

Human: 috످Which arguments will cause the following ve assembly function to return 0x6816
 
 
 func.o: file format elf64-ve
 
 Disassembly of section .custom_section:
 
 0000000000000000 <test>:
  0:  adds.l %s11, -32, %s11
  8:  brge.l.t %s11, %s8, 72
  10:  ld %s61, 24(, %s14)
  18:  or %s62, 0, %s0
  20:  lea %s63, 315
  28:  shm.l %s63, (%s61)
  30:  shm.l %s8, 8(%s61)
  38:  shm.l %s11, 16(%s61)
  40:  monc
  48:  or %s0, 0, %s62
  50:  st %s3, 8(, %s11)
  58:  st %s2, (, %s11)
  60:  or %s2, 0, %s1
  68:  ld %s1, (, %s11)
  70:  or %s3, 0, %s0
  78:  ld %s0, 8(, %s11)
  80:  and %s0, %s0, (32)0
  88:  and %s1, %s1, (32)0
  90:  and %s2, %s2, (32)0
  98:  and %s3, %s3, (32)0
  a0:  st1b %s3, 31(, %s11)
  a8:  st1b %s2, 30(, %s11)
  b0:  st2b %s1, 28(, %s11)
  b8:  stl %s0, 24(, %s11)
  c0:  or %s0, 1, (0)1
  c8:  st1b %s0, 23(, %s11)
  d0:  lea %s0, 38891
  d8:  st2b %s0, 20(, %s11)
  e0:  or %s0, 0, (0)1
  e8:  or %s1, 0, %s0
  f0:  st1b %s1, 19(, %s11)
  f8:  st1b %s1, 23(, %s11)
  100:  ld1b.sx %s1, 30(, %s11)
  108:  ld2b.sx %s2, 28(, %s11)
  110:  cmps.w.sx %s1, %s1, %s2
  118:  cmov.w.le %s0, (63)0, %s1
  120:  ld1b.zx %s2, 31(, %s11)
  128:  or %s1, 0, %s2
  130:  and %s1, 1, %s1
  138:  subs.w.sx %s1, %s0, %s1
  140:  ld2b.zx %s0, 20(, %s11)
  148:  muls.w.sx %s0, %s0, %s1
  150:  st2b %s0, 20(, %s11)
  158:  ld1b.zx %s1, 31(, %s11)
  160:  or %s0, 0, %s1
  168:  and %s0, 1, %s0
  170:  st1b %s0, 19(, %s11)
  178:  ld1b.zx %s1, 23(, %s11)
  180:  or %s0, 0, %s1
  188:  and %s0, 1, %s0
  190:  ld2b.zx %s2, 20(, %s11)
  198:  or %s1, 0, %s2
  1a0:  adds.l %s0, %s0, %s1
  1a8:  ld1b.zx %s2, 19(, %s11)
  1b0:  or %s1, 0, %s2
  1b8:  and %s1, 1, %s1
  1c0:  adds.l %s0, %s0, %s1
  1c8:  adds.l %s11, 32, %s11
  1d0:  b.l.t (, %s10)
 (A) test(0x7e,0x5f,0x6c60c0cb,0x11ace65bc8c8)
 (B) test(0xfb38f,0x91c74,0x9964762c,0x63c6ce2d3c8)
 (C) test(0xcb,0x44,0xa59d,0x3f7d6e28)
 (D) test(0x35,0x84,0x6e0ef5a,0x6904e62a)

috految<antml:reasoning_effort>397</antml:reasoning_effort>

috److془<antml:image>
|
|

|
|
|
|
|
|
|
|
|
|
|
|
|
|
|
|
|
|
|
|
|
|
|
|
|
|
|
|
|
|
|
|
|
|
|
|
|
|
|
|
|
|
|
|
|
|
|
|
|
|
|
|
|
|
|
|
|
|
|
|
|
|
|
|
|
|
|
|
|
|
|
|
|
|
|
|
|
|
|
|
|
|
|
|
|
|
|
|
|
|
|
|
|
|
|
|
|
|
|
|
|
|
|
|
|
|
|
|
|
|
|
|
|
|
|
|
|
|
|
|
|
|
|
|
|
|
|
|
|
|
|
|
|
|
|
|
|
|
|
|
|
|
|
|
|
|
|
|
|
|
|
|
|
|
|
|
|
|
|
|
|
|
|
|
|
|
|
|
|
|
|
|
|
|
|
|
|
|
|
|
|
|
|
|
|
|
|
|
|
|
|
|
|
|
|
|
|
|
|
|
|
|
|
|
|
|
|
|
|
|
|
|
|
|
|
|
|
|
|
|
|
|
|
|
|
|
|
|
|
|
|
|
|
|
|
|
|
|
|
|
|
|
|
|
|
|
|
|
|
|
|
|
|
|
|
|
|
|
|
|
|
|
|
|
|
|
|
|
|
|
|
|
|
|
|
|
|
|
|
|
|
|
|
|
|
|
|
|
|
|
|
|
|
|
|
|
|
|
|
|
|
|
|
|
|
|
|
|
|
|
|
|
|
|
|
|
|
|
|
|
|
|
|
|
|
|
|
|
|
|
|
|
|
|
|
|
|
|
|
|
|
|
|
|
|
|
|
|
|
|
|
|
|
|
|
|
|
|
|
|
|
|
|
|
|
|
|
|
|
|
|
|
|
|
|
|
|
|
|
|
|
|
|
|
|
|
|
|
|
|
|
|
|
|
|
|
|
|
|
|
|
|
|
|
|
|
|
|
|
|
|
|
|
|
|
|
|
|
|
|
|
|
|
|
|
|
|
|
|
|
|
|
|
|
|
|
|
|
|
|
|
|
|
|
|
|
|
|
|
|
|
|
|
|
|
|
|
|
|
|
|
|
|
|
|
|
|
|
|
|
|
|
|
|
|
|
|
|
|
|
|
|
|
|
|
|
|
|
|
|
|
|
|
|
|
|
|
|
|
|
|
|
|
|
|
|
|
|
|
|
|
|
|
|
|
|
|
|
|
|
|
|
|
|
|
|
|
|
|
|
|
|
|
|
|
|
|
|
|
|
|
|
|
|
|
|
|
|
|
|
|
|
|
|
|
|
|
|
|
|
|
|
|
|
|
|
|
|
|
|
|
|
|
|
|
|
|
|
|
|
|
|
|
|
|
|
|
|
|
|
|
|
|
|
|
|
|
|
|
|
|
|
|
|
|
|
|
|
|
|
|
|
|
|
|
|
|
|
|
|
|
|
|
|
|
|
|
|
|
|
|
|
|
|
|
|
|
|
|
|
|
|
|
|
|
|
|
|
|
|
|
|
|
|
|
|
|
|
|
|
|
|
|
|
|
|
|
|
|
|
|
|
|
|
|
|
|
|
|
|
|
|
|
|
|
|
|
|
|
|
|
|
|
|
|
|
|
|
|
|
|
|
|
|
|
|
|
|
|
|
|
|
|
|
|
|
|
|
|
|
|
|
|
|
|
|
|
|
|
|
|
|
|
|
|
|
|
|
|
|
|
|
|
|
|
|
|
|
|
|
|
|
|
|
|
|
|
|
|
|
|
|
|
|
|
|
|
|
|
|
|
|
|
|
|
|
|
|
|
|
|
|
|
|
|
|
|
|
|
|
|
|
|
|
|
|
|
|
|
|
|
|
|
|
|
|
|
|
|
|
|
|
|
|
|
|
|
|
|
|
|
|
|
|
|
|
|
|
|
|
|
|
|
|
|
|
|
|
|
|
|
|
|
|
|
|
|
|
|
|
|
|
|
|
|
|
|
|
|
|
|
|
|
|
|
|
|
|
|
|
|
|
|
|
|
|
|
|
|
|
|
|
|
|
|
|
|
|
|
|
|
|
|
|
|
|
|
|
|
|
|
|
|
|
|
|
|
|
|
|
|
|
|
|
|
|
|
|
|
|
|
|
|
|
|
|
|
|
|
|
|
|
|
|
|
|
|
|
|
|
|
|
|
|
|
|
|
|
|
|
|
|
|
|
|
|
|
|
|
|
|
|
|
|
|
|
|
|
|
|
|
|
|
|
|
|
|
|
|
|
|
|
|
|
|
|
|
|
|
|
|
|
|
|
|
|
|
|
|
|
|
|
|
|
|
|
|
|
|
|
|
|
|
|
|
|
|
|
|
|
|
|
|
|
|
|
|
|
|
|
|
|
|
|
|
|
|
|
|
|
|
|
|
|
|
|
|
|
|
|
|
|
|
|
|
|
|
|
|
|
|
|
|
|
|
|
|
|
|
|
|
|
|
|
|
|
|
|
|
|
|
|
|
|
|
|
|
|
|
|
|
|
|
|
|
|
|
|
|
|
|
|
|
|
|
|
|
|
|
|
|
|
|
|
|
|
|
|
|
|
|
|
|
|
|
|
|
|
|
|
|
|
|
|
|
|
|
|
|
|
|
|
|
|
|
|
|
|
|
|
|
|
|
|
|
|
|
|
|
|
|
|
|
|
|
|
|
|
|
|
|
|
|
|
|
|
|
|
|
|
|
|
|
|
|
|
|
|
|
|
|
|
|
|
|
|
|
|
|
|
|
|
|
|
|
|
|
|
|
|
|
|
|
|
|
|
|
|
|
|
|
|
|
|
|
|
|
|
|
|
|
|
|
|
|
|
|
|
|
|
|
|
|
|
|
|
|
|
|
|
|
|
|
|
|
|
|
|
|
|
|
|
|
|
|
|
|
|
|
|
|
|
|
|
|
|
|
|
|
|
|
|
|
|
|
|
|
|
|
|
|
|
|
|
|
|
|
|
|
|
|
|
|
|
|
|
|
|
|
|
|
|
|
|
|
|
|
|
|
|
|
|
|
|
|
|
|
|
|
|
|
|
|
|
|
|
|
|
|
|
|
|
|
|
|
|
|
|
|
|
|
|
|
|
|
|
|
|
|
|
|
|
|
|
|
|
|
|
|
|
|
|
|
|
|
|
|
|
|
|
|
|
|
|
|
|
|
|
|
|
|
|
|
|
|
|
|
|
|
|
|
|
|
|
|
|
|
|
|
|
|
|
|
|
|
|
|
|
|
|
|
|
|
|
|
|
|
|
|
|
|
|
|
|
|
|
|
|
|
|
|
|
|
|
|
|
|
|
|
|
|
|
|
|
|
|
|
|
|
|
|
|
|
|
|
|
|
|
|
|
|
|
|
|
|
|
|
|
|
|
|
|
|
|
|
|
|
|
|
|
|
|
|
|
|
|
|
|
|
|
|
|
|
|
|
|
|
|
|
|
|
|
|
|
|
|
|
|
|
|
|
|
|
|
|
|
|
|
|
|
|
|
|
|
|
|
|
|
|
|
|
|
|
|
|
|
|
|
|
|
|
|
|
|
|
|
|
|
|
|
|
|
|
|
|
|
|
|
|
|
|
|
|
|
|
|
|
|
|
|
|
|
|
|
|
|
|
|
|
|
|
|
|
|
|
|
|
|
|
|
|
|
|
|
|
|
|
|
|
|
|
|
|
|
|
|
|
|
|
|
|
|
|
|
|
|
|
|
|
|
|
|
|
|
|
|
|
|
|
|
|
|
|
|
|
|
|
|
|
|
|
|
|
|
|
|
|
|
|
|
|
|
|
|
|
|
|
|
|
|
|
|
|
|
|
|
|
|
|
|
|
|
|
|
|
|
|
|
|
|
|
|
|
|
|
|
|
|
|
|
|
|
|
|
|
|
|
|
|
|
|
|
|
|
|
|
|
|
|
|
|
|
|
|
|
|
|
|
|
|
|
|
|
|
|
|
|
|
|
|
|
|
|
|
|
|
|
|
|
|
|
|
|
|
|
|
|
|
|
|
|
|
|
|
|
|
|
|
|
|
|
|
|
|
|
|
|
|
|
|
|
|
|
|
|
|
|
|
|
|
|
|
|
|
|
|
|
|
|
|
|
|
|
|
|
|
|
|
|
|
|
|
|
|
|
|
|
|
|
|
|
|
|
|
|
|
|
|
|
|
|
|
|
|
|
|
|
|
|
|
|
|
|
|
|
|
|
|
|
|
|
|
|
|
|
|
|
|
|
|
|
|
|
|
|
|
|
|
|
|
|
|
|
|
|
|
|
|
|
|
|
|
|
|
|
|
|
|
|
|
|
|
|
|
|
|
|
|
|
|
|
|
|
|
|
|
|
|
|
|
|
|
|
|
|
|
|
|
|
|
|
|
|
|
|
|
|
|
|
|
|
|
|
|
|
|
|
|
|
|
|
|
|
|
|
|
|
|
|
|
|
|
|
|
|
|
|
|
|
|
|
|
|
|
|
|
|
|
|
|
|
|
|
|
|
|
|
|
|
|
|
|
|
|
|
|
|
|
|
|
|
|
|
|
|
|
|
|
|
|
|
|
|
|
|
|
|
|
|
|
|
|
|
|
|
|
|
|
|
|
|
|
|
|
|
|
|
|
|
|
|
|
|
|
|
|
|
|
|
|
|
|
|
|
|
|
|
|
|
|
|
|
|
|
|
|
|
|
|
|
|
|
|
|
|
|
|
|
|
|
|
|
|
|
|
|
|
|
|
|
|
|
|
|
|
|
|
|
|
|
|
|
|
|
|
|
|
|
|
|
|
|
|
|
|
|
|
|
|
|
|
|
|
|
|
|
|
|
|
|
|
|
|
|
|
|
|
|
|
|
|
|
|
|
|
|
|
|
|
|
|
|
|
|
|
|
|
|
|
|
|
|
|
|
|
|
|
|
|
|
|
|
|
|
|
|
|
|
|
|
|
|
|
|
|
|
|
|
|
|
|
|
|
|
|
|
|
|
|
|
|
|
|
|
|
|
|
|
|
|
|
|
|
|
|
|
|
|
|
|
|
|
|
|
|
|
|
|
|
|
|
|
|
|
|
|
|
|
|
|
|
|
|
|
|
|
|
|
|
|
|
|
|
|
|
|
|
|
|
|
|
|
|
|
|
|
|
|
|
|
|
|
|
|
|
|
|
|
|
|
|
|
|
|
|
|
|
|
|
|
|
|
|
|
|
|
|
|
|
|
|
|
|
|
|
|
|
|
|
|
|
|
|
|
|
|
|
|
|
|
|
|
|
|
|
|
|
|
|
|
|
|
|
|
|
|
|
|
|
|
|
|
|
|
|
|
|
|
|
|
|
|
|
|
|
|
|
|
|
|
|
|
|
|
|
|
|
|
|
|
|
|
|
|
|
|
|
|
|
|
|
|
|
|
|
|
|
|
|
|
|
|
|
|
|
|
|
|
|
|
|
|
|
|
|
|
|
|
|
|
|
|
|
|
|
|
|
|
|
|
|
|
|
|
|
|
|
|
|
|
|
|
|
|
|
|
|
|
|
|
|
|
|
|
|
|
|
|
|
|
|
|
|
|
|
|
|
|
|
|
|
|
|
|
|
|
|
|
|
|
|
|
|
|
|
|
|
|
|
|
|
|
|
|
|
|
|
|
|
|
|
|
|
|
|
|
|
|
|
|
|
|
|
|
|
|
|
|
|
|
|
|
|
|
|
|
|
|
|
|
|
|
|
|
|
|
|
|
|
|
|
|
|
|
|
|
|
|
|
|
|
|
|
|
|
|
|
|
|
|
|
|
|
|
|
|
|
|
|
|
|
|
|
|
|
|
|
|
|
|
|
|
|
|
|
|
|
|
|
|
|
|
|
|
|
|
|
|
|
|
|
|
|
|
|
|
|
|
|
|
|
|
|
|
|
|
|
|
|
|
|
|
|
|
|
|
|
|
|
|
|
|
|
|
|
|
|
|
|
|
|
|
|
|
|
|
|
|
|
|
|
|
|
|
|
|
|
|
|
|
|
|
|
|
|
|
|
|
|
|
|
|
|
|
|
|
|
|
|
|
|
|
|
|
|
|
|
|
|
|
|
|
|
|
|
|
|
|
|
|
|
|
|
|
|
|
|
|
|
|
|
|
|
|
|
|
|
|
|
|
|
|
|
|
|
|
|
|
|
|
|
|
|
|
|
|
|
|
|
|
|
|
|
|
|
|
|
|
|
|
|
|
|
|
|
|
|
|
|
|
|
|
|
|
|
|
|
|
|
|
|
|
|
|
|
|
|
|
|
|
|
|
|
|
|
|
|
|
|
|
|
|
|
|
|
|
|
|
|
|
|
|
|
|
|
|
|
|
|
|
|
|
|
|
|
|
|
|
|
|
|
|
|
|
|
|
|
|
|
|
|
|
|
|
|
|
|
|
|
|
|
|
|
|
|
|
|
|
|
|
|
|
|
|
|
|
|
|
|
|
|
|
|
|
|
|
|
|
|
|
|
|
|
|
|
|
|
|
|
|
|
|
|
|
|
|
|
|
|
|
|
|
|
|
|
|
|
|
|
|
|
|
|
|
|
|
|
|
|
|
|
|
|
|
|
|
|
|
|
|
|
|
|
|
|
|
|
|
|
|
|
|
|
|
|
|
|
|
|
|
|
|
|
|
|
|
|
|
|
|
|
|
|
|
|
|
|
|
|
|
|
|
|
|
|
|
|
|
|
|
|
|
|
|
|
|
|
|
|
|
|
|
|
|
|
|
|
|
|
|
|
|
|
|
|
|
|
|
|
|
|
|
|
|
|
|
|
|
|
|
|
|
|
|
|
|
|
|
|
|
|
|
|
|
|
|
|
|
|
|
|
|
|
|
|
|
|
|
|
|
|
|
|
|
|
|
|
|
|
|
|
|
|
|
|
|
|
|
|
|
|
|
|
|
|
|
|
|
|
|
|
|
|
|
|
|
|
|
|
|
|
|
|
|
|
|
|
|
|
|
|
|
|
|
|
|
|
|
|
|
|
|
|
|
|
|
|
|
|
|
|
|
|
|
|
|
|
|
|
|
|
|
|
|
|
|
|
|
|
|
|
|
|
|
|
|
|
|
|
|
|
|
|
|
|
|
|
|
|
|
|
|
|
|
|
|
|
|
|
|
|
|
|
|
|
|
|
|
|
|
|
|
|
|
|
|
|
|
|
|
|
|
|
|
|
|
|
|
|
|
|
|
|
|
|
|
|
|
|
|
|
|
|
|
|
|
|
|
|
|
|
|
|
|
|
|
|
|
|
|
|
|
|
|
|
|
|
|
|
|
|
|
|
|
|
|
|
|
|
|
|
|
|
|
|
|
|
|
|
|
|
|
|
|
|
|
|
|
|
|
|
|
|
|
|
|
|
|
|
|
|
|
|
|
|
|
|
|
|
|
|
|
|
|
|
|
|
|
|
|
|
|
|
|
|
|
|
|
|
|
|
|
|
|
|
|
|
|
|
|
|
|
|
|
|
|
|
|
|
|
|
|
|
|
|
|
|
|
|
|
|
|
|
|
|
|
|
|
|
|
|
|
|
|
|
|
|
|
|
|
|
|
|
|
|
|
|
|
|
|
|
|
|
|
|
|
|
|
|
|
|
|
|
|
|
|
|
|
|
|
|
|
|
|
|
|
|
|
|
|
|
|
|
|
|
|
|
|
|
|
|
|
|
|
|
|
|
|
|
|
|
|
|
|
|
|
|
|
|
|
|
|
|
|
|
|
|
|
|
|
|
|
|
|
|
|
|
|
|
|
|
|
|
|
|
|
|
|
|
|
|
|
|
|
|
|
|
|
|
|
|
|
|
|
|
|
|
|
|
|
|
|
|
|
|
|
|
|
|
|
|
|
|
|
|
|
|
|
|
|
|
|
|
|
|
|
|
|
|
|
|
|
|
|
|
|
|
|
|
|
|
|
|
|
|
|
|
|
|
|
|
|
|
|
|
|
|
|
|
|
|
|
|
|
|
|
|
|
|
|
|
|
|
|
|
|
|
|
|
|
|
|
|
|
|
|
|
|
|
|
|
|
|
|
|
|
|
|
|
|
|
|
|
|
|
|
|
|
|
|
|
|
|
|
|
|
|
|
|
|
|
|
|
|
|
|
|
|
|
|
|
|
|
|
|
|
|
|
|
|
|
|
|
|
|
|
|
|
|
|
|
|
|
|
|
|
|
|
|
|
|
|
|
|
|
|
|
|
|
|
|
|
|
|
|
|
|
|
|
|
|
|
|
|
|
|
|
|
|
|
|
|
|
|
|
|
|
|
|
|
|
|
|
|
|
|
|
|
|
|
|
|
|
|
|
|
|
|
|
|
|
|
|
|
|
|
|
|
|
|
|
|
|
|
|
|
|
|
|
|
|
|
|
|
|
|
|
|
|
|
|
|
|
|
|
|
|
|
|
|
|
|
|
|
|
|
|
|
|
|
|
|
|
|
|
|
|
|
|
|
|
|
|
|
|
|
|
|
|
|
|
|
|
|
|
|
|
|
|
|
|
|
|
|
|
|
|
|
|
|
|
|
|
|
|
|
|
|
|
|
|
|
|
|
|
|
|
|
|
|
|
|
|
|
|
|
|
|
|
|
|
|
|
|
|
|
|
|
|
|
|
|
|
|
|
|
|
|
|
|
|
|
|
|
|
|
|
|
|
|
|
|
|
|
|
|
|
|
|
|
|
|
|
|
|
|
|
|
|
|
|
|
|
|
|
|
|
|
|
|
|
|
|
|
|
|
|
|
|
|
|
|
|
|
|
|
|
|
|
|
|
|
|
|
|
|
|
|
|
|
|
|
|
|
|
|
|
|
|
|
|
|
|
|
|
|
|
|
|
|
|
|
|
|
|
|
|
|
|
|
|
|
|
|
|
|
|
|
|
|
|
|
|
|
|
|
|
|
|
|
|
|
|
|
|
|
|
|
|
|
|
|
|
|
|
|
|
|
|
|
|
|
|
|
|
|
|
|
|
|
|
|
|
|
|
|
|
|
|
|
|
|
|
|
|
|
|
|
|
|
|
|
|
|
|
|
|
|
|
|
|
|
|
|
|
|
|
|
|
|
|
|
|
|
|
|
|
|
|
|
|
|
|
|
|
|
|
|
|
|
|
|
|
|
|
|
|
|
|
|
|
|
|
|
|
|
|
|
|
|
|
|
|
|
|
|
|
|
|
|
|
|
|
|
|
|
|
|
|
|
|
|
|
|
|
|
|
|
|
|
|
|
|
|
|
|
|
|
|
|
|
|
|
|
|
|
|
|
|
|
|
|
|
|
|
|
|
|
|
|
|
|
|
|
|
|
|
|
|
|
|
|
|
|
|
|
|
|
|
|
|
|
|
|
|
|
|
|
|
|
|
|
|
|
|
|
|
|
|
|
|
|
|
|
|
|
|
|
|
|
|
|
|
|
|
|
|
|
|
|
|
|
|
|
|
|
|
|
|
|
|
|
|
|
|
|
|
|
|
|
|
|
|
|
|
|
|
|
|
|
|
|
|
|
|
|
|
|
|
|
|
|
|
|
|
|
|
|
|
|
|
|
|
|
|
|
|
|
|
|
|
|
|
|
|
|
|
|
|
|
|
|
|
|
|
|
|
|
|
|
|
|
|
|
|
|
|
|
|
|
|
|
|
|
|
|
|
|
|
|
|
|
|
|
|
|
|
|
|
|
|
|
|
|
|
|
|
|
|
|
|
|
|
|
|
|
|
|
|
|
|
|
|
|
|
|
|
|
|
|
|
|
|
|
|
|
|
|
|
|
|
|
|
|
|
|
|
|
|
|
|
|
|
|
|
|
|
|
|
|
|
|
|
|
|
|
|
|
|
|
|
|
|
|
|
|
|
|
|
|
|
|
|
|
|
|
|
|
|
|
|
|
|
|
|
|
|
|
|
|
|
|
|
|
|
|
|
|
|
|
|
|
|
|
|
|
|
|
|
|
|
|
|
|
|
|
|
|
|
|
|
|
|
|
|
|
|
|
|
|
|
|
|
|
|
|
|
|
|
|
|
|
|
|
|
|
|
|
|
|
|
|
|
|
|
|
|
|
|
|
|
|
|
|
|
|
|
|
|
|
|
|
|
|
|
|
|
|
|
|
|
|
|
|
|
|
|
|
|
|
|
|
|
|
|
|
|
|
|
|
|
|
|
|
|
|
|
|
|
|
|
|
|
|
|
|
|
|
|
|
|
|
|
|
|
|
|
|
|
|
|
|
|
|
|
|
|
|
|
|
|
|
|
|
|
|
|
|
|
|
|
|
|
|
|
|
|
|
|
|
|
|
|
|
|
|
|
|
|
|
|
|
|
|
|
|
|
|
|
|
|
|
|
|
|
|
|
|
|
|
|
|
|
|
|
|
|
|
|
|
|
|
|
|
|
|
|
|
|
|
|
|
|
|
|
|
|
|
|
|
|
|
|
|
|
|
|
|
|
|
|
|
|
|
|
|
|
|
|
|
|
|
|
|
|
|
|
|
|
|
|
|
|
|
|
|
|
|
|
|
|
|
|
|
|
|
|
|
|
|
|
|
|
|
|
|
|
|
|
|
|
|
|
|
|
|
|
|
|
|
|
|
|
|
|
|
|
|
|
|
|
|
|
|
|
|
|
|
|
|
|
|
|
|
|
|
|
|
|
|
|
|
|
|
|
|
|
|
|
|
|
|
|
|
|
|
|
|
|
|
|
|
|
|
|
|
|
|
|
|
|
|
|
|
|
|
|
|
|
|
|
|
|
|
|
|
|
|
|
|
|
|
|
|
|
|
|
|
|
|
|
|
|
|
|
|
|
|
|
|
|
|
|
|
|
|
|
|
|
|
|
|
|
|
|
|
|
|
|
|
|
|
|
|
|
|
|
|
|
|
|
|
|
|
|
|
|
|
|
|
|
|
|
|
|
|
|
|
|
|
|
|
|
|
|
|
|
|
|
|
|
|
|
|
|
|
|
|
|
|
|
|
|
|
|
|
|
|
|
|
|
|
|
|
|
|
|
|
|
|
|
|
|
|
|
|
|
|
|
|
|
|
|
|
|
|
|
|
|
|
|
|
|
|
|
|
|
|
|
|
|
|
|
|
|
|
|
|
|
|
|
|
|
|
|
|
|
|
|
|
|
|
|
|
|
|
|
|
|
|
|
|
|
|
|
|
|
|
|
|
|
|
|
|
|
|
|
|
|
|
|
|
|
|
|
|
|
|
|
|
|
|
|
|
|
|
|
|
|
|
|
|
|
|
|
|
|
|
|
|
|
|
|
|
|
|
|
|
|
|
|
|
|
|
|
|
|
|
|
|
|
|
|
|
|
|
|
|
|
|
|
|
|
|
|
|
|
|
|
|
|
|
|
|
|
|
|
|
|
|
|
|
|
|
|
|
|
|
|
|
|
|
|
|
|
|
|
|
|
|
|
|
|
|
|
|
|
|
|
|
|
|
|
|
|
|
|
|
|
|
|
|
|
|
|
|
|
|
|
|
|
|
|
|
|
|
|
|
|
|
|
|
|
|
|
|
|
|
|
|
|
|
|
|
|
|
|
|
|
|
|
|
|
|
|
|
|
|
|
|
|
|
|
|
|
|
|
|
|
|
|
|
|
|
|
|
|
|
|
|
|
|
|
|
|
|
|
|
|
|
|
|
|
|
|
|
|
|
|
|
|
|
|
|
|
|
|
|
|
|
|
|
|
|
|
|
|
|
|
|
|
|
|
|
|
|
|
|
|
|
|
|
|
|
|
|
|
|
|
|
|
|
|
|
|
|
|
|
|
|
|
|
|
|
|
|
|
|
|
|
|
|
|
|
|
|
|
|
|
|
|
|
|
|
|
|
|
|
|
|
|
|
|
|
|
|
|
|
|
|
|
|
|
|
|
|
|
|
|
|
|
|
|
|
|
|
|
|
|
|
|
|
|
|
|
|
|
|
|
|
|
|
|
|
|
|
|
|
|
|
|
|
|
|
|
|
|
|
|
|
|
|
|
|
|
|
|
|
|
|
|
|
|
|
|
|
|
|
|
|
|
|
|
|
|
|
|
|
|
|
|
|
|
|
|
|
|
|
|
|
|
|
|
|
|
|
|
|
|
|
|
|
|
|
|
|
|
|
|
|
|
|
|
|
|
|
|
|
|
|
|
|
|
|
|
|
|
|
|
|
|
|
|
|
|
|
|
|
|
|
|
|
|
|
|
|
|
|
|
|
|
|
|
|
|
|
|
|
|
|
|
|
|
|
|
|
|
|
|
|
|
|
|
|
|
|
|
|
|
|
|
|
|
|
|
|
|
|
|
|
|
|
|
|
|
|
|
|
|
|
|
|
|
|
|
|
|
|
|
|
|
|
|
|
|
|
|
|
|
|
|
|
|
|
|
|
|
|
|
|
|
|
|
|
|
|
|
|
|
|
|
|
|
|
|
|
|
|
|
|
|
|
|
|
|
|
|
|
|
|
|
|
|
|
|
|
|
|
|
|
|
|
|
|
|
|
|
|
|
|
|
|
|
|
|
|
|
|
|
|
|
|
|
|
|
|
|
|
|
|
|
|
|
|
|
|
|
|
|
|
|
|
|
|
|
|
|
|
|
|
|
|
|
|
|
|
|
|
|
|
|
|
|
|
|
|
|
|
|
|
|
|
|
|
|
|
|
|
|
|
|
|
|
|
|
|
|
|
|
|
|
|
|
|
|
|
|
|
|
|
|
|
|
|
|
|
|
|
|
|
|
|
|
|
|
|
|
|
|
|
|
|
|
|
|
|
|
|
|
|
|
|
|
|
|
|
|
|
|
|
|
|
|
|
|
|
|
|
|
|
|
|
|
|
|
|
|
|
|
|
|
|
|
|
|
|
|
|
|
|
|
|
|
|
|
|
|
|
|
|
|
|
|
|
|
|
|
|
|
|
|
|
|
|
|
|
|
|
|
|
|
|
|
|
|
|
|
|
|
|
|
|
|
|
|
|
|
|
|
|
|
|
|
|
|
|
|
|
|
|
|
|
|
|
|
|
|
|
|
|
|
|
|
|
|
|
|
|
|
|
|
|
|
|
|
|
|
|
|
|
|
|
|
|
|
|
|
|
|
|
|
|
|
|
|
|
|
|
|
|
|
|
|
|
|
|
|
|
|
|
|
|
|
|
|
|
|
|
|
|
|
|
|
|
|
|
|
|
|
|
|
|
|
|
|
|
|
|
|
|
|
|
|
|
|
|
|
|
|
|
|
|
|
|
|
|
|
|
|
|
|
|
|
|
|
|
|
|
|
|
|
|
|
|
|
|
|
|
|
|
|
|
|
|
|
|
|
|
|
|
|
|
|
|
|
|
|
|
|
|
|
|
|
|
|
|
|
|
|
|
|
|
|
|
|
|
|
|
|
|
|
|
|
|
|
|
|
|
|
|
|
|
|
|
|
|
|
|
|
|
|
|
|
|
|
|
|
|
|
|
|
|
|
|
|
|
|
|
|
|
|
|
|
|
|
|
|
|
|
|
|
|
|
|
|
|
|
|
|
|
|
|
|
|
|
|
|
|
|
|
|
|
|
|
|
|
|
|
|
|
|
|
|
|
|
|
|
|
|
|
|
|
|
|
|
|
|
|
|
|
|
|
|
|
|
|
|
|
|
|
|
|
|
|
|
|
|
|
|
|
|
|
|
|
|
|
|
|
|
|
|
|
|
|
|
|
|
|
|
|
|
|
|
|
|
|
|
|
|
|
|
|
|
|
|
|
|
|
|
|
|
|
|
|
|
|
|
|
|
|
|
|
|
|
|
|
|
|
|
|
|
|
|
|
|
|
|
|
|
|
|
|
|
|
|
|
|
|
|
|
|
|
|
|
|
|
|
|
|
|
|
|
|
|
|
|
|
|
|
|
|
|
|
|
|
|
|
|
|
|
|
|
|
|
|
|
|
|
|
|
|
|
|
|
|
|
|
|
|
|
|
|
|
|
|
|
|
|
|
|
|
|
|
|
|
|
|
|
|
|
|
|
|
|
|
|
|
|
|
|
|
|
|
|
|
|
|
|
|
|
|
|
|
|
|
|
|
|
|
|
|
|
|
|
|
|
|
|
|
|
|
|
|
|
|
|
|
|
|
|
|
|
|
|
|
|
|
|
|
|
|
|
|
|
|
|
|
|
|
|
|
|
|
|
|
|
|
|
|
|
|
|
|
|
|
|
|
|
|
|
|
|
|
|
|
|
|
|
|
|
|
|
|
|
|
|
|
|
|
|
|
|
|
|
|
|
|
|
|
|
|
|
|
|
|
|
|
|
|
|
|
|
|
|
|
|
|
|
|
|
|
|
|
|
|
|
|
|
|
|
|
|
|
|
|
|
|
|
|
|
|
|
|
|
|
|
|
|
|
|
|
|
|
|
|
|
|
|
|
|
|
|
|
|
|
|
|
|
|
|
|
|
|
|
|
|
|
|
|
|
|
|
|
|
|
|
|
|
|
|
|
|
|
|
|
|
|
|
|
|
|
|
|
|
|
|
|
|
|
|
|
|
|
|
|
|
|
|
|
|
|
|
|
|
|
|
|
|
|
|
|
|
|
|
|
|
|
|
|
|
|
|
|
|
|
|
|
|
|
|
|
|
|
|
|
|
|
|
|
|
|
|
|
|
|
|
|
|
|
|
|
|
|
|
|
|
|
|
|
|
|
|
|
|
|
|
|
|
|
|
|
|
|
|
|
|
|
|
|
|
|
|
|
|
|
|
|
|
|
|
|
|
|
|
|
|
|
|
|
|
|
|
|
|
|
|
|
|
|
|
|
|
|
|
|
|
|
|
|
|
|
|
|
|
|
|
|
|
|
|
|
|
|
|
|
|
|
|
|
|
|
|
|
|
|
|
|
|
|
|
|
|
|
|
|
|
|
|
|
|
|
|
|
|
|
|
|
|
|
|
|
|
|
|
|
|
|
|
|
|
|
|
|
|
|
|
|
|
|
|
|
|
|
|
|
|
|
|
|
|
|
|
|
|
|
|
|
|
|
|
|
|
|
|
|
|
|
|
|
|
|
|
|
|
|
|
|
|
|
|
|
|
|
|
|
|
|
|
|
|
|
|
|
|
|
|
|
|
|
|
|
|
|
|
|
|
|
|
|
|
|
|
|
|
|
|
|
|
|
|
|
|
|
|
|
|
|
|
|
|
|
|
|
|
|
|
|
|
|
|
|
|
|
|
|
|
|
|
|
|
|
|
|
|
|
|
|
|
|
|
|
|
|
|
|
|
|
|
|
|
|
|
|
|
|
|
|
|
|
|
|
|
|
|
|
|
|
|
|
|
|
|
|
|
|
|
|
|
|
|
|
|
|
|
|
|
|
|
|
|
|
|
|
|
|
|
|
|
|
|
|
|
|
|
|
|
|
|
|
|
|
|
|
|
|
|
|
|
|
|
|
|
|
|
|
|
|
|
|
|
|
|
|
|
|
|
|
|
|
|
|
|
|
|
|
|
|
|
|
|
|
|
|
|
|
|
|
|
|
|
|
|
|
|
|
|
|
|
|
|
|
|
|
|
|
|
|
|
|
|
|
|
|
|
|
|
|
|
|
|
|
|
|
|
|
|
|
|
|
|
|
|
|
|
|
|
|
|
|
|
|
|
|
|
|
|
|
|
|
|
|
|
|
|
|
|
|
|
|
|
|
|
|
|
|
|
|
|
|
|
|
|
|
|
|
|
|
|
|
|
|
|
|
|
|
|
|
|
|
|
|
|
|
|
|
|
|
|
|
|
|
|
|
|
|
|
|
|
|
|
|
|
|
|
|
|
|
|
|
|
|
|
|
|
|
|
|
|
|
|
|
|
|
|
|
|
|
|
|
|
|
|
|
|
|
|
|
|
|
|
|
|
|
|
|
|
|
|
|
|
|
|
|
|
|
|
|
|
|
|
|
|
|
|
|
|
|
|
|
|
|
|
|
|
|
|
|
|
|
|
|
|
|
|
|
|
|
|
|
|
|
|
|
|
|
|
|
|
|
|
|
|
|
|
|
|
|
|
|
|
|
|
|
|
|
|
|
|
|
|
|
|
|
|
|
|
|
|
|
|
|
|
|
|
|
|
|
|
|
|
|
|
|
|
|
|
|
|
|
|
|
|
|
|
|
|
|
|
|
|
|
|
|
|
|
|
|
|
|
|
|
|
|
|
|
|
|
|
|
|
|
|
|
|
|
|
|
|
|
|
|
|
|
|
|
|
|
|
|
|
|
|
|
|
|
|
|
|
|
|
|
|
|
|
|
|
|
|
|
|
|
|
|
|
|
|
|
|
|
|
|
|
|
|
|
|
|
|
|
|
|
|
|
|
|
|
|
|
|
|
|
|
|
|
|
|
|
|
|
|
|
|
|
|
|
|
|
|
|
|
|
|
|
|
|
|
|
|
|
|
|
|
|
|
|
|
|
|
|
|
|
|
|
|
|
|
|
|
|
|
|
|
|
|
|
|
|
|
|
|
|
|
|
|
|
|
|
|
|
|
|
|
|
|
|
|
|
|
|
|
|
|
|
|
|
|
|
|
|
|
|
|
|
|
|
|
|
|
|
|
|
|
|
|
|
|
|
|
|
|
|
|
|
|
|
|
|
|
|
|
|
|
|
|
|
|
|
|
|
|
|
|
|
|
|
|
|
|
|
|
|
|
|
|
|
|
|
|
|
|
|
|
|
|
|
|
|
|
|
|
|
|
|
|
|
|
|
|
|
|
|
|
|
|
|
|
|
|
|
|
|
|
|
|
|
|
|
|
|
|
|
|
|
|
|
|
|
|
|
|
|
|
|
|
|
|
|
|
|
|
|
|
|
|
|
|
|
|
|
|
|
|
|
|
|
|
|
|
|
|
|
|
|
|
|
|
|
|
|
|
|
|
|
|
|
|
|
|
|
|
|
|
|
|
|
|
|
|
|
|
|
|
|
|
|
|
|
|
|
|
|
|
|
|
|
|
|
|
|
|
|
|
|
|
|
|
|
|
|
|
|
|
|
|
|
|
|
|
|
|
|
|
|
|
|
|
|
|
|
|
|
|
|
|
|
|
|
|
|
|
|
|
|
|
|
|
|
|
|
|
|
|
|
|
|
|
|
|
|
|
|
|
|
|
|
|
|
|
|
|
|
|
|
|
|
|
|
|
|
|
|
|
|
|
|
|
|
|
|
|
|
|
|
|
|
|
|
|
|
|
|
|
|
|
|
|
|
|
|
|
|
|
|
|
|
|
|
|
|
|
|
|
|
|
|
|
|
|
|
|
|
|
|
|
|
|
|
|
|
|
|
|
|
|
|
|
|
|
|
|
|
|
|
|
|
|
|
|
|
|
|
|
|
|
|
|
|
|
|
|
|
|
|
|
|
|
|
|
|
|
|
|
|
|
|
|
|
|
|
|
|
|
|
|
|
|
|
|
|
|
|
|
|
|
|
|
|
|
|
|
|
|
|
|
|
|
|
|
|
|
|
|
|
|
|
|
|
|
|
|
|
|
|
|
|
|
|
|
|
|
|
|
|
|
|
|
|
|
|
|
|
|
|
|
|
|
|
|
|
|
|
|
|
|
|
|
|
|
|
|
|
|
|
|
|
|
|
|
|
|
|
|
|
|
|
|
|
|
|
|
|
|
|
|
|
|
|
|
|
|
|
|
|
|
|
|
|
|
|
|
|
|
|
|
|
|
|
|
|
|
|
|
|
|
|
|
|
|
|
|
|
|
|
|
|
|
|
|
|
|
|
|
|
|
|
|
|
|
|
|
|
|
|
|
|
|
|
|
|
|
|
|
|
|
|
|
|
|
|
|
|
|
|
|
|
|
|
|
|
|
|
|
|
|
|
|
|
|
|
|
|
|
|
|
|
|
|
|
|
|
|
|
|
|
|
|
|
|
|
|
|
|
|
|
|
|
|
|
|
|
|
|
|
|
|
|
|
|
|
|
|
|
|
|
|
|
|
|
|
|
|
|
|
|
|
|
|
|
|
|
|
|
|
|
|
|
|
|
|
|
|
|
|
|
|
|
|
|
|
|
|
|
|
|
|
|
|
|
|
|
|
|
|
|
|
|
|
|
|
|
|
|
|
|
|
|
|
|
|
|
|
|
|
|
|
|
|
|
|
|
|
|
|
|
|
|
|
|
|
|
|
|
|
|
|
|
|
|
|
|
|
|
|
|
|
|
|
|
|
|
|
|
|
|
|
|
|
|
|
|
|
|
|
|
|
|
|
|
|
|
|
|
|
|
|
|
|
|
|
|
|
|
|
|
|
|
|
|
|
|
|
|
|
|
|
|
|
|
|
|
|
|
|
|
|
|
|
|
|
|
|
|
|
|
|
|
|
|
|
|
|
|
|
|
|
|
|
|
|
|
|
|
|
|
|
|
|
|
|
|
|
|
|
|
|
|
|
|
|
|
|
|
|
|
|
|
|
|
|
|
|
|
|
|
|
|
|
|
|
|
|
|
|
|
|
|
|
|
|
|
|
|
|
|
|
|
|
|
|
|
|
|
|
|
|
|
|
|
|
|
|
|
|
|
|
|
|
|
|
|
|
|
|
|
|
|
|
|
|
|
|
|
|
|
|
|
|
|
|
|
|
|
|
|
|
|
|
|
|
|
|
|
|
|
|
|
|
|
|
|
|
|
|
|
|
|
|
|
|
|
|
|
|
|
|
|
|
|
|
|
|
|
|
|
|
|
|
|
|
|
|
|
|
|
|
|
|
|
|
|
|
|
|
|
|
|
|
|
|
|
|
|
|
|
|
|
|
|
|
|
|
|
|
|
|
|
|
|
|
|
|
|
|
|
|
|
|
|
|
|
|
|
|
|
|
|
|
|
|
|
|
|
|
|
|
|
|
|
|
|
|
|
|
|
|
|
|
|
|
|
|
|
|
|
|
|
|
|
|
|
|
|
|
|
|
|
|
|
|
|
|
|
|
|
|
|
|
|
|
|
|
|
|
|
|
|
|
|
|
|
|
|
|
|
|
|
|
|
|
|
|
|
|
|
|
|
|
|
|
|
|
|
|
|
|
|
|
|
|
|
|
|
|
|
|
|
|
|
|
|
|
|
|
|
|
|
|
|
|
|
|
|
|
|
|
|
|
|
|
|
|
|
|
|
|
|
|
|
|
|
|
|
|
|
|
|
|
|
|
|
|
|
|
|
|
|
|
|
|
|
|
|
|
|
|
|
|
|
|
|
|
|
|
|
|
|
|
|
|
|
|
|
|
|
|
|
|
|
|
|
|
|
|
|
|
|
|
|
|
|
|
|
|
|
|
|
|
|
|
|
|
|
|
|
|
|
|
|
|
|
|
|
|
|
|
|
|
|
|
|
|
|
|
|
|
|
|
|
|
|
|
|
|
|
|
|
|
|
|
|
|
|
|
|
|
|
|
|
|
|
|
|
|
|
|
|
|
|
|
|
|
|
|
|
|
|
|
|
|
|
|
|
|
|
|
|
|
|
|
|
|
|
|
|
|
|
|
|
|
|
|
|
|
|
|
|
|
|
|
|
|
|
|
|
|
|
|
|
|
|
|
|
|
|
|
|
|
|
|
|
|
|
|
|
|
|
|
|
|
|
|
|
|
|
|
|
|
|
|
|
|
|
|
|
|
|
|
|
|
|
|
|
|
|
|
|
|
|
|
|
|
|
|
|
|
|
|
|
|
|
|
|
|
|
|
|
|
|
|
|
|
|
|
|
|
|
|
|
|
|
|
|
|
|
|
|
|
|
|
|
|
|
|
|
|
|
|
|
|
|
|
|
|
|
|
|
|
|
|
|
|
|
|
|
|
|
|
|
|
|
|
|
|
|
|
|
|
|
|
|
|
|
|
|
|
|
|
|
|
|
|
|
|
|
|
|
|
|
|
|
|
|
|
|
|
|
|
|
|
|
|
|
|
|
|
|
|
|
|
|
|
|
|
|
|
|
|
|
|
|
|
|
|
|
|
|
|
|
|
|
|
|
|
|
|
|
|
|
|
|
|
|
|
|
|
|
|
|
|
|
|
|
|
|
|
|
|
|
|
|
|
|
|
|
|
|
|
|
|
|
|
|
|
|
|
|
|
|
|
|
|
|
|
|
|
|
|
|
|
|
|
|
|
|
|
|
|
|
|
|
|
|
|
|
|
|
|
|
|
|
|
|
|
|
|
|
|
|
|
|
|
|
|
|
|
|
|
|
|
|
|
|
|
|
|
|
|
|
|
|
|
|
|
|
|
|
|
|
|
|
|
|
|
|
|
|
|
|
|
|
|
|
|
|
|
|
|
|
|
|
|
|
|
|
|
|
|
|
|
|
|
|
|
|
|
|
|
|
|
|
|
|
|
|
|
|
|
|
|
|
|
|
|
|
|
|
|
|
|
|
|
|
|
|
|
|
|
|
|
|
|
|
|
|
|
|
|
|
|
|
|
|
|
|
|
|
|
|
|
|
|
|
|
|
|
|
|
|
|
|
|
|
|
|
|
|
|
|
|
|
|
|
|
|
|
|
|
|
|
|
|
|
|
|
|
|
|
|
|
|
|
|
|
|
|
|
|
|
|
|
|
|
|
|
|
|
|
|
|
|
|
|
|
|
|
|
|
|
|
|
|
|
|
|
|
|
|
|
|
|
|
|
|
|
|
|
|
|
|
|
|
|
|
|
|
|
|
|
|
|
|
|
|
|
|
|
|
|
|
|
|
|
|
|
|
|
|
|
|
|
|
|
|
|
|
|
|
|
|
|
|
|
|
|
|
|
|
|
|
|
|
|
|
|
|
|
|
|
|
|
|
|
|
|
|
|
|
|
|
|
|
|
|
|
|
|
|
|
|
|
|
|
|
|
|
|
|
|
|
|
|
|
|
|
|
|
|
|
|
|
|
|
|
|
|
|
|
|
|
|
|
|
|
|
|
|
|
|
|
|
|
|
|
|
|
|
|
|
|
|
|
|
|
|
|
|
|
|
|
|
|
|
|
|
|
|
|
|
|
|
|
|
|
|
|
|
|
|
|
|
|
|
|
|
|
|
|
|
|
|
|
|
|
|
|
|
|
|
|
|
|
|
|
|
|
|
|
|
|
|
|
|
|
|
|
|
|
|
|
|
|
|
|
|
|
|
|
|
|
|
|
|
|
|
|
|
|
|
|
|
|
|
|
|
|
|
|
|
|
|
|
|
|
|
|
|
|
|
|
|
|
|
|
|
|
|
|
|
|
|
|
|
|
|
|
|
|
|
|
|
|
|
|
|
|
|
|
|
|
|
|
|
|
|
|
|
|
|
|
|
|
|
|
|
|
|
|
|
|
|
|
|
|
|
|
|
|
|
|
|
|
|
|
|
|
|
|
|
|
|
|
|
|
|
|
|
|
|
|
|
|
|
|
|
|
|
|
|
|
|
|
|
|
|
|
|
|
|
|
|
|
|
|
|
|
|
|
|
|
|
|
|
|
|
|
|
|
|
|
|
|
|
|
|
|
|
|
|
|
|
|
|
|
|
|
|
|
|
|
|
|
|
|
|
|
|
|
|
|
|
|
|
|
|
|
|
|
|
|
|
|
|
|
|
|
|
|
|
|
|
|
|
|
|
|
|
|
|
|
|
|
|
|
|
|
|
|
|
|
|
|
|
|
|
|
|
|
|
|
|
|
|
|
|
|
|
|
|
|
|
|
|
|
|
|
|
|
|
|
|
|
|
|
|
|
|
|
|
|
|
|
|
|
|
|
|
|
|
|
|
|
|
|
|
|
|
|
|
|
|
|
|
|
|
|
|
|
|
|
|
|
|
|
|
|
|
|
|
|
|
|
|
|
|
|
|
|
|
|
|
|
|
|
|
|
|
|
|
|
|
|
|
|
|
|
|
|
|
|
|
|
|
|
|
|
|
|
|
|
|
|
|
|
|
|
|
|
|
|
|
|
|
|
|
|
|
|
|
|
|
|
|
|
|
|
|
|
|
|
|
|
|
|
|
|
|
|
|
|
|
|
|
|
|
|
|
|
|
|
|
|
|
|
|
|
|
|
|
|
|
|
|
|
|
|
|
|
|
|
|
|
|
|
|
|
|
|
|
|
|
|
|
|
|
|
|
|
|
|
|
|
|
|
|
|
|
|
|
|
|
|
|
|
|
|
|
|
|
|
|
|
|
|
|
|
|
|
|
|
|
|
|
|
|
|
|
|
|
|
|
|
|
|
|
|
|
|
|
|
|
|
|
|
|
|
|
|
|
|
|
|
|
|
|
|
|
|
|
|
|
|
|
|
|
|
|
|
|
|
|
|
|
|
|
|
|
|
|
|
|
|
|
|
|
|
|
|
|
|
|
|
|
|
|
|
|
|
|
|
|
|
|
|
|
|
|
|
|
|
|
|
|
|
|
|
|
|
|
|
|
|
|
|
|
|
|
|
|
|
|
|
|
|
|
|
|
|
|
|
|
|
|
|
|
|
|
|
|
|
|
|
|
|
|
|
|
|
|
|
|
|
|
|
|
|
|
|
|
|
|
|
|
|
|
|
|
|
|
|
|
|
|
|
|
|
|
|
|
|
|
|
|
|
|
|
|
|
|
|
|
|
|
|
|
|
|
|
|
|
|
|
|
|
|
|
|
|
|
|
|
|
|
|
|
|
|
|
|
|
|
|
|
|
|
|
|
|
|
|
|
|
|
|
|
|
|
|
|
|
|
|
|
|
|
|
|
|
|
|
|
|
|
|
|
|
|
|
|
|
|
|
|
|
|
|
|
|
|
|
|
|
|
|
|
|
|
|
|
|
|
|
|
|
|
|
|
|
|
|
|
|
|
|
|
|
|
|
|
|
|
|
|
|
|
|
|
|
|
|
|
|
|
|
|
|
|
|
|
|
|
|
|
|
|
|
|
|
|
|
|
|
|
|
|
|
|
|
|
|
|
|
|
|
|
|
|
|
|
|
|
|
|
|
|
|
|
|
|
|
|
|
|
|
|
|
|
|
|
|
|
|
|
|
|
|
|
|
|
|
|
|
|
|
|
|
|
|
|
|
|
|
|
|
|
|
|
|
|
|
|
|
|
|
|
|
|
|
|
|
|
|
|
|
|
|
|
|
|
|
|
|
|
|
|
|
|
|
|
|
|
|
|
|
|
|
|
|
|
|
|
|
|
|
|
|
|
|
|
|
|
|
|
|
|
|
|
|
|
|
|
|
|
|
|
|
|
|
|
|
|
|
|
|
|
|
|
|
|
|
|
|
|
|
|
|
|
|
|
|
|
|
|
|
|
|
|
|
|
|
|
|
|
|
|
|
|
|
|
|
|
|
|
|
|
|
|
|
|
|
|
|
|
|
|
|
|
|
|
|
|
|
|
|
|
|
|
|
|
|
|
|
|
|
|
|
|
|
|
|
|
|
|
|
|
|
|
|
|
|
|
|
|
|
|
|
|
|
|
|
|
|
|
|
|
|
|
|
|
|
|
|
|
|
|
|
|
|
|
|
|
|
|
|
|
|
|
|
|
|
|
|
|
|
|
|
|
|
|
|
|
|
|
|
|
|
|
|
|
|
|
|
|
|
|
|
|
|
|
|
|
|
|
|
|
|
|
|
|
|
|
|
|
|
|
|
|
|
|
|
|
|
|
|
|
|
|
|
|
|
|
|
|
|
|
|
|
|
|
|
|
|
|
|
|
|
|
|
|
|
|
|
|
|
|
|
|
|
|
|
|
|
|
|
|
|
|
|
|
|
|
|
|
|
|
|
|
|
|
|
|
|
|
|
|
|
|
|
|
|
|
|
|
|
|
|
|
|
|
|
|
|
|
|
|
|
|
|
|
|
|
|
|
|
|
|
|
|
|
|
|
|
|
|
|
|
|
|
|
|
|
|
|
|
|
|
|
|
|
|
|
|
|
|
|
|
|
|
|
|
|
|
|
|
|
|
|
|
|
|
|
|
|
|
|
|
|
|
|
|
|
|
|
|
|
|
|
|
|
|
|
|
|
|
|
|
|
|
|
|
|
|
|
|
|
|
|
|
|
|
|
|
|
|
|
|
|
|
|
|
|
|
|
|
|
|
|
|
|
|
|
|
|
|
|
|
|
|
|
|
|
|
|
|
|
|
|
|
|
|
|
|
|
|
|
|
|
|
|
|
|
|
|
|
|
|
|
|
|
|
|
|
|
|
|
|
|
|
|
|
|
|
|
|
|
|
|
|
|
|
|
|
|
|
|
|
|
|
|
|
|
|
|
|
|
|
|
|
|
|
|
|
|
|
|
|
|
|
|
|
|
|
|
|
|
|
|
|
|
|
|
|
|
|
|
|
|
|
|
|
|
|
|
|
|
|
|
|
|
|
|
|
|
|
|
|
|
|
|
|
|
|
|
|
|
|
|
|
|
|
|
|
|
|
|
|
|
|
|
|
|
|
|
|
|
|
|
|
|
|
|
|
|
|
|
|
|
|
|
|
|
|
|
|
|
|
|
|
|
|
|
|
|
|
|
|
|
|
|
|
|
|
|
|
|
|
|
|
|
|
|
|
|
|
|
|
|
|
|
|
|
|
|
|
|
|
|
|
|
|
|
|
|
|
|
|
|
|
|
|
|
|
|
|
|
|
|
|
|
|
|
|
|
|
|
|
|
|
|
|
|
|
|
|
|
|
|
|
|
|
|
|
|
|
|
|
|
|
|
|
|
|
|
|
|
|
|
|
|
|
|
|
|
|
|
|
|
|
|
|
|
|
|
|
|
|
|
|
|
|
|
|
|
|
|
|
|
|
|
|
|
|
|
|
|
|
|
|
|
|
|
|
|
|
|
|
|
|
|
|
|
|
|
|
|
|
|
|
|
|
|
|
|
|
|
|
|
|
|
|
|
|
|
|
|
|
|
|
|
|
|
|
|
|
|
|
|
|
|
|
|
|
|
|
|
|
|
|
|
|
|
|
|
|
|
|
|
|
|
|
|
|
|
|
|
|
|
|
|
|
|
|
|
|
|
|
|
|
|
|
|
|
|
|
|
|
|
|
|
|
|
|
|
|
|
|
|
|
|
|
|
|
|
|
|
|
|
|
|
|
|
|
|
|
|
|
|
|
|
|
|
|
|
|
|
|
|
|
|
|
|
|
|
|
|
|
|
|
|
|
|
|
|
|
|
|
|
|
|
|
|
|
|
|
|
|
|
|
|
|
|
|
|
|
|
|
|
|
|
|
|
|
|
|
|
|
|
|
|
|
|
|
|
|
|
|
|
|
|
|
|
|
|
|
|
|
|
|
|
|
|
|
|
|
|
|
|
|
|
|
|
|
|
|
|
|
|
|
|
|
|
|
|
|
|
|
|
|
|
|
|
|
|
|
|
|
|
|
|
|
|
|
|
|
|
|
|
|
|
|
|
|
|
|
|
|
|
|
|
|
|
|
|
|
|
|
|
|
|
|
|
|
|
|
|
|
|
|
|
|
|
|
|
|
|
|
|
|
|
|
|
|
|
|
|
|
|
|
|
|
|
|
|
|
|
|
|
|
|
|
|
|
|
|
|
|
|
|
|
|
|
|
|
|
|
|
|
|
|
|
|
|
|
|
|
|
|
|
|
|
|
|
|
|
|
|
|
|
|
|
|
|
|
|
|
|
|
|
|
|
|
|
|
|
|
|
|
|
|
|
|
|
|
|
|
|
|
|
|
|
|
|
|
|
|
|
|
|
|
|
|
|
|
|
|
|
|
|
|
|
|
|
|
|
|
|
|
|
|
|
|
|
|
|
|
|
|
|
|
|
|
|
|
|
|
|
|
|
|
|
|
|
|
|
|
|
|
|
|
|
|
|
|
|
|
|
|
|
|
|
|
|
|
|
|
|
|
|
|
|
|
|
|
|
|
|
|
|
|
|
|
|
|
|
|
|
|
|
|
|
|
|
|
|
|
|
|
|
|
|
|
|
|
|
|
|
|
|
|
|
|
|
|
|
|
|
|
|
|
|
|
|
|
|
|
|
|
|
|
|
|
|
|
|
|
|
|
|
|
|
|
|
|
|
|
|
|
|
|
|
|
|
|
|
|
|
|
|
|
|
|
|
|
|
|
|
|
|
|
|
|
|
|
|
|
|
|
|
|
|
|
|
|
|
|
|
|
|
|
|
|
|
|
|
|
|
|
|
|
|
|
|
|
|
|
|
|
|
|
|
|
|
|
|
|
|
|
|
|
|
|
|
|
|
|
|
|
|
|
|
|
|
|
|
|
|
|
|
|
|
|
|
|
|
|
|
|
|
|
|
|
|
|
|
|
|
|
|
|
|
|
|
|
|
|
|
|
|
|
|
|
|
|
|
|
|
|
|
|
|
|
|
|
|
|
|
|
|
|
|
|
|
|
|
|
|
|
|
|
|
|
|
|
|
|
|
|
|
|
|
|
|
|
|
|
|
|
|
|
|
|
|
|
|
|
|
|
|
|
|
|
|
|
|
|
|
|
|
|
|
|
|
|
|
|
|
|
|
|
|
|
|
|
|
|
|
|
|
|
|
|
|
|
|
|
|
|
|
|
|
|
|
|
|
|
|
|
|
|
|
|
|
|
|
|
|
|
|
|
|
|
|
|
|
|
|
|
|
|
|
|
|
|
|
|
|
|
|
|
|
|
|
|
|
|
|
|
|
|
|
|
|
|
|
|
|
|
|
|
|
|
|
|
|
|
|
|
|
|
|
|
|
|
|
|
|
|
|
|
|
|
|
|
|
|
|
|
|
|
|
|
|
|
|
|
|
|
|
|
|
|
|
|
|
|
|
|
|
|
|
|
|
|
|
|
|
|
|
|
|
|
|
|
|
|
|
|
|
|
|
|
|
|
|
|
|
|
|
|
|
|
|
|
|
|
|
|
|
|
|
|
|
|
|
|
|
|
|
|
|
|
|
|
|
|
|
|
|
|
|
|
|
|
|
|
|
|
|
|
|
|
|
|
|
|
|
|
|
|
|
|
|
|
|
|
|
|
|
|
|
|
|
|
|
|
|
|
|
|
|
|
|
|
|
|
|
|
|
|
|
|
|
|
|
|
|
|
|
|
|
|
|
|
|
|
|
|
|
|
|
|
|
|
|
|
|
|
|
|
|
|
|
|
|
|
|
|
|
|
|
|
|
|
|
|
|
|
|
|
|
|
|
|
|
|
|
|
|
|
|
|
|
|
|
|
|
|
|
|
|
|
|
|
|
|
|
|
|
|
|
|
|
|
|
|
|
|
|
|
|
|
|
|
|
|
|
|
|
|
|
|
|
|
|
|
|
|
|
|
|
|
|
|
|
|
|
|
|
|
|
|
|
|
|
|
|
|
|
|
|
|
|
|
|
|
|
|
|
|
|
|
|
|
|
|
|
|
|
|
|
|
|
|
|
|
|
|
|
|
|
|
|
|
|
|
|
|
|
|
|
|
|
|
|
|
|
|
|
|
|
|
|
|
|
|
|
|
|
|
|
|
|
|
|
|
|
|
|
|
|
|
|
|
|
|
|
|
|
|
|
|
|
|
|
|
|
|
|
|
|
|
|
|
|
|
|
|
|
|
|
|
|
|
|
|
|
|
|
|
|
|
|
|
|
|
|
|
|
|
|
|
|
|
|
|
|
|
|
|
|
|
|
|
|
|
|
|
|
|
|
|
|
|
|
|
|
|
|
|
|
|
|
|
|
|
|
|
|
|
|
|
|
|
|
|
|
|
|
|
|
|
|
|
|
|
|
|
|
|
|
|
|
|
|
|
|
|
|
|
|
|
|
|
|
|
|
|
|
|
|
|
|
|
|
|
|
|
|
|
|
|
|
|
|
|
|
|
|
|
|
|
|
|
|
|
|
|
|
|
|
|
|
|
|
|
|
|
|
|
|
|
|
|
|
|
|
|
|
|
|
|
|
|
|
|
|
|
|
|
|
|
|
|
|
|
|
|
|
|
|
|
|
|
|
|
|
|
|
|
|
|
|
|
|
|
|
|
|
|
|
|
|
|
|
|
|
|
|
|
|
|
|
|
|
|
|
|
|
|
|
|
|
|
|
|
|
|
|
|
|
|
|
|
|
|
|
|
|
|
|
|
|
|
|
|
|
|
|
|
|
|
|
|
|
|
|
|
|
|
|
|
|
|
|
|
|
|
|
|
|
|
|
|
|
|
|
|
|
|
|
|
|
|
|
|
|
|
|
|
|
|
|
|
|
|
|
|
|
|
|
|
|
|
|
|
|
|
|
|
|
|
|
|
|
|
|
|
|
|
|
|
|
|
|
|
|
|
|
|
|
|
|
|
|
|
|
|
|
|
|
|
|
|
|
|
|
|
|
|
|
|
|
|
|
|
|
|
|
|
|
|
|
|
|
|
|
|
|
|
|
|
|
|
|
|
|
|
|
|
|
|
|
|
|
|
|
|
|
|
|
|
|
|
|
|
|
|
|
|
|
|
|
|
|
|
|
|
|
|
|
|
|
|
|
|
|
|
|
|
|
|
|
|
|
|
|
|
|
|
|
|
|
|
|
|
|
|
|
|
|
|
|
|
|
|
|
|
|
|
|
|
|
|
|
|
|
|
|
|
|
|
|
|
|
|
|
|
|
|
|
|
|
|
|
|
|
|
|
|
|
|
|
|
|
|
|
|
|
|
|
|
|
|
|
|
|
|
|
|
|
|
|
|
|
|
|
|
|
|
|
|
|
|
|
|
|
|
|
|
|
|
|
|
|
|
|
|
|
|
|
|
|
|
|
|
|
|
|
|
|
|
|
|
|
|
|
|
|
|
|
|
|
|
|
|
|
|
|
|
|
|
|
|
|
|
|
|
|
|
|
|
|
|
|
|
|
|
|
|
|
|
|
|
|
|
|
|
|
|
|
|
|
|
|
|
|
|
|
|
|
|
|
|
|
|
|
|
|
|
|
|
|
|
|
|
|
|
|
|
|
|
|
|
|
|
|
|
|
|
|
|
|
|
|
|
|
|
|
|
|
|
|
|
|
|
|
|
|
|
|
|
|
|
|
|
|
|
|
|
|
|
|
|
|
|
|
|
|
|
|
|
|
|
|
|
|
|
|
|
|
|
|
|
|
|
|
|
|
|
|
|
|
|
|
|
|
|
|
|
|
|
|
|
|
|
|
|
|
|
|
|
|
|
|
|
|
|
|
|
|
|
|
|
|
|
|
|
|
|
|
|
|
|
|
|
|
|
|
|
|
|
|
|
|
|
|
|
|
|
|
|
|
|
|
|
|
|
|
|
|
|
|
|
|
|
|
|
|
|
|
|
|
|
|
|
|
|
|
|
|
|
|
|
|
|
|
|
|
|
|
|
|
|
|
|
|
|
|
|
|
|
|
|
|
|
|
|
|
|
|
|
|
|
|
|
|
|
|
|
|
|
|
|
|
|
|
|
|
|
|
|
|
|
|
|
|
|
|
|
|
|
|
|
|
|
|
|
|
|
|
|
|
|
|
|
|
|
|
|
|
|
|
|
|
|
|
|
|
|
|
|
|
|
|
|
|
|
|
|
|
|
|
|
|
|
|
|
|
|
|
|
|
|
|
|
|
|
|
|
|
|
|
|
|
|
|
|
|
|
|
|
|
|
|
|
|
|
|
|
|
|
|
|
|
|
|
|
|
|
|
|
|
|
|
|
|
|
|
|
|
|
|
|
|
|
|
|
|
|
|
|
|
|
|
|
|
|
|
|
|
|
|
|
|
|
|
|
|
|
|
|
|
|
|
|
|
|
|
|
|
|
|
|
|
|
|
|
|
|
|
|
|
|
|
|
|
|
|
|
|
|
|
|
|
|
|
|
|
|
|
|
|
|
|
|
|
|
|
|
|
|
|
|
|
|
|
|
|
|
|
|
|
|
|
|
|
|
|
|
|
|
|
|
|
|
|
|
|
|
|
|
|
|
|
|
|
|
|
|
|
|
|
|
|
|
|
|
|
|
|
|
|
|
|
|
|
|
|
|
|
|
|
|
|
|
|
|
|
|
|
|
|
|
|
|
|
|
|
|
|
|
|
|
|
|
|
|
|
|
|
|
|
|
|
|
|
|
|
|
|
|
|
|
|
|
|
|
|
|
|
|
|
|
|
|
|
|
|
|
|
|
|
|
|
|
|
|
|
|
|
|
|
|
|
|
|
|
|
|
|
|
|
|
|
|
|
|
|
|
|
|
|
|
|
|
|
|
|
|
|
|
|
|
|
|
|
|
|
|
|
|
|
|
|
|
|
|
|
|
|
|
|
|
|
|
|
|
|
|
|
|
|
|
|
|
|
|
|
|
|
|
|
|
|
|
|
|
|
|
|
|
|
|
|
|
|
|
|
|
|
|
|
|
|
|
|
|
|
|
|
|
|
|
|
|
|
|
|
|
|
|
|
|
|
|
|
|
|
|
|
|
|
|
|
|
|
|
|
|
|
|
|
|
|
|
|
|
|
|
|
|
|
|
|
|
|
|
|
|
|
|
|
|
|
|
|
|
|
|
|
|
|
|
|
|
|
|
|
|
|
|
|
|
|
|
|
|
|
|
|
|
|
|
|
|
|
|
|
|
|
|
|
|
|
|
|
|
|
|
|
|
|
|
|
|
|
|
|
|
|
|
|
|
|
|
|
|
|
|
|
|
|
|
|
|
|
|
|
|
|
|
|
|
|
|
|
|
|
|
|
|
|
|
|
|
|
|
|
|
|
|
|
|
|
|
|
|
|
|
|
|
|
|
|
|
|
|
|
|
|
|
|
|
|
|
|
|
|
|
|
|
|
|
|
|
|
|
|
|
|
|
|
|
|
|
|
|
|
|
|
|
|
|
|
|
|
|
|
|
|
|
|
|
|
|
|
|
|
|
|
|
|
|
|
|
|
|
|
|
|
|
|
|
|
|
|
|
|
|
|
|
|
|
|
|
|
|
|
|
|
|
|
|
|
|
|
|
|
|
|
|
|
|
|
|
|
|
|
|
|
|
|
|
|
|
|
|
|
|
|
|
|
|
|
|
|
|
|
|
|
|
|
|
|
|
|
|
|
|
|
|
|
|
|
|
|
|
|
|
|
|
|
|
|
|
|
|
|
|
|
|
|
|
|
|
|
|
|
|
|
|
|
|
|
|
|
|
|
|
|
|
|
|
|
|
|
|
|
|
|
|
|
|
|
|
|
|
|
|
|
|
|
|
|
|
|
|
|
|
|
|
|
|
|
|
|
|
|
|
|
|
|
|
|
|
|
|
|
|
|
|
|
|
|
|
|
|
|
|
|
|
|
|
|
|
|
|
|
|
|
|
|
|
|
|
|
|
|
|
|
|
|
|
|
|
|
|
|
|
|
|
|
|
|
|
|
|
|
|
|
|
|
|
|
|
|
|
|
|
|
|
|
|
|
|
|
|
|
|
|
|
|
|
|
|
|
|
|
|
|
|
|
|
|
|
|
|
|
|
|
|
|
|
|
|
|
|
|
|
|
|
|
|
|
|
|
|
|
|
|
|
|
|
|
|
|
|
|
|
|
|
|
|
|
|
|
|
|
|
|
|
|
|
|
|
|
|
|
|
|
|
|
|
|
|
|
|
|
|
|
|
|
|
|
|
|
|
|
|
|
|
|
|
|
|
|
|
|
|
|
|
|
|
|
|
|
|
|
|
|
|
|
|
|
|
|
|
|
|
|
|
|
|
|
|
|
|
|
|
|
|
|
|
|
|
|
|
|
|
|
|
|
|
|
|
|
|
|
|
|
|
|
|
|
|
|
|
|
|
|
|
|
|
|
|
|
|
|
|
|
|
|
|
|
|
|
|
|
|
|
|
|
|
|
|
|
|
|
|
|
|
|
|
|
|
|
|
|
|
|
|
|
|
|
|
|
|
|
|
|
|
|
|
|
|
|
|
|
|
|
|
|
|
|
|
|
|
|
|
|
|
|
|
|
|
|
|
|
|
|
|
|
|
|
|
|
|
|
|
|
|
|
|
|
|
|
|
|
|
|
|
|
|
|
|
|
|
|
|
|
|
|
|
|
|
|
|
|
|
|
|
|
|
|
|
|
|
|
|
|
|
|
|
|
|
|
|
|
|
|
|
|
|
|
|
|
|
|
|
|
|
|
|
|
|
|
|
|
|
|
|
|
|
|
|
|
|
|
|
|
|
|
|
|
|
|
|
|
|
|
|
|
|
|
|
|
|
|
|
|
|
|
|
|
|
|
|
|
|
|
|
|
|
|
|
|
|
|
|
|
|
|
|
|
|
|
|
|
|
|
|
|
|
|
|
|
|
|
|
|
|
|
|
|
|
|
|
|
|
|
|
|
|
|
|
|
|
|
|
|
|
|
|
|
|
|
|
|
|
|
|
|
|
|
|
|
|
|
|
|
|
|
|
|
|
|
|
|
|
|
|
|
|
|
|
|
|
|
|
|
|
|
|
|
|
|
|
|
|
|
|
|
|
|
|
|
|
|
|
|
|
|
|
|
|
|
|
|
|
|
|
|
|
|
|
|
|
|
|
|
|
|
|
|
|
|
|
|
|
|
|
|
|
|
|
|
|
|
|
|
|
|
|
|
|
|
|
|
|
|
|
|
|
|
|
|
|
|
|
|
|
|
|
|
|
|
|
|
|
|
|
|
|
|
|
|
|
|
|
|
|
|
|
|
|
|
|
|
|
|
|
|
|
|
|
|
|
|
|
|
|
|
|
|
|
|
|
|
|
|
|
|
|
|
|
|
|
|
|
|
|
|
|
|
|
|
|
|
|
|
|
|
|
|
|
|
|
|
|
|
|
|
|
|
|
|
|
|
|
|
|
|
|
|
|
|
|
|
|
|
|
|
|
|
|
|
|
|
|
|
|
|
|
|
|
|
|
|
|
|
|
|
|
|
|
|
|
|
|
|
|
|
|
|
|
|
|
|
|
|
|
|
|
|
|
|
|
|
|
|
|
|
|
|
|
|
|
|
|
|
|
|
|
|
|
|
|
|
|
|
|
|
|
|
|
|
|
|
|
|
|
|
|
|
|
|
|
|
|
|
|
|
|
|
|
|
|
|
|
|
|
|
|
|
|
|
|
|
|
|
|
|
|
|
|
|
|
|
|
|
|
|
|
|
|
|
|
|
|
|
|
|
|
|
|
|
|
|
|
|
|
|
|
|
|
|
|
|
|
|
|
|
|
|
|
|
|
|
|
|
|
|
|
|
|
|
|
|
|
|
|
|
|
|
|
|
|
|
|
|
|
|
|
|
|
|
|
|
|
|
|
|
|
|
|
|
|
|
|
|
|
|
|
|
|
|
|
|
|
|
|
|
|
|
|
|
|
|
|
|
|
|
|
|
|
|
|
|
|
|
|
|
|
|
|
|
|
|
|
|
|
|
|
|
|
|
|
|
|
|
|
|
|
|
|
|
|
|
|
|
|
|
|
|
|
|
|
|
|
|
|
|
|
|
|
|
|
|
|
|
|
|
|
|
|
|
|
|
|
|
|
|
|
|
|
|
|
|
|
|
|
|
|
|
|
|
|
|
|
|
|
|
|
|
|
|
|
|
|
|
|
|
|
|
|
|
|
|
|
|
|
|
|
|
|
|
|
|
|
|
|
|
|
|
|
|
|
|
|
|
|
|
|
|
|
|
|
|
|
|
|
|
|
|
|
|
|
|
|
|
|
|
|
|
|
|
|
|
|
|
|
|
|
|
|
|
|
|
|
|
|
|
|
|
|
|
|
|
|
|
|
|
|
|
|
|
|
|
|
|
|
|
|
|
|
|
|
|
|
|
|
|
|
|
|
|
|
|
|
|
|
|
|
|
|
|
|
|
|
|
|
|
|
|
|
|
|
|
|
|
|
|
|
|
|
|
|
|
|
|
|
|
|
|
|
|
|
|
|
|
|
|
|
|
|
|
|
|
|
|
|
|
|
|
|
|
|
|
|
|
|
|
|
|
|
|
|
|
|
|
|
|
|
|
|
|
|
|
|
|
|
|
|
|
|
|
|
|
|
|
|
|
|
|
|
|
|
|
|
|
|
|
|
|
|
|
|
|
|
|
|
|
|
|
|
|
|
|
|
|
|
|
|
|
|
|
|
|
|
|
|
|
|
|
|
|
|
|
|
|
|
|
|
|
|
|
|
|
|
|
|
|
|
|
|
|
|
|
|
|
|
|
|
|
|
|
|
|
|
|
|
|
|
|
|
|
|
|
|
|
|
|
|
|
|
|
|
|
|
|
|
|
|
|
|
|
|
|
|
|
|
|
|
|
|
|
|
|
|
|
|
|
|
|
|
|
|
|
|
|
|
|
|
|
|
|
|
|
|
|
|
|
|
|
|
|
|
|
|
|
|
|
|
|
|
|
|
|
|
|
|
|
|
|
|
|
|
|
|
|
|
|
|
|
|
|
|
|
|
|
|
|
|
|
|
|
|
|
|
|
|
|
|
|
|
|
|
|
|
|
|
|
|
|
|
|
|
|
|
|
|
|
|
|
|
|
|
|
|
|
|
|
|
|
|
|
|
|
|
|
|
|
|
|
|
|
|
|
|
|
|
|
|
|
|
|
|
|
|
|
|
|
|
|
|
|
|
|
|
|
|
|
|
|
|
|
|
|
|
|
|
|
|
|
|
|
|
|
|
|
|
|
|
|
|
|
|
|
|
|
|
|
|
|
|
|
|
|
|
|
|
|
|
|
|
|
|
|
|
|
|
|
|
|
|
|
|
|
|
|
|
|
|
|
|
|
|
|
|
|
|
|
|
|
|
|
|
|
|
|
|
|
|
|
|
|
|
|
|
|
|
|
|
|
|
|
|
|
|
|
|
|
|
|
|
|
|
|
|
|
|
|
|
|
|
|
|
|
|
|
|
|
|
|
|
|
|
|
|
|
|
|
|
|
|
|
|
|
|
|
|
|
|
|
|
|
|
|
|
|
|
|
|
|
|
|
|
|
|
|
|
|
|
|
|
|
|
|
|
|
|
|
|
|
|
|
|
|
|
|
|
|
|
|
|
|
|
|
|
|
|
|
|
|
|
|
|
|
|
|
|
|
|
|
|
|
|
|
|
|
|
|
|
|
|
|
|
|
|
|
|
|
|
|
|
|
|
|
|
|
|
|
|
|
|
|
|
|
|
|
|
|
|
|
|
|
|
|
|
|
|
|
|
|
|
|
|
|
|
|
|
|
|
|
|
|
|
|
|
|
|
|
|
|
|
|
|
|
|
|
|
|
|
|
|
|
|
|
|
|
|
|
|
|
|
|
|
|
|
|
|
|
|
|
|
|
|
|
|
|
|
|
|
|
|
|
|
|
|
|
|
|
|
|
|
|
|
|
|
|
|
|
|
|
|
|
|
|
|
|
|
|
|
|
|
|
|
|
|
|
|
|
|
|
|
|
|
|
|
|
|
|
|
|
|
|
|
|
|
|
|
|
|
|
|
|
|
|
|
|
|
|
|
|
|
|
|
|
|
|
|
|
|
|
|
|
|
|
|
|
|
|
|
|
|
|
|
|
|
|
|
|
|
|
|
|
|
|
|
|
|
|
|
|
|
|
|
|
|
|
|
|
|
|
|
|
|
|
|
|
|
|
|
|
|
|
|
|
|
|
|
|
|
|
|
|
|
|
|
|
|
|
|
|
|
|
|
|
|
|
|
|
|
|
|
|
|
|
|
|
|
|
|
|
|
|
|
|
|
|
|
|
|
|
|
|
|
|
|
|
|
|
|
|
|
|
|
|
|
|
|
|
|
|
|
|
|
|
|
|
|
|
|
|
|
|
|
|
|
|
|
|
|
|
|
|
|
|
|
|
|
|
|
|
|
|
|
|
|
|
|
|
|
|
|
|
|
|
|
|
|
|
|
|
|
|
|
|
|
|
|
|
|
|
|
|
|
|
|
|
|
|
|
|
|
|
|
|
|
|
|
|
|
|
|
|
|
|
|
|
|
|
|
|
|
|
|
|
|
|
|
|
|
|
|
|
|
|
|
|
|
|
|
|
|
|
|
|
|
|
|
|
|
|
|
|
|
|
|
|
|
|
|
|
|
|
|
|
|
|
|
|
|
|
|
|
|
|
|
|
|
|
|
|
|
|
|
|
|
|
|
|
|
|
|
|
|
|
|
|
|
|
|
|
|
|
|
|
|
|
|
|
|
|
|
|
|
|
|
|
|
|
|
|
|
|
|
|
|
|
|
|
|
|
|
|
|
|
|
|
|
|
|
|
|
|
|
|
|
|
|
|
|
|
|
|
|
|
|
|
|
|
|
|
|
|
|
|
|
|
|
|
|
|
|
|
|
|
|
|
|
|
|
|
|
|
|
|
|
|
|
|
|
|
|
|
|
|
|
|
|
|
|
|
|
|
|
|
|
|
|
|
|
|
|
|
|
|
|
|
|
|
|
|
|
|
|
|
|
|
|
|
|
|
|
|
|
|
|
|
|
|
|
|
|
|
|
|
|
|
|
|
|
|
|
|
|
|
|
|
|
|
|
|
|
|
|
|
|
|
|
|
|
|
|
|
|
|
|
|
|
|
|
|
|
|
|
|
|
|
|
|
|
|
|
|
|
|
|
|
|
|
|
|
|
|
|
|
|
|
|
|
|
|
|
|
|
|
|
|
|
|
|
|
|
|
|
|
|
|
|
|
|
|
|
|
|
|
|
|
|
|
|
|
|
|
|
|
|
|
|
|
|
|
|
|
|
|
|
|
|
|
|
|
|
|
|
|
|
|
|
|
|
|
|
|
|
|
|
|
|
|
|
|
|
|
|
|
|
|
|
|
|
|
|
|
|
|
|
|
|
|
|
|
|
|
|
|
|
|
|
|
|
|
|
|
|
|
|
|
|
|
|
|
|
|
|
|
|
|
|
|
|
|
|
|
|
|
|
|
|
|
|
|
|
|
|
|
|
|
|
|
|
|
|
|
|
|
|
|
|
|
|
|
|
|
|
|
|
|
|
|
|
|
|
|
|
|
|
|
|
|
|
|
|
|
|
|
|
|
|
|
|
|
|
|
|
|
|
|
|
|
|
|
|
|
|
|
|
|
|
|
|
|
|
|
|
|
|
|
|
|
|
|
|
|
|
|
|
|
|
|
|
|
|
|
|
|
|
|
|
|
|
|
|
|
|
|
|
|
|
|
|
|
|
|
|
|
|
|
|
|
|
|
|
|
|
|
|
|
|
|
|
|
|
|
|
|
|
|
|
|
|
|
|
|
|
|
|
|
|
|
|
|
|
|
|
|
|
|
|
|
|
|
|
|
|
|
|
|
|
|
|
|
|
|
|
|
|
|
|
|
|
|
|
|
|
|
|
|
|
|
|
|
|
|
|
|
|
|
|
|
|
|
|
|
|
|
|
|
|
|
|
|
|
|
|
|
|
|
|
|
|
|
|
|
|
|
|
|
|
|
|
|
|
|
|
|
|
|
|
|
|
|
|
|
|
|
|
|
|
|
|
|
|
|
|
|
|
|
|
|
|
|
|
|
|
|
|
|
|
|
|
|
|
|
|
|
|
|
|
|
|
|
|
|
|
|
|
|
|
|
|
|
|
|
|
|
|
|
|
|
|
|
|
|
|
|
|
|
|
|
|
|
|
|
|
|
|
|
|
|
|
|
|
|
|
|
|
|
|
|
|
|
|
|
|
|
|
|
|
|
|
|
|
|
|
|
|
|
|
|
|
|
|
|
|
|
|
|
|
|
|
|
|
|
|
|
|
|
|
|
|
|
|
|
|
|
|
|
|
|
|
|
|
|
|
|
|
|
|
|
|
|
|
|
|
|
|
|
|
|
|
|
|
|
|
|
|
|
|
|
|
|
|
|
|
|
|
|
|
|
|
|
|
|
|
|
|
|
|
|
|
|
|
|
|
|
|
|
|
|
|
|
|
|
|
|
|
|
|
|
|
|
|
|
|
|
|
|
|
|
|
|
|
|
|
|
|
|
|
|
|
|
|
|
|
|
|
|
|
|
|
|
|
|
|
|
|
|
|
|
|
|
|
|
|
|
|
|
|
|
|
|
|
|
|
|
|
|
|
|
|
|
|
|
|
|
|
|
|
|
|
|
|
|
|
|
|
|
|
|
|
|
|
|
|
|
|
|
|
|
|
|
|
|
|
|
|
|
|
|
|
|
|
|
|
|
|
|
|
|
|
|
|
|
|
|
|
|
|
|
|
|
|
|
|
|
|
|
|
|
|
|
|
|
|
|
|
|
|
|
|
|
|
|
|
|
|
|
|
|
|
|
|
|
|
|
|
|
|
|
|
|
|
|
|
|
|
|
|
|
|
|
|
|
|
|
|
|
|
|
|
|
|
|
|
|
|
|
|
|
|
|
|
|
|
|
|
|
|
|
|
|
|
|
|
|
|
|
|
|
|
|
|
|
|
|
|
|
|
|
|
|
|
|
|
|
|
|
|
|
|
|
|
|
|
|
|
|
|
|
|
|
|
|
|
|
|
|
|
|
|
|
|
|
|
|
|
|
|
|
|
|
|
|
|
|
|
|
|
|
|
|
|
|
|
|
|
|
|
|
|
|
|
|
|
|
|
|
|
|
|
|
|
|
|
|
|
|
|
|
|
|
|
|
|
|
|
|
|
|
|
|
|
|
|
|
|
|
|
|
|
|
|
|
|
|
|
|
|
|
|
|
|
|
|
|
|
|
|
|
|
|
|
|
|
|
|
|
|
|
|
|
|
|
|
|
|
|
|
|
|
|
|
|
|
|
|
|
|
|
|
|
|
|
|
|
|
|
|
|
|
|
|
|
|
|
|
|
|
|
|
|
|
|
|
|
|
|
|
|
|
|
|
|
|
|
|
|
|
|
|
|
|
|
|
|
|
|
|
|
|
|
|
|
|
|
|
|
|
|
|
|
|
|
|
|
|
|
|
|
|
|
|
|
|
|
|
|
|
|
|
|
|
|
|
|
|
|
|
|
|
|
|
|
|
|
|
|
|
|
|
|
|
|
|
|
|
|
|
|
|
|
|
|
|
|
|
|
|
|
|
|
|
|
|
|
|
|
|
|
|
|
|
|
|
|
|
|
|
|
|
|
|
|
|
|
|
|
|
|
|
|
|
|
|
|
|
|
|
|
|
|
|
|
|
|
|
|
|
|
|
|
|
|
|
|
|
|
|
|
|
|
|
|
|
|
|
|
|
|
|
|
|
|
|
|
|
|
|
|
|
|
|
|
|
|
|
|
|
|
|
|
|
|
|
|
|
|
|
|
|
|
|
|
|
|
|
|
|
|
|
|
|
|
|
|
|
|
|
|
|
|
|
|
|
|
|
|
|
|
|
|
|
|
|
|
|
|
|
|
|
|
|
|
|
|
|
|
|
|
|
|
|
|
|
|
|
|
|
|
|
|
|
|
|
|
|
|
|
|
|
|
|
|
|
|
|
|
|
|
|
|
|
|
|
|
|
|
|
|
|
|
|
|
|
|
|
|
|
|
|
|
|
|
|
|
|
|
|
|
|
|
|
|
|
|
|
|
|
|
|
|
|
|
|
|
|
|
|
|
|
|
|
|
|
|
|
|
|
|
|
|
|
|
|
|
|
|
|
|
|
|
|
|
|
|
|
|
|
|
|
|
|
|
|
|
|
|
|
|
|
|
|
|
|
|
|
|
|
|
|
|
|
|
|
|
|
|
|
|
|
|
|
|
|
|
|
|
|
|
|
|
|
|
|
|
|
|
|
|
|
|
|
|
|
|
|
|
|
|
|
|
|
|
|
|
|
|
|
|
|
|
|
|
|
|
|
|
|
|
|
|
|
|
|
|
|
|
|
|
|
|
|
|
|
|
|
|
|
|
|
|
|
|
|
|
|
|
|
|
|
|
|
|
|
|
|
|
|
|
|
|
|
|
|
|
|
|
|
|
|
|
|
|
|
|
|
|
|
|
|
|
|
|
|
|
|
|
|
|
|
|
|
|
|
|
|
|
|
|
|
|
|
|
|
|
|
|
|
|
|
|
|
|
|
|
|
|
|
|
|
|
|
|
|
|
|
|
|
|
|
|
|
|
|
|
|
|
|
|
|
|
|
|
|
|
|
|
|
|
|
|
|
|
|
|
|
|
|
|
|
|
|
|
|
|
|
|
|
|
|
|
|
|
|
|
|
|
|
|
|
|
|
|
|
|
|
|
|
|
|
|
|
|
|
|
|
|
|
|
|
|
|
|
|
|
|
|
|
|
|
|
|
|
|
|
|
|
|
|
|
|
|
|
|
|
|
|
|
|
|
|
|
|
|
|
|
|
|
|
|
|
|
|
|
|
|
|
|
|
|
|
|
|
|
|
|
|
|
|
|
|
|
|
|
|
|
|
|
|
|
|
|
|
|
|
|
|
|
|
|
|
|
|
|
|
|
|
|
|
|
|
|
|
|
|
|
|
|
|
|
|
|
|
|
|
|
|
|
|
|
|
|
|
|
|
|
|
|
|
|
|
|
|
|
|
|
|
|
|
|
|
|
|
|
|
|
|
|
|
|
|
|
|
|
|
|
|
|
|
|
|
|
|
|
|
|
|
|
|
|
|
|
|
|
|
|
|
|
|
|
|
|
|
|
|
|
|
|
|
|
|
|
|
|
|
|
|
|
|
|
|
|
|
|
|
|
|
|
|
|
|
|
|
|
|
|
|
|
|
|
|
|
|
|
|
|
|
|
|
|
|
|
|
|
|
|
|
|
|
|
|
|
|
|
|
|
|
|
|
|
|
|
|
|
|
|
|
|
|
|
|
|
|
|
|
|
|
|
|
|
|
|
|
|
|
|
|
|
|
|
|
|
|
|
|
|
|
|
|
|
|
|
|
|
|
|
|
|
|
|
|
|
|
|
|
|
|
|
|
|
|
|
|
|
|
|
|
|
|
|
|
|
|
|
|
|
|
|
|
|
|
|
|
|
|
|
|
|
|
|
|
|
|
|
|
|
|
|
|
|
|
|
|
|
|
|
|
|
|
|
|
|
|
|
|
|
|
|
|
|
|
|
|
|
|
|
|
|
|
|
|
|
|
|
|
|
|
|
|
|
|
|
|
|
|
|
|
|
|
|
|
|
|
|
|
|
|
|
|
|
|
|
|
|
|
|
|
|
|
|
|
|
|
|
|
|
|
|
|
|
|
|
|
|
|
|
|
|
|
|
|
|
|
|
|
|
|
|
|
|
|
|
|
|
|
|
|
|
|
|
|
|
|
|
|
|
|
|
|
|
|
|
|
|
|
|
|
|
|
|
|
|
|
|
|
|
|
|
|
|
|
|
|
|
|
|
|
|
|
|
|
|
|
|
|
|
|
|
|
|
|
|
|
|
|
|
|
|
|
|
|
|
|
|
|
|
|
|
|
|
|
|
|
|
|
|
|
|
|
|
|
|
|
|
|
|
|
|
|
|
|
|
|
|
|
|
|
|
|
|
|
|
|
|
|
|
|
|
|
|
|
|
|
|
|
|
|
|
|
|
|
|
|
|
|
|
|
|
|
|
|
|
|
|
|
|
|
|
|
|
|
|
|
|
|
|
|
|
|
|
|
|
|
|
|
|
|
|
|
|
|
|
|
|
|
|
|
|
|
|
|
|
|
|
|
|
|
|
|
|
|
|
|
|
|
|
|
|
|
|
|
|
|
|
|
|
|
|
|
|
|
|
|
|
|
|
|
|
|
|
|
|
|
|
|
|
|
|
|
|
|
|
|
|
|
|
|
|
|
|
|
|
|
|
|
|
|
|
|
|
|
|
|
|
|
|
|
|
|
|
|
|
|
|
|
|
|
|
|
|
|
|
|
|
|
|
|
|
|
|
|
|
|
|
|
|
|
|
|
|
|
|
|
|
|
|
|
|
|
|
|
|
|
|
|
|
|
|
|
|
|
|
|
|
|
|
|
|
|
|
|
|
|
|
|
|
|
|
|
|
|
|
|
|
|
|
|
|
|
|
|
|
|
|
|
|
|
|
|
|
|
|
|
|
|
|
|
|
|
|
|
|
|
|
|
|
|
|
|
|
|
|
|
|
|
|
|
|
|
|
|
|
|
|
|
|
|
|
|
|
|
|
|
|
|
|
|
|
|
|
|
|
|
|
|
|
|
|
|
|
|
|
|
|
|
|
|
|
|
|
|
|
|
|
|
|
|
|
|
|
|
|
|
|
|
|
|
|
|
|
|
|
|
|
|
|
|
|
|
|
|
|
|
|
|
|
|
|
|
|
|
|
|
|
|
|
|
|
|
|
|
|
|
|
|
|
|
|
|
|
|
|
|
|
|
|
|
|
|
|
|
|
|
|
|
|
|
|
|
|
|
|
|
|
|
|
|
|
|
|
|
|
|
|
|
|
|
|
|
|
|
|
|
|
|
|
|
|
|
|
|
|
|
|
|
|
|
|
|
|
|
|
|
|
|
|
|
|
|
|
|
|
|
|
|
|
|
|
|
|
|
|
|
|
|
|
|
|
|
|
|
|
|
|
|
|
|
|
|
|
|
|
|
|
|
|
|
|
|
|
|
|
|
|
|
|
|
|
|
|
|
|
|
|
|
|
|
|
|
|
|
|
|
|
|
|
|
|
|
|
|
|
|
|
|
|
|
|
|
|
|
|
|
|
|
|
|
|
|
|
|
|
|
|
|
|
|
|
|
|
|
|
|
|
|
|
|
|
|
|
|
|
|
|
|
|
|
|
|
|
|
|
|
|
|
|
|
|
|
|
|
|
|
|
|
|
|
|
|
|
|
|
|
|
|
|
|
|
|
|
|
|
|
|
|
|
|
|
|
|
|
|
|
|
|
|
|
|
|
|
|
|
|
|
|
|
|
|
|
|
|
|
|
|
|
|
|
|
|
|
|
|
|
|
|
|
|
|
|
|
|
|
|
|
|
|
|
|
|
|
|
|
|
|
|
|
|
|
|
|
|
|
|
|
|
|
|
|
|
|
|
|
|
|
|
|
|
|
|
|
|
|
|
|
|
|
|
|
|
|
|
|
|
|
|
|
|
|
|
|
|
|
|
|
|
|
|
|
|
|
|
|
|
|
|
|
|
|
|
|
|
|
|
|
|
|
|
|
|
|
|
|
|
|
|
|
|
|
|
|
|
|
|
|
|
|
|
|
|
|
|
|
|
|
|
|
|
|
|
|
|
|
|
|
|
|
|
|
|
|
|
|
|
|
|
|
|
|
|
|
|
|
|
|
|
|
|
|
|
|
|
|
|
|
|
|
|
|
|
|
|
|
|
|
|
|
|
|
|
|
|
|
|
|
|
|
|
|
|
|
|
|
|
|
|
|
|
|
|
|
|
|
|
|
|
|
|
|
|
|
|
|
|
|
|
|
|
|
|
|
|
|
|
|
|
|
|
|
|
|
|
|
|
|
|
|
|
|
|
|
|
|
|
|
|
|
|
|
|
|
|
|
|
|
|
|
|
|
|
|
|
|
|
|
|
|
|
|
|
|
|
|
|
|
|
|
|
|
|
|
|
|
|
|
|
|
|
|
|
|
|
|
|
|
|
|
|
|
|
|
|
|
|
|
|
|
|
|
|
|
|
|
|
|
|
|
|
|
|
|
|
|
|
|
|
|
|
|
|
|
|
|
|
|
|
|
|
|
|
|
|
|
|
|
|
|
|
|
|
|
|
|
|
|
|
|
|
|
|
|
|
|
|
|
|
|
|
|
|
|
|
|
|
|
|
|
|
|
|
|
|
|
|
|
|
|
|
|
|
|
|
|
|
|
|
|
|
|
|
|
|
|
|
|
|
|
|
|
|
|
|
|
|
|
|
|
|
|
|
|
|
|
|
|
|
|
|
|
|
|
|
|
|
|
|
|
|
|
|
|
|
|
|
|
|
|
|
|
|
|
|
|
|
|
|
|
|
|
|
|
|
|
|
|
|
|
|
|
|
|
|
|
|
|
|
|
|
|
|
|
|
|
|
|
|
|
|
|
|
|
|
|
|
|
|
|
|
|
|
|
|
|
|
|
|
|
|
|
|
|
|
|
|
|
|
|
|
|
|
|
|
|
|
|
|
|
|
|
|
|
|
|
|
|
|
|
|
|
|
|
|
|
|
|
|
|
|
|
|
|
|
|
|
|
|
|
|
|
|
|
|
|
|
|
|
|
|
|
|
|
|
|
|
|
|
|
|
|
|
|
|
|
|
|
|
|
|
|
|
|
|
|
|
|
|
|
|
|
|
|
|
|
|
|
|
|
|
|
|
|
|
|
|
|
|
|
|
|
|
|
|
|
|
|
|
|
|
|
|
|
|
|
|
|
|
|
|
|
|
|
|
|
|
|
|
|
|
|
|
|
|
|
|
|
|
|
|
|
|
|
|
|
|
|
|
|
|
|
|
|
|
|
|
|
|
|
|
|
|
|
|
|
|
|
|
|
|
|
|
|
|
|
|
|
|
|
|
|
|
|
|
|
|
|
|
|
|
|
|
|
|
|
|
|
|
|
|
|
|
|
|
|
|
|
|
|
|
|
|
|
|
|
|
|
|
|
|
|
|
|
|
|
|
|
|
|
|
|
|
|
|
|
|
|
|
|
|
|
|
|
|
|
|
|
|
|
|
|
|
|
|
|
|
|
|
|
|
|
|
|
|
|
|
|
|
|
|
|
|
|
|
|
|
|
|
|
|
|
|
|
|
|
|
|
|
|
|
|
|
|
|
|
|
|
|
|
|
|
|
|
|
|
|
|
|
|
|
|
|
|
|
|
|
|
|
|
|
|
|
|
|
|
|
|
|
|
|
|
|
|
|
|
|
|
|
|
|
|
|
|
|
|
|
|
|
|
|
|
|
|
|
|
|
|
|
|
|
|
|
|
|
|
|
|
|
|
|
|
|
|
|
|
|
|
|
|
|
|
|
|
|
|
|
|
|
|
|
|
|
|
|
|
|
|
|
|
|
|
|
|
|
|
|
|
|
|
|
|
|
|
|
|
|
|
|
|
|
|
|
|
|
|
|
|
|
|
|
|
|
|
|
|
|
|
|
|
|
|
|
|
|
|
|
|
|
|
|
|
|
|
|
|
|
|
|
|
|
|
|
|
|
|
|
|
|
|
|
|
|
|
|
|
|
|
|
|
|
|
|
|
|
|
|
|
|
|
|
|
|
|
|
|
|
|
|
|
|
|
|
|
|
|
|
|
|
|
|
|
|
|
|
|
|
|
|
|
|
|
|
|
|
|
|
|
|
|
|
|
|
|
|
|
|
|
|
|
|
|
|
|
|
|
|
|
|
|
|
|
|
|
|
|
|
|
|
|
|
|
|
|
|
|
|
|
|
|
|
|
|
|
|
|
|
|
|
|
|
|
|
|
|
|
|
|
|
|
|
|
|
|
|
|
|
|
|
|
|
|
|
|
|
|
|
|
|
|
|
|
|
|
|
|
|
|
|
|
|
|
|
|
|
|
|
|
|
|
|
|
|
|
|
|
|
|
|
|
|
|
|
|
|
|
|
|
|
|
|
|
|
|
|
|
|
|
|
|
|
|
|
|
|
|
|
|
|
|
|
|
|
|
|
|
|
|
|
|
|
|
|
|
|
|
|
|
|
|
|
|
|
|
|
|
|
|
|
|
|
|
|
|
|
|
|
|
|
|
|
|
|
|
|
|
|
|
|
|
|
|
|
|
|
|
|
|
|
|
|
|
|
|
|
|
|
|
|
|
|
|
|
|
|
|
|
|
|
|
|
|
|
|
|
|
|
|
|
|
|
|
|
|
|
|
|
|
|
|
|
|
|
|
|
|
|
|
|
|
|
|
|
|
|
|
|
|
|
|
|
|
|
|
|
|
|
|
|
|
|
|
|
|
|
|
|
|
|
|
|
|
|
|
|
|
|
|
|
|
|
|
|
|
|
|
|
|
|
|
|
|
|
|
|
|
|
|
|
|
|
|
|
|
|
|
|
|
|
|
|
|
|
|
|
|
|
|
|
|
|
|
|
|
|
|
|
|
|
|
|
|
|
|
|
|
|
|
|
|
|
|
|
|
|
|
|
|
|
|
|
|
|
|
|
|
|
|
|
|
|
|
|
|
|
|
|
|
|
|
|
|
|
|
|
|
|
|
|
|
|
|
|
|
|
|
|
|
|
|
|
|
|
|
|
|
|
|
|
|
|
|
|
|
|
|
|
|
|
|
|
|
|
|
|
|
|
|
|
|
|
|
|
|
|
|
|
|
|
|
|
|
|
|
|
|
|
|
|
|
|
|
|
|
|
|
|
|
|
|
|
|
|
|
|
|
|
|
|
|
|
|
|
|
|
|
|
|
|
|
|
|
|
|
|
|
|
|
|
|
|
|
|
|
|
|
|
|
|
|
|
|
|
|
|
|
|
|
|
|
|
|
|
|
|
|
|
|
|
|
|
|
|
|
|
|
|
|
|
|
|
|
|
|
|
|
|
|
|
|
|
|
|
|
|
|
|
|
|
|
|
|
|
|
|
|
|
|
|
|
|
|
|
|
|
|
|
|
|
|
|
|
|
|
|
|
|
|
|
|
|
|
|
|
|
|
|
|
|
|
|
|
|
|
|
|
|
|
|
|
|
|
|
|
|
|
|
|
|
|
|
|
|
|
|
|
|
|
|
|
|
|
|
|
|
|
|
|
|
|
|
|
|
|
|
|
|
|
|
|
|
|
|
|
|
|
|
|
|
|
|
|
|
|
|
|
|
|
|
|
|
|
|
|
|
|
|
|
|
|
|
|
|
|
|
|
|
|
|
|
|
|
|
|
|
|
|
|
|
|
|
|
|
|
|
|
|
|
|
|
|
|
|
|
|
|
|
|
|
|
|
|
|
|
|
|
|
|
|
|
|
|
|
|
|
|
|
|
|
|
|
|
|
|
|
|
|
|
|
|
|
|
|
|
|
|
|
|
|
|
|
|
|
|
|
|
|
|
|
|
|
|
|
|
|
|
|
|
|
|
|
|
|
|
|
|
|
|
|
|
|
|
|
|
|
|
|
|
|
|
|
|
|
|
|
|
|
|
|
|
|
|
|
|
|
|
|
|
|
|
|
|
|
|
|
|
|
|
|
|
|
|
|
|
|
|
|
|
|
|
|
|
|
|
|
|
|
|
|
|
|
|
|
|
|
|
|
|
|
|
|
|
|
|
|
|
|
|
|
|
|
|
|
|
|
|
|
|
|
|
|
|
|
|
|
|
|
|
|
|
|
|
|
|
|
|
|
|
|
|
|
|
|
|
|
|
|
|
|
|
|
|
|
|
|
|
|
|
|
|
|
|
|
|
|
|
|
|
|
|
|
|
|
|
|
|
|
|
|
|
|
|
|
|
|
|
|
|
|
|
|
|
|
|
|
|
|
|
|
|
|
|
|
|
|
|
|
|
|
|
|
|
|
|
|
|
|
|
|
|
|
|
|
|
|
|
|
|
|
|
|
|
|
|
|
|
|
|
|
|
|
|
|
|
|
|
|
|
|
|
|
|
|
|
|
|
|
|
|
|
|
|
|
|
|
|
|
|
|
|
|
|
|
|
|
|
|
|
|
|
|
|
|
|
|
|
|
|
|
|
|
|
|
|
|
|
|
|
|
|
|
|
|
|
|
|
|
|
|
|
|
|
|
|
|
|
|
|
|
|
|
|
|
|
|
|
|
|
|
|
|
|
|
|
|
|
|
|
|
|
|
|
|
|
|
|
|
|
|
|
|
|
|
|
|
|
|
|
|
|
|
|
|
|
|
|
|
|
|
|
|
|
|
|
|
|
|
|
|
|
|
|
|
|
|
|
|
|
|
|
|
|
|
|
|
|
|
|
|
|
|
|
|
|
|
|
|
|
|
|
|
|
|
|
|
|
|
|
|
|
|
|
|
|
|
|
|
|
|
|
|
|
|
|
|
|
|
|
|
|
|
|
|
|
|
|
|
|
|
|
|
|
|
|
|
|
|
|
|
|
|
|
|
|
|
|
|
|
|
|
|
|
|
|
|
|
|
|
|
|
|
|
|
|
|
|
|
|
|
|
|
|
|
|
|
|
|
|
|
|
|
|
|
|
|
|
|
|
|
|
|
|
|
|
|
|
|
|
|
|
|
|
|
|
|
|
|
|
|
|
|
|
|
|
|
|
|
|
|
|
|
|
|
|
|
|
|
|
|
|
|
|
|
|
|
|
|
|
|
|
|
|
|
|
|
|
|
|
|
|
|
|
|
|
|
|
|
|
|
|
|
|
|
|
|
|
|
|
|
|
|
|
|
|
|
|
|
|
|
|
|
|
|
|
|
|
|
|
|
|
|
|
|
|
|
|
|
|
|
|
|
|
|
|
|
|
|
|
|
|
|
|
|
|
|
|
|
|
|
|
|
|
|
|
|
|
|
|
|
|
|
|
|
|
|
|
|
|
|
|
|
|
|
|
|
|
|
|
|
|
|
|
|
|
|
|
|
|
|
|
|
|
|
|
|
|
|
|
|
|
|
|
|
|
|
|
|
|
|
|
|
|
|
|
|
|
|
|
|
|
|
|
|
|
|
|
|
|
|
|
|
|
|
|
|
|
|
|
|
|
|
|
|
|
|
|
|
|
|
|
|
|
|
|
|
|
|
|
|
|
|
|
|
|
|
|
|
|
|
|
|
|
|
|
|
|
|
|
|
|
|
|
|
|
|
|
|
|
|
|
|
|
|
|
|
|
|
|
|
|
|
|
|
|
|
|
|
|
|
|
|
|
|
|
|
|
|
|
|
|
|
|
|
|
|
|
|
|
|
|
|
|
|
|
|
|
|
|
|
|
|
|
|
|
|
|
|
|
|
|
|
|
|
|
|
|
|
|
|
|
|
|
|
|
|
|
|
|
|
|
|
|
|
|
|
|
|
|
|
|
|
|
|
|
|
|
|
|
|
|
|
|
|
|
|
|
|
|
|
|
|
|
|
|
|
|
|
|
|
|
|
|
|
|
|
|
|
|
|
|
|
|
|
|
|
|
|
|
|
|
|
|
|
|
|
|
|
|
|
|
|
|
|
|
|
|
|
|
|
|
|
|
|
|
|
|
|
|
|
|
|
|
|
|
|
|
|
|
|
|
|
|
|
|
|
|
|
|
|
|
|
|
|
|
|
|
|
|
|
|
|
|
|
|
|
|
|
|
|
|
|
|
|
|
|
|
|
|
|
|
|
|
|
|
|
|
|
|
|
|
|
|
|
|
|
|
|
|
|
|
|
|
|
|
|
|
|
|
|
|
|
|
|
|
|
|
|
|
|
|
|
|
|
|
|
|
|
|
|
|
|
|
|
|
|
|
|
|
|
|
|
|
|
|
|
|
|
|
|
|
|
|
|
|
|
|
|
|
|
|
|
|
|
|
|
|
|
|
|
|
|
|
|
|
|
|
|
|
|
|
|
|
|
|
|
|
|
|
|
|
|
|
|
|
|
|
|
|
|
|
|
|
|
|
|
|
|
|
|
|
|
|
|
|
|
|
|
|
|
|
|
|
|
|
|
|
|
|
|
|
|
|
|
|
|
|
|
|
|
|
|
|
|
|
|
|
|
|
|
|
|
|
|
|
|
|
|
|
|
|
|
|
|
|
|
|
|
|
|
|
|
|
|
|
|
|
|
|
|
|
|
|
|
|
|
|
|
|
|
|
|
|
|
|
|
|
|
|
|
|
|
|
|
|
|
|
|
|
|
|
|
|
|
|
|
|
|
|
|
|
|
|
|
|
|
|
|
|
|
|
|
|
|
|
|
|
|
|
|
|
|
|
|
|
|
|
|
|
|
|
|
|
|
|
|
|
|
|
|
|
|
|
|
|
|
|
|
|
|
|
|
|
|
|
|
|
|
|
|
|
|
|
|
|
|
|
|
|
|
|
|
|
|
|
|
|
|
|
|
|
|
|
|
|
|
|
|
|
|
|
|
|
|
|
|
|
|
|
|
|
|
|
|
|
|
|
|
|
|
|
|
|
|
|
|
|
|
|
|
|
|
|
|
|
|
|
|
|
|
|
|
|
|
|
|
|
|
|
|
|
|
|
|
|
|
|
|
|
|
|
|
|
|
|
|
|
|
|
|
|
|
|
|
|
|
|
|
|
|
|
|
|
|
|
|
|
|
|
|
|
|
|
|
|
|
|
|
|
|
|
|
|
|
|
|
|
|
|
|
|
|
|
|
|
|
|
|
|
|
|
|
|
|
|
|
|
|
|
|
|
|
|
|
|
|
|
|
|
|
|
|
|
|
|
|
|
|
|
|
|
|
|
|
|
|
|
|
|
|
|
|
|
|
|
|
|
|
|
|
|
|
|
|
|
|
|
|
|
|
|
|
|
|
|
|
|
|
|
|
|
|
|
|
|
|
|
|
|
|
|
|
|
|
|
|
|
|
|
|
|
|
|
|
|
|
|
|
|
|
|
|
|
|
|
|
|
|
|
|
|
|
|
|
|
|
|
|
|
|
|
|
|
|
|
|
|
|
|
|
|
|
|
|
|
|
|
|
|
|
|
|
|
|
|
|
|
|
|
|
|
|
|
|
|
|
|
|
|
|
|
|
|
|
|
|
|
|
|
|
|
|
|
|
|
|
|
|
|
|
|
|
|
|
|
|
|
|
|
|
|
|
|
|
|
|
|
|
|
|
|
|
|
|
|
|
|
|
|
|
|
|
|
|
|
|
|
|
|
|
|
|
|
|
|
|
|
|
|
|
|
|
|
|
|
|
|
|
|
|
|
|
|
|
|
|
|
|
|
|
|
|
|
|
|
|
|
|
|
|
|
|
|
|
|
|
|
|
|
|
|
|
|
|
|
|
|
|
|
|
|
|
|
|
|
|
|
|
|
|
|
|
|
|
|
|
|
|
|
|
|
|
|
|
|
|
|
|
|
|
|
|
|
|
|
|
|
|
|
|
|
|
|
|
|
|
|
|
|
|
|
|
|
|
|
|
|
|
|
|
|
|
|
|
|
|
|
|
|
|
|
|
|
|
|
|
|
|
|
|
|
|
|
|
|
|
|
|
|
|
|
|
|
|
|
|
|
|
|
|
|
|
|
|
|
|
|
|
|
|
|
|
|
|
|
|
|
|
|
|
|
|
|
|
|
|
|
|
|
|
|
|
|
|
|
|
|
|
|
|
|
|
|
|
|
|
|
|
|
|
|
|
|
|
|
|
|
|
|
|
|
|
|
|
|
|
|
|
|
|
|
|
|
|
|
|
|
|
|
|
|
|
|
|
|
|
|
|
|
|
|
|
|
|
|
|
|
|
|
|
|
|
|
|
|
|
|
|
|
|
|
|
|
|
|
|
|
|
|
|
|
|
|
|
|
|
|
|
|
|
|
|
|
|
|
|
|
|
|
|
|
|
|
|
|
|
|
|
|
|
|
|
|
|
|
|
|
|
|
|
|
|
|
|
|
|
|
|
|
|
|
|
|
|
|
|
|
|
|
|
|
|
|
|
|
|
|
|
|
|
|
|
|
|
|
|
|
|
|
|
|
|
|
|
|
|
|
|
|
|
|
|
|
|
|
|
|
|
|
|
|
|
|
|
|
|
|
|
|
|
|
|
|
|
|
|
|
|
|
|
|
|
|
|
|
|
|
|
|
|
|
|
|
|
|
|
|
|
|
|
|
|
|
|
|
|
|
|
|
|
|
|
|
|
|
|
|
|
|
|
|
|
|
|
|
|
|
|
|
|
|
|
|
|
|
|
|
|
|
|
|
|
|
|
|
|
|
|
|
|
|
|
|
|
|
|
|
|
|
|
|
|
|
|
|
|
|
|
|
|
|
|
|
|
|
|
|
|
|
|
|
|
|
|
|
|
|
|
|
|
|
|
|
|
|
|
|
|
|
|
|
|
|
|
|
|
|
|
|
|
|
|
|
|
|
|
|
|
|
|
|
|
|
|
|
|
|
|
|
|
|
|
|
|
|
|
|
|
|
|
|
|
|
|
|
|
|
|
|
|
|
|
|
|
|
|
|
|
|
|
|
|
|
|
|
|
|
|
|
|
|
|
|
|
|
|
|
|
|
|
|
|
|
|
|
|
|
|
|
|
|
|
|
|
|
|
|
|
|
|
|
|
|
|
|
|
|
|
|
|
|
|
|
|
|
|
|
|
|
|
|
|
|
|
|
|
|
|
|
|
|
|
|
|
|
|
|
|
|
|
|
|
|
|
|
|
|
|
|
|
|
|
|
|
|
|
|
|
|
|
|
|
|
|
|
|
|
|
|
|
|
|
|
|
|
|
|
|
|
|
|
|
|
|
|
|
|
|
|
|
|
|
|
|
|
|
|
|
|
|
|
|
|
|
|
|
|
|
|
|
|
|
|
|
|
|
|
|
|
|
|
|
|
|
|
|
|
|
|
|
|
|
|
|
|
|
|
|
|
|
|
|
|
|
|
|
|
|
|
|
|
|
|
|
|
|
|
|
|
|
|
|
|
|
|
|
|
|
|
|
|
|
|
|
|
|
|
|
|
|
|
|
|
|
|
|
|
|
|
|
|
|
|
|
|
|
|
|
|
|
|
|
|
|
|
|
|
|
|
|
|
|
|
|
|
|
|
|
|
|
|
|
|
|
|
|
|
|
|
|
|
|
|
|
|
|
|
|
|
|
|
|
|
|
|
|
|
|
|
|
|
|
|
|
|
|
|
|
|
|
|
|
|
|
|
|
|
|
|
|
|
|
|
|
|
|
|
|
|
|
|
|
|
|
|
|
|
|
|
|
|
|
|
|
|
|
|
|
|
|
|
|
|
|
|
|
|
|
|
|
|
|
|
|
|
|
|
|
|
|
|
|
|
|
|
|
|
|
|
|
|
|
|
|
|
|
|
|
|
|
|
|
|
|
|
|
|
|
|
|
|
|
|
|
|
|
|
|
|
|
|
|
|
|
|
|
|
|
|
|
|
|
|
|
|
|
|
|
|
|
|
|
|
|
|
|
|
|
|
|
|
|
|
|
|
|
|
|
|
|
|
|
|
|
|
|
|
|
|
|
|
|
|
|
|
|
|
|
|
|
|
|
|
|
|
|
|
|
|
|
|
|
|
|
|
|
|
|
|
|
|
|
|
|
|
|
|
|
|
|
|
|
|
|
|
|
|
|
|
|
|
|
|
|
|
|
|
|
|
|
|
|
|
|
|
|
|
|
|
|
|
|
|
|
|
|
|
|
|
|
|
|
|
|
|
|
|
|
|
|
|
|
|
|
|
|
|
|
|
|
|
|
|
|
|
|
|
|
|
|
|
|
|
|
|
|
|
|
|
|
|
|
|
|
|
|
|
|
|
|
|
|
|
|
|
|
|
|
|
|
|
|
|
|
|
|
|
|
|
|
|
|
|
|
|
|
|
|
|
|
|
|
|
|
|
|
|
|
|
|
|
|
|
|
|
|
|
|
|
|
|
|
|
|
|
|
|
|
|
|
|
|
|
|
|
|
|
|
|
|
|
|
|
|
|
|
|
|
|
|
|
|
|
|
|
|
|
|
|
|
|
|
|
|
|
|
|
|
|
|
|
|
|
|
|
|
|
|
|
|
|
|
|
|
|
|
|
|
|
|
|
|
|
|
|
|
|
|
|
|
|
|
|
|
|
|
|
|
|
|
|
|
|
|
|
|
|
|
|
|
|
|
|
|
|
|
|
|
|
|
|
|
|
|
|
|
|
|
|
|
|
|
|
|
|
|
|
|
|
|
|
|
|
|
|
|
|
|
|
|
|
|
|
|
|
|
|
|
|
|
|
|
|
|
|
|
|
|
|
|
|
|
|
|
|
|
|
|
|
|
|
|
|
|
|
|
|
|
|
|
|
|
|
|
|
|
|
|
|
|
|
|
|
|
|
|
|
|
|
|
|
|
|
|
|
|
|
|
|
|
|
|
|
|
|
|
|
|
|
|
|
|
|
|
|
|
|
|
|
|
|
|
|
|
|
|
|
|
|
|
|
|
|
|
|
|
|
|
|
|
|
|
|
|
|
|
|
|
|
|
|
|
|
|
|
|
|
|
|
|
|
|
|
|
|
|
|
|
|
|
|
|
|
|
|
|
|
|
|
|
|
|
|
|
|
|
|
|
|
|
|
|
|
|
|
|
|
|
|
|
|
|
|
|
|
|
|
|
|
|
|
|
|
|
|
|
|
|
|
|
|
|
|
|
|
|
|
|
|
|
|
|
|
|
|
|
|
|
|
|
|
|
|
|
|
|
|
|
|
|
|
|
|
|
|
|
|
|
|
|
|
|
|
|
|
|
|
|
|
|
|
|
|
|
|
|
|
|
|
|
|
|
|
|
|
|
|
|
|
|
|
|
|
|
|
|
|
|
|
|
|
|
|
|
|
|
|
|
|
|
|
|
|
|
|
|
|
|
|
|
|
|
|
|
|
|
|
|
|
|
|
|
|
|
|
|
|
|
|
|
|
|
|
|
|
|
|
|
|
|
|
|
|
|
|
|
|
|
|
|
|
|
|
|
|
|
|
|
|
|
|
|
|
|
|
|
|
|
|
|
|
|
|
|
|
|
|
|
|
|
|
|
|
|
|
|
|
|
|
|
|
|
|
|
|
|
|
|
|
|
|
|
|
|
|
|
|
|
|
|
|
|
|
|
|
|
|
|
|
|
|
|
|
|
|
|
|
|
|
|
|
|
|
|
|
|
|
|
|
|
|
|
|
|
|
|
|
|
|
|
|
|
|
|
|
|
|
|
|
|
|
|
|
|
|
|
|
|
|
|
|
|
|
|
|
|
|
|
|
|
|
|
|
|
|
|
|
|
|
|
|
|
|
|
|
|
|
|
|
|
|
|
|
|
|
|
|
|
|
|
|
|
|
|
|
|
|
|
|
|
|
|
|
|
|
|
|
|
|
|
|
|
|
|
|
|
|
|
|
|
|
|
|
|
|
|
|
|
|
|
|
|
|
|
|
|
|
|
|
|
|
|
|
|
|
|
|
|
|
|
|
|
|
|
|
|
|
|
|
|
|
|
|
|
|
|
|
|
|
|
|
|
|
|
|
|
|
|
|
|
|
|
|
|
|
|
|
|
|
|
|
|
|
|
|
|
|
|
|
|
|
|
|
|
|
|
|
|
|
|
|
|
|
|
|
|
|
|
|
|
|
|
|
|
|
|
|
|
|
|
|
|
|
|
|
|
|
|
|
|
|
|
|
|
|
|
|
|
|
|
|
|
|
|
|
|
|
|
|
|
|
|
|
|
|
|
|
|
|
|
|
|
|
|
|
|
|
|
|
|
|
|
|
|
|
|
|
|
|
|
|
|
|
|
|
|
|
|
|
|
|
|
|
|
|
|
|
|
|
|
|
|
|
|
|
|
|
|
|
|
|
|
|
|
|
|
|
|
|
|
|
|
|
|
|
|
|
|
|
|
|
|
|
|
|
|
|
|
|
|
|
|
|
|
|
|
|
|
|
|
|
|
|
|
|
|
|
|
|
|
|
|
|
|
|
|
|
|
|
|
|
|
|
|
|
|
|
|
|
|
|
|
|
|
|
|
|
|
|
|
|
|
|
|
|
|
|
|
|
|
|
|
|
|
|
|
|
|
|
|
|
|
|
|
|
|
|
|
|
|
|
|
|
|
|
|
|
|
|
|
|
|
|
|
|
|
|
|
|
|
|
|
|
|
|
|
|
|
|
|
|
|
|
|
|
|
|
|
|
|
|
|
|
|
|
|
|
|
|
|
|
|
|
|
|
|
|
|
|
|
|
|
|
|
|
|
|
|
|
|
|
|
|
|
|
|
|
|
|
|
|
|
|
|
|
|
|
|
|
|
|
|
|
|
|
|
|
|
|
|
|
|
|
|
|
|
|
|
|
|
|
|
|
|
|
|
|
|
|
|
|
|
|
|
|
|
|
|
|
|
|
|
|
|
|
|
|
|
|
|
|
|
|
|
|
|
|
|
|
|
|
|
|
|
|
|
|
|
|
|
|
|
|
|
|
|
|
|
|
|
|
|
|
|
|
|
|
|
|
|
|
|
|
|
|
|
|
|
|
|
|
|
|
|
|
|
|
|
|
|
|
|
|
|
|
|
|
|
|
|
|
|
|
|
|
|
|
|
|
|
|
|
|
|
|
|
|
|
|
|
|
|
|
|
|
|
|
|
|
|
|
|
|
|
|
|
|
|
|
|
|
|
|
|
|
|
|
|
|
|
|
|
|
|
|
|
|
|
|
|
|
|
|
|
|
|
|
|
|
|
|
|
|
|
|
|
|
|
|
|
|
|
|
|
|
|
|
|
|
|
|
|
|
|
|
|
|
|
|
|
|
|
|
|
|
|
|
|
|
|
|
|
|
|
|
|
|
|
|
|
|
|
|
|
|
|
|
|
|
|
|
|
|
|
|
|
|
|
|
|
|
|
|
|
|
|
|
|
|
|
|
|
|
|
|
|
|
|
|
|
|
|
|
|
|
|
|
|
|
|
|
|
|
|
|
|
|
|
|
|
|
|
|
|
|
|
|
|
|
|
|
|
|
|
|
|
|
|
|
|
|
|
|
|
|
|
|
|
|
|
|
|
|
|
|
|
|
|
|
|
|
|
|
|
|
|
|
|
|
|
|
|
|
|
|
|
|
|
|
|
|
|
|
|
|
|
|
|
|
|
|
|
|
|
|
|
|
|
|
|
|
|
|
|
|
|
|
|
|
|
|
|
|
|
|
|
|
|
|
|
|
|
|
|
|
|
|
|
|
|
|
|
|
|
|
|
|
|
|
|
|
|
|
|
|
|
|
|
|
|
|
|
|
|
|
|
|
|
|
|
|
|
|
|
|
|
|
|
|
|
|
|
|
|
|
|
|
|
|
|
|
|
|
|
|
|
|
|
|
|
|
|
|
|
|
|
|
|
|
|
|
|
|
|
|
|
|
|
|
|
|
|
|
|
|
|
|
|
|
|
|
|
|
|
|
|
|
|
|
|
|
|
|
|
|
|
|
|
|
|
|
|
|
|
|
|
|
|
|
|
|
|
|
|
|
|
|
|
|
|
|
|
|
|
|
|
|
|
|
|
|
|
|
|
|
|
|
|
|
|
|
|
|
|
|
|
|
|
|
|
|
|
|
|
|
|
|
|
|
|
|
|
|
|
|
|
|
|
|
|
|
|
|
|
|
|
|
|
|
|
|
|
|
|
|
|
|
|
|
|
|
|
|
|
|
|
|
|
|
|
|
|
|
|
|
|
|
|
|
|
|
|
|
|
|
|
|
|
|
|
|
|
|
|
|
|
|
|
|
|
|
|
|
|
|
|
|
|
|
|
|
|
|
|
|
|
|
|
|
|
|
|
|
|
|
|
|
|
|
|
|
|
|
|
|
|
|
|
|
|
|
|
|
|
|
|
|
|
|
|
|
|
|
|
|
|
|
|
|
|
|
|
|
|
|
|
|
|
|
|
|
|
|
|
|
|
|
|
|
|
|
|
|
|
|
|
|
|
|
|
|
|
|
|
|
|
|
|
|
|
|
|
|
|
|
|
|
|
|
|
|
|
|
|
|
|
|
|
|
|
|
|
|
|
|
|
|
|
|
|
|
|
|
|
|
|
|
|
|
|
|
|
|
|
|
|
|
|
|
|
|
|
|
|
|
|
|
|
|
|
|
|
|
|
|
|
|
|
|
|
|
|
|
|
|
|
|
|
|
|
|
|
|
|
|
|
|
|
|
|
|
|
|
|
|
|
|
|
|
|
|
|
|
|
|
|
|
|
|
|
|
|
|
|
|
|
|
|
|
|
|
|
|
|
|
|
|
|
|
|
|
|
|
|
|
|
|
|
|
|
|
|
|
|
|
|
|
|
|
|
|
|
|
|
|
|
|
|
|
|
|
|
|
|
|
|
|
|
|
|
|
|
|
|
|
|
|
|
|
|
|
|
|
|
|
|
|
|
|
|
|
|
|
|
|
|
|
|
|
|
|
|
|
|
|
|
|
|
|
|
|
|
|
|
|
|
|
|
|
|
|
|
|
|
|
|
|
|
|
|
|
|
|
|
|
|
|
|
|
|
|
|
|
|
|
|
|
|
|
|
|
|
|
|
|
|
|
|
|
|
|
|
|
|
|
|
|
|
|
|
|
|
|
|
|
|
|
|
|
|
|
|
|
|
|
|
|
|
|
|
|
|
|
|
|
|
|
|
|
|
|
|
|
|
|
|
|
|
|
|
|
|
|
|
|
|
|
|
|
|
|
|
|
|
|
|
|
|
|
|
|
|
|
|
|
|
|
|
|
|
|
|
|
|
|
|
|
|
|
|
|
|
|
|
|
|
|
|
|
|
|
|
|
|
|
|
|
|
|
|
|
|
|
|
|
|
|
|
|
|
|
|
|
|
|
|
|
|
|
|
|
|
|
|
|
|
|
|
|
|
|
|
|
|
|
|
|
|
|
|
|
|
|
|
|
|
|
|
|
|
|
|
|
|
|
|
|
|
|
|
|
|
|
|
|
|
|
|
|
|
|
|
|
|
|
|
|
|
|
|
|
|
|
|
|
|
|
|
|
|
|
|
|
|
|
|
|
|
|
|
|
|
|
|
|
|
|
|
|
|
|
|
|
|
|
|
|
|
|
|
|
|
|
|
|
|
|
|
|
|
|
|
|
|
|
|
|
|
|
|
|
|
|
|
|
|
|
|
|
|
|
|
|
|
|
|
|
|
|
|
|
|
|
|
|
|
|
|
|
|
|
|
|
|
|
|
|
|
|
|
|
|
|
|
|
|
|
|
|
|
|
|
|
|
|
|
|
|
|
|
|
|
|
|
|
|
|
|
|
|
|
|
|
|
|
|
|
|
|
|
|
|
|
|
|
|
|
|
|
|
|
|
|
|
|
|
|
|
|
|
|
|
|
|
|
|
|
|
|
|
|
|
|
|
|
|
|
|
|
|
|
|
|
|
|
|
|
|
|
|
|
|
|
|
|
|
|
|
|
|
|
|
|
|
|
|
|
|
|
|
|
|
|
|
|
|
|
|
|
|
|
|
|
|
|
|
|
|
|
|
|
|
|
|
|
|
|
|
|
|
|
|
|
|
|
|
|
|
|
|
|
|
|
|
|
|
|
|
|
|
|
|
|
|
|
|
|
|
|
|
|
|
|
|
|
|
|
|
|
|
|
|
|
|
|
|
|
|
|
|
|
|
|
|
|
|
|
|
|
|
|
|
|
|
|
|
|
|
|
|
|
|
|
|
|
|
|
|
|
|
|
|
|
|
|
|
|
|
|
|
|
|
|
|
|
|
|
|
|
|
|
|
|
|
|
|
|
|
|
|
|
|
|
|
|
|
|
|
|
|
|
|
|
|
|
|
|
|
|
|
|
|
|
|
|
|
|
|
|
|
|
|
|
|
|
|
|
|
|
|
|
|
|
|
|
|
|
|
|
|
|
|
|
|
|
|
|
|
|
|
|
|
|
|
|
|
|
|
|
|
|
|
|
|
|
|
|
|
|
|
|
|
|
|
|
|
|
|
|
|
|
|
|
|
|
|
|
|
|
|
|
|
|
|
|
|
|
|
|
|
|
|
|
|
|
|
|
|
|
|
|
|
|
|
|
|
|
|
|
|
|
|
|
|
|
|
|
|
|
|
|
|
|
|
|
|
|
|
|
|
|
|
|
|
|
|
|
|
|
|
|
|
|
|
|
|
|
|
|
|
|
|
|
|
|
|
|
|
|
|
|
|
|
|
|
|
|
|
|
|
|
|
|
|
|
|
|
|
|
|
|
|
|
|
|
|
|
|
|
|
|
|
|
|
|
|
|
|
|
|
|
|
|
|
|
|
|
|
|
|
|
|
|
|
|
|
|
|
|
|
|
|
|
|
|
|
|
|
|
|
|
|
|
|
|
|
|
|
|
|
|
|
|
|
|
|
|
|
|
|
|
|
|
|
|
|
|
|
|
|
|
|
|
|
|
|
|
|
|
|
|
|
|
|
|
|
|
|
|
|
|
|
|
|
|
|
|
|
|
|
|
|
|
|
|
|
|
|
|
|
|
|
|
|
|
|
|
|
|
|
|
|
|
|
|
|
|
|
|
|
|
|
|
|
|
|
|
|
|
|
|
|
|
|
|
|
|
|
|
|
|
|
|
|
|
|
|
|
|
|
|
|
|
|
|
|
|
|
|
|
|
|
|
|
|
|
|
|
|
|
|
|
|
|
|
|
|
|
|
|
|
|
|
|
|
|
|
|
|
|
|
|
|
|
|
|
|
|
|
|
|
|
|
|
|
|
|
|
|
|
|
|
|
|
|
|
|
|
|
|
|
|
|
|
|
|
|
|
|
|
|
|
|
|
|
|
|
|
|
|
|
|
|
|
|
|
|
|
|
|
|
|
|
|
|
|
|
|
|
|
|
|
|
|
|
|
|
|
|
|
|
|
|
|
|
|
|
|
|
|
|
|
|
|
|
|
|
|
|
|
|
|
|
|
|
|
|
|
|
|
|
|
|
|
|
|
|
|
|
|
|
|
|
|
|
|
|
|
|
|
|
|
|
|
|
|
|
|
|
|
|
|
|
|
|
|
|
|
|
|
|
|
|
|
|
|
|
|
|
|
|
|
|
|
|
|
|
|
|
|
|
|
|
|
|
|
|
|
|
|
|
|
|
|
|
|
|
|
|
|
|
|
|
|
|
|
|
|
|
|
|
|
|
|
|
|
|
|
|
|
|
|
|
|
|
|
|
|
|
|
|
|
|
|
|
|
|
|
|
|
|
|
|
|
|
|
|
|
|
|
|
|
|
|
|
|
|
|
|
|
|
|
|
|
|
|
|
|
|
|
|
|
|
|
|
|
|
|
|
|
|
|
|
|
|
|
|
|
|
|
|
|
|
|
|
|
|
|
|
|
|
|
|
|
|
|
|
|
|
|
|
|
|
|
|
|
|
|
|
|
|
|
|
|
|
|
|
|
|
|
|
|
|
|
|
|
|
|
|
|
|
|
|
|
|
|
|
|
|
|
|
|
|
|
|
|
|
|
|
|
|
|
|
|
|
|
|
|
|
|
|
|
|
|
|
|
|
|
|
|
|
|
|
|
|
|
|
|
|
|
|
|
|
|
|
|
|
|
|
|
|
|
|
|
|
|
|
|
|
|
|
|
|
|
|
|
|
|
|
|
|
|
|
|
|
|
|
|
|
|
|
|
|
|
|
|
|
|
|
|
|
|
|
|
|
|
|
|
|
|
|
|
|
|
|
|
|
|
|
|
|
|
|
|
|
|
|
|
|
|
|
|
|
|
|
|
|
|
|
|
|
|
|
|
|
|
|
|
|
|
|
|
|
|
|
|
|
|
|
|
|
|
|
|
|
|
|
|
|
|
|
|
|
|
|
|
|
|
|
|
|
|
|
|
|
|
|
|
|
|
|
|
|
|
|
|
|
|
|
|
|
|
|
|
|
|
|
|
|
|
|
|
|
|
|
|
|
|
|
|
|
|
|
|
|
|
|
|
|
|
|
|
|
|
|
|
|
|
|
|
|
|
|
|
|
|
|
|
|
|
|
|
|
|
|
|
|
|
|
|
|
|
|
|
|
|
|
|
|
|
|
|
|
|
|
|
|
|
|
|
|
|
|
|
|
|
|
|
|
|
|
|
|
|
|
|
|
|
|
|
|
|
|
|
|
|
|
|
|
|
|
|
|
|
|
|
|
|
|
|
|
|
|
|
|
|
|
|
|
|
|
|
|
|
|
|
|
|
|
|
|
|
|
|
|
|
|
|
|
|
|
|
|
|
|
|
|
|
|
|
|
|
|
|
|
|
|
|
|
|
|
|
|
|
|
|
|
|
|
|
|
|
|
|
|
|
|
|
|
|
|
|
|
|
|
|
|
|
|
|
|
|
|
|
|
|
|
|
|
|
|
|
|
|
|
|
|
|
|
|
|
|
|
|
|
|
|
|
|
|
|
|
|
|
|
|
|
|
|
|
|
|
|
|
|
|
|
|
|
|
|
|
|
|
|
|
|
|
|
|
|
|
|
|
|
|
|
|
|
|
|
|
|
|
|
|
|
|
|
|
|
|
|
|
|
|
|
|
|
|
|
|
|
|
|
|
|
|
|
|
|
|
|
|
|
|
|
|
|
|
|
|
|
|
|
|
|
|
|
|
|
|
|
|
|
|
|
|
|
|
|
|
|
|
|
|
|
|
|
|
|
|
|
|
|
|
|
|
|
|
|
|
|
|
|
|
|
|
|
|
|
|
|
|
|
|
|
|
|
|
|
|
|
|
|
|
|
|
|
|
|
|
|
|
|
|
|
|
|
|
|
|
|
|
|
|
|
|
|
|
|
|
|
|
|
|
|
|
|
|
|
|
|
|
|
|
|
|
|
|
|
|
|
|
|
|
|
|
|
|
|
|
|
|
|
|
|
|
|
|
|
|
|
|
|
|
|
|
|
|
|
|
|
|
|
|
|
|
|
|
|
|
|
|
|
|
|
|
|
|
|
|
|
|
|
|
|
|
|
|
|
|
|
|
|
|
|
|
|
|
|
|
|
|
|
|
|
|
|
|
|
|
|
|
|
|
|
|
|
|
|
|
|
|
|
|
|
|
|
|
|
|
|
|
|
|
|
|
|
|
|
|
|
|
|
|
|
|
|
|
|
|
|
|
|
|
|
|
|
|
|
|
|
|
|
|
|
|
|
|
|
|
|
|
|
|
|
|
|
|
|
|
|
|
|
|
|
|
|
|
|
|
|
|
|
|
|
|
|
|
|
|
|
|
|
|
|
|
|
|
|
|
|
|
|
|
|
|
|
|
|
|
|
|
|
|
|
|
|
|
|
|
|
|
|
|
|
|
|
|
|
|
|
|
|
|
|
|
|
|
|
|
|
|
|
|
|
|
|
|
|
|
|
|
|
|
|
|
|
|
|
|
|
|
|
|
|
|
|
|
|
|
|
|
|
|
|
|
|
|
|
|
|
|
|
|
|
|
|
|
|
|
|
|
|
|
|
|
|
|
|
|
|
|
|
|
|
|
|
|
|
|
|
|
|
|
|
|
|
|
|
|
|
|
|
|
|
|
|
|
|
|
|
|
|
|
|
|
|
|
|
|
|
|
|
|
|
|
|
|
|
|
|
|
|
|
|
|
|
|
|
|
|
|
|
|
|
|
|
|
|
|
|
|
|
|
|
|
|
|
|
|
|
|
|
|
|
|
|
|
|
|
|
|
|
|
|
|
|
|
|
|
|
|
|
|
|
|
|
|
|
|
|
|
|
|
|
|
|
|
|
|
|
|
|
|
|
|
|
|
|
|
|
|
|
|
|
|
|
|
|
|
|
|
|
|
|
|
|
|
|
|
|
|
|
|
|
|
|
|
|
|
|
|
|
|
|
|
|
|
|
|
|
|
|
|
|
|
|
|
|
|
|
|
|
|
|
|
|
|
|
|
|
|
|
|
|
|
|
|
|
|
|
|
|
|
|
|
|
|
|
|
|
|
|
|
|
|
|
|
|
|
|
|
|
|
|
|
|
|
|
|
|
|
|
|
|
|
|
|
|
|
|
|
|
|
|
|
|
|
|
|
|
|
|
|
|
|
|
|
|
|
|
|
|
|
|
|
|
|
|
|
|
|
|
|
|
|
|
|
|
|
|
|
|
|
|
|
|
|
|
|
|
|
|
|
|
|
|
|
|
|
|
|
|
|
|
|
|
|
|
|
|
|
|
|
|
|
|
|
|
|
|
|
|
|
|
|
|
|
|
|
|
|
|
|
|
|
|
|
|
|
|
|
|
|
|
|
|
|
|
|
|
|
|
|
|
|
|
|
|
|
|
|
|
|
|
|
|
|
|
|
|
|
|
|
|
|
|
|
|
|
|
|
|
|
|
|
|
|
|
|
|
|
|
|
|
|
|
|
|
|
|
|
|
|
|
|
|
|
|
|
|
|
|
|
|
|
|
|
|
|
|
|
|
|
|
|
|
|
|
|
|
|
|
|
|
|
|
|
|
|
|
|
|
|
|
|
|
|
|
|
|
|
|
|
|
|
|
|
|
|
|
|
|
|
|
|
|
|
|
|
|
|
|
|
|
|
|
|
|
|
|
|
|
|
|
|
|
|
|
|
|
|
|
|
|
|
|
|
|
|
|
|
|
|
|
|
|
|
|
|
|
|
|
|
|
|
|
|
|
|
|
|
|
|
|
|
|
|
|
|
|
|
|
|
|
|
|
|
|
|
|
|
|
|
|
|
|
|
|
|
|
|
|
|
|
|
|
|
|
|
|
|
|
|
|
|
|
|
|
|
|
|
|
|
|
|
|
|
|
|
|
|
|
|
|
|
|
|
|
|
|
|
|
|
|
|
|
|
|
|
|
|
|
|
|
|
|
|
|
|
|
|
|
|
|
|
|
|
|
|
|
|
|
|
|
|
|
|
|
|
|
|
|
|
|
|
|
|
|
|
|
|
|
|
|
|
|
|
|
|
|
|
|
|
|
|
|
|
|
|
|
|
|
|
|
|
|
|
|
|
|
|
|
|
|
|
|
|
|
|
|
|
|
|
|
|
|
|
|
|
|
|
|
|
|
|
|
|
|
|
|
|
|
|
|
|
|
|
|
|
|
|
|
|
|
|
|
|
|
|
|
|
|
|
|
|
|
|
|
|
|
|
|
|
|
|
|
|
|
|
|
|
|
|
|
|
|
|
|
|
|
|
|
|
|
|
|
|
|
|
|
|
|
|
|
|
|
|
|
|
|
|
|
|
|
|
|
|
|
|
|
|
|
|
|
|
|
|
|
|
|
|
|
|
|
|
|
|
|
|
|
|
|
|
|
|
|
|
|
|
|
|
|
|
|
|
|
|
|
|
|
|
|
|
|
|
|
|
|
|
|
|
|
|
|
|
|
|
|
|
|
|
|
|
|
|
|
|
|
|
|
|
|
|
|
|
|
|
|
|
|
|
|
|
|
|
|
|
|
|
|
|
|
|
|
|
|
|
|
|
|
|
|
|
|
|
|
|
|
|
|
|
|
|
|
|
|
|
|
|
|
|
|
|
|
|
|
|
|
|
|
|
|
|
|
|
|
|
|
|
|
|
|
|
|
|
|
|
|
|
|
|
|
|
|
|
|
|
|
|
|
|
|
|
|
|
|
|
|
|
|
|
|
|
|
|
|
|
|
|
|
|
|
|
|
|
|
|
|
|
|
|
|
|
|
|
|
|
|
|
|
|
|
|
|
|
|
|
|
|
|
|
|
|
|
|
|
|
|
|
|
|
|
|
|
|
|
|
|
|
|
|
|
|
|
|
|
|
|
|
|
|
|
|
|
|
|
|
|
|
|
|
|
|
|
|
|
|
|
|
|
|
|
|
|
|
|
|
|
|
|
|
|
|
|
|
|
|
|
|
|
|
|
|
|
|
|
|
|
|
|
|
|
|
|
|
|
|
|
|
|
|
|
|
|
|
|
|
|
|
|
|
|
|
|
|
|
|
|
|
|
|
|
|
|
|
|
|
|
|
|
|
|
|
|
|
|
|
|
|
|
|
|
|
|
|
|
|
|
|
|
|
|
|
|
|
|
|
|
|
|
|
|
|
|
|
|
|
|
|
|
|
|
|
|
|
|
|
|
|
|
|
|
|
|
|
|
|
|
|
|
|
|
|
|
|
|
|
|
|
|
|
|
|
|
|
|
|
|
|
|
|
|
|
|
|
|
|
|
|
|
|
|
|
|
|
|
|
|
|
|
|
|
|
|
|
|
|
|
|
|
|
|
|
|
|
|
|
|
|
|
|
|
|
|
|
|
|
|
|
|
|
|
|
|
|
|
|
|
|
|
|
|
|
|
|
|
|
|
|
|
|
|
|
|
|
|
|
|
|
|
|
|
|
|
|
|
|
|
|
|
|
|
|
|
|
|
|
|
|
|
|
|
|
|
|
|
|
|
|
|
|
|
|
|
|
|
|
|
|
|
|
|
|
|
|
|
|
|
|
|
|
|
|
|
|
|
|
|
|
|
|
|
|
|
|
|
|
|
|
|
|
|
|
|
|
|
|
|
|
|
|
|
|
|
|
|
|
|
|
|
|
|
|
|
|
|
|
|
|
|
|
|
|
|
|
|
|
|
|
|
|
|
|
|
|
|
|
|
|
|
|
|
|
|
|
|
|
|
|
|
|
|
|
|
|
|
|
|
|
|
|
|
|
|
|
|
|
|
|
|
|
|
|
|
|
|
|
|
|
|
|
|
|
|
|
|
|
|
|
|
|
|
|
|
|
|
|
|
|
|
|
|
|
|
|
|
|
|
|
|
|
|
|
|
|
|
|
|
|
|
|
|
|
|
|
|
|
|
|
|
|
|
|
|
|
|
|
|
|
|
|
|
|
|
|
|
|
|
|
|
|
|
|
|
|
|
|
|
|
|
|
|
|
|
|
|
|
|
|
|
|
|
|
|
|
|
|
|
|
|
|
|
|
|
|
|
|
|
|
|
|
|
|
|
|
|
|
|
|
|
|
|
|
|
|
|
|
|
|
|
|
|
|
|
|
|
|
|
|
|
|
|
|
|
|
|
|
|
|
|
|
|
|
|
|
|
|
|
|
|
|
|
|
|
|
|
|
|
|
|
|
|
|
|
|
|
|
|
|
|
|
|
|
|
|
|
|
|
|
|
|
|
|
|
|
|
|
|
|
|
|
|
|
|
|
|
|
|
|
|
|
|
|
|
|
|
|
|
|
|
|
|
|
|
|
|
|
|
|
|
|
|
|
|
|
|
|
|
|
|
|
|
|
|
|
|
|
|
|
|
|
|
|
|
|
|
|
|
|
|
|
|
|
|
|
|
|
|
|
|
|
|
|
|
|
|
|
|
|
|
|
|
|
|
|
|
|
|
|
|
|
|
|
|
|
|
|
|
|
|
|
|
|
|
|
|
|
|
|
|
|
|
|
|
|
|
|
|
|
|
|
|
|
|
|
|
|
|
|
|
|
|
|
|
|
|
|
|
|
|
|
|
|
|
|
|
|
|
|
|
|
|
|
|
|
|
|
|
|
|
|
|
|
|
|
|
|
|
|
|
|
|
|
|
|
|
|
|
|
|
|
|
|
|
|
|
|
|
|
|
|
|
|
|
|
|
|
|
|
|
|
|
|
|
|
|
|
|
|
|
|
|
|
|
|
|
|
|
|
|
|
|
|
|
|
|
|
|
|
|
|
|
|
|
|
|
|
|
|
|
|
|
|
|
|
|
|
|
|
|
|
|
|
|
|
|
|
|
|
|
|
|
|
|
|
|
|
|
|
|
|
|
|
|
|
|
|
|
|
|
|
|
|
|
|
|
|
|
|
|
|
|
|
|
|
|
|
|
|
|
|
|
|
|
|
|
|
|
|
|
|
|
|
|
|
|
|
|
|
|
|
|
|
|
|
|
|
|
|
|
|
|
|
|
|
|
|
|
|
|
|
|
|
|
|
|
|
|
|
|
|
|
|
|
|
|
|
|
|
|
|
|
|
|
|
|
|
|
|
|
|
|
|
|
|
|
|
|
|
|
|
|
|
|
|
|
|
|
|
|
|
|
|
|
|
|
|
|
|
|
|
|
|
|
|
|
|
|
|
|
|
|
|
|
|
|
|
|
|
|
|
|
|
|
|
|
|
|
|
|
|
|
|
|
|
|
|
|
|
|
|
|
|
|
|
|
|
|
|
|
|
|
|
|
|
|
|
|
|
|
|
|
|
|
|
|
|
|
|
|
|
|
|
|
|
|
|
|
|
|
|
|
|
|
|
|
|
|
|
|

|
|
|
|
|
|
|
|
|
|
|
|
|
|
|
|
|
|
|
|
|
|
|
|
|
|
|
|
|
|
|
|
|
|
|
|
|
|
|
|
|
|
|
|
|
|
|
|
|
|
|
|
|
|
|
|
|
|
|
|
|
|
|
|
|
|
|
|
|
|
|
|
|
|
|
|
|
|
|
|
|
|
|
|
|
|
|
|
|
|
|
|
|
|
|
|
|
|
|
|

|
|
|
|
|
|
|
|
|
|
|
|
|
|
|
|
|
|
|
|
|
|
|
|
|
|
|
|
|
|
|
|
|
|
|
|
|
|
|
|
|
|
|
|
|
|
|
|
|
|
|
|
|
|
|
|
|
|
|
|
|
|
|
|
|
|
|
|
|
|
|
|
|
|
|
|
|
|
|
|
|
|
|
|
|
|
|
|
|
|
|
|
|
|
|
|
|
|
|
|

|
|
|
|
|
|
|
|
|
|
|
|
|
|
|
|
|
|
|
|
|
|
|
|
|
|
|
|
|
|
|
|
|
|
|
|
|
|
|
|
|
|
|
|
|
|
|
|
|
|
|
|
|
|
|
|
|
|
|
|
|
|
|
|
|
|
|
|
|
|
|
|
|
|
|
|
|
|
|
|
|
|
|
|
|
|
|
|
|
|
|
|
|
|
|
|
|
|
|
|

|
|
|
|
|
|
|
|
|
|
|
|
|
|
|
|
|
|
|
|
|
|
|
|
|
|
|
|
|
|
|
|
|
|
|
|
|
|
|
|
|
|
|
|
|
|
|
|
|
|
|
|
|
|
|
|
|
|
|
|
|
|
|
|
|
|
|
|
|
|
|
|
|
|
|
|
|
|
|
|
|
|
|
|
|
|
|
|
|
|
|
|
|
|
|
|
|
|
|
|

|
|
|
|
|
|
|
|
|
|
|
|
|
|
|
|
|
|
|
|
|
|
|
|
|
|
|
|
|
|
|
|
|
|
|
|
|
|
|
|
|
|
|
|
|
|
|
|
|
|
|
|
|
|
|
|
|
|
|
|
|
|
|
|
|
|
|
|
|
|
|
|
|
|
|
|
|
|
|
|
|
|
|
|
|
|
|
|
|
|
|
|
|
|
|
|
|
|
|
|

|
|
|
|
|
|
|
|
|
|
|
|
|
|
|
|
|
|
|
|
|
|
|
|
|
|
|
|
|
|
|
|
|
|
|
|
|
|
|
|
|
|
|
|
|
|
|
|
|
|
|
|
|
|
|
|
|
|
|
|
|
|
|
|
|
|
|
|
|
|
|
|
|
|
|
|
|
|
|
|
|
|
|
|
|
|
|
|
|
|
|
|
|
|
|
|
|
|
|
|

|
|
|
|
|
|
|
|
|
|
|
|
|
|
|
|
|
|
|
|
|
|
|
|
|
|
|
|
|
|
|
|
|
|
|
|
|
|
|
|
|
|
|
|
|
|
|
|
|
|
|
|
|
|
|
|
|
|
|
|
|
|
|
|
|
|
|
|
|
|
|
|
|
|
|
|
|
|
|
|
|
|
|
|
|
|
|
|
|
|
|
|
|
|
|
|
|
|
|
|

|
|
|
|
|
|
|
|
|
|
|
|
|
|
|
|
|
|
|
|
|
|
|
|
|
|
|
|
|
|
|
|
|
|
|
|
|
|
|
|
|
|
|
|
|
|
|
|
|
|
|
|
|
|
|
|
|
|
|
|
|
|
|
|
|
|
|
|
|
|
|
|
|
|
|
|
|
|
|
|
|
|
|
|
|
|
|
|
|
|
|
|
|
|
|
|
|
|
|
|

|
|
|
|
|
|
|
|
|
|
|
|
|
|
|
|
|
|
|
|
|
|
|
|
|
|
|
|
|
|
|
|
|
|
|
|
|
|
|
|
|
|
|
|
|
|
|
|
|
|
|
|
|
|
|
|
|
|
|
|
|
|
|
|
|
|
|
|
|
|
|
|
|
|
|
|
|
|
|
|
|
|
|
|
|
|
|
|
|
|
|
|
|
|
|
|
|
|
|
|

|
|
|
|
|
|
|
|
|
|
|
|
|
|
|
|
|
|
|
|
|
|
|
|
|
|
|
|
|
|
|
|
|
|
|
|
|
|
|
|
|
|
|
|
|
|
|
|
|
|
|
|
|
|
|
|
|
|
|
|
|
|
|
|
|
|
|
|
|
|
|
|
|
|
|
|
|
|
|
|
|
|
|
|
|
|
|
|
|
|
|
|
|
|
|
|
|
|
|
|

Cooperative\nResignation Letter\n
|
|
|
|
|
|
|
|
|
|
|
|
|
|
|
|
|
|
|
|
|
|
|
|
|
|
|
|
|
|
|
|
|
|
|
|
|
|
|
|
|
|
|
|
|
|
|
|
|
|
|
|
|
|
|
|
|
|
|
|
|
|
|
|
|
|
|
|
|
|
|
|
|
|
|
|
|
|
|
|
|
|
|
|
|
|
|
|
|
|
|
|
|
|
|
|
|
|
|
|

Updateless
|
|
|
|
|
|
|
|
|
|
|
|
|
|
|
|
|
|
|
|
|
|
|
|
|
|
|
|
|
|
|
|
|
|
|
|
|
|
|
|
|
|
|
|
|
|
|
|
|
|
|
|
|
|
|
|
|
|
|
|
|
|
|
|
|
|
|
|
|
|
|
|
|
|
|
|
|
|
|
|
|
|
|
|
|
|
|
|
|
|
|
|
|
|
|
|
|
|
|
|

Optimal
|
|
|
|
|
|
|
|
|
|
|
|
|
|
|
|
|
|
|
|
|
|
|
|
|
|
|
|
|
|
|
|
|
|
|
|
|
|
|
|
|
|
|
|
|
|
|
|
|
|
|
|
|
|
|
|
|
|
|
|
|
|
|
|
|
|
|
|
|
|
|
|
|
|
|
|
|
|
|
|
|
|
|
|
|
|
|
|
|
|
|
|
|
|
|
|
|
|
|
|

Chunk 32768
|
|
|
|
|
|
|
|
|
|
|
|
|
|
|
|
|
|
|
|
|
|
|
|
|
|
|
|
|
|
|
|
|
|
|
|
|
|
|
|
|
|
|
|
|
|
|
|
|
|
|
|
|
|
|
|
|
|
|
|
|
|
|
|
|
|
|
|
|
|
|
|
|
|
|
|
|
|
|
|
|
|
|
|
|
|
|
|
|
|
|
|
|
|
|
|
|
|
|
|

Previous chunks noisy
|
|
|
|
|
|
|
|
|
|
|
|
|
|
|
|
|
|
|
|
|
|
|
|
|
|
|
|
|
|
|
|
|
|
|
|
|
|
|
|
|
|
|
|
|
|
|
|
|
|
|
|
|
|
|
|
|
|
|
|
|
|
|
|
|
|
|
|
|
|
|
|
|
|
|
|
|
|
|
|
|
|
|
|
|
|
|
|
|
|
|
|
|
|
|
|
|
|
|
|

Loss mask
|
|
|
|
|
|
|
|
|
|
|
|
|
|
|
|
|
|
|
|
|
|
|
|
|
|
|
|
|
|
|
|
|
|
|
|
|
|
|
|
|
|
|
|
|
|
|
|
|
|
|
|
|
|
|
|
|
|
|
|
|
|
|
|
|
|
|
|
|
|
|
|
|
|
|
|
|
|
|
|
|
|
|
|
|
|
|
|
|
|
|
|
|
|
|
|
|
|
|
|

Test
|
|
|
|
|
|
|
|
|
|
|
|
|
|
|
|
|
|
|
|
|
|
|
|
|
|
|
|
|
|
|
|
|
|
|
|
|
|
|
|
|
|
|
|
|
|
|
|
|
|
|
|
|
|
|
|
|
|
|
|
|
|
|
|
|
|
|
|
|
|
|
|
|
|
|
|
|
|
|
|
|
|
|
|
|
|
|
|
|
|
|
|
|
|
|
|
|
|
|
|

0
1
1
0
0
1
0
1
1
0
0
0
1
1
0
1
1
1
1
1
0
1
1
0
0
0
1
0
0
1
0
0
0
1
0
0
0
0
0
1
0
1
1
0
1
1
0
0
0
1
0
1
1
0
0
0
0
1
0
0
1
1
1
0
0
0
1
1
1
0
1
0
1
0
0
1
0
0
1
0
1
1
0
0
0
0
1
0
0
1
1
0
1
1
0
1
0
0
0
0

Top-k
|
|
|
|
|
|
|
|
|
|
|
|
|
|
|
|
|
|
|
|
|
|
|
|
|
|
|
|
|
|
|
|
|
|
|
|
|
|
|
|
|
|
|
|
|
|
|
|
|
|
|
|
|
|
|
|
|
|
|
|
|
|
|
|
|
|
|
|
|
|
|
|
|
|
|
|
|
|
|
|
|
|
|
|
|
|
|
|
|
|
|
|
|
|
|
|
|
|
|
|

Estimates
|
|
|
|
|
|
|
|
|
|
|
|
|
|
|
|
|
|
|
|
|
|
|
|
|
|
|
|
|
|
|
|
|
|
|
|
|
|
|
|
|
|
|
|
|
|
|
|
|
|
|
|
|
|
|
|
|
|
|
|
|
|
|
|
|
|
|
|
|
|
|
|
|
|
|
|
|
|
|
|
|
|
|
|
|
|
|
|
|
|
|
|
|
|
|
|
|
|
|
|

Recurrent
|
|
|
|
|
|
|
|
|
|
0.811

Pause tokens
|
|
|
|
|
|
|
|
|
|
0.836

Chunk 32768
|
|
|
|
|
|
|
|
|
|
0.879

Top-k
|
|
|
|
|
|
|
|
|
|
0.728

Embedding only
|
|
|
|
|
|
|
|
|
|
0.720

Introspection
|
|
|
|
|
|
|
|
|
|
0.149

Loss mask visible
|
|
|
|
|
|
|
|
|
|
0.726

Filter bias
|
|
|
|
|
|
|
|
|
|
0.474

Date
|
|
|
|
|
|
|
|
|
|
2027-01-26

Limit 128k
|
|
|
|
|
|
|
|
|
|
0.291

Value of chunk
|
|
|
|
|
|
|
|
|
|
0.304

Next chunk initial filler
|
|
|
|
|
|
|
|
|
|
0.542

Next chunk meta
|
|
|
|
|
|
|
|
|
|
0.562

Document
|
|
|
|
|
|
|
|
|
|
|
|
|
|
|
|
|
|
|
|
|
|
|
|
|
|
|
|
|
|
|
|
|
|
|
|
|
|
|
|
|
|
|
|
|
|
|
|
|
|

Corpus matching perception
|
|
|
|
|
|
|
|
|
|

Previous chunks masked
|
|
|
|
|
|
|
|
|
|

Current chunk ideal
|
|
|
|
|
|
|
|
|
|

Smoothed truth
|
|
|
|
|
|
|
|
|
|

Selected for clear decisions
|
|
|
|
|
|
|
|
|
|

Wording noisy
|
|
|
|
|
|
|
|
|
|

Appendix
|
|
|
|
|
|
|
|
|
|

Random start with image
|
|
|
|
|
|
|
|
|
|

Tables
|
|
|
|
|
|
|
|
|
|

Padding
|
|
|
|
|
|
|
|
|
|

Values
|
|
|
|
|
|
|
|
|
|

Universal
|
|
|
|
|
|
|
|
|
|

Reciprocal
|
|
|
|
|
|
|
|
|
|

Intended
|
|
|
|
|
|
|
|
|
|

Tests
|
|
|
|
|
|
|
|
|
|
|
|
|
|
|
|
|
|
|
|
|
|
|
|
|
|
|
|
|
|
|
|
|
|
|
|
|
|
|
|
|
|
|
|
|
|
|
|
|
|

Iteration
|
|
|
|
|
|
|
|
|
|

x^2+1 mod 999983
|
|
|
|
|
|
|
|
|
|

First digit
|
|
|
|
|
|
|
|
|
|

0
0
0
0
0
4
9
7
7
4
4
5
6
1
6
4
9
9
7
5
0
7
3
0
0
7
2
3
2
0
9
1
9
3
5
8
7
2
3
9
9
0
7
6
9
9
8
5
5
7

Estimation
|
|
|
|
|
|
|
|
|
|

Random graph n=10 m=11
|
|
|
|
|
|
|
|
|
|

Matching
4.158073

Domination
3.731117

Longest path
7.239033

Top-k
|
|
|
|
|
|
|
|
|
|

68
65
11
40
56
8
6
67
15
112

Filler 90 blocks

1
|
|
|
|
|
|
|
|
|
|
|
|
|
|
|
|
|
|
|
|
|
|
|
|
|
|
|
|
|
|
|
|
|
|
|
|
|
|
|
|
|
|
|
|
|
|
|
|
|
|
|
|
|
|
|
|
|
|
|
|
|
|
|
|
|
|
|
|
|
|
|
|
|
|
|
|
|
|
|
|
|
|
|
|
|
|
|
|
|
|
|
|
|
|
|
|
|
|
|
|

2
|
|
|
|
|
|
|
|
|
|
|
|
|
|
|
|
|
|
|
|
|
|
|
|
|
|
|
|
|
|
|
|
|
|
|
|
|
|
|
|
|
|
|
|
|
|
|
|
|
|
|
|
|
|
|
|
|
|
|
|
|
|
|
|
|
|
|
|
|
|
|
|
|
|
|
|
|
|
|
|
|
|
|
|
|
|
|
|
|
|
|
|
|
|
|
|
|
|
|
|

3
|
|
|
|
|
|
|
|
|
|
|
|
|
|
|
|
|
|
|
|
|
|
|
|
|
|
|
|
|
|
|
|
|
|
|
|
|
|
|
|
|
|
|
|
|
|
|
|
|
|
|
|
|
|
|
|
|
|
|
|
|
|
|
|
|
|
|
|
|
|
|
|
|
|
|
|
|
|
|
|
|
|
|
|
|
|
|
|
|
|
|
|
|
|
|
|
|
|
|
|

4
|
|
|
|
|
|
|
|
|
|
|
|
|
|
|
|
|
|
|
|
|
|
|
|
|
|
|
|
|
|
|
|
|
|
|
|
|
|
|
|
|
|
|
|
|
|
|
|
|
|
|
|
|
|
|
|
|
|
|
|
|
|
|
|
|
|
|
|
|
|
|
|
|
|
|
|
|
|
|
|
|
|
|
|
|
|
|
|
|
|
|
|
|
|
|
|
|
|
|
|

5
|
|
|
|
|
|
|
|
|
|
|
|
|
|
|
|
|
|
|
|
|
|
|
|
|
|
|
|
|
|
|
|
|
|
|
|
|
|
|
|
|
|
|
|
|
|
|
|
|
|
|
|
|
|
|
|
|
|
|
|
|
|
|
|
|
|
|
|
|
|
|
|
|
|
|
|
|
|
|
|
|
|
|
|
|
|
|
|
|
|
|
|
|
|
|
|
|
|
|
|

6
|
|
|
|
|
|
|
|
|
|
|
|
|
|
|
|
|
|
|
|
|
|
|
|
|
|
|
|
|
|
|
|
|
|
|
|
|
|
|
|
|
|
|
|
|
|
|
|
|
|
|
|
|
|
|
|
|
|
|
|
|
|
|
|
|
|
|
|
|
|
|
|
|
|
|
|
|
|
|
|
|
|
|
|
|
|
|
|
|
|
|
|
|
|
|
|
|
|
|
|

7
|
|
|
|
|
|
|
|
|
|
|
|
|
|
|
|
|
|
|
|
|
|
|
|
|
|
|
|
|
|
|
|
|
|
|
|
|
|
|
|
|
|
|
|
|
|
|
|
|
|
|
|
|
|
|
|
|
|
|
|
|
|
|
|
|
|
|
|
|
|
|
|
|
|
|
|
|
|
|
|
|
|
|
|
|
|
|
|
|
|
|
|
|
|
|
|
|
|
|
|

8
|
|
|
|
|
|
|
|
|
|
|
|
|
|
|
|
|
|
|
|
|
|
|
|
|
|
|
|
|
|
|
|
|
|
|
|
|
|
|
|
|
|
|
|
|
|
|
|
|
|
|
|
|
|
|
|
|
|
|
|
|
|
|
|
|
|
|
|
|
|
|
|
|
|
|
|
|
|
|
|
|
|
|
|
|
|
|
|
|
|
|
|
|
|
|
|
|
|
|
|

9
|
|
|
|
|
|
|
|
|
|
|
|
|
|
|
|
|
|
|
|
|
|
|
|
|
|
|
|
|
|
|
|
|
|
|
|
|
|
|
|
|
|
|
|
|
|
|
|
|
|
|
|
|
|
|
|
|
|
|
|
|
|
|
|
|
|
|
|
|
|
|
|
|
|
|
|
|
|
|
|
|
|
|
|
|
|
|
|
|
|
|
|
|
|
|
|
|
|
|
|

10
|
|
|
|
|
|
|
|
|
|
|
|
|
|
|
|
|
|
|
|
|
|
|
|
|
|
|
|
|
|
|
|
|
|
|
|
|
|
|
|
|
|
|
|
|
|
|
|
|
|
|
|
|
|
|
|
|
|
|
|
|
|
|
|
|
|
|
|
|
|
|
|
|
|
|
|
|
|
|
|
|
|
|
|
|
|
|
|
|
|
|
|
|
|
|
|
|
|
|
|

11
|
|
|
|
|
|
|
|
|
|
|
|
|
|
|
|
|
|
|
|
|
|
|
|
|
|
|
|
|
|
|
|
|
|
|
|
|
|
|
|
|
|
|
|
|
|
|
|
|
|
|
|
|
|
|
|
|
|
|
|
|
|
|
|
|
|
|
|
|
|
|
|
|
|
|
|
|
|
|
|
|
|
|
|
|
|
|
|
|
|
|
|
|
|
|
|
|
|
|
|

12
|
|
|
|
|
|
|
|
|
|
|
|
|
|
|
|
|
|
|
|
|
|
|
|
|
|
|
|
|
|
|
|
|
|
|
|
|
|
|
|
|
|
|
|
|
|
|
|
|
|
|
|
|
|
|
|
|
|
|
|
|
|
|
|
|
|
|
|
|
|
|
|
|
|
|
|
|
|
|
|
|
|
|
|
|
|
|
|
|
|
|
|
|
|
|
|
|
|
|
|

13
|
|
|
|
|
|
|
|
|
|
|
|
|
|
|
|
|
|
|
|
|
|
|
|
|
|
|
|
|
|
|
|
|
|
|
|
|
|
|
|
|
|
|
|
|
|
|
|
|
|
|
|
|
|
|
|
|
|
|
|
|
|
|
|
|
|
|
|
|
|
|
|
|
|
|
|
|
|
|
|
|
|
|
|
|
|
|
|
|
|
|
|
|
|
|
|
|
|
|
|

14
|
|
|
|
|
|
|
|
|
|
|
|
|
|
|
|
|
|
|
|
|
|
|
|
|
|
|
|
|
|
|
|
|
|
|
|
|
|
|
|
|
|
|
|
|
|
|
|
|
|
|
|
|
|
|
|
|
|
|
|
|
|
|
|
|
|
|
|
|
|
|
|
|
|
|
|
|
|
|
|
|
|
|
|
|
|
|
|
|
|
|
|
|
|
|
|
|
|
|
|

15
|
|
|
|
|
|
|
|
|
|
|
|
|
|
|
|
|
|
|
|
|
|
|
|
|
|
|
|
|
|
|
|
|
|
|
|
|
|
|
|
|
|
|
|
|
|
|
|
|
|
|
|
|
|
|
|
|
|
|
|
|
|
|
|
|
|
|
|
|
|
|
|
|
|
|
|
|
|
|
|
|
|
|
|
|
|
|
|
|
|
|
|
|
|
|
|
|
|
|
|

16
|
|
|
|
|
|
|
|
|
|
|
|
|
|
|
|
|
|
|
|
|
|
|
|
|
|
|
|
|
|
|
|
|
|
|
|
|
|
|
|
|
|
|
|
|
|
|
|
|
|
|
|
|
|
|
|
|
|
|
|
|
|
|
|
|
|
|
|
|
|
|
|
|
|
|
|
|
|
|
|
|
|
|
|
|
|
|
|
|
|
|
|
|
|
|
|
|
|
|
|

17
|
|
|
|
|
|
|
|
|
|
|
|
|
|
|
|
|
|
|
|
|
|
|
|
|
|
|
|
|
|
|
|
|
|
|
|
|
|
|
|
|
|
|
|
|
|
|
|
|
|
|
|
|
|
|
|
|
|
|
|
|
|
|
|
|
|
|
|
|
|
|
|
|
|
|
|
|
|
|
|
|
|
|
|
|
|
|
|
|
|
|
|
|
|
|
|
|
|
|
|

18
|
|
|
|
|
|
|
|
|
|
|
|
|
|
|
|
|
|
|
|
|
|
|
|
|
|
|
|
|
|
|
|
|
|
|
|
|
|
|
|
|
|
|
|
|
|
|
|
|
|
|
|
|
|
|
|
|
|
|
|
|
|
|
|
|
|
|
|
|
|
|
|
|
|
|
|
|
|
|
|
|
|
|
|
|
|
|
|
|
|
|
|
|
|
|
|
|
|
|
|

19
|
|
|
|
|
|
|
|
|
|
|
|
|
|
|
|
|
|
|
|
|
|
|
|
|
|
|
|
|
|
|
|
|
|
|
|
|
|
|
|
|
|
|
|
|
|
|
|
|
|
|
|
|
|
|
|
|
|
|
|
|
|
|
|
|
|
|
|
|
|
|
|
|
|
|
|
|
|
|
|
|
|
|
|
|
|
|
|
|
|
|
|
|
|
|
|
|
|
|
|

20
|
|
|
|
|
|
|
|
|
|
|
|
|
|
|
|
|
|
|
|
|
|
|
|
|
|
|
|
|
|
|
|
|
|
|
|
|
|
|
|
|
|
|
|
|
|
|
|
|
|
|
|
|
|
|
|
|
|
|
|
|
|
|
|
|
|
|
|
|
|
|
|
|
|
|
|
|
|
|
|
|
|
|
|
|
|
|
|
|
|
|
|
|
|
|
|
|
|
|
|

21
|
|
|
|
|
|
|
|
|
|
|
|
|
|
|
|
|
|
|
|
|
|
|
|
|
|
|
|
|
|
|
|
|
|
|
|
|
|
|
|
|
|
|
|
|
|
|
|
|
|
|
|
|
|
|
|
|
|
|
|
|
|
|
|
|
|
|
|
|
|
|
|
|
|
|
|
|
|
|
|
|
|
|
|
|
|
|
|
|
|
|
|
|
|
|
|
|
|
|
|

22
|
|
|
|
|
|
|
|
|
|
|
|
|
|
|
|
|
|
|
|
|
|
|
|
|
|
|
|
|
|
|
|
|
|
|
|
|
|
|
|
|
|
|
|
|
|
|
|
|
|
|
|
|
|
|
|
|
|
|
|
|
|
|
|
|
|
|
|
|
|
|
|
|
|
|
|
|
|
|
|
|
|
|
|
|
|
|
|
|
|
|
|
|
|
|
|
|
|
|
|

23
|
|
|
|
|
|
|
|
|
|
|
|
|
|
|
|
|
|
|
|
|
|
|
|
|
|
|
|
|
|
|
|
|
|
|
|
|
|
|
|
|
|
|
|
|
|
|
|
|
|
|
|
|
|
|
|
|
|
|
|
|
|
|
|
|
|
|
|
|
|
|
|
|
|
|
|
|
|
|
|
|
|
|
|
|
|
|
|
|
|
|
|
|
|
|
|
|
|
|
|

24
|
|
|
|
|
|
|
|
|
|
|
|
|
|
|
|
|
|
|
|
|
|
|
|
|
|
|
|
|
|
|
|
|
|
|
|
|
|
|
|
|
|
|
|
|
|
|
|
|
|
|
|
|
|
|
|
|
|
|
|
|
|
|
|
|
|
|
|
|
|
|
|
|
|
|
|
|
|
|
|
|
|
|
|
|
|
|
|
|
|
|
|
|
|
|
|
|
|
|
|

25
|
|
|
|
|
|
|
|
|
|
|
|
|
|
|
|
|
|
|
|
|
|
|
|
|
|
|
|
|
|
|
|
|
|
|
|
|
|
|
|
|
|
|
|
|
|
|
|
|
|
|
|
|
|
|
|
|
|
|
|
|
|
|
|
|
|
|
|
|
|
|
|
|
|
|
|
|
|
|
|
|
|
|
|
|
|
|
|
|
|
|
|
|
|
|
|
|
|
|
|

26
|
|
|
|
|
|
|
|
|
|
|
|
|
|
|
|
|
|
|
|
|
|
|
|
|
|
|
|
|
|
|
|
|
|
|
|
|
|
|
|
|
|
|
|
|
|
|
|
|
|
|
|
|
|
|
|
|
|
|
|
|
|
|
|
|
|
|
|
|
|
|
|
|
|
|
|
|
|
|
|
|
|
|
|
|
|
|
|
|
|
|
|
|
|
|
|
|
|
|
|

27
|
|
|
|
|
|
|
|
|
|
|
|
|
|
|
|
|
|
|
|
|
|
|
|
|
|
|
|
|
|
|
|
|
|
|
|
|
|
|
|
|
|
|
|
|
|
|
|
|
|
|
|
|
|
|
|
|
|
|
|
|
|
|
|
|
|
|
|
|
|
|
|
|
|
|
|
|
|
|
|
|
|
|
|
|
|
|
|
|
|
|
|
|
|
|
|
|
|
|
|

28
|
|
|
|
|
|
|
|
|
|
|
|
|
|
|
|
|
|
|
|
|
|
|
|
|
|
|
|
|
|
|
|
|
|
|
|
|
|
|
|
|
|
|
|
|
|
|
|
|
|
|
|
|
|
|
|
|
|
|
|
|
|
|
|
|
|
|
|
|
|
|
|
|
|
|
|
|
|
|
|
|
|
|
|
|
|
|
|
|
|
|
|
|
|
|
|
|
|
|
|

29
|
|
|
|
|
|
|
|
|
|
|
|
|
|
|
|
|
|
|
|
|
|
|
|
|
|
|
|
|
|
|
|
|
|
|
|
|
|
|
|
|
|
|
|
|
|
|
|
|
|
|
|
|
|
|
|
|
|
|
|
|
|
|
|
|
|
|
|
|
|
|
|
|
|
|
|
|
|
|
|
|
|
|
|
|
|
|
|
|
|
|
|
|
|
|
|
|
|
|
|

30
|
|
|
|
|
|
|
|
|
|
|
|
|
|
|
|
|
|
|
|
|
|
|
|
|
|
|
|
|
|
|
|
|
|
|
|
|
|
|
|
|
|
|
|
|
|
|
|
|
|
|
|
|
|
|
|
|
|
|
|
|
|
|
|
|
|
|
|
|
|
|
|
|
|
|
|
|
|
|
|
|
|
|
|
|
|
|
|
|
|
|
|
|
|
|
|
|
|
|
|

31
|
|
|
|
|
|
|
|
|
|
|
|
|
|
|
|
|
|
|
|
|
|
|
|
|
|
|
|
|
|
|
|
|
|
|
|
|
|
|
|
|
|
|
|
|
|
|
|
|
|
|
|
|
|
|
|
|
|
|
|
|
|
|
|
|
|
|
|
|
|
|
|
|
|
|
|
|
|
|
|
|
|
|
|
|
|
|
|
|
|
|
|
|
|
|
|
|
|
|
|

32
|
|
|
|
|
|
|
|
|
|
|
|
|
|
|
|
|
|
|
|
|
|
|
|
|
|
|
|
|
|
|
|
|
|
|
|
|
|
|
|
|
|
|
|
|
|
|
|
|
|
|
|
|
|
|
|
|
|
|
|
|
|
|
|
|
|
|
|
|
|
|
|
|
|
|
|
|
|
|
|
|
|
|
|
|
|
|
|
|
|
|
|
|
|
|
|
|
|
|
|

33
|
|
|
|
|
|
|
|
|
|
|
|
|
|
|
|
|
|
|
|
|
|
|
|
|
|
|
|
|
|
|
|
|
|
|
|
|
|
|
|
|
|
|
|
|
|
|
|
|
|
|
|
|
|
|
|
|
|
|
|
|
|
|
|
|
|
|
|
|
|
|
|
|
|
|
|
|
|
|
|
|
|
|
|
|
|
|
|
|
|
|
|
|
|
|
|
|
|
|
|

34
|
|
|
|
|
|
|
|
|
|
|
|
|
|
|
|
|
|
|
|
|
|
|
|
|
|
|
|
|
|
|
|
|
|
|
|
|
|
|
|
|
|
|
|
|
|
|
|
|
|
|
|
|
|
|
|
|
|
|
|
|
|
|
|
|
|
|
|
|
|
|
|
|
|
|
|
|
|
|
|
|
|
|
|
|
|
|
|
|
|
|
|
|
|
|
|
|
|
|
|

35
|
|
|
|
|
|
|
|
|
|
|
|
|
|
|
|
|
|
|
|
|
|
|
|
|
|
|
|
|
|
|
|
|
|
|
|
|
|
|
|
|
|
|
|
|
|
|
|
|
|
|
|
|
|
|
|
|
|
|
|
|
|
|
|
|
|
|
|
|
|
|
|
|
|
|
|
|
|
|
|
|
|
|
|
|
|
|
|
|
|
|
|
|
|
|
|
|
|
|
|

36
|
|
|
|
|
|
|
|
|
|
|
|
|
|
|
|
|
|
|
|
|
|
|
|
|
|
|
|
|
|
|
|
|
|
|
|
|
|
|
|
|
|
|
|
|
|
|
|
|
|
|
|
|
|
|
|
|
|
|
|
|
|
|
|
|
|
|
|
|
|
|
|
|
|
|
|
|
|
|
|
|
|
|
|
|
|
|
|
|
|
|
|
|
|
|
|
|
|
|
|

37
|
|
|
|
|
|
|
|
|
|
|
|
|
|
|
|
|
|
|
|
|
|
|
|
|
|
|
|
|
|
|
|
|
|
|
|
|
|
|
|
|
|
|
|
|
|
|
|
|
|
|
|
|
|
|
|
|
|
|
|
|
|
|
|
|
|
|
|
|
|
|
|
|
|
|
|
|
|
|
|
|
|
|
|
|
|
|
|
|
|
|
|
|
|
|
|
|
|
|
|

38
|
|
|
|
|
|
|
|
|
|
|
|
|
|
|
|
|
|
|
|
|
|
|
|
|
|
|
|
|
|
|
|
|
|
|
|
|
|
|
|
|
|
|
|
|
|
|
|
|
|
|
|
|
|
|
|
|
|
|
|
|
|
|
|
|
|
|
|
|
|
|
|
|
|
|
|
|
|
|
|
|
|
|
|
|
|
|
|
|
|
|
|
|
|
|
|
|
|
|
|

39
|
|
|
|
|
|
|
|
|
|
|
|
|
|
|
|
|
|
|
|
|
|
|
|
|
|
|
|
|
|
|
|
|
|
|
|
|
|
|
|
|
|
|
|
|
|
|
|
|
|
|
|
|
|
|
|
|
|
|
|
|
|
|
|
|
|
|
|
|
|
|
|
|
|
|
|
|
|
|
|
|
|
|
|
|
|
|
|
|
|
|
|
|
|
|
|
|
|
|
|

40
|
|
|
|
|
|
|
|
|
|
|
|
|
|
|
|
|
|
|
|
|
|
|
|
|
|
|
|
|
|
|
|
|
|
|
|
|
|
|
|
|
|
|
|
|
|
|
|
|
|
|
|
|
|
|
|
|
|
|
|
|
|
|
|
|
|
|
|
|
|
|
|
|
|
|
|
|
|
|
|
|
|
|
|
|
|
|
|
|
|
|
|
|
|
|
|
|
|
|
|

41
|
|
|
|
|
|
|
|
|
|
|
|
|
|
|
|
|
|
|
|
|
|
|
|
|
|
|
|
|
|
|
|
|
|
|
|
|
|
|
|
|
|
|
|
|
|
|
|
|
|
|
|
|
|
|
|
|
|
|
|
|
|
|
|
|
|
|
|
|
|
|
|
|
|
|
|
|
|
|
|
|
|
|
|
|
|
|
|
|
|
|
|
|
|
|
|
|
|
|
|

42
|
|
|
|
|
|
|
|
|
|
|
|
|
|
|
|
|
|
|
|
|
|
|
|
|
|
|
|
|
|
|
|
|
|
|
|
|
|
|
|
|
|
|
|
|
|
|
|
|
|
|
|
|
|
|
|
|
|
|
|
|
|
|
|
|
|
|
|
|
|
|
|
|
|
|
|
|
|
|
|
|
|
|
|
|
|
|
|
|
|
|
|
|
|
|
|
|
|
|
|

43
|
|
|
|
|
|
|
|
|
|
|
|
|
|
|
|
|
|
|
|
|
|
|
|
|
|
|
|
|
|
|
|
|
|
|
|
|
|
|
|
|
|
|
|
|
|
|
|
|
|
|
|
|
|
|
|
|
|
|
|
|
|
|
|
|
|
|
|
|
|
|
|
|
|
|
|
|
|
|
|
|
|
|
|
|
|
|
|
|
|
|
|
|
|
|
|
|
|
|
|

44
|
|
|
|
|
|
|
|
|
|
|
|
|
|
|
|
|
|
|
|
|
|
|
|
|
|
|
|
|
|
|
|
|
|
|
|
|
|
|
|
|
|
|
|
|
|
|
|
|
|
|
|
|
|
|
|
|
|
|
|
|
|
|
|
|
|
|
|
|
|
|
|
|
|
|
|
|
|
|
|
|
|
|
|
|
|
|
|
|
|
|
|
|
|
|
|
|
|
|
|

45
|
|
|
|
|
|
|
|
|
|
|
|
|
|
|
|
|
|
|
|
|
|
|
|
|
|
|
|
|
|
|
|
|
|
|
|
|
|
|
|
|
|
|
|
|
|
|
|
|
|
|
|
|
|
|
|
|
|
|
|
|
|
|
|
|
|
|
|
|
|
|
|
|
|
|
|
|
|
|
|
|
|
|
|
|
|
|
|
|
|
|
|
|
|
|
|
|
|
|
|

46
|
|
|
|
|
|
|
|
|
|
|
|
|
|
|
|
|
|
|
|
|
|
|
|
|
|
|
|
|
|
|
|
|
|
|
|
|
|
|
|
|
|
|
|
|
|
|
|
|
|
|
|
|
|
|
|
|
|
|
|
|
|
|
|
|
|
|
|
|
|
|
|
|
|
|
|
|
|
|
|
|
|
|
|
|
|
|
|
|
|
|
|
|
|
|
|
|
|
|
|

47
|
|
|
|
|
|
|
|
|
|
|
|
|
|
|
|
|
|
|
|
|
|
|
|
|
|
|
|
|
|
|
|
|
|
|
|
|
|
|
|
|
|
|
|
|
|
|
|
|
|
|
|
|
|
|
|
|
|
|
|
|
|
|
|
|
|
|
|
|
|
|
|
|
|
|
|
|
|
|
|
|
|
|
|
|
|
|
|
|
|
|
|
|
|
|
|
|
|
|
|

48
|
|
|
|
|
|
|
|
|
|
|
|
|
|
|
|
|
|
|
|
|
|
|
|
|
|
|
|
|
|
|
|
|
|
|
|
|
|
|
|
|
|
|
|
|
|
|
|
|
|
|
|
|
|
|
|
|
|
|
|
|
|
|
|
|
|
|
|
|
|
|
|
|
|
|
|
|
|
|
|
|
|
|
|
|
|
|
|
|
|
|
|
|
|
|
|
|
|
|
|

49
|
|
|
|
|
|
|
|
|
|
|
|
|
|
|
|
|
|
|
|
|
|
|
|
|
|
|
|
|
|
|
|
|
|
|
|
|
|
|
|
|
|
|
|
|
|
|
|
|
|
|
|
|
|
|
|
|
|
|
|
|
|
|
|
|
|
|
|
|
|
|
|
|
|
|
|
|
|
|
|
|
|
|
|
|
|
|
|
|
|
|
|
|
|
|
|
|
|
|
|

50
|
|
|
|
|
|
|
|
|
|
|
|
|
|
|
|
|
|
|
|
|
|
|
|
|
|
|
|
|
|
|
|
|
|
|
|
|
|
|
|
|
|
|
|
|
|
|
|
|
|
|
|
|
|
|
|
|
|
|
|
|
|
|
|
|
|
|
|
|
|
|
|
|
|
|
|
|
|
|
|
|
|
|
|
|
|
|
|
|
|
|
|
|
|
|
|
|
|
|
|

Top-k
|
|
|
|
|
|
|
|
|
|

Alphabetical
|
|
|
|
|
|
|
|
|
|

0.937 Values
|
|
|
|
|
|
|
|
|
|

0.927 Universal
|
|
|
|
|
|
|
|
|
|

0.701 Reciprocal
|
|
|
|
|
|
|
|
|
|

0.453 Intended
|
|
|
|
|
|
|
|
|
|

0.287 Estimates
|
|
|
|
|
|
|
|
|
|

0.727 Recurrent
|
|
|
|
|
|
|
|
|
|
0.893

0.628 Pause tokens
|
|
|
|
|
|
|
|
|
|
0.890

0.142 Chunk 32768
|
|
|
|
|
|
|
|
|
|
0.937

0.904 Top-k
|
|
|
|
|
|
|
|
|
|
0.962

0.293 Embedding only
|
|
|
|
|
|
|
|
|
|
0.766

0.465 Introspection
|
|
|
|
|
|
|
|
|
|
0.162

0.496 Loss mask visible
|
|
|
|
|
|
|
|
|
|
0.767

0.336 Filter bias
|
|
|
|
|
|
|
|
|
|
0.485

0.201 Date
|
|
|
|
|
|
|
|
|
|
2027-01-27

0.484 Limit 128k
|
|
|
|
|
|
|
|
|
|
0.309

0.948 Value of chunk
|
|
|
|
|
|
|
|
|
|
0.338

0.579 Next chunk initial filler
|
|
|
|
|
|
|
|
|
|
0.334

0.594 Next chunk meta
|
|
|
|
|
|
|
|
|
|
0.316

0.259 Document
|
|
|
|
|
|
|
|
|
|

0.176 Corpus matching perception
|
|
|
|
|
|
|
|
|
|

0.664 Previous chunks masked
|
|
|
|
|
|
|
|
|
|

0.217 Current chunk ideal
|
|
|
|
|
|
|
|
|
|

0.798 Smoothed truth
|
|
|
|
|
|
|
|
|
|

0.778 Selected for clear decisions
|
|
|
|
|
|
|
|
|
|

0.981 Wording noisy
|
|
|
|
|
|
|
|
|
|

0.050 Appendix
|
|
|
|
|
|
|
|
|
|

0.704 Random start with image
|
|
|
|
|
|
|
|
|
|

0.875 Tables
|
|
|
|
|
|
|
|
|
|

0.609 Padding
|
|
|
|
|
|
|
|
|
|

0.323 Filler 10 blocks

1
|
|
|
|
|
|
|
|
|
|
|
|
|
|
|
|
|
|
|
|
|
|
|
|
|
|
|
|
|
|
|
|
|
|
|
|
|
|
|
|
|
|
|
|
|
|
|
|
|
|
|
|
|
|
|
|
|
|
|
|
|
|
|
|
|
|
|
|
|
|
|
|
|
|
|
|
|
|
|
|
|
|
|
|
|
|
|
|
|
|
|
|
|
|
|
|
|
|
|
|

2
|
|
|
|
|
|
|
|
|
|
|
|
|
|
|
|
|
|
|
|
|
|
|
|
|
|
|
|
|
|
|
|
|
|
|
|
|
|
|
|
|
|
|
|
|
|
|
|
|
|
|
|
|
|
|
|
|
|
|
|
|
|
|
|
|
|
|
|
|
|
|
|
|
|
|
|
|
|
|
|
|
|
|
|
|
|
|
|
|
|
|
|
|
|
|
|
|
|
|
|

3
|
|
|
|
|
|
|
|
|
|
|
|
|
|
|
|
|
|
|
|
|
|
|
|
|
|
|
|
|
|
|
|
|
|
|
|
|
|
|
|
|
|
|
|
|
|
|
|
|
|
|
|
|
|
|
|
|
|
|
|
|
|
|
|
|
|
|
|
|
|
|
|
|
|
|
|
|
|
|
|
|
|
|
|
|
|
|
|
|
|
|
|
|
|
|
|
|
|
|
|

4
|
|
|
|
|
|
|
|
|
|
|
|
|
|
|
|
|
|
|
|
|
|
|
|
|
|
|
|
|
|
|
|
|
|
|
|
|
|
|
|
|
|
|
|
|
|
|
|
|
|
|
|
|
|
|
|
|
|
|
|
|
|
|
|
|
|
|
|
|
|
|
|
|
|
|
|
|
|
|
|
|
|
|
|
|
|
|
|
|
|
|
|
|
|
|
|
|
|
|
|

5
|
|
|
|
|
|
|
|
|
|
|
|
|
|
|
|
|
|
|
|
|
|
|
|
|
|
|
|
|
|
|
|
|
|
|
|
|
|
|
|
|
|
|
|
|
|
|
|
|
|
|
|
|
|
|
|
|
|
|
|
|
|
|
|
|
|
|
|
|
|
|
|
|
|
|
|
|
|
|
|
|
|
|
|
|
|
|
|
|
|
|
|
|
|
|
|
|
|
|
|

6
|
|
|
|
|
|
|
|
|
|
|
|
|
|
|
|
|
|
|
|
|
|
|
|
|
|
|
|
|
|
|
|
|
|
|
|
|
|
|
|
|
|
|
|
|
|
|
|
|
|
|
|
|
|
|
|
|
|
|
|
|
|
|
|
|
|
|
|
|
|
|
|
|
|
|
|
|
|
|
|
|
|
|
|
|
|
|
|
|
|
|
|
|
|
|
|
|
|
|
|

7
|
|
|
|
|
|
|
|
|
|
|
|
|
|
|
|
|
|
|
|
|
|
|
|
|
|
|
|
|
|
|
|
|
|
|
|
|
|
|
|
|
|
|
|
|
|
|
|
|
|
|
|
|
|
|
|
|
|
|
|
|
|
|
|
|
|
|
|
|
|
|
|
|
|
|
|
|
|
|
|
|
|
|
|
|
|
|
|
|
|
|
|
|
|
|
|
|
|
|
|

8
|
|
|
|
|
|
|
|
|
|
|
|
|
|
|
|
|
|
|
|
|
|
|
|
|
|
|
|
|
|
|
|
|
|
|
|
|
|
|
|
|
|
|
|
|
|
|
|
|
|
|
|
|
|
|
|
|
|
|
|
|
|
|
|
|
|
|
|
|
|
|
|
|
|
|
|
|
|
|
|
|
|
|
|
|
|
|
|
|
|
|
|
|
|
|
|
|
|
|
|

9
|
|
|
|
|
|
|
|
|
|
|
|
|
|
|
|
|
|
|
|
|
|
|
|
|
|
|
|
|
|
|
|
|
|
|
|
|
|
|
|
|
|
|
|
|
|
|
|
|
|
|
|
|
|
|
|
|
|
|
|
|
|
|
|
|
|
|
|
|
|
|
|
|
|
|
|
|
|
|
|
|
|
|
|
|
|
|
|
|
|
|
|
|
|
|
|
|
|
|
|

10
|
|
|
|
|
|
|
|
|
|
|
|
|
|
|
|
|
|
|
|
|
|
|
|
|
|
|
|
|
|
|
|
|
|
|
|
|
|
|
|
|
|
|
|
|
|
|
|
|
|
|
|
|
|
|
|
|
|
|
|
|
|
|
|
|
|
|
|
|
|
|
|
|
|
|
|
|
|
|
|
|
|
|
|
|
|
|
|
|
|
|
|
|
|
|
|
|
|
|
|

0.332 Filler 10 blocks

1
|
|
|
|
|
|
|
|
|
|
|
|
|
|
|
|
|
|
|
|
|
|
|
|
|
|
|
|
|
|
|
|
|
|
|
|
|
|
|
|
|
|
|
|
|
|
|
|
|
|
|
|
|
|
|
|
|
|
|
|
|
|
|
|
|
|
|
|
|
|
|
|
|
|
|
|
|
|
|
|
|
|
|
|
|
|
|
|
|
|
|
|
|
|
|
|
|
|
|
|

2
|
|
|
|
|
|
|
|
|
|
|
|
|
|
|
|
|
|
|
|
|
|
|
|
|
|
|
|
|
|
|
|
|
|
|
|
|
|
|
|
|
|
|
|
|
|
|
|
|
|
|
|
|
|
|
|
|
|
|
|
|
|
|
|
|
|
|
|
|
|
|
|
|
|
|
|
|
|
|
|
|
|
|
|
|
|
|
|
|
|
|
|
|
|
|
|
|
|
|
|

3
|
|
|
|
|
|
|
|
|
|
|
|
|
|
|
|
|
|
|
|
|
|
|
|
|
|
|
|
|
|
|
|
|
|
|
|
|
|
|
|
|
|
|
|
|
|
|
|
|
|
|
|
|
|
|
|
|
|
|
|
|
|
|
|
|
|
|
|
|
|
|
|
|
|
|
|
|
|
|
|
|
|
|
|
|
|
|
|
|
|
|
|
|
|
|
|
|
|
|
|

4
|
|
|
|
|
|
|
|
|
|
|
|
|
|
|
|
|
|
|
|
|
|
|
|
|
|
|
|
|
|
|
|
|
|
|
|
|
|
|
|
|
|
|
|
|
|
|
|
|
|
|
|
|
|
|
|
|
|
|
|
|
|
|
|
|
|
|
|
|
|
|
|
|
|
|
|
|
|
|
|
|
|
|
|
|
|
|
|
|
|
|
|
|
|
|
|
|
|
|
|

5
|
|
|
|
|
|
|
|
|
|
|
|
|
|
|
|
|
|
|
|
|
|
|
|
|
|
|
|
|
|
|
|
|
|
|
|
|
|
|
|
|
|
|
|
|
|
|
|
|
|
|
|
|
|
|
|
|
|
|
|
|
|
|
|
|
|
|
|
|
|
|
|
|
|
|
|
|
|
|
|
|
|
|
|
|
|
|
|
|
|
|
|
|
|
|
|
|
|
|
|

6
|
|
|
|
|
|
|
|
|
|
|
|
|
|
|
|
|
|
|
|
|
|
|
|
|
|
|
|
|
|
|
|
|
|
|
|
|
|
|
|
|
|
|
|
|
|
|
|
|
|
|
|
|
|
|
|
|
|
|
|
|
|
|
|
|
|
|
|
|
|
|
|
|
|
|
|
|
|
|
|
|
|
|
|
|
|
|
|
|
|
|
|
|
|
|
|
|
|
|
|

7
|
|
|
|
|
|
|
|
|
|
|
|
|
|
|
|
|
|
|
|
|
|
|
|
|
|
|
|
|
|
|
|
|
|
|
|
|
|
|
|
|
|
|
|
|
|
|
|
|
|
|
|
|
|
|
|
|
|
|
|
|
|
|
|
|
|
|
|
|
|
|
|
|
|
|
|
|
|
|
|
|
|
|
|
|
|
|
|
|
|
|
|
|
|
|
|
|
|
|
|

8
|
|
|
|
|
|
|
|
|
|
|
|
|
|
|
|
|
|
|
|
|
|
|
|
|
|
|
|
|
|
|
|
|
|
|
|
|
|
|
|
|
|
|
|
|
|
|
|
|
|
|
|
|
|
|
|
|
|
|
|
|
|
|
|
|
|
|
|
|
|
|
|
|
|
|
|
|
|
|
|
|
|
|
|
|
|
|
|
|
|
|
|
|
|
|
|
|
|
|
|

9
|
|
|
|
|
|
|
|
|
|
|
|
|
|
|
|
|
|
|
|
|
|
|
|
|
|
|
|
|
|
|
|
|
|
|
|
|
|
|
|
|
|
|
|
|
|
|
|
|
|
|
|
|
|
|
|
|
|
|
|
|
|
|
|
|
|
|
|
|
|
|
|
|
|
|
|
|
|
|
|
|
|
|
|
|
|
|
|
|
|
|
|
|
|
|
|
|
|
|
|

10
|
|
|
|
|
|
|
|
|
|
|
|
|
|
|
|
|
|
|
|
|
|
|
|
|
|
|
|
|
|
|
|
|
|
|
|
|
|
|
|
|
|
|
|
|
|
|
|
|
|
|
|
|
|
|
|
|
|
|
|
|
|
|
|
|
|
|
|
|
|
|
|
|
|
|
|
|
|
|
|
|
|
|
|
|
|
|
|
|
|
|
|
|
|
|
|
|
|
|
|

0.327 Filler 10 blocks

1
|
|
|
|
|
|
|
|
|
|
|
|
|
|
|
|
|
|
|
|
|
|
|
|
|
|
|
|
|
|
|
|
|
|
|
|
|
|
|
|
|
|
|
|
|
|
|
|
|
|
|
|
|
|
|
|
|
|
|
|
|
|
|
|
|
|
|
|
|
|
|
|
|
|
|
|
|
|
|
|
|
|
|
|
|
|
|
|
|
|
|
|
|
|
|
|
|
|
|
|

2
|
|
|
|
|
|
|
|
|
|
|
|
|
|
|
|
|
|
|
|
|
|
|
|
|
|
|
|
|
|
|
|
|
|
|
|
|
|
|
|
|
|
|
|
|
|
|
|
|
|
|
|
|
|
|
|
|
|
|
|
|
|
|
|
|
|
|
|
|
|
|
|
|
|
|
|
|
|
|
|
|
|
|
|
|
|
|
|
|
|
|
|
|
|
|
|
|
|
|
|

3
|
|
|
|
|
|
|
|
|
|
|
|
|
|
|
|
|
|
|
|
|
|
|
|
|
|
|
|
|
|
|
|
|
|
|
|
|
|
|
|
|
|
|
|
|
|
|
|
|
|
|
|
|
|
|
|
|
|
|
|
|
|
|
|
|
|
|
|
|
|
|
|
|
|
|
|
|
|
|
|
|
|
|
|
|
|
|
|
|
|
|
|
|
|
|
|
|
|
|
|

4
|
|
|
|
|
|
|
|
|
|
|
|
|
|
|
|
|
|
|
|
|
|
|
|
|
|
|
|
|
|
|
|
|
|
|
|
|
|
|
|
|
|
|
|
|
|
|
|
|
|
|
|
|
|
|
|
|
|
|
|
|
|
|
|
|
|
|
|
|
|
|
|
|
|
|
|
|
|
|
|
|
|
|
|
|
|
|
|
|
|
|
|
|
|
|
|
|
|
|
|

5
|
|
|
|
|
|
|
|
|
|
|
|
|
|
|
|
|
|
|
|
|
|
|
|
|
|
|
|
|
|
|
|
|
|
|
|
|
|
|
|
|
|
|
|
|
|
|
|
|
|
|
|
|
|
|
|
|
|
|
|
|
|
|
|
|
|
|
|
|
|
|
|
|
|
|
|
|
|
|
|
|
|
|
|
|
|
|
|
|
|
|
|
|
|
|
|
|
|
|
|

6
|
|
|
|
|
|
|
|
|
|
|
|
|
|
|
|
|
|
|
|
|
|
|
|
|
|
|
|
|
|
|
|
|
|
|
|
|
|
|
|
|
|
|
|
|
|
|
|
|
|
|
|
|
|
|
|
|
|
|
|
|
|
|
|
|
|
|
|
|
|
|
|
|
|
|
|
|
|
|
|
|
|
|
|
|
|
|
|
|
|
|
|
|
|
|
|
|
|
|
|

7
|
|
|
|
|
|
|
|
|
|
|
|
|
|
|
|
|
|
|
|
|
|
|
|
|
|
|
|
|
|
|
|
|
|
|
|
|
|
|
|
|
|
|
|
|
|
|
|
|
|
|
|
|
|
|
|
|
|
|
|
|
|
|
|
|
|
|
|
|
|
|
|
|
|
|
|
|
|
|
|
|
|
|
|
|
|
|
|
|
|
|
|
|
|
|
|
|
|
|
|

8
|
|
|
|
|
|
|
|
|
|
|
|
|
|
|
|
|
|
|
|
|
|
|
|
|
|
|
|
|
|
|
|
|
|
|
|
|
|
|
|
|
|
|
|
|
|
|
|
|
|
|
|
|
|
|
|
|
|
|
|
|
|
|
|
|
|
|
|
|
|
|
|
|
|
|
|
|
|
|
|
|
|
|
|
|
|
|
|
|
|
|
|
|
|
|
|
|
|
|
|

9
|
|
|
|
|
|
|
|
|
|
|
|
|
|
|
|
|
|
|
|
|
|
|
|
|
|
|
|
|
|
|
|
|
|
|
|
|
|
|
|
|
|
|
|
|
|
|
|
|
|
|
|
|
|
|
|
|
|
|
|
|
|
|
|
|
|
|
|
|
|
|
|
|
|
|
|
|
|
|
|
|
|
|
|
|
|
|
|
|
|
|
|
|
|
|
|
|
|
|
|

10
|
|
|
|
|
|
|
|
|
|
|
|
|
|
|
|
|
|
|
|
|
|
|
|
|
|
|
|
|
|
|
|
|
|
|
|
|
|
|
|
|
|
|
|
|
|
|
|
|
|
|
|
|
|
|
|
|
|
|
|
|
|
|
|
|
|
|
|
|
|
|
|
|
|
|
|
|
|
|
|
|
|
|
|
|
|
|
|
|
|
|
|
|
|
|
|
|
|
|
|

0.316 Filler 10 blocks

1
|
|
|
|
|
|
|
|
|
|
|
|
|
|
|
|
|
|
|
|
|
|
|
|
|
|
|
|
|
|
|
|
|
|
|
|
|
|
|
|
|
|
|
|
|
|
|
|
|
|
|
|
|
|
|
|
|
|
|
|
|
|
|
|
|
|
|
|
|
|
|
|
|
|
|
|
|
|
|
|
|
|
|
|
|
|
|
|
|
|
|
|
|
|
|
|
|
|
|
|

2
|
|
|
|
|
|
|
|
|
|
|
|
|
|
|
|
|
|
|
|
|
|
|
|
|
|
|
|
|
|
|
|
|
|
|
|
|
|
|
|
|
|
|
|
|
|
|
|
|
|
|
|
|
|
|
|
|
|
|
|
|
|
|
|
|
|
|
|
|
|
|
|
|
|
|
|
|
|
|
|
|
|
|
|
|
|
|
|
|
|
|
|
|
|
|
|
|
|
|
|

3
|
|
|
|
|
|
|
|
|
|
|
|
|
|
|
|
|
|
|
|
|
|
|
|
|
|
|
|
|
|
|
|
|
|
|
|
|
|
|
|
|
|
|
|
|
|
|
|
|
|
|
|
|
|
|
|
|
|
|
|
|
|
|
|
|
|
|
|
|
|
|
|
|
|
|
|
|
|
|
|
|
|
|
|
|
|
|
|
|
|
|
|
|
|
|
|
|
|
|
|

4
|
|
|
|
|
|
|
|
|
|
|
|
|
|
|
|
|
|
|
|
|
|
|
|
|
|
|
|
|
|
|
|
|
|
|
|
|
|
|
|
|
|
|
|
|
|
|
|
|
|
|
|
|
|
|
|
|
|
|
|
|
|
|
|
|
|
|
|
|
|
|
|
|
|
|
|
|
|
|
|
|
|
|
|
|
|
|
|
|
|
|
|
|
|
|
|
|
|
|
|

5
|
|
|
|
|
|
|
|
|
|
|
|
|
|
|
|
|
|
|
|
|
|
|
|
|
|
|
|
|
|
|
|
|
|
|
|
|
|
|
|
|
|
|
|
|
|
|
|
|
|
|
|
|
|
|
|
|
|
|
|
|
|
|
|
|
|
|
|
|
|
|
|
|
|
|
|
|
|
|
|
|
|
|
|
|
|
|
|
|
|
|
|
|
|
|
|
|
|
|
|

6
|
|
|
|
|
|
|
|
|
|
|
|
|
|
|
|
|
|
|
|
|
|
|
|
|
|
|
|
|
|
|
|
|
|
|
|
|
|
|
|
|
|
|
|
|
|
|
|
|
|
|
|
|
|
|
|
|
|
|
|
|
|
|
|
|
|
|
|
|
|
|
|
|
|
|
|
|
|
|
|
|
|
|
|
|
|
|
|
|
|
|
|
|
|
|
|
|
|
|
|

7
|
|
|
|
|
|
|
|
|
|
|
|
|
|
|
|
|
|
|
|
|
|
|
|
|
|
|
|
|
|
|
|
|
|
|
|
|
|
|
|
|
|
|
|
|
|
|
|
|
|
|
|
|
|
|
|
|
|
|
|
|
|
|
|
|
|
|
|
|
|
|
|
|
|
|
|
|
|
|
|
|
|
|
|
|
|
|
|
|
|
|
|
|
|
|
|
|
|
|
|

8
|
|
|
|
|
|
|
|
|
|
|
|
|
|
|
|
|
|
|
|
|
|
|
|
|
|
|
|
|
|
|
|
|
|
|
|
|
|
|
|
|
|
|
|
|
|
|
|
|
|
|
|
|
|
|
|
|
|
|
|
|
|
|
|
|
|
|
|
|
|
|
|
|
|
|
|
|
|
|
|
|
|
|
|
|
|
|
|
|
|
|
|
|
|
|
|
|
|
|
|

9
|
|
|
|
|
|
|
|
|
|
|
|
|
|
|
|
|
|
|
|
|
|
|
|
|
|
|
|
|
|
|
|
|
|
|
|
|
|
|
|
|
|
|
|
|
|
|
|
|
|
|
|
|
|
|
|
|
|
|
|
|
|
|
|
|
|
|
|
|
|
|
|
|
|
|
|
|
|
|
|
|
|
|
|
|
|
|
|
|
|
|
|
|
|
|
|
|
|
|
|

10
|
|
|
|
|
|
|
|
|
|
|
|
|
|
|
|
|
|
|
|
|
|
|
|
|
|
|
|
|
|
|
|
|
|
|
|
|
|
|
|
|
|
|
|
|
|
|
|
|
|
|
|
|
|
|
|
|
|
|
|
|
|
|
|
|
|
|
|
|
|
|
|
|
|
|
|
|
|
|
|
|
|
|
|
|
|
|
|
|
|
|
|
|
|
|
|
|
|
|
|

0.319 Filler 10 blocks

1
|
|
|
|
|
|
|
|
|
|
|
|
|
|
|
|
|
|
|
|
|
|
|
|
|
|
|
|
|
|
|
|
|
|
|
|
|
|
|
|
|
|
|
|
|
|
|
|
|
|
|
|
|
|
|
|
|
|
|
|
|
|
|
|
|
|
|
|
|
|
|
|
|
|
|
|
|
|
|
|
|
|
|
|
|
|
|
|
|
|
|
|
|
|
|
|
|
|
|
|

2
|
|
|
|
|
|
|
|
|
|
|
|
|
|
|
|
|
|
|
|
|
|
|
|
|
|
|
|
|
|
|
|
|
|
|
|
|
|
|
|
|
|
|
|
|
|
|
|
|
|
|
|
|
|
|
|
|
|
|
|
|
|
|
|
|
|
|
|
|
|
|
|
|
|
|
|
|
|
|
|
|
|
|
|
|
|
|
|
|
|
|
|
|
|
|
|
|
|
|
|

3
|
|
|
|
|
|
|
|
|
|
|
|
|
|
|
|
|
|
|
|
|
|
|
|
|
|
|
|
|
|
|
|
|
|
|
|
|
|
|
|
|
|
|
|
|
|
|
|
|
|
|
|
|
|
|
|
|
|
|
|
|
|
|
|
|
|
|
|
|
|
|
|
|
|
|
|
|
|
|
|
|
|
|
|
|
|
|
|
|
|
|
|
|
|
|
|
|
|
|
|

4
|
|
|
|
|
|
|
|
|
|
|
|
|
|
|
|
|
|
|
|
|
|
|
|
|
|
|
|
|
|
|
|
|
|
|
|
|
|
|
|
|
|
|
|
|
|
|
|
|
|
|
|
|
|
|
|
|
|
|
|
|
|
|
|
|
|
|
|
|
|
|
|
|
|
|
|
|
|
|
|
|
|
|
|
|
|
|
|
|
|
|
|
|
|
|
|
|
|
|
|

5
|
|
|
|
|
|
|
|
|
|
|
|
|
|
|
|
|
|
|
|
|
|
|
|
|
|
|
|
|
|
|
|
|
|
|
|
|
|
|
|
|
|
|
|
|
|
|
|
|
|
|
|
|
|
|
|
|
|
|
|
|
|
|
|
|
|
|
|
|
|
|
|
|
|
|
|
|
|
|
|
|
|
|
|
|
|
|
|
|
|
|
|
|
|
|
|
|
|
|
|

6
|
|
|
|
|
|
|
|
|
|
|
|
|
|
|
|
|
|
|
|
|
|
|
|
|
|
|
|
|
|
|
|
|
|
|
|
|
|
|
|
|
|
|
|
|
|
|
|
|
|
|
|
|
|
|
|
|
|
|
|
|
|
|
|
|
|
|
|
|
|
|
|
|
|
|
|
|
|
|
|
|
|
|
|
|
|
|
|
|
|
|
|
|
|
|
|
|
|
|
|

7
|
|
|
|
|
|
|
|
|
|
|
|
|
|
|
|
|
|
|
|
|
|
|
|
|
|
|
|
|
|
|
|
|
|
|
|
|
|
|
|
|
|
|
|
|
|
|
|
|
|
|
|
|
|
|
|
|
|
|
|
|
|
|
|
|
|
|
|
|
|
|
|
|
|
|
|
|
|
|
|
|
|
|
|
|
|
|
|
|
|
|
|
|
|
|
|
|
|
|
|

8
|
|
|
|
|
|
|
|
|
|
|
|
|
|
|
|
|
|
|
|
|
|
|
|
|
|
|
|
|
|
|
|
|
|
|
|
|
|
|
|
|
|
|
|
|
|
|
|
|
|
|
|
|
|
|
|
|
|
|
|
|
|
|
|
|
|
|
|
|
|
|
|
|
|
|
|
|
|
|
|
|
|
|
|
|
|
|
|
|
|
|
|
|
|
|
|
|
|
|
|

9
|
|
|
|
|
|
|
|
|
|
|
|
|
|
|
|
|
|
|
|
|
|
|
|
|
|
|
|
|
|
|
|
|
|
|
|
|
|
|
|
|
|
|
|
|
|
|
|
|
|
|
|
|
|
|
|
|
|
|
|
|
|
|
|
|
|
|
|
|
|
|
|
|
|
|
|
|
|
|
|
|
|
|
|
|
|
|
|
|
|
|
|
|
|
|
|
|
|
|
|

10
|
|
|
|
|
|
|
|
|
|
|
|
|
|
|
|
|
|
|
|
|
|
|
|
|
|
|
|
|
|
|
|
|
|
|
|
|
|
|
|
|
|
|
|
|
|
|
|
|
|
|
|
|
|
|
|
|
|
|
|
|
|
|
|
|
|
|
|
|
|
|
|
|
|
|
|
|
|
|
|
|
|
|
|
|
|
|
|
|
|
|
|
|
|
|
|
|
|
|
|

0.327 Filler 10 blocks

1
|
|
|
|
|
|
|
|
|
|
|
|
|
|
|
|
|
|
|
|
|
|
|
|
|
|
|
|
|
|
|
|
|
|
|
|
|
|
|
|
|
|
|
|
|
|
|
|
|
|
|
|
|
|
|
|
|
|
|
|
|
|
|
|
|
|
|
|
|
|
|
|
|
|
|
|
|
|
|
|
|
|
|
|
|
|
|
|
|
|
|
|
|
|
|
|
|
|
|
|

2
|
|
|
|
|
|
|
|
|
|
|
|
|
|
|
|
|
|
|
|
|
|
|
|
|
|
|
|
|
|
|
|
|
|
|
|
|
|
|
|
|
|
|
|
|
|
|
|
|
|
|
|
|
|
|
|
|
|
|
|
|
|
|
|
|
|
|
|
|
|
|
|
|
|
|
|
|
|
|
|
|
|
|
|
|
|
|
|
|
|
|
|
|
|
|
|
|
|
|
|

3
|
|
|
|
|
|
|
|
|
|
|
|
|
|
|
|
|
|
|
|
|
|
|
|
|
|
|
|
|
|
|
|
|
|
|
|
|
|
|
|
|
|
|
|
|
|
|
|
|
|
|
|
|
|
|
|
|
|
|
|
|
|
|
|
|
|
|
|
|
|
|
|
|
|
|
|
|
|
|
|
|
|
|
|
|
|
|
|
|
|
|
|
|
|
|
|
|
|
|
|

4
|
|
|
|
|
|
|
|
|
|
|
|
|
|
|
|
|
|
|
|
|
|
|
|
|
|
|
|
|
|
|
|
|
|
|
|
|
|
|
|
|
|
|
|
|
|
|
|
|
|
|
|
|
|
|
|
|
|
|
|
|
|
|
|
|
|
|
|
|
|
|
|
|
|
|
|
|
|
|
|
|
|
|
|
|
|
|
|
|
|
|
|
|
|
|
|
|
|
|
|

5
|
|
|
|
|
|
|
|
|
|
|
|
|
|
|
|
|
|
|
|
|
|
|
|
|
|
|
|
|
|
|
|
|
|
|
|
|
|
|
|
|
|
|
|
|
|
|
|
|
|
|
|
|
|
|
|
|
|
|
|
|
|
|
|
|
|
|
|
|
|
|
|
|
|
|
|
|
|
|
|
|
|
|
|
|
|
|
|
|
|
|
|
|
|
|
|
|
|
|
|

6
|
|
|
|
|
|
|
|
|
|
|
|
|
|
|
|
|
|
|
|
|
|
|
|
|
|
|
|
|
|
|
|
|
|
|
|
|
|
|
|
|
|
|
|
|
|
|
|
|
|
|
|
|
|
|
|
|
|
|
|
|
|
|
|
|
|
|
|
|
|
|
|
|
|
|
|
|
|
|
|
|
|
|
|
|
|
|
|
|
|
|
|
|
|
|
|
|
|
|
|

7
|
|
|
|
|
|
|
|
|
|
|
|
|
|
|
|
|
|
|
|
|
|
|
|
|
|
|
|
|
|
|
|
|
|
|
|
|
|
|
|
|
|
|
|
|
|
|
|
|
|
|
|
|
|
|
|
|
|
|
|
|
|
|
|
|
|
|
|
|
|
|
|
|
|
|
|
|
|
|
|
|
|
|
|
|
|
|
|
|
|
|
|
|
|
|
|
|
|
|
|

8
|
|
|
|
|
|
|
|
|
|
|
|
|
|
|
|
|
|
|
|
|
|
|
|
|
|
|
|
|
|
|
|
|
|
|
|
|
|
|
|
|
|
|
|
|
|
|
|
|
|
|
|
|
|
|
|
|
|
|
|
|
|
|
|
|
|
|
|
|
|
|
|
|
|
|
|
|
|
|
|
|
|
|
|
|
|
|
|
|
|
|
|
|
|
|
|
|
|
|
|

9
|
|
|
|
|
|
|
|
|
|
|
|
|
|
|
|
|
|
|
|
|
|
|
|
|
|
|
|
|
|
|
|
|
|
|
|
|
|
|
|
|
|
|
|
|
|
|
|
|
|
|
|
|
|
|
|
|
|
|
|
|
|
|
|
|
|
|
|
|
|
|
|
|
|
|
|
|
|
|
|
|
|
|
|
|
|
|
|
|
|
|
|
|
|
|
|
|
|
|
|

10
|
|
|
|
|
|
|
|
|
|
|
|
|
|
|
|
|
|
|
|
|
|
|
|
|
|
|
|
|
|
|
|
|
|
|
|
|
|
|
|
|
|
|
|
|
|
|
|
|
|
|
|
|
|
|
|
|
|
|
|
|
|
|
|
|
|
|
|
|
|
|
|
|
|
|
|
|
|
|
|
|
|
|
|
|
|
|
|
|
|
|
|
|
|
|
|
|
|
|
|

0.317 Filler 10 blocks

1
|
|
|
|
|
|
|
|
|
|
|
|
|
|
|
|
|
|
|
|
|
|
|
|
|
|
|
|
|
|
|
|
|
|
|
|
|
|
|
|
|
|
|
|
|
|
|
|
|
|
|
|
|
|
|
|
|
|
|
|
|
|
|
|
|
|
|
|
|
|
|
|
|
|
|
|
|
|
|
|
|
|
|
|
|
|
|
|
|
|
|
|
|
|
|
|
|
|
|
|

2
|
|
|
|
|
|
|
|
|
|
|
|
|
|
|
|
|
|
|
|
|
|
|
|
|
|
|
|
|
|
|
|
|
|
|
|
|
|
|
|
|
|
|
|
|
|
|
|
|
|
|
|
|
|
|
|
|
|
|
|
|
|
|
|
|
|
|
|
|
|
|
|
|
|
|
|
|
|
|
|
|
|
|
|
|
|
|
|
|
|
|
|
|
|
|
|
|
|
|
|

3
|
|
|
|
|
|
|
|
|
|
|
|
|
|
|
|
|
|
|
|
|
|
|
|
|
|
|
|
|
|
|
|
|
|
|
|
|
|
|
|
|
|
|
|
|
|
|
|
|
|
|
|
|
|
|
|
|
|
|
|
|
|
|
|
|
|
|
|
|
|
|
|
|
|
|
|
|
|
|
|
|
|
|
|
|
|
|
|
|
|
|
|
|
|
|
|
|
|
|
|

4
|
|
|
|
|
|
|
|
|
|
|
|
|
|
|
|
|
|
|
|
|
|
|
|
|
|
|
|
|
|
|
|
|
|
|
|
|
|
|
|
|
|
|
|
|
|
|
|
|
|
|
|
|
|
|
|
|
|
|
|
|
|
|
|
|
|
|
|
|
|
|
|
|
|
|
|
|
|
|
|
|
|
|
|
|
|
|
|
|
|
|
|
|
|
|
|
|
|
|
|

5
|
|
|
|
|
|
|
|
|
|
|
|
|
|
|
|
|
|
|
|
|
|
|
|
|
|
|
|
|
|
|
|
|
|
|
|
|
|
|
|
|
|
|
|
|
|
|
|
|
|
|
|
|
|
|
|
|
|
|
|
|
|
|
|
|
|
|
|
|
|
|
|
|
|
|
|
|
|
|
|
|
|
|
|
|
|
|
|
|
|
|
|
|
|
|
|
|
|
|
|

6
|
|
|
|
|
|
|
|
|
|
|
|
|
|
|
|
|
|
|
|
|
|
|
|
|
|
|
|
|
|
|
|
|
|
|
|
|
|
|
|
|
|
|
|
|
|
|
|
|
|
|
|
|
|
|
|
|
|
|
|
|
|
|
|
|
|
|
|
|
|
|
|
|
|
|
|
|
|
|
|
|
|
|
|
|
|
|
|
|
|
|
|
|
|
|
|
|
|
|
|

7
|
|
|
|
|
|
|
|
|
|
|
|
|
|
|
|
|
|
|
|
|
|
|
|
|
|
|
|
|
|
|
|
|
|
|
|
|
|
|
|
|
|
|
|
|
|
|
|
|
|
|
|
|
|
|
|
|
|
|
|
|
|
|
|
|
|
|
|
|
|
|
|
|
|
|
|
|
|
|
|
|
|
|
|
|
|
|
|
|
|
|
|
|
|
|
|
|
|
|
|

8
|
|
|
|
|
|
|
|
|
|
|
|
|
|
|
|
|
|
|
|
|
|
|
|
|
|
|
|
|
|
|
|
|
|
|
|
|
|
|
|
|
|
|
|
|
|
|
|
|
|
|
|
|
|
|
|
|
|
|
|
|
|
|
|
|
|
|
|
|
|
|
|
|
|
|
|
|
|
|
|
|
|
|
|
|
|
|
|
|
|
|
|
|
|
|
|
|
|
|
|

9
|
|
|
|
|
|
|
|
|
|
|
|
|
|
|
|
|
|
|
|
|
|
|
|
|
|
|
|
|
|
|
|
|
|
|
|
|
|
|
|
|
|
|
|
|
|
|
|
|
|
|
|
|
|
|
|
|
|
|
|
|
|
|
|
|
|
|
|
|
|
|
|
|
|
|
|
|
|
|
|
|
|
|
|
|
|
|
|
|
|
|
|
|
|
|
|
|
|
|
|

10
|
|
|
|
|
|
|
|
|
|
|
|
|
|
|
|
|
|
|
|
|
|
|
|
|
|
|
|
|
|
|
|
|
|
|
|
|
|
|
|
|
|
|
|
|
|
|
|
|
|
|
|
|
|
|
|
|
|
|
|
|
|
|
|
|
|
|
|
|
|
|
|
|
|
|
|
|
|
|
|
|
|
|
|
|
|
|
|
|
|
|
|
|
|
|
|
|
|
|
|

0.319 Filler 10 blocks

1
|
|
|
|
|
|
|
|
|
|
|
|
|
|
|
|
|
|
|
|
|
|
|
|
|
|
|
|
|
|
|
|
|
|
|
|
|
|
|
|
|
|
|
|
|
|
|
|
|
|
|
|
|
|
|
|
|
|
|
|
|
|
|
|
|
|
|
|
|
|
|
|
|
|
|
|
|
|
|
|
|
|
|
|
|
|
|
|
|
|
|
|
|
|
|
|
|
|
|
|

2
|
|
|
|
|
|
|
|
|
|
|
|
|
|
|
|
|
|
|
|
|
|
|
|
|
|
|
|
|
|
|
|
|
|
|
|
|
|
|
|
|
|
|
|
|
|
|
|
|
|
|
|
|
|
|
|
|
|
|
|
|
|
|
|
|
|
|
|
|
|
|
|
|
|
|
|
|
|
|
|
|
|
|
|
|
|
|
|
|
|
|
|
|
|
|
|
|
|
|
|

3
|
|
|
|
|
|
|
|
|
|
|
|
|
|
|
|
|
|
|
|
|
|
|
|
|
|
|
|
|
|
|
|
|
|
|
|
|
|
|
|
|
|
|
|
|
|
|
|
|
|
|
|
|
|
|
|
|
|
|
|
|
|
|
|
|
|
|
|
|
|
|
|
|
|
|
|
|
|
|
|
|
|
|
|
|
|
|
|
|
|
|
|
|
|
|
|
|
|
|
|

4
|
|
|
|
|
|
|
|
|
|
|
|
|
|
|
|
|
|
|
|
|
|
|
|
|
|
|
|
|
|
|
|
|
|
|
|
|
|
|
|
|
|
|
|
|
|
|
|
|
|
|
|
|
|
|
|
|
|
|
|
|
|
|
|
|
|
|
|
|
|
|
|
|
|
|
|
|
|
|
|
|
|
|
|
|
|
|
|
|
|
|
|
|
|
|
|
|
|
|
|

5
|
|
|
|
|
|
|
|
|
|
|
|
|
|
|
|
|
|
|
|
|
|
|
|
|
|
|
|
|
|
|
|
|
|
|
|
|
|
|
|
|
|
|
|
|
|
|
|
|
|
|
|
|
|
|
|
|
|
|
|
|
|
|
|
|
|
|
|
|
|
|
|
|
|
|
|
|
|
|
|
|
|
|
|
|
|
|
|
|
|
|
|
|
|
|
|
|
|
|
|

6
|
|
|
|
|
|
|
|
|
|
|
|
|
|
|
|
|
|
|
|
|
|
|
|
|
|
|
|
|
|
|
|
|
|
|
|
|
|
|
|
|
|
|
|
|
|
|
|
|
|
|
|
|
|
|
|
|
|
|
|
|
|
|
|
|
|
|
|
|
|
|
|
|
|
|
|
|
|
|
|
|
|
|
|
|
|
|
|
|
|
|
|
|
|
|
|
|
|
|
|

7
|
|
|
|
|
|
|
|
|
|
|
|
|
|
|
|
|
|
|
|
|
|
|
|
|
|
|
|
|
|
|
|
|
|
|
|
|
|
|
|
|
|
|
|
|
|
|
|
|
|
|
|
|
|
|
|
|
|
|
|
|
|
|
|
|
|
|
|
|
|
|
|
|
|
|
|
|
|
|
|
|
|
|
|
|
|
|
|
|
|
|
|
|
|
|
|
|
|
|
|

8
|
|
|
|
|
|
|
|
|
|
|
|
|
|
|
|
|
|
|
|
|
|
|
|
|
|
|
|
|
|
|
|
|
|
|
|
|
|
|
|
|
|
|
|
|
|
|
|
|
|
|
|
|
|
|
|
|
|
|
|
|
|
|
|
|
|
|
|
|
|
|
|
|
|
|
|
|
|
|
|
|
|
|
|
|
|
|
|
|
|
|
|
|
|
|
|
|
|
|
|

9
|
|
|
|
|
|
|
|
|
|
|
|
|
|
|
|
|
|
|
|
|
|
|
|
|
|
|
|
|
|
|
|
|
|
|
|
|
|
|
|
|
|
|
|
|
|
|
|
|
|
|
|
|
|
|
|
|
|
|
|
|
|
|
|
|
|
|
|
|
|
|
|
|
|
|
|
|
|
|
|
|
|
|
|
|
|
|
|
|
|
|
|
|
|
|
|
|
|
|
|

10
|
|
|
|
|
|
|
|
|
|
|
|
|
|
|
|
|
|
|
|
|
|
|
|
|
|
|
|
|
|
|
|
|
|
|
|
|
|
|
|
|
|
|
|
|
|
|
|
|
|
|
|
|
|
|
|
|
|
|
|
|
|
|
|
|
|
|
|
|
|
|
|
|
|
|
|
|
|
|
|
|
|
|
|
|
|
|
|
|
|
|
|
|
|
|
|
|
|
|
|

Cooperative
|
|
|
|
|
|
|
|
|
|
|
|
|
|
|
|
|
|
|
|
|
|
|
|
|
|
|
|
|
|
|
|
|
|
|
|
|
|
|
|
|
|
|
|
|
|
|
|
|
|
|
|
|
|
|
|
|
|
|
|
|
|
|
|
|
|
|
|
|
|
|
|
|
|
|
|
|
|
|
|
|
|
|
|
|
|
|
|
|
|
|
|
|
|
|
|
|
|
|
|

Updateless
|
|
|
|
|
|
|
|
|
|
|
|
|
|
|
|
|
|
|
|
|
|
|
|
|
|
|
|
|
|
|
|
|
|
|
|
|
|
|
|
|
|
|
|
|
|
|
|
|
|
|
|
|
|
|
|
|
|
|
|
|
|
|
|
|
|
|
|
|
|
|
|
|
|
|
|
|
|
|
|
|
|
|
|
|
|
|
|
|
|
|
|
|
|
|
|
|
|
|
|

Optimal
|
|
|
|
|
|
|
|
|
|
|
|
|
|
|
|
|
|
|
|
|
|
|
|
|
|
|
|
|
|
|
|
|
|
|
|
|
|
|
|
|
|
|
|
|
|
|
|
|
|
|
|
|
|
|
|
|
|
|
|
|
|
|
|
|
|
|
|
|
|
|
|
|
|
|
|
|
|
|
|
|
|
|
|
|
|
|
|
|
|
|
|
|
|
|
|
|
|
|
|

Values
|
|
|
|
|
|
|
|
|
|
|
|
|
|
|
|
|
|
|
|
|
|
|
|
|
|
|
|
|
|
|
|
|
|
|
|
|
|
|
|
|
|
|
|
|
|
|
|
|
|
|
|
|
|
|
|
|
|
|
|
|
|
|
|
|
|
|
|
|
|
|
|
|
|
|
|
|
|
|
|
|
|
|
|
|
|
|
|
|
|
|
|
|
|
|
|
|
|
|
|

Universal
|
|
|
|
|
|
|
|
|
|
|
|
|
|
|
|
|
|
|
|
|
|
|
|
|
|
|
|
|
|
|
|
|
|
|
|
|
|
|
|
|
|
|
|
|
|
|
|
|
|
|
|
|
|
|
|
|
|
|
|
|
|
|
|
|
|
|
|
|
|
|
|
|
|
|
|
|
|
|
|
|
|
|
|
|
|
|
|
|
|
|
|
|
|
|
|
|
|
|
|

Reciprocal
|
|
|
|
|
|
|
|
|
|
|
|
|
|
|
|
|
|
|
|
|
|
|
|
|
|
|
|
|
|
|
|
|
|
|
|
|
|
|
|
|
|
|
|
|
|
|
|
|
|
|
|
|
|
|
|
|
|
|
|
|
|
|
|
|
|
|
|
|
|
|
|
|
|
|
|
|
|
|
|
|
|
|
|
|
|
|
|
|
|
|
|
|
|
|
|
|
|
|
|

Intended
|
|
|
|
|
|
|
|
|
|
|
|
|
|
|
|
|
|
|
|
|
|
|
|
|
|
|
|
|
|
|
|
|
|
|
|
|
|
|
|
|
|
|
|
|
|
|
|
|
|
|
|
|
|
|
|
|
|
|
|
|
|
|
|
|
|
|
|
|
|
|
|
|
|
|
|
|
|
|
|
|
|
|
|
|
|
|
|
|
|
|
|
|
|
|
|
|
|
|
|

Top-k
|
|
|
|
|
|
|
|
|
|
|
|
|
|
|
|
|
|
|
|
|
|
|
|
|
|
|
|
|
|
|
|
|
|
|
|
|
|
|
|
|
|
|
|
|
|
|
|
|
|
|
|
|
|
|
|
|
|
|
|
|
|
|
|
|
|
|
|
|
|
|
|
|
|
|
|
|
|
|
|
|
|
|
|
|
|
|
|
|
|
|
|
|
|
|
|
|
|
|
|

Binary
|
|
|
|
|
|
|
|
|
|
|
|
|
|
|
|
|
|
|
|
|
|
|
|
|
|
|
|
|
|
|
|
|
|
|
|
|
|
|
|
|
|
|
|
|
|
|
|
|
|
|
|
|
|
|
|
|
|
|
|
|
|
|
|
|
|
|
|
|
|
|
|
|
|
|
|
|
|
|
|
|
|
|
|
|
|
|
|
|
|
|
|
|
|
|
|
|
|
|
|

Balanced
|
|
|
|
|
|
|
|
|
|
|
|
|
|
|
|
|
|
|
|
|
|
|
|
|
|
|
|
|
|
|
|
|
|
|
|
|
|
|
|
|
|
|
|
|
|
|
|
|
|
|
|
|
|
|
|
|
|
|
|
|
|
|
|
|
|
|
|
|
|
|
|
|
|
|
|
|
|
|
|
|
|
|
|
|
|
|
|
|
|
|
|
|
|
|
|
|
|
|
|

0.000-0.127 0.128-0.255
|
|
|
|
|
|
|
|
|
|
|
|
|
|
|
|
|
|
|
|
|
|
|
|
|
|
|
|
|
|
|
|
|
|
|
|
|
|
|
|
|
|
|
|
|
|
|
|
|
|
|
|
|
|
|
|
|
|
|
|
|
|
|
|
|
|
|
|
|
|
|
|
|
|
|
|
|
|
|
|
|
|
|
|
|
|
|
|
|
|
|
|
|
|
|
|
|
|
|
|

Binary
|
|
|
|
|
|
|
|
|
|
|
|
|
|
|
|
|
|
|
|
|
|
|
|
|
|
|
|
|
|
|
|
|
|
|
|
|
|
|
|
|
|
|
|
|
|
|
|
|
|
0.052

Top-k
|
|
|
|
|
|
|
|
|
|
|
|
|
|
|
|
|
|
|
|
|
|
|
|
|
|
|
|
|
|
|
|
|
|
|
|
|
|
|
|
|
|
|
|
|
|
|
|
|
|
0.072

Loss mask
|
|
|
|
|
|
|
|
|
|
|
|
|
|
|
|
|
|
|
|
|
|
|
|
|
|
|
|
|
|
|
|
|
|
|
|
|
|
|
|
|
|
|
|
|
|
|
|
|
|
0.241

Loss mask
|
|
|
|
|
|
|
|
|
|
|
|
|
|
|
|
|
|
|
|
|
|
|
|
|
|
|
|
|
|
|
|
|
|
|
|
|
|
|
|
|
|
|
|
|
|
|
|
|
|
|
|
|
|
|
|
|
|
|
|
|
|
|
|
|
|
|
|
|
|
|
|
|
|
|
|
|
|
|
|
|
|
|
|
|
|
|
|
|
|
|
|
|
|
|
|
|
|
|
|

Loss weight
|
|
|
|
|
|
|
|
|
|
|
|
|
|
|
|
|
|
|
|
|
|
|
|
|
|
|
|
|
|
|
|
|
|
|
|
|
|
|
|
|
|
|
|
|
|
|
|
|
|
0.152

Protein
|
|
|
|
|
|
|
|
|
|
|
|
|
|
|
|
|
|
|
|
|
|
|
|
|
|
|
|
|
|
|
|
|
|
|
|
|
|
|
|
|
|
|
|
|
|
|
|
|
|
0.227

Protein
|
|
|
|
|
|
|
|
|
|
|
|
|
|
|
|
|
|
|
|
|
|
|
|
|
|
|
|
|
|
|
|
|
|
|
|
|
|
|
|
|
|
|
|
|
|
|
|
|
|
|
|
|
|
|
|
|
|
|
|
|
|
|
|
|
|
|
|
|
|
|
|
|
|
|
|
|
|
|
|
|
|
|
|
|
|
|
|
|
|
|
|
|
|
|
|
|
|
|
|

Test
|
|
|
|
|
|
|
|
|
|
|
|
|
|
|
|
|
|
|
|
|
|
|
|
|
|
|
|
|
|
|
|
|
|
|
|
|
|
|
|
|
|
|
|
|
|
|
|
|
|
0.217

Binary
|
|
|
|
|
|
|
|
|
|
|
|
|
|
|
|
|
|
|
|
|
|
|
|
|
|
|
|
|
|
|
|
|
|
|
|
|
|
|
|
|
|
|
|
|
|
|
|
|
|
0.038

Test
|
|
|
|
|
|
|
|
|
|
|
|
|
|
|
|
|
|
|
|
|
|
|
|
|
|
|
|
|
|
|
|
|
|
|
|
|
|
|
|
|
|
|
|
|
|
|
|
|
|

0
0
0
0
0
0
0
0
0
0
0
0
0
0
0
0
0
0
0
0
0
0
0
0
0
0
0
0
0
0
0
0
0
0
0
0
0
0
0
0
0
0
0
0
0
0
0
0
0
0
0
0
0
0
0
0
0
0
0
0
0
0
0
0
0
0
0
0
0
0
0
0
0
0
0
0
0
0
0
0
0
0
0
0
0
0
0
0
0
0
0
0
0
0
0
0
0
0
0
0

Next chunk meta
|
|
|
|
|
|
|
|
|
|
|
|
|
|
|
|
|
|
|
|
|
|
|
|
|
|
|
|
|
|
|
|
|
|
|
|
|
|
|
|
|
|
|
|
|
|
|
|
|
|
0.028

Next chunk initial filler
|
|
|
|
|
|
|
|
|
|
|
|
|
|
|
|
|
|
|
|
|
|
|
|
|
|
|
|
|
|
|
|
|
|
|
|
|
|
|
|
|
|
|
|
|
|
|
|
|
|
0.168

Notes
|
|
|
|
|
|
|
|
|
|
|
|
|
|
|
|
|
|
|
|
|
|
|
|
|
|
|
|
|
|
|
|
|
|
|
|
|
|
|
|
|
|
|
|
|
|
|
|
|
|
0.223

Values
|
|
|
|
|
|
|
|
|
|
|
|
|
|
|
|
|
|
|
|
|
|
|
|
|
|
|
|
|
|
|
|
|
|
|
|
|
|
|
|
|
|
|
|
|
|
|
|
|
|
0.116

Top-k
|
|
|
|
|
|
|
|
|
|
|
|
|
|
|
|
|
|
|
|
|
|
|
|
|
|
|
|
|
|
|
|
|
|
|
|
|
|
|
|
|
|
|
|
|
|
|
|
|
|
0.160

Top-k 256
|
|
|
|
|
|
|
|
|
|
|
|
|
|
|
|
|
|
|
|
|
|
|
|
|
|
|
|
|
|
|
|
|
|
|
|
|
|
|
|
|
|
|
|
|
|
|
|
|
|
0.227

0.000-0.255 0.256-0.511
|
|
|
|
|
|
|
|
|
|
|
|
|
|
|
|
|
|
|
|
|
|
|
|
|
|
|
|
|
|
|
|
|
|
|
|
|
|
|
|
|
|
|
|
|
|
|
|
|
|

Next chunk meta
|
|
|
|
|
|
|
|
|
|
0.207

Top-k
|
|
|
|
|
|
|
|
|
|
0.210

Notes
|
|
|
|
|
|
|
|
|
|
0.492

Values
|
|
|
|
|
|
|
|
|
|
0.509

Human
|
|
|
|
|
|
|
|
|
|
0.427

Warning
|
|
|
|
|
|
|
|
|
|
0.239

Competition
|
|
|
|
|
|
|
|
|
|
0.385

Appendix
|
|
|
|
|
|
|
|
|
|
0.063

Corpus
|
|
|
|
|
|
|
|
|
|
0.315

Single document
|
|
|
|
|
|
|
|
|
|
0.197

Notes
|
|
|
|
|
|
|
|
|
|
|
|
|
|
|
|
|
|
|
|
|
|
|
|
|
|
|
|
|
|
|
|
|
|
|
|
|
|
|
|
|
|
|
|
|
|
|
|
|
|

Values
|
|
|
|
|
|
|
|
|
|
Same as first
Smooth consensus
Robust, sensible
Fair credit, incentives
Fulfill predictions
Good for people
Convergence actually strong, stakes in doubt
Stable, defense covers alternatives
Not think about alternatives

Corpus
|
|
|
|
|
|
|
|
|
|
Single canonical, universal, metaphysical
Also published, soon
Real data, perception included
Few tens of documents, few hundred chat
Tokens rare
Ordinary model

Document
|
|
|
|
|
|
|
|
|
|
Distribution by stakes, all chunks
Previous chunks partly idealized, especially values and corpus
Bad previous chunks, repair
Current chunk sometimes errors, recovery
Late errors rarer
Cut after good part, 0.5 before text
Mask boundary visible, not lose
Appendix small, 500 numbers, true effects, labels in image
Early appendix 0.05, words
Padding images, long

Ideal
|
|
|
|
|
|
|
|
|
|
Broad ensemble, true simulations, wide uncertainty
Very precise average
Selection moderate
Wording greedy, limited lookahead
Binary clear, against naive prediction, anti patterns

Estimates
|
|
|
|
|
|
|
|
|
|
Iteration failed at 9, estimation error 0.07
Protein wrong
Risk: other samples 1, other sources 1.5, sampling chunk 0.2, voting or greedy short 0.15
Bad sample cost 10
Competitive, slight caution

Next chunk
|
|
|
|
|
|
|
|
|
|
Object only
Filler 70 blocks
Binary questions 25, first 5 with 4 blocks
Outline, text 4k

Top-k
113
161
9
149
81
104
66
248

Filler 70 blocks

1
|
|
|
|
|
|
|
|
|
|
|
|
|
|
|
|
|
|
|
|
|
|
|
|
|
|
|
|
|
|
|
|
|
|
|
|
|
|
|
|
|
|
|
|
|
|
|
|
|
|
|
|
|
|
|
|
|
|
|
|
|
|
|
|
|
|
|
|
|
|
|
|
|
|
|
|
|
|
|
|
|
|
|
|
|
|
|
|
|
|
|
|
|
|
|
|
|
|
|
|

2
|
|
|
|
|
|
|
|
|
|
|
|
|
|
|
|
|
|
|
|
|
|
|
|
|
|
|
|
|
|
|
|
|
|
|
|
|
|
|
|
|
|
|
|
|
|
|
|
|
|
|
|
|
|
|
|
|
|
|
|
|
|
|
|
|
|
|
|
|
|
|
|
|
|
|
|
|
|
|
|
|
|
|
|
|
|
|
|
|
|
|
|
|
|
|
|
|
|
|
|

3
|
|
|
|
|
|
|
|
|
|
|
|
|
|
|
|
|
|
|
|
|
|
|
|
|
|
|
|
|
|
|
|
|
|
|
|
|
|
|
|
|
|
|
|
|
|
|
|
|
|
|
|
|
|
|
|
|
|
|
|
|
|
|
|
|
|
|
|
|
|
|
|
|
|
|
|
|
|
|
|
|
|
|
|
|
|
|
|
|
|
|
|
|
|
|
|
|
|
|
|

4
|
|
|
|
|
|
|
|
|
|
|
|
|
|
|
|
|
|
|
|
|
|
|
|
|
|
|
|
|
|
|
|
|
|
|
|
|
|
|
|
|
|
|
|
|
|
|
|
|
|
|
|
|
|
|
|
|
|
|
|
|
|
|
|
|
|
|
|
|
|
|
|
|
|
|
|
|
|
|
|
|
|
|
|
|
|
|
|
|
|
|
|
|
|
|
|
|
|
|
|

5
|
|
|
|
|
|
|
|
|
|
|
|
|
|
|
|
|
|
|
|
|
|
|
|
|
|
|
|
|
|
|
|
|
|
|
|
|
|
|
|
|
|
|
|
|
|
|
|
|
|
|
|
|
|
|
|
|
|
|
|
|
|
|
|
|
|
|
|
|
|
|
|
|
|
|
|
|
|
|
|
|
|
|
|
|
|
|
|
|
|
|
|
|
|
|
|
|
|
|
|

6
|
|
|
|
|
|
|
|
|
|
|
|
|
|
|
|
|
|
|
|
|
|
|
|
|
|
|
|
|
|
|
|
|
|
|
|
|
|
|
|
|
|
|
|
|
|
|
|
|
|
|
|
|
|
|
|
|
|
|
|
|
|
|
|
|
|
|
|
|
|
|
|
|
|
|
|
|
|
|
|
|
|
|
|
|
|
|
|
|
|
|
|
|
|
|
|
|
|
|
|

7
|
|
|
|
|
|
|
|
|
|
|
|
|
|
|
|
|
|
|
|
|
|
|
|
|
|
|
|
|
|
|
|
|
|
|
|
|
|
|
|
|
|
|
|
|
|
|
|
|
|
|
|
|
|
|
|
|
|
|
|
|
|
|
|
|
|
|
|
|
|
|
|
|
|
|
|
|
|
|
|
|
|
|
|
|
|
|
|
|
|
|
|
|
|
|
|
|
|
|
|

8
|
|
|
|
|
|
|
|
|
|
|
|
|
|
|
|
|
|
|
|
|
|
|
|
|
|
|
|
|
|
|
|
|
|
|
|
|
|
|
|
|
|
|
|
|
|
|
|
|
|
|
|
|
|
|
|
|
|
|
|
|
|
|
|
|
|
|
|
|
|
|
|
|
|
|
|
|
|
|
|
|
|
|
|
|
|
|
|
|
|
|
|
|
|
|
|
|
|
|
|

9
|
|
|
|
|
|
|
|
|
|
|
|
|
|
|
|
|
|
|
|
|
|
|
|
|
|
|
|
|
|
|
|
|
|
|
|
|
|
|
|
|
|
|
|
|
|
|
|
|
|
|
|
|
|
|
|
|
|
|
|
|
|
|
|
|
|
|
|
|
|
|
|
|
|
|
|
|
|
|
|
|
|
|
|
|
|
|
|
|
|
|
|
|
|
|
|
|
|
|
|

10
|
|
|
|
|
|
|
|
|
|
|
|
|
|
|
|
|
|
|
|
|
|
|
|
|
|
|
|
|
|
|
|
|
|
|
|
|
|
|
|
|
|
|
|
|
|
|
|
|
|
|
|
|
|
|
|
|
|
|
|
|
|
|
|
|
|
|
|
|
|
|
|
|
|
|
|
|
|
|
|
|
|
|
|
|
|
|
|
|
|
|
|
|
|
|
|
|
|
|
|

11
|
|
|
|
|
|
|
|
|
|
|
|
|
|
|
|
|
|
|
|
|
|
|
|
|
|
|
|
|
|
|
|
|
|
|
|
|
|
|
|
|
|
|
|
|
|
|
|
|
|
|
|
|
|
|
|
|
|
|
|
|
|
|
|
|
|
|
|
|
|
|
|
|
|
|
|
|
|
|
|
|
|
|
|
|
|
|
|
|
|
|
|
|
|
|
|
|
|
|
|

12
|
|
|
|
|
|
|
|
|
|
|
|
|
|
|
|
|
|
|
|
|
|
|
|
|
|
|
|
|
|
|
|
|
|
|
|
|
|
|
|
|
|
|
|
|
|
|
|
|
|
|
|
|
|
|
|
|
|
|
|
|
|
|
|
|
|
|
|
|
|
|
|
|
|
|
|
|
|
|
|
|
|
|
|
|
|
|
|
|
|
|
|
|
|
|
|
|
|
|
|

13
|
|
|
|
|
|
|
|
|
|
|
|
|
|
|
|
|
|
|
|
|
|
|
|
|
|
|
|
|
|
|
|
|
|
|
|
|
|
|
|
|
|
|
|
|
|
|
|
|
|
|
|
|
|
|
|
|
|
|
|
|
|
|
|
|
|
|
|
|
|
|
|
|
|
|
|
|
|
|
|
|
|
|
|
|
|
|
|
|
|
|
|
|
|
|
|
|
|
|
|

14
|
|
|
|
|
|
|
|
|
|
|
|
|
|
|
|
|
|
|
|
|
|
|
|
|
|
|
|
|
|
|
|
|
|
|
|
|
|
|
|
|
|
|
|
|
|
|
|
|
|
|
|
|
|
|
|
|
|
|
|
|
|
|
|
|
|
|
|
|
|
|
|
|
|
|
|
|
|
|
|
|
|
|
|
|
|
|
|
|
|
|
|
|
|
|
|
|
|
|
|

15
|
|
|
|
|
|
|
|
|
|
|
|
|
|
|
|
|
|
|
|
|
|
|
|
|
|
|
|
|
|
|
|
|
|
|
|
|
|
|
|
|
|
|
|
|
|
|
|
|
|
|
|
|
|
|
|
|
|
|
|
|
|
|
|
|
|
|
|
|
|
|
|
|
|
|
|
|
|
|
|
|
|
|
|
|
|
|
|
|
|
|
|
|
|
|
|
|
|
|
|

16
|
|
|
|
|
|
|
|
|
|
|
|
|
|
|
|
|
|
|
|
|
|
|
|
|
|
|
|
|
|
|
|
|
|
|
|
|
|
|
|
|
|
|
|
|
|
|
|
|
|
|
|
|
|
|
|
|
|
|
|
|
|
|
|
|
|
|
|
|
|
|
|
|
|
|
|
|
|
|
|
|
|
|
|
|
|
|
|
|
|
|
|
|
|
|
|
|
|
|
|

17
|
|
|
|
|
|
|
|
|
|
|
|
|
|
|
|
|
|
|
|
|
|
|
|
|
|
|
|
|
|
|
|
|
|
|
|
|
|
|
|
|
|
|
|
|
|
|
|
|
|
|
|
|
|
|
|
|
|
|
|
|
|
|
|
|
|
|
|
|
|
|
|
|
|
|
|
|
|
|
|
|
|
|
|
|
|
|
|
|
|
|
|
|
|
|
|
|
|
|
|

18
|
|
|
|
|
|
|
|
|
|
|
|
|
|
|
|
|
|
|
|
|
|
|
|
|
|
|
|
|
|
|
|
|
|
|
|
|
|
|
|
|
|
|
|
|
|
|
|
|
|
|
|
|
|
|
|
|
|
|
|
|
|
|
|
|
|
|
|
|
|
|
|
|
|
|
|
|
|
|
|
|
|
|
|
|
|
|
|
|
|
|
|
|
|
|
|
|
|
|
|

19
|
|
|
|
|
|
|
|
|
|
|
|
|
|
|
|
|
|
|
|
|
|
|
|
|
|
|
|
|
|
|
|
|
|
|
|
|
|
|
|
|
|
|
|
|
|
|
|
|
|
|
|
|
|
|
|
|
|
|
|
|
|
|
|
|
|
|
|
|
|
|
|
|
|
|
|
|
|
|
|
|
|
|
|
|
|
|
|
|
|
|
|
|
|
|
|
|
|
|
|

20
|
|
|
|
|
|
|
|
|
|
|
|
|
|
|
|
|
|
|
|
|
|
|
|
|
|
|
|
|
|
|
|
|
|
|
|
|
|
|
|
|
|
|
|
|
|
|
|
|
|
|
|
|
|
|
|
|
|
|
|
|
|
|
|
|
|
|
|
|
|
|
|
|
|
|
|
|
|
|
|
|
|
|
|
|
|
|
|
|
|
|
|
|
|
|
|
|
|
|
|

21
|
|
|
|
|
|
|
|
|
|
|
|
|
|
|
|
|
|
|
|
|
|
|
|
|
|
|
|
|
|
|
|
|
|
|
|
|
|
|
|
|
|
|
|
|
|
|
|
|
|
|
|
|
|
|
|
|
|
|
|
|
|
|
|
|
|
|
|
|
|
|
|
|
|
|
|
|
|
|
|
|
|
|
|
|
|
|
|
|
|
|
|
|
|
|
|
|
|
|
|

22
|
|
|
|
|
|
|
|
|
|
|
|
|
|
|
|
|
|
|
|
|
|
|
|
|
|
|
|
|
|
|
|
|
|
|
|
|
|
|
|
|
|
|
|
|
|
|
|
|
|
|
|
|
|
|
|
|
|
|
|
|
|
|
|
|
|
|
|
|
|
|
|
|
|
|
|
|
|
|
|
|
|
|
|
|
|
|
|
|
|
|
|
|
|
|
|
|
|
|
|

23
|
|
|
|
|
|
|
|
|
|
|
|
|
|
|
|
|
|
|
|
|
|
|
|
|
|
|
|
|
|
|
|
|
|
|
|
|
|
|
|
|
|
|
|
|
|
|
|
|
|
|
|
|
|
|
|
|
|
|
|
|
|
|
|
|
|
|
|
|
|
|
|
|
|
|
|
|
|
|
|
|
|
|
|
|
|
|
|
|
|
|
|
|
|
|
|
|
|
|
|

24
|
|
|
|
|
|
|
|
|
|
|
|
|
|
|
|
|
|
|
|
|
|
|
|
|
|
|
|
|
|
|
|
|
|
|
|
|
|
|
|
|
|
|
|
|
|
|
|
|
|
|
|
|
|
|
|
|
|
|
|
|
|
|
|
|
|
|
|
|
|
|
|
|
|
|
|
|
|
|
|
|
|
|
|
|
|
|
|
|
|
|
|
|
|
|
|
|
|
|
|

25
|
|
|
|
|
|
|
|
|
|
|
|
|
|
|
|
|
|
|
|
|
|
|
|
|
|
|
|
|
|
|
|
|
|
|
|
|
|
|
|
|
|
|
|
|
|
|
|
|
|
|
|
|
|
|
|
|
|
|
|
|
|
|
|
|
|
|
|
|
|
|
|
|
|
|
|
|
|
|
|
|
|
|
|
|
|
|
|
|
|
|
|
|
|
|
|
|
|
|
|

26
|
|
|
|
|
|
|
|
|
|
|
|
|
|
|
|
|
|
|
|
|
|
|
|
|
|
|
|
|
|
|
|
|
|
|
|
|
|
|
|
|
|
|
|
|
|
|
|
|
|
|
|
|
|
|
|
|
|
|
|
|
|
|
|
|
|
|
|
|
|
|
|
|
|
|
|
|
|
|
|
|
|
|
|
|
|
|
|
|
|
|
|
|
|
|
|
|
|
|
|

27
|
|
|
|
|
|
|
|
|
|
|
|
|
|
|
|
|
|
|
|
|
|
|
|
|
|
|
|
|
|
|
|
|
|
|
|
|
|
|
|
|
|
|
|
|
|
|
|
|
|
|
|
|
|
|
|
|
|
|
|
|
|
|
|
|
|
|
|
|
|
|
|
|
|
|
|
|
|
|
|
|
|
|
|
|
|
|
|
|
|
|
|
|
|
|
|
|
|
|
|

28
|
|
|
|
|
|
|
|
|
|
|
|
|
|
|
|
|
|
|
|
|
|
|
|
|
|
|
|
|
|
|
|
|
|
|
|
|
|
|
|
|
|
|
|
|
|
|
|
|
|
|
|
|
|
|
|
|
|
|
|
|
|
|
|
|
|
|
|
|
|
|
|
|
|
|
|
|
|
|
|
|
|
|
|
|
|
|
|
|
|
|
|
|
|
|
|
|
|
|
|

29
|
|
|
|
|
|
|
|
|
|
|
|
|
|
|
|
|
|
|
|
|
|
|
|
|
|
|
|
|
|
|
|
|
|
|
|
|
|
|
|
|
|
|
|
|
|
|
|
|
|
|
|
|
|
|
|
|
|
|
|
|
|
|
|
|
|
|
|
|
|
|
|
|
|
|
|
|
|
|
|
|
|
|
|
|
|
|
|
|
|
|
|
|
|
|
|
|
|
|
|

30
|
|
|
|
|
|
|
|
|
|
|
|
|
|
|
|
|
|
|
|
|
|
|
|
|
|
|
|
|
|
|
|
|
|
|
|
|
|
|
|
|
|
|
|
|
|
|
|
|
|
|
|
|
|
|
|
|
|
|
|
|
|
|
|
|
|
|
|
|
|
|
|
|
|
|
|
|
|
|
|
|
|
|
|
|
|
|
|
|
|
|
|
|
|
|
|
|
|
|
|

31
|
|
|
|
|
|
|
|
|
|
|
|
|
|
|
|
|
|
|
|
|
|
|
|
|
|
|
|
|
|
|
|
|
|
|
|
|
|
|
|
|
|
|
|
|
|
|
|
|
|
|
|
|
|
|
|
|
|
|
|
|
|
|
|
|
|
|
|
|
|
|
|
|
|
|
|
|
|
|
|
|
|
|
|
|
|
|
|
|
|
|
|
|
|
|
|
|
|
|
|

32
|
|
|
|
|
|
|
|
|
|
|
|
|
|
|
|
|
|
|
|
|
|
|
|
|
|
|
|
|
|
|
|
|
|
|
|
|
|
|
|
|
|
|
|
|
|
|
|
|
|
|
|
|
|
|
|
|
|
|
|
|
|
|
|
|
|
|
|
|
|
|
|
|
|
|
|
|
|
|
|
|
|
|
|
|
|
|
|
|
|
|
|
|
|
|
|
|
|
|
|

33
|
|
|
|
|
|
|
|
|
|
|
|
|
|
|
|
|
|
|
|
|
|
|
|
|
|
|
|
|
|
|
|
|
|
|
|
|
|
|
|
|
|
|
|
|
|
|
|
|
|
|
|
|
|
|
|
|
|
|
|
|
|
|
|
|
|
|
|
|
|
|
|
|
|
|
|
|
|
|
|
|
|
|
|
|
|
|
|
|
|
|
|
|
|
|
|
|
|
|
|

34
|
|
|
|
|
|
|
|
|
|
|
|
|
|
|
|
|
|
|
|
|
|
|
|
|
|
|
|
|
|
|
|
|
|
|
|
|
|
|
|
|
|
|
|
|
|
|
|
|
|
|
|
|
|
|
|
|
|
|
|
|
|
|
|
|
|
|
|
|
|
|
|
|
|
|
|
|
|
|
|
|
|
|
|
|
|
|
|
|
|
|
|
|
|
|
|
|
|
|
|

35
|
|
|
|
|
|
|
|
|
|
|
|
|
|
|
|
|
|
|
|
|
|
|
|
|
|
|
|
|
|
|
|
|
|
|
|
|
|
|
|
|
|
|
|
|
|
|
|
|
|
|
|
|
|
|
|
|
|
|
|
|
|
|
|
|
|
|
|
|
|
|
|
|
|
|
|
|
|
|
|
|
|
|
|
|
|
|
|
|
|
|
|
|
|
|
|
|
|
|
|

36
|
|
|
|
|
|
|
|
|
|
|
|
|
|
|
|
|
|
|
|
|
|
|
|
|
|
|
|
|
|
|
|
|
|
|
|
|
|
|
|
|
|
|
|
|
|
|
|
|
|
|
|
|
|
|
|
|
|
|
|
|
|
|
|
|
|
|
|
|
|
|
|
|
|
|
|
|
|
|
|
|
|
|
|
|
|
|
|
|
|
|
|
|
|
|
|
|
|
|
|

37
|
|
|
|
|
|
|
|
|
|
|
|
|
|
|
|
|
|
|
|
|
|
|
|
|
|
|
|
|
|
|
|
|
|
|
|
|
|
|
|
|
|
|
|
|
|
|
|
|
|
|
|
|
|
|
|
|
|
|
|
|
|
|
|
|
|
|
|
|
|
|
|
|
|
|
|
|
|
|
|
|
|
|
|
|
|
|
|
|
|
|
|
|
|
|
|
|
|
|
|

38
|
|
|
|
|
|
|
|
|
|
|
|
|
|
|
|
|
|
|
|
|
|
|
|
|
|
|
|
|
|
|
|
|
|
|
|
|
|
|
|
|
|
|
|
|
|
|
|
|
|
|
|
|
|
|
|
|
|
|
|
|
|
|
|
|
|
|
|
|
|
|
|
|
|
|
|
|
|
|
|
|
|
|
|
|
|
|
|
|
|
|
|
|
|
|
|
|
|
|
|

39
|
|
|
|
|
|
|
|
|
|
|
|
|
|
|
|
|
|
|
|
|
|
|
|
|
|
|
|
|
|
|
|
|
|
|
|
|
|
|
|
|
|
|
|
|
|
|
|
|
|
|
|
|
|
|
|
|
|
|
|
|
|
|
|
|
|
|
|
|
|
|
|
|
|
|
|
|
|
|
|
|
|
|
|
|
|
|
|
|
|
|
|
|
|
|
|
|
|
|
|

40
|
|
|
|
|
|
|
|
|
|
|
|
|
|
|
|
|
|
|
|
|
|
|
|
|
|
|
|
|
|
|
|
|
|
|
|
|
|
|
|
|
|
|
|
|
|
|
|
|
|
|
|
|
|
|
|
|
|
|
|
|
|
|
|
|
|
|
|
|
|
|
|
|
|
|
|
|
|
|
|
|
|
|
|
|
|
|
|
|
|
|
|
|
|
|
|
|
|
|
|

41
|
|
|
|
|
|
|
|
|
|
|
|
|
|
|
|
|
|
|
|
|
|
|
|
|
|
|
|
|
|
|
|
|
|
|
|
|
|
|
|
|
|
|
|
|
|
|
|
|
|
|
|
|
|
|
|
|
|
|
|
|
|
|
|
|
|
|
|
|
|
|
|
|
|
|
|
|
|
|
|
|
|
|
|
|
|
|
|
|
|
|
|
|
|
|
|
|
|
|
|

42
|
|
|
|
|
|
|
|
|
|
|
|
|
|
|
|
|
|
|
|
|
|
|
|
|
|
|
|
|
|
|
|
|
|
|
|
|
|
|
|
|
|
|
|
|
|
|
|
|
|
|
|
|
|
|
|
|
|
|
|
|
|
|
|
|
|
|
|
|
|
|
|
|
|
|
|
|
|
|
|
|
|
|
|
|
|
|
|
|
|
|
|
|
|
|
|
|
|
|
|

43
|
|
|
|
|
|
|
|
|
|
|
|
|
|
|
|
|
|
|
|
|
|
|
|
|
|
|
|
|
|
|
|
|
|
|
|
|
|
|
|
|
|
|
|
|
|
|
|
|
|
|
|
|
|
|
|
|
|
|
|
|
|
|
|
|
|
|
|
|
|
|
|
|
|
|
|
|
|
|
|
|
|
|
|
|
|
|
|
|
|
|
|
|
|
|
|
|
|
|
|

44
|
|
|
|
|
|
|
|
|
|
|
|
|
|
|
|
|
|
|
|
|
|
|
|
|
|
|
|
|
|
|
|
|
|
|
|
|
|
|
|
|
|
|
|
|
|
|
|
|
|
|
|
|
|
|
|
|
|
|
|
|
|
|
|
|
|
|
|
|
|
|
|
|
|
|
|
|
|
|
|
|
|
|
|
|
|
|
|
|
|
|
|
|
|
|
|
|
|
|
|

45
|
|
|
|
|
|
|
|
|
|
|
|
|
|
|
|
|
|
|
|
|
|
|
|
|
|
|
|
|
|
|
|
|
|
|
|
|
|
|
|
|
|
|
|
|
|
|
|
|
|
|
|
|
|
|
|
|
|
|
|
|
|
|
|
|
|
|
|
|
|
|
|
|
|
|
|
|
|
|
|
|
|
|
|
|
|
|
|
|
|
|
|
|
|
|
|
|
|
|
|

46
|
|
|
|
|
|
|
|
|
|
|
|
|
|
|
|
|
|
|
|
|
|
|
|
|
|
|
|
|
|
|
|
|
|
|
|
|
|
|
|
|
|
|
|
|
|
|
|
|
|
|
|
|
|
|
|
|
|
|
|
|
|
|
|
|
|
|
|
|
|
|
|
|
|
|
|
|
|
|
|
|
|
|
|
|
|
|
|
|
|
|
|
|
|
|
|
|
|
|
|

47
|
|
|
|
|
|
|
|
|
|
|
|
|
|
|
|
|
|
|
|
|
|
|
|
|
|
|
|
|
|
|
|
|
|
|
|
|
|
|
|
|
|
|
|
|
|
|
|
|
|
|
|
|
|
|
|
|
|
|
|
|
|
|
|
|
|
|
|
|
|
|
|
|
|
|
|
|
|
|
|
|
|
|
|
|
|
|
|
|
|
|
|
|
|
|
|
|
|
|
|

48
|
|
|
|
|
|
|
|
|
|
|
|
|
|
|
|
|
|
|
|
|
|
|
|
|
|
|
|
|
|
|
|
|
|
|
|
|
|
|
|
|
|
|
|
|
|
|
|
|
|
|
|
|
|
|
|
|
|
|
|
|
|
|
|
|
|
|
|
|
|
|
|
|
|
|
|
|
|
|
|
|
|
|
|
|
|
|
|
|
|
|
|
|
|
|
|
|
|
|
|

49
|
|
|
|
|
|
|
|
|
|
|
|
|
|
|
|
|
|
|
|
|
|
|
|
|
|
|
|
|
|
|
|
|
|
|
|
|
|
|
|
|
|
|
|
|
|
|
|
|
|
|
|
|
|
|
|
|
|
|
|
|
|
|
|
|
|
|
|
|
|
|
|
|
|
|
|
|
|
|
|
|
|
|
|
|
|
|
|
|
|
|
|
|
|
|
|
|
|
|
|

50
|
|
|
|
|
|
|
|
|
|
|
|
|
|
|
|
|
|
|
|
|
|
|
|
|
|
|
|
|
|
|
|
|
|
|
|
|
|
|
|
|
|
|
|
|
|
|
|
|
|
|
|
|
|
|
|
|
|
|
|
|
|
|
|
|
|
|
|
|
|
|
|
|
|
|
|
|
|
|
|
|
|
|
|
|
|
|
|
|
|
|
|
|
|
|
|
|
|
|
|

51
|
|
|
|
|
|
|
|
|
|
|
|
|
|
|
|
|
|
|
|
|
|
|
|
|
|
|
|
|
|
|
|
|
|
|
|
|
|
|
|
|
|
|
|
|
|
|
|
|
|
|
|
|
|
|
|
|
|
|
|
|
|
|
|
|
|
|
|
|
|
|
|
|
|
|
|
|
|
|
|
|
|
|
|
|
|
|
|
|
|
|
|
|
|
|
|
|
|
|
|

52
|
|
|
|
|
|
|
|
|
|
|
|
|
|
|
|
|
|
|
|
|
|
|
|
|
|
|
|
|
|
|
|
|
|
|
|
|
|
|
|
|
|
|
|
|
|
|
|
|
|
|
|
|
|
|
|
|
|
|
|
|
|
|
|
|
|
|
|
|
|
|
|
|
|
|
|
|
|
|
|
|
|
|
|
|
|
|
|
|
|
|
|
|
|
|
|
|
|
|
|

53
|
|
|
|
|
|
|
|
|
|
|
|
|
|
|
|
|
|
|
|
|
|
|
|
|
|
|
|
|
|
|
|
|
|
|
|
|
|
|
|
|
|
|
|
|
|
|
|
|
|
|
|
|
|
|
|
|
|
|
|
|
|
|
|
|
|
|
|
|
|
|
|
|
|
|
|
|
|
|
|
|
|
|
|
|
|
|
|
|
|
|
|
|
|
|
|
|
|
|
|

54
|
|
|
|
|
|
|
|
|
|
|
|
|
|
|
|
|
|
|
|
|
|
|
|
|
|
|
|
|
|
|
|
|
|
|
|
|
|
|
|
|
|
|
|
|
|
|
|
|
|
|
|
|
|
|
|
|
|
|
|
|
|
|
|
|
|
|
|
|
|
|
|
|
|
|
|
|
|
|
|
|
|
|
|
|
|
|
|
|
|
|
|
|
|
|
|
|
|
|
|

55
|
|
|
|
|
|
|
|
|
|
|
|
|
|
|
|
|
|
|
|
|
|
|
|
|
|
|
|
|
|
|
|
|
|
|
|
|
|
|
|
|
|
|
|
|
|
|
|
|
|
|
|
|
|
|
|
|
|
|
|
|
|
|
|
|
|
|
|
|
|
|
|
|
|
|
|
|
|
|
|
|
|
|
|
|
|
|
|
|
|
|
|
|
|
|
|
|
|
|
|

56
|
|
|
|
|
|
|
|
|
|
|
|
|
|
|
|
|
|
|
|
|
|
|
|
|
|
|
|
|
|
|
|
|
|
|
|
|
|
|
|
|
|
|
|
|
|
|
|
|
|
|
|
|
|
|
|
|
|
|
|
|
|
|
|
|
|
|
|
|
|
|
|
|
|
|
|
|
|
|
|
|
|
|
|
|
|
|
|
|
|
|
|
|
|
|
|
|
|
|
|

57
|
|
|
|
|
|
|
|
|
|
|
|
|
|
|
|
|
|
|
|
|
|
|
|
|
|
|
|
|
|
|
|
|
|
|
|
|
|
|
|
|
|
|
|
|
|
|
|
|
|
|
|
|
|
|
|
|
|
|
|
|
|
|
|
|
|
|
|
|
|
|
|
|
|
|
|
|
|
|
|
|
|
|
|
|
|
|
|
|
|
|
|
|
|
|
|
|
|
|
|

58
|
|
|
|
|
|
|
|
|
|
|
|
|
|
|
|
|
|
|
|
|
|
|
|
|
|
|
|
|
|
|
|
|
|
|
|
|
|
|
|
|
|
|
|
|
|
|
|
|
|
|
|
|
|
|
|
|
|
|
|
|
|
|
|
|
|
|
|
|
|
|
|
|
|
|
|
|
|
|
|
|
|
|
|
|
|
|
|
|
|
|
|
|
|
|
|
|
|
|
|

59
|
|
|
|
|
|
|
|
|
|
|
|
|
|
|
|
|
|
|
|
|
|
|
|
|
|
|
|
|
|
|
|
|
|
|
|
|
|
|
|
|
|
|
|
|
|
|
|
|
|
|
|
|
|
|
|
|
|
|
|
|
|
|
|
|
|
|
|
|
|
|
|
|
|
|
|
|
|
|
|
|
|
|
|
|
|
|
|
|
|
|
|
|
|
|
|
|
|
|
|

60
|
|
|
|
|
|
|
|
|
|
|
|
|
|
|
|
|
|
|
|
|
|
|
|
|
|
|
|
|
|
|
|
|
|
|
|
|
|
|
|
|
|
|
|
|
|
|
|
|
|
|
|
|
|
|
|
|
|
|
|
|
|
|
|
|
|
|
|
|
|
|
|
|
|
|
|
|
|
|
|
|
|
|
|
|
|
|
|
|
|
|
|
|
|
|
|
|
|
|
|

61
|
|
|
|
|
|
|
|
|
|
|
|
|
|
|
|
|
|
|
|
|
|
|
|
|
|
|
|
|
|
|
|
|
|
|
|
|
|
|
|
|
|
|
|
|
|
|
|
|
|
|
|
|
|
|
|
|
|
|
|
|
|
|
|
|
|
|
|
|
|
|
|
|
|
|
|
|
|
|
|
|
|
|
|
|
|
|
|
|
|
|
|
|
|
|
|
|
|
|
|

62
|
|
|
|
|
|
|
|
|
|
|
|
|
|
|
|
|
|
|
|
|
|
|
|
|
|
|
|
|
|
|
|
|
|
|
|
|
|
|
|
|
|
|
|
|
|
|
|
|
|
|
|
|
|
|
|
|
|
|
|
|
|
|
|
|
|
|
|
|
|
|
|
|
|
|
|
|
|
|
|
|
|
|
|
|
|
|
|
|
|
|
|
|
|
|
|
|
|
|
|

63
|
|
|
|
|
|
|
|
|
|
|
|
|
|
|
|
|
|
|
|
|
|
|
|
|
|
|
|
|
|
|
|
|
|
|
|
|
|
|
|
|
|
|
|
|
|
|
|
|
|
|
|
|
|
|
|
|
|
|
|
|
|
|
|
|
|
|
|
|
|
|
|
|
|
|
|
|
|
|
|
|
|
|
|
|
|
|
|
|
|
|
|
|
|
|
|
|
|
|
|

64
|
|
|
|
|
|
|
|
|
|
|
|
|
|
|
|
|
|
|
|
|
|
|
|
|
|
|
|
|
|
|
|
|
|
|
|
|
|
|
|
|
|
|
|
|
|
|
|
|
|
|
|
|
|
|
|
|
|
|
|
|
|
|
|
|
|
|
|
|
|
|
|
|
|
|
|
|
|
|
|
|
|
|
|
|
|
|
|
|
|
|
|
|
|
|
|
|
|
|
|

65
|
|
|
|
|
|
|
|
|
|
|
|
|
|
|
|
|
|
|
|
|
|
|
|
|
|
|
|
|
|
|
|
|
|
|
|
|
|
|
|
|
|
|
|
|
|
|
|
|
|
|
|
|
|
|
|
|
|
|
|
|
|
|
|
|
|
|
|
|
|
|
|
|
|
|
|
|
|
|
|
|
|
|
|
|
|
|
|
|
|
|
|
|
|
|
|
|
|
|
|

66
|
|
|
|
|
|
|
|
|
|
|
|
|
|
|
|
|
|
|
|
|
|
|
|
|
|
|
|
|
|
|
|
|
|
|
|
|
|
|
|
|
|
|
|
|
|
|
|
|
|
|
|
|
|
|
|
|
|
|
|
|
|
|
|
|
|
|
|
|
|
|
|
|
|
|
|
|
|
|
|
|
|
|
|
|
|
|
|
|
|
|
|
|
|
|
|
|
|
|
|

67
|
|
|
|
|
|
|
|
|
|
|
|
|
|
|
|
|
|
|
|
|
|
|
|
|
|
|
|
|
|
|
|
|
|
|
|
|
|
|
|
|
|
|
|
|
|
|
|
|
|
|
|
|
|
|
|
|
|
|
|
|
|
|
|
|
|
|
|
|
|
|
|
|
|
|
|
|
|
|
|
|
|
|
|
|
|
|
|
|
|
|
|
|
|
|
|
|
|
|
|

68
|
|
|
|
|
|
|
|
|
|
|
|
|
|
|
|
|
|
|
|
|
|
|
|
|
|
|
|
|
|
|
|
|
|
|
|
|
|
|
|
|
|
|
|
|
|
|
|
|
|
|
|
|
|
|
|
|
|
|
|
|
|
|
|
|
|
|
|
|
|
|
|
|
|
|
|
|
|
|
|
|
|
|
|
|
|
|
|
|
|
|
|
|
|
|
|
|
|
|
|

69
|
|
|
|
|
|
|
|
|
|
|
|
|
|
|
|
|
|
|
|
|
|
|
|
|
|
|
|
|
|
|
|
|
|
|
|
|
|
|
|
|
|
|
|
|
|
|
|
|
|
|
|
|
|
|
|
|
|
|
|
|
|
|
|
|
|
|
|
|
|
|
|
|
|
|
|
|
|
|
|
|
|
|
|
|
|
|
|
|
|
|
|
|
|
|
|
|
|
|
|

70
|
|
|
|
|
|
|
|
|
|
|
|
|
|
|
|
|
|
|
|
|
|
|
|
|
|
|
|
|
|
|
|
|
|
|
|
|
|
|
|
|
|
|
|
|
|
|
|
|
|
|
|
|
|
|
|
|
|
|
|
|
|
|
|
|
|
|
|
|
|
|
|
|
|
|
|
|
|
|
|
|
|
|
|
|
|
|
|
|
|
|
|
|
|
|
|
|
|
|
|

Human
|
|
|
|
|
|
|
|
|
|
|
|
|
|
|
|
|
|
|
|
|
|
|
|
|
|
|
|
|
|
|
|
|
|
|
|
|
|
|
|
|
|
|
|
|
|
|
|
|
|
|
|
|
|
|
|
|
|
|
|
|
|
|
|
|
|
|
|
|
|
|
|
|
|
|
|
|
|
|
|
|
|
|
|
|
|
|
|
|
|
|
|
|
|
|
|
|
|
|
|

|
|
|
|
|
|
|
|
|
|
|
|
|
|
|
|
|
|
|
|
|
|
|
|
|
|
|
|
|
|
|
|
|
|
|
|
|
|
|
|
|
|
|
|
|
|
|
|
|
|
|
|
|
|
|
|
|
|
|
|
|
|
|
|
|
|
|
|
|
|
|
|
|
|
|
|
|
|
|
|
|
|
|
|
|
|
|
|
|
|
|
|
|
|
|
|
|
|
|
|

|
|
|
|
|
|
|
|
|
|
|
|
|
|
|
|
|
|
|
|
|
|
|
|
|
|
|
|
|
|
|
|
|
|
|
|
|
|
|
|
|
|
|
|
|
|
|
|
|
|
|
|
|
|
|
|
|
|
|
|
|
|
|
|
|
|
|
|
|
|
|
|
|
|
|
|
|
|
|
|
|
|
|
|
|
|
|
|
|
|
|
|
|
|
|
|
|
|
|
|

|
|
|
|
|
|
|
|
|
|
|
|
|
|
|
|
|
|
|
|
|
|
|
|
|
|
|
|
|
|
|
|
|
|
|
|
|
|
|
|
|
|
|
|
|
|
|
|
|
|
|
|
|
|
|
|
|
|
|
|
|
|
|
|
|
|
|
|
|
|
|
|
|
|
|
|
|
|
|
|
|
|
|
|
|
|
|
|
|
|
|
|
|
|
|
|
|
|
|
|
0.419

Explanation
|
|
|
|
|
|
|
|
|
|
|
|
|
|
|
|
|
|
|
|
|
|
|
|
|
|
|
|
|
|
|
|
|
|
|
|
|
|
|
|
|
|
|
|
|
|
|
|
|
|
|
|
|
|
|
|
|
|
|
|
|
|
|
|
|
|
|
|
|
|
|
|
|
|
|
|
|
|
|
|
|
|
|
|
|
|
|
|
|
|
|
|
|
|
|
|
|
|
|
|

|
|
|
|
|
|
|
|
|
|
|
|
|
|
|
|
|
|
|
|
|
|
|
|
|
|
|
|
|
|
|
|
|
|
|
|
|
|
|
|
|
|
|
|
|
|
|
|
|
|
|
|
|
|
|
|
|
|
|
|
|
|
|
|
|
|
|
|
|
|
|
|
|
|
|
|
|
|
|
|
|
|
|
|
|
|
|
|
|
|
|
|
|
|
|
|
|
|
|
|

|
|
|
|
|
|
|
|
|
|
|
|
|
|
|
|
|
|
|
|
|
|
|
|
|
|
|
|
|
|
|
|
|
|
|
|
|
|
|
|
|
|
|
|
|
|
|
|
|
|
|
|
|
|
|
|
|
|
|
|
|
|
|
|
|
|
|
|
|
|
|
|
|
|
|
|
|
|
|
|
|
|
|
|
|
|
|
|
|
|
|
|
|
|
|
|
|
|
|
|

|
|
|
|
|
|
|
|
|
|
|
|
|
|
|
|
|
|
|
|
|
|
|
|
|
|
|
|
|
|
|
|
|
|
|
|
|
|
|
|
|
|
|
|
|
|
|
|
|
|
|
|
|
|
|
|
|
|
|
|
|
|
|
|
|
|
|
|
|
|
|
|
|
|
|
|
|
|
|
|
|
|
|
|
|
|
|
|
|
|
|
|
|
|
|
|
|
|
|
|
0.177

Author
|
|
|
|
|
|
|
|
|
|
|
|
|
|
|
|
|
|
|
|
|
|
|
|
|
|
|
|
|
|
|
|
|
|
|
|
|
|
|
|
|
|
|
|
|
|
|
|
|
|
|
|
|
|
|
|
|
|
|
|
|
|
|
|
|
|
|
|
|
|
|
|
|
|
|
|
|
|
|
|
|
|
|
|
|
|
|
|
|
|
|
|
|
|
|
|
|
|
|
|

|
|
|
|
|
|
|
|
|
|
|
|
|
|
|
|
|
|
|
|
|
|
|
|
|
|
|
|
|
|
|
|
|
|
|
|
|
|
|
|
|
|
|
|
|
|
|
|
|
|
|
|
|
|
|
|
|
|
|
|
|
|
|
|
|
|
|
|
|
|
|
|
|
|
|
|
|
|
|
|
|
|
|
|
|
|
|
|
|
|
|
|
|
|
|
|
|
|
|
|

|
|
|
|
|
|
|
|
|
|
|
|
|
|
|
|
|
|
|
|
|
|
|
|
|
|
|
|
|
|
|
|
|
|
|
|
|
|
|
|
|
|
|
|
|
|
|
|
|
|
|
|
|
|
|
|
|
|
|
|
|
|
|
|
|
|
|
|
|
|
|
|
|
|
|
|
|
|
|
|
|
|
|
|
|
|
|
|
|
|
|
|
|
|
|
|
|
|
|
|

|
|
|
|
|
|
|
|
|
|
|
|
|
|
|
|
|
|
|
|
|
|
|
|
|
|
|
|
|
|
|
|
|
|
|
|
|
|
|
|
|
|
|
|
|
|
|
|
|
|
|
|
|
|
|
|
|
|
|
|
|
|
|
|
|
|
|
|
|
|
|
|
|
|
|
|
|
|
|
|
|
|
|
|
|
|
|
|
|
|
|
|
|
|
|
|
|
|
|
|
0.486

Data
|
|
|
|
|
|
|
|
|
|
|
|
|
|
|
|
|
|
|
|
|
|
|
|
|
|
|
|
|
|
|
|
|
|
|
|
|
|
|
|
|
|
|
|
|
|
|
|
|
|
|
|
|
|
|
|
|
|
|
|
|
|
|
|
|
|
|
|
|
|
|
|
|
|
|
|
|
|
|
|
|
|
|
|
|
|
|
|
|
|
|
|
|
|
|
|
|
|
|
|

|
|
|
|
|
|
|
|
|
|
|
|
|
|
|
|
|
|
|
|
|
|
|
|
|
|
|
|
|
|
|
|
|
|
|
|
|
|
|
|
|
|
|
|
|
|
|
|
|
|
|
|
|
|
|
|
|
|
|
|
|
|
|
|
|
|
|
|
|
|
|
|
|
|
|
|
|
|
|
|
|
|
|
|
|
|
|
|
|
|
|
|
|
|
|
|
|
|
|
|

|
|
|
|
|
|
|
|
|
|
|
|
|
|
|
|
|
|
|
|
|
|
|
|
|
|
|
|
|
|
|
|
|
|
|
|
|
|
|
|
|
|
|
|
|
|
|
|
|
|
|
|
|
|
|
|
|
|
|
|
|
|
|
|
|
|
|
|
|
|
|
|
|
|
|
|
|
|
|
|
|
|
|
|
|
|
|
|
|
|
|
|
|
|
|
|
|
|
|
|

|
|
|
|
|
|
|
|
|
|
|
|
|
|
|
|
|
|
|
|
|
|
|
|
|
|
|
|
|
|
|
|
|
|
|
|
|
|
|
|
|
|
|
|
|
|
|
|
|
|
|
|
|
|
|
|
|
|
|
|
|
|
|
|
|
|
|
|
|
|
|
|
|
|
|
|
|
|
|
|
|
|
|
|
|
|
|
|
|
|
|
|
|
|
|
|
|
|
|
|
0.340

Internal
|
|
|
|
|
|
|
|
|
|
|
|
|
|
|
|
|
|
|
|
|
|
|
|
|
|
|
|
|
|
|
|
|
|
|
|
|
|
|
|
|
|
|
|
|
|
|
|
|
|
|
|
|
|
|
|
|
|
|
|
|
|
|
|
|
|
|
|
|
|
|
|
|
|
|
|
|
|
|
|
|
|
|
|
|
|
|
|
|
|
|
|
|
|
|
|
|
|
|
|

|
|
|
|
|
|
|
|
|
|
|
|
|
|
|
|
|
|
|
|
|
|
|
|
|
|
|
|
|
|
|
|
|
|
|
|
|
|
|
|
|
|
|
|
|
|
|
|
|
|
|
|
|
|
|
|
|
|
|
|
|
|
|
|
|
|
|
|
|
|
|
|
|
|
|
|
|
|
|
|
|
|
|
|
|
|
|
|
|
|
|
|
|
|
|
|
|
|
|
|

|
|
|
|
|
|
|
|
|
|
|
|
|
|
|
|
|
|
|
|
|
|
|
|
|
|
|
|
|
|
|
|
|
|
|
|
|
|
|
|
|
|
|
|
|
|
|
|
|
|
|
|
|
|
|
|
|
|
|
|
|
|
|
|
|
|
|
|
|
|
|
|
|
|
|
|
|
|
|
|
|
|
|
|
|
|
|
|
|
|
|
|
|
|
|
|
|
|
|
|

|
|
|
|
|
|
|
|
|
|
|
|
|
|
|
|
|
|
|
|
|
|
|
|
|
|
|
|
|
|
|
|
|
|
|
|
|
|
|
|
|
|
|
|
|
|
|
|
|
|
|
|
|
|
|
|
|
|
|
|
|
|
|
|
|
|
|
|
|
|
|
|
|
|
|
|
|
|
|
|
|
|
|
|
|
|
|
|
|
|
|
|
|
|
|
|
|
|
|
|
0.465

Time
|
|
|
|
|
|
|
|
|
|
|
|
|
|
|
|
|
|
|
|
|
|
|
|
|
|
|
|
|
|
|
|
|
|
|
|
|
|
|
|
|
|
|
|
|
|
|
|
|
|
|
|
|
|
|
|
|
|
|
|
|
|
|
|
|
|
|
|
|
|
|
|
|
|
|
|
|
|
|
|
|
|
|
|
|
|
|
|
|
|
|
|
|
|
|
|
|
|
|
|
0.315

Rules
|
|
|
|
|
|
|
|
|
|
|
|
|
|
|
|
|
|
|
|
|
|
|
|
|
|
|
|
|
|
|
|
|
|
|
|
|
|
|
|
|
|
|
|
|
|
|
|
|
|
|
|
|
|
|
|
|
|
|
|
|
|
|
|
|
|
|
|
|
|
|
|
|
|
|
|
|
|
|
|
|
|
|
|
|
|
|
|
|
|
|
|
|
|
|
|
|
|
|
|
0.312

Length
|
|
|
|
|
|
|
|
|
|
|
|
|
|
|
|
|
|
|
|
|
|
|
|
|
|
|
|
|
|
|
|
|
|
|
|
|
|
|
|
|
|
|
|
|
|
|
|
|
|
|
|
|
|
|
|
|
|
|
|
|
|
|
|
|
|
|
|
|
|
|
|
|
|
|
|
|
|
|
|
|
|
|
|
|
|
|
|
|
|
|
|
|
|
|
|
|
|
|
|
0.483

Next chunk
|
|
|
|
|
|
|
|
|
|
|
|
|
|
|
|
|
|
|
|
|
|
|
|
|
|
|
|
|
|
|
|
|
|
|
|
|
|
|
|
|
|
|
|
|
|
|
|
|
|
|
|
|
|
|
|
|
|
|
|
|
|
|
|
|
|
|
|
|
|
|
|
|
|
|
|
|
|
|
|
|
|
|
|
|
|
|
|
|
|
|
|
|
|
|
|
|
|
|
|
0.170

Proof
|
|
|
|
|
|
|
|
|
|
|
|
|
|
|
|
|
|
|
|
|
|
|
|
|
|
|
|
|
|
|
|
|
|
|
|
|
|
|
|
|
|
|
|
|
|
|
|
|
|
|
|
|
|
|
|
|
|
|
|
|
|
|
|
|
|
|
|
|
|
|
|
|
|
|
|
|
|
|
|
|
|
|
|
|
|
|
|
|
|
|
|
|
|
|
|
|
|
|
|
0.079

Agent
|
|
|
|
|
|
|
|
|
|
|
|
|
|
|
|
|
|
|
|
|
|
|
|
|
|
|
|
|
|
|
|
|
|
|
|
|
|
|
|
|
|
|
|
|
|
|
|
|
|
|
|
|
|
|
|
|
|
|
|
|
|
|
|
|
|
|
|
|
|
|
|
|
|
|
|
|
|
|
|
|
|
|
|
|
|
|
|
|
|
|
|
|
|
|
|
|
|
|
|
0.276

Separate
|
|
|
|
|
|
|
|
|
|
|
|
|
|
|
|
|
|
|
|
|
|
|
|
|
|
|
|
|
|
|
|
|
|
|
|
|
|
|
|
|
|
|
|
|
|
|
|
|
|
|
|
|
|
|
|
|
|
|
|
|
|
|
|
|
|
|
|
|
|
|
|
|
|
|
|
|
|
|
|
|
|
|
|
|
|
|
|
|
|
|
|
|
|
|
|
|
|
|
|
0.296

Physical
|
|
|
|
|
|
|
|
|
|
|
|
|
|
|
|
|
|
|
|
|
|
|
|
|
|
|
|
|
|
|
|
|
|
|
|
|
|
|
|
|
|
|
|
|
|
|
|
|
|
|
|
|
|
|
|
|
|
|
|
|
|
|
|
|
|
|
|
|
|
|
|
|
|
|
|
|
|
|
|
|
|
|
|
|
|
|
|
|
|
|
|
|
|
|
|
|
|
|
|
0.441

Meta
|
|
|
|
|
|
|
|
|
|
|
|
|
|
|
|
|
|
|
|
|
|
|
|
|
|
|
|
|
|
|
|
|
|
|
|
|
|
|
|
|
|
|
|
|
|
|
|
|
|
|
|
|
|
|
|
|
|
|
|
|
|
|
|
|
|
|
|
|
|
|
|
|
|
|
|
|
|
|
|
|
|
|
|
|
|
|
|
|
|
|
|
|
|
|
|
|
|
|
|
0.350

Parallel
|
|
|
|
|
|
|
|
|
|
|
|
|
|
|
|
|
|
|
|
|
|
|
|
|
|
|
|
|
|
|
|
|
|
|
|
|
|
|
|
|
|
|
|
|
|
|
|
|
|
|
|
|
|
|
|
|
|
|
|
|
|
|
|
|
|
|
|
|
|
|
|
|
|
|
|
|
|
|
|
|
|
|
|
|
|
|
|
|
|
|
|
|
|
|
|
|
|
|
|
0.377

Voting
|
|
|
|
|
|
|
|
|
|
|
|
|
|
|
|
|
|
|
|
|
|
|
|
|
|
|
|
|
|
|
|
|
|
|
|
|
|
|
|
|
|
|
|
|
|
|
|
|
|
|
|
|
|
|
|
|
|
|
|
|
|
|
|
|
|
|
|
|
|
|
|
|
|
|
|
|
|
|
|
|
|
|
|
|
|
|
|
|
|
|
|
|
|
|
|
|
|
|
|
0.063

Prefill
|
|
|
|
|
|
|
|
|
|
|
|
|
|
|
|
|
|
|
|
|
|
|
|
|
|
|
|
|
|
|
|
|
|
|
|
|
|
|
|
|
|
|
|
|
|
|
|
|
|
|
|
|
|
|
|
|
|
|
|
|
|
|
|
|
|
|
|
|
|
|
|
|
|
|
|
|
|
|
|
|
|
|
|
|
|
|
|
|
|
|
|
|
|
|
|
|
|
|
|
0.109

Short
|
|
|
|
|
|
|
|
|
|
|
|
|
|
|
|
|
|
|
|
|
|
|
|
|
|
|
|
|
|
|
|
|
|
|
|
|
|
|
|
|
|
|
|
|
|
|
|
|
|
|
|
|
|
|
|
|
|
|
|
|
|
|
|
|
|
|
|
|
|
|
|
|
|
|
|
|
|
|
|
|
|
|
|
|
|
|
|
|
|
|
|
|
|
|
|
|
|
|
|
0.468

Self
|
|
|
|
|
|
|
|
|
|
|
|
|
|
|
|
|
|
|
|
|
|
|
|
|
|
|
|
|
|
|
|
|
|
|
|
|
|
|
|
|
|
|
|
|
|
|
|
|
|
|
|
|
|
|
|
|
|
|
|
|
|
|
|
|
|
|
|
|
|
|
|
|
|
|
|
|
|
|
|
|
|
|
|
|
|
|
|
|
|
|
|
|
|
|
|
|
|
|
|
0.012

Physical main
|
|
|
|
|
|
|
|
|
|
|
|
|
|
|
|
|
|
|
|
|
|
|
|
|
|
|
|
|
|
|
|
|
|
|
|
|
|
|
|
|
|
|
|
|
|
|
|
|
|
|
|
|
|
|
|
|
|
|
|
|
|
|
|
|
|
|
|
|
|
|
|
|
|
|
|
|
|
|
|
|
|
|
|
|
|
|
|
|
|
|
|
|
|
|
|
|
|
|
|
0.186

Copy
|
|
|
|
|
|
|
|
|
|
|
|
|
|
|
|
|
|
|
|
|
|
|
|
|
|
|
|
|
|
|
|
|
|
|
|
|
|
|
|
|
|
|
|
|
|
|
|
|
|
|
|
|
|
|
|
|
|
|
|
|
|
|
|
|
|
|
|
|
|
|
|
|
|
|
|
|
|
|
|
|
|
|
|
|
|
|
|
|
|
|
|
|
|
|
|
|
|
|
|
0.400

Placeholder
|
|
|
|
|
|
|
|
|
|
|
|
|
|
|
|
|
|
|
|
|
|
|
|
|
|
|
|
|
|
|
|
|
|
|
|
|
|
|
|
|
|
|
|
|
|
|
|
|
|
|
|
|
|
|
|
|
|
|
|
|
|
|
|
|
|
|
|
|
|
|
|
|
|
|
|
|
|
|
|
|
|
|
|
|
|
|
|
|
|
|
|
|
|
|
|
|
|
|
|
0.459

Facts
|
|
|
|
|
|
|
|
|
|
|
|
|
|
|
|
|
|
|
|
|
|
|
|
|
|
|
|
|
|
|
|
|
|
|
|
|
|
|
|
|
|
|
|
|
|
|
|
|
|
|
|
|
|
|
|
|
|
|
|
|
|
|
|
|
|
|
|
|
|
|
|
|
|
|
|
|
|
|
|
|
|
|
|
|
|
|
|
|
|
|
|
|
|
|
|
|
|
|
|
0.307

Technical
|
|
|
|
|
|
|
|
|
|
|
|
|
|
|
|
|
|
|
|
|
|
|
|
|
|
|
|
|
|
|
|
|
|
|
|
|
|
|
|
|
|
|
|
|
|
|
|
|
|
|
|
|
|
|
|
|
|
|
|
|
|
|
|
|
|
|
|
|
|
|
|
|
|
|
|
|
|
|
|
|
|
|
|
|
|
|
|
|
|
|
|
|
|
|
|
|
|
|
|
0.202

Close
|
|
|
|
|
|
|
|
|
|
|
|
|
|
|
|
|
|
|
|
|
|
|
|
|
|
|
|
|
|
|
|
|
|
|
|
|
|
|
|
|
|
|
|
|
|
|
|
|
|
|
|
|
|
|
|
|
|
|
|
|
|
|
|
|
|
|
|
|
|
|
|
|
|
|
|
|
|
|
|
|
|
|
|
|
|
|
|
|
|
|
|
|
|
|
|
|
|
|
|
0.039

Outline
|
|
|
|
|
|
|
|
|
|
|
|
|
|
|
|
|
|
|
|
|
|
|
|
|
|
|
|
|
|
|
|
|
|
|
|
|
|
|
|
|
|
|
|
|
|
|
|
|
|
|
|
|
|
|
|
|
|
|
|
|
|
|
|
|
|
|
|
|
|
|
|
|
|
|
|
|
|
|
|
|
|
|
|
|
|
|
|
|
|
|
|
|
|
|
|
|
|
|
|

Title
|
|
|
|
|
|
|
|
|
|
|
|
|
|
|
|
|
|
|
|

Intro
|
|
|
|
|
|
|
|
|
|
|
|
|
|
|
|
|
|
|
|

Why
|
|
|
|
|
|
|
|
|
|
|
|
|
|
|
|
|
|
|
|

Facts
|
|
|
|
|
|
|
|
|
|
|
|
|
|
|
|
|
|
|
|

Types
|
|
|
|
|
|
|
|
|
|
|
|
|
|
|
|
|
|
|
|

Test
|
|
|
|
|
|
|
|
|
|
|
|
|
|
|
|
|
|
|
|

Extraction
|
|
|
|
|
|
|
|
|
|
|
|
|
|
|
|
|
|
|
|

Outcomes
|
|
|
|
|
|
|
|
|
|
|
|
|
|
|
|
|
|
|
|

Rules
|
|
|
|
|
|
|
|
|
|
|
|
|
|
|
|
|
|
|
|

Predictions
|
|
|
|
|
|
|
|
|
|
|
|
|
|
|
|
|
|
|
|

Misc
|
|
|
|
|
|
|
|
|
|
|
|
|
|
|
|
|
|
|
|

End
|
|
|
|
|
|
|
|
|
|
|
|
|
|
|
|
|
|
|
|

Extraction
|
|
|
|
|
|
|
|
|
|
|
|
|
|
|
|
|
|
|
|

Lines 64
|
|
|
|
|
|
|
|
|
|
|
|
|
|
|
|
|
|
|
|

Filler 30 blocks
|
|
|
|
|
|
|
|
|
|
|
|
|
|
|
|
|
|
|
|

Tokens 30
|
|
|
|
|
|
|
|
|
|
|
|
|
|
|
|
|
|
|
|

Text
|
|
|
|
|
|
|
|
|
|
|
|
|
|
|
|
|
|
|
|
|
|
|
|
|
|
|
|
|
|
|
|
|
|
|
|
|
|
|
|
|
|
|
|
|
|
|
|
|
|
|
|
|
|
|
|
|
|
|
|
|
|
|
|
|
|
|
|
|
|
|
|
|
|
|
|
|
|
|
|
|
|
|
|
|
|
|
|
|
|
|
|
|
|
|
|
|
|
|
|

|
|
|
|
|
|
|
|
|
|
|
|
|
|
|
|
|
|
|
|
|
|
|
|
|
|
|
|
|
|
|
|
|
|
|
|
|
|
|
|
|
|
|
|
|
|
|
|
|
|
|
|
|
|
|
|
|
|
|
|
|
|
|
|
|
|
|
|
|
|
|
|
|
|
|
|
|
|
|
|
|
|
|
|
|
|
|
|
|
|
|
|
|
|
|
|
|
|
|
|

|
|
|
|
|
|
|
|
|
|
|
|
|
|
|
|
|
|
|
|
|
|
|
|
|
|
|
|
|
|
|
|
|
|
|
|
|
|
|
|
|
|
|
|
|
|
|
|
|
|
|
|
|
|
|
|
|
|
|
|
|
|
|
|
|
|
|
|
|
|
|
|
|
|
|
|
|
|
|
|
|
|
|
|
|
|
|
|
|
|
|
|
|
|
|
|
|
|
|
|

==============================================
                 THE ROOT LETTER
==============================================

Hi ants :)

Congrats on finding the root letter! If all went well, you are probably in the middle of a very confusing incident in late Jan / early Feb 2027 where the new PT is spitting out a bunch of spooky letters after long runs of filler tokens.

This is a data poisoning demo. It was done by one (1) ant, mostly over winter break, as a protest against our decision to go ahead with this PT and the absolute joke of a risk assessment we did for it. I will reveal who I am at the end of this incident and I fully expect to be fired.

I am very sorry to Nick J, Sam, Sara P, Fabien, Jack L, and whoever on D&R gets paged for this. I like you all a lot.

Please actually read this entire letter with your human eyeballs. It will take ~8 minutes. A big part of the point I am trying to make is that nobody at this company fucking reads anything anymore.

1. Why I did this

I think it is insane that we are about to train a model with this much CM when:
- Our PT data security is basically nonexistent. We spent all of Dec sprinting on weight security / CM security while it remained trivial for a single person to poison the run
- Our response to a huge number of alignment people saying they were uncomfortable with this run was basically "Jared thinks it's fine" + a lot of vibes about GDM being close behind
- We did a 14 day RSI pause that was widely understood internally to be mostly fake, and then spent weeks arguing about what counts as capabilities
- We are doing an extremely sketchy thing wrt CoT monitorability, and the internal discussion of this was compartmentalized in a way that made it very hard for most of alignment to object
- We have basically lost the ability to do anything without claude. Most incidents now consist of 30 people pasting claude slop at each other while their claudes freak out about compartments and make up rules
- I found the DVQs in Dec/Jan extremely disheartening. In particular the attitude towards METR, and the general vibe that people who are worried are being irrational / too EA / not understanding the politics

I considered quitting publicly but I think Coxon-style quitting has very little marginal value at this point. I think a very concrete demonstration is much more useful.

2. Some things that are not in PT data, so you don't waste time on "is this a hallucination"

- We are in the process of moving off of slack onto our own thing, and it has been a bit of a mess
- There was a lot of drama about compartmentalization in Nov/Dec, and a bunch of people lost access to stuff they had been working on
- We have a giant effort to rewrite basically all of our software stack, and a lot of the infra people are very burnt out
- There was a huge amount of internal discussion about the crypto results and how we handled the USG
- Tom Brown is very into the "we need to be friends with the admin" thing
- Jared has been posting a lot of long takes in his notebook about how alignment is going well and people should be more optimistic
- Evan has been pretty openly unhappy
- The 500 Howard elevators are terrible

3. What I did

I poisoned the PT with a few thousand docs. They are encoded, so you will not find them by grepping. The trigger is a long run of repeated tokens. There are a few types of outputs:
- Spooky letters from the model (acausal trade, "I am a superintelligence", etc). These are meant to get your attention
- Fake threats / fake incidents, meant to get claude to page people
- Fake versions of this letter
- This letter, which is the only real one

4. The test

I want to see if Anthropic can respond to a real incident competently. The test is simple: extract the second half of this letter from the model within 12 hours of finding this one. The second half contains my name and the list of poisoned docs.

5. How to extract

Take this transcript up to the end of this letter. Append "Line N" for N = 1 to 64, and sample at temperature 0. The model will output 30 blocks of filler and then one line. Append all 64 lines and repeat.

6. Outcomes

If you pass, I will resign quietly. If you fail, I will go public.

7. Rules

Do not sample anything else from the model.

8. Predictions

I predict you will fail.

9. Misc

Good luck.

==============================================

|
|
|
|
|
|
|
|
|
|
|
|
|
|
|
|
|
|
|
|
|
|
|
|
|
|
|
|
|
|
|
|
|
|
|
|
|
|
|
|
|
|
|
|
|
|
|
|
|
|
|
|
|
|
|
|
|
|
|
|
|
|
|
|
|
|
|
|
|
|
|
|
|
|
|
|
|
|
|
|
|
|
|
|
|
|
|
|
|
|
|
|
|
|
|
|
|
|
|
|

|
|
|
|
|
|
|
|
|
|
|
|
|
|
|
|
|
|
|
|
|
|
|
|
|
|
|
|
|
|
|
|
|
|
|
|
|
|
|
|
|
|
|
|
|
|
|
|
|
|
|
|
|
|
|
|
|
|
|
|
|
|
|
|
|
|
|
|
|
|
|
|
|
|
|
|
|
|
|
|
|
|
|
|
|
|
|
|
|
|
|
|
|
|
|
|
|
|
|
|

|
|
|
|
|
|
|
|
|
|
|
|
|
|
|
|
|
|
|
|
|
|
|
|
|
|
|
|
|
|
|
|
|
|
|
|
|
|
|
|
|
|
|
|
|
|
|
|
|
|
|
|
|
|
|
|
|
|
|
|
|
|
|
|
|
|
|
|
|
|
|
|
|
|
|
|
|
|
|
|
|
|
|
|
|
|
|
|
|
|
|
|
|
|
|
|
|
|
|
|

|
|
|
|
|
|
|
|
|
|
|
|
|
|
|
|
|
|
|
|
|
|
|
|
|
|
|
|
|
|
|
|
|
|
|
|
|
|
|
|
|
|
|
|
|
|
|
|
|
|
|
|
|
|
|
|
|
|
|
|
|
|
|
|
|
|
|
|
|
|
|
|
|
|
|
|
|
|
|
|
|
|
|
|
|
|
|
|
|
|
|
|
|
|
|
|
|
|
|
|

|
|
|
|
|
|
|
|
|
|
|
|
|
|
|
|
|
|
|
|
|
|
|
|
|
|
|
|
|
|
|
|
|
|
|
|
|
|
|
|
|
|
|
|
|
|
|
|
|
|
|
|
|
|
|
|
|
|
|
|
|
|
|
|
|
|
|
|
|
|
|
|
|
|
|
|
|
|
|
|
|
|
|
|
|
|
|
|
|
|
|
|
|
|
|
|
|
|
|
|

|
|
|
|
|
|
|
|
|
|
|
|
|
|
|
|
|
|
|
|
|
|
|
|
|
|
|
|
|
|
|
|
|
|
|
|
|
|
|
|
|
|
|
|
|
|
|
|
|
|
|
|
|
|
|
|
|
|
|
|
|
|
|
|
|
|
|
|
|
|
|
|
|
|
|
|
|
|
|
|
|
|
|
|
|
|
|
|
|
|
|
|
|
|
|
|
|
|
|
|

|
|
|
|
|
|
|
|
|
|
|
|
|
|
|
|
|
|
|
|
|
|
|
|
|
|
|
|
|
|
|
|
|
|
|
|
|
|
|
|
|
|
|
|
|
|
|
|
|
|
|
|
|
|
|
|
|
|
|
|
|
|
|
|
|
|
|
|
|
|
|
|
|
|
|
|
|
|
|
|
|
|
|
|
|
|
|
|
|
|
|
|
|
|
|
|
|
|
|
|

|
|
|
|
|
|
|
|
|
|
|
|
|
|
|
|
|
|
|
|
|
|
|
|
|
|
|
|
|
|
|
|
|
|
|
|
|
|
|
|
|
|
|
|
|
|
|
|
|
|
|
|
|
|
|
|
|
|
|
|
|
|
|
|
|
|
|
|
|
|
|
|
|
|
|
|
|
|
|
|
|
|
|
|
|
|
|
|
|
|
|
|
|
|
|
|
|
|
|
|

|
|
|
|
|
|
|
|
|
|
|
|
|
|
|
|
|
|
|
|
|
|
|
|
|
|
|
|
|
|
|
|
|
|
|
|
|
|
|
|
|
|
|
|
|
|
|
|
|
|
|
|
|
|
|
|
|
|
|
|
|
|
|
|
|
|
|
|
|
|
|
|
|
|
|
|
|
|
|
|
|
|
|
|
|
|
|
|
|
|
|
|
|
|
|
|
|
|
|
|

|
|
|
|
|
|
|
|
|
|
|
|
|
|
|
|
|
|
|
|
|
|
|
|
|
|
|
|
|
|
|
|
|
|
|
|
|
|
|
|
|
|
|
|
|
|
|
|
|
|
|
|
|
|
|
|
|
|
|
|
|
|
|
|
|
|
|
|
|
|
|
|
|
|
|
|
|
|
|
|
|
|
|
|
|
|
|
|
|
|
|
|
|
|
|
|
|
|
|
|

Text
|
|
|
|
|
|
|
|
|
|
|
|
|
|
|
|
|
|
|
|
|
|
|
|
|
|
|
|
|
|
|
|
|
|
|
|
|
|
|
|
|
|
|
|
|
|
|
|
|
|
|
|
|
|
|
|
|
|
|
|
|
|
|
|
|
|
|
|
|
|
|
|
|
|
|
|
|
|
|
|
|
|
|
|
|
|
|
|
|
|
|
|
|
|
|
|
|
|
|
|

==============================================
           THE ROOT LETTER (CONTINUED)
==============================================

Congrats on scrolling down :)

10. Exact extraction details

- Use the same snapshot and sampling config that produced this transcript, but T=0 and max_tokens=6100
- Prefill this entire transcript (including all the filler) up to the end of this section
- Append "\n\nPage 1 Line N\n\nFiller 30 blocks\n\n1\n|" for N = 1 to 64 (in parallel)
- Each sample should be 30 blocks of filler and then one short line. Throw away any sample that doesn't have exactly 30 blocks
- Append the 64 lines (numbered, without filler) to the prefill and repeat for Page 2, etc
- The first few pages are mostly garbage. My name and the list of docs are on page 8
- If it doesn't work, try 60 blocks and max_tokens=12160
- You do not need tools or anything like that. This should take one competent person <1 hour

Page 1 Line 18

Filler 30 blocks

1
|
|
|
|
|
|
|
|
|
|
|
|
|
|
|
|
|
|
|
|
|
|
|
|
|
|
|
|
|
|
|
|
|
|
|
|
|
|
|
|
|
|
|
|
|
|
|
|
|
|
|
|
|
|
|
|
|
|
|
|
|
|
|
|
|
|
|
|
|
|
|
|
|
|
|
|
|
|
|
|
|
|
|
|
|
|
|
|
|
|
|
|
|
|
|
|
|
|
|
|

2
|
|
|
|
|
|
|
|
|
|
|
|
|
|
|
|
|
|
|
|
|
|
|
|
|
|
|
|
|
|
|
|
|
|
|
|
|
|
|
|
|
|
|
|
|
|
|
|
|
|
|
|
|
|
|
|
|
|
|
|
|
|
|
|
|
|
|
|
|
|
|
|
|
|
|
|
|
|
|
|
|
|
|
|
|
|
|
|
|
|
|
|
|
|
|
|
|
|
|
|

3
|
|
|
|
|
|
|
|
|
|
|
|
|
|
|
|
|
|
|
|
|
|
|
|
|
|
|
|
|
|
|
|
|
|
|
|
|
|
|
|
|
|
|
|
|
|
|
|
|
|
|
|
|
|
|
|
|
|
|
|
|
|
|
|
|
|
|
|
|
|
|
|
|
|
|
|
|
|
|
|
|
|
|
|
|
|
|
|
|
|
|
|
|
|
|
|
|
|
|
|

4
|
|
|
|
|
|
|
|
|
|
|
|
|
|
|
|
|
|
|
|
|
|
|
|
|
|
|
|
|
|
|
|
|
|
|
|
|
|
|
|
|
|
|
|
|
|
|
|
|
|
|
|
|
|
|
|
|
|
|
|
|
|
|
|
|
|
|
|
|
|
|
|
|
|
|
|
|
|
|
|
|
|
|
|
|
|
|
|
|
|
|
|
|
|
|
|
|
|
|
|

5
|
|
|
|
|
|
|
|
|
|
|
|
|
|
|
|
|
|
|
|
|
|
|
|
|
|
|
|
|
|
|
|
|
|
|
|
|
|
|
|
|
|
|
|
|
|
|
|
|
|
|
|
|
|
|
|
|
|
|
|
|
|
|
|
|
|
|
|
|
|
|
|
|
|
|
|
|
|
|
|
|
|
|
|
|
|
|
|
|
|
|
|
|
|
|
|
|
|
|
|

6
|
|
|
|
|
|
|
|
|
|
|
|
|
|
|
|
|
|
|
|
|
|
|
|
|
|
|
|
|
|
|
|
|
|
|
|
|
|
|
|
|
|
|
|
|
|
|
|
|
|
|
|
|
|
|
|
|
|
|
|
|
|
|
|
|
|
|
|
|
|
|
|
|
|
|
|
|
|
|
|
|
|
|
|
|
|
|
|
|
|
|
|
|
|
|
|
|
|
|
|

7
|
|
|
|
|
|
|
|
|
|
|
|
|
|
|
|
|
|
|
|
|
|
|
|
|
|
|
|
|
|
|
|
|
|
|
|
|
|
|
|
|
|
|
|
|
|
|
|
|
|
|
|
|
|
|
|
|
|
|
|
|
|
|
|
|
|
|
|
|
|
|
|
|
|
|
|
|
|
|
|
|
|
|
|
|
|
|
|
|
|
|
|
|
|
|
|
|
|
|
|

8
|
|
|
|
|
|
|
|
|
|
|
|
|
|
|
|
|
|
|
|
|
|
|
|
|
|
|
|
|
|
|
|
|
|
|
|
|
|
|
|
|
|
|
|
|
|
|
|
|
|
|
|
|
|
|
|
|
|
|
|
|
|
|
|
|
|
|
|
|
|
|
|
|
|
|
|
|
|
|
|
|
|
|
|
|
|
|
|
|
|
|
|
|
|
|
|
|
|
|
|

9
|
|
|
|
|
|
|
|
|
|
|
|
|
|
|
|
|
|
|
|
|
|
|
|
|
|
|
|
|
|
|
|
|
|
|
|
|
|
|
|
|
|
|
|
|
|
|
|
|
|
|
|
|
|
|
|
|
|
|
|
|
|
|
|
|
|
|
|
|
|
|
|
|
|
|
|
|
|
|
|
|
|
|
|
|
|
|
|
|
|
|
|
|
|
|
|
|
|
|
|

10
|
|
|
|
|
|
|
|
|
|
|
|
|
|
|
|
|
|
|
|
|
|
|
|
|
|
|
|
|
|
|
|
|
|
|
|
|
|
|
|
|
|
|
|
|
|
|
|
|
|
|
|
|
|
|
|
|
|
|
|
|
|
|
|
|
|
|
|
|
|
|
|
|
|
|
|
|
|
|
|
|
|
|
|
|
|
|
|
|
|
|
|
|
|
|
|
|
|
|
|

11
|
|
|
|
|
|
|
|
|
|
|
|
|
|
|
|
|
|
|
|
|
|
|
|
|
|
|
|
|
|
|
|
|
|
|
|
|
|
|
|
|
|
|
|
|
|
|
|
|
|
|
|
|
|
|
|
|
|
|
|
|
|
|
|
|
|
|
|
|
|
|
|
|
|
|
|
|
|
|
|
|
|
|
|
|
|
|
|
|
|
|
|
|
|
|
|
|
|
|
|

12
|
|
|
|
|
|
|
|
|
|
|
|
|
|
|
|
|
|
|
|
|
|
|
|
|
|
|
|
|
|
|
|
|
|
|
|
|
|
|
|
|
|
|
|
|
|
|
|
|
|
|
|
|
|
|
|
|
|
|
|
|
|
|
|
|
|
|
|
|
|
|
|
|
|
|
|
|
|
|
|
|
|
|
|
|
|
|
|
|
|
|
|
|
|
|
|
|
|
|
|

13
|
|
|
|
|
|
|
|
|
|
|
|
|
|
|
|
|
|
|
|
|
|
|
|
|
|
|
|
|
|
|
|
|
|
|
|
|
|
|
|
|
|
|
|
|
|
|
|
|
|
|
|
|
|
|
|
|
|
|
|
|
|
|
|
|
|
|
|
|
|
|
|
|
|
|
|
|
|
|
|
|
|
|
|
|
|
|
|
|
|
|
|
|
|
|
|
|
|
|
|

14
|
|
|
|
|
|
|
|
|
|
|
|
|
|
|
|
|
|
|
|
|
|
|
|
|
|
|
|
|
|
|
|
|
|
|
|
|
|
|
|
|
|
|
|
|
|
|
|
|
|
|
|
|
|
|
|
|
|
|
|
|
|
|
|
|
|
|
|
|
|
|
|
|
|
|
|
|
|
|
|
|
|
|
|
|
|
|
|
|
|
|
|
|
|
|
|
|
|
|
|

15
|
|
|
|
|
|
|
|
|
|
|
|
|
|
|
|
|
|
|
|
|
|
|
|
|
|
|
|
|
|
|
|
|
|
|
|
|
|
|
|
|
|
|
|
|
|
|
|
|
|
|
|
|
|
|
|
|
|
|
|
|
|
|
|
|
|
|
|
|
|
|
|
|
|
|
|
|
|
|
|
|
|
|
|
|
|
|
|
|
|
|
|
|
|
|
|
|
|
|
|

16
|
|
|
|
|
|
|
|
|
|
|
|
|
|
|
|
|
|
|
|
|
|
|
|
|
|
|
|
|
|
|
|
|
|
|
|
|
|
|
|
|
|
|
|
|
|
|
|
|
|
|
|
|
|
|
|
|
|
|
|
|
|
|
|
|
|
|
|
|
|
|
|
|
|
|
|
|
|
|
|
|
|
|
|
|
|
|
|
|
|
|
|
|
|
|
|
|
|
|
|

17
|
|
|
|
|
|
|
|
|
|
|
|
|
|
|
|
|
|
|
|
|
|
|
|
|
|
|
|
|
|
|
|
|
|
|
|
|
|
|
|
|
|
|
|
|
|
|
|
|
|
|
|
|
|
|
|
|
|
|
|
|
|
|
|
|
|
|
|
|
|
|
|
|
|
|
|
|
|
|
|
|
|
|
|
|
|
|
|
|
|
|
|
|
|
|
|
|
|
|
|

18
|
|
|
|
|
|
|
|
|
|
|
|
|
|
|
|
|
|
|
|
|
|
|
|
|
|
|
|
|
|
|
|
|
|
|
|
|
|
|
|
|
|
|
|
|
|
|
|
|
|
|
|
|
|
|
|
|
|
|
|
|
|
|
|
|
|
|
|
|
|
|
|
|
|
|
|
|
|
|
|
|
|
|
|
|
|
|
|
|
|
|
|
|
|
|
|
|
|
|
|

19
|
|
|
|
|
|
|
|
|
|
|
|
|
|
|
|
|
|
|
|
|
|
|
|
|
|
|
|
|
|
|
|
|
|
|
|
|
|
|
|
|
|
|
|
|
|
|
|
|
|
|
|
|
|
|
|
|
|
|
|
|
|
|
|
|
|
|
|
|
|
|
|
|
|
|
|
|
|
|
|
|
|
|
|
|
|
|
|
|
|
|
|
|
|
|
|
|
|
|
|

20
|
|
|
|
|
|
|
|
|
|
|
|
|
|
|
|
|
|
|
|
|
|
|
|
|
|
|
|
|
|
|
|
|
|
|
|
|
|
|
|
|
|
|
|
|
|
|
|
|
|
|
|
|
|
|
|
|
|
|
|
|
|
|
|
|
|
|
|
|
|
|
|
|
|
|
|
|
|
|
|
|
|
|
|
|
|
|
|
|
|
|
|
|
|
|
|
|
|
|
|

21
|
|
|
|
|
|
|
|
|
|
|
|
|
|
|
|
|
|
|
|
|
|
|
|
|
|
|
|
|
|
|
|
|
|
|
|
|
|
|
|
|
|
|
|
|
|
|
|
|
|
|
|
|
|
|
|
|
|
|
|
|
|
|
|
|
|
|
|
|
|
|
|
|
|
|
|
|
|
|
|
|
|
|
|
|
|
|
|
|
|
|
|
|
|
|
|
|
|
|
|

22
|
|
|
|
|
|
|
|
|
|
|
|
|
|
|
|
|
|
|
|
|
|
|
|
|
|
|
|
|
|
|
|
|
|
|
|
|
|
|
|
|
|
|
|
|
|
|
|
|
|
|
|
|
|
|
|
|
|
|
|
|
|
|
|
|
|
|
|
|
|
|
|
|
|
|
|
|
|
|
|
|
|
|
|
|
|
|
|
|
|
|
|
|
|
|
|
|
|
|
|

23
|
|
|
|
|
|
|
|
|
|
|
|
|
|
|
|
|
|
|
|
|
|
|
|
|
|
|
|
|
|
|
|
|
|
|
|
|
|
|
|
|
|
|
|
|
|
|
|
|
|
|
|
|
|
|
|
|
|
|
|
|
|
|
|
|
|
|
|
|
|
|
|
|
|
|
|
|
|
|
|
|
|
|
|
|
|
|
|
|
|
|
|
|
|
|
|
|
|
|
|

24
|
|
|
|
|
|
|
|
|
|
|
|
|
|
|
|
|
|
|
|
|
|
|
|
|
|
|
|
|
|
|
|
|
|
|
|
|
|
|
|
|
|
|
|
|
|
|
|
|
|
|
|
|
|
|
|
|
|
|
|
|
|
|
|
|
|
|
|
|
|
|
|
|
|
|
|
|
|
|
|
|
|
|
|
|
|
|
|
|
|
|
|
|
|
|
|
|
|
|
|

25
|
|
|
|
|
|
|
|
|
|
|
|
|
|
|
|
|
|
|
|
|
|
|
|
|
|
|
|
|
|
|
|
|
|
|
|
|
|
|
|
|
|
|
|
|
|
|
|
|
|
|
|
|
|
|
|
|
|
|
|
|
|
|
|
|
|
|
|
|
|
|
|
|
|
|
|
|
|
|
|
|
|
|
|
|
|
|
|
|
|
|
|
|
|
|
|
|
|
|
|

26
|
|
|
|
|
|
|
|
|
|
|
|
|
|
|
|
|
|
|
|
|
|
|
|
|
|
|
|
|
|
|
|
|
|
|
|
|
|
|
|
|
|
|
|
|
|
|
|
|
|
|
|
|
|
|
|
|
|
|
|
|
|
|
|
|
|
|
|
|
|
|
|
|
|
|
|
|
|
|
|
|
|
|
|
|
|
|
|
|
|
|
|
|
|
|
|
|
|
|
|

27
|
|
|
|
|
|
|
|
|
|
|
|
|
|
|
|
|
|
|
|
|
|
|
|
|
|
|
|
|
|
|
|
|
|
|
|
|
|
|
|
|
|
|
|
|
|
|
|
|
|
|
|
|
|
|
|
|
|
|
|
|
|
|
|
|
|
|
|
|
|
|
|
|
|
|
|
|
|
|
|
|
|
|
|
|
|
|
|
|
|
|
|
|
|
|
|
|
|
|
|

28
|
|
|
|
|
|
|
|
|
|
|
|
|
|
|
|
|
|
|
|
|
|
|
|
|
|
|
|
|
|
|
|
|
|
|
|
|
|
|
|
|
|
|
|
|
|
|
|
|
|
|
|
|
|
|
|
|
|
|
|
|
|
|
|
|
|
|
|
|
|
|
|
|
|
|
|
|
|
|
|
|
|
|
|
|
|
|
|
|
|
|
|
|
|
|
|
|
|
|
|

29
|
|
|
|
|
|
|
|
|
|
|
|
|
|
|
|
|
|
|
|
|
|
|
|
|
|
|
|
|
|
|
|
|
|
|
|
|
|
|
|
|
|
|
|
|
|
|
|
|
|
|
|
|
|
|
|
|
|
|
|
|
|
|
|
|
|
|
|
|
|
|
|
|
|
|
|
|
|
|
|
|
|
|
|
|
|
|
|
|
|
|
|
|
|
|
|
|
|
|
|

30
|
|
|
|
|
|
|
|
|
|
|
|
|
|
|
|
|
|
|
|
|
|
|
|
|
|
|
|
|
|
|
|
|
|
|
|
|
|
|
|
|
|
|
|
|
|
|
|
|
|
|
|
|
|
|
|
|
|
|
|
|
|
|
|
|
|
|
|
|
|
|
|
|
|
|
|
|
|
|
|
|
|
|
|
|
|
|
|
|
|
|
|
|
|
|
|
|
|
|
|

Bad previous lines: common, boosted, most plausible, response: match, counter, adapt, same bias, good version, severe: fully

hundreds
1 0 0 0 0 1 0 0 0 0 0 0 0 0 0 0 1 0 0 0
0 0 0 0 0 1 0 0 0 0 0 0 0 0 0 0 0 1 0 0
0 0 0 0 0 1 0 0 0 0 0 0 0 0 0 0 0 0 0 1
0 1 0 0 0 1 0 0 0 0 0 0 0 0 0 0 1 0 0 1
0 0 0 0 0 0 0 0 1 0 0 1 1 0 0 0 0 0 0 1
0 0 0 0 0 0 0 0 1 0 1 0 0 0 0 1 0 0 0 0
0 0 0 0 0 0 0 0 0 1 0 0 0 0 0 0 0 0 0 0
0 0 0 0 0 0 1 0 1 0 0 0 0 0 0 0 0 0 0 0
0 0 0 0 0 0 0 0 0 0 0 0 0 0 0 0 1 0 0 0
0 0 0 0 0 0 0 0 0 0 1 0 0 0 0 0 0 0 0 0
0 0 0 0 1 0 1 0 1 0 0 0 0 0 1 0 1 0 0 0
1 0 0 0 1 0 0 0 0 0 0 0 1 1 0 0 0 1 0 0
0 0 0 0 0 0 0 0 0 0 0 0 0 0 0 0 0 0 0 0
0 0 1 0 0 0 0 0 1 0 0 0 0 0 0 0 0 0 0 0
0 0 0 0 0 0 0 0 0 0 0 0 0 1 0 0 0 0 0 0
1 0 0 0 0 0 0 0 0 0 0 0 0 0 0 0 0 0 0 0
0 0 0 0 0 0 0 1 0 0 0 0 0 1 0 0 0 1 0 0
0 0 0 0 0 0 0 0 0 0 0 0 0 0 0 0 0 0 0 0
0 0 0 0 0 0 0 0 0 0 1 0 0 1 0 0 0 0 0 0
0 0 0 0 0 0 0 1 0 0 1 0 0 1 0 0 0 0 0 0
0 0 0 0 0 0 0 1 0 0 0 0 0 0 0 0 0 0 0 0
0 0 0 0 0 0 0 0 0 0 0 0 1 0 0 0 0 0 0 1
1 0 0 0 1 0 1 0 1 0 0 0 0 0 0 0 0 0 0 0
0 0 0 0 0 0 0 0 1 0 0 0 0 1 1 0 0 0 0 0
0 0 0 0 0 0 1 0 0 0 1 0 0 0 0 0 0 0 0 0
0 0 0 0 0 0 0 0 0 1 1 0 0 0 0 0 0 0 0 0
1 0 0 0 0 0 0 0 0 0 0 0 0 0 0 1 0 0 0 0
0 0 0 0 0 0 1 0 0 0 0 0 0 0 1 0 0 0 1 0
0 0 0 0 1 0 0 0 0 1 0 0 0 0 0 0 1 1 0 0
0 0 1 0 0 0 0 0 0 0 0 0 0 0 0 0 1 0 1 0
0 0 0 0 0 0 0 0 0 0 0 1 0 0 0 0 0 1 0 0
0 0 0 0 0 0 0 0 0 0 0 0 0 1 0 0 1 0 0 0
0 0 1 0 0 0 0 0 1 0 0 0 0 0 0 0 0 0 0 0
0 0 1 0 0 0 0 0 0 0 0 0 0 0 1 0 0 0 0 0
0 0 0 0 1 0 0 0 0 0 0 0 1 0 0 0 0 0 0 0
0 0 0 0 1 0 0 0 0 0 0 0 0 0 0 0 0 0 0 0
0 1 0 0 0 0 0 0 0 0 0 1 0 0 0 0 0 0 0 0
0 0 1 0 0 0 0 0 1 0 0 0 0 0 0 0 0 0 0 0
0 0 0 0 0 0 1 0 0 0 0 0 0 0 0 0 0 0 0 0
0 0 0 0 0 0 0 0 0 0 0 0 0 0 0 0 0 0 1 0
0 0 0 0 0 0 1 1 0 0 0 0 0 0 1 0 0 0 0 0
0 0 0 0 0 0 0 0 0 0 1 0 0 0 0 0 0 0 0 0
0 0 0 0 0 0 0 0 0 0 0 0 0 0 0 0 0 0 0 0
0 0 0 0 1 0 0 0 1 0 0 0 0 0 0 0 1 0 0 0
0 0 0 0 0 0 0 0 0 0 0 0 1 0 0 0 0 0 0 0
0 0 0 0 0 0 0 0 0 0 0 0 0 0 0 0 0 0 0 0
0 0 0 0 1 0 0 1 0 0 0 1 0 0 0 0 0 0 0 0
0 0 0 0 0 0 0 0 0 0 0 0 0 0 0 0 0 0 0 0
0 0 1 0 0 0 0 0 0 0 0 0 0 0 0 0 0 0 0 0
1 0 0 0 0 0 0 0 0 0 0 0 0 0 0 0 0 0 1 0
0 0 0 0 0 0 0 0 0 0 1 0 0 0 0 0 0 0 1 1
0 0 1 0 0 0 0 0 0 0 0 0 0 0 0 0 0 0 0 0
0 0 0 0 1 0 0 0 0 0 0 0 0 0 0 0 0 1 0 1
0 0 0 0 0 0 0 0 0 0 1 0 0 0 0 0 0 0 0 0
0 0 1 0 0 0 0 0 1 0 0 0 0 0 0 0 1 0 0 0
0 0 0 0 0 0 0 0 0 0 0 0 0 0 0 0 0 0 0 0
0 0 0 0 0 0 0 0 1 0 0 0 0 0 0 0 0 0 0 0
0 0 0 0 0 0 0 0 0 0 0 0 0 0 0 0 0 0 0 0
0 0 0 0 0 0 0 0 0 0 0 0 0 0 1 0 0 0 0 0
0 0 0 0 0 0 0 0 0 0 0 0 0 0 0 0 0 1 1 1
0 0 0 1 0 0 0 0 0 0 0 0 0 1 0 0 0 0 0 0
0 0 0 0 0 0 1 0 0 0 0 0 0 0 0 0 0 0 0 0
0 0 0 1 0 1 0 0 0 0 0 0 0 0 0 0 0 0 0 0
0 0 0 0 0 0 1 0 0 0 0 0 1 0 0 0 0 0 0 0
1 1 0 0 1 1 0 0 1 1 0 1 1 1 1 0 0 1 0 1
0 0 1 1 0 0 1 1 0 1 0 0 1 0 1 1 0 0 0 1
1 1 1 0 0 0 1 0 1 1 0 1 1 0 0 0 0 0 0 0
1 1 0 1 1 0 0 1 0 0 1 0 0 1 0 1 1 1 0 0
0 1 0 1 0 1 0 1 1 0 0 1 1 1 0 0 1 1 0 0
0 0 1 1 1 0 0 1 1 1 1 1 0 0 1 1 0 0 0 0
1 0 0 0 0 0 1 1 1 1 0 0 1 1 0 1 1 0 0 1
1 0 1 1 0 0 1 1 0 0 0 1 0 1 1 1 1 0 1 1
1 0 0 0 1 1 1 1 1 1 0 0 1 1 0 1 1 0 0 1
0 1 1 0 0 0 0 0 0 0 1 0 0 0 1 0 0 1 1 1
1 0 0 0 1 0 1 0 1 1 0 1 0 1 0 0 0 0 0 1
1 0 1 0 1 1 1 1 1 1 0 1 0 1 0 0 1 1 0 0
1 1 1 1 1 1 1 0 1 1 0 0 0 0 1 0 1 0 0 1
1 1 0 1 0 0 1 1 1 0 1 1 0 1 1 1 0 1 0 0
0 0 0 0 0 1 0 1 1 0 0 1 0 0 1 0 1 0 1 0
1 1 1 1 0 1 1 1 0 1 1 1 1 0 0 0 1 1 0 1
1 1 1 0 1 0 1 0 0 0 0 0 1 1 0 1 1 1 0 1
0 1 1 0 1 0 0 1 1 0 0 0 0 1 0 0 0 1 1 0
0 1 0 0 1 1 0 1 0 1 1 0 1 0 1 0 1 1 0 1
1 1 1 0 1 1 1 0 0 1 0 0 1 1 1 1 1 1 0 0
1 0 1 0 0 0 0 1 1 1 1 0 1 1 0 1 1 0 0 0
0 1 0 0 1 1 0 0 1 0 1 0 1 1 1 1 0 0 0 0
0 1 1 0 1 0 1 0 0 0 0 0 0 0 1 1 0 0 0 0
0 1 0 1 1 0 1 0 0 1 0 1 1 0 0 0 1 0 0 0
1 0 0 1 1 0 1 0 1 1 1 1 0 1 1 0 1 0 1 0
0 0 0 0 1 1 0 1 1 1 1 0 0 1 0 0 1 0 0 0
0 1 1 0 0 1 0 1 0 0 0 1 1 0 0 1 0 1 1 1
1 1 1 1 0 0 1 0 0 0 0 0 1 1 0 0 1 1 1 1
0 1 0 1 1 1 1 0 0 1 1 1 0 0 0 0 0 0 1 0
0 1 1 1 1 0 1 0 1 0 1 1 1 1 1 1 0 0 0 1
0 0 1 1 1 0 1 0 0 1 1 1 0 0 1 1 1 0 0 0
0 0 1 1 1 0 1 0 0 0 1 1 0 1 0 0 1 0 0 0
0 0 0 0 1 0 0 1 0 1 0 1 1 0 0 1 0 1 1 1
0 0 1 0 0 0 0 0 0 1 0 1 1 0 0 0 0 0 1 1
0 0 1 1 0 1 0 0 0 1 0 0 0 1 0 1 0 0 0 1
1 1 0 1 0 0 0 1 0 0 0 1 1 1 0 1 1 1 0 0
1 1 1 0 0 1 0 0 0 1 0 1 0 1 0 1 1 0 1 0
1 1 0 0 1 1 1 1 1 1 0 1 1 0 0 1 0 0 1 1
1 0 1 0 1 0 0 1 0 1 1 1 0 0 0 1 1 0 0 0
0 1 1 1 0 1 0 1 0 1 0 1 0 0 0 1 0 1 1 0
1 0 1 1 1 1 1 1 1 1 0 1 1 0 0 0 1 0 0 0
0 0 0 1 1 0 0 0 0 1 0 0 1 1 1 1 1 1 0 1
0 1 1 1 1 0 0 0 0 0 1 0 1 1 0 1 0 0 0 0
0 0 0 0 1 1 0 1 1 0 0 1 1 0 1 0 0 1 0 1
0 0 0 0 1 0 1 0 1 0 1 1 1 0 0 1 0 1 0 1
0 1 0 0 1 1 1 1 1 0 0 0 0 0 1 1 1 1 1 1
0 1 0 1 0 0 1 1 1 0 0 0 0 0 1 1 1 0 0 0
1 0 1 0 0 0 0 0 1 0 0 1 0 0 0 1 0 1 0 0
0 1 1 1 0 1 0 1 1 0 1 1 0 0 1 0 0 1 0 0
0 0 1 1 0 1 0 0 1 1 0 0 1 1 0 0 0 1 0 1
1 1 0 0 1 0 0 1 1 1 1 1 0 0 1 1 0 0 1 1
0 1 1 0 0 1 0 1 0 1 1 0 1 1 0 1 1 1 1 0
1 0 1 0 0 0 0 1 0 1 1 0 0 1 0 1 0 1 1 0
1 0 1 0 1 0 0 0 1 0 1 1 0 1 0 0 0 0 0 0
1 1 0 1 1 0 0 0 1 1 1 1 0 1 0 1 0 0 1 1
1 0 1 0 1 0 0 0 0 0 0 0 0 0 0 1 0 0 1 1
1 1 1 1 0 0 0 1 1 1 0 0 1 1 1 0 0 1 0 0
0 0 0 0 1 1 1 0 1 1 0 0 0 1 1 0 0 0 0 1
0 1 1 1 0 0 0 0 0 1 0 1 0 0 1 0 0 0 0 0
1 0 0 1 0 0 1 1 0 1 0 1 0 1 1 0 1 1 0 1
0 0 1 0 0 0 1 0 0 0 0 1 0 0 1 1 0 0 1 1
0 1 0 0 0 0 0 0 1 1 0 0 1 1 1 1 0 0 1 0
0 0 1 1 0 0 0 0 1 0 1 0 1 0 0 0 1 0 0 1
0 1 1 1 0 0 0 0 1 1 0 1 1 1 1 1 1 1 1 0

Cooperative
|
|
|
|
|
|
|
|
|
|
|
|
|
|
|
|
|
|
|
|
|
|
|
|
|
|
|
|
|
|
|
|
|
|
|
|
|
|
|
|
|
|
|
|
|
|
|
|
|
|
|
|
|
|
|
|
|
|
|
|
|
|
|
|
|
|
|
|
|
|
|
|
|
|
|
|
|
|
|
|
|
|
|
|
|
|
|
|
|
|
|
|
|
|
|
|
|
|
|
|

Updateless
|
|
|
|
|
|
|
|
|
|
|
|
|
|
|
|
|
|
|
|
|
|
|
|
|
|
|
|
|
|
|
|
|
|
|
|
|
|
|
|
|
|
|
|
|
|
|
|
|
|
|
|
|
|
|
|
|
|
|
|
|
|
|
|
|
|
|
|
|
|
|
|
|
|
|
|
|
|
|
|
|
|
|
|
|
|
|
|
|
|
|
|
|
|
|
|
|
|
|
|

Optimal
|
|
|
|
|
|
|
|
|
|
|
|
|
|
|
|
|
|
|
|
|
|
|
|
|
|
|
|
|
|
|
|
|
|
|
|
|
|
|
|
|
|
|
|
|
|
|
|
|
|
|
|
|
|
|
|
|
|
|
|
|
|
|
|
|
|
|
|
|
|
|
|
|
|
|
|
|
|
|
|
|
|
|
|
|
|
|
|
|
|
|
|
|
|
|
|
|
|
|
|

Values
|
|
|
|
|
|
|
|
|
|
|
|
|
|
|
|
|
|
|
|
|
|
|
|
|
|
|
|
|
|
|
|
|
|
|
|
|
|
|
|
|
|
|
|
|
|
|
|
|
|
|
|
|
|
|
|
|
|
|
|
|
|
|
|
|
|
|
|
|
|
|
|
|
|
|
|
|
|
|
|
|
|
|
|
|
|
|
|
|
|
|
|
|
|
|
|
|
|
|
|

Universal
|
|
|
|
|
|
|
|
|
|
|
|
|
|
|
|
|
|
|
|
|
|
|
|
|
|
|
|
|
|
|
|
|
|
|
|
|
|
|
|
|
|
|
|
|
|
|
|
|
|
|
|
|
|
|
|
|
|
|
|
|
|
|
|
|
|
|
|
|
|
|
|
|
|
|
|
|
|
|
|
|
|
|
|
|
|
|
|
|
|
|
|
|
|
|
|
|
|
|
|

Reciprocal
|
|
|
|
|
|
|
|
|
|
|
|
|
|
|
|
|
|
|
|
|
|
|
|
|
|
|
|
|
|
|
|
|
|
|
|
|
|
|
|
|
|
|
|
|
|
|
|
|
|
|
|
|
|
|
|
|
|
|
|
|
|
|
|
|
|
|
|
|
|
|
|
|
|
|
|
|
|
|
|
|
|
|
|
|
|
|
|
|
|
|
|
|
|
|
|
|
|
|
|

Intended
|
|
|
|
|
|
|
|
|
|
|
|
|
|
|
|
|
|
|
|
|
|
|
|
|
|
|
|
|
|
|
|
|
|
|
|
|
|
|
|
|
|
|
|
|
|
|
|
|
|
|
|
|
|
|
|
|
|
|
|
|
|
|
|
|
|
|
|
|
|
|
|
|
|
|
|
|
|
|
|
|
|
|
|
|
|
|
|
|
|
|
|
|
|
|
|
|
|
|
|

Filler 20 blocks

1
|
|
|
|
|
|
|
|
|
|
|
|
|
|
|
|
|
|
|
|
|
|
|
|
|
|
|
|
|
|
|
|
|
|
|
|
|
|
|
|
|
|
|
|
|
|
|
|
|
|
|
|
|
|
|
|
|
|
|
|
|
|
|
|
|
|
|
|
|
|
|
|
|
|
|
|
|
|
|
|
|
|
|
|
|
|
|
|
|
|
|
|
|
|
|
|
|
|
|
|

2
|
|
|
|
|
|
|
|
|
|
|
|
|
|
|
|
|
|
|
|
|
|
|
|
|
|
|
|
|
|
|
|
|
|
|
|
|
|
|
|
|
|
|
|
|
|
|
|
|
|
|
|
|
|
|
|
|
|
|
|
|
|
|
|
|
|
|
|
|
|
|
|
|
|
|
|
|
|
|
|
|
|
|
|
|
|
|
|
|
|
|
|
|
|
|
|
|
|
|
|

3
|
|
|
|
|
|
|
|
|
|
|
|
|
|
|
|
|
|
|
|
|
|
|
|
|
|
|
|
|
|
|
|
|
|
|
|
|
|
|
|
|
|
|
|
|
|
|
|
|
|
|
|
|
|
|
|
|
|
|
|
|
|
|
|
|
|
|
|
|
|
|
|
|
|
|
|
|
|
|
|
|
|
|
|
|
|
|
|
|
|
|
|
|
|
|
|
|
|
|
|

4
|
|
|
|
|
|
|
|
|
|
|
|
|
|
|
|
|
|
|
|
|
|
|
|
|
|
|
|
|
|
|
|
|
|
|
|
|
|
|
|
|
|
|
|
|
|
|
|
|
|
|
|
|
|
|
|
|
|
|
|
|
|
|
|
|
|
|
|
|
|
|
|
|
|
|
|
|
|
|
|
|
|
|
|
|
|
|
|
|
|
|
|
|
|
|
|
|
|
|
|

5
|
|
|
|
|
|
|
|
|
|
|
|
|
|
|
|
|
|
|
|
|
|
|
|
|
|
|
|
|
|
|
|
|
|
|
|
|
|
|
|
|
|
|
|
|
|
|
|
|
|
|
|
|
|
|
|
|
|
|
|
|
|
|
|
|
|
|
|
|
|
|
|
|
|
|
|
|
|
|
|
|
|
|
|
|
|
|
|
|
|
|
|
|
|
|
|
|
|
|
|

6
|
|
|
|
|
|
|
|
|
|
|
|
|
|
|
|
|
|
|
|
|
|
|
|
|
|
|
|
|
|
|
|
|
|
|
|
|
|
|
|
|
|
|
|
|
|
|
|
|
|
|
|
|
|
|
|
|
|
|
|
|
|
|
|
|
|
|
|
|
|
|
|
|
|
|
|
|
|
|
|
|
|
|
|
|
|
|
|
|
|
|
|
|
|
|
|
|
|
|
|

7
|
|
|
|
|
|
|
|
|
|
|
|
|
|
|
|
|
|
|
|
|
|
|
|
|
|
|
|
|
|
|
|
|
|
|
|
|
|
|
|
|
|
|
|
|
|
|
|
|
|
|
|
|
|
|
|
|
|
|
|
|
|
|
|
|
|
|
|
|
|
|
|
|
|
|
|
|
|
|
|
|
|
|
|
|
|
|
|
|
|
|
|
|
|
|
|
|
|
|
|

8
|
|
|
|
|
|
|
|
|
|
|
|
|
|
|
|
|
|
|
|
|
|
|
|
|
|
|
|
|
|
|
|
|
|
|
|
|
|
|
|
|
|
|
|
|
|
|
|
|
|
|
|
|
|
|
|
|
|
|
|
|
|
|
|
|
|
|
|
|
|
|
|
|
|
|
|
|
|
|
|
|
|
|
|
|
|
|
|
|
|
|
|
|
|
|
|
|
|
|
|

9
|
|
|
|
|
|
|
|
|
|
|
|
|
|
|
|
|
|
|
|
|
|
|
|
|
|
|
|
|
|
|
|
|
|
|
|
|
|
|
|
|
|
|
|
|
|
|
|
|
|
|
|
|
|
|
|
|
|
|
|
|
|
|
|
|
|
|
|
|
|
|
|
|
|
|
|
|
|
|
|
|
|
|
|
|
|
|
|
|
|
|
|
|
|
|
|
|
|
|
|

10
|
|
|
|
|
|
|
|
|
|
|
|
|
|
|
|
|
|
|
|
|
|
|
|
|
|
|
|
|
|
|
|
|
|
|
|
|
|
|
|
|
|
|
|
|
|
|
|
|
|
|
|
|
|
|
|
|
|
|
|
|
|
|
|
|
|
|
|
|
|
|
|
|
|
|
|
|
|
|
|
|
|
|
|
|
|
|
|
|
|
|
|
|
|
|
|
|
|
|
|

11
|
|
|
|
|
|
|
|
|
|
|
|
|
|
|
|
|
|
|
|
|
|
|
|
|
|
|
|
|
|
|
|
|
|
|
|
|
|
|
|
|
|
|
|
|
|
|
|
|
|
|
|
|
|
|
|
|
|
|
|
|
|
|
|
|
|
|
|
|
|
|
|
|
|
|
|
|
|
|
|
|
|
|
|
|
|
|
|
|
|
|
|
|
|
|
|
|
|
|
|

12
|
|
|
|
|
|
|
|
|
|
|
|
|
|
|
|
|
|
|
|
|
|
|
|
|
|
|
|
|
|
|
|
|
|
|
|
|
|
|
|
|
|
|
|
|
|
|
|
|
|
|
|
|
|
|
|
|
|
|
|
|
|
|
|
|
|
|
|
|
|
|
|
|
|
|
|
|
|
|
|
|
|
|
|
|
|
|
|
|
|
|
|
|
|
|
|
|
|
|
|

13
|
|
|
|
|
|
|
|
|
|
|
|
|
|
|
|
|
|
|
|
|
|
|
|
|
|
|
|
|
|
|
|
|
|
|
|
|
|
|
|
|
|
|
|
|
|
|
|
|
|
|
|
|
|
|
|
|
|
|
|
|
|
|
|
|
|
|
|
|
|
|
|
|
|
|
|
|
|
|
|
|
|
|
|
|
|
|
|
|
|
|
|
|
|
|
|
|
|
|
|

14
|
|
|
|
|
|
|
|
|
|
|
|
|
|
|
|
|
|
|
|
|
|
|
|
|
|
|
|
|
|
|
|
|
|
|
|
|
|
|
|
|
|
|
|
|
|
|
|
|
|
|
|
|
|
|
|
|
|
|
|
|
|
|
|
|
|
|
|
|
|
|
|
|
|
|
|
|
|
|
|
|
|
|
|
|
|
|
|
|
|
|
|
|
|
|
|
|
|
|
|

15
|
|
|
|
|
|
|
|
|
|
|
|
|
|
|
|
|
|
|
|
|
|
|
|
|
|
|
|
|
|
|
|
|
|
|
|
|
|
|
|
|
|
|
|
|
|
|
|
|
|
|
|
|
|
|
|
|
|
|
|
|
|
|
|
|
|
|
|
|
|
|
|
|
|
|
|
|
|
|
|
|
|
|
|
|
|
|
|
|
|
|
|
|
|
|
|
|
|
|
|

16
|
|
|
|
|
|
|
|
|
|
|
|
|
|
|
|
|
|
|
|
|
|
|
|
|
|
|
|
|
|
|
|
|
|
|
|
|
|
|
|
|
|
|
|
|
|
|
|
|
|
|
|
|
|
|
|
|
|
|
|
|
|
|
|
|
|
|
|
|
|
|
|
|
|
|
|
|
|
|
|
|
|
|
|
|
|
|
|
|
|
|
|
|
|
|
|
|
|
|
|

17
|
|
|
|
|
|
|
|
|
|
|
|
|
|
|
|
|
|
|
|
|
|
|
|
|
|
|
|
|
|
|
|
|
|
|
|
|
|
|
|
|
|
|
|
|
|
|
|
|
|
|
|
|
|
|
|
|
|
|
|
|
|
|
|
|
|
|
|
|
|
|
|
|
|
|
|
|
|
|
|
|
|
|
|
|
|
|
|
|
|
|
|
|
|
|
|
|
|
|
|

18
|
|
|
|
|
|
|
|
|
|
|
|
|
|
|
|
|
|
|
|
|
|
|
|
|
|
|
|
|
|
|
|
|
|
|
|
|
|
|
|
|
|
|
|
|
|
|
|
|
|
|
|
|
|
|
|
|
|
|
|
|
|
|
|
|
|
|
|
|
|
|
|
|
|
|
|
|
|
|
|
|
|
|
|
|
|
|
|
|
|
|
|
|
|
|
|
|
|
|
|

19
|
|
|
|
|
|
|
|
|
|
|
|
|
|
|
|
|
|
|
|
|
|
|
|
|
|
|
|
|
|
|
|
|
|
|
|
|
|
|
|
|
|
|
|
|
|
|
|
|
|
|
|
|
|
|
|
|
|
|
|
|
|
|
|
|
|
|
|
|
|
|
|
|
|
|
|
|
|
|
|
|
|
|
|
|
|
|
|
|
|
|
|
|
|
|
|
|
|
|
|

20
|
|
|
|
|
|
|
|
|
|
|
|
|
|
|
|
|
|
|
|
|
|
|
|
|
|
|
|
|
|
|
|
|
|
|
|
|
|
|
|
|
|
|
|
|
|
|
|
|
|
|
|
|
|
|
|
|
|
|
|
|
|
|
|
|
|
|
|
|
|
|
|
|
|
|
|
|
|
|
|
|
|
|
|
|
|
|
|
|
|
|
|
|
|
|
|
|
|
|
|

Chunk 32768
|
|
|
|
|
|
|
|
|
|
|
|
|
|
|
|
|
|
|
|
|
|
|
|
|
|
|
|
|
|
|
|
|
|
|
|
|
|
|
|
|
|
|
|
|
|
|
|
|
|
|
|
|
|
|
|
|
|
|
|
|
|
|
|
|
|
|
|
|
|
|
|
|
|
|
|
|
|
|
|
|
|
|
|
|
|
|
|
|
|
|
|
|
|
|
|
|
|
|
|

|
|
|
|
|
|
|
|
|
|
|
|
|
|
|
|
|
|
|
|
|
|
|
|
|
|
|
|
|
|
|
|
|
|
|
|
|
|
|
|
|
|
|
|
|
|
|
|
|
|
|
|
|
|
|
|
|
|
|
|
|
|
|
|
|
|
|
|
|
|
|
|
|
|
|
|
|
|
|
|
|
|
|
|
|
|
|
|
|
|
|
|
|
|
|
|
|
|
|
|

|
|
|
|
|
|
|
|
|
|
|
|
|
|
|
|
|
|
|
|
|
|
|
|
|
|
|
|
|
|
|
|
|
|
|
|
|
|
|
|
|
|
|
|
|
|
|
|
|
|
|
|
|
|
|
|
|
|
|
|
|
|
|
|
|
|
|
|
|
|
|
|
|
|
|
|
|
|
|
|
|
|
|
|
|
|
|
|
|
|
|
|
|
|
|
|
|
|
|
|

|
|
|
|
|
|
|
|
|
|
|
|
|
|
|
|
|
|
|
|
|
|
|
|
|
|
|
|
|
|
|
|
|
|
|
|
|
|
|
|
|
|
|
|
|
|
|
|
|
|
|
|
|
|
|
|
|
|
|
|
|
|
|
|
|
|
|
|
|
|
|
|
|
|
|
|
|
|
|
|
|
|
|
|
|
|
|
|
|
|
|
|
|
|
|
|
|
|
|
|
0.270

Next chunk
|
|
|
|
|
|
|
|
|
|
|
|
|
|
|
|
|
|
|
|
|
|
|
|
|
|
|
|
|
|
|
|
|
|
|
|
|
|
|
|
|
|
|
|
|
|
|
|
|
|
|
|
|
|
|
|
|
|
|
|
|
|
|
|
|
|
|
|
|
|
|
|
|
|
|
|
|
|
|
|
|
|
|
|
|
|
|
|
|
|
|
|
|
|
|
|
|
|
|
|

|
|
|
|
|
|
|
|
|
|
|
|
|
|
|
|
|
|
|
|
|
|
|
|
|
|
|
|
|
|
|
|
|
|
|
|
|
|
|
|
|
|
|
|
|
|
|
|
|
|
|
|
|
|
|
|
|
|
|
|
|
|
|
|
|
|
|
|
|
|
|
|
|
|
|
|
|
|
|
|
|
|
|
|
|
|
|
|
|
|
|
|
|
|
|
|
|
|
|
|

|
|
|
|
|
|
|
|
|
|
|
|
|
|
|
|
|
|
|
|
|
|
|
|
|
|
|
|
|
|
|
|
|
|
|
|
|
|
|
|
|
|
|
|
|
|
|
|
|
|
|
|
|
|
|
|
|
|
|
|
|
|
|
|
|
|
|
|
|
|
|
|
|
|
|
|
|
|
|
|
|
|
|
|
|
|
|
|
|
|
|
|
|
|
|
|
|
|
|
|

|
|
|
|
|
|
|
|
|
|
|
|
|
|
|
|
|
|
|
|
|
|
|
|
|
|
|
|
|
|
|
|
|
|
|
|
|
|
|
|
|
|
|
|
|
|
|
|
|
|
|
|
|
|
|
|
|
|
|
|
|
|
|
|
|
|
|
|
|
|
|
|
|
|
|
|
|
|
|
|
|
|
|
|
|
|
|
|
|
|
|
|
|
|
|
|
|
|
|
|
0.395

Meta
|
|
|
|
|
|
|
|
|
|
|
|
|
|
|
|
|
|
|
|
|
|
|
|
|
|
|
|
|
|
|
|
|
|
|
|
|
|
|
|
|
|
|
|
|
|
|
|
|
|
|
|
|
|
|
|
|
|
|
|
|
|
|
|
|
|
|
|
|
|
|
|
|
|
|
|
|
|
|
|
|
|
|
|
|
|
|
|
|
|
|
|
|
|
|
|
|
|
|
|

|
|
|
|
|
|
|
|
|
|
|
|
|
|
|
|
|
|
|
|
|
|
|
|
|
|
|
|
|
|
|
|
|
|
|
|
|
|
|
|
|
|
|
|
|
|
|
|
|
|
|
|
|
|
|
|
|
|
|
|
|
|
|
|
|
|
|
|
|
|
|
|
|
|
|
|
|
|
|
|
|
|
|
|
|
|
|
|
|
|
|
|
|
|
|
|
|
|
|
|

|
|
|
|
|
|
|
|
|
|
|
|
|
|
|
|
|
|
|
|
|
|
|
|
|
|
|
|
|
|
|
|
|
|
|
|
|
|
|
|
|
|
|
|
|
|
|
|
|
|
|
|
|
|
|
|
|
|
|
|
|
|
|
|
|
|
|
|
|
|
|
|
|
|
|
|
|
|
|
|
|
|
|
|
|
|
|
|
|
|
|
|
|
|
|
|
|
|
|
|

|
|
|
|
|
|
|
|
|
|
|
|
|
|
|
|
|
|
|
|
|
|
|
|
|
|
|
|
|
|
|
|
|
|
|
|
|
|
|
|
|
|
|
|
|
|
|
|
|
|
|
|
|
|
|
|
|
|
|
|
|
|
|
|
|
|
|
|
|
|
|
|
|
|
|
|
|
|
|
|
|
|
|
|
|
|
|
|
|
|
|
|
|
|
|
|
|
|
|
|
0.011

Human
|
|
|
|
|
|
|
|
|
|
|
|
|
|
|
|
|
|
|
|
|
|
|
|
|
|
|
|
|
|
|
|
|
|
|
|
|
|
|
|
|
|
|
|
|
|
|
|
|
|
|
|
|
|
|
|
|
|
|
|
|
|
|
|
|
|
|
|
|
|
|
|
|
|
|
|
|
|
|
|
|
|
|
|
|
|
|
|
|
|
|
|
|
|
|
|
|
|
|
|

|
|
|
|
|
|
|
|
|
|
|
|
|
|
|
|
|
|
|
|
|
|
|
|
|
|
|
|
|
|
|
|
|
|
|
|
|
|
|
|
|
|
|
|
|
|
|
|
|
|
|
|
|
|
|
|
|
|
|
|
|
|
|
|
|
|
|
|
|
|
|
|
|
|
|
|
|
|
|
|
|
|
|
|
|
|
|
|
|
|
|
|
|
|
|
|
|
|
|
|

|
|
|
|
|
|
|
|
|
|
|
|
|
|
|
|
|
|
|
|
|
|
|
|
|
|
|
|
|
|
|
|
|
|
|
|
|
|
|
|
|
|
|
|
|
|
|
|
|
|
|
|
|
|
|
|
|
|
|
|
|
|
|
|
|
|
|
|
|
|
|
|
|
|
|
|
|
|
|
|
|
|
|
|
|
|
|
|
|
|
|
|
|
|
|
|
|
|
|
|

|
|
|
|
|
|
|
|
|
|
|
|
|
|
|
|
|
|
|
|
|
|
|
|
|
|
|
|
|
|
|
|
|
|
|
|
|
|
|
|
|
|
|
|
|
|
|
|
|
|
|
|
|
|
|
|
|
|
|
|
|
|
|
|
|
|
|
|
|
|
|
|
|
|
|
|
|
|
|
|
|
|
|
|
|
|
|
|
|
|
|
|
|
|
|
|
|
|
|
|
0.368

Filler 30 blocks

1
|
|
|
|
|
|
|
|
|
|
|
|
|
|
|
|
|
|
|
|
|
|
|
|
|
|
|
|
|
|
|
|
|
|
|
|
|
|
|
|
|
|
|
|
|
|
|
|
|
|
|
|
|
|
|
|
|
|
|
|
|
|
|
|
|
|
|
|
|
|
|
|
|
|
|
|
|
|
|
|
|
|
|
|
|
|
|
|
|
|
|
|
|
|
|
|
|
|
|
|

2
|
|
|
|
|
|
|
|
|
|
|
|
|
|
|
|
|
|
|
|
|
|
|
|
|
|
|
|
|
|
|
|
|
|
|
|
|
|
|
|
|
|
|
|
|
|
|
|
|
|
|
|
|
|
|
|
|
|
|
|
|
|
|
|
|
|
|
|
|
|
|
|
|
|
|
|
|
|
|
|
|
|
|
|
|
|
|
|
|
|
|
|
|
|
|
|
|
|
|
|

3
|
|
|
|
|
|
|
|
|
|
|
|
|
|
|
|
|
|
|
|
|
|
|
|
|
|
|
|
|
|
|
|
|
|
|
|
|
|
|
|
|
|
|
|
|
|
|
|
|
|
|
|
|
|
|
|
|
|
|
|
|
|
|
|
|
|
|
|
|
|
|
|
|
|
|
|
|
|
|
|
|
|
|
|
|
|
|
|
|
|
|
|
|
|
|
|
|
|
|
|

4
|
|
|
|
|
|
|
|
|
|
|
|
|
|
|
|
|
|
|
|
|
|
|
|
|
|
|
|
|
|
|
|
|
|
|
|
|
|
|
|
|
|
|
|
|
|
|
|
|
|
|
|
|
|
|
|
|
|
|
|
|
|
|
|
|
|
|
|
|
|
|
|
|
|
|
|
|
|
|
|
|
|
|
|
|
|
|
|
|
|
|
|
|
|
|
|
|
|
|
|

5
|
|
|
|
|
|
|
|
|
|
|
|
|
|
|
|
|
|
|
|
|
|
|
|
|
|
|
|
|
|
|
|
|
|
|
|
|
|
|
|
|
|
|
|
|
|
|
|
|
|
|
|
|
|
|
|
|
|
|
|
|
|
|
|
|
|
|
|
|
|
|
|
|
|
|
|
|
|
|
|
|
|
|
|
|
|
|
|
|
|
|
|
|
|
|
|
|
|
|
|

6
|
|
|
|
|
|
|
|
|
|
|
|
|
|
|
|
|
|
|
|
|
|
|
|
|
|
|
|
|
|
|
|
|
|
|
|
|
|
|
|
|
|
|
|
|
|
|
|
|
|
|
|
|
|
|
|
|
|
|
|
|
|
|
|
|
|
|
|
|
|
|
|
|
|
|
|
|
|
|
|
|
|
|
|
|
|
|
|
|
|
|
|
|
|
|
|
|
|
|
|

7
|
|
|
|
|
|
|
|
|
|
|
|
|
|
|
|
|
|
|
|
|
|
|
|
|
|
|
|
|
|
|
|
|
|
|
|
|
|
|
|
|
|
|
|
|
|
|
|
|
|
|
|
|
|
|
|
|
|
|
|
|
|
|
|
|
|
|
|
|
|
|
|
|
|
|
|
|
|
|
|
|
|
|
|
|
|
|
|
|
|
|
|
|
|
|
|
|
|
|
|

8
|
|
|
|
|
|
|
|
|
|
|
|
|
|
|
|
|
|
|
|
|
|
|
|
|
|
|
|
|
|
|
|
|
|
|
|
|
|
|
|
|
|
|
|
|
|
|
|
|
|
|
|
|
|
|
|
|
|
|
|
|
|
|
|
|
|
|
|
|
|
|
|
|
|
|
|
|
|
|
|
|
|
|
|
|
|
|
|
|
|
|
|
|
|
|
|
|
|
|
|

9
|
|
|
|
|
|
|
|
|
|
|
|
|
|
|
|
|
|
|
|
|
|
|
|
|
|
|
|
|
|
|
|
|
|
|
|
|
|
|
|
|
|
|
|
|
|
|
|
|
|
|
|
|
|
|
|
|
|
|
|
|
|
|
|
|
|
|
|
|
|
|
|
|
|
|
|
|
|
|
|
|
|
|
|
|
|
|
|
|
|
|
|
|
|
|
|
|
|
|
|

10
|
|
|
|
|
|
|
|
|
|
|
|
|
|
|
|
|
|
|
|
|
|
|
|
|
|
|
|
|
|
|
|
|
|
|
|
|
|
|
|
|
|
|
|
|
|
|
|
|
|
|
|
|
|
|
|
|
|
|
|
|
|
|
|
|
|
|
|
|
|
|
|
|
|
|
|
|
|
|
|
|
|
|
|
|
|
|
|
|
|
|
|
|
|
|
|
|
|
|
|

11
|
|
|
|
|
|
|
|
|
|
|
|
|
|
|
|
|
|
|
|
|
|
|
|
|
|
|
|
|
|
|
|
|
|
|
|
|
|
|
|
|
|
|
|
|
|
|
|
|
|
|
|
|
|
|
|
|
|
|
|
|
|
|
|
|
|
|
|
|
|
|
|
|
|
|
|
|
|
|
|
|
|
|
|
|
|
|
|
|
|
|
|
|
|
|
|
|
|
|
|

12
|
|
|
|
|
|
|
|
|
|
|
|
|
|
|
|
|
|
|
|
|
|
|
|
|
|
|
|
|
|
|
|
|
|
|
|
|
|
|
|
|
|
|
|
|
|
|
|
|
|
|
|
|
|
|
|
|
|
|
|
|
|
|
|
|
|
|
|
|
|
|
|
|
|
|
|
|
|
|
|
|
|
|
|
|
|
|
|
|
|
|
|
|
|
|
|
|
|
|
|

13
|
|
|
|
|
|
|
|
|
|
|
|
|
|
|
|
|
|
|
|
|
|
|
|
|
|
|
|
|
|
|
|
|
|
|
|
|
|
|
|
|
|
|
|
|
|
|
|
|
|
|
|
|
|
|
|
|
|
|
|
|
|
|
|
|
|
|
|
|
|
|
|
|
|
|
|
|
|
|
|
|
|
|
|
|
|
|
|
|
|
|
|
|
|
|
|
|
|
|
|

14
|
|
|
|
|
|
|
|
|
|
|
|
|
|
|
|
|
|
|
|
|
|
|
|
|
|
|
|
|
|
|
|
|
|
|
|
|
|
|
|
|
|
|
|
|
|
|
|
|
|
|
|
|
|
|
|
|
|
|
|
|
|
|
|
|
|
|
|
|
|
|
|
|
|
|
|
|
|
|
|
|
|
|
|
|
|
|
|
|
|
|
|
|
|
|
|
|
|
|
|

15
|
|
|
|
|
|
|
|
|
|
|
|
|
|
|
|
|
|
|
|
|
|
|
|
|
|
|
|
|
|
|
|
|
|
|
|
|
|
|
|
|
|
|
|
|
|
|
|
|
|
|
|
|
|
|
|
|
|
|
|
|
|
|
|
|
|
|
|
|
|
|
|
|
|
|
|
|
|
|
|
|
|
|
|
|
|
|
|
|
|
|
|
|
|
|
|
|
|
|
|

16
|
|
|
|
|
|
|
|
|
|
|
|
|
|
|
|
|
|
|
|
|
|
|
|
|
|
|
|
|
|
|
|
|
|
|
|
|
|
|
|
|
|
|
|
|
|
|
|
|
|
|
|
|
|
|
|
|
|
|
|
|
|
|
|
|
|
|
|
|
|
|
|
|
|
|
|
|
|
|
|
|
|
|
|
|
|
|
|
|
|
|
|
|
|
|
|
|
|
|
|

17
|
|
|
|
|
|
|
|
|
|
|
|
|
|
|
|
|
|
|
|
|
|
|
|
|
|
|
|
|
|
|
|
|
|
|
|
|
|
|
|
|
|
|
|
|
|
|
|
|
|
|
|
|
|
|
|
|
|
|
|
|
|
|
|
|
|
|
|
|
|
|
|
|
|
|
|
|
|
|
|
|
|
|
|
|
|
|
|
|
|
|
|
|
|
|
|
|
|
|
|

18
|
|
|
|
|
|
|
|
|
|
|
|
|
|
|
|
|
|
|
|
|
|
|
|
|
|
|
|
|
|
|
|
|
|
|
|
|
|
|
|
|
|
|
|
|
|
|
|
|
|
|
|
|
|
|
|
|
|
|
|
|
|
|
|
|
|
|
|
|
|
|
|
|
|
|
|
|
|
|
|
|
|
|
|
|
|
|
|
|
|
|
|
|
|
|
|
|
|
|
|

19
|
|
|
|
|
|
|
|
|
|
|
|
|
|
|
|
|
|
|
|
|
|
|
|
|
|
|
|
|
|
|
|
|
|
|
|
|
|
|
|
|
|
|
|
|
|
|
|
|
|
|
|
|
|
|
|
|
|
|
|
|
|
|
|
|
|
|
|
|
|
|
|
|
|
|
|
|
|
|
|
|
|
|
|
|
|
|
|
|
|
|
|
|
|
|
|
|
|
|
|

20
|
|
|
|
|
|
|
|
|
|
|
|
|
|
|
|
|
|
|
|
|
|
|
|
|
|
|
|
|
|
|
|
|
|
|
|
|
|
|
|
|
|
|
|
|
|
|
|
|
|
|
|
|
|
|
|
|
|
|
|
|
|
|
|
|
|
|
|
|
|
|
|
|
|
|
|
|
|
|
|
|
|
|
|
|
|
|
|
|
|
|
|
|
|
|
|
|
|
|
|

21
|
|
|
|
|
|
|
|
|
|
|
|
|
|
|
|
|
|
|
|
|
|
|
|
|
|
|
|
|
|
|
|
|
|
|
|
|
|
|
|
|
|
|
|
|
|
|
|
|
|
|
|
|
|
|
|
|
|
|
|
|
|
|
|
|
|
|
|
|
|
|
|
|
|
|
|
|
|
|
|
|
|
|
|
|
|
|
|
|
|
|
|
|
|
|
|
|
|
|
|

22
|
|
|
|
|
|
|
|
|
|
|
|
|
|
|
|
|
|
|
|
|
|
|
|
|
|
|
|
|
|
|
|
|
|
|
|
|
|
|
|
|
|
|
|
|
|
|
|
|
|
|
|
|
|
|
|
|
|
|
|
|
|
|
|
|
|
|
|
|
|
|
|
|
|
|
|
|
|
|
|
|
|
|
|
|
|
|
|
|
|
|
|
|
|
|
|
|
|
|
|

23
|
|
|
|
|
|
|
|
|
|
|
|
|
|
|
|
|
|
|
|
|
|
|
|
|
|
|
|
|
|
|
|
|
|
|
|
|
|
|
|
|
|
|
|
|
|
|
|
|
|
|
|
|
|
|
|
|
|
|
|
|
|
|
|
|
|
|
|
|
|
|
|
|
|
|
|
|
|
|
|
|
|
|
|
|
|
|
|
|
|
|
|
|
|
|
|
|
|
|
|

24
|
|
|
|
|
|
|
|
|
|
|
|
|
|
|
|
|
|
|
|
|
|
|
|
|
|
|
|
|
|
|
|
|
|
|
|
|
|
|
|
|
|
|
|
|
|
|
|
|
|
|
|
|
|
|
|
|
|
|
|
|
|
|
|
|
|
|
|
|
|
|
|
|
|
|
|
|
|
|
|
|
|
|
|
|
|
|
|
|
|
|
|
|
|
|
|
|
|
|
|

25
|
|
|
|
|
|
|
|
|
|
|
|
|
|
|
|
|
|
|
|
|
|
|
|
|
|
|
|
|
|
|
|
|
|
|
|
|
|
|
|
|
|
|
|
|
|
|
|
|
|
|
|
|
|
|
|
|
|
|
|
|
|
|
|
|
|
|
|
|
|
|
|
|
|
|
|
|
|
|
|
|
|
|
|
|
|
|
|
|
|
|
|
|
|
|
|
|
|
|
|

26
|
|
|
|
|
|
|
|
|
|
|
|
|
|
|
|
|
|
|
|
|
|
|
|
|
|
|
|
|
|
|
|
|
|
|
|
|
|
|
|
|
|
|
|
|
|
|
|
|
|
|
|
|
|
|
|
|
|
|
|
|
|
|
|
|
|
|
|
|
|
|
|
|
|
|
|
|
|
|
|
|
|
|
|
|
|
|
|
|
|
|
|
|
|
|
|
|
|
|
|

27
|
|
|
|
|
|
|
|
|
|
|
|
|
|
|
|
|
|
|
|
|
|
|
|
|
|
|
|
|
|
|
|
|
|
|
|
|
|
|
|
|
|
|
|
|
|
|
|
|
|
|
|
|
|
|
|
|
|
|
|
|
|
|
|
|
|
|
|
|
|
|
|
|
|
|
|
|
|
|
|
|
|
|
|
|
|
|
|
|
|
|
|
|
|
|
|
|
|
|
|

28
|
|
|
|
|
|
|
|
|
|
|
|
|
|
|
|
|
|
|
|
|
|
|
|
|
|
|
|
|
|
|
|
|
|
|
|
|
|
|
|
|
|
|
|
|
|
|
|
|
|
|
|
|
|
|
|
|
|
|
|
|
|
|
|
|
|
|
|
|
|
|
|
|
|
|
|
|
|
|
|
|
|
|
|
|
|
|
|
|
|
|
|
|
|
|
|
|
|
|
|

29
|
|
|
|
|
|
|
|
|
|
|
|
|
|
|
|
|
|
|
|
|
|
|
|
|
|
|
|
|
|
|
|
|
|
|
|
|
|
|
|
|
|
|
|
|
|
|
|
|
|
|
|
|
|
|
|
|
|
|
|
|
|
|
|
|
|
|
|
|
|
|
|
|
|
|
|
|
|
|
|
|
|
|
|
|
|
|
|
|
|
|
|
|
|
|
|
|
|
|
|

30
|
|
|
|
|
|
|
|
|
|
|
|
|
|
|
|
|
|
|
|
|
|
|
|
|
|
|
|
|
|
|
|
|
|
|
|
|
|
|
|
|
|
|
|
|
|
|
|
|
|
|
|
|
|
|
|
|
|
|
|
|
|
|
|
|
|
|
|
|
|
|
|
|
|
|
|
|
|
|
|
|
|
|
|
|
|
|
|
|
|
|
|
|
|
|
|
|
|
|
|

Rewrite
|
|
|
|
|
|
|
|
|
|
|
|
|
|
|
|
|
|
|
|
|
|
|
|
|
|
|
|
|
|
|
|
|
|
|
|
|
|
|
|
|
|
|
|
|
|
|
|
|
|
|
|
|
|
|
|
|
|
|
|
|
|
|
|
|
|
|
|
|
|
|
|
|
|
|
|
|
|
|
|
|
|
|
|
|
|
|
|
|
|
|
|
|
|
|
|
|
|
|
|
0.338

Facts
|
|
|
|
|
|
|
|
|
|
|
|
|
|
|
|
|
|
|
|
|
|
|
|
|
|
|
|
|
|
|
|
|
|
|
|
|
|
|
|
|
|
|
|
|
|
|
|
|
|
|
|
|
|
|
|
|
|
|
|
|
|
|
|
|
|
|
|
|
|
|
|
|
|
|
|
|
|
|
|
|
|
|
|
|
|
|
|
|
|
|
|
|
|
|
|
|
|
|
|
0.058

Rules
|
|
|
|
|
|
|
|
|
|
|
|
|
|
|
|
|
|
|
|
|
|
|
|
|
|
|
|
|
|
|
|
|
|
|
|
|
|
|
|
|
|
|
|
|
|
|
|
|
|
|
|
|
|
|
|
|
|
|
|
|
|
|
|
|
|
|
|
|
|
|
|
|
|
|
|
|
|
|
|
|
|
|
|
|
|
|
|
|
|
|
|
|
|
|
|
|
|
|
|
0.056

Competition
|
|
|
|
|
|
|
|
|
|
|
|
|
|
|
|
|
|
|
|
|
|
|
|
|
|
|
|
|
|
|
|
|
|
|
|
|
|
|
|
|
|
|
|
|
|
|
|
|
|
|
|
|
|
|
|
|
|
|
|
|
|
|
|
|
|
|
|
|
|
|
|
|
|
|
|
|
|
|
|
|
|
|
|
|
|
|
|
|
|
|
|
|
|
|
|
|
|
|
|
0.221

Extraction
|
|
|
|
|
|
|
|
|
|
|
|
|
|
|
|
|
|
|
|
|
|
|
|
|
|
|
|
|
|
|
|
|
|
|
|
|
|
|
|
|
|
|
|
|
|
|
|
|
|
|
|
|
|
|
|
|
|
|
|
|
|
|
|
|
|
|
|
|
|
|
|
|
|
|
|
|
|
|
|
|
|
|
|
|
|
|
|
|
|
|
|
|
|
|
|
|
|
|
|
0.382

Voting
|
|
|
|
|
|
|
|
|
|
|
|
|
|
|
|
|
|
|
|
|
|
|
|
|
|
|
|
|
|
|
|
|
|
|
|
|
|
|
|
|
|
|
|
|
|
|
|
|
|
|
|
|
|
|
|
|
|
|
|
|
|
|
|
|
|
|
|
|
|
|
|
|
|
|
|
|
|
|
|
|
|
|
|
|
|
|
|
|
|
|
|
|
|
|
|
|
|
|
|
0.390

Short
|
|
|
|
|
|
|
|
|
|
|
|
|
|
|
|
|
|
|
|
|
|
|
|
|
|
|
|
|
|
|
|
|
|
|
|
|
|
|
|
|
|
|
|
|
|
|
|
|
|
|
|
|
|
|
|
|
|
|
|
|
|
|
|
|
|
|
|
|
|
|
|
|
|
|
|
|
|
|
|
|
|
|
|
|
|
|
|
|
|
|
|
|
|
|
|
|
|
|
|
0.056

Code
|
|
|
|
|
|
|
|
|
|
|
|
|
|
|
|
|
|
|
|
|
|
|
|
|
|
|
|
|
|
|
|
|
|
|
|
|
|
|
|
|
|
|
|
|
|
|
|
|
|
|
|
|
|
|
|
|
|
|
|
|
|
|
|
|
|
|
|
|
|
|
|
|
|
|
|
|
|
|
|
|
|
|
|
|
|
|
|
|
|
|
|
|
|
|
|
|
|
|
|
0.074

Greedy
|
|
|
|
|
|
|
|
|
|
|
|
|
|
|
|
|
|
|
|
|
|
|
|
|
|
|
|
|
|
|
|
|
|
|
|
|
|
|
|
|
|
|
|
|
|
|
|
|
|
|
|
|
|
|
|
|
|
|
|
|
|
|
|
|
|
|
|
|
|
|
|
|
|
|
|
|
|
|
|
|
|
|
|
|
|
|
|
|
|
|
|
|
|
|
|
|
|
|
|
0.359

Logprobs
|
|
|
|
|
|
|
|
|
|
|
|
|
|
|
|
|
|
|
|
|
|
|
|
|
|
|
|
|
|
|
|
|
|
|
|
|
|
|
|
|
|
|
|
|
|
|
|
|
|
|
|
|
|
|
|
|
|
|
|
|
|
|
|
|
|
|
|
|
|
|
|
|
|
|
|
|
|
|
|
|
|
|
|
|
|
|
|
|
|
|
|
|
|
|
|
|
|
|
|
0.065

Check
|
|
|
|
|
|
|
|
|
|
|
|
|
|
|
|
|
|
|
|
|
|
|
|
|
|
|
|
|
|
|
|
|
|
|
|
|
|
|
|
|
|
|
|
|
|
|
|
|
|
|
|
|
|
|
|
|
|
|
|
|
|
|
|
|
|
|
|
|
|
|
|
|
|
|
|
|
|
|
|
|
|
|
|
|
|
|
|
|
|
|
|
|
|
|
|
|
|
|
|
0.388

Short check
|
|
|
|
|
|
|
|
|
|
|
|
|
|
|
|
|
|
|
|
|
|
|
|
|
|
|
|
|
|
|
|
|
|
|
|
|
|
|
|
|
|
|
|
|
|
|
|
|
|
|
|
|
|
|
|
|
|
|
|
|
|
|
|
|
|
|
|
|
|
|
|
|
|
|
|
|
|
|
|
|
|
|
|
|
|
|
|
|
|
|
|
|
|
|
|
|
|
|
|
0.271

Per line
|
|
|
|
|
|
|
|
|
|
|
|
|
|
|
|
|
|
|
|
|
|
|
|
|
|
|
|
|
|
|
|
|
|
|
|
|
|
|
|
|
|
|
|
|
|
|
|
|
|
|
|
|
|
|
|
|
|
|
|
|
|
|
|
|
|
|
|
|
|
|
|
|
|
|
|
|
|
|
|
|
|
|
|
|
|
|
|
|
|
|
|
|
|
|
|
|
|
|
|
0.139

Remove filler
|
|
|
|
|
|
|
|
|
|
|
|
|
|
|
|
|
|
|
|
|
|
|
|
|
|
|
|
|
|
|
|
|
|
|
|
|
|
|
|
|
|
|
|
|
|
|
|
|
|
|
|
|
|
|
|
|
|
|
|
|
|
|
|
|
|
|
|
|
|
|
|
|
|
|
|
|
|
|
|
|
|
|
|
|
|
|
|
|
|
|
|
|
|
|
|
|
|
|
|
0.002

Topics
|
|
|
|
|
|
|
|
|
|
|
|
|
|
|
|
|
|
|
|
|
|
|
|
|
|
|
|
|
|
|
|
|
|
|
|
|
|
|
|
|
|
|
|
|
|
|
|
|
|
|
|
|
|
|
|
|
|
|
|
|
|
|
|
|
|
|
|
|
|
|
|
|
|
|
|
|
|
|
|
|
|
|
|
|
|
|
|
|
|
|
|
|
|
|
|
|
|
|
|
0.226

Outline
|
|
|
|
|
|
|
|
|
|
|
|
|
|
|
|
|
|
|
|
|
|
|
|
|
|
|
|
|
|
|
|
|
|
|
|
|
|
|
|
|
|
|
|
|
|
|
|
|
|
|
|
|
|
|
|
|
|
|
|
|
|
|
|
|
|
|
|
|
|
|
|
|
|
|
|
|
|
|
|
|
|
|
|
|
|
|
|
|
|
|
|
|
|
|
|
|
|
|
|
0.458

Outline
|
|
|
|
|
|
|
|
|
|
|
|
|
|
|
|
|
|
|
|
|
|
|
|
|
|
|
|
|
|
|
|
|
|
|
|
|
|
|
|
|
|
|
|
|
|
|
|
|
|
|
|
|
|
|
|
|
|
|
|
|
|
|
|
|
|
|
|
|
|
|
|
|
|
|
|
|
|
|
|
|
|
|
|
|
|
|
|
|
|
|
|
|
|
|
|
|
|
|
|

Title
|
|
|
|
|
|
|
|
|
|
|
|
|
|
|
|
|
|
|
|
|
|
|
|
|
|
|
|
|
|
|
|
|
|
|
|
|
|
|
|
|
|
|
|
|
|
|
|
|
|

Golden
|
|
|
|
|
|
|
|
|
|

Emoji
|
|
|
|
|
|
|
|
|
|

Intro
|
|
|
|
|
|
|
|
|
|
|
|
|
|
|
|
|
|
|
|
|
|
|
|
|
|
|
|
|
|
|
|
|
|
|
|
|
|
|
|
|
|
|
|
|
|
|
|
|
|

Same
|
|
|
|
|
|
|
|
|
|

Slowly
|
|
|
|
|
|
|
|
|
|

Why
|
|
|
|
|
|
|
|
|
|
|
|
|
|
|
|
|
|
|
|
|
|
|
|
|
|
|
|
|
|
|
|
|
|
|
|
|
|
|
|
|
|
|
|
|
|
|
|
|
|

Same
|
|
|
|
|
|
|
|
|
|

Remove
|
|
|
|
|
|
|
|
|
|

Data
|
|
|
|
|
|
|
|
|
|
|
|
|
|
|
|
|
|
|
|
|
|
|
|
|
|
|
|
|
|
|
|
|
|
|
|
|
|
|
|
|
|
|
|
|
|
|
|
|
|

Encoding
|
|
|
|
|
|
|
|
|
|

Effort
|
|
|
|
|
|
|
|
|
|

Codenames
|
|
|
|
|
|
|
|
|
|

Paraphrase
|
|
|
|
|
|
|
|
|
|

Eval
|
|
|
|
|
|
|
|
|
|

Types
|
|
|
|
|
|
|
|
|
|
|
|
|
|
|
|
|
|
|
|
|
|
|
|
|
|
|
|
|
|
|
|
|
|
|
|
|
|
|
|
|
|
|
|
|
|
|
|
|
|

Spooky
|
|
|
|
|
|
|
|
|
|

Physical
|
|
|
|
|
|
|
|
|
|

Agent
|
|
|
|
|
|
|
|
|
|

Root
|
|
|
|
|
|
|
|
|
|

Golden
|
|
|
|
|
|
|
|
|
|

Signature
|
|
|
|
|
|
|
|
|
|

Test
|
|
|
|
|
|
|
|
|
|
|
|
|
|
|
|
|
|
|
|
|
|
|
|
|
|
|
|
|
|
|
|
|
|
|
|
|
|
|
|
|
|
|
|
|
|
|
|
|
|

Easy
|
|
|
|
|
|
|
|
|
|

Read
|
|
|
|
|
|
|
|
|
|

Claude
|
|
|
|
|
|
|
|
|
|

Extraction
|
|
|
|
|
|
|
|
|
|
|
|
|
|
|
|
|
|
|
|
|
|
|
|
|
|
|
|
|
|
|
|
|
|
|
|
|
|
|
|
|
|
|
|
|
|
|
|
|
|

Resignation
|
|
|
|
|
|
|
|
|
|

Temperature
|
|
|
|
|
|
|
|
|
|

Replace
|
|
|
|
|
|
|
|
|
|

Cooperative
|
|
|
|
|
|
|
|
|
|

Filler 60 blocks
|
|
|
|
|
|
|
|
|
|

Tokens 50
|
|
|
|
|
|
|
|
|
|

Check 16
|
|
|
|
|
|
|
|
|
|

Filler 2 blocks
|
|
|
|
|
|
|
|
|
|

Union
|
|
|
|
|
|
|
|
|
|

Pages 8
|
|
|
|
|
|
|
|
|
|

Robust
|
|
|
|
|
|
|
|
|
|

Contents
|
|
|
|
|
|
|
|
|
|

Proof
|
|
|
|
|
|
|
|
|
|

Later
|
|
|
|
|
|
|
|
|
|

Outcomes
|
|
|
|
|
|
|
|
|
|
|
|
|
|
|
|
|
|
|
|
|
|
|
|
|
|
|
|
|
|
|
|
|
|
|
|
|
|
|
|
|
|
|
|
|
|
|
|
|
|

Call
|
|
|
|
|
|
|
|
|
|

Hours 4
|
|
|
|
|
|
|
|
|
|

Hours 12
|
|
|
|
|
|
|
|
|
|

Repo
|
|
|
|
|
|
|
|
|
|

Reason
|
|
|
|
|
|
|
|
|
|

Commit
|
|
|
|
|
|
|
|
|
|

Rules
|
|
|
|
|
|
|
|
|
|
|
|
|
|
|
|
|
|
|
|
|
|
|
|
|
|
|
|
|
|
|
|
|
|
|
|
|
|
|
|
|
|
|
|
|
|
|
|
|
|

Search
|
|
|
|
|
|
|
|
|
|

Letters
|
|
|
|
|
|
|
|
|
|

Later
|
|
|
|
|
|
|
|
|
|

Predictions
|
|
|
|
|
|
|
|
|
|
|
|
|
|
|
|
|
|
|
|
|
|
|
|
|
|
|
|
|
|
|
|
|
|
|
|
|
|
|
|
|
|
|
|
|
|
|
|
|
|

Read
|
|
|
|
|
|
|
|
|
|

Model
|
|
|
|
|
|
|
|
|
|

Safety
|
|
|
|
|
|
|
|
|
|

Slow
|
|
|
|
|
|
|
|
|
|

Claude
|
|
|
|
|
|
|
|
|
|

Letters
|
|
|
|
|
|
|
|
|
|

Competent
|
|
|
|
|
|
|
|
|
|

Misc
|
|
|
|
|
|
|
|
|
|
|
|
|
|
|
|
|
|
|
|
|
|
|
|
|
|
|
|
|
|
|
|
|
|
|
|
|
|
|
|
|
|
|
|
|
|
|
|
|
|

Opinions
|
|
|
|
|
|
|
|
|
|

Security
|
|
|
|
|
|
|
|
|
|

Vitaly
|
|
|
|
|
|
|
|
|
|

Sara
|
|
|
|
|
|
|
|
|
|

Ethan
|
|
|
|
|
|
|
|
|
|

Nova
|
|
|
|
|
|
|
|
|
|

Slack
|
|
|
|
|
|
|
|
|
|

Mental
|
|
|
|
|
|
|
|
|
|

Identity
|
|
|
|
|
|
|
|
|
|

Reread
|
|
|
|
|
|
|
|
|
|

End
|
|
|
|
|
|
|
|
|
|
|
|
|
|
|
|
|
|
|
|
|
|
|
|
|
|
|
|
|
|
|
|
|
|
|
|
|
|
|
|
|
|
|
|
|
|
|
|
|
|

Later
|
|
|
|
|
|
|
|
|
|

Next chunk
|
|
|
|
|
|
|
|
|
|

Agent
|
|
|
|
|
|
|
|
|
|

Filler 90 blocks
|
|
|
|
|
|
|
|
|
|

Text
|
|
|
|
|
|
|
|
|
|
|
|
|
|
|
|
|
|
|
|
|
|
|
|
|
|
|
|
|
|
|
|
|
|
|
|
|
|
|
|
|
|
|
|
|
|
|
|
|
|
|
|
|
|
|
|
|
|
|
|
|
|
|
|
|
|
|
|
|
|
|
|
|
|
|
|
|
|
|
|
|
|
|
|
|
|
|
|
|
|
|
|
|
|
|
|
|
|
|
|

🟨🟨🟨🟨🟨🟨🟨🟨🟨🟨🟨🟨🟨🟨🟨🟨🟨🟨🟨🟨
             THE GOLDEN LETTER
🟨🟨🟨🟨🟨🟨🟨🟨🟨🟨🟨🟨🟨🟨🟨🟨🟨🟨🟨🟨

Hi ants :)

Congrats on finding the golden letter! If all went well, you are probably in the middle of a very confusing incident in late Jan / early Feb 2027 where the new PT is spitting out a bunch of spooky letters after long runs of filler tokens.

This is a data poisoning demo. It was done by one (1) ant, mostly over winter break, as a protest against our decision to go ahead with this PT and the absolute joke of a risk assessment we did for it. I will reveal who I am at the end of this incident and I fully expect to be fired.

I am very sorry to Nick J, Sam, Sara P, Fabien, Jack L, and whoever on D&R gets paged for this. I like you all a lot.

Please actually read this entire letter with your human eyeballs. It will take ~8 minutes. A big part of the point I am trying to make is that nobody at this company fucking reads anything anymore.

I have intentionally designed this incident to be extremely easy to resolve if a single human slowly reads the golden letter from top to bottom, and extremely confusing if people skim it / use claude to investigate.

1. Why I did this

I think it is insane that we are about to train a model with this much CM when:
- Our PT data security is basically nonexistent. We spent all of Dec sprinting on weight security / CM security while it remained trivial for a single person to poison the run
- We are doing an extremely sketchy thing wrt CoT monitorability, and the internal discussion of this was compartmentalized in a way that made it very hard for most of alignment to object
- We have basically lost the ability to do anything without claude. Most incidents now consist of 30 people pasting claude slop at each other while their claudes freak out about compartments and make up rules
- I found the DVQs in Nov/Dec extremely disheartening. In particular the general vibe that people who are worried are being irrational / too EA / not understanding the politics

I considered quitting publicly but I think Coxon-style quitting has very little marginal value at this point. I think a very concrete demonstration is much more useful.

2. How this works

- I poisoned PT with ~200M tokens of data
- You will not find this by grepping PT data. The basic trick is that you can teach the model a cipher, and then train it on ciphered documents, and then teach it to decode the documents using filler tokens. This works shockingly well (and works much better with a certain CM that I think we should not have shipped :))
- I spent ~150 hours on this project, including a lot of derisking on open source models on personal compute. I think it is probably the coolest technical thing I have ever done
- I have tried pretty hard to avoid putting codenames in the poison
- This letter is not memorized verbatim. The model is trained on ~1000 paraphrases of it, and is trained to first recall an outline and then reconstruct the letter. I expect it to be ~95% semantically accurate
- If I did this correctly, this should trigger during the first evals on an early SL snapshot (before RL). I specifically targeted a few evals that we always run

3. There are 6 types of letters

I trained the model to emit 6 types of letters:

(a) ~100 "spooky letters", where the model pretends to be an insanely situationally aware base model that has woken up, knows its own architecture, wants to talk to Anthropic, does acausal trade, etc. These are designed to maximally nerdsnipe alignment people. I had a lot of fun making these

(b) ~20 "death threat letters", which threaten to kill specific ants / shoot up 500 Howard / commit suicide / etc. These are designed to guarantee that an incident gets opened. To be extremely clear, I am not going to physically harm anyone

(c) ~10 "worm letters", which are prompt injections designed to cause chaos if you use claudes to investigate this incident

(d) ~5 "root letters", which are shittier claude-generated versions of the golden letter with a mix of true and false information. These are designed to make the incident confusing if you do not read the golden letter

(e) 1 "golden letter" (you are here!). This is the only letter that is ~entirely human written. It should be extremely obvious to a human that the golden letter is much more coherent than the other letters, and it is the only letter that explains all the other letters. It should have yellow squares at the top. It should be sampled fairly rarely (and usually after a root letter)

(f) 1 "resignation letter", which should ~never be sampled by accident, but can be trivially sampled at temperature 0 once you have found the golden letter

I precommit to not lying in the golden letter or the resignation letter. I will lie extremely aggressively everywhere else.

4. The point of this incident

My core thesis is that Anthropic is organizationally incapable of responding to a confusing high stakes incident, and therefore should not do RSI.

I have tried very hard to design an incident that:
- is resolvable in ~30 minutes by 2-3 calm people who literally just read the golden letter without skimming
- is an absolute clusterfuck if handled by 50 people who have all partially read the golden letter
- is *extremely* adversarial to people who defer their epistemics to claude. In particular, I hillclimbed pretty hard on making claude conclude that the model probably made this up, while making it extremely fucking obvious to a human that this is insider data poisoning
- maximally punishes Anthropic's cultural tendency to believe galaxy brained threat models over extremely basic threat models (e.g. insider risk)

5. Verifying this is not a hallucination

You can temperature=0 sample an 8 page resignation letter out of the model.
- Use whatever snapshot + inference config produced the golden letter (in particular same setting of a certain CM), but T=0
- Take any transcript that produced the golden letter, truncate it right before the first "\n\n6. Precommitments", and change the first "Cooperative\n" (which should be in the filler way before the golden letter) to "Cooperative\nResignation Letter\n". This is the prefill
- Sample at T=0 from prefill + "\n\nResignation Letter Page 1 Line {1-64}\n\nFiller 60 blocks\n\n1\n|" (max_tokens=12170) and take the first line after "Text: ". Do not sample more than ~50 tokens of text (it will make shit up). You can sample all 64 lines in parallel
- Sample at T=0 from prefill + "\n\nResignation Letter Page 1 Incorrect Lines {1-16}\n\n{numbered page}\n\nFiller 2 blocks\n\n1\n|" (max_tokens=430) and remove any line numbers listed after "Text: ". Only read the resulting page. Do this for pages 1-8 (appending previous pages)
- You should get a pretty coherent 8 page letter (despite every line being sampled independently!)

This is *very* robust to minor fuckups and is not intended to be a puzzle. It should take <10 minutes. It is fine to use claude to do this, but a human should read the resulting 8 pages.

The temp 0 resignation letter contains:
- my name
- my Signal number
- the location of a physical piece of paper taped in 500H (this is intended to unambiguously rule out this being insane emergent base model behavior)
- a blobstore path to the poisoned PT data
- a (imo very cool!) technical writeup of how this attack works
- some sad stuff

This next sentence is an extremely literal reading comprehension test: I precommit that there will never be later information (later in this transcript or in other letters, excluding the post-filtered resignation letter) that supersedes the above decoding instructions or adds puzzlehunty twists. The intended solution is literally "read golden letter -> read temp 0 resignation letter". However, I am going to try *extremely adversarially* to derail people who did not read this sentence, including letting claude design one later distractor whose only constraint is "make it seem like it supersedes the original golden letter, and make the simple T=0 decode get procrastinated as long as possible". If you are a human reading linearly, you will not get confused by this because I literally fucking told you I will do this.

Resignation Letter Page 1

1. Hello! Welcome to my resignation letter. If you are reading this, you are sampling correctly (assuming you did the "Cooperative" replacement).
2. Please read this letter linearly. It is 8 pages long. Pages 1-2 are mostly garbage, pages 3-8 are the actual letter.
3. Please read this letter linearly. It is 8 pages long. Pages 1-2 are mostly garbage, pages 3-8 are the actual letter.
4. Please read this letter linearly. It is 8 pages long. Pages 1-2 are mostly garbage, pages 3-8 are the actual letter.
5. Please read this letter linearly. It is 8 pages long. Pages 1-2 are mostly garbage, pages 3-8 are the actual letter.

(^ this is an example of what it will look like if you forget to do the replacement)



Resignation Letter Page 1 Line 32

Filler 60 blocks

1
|
|
|
|
|
|
|
|
|
|
|
|
|
|
|
|
|
|
|
|
|
|
|
|
|
|
|
|
|
|
|
|
|
|
|
|
|
|
|
|
|
|
|
|
|
|
|
|
|
|
|
|
|
|
|
|
|
|
|
|
|
|
|
|
|
|
|
|
|
|
|
|
|
|
|
|
|
|
|
|
|
|
|
|
|
|
|
|
|
|
|
|
|
|
|
|
|
|
|
|

2
|
|
|
|
|
|
|
|
|
|
|
|
|
|
|
|
|
|
|
|
|
|
|
|
|
|
|
|
|
|
|
|
|
|
|
|
|
|
|
|
|
|
|
|
|
|
|
|
|
|
|
|
|
|
|
|
|
|
|
|
|
|
|
|
|
|
|
|
|
|
|
|
|
|
|
|
|
|
|
|
|
|
|
|
|
|
|
|
|
|
|
|
|
|
|
|
|
|
|
|

3
|
|
|
|
|
|
|
|
|
|
|
|
|
|
|
|
|
|
|
|
|
|
|
|
|
|
|
|
|
|
|
|
|
|
|
|
|
|
|
|
|
|
|
|
|
|
|
|
|
|
|
|
|
|
|
|
|
|
|
|
|
|
|
|
|
|
|
|
|
|
|
|
|
|
|
|
|
|
|
|
|
|
|
|
|
|
|
|
|
|
|
|
|
|
|
|
|
|
|
|

4
|
|
|
|
|
|
|
|
|
|
|
|
|
|
|
|
|
|
|
|
|
|
|
|
|
|
|
|
|
|
|
|
|
|
|
|
|
|
|
|
|
|
|
|
|
|
|
|
|
|
|
|
|
|
|
|
|
|
|
|
|
|
|
|
|
|
|
|
|
|
|
|
|
|
|
|
|
|
|
|
|
|
|
|
|
|
|
|
|
|
|
|
|
|
|
|
|
|
|
|

5
|
|
|
|
|
|
|
|
|
|
|
|
|
|
|
|
|
|
|
|
|
|
|
|
|
|
|
|
|
|
|
|
|
|
|
|
|
|
|
|
|
|
|
|
|
|
|
|
|
|
|
|
|
|
|
|
|
|
|
|
|
|
|
|
|
|
|
|
|
|
|
|
|
|
|
|
|
|
|
|
|
|
|
|
|
|
|
|
|
|
|
|
|
|
|
|
|
|
|
|

6
|
|
|
|
|
|
|
|
|
|
|
|
|
|
|
|
|
|
|
|
|
|
|
|
|
|
|
|
|
|
|
|
|
|
|
|
|
|
|
|
|
|
|
|
|
|
|
|
|
|
|
|
|
|
|
|
|
|
|
|
|
|
|
|
|
|
|
|
|
|
|
|
|
|
|
|
|
|
|
|
|
|
|
|
|
|
|
|
|
|
|
|
|
|
|
|
|
|
|
|

7
|
|
|
|
|
|
|
|
|
|
|
|
|
|
|
|
|
|
|
|
|
|
|
|
|
|
|
|
|
|
|
|
|
|
|
|
|
|
|
|
|
|
|
|
|
|
|
|
|
|
|
|
|
|
|
|
|
|
|
|
|
|
|
|
|
|
|
|
|
|
|
|
|
|
|
|
|
|
|
|
|
|
|
|
|
|
|
|
|
|
|
|
|
|
|
|
|
|
|
|

8
|
|
|
|
|
|
|
|
|
|
|
|
|
|
|
|
|
|
|
|
|
|
|
|
|
|
|
|
|
|
|
|
|
|
|
|
|
|
|
|
|
|
|
|
|
|
|
|
|
|
|
|
|
|
|
|
|
|
|
|
|
|
|
|
|
|
|
|
|
|
|
|
|
|
|
|
|
|
|
|
|
|
|
|
|
|
|
|
|
|
|
|
|
|
|
|
|
|
|
|

9
|
|
|
|
|
|
|
|
|
|
|
|
|
|
|
|
|
|
|
|
|
|
|
|
|
|
|
|
|
|
|
|
|
|
|
|
|
|
|
|
|
|
|
|
|
|
|
|
|
|
|
|
|
|
|
|
|
|
|
|
|
|
|
|
|
|
|
|
|
|
|
|
|
|
|
|
|
|
|
|
|
|
|
|
|
|
|
|
|
|
|
|
|
|
|
|
|
|
|
|

10
|
|
|
|
|
|
|
|
|
|
|
|
|
|
|
|
|
|
|
|
|
|
|
|
|
|
|
|
|
|
|
|
|
|
|
|
|
|
|
|
|
|
|
|
|
|
|
|
|
|
|
|
|
|
|
|
|
|
|
|
|
|
|
|
|
|
|
|
|
|
|
|
|
|
|
|
|
|
|
|
|
|
|
|
|
|
|
|
|
|
|
|
|
|
|
|
|
|
|
|

11
|
|
|
|
|
|
|
|
|
|
|
|
|
|
|
|
|
|
|
|
|
|
|
|
|
|
|
|
|
|
|
|
|
|
|
|
|
|
|
|
|
|
|
|
|
|
|
|
|
|
|
|
|
|
|
|
|
|
|
|
|
|
|
|
|
|
|
|
|
|
|
|
|
|
|
|
|
|
|
|
|
|
|
|
|
|
|
|
|
|
|
|
|
|
|
|
|
|
|
|

12
|
|
|
|
|
|
|
|
|
|
|
|
|
|
|
|
|
|
|
|
|
|
|
|
|
|
|
|
|
|
|
|
|
|
|
|
|
|
|
|
|
|
|
|
|
|
|
|
|
|
|
|
|
|
|
|
|
|
|
|
|
|
|
|
|
|
|
|
|
|
|
|
|
|
|
|
|
|
|
|
|
|
|
|
|
|
|
|
|
|
|
|
|
|
|
|
|
|
|
|

13
|
|
|
|
|
|
|
|
|
|
|
|
|
|
|
|
|
|
|
|
|
|
|
|
|
|
|
|
|
|
|
|
|
|
|
|
|
|
|
|
|
|
|
|
|
|
|
|
|
|
|
|
|
|
|
|
|
|
|
|
|
|
|
|
|
|
|
|
|
|
|
|
|
|
|
|
|
|
|
|
|
|
|
|
|
|
|
|
|
|
|
|
|
|
|
|
|
|
|
|

14
|
|
|
|
|
|
|
|
|
|
|
|
|
|
|
|
|
|
|
|
|
|
|
|
|
|
|
|
|
|
|
|
|
|
|
|
|
|
|
|
|
|
|
|
|
|
|
|
|
|
|
|
|
|
|
|
|
|
|
|
|
|
|
|
|
|
|
|
|
|
|
|
|
|
|
|
|
|
|
|
|
|
|
|
|
|
|
|
|
|
|
|
|
|
|
|
|
|
|
|

15
|
|
|
|
|
|
|
|
|
|
|
|
|
|
|
|
|
|
|
|
|
|
|
|
|
|
|
|
|
|
|
|
|
|
|
|
|
|
|
|
|
|
|
|
|
|
|
|
|
|
|
|
|
|
|
|
|
|
|
|
|
|
|
|
|
|
|
|
|
|
|
|
|
|
|
|
|
|
|
|
|
|
|
|
|
|
|
|
|
|
|
|
|
|
|
|
|
|
|
|

16
|
|
|
|
|
|
|
|
|
|
|
|
|
|
|
|
|
|
|
|
|
|
|
|
|
|
|
|
|
|
|
|
|
|
|
|
|
|
|
|
|
|
|
|
|
|
|
|
|
|
|
|
|
|
|
|
|
|
|
|
|
|
|
|
|
|
|
|
|
|
|
|
|
|
|
|
|
|
|
|
|
|
|
|
|
|
|
|
|
|
|
|
|
|
|
|
|
|
|
|

17
|
|
|
|
|
|
|
|
|
|
|
|
|
|
|
|
|
|
|
|
|
|
|
|
|
|
|
|
|
|
|
|
|
|
|
|
|
|
|
|
|
|
|
|
|
|
|
|
|
|
|
|
|
|
|
|
|
|
|
|
|
|
|
|
|
|
|
|
|
|
|
|
|
|
|
|
|
|
|
|
|
|
|
|
|
|
|
|
|
|
|
|
|
|
|
|
|
|
|
|

18
|
|
|
|
|
|
|
|
|
|
|
|
|
|
|
|
|
|
|
|
|
|
|
|
|
|
|
|
|
|
|
|
|
|
|
|
|
|
|
|
|
|
|
|
|
|
|
|
|
|
|
|
|
|
|
|
|
|
|
|
|
|
|
|
|
|
|
|
|
|
|
|
|
|
|
|
|
|
|
|
|
|
|
|
|
|
|
|
|
|
|
|
|
|
|
|
|
|
|
|

19
|
|
|
|
|
|
|
|
|
|
|
|
|
|
|
|
|
|
|
|
|
|
|
|
|
|
|
|
|
|
|
|
|
|
|
|
|
|
|
|
|
|
|
|
|
|
|
|
|
|
|
|
|
|
|
|
|
|
|
|
|
|
|
|
|
|
|
|
|
|
|
|
|
|
|
|
|
|
|
|
|
|
|
|
|
|
|
|
|
|
|
|
|
|
|
|
|
|
|
|

20
|
|
|
|
|
|
|
|
|
|
|
|
|
|
|
|
|
|
|
|
|
|
|
|
|
|
|
|
|
|
|
|
|
|
|
|
|
|
|
|
|
|
|
|
|
|
|
|
|
|
|
|
|
|
|
|
|
|
|
|
|
|
|
|
|
|
|
|
|
|
|
|
|
|
|
|
|
|
|
|
|
|
|
|
|
|
|
|
|
|
|
|
|
|
|
|
|
|
|
|

21
|
|
|
|
|
|
|
|
|
|
|
|
|
|
|
|
|
|
|
|
|
|
|
|
|
|
|
|
|
|
|
|
|
|
|
|
|
|
|
|
|
|
|
|
|
|
|
|
|
|
|
|
|
|
|
|
|
|
|
|
|
|
|
|
|
|
|
|
|
|
|
|
|
|
|
|
|
|
|
|
|
|
|
|
|
|
|
|
|
|
|
|
|
|
|
|
|
|
|
|

22
|
|
|
|
|
|
|
|
|
|
|
|
|
|
|
|
|
|
|
|
|
|
|
|
|
|
|
|
|
|
|
|
|
|
|
|
|
|
|
|
|
|
|
|
|
|
|
|
|
|
|
|
|
|
|
|
|
|
|
|
|
|
|
|
|
|
|
|
|
|
|
|
|
|
|
|
|
|
|
|
|
|
|
|
|
|
|
|
|
|
|
|
|
|
|
|
|
|
|
|

23
|
|
|
|
|
|
|
|
|
|
|
|
|
|
|
|
|
|
|
|
|
|
|
|
|
|
|
|
|
|
|
|
|
|
|
|
|
|
|
|
|
|
|
|
|
|
|
|
|
|
|
|
|
|
|
|
|
|
|
|
|
|
|
|
|
|
|
|
|
|
|
|
|
|
|
|
|
|
|
|
|
|
|
|
|
|
|
|
|
|
|
|
|
|
|
|
|
|
|
|

24
|
|
|
|
|
|
|
|
|
|
|
|
|
|
|
|
|
|
|
|
|
|
|
|
|
|
|
|
|
|
|
|
|
|
|
|
|
|
|
|
|
|
|
|
|
|
|
|
|
|
|
|
|
|
|
|
|
|
|
|
|
|
|
|
|
|
|
|
|
|
|
|
|
|
|
|
|
|
|
|
|
|
|
|
|
|
|
|
|
|
|
|
|
|
|
|
|
|
|
|

25
|
|
|
|
|
|
|
|
|
|
|
|
|
|
|
|
|
|
|
|
|
|
|
|
|
|
|
|
|
|
|
|
|
|
|
|
|
|
|
|
|
|
|
|
|
|
|
|
|
|
|
|
|
|
|
|
|
|
|
|
|
|
|
|
|
|
|
|
|
|
|
|
|
|
|
|
|
|
|
|
|
|
|
|
|
|
|
|
|
|
|
|
|
|
|
|
|
|
|
|

26
|
|
|
|
|
|
|
|
|
|
|
|
|
|
|
|
|
|
|
|
|
|
|
|
|
|
|
|
|
|
|
|
|
|
|
|
|
|
|
|
|
|
|
|
|
|
|
|
|
|
|
|
|
|
|
|
|
|
|
|
|
|
|
|
|
|
|
|
|
|
|
|
|
|
|
|
|
|
|
|
|
|
|
|
|
|
|
|
|
|
|
|
|
|
|
|
|
|
|
|

27
|
|
|
|
|
|
|
|
|
|
|
|
|
|
|
|
|
|
|
|
|
|
|
|
|
|
|
|
|
|
|
|
|
|
|
|
|
|
|
|
|
|
|
|
|
|
|
|
|
|
|
|
|
|
|
|
|
|
|
|
|
|
|
|
|
|
|
|
|
|
|
|
|
|
|
|
|
|
|
|
|
|
|
|
|
|
|
|
|
|
|
|
|
|
|
|
|
|
|
|

28
|
|
|
|
|
|
|
|
|
|
|
|
|
|
|
|
|
|
|
|
|
|
|
|
|
|
|
|
|
|
|
|
|
|
|
|
|
|
|
|
|
|
|
|
|
|
|
|
|
|
|
|
|
|
|
|
|
|
|
|
|
|
|
|
|
|
|
|
|
|
|
|
|
|
|
|
|
|
|
|
|
|
|
|
|
|
|
|
|
|
|
|
|
|
|
|
|
|
|
|

29
|
|
|
|
|
|
|
|
|
|
|
|
|
|
|
|
|
|
|
|
|
|
|
|
|
|
|
|
|
|
|
|
|
|
|
|
|
|
|
|
|
|
|
|
|
|
|
|
|
|
|
|
|
|
|
|
|
|
|
|
|
|
|
|
|
|
|
|
|
|
|
|
|
|
|
|
|
|
|
|
|
|
|
|
|
|
|
|
|
|
|
|
|
|
|
|
|
|
|
|

30
|
|
|
|
|
|
|
|
|
|
|
|
|
|
|
|
|
|
|
|
|
|
|
|
|
|
|
|
|
|
|
|
|
|
|
|
|
|
|
|
|
|
|
|
|
|
|
|
|
|
|
|
|
|
|
|
|
|
|
|
|
|
|
|
|
|
|
|
|
|
|
|
|
|
|
|
|
|
|
|
|
|
|
|
|
|
|
|
|
|
|
|
|
|
|
|
|
|
|
|

31
|
|
|
|
|
|
|
|
|
|
|
|
|
|
|
|
|
|
|
|
|
|
|
|
|
|
|
|
|
|
|
|
|
|
|
|
|
|
|
|
|
|
|
|
|
|
|
|
|
|
|
|
|
|
|
|
|
|
|
|
|
|
|
|
|
|
|
|
|
|
|
|
|
|
|
|
|
|
|
|
|
|
|
|
|
|
|
|
|
|
|
|
|
|
|
|
|
|
|
|

32
|
|
|
|
|
|
|
|
|
|
|
|
|
|
|
|
|
|
|
|
|
|
|
|
|
|
|
|
|
|
|
|
|
|
|
|
|
|
|
|
|
|
|
|
|
|
|
|
|
|
|
|
|
|
|
|
|
|
|
|
|
|
|
|
|
|
|
|
|
|
|
|
|
|
|
|
|
|
|
|
|
|
|
|
|
|
|
|
|
|
|
|
|
|
|
|
|
|
|
|

33
|
|
|
|
|
|
|
|
|
|
|
|
|
|
|
|
|
|
|
|
|
|
|
|
|
|
|
|
|
|
|
|
|
|
|
|
|
|
|
|
|
|
|
|
|
|
|
|
|
|
|
|
|
|
|
|
|
|
|
|
|
|
|
|
|
|
|
|
|
|
|
|
|
|
|
|
|
|
|
|
|
|
|
|
|
|
|
|
|
|
|
|
|
|
|
|
|
|
|
|

34
|
|
|
|
|
|
|
|
|
|
|
|
|
|
|
|
|
|
|
|
|
|
|
|
|
|
|
|
|
|
|
|
|
|
|
|
|
|
|
|
|
|
|
|
|
|
|
|
|
|
|
|
|
|
|
|
|
|
|
|
|
|
|
|
|
|
|
|
|
|
|
|
|
|
|
|
|
|
|
|
|
|
|
|
|
|
|
|
|
|
|
|
|
|
|
|
|
|
|
|

35
|
|
|
|
|
|
|
|
|
|
|
|
|
|
|
|
|
|
|
|
|
|
|
|
|
|
|
|
|
|
|
|
|
|
|
|
|
|
|
|
|
|
|
|
|
|
|
|
|
|
|
|
|
|
|
|
|
|
|
|
|
|
|
|
|
|
|
|
|
|
|
|
|
|
|
|
|
|
|
|
|
|
|
|
|
|
|
|
|
|
|
|
|
|
|
|
|
|
|
|

36
|
|
|
|
|
|
|
|
|
|
|
|
|
|
|
|
|
|
|
|
|
|
|
|
|
|
|
|
|
|
|
|
|
|
|
|
|
|
|
|
|
|
|
|
|
|
|
|
|
|
|
|
|
|
|
|
|
|
|
|
|
|
|
|
|
|
|
|
|
|
|
|
|
|
|
|
|
|
|
|
|
|
|
|
|
|
|
|
|
|
|
|
|
|
|
|
|
|
|
|

37
|
|
|
|
|
|
|
|
|
|
|
|
|
|
|
|
|
|
|
|
|
|
|
|
|
|
|
|
|
|
|
|
|
|
|
|
|
|
|
|
|
|
|
|
|
|
|
|
|
|
|
|
|
|
|
|
|
|
|
|
|
|
|
|
|
|
|
|
|
|
|
|
|
|
|
|
|
|
|
|
|
|
|
|
|
|
|
|
|
|
|
|
|
|
|
|
|
|
|
|

38
|
|
|
|
|
|
|
|
|
|
|
|
|
|
|
|
|
|
|
|
|
|
|
|
|
|
|
|
|
|
|
|
|
|
|
|
|
|
|
|
|
|
|
|
|
|
|
|
|
|
|
|
|
|
|
|
|
|
|
|
|
|
|
|
|
|
|
|
|
|
|
|
|
|
|
|
|
|
|
|
|
|
|
|
|
|
|
|
|
|
|
|
|
|
|
|
|
|
|
|

39
|
|
|
|
|
|
|
|
|
|
|
|
|
|
|
|
|
|
|
|
|
|
|
|
|
|
|
|
|
|
|
|
|
|
|
|
|
|
|
|
|
|
|
|
|
|
|
|
|
|
|
|
|
|
|
|
|
|
|
|
|
|
|
|
|
|
|
|
|
|
|
|
|
|
|
|
|
|
|
|
|
|
|
|
|
|
|
|
|
|
|
|
|
|
|
|
|
|
|
|

40
|
|
|
|
|
|
|
|
|
|
|
|
|
|
|
|
|
|
|
|
|
|
|
|
|
|
|
|
|
|
|
|
|
|
|
|
|
|
|
|
|
|
|
|
|
|
|
|
|
|
|
|
|
|
|
|
|
|
|
|
|
|
|
|
|
|
|
|
|
|
|
|
|
|
|
|
|
|
|
|
|
|
|
|
|
|
|
|
|
|
|
|
|
|
|
|
|
|
|
|

41
|
|
|
|
|
|
|
|
|
|
|
|
|
|
|
|
|
|
|
|
|
|
|
|
|
|
|
|
|
|
|
|
|
|
|
|
|
|
|
|
|
|
|
|
|
|
|
|
|
|
|
|
|
|
|
|
|
|
|
|
|
|
|
|
|
|
|
|
|
|
|
|
|
|
|
|
|
|
|
|
|
|
|
|
|
|
|
|
|
|
|
|
|
|
|
|
|
|
|
|

42
|
|
|
|
|
|
|
|
|
|
|
|
|
|
|
|
|
|
|
|
|
|
|
|
|
|
|
|
|
|
|
|
|
|
|
|
|
|
|
|
|
|
|
|
|
|
|
|
|
|
|
|
|
|
|
|
|
|
|
|
|
|
|
|
|
|
|
|
|
|
|
|
|
|
|
|
|
|
|
|
|
|
|
|
|
|
|
|
|
|
|
|
|
|
|
|
|
|
|
|

43
|
|
|
|
|
|
|
|
|
|
|
|
|
|
|
|
|
|
|
|
|
|
|
|
|
|
|
|
|
|
|
|
|
|
|
|
|
|
|
|
|
|
|
|
|
|
|
|
|
|
|
|
|
|
|
|
|
|
|
|
|
|
|
|
|
|
|
|
|
|
|
|
|
|
|
|
|
|
|
|
|
|
|
|
|
|
|
|
|
|
|
|
|
|
|
|
|
|
|
|

44
|
|
|
|
|
|
|
|
|
|
|
|
|
|
|
|
|
|
|
|
|
|
|
|
|
|
|
|
|
|
|
|
|
|
|
|
|
|
|
|
|
|
|
|
|
|
|
|
|
|
|
|
|
|
|
|
|
|
|
|
|
|
|
|
|
|
|
|
|
|
|
|
|
|
|
|
|
|
|
|
|
|
|
|
|
|
|
|
|
|
|
|
|
|
|
|
|
|
|
|

45
|
|
|
|
|
|
|
|
|
|
|
|
|
|
|
|
|
|
|
|
|
|
|
|
|
|
|
|
|
|
|
|
|
|
|
|
|
|
|
|
|
|
|
|
|
|
|
|
|
|
|
|
|
|
|
|
|
|
|
|
|
|
|
|
|
|
|
|
|
|
|
|
|
|
|
|
|
|
|
|
|
|
|
|
|
|
|
|
|
|
|
|
|
|
|
|
|
|
|
|

46
|
|
|
|
|
|
|
|
|
|
|
|
|
|
|
|
|
|
|
|
|
|
|
|
|
|
|
|
|
|
|
|
|
|
|
|
|
|
|
|
|
|
|
|
|
|
|
|
|
|
|
|
|
|
|
|
|
|
|
|
|
|
|
|
|
|
|
|
|
|
|
|
|
|
|
|
|
|
|
|
|
|
|
|
|
|
|
|
|
|
|
|
|
|
|
|
|
|
|
|

47
|
|
|
|
|
|
|
|
|
|
|
|
|
|
|
|
|
|
|
|
|
|
|
|
|
|
|
|
|
|
|
|
|
|
|
|
|
|
|
|
|
|
|
|
|
|
|
|
|
|
|
|
|
|
|
|
|
|
|
|
|
|
|
|
|
|
|
|
|
|
|
|
|
|
|
|
|
|
|
|
|
|
|
|
|
|
|
|
|
|
|
|
|
|
|
|
|
|
|
|

48
|
|
|
|
|
|
|
|
|
|
|
|
|
|
|
|
|
|
|
|
|
|
|
|
|
|
|
|
|
|
|
|
|
|
|
|
|
|
|
|
|
|
|
|
|
|
|
|
|
|
|
|
|
|
|
|
|
|
|
|
|
|
|
|
|
|
|
|
|
|
|
|
|
|
|
|
|
|
|
|
|
|
|
|
|
|
|
|
|
|
|
|
|
|
|
|
|
|
|
|

49
|
|
|
|
|
|
|
|
|
|
|
|
|
|
|
|
|
|
|
|
|
|
|
|
|
|
|
|
|
|
|
|
|
|
|
|
|
|
|
|
|
|
|
|
|
|
|
|
|
|
|
|
|
|
|
|
|
|
|
|
|
|
|
|
|
|
|
|
|
|
|
|
|
|
|
|
|
|
|
|
|
|
|
|
|
|
|
|
|
|
|
|
|
|
|
|
|
|
|
|

50
|
|
|
|
|
|
|
|
|
|
|
|
|
|
|
|
|
|
|
|
|
|
|
|
|
|
|
|
|
|
|
|
|
|
|
|
|
|
|
|
|
|
|
|
|
|
|
|
|
|
|
|
|
|
|
|
|
|
|
|
|
|
|
|
|
|
|
|
|
|
|
|
|
|
|
|
|
|
|
|
|
|
|
|
|
|
|
|
|
|
|
|
|
|
|
|
|
|
|
|

51
|
|
|
|
|
|
|
|
|
|
|
|
|
|
|
|
|
|
|
|
|
|
|
|
|
|
|
|
|
|
|
|
|
|
|
|
|
|
|
|
|
|
|
|
|
|
|
|
|
|
|
|
|
|
|
|
|
|
|
|
|
|
|
|
|
|
|
|
|
|
|
|
|
|
|
|
|
|
|
|
|
|
|
|
|
|
|
|
|
|
|
|
|
|
|
|
|
|
|
|

52
|
|
|
|
|
|
|
|
|
|
|
|
|
|
|
|
|
|
|
|
|
|
|
|
|
|
|
|
|
|
|
|
|
|
|
|
|
|
|
|
|
|
|
|
|
|
|
|
|
|
|
|
|
|
|
|
|
|
|
|
|
|
|
|
|
|
|
|
|
|
|
|
|
|
|
|
|
|
|
|
|
|
|
|
|
|
|
|
|
|
|
|
|
|
|
|
|
|
|
|

53
|
|
|
|
|
|
|
|
|
|
|
|
|
|
|
|
|
|
|
|
|
|
|
|
|
|
|
|
|
|
|
|
|
|
|
|
|
|
|
|
|
|
|
|
|
|
|
|
|
|
|
|
|
|
|
|
|
|
|
|
|
|
|
|
|
|
|
|
|
|
|
|
|
|
|
|
|
|
|
|
|
|
|
|
|
|
|
|
|
|
|
|
|
|
|
|
|
|
|
|

54
|
|
|
|
|
|
|
|
|
|
|
|
|
|
|
|
|
|
|
|
|
|
|
|
|
|
|
|
|
|
|
|
|
|
|
|
|
|
|
|
|
|
|
|
|
|
|
|
|
|
|
|
|
|
|
|
|
|
|
|
|
|
|
|
|
|
|
|
|
|
|
|
|
|
|
|
|
|
|
|
|
|
|
|
|
|
|
|
|
|
|
|
|
|
|
|
|
|
|
|

55
|
|
|
|
|
|
|
|
|
|
|
|
|
|
|
|
|
|
|
|
|
|
|
|
|
|
|
|
|
|
|
|
|
|
|
|
|
|
|
|
|
|
|
|
|
|
|
|
|
|
|
|
|
|
|
|
|
|
|
|
|
|
|
|
|
|
|
|
|
|
|
|
|
|
|
|
|
|
|
|
|
|
|
|
|
|
|
|
|
|
|
|
|
|
|
|
|
|
|
|

56
|
|
|
|
|
|
|
|
|
|
|
|
|
|
|
|
|
|
|
|
|
|
|
|
|
|
|
|
|
|
|
|
|
|
|
|
|
|
|
|
|
|
|
|
|
|
|
|
|
|
|
|
|
|
|
|
|
|
|
|
|
|
|
|
|
|
|
|
|
|
|
|
|
|
|
|
|
|
|
|
|
|
|
|
|
|
|
|
|
|
|
|
|
|
|
|
|
|
|
|

57
|
|
|
|
|
|
|
|
|
|
|
|
|
|
|
|
|
|
|
|
|
|
|
|
|
|
|
|
|
|
|
|
|
|
|
|
|
|
|
|
|
|
|
|
|
|
|
|
|
|
|
|
|
|
|
|
|
|
|
|
|
|
|
|
|
|
|
|
|
|
|
|
|
|
|
|
|
|
|
|
|
|
|
|
|
|
|
|
|
|
|
|
|
|
|
|
|
|
|
|

58
|
|
|
|
|
|
|
|
|
|
|
|
|
|
|
|
|
|
|
|
|
|
|
|
|
|
|
|
|
|
|
|
|
|
|
|
|
|
|
|
|
|
|
|
|
|
|
|
|
|
|
|
|
|
|
|
|
|
|
|
|
|
|
|
|
|
|
|
|
|
|
|
|
|
|
|
|
|
|
|
|
|
|
|
|
|
|
|
|
|
|
|
|
|
|
|
|
|
|
|

59
|
|
|
|
|
|
|
|
|
|
|
|
|
|
|
|
|
|
|
|
|
|
|
|
|
|
|
|
|
|
|
|
|
|
|
|
|
|
|
|
|
|
|
|
|
|
|
|
|
|
|
|
|
|
|
|
|
|
|
|
|
|
|
|
|
|
|
|
|
|
|
|
|
|
|
|
|
|
|
|
|
|
|
|
|
|
|
|
|
|
|
|
|
|
|
|
|
|
|
|

60
|
|
|
|
|
|
|
|
|
|
|
|
|
|
|
|
|
|
|
|
|
|
|
|
|
|
|
|
|
|
|
|
|
|
|
|
|
|
|
|
|
|
|
|
|
|
|
|
|
|
|
|
|
|
|
|
|
|
|
|
|
|
|
|
|
|
|
|
|
|
|
|
|
|
|
|
|
|
|
|
|
|
|
|
|
|
|
|
|
|
|
|
|
|
|
|
|
|
|
|

Text: Halfway through page 1! 🎉 You should be seeing mostly keyword slop. The next line should say "Risk", despite being sampled independently :D

|
halfway 21 813 384
hi 3 872 88
errors 4 195 10
page 3 383 22
estimates 5 125 -8
emoji 4 874 36
contents 3 307 1
loss 6 50 -56
data 1 559 -352
greedy 4 -15 -156

emoji 25 896 84
you 6 821 11
sampling 3 849 3
garbage 7 928 13
sanity 3 830 -19
yes 5 764 -42
working 1 880 0

garbage 2 32 15 10 41 40 9 8 64
next 32 49 5 40
drift 26 33 35 17 36 27 31
trick 14 22 53
removed 61 63
overshoot 17 32
data 43 12
contents 8 59 2
prefix 22 14 56

total quit stop time other later filtered sequential single page independent missing smooth
halfway 230 110 2 45 70 -30 6 111 17 112 -38 394 122
next 722 462 14 -18 116 130 82 212 42 0 669 1029 336
23 499 377 13 -50 80 90 -33 202 41 -19 544 790 239
reminder 397 259 -31 128 33 8 84 120 22 54 19 1095 228
lists 433 289 -34 74 94 19 93 136 17 18 145 1129 256
surrounded 378 235 4 57 97 23 93 117 13 11 108 965 232
recall 224 71 40 50 19 31 60 46 6 -7 -10 572 127
how 316 120 109 16 55 37 62 88 16 3 10 618 145
keyword 97 29 15 7 12 17 21 21 3 0 24 188 54
not 211 119 -7 33 90 -10 46 59 8 18 26 381 93
despite 266 139 -1 -1 52 78 62 46 10 7 216 368 111
cool 224 117 37 3 33 42 29 61 13 8 101 320 80
working 165 92 -1 2 54 14 30 43 5 11 89 260 76
as 220 132 0 0 58 28 32 60 12 20 152 327 87
well 142 75 48 17 28 5 23 46 6 3 66 246 86
wrong -1311 -632 -21 -312 -289 -60 -118 -367 -40 -64 -249 -1781 -1102
garbage 146 138 2 36 9 5 34 46 7 -73 35 504 73
party 243 127 -7 37 76 -4 51 34 1 45 81 473 90
smile 238 135 -12 40 66 -4 38 35 1 48 92 491 98
square 165 105 -9 29 42 -2 16 21 -1 29 84 379 65
hi 229 108 8 31 54 19 53 33 -2 31 70 452 93
3 100 64 -22 58 -10 -5 23 28 5 5 -15 308 50
32 -28 -3 15 -36 48 -28 -68 13 -2 6 -38 -51 -26
removed 294 -146 -43 -126 -158 63 91 -10 4 -33 -36 500 293
data 764 371 254 -35 218 -8 66 234 98 15 -21 1081 323
contents 463 135 82 52 132 -55 52 146 44 27 -34 739 232
8 287 123 -83 92 50 8 9 73 28 74 -23 512 70
64 3150 1275 -44 866 709 -41 644 351 207 1364 -14 4165 2522

total first later drift weak strong focused next
halfway 918 872 14 -7 1304 480 1124 54
drift 198 -5 30 194 726 -36 915 362
overconfidence 74 -2 105 107 923 -261 511 312
previous 242 -14 51 7 309 220 577 268
overshoot 78 1 67 92 469 -102 167 56
unclear 99 6 86 34 408 -51 169 53
idealized 97 4 -33 9 184 50 224 83
prefix 96 -17 96 9 257 19 153 70
trick 1004 -54 36 -28 201 1656 2719 1000
loss -29 -7 87 -17 30 -63 22 28
estimates -7 -41 59 8 67 -16 143 164
prediction 134 -8 65 29 284 158 255 118
31 146 -99 226 63 571 24 222 200
33 1022 -25 174 441 1041 760 1199 480
text 643 464 5 -4 573 565 903 192
notes 524 -15 100 48 412 564 749 303
selection 117 60 12 4 102 62 140 52
correction 12 2 7 6 22 -1 23 17
moderate 22 18 13 5 58 -20 20 24
appendix 192 -1 -4 -7 54 341 193 105
capital 95 71 -6 -1 112 50 -22 -3
second 31 18 4 -1 21 29 62 26
increasing 39 12 2 -4 -2 78 71 17

total weak strong idealized success mishaps overshoot unclear 18 manual prefix
first 79 115 47 21 -35 8 0 17 0 25 -15
quit 23 47 6 3 -21 4 0 7 0 8 -7
later 122 293 34 27 -110 13 5 6 -3 -12 -17
page 10 14 7 3 -4 1 0 0 0 -2 -1
drift 78 211 12 19 -24 5 10 2 -2 3 0
overconfidence 26 83 1 7 -19 3 2 1 0 1 -1
alarm 20 54 2 8 -7 3 3 1 -1 0 0
extrapolation 16 47 2 5 -7 1 3 1 1 0 -1
doubt 243 331 145 59 -102 17 -7 10 1 -10 -53
script 470 409 532 536 24 -15 2 -114 5 -264 37
manual 58 74 43 52 -9 4 -1 9 -3 37 24
greedy 300 509 134 254 -28 45 2 9 -18 2 5
text 342 273 402 327 9 -9 -3 58 -77 117 -5
missing 241 383 129 266 -15 20 8 32 -69 83 28
next 947 884 979 981 7 -7 -3 -9 883 -14 -3
halfway 314 125 536 246 22 -8 -15 81 61 234 15
chunk 873 776 929 980 51 -76 6 0 -34 5 36
loss 63 70 59 46 -26 -1 4 0 5 3 5
config 124 272 31 122 5 2 -2 -8 16 35 30

5 96 89 1631 139 88
8 77 61 1350 418 324
10 57 33 1001 668 6
15 47 24 713 441 4
16 22 7 662 980 106
20 31 17 452 297 7
22 11 2 338 647 132
23 4 1 228 964 84
29 7 1 232 433 100
31 16 8 383 223 10
32 49 45 767 178 2270
33 5 1 214 949 144
40 39 27 537 445 6
43 49 46 820 466 48
49 55 54 509 259 85
55 18 8 492 989 198
60 68 61 479 111 402

|
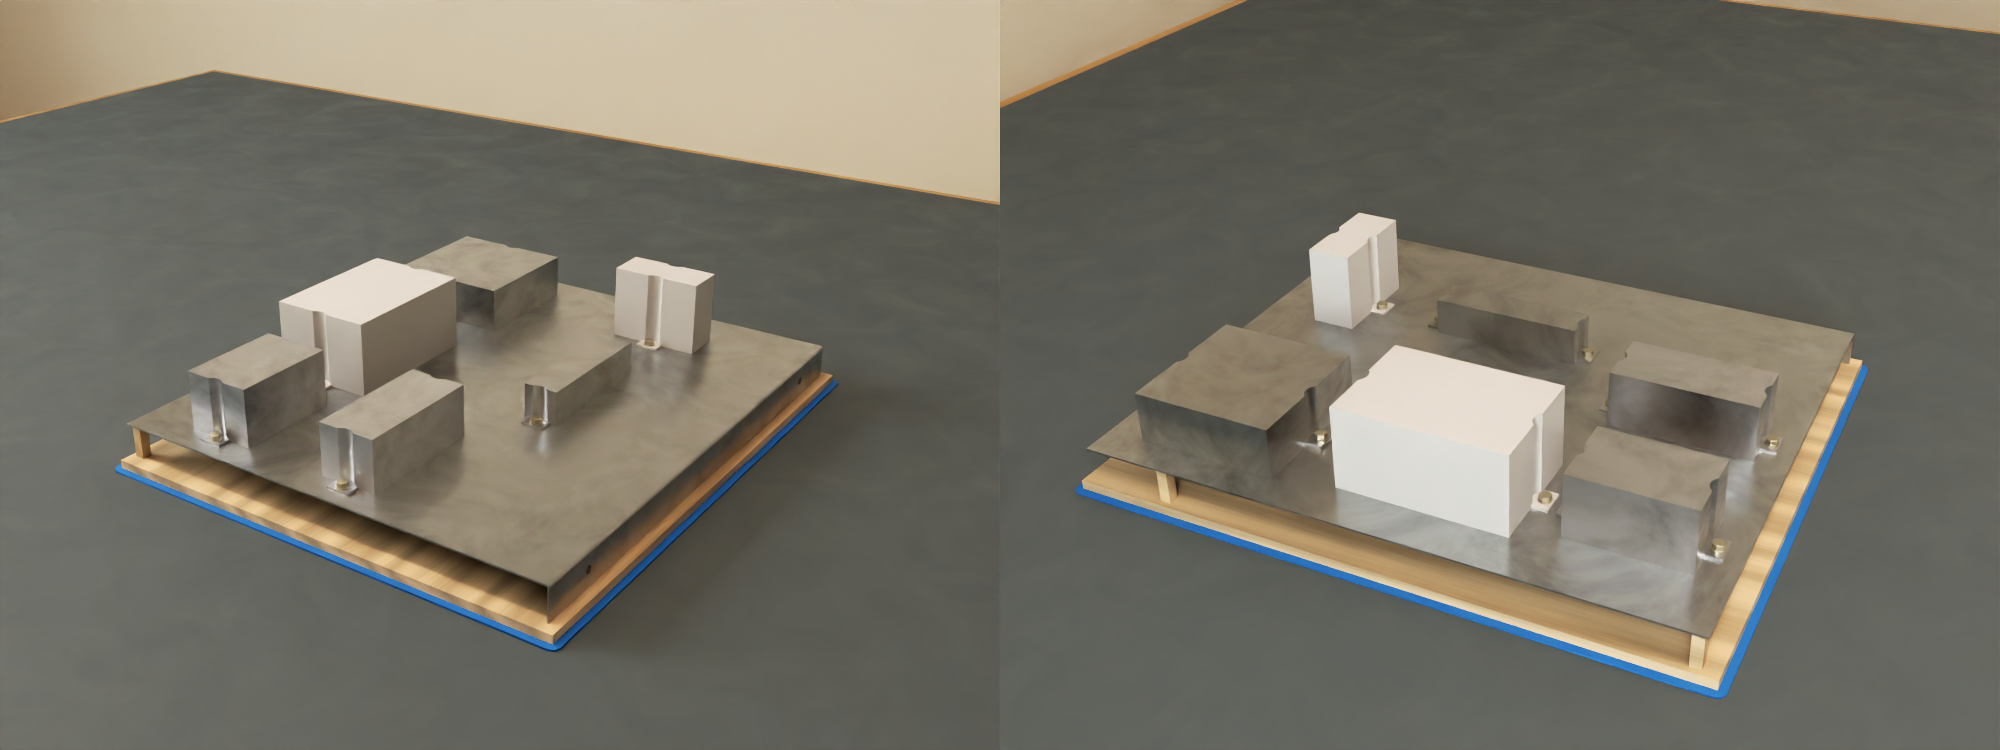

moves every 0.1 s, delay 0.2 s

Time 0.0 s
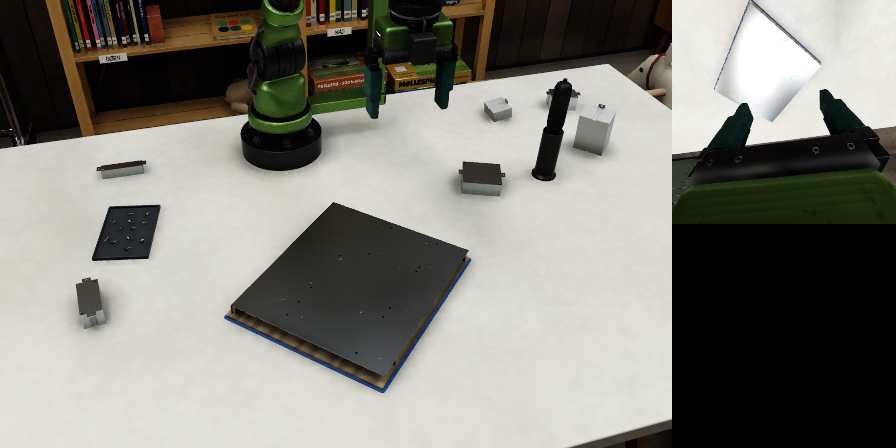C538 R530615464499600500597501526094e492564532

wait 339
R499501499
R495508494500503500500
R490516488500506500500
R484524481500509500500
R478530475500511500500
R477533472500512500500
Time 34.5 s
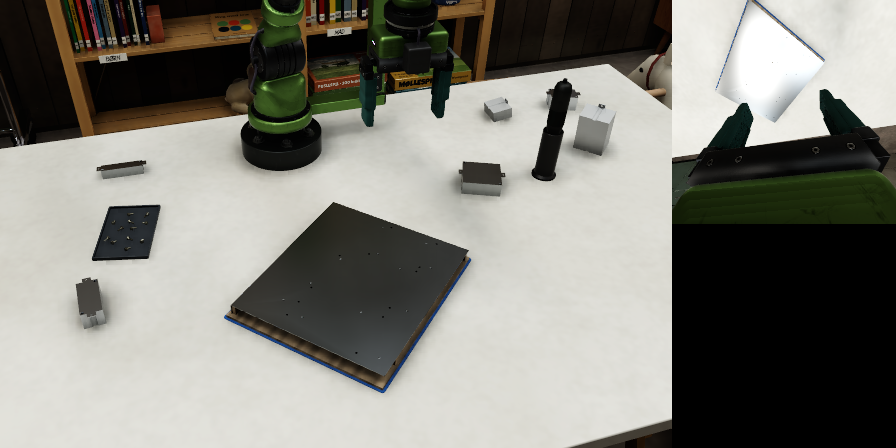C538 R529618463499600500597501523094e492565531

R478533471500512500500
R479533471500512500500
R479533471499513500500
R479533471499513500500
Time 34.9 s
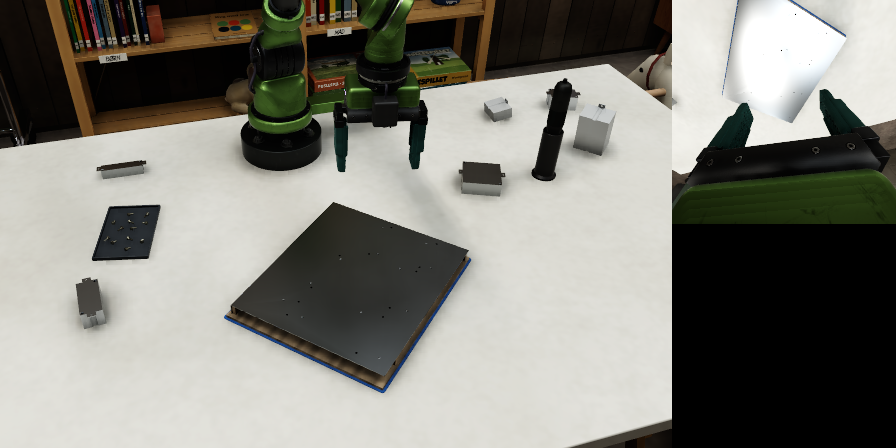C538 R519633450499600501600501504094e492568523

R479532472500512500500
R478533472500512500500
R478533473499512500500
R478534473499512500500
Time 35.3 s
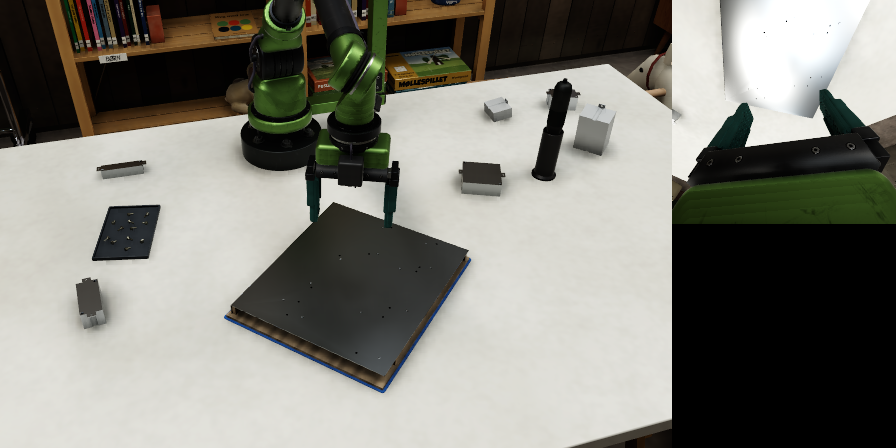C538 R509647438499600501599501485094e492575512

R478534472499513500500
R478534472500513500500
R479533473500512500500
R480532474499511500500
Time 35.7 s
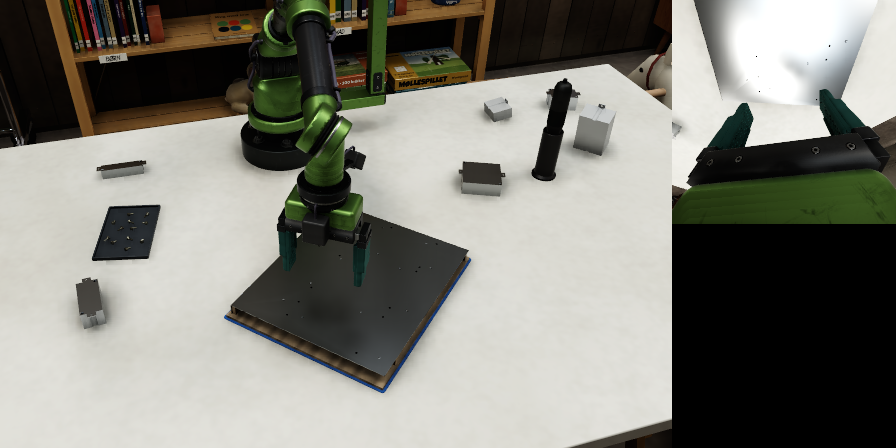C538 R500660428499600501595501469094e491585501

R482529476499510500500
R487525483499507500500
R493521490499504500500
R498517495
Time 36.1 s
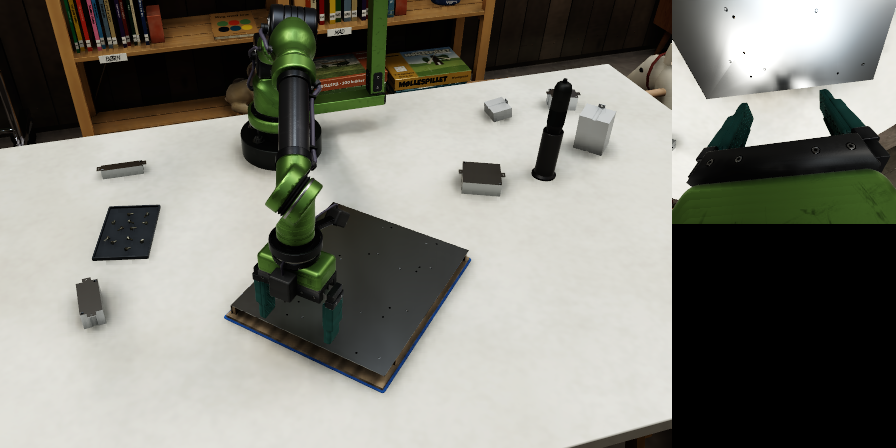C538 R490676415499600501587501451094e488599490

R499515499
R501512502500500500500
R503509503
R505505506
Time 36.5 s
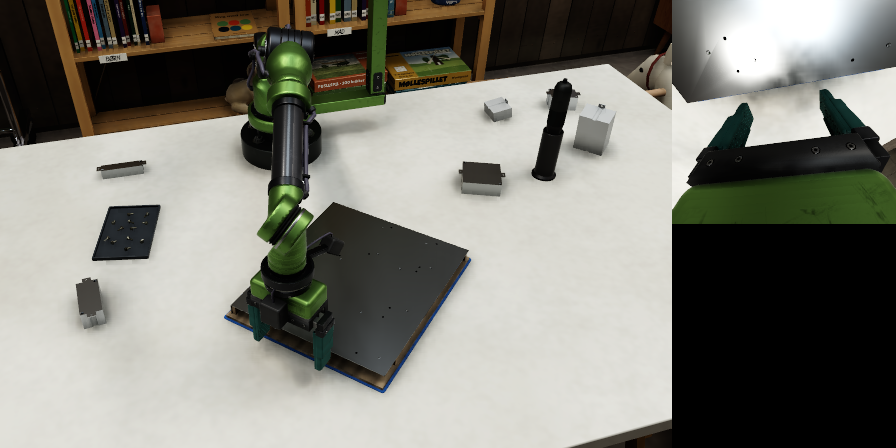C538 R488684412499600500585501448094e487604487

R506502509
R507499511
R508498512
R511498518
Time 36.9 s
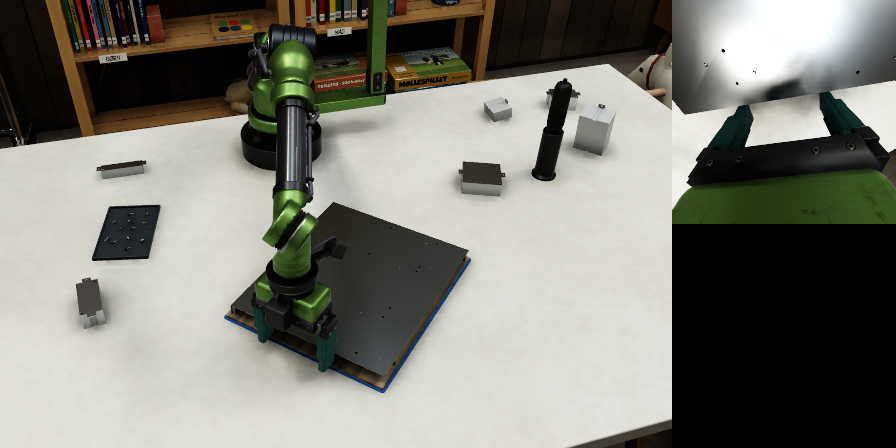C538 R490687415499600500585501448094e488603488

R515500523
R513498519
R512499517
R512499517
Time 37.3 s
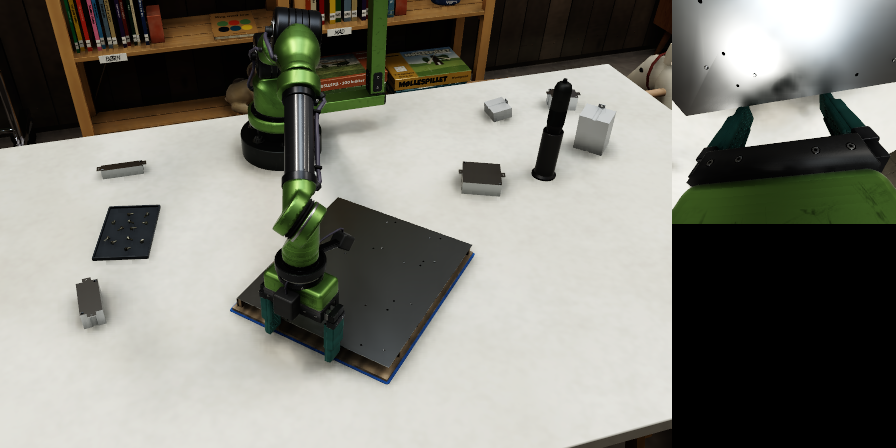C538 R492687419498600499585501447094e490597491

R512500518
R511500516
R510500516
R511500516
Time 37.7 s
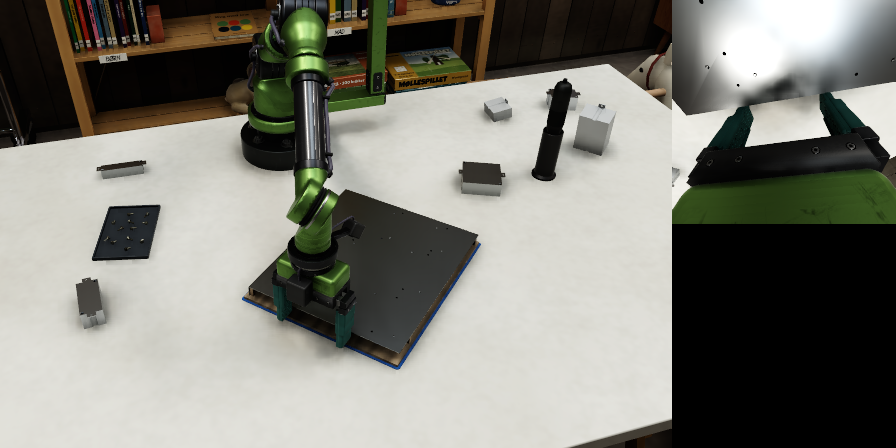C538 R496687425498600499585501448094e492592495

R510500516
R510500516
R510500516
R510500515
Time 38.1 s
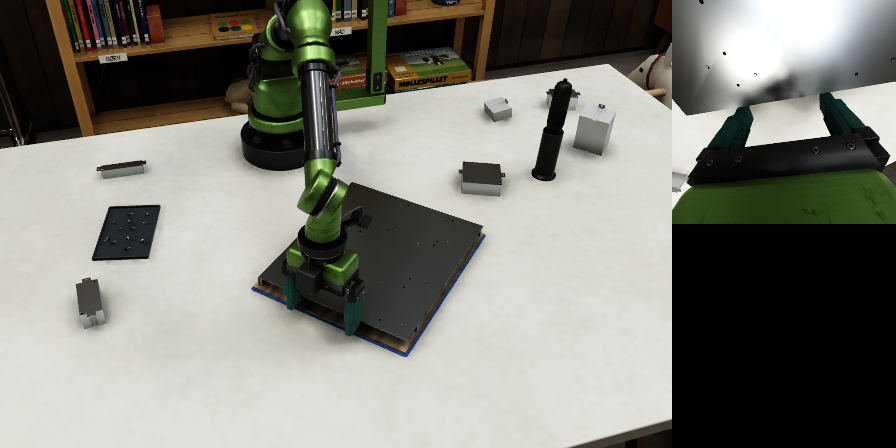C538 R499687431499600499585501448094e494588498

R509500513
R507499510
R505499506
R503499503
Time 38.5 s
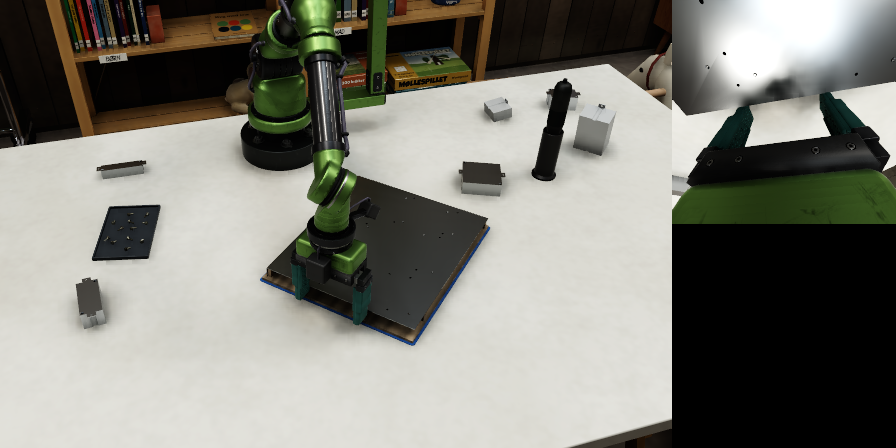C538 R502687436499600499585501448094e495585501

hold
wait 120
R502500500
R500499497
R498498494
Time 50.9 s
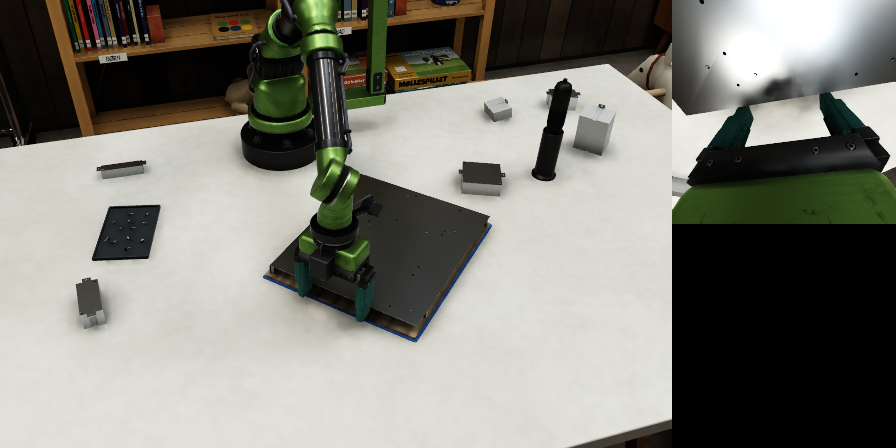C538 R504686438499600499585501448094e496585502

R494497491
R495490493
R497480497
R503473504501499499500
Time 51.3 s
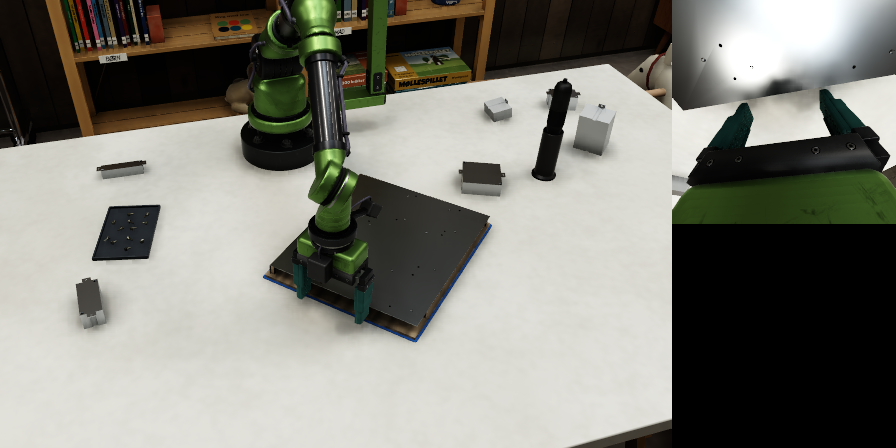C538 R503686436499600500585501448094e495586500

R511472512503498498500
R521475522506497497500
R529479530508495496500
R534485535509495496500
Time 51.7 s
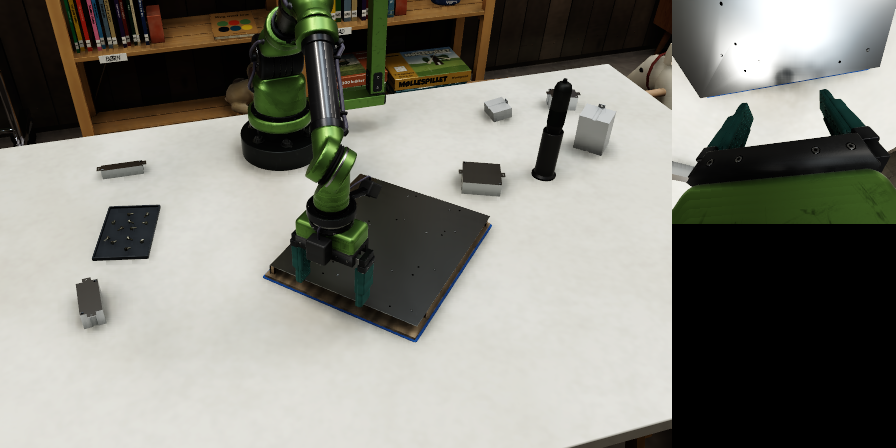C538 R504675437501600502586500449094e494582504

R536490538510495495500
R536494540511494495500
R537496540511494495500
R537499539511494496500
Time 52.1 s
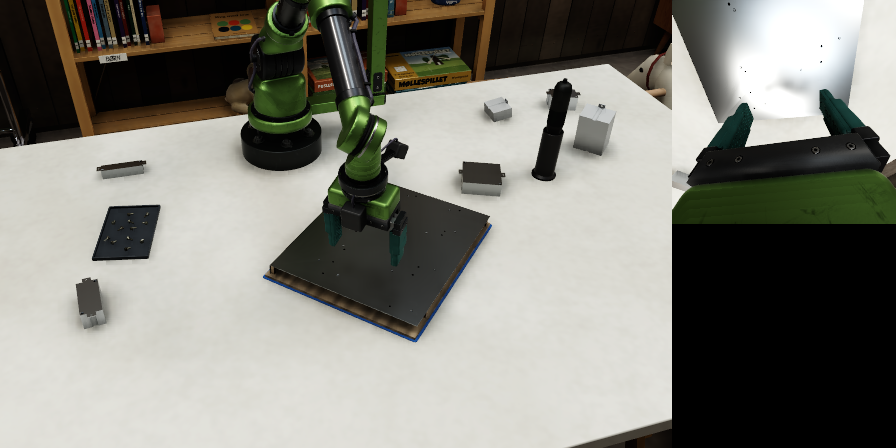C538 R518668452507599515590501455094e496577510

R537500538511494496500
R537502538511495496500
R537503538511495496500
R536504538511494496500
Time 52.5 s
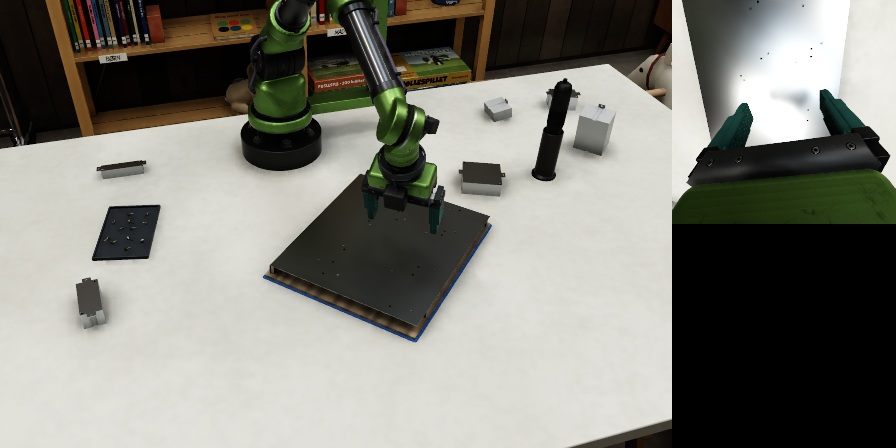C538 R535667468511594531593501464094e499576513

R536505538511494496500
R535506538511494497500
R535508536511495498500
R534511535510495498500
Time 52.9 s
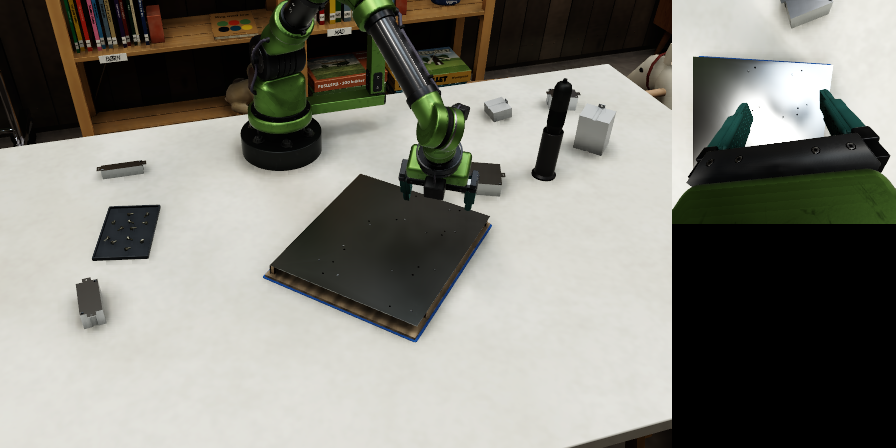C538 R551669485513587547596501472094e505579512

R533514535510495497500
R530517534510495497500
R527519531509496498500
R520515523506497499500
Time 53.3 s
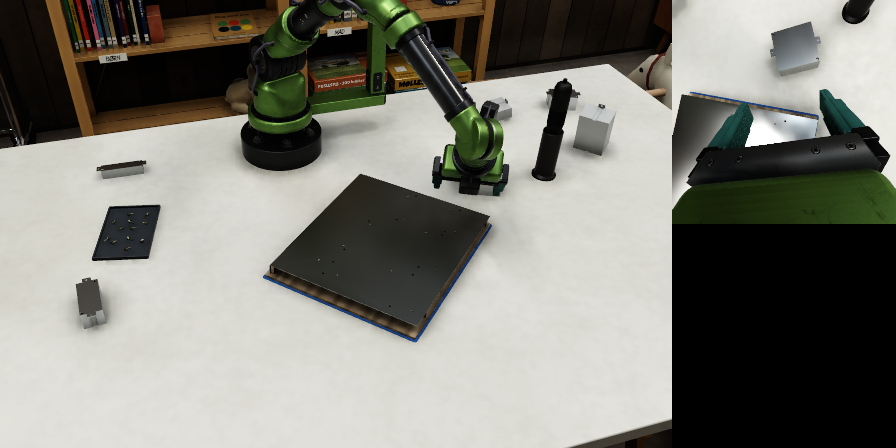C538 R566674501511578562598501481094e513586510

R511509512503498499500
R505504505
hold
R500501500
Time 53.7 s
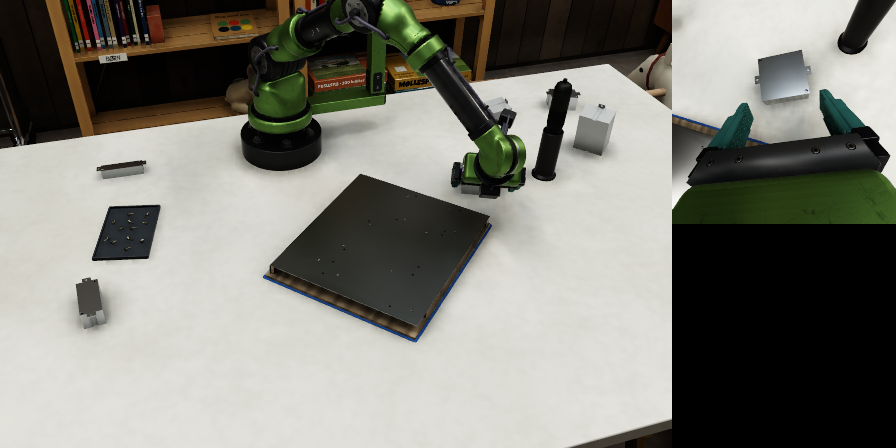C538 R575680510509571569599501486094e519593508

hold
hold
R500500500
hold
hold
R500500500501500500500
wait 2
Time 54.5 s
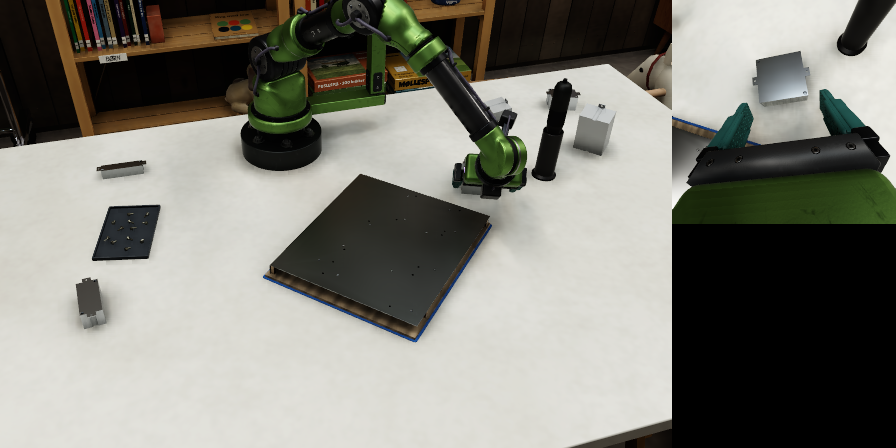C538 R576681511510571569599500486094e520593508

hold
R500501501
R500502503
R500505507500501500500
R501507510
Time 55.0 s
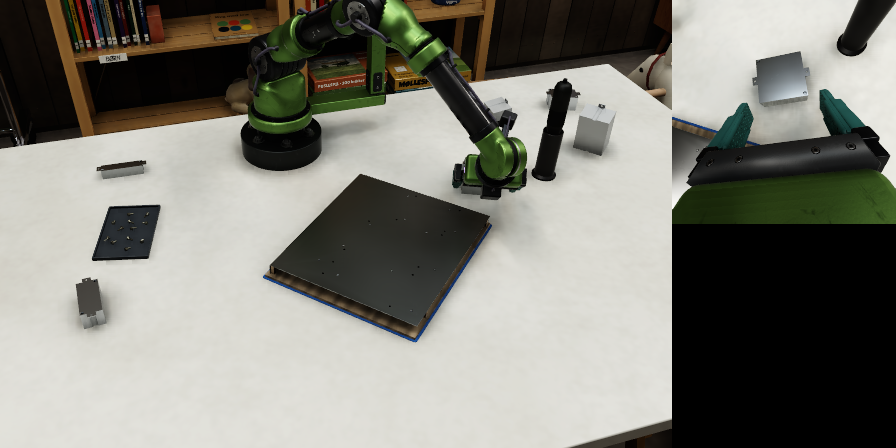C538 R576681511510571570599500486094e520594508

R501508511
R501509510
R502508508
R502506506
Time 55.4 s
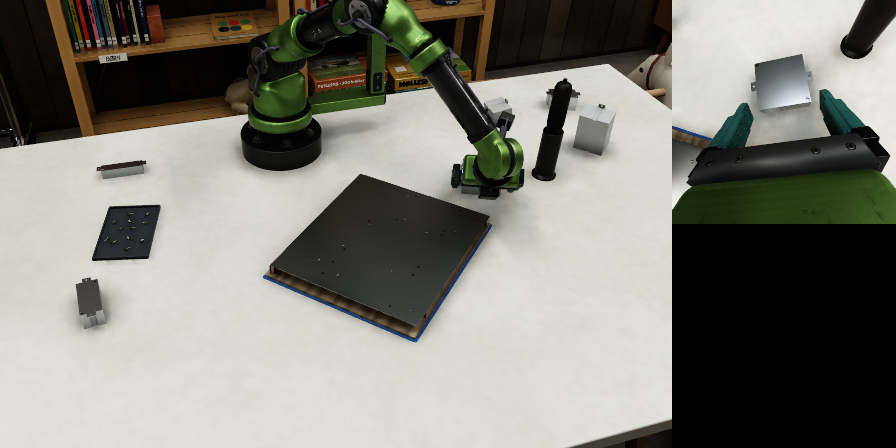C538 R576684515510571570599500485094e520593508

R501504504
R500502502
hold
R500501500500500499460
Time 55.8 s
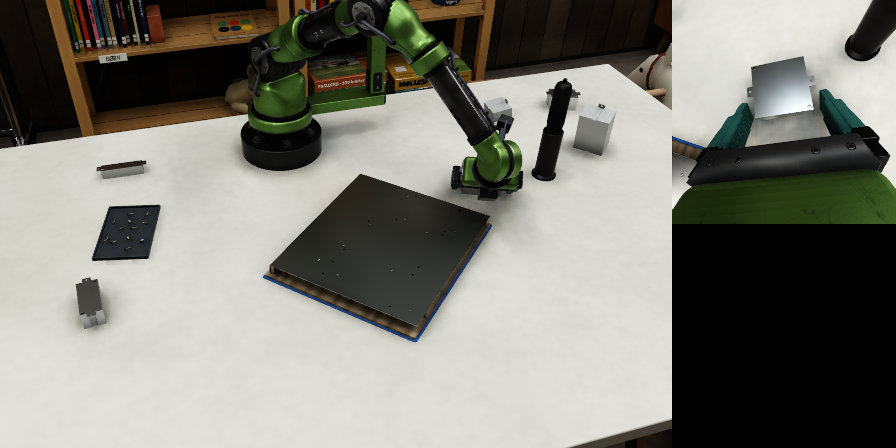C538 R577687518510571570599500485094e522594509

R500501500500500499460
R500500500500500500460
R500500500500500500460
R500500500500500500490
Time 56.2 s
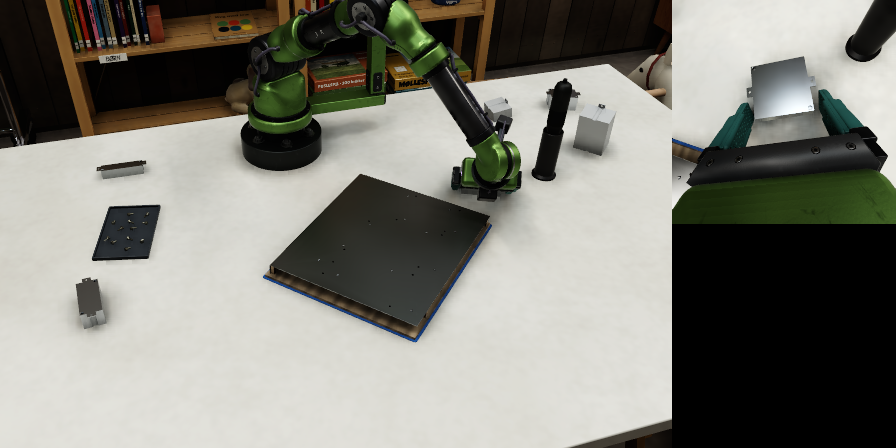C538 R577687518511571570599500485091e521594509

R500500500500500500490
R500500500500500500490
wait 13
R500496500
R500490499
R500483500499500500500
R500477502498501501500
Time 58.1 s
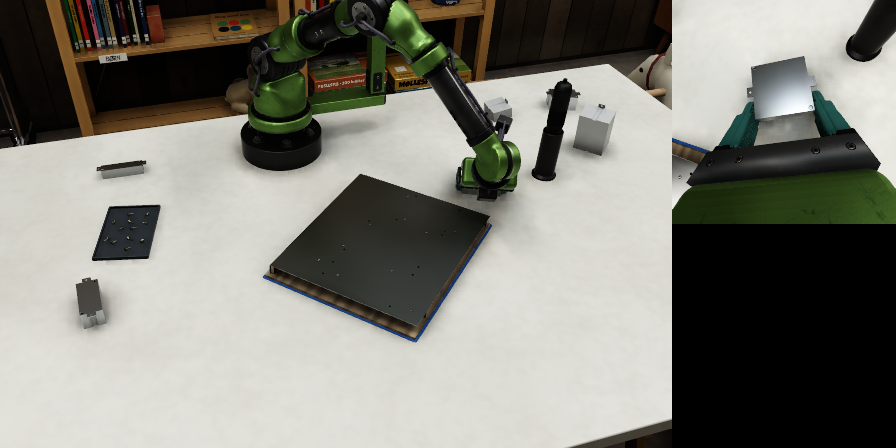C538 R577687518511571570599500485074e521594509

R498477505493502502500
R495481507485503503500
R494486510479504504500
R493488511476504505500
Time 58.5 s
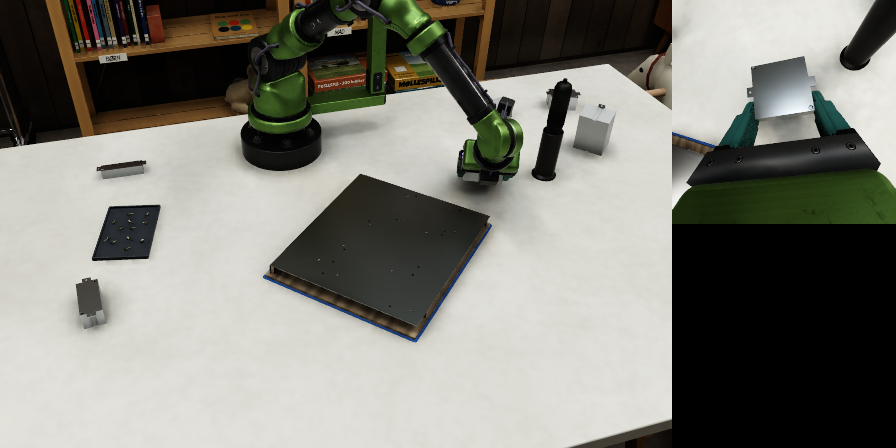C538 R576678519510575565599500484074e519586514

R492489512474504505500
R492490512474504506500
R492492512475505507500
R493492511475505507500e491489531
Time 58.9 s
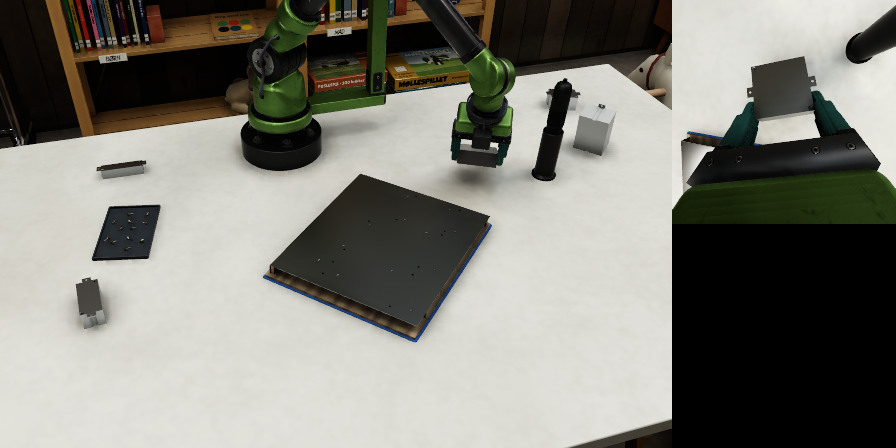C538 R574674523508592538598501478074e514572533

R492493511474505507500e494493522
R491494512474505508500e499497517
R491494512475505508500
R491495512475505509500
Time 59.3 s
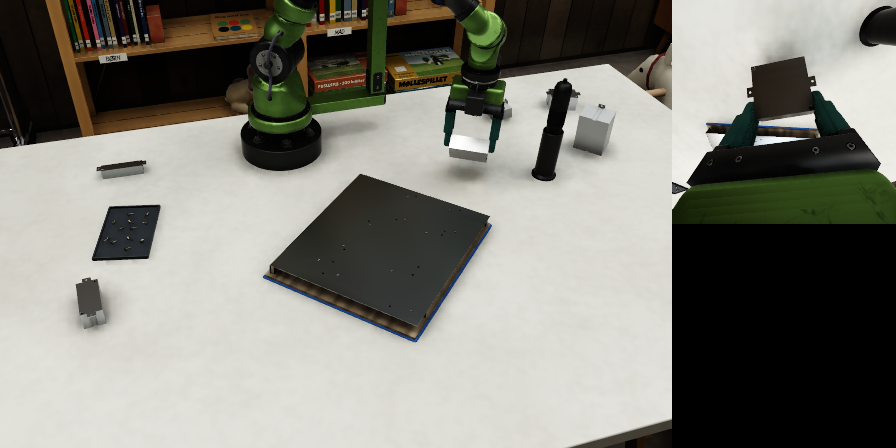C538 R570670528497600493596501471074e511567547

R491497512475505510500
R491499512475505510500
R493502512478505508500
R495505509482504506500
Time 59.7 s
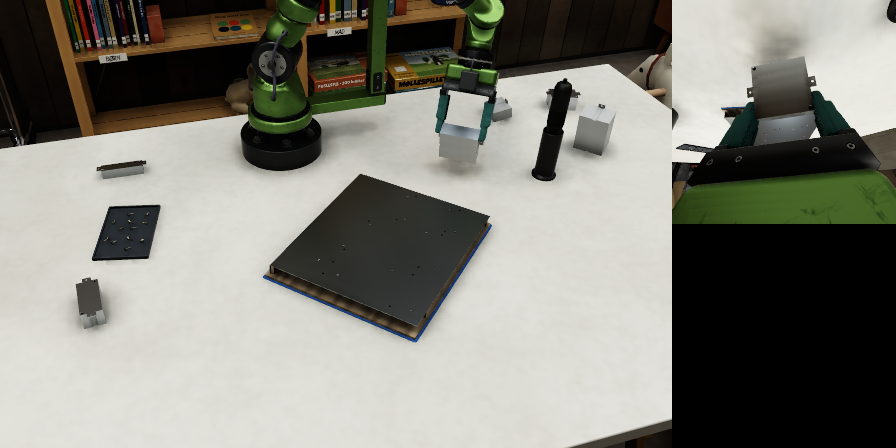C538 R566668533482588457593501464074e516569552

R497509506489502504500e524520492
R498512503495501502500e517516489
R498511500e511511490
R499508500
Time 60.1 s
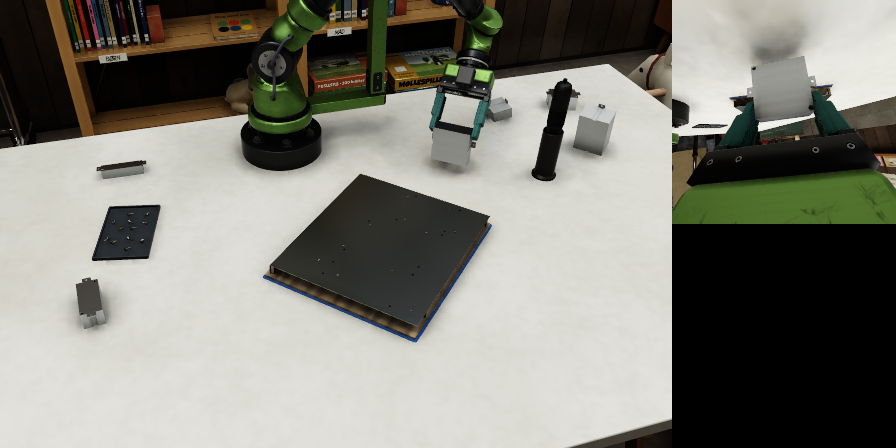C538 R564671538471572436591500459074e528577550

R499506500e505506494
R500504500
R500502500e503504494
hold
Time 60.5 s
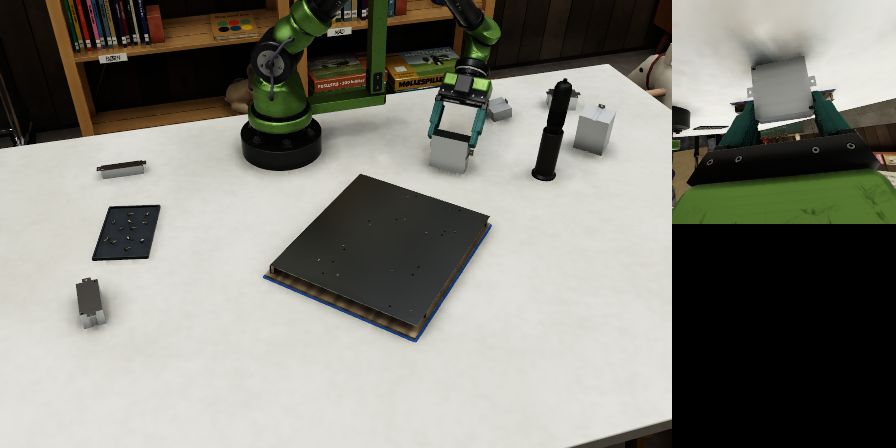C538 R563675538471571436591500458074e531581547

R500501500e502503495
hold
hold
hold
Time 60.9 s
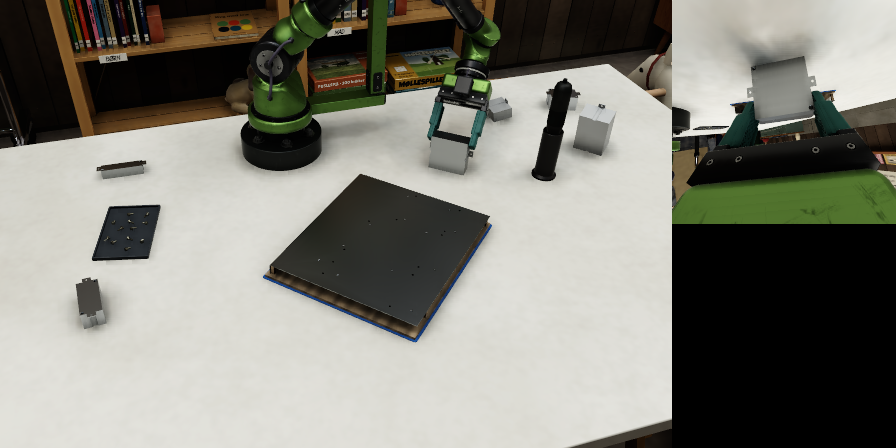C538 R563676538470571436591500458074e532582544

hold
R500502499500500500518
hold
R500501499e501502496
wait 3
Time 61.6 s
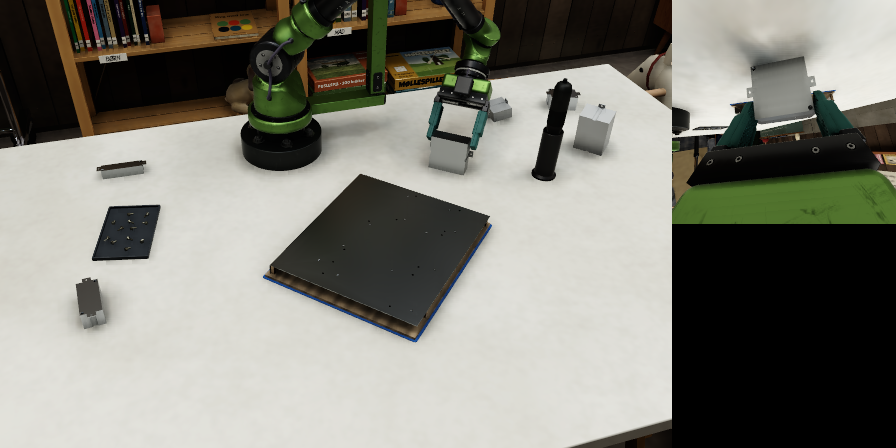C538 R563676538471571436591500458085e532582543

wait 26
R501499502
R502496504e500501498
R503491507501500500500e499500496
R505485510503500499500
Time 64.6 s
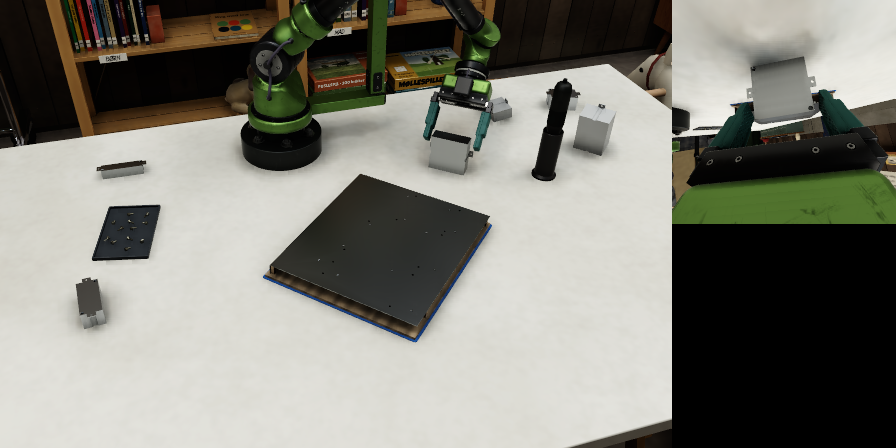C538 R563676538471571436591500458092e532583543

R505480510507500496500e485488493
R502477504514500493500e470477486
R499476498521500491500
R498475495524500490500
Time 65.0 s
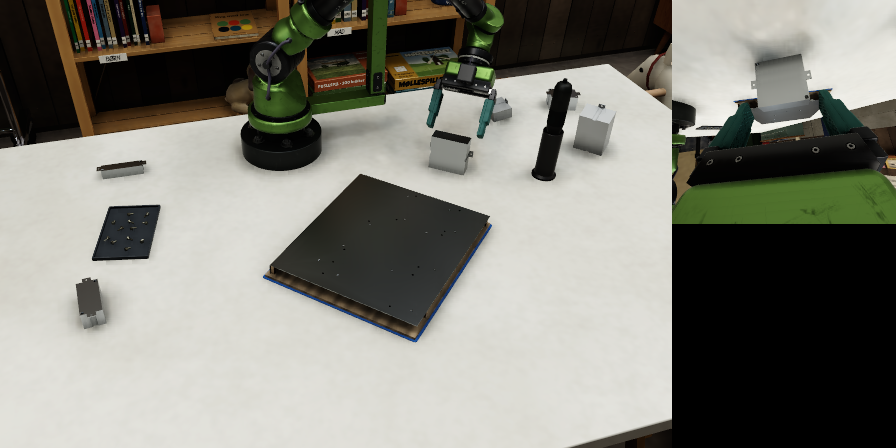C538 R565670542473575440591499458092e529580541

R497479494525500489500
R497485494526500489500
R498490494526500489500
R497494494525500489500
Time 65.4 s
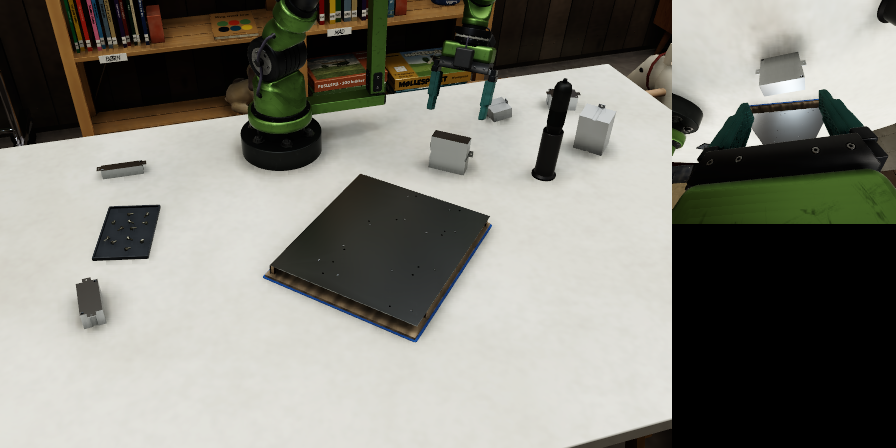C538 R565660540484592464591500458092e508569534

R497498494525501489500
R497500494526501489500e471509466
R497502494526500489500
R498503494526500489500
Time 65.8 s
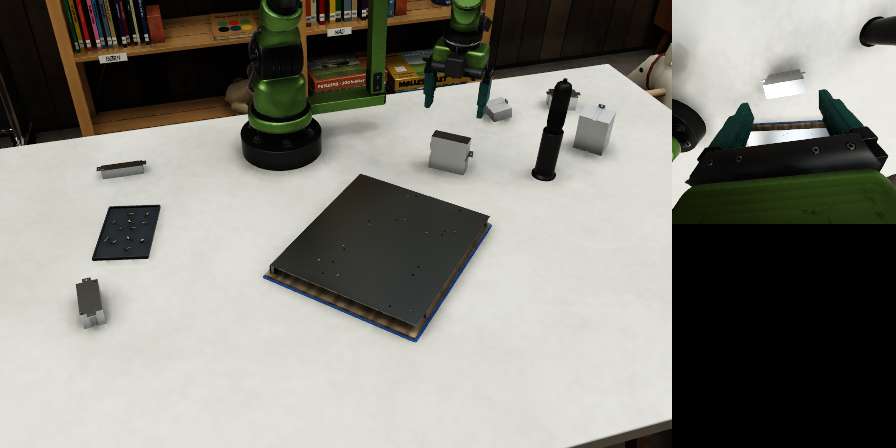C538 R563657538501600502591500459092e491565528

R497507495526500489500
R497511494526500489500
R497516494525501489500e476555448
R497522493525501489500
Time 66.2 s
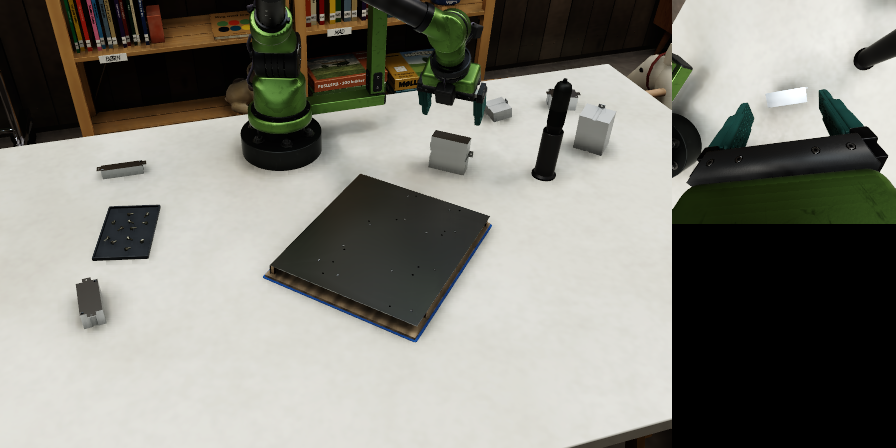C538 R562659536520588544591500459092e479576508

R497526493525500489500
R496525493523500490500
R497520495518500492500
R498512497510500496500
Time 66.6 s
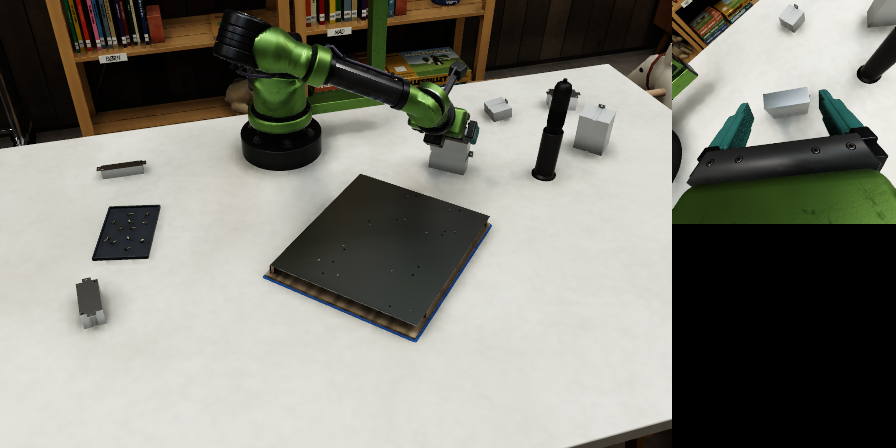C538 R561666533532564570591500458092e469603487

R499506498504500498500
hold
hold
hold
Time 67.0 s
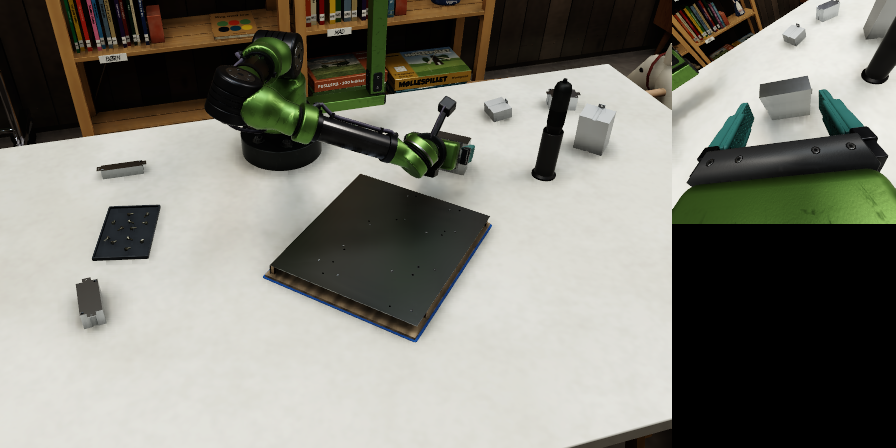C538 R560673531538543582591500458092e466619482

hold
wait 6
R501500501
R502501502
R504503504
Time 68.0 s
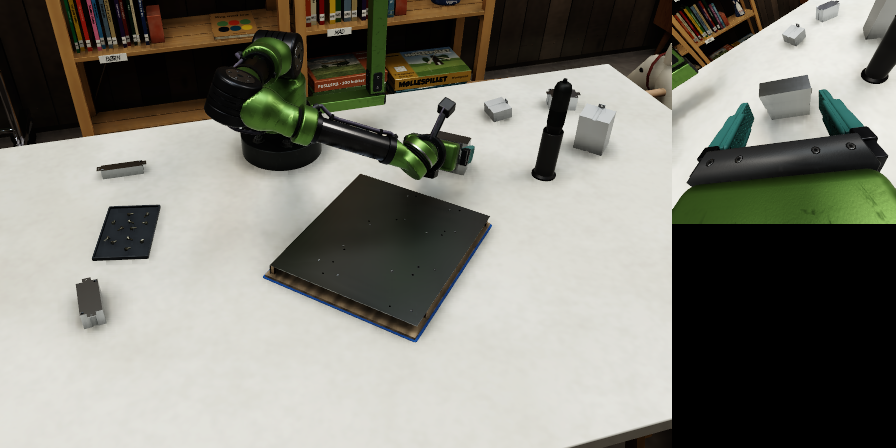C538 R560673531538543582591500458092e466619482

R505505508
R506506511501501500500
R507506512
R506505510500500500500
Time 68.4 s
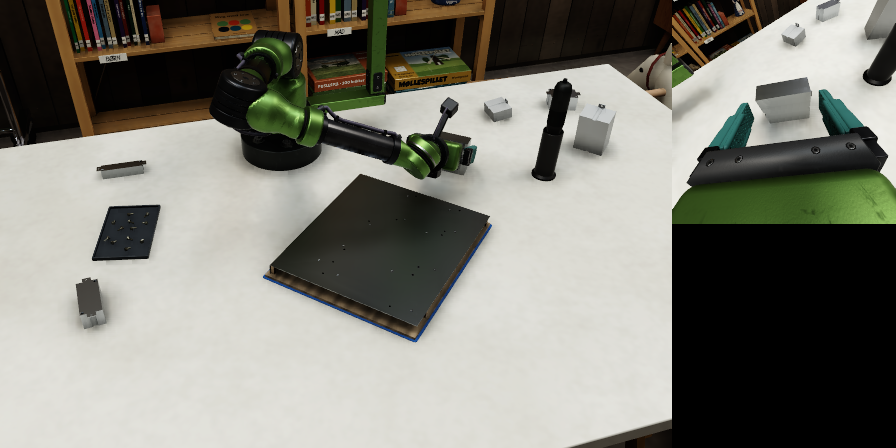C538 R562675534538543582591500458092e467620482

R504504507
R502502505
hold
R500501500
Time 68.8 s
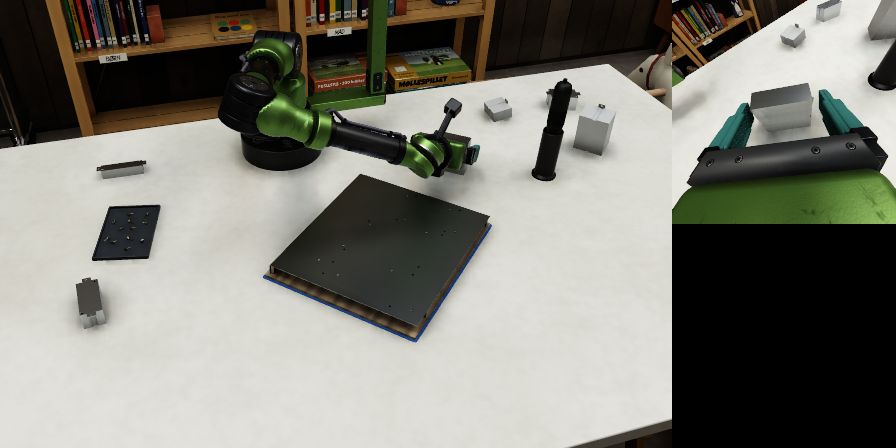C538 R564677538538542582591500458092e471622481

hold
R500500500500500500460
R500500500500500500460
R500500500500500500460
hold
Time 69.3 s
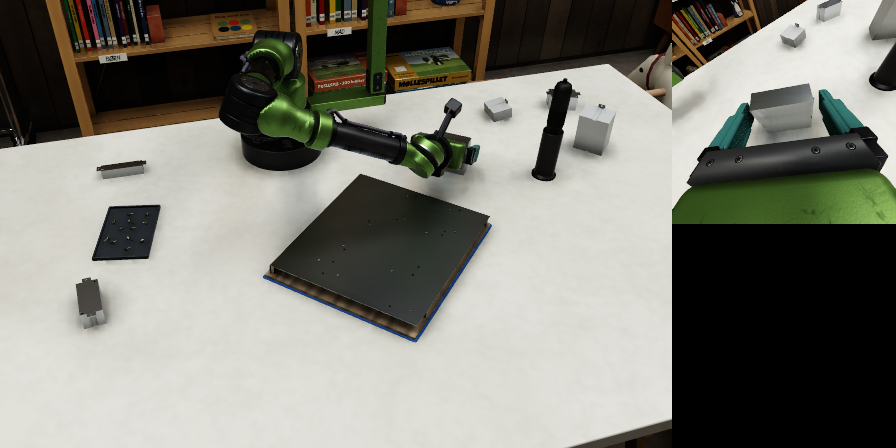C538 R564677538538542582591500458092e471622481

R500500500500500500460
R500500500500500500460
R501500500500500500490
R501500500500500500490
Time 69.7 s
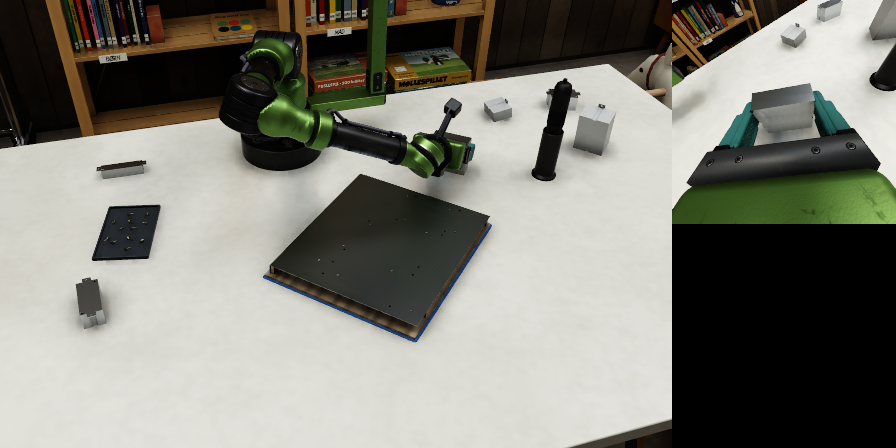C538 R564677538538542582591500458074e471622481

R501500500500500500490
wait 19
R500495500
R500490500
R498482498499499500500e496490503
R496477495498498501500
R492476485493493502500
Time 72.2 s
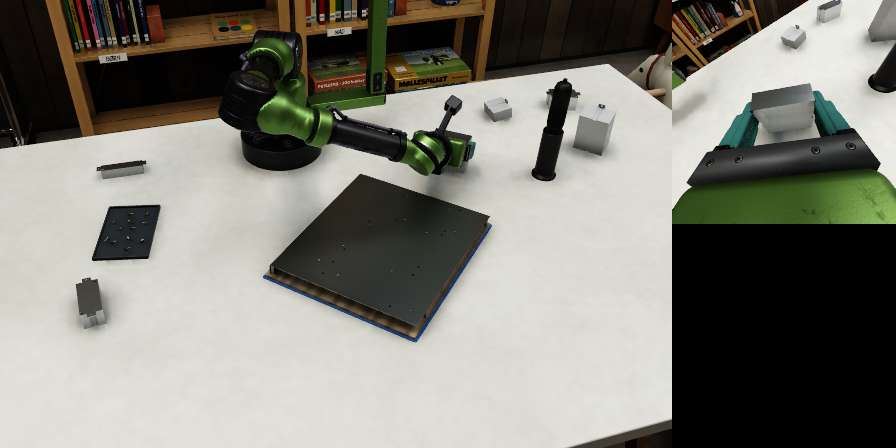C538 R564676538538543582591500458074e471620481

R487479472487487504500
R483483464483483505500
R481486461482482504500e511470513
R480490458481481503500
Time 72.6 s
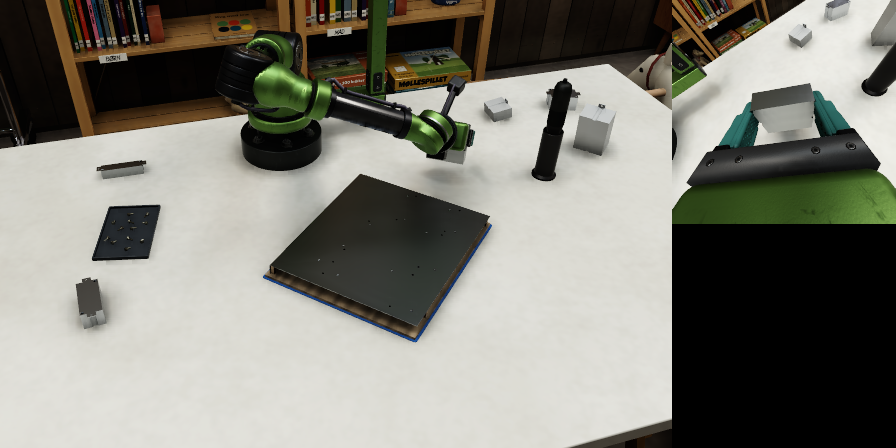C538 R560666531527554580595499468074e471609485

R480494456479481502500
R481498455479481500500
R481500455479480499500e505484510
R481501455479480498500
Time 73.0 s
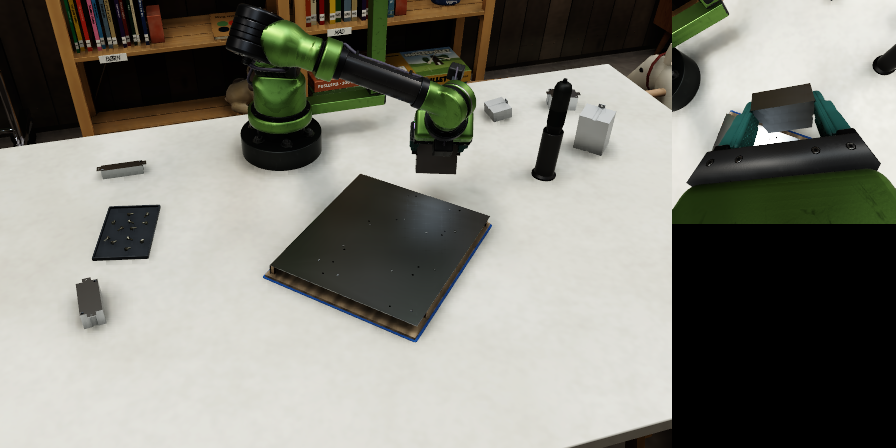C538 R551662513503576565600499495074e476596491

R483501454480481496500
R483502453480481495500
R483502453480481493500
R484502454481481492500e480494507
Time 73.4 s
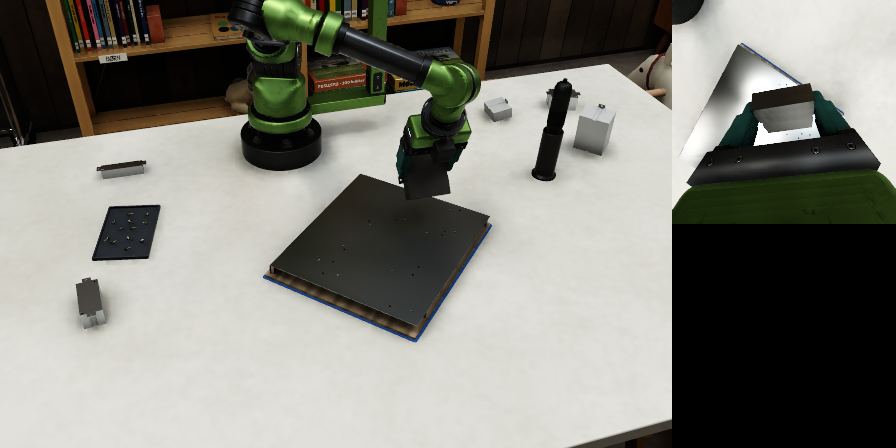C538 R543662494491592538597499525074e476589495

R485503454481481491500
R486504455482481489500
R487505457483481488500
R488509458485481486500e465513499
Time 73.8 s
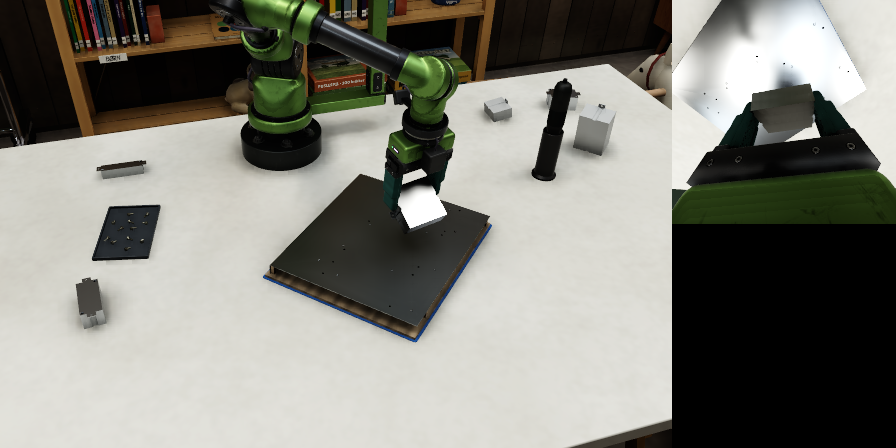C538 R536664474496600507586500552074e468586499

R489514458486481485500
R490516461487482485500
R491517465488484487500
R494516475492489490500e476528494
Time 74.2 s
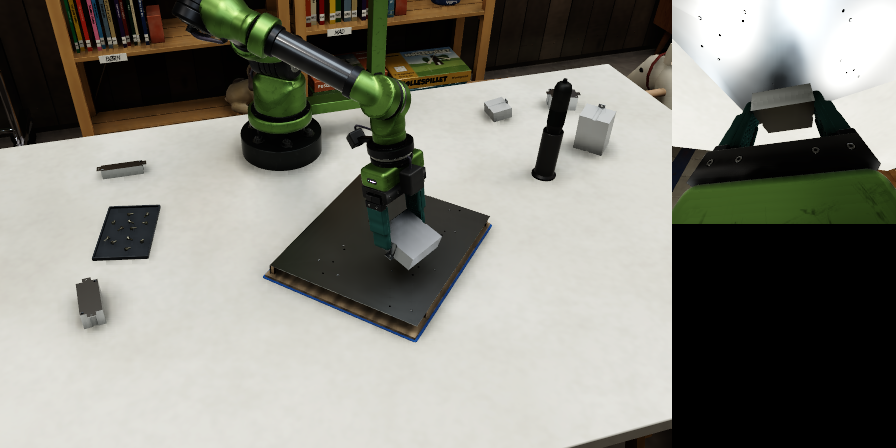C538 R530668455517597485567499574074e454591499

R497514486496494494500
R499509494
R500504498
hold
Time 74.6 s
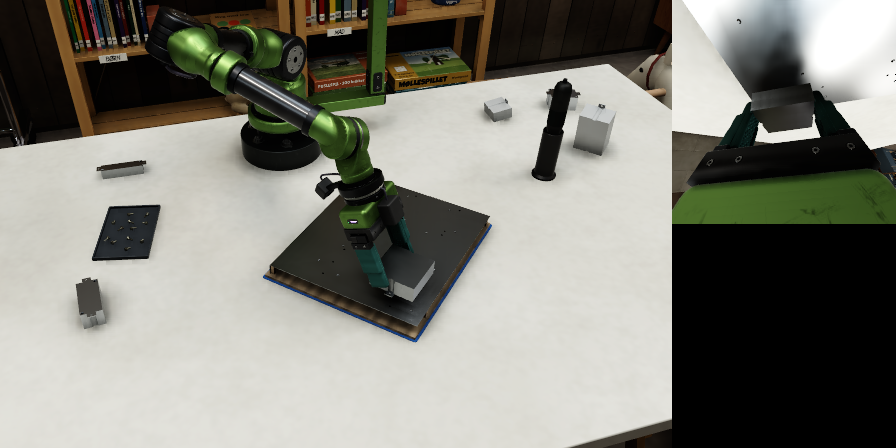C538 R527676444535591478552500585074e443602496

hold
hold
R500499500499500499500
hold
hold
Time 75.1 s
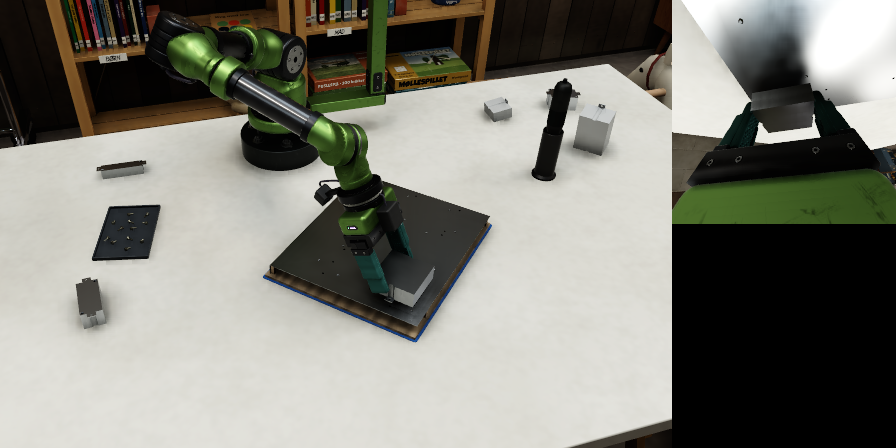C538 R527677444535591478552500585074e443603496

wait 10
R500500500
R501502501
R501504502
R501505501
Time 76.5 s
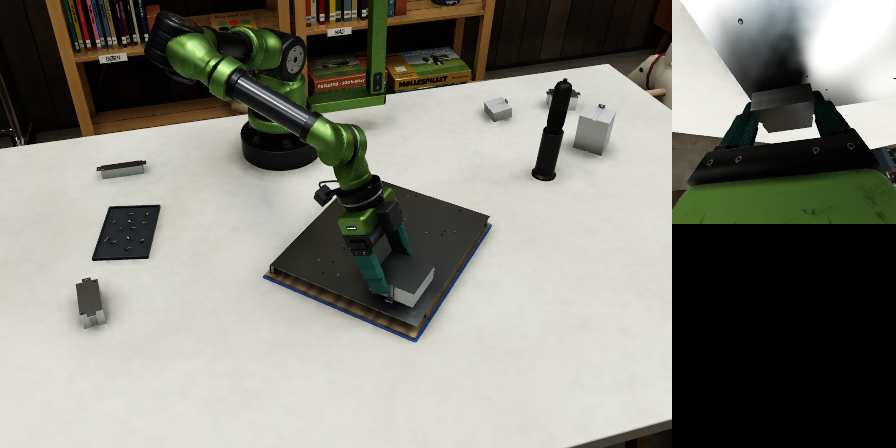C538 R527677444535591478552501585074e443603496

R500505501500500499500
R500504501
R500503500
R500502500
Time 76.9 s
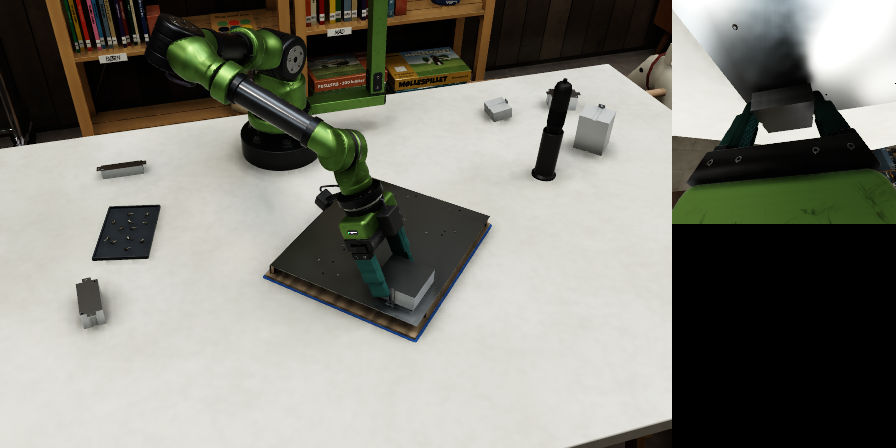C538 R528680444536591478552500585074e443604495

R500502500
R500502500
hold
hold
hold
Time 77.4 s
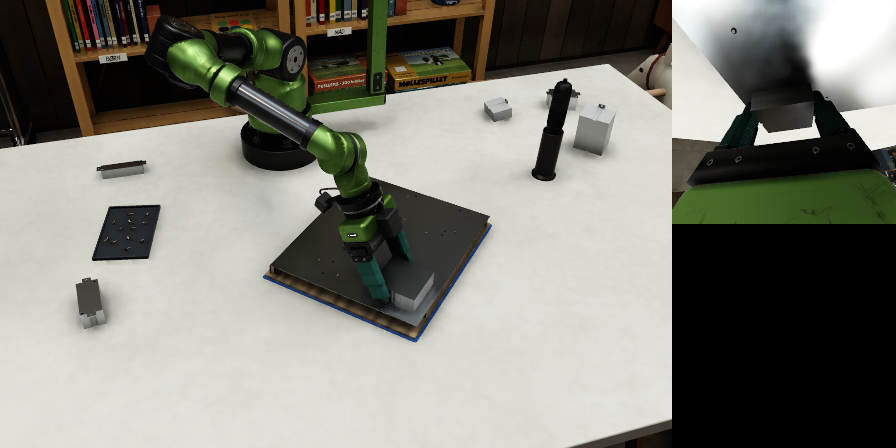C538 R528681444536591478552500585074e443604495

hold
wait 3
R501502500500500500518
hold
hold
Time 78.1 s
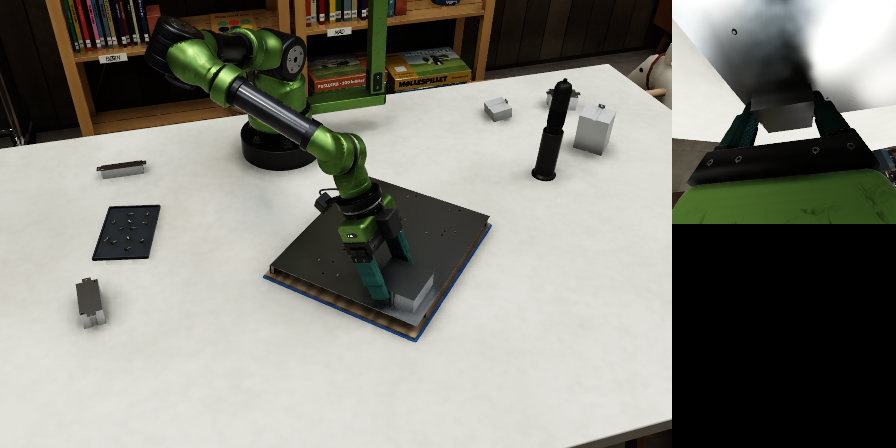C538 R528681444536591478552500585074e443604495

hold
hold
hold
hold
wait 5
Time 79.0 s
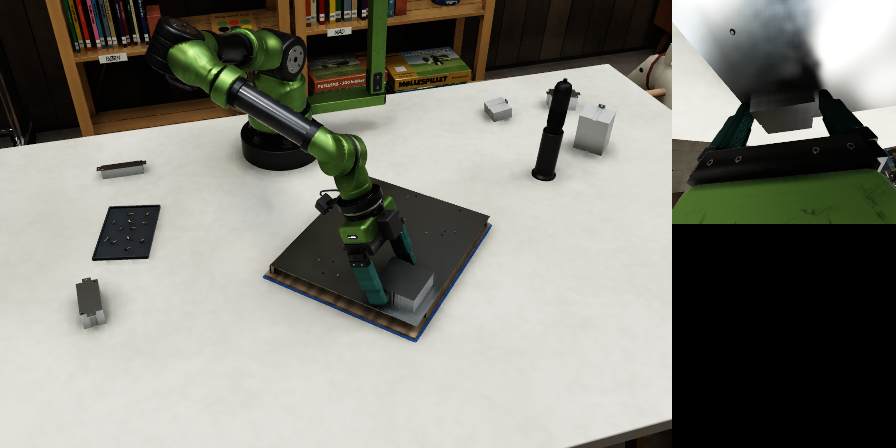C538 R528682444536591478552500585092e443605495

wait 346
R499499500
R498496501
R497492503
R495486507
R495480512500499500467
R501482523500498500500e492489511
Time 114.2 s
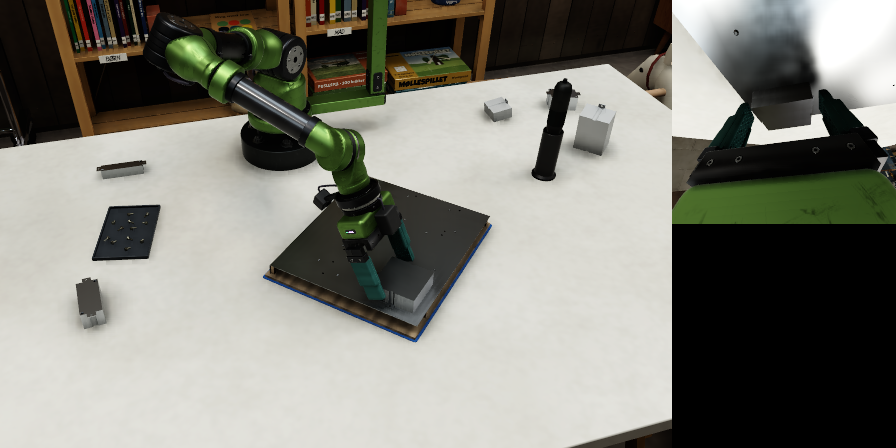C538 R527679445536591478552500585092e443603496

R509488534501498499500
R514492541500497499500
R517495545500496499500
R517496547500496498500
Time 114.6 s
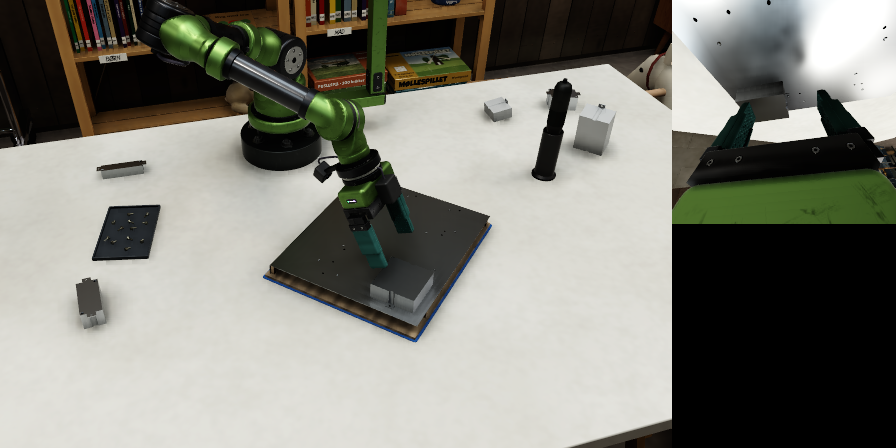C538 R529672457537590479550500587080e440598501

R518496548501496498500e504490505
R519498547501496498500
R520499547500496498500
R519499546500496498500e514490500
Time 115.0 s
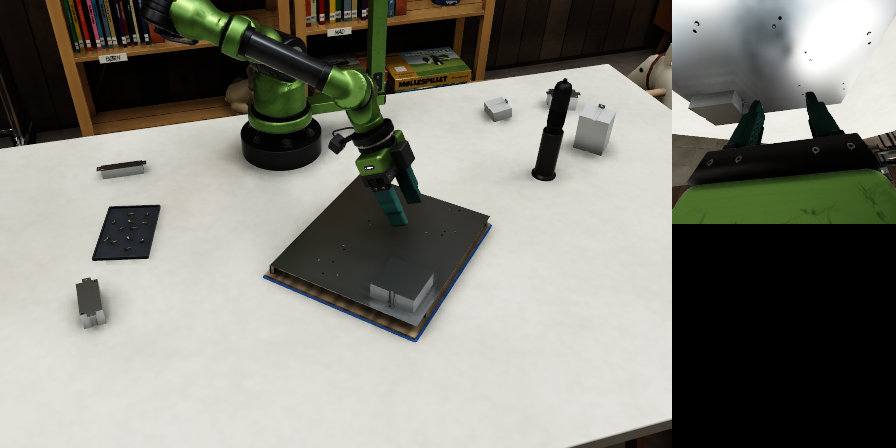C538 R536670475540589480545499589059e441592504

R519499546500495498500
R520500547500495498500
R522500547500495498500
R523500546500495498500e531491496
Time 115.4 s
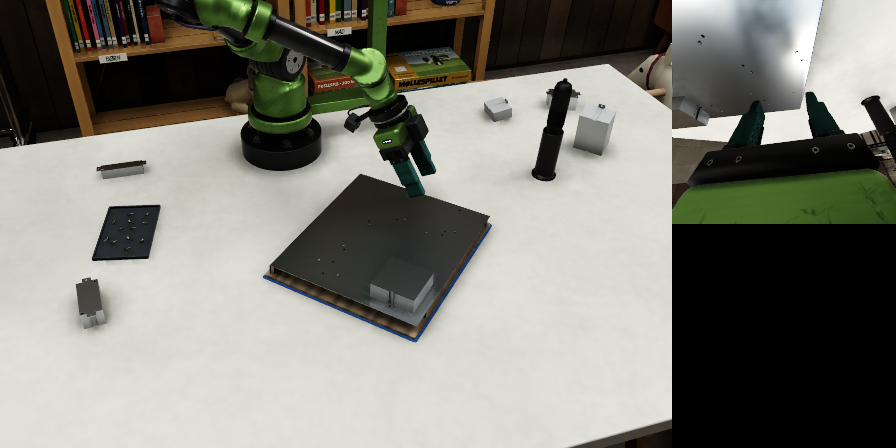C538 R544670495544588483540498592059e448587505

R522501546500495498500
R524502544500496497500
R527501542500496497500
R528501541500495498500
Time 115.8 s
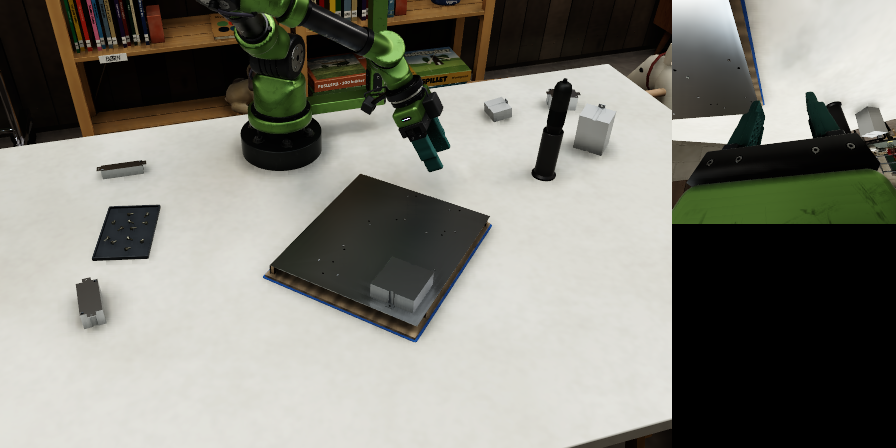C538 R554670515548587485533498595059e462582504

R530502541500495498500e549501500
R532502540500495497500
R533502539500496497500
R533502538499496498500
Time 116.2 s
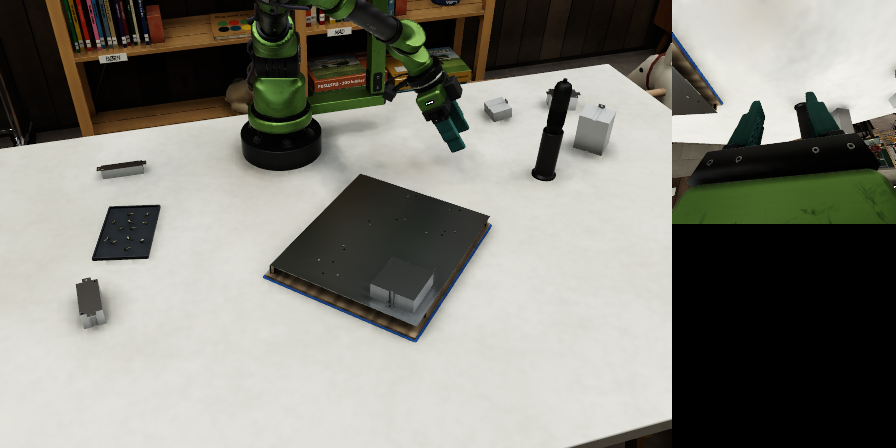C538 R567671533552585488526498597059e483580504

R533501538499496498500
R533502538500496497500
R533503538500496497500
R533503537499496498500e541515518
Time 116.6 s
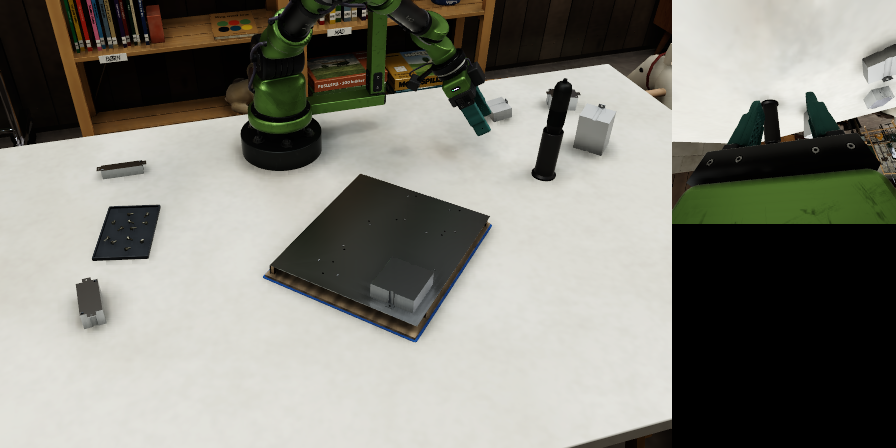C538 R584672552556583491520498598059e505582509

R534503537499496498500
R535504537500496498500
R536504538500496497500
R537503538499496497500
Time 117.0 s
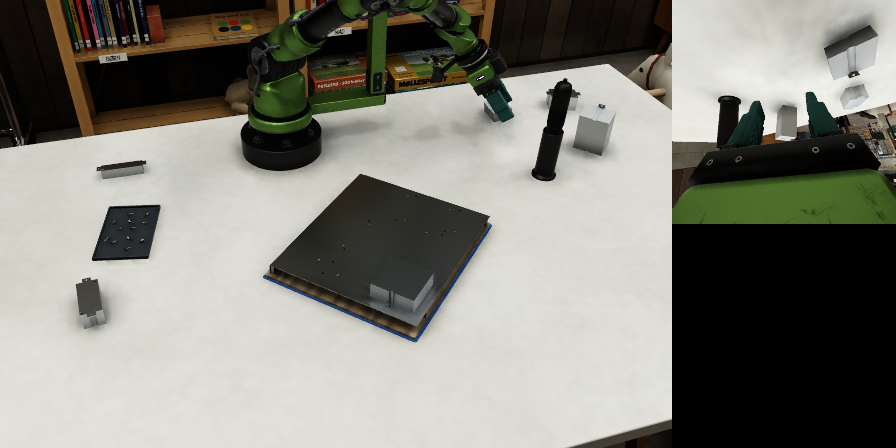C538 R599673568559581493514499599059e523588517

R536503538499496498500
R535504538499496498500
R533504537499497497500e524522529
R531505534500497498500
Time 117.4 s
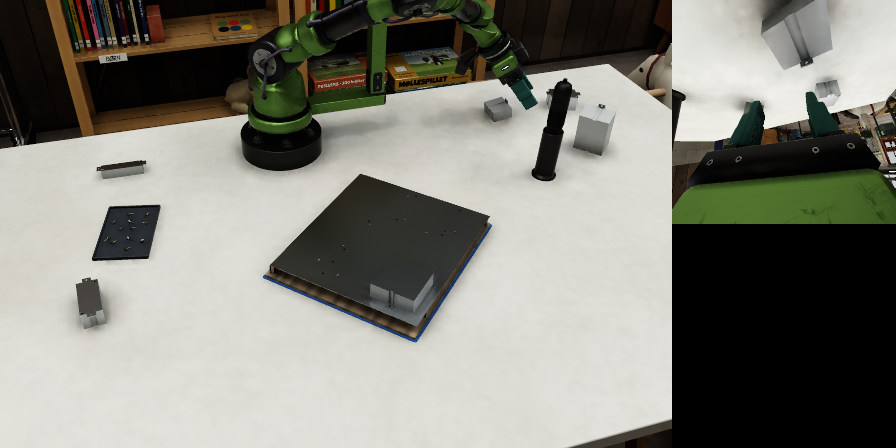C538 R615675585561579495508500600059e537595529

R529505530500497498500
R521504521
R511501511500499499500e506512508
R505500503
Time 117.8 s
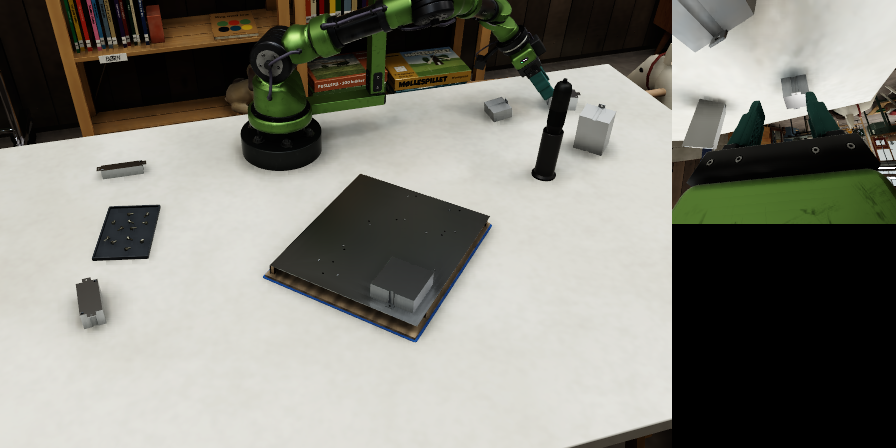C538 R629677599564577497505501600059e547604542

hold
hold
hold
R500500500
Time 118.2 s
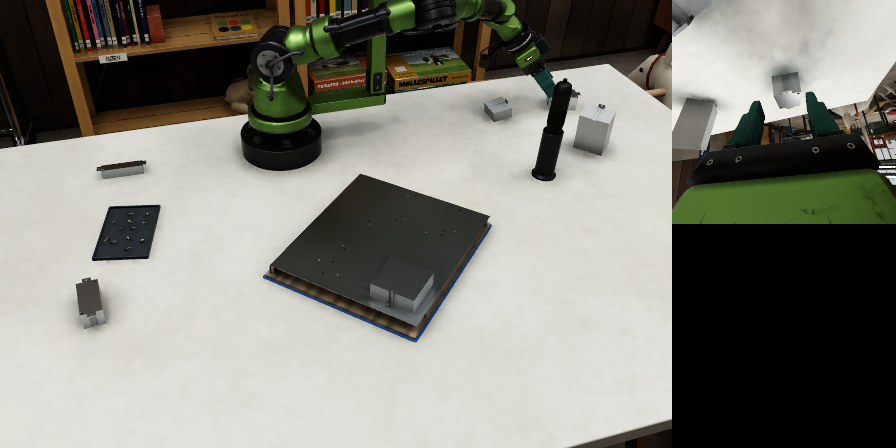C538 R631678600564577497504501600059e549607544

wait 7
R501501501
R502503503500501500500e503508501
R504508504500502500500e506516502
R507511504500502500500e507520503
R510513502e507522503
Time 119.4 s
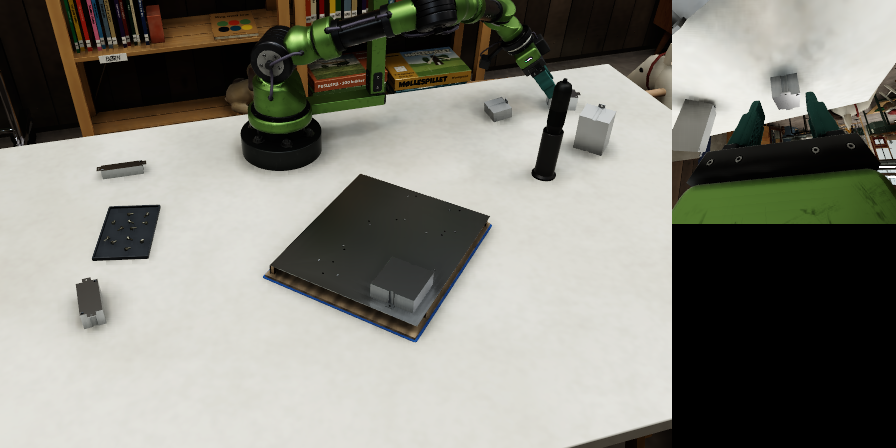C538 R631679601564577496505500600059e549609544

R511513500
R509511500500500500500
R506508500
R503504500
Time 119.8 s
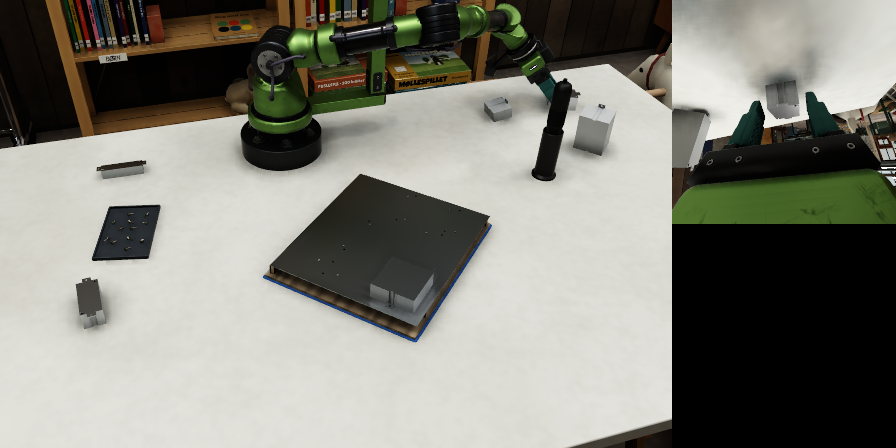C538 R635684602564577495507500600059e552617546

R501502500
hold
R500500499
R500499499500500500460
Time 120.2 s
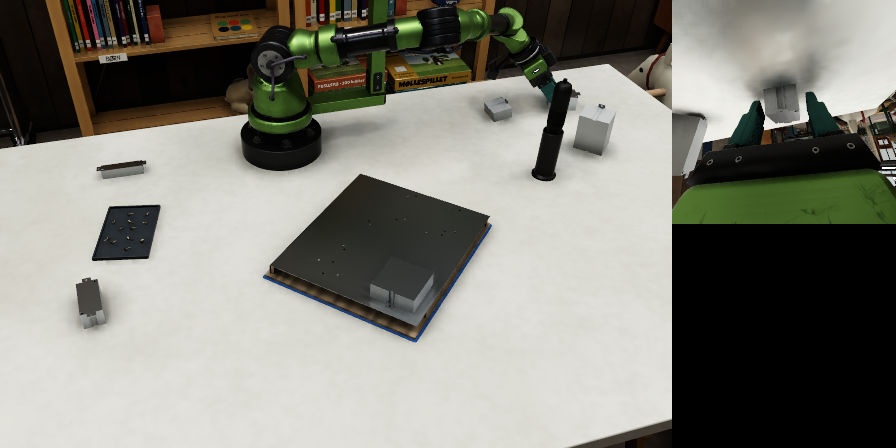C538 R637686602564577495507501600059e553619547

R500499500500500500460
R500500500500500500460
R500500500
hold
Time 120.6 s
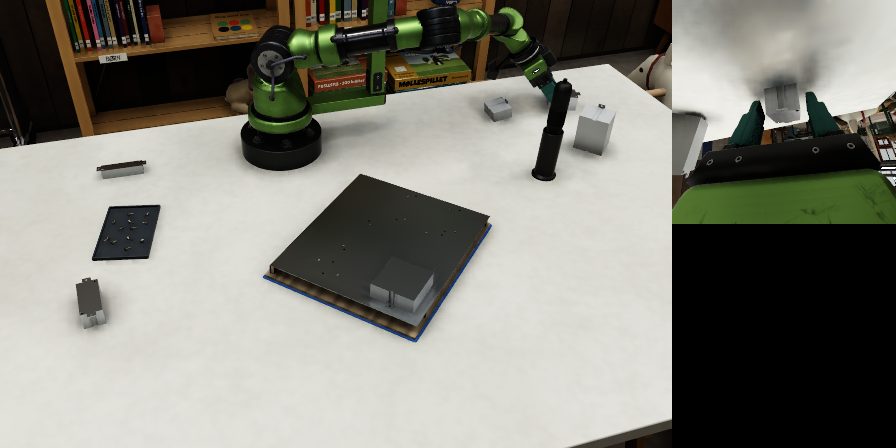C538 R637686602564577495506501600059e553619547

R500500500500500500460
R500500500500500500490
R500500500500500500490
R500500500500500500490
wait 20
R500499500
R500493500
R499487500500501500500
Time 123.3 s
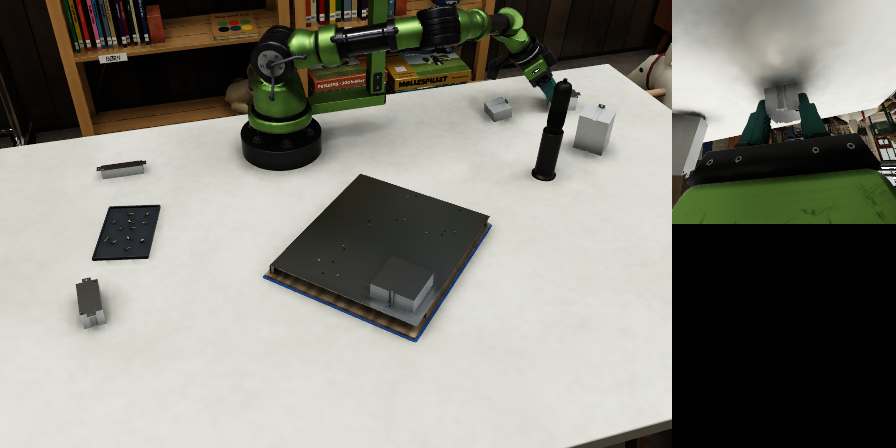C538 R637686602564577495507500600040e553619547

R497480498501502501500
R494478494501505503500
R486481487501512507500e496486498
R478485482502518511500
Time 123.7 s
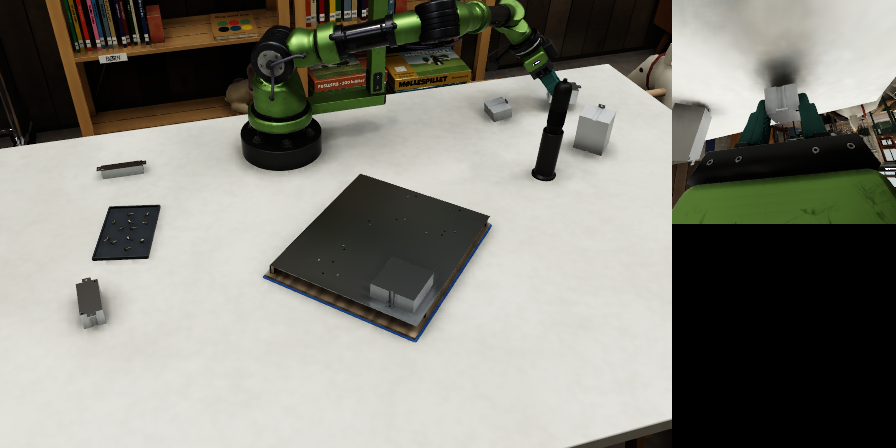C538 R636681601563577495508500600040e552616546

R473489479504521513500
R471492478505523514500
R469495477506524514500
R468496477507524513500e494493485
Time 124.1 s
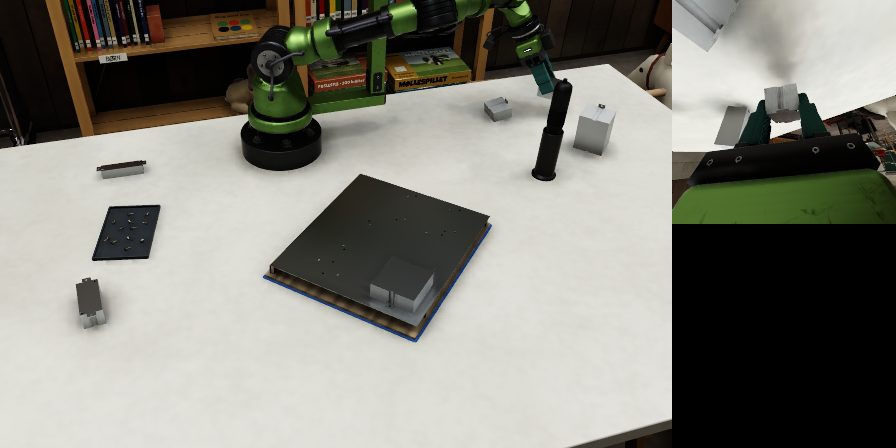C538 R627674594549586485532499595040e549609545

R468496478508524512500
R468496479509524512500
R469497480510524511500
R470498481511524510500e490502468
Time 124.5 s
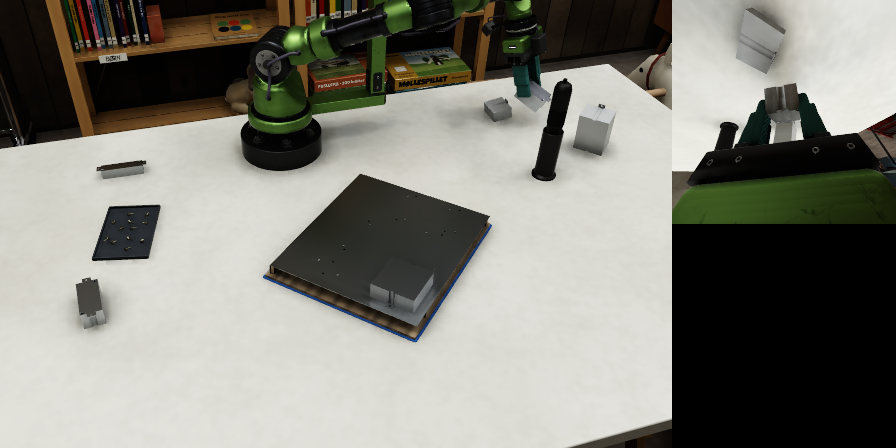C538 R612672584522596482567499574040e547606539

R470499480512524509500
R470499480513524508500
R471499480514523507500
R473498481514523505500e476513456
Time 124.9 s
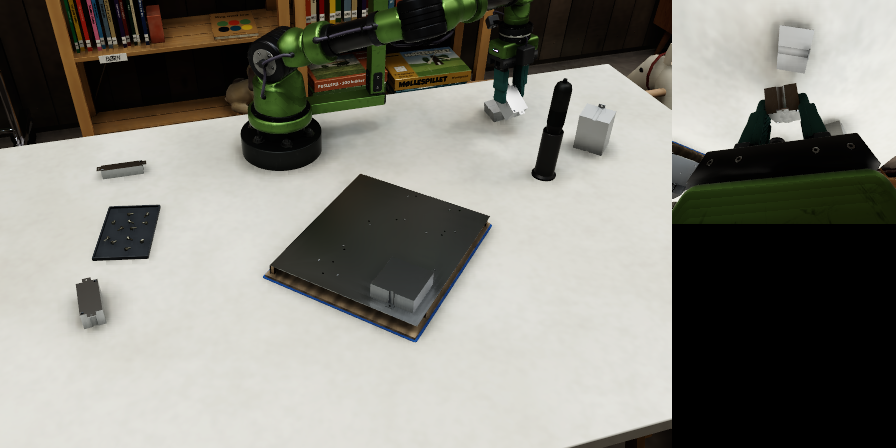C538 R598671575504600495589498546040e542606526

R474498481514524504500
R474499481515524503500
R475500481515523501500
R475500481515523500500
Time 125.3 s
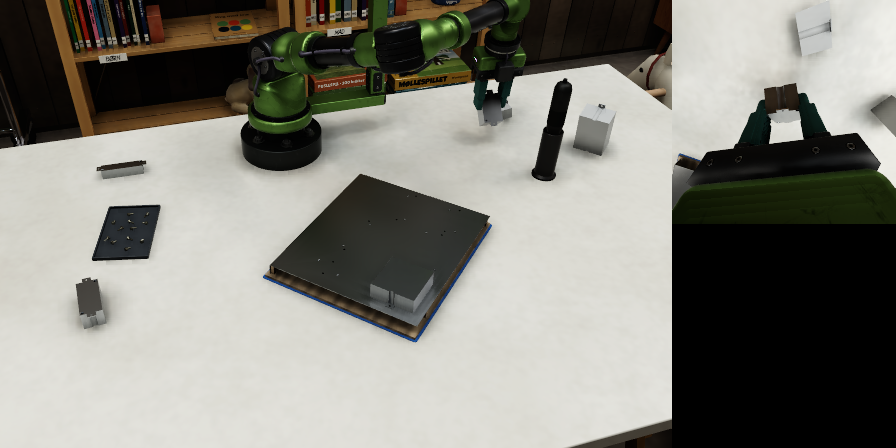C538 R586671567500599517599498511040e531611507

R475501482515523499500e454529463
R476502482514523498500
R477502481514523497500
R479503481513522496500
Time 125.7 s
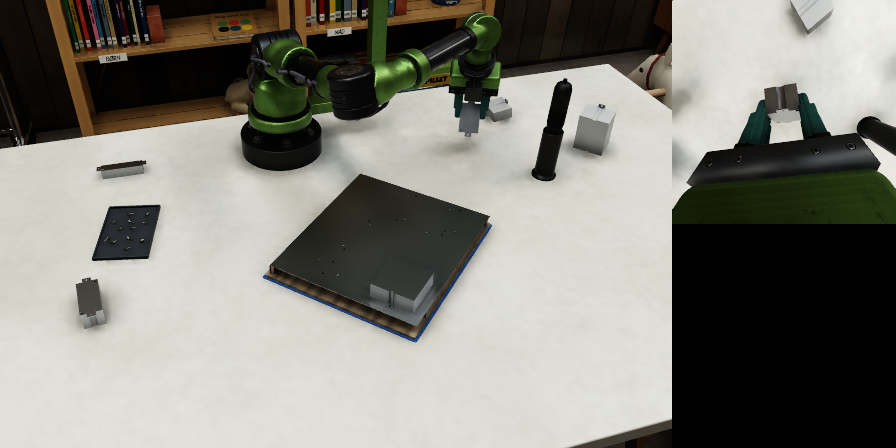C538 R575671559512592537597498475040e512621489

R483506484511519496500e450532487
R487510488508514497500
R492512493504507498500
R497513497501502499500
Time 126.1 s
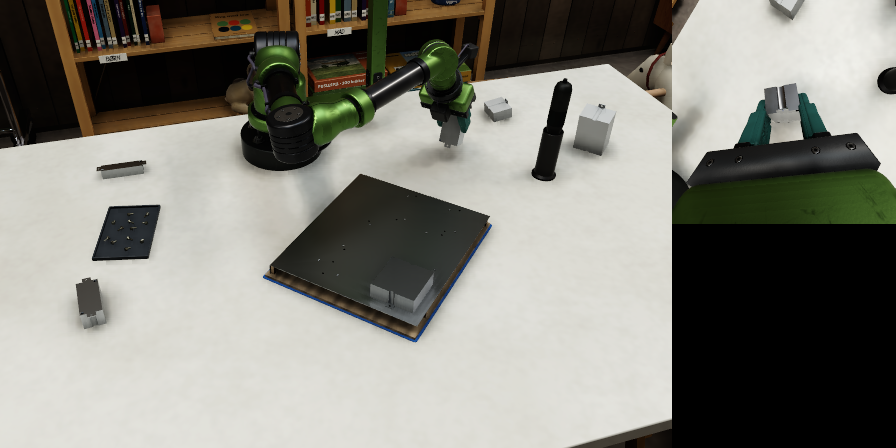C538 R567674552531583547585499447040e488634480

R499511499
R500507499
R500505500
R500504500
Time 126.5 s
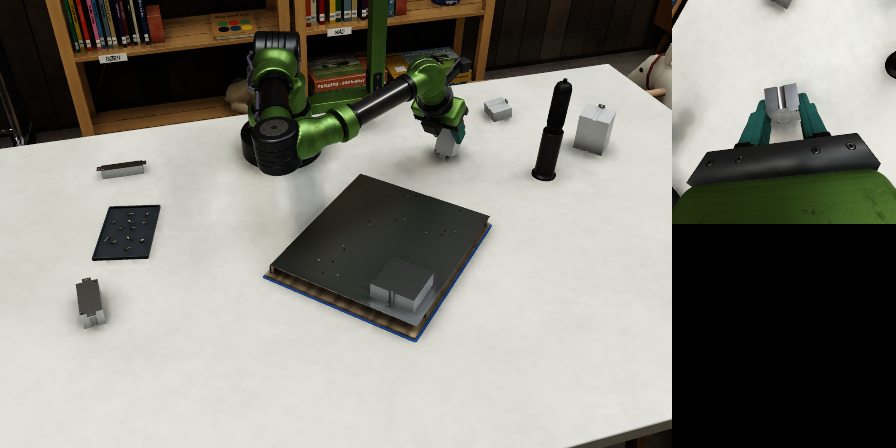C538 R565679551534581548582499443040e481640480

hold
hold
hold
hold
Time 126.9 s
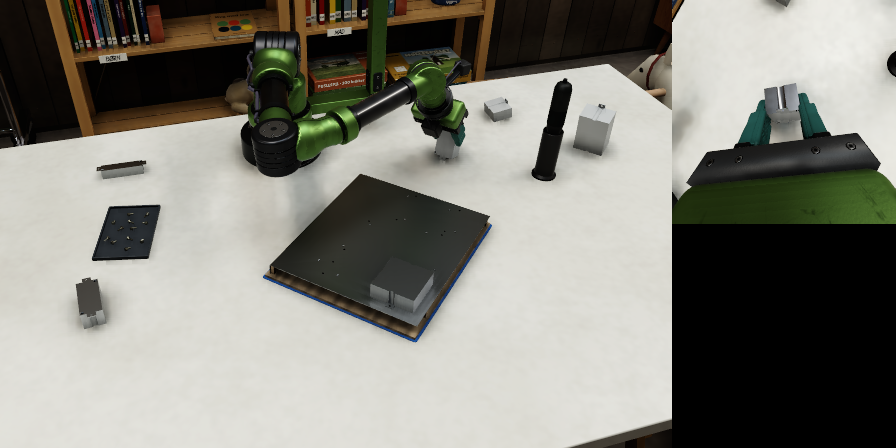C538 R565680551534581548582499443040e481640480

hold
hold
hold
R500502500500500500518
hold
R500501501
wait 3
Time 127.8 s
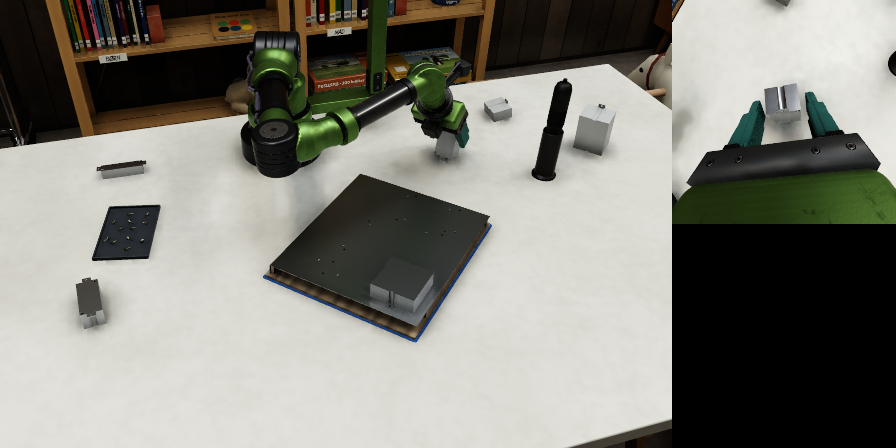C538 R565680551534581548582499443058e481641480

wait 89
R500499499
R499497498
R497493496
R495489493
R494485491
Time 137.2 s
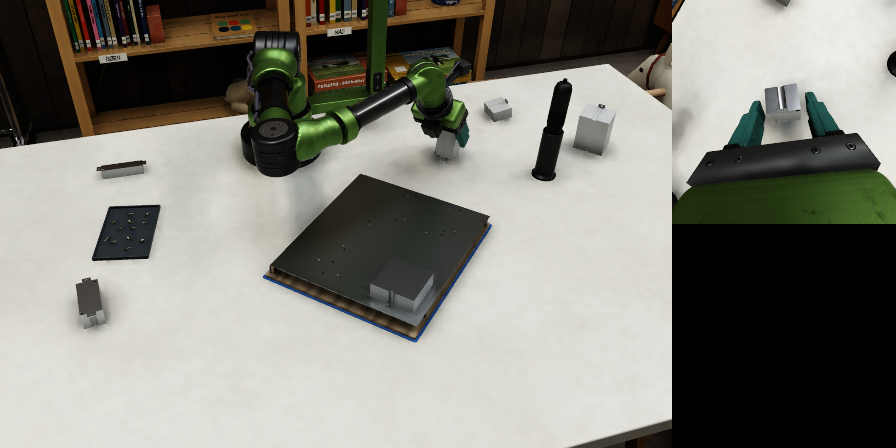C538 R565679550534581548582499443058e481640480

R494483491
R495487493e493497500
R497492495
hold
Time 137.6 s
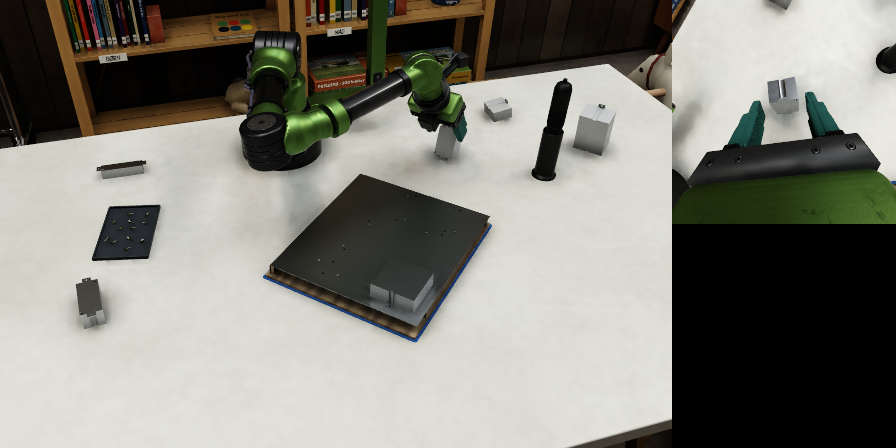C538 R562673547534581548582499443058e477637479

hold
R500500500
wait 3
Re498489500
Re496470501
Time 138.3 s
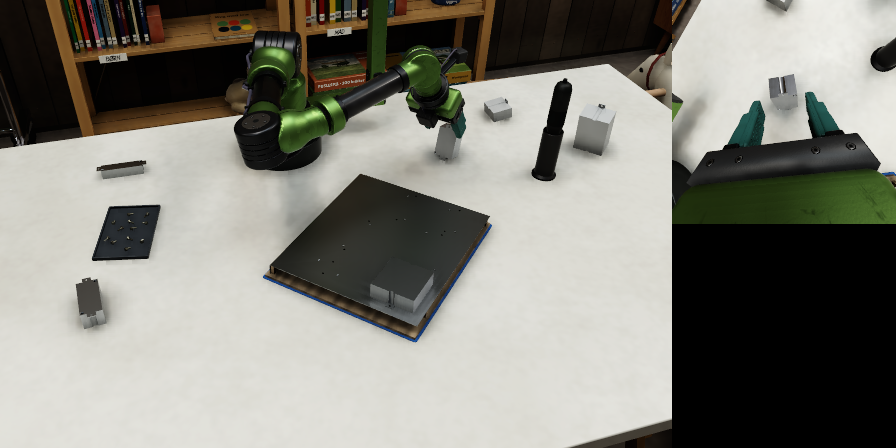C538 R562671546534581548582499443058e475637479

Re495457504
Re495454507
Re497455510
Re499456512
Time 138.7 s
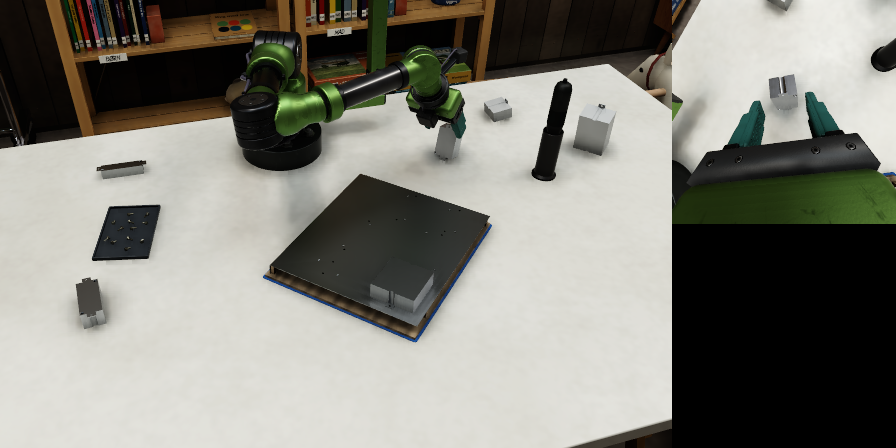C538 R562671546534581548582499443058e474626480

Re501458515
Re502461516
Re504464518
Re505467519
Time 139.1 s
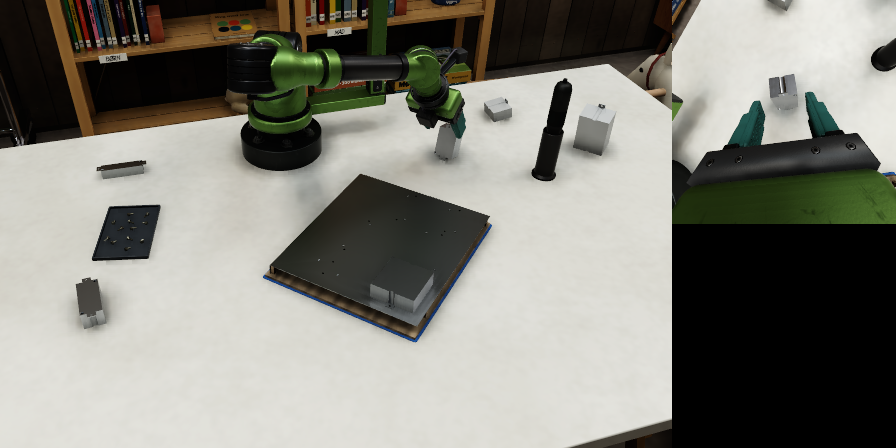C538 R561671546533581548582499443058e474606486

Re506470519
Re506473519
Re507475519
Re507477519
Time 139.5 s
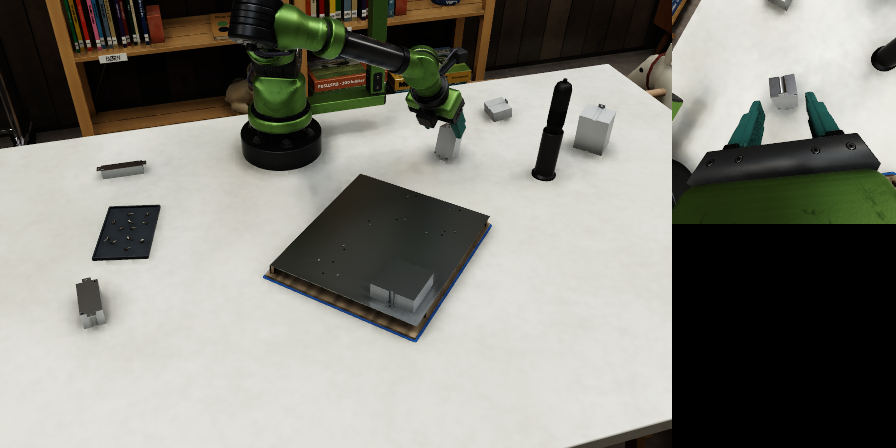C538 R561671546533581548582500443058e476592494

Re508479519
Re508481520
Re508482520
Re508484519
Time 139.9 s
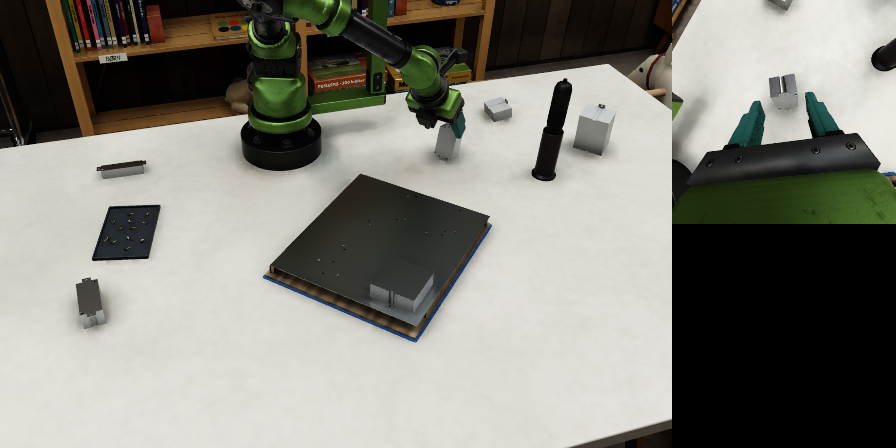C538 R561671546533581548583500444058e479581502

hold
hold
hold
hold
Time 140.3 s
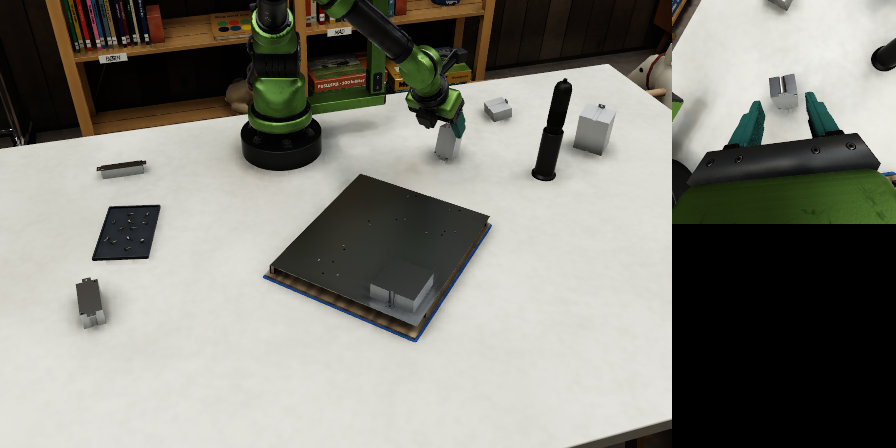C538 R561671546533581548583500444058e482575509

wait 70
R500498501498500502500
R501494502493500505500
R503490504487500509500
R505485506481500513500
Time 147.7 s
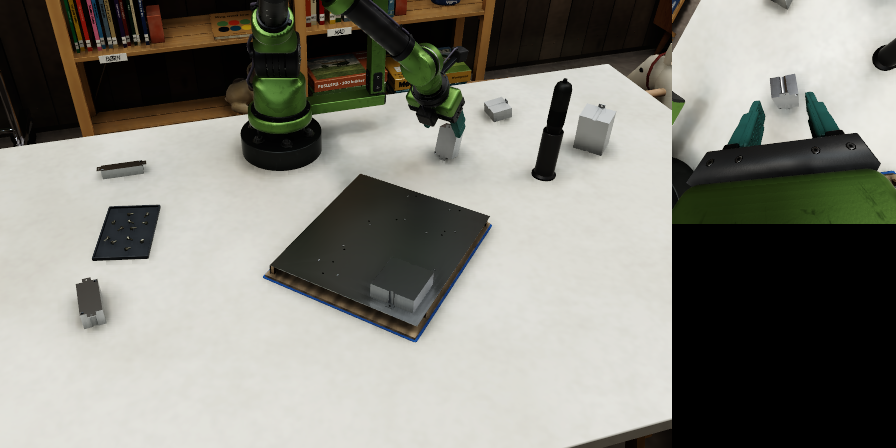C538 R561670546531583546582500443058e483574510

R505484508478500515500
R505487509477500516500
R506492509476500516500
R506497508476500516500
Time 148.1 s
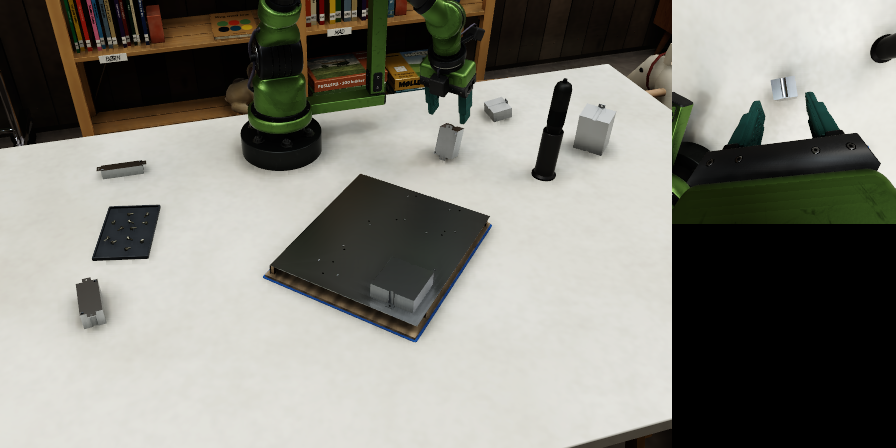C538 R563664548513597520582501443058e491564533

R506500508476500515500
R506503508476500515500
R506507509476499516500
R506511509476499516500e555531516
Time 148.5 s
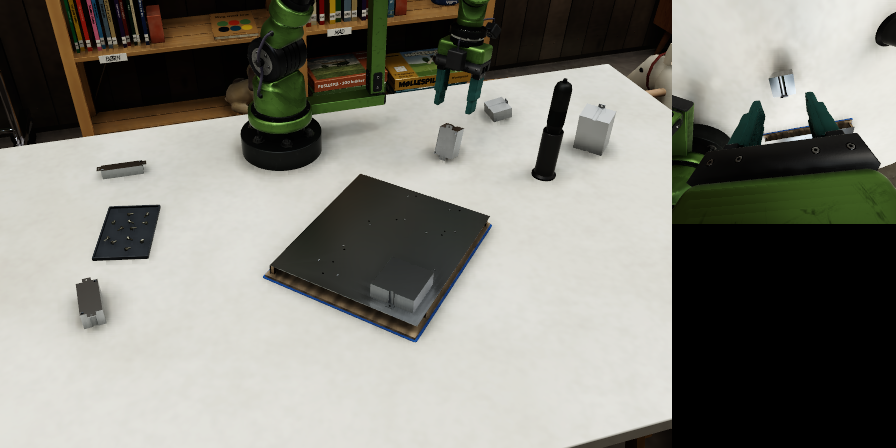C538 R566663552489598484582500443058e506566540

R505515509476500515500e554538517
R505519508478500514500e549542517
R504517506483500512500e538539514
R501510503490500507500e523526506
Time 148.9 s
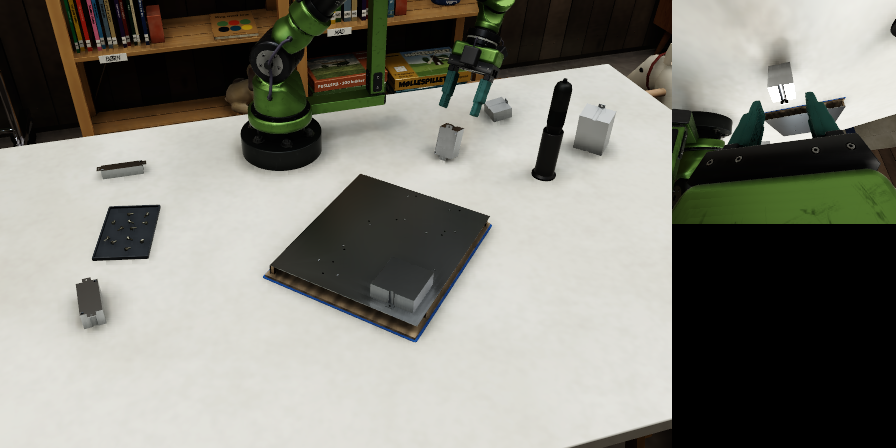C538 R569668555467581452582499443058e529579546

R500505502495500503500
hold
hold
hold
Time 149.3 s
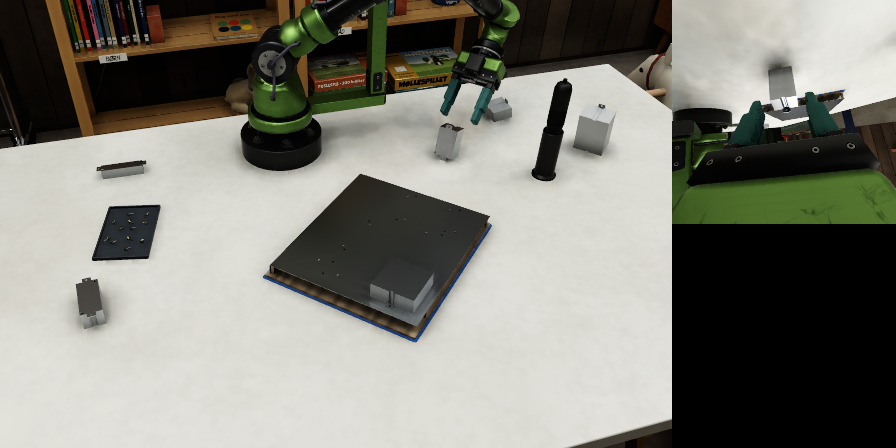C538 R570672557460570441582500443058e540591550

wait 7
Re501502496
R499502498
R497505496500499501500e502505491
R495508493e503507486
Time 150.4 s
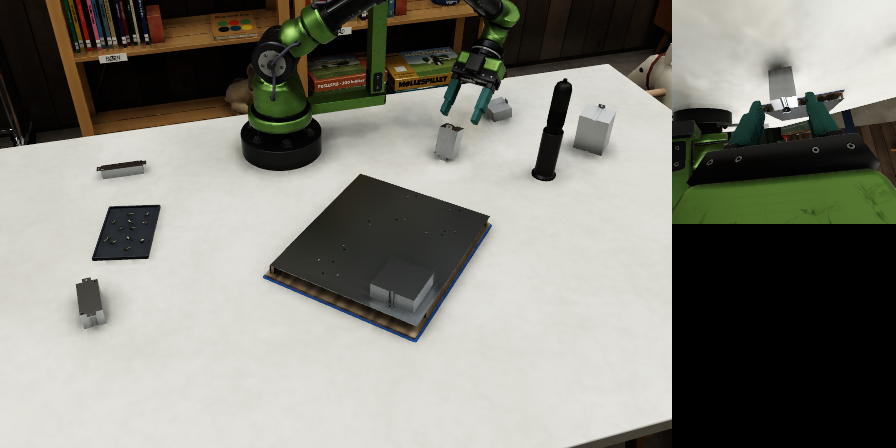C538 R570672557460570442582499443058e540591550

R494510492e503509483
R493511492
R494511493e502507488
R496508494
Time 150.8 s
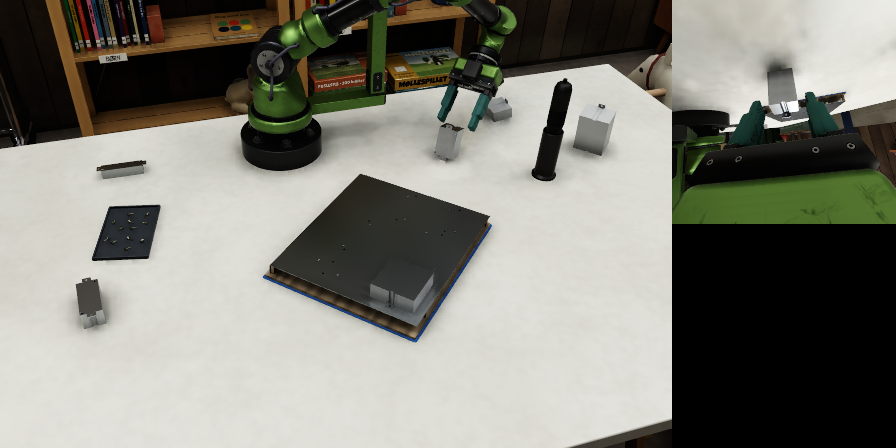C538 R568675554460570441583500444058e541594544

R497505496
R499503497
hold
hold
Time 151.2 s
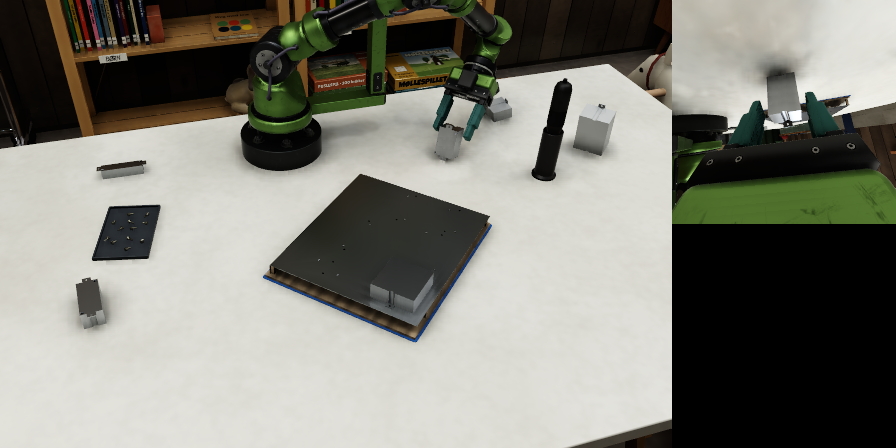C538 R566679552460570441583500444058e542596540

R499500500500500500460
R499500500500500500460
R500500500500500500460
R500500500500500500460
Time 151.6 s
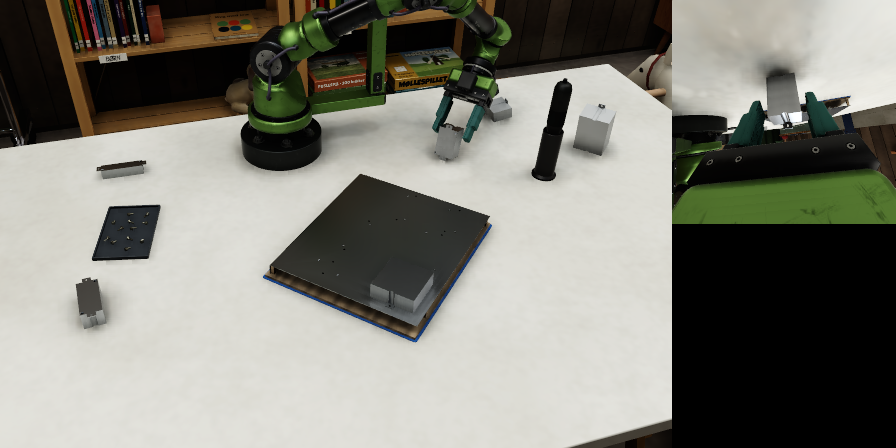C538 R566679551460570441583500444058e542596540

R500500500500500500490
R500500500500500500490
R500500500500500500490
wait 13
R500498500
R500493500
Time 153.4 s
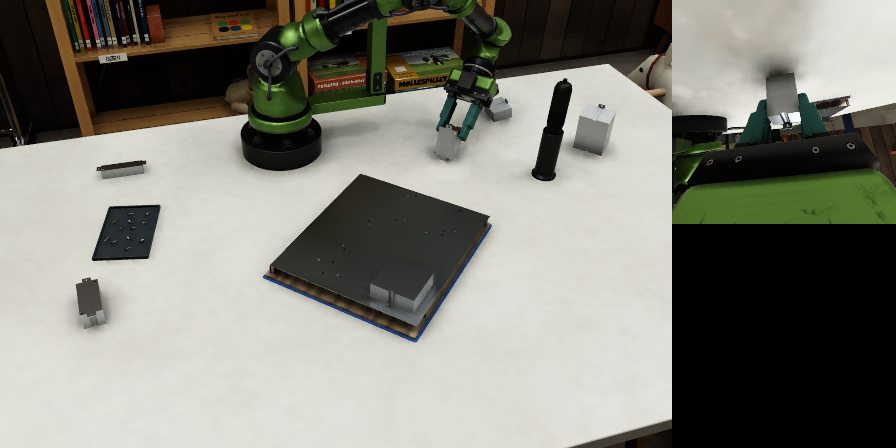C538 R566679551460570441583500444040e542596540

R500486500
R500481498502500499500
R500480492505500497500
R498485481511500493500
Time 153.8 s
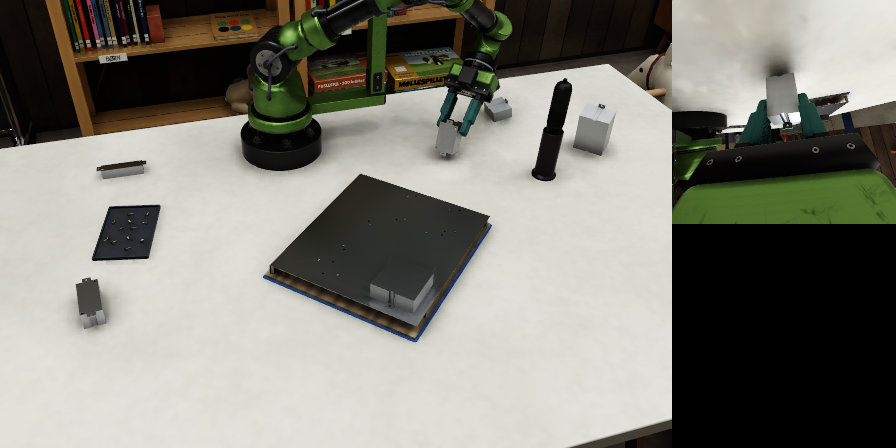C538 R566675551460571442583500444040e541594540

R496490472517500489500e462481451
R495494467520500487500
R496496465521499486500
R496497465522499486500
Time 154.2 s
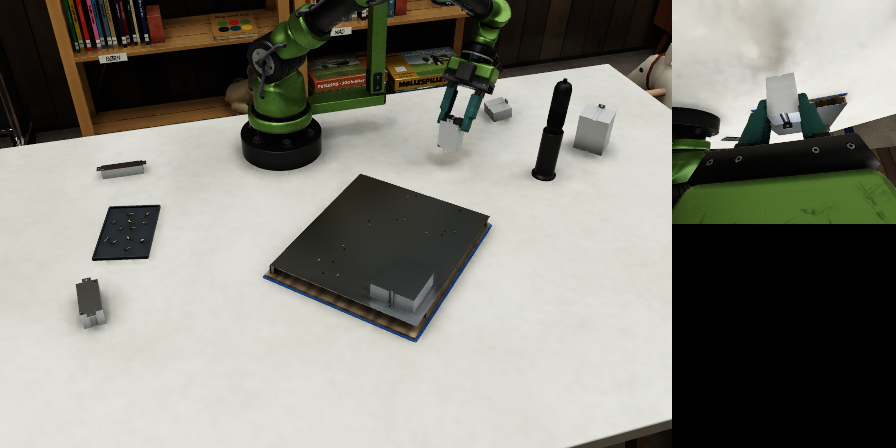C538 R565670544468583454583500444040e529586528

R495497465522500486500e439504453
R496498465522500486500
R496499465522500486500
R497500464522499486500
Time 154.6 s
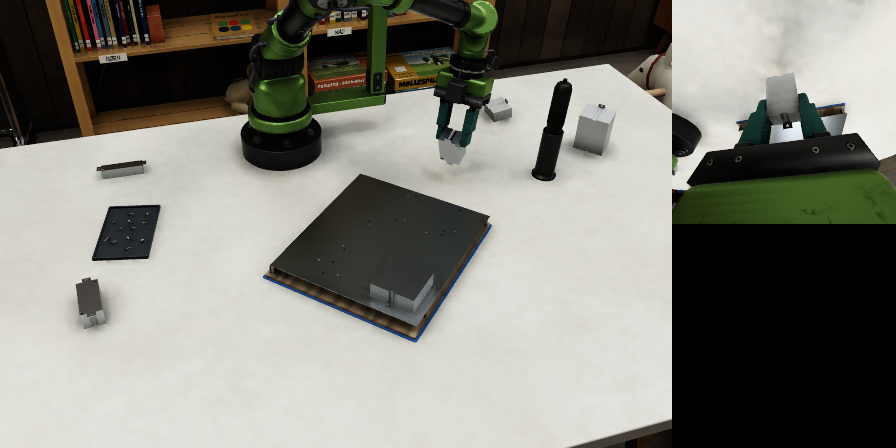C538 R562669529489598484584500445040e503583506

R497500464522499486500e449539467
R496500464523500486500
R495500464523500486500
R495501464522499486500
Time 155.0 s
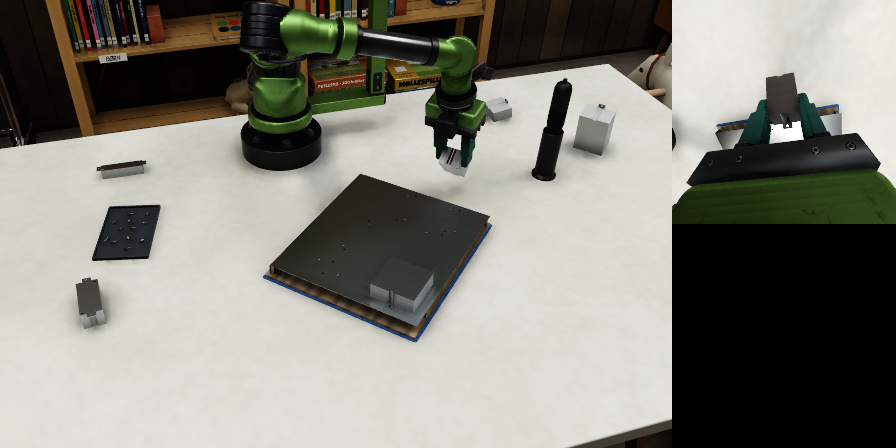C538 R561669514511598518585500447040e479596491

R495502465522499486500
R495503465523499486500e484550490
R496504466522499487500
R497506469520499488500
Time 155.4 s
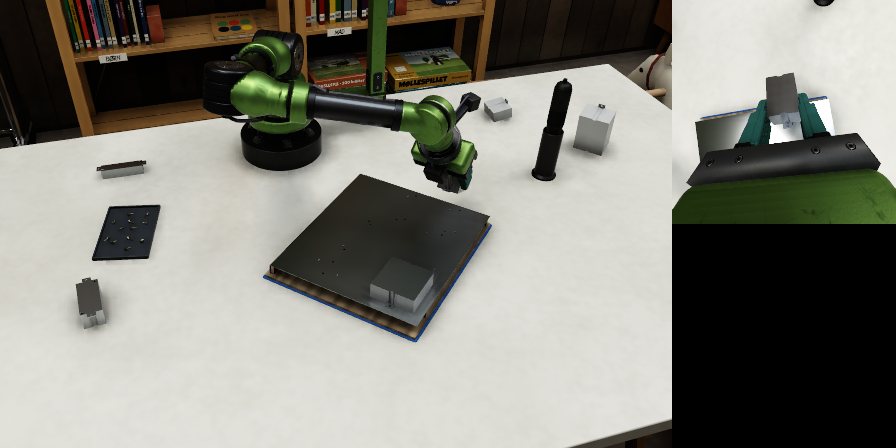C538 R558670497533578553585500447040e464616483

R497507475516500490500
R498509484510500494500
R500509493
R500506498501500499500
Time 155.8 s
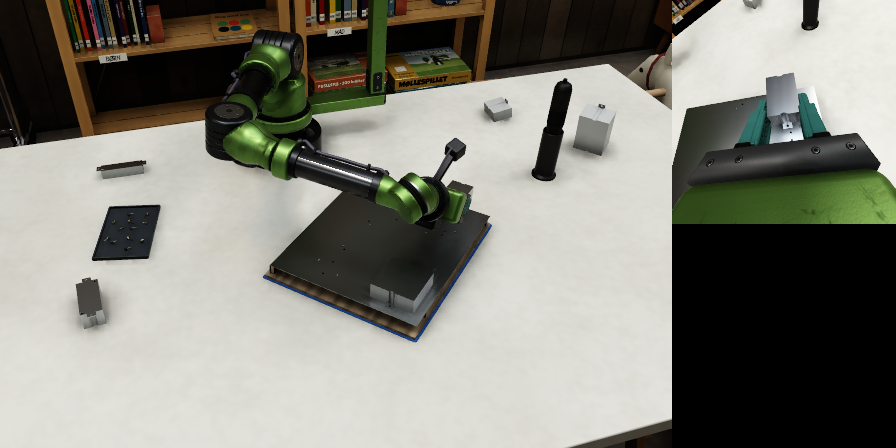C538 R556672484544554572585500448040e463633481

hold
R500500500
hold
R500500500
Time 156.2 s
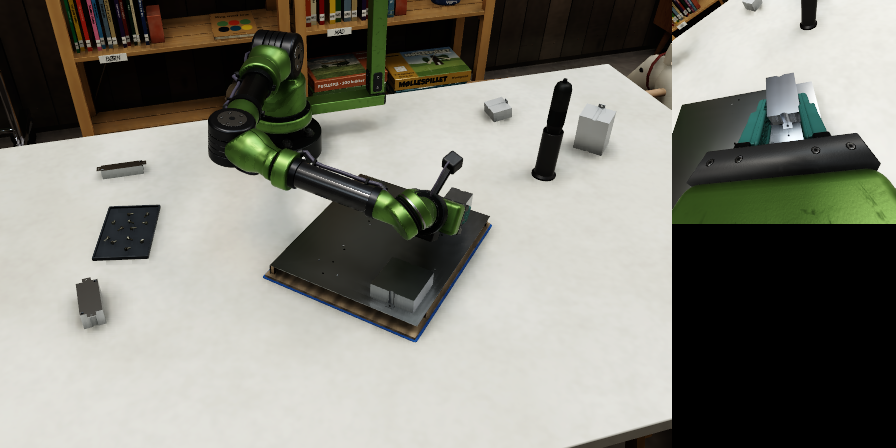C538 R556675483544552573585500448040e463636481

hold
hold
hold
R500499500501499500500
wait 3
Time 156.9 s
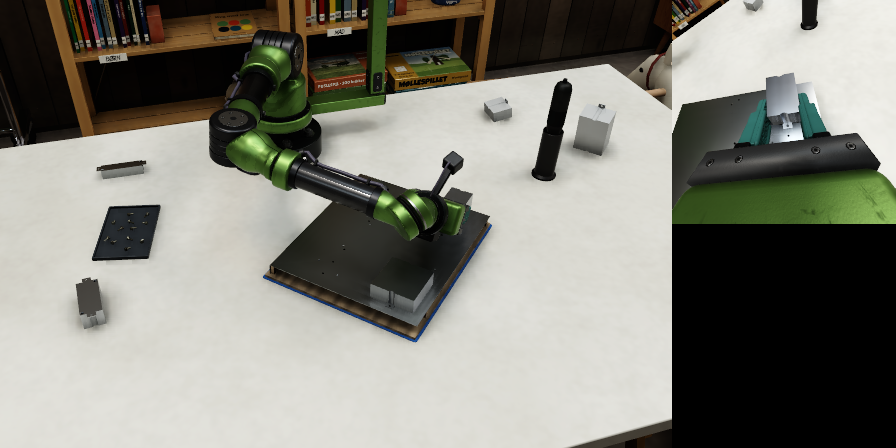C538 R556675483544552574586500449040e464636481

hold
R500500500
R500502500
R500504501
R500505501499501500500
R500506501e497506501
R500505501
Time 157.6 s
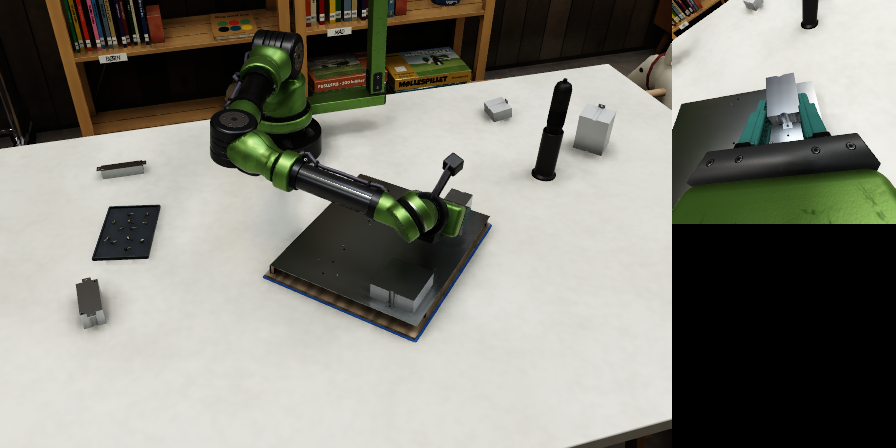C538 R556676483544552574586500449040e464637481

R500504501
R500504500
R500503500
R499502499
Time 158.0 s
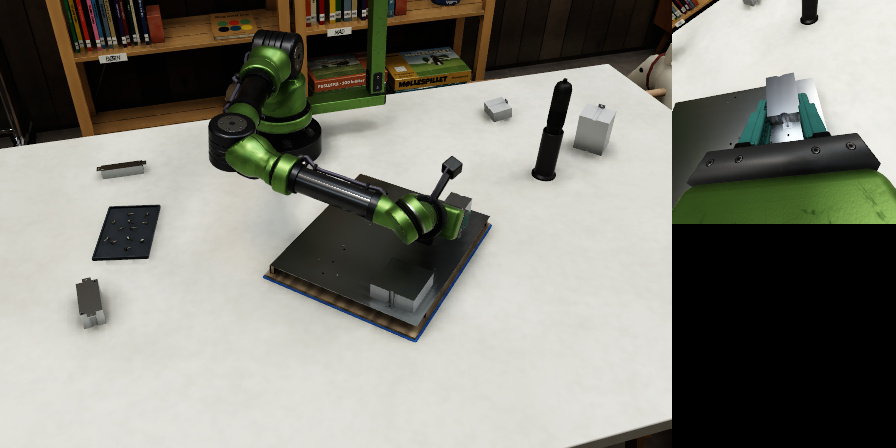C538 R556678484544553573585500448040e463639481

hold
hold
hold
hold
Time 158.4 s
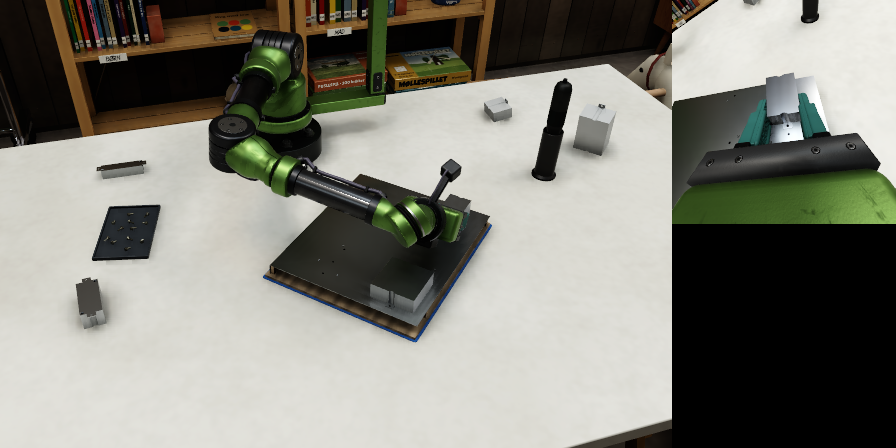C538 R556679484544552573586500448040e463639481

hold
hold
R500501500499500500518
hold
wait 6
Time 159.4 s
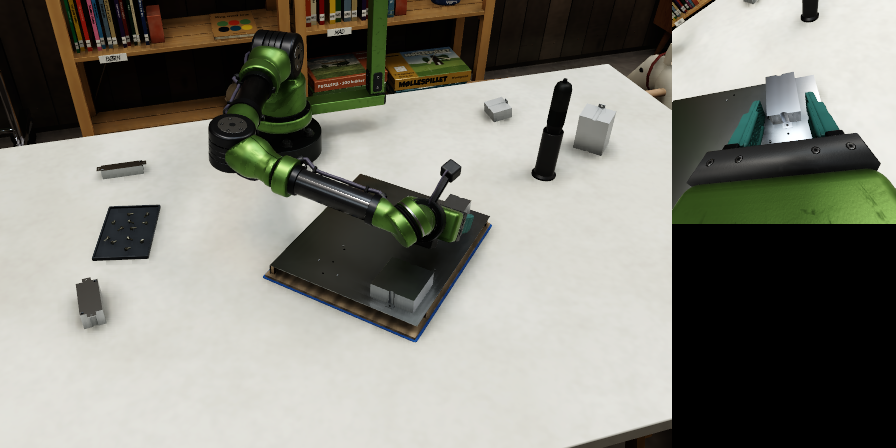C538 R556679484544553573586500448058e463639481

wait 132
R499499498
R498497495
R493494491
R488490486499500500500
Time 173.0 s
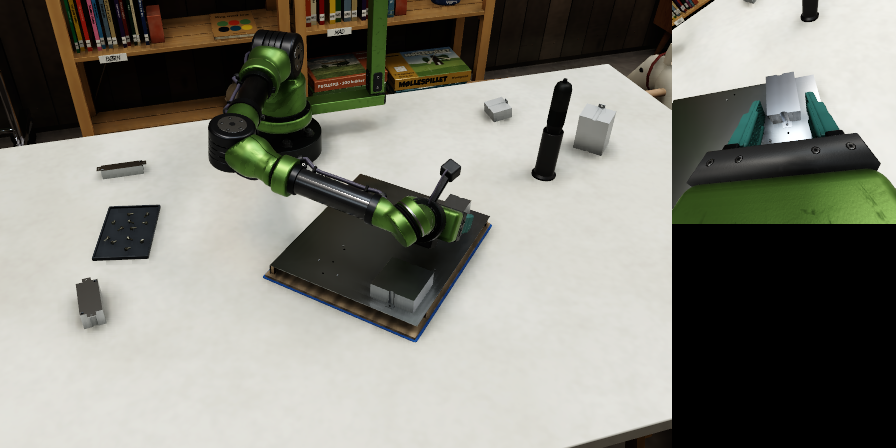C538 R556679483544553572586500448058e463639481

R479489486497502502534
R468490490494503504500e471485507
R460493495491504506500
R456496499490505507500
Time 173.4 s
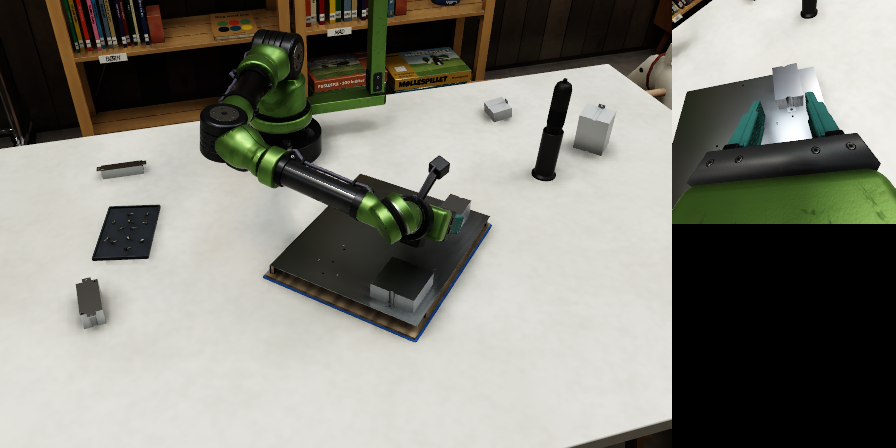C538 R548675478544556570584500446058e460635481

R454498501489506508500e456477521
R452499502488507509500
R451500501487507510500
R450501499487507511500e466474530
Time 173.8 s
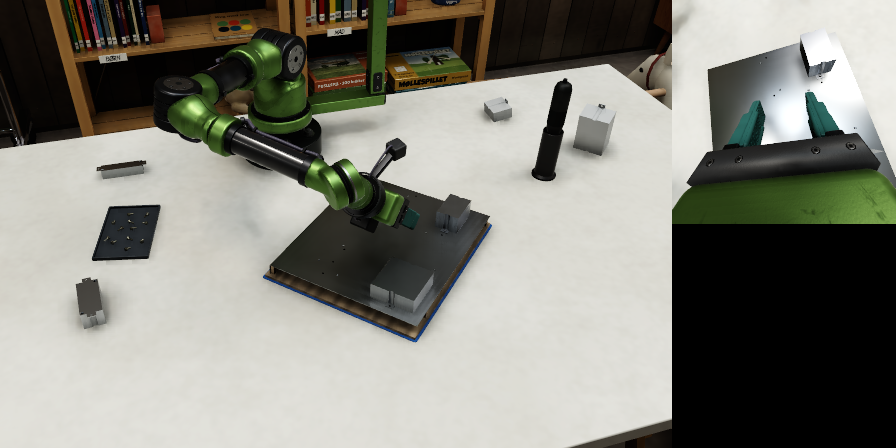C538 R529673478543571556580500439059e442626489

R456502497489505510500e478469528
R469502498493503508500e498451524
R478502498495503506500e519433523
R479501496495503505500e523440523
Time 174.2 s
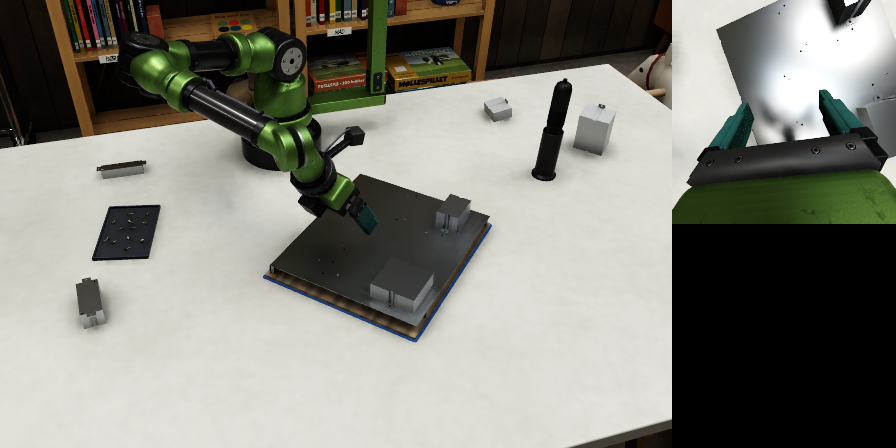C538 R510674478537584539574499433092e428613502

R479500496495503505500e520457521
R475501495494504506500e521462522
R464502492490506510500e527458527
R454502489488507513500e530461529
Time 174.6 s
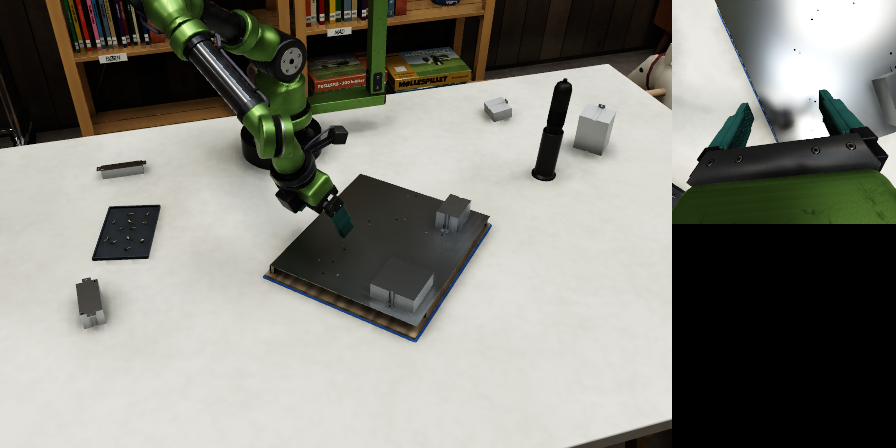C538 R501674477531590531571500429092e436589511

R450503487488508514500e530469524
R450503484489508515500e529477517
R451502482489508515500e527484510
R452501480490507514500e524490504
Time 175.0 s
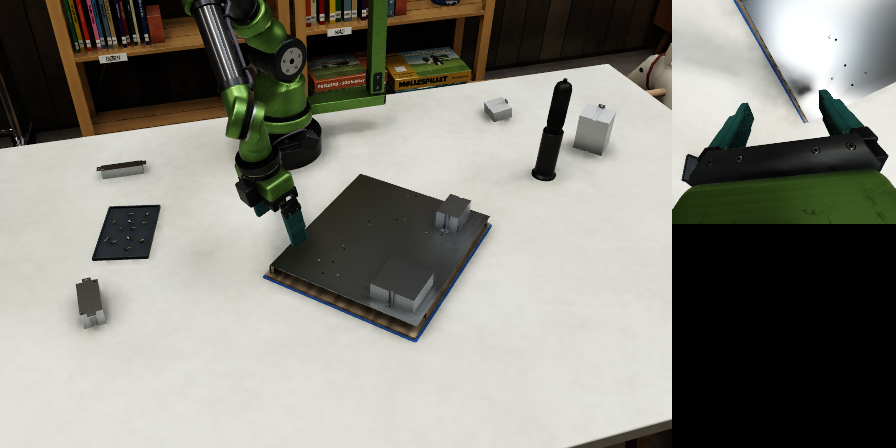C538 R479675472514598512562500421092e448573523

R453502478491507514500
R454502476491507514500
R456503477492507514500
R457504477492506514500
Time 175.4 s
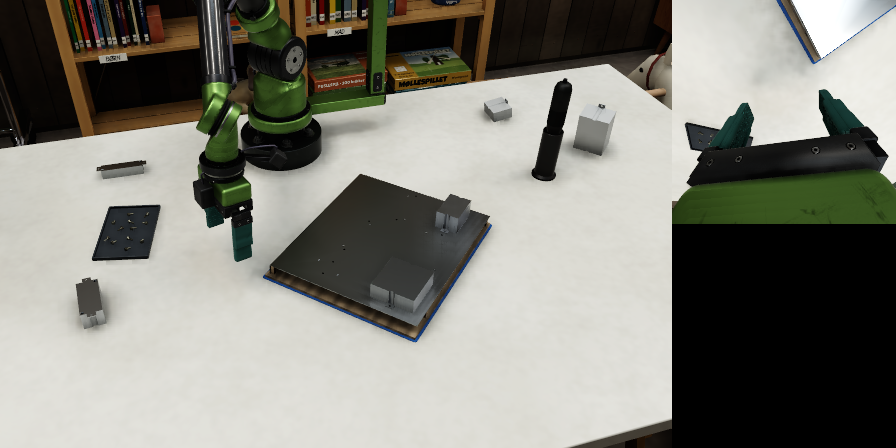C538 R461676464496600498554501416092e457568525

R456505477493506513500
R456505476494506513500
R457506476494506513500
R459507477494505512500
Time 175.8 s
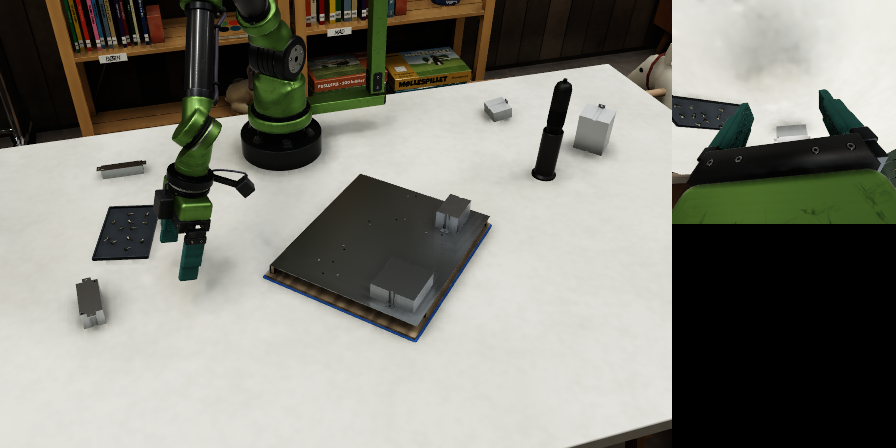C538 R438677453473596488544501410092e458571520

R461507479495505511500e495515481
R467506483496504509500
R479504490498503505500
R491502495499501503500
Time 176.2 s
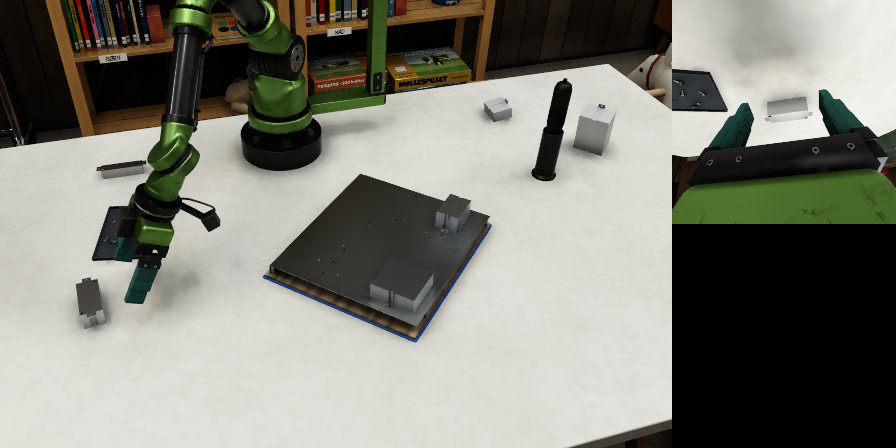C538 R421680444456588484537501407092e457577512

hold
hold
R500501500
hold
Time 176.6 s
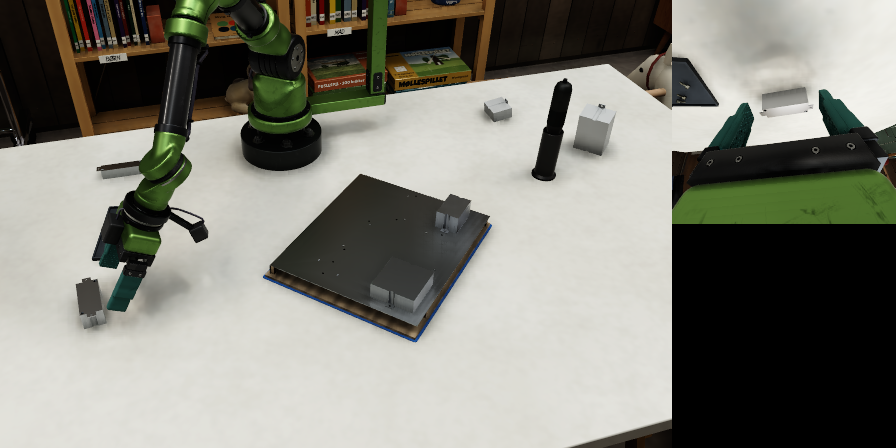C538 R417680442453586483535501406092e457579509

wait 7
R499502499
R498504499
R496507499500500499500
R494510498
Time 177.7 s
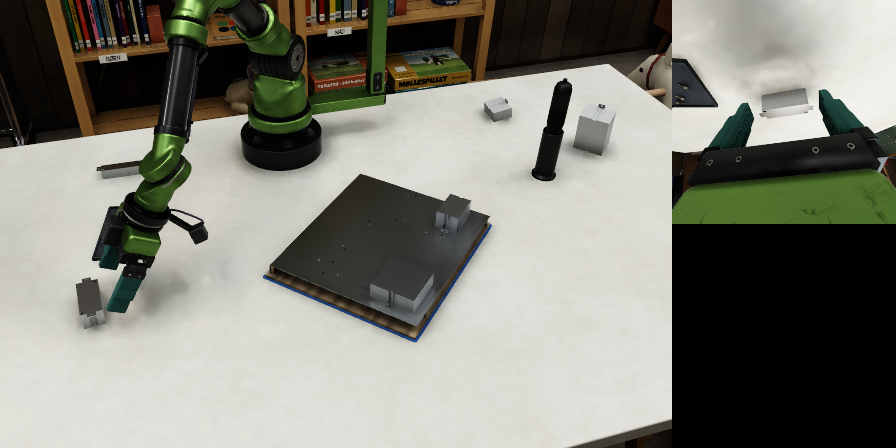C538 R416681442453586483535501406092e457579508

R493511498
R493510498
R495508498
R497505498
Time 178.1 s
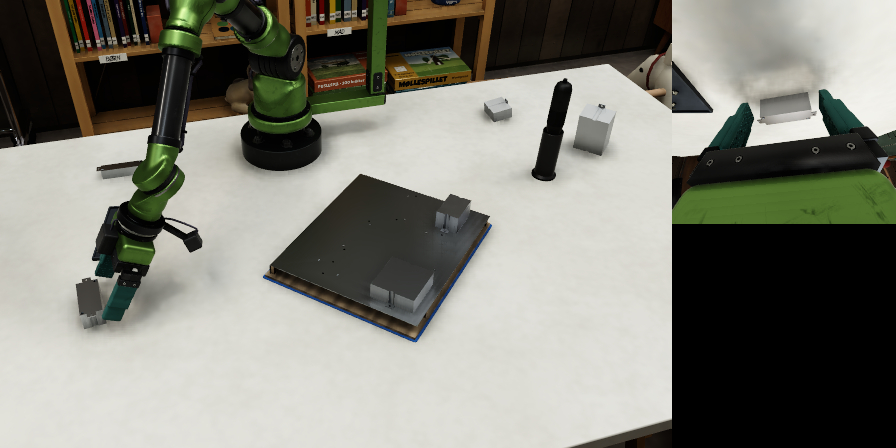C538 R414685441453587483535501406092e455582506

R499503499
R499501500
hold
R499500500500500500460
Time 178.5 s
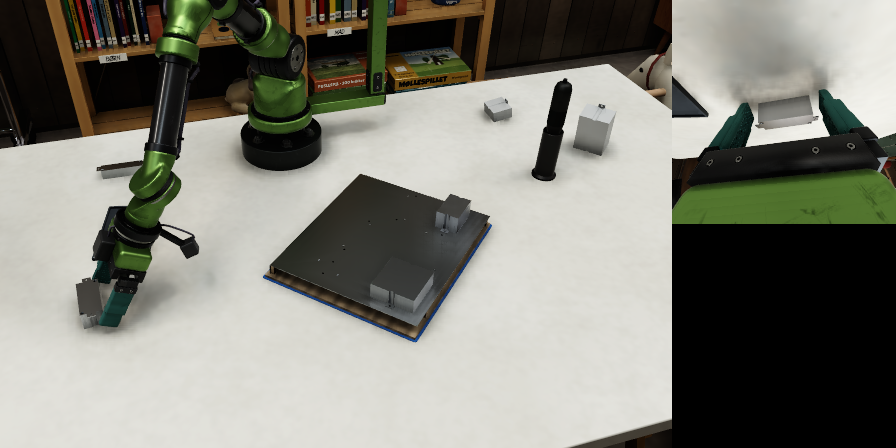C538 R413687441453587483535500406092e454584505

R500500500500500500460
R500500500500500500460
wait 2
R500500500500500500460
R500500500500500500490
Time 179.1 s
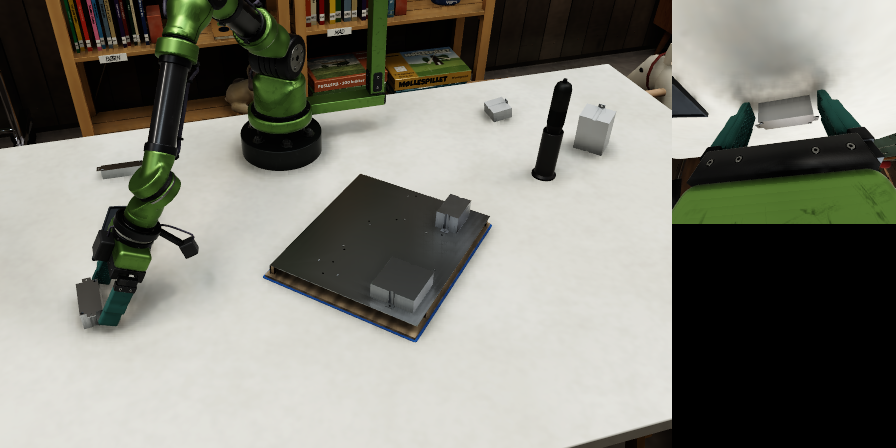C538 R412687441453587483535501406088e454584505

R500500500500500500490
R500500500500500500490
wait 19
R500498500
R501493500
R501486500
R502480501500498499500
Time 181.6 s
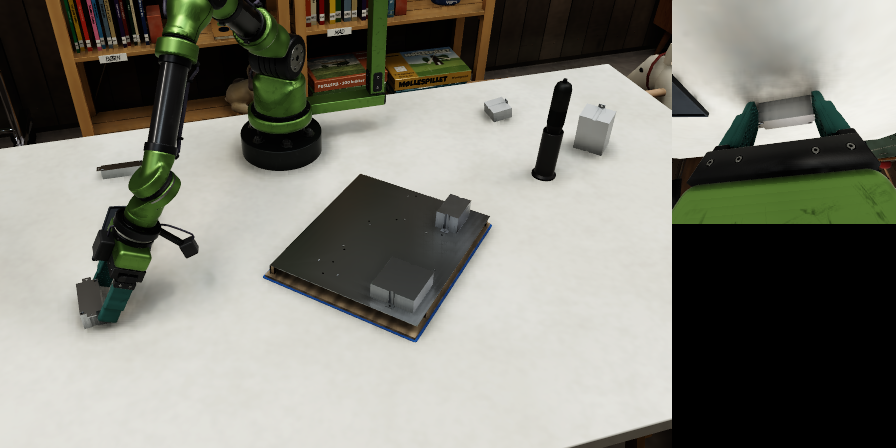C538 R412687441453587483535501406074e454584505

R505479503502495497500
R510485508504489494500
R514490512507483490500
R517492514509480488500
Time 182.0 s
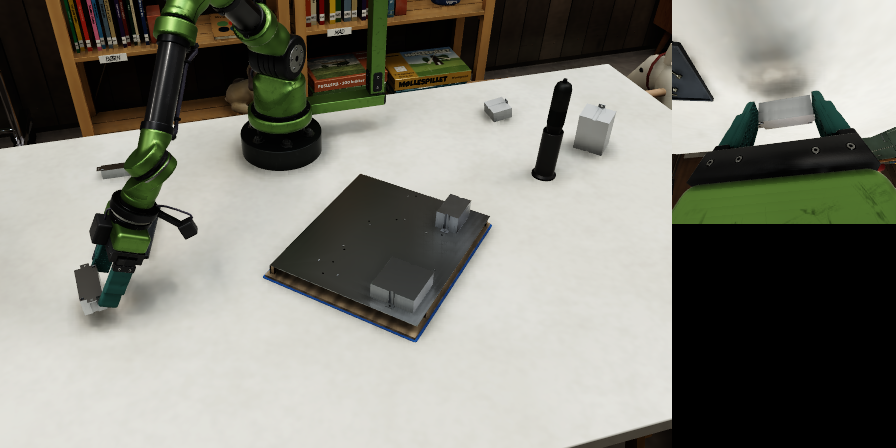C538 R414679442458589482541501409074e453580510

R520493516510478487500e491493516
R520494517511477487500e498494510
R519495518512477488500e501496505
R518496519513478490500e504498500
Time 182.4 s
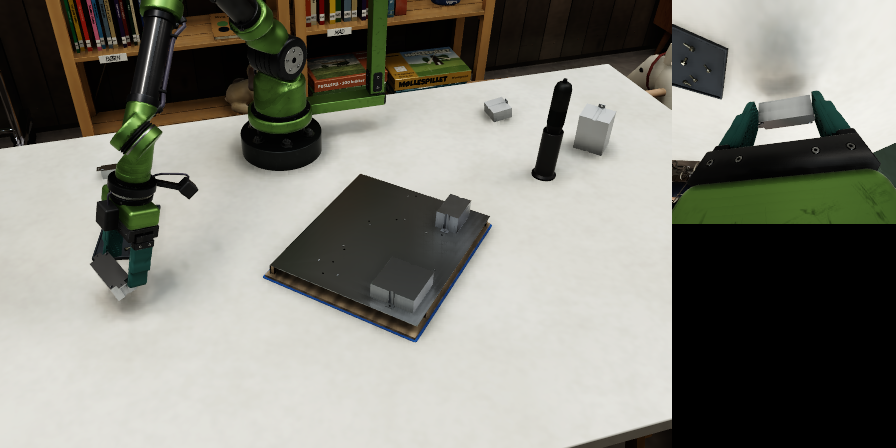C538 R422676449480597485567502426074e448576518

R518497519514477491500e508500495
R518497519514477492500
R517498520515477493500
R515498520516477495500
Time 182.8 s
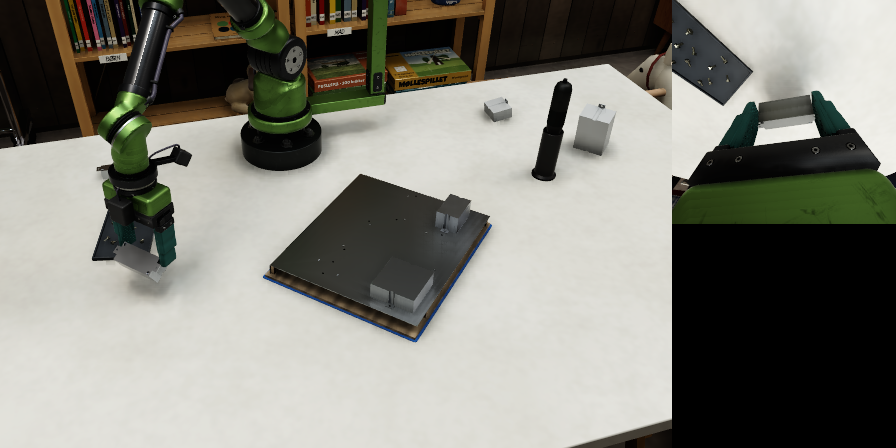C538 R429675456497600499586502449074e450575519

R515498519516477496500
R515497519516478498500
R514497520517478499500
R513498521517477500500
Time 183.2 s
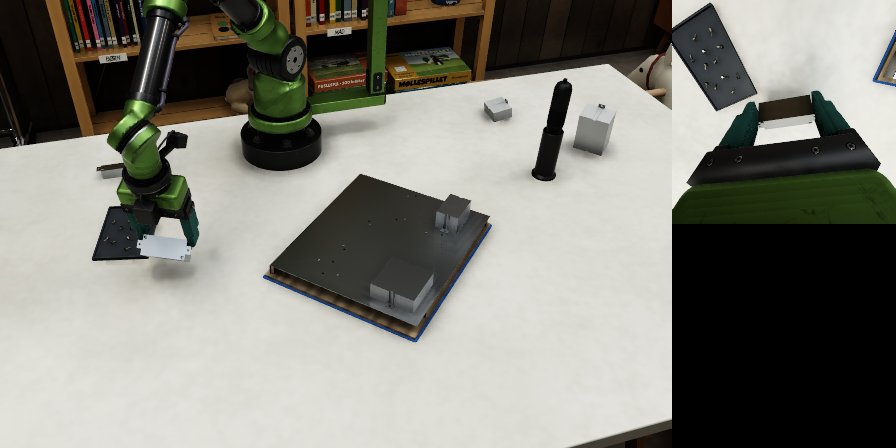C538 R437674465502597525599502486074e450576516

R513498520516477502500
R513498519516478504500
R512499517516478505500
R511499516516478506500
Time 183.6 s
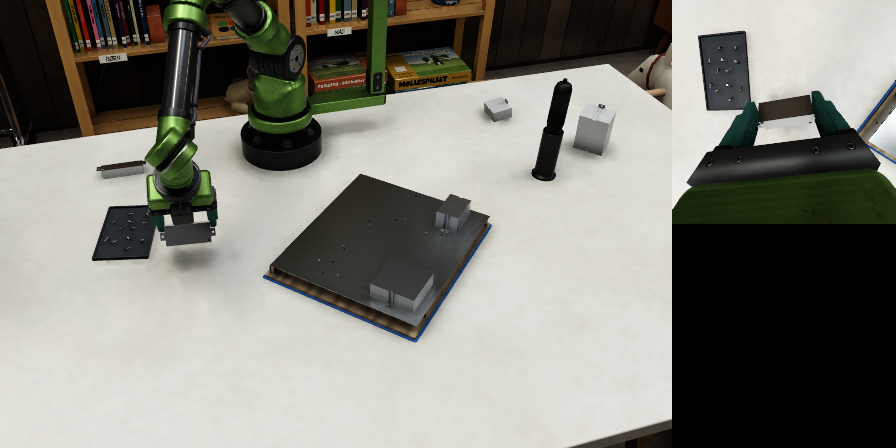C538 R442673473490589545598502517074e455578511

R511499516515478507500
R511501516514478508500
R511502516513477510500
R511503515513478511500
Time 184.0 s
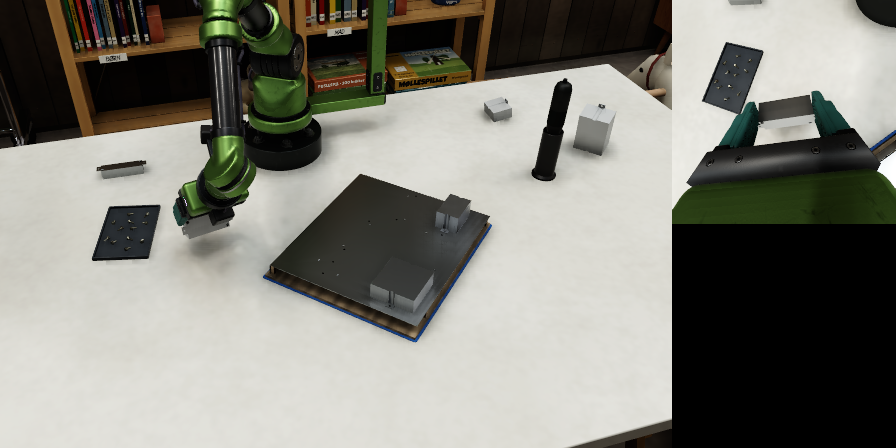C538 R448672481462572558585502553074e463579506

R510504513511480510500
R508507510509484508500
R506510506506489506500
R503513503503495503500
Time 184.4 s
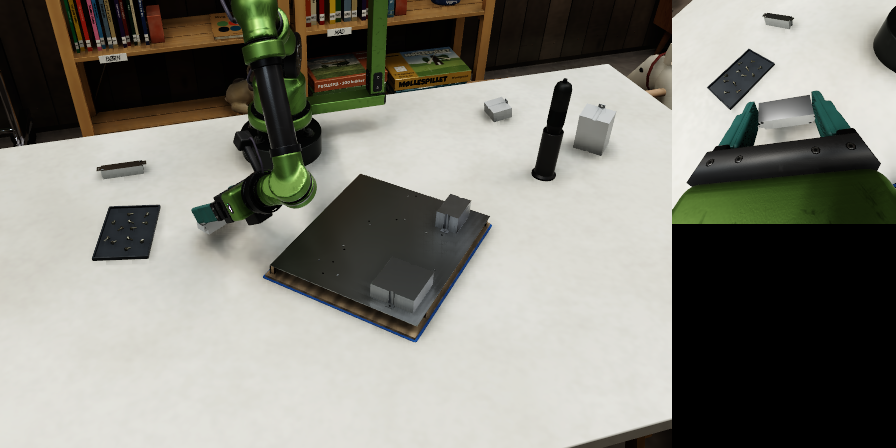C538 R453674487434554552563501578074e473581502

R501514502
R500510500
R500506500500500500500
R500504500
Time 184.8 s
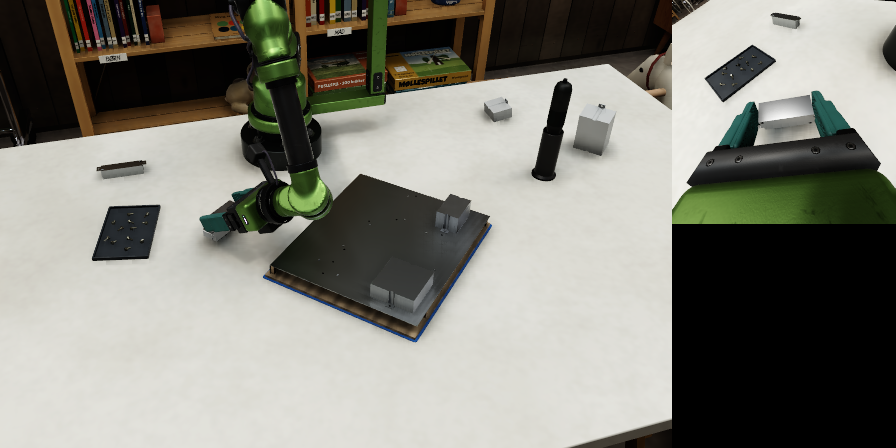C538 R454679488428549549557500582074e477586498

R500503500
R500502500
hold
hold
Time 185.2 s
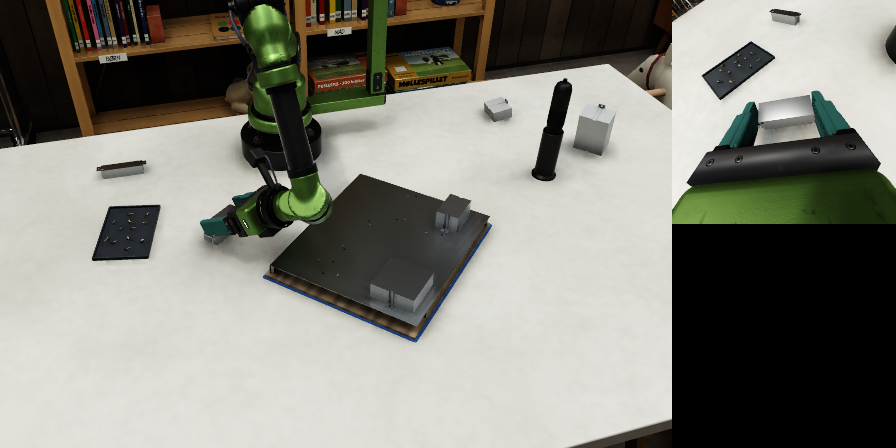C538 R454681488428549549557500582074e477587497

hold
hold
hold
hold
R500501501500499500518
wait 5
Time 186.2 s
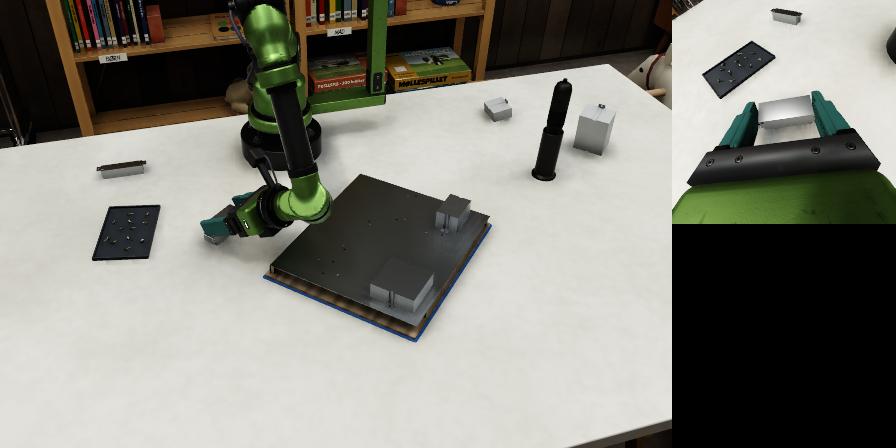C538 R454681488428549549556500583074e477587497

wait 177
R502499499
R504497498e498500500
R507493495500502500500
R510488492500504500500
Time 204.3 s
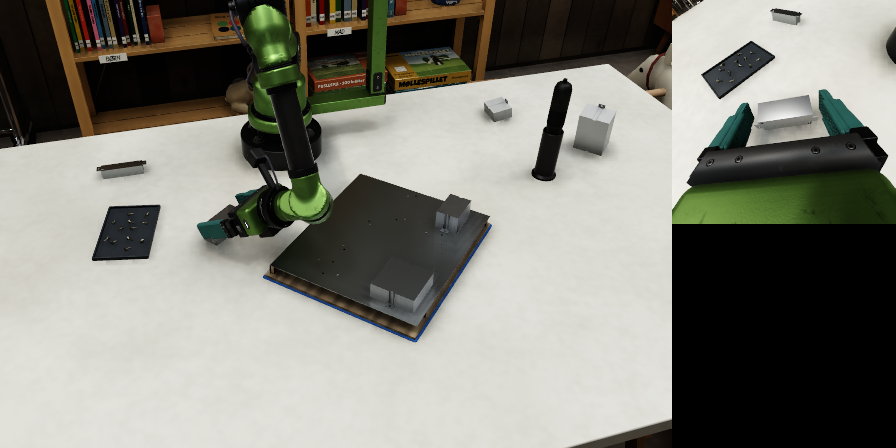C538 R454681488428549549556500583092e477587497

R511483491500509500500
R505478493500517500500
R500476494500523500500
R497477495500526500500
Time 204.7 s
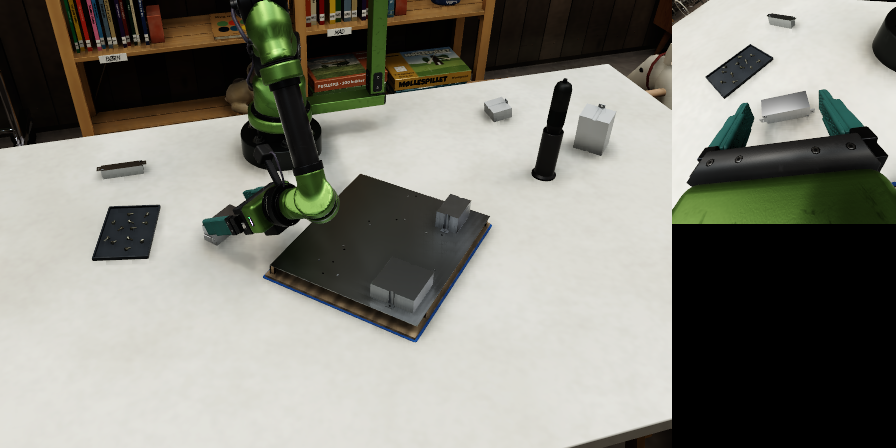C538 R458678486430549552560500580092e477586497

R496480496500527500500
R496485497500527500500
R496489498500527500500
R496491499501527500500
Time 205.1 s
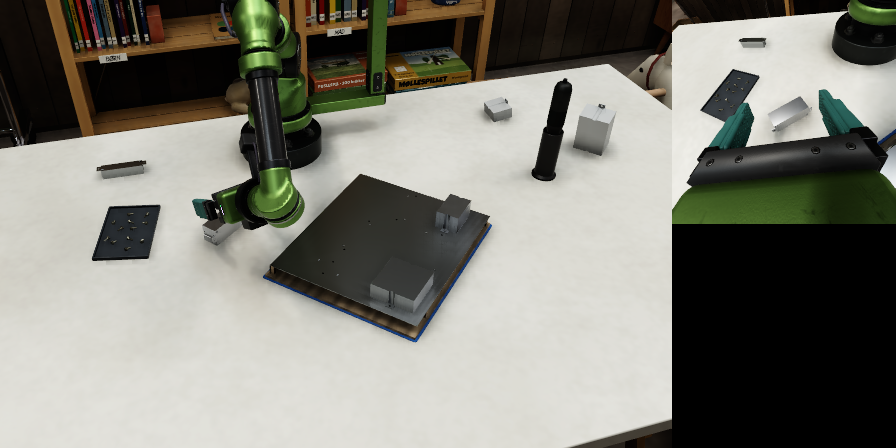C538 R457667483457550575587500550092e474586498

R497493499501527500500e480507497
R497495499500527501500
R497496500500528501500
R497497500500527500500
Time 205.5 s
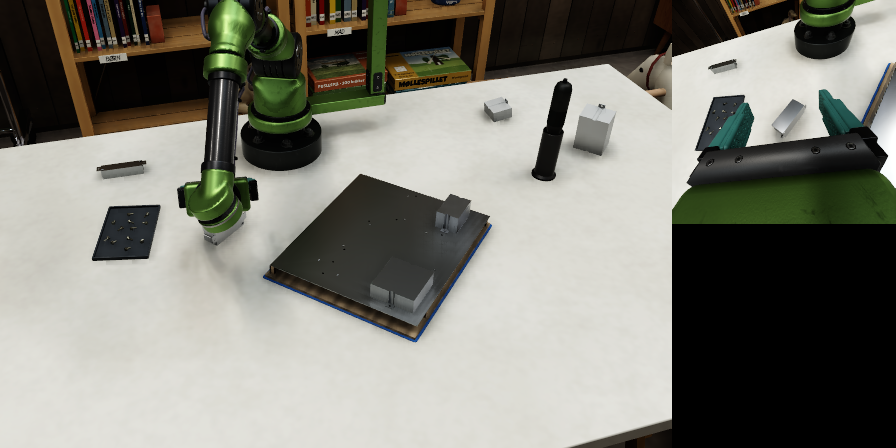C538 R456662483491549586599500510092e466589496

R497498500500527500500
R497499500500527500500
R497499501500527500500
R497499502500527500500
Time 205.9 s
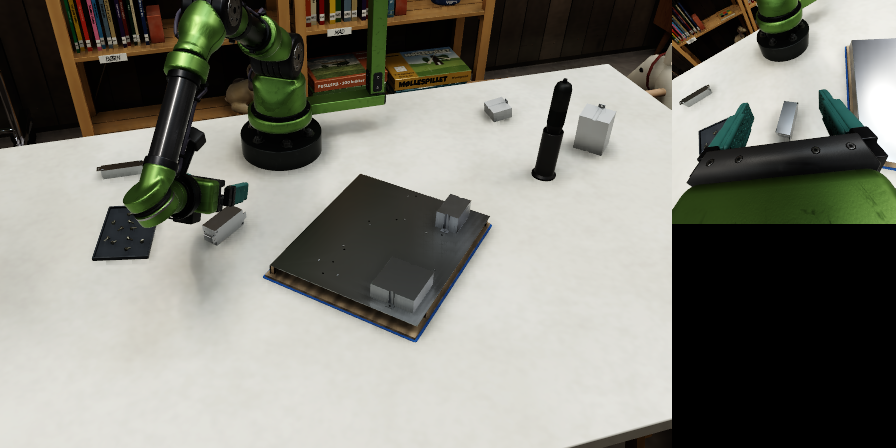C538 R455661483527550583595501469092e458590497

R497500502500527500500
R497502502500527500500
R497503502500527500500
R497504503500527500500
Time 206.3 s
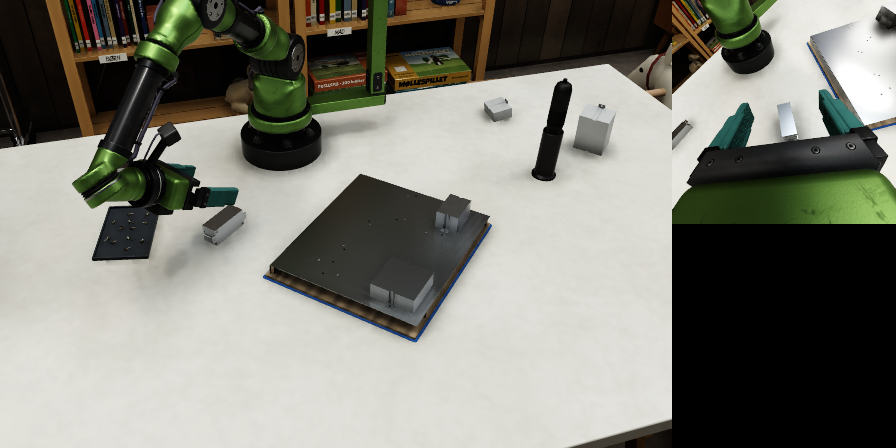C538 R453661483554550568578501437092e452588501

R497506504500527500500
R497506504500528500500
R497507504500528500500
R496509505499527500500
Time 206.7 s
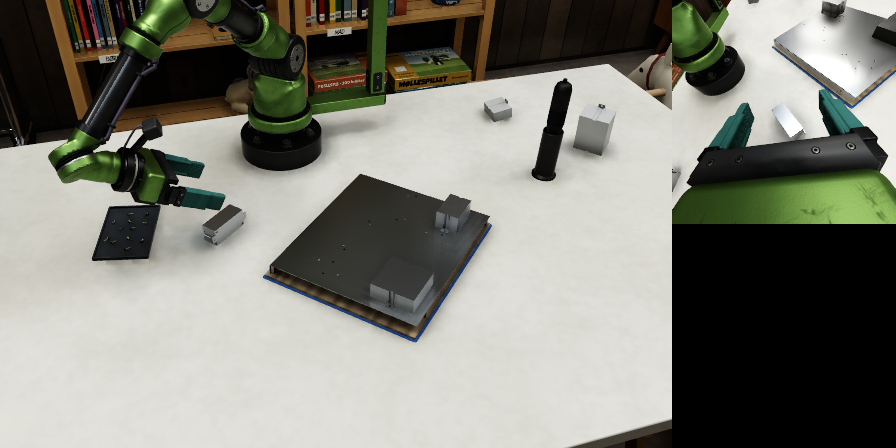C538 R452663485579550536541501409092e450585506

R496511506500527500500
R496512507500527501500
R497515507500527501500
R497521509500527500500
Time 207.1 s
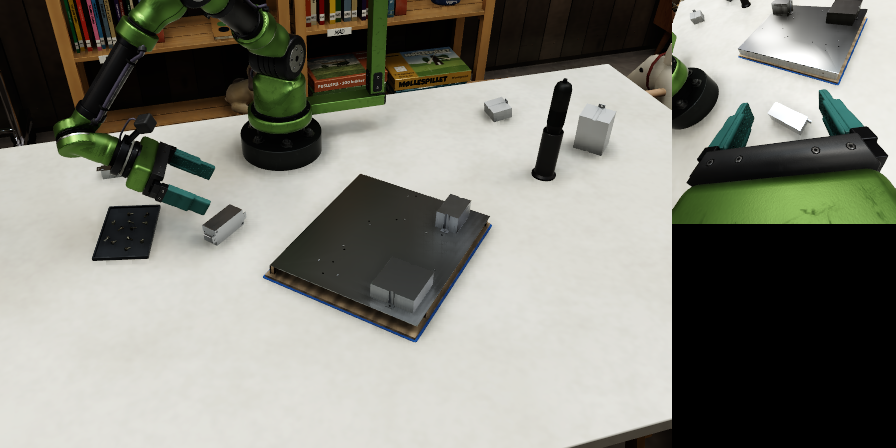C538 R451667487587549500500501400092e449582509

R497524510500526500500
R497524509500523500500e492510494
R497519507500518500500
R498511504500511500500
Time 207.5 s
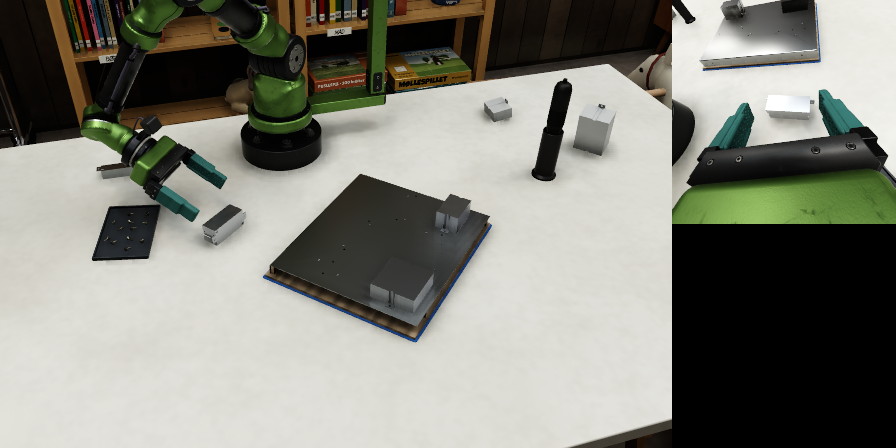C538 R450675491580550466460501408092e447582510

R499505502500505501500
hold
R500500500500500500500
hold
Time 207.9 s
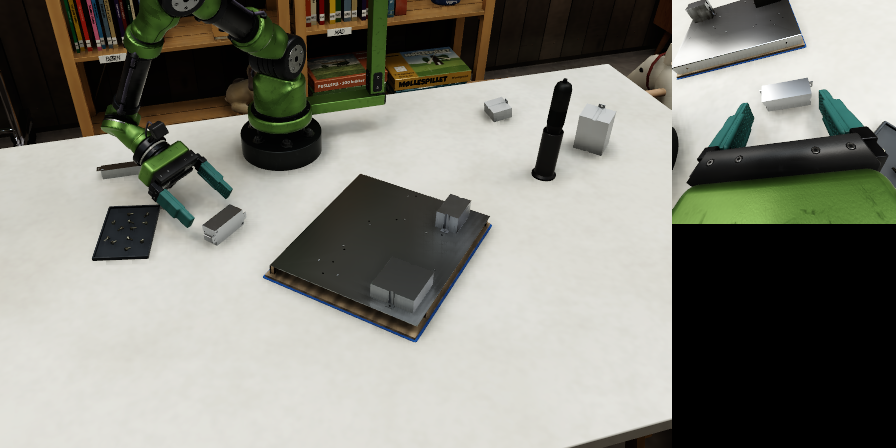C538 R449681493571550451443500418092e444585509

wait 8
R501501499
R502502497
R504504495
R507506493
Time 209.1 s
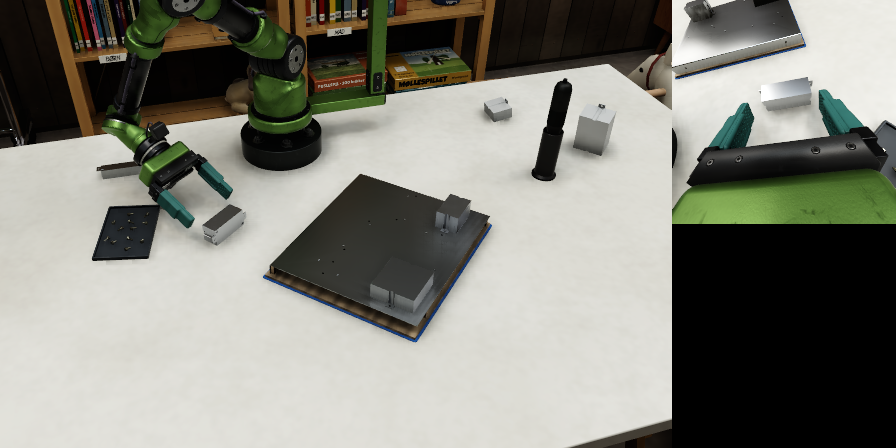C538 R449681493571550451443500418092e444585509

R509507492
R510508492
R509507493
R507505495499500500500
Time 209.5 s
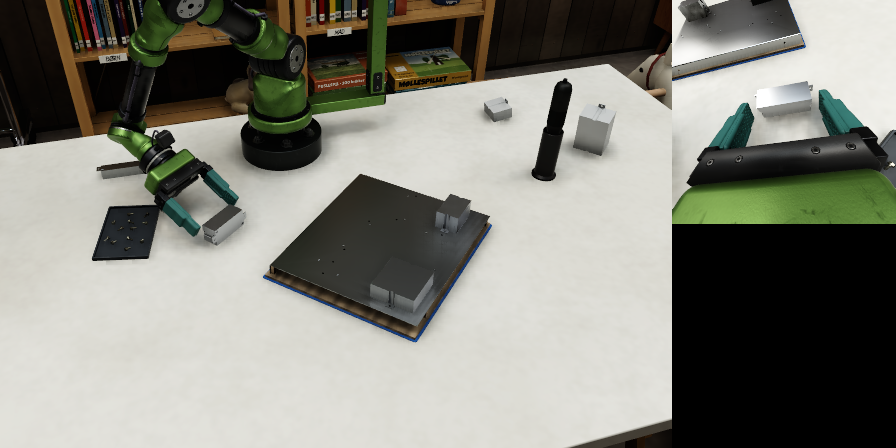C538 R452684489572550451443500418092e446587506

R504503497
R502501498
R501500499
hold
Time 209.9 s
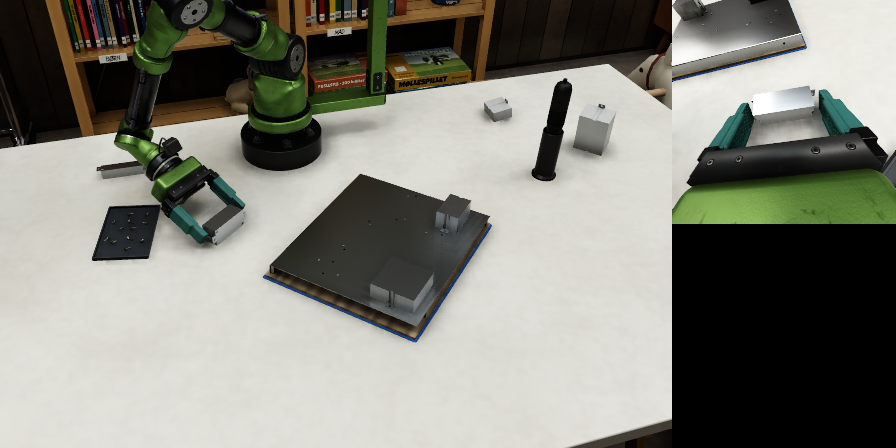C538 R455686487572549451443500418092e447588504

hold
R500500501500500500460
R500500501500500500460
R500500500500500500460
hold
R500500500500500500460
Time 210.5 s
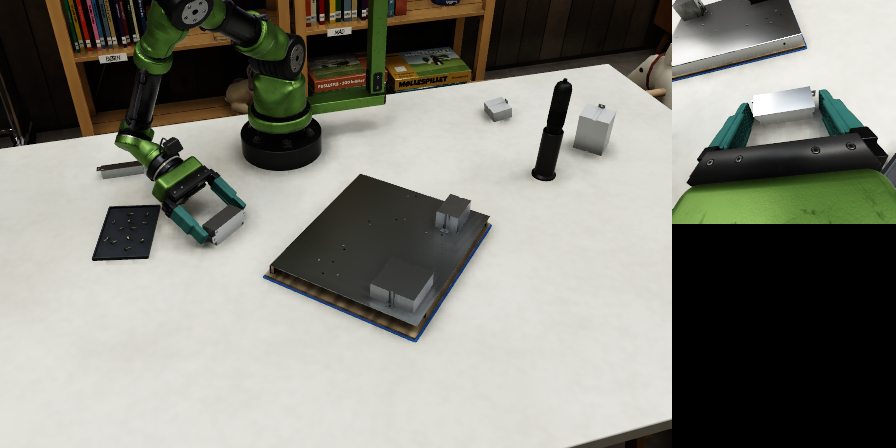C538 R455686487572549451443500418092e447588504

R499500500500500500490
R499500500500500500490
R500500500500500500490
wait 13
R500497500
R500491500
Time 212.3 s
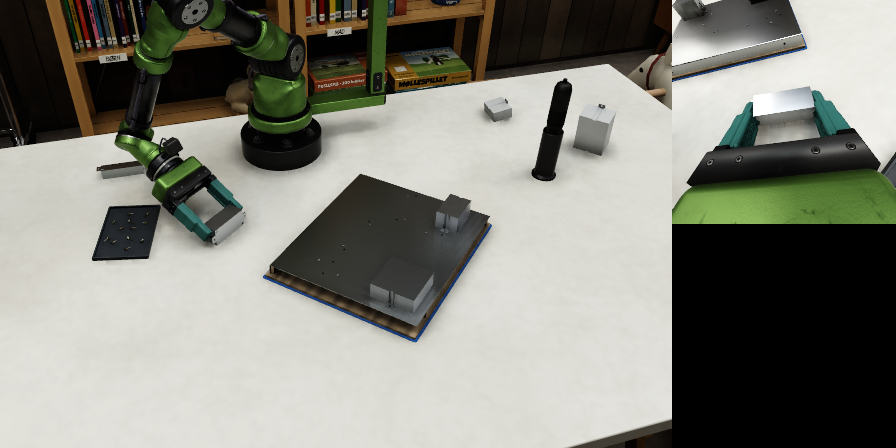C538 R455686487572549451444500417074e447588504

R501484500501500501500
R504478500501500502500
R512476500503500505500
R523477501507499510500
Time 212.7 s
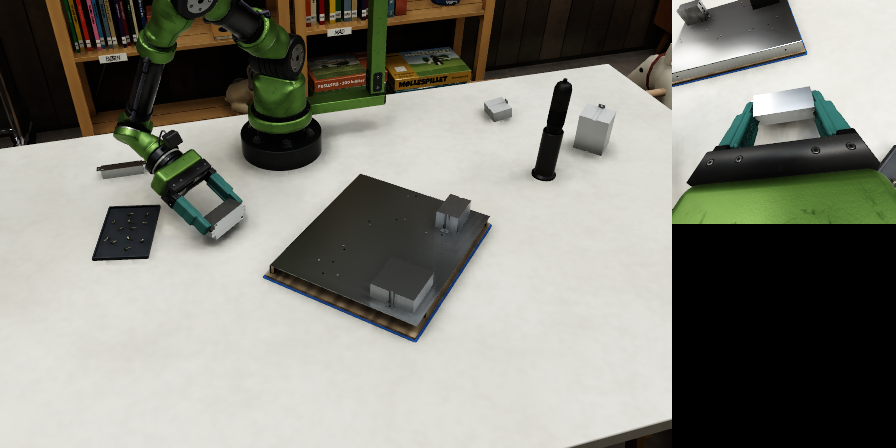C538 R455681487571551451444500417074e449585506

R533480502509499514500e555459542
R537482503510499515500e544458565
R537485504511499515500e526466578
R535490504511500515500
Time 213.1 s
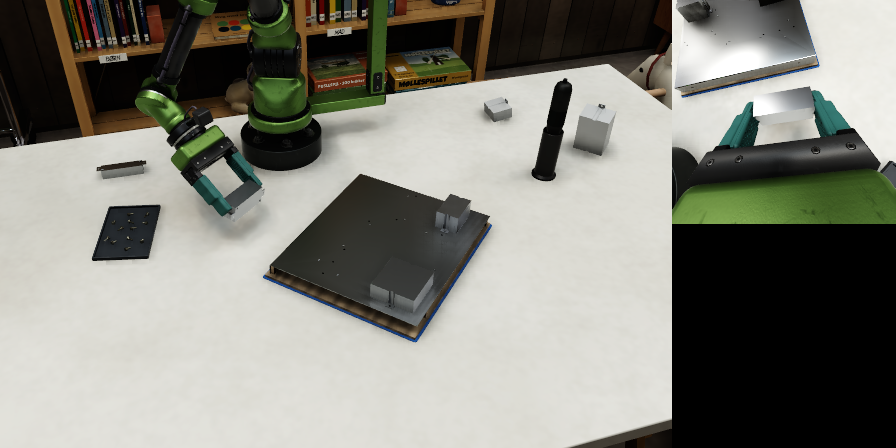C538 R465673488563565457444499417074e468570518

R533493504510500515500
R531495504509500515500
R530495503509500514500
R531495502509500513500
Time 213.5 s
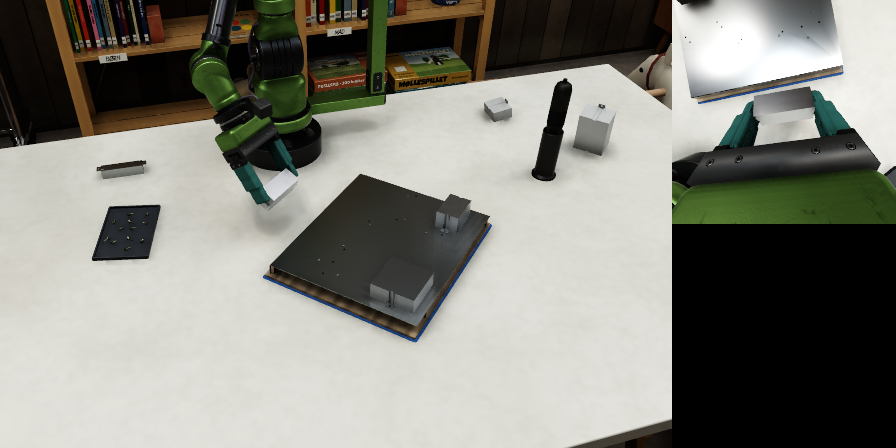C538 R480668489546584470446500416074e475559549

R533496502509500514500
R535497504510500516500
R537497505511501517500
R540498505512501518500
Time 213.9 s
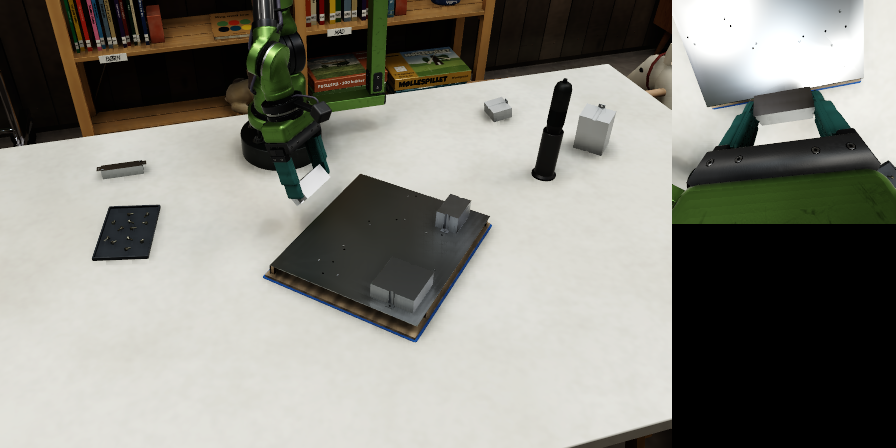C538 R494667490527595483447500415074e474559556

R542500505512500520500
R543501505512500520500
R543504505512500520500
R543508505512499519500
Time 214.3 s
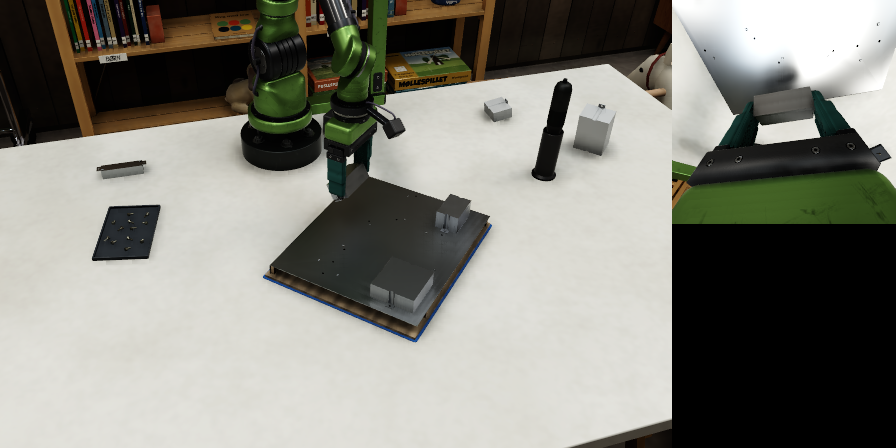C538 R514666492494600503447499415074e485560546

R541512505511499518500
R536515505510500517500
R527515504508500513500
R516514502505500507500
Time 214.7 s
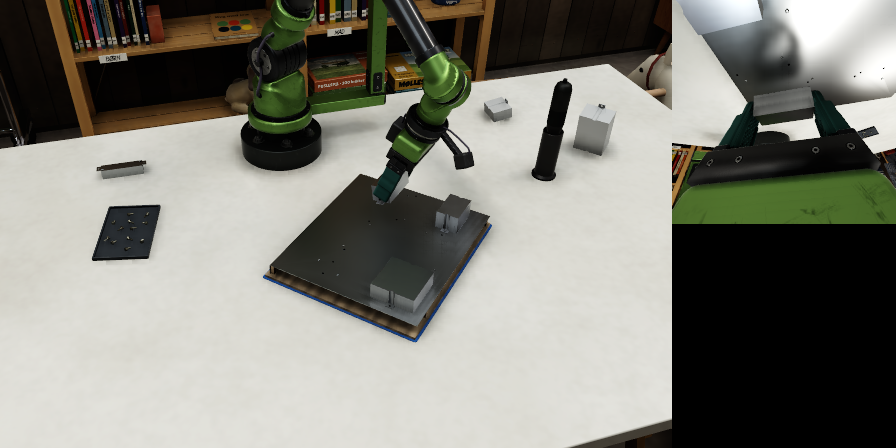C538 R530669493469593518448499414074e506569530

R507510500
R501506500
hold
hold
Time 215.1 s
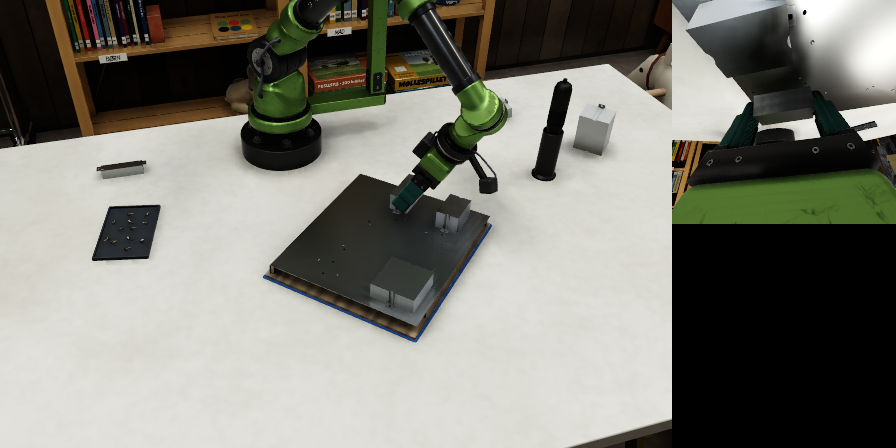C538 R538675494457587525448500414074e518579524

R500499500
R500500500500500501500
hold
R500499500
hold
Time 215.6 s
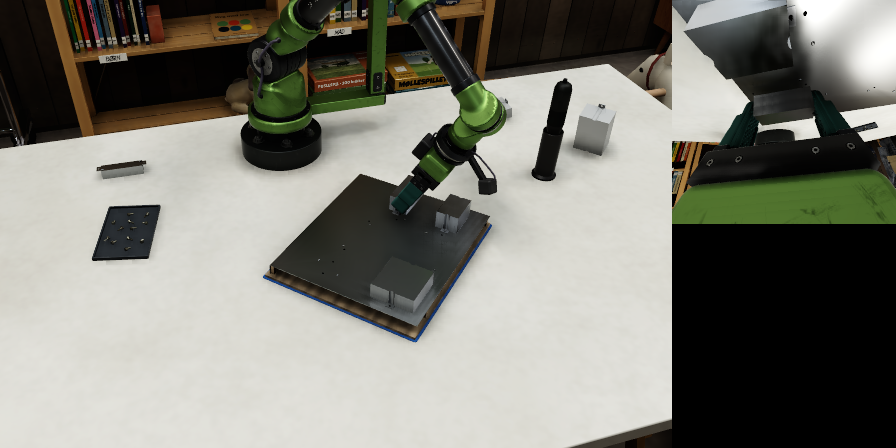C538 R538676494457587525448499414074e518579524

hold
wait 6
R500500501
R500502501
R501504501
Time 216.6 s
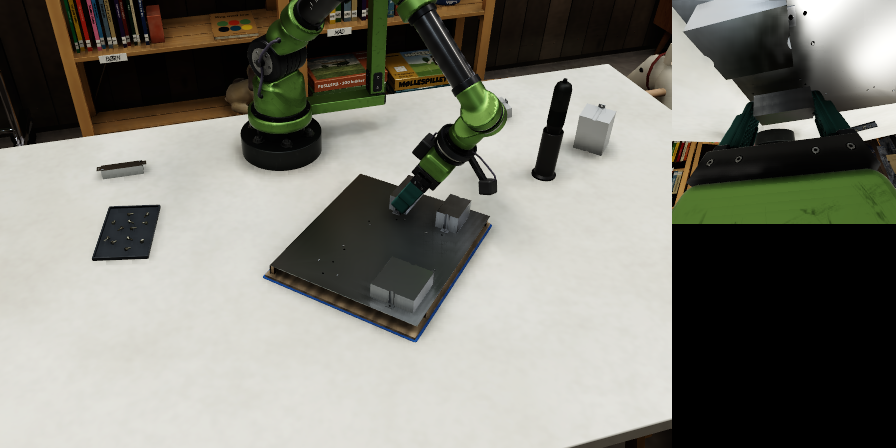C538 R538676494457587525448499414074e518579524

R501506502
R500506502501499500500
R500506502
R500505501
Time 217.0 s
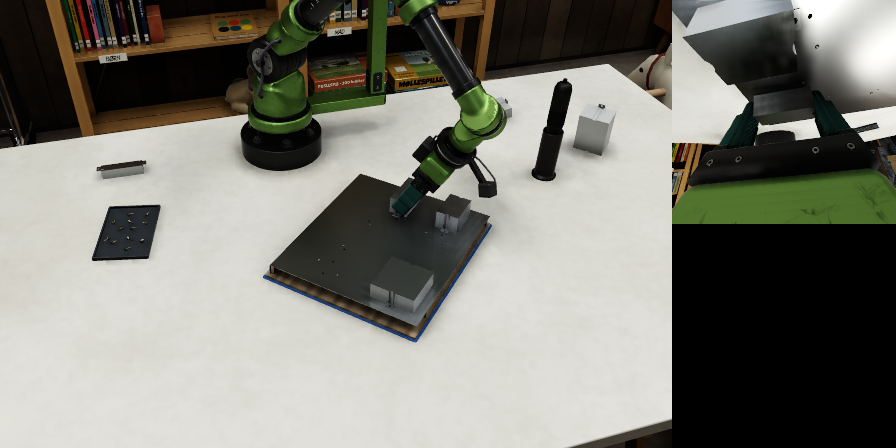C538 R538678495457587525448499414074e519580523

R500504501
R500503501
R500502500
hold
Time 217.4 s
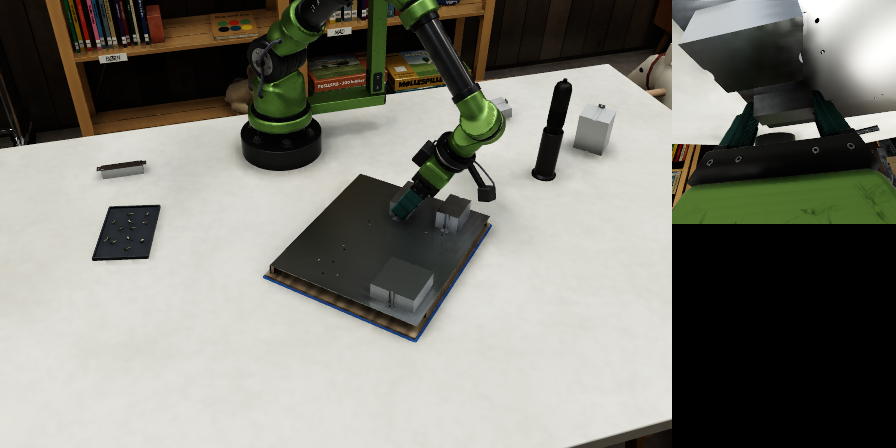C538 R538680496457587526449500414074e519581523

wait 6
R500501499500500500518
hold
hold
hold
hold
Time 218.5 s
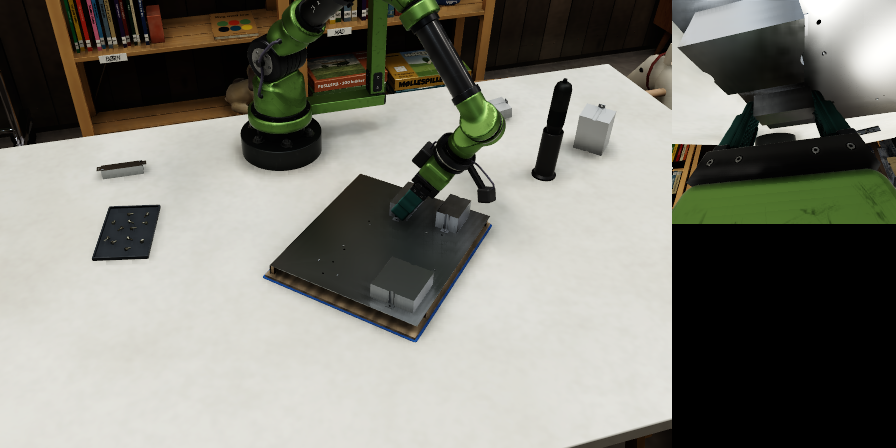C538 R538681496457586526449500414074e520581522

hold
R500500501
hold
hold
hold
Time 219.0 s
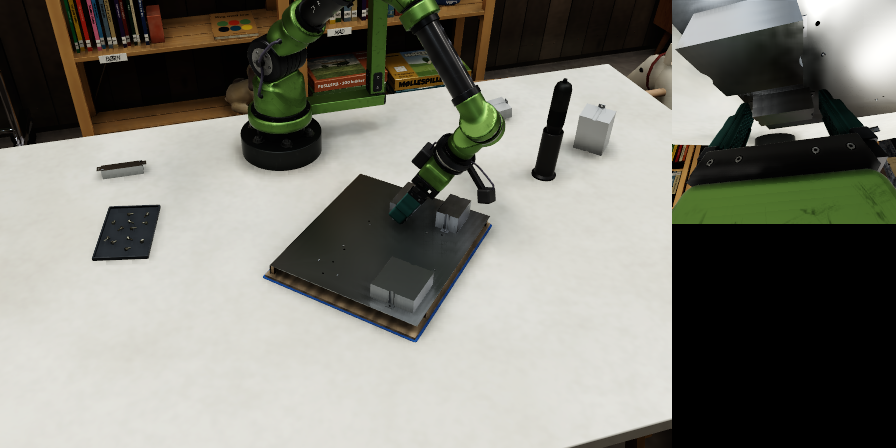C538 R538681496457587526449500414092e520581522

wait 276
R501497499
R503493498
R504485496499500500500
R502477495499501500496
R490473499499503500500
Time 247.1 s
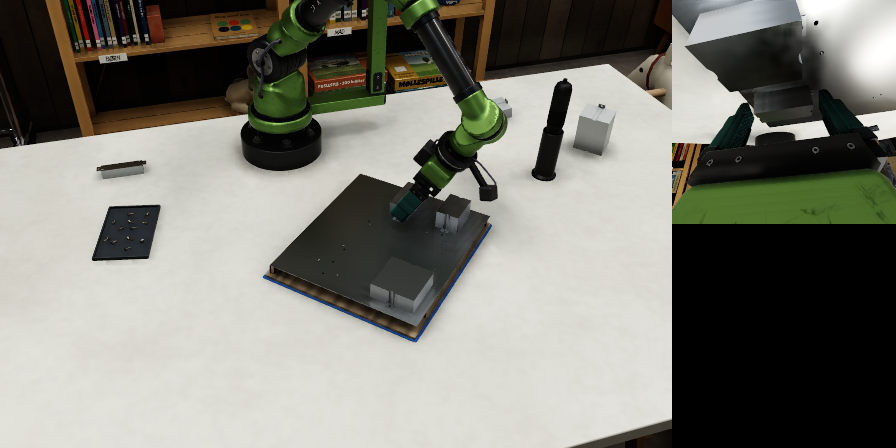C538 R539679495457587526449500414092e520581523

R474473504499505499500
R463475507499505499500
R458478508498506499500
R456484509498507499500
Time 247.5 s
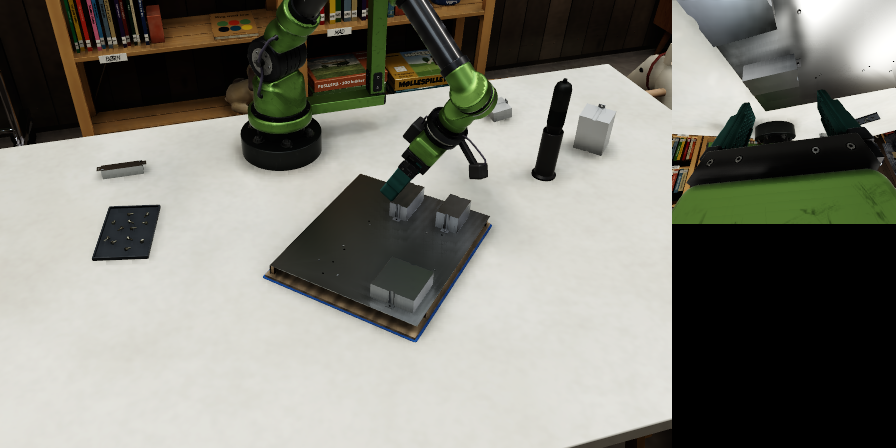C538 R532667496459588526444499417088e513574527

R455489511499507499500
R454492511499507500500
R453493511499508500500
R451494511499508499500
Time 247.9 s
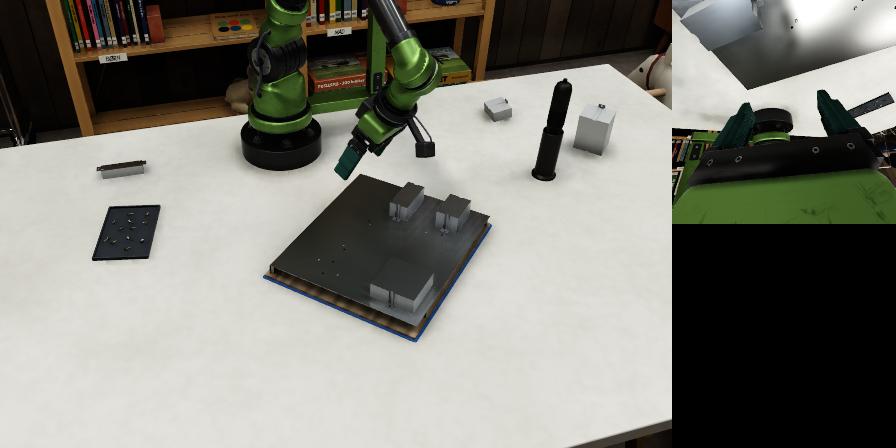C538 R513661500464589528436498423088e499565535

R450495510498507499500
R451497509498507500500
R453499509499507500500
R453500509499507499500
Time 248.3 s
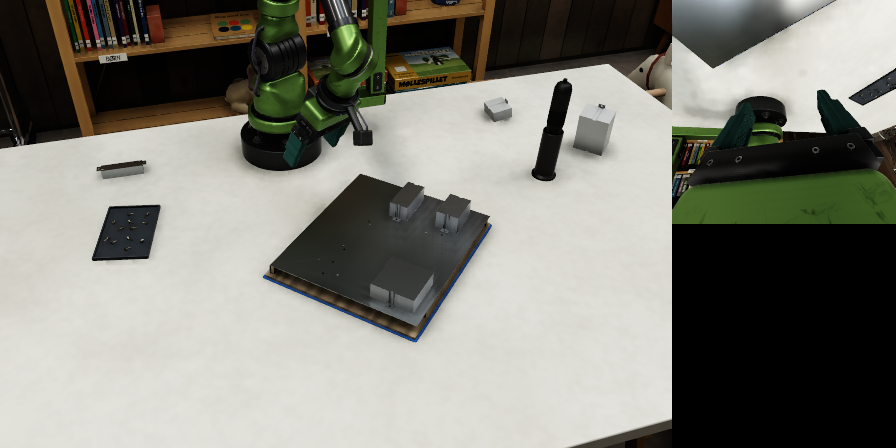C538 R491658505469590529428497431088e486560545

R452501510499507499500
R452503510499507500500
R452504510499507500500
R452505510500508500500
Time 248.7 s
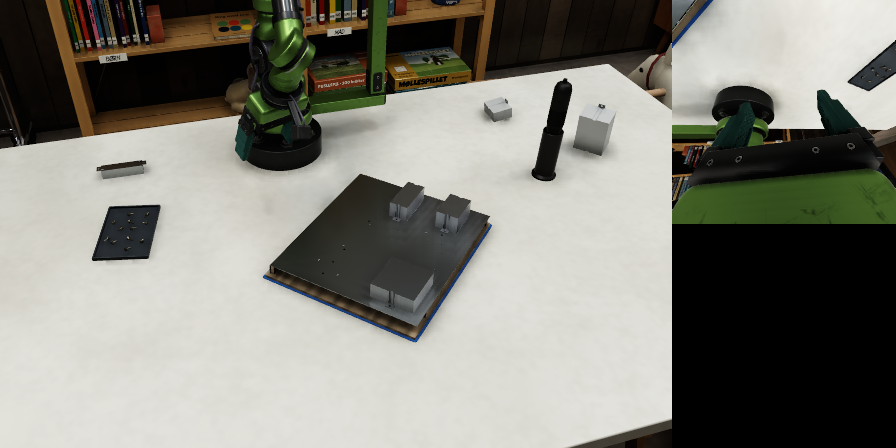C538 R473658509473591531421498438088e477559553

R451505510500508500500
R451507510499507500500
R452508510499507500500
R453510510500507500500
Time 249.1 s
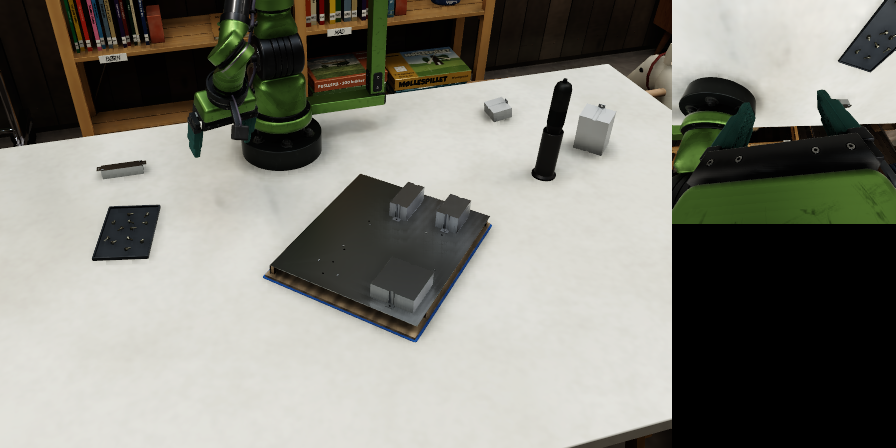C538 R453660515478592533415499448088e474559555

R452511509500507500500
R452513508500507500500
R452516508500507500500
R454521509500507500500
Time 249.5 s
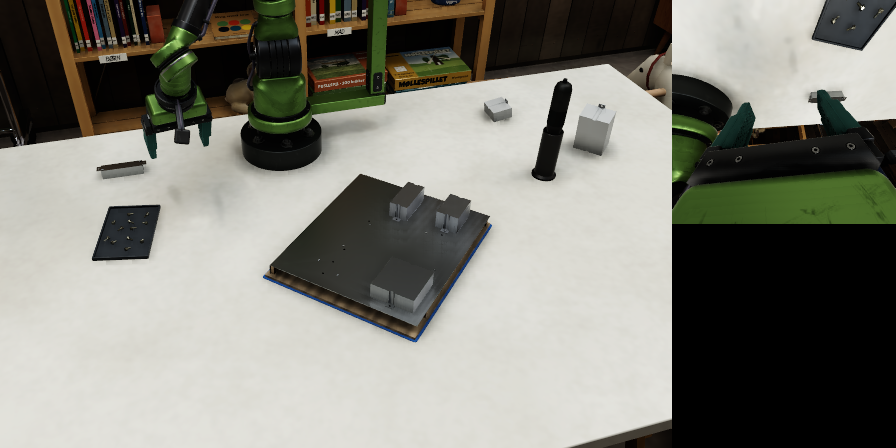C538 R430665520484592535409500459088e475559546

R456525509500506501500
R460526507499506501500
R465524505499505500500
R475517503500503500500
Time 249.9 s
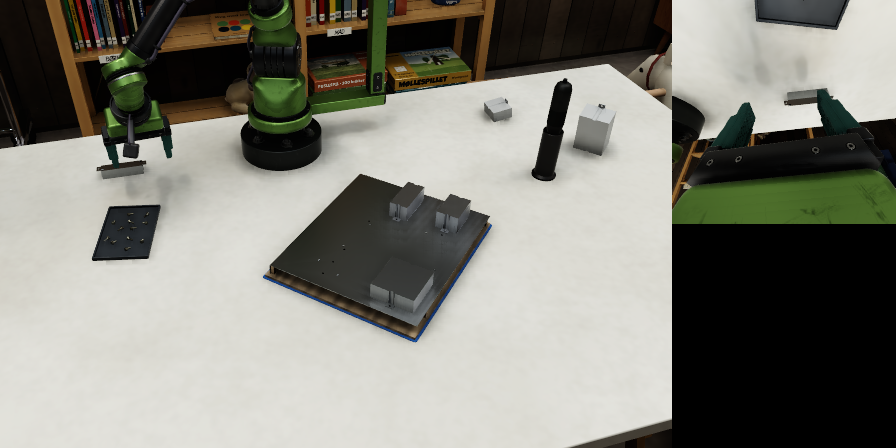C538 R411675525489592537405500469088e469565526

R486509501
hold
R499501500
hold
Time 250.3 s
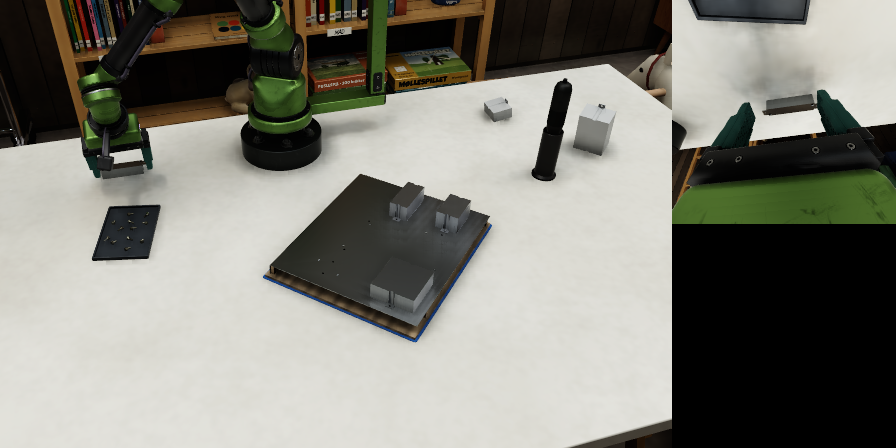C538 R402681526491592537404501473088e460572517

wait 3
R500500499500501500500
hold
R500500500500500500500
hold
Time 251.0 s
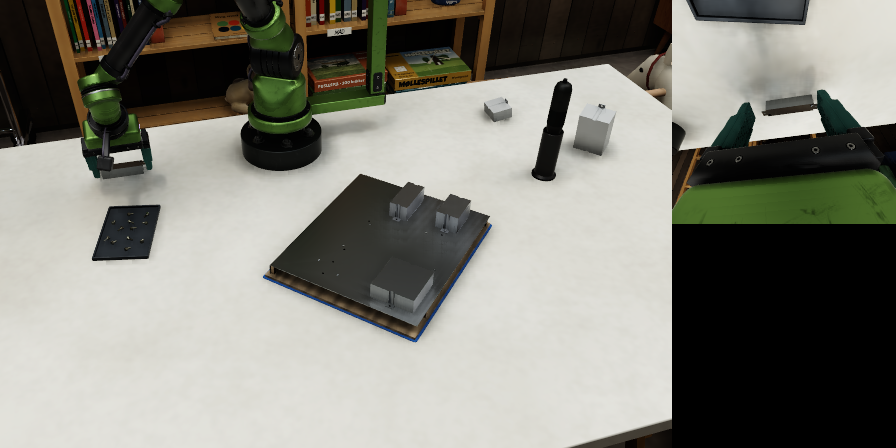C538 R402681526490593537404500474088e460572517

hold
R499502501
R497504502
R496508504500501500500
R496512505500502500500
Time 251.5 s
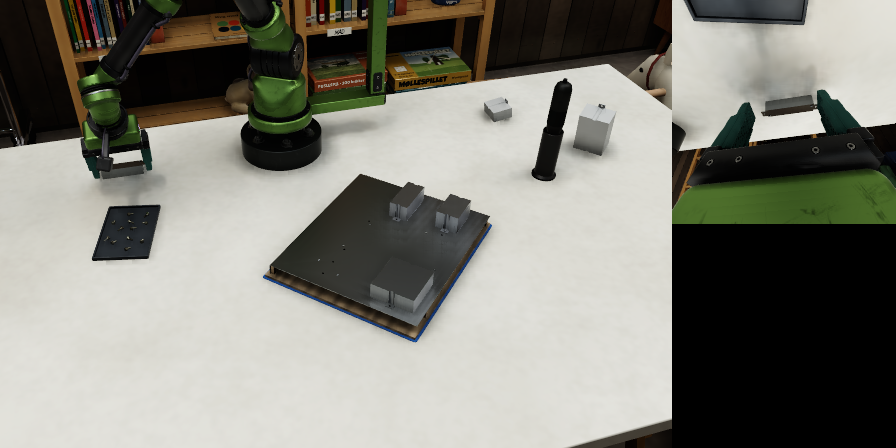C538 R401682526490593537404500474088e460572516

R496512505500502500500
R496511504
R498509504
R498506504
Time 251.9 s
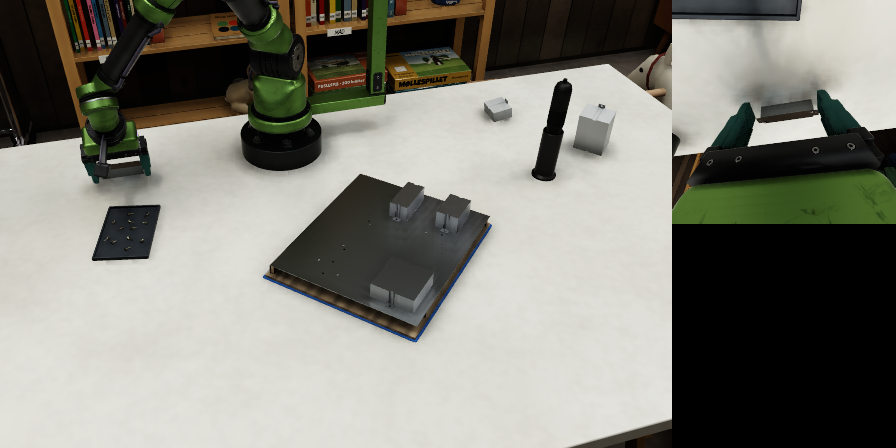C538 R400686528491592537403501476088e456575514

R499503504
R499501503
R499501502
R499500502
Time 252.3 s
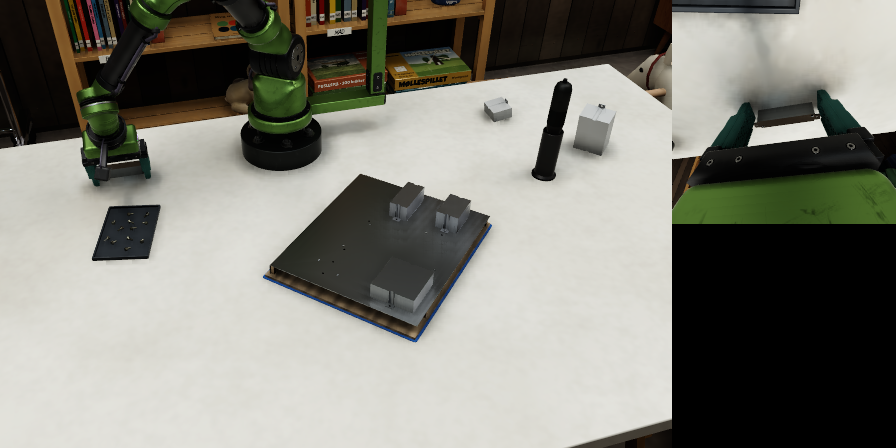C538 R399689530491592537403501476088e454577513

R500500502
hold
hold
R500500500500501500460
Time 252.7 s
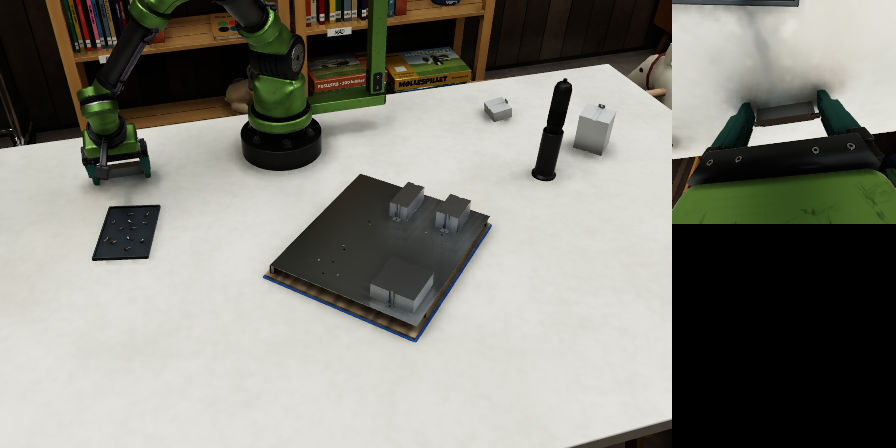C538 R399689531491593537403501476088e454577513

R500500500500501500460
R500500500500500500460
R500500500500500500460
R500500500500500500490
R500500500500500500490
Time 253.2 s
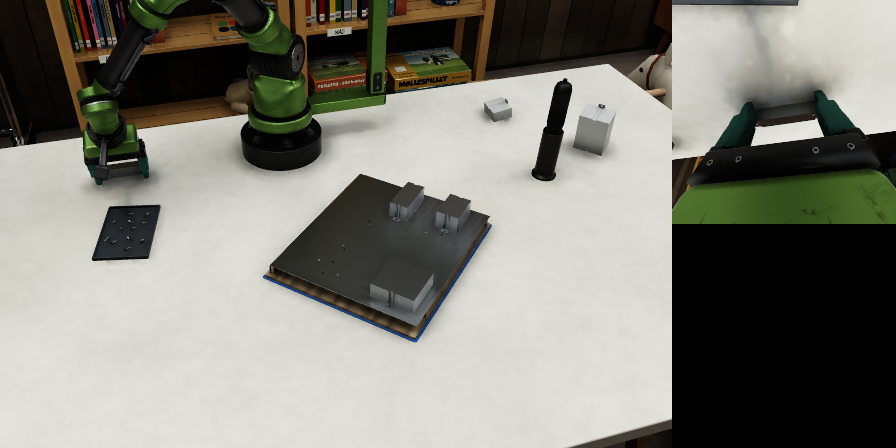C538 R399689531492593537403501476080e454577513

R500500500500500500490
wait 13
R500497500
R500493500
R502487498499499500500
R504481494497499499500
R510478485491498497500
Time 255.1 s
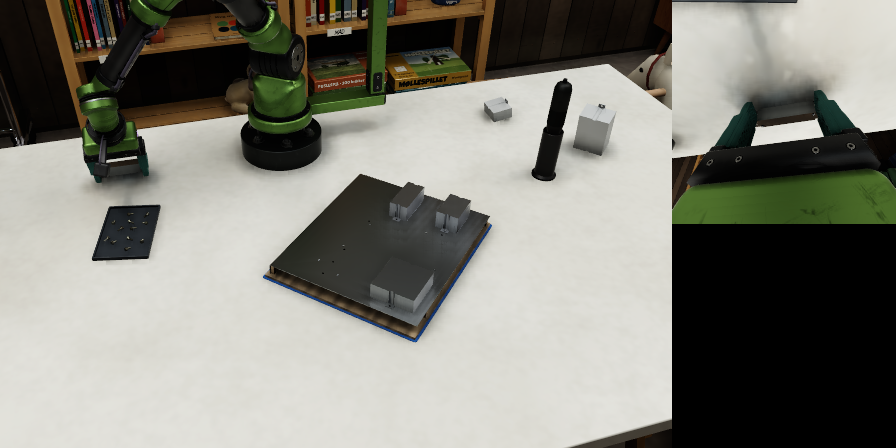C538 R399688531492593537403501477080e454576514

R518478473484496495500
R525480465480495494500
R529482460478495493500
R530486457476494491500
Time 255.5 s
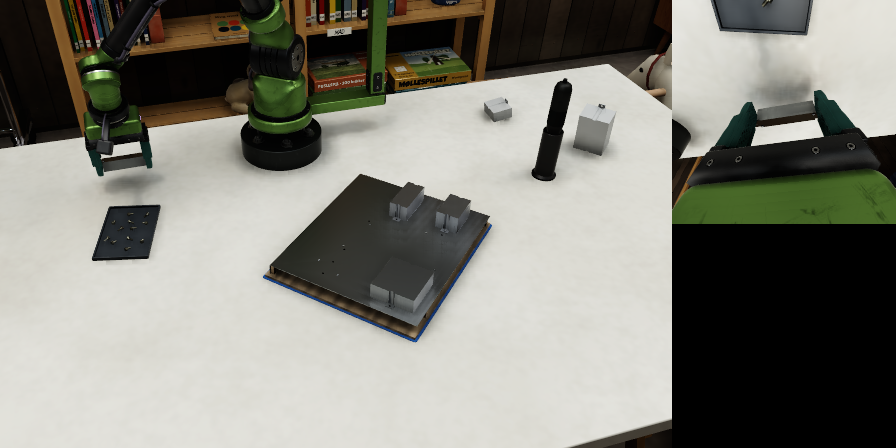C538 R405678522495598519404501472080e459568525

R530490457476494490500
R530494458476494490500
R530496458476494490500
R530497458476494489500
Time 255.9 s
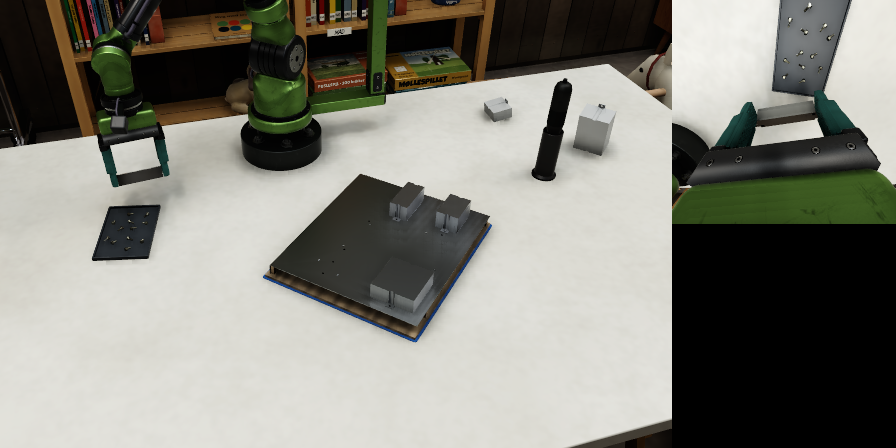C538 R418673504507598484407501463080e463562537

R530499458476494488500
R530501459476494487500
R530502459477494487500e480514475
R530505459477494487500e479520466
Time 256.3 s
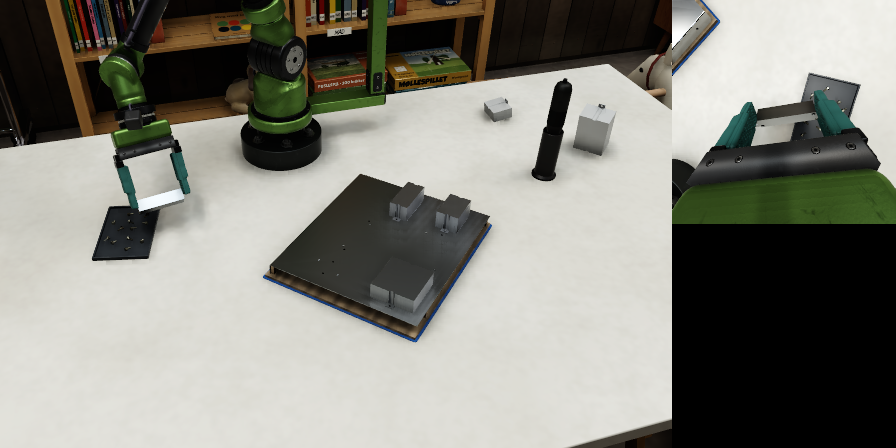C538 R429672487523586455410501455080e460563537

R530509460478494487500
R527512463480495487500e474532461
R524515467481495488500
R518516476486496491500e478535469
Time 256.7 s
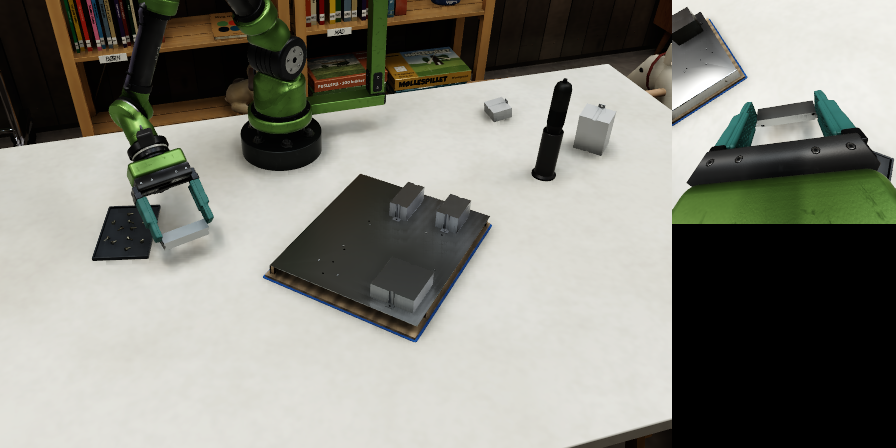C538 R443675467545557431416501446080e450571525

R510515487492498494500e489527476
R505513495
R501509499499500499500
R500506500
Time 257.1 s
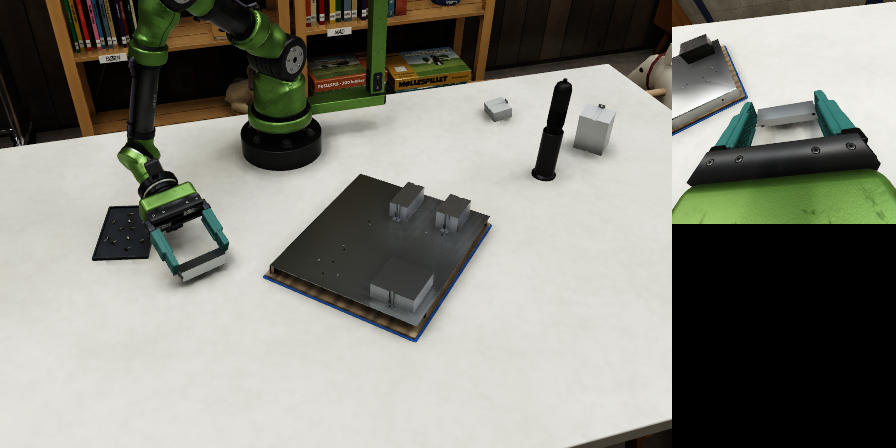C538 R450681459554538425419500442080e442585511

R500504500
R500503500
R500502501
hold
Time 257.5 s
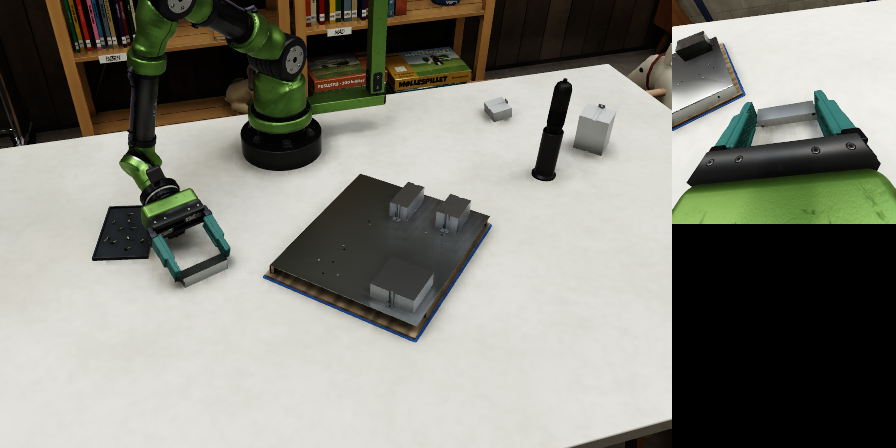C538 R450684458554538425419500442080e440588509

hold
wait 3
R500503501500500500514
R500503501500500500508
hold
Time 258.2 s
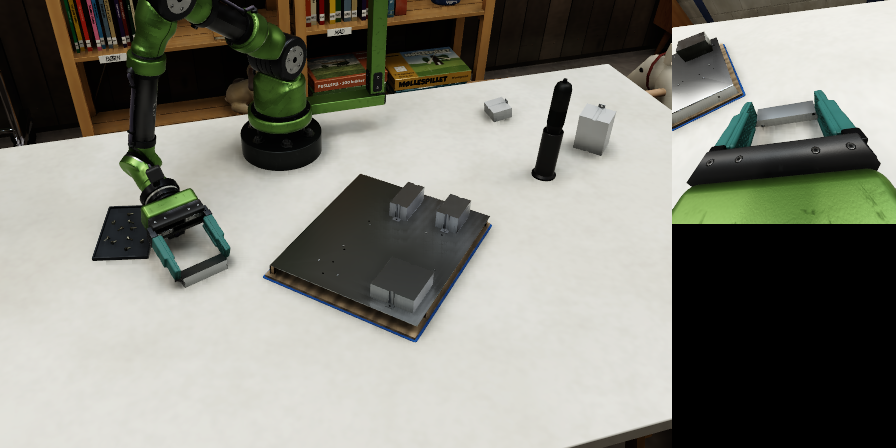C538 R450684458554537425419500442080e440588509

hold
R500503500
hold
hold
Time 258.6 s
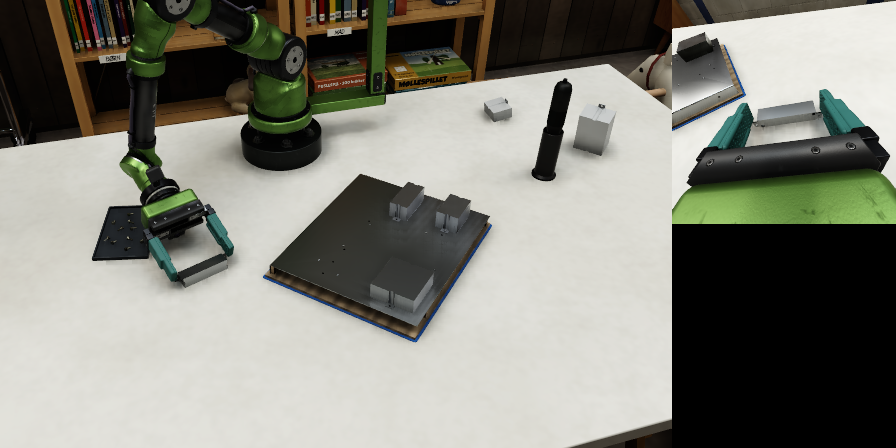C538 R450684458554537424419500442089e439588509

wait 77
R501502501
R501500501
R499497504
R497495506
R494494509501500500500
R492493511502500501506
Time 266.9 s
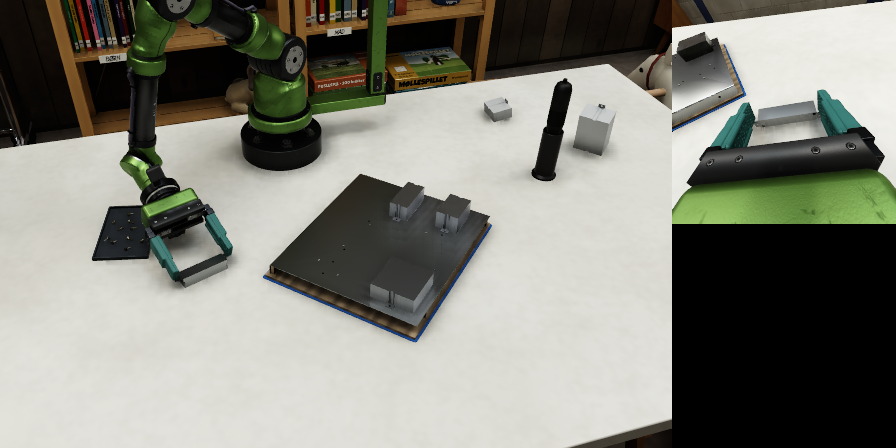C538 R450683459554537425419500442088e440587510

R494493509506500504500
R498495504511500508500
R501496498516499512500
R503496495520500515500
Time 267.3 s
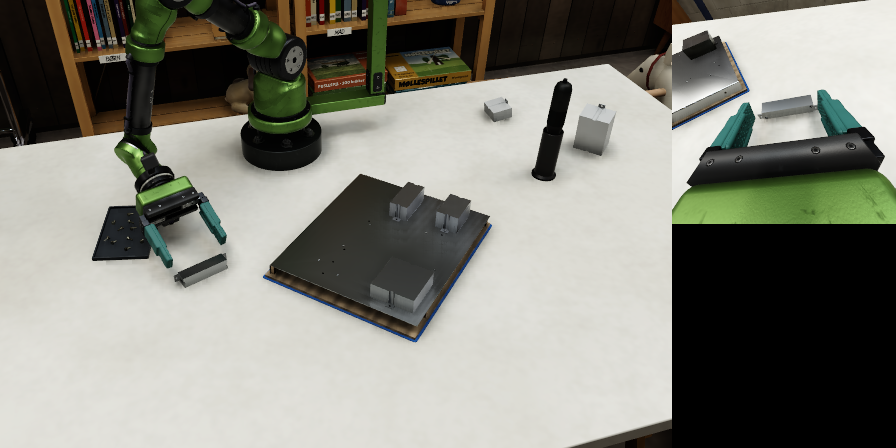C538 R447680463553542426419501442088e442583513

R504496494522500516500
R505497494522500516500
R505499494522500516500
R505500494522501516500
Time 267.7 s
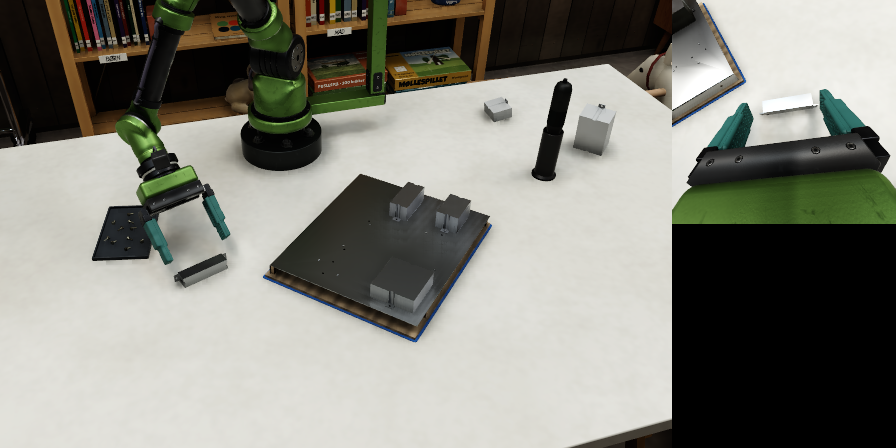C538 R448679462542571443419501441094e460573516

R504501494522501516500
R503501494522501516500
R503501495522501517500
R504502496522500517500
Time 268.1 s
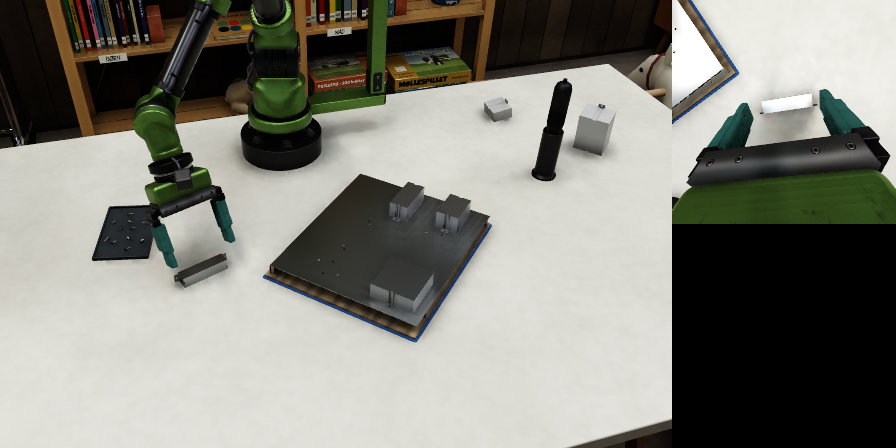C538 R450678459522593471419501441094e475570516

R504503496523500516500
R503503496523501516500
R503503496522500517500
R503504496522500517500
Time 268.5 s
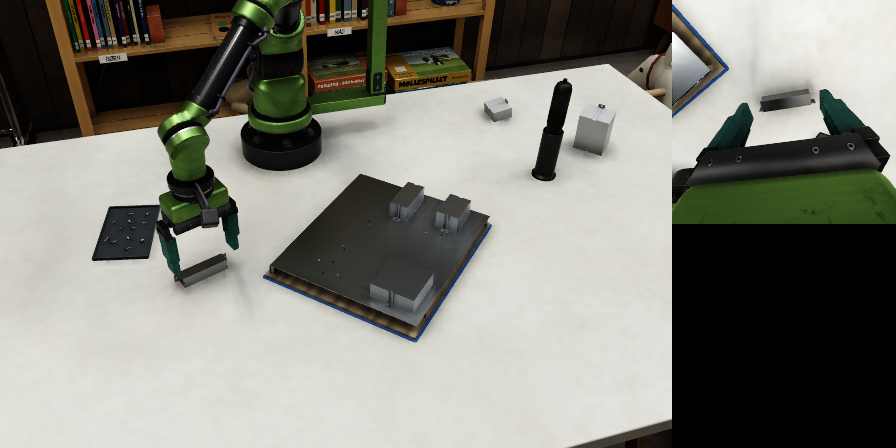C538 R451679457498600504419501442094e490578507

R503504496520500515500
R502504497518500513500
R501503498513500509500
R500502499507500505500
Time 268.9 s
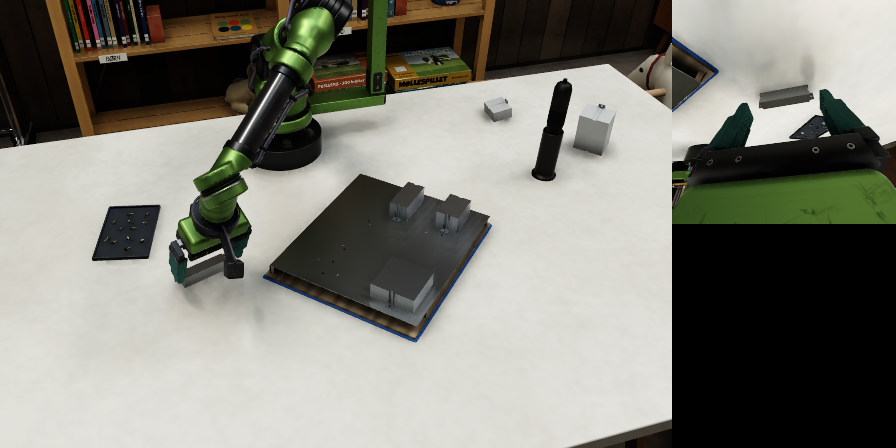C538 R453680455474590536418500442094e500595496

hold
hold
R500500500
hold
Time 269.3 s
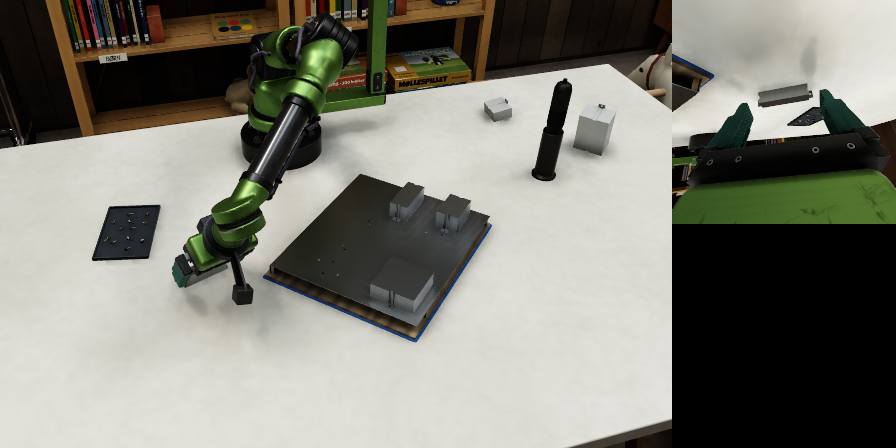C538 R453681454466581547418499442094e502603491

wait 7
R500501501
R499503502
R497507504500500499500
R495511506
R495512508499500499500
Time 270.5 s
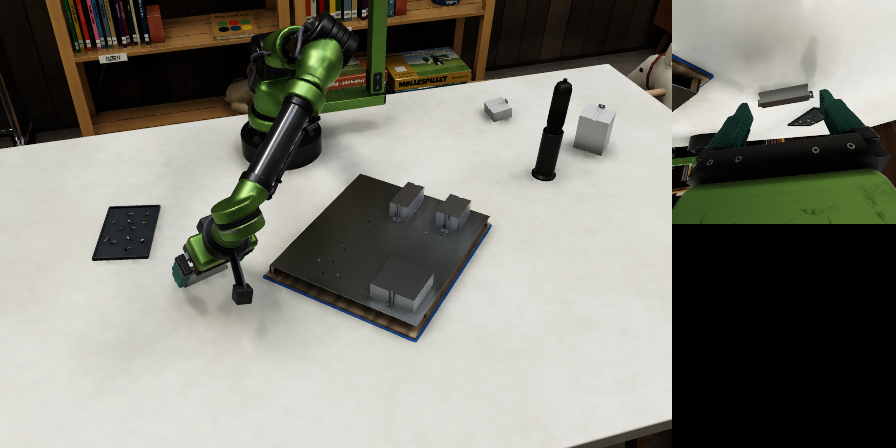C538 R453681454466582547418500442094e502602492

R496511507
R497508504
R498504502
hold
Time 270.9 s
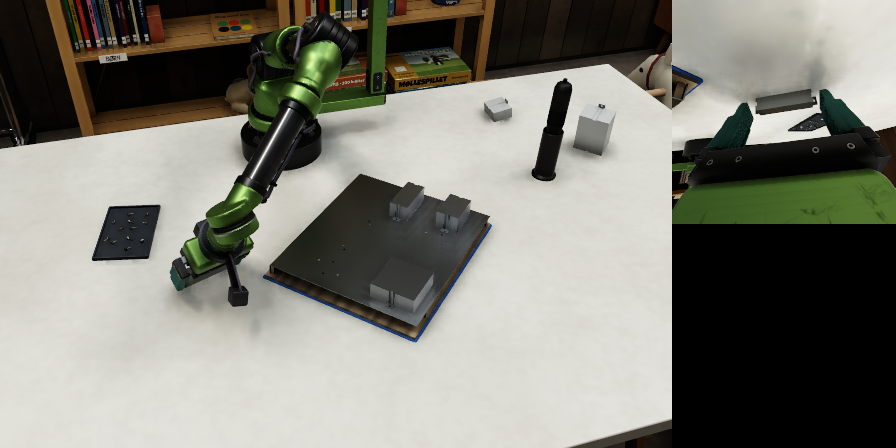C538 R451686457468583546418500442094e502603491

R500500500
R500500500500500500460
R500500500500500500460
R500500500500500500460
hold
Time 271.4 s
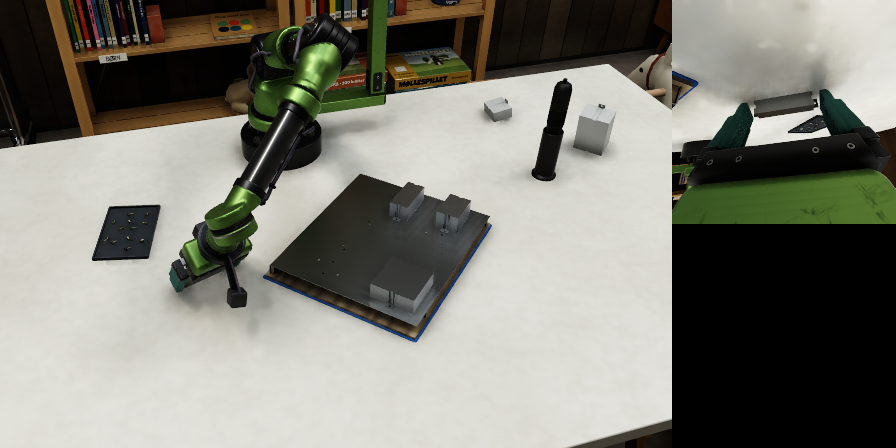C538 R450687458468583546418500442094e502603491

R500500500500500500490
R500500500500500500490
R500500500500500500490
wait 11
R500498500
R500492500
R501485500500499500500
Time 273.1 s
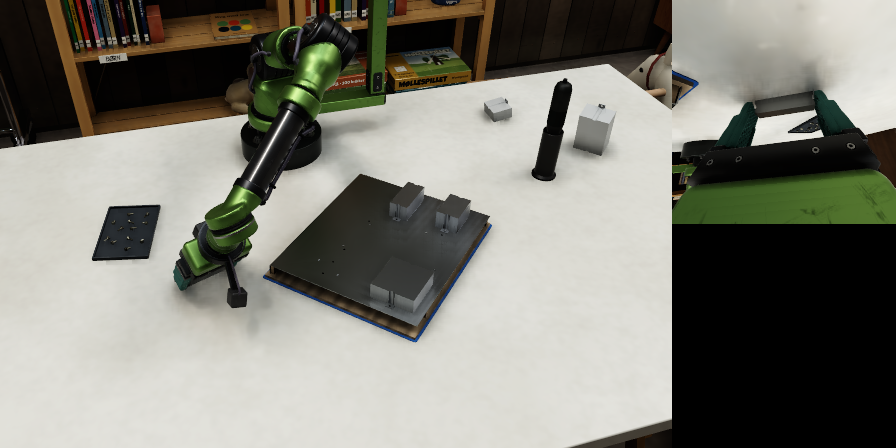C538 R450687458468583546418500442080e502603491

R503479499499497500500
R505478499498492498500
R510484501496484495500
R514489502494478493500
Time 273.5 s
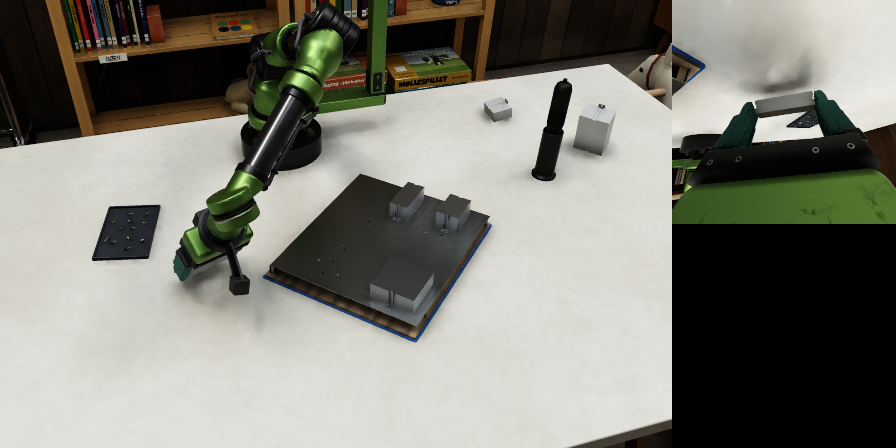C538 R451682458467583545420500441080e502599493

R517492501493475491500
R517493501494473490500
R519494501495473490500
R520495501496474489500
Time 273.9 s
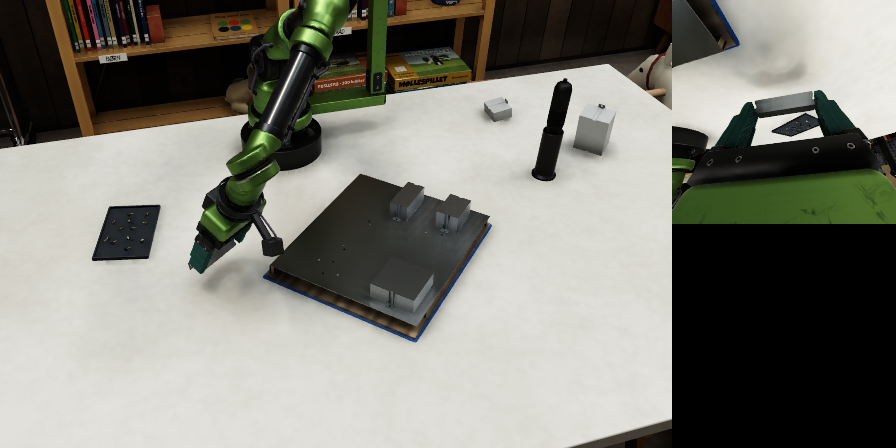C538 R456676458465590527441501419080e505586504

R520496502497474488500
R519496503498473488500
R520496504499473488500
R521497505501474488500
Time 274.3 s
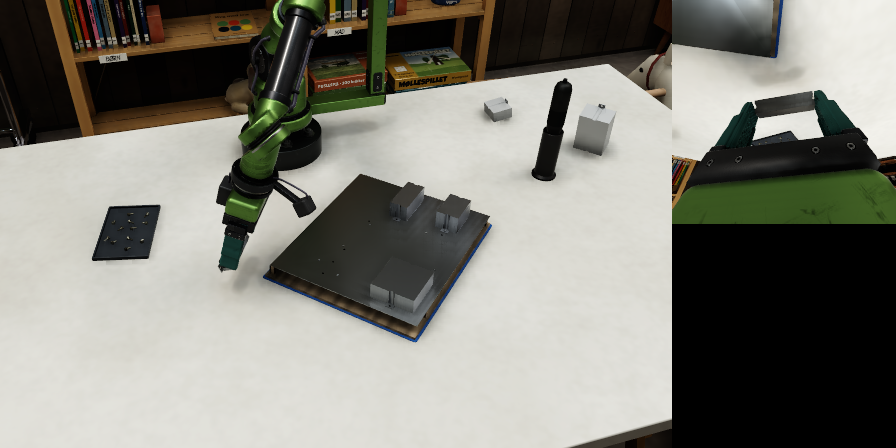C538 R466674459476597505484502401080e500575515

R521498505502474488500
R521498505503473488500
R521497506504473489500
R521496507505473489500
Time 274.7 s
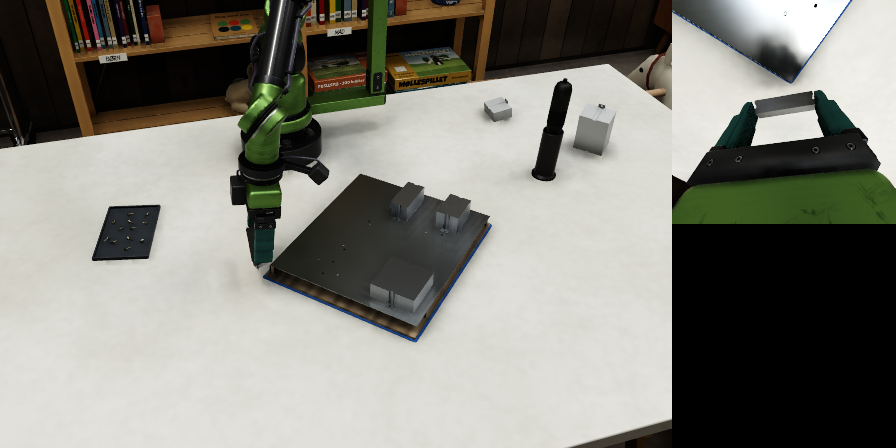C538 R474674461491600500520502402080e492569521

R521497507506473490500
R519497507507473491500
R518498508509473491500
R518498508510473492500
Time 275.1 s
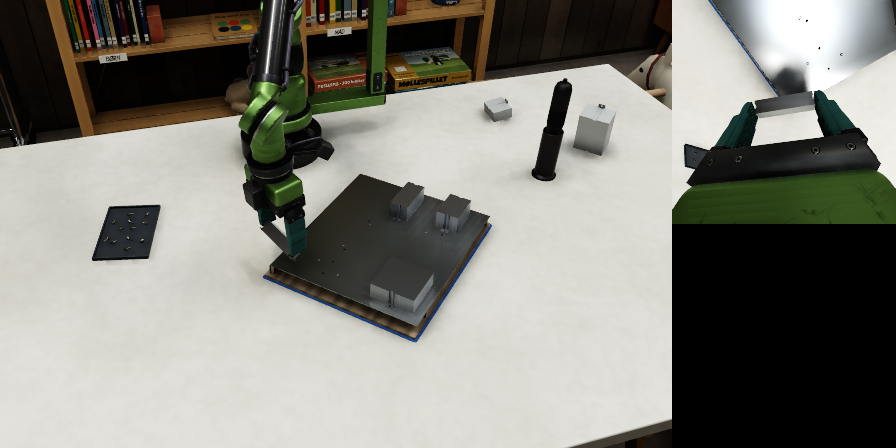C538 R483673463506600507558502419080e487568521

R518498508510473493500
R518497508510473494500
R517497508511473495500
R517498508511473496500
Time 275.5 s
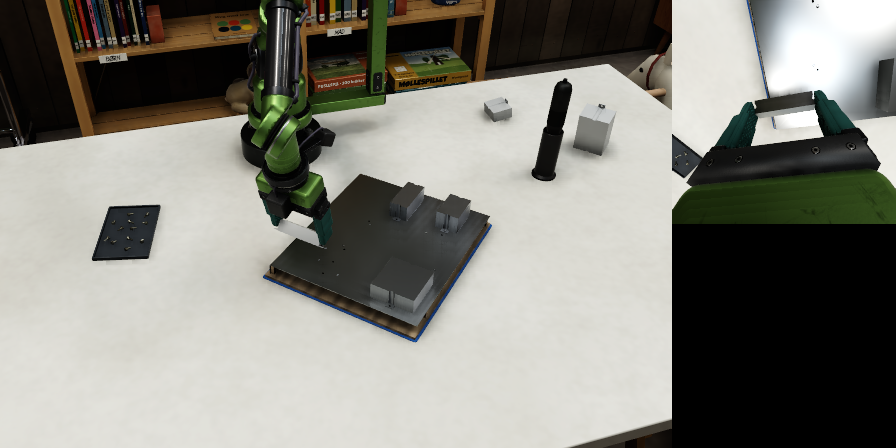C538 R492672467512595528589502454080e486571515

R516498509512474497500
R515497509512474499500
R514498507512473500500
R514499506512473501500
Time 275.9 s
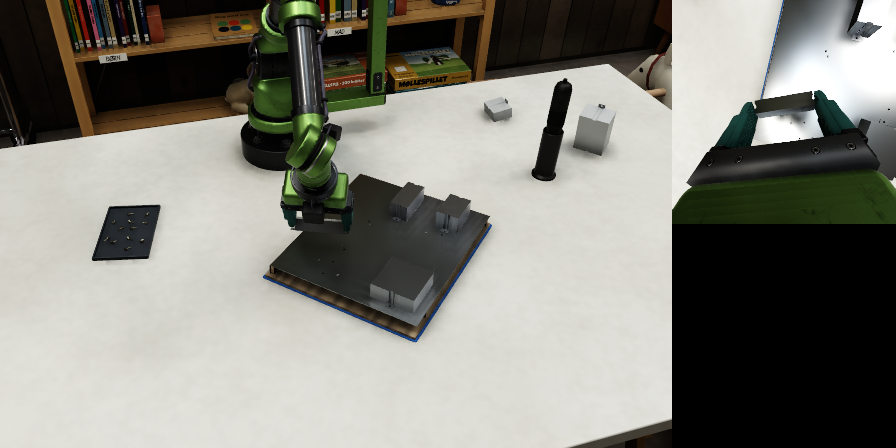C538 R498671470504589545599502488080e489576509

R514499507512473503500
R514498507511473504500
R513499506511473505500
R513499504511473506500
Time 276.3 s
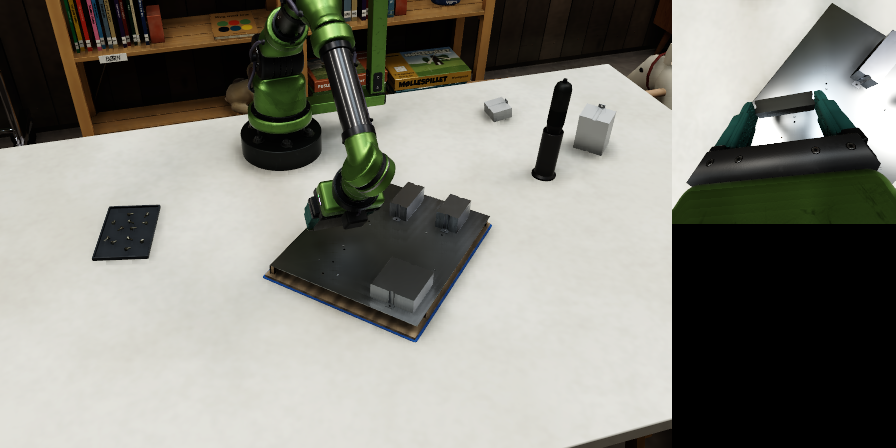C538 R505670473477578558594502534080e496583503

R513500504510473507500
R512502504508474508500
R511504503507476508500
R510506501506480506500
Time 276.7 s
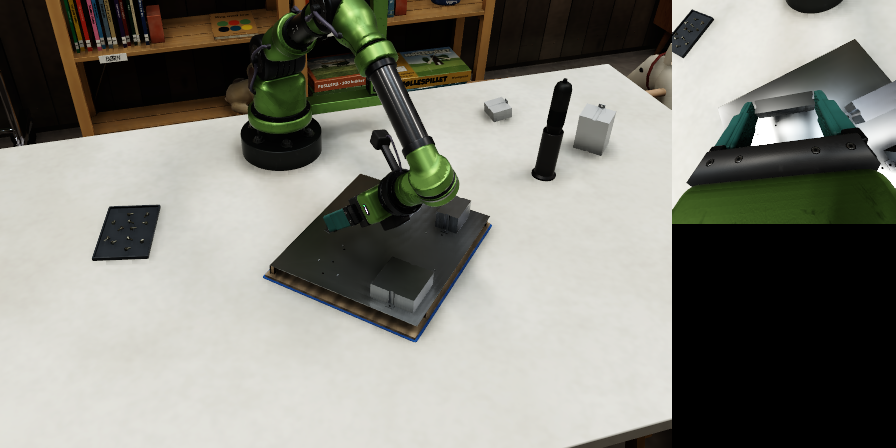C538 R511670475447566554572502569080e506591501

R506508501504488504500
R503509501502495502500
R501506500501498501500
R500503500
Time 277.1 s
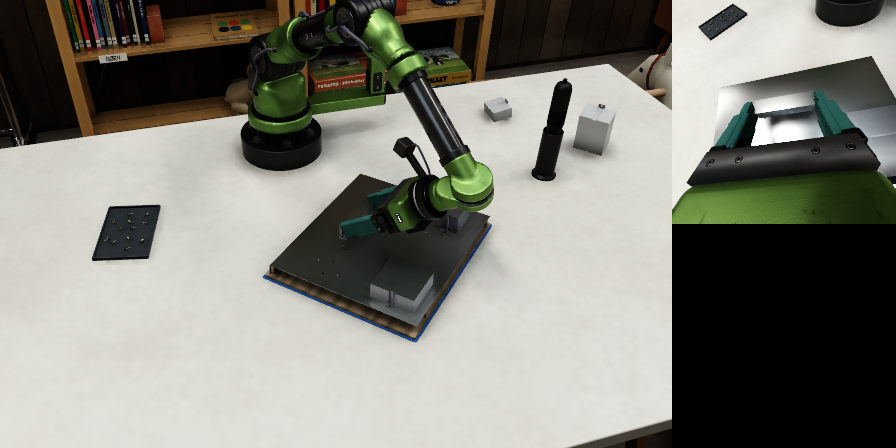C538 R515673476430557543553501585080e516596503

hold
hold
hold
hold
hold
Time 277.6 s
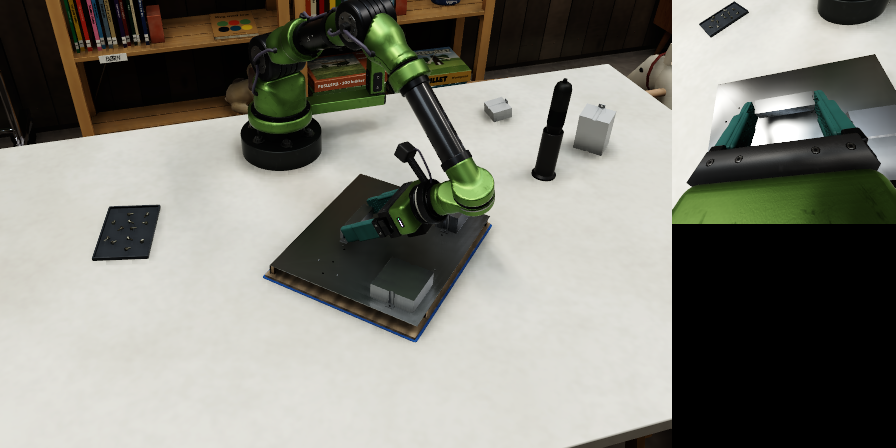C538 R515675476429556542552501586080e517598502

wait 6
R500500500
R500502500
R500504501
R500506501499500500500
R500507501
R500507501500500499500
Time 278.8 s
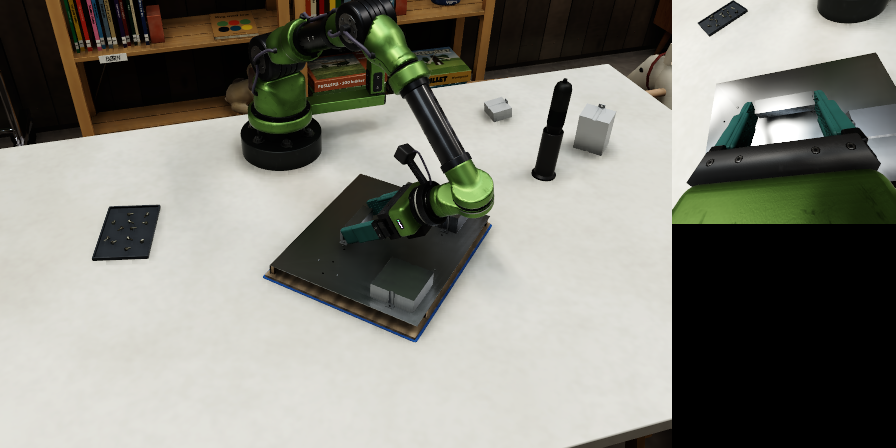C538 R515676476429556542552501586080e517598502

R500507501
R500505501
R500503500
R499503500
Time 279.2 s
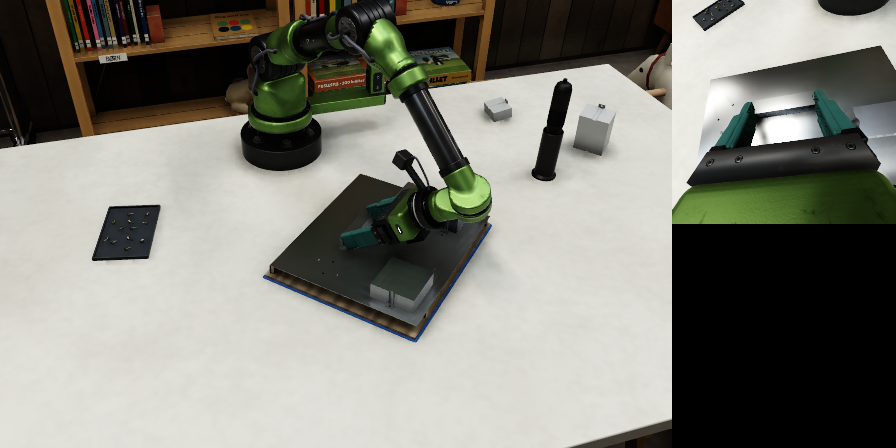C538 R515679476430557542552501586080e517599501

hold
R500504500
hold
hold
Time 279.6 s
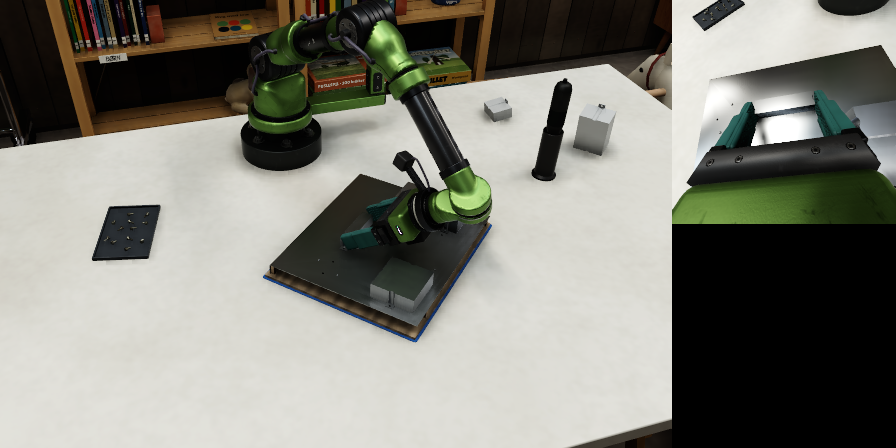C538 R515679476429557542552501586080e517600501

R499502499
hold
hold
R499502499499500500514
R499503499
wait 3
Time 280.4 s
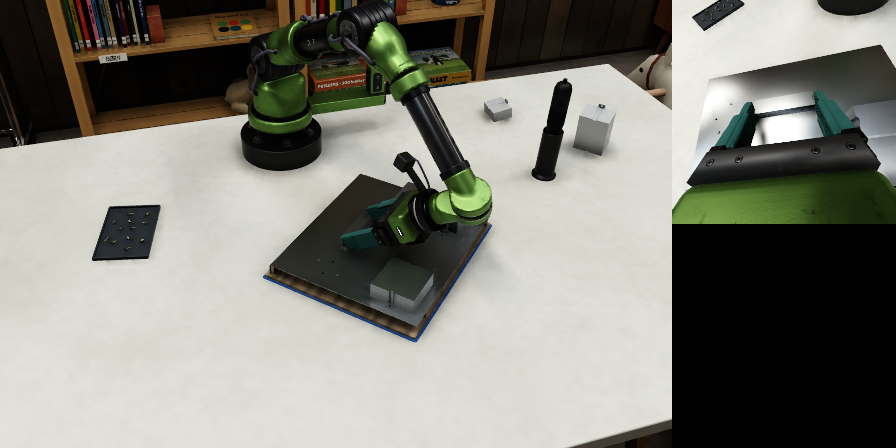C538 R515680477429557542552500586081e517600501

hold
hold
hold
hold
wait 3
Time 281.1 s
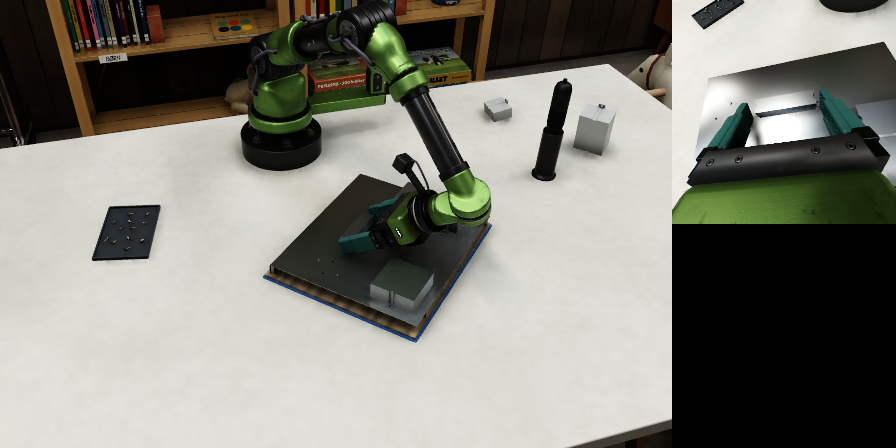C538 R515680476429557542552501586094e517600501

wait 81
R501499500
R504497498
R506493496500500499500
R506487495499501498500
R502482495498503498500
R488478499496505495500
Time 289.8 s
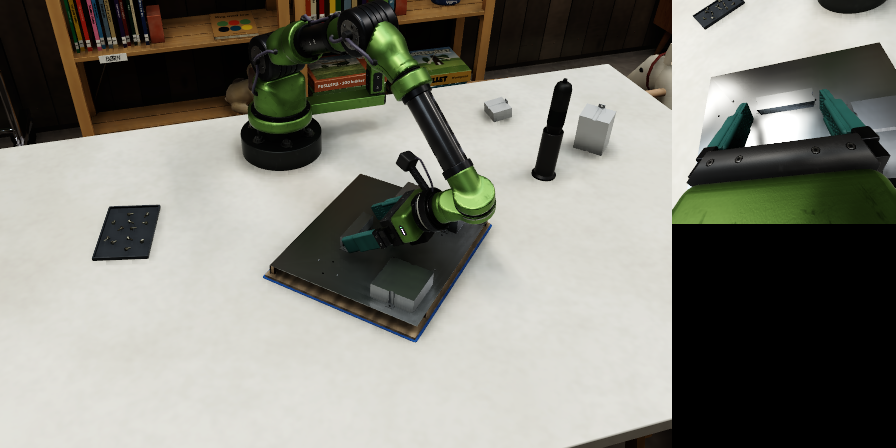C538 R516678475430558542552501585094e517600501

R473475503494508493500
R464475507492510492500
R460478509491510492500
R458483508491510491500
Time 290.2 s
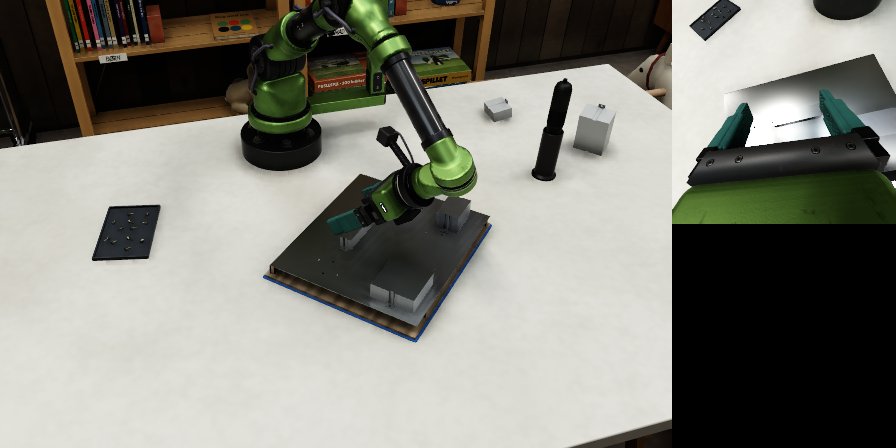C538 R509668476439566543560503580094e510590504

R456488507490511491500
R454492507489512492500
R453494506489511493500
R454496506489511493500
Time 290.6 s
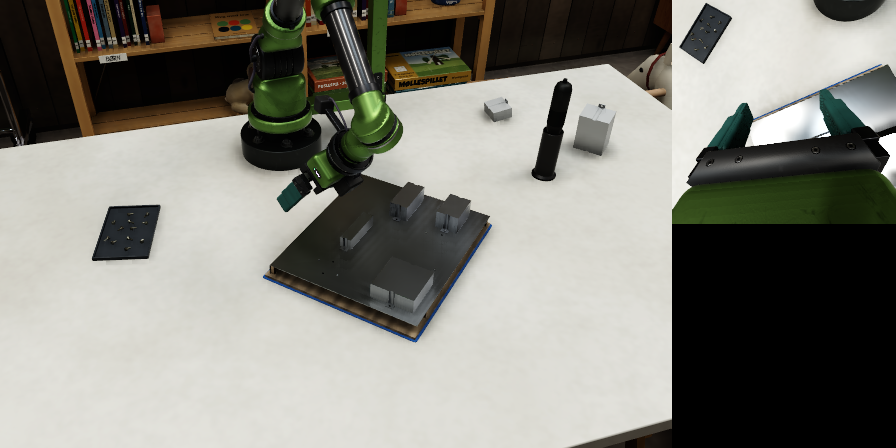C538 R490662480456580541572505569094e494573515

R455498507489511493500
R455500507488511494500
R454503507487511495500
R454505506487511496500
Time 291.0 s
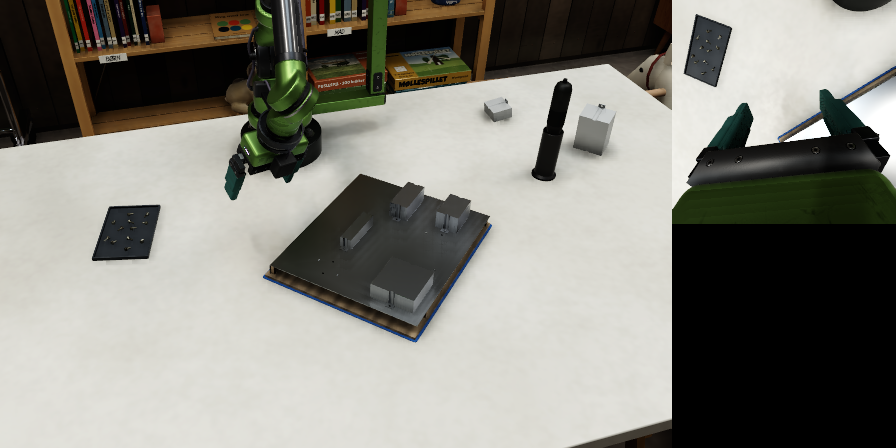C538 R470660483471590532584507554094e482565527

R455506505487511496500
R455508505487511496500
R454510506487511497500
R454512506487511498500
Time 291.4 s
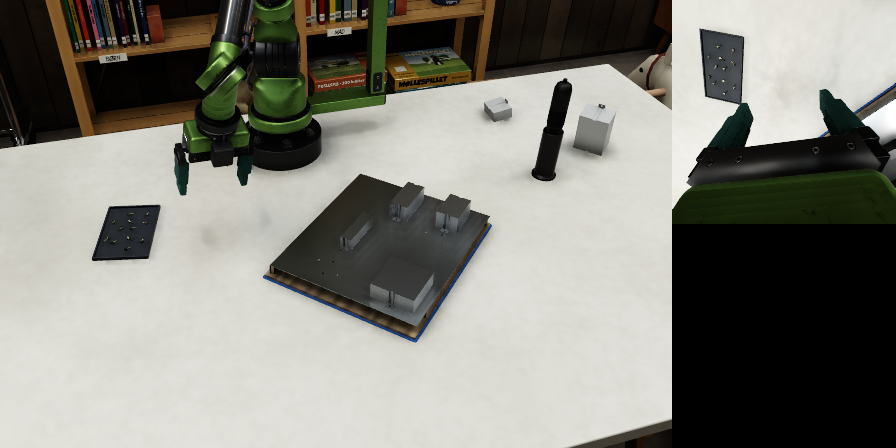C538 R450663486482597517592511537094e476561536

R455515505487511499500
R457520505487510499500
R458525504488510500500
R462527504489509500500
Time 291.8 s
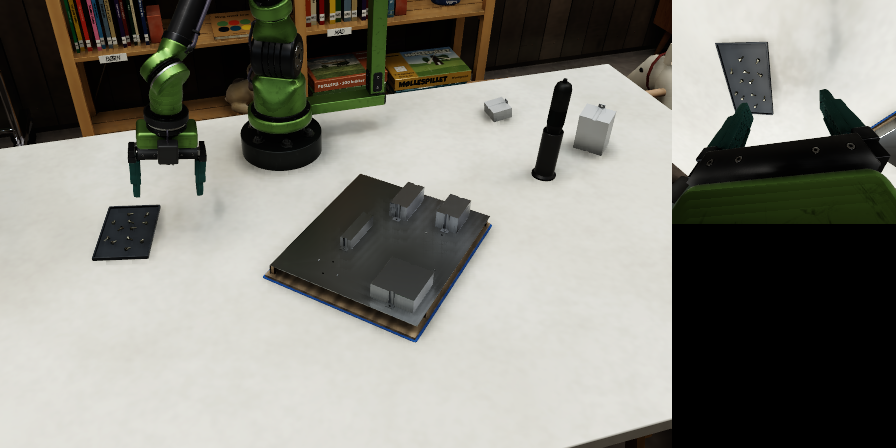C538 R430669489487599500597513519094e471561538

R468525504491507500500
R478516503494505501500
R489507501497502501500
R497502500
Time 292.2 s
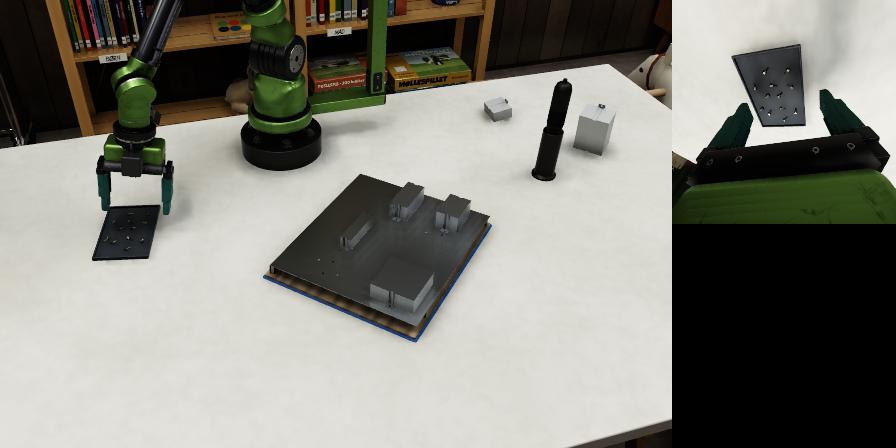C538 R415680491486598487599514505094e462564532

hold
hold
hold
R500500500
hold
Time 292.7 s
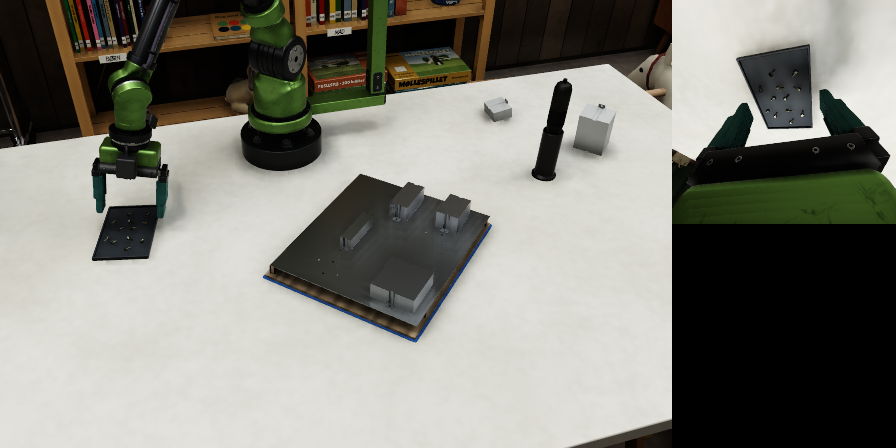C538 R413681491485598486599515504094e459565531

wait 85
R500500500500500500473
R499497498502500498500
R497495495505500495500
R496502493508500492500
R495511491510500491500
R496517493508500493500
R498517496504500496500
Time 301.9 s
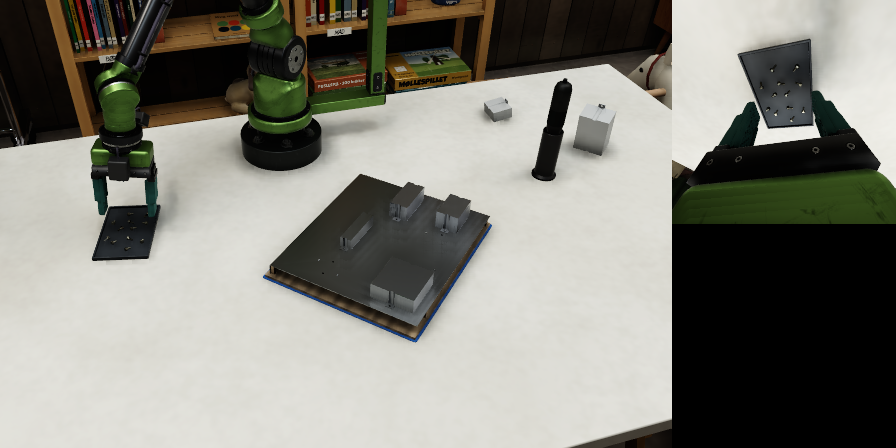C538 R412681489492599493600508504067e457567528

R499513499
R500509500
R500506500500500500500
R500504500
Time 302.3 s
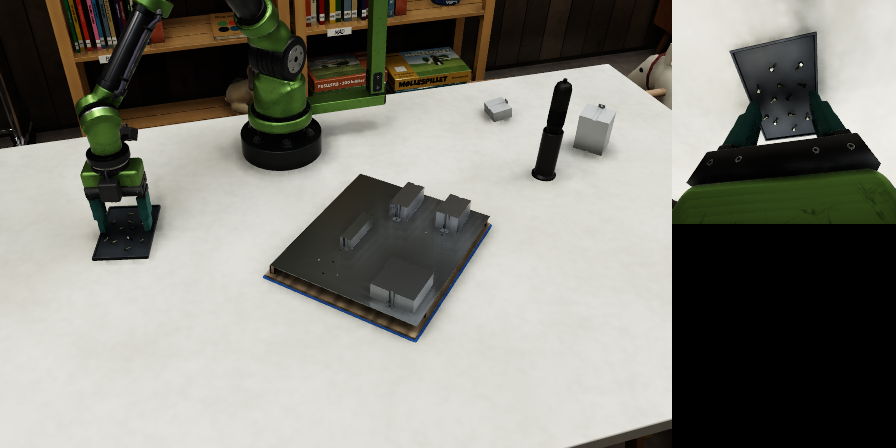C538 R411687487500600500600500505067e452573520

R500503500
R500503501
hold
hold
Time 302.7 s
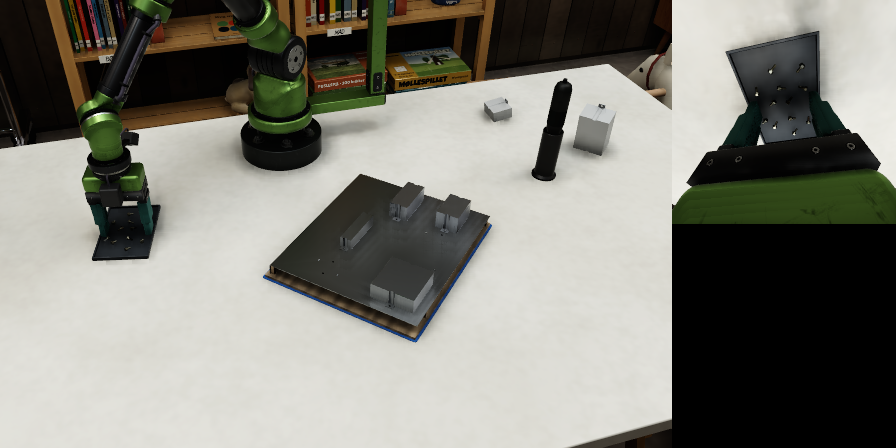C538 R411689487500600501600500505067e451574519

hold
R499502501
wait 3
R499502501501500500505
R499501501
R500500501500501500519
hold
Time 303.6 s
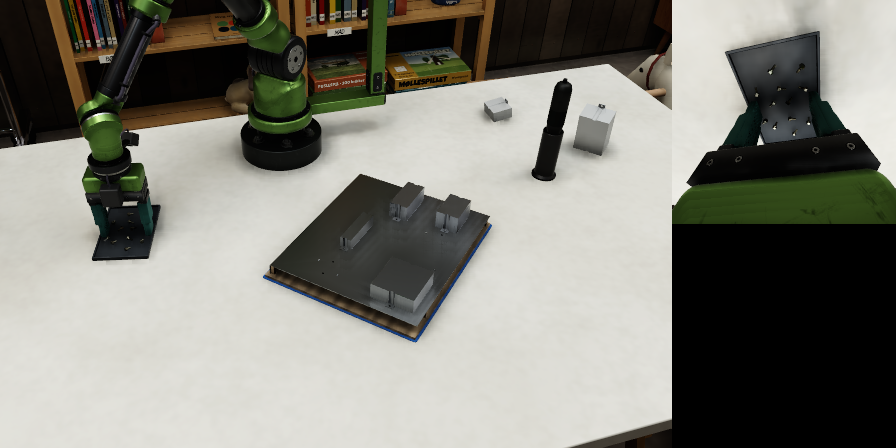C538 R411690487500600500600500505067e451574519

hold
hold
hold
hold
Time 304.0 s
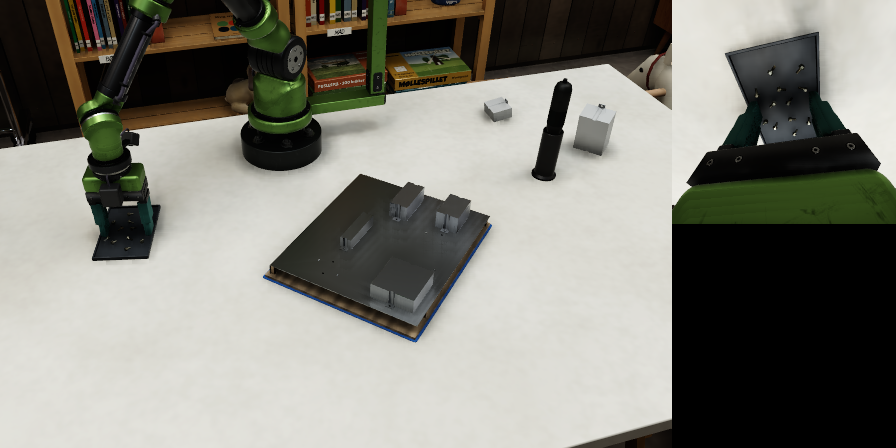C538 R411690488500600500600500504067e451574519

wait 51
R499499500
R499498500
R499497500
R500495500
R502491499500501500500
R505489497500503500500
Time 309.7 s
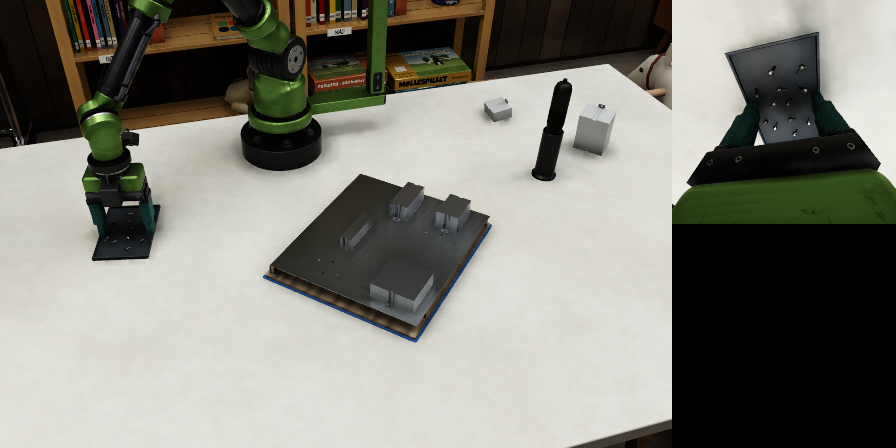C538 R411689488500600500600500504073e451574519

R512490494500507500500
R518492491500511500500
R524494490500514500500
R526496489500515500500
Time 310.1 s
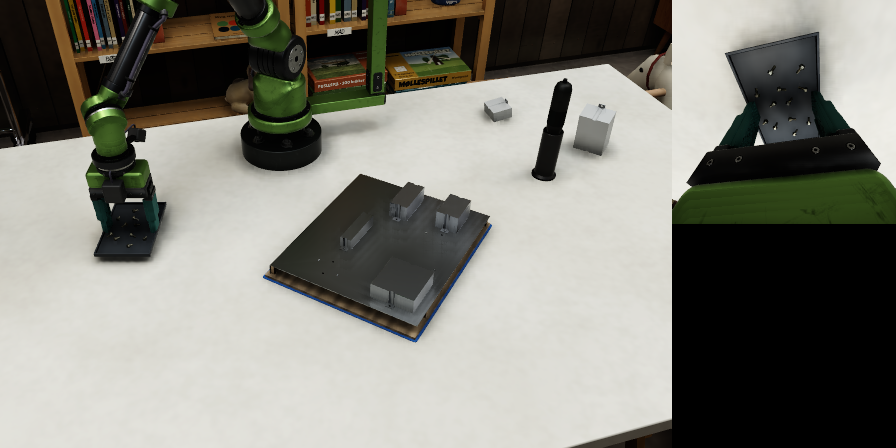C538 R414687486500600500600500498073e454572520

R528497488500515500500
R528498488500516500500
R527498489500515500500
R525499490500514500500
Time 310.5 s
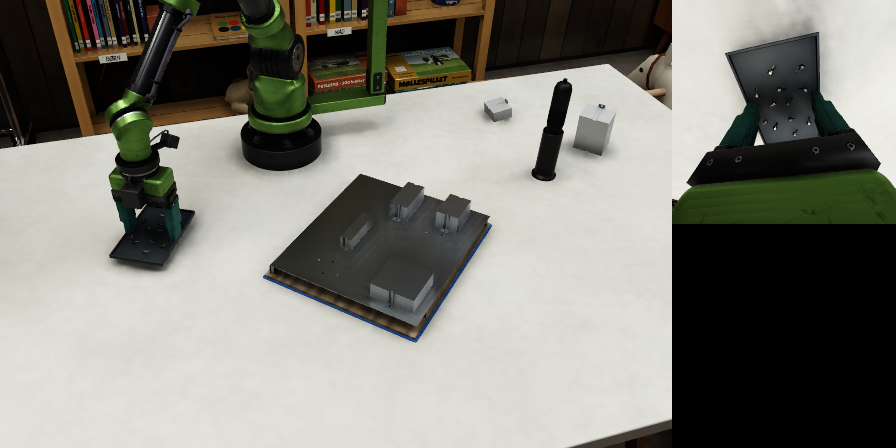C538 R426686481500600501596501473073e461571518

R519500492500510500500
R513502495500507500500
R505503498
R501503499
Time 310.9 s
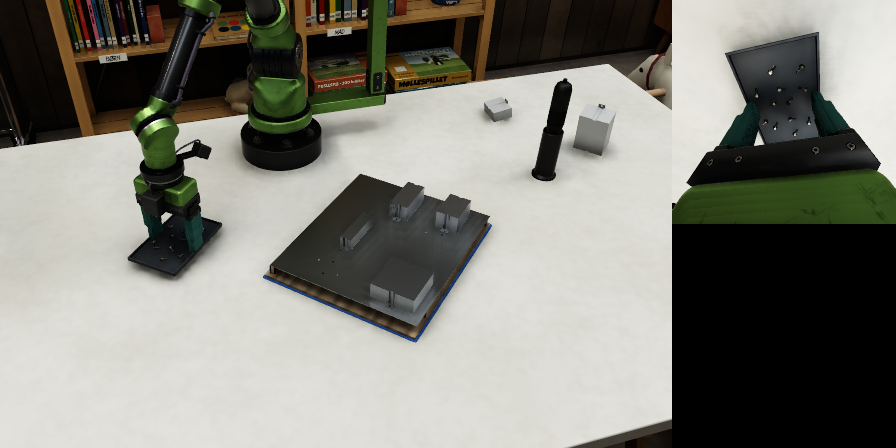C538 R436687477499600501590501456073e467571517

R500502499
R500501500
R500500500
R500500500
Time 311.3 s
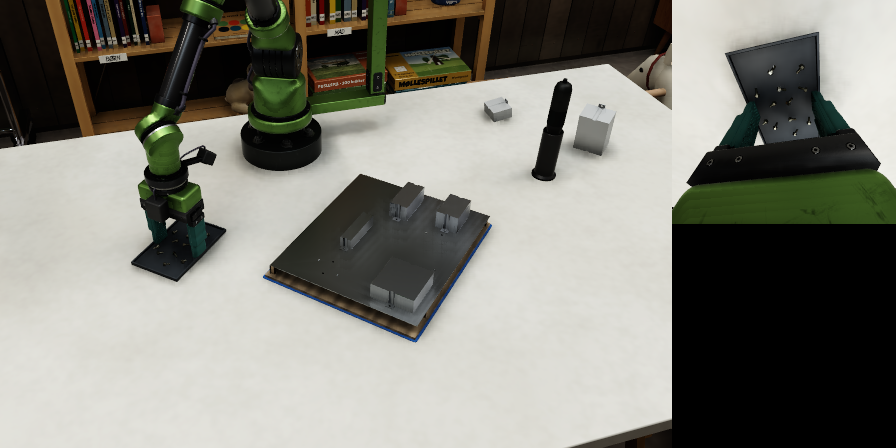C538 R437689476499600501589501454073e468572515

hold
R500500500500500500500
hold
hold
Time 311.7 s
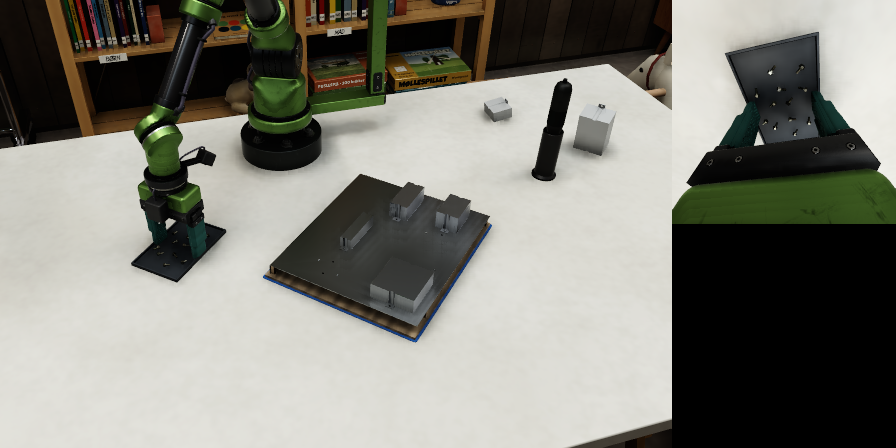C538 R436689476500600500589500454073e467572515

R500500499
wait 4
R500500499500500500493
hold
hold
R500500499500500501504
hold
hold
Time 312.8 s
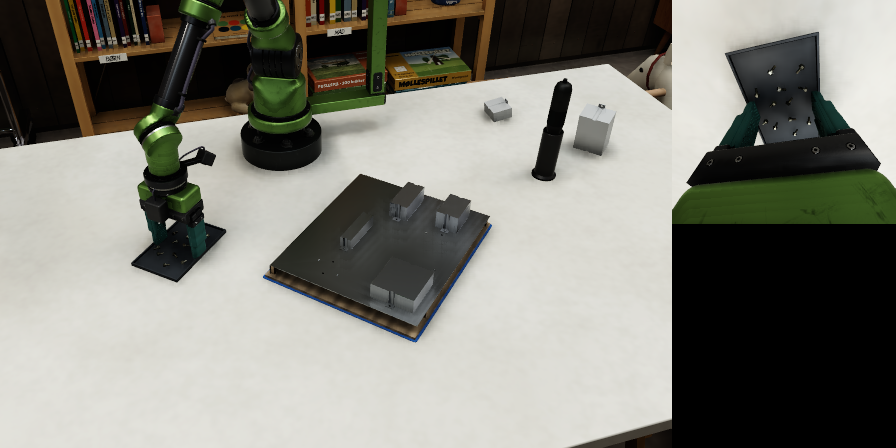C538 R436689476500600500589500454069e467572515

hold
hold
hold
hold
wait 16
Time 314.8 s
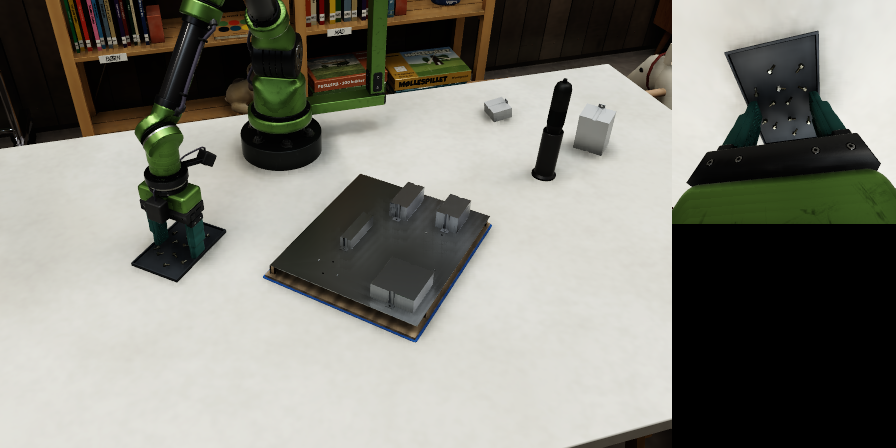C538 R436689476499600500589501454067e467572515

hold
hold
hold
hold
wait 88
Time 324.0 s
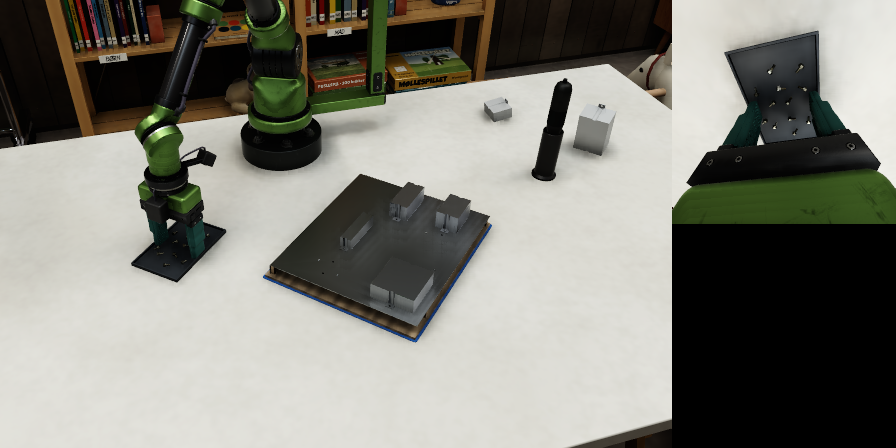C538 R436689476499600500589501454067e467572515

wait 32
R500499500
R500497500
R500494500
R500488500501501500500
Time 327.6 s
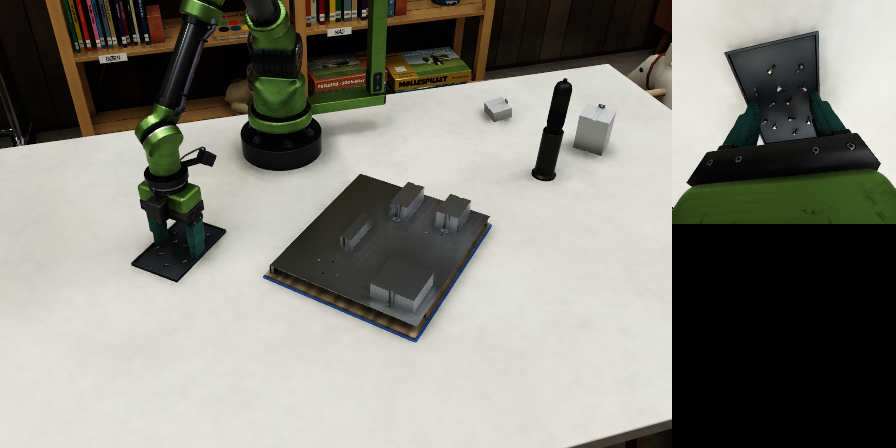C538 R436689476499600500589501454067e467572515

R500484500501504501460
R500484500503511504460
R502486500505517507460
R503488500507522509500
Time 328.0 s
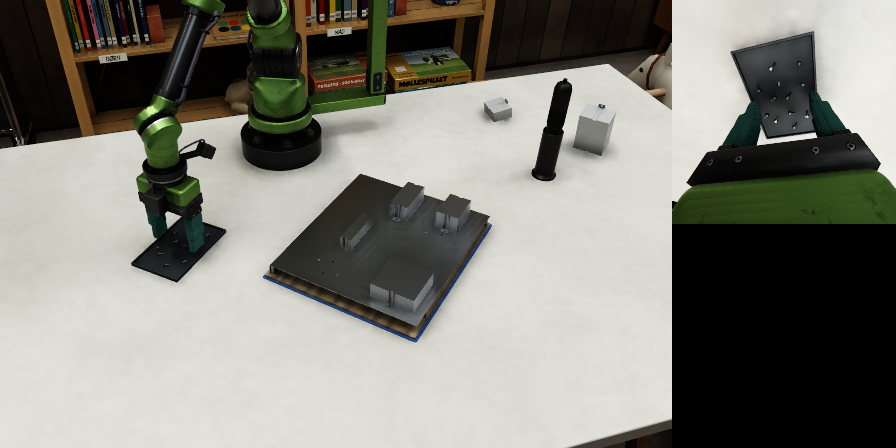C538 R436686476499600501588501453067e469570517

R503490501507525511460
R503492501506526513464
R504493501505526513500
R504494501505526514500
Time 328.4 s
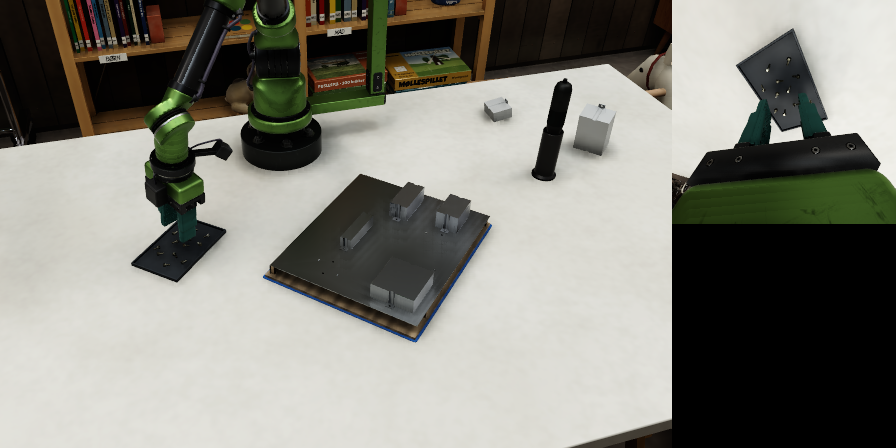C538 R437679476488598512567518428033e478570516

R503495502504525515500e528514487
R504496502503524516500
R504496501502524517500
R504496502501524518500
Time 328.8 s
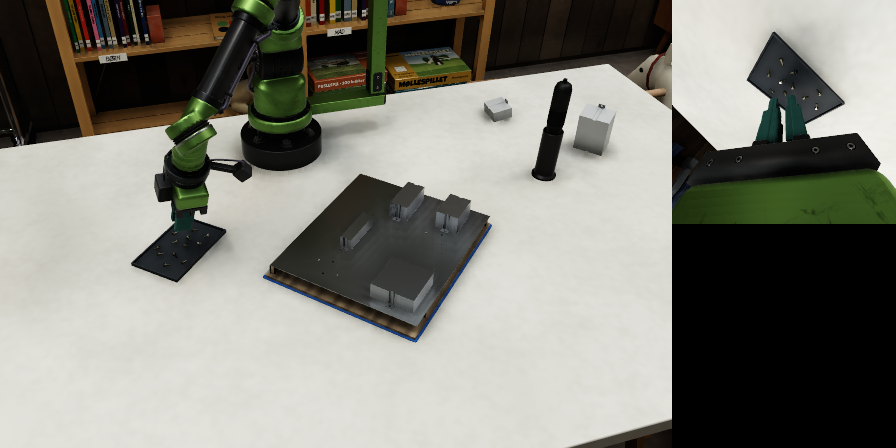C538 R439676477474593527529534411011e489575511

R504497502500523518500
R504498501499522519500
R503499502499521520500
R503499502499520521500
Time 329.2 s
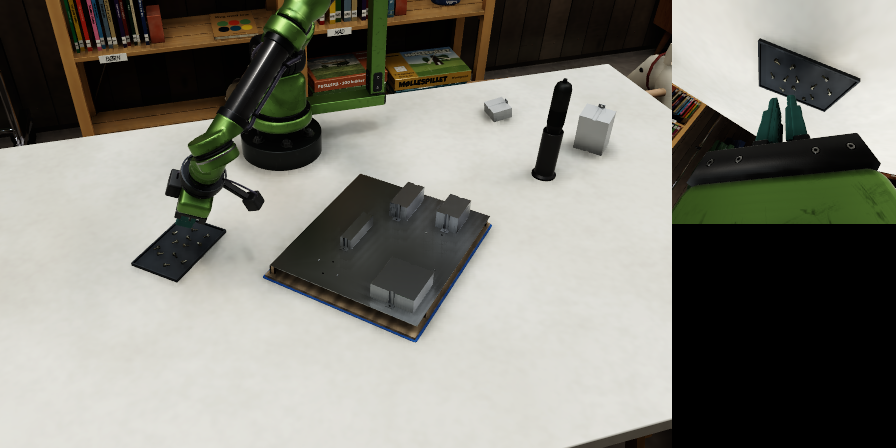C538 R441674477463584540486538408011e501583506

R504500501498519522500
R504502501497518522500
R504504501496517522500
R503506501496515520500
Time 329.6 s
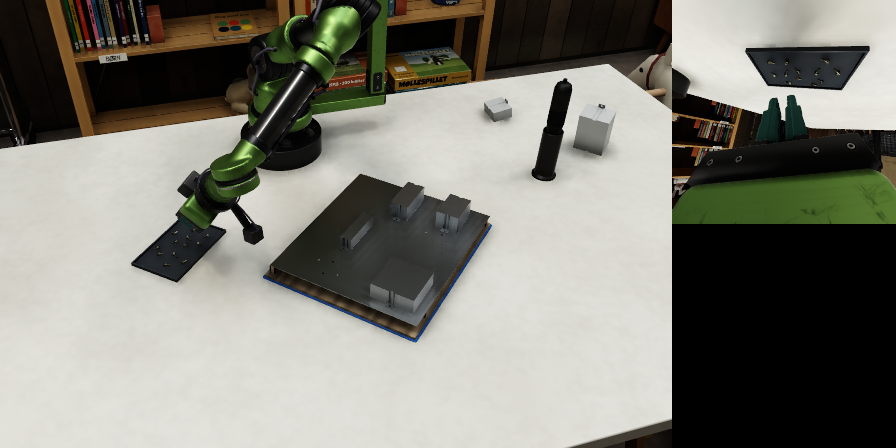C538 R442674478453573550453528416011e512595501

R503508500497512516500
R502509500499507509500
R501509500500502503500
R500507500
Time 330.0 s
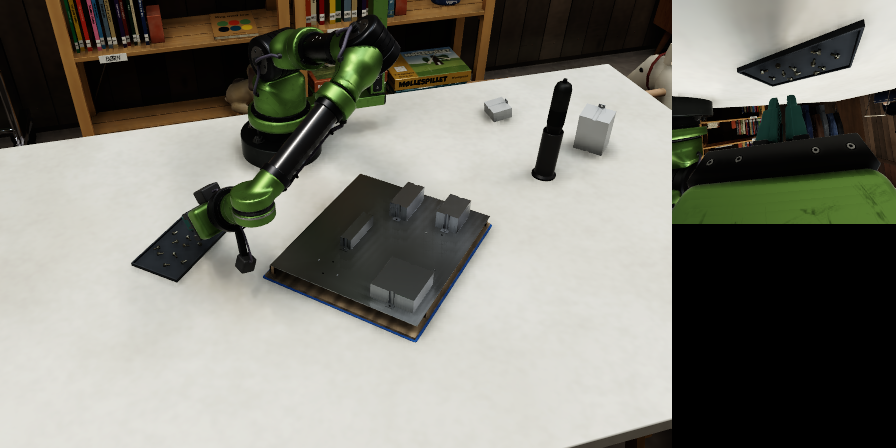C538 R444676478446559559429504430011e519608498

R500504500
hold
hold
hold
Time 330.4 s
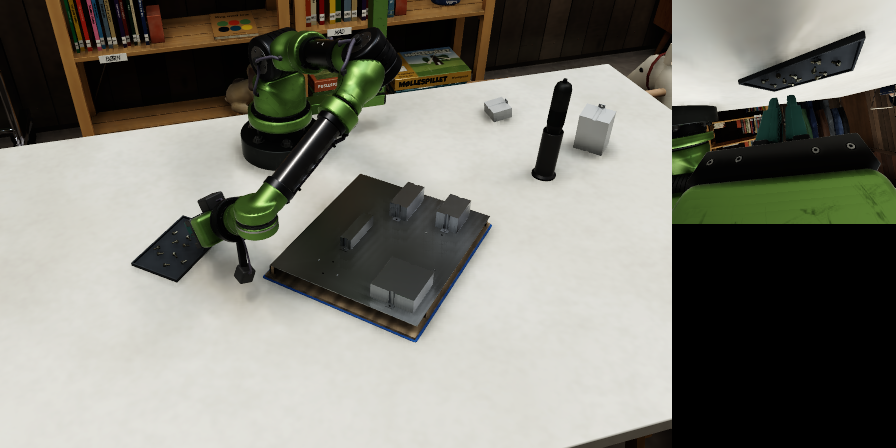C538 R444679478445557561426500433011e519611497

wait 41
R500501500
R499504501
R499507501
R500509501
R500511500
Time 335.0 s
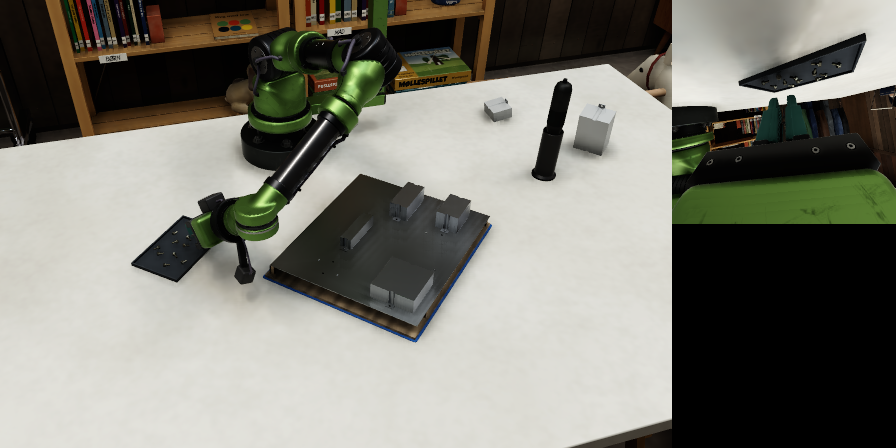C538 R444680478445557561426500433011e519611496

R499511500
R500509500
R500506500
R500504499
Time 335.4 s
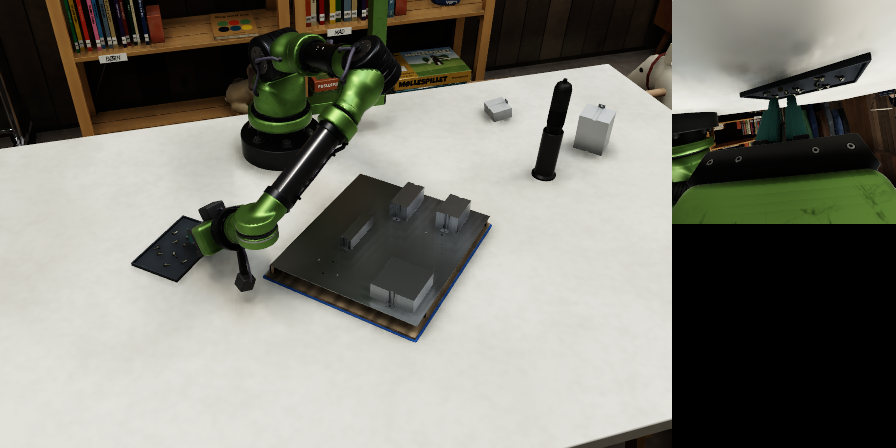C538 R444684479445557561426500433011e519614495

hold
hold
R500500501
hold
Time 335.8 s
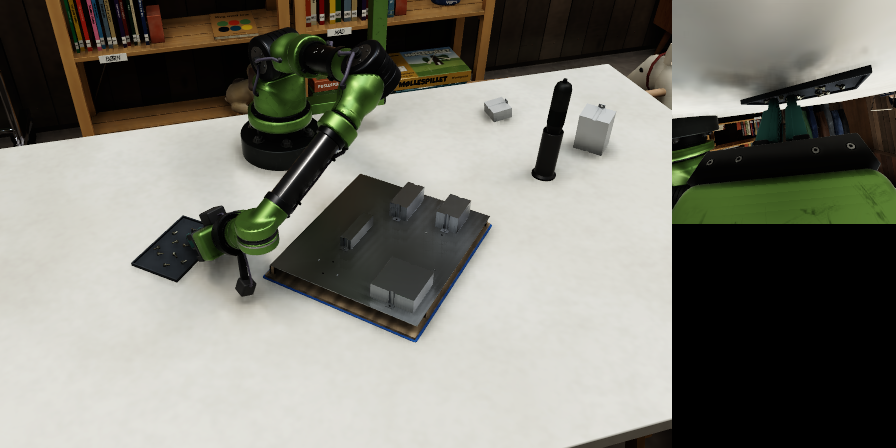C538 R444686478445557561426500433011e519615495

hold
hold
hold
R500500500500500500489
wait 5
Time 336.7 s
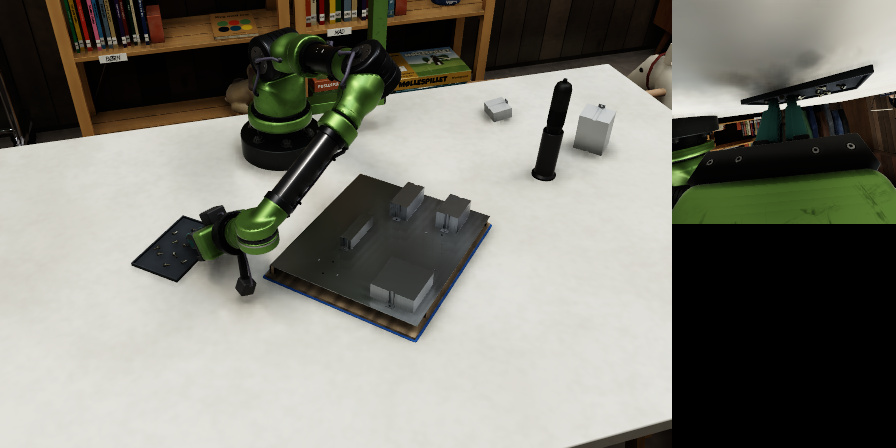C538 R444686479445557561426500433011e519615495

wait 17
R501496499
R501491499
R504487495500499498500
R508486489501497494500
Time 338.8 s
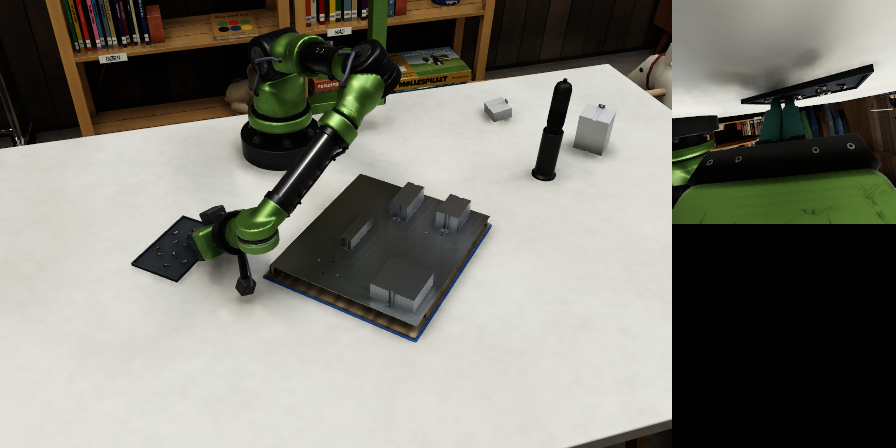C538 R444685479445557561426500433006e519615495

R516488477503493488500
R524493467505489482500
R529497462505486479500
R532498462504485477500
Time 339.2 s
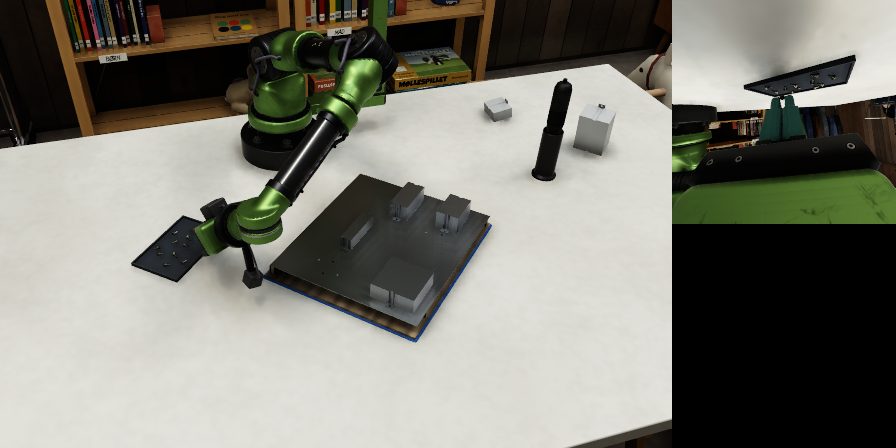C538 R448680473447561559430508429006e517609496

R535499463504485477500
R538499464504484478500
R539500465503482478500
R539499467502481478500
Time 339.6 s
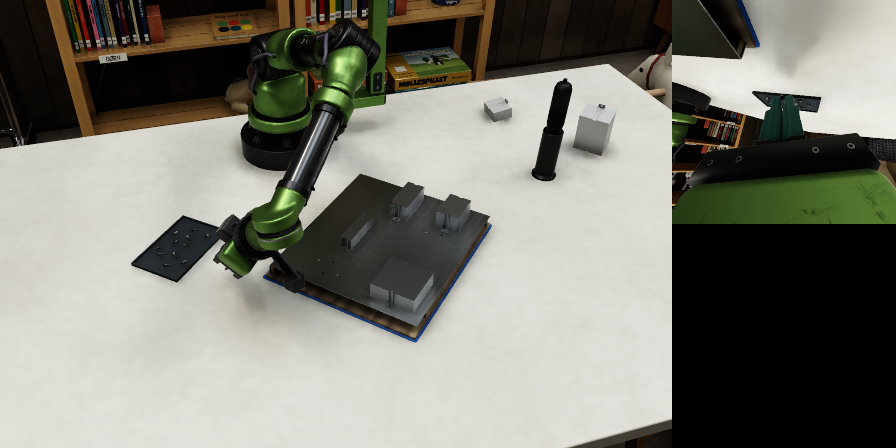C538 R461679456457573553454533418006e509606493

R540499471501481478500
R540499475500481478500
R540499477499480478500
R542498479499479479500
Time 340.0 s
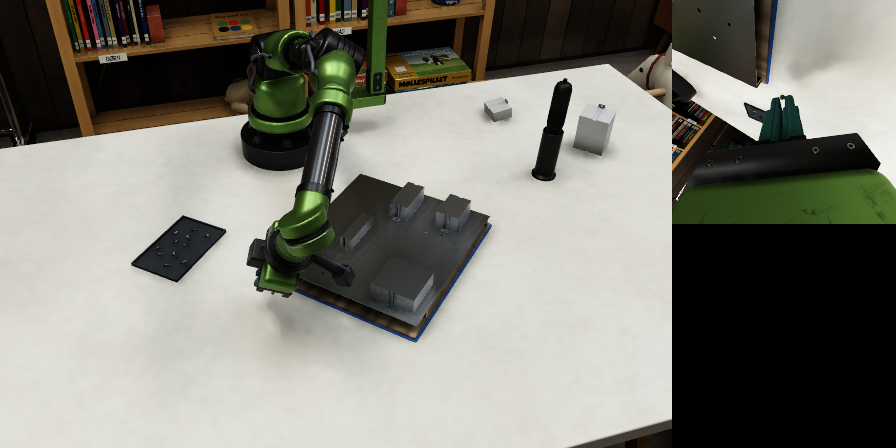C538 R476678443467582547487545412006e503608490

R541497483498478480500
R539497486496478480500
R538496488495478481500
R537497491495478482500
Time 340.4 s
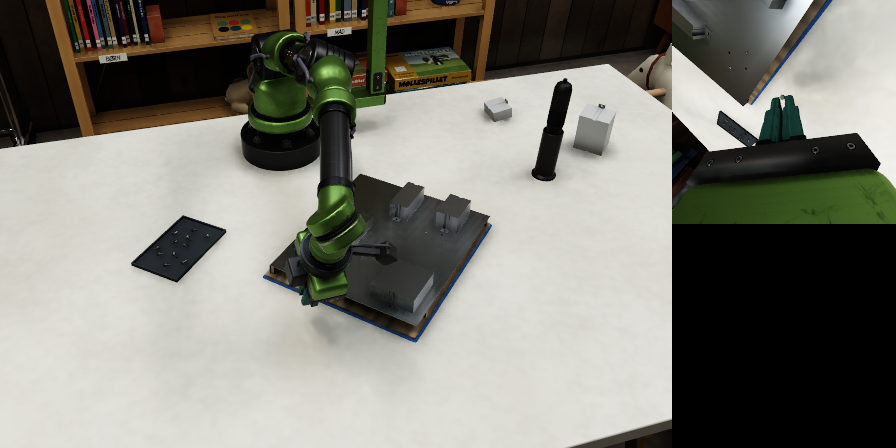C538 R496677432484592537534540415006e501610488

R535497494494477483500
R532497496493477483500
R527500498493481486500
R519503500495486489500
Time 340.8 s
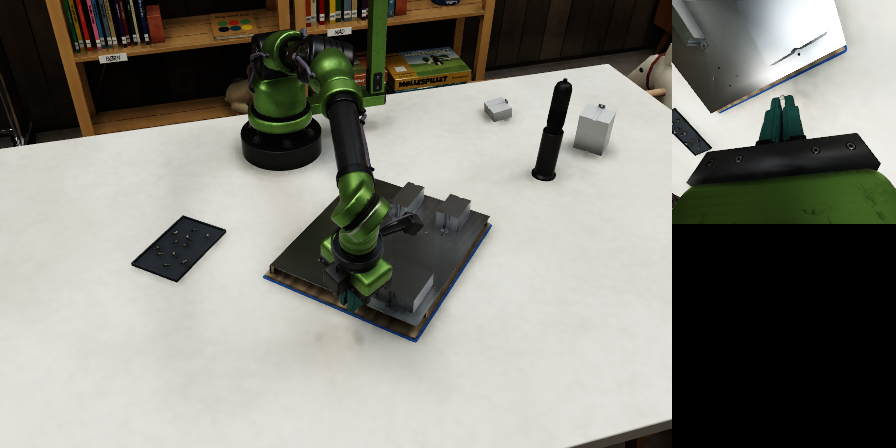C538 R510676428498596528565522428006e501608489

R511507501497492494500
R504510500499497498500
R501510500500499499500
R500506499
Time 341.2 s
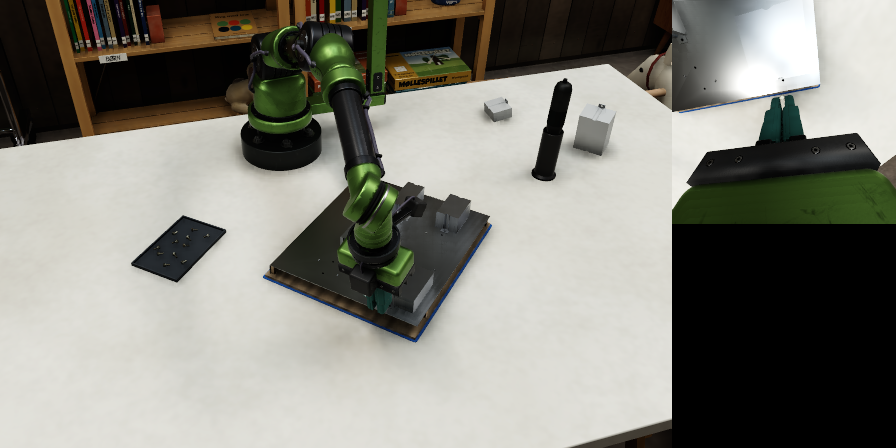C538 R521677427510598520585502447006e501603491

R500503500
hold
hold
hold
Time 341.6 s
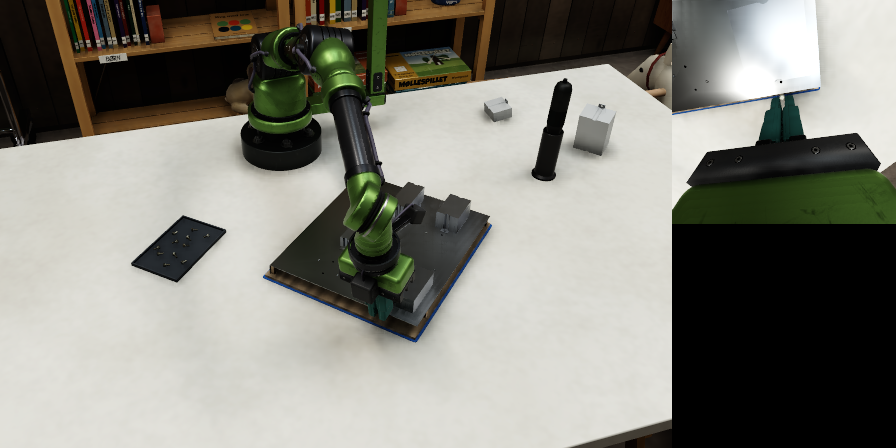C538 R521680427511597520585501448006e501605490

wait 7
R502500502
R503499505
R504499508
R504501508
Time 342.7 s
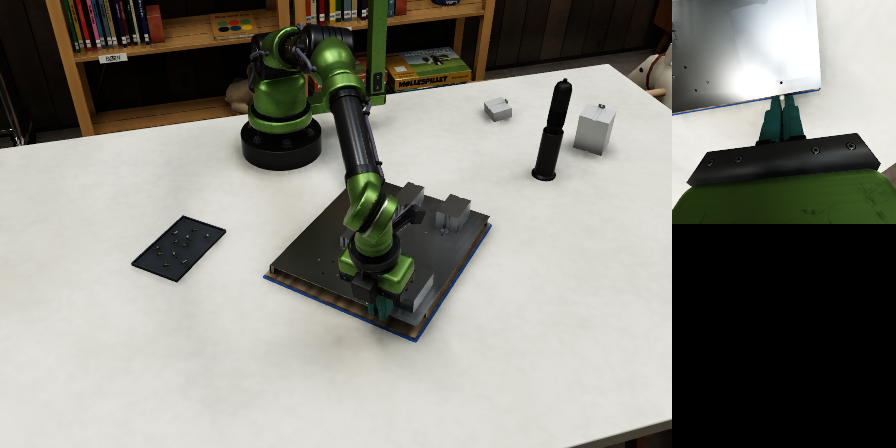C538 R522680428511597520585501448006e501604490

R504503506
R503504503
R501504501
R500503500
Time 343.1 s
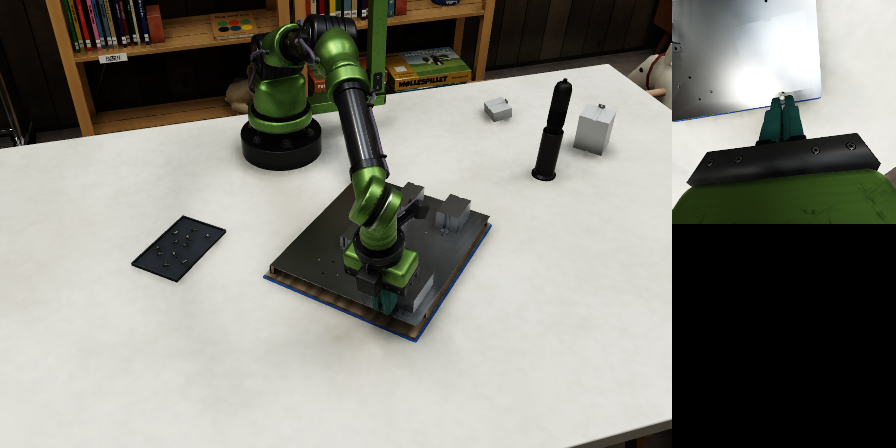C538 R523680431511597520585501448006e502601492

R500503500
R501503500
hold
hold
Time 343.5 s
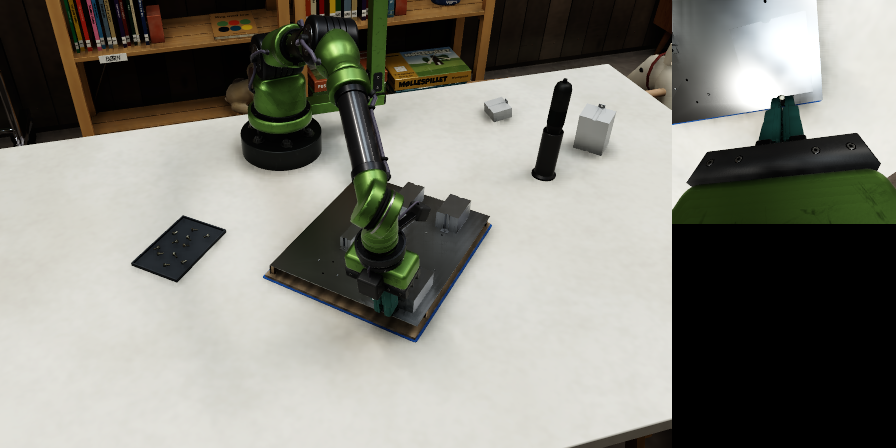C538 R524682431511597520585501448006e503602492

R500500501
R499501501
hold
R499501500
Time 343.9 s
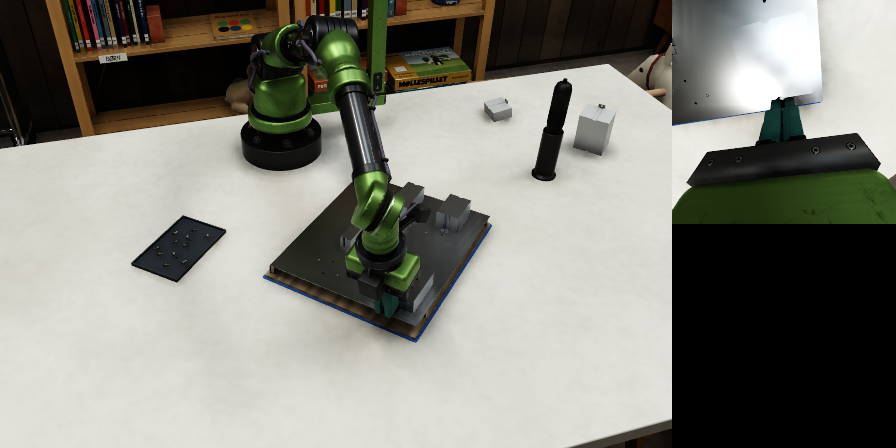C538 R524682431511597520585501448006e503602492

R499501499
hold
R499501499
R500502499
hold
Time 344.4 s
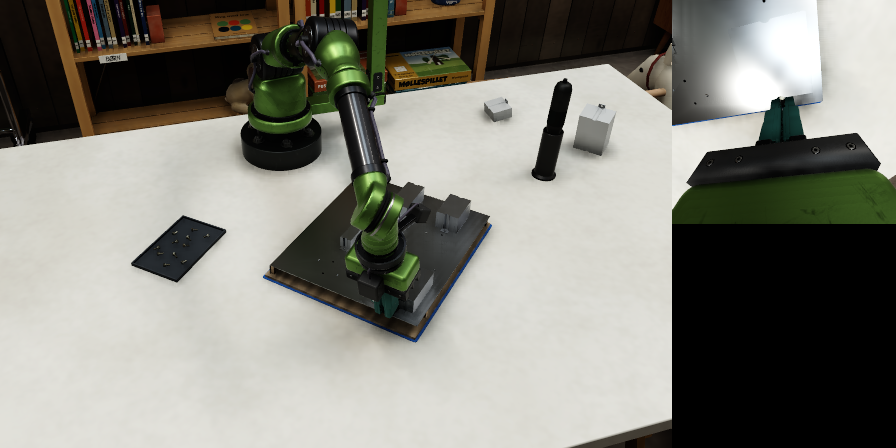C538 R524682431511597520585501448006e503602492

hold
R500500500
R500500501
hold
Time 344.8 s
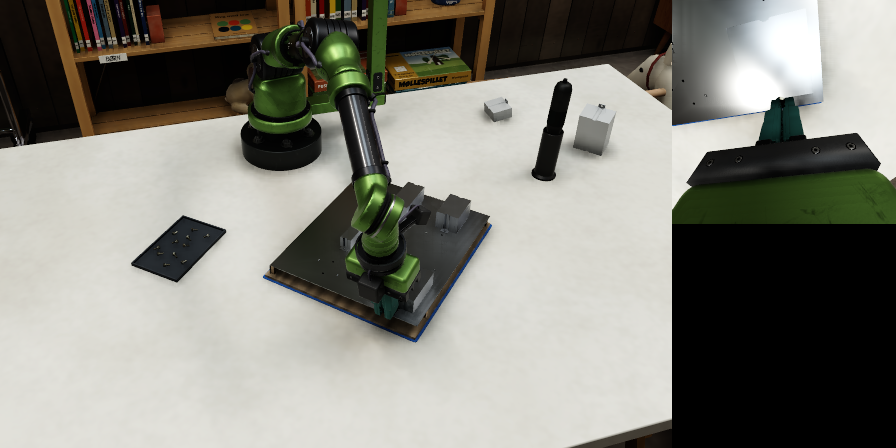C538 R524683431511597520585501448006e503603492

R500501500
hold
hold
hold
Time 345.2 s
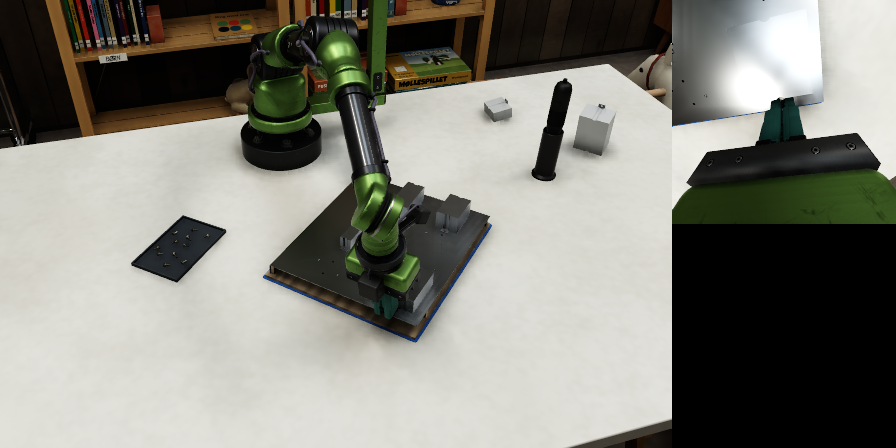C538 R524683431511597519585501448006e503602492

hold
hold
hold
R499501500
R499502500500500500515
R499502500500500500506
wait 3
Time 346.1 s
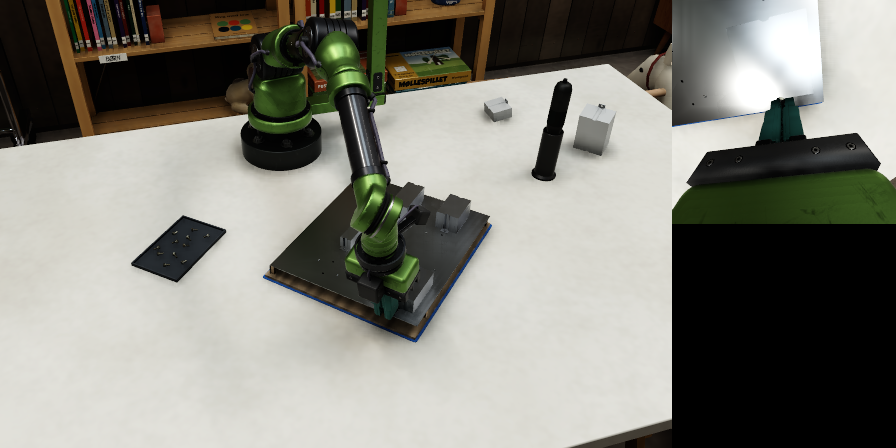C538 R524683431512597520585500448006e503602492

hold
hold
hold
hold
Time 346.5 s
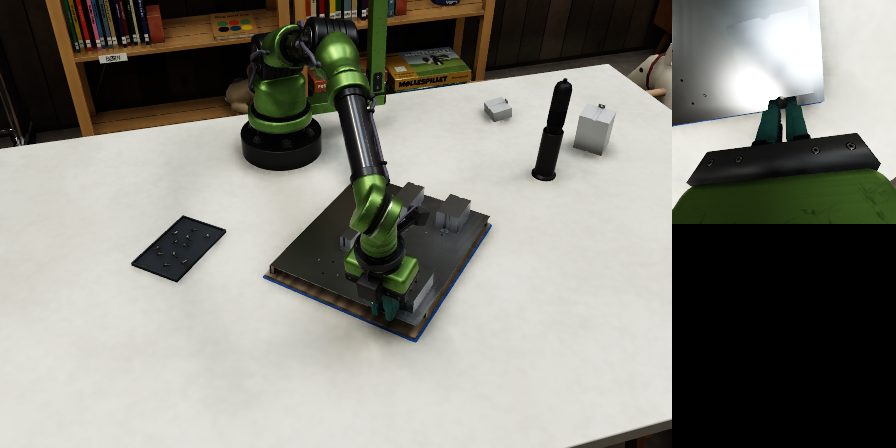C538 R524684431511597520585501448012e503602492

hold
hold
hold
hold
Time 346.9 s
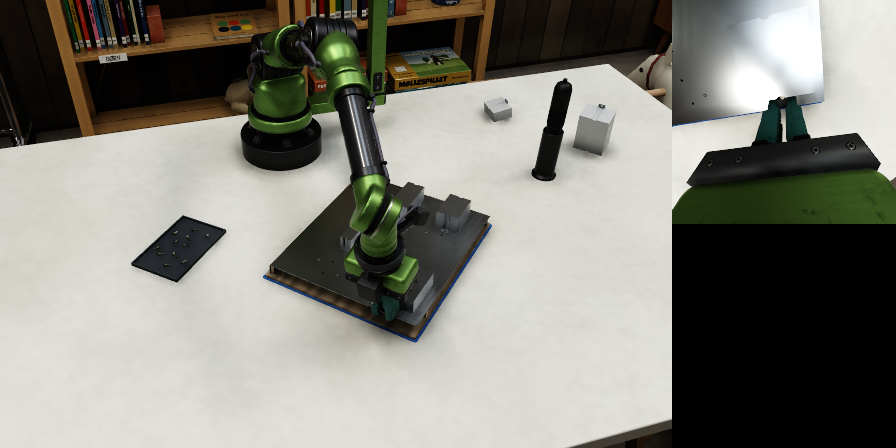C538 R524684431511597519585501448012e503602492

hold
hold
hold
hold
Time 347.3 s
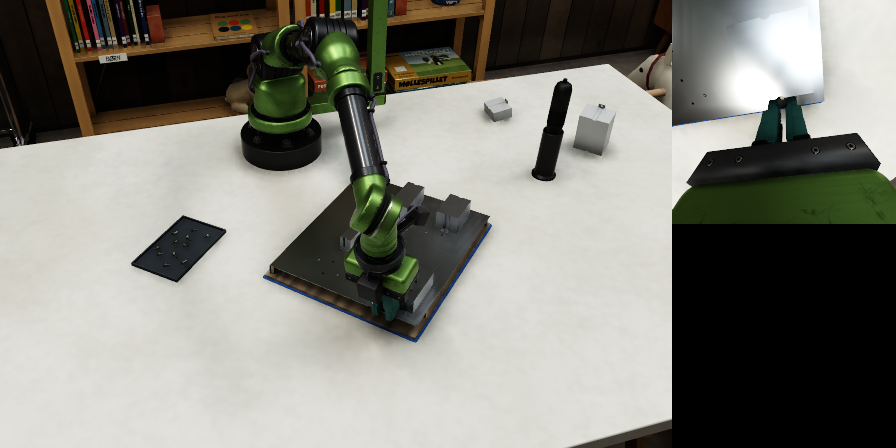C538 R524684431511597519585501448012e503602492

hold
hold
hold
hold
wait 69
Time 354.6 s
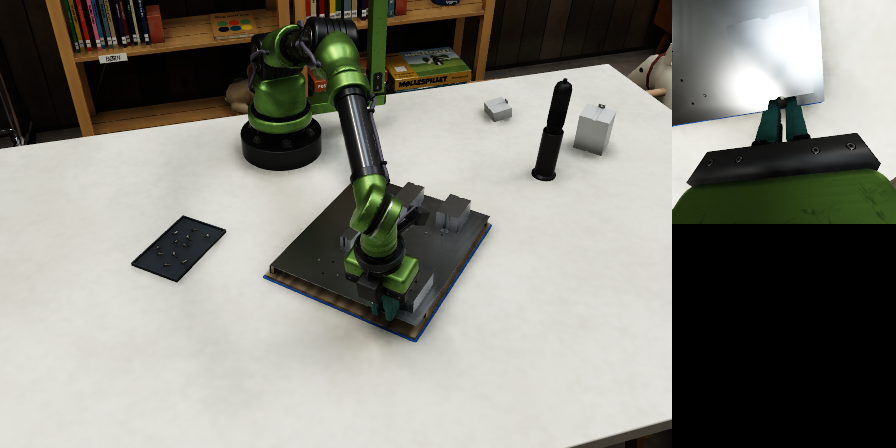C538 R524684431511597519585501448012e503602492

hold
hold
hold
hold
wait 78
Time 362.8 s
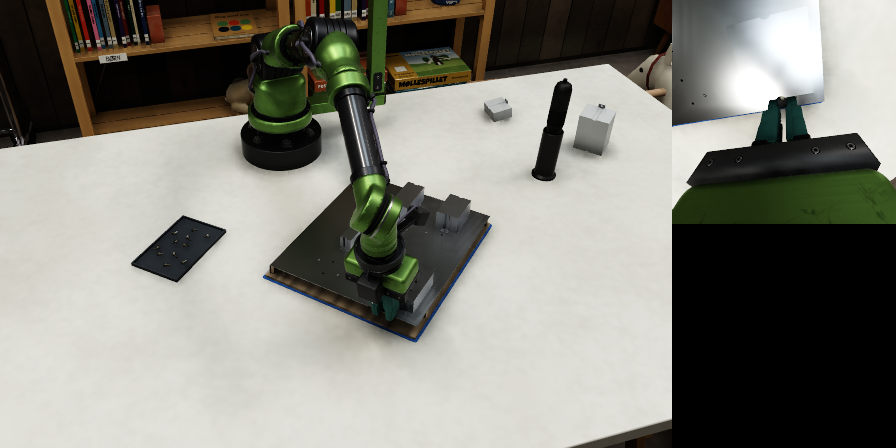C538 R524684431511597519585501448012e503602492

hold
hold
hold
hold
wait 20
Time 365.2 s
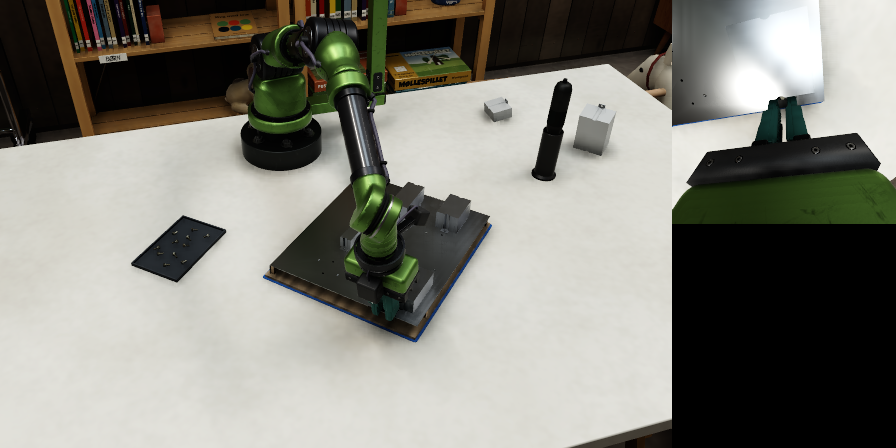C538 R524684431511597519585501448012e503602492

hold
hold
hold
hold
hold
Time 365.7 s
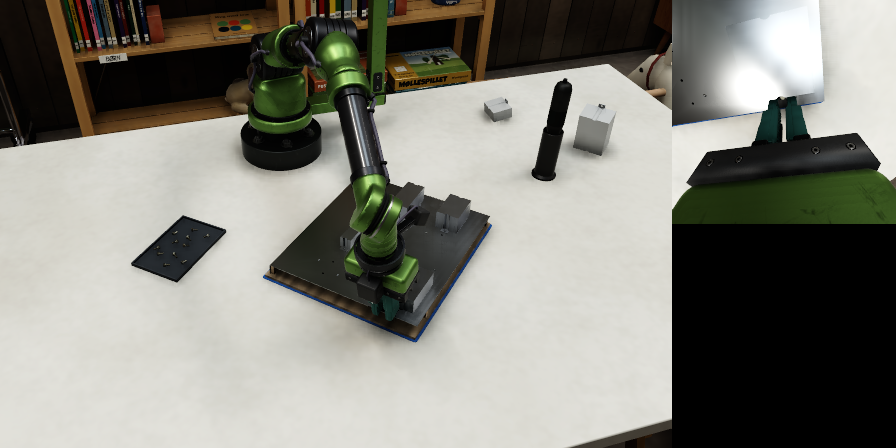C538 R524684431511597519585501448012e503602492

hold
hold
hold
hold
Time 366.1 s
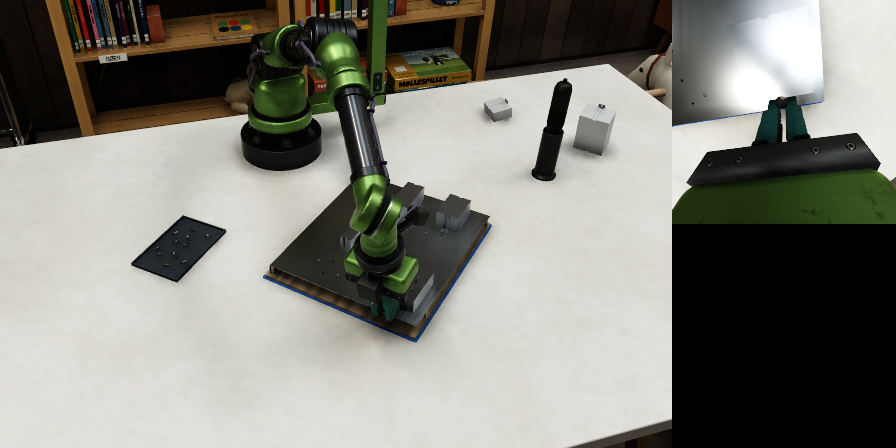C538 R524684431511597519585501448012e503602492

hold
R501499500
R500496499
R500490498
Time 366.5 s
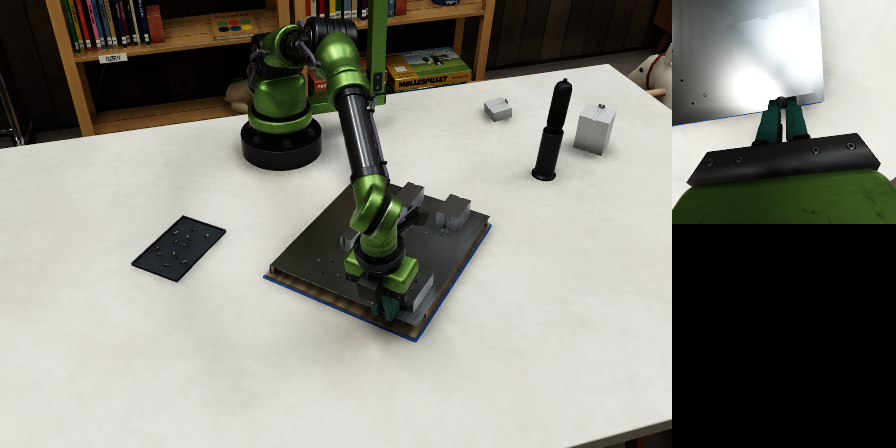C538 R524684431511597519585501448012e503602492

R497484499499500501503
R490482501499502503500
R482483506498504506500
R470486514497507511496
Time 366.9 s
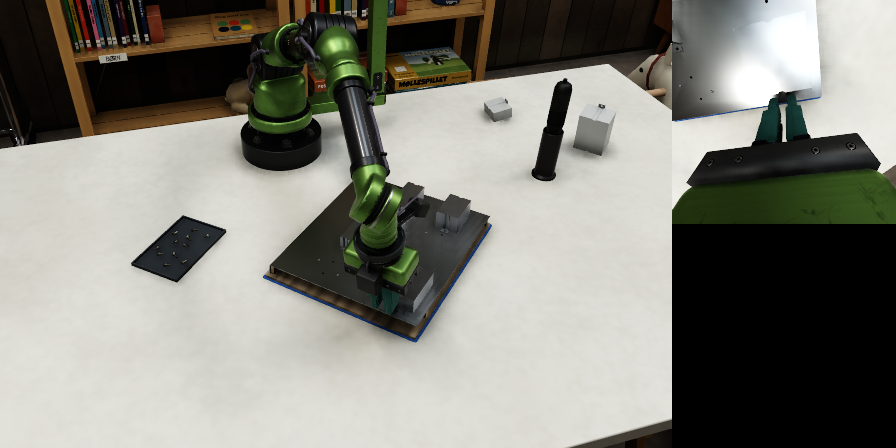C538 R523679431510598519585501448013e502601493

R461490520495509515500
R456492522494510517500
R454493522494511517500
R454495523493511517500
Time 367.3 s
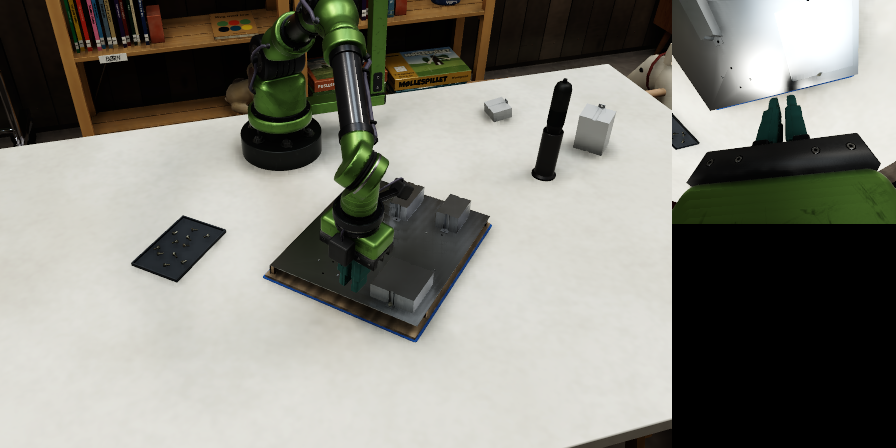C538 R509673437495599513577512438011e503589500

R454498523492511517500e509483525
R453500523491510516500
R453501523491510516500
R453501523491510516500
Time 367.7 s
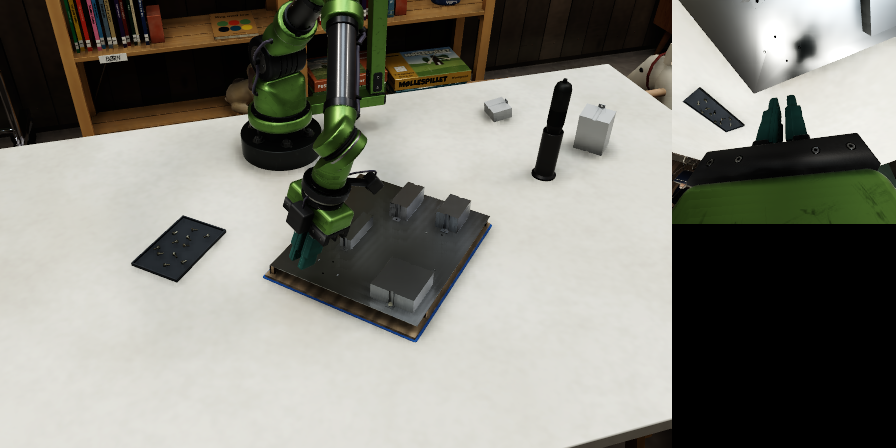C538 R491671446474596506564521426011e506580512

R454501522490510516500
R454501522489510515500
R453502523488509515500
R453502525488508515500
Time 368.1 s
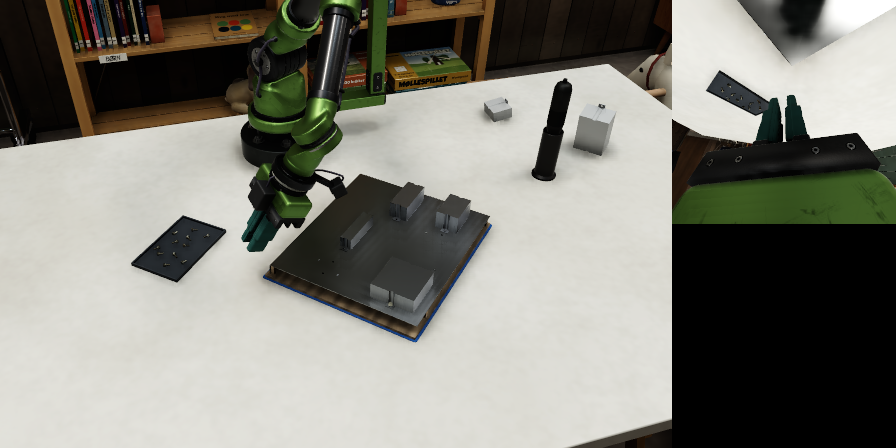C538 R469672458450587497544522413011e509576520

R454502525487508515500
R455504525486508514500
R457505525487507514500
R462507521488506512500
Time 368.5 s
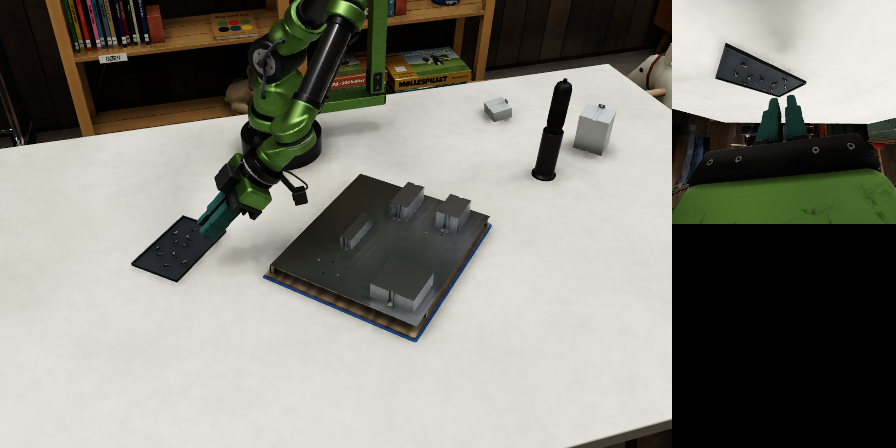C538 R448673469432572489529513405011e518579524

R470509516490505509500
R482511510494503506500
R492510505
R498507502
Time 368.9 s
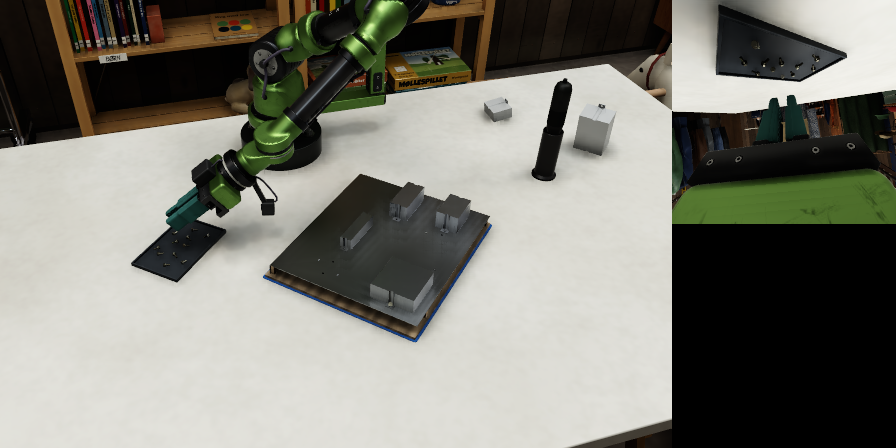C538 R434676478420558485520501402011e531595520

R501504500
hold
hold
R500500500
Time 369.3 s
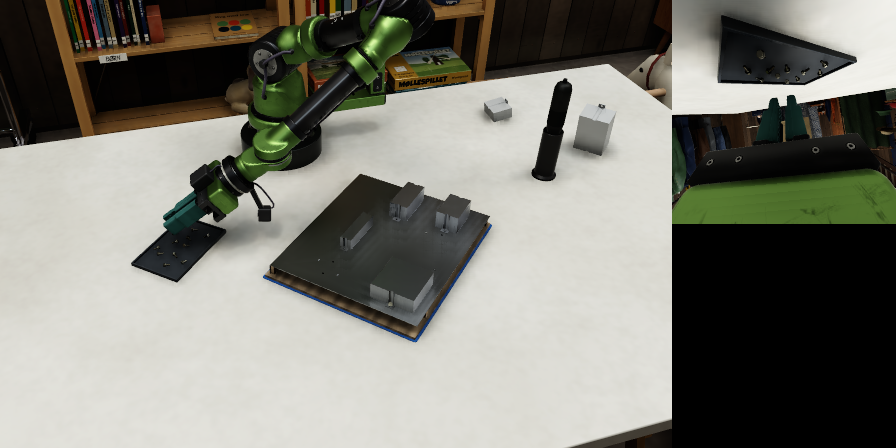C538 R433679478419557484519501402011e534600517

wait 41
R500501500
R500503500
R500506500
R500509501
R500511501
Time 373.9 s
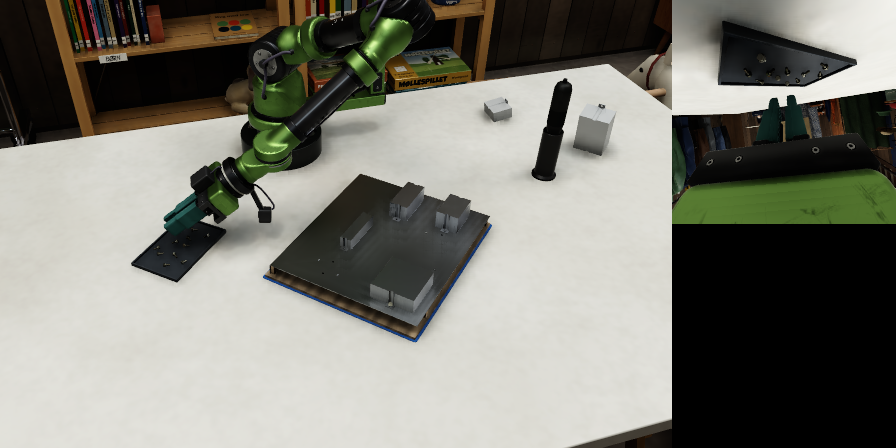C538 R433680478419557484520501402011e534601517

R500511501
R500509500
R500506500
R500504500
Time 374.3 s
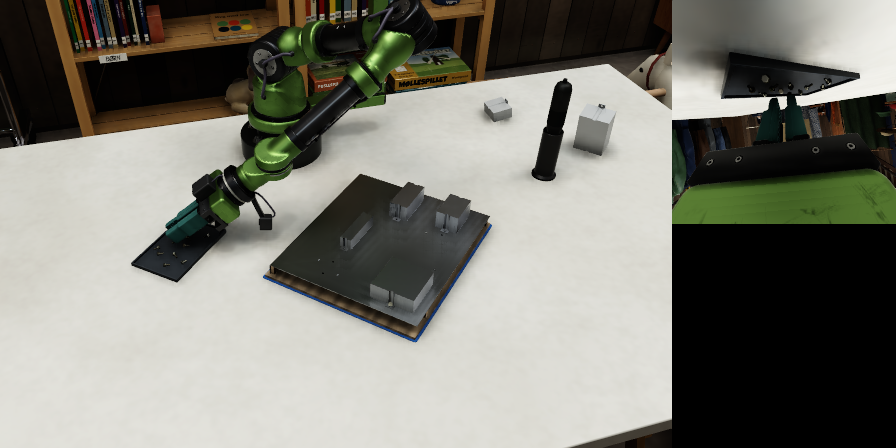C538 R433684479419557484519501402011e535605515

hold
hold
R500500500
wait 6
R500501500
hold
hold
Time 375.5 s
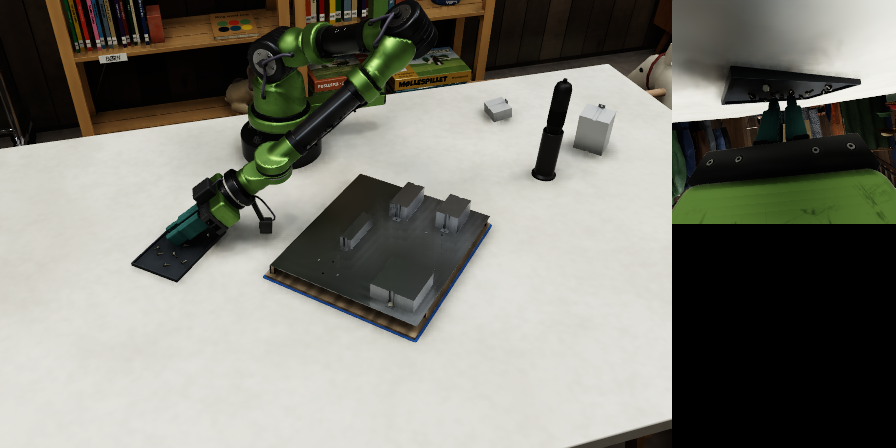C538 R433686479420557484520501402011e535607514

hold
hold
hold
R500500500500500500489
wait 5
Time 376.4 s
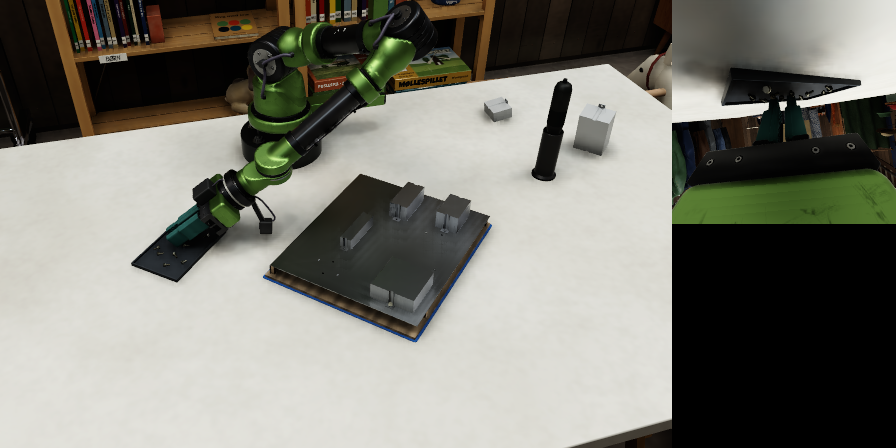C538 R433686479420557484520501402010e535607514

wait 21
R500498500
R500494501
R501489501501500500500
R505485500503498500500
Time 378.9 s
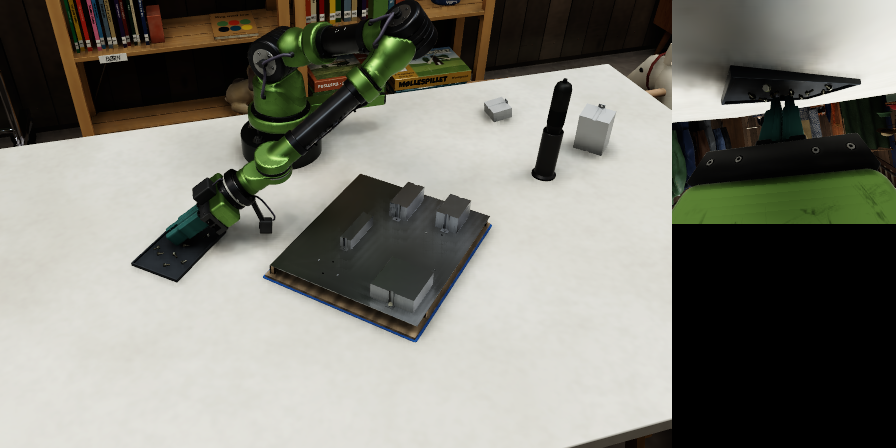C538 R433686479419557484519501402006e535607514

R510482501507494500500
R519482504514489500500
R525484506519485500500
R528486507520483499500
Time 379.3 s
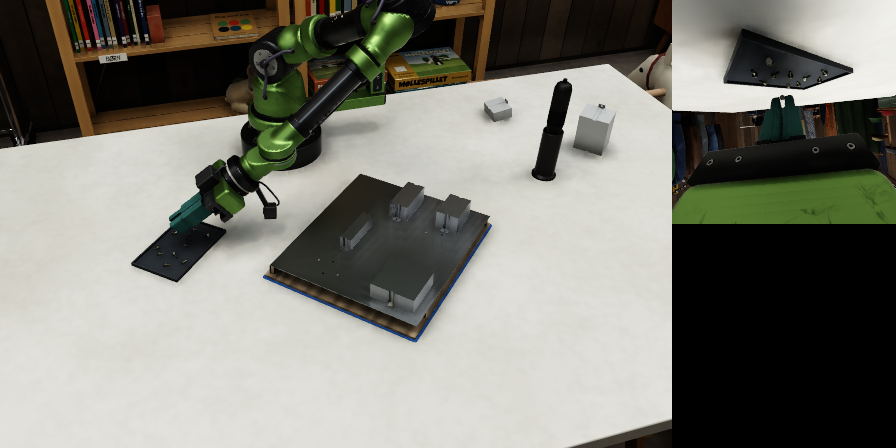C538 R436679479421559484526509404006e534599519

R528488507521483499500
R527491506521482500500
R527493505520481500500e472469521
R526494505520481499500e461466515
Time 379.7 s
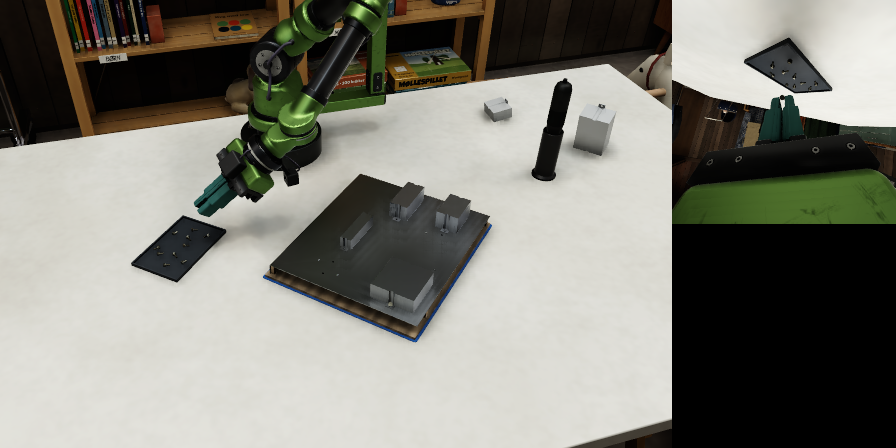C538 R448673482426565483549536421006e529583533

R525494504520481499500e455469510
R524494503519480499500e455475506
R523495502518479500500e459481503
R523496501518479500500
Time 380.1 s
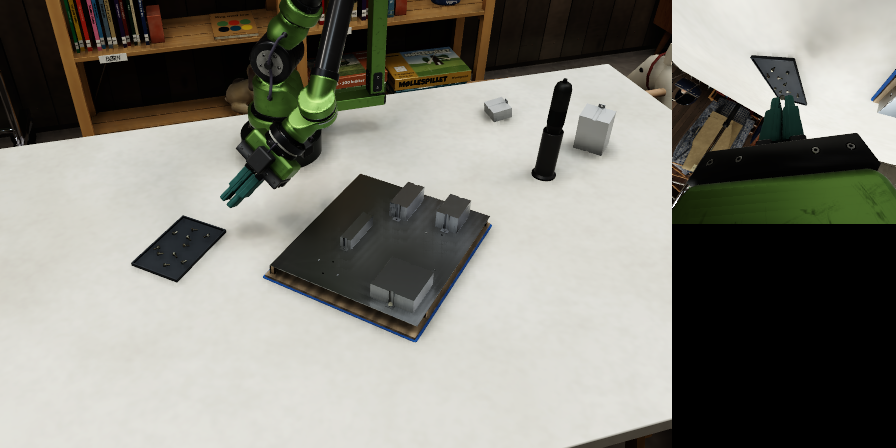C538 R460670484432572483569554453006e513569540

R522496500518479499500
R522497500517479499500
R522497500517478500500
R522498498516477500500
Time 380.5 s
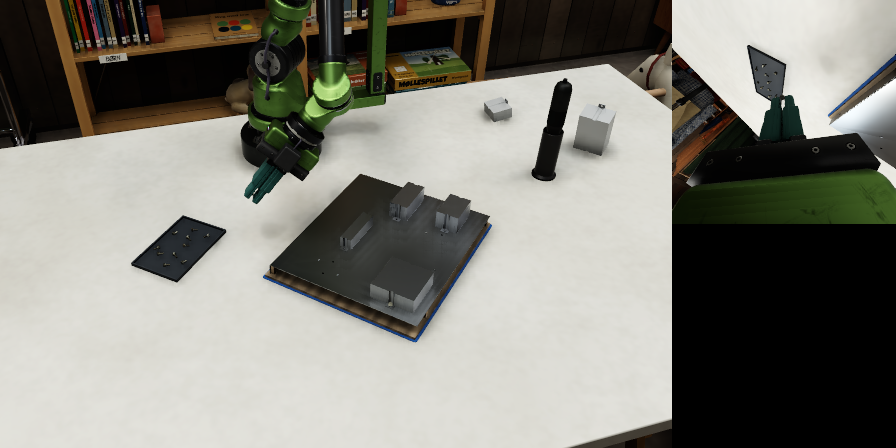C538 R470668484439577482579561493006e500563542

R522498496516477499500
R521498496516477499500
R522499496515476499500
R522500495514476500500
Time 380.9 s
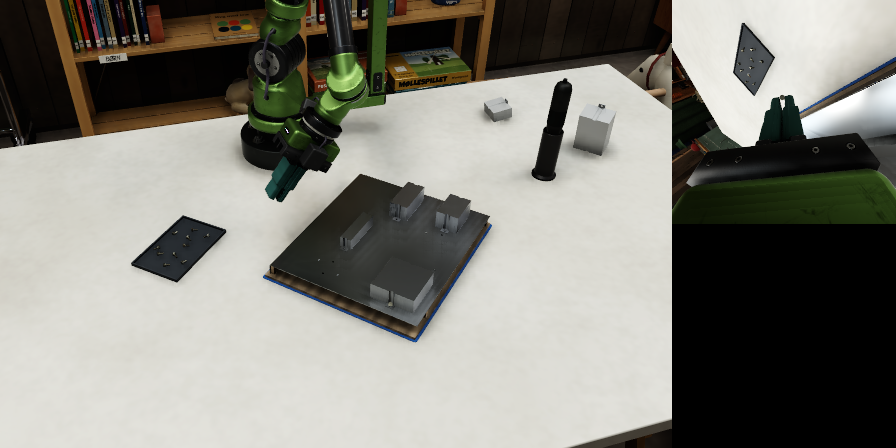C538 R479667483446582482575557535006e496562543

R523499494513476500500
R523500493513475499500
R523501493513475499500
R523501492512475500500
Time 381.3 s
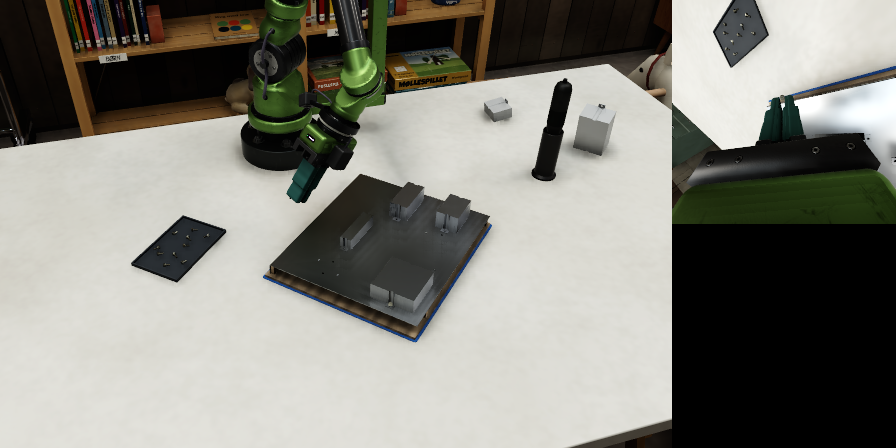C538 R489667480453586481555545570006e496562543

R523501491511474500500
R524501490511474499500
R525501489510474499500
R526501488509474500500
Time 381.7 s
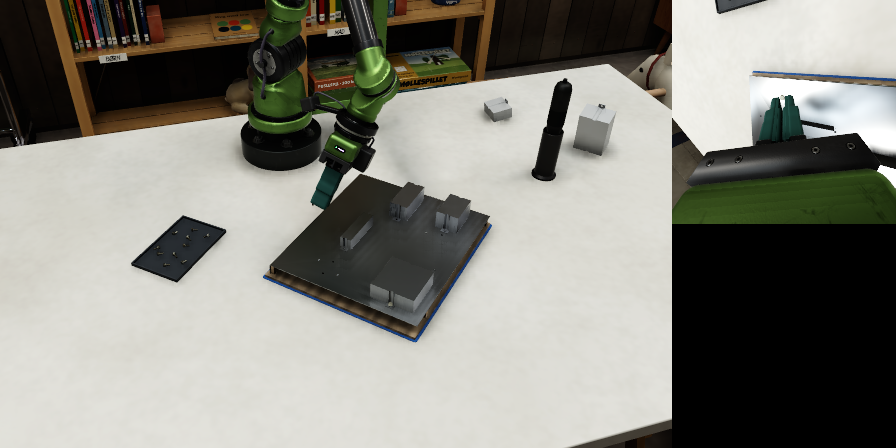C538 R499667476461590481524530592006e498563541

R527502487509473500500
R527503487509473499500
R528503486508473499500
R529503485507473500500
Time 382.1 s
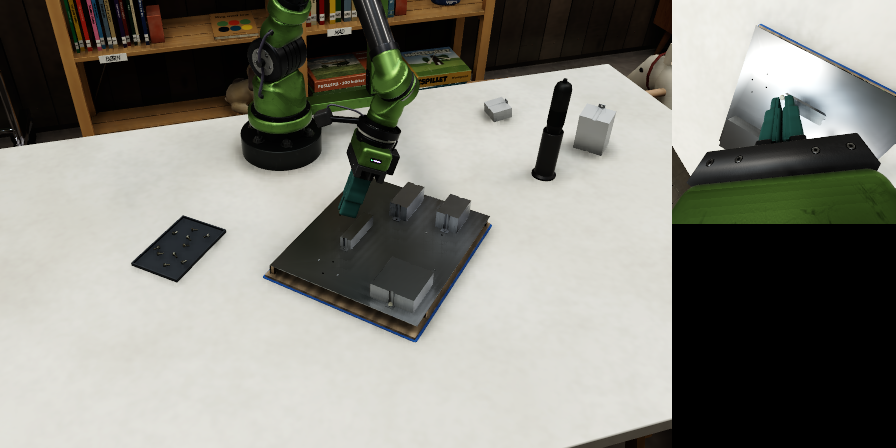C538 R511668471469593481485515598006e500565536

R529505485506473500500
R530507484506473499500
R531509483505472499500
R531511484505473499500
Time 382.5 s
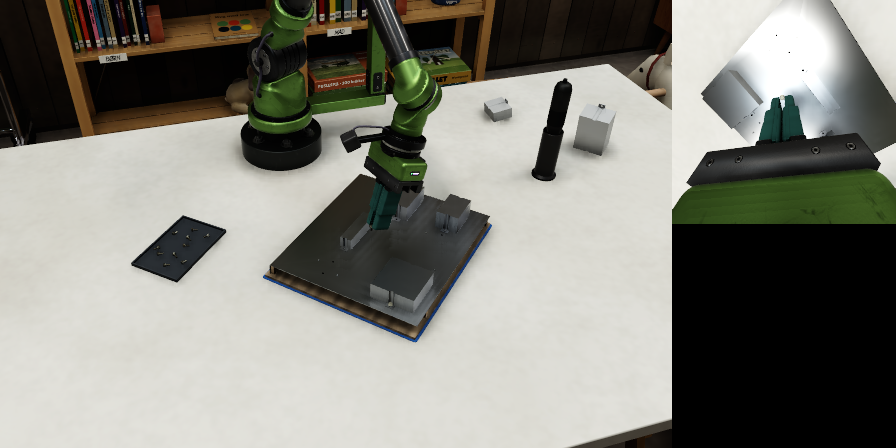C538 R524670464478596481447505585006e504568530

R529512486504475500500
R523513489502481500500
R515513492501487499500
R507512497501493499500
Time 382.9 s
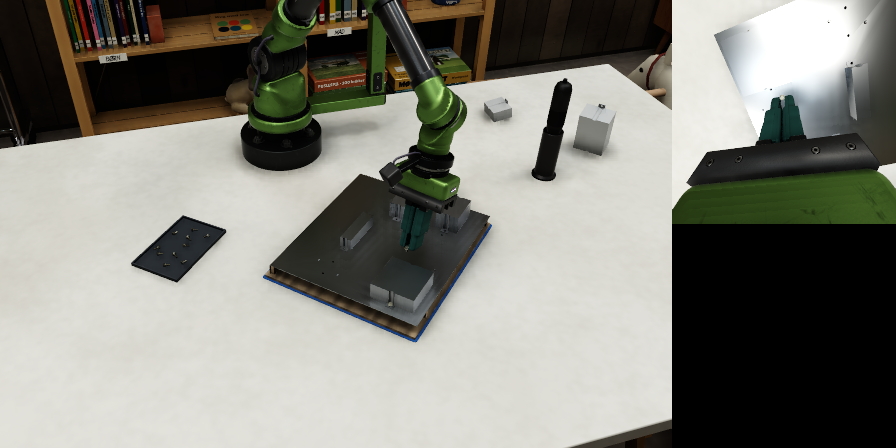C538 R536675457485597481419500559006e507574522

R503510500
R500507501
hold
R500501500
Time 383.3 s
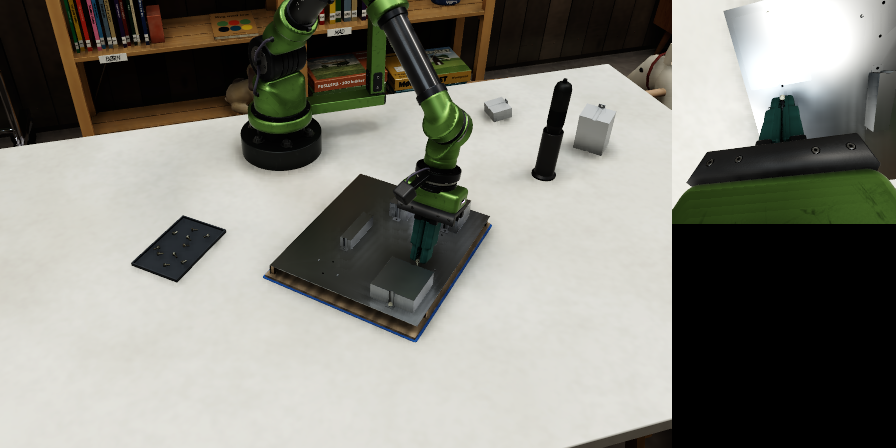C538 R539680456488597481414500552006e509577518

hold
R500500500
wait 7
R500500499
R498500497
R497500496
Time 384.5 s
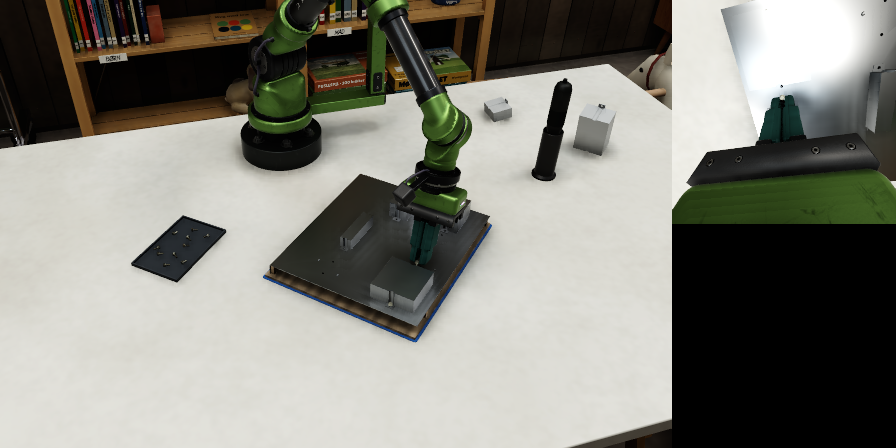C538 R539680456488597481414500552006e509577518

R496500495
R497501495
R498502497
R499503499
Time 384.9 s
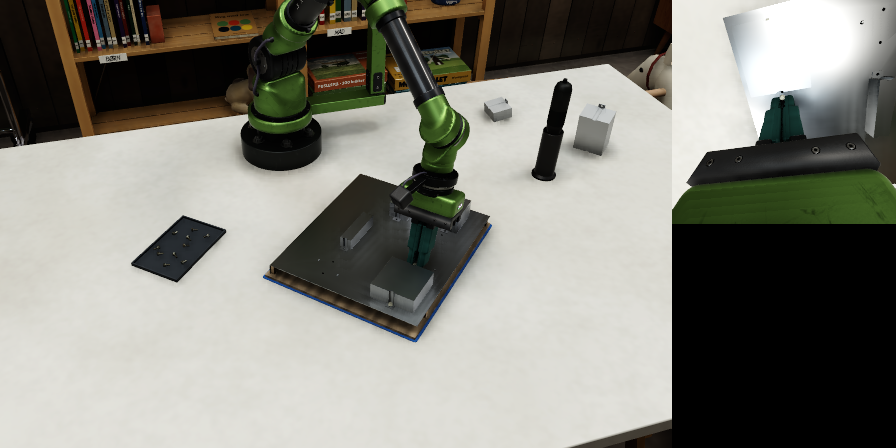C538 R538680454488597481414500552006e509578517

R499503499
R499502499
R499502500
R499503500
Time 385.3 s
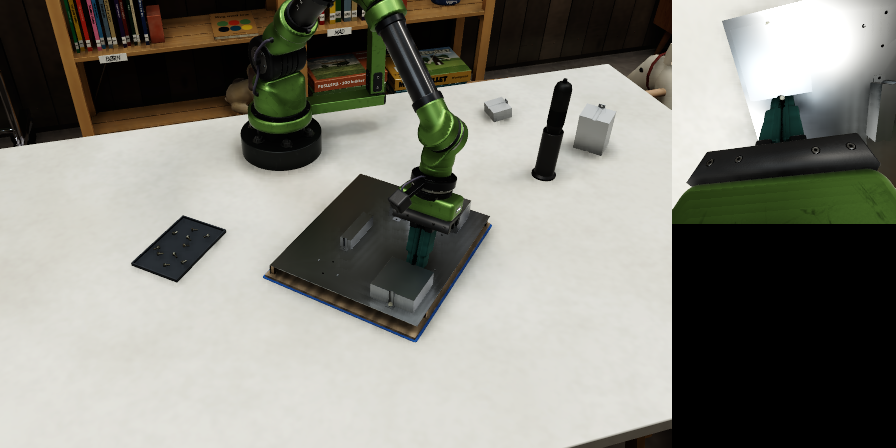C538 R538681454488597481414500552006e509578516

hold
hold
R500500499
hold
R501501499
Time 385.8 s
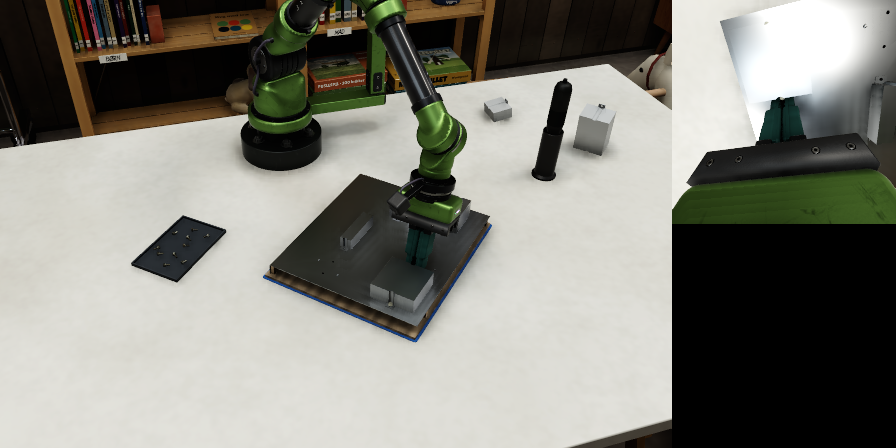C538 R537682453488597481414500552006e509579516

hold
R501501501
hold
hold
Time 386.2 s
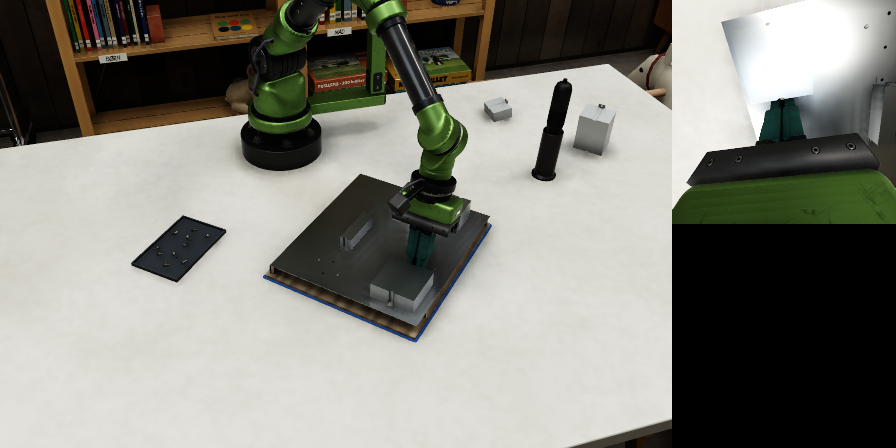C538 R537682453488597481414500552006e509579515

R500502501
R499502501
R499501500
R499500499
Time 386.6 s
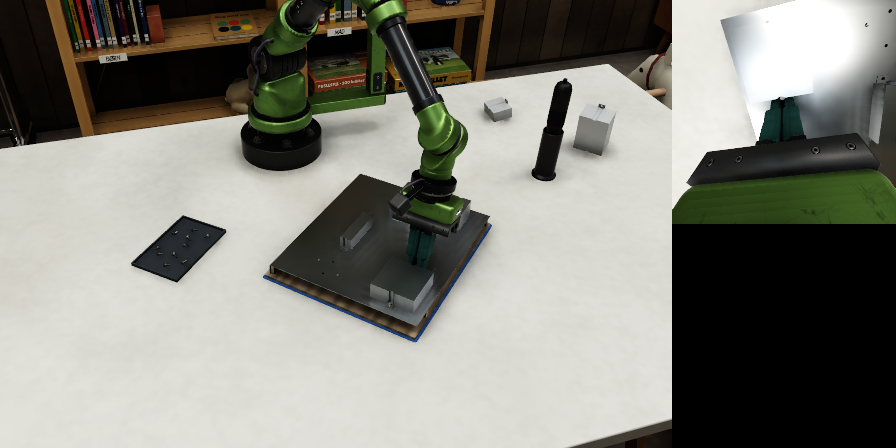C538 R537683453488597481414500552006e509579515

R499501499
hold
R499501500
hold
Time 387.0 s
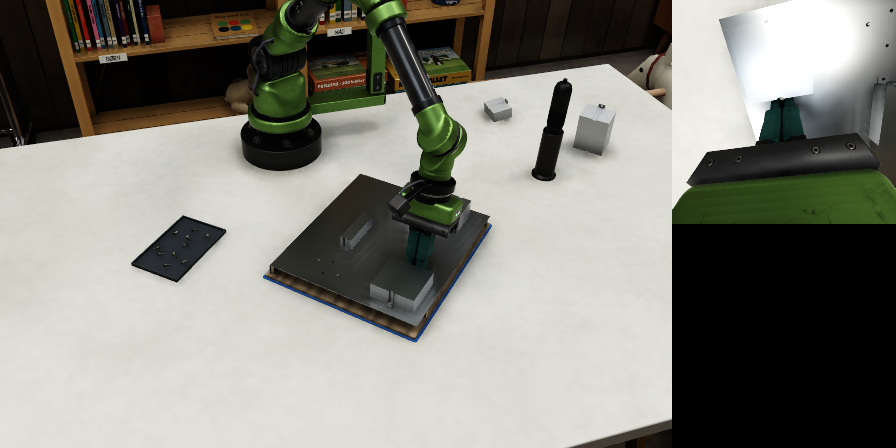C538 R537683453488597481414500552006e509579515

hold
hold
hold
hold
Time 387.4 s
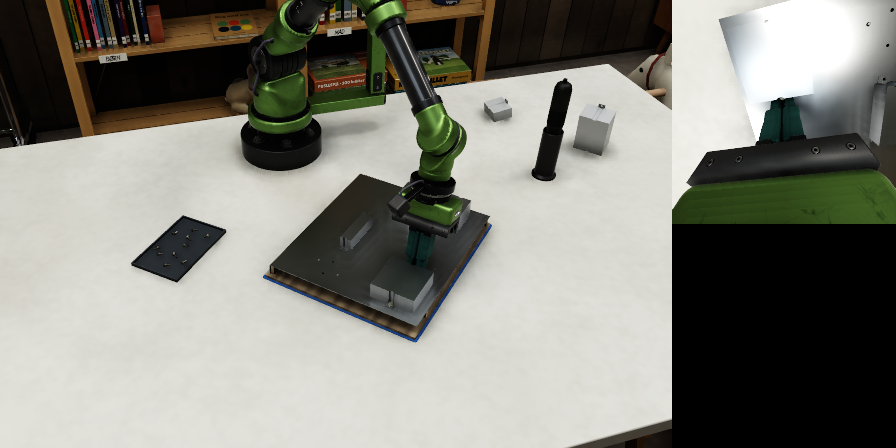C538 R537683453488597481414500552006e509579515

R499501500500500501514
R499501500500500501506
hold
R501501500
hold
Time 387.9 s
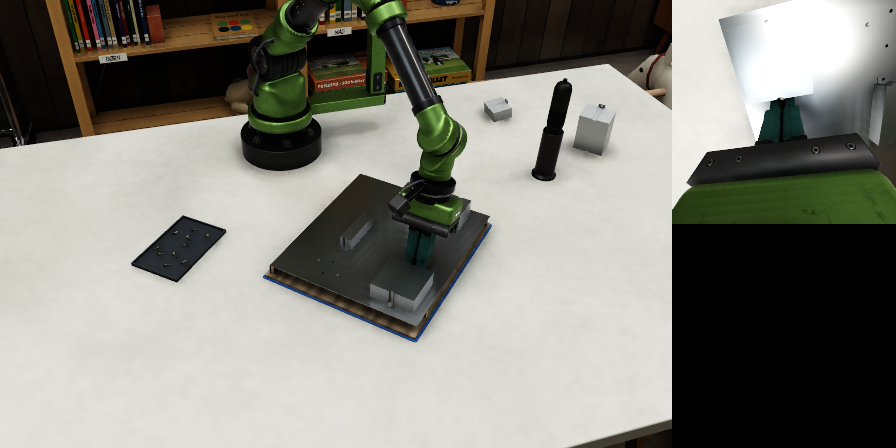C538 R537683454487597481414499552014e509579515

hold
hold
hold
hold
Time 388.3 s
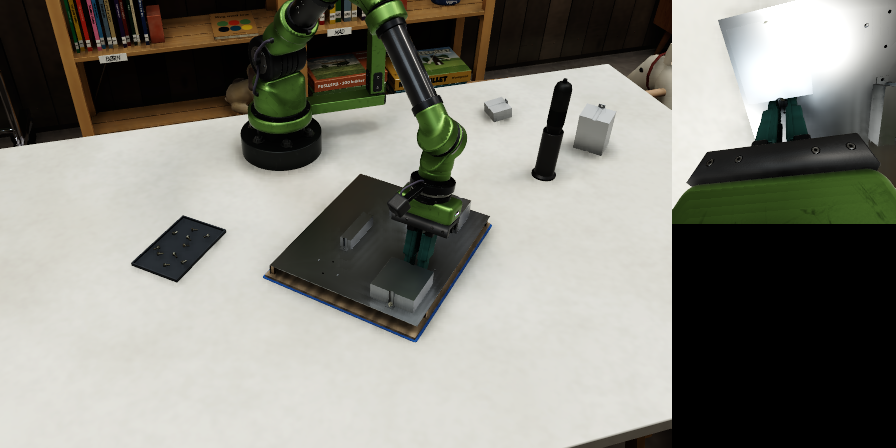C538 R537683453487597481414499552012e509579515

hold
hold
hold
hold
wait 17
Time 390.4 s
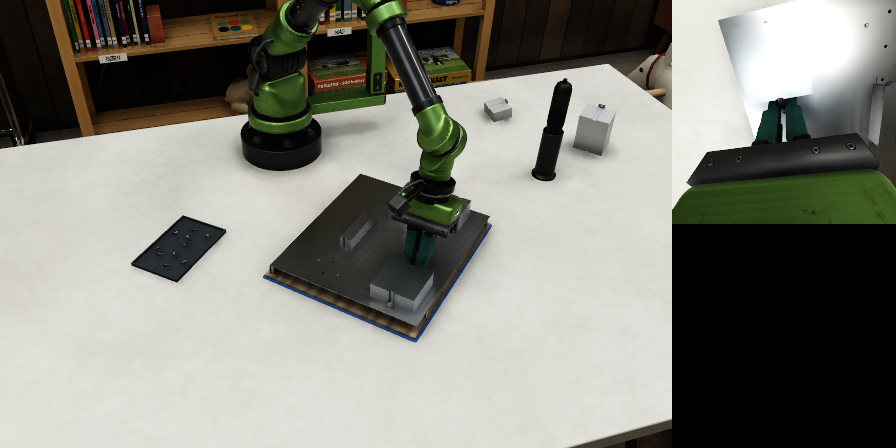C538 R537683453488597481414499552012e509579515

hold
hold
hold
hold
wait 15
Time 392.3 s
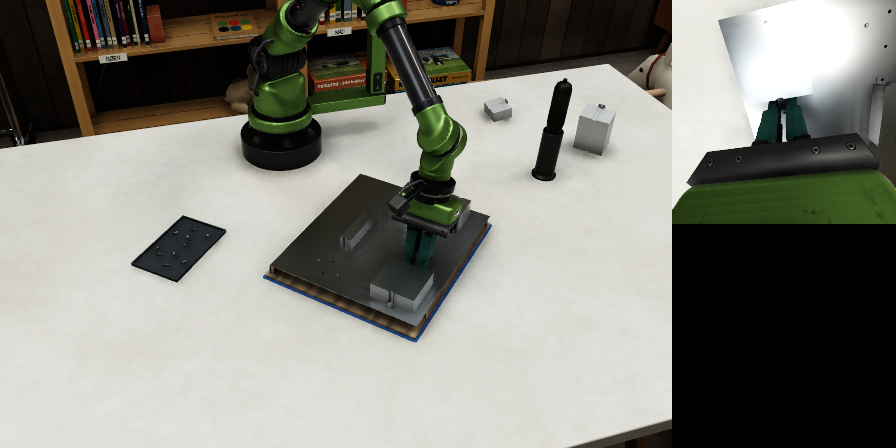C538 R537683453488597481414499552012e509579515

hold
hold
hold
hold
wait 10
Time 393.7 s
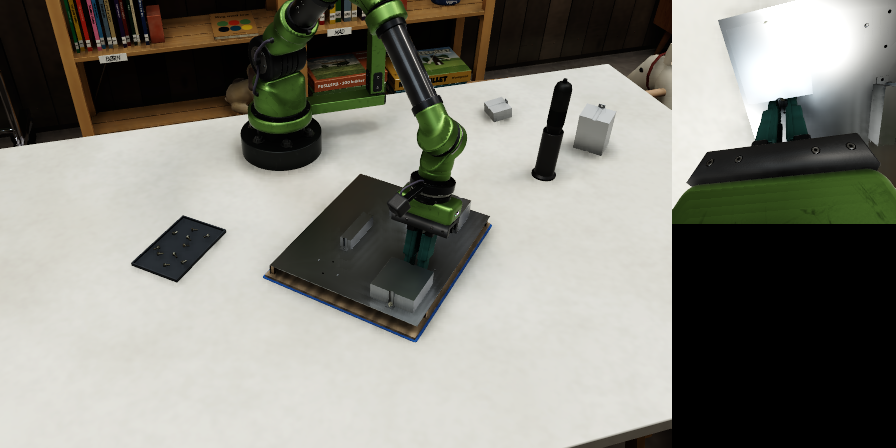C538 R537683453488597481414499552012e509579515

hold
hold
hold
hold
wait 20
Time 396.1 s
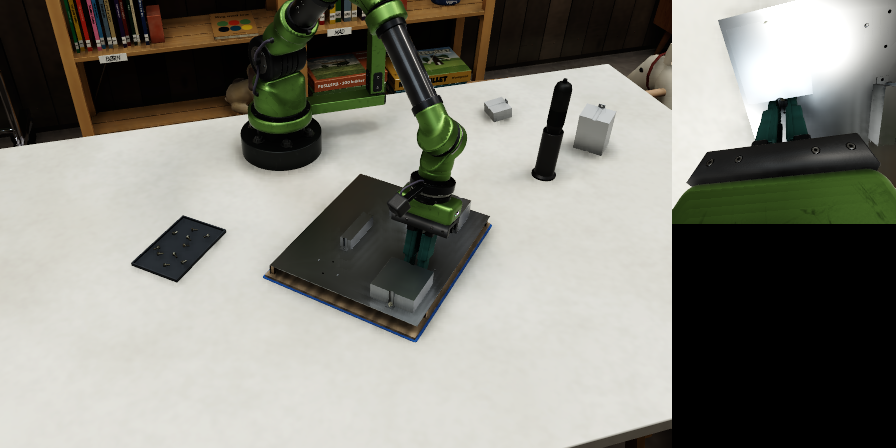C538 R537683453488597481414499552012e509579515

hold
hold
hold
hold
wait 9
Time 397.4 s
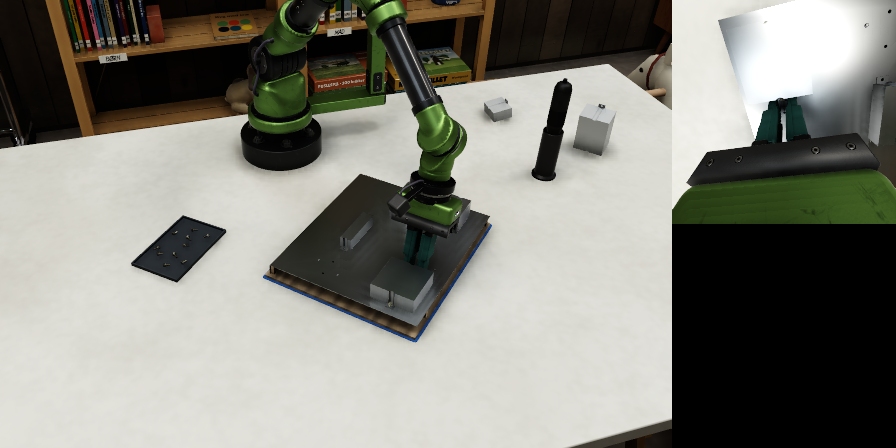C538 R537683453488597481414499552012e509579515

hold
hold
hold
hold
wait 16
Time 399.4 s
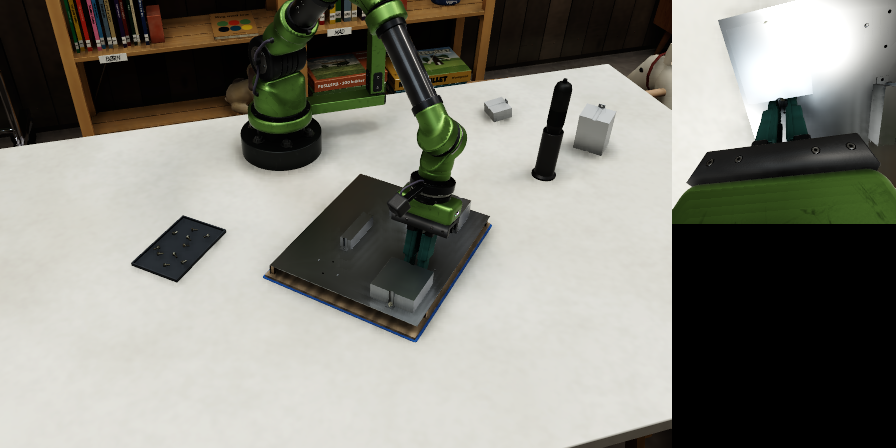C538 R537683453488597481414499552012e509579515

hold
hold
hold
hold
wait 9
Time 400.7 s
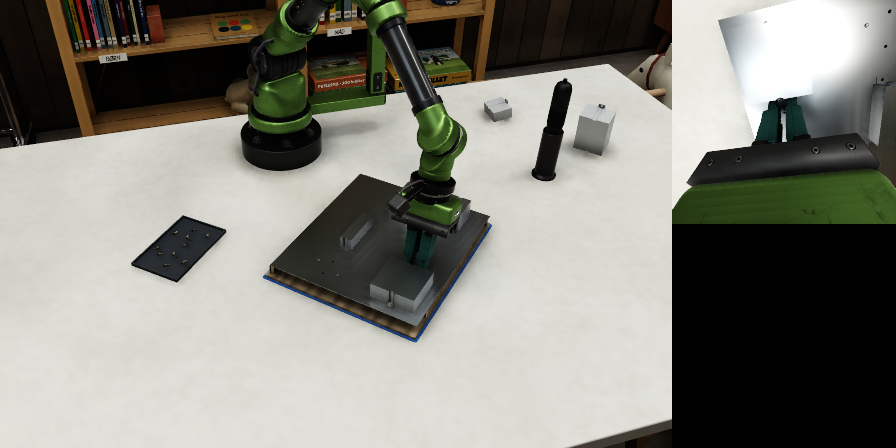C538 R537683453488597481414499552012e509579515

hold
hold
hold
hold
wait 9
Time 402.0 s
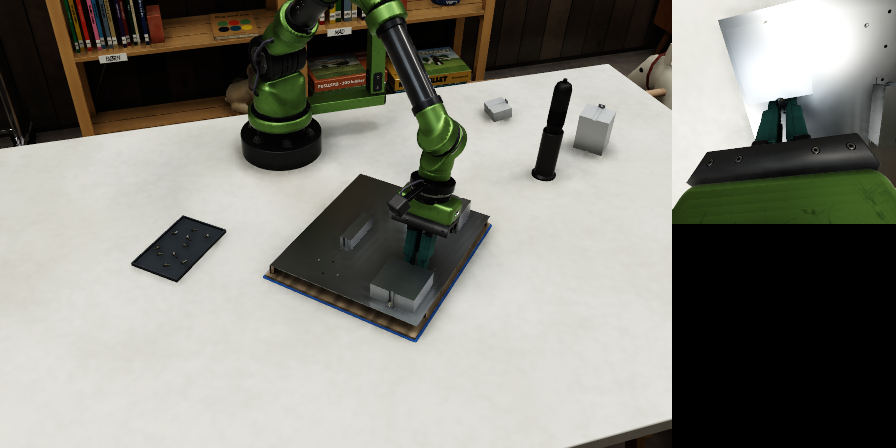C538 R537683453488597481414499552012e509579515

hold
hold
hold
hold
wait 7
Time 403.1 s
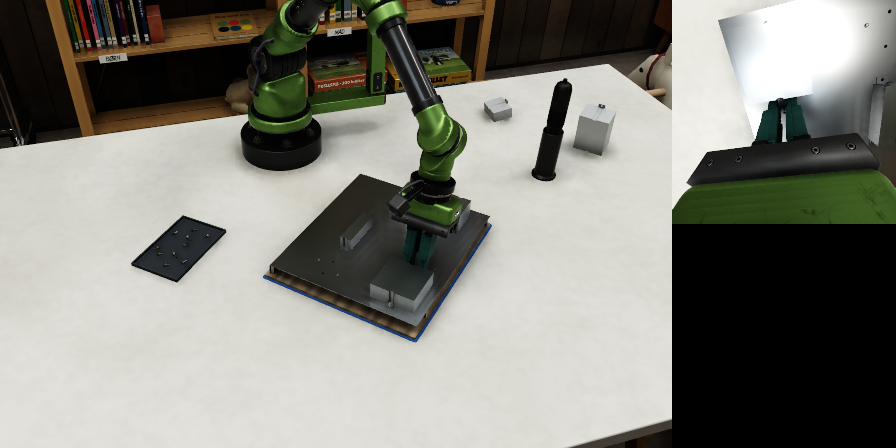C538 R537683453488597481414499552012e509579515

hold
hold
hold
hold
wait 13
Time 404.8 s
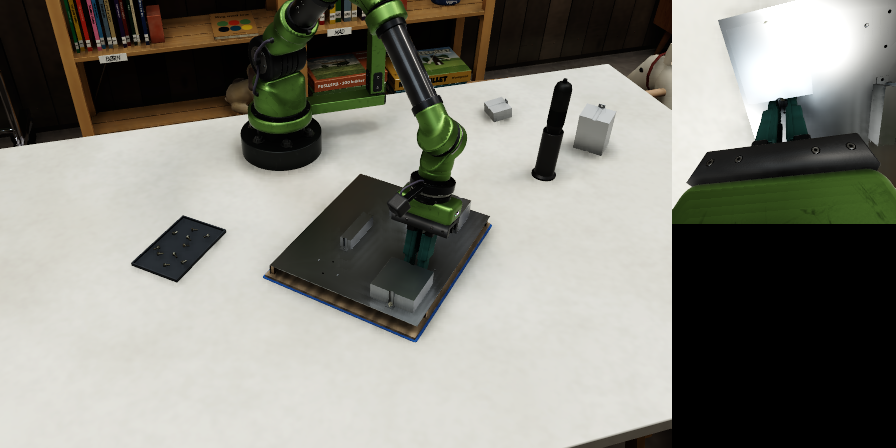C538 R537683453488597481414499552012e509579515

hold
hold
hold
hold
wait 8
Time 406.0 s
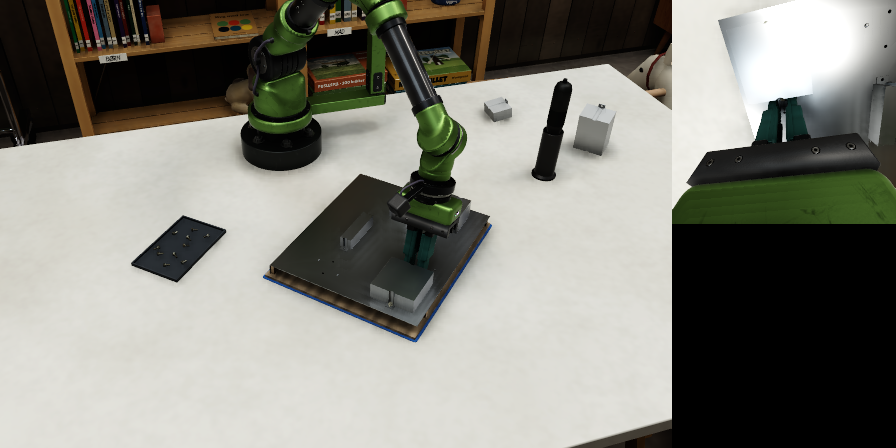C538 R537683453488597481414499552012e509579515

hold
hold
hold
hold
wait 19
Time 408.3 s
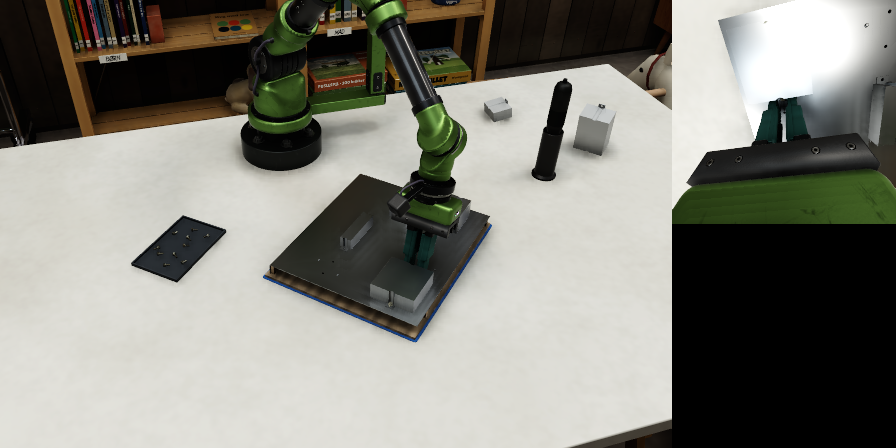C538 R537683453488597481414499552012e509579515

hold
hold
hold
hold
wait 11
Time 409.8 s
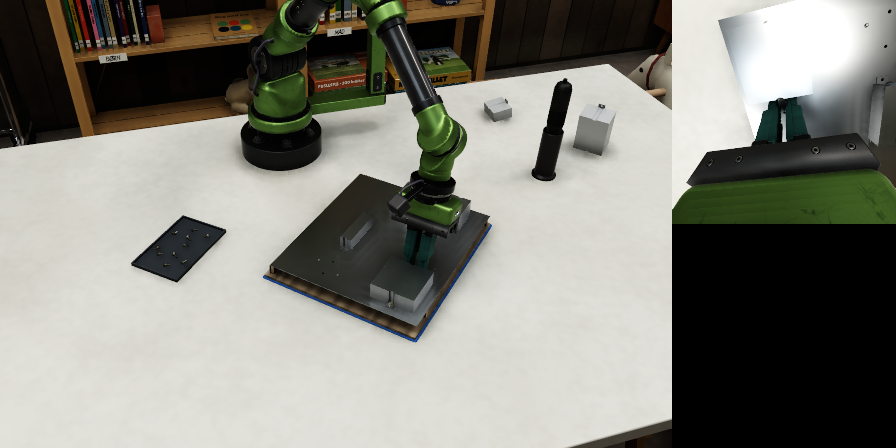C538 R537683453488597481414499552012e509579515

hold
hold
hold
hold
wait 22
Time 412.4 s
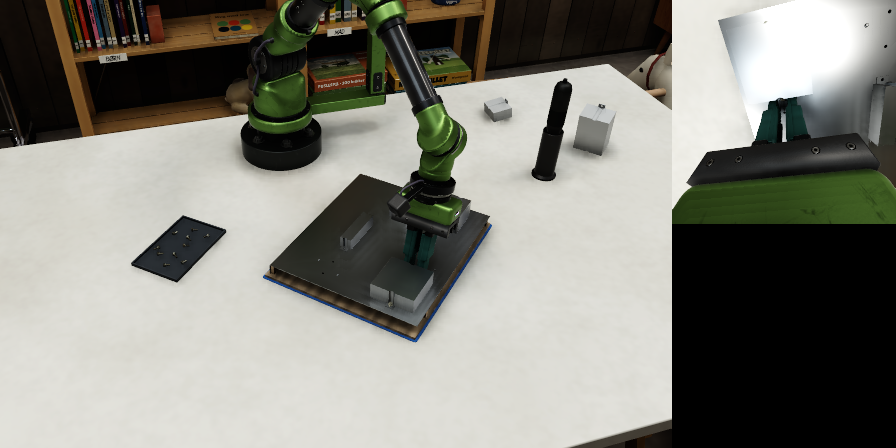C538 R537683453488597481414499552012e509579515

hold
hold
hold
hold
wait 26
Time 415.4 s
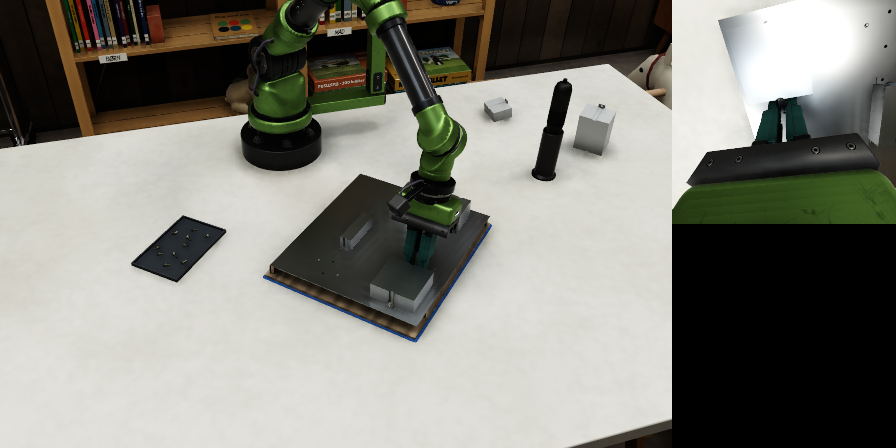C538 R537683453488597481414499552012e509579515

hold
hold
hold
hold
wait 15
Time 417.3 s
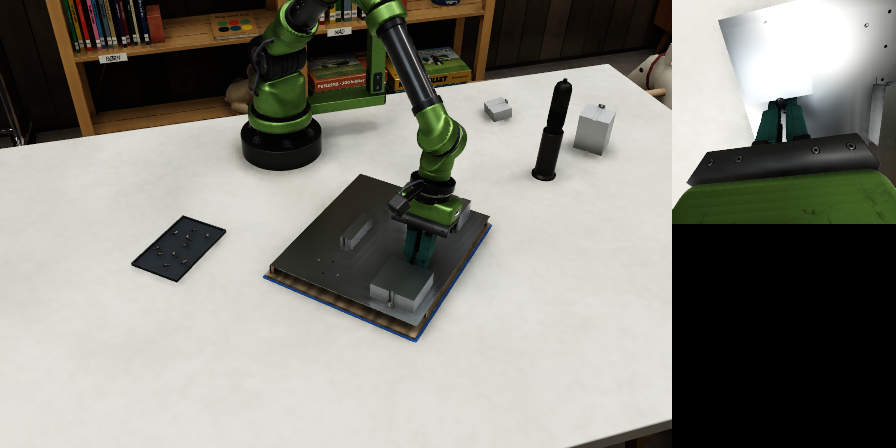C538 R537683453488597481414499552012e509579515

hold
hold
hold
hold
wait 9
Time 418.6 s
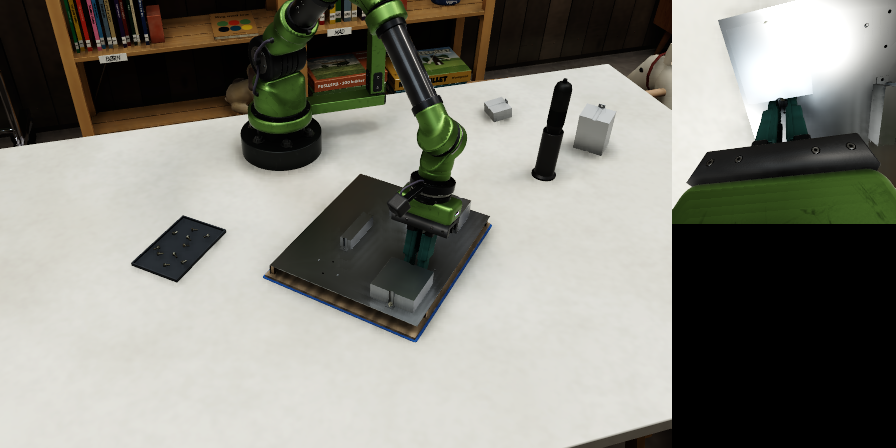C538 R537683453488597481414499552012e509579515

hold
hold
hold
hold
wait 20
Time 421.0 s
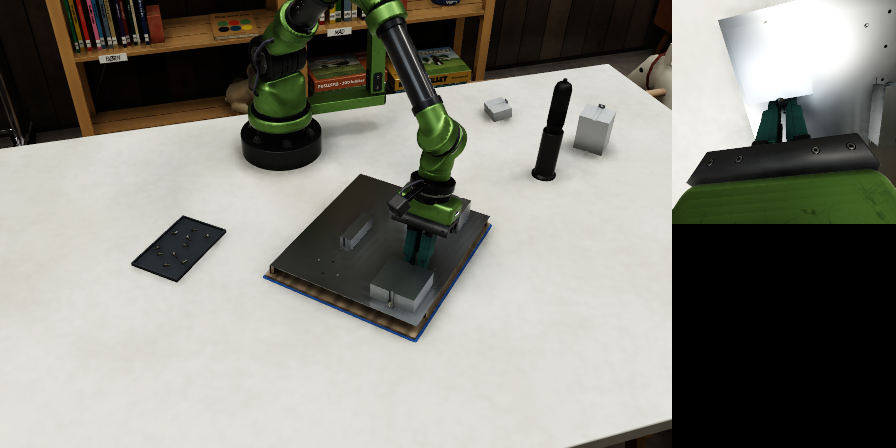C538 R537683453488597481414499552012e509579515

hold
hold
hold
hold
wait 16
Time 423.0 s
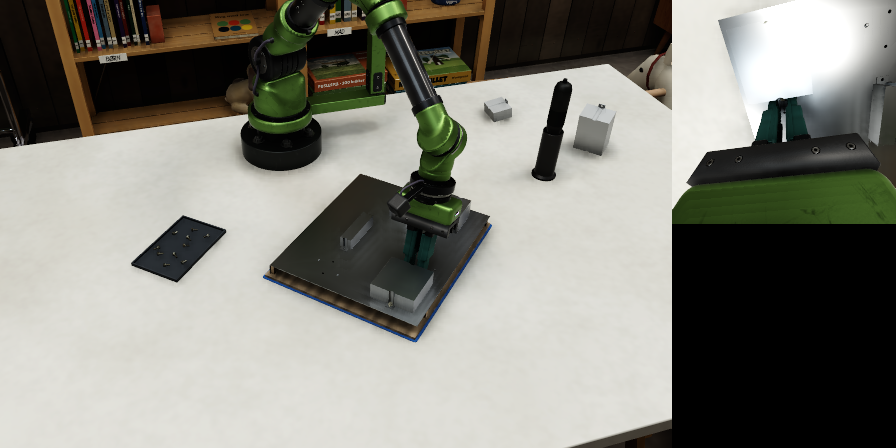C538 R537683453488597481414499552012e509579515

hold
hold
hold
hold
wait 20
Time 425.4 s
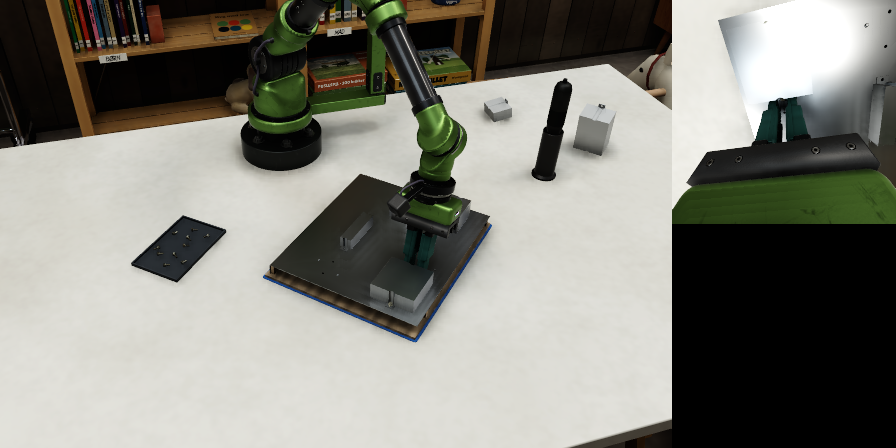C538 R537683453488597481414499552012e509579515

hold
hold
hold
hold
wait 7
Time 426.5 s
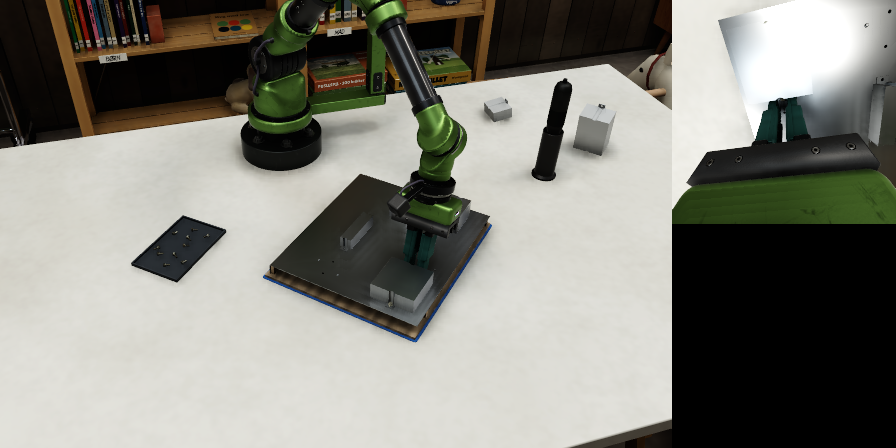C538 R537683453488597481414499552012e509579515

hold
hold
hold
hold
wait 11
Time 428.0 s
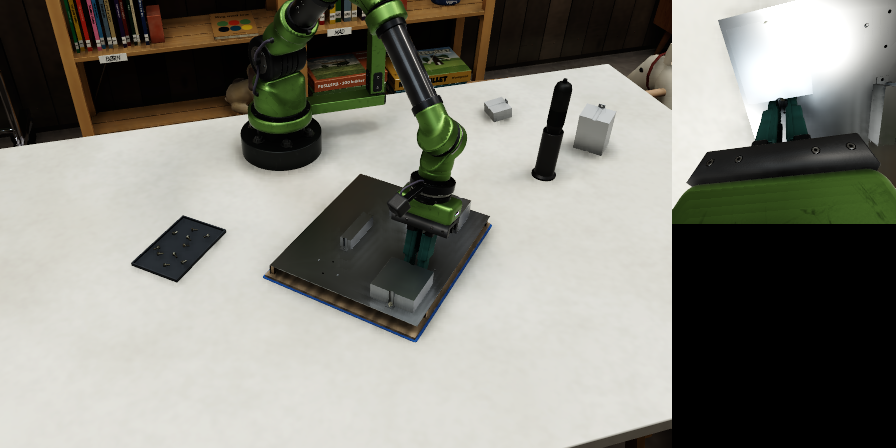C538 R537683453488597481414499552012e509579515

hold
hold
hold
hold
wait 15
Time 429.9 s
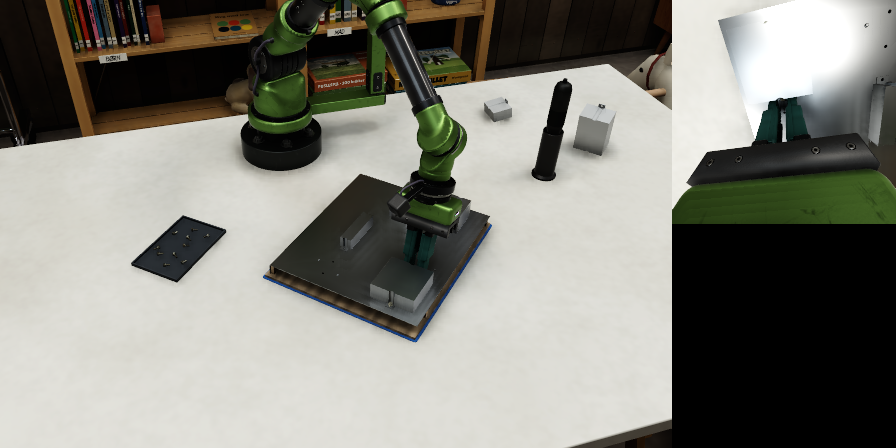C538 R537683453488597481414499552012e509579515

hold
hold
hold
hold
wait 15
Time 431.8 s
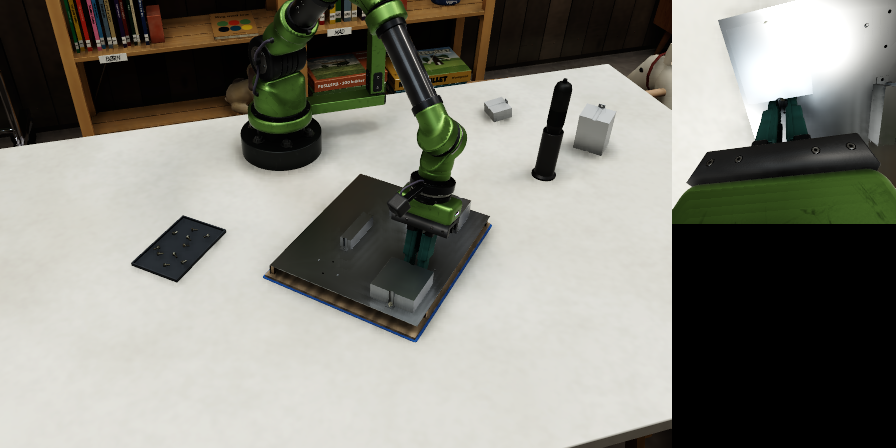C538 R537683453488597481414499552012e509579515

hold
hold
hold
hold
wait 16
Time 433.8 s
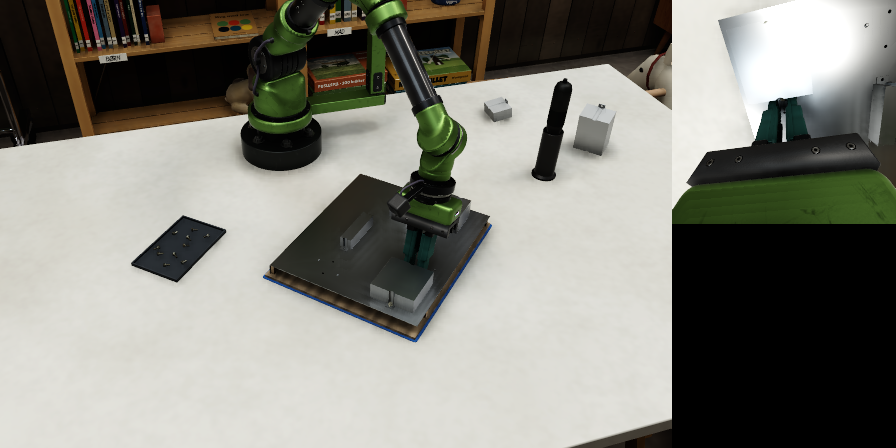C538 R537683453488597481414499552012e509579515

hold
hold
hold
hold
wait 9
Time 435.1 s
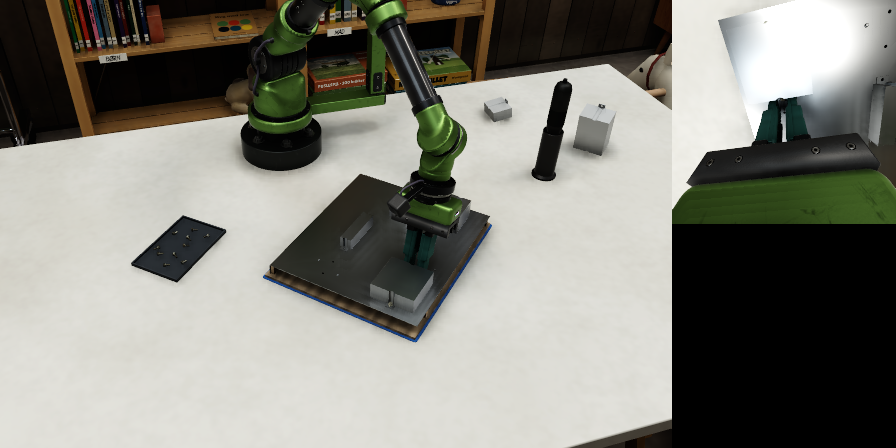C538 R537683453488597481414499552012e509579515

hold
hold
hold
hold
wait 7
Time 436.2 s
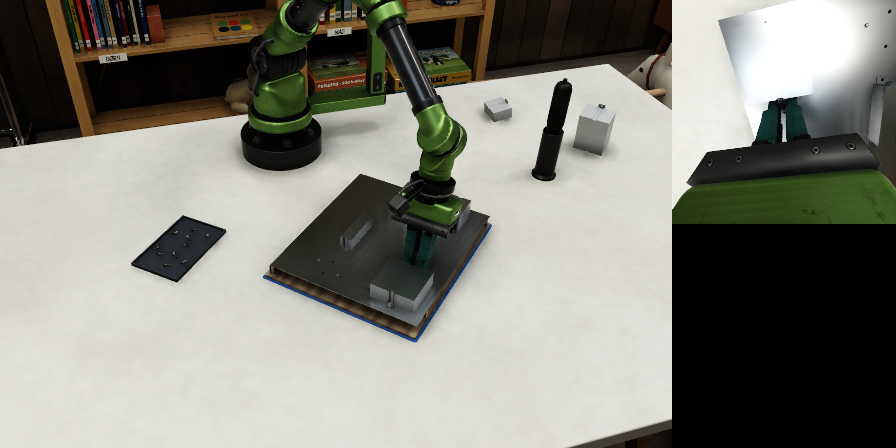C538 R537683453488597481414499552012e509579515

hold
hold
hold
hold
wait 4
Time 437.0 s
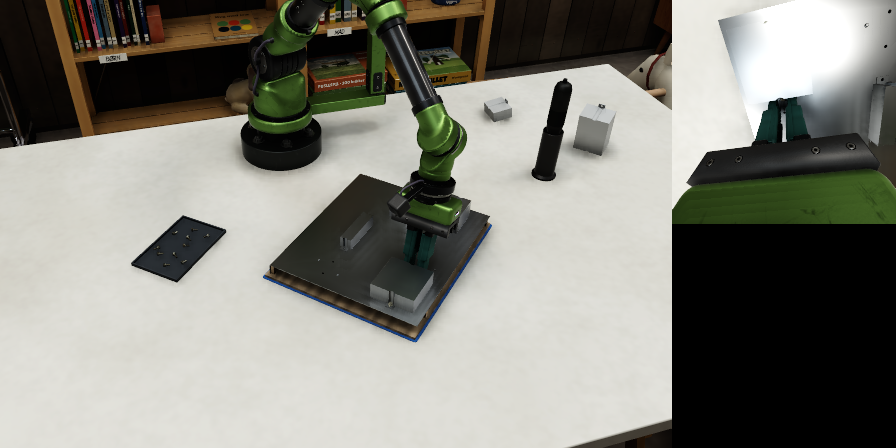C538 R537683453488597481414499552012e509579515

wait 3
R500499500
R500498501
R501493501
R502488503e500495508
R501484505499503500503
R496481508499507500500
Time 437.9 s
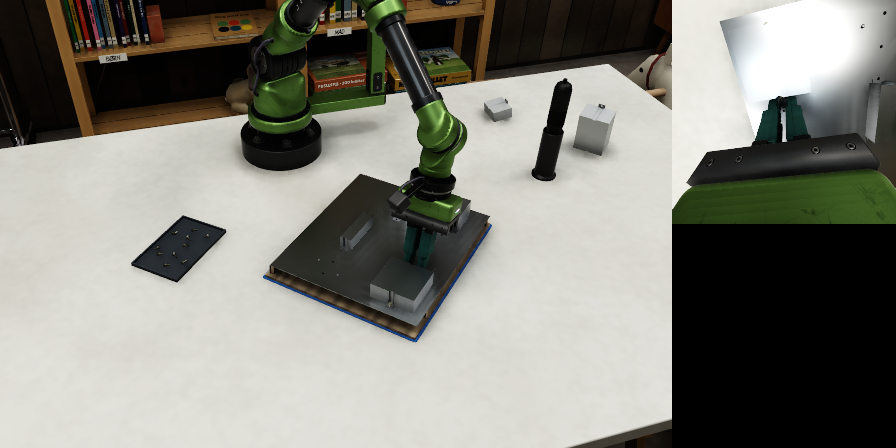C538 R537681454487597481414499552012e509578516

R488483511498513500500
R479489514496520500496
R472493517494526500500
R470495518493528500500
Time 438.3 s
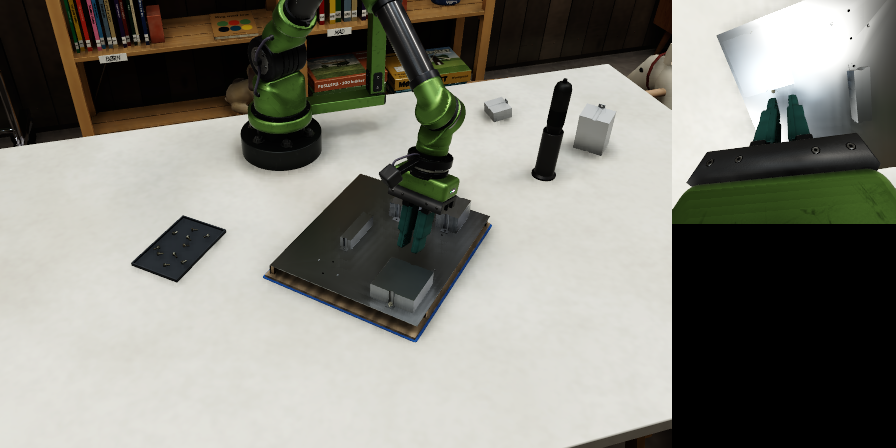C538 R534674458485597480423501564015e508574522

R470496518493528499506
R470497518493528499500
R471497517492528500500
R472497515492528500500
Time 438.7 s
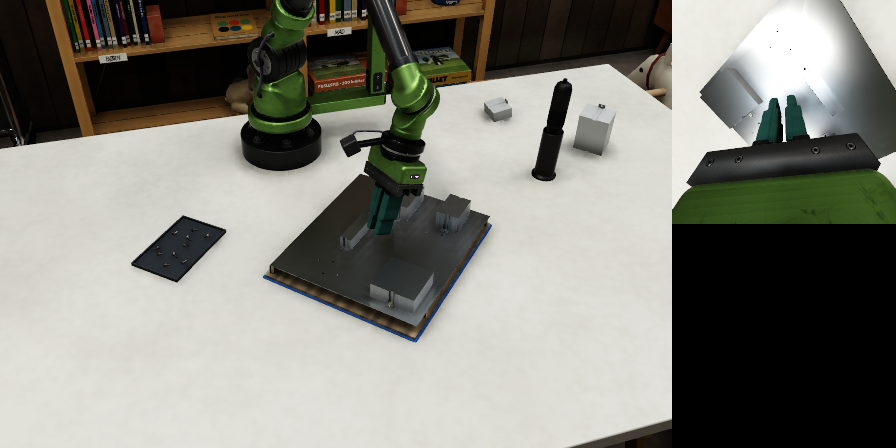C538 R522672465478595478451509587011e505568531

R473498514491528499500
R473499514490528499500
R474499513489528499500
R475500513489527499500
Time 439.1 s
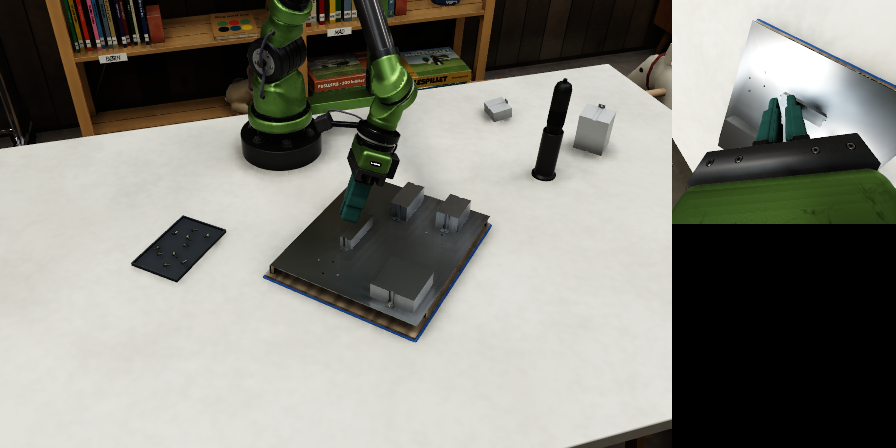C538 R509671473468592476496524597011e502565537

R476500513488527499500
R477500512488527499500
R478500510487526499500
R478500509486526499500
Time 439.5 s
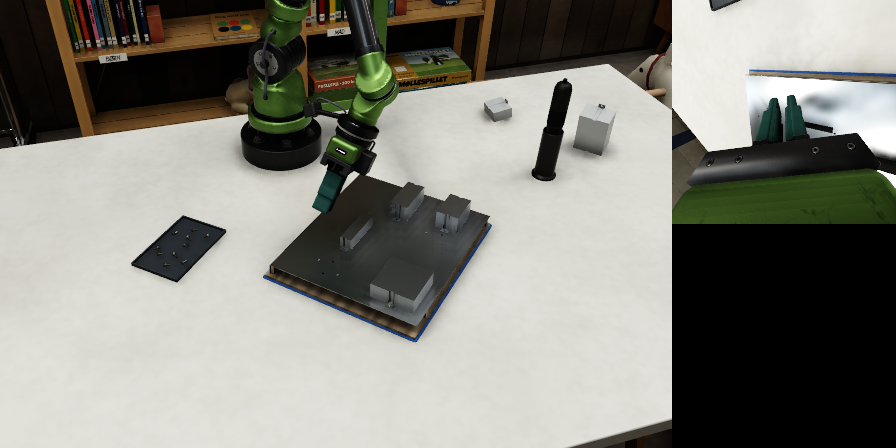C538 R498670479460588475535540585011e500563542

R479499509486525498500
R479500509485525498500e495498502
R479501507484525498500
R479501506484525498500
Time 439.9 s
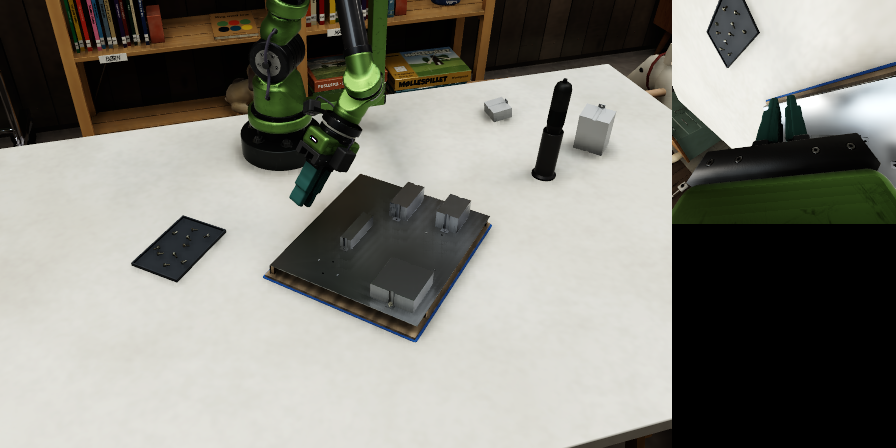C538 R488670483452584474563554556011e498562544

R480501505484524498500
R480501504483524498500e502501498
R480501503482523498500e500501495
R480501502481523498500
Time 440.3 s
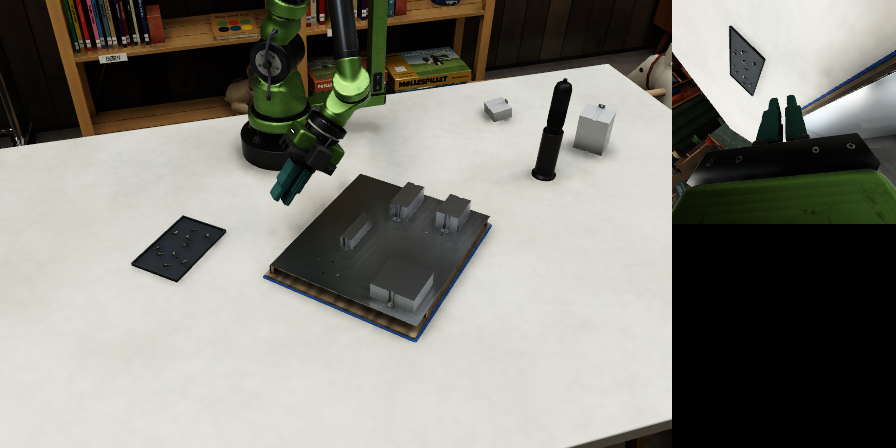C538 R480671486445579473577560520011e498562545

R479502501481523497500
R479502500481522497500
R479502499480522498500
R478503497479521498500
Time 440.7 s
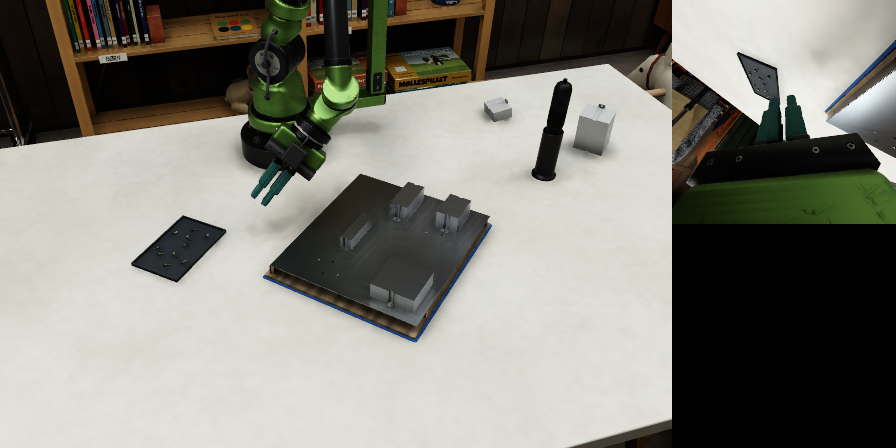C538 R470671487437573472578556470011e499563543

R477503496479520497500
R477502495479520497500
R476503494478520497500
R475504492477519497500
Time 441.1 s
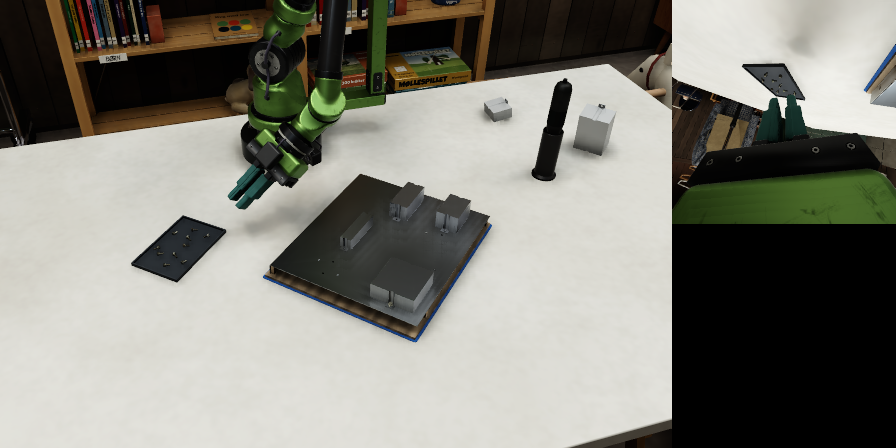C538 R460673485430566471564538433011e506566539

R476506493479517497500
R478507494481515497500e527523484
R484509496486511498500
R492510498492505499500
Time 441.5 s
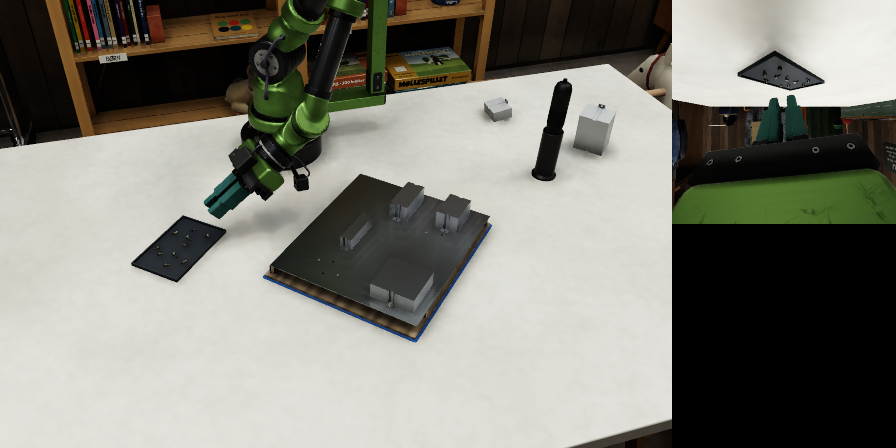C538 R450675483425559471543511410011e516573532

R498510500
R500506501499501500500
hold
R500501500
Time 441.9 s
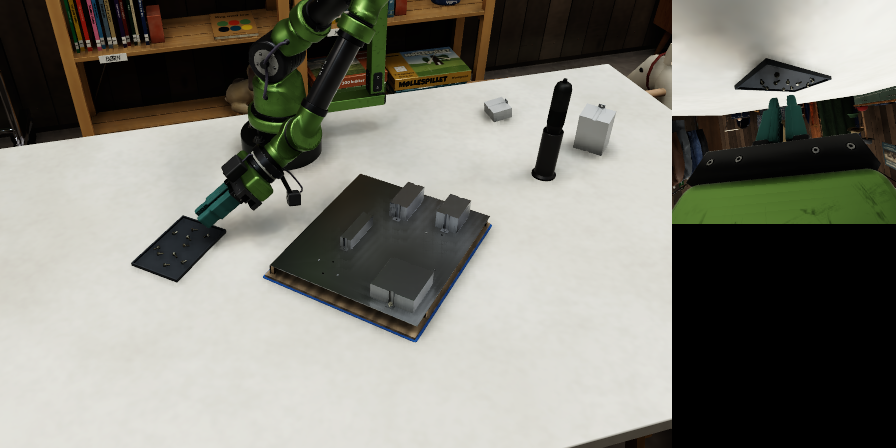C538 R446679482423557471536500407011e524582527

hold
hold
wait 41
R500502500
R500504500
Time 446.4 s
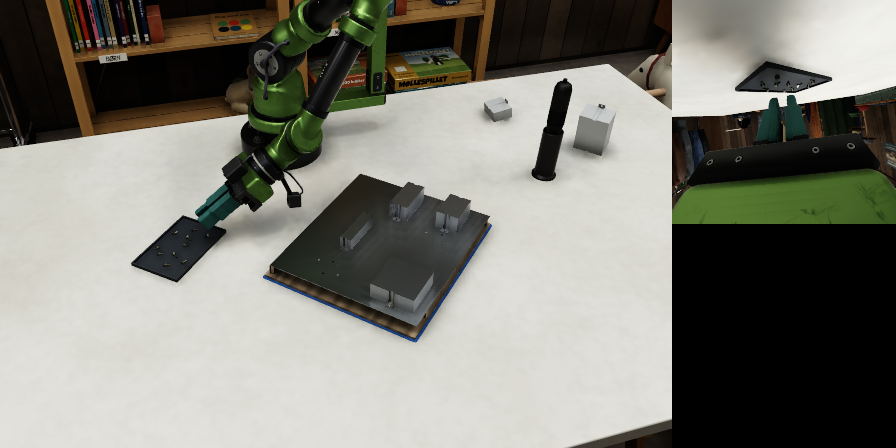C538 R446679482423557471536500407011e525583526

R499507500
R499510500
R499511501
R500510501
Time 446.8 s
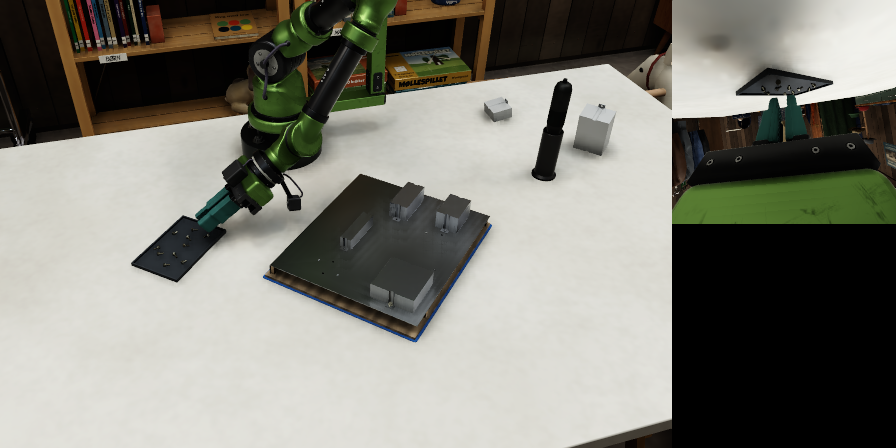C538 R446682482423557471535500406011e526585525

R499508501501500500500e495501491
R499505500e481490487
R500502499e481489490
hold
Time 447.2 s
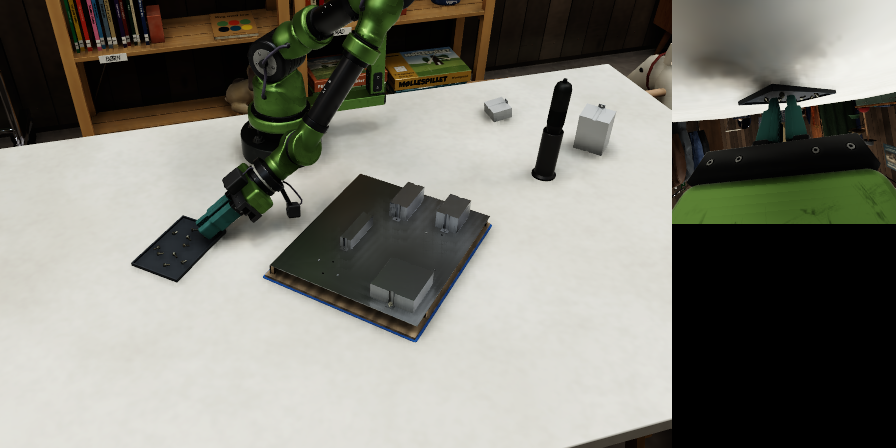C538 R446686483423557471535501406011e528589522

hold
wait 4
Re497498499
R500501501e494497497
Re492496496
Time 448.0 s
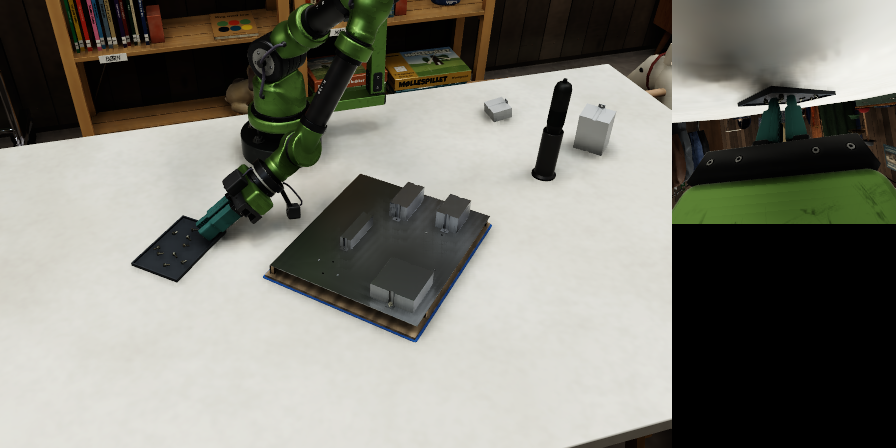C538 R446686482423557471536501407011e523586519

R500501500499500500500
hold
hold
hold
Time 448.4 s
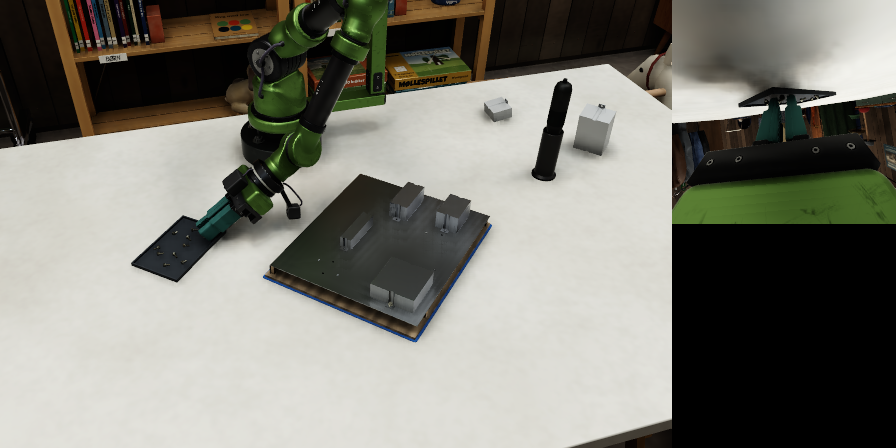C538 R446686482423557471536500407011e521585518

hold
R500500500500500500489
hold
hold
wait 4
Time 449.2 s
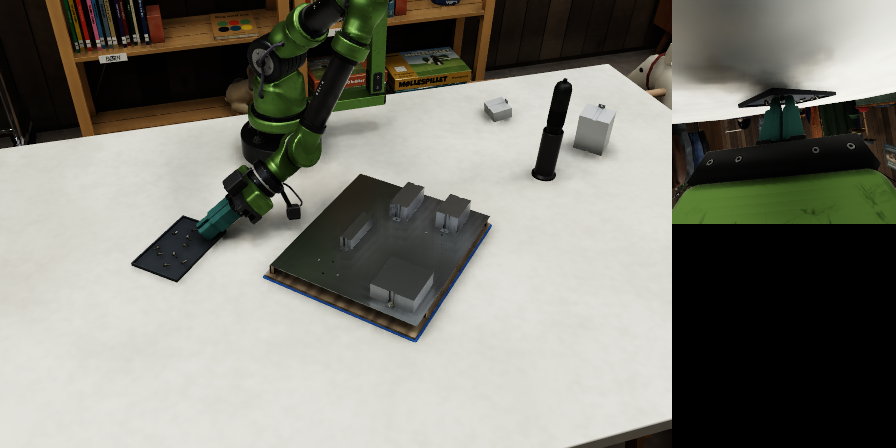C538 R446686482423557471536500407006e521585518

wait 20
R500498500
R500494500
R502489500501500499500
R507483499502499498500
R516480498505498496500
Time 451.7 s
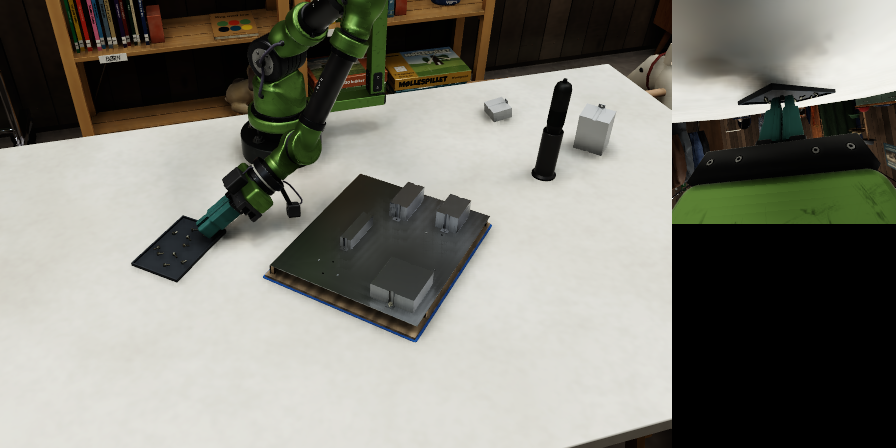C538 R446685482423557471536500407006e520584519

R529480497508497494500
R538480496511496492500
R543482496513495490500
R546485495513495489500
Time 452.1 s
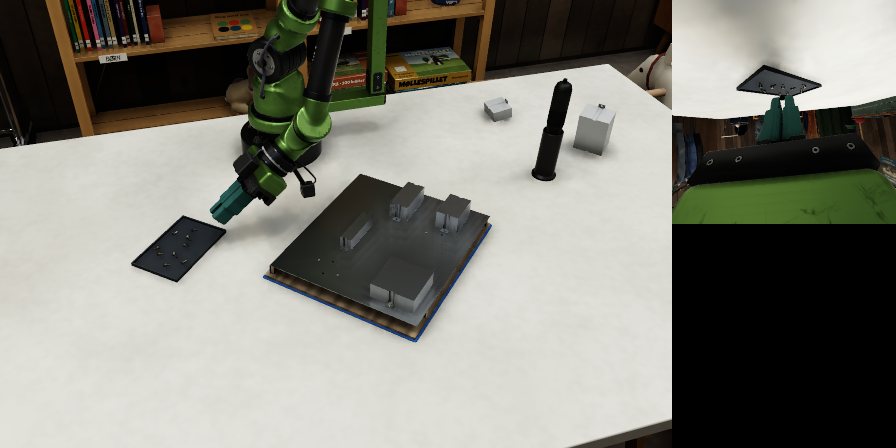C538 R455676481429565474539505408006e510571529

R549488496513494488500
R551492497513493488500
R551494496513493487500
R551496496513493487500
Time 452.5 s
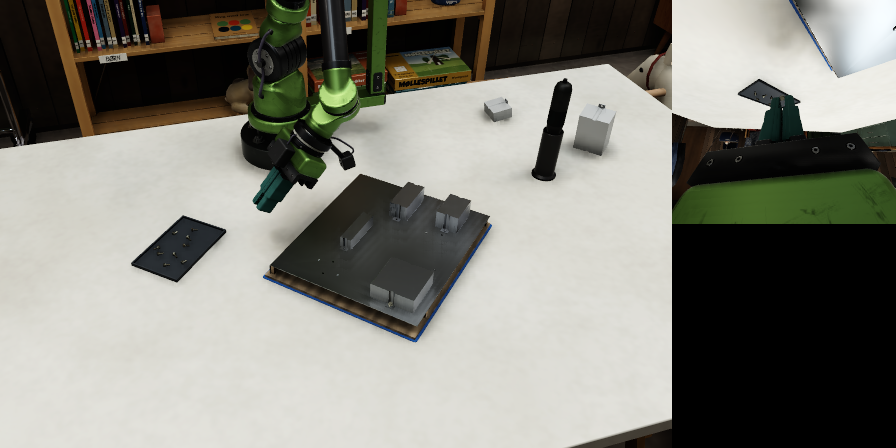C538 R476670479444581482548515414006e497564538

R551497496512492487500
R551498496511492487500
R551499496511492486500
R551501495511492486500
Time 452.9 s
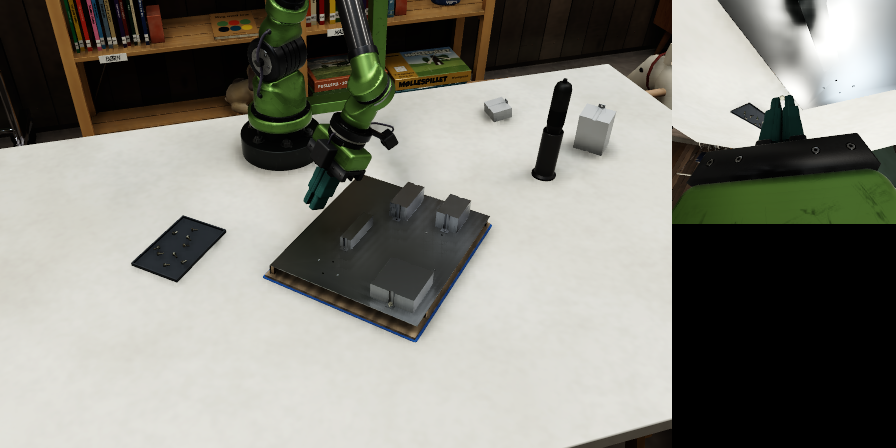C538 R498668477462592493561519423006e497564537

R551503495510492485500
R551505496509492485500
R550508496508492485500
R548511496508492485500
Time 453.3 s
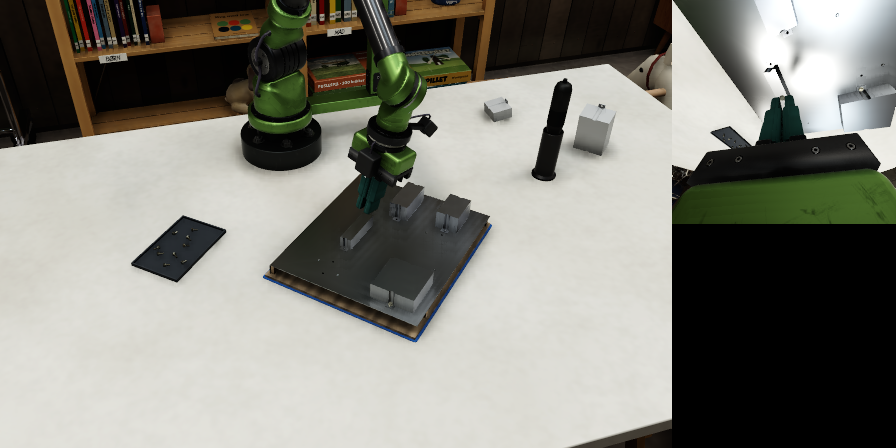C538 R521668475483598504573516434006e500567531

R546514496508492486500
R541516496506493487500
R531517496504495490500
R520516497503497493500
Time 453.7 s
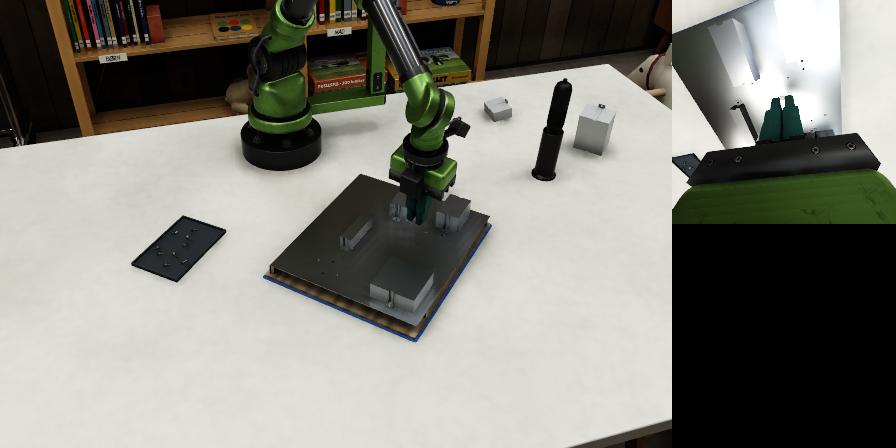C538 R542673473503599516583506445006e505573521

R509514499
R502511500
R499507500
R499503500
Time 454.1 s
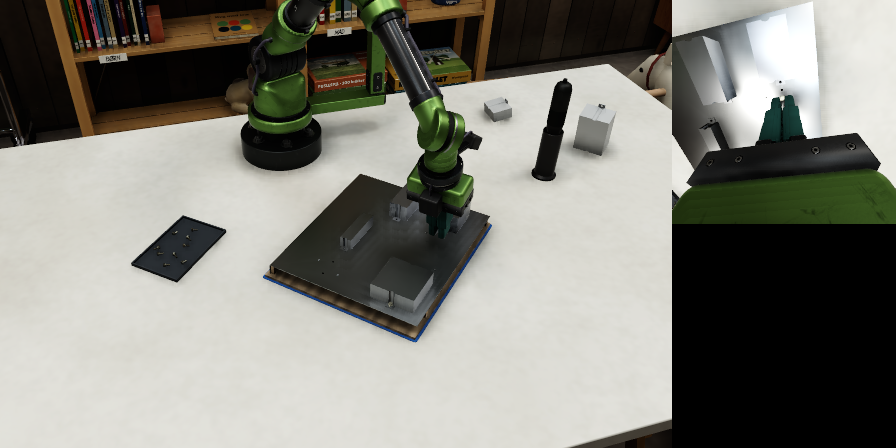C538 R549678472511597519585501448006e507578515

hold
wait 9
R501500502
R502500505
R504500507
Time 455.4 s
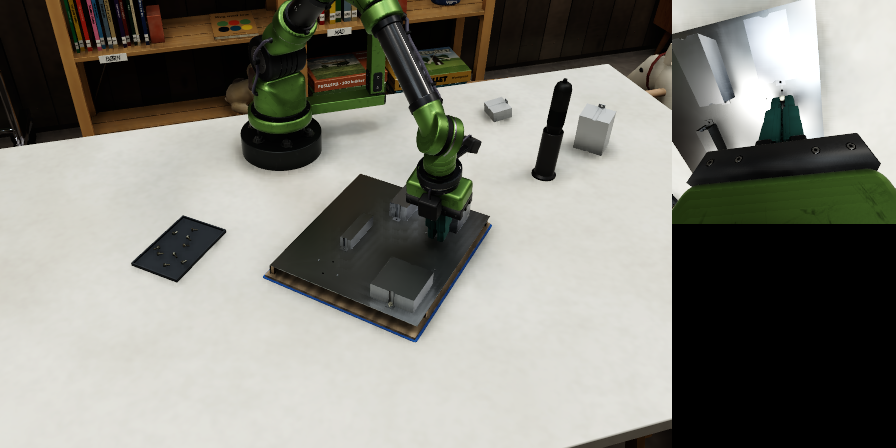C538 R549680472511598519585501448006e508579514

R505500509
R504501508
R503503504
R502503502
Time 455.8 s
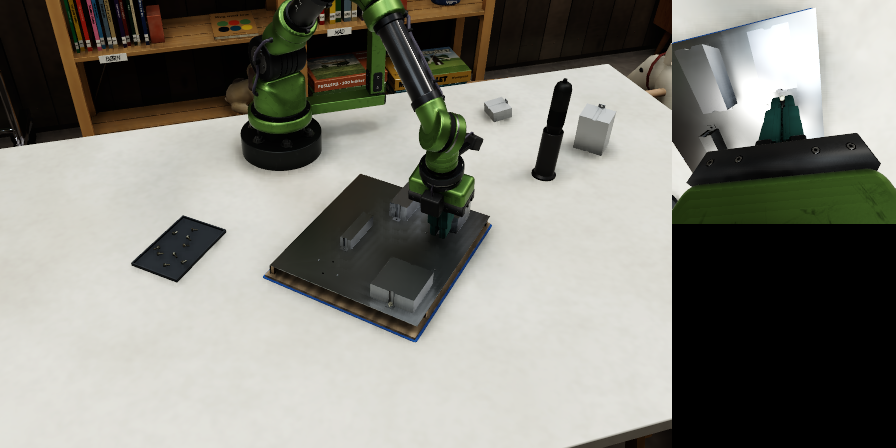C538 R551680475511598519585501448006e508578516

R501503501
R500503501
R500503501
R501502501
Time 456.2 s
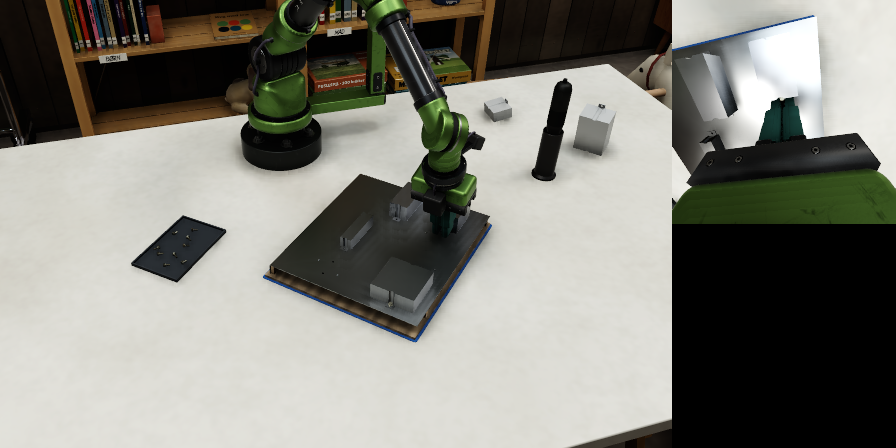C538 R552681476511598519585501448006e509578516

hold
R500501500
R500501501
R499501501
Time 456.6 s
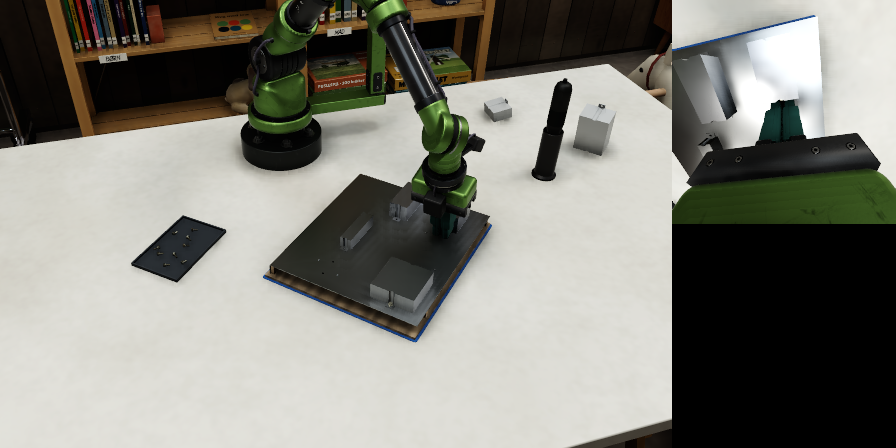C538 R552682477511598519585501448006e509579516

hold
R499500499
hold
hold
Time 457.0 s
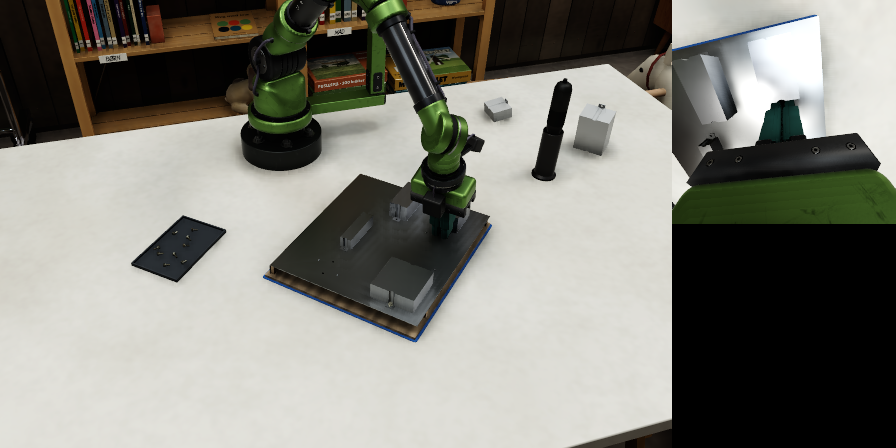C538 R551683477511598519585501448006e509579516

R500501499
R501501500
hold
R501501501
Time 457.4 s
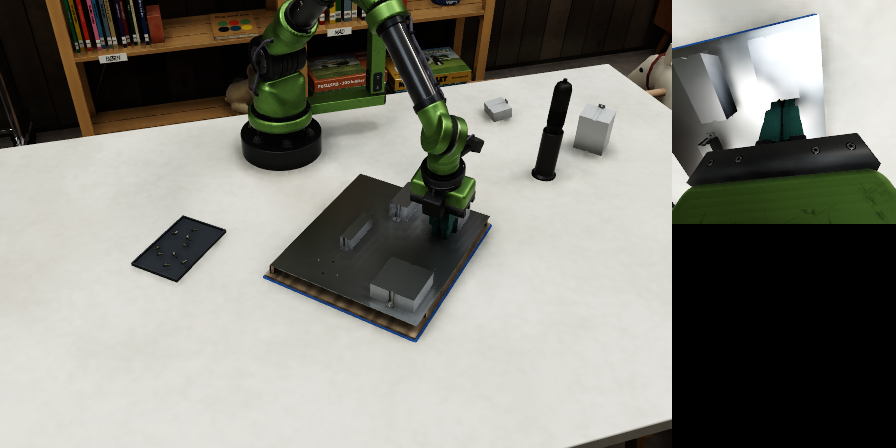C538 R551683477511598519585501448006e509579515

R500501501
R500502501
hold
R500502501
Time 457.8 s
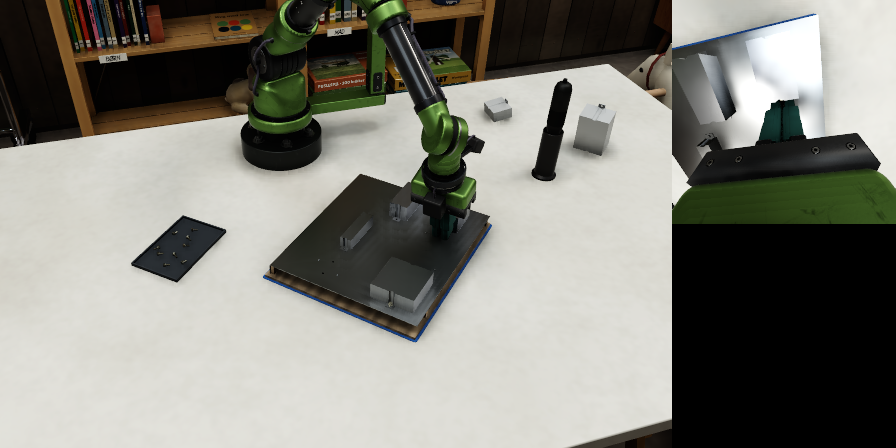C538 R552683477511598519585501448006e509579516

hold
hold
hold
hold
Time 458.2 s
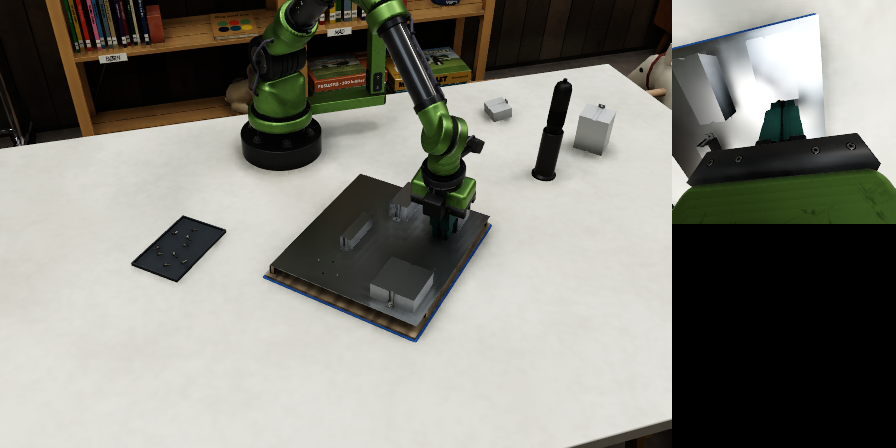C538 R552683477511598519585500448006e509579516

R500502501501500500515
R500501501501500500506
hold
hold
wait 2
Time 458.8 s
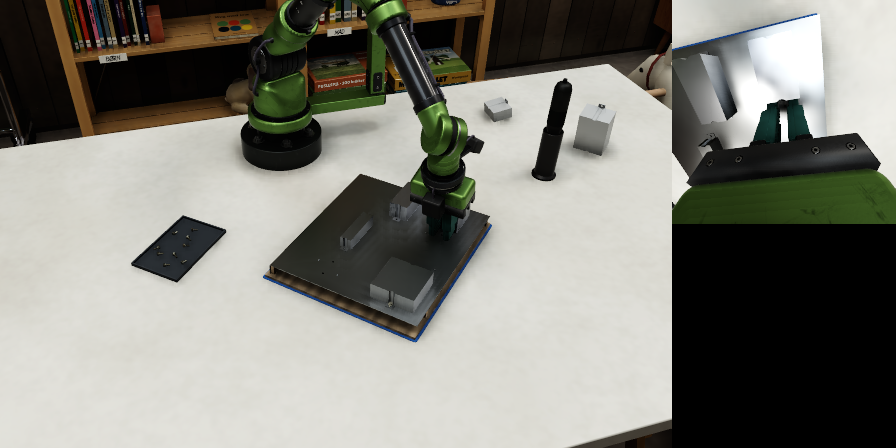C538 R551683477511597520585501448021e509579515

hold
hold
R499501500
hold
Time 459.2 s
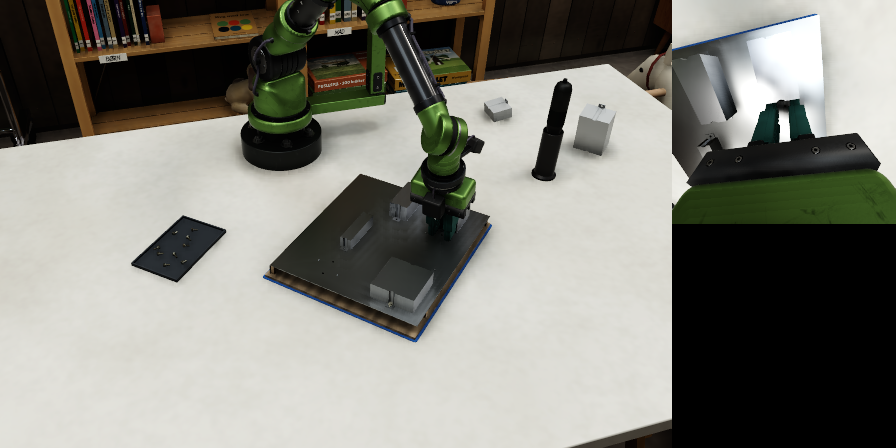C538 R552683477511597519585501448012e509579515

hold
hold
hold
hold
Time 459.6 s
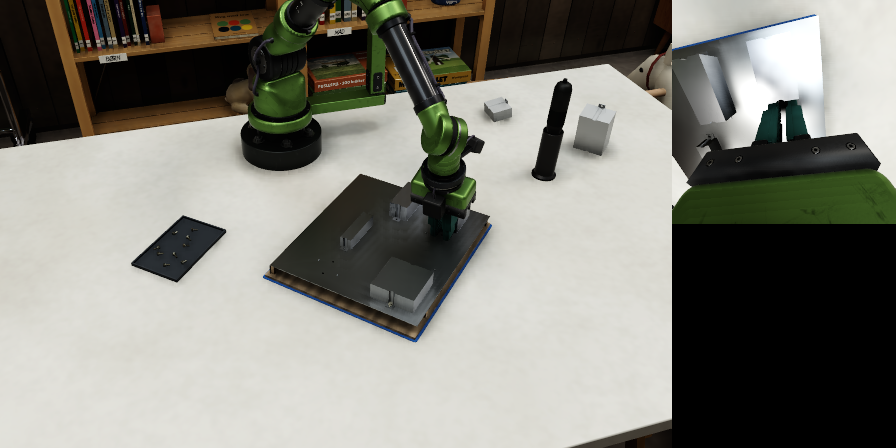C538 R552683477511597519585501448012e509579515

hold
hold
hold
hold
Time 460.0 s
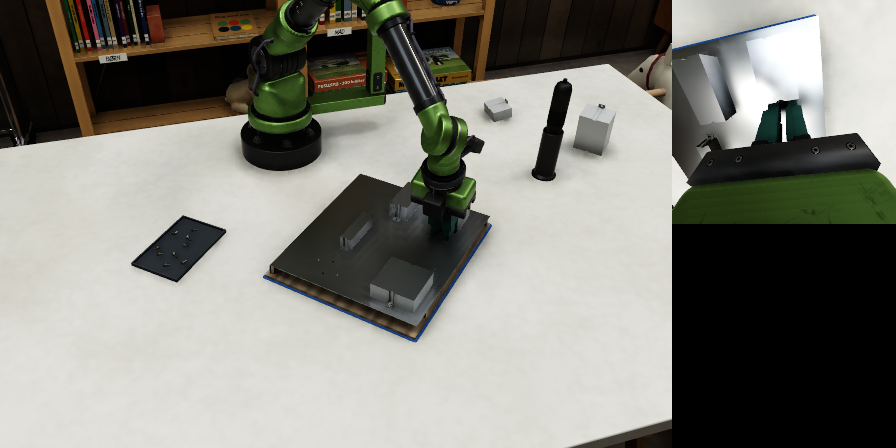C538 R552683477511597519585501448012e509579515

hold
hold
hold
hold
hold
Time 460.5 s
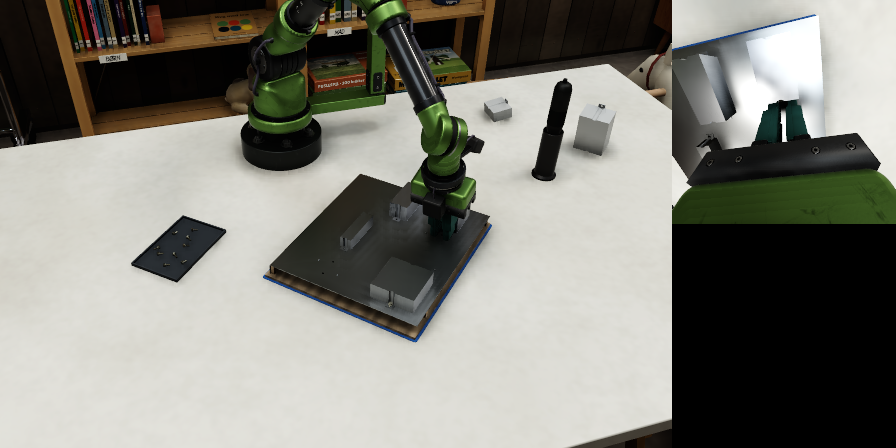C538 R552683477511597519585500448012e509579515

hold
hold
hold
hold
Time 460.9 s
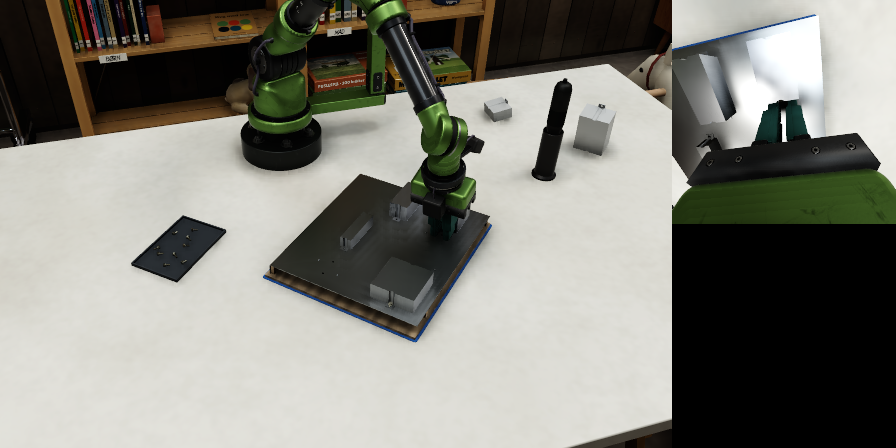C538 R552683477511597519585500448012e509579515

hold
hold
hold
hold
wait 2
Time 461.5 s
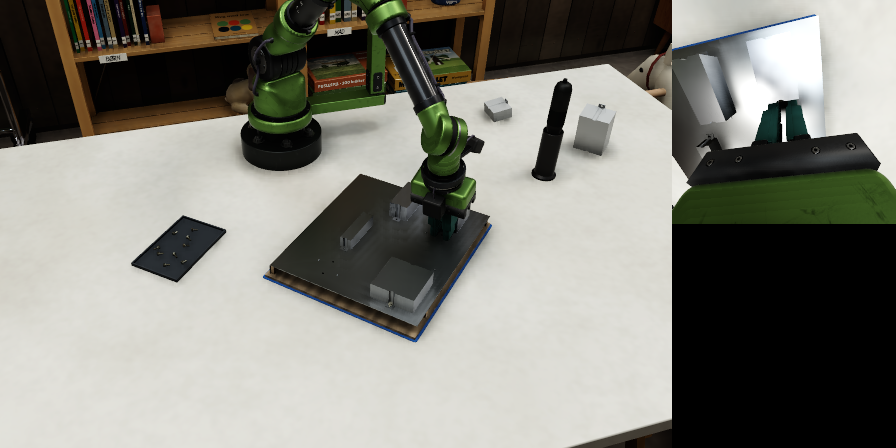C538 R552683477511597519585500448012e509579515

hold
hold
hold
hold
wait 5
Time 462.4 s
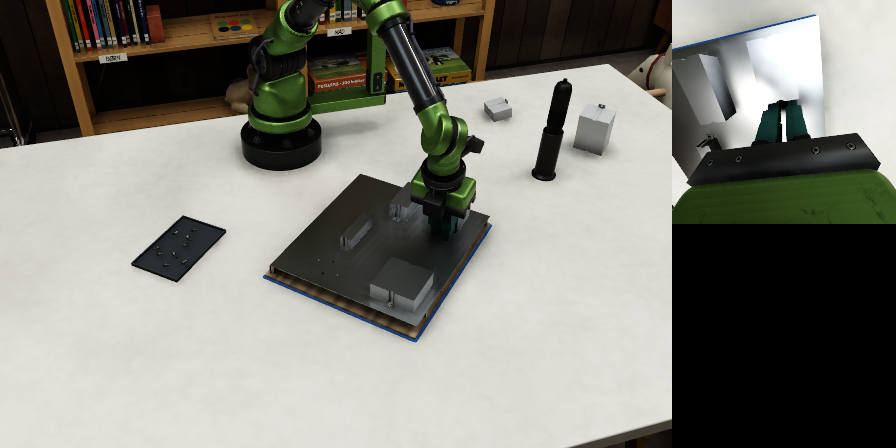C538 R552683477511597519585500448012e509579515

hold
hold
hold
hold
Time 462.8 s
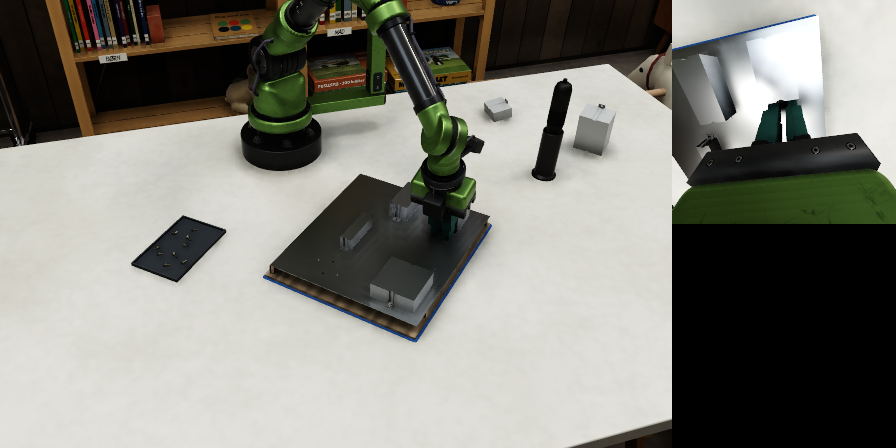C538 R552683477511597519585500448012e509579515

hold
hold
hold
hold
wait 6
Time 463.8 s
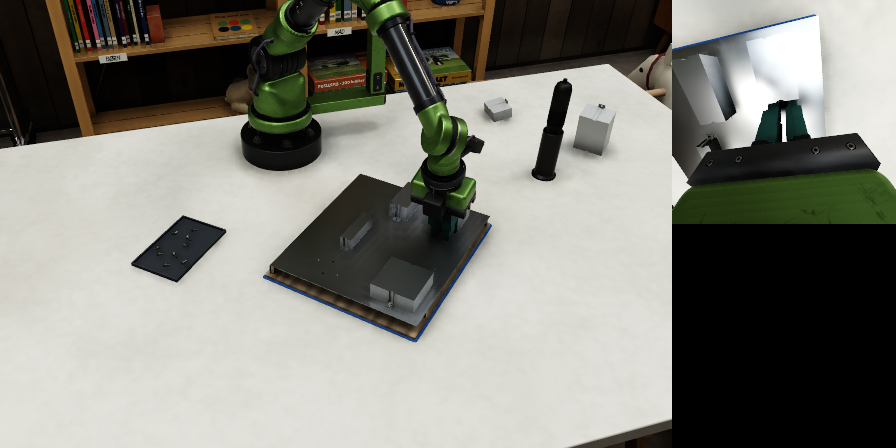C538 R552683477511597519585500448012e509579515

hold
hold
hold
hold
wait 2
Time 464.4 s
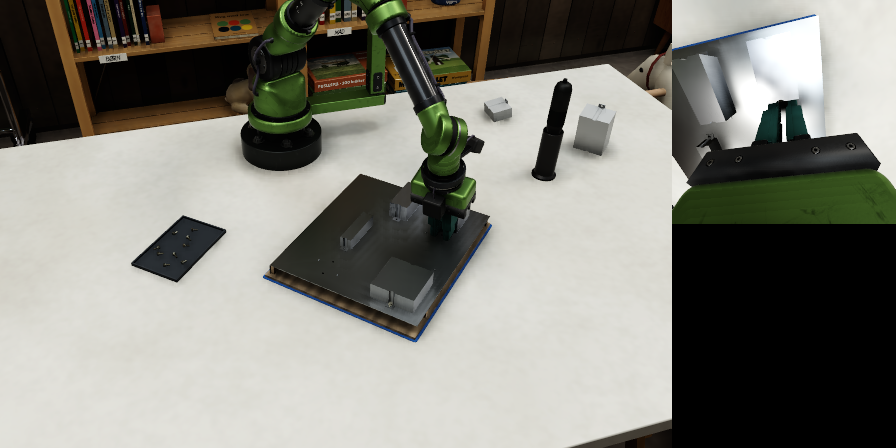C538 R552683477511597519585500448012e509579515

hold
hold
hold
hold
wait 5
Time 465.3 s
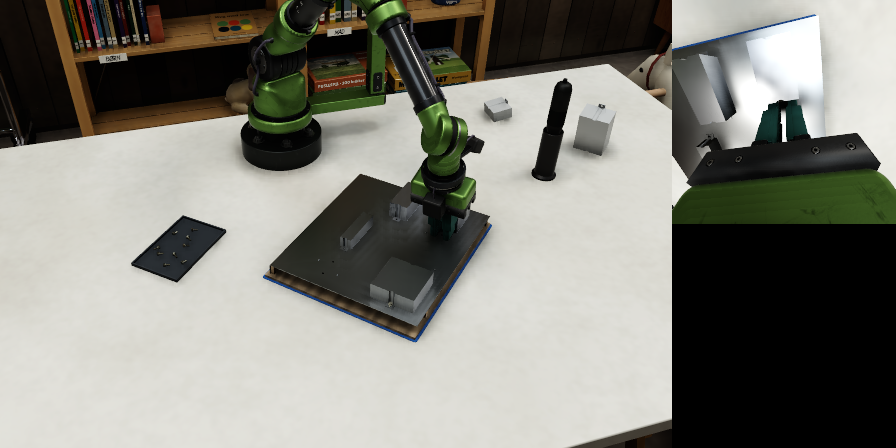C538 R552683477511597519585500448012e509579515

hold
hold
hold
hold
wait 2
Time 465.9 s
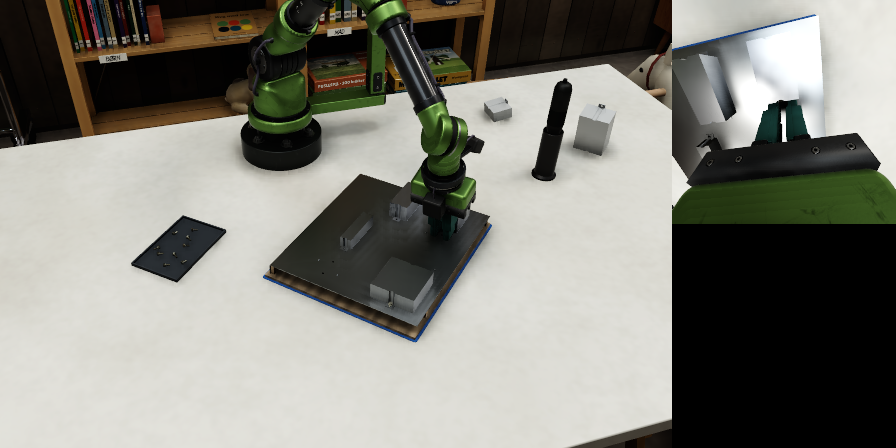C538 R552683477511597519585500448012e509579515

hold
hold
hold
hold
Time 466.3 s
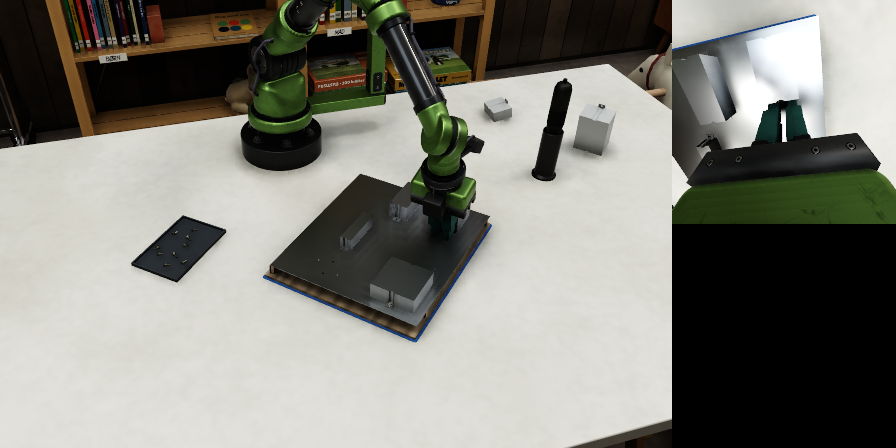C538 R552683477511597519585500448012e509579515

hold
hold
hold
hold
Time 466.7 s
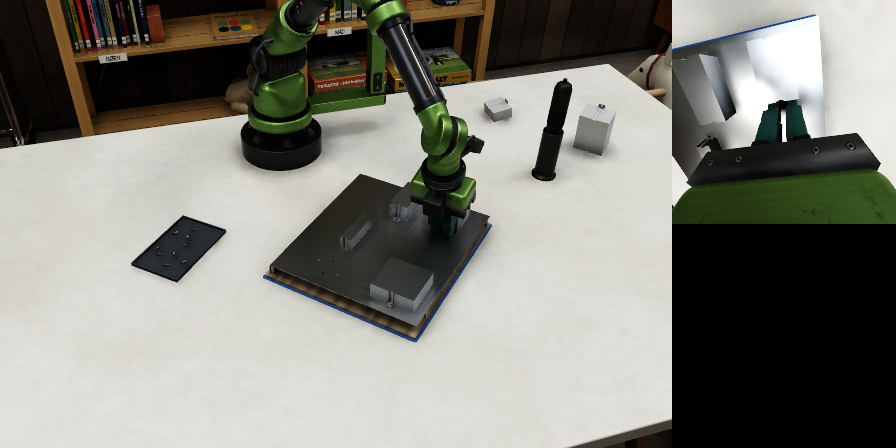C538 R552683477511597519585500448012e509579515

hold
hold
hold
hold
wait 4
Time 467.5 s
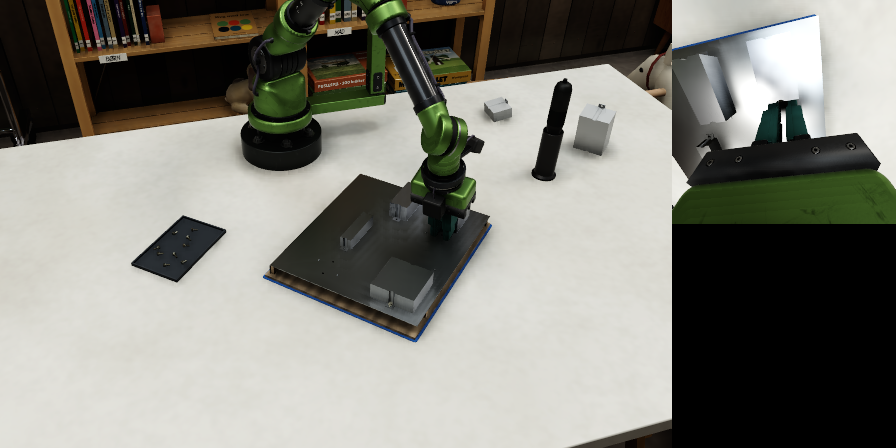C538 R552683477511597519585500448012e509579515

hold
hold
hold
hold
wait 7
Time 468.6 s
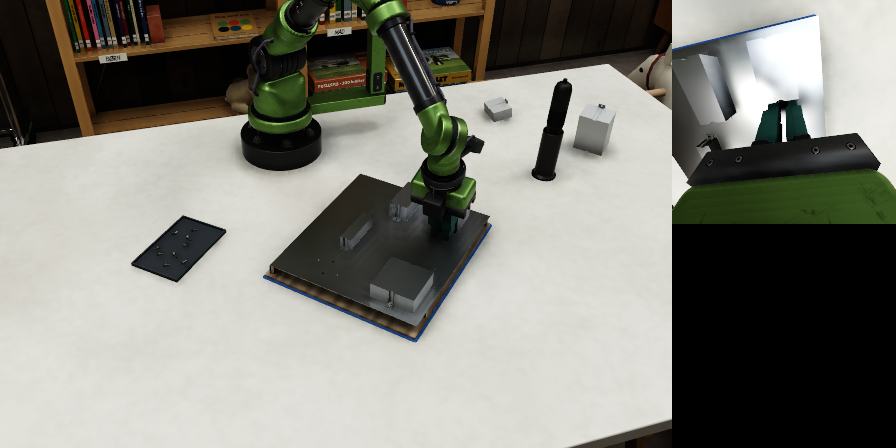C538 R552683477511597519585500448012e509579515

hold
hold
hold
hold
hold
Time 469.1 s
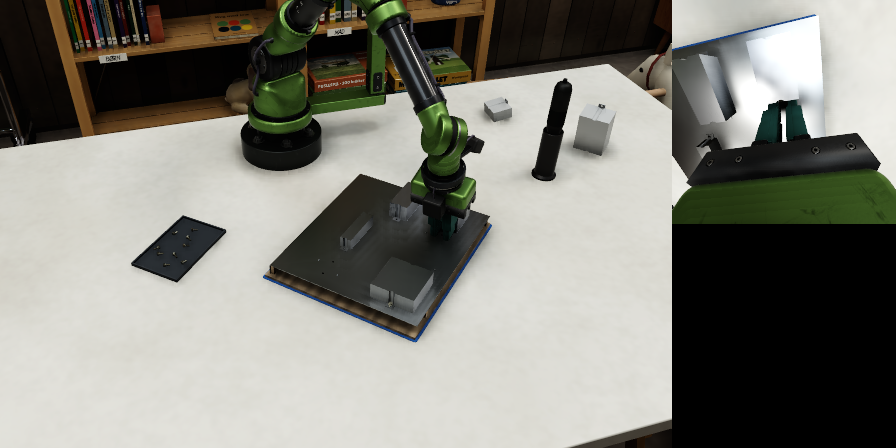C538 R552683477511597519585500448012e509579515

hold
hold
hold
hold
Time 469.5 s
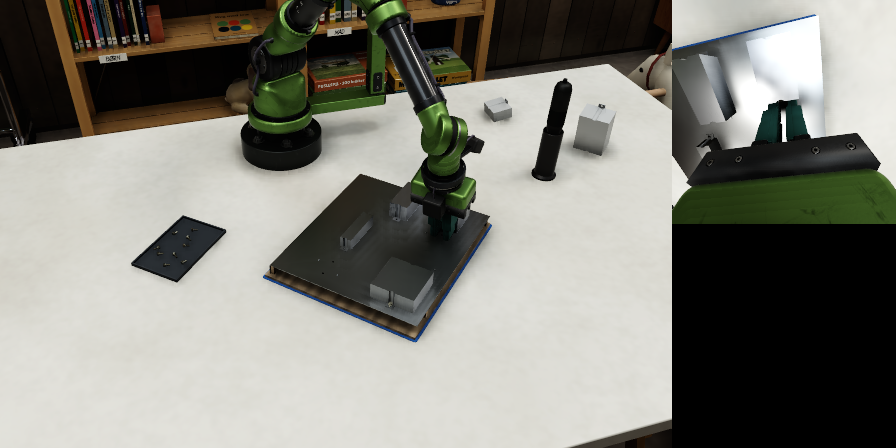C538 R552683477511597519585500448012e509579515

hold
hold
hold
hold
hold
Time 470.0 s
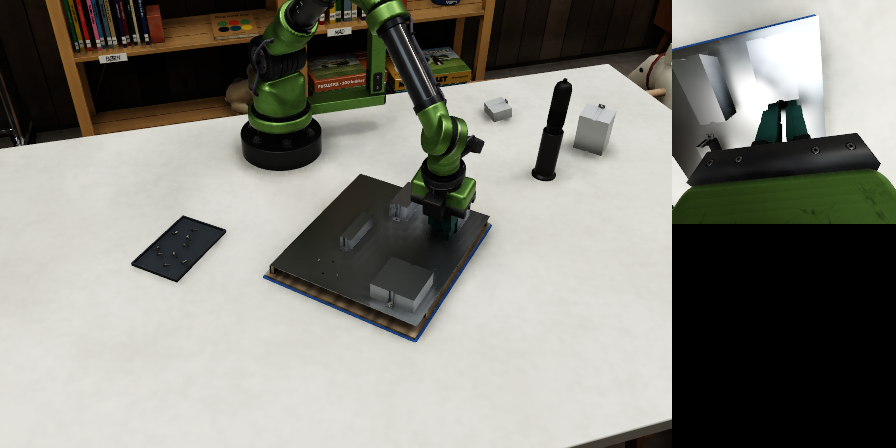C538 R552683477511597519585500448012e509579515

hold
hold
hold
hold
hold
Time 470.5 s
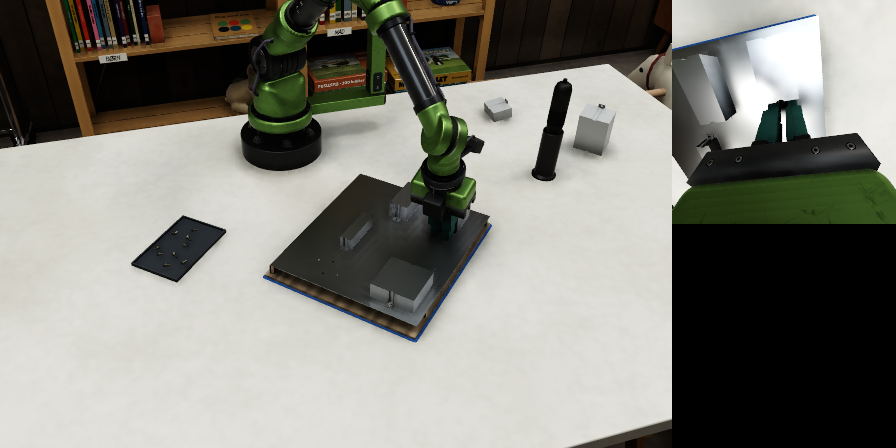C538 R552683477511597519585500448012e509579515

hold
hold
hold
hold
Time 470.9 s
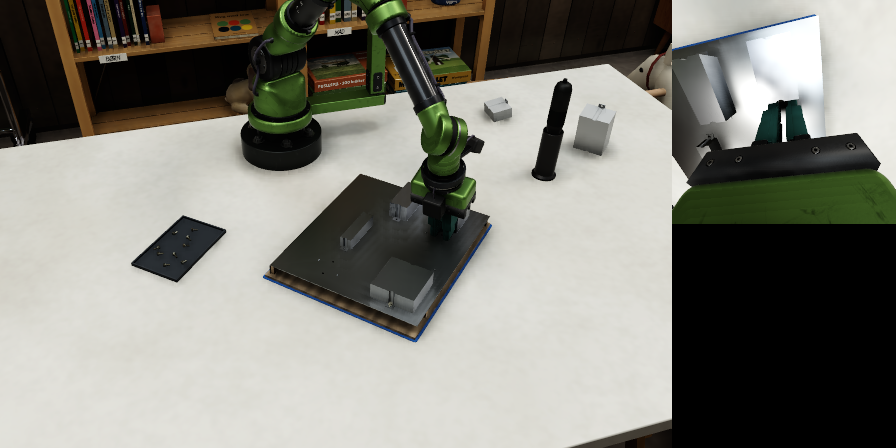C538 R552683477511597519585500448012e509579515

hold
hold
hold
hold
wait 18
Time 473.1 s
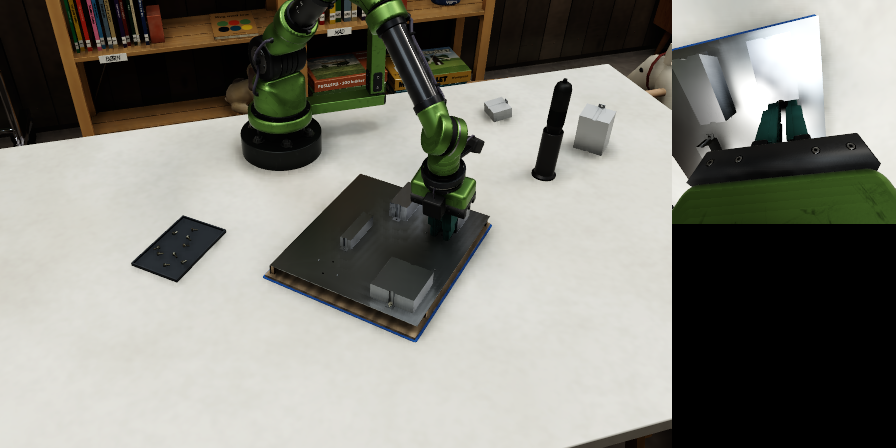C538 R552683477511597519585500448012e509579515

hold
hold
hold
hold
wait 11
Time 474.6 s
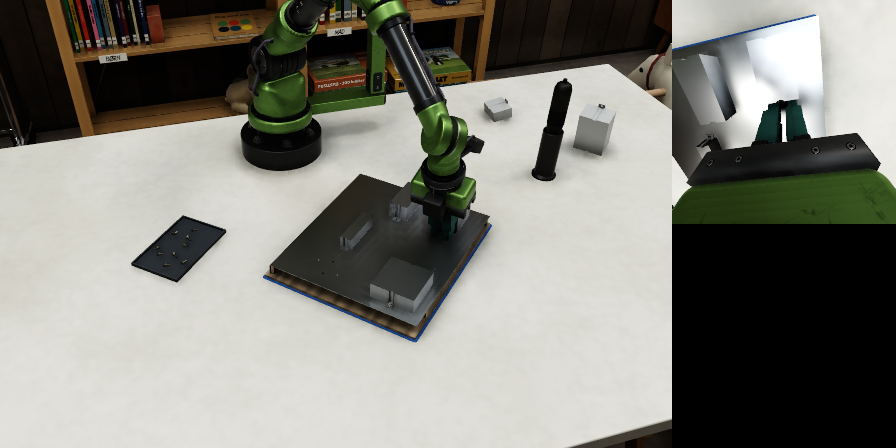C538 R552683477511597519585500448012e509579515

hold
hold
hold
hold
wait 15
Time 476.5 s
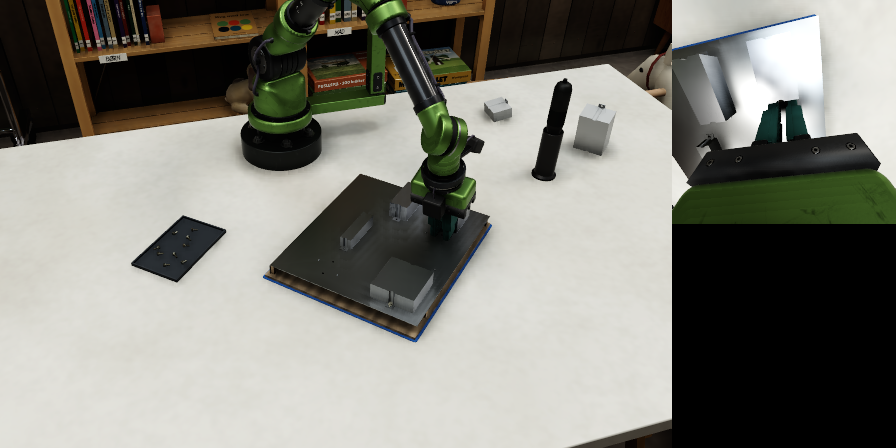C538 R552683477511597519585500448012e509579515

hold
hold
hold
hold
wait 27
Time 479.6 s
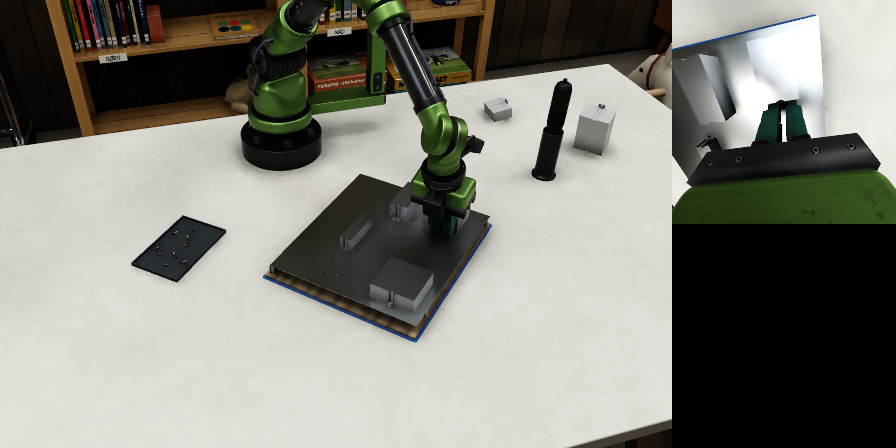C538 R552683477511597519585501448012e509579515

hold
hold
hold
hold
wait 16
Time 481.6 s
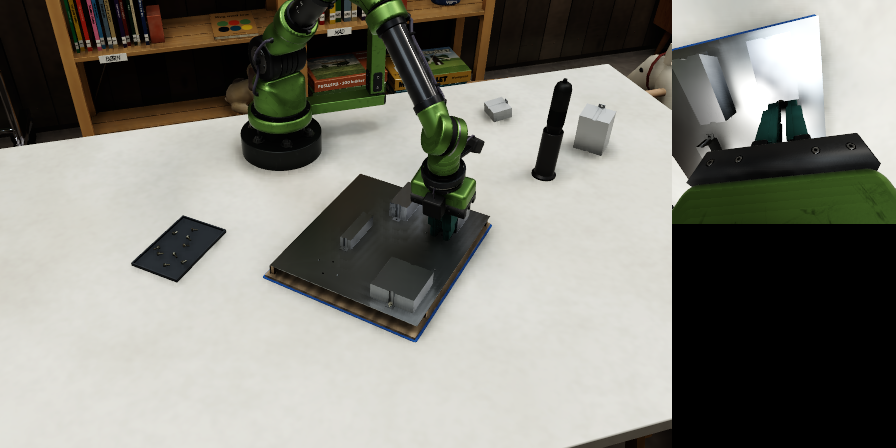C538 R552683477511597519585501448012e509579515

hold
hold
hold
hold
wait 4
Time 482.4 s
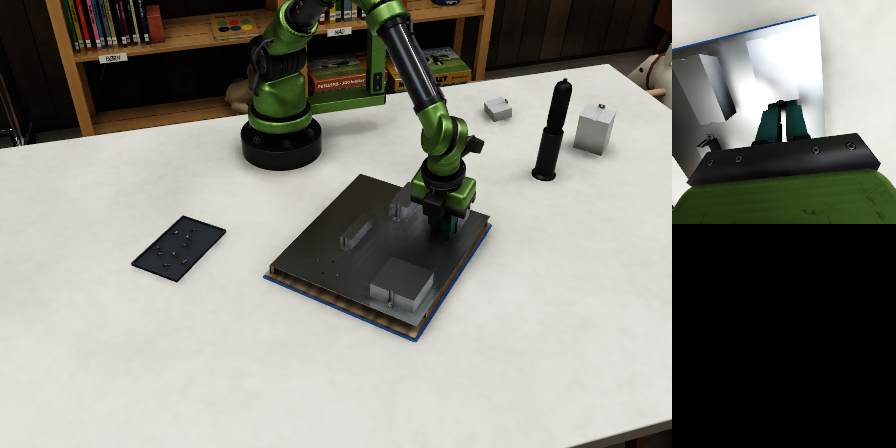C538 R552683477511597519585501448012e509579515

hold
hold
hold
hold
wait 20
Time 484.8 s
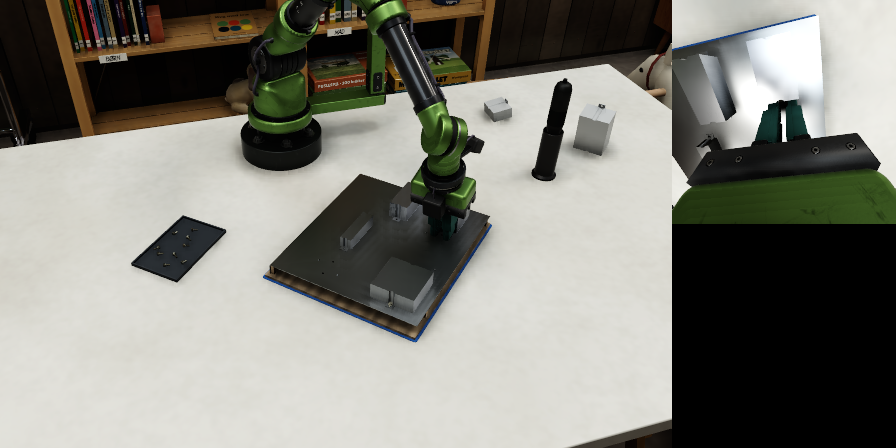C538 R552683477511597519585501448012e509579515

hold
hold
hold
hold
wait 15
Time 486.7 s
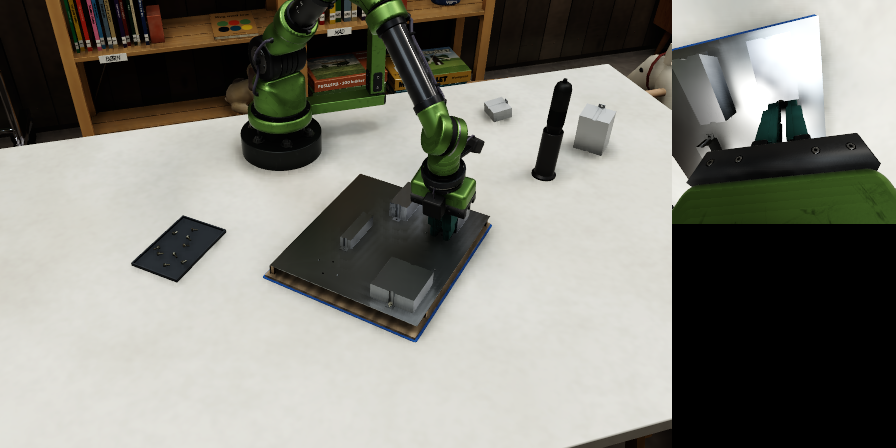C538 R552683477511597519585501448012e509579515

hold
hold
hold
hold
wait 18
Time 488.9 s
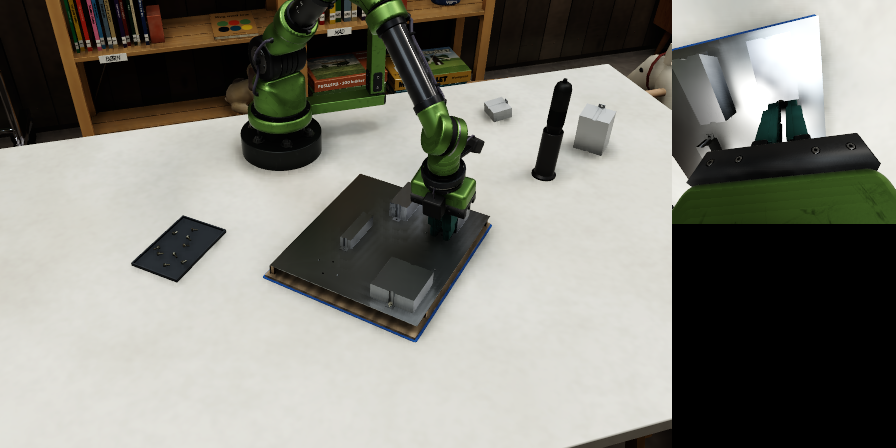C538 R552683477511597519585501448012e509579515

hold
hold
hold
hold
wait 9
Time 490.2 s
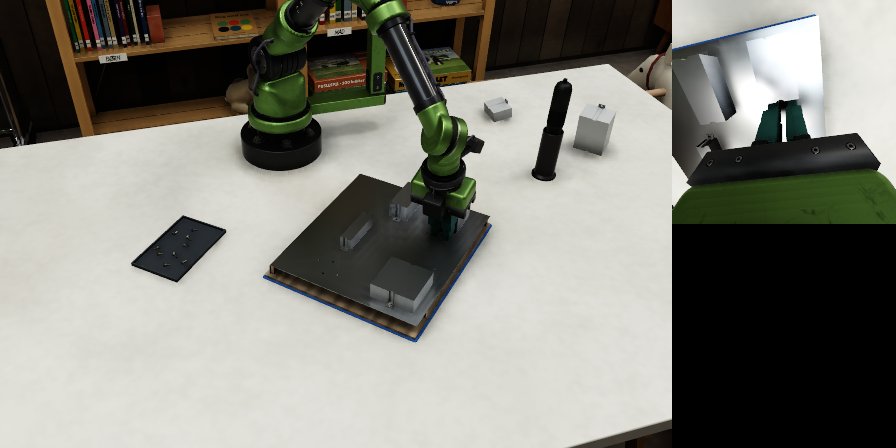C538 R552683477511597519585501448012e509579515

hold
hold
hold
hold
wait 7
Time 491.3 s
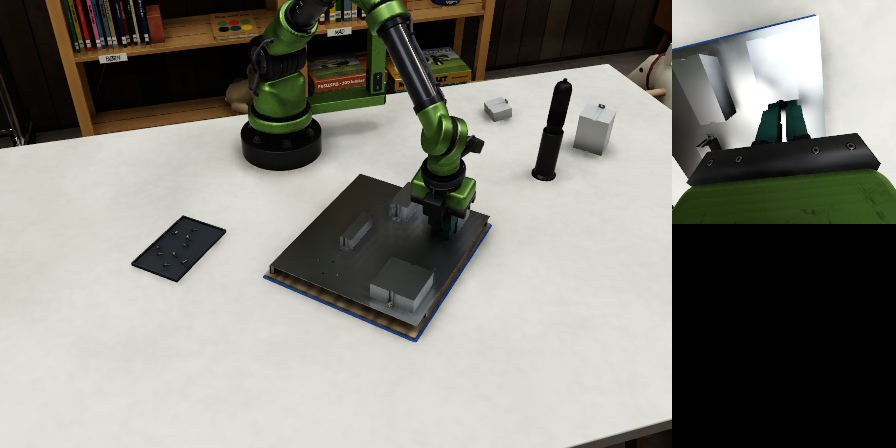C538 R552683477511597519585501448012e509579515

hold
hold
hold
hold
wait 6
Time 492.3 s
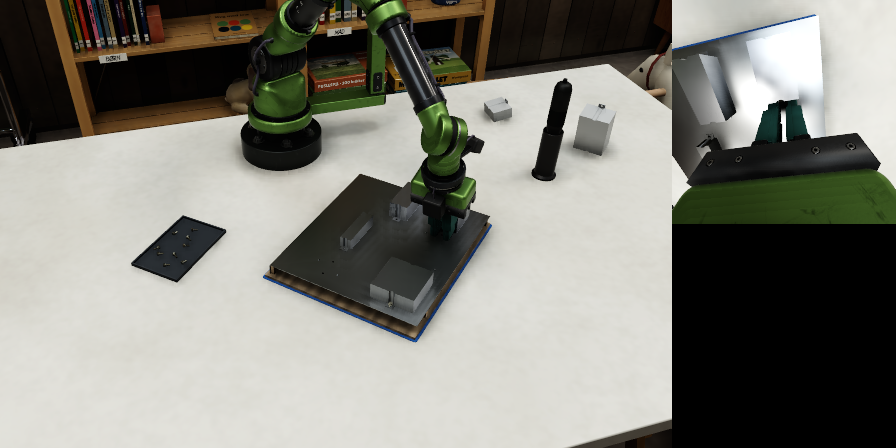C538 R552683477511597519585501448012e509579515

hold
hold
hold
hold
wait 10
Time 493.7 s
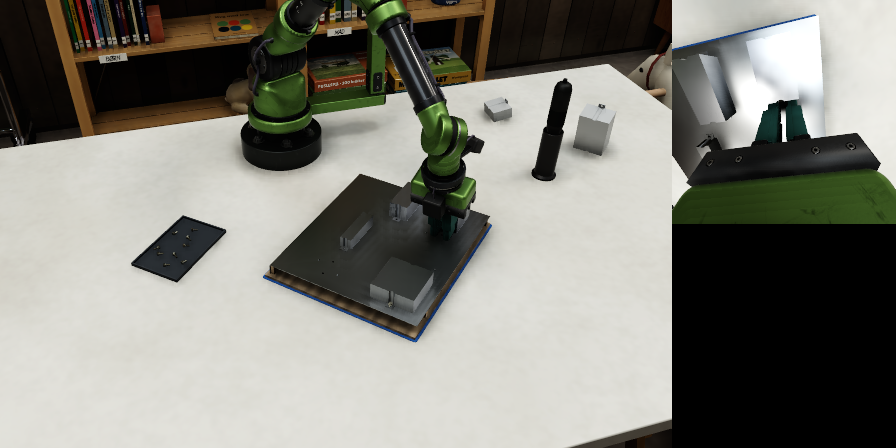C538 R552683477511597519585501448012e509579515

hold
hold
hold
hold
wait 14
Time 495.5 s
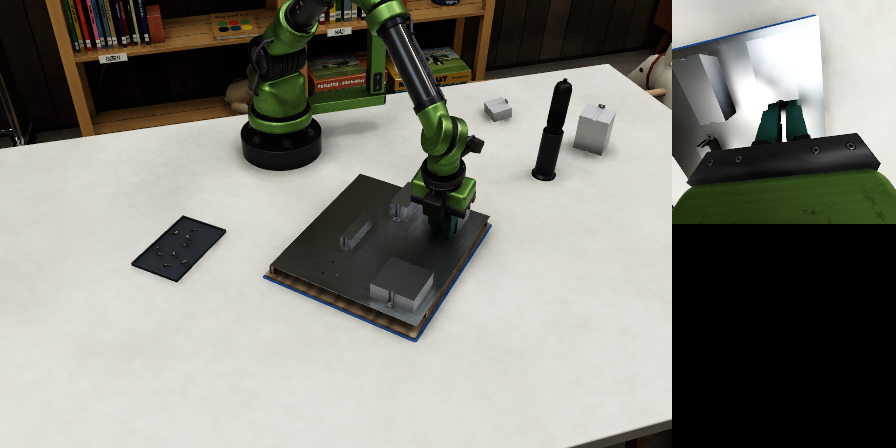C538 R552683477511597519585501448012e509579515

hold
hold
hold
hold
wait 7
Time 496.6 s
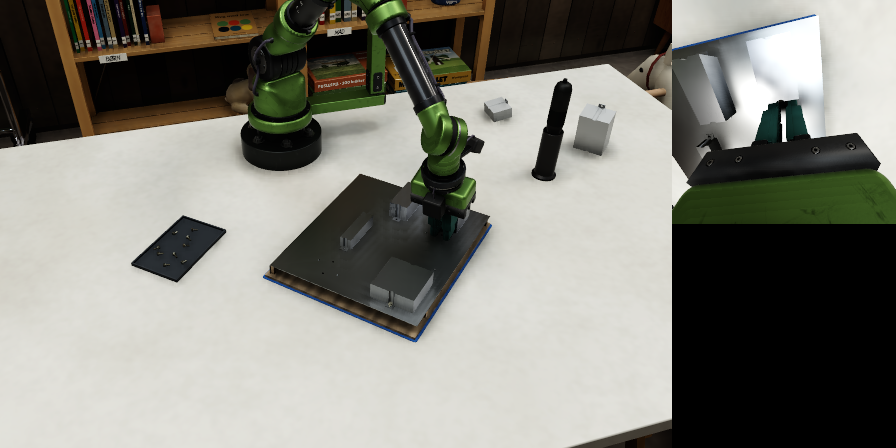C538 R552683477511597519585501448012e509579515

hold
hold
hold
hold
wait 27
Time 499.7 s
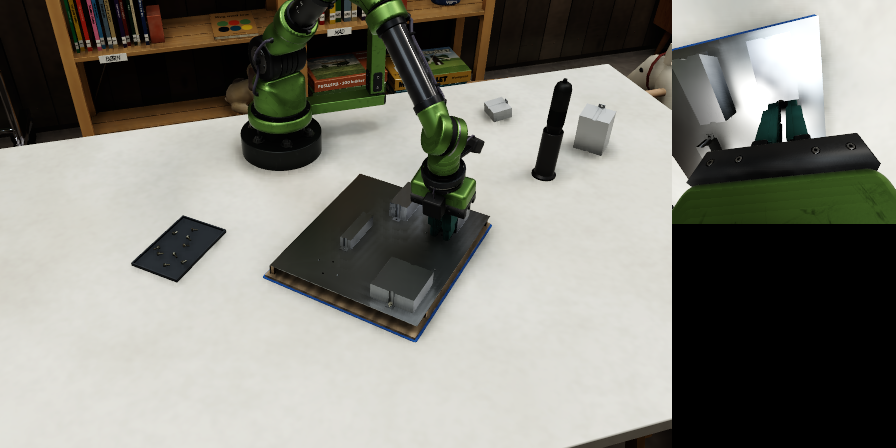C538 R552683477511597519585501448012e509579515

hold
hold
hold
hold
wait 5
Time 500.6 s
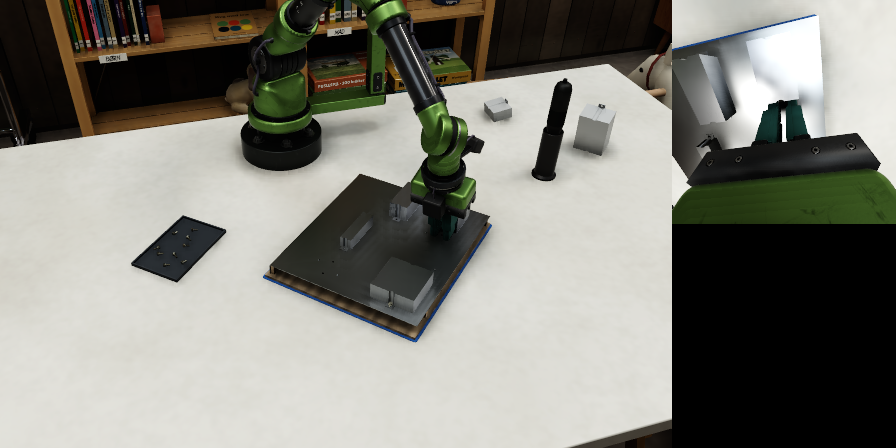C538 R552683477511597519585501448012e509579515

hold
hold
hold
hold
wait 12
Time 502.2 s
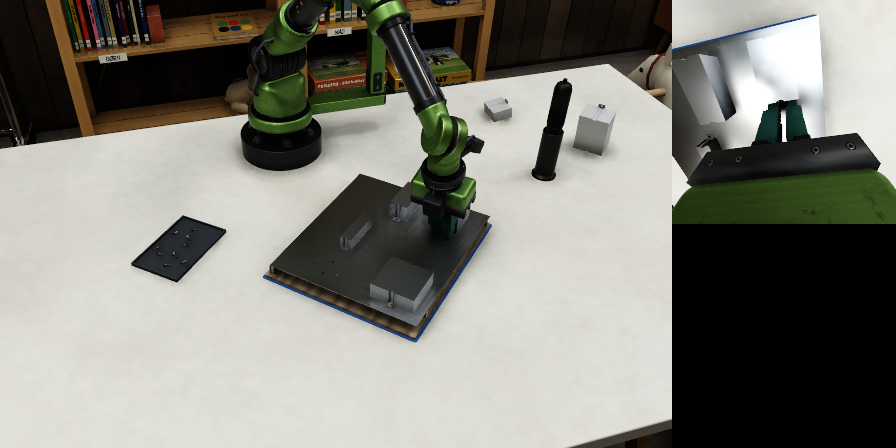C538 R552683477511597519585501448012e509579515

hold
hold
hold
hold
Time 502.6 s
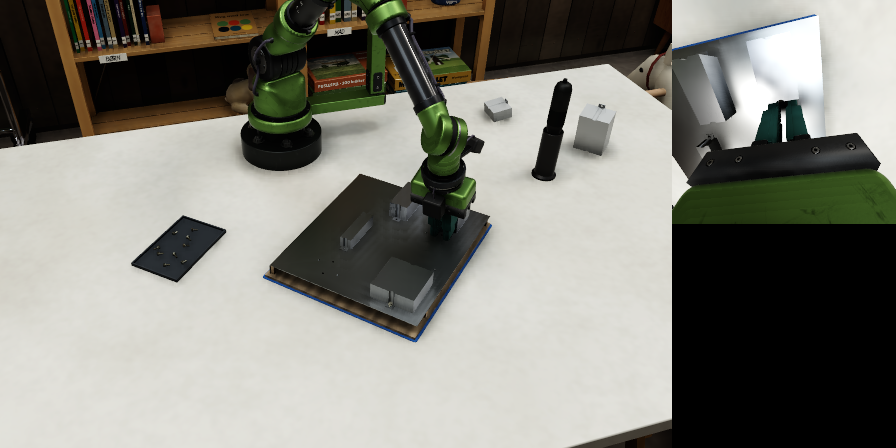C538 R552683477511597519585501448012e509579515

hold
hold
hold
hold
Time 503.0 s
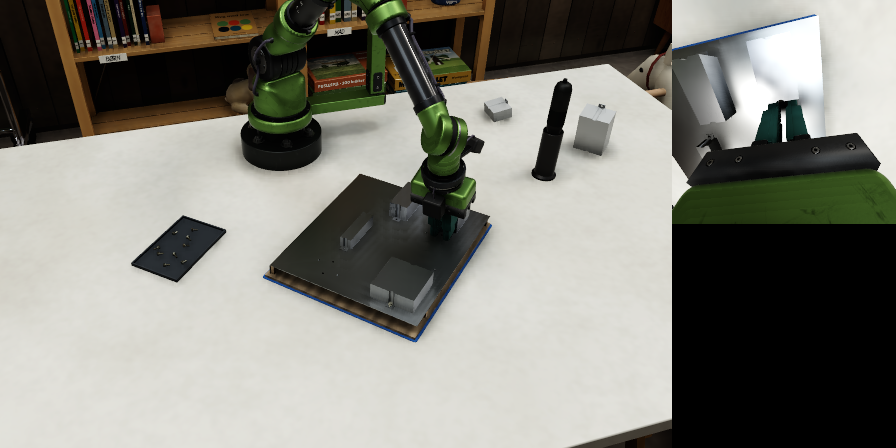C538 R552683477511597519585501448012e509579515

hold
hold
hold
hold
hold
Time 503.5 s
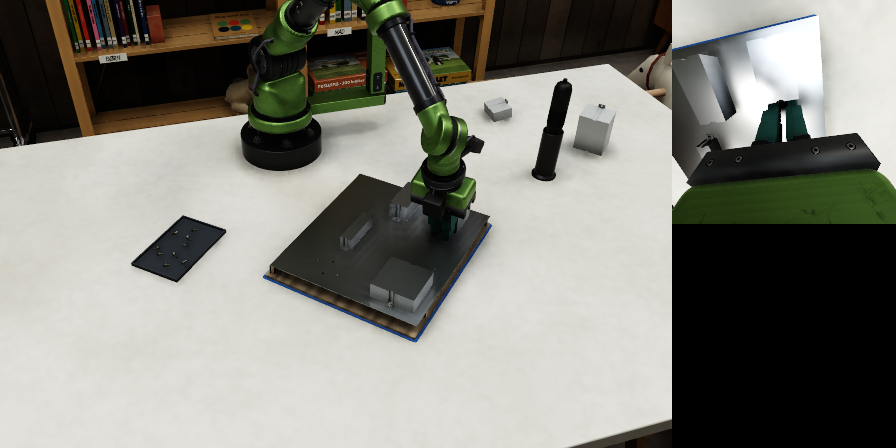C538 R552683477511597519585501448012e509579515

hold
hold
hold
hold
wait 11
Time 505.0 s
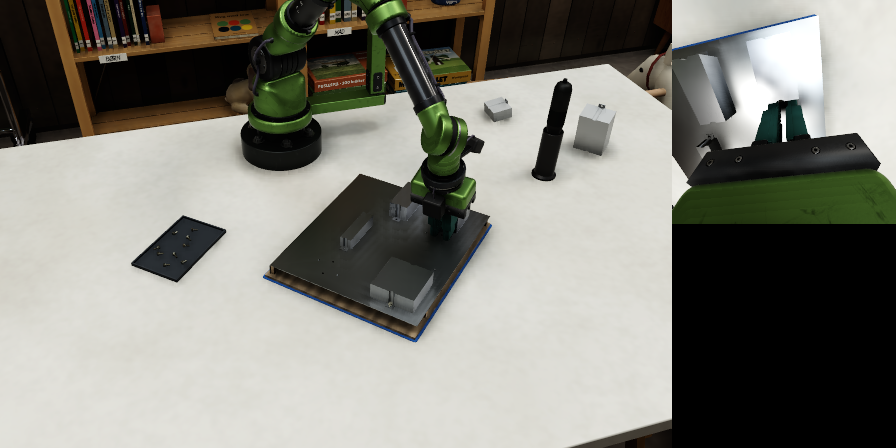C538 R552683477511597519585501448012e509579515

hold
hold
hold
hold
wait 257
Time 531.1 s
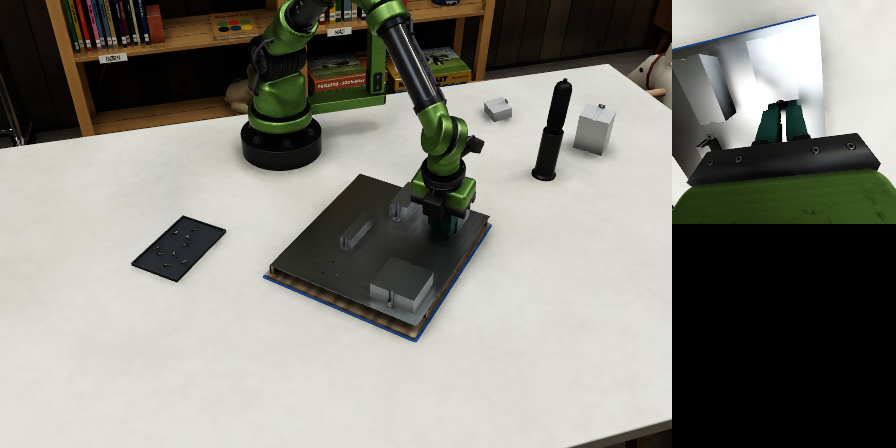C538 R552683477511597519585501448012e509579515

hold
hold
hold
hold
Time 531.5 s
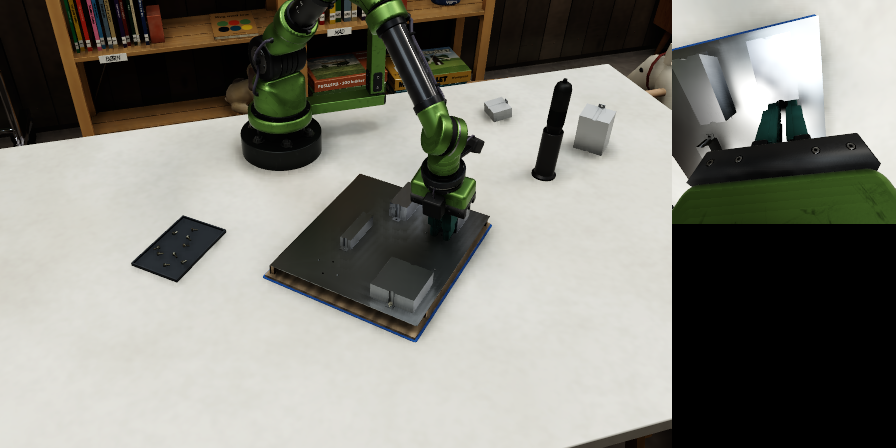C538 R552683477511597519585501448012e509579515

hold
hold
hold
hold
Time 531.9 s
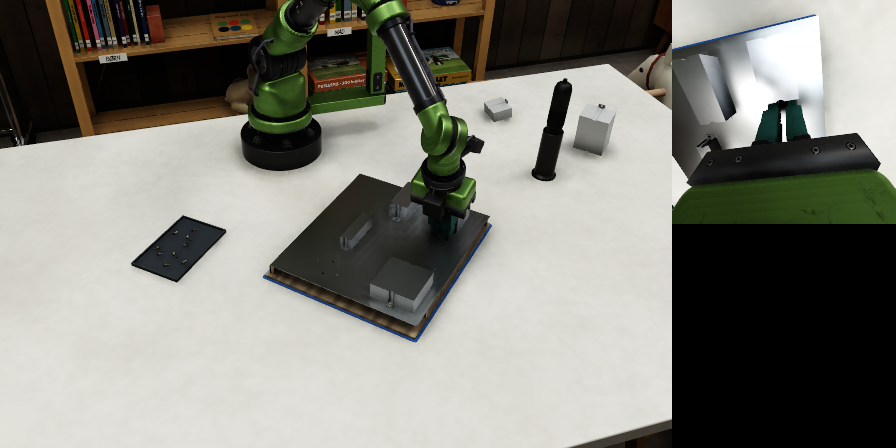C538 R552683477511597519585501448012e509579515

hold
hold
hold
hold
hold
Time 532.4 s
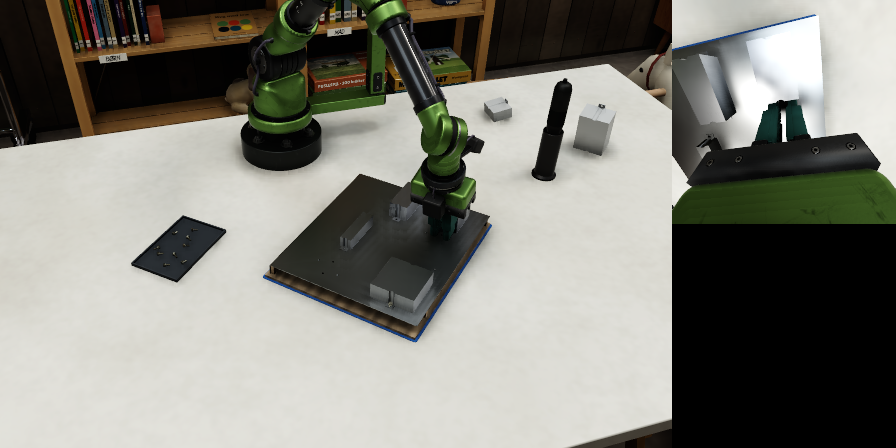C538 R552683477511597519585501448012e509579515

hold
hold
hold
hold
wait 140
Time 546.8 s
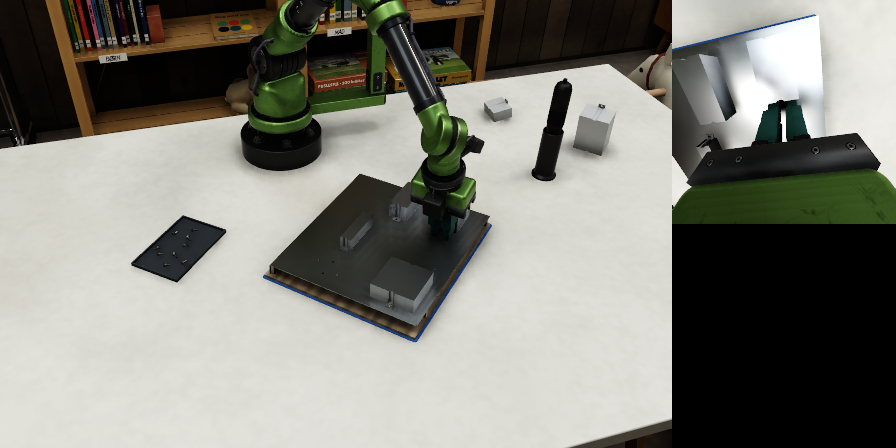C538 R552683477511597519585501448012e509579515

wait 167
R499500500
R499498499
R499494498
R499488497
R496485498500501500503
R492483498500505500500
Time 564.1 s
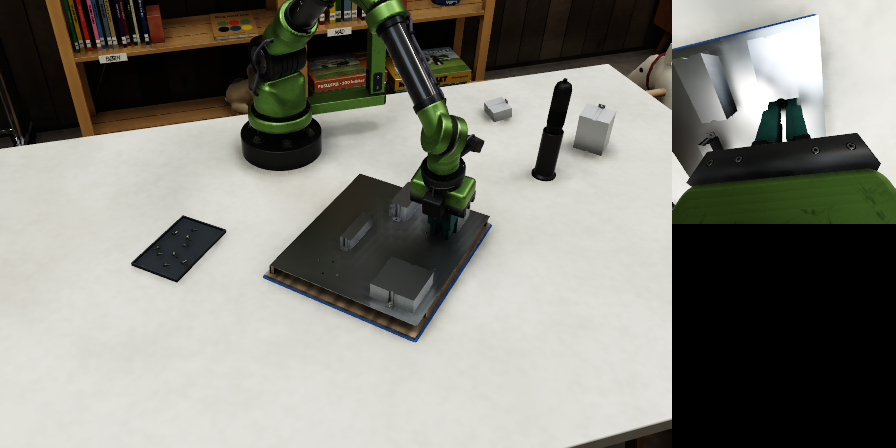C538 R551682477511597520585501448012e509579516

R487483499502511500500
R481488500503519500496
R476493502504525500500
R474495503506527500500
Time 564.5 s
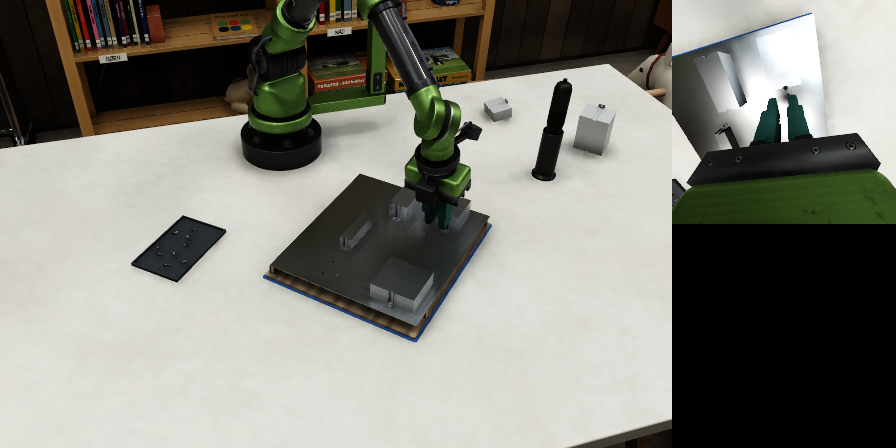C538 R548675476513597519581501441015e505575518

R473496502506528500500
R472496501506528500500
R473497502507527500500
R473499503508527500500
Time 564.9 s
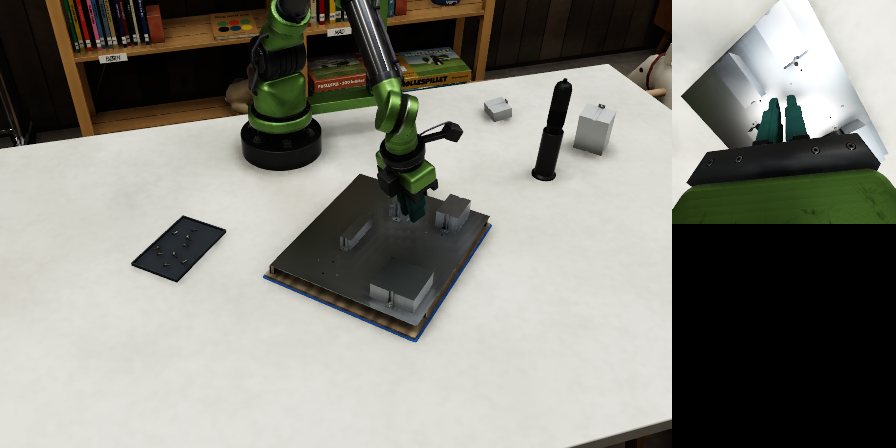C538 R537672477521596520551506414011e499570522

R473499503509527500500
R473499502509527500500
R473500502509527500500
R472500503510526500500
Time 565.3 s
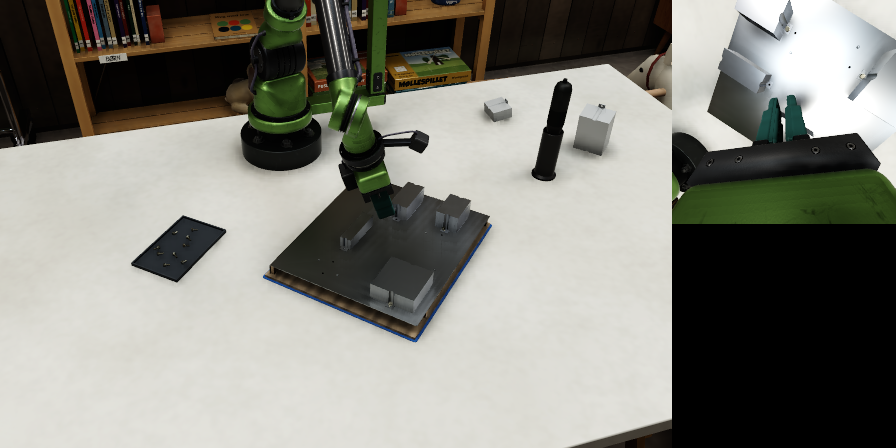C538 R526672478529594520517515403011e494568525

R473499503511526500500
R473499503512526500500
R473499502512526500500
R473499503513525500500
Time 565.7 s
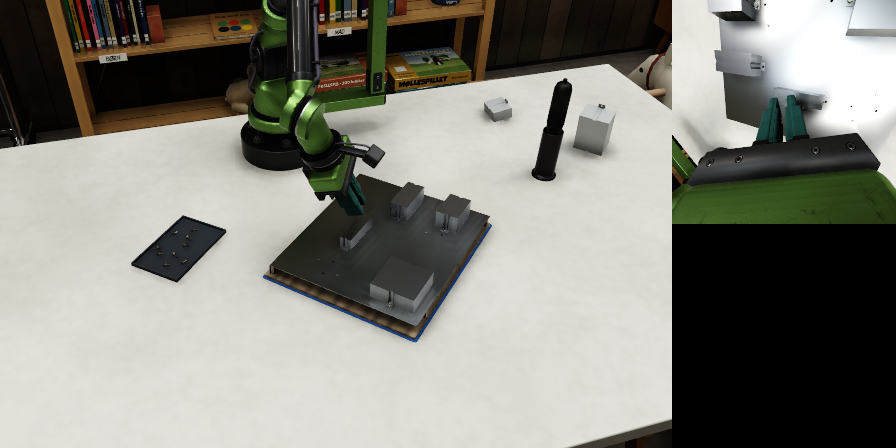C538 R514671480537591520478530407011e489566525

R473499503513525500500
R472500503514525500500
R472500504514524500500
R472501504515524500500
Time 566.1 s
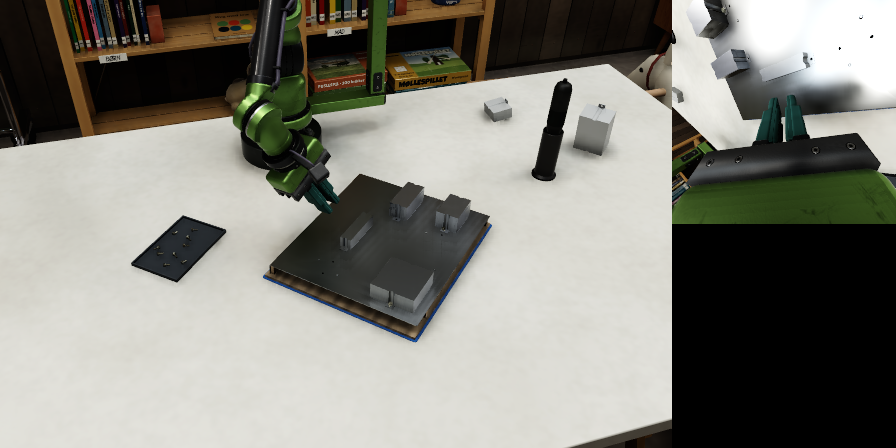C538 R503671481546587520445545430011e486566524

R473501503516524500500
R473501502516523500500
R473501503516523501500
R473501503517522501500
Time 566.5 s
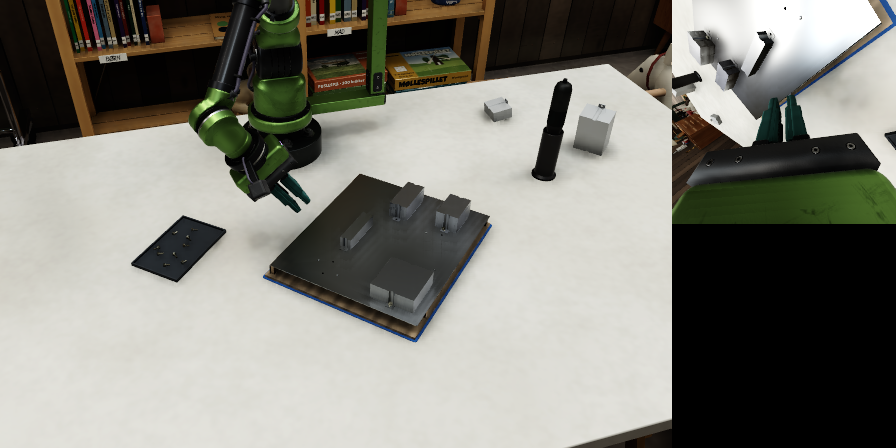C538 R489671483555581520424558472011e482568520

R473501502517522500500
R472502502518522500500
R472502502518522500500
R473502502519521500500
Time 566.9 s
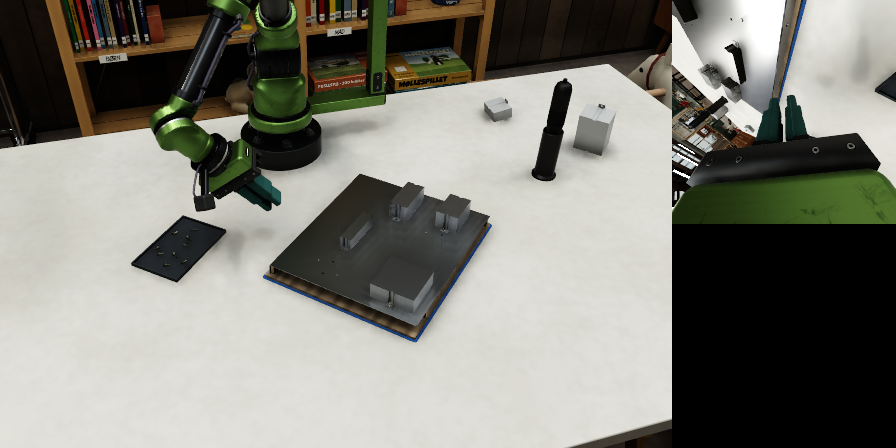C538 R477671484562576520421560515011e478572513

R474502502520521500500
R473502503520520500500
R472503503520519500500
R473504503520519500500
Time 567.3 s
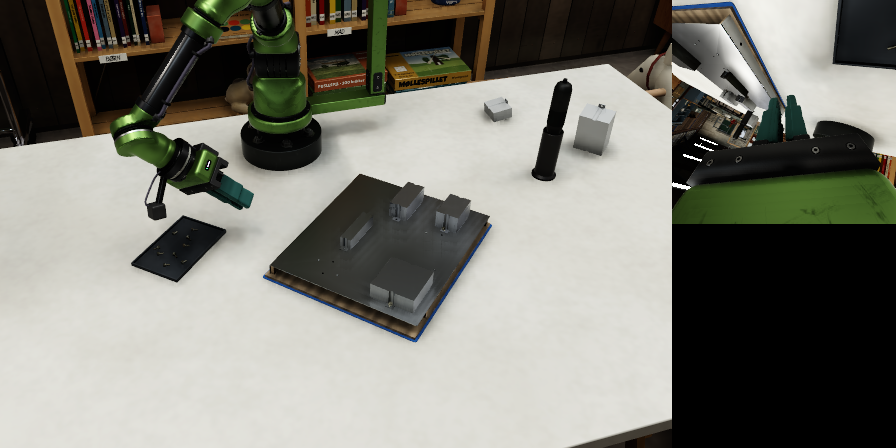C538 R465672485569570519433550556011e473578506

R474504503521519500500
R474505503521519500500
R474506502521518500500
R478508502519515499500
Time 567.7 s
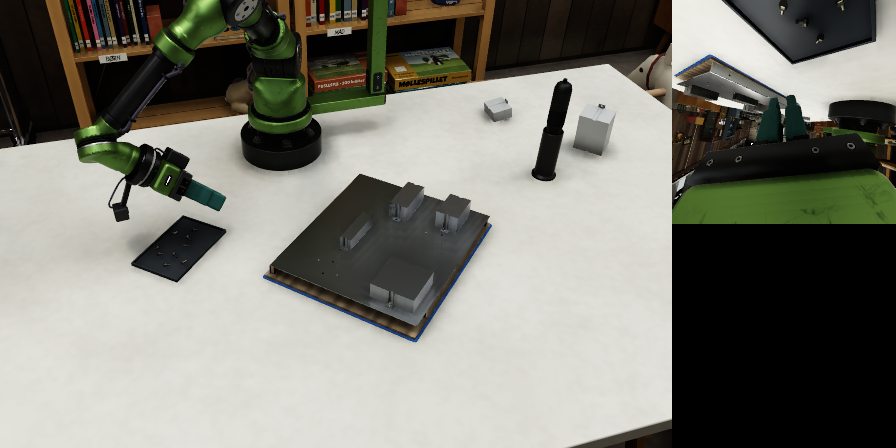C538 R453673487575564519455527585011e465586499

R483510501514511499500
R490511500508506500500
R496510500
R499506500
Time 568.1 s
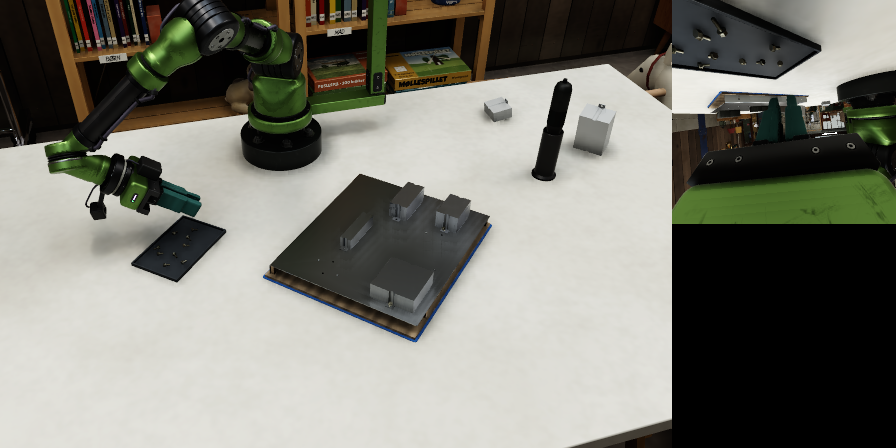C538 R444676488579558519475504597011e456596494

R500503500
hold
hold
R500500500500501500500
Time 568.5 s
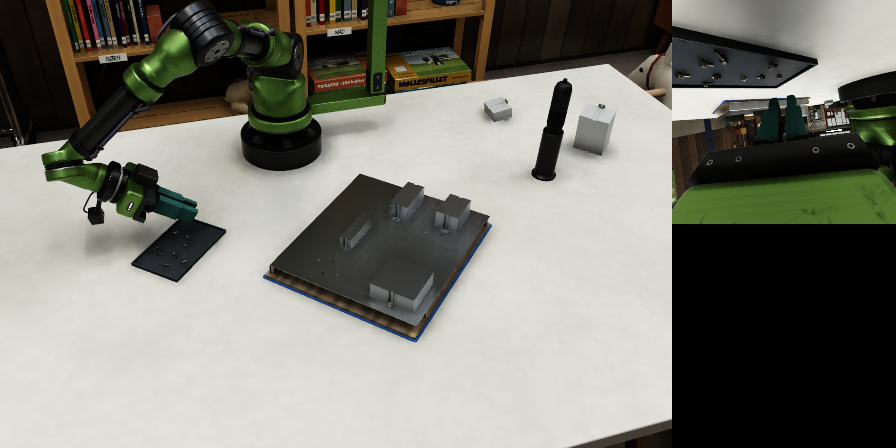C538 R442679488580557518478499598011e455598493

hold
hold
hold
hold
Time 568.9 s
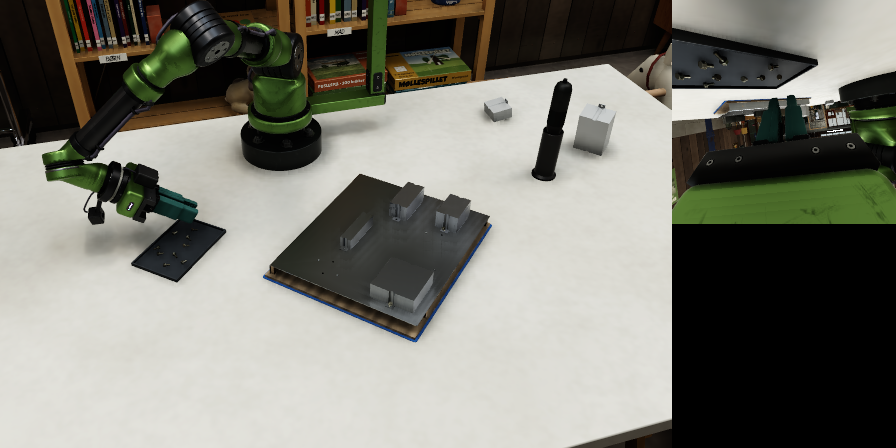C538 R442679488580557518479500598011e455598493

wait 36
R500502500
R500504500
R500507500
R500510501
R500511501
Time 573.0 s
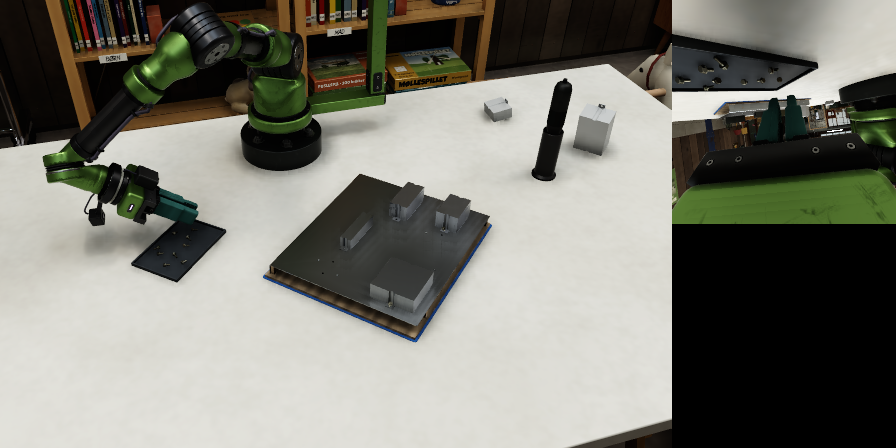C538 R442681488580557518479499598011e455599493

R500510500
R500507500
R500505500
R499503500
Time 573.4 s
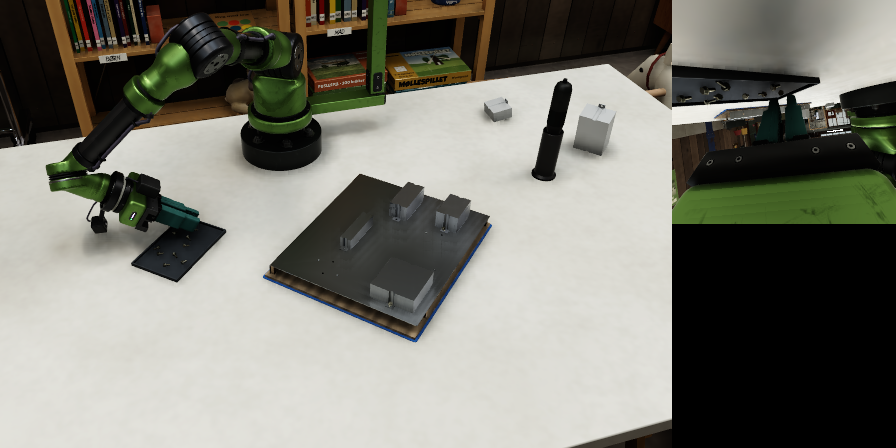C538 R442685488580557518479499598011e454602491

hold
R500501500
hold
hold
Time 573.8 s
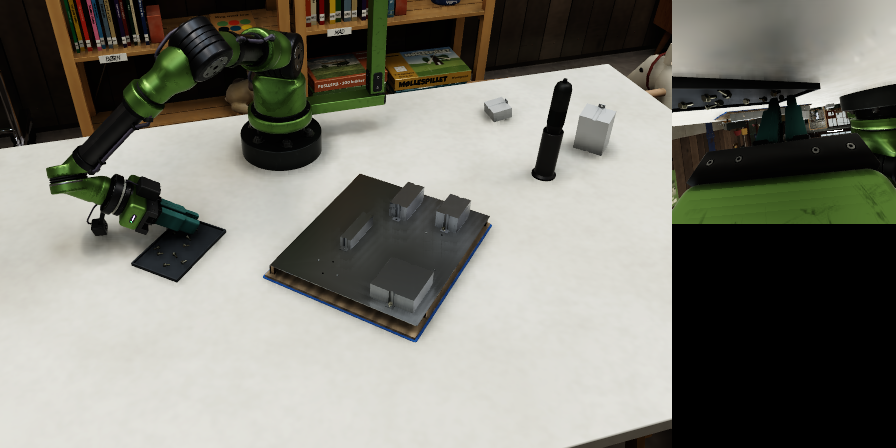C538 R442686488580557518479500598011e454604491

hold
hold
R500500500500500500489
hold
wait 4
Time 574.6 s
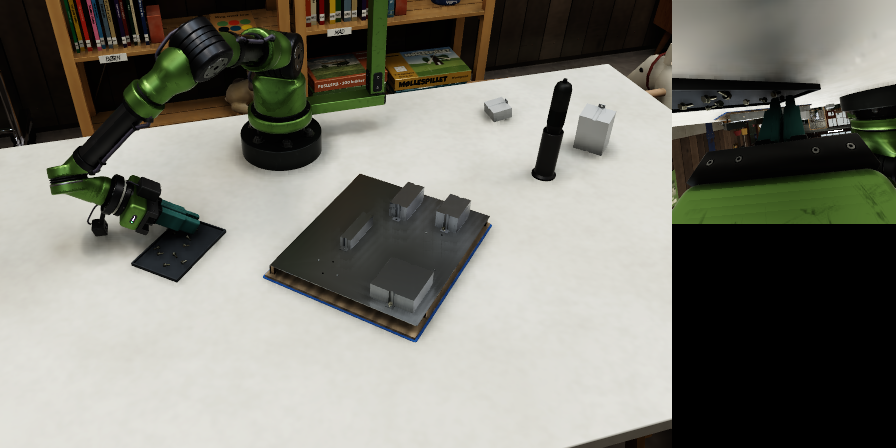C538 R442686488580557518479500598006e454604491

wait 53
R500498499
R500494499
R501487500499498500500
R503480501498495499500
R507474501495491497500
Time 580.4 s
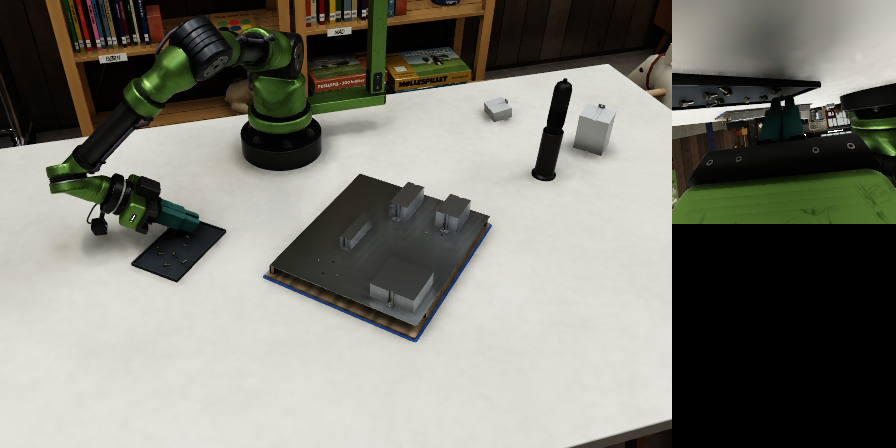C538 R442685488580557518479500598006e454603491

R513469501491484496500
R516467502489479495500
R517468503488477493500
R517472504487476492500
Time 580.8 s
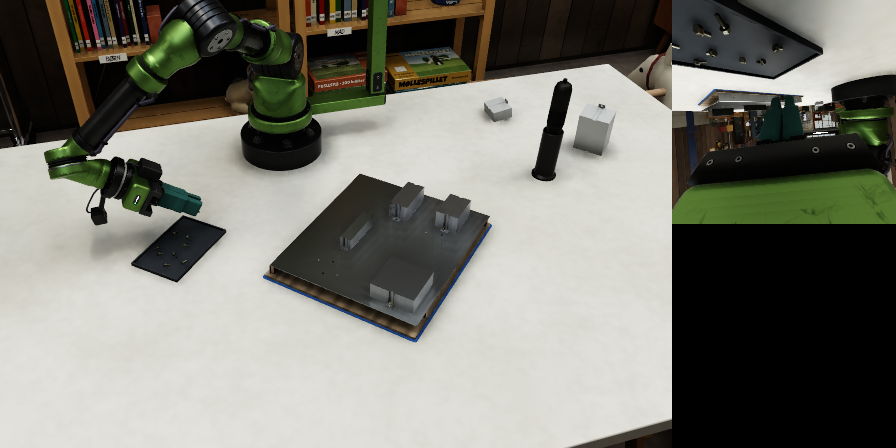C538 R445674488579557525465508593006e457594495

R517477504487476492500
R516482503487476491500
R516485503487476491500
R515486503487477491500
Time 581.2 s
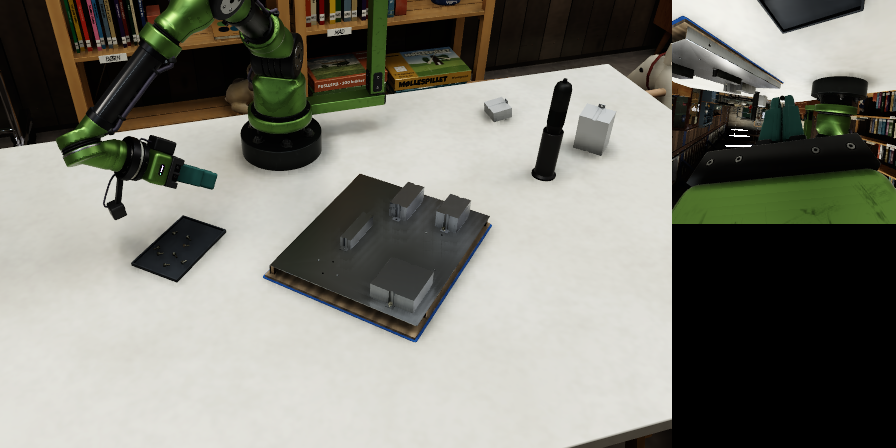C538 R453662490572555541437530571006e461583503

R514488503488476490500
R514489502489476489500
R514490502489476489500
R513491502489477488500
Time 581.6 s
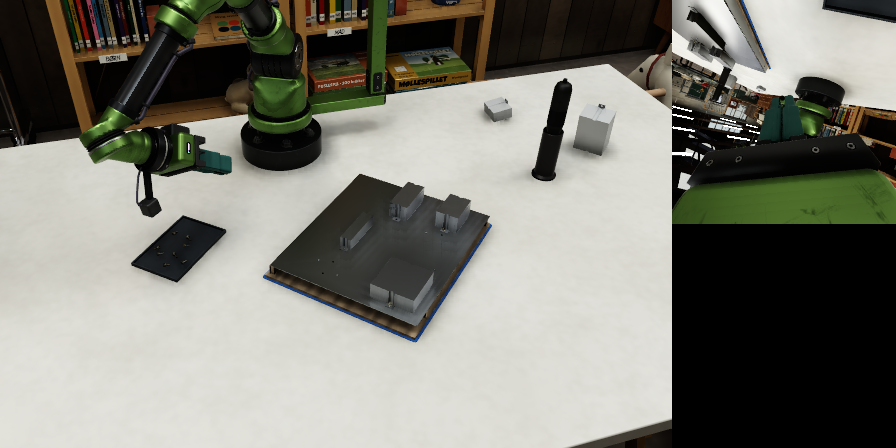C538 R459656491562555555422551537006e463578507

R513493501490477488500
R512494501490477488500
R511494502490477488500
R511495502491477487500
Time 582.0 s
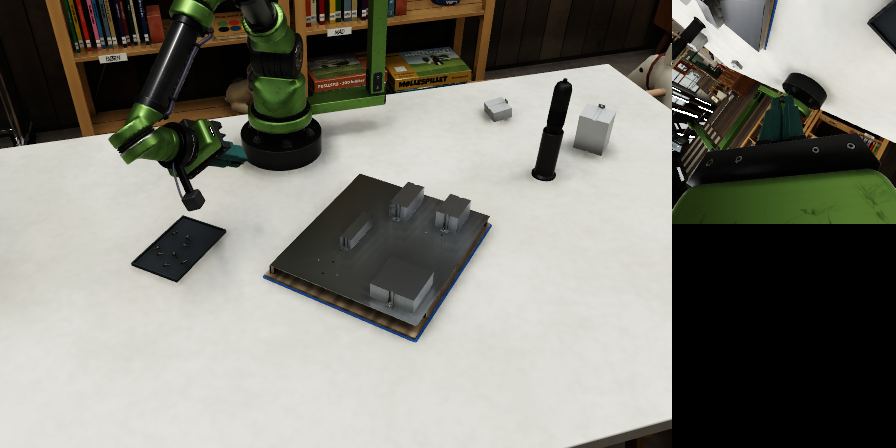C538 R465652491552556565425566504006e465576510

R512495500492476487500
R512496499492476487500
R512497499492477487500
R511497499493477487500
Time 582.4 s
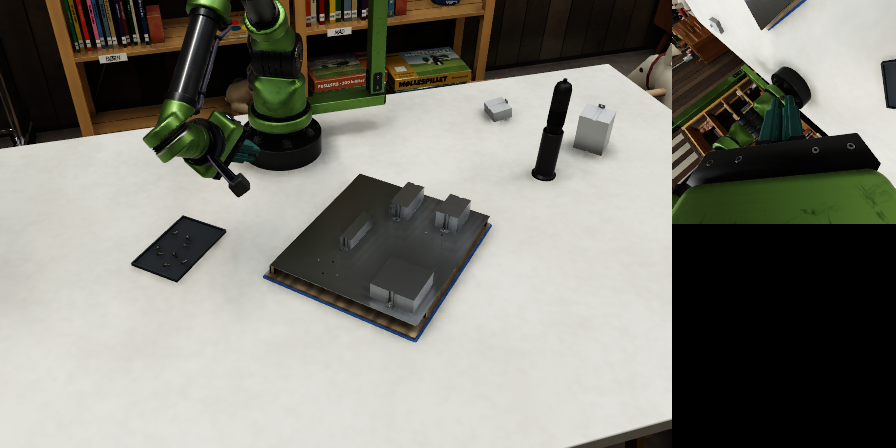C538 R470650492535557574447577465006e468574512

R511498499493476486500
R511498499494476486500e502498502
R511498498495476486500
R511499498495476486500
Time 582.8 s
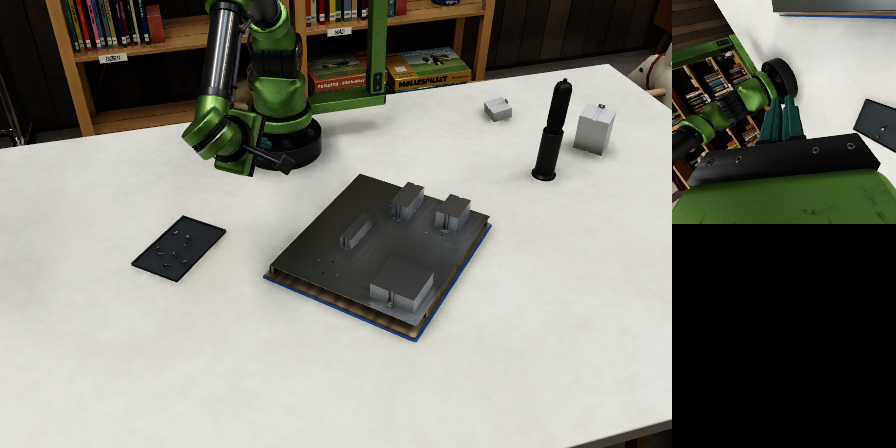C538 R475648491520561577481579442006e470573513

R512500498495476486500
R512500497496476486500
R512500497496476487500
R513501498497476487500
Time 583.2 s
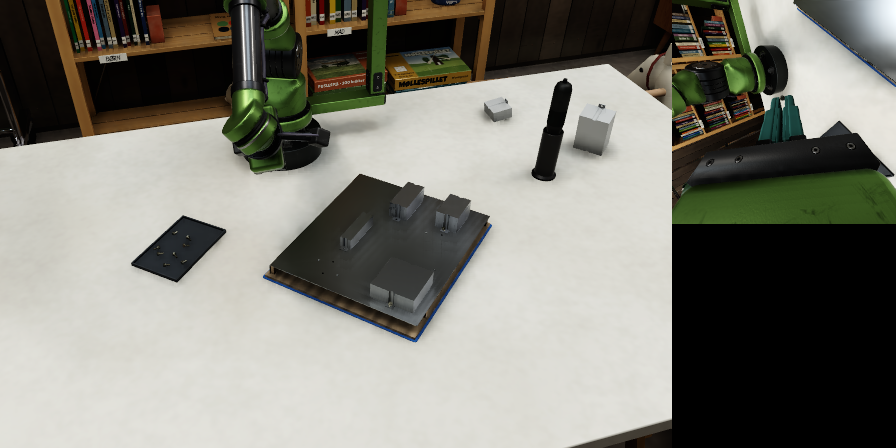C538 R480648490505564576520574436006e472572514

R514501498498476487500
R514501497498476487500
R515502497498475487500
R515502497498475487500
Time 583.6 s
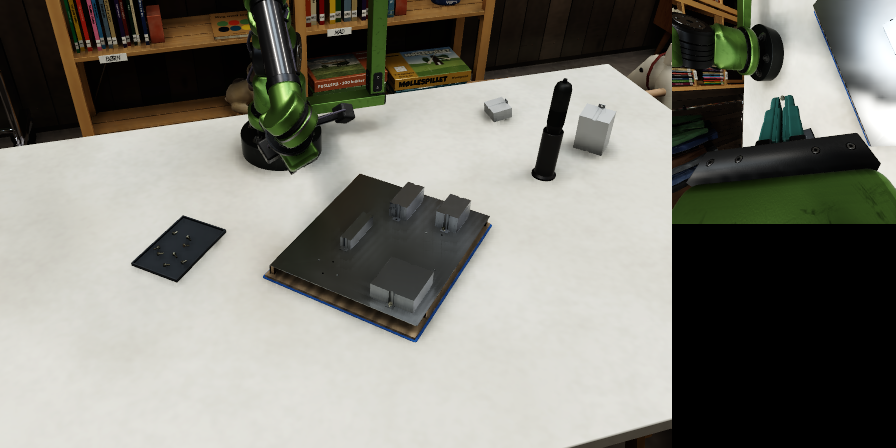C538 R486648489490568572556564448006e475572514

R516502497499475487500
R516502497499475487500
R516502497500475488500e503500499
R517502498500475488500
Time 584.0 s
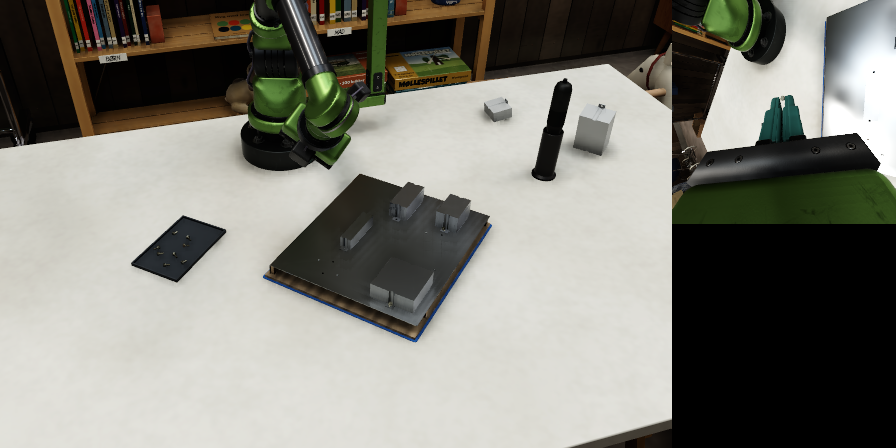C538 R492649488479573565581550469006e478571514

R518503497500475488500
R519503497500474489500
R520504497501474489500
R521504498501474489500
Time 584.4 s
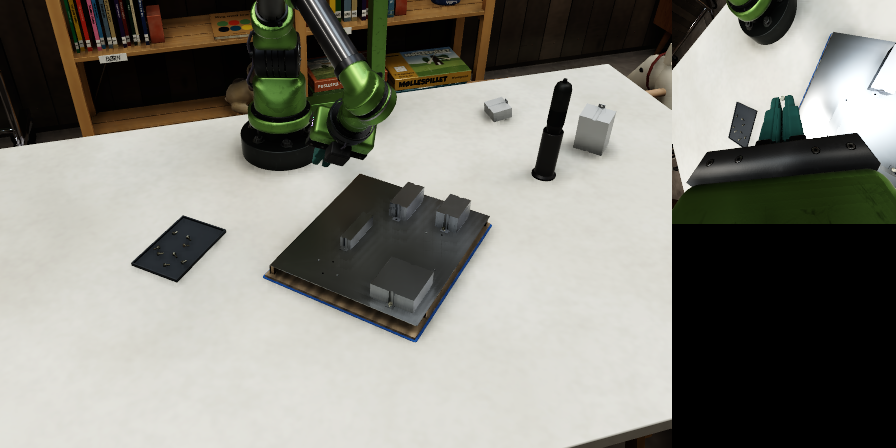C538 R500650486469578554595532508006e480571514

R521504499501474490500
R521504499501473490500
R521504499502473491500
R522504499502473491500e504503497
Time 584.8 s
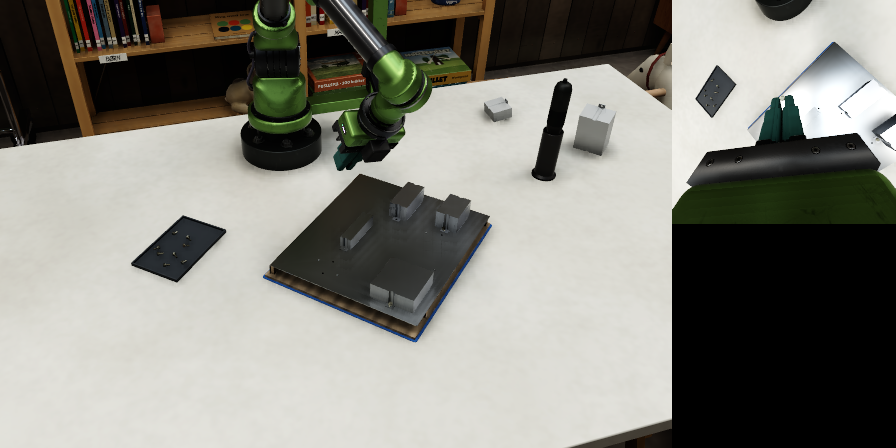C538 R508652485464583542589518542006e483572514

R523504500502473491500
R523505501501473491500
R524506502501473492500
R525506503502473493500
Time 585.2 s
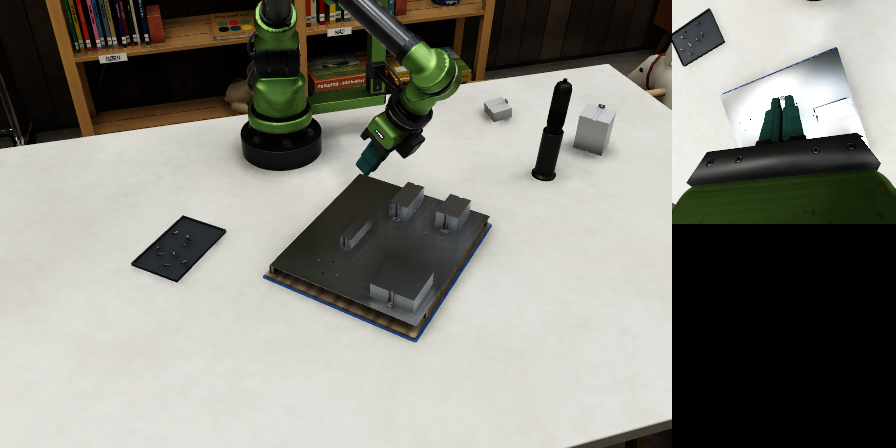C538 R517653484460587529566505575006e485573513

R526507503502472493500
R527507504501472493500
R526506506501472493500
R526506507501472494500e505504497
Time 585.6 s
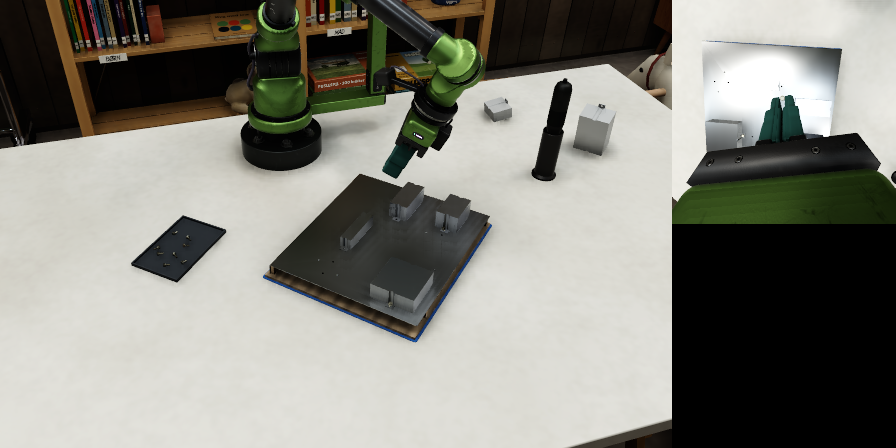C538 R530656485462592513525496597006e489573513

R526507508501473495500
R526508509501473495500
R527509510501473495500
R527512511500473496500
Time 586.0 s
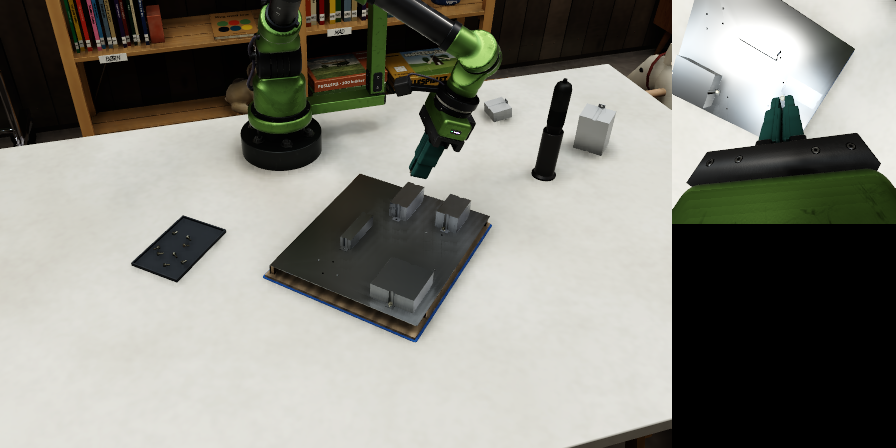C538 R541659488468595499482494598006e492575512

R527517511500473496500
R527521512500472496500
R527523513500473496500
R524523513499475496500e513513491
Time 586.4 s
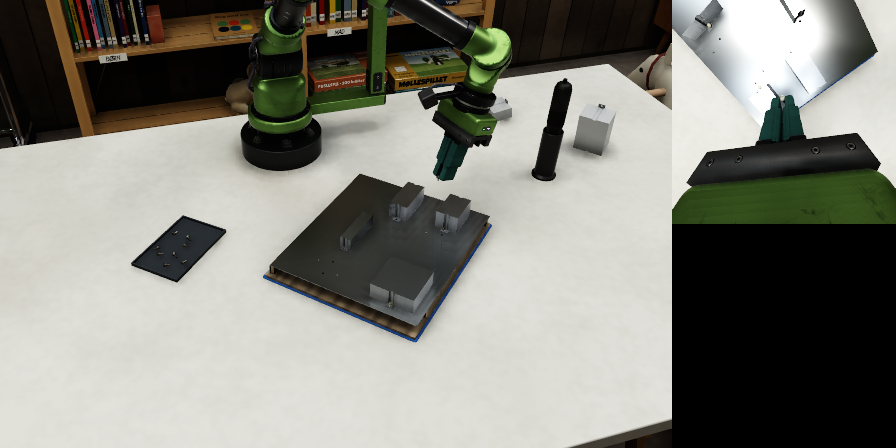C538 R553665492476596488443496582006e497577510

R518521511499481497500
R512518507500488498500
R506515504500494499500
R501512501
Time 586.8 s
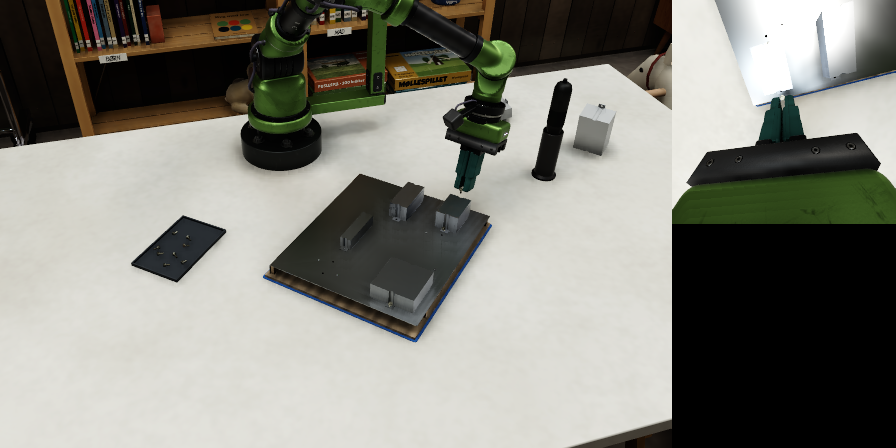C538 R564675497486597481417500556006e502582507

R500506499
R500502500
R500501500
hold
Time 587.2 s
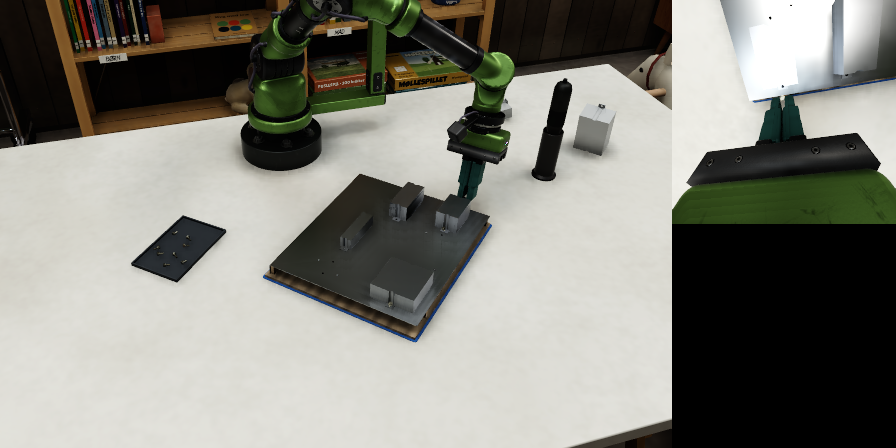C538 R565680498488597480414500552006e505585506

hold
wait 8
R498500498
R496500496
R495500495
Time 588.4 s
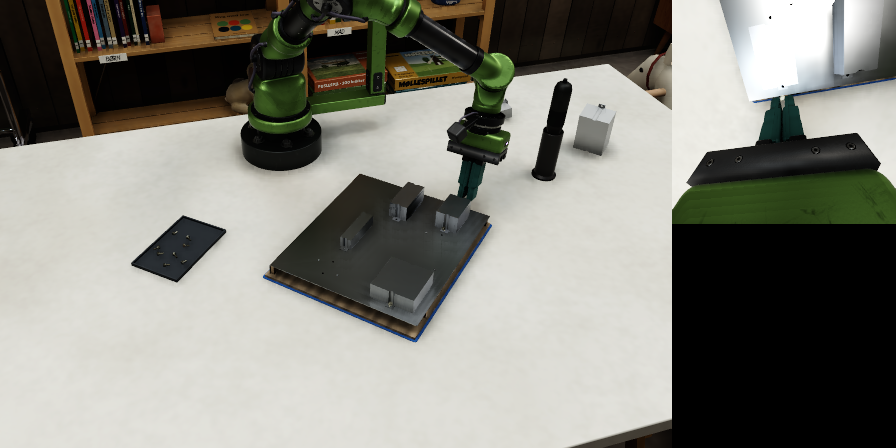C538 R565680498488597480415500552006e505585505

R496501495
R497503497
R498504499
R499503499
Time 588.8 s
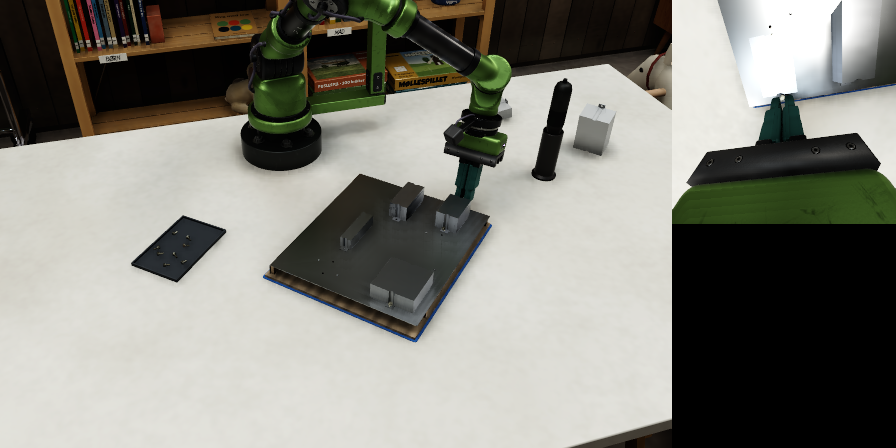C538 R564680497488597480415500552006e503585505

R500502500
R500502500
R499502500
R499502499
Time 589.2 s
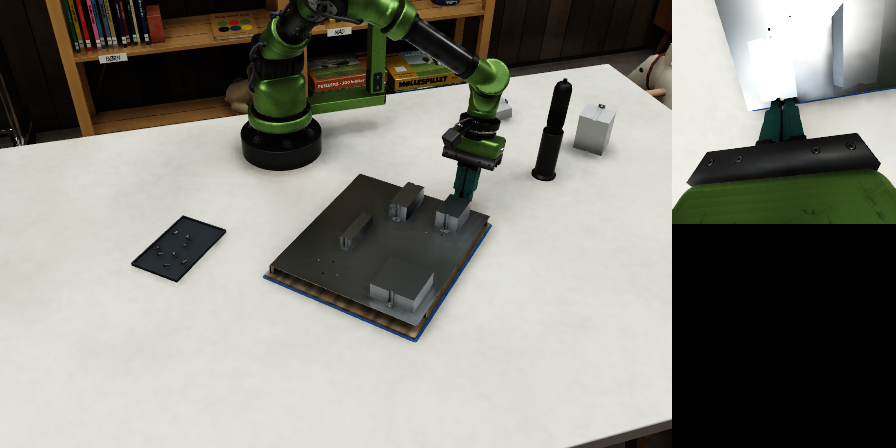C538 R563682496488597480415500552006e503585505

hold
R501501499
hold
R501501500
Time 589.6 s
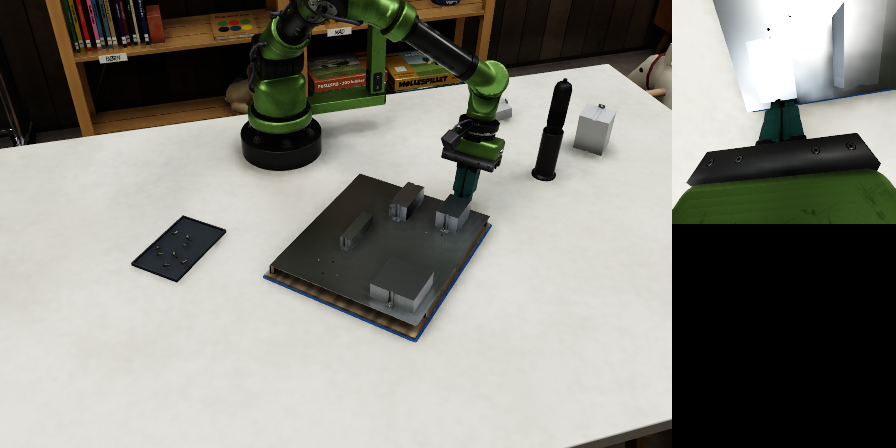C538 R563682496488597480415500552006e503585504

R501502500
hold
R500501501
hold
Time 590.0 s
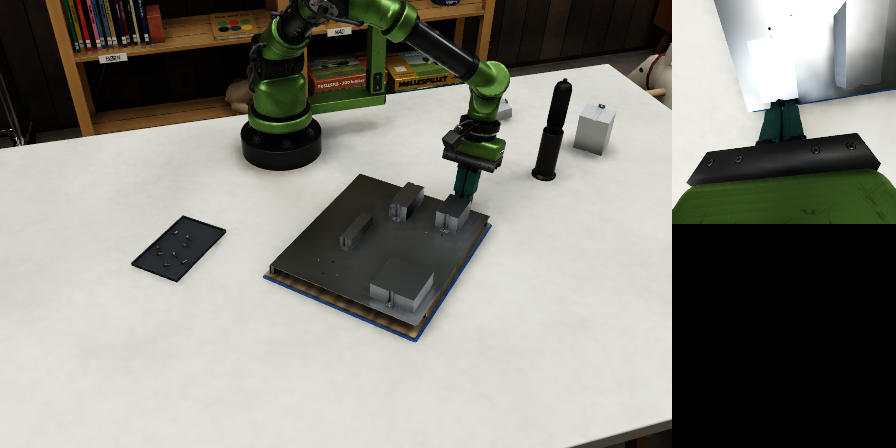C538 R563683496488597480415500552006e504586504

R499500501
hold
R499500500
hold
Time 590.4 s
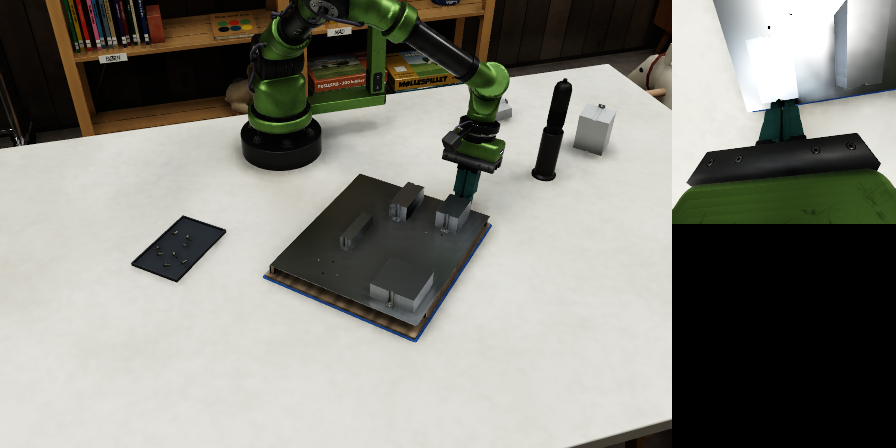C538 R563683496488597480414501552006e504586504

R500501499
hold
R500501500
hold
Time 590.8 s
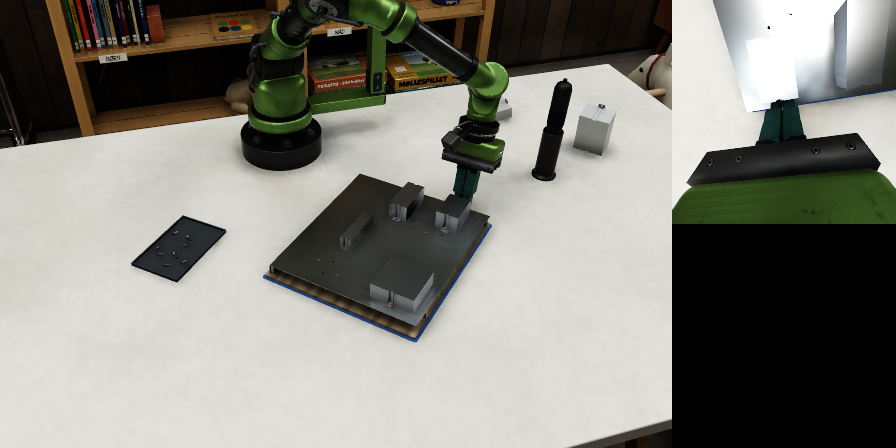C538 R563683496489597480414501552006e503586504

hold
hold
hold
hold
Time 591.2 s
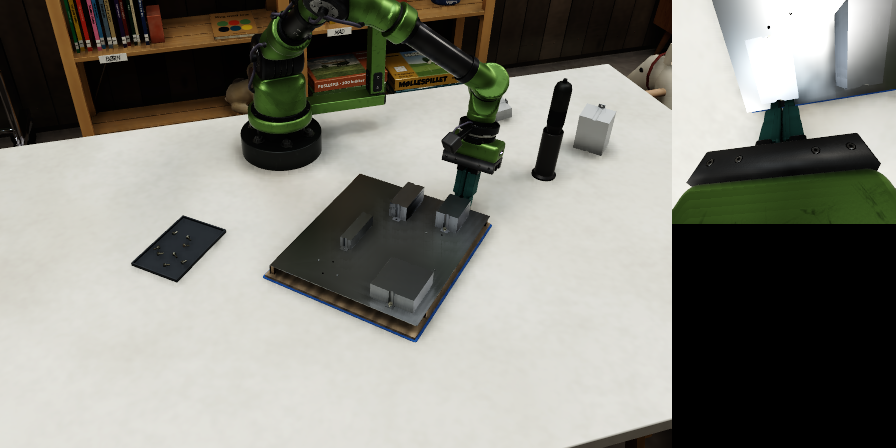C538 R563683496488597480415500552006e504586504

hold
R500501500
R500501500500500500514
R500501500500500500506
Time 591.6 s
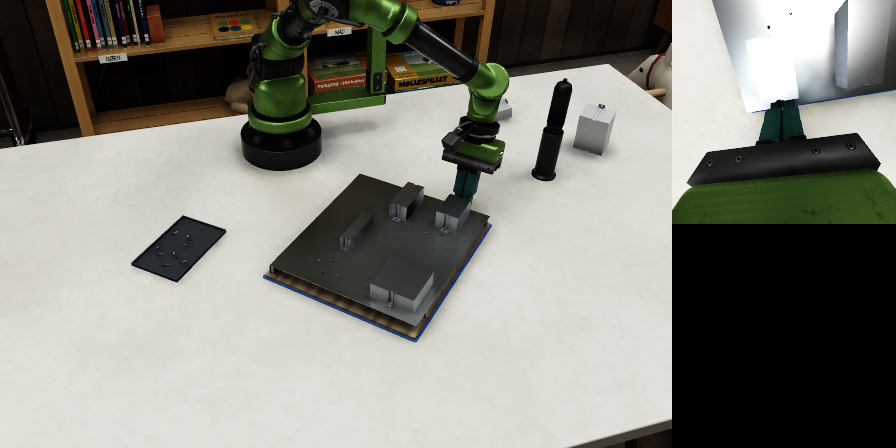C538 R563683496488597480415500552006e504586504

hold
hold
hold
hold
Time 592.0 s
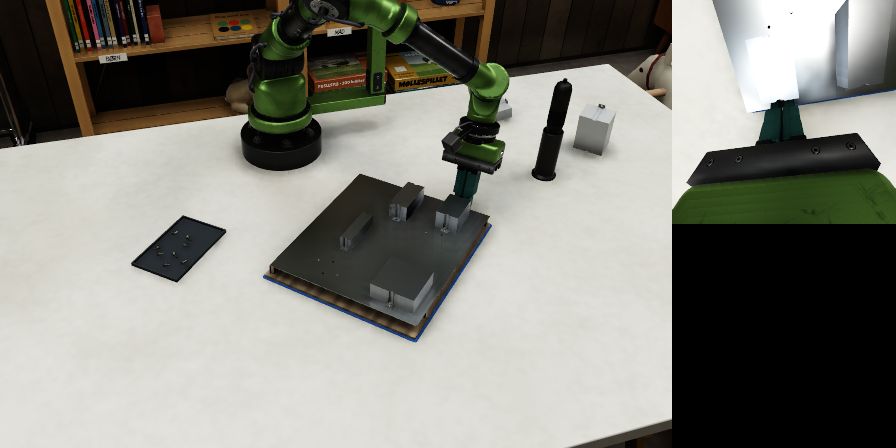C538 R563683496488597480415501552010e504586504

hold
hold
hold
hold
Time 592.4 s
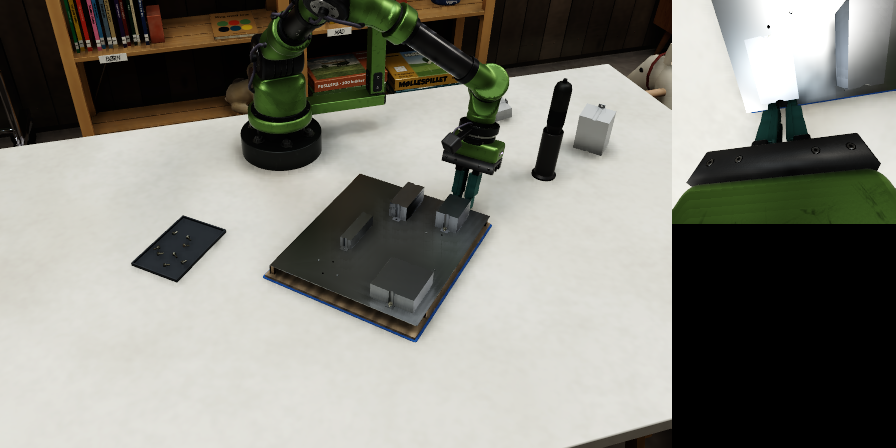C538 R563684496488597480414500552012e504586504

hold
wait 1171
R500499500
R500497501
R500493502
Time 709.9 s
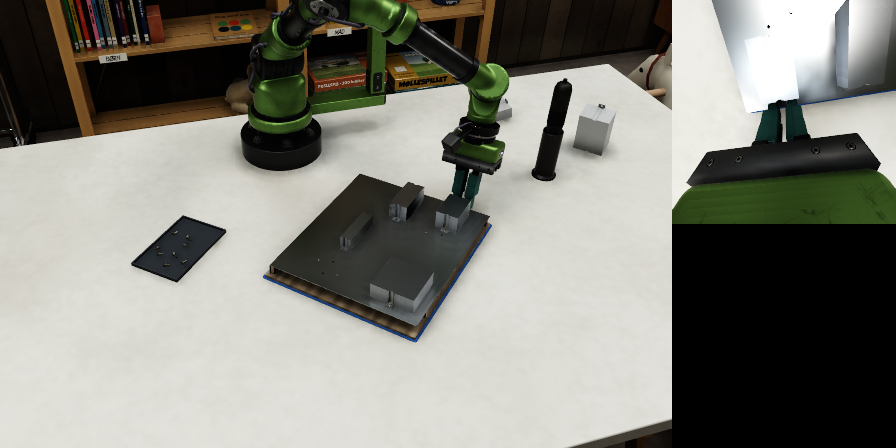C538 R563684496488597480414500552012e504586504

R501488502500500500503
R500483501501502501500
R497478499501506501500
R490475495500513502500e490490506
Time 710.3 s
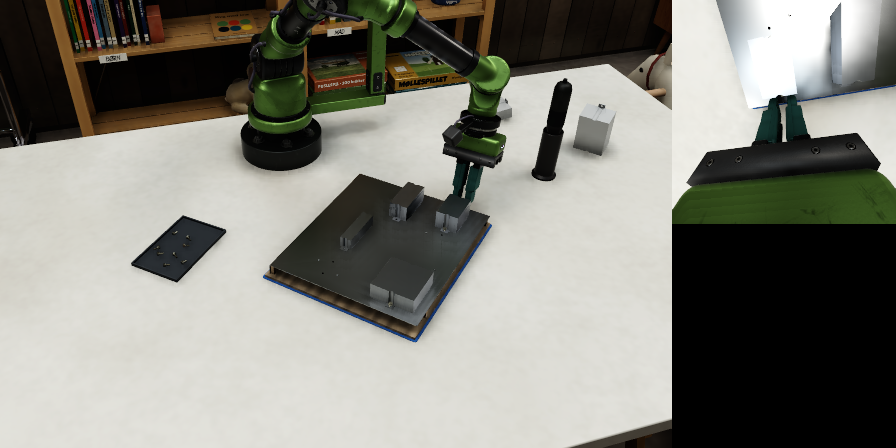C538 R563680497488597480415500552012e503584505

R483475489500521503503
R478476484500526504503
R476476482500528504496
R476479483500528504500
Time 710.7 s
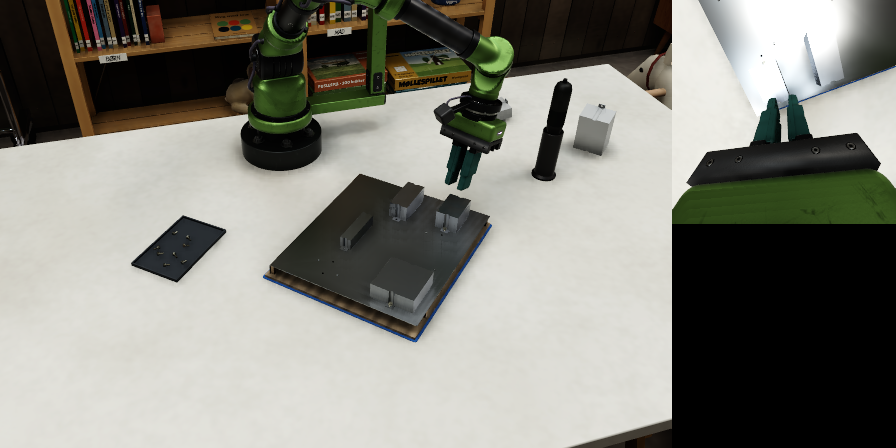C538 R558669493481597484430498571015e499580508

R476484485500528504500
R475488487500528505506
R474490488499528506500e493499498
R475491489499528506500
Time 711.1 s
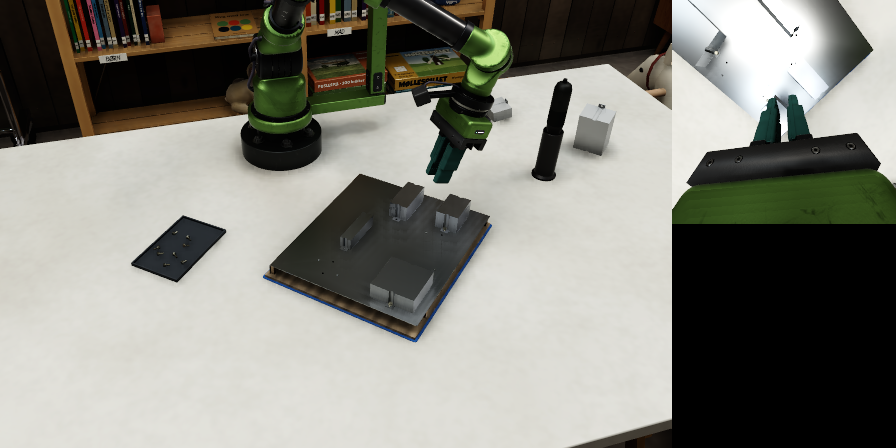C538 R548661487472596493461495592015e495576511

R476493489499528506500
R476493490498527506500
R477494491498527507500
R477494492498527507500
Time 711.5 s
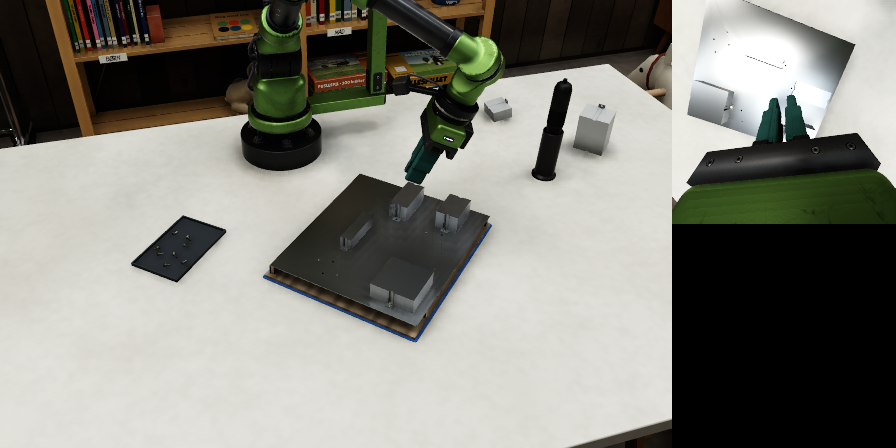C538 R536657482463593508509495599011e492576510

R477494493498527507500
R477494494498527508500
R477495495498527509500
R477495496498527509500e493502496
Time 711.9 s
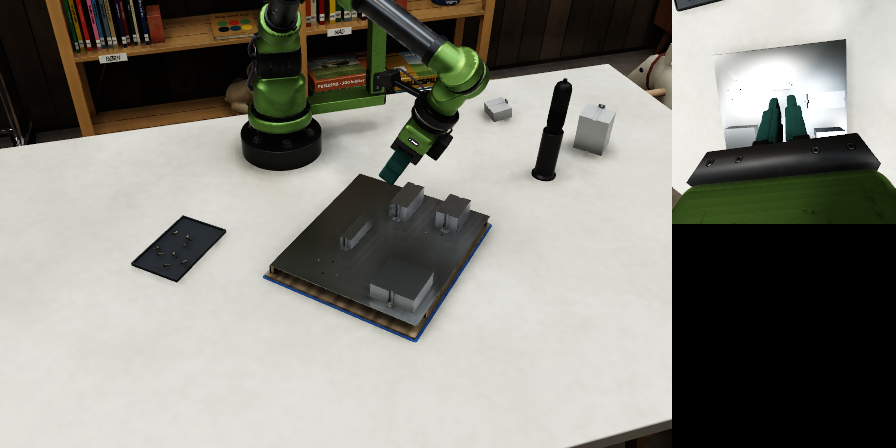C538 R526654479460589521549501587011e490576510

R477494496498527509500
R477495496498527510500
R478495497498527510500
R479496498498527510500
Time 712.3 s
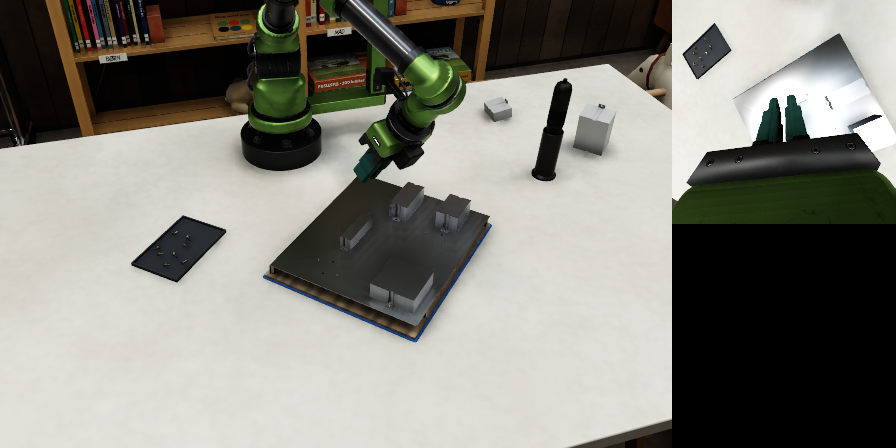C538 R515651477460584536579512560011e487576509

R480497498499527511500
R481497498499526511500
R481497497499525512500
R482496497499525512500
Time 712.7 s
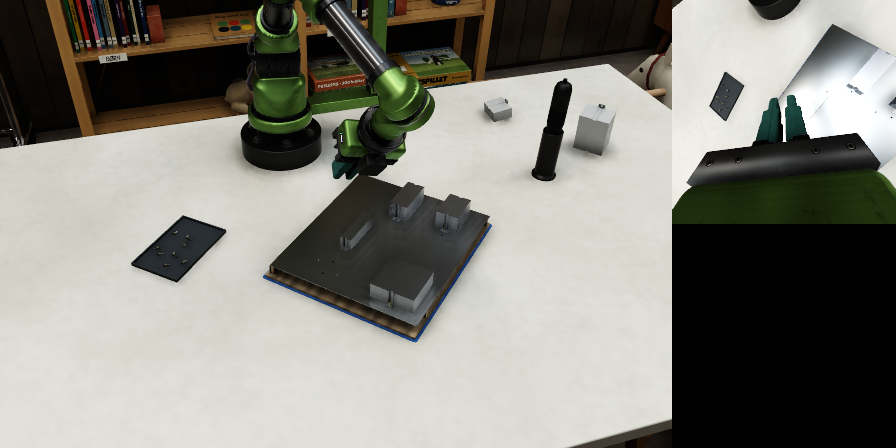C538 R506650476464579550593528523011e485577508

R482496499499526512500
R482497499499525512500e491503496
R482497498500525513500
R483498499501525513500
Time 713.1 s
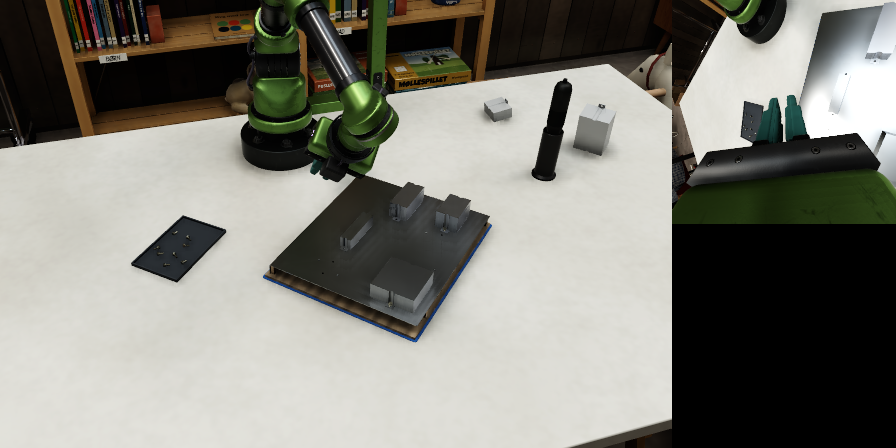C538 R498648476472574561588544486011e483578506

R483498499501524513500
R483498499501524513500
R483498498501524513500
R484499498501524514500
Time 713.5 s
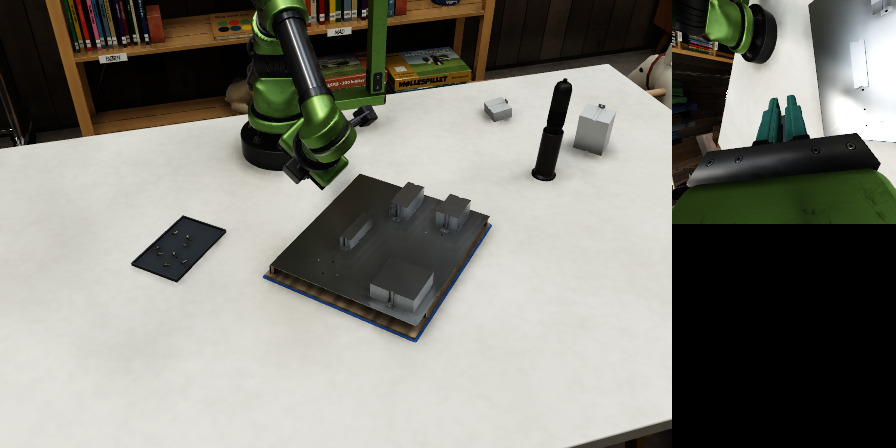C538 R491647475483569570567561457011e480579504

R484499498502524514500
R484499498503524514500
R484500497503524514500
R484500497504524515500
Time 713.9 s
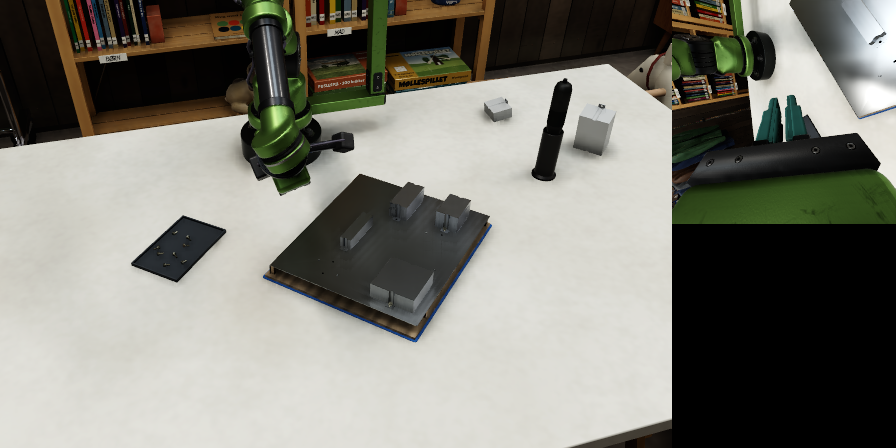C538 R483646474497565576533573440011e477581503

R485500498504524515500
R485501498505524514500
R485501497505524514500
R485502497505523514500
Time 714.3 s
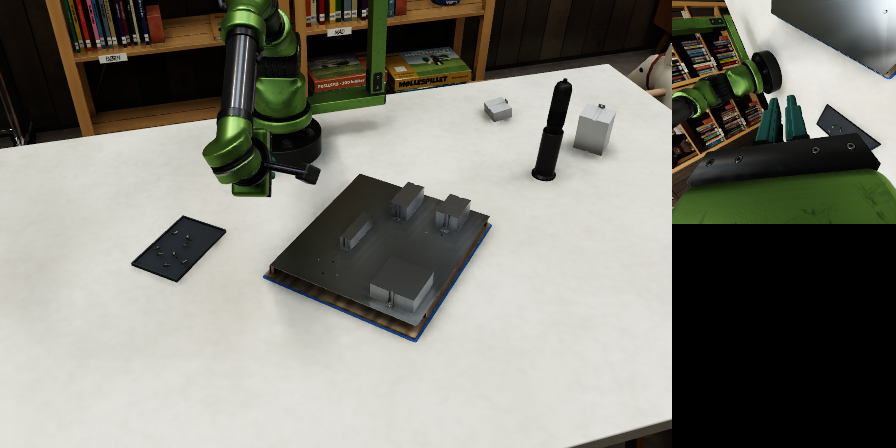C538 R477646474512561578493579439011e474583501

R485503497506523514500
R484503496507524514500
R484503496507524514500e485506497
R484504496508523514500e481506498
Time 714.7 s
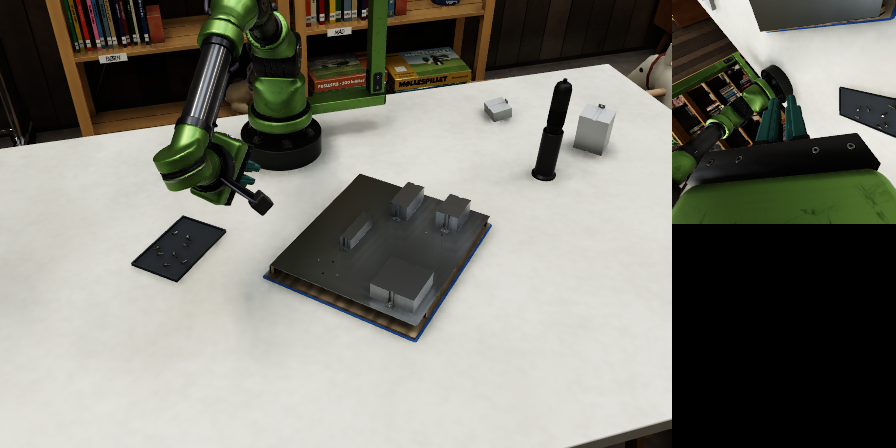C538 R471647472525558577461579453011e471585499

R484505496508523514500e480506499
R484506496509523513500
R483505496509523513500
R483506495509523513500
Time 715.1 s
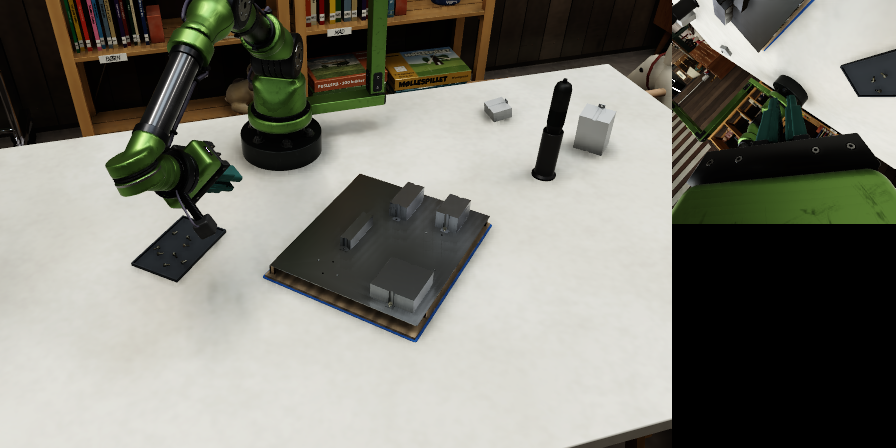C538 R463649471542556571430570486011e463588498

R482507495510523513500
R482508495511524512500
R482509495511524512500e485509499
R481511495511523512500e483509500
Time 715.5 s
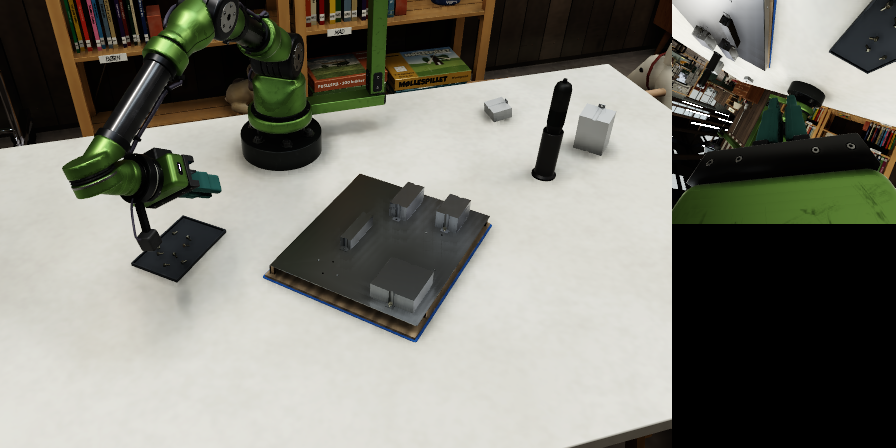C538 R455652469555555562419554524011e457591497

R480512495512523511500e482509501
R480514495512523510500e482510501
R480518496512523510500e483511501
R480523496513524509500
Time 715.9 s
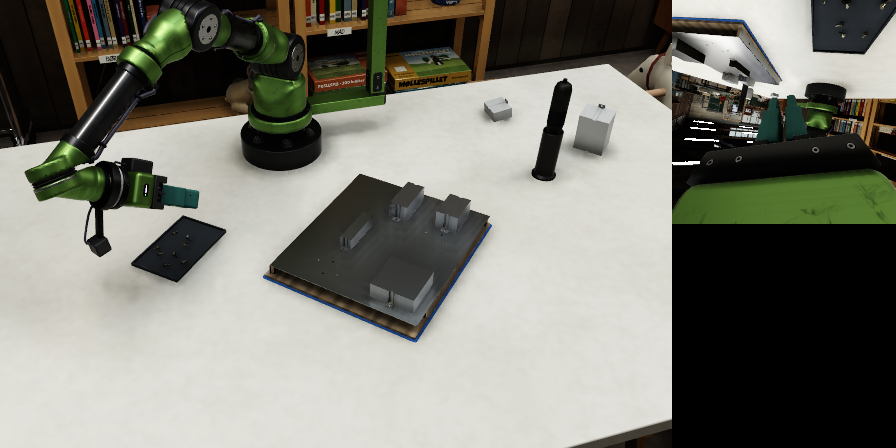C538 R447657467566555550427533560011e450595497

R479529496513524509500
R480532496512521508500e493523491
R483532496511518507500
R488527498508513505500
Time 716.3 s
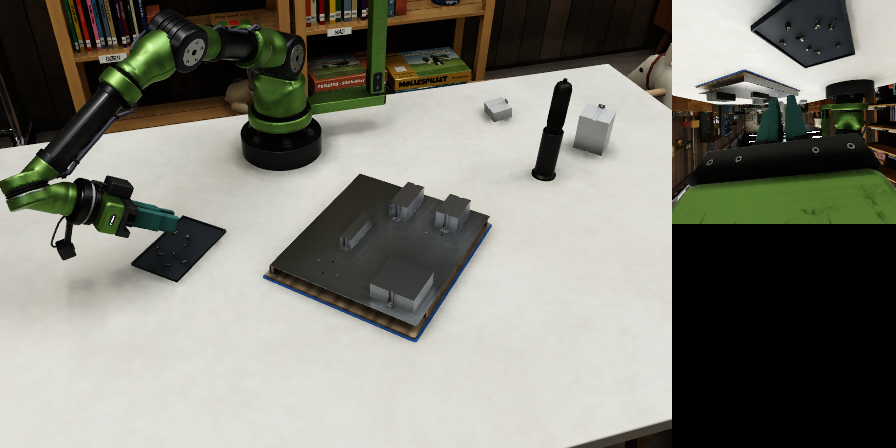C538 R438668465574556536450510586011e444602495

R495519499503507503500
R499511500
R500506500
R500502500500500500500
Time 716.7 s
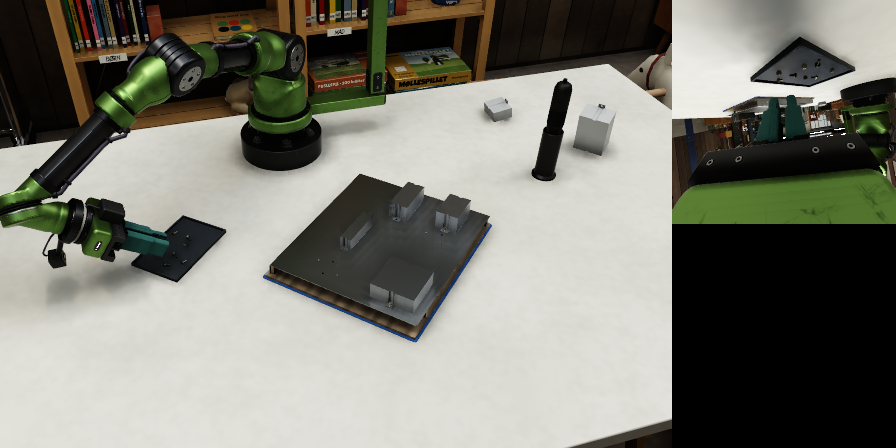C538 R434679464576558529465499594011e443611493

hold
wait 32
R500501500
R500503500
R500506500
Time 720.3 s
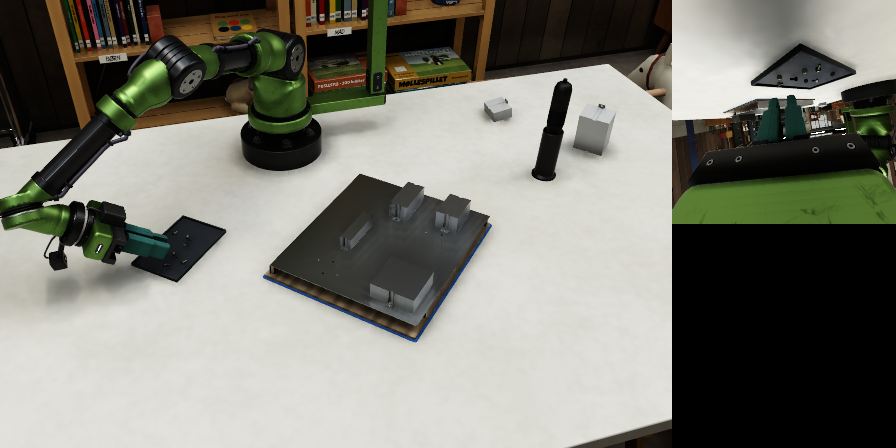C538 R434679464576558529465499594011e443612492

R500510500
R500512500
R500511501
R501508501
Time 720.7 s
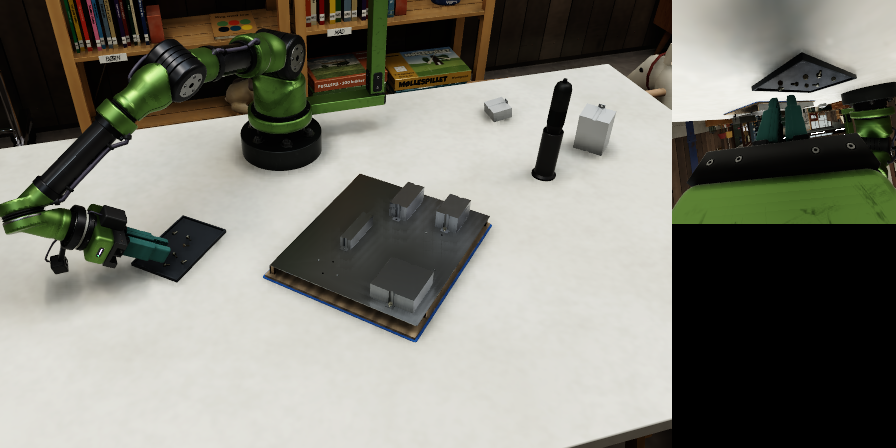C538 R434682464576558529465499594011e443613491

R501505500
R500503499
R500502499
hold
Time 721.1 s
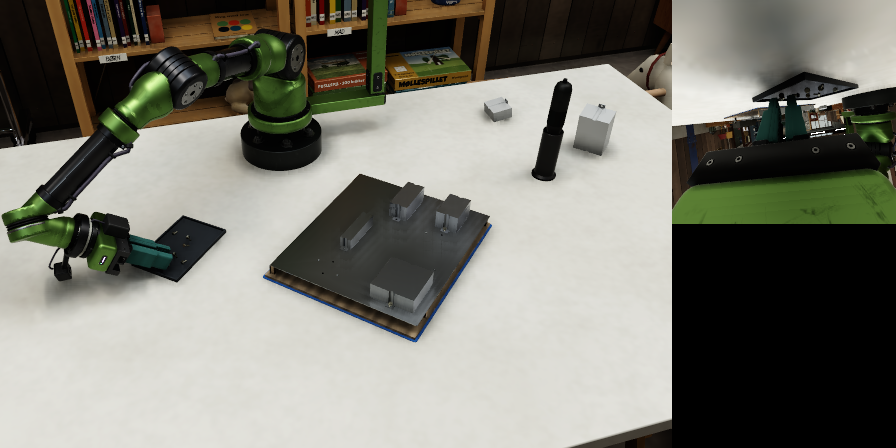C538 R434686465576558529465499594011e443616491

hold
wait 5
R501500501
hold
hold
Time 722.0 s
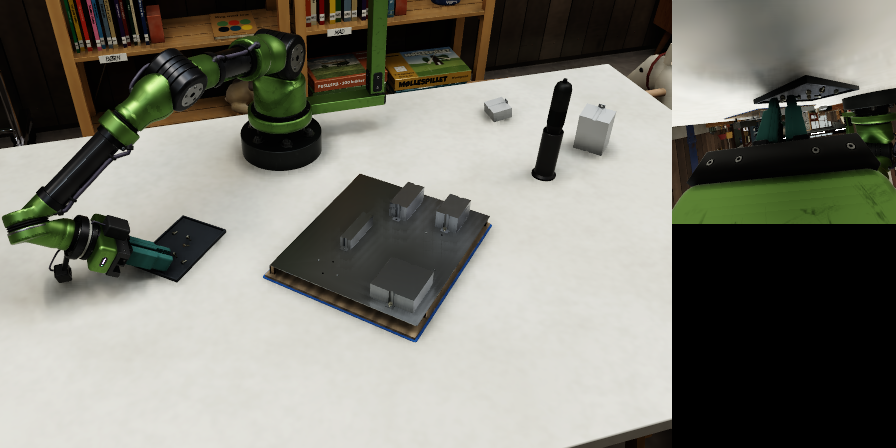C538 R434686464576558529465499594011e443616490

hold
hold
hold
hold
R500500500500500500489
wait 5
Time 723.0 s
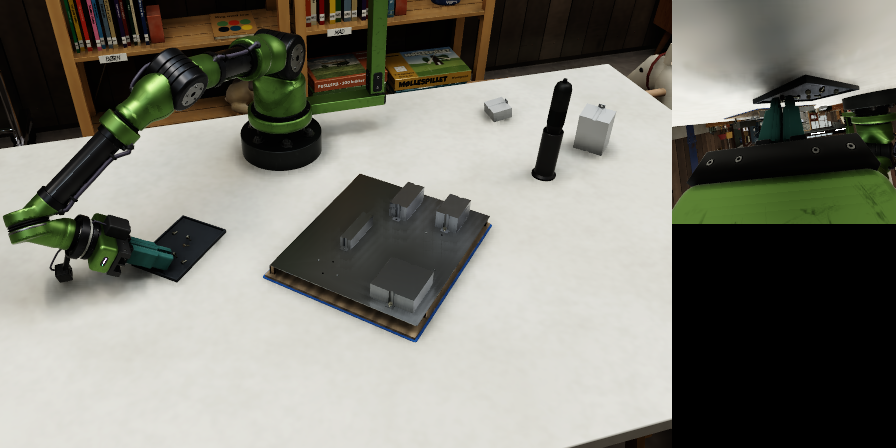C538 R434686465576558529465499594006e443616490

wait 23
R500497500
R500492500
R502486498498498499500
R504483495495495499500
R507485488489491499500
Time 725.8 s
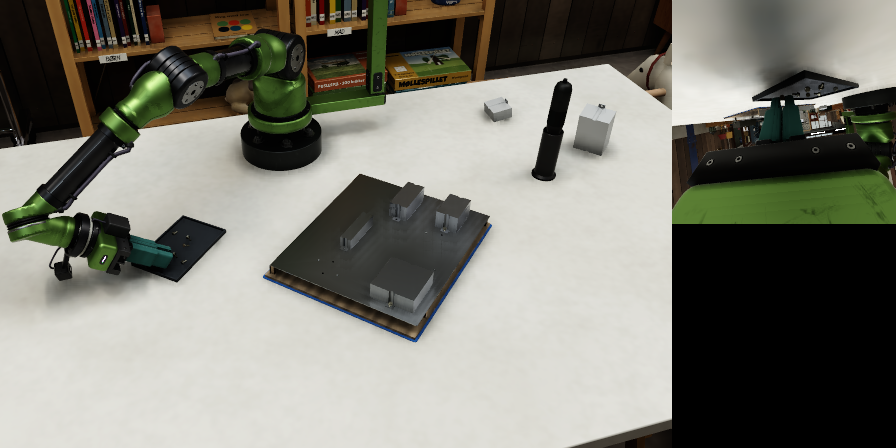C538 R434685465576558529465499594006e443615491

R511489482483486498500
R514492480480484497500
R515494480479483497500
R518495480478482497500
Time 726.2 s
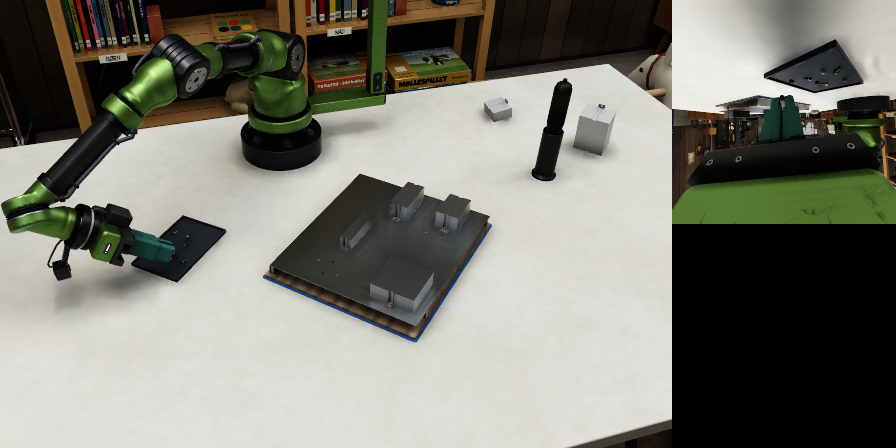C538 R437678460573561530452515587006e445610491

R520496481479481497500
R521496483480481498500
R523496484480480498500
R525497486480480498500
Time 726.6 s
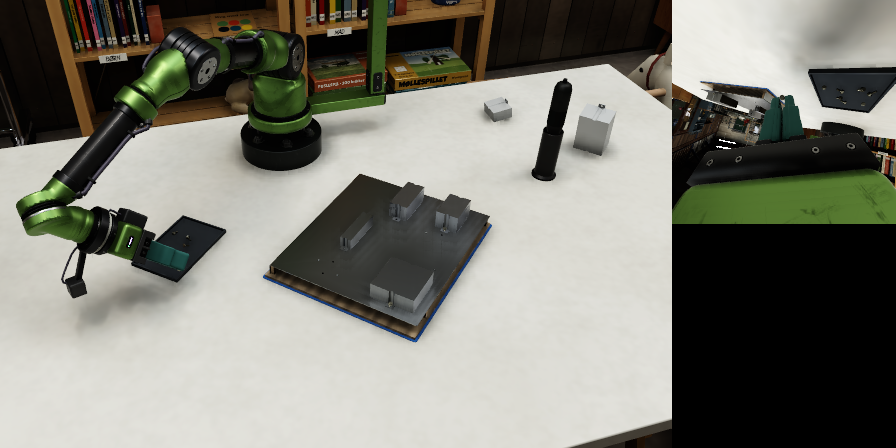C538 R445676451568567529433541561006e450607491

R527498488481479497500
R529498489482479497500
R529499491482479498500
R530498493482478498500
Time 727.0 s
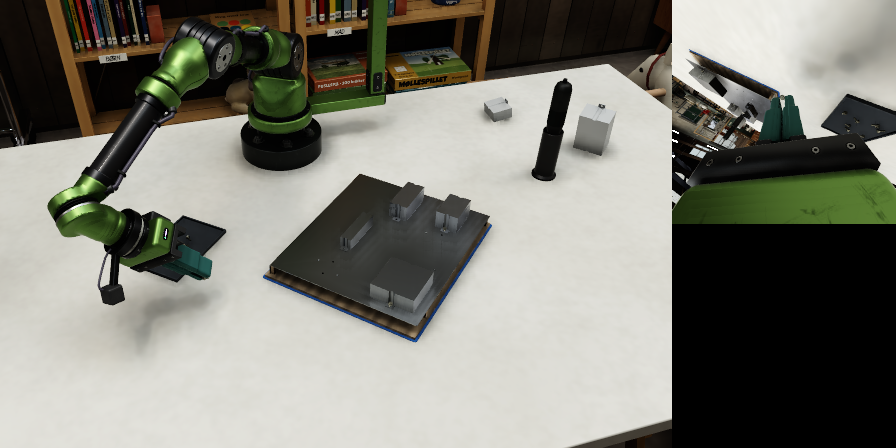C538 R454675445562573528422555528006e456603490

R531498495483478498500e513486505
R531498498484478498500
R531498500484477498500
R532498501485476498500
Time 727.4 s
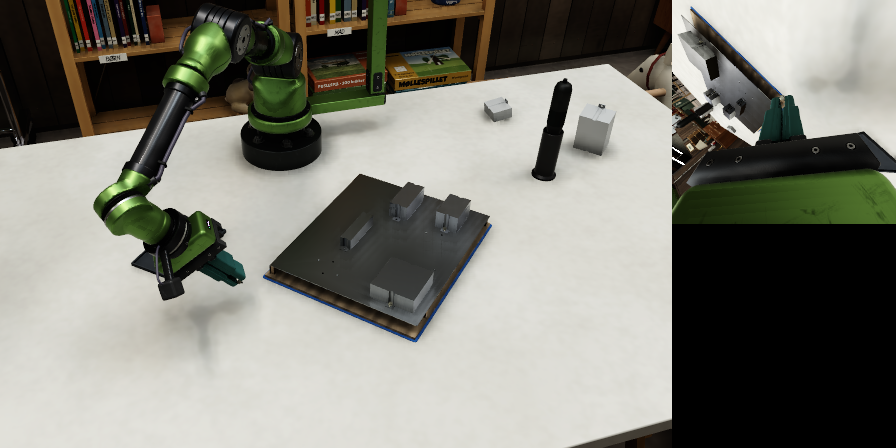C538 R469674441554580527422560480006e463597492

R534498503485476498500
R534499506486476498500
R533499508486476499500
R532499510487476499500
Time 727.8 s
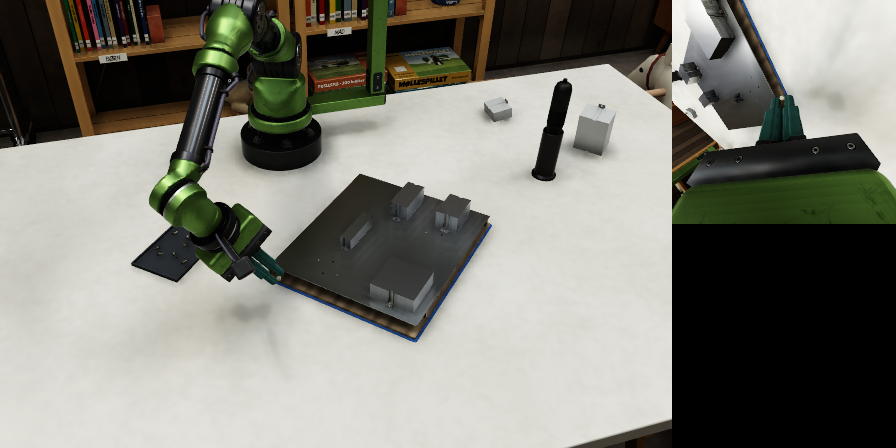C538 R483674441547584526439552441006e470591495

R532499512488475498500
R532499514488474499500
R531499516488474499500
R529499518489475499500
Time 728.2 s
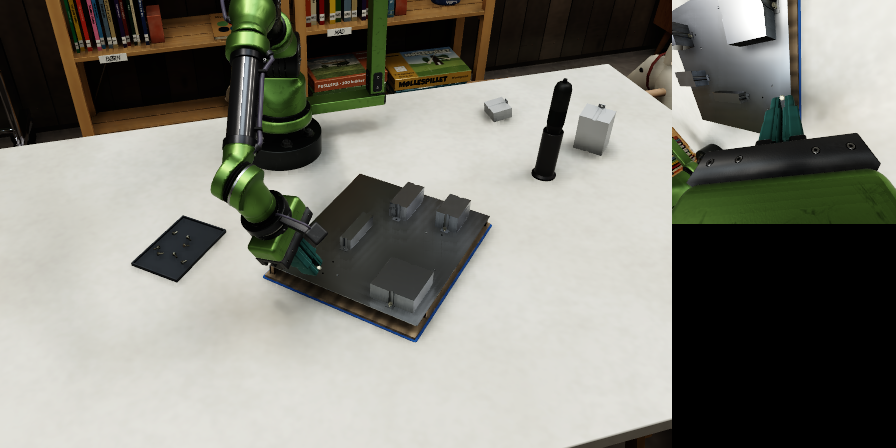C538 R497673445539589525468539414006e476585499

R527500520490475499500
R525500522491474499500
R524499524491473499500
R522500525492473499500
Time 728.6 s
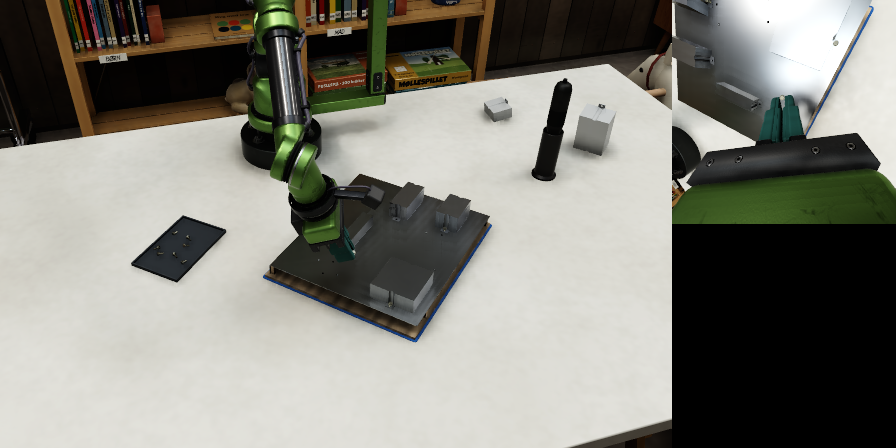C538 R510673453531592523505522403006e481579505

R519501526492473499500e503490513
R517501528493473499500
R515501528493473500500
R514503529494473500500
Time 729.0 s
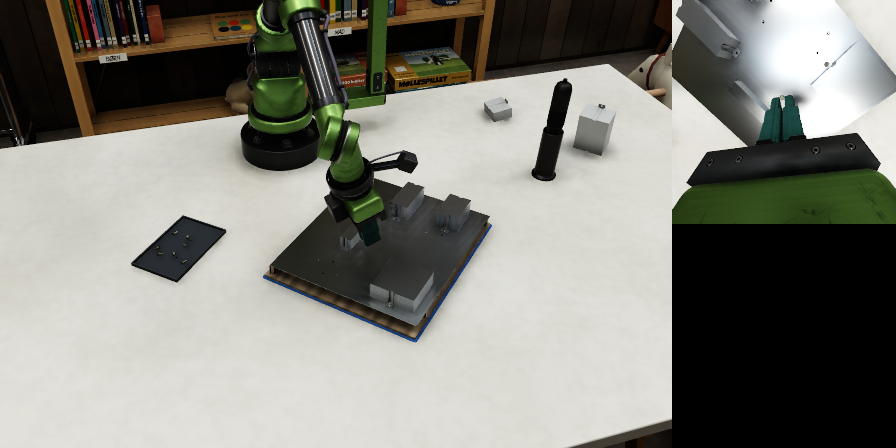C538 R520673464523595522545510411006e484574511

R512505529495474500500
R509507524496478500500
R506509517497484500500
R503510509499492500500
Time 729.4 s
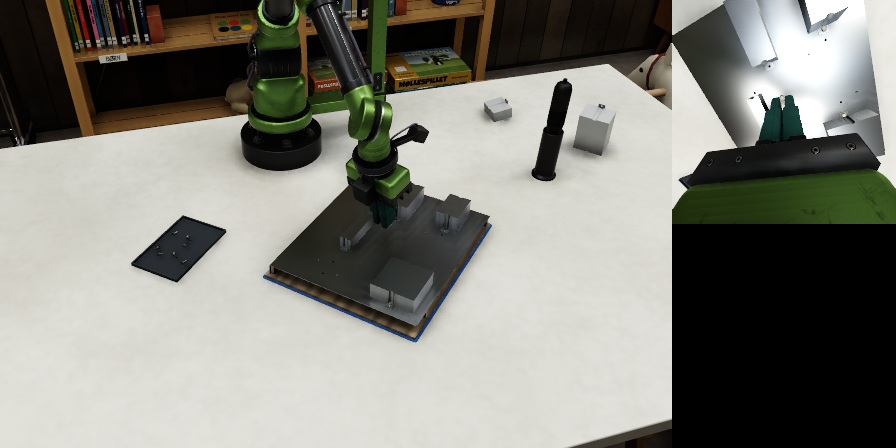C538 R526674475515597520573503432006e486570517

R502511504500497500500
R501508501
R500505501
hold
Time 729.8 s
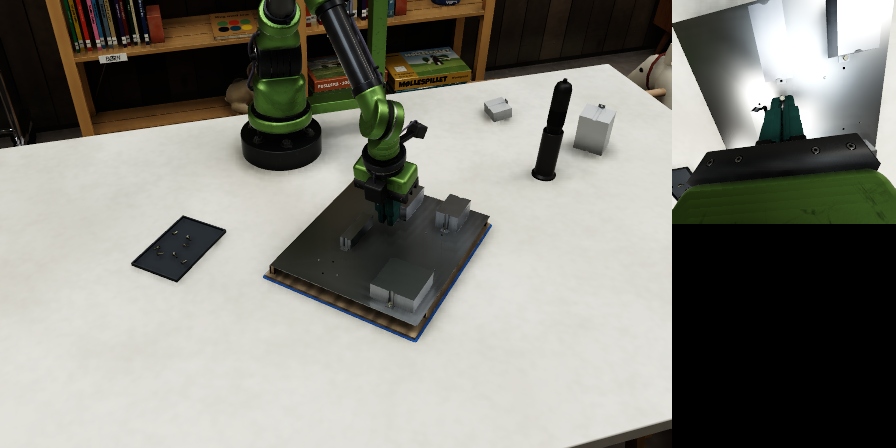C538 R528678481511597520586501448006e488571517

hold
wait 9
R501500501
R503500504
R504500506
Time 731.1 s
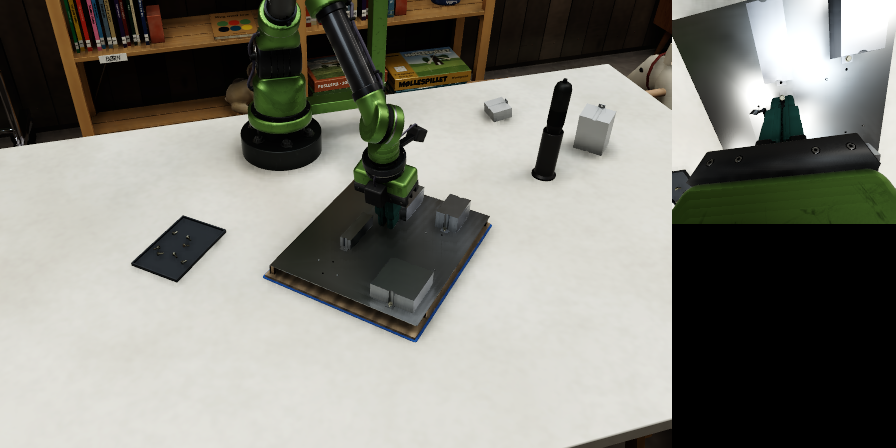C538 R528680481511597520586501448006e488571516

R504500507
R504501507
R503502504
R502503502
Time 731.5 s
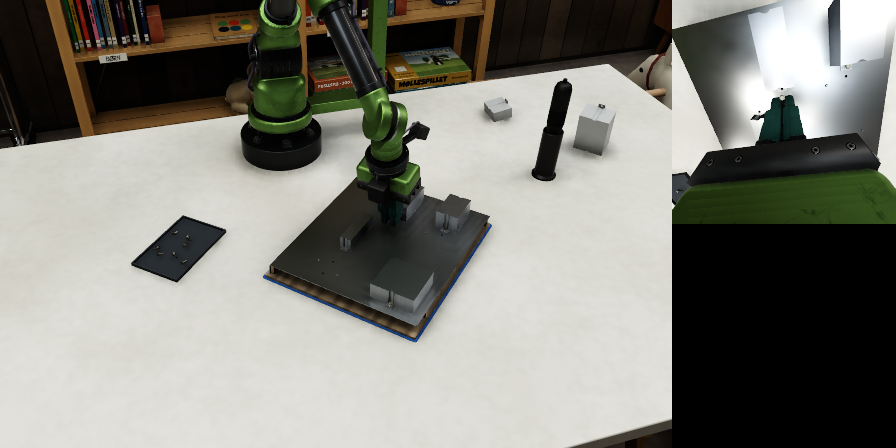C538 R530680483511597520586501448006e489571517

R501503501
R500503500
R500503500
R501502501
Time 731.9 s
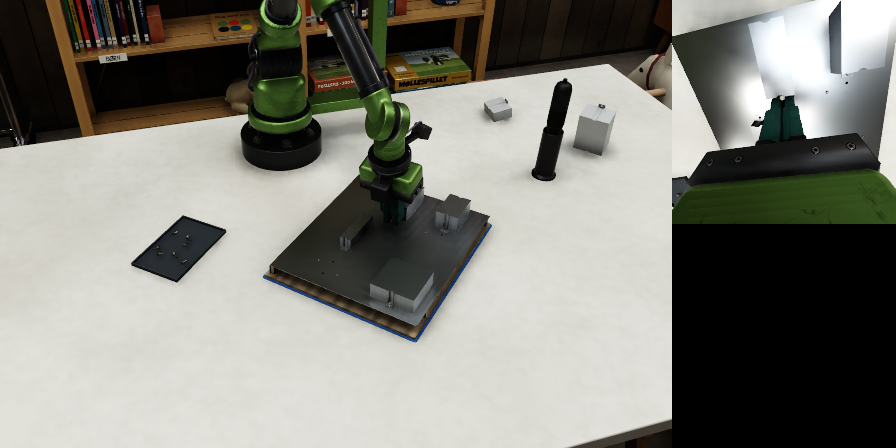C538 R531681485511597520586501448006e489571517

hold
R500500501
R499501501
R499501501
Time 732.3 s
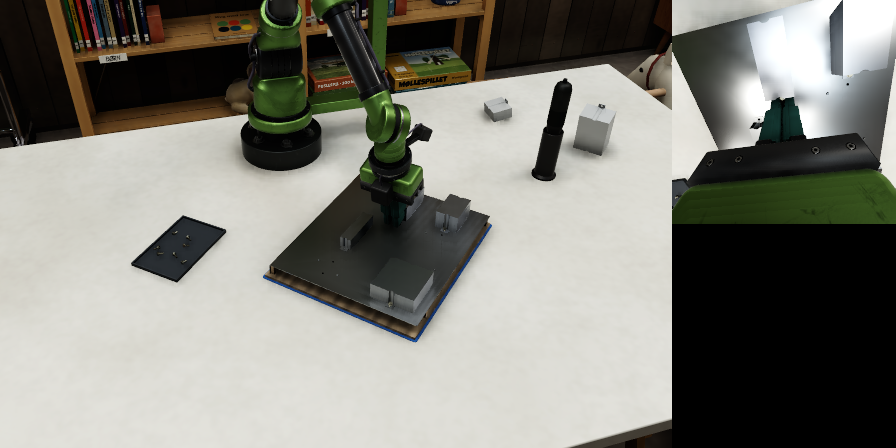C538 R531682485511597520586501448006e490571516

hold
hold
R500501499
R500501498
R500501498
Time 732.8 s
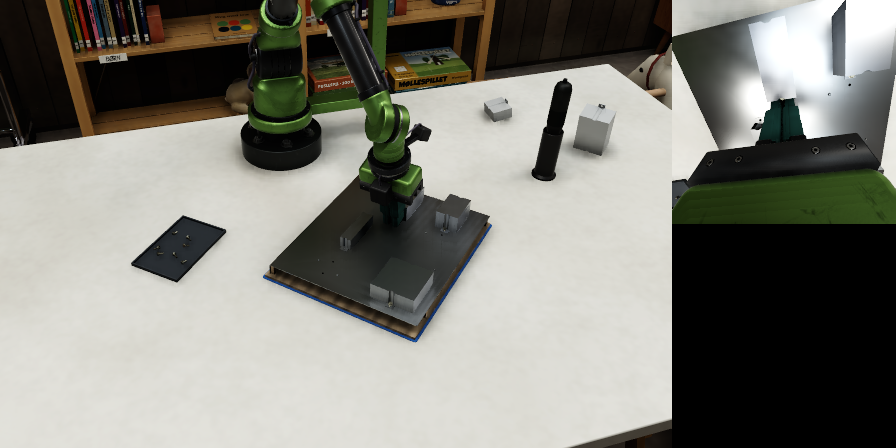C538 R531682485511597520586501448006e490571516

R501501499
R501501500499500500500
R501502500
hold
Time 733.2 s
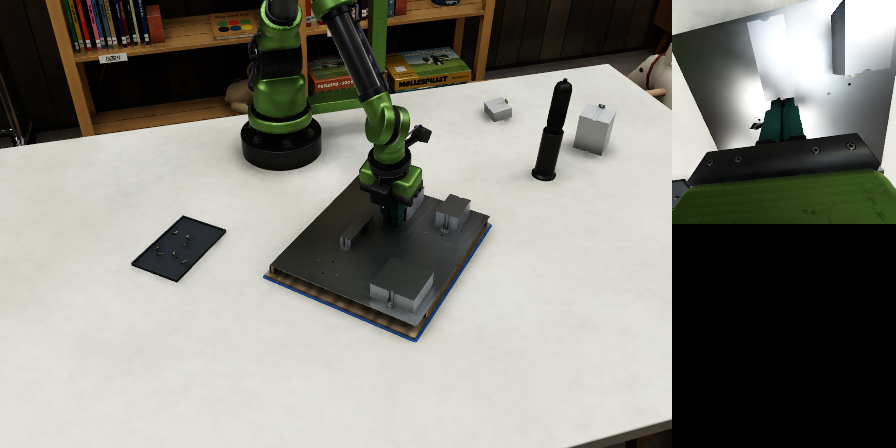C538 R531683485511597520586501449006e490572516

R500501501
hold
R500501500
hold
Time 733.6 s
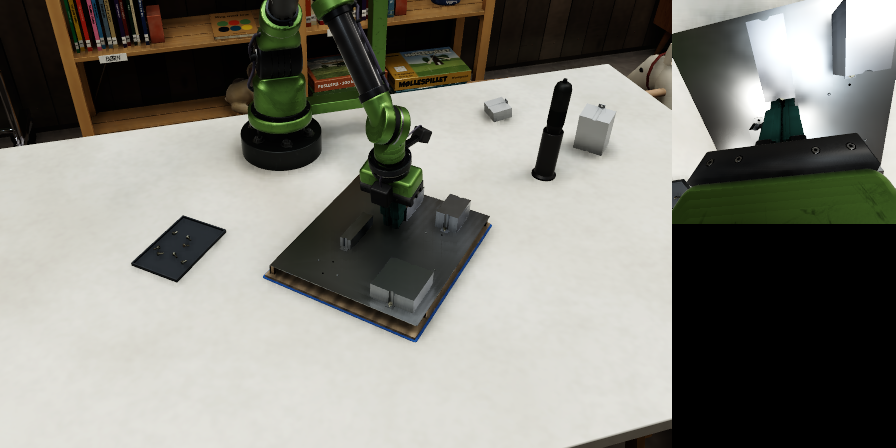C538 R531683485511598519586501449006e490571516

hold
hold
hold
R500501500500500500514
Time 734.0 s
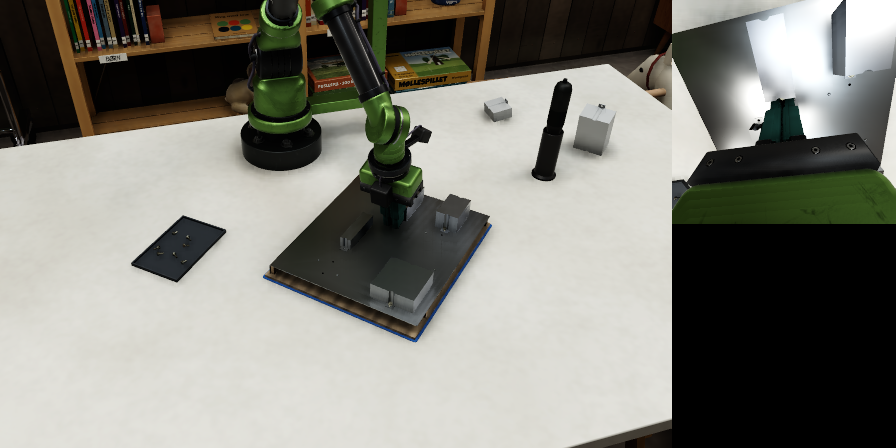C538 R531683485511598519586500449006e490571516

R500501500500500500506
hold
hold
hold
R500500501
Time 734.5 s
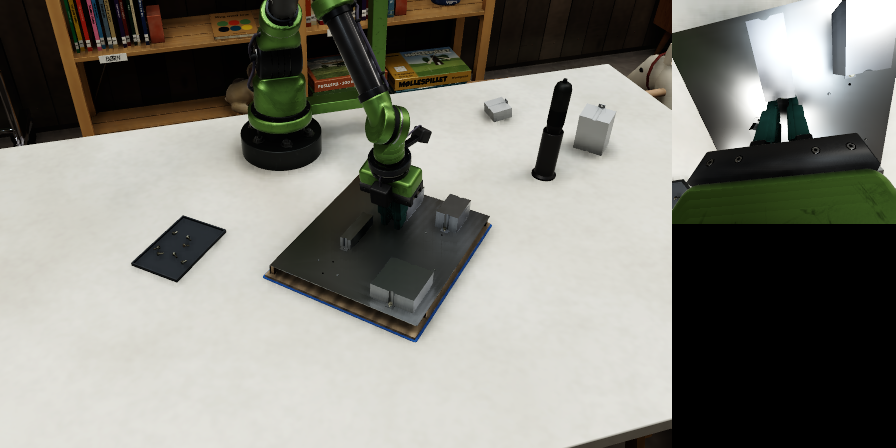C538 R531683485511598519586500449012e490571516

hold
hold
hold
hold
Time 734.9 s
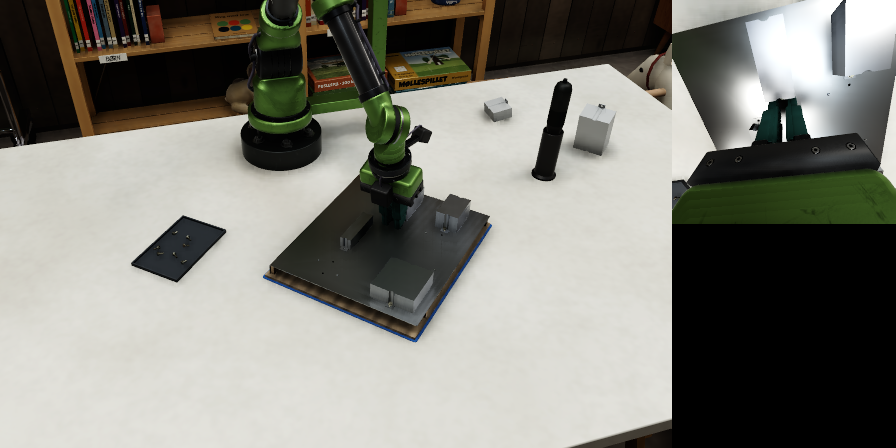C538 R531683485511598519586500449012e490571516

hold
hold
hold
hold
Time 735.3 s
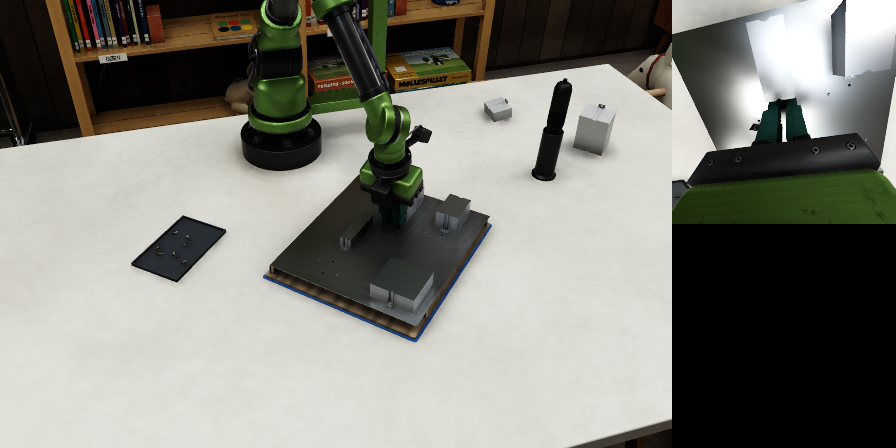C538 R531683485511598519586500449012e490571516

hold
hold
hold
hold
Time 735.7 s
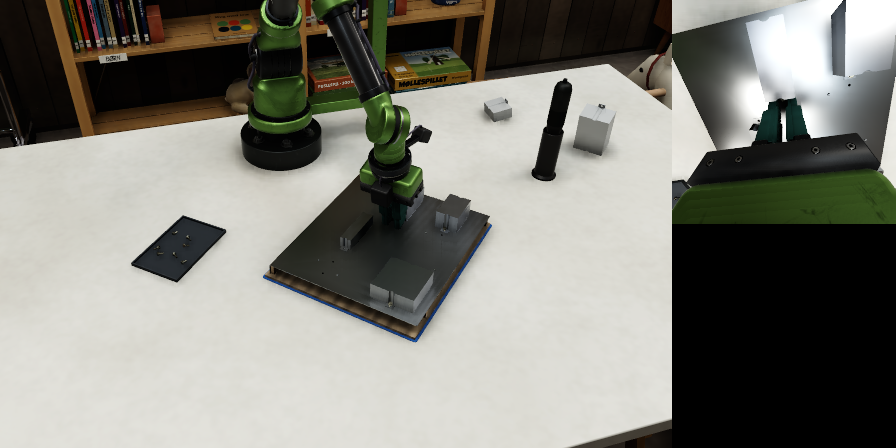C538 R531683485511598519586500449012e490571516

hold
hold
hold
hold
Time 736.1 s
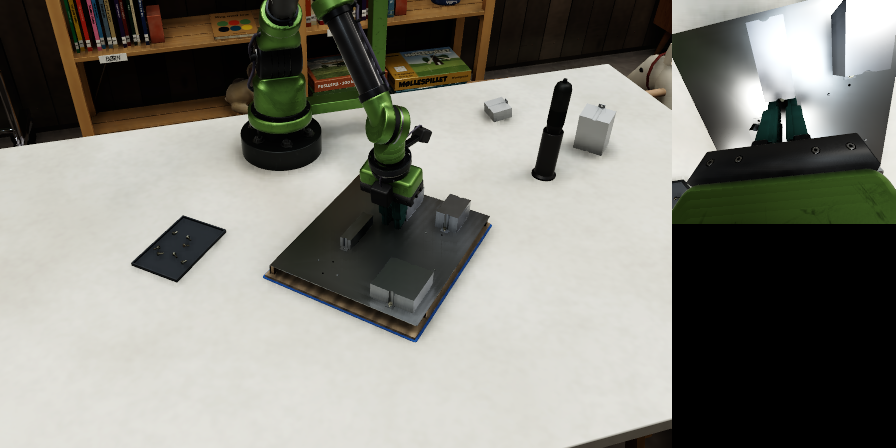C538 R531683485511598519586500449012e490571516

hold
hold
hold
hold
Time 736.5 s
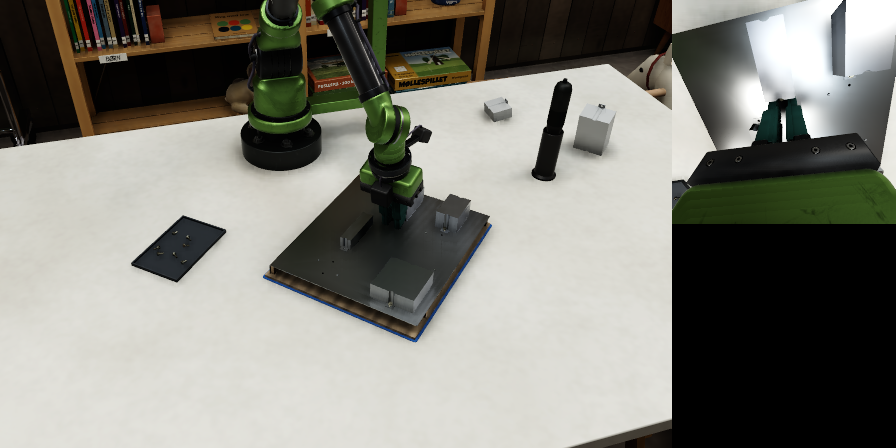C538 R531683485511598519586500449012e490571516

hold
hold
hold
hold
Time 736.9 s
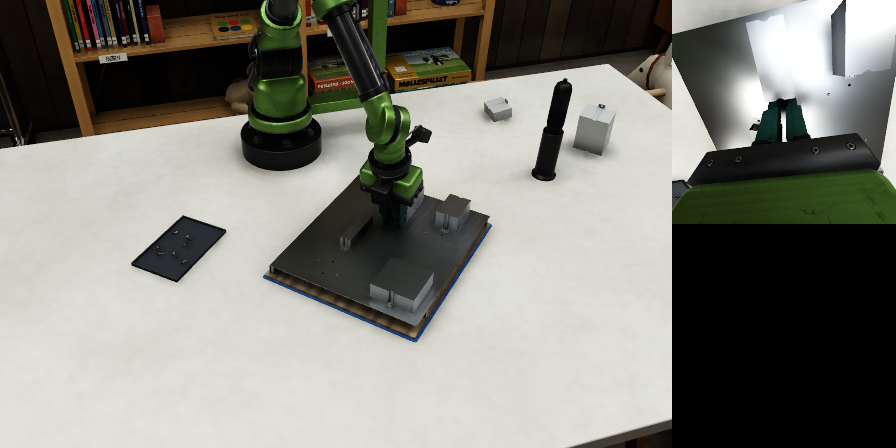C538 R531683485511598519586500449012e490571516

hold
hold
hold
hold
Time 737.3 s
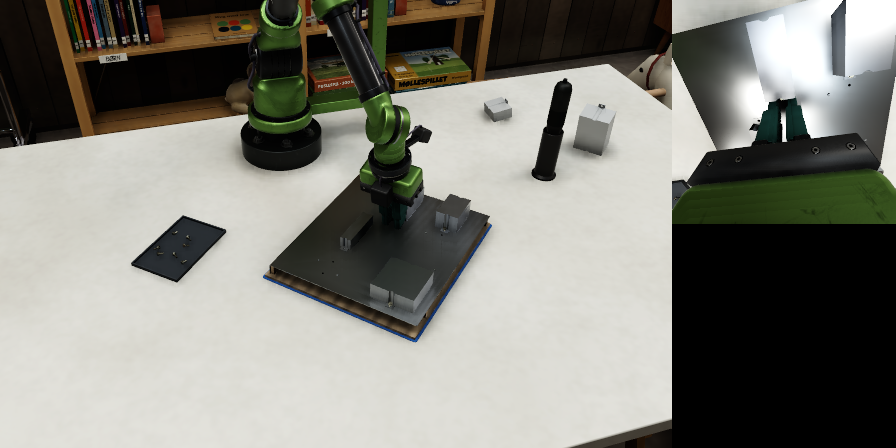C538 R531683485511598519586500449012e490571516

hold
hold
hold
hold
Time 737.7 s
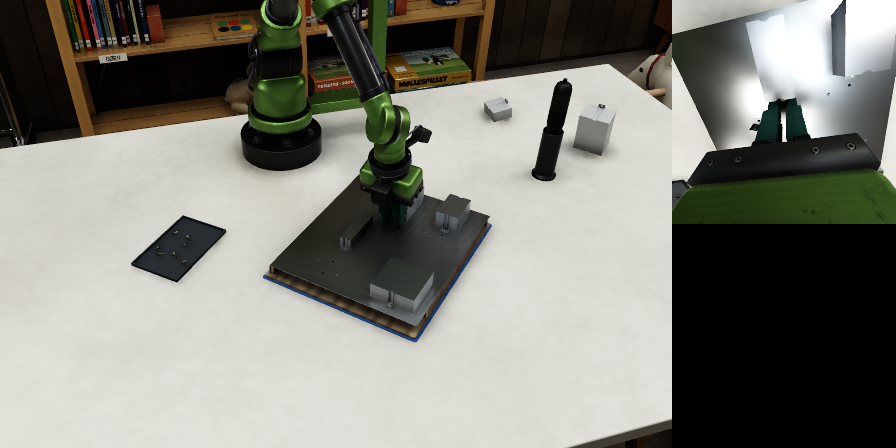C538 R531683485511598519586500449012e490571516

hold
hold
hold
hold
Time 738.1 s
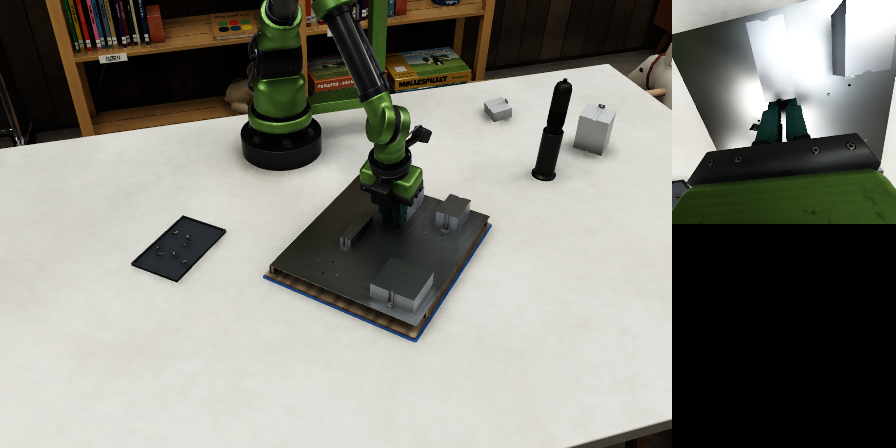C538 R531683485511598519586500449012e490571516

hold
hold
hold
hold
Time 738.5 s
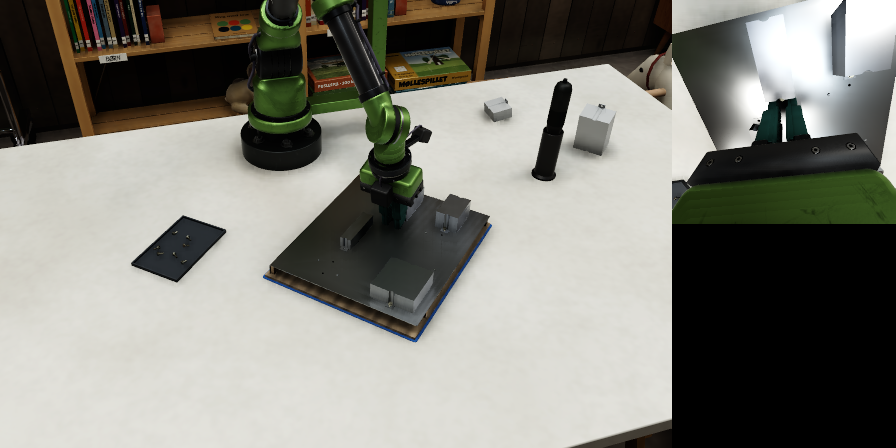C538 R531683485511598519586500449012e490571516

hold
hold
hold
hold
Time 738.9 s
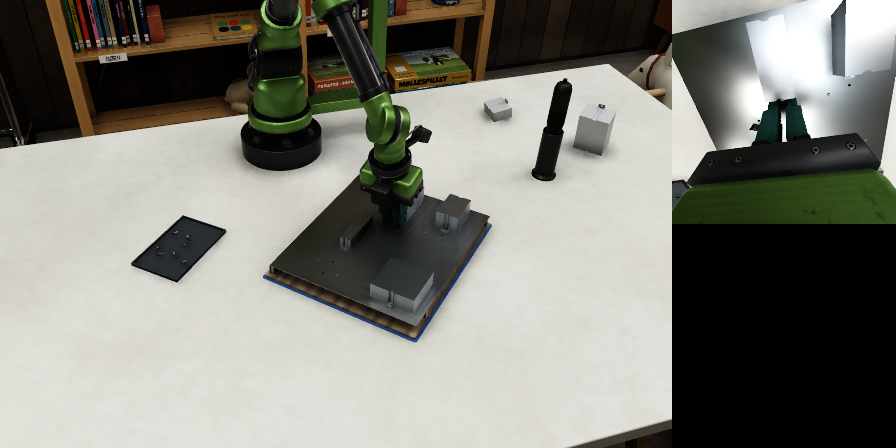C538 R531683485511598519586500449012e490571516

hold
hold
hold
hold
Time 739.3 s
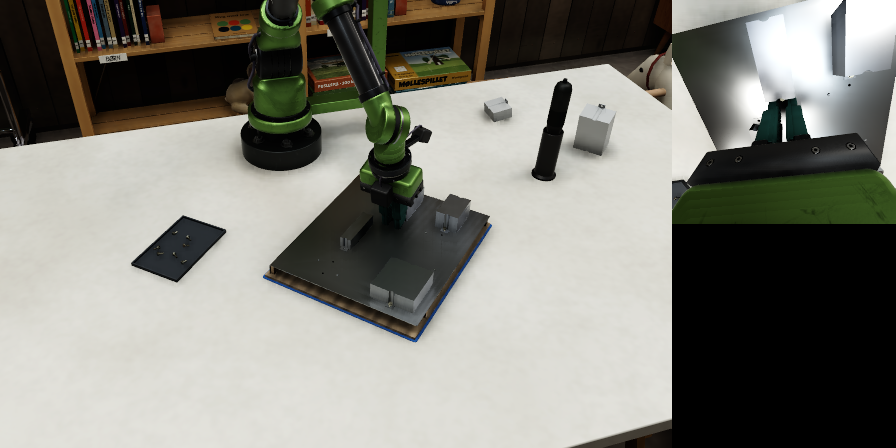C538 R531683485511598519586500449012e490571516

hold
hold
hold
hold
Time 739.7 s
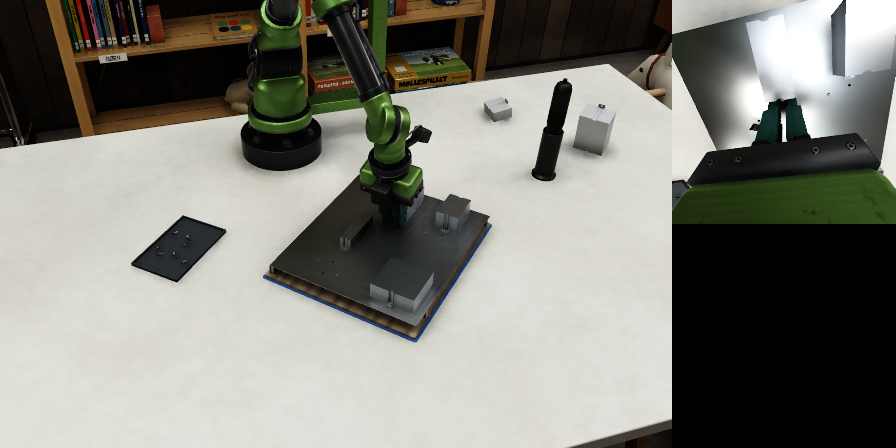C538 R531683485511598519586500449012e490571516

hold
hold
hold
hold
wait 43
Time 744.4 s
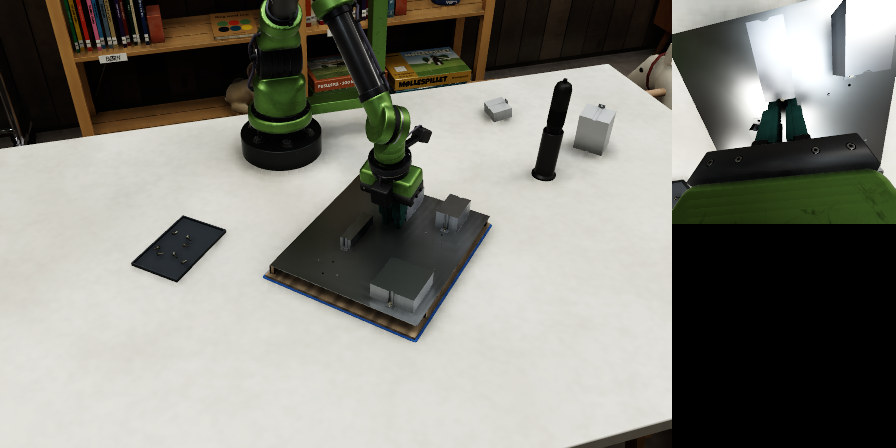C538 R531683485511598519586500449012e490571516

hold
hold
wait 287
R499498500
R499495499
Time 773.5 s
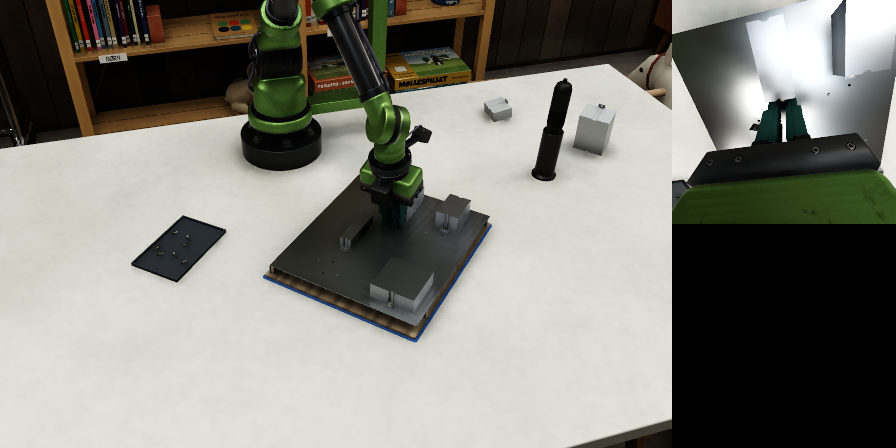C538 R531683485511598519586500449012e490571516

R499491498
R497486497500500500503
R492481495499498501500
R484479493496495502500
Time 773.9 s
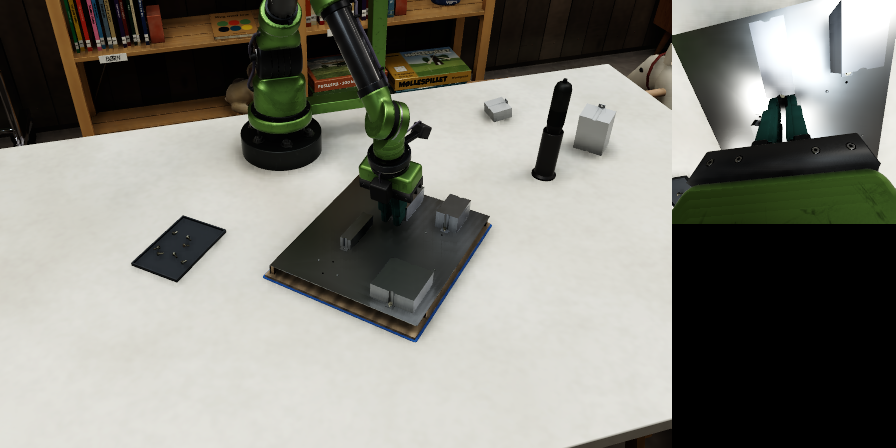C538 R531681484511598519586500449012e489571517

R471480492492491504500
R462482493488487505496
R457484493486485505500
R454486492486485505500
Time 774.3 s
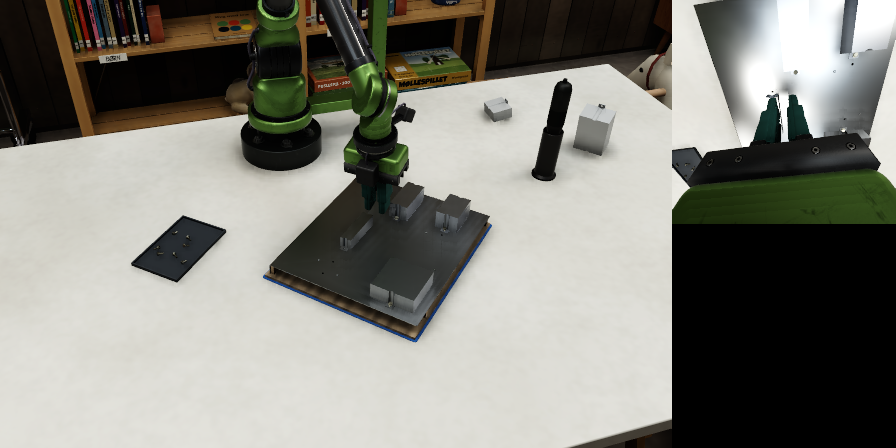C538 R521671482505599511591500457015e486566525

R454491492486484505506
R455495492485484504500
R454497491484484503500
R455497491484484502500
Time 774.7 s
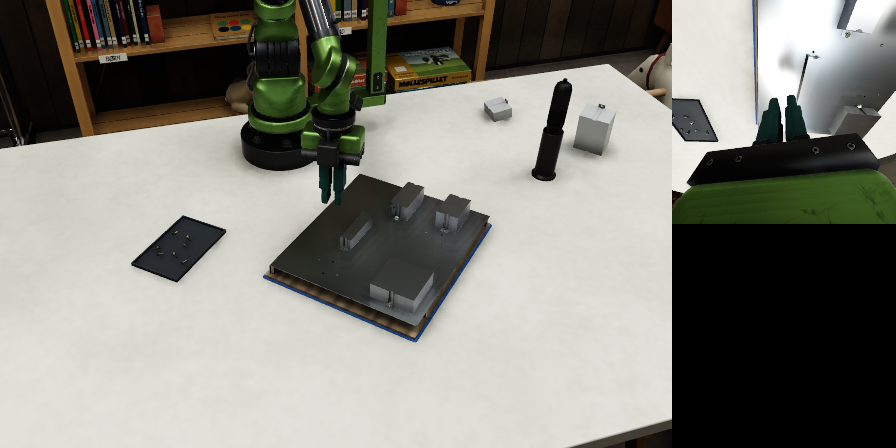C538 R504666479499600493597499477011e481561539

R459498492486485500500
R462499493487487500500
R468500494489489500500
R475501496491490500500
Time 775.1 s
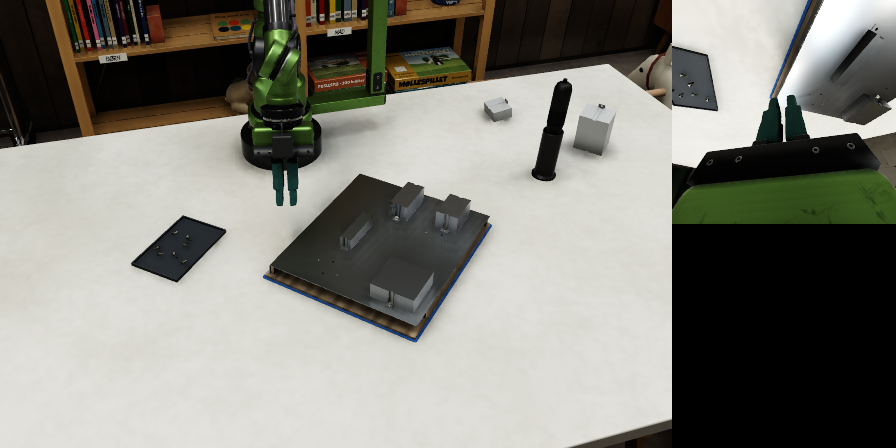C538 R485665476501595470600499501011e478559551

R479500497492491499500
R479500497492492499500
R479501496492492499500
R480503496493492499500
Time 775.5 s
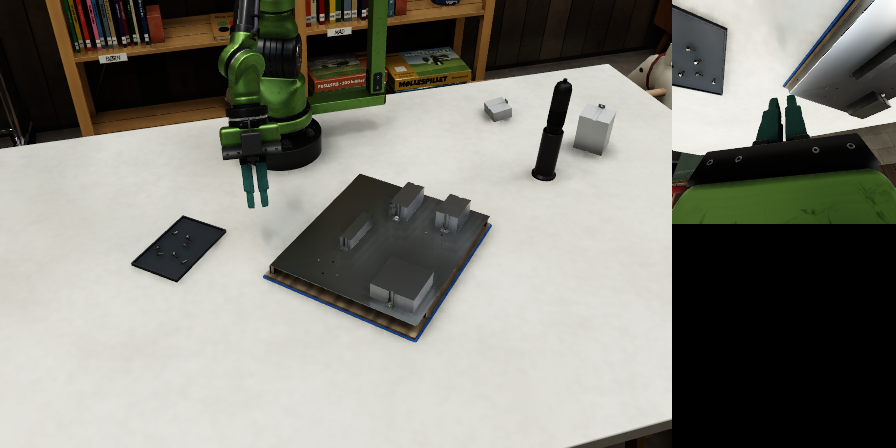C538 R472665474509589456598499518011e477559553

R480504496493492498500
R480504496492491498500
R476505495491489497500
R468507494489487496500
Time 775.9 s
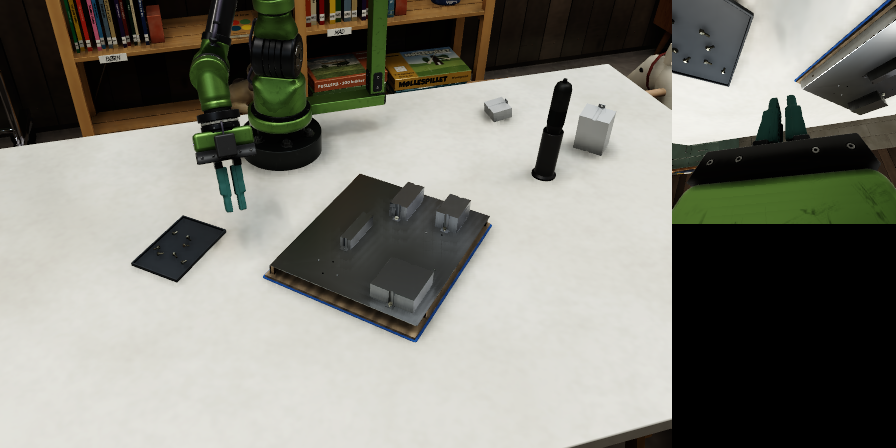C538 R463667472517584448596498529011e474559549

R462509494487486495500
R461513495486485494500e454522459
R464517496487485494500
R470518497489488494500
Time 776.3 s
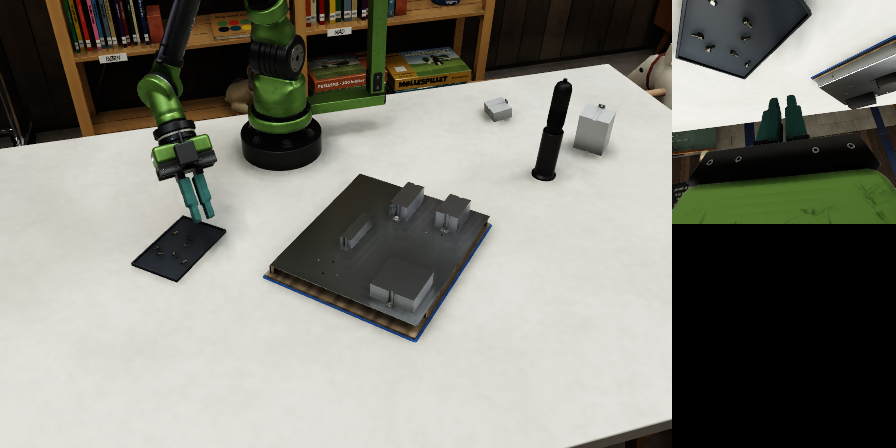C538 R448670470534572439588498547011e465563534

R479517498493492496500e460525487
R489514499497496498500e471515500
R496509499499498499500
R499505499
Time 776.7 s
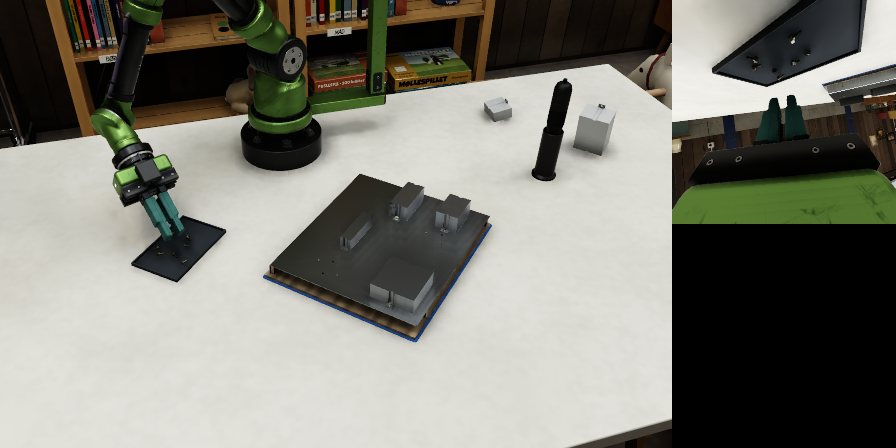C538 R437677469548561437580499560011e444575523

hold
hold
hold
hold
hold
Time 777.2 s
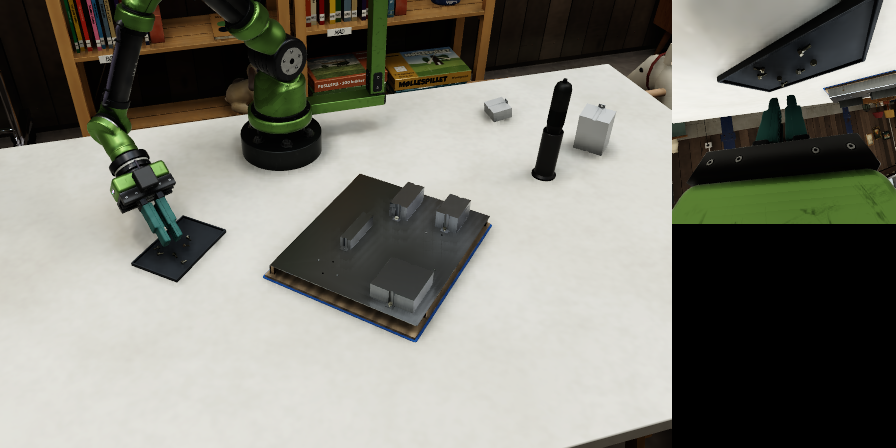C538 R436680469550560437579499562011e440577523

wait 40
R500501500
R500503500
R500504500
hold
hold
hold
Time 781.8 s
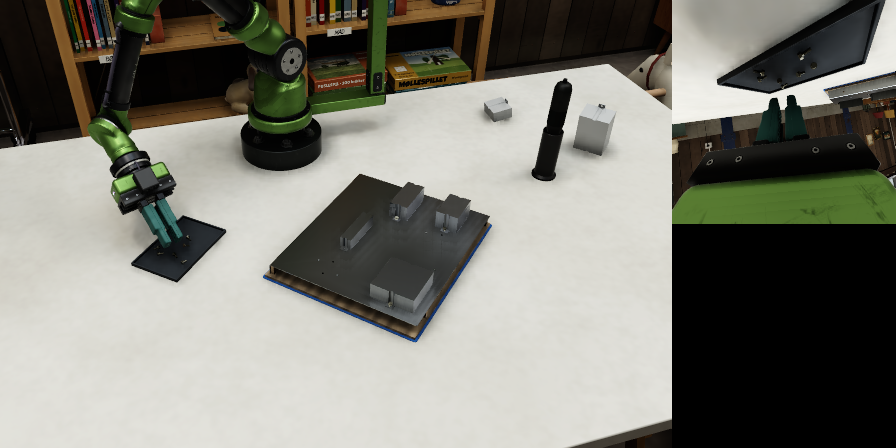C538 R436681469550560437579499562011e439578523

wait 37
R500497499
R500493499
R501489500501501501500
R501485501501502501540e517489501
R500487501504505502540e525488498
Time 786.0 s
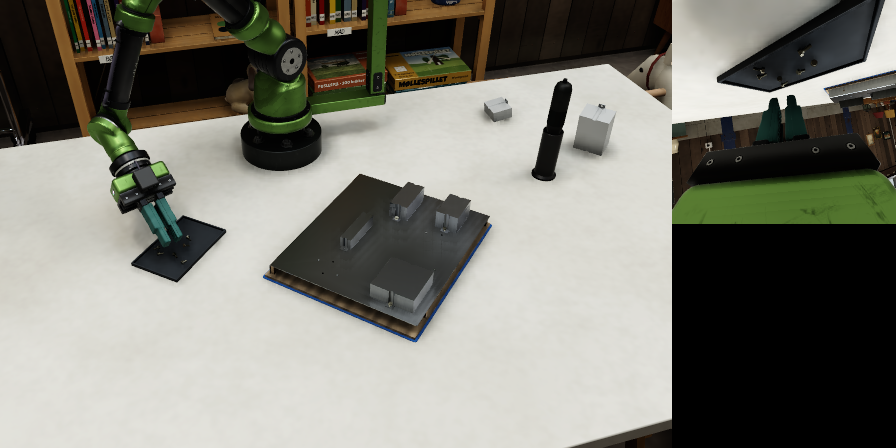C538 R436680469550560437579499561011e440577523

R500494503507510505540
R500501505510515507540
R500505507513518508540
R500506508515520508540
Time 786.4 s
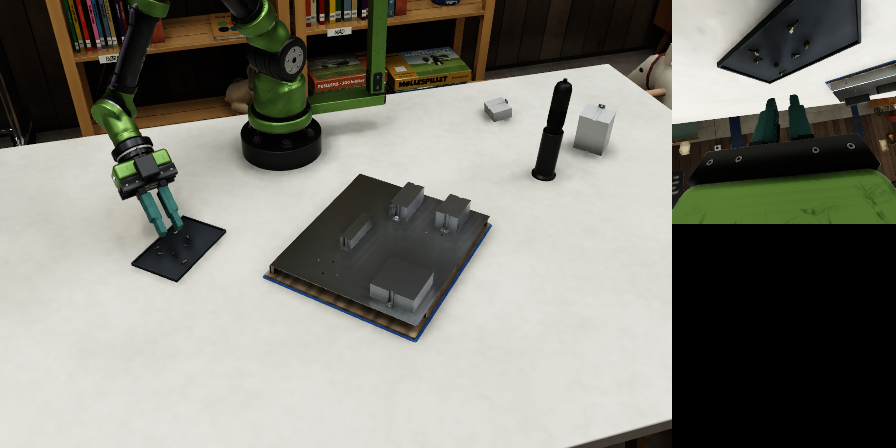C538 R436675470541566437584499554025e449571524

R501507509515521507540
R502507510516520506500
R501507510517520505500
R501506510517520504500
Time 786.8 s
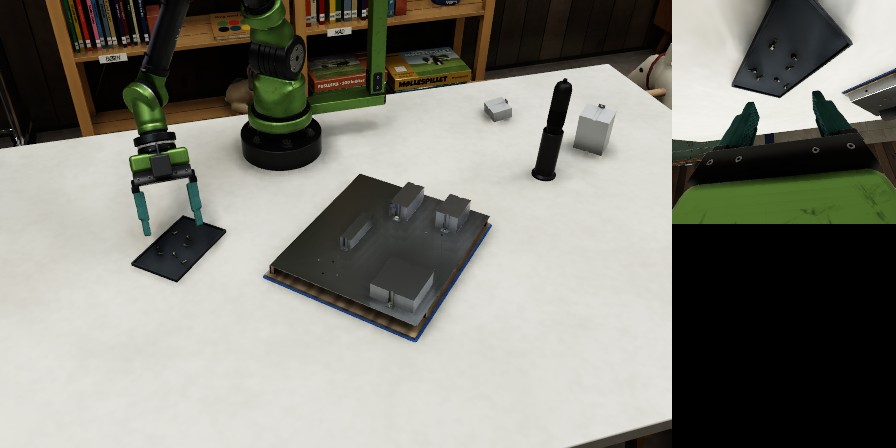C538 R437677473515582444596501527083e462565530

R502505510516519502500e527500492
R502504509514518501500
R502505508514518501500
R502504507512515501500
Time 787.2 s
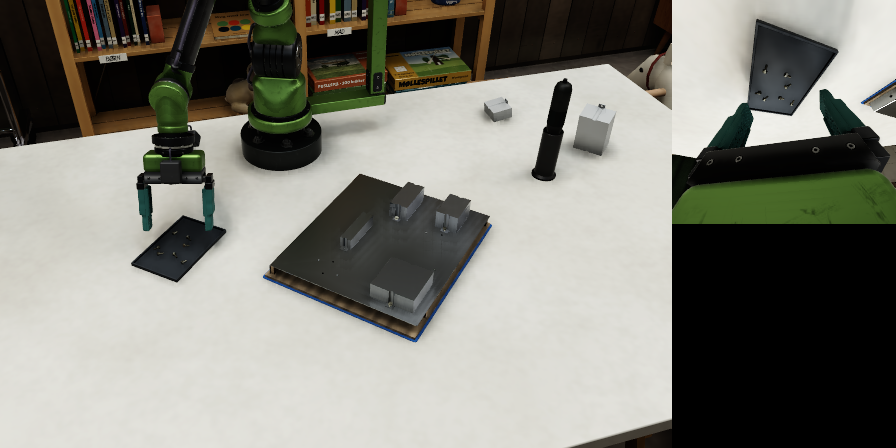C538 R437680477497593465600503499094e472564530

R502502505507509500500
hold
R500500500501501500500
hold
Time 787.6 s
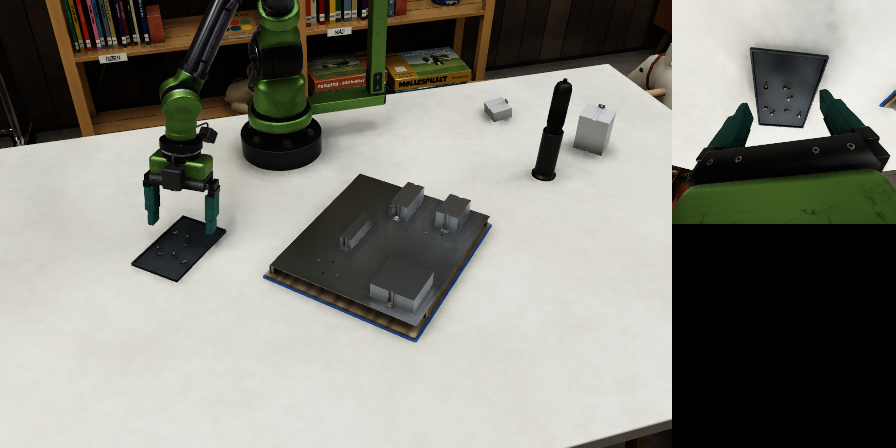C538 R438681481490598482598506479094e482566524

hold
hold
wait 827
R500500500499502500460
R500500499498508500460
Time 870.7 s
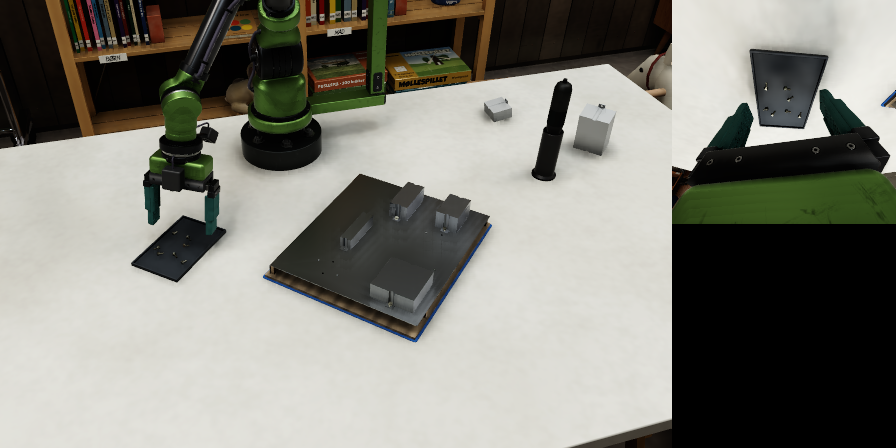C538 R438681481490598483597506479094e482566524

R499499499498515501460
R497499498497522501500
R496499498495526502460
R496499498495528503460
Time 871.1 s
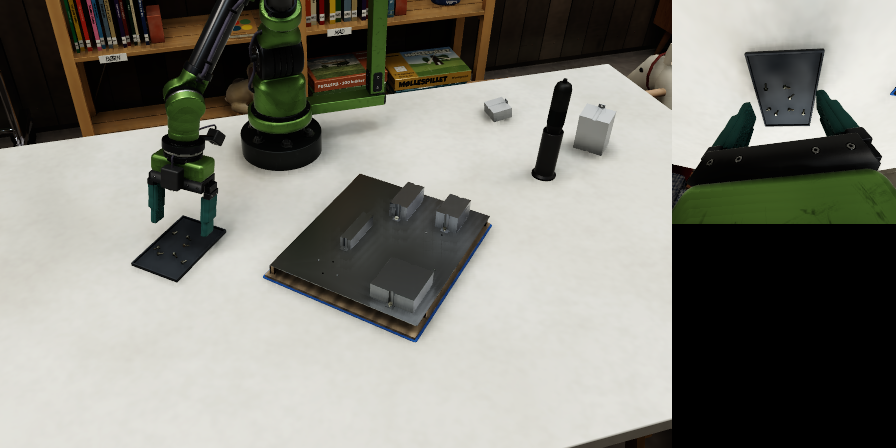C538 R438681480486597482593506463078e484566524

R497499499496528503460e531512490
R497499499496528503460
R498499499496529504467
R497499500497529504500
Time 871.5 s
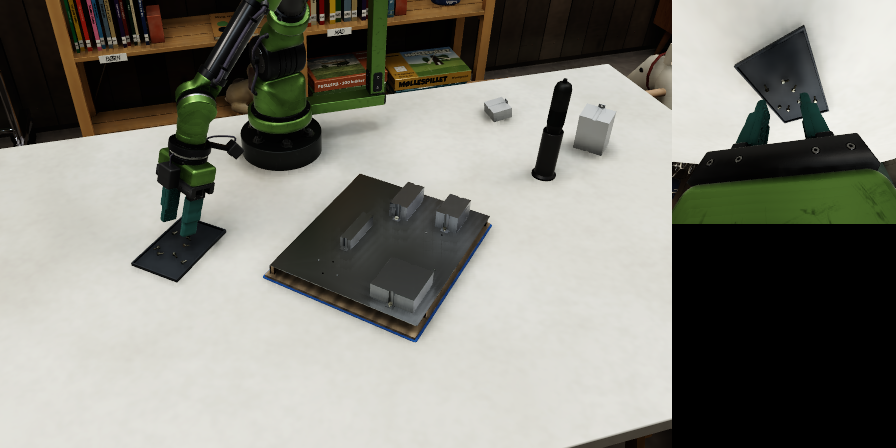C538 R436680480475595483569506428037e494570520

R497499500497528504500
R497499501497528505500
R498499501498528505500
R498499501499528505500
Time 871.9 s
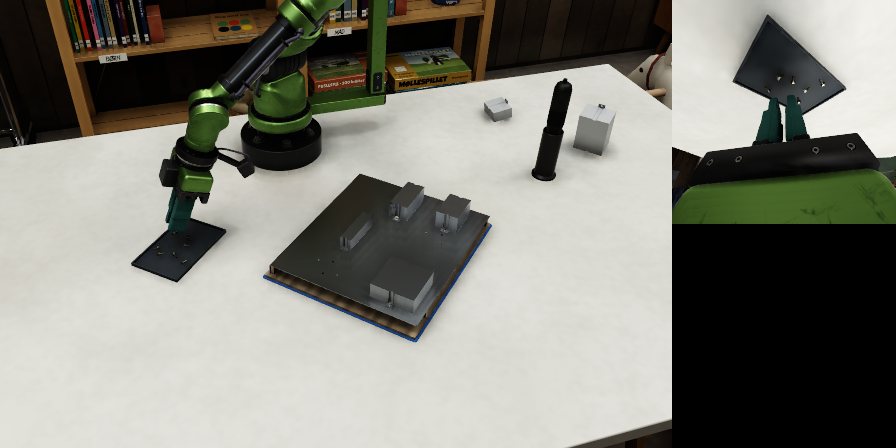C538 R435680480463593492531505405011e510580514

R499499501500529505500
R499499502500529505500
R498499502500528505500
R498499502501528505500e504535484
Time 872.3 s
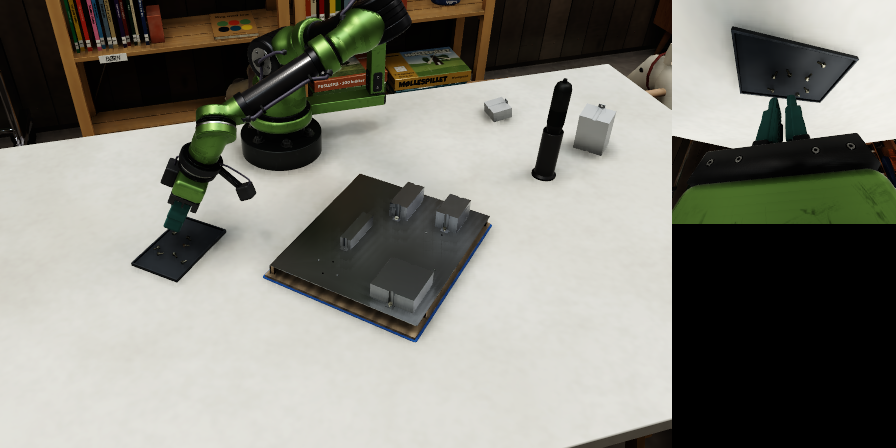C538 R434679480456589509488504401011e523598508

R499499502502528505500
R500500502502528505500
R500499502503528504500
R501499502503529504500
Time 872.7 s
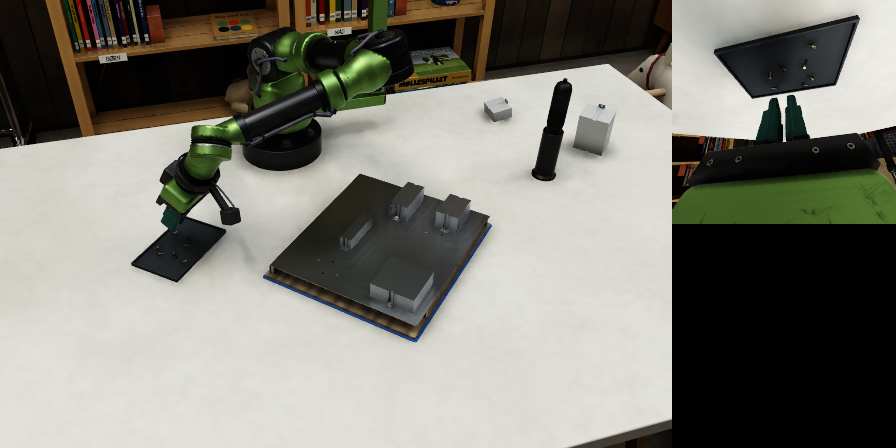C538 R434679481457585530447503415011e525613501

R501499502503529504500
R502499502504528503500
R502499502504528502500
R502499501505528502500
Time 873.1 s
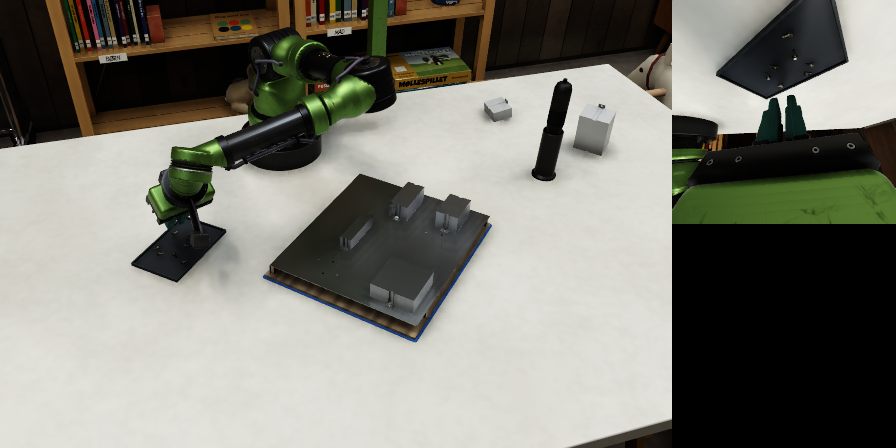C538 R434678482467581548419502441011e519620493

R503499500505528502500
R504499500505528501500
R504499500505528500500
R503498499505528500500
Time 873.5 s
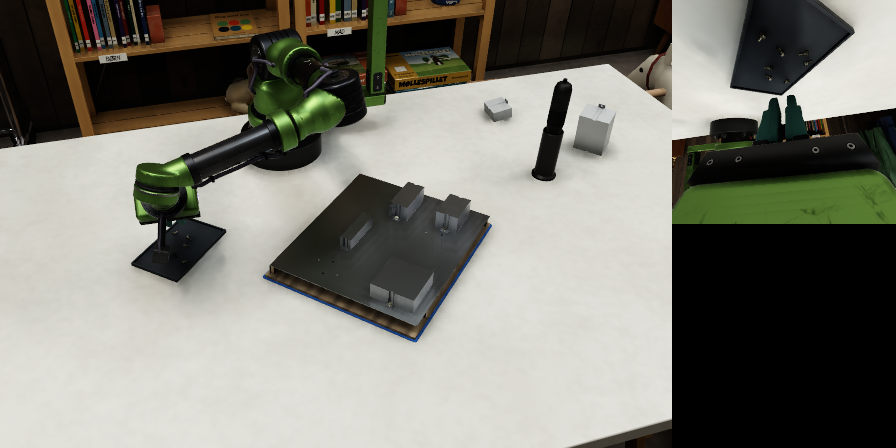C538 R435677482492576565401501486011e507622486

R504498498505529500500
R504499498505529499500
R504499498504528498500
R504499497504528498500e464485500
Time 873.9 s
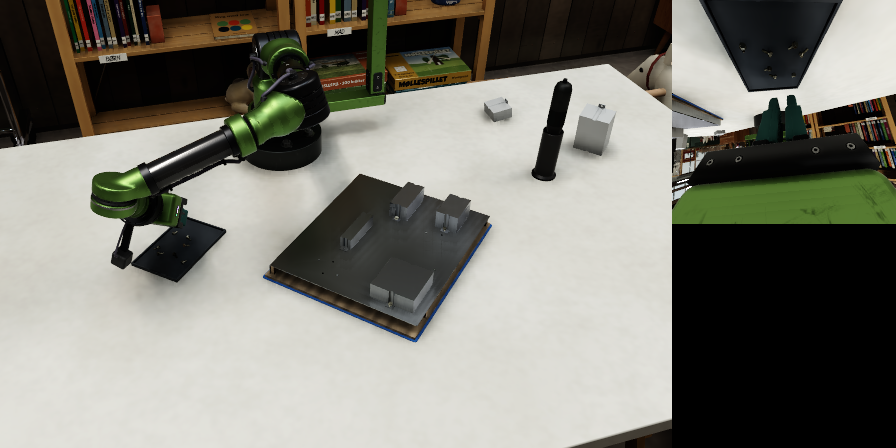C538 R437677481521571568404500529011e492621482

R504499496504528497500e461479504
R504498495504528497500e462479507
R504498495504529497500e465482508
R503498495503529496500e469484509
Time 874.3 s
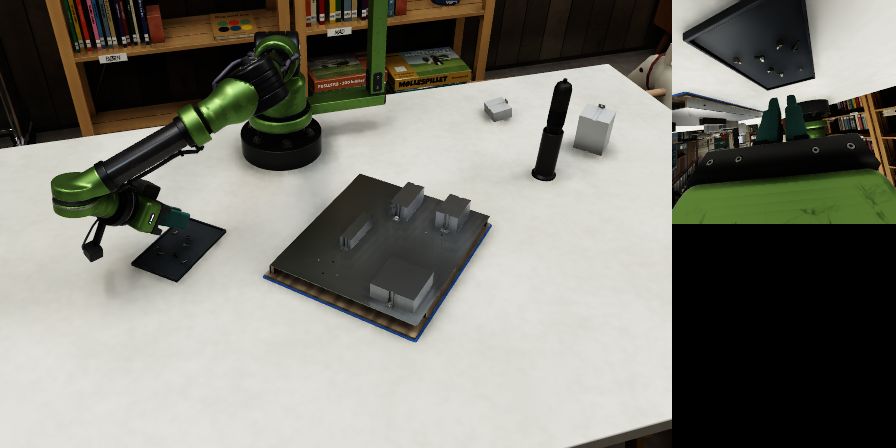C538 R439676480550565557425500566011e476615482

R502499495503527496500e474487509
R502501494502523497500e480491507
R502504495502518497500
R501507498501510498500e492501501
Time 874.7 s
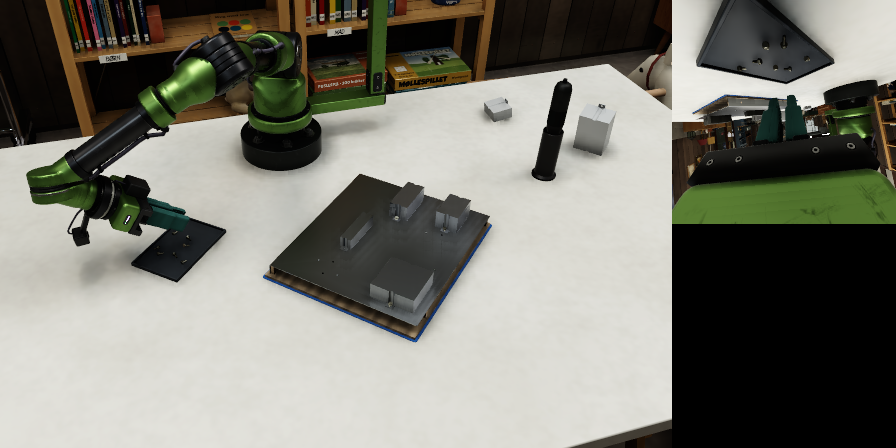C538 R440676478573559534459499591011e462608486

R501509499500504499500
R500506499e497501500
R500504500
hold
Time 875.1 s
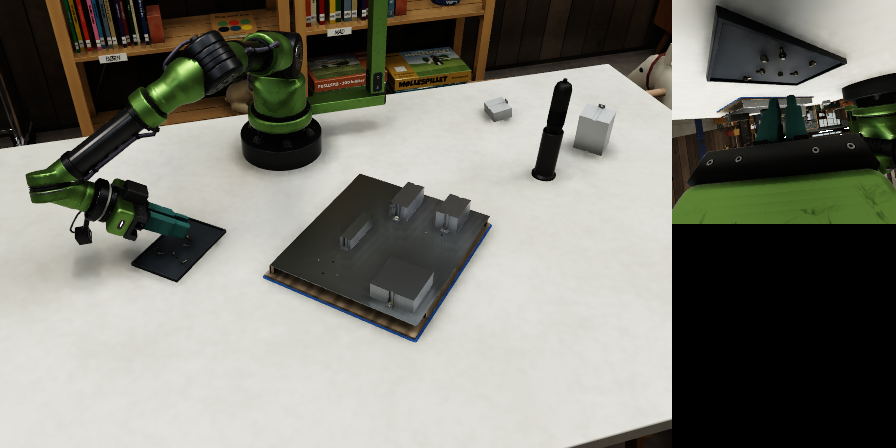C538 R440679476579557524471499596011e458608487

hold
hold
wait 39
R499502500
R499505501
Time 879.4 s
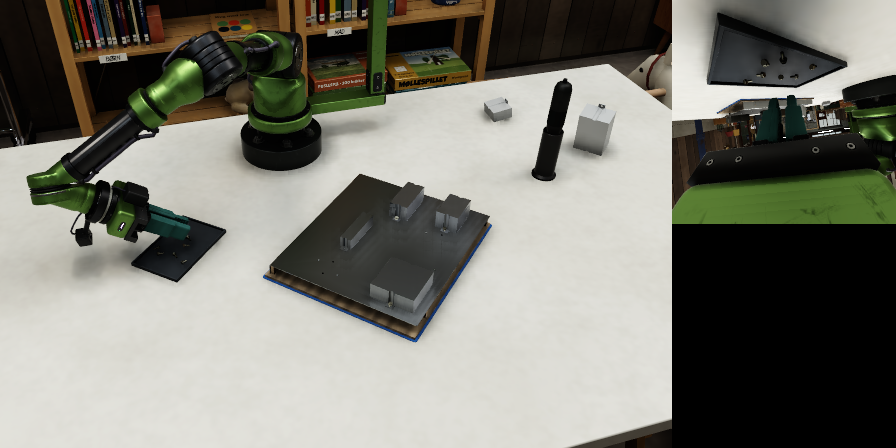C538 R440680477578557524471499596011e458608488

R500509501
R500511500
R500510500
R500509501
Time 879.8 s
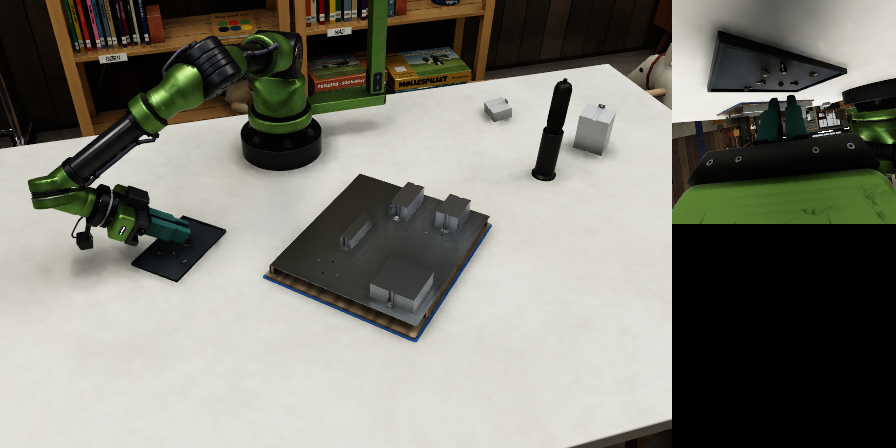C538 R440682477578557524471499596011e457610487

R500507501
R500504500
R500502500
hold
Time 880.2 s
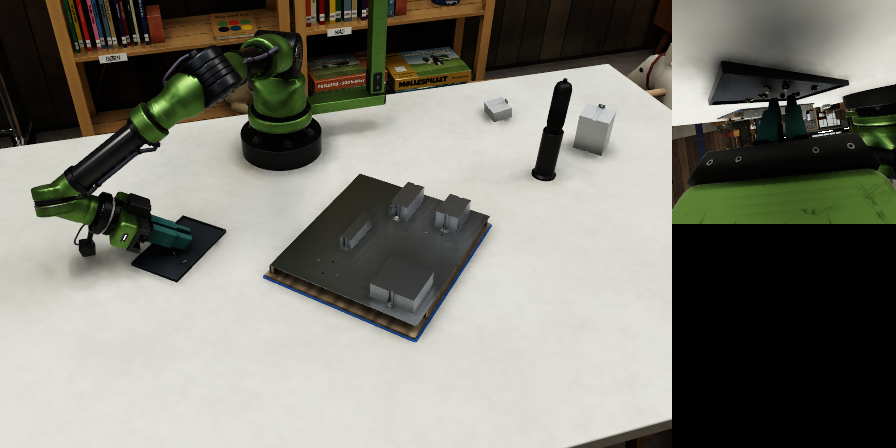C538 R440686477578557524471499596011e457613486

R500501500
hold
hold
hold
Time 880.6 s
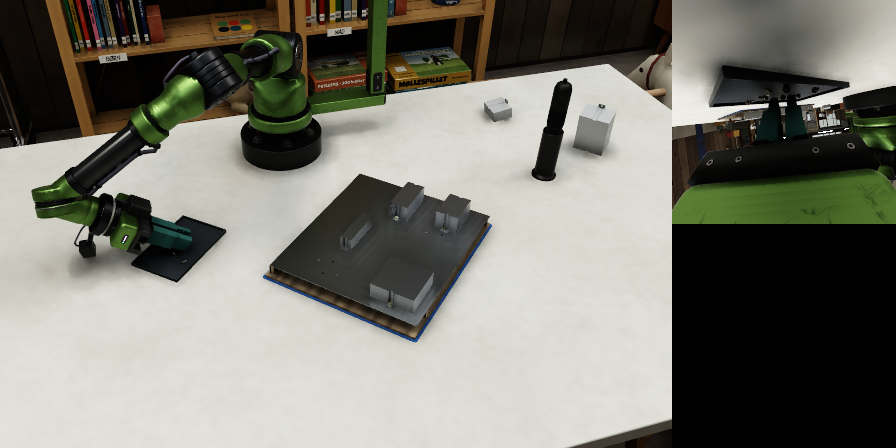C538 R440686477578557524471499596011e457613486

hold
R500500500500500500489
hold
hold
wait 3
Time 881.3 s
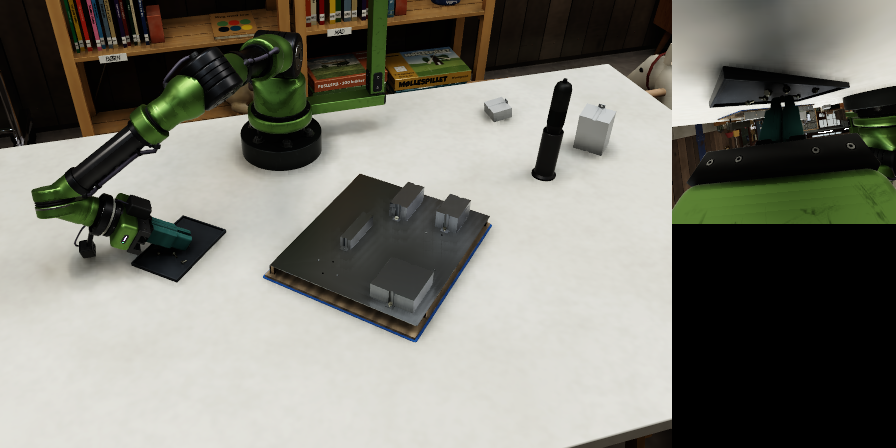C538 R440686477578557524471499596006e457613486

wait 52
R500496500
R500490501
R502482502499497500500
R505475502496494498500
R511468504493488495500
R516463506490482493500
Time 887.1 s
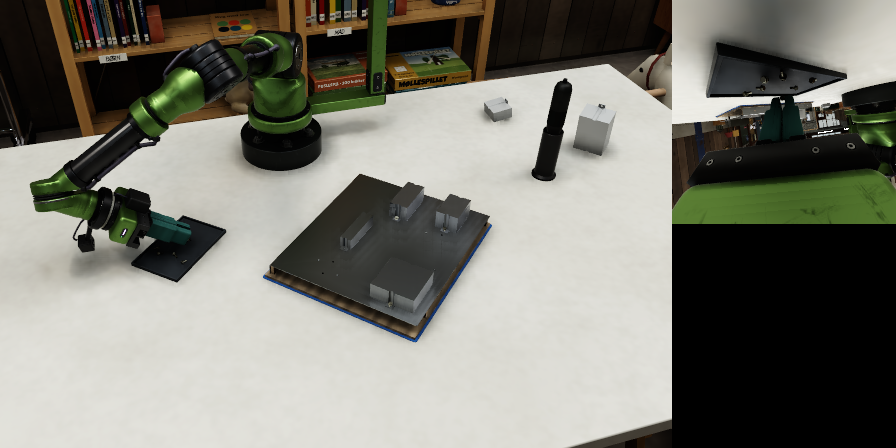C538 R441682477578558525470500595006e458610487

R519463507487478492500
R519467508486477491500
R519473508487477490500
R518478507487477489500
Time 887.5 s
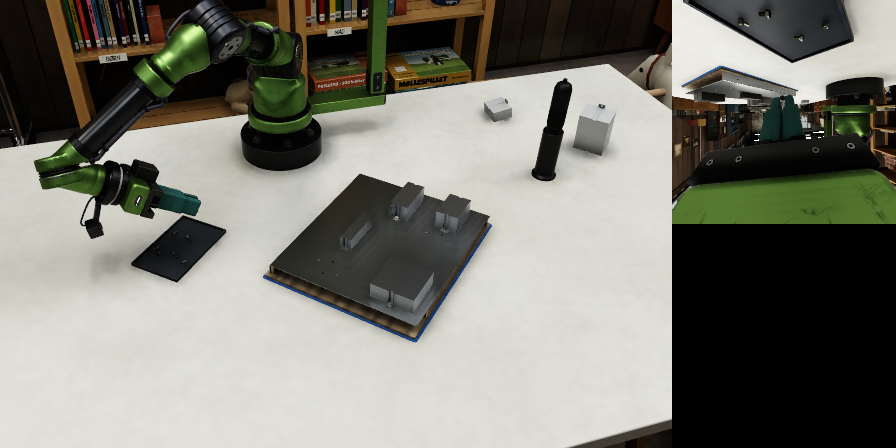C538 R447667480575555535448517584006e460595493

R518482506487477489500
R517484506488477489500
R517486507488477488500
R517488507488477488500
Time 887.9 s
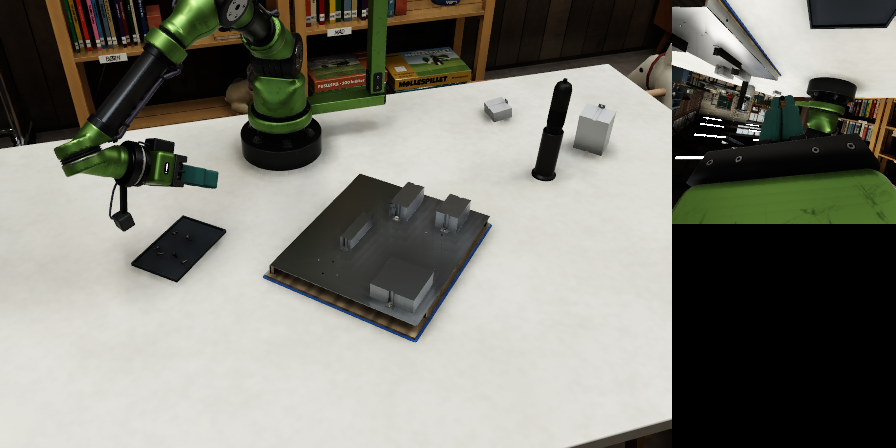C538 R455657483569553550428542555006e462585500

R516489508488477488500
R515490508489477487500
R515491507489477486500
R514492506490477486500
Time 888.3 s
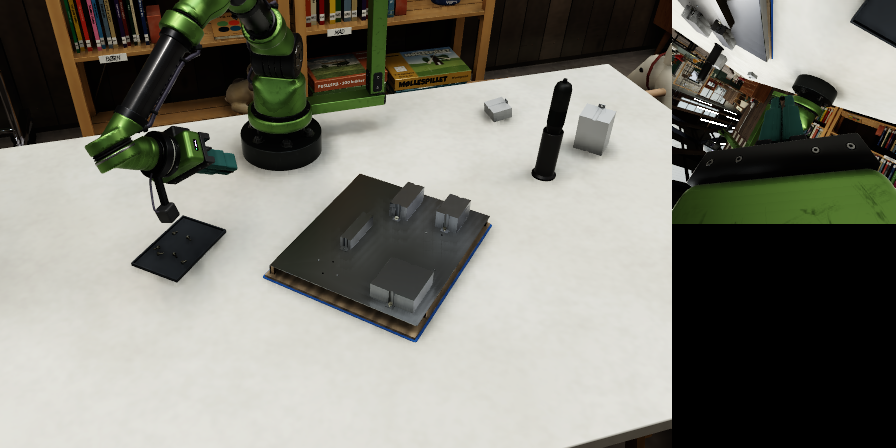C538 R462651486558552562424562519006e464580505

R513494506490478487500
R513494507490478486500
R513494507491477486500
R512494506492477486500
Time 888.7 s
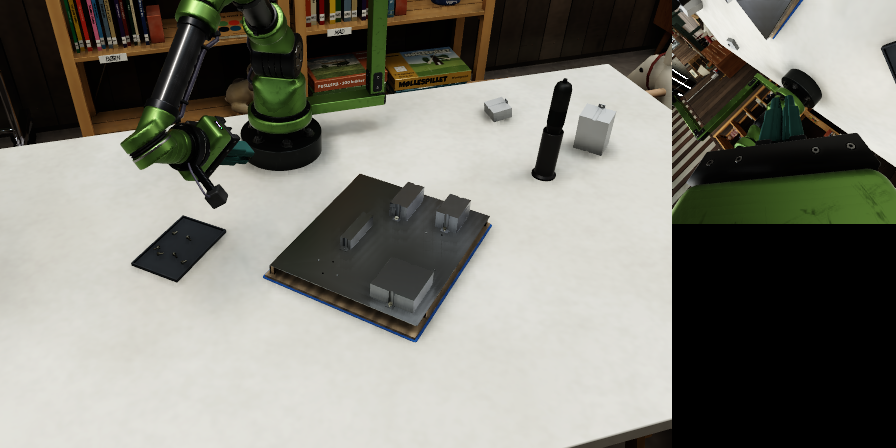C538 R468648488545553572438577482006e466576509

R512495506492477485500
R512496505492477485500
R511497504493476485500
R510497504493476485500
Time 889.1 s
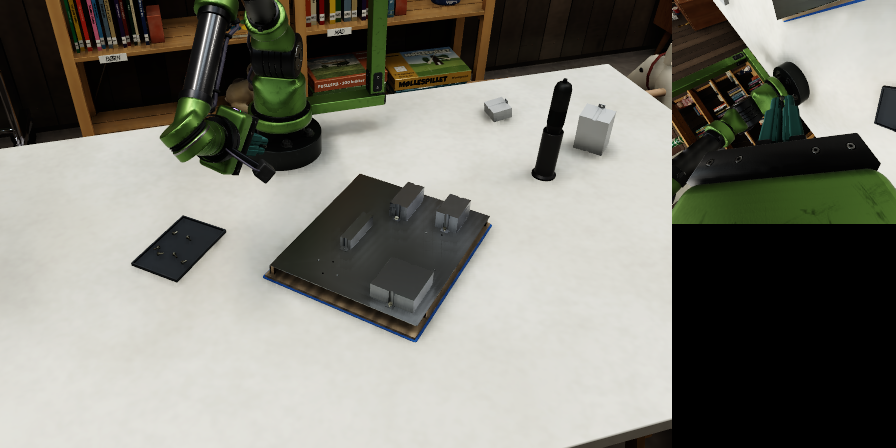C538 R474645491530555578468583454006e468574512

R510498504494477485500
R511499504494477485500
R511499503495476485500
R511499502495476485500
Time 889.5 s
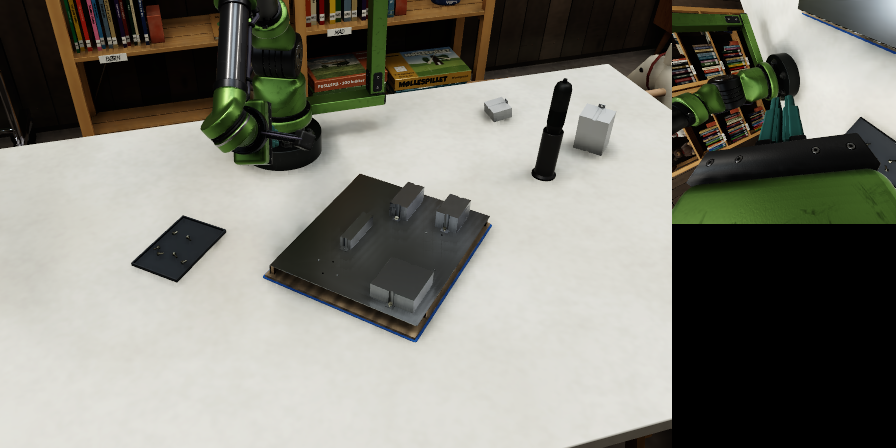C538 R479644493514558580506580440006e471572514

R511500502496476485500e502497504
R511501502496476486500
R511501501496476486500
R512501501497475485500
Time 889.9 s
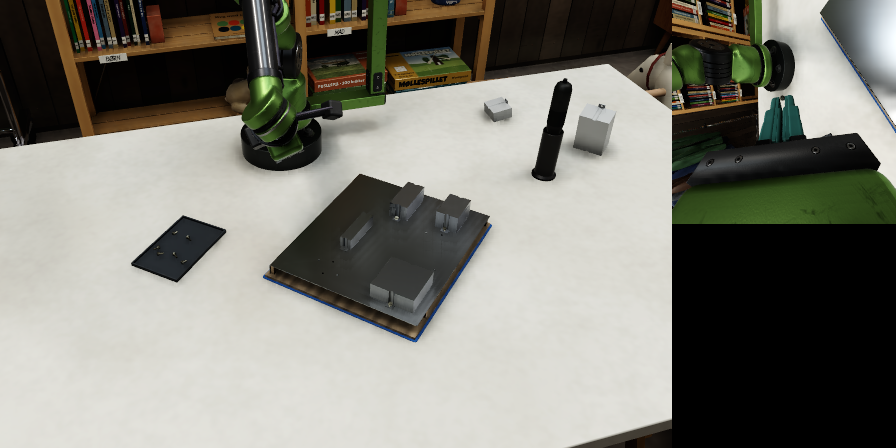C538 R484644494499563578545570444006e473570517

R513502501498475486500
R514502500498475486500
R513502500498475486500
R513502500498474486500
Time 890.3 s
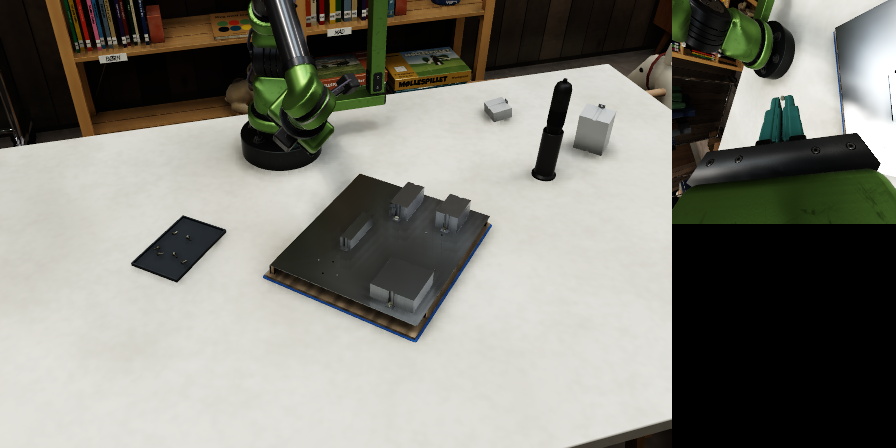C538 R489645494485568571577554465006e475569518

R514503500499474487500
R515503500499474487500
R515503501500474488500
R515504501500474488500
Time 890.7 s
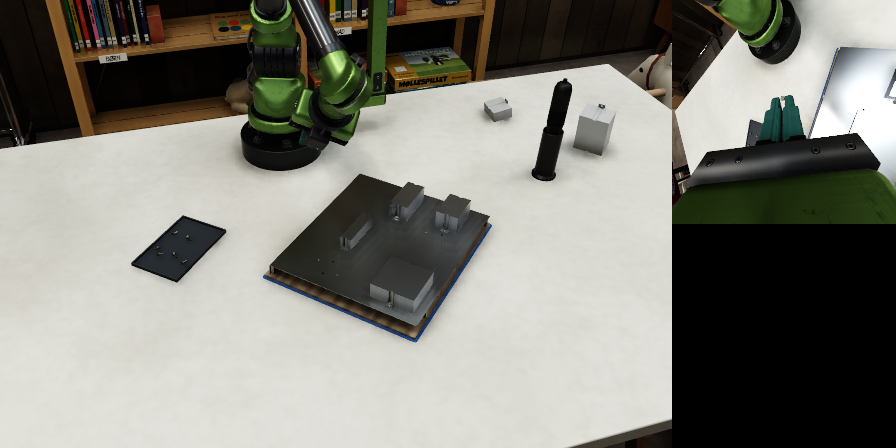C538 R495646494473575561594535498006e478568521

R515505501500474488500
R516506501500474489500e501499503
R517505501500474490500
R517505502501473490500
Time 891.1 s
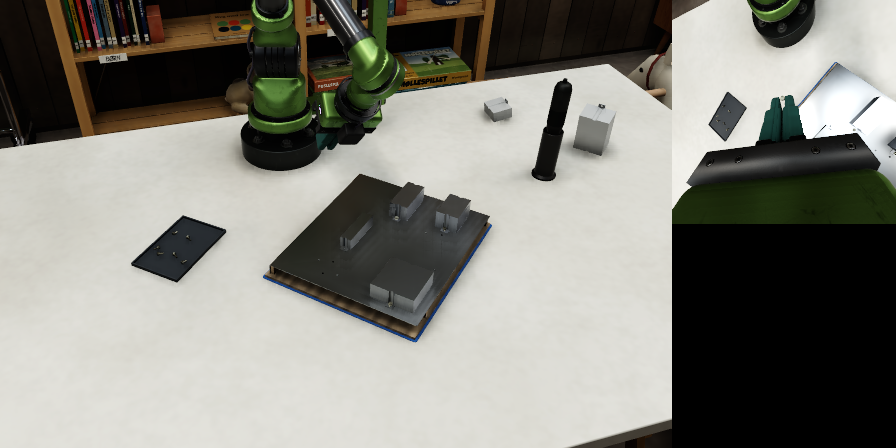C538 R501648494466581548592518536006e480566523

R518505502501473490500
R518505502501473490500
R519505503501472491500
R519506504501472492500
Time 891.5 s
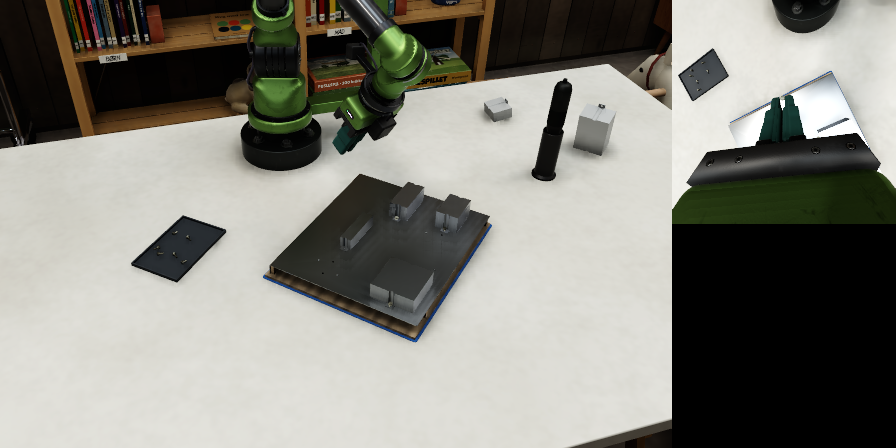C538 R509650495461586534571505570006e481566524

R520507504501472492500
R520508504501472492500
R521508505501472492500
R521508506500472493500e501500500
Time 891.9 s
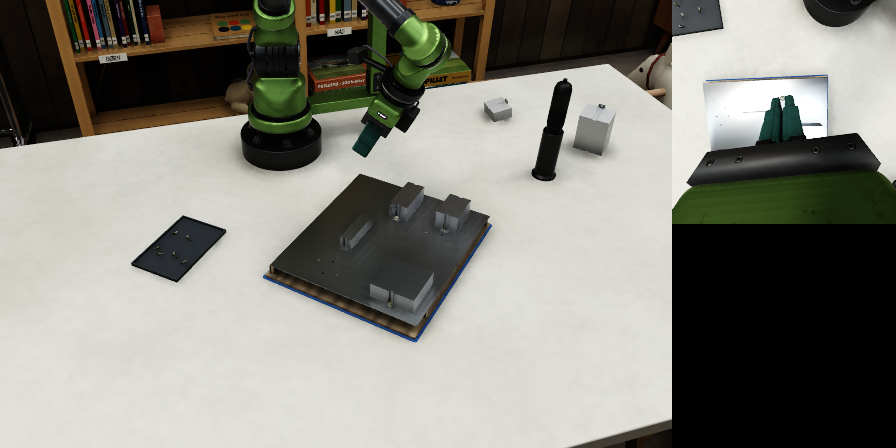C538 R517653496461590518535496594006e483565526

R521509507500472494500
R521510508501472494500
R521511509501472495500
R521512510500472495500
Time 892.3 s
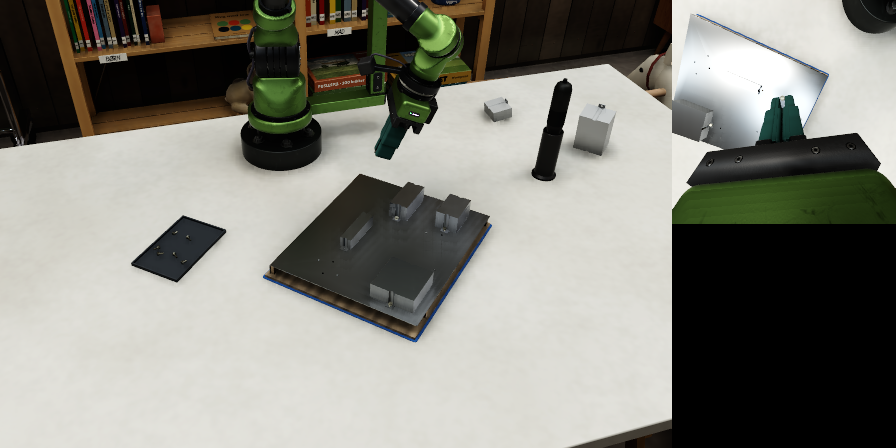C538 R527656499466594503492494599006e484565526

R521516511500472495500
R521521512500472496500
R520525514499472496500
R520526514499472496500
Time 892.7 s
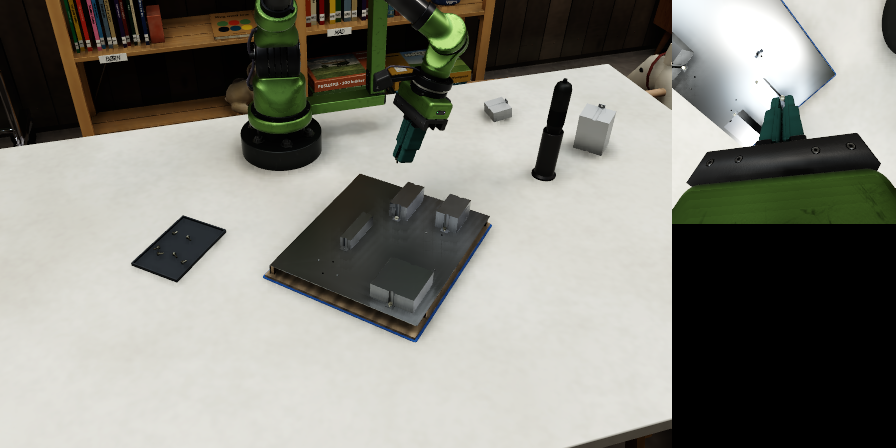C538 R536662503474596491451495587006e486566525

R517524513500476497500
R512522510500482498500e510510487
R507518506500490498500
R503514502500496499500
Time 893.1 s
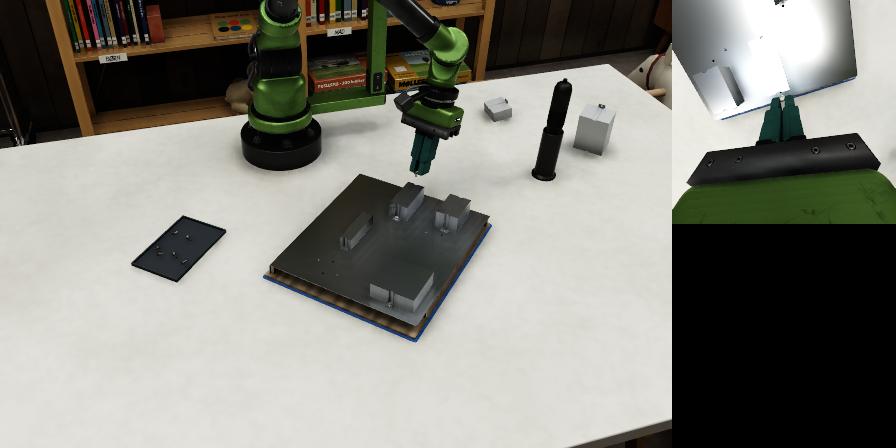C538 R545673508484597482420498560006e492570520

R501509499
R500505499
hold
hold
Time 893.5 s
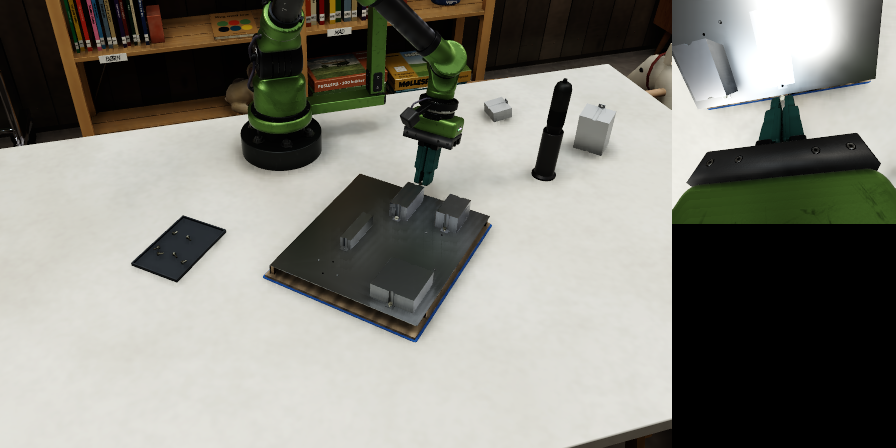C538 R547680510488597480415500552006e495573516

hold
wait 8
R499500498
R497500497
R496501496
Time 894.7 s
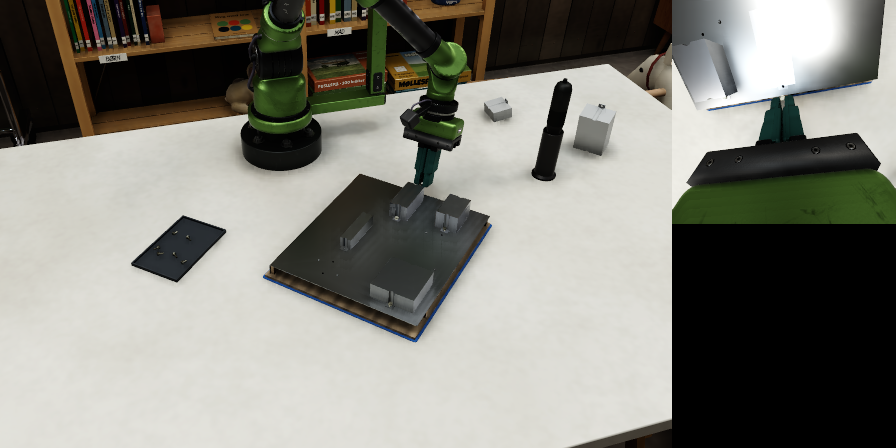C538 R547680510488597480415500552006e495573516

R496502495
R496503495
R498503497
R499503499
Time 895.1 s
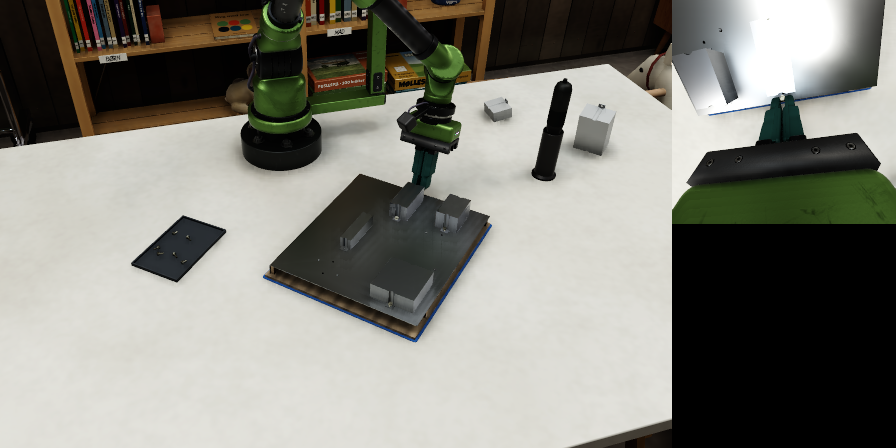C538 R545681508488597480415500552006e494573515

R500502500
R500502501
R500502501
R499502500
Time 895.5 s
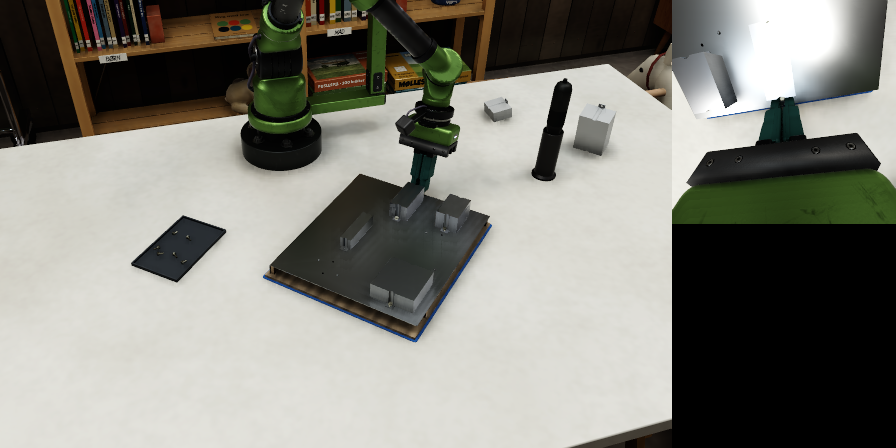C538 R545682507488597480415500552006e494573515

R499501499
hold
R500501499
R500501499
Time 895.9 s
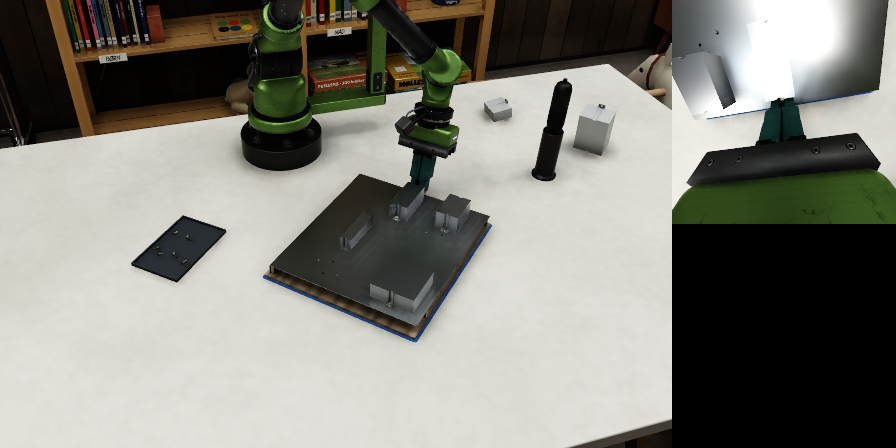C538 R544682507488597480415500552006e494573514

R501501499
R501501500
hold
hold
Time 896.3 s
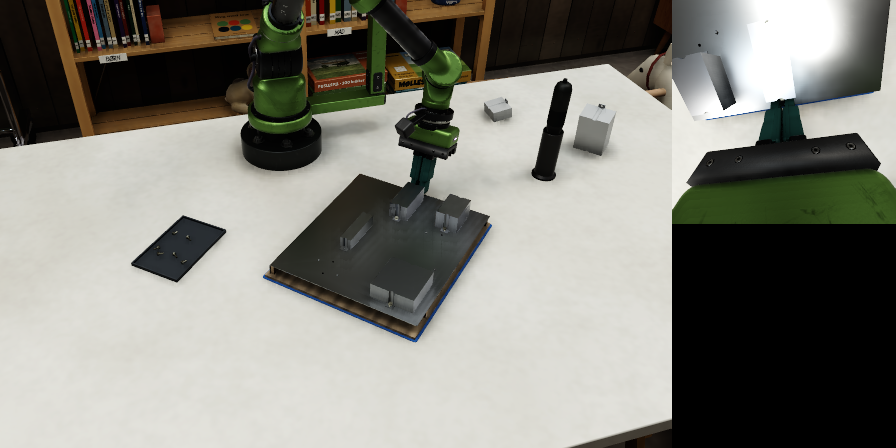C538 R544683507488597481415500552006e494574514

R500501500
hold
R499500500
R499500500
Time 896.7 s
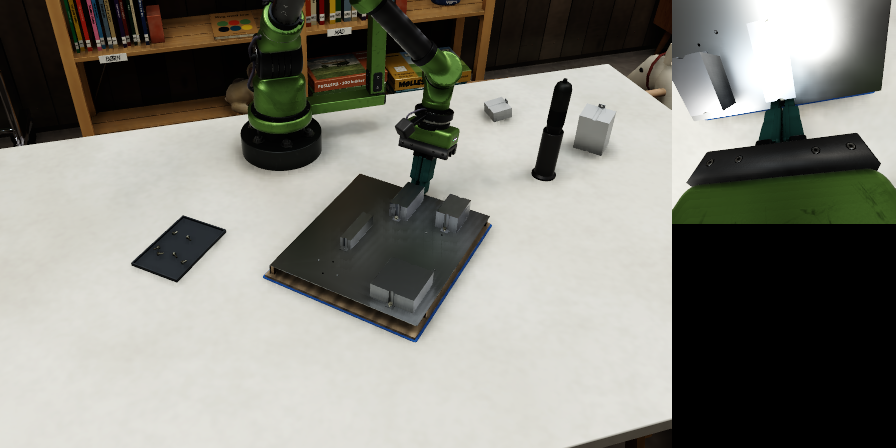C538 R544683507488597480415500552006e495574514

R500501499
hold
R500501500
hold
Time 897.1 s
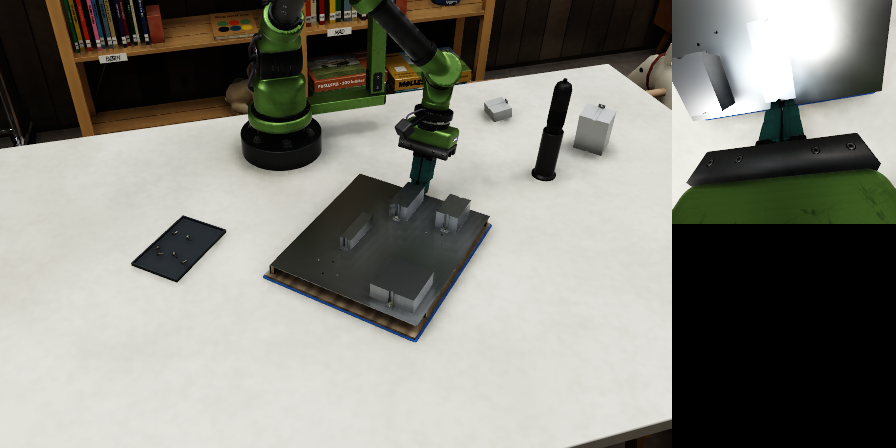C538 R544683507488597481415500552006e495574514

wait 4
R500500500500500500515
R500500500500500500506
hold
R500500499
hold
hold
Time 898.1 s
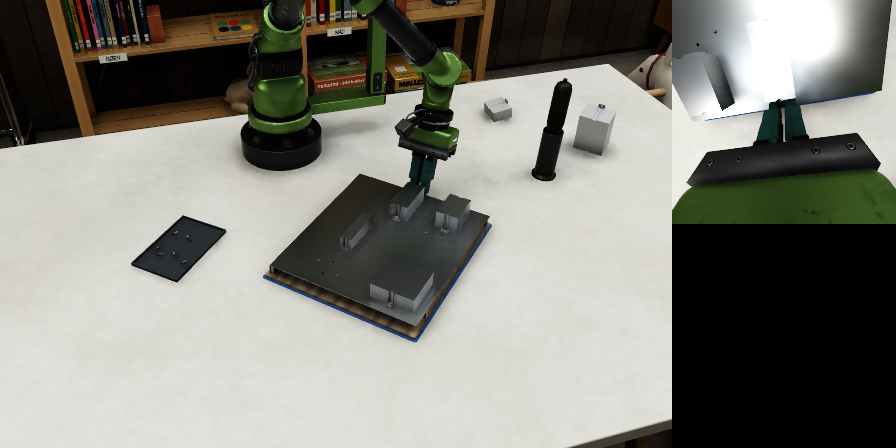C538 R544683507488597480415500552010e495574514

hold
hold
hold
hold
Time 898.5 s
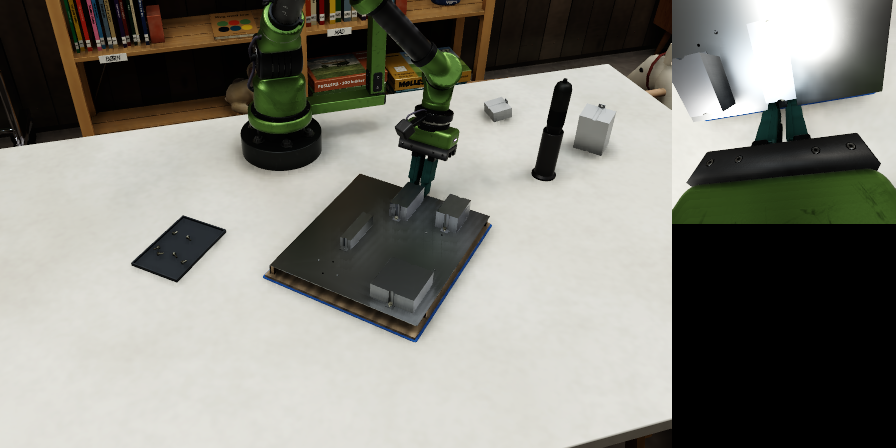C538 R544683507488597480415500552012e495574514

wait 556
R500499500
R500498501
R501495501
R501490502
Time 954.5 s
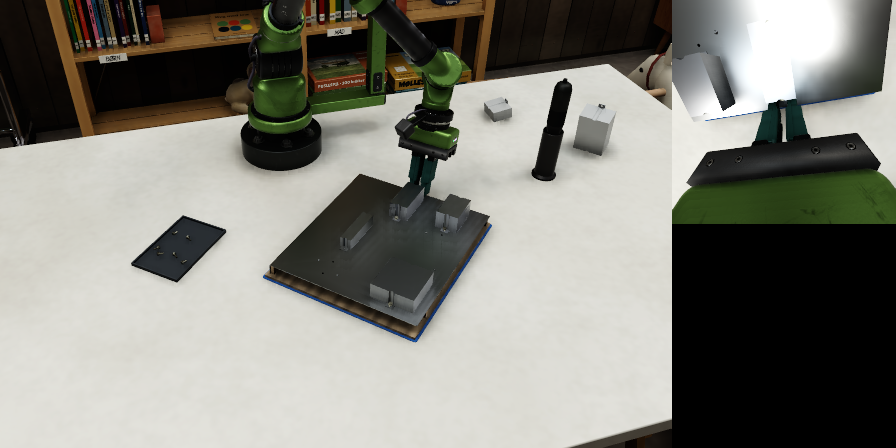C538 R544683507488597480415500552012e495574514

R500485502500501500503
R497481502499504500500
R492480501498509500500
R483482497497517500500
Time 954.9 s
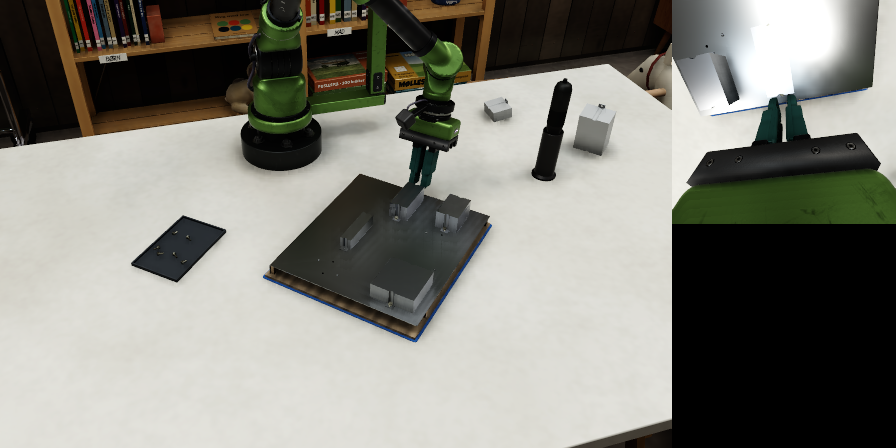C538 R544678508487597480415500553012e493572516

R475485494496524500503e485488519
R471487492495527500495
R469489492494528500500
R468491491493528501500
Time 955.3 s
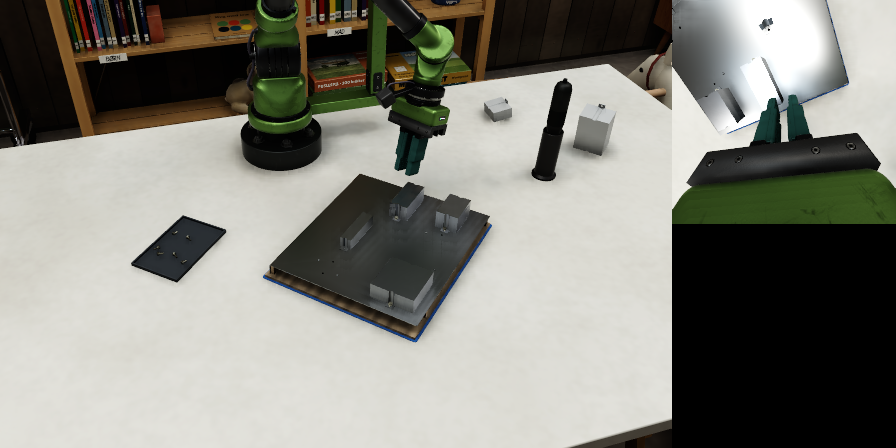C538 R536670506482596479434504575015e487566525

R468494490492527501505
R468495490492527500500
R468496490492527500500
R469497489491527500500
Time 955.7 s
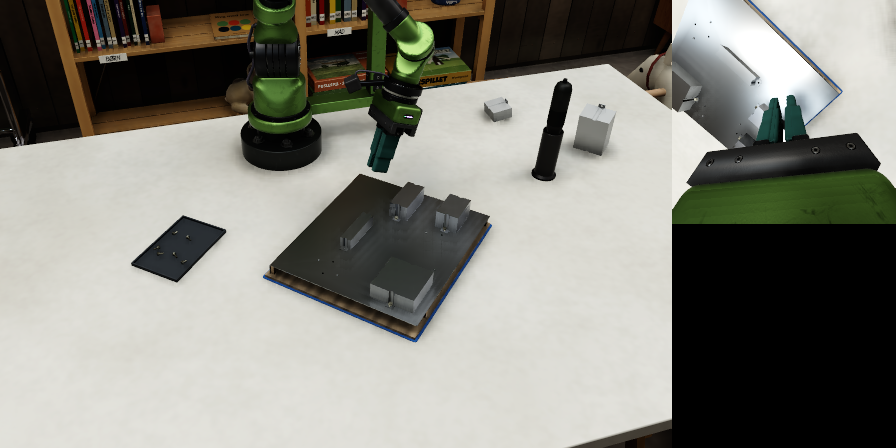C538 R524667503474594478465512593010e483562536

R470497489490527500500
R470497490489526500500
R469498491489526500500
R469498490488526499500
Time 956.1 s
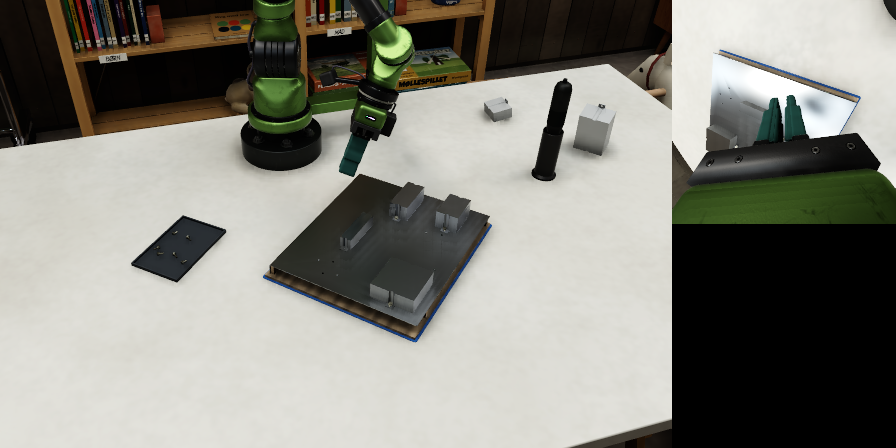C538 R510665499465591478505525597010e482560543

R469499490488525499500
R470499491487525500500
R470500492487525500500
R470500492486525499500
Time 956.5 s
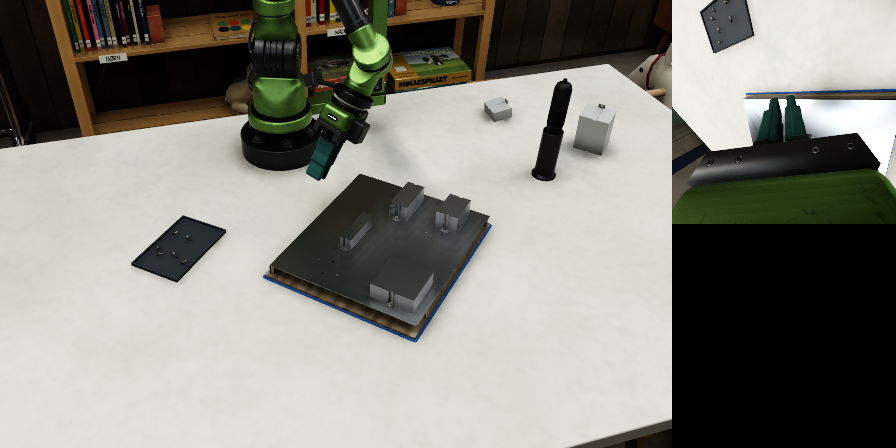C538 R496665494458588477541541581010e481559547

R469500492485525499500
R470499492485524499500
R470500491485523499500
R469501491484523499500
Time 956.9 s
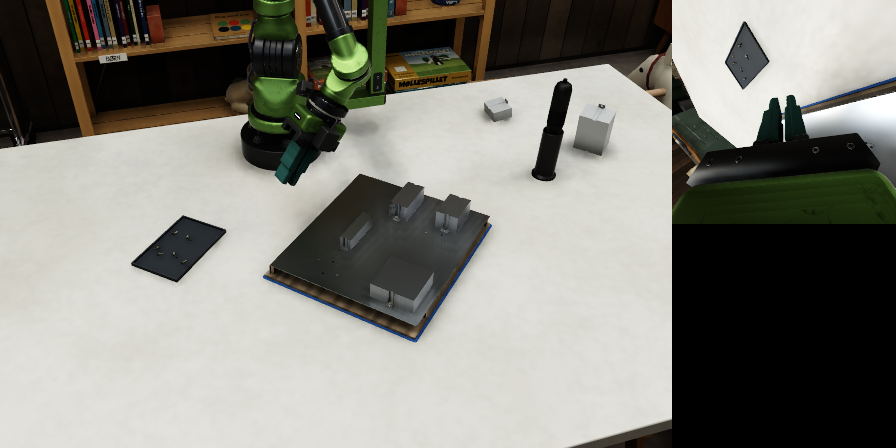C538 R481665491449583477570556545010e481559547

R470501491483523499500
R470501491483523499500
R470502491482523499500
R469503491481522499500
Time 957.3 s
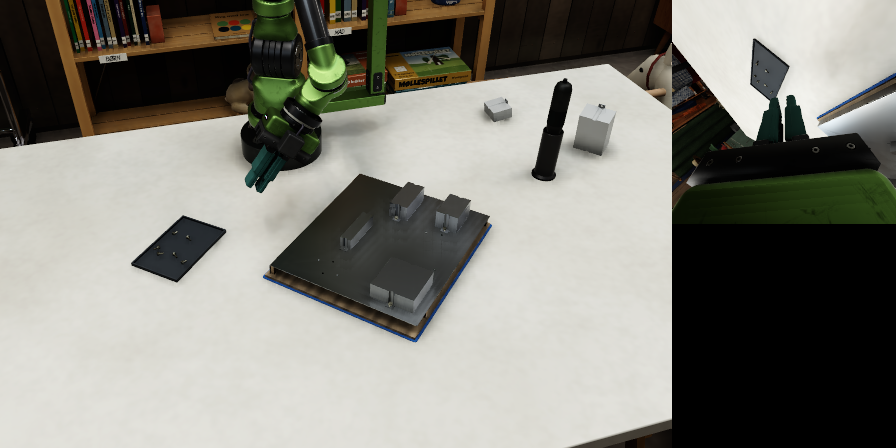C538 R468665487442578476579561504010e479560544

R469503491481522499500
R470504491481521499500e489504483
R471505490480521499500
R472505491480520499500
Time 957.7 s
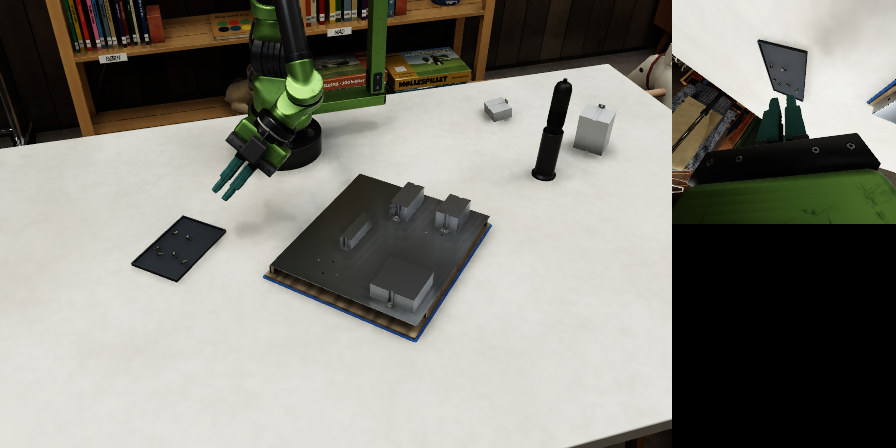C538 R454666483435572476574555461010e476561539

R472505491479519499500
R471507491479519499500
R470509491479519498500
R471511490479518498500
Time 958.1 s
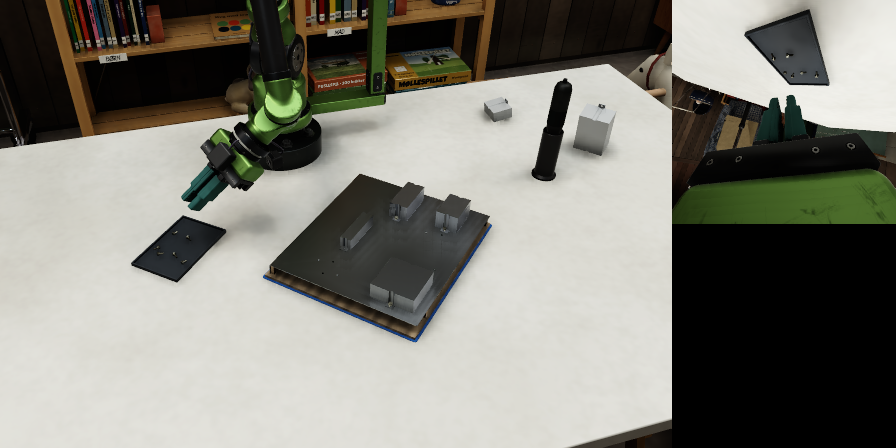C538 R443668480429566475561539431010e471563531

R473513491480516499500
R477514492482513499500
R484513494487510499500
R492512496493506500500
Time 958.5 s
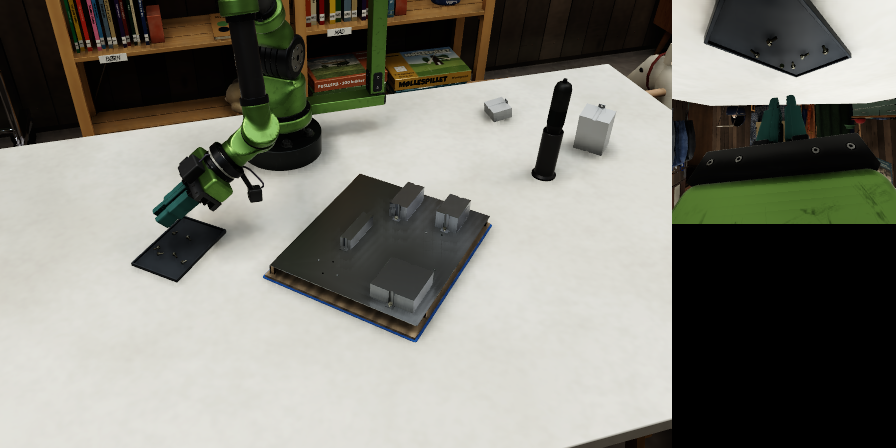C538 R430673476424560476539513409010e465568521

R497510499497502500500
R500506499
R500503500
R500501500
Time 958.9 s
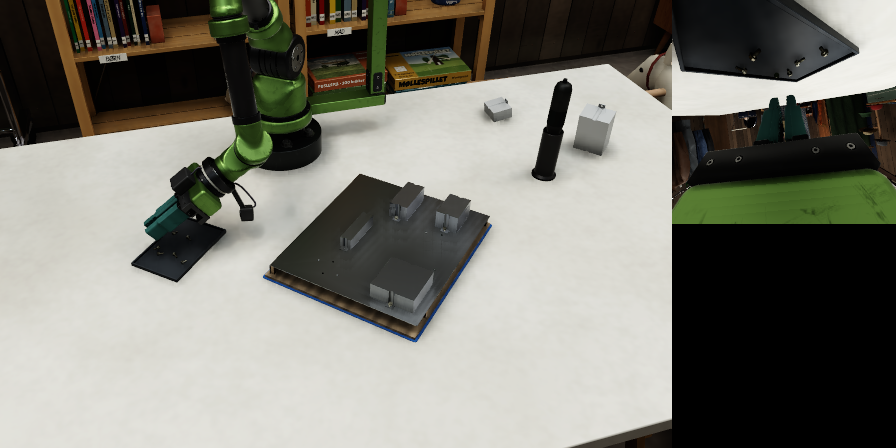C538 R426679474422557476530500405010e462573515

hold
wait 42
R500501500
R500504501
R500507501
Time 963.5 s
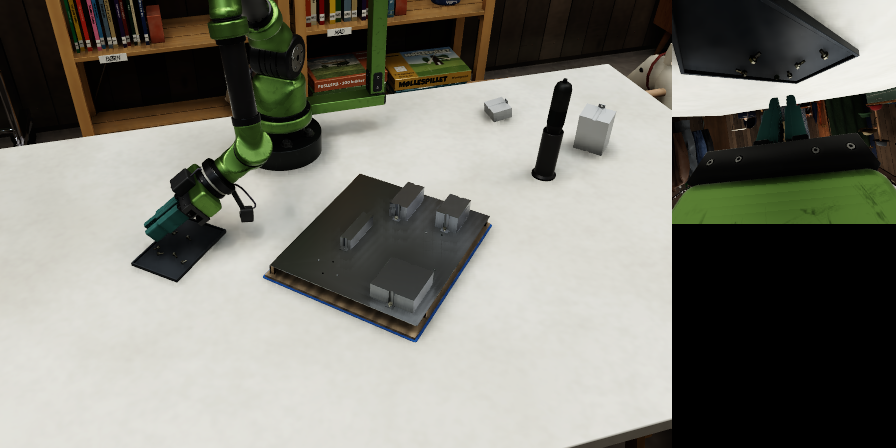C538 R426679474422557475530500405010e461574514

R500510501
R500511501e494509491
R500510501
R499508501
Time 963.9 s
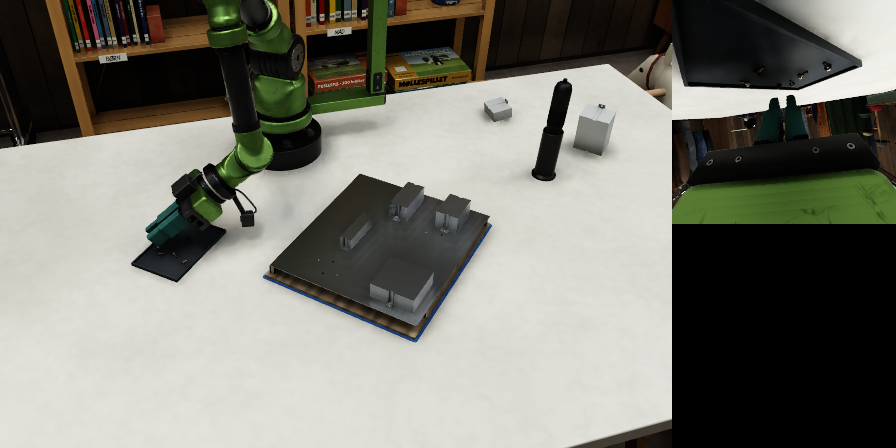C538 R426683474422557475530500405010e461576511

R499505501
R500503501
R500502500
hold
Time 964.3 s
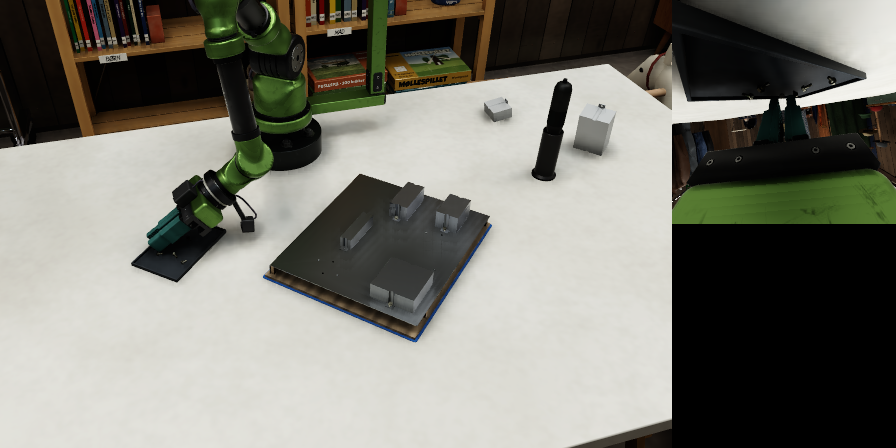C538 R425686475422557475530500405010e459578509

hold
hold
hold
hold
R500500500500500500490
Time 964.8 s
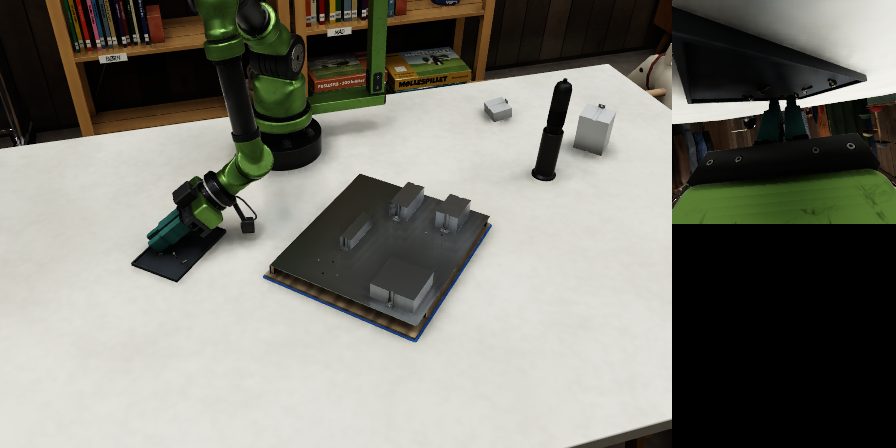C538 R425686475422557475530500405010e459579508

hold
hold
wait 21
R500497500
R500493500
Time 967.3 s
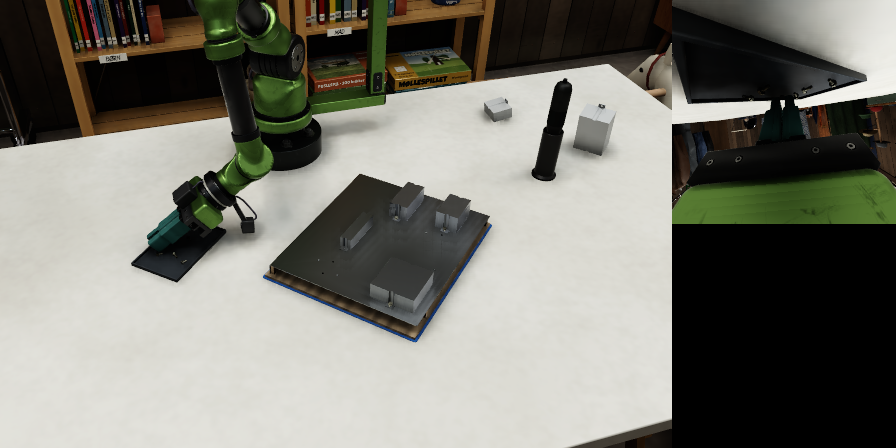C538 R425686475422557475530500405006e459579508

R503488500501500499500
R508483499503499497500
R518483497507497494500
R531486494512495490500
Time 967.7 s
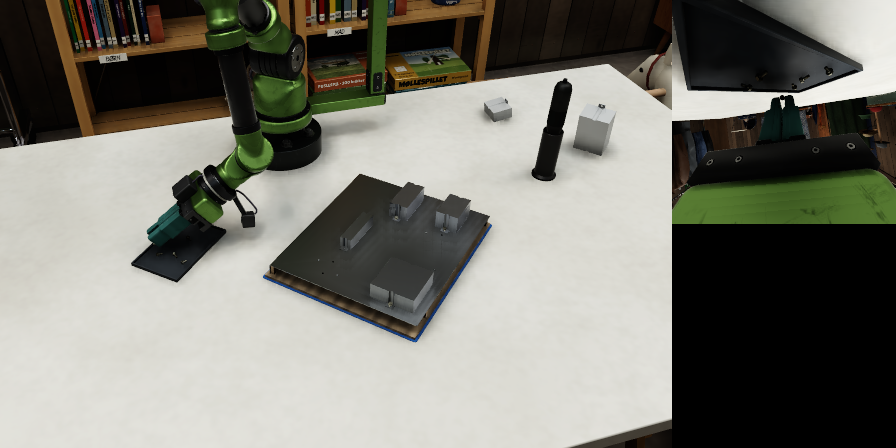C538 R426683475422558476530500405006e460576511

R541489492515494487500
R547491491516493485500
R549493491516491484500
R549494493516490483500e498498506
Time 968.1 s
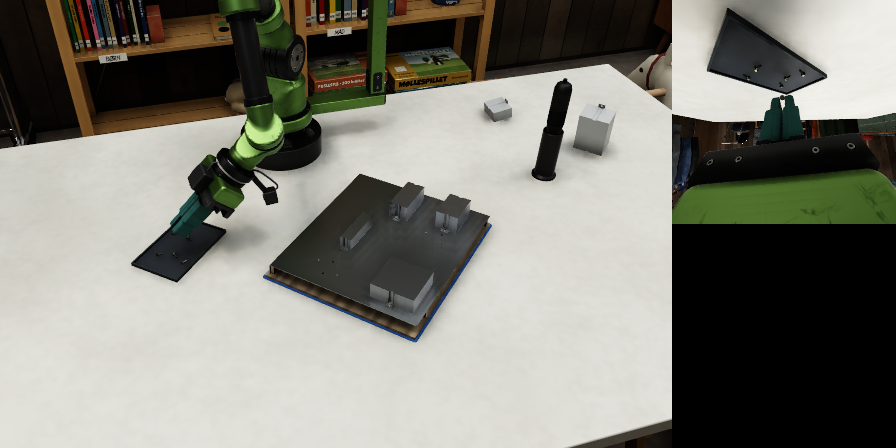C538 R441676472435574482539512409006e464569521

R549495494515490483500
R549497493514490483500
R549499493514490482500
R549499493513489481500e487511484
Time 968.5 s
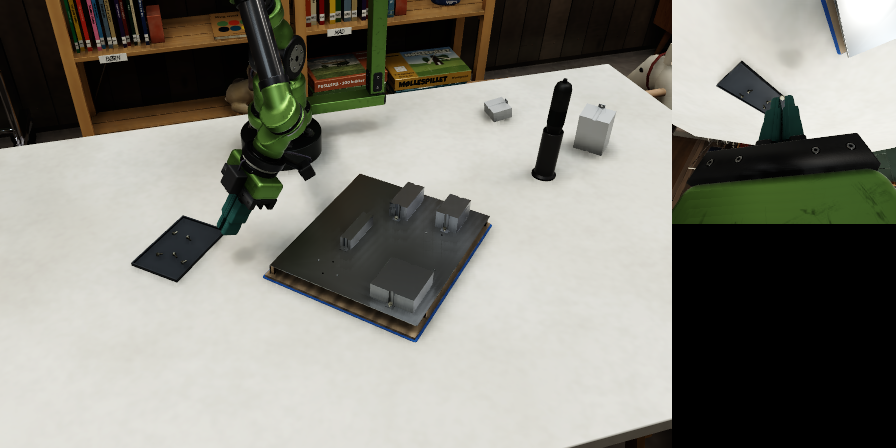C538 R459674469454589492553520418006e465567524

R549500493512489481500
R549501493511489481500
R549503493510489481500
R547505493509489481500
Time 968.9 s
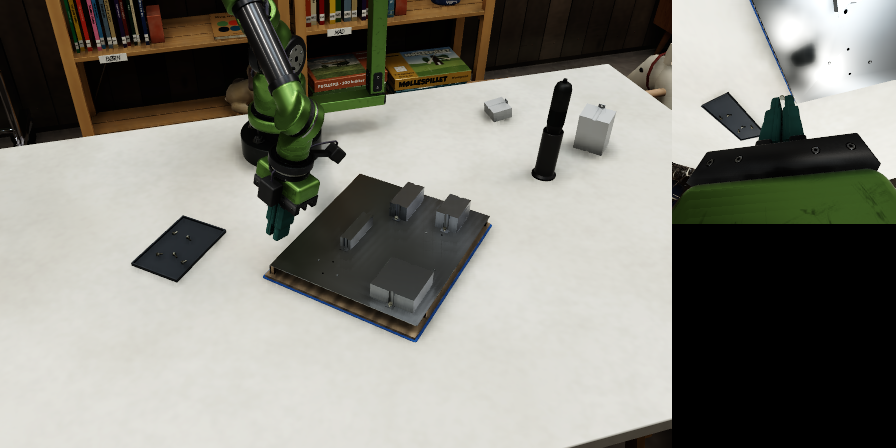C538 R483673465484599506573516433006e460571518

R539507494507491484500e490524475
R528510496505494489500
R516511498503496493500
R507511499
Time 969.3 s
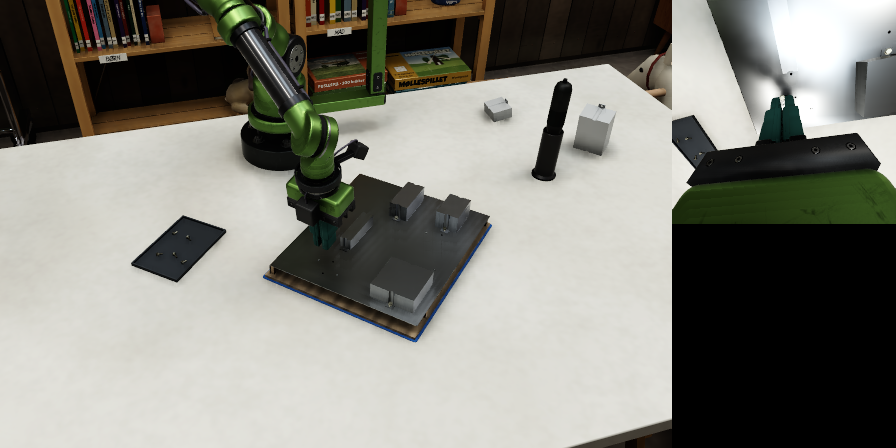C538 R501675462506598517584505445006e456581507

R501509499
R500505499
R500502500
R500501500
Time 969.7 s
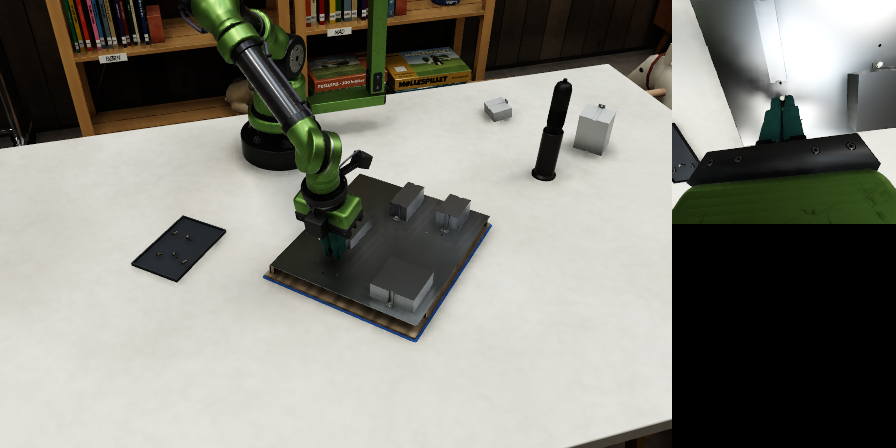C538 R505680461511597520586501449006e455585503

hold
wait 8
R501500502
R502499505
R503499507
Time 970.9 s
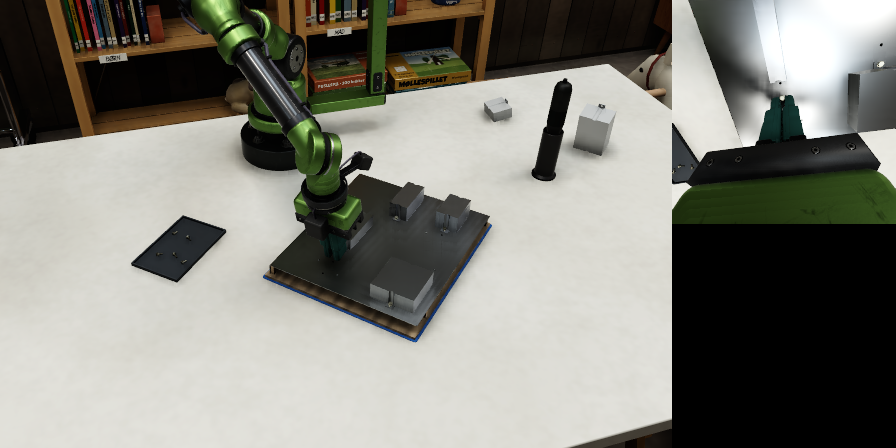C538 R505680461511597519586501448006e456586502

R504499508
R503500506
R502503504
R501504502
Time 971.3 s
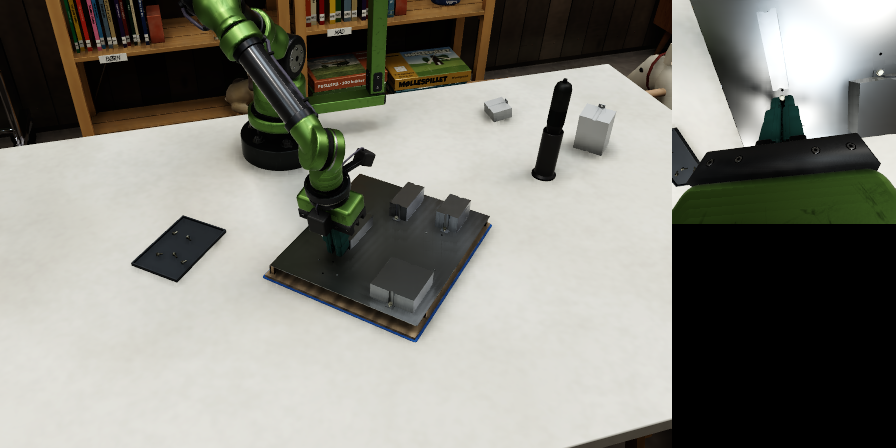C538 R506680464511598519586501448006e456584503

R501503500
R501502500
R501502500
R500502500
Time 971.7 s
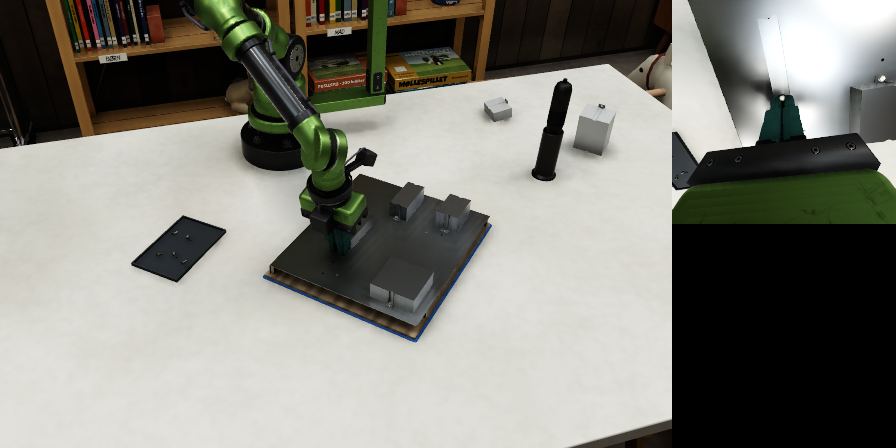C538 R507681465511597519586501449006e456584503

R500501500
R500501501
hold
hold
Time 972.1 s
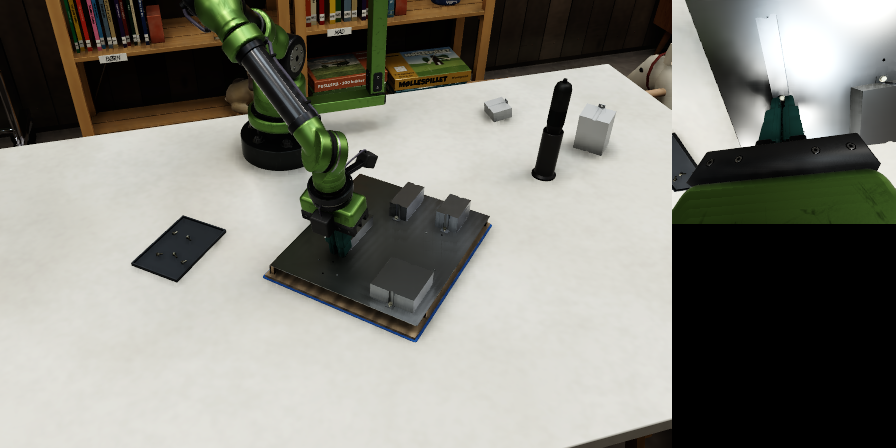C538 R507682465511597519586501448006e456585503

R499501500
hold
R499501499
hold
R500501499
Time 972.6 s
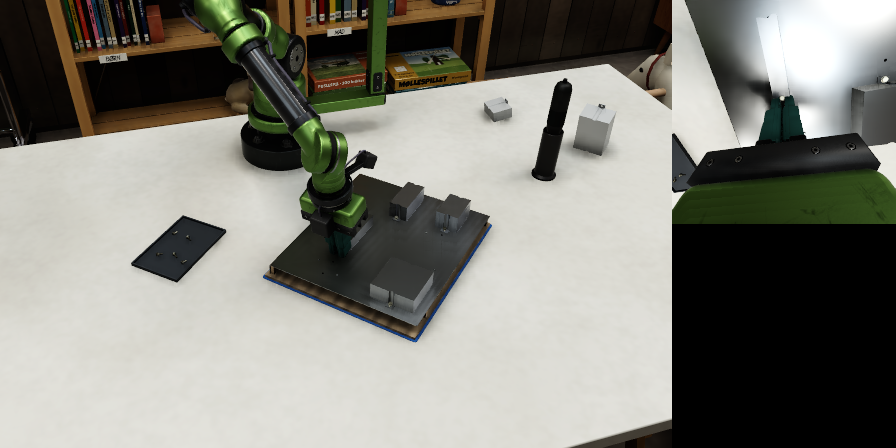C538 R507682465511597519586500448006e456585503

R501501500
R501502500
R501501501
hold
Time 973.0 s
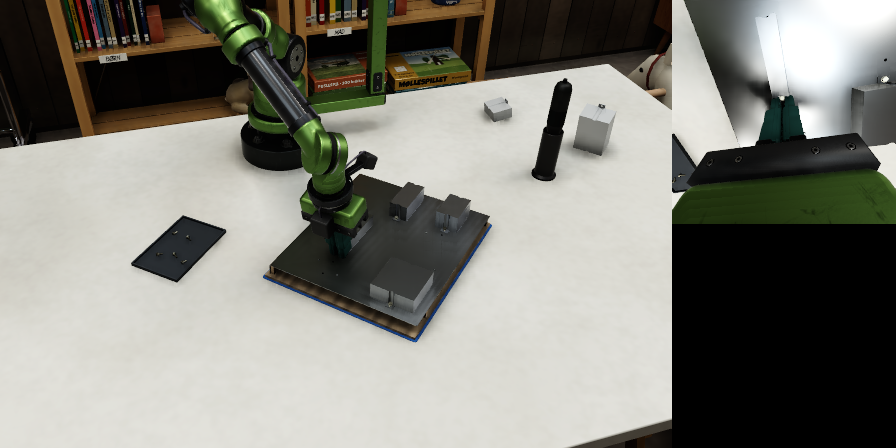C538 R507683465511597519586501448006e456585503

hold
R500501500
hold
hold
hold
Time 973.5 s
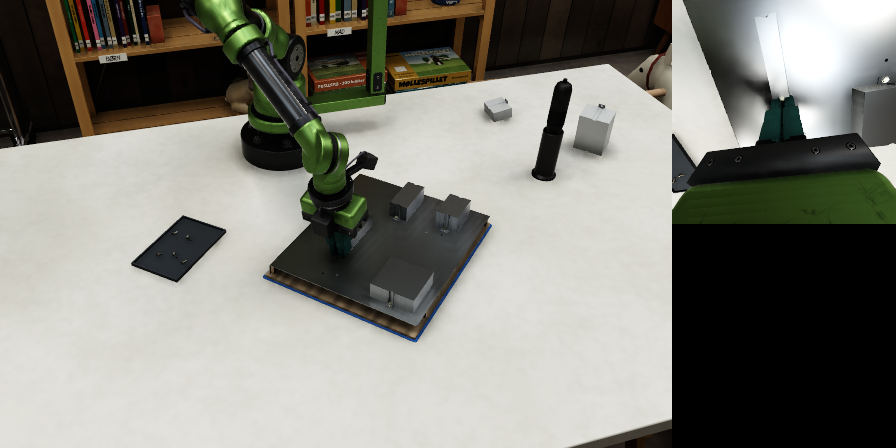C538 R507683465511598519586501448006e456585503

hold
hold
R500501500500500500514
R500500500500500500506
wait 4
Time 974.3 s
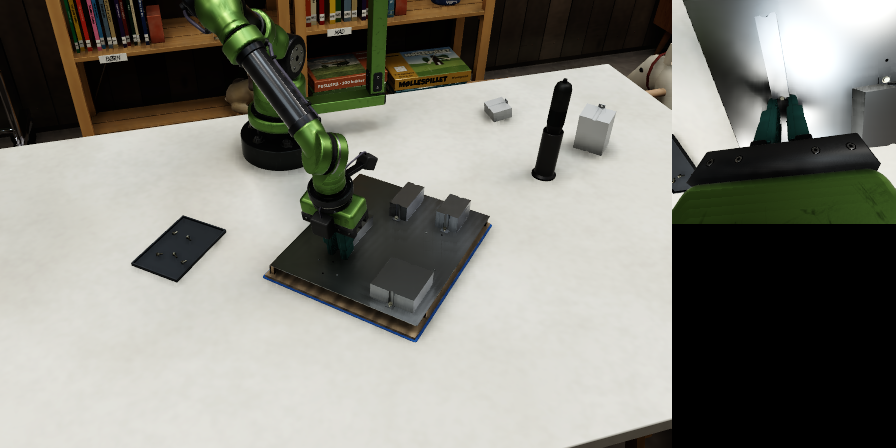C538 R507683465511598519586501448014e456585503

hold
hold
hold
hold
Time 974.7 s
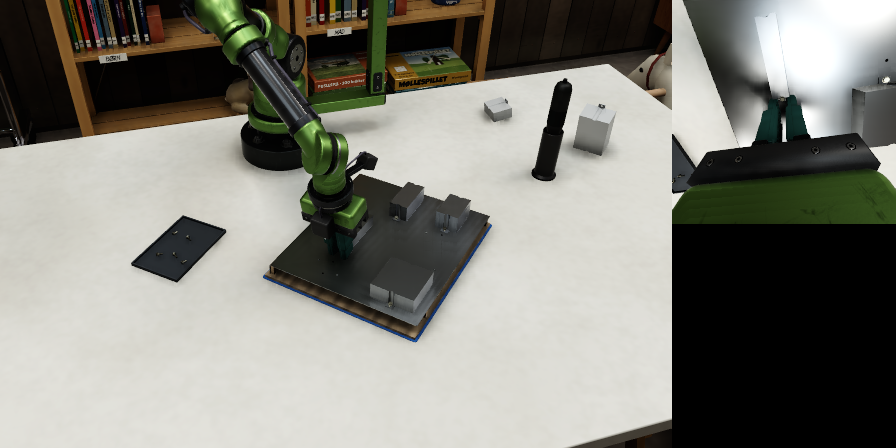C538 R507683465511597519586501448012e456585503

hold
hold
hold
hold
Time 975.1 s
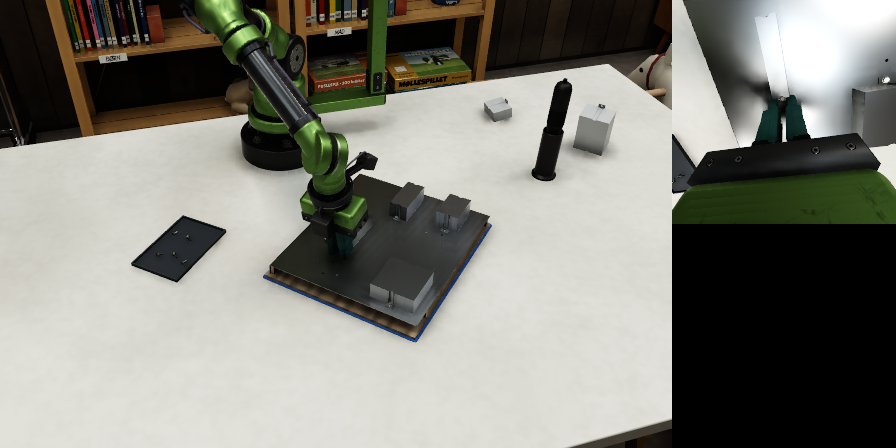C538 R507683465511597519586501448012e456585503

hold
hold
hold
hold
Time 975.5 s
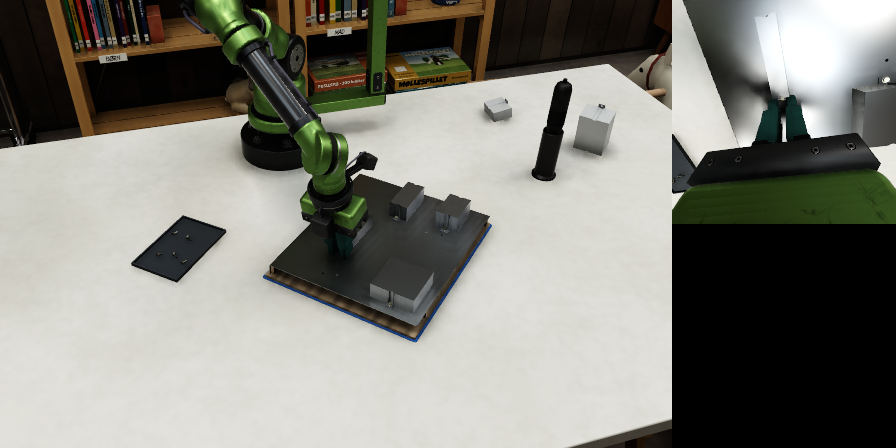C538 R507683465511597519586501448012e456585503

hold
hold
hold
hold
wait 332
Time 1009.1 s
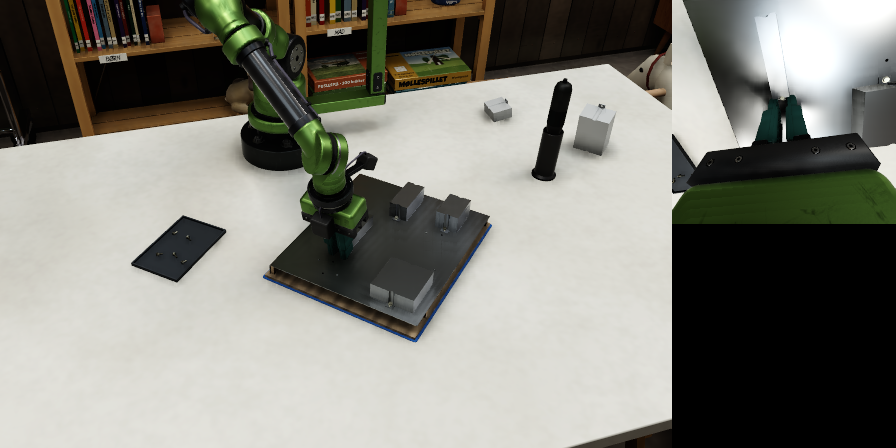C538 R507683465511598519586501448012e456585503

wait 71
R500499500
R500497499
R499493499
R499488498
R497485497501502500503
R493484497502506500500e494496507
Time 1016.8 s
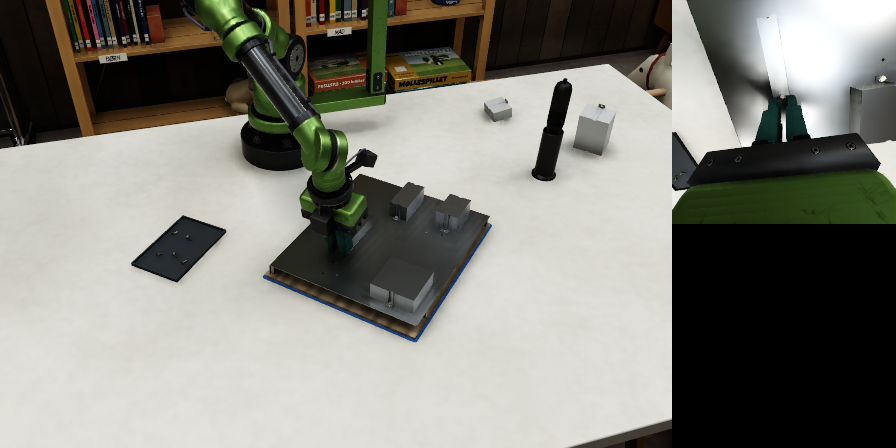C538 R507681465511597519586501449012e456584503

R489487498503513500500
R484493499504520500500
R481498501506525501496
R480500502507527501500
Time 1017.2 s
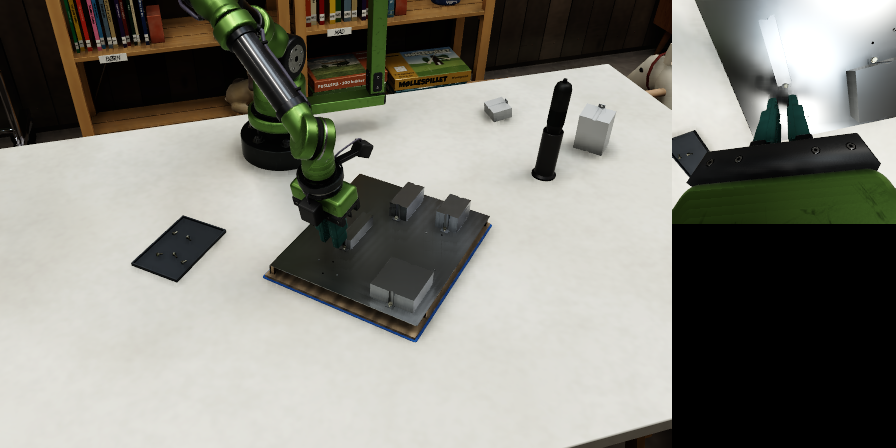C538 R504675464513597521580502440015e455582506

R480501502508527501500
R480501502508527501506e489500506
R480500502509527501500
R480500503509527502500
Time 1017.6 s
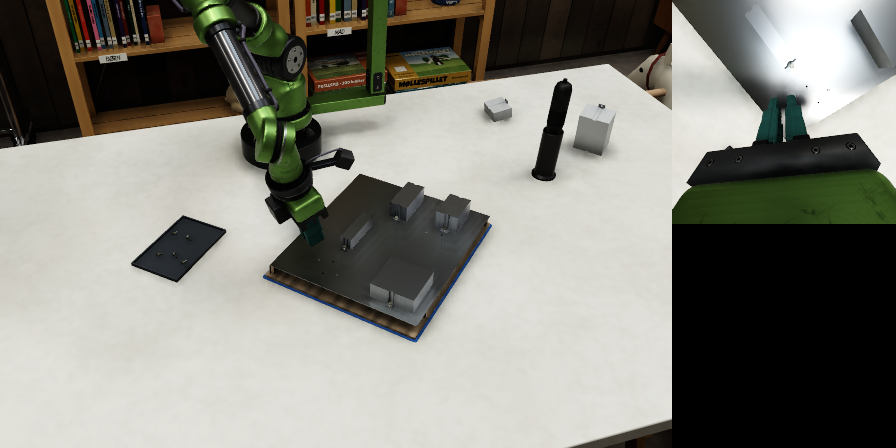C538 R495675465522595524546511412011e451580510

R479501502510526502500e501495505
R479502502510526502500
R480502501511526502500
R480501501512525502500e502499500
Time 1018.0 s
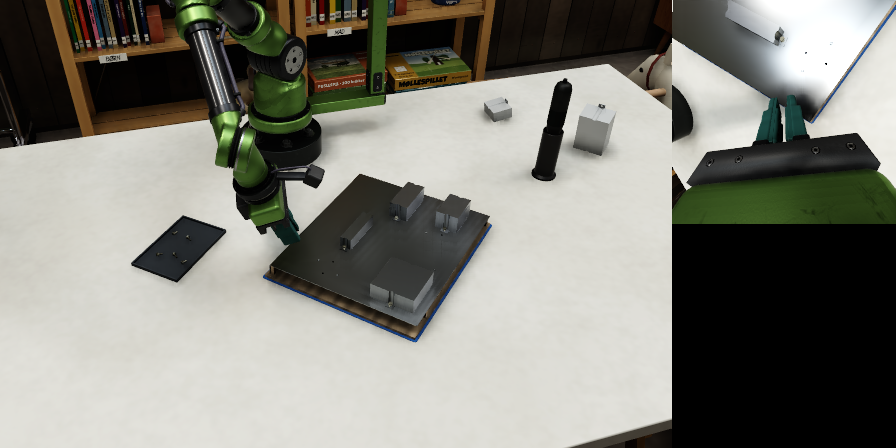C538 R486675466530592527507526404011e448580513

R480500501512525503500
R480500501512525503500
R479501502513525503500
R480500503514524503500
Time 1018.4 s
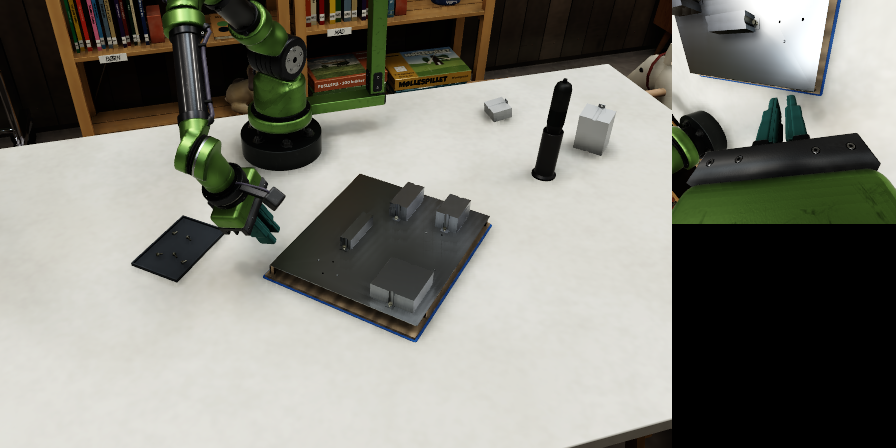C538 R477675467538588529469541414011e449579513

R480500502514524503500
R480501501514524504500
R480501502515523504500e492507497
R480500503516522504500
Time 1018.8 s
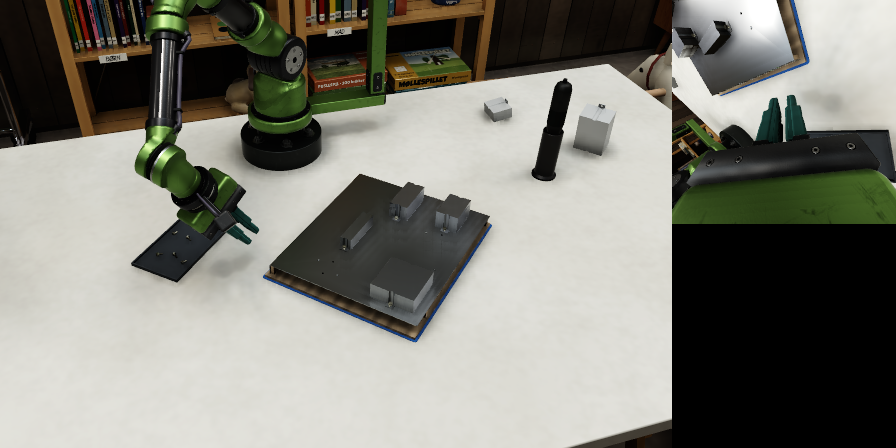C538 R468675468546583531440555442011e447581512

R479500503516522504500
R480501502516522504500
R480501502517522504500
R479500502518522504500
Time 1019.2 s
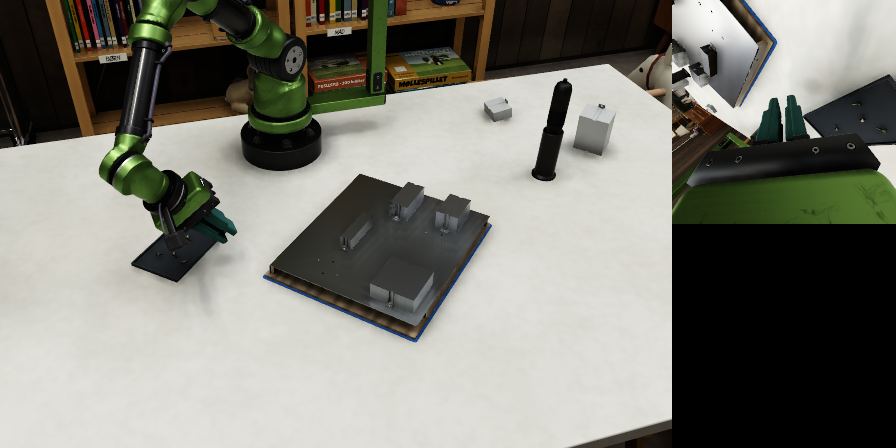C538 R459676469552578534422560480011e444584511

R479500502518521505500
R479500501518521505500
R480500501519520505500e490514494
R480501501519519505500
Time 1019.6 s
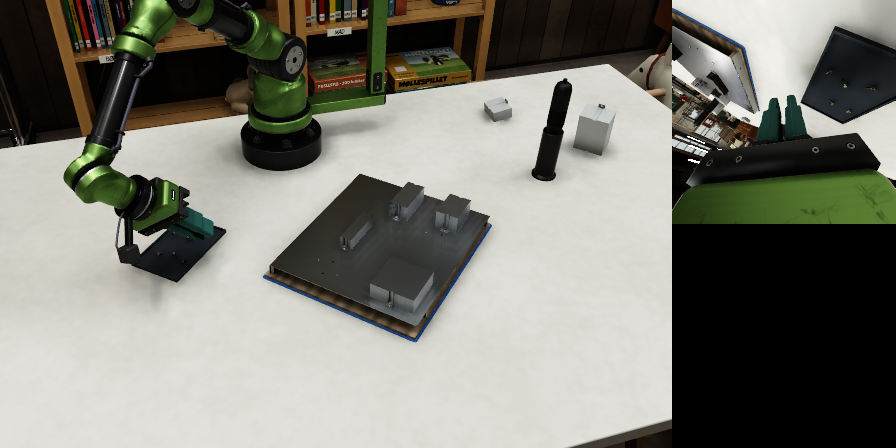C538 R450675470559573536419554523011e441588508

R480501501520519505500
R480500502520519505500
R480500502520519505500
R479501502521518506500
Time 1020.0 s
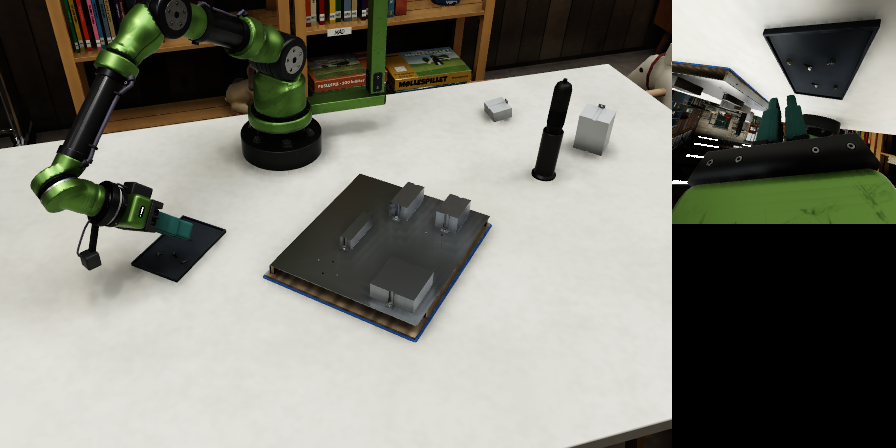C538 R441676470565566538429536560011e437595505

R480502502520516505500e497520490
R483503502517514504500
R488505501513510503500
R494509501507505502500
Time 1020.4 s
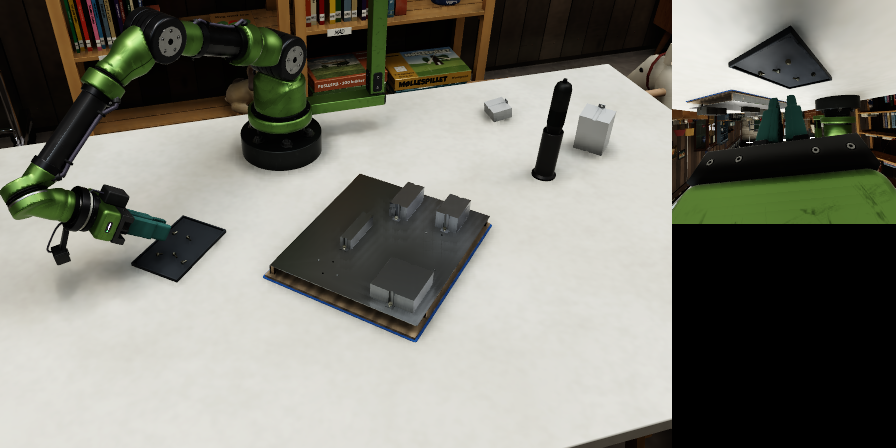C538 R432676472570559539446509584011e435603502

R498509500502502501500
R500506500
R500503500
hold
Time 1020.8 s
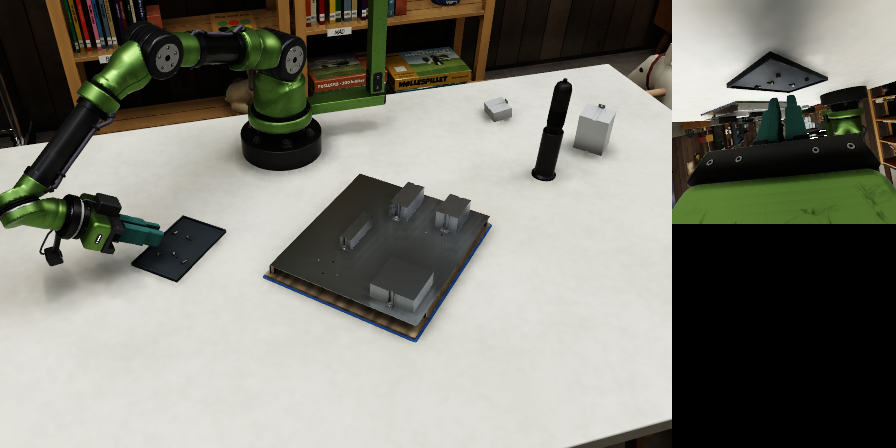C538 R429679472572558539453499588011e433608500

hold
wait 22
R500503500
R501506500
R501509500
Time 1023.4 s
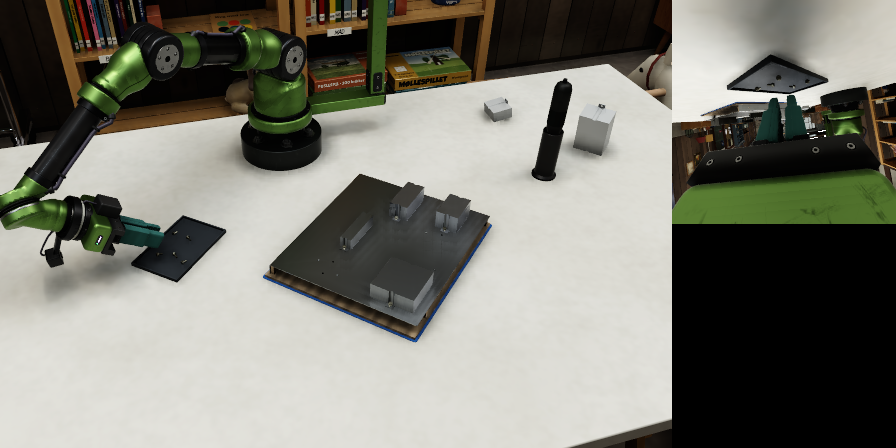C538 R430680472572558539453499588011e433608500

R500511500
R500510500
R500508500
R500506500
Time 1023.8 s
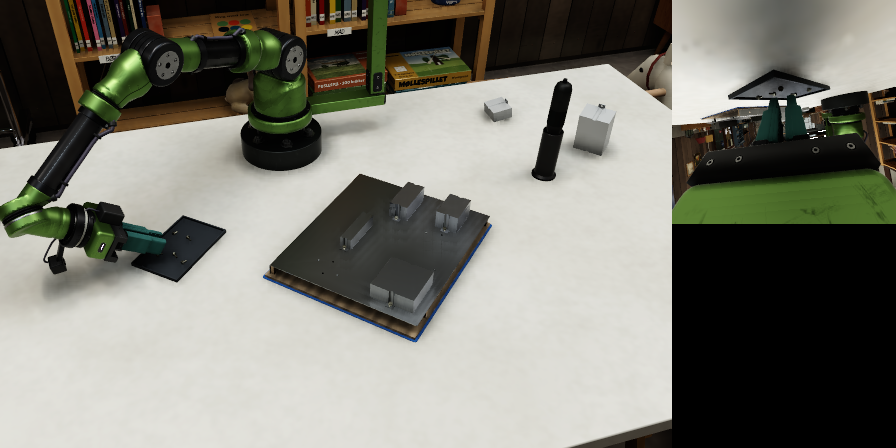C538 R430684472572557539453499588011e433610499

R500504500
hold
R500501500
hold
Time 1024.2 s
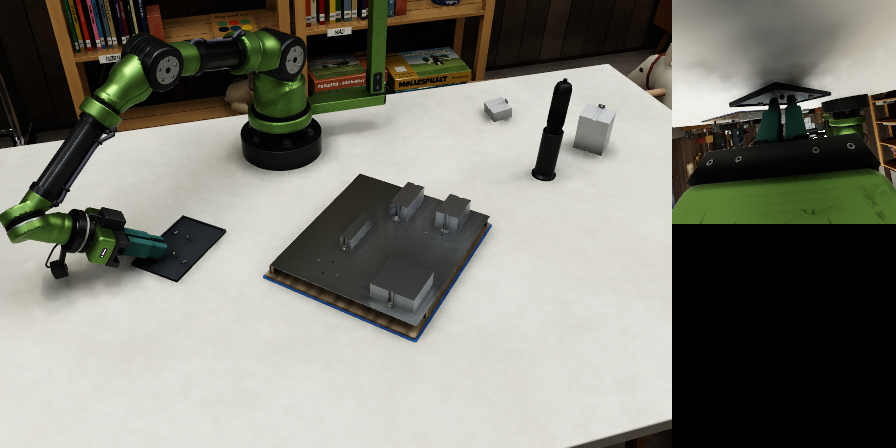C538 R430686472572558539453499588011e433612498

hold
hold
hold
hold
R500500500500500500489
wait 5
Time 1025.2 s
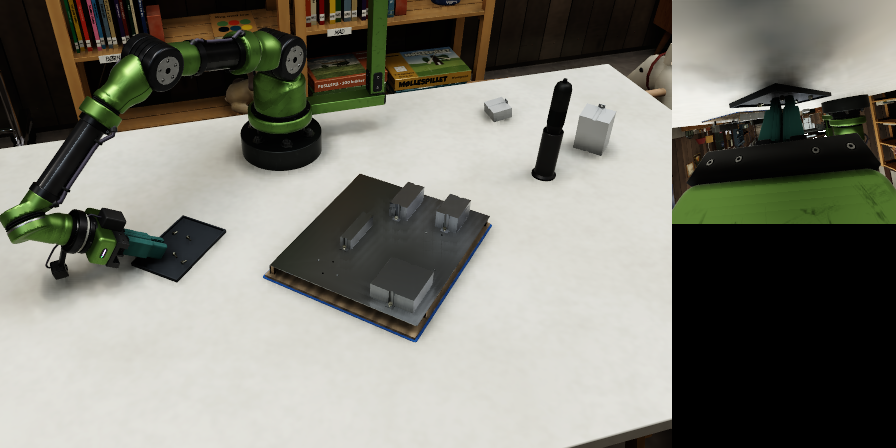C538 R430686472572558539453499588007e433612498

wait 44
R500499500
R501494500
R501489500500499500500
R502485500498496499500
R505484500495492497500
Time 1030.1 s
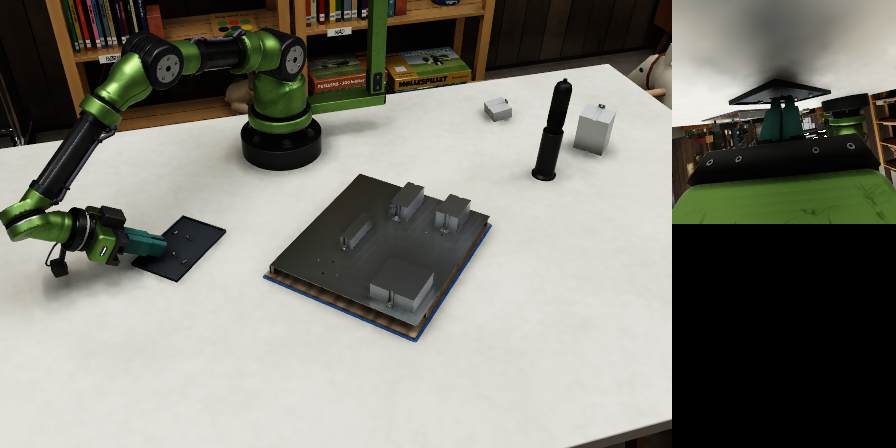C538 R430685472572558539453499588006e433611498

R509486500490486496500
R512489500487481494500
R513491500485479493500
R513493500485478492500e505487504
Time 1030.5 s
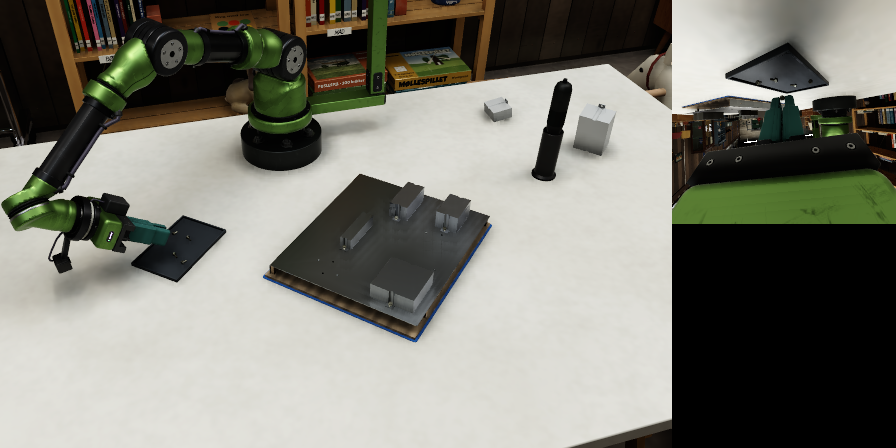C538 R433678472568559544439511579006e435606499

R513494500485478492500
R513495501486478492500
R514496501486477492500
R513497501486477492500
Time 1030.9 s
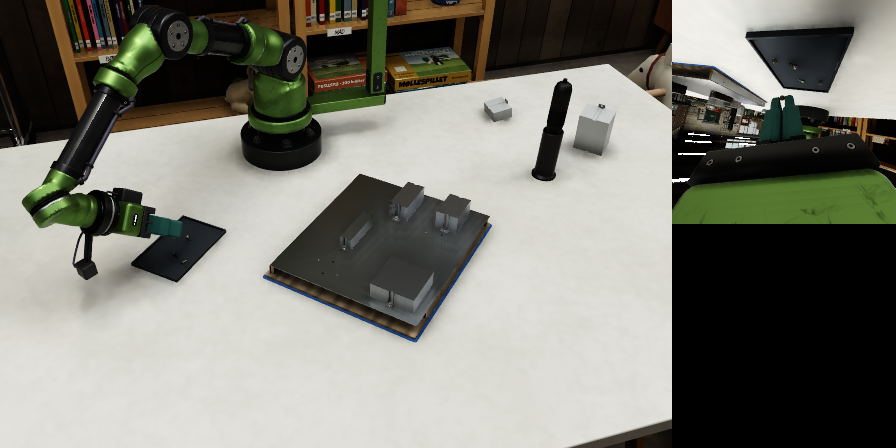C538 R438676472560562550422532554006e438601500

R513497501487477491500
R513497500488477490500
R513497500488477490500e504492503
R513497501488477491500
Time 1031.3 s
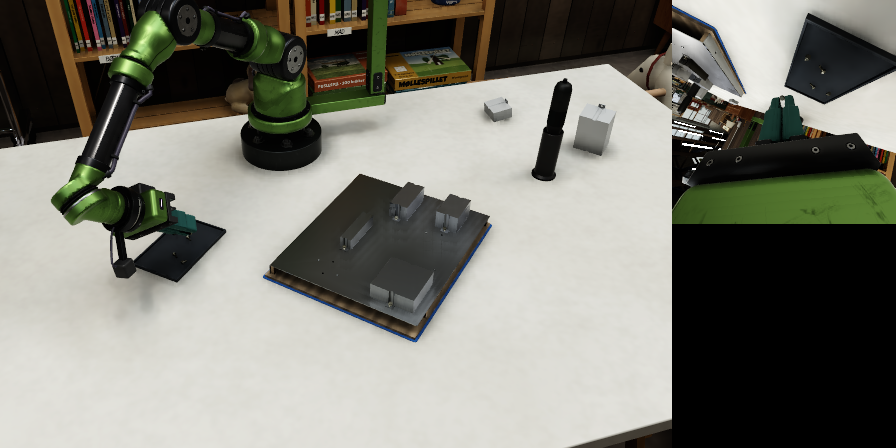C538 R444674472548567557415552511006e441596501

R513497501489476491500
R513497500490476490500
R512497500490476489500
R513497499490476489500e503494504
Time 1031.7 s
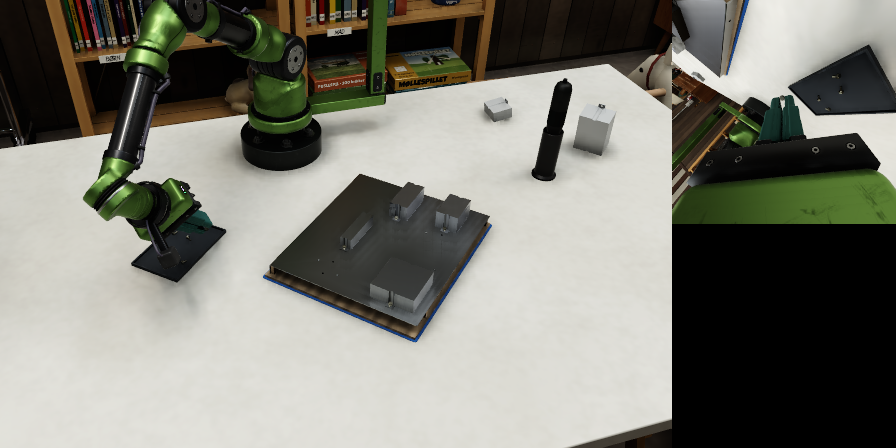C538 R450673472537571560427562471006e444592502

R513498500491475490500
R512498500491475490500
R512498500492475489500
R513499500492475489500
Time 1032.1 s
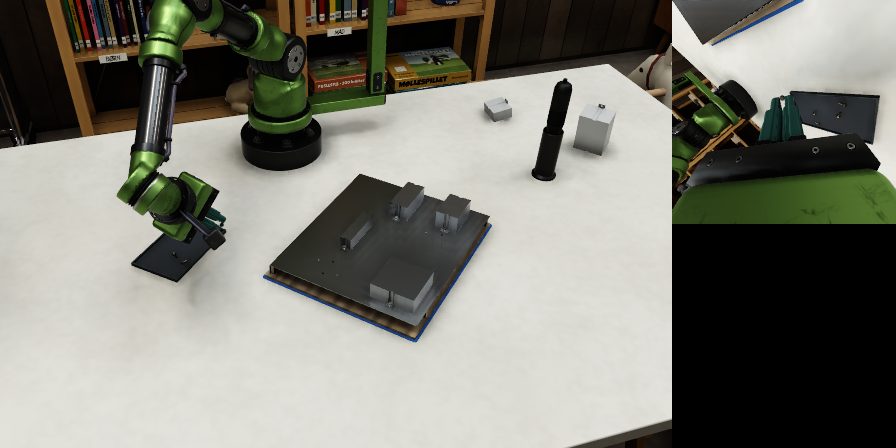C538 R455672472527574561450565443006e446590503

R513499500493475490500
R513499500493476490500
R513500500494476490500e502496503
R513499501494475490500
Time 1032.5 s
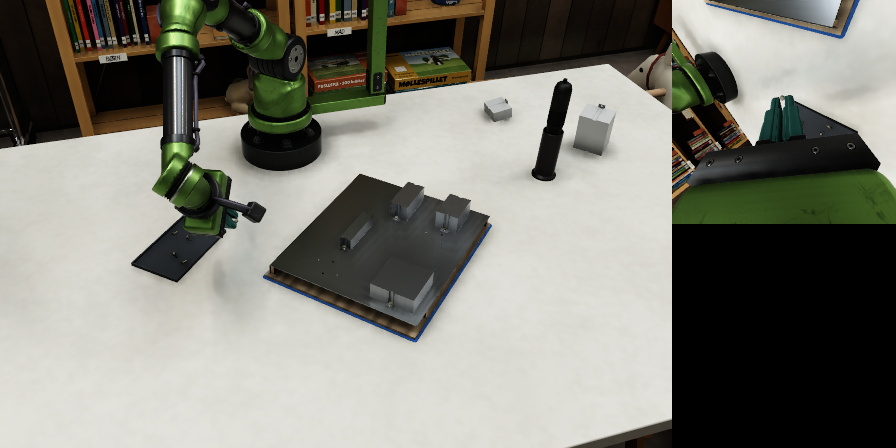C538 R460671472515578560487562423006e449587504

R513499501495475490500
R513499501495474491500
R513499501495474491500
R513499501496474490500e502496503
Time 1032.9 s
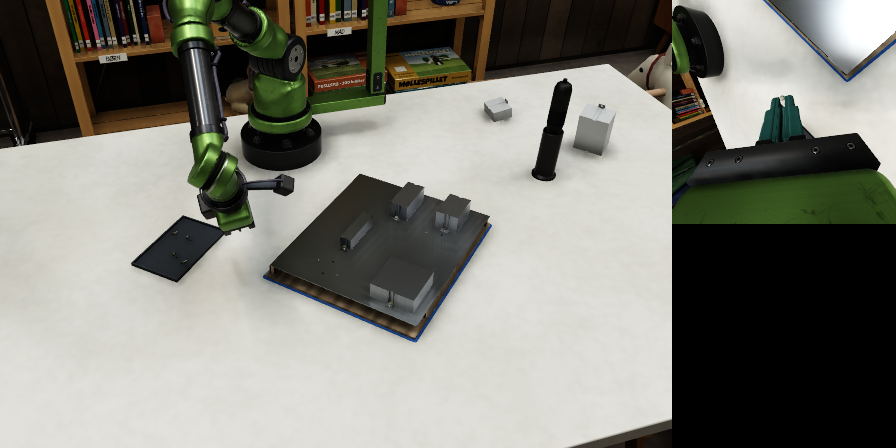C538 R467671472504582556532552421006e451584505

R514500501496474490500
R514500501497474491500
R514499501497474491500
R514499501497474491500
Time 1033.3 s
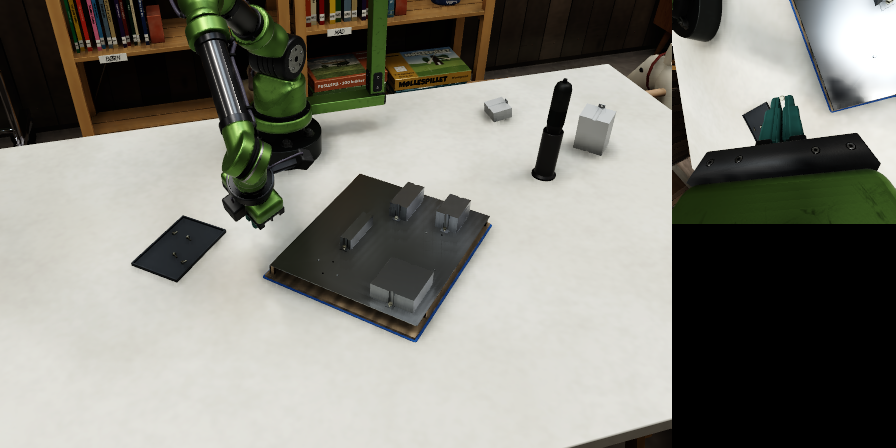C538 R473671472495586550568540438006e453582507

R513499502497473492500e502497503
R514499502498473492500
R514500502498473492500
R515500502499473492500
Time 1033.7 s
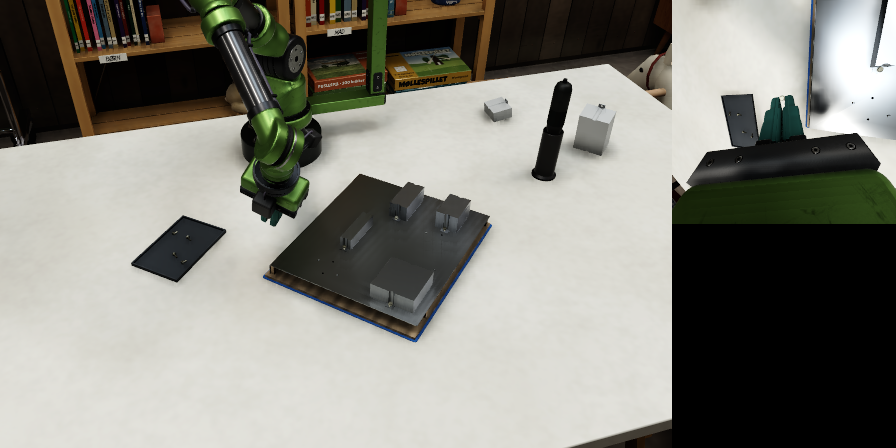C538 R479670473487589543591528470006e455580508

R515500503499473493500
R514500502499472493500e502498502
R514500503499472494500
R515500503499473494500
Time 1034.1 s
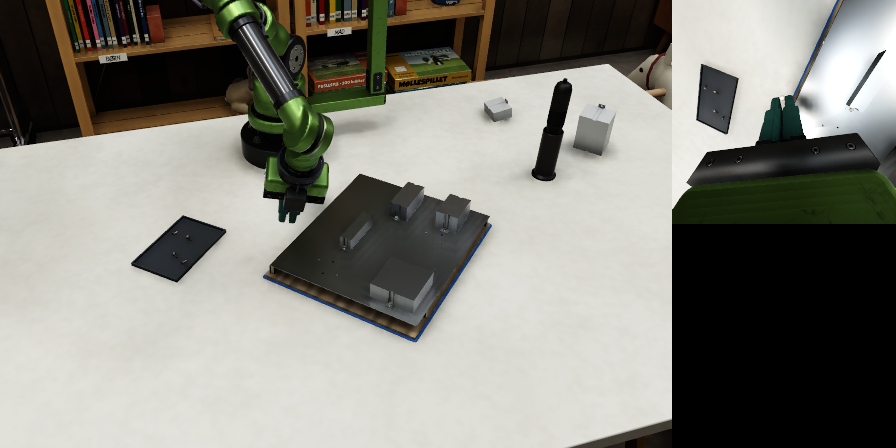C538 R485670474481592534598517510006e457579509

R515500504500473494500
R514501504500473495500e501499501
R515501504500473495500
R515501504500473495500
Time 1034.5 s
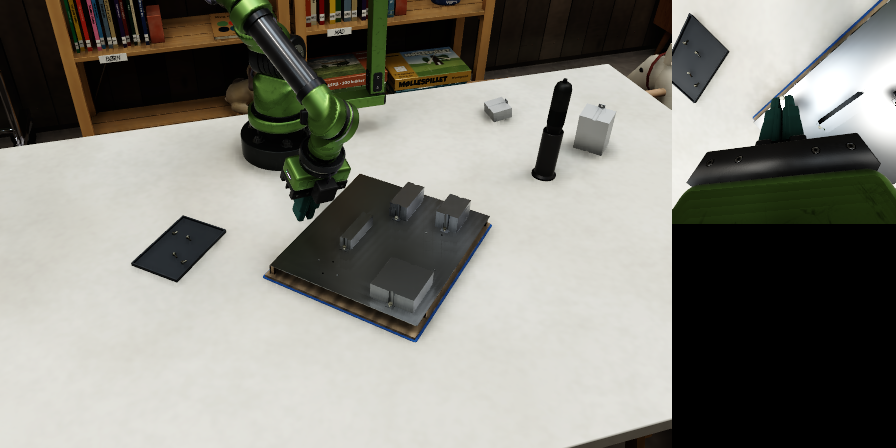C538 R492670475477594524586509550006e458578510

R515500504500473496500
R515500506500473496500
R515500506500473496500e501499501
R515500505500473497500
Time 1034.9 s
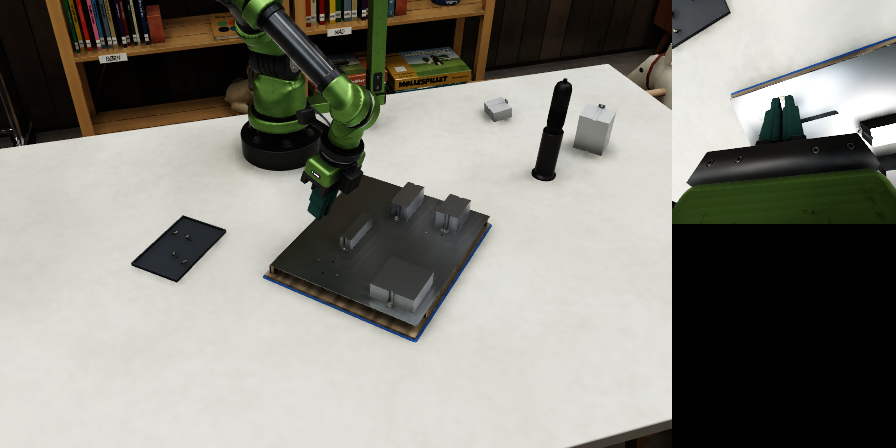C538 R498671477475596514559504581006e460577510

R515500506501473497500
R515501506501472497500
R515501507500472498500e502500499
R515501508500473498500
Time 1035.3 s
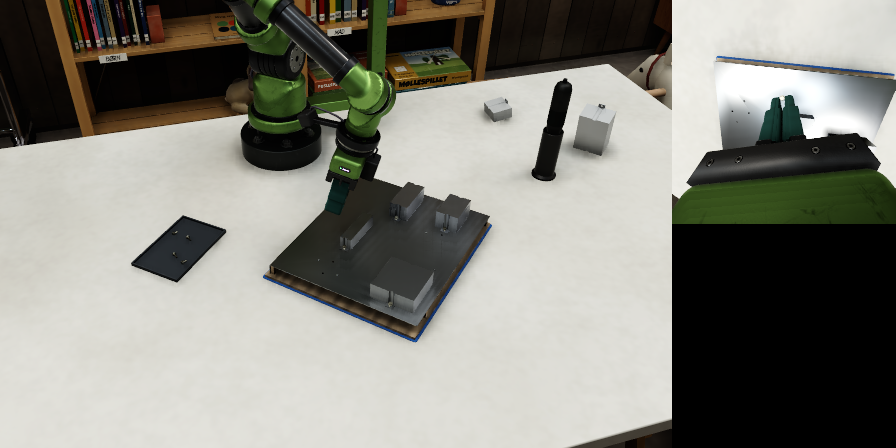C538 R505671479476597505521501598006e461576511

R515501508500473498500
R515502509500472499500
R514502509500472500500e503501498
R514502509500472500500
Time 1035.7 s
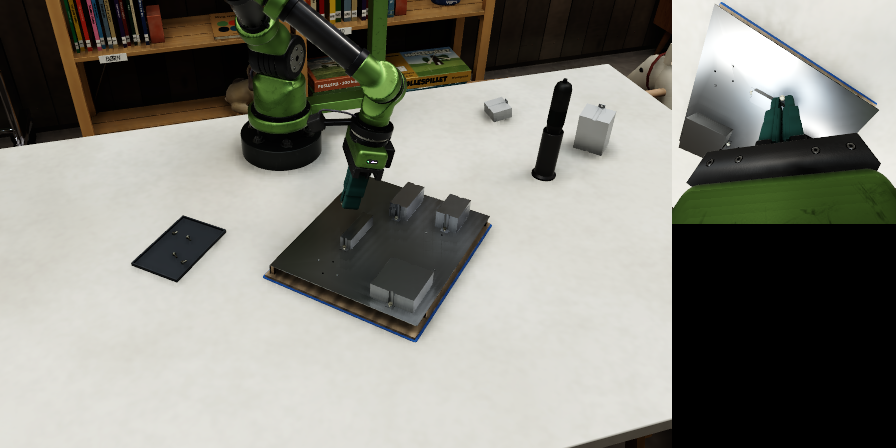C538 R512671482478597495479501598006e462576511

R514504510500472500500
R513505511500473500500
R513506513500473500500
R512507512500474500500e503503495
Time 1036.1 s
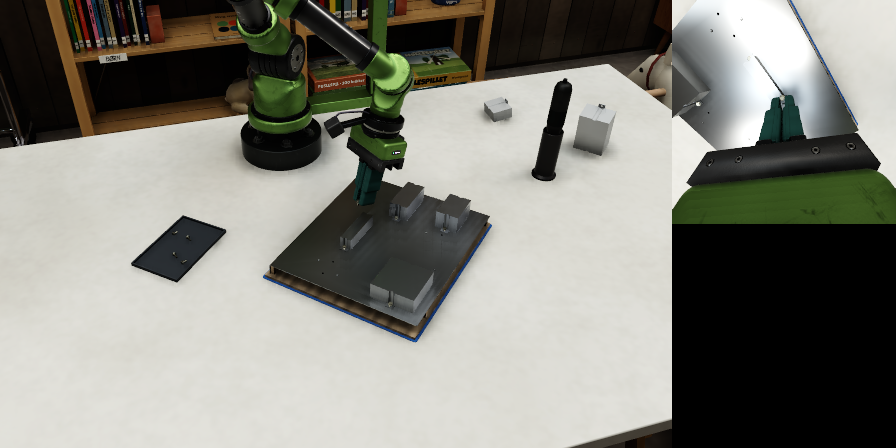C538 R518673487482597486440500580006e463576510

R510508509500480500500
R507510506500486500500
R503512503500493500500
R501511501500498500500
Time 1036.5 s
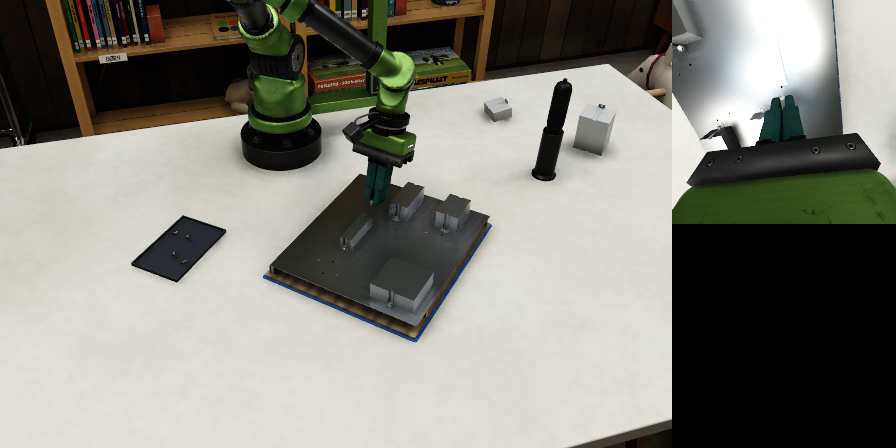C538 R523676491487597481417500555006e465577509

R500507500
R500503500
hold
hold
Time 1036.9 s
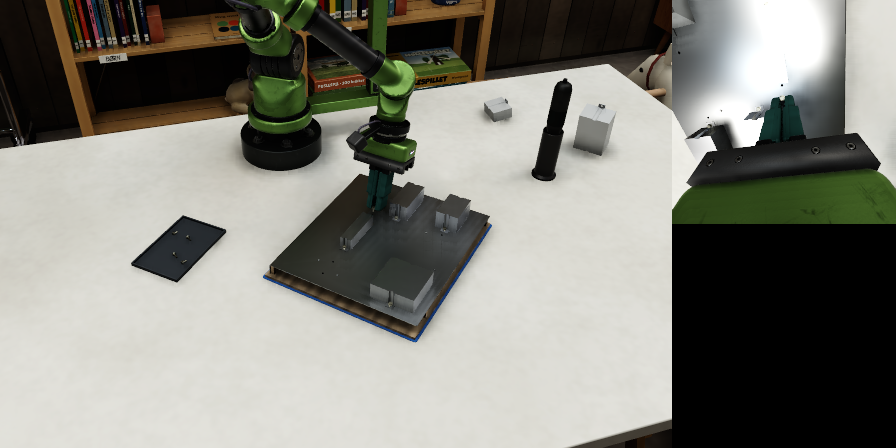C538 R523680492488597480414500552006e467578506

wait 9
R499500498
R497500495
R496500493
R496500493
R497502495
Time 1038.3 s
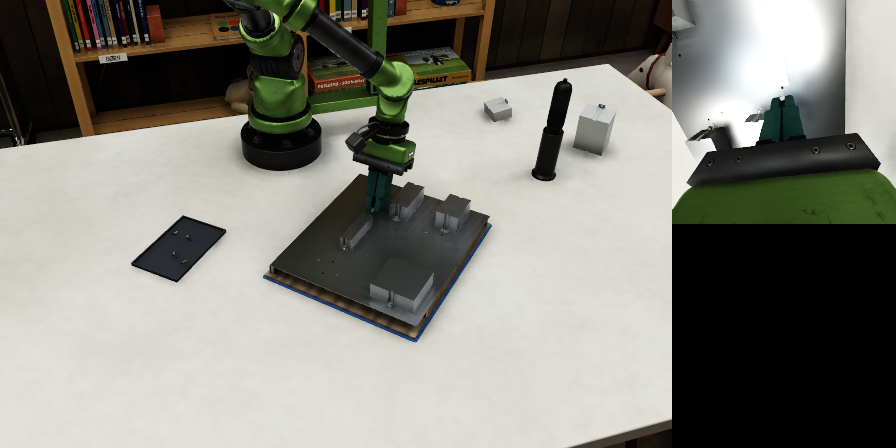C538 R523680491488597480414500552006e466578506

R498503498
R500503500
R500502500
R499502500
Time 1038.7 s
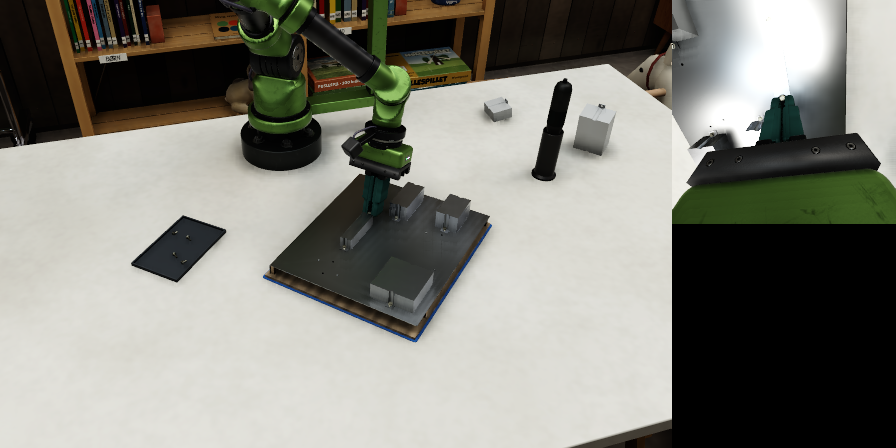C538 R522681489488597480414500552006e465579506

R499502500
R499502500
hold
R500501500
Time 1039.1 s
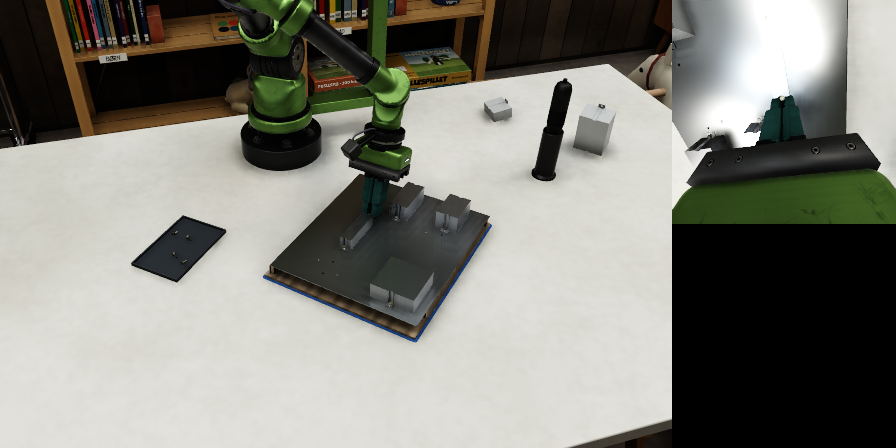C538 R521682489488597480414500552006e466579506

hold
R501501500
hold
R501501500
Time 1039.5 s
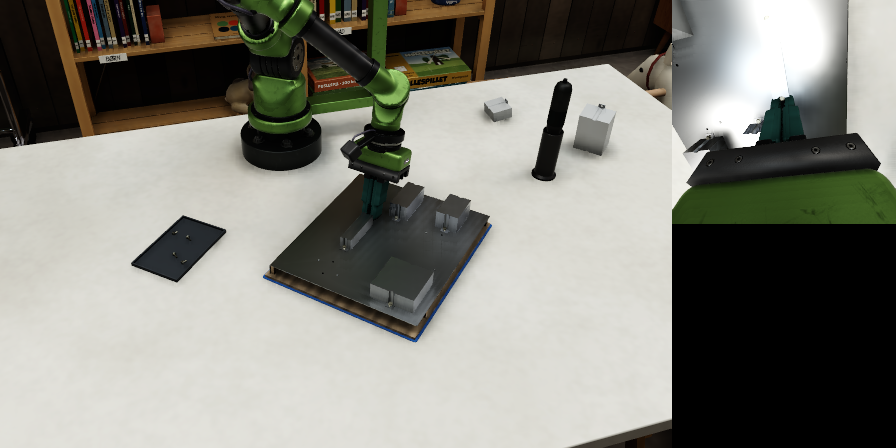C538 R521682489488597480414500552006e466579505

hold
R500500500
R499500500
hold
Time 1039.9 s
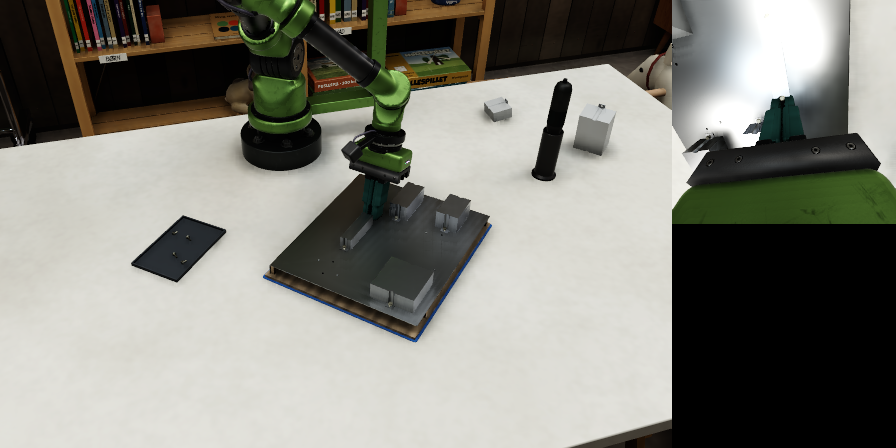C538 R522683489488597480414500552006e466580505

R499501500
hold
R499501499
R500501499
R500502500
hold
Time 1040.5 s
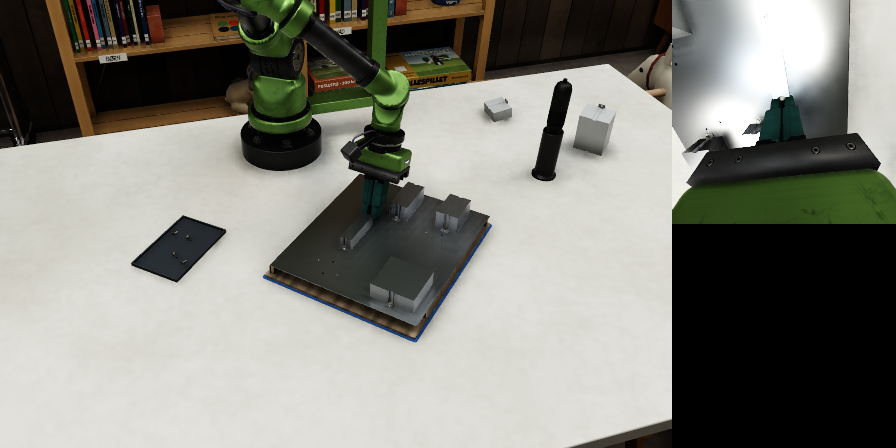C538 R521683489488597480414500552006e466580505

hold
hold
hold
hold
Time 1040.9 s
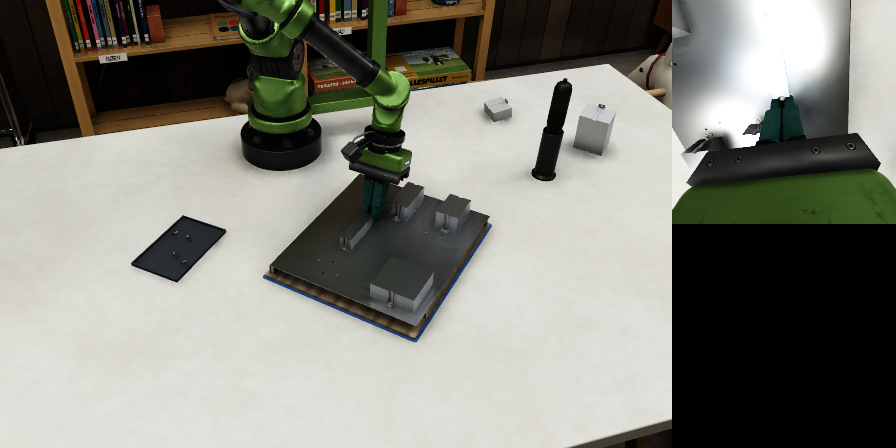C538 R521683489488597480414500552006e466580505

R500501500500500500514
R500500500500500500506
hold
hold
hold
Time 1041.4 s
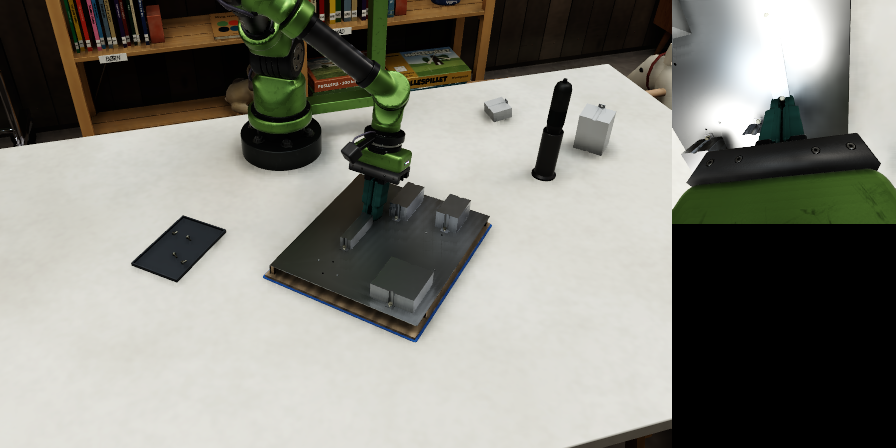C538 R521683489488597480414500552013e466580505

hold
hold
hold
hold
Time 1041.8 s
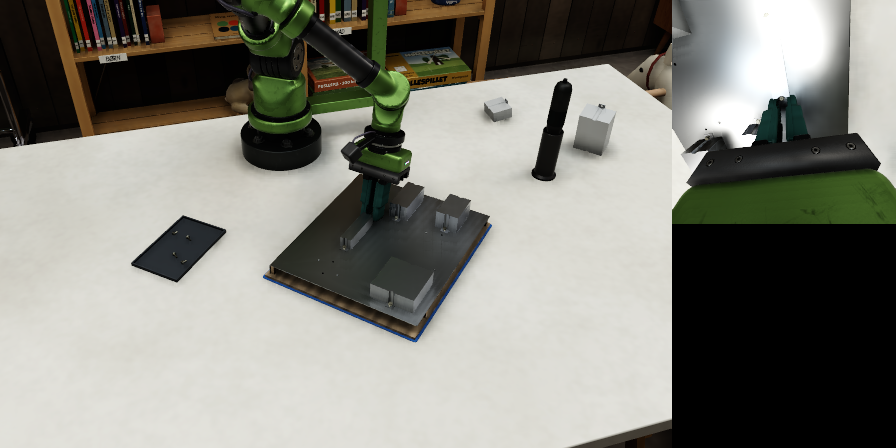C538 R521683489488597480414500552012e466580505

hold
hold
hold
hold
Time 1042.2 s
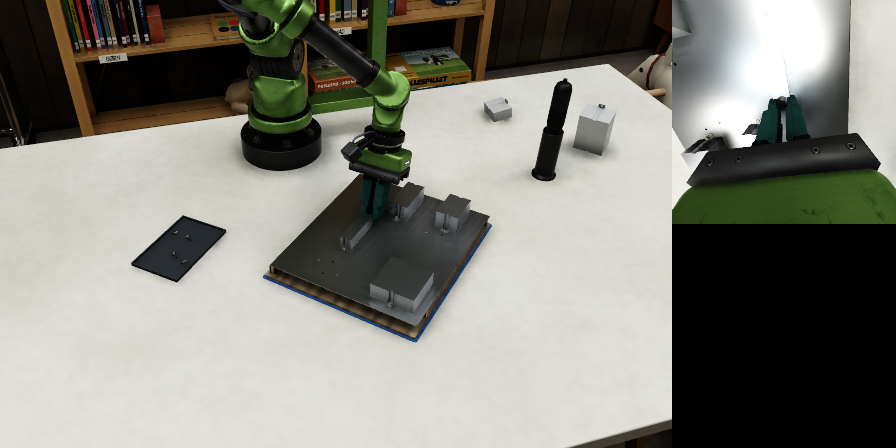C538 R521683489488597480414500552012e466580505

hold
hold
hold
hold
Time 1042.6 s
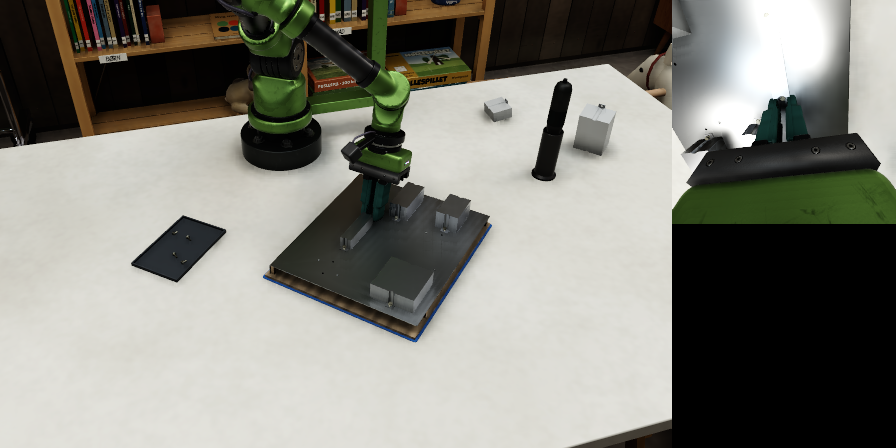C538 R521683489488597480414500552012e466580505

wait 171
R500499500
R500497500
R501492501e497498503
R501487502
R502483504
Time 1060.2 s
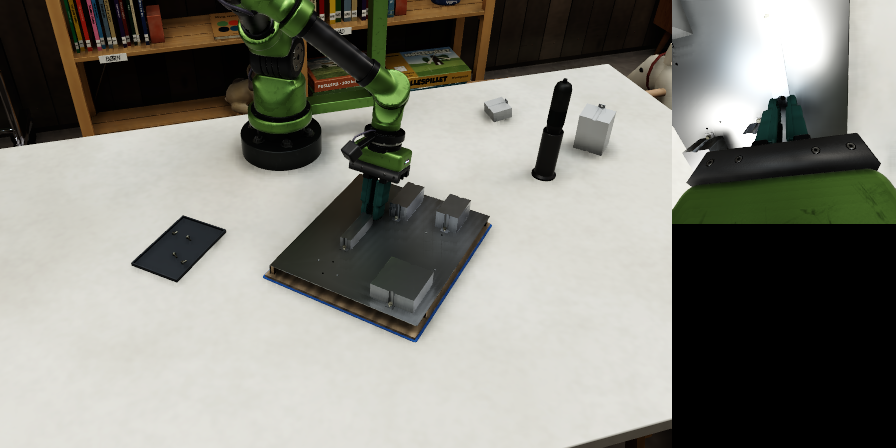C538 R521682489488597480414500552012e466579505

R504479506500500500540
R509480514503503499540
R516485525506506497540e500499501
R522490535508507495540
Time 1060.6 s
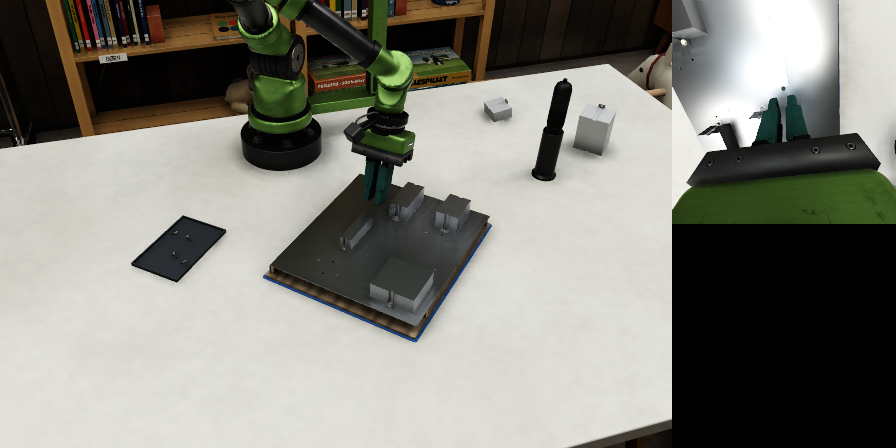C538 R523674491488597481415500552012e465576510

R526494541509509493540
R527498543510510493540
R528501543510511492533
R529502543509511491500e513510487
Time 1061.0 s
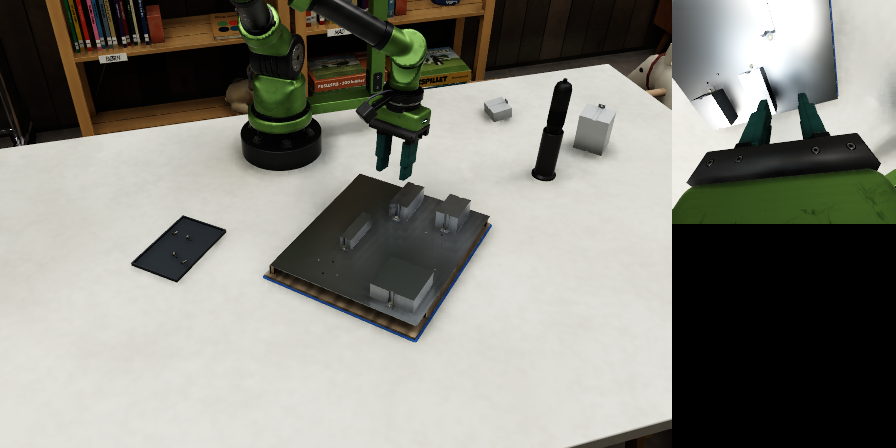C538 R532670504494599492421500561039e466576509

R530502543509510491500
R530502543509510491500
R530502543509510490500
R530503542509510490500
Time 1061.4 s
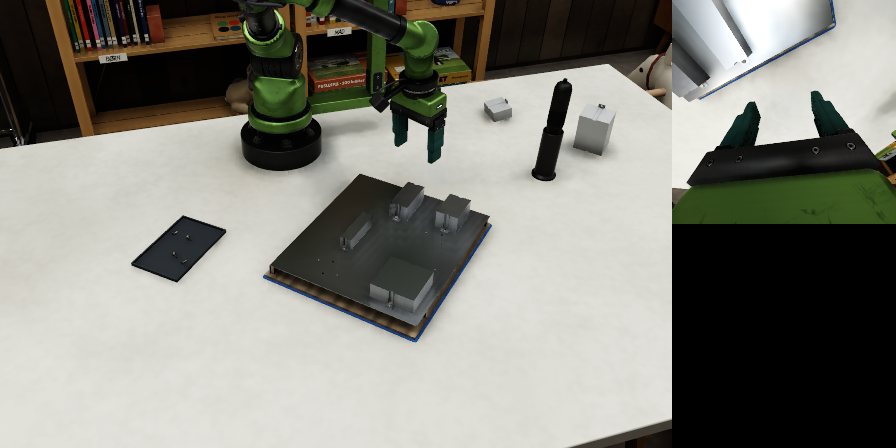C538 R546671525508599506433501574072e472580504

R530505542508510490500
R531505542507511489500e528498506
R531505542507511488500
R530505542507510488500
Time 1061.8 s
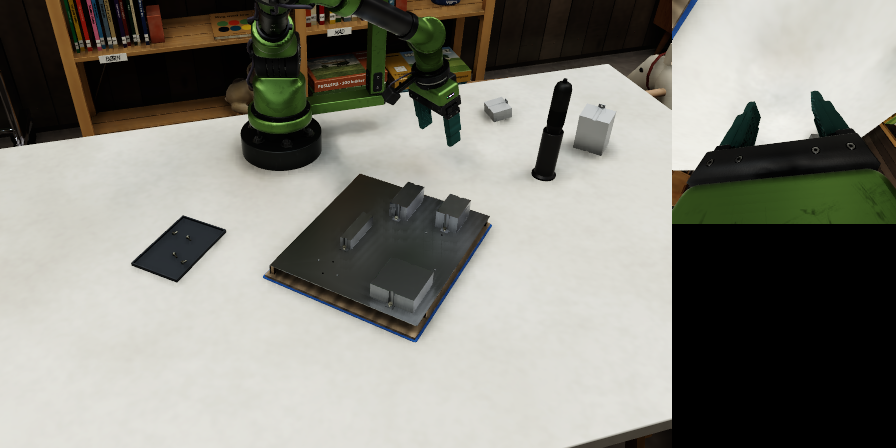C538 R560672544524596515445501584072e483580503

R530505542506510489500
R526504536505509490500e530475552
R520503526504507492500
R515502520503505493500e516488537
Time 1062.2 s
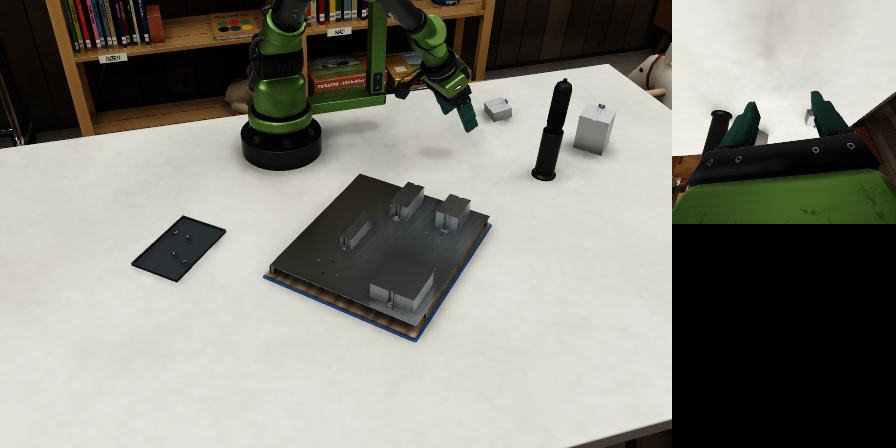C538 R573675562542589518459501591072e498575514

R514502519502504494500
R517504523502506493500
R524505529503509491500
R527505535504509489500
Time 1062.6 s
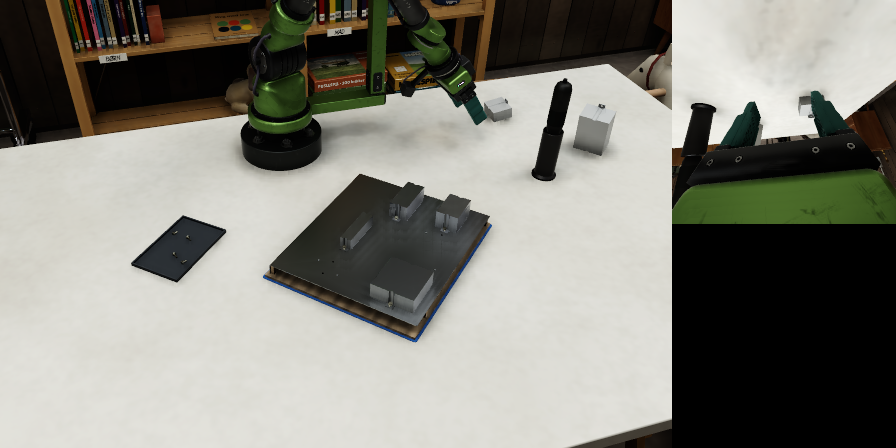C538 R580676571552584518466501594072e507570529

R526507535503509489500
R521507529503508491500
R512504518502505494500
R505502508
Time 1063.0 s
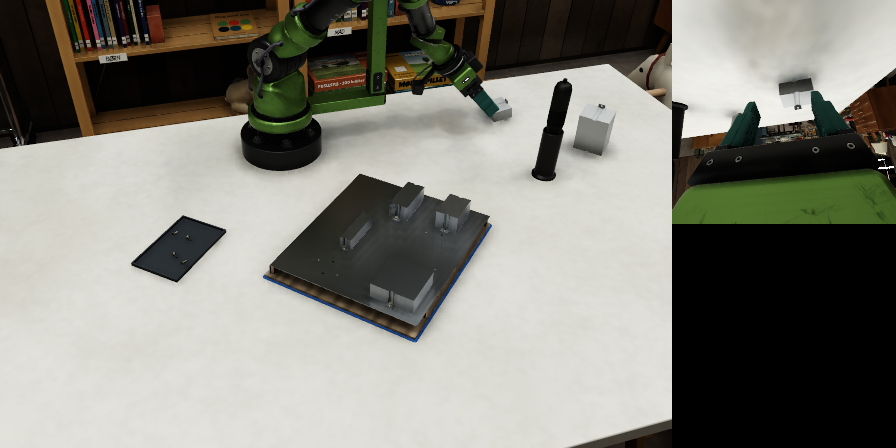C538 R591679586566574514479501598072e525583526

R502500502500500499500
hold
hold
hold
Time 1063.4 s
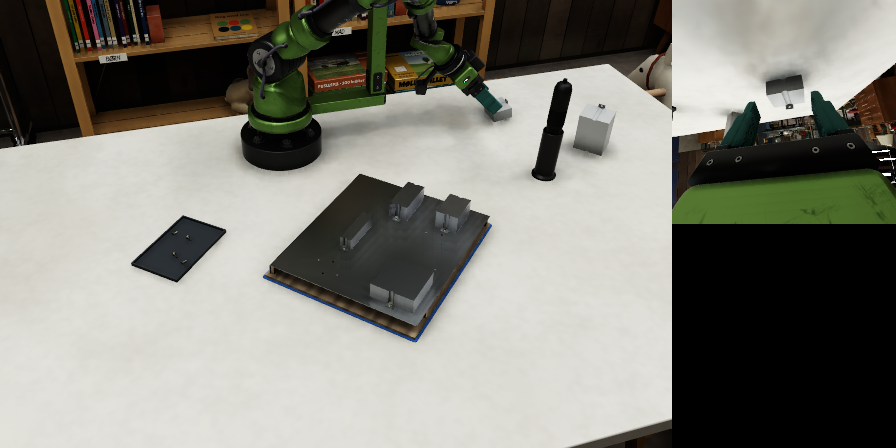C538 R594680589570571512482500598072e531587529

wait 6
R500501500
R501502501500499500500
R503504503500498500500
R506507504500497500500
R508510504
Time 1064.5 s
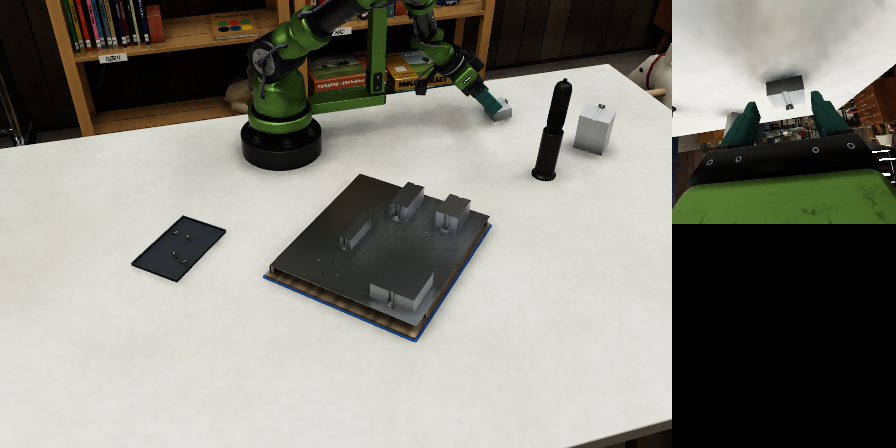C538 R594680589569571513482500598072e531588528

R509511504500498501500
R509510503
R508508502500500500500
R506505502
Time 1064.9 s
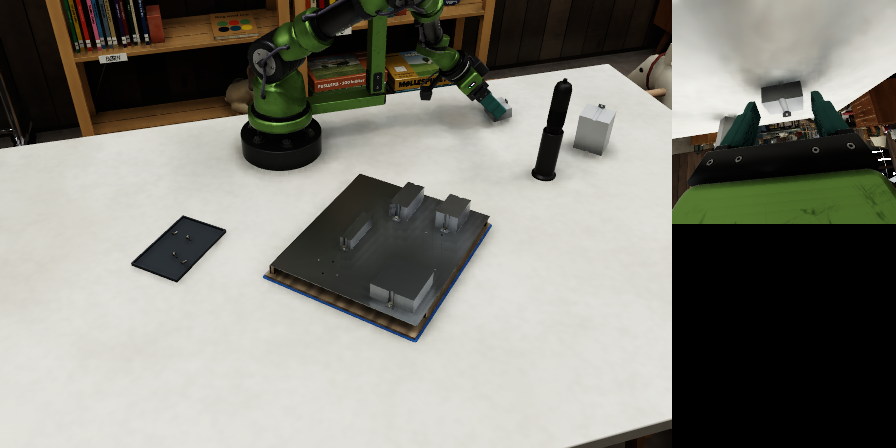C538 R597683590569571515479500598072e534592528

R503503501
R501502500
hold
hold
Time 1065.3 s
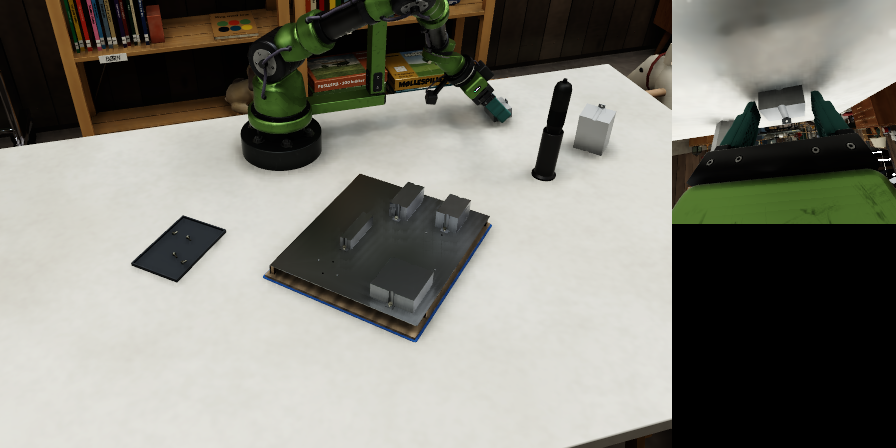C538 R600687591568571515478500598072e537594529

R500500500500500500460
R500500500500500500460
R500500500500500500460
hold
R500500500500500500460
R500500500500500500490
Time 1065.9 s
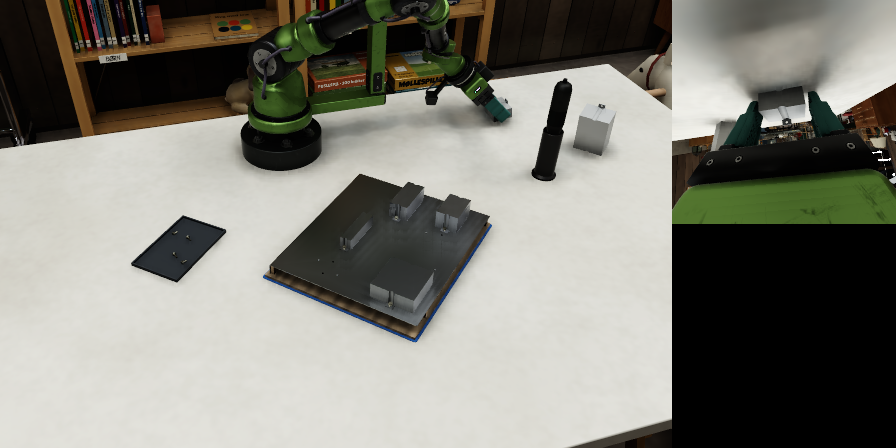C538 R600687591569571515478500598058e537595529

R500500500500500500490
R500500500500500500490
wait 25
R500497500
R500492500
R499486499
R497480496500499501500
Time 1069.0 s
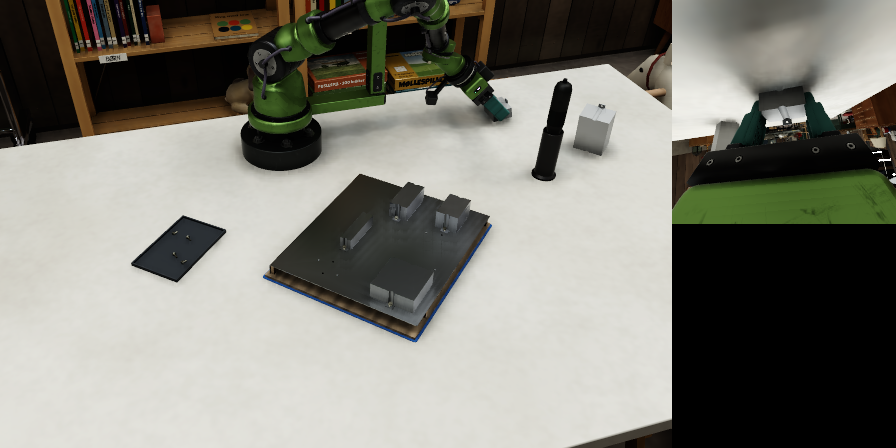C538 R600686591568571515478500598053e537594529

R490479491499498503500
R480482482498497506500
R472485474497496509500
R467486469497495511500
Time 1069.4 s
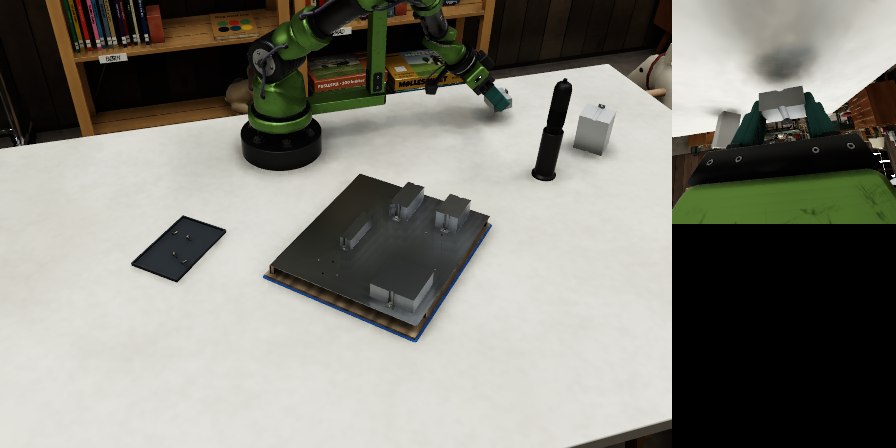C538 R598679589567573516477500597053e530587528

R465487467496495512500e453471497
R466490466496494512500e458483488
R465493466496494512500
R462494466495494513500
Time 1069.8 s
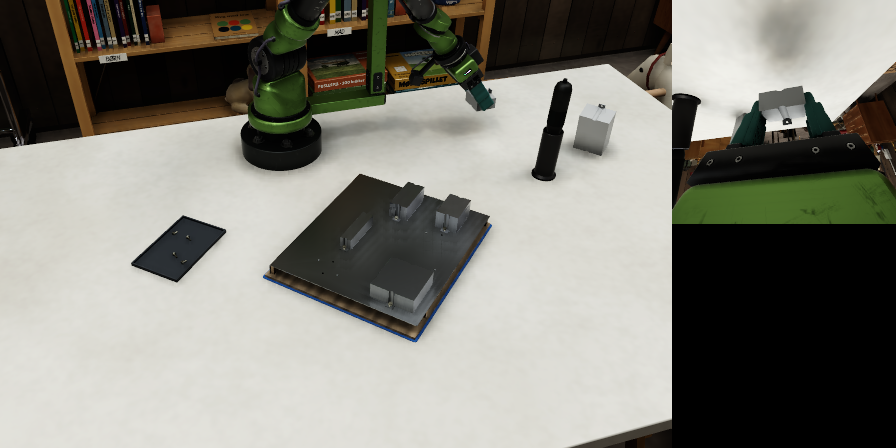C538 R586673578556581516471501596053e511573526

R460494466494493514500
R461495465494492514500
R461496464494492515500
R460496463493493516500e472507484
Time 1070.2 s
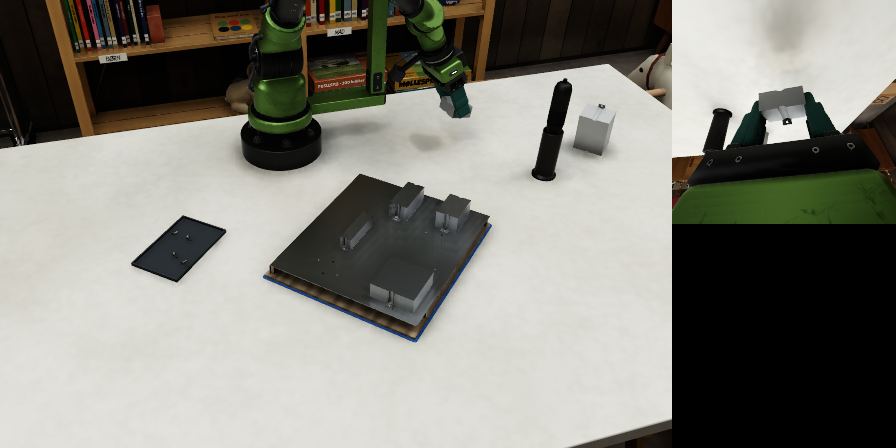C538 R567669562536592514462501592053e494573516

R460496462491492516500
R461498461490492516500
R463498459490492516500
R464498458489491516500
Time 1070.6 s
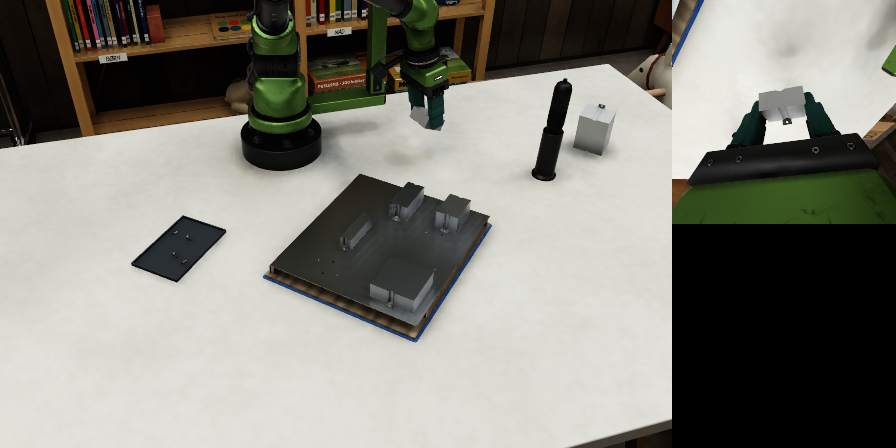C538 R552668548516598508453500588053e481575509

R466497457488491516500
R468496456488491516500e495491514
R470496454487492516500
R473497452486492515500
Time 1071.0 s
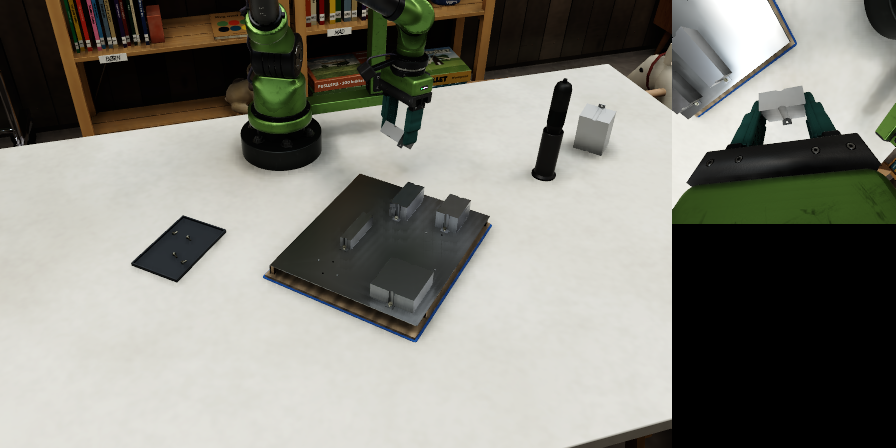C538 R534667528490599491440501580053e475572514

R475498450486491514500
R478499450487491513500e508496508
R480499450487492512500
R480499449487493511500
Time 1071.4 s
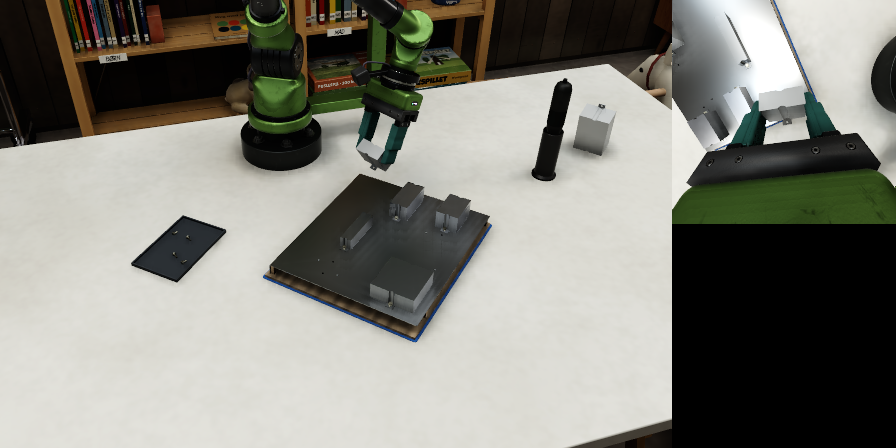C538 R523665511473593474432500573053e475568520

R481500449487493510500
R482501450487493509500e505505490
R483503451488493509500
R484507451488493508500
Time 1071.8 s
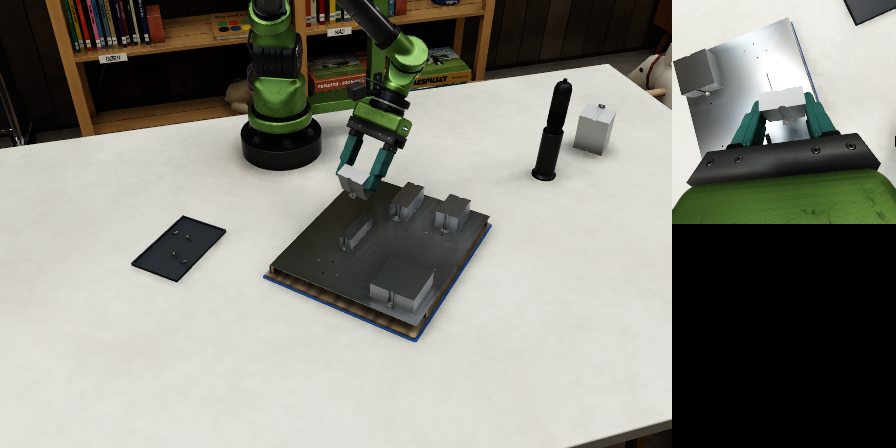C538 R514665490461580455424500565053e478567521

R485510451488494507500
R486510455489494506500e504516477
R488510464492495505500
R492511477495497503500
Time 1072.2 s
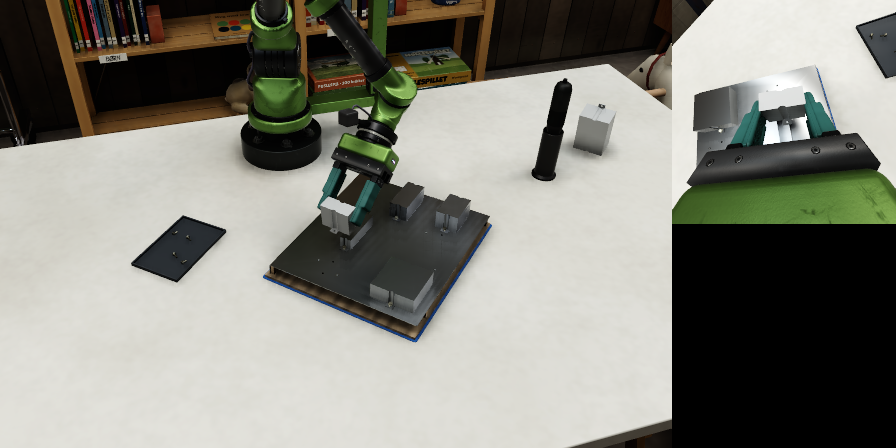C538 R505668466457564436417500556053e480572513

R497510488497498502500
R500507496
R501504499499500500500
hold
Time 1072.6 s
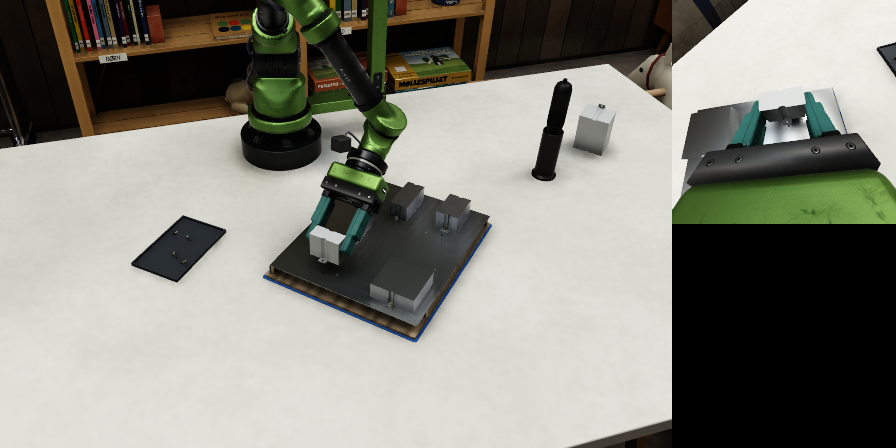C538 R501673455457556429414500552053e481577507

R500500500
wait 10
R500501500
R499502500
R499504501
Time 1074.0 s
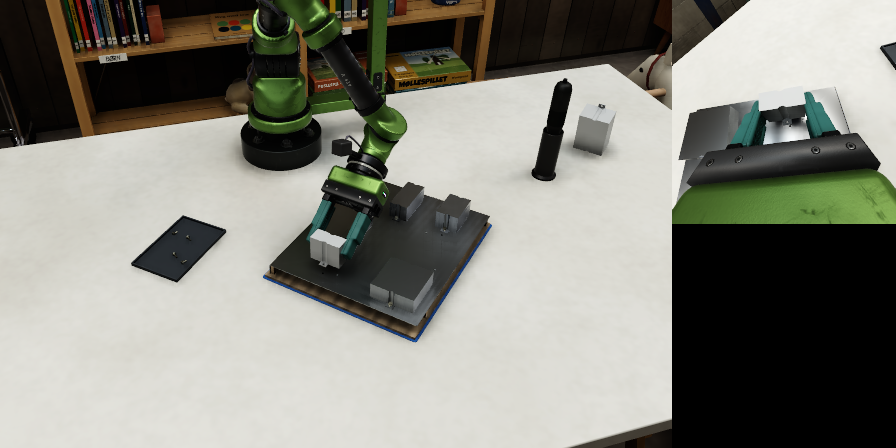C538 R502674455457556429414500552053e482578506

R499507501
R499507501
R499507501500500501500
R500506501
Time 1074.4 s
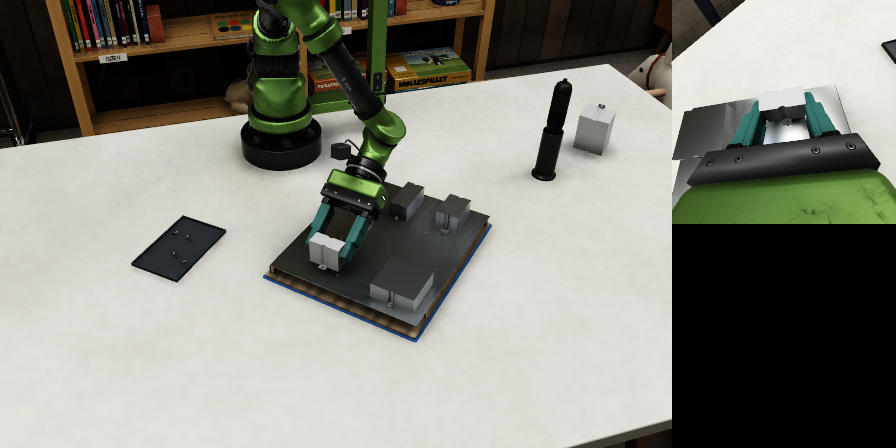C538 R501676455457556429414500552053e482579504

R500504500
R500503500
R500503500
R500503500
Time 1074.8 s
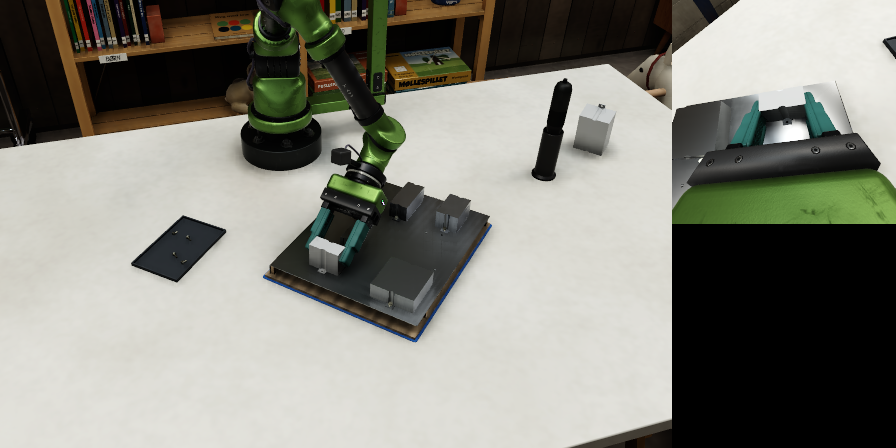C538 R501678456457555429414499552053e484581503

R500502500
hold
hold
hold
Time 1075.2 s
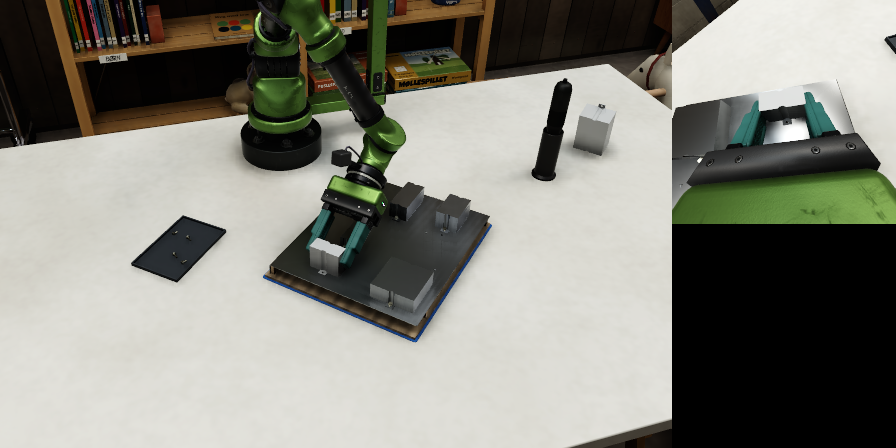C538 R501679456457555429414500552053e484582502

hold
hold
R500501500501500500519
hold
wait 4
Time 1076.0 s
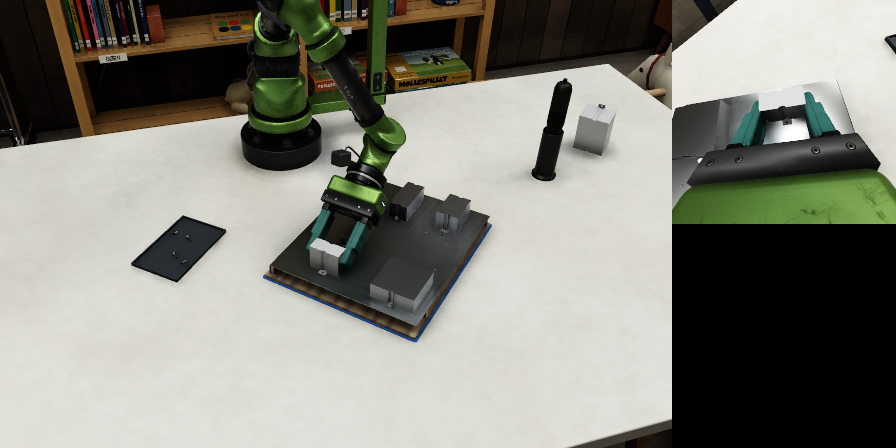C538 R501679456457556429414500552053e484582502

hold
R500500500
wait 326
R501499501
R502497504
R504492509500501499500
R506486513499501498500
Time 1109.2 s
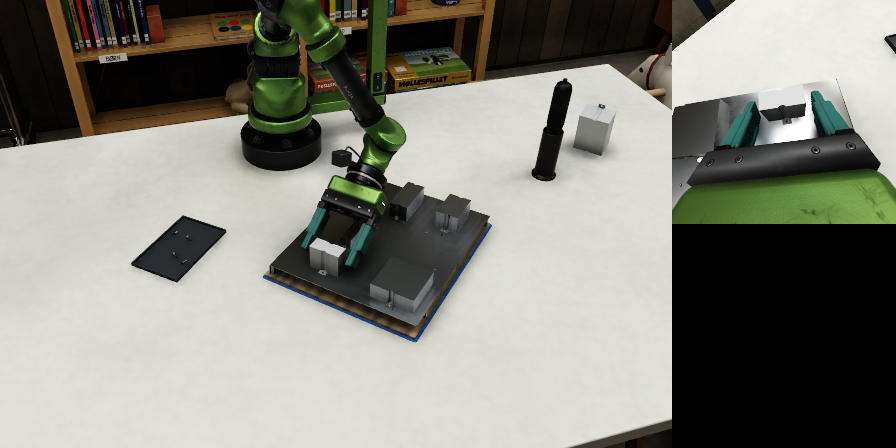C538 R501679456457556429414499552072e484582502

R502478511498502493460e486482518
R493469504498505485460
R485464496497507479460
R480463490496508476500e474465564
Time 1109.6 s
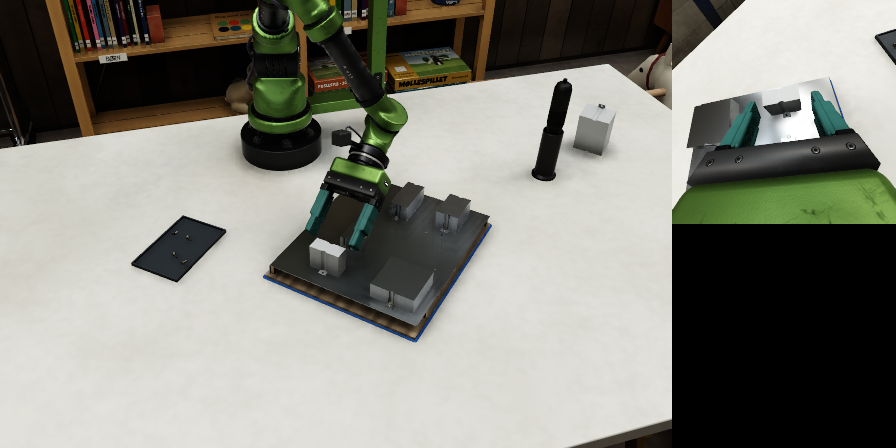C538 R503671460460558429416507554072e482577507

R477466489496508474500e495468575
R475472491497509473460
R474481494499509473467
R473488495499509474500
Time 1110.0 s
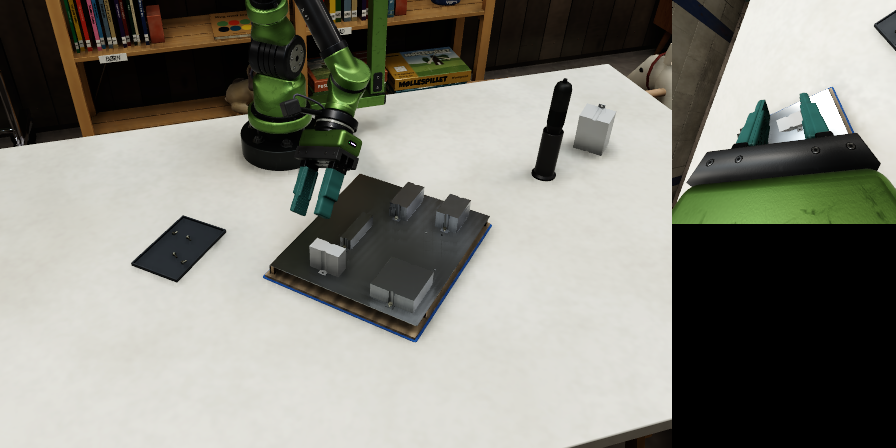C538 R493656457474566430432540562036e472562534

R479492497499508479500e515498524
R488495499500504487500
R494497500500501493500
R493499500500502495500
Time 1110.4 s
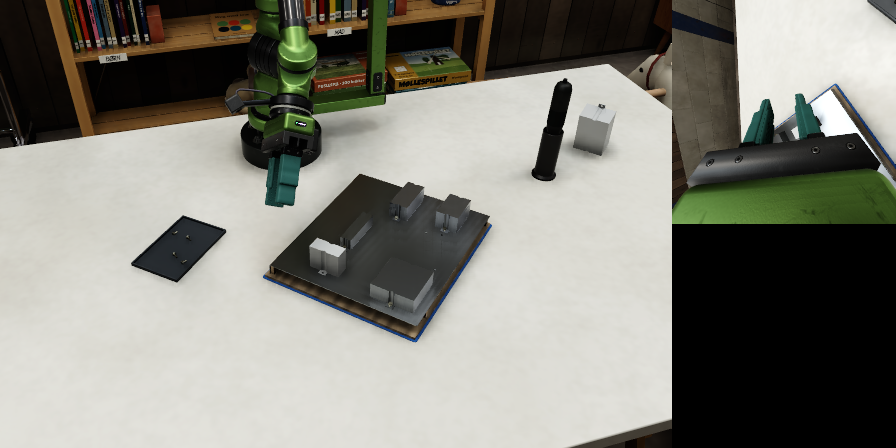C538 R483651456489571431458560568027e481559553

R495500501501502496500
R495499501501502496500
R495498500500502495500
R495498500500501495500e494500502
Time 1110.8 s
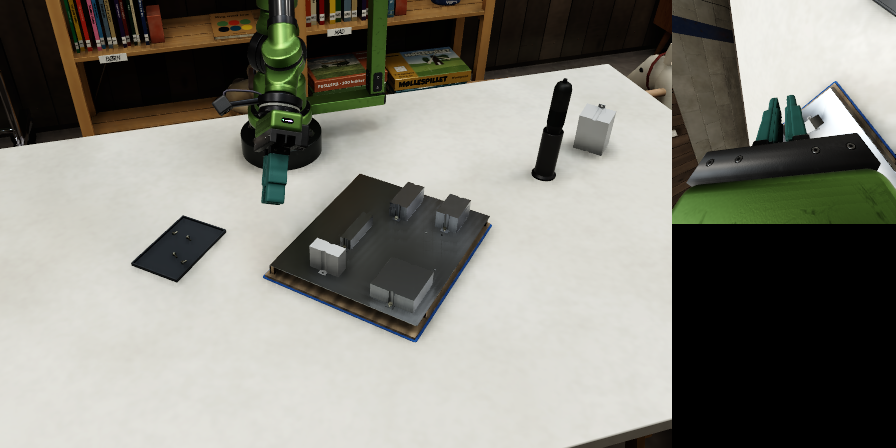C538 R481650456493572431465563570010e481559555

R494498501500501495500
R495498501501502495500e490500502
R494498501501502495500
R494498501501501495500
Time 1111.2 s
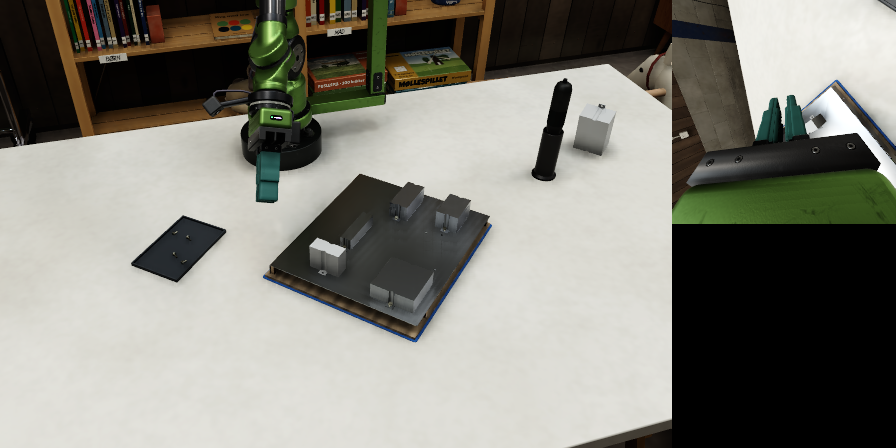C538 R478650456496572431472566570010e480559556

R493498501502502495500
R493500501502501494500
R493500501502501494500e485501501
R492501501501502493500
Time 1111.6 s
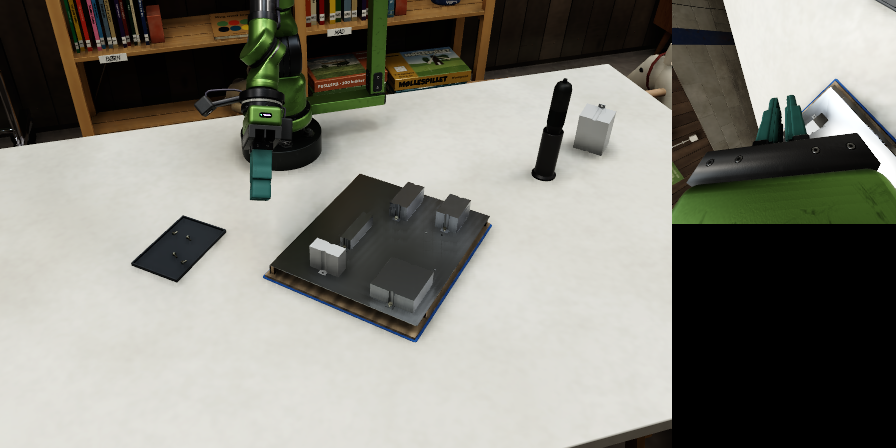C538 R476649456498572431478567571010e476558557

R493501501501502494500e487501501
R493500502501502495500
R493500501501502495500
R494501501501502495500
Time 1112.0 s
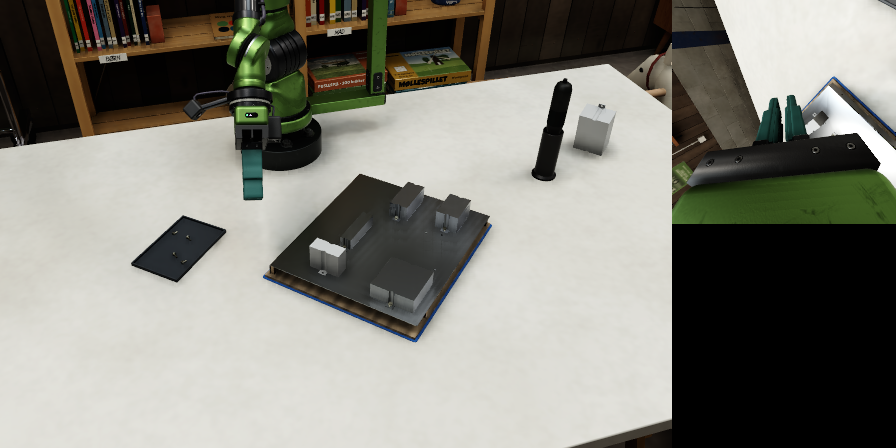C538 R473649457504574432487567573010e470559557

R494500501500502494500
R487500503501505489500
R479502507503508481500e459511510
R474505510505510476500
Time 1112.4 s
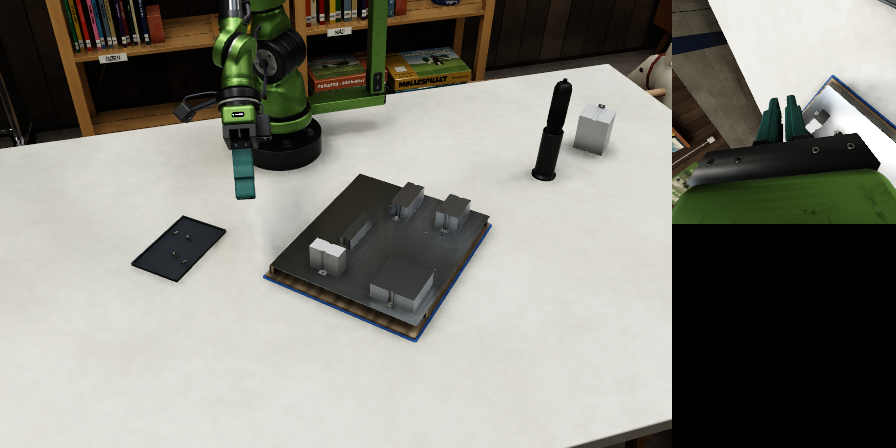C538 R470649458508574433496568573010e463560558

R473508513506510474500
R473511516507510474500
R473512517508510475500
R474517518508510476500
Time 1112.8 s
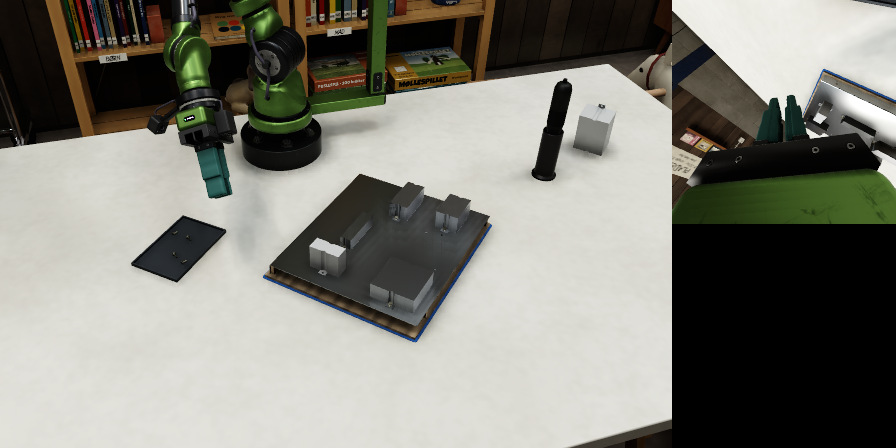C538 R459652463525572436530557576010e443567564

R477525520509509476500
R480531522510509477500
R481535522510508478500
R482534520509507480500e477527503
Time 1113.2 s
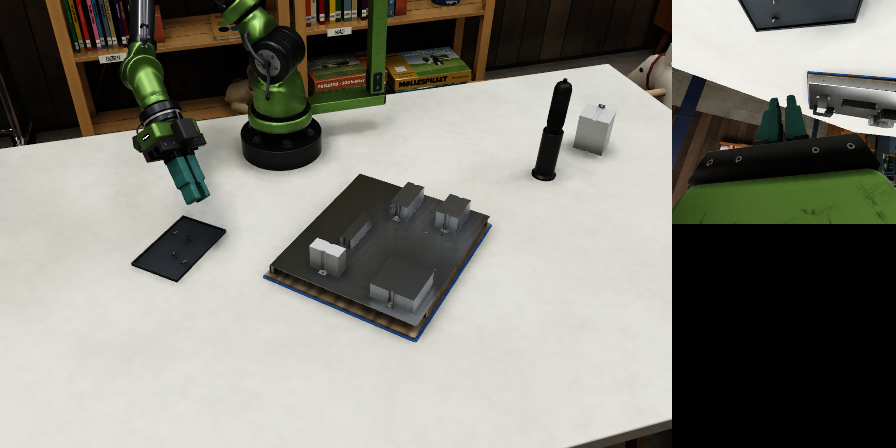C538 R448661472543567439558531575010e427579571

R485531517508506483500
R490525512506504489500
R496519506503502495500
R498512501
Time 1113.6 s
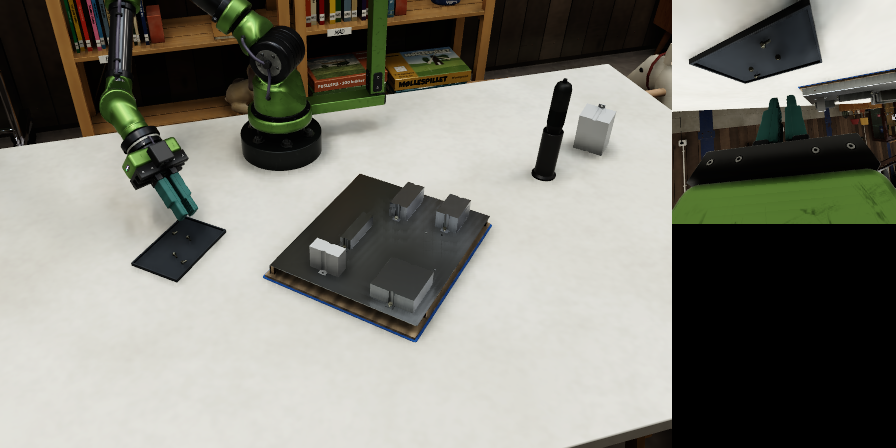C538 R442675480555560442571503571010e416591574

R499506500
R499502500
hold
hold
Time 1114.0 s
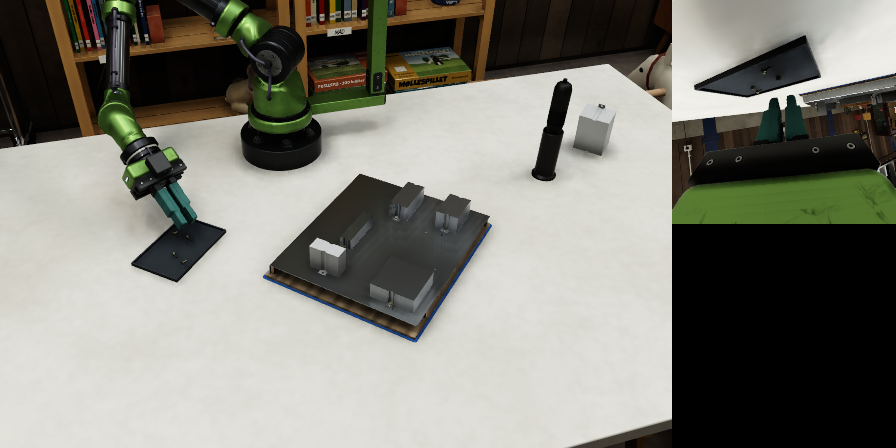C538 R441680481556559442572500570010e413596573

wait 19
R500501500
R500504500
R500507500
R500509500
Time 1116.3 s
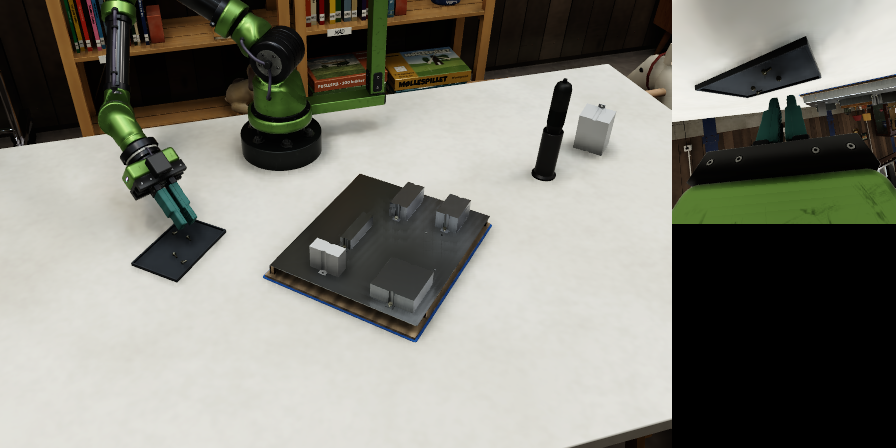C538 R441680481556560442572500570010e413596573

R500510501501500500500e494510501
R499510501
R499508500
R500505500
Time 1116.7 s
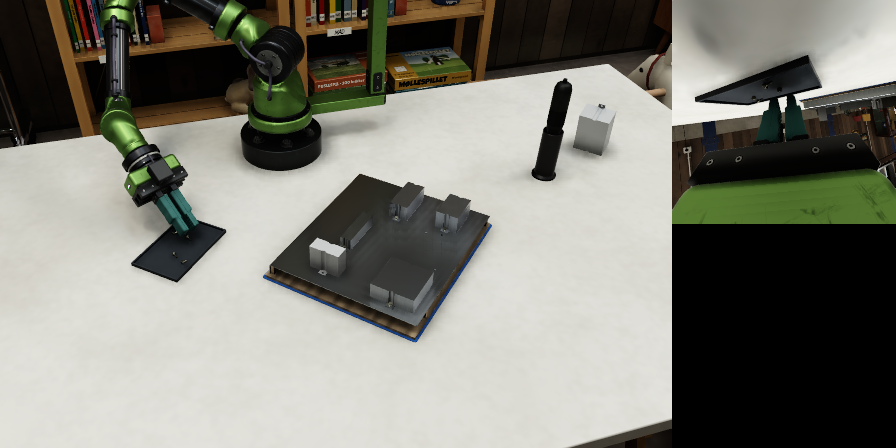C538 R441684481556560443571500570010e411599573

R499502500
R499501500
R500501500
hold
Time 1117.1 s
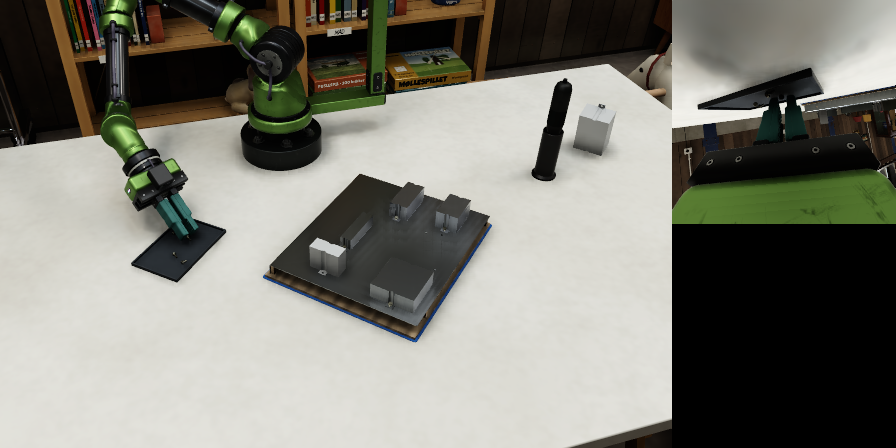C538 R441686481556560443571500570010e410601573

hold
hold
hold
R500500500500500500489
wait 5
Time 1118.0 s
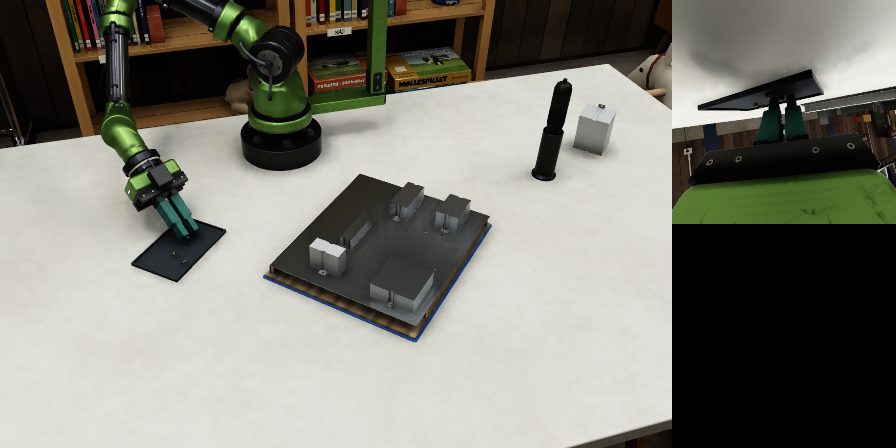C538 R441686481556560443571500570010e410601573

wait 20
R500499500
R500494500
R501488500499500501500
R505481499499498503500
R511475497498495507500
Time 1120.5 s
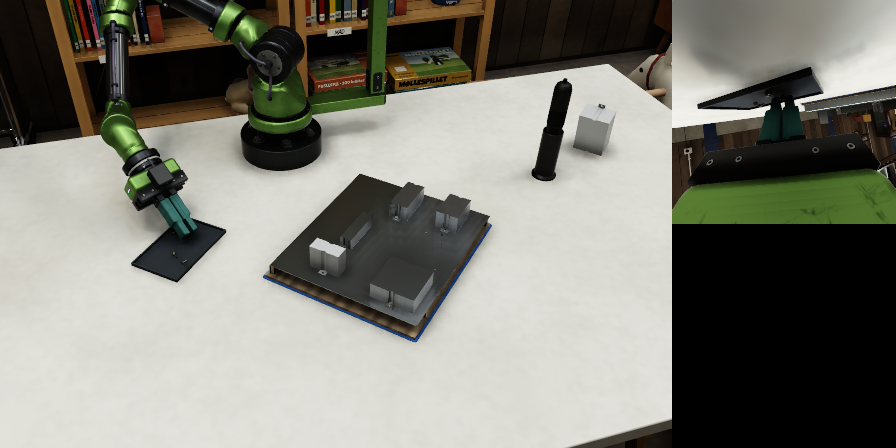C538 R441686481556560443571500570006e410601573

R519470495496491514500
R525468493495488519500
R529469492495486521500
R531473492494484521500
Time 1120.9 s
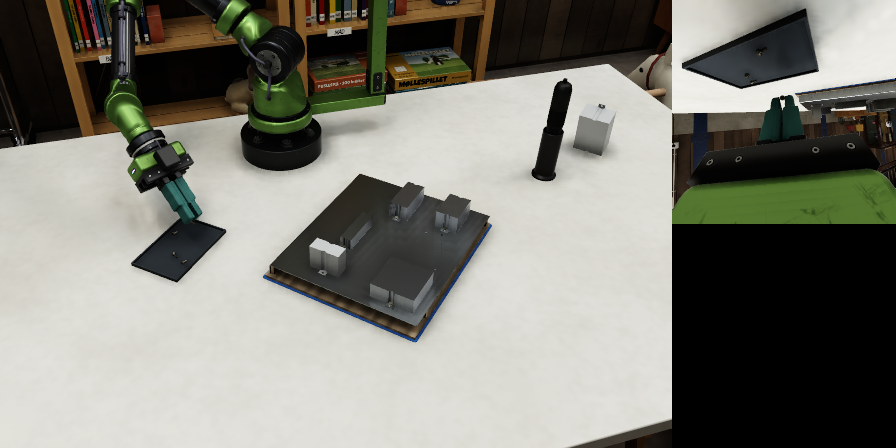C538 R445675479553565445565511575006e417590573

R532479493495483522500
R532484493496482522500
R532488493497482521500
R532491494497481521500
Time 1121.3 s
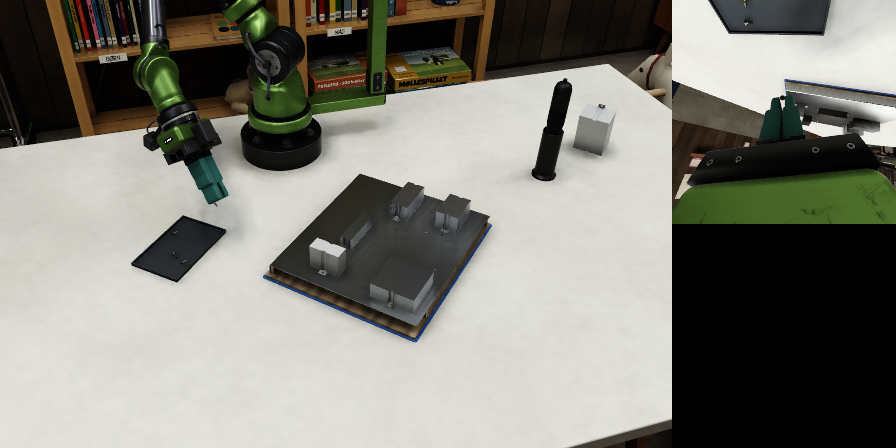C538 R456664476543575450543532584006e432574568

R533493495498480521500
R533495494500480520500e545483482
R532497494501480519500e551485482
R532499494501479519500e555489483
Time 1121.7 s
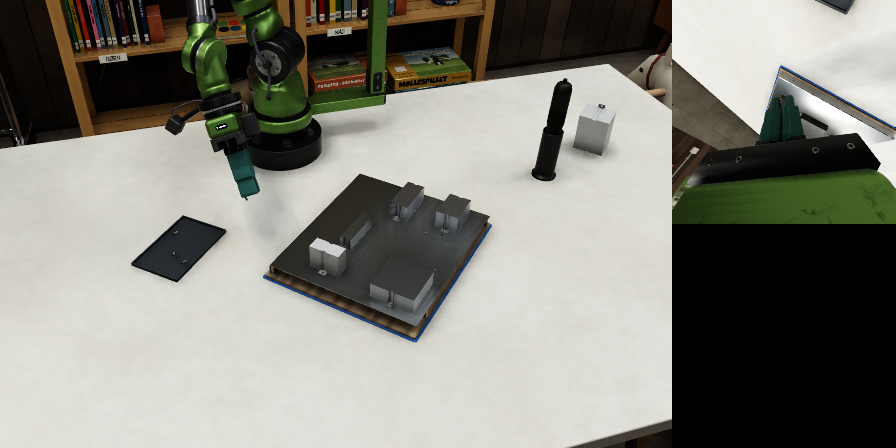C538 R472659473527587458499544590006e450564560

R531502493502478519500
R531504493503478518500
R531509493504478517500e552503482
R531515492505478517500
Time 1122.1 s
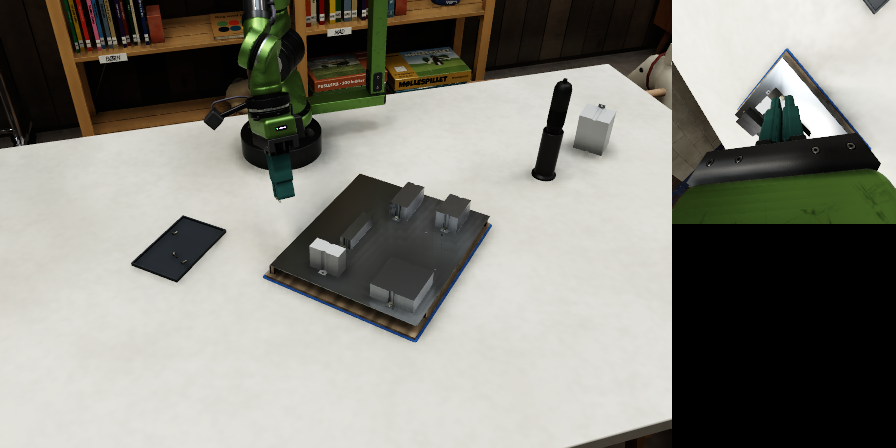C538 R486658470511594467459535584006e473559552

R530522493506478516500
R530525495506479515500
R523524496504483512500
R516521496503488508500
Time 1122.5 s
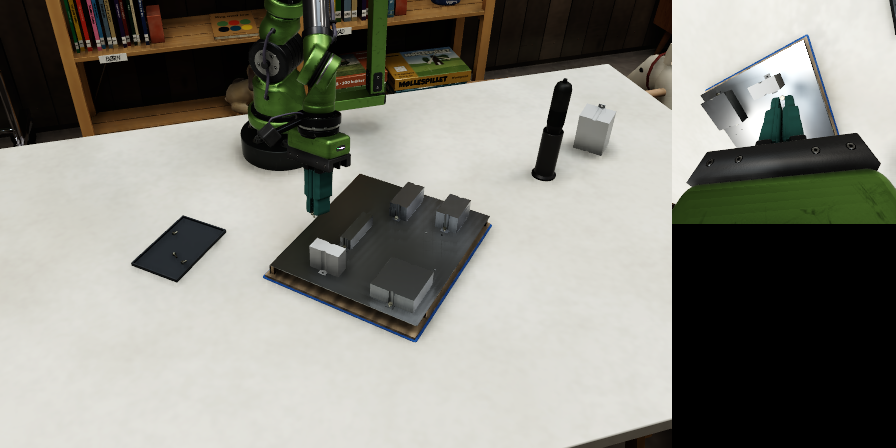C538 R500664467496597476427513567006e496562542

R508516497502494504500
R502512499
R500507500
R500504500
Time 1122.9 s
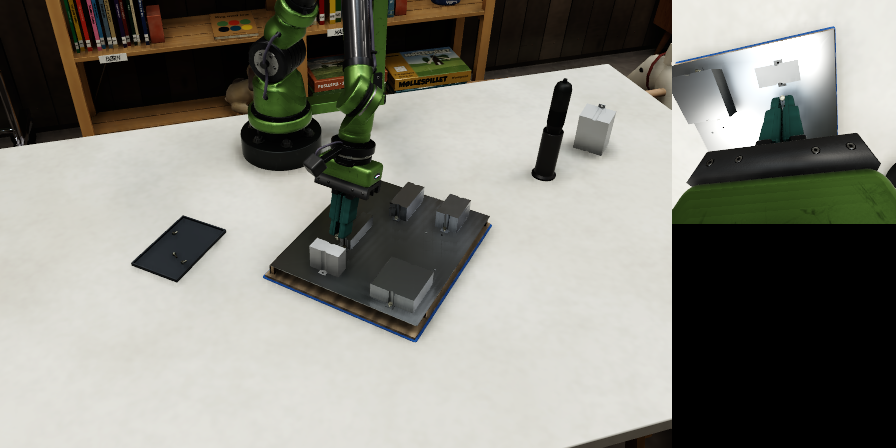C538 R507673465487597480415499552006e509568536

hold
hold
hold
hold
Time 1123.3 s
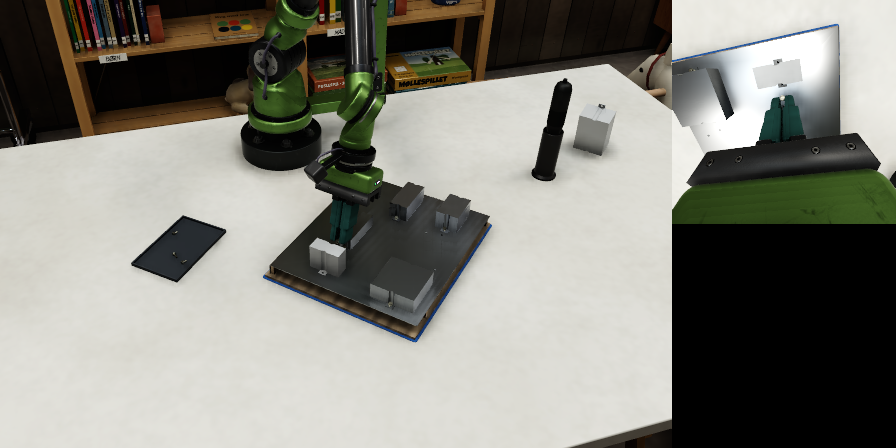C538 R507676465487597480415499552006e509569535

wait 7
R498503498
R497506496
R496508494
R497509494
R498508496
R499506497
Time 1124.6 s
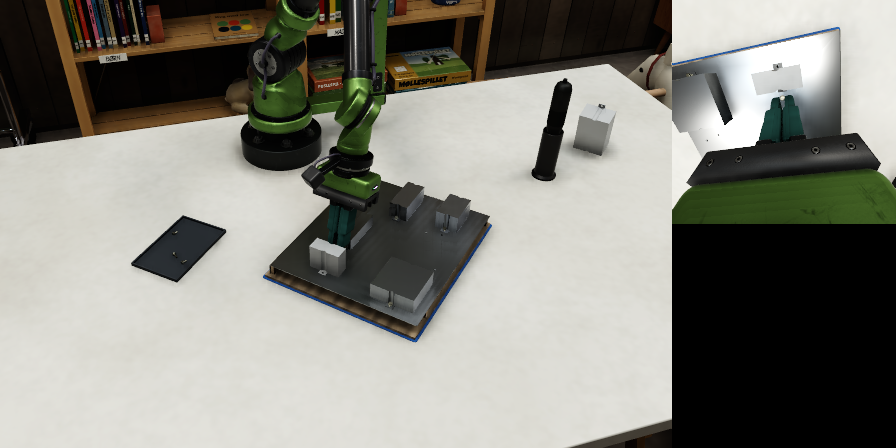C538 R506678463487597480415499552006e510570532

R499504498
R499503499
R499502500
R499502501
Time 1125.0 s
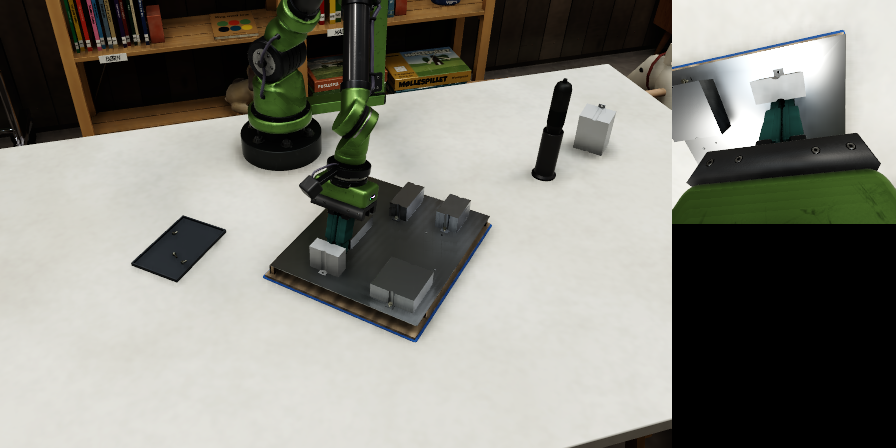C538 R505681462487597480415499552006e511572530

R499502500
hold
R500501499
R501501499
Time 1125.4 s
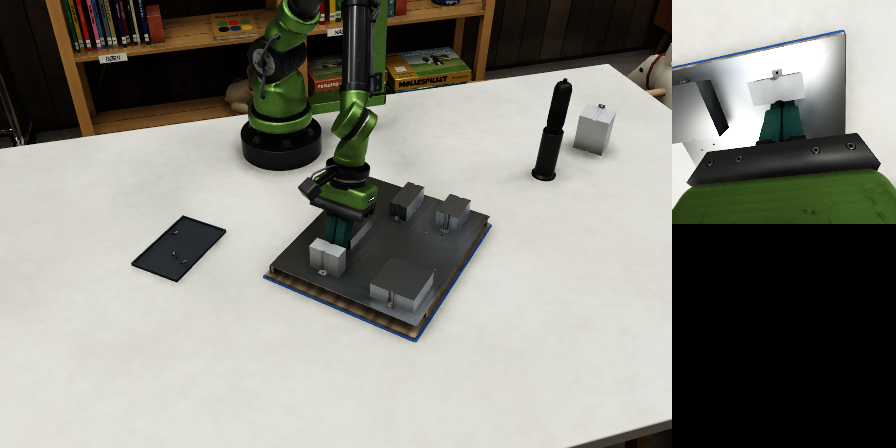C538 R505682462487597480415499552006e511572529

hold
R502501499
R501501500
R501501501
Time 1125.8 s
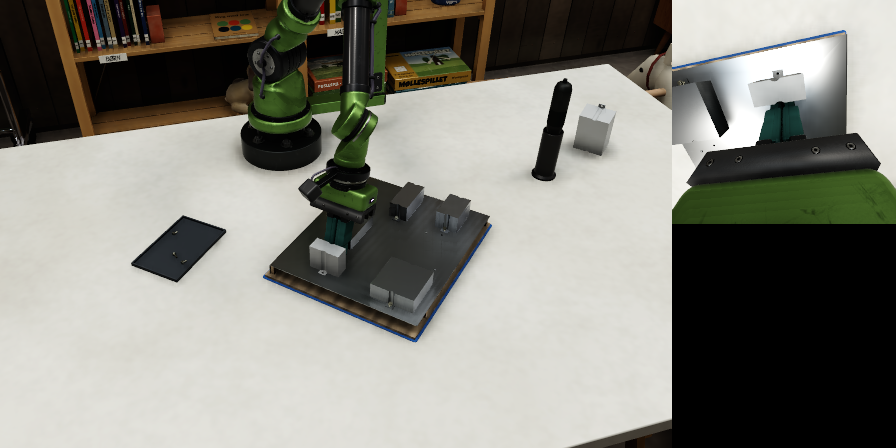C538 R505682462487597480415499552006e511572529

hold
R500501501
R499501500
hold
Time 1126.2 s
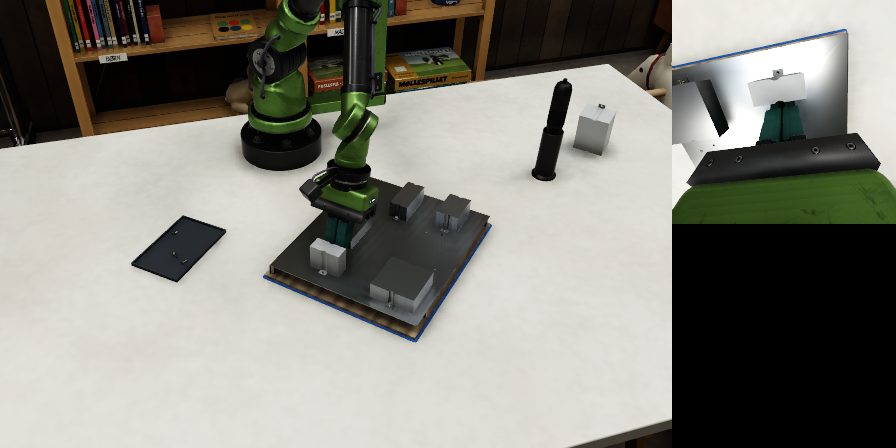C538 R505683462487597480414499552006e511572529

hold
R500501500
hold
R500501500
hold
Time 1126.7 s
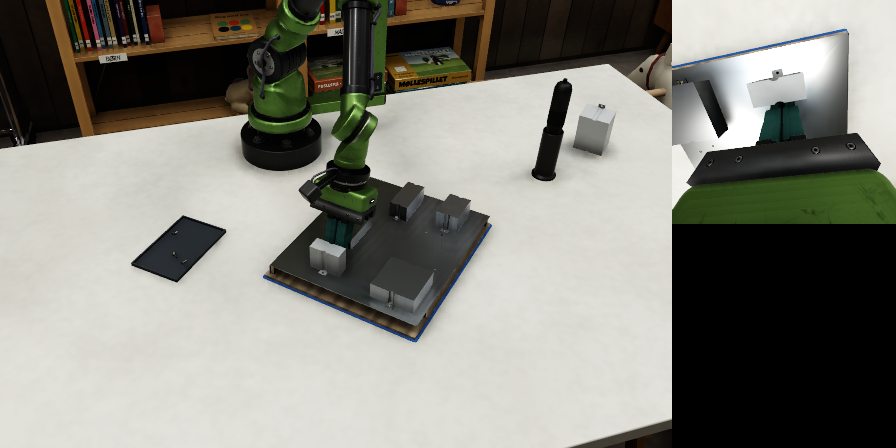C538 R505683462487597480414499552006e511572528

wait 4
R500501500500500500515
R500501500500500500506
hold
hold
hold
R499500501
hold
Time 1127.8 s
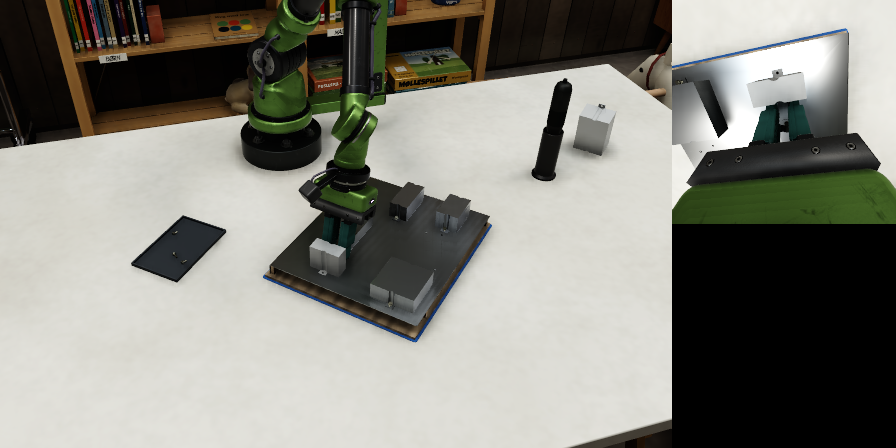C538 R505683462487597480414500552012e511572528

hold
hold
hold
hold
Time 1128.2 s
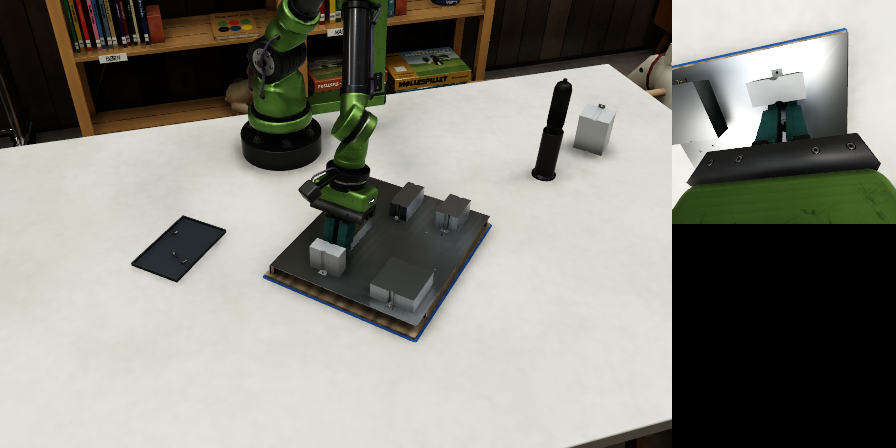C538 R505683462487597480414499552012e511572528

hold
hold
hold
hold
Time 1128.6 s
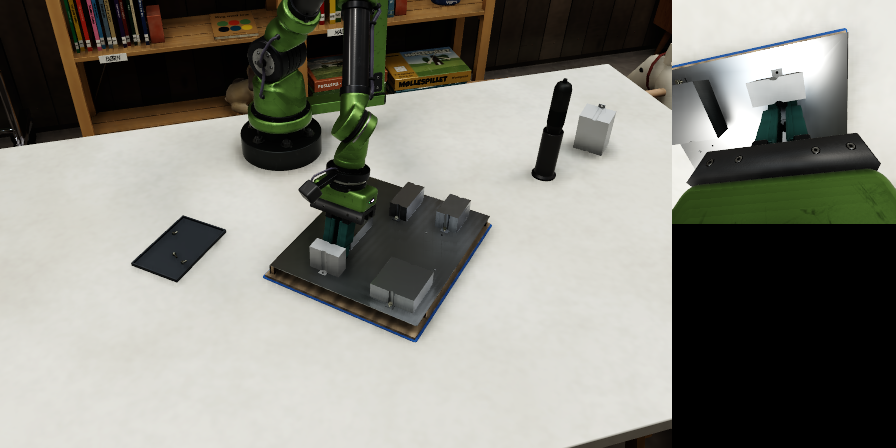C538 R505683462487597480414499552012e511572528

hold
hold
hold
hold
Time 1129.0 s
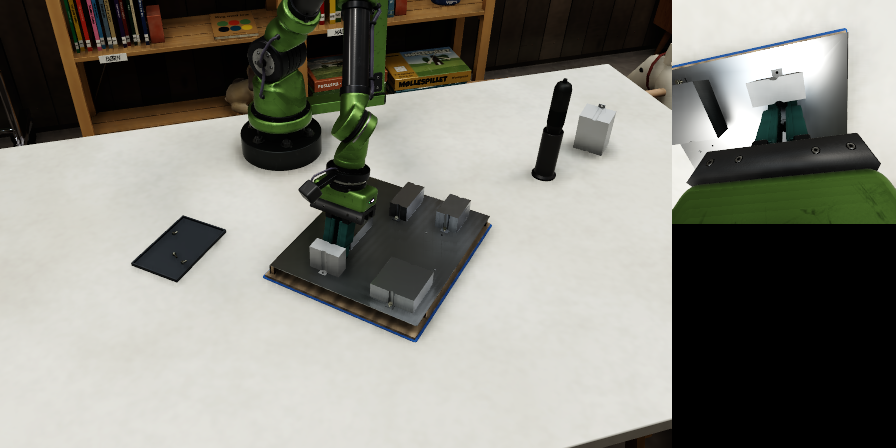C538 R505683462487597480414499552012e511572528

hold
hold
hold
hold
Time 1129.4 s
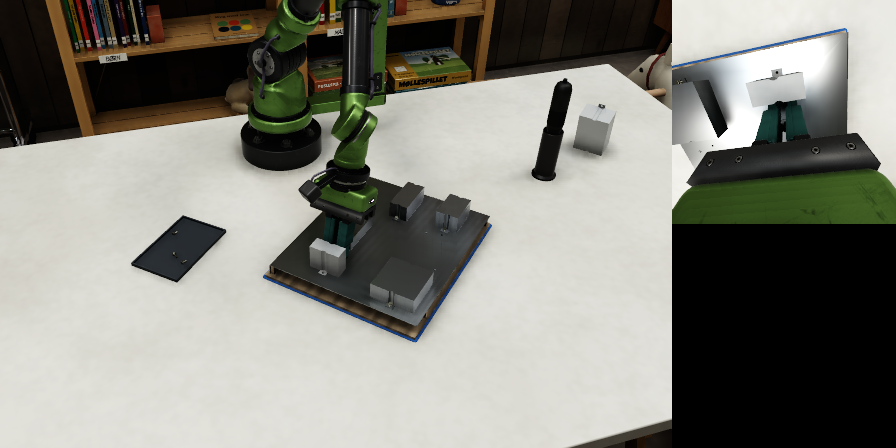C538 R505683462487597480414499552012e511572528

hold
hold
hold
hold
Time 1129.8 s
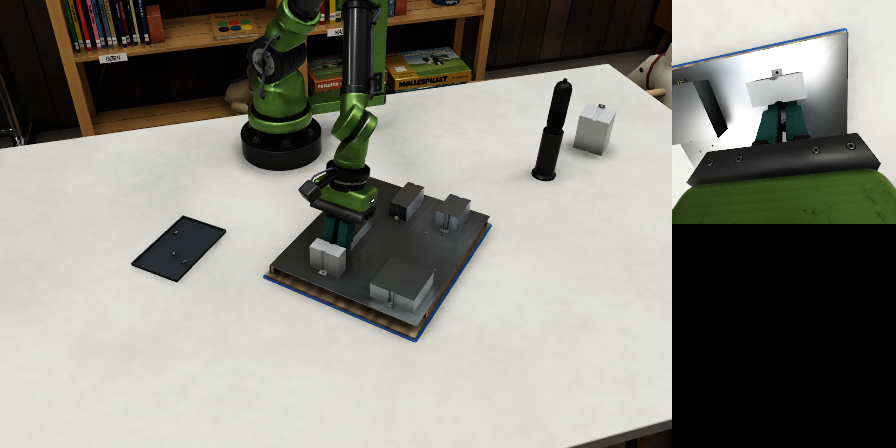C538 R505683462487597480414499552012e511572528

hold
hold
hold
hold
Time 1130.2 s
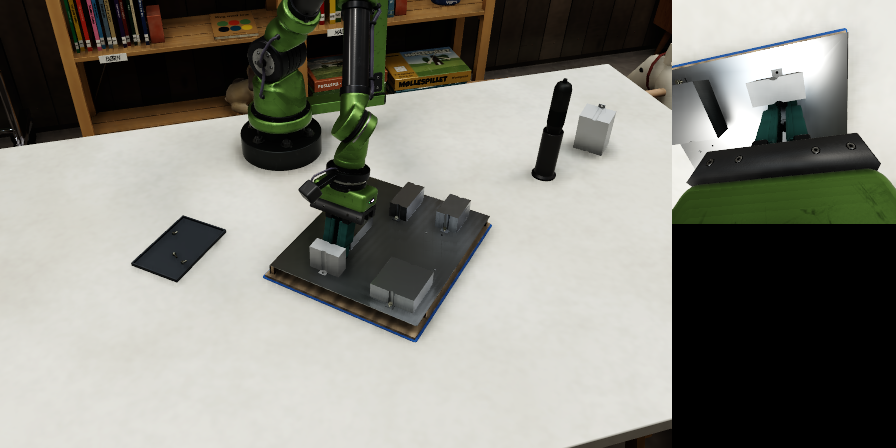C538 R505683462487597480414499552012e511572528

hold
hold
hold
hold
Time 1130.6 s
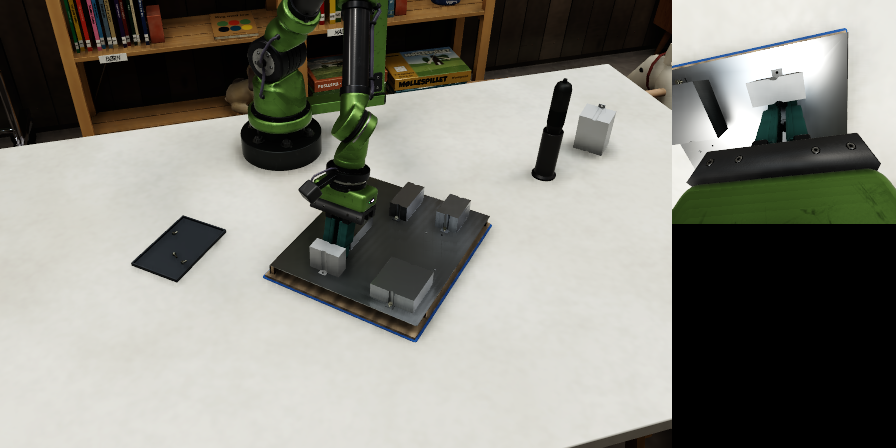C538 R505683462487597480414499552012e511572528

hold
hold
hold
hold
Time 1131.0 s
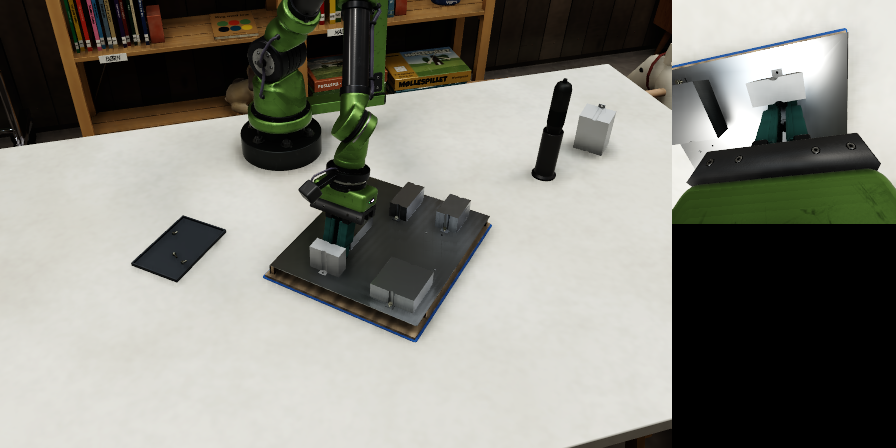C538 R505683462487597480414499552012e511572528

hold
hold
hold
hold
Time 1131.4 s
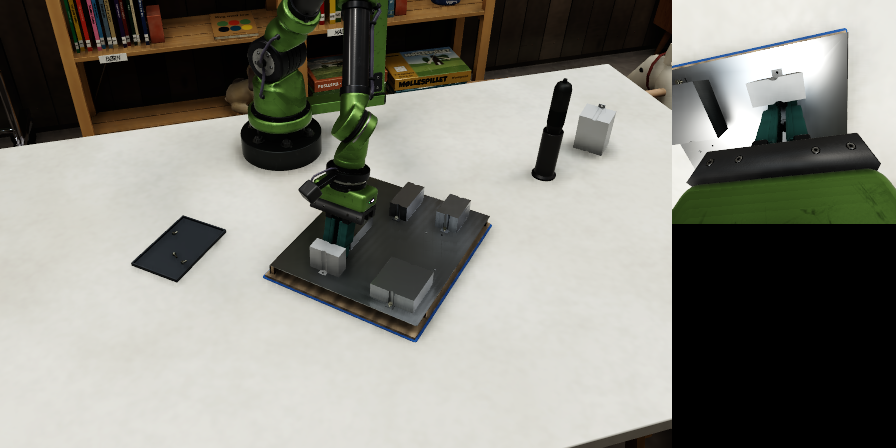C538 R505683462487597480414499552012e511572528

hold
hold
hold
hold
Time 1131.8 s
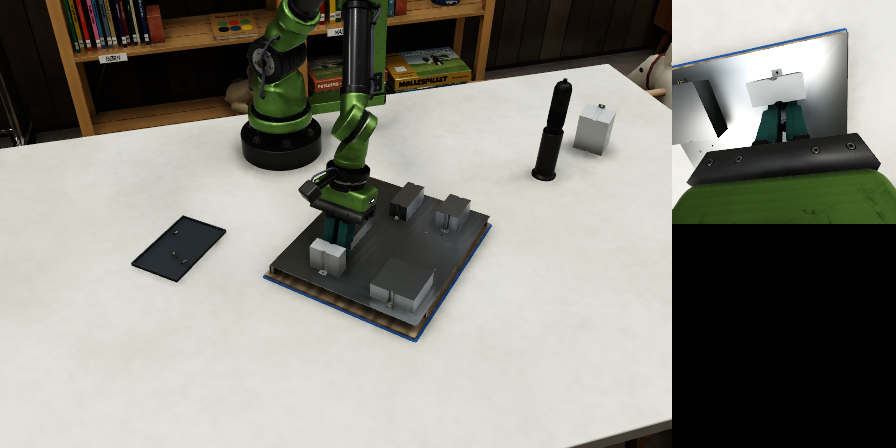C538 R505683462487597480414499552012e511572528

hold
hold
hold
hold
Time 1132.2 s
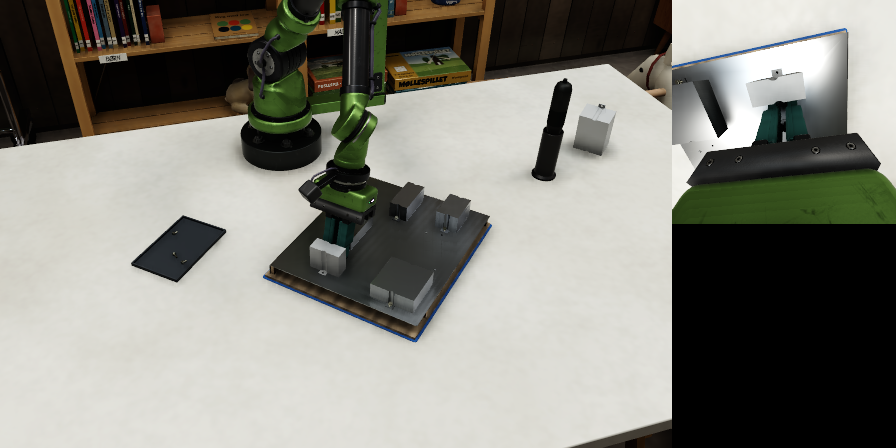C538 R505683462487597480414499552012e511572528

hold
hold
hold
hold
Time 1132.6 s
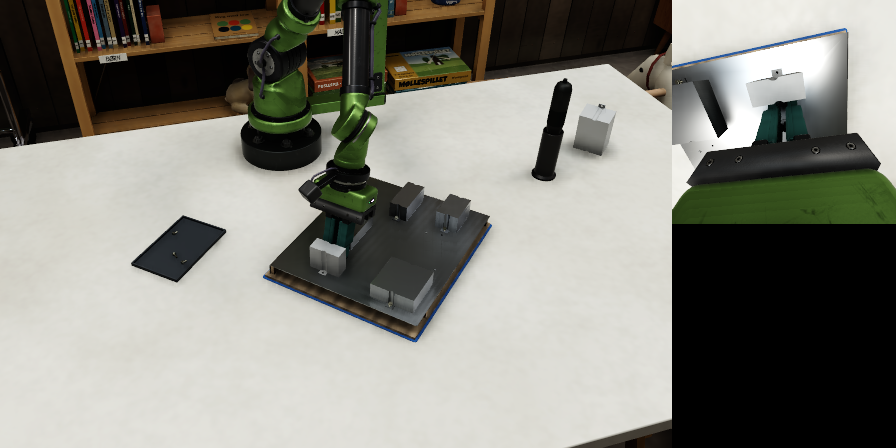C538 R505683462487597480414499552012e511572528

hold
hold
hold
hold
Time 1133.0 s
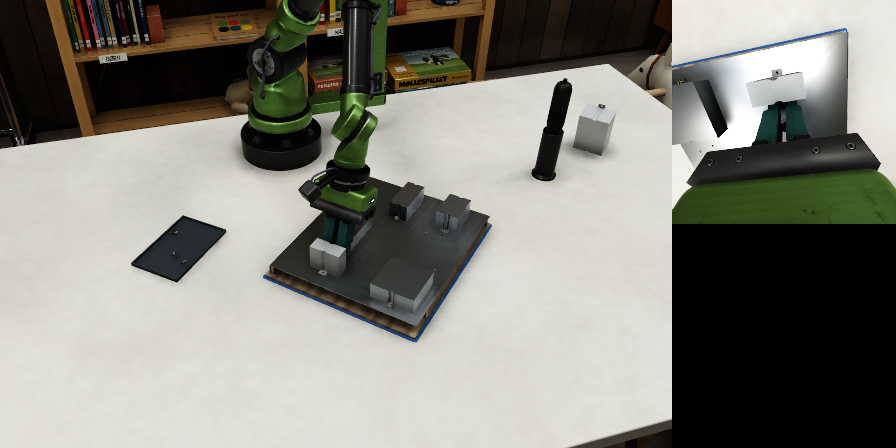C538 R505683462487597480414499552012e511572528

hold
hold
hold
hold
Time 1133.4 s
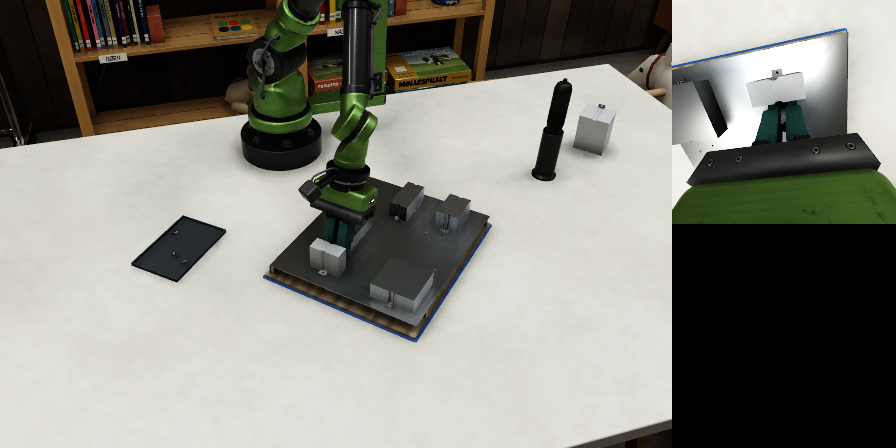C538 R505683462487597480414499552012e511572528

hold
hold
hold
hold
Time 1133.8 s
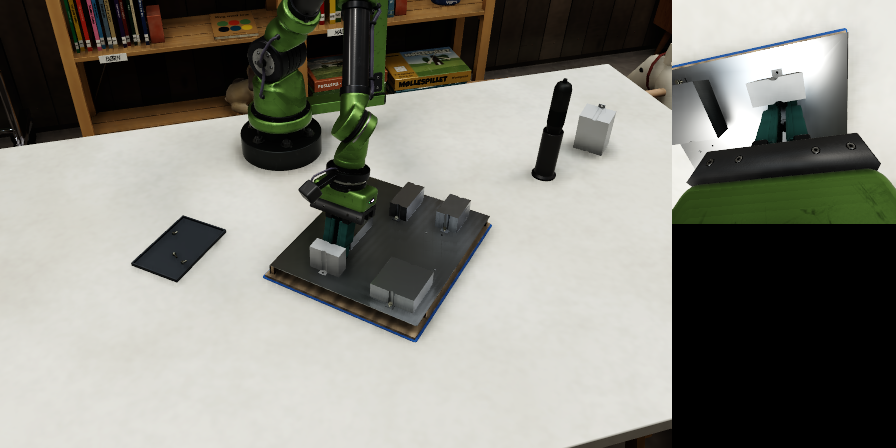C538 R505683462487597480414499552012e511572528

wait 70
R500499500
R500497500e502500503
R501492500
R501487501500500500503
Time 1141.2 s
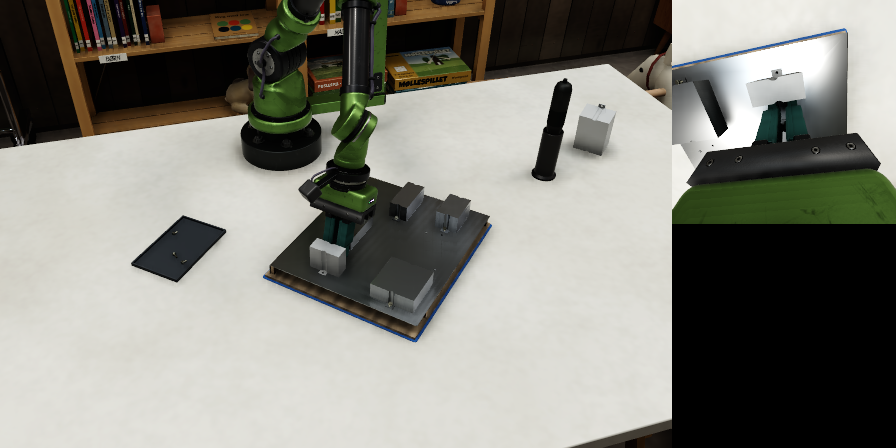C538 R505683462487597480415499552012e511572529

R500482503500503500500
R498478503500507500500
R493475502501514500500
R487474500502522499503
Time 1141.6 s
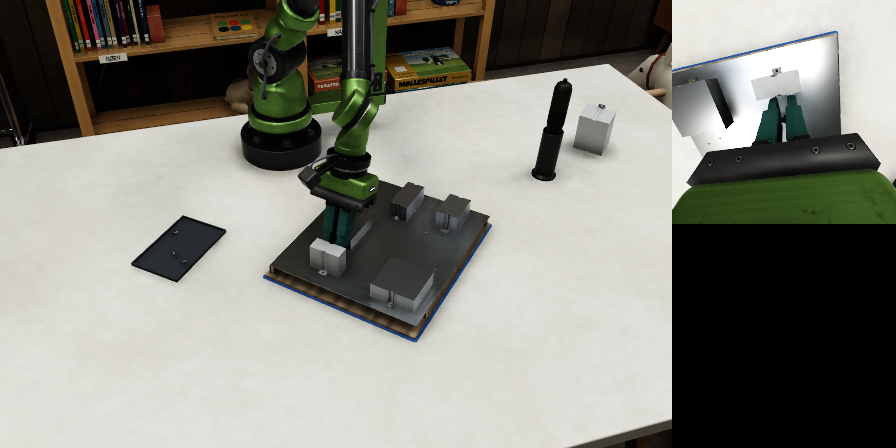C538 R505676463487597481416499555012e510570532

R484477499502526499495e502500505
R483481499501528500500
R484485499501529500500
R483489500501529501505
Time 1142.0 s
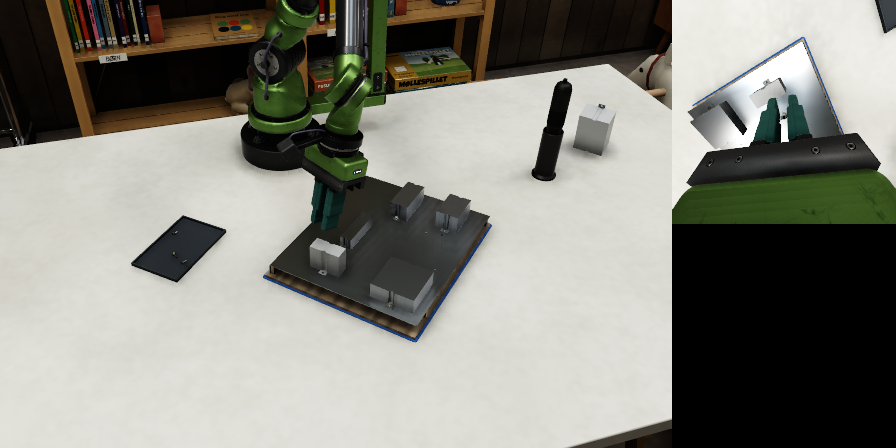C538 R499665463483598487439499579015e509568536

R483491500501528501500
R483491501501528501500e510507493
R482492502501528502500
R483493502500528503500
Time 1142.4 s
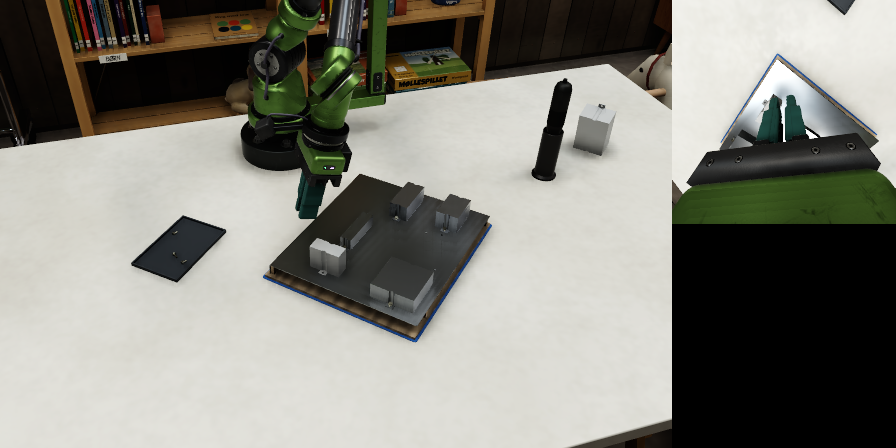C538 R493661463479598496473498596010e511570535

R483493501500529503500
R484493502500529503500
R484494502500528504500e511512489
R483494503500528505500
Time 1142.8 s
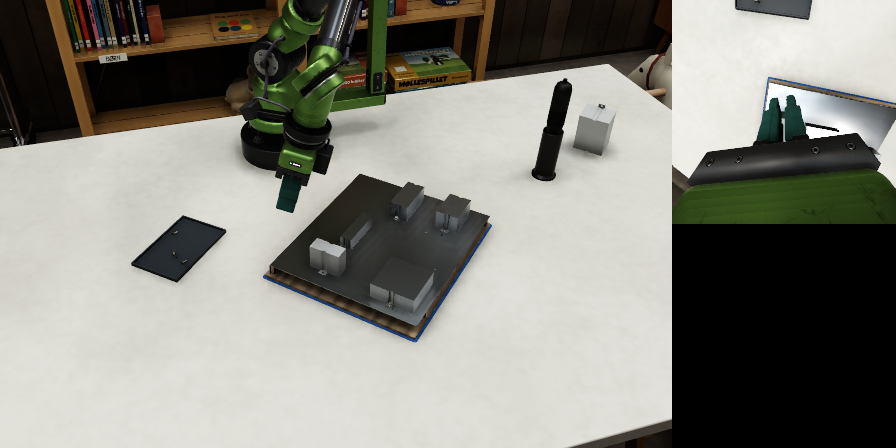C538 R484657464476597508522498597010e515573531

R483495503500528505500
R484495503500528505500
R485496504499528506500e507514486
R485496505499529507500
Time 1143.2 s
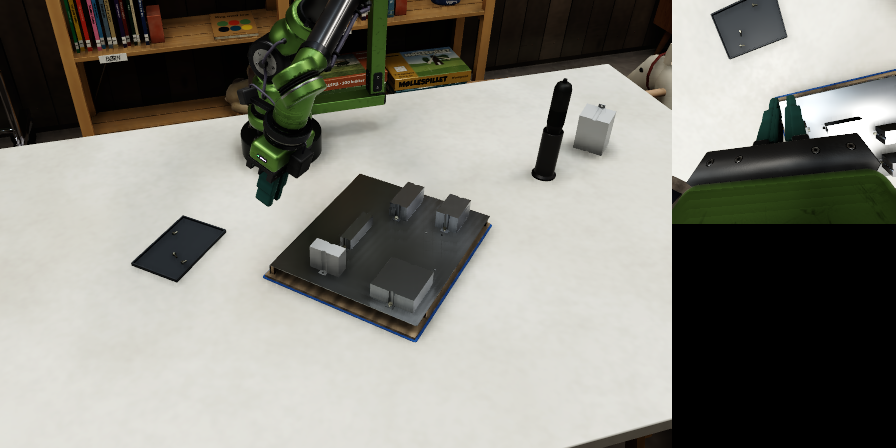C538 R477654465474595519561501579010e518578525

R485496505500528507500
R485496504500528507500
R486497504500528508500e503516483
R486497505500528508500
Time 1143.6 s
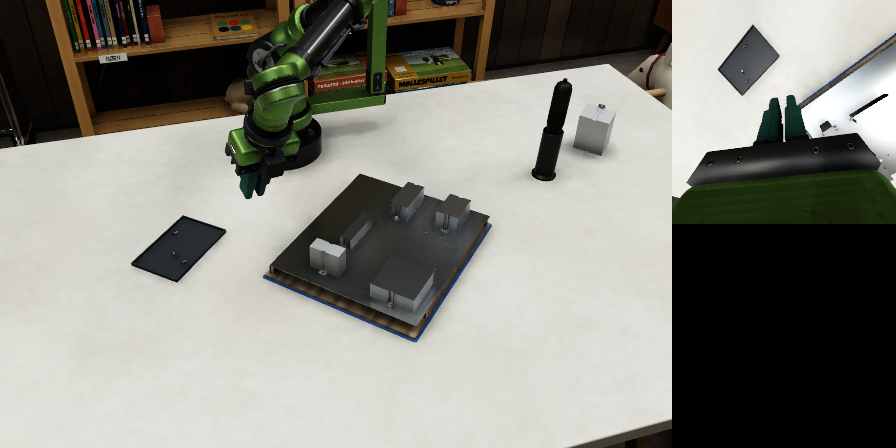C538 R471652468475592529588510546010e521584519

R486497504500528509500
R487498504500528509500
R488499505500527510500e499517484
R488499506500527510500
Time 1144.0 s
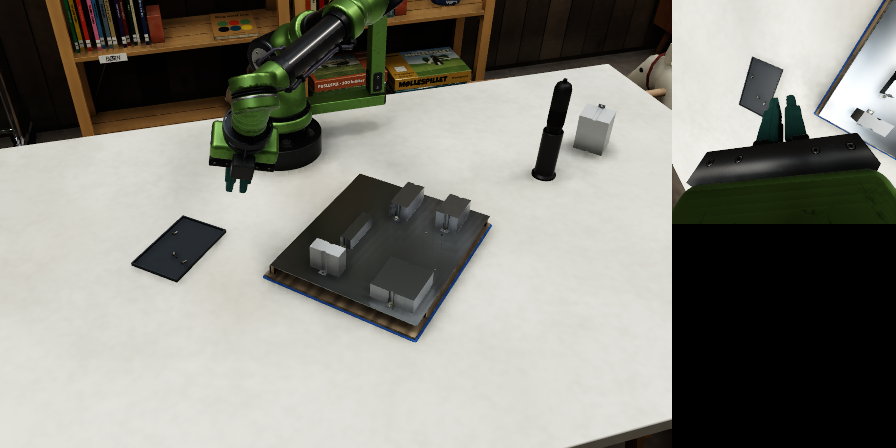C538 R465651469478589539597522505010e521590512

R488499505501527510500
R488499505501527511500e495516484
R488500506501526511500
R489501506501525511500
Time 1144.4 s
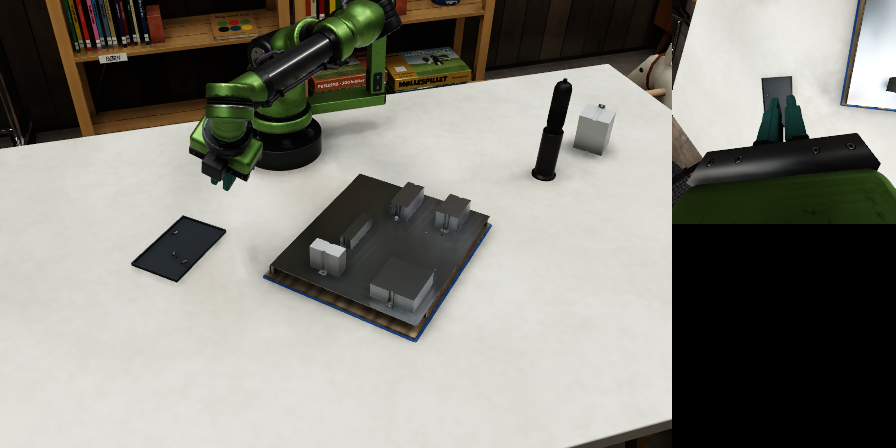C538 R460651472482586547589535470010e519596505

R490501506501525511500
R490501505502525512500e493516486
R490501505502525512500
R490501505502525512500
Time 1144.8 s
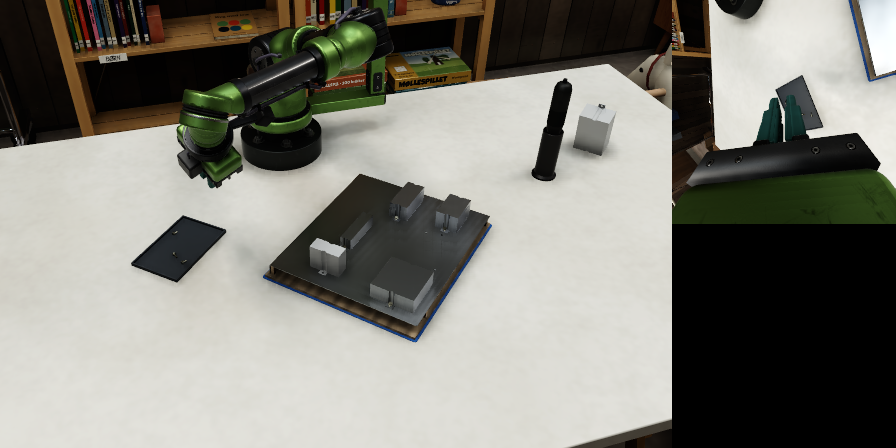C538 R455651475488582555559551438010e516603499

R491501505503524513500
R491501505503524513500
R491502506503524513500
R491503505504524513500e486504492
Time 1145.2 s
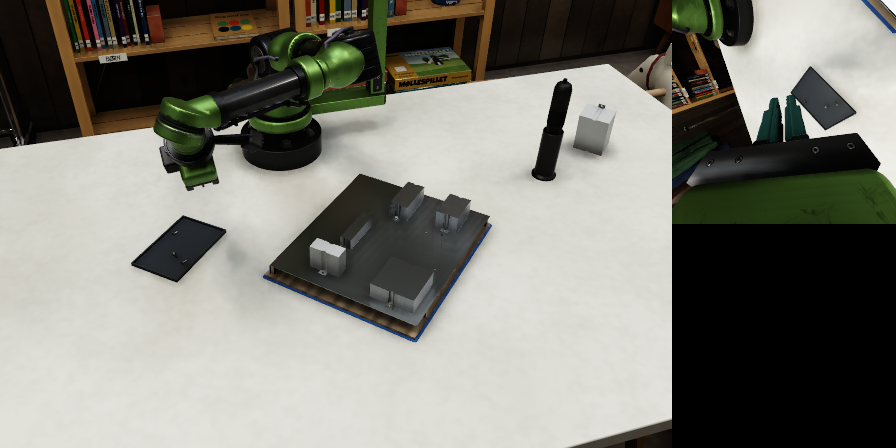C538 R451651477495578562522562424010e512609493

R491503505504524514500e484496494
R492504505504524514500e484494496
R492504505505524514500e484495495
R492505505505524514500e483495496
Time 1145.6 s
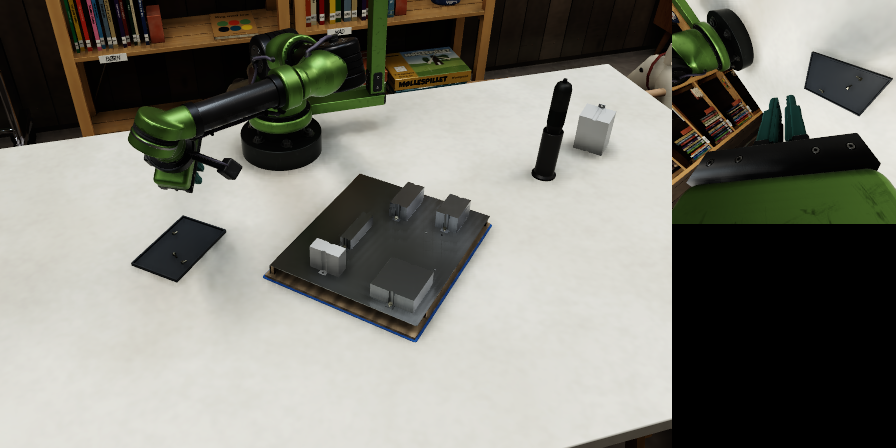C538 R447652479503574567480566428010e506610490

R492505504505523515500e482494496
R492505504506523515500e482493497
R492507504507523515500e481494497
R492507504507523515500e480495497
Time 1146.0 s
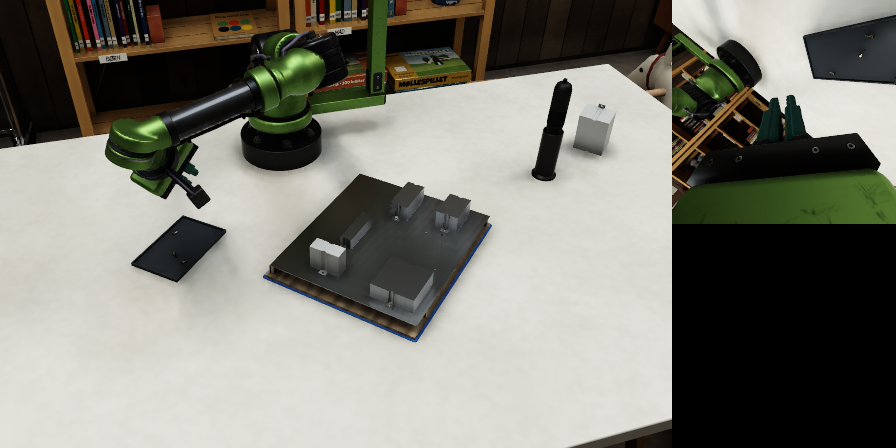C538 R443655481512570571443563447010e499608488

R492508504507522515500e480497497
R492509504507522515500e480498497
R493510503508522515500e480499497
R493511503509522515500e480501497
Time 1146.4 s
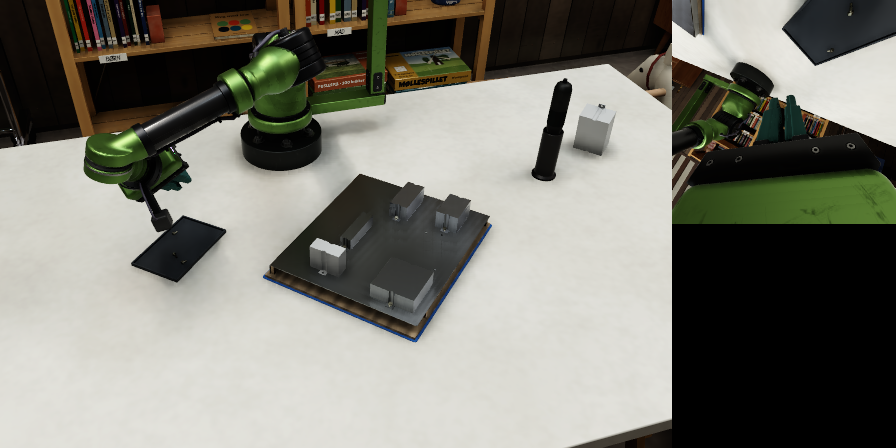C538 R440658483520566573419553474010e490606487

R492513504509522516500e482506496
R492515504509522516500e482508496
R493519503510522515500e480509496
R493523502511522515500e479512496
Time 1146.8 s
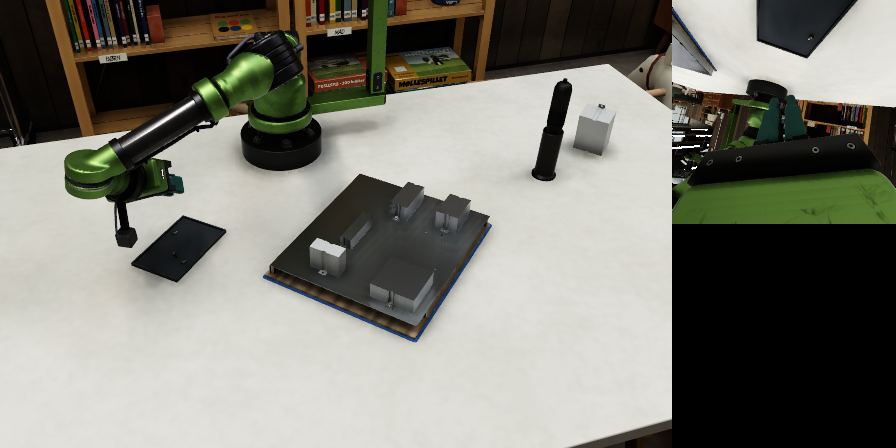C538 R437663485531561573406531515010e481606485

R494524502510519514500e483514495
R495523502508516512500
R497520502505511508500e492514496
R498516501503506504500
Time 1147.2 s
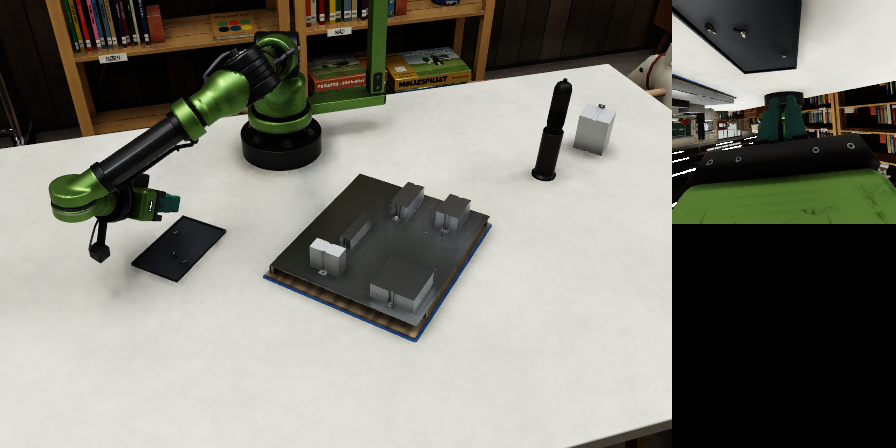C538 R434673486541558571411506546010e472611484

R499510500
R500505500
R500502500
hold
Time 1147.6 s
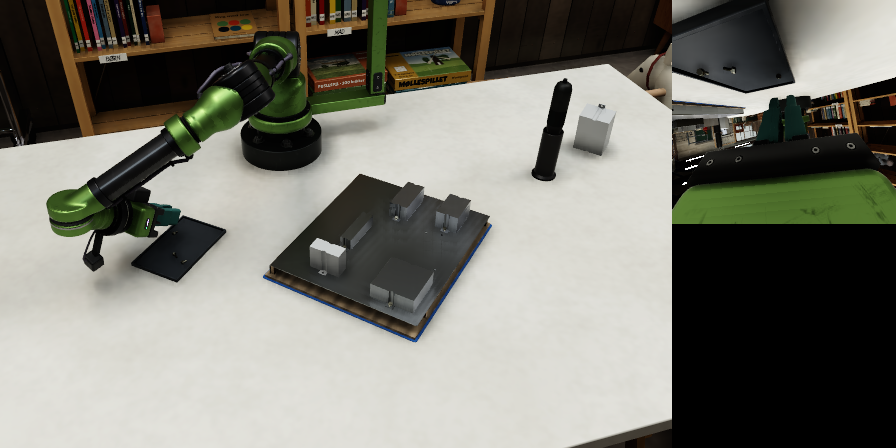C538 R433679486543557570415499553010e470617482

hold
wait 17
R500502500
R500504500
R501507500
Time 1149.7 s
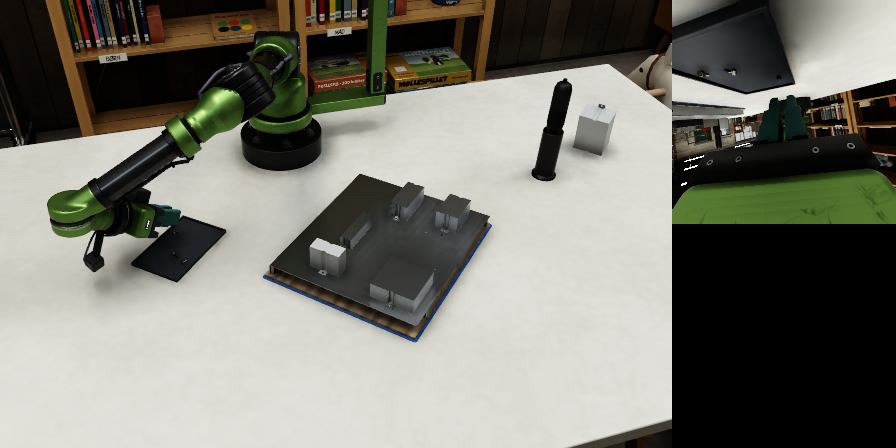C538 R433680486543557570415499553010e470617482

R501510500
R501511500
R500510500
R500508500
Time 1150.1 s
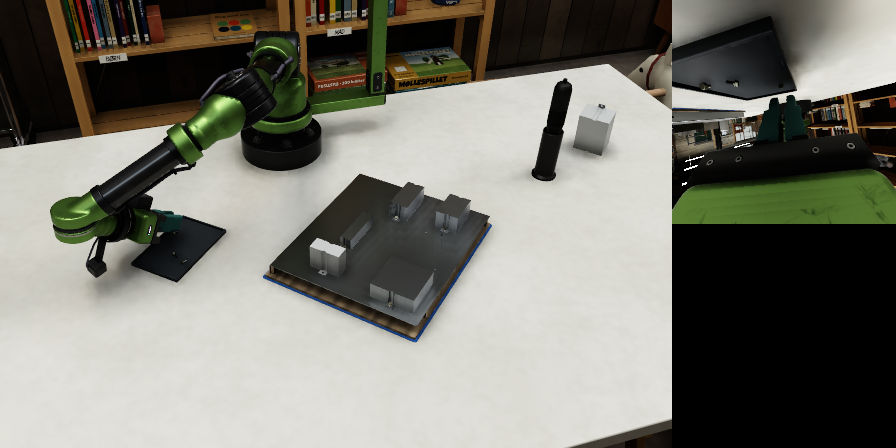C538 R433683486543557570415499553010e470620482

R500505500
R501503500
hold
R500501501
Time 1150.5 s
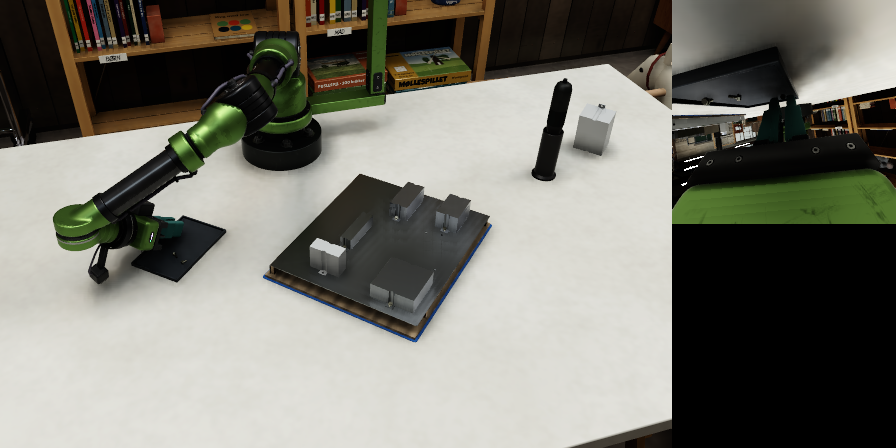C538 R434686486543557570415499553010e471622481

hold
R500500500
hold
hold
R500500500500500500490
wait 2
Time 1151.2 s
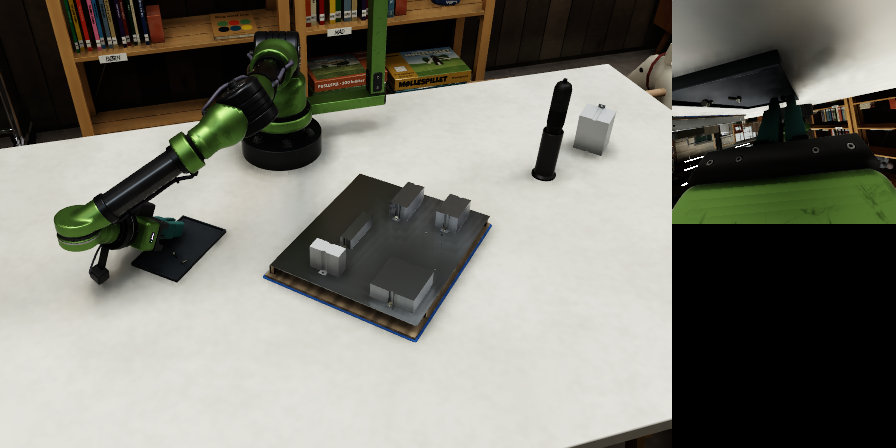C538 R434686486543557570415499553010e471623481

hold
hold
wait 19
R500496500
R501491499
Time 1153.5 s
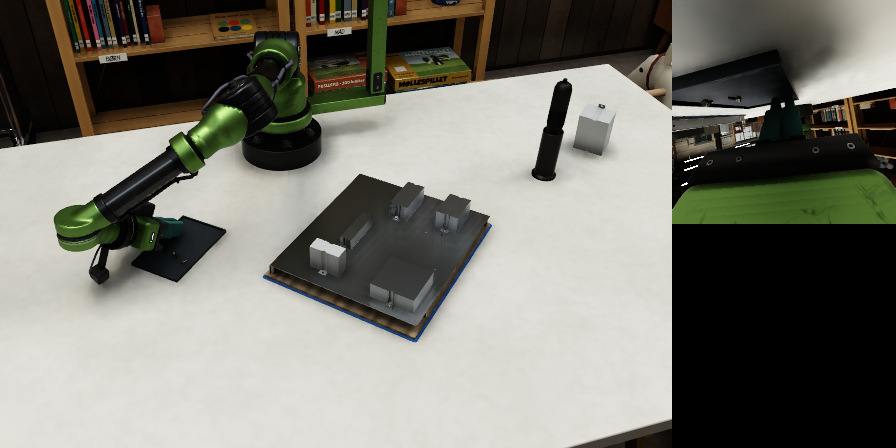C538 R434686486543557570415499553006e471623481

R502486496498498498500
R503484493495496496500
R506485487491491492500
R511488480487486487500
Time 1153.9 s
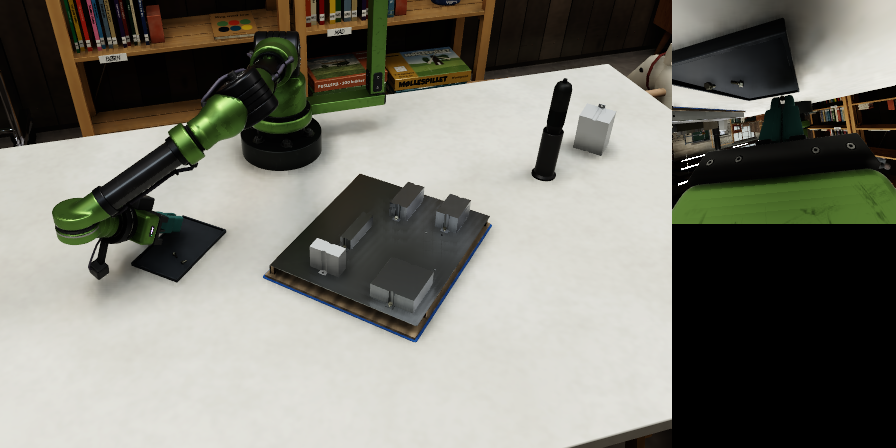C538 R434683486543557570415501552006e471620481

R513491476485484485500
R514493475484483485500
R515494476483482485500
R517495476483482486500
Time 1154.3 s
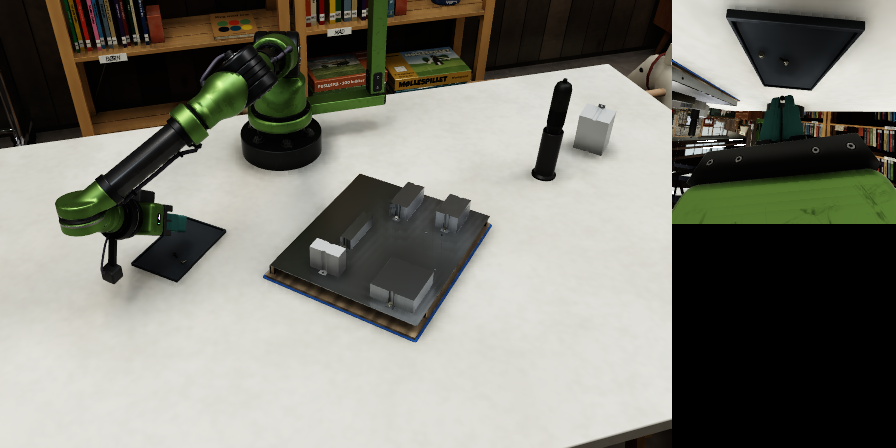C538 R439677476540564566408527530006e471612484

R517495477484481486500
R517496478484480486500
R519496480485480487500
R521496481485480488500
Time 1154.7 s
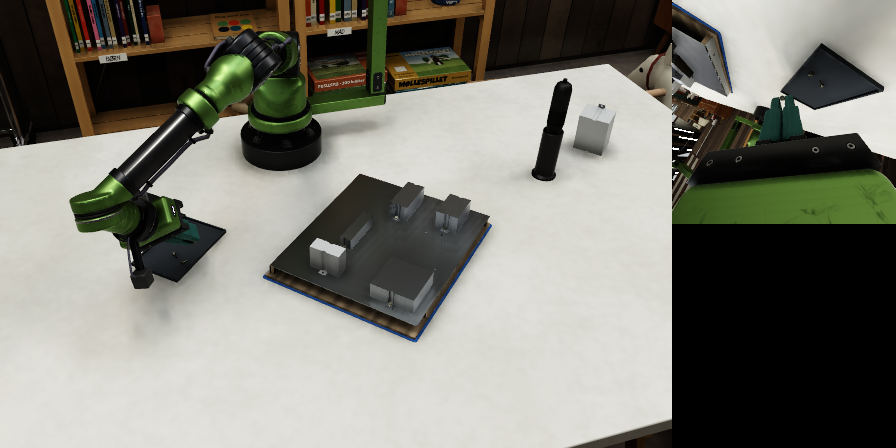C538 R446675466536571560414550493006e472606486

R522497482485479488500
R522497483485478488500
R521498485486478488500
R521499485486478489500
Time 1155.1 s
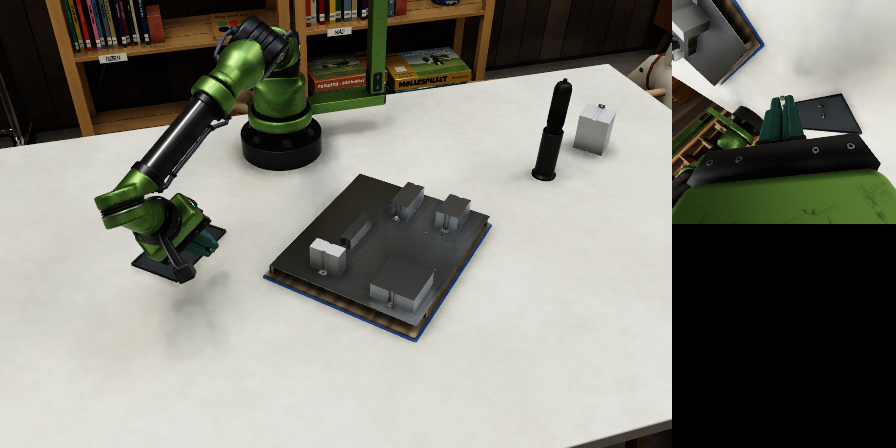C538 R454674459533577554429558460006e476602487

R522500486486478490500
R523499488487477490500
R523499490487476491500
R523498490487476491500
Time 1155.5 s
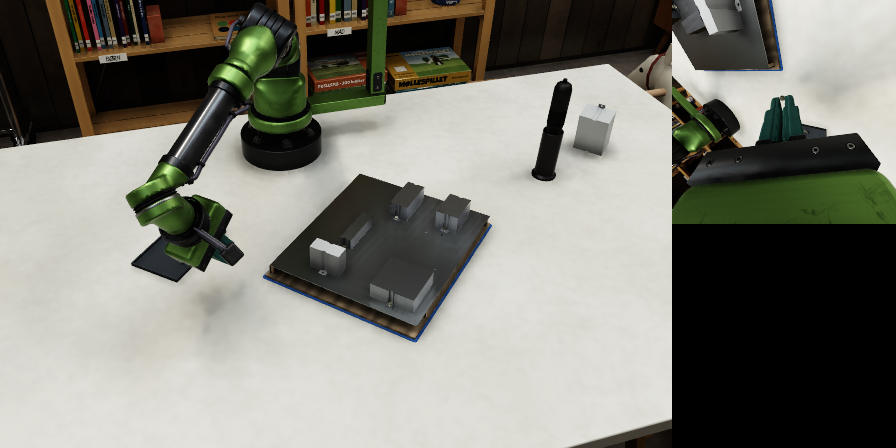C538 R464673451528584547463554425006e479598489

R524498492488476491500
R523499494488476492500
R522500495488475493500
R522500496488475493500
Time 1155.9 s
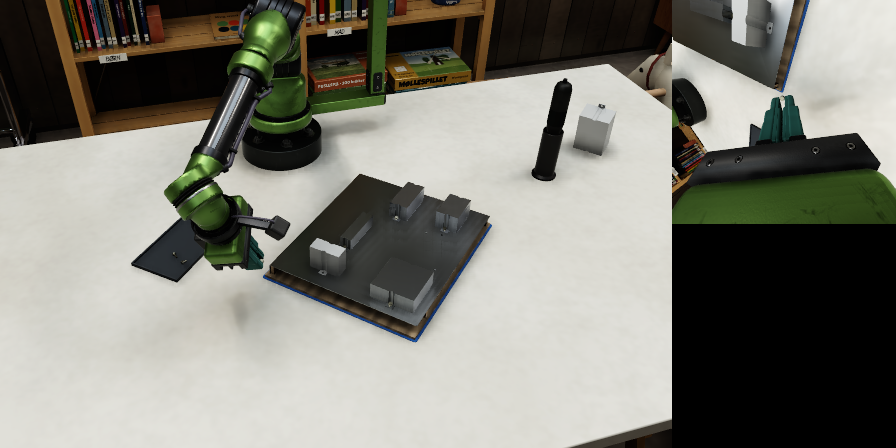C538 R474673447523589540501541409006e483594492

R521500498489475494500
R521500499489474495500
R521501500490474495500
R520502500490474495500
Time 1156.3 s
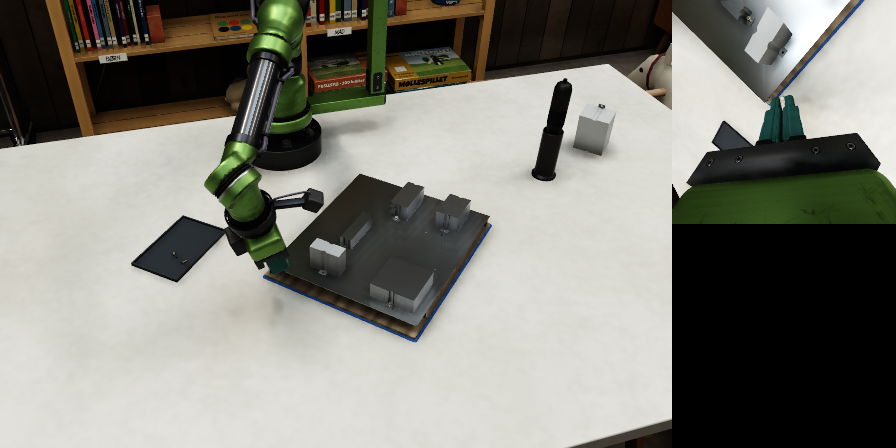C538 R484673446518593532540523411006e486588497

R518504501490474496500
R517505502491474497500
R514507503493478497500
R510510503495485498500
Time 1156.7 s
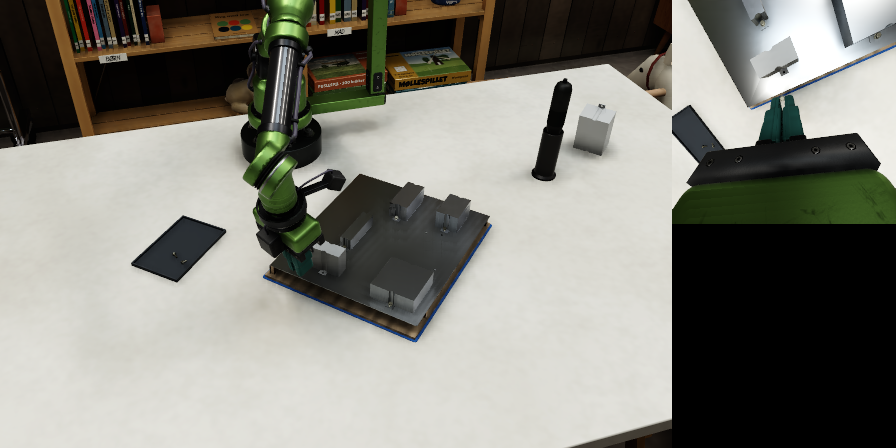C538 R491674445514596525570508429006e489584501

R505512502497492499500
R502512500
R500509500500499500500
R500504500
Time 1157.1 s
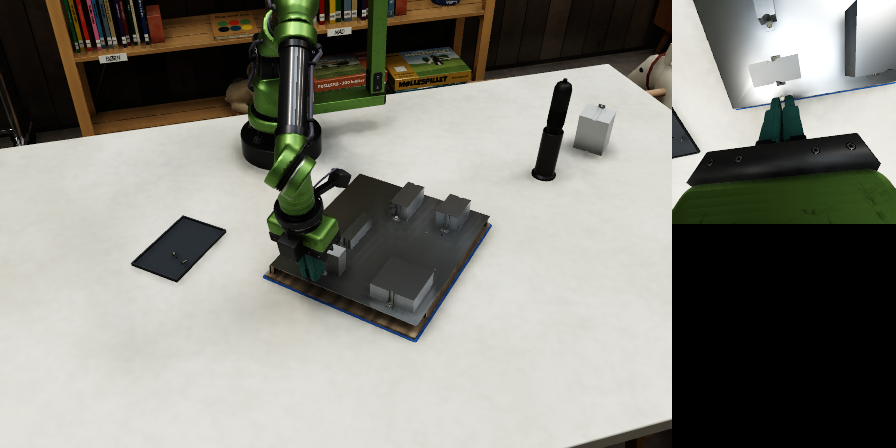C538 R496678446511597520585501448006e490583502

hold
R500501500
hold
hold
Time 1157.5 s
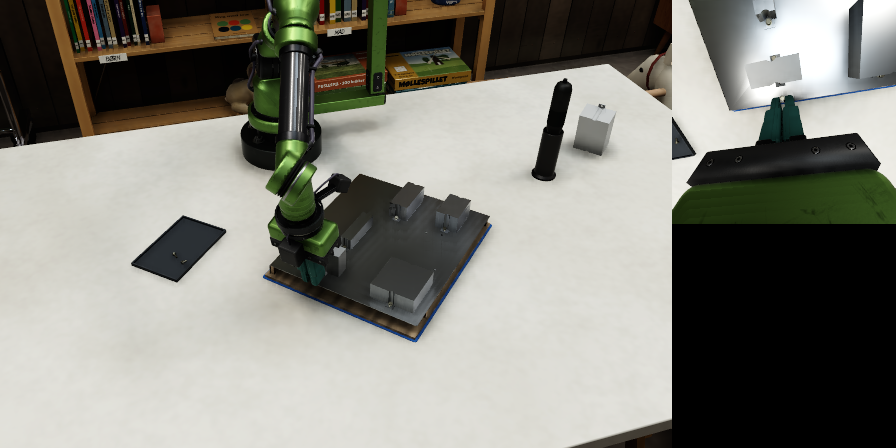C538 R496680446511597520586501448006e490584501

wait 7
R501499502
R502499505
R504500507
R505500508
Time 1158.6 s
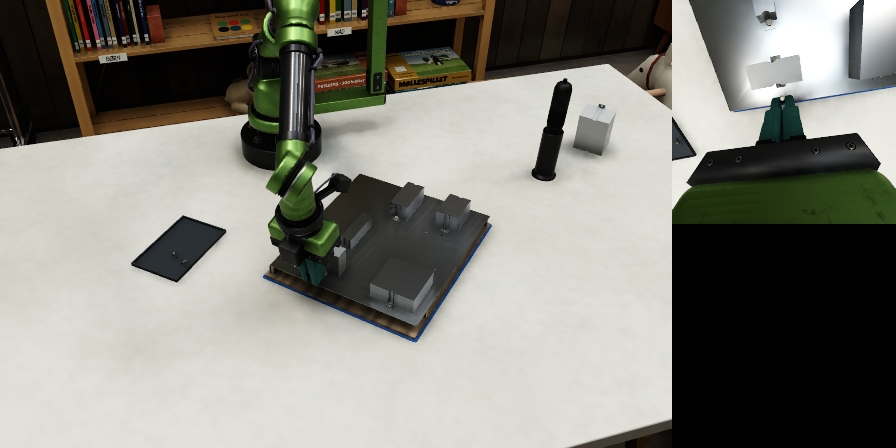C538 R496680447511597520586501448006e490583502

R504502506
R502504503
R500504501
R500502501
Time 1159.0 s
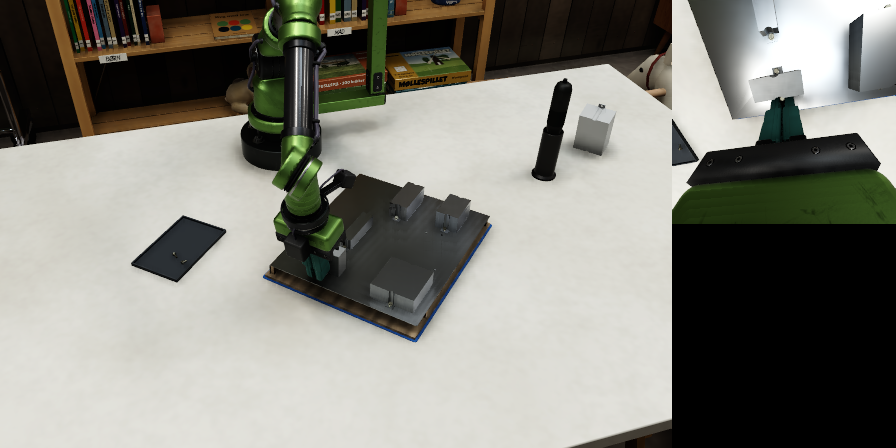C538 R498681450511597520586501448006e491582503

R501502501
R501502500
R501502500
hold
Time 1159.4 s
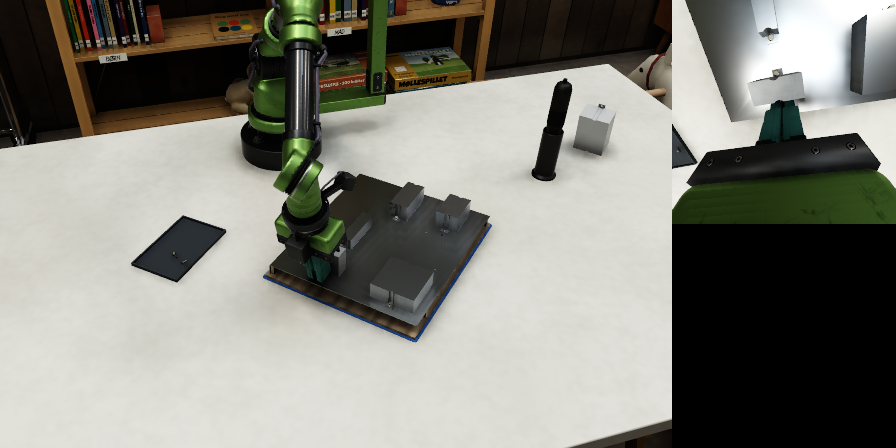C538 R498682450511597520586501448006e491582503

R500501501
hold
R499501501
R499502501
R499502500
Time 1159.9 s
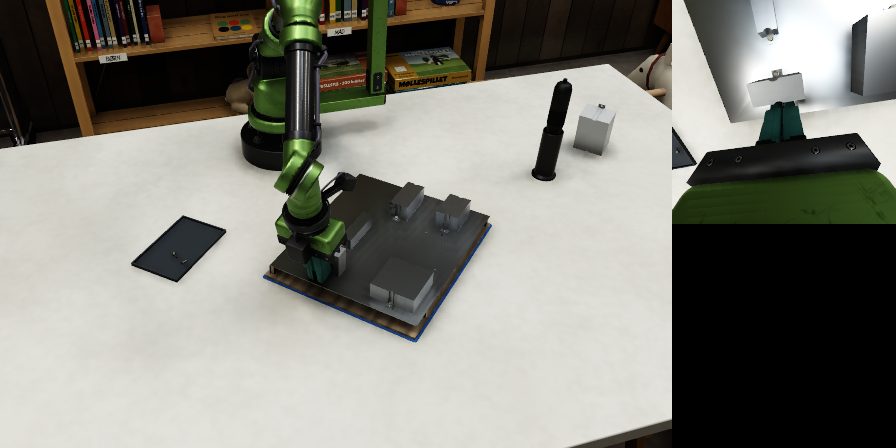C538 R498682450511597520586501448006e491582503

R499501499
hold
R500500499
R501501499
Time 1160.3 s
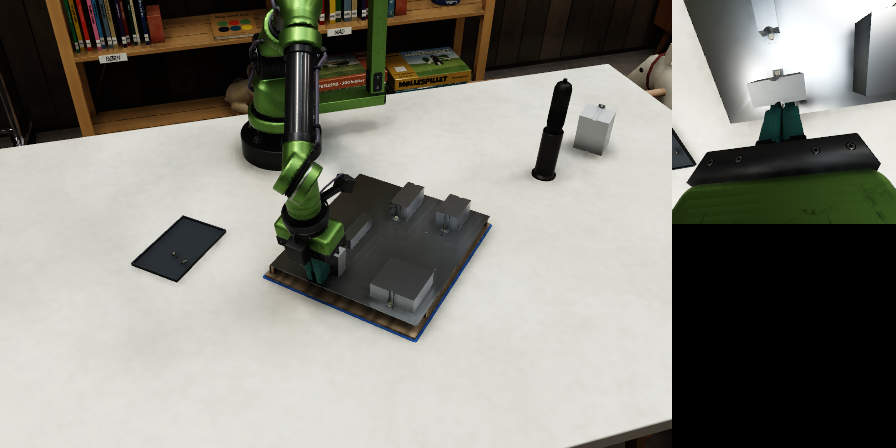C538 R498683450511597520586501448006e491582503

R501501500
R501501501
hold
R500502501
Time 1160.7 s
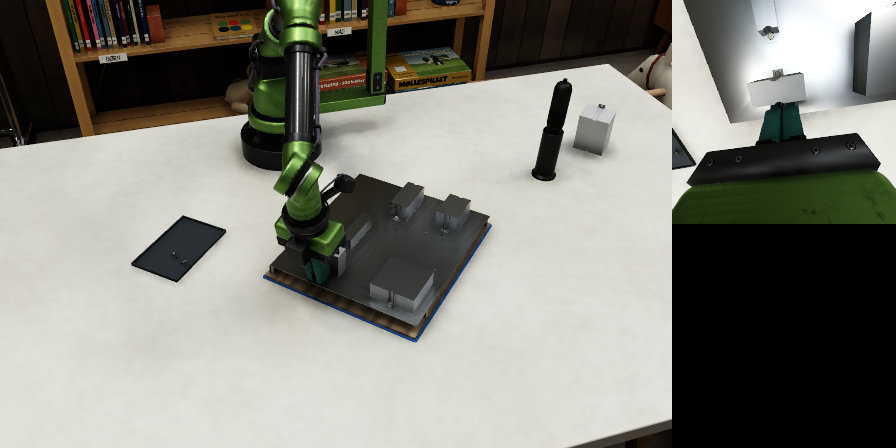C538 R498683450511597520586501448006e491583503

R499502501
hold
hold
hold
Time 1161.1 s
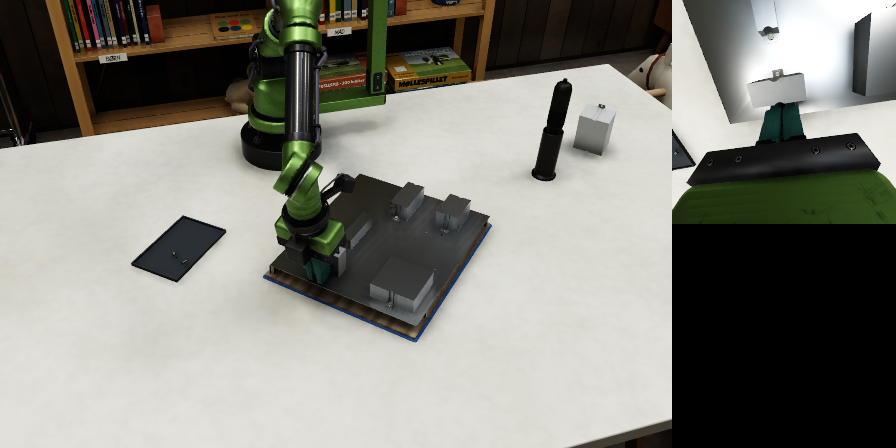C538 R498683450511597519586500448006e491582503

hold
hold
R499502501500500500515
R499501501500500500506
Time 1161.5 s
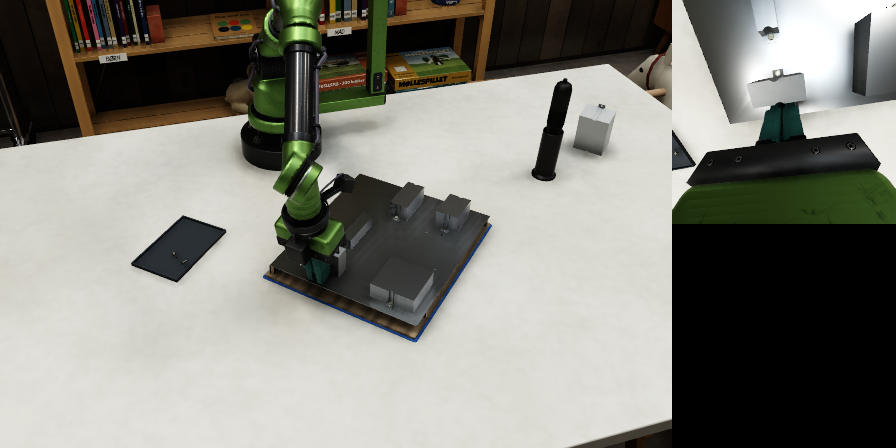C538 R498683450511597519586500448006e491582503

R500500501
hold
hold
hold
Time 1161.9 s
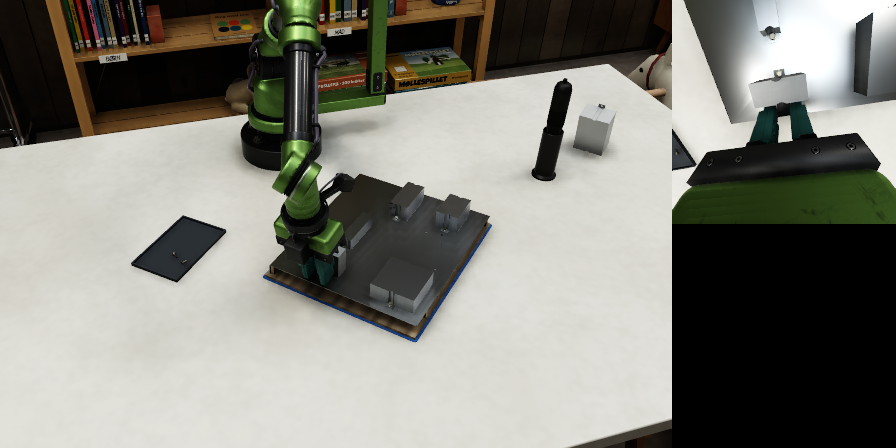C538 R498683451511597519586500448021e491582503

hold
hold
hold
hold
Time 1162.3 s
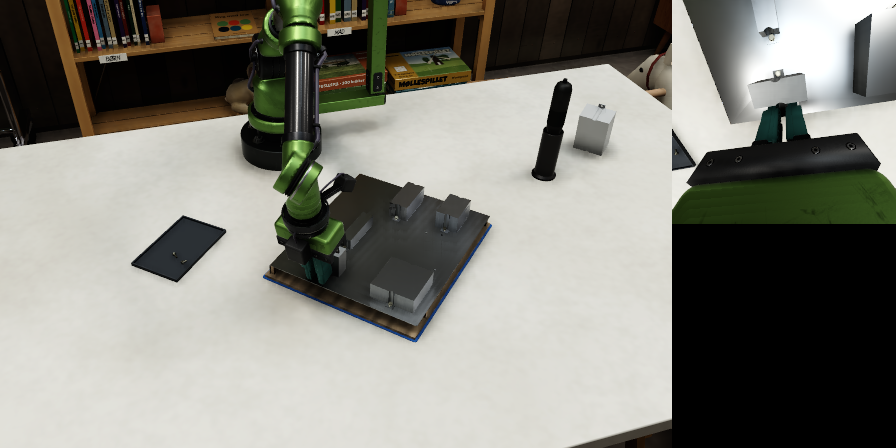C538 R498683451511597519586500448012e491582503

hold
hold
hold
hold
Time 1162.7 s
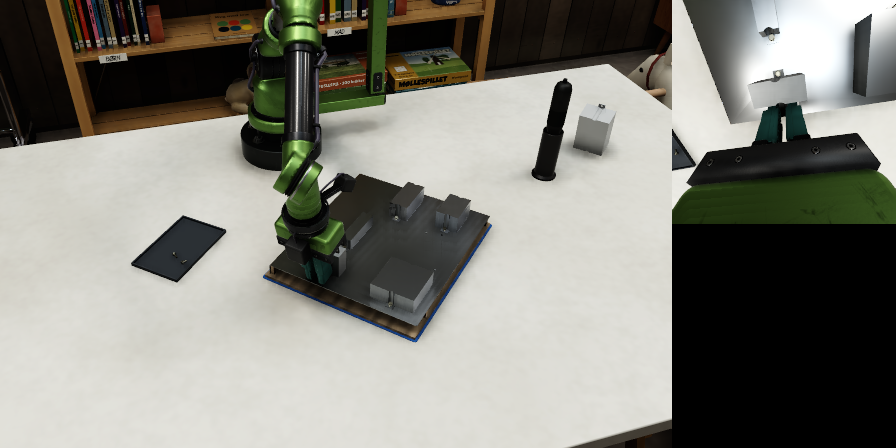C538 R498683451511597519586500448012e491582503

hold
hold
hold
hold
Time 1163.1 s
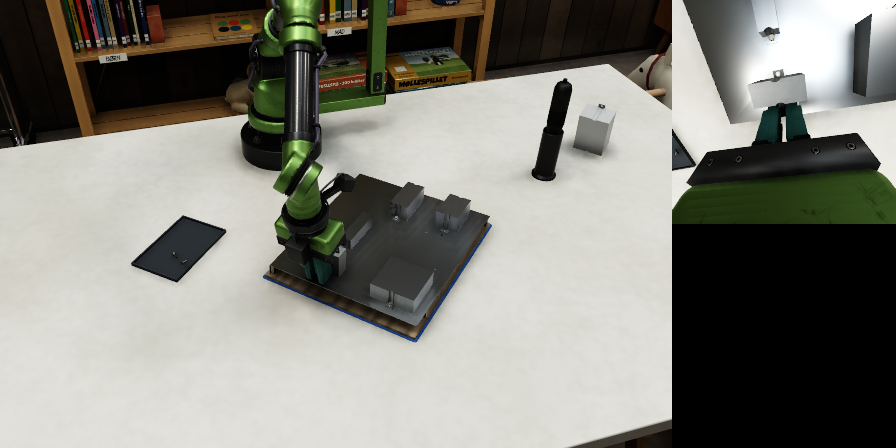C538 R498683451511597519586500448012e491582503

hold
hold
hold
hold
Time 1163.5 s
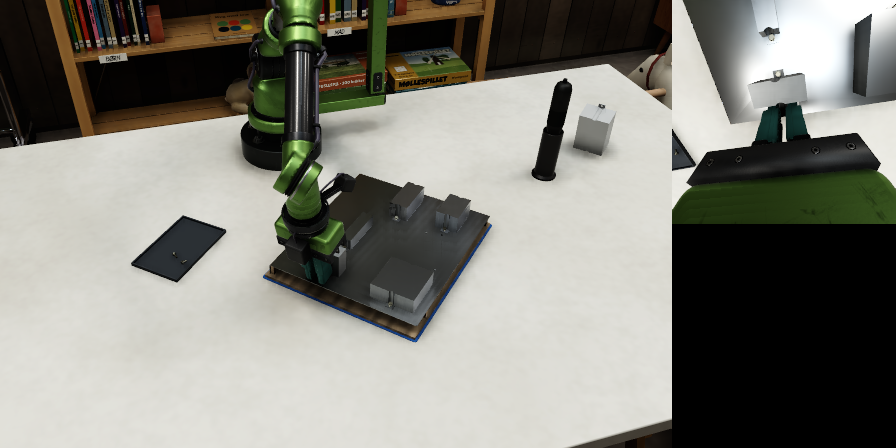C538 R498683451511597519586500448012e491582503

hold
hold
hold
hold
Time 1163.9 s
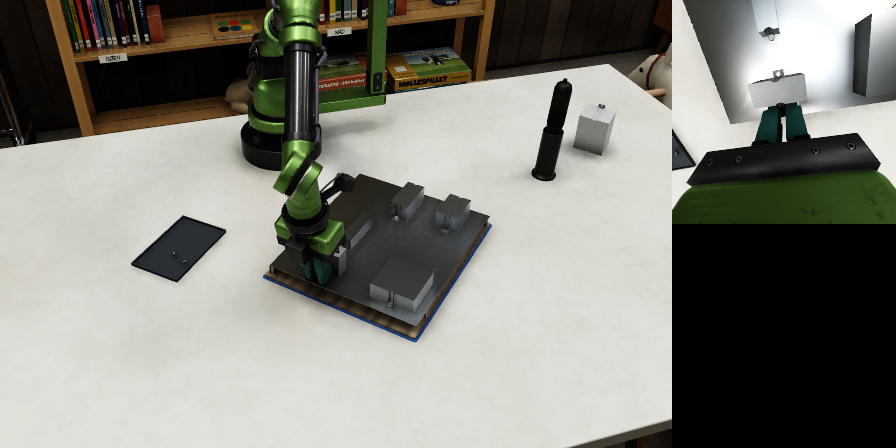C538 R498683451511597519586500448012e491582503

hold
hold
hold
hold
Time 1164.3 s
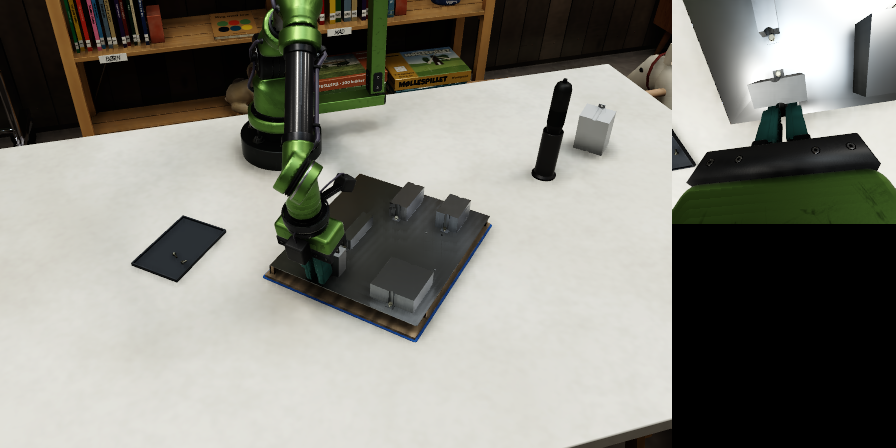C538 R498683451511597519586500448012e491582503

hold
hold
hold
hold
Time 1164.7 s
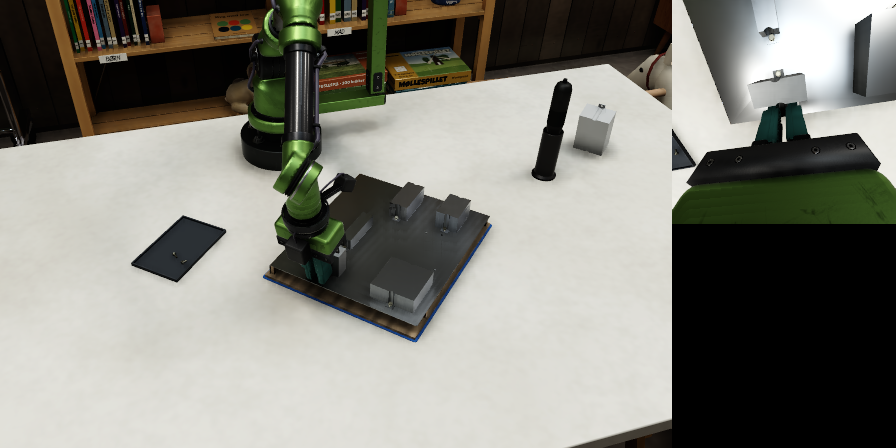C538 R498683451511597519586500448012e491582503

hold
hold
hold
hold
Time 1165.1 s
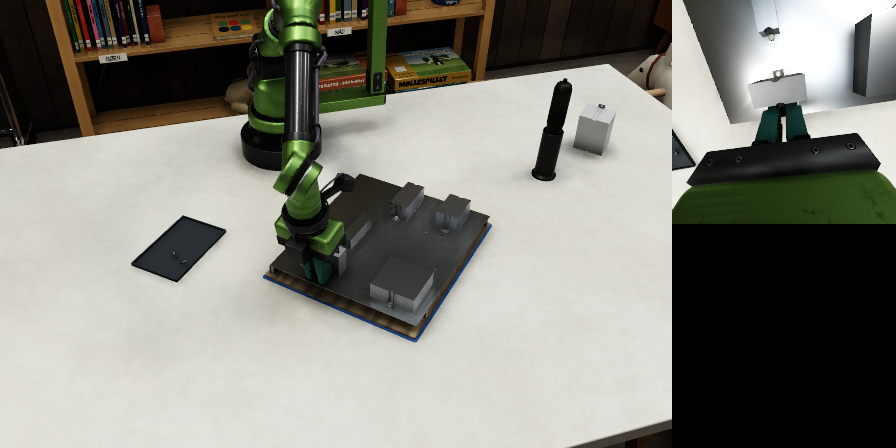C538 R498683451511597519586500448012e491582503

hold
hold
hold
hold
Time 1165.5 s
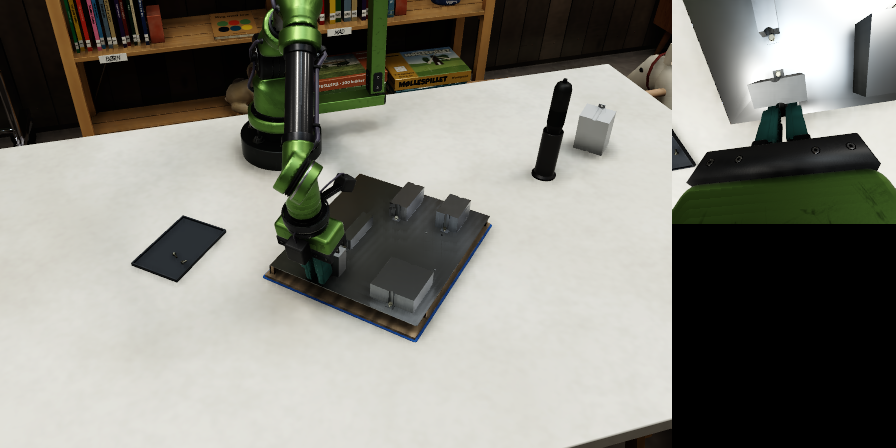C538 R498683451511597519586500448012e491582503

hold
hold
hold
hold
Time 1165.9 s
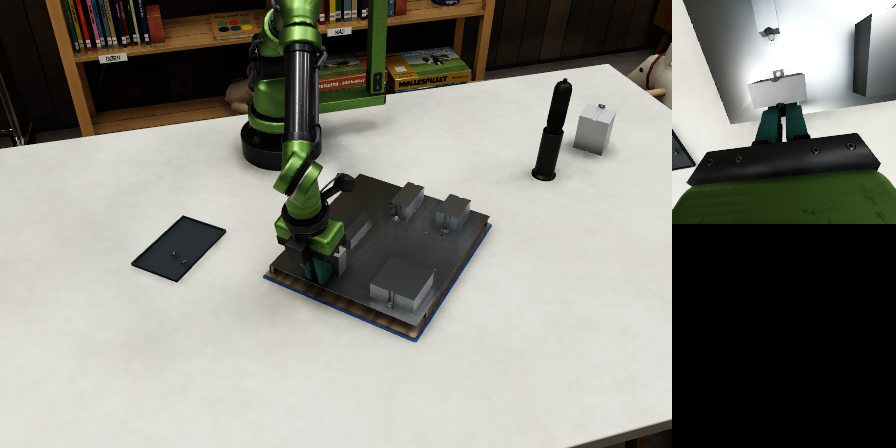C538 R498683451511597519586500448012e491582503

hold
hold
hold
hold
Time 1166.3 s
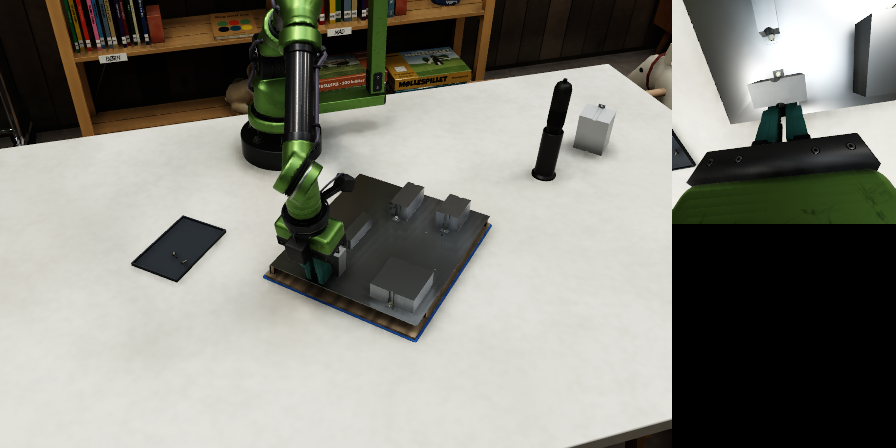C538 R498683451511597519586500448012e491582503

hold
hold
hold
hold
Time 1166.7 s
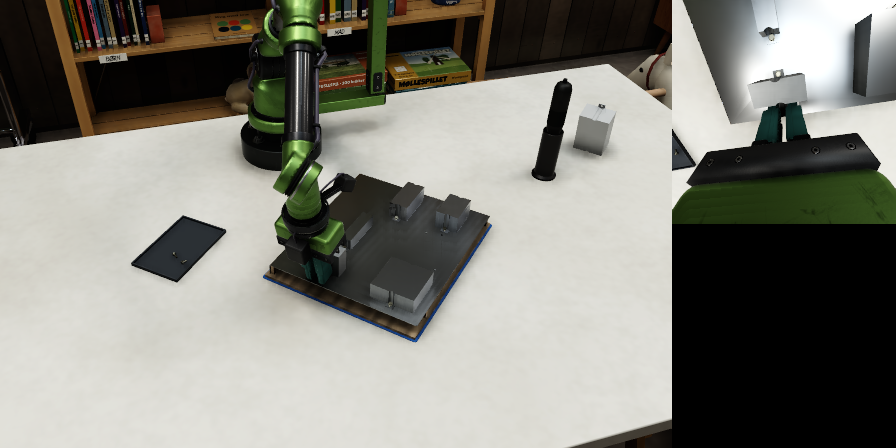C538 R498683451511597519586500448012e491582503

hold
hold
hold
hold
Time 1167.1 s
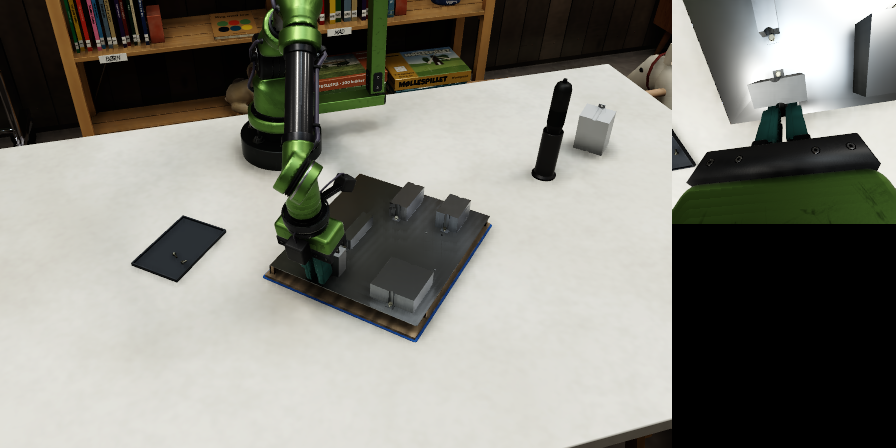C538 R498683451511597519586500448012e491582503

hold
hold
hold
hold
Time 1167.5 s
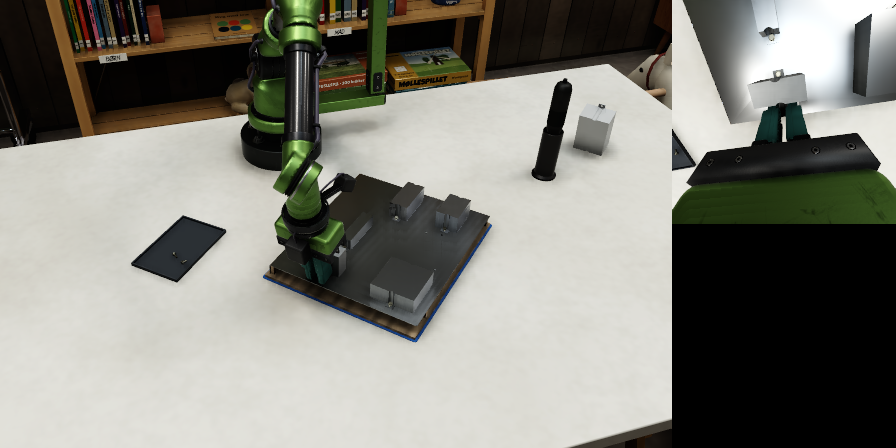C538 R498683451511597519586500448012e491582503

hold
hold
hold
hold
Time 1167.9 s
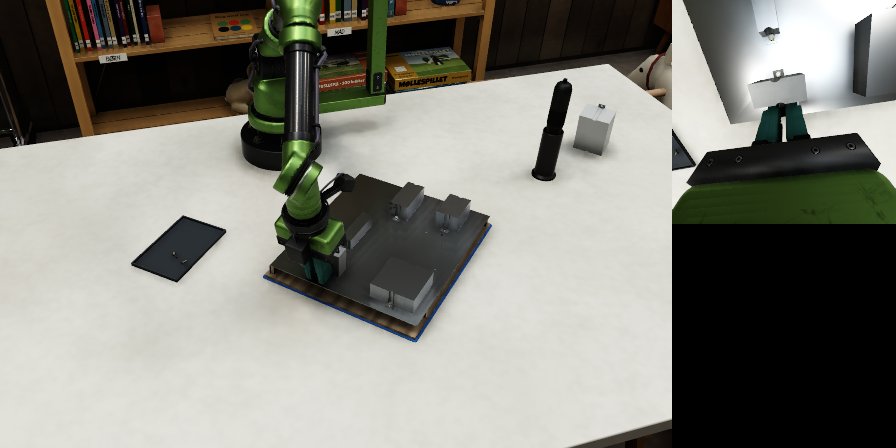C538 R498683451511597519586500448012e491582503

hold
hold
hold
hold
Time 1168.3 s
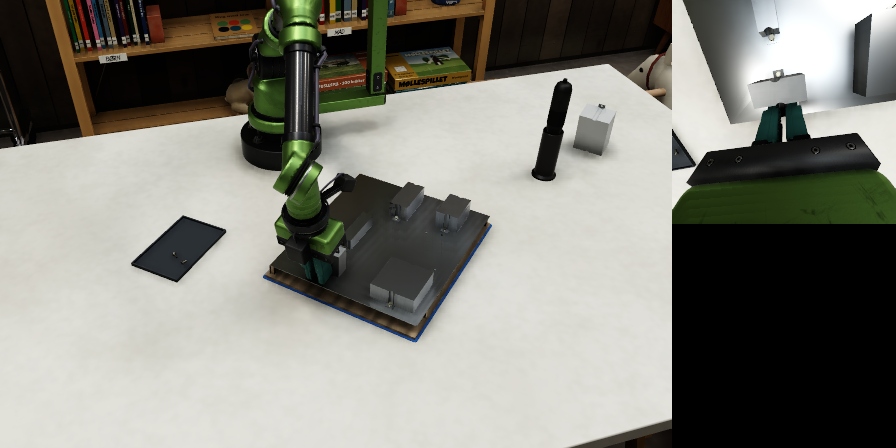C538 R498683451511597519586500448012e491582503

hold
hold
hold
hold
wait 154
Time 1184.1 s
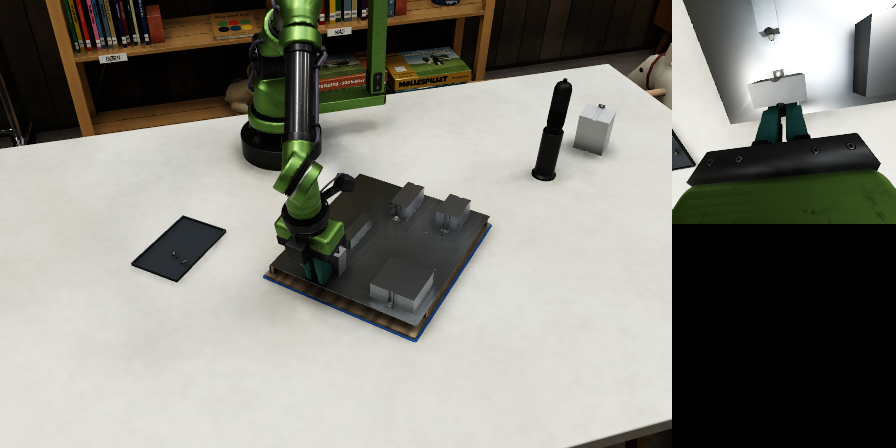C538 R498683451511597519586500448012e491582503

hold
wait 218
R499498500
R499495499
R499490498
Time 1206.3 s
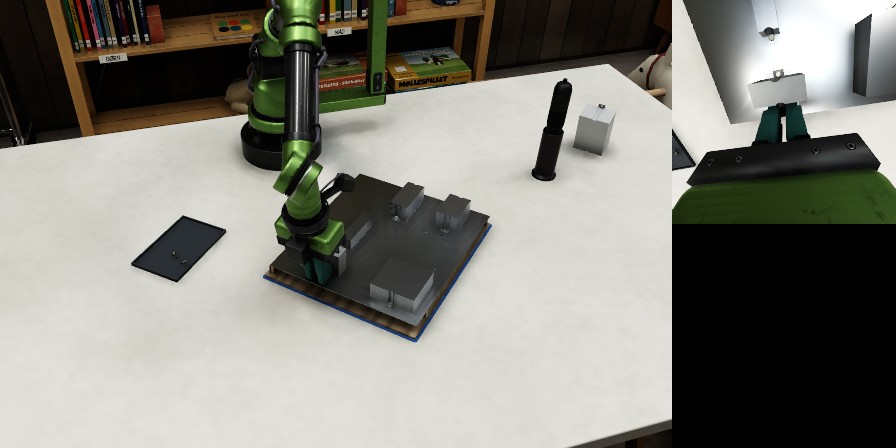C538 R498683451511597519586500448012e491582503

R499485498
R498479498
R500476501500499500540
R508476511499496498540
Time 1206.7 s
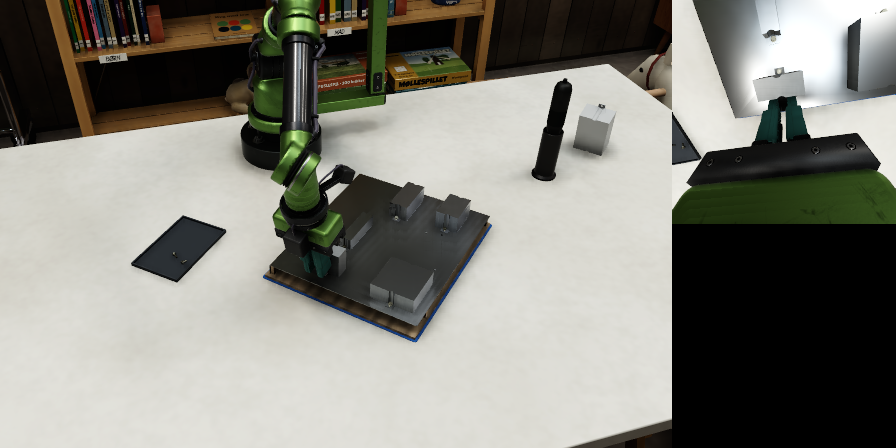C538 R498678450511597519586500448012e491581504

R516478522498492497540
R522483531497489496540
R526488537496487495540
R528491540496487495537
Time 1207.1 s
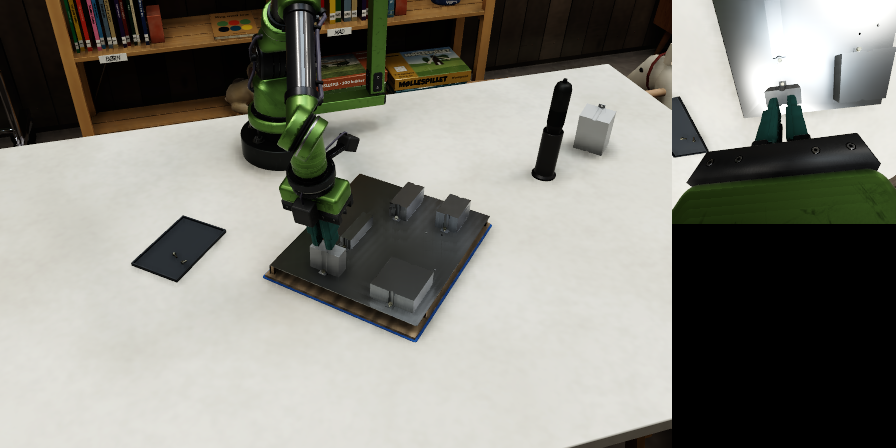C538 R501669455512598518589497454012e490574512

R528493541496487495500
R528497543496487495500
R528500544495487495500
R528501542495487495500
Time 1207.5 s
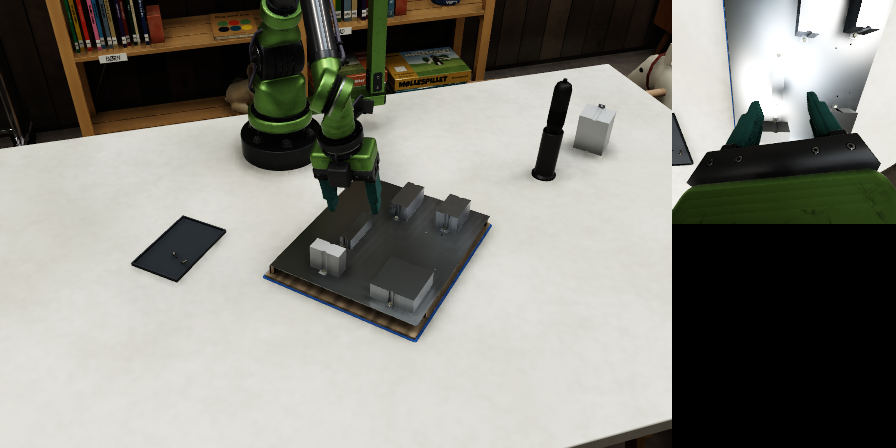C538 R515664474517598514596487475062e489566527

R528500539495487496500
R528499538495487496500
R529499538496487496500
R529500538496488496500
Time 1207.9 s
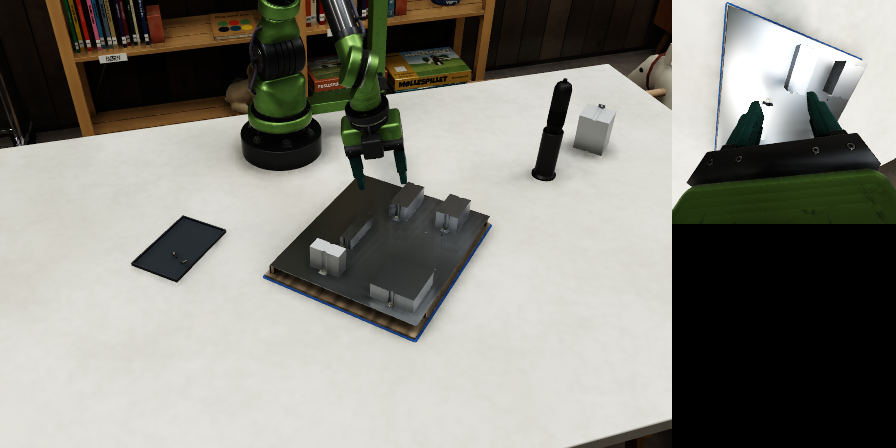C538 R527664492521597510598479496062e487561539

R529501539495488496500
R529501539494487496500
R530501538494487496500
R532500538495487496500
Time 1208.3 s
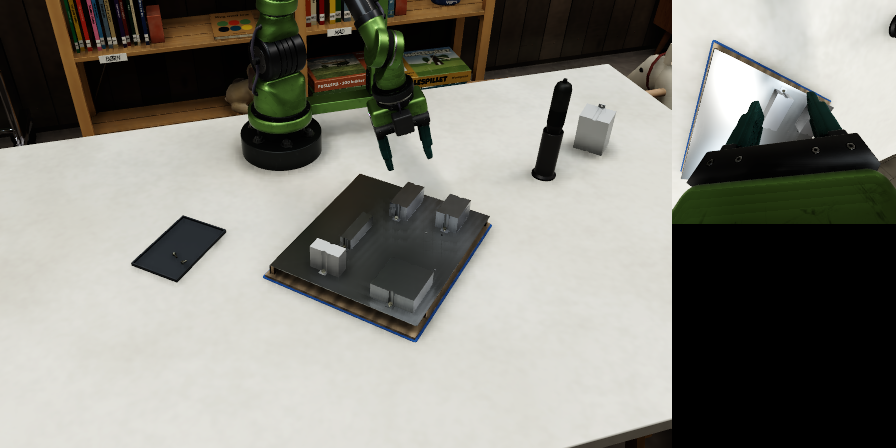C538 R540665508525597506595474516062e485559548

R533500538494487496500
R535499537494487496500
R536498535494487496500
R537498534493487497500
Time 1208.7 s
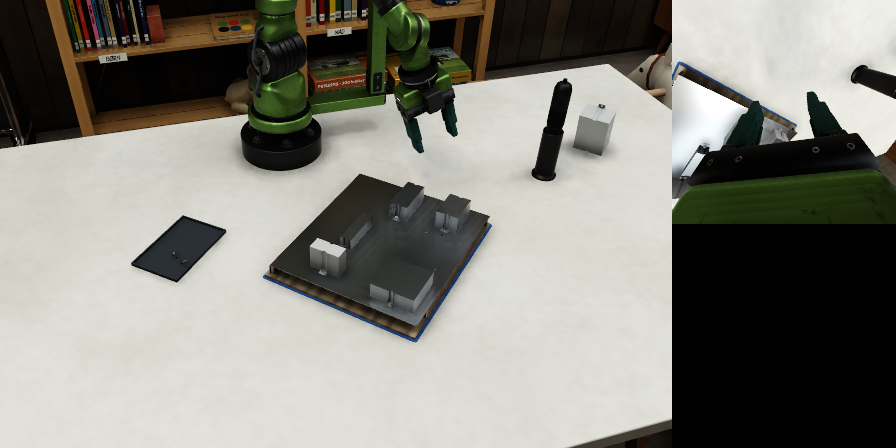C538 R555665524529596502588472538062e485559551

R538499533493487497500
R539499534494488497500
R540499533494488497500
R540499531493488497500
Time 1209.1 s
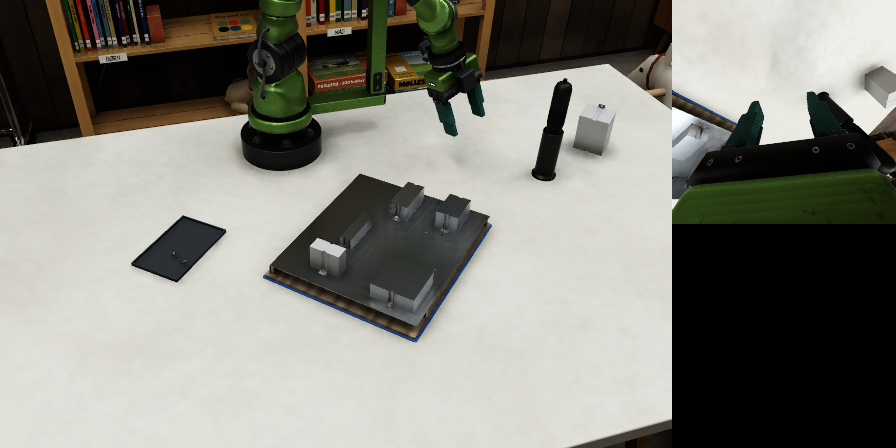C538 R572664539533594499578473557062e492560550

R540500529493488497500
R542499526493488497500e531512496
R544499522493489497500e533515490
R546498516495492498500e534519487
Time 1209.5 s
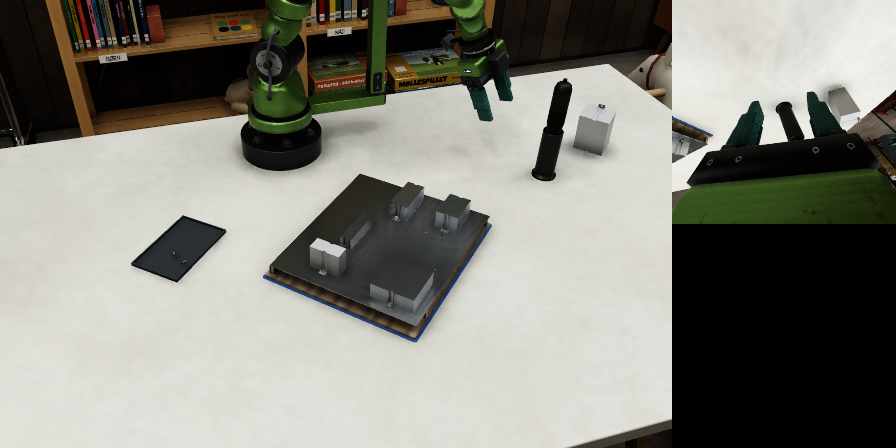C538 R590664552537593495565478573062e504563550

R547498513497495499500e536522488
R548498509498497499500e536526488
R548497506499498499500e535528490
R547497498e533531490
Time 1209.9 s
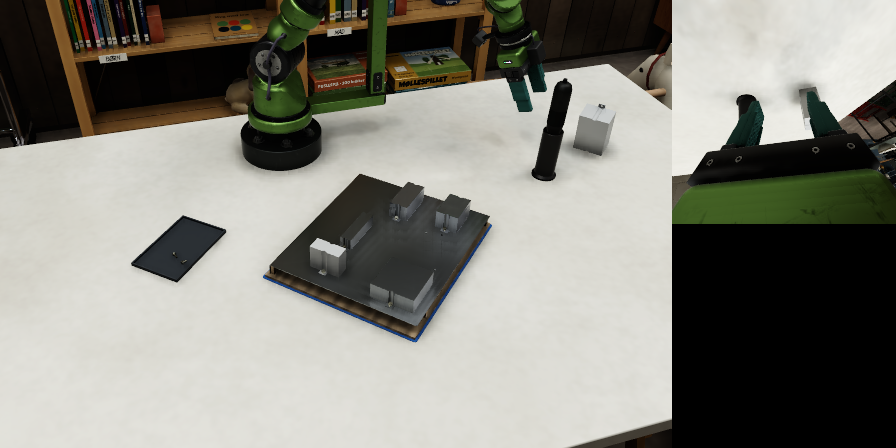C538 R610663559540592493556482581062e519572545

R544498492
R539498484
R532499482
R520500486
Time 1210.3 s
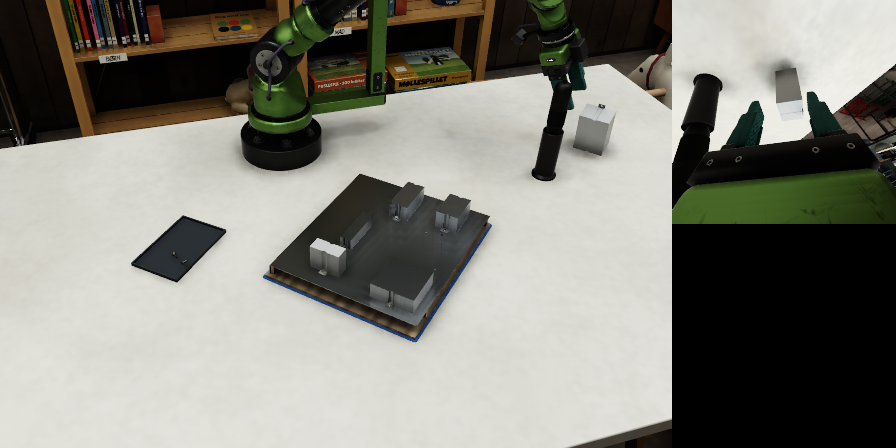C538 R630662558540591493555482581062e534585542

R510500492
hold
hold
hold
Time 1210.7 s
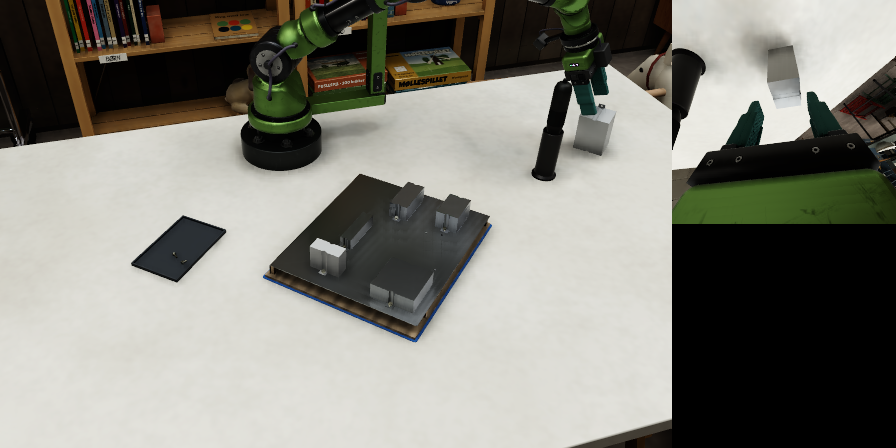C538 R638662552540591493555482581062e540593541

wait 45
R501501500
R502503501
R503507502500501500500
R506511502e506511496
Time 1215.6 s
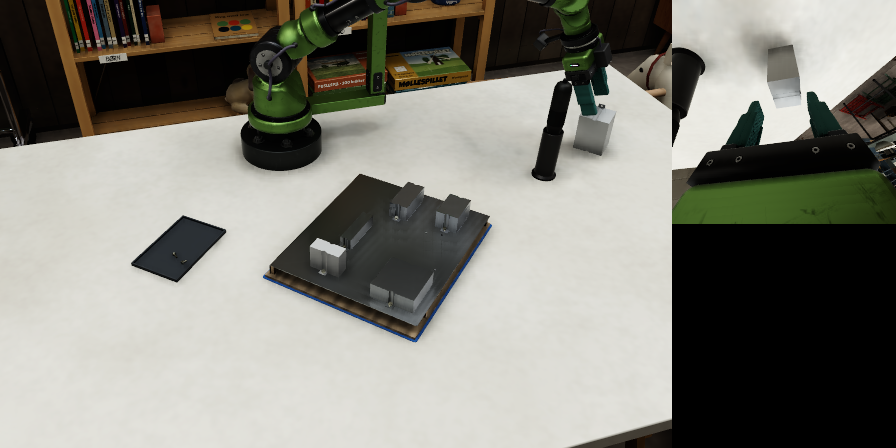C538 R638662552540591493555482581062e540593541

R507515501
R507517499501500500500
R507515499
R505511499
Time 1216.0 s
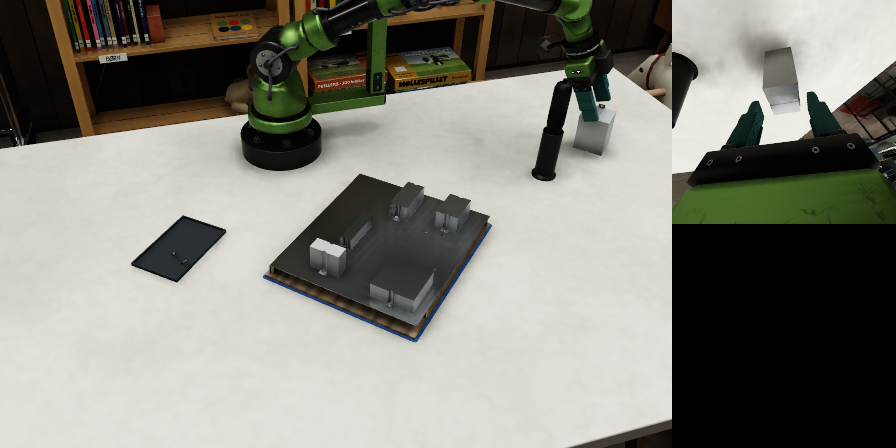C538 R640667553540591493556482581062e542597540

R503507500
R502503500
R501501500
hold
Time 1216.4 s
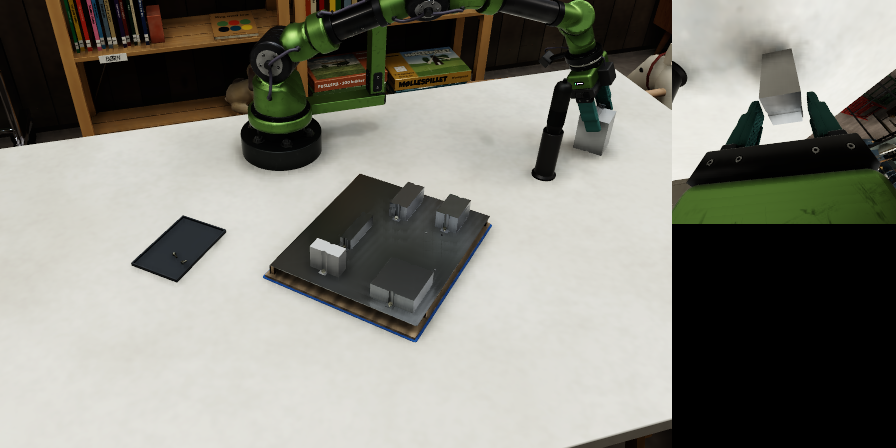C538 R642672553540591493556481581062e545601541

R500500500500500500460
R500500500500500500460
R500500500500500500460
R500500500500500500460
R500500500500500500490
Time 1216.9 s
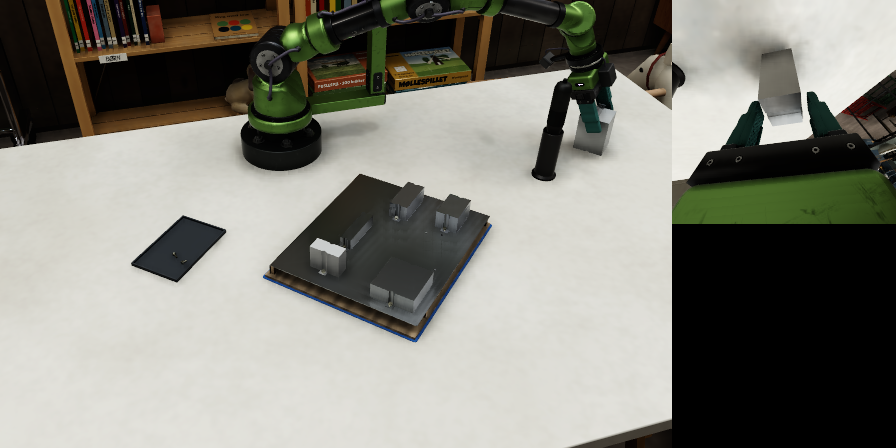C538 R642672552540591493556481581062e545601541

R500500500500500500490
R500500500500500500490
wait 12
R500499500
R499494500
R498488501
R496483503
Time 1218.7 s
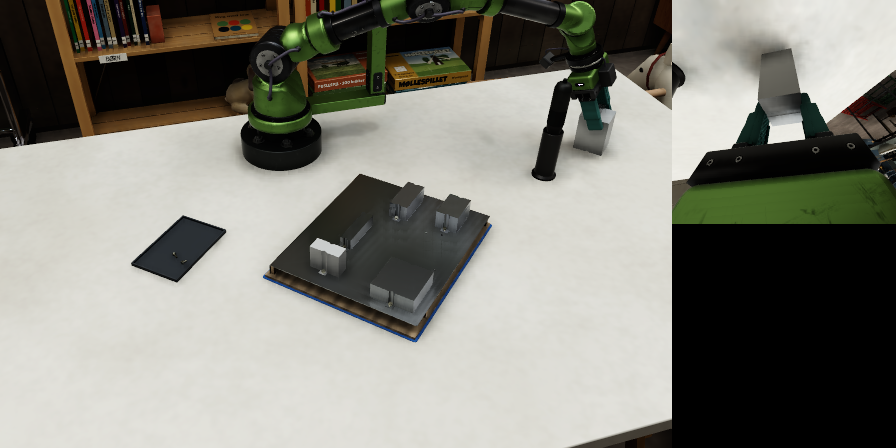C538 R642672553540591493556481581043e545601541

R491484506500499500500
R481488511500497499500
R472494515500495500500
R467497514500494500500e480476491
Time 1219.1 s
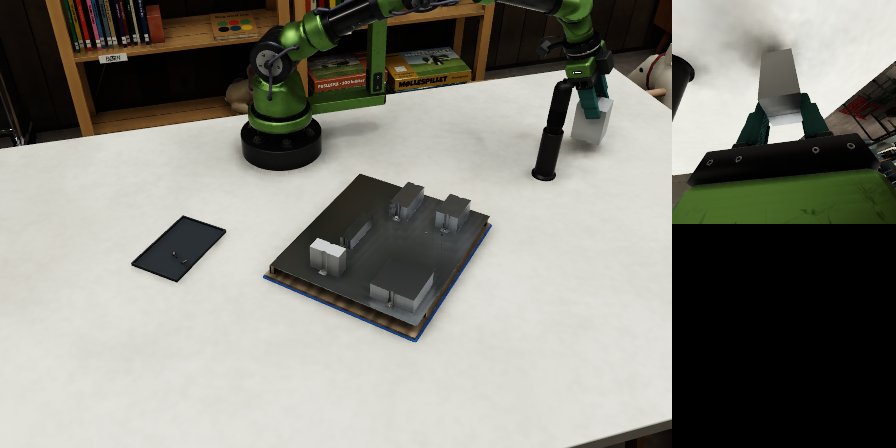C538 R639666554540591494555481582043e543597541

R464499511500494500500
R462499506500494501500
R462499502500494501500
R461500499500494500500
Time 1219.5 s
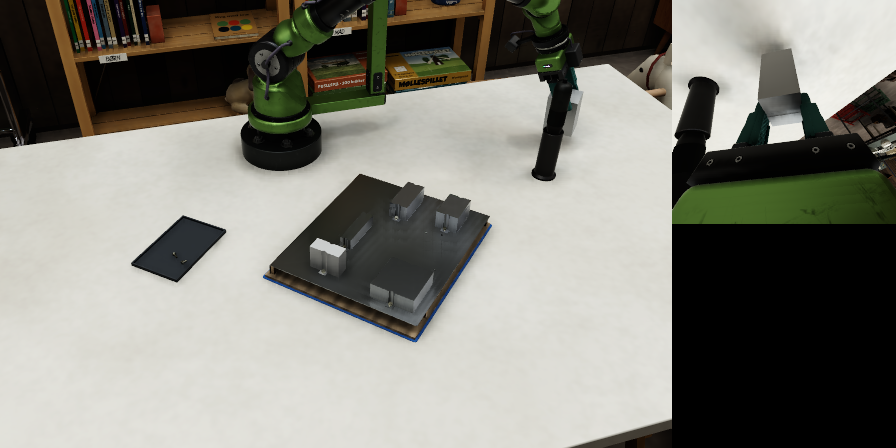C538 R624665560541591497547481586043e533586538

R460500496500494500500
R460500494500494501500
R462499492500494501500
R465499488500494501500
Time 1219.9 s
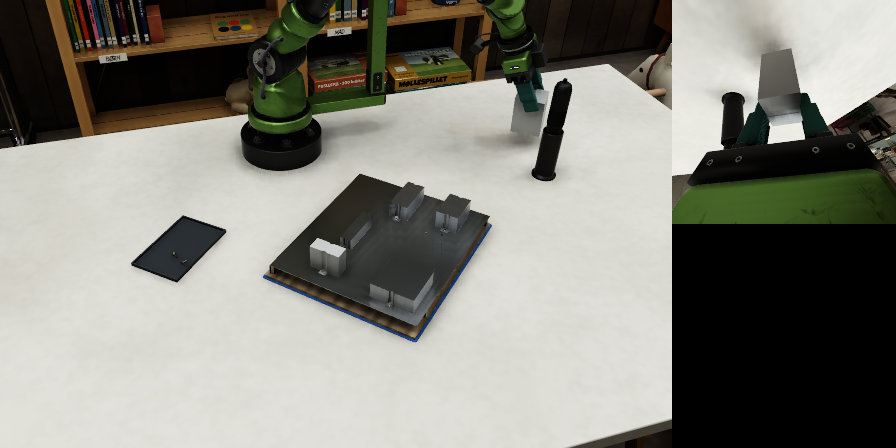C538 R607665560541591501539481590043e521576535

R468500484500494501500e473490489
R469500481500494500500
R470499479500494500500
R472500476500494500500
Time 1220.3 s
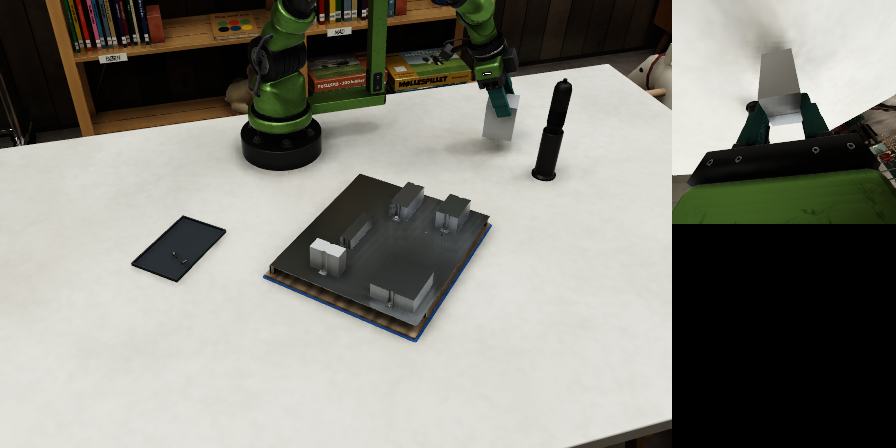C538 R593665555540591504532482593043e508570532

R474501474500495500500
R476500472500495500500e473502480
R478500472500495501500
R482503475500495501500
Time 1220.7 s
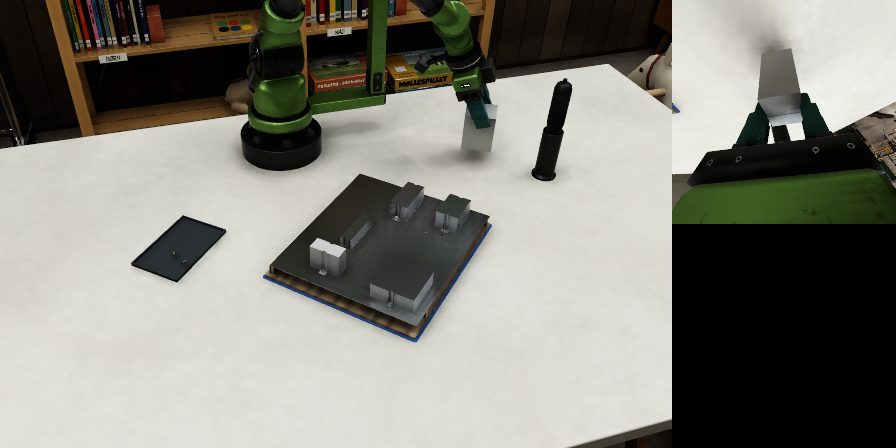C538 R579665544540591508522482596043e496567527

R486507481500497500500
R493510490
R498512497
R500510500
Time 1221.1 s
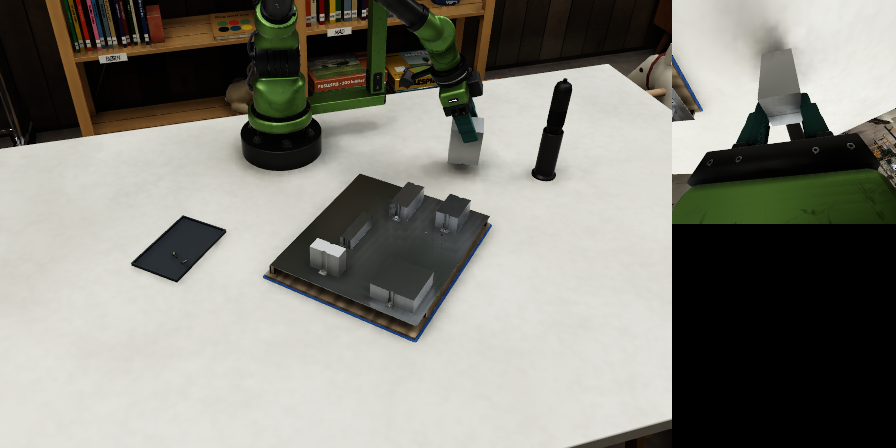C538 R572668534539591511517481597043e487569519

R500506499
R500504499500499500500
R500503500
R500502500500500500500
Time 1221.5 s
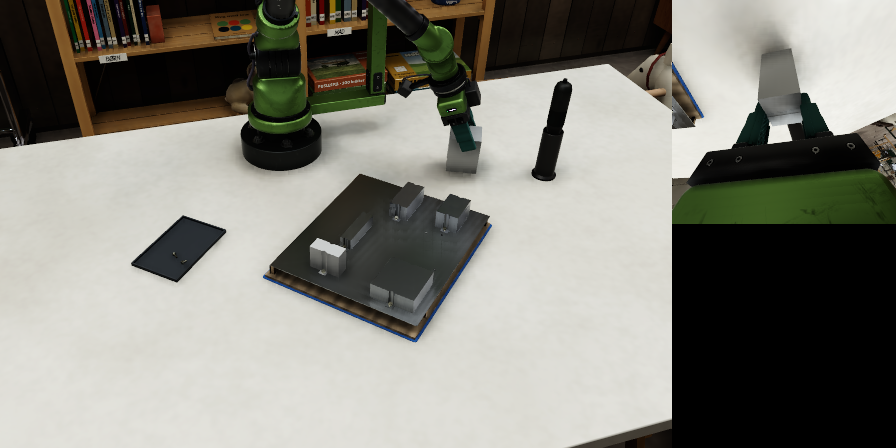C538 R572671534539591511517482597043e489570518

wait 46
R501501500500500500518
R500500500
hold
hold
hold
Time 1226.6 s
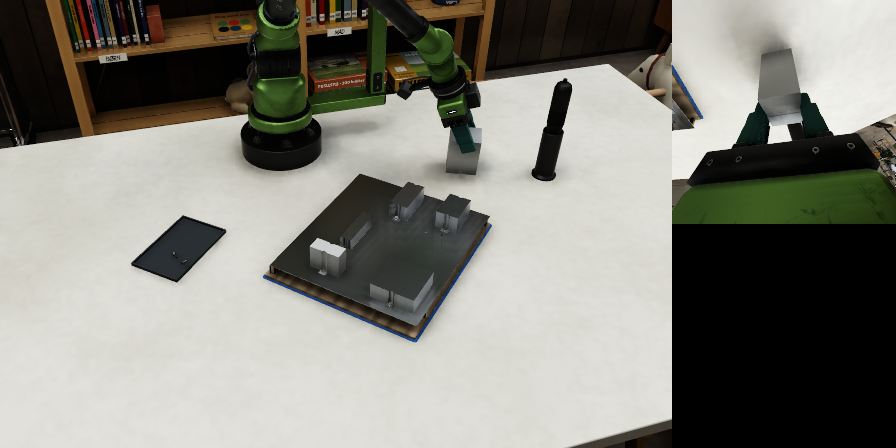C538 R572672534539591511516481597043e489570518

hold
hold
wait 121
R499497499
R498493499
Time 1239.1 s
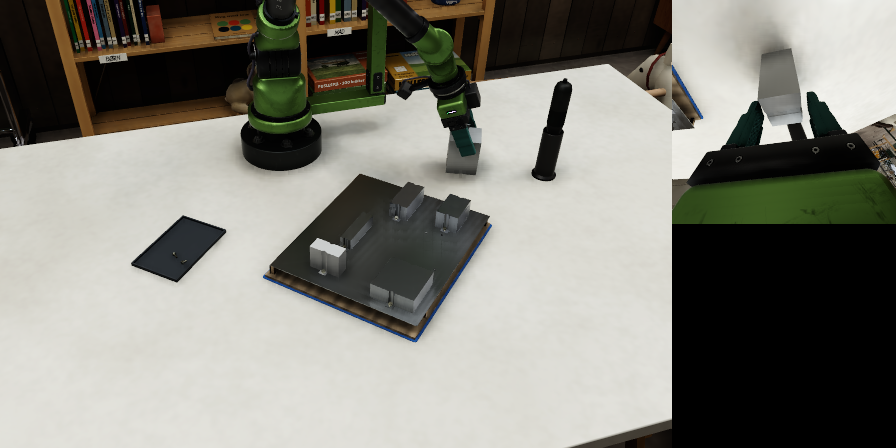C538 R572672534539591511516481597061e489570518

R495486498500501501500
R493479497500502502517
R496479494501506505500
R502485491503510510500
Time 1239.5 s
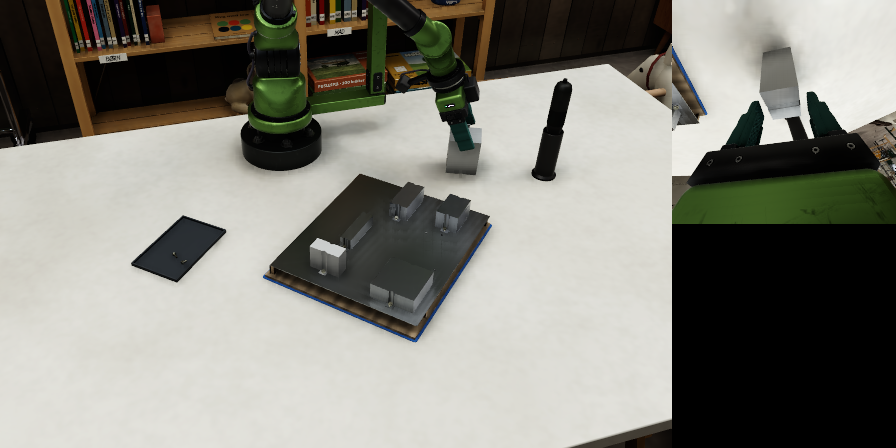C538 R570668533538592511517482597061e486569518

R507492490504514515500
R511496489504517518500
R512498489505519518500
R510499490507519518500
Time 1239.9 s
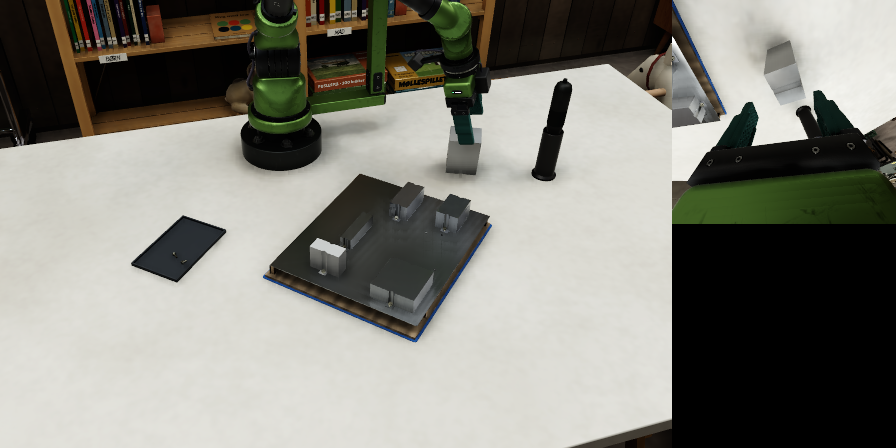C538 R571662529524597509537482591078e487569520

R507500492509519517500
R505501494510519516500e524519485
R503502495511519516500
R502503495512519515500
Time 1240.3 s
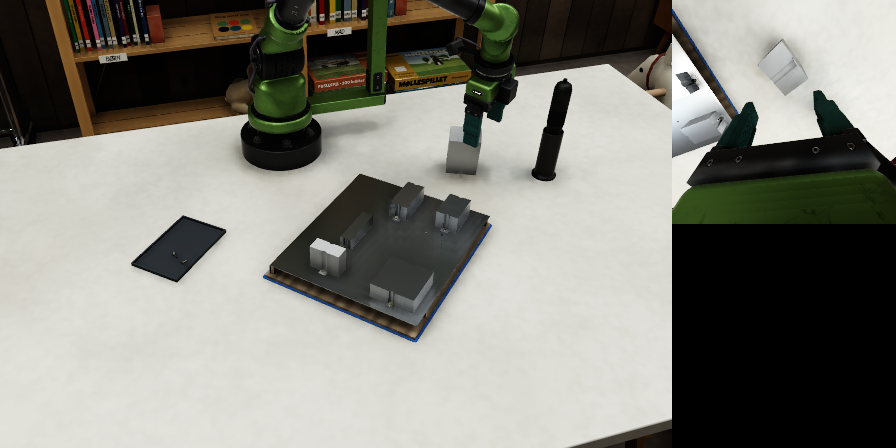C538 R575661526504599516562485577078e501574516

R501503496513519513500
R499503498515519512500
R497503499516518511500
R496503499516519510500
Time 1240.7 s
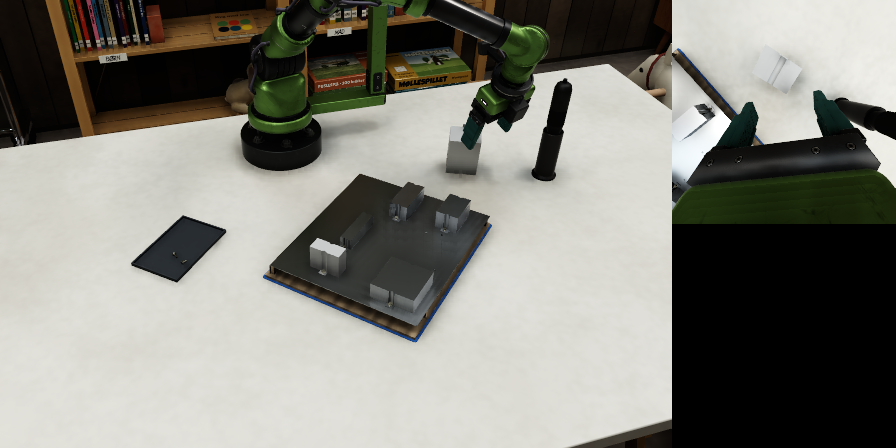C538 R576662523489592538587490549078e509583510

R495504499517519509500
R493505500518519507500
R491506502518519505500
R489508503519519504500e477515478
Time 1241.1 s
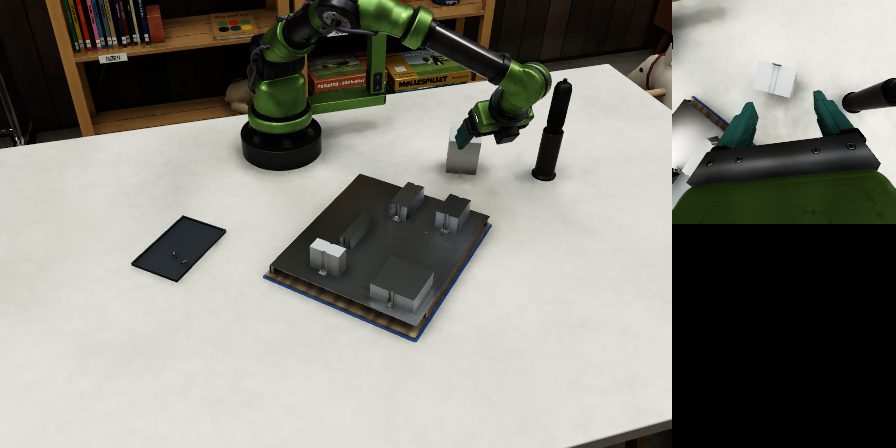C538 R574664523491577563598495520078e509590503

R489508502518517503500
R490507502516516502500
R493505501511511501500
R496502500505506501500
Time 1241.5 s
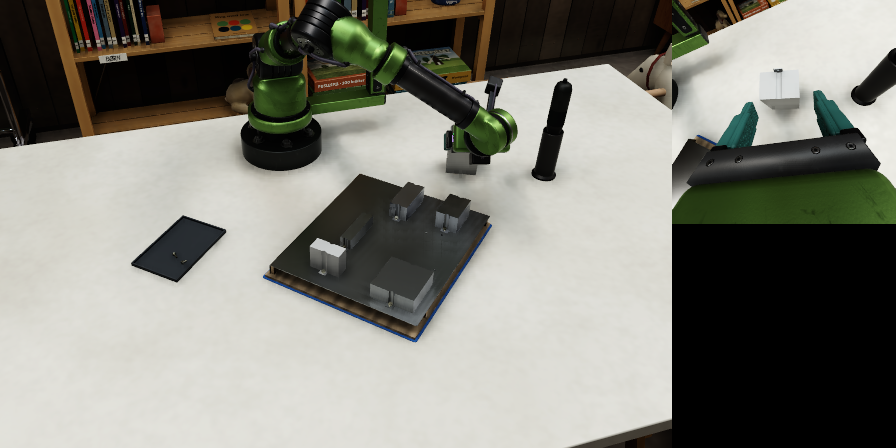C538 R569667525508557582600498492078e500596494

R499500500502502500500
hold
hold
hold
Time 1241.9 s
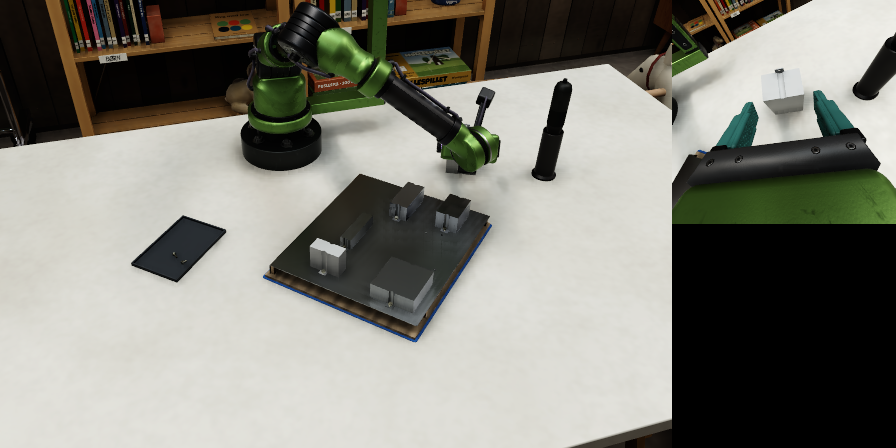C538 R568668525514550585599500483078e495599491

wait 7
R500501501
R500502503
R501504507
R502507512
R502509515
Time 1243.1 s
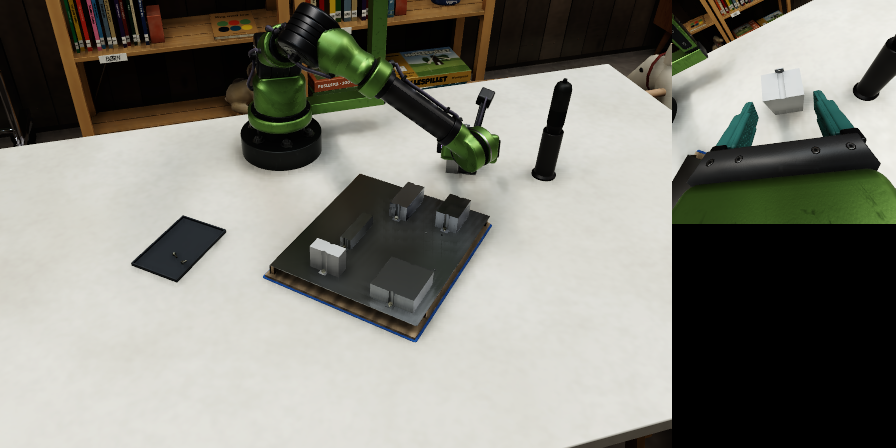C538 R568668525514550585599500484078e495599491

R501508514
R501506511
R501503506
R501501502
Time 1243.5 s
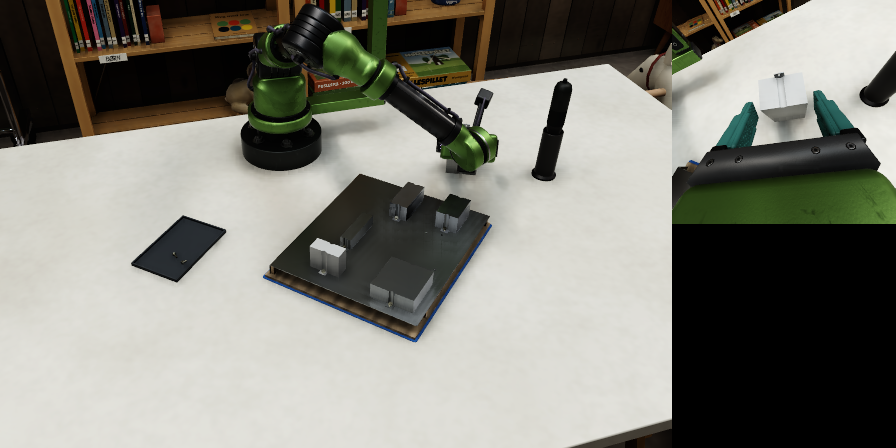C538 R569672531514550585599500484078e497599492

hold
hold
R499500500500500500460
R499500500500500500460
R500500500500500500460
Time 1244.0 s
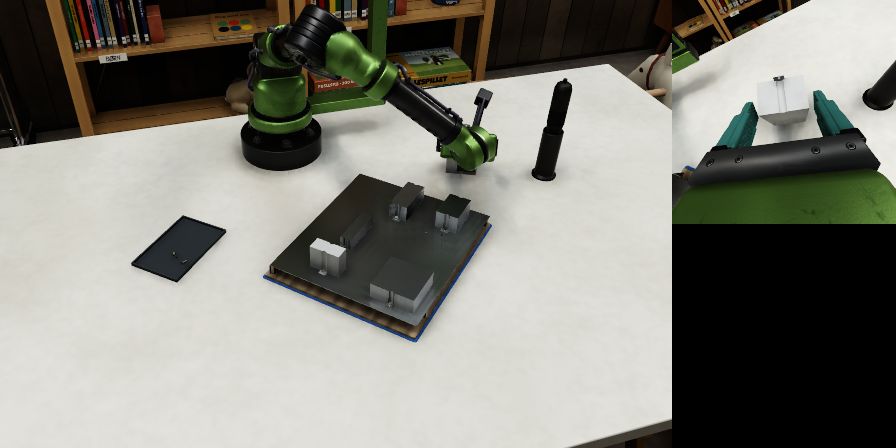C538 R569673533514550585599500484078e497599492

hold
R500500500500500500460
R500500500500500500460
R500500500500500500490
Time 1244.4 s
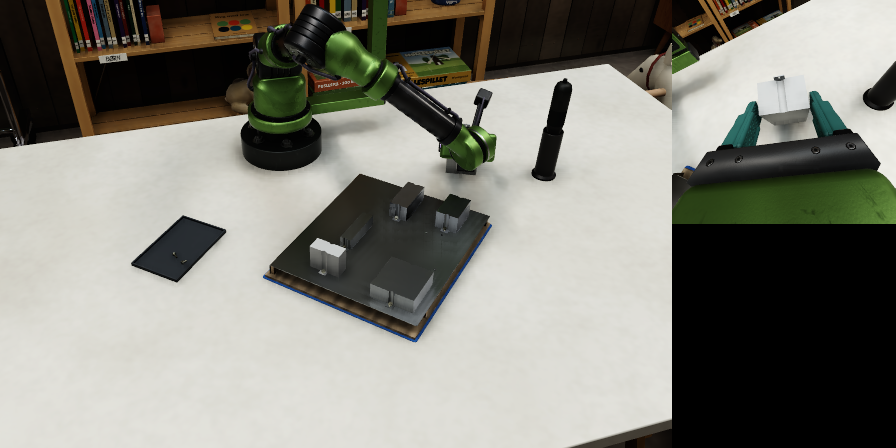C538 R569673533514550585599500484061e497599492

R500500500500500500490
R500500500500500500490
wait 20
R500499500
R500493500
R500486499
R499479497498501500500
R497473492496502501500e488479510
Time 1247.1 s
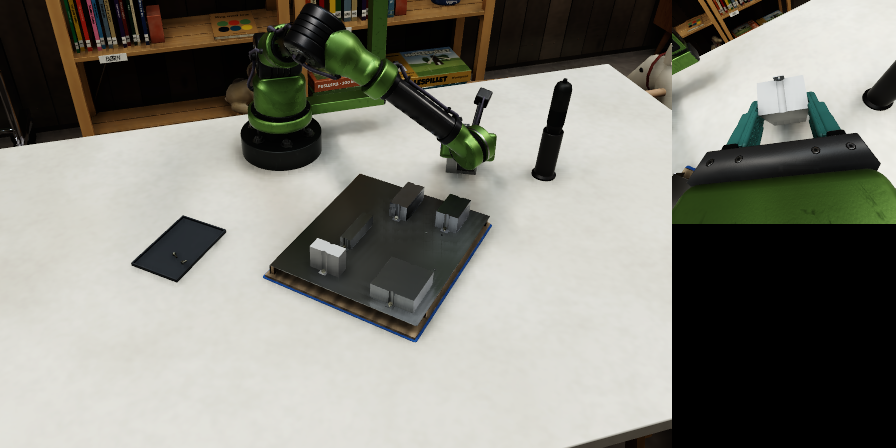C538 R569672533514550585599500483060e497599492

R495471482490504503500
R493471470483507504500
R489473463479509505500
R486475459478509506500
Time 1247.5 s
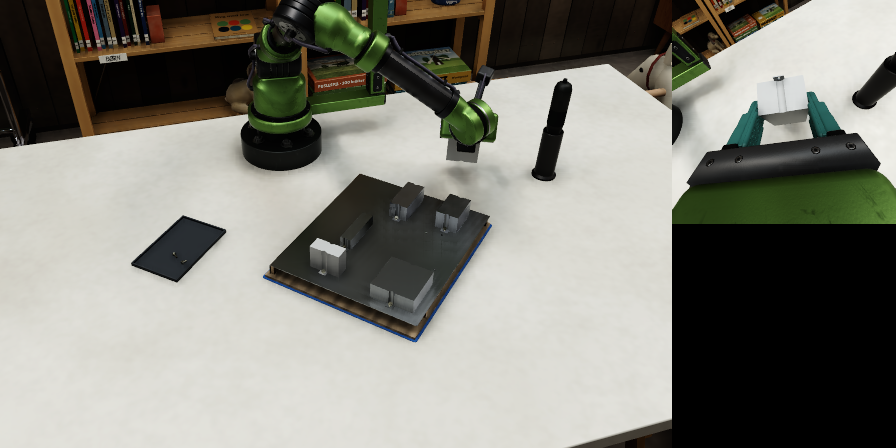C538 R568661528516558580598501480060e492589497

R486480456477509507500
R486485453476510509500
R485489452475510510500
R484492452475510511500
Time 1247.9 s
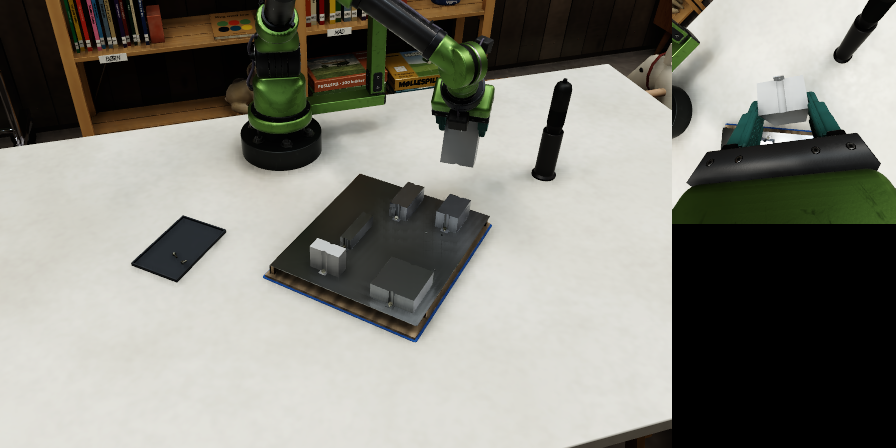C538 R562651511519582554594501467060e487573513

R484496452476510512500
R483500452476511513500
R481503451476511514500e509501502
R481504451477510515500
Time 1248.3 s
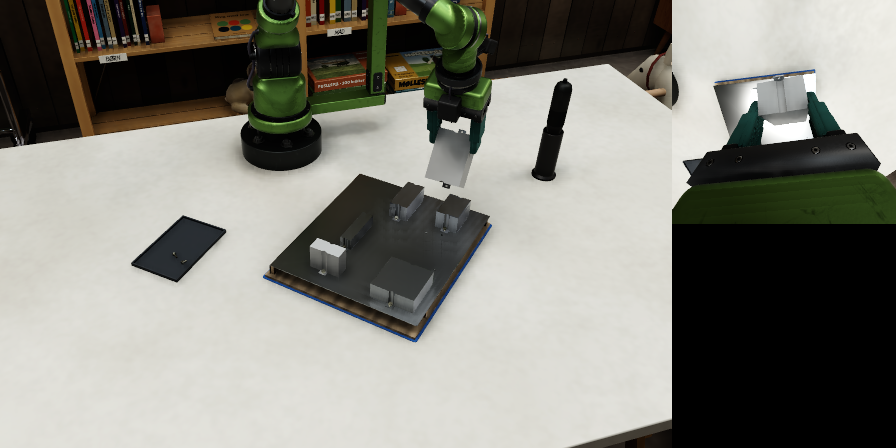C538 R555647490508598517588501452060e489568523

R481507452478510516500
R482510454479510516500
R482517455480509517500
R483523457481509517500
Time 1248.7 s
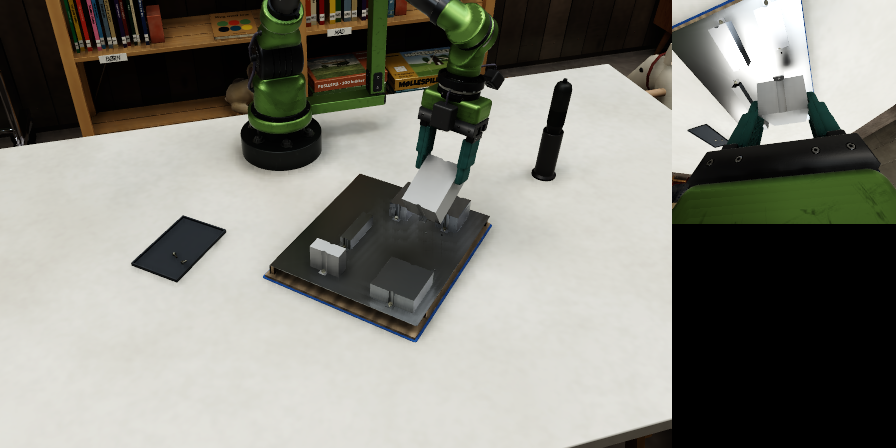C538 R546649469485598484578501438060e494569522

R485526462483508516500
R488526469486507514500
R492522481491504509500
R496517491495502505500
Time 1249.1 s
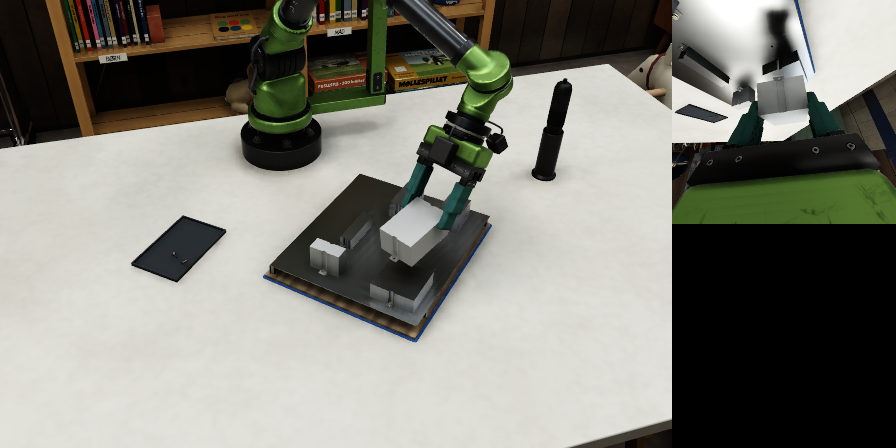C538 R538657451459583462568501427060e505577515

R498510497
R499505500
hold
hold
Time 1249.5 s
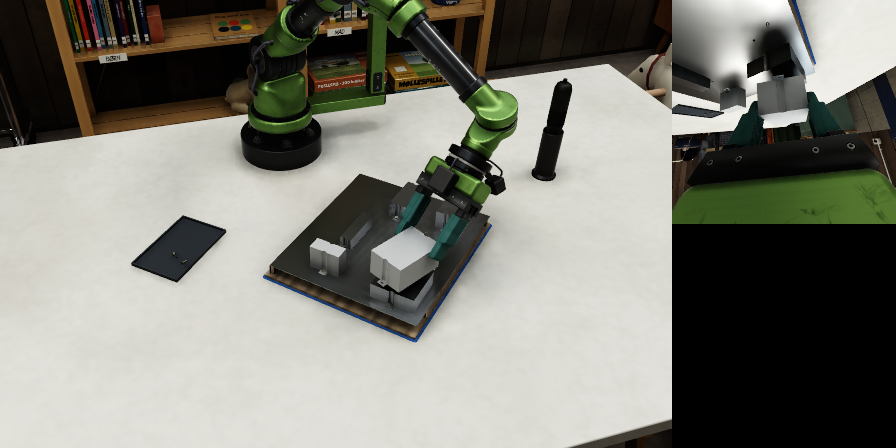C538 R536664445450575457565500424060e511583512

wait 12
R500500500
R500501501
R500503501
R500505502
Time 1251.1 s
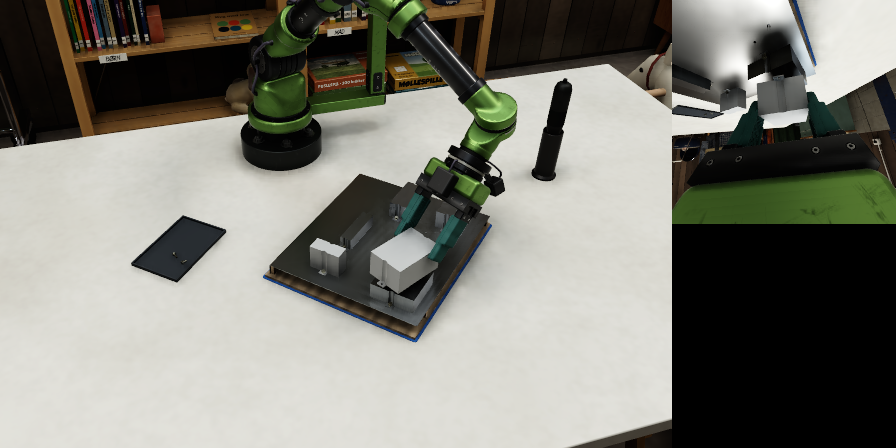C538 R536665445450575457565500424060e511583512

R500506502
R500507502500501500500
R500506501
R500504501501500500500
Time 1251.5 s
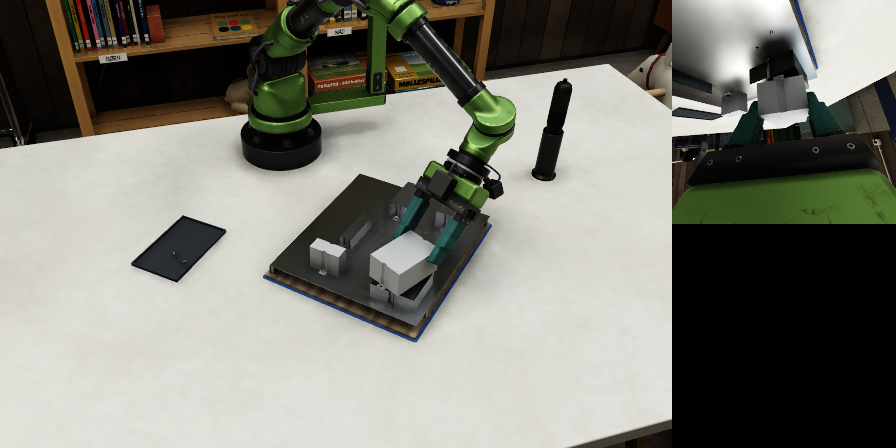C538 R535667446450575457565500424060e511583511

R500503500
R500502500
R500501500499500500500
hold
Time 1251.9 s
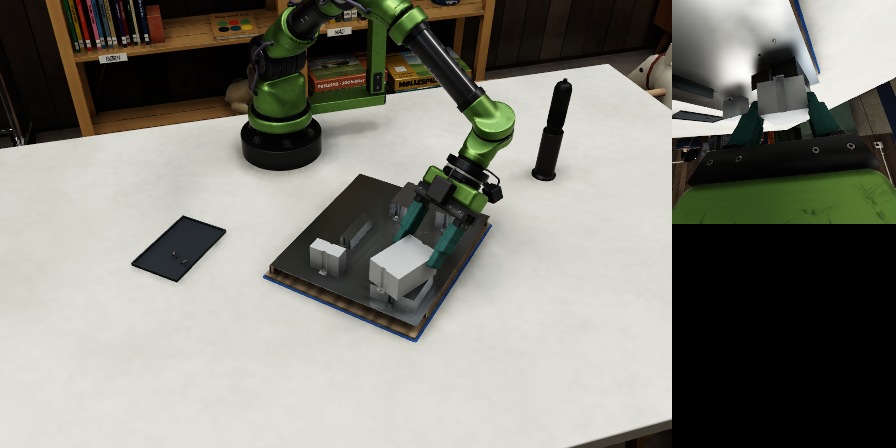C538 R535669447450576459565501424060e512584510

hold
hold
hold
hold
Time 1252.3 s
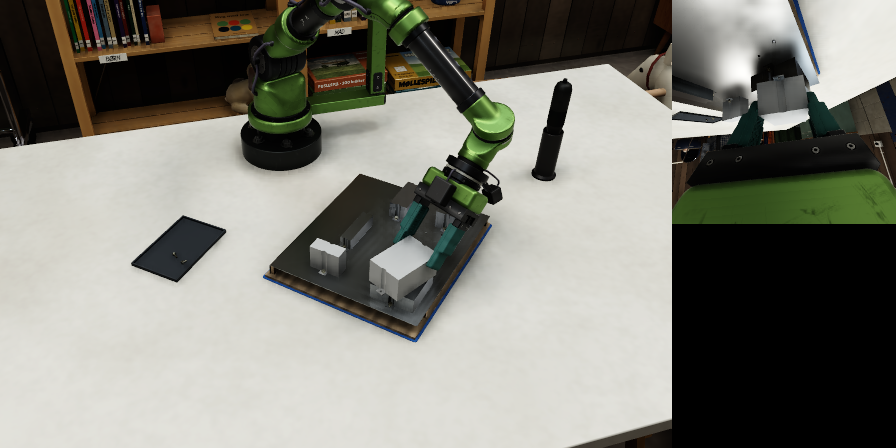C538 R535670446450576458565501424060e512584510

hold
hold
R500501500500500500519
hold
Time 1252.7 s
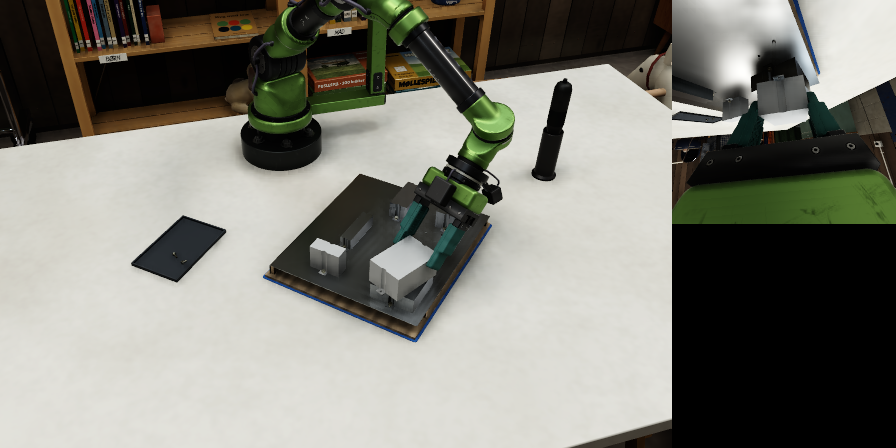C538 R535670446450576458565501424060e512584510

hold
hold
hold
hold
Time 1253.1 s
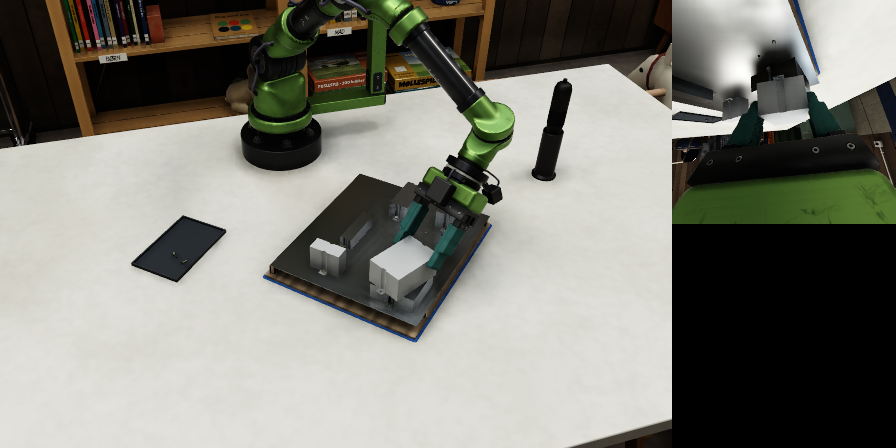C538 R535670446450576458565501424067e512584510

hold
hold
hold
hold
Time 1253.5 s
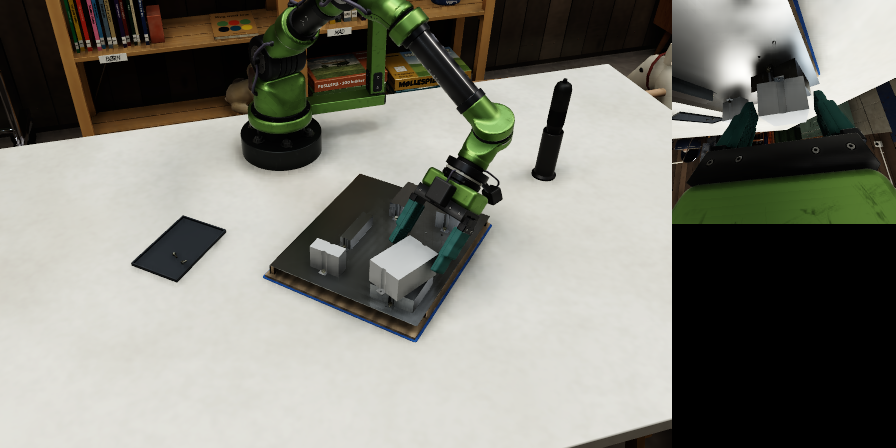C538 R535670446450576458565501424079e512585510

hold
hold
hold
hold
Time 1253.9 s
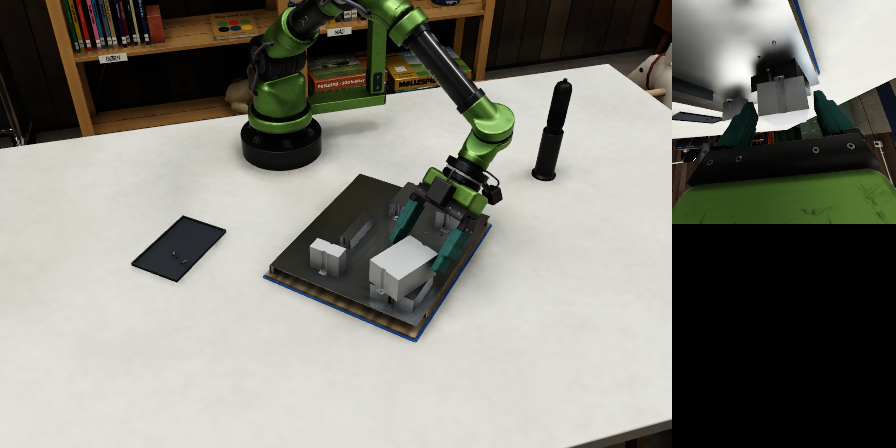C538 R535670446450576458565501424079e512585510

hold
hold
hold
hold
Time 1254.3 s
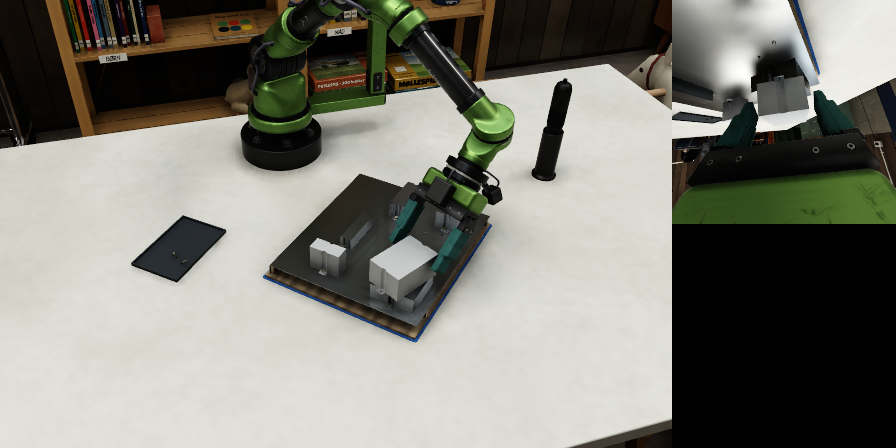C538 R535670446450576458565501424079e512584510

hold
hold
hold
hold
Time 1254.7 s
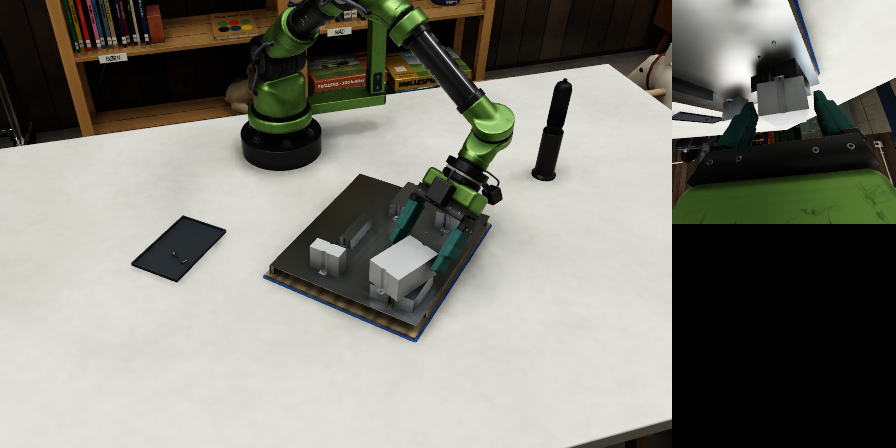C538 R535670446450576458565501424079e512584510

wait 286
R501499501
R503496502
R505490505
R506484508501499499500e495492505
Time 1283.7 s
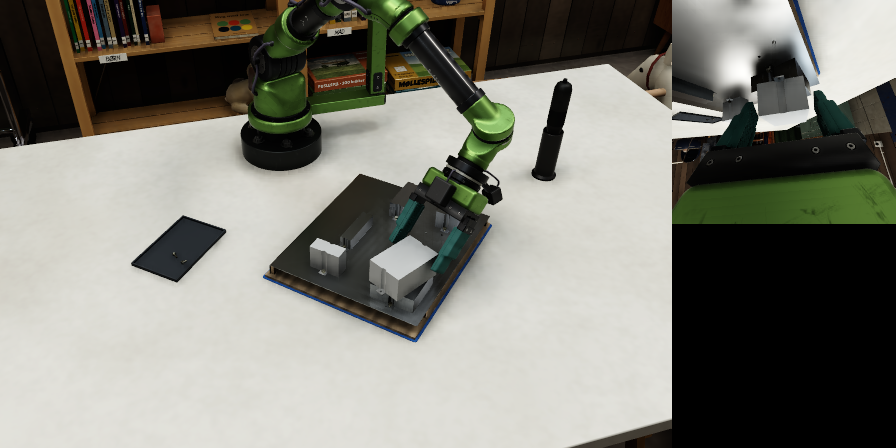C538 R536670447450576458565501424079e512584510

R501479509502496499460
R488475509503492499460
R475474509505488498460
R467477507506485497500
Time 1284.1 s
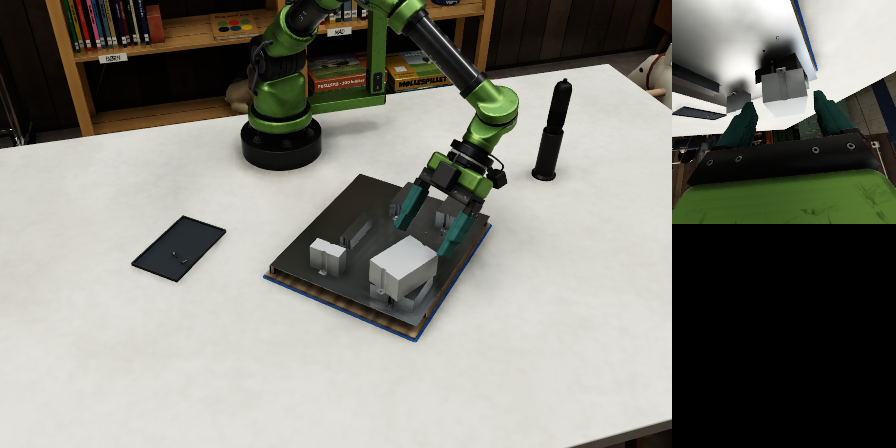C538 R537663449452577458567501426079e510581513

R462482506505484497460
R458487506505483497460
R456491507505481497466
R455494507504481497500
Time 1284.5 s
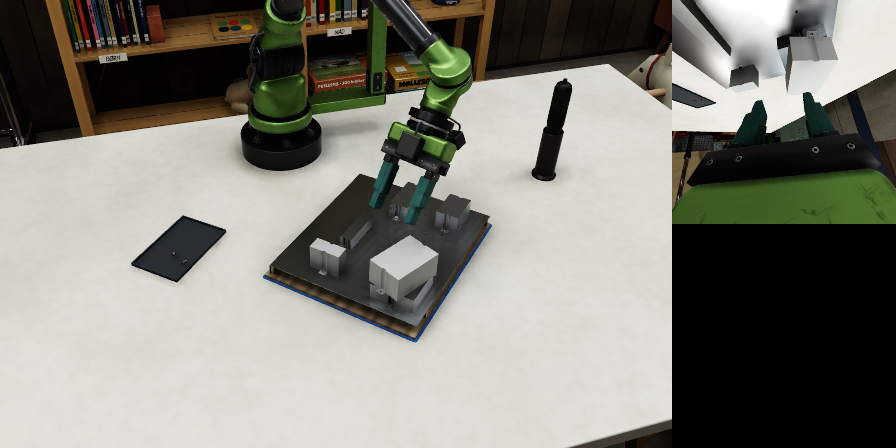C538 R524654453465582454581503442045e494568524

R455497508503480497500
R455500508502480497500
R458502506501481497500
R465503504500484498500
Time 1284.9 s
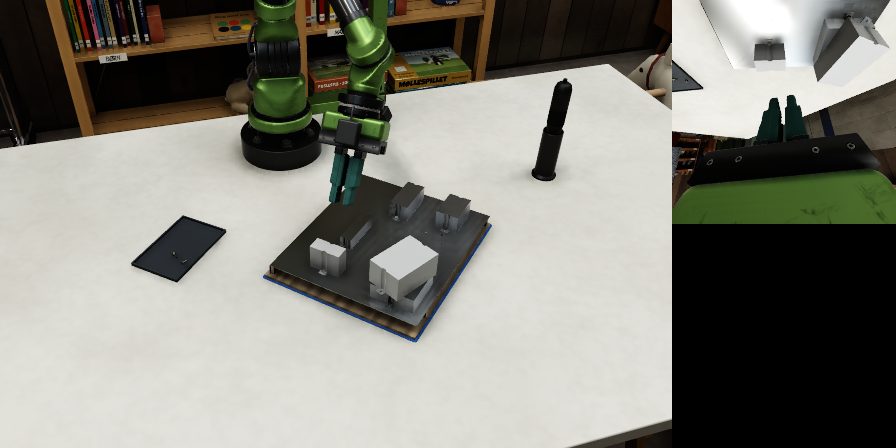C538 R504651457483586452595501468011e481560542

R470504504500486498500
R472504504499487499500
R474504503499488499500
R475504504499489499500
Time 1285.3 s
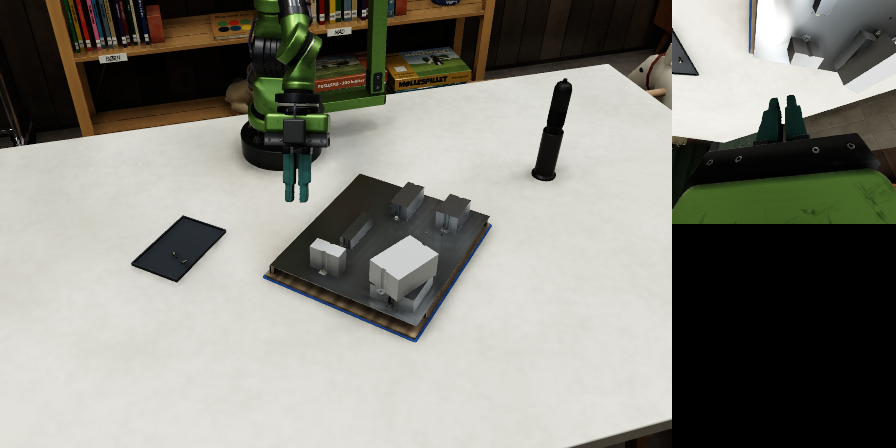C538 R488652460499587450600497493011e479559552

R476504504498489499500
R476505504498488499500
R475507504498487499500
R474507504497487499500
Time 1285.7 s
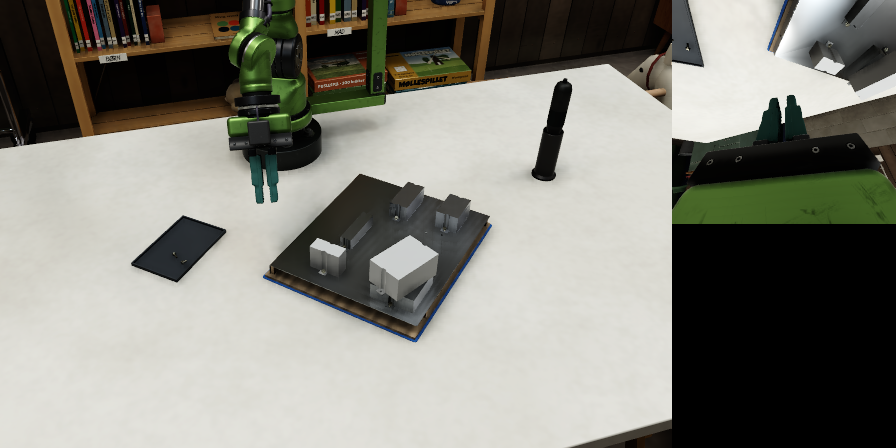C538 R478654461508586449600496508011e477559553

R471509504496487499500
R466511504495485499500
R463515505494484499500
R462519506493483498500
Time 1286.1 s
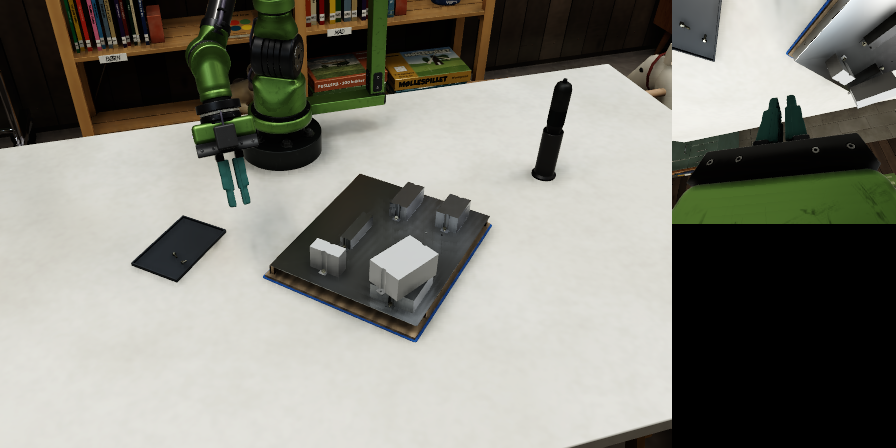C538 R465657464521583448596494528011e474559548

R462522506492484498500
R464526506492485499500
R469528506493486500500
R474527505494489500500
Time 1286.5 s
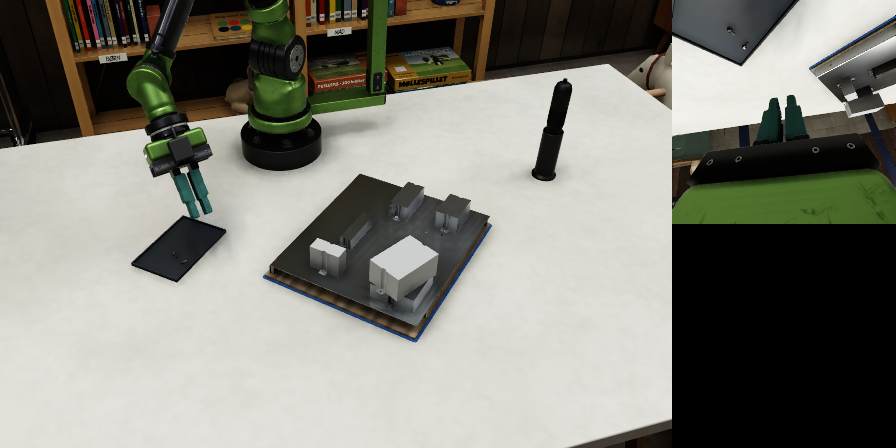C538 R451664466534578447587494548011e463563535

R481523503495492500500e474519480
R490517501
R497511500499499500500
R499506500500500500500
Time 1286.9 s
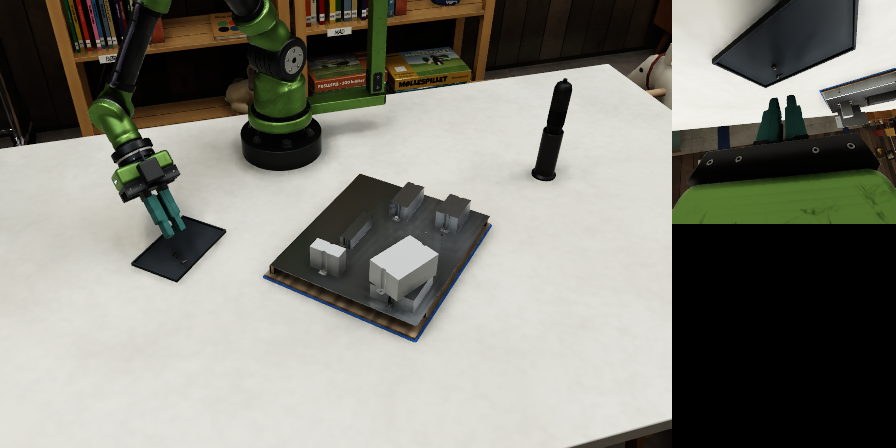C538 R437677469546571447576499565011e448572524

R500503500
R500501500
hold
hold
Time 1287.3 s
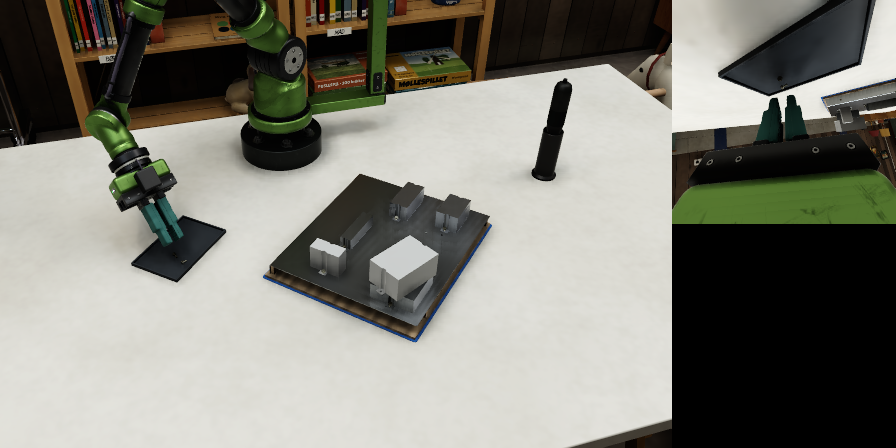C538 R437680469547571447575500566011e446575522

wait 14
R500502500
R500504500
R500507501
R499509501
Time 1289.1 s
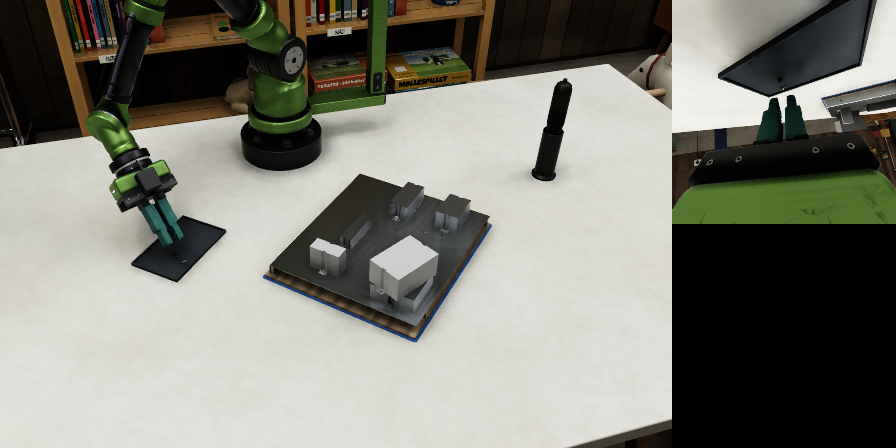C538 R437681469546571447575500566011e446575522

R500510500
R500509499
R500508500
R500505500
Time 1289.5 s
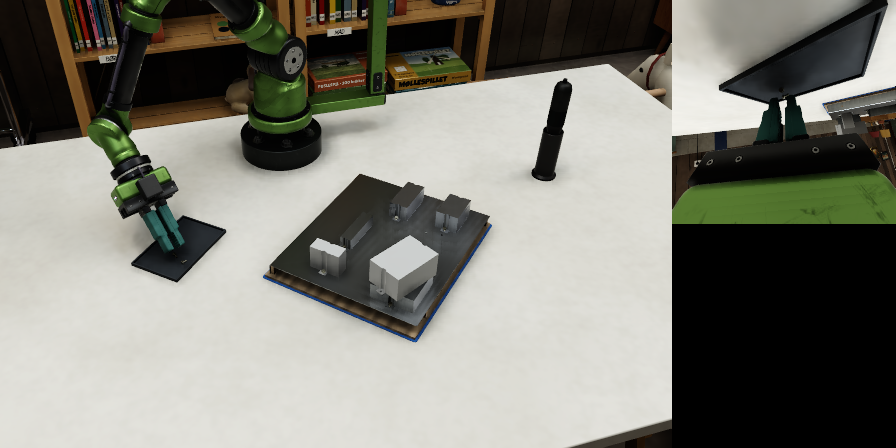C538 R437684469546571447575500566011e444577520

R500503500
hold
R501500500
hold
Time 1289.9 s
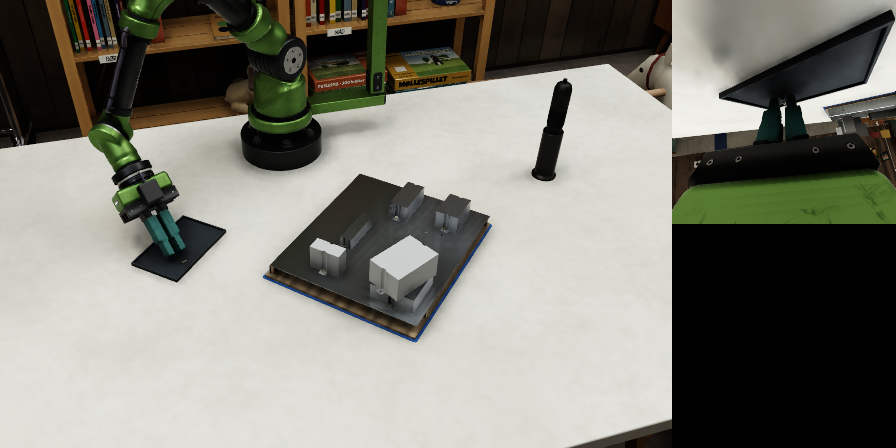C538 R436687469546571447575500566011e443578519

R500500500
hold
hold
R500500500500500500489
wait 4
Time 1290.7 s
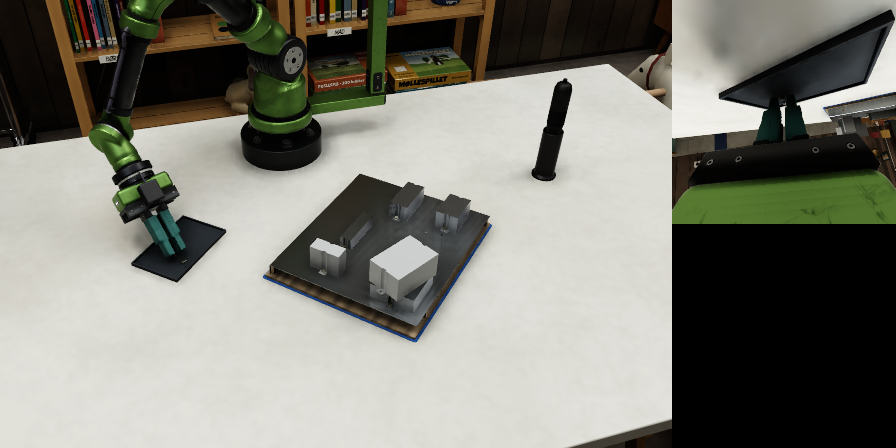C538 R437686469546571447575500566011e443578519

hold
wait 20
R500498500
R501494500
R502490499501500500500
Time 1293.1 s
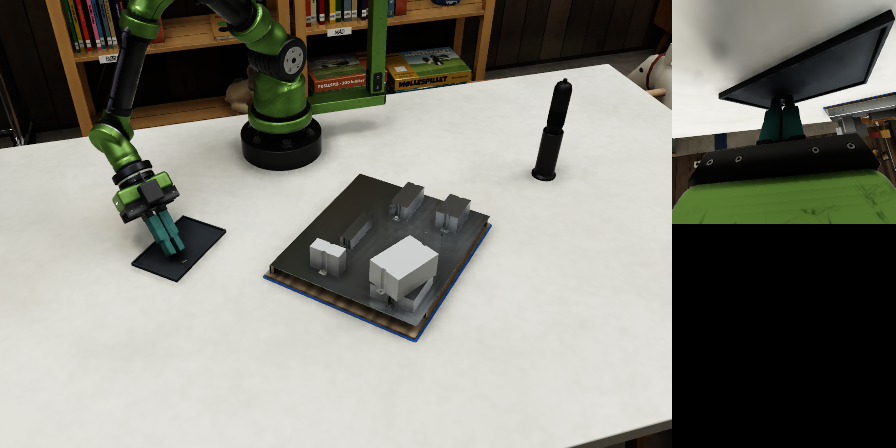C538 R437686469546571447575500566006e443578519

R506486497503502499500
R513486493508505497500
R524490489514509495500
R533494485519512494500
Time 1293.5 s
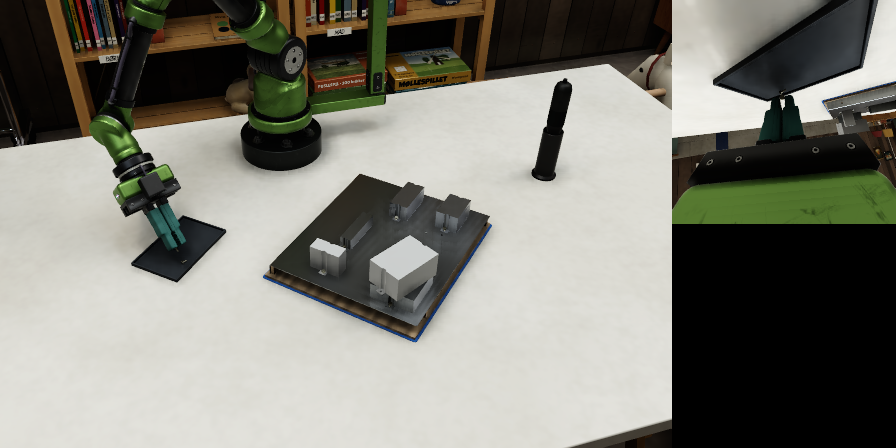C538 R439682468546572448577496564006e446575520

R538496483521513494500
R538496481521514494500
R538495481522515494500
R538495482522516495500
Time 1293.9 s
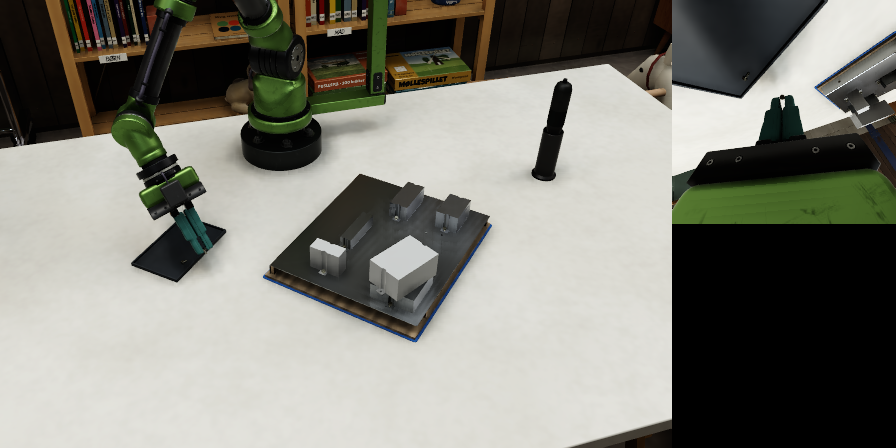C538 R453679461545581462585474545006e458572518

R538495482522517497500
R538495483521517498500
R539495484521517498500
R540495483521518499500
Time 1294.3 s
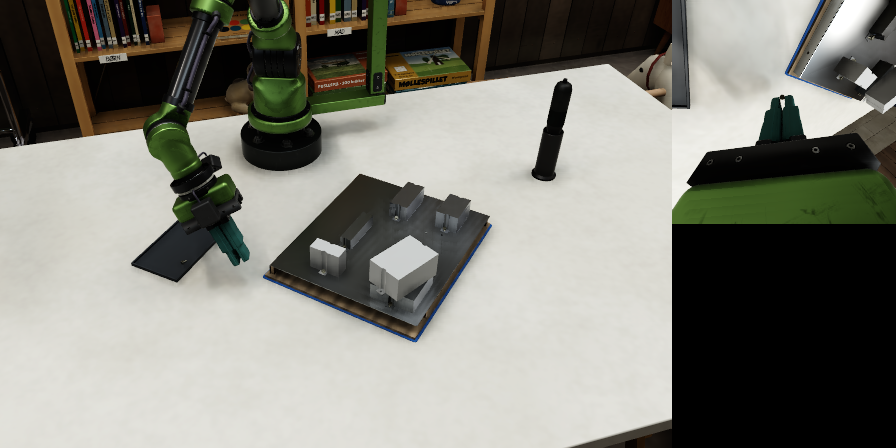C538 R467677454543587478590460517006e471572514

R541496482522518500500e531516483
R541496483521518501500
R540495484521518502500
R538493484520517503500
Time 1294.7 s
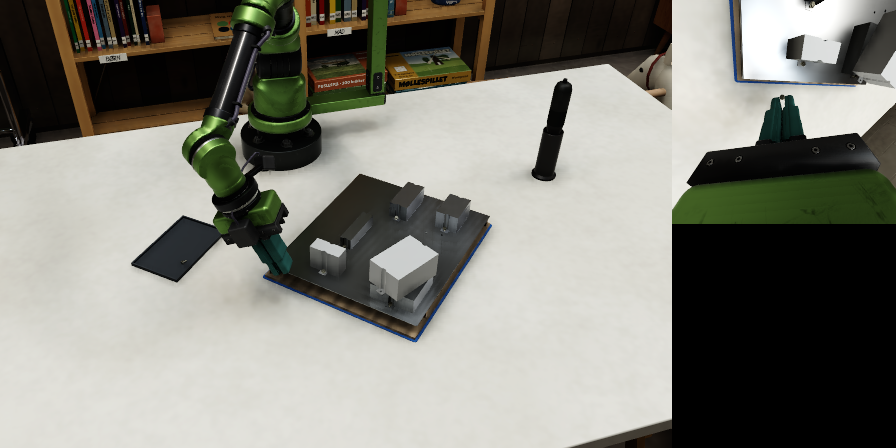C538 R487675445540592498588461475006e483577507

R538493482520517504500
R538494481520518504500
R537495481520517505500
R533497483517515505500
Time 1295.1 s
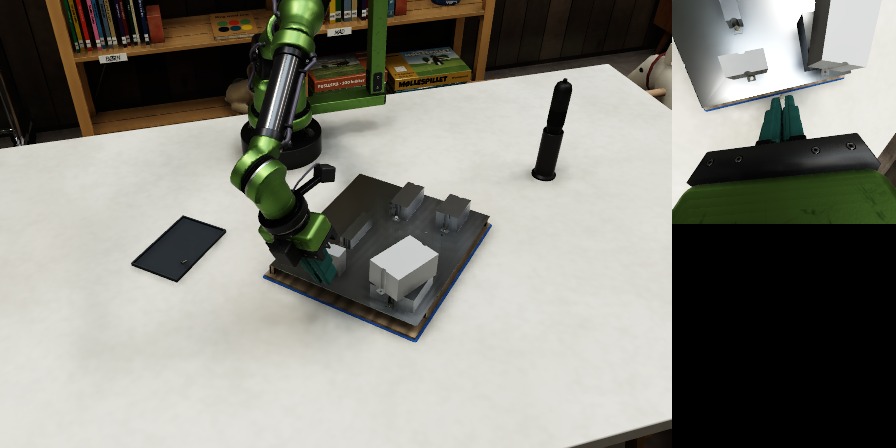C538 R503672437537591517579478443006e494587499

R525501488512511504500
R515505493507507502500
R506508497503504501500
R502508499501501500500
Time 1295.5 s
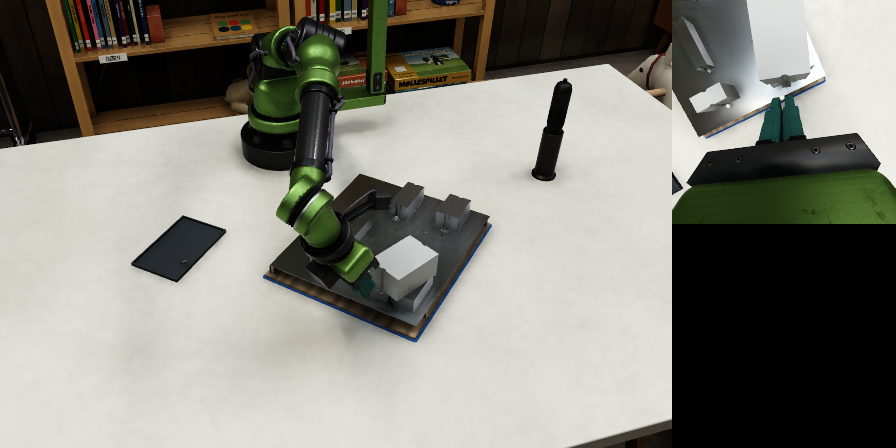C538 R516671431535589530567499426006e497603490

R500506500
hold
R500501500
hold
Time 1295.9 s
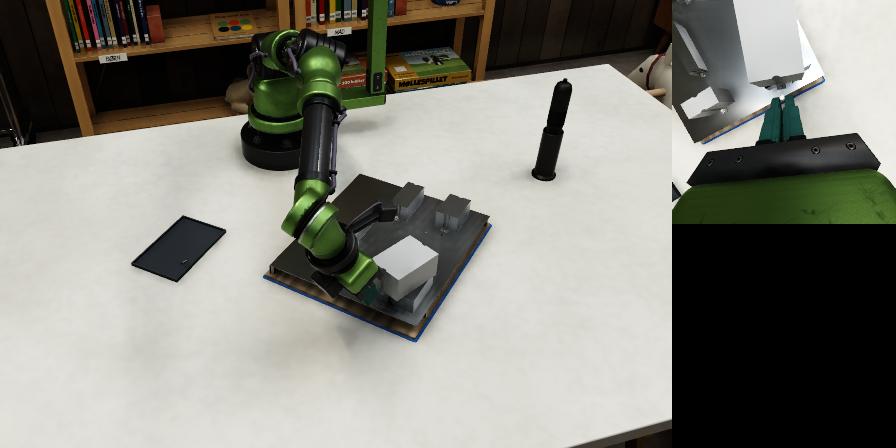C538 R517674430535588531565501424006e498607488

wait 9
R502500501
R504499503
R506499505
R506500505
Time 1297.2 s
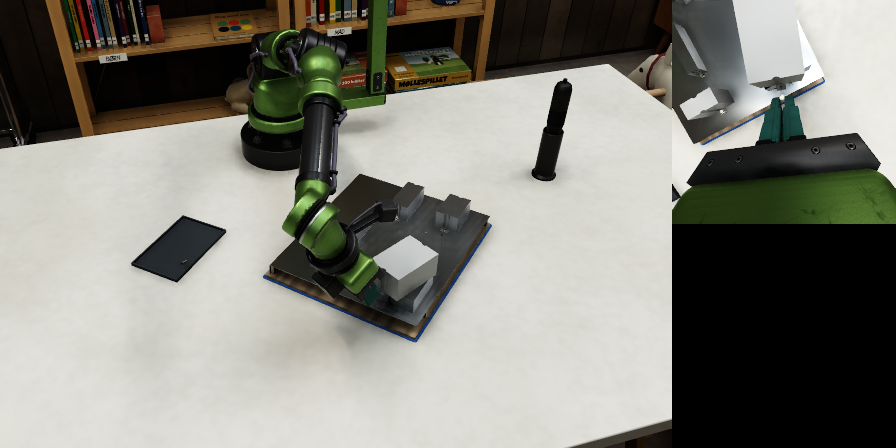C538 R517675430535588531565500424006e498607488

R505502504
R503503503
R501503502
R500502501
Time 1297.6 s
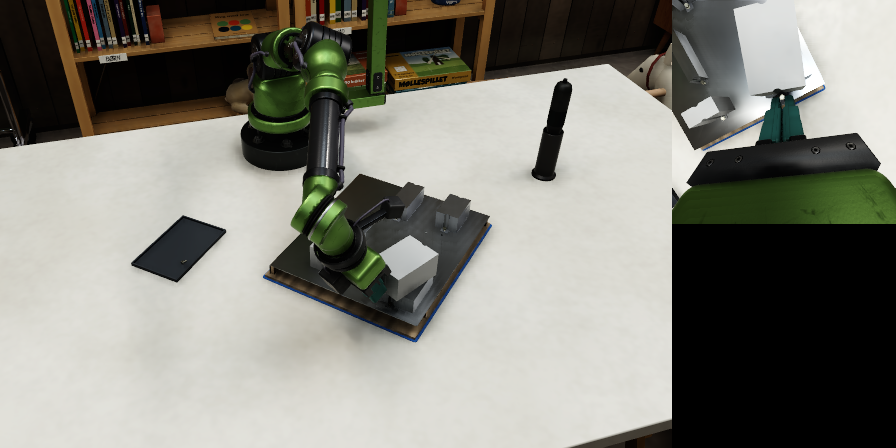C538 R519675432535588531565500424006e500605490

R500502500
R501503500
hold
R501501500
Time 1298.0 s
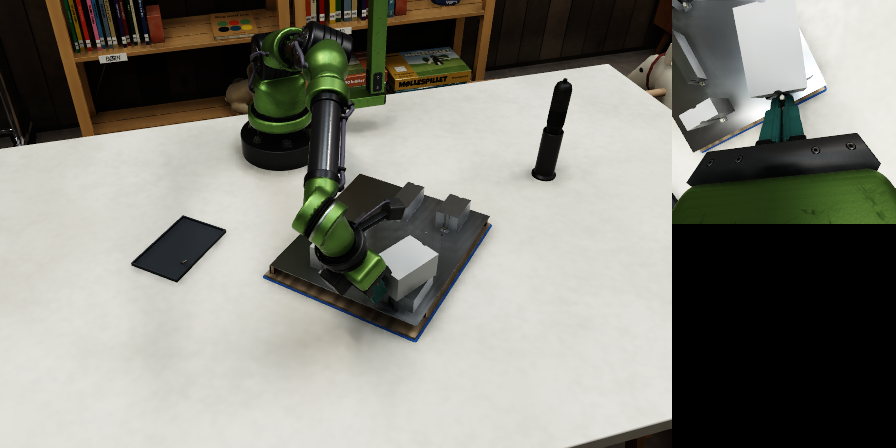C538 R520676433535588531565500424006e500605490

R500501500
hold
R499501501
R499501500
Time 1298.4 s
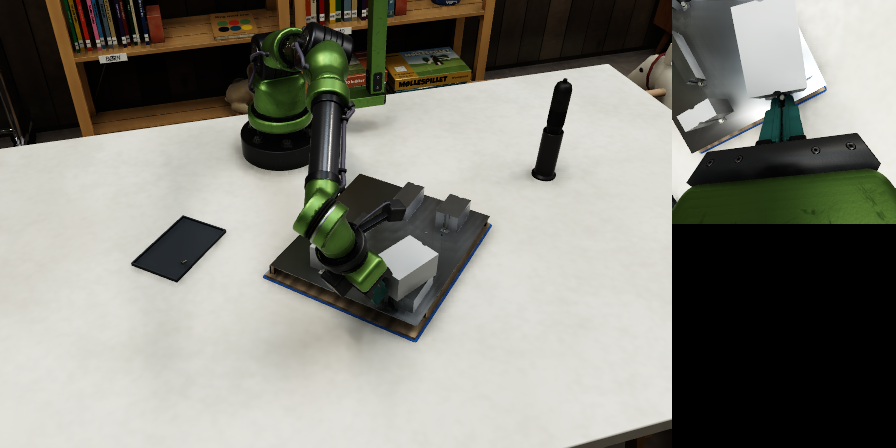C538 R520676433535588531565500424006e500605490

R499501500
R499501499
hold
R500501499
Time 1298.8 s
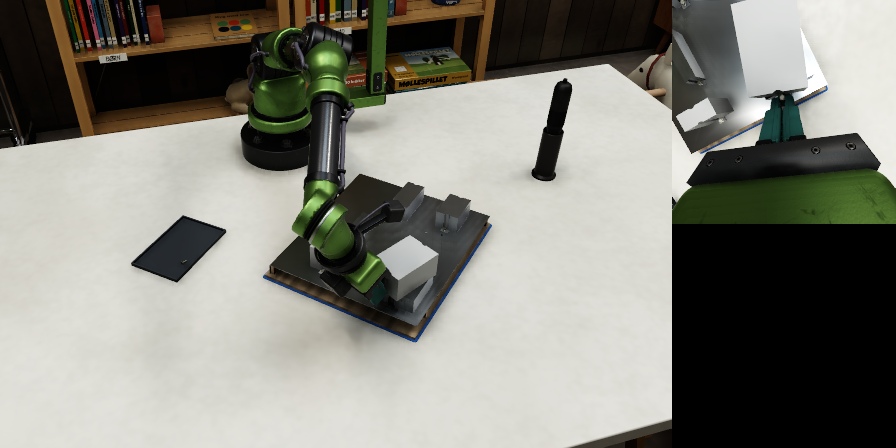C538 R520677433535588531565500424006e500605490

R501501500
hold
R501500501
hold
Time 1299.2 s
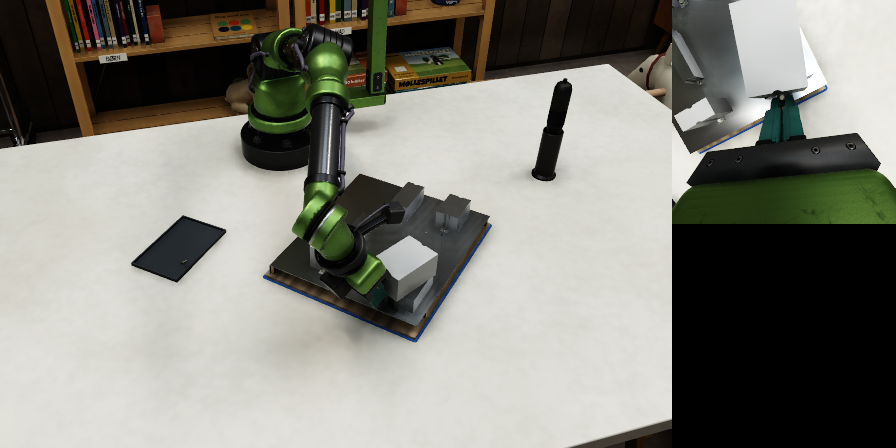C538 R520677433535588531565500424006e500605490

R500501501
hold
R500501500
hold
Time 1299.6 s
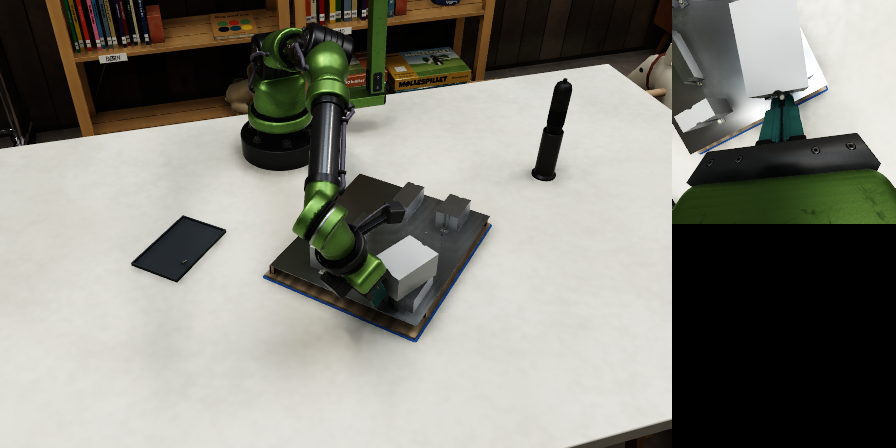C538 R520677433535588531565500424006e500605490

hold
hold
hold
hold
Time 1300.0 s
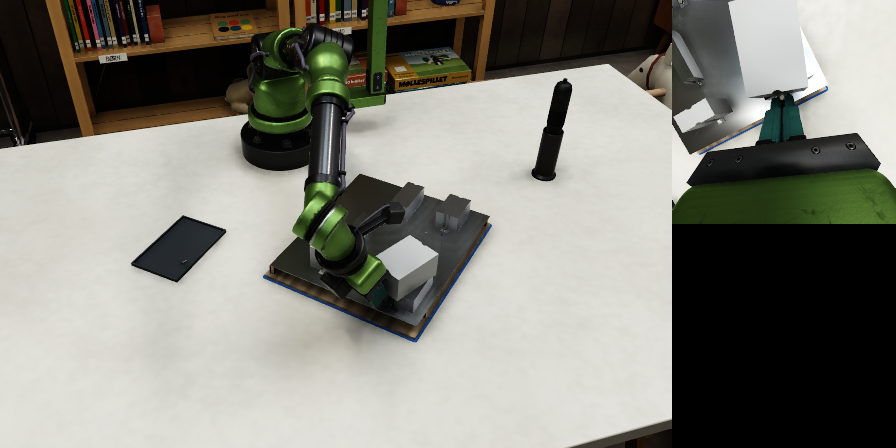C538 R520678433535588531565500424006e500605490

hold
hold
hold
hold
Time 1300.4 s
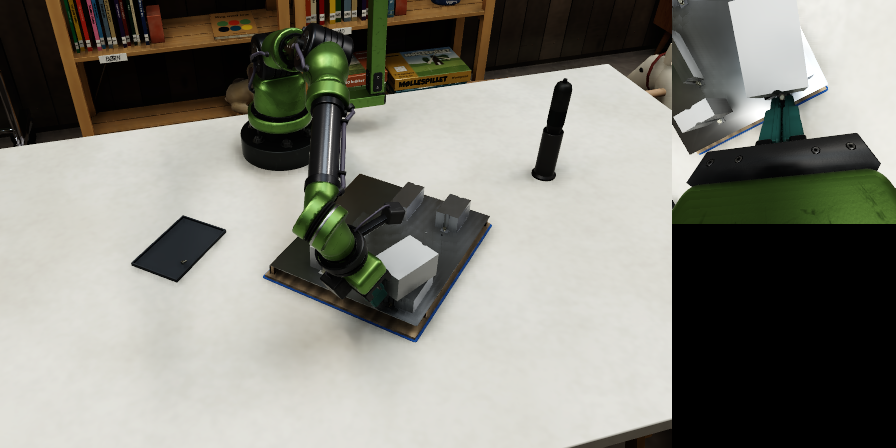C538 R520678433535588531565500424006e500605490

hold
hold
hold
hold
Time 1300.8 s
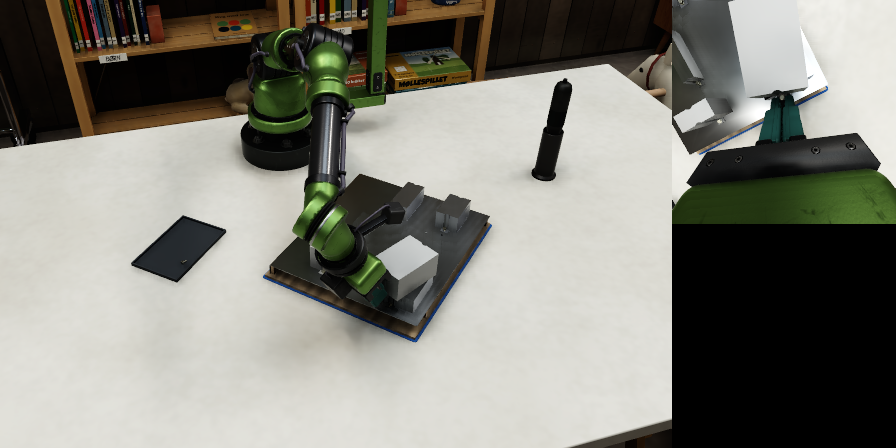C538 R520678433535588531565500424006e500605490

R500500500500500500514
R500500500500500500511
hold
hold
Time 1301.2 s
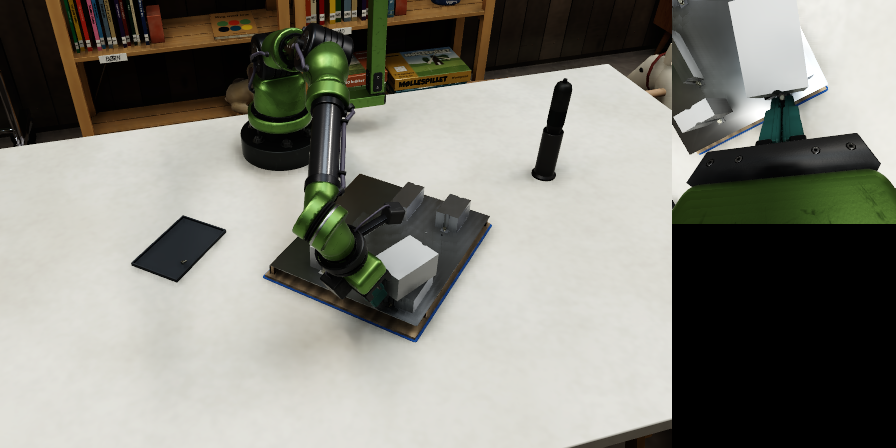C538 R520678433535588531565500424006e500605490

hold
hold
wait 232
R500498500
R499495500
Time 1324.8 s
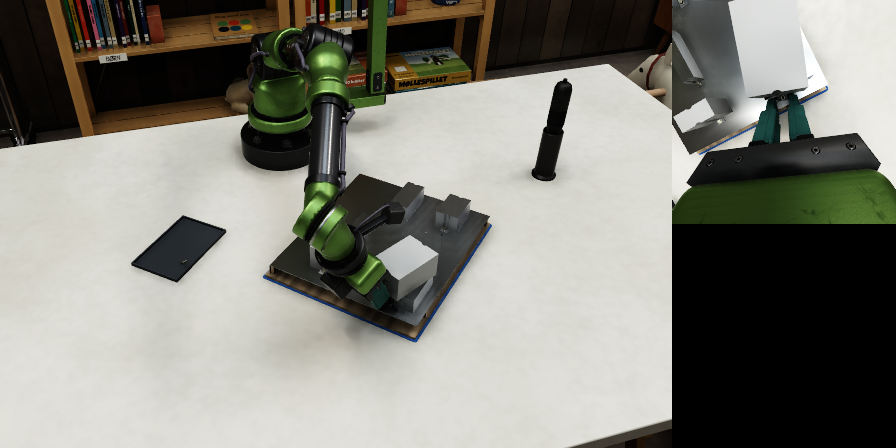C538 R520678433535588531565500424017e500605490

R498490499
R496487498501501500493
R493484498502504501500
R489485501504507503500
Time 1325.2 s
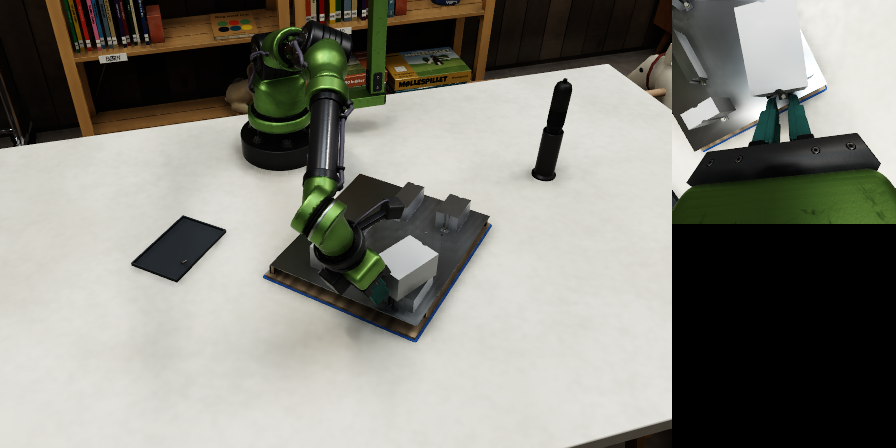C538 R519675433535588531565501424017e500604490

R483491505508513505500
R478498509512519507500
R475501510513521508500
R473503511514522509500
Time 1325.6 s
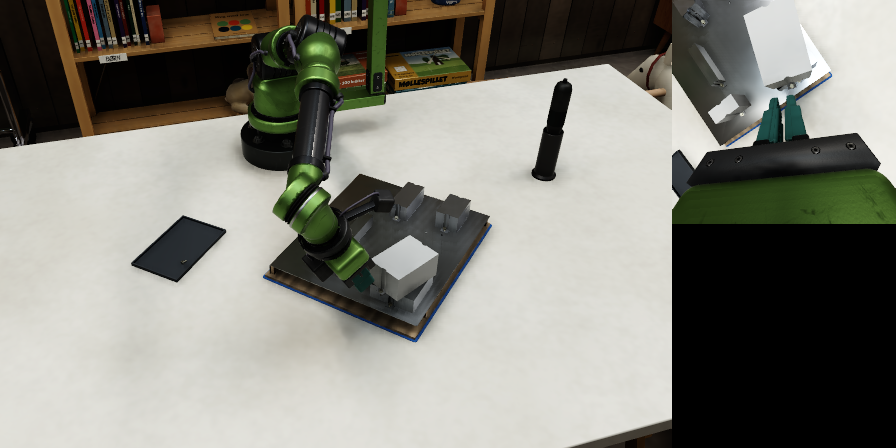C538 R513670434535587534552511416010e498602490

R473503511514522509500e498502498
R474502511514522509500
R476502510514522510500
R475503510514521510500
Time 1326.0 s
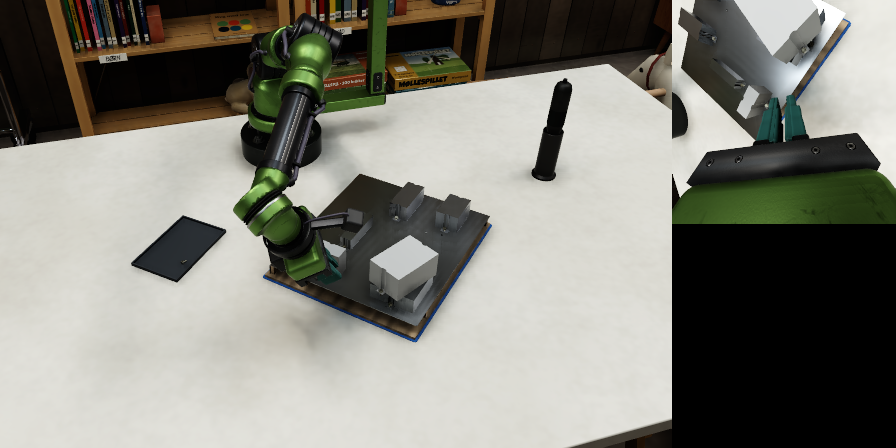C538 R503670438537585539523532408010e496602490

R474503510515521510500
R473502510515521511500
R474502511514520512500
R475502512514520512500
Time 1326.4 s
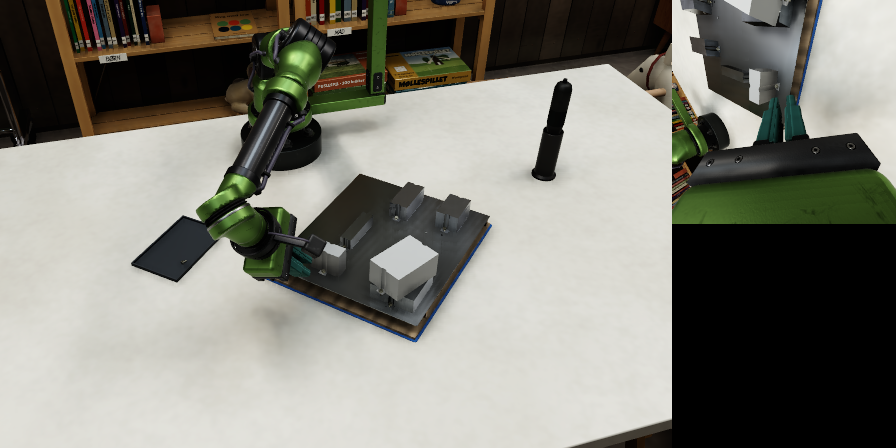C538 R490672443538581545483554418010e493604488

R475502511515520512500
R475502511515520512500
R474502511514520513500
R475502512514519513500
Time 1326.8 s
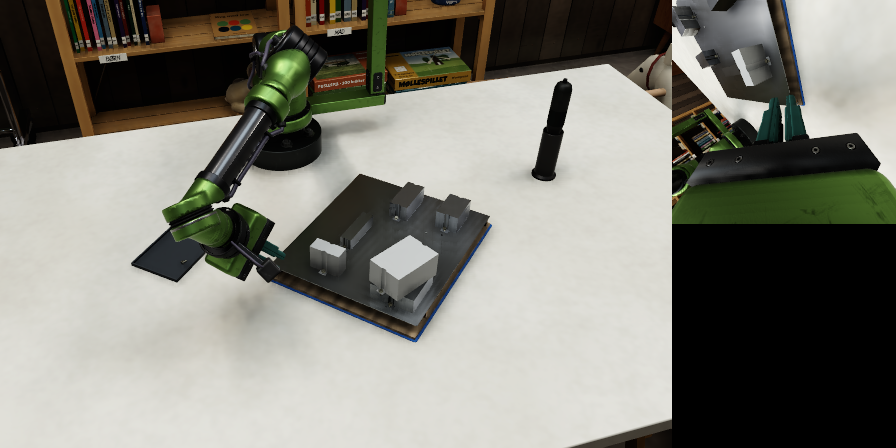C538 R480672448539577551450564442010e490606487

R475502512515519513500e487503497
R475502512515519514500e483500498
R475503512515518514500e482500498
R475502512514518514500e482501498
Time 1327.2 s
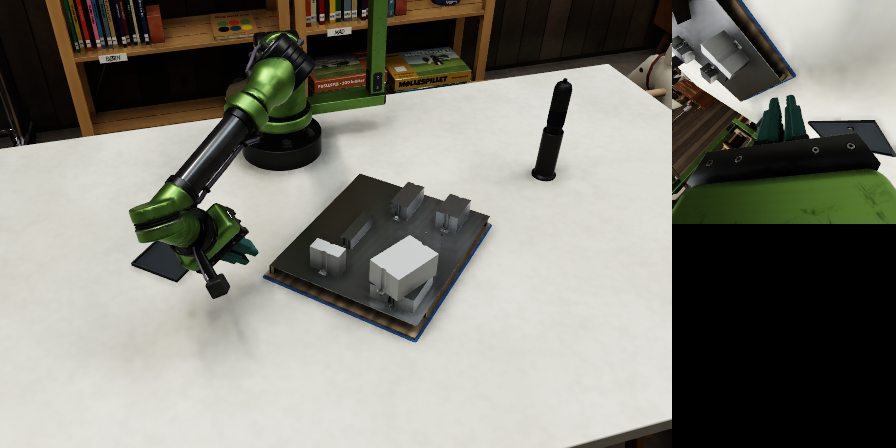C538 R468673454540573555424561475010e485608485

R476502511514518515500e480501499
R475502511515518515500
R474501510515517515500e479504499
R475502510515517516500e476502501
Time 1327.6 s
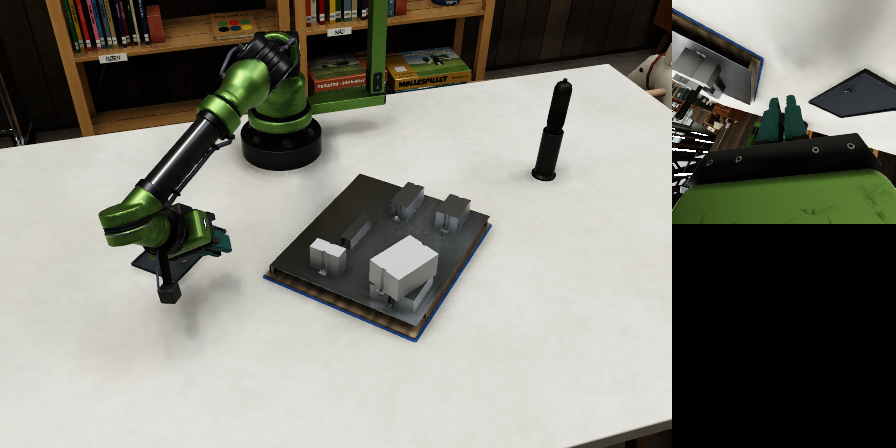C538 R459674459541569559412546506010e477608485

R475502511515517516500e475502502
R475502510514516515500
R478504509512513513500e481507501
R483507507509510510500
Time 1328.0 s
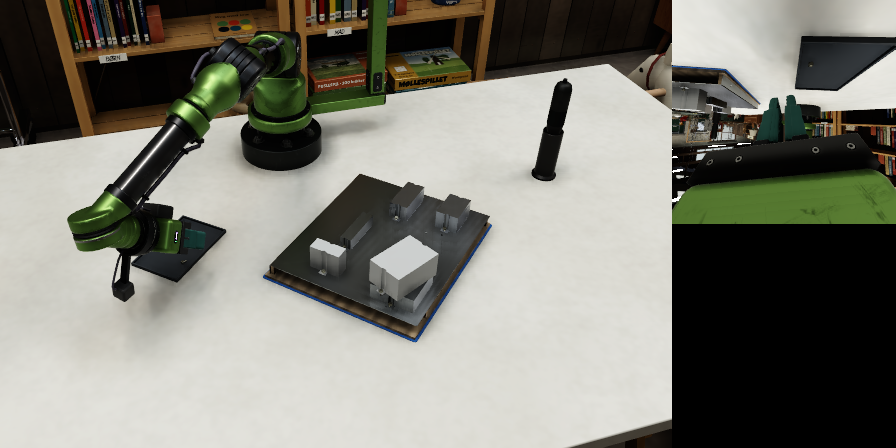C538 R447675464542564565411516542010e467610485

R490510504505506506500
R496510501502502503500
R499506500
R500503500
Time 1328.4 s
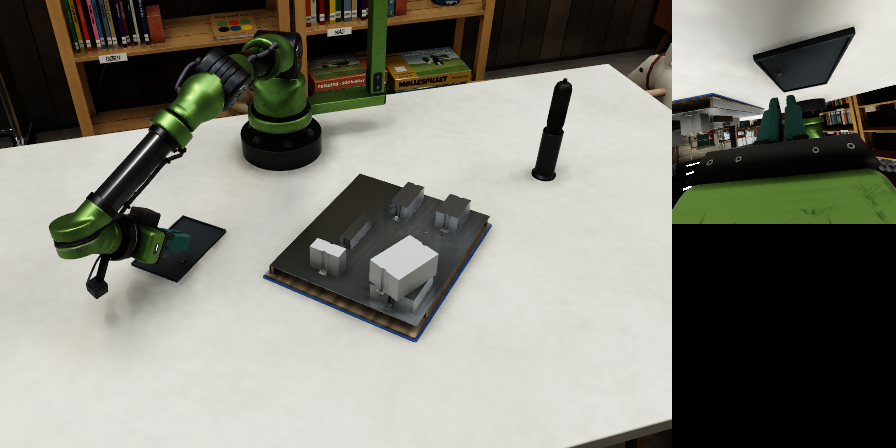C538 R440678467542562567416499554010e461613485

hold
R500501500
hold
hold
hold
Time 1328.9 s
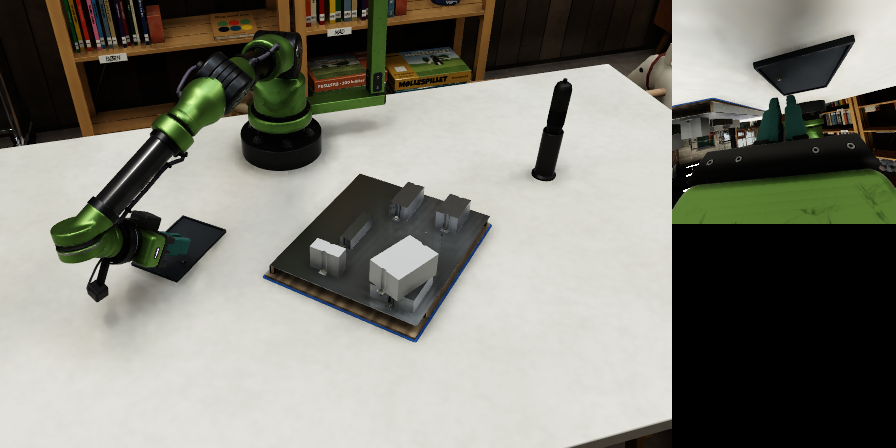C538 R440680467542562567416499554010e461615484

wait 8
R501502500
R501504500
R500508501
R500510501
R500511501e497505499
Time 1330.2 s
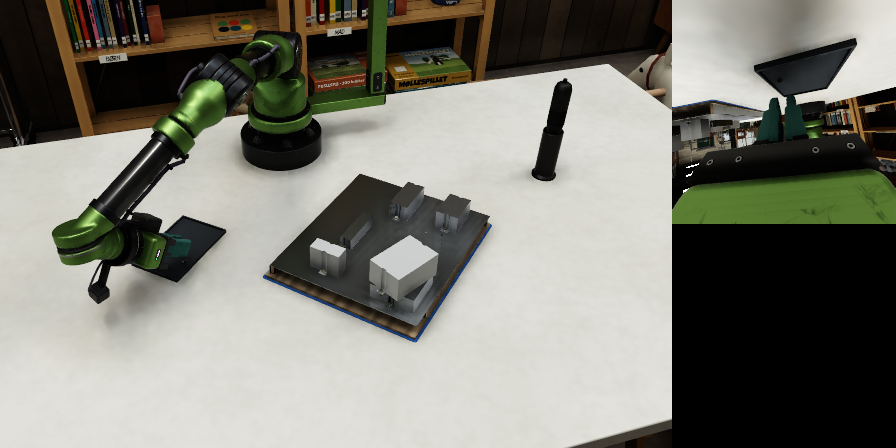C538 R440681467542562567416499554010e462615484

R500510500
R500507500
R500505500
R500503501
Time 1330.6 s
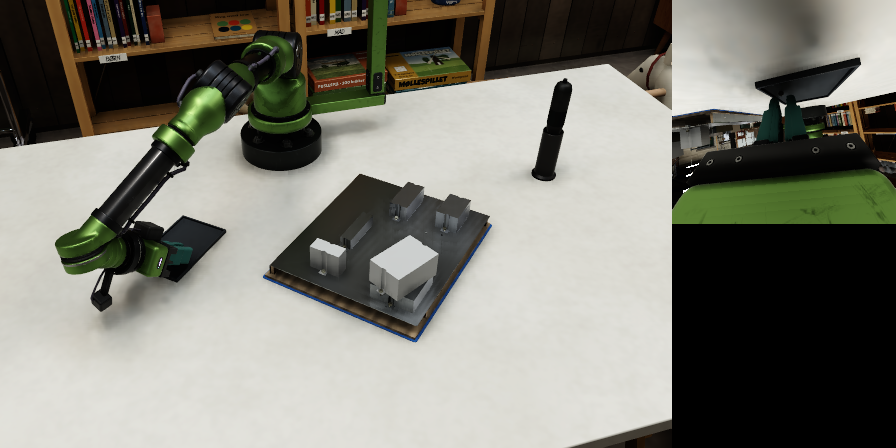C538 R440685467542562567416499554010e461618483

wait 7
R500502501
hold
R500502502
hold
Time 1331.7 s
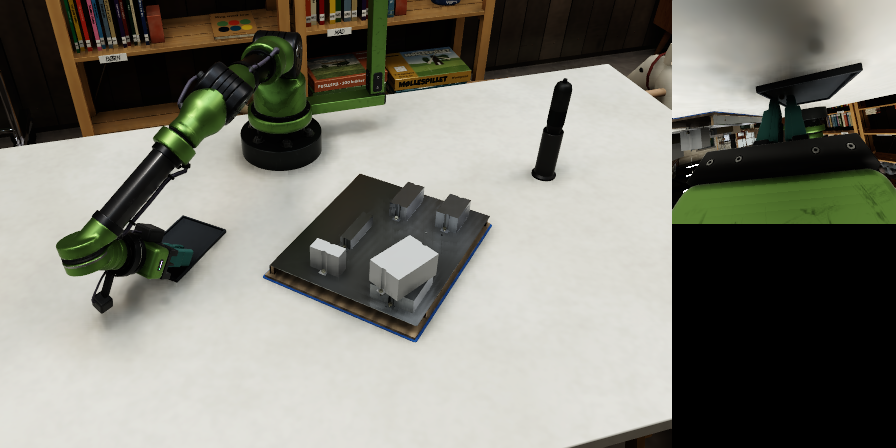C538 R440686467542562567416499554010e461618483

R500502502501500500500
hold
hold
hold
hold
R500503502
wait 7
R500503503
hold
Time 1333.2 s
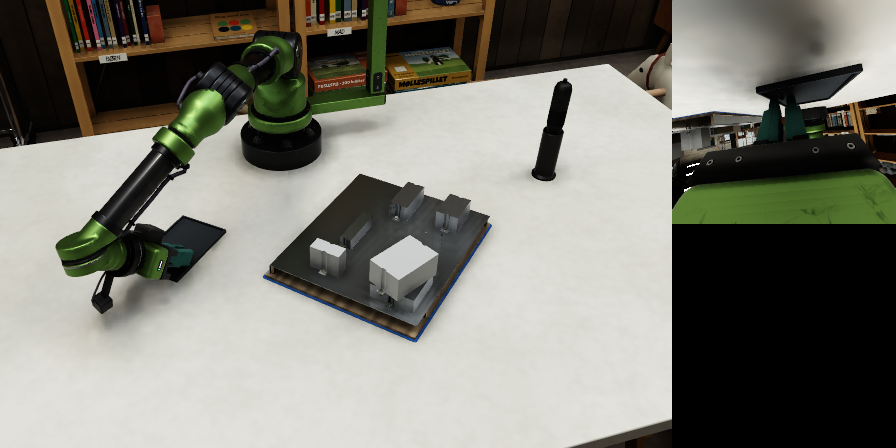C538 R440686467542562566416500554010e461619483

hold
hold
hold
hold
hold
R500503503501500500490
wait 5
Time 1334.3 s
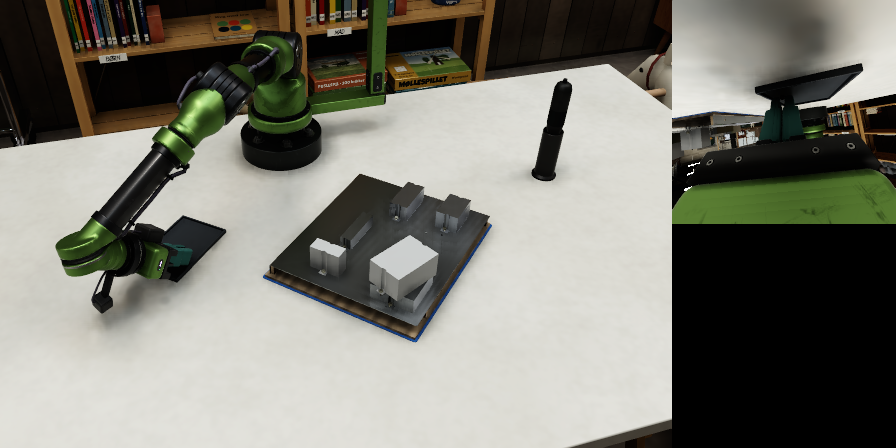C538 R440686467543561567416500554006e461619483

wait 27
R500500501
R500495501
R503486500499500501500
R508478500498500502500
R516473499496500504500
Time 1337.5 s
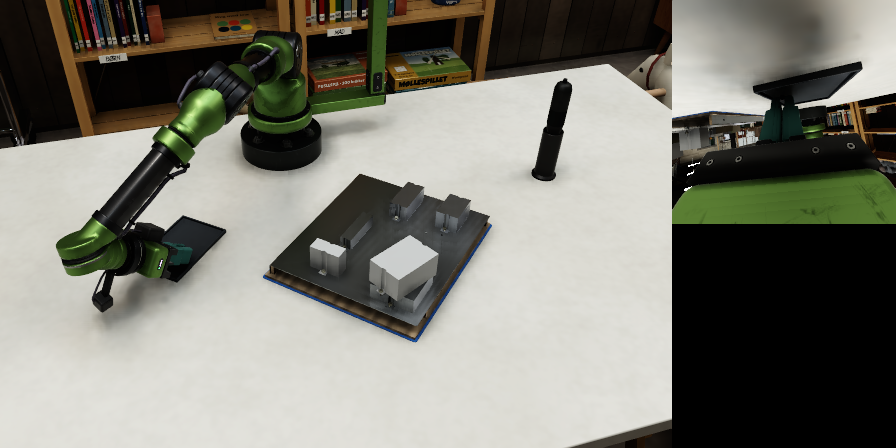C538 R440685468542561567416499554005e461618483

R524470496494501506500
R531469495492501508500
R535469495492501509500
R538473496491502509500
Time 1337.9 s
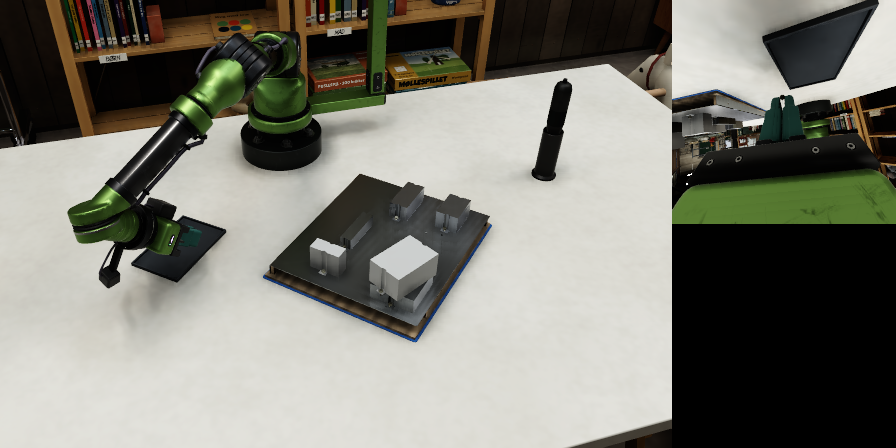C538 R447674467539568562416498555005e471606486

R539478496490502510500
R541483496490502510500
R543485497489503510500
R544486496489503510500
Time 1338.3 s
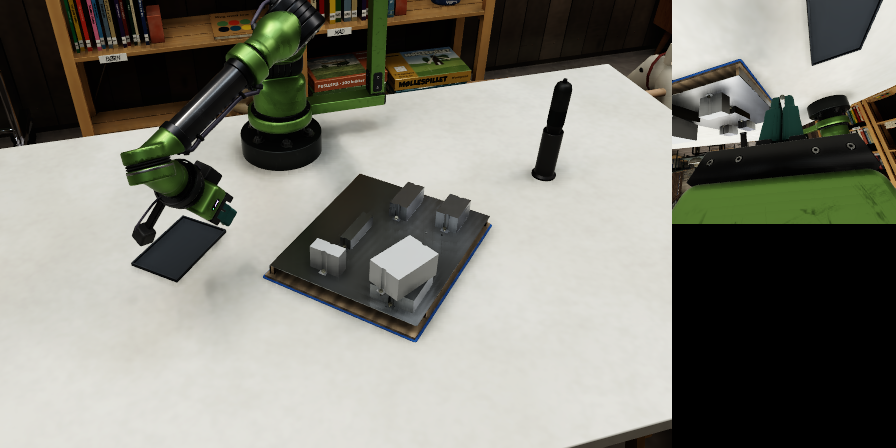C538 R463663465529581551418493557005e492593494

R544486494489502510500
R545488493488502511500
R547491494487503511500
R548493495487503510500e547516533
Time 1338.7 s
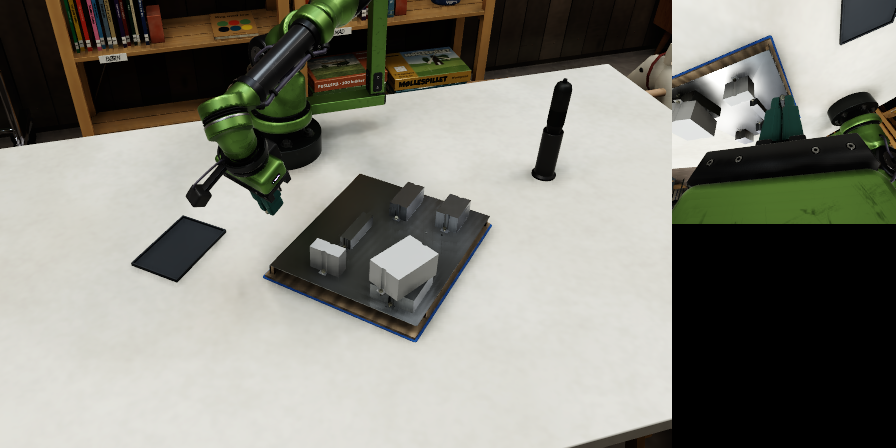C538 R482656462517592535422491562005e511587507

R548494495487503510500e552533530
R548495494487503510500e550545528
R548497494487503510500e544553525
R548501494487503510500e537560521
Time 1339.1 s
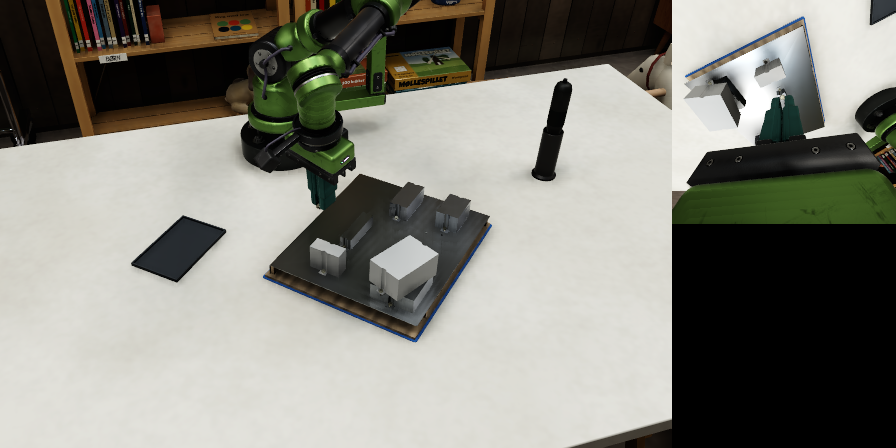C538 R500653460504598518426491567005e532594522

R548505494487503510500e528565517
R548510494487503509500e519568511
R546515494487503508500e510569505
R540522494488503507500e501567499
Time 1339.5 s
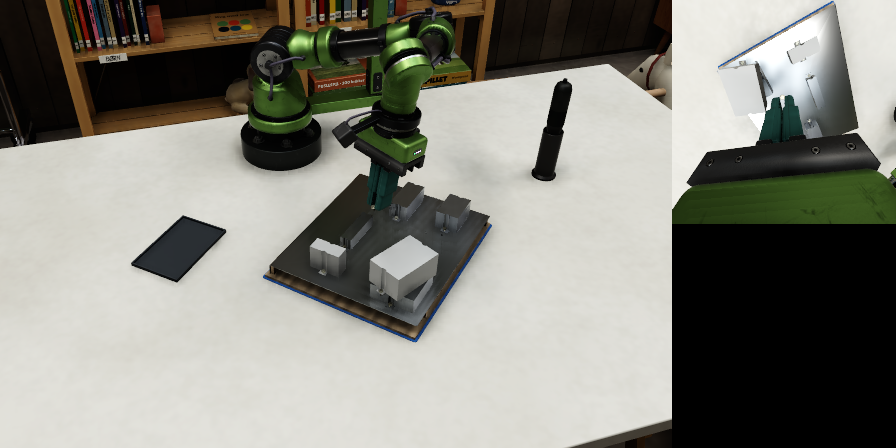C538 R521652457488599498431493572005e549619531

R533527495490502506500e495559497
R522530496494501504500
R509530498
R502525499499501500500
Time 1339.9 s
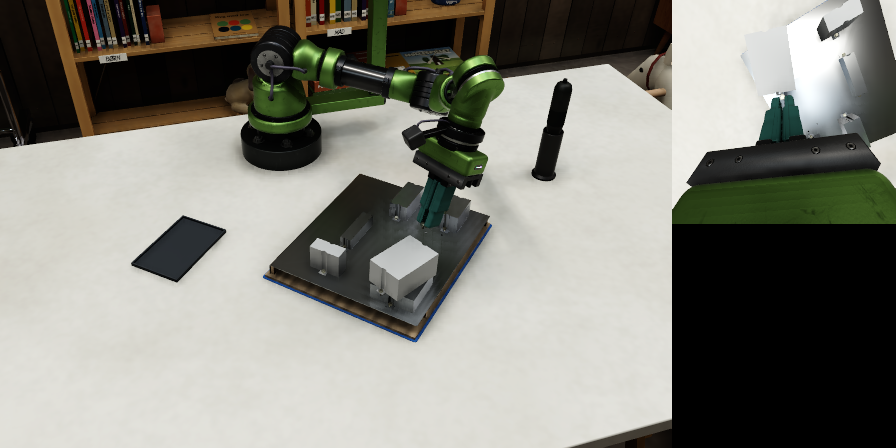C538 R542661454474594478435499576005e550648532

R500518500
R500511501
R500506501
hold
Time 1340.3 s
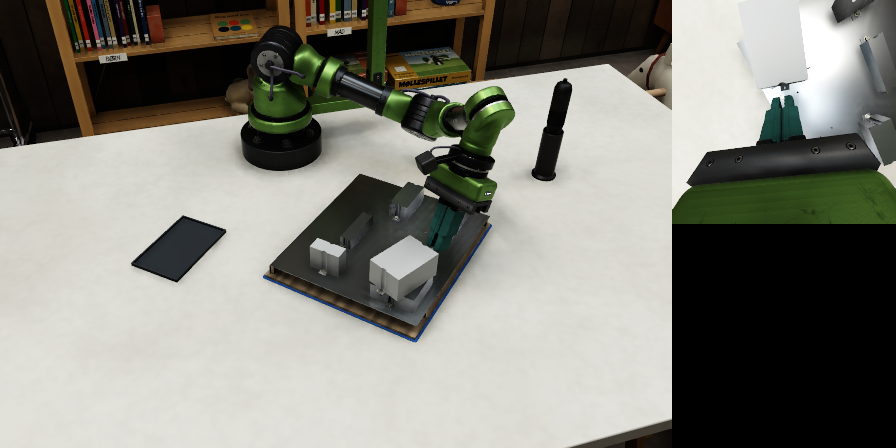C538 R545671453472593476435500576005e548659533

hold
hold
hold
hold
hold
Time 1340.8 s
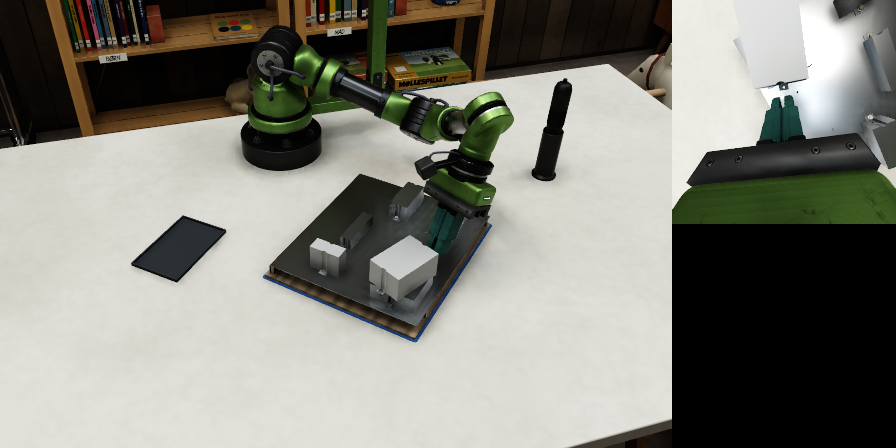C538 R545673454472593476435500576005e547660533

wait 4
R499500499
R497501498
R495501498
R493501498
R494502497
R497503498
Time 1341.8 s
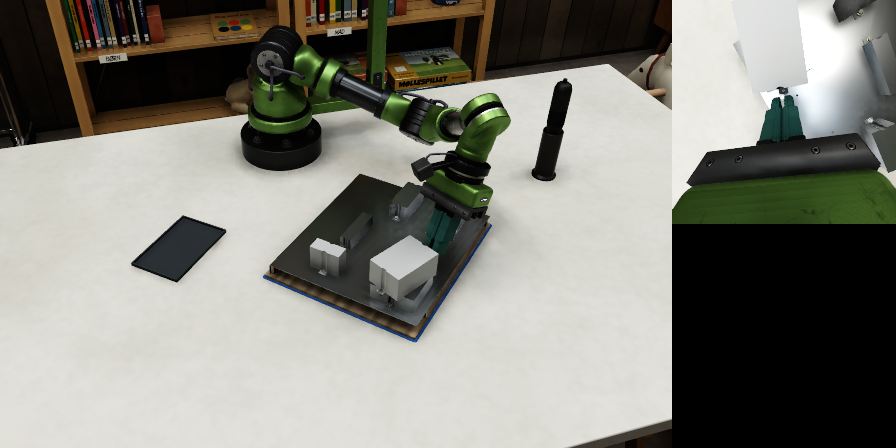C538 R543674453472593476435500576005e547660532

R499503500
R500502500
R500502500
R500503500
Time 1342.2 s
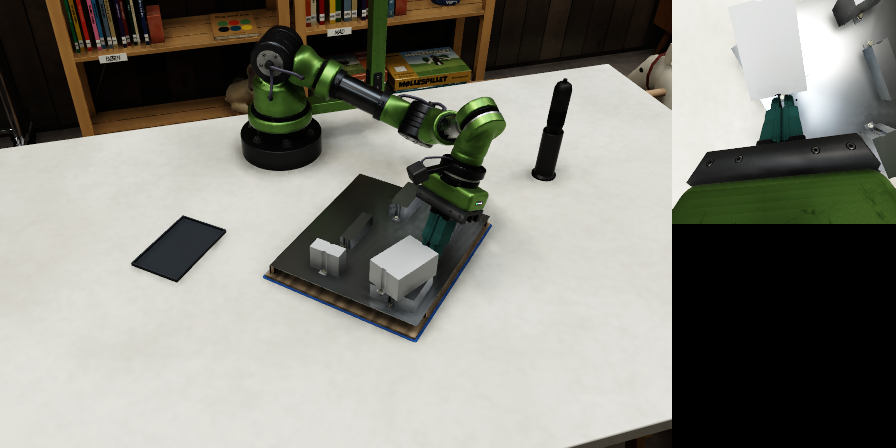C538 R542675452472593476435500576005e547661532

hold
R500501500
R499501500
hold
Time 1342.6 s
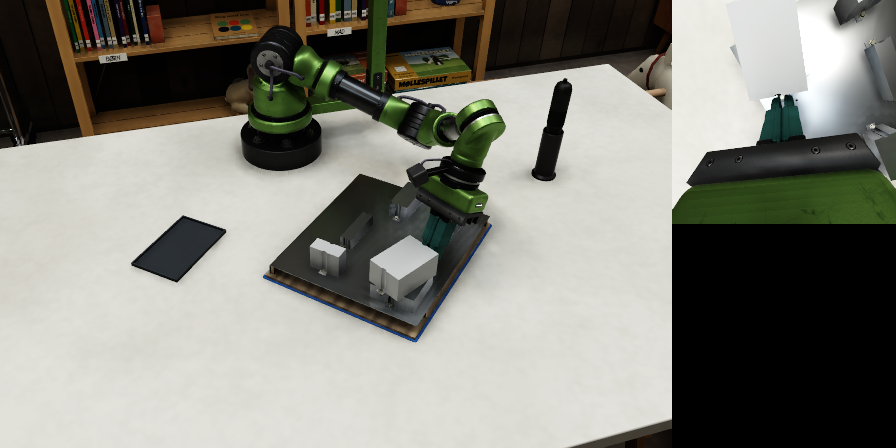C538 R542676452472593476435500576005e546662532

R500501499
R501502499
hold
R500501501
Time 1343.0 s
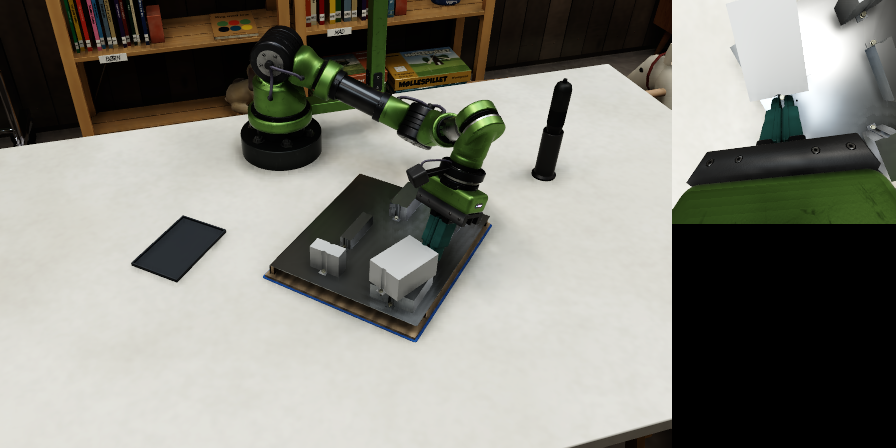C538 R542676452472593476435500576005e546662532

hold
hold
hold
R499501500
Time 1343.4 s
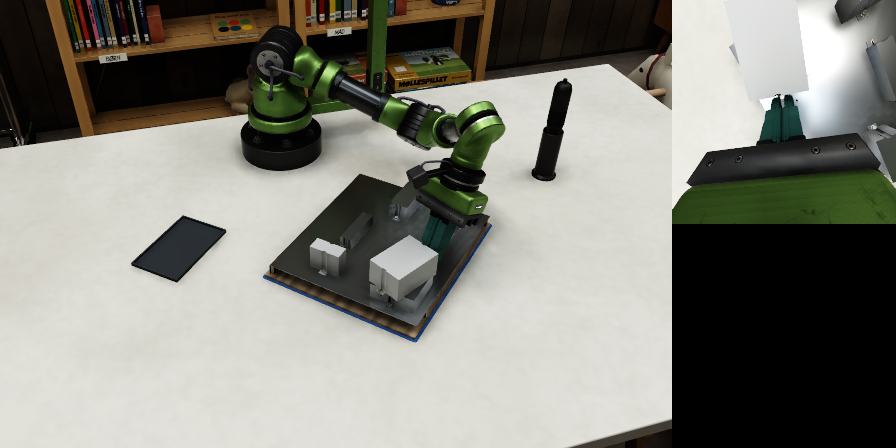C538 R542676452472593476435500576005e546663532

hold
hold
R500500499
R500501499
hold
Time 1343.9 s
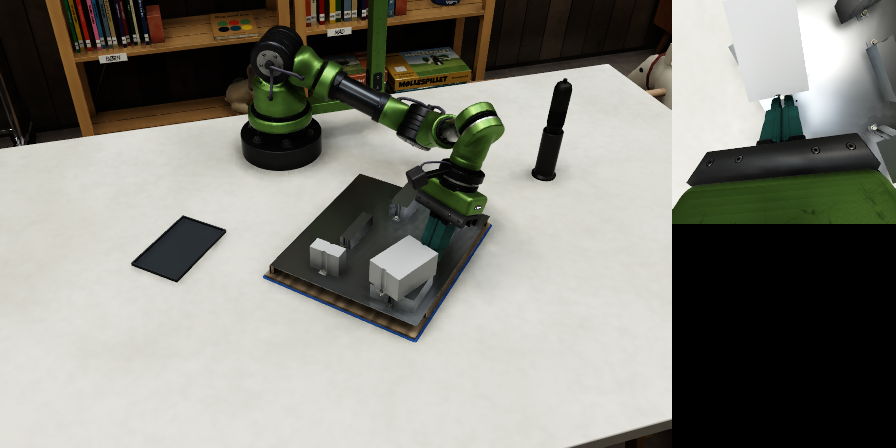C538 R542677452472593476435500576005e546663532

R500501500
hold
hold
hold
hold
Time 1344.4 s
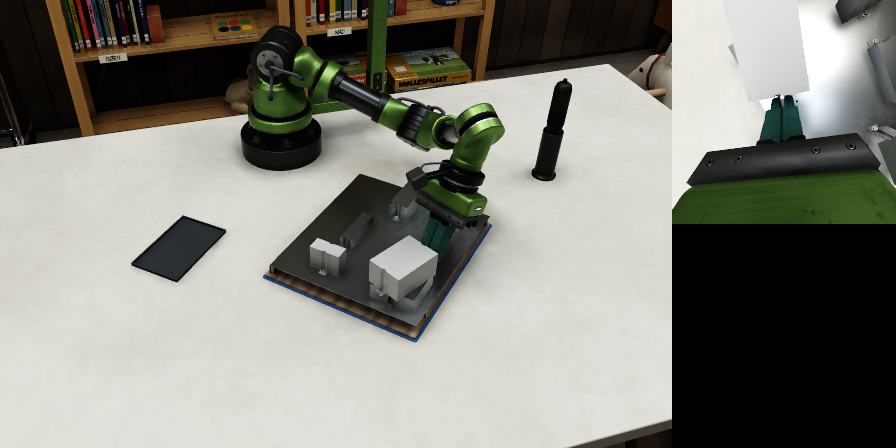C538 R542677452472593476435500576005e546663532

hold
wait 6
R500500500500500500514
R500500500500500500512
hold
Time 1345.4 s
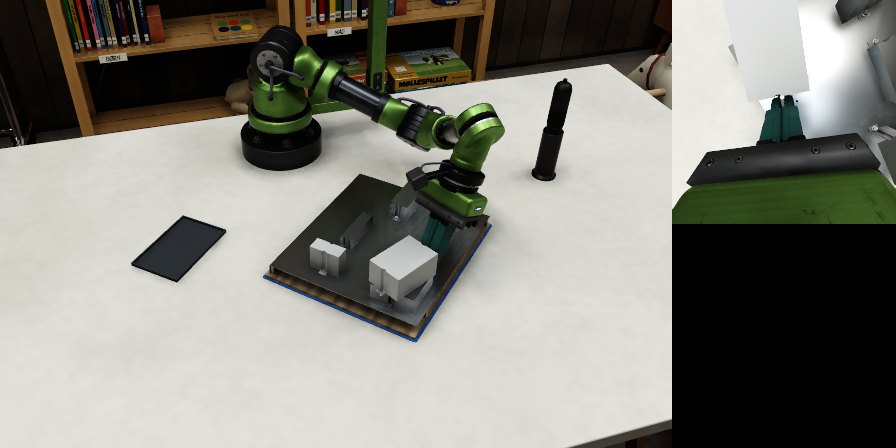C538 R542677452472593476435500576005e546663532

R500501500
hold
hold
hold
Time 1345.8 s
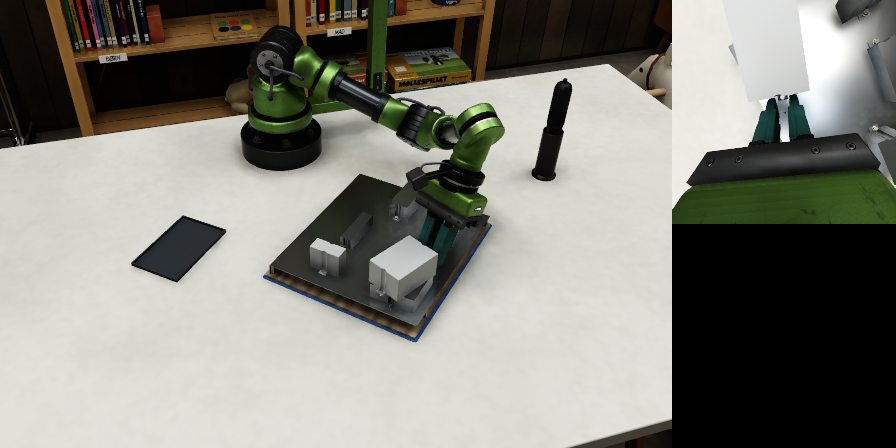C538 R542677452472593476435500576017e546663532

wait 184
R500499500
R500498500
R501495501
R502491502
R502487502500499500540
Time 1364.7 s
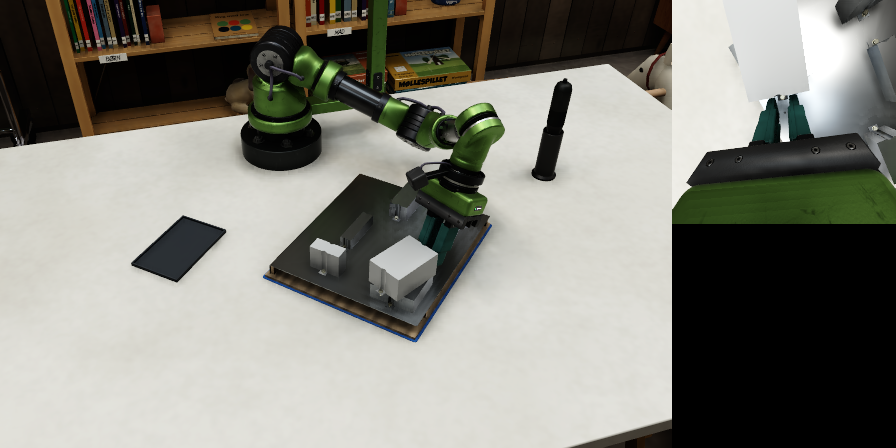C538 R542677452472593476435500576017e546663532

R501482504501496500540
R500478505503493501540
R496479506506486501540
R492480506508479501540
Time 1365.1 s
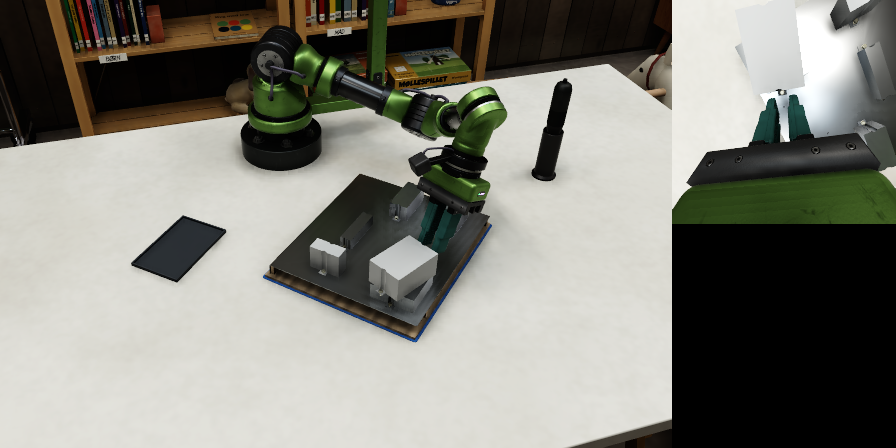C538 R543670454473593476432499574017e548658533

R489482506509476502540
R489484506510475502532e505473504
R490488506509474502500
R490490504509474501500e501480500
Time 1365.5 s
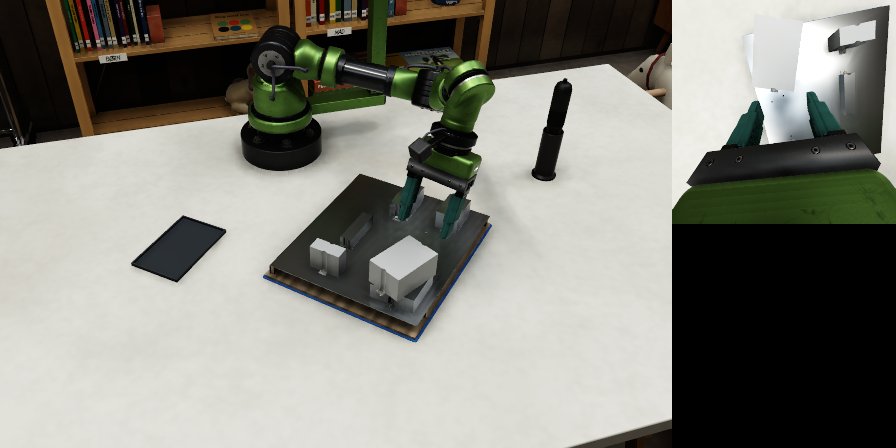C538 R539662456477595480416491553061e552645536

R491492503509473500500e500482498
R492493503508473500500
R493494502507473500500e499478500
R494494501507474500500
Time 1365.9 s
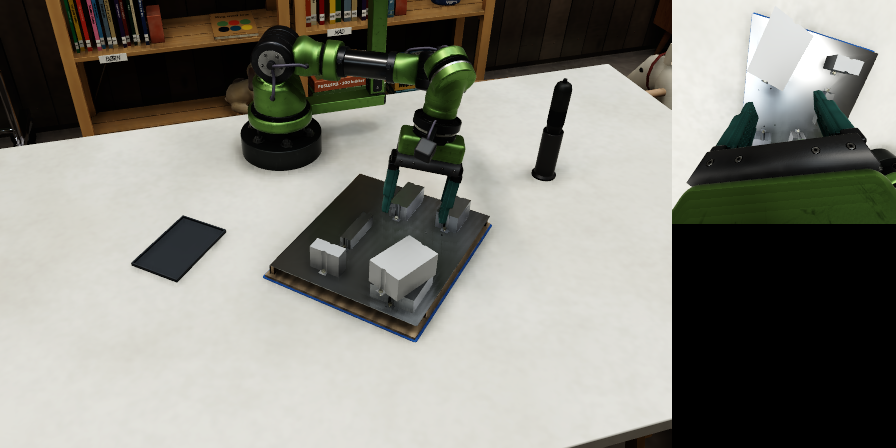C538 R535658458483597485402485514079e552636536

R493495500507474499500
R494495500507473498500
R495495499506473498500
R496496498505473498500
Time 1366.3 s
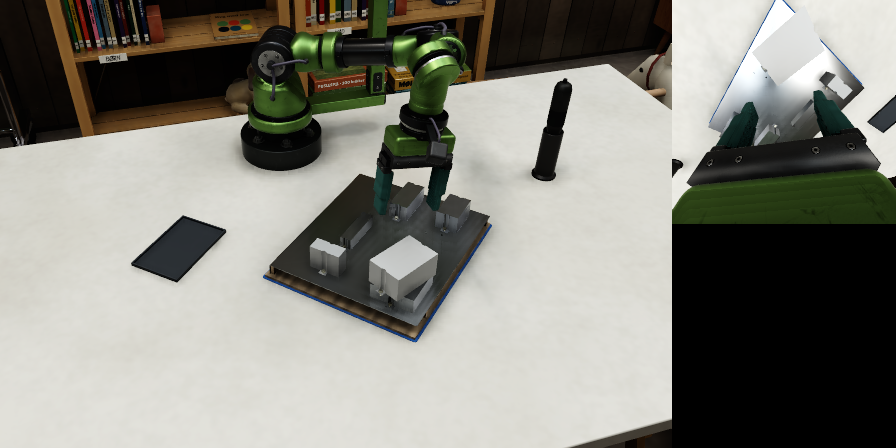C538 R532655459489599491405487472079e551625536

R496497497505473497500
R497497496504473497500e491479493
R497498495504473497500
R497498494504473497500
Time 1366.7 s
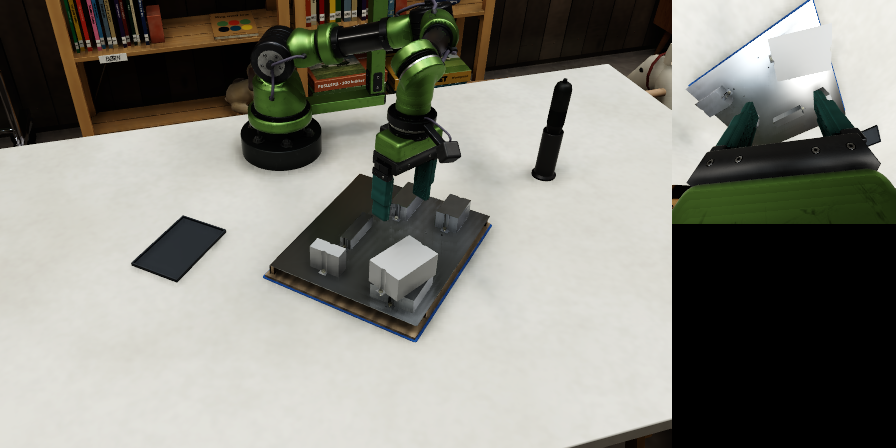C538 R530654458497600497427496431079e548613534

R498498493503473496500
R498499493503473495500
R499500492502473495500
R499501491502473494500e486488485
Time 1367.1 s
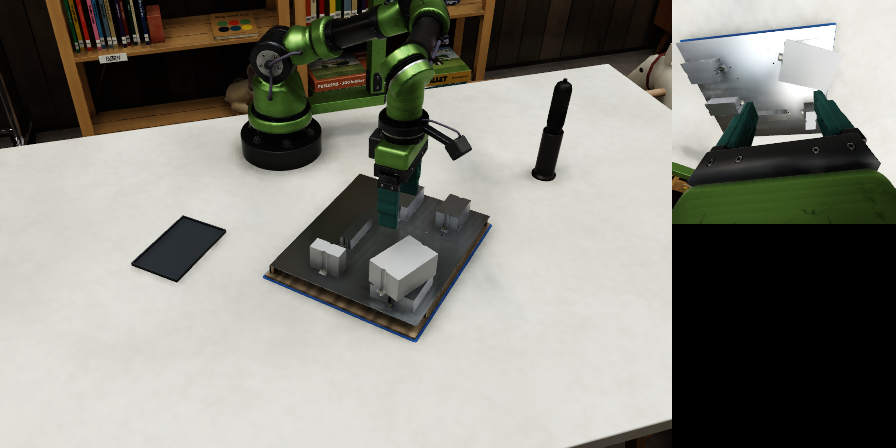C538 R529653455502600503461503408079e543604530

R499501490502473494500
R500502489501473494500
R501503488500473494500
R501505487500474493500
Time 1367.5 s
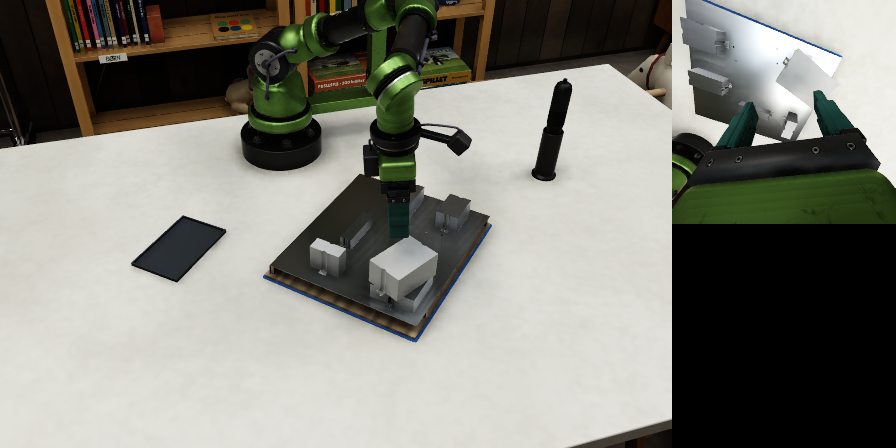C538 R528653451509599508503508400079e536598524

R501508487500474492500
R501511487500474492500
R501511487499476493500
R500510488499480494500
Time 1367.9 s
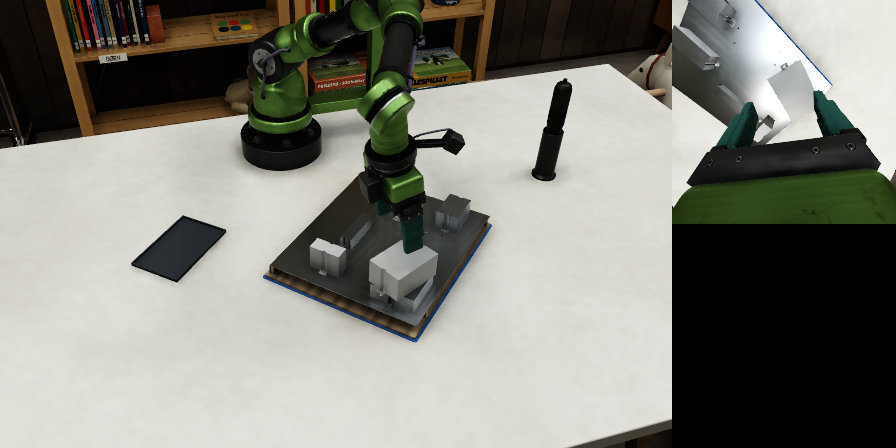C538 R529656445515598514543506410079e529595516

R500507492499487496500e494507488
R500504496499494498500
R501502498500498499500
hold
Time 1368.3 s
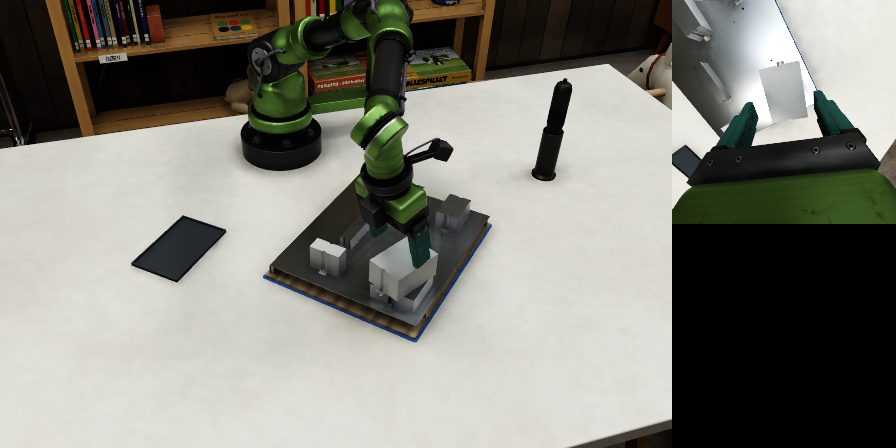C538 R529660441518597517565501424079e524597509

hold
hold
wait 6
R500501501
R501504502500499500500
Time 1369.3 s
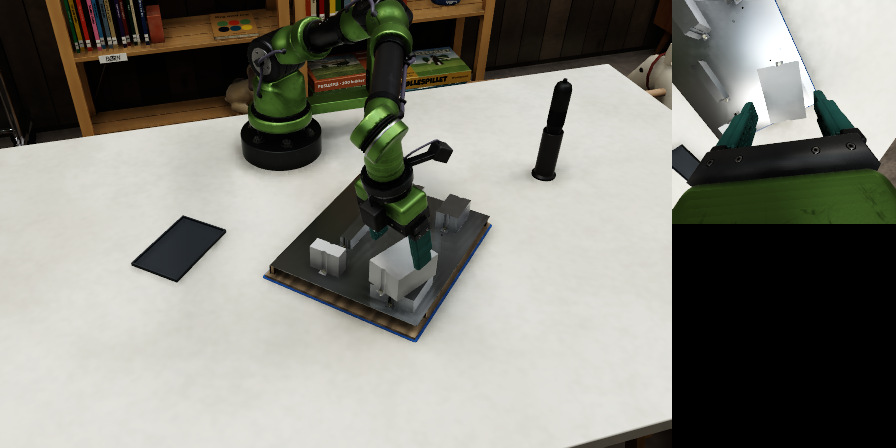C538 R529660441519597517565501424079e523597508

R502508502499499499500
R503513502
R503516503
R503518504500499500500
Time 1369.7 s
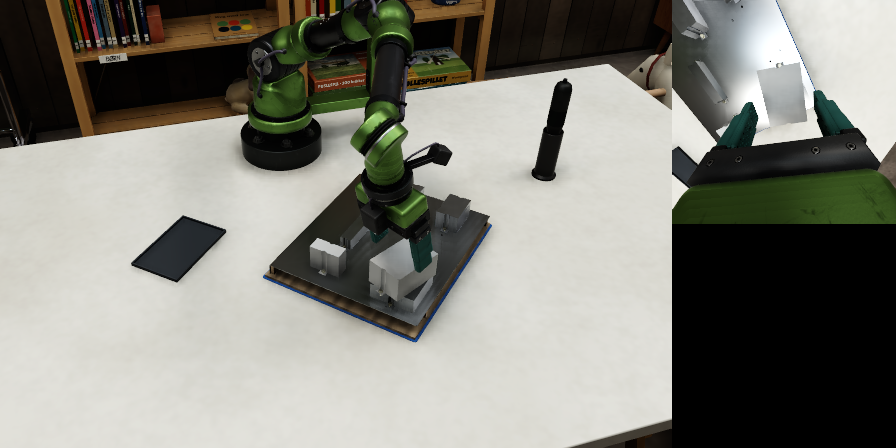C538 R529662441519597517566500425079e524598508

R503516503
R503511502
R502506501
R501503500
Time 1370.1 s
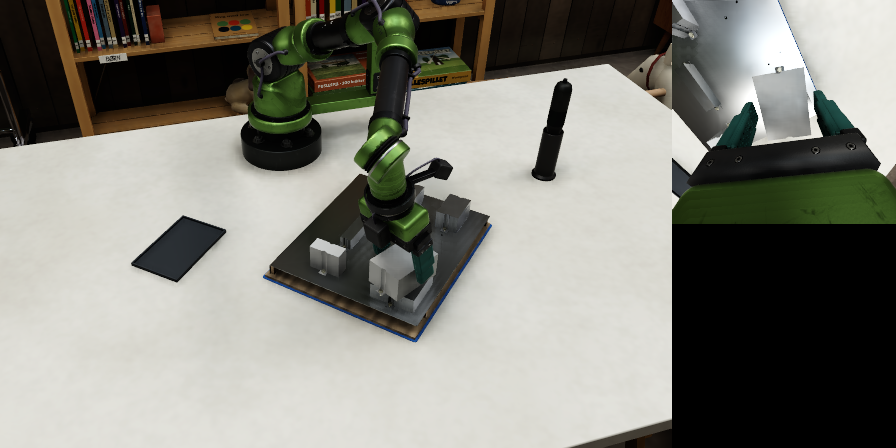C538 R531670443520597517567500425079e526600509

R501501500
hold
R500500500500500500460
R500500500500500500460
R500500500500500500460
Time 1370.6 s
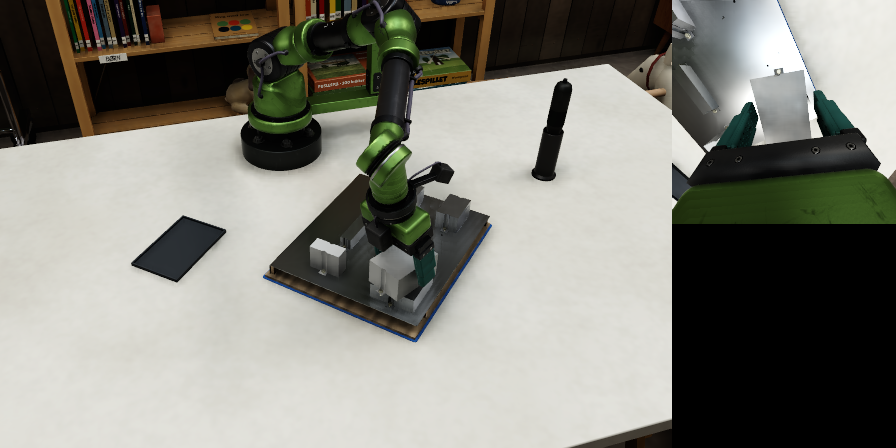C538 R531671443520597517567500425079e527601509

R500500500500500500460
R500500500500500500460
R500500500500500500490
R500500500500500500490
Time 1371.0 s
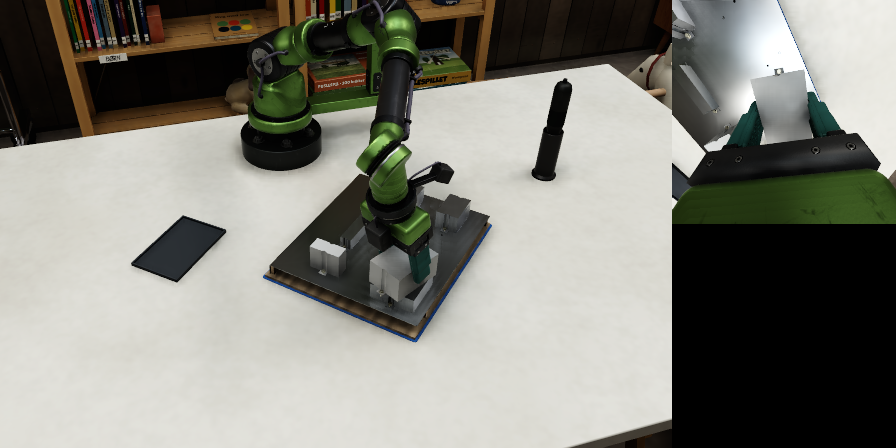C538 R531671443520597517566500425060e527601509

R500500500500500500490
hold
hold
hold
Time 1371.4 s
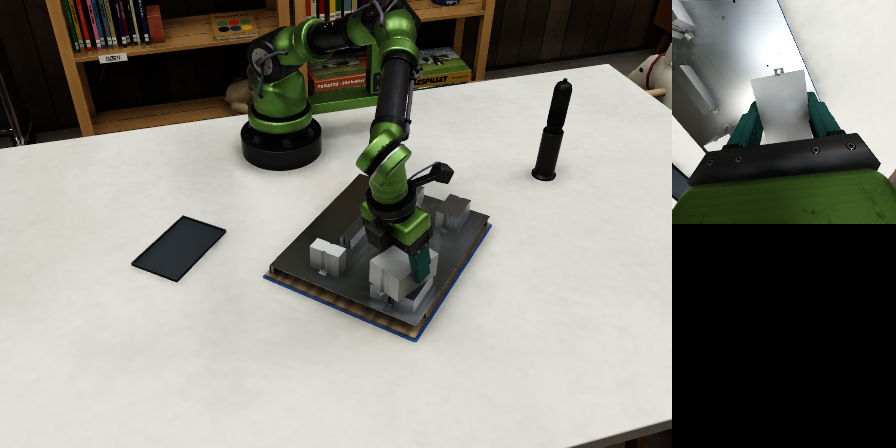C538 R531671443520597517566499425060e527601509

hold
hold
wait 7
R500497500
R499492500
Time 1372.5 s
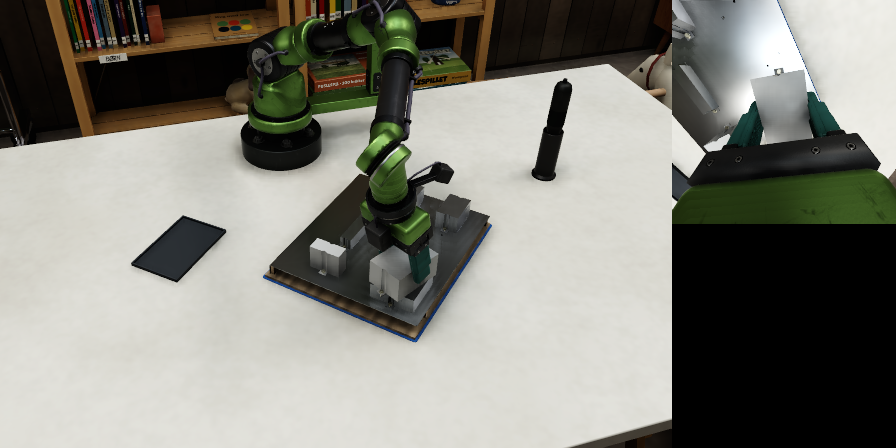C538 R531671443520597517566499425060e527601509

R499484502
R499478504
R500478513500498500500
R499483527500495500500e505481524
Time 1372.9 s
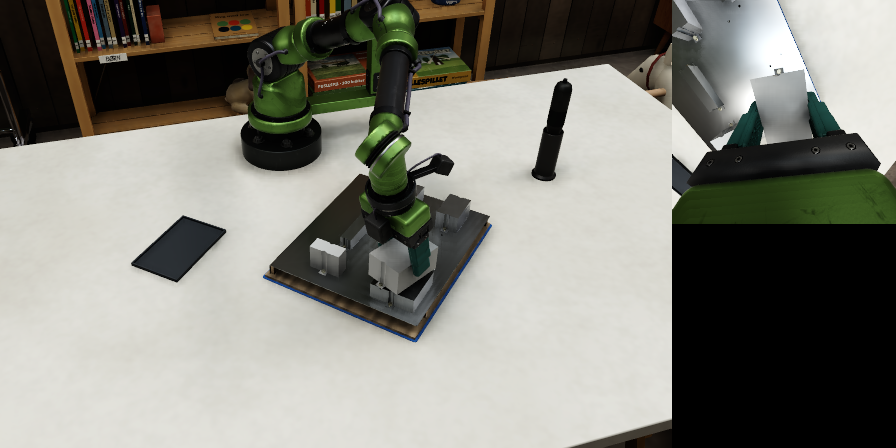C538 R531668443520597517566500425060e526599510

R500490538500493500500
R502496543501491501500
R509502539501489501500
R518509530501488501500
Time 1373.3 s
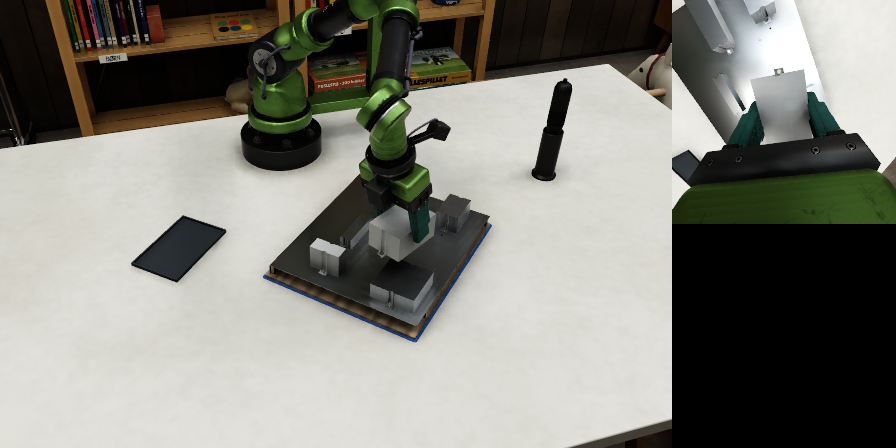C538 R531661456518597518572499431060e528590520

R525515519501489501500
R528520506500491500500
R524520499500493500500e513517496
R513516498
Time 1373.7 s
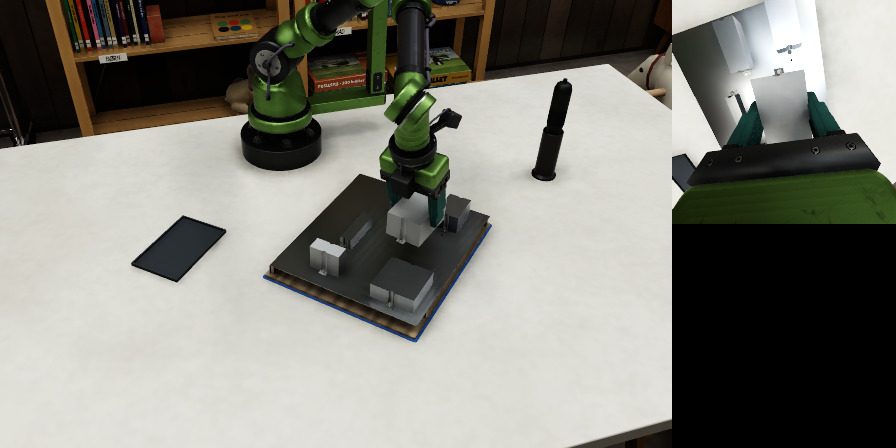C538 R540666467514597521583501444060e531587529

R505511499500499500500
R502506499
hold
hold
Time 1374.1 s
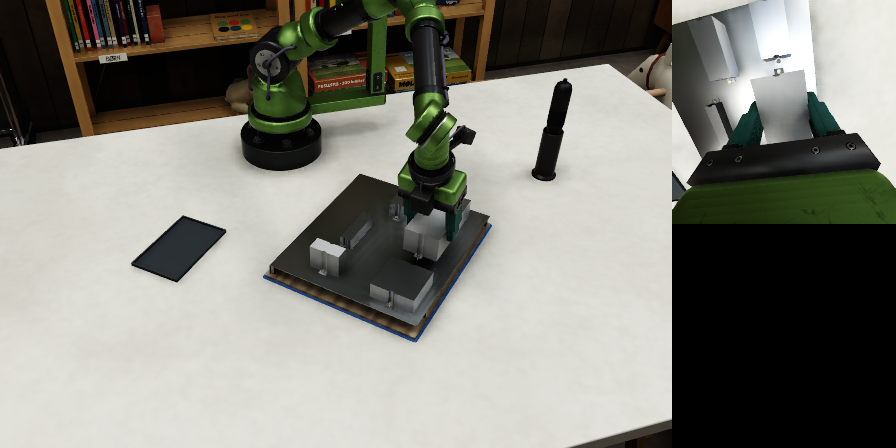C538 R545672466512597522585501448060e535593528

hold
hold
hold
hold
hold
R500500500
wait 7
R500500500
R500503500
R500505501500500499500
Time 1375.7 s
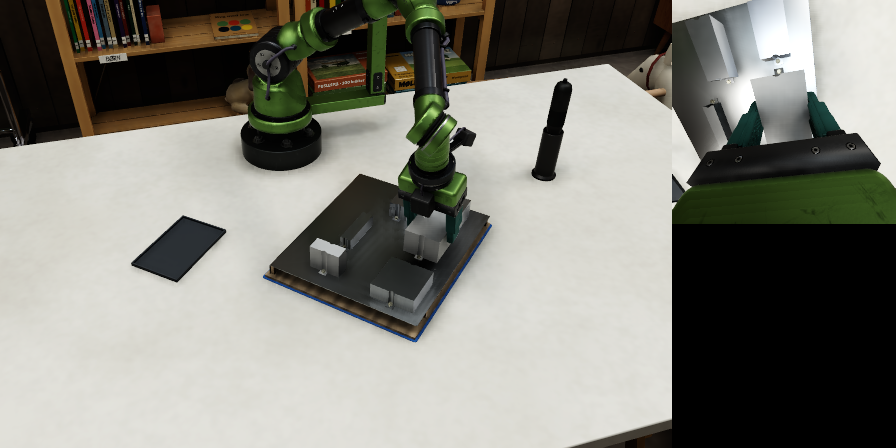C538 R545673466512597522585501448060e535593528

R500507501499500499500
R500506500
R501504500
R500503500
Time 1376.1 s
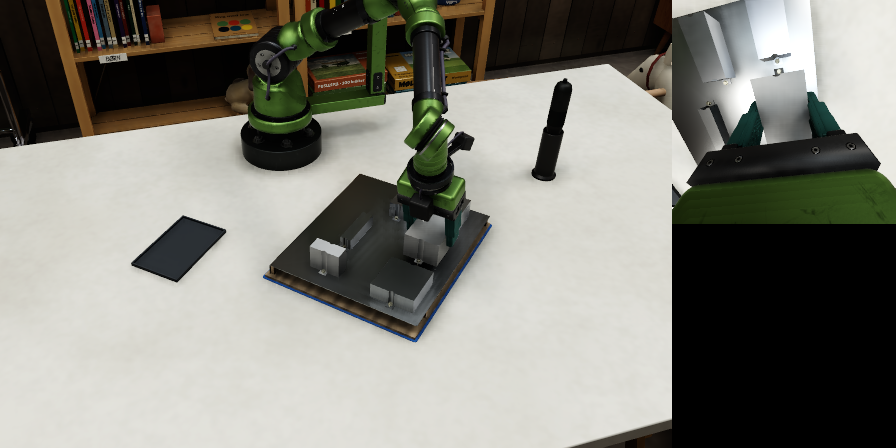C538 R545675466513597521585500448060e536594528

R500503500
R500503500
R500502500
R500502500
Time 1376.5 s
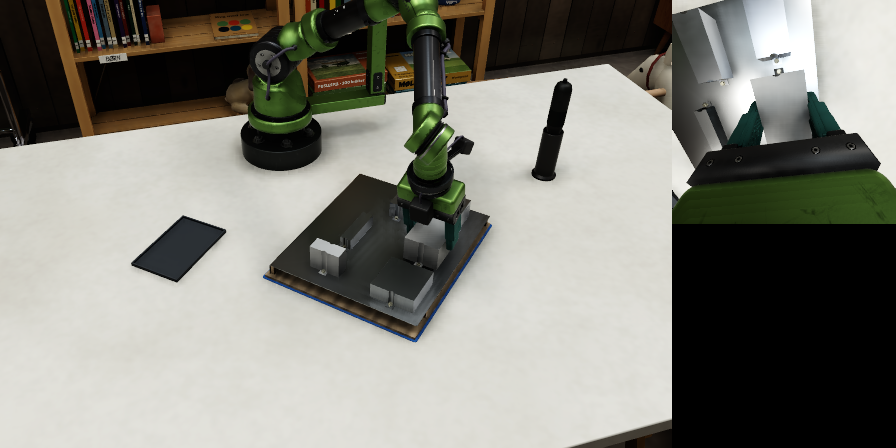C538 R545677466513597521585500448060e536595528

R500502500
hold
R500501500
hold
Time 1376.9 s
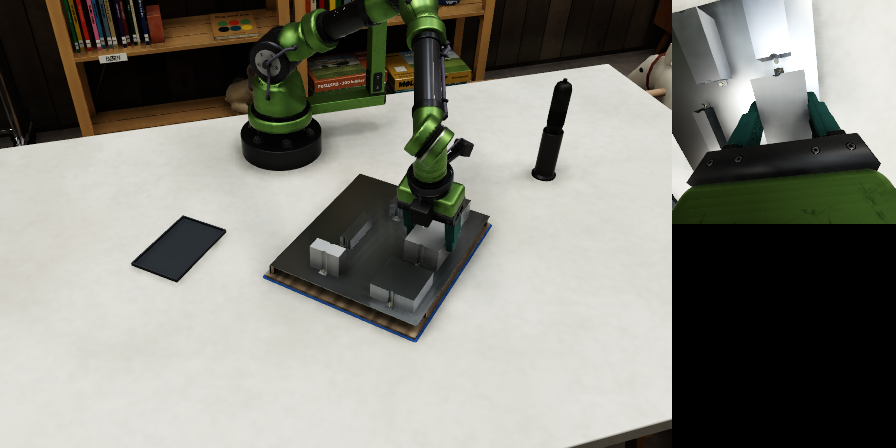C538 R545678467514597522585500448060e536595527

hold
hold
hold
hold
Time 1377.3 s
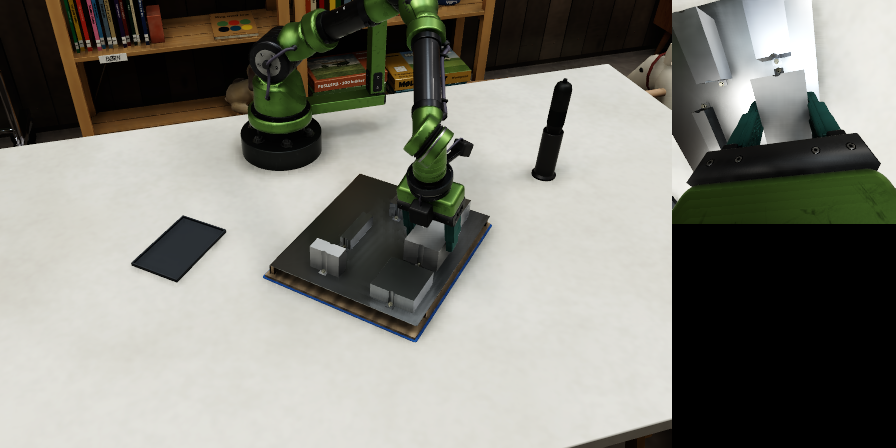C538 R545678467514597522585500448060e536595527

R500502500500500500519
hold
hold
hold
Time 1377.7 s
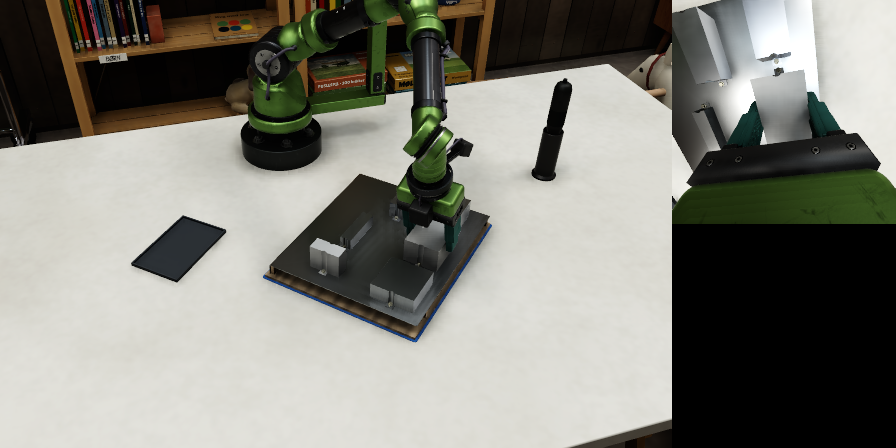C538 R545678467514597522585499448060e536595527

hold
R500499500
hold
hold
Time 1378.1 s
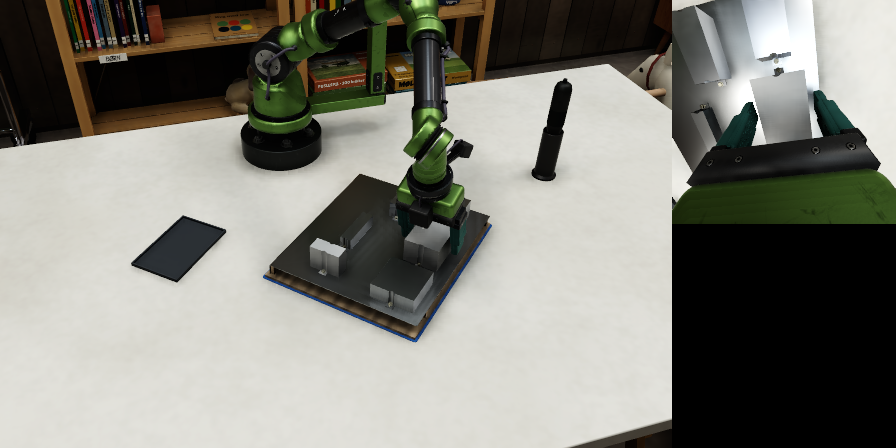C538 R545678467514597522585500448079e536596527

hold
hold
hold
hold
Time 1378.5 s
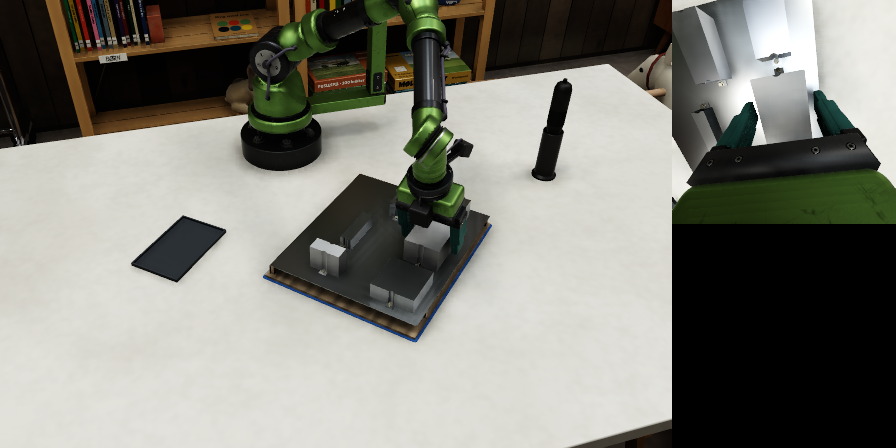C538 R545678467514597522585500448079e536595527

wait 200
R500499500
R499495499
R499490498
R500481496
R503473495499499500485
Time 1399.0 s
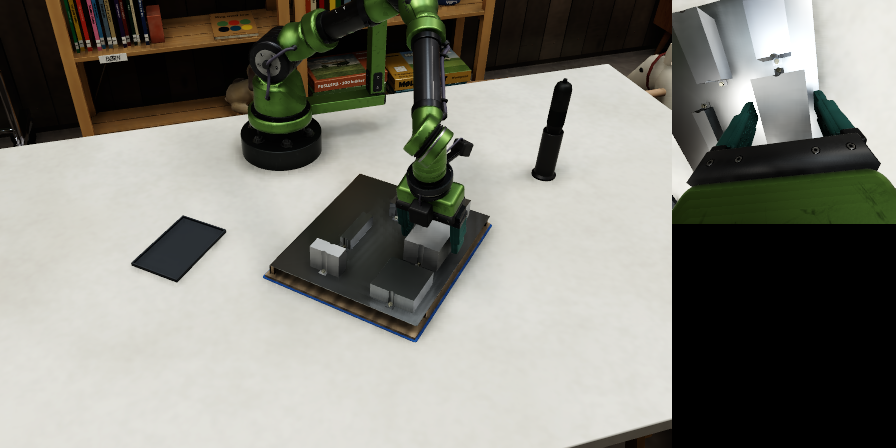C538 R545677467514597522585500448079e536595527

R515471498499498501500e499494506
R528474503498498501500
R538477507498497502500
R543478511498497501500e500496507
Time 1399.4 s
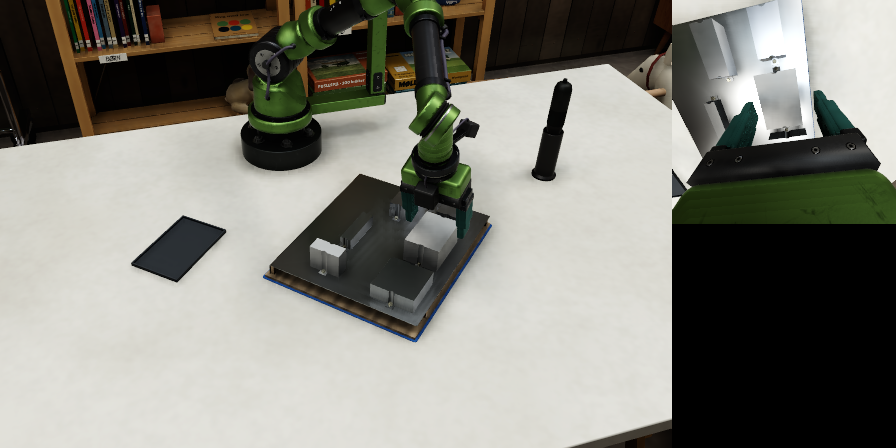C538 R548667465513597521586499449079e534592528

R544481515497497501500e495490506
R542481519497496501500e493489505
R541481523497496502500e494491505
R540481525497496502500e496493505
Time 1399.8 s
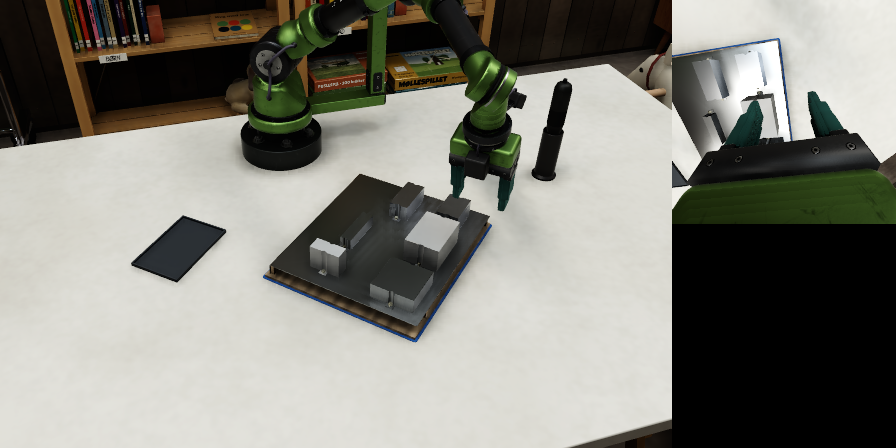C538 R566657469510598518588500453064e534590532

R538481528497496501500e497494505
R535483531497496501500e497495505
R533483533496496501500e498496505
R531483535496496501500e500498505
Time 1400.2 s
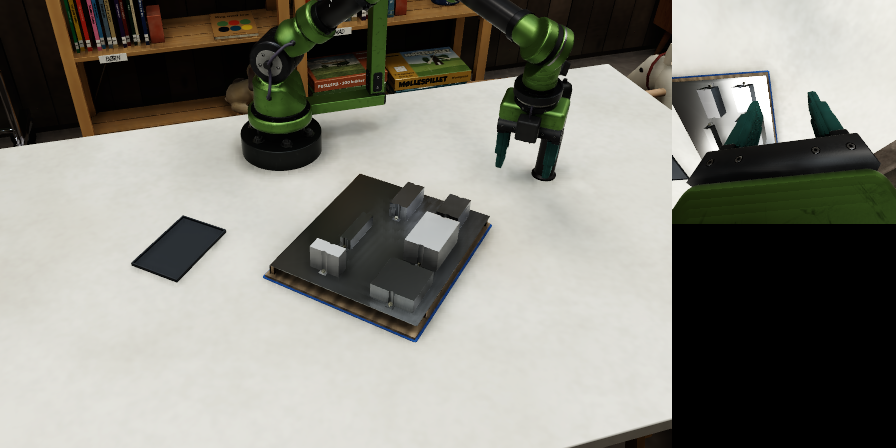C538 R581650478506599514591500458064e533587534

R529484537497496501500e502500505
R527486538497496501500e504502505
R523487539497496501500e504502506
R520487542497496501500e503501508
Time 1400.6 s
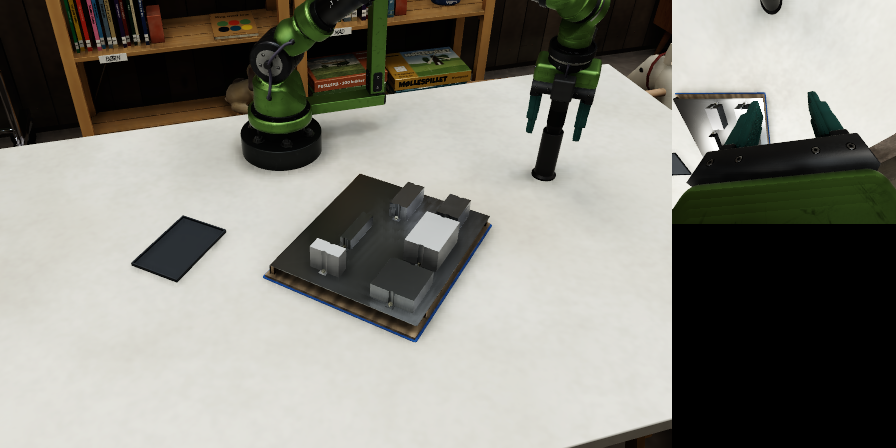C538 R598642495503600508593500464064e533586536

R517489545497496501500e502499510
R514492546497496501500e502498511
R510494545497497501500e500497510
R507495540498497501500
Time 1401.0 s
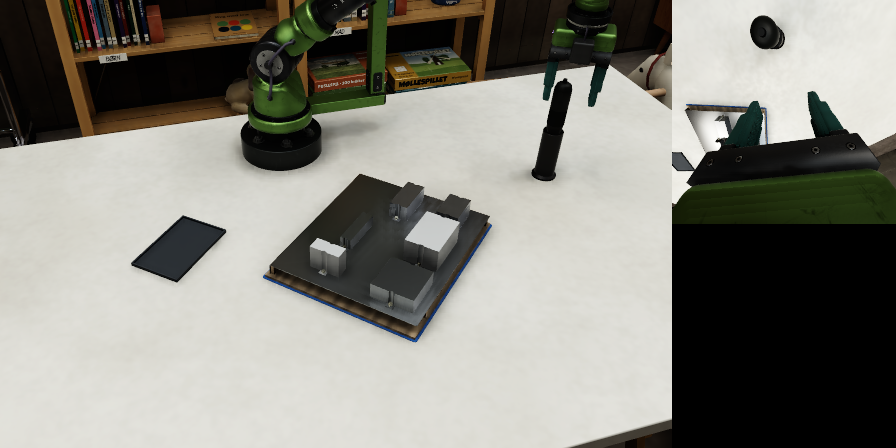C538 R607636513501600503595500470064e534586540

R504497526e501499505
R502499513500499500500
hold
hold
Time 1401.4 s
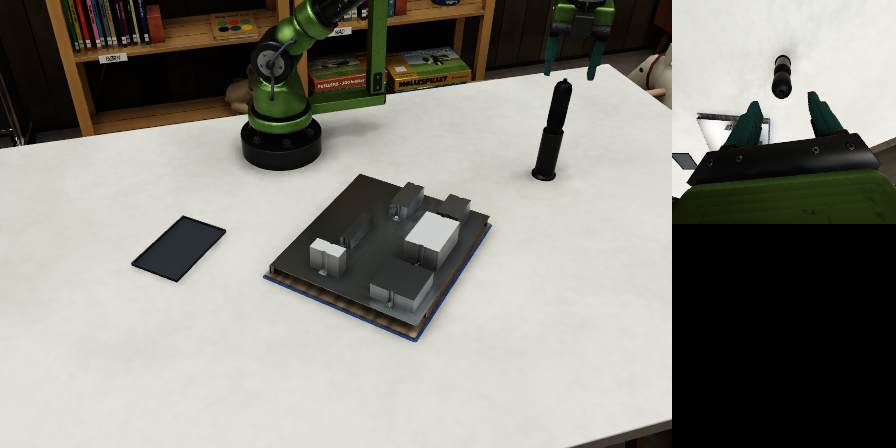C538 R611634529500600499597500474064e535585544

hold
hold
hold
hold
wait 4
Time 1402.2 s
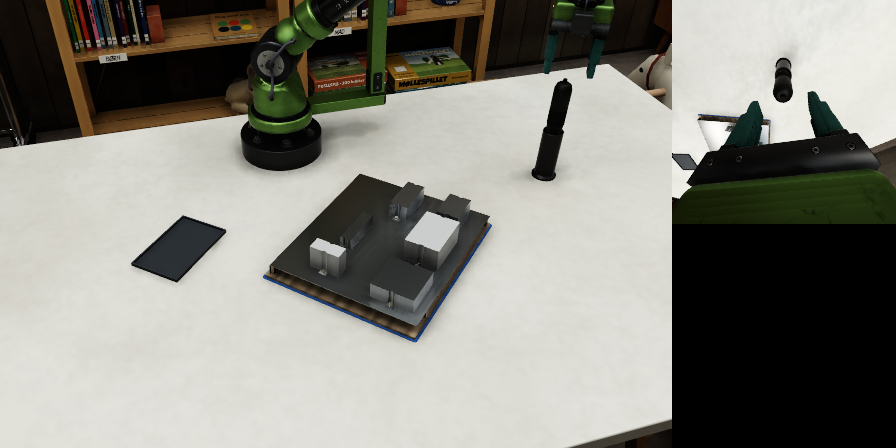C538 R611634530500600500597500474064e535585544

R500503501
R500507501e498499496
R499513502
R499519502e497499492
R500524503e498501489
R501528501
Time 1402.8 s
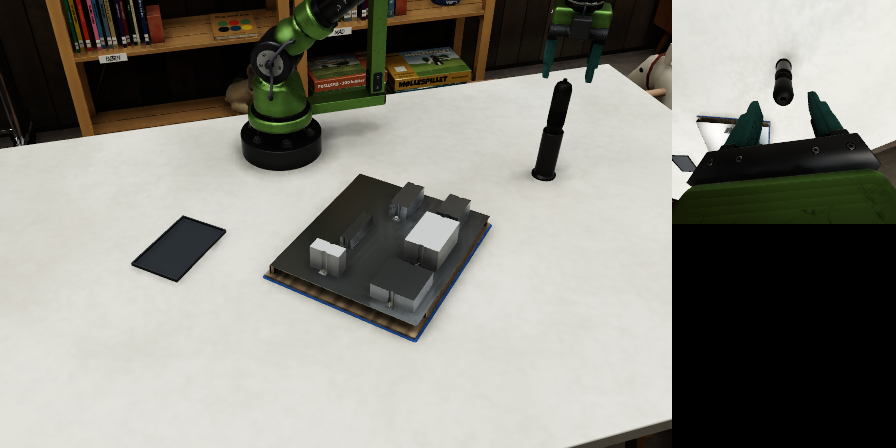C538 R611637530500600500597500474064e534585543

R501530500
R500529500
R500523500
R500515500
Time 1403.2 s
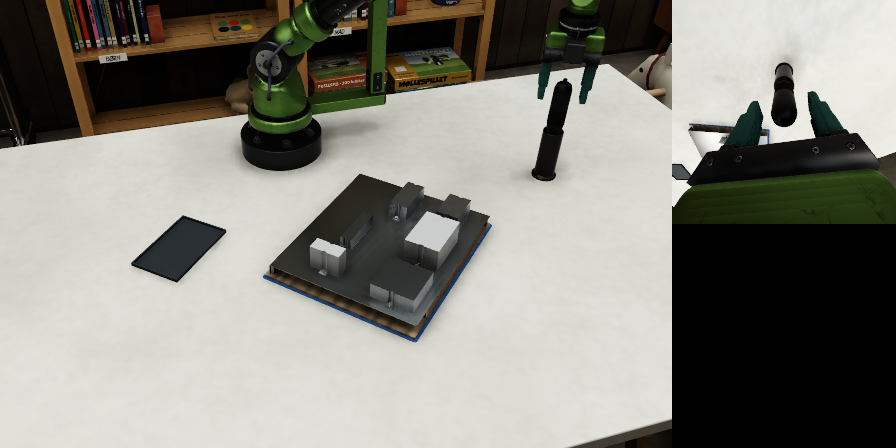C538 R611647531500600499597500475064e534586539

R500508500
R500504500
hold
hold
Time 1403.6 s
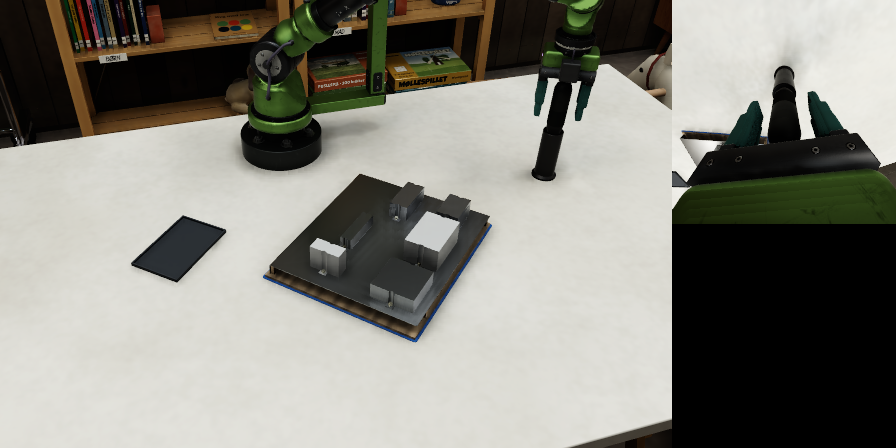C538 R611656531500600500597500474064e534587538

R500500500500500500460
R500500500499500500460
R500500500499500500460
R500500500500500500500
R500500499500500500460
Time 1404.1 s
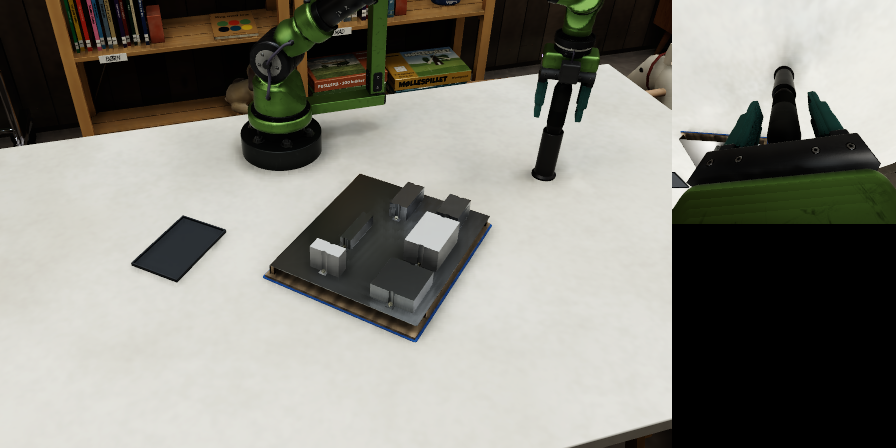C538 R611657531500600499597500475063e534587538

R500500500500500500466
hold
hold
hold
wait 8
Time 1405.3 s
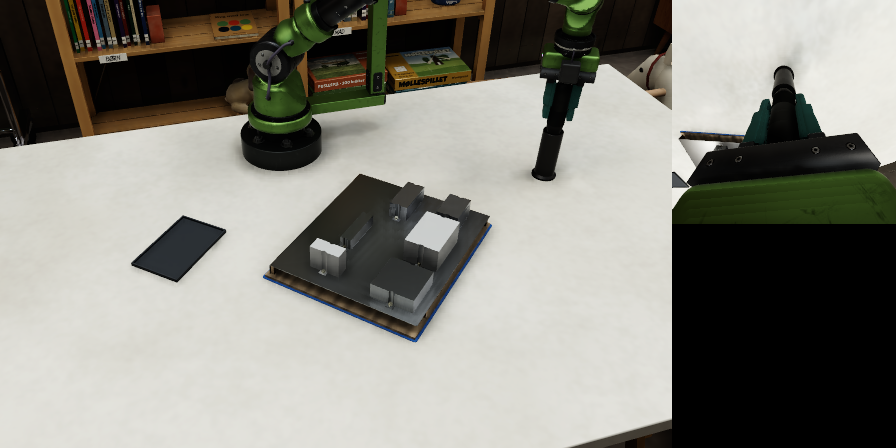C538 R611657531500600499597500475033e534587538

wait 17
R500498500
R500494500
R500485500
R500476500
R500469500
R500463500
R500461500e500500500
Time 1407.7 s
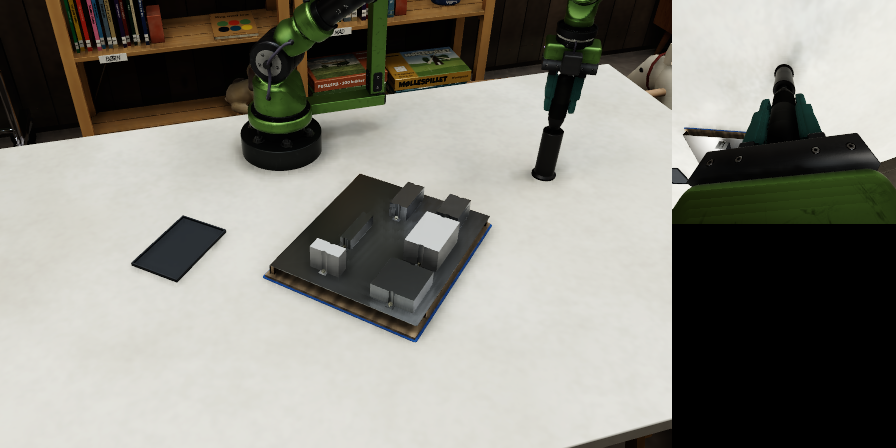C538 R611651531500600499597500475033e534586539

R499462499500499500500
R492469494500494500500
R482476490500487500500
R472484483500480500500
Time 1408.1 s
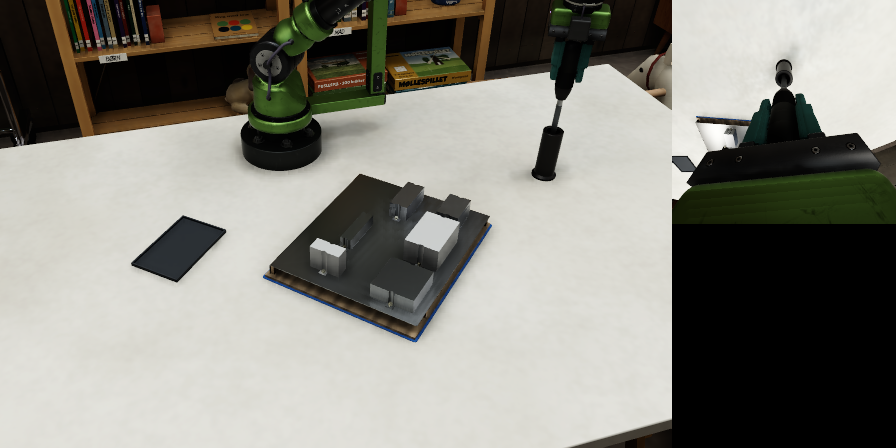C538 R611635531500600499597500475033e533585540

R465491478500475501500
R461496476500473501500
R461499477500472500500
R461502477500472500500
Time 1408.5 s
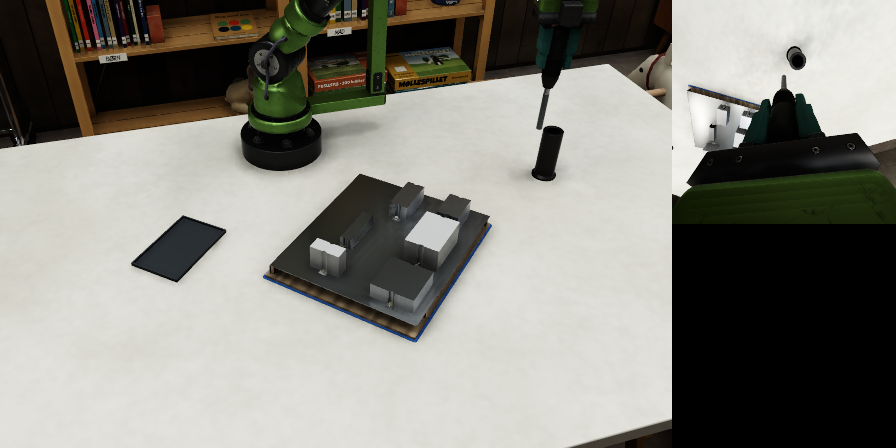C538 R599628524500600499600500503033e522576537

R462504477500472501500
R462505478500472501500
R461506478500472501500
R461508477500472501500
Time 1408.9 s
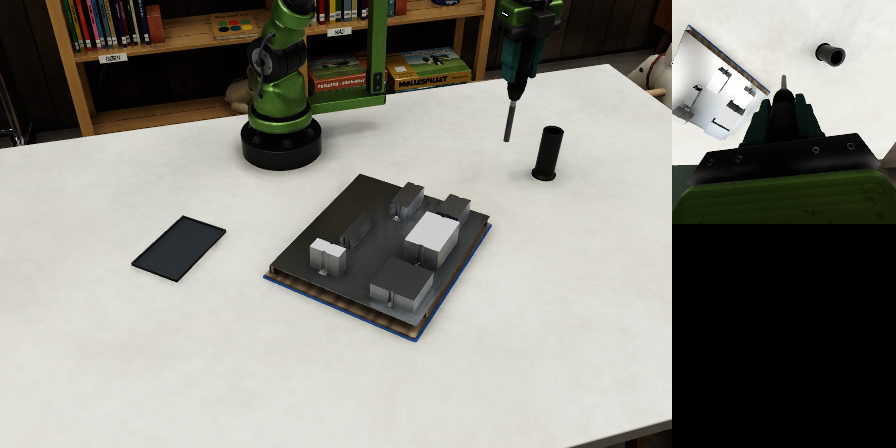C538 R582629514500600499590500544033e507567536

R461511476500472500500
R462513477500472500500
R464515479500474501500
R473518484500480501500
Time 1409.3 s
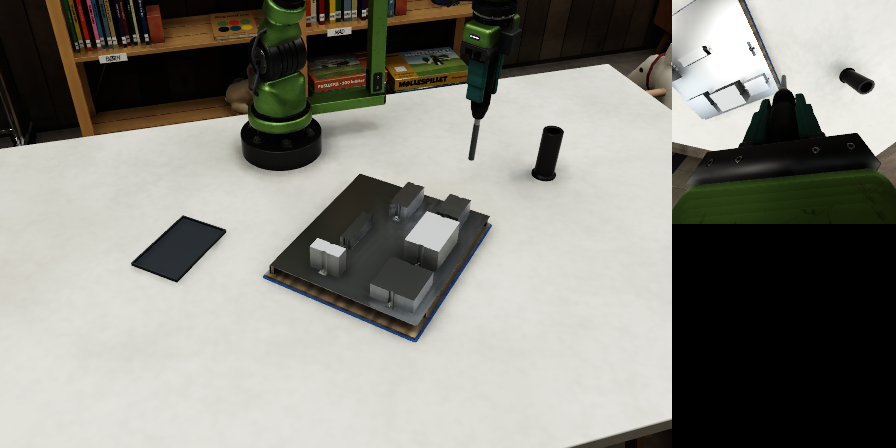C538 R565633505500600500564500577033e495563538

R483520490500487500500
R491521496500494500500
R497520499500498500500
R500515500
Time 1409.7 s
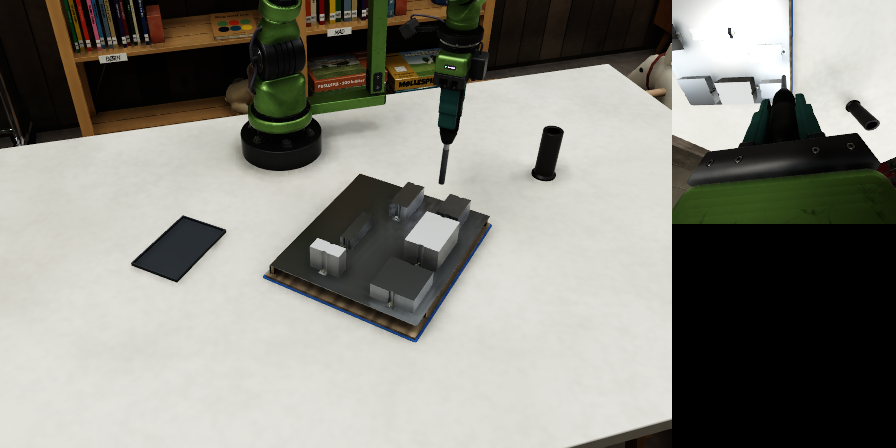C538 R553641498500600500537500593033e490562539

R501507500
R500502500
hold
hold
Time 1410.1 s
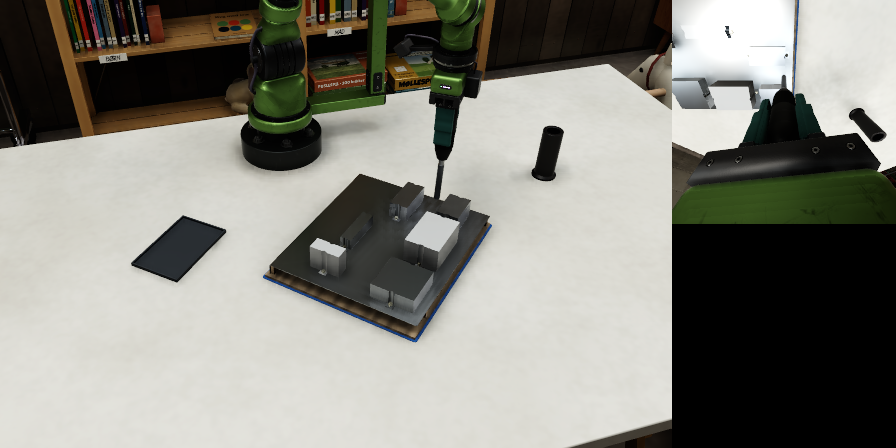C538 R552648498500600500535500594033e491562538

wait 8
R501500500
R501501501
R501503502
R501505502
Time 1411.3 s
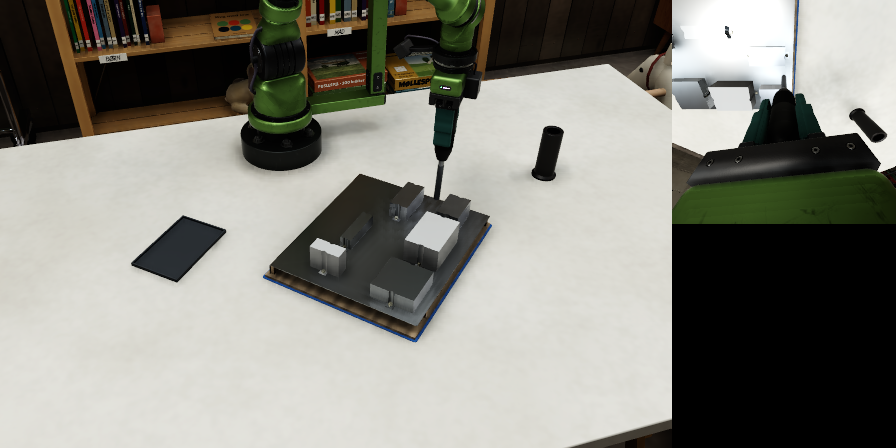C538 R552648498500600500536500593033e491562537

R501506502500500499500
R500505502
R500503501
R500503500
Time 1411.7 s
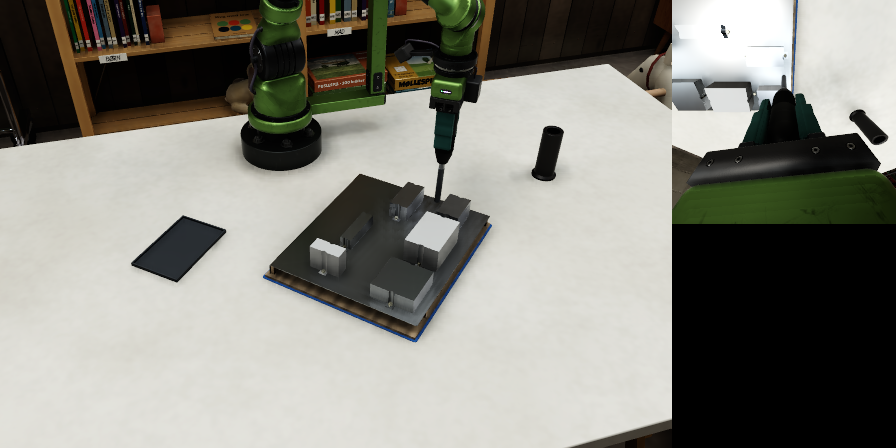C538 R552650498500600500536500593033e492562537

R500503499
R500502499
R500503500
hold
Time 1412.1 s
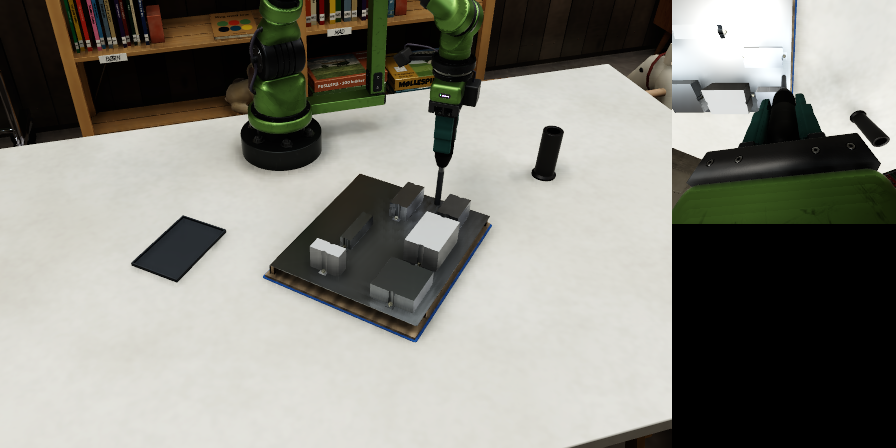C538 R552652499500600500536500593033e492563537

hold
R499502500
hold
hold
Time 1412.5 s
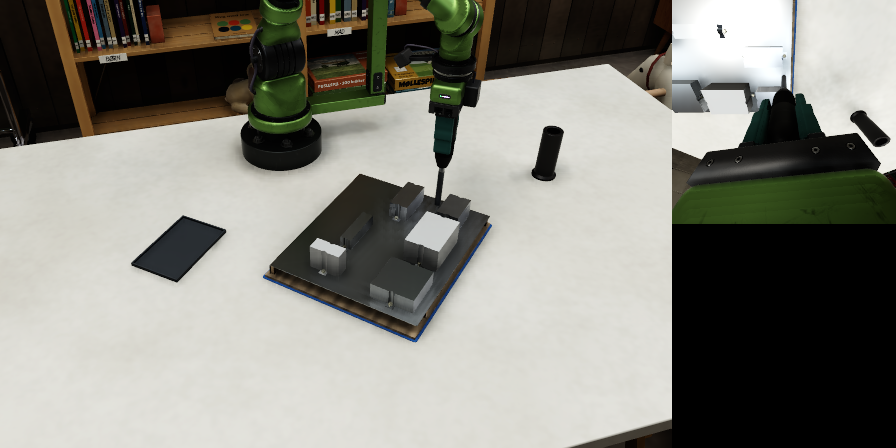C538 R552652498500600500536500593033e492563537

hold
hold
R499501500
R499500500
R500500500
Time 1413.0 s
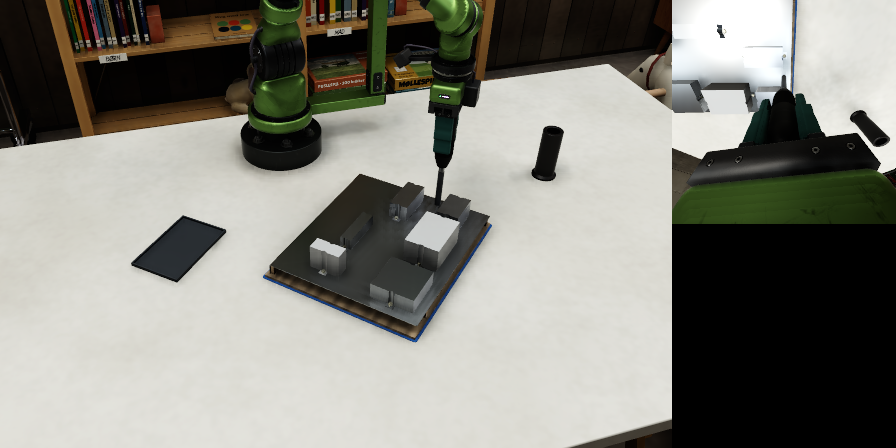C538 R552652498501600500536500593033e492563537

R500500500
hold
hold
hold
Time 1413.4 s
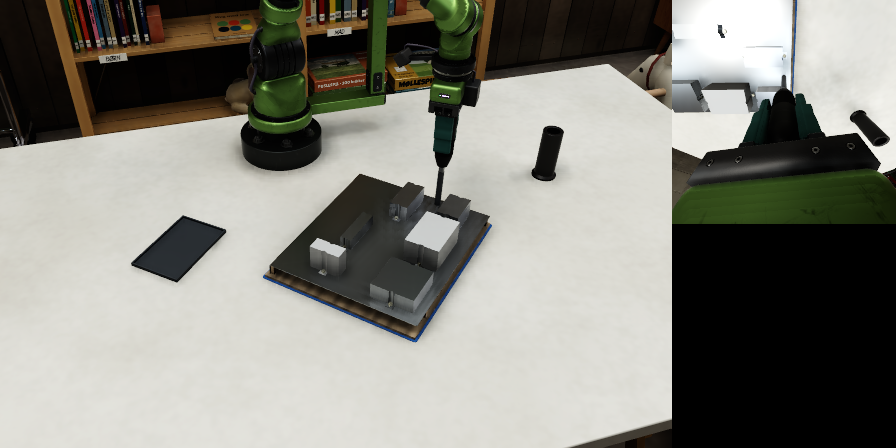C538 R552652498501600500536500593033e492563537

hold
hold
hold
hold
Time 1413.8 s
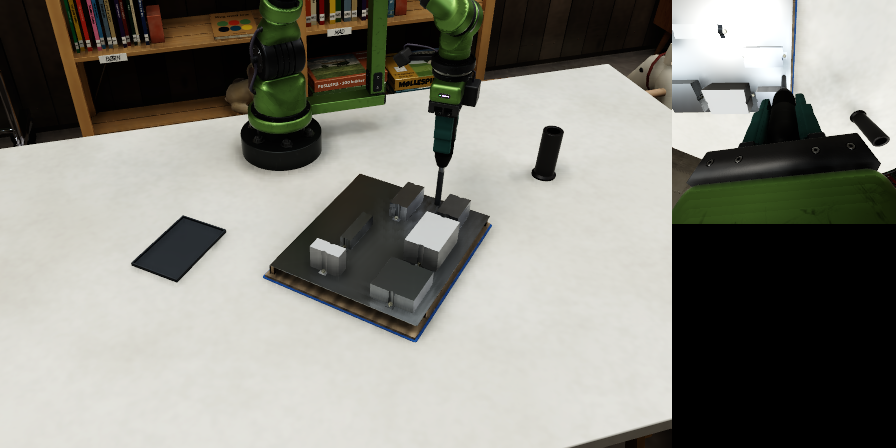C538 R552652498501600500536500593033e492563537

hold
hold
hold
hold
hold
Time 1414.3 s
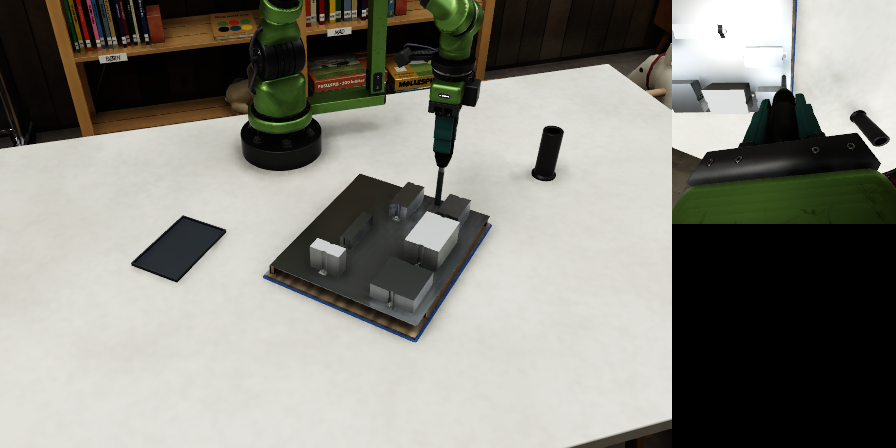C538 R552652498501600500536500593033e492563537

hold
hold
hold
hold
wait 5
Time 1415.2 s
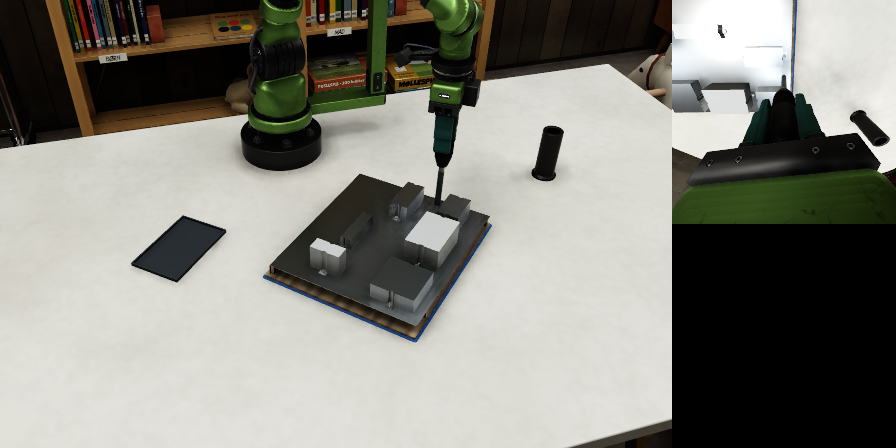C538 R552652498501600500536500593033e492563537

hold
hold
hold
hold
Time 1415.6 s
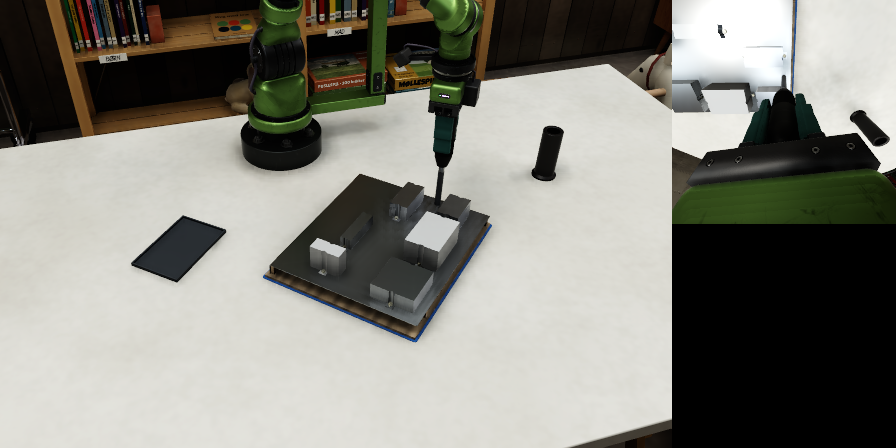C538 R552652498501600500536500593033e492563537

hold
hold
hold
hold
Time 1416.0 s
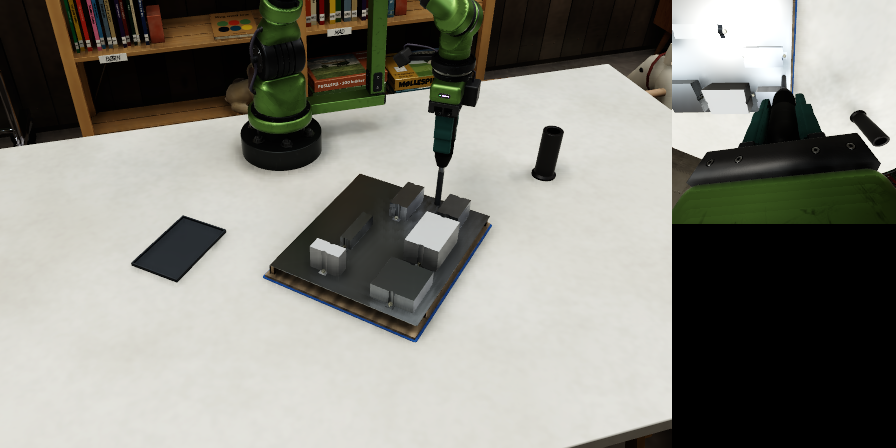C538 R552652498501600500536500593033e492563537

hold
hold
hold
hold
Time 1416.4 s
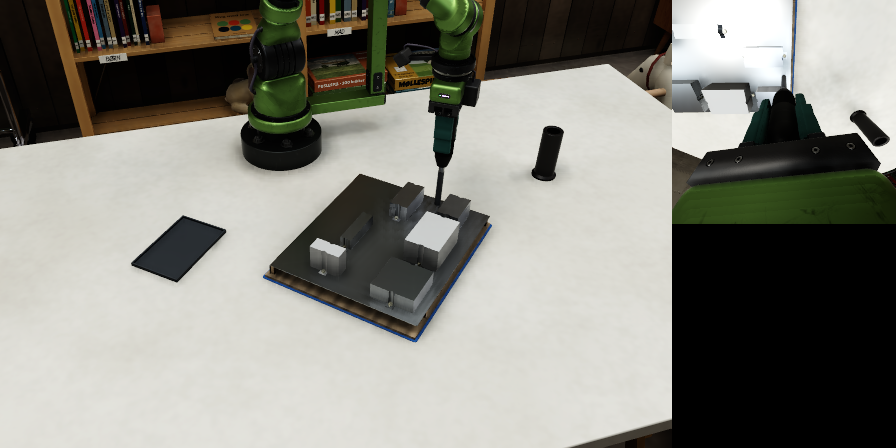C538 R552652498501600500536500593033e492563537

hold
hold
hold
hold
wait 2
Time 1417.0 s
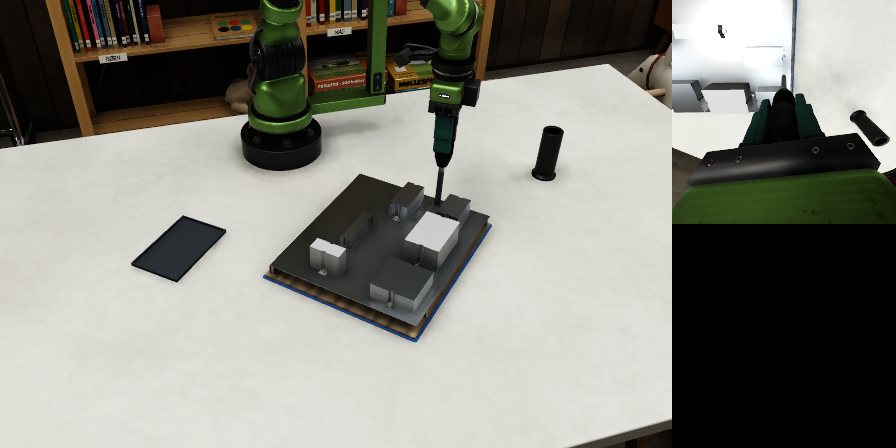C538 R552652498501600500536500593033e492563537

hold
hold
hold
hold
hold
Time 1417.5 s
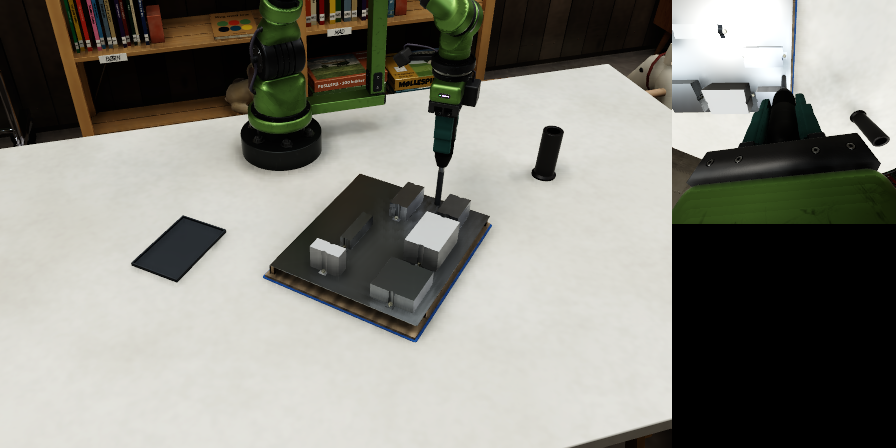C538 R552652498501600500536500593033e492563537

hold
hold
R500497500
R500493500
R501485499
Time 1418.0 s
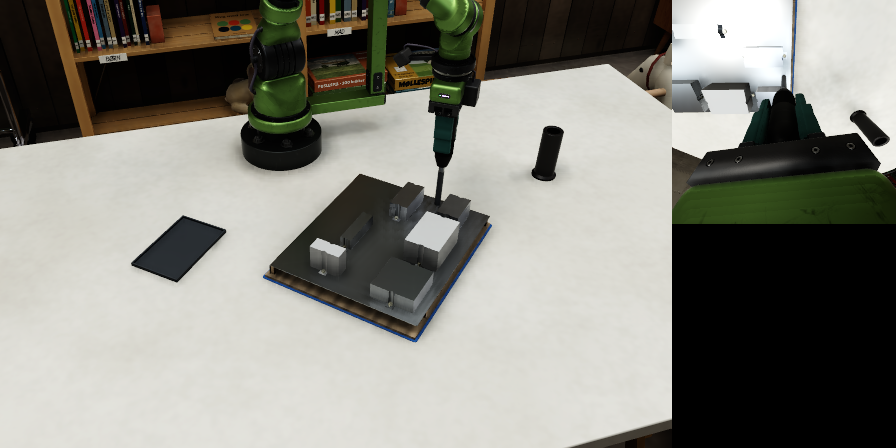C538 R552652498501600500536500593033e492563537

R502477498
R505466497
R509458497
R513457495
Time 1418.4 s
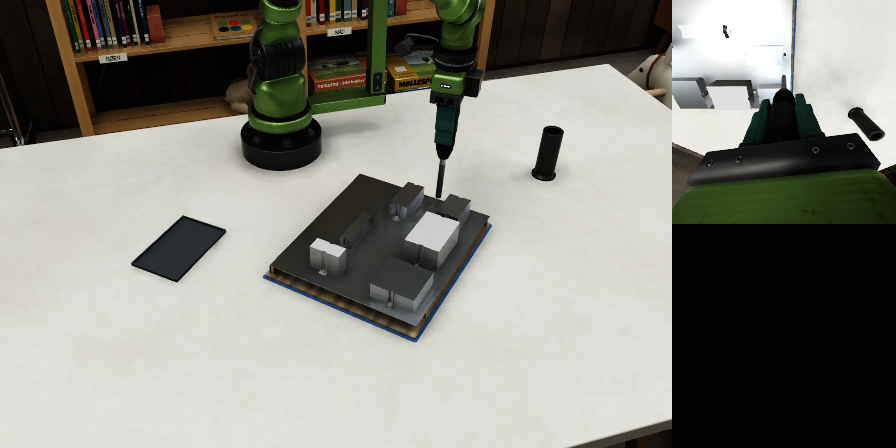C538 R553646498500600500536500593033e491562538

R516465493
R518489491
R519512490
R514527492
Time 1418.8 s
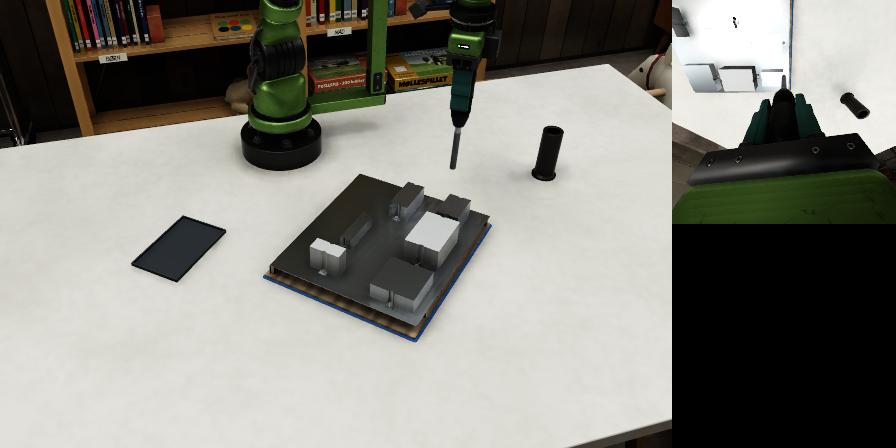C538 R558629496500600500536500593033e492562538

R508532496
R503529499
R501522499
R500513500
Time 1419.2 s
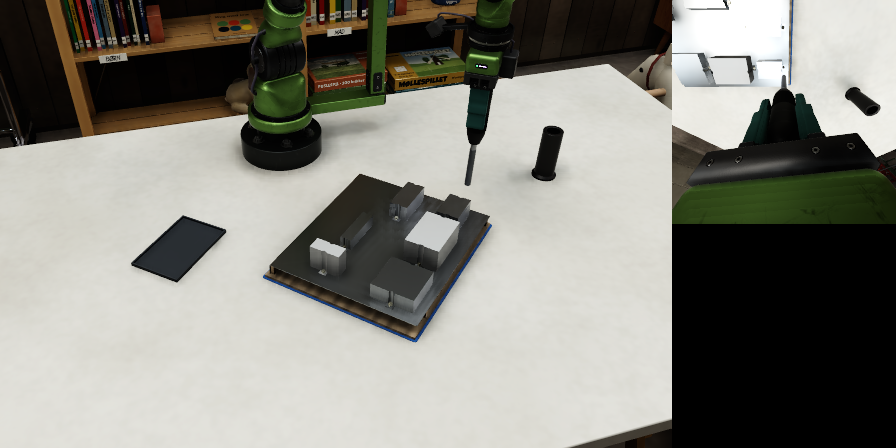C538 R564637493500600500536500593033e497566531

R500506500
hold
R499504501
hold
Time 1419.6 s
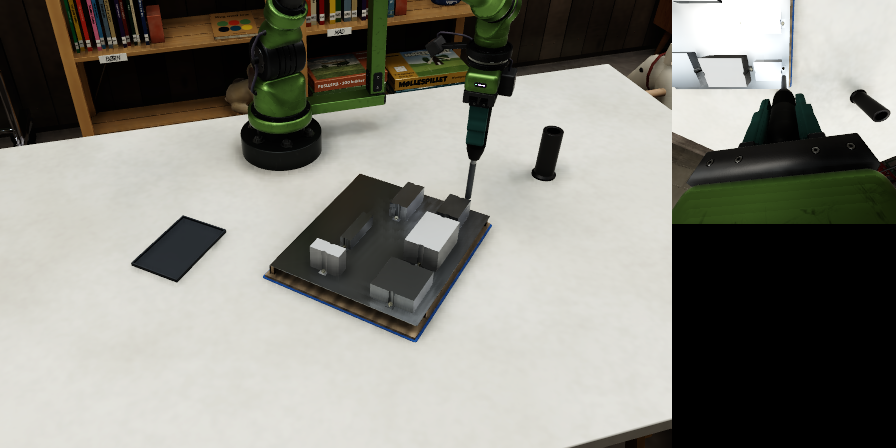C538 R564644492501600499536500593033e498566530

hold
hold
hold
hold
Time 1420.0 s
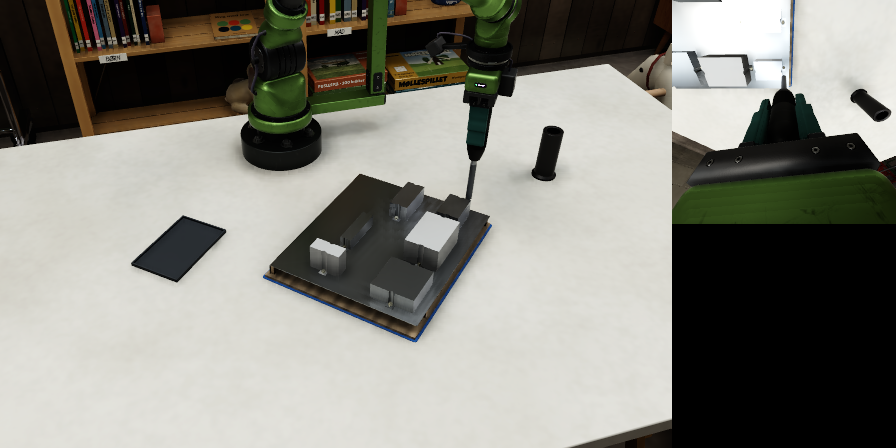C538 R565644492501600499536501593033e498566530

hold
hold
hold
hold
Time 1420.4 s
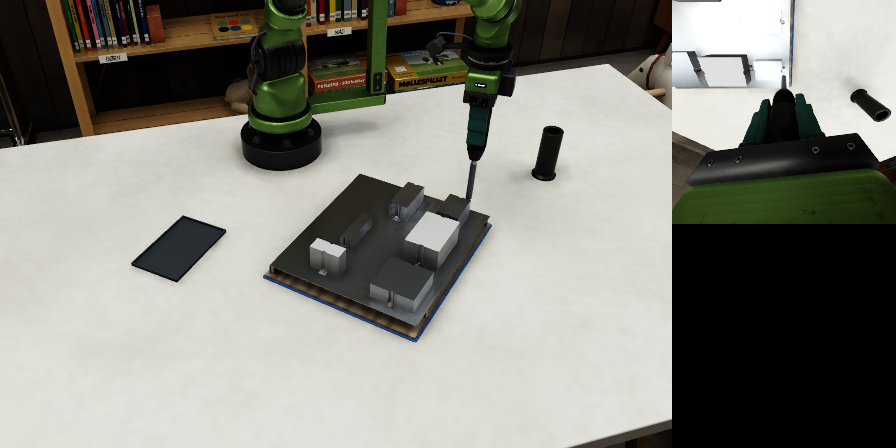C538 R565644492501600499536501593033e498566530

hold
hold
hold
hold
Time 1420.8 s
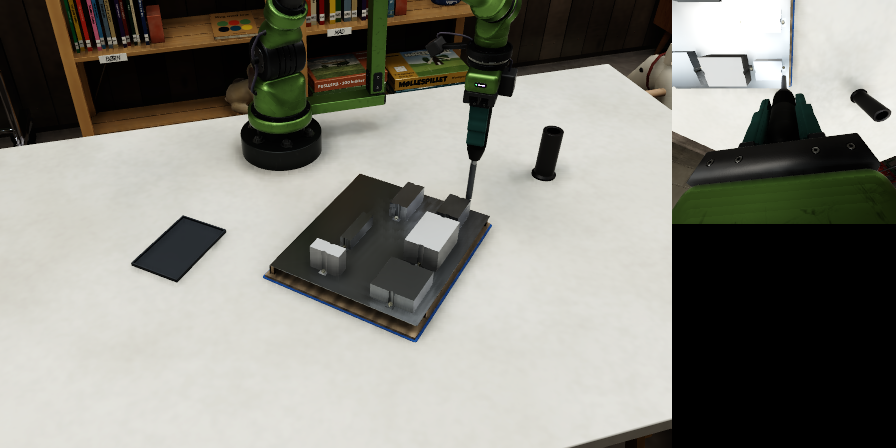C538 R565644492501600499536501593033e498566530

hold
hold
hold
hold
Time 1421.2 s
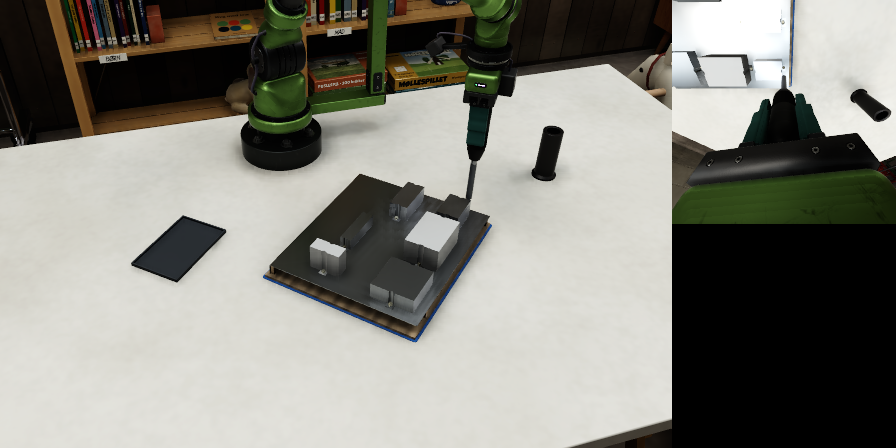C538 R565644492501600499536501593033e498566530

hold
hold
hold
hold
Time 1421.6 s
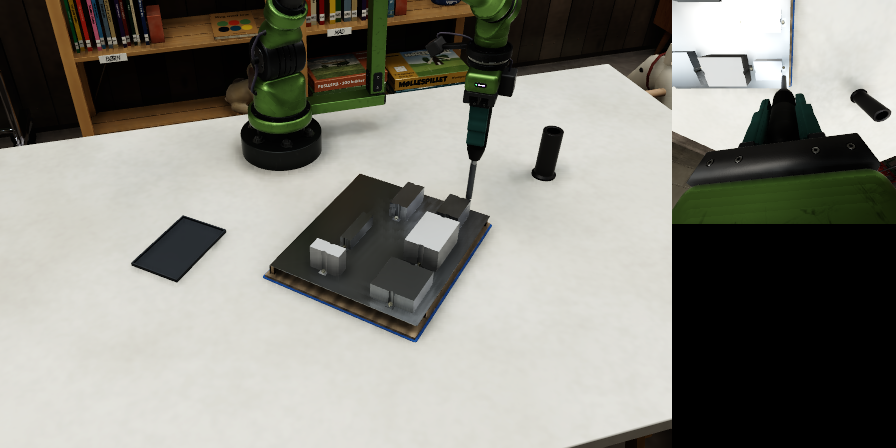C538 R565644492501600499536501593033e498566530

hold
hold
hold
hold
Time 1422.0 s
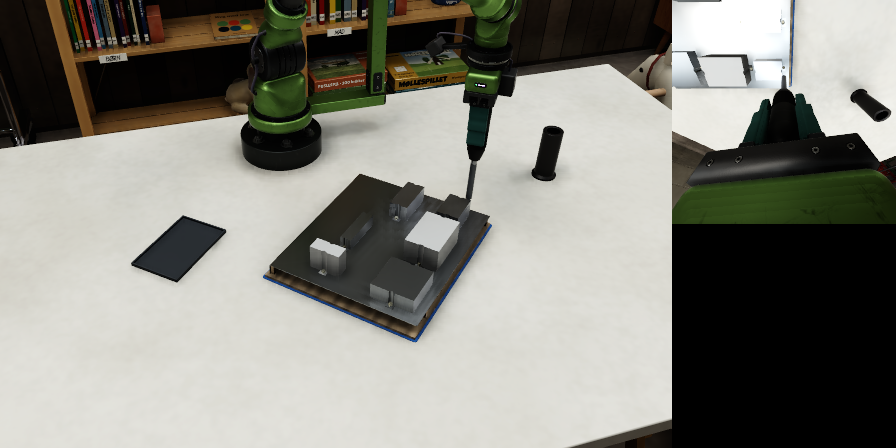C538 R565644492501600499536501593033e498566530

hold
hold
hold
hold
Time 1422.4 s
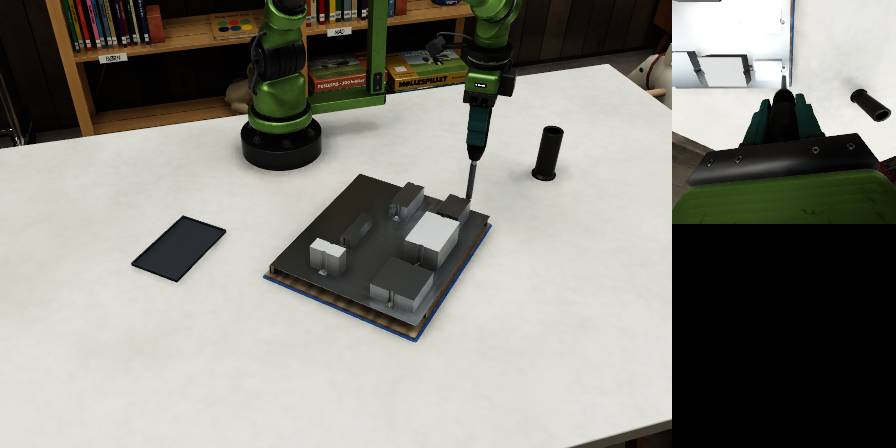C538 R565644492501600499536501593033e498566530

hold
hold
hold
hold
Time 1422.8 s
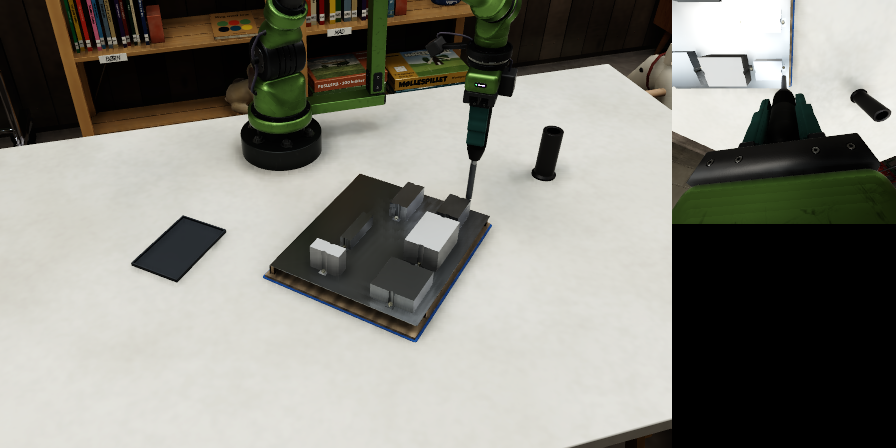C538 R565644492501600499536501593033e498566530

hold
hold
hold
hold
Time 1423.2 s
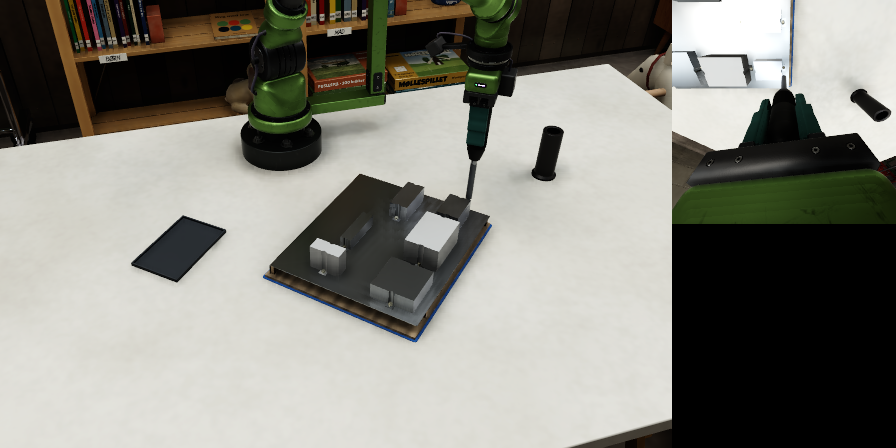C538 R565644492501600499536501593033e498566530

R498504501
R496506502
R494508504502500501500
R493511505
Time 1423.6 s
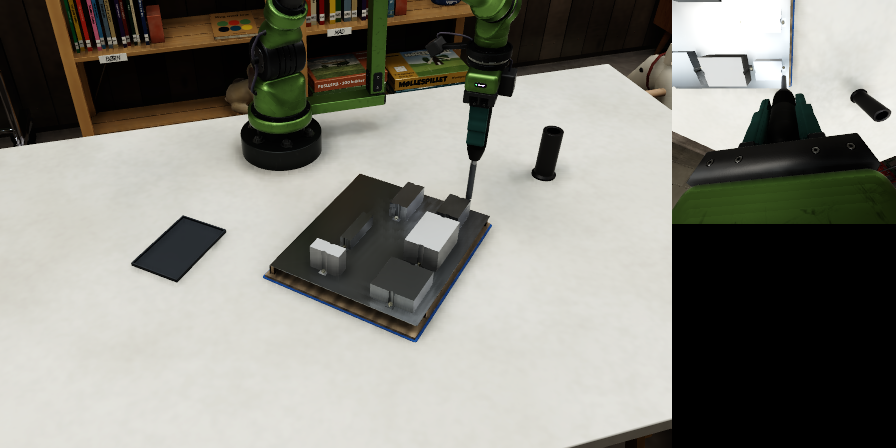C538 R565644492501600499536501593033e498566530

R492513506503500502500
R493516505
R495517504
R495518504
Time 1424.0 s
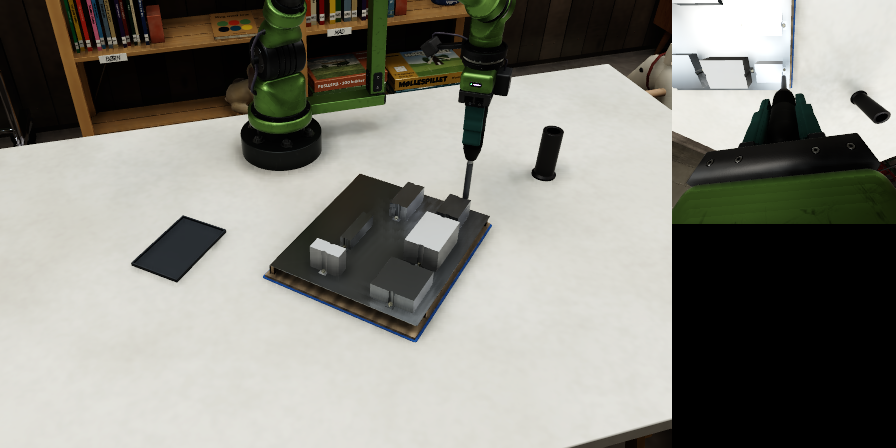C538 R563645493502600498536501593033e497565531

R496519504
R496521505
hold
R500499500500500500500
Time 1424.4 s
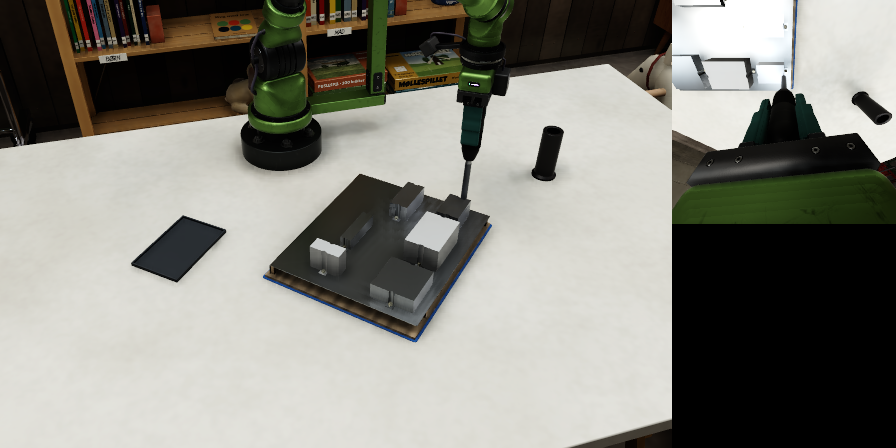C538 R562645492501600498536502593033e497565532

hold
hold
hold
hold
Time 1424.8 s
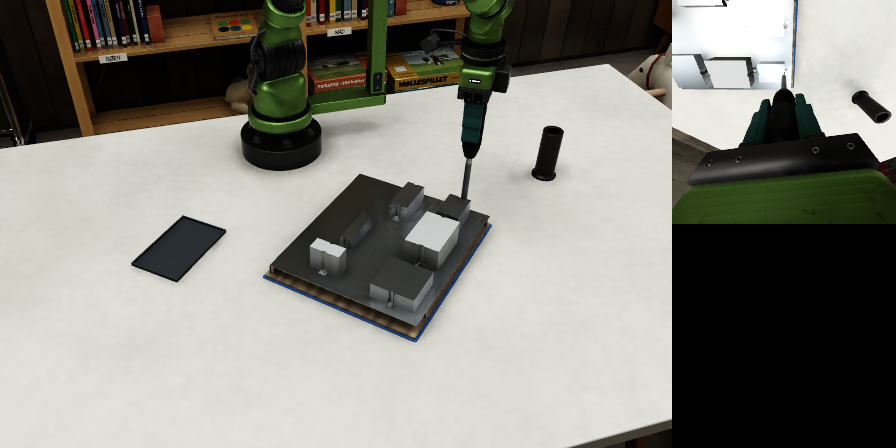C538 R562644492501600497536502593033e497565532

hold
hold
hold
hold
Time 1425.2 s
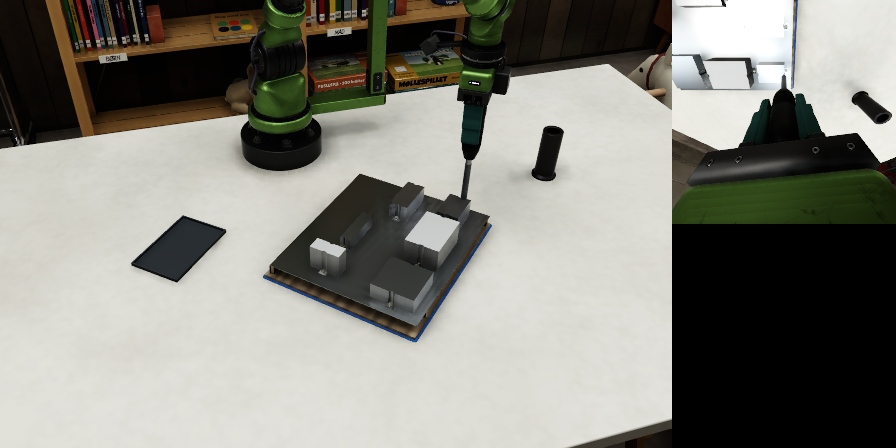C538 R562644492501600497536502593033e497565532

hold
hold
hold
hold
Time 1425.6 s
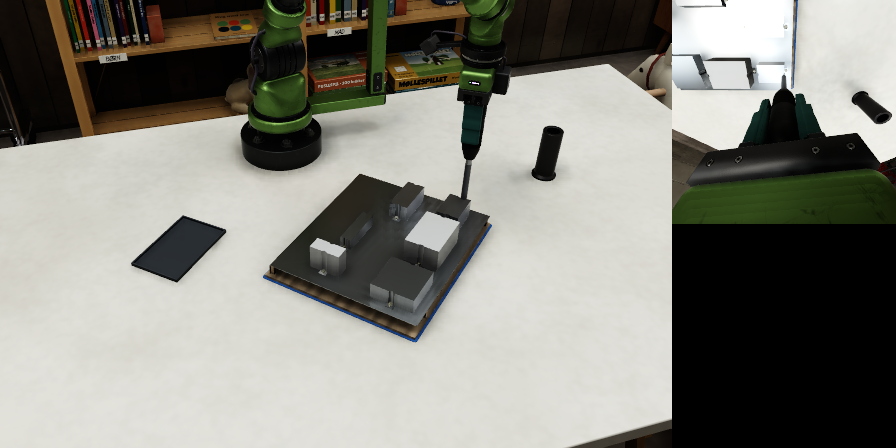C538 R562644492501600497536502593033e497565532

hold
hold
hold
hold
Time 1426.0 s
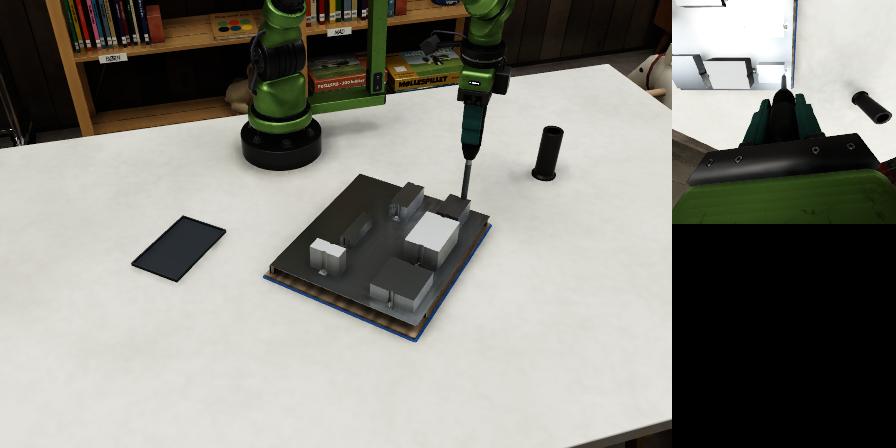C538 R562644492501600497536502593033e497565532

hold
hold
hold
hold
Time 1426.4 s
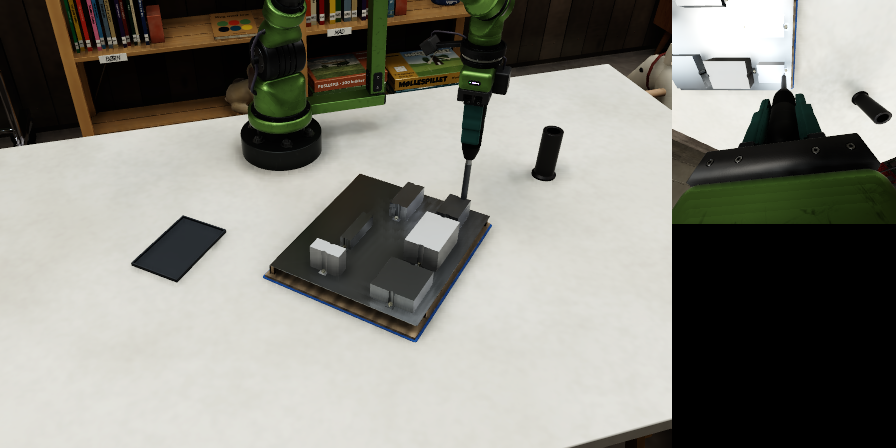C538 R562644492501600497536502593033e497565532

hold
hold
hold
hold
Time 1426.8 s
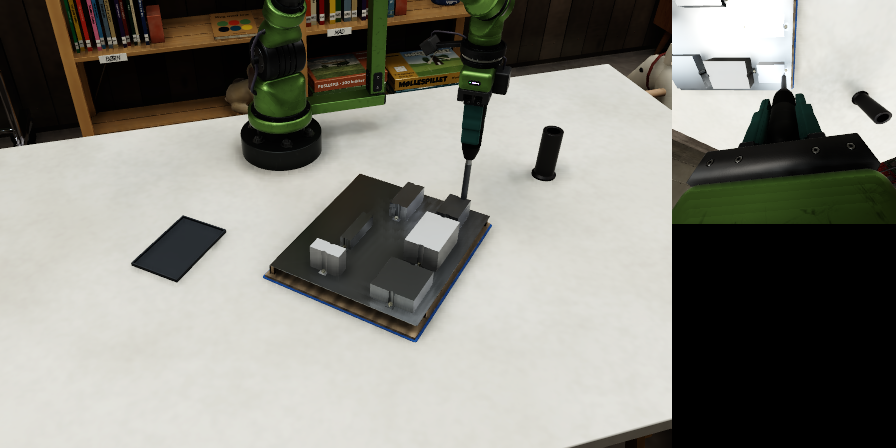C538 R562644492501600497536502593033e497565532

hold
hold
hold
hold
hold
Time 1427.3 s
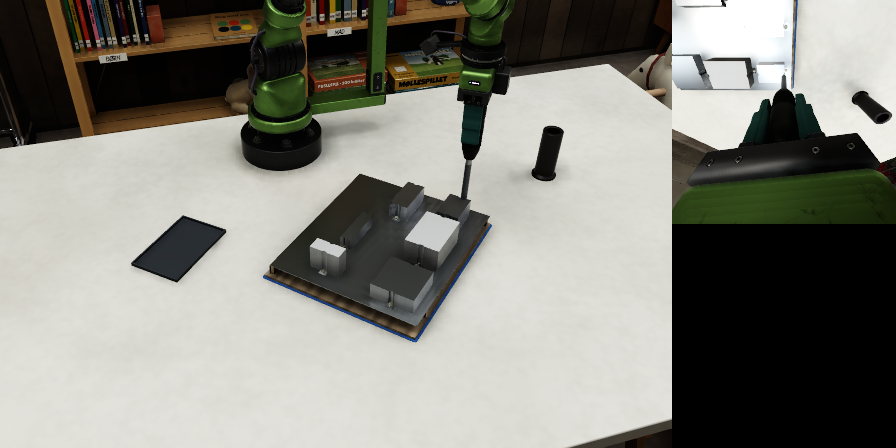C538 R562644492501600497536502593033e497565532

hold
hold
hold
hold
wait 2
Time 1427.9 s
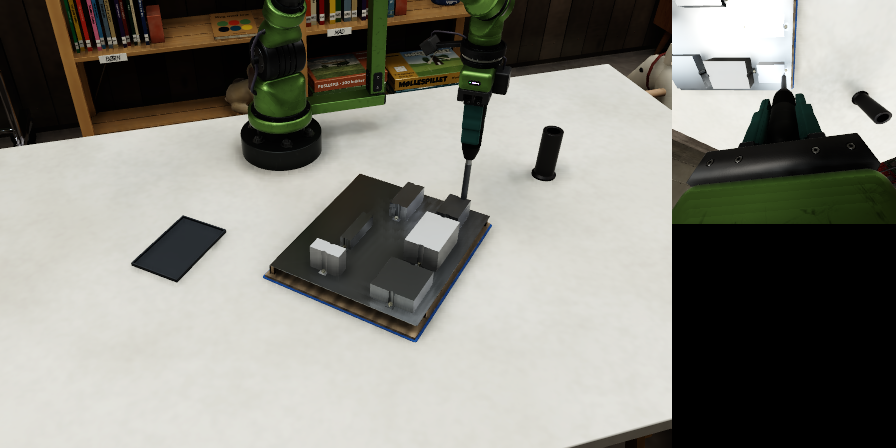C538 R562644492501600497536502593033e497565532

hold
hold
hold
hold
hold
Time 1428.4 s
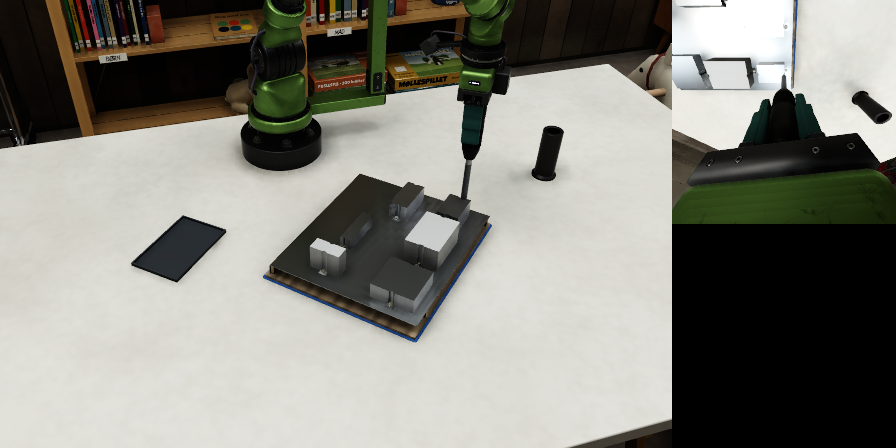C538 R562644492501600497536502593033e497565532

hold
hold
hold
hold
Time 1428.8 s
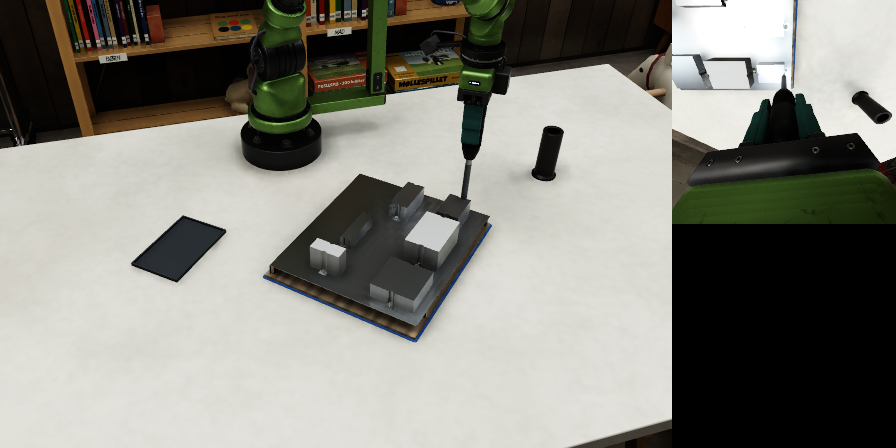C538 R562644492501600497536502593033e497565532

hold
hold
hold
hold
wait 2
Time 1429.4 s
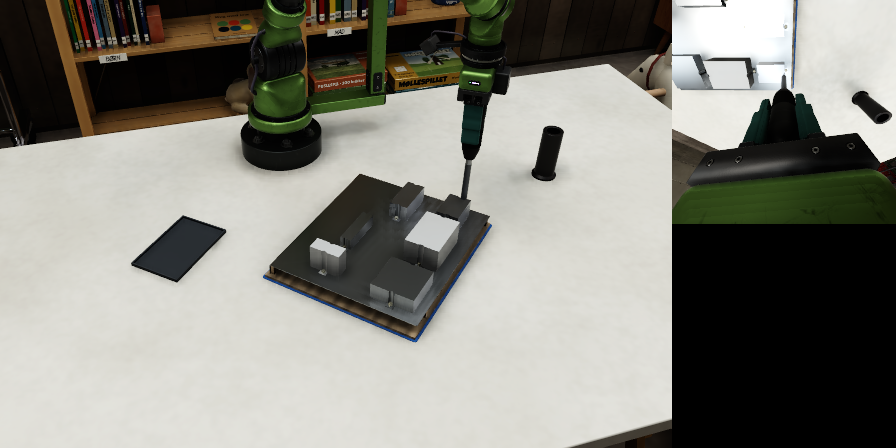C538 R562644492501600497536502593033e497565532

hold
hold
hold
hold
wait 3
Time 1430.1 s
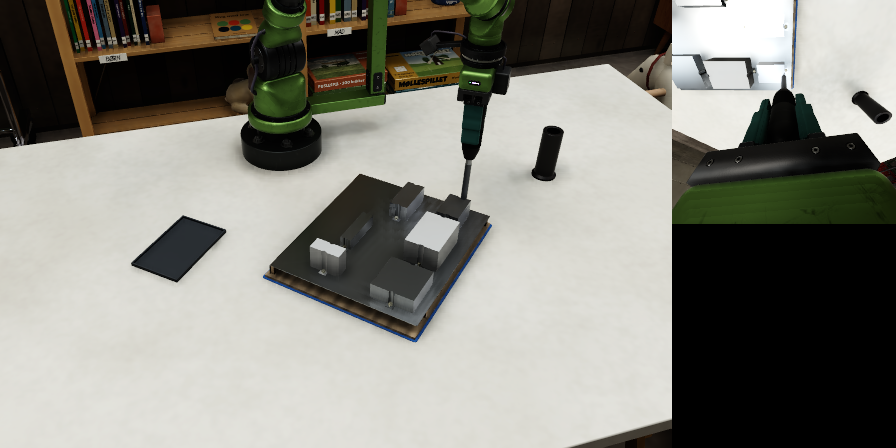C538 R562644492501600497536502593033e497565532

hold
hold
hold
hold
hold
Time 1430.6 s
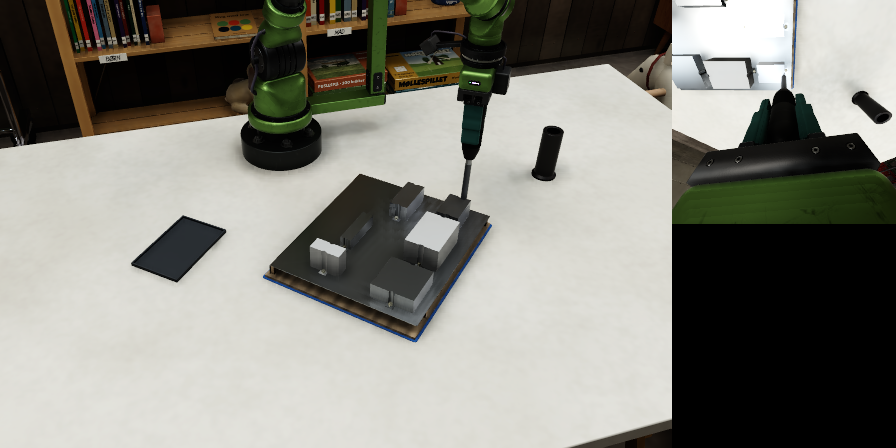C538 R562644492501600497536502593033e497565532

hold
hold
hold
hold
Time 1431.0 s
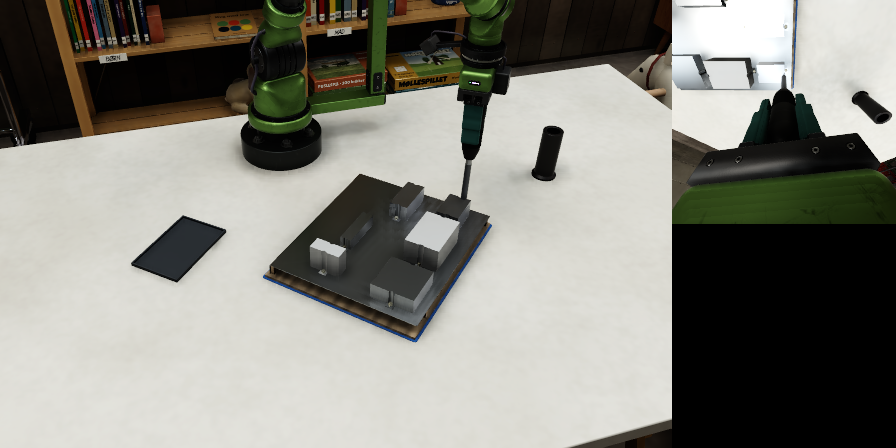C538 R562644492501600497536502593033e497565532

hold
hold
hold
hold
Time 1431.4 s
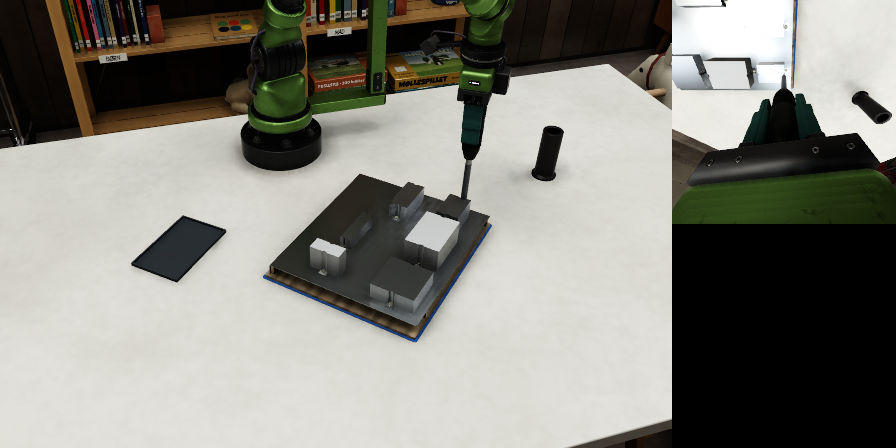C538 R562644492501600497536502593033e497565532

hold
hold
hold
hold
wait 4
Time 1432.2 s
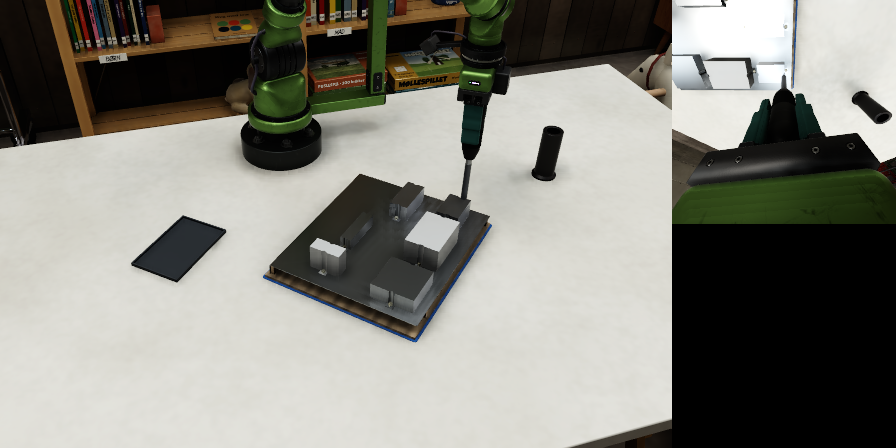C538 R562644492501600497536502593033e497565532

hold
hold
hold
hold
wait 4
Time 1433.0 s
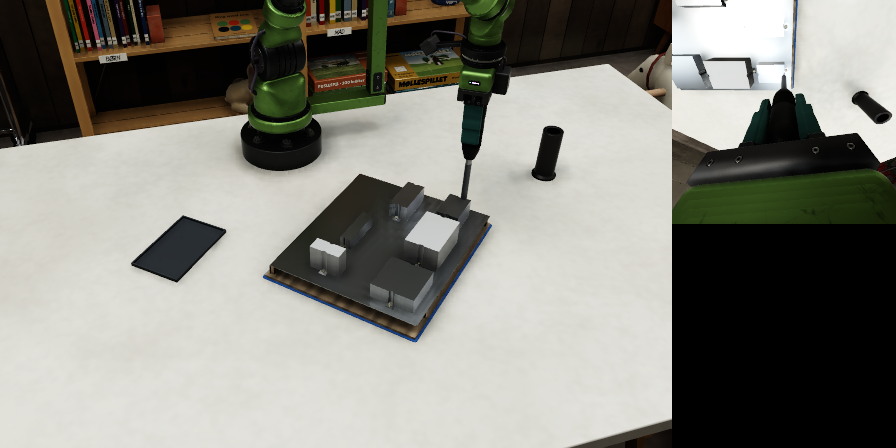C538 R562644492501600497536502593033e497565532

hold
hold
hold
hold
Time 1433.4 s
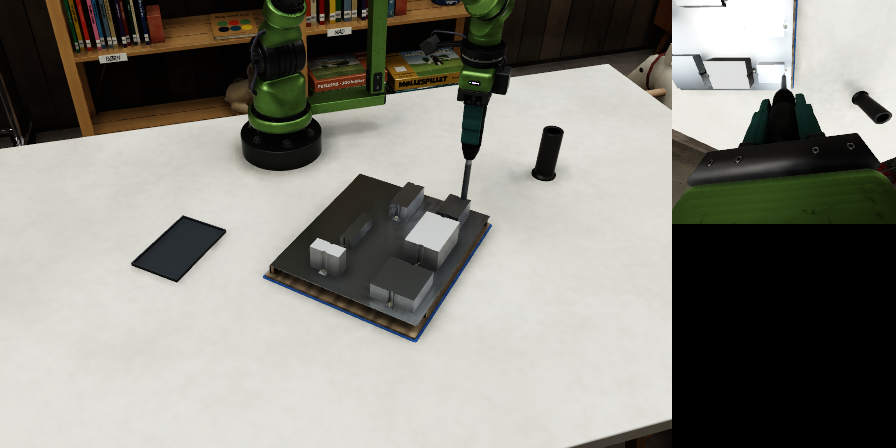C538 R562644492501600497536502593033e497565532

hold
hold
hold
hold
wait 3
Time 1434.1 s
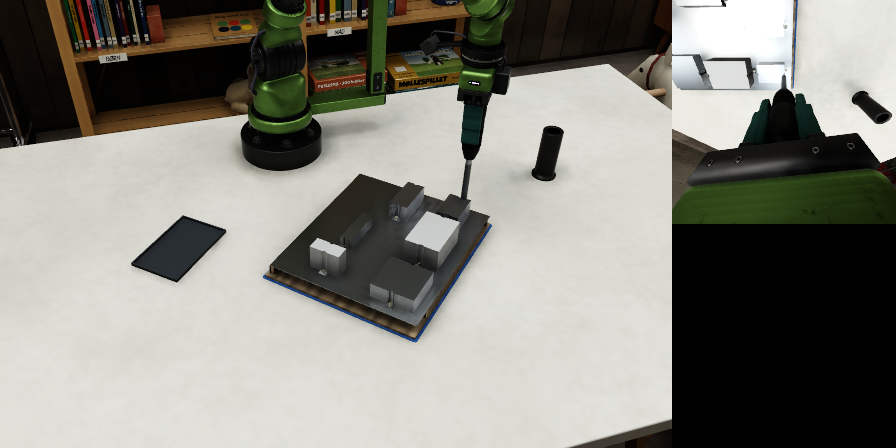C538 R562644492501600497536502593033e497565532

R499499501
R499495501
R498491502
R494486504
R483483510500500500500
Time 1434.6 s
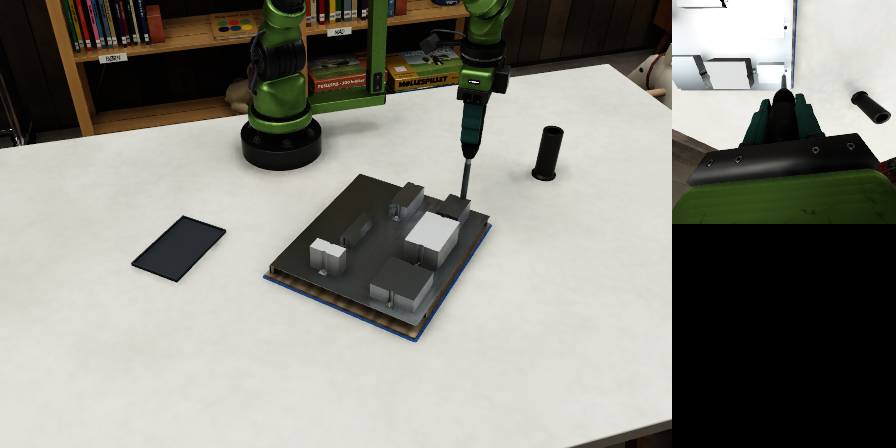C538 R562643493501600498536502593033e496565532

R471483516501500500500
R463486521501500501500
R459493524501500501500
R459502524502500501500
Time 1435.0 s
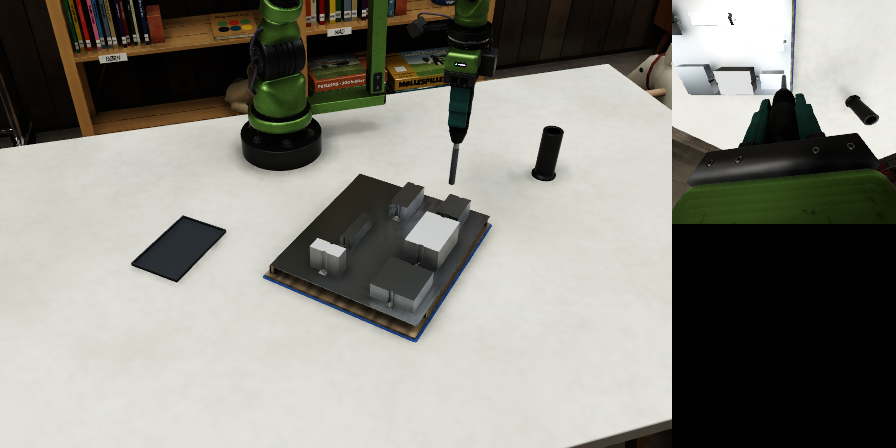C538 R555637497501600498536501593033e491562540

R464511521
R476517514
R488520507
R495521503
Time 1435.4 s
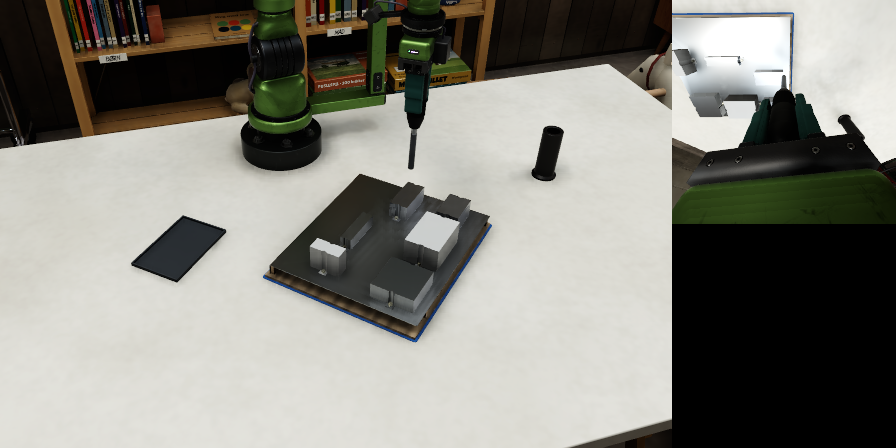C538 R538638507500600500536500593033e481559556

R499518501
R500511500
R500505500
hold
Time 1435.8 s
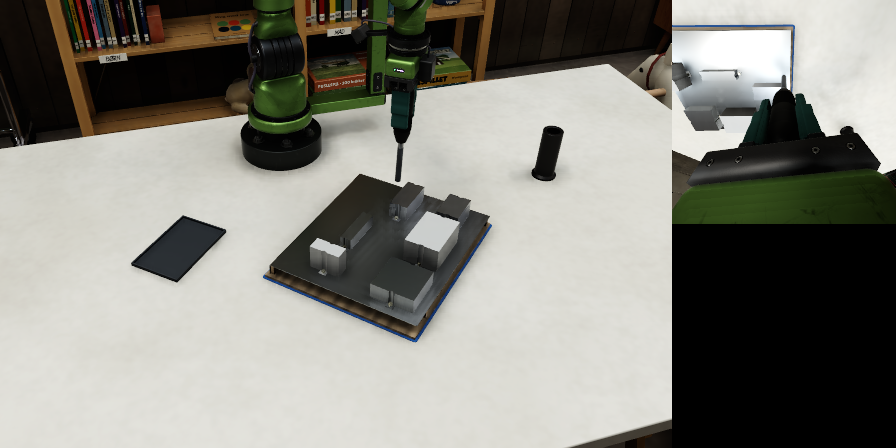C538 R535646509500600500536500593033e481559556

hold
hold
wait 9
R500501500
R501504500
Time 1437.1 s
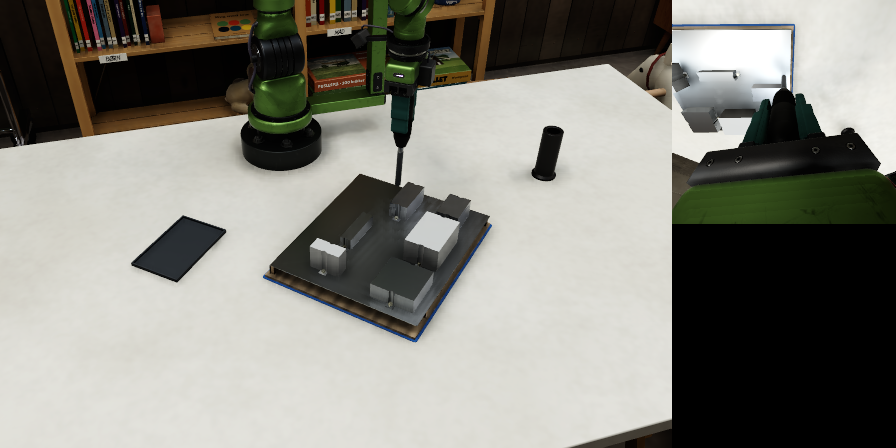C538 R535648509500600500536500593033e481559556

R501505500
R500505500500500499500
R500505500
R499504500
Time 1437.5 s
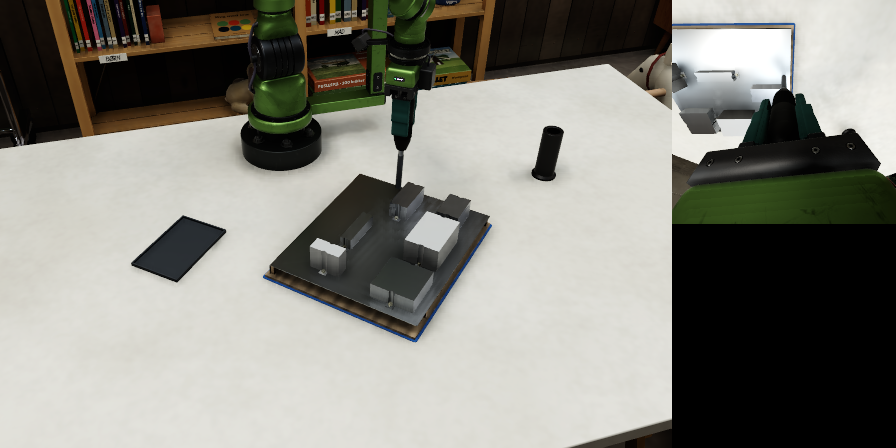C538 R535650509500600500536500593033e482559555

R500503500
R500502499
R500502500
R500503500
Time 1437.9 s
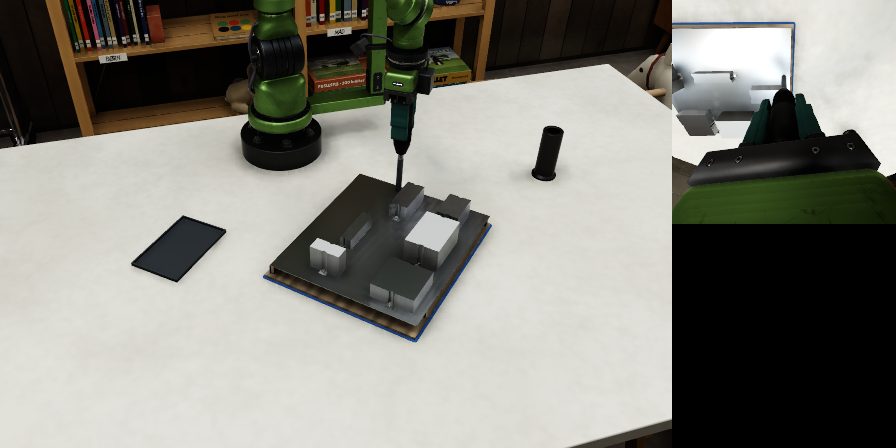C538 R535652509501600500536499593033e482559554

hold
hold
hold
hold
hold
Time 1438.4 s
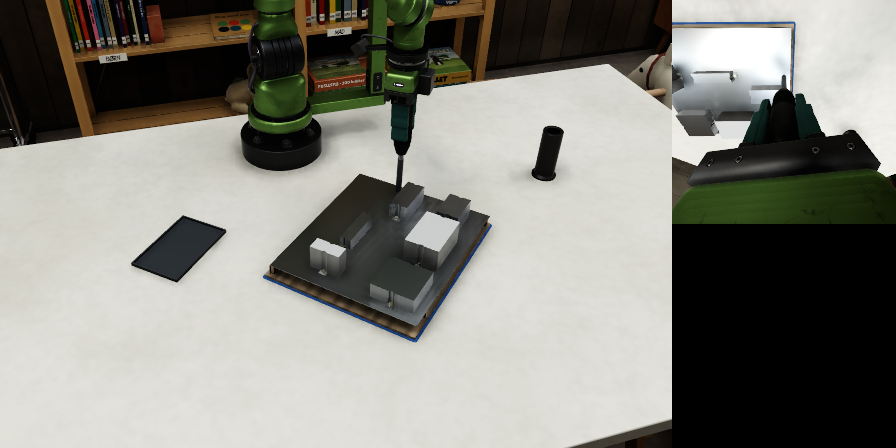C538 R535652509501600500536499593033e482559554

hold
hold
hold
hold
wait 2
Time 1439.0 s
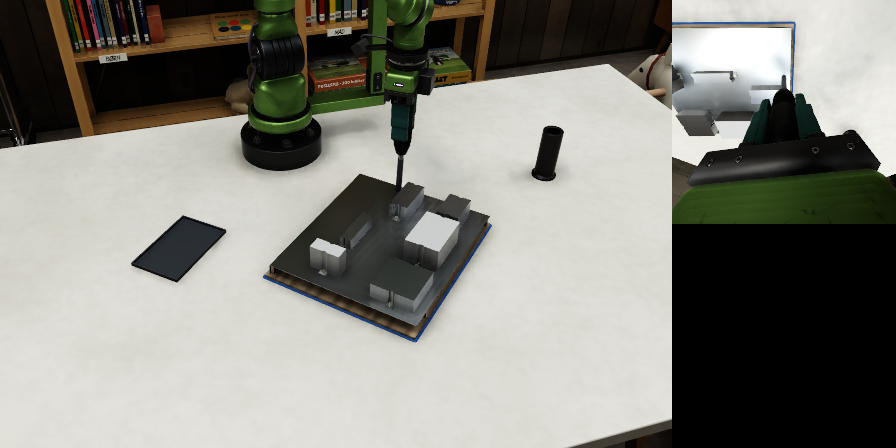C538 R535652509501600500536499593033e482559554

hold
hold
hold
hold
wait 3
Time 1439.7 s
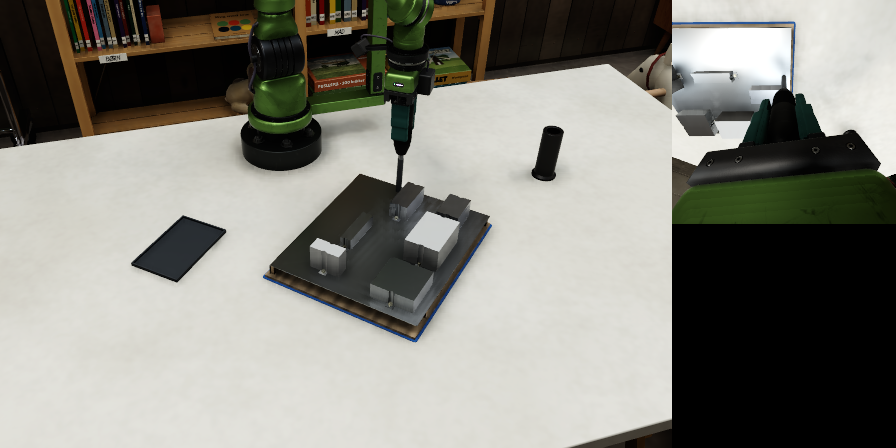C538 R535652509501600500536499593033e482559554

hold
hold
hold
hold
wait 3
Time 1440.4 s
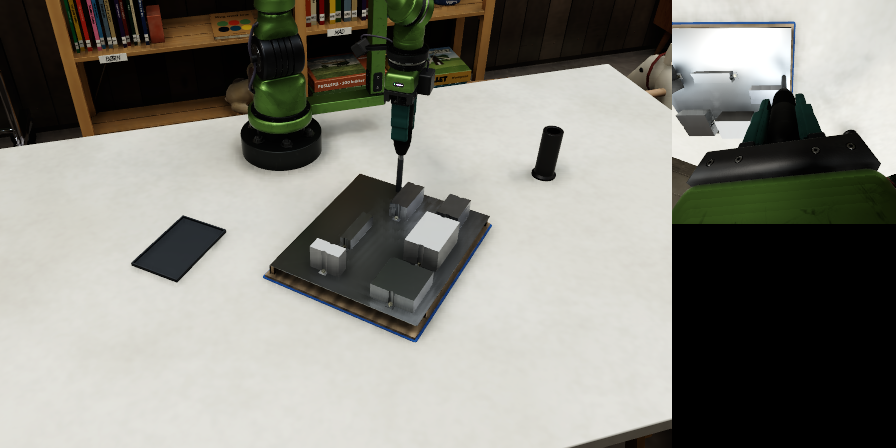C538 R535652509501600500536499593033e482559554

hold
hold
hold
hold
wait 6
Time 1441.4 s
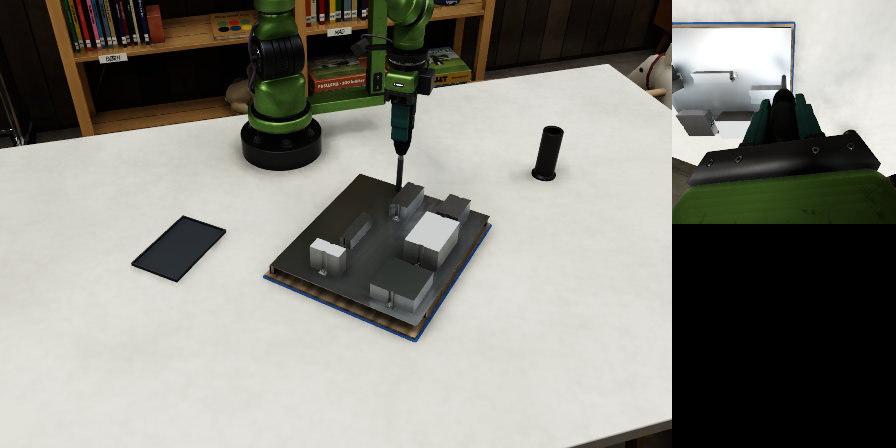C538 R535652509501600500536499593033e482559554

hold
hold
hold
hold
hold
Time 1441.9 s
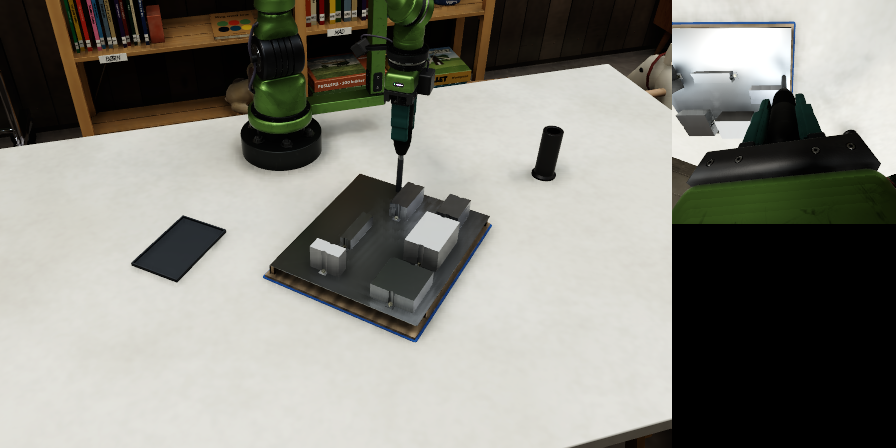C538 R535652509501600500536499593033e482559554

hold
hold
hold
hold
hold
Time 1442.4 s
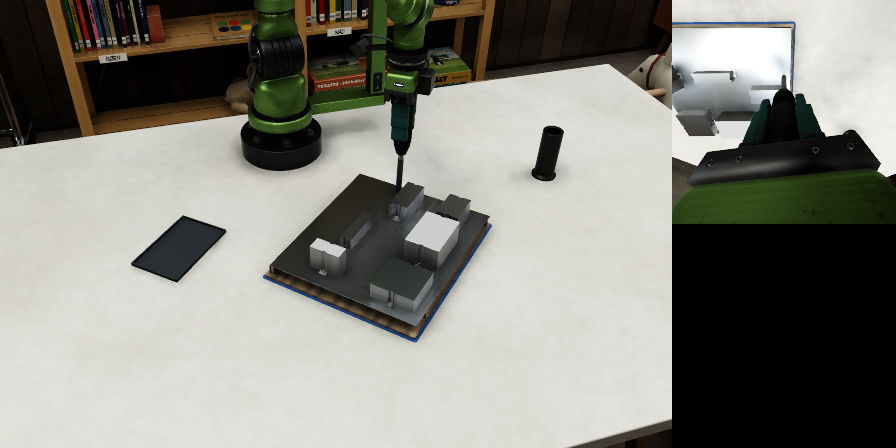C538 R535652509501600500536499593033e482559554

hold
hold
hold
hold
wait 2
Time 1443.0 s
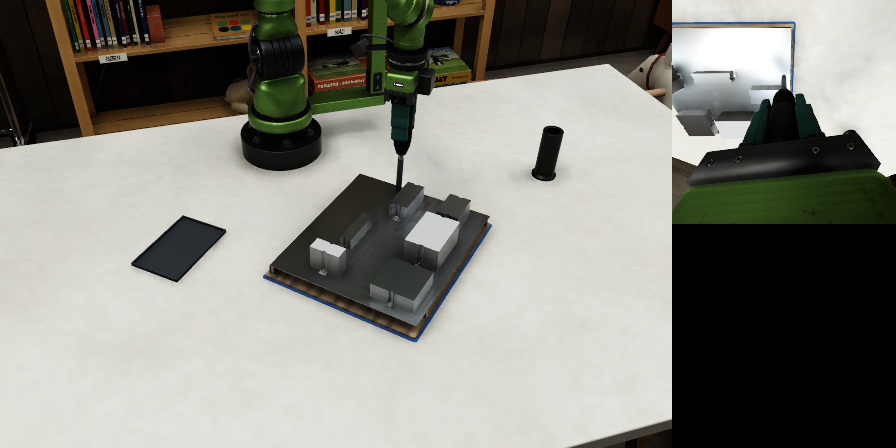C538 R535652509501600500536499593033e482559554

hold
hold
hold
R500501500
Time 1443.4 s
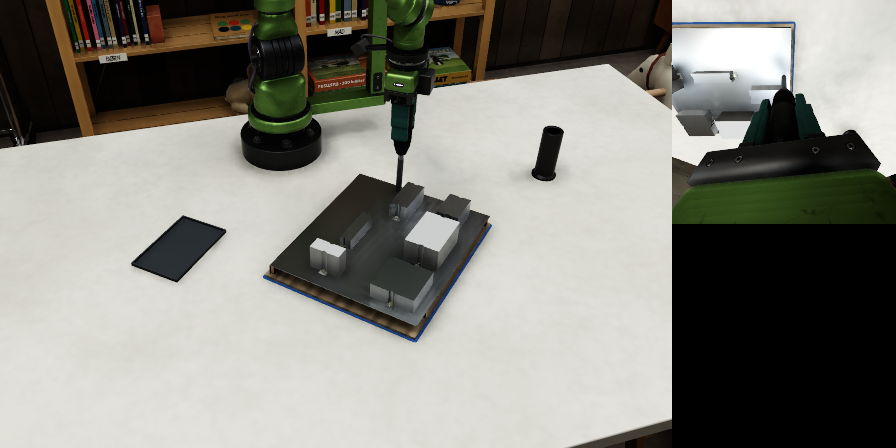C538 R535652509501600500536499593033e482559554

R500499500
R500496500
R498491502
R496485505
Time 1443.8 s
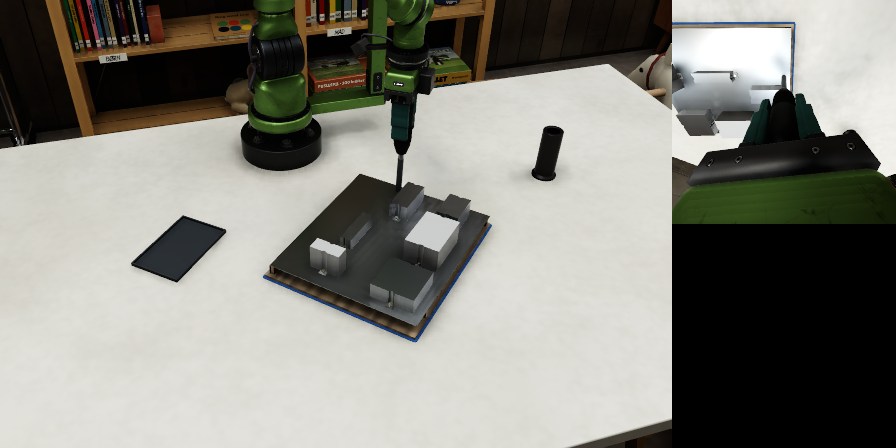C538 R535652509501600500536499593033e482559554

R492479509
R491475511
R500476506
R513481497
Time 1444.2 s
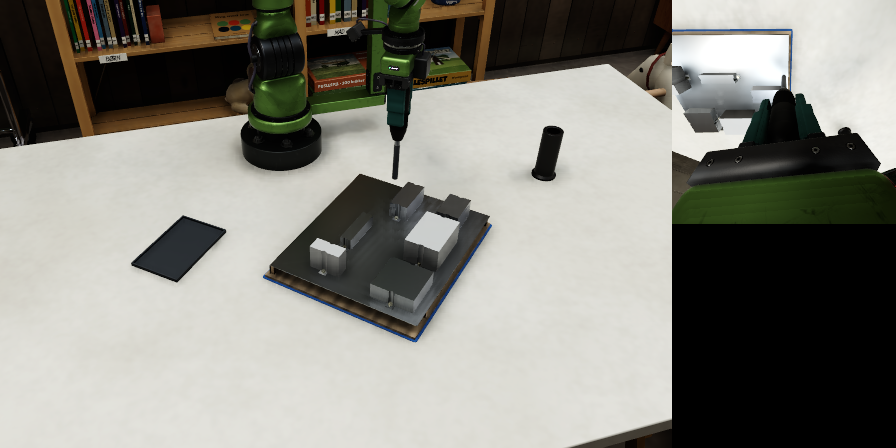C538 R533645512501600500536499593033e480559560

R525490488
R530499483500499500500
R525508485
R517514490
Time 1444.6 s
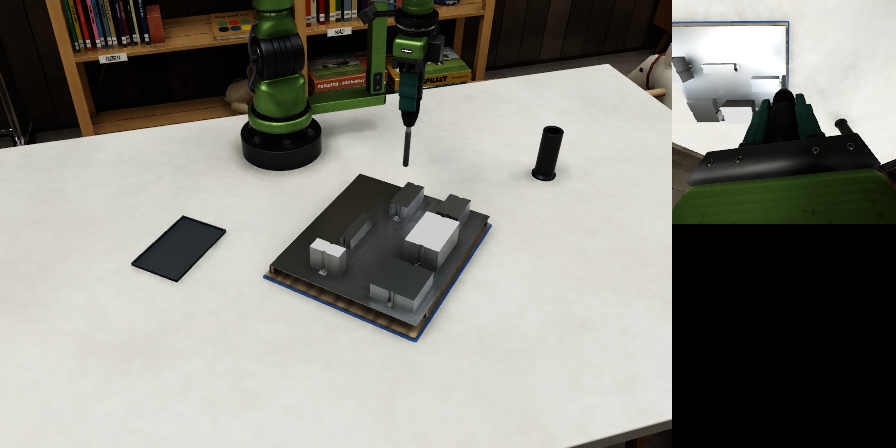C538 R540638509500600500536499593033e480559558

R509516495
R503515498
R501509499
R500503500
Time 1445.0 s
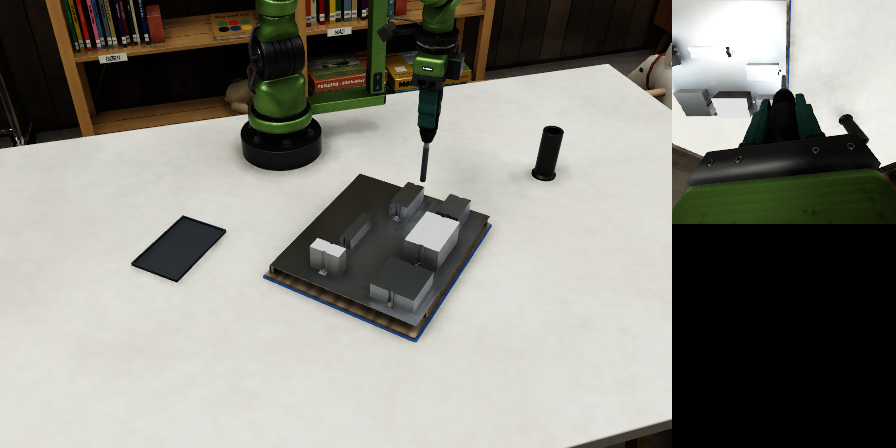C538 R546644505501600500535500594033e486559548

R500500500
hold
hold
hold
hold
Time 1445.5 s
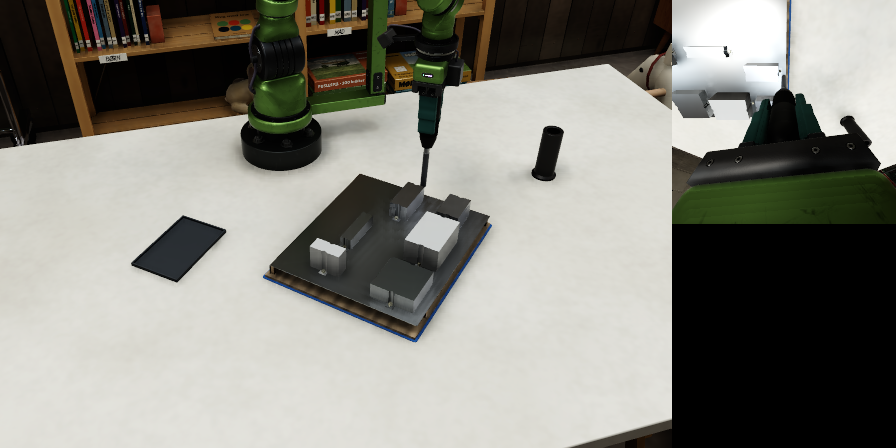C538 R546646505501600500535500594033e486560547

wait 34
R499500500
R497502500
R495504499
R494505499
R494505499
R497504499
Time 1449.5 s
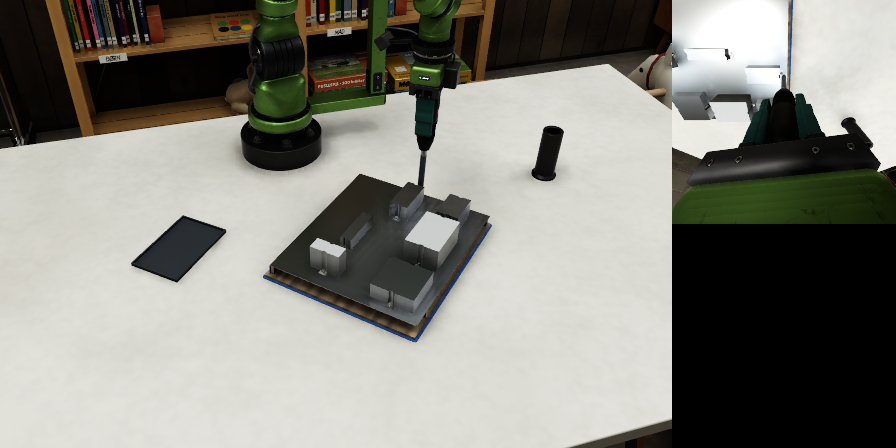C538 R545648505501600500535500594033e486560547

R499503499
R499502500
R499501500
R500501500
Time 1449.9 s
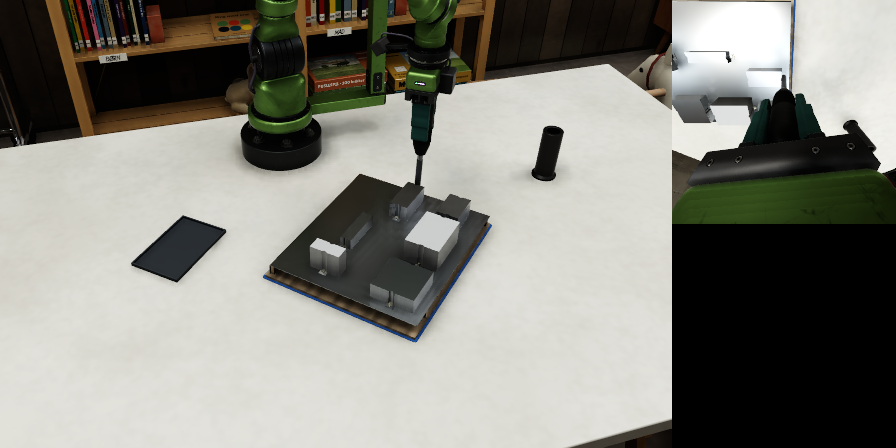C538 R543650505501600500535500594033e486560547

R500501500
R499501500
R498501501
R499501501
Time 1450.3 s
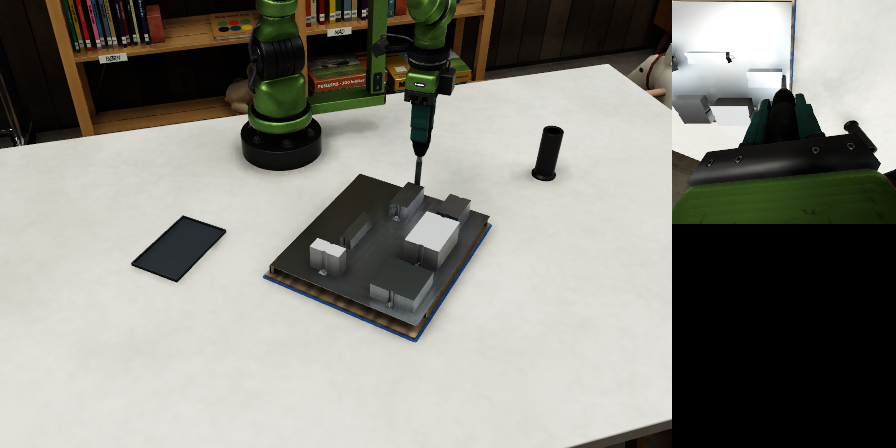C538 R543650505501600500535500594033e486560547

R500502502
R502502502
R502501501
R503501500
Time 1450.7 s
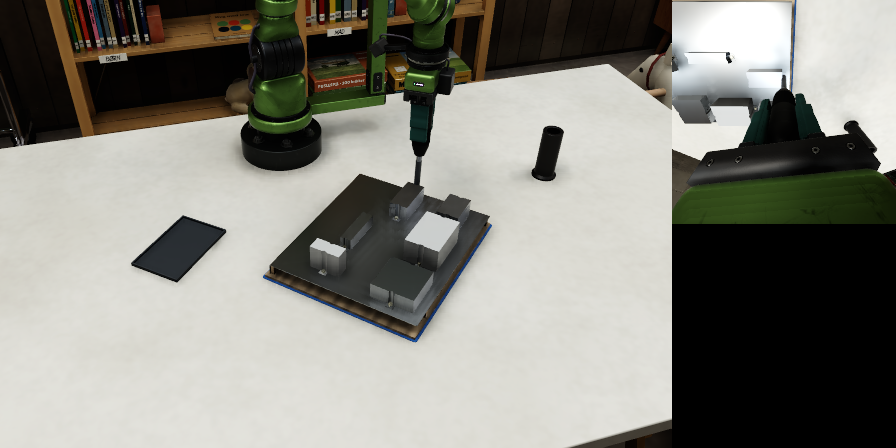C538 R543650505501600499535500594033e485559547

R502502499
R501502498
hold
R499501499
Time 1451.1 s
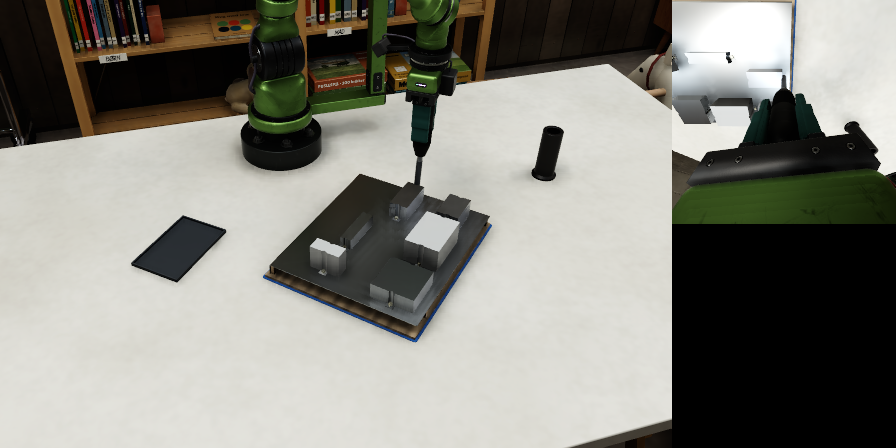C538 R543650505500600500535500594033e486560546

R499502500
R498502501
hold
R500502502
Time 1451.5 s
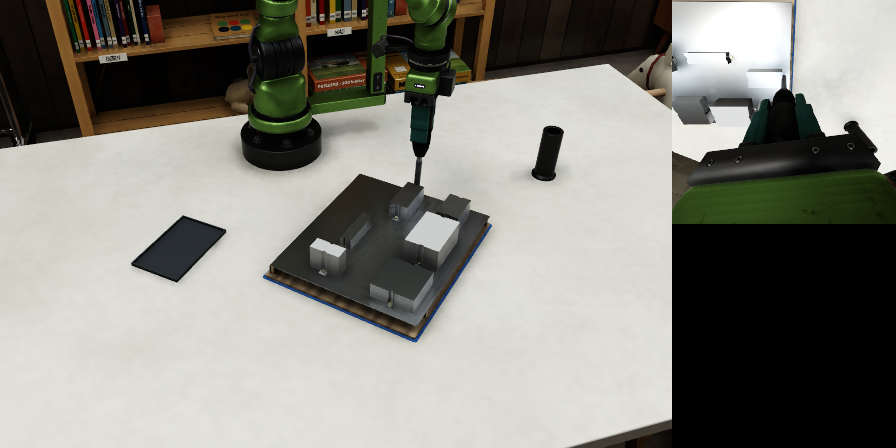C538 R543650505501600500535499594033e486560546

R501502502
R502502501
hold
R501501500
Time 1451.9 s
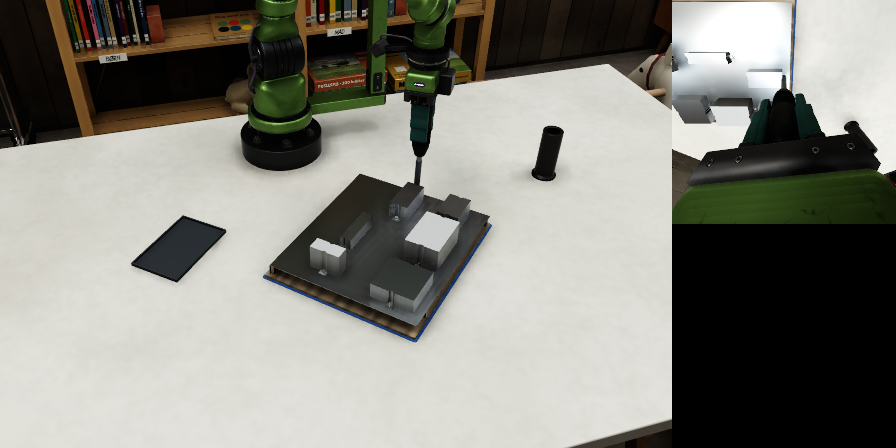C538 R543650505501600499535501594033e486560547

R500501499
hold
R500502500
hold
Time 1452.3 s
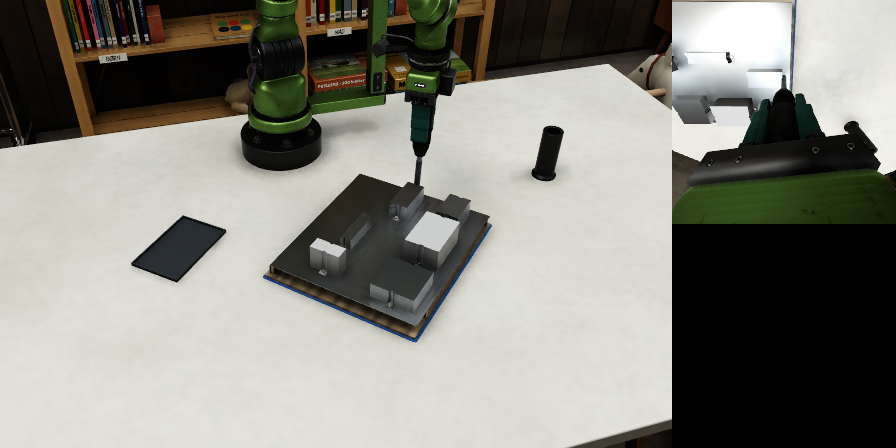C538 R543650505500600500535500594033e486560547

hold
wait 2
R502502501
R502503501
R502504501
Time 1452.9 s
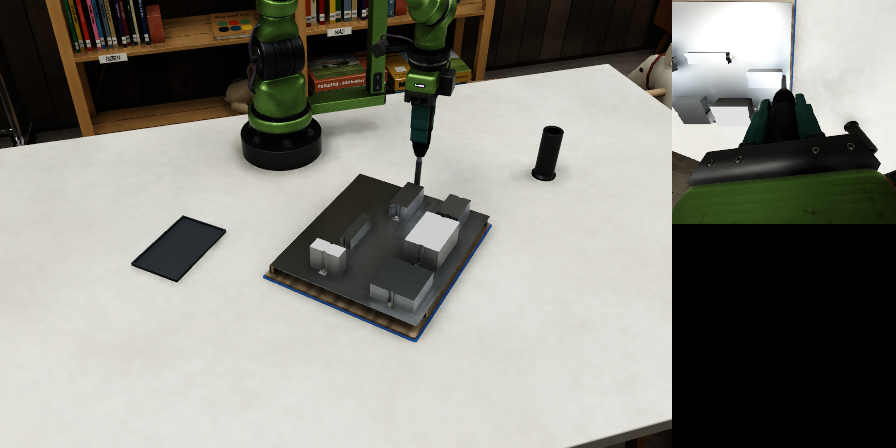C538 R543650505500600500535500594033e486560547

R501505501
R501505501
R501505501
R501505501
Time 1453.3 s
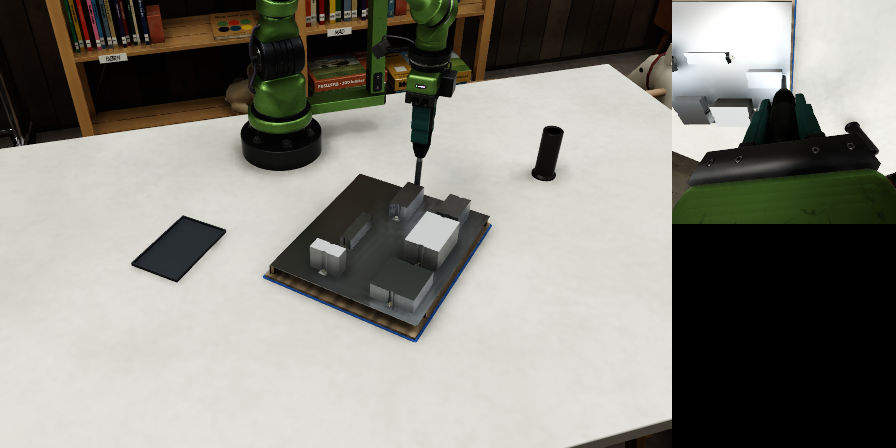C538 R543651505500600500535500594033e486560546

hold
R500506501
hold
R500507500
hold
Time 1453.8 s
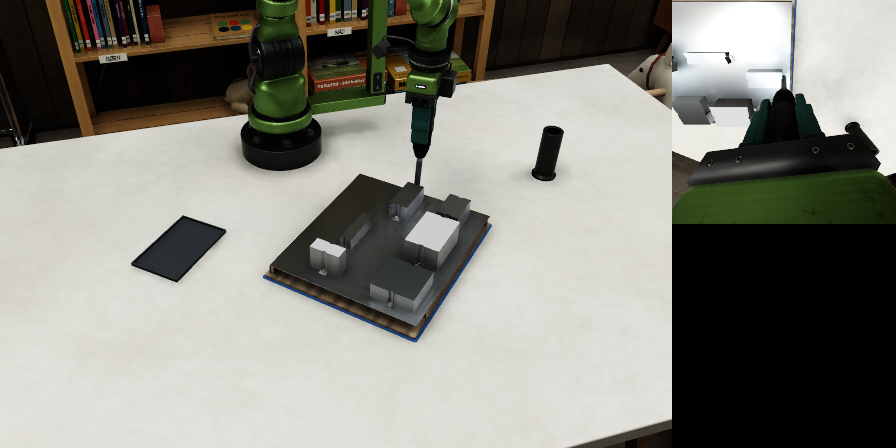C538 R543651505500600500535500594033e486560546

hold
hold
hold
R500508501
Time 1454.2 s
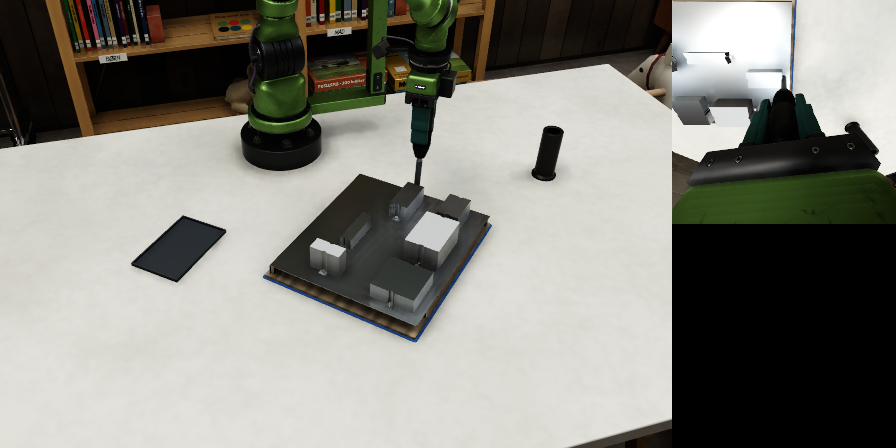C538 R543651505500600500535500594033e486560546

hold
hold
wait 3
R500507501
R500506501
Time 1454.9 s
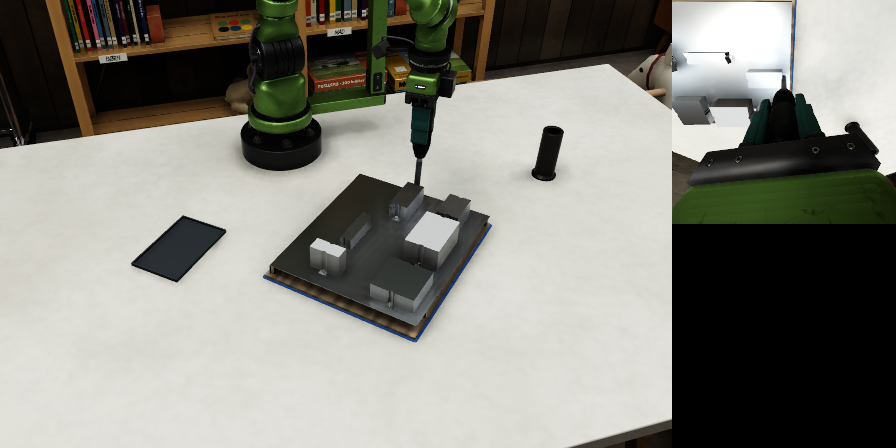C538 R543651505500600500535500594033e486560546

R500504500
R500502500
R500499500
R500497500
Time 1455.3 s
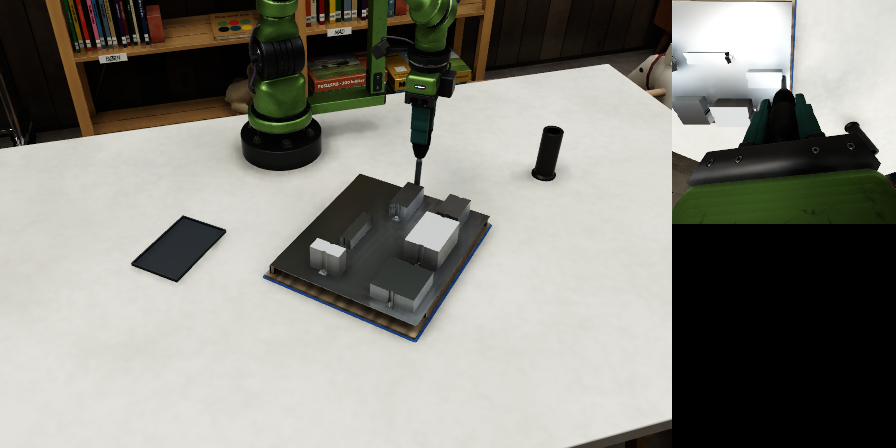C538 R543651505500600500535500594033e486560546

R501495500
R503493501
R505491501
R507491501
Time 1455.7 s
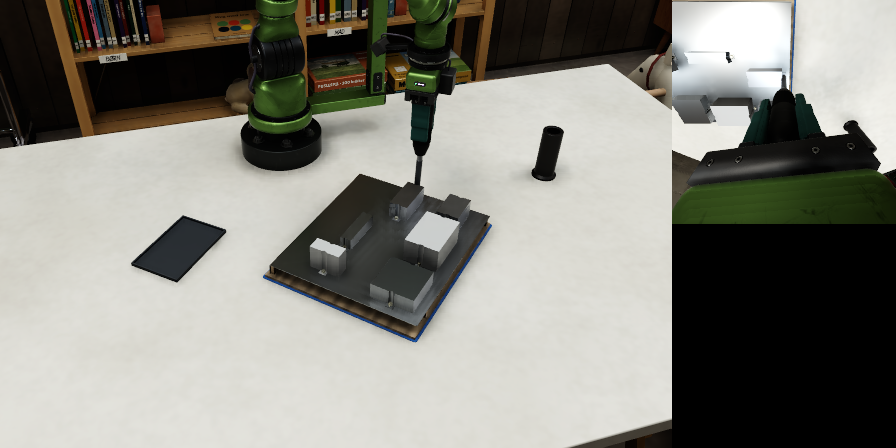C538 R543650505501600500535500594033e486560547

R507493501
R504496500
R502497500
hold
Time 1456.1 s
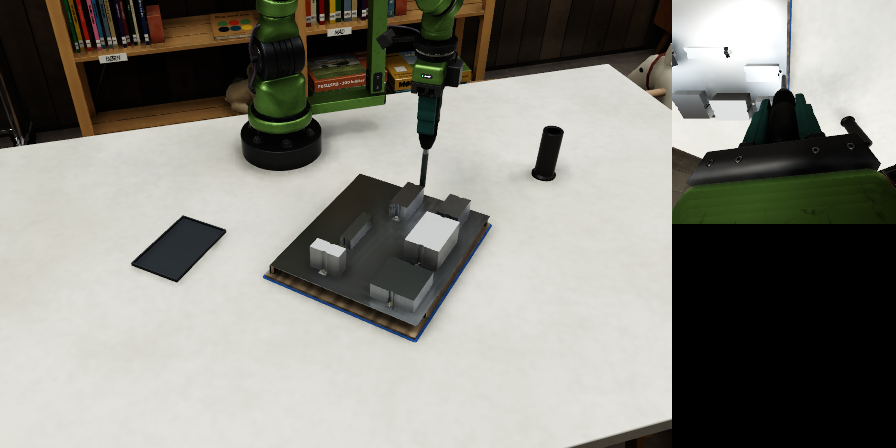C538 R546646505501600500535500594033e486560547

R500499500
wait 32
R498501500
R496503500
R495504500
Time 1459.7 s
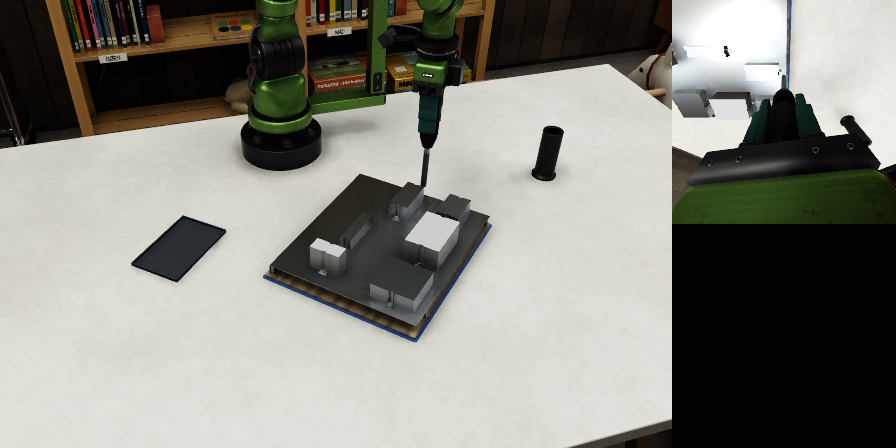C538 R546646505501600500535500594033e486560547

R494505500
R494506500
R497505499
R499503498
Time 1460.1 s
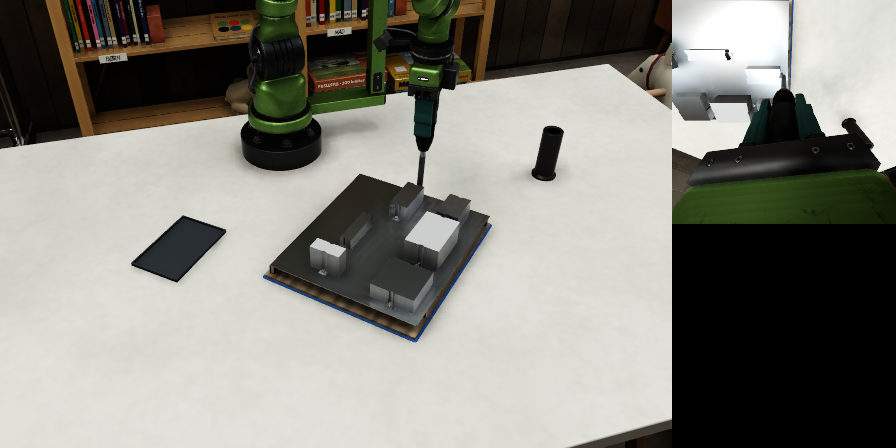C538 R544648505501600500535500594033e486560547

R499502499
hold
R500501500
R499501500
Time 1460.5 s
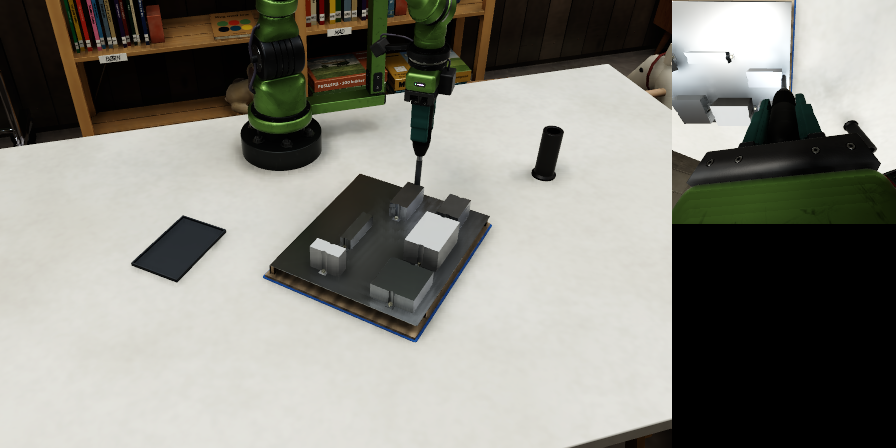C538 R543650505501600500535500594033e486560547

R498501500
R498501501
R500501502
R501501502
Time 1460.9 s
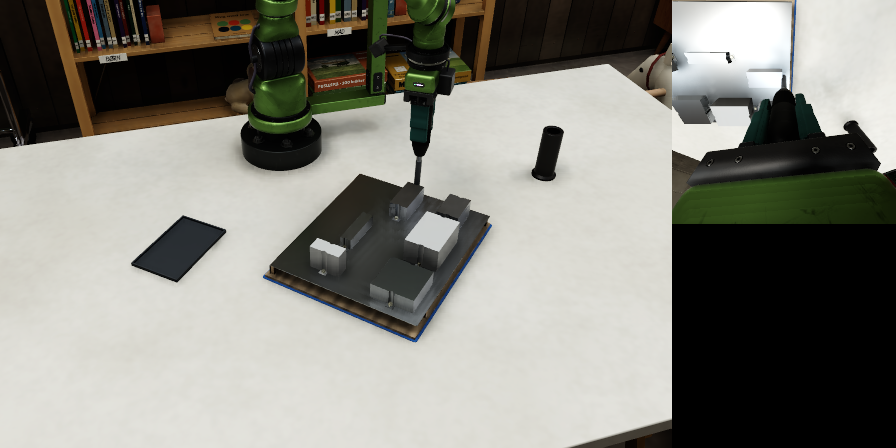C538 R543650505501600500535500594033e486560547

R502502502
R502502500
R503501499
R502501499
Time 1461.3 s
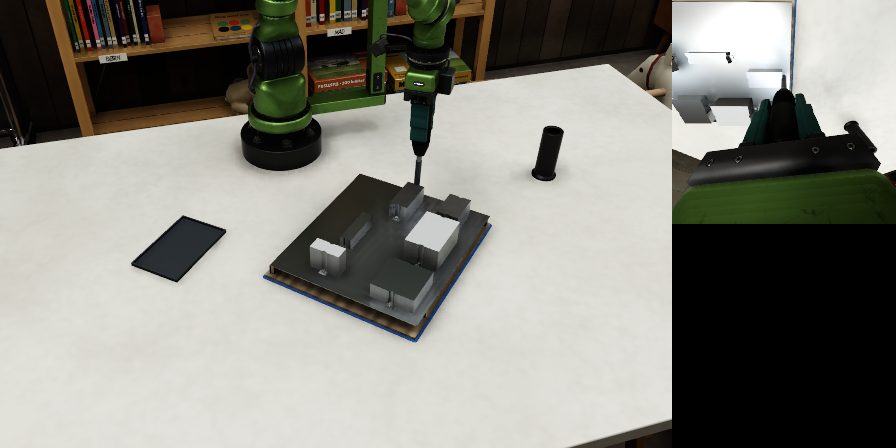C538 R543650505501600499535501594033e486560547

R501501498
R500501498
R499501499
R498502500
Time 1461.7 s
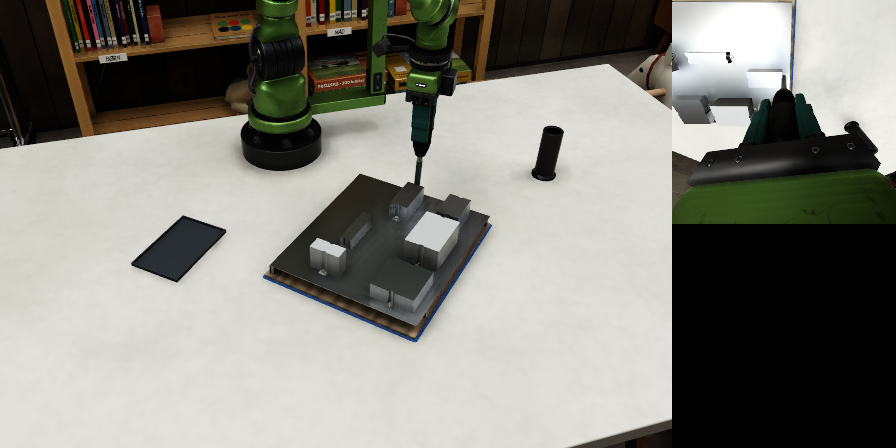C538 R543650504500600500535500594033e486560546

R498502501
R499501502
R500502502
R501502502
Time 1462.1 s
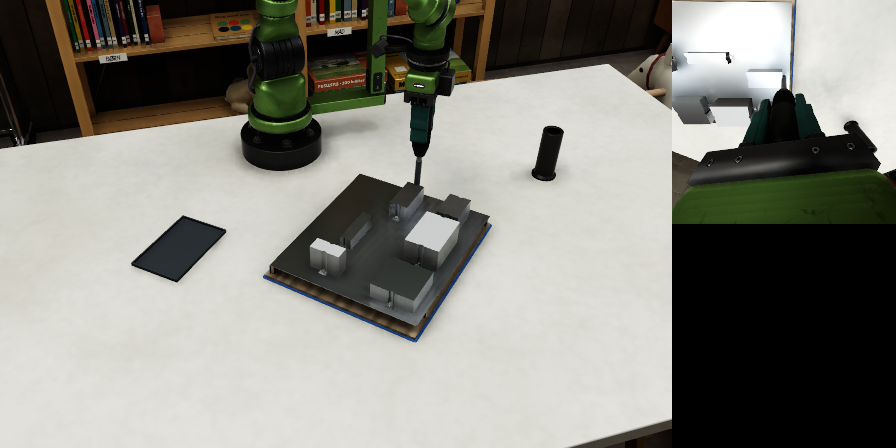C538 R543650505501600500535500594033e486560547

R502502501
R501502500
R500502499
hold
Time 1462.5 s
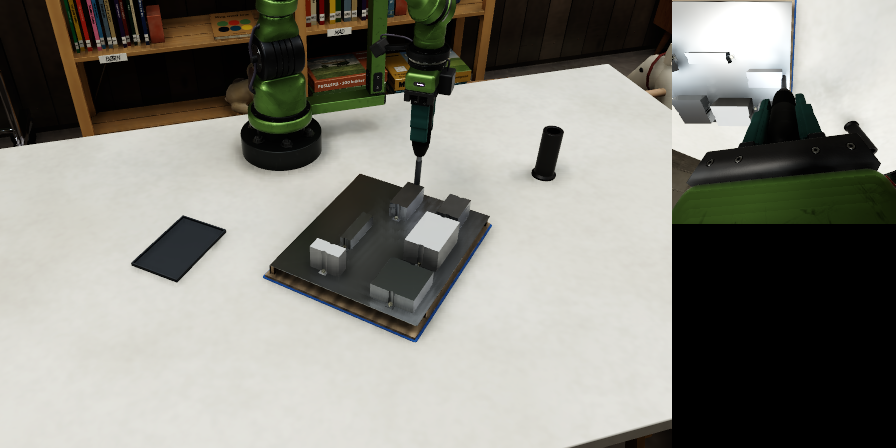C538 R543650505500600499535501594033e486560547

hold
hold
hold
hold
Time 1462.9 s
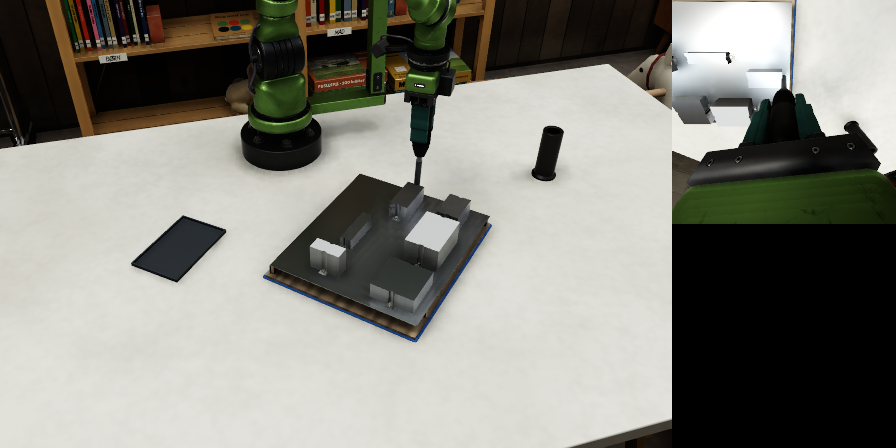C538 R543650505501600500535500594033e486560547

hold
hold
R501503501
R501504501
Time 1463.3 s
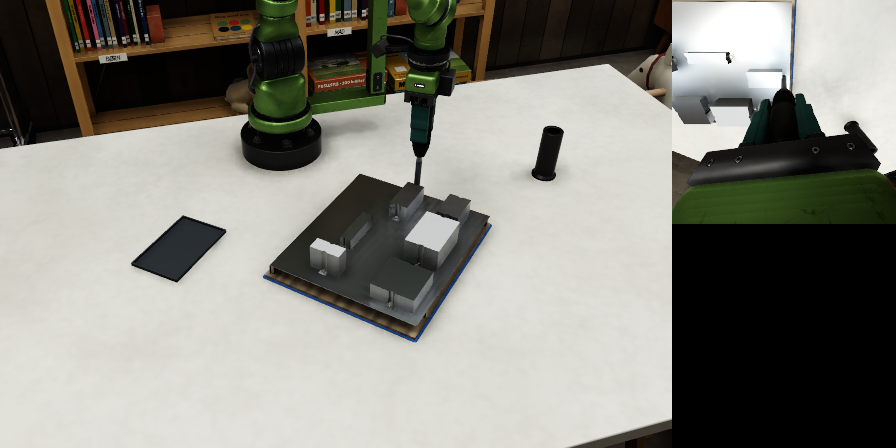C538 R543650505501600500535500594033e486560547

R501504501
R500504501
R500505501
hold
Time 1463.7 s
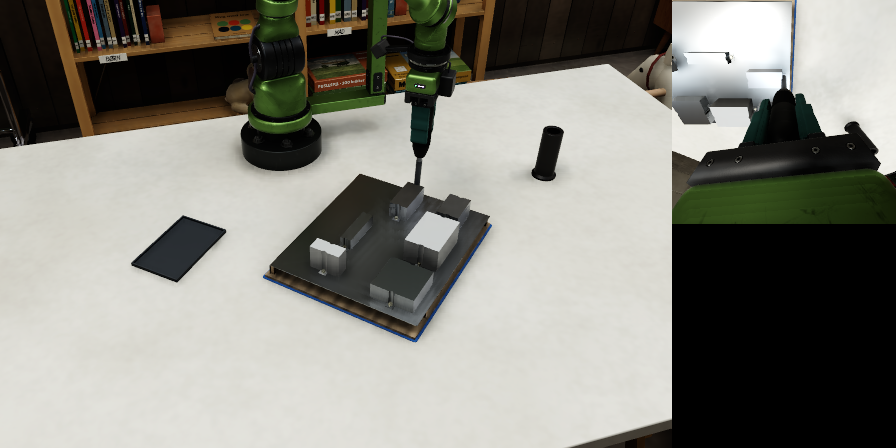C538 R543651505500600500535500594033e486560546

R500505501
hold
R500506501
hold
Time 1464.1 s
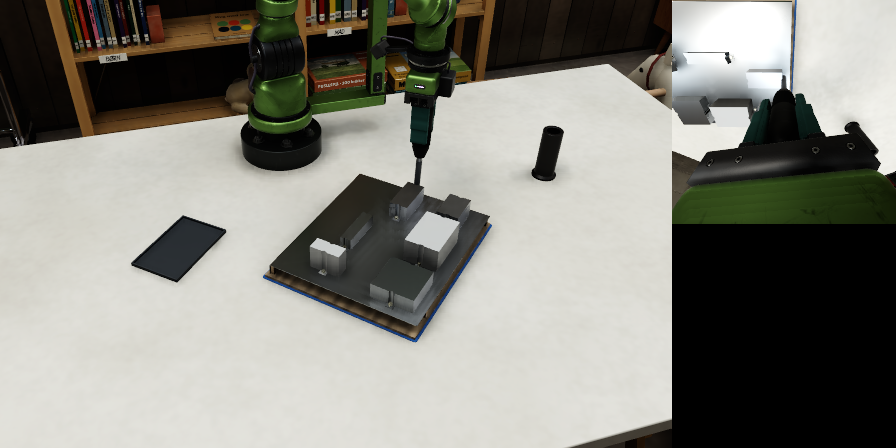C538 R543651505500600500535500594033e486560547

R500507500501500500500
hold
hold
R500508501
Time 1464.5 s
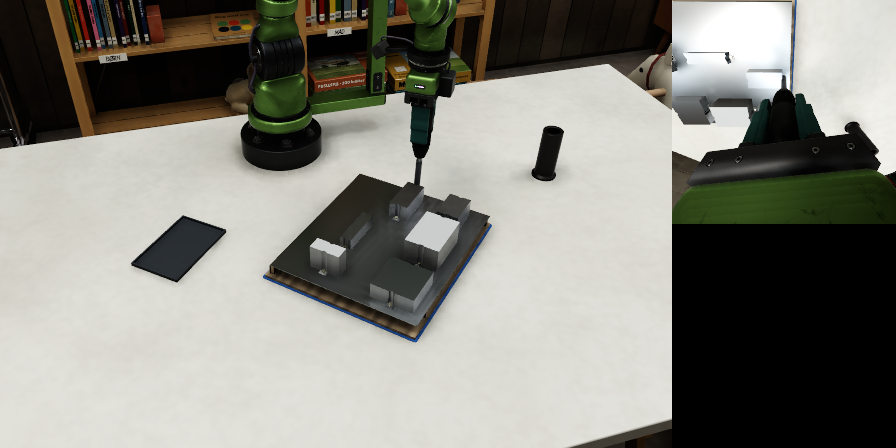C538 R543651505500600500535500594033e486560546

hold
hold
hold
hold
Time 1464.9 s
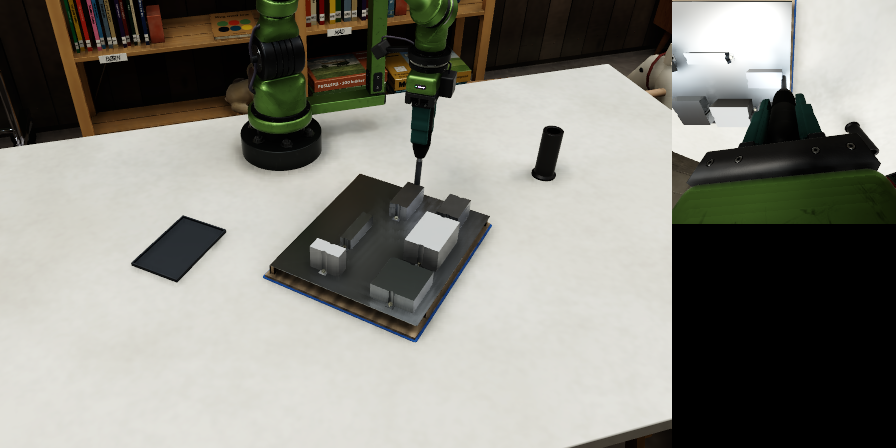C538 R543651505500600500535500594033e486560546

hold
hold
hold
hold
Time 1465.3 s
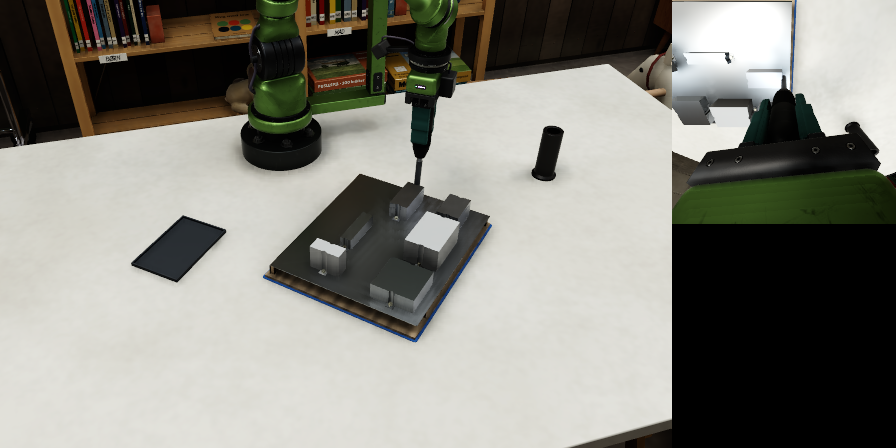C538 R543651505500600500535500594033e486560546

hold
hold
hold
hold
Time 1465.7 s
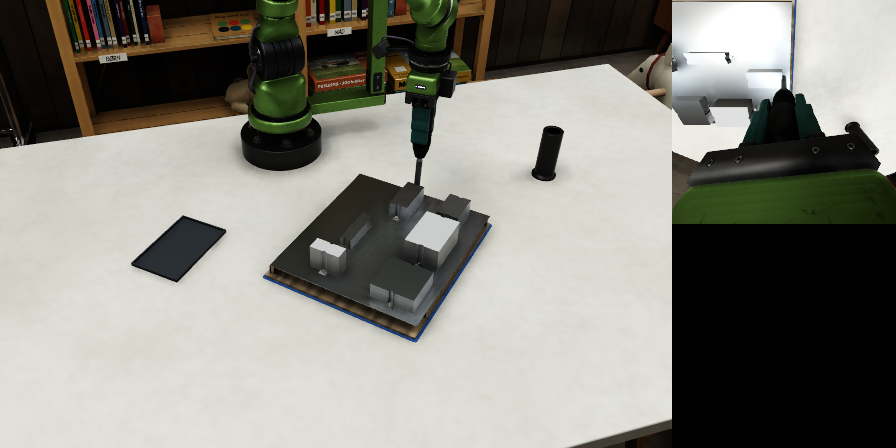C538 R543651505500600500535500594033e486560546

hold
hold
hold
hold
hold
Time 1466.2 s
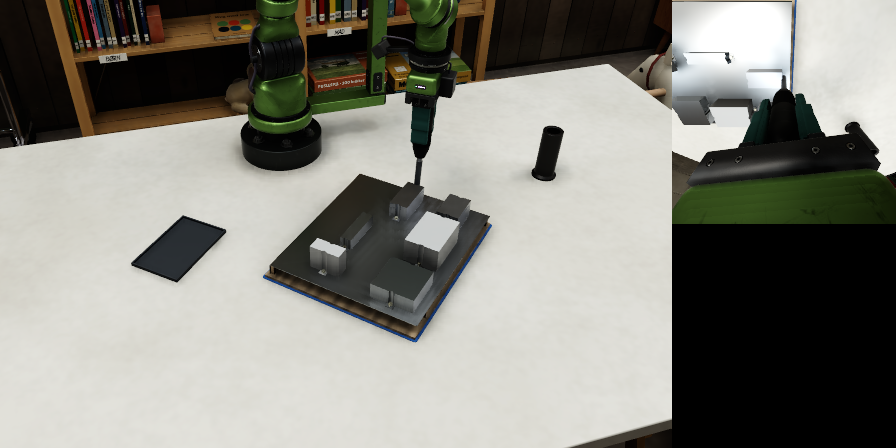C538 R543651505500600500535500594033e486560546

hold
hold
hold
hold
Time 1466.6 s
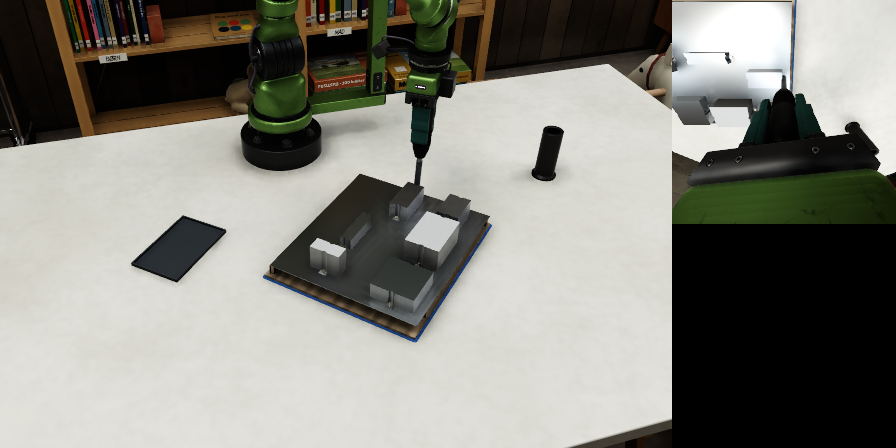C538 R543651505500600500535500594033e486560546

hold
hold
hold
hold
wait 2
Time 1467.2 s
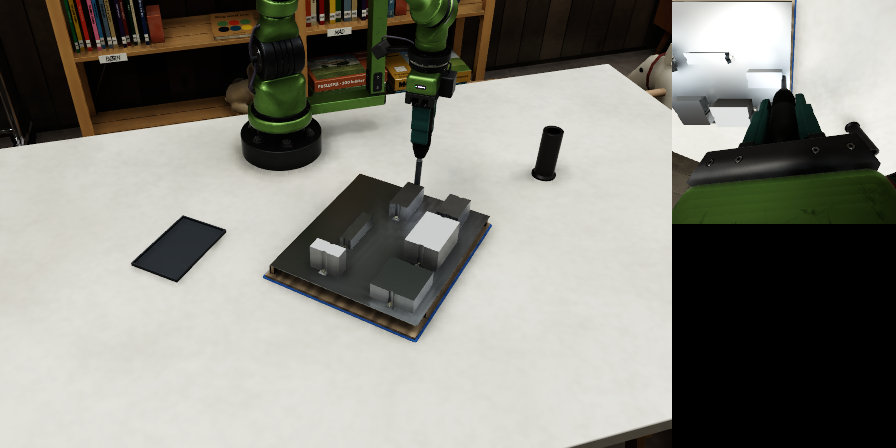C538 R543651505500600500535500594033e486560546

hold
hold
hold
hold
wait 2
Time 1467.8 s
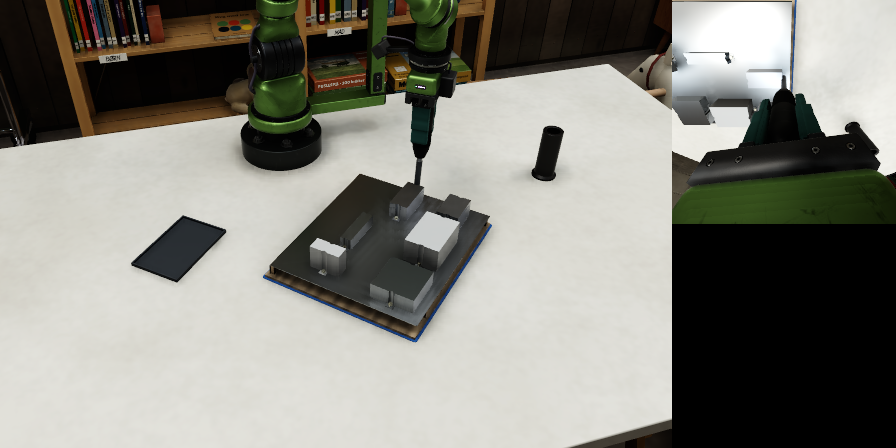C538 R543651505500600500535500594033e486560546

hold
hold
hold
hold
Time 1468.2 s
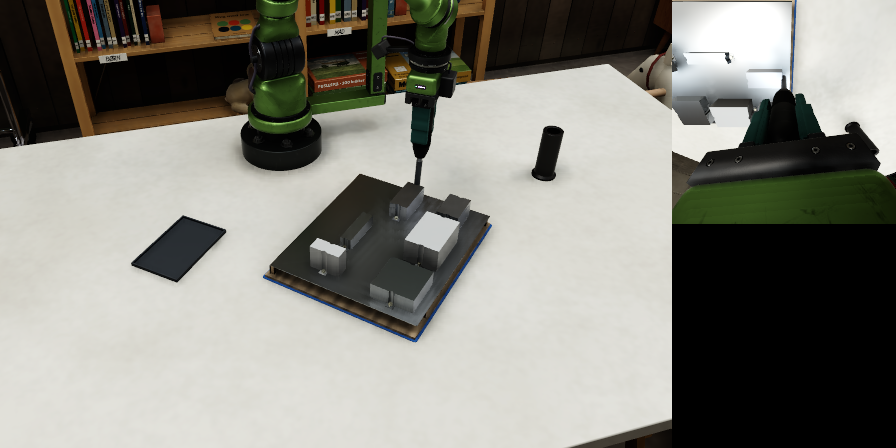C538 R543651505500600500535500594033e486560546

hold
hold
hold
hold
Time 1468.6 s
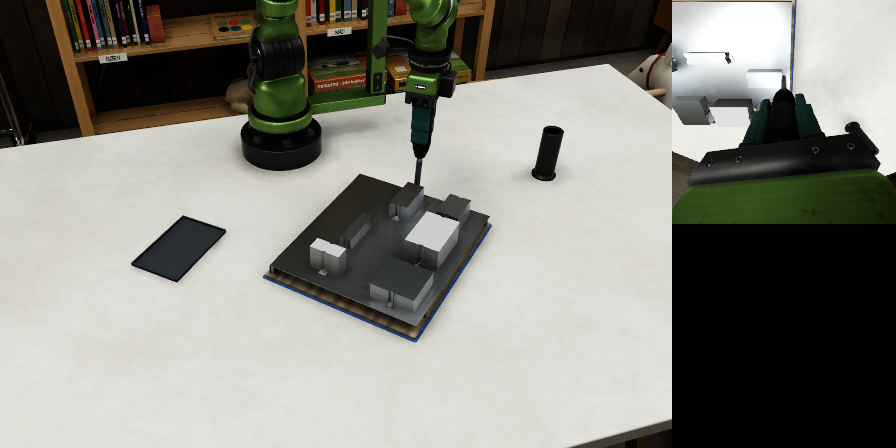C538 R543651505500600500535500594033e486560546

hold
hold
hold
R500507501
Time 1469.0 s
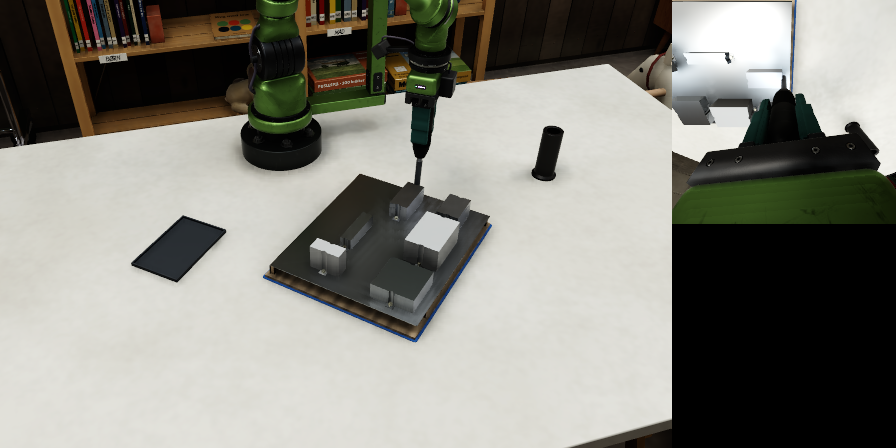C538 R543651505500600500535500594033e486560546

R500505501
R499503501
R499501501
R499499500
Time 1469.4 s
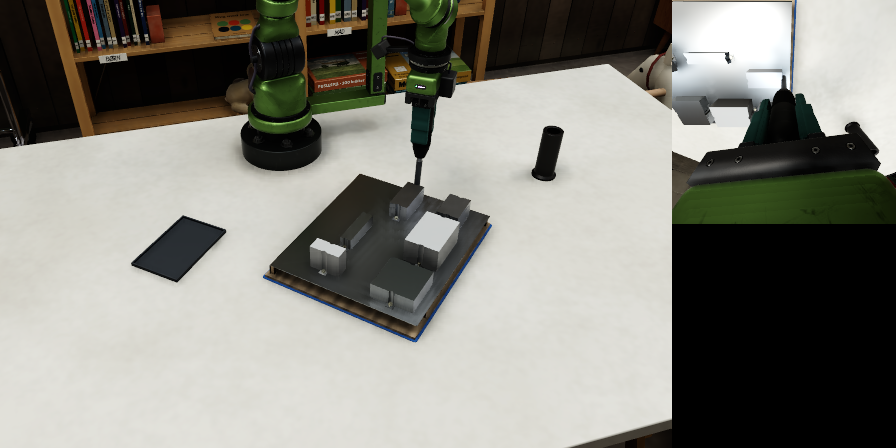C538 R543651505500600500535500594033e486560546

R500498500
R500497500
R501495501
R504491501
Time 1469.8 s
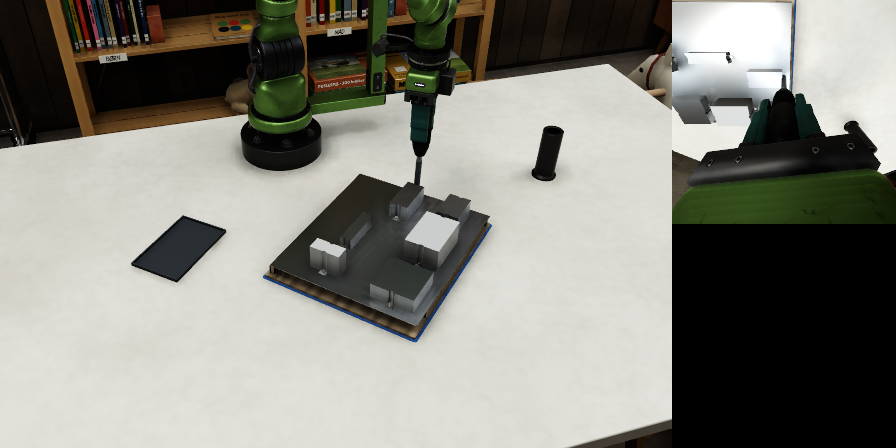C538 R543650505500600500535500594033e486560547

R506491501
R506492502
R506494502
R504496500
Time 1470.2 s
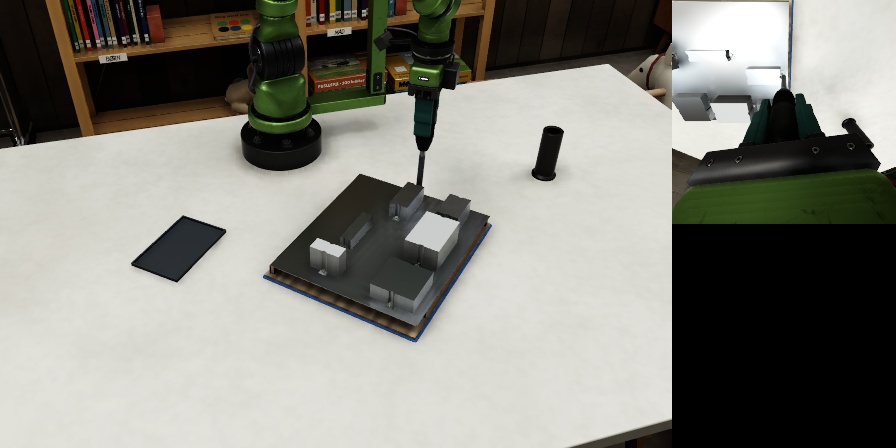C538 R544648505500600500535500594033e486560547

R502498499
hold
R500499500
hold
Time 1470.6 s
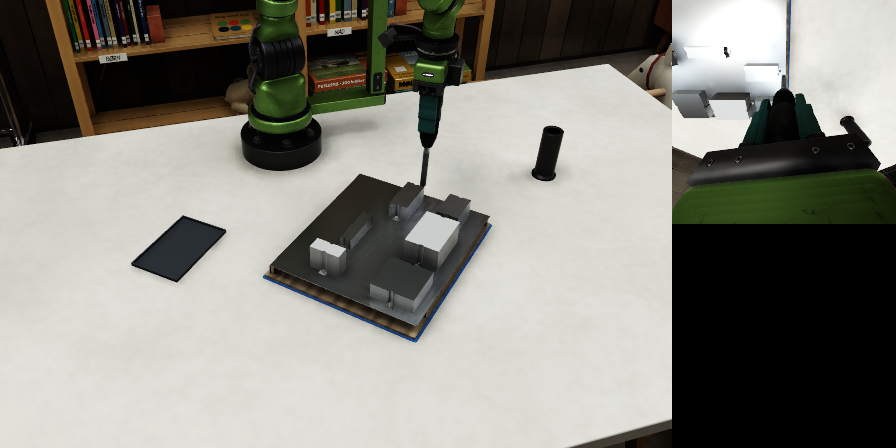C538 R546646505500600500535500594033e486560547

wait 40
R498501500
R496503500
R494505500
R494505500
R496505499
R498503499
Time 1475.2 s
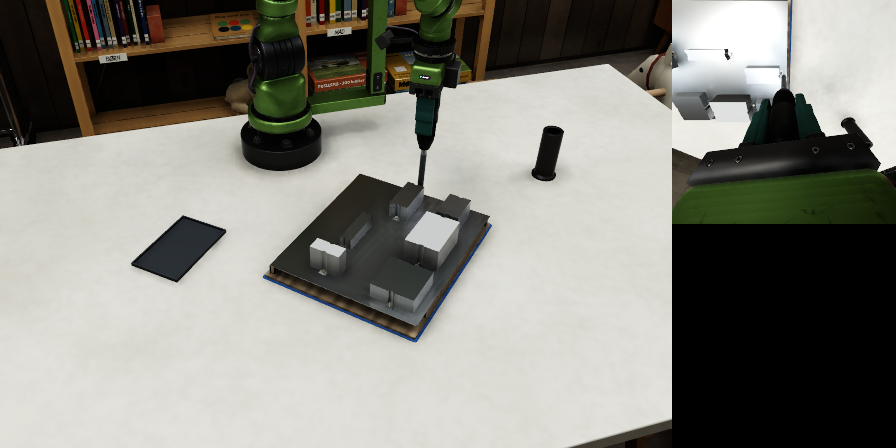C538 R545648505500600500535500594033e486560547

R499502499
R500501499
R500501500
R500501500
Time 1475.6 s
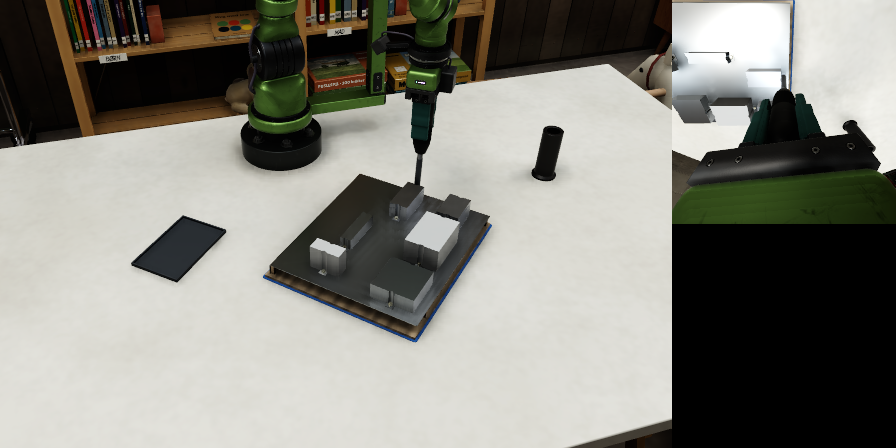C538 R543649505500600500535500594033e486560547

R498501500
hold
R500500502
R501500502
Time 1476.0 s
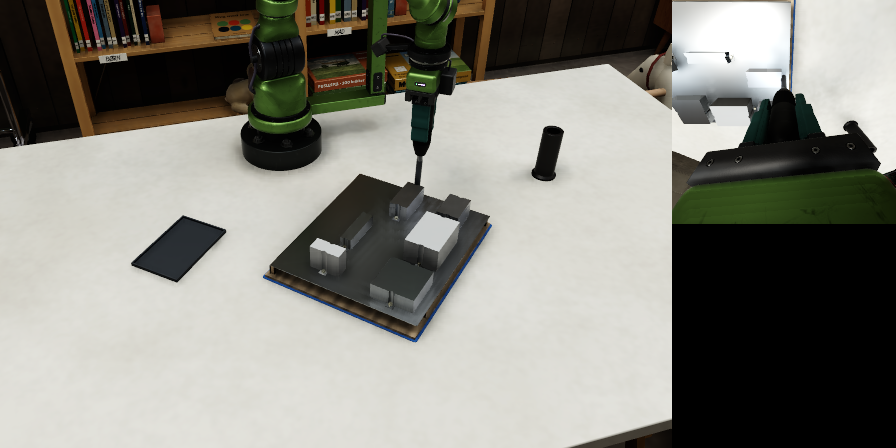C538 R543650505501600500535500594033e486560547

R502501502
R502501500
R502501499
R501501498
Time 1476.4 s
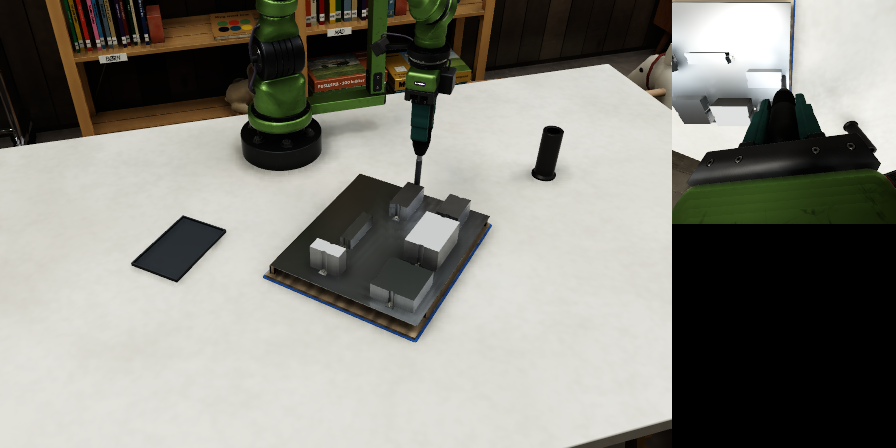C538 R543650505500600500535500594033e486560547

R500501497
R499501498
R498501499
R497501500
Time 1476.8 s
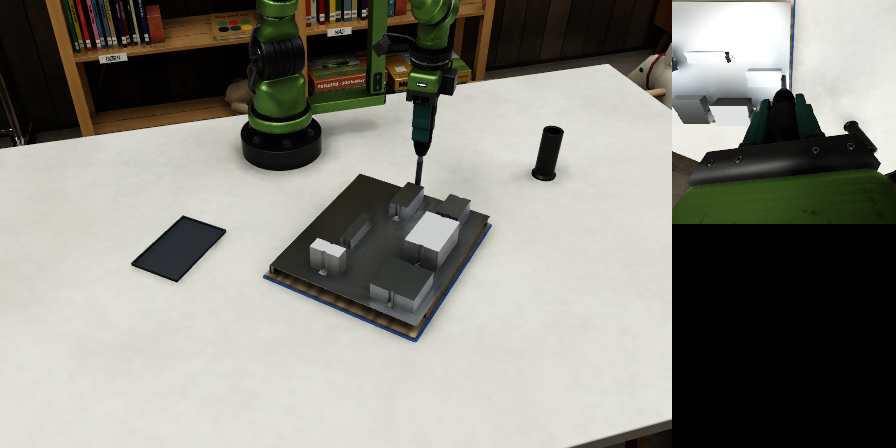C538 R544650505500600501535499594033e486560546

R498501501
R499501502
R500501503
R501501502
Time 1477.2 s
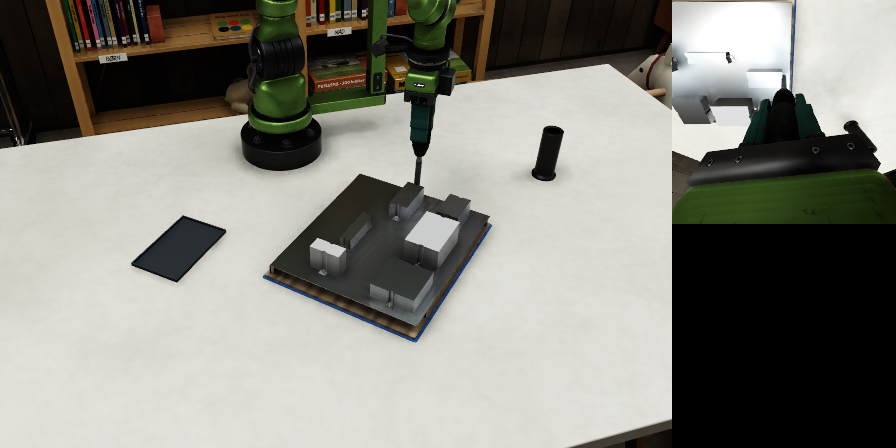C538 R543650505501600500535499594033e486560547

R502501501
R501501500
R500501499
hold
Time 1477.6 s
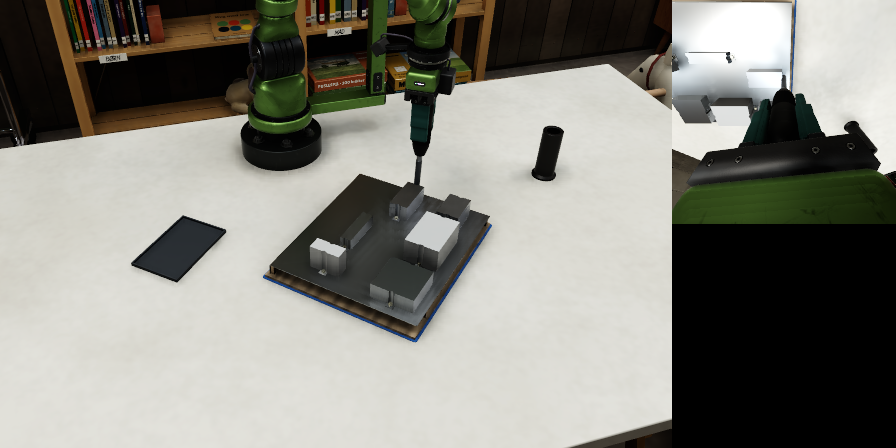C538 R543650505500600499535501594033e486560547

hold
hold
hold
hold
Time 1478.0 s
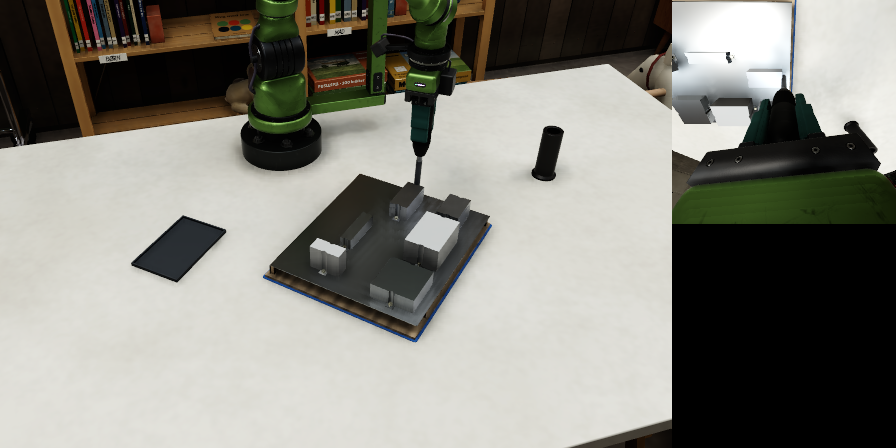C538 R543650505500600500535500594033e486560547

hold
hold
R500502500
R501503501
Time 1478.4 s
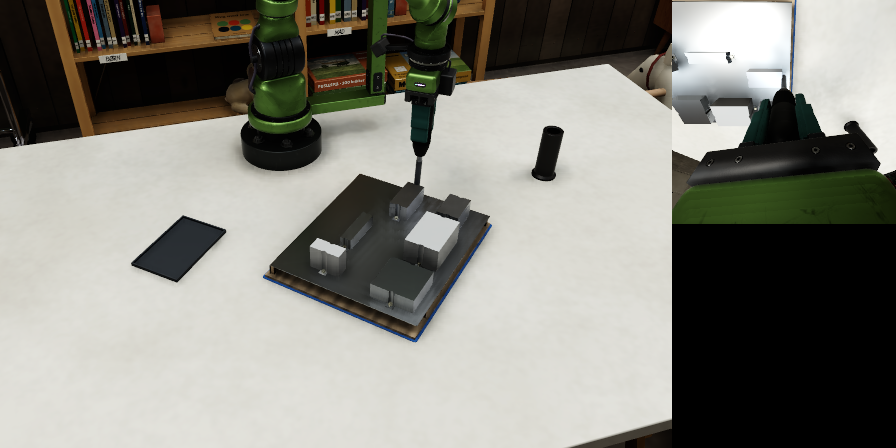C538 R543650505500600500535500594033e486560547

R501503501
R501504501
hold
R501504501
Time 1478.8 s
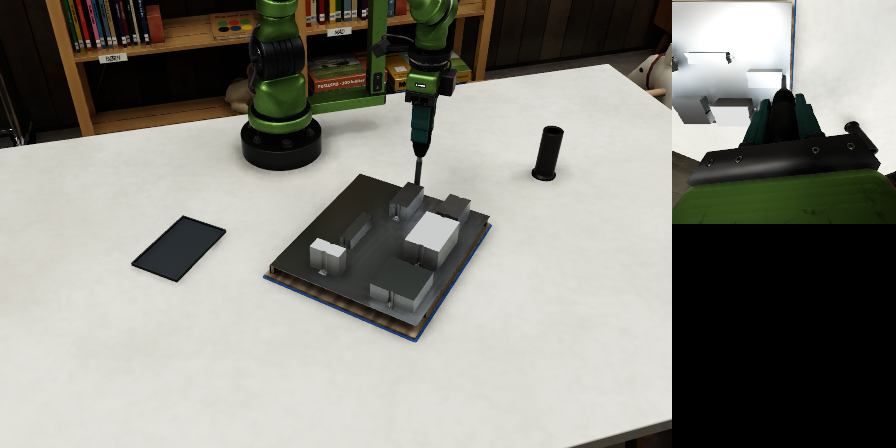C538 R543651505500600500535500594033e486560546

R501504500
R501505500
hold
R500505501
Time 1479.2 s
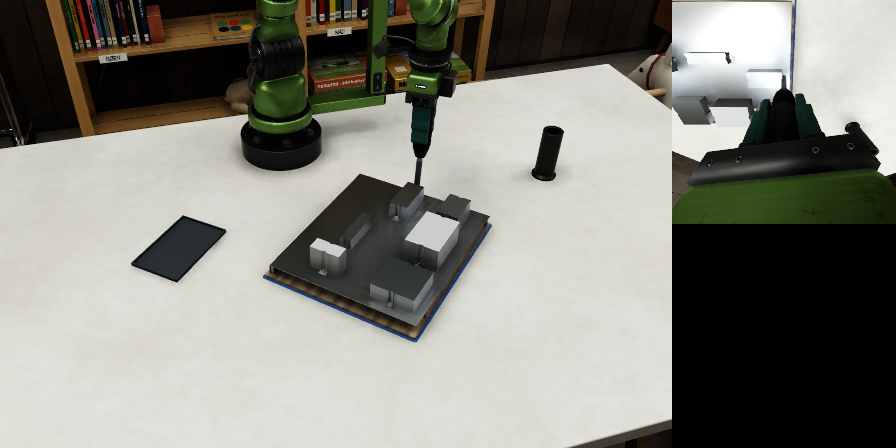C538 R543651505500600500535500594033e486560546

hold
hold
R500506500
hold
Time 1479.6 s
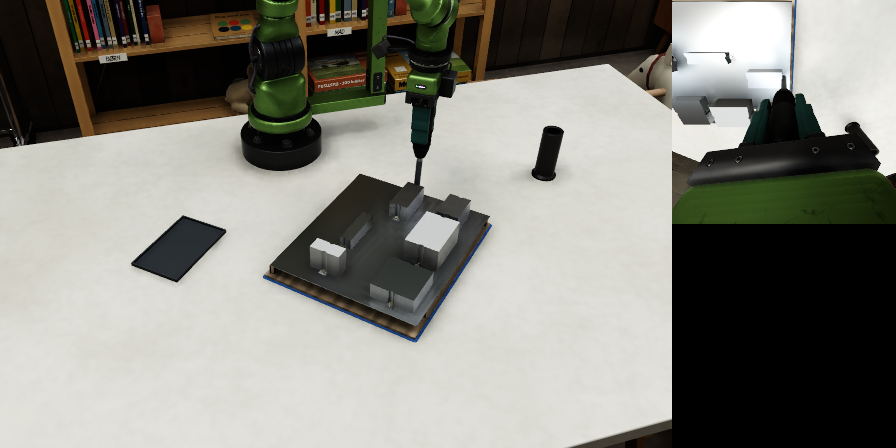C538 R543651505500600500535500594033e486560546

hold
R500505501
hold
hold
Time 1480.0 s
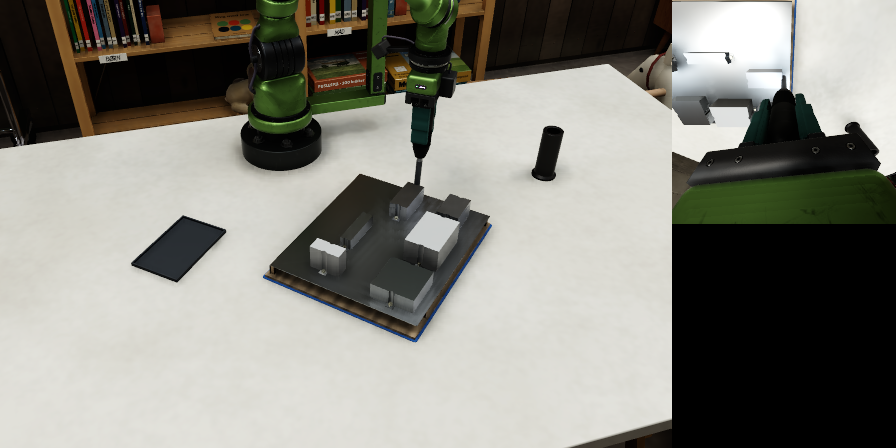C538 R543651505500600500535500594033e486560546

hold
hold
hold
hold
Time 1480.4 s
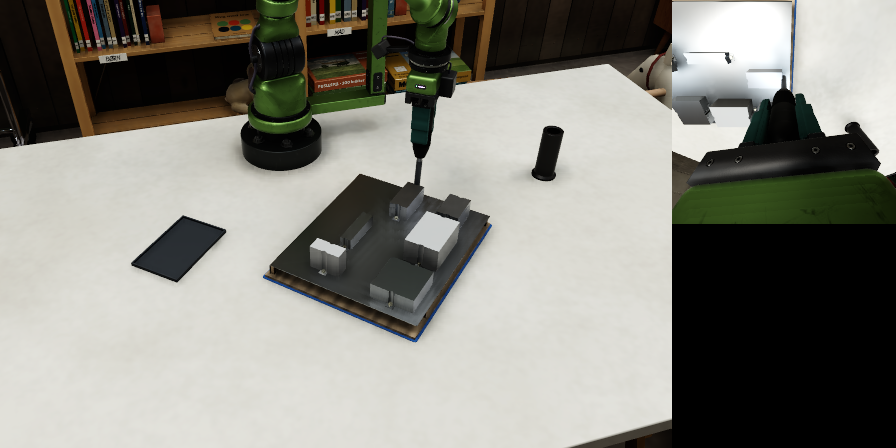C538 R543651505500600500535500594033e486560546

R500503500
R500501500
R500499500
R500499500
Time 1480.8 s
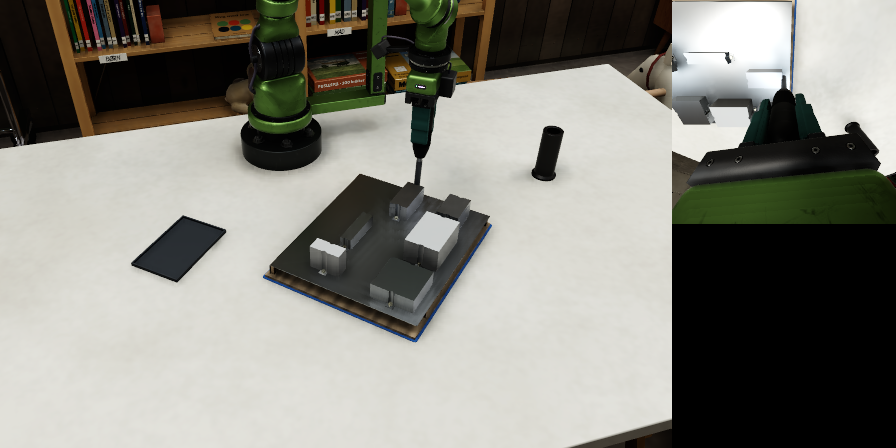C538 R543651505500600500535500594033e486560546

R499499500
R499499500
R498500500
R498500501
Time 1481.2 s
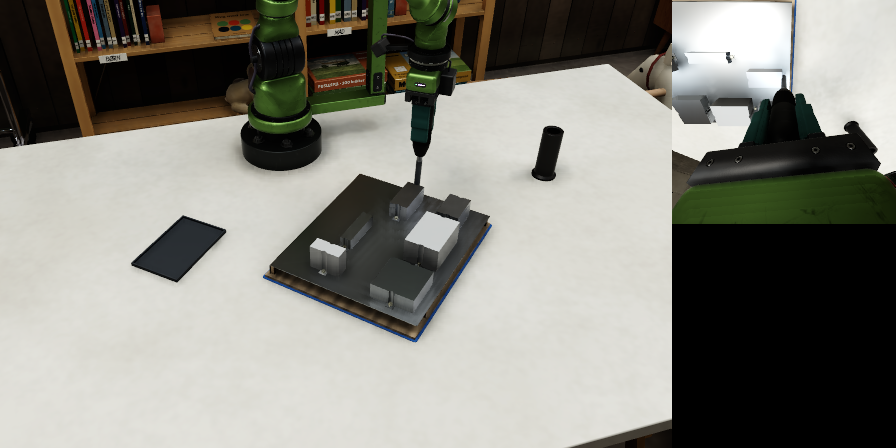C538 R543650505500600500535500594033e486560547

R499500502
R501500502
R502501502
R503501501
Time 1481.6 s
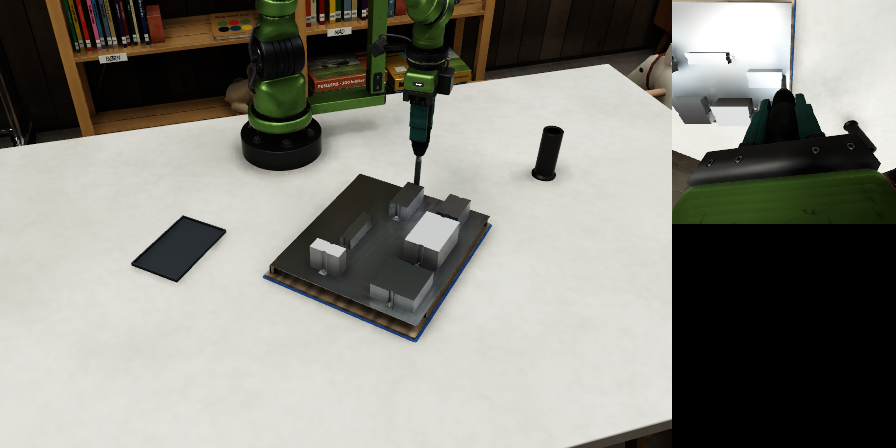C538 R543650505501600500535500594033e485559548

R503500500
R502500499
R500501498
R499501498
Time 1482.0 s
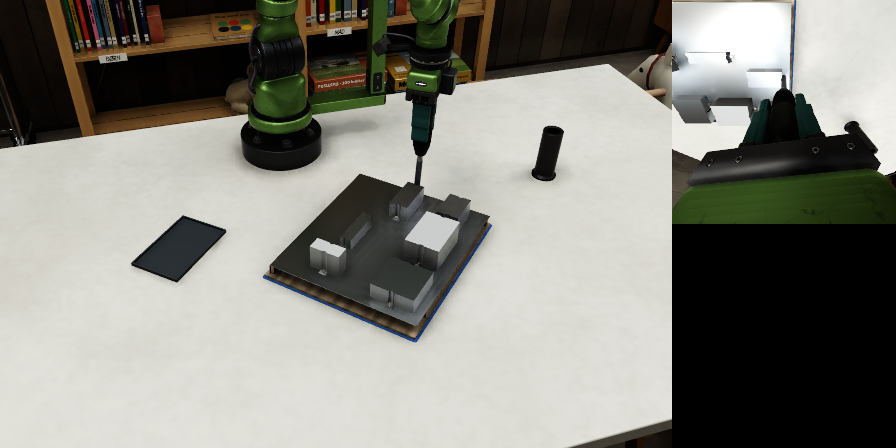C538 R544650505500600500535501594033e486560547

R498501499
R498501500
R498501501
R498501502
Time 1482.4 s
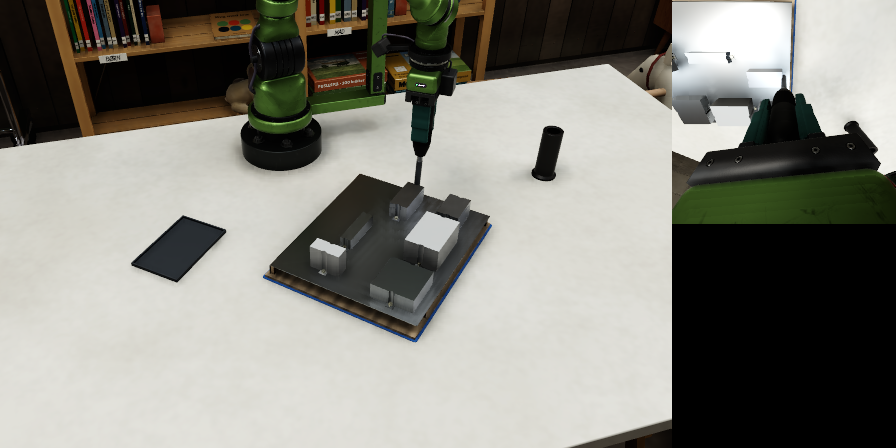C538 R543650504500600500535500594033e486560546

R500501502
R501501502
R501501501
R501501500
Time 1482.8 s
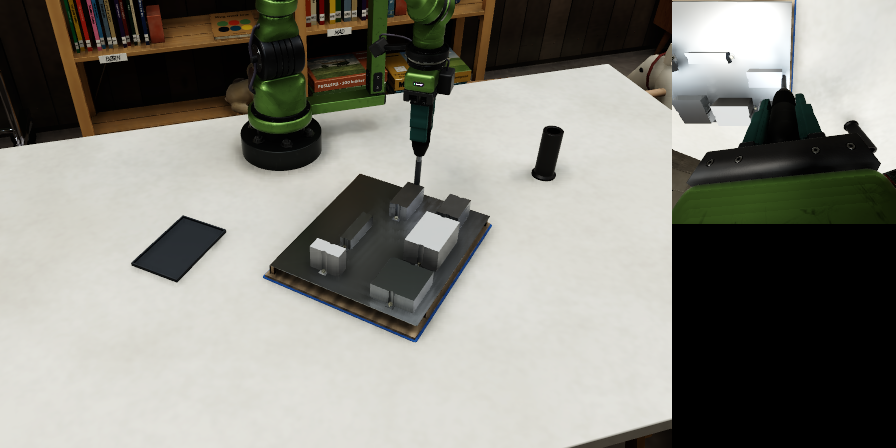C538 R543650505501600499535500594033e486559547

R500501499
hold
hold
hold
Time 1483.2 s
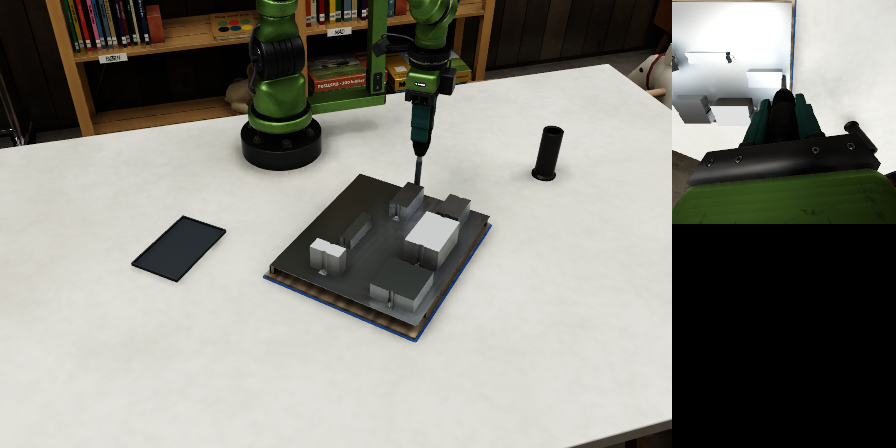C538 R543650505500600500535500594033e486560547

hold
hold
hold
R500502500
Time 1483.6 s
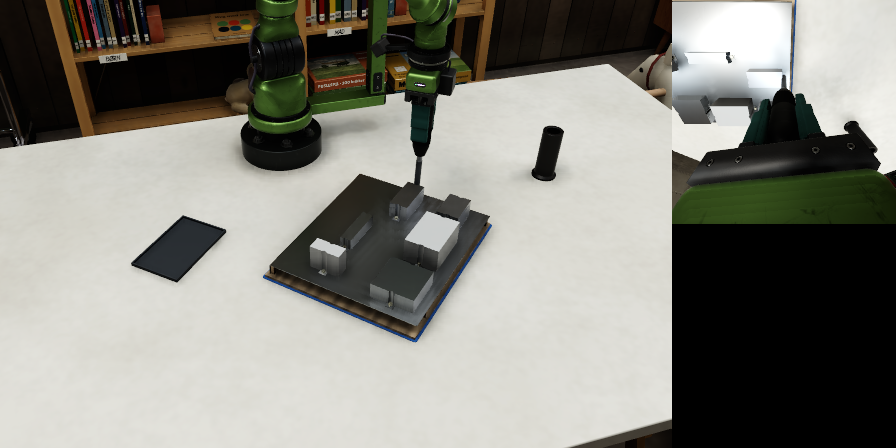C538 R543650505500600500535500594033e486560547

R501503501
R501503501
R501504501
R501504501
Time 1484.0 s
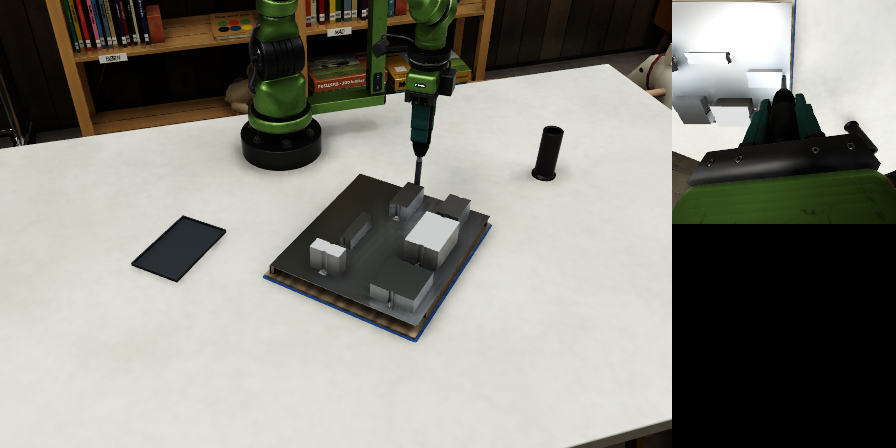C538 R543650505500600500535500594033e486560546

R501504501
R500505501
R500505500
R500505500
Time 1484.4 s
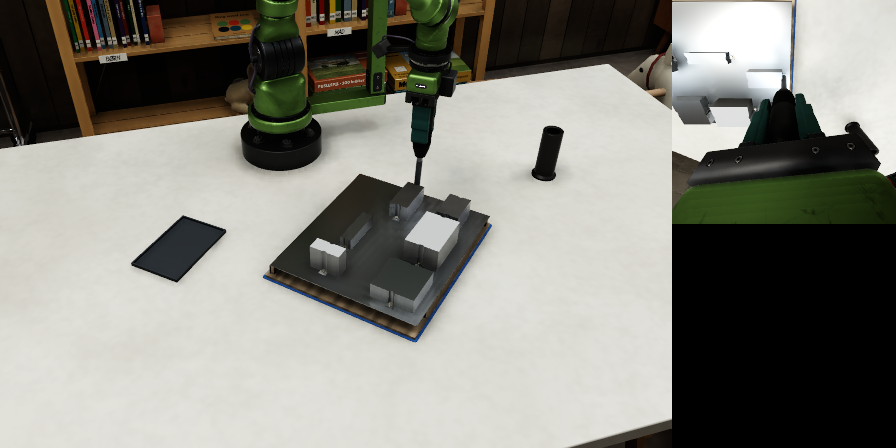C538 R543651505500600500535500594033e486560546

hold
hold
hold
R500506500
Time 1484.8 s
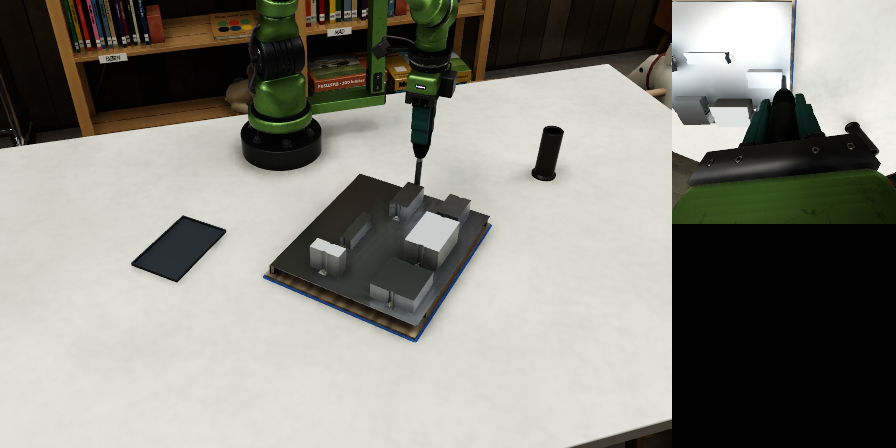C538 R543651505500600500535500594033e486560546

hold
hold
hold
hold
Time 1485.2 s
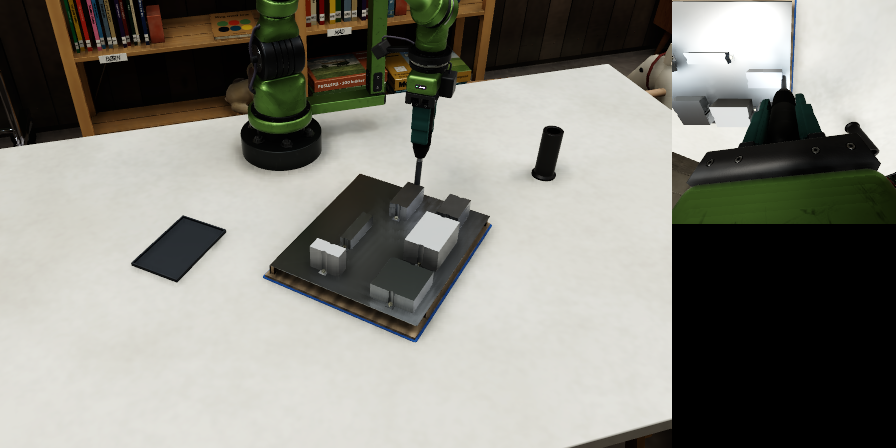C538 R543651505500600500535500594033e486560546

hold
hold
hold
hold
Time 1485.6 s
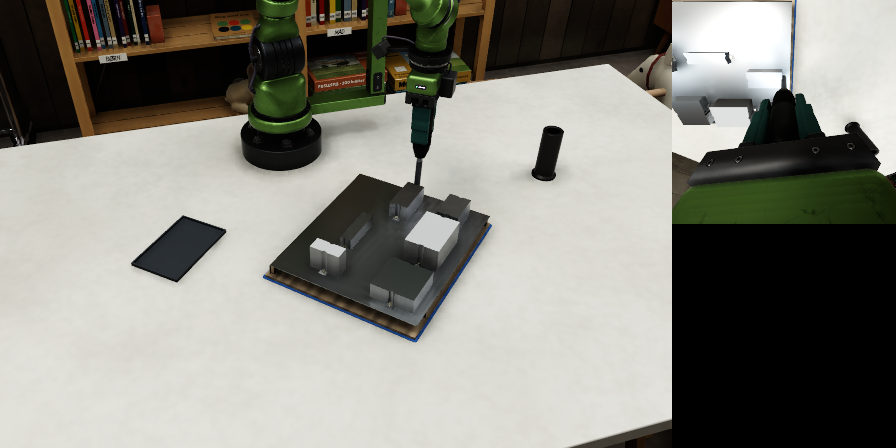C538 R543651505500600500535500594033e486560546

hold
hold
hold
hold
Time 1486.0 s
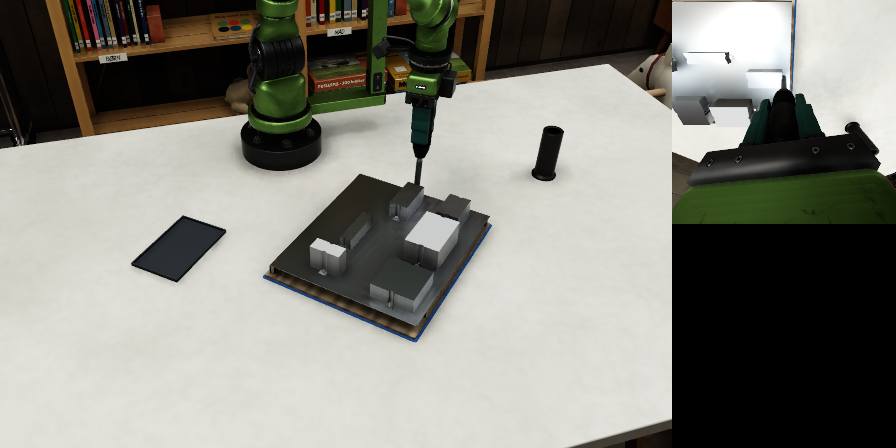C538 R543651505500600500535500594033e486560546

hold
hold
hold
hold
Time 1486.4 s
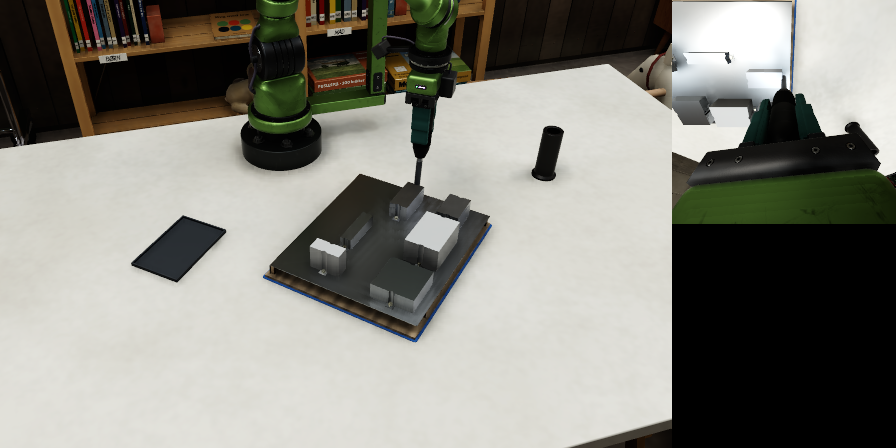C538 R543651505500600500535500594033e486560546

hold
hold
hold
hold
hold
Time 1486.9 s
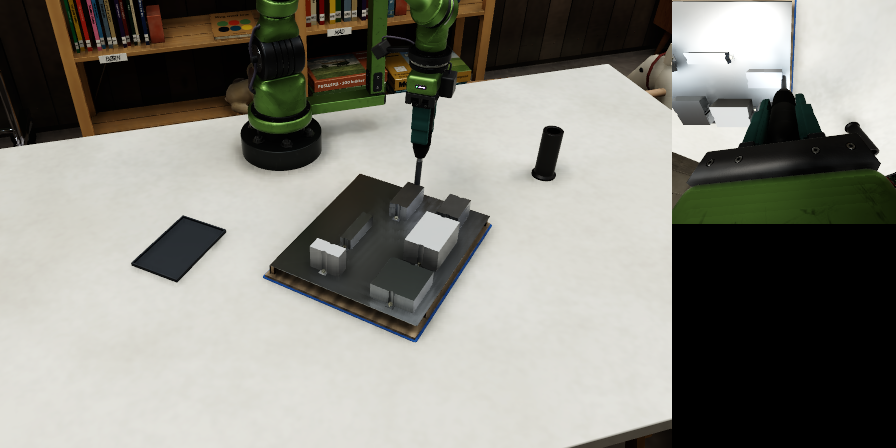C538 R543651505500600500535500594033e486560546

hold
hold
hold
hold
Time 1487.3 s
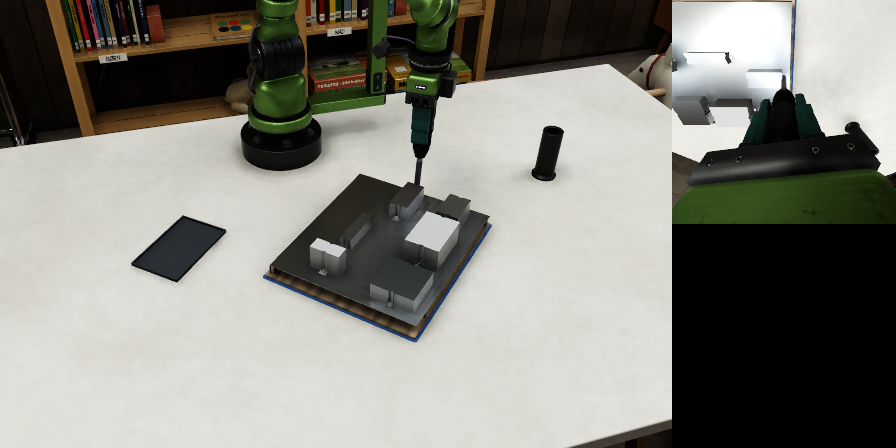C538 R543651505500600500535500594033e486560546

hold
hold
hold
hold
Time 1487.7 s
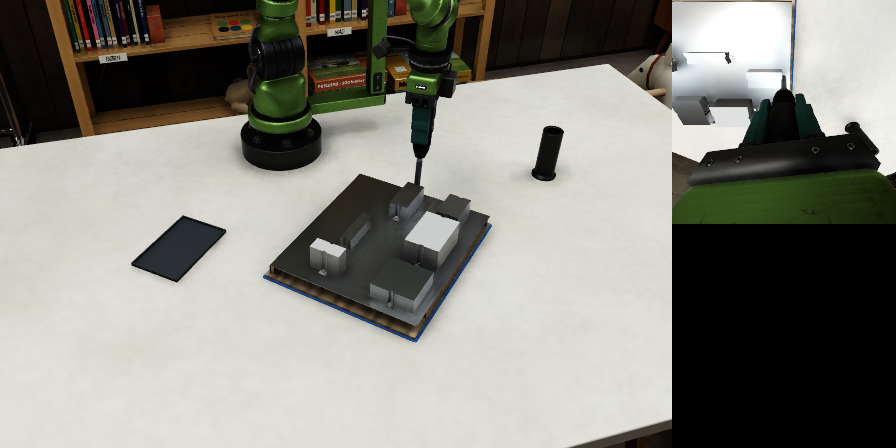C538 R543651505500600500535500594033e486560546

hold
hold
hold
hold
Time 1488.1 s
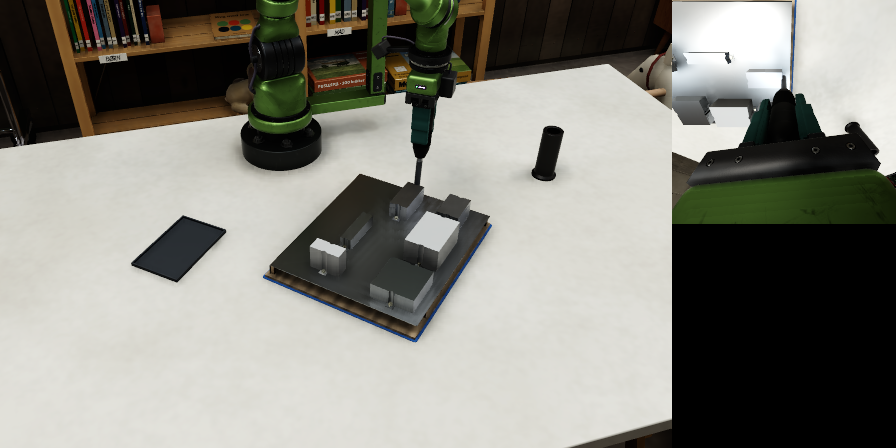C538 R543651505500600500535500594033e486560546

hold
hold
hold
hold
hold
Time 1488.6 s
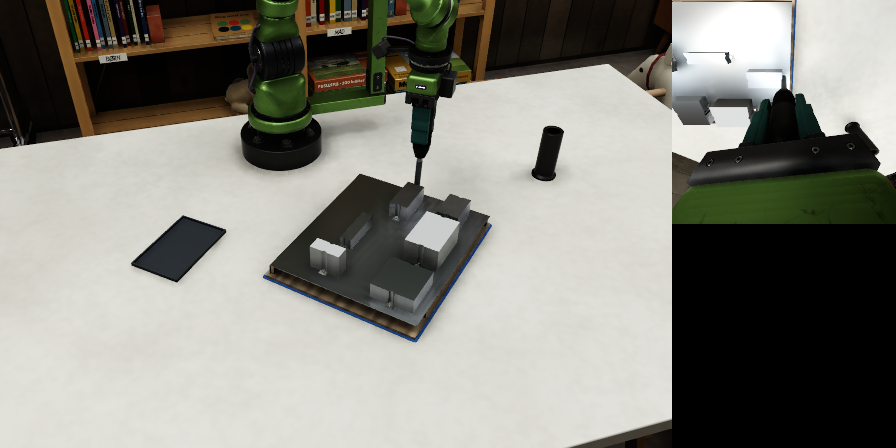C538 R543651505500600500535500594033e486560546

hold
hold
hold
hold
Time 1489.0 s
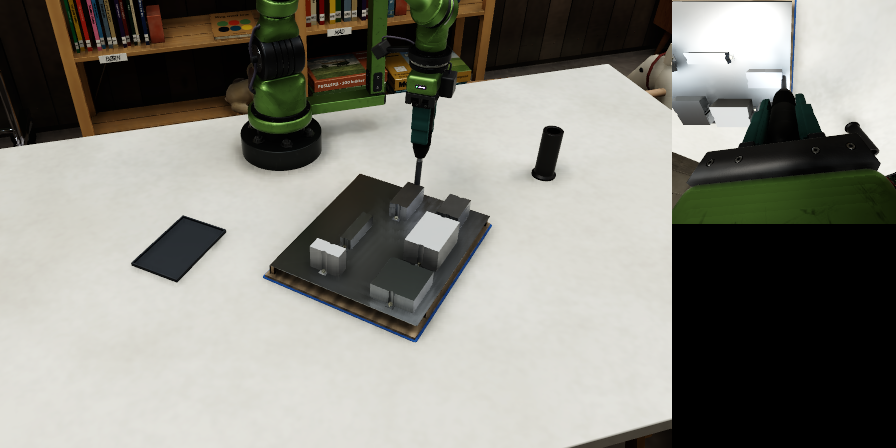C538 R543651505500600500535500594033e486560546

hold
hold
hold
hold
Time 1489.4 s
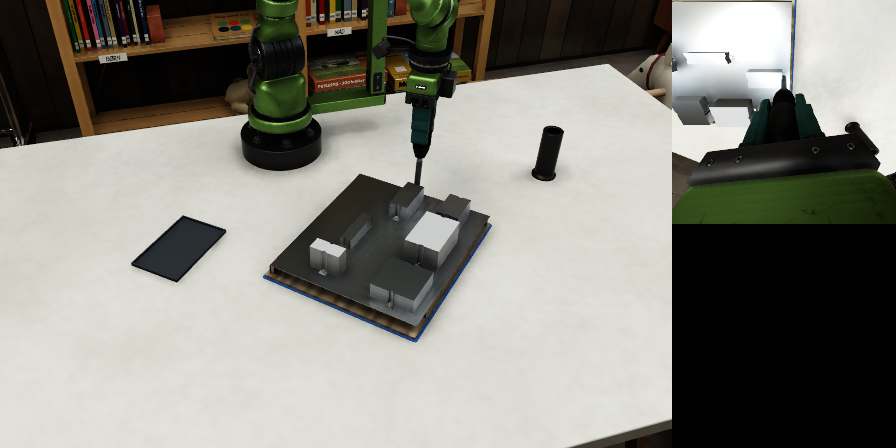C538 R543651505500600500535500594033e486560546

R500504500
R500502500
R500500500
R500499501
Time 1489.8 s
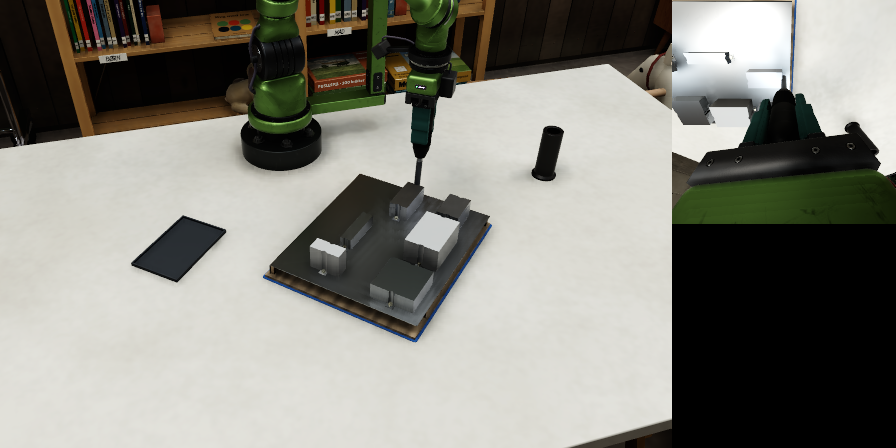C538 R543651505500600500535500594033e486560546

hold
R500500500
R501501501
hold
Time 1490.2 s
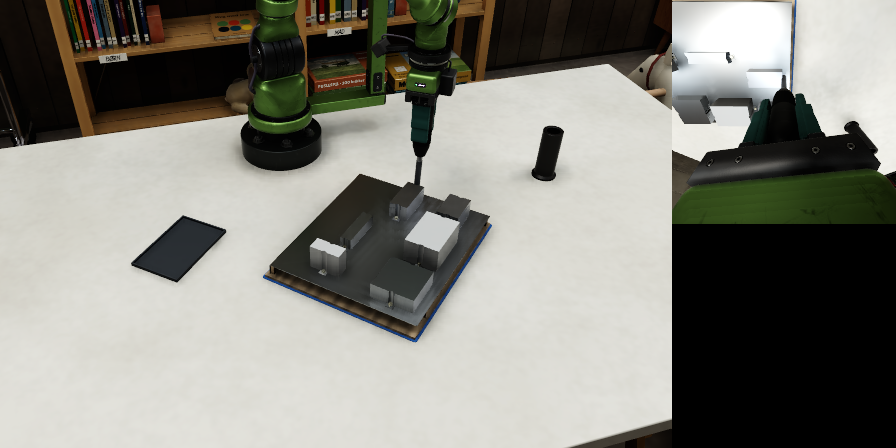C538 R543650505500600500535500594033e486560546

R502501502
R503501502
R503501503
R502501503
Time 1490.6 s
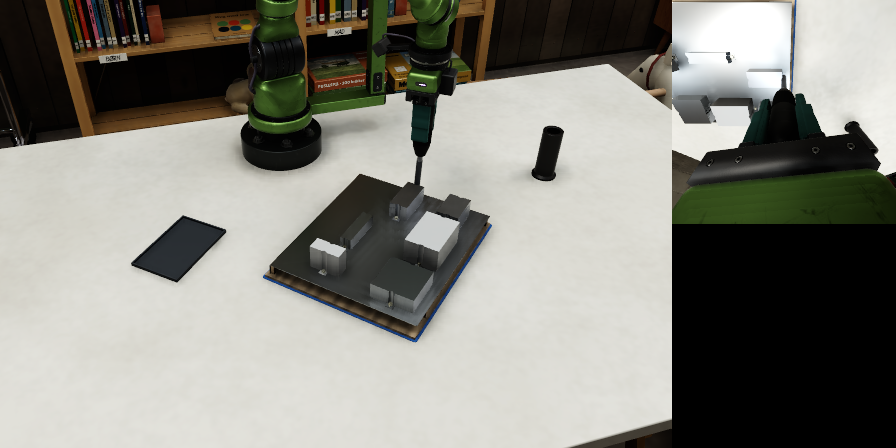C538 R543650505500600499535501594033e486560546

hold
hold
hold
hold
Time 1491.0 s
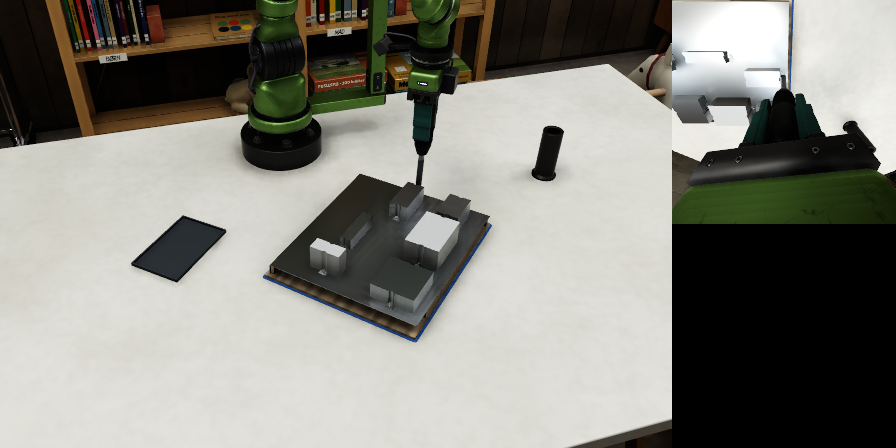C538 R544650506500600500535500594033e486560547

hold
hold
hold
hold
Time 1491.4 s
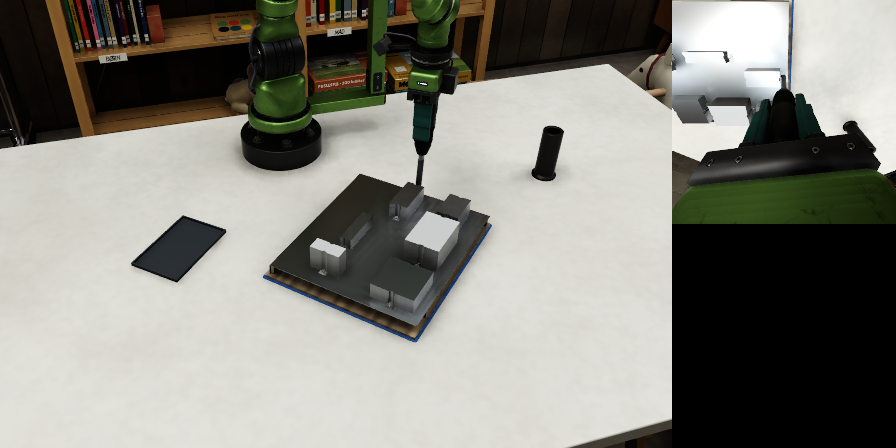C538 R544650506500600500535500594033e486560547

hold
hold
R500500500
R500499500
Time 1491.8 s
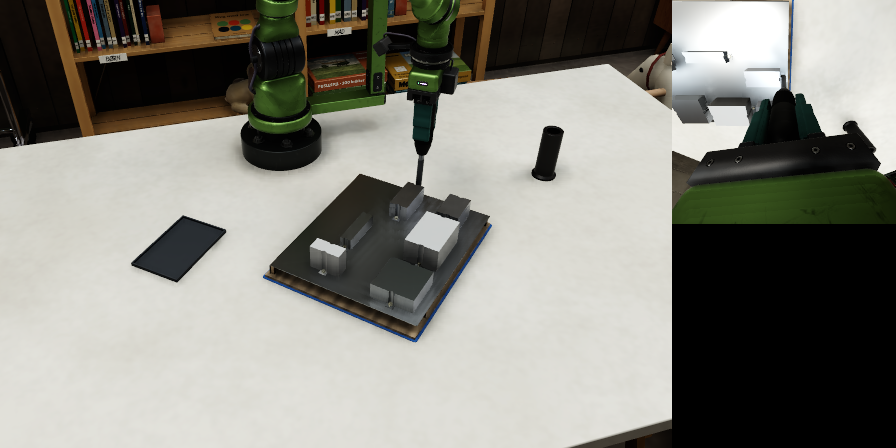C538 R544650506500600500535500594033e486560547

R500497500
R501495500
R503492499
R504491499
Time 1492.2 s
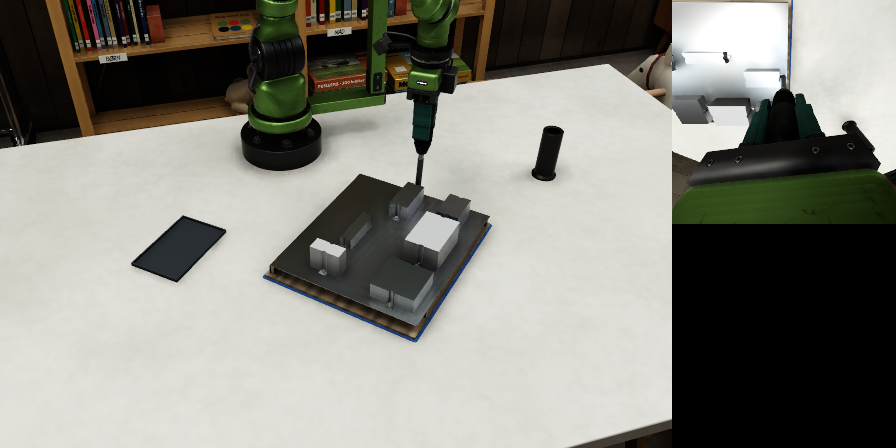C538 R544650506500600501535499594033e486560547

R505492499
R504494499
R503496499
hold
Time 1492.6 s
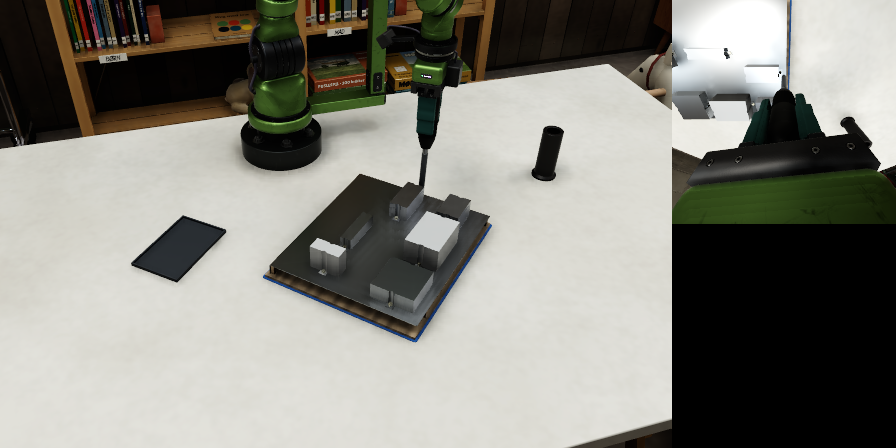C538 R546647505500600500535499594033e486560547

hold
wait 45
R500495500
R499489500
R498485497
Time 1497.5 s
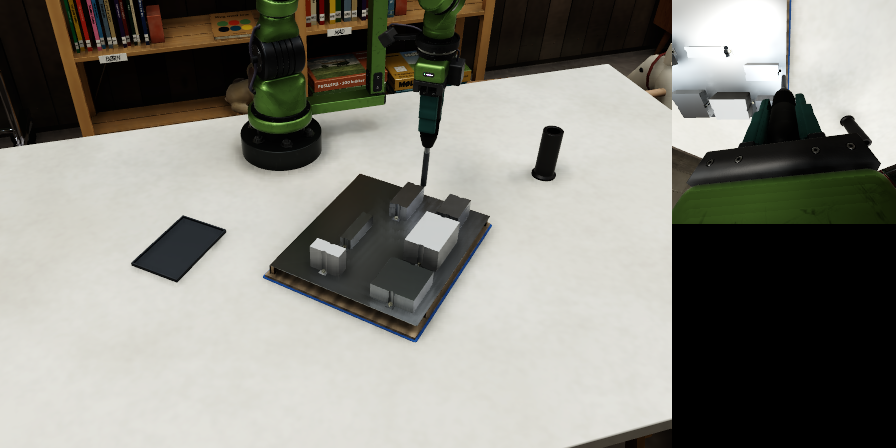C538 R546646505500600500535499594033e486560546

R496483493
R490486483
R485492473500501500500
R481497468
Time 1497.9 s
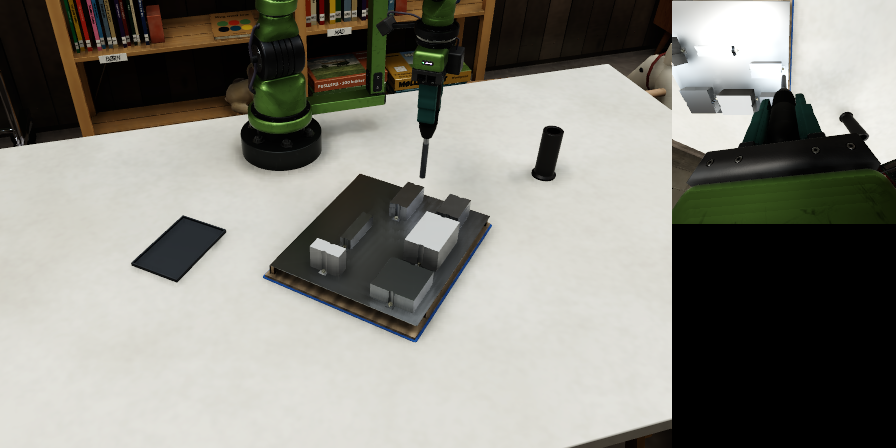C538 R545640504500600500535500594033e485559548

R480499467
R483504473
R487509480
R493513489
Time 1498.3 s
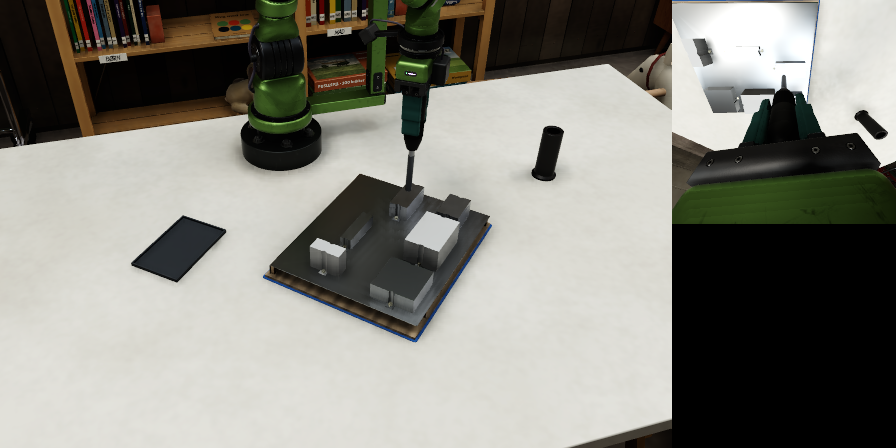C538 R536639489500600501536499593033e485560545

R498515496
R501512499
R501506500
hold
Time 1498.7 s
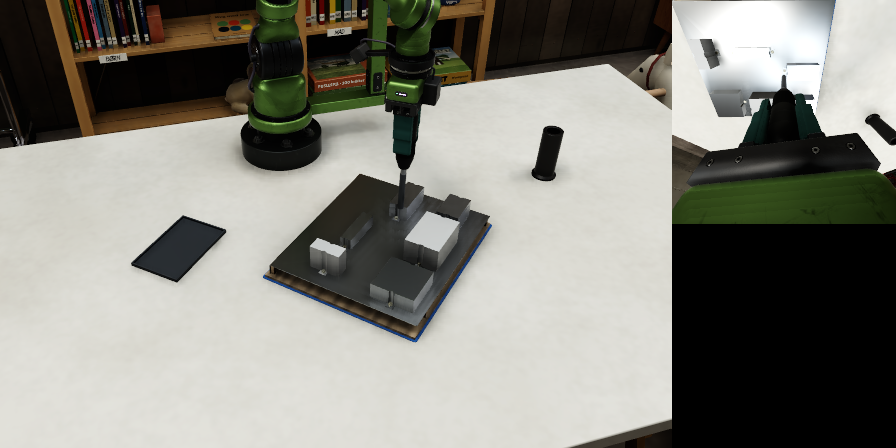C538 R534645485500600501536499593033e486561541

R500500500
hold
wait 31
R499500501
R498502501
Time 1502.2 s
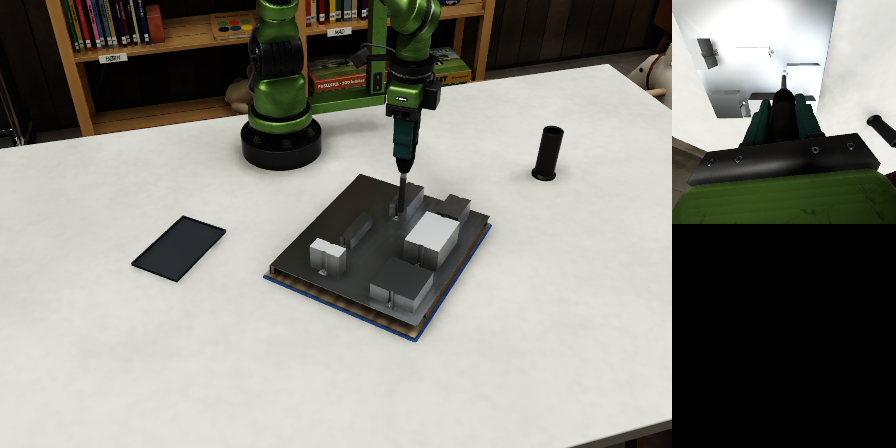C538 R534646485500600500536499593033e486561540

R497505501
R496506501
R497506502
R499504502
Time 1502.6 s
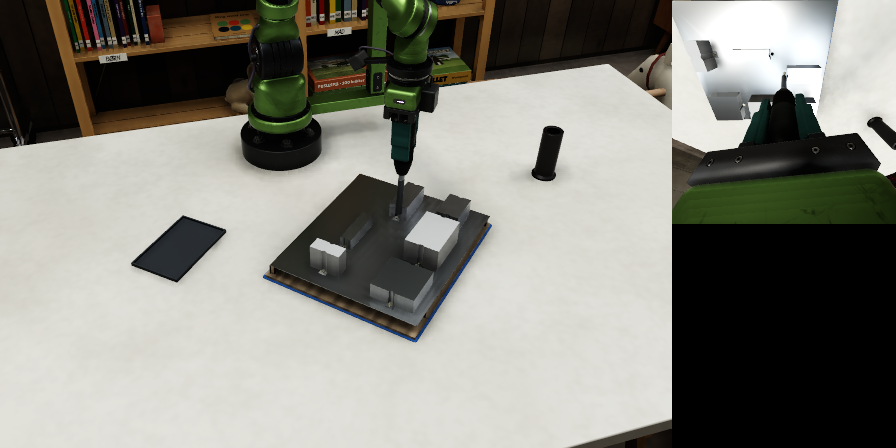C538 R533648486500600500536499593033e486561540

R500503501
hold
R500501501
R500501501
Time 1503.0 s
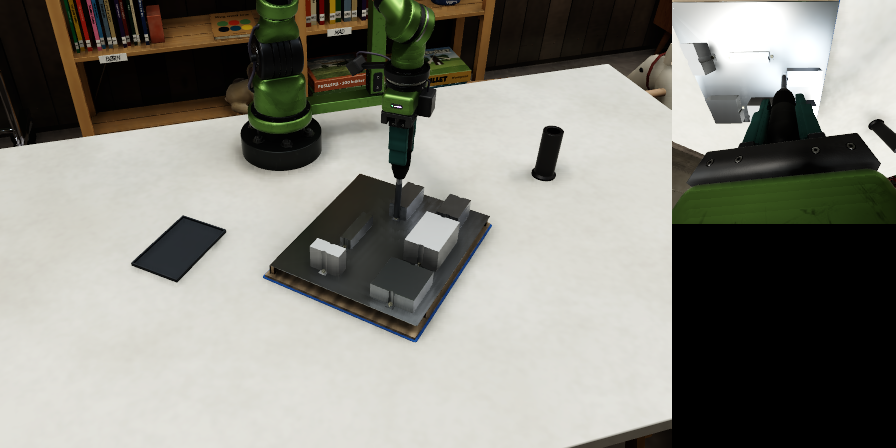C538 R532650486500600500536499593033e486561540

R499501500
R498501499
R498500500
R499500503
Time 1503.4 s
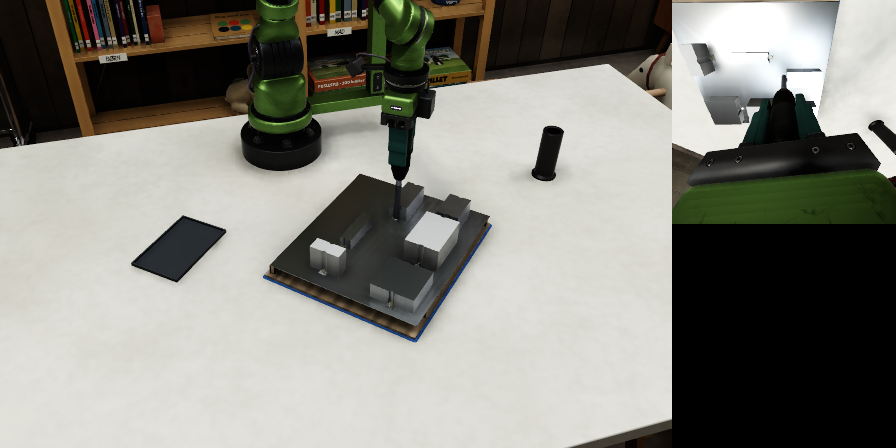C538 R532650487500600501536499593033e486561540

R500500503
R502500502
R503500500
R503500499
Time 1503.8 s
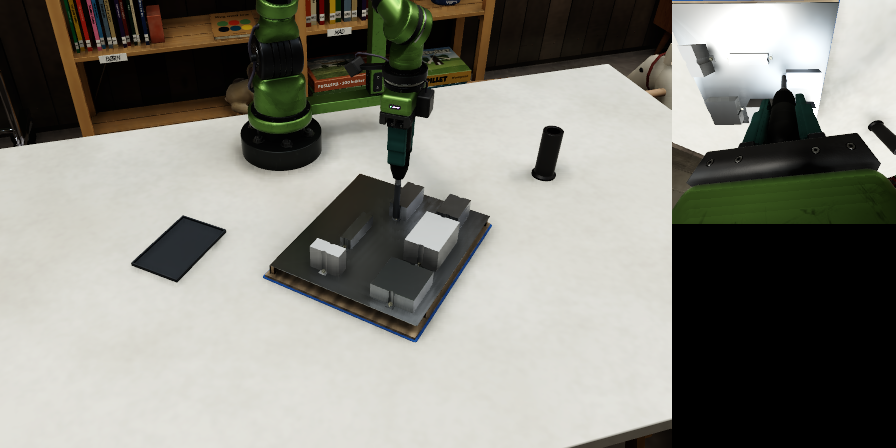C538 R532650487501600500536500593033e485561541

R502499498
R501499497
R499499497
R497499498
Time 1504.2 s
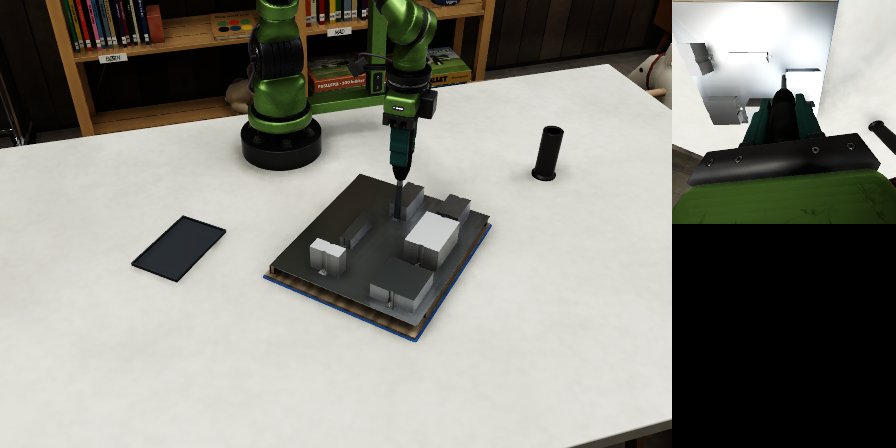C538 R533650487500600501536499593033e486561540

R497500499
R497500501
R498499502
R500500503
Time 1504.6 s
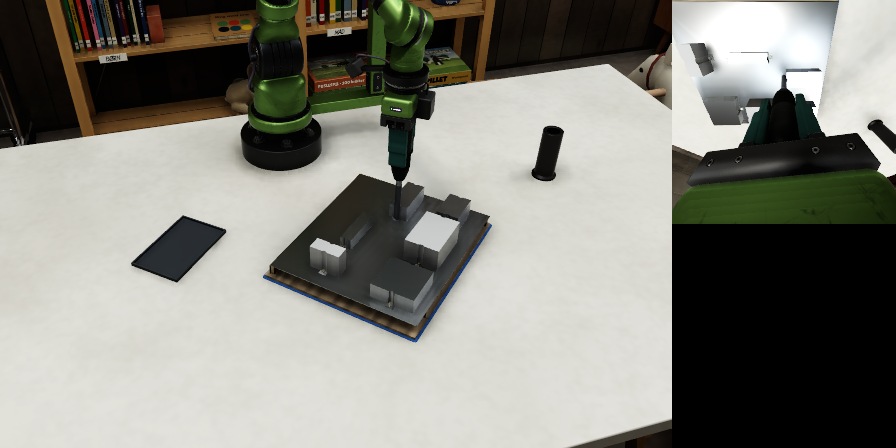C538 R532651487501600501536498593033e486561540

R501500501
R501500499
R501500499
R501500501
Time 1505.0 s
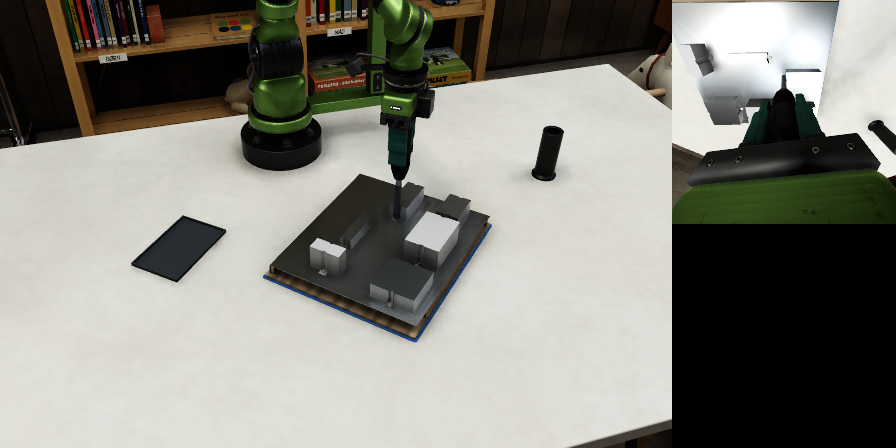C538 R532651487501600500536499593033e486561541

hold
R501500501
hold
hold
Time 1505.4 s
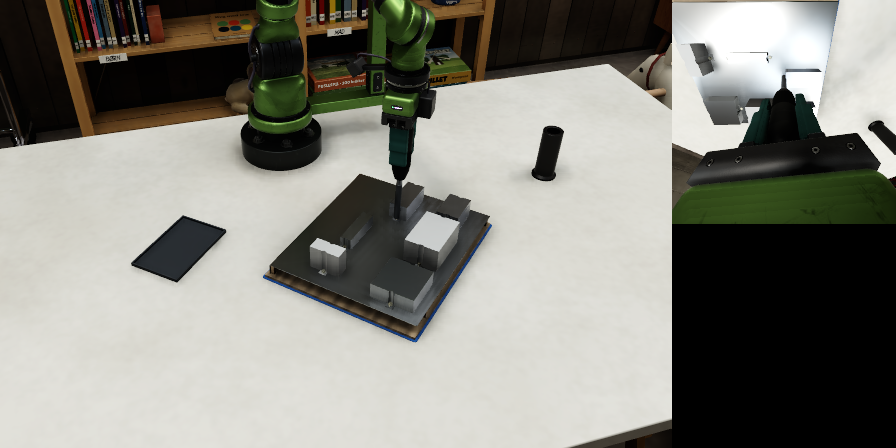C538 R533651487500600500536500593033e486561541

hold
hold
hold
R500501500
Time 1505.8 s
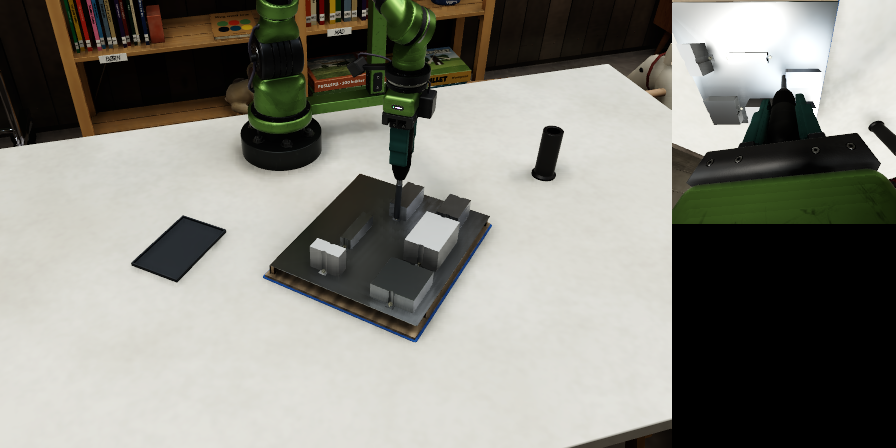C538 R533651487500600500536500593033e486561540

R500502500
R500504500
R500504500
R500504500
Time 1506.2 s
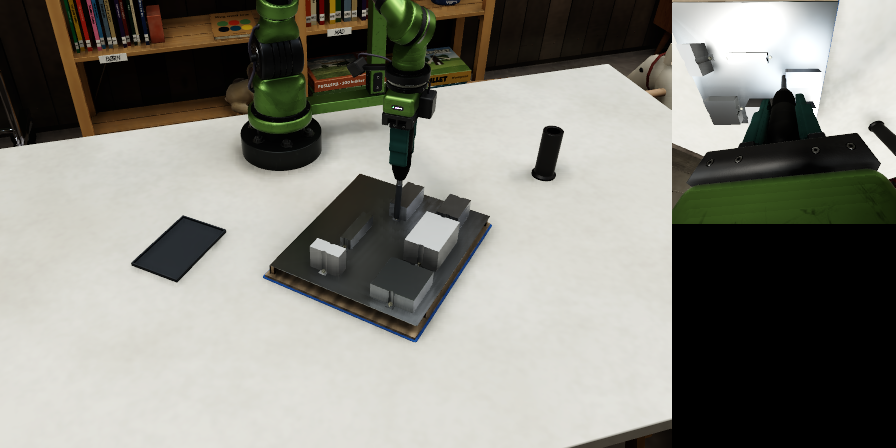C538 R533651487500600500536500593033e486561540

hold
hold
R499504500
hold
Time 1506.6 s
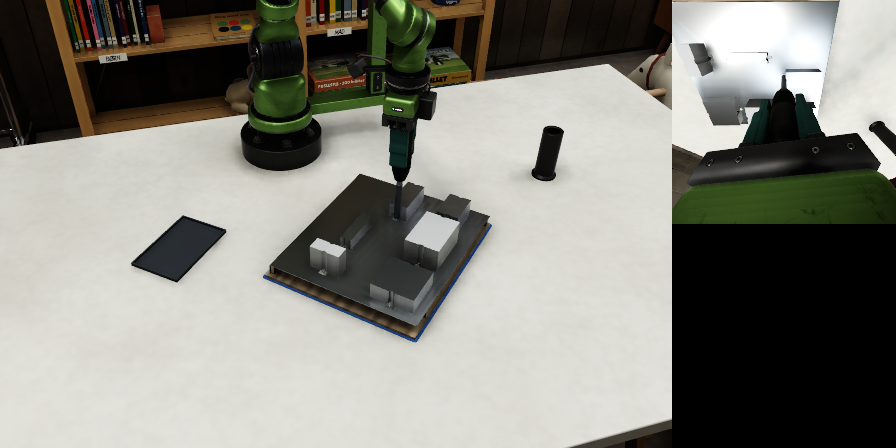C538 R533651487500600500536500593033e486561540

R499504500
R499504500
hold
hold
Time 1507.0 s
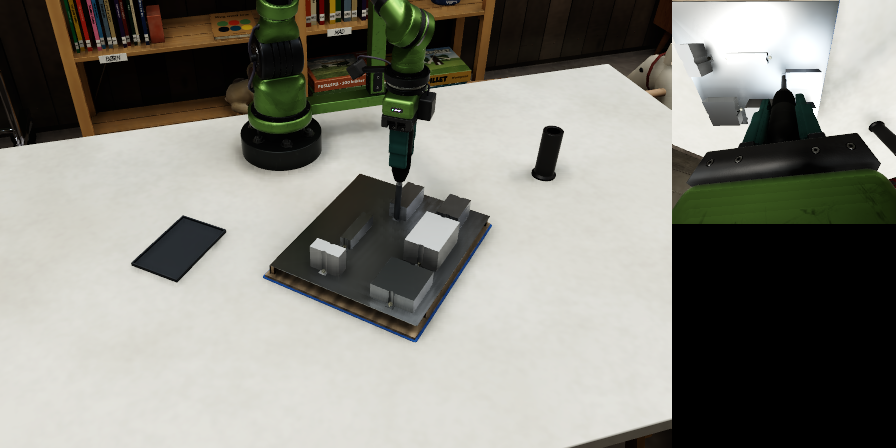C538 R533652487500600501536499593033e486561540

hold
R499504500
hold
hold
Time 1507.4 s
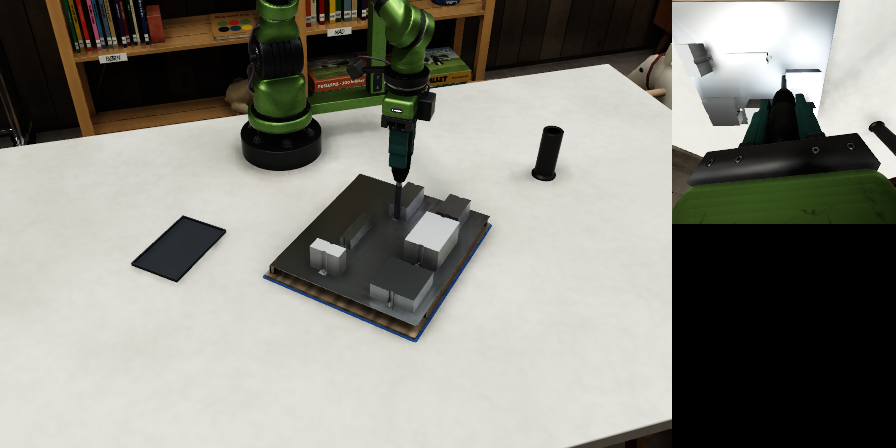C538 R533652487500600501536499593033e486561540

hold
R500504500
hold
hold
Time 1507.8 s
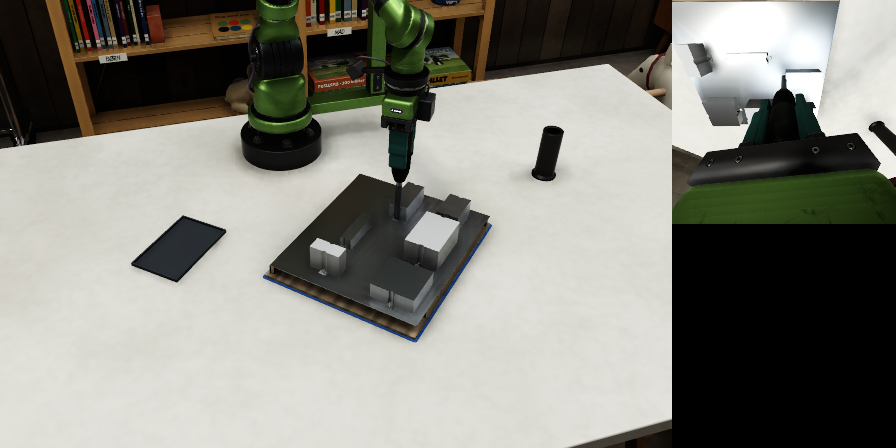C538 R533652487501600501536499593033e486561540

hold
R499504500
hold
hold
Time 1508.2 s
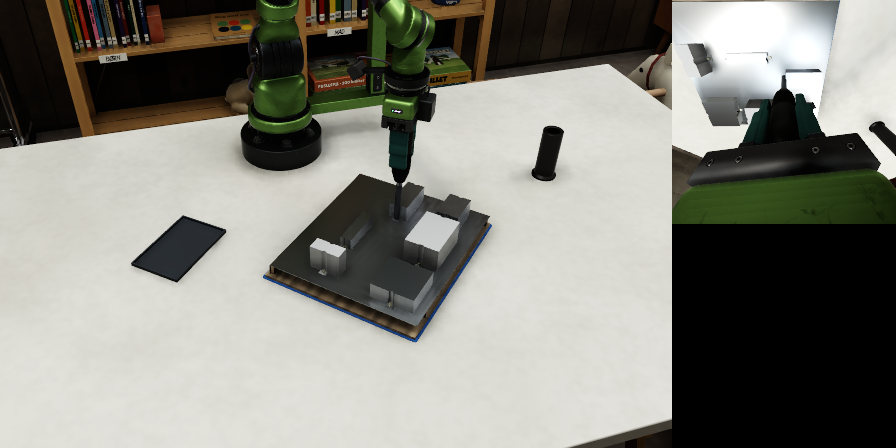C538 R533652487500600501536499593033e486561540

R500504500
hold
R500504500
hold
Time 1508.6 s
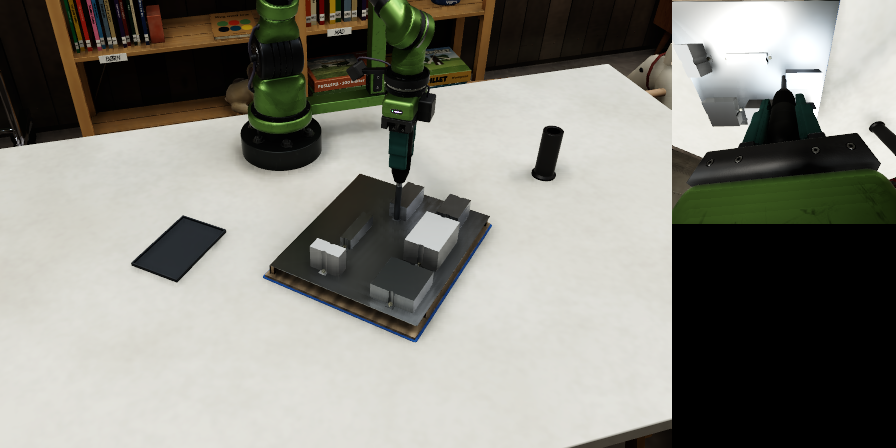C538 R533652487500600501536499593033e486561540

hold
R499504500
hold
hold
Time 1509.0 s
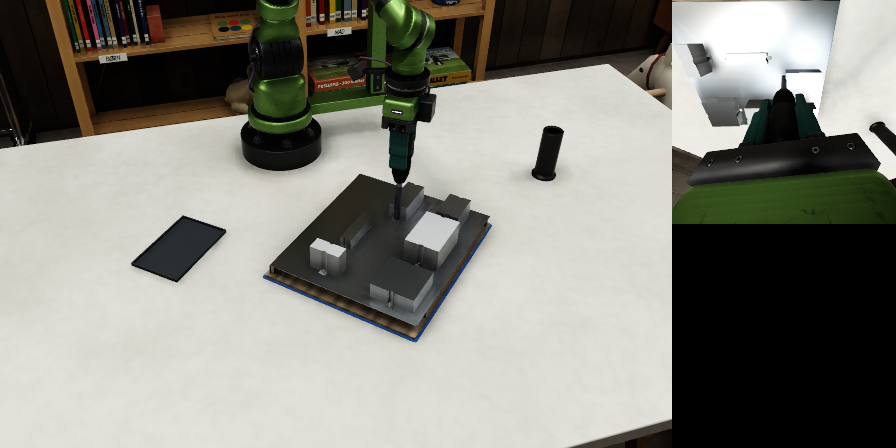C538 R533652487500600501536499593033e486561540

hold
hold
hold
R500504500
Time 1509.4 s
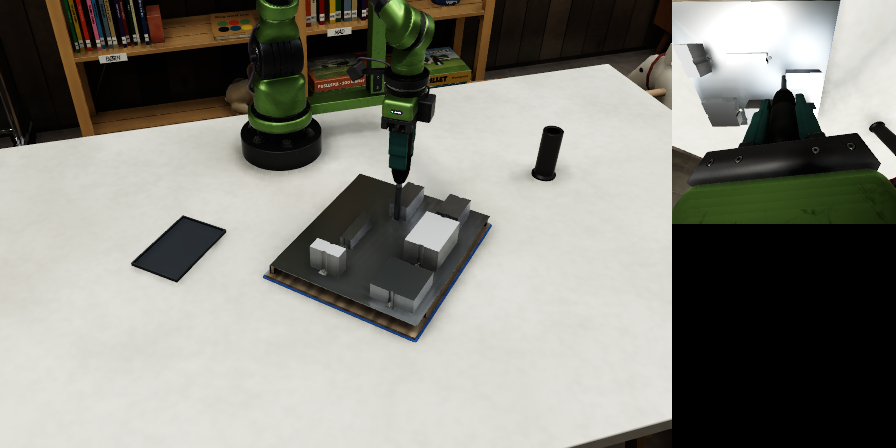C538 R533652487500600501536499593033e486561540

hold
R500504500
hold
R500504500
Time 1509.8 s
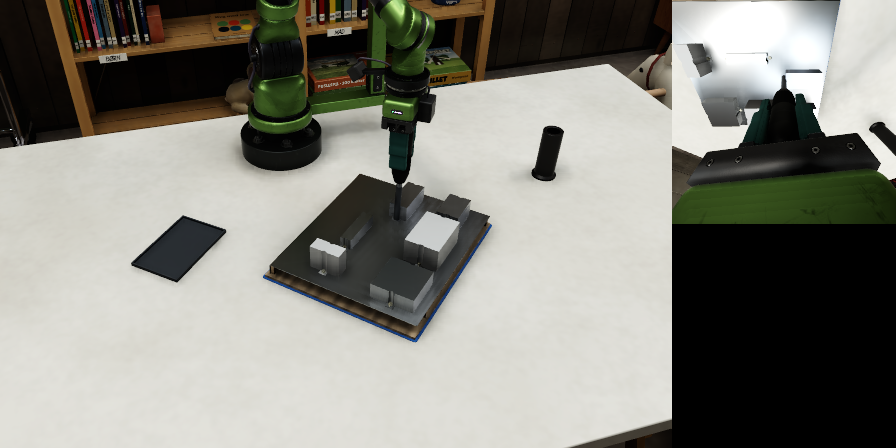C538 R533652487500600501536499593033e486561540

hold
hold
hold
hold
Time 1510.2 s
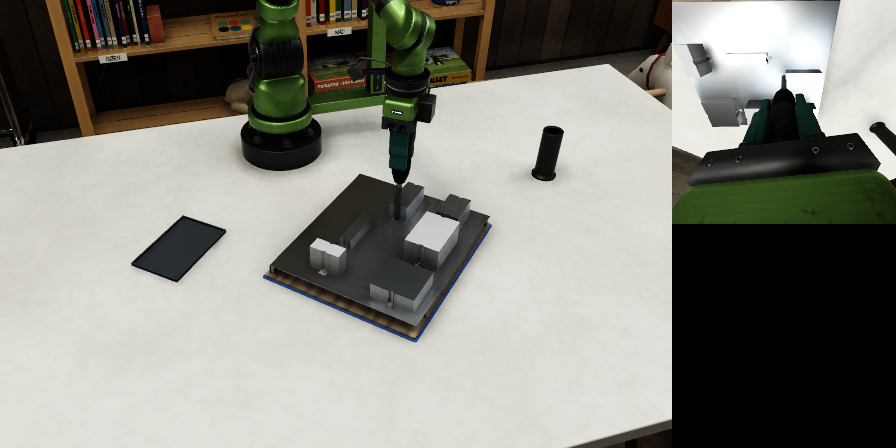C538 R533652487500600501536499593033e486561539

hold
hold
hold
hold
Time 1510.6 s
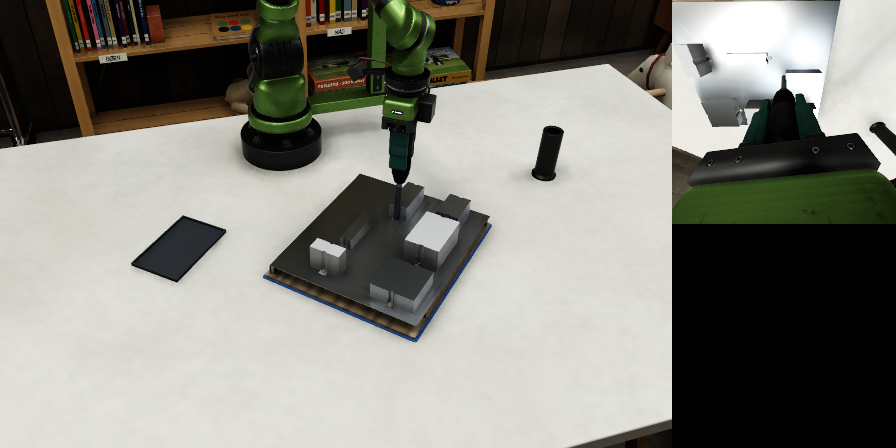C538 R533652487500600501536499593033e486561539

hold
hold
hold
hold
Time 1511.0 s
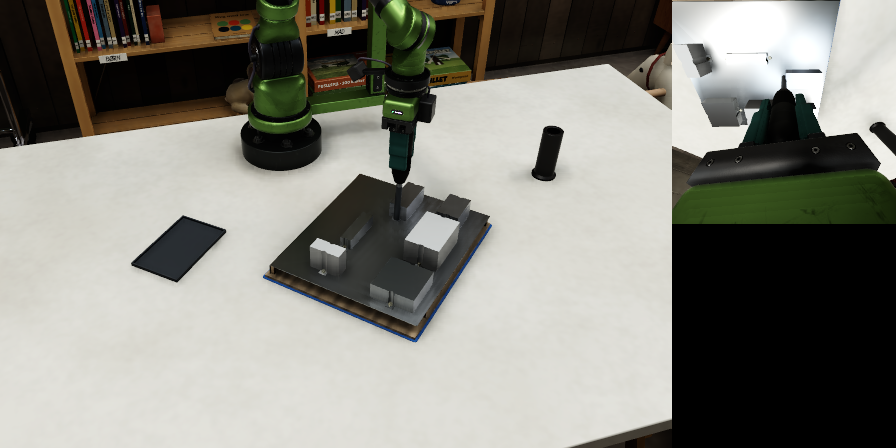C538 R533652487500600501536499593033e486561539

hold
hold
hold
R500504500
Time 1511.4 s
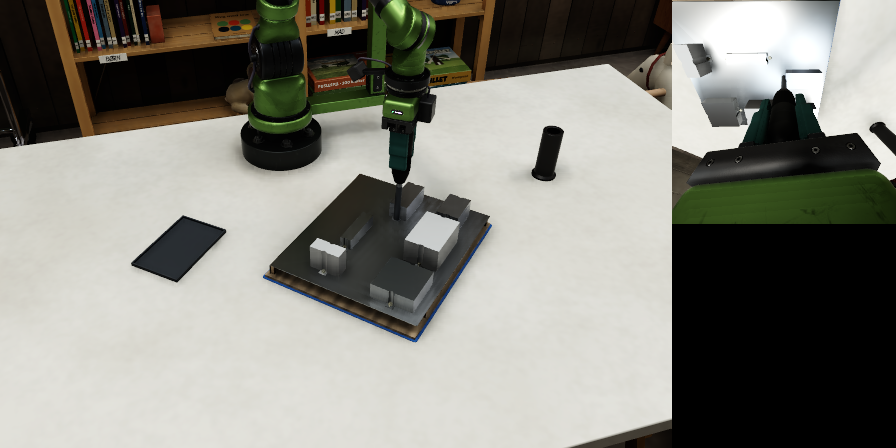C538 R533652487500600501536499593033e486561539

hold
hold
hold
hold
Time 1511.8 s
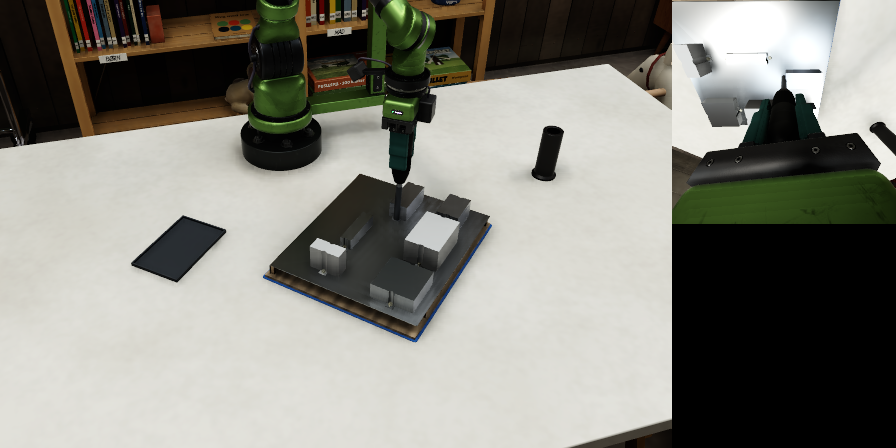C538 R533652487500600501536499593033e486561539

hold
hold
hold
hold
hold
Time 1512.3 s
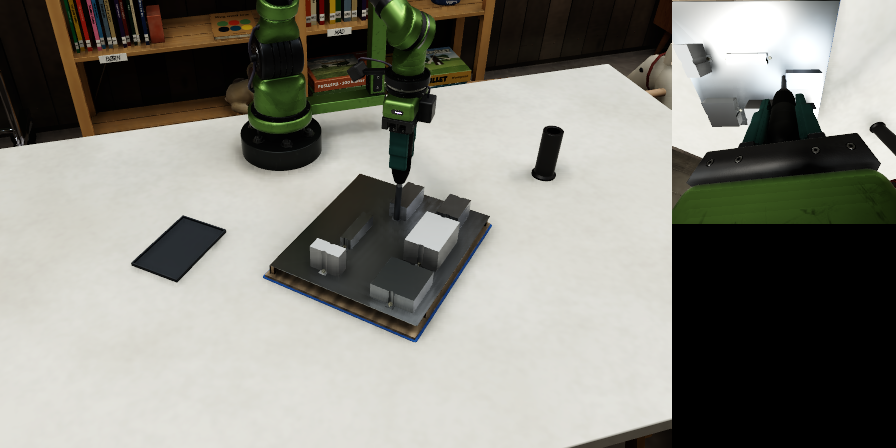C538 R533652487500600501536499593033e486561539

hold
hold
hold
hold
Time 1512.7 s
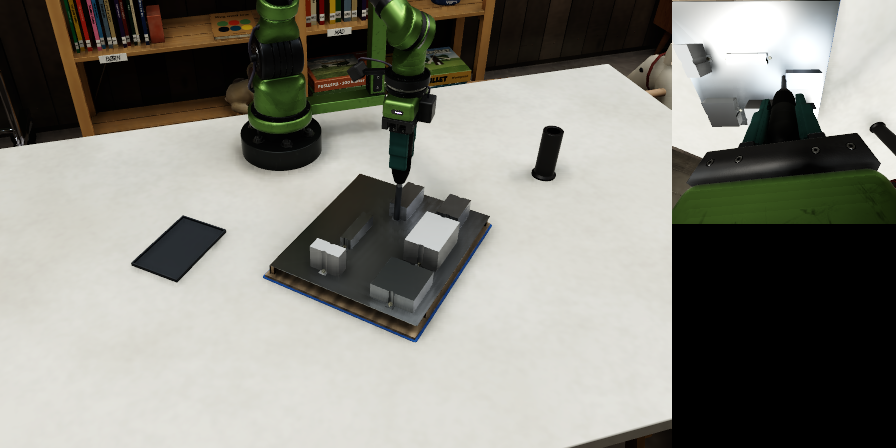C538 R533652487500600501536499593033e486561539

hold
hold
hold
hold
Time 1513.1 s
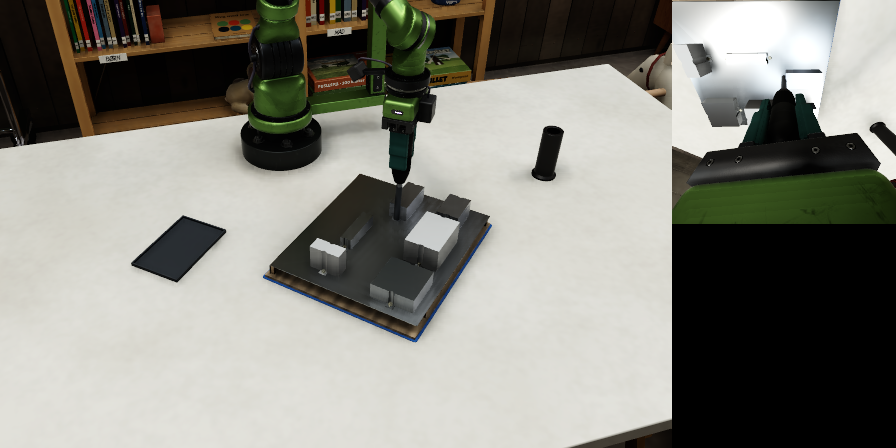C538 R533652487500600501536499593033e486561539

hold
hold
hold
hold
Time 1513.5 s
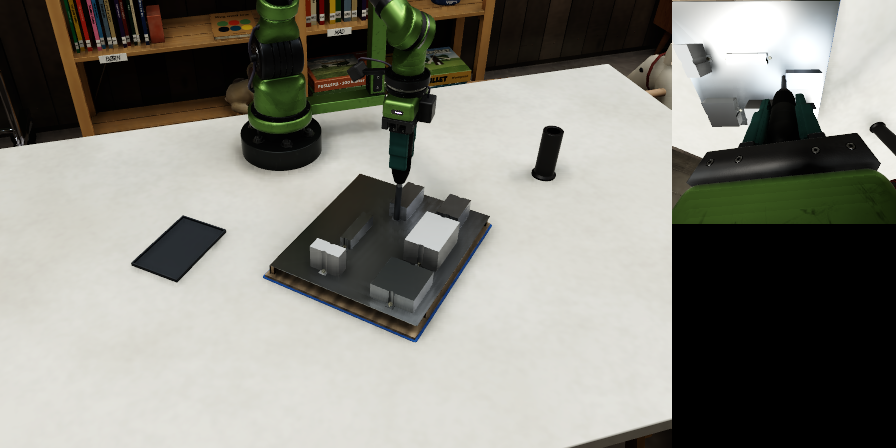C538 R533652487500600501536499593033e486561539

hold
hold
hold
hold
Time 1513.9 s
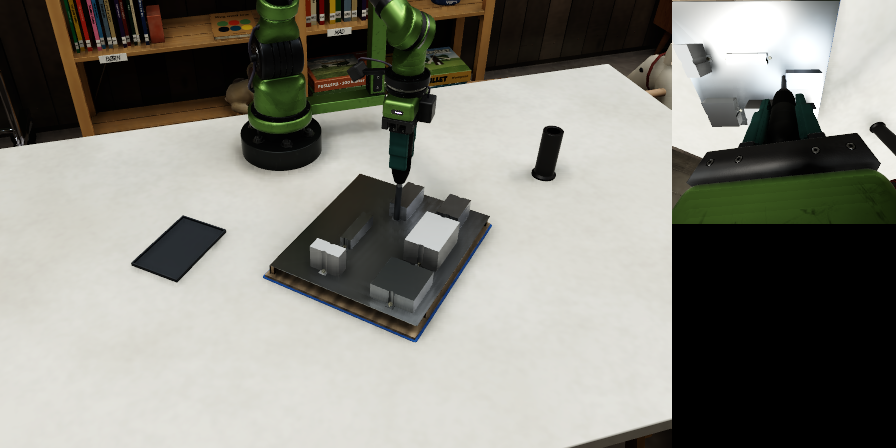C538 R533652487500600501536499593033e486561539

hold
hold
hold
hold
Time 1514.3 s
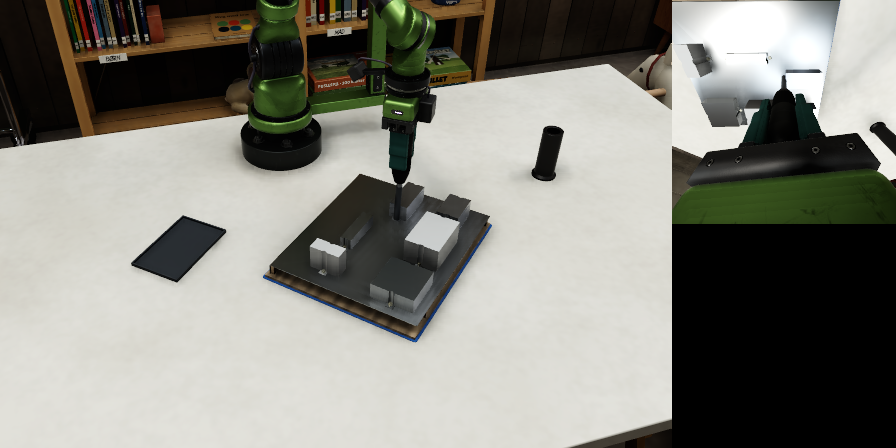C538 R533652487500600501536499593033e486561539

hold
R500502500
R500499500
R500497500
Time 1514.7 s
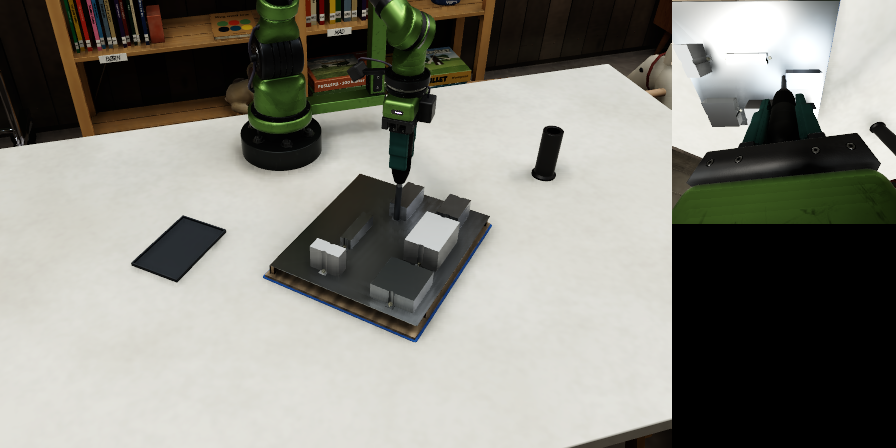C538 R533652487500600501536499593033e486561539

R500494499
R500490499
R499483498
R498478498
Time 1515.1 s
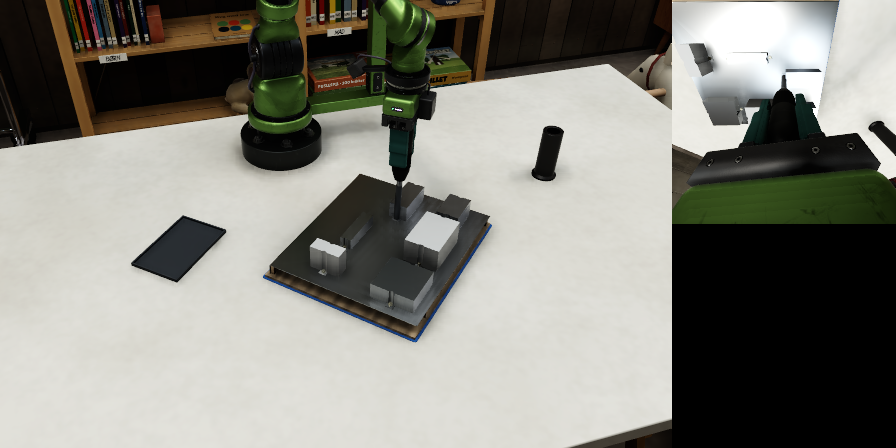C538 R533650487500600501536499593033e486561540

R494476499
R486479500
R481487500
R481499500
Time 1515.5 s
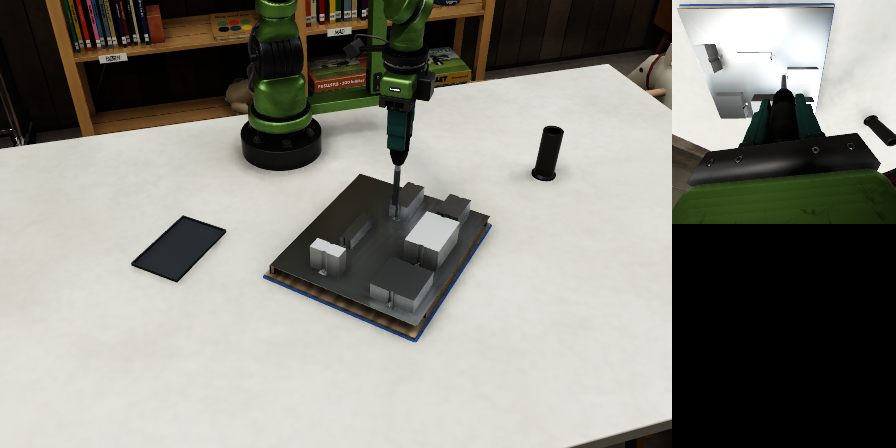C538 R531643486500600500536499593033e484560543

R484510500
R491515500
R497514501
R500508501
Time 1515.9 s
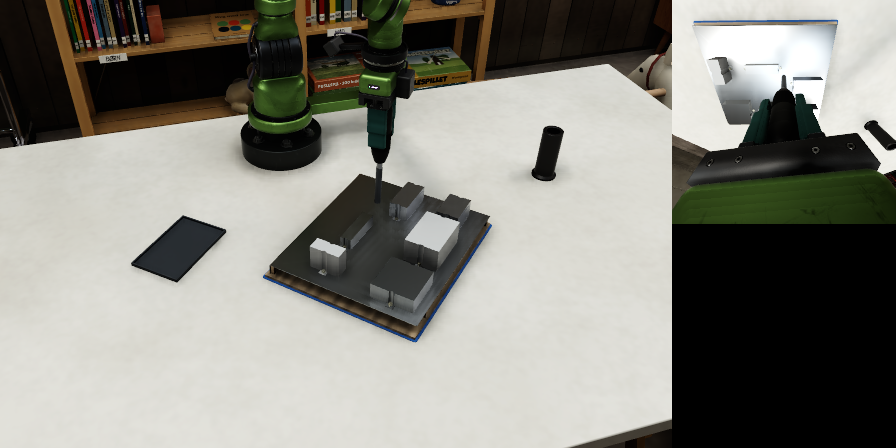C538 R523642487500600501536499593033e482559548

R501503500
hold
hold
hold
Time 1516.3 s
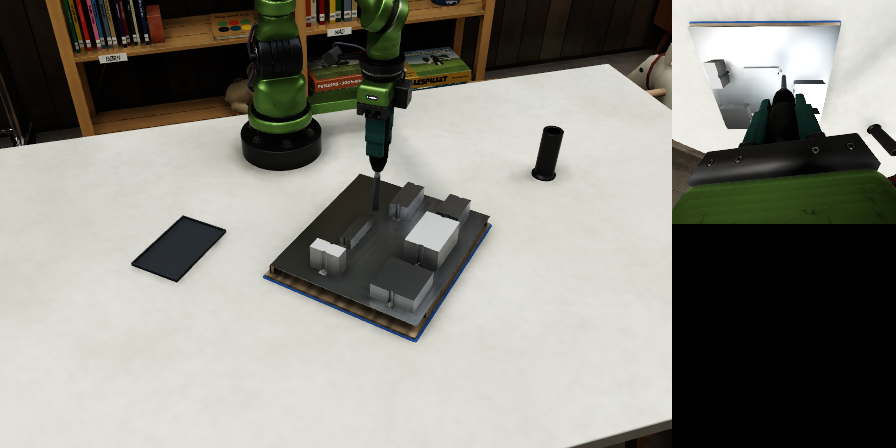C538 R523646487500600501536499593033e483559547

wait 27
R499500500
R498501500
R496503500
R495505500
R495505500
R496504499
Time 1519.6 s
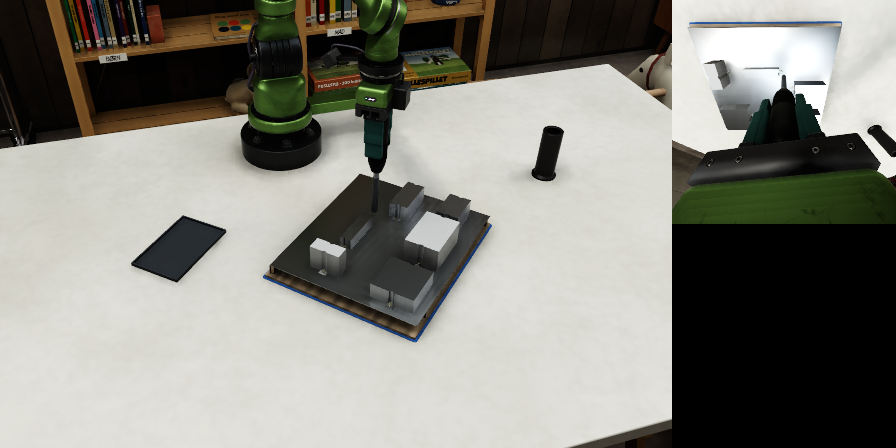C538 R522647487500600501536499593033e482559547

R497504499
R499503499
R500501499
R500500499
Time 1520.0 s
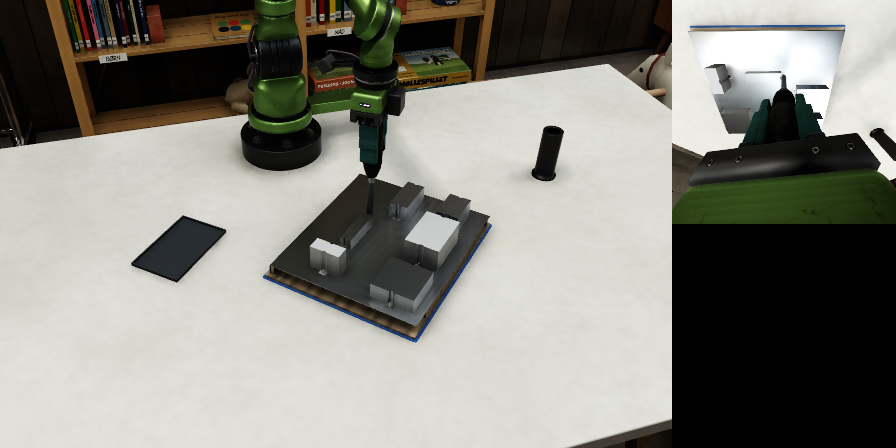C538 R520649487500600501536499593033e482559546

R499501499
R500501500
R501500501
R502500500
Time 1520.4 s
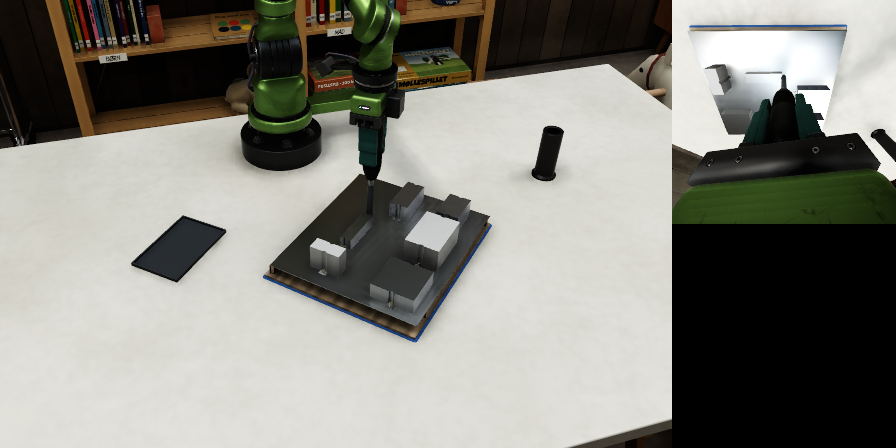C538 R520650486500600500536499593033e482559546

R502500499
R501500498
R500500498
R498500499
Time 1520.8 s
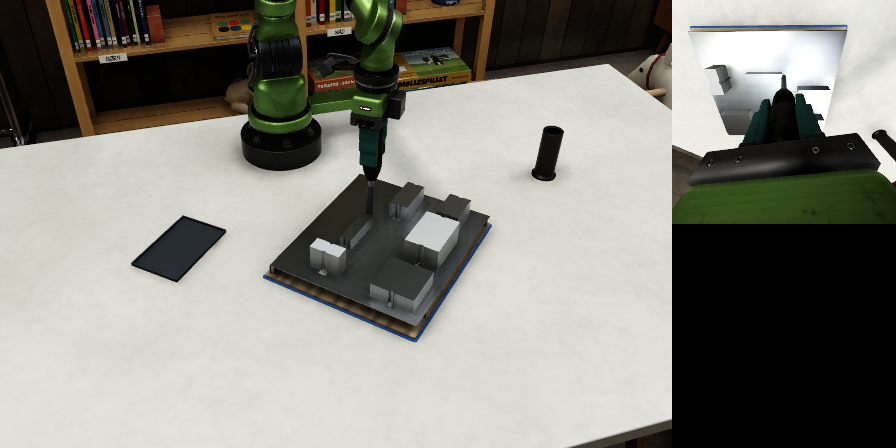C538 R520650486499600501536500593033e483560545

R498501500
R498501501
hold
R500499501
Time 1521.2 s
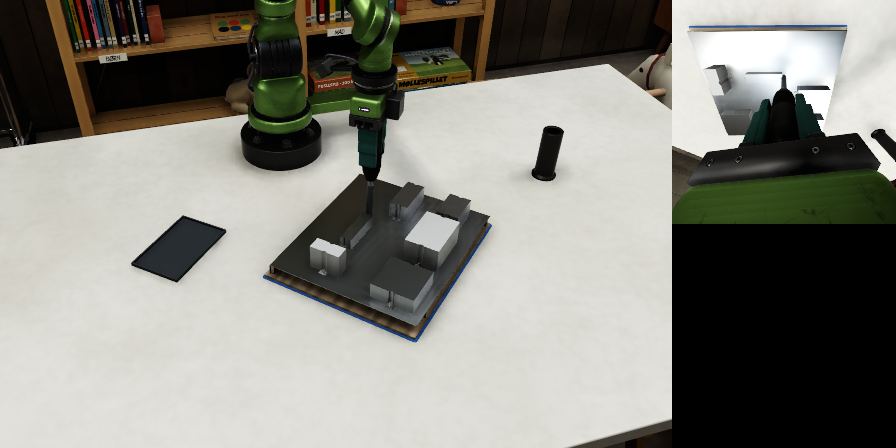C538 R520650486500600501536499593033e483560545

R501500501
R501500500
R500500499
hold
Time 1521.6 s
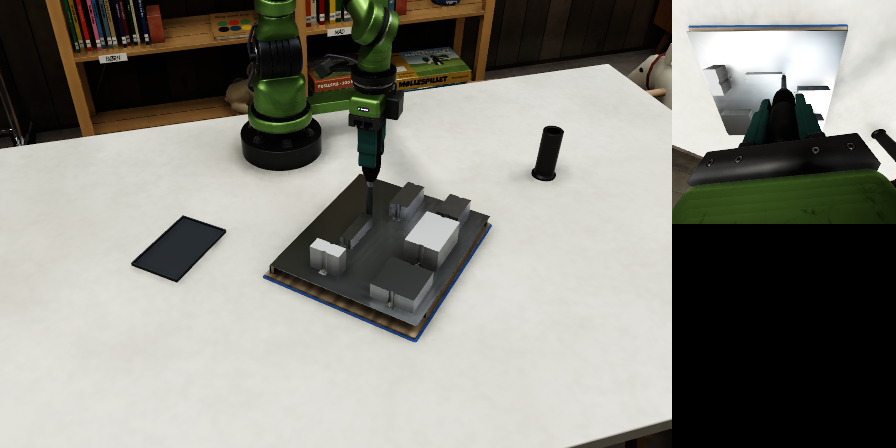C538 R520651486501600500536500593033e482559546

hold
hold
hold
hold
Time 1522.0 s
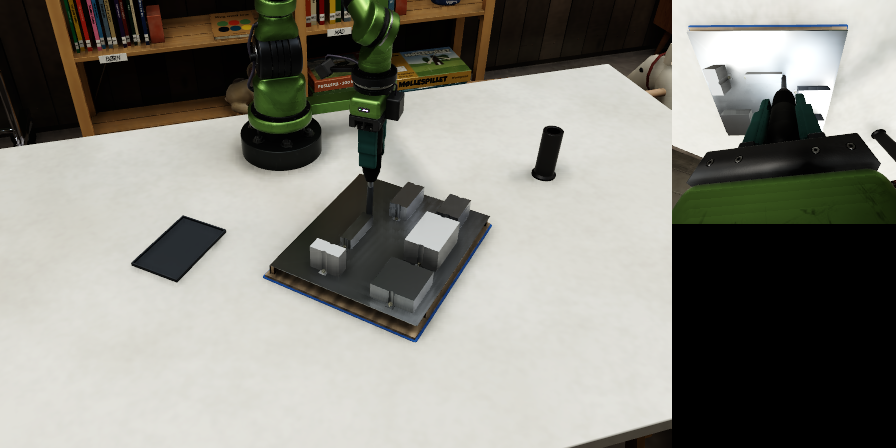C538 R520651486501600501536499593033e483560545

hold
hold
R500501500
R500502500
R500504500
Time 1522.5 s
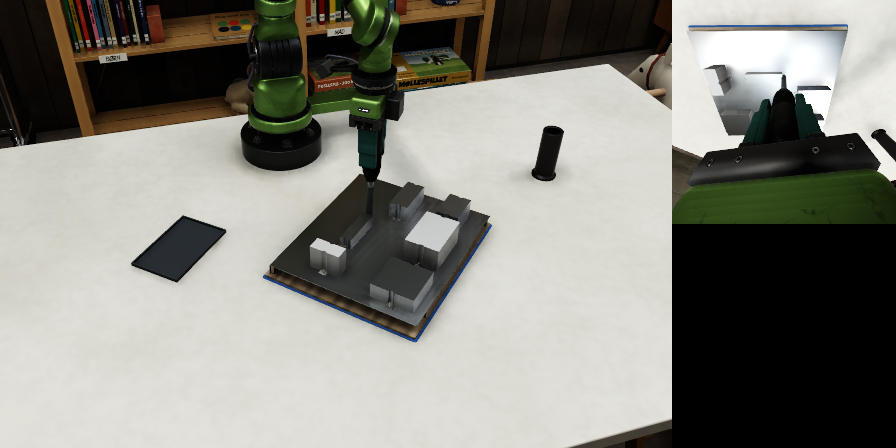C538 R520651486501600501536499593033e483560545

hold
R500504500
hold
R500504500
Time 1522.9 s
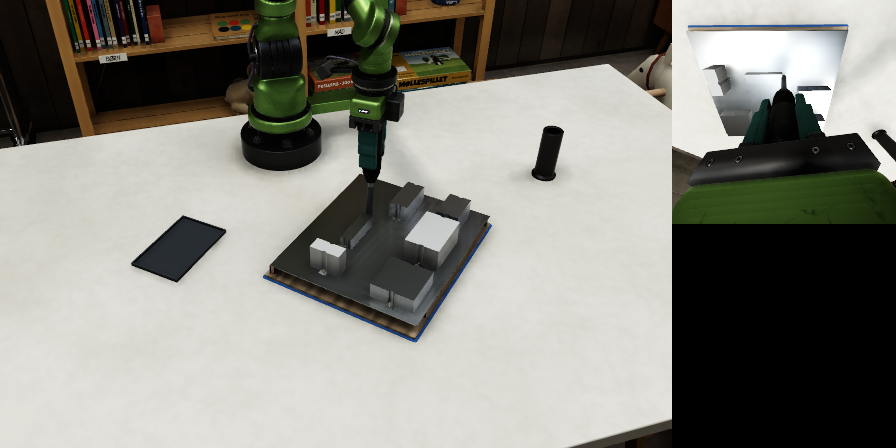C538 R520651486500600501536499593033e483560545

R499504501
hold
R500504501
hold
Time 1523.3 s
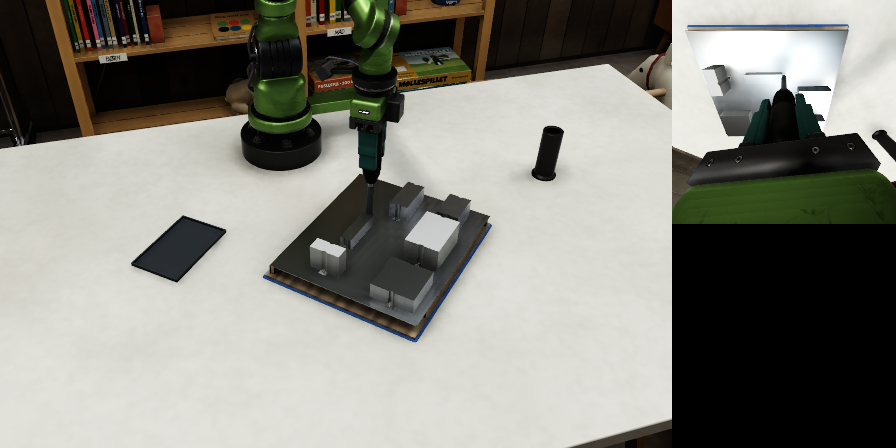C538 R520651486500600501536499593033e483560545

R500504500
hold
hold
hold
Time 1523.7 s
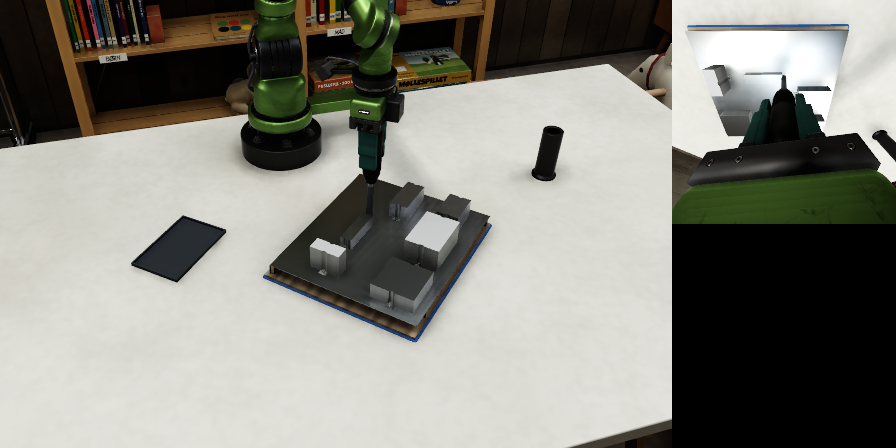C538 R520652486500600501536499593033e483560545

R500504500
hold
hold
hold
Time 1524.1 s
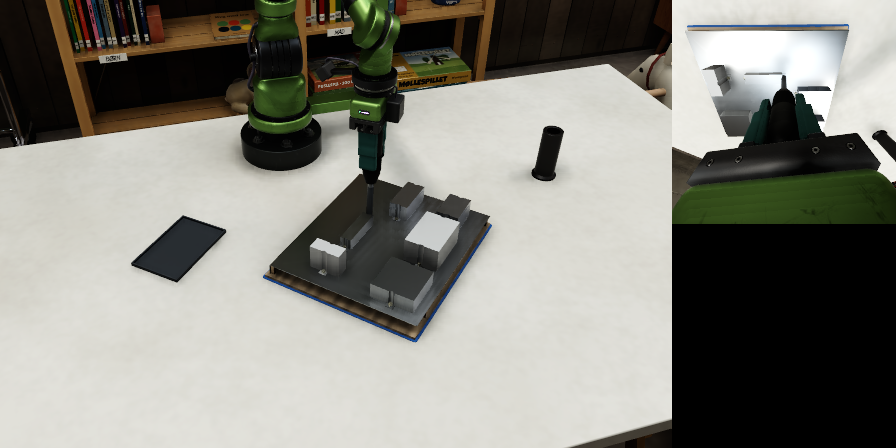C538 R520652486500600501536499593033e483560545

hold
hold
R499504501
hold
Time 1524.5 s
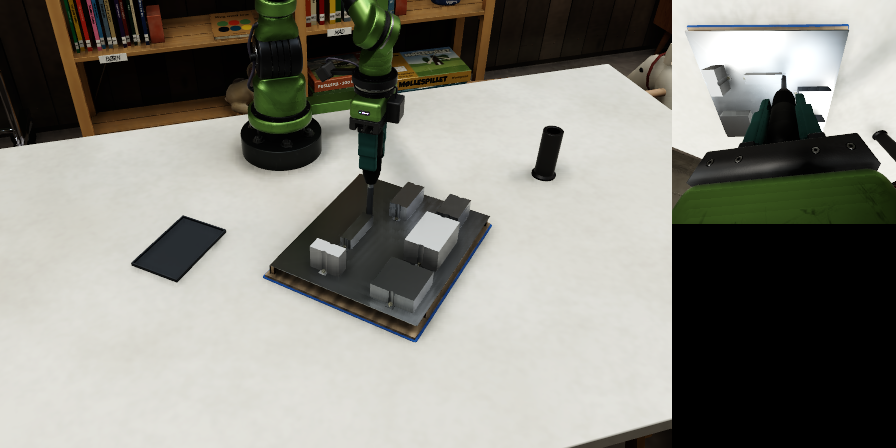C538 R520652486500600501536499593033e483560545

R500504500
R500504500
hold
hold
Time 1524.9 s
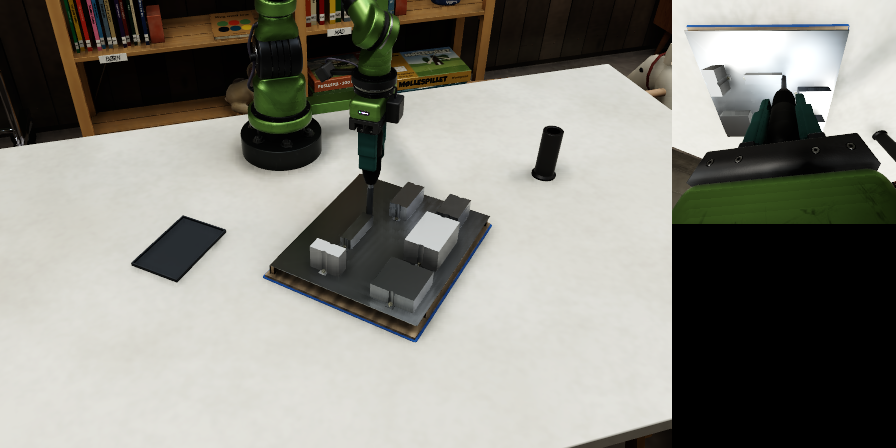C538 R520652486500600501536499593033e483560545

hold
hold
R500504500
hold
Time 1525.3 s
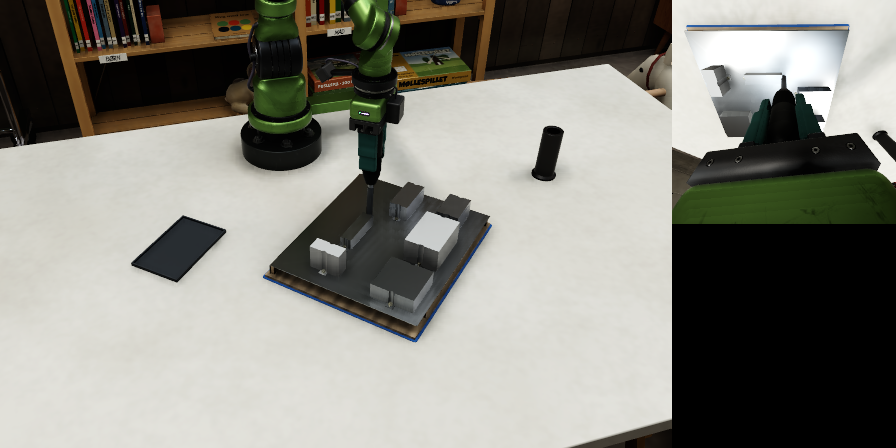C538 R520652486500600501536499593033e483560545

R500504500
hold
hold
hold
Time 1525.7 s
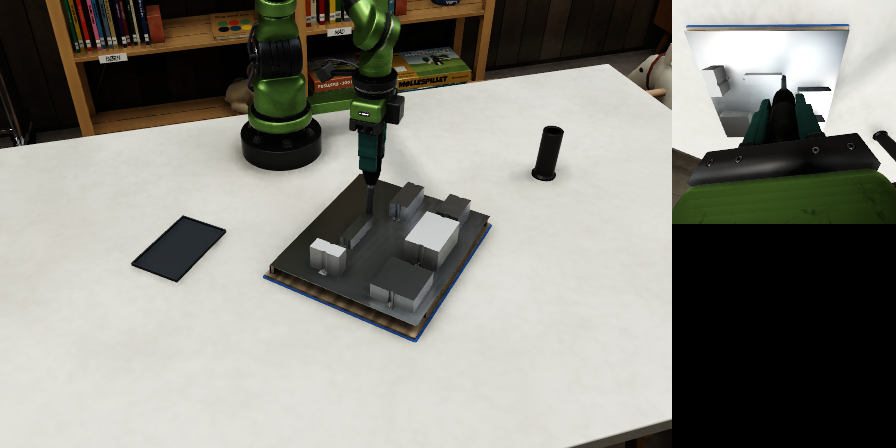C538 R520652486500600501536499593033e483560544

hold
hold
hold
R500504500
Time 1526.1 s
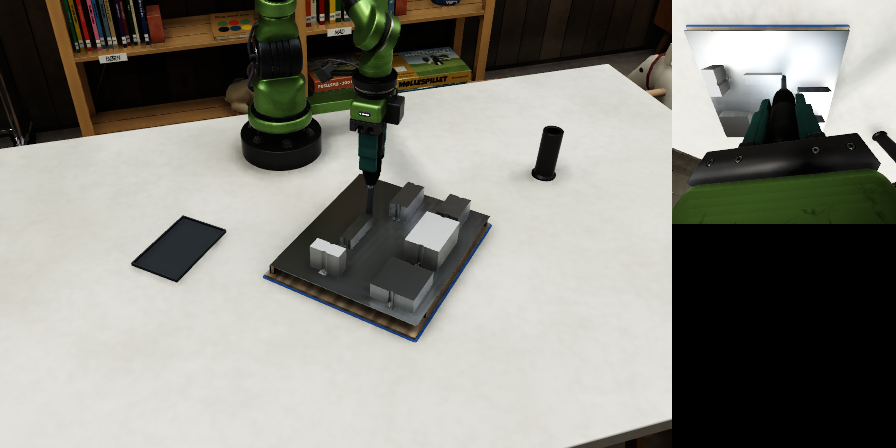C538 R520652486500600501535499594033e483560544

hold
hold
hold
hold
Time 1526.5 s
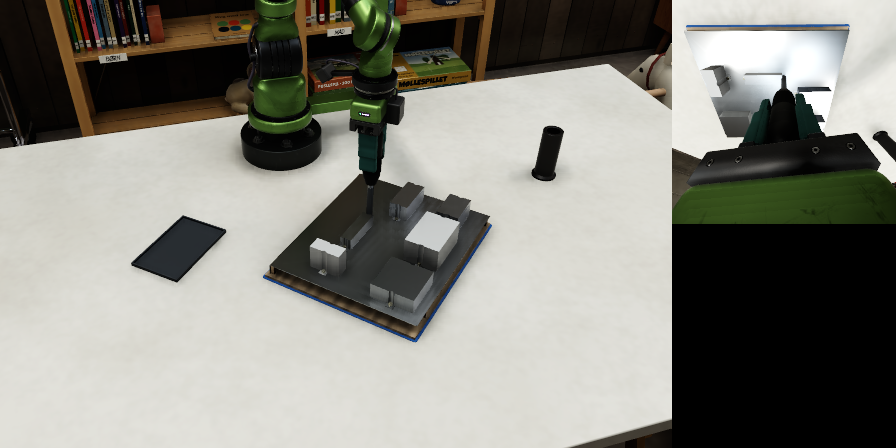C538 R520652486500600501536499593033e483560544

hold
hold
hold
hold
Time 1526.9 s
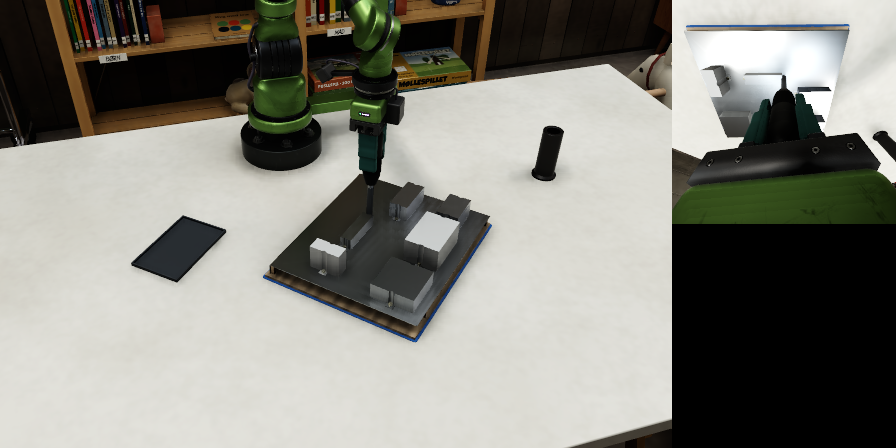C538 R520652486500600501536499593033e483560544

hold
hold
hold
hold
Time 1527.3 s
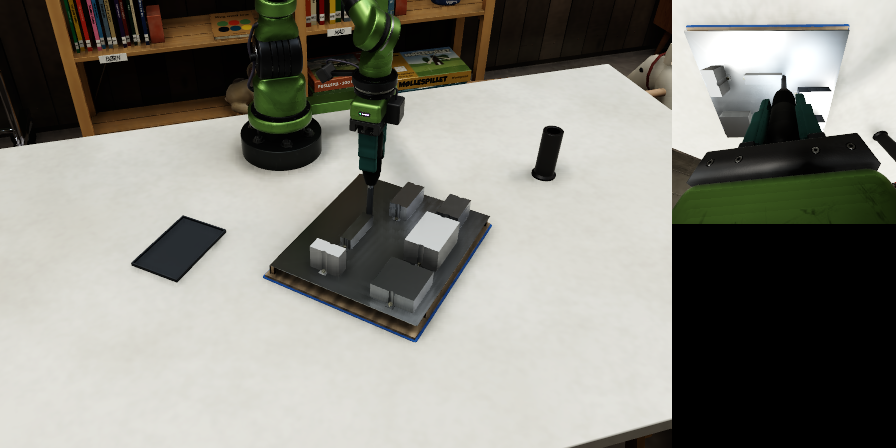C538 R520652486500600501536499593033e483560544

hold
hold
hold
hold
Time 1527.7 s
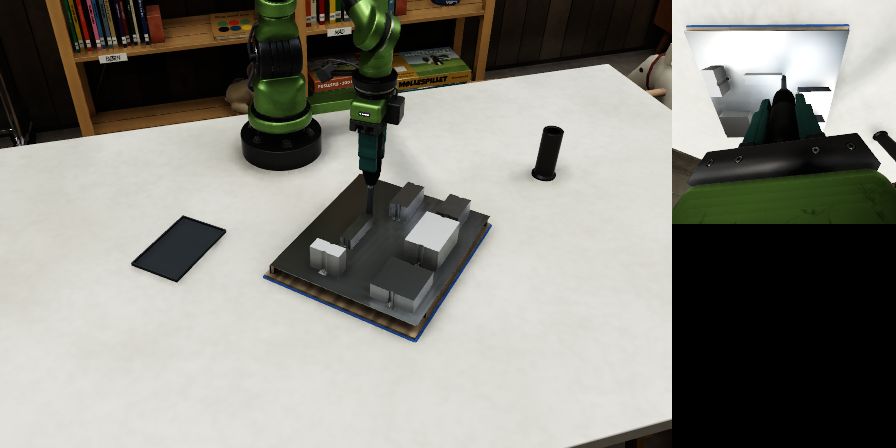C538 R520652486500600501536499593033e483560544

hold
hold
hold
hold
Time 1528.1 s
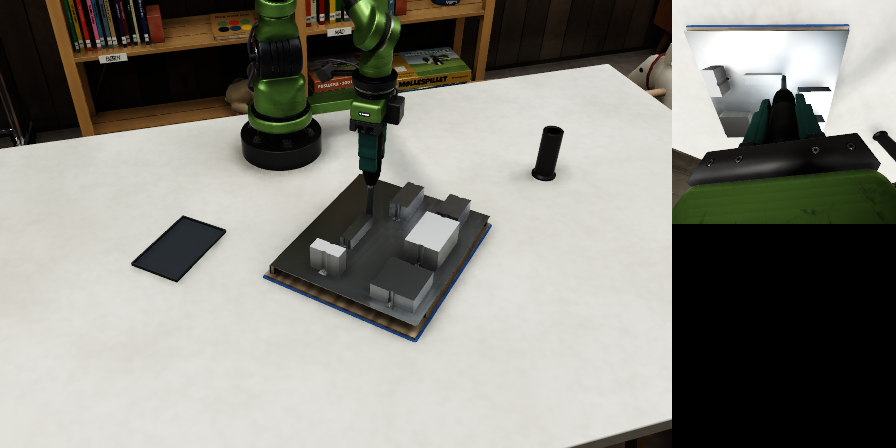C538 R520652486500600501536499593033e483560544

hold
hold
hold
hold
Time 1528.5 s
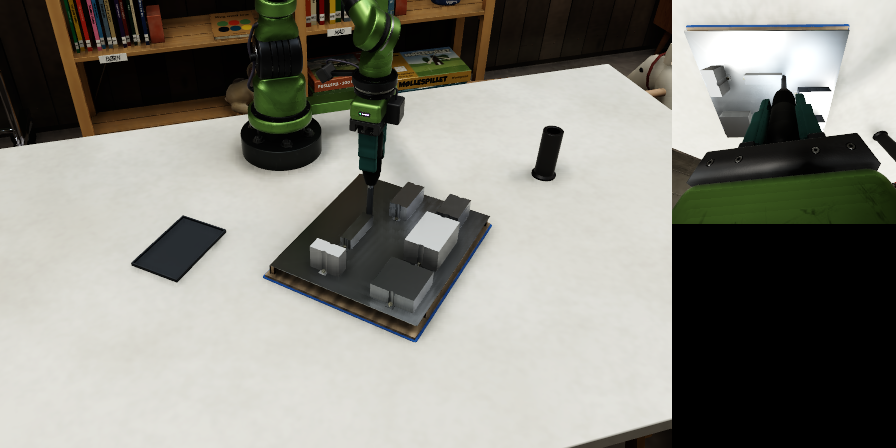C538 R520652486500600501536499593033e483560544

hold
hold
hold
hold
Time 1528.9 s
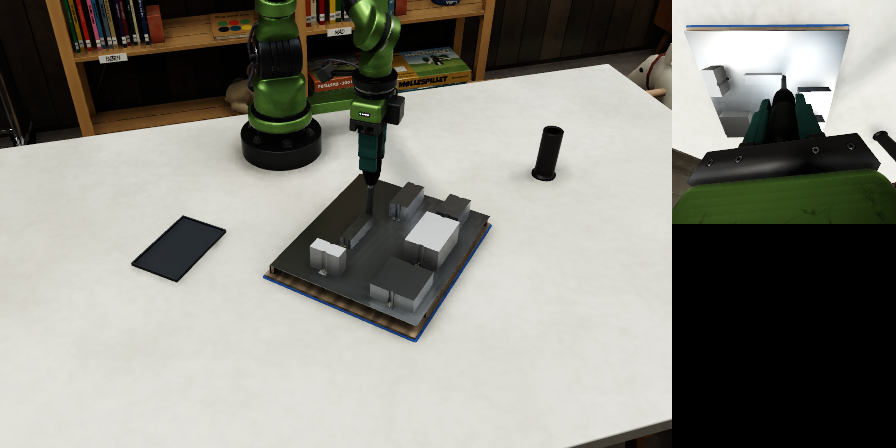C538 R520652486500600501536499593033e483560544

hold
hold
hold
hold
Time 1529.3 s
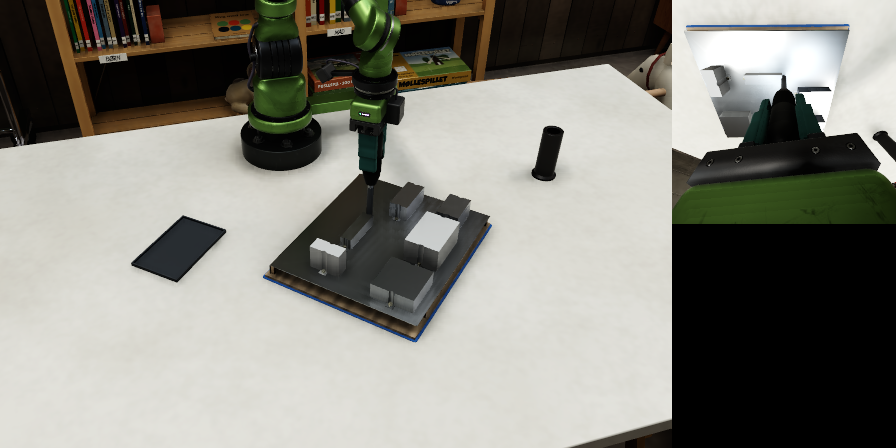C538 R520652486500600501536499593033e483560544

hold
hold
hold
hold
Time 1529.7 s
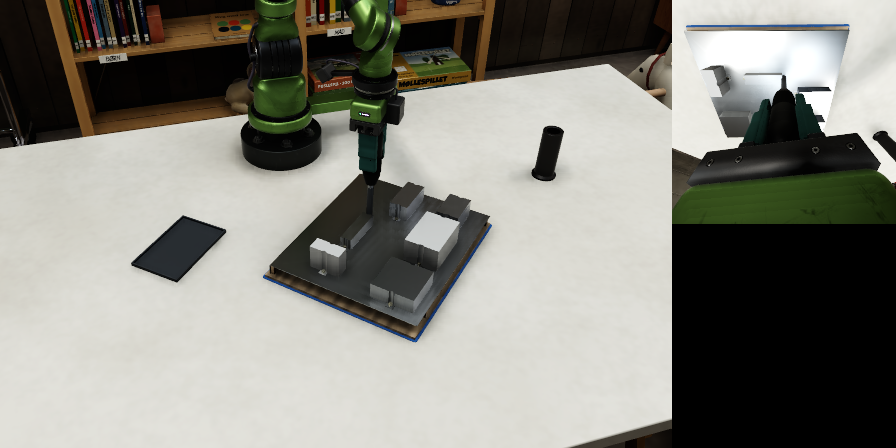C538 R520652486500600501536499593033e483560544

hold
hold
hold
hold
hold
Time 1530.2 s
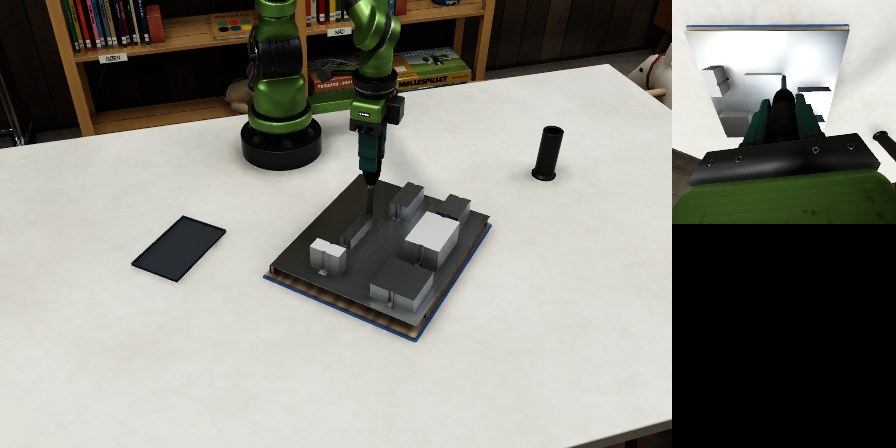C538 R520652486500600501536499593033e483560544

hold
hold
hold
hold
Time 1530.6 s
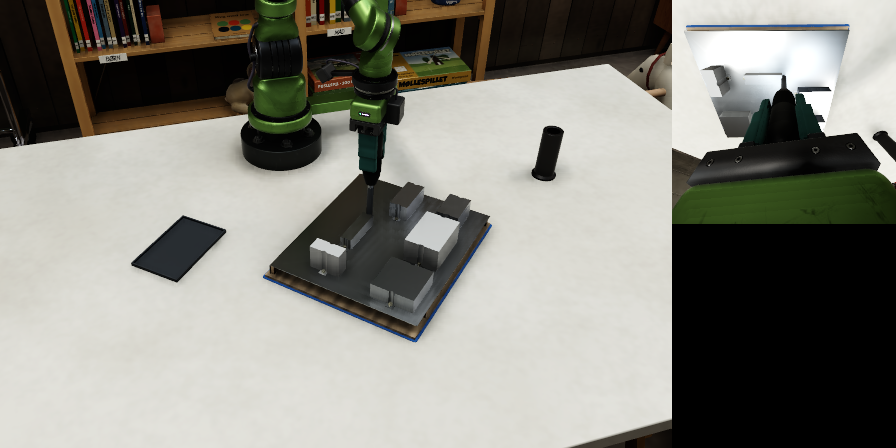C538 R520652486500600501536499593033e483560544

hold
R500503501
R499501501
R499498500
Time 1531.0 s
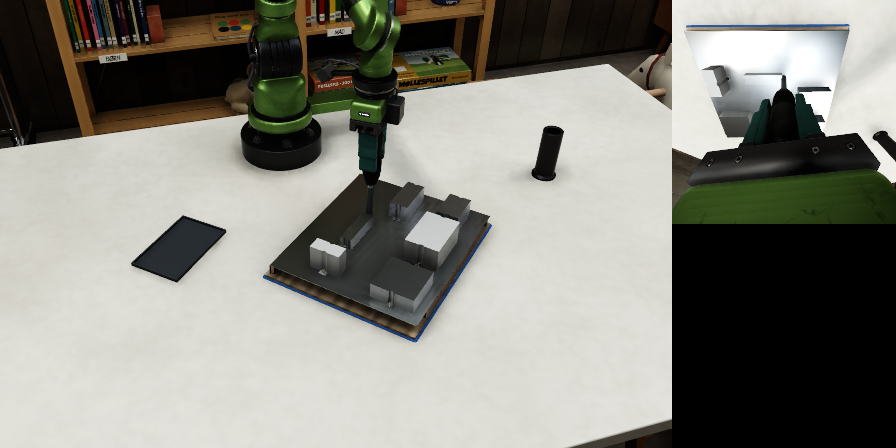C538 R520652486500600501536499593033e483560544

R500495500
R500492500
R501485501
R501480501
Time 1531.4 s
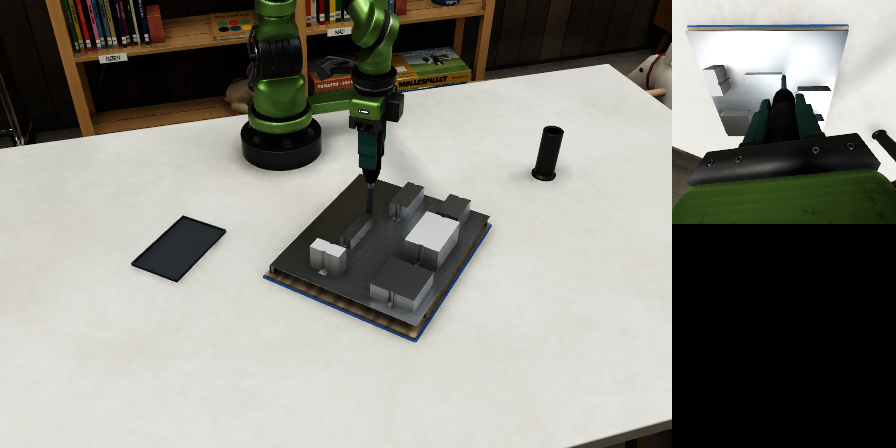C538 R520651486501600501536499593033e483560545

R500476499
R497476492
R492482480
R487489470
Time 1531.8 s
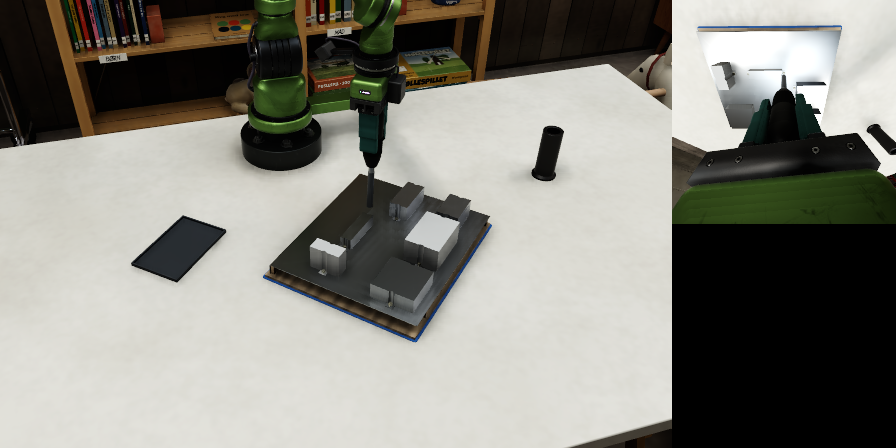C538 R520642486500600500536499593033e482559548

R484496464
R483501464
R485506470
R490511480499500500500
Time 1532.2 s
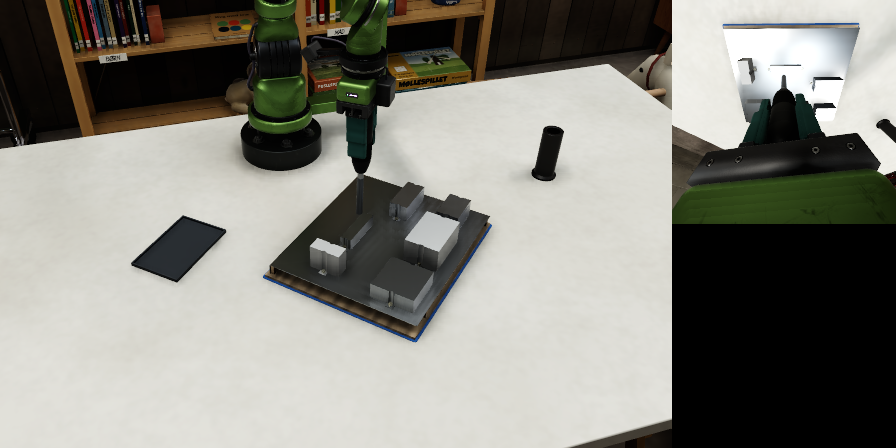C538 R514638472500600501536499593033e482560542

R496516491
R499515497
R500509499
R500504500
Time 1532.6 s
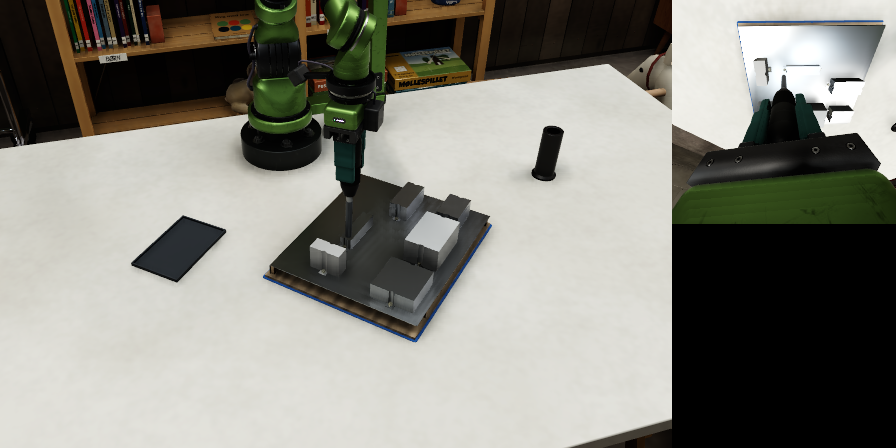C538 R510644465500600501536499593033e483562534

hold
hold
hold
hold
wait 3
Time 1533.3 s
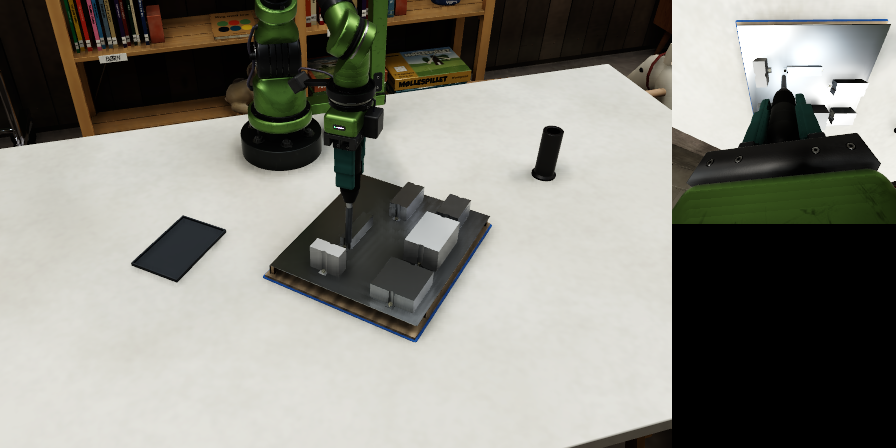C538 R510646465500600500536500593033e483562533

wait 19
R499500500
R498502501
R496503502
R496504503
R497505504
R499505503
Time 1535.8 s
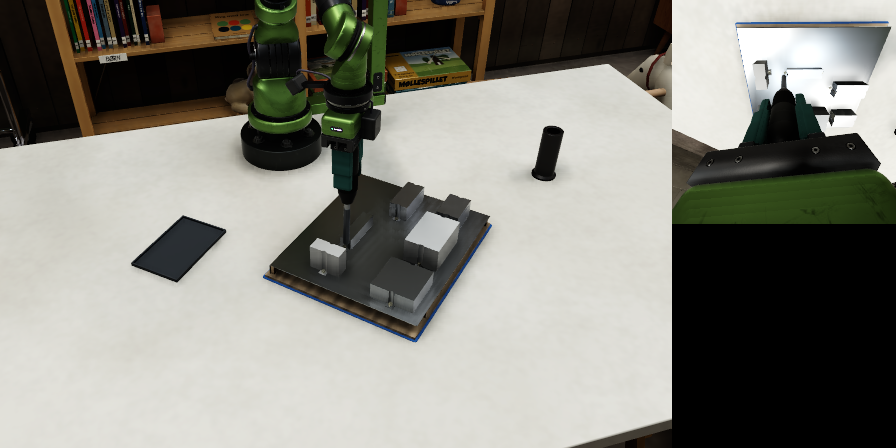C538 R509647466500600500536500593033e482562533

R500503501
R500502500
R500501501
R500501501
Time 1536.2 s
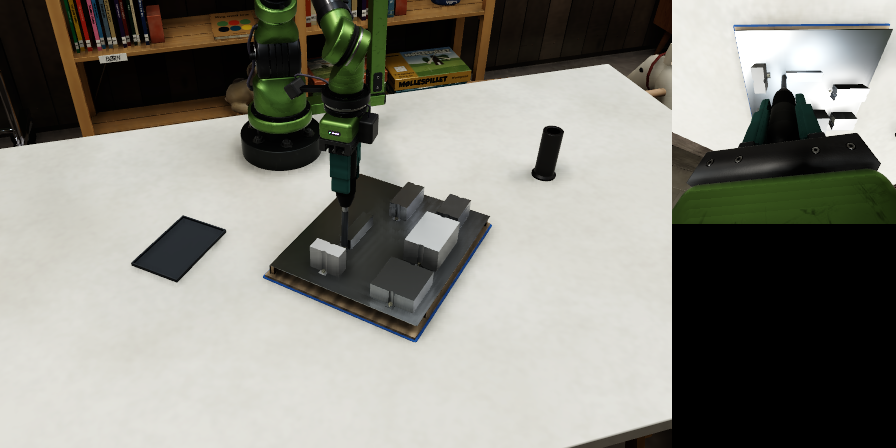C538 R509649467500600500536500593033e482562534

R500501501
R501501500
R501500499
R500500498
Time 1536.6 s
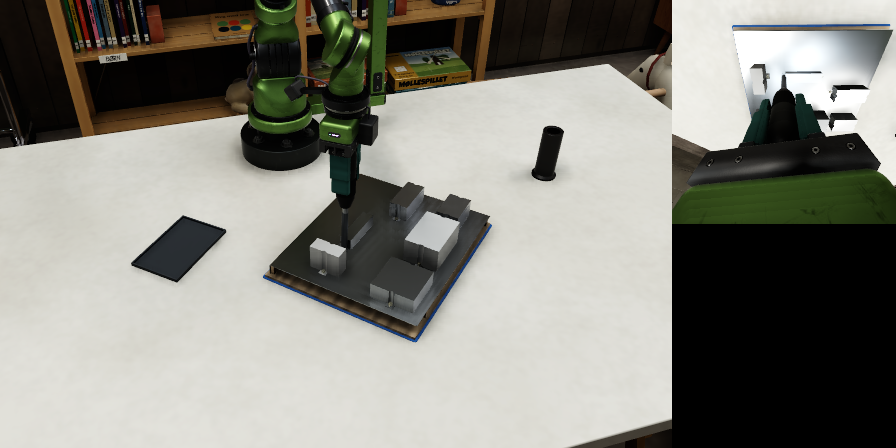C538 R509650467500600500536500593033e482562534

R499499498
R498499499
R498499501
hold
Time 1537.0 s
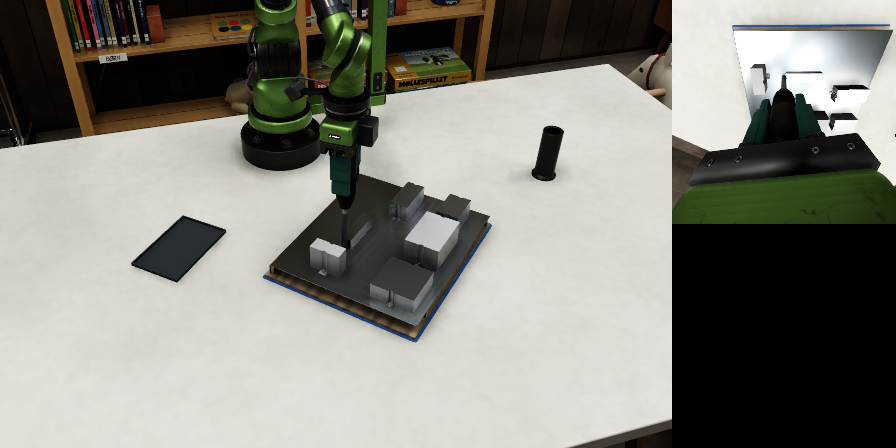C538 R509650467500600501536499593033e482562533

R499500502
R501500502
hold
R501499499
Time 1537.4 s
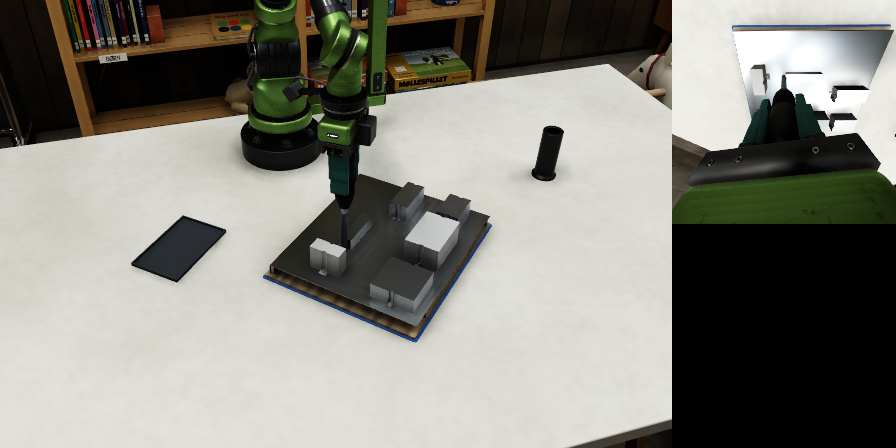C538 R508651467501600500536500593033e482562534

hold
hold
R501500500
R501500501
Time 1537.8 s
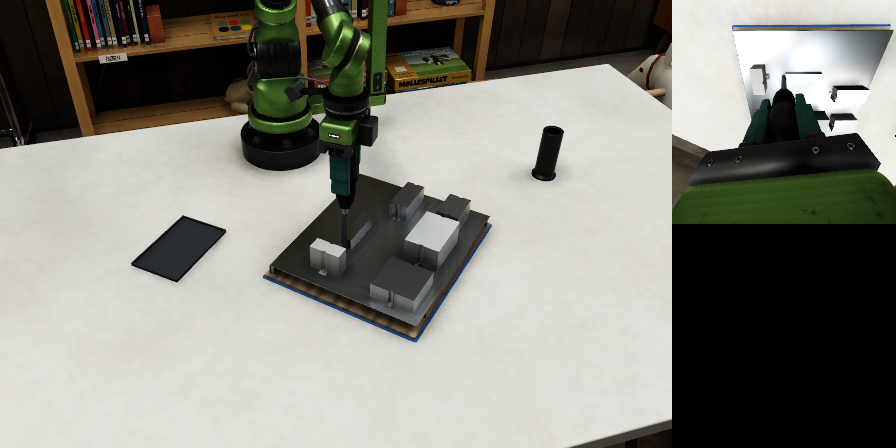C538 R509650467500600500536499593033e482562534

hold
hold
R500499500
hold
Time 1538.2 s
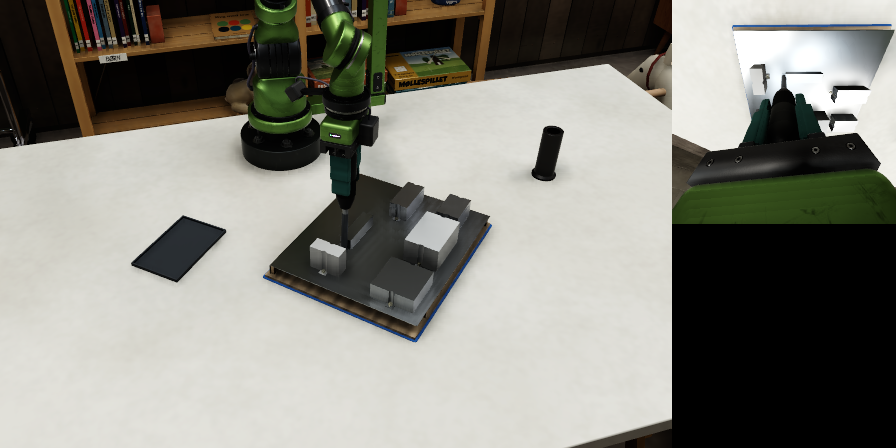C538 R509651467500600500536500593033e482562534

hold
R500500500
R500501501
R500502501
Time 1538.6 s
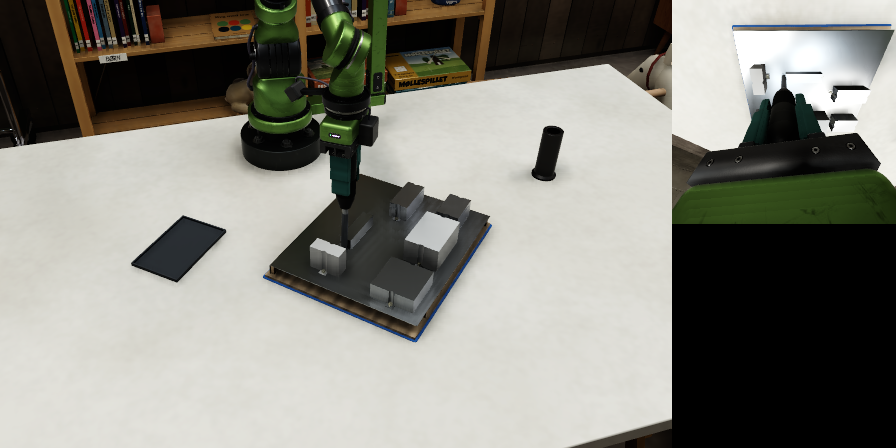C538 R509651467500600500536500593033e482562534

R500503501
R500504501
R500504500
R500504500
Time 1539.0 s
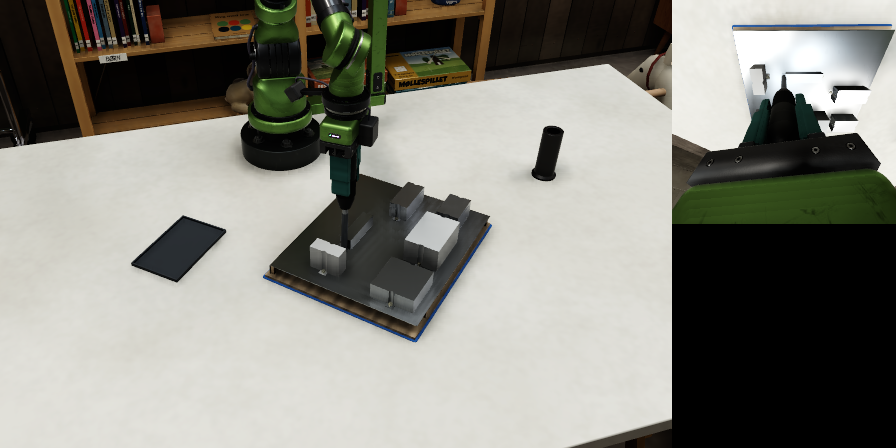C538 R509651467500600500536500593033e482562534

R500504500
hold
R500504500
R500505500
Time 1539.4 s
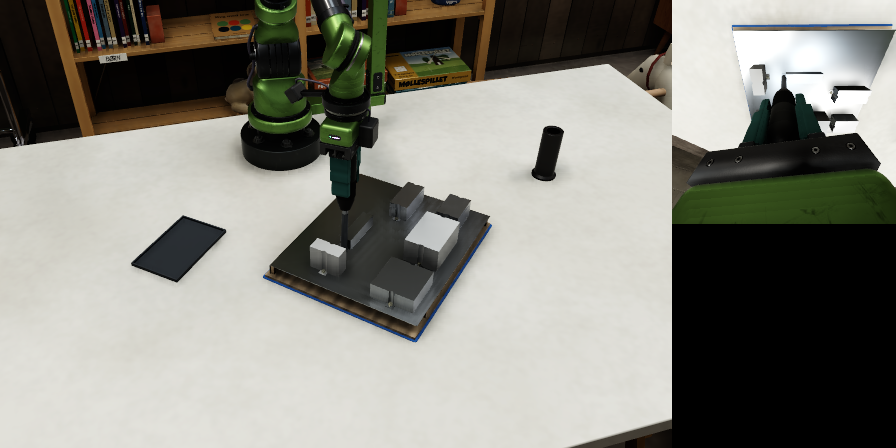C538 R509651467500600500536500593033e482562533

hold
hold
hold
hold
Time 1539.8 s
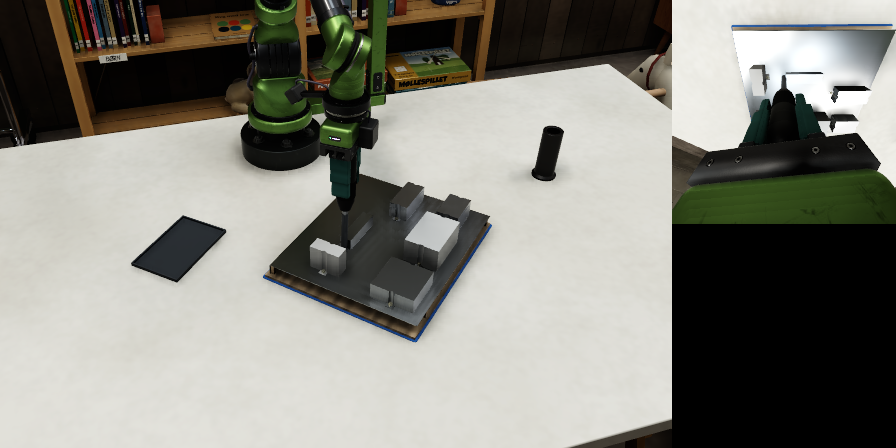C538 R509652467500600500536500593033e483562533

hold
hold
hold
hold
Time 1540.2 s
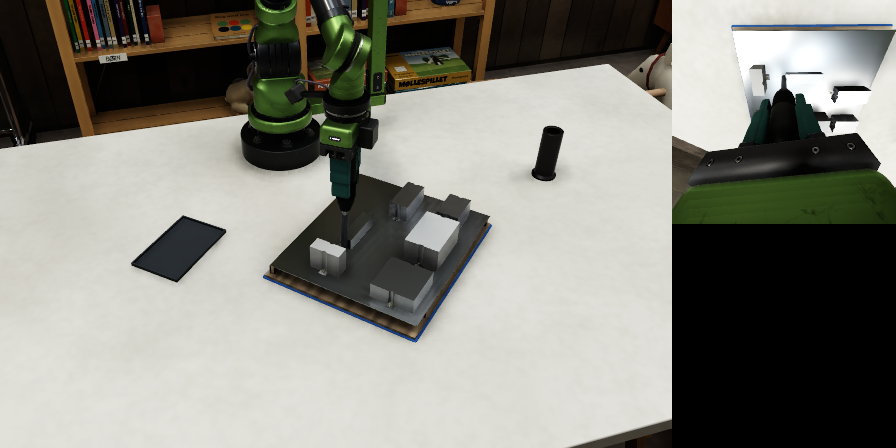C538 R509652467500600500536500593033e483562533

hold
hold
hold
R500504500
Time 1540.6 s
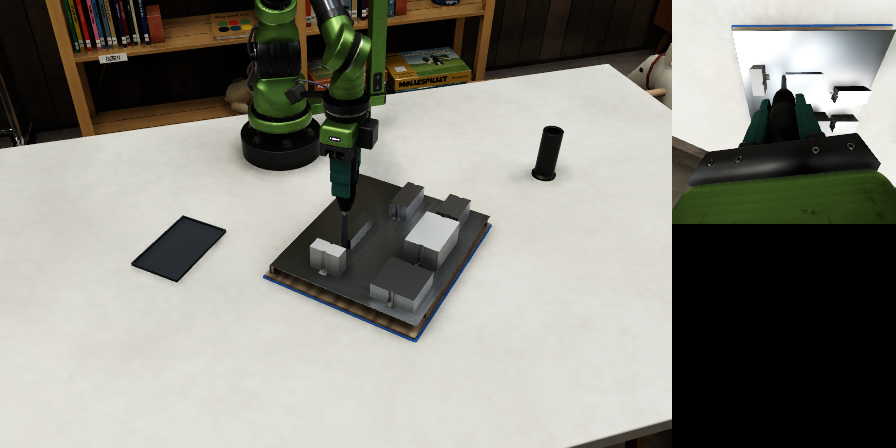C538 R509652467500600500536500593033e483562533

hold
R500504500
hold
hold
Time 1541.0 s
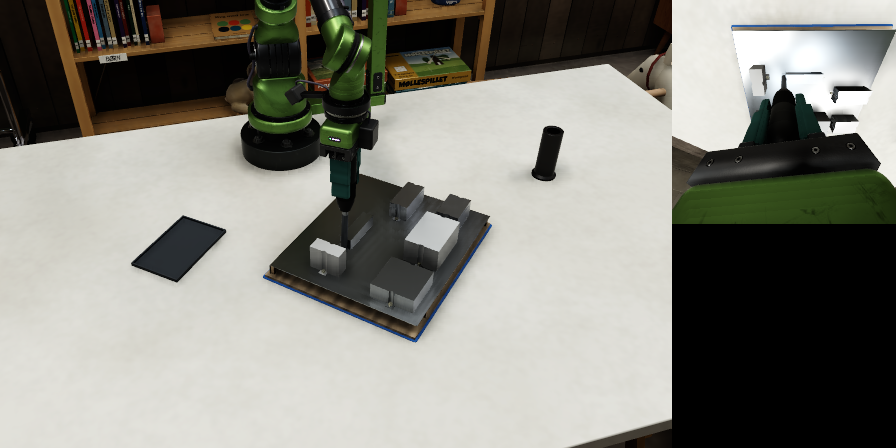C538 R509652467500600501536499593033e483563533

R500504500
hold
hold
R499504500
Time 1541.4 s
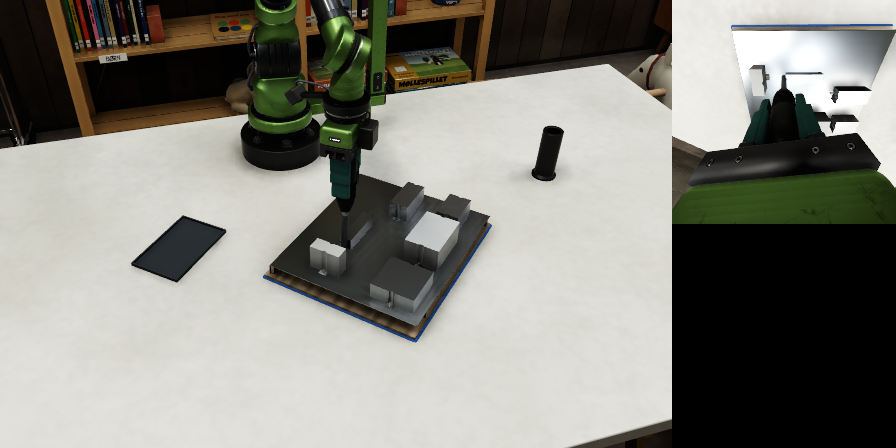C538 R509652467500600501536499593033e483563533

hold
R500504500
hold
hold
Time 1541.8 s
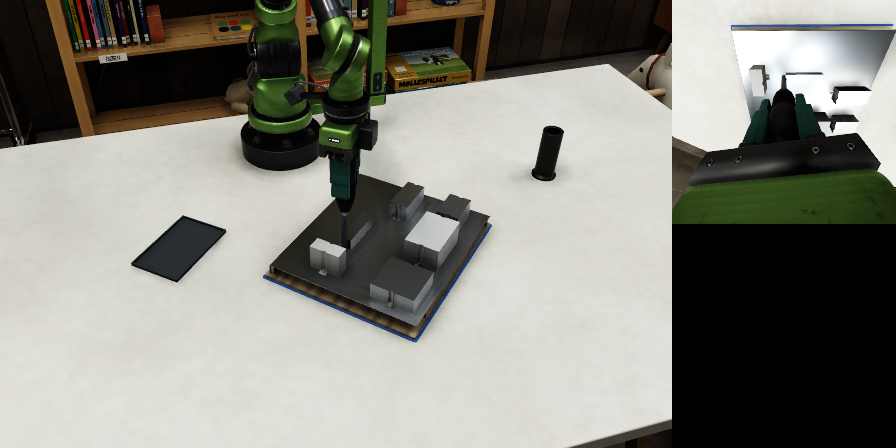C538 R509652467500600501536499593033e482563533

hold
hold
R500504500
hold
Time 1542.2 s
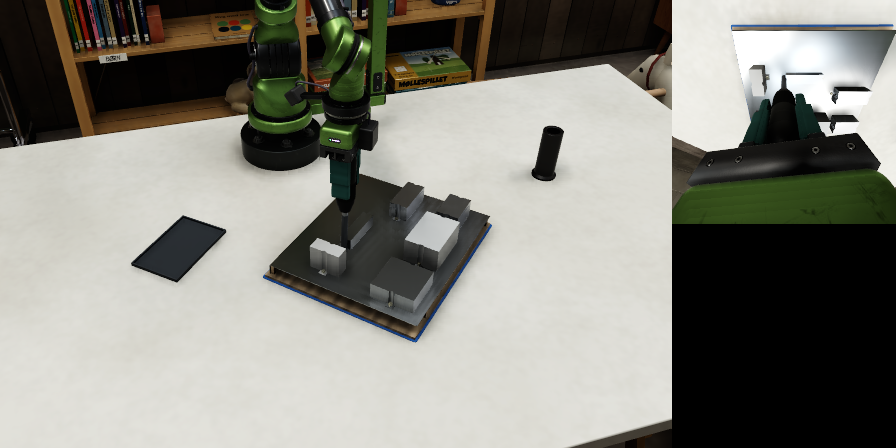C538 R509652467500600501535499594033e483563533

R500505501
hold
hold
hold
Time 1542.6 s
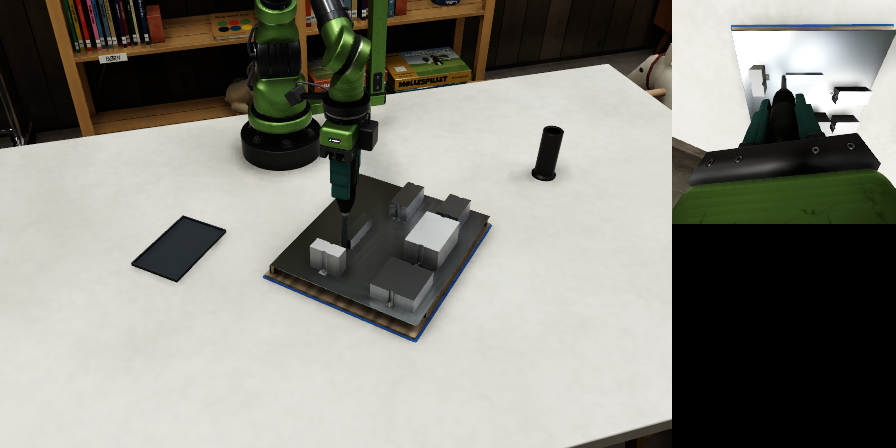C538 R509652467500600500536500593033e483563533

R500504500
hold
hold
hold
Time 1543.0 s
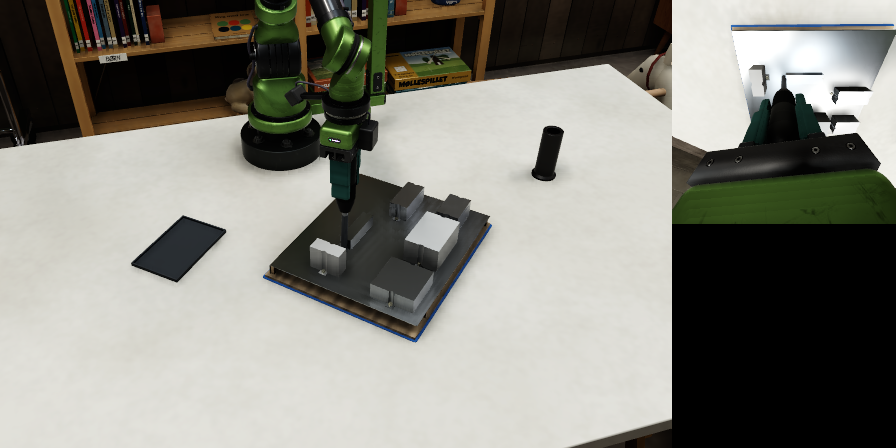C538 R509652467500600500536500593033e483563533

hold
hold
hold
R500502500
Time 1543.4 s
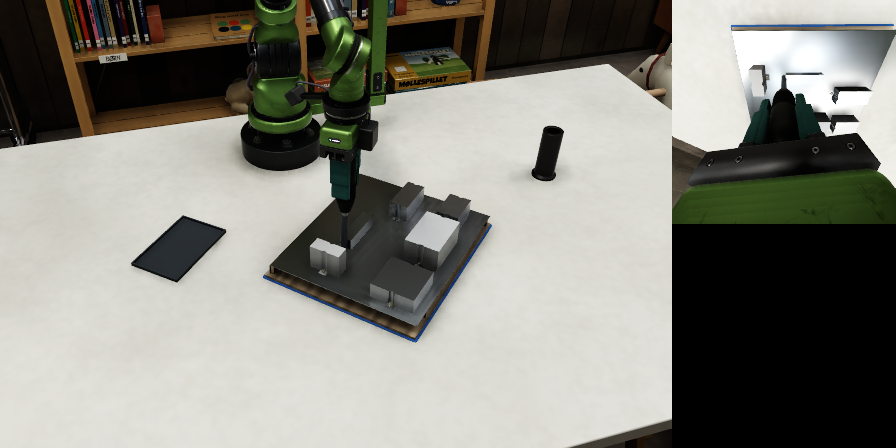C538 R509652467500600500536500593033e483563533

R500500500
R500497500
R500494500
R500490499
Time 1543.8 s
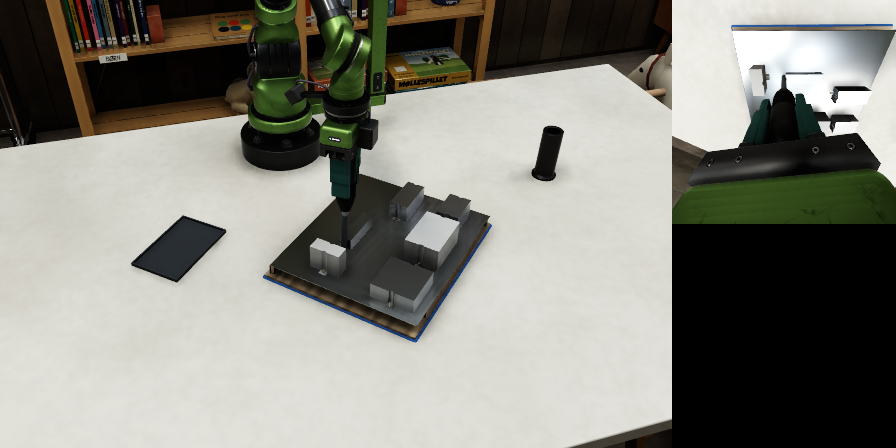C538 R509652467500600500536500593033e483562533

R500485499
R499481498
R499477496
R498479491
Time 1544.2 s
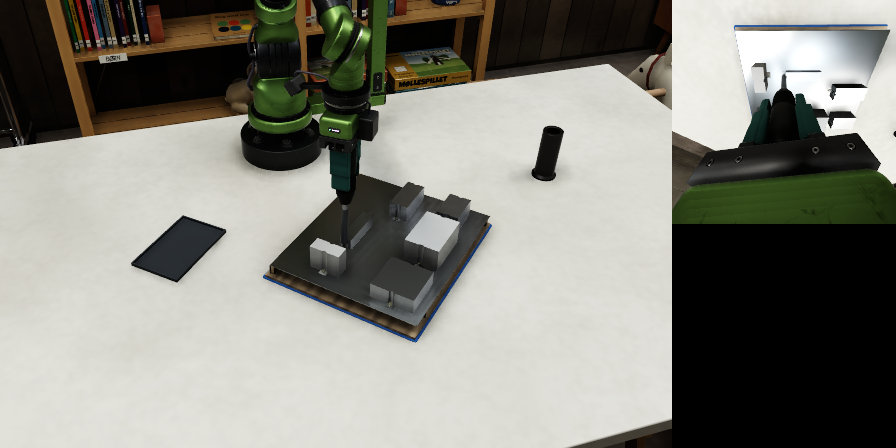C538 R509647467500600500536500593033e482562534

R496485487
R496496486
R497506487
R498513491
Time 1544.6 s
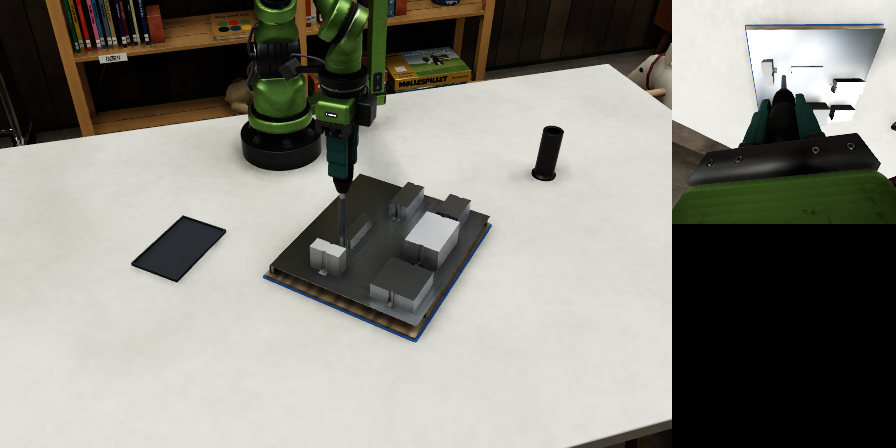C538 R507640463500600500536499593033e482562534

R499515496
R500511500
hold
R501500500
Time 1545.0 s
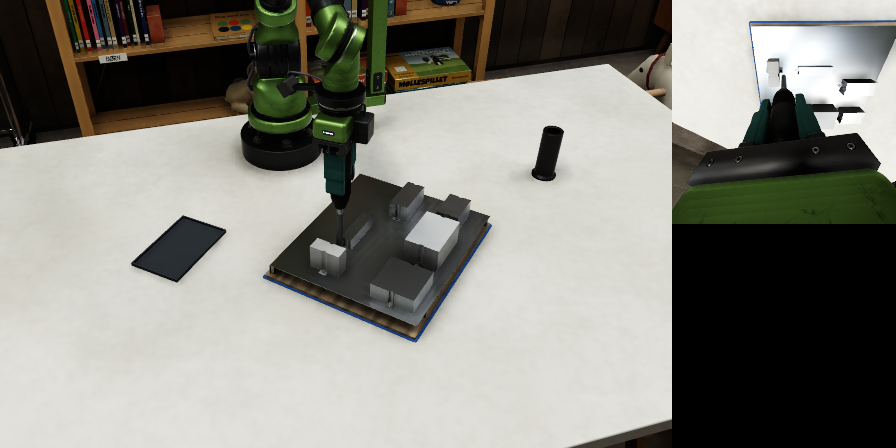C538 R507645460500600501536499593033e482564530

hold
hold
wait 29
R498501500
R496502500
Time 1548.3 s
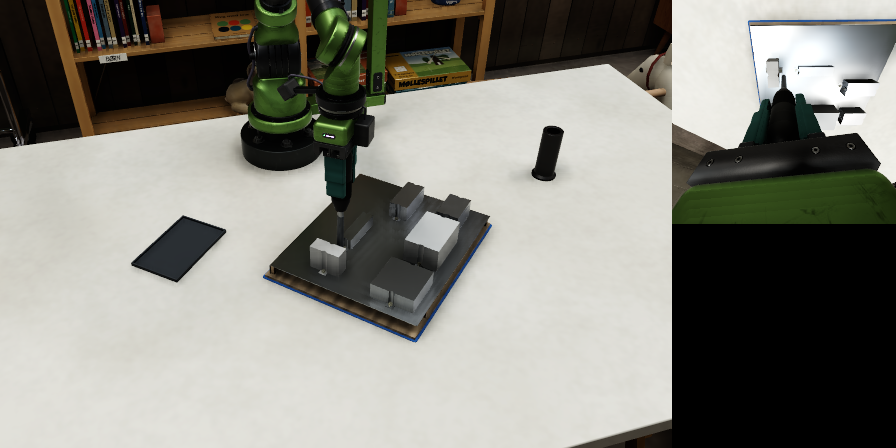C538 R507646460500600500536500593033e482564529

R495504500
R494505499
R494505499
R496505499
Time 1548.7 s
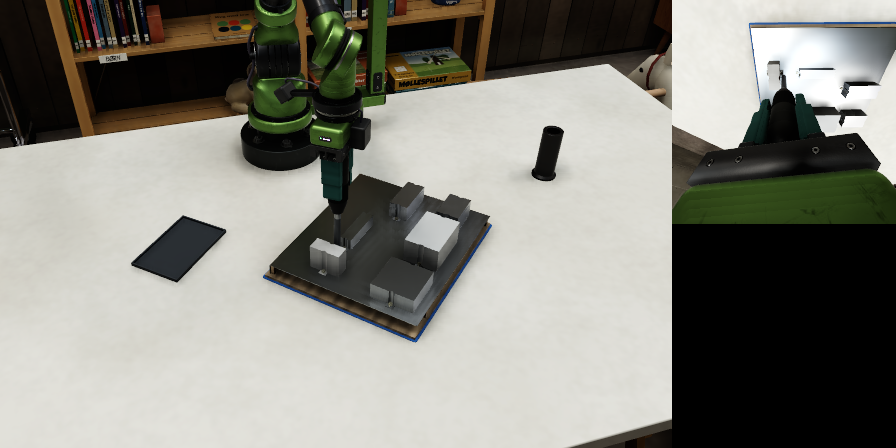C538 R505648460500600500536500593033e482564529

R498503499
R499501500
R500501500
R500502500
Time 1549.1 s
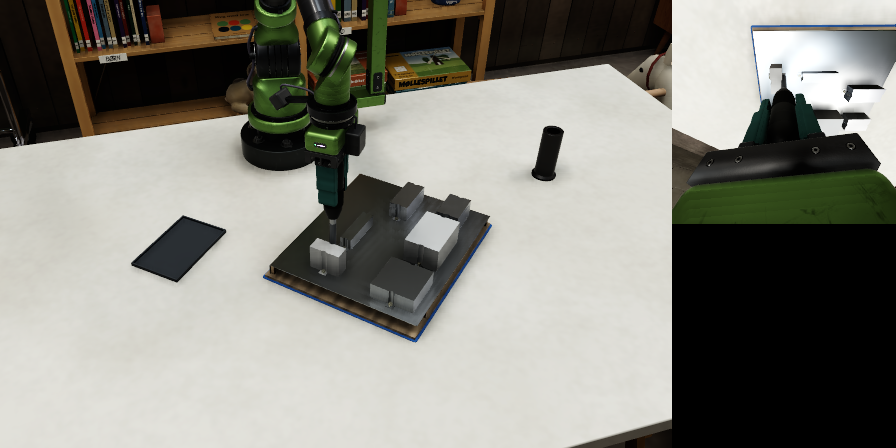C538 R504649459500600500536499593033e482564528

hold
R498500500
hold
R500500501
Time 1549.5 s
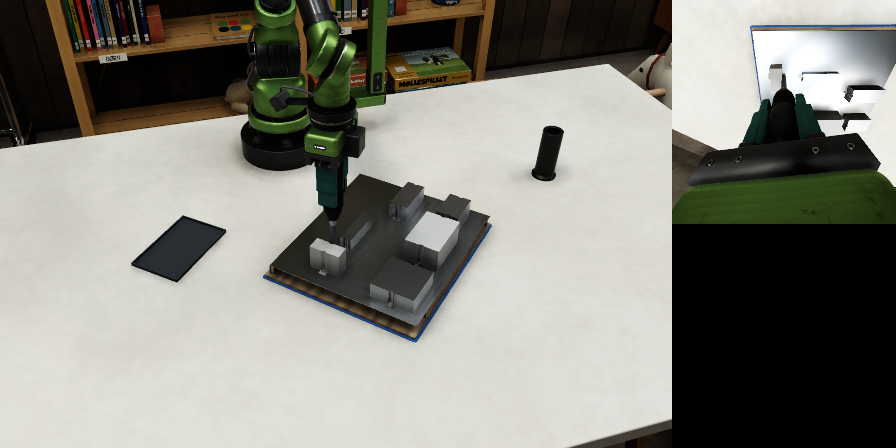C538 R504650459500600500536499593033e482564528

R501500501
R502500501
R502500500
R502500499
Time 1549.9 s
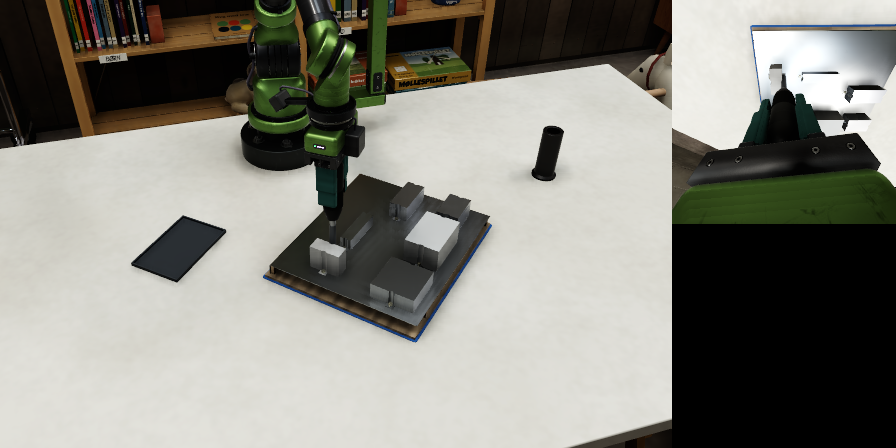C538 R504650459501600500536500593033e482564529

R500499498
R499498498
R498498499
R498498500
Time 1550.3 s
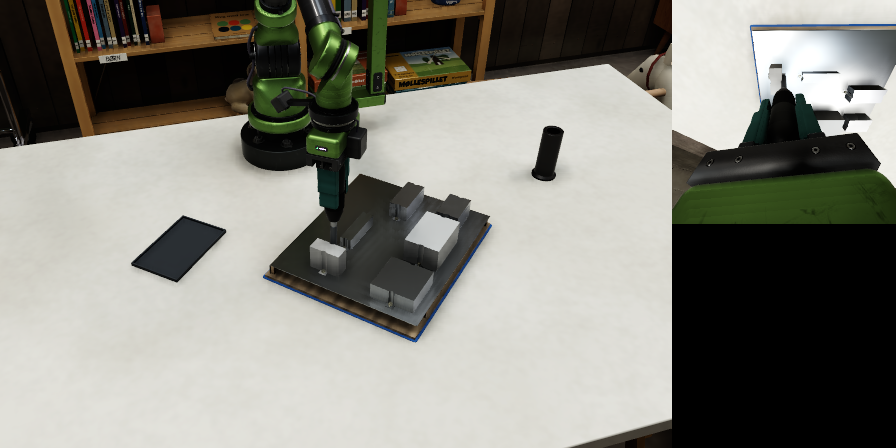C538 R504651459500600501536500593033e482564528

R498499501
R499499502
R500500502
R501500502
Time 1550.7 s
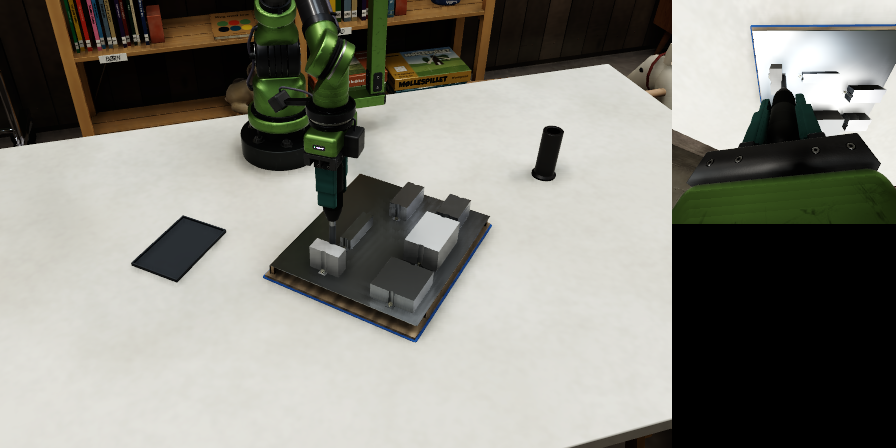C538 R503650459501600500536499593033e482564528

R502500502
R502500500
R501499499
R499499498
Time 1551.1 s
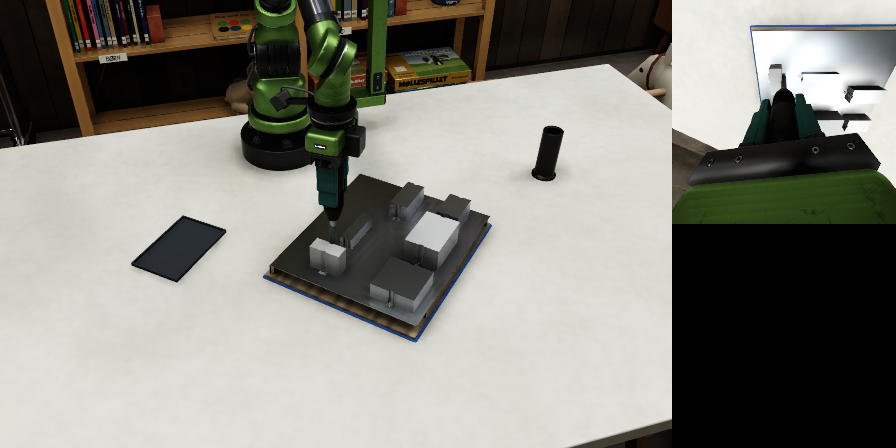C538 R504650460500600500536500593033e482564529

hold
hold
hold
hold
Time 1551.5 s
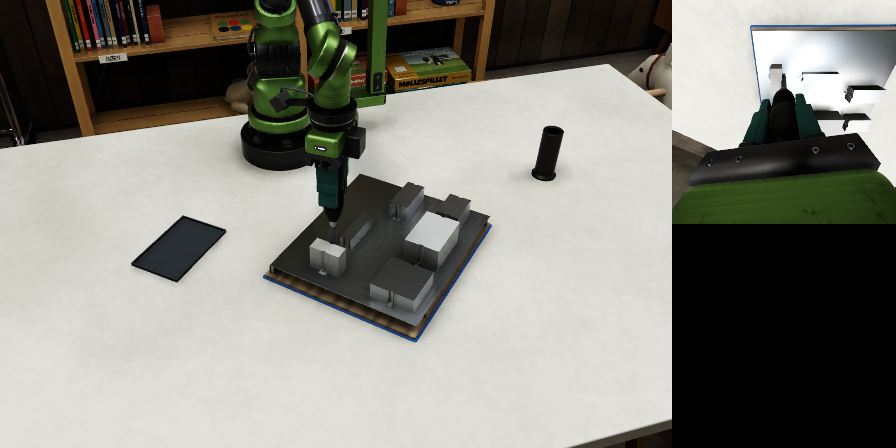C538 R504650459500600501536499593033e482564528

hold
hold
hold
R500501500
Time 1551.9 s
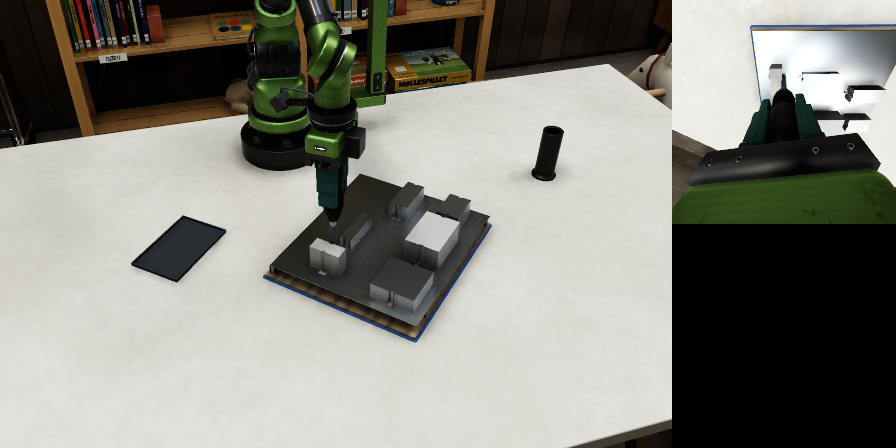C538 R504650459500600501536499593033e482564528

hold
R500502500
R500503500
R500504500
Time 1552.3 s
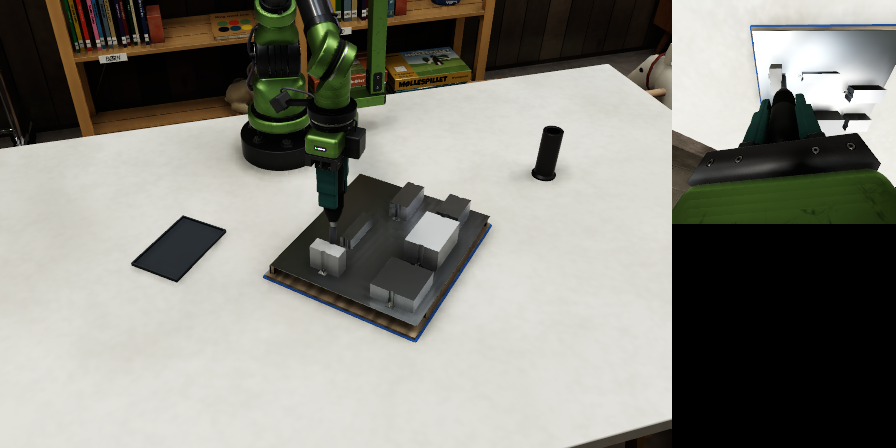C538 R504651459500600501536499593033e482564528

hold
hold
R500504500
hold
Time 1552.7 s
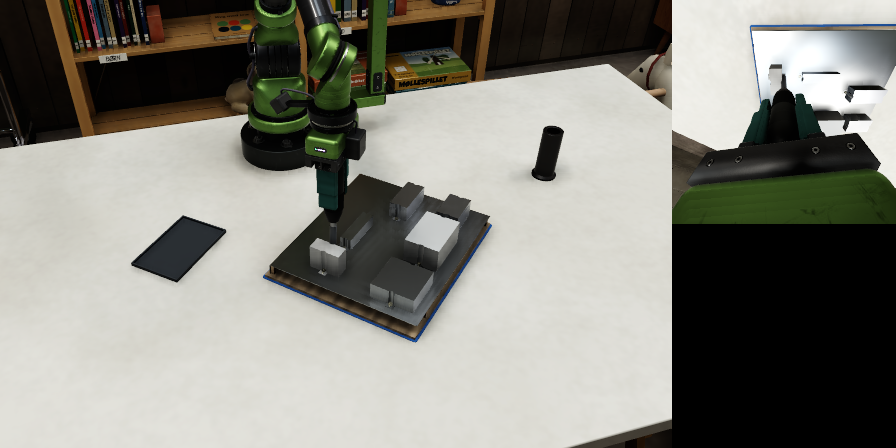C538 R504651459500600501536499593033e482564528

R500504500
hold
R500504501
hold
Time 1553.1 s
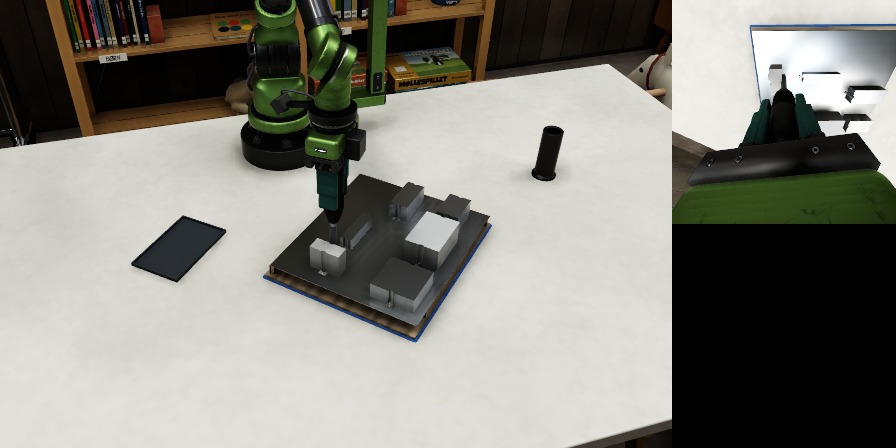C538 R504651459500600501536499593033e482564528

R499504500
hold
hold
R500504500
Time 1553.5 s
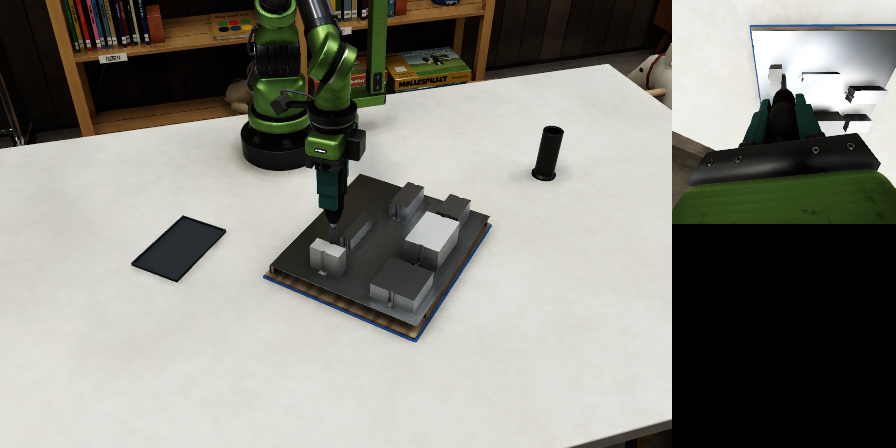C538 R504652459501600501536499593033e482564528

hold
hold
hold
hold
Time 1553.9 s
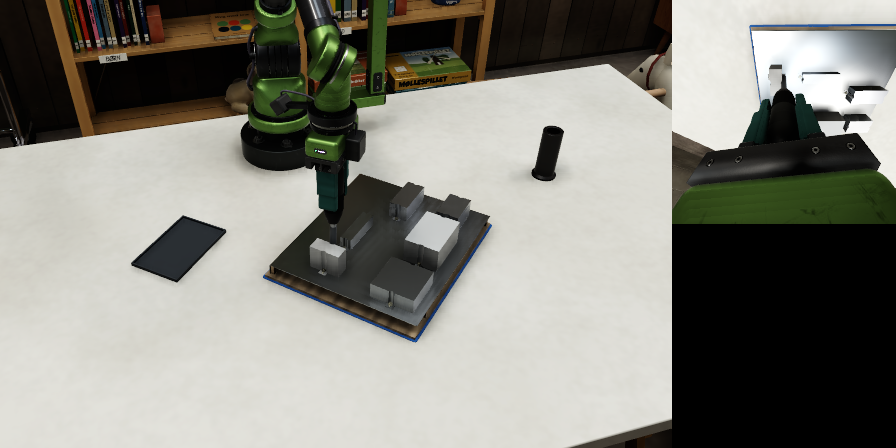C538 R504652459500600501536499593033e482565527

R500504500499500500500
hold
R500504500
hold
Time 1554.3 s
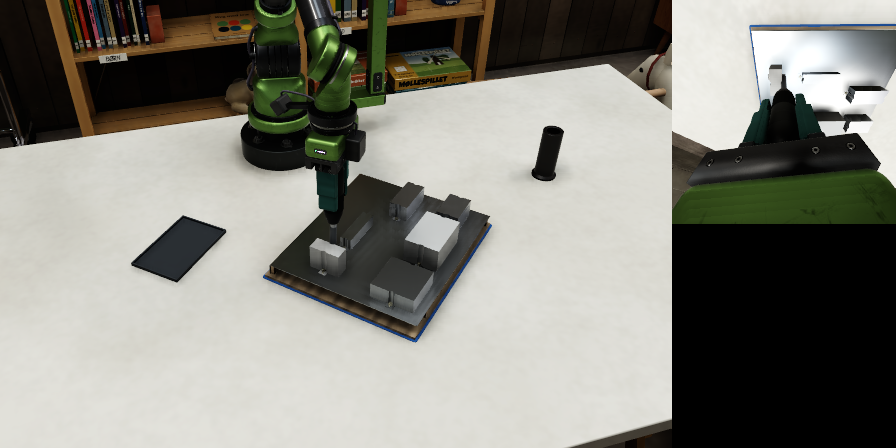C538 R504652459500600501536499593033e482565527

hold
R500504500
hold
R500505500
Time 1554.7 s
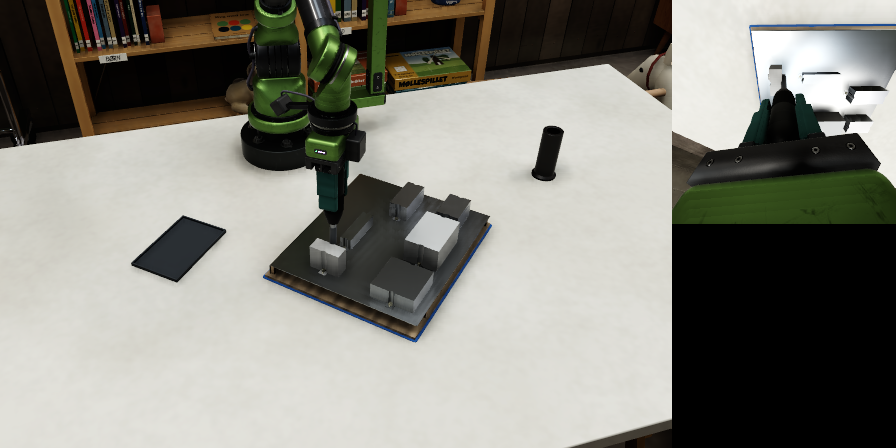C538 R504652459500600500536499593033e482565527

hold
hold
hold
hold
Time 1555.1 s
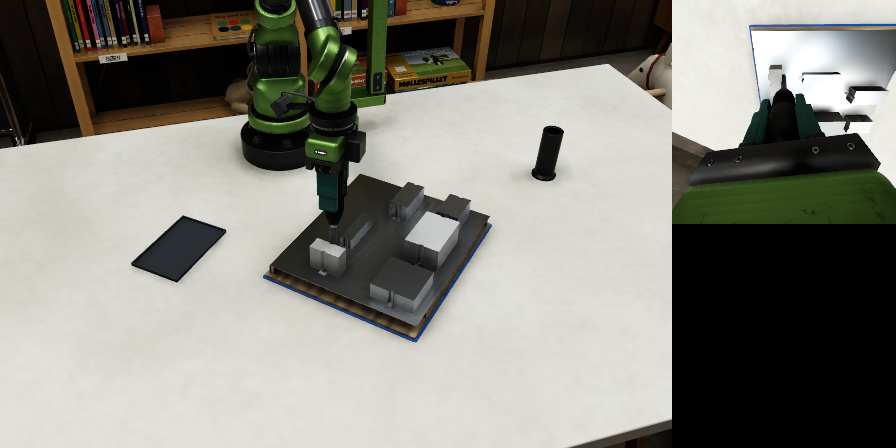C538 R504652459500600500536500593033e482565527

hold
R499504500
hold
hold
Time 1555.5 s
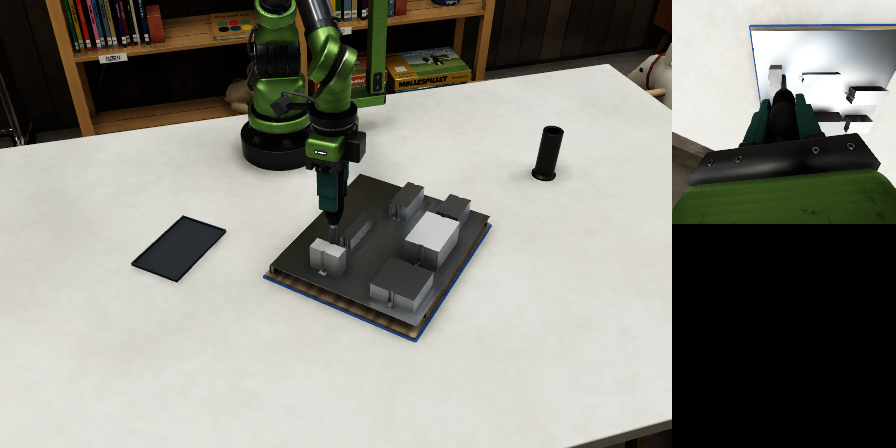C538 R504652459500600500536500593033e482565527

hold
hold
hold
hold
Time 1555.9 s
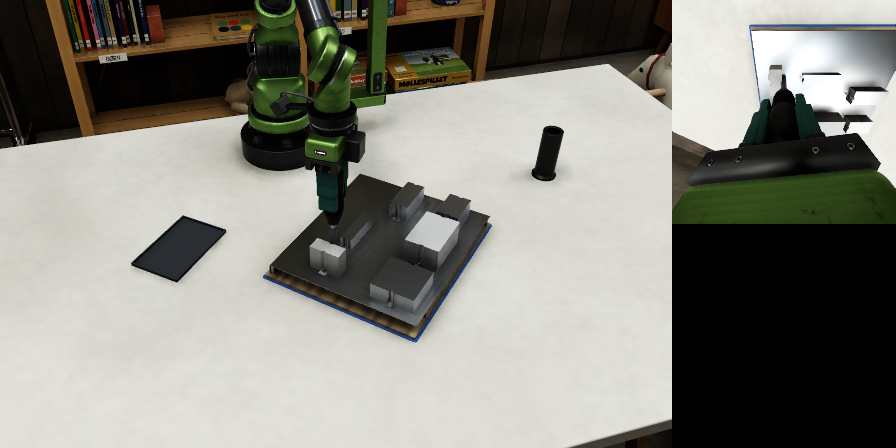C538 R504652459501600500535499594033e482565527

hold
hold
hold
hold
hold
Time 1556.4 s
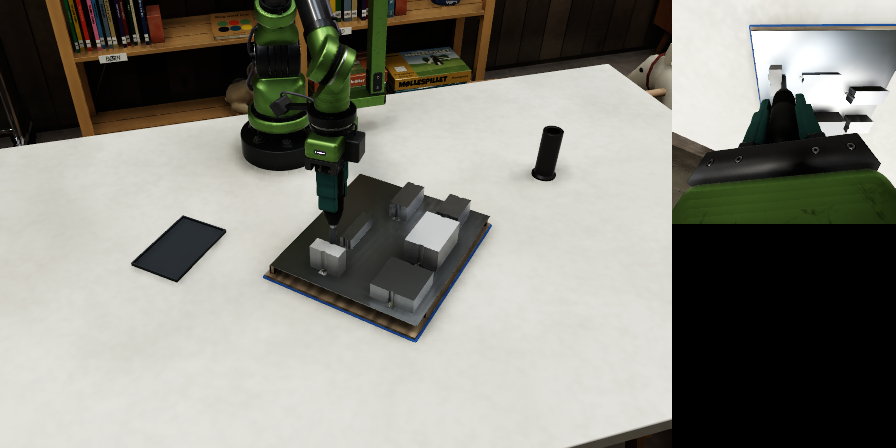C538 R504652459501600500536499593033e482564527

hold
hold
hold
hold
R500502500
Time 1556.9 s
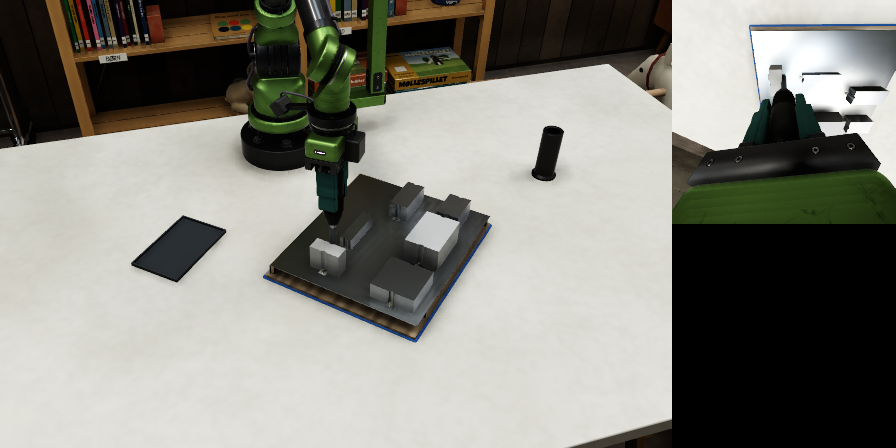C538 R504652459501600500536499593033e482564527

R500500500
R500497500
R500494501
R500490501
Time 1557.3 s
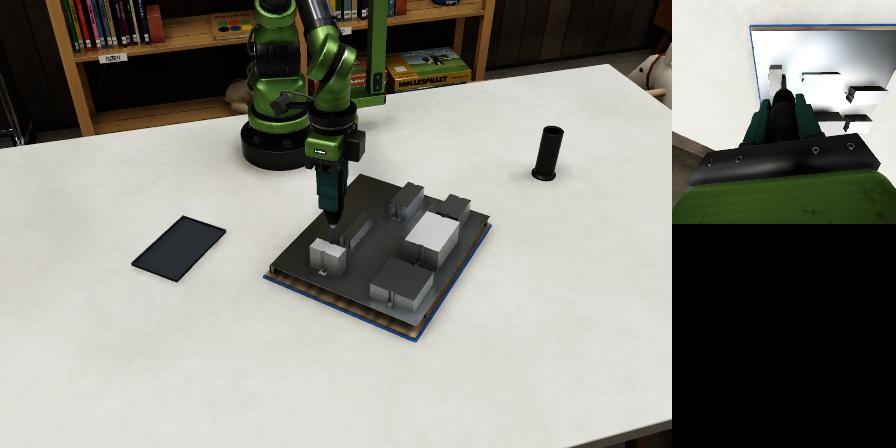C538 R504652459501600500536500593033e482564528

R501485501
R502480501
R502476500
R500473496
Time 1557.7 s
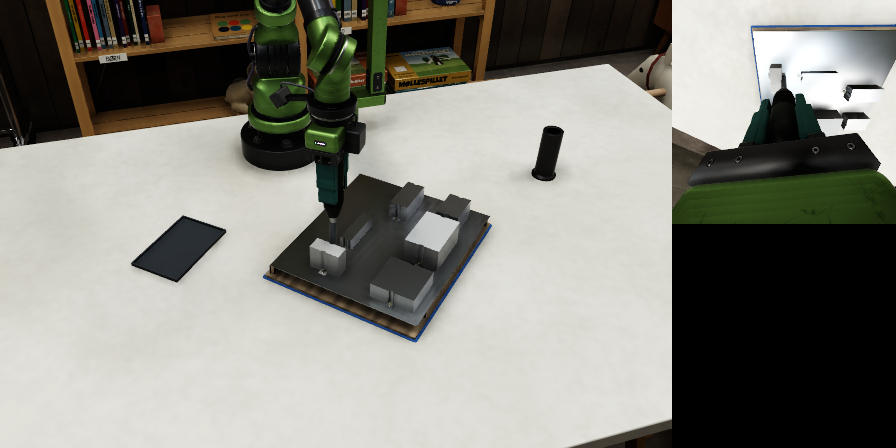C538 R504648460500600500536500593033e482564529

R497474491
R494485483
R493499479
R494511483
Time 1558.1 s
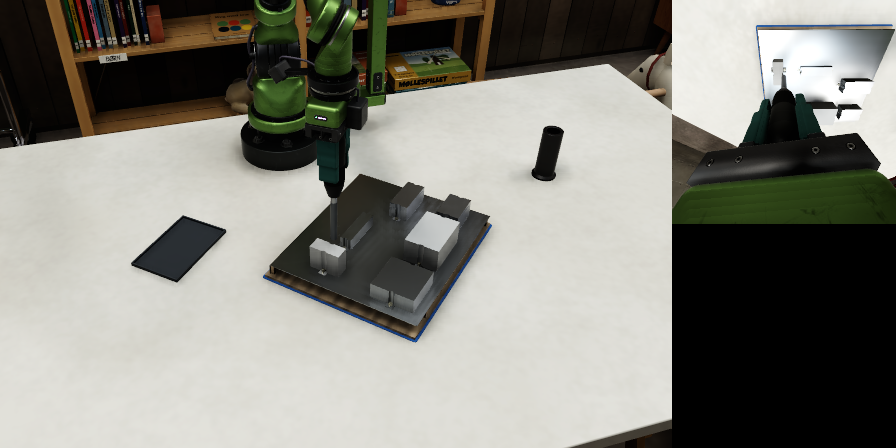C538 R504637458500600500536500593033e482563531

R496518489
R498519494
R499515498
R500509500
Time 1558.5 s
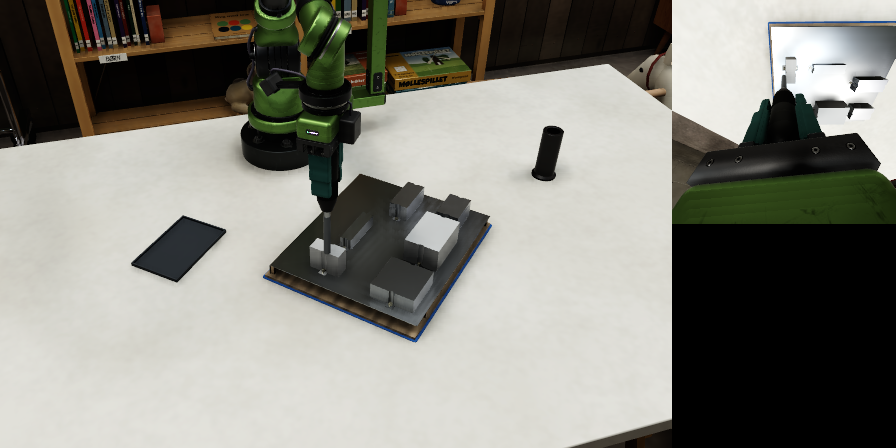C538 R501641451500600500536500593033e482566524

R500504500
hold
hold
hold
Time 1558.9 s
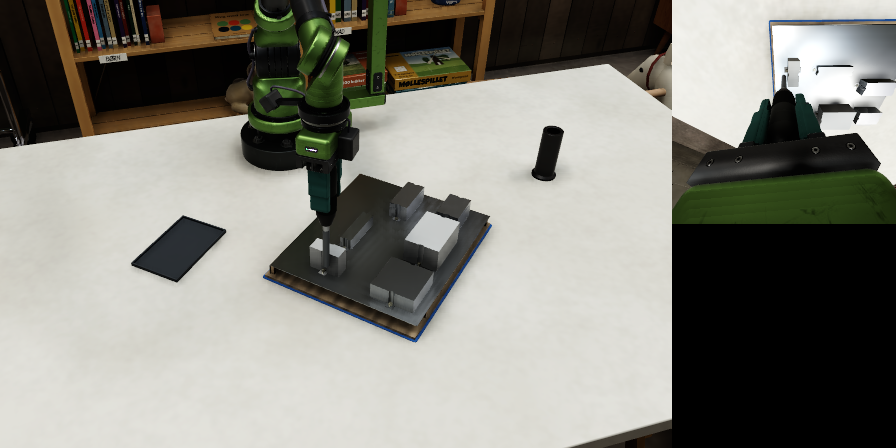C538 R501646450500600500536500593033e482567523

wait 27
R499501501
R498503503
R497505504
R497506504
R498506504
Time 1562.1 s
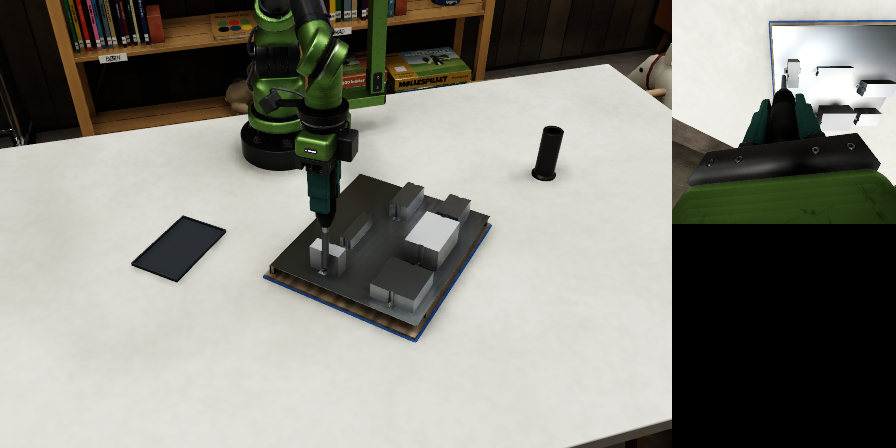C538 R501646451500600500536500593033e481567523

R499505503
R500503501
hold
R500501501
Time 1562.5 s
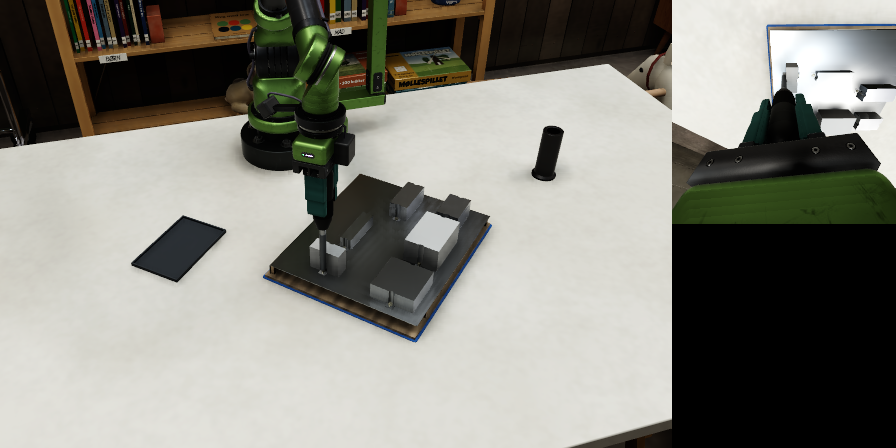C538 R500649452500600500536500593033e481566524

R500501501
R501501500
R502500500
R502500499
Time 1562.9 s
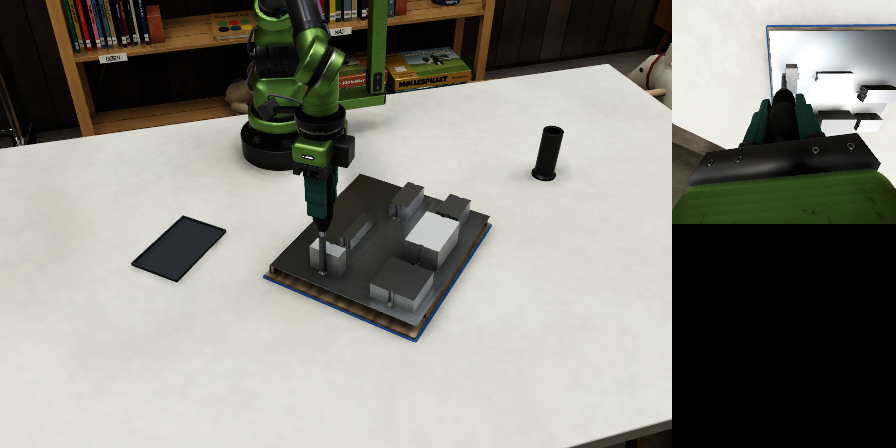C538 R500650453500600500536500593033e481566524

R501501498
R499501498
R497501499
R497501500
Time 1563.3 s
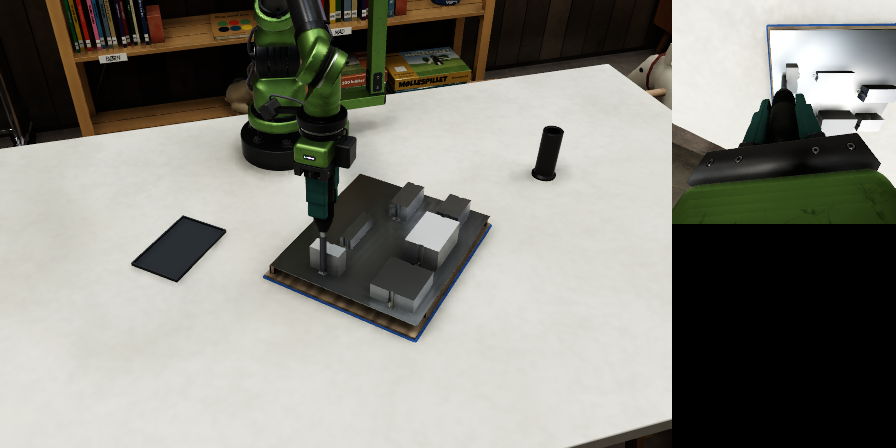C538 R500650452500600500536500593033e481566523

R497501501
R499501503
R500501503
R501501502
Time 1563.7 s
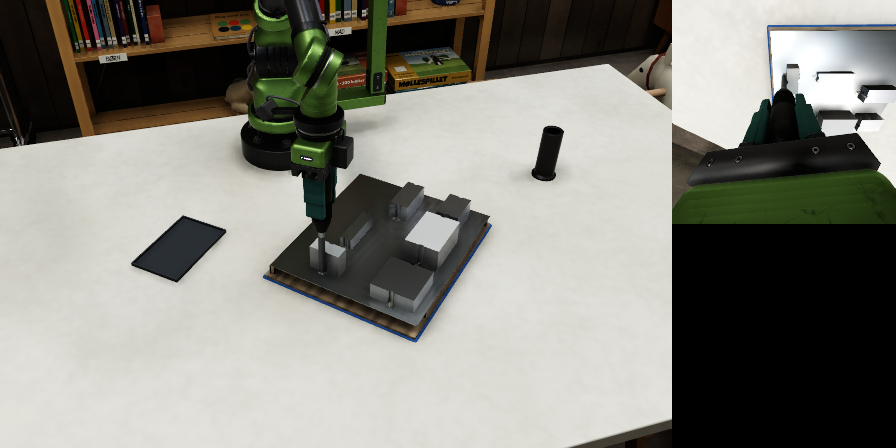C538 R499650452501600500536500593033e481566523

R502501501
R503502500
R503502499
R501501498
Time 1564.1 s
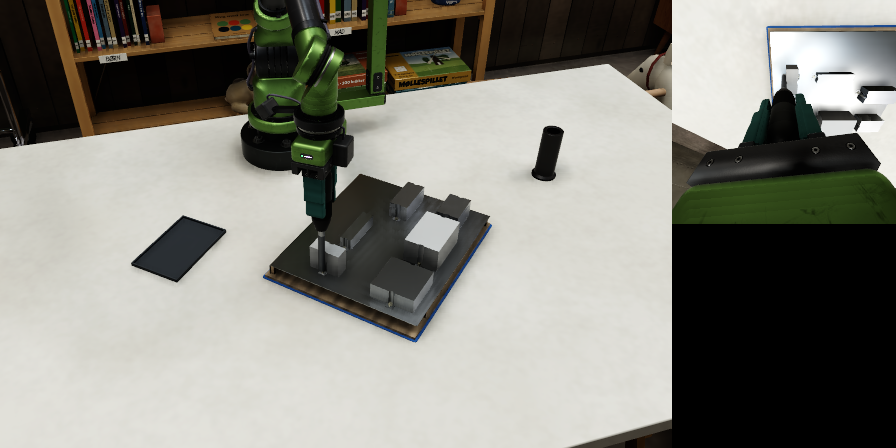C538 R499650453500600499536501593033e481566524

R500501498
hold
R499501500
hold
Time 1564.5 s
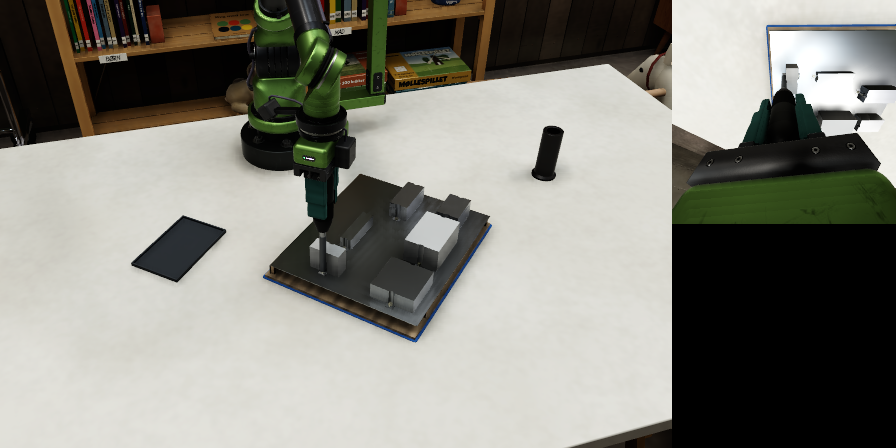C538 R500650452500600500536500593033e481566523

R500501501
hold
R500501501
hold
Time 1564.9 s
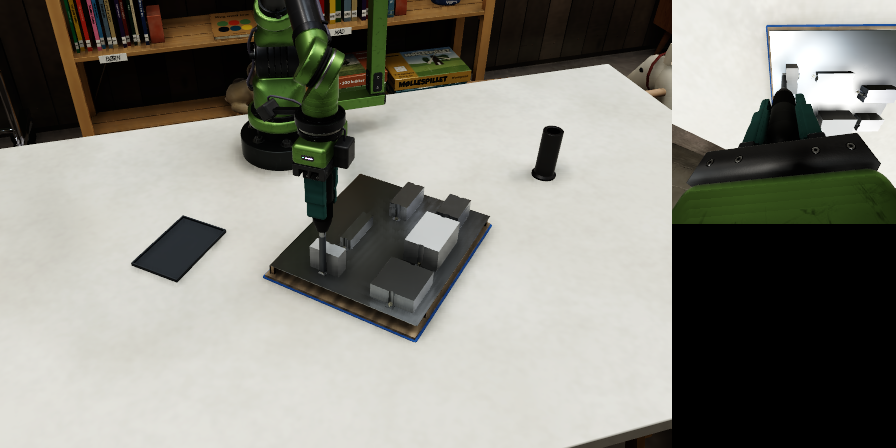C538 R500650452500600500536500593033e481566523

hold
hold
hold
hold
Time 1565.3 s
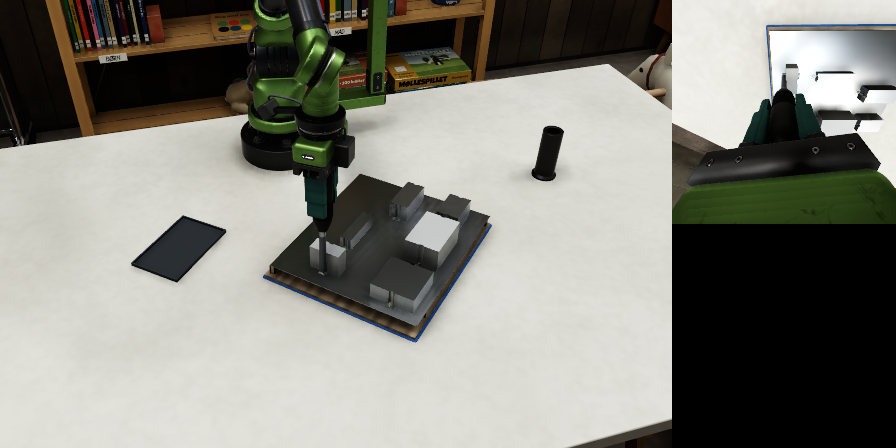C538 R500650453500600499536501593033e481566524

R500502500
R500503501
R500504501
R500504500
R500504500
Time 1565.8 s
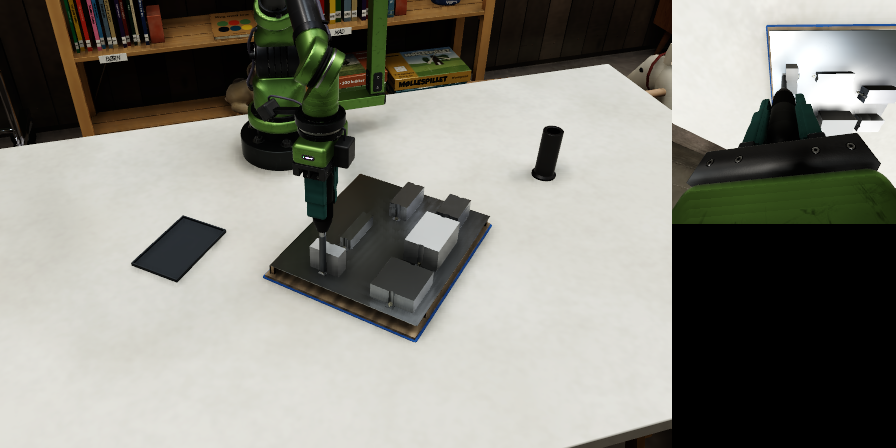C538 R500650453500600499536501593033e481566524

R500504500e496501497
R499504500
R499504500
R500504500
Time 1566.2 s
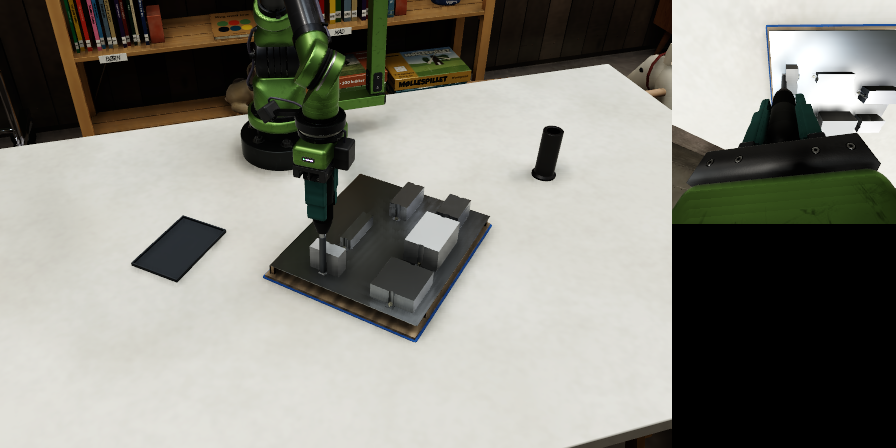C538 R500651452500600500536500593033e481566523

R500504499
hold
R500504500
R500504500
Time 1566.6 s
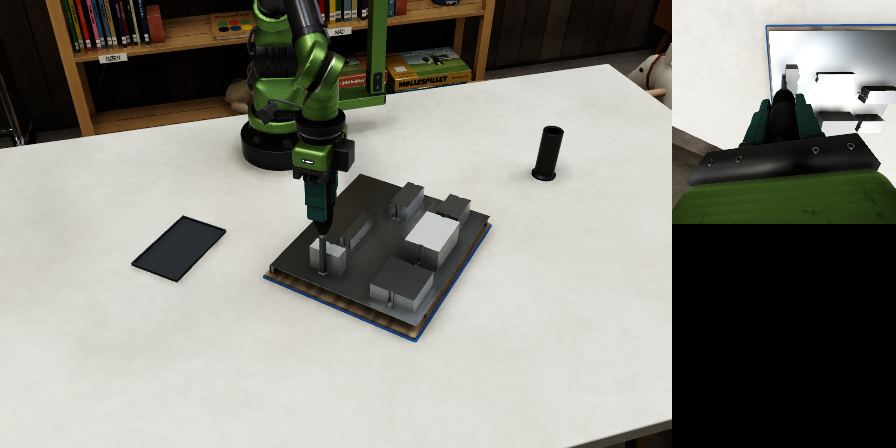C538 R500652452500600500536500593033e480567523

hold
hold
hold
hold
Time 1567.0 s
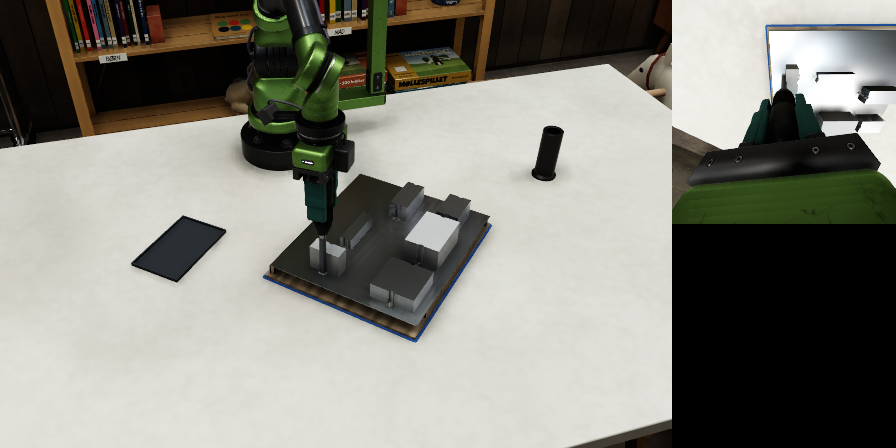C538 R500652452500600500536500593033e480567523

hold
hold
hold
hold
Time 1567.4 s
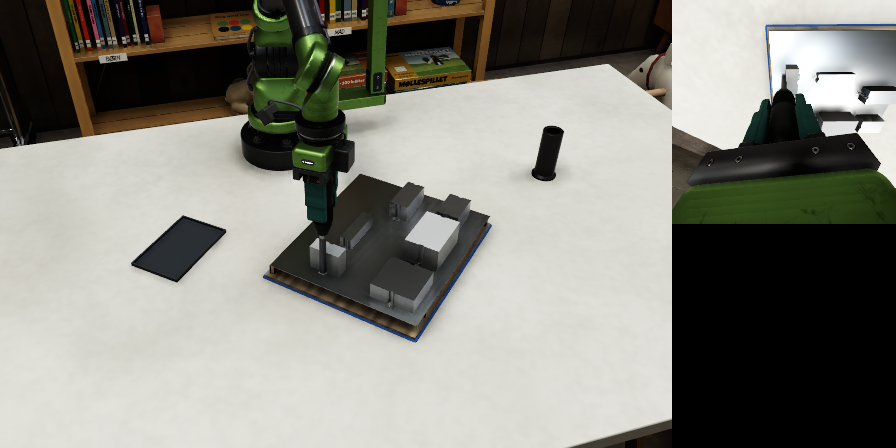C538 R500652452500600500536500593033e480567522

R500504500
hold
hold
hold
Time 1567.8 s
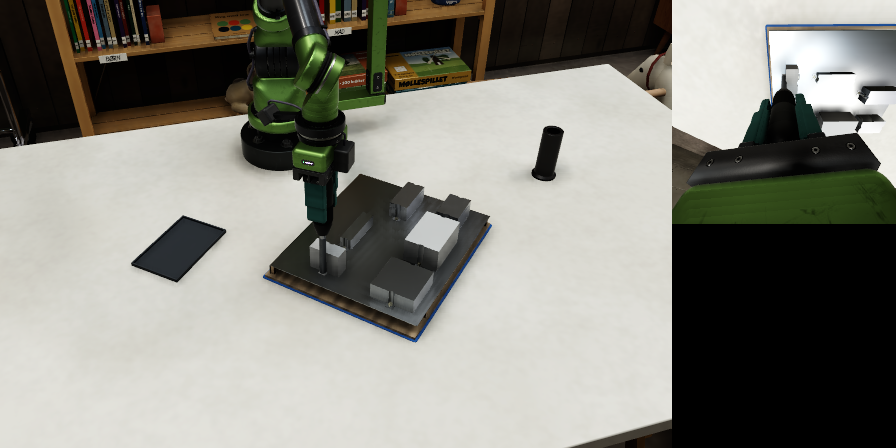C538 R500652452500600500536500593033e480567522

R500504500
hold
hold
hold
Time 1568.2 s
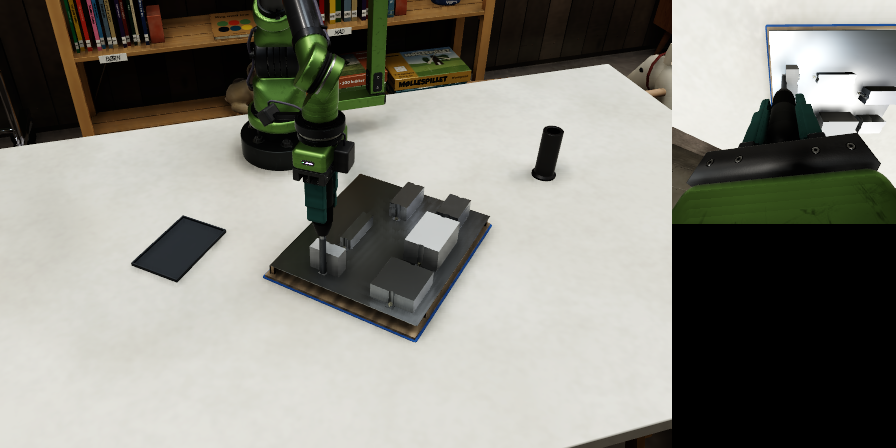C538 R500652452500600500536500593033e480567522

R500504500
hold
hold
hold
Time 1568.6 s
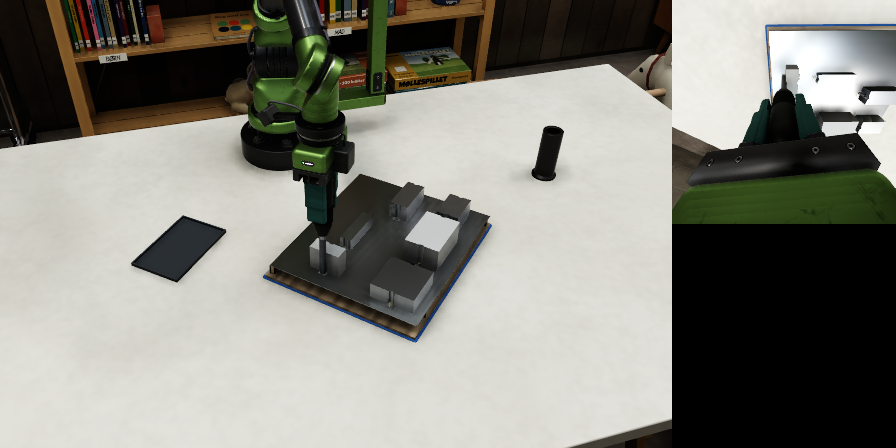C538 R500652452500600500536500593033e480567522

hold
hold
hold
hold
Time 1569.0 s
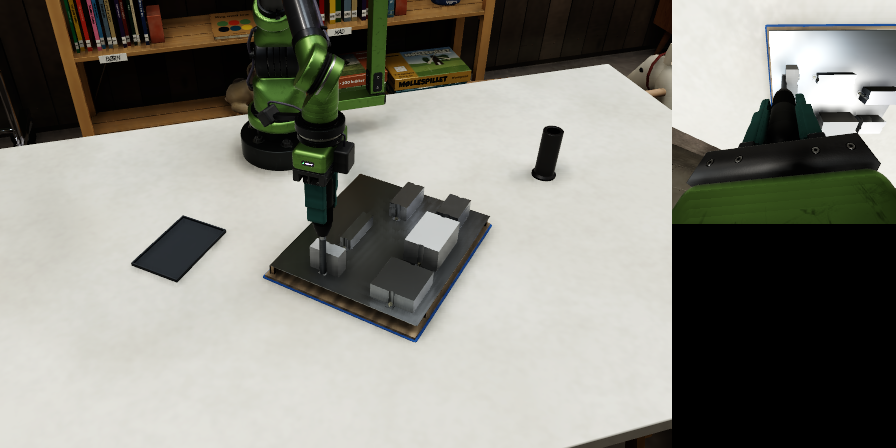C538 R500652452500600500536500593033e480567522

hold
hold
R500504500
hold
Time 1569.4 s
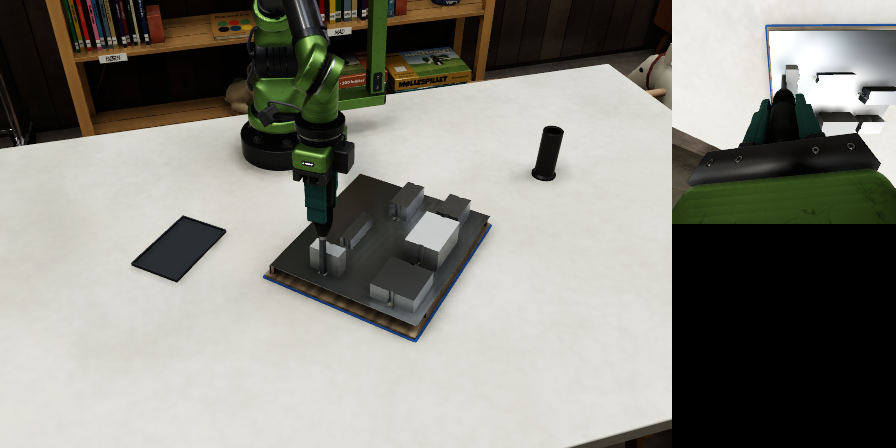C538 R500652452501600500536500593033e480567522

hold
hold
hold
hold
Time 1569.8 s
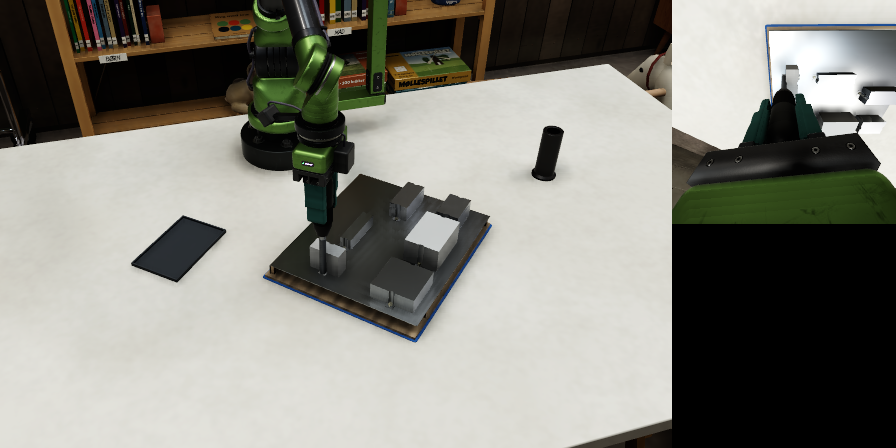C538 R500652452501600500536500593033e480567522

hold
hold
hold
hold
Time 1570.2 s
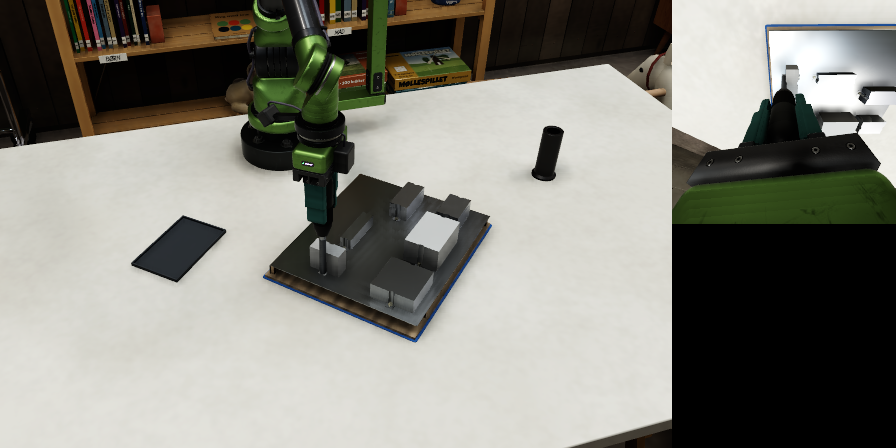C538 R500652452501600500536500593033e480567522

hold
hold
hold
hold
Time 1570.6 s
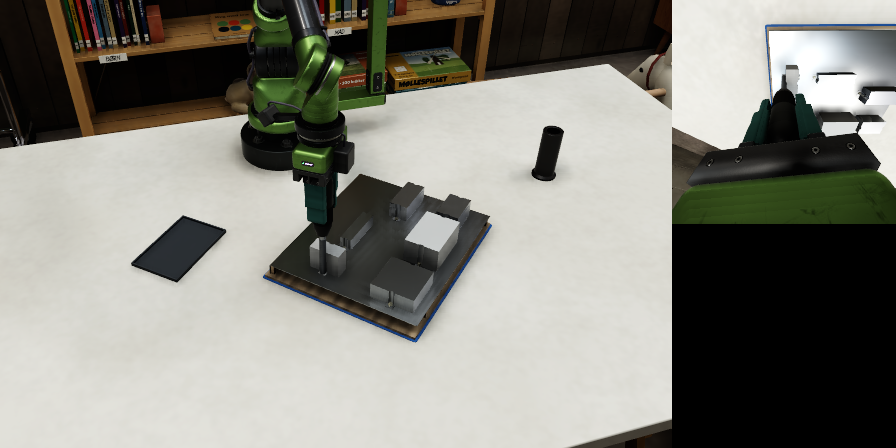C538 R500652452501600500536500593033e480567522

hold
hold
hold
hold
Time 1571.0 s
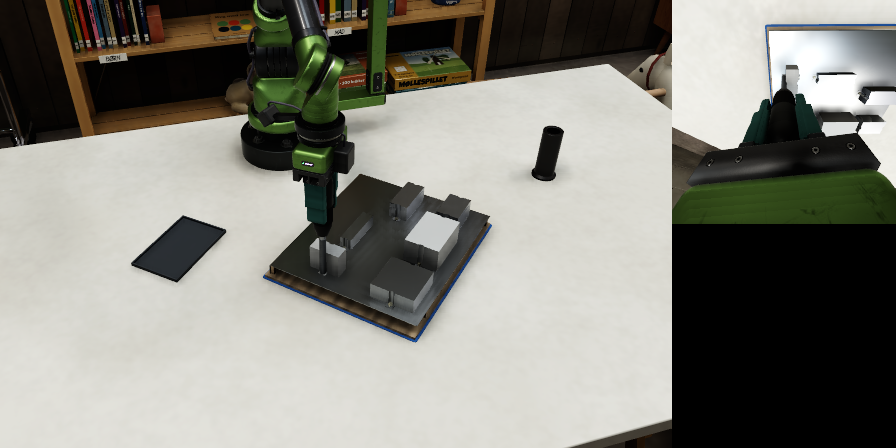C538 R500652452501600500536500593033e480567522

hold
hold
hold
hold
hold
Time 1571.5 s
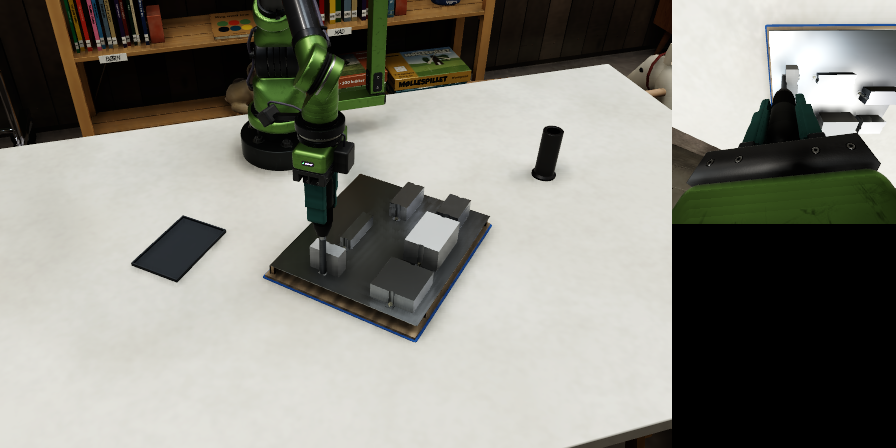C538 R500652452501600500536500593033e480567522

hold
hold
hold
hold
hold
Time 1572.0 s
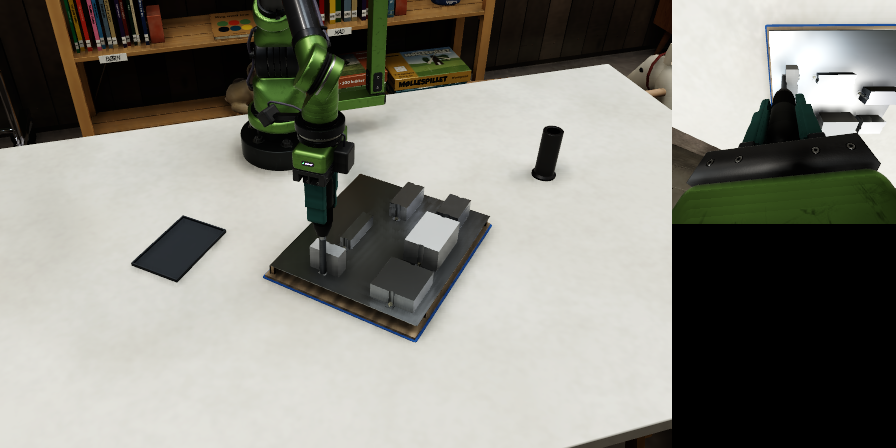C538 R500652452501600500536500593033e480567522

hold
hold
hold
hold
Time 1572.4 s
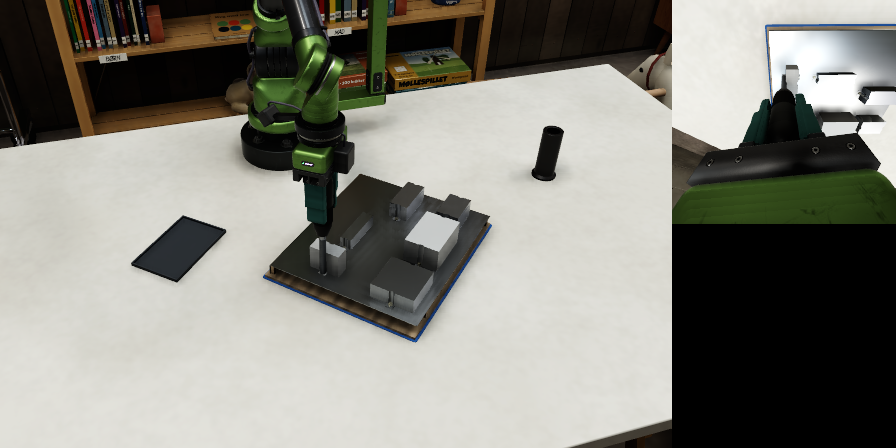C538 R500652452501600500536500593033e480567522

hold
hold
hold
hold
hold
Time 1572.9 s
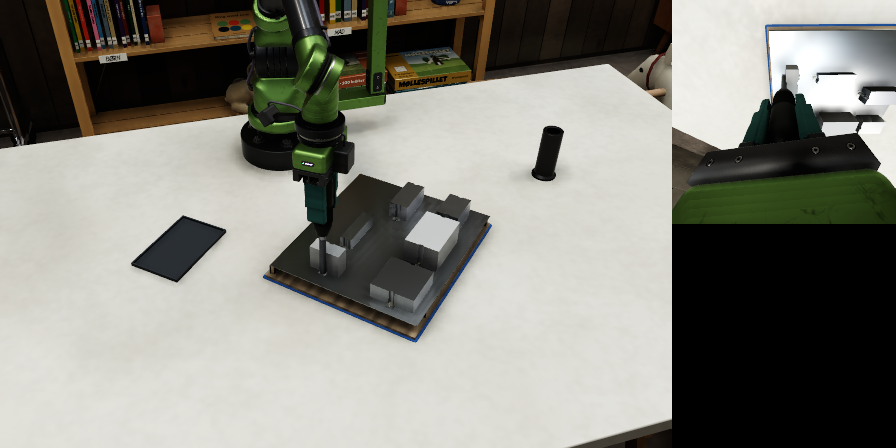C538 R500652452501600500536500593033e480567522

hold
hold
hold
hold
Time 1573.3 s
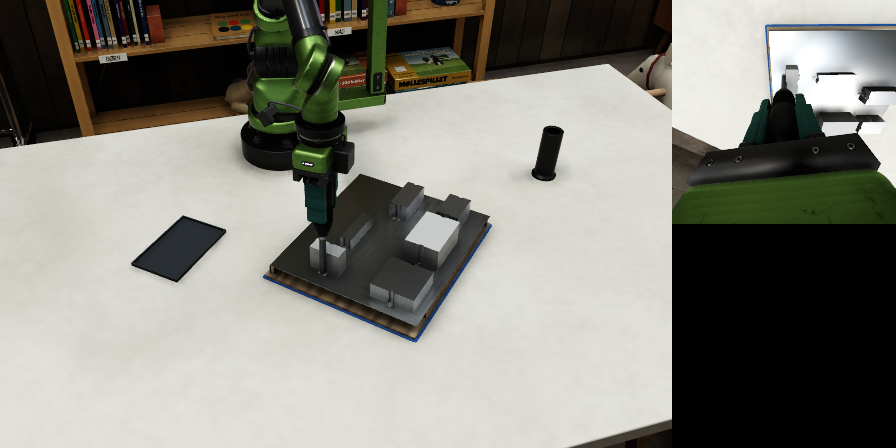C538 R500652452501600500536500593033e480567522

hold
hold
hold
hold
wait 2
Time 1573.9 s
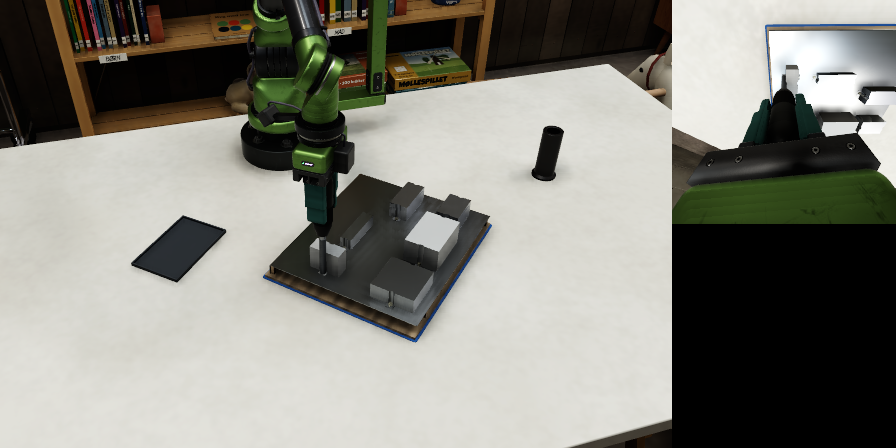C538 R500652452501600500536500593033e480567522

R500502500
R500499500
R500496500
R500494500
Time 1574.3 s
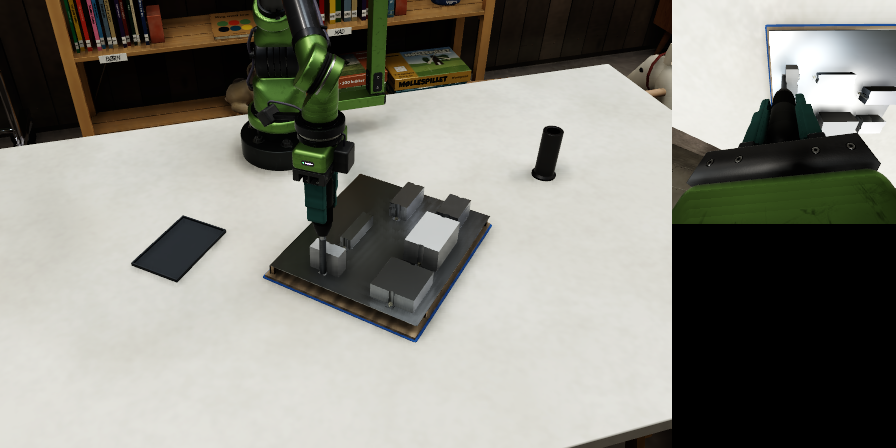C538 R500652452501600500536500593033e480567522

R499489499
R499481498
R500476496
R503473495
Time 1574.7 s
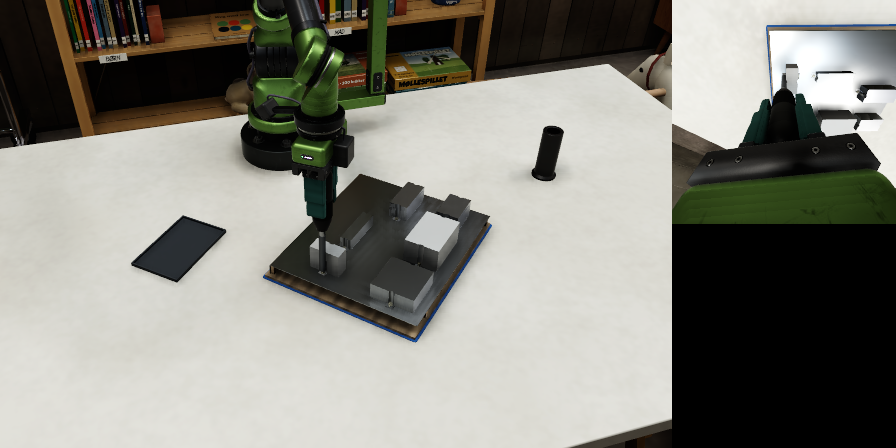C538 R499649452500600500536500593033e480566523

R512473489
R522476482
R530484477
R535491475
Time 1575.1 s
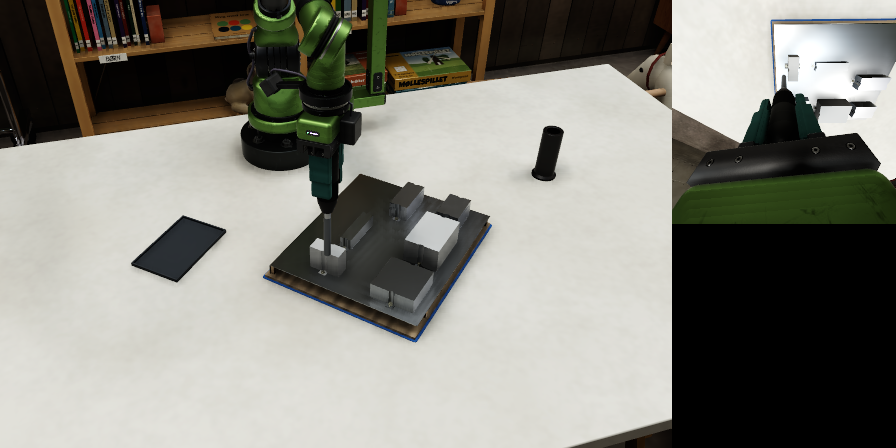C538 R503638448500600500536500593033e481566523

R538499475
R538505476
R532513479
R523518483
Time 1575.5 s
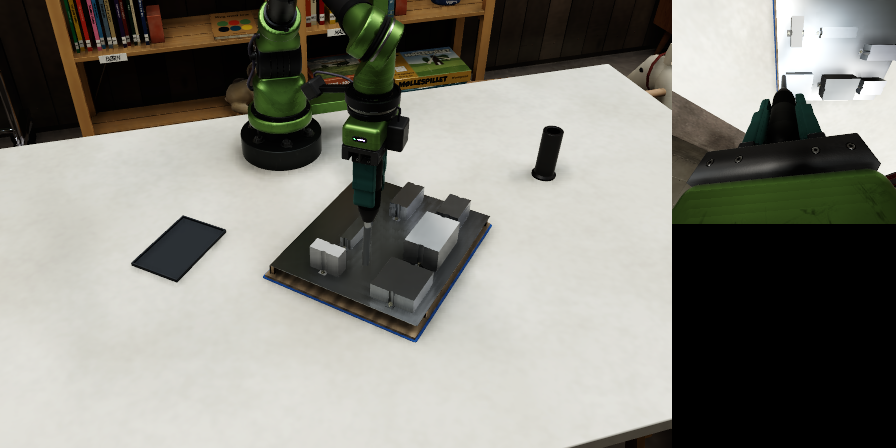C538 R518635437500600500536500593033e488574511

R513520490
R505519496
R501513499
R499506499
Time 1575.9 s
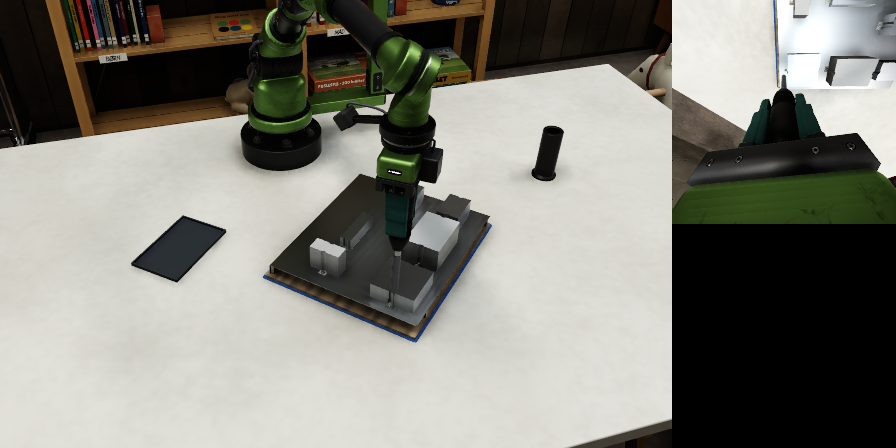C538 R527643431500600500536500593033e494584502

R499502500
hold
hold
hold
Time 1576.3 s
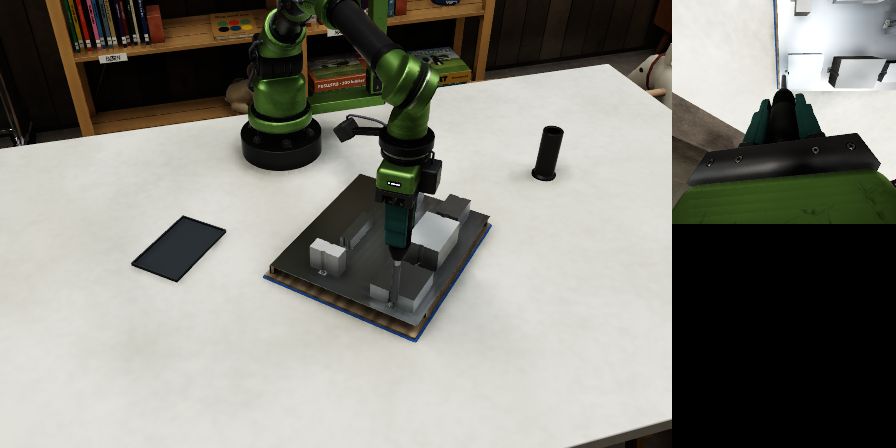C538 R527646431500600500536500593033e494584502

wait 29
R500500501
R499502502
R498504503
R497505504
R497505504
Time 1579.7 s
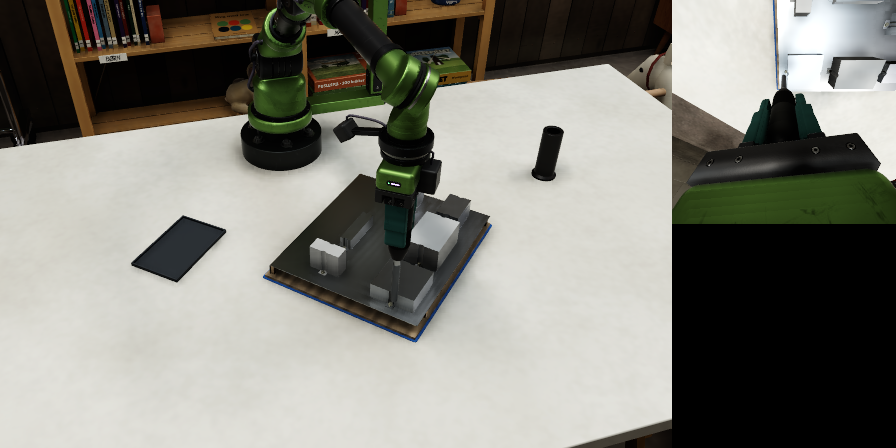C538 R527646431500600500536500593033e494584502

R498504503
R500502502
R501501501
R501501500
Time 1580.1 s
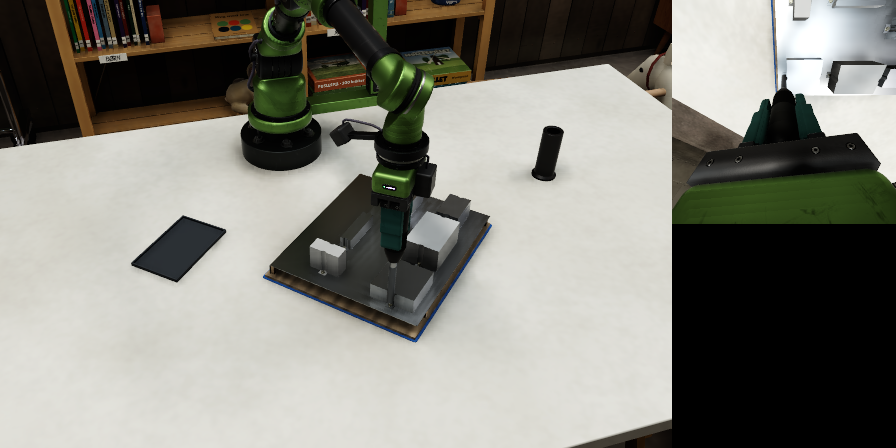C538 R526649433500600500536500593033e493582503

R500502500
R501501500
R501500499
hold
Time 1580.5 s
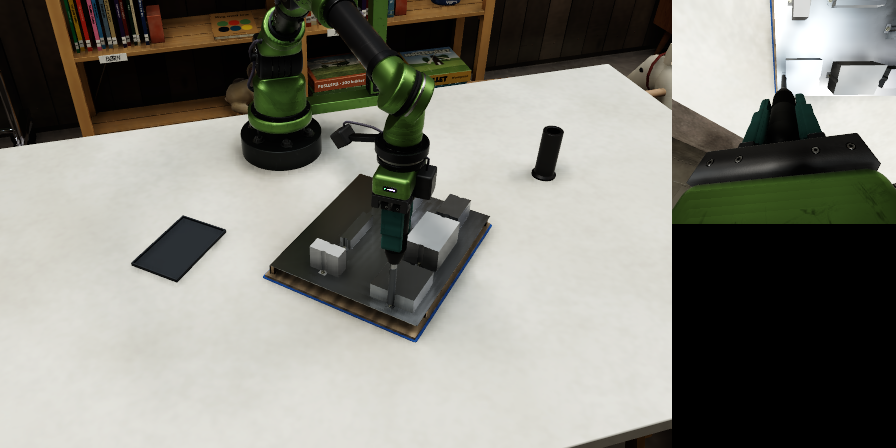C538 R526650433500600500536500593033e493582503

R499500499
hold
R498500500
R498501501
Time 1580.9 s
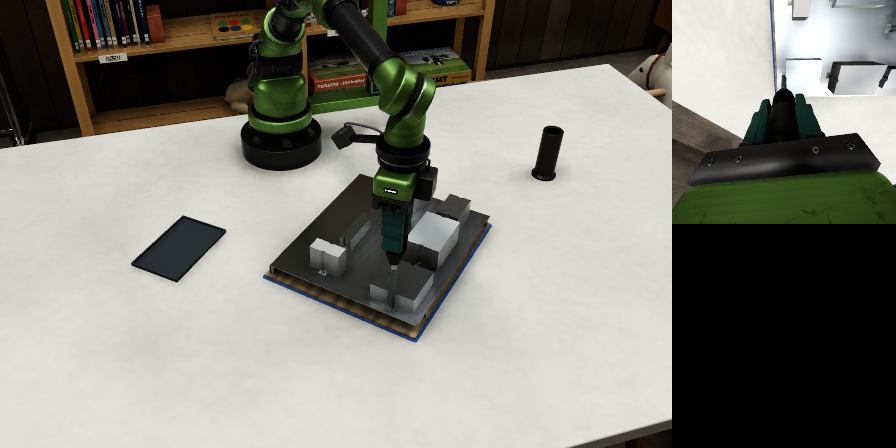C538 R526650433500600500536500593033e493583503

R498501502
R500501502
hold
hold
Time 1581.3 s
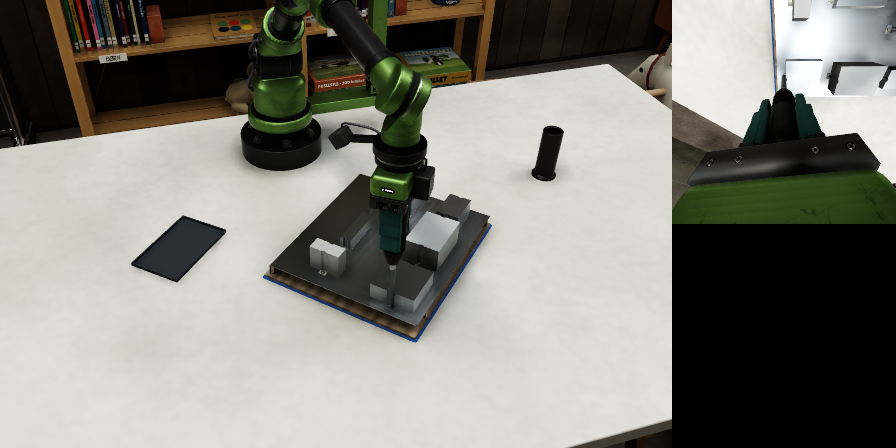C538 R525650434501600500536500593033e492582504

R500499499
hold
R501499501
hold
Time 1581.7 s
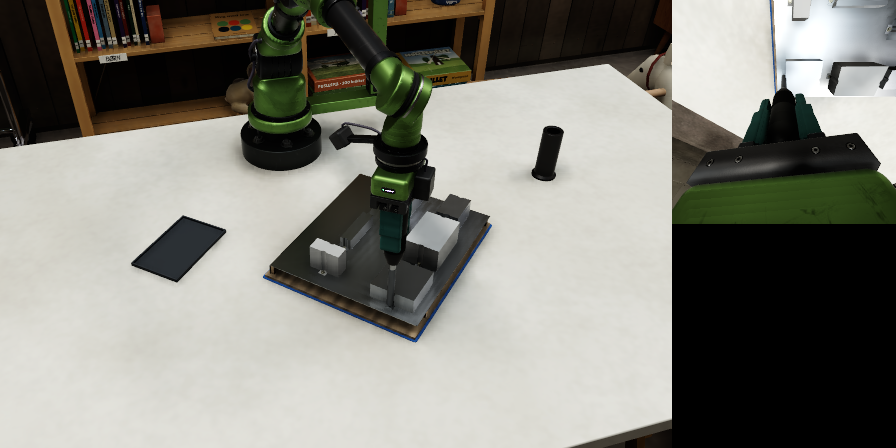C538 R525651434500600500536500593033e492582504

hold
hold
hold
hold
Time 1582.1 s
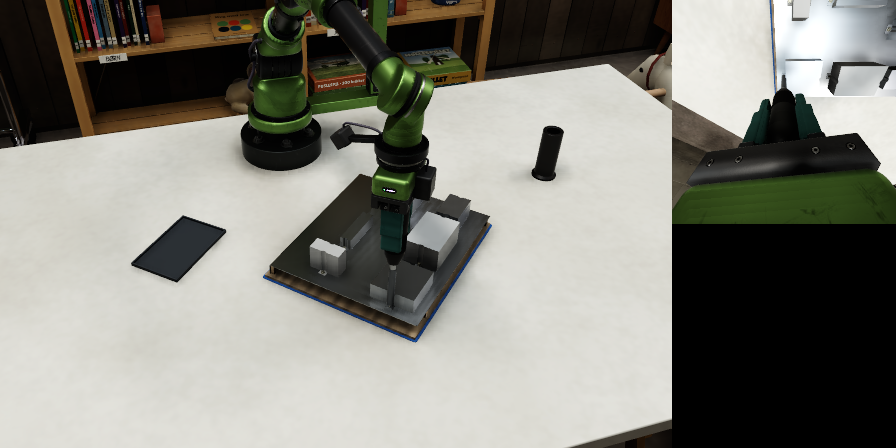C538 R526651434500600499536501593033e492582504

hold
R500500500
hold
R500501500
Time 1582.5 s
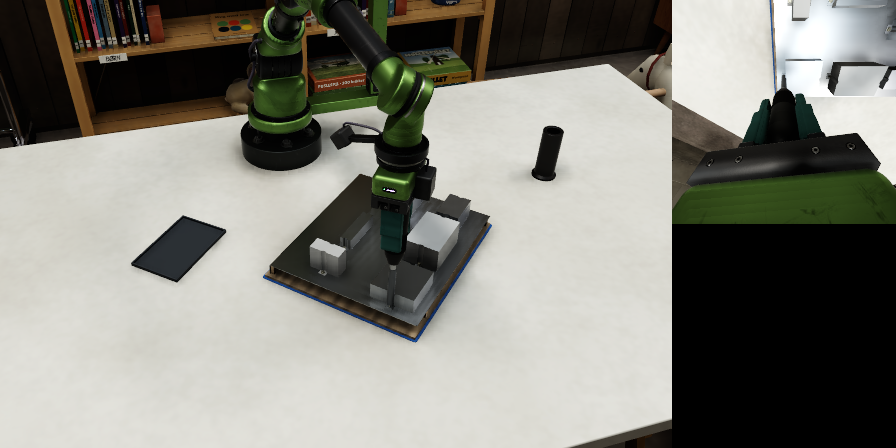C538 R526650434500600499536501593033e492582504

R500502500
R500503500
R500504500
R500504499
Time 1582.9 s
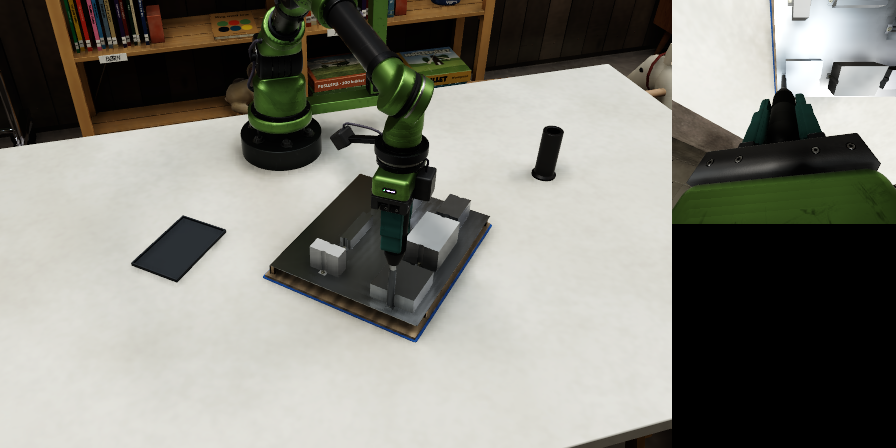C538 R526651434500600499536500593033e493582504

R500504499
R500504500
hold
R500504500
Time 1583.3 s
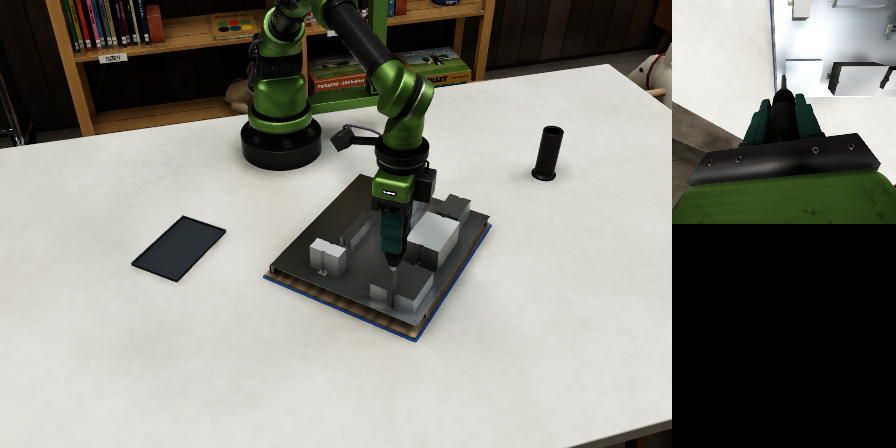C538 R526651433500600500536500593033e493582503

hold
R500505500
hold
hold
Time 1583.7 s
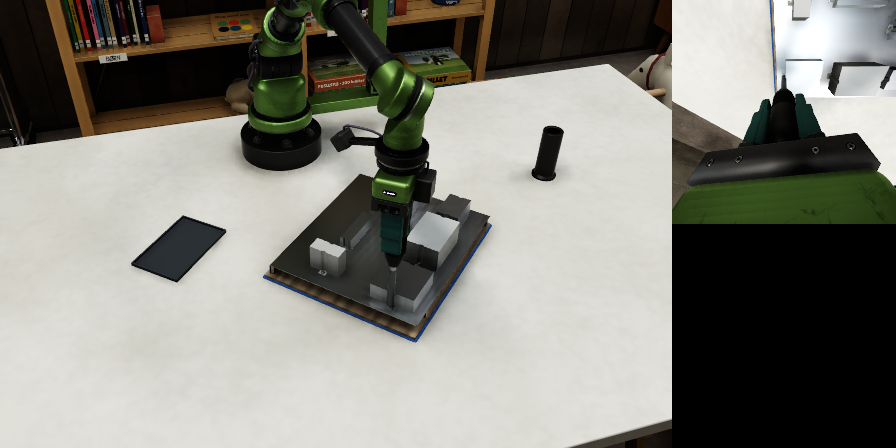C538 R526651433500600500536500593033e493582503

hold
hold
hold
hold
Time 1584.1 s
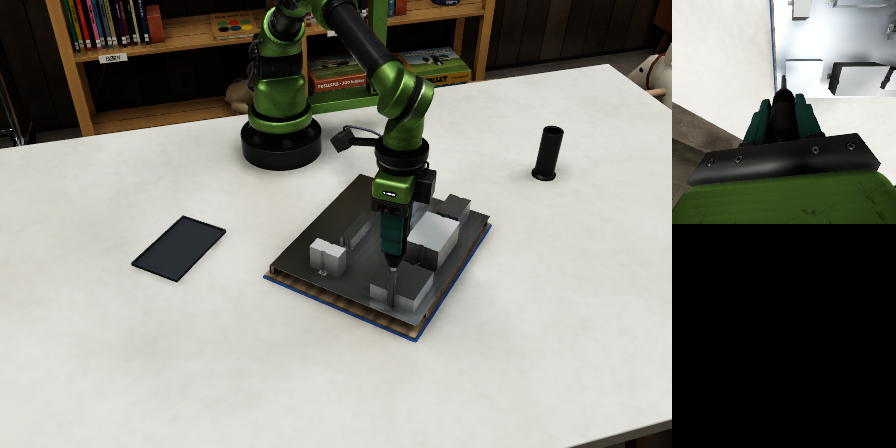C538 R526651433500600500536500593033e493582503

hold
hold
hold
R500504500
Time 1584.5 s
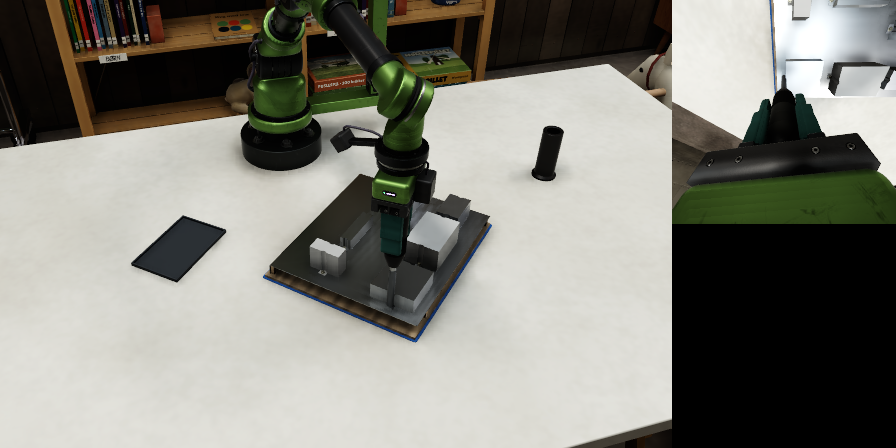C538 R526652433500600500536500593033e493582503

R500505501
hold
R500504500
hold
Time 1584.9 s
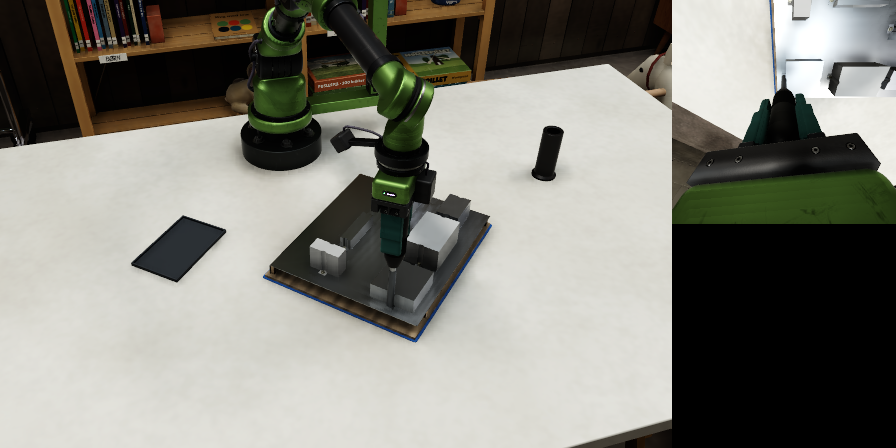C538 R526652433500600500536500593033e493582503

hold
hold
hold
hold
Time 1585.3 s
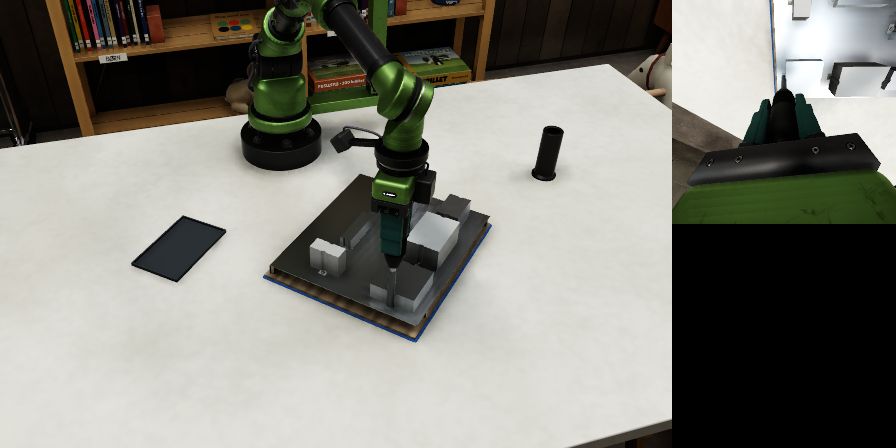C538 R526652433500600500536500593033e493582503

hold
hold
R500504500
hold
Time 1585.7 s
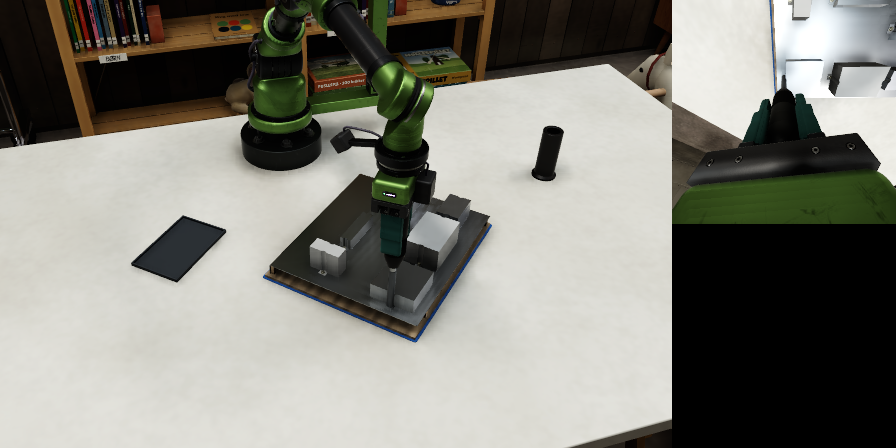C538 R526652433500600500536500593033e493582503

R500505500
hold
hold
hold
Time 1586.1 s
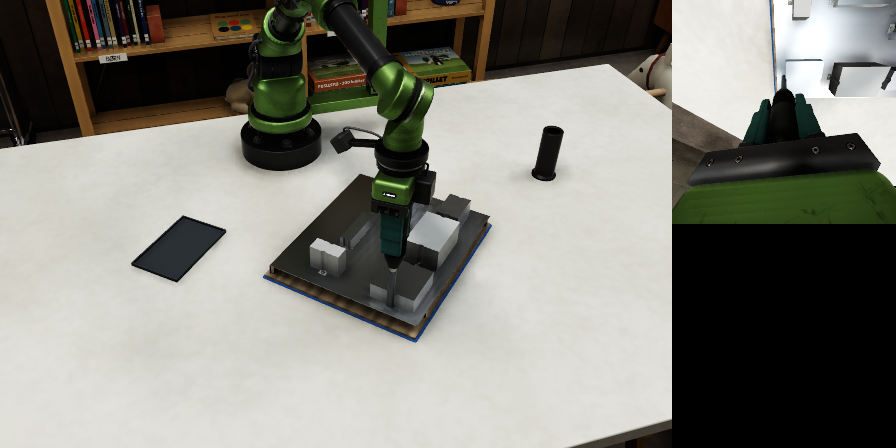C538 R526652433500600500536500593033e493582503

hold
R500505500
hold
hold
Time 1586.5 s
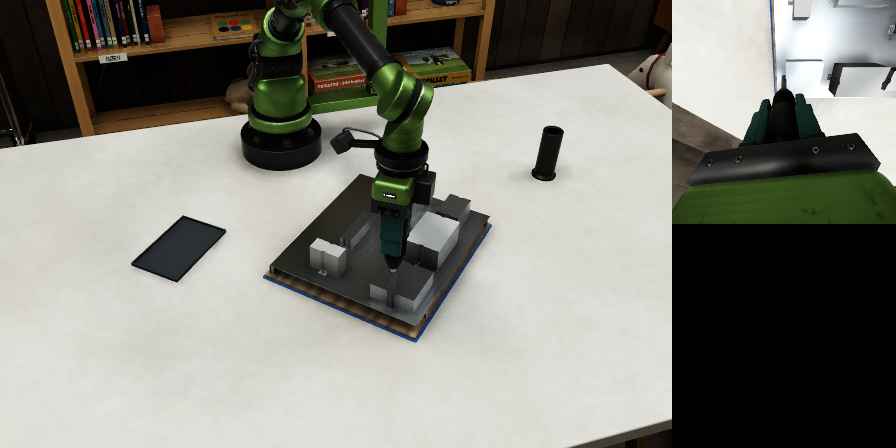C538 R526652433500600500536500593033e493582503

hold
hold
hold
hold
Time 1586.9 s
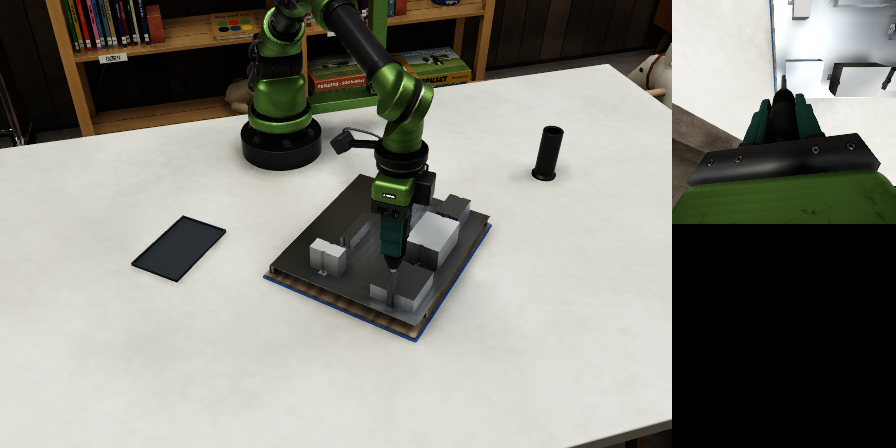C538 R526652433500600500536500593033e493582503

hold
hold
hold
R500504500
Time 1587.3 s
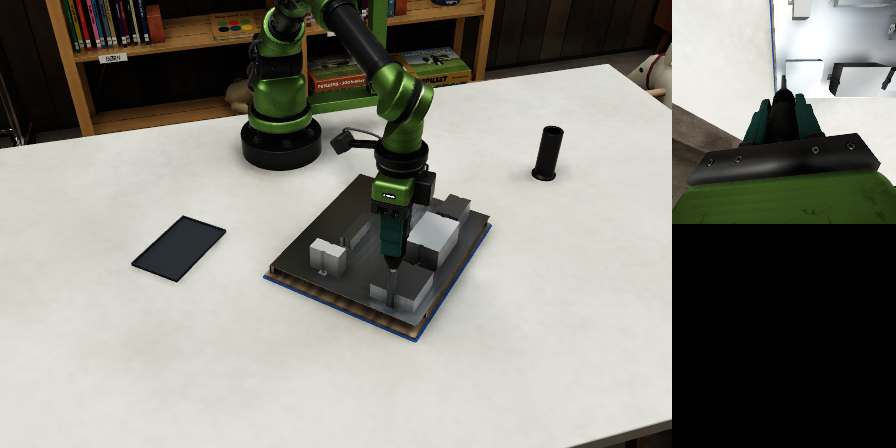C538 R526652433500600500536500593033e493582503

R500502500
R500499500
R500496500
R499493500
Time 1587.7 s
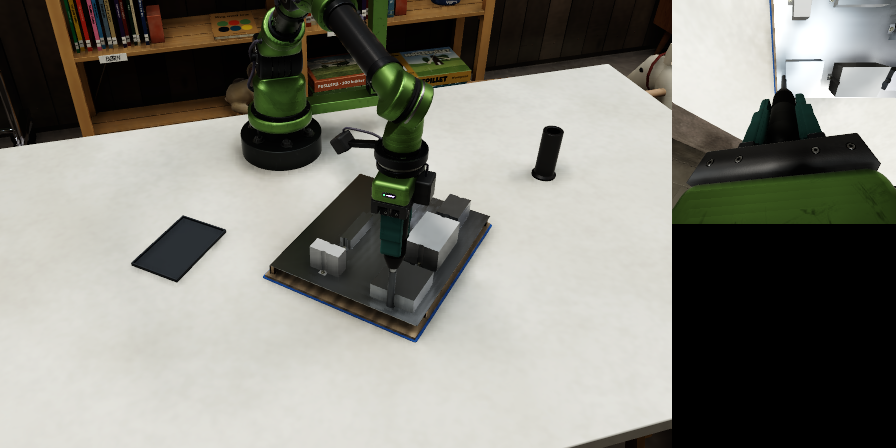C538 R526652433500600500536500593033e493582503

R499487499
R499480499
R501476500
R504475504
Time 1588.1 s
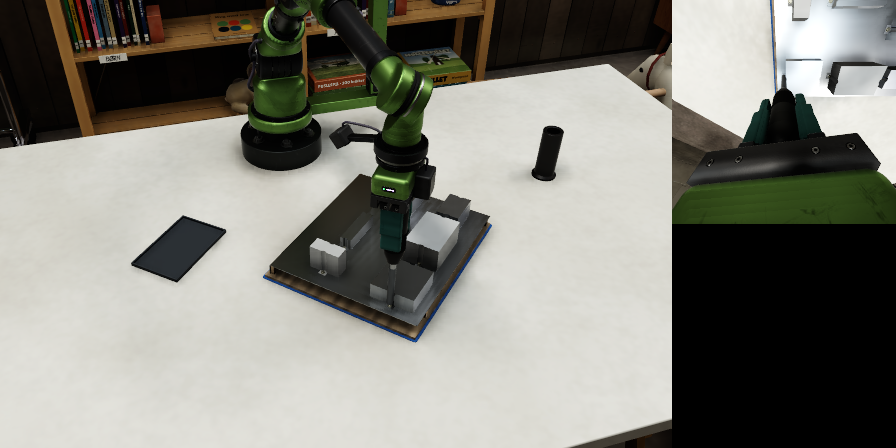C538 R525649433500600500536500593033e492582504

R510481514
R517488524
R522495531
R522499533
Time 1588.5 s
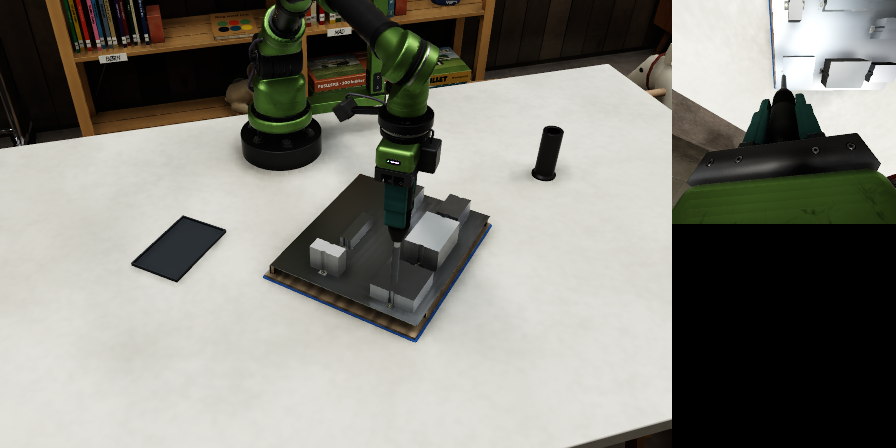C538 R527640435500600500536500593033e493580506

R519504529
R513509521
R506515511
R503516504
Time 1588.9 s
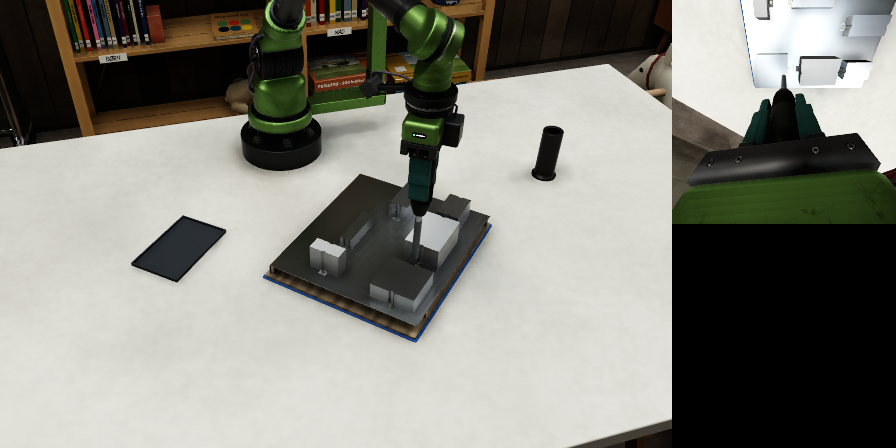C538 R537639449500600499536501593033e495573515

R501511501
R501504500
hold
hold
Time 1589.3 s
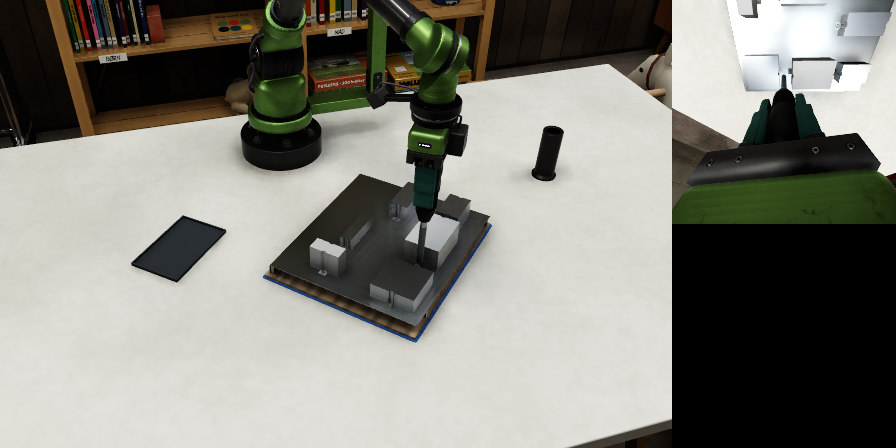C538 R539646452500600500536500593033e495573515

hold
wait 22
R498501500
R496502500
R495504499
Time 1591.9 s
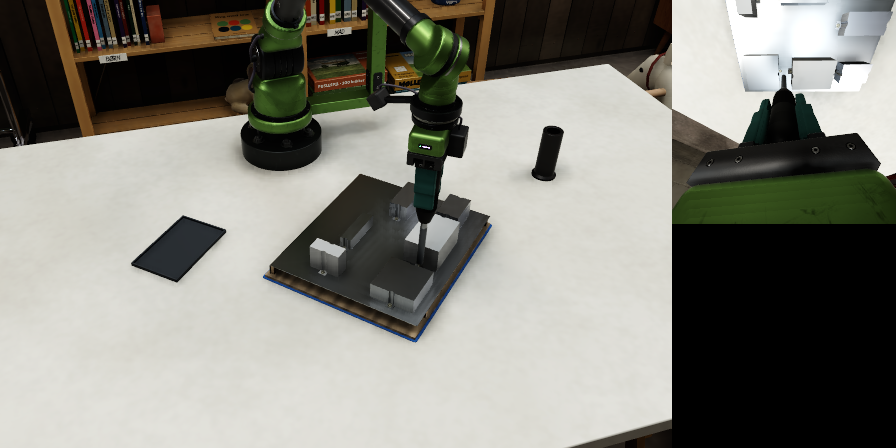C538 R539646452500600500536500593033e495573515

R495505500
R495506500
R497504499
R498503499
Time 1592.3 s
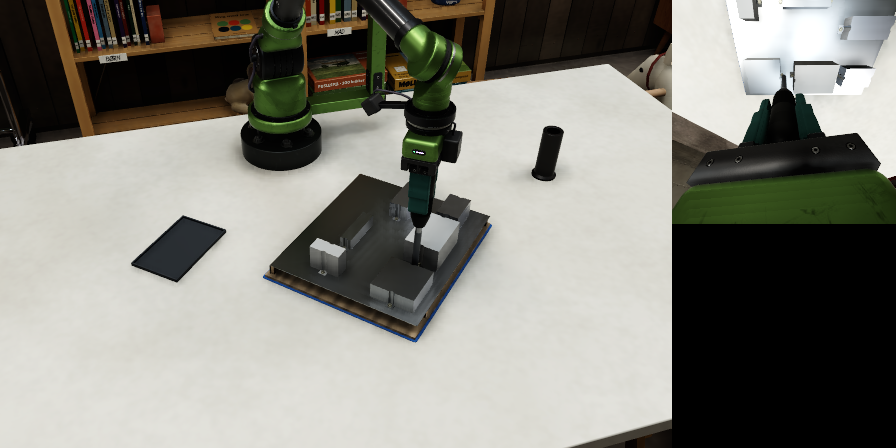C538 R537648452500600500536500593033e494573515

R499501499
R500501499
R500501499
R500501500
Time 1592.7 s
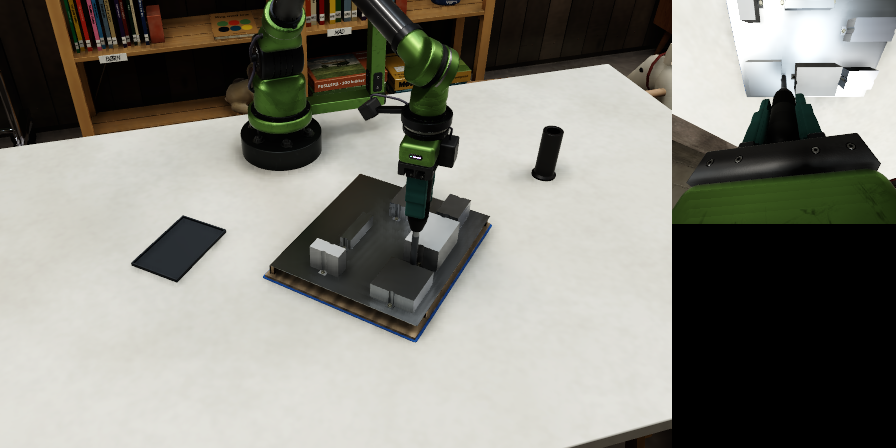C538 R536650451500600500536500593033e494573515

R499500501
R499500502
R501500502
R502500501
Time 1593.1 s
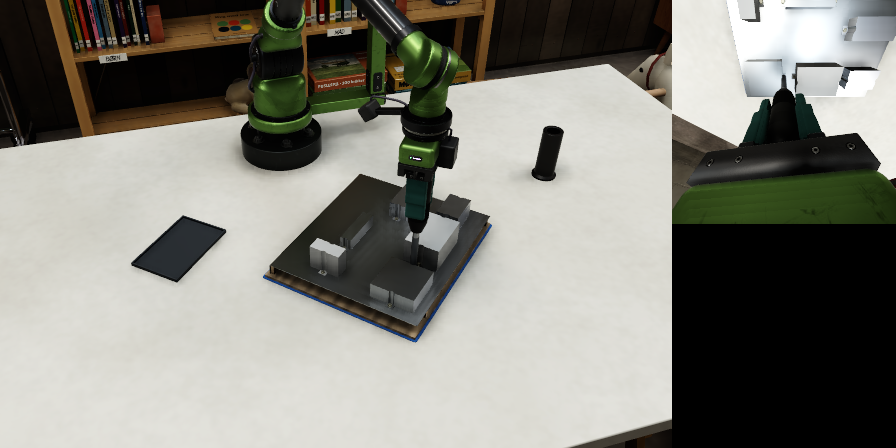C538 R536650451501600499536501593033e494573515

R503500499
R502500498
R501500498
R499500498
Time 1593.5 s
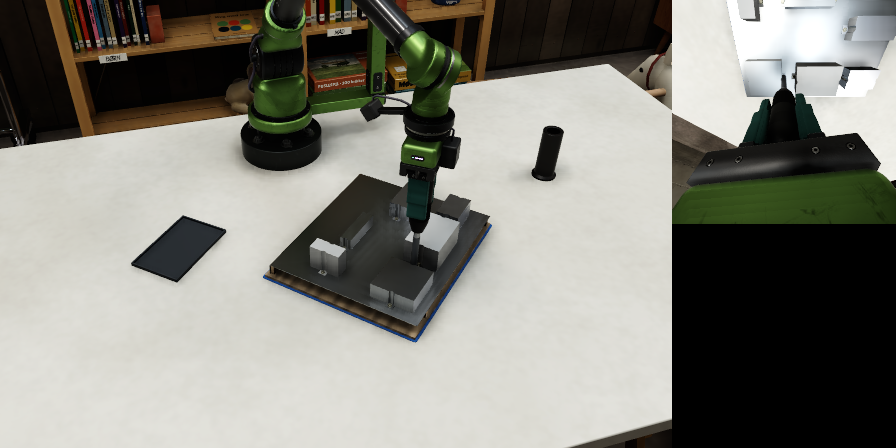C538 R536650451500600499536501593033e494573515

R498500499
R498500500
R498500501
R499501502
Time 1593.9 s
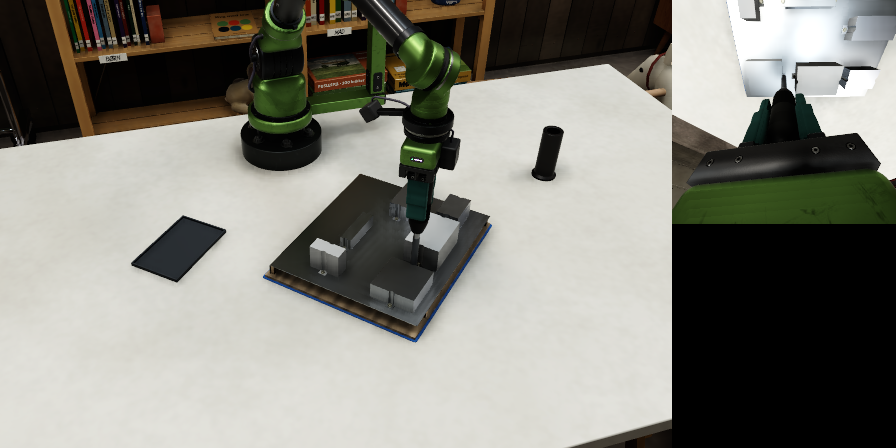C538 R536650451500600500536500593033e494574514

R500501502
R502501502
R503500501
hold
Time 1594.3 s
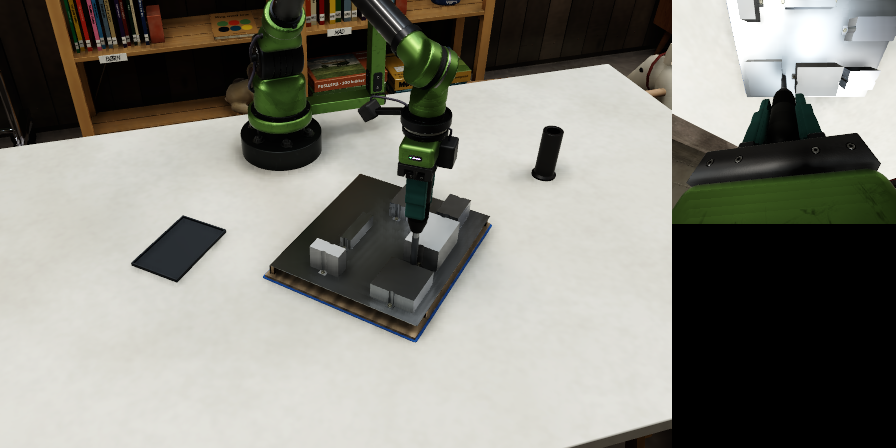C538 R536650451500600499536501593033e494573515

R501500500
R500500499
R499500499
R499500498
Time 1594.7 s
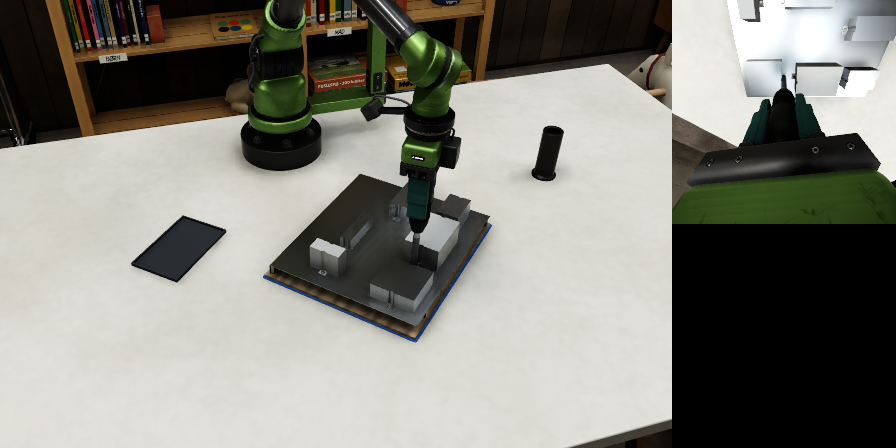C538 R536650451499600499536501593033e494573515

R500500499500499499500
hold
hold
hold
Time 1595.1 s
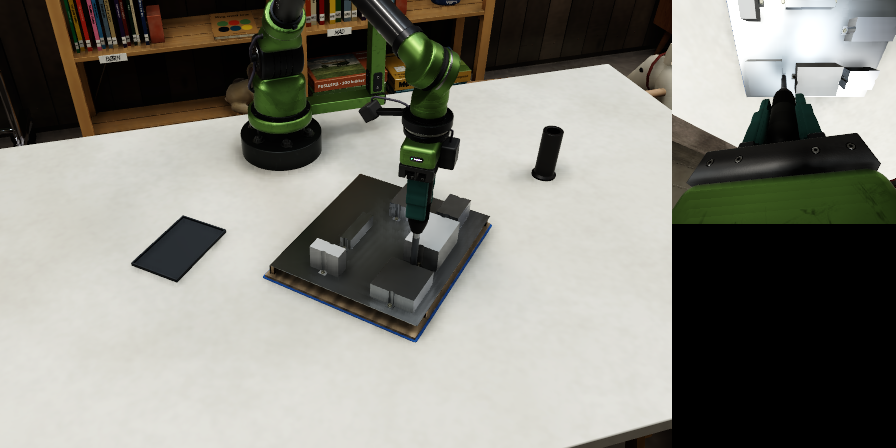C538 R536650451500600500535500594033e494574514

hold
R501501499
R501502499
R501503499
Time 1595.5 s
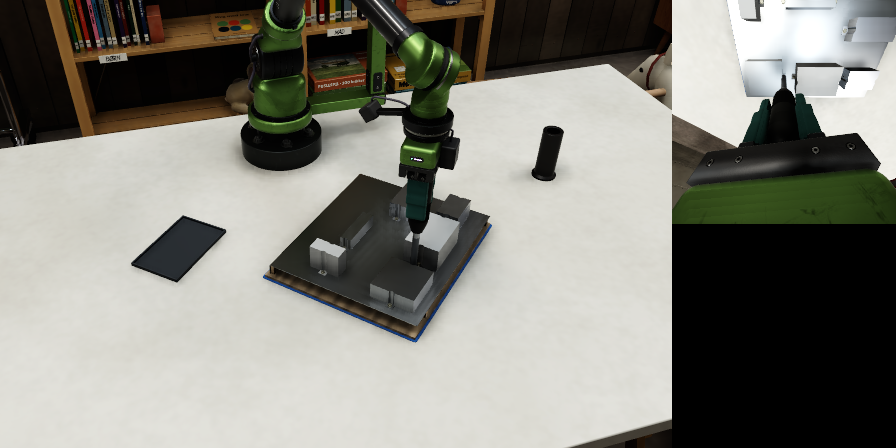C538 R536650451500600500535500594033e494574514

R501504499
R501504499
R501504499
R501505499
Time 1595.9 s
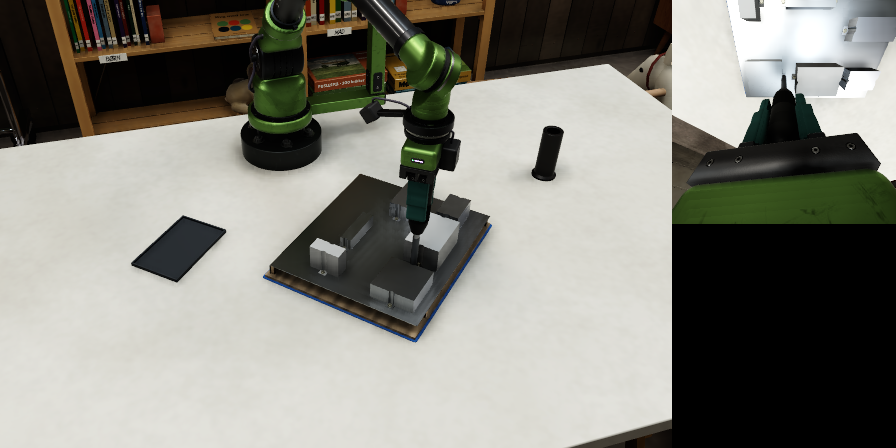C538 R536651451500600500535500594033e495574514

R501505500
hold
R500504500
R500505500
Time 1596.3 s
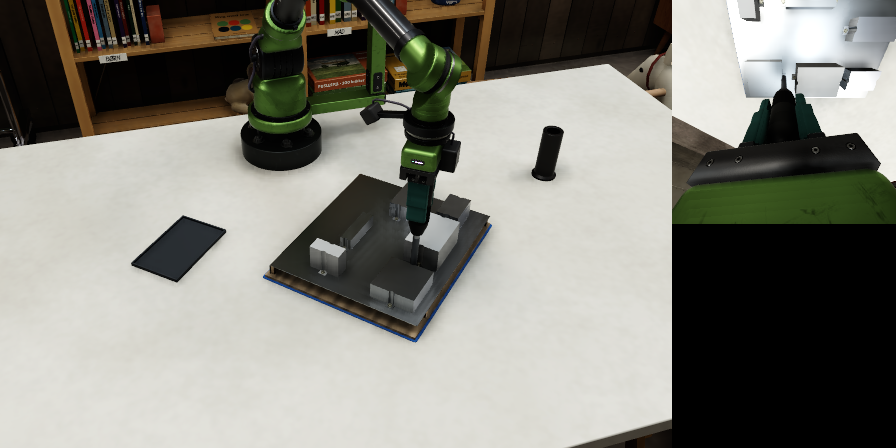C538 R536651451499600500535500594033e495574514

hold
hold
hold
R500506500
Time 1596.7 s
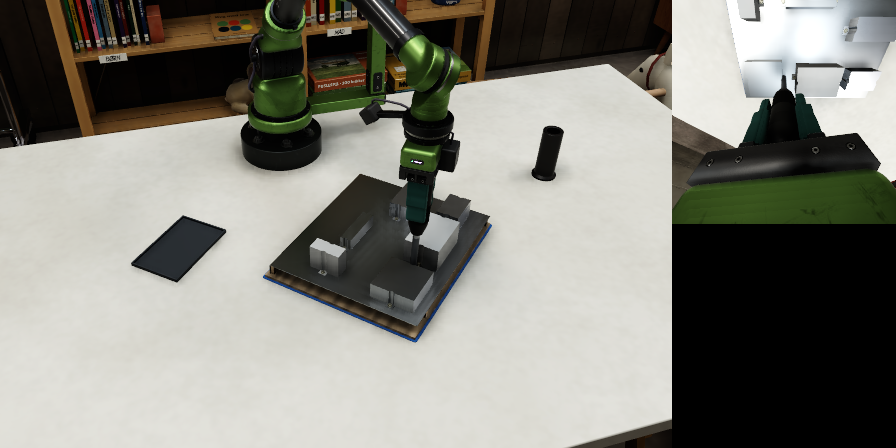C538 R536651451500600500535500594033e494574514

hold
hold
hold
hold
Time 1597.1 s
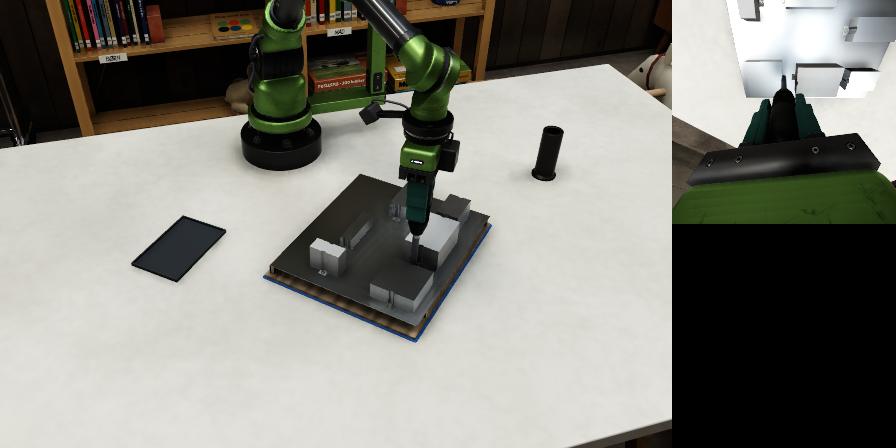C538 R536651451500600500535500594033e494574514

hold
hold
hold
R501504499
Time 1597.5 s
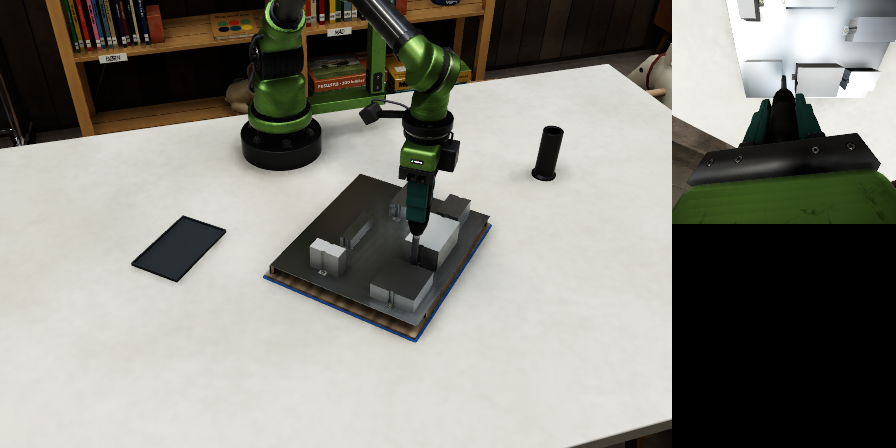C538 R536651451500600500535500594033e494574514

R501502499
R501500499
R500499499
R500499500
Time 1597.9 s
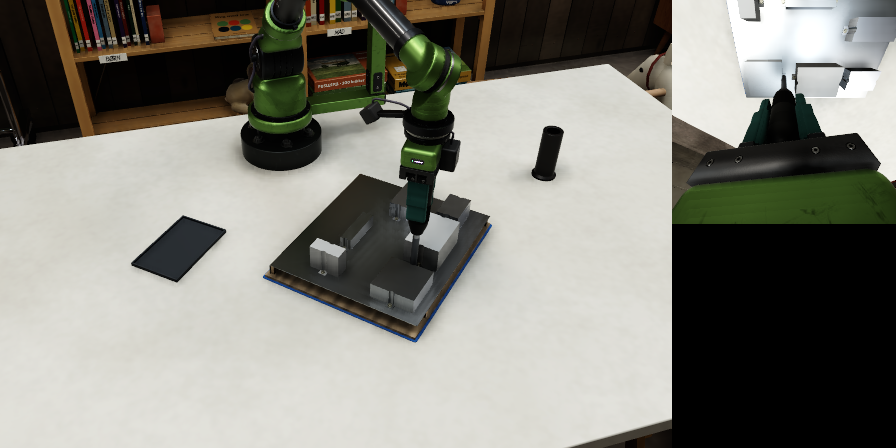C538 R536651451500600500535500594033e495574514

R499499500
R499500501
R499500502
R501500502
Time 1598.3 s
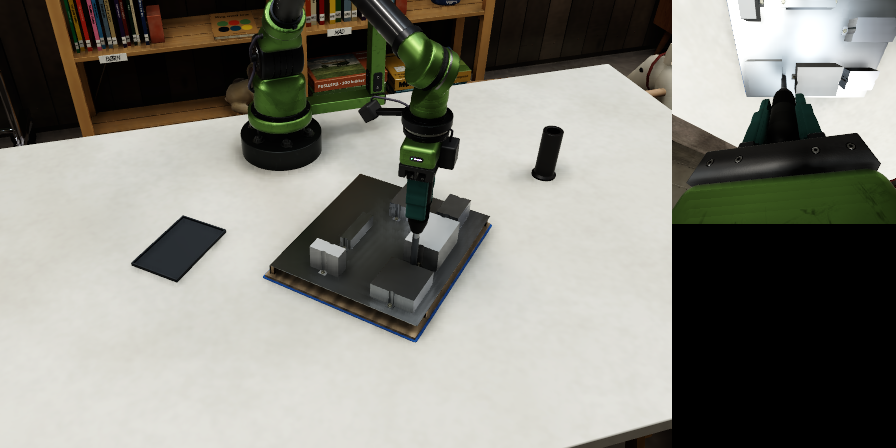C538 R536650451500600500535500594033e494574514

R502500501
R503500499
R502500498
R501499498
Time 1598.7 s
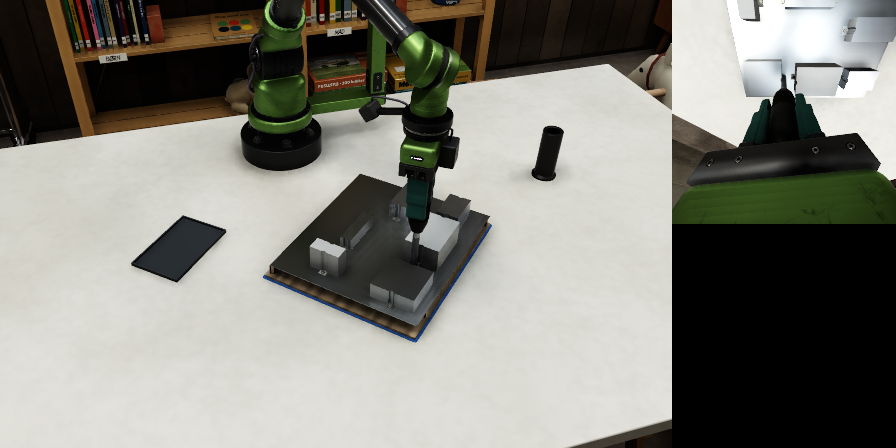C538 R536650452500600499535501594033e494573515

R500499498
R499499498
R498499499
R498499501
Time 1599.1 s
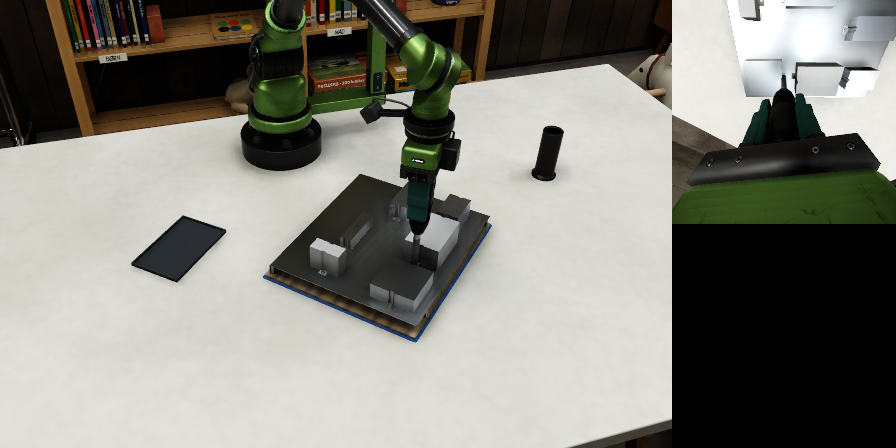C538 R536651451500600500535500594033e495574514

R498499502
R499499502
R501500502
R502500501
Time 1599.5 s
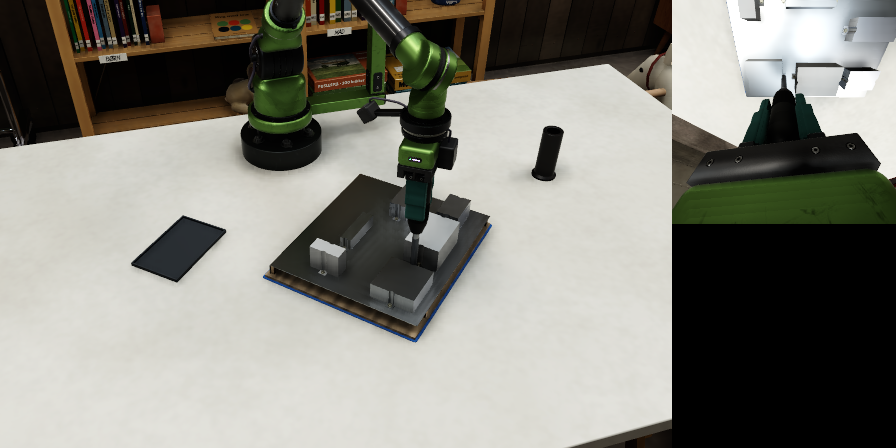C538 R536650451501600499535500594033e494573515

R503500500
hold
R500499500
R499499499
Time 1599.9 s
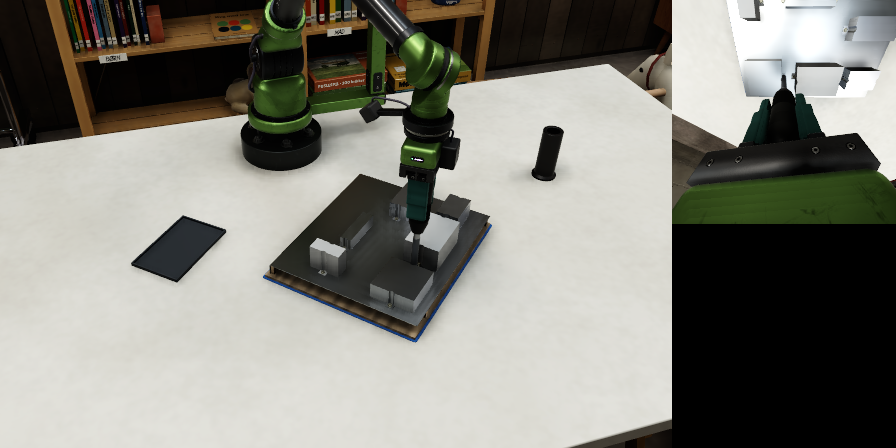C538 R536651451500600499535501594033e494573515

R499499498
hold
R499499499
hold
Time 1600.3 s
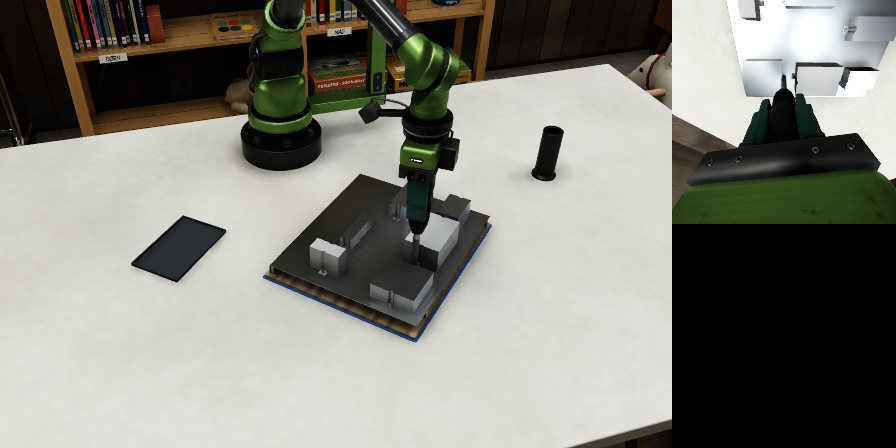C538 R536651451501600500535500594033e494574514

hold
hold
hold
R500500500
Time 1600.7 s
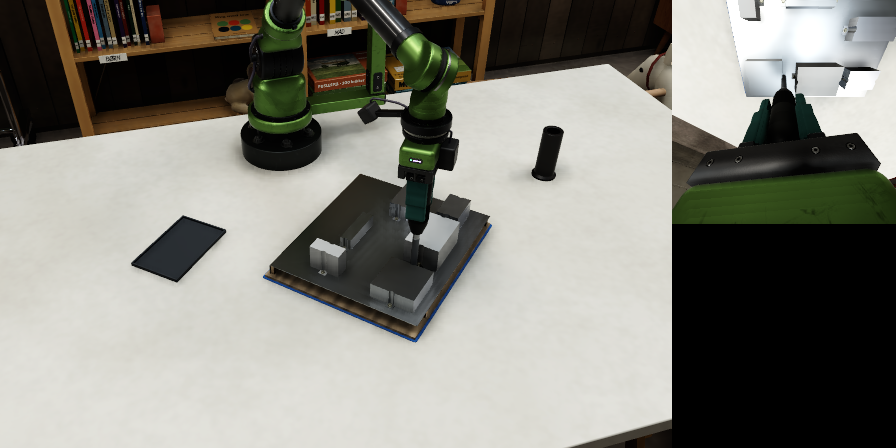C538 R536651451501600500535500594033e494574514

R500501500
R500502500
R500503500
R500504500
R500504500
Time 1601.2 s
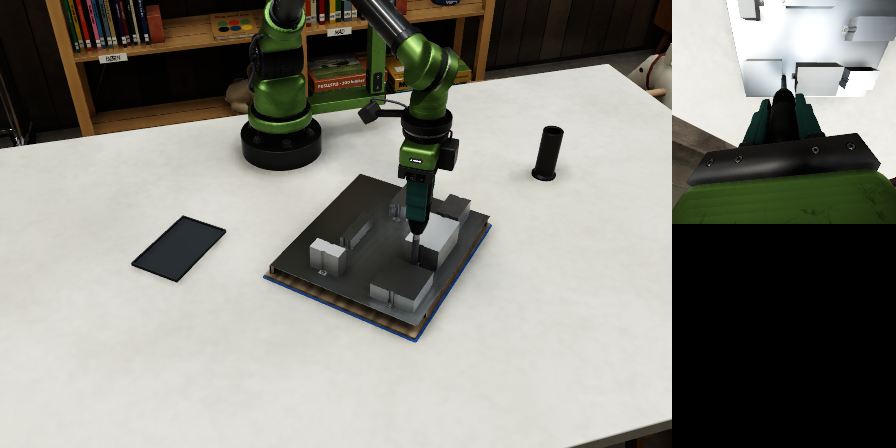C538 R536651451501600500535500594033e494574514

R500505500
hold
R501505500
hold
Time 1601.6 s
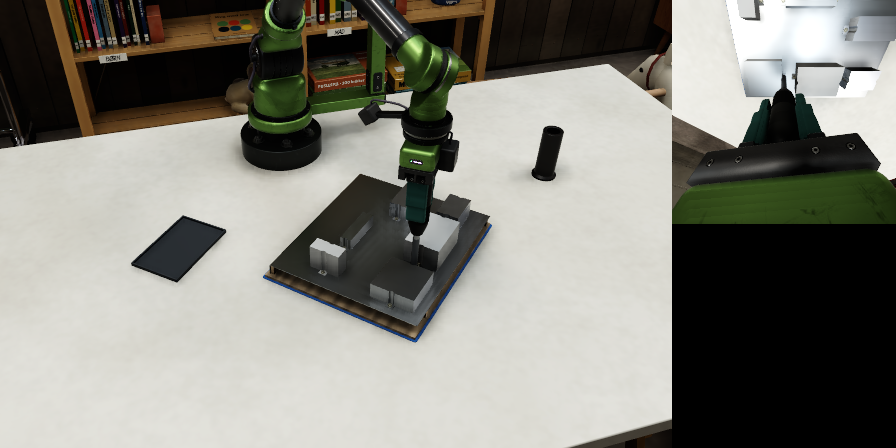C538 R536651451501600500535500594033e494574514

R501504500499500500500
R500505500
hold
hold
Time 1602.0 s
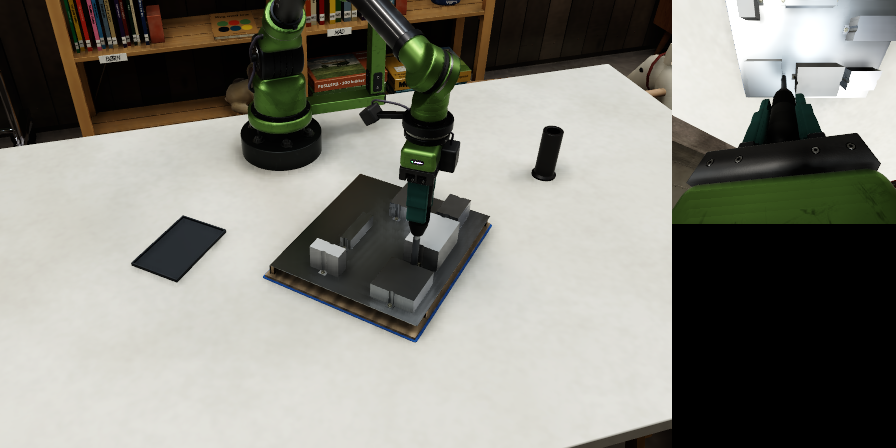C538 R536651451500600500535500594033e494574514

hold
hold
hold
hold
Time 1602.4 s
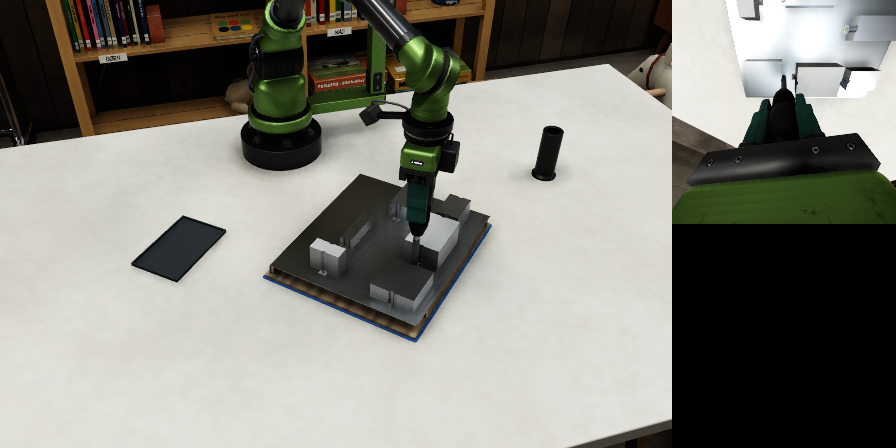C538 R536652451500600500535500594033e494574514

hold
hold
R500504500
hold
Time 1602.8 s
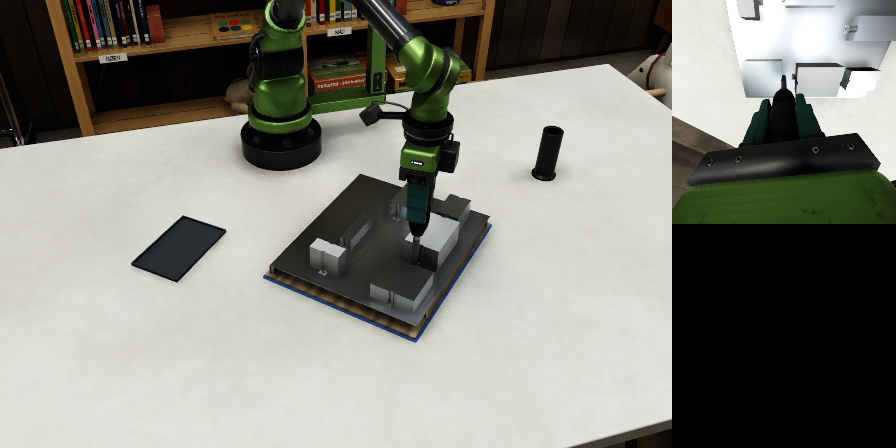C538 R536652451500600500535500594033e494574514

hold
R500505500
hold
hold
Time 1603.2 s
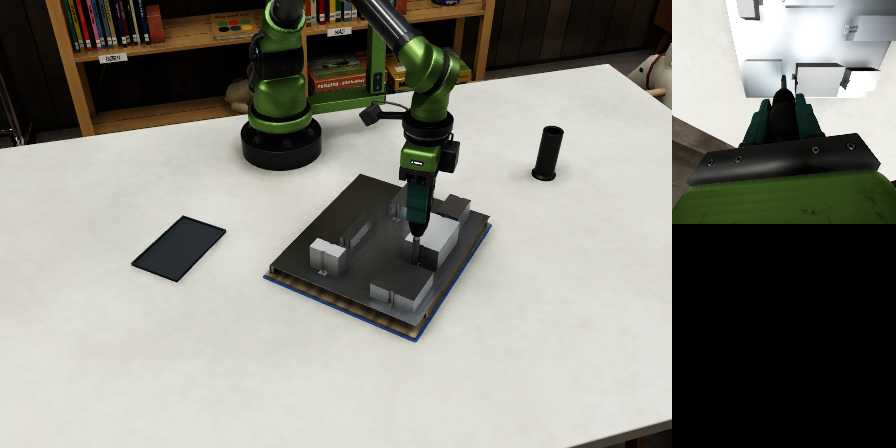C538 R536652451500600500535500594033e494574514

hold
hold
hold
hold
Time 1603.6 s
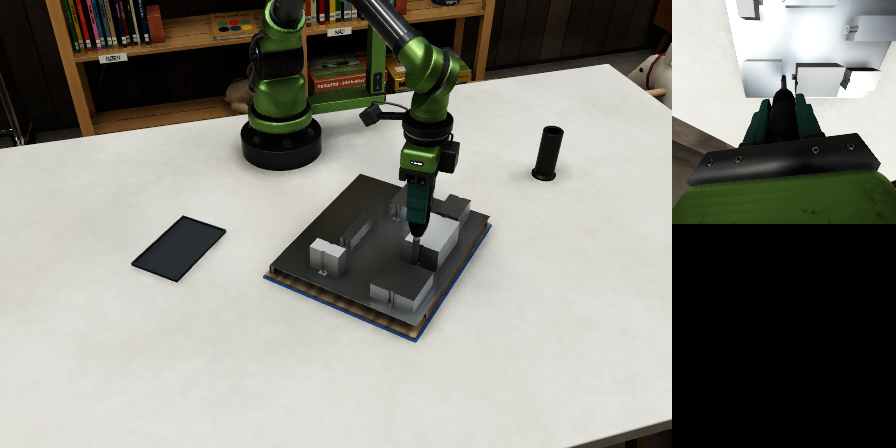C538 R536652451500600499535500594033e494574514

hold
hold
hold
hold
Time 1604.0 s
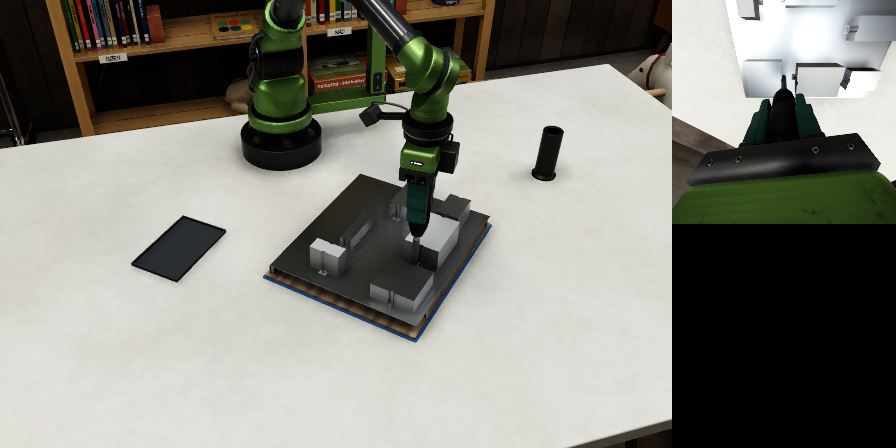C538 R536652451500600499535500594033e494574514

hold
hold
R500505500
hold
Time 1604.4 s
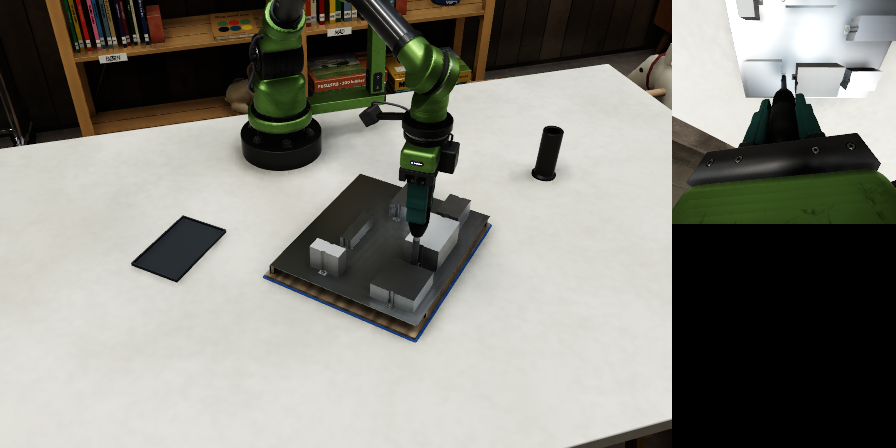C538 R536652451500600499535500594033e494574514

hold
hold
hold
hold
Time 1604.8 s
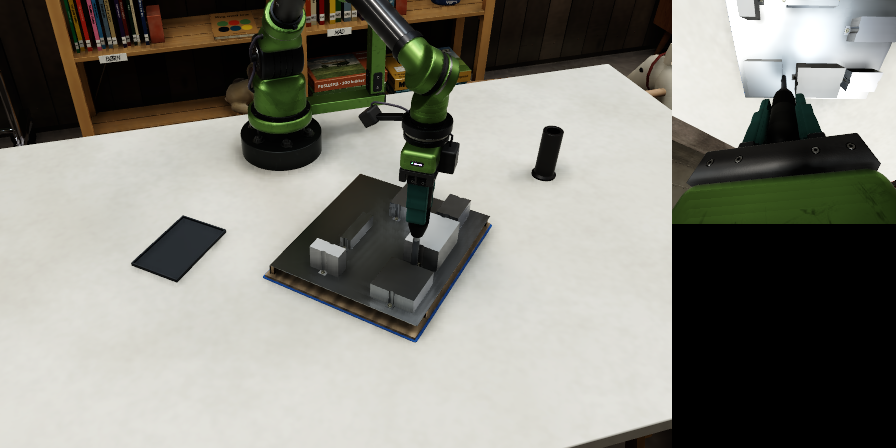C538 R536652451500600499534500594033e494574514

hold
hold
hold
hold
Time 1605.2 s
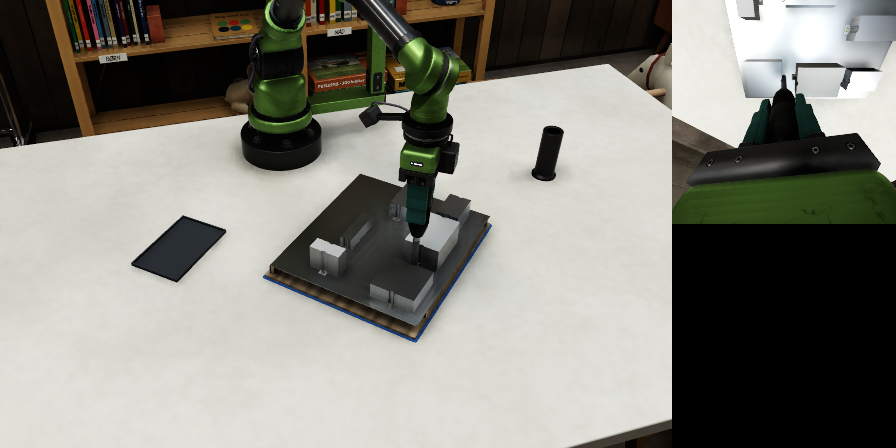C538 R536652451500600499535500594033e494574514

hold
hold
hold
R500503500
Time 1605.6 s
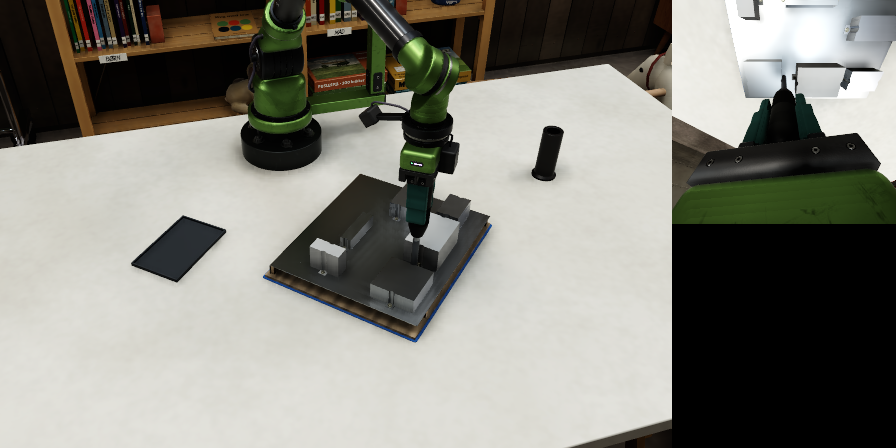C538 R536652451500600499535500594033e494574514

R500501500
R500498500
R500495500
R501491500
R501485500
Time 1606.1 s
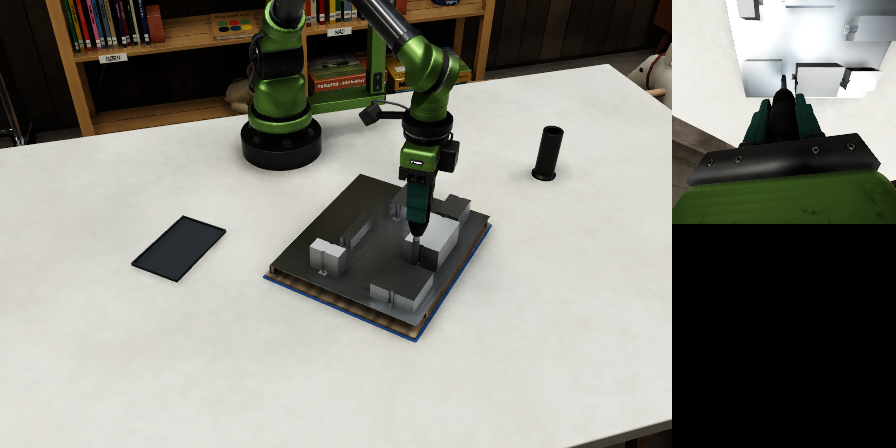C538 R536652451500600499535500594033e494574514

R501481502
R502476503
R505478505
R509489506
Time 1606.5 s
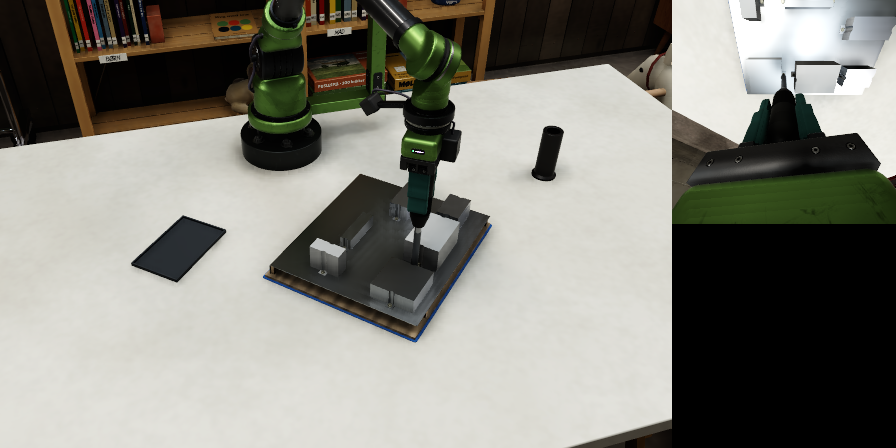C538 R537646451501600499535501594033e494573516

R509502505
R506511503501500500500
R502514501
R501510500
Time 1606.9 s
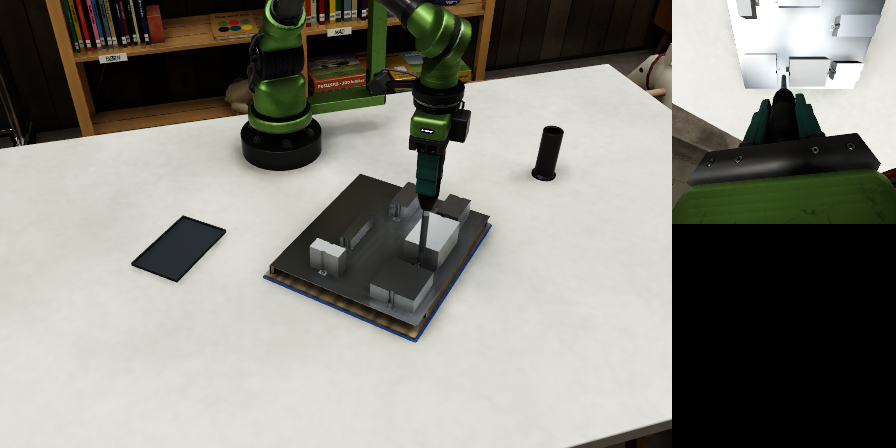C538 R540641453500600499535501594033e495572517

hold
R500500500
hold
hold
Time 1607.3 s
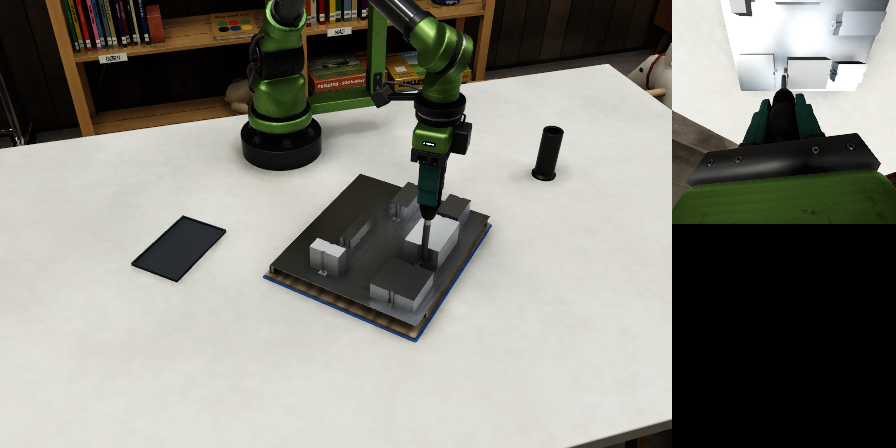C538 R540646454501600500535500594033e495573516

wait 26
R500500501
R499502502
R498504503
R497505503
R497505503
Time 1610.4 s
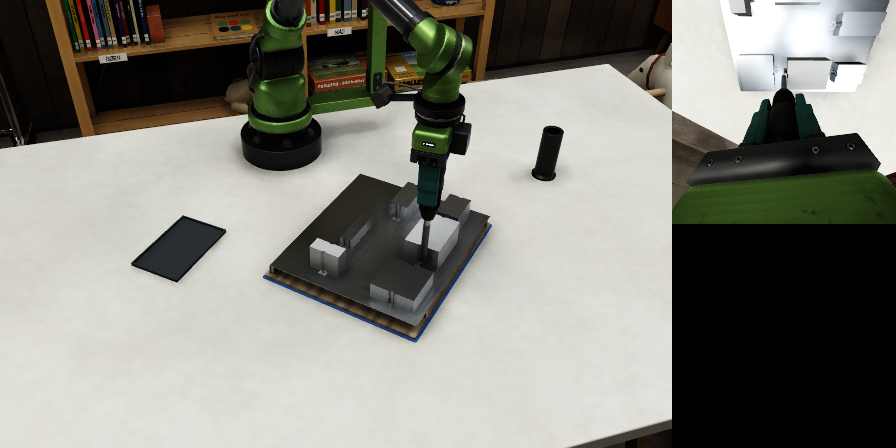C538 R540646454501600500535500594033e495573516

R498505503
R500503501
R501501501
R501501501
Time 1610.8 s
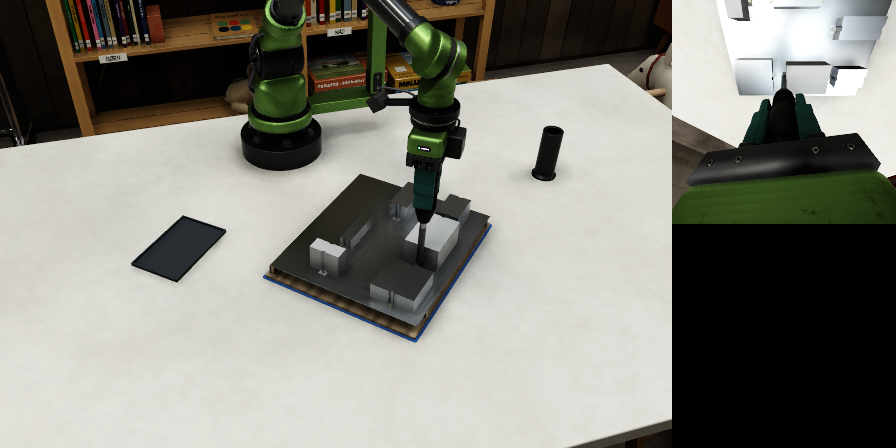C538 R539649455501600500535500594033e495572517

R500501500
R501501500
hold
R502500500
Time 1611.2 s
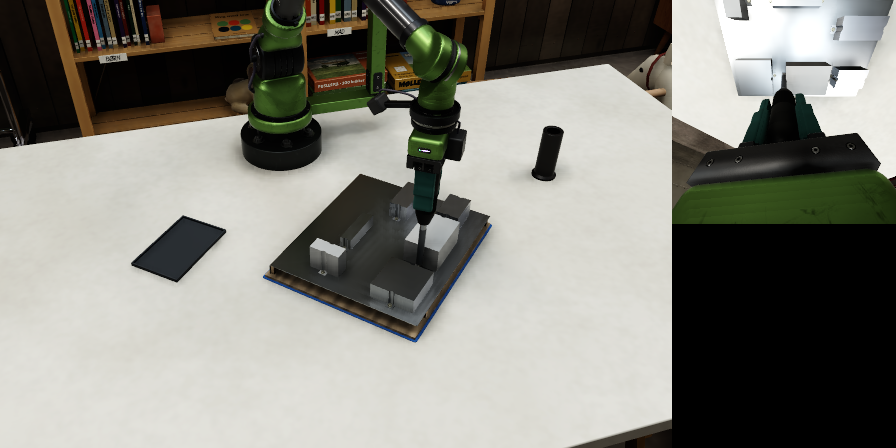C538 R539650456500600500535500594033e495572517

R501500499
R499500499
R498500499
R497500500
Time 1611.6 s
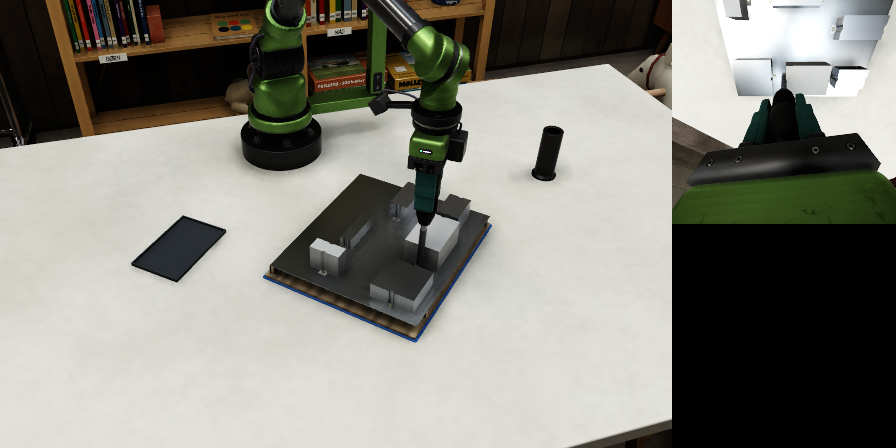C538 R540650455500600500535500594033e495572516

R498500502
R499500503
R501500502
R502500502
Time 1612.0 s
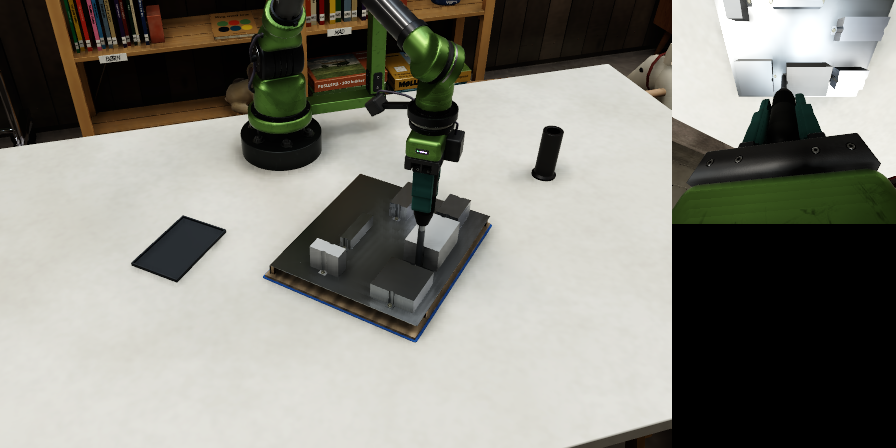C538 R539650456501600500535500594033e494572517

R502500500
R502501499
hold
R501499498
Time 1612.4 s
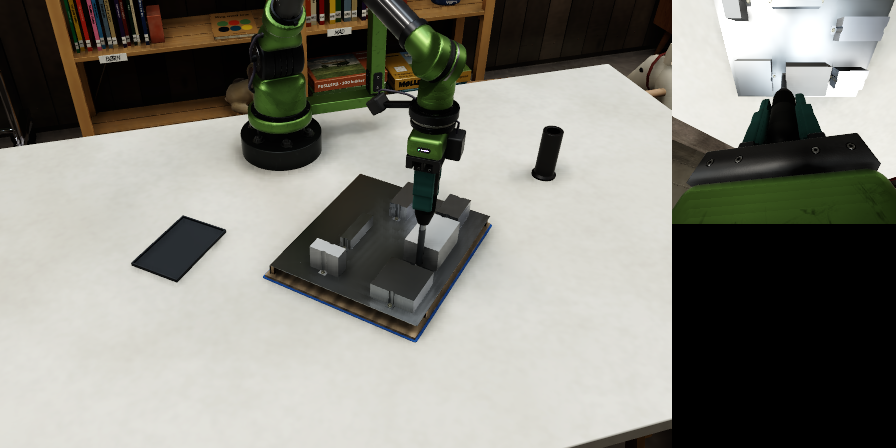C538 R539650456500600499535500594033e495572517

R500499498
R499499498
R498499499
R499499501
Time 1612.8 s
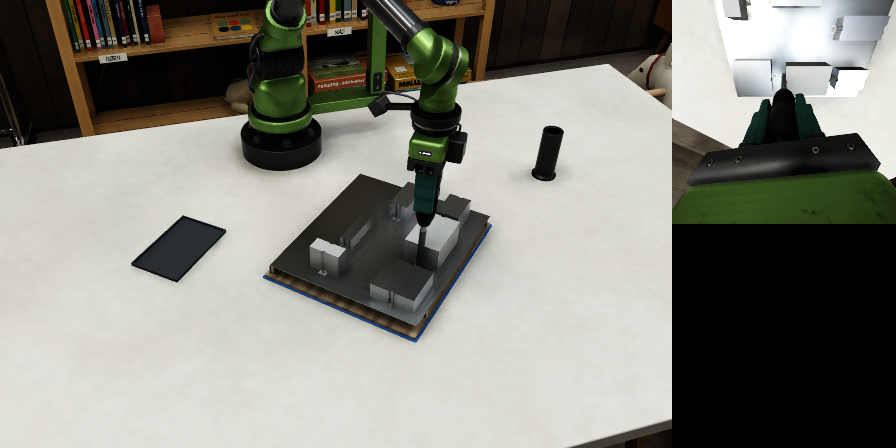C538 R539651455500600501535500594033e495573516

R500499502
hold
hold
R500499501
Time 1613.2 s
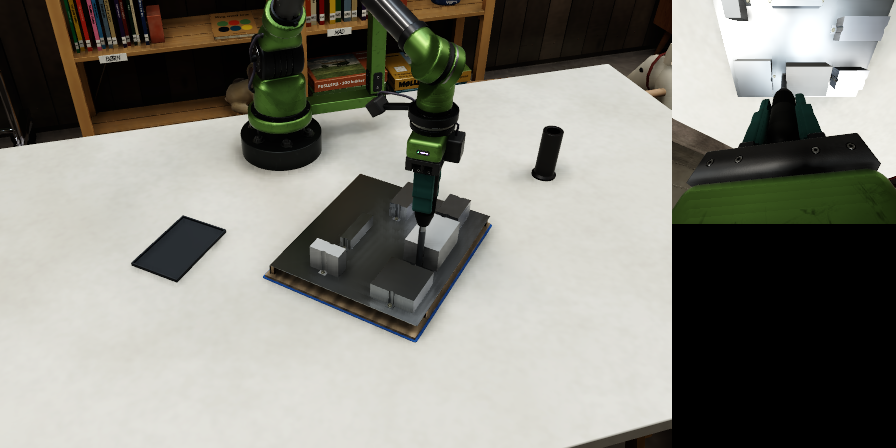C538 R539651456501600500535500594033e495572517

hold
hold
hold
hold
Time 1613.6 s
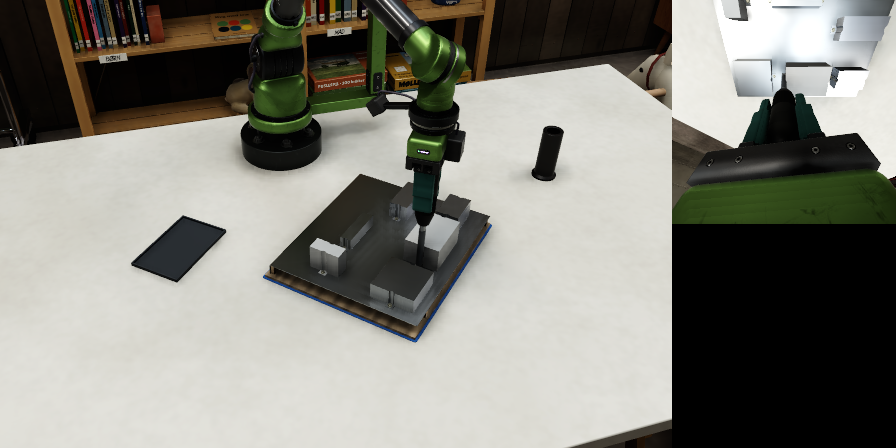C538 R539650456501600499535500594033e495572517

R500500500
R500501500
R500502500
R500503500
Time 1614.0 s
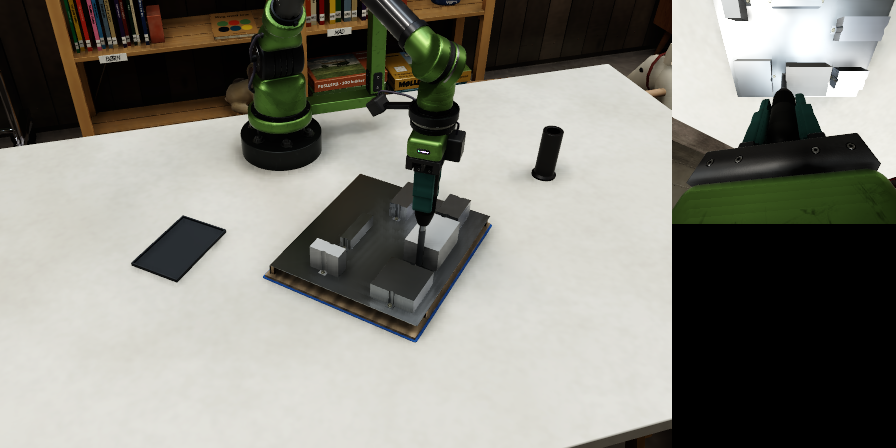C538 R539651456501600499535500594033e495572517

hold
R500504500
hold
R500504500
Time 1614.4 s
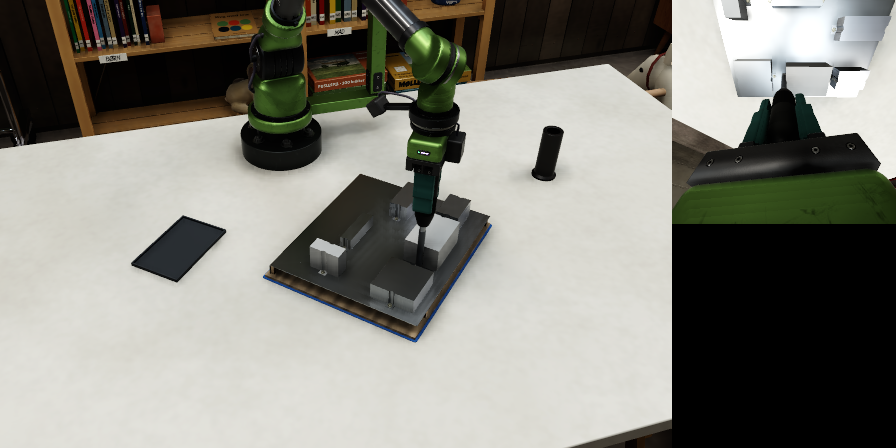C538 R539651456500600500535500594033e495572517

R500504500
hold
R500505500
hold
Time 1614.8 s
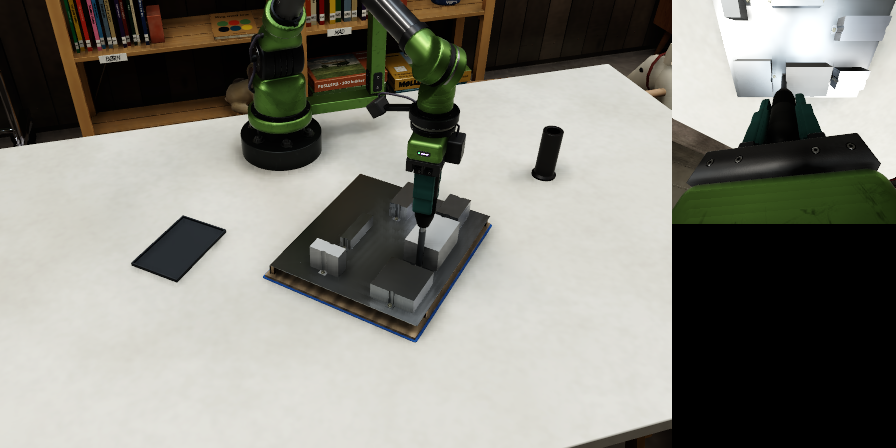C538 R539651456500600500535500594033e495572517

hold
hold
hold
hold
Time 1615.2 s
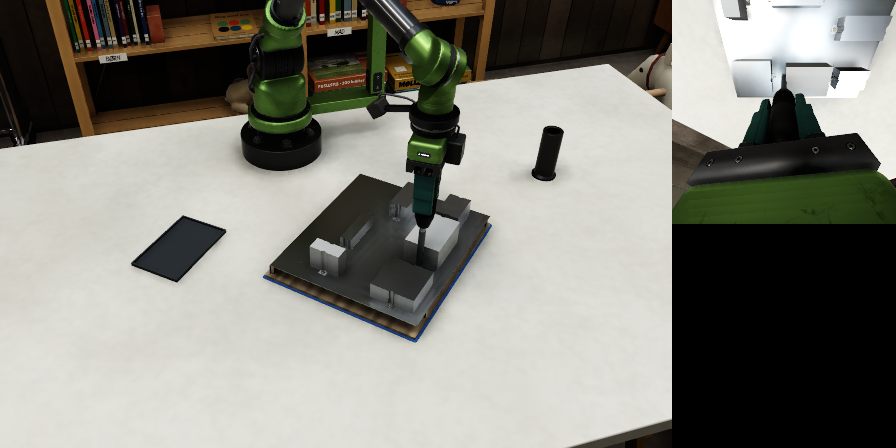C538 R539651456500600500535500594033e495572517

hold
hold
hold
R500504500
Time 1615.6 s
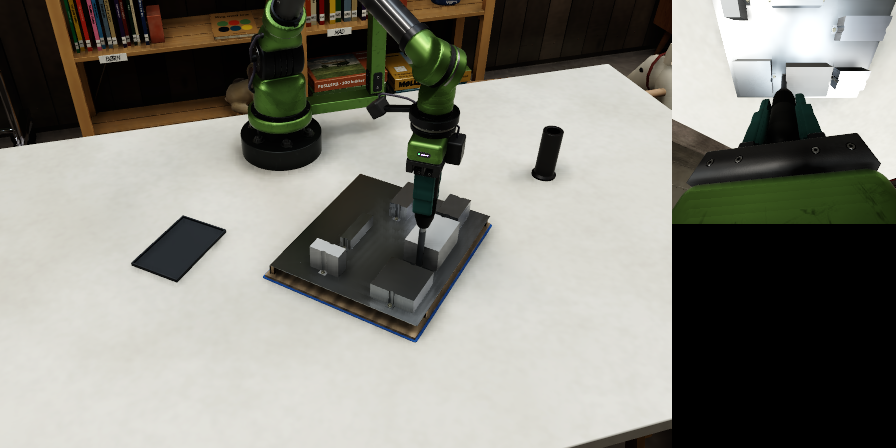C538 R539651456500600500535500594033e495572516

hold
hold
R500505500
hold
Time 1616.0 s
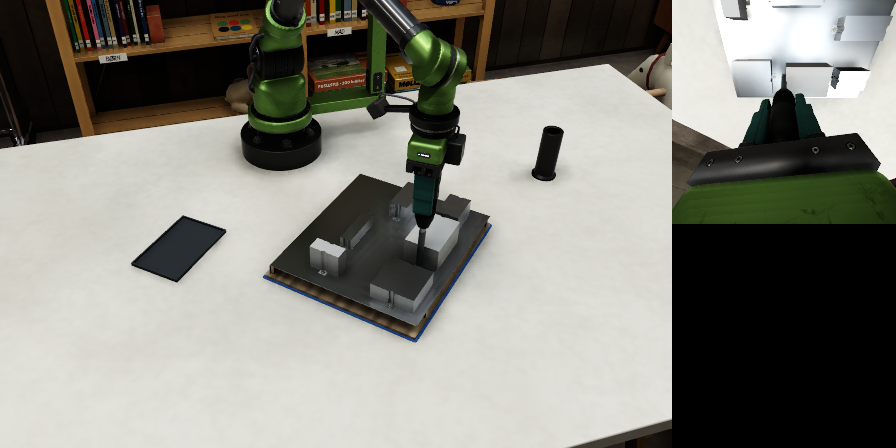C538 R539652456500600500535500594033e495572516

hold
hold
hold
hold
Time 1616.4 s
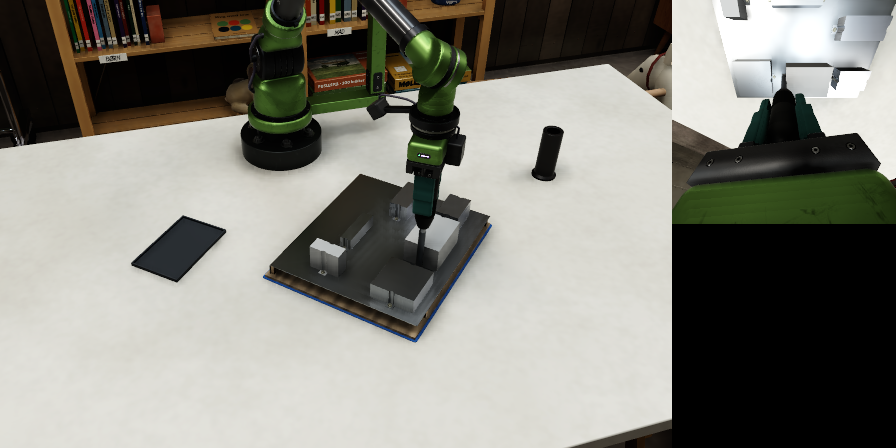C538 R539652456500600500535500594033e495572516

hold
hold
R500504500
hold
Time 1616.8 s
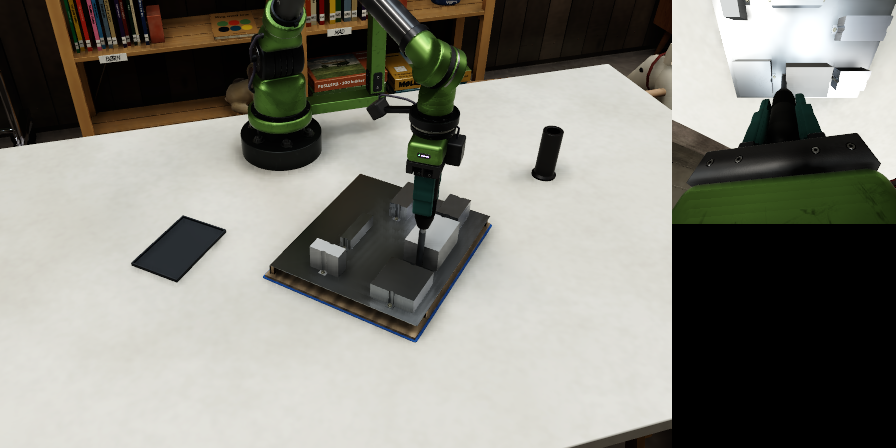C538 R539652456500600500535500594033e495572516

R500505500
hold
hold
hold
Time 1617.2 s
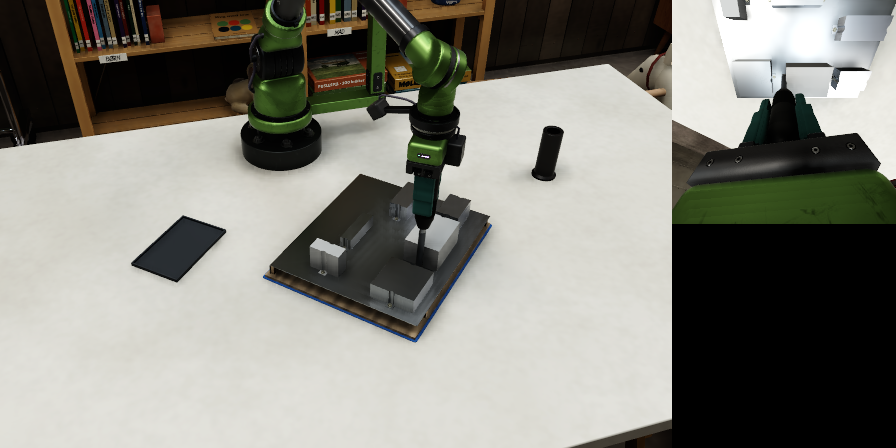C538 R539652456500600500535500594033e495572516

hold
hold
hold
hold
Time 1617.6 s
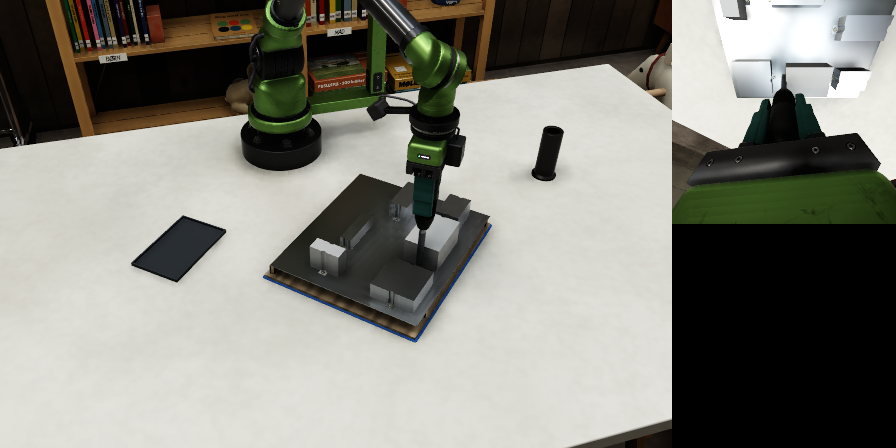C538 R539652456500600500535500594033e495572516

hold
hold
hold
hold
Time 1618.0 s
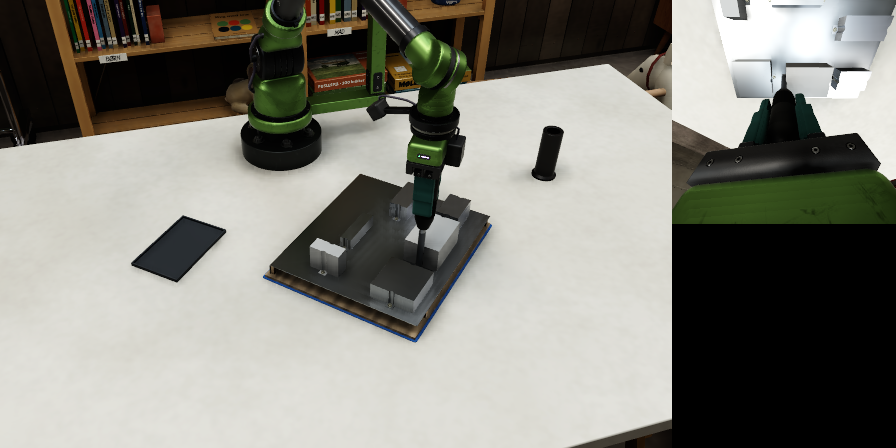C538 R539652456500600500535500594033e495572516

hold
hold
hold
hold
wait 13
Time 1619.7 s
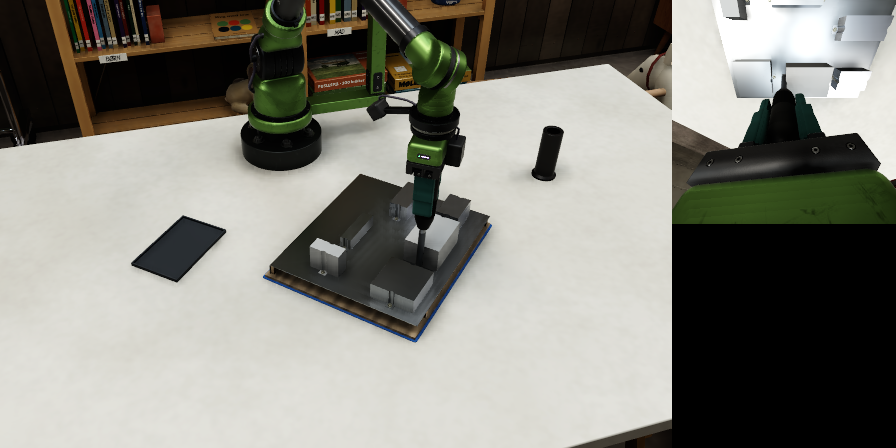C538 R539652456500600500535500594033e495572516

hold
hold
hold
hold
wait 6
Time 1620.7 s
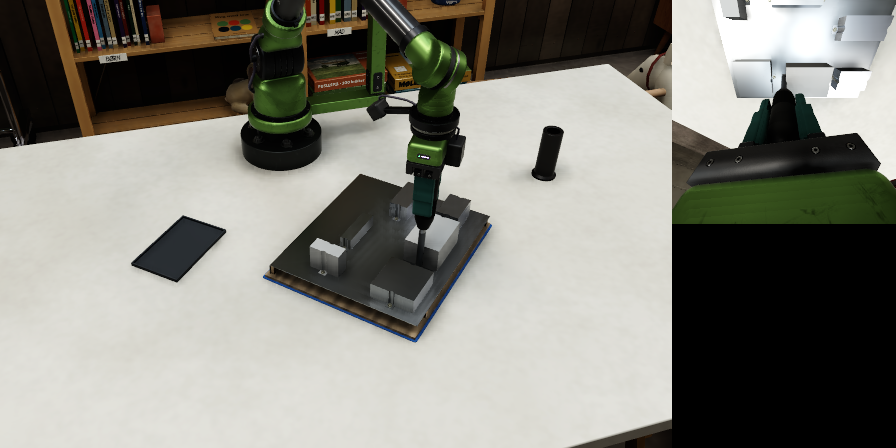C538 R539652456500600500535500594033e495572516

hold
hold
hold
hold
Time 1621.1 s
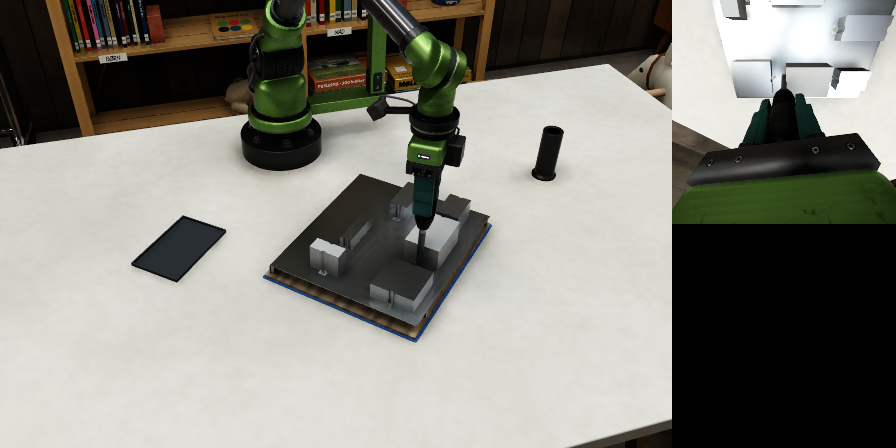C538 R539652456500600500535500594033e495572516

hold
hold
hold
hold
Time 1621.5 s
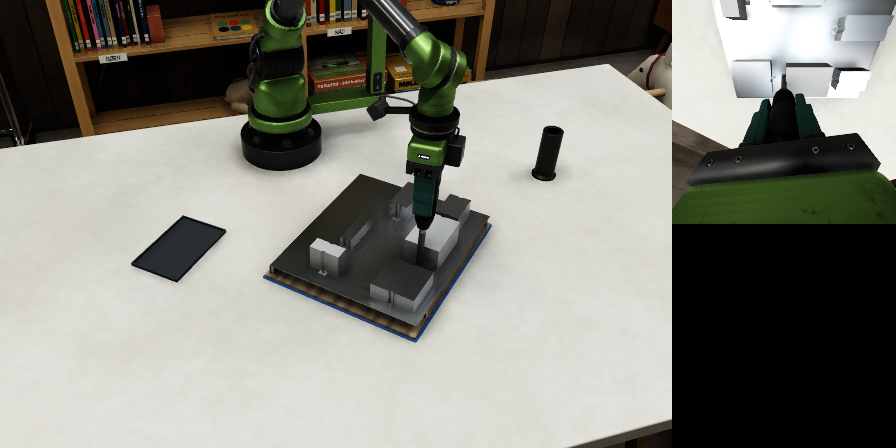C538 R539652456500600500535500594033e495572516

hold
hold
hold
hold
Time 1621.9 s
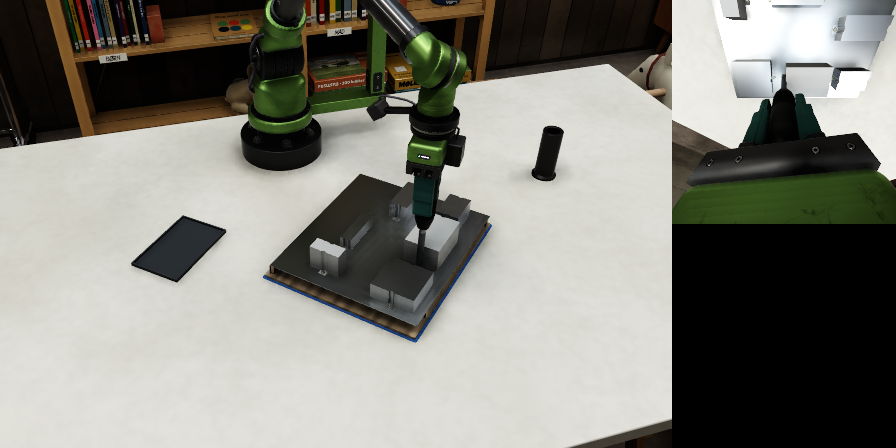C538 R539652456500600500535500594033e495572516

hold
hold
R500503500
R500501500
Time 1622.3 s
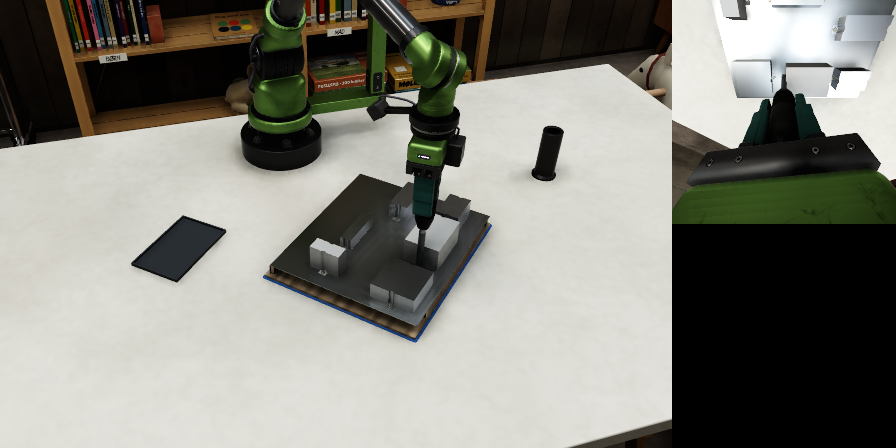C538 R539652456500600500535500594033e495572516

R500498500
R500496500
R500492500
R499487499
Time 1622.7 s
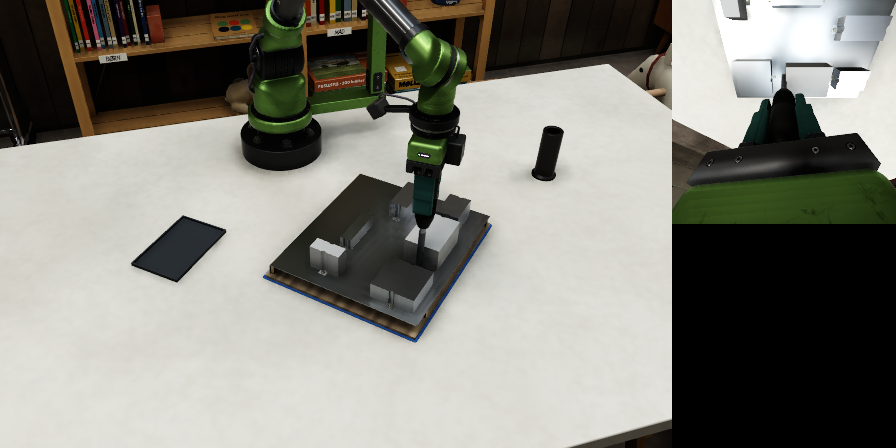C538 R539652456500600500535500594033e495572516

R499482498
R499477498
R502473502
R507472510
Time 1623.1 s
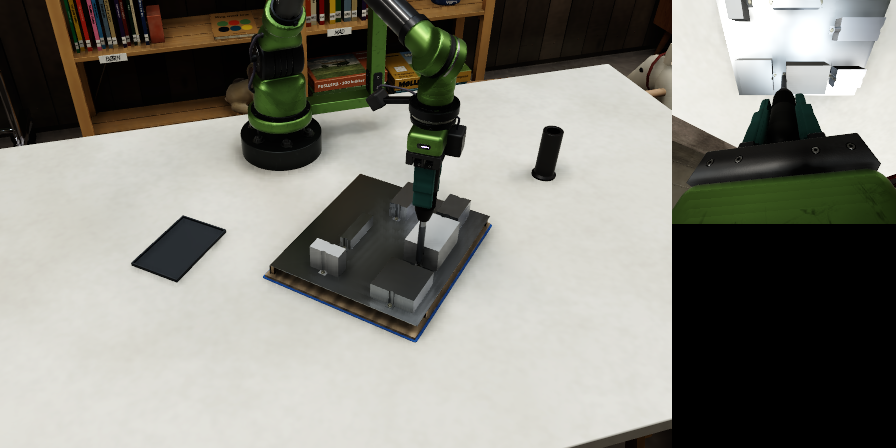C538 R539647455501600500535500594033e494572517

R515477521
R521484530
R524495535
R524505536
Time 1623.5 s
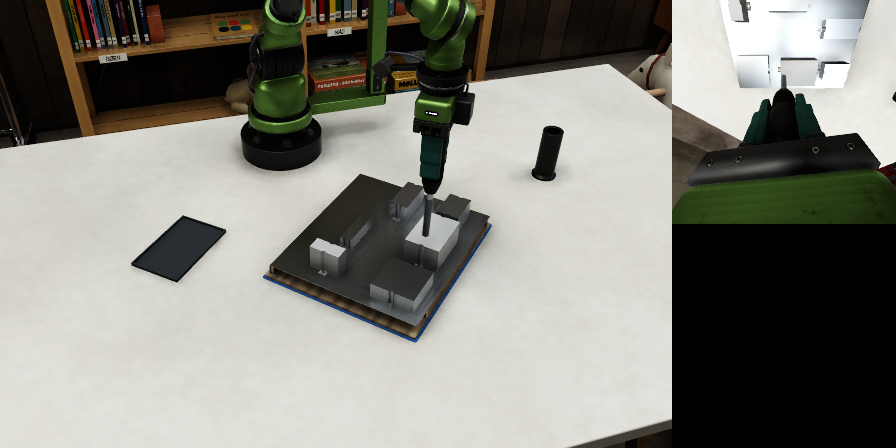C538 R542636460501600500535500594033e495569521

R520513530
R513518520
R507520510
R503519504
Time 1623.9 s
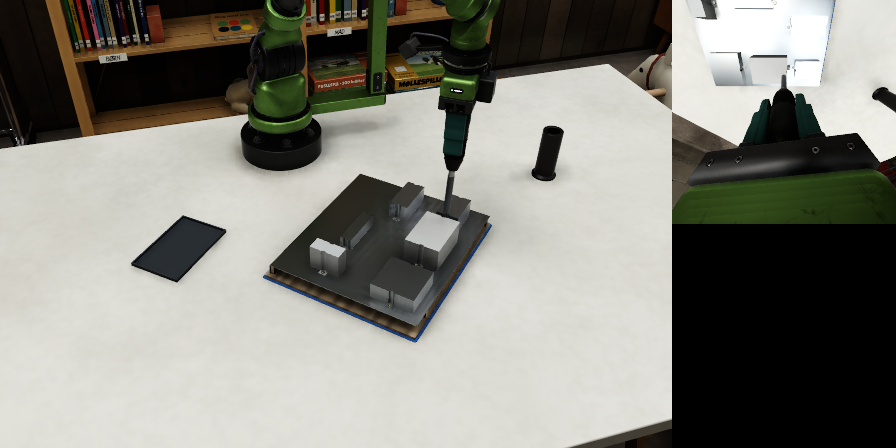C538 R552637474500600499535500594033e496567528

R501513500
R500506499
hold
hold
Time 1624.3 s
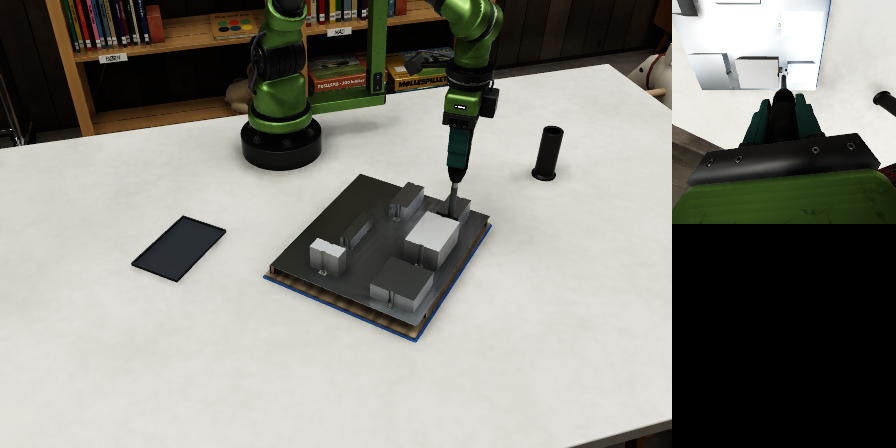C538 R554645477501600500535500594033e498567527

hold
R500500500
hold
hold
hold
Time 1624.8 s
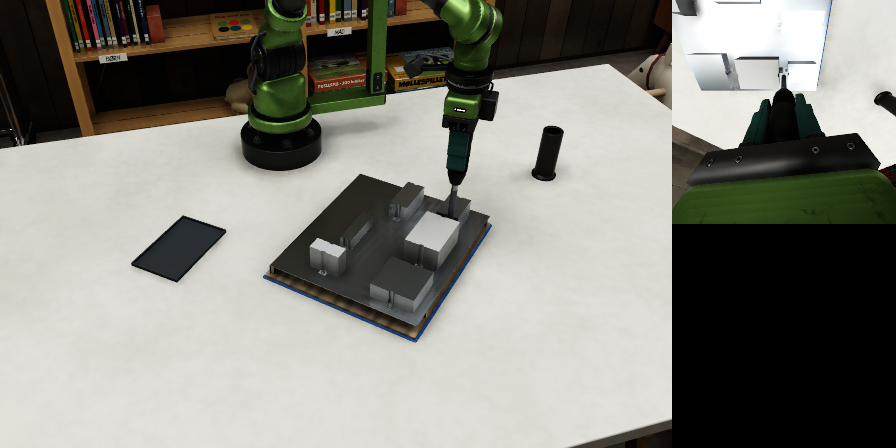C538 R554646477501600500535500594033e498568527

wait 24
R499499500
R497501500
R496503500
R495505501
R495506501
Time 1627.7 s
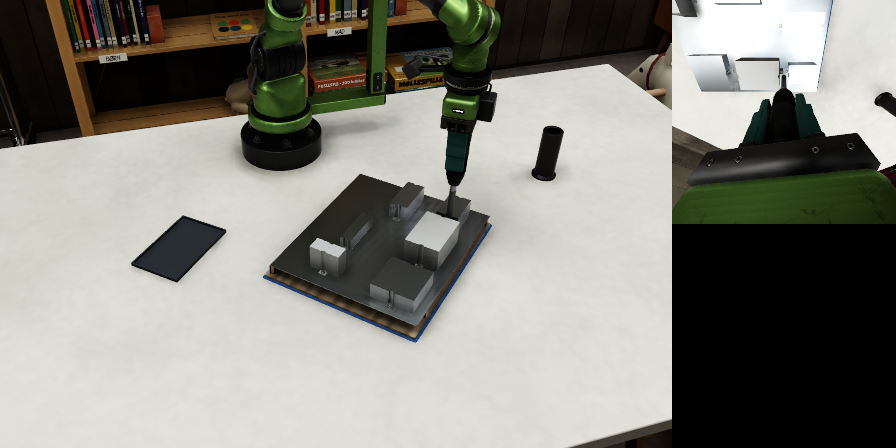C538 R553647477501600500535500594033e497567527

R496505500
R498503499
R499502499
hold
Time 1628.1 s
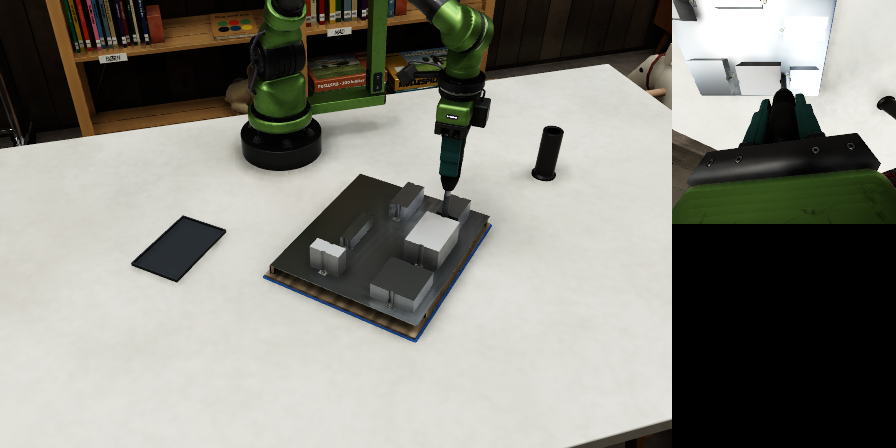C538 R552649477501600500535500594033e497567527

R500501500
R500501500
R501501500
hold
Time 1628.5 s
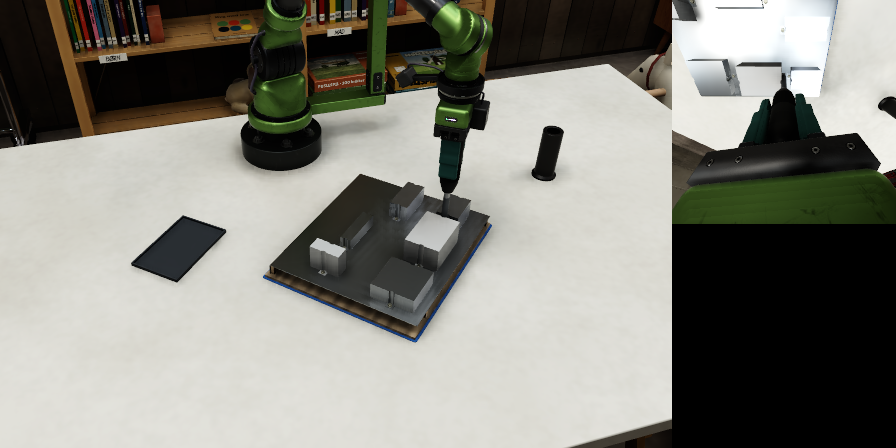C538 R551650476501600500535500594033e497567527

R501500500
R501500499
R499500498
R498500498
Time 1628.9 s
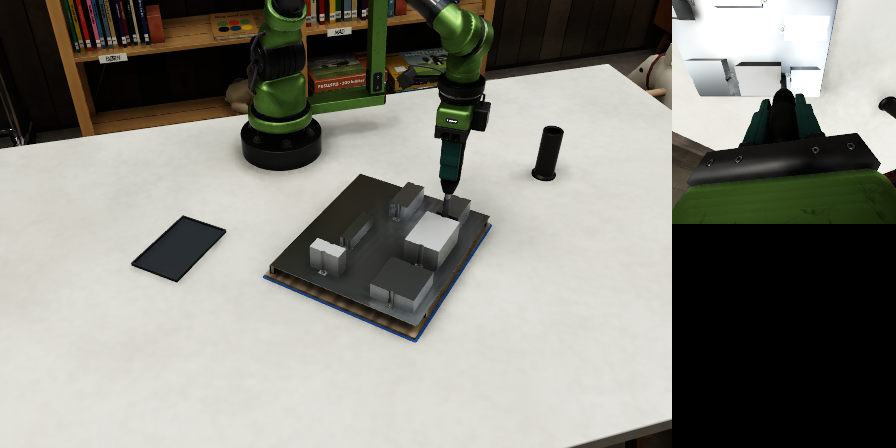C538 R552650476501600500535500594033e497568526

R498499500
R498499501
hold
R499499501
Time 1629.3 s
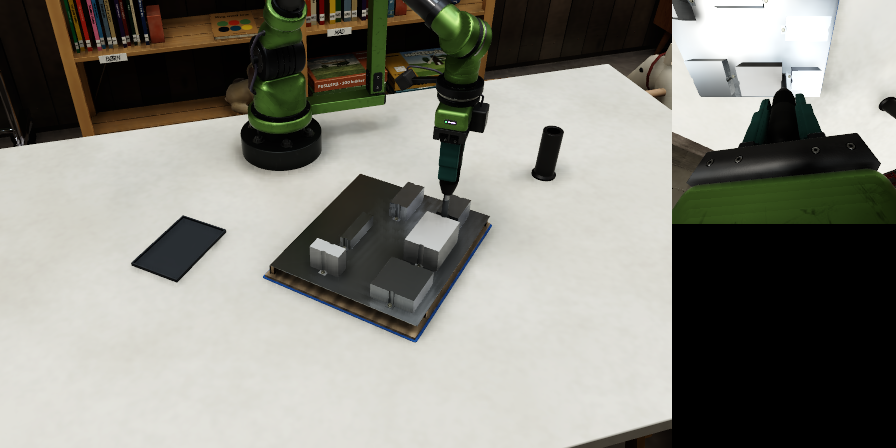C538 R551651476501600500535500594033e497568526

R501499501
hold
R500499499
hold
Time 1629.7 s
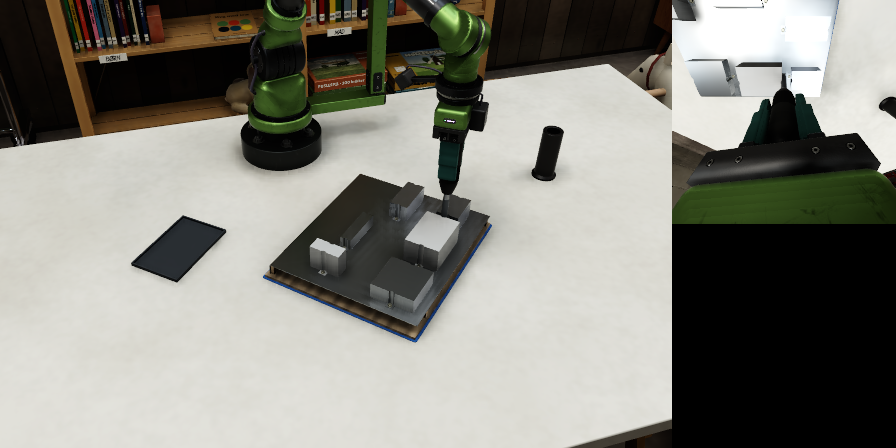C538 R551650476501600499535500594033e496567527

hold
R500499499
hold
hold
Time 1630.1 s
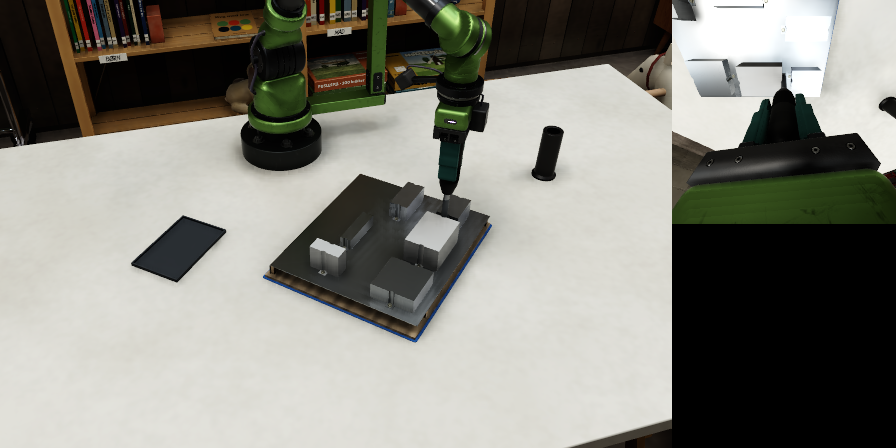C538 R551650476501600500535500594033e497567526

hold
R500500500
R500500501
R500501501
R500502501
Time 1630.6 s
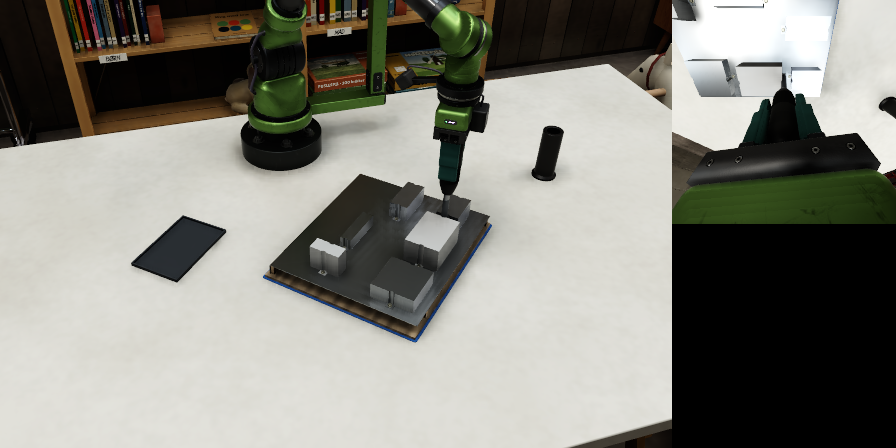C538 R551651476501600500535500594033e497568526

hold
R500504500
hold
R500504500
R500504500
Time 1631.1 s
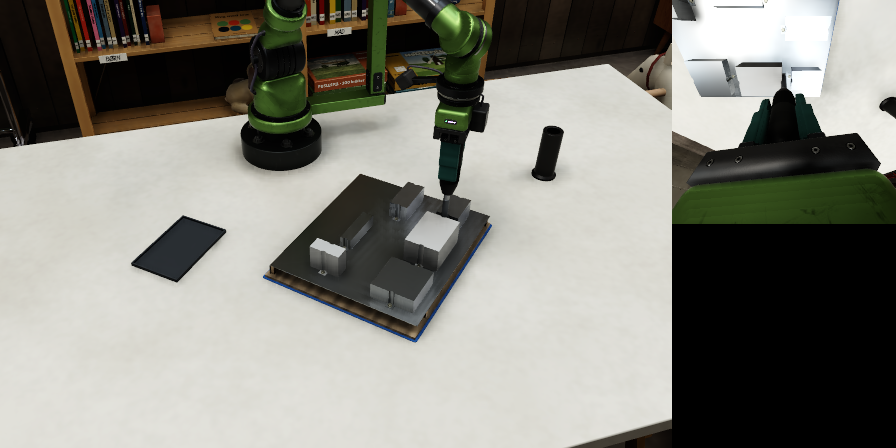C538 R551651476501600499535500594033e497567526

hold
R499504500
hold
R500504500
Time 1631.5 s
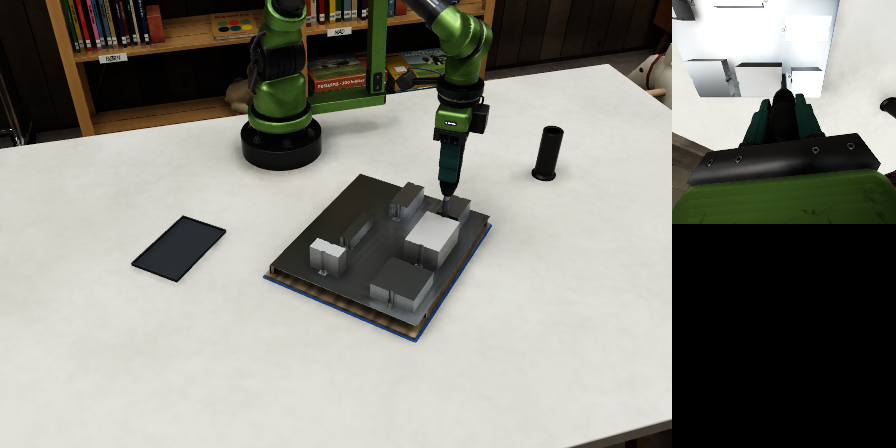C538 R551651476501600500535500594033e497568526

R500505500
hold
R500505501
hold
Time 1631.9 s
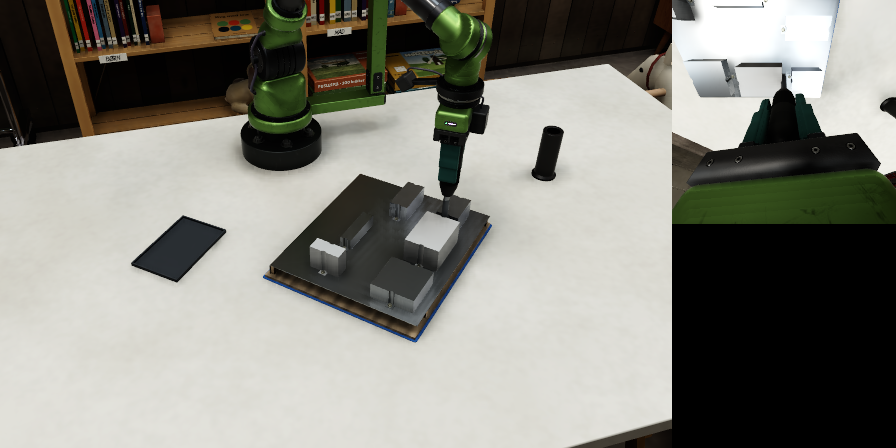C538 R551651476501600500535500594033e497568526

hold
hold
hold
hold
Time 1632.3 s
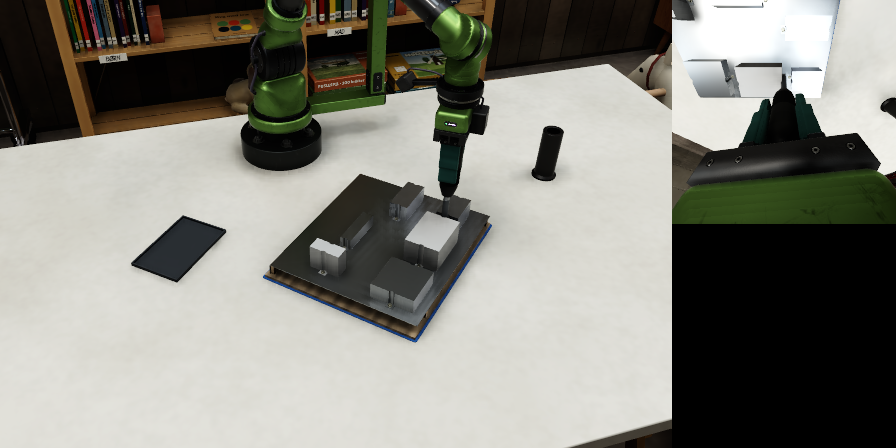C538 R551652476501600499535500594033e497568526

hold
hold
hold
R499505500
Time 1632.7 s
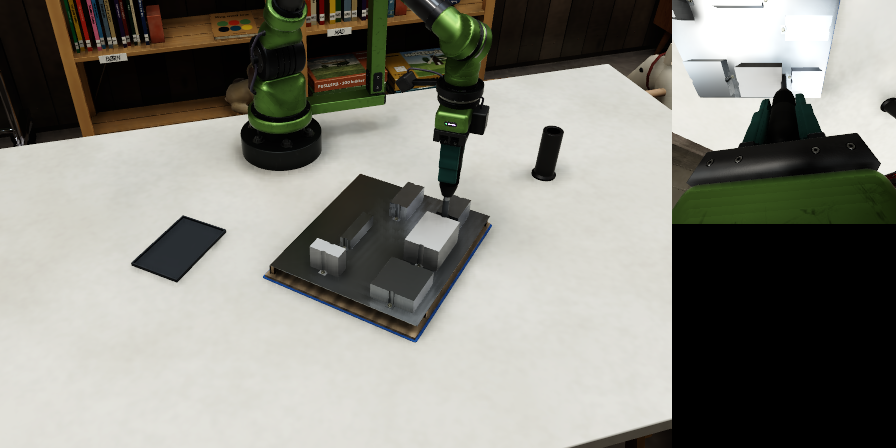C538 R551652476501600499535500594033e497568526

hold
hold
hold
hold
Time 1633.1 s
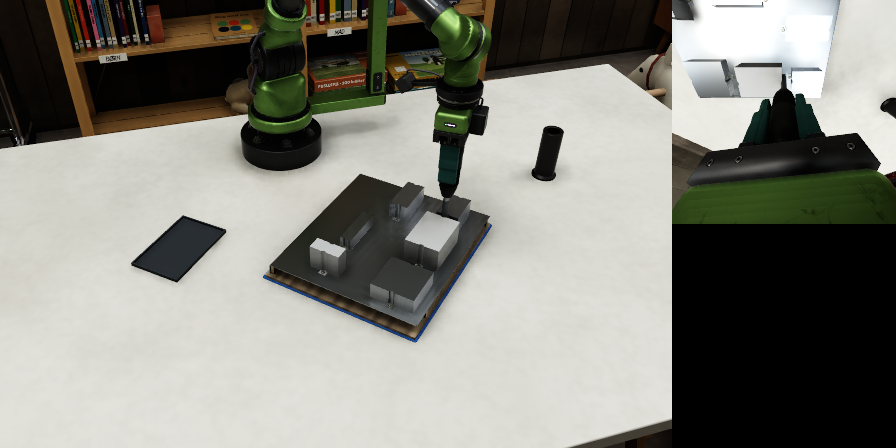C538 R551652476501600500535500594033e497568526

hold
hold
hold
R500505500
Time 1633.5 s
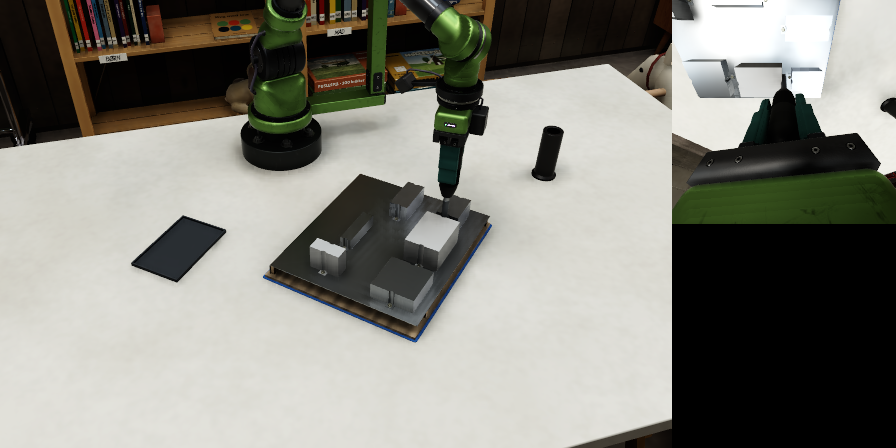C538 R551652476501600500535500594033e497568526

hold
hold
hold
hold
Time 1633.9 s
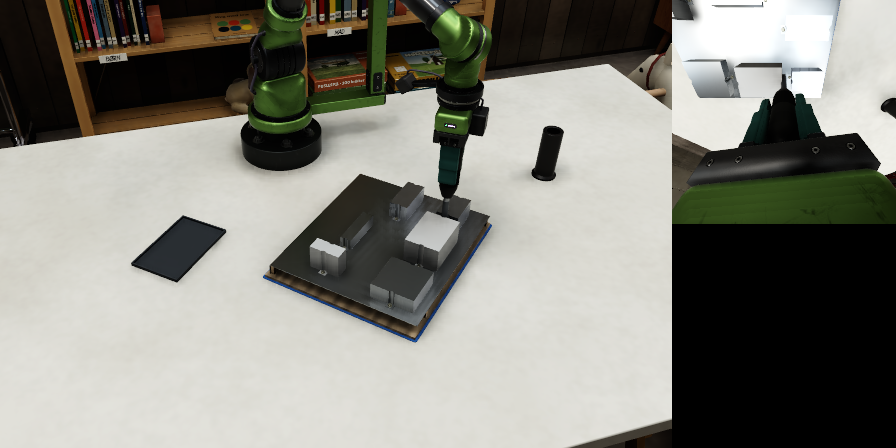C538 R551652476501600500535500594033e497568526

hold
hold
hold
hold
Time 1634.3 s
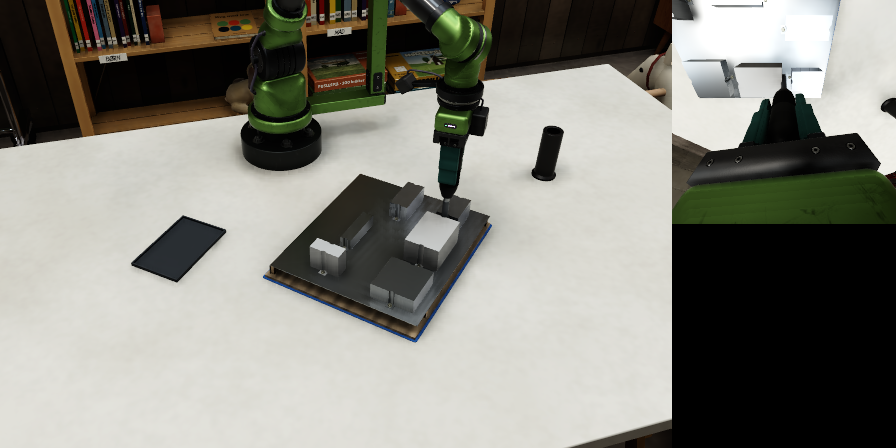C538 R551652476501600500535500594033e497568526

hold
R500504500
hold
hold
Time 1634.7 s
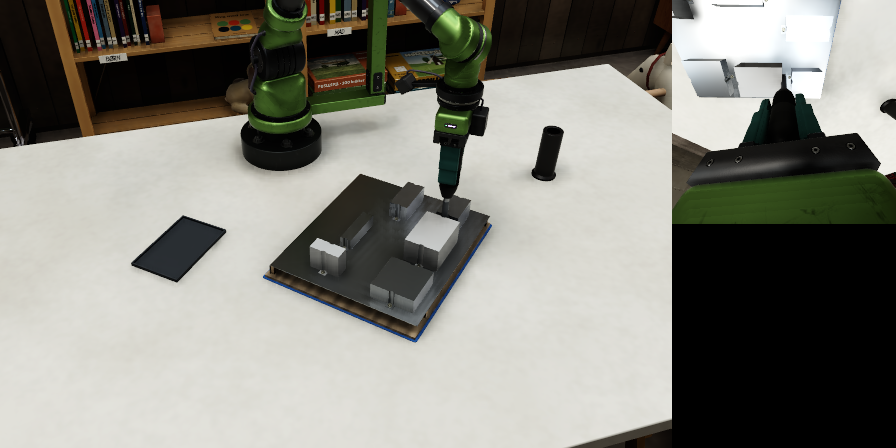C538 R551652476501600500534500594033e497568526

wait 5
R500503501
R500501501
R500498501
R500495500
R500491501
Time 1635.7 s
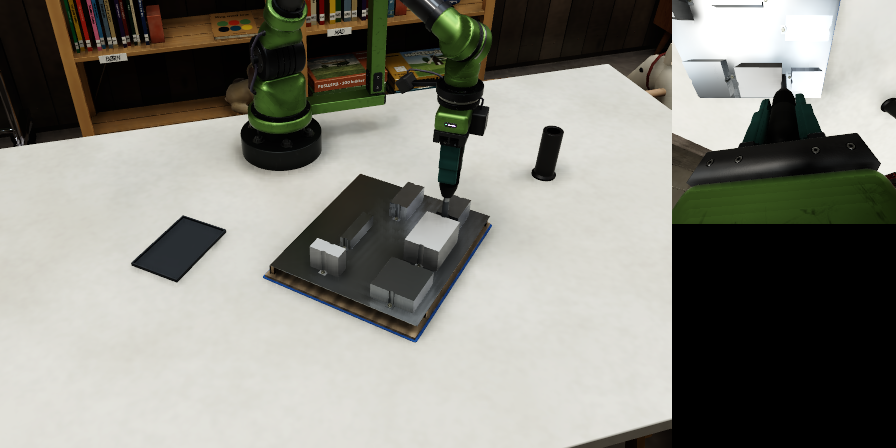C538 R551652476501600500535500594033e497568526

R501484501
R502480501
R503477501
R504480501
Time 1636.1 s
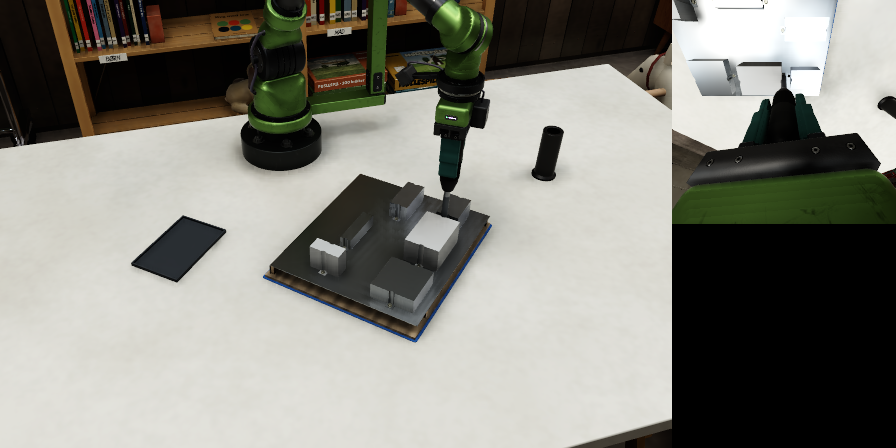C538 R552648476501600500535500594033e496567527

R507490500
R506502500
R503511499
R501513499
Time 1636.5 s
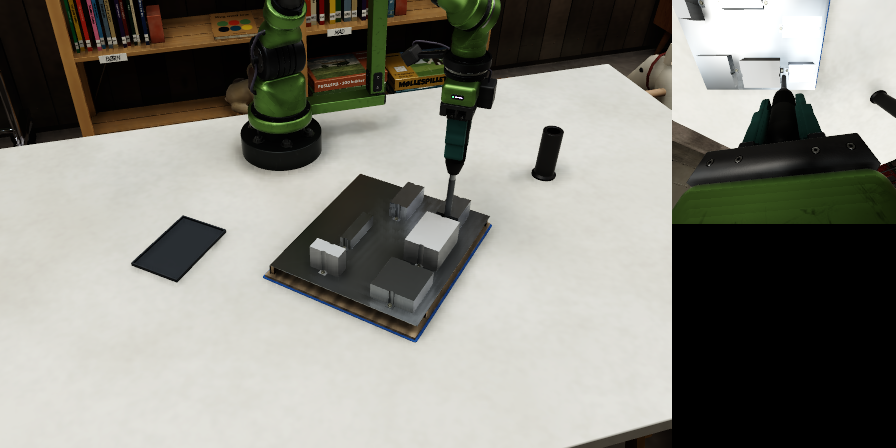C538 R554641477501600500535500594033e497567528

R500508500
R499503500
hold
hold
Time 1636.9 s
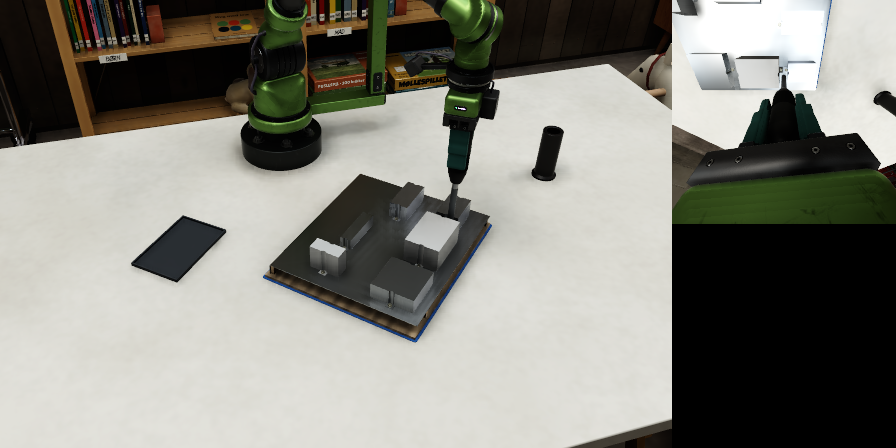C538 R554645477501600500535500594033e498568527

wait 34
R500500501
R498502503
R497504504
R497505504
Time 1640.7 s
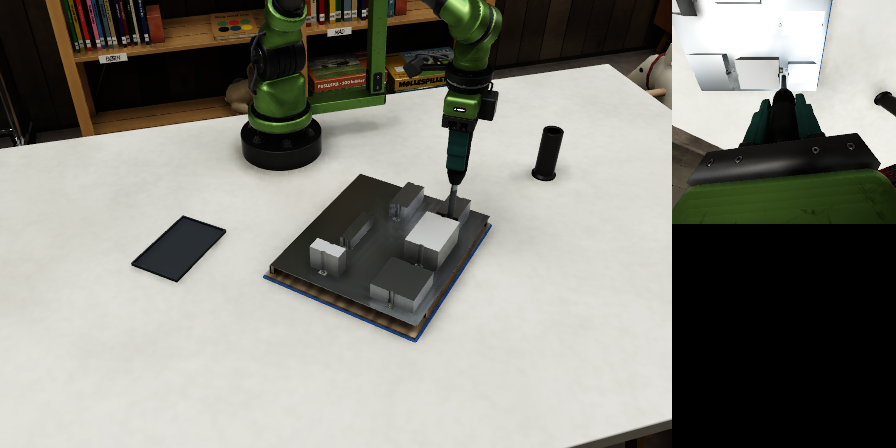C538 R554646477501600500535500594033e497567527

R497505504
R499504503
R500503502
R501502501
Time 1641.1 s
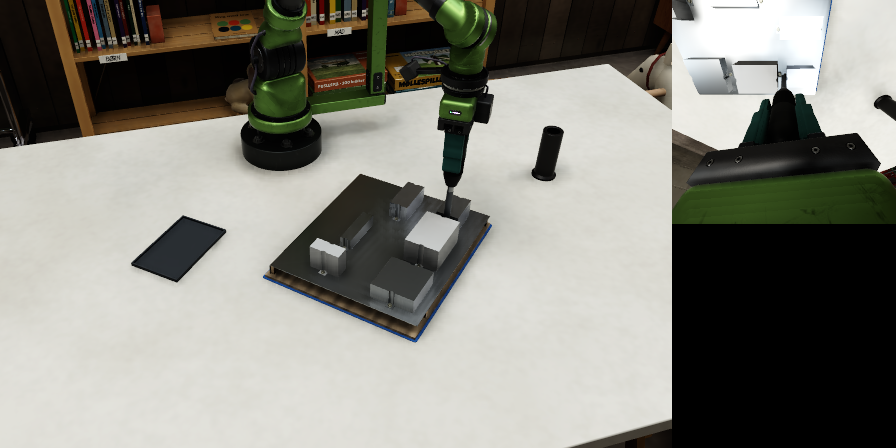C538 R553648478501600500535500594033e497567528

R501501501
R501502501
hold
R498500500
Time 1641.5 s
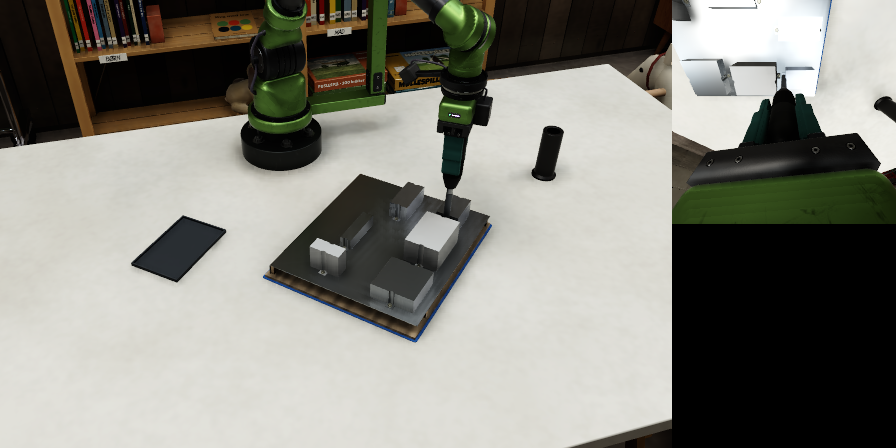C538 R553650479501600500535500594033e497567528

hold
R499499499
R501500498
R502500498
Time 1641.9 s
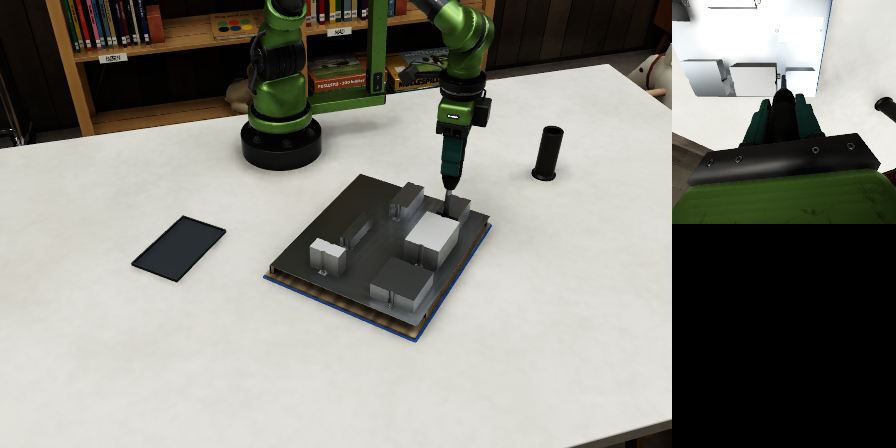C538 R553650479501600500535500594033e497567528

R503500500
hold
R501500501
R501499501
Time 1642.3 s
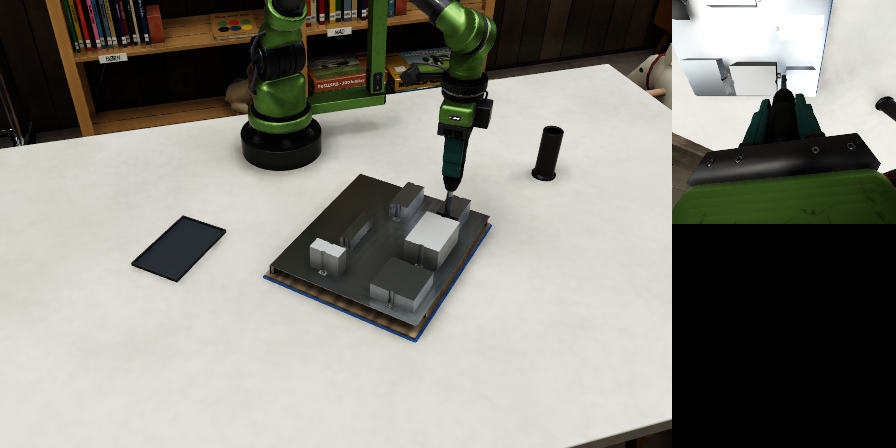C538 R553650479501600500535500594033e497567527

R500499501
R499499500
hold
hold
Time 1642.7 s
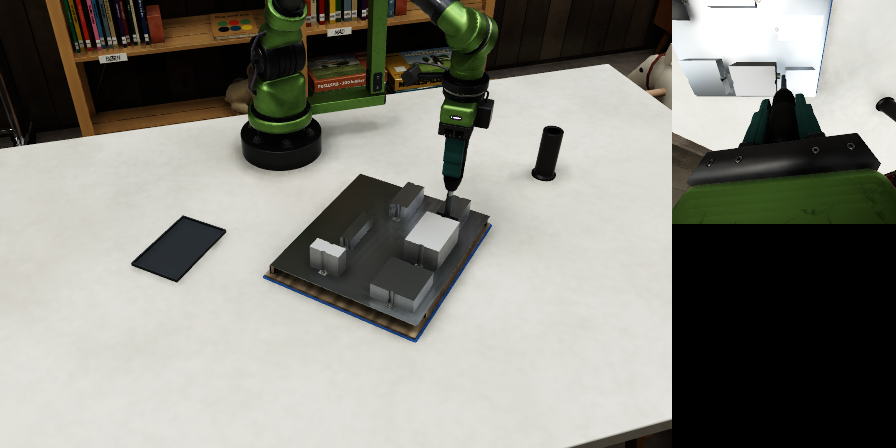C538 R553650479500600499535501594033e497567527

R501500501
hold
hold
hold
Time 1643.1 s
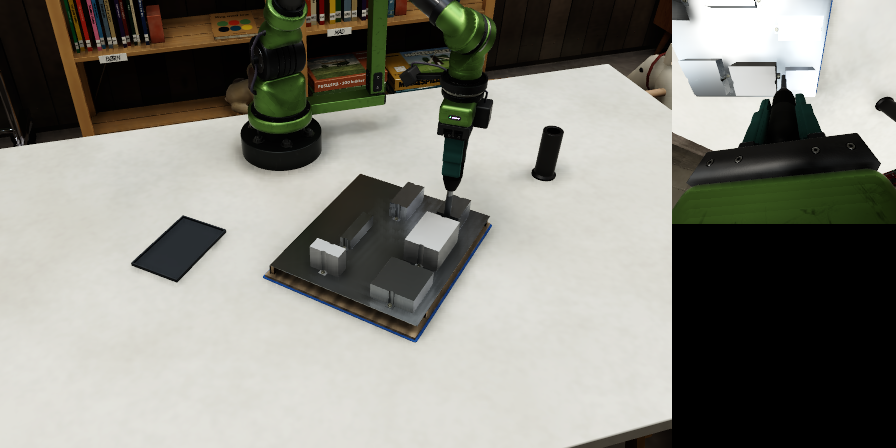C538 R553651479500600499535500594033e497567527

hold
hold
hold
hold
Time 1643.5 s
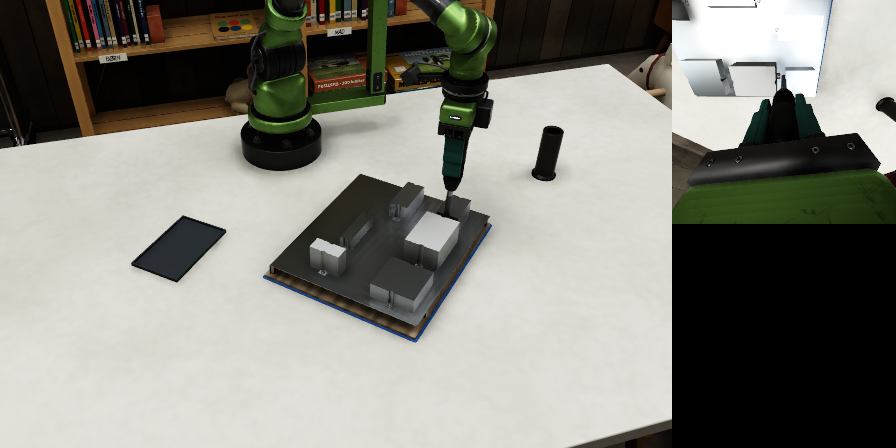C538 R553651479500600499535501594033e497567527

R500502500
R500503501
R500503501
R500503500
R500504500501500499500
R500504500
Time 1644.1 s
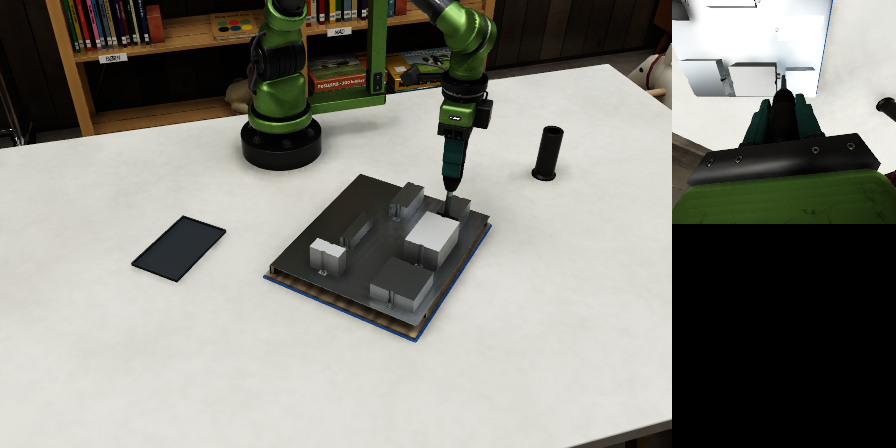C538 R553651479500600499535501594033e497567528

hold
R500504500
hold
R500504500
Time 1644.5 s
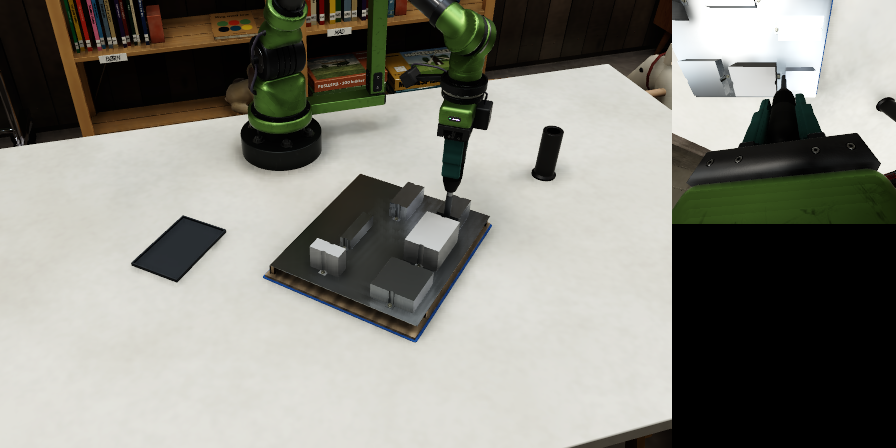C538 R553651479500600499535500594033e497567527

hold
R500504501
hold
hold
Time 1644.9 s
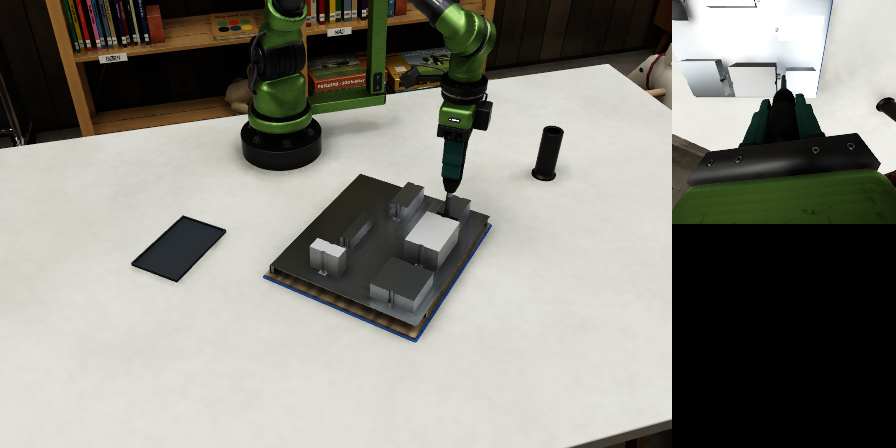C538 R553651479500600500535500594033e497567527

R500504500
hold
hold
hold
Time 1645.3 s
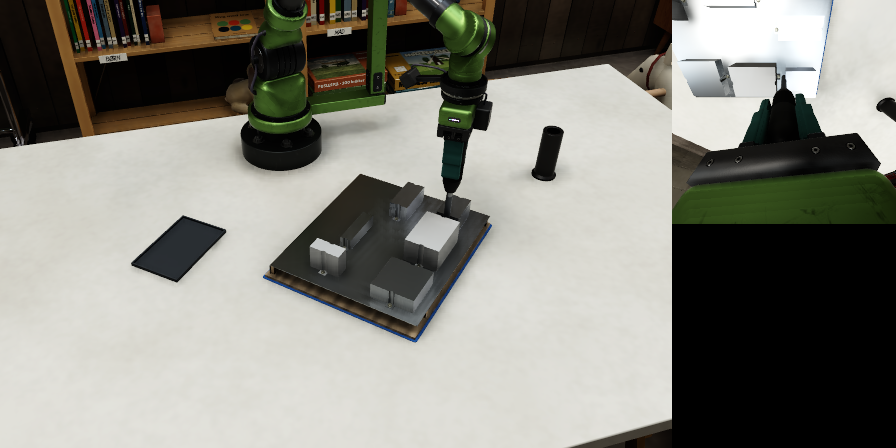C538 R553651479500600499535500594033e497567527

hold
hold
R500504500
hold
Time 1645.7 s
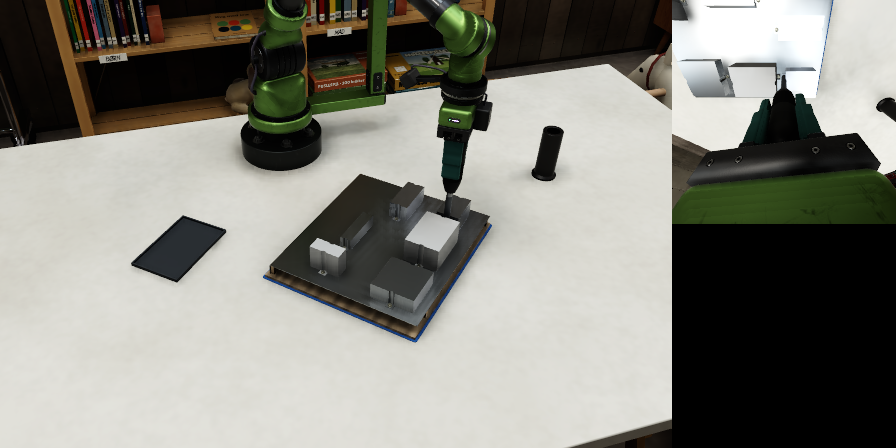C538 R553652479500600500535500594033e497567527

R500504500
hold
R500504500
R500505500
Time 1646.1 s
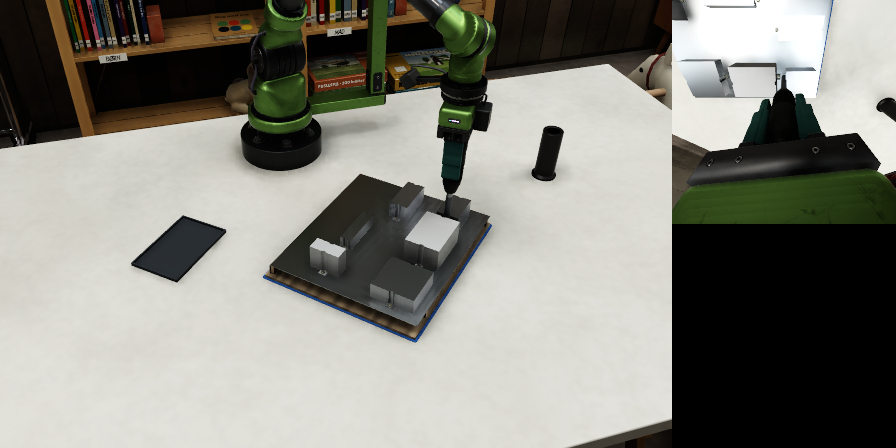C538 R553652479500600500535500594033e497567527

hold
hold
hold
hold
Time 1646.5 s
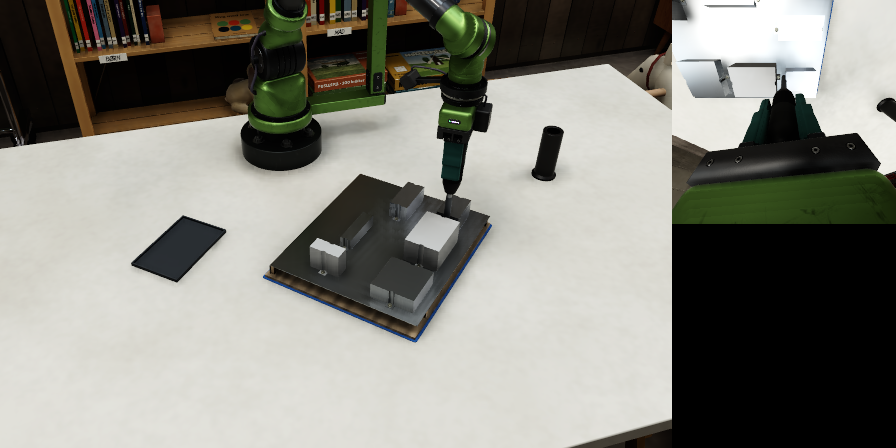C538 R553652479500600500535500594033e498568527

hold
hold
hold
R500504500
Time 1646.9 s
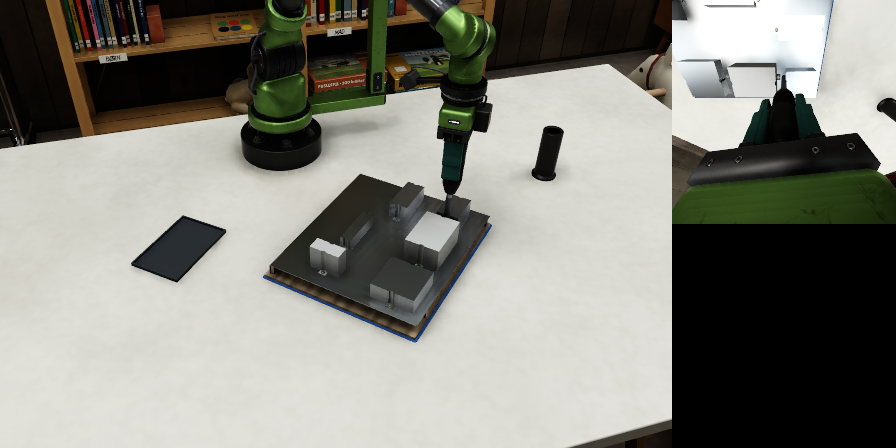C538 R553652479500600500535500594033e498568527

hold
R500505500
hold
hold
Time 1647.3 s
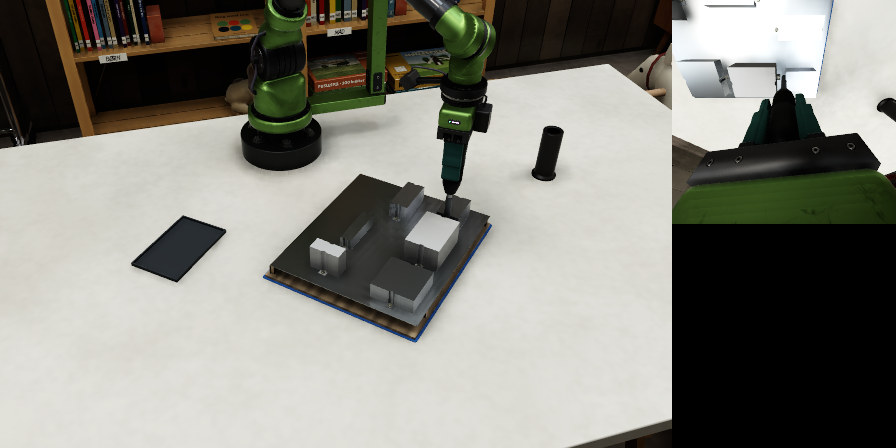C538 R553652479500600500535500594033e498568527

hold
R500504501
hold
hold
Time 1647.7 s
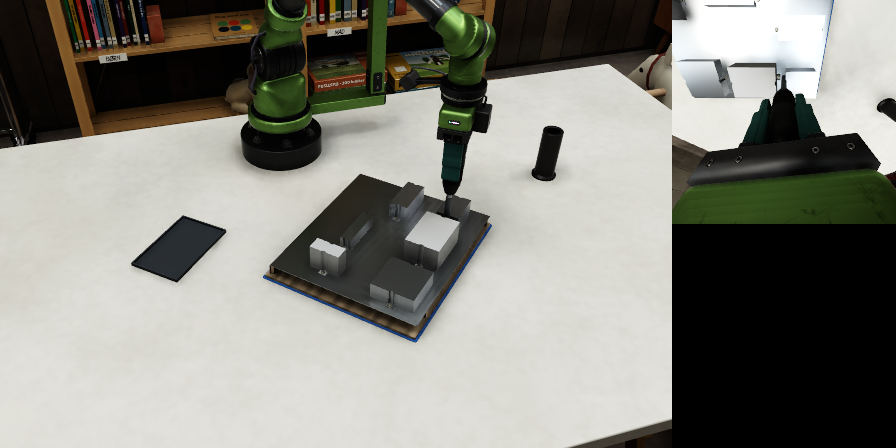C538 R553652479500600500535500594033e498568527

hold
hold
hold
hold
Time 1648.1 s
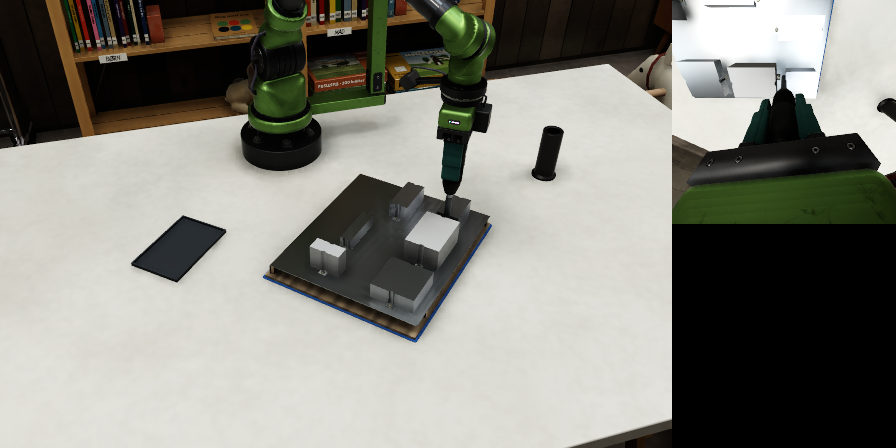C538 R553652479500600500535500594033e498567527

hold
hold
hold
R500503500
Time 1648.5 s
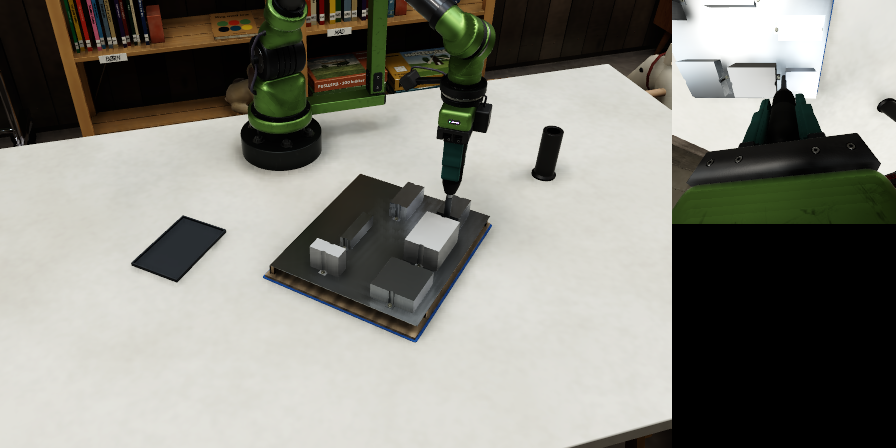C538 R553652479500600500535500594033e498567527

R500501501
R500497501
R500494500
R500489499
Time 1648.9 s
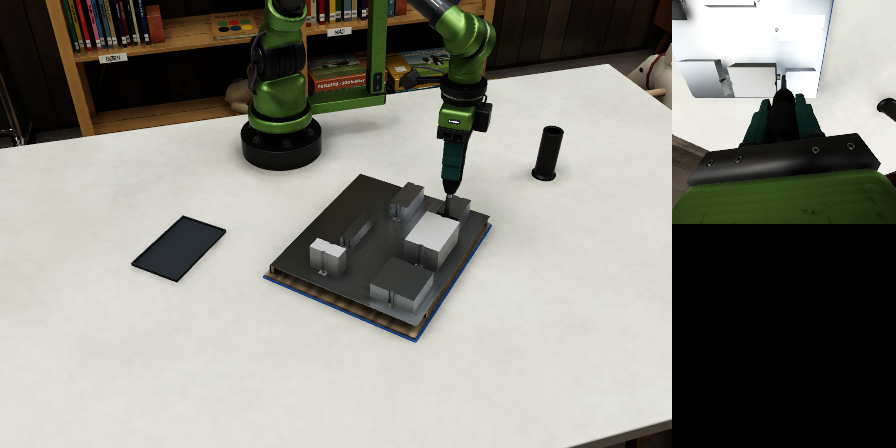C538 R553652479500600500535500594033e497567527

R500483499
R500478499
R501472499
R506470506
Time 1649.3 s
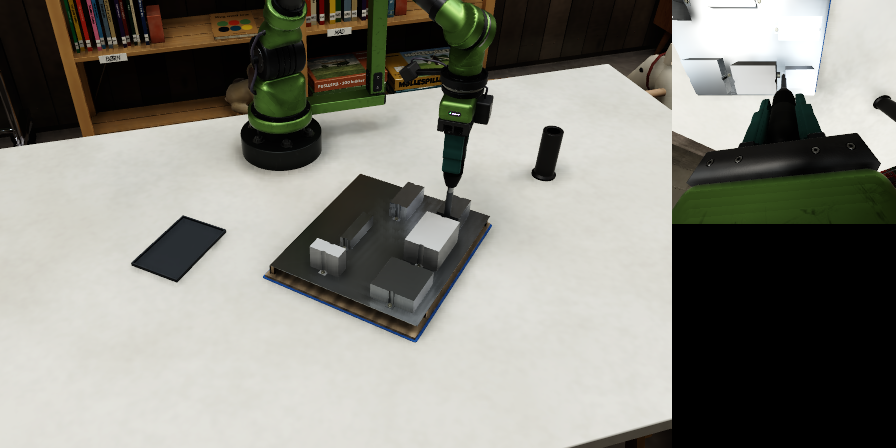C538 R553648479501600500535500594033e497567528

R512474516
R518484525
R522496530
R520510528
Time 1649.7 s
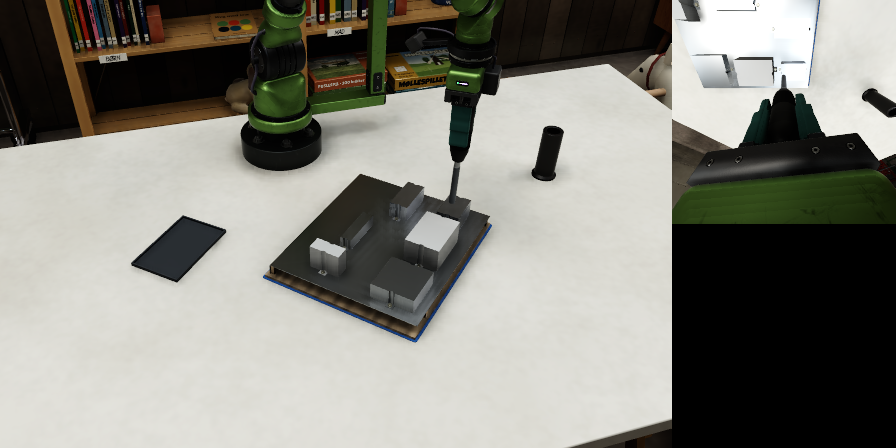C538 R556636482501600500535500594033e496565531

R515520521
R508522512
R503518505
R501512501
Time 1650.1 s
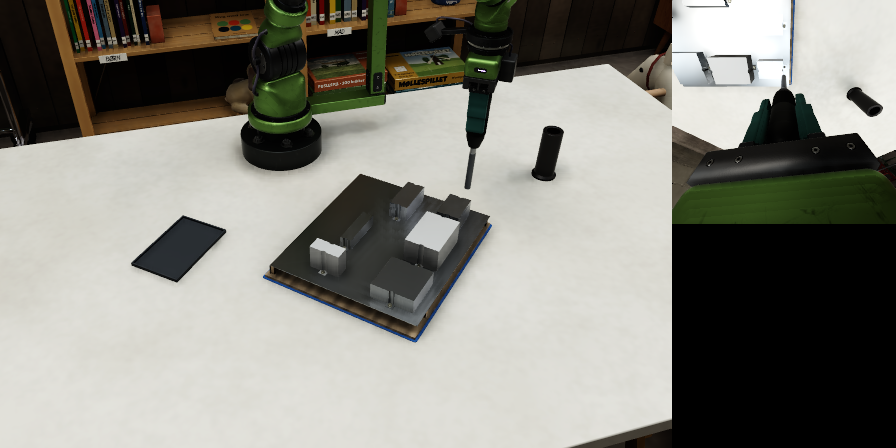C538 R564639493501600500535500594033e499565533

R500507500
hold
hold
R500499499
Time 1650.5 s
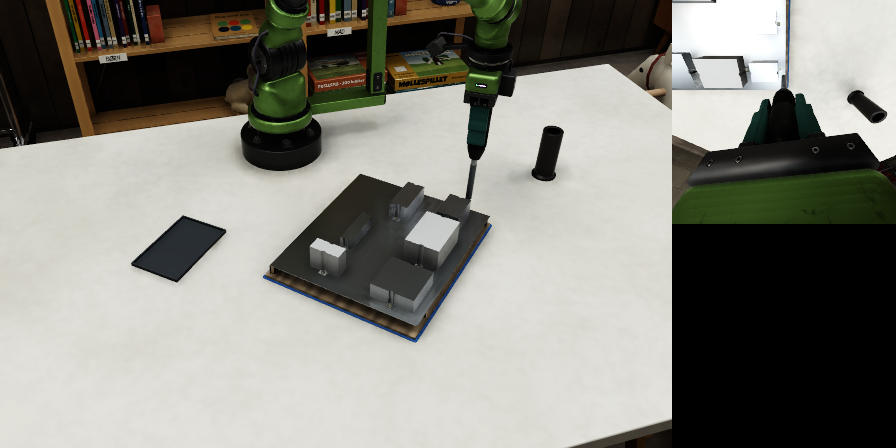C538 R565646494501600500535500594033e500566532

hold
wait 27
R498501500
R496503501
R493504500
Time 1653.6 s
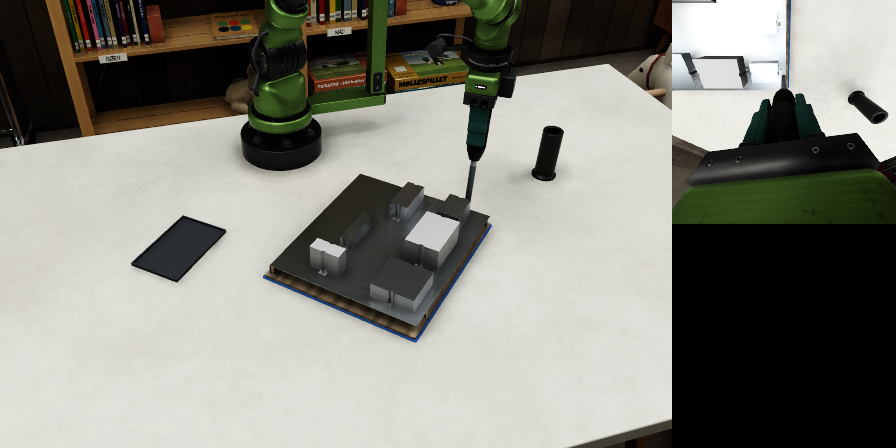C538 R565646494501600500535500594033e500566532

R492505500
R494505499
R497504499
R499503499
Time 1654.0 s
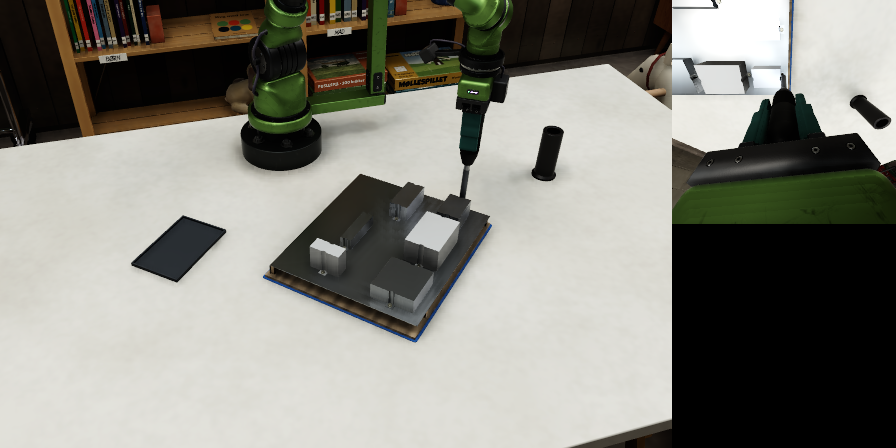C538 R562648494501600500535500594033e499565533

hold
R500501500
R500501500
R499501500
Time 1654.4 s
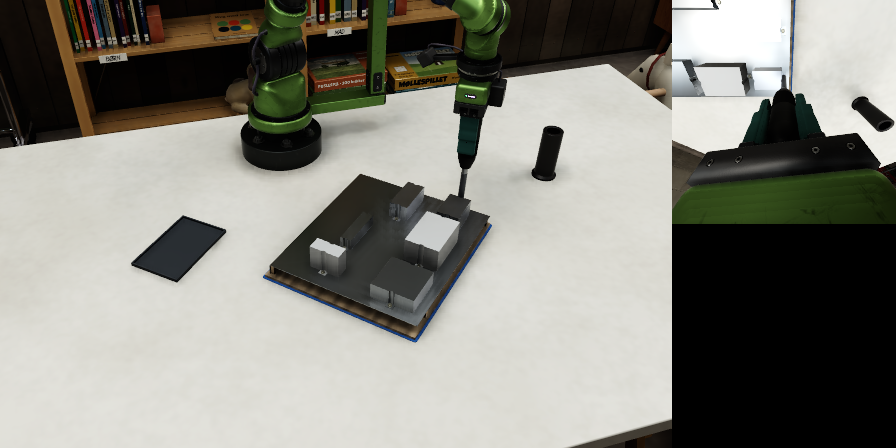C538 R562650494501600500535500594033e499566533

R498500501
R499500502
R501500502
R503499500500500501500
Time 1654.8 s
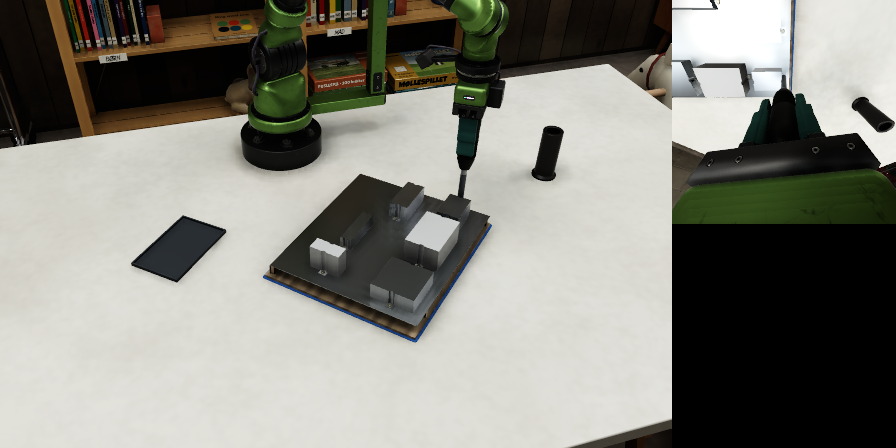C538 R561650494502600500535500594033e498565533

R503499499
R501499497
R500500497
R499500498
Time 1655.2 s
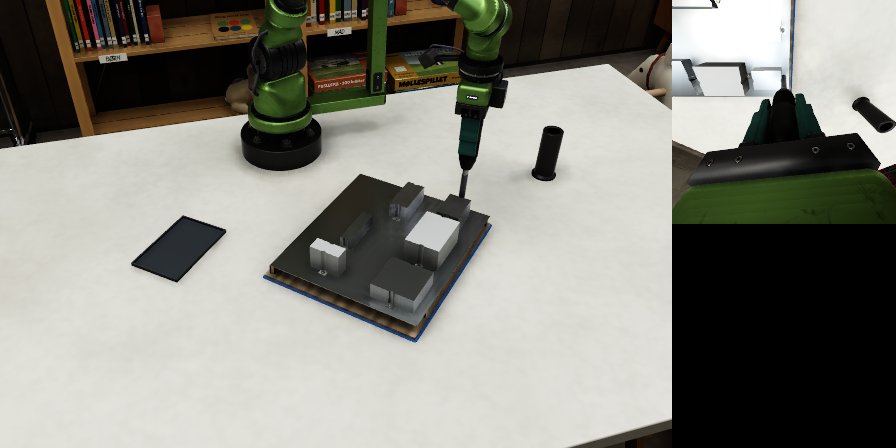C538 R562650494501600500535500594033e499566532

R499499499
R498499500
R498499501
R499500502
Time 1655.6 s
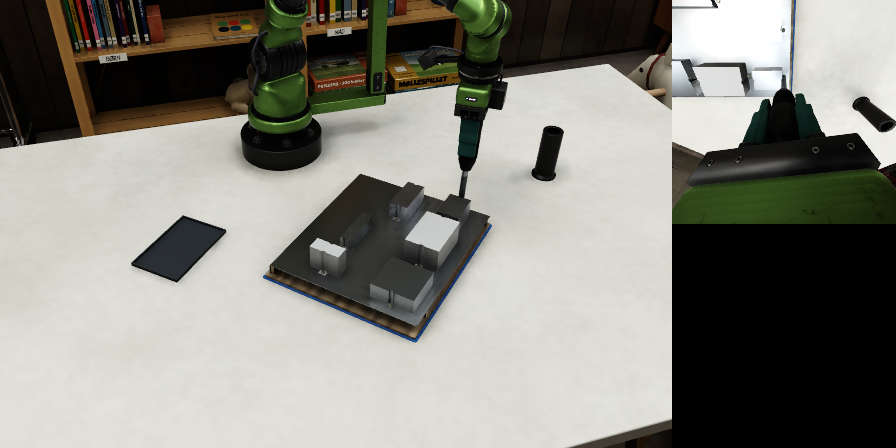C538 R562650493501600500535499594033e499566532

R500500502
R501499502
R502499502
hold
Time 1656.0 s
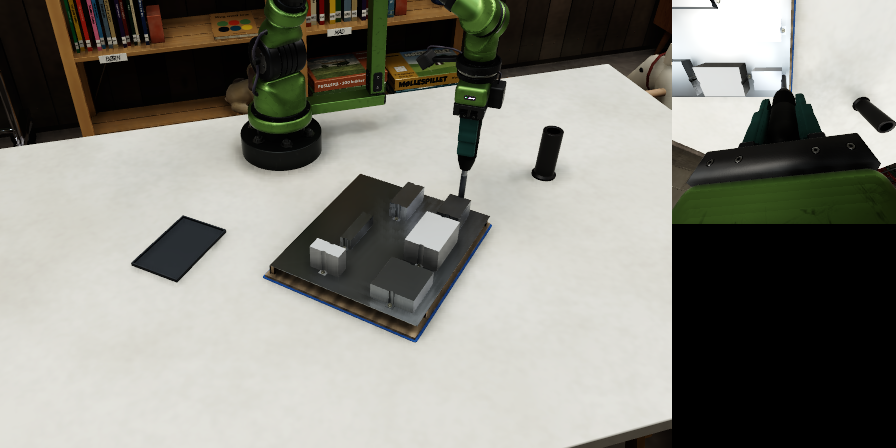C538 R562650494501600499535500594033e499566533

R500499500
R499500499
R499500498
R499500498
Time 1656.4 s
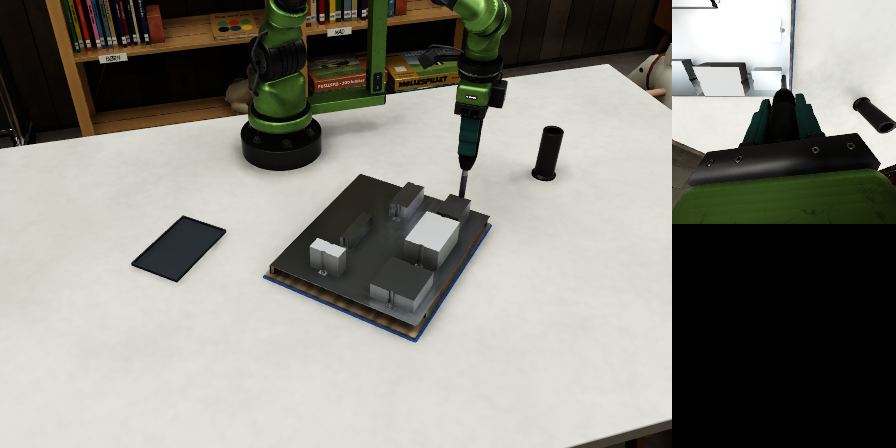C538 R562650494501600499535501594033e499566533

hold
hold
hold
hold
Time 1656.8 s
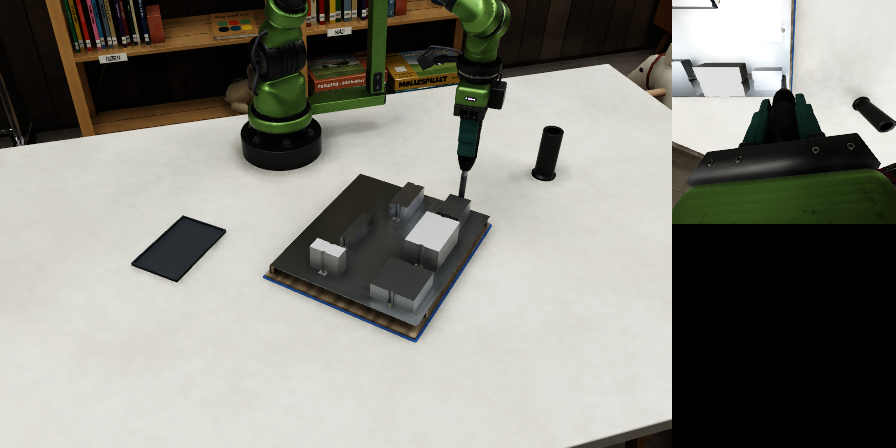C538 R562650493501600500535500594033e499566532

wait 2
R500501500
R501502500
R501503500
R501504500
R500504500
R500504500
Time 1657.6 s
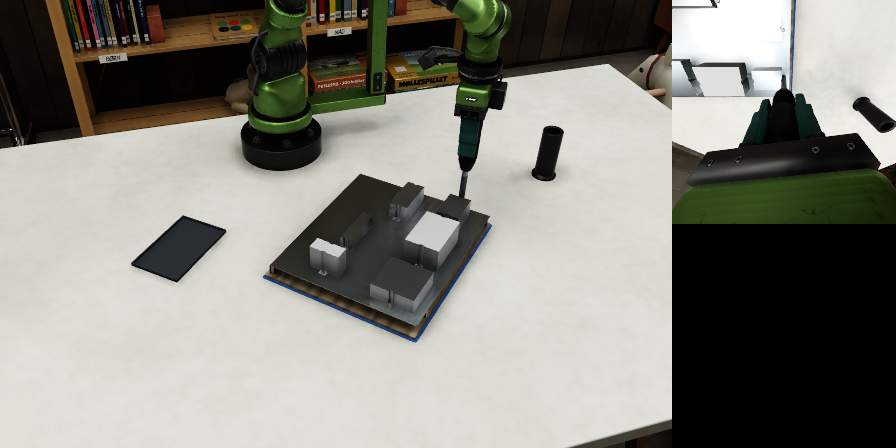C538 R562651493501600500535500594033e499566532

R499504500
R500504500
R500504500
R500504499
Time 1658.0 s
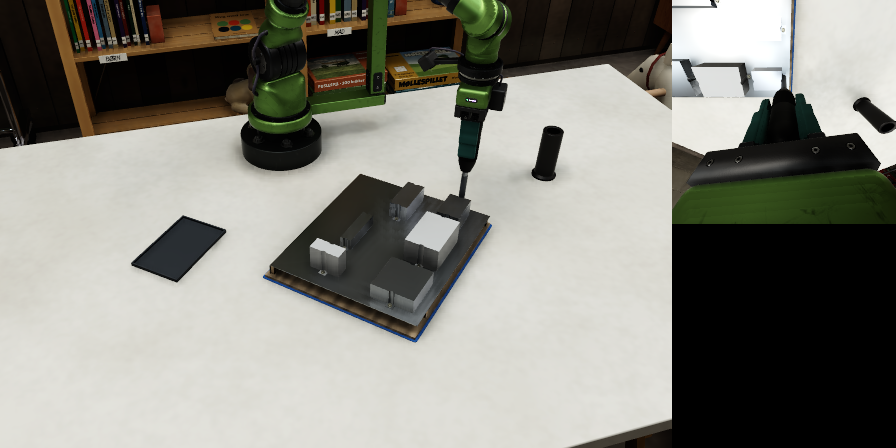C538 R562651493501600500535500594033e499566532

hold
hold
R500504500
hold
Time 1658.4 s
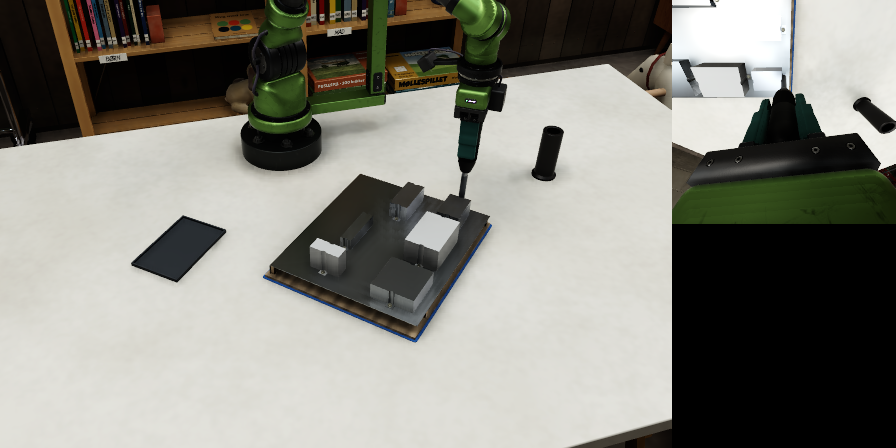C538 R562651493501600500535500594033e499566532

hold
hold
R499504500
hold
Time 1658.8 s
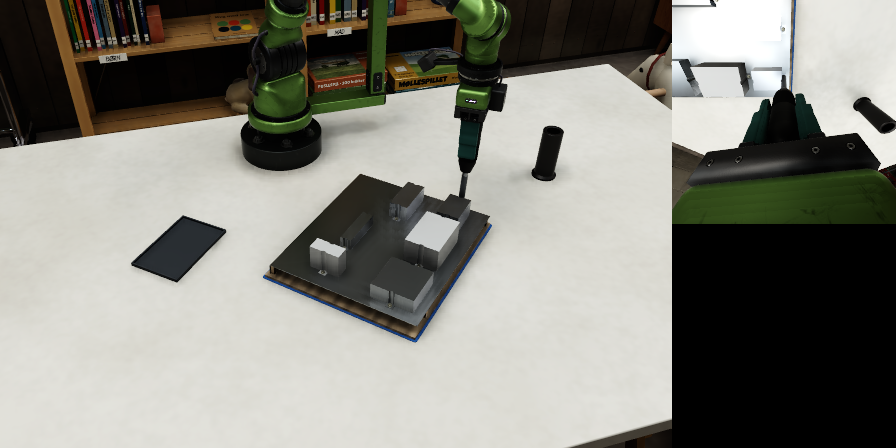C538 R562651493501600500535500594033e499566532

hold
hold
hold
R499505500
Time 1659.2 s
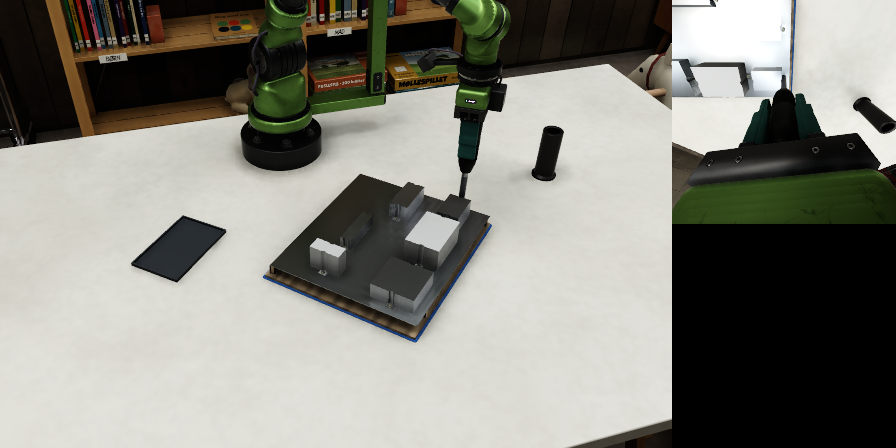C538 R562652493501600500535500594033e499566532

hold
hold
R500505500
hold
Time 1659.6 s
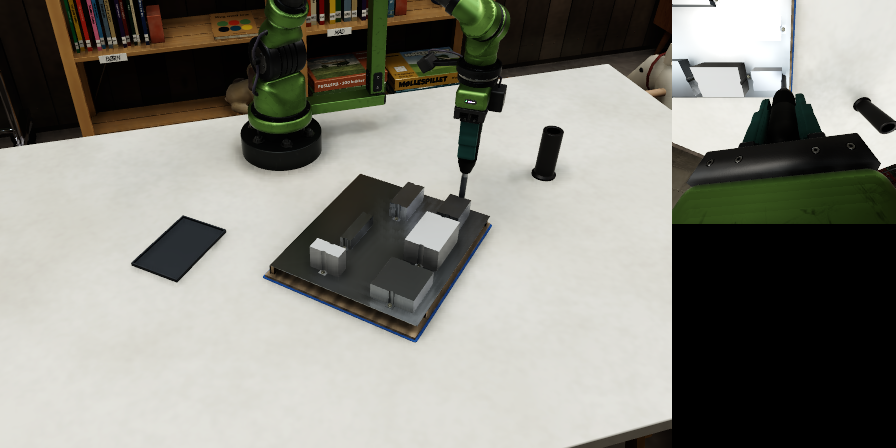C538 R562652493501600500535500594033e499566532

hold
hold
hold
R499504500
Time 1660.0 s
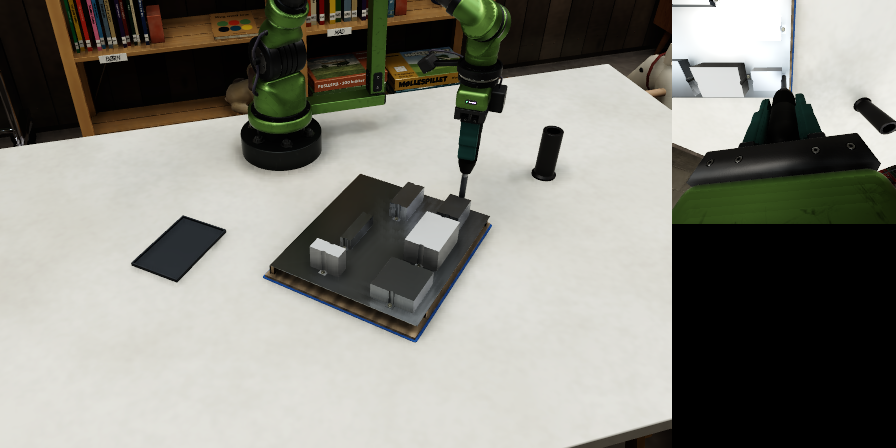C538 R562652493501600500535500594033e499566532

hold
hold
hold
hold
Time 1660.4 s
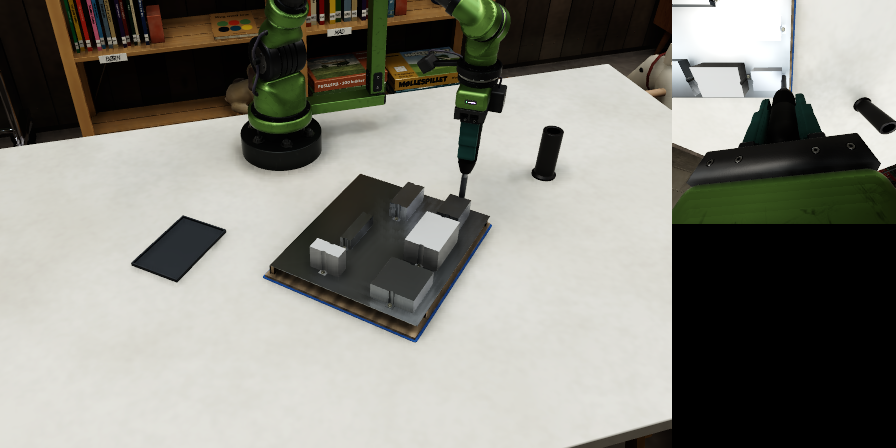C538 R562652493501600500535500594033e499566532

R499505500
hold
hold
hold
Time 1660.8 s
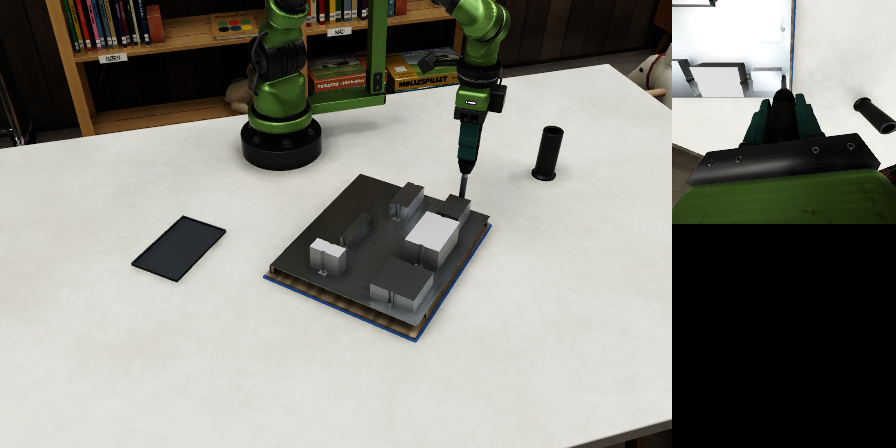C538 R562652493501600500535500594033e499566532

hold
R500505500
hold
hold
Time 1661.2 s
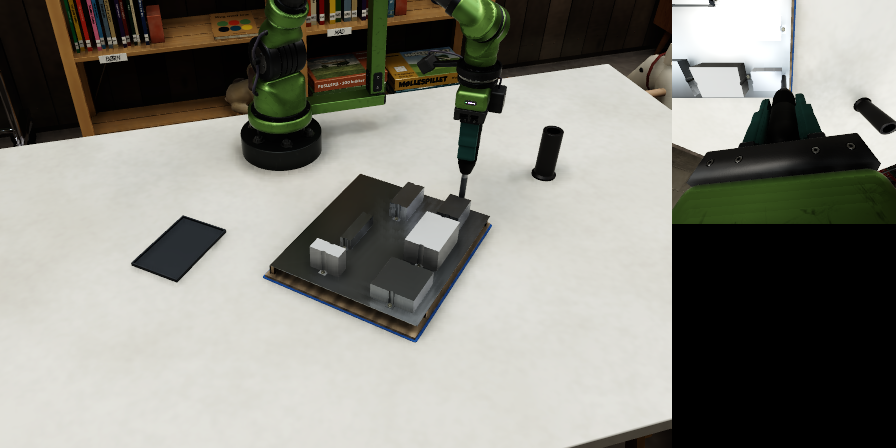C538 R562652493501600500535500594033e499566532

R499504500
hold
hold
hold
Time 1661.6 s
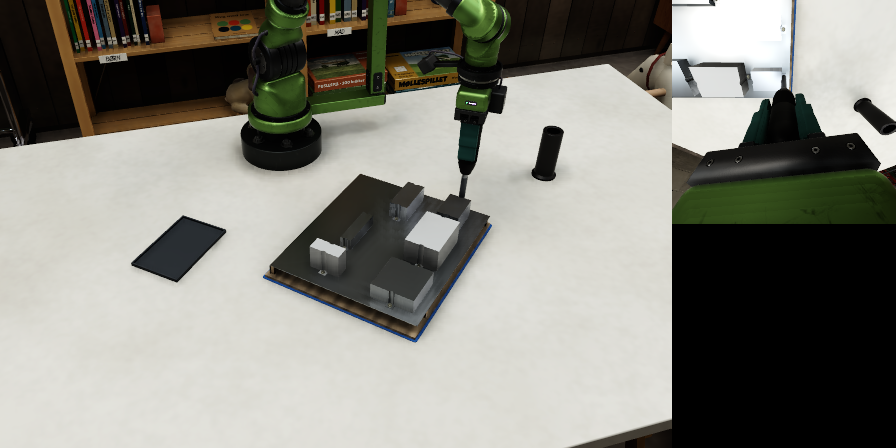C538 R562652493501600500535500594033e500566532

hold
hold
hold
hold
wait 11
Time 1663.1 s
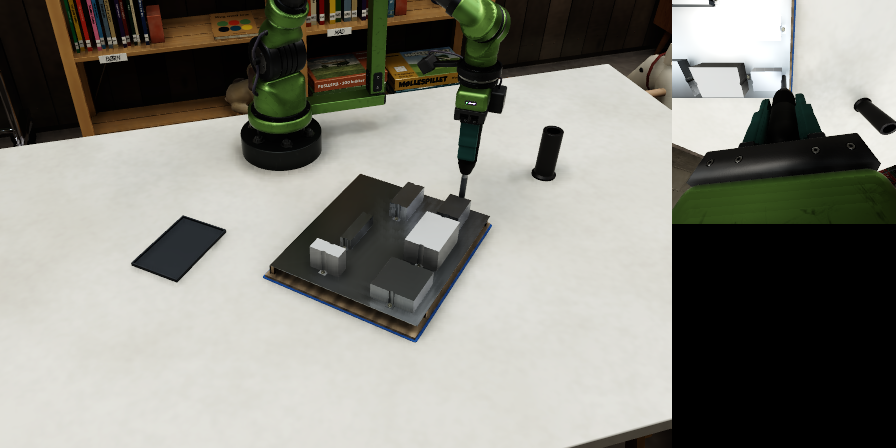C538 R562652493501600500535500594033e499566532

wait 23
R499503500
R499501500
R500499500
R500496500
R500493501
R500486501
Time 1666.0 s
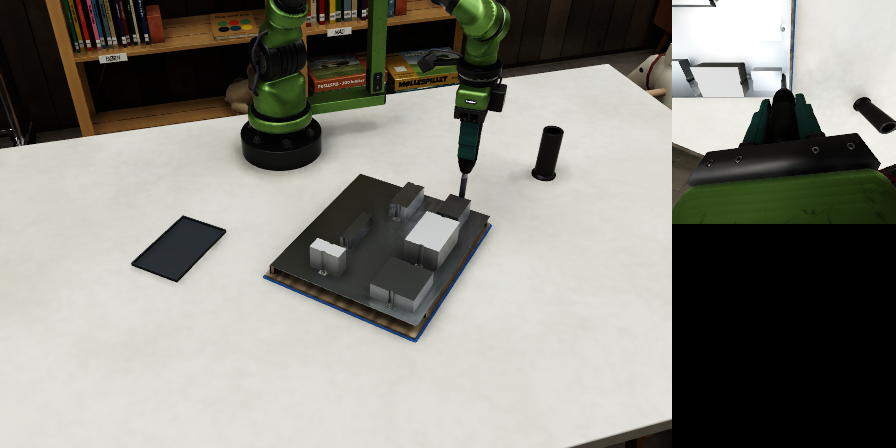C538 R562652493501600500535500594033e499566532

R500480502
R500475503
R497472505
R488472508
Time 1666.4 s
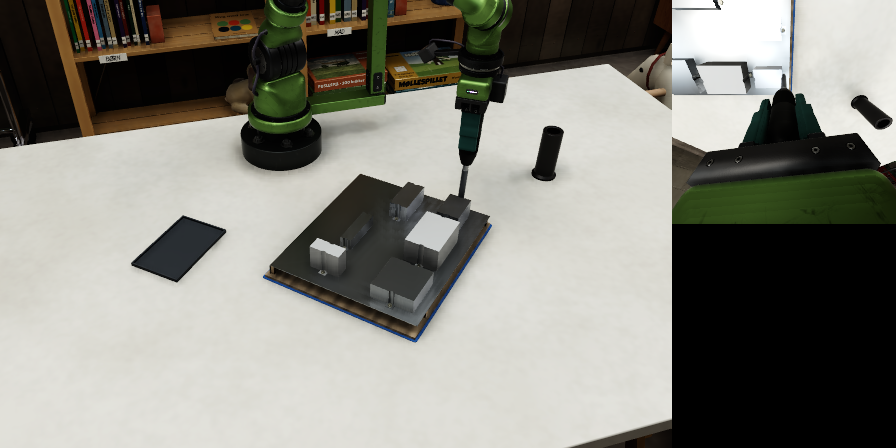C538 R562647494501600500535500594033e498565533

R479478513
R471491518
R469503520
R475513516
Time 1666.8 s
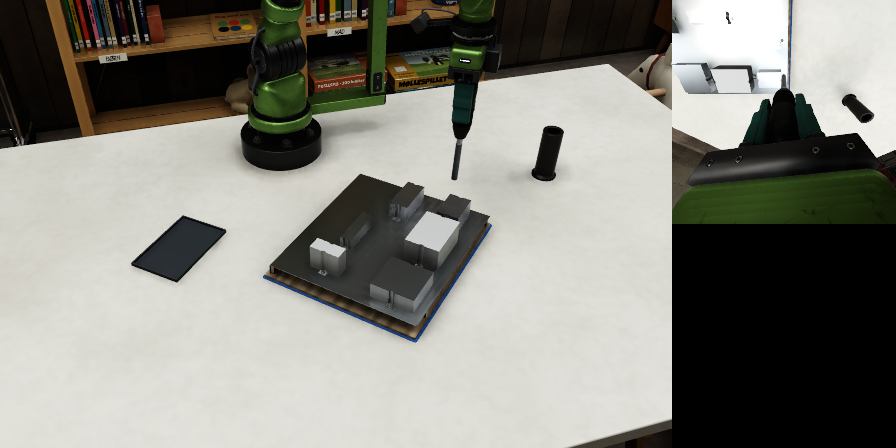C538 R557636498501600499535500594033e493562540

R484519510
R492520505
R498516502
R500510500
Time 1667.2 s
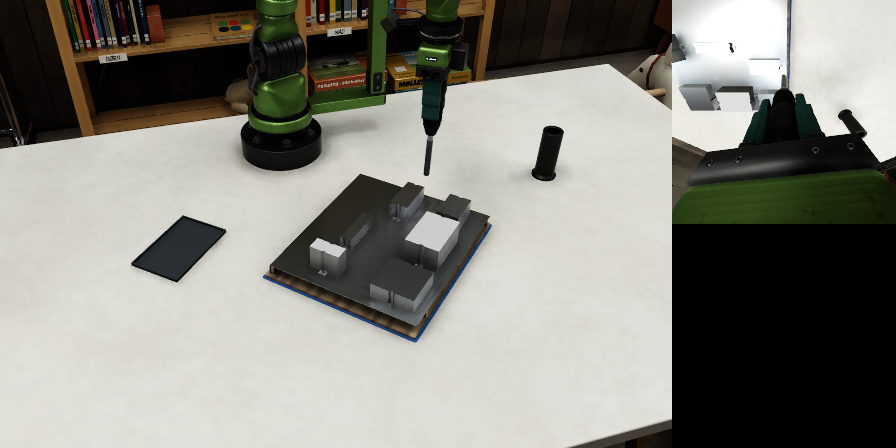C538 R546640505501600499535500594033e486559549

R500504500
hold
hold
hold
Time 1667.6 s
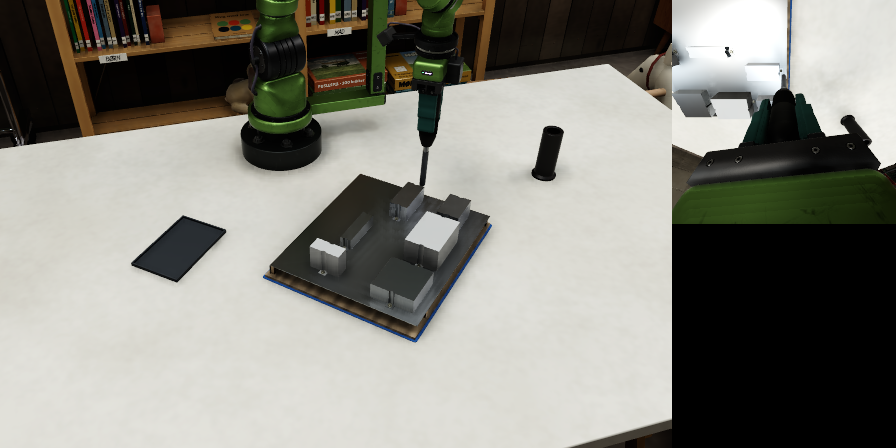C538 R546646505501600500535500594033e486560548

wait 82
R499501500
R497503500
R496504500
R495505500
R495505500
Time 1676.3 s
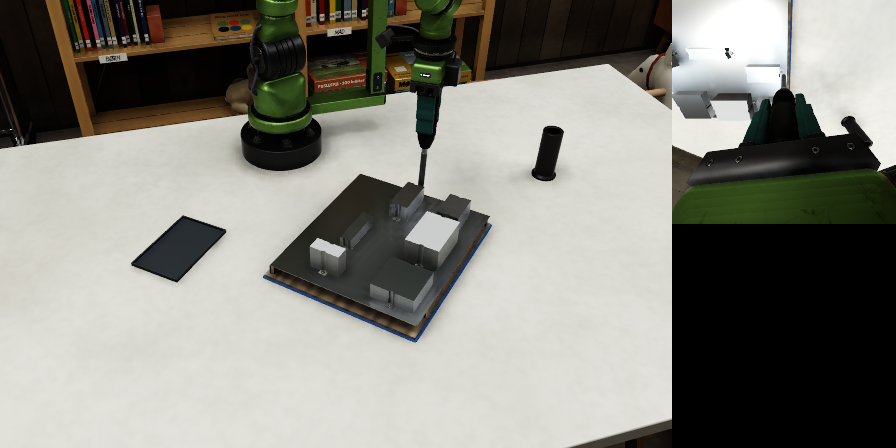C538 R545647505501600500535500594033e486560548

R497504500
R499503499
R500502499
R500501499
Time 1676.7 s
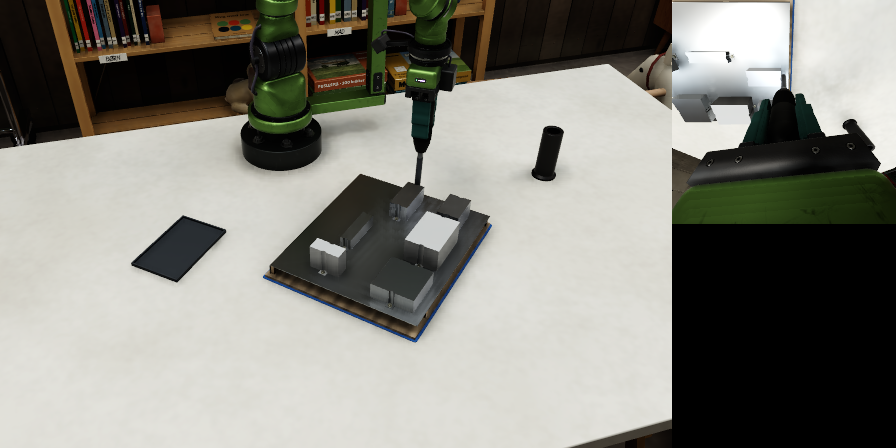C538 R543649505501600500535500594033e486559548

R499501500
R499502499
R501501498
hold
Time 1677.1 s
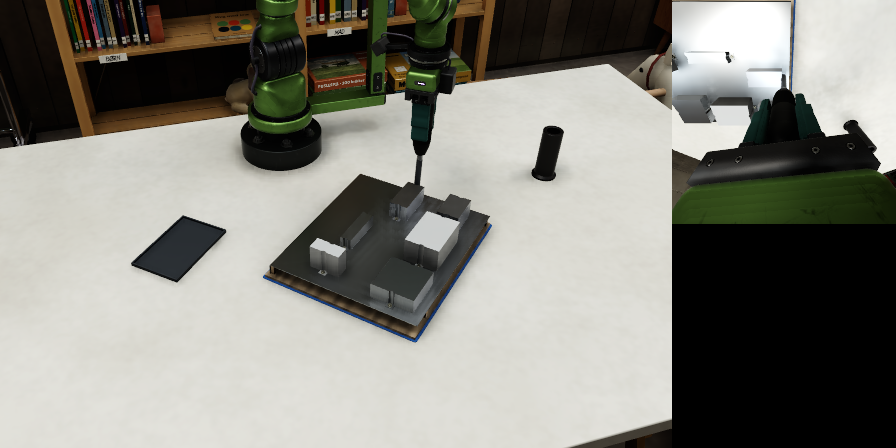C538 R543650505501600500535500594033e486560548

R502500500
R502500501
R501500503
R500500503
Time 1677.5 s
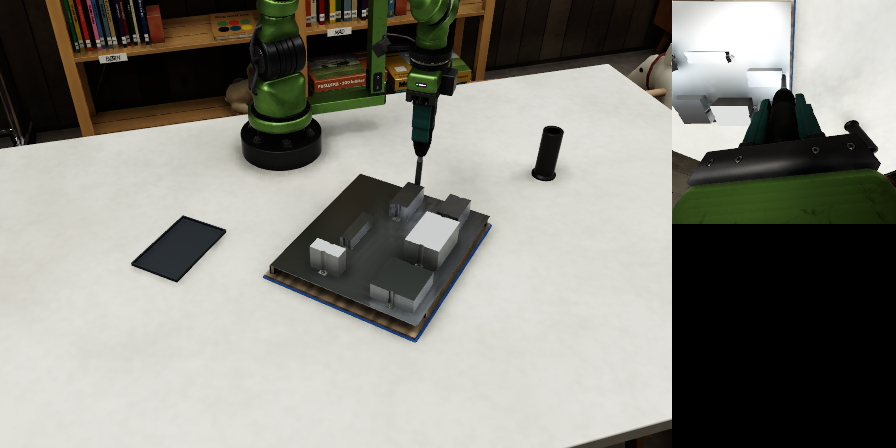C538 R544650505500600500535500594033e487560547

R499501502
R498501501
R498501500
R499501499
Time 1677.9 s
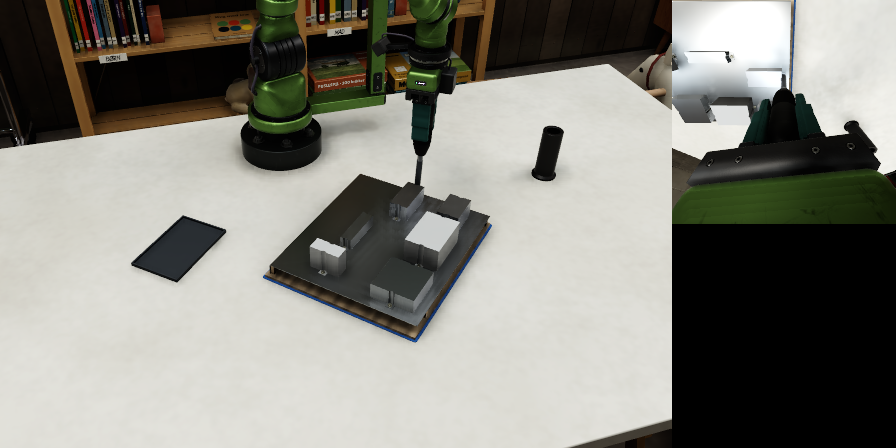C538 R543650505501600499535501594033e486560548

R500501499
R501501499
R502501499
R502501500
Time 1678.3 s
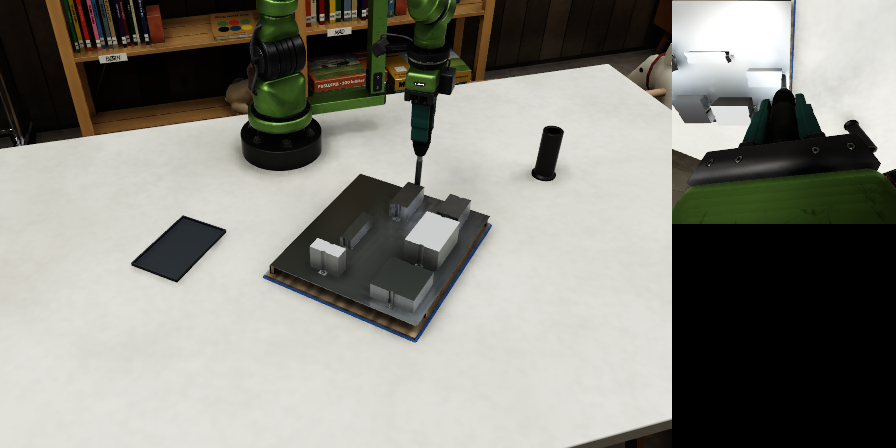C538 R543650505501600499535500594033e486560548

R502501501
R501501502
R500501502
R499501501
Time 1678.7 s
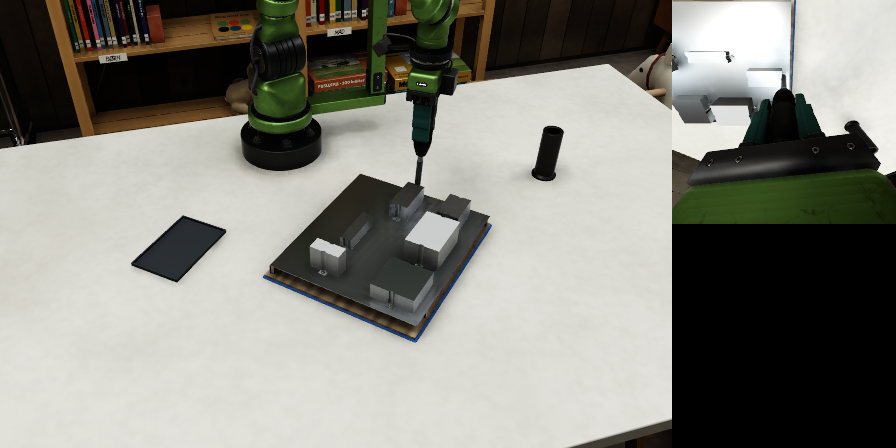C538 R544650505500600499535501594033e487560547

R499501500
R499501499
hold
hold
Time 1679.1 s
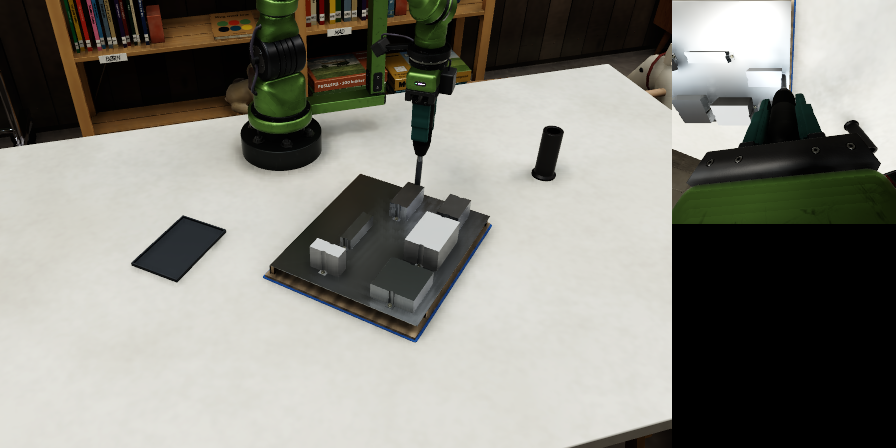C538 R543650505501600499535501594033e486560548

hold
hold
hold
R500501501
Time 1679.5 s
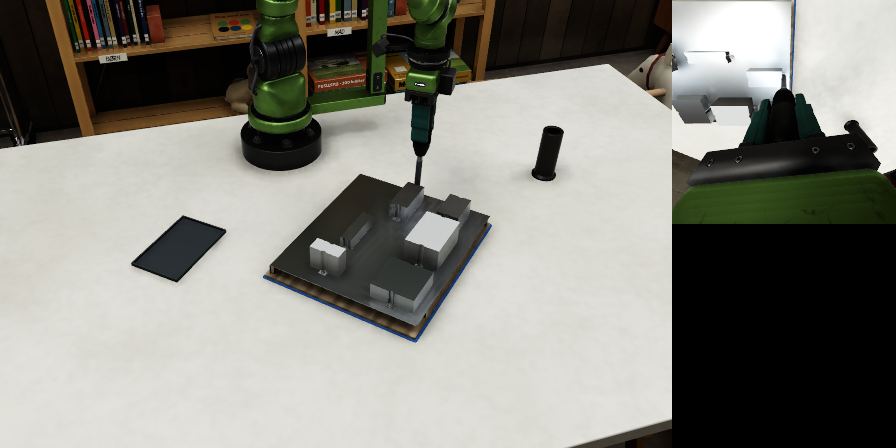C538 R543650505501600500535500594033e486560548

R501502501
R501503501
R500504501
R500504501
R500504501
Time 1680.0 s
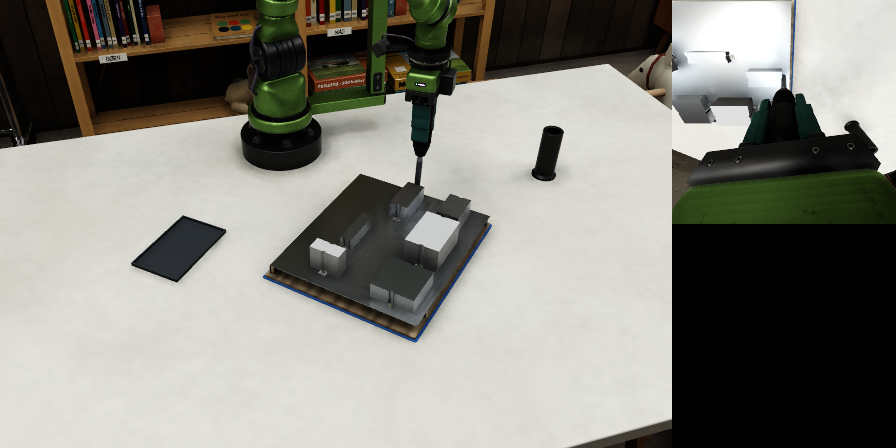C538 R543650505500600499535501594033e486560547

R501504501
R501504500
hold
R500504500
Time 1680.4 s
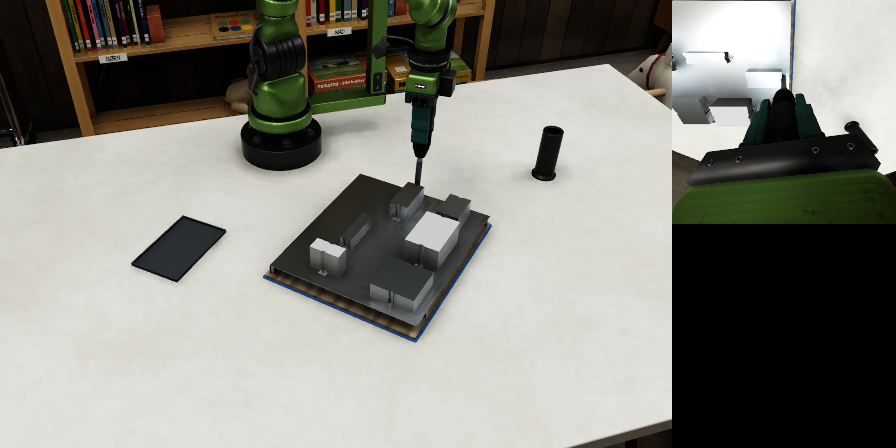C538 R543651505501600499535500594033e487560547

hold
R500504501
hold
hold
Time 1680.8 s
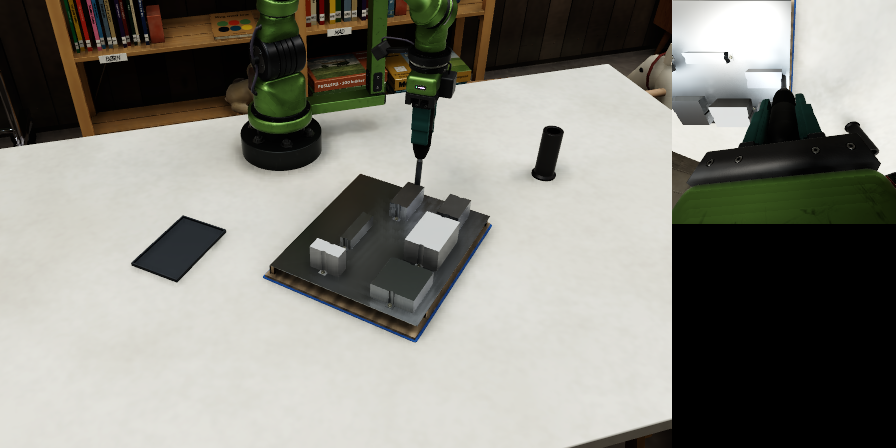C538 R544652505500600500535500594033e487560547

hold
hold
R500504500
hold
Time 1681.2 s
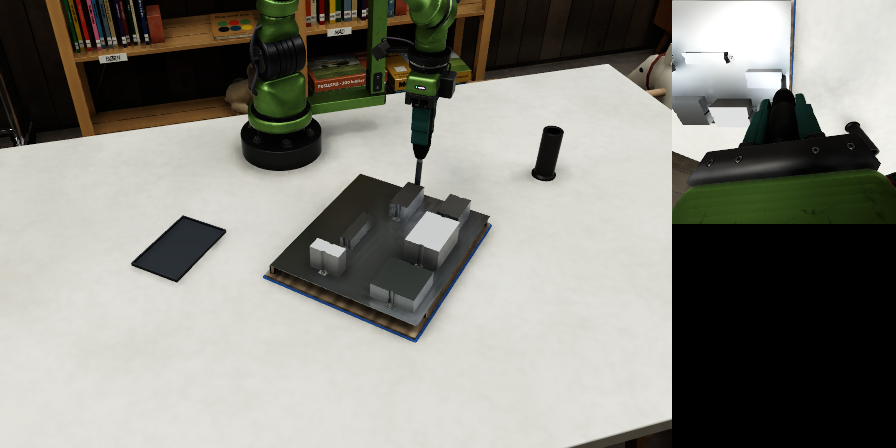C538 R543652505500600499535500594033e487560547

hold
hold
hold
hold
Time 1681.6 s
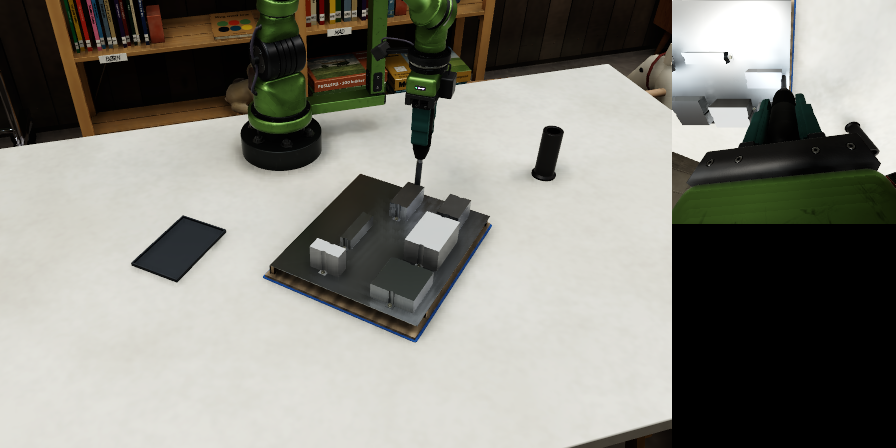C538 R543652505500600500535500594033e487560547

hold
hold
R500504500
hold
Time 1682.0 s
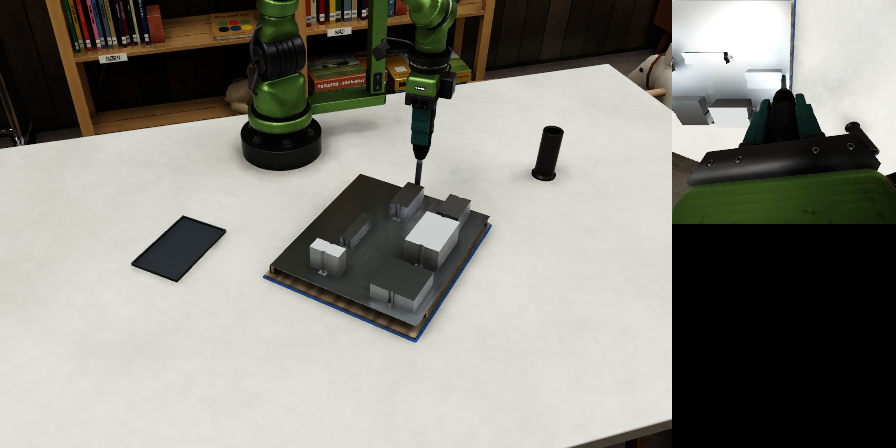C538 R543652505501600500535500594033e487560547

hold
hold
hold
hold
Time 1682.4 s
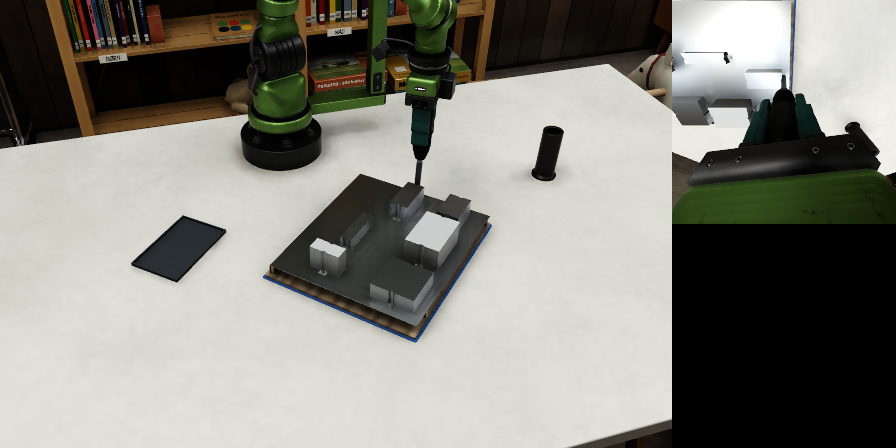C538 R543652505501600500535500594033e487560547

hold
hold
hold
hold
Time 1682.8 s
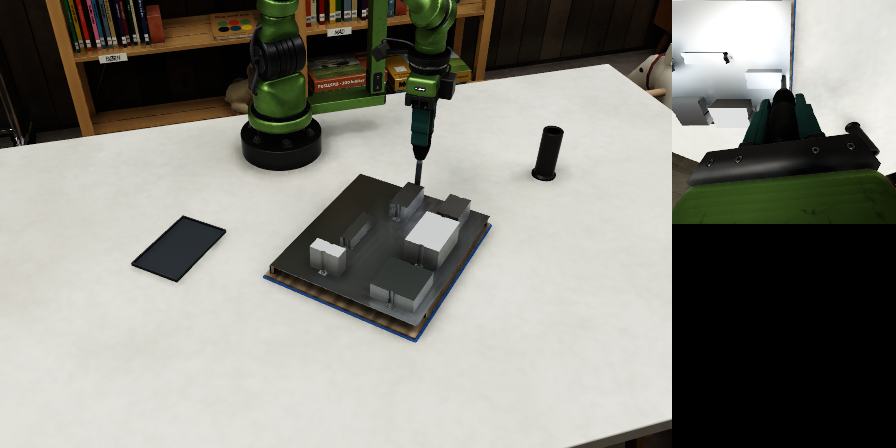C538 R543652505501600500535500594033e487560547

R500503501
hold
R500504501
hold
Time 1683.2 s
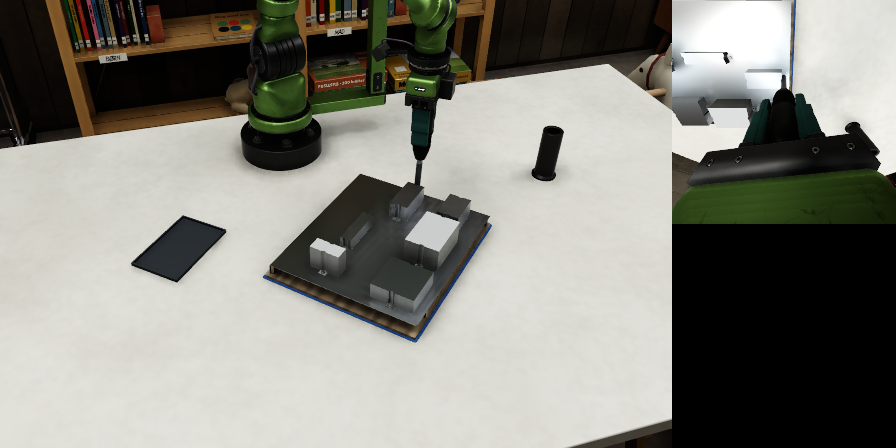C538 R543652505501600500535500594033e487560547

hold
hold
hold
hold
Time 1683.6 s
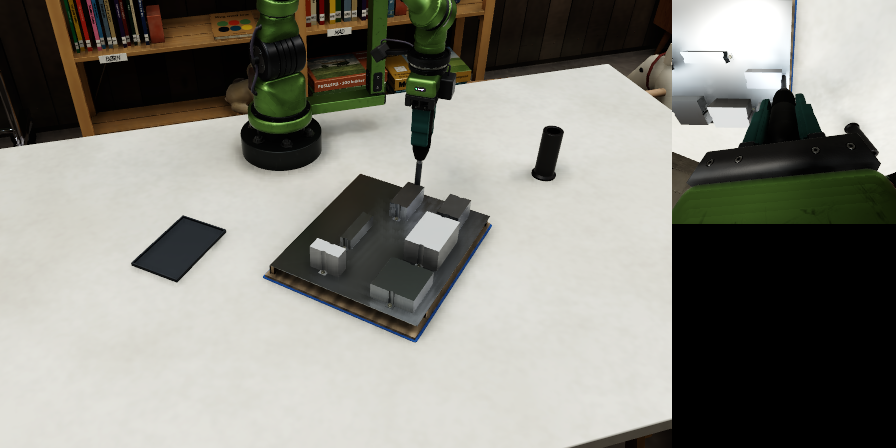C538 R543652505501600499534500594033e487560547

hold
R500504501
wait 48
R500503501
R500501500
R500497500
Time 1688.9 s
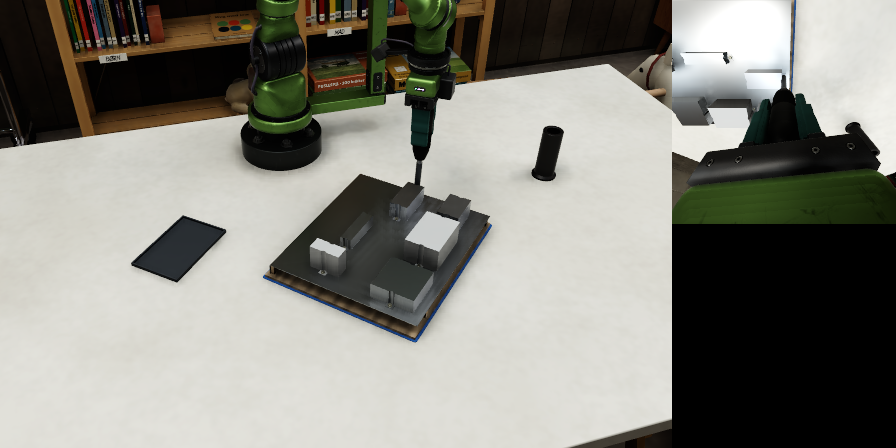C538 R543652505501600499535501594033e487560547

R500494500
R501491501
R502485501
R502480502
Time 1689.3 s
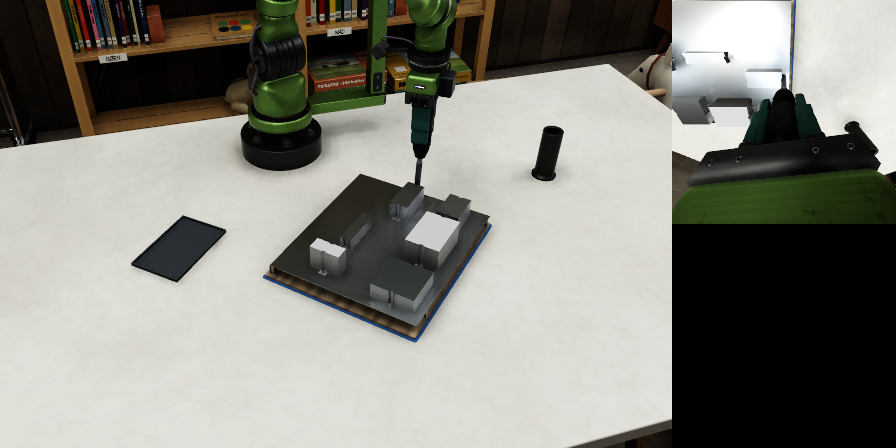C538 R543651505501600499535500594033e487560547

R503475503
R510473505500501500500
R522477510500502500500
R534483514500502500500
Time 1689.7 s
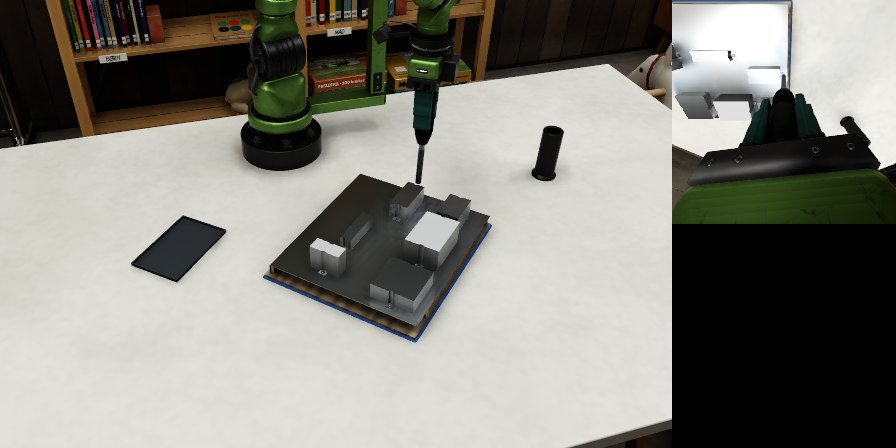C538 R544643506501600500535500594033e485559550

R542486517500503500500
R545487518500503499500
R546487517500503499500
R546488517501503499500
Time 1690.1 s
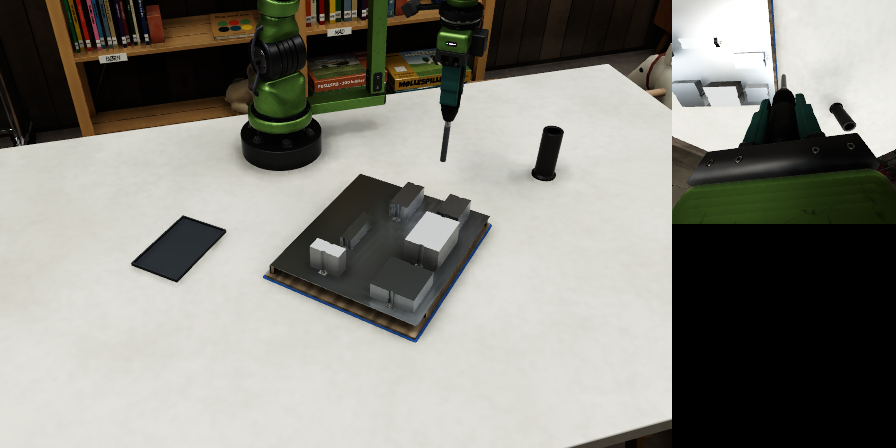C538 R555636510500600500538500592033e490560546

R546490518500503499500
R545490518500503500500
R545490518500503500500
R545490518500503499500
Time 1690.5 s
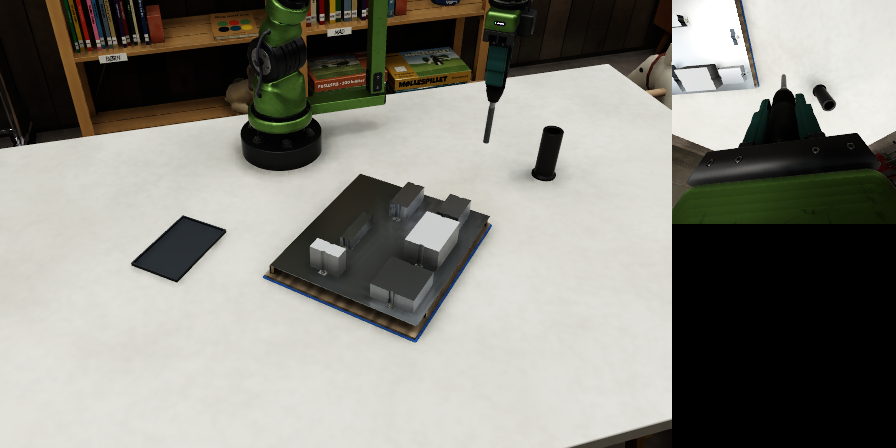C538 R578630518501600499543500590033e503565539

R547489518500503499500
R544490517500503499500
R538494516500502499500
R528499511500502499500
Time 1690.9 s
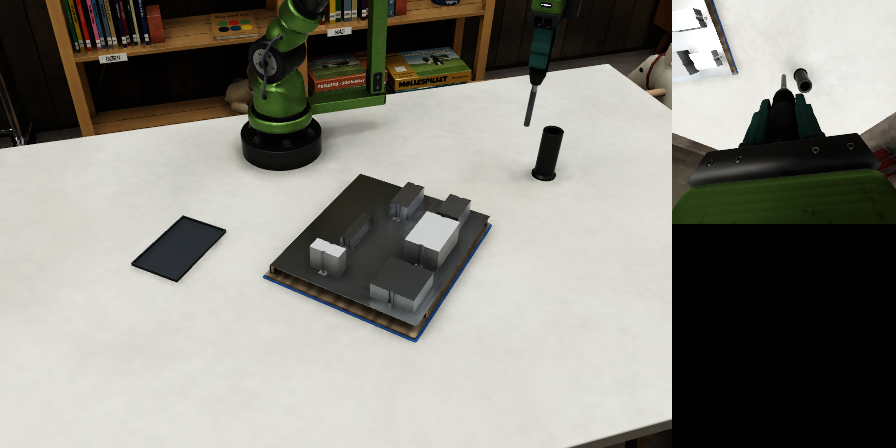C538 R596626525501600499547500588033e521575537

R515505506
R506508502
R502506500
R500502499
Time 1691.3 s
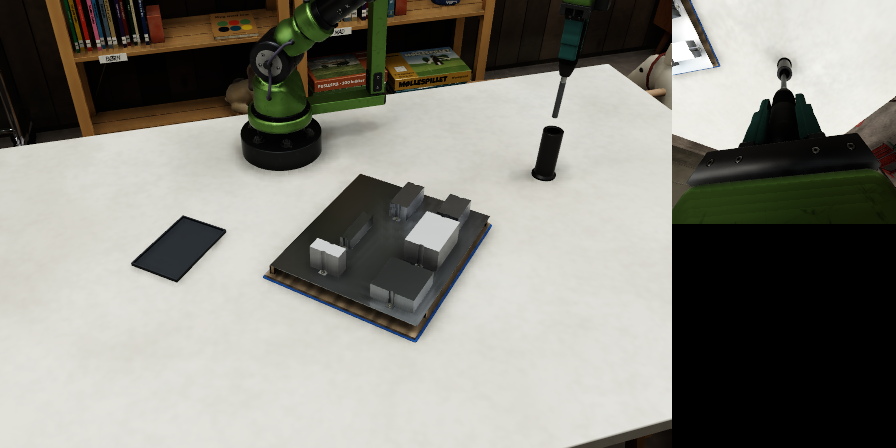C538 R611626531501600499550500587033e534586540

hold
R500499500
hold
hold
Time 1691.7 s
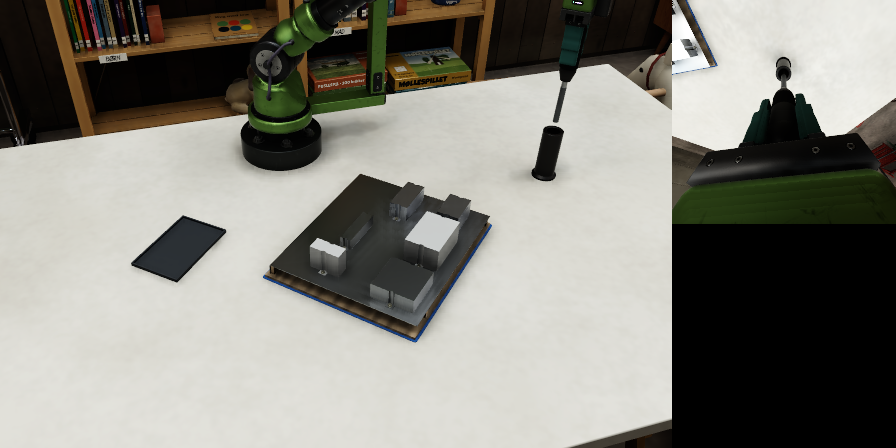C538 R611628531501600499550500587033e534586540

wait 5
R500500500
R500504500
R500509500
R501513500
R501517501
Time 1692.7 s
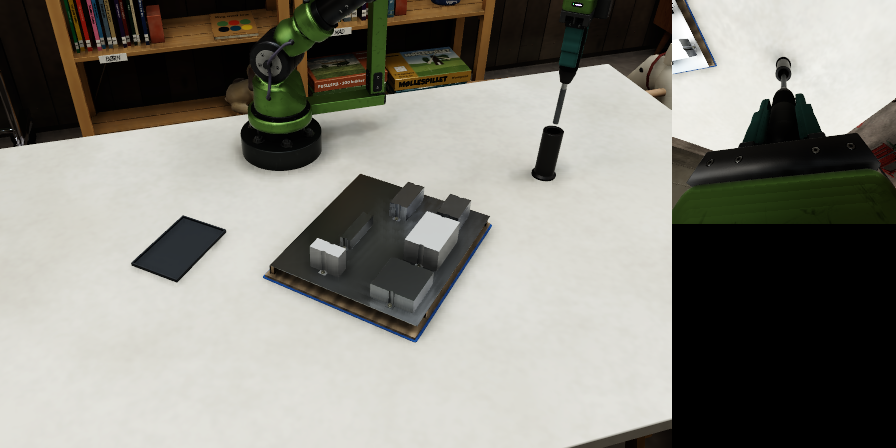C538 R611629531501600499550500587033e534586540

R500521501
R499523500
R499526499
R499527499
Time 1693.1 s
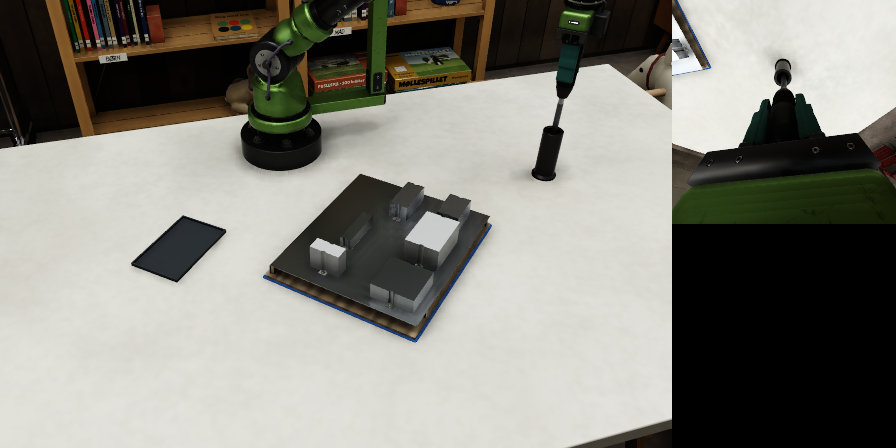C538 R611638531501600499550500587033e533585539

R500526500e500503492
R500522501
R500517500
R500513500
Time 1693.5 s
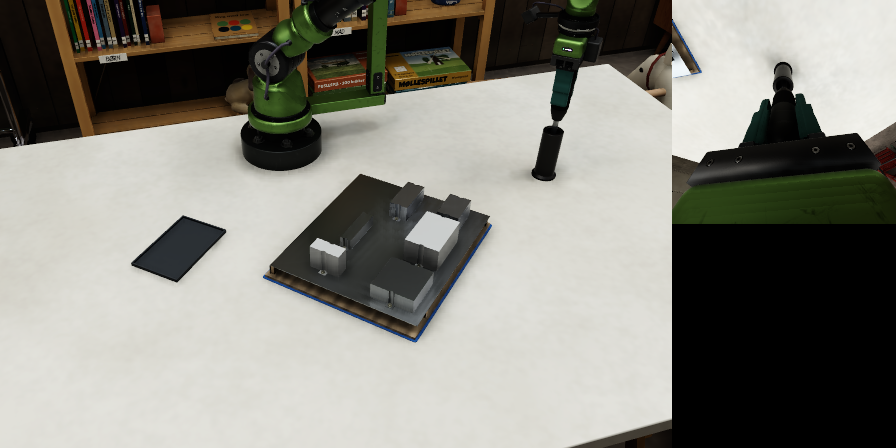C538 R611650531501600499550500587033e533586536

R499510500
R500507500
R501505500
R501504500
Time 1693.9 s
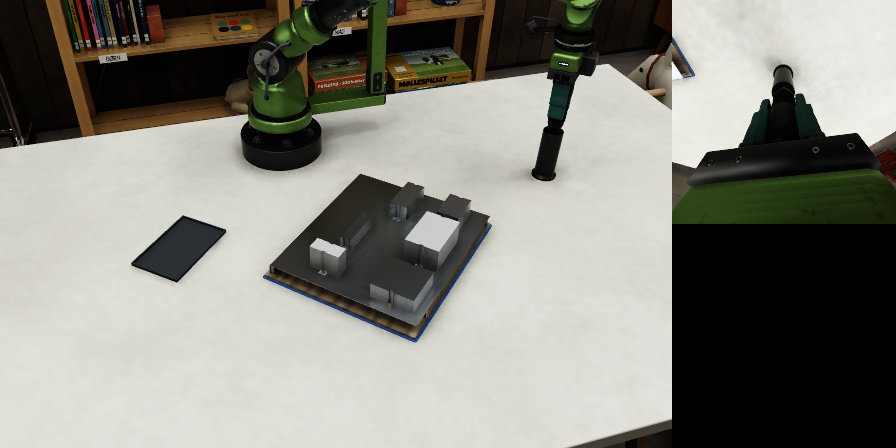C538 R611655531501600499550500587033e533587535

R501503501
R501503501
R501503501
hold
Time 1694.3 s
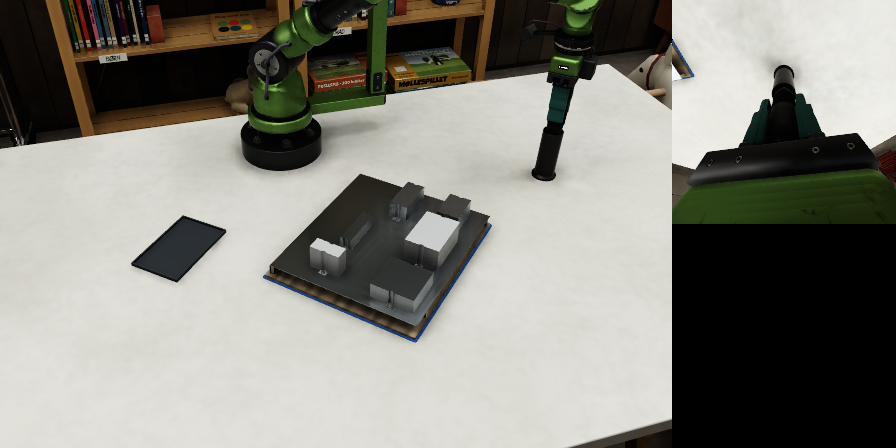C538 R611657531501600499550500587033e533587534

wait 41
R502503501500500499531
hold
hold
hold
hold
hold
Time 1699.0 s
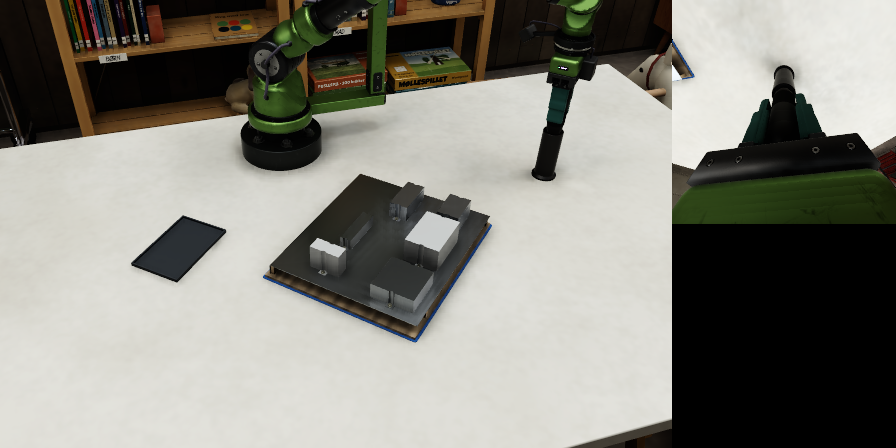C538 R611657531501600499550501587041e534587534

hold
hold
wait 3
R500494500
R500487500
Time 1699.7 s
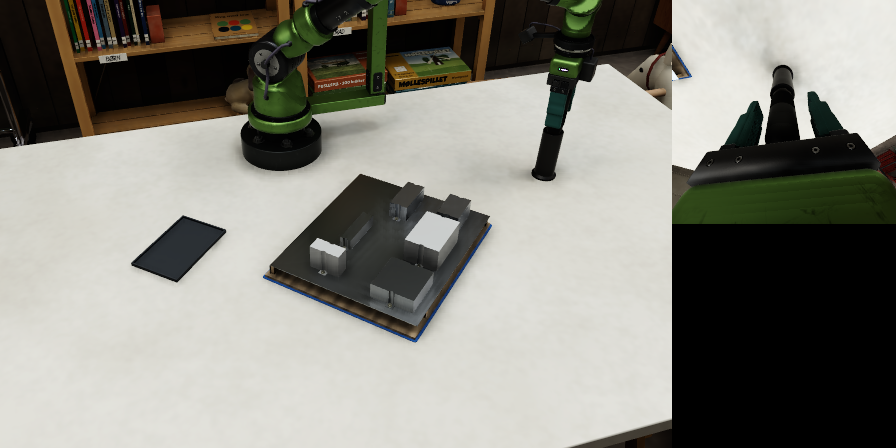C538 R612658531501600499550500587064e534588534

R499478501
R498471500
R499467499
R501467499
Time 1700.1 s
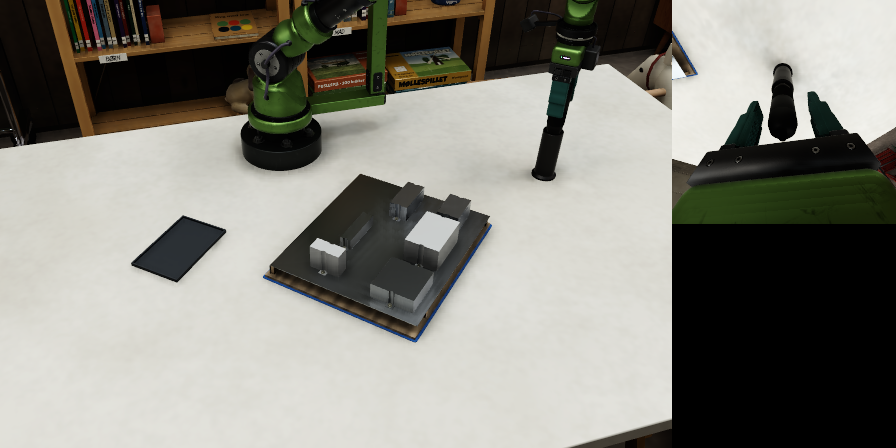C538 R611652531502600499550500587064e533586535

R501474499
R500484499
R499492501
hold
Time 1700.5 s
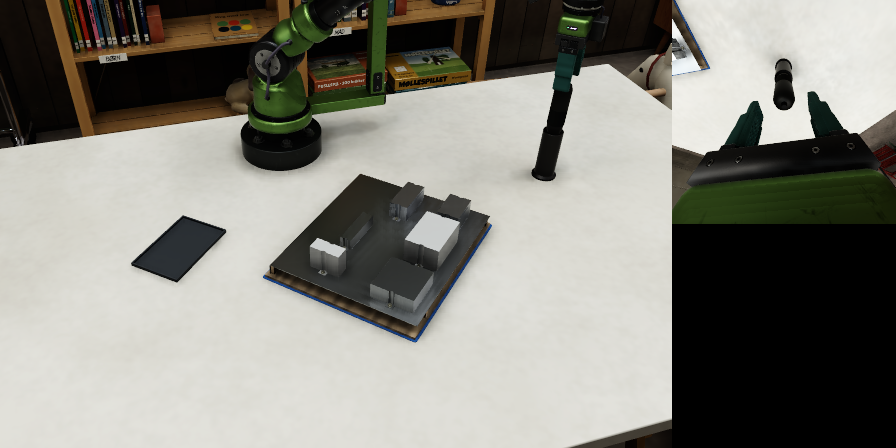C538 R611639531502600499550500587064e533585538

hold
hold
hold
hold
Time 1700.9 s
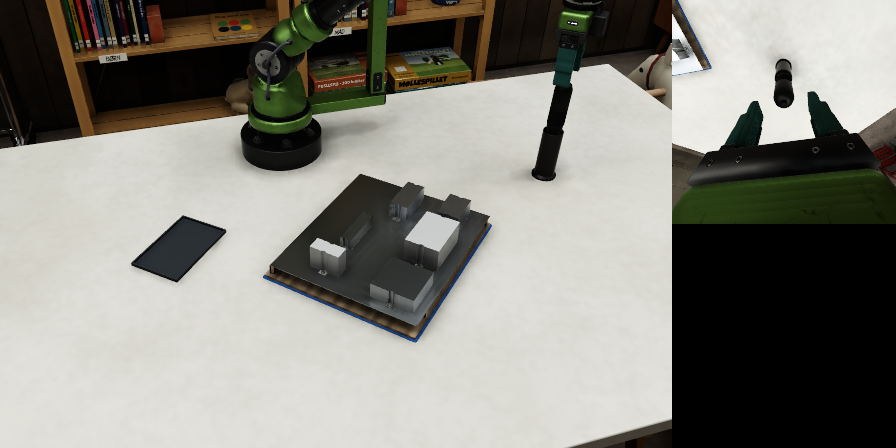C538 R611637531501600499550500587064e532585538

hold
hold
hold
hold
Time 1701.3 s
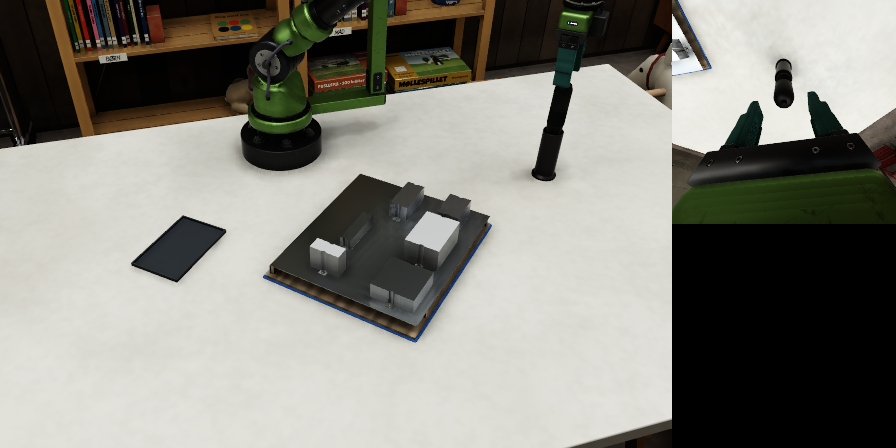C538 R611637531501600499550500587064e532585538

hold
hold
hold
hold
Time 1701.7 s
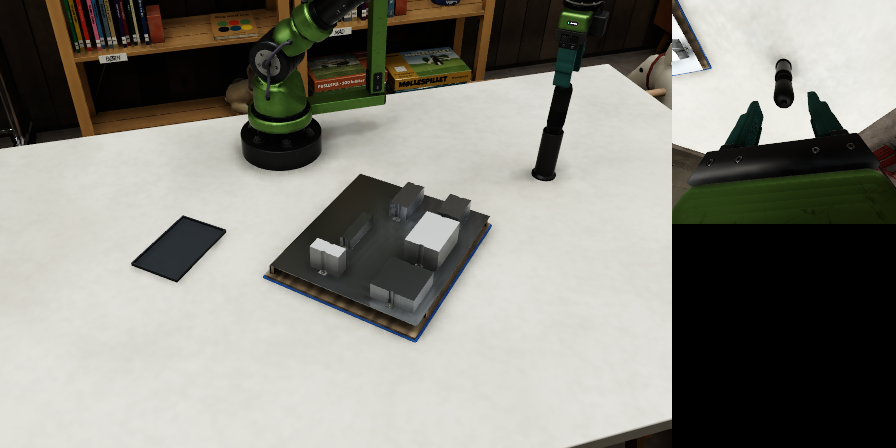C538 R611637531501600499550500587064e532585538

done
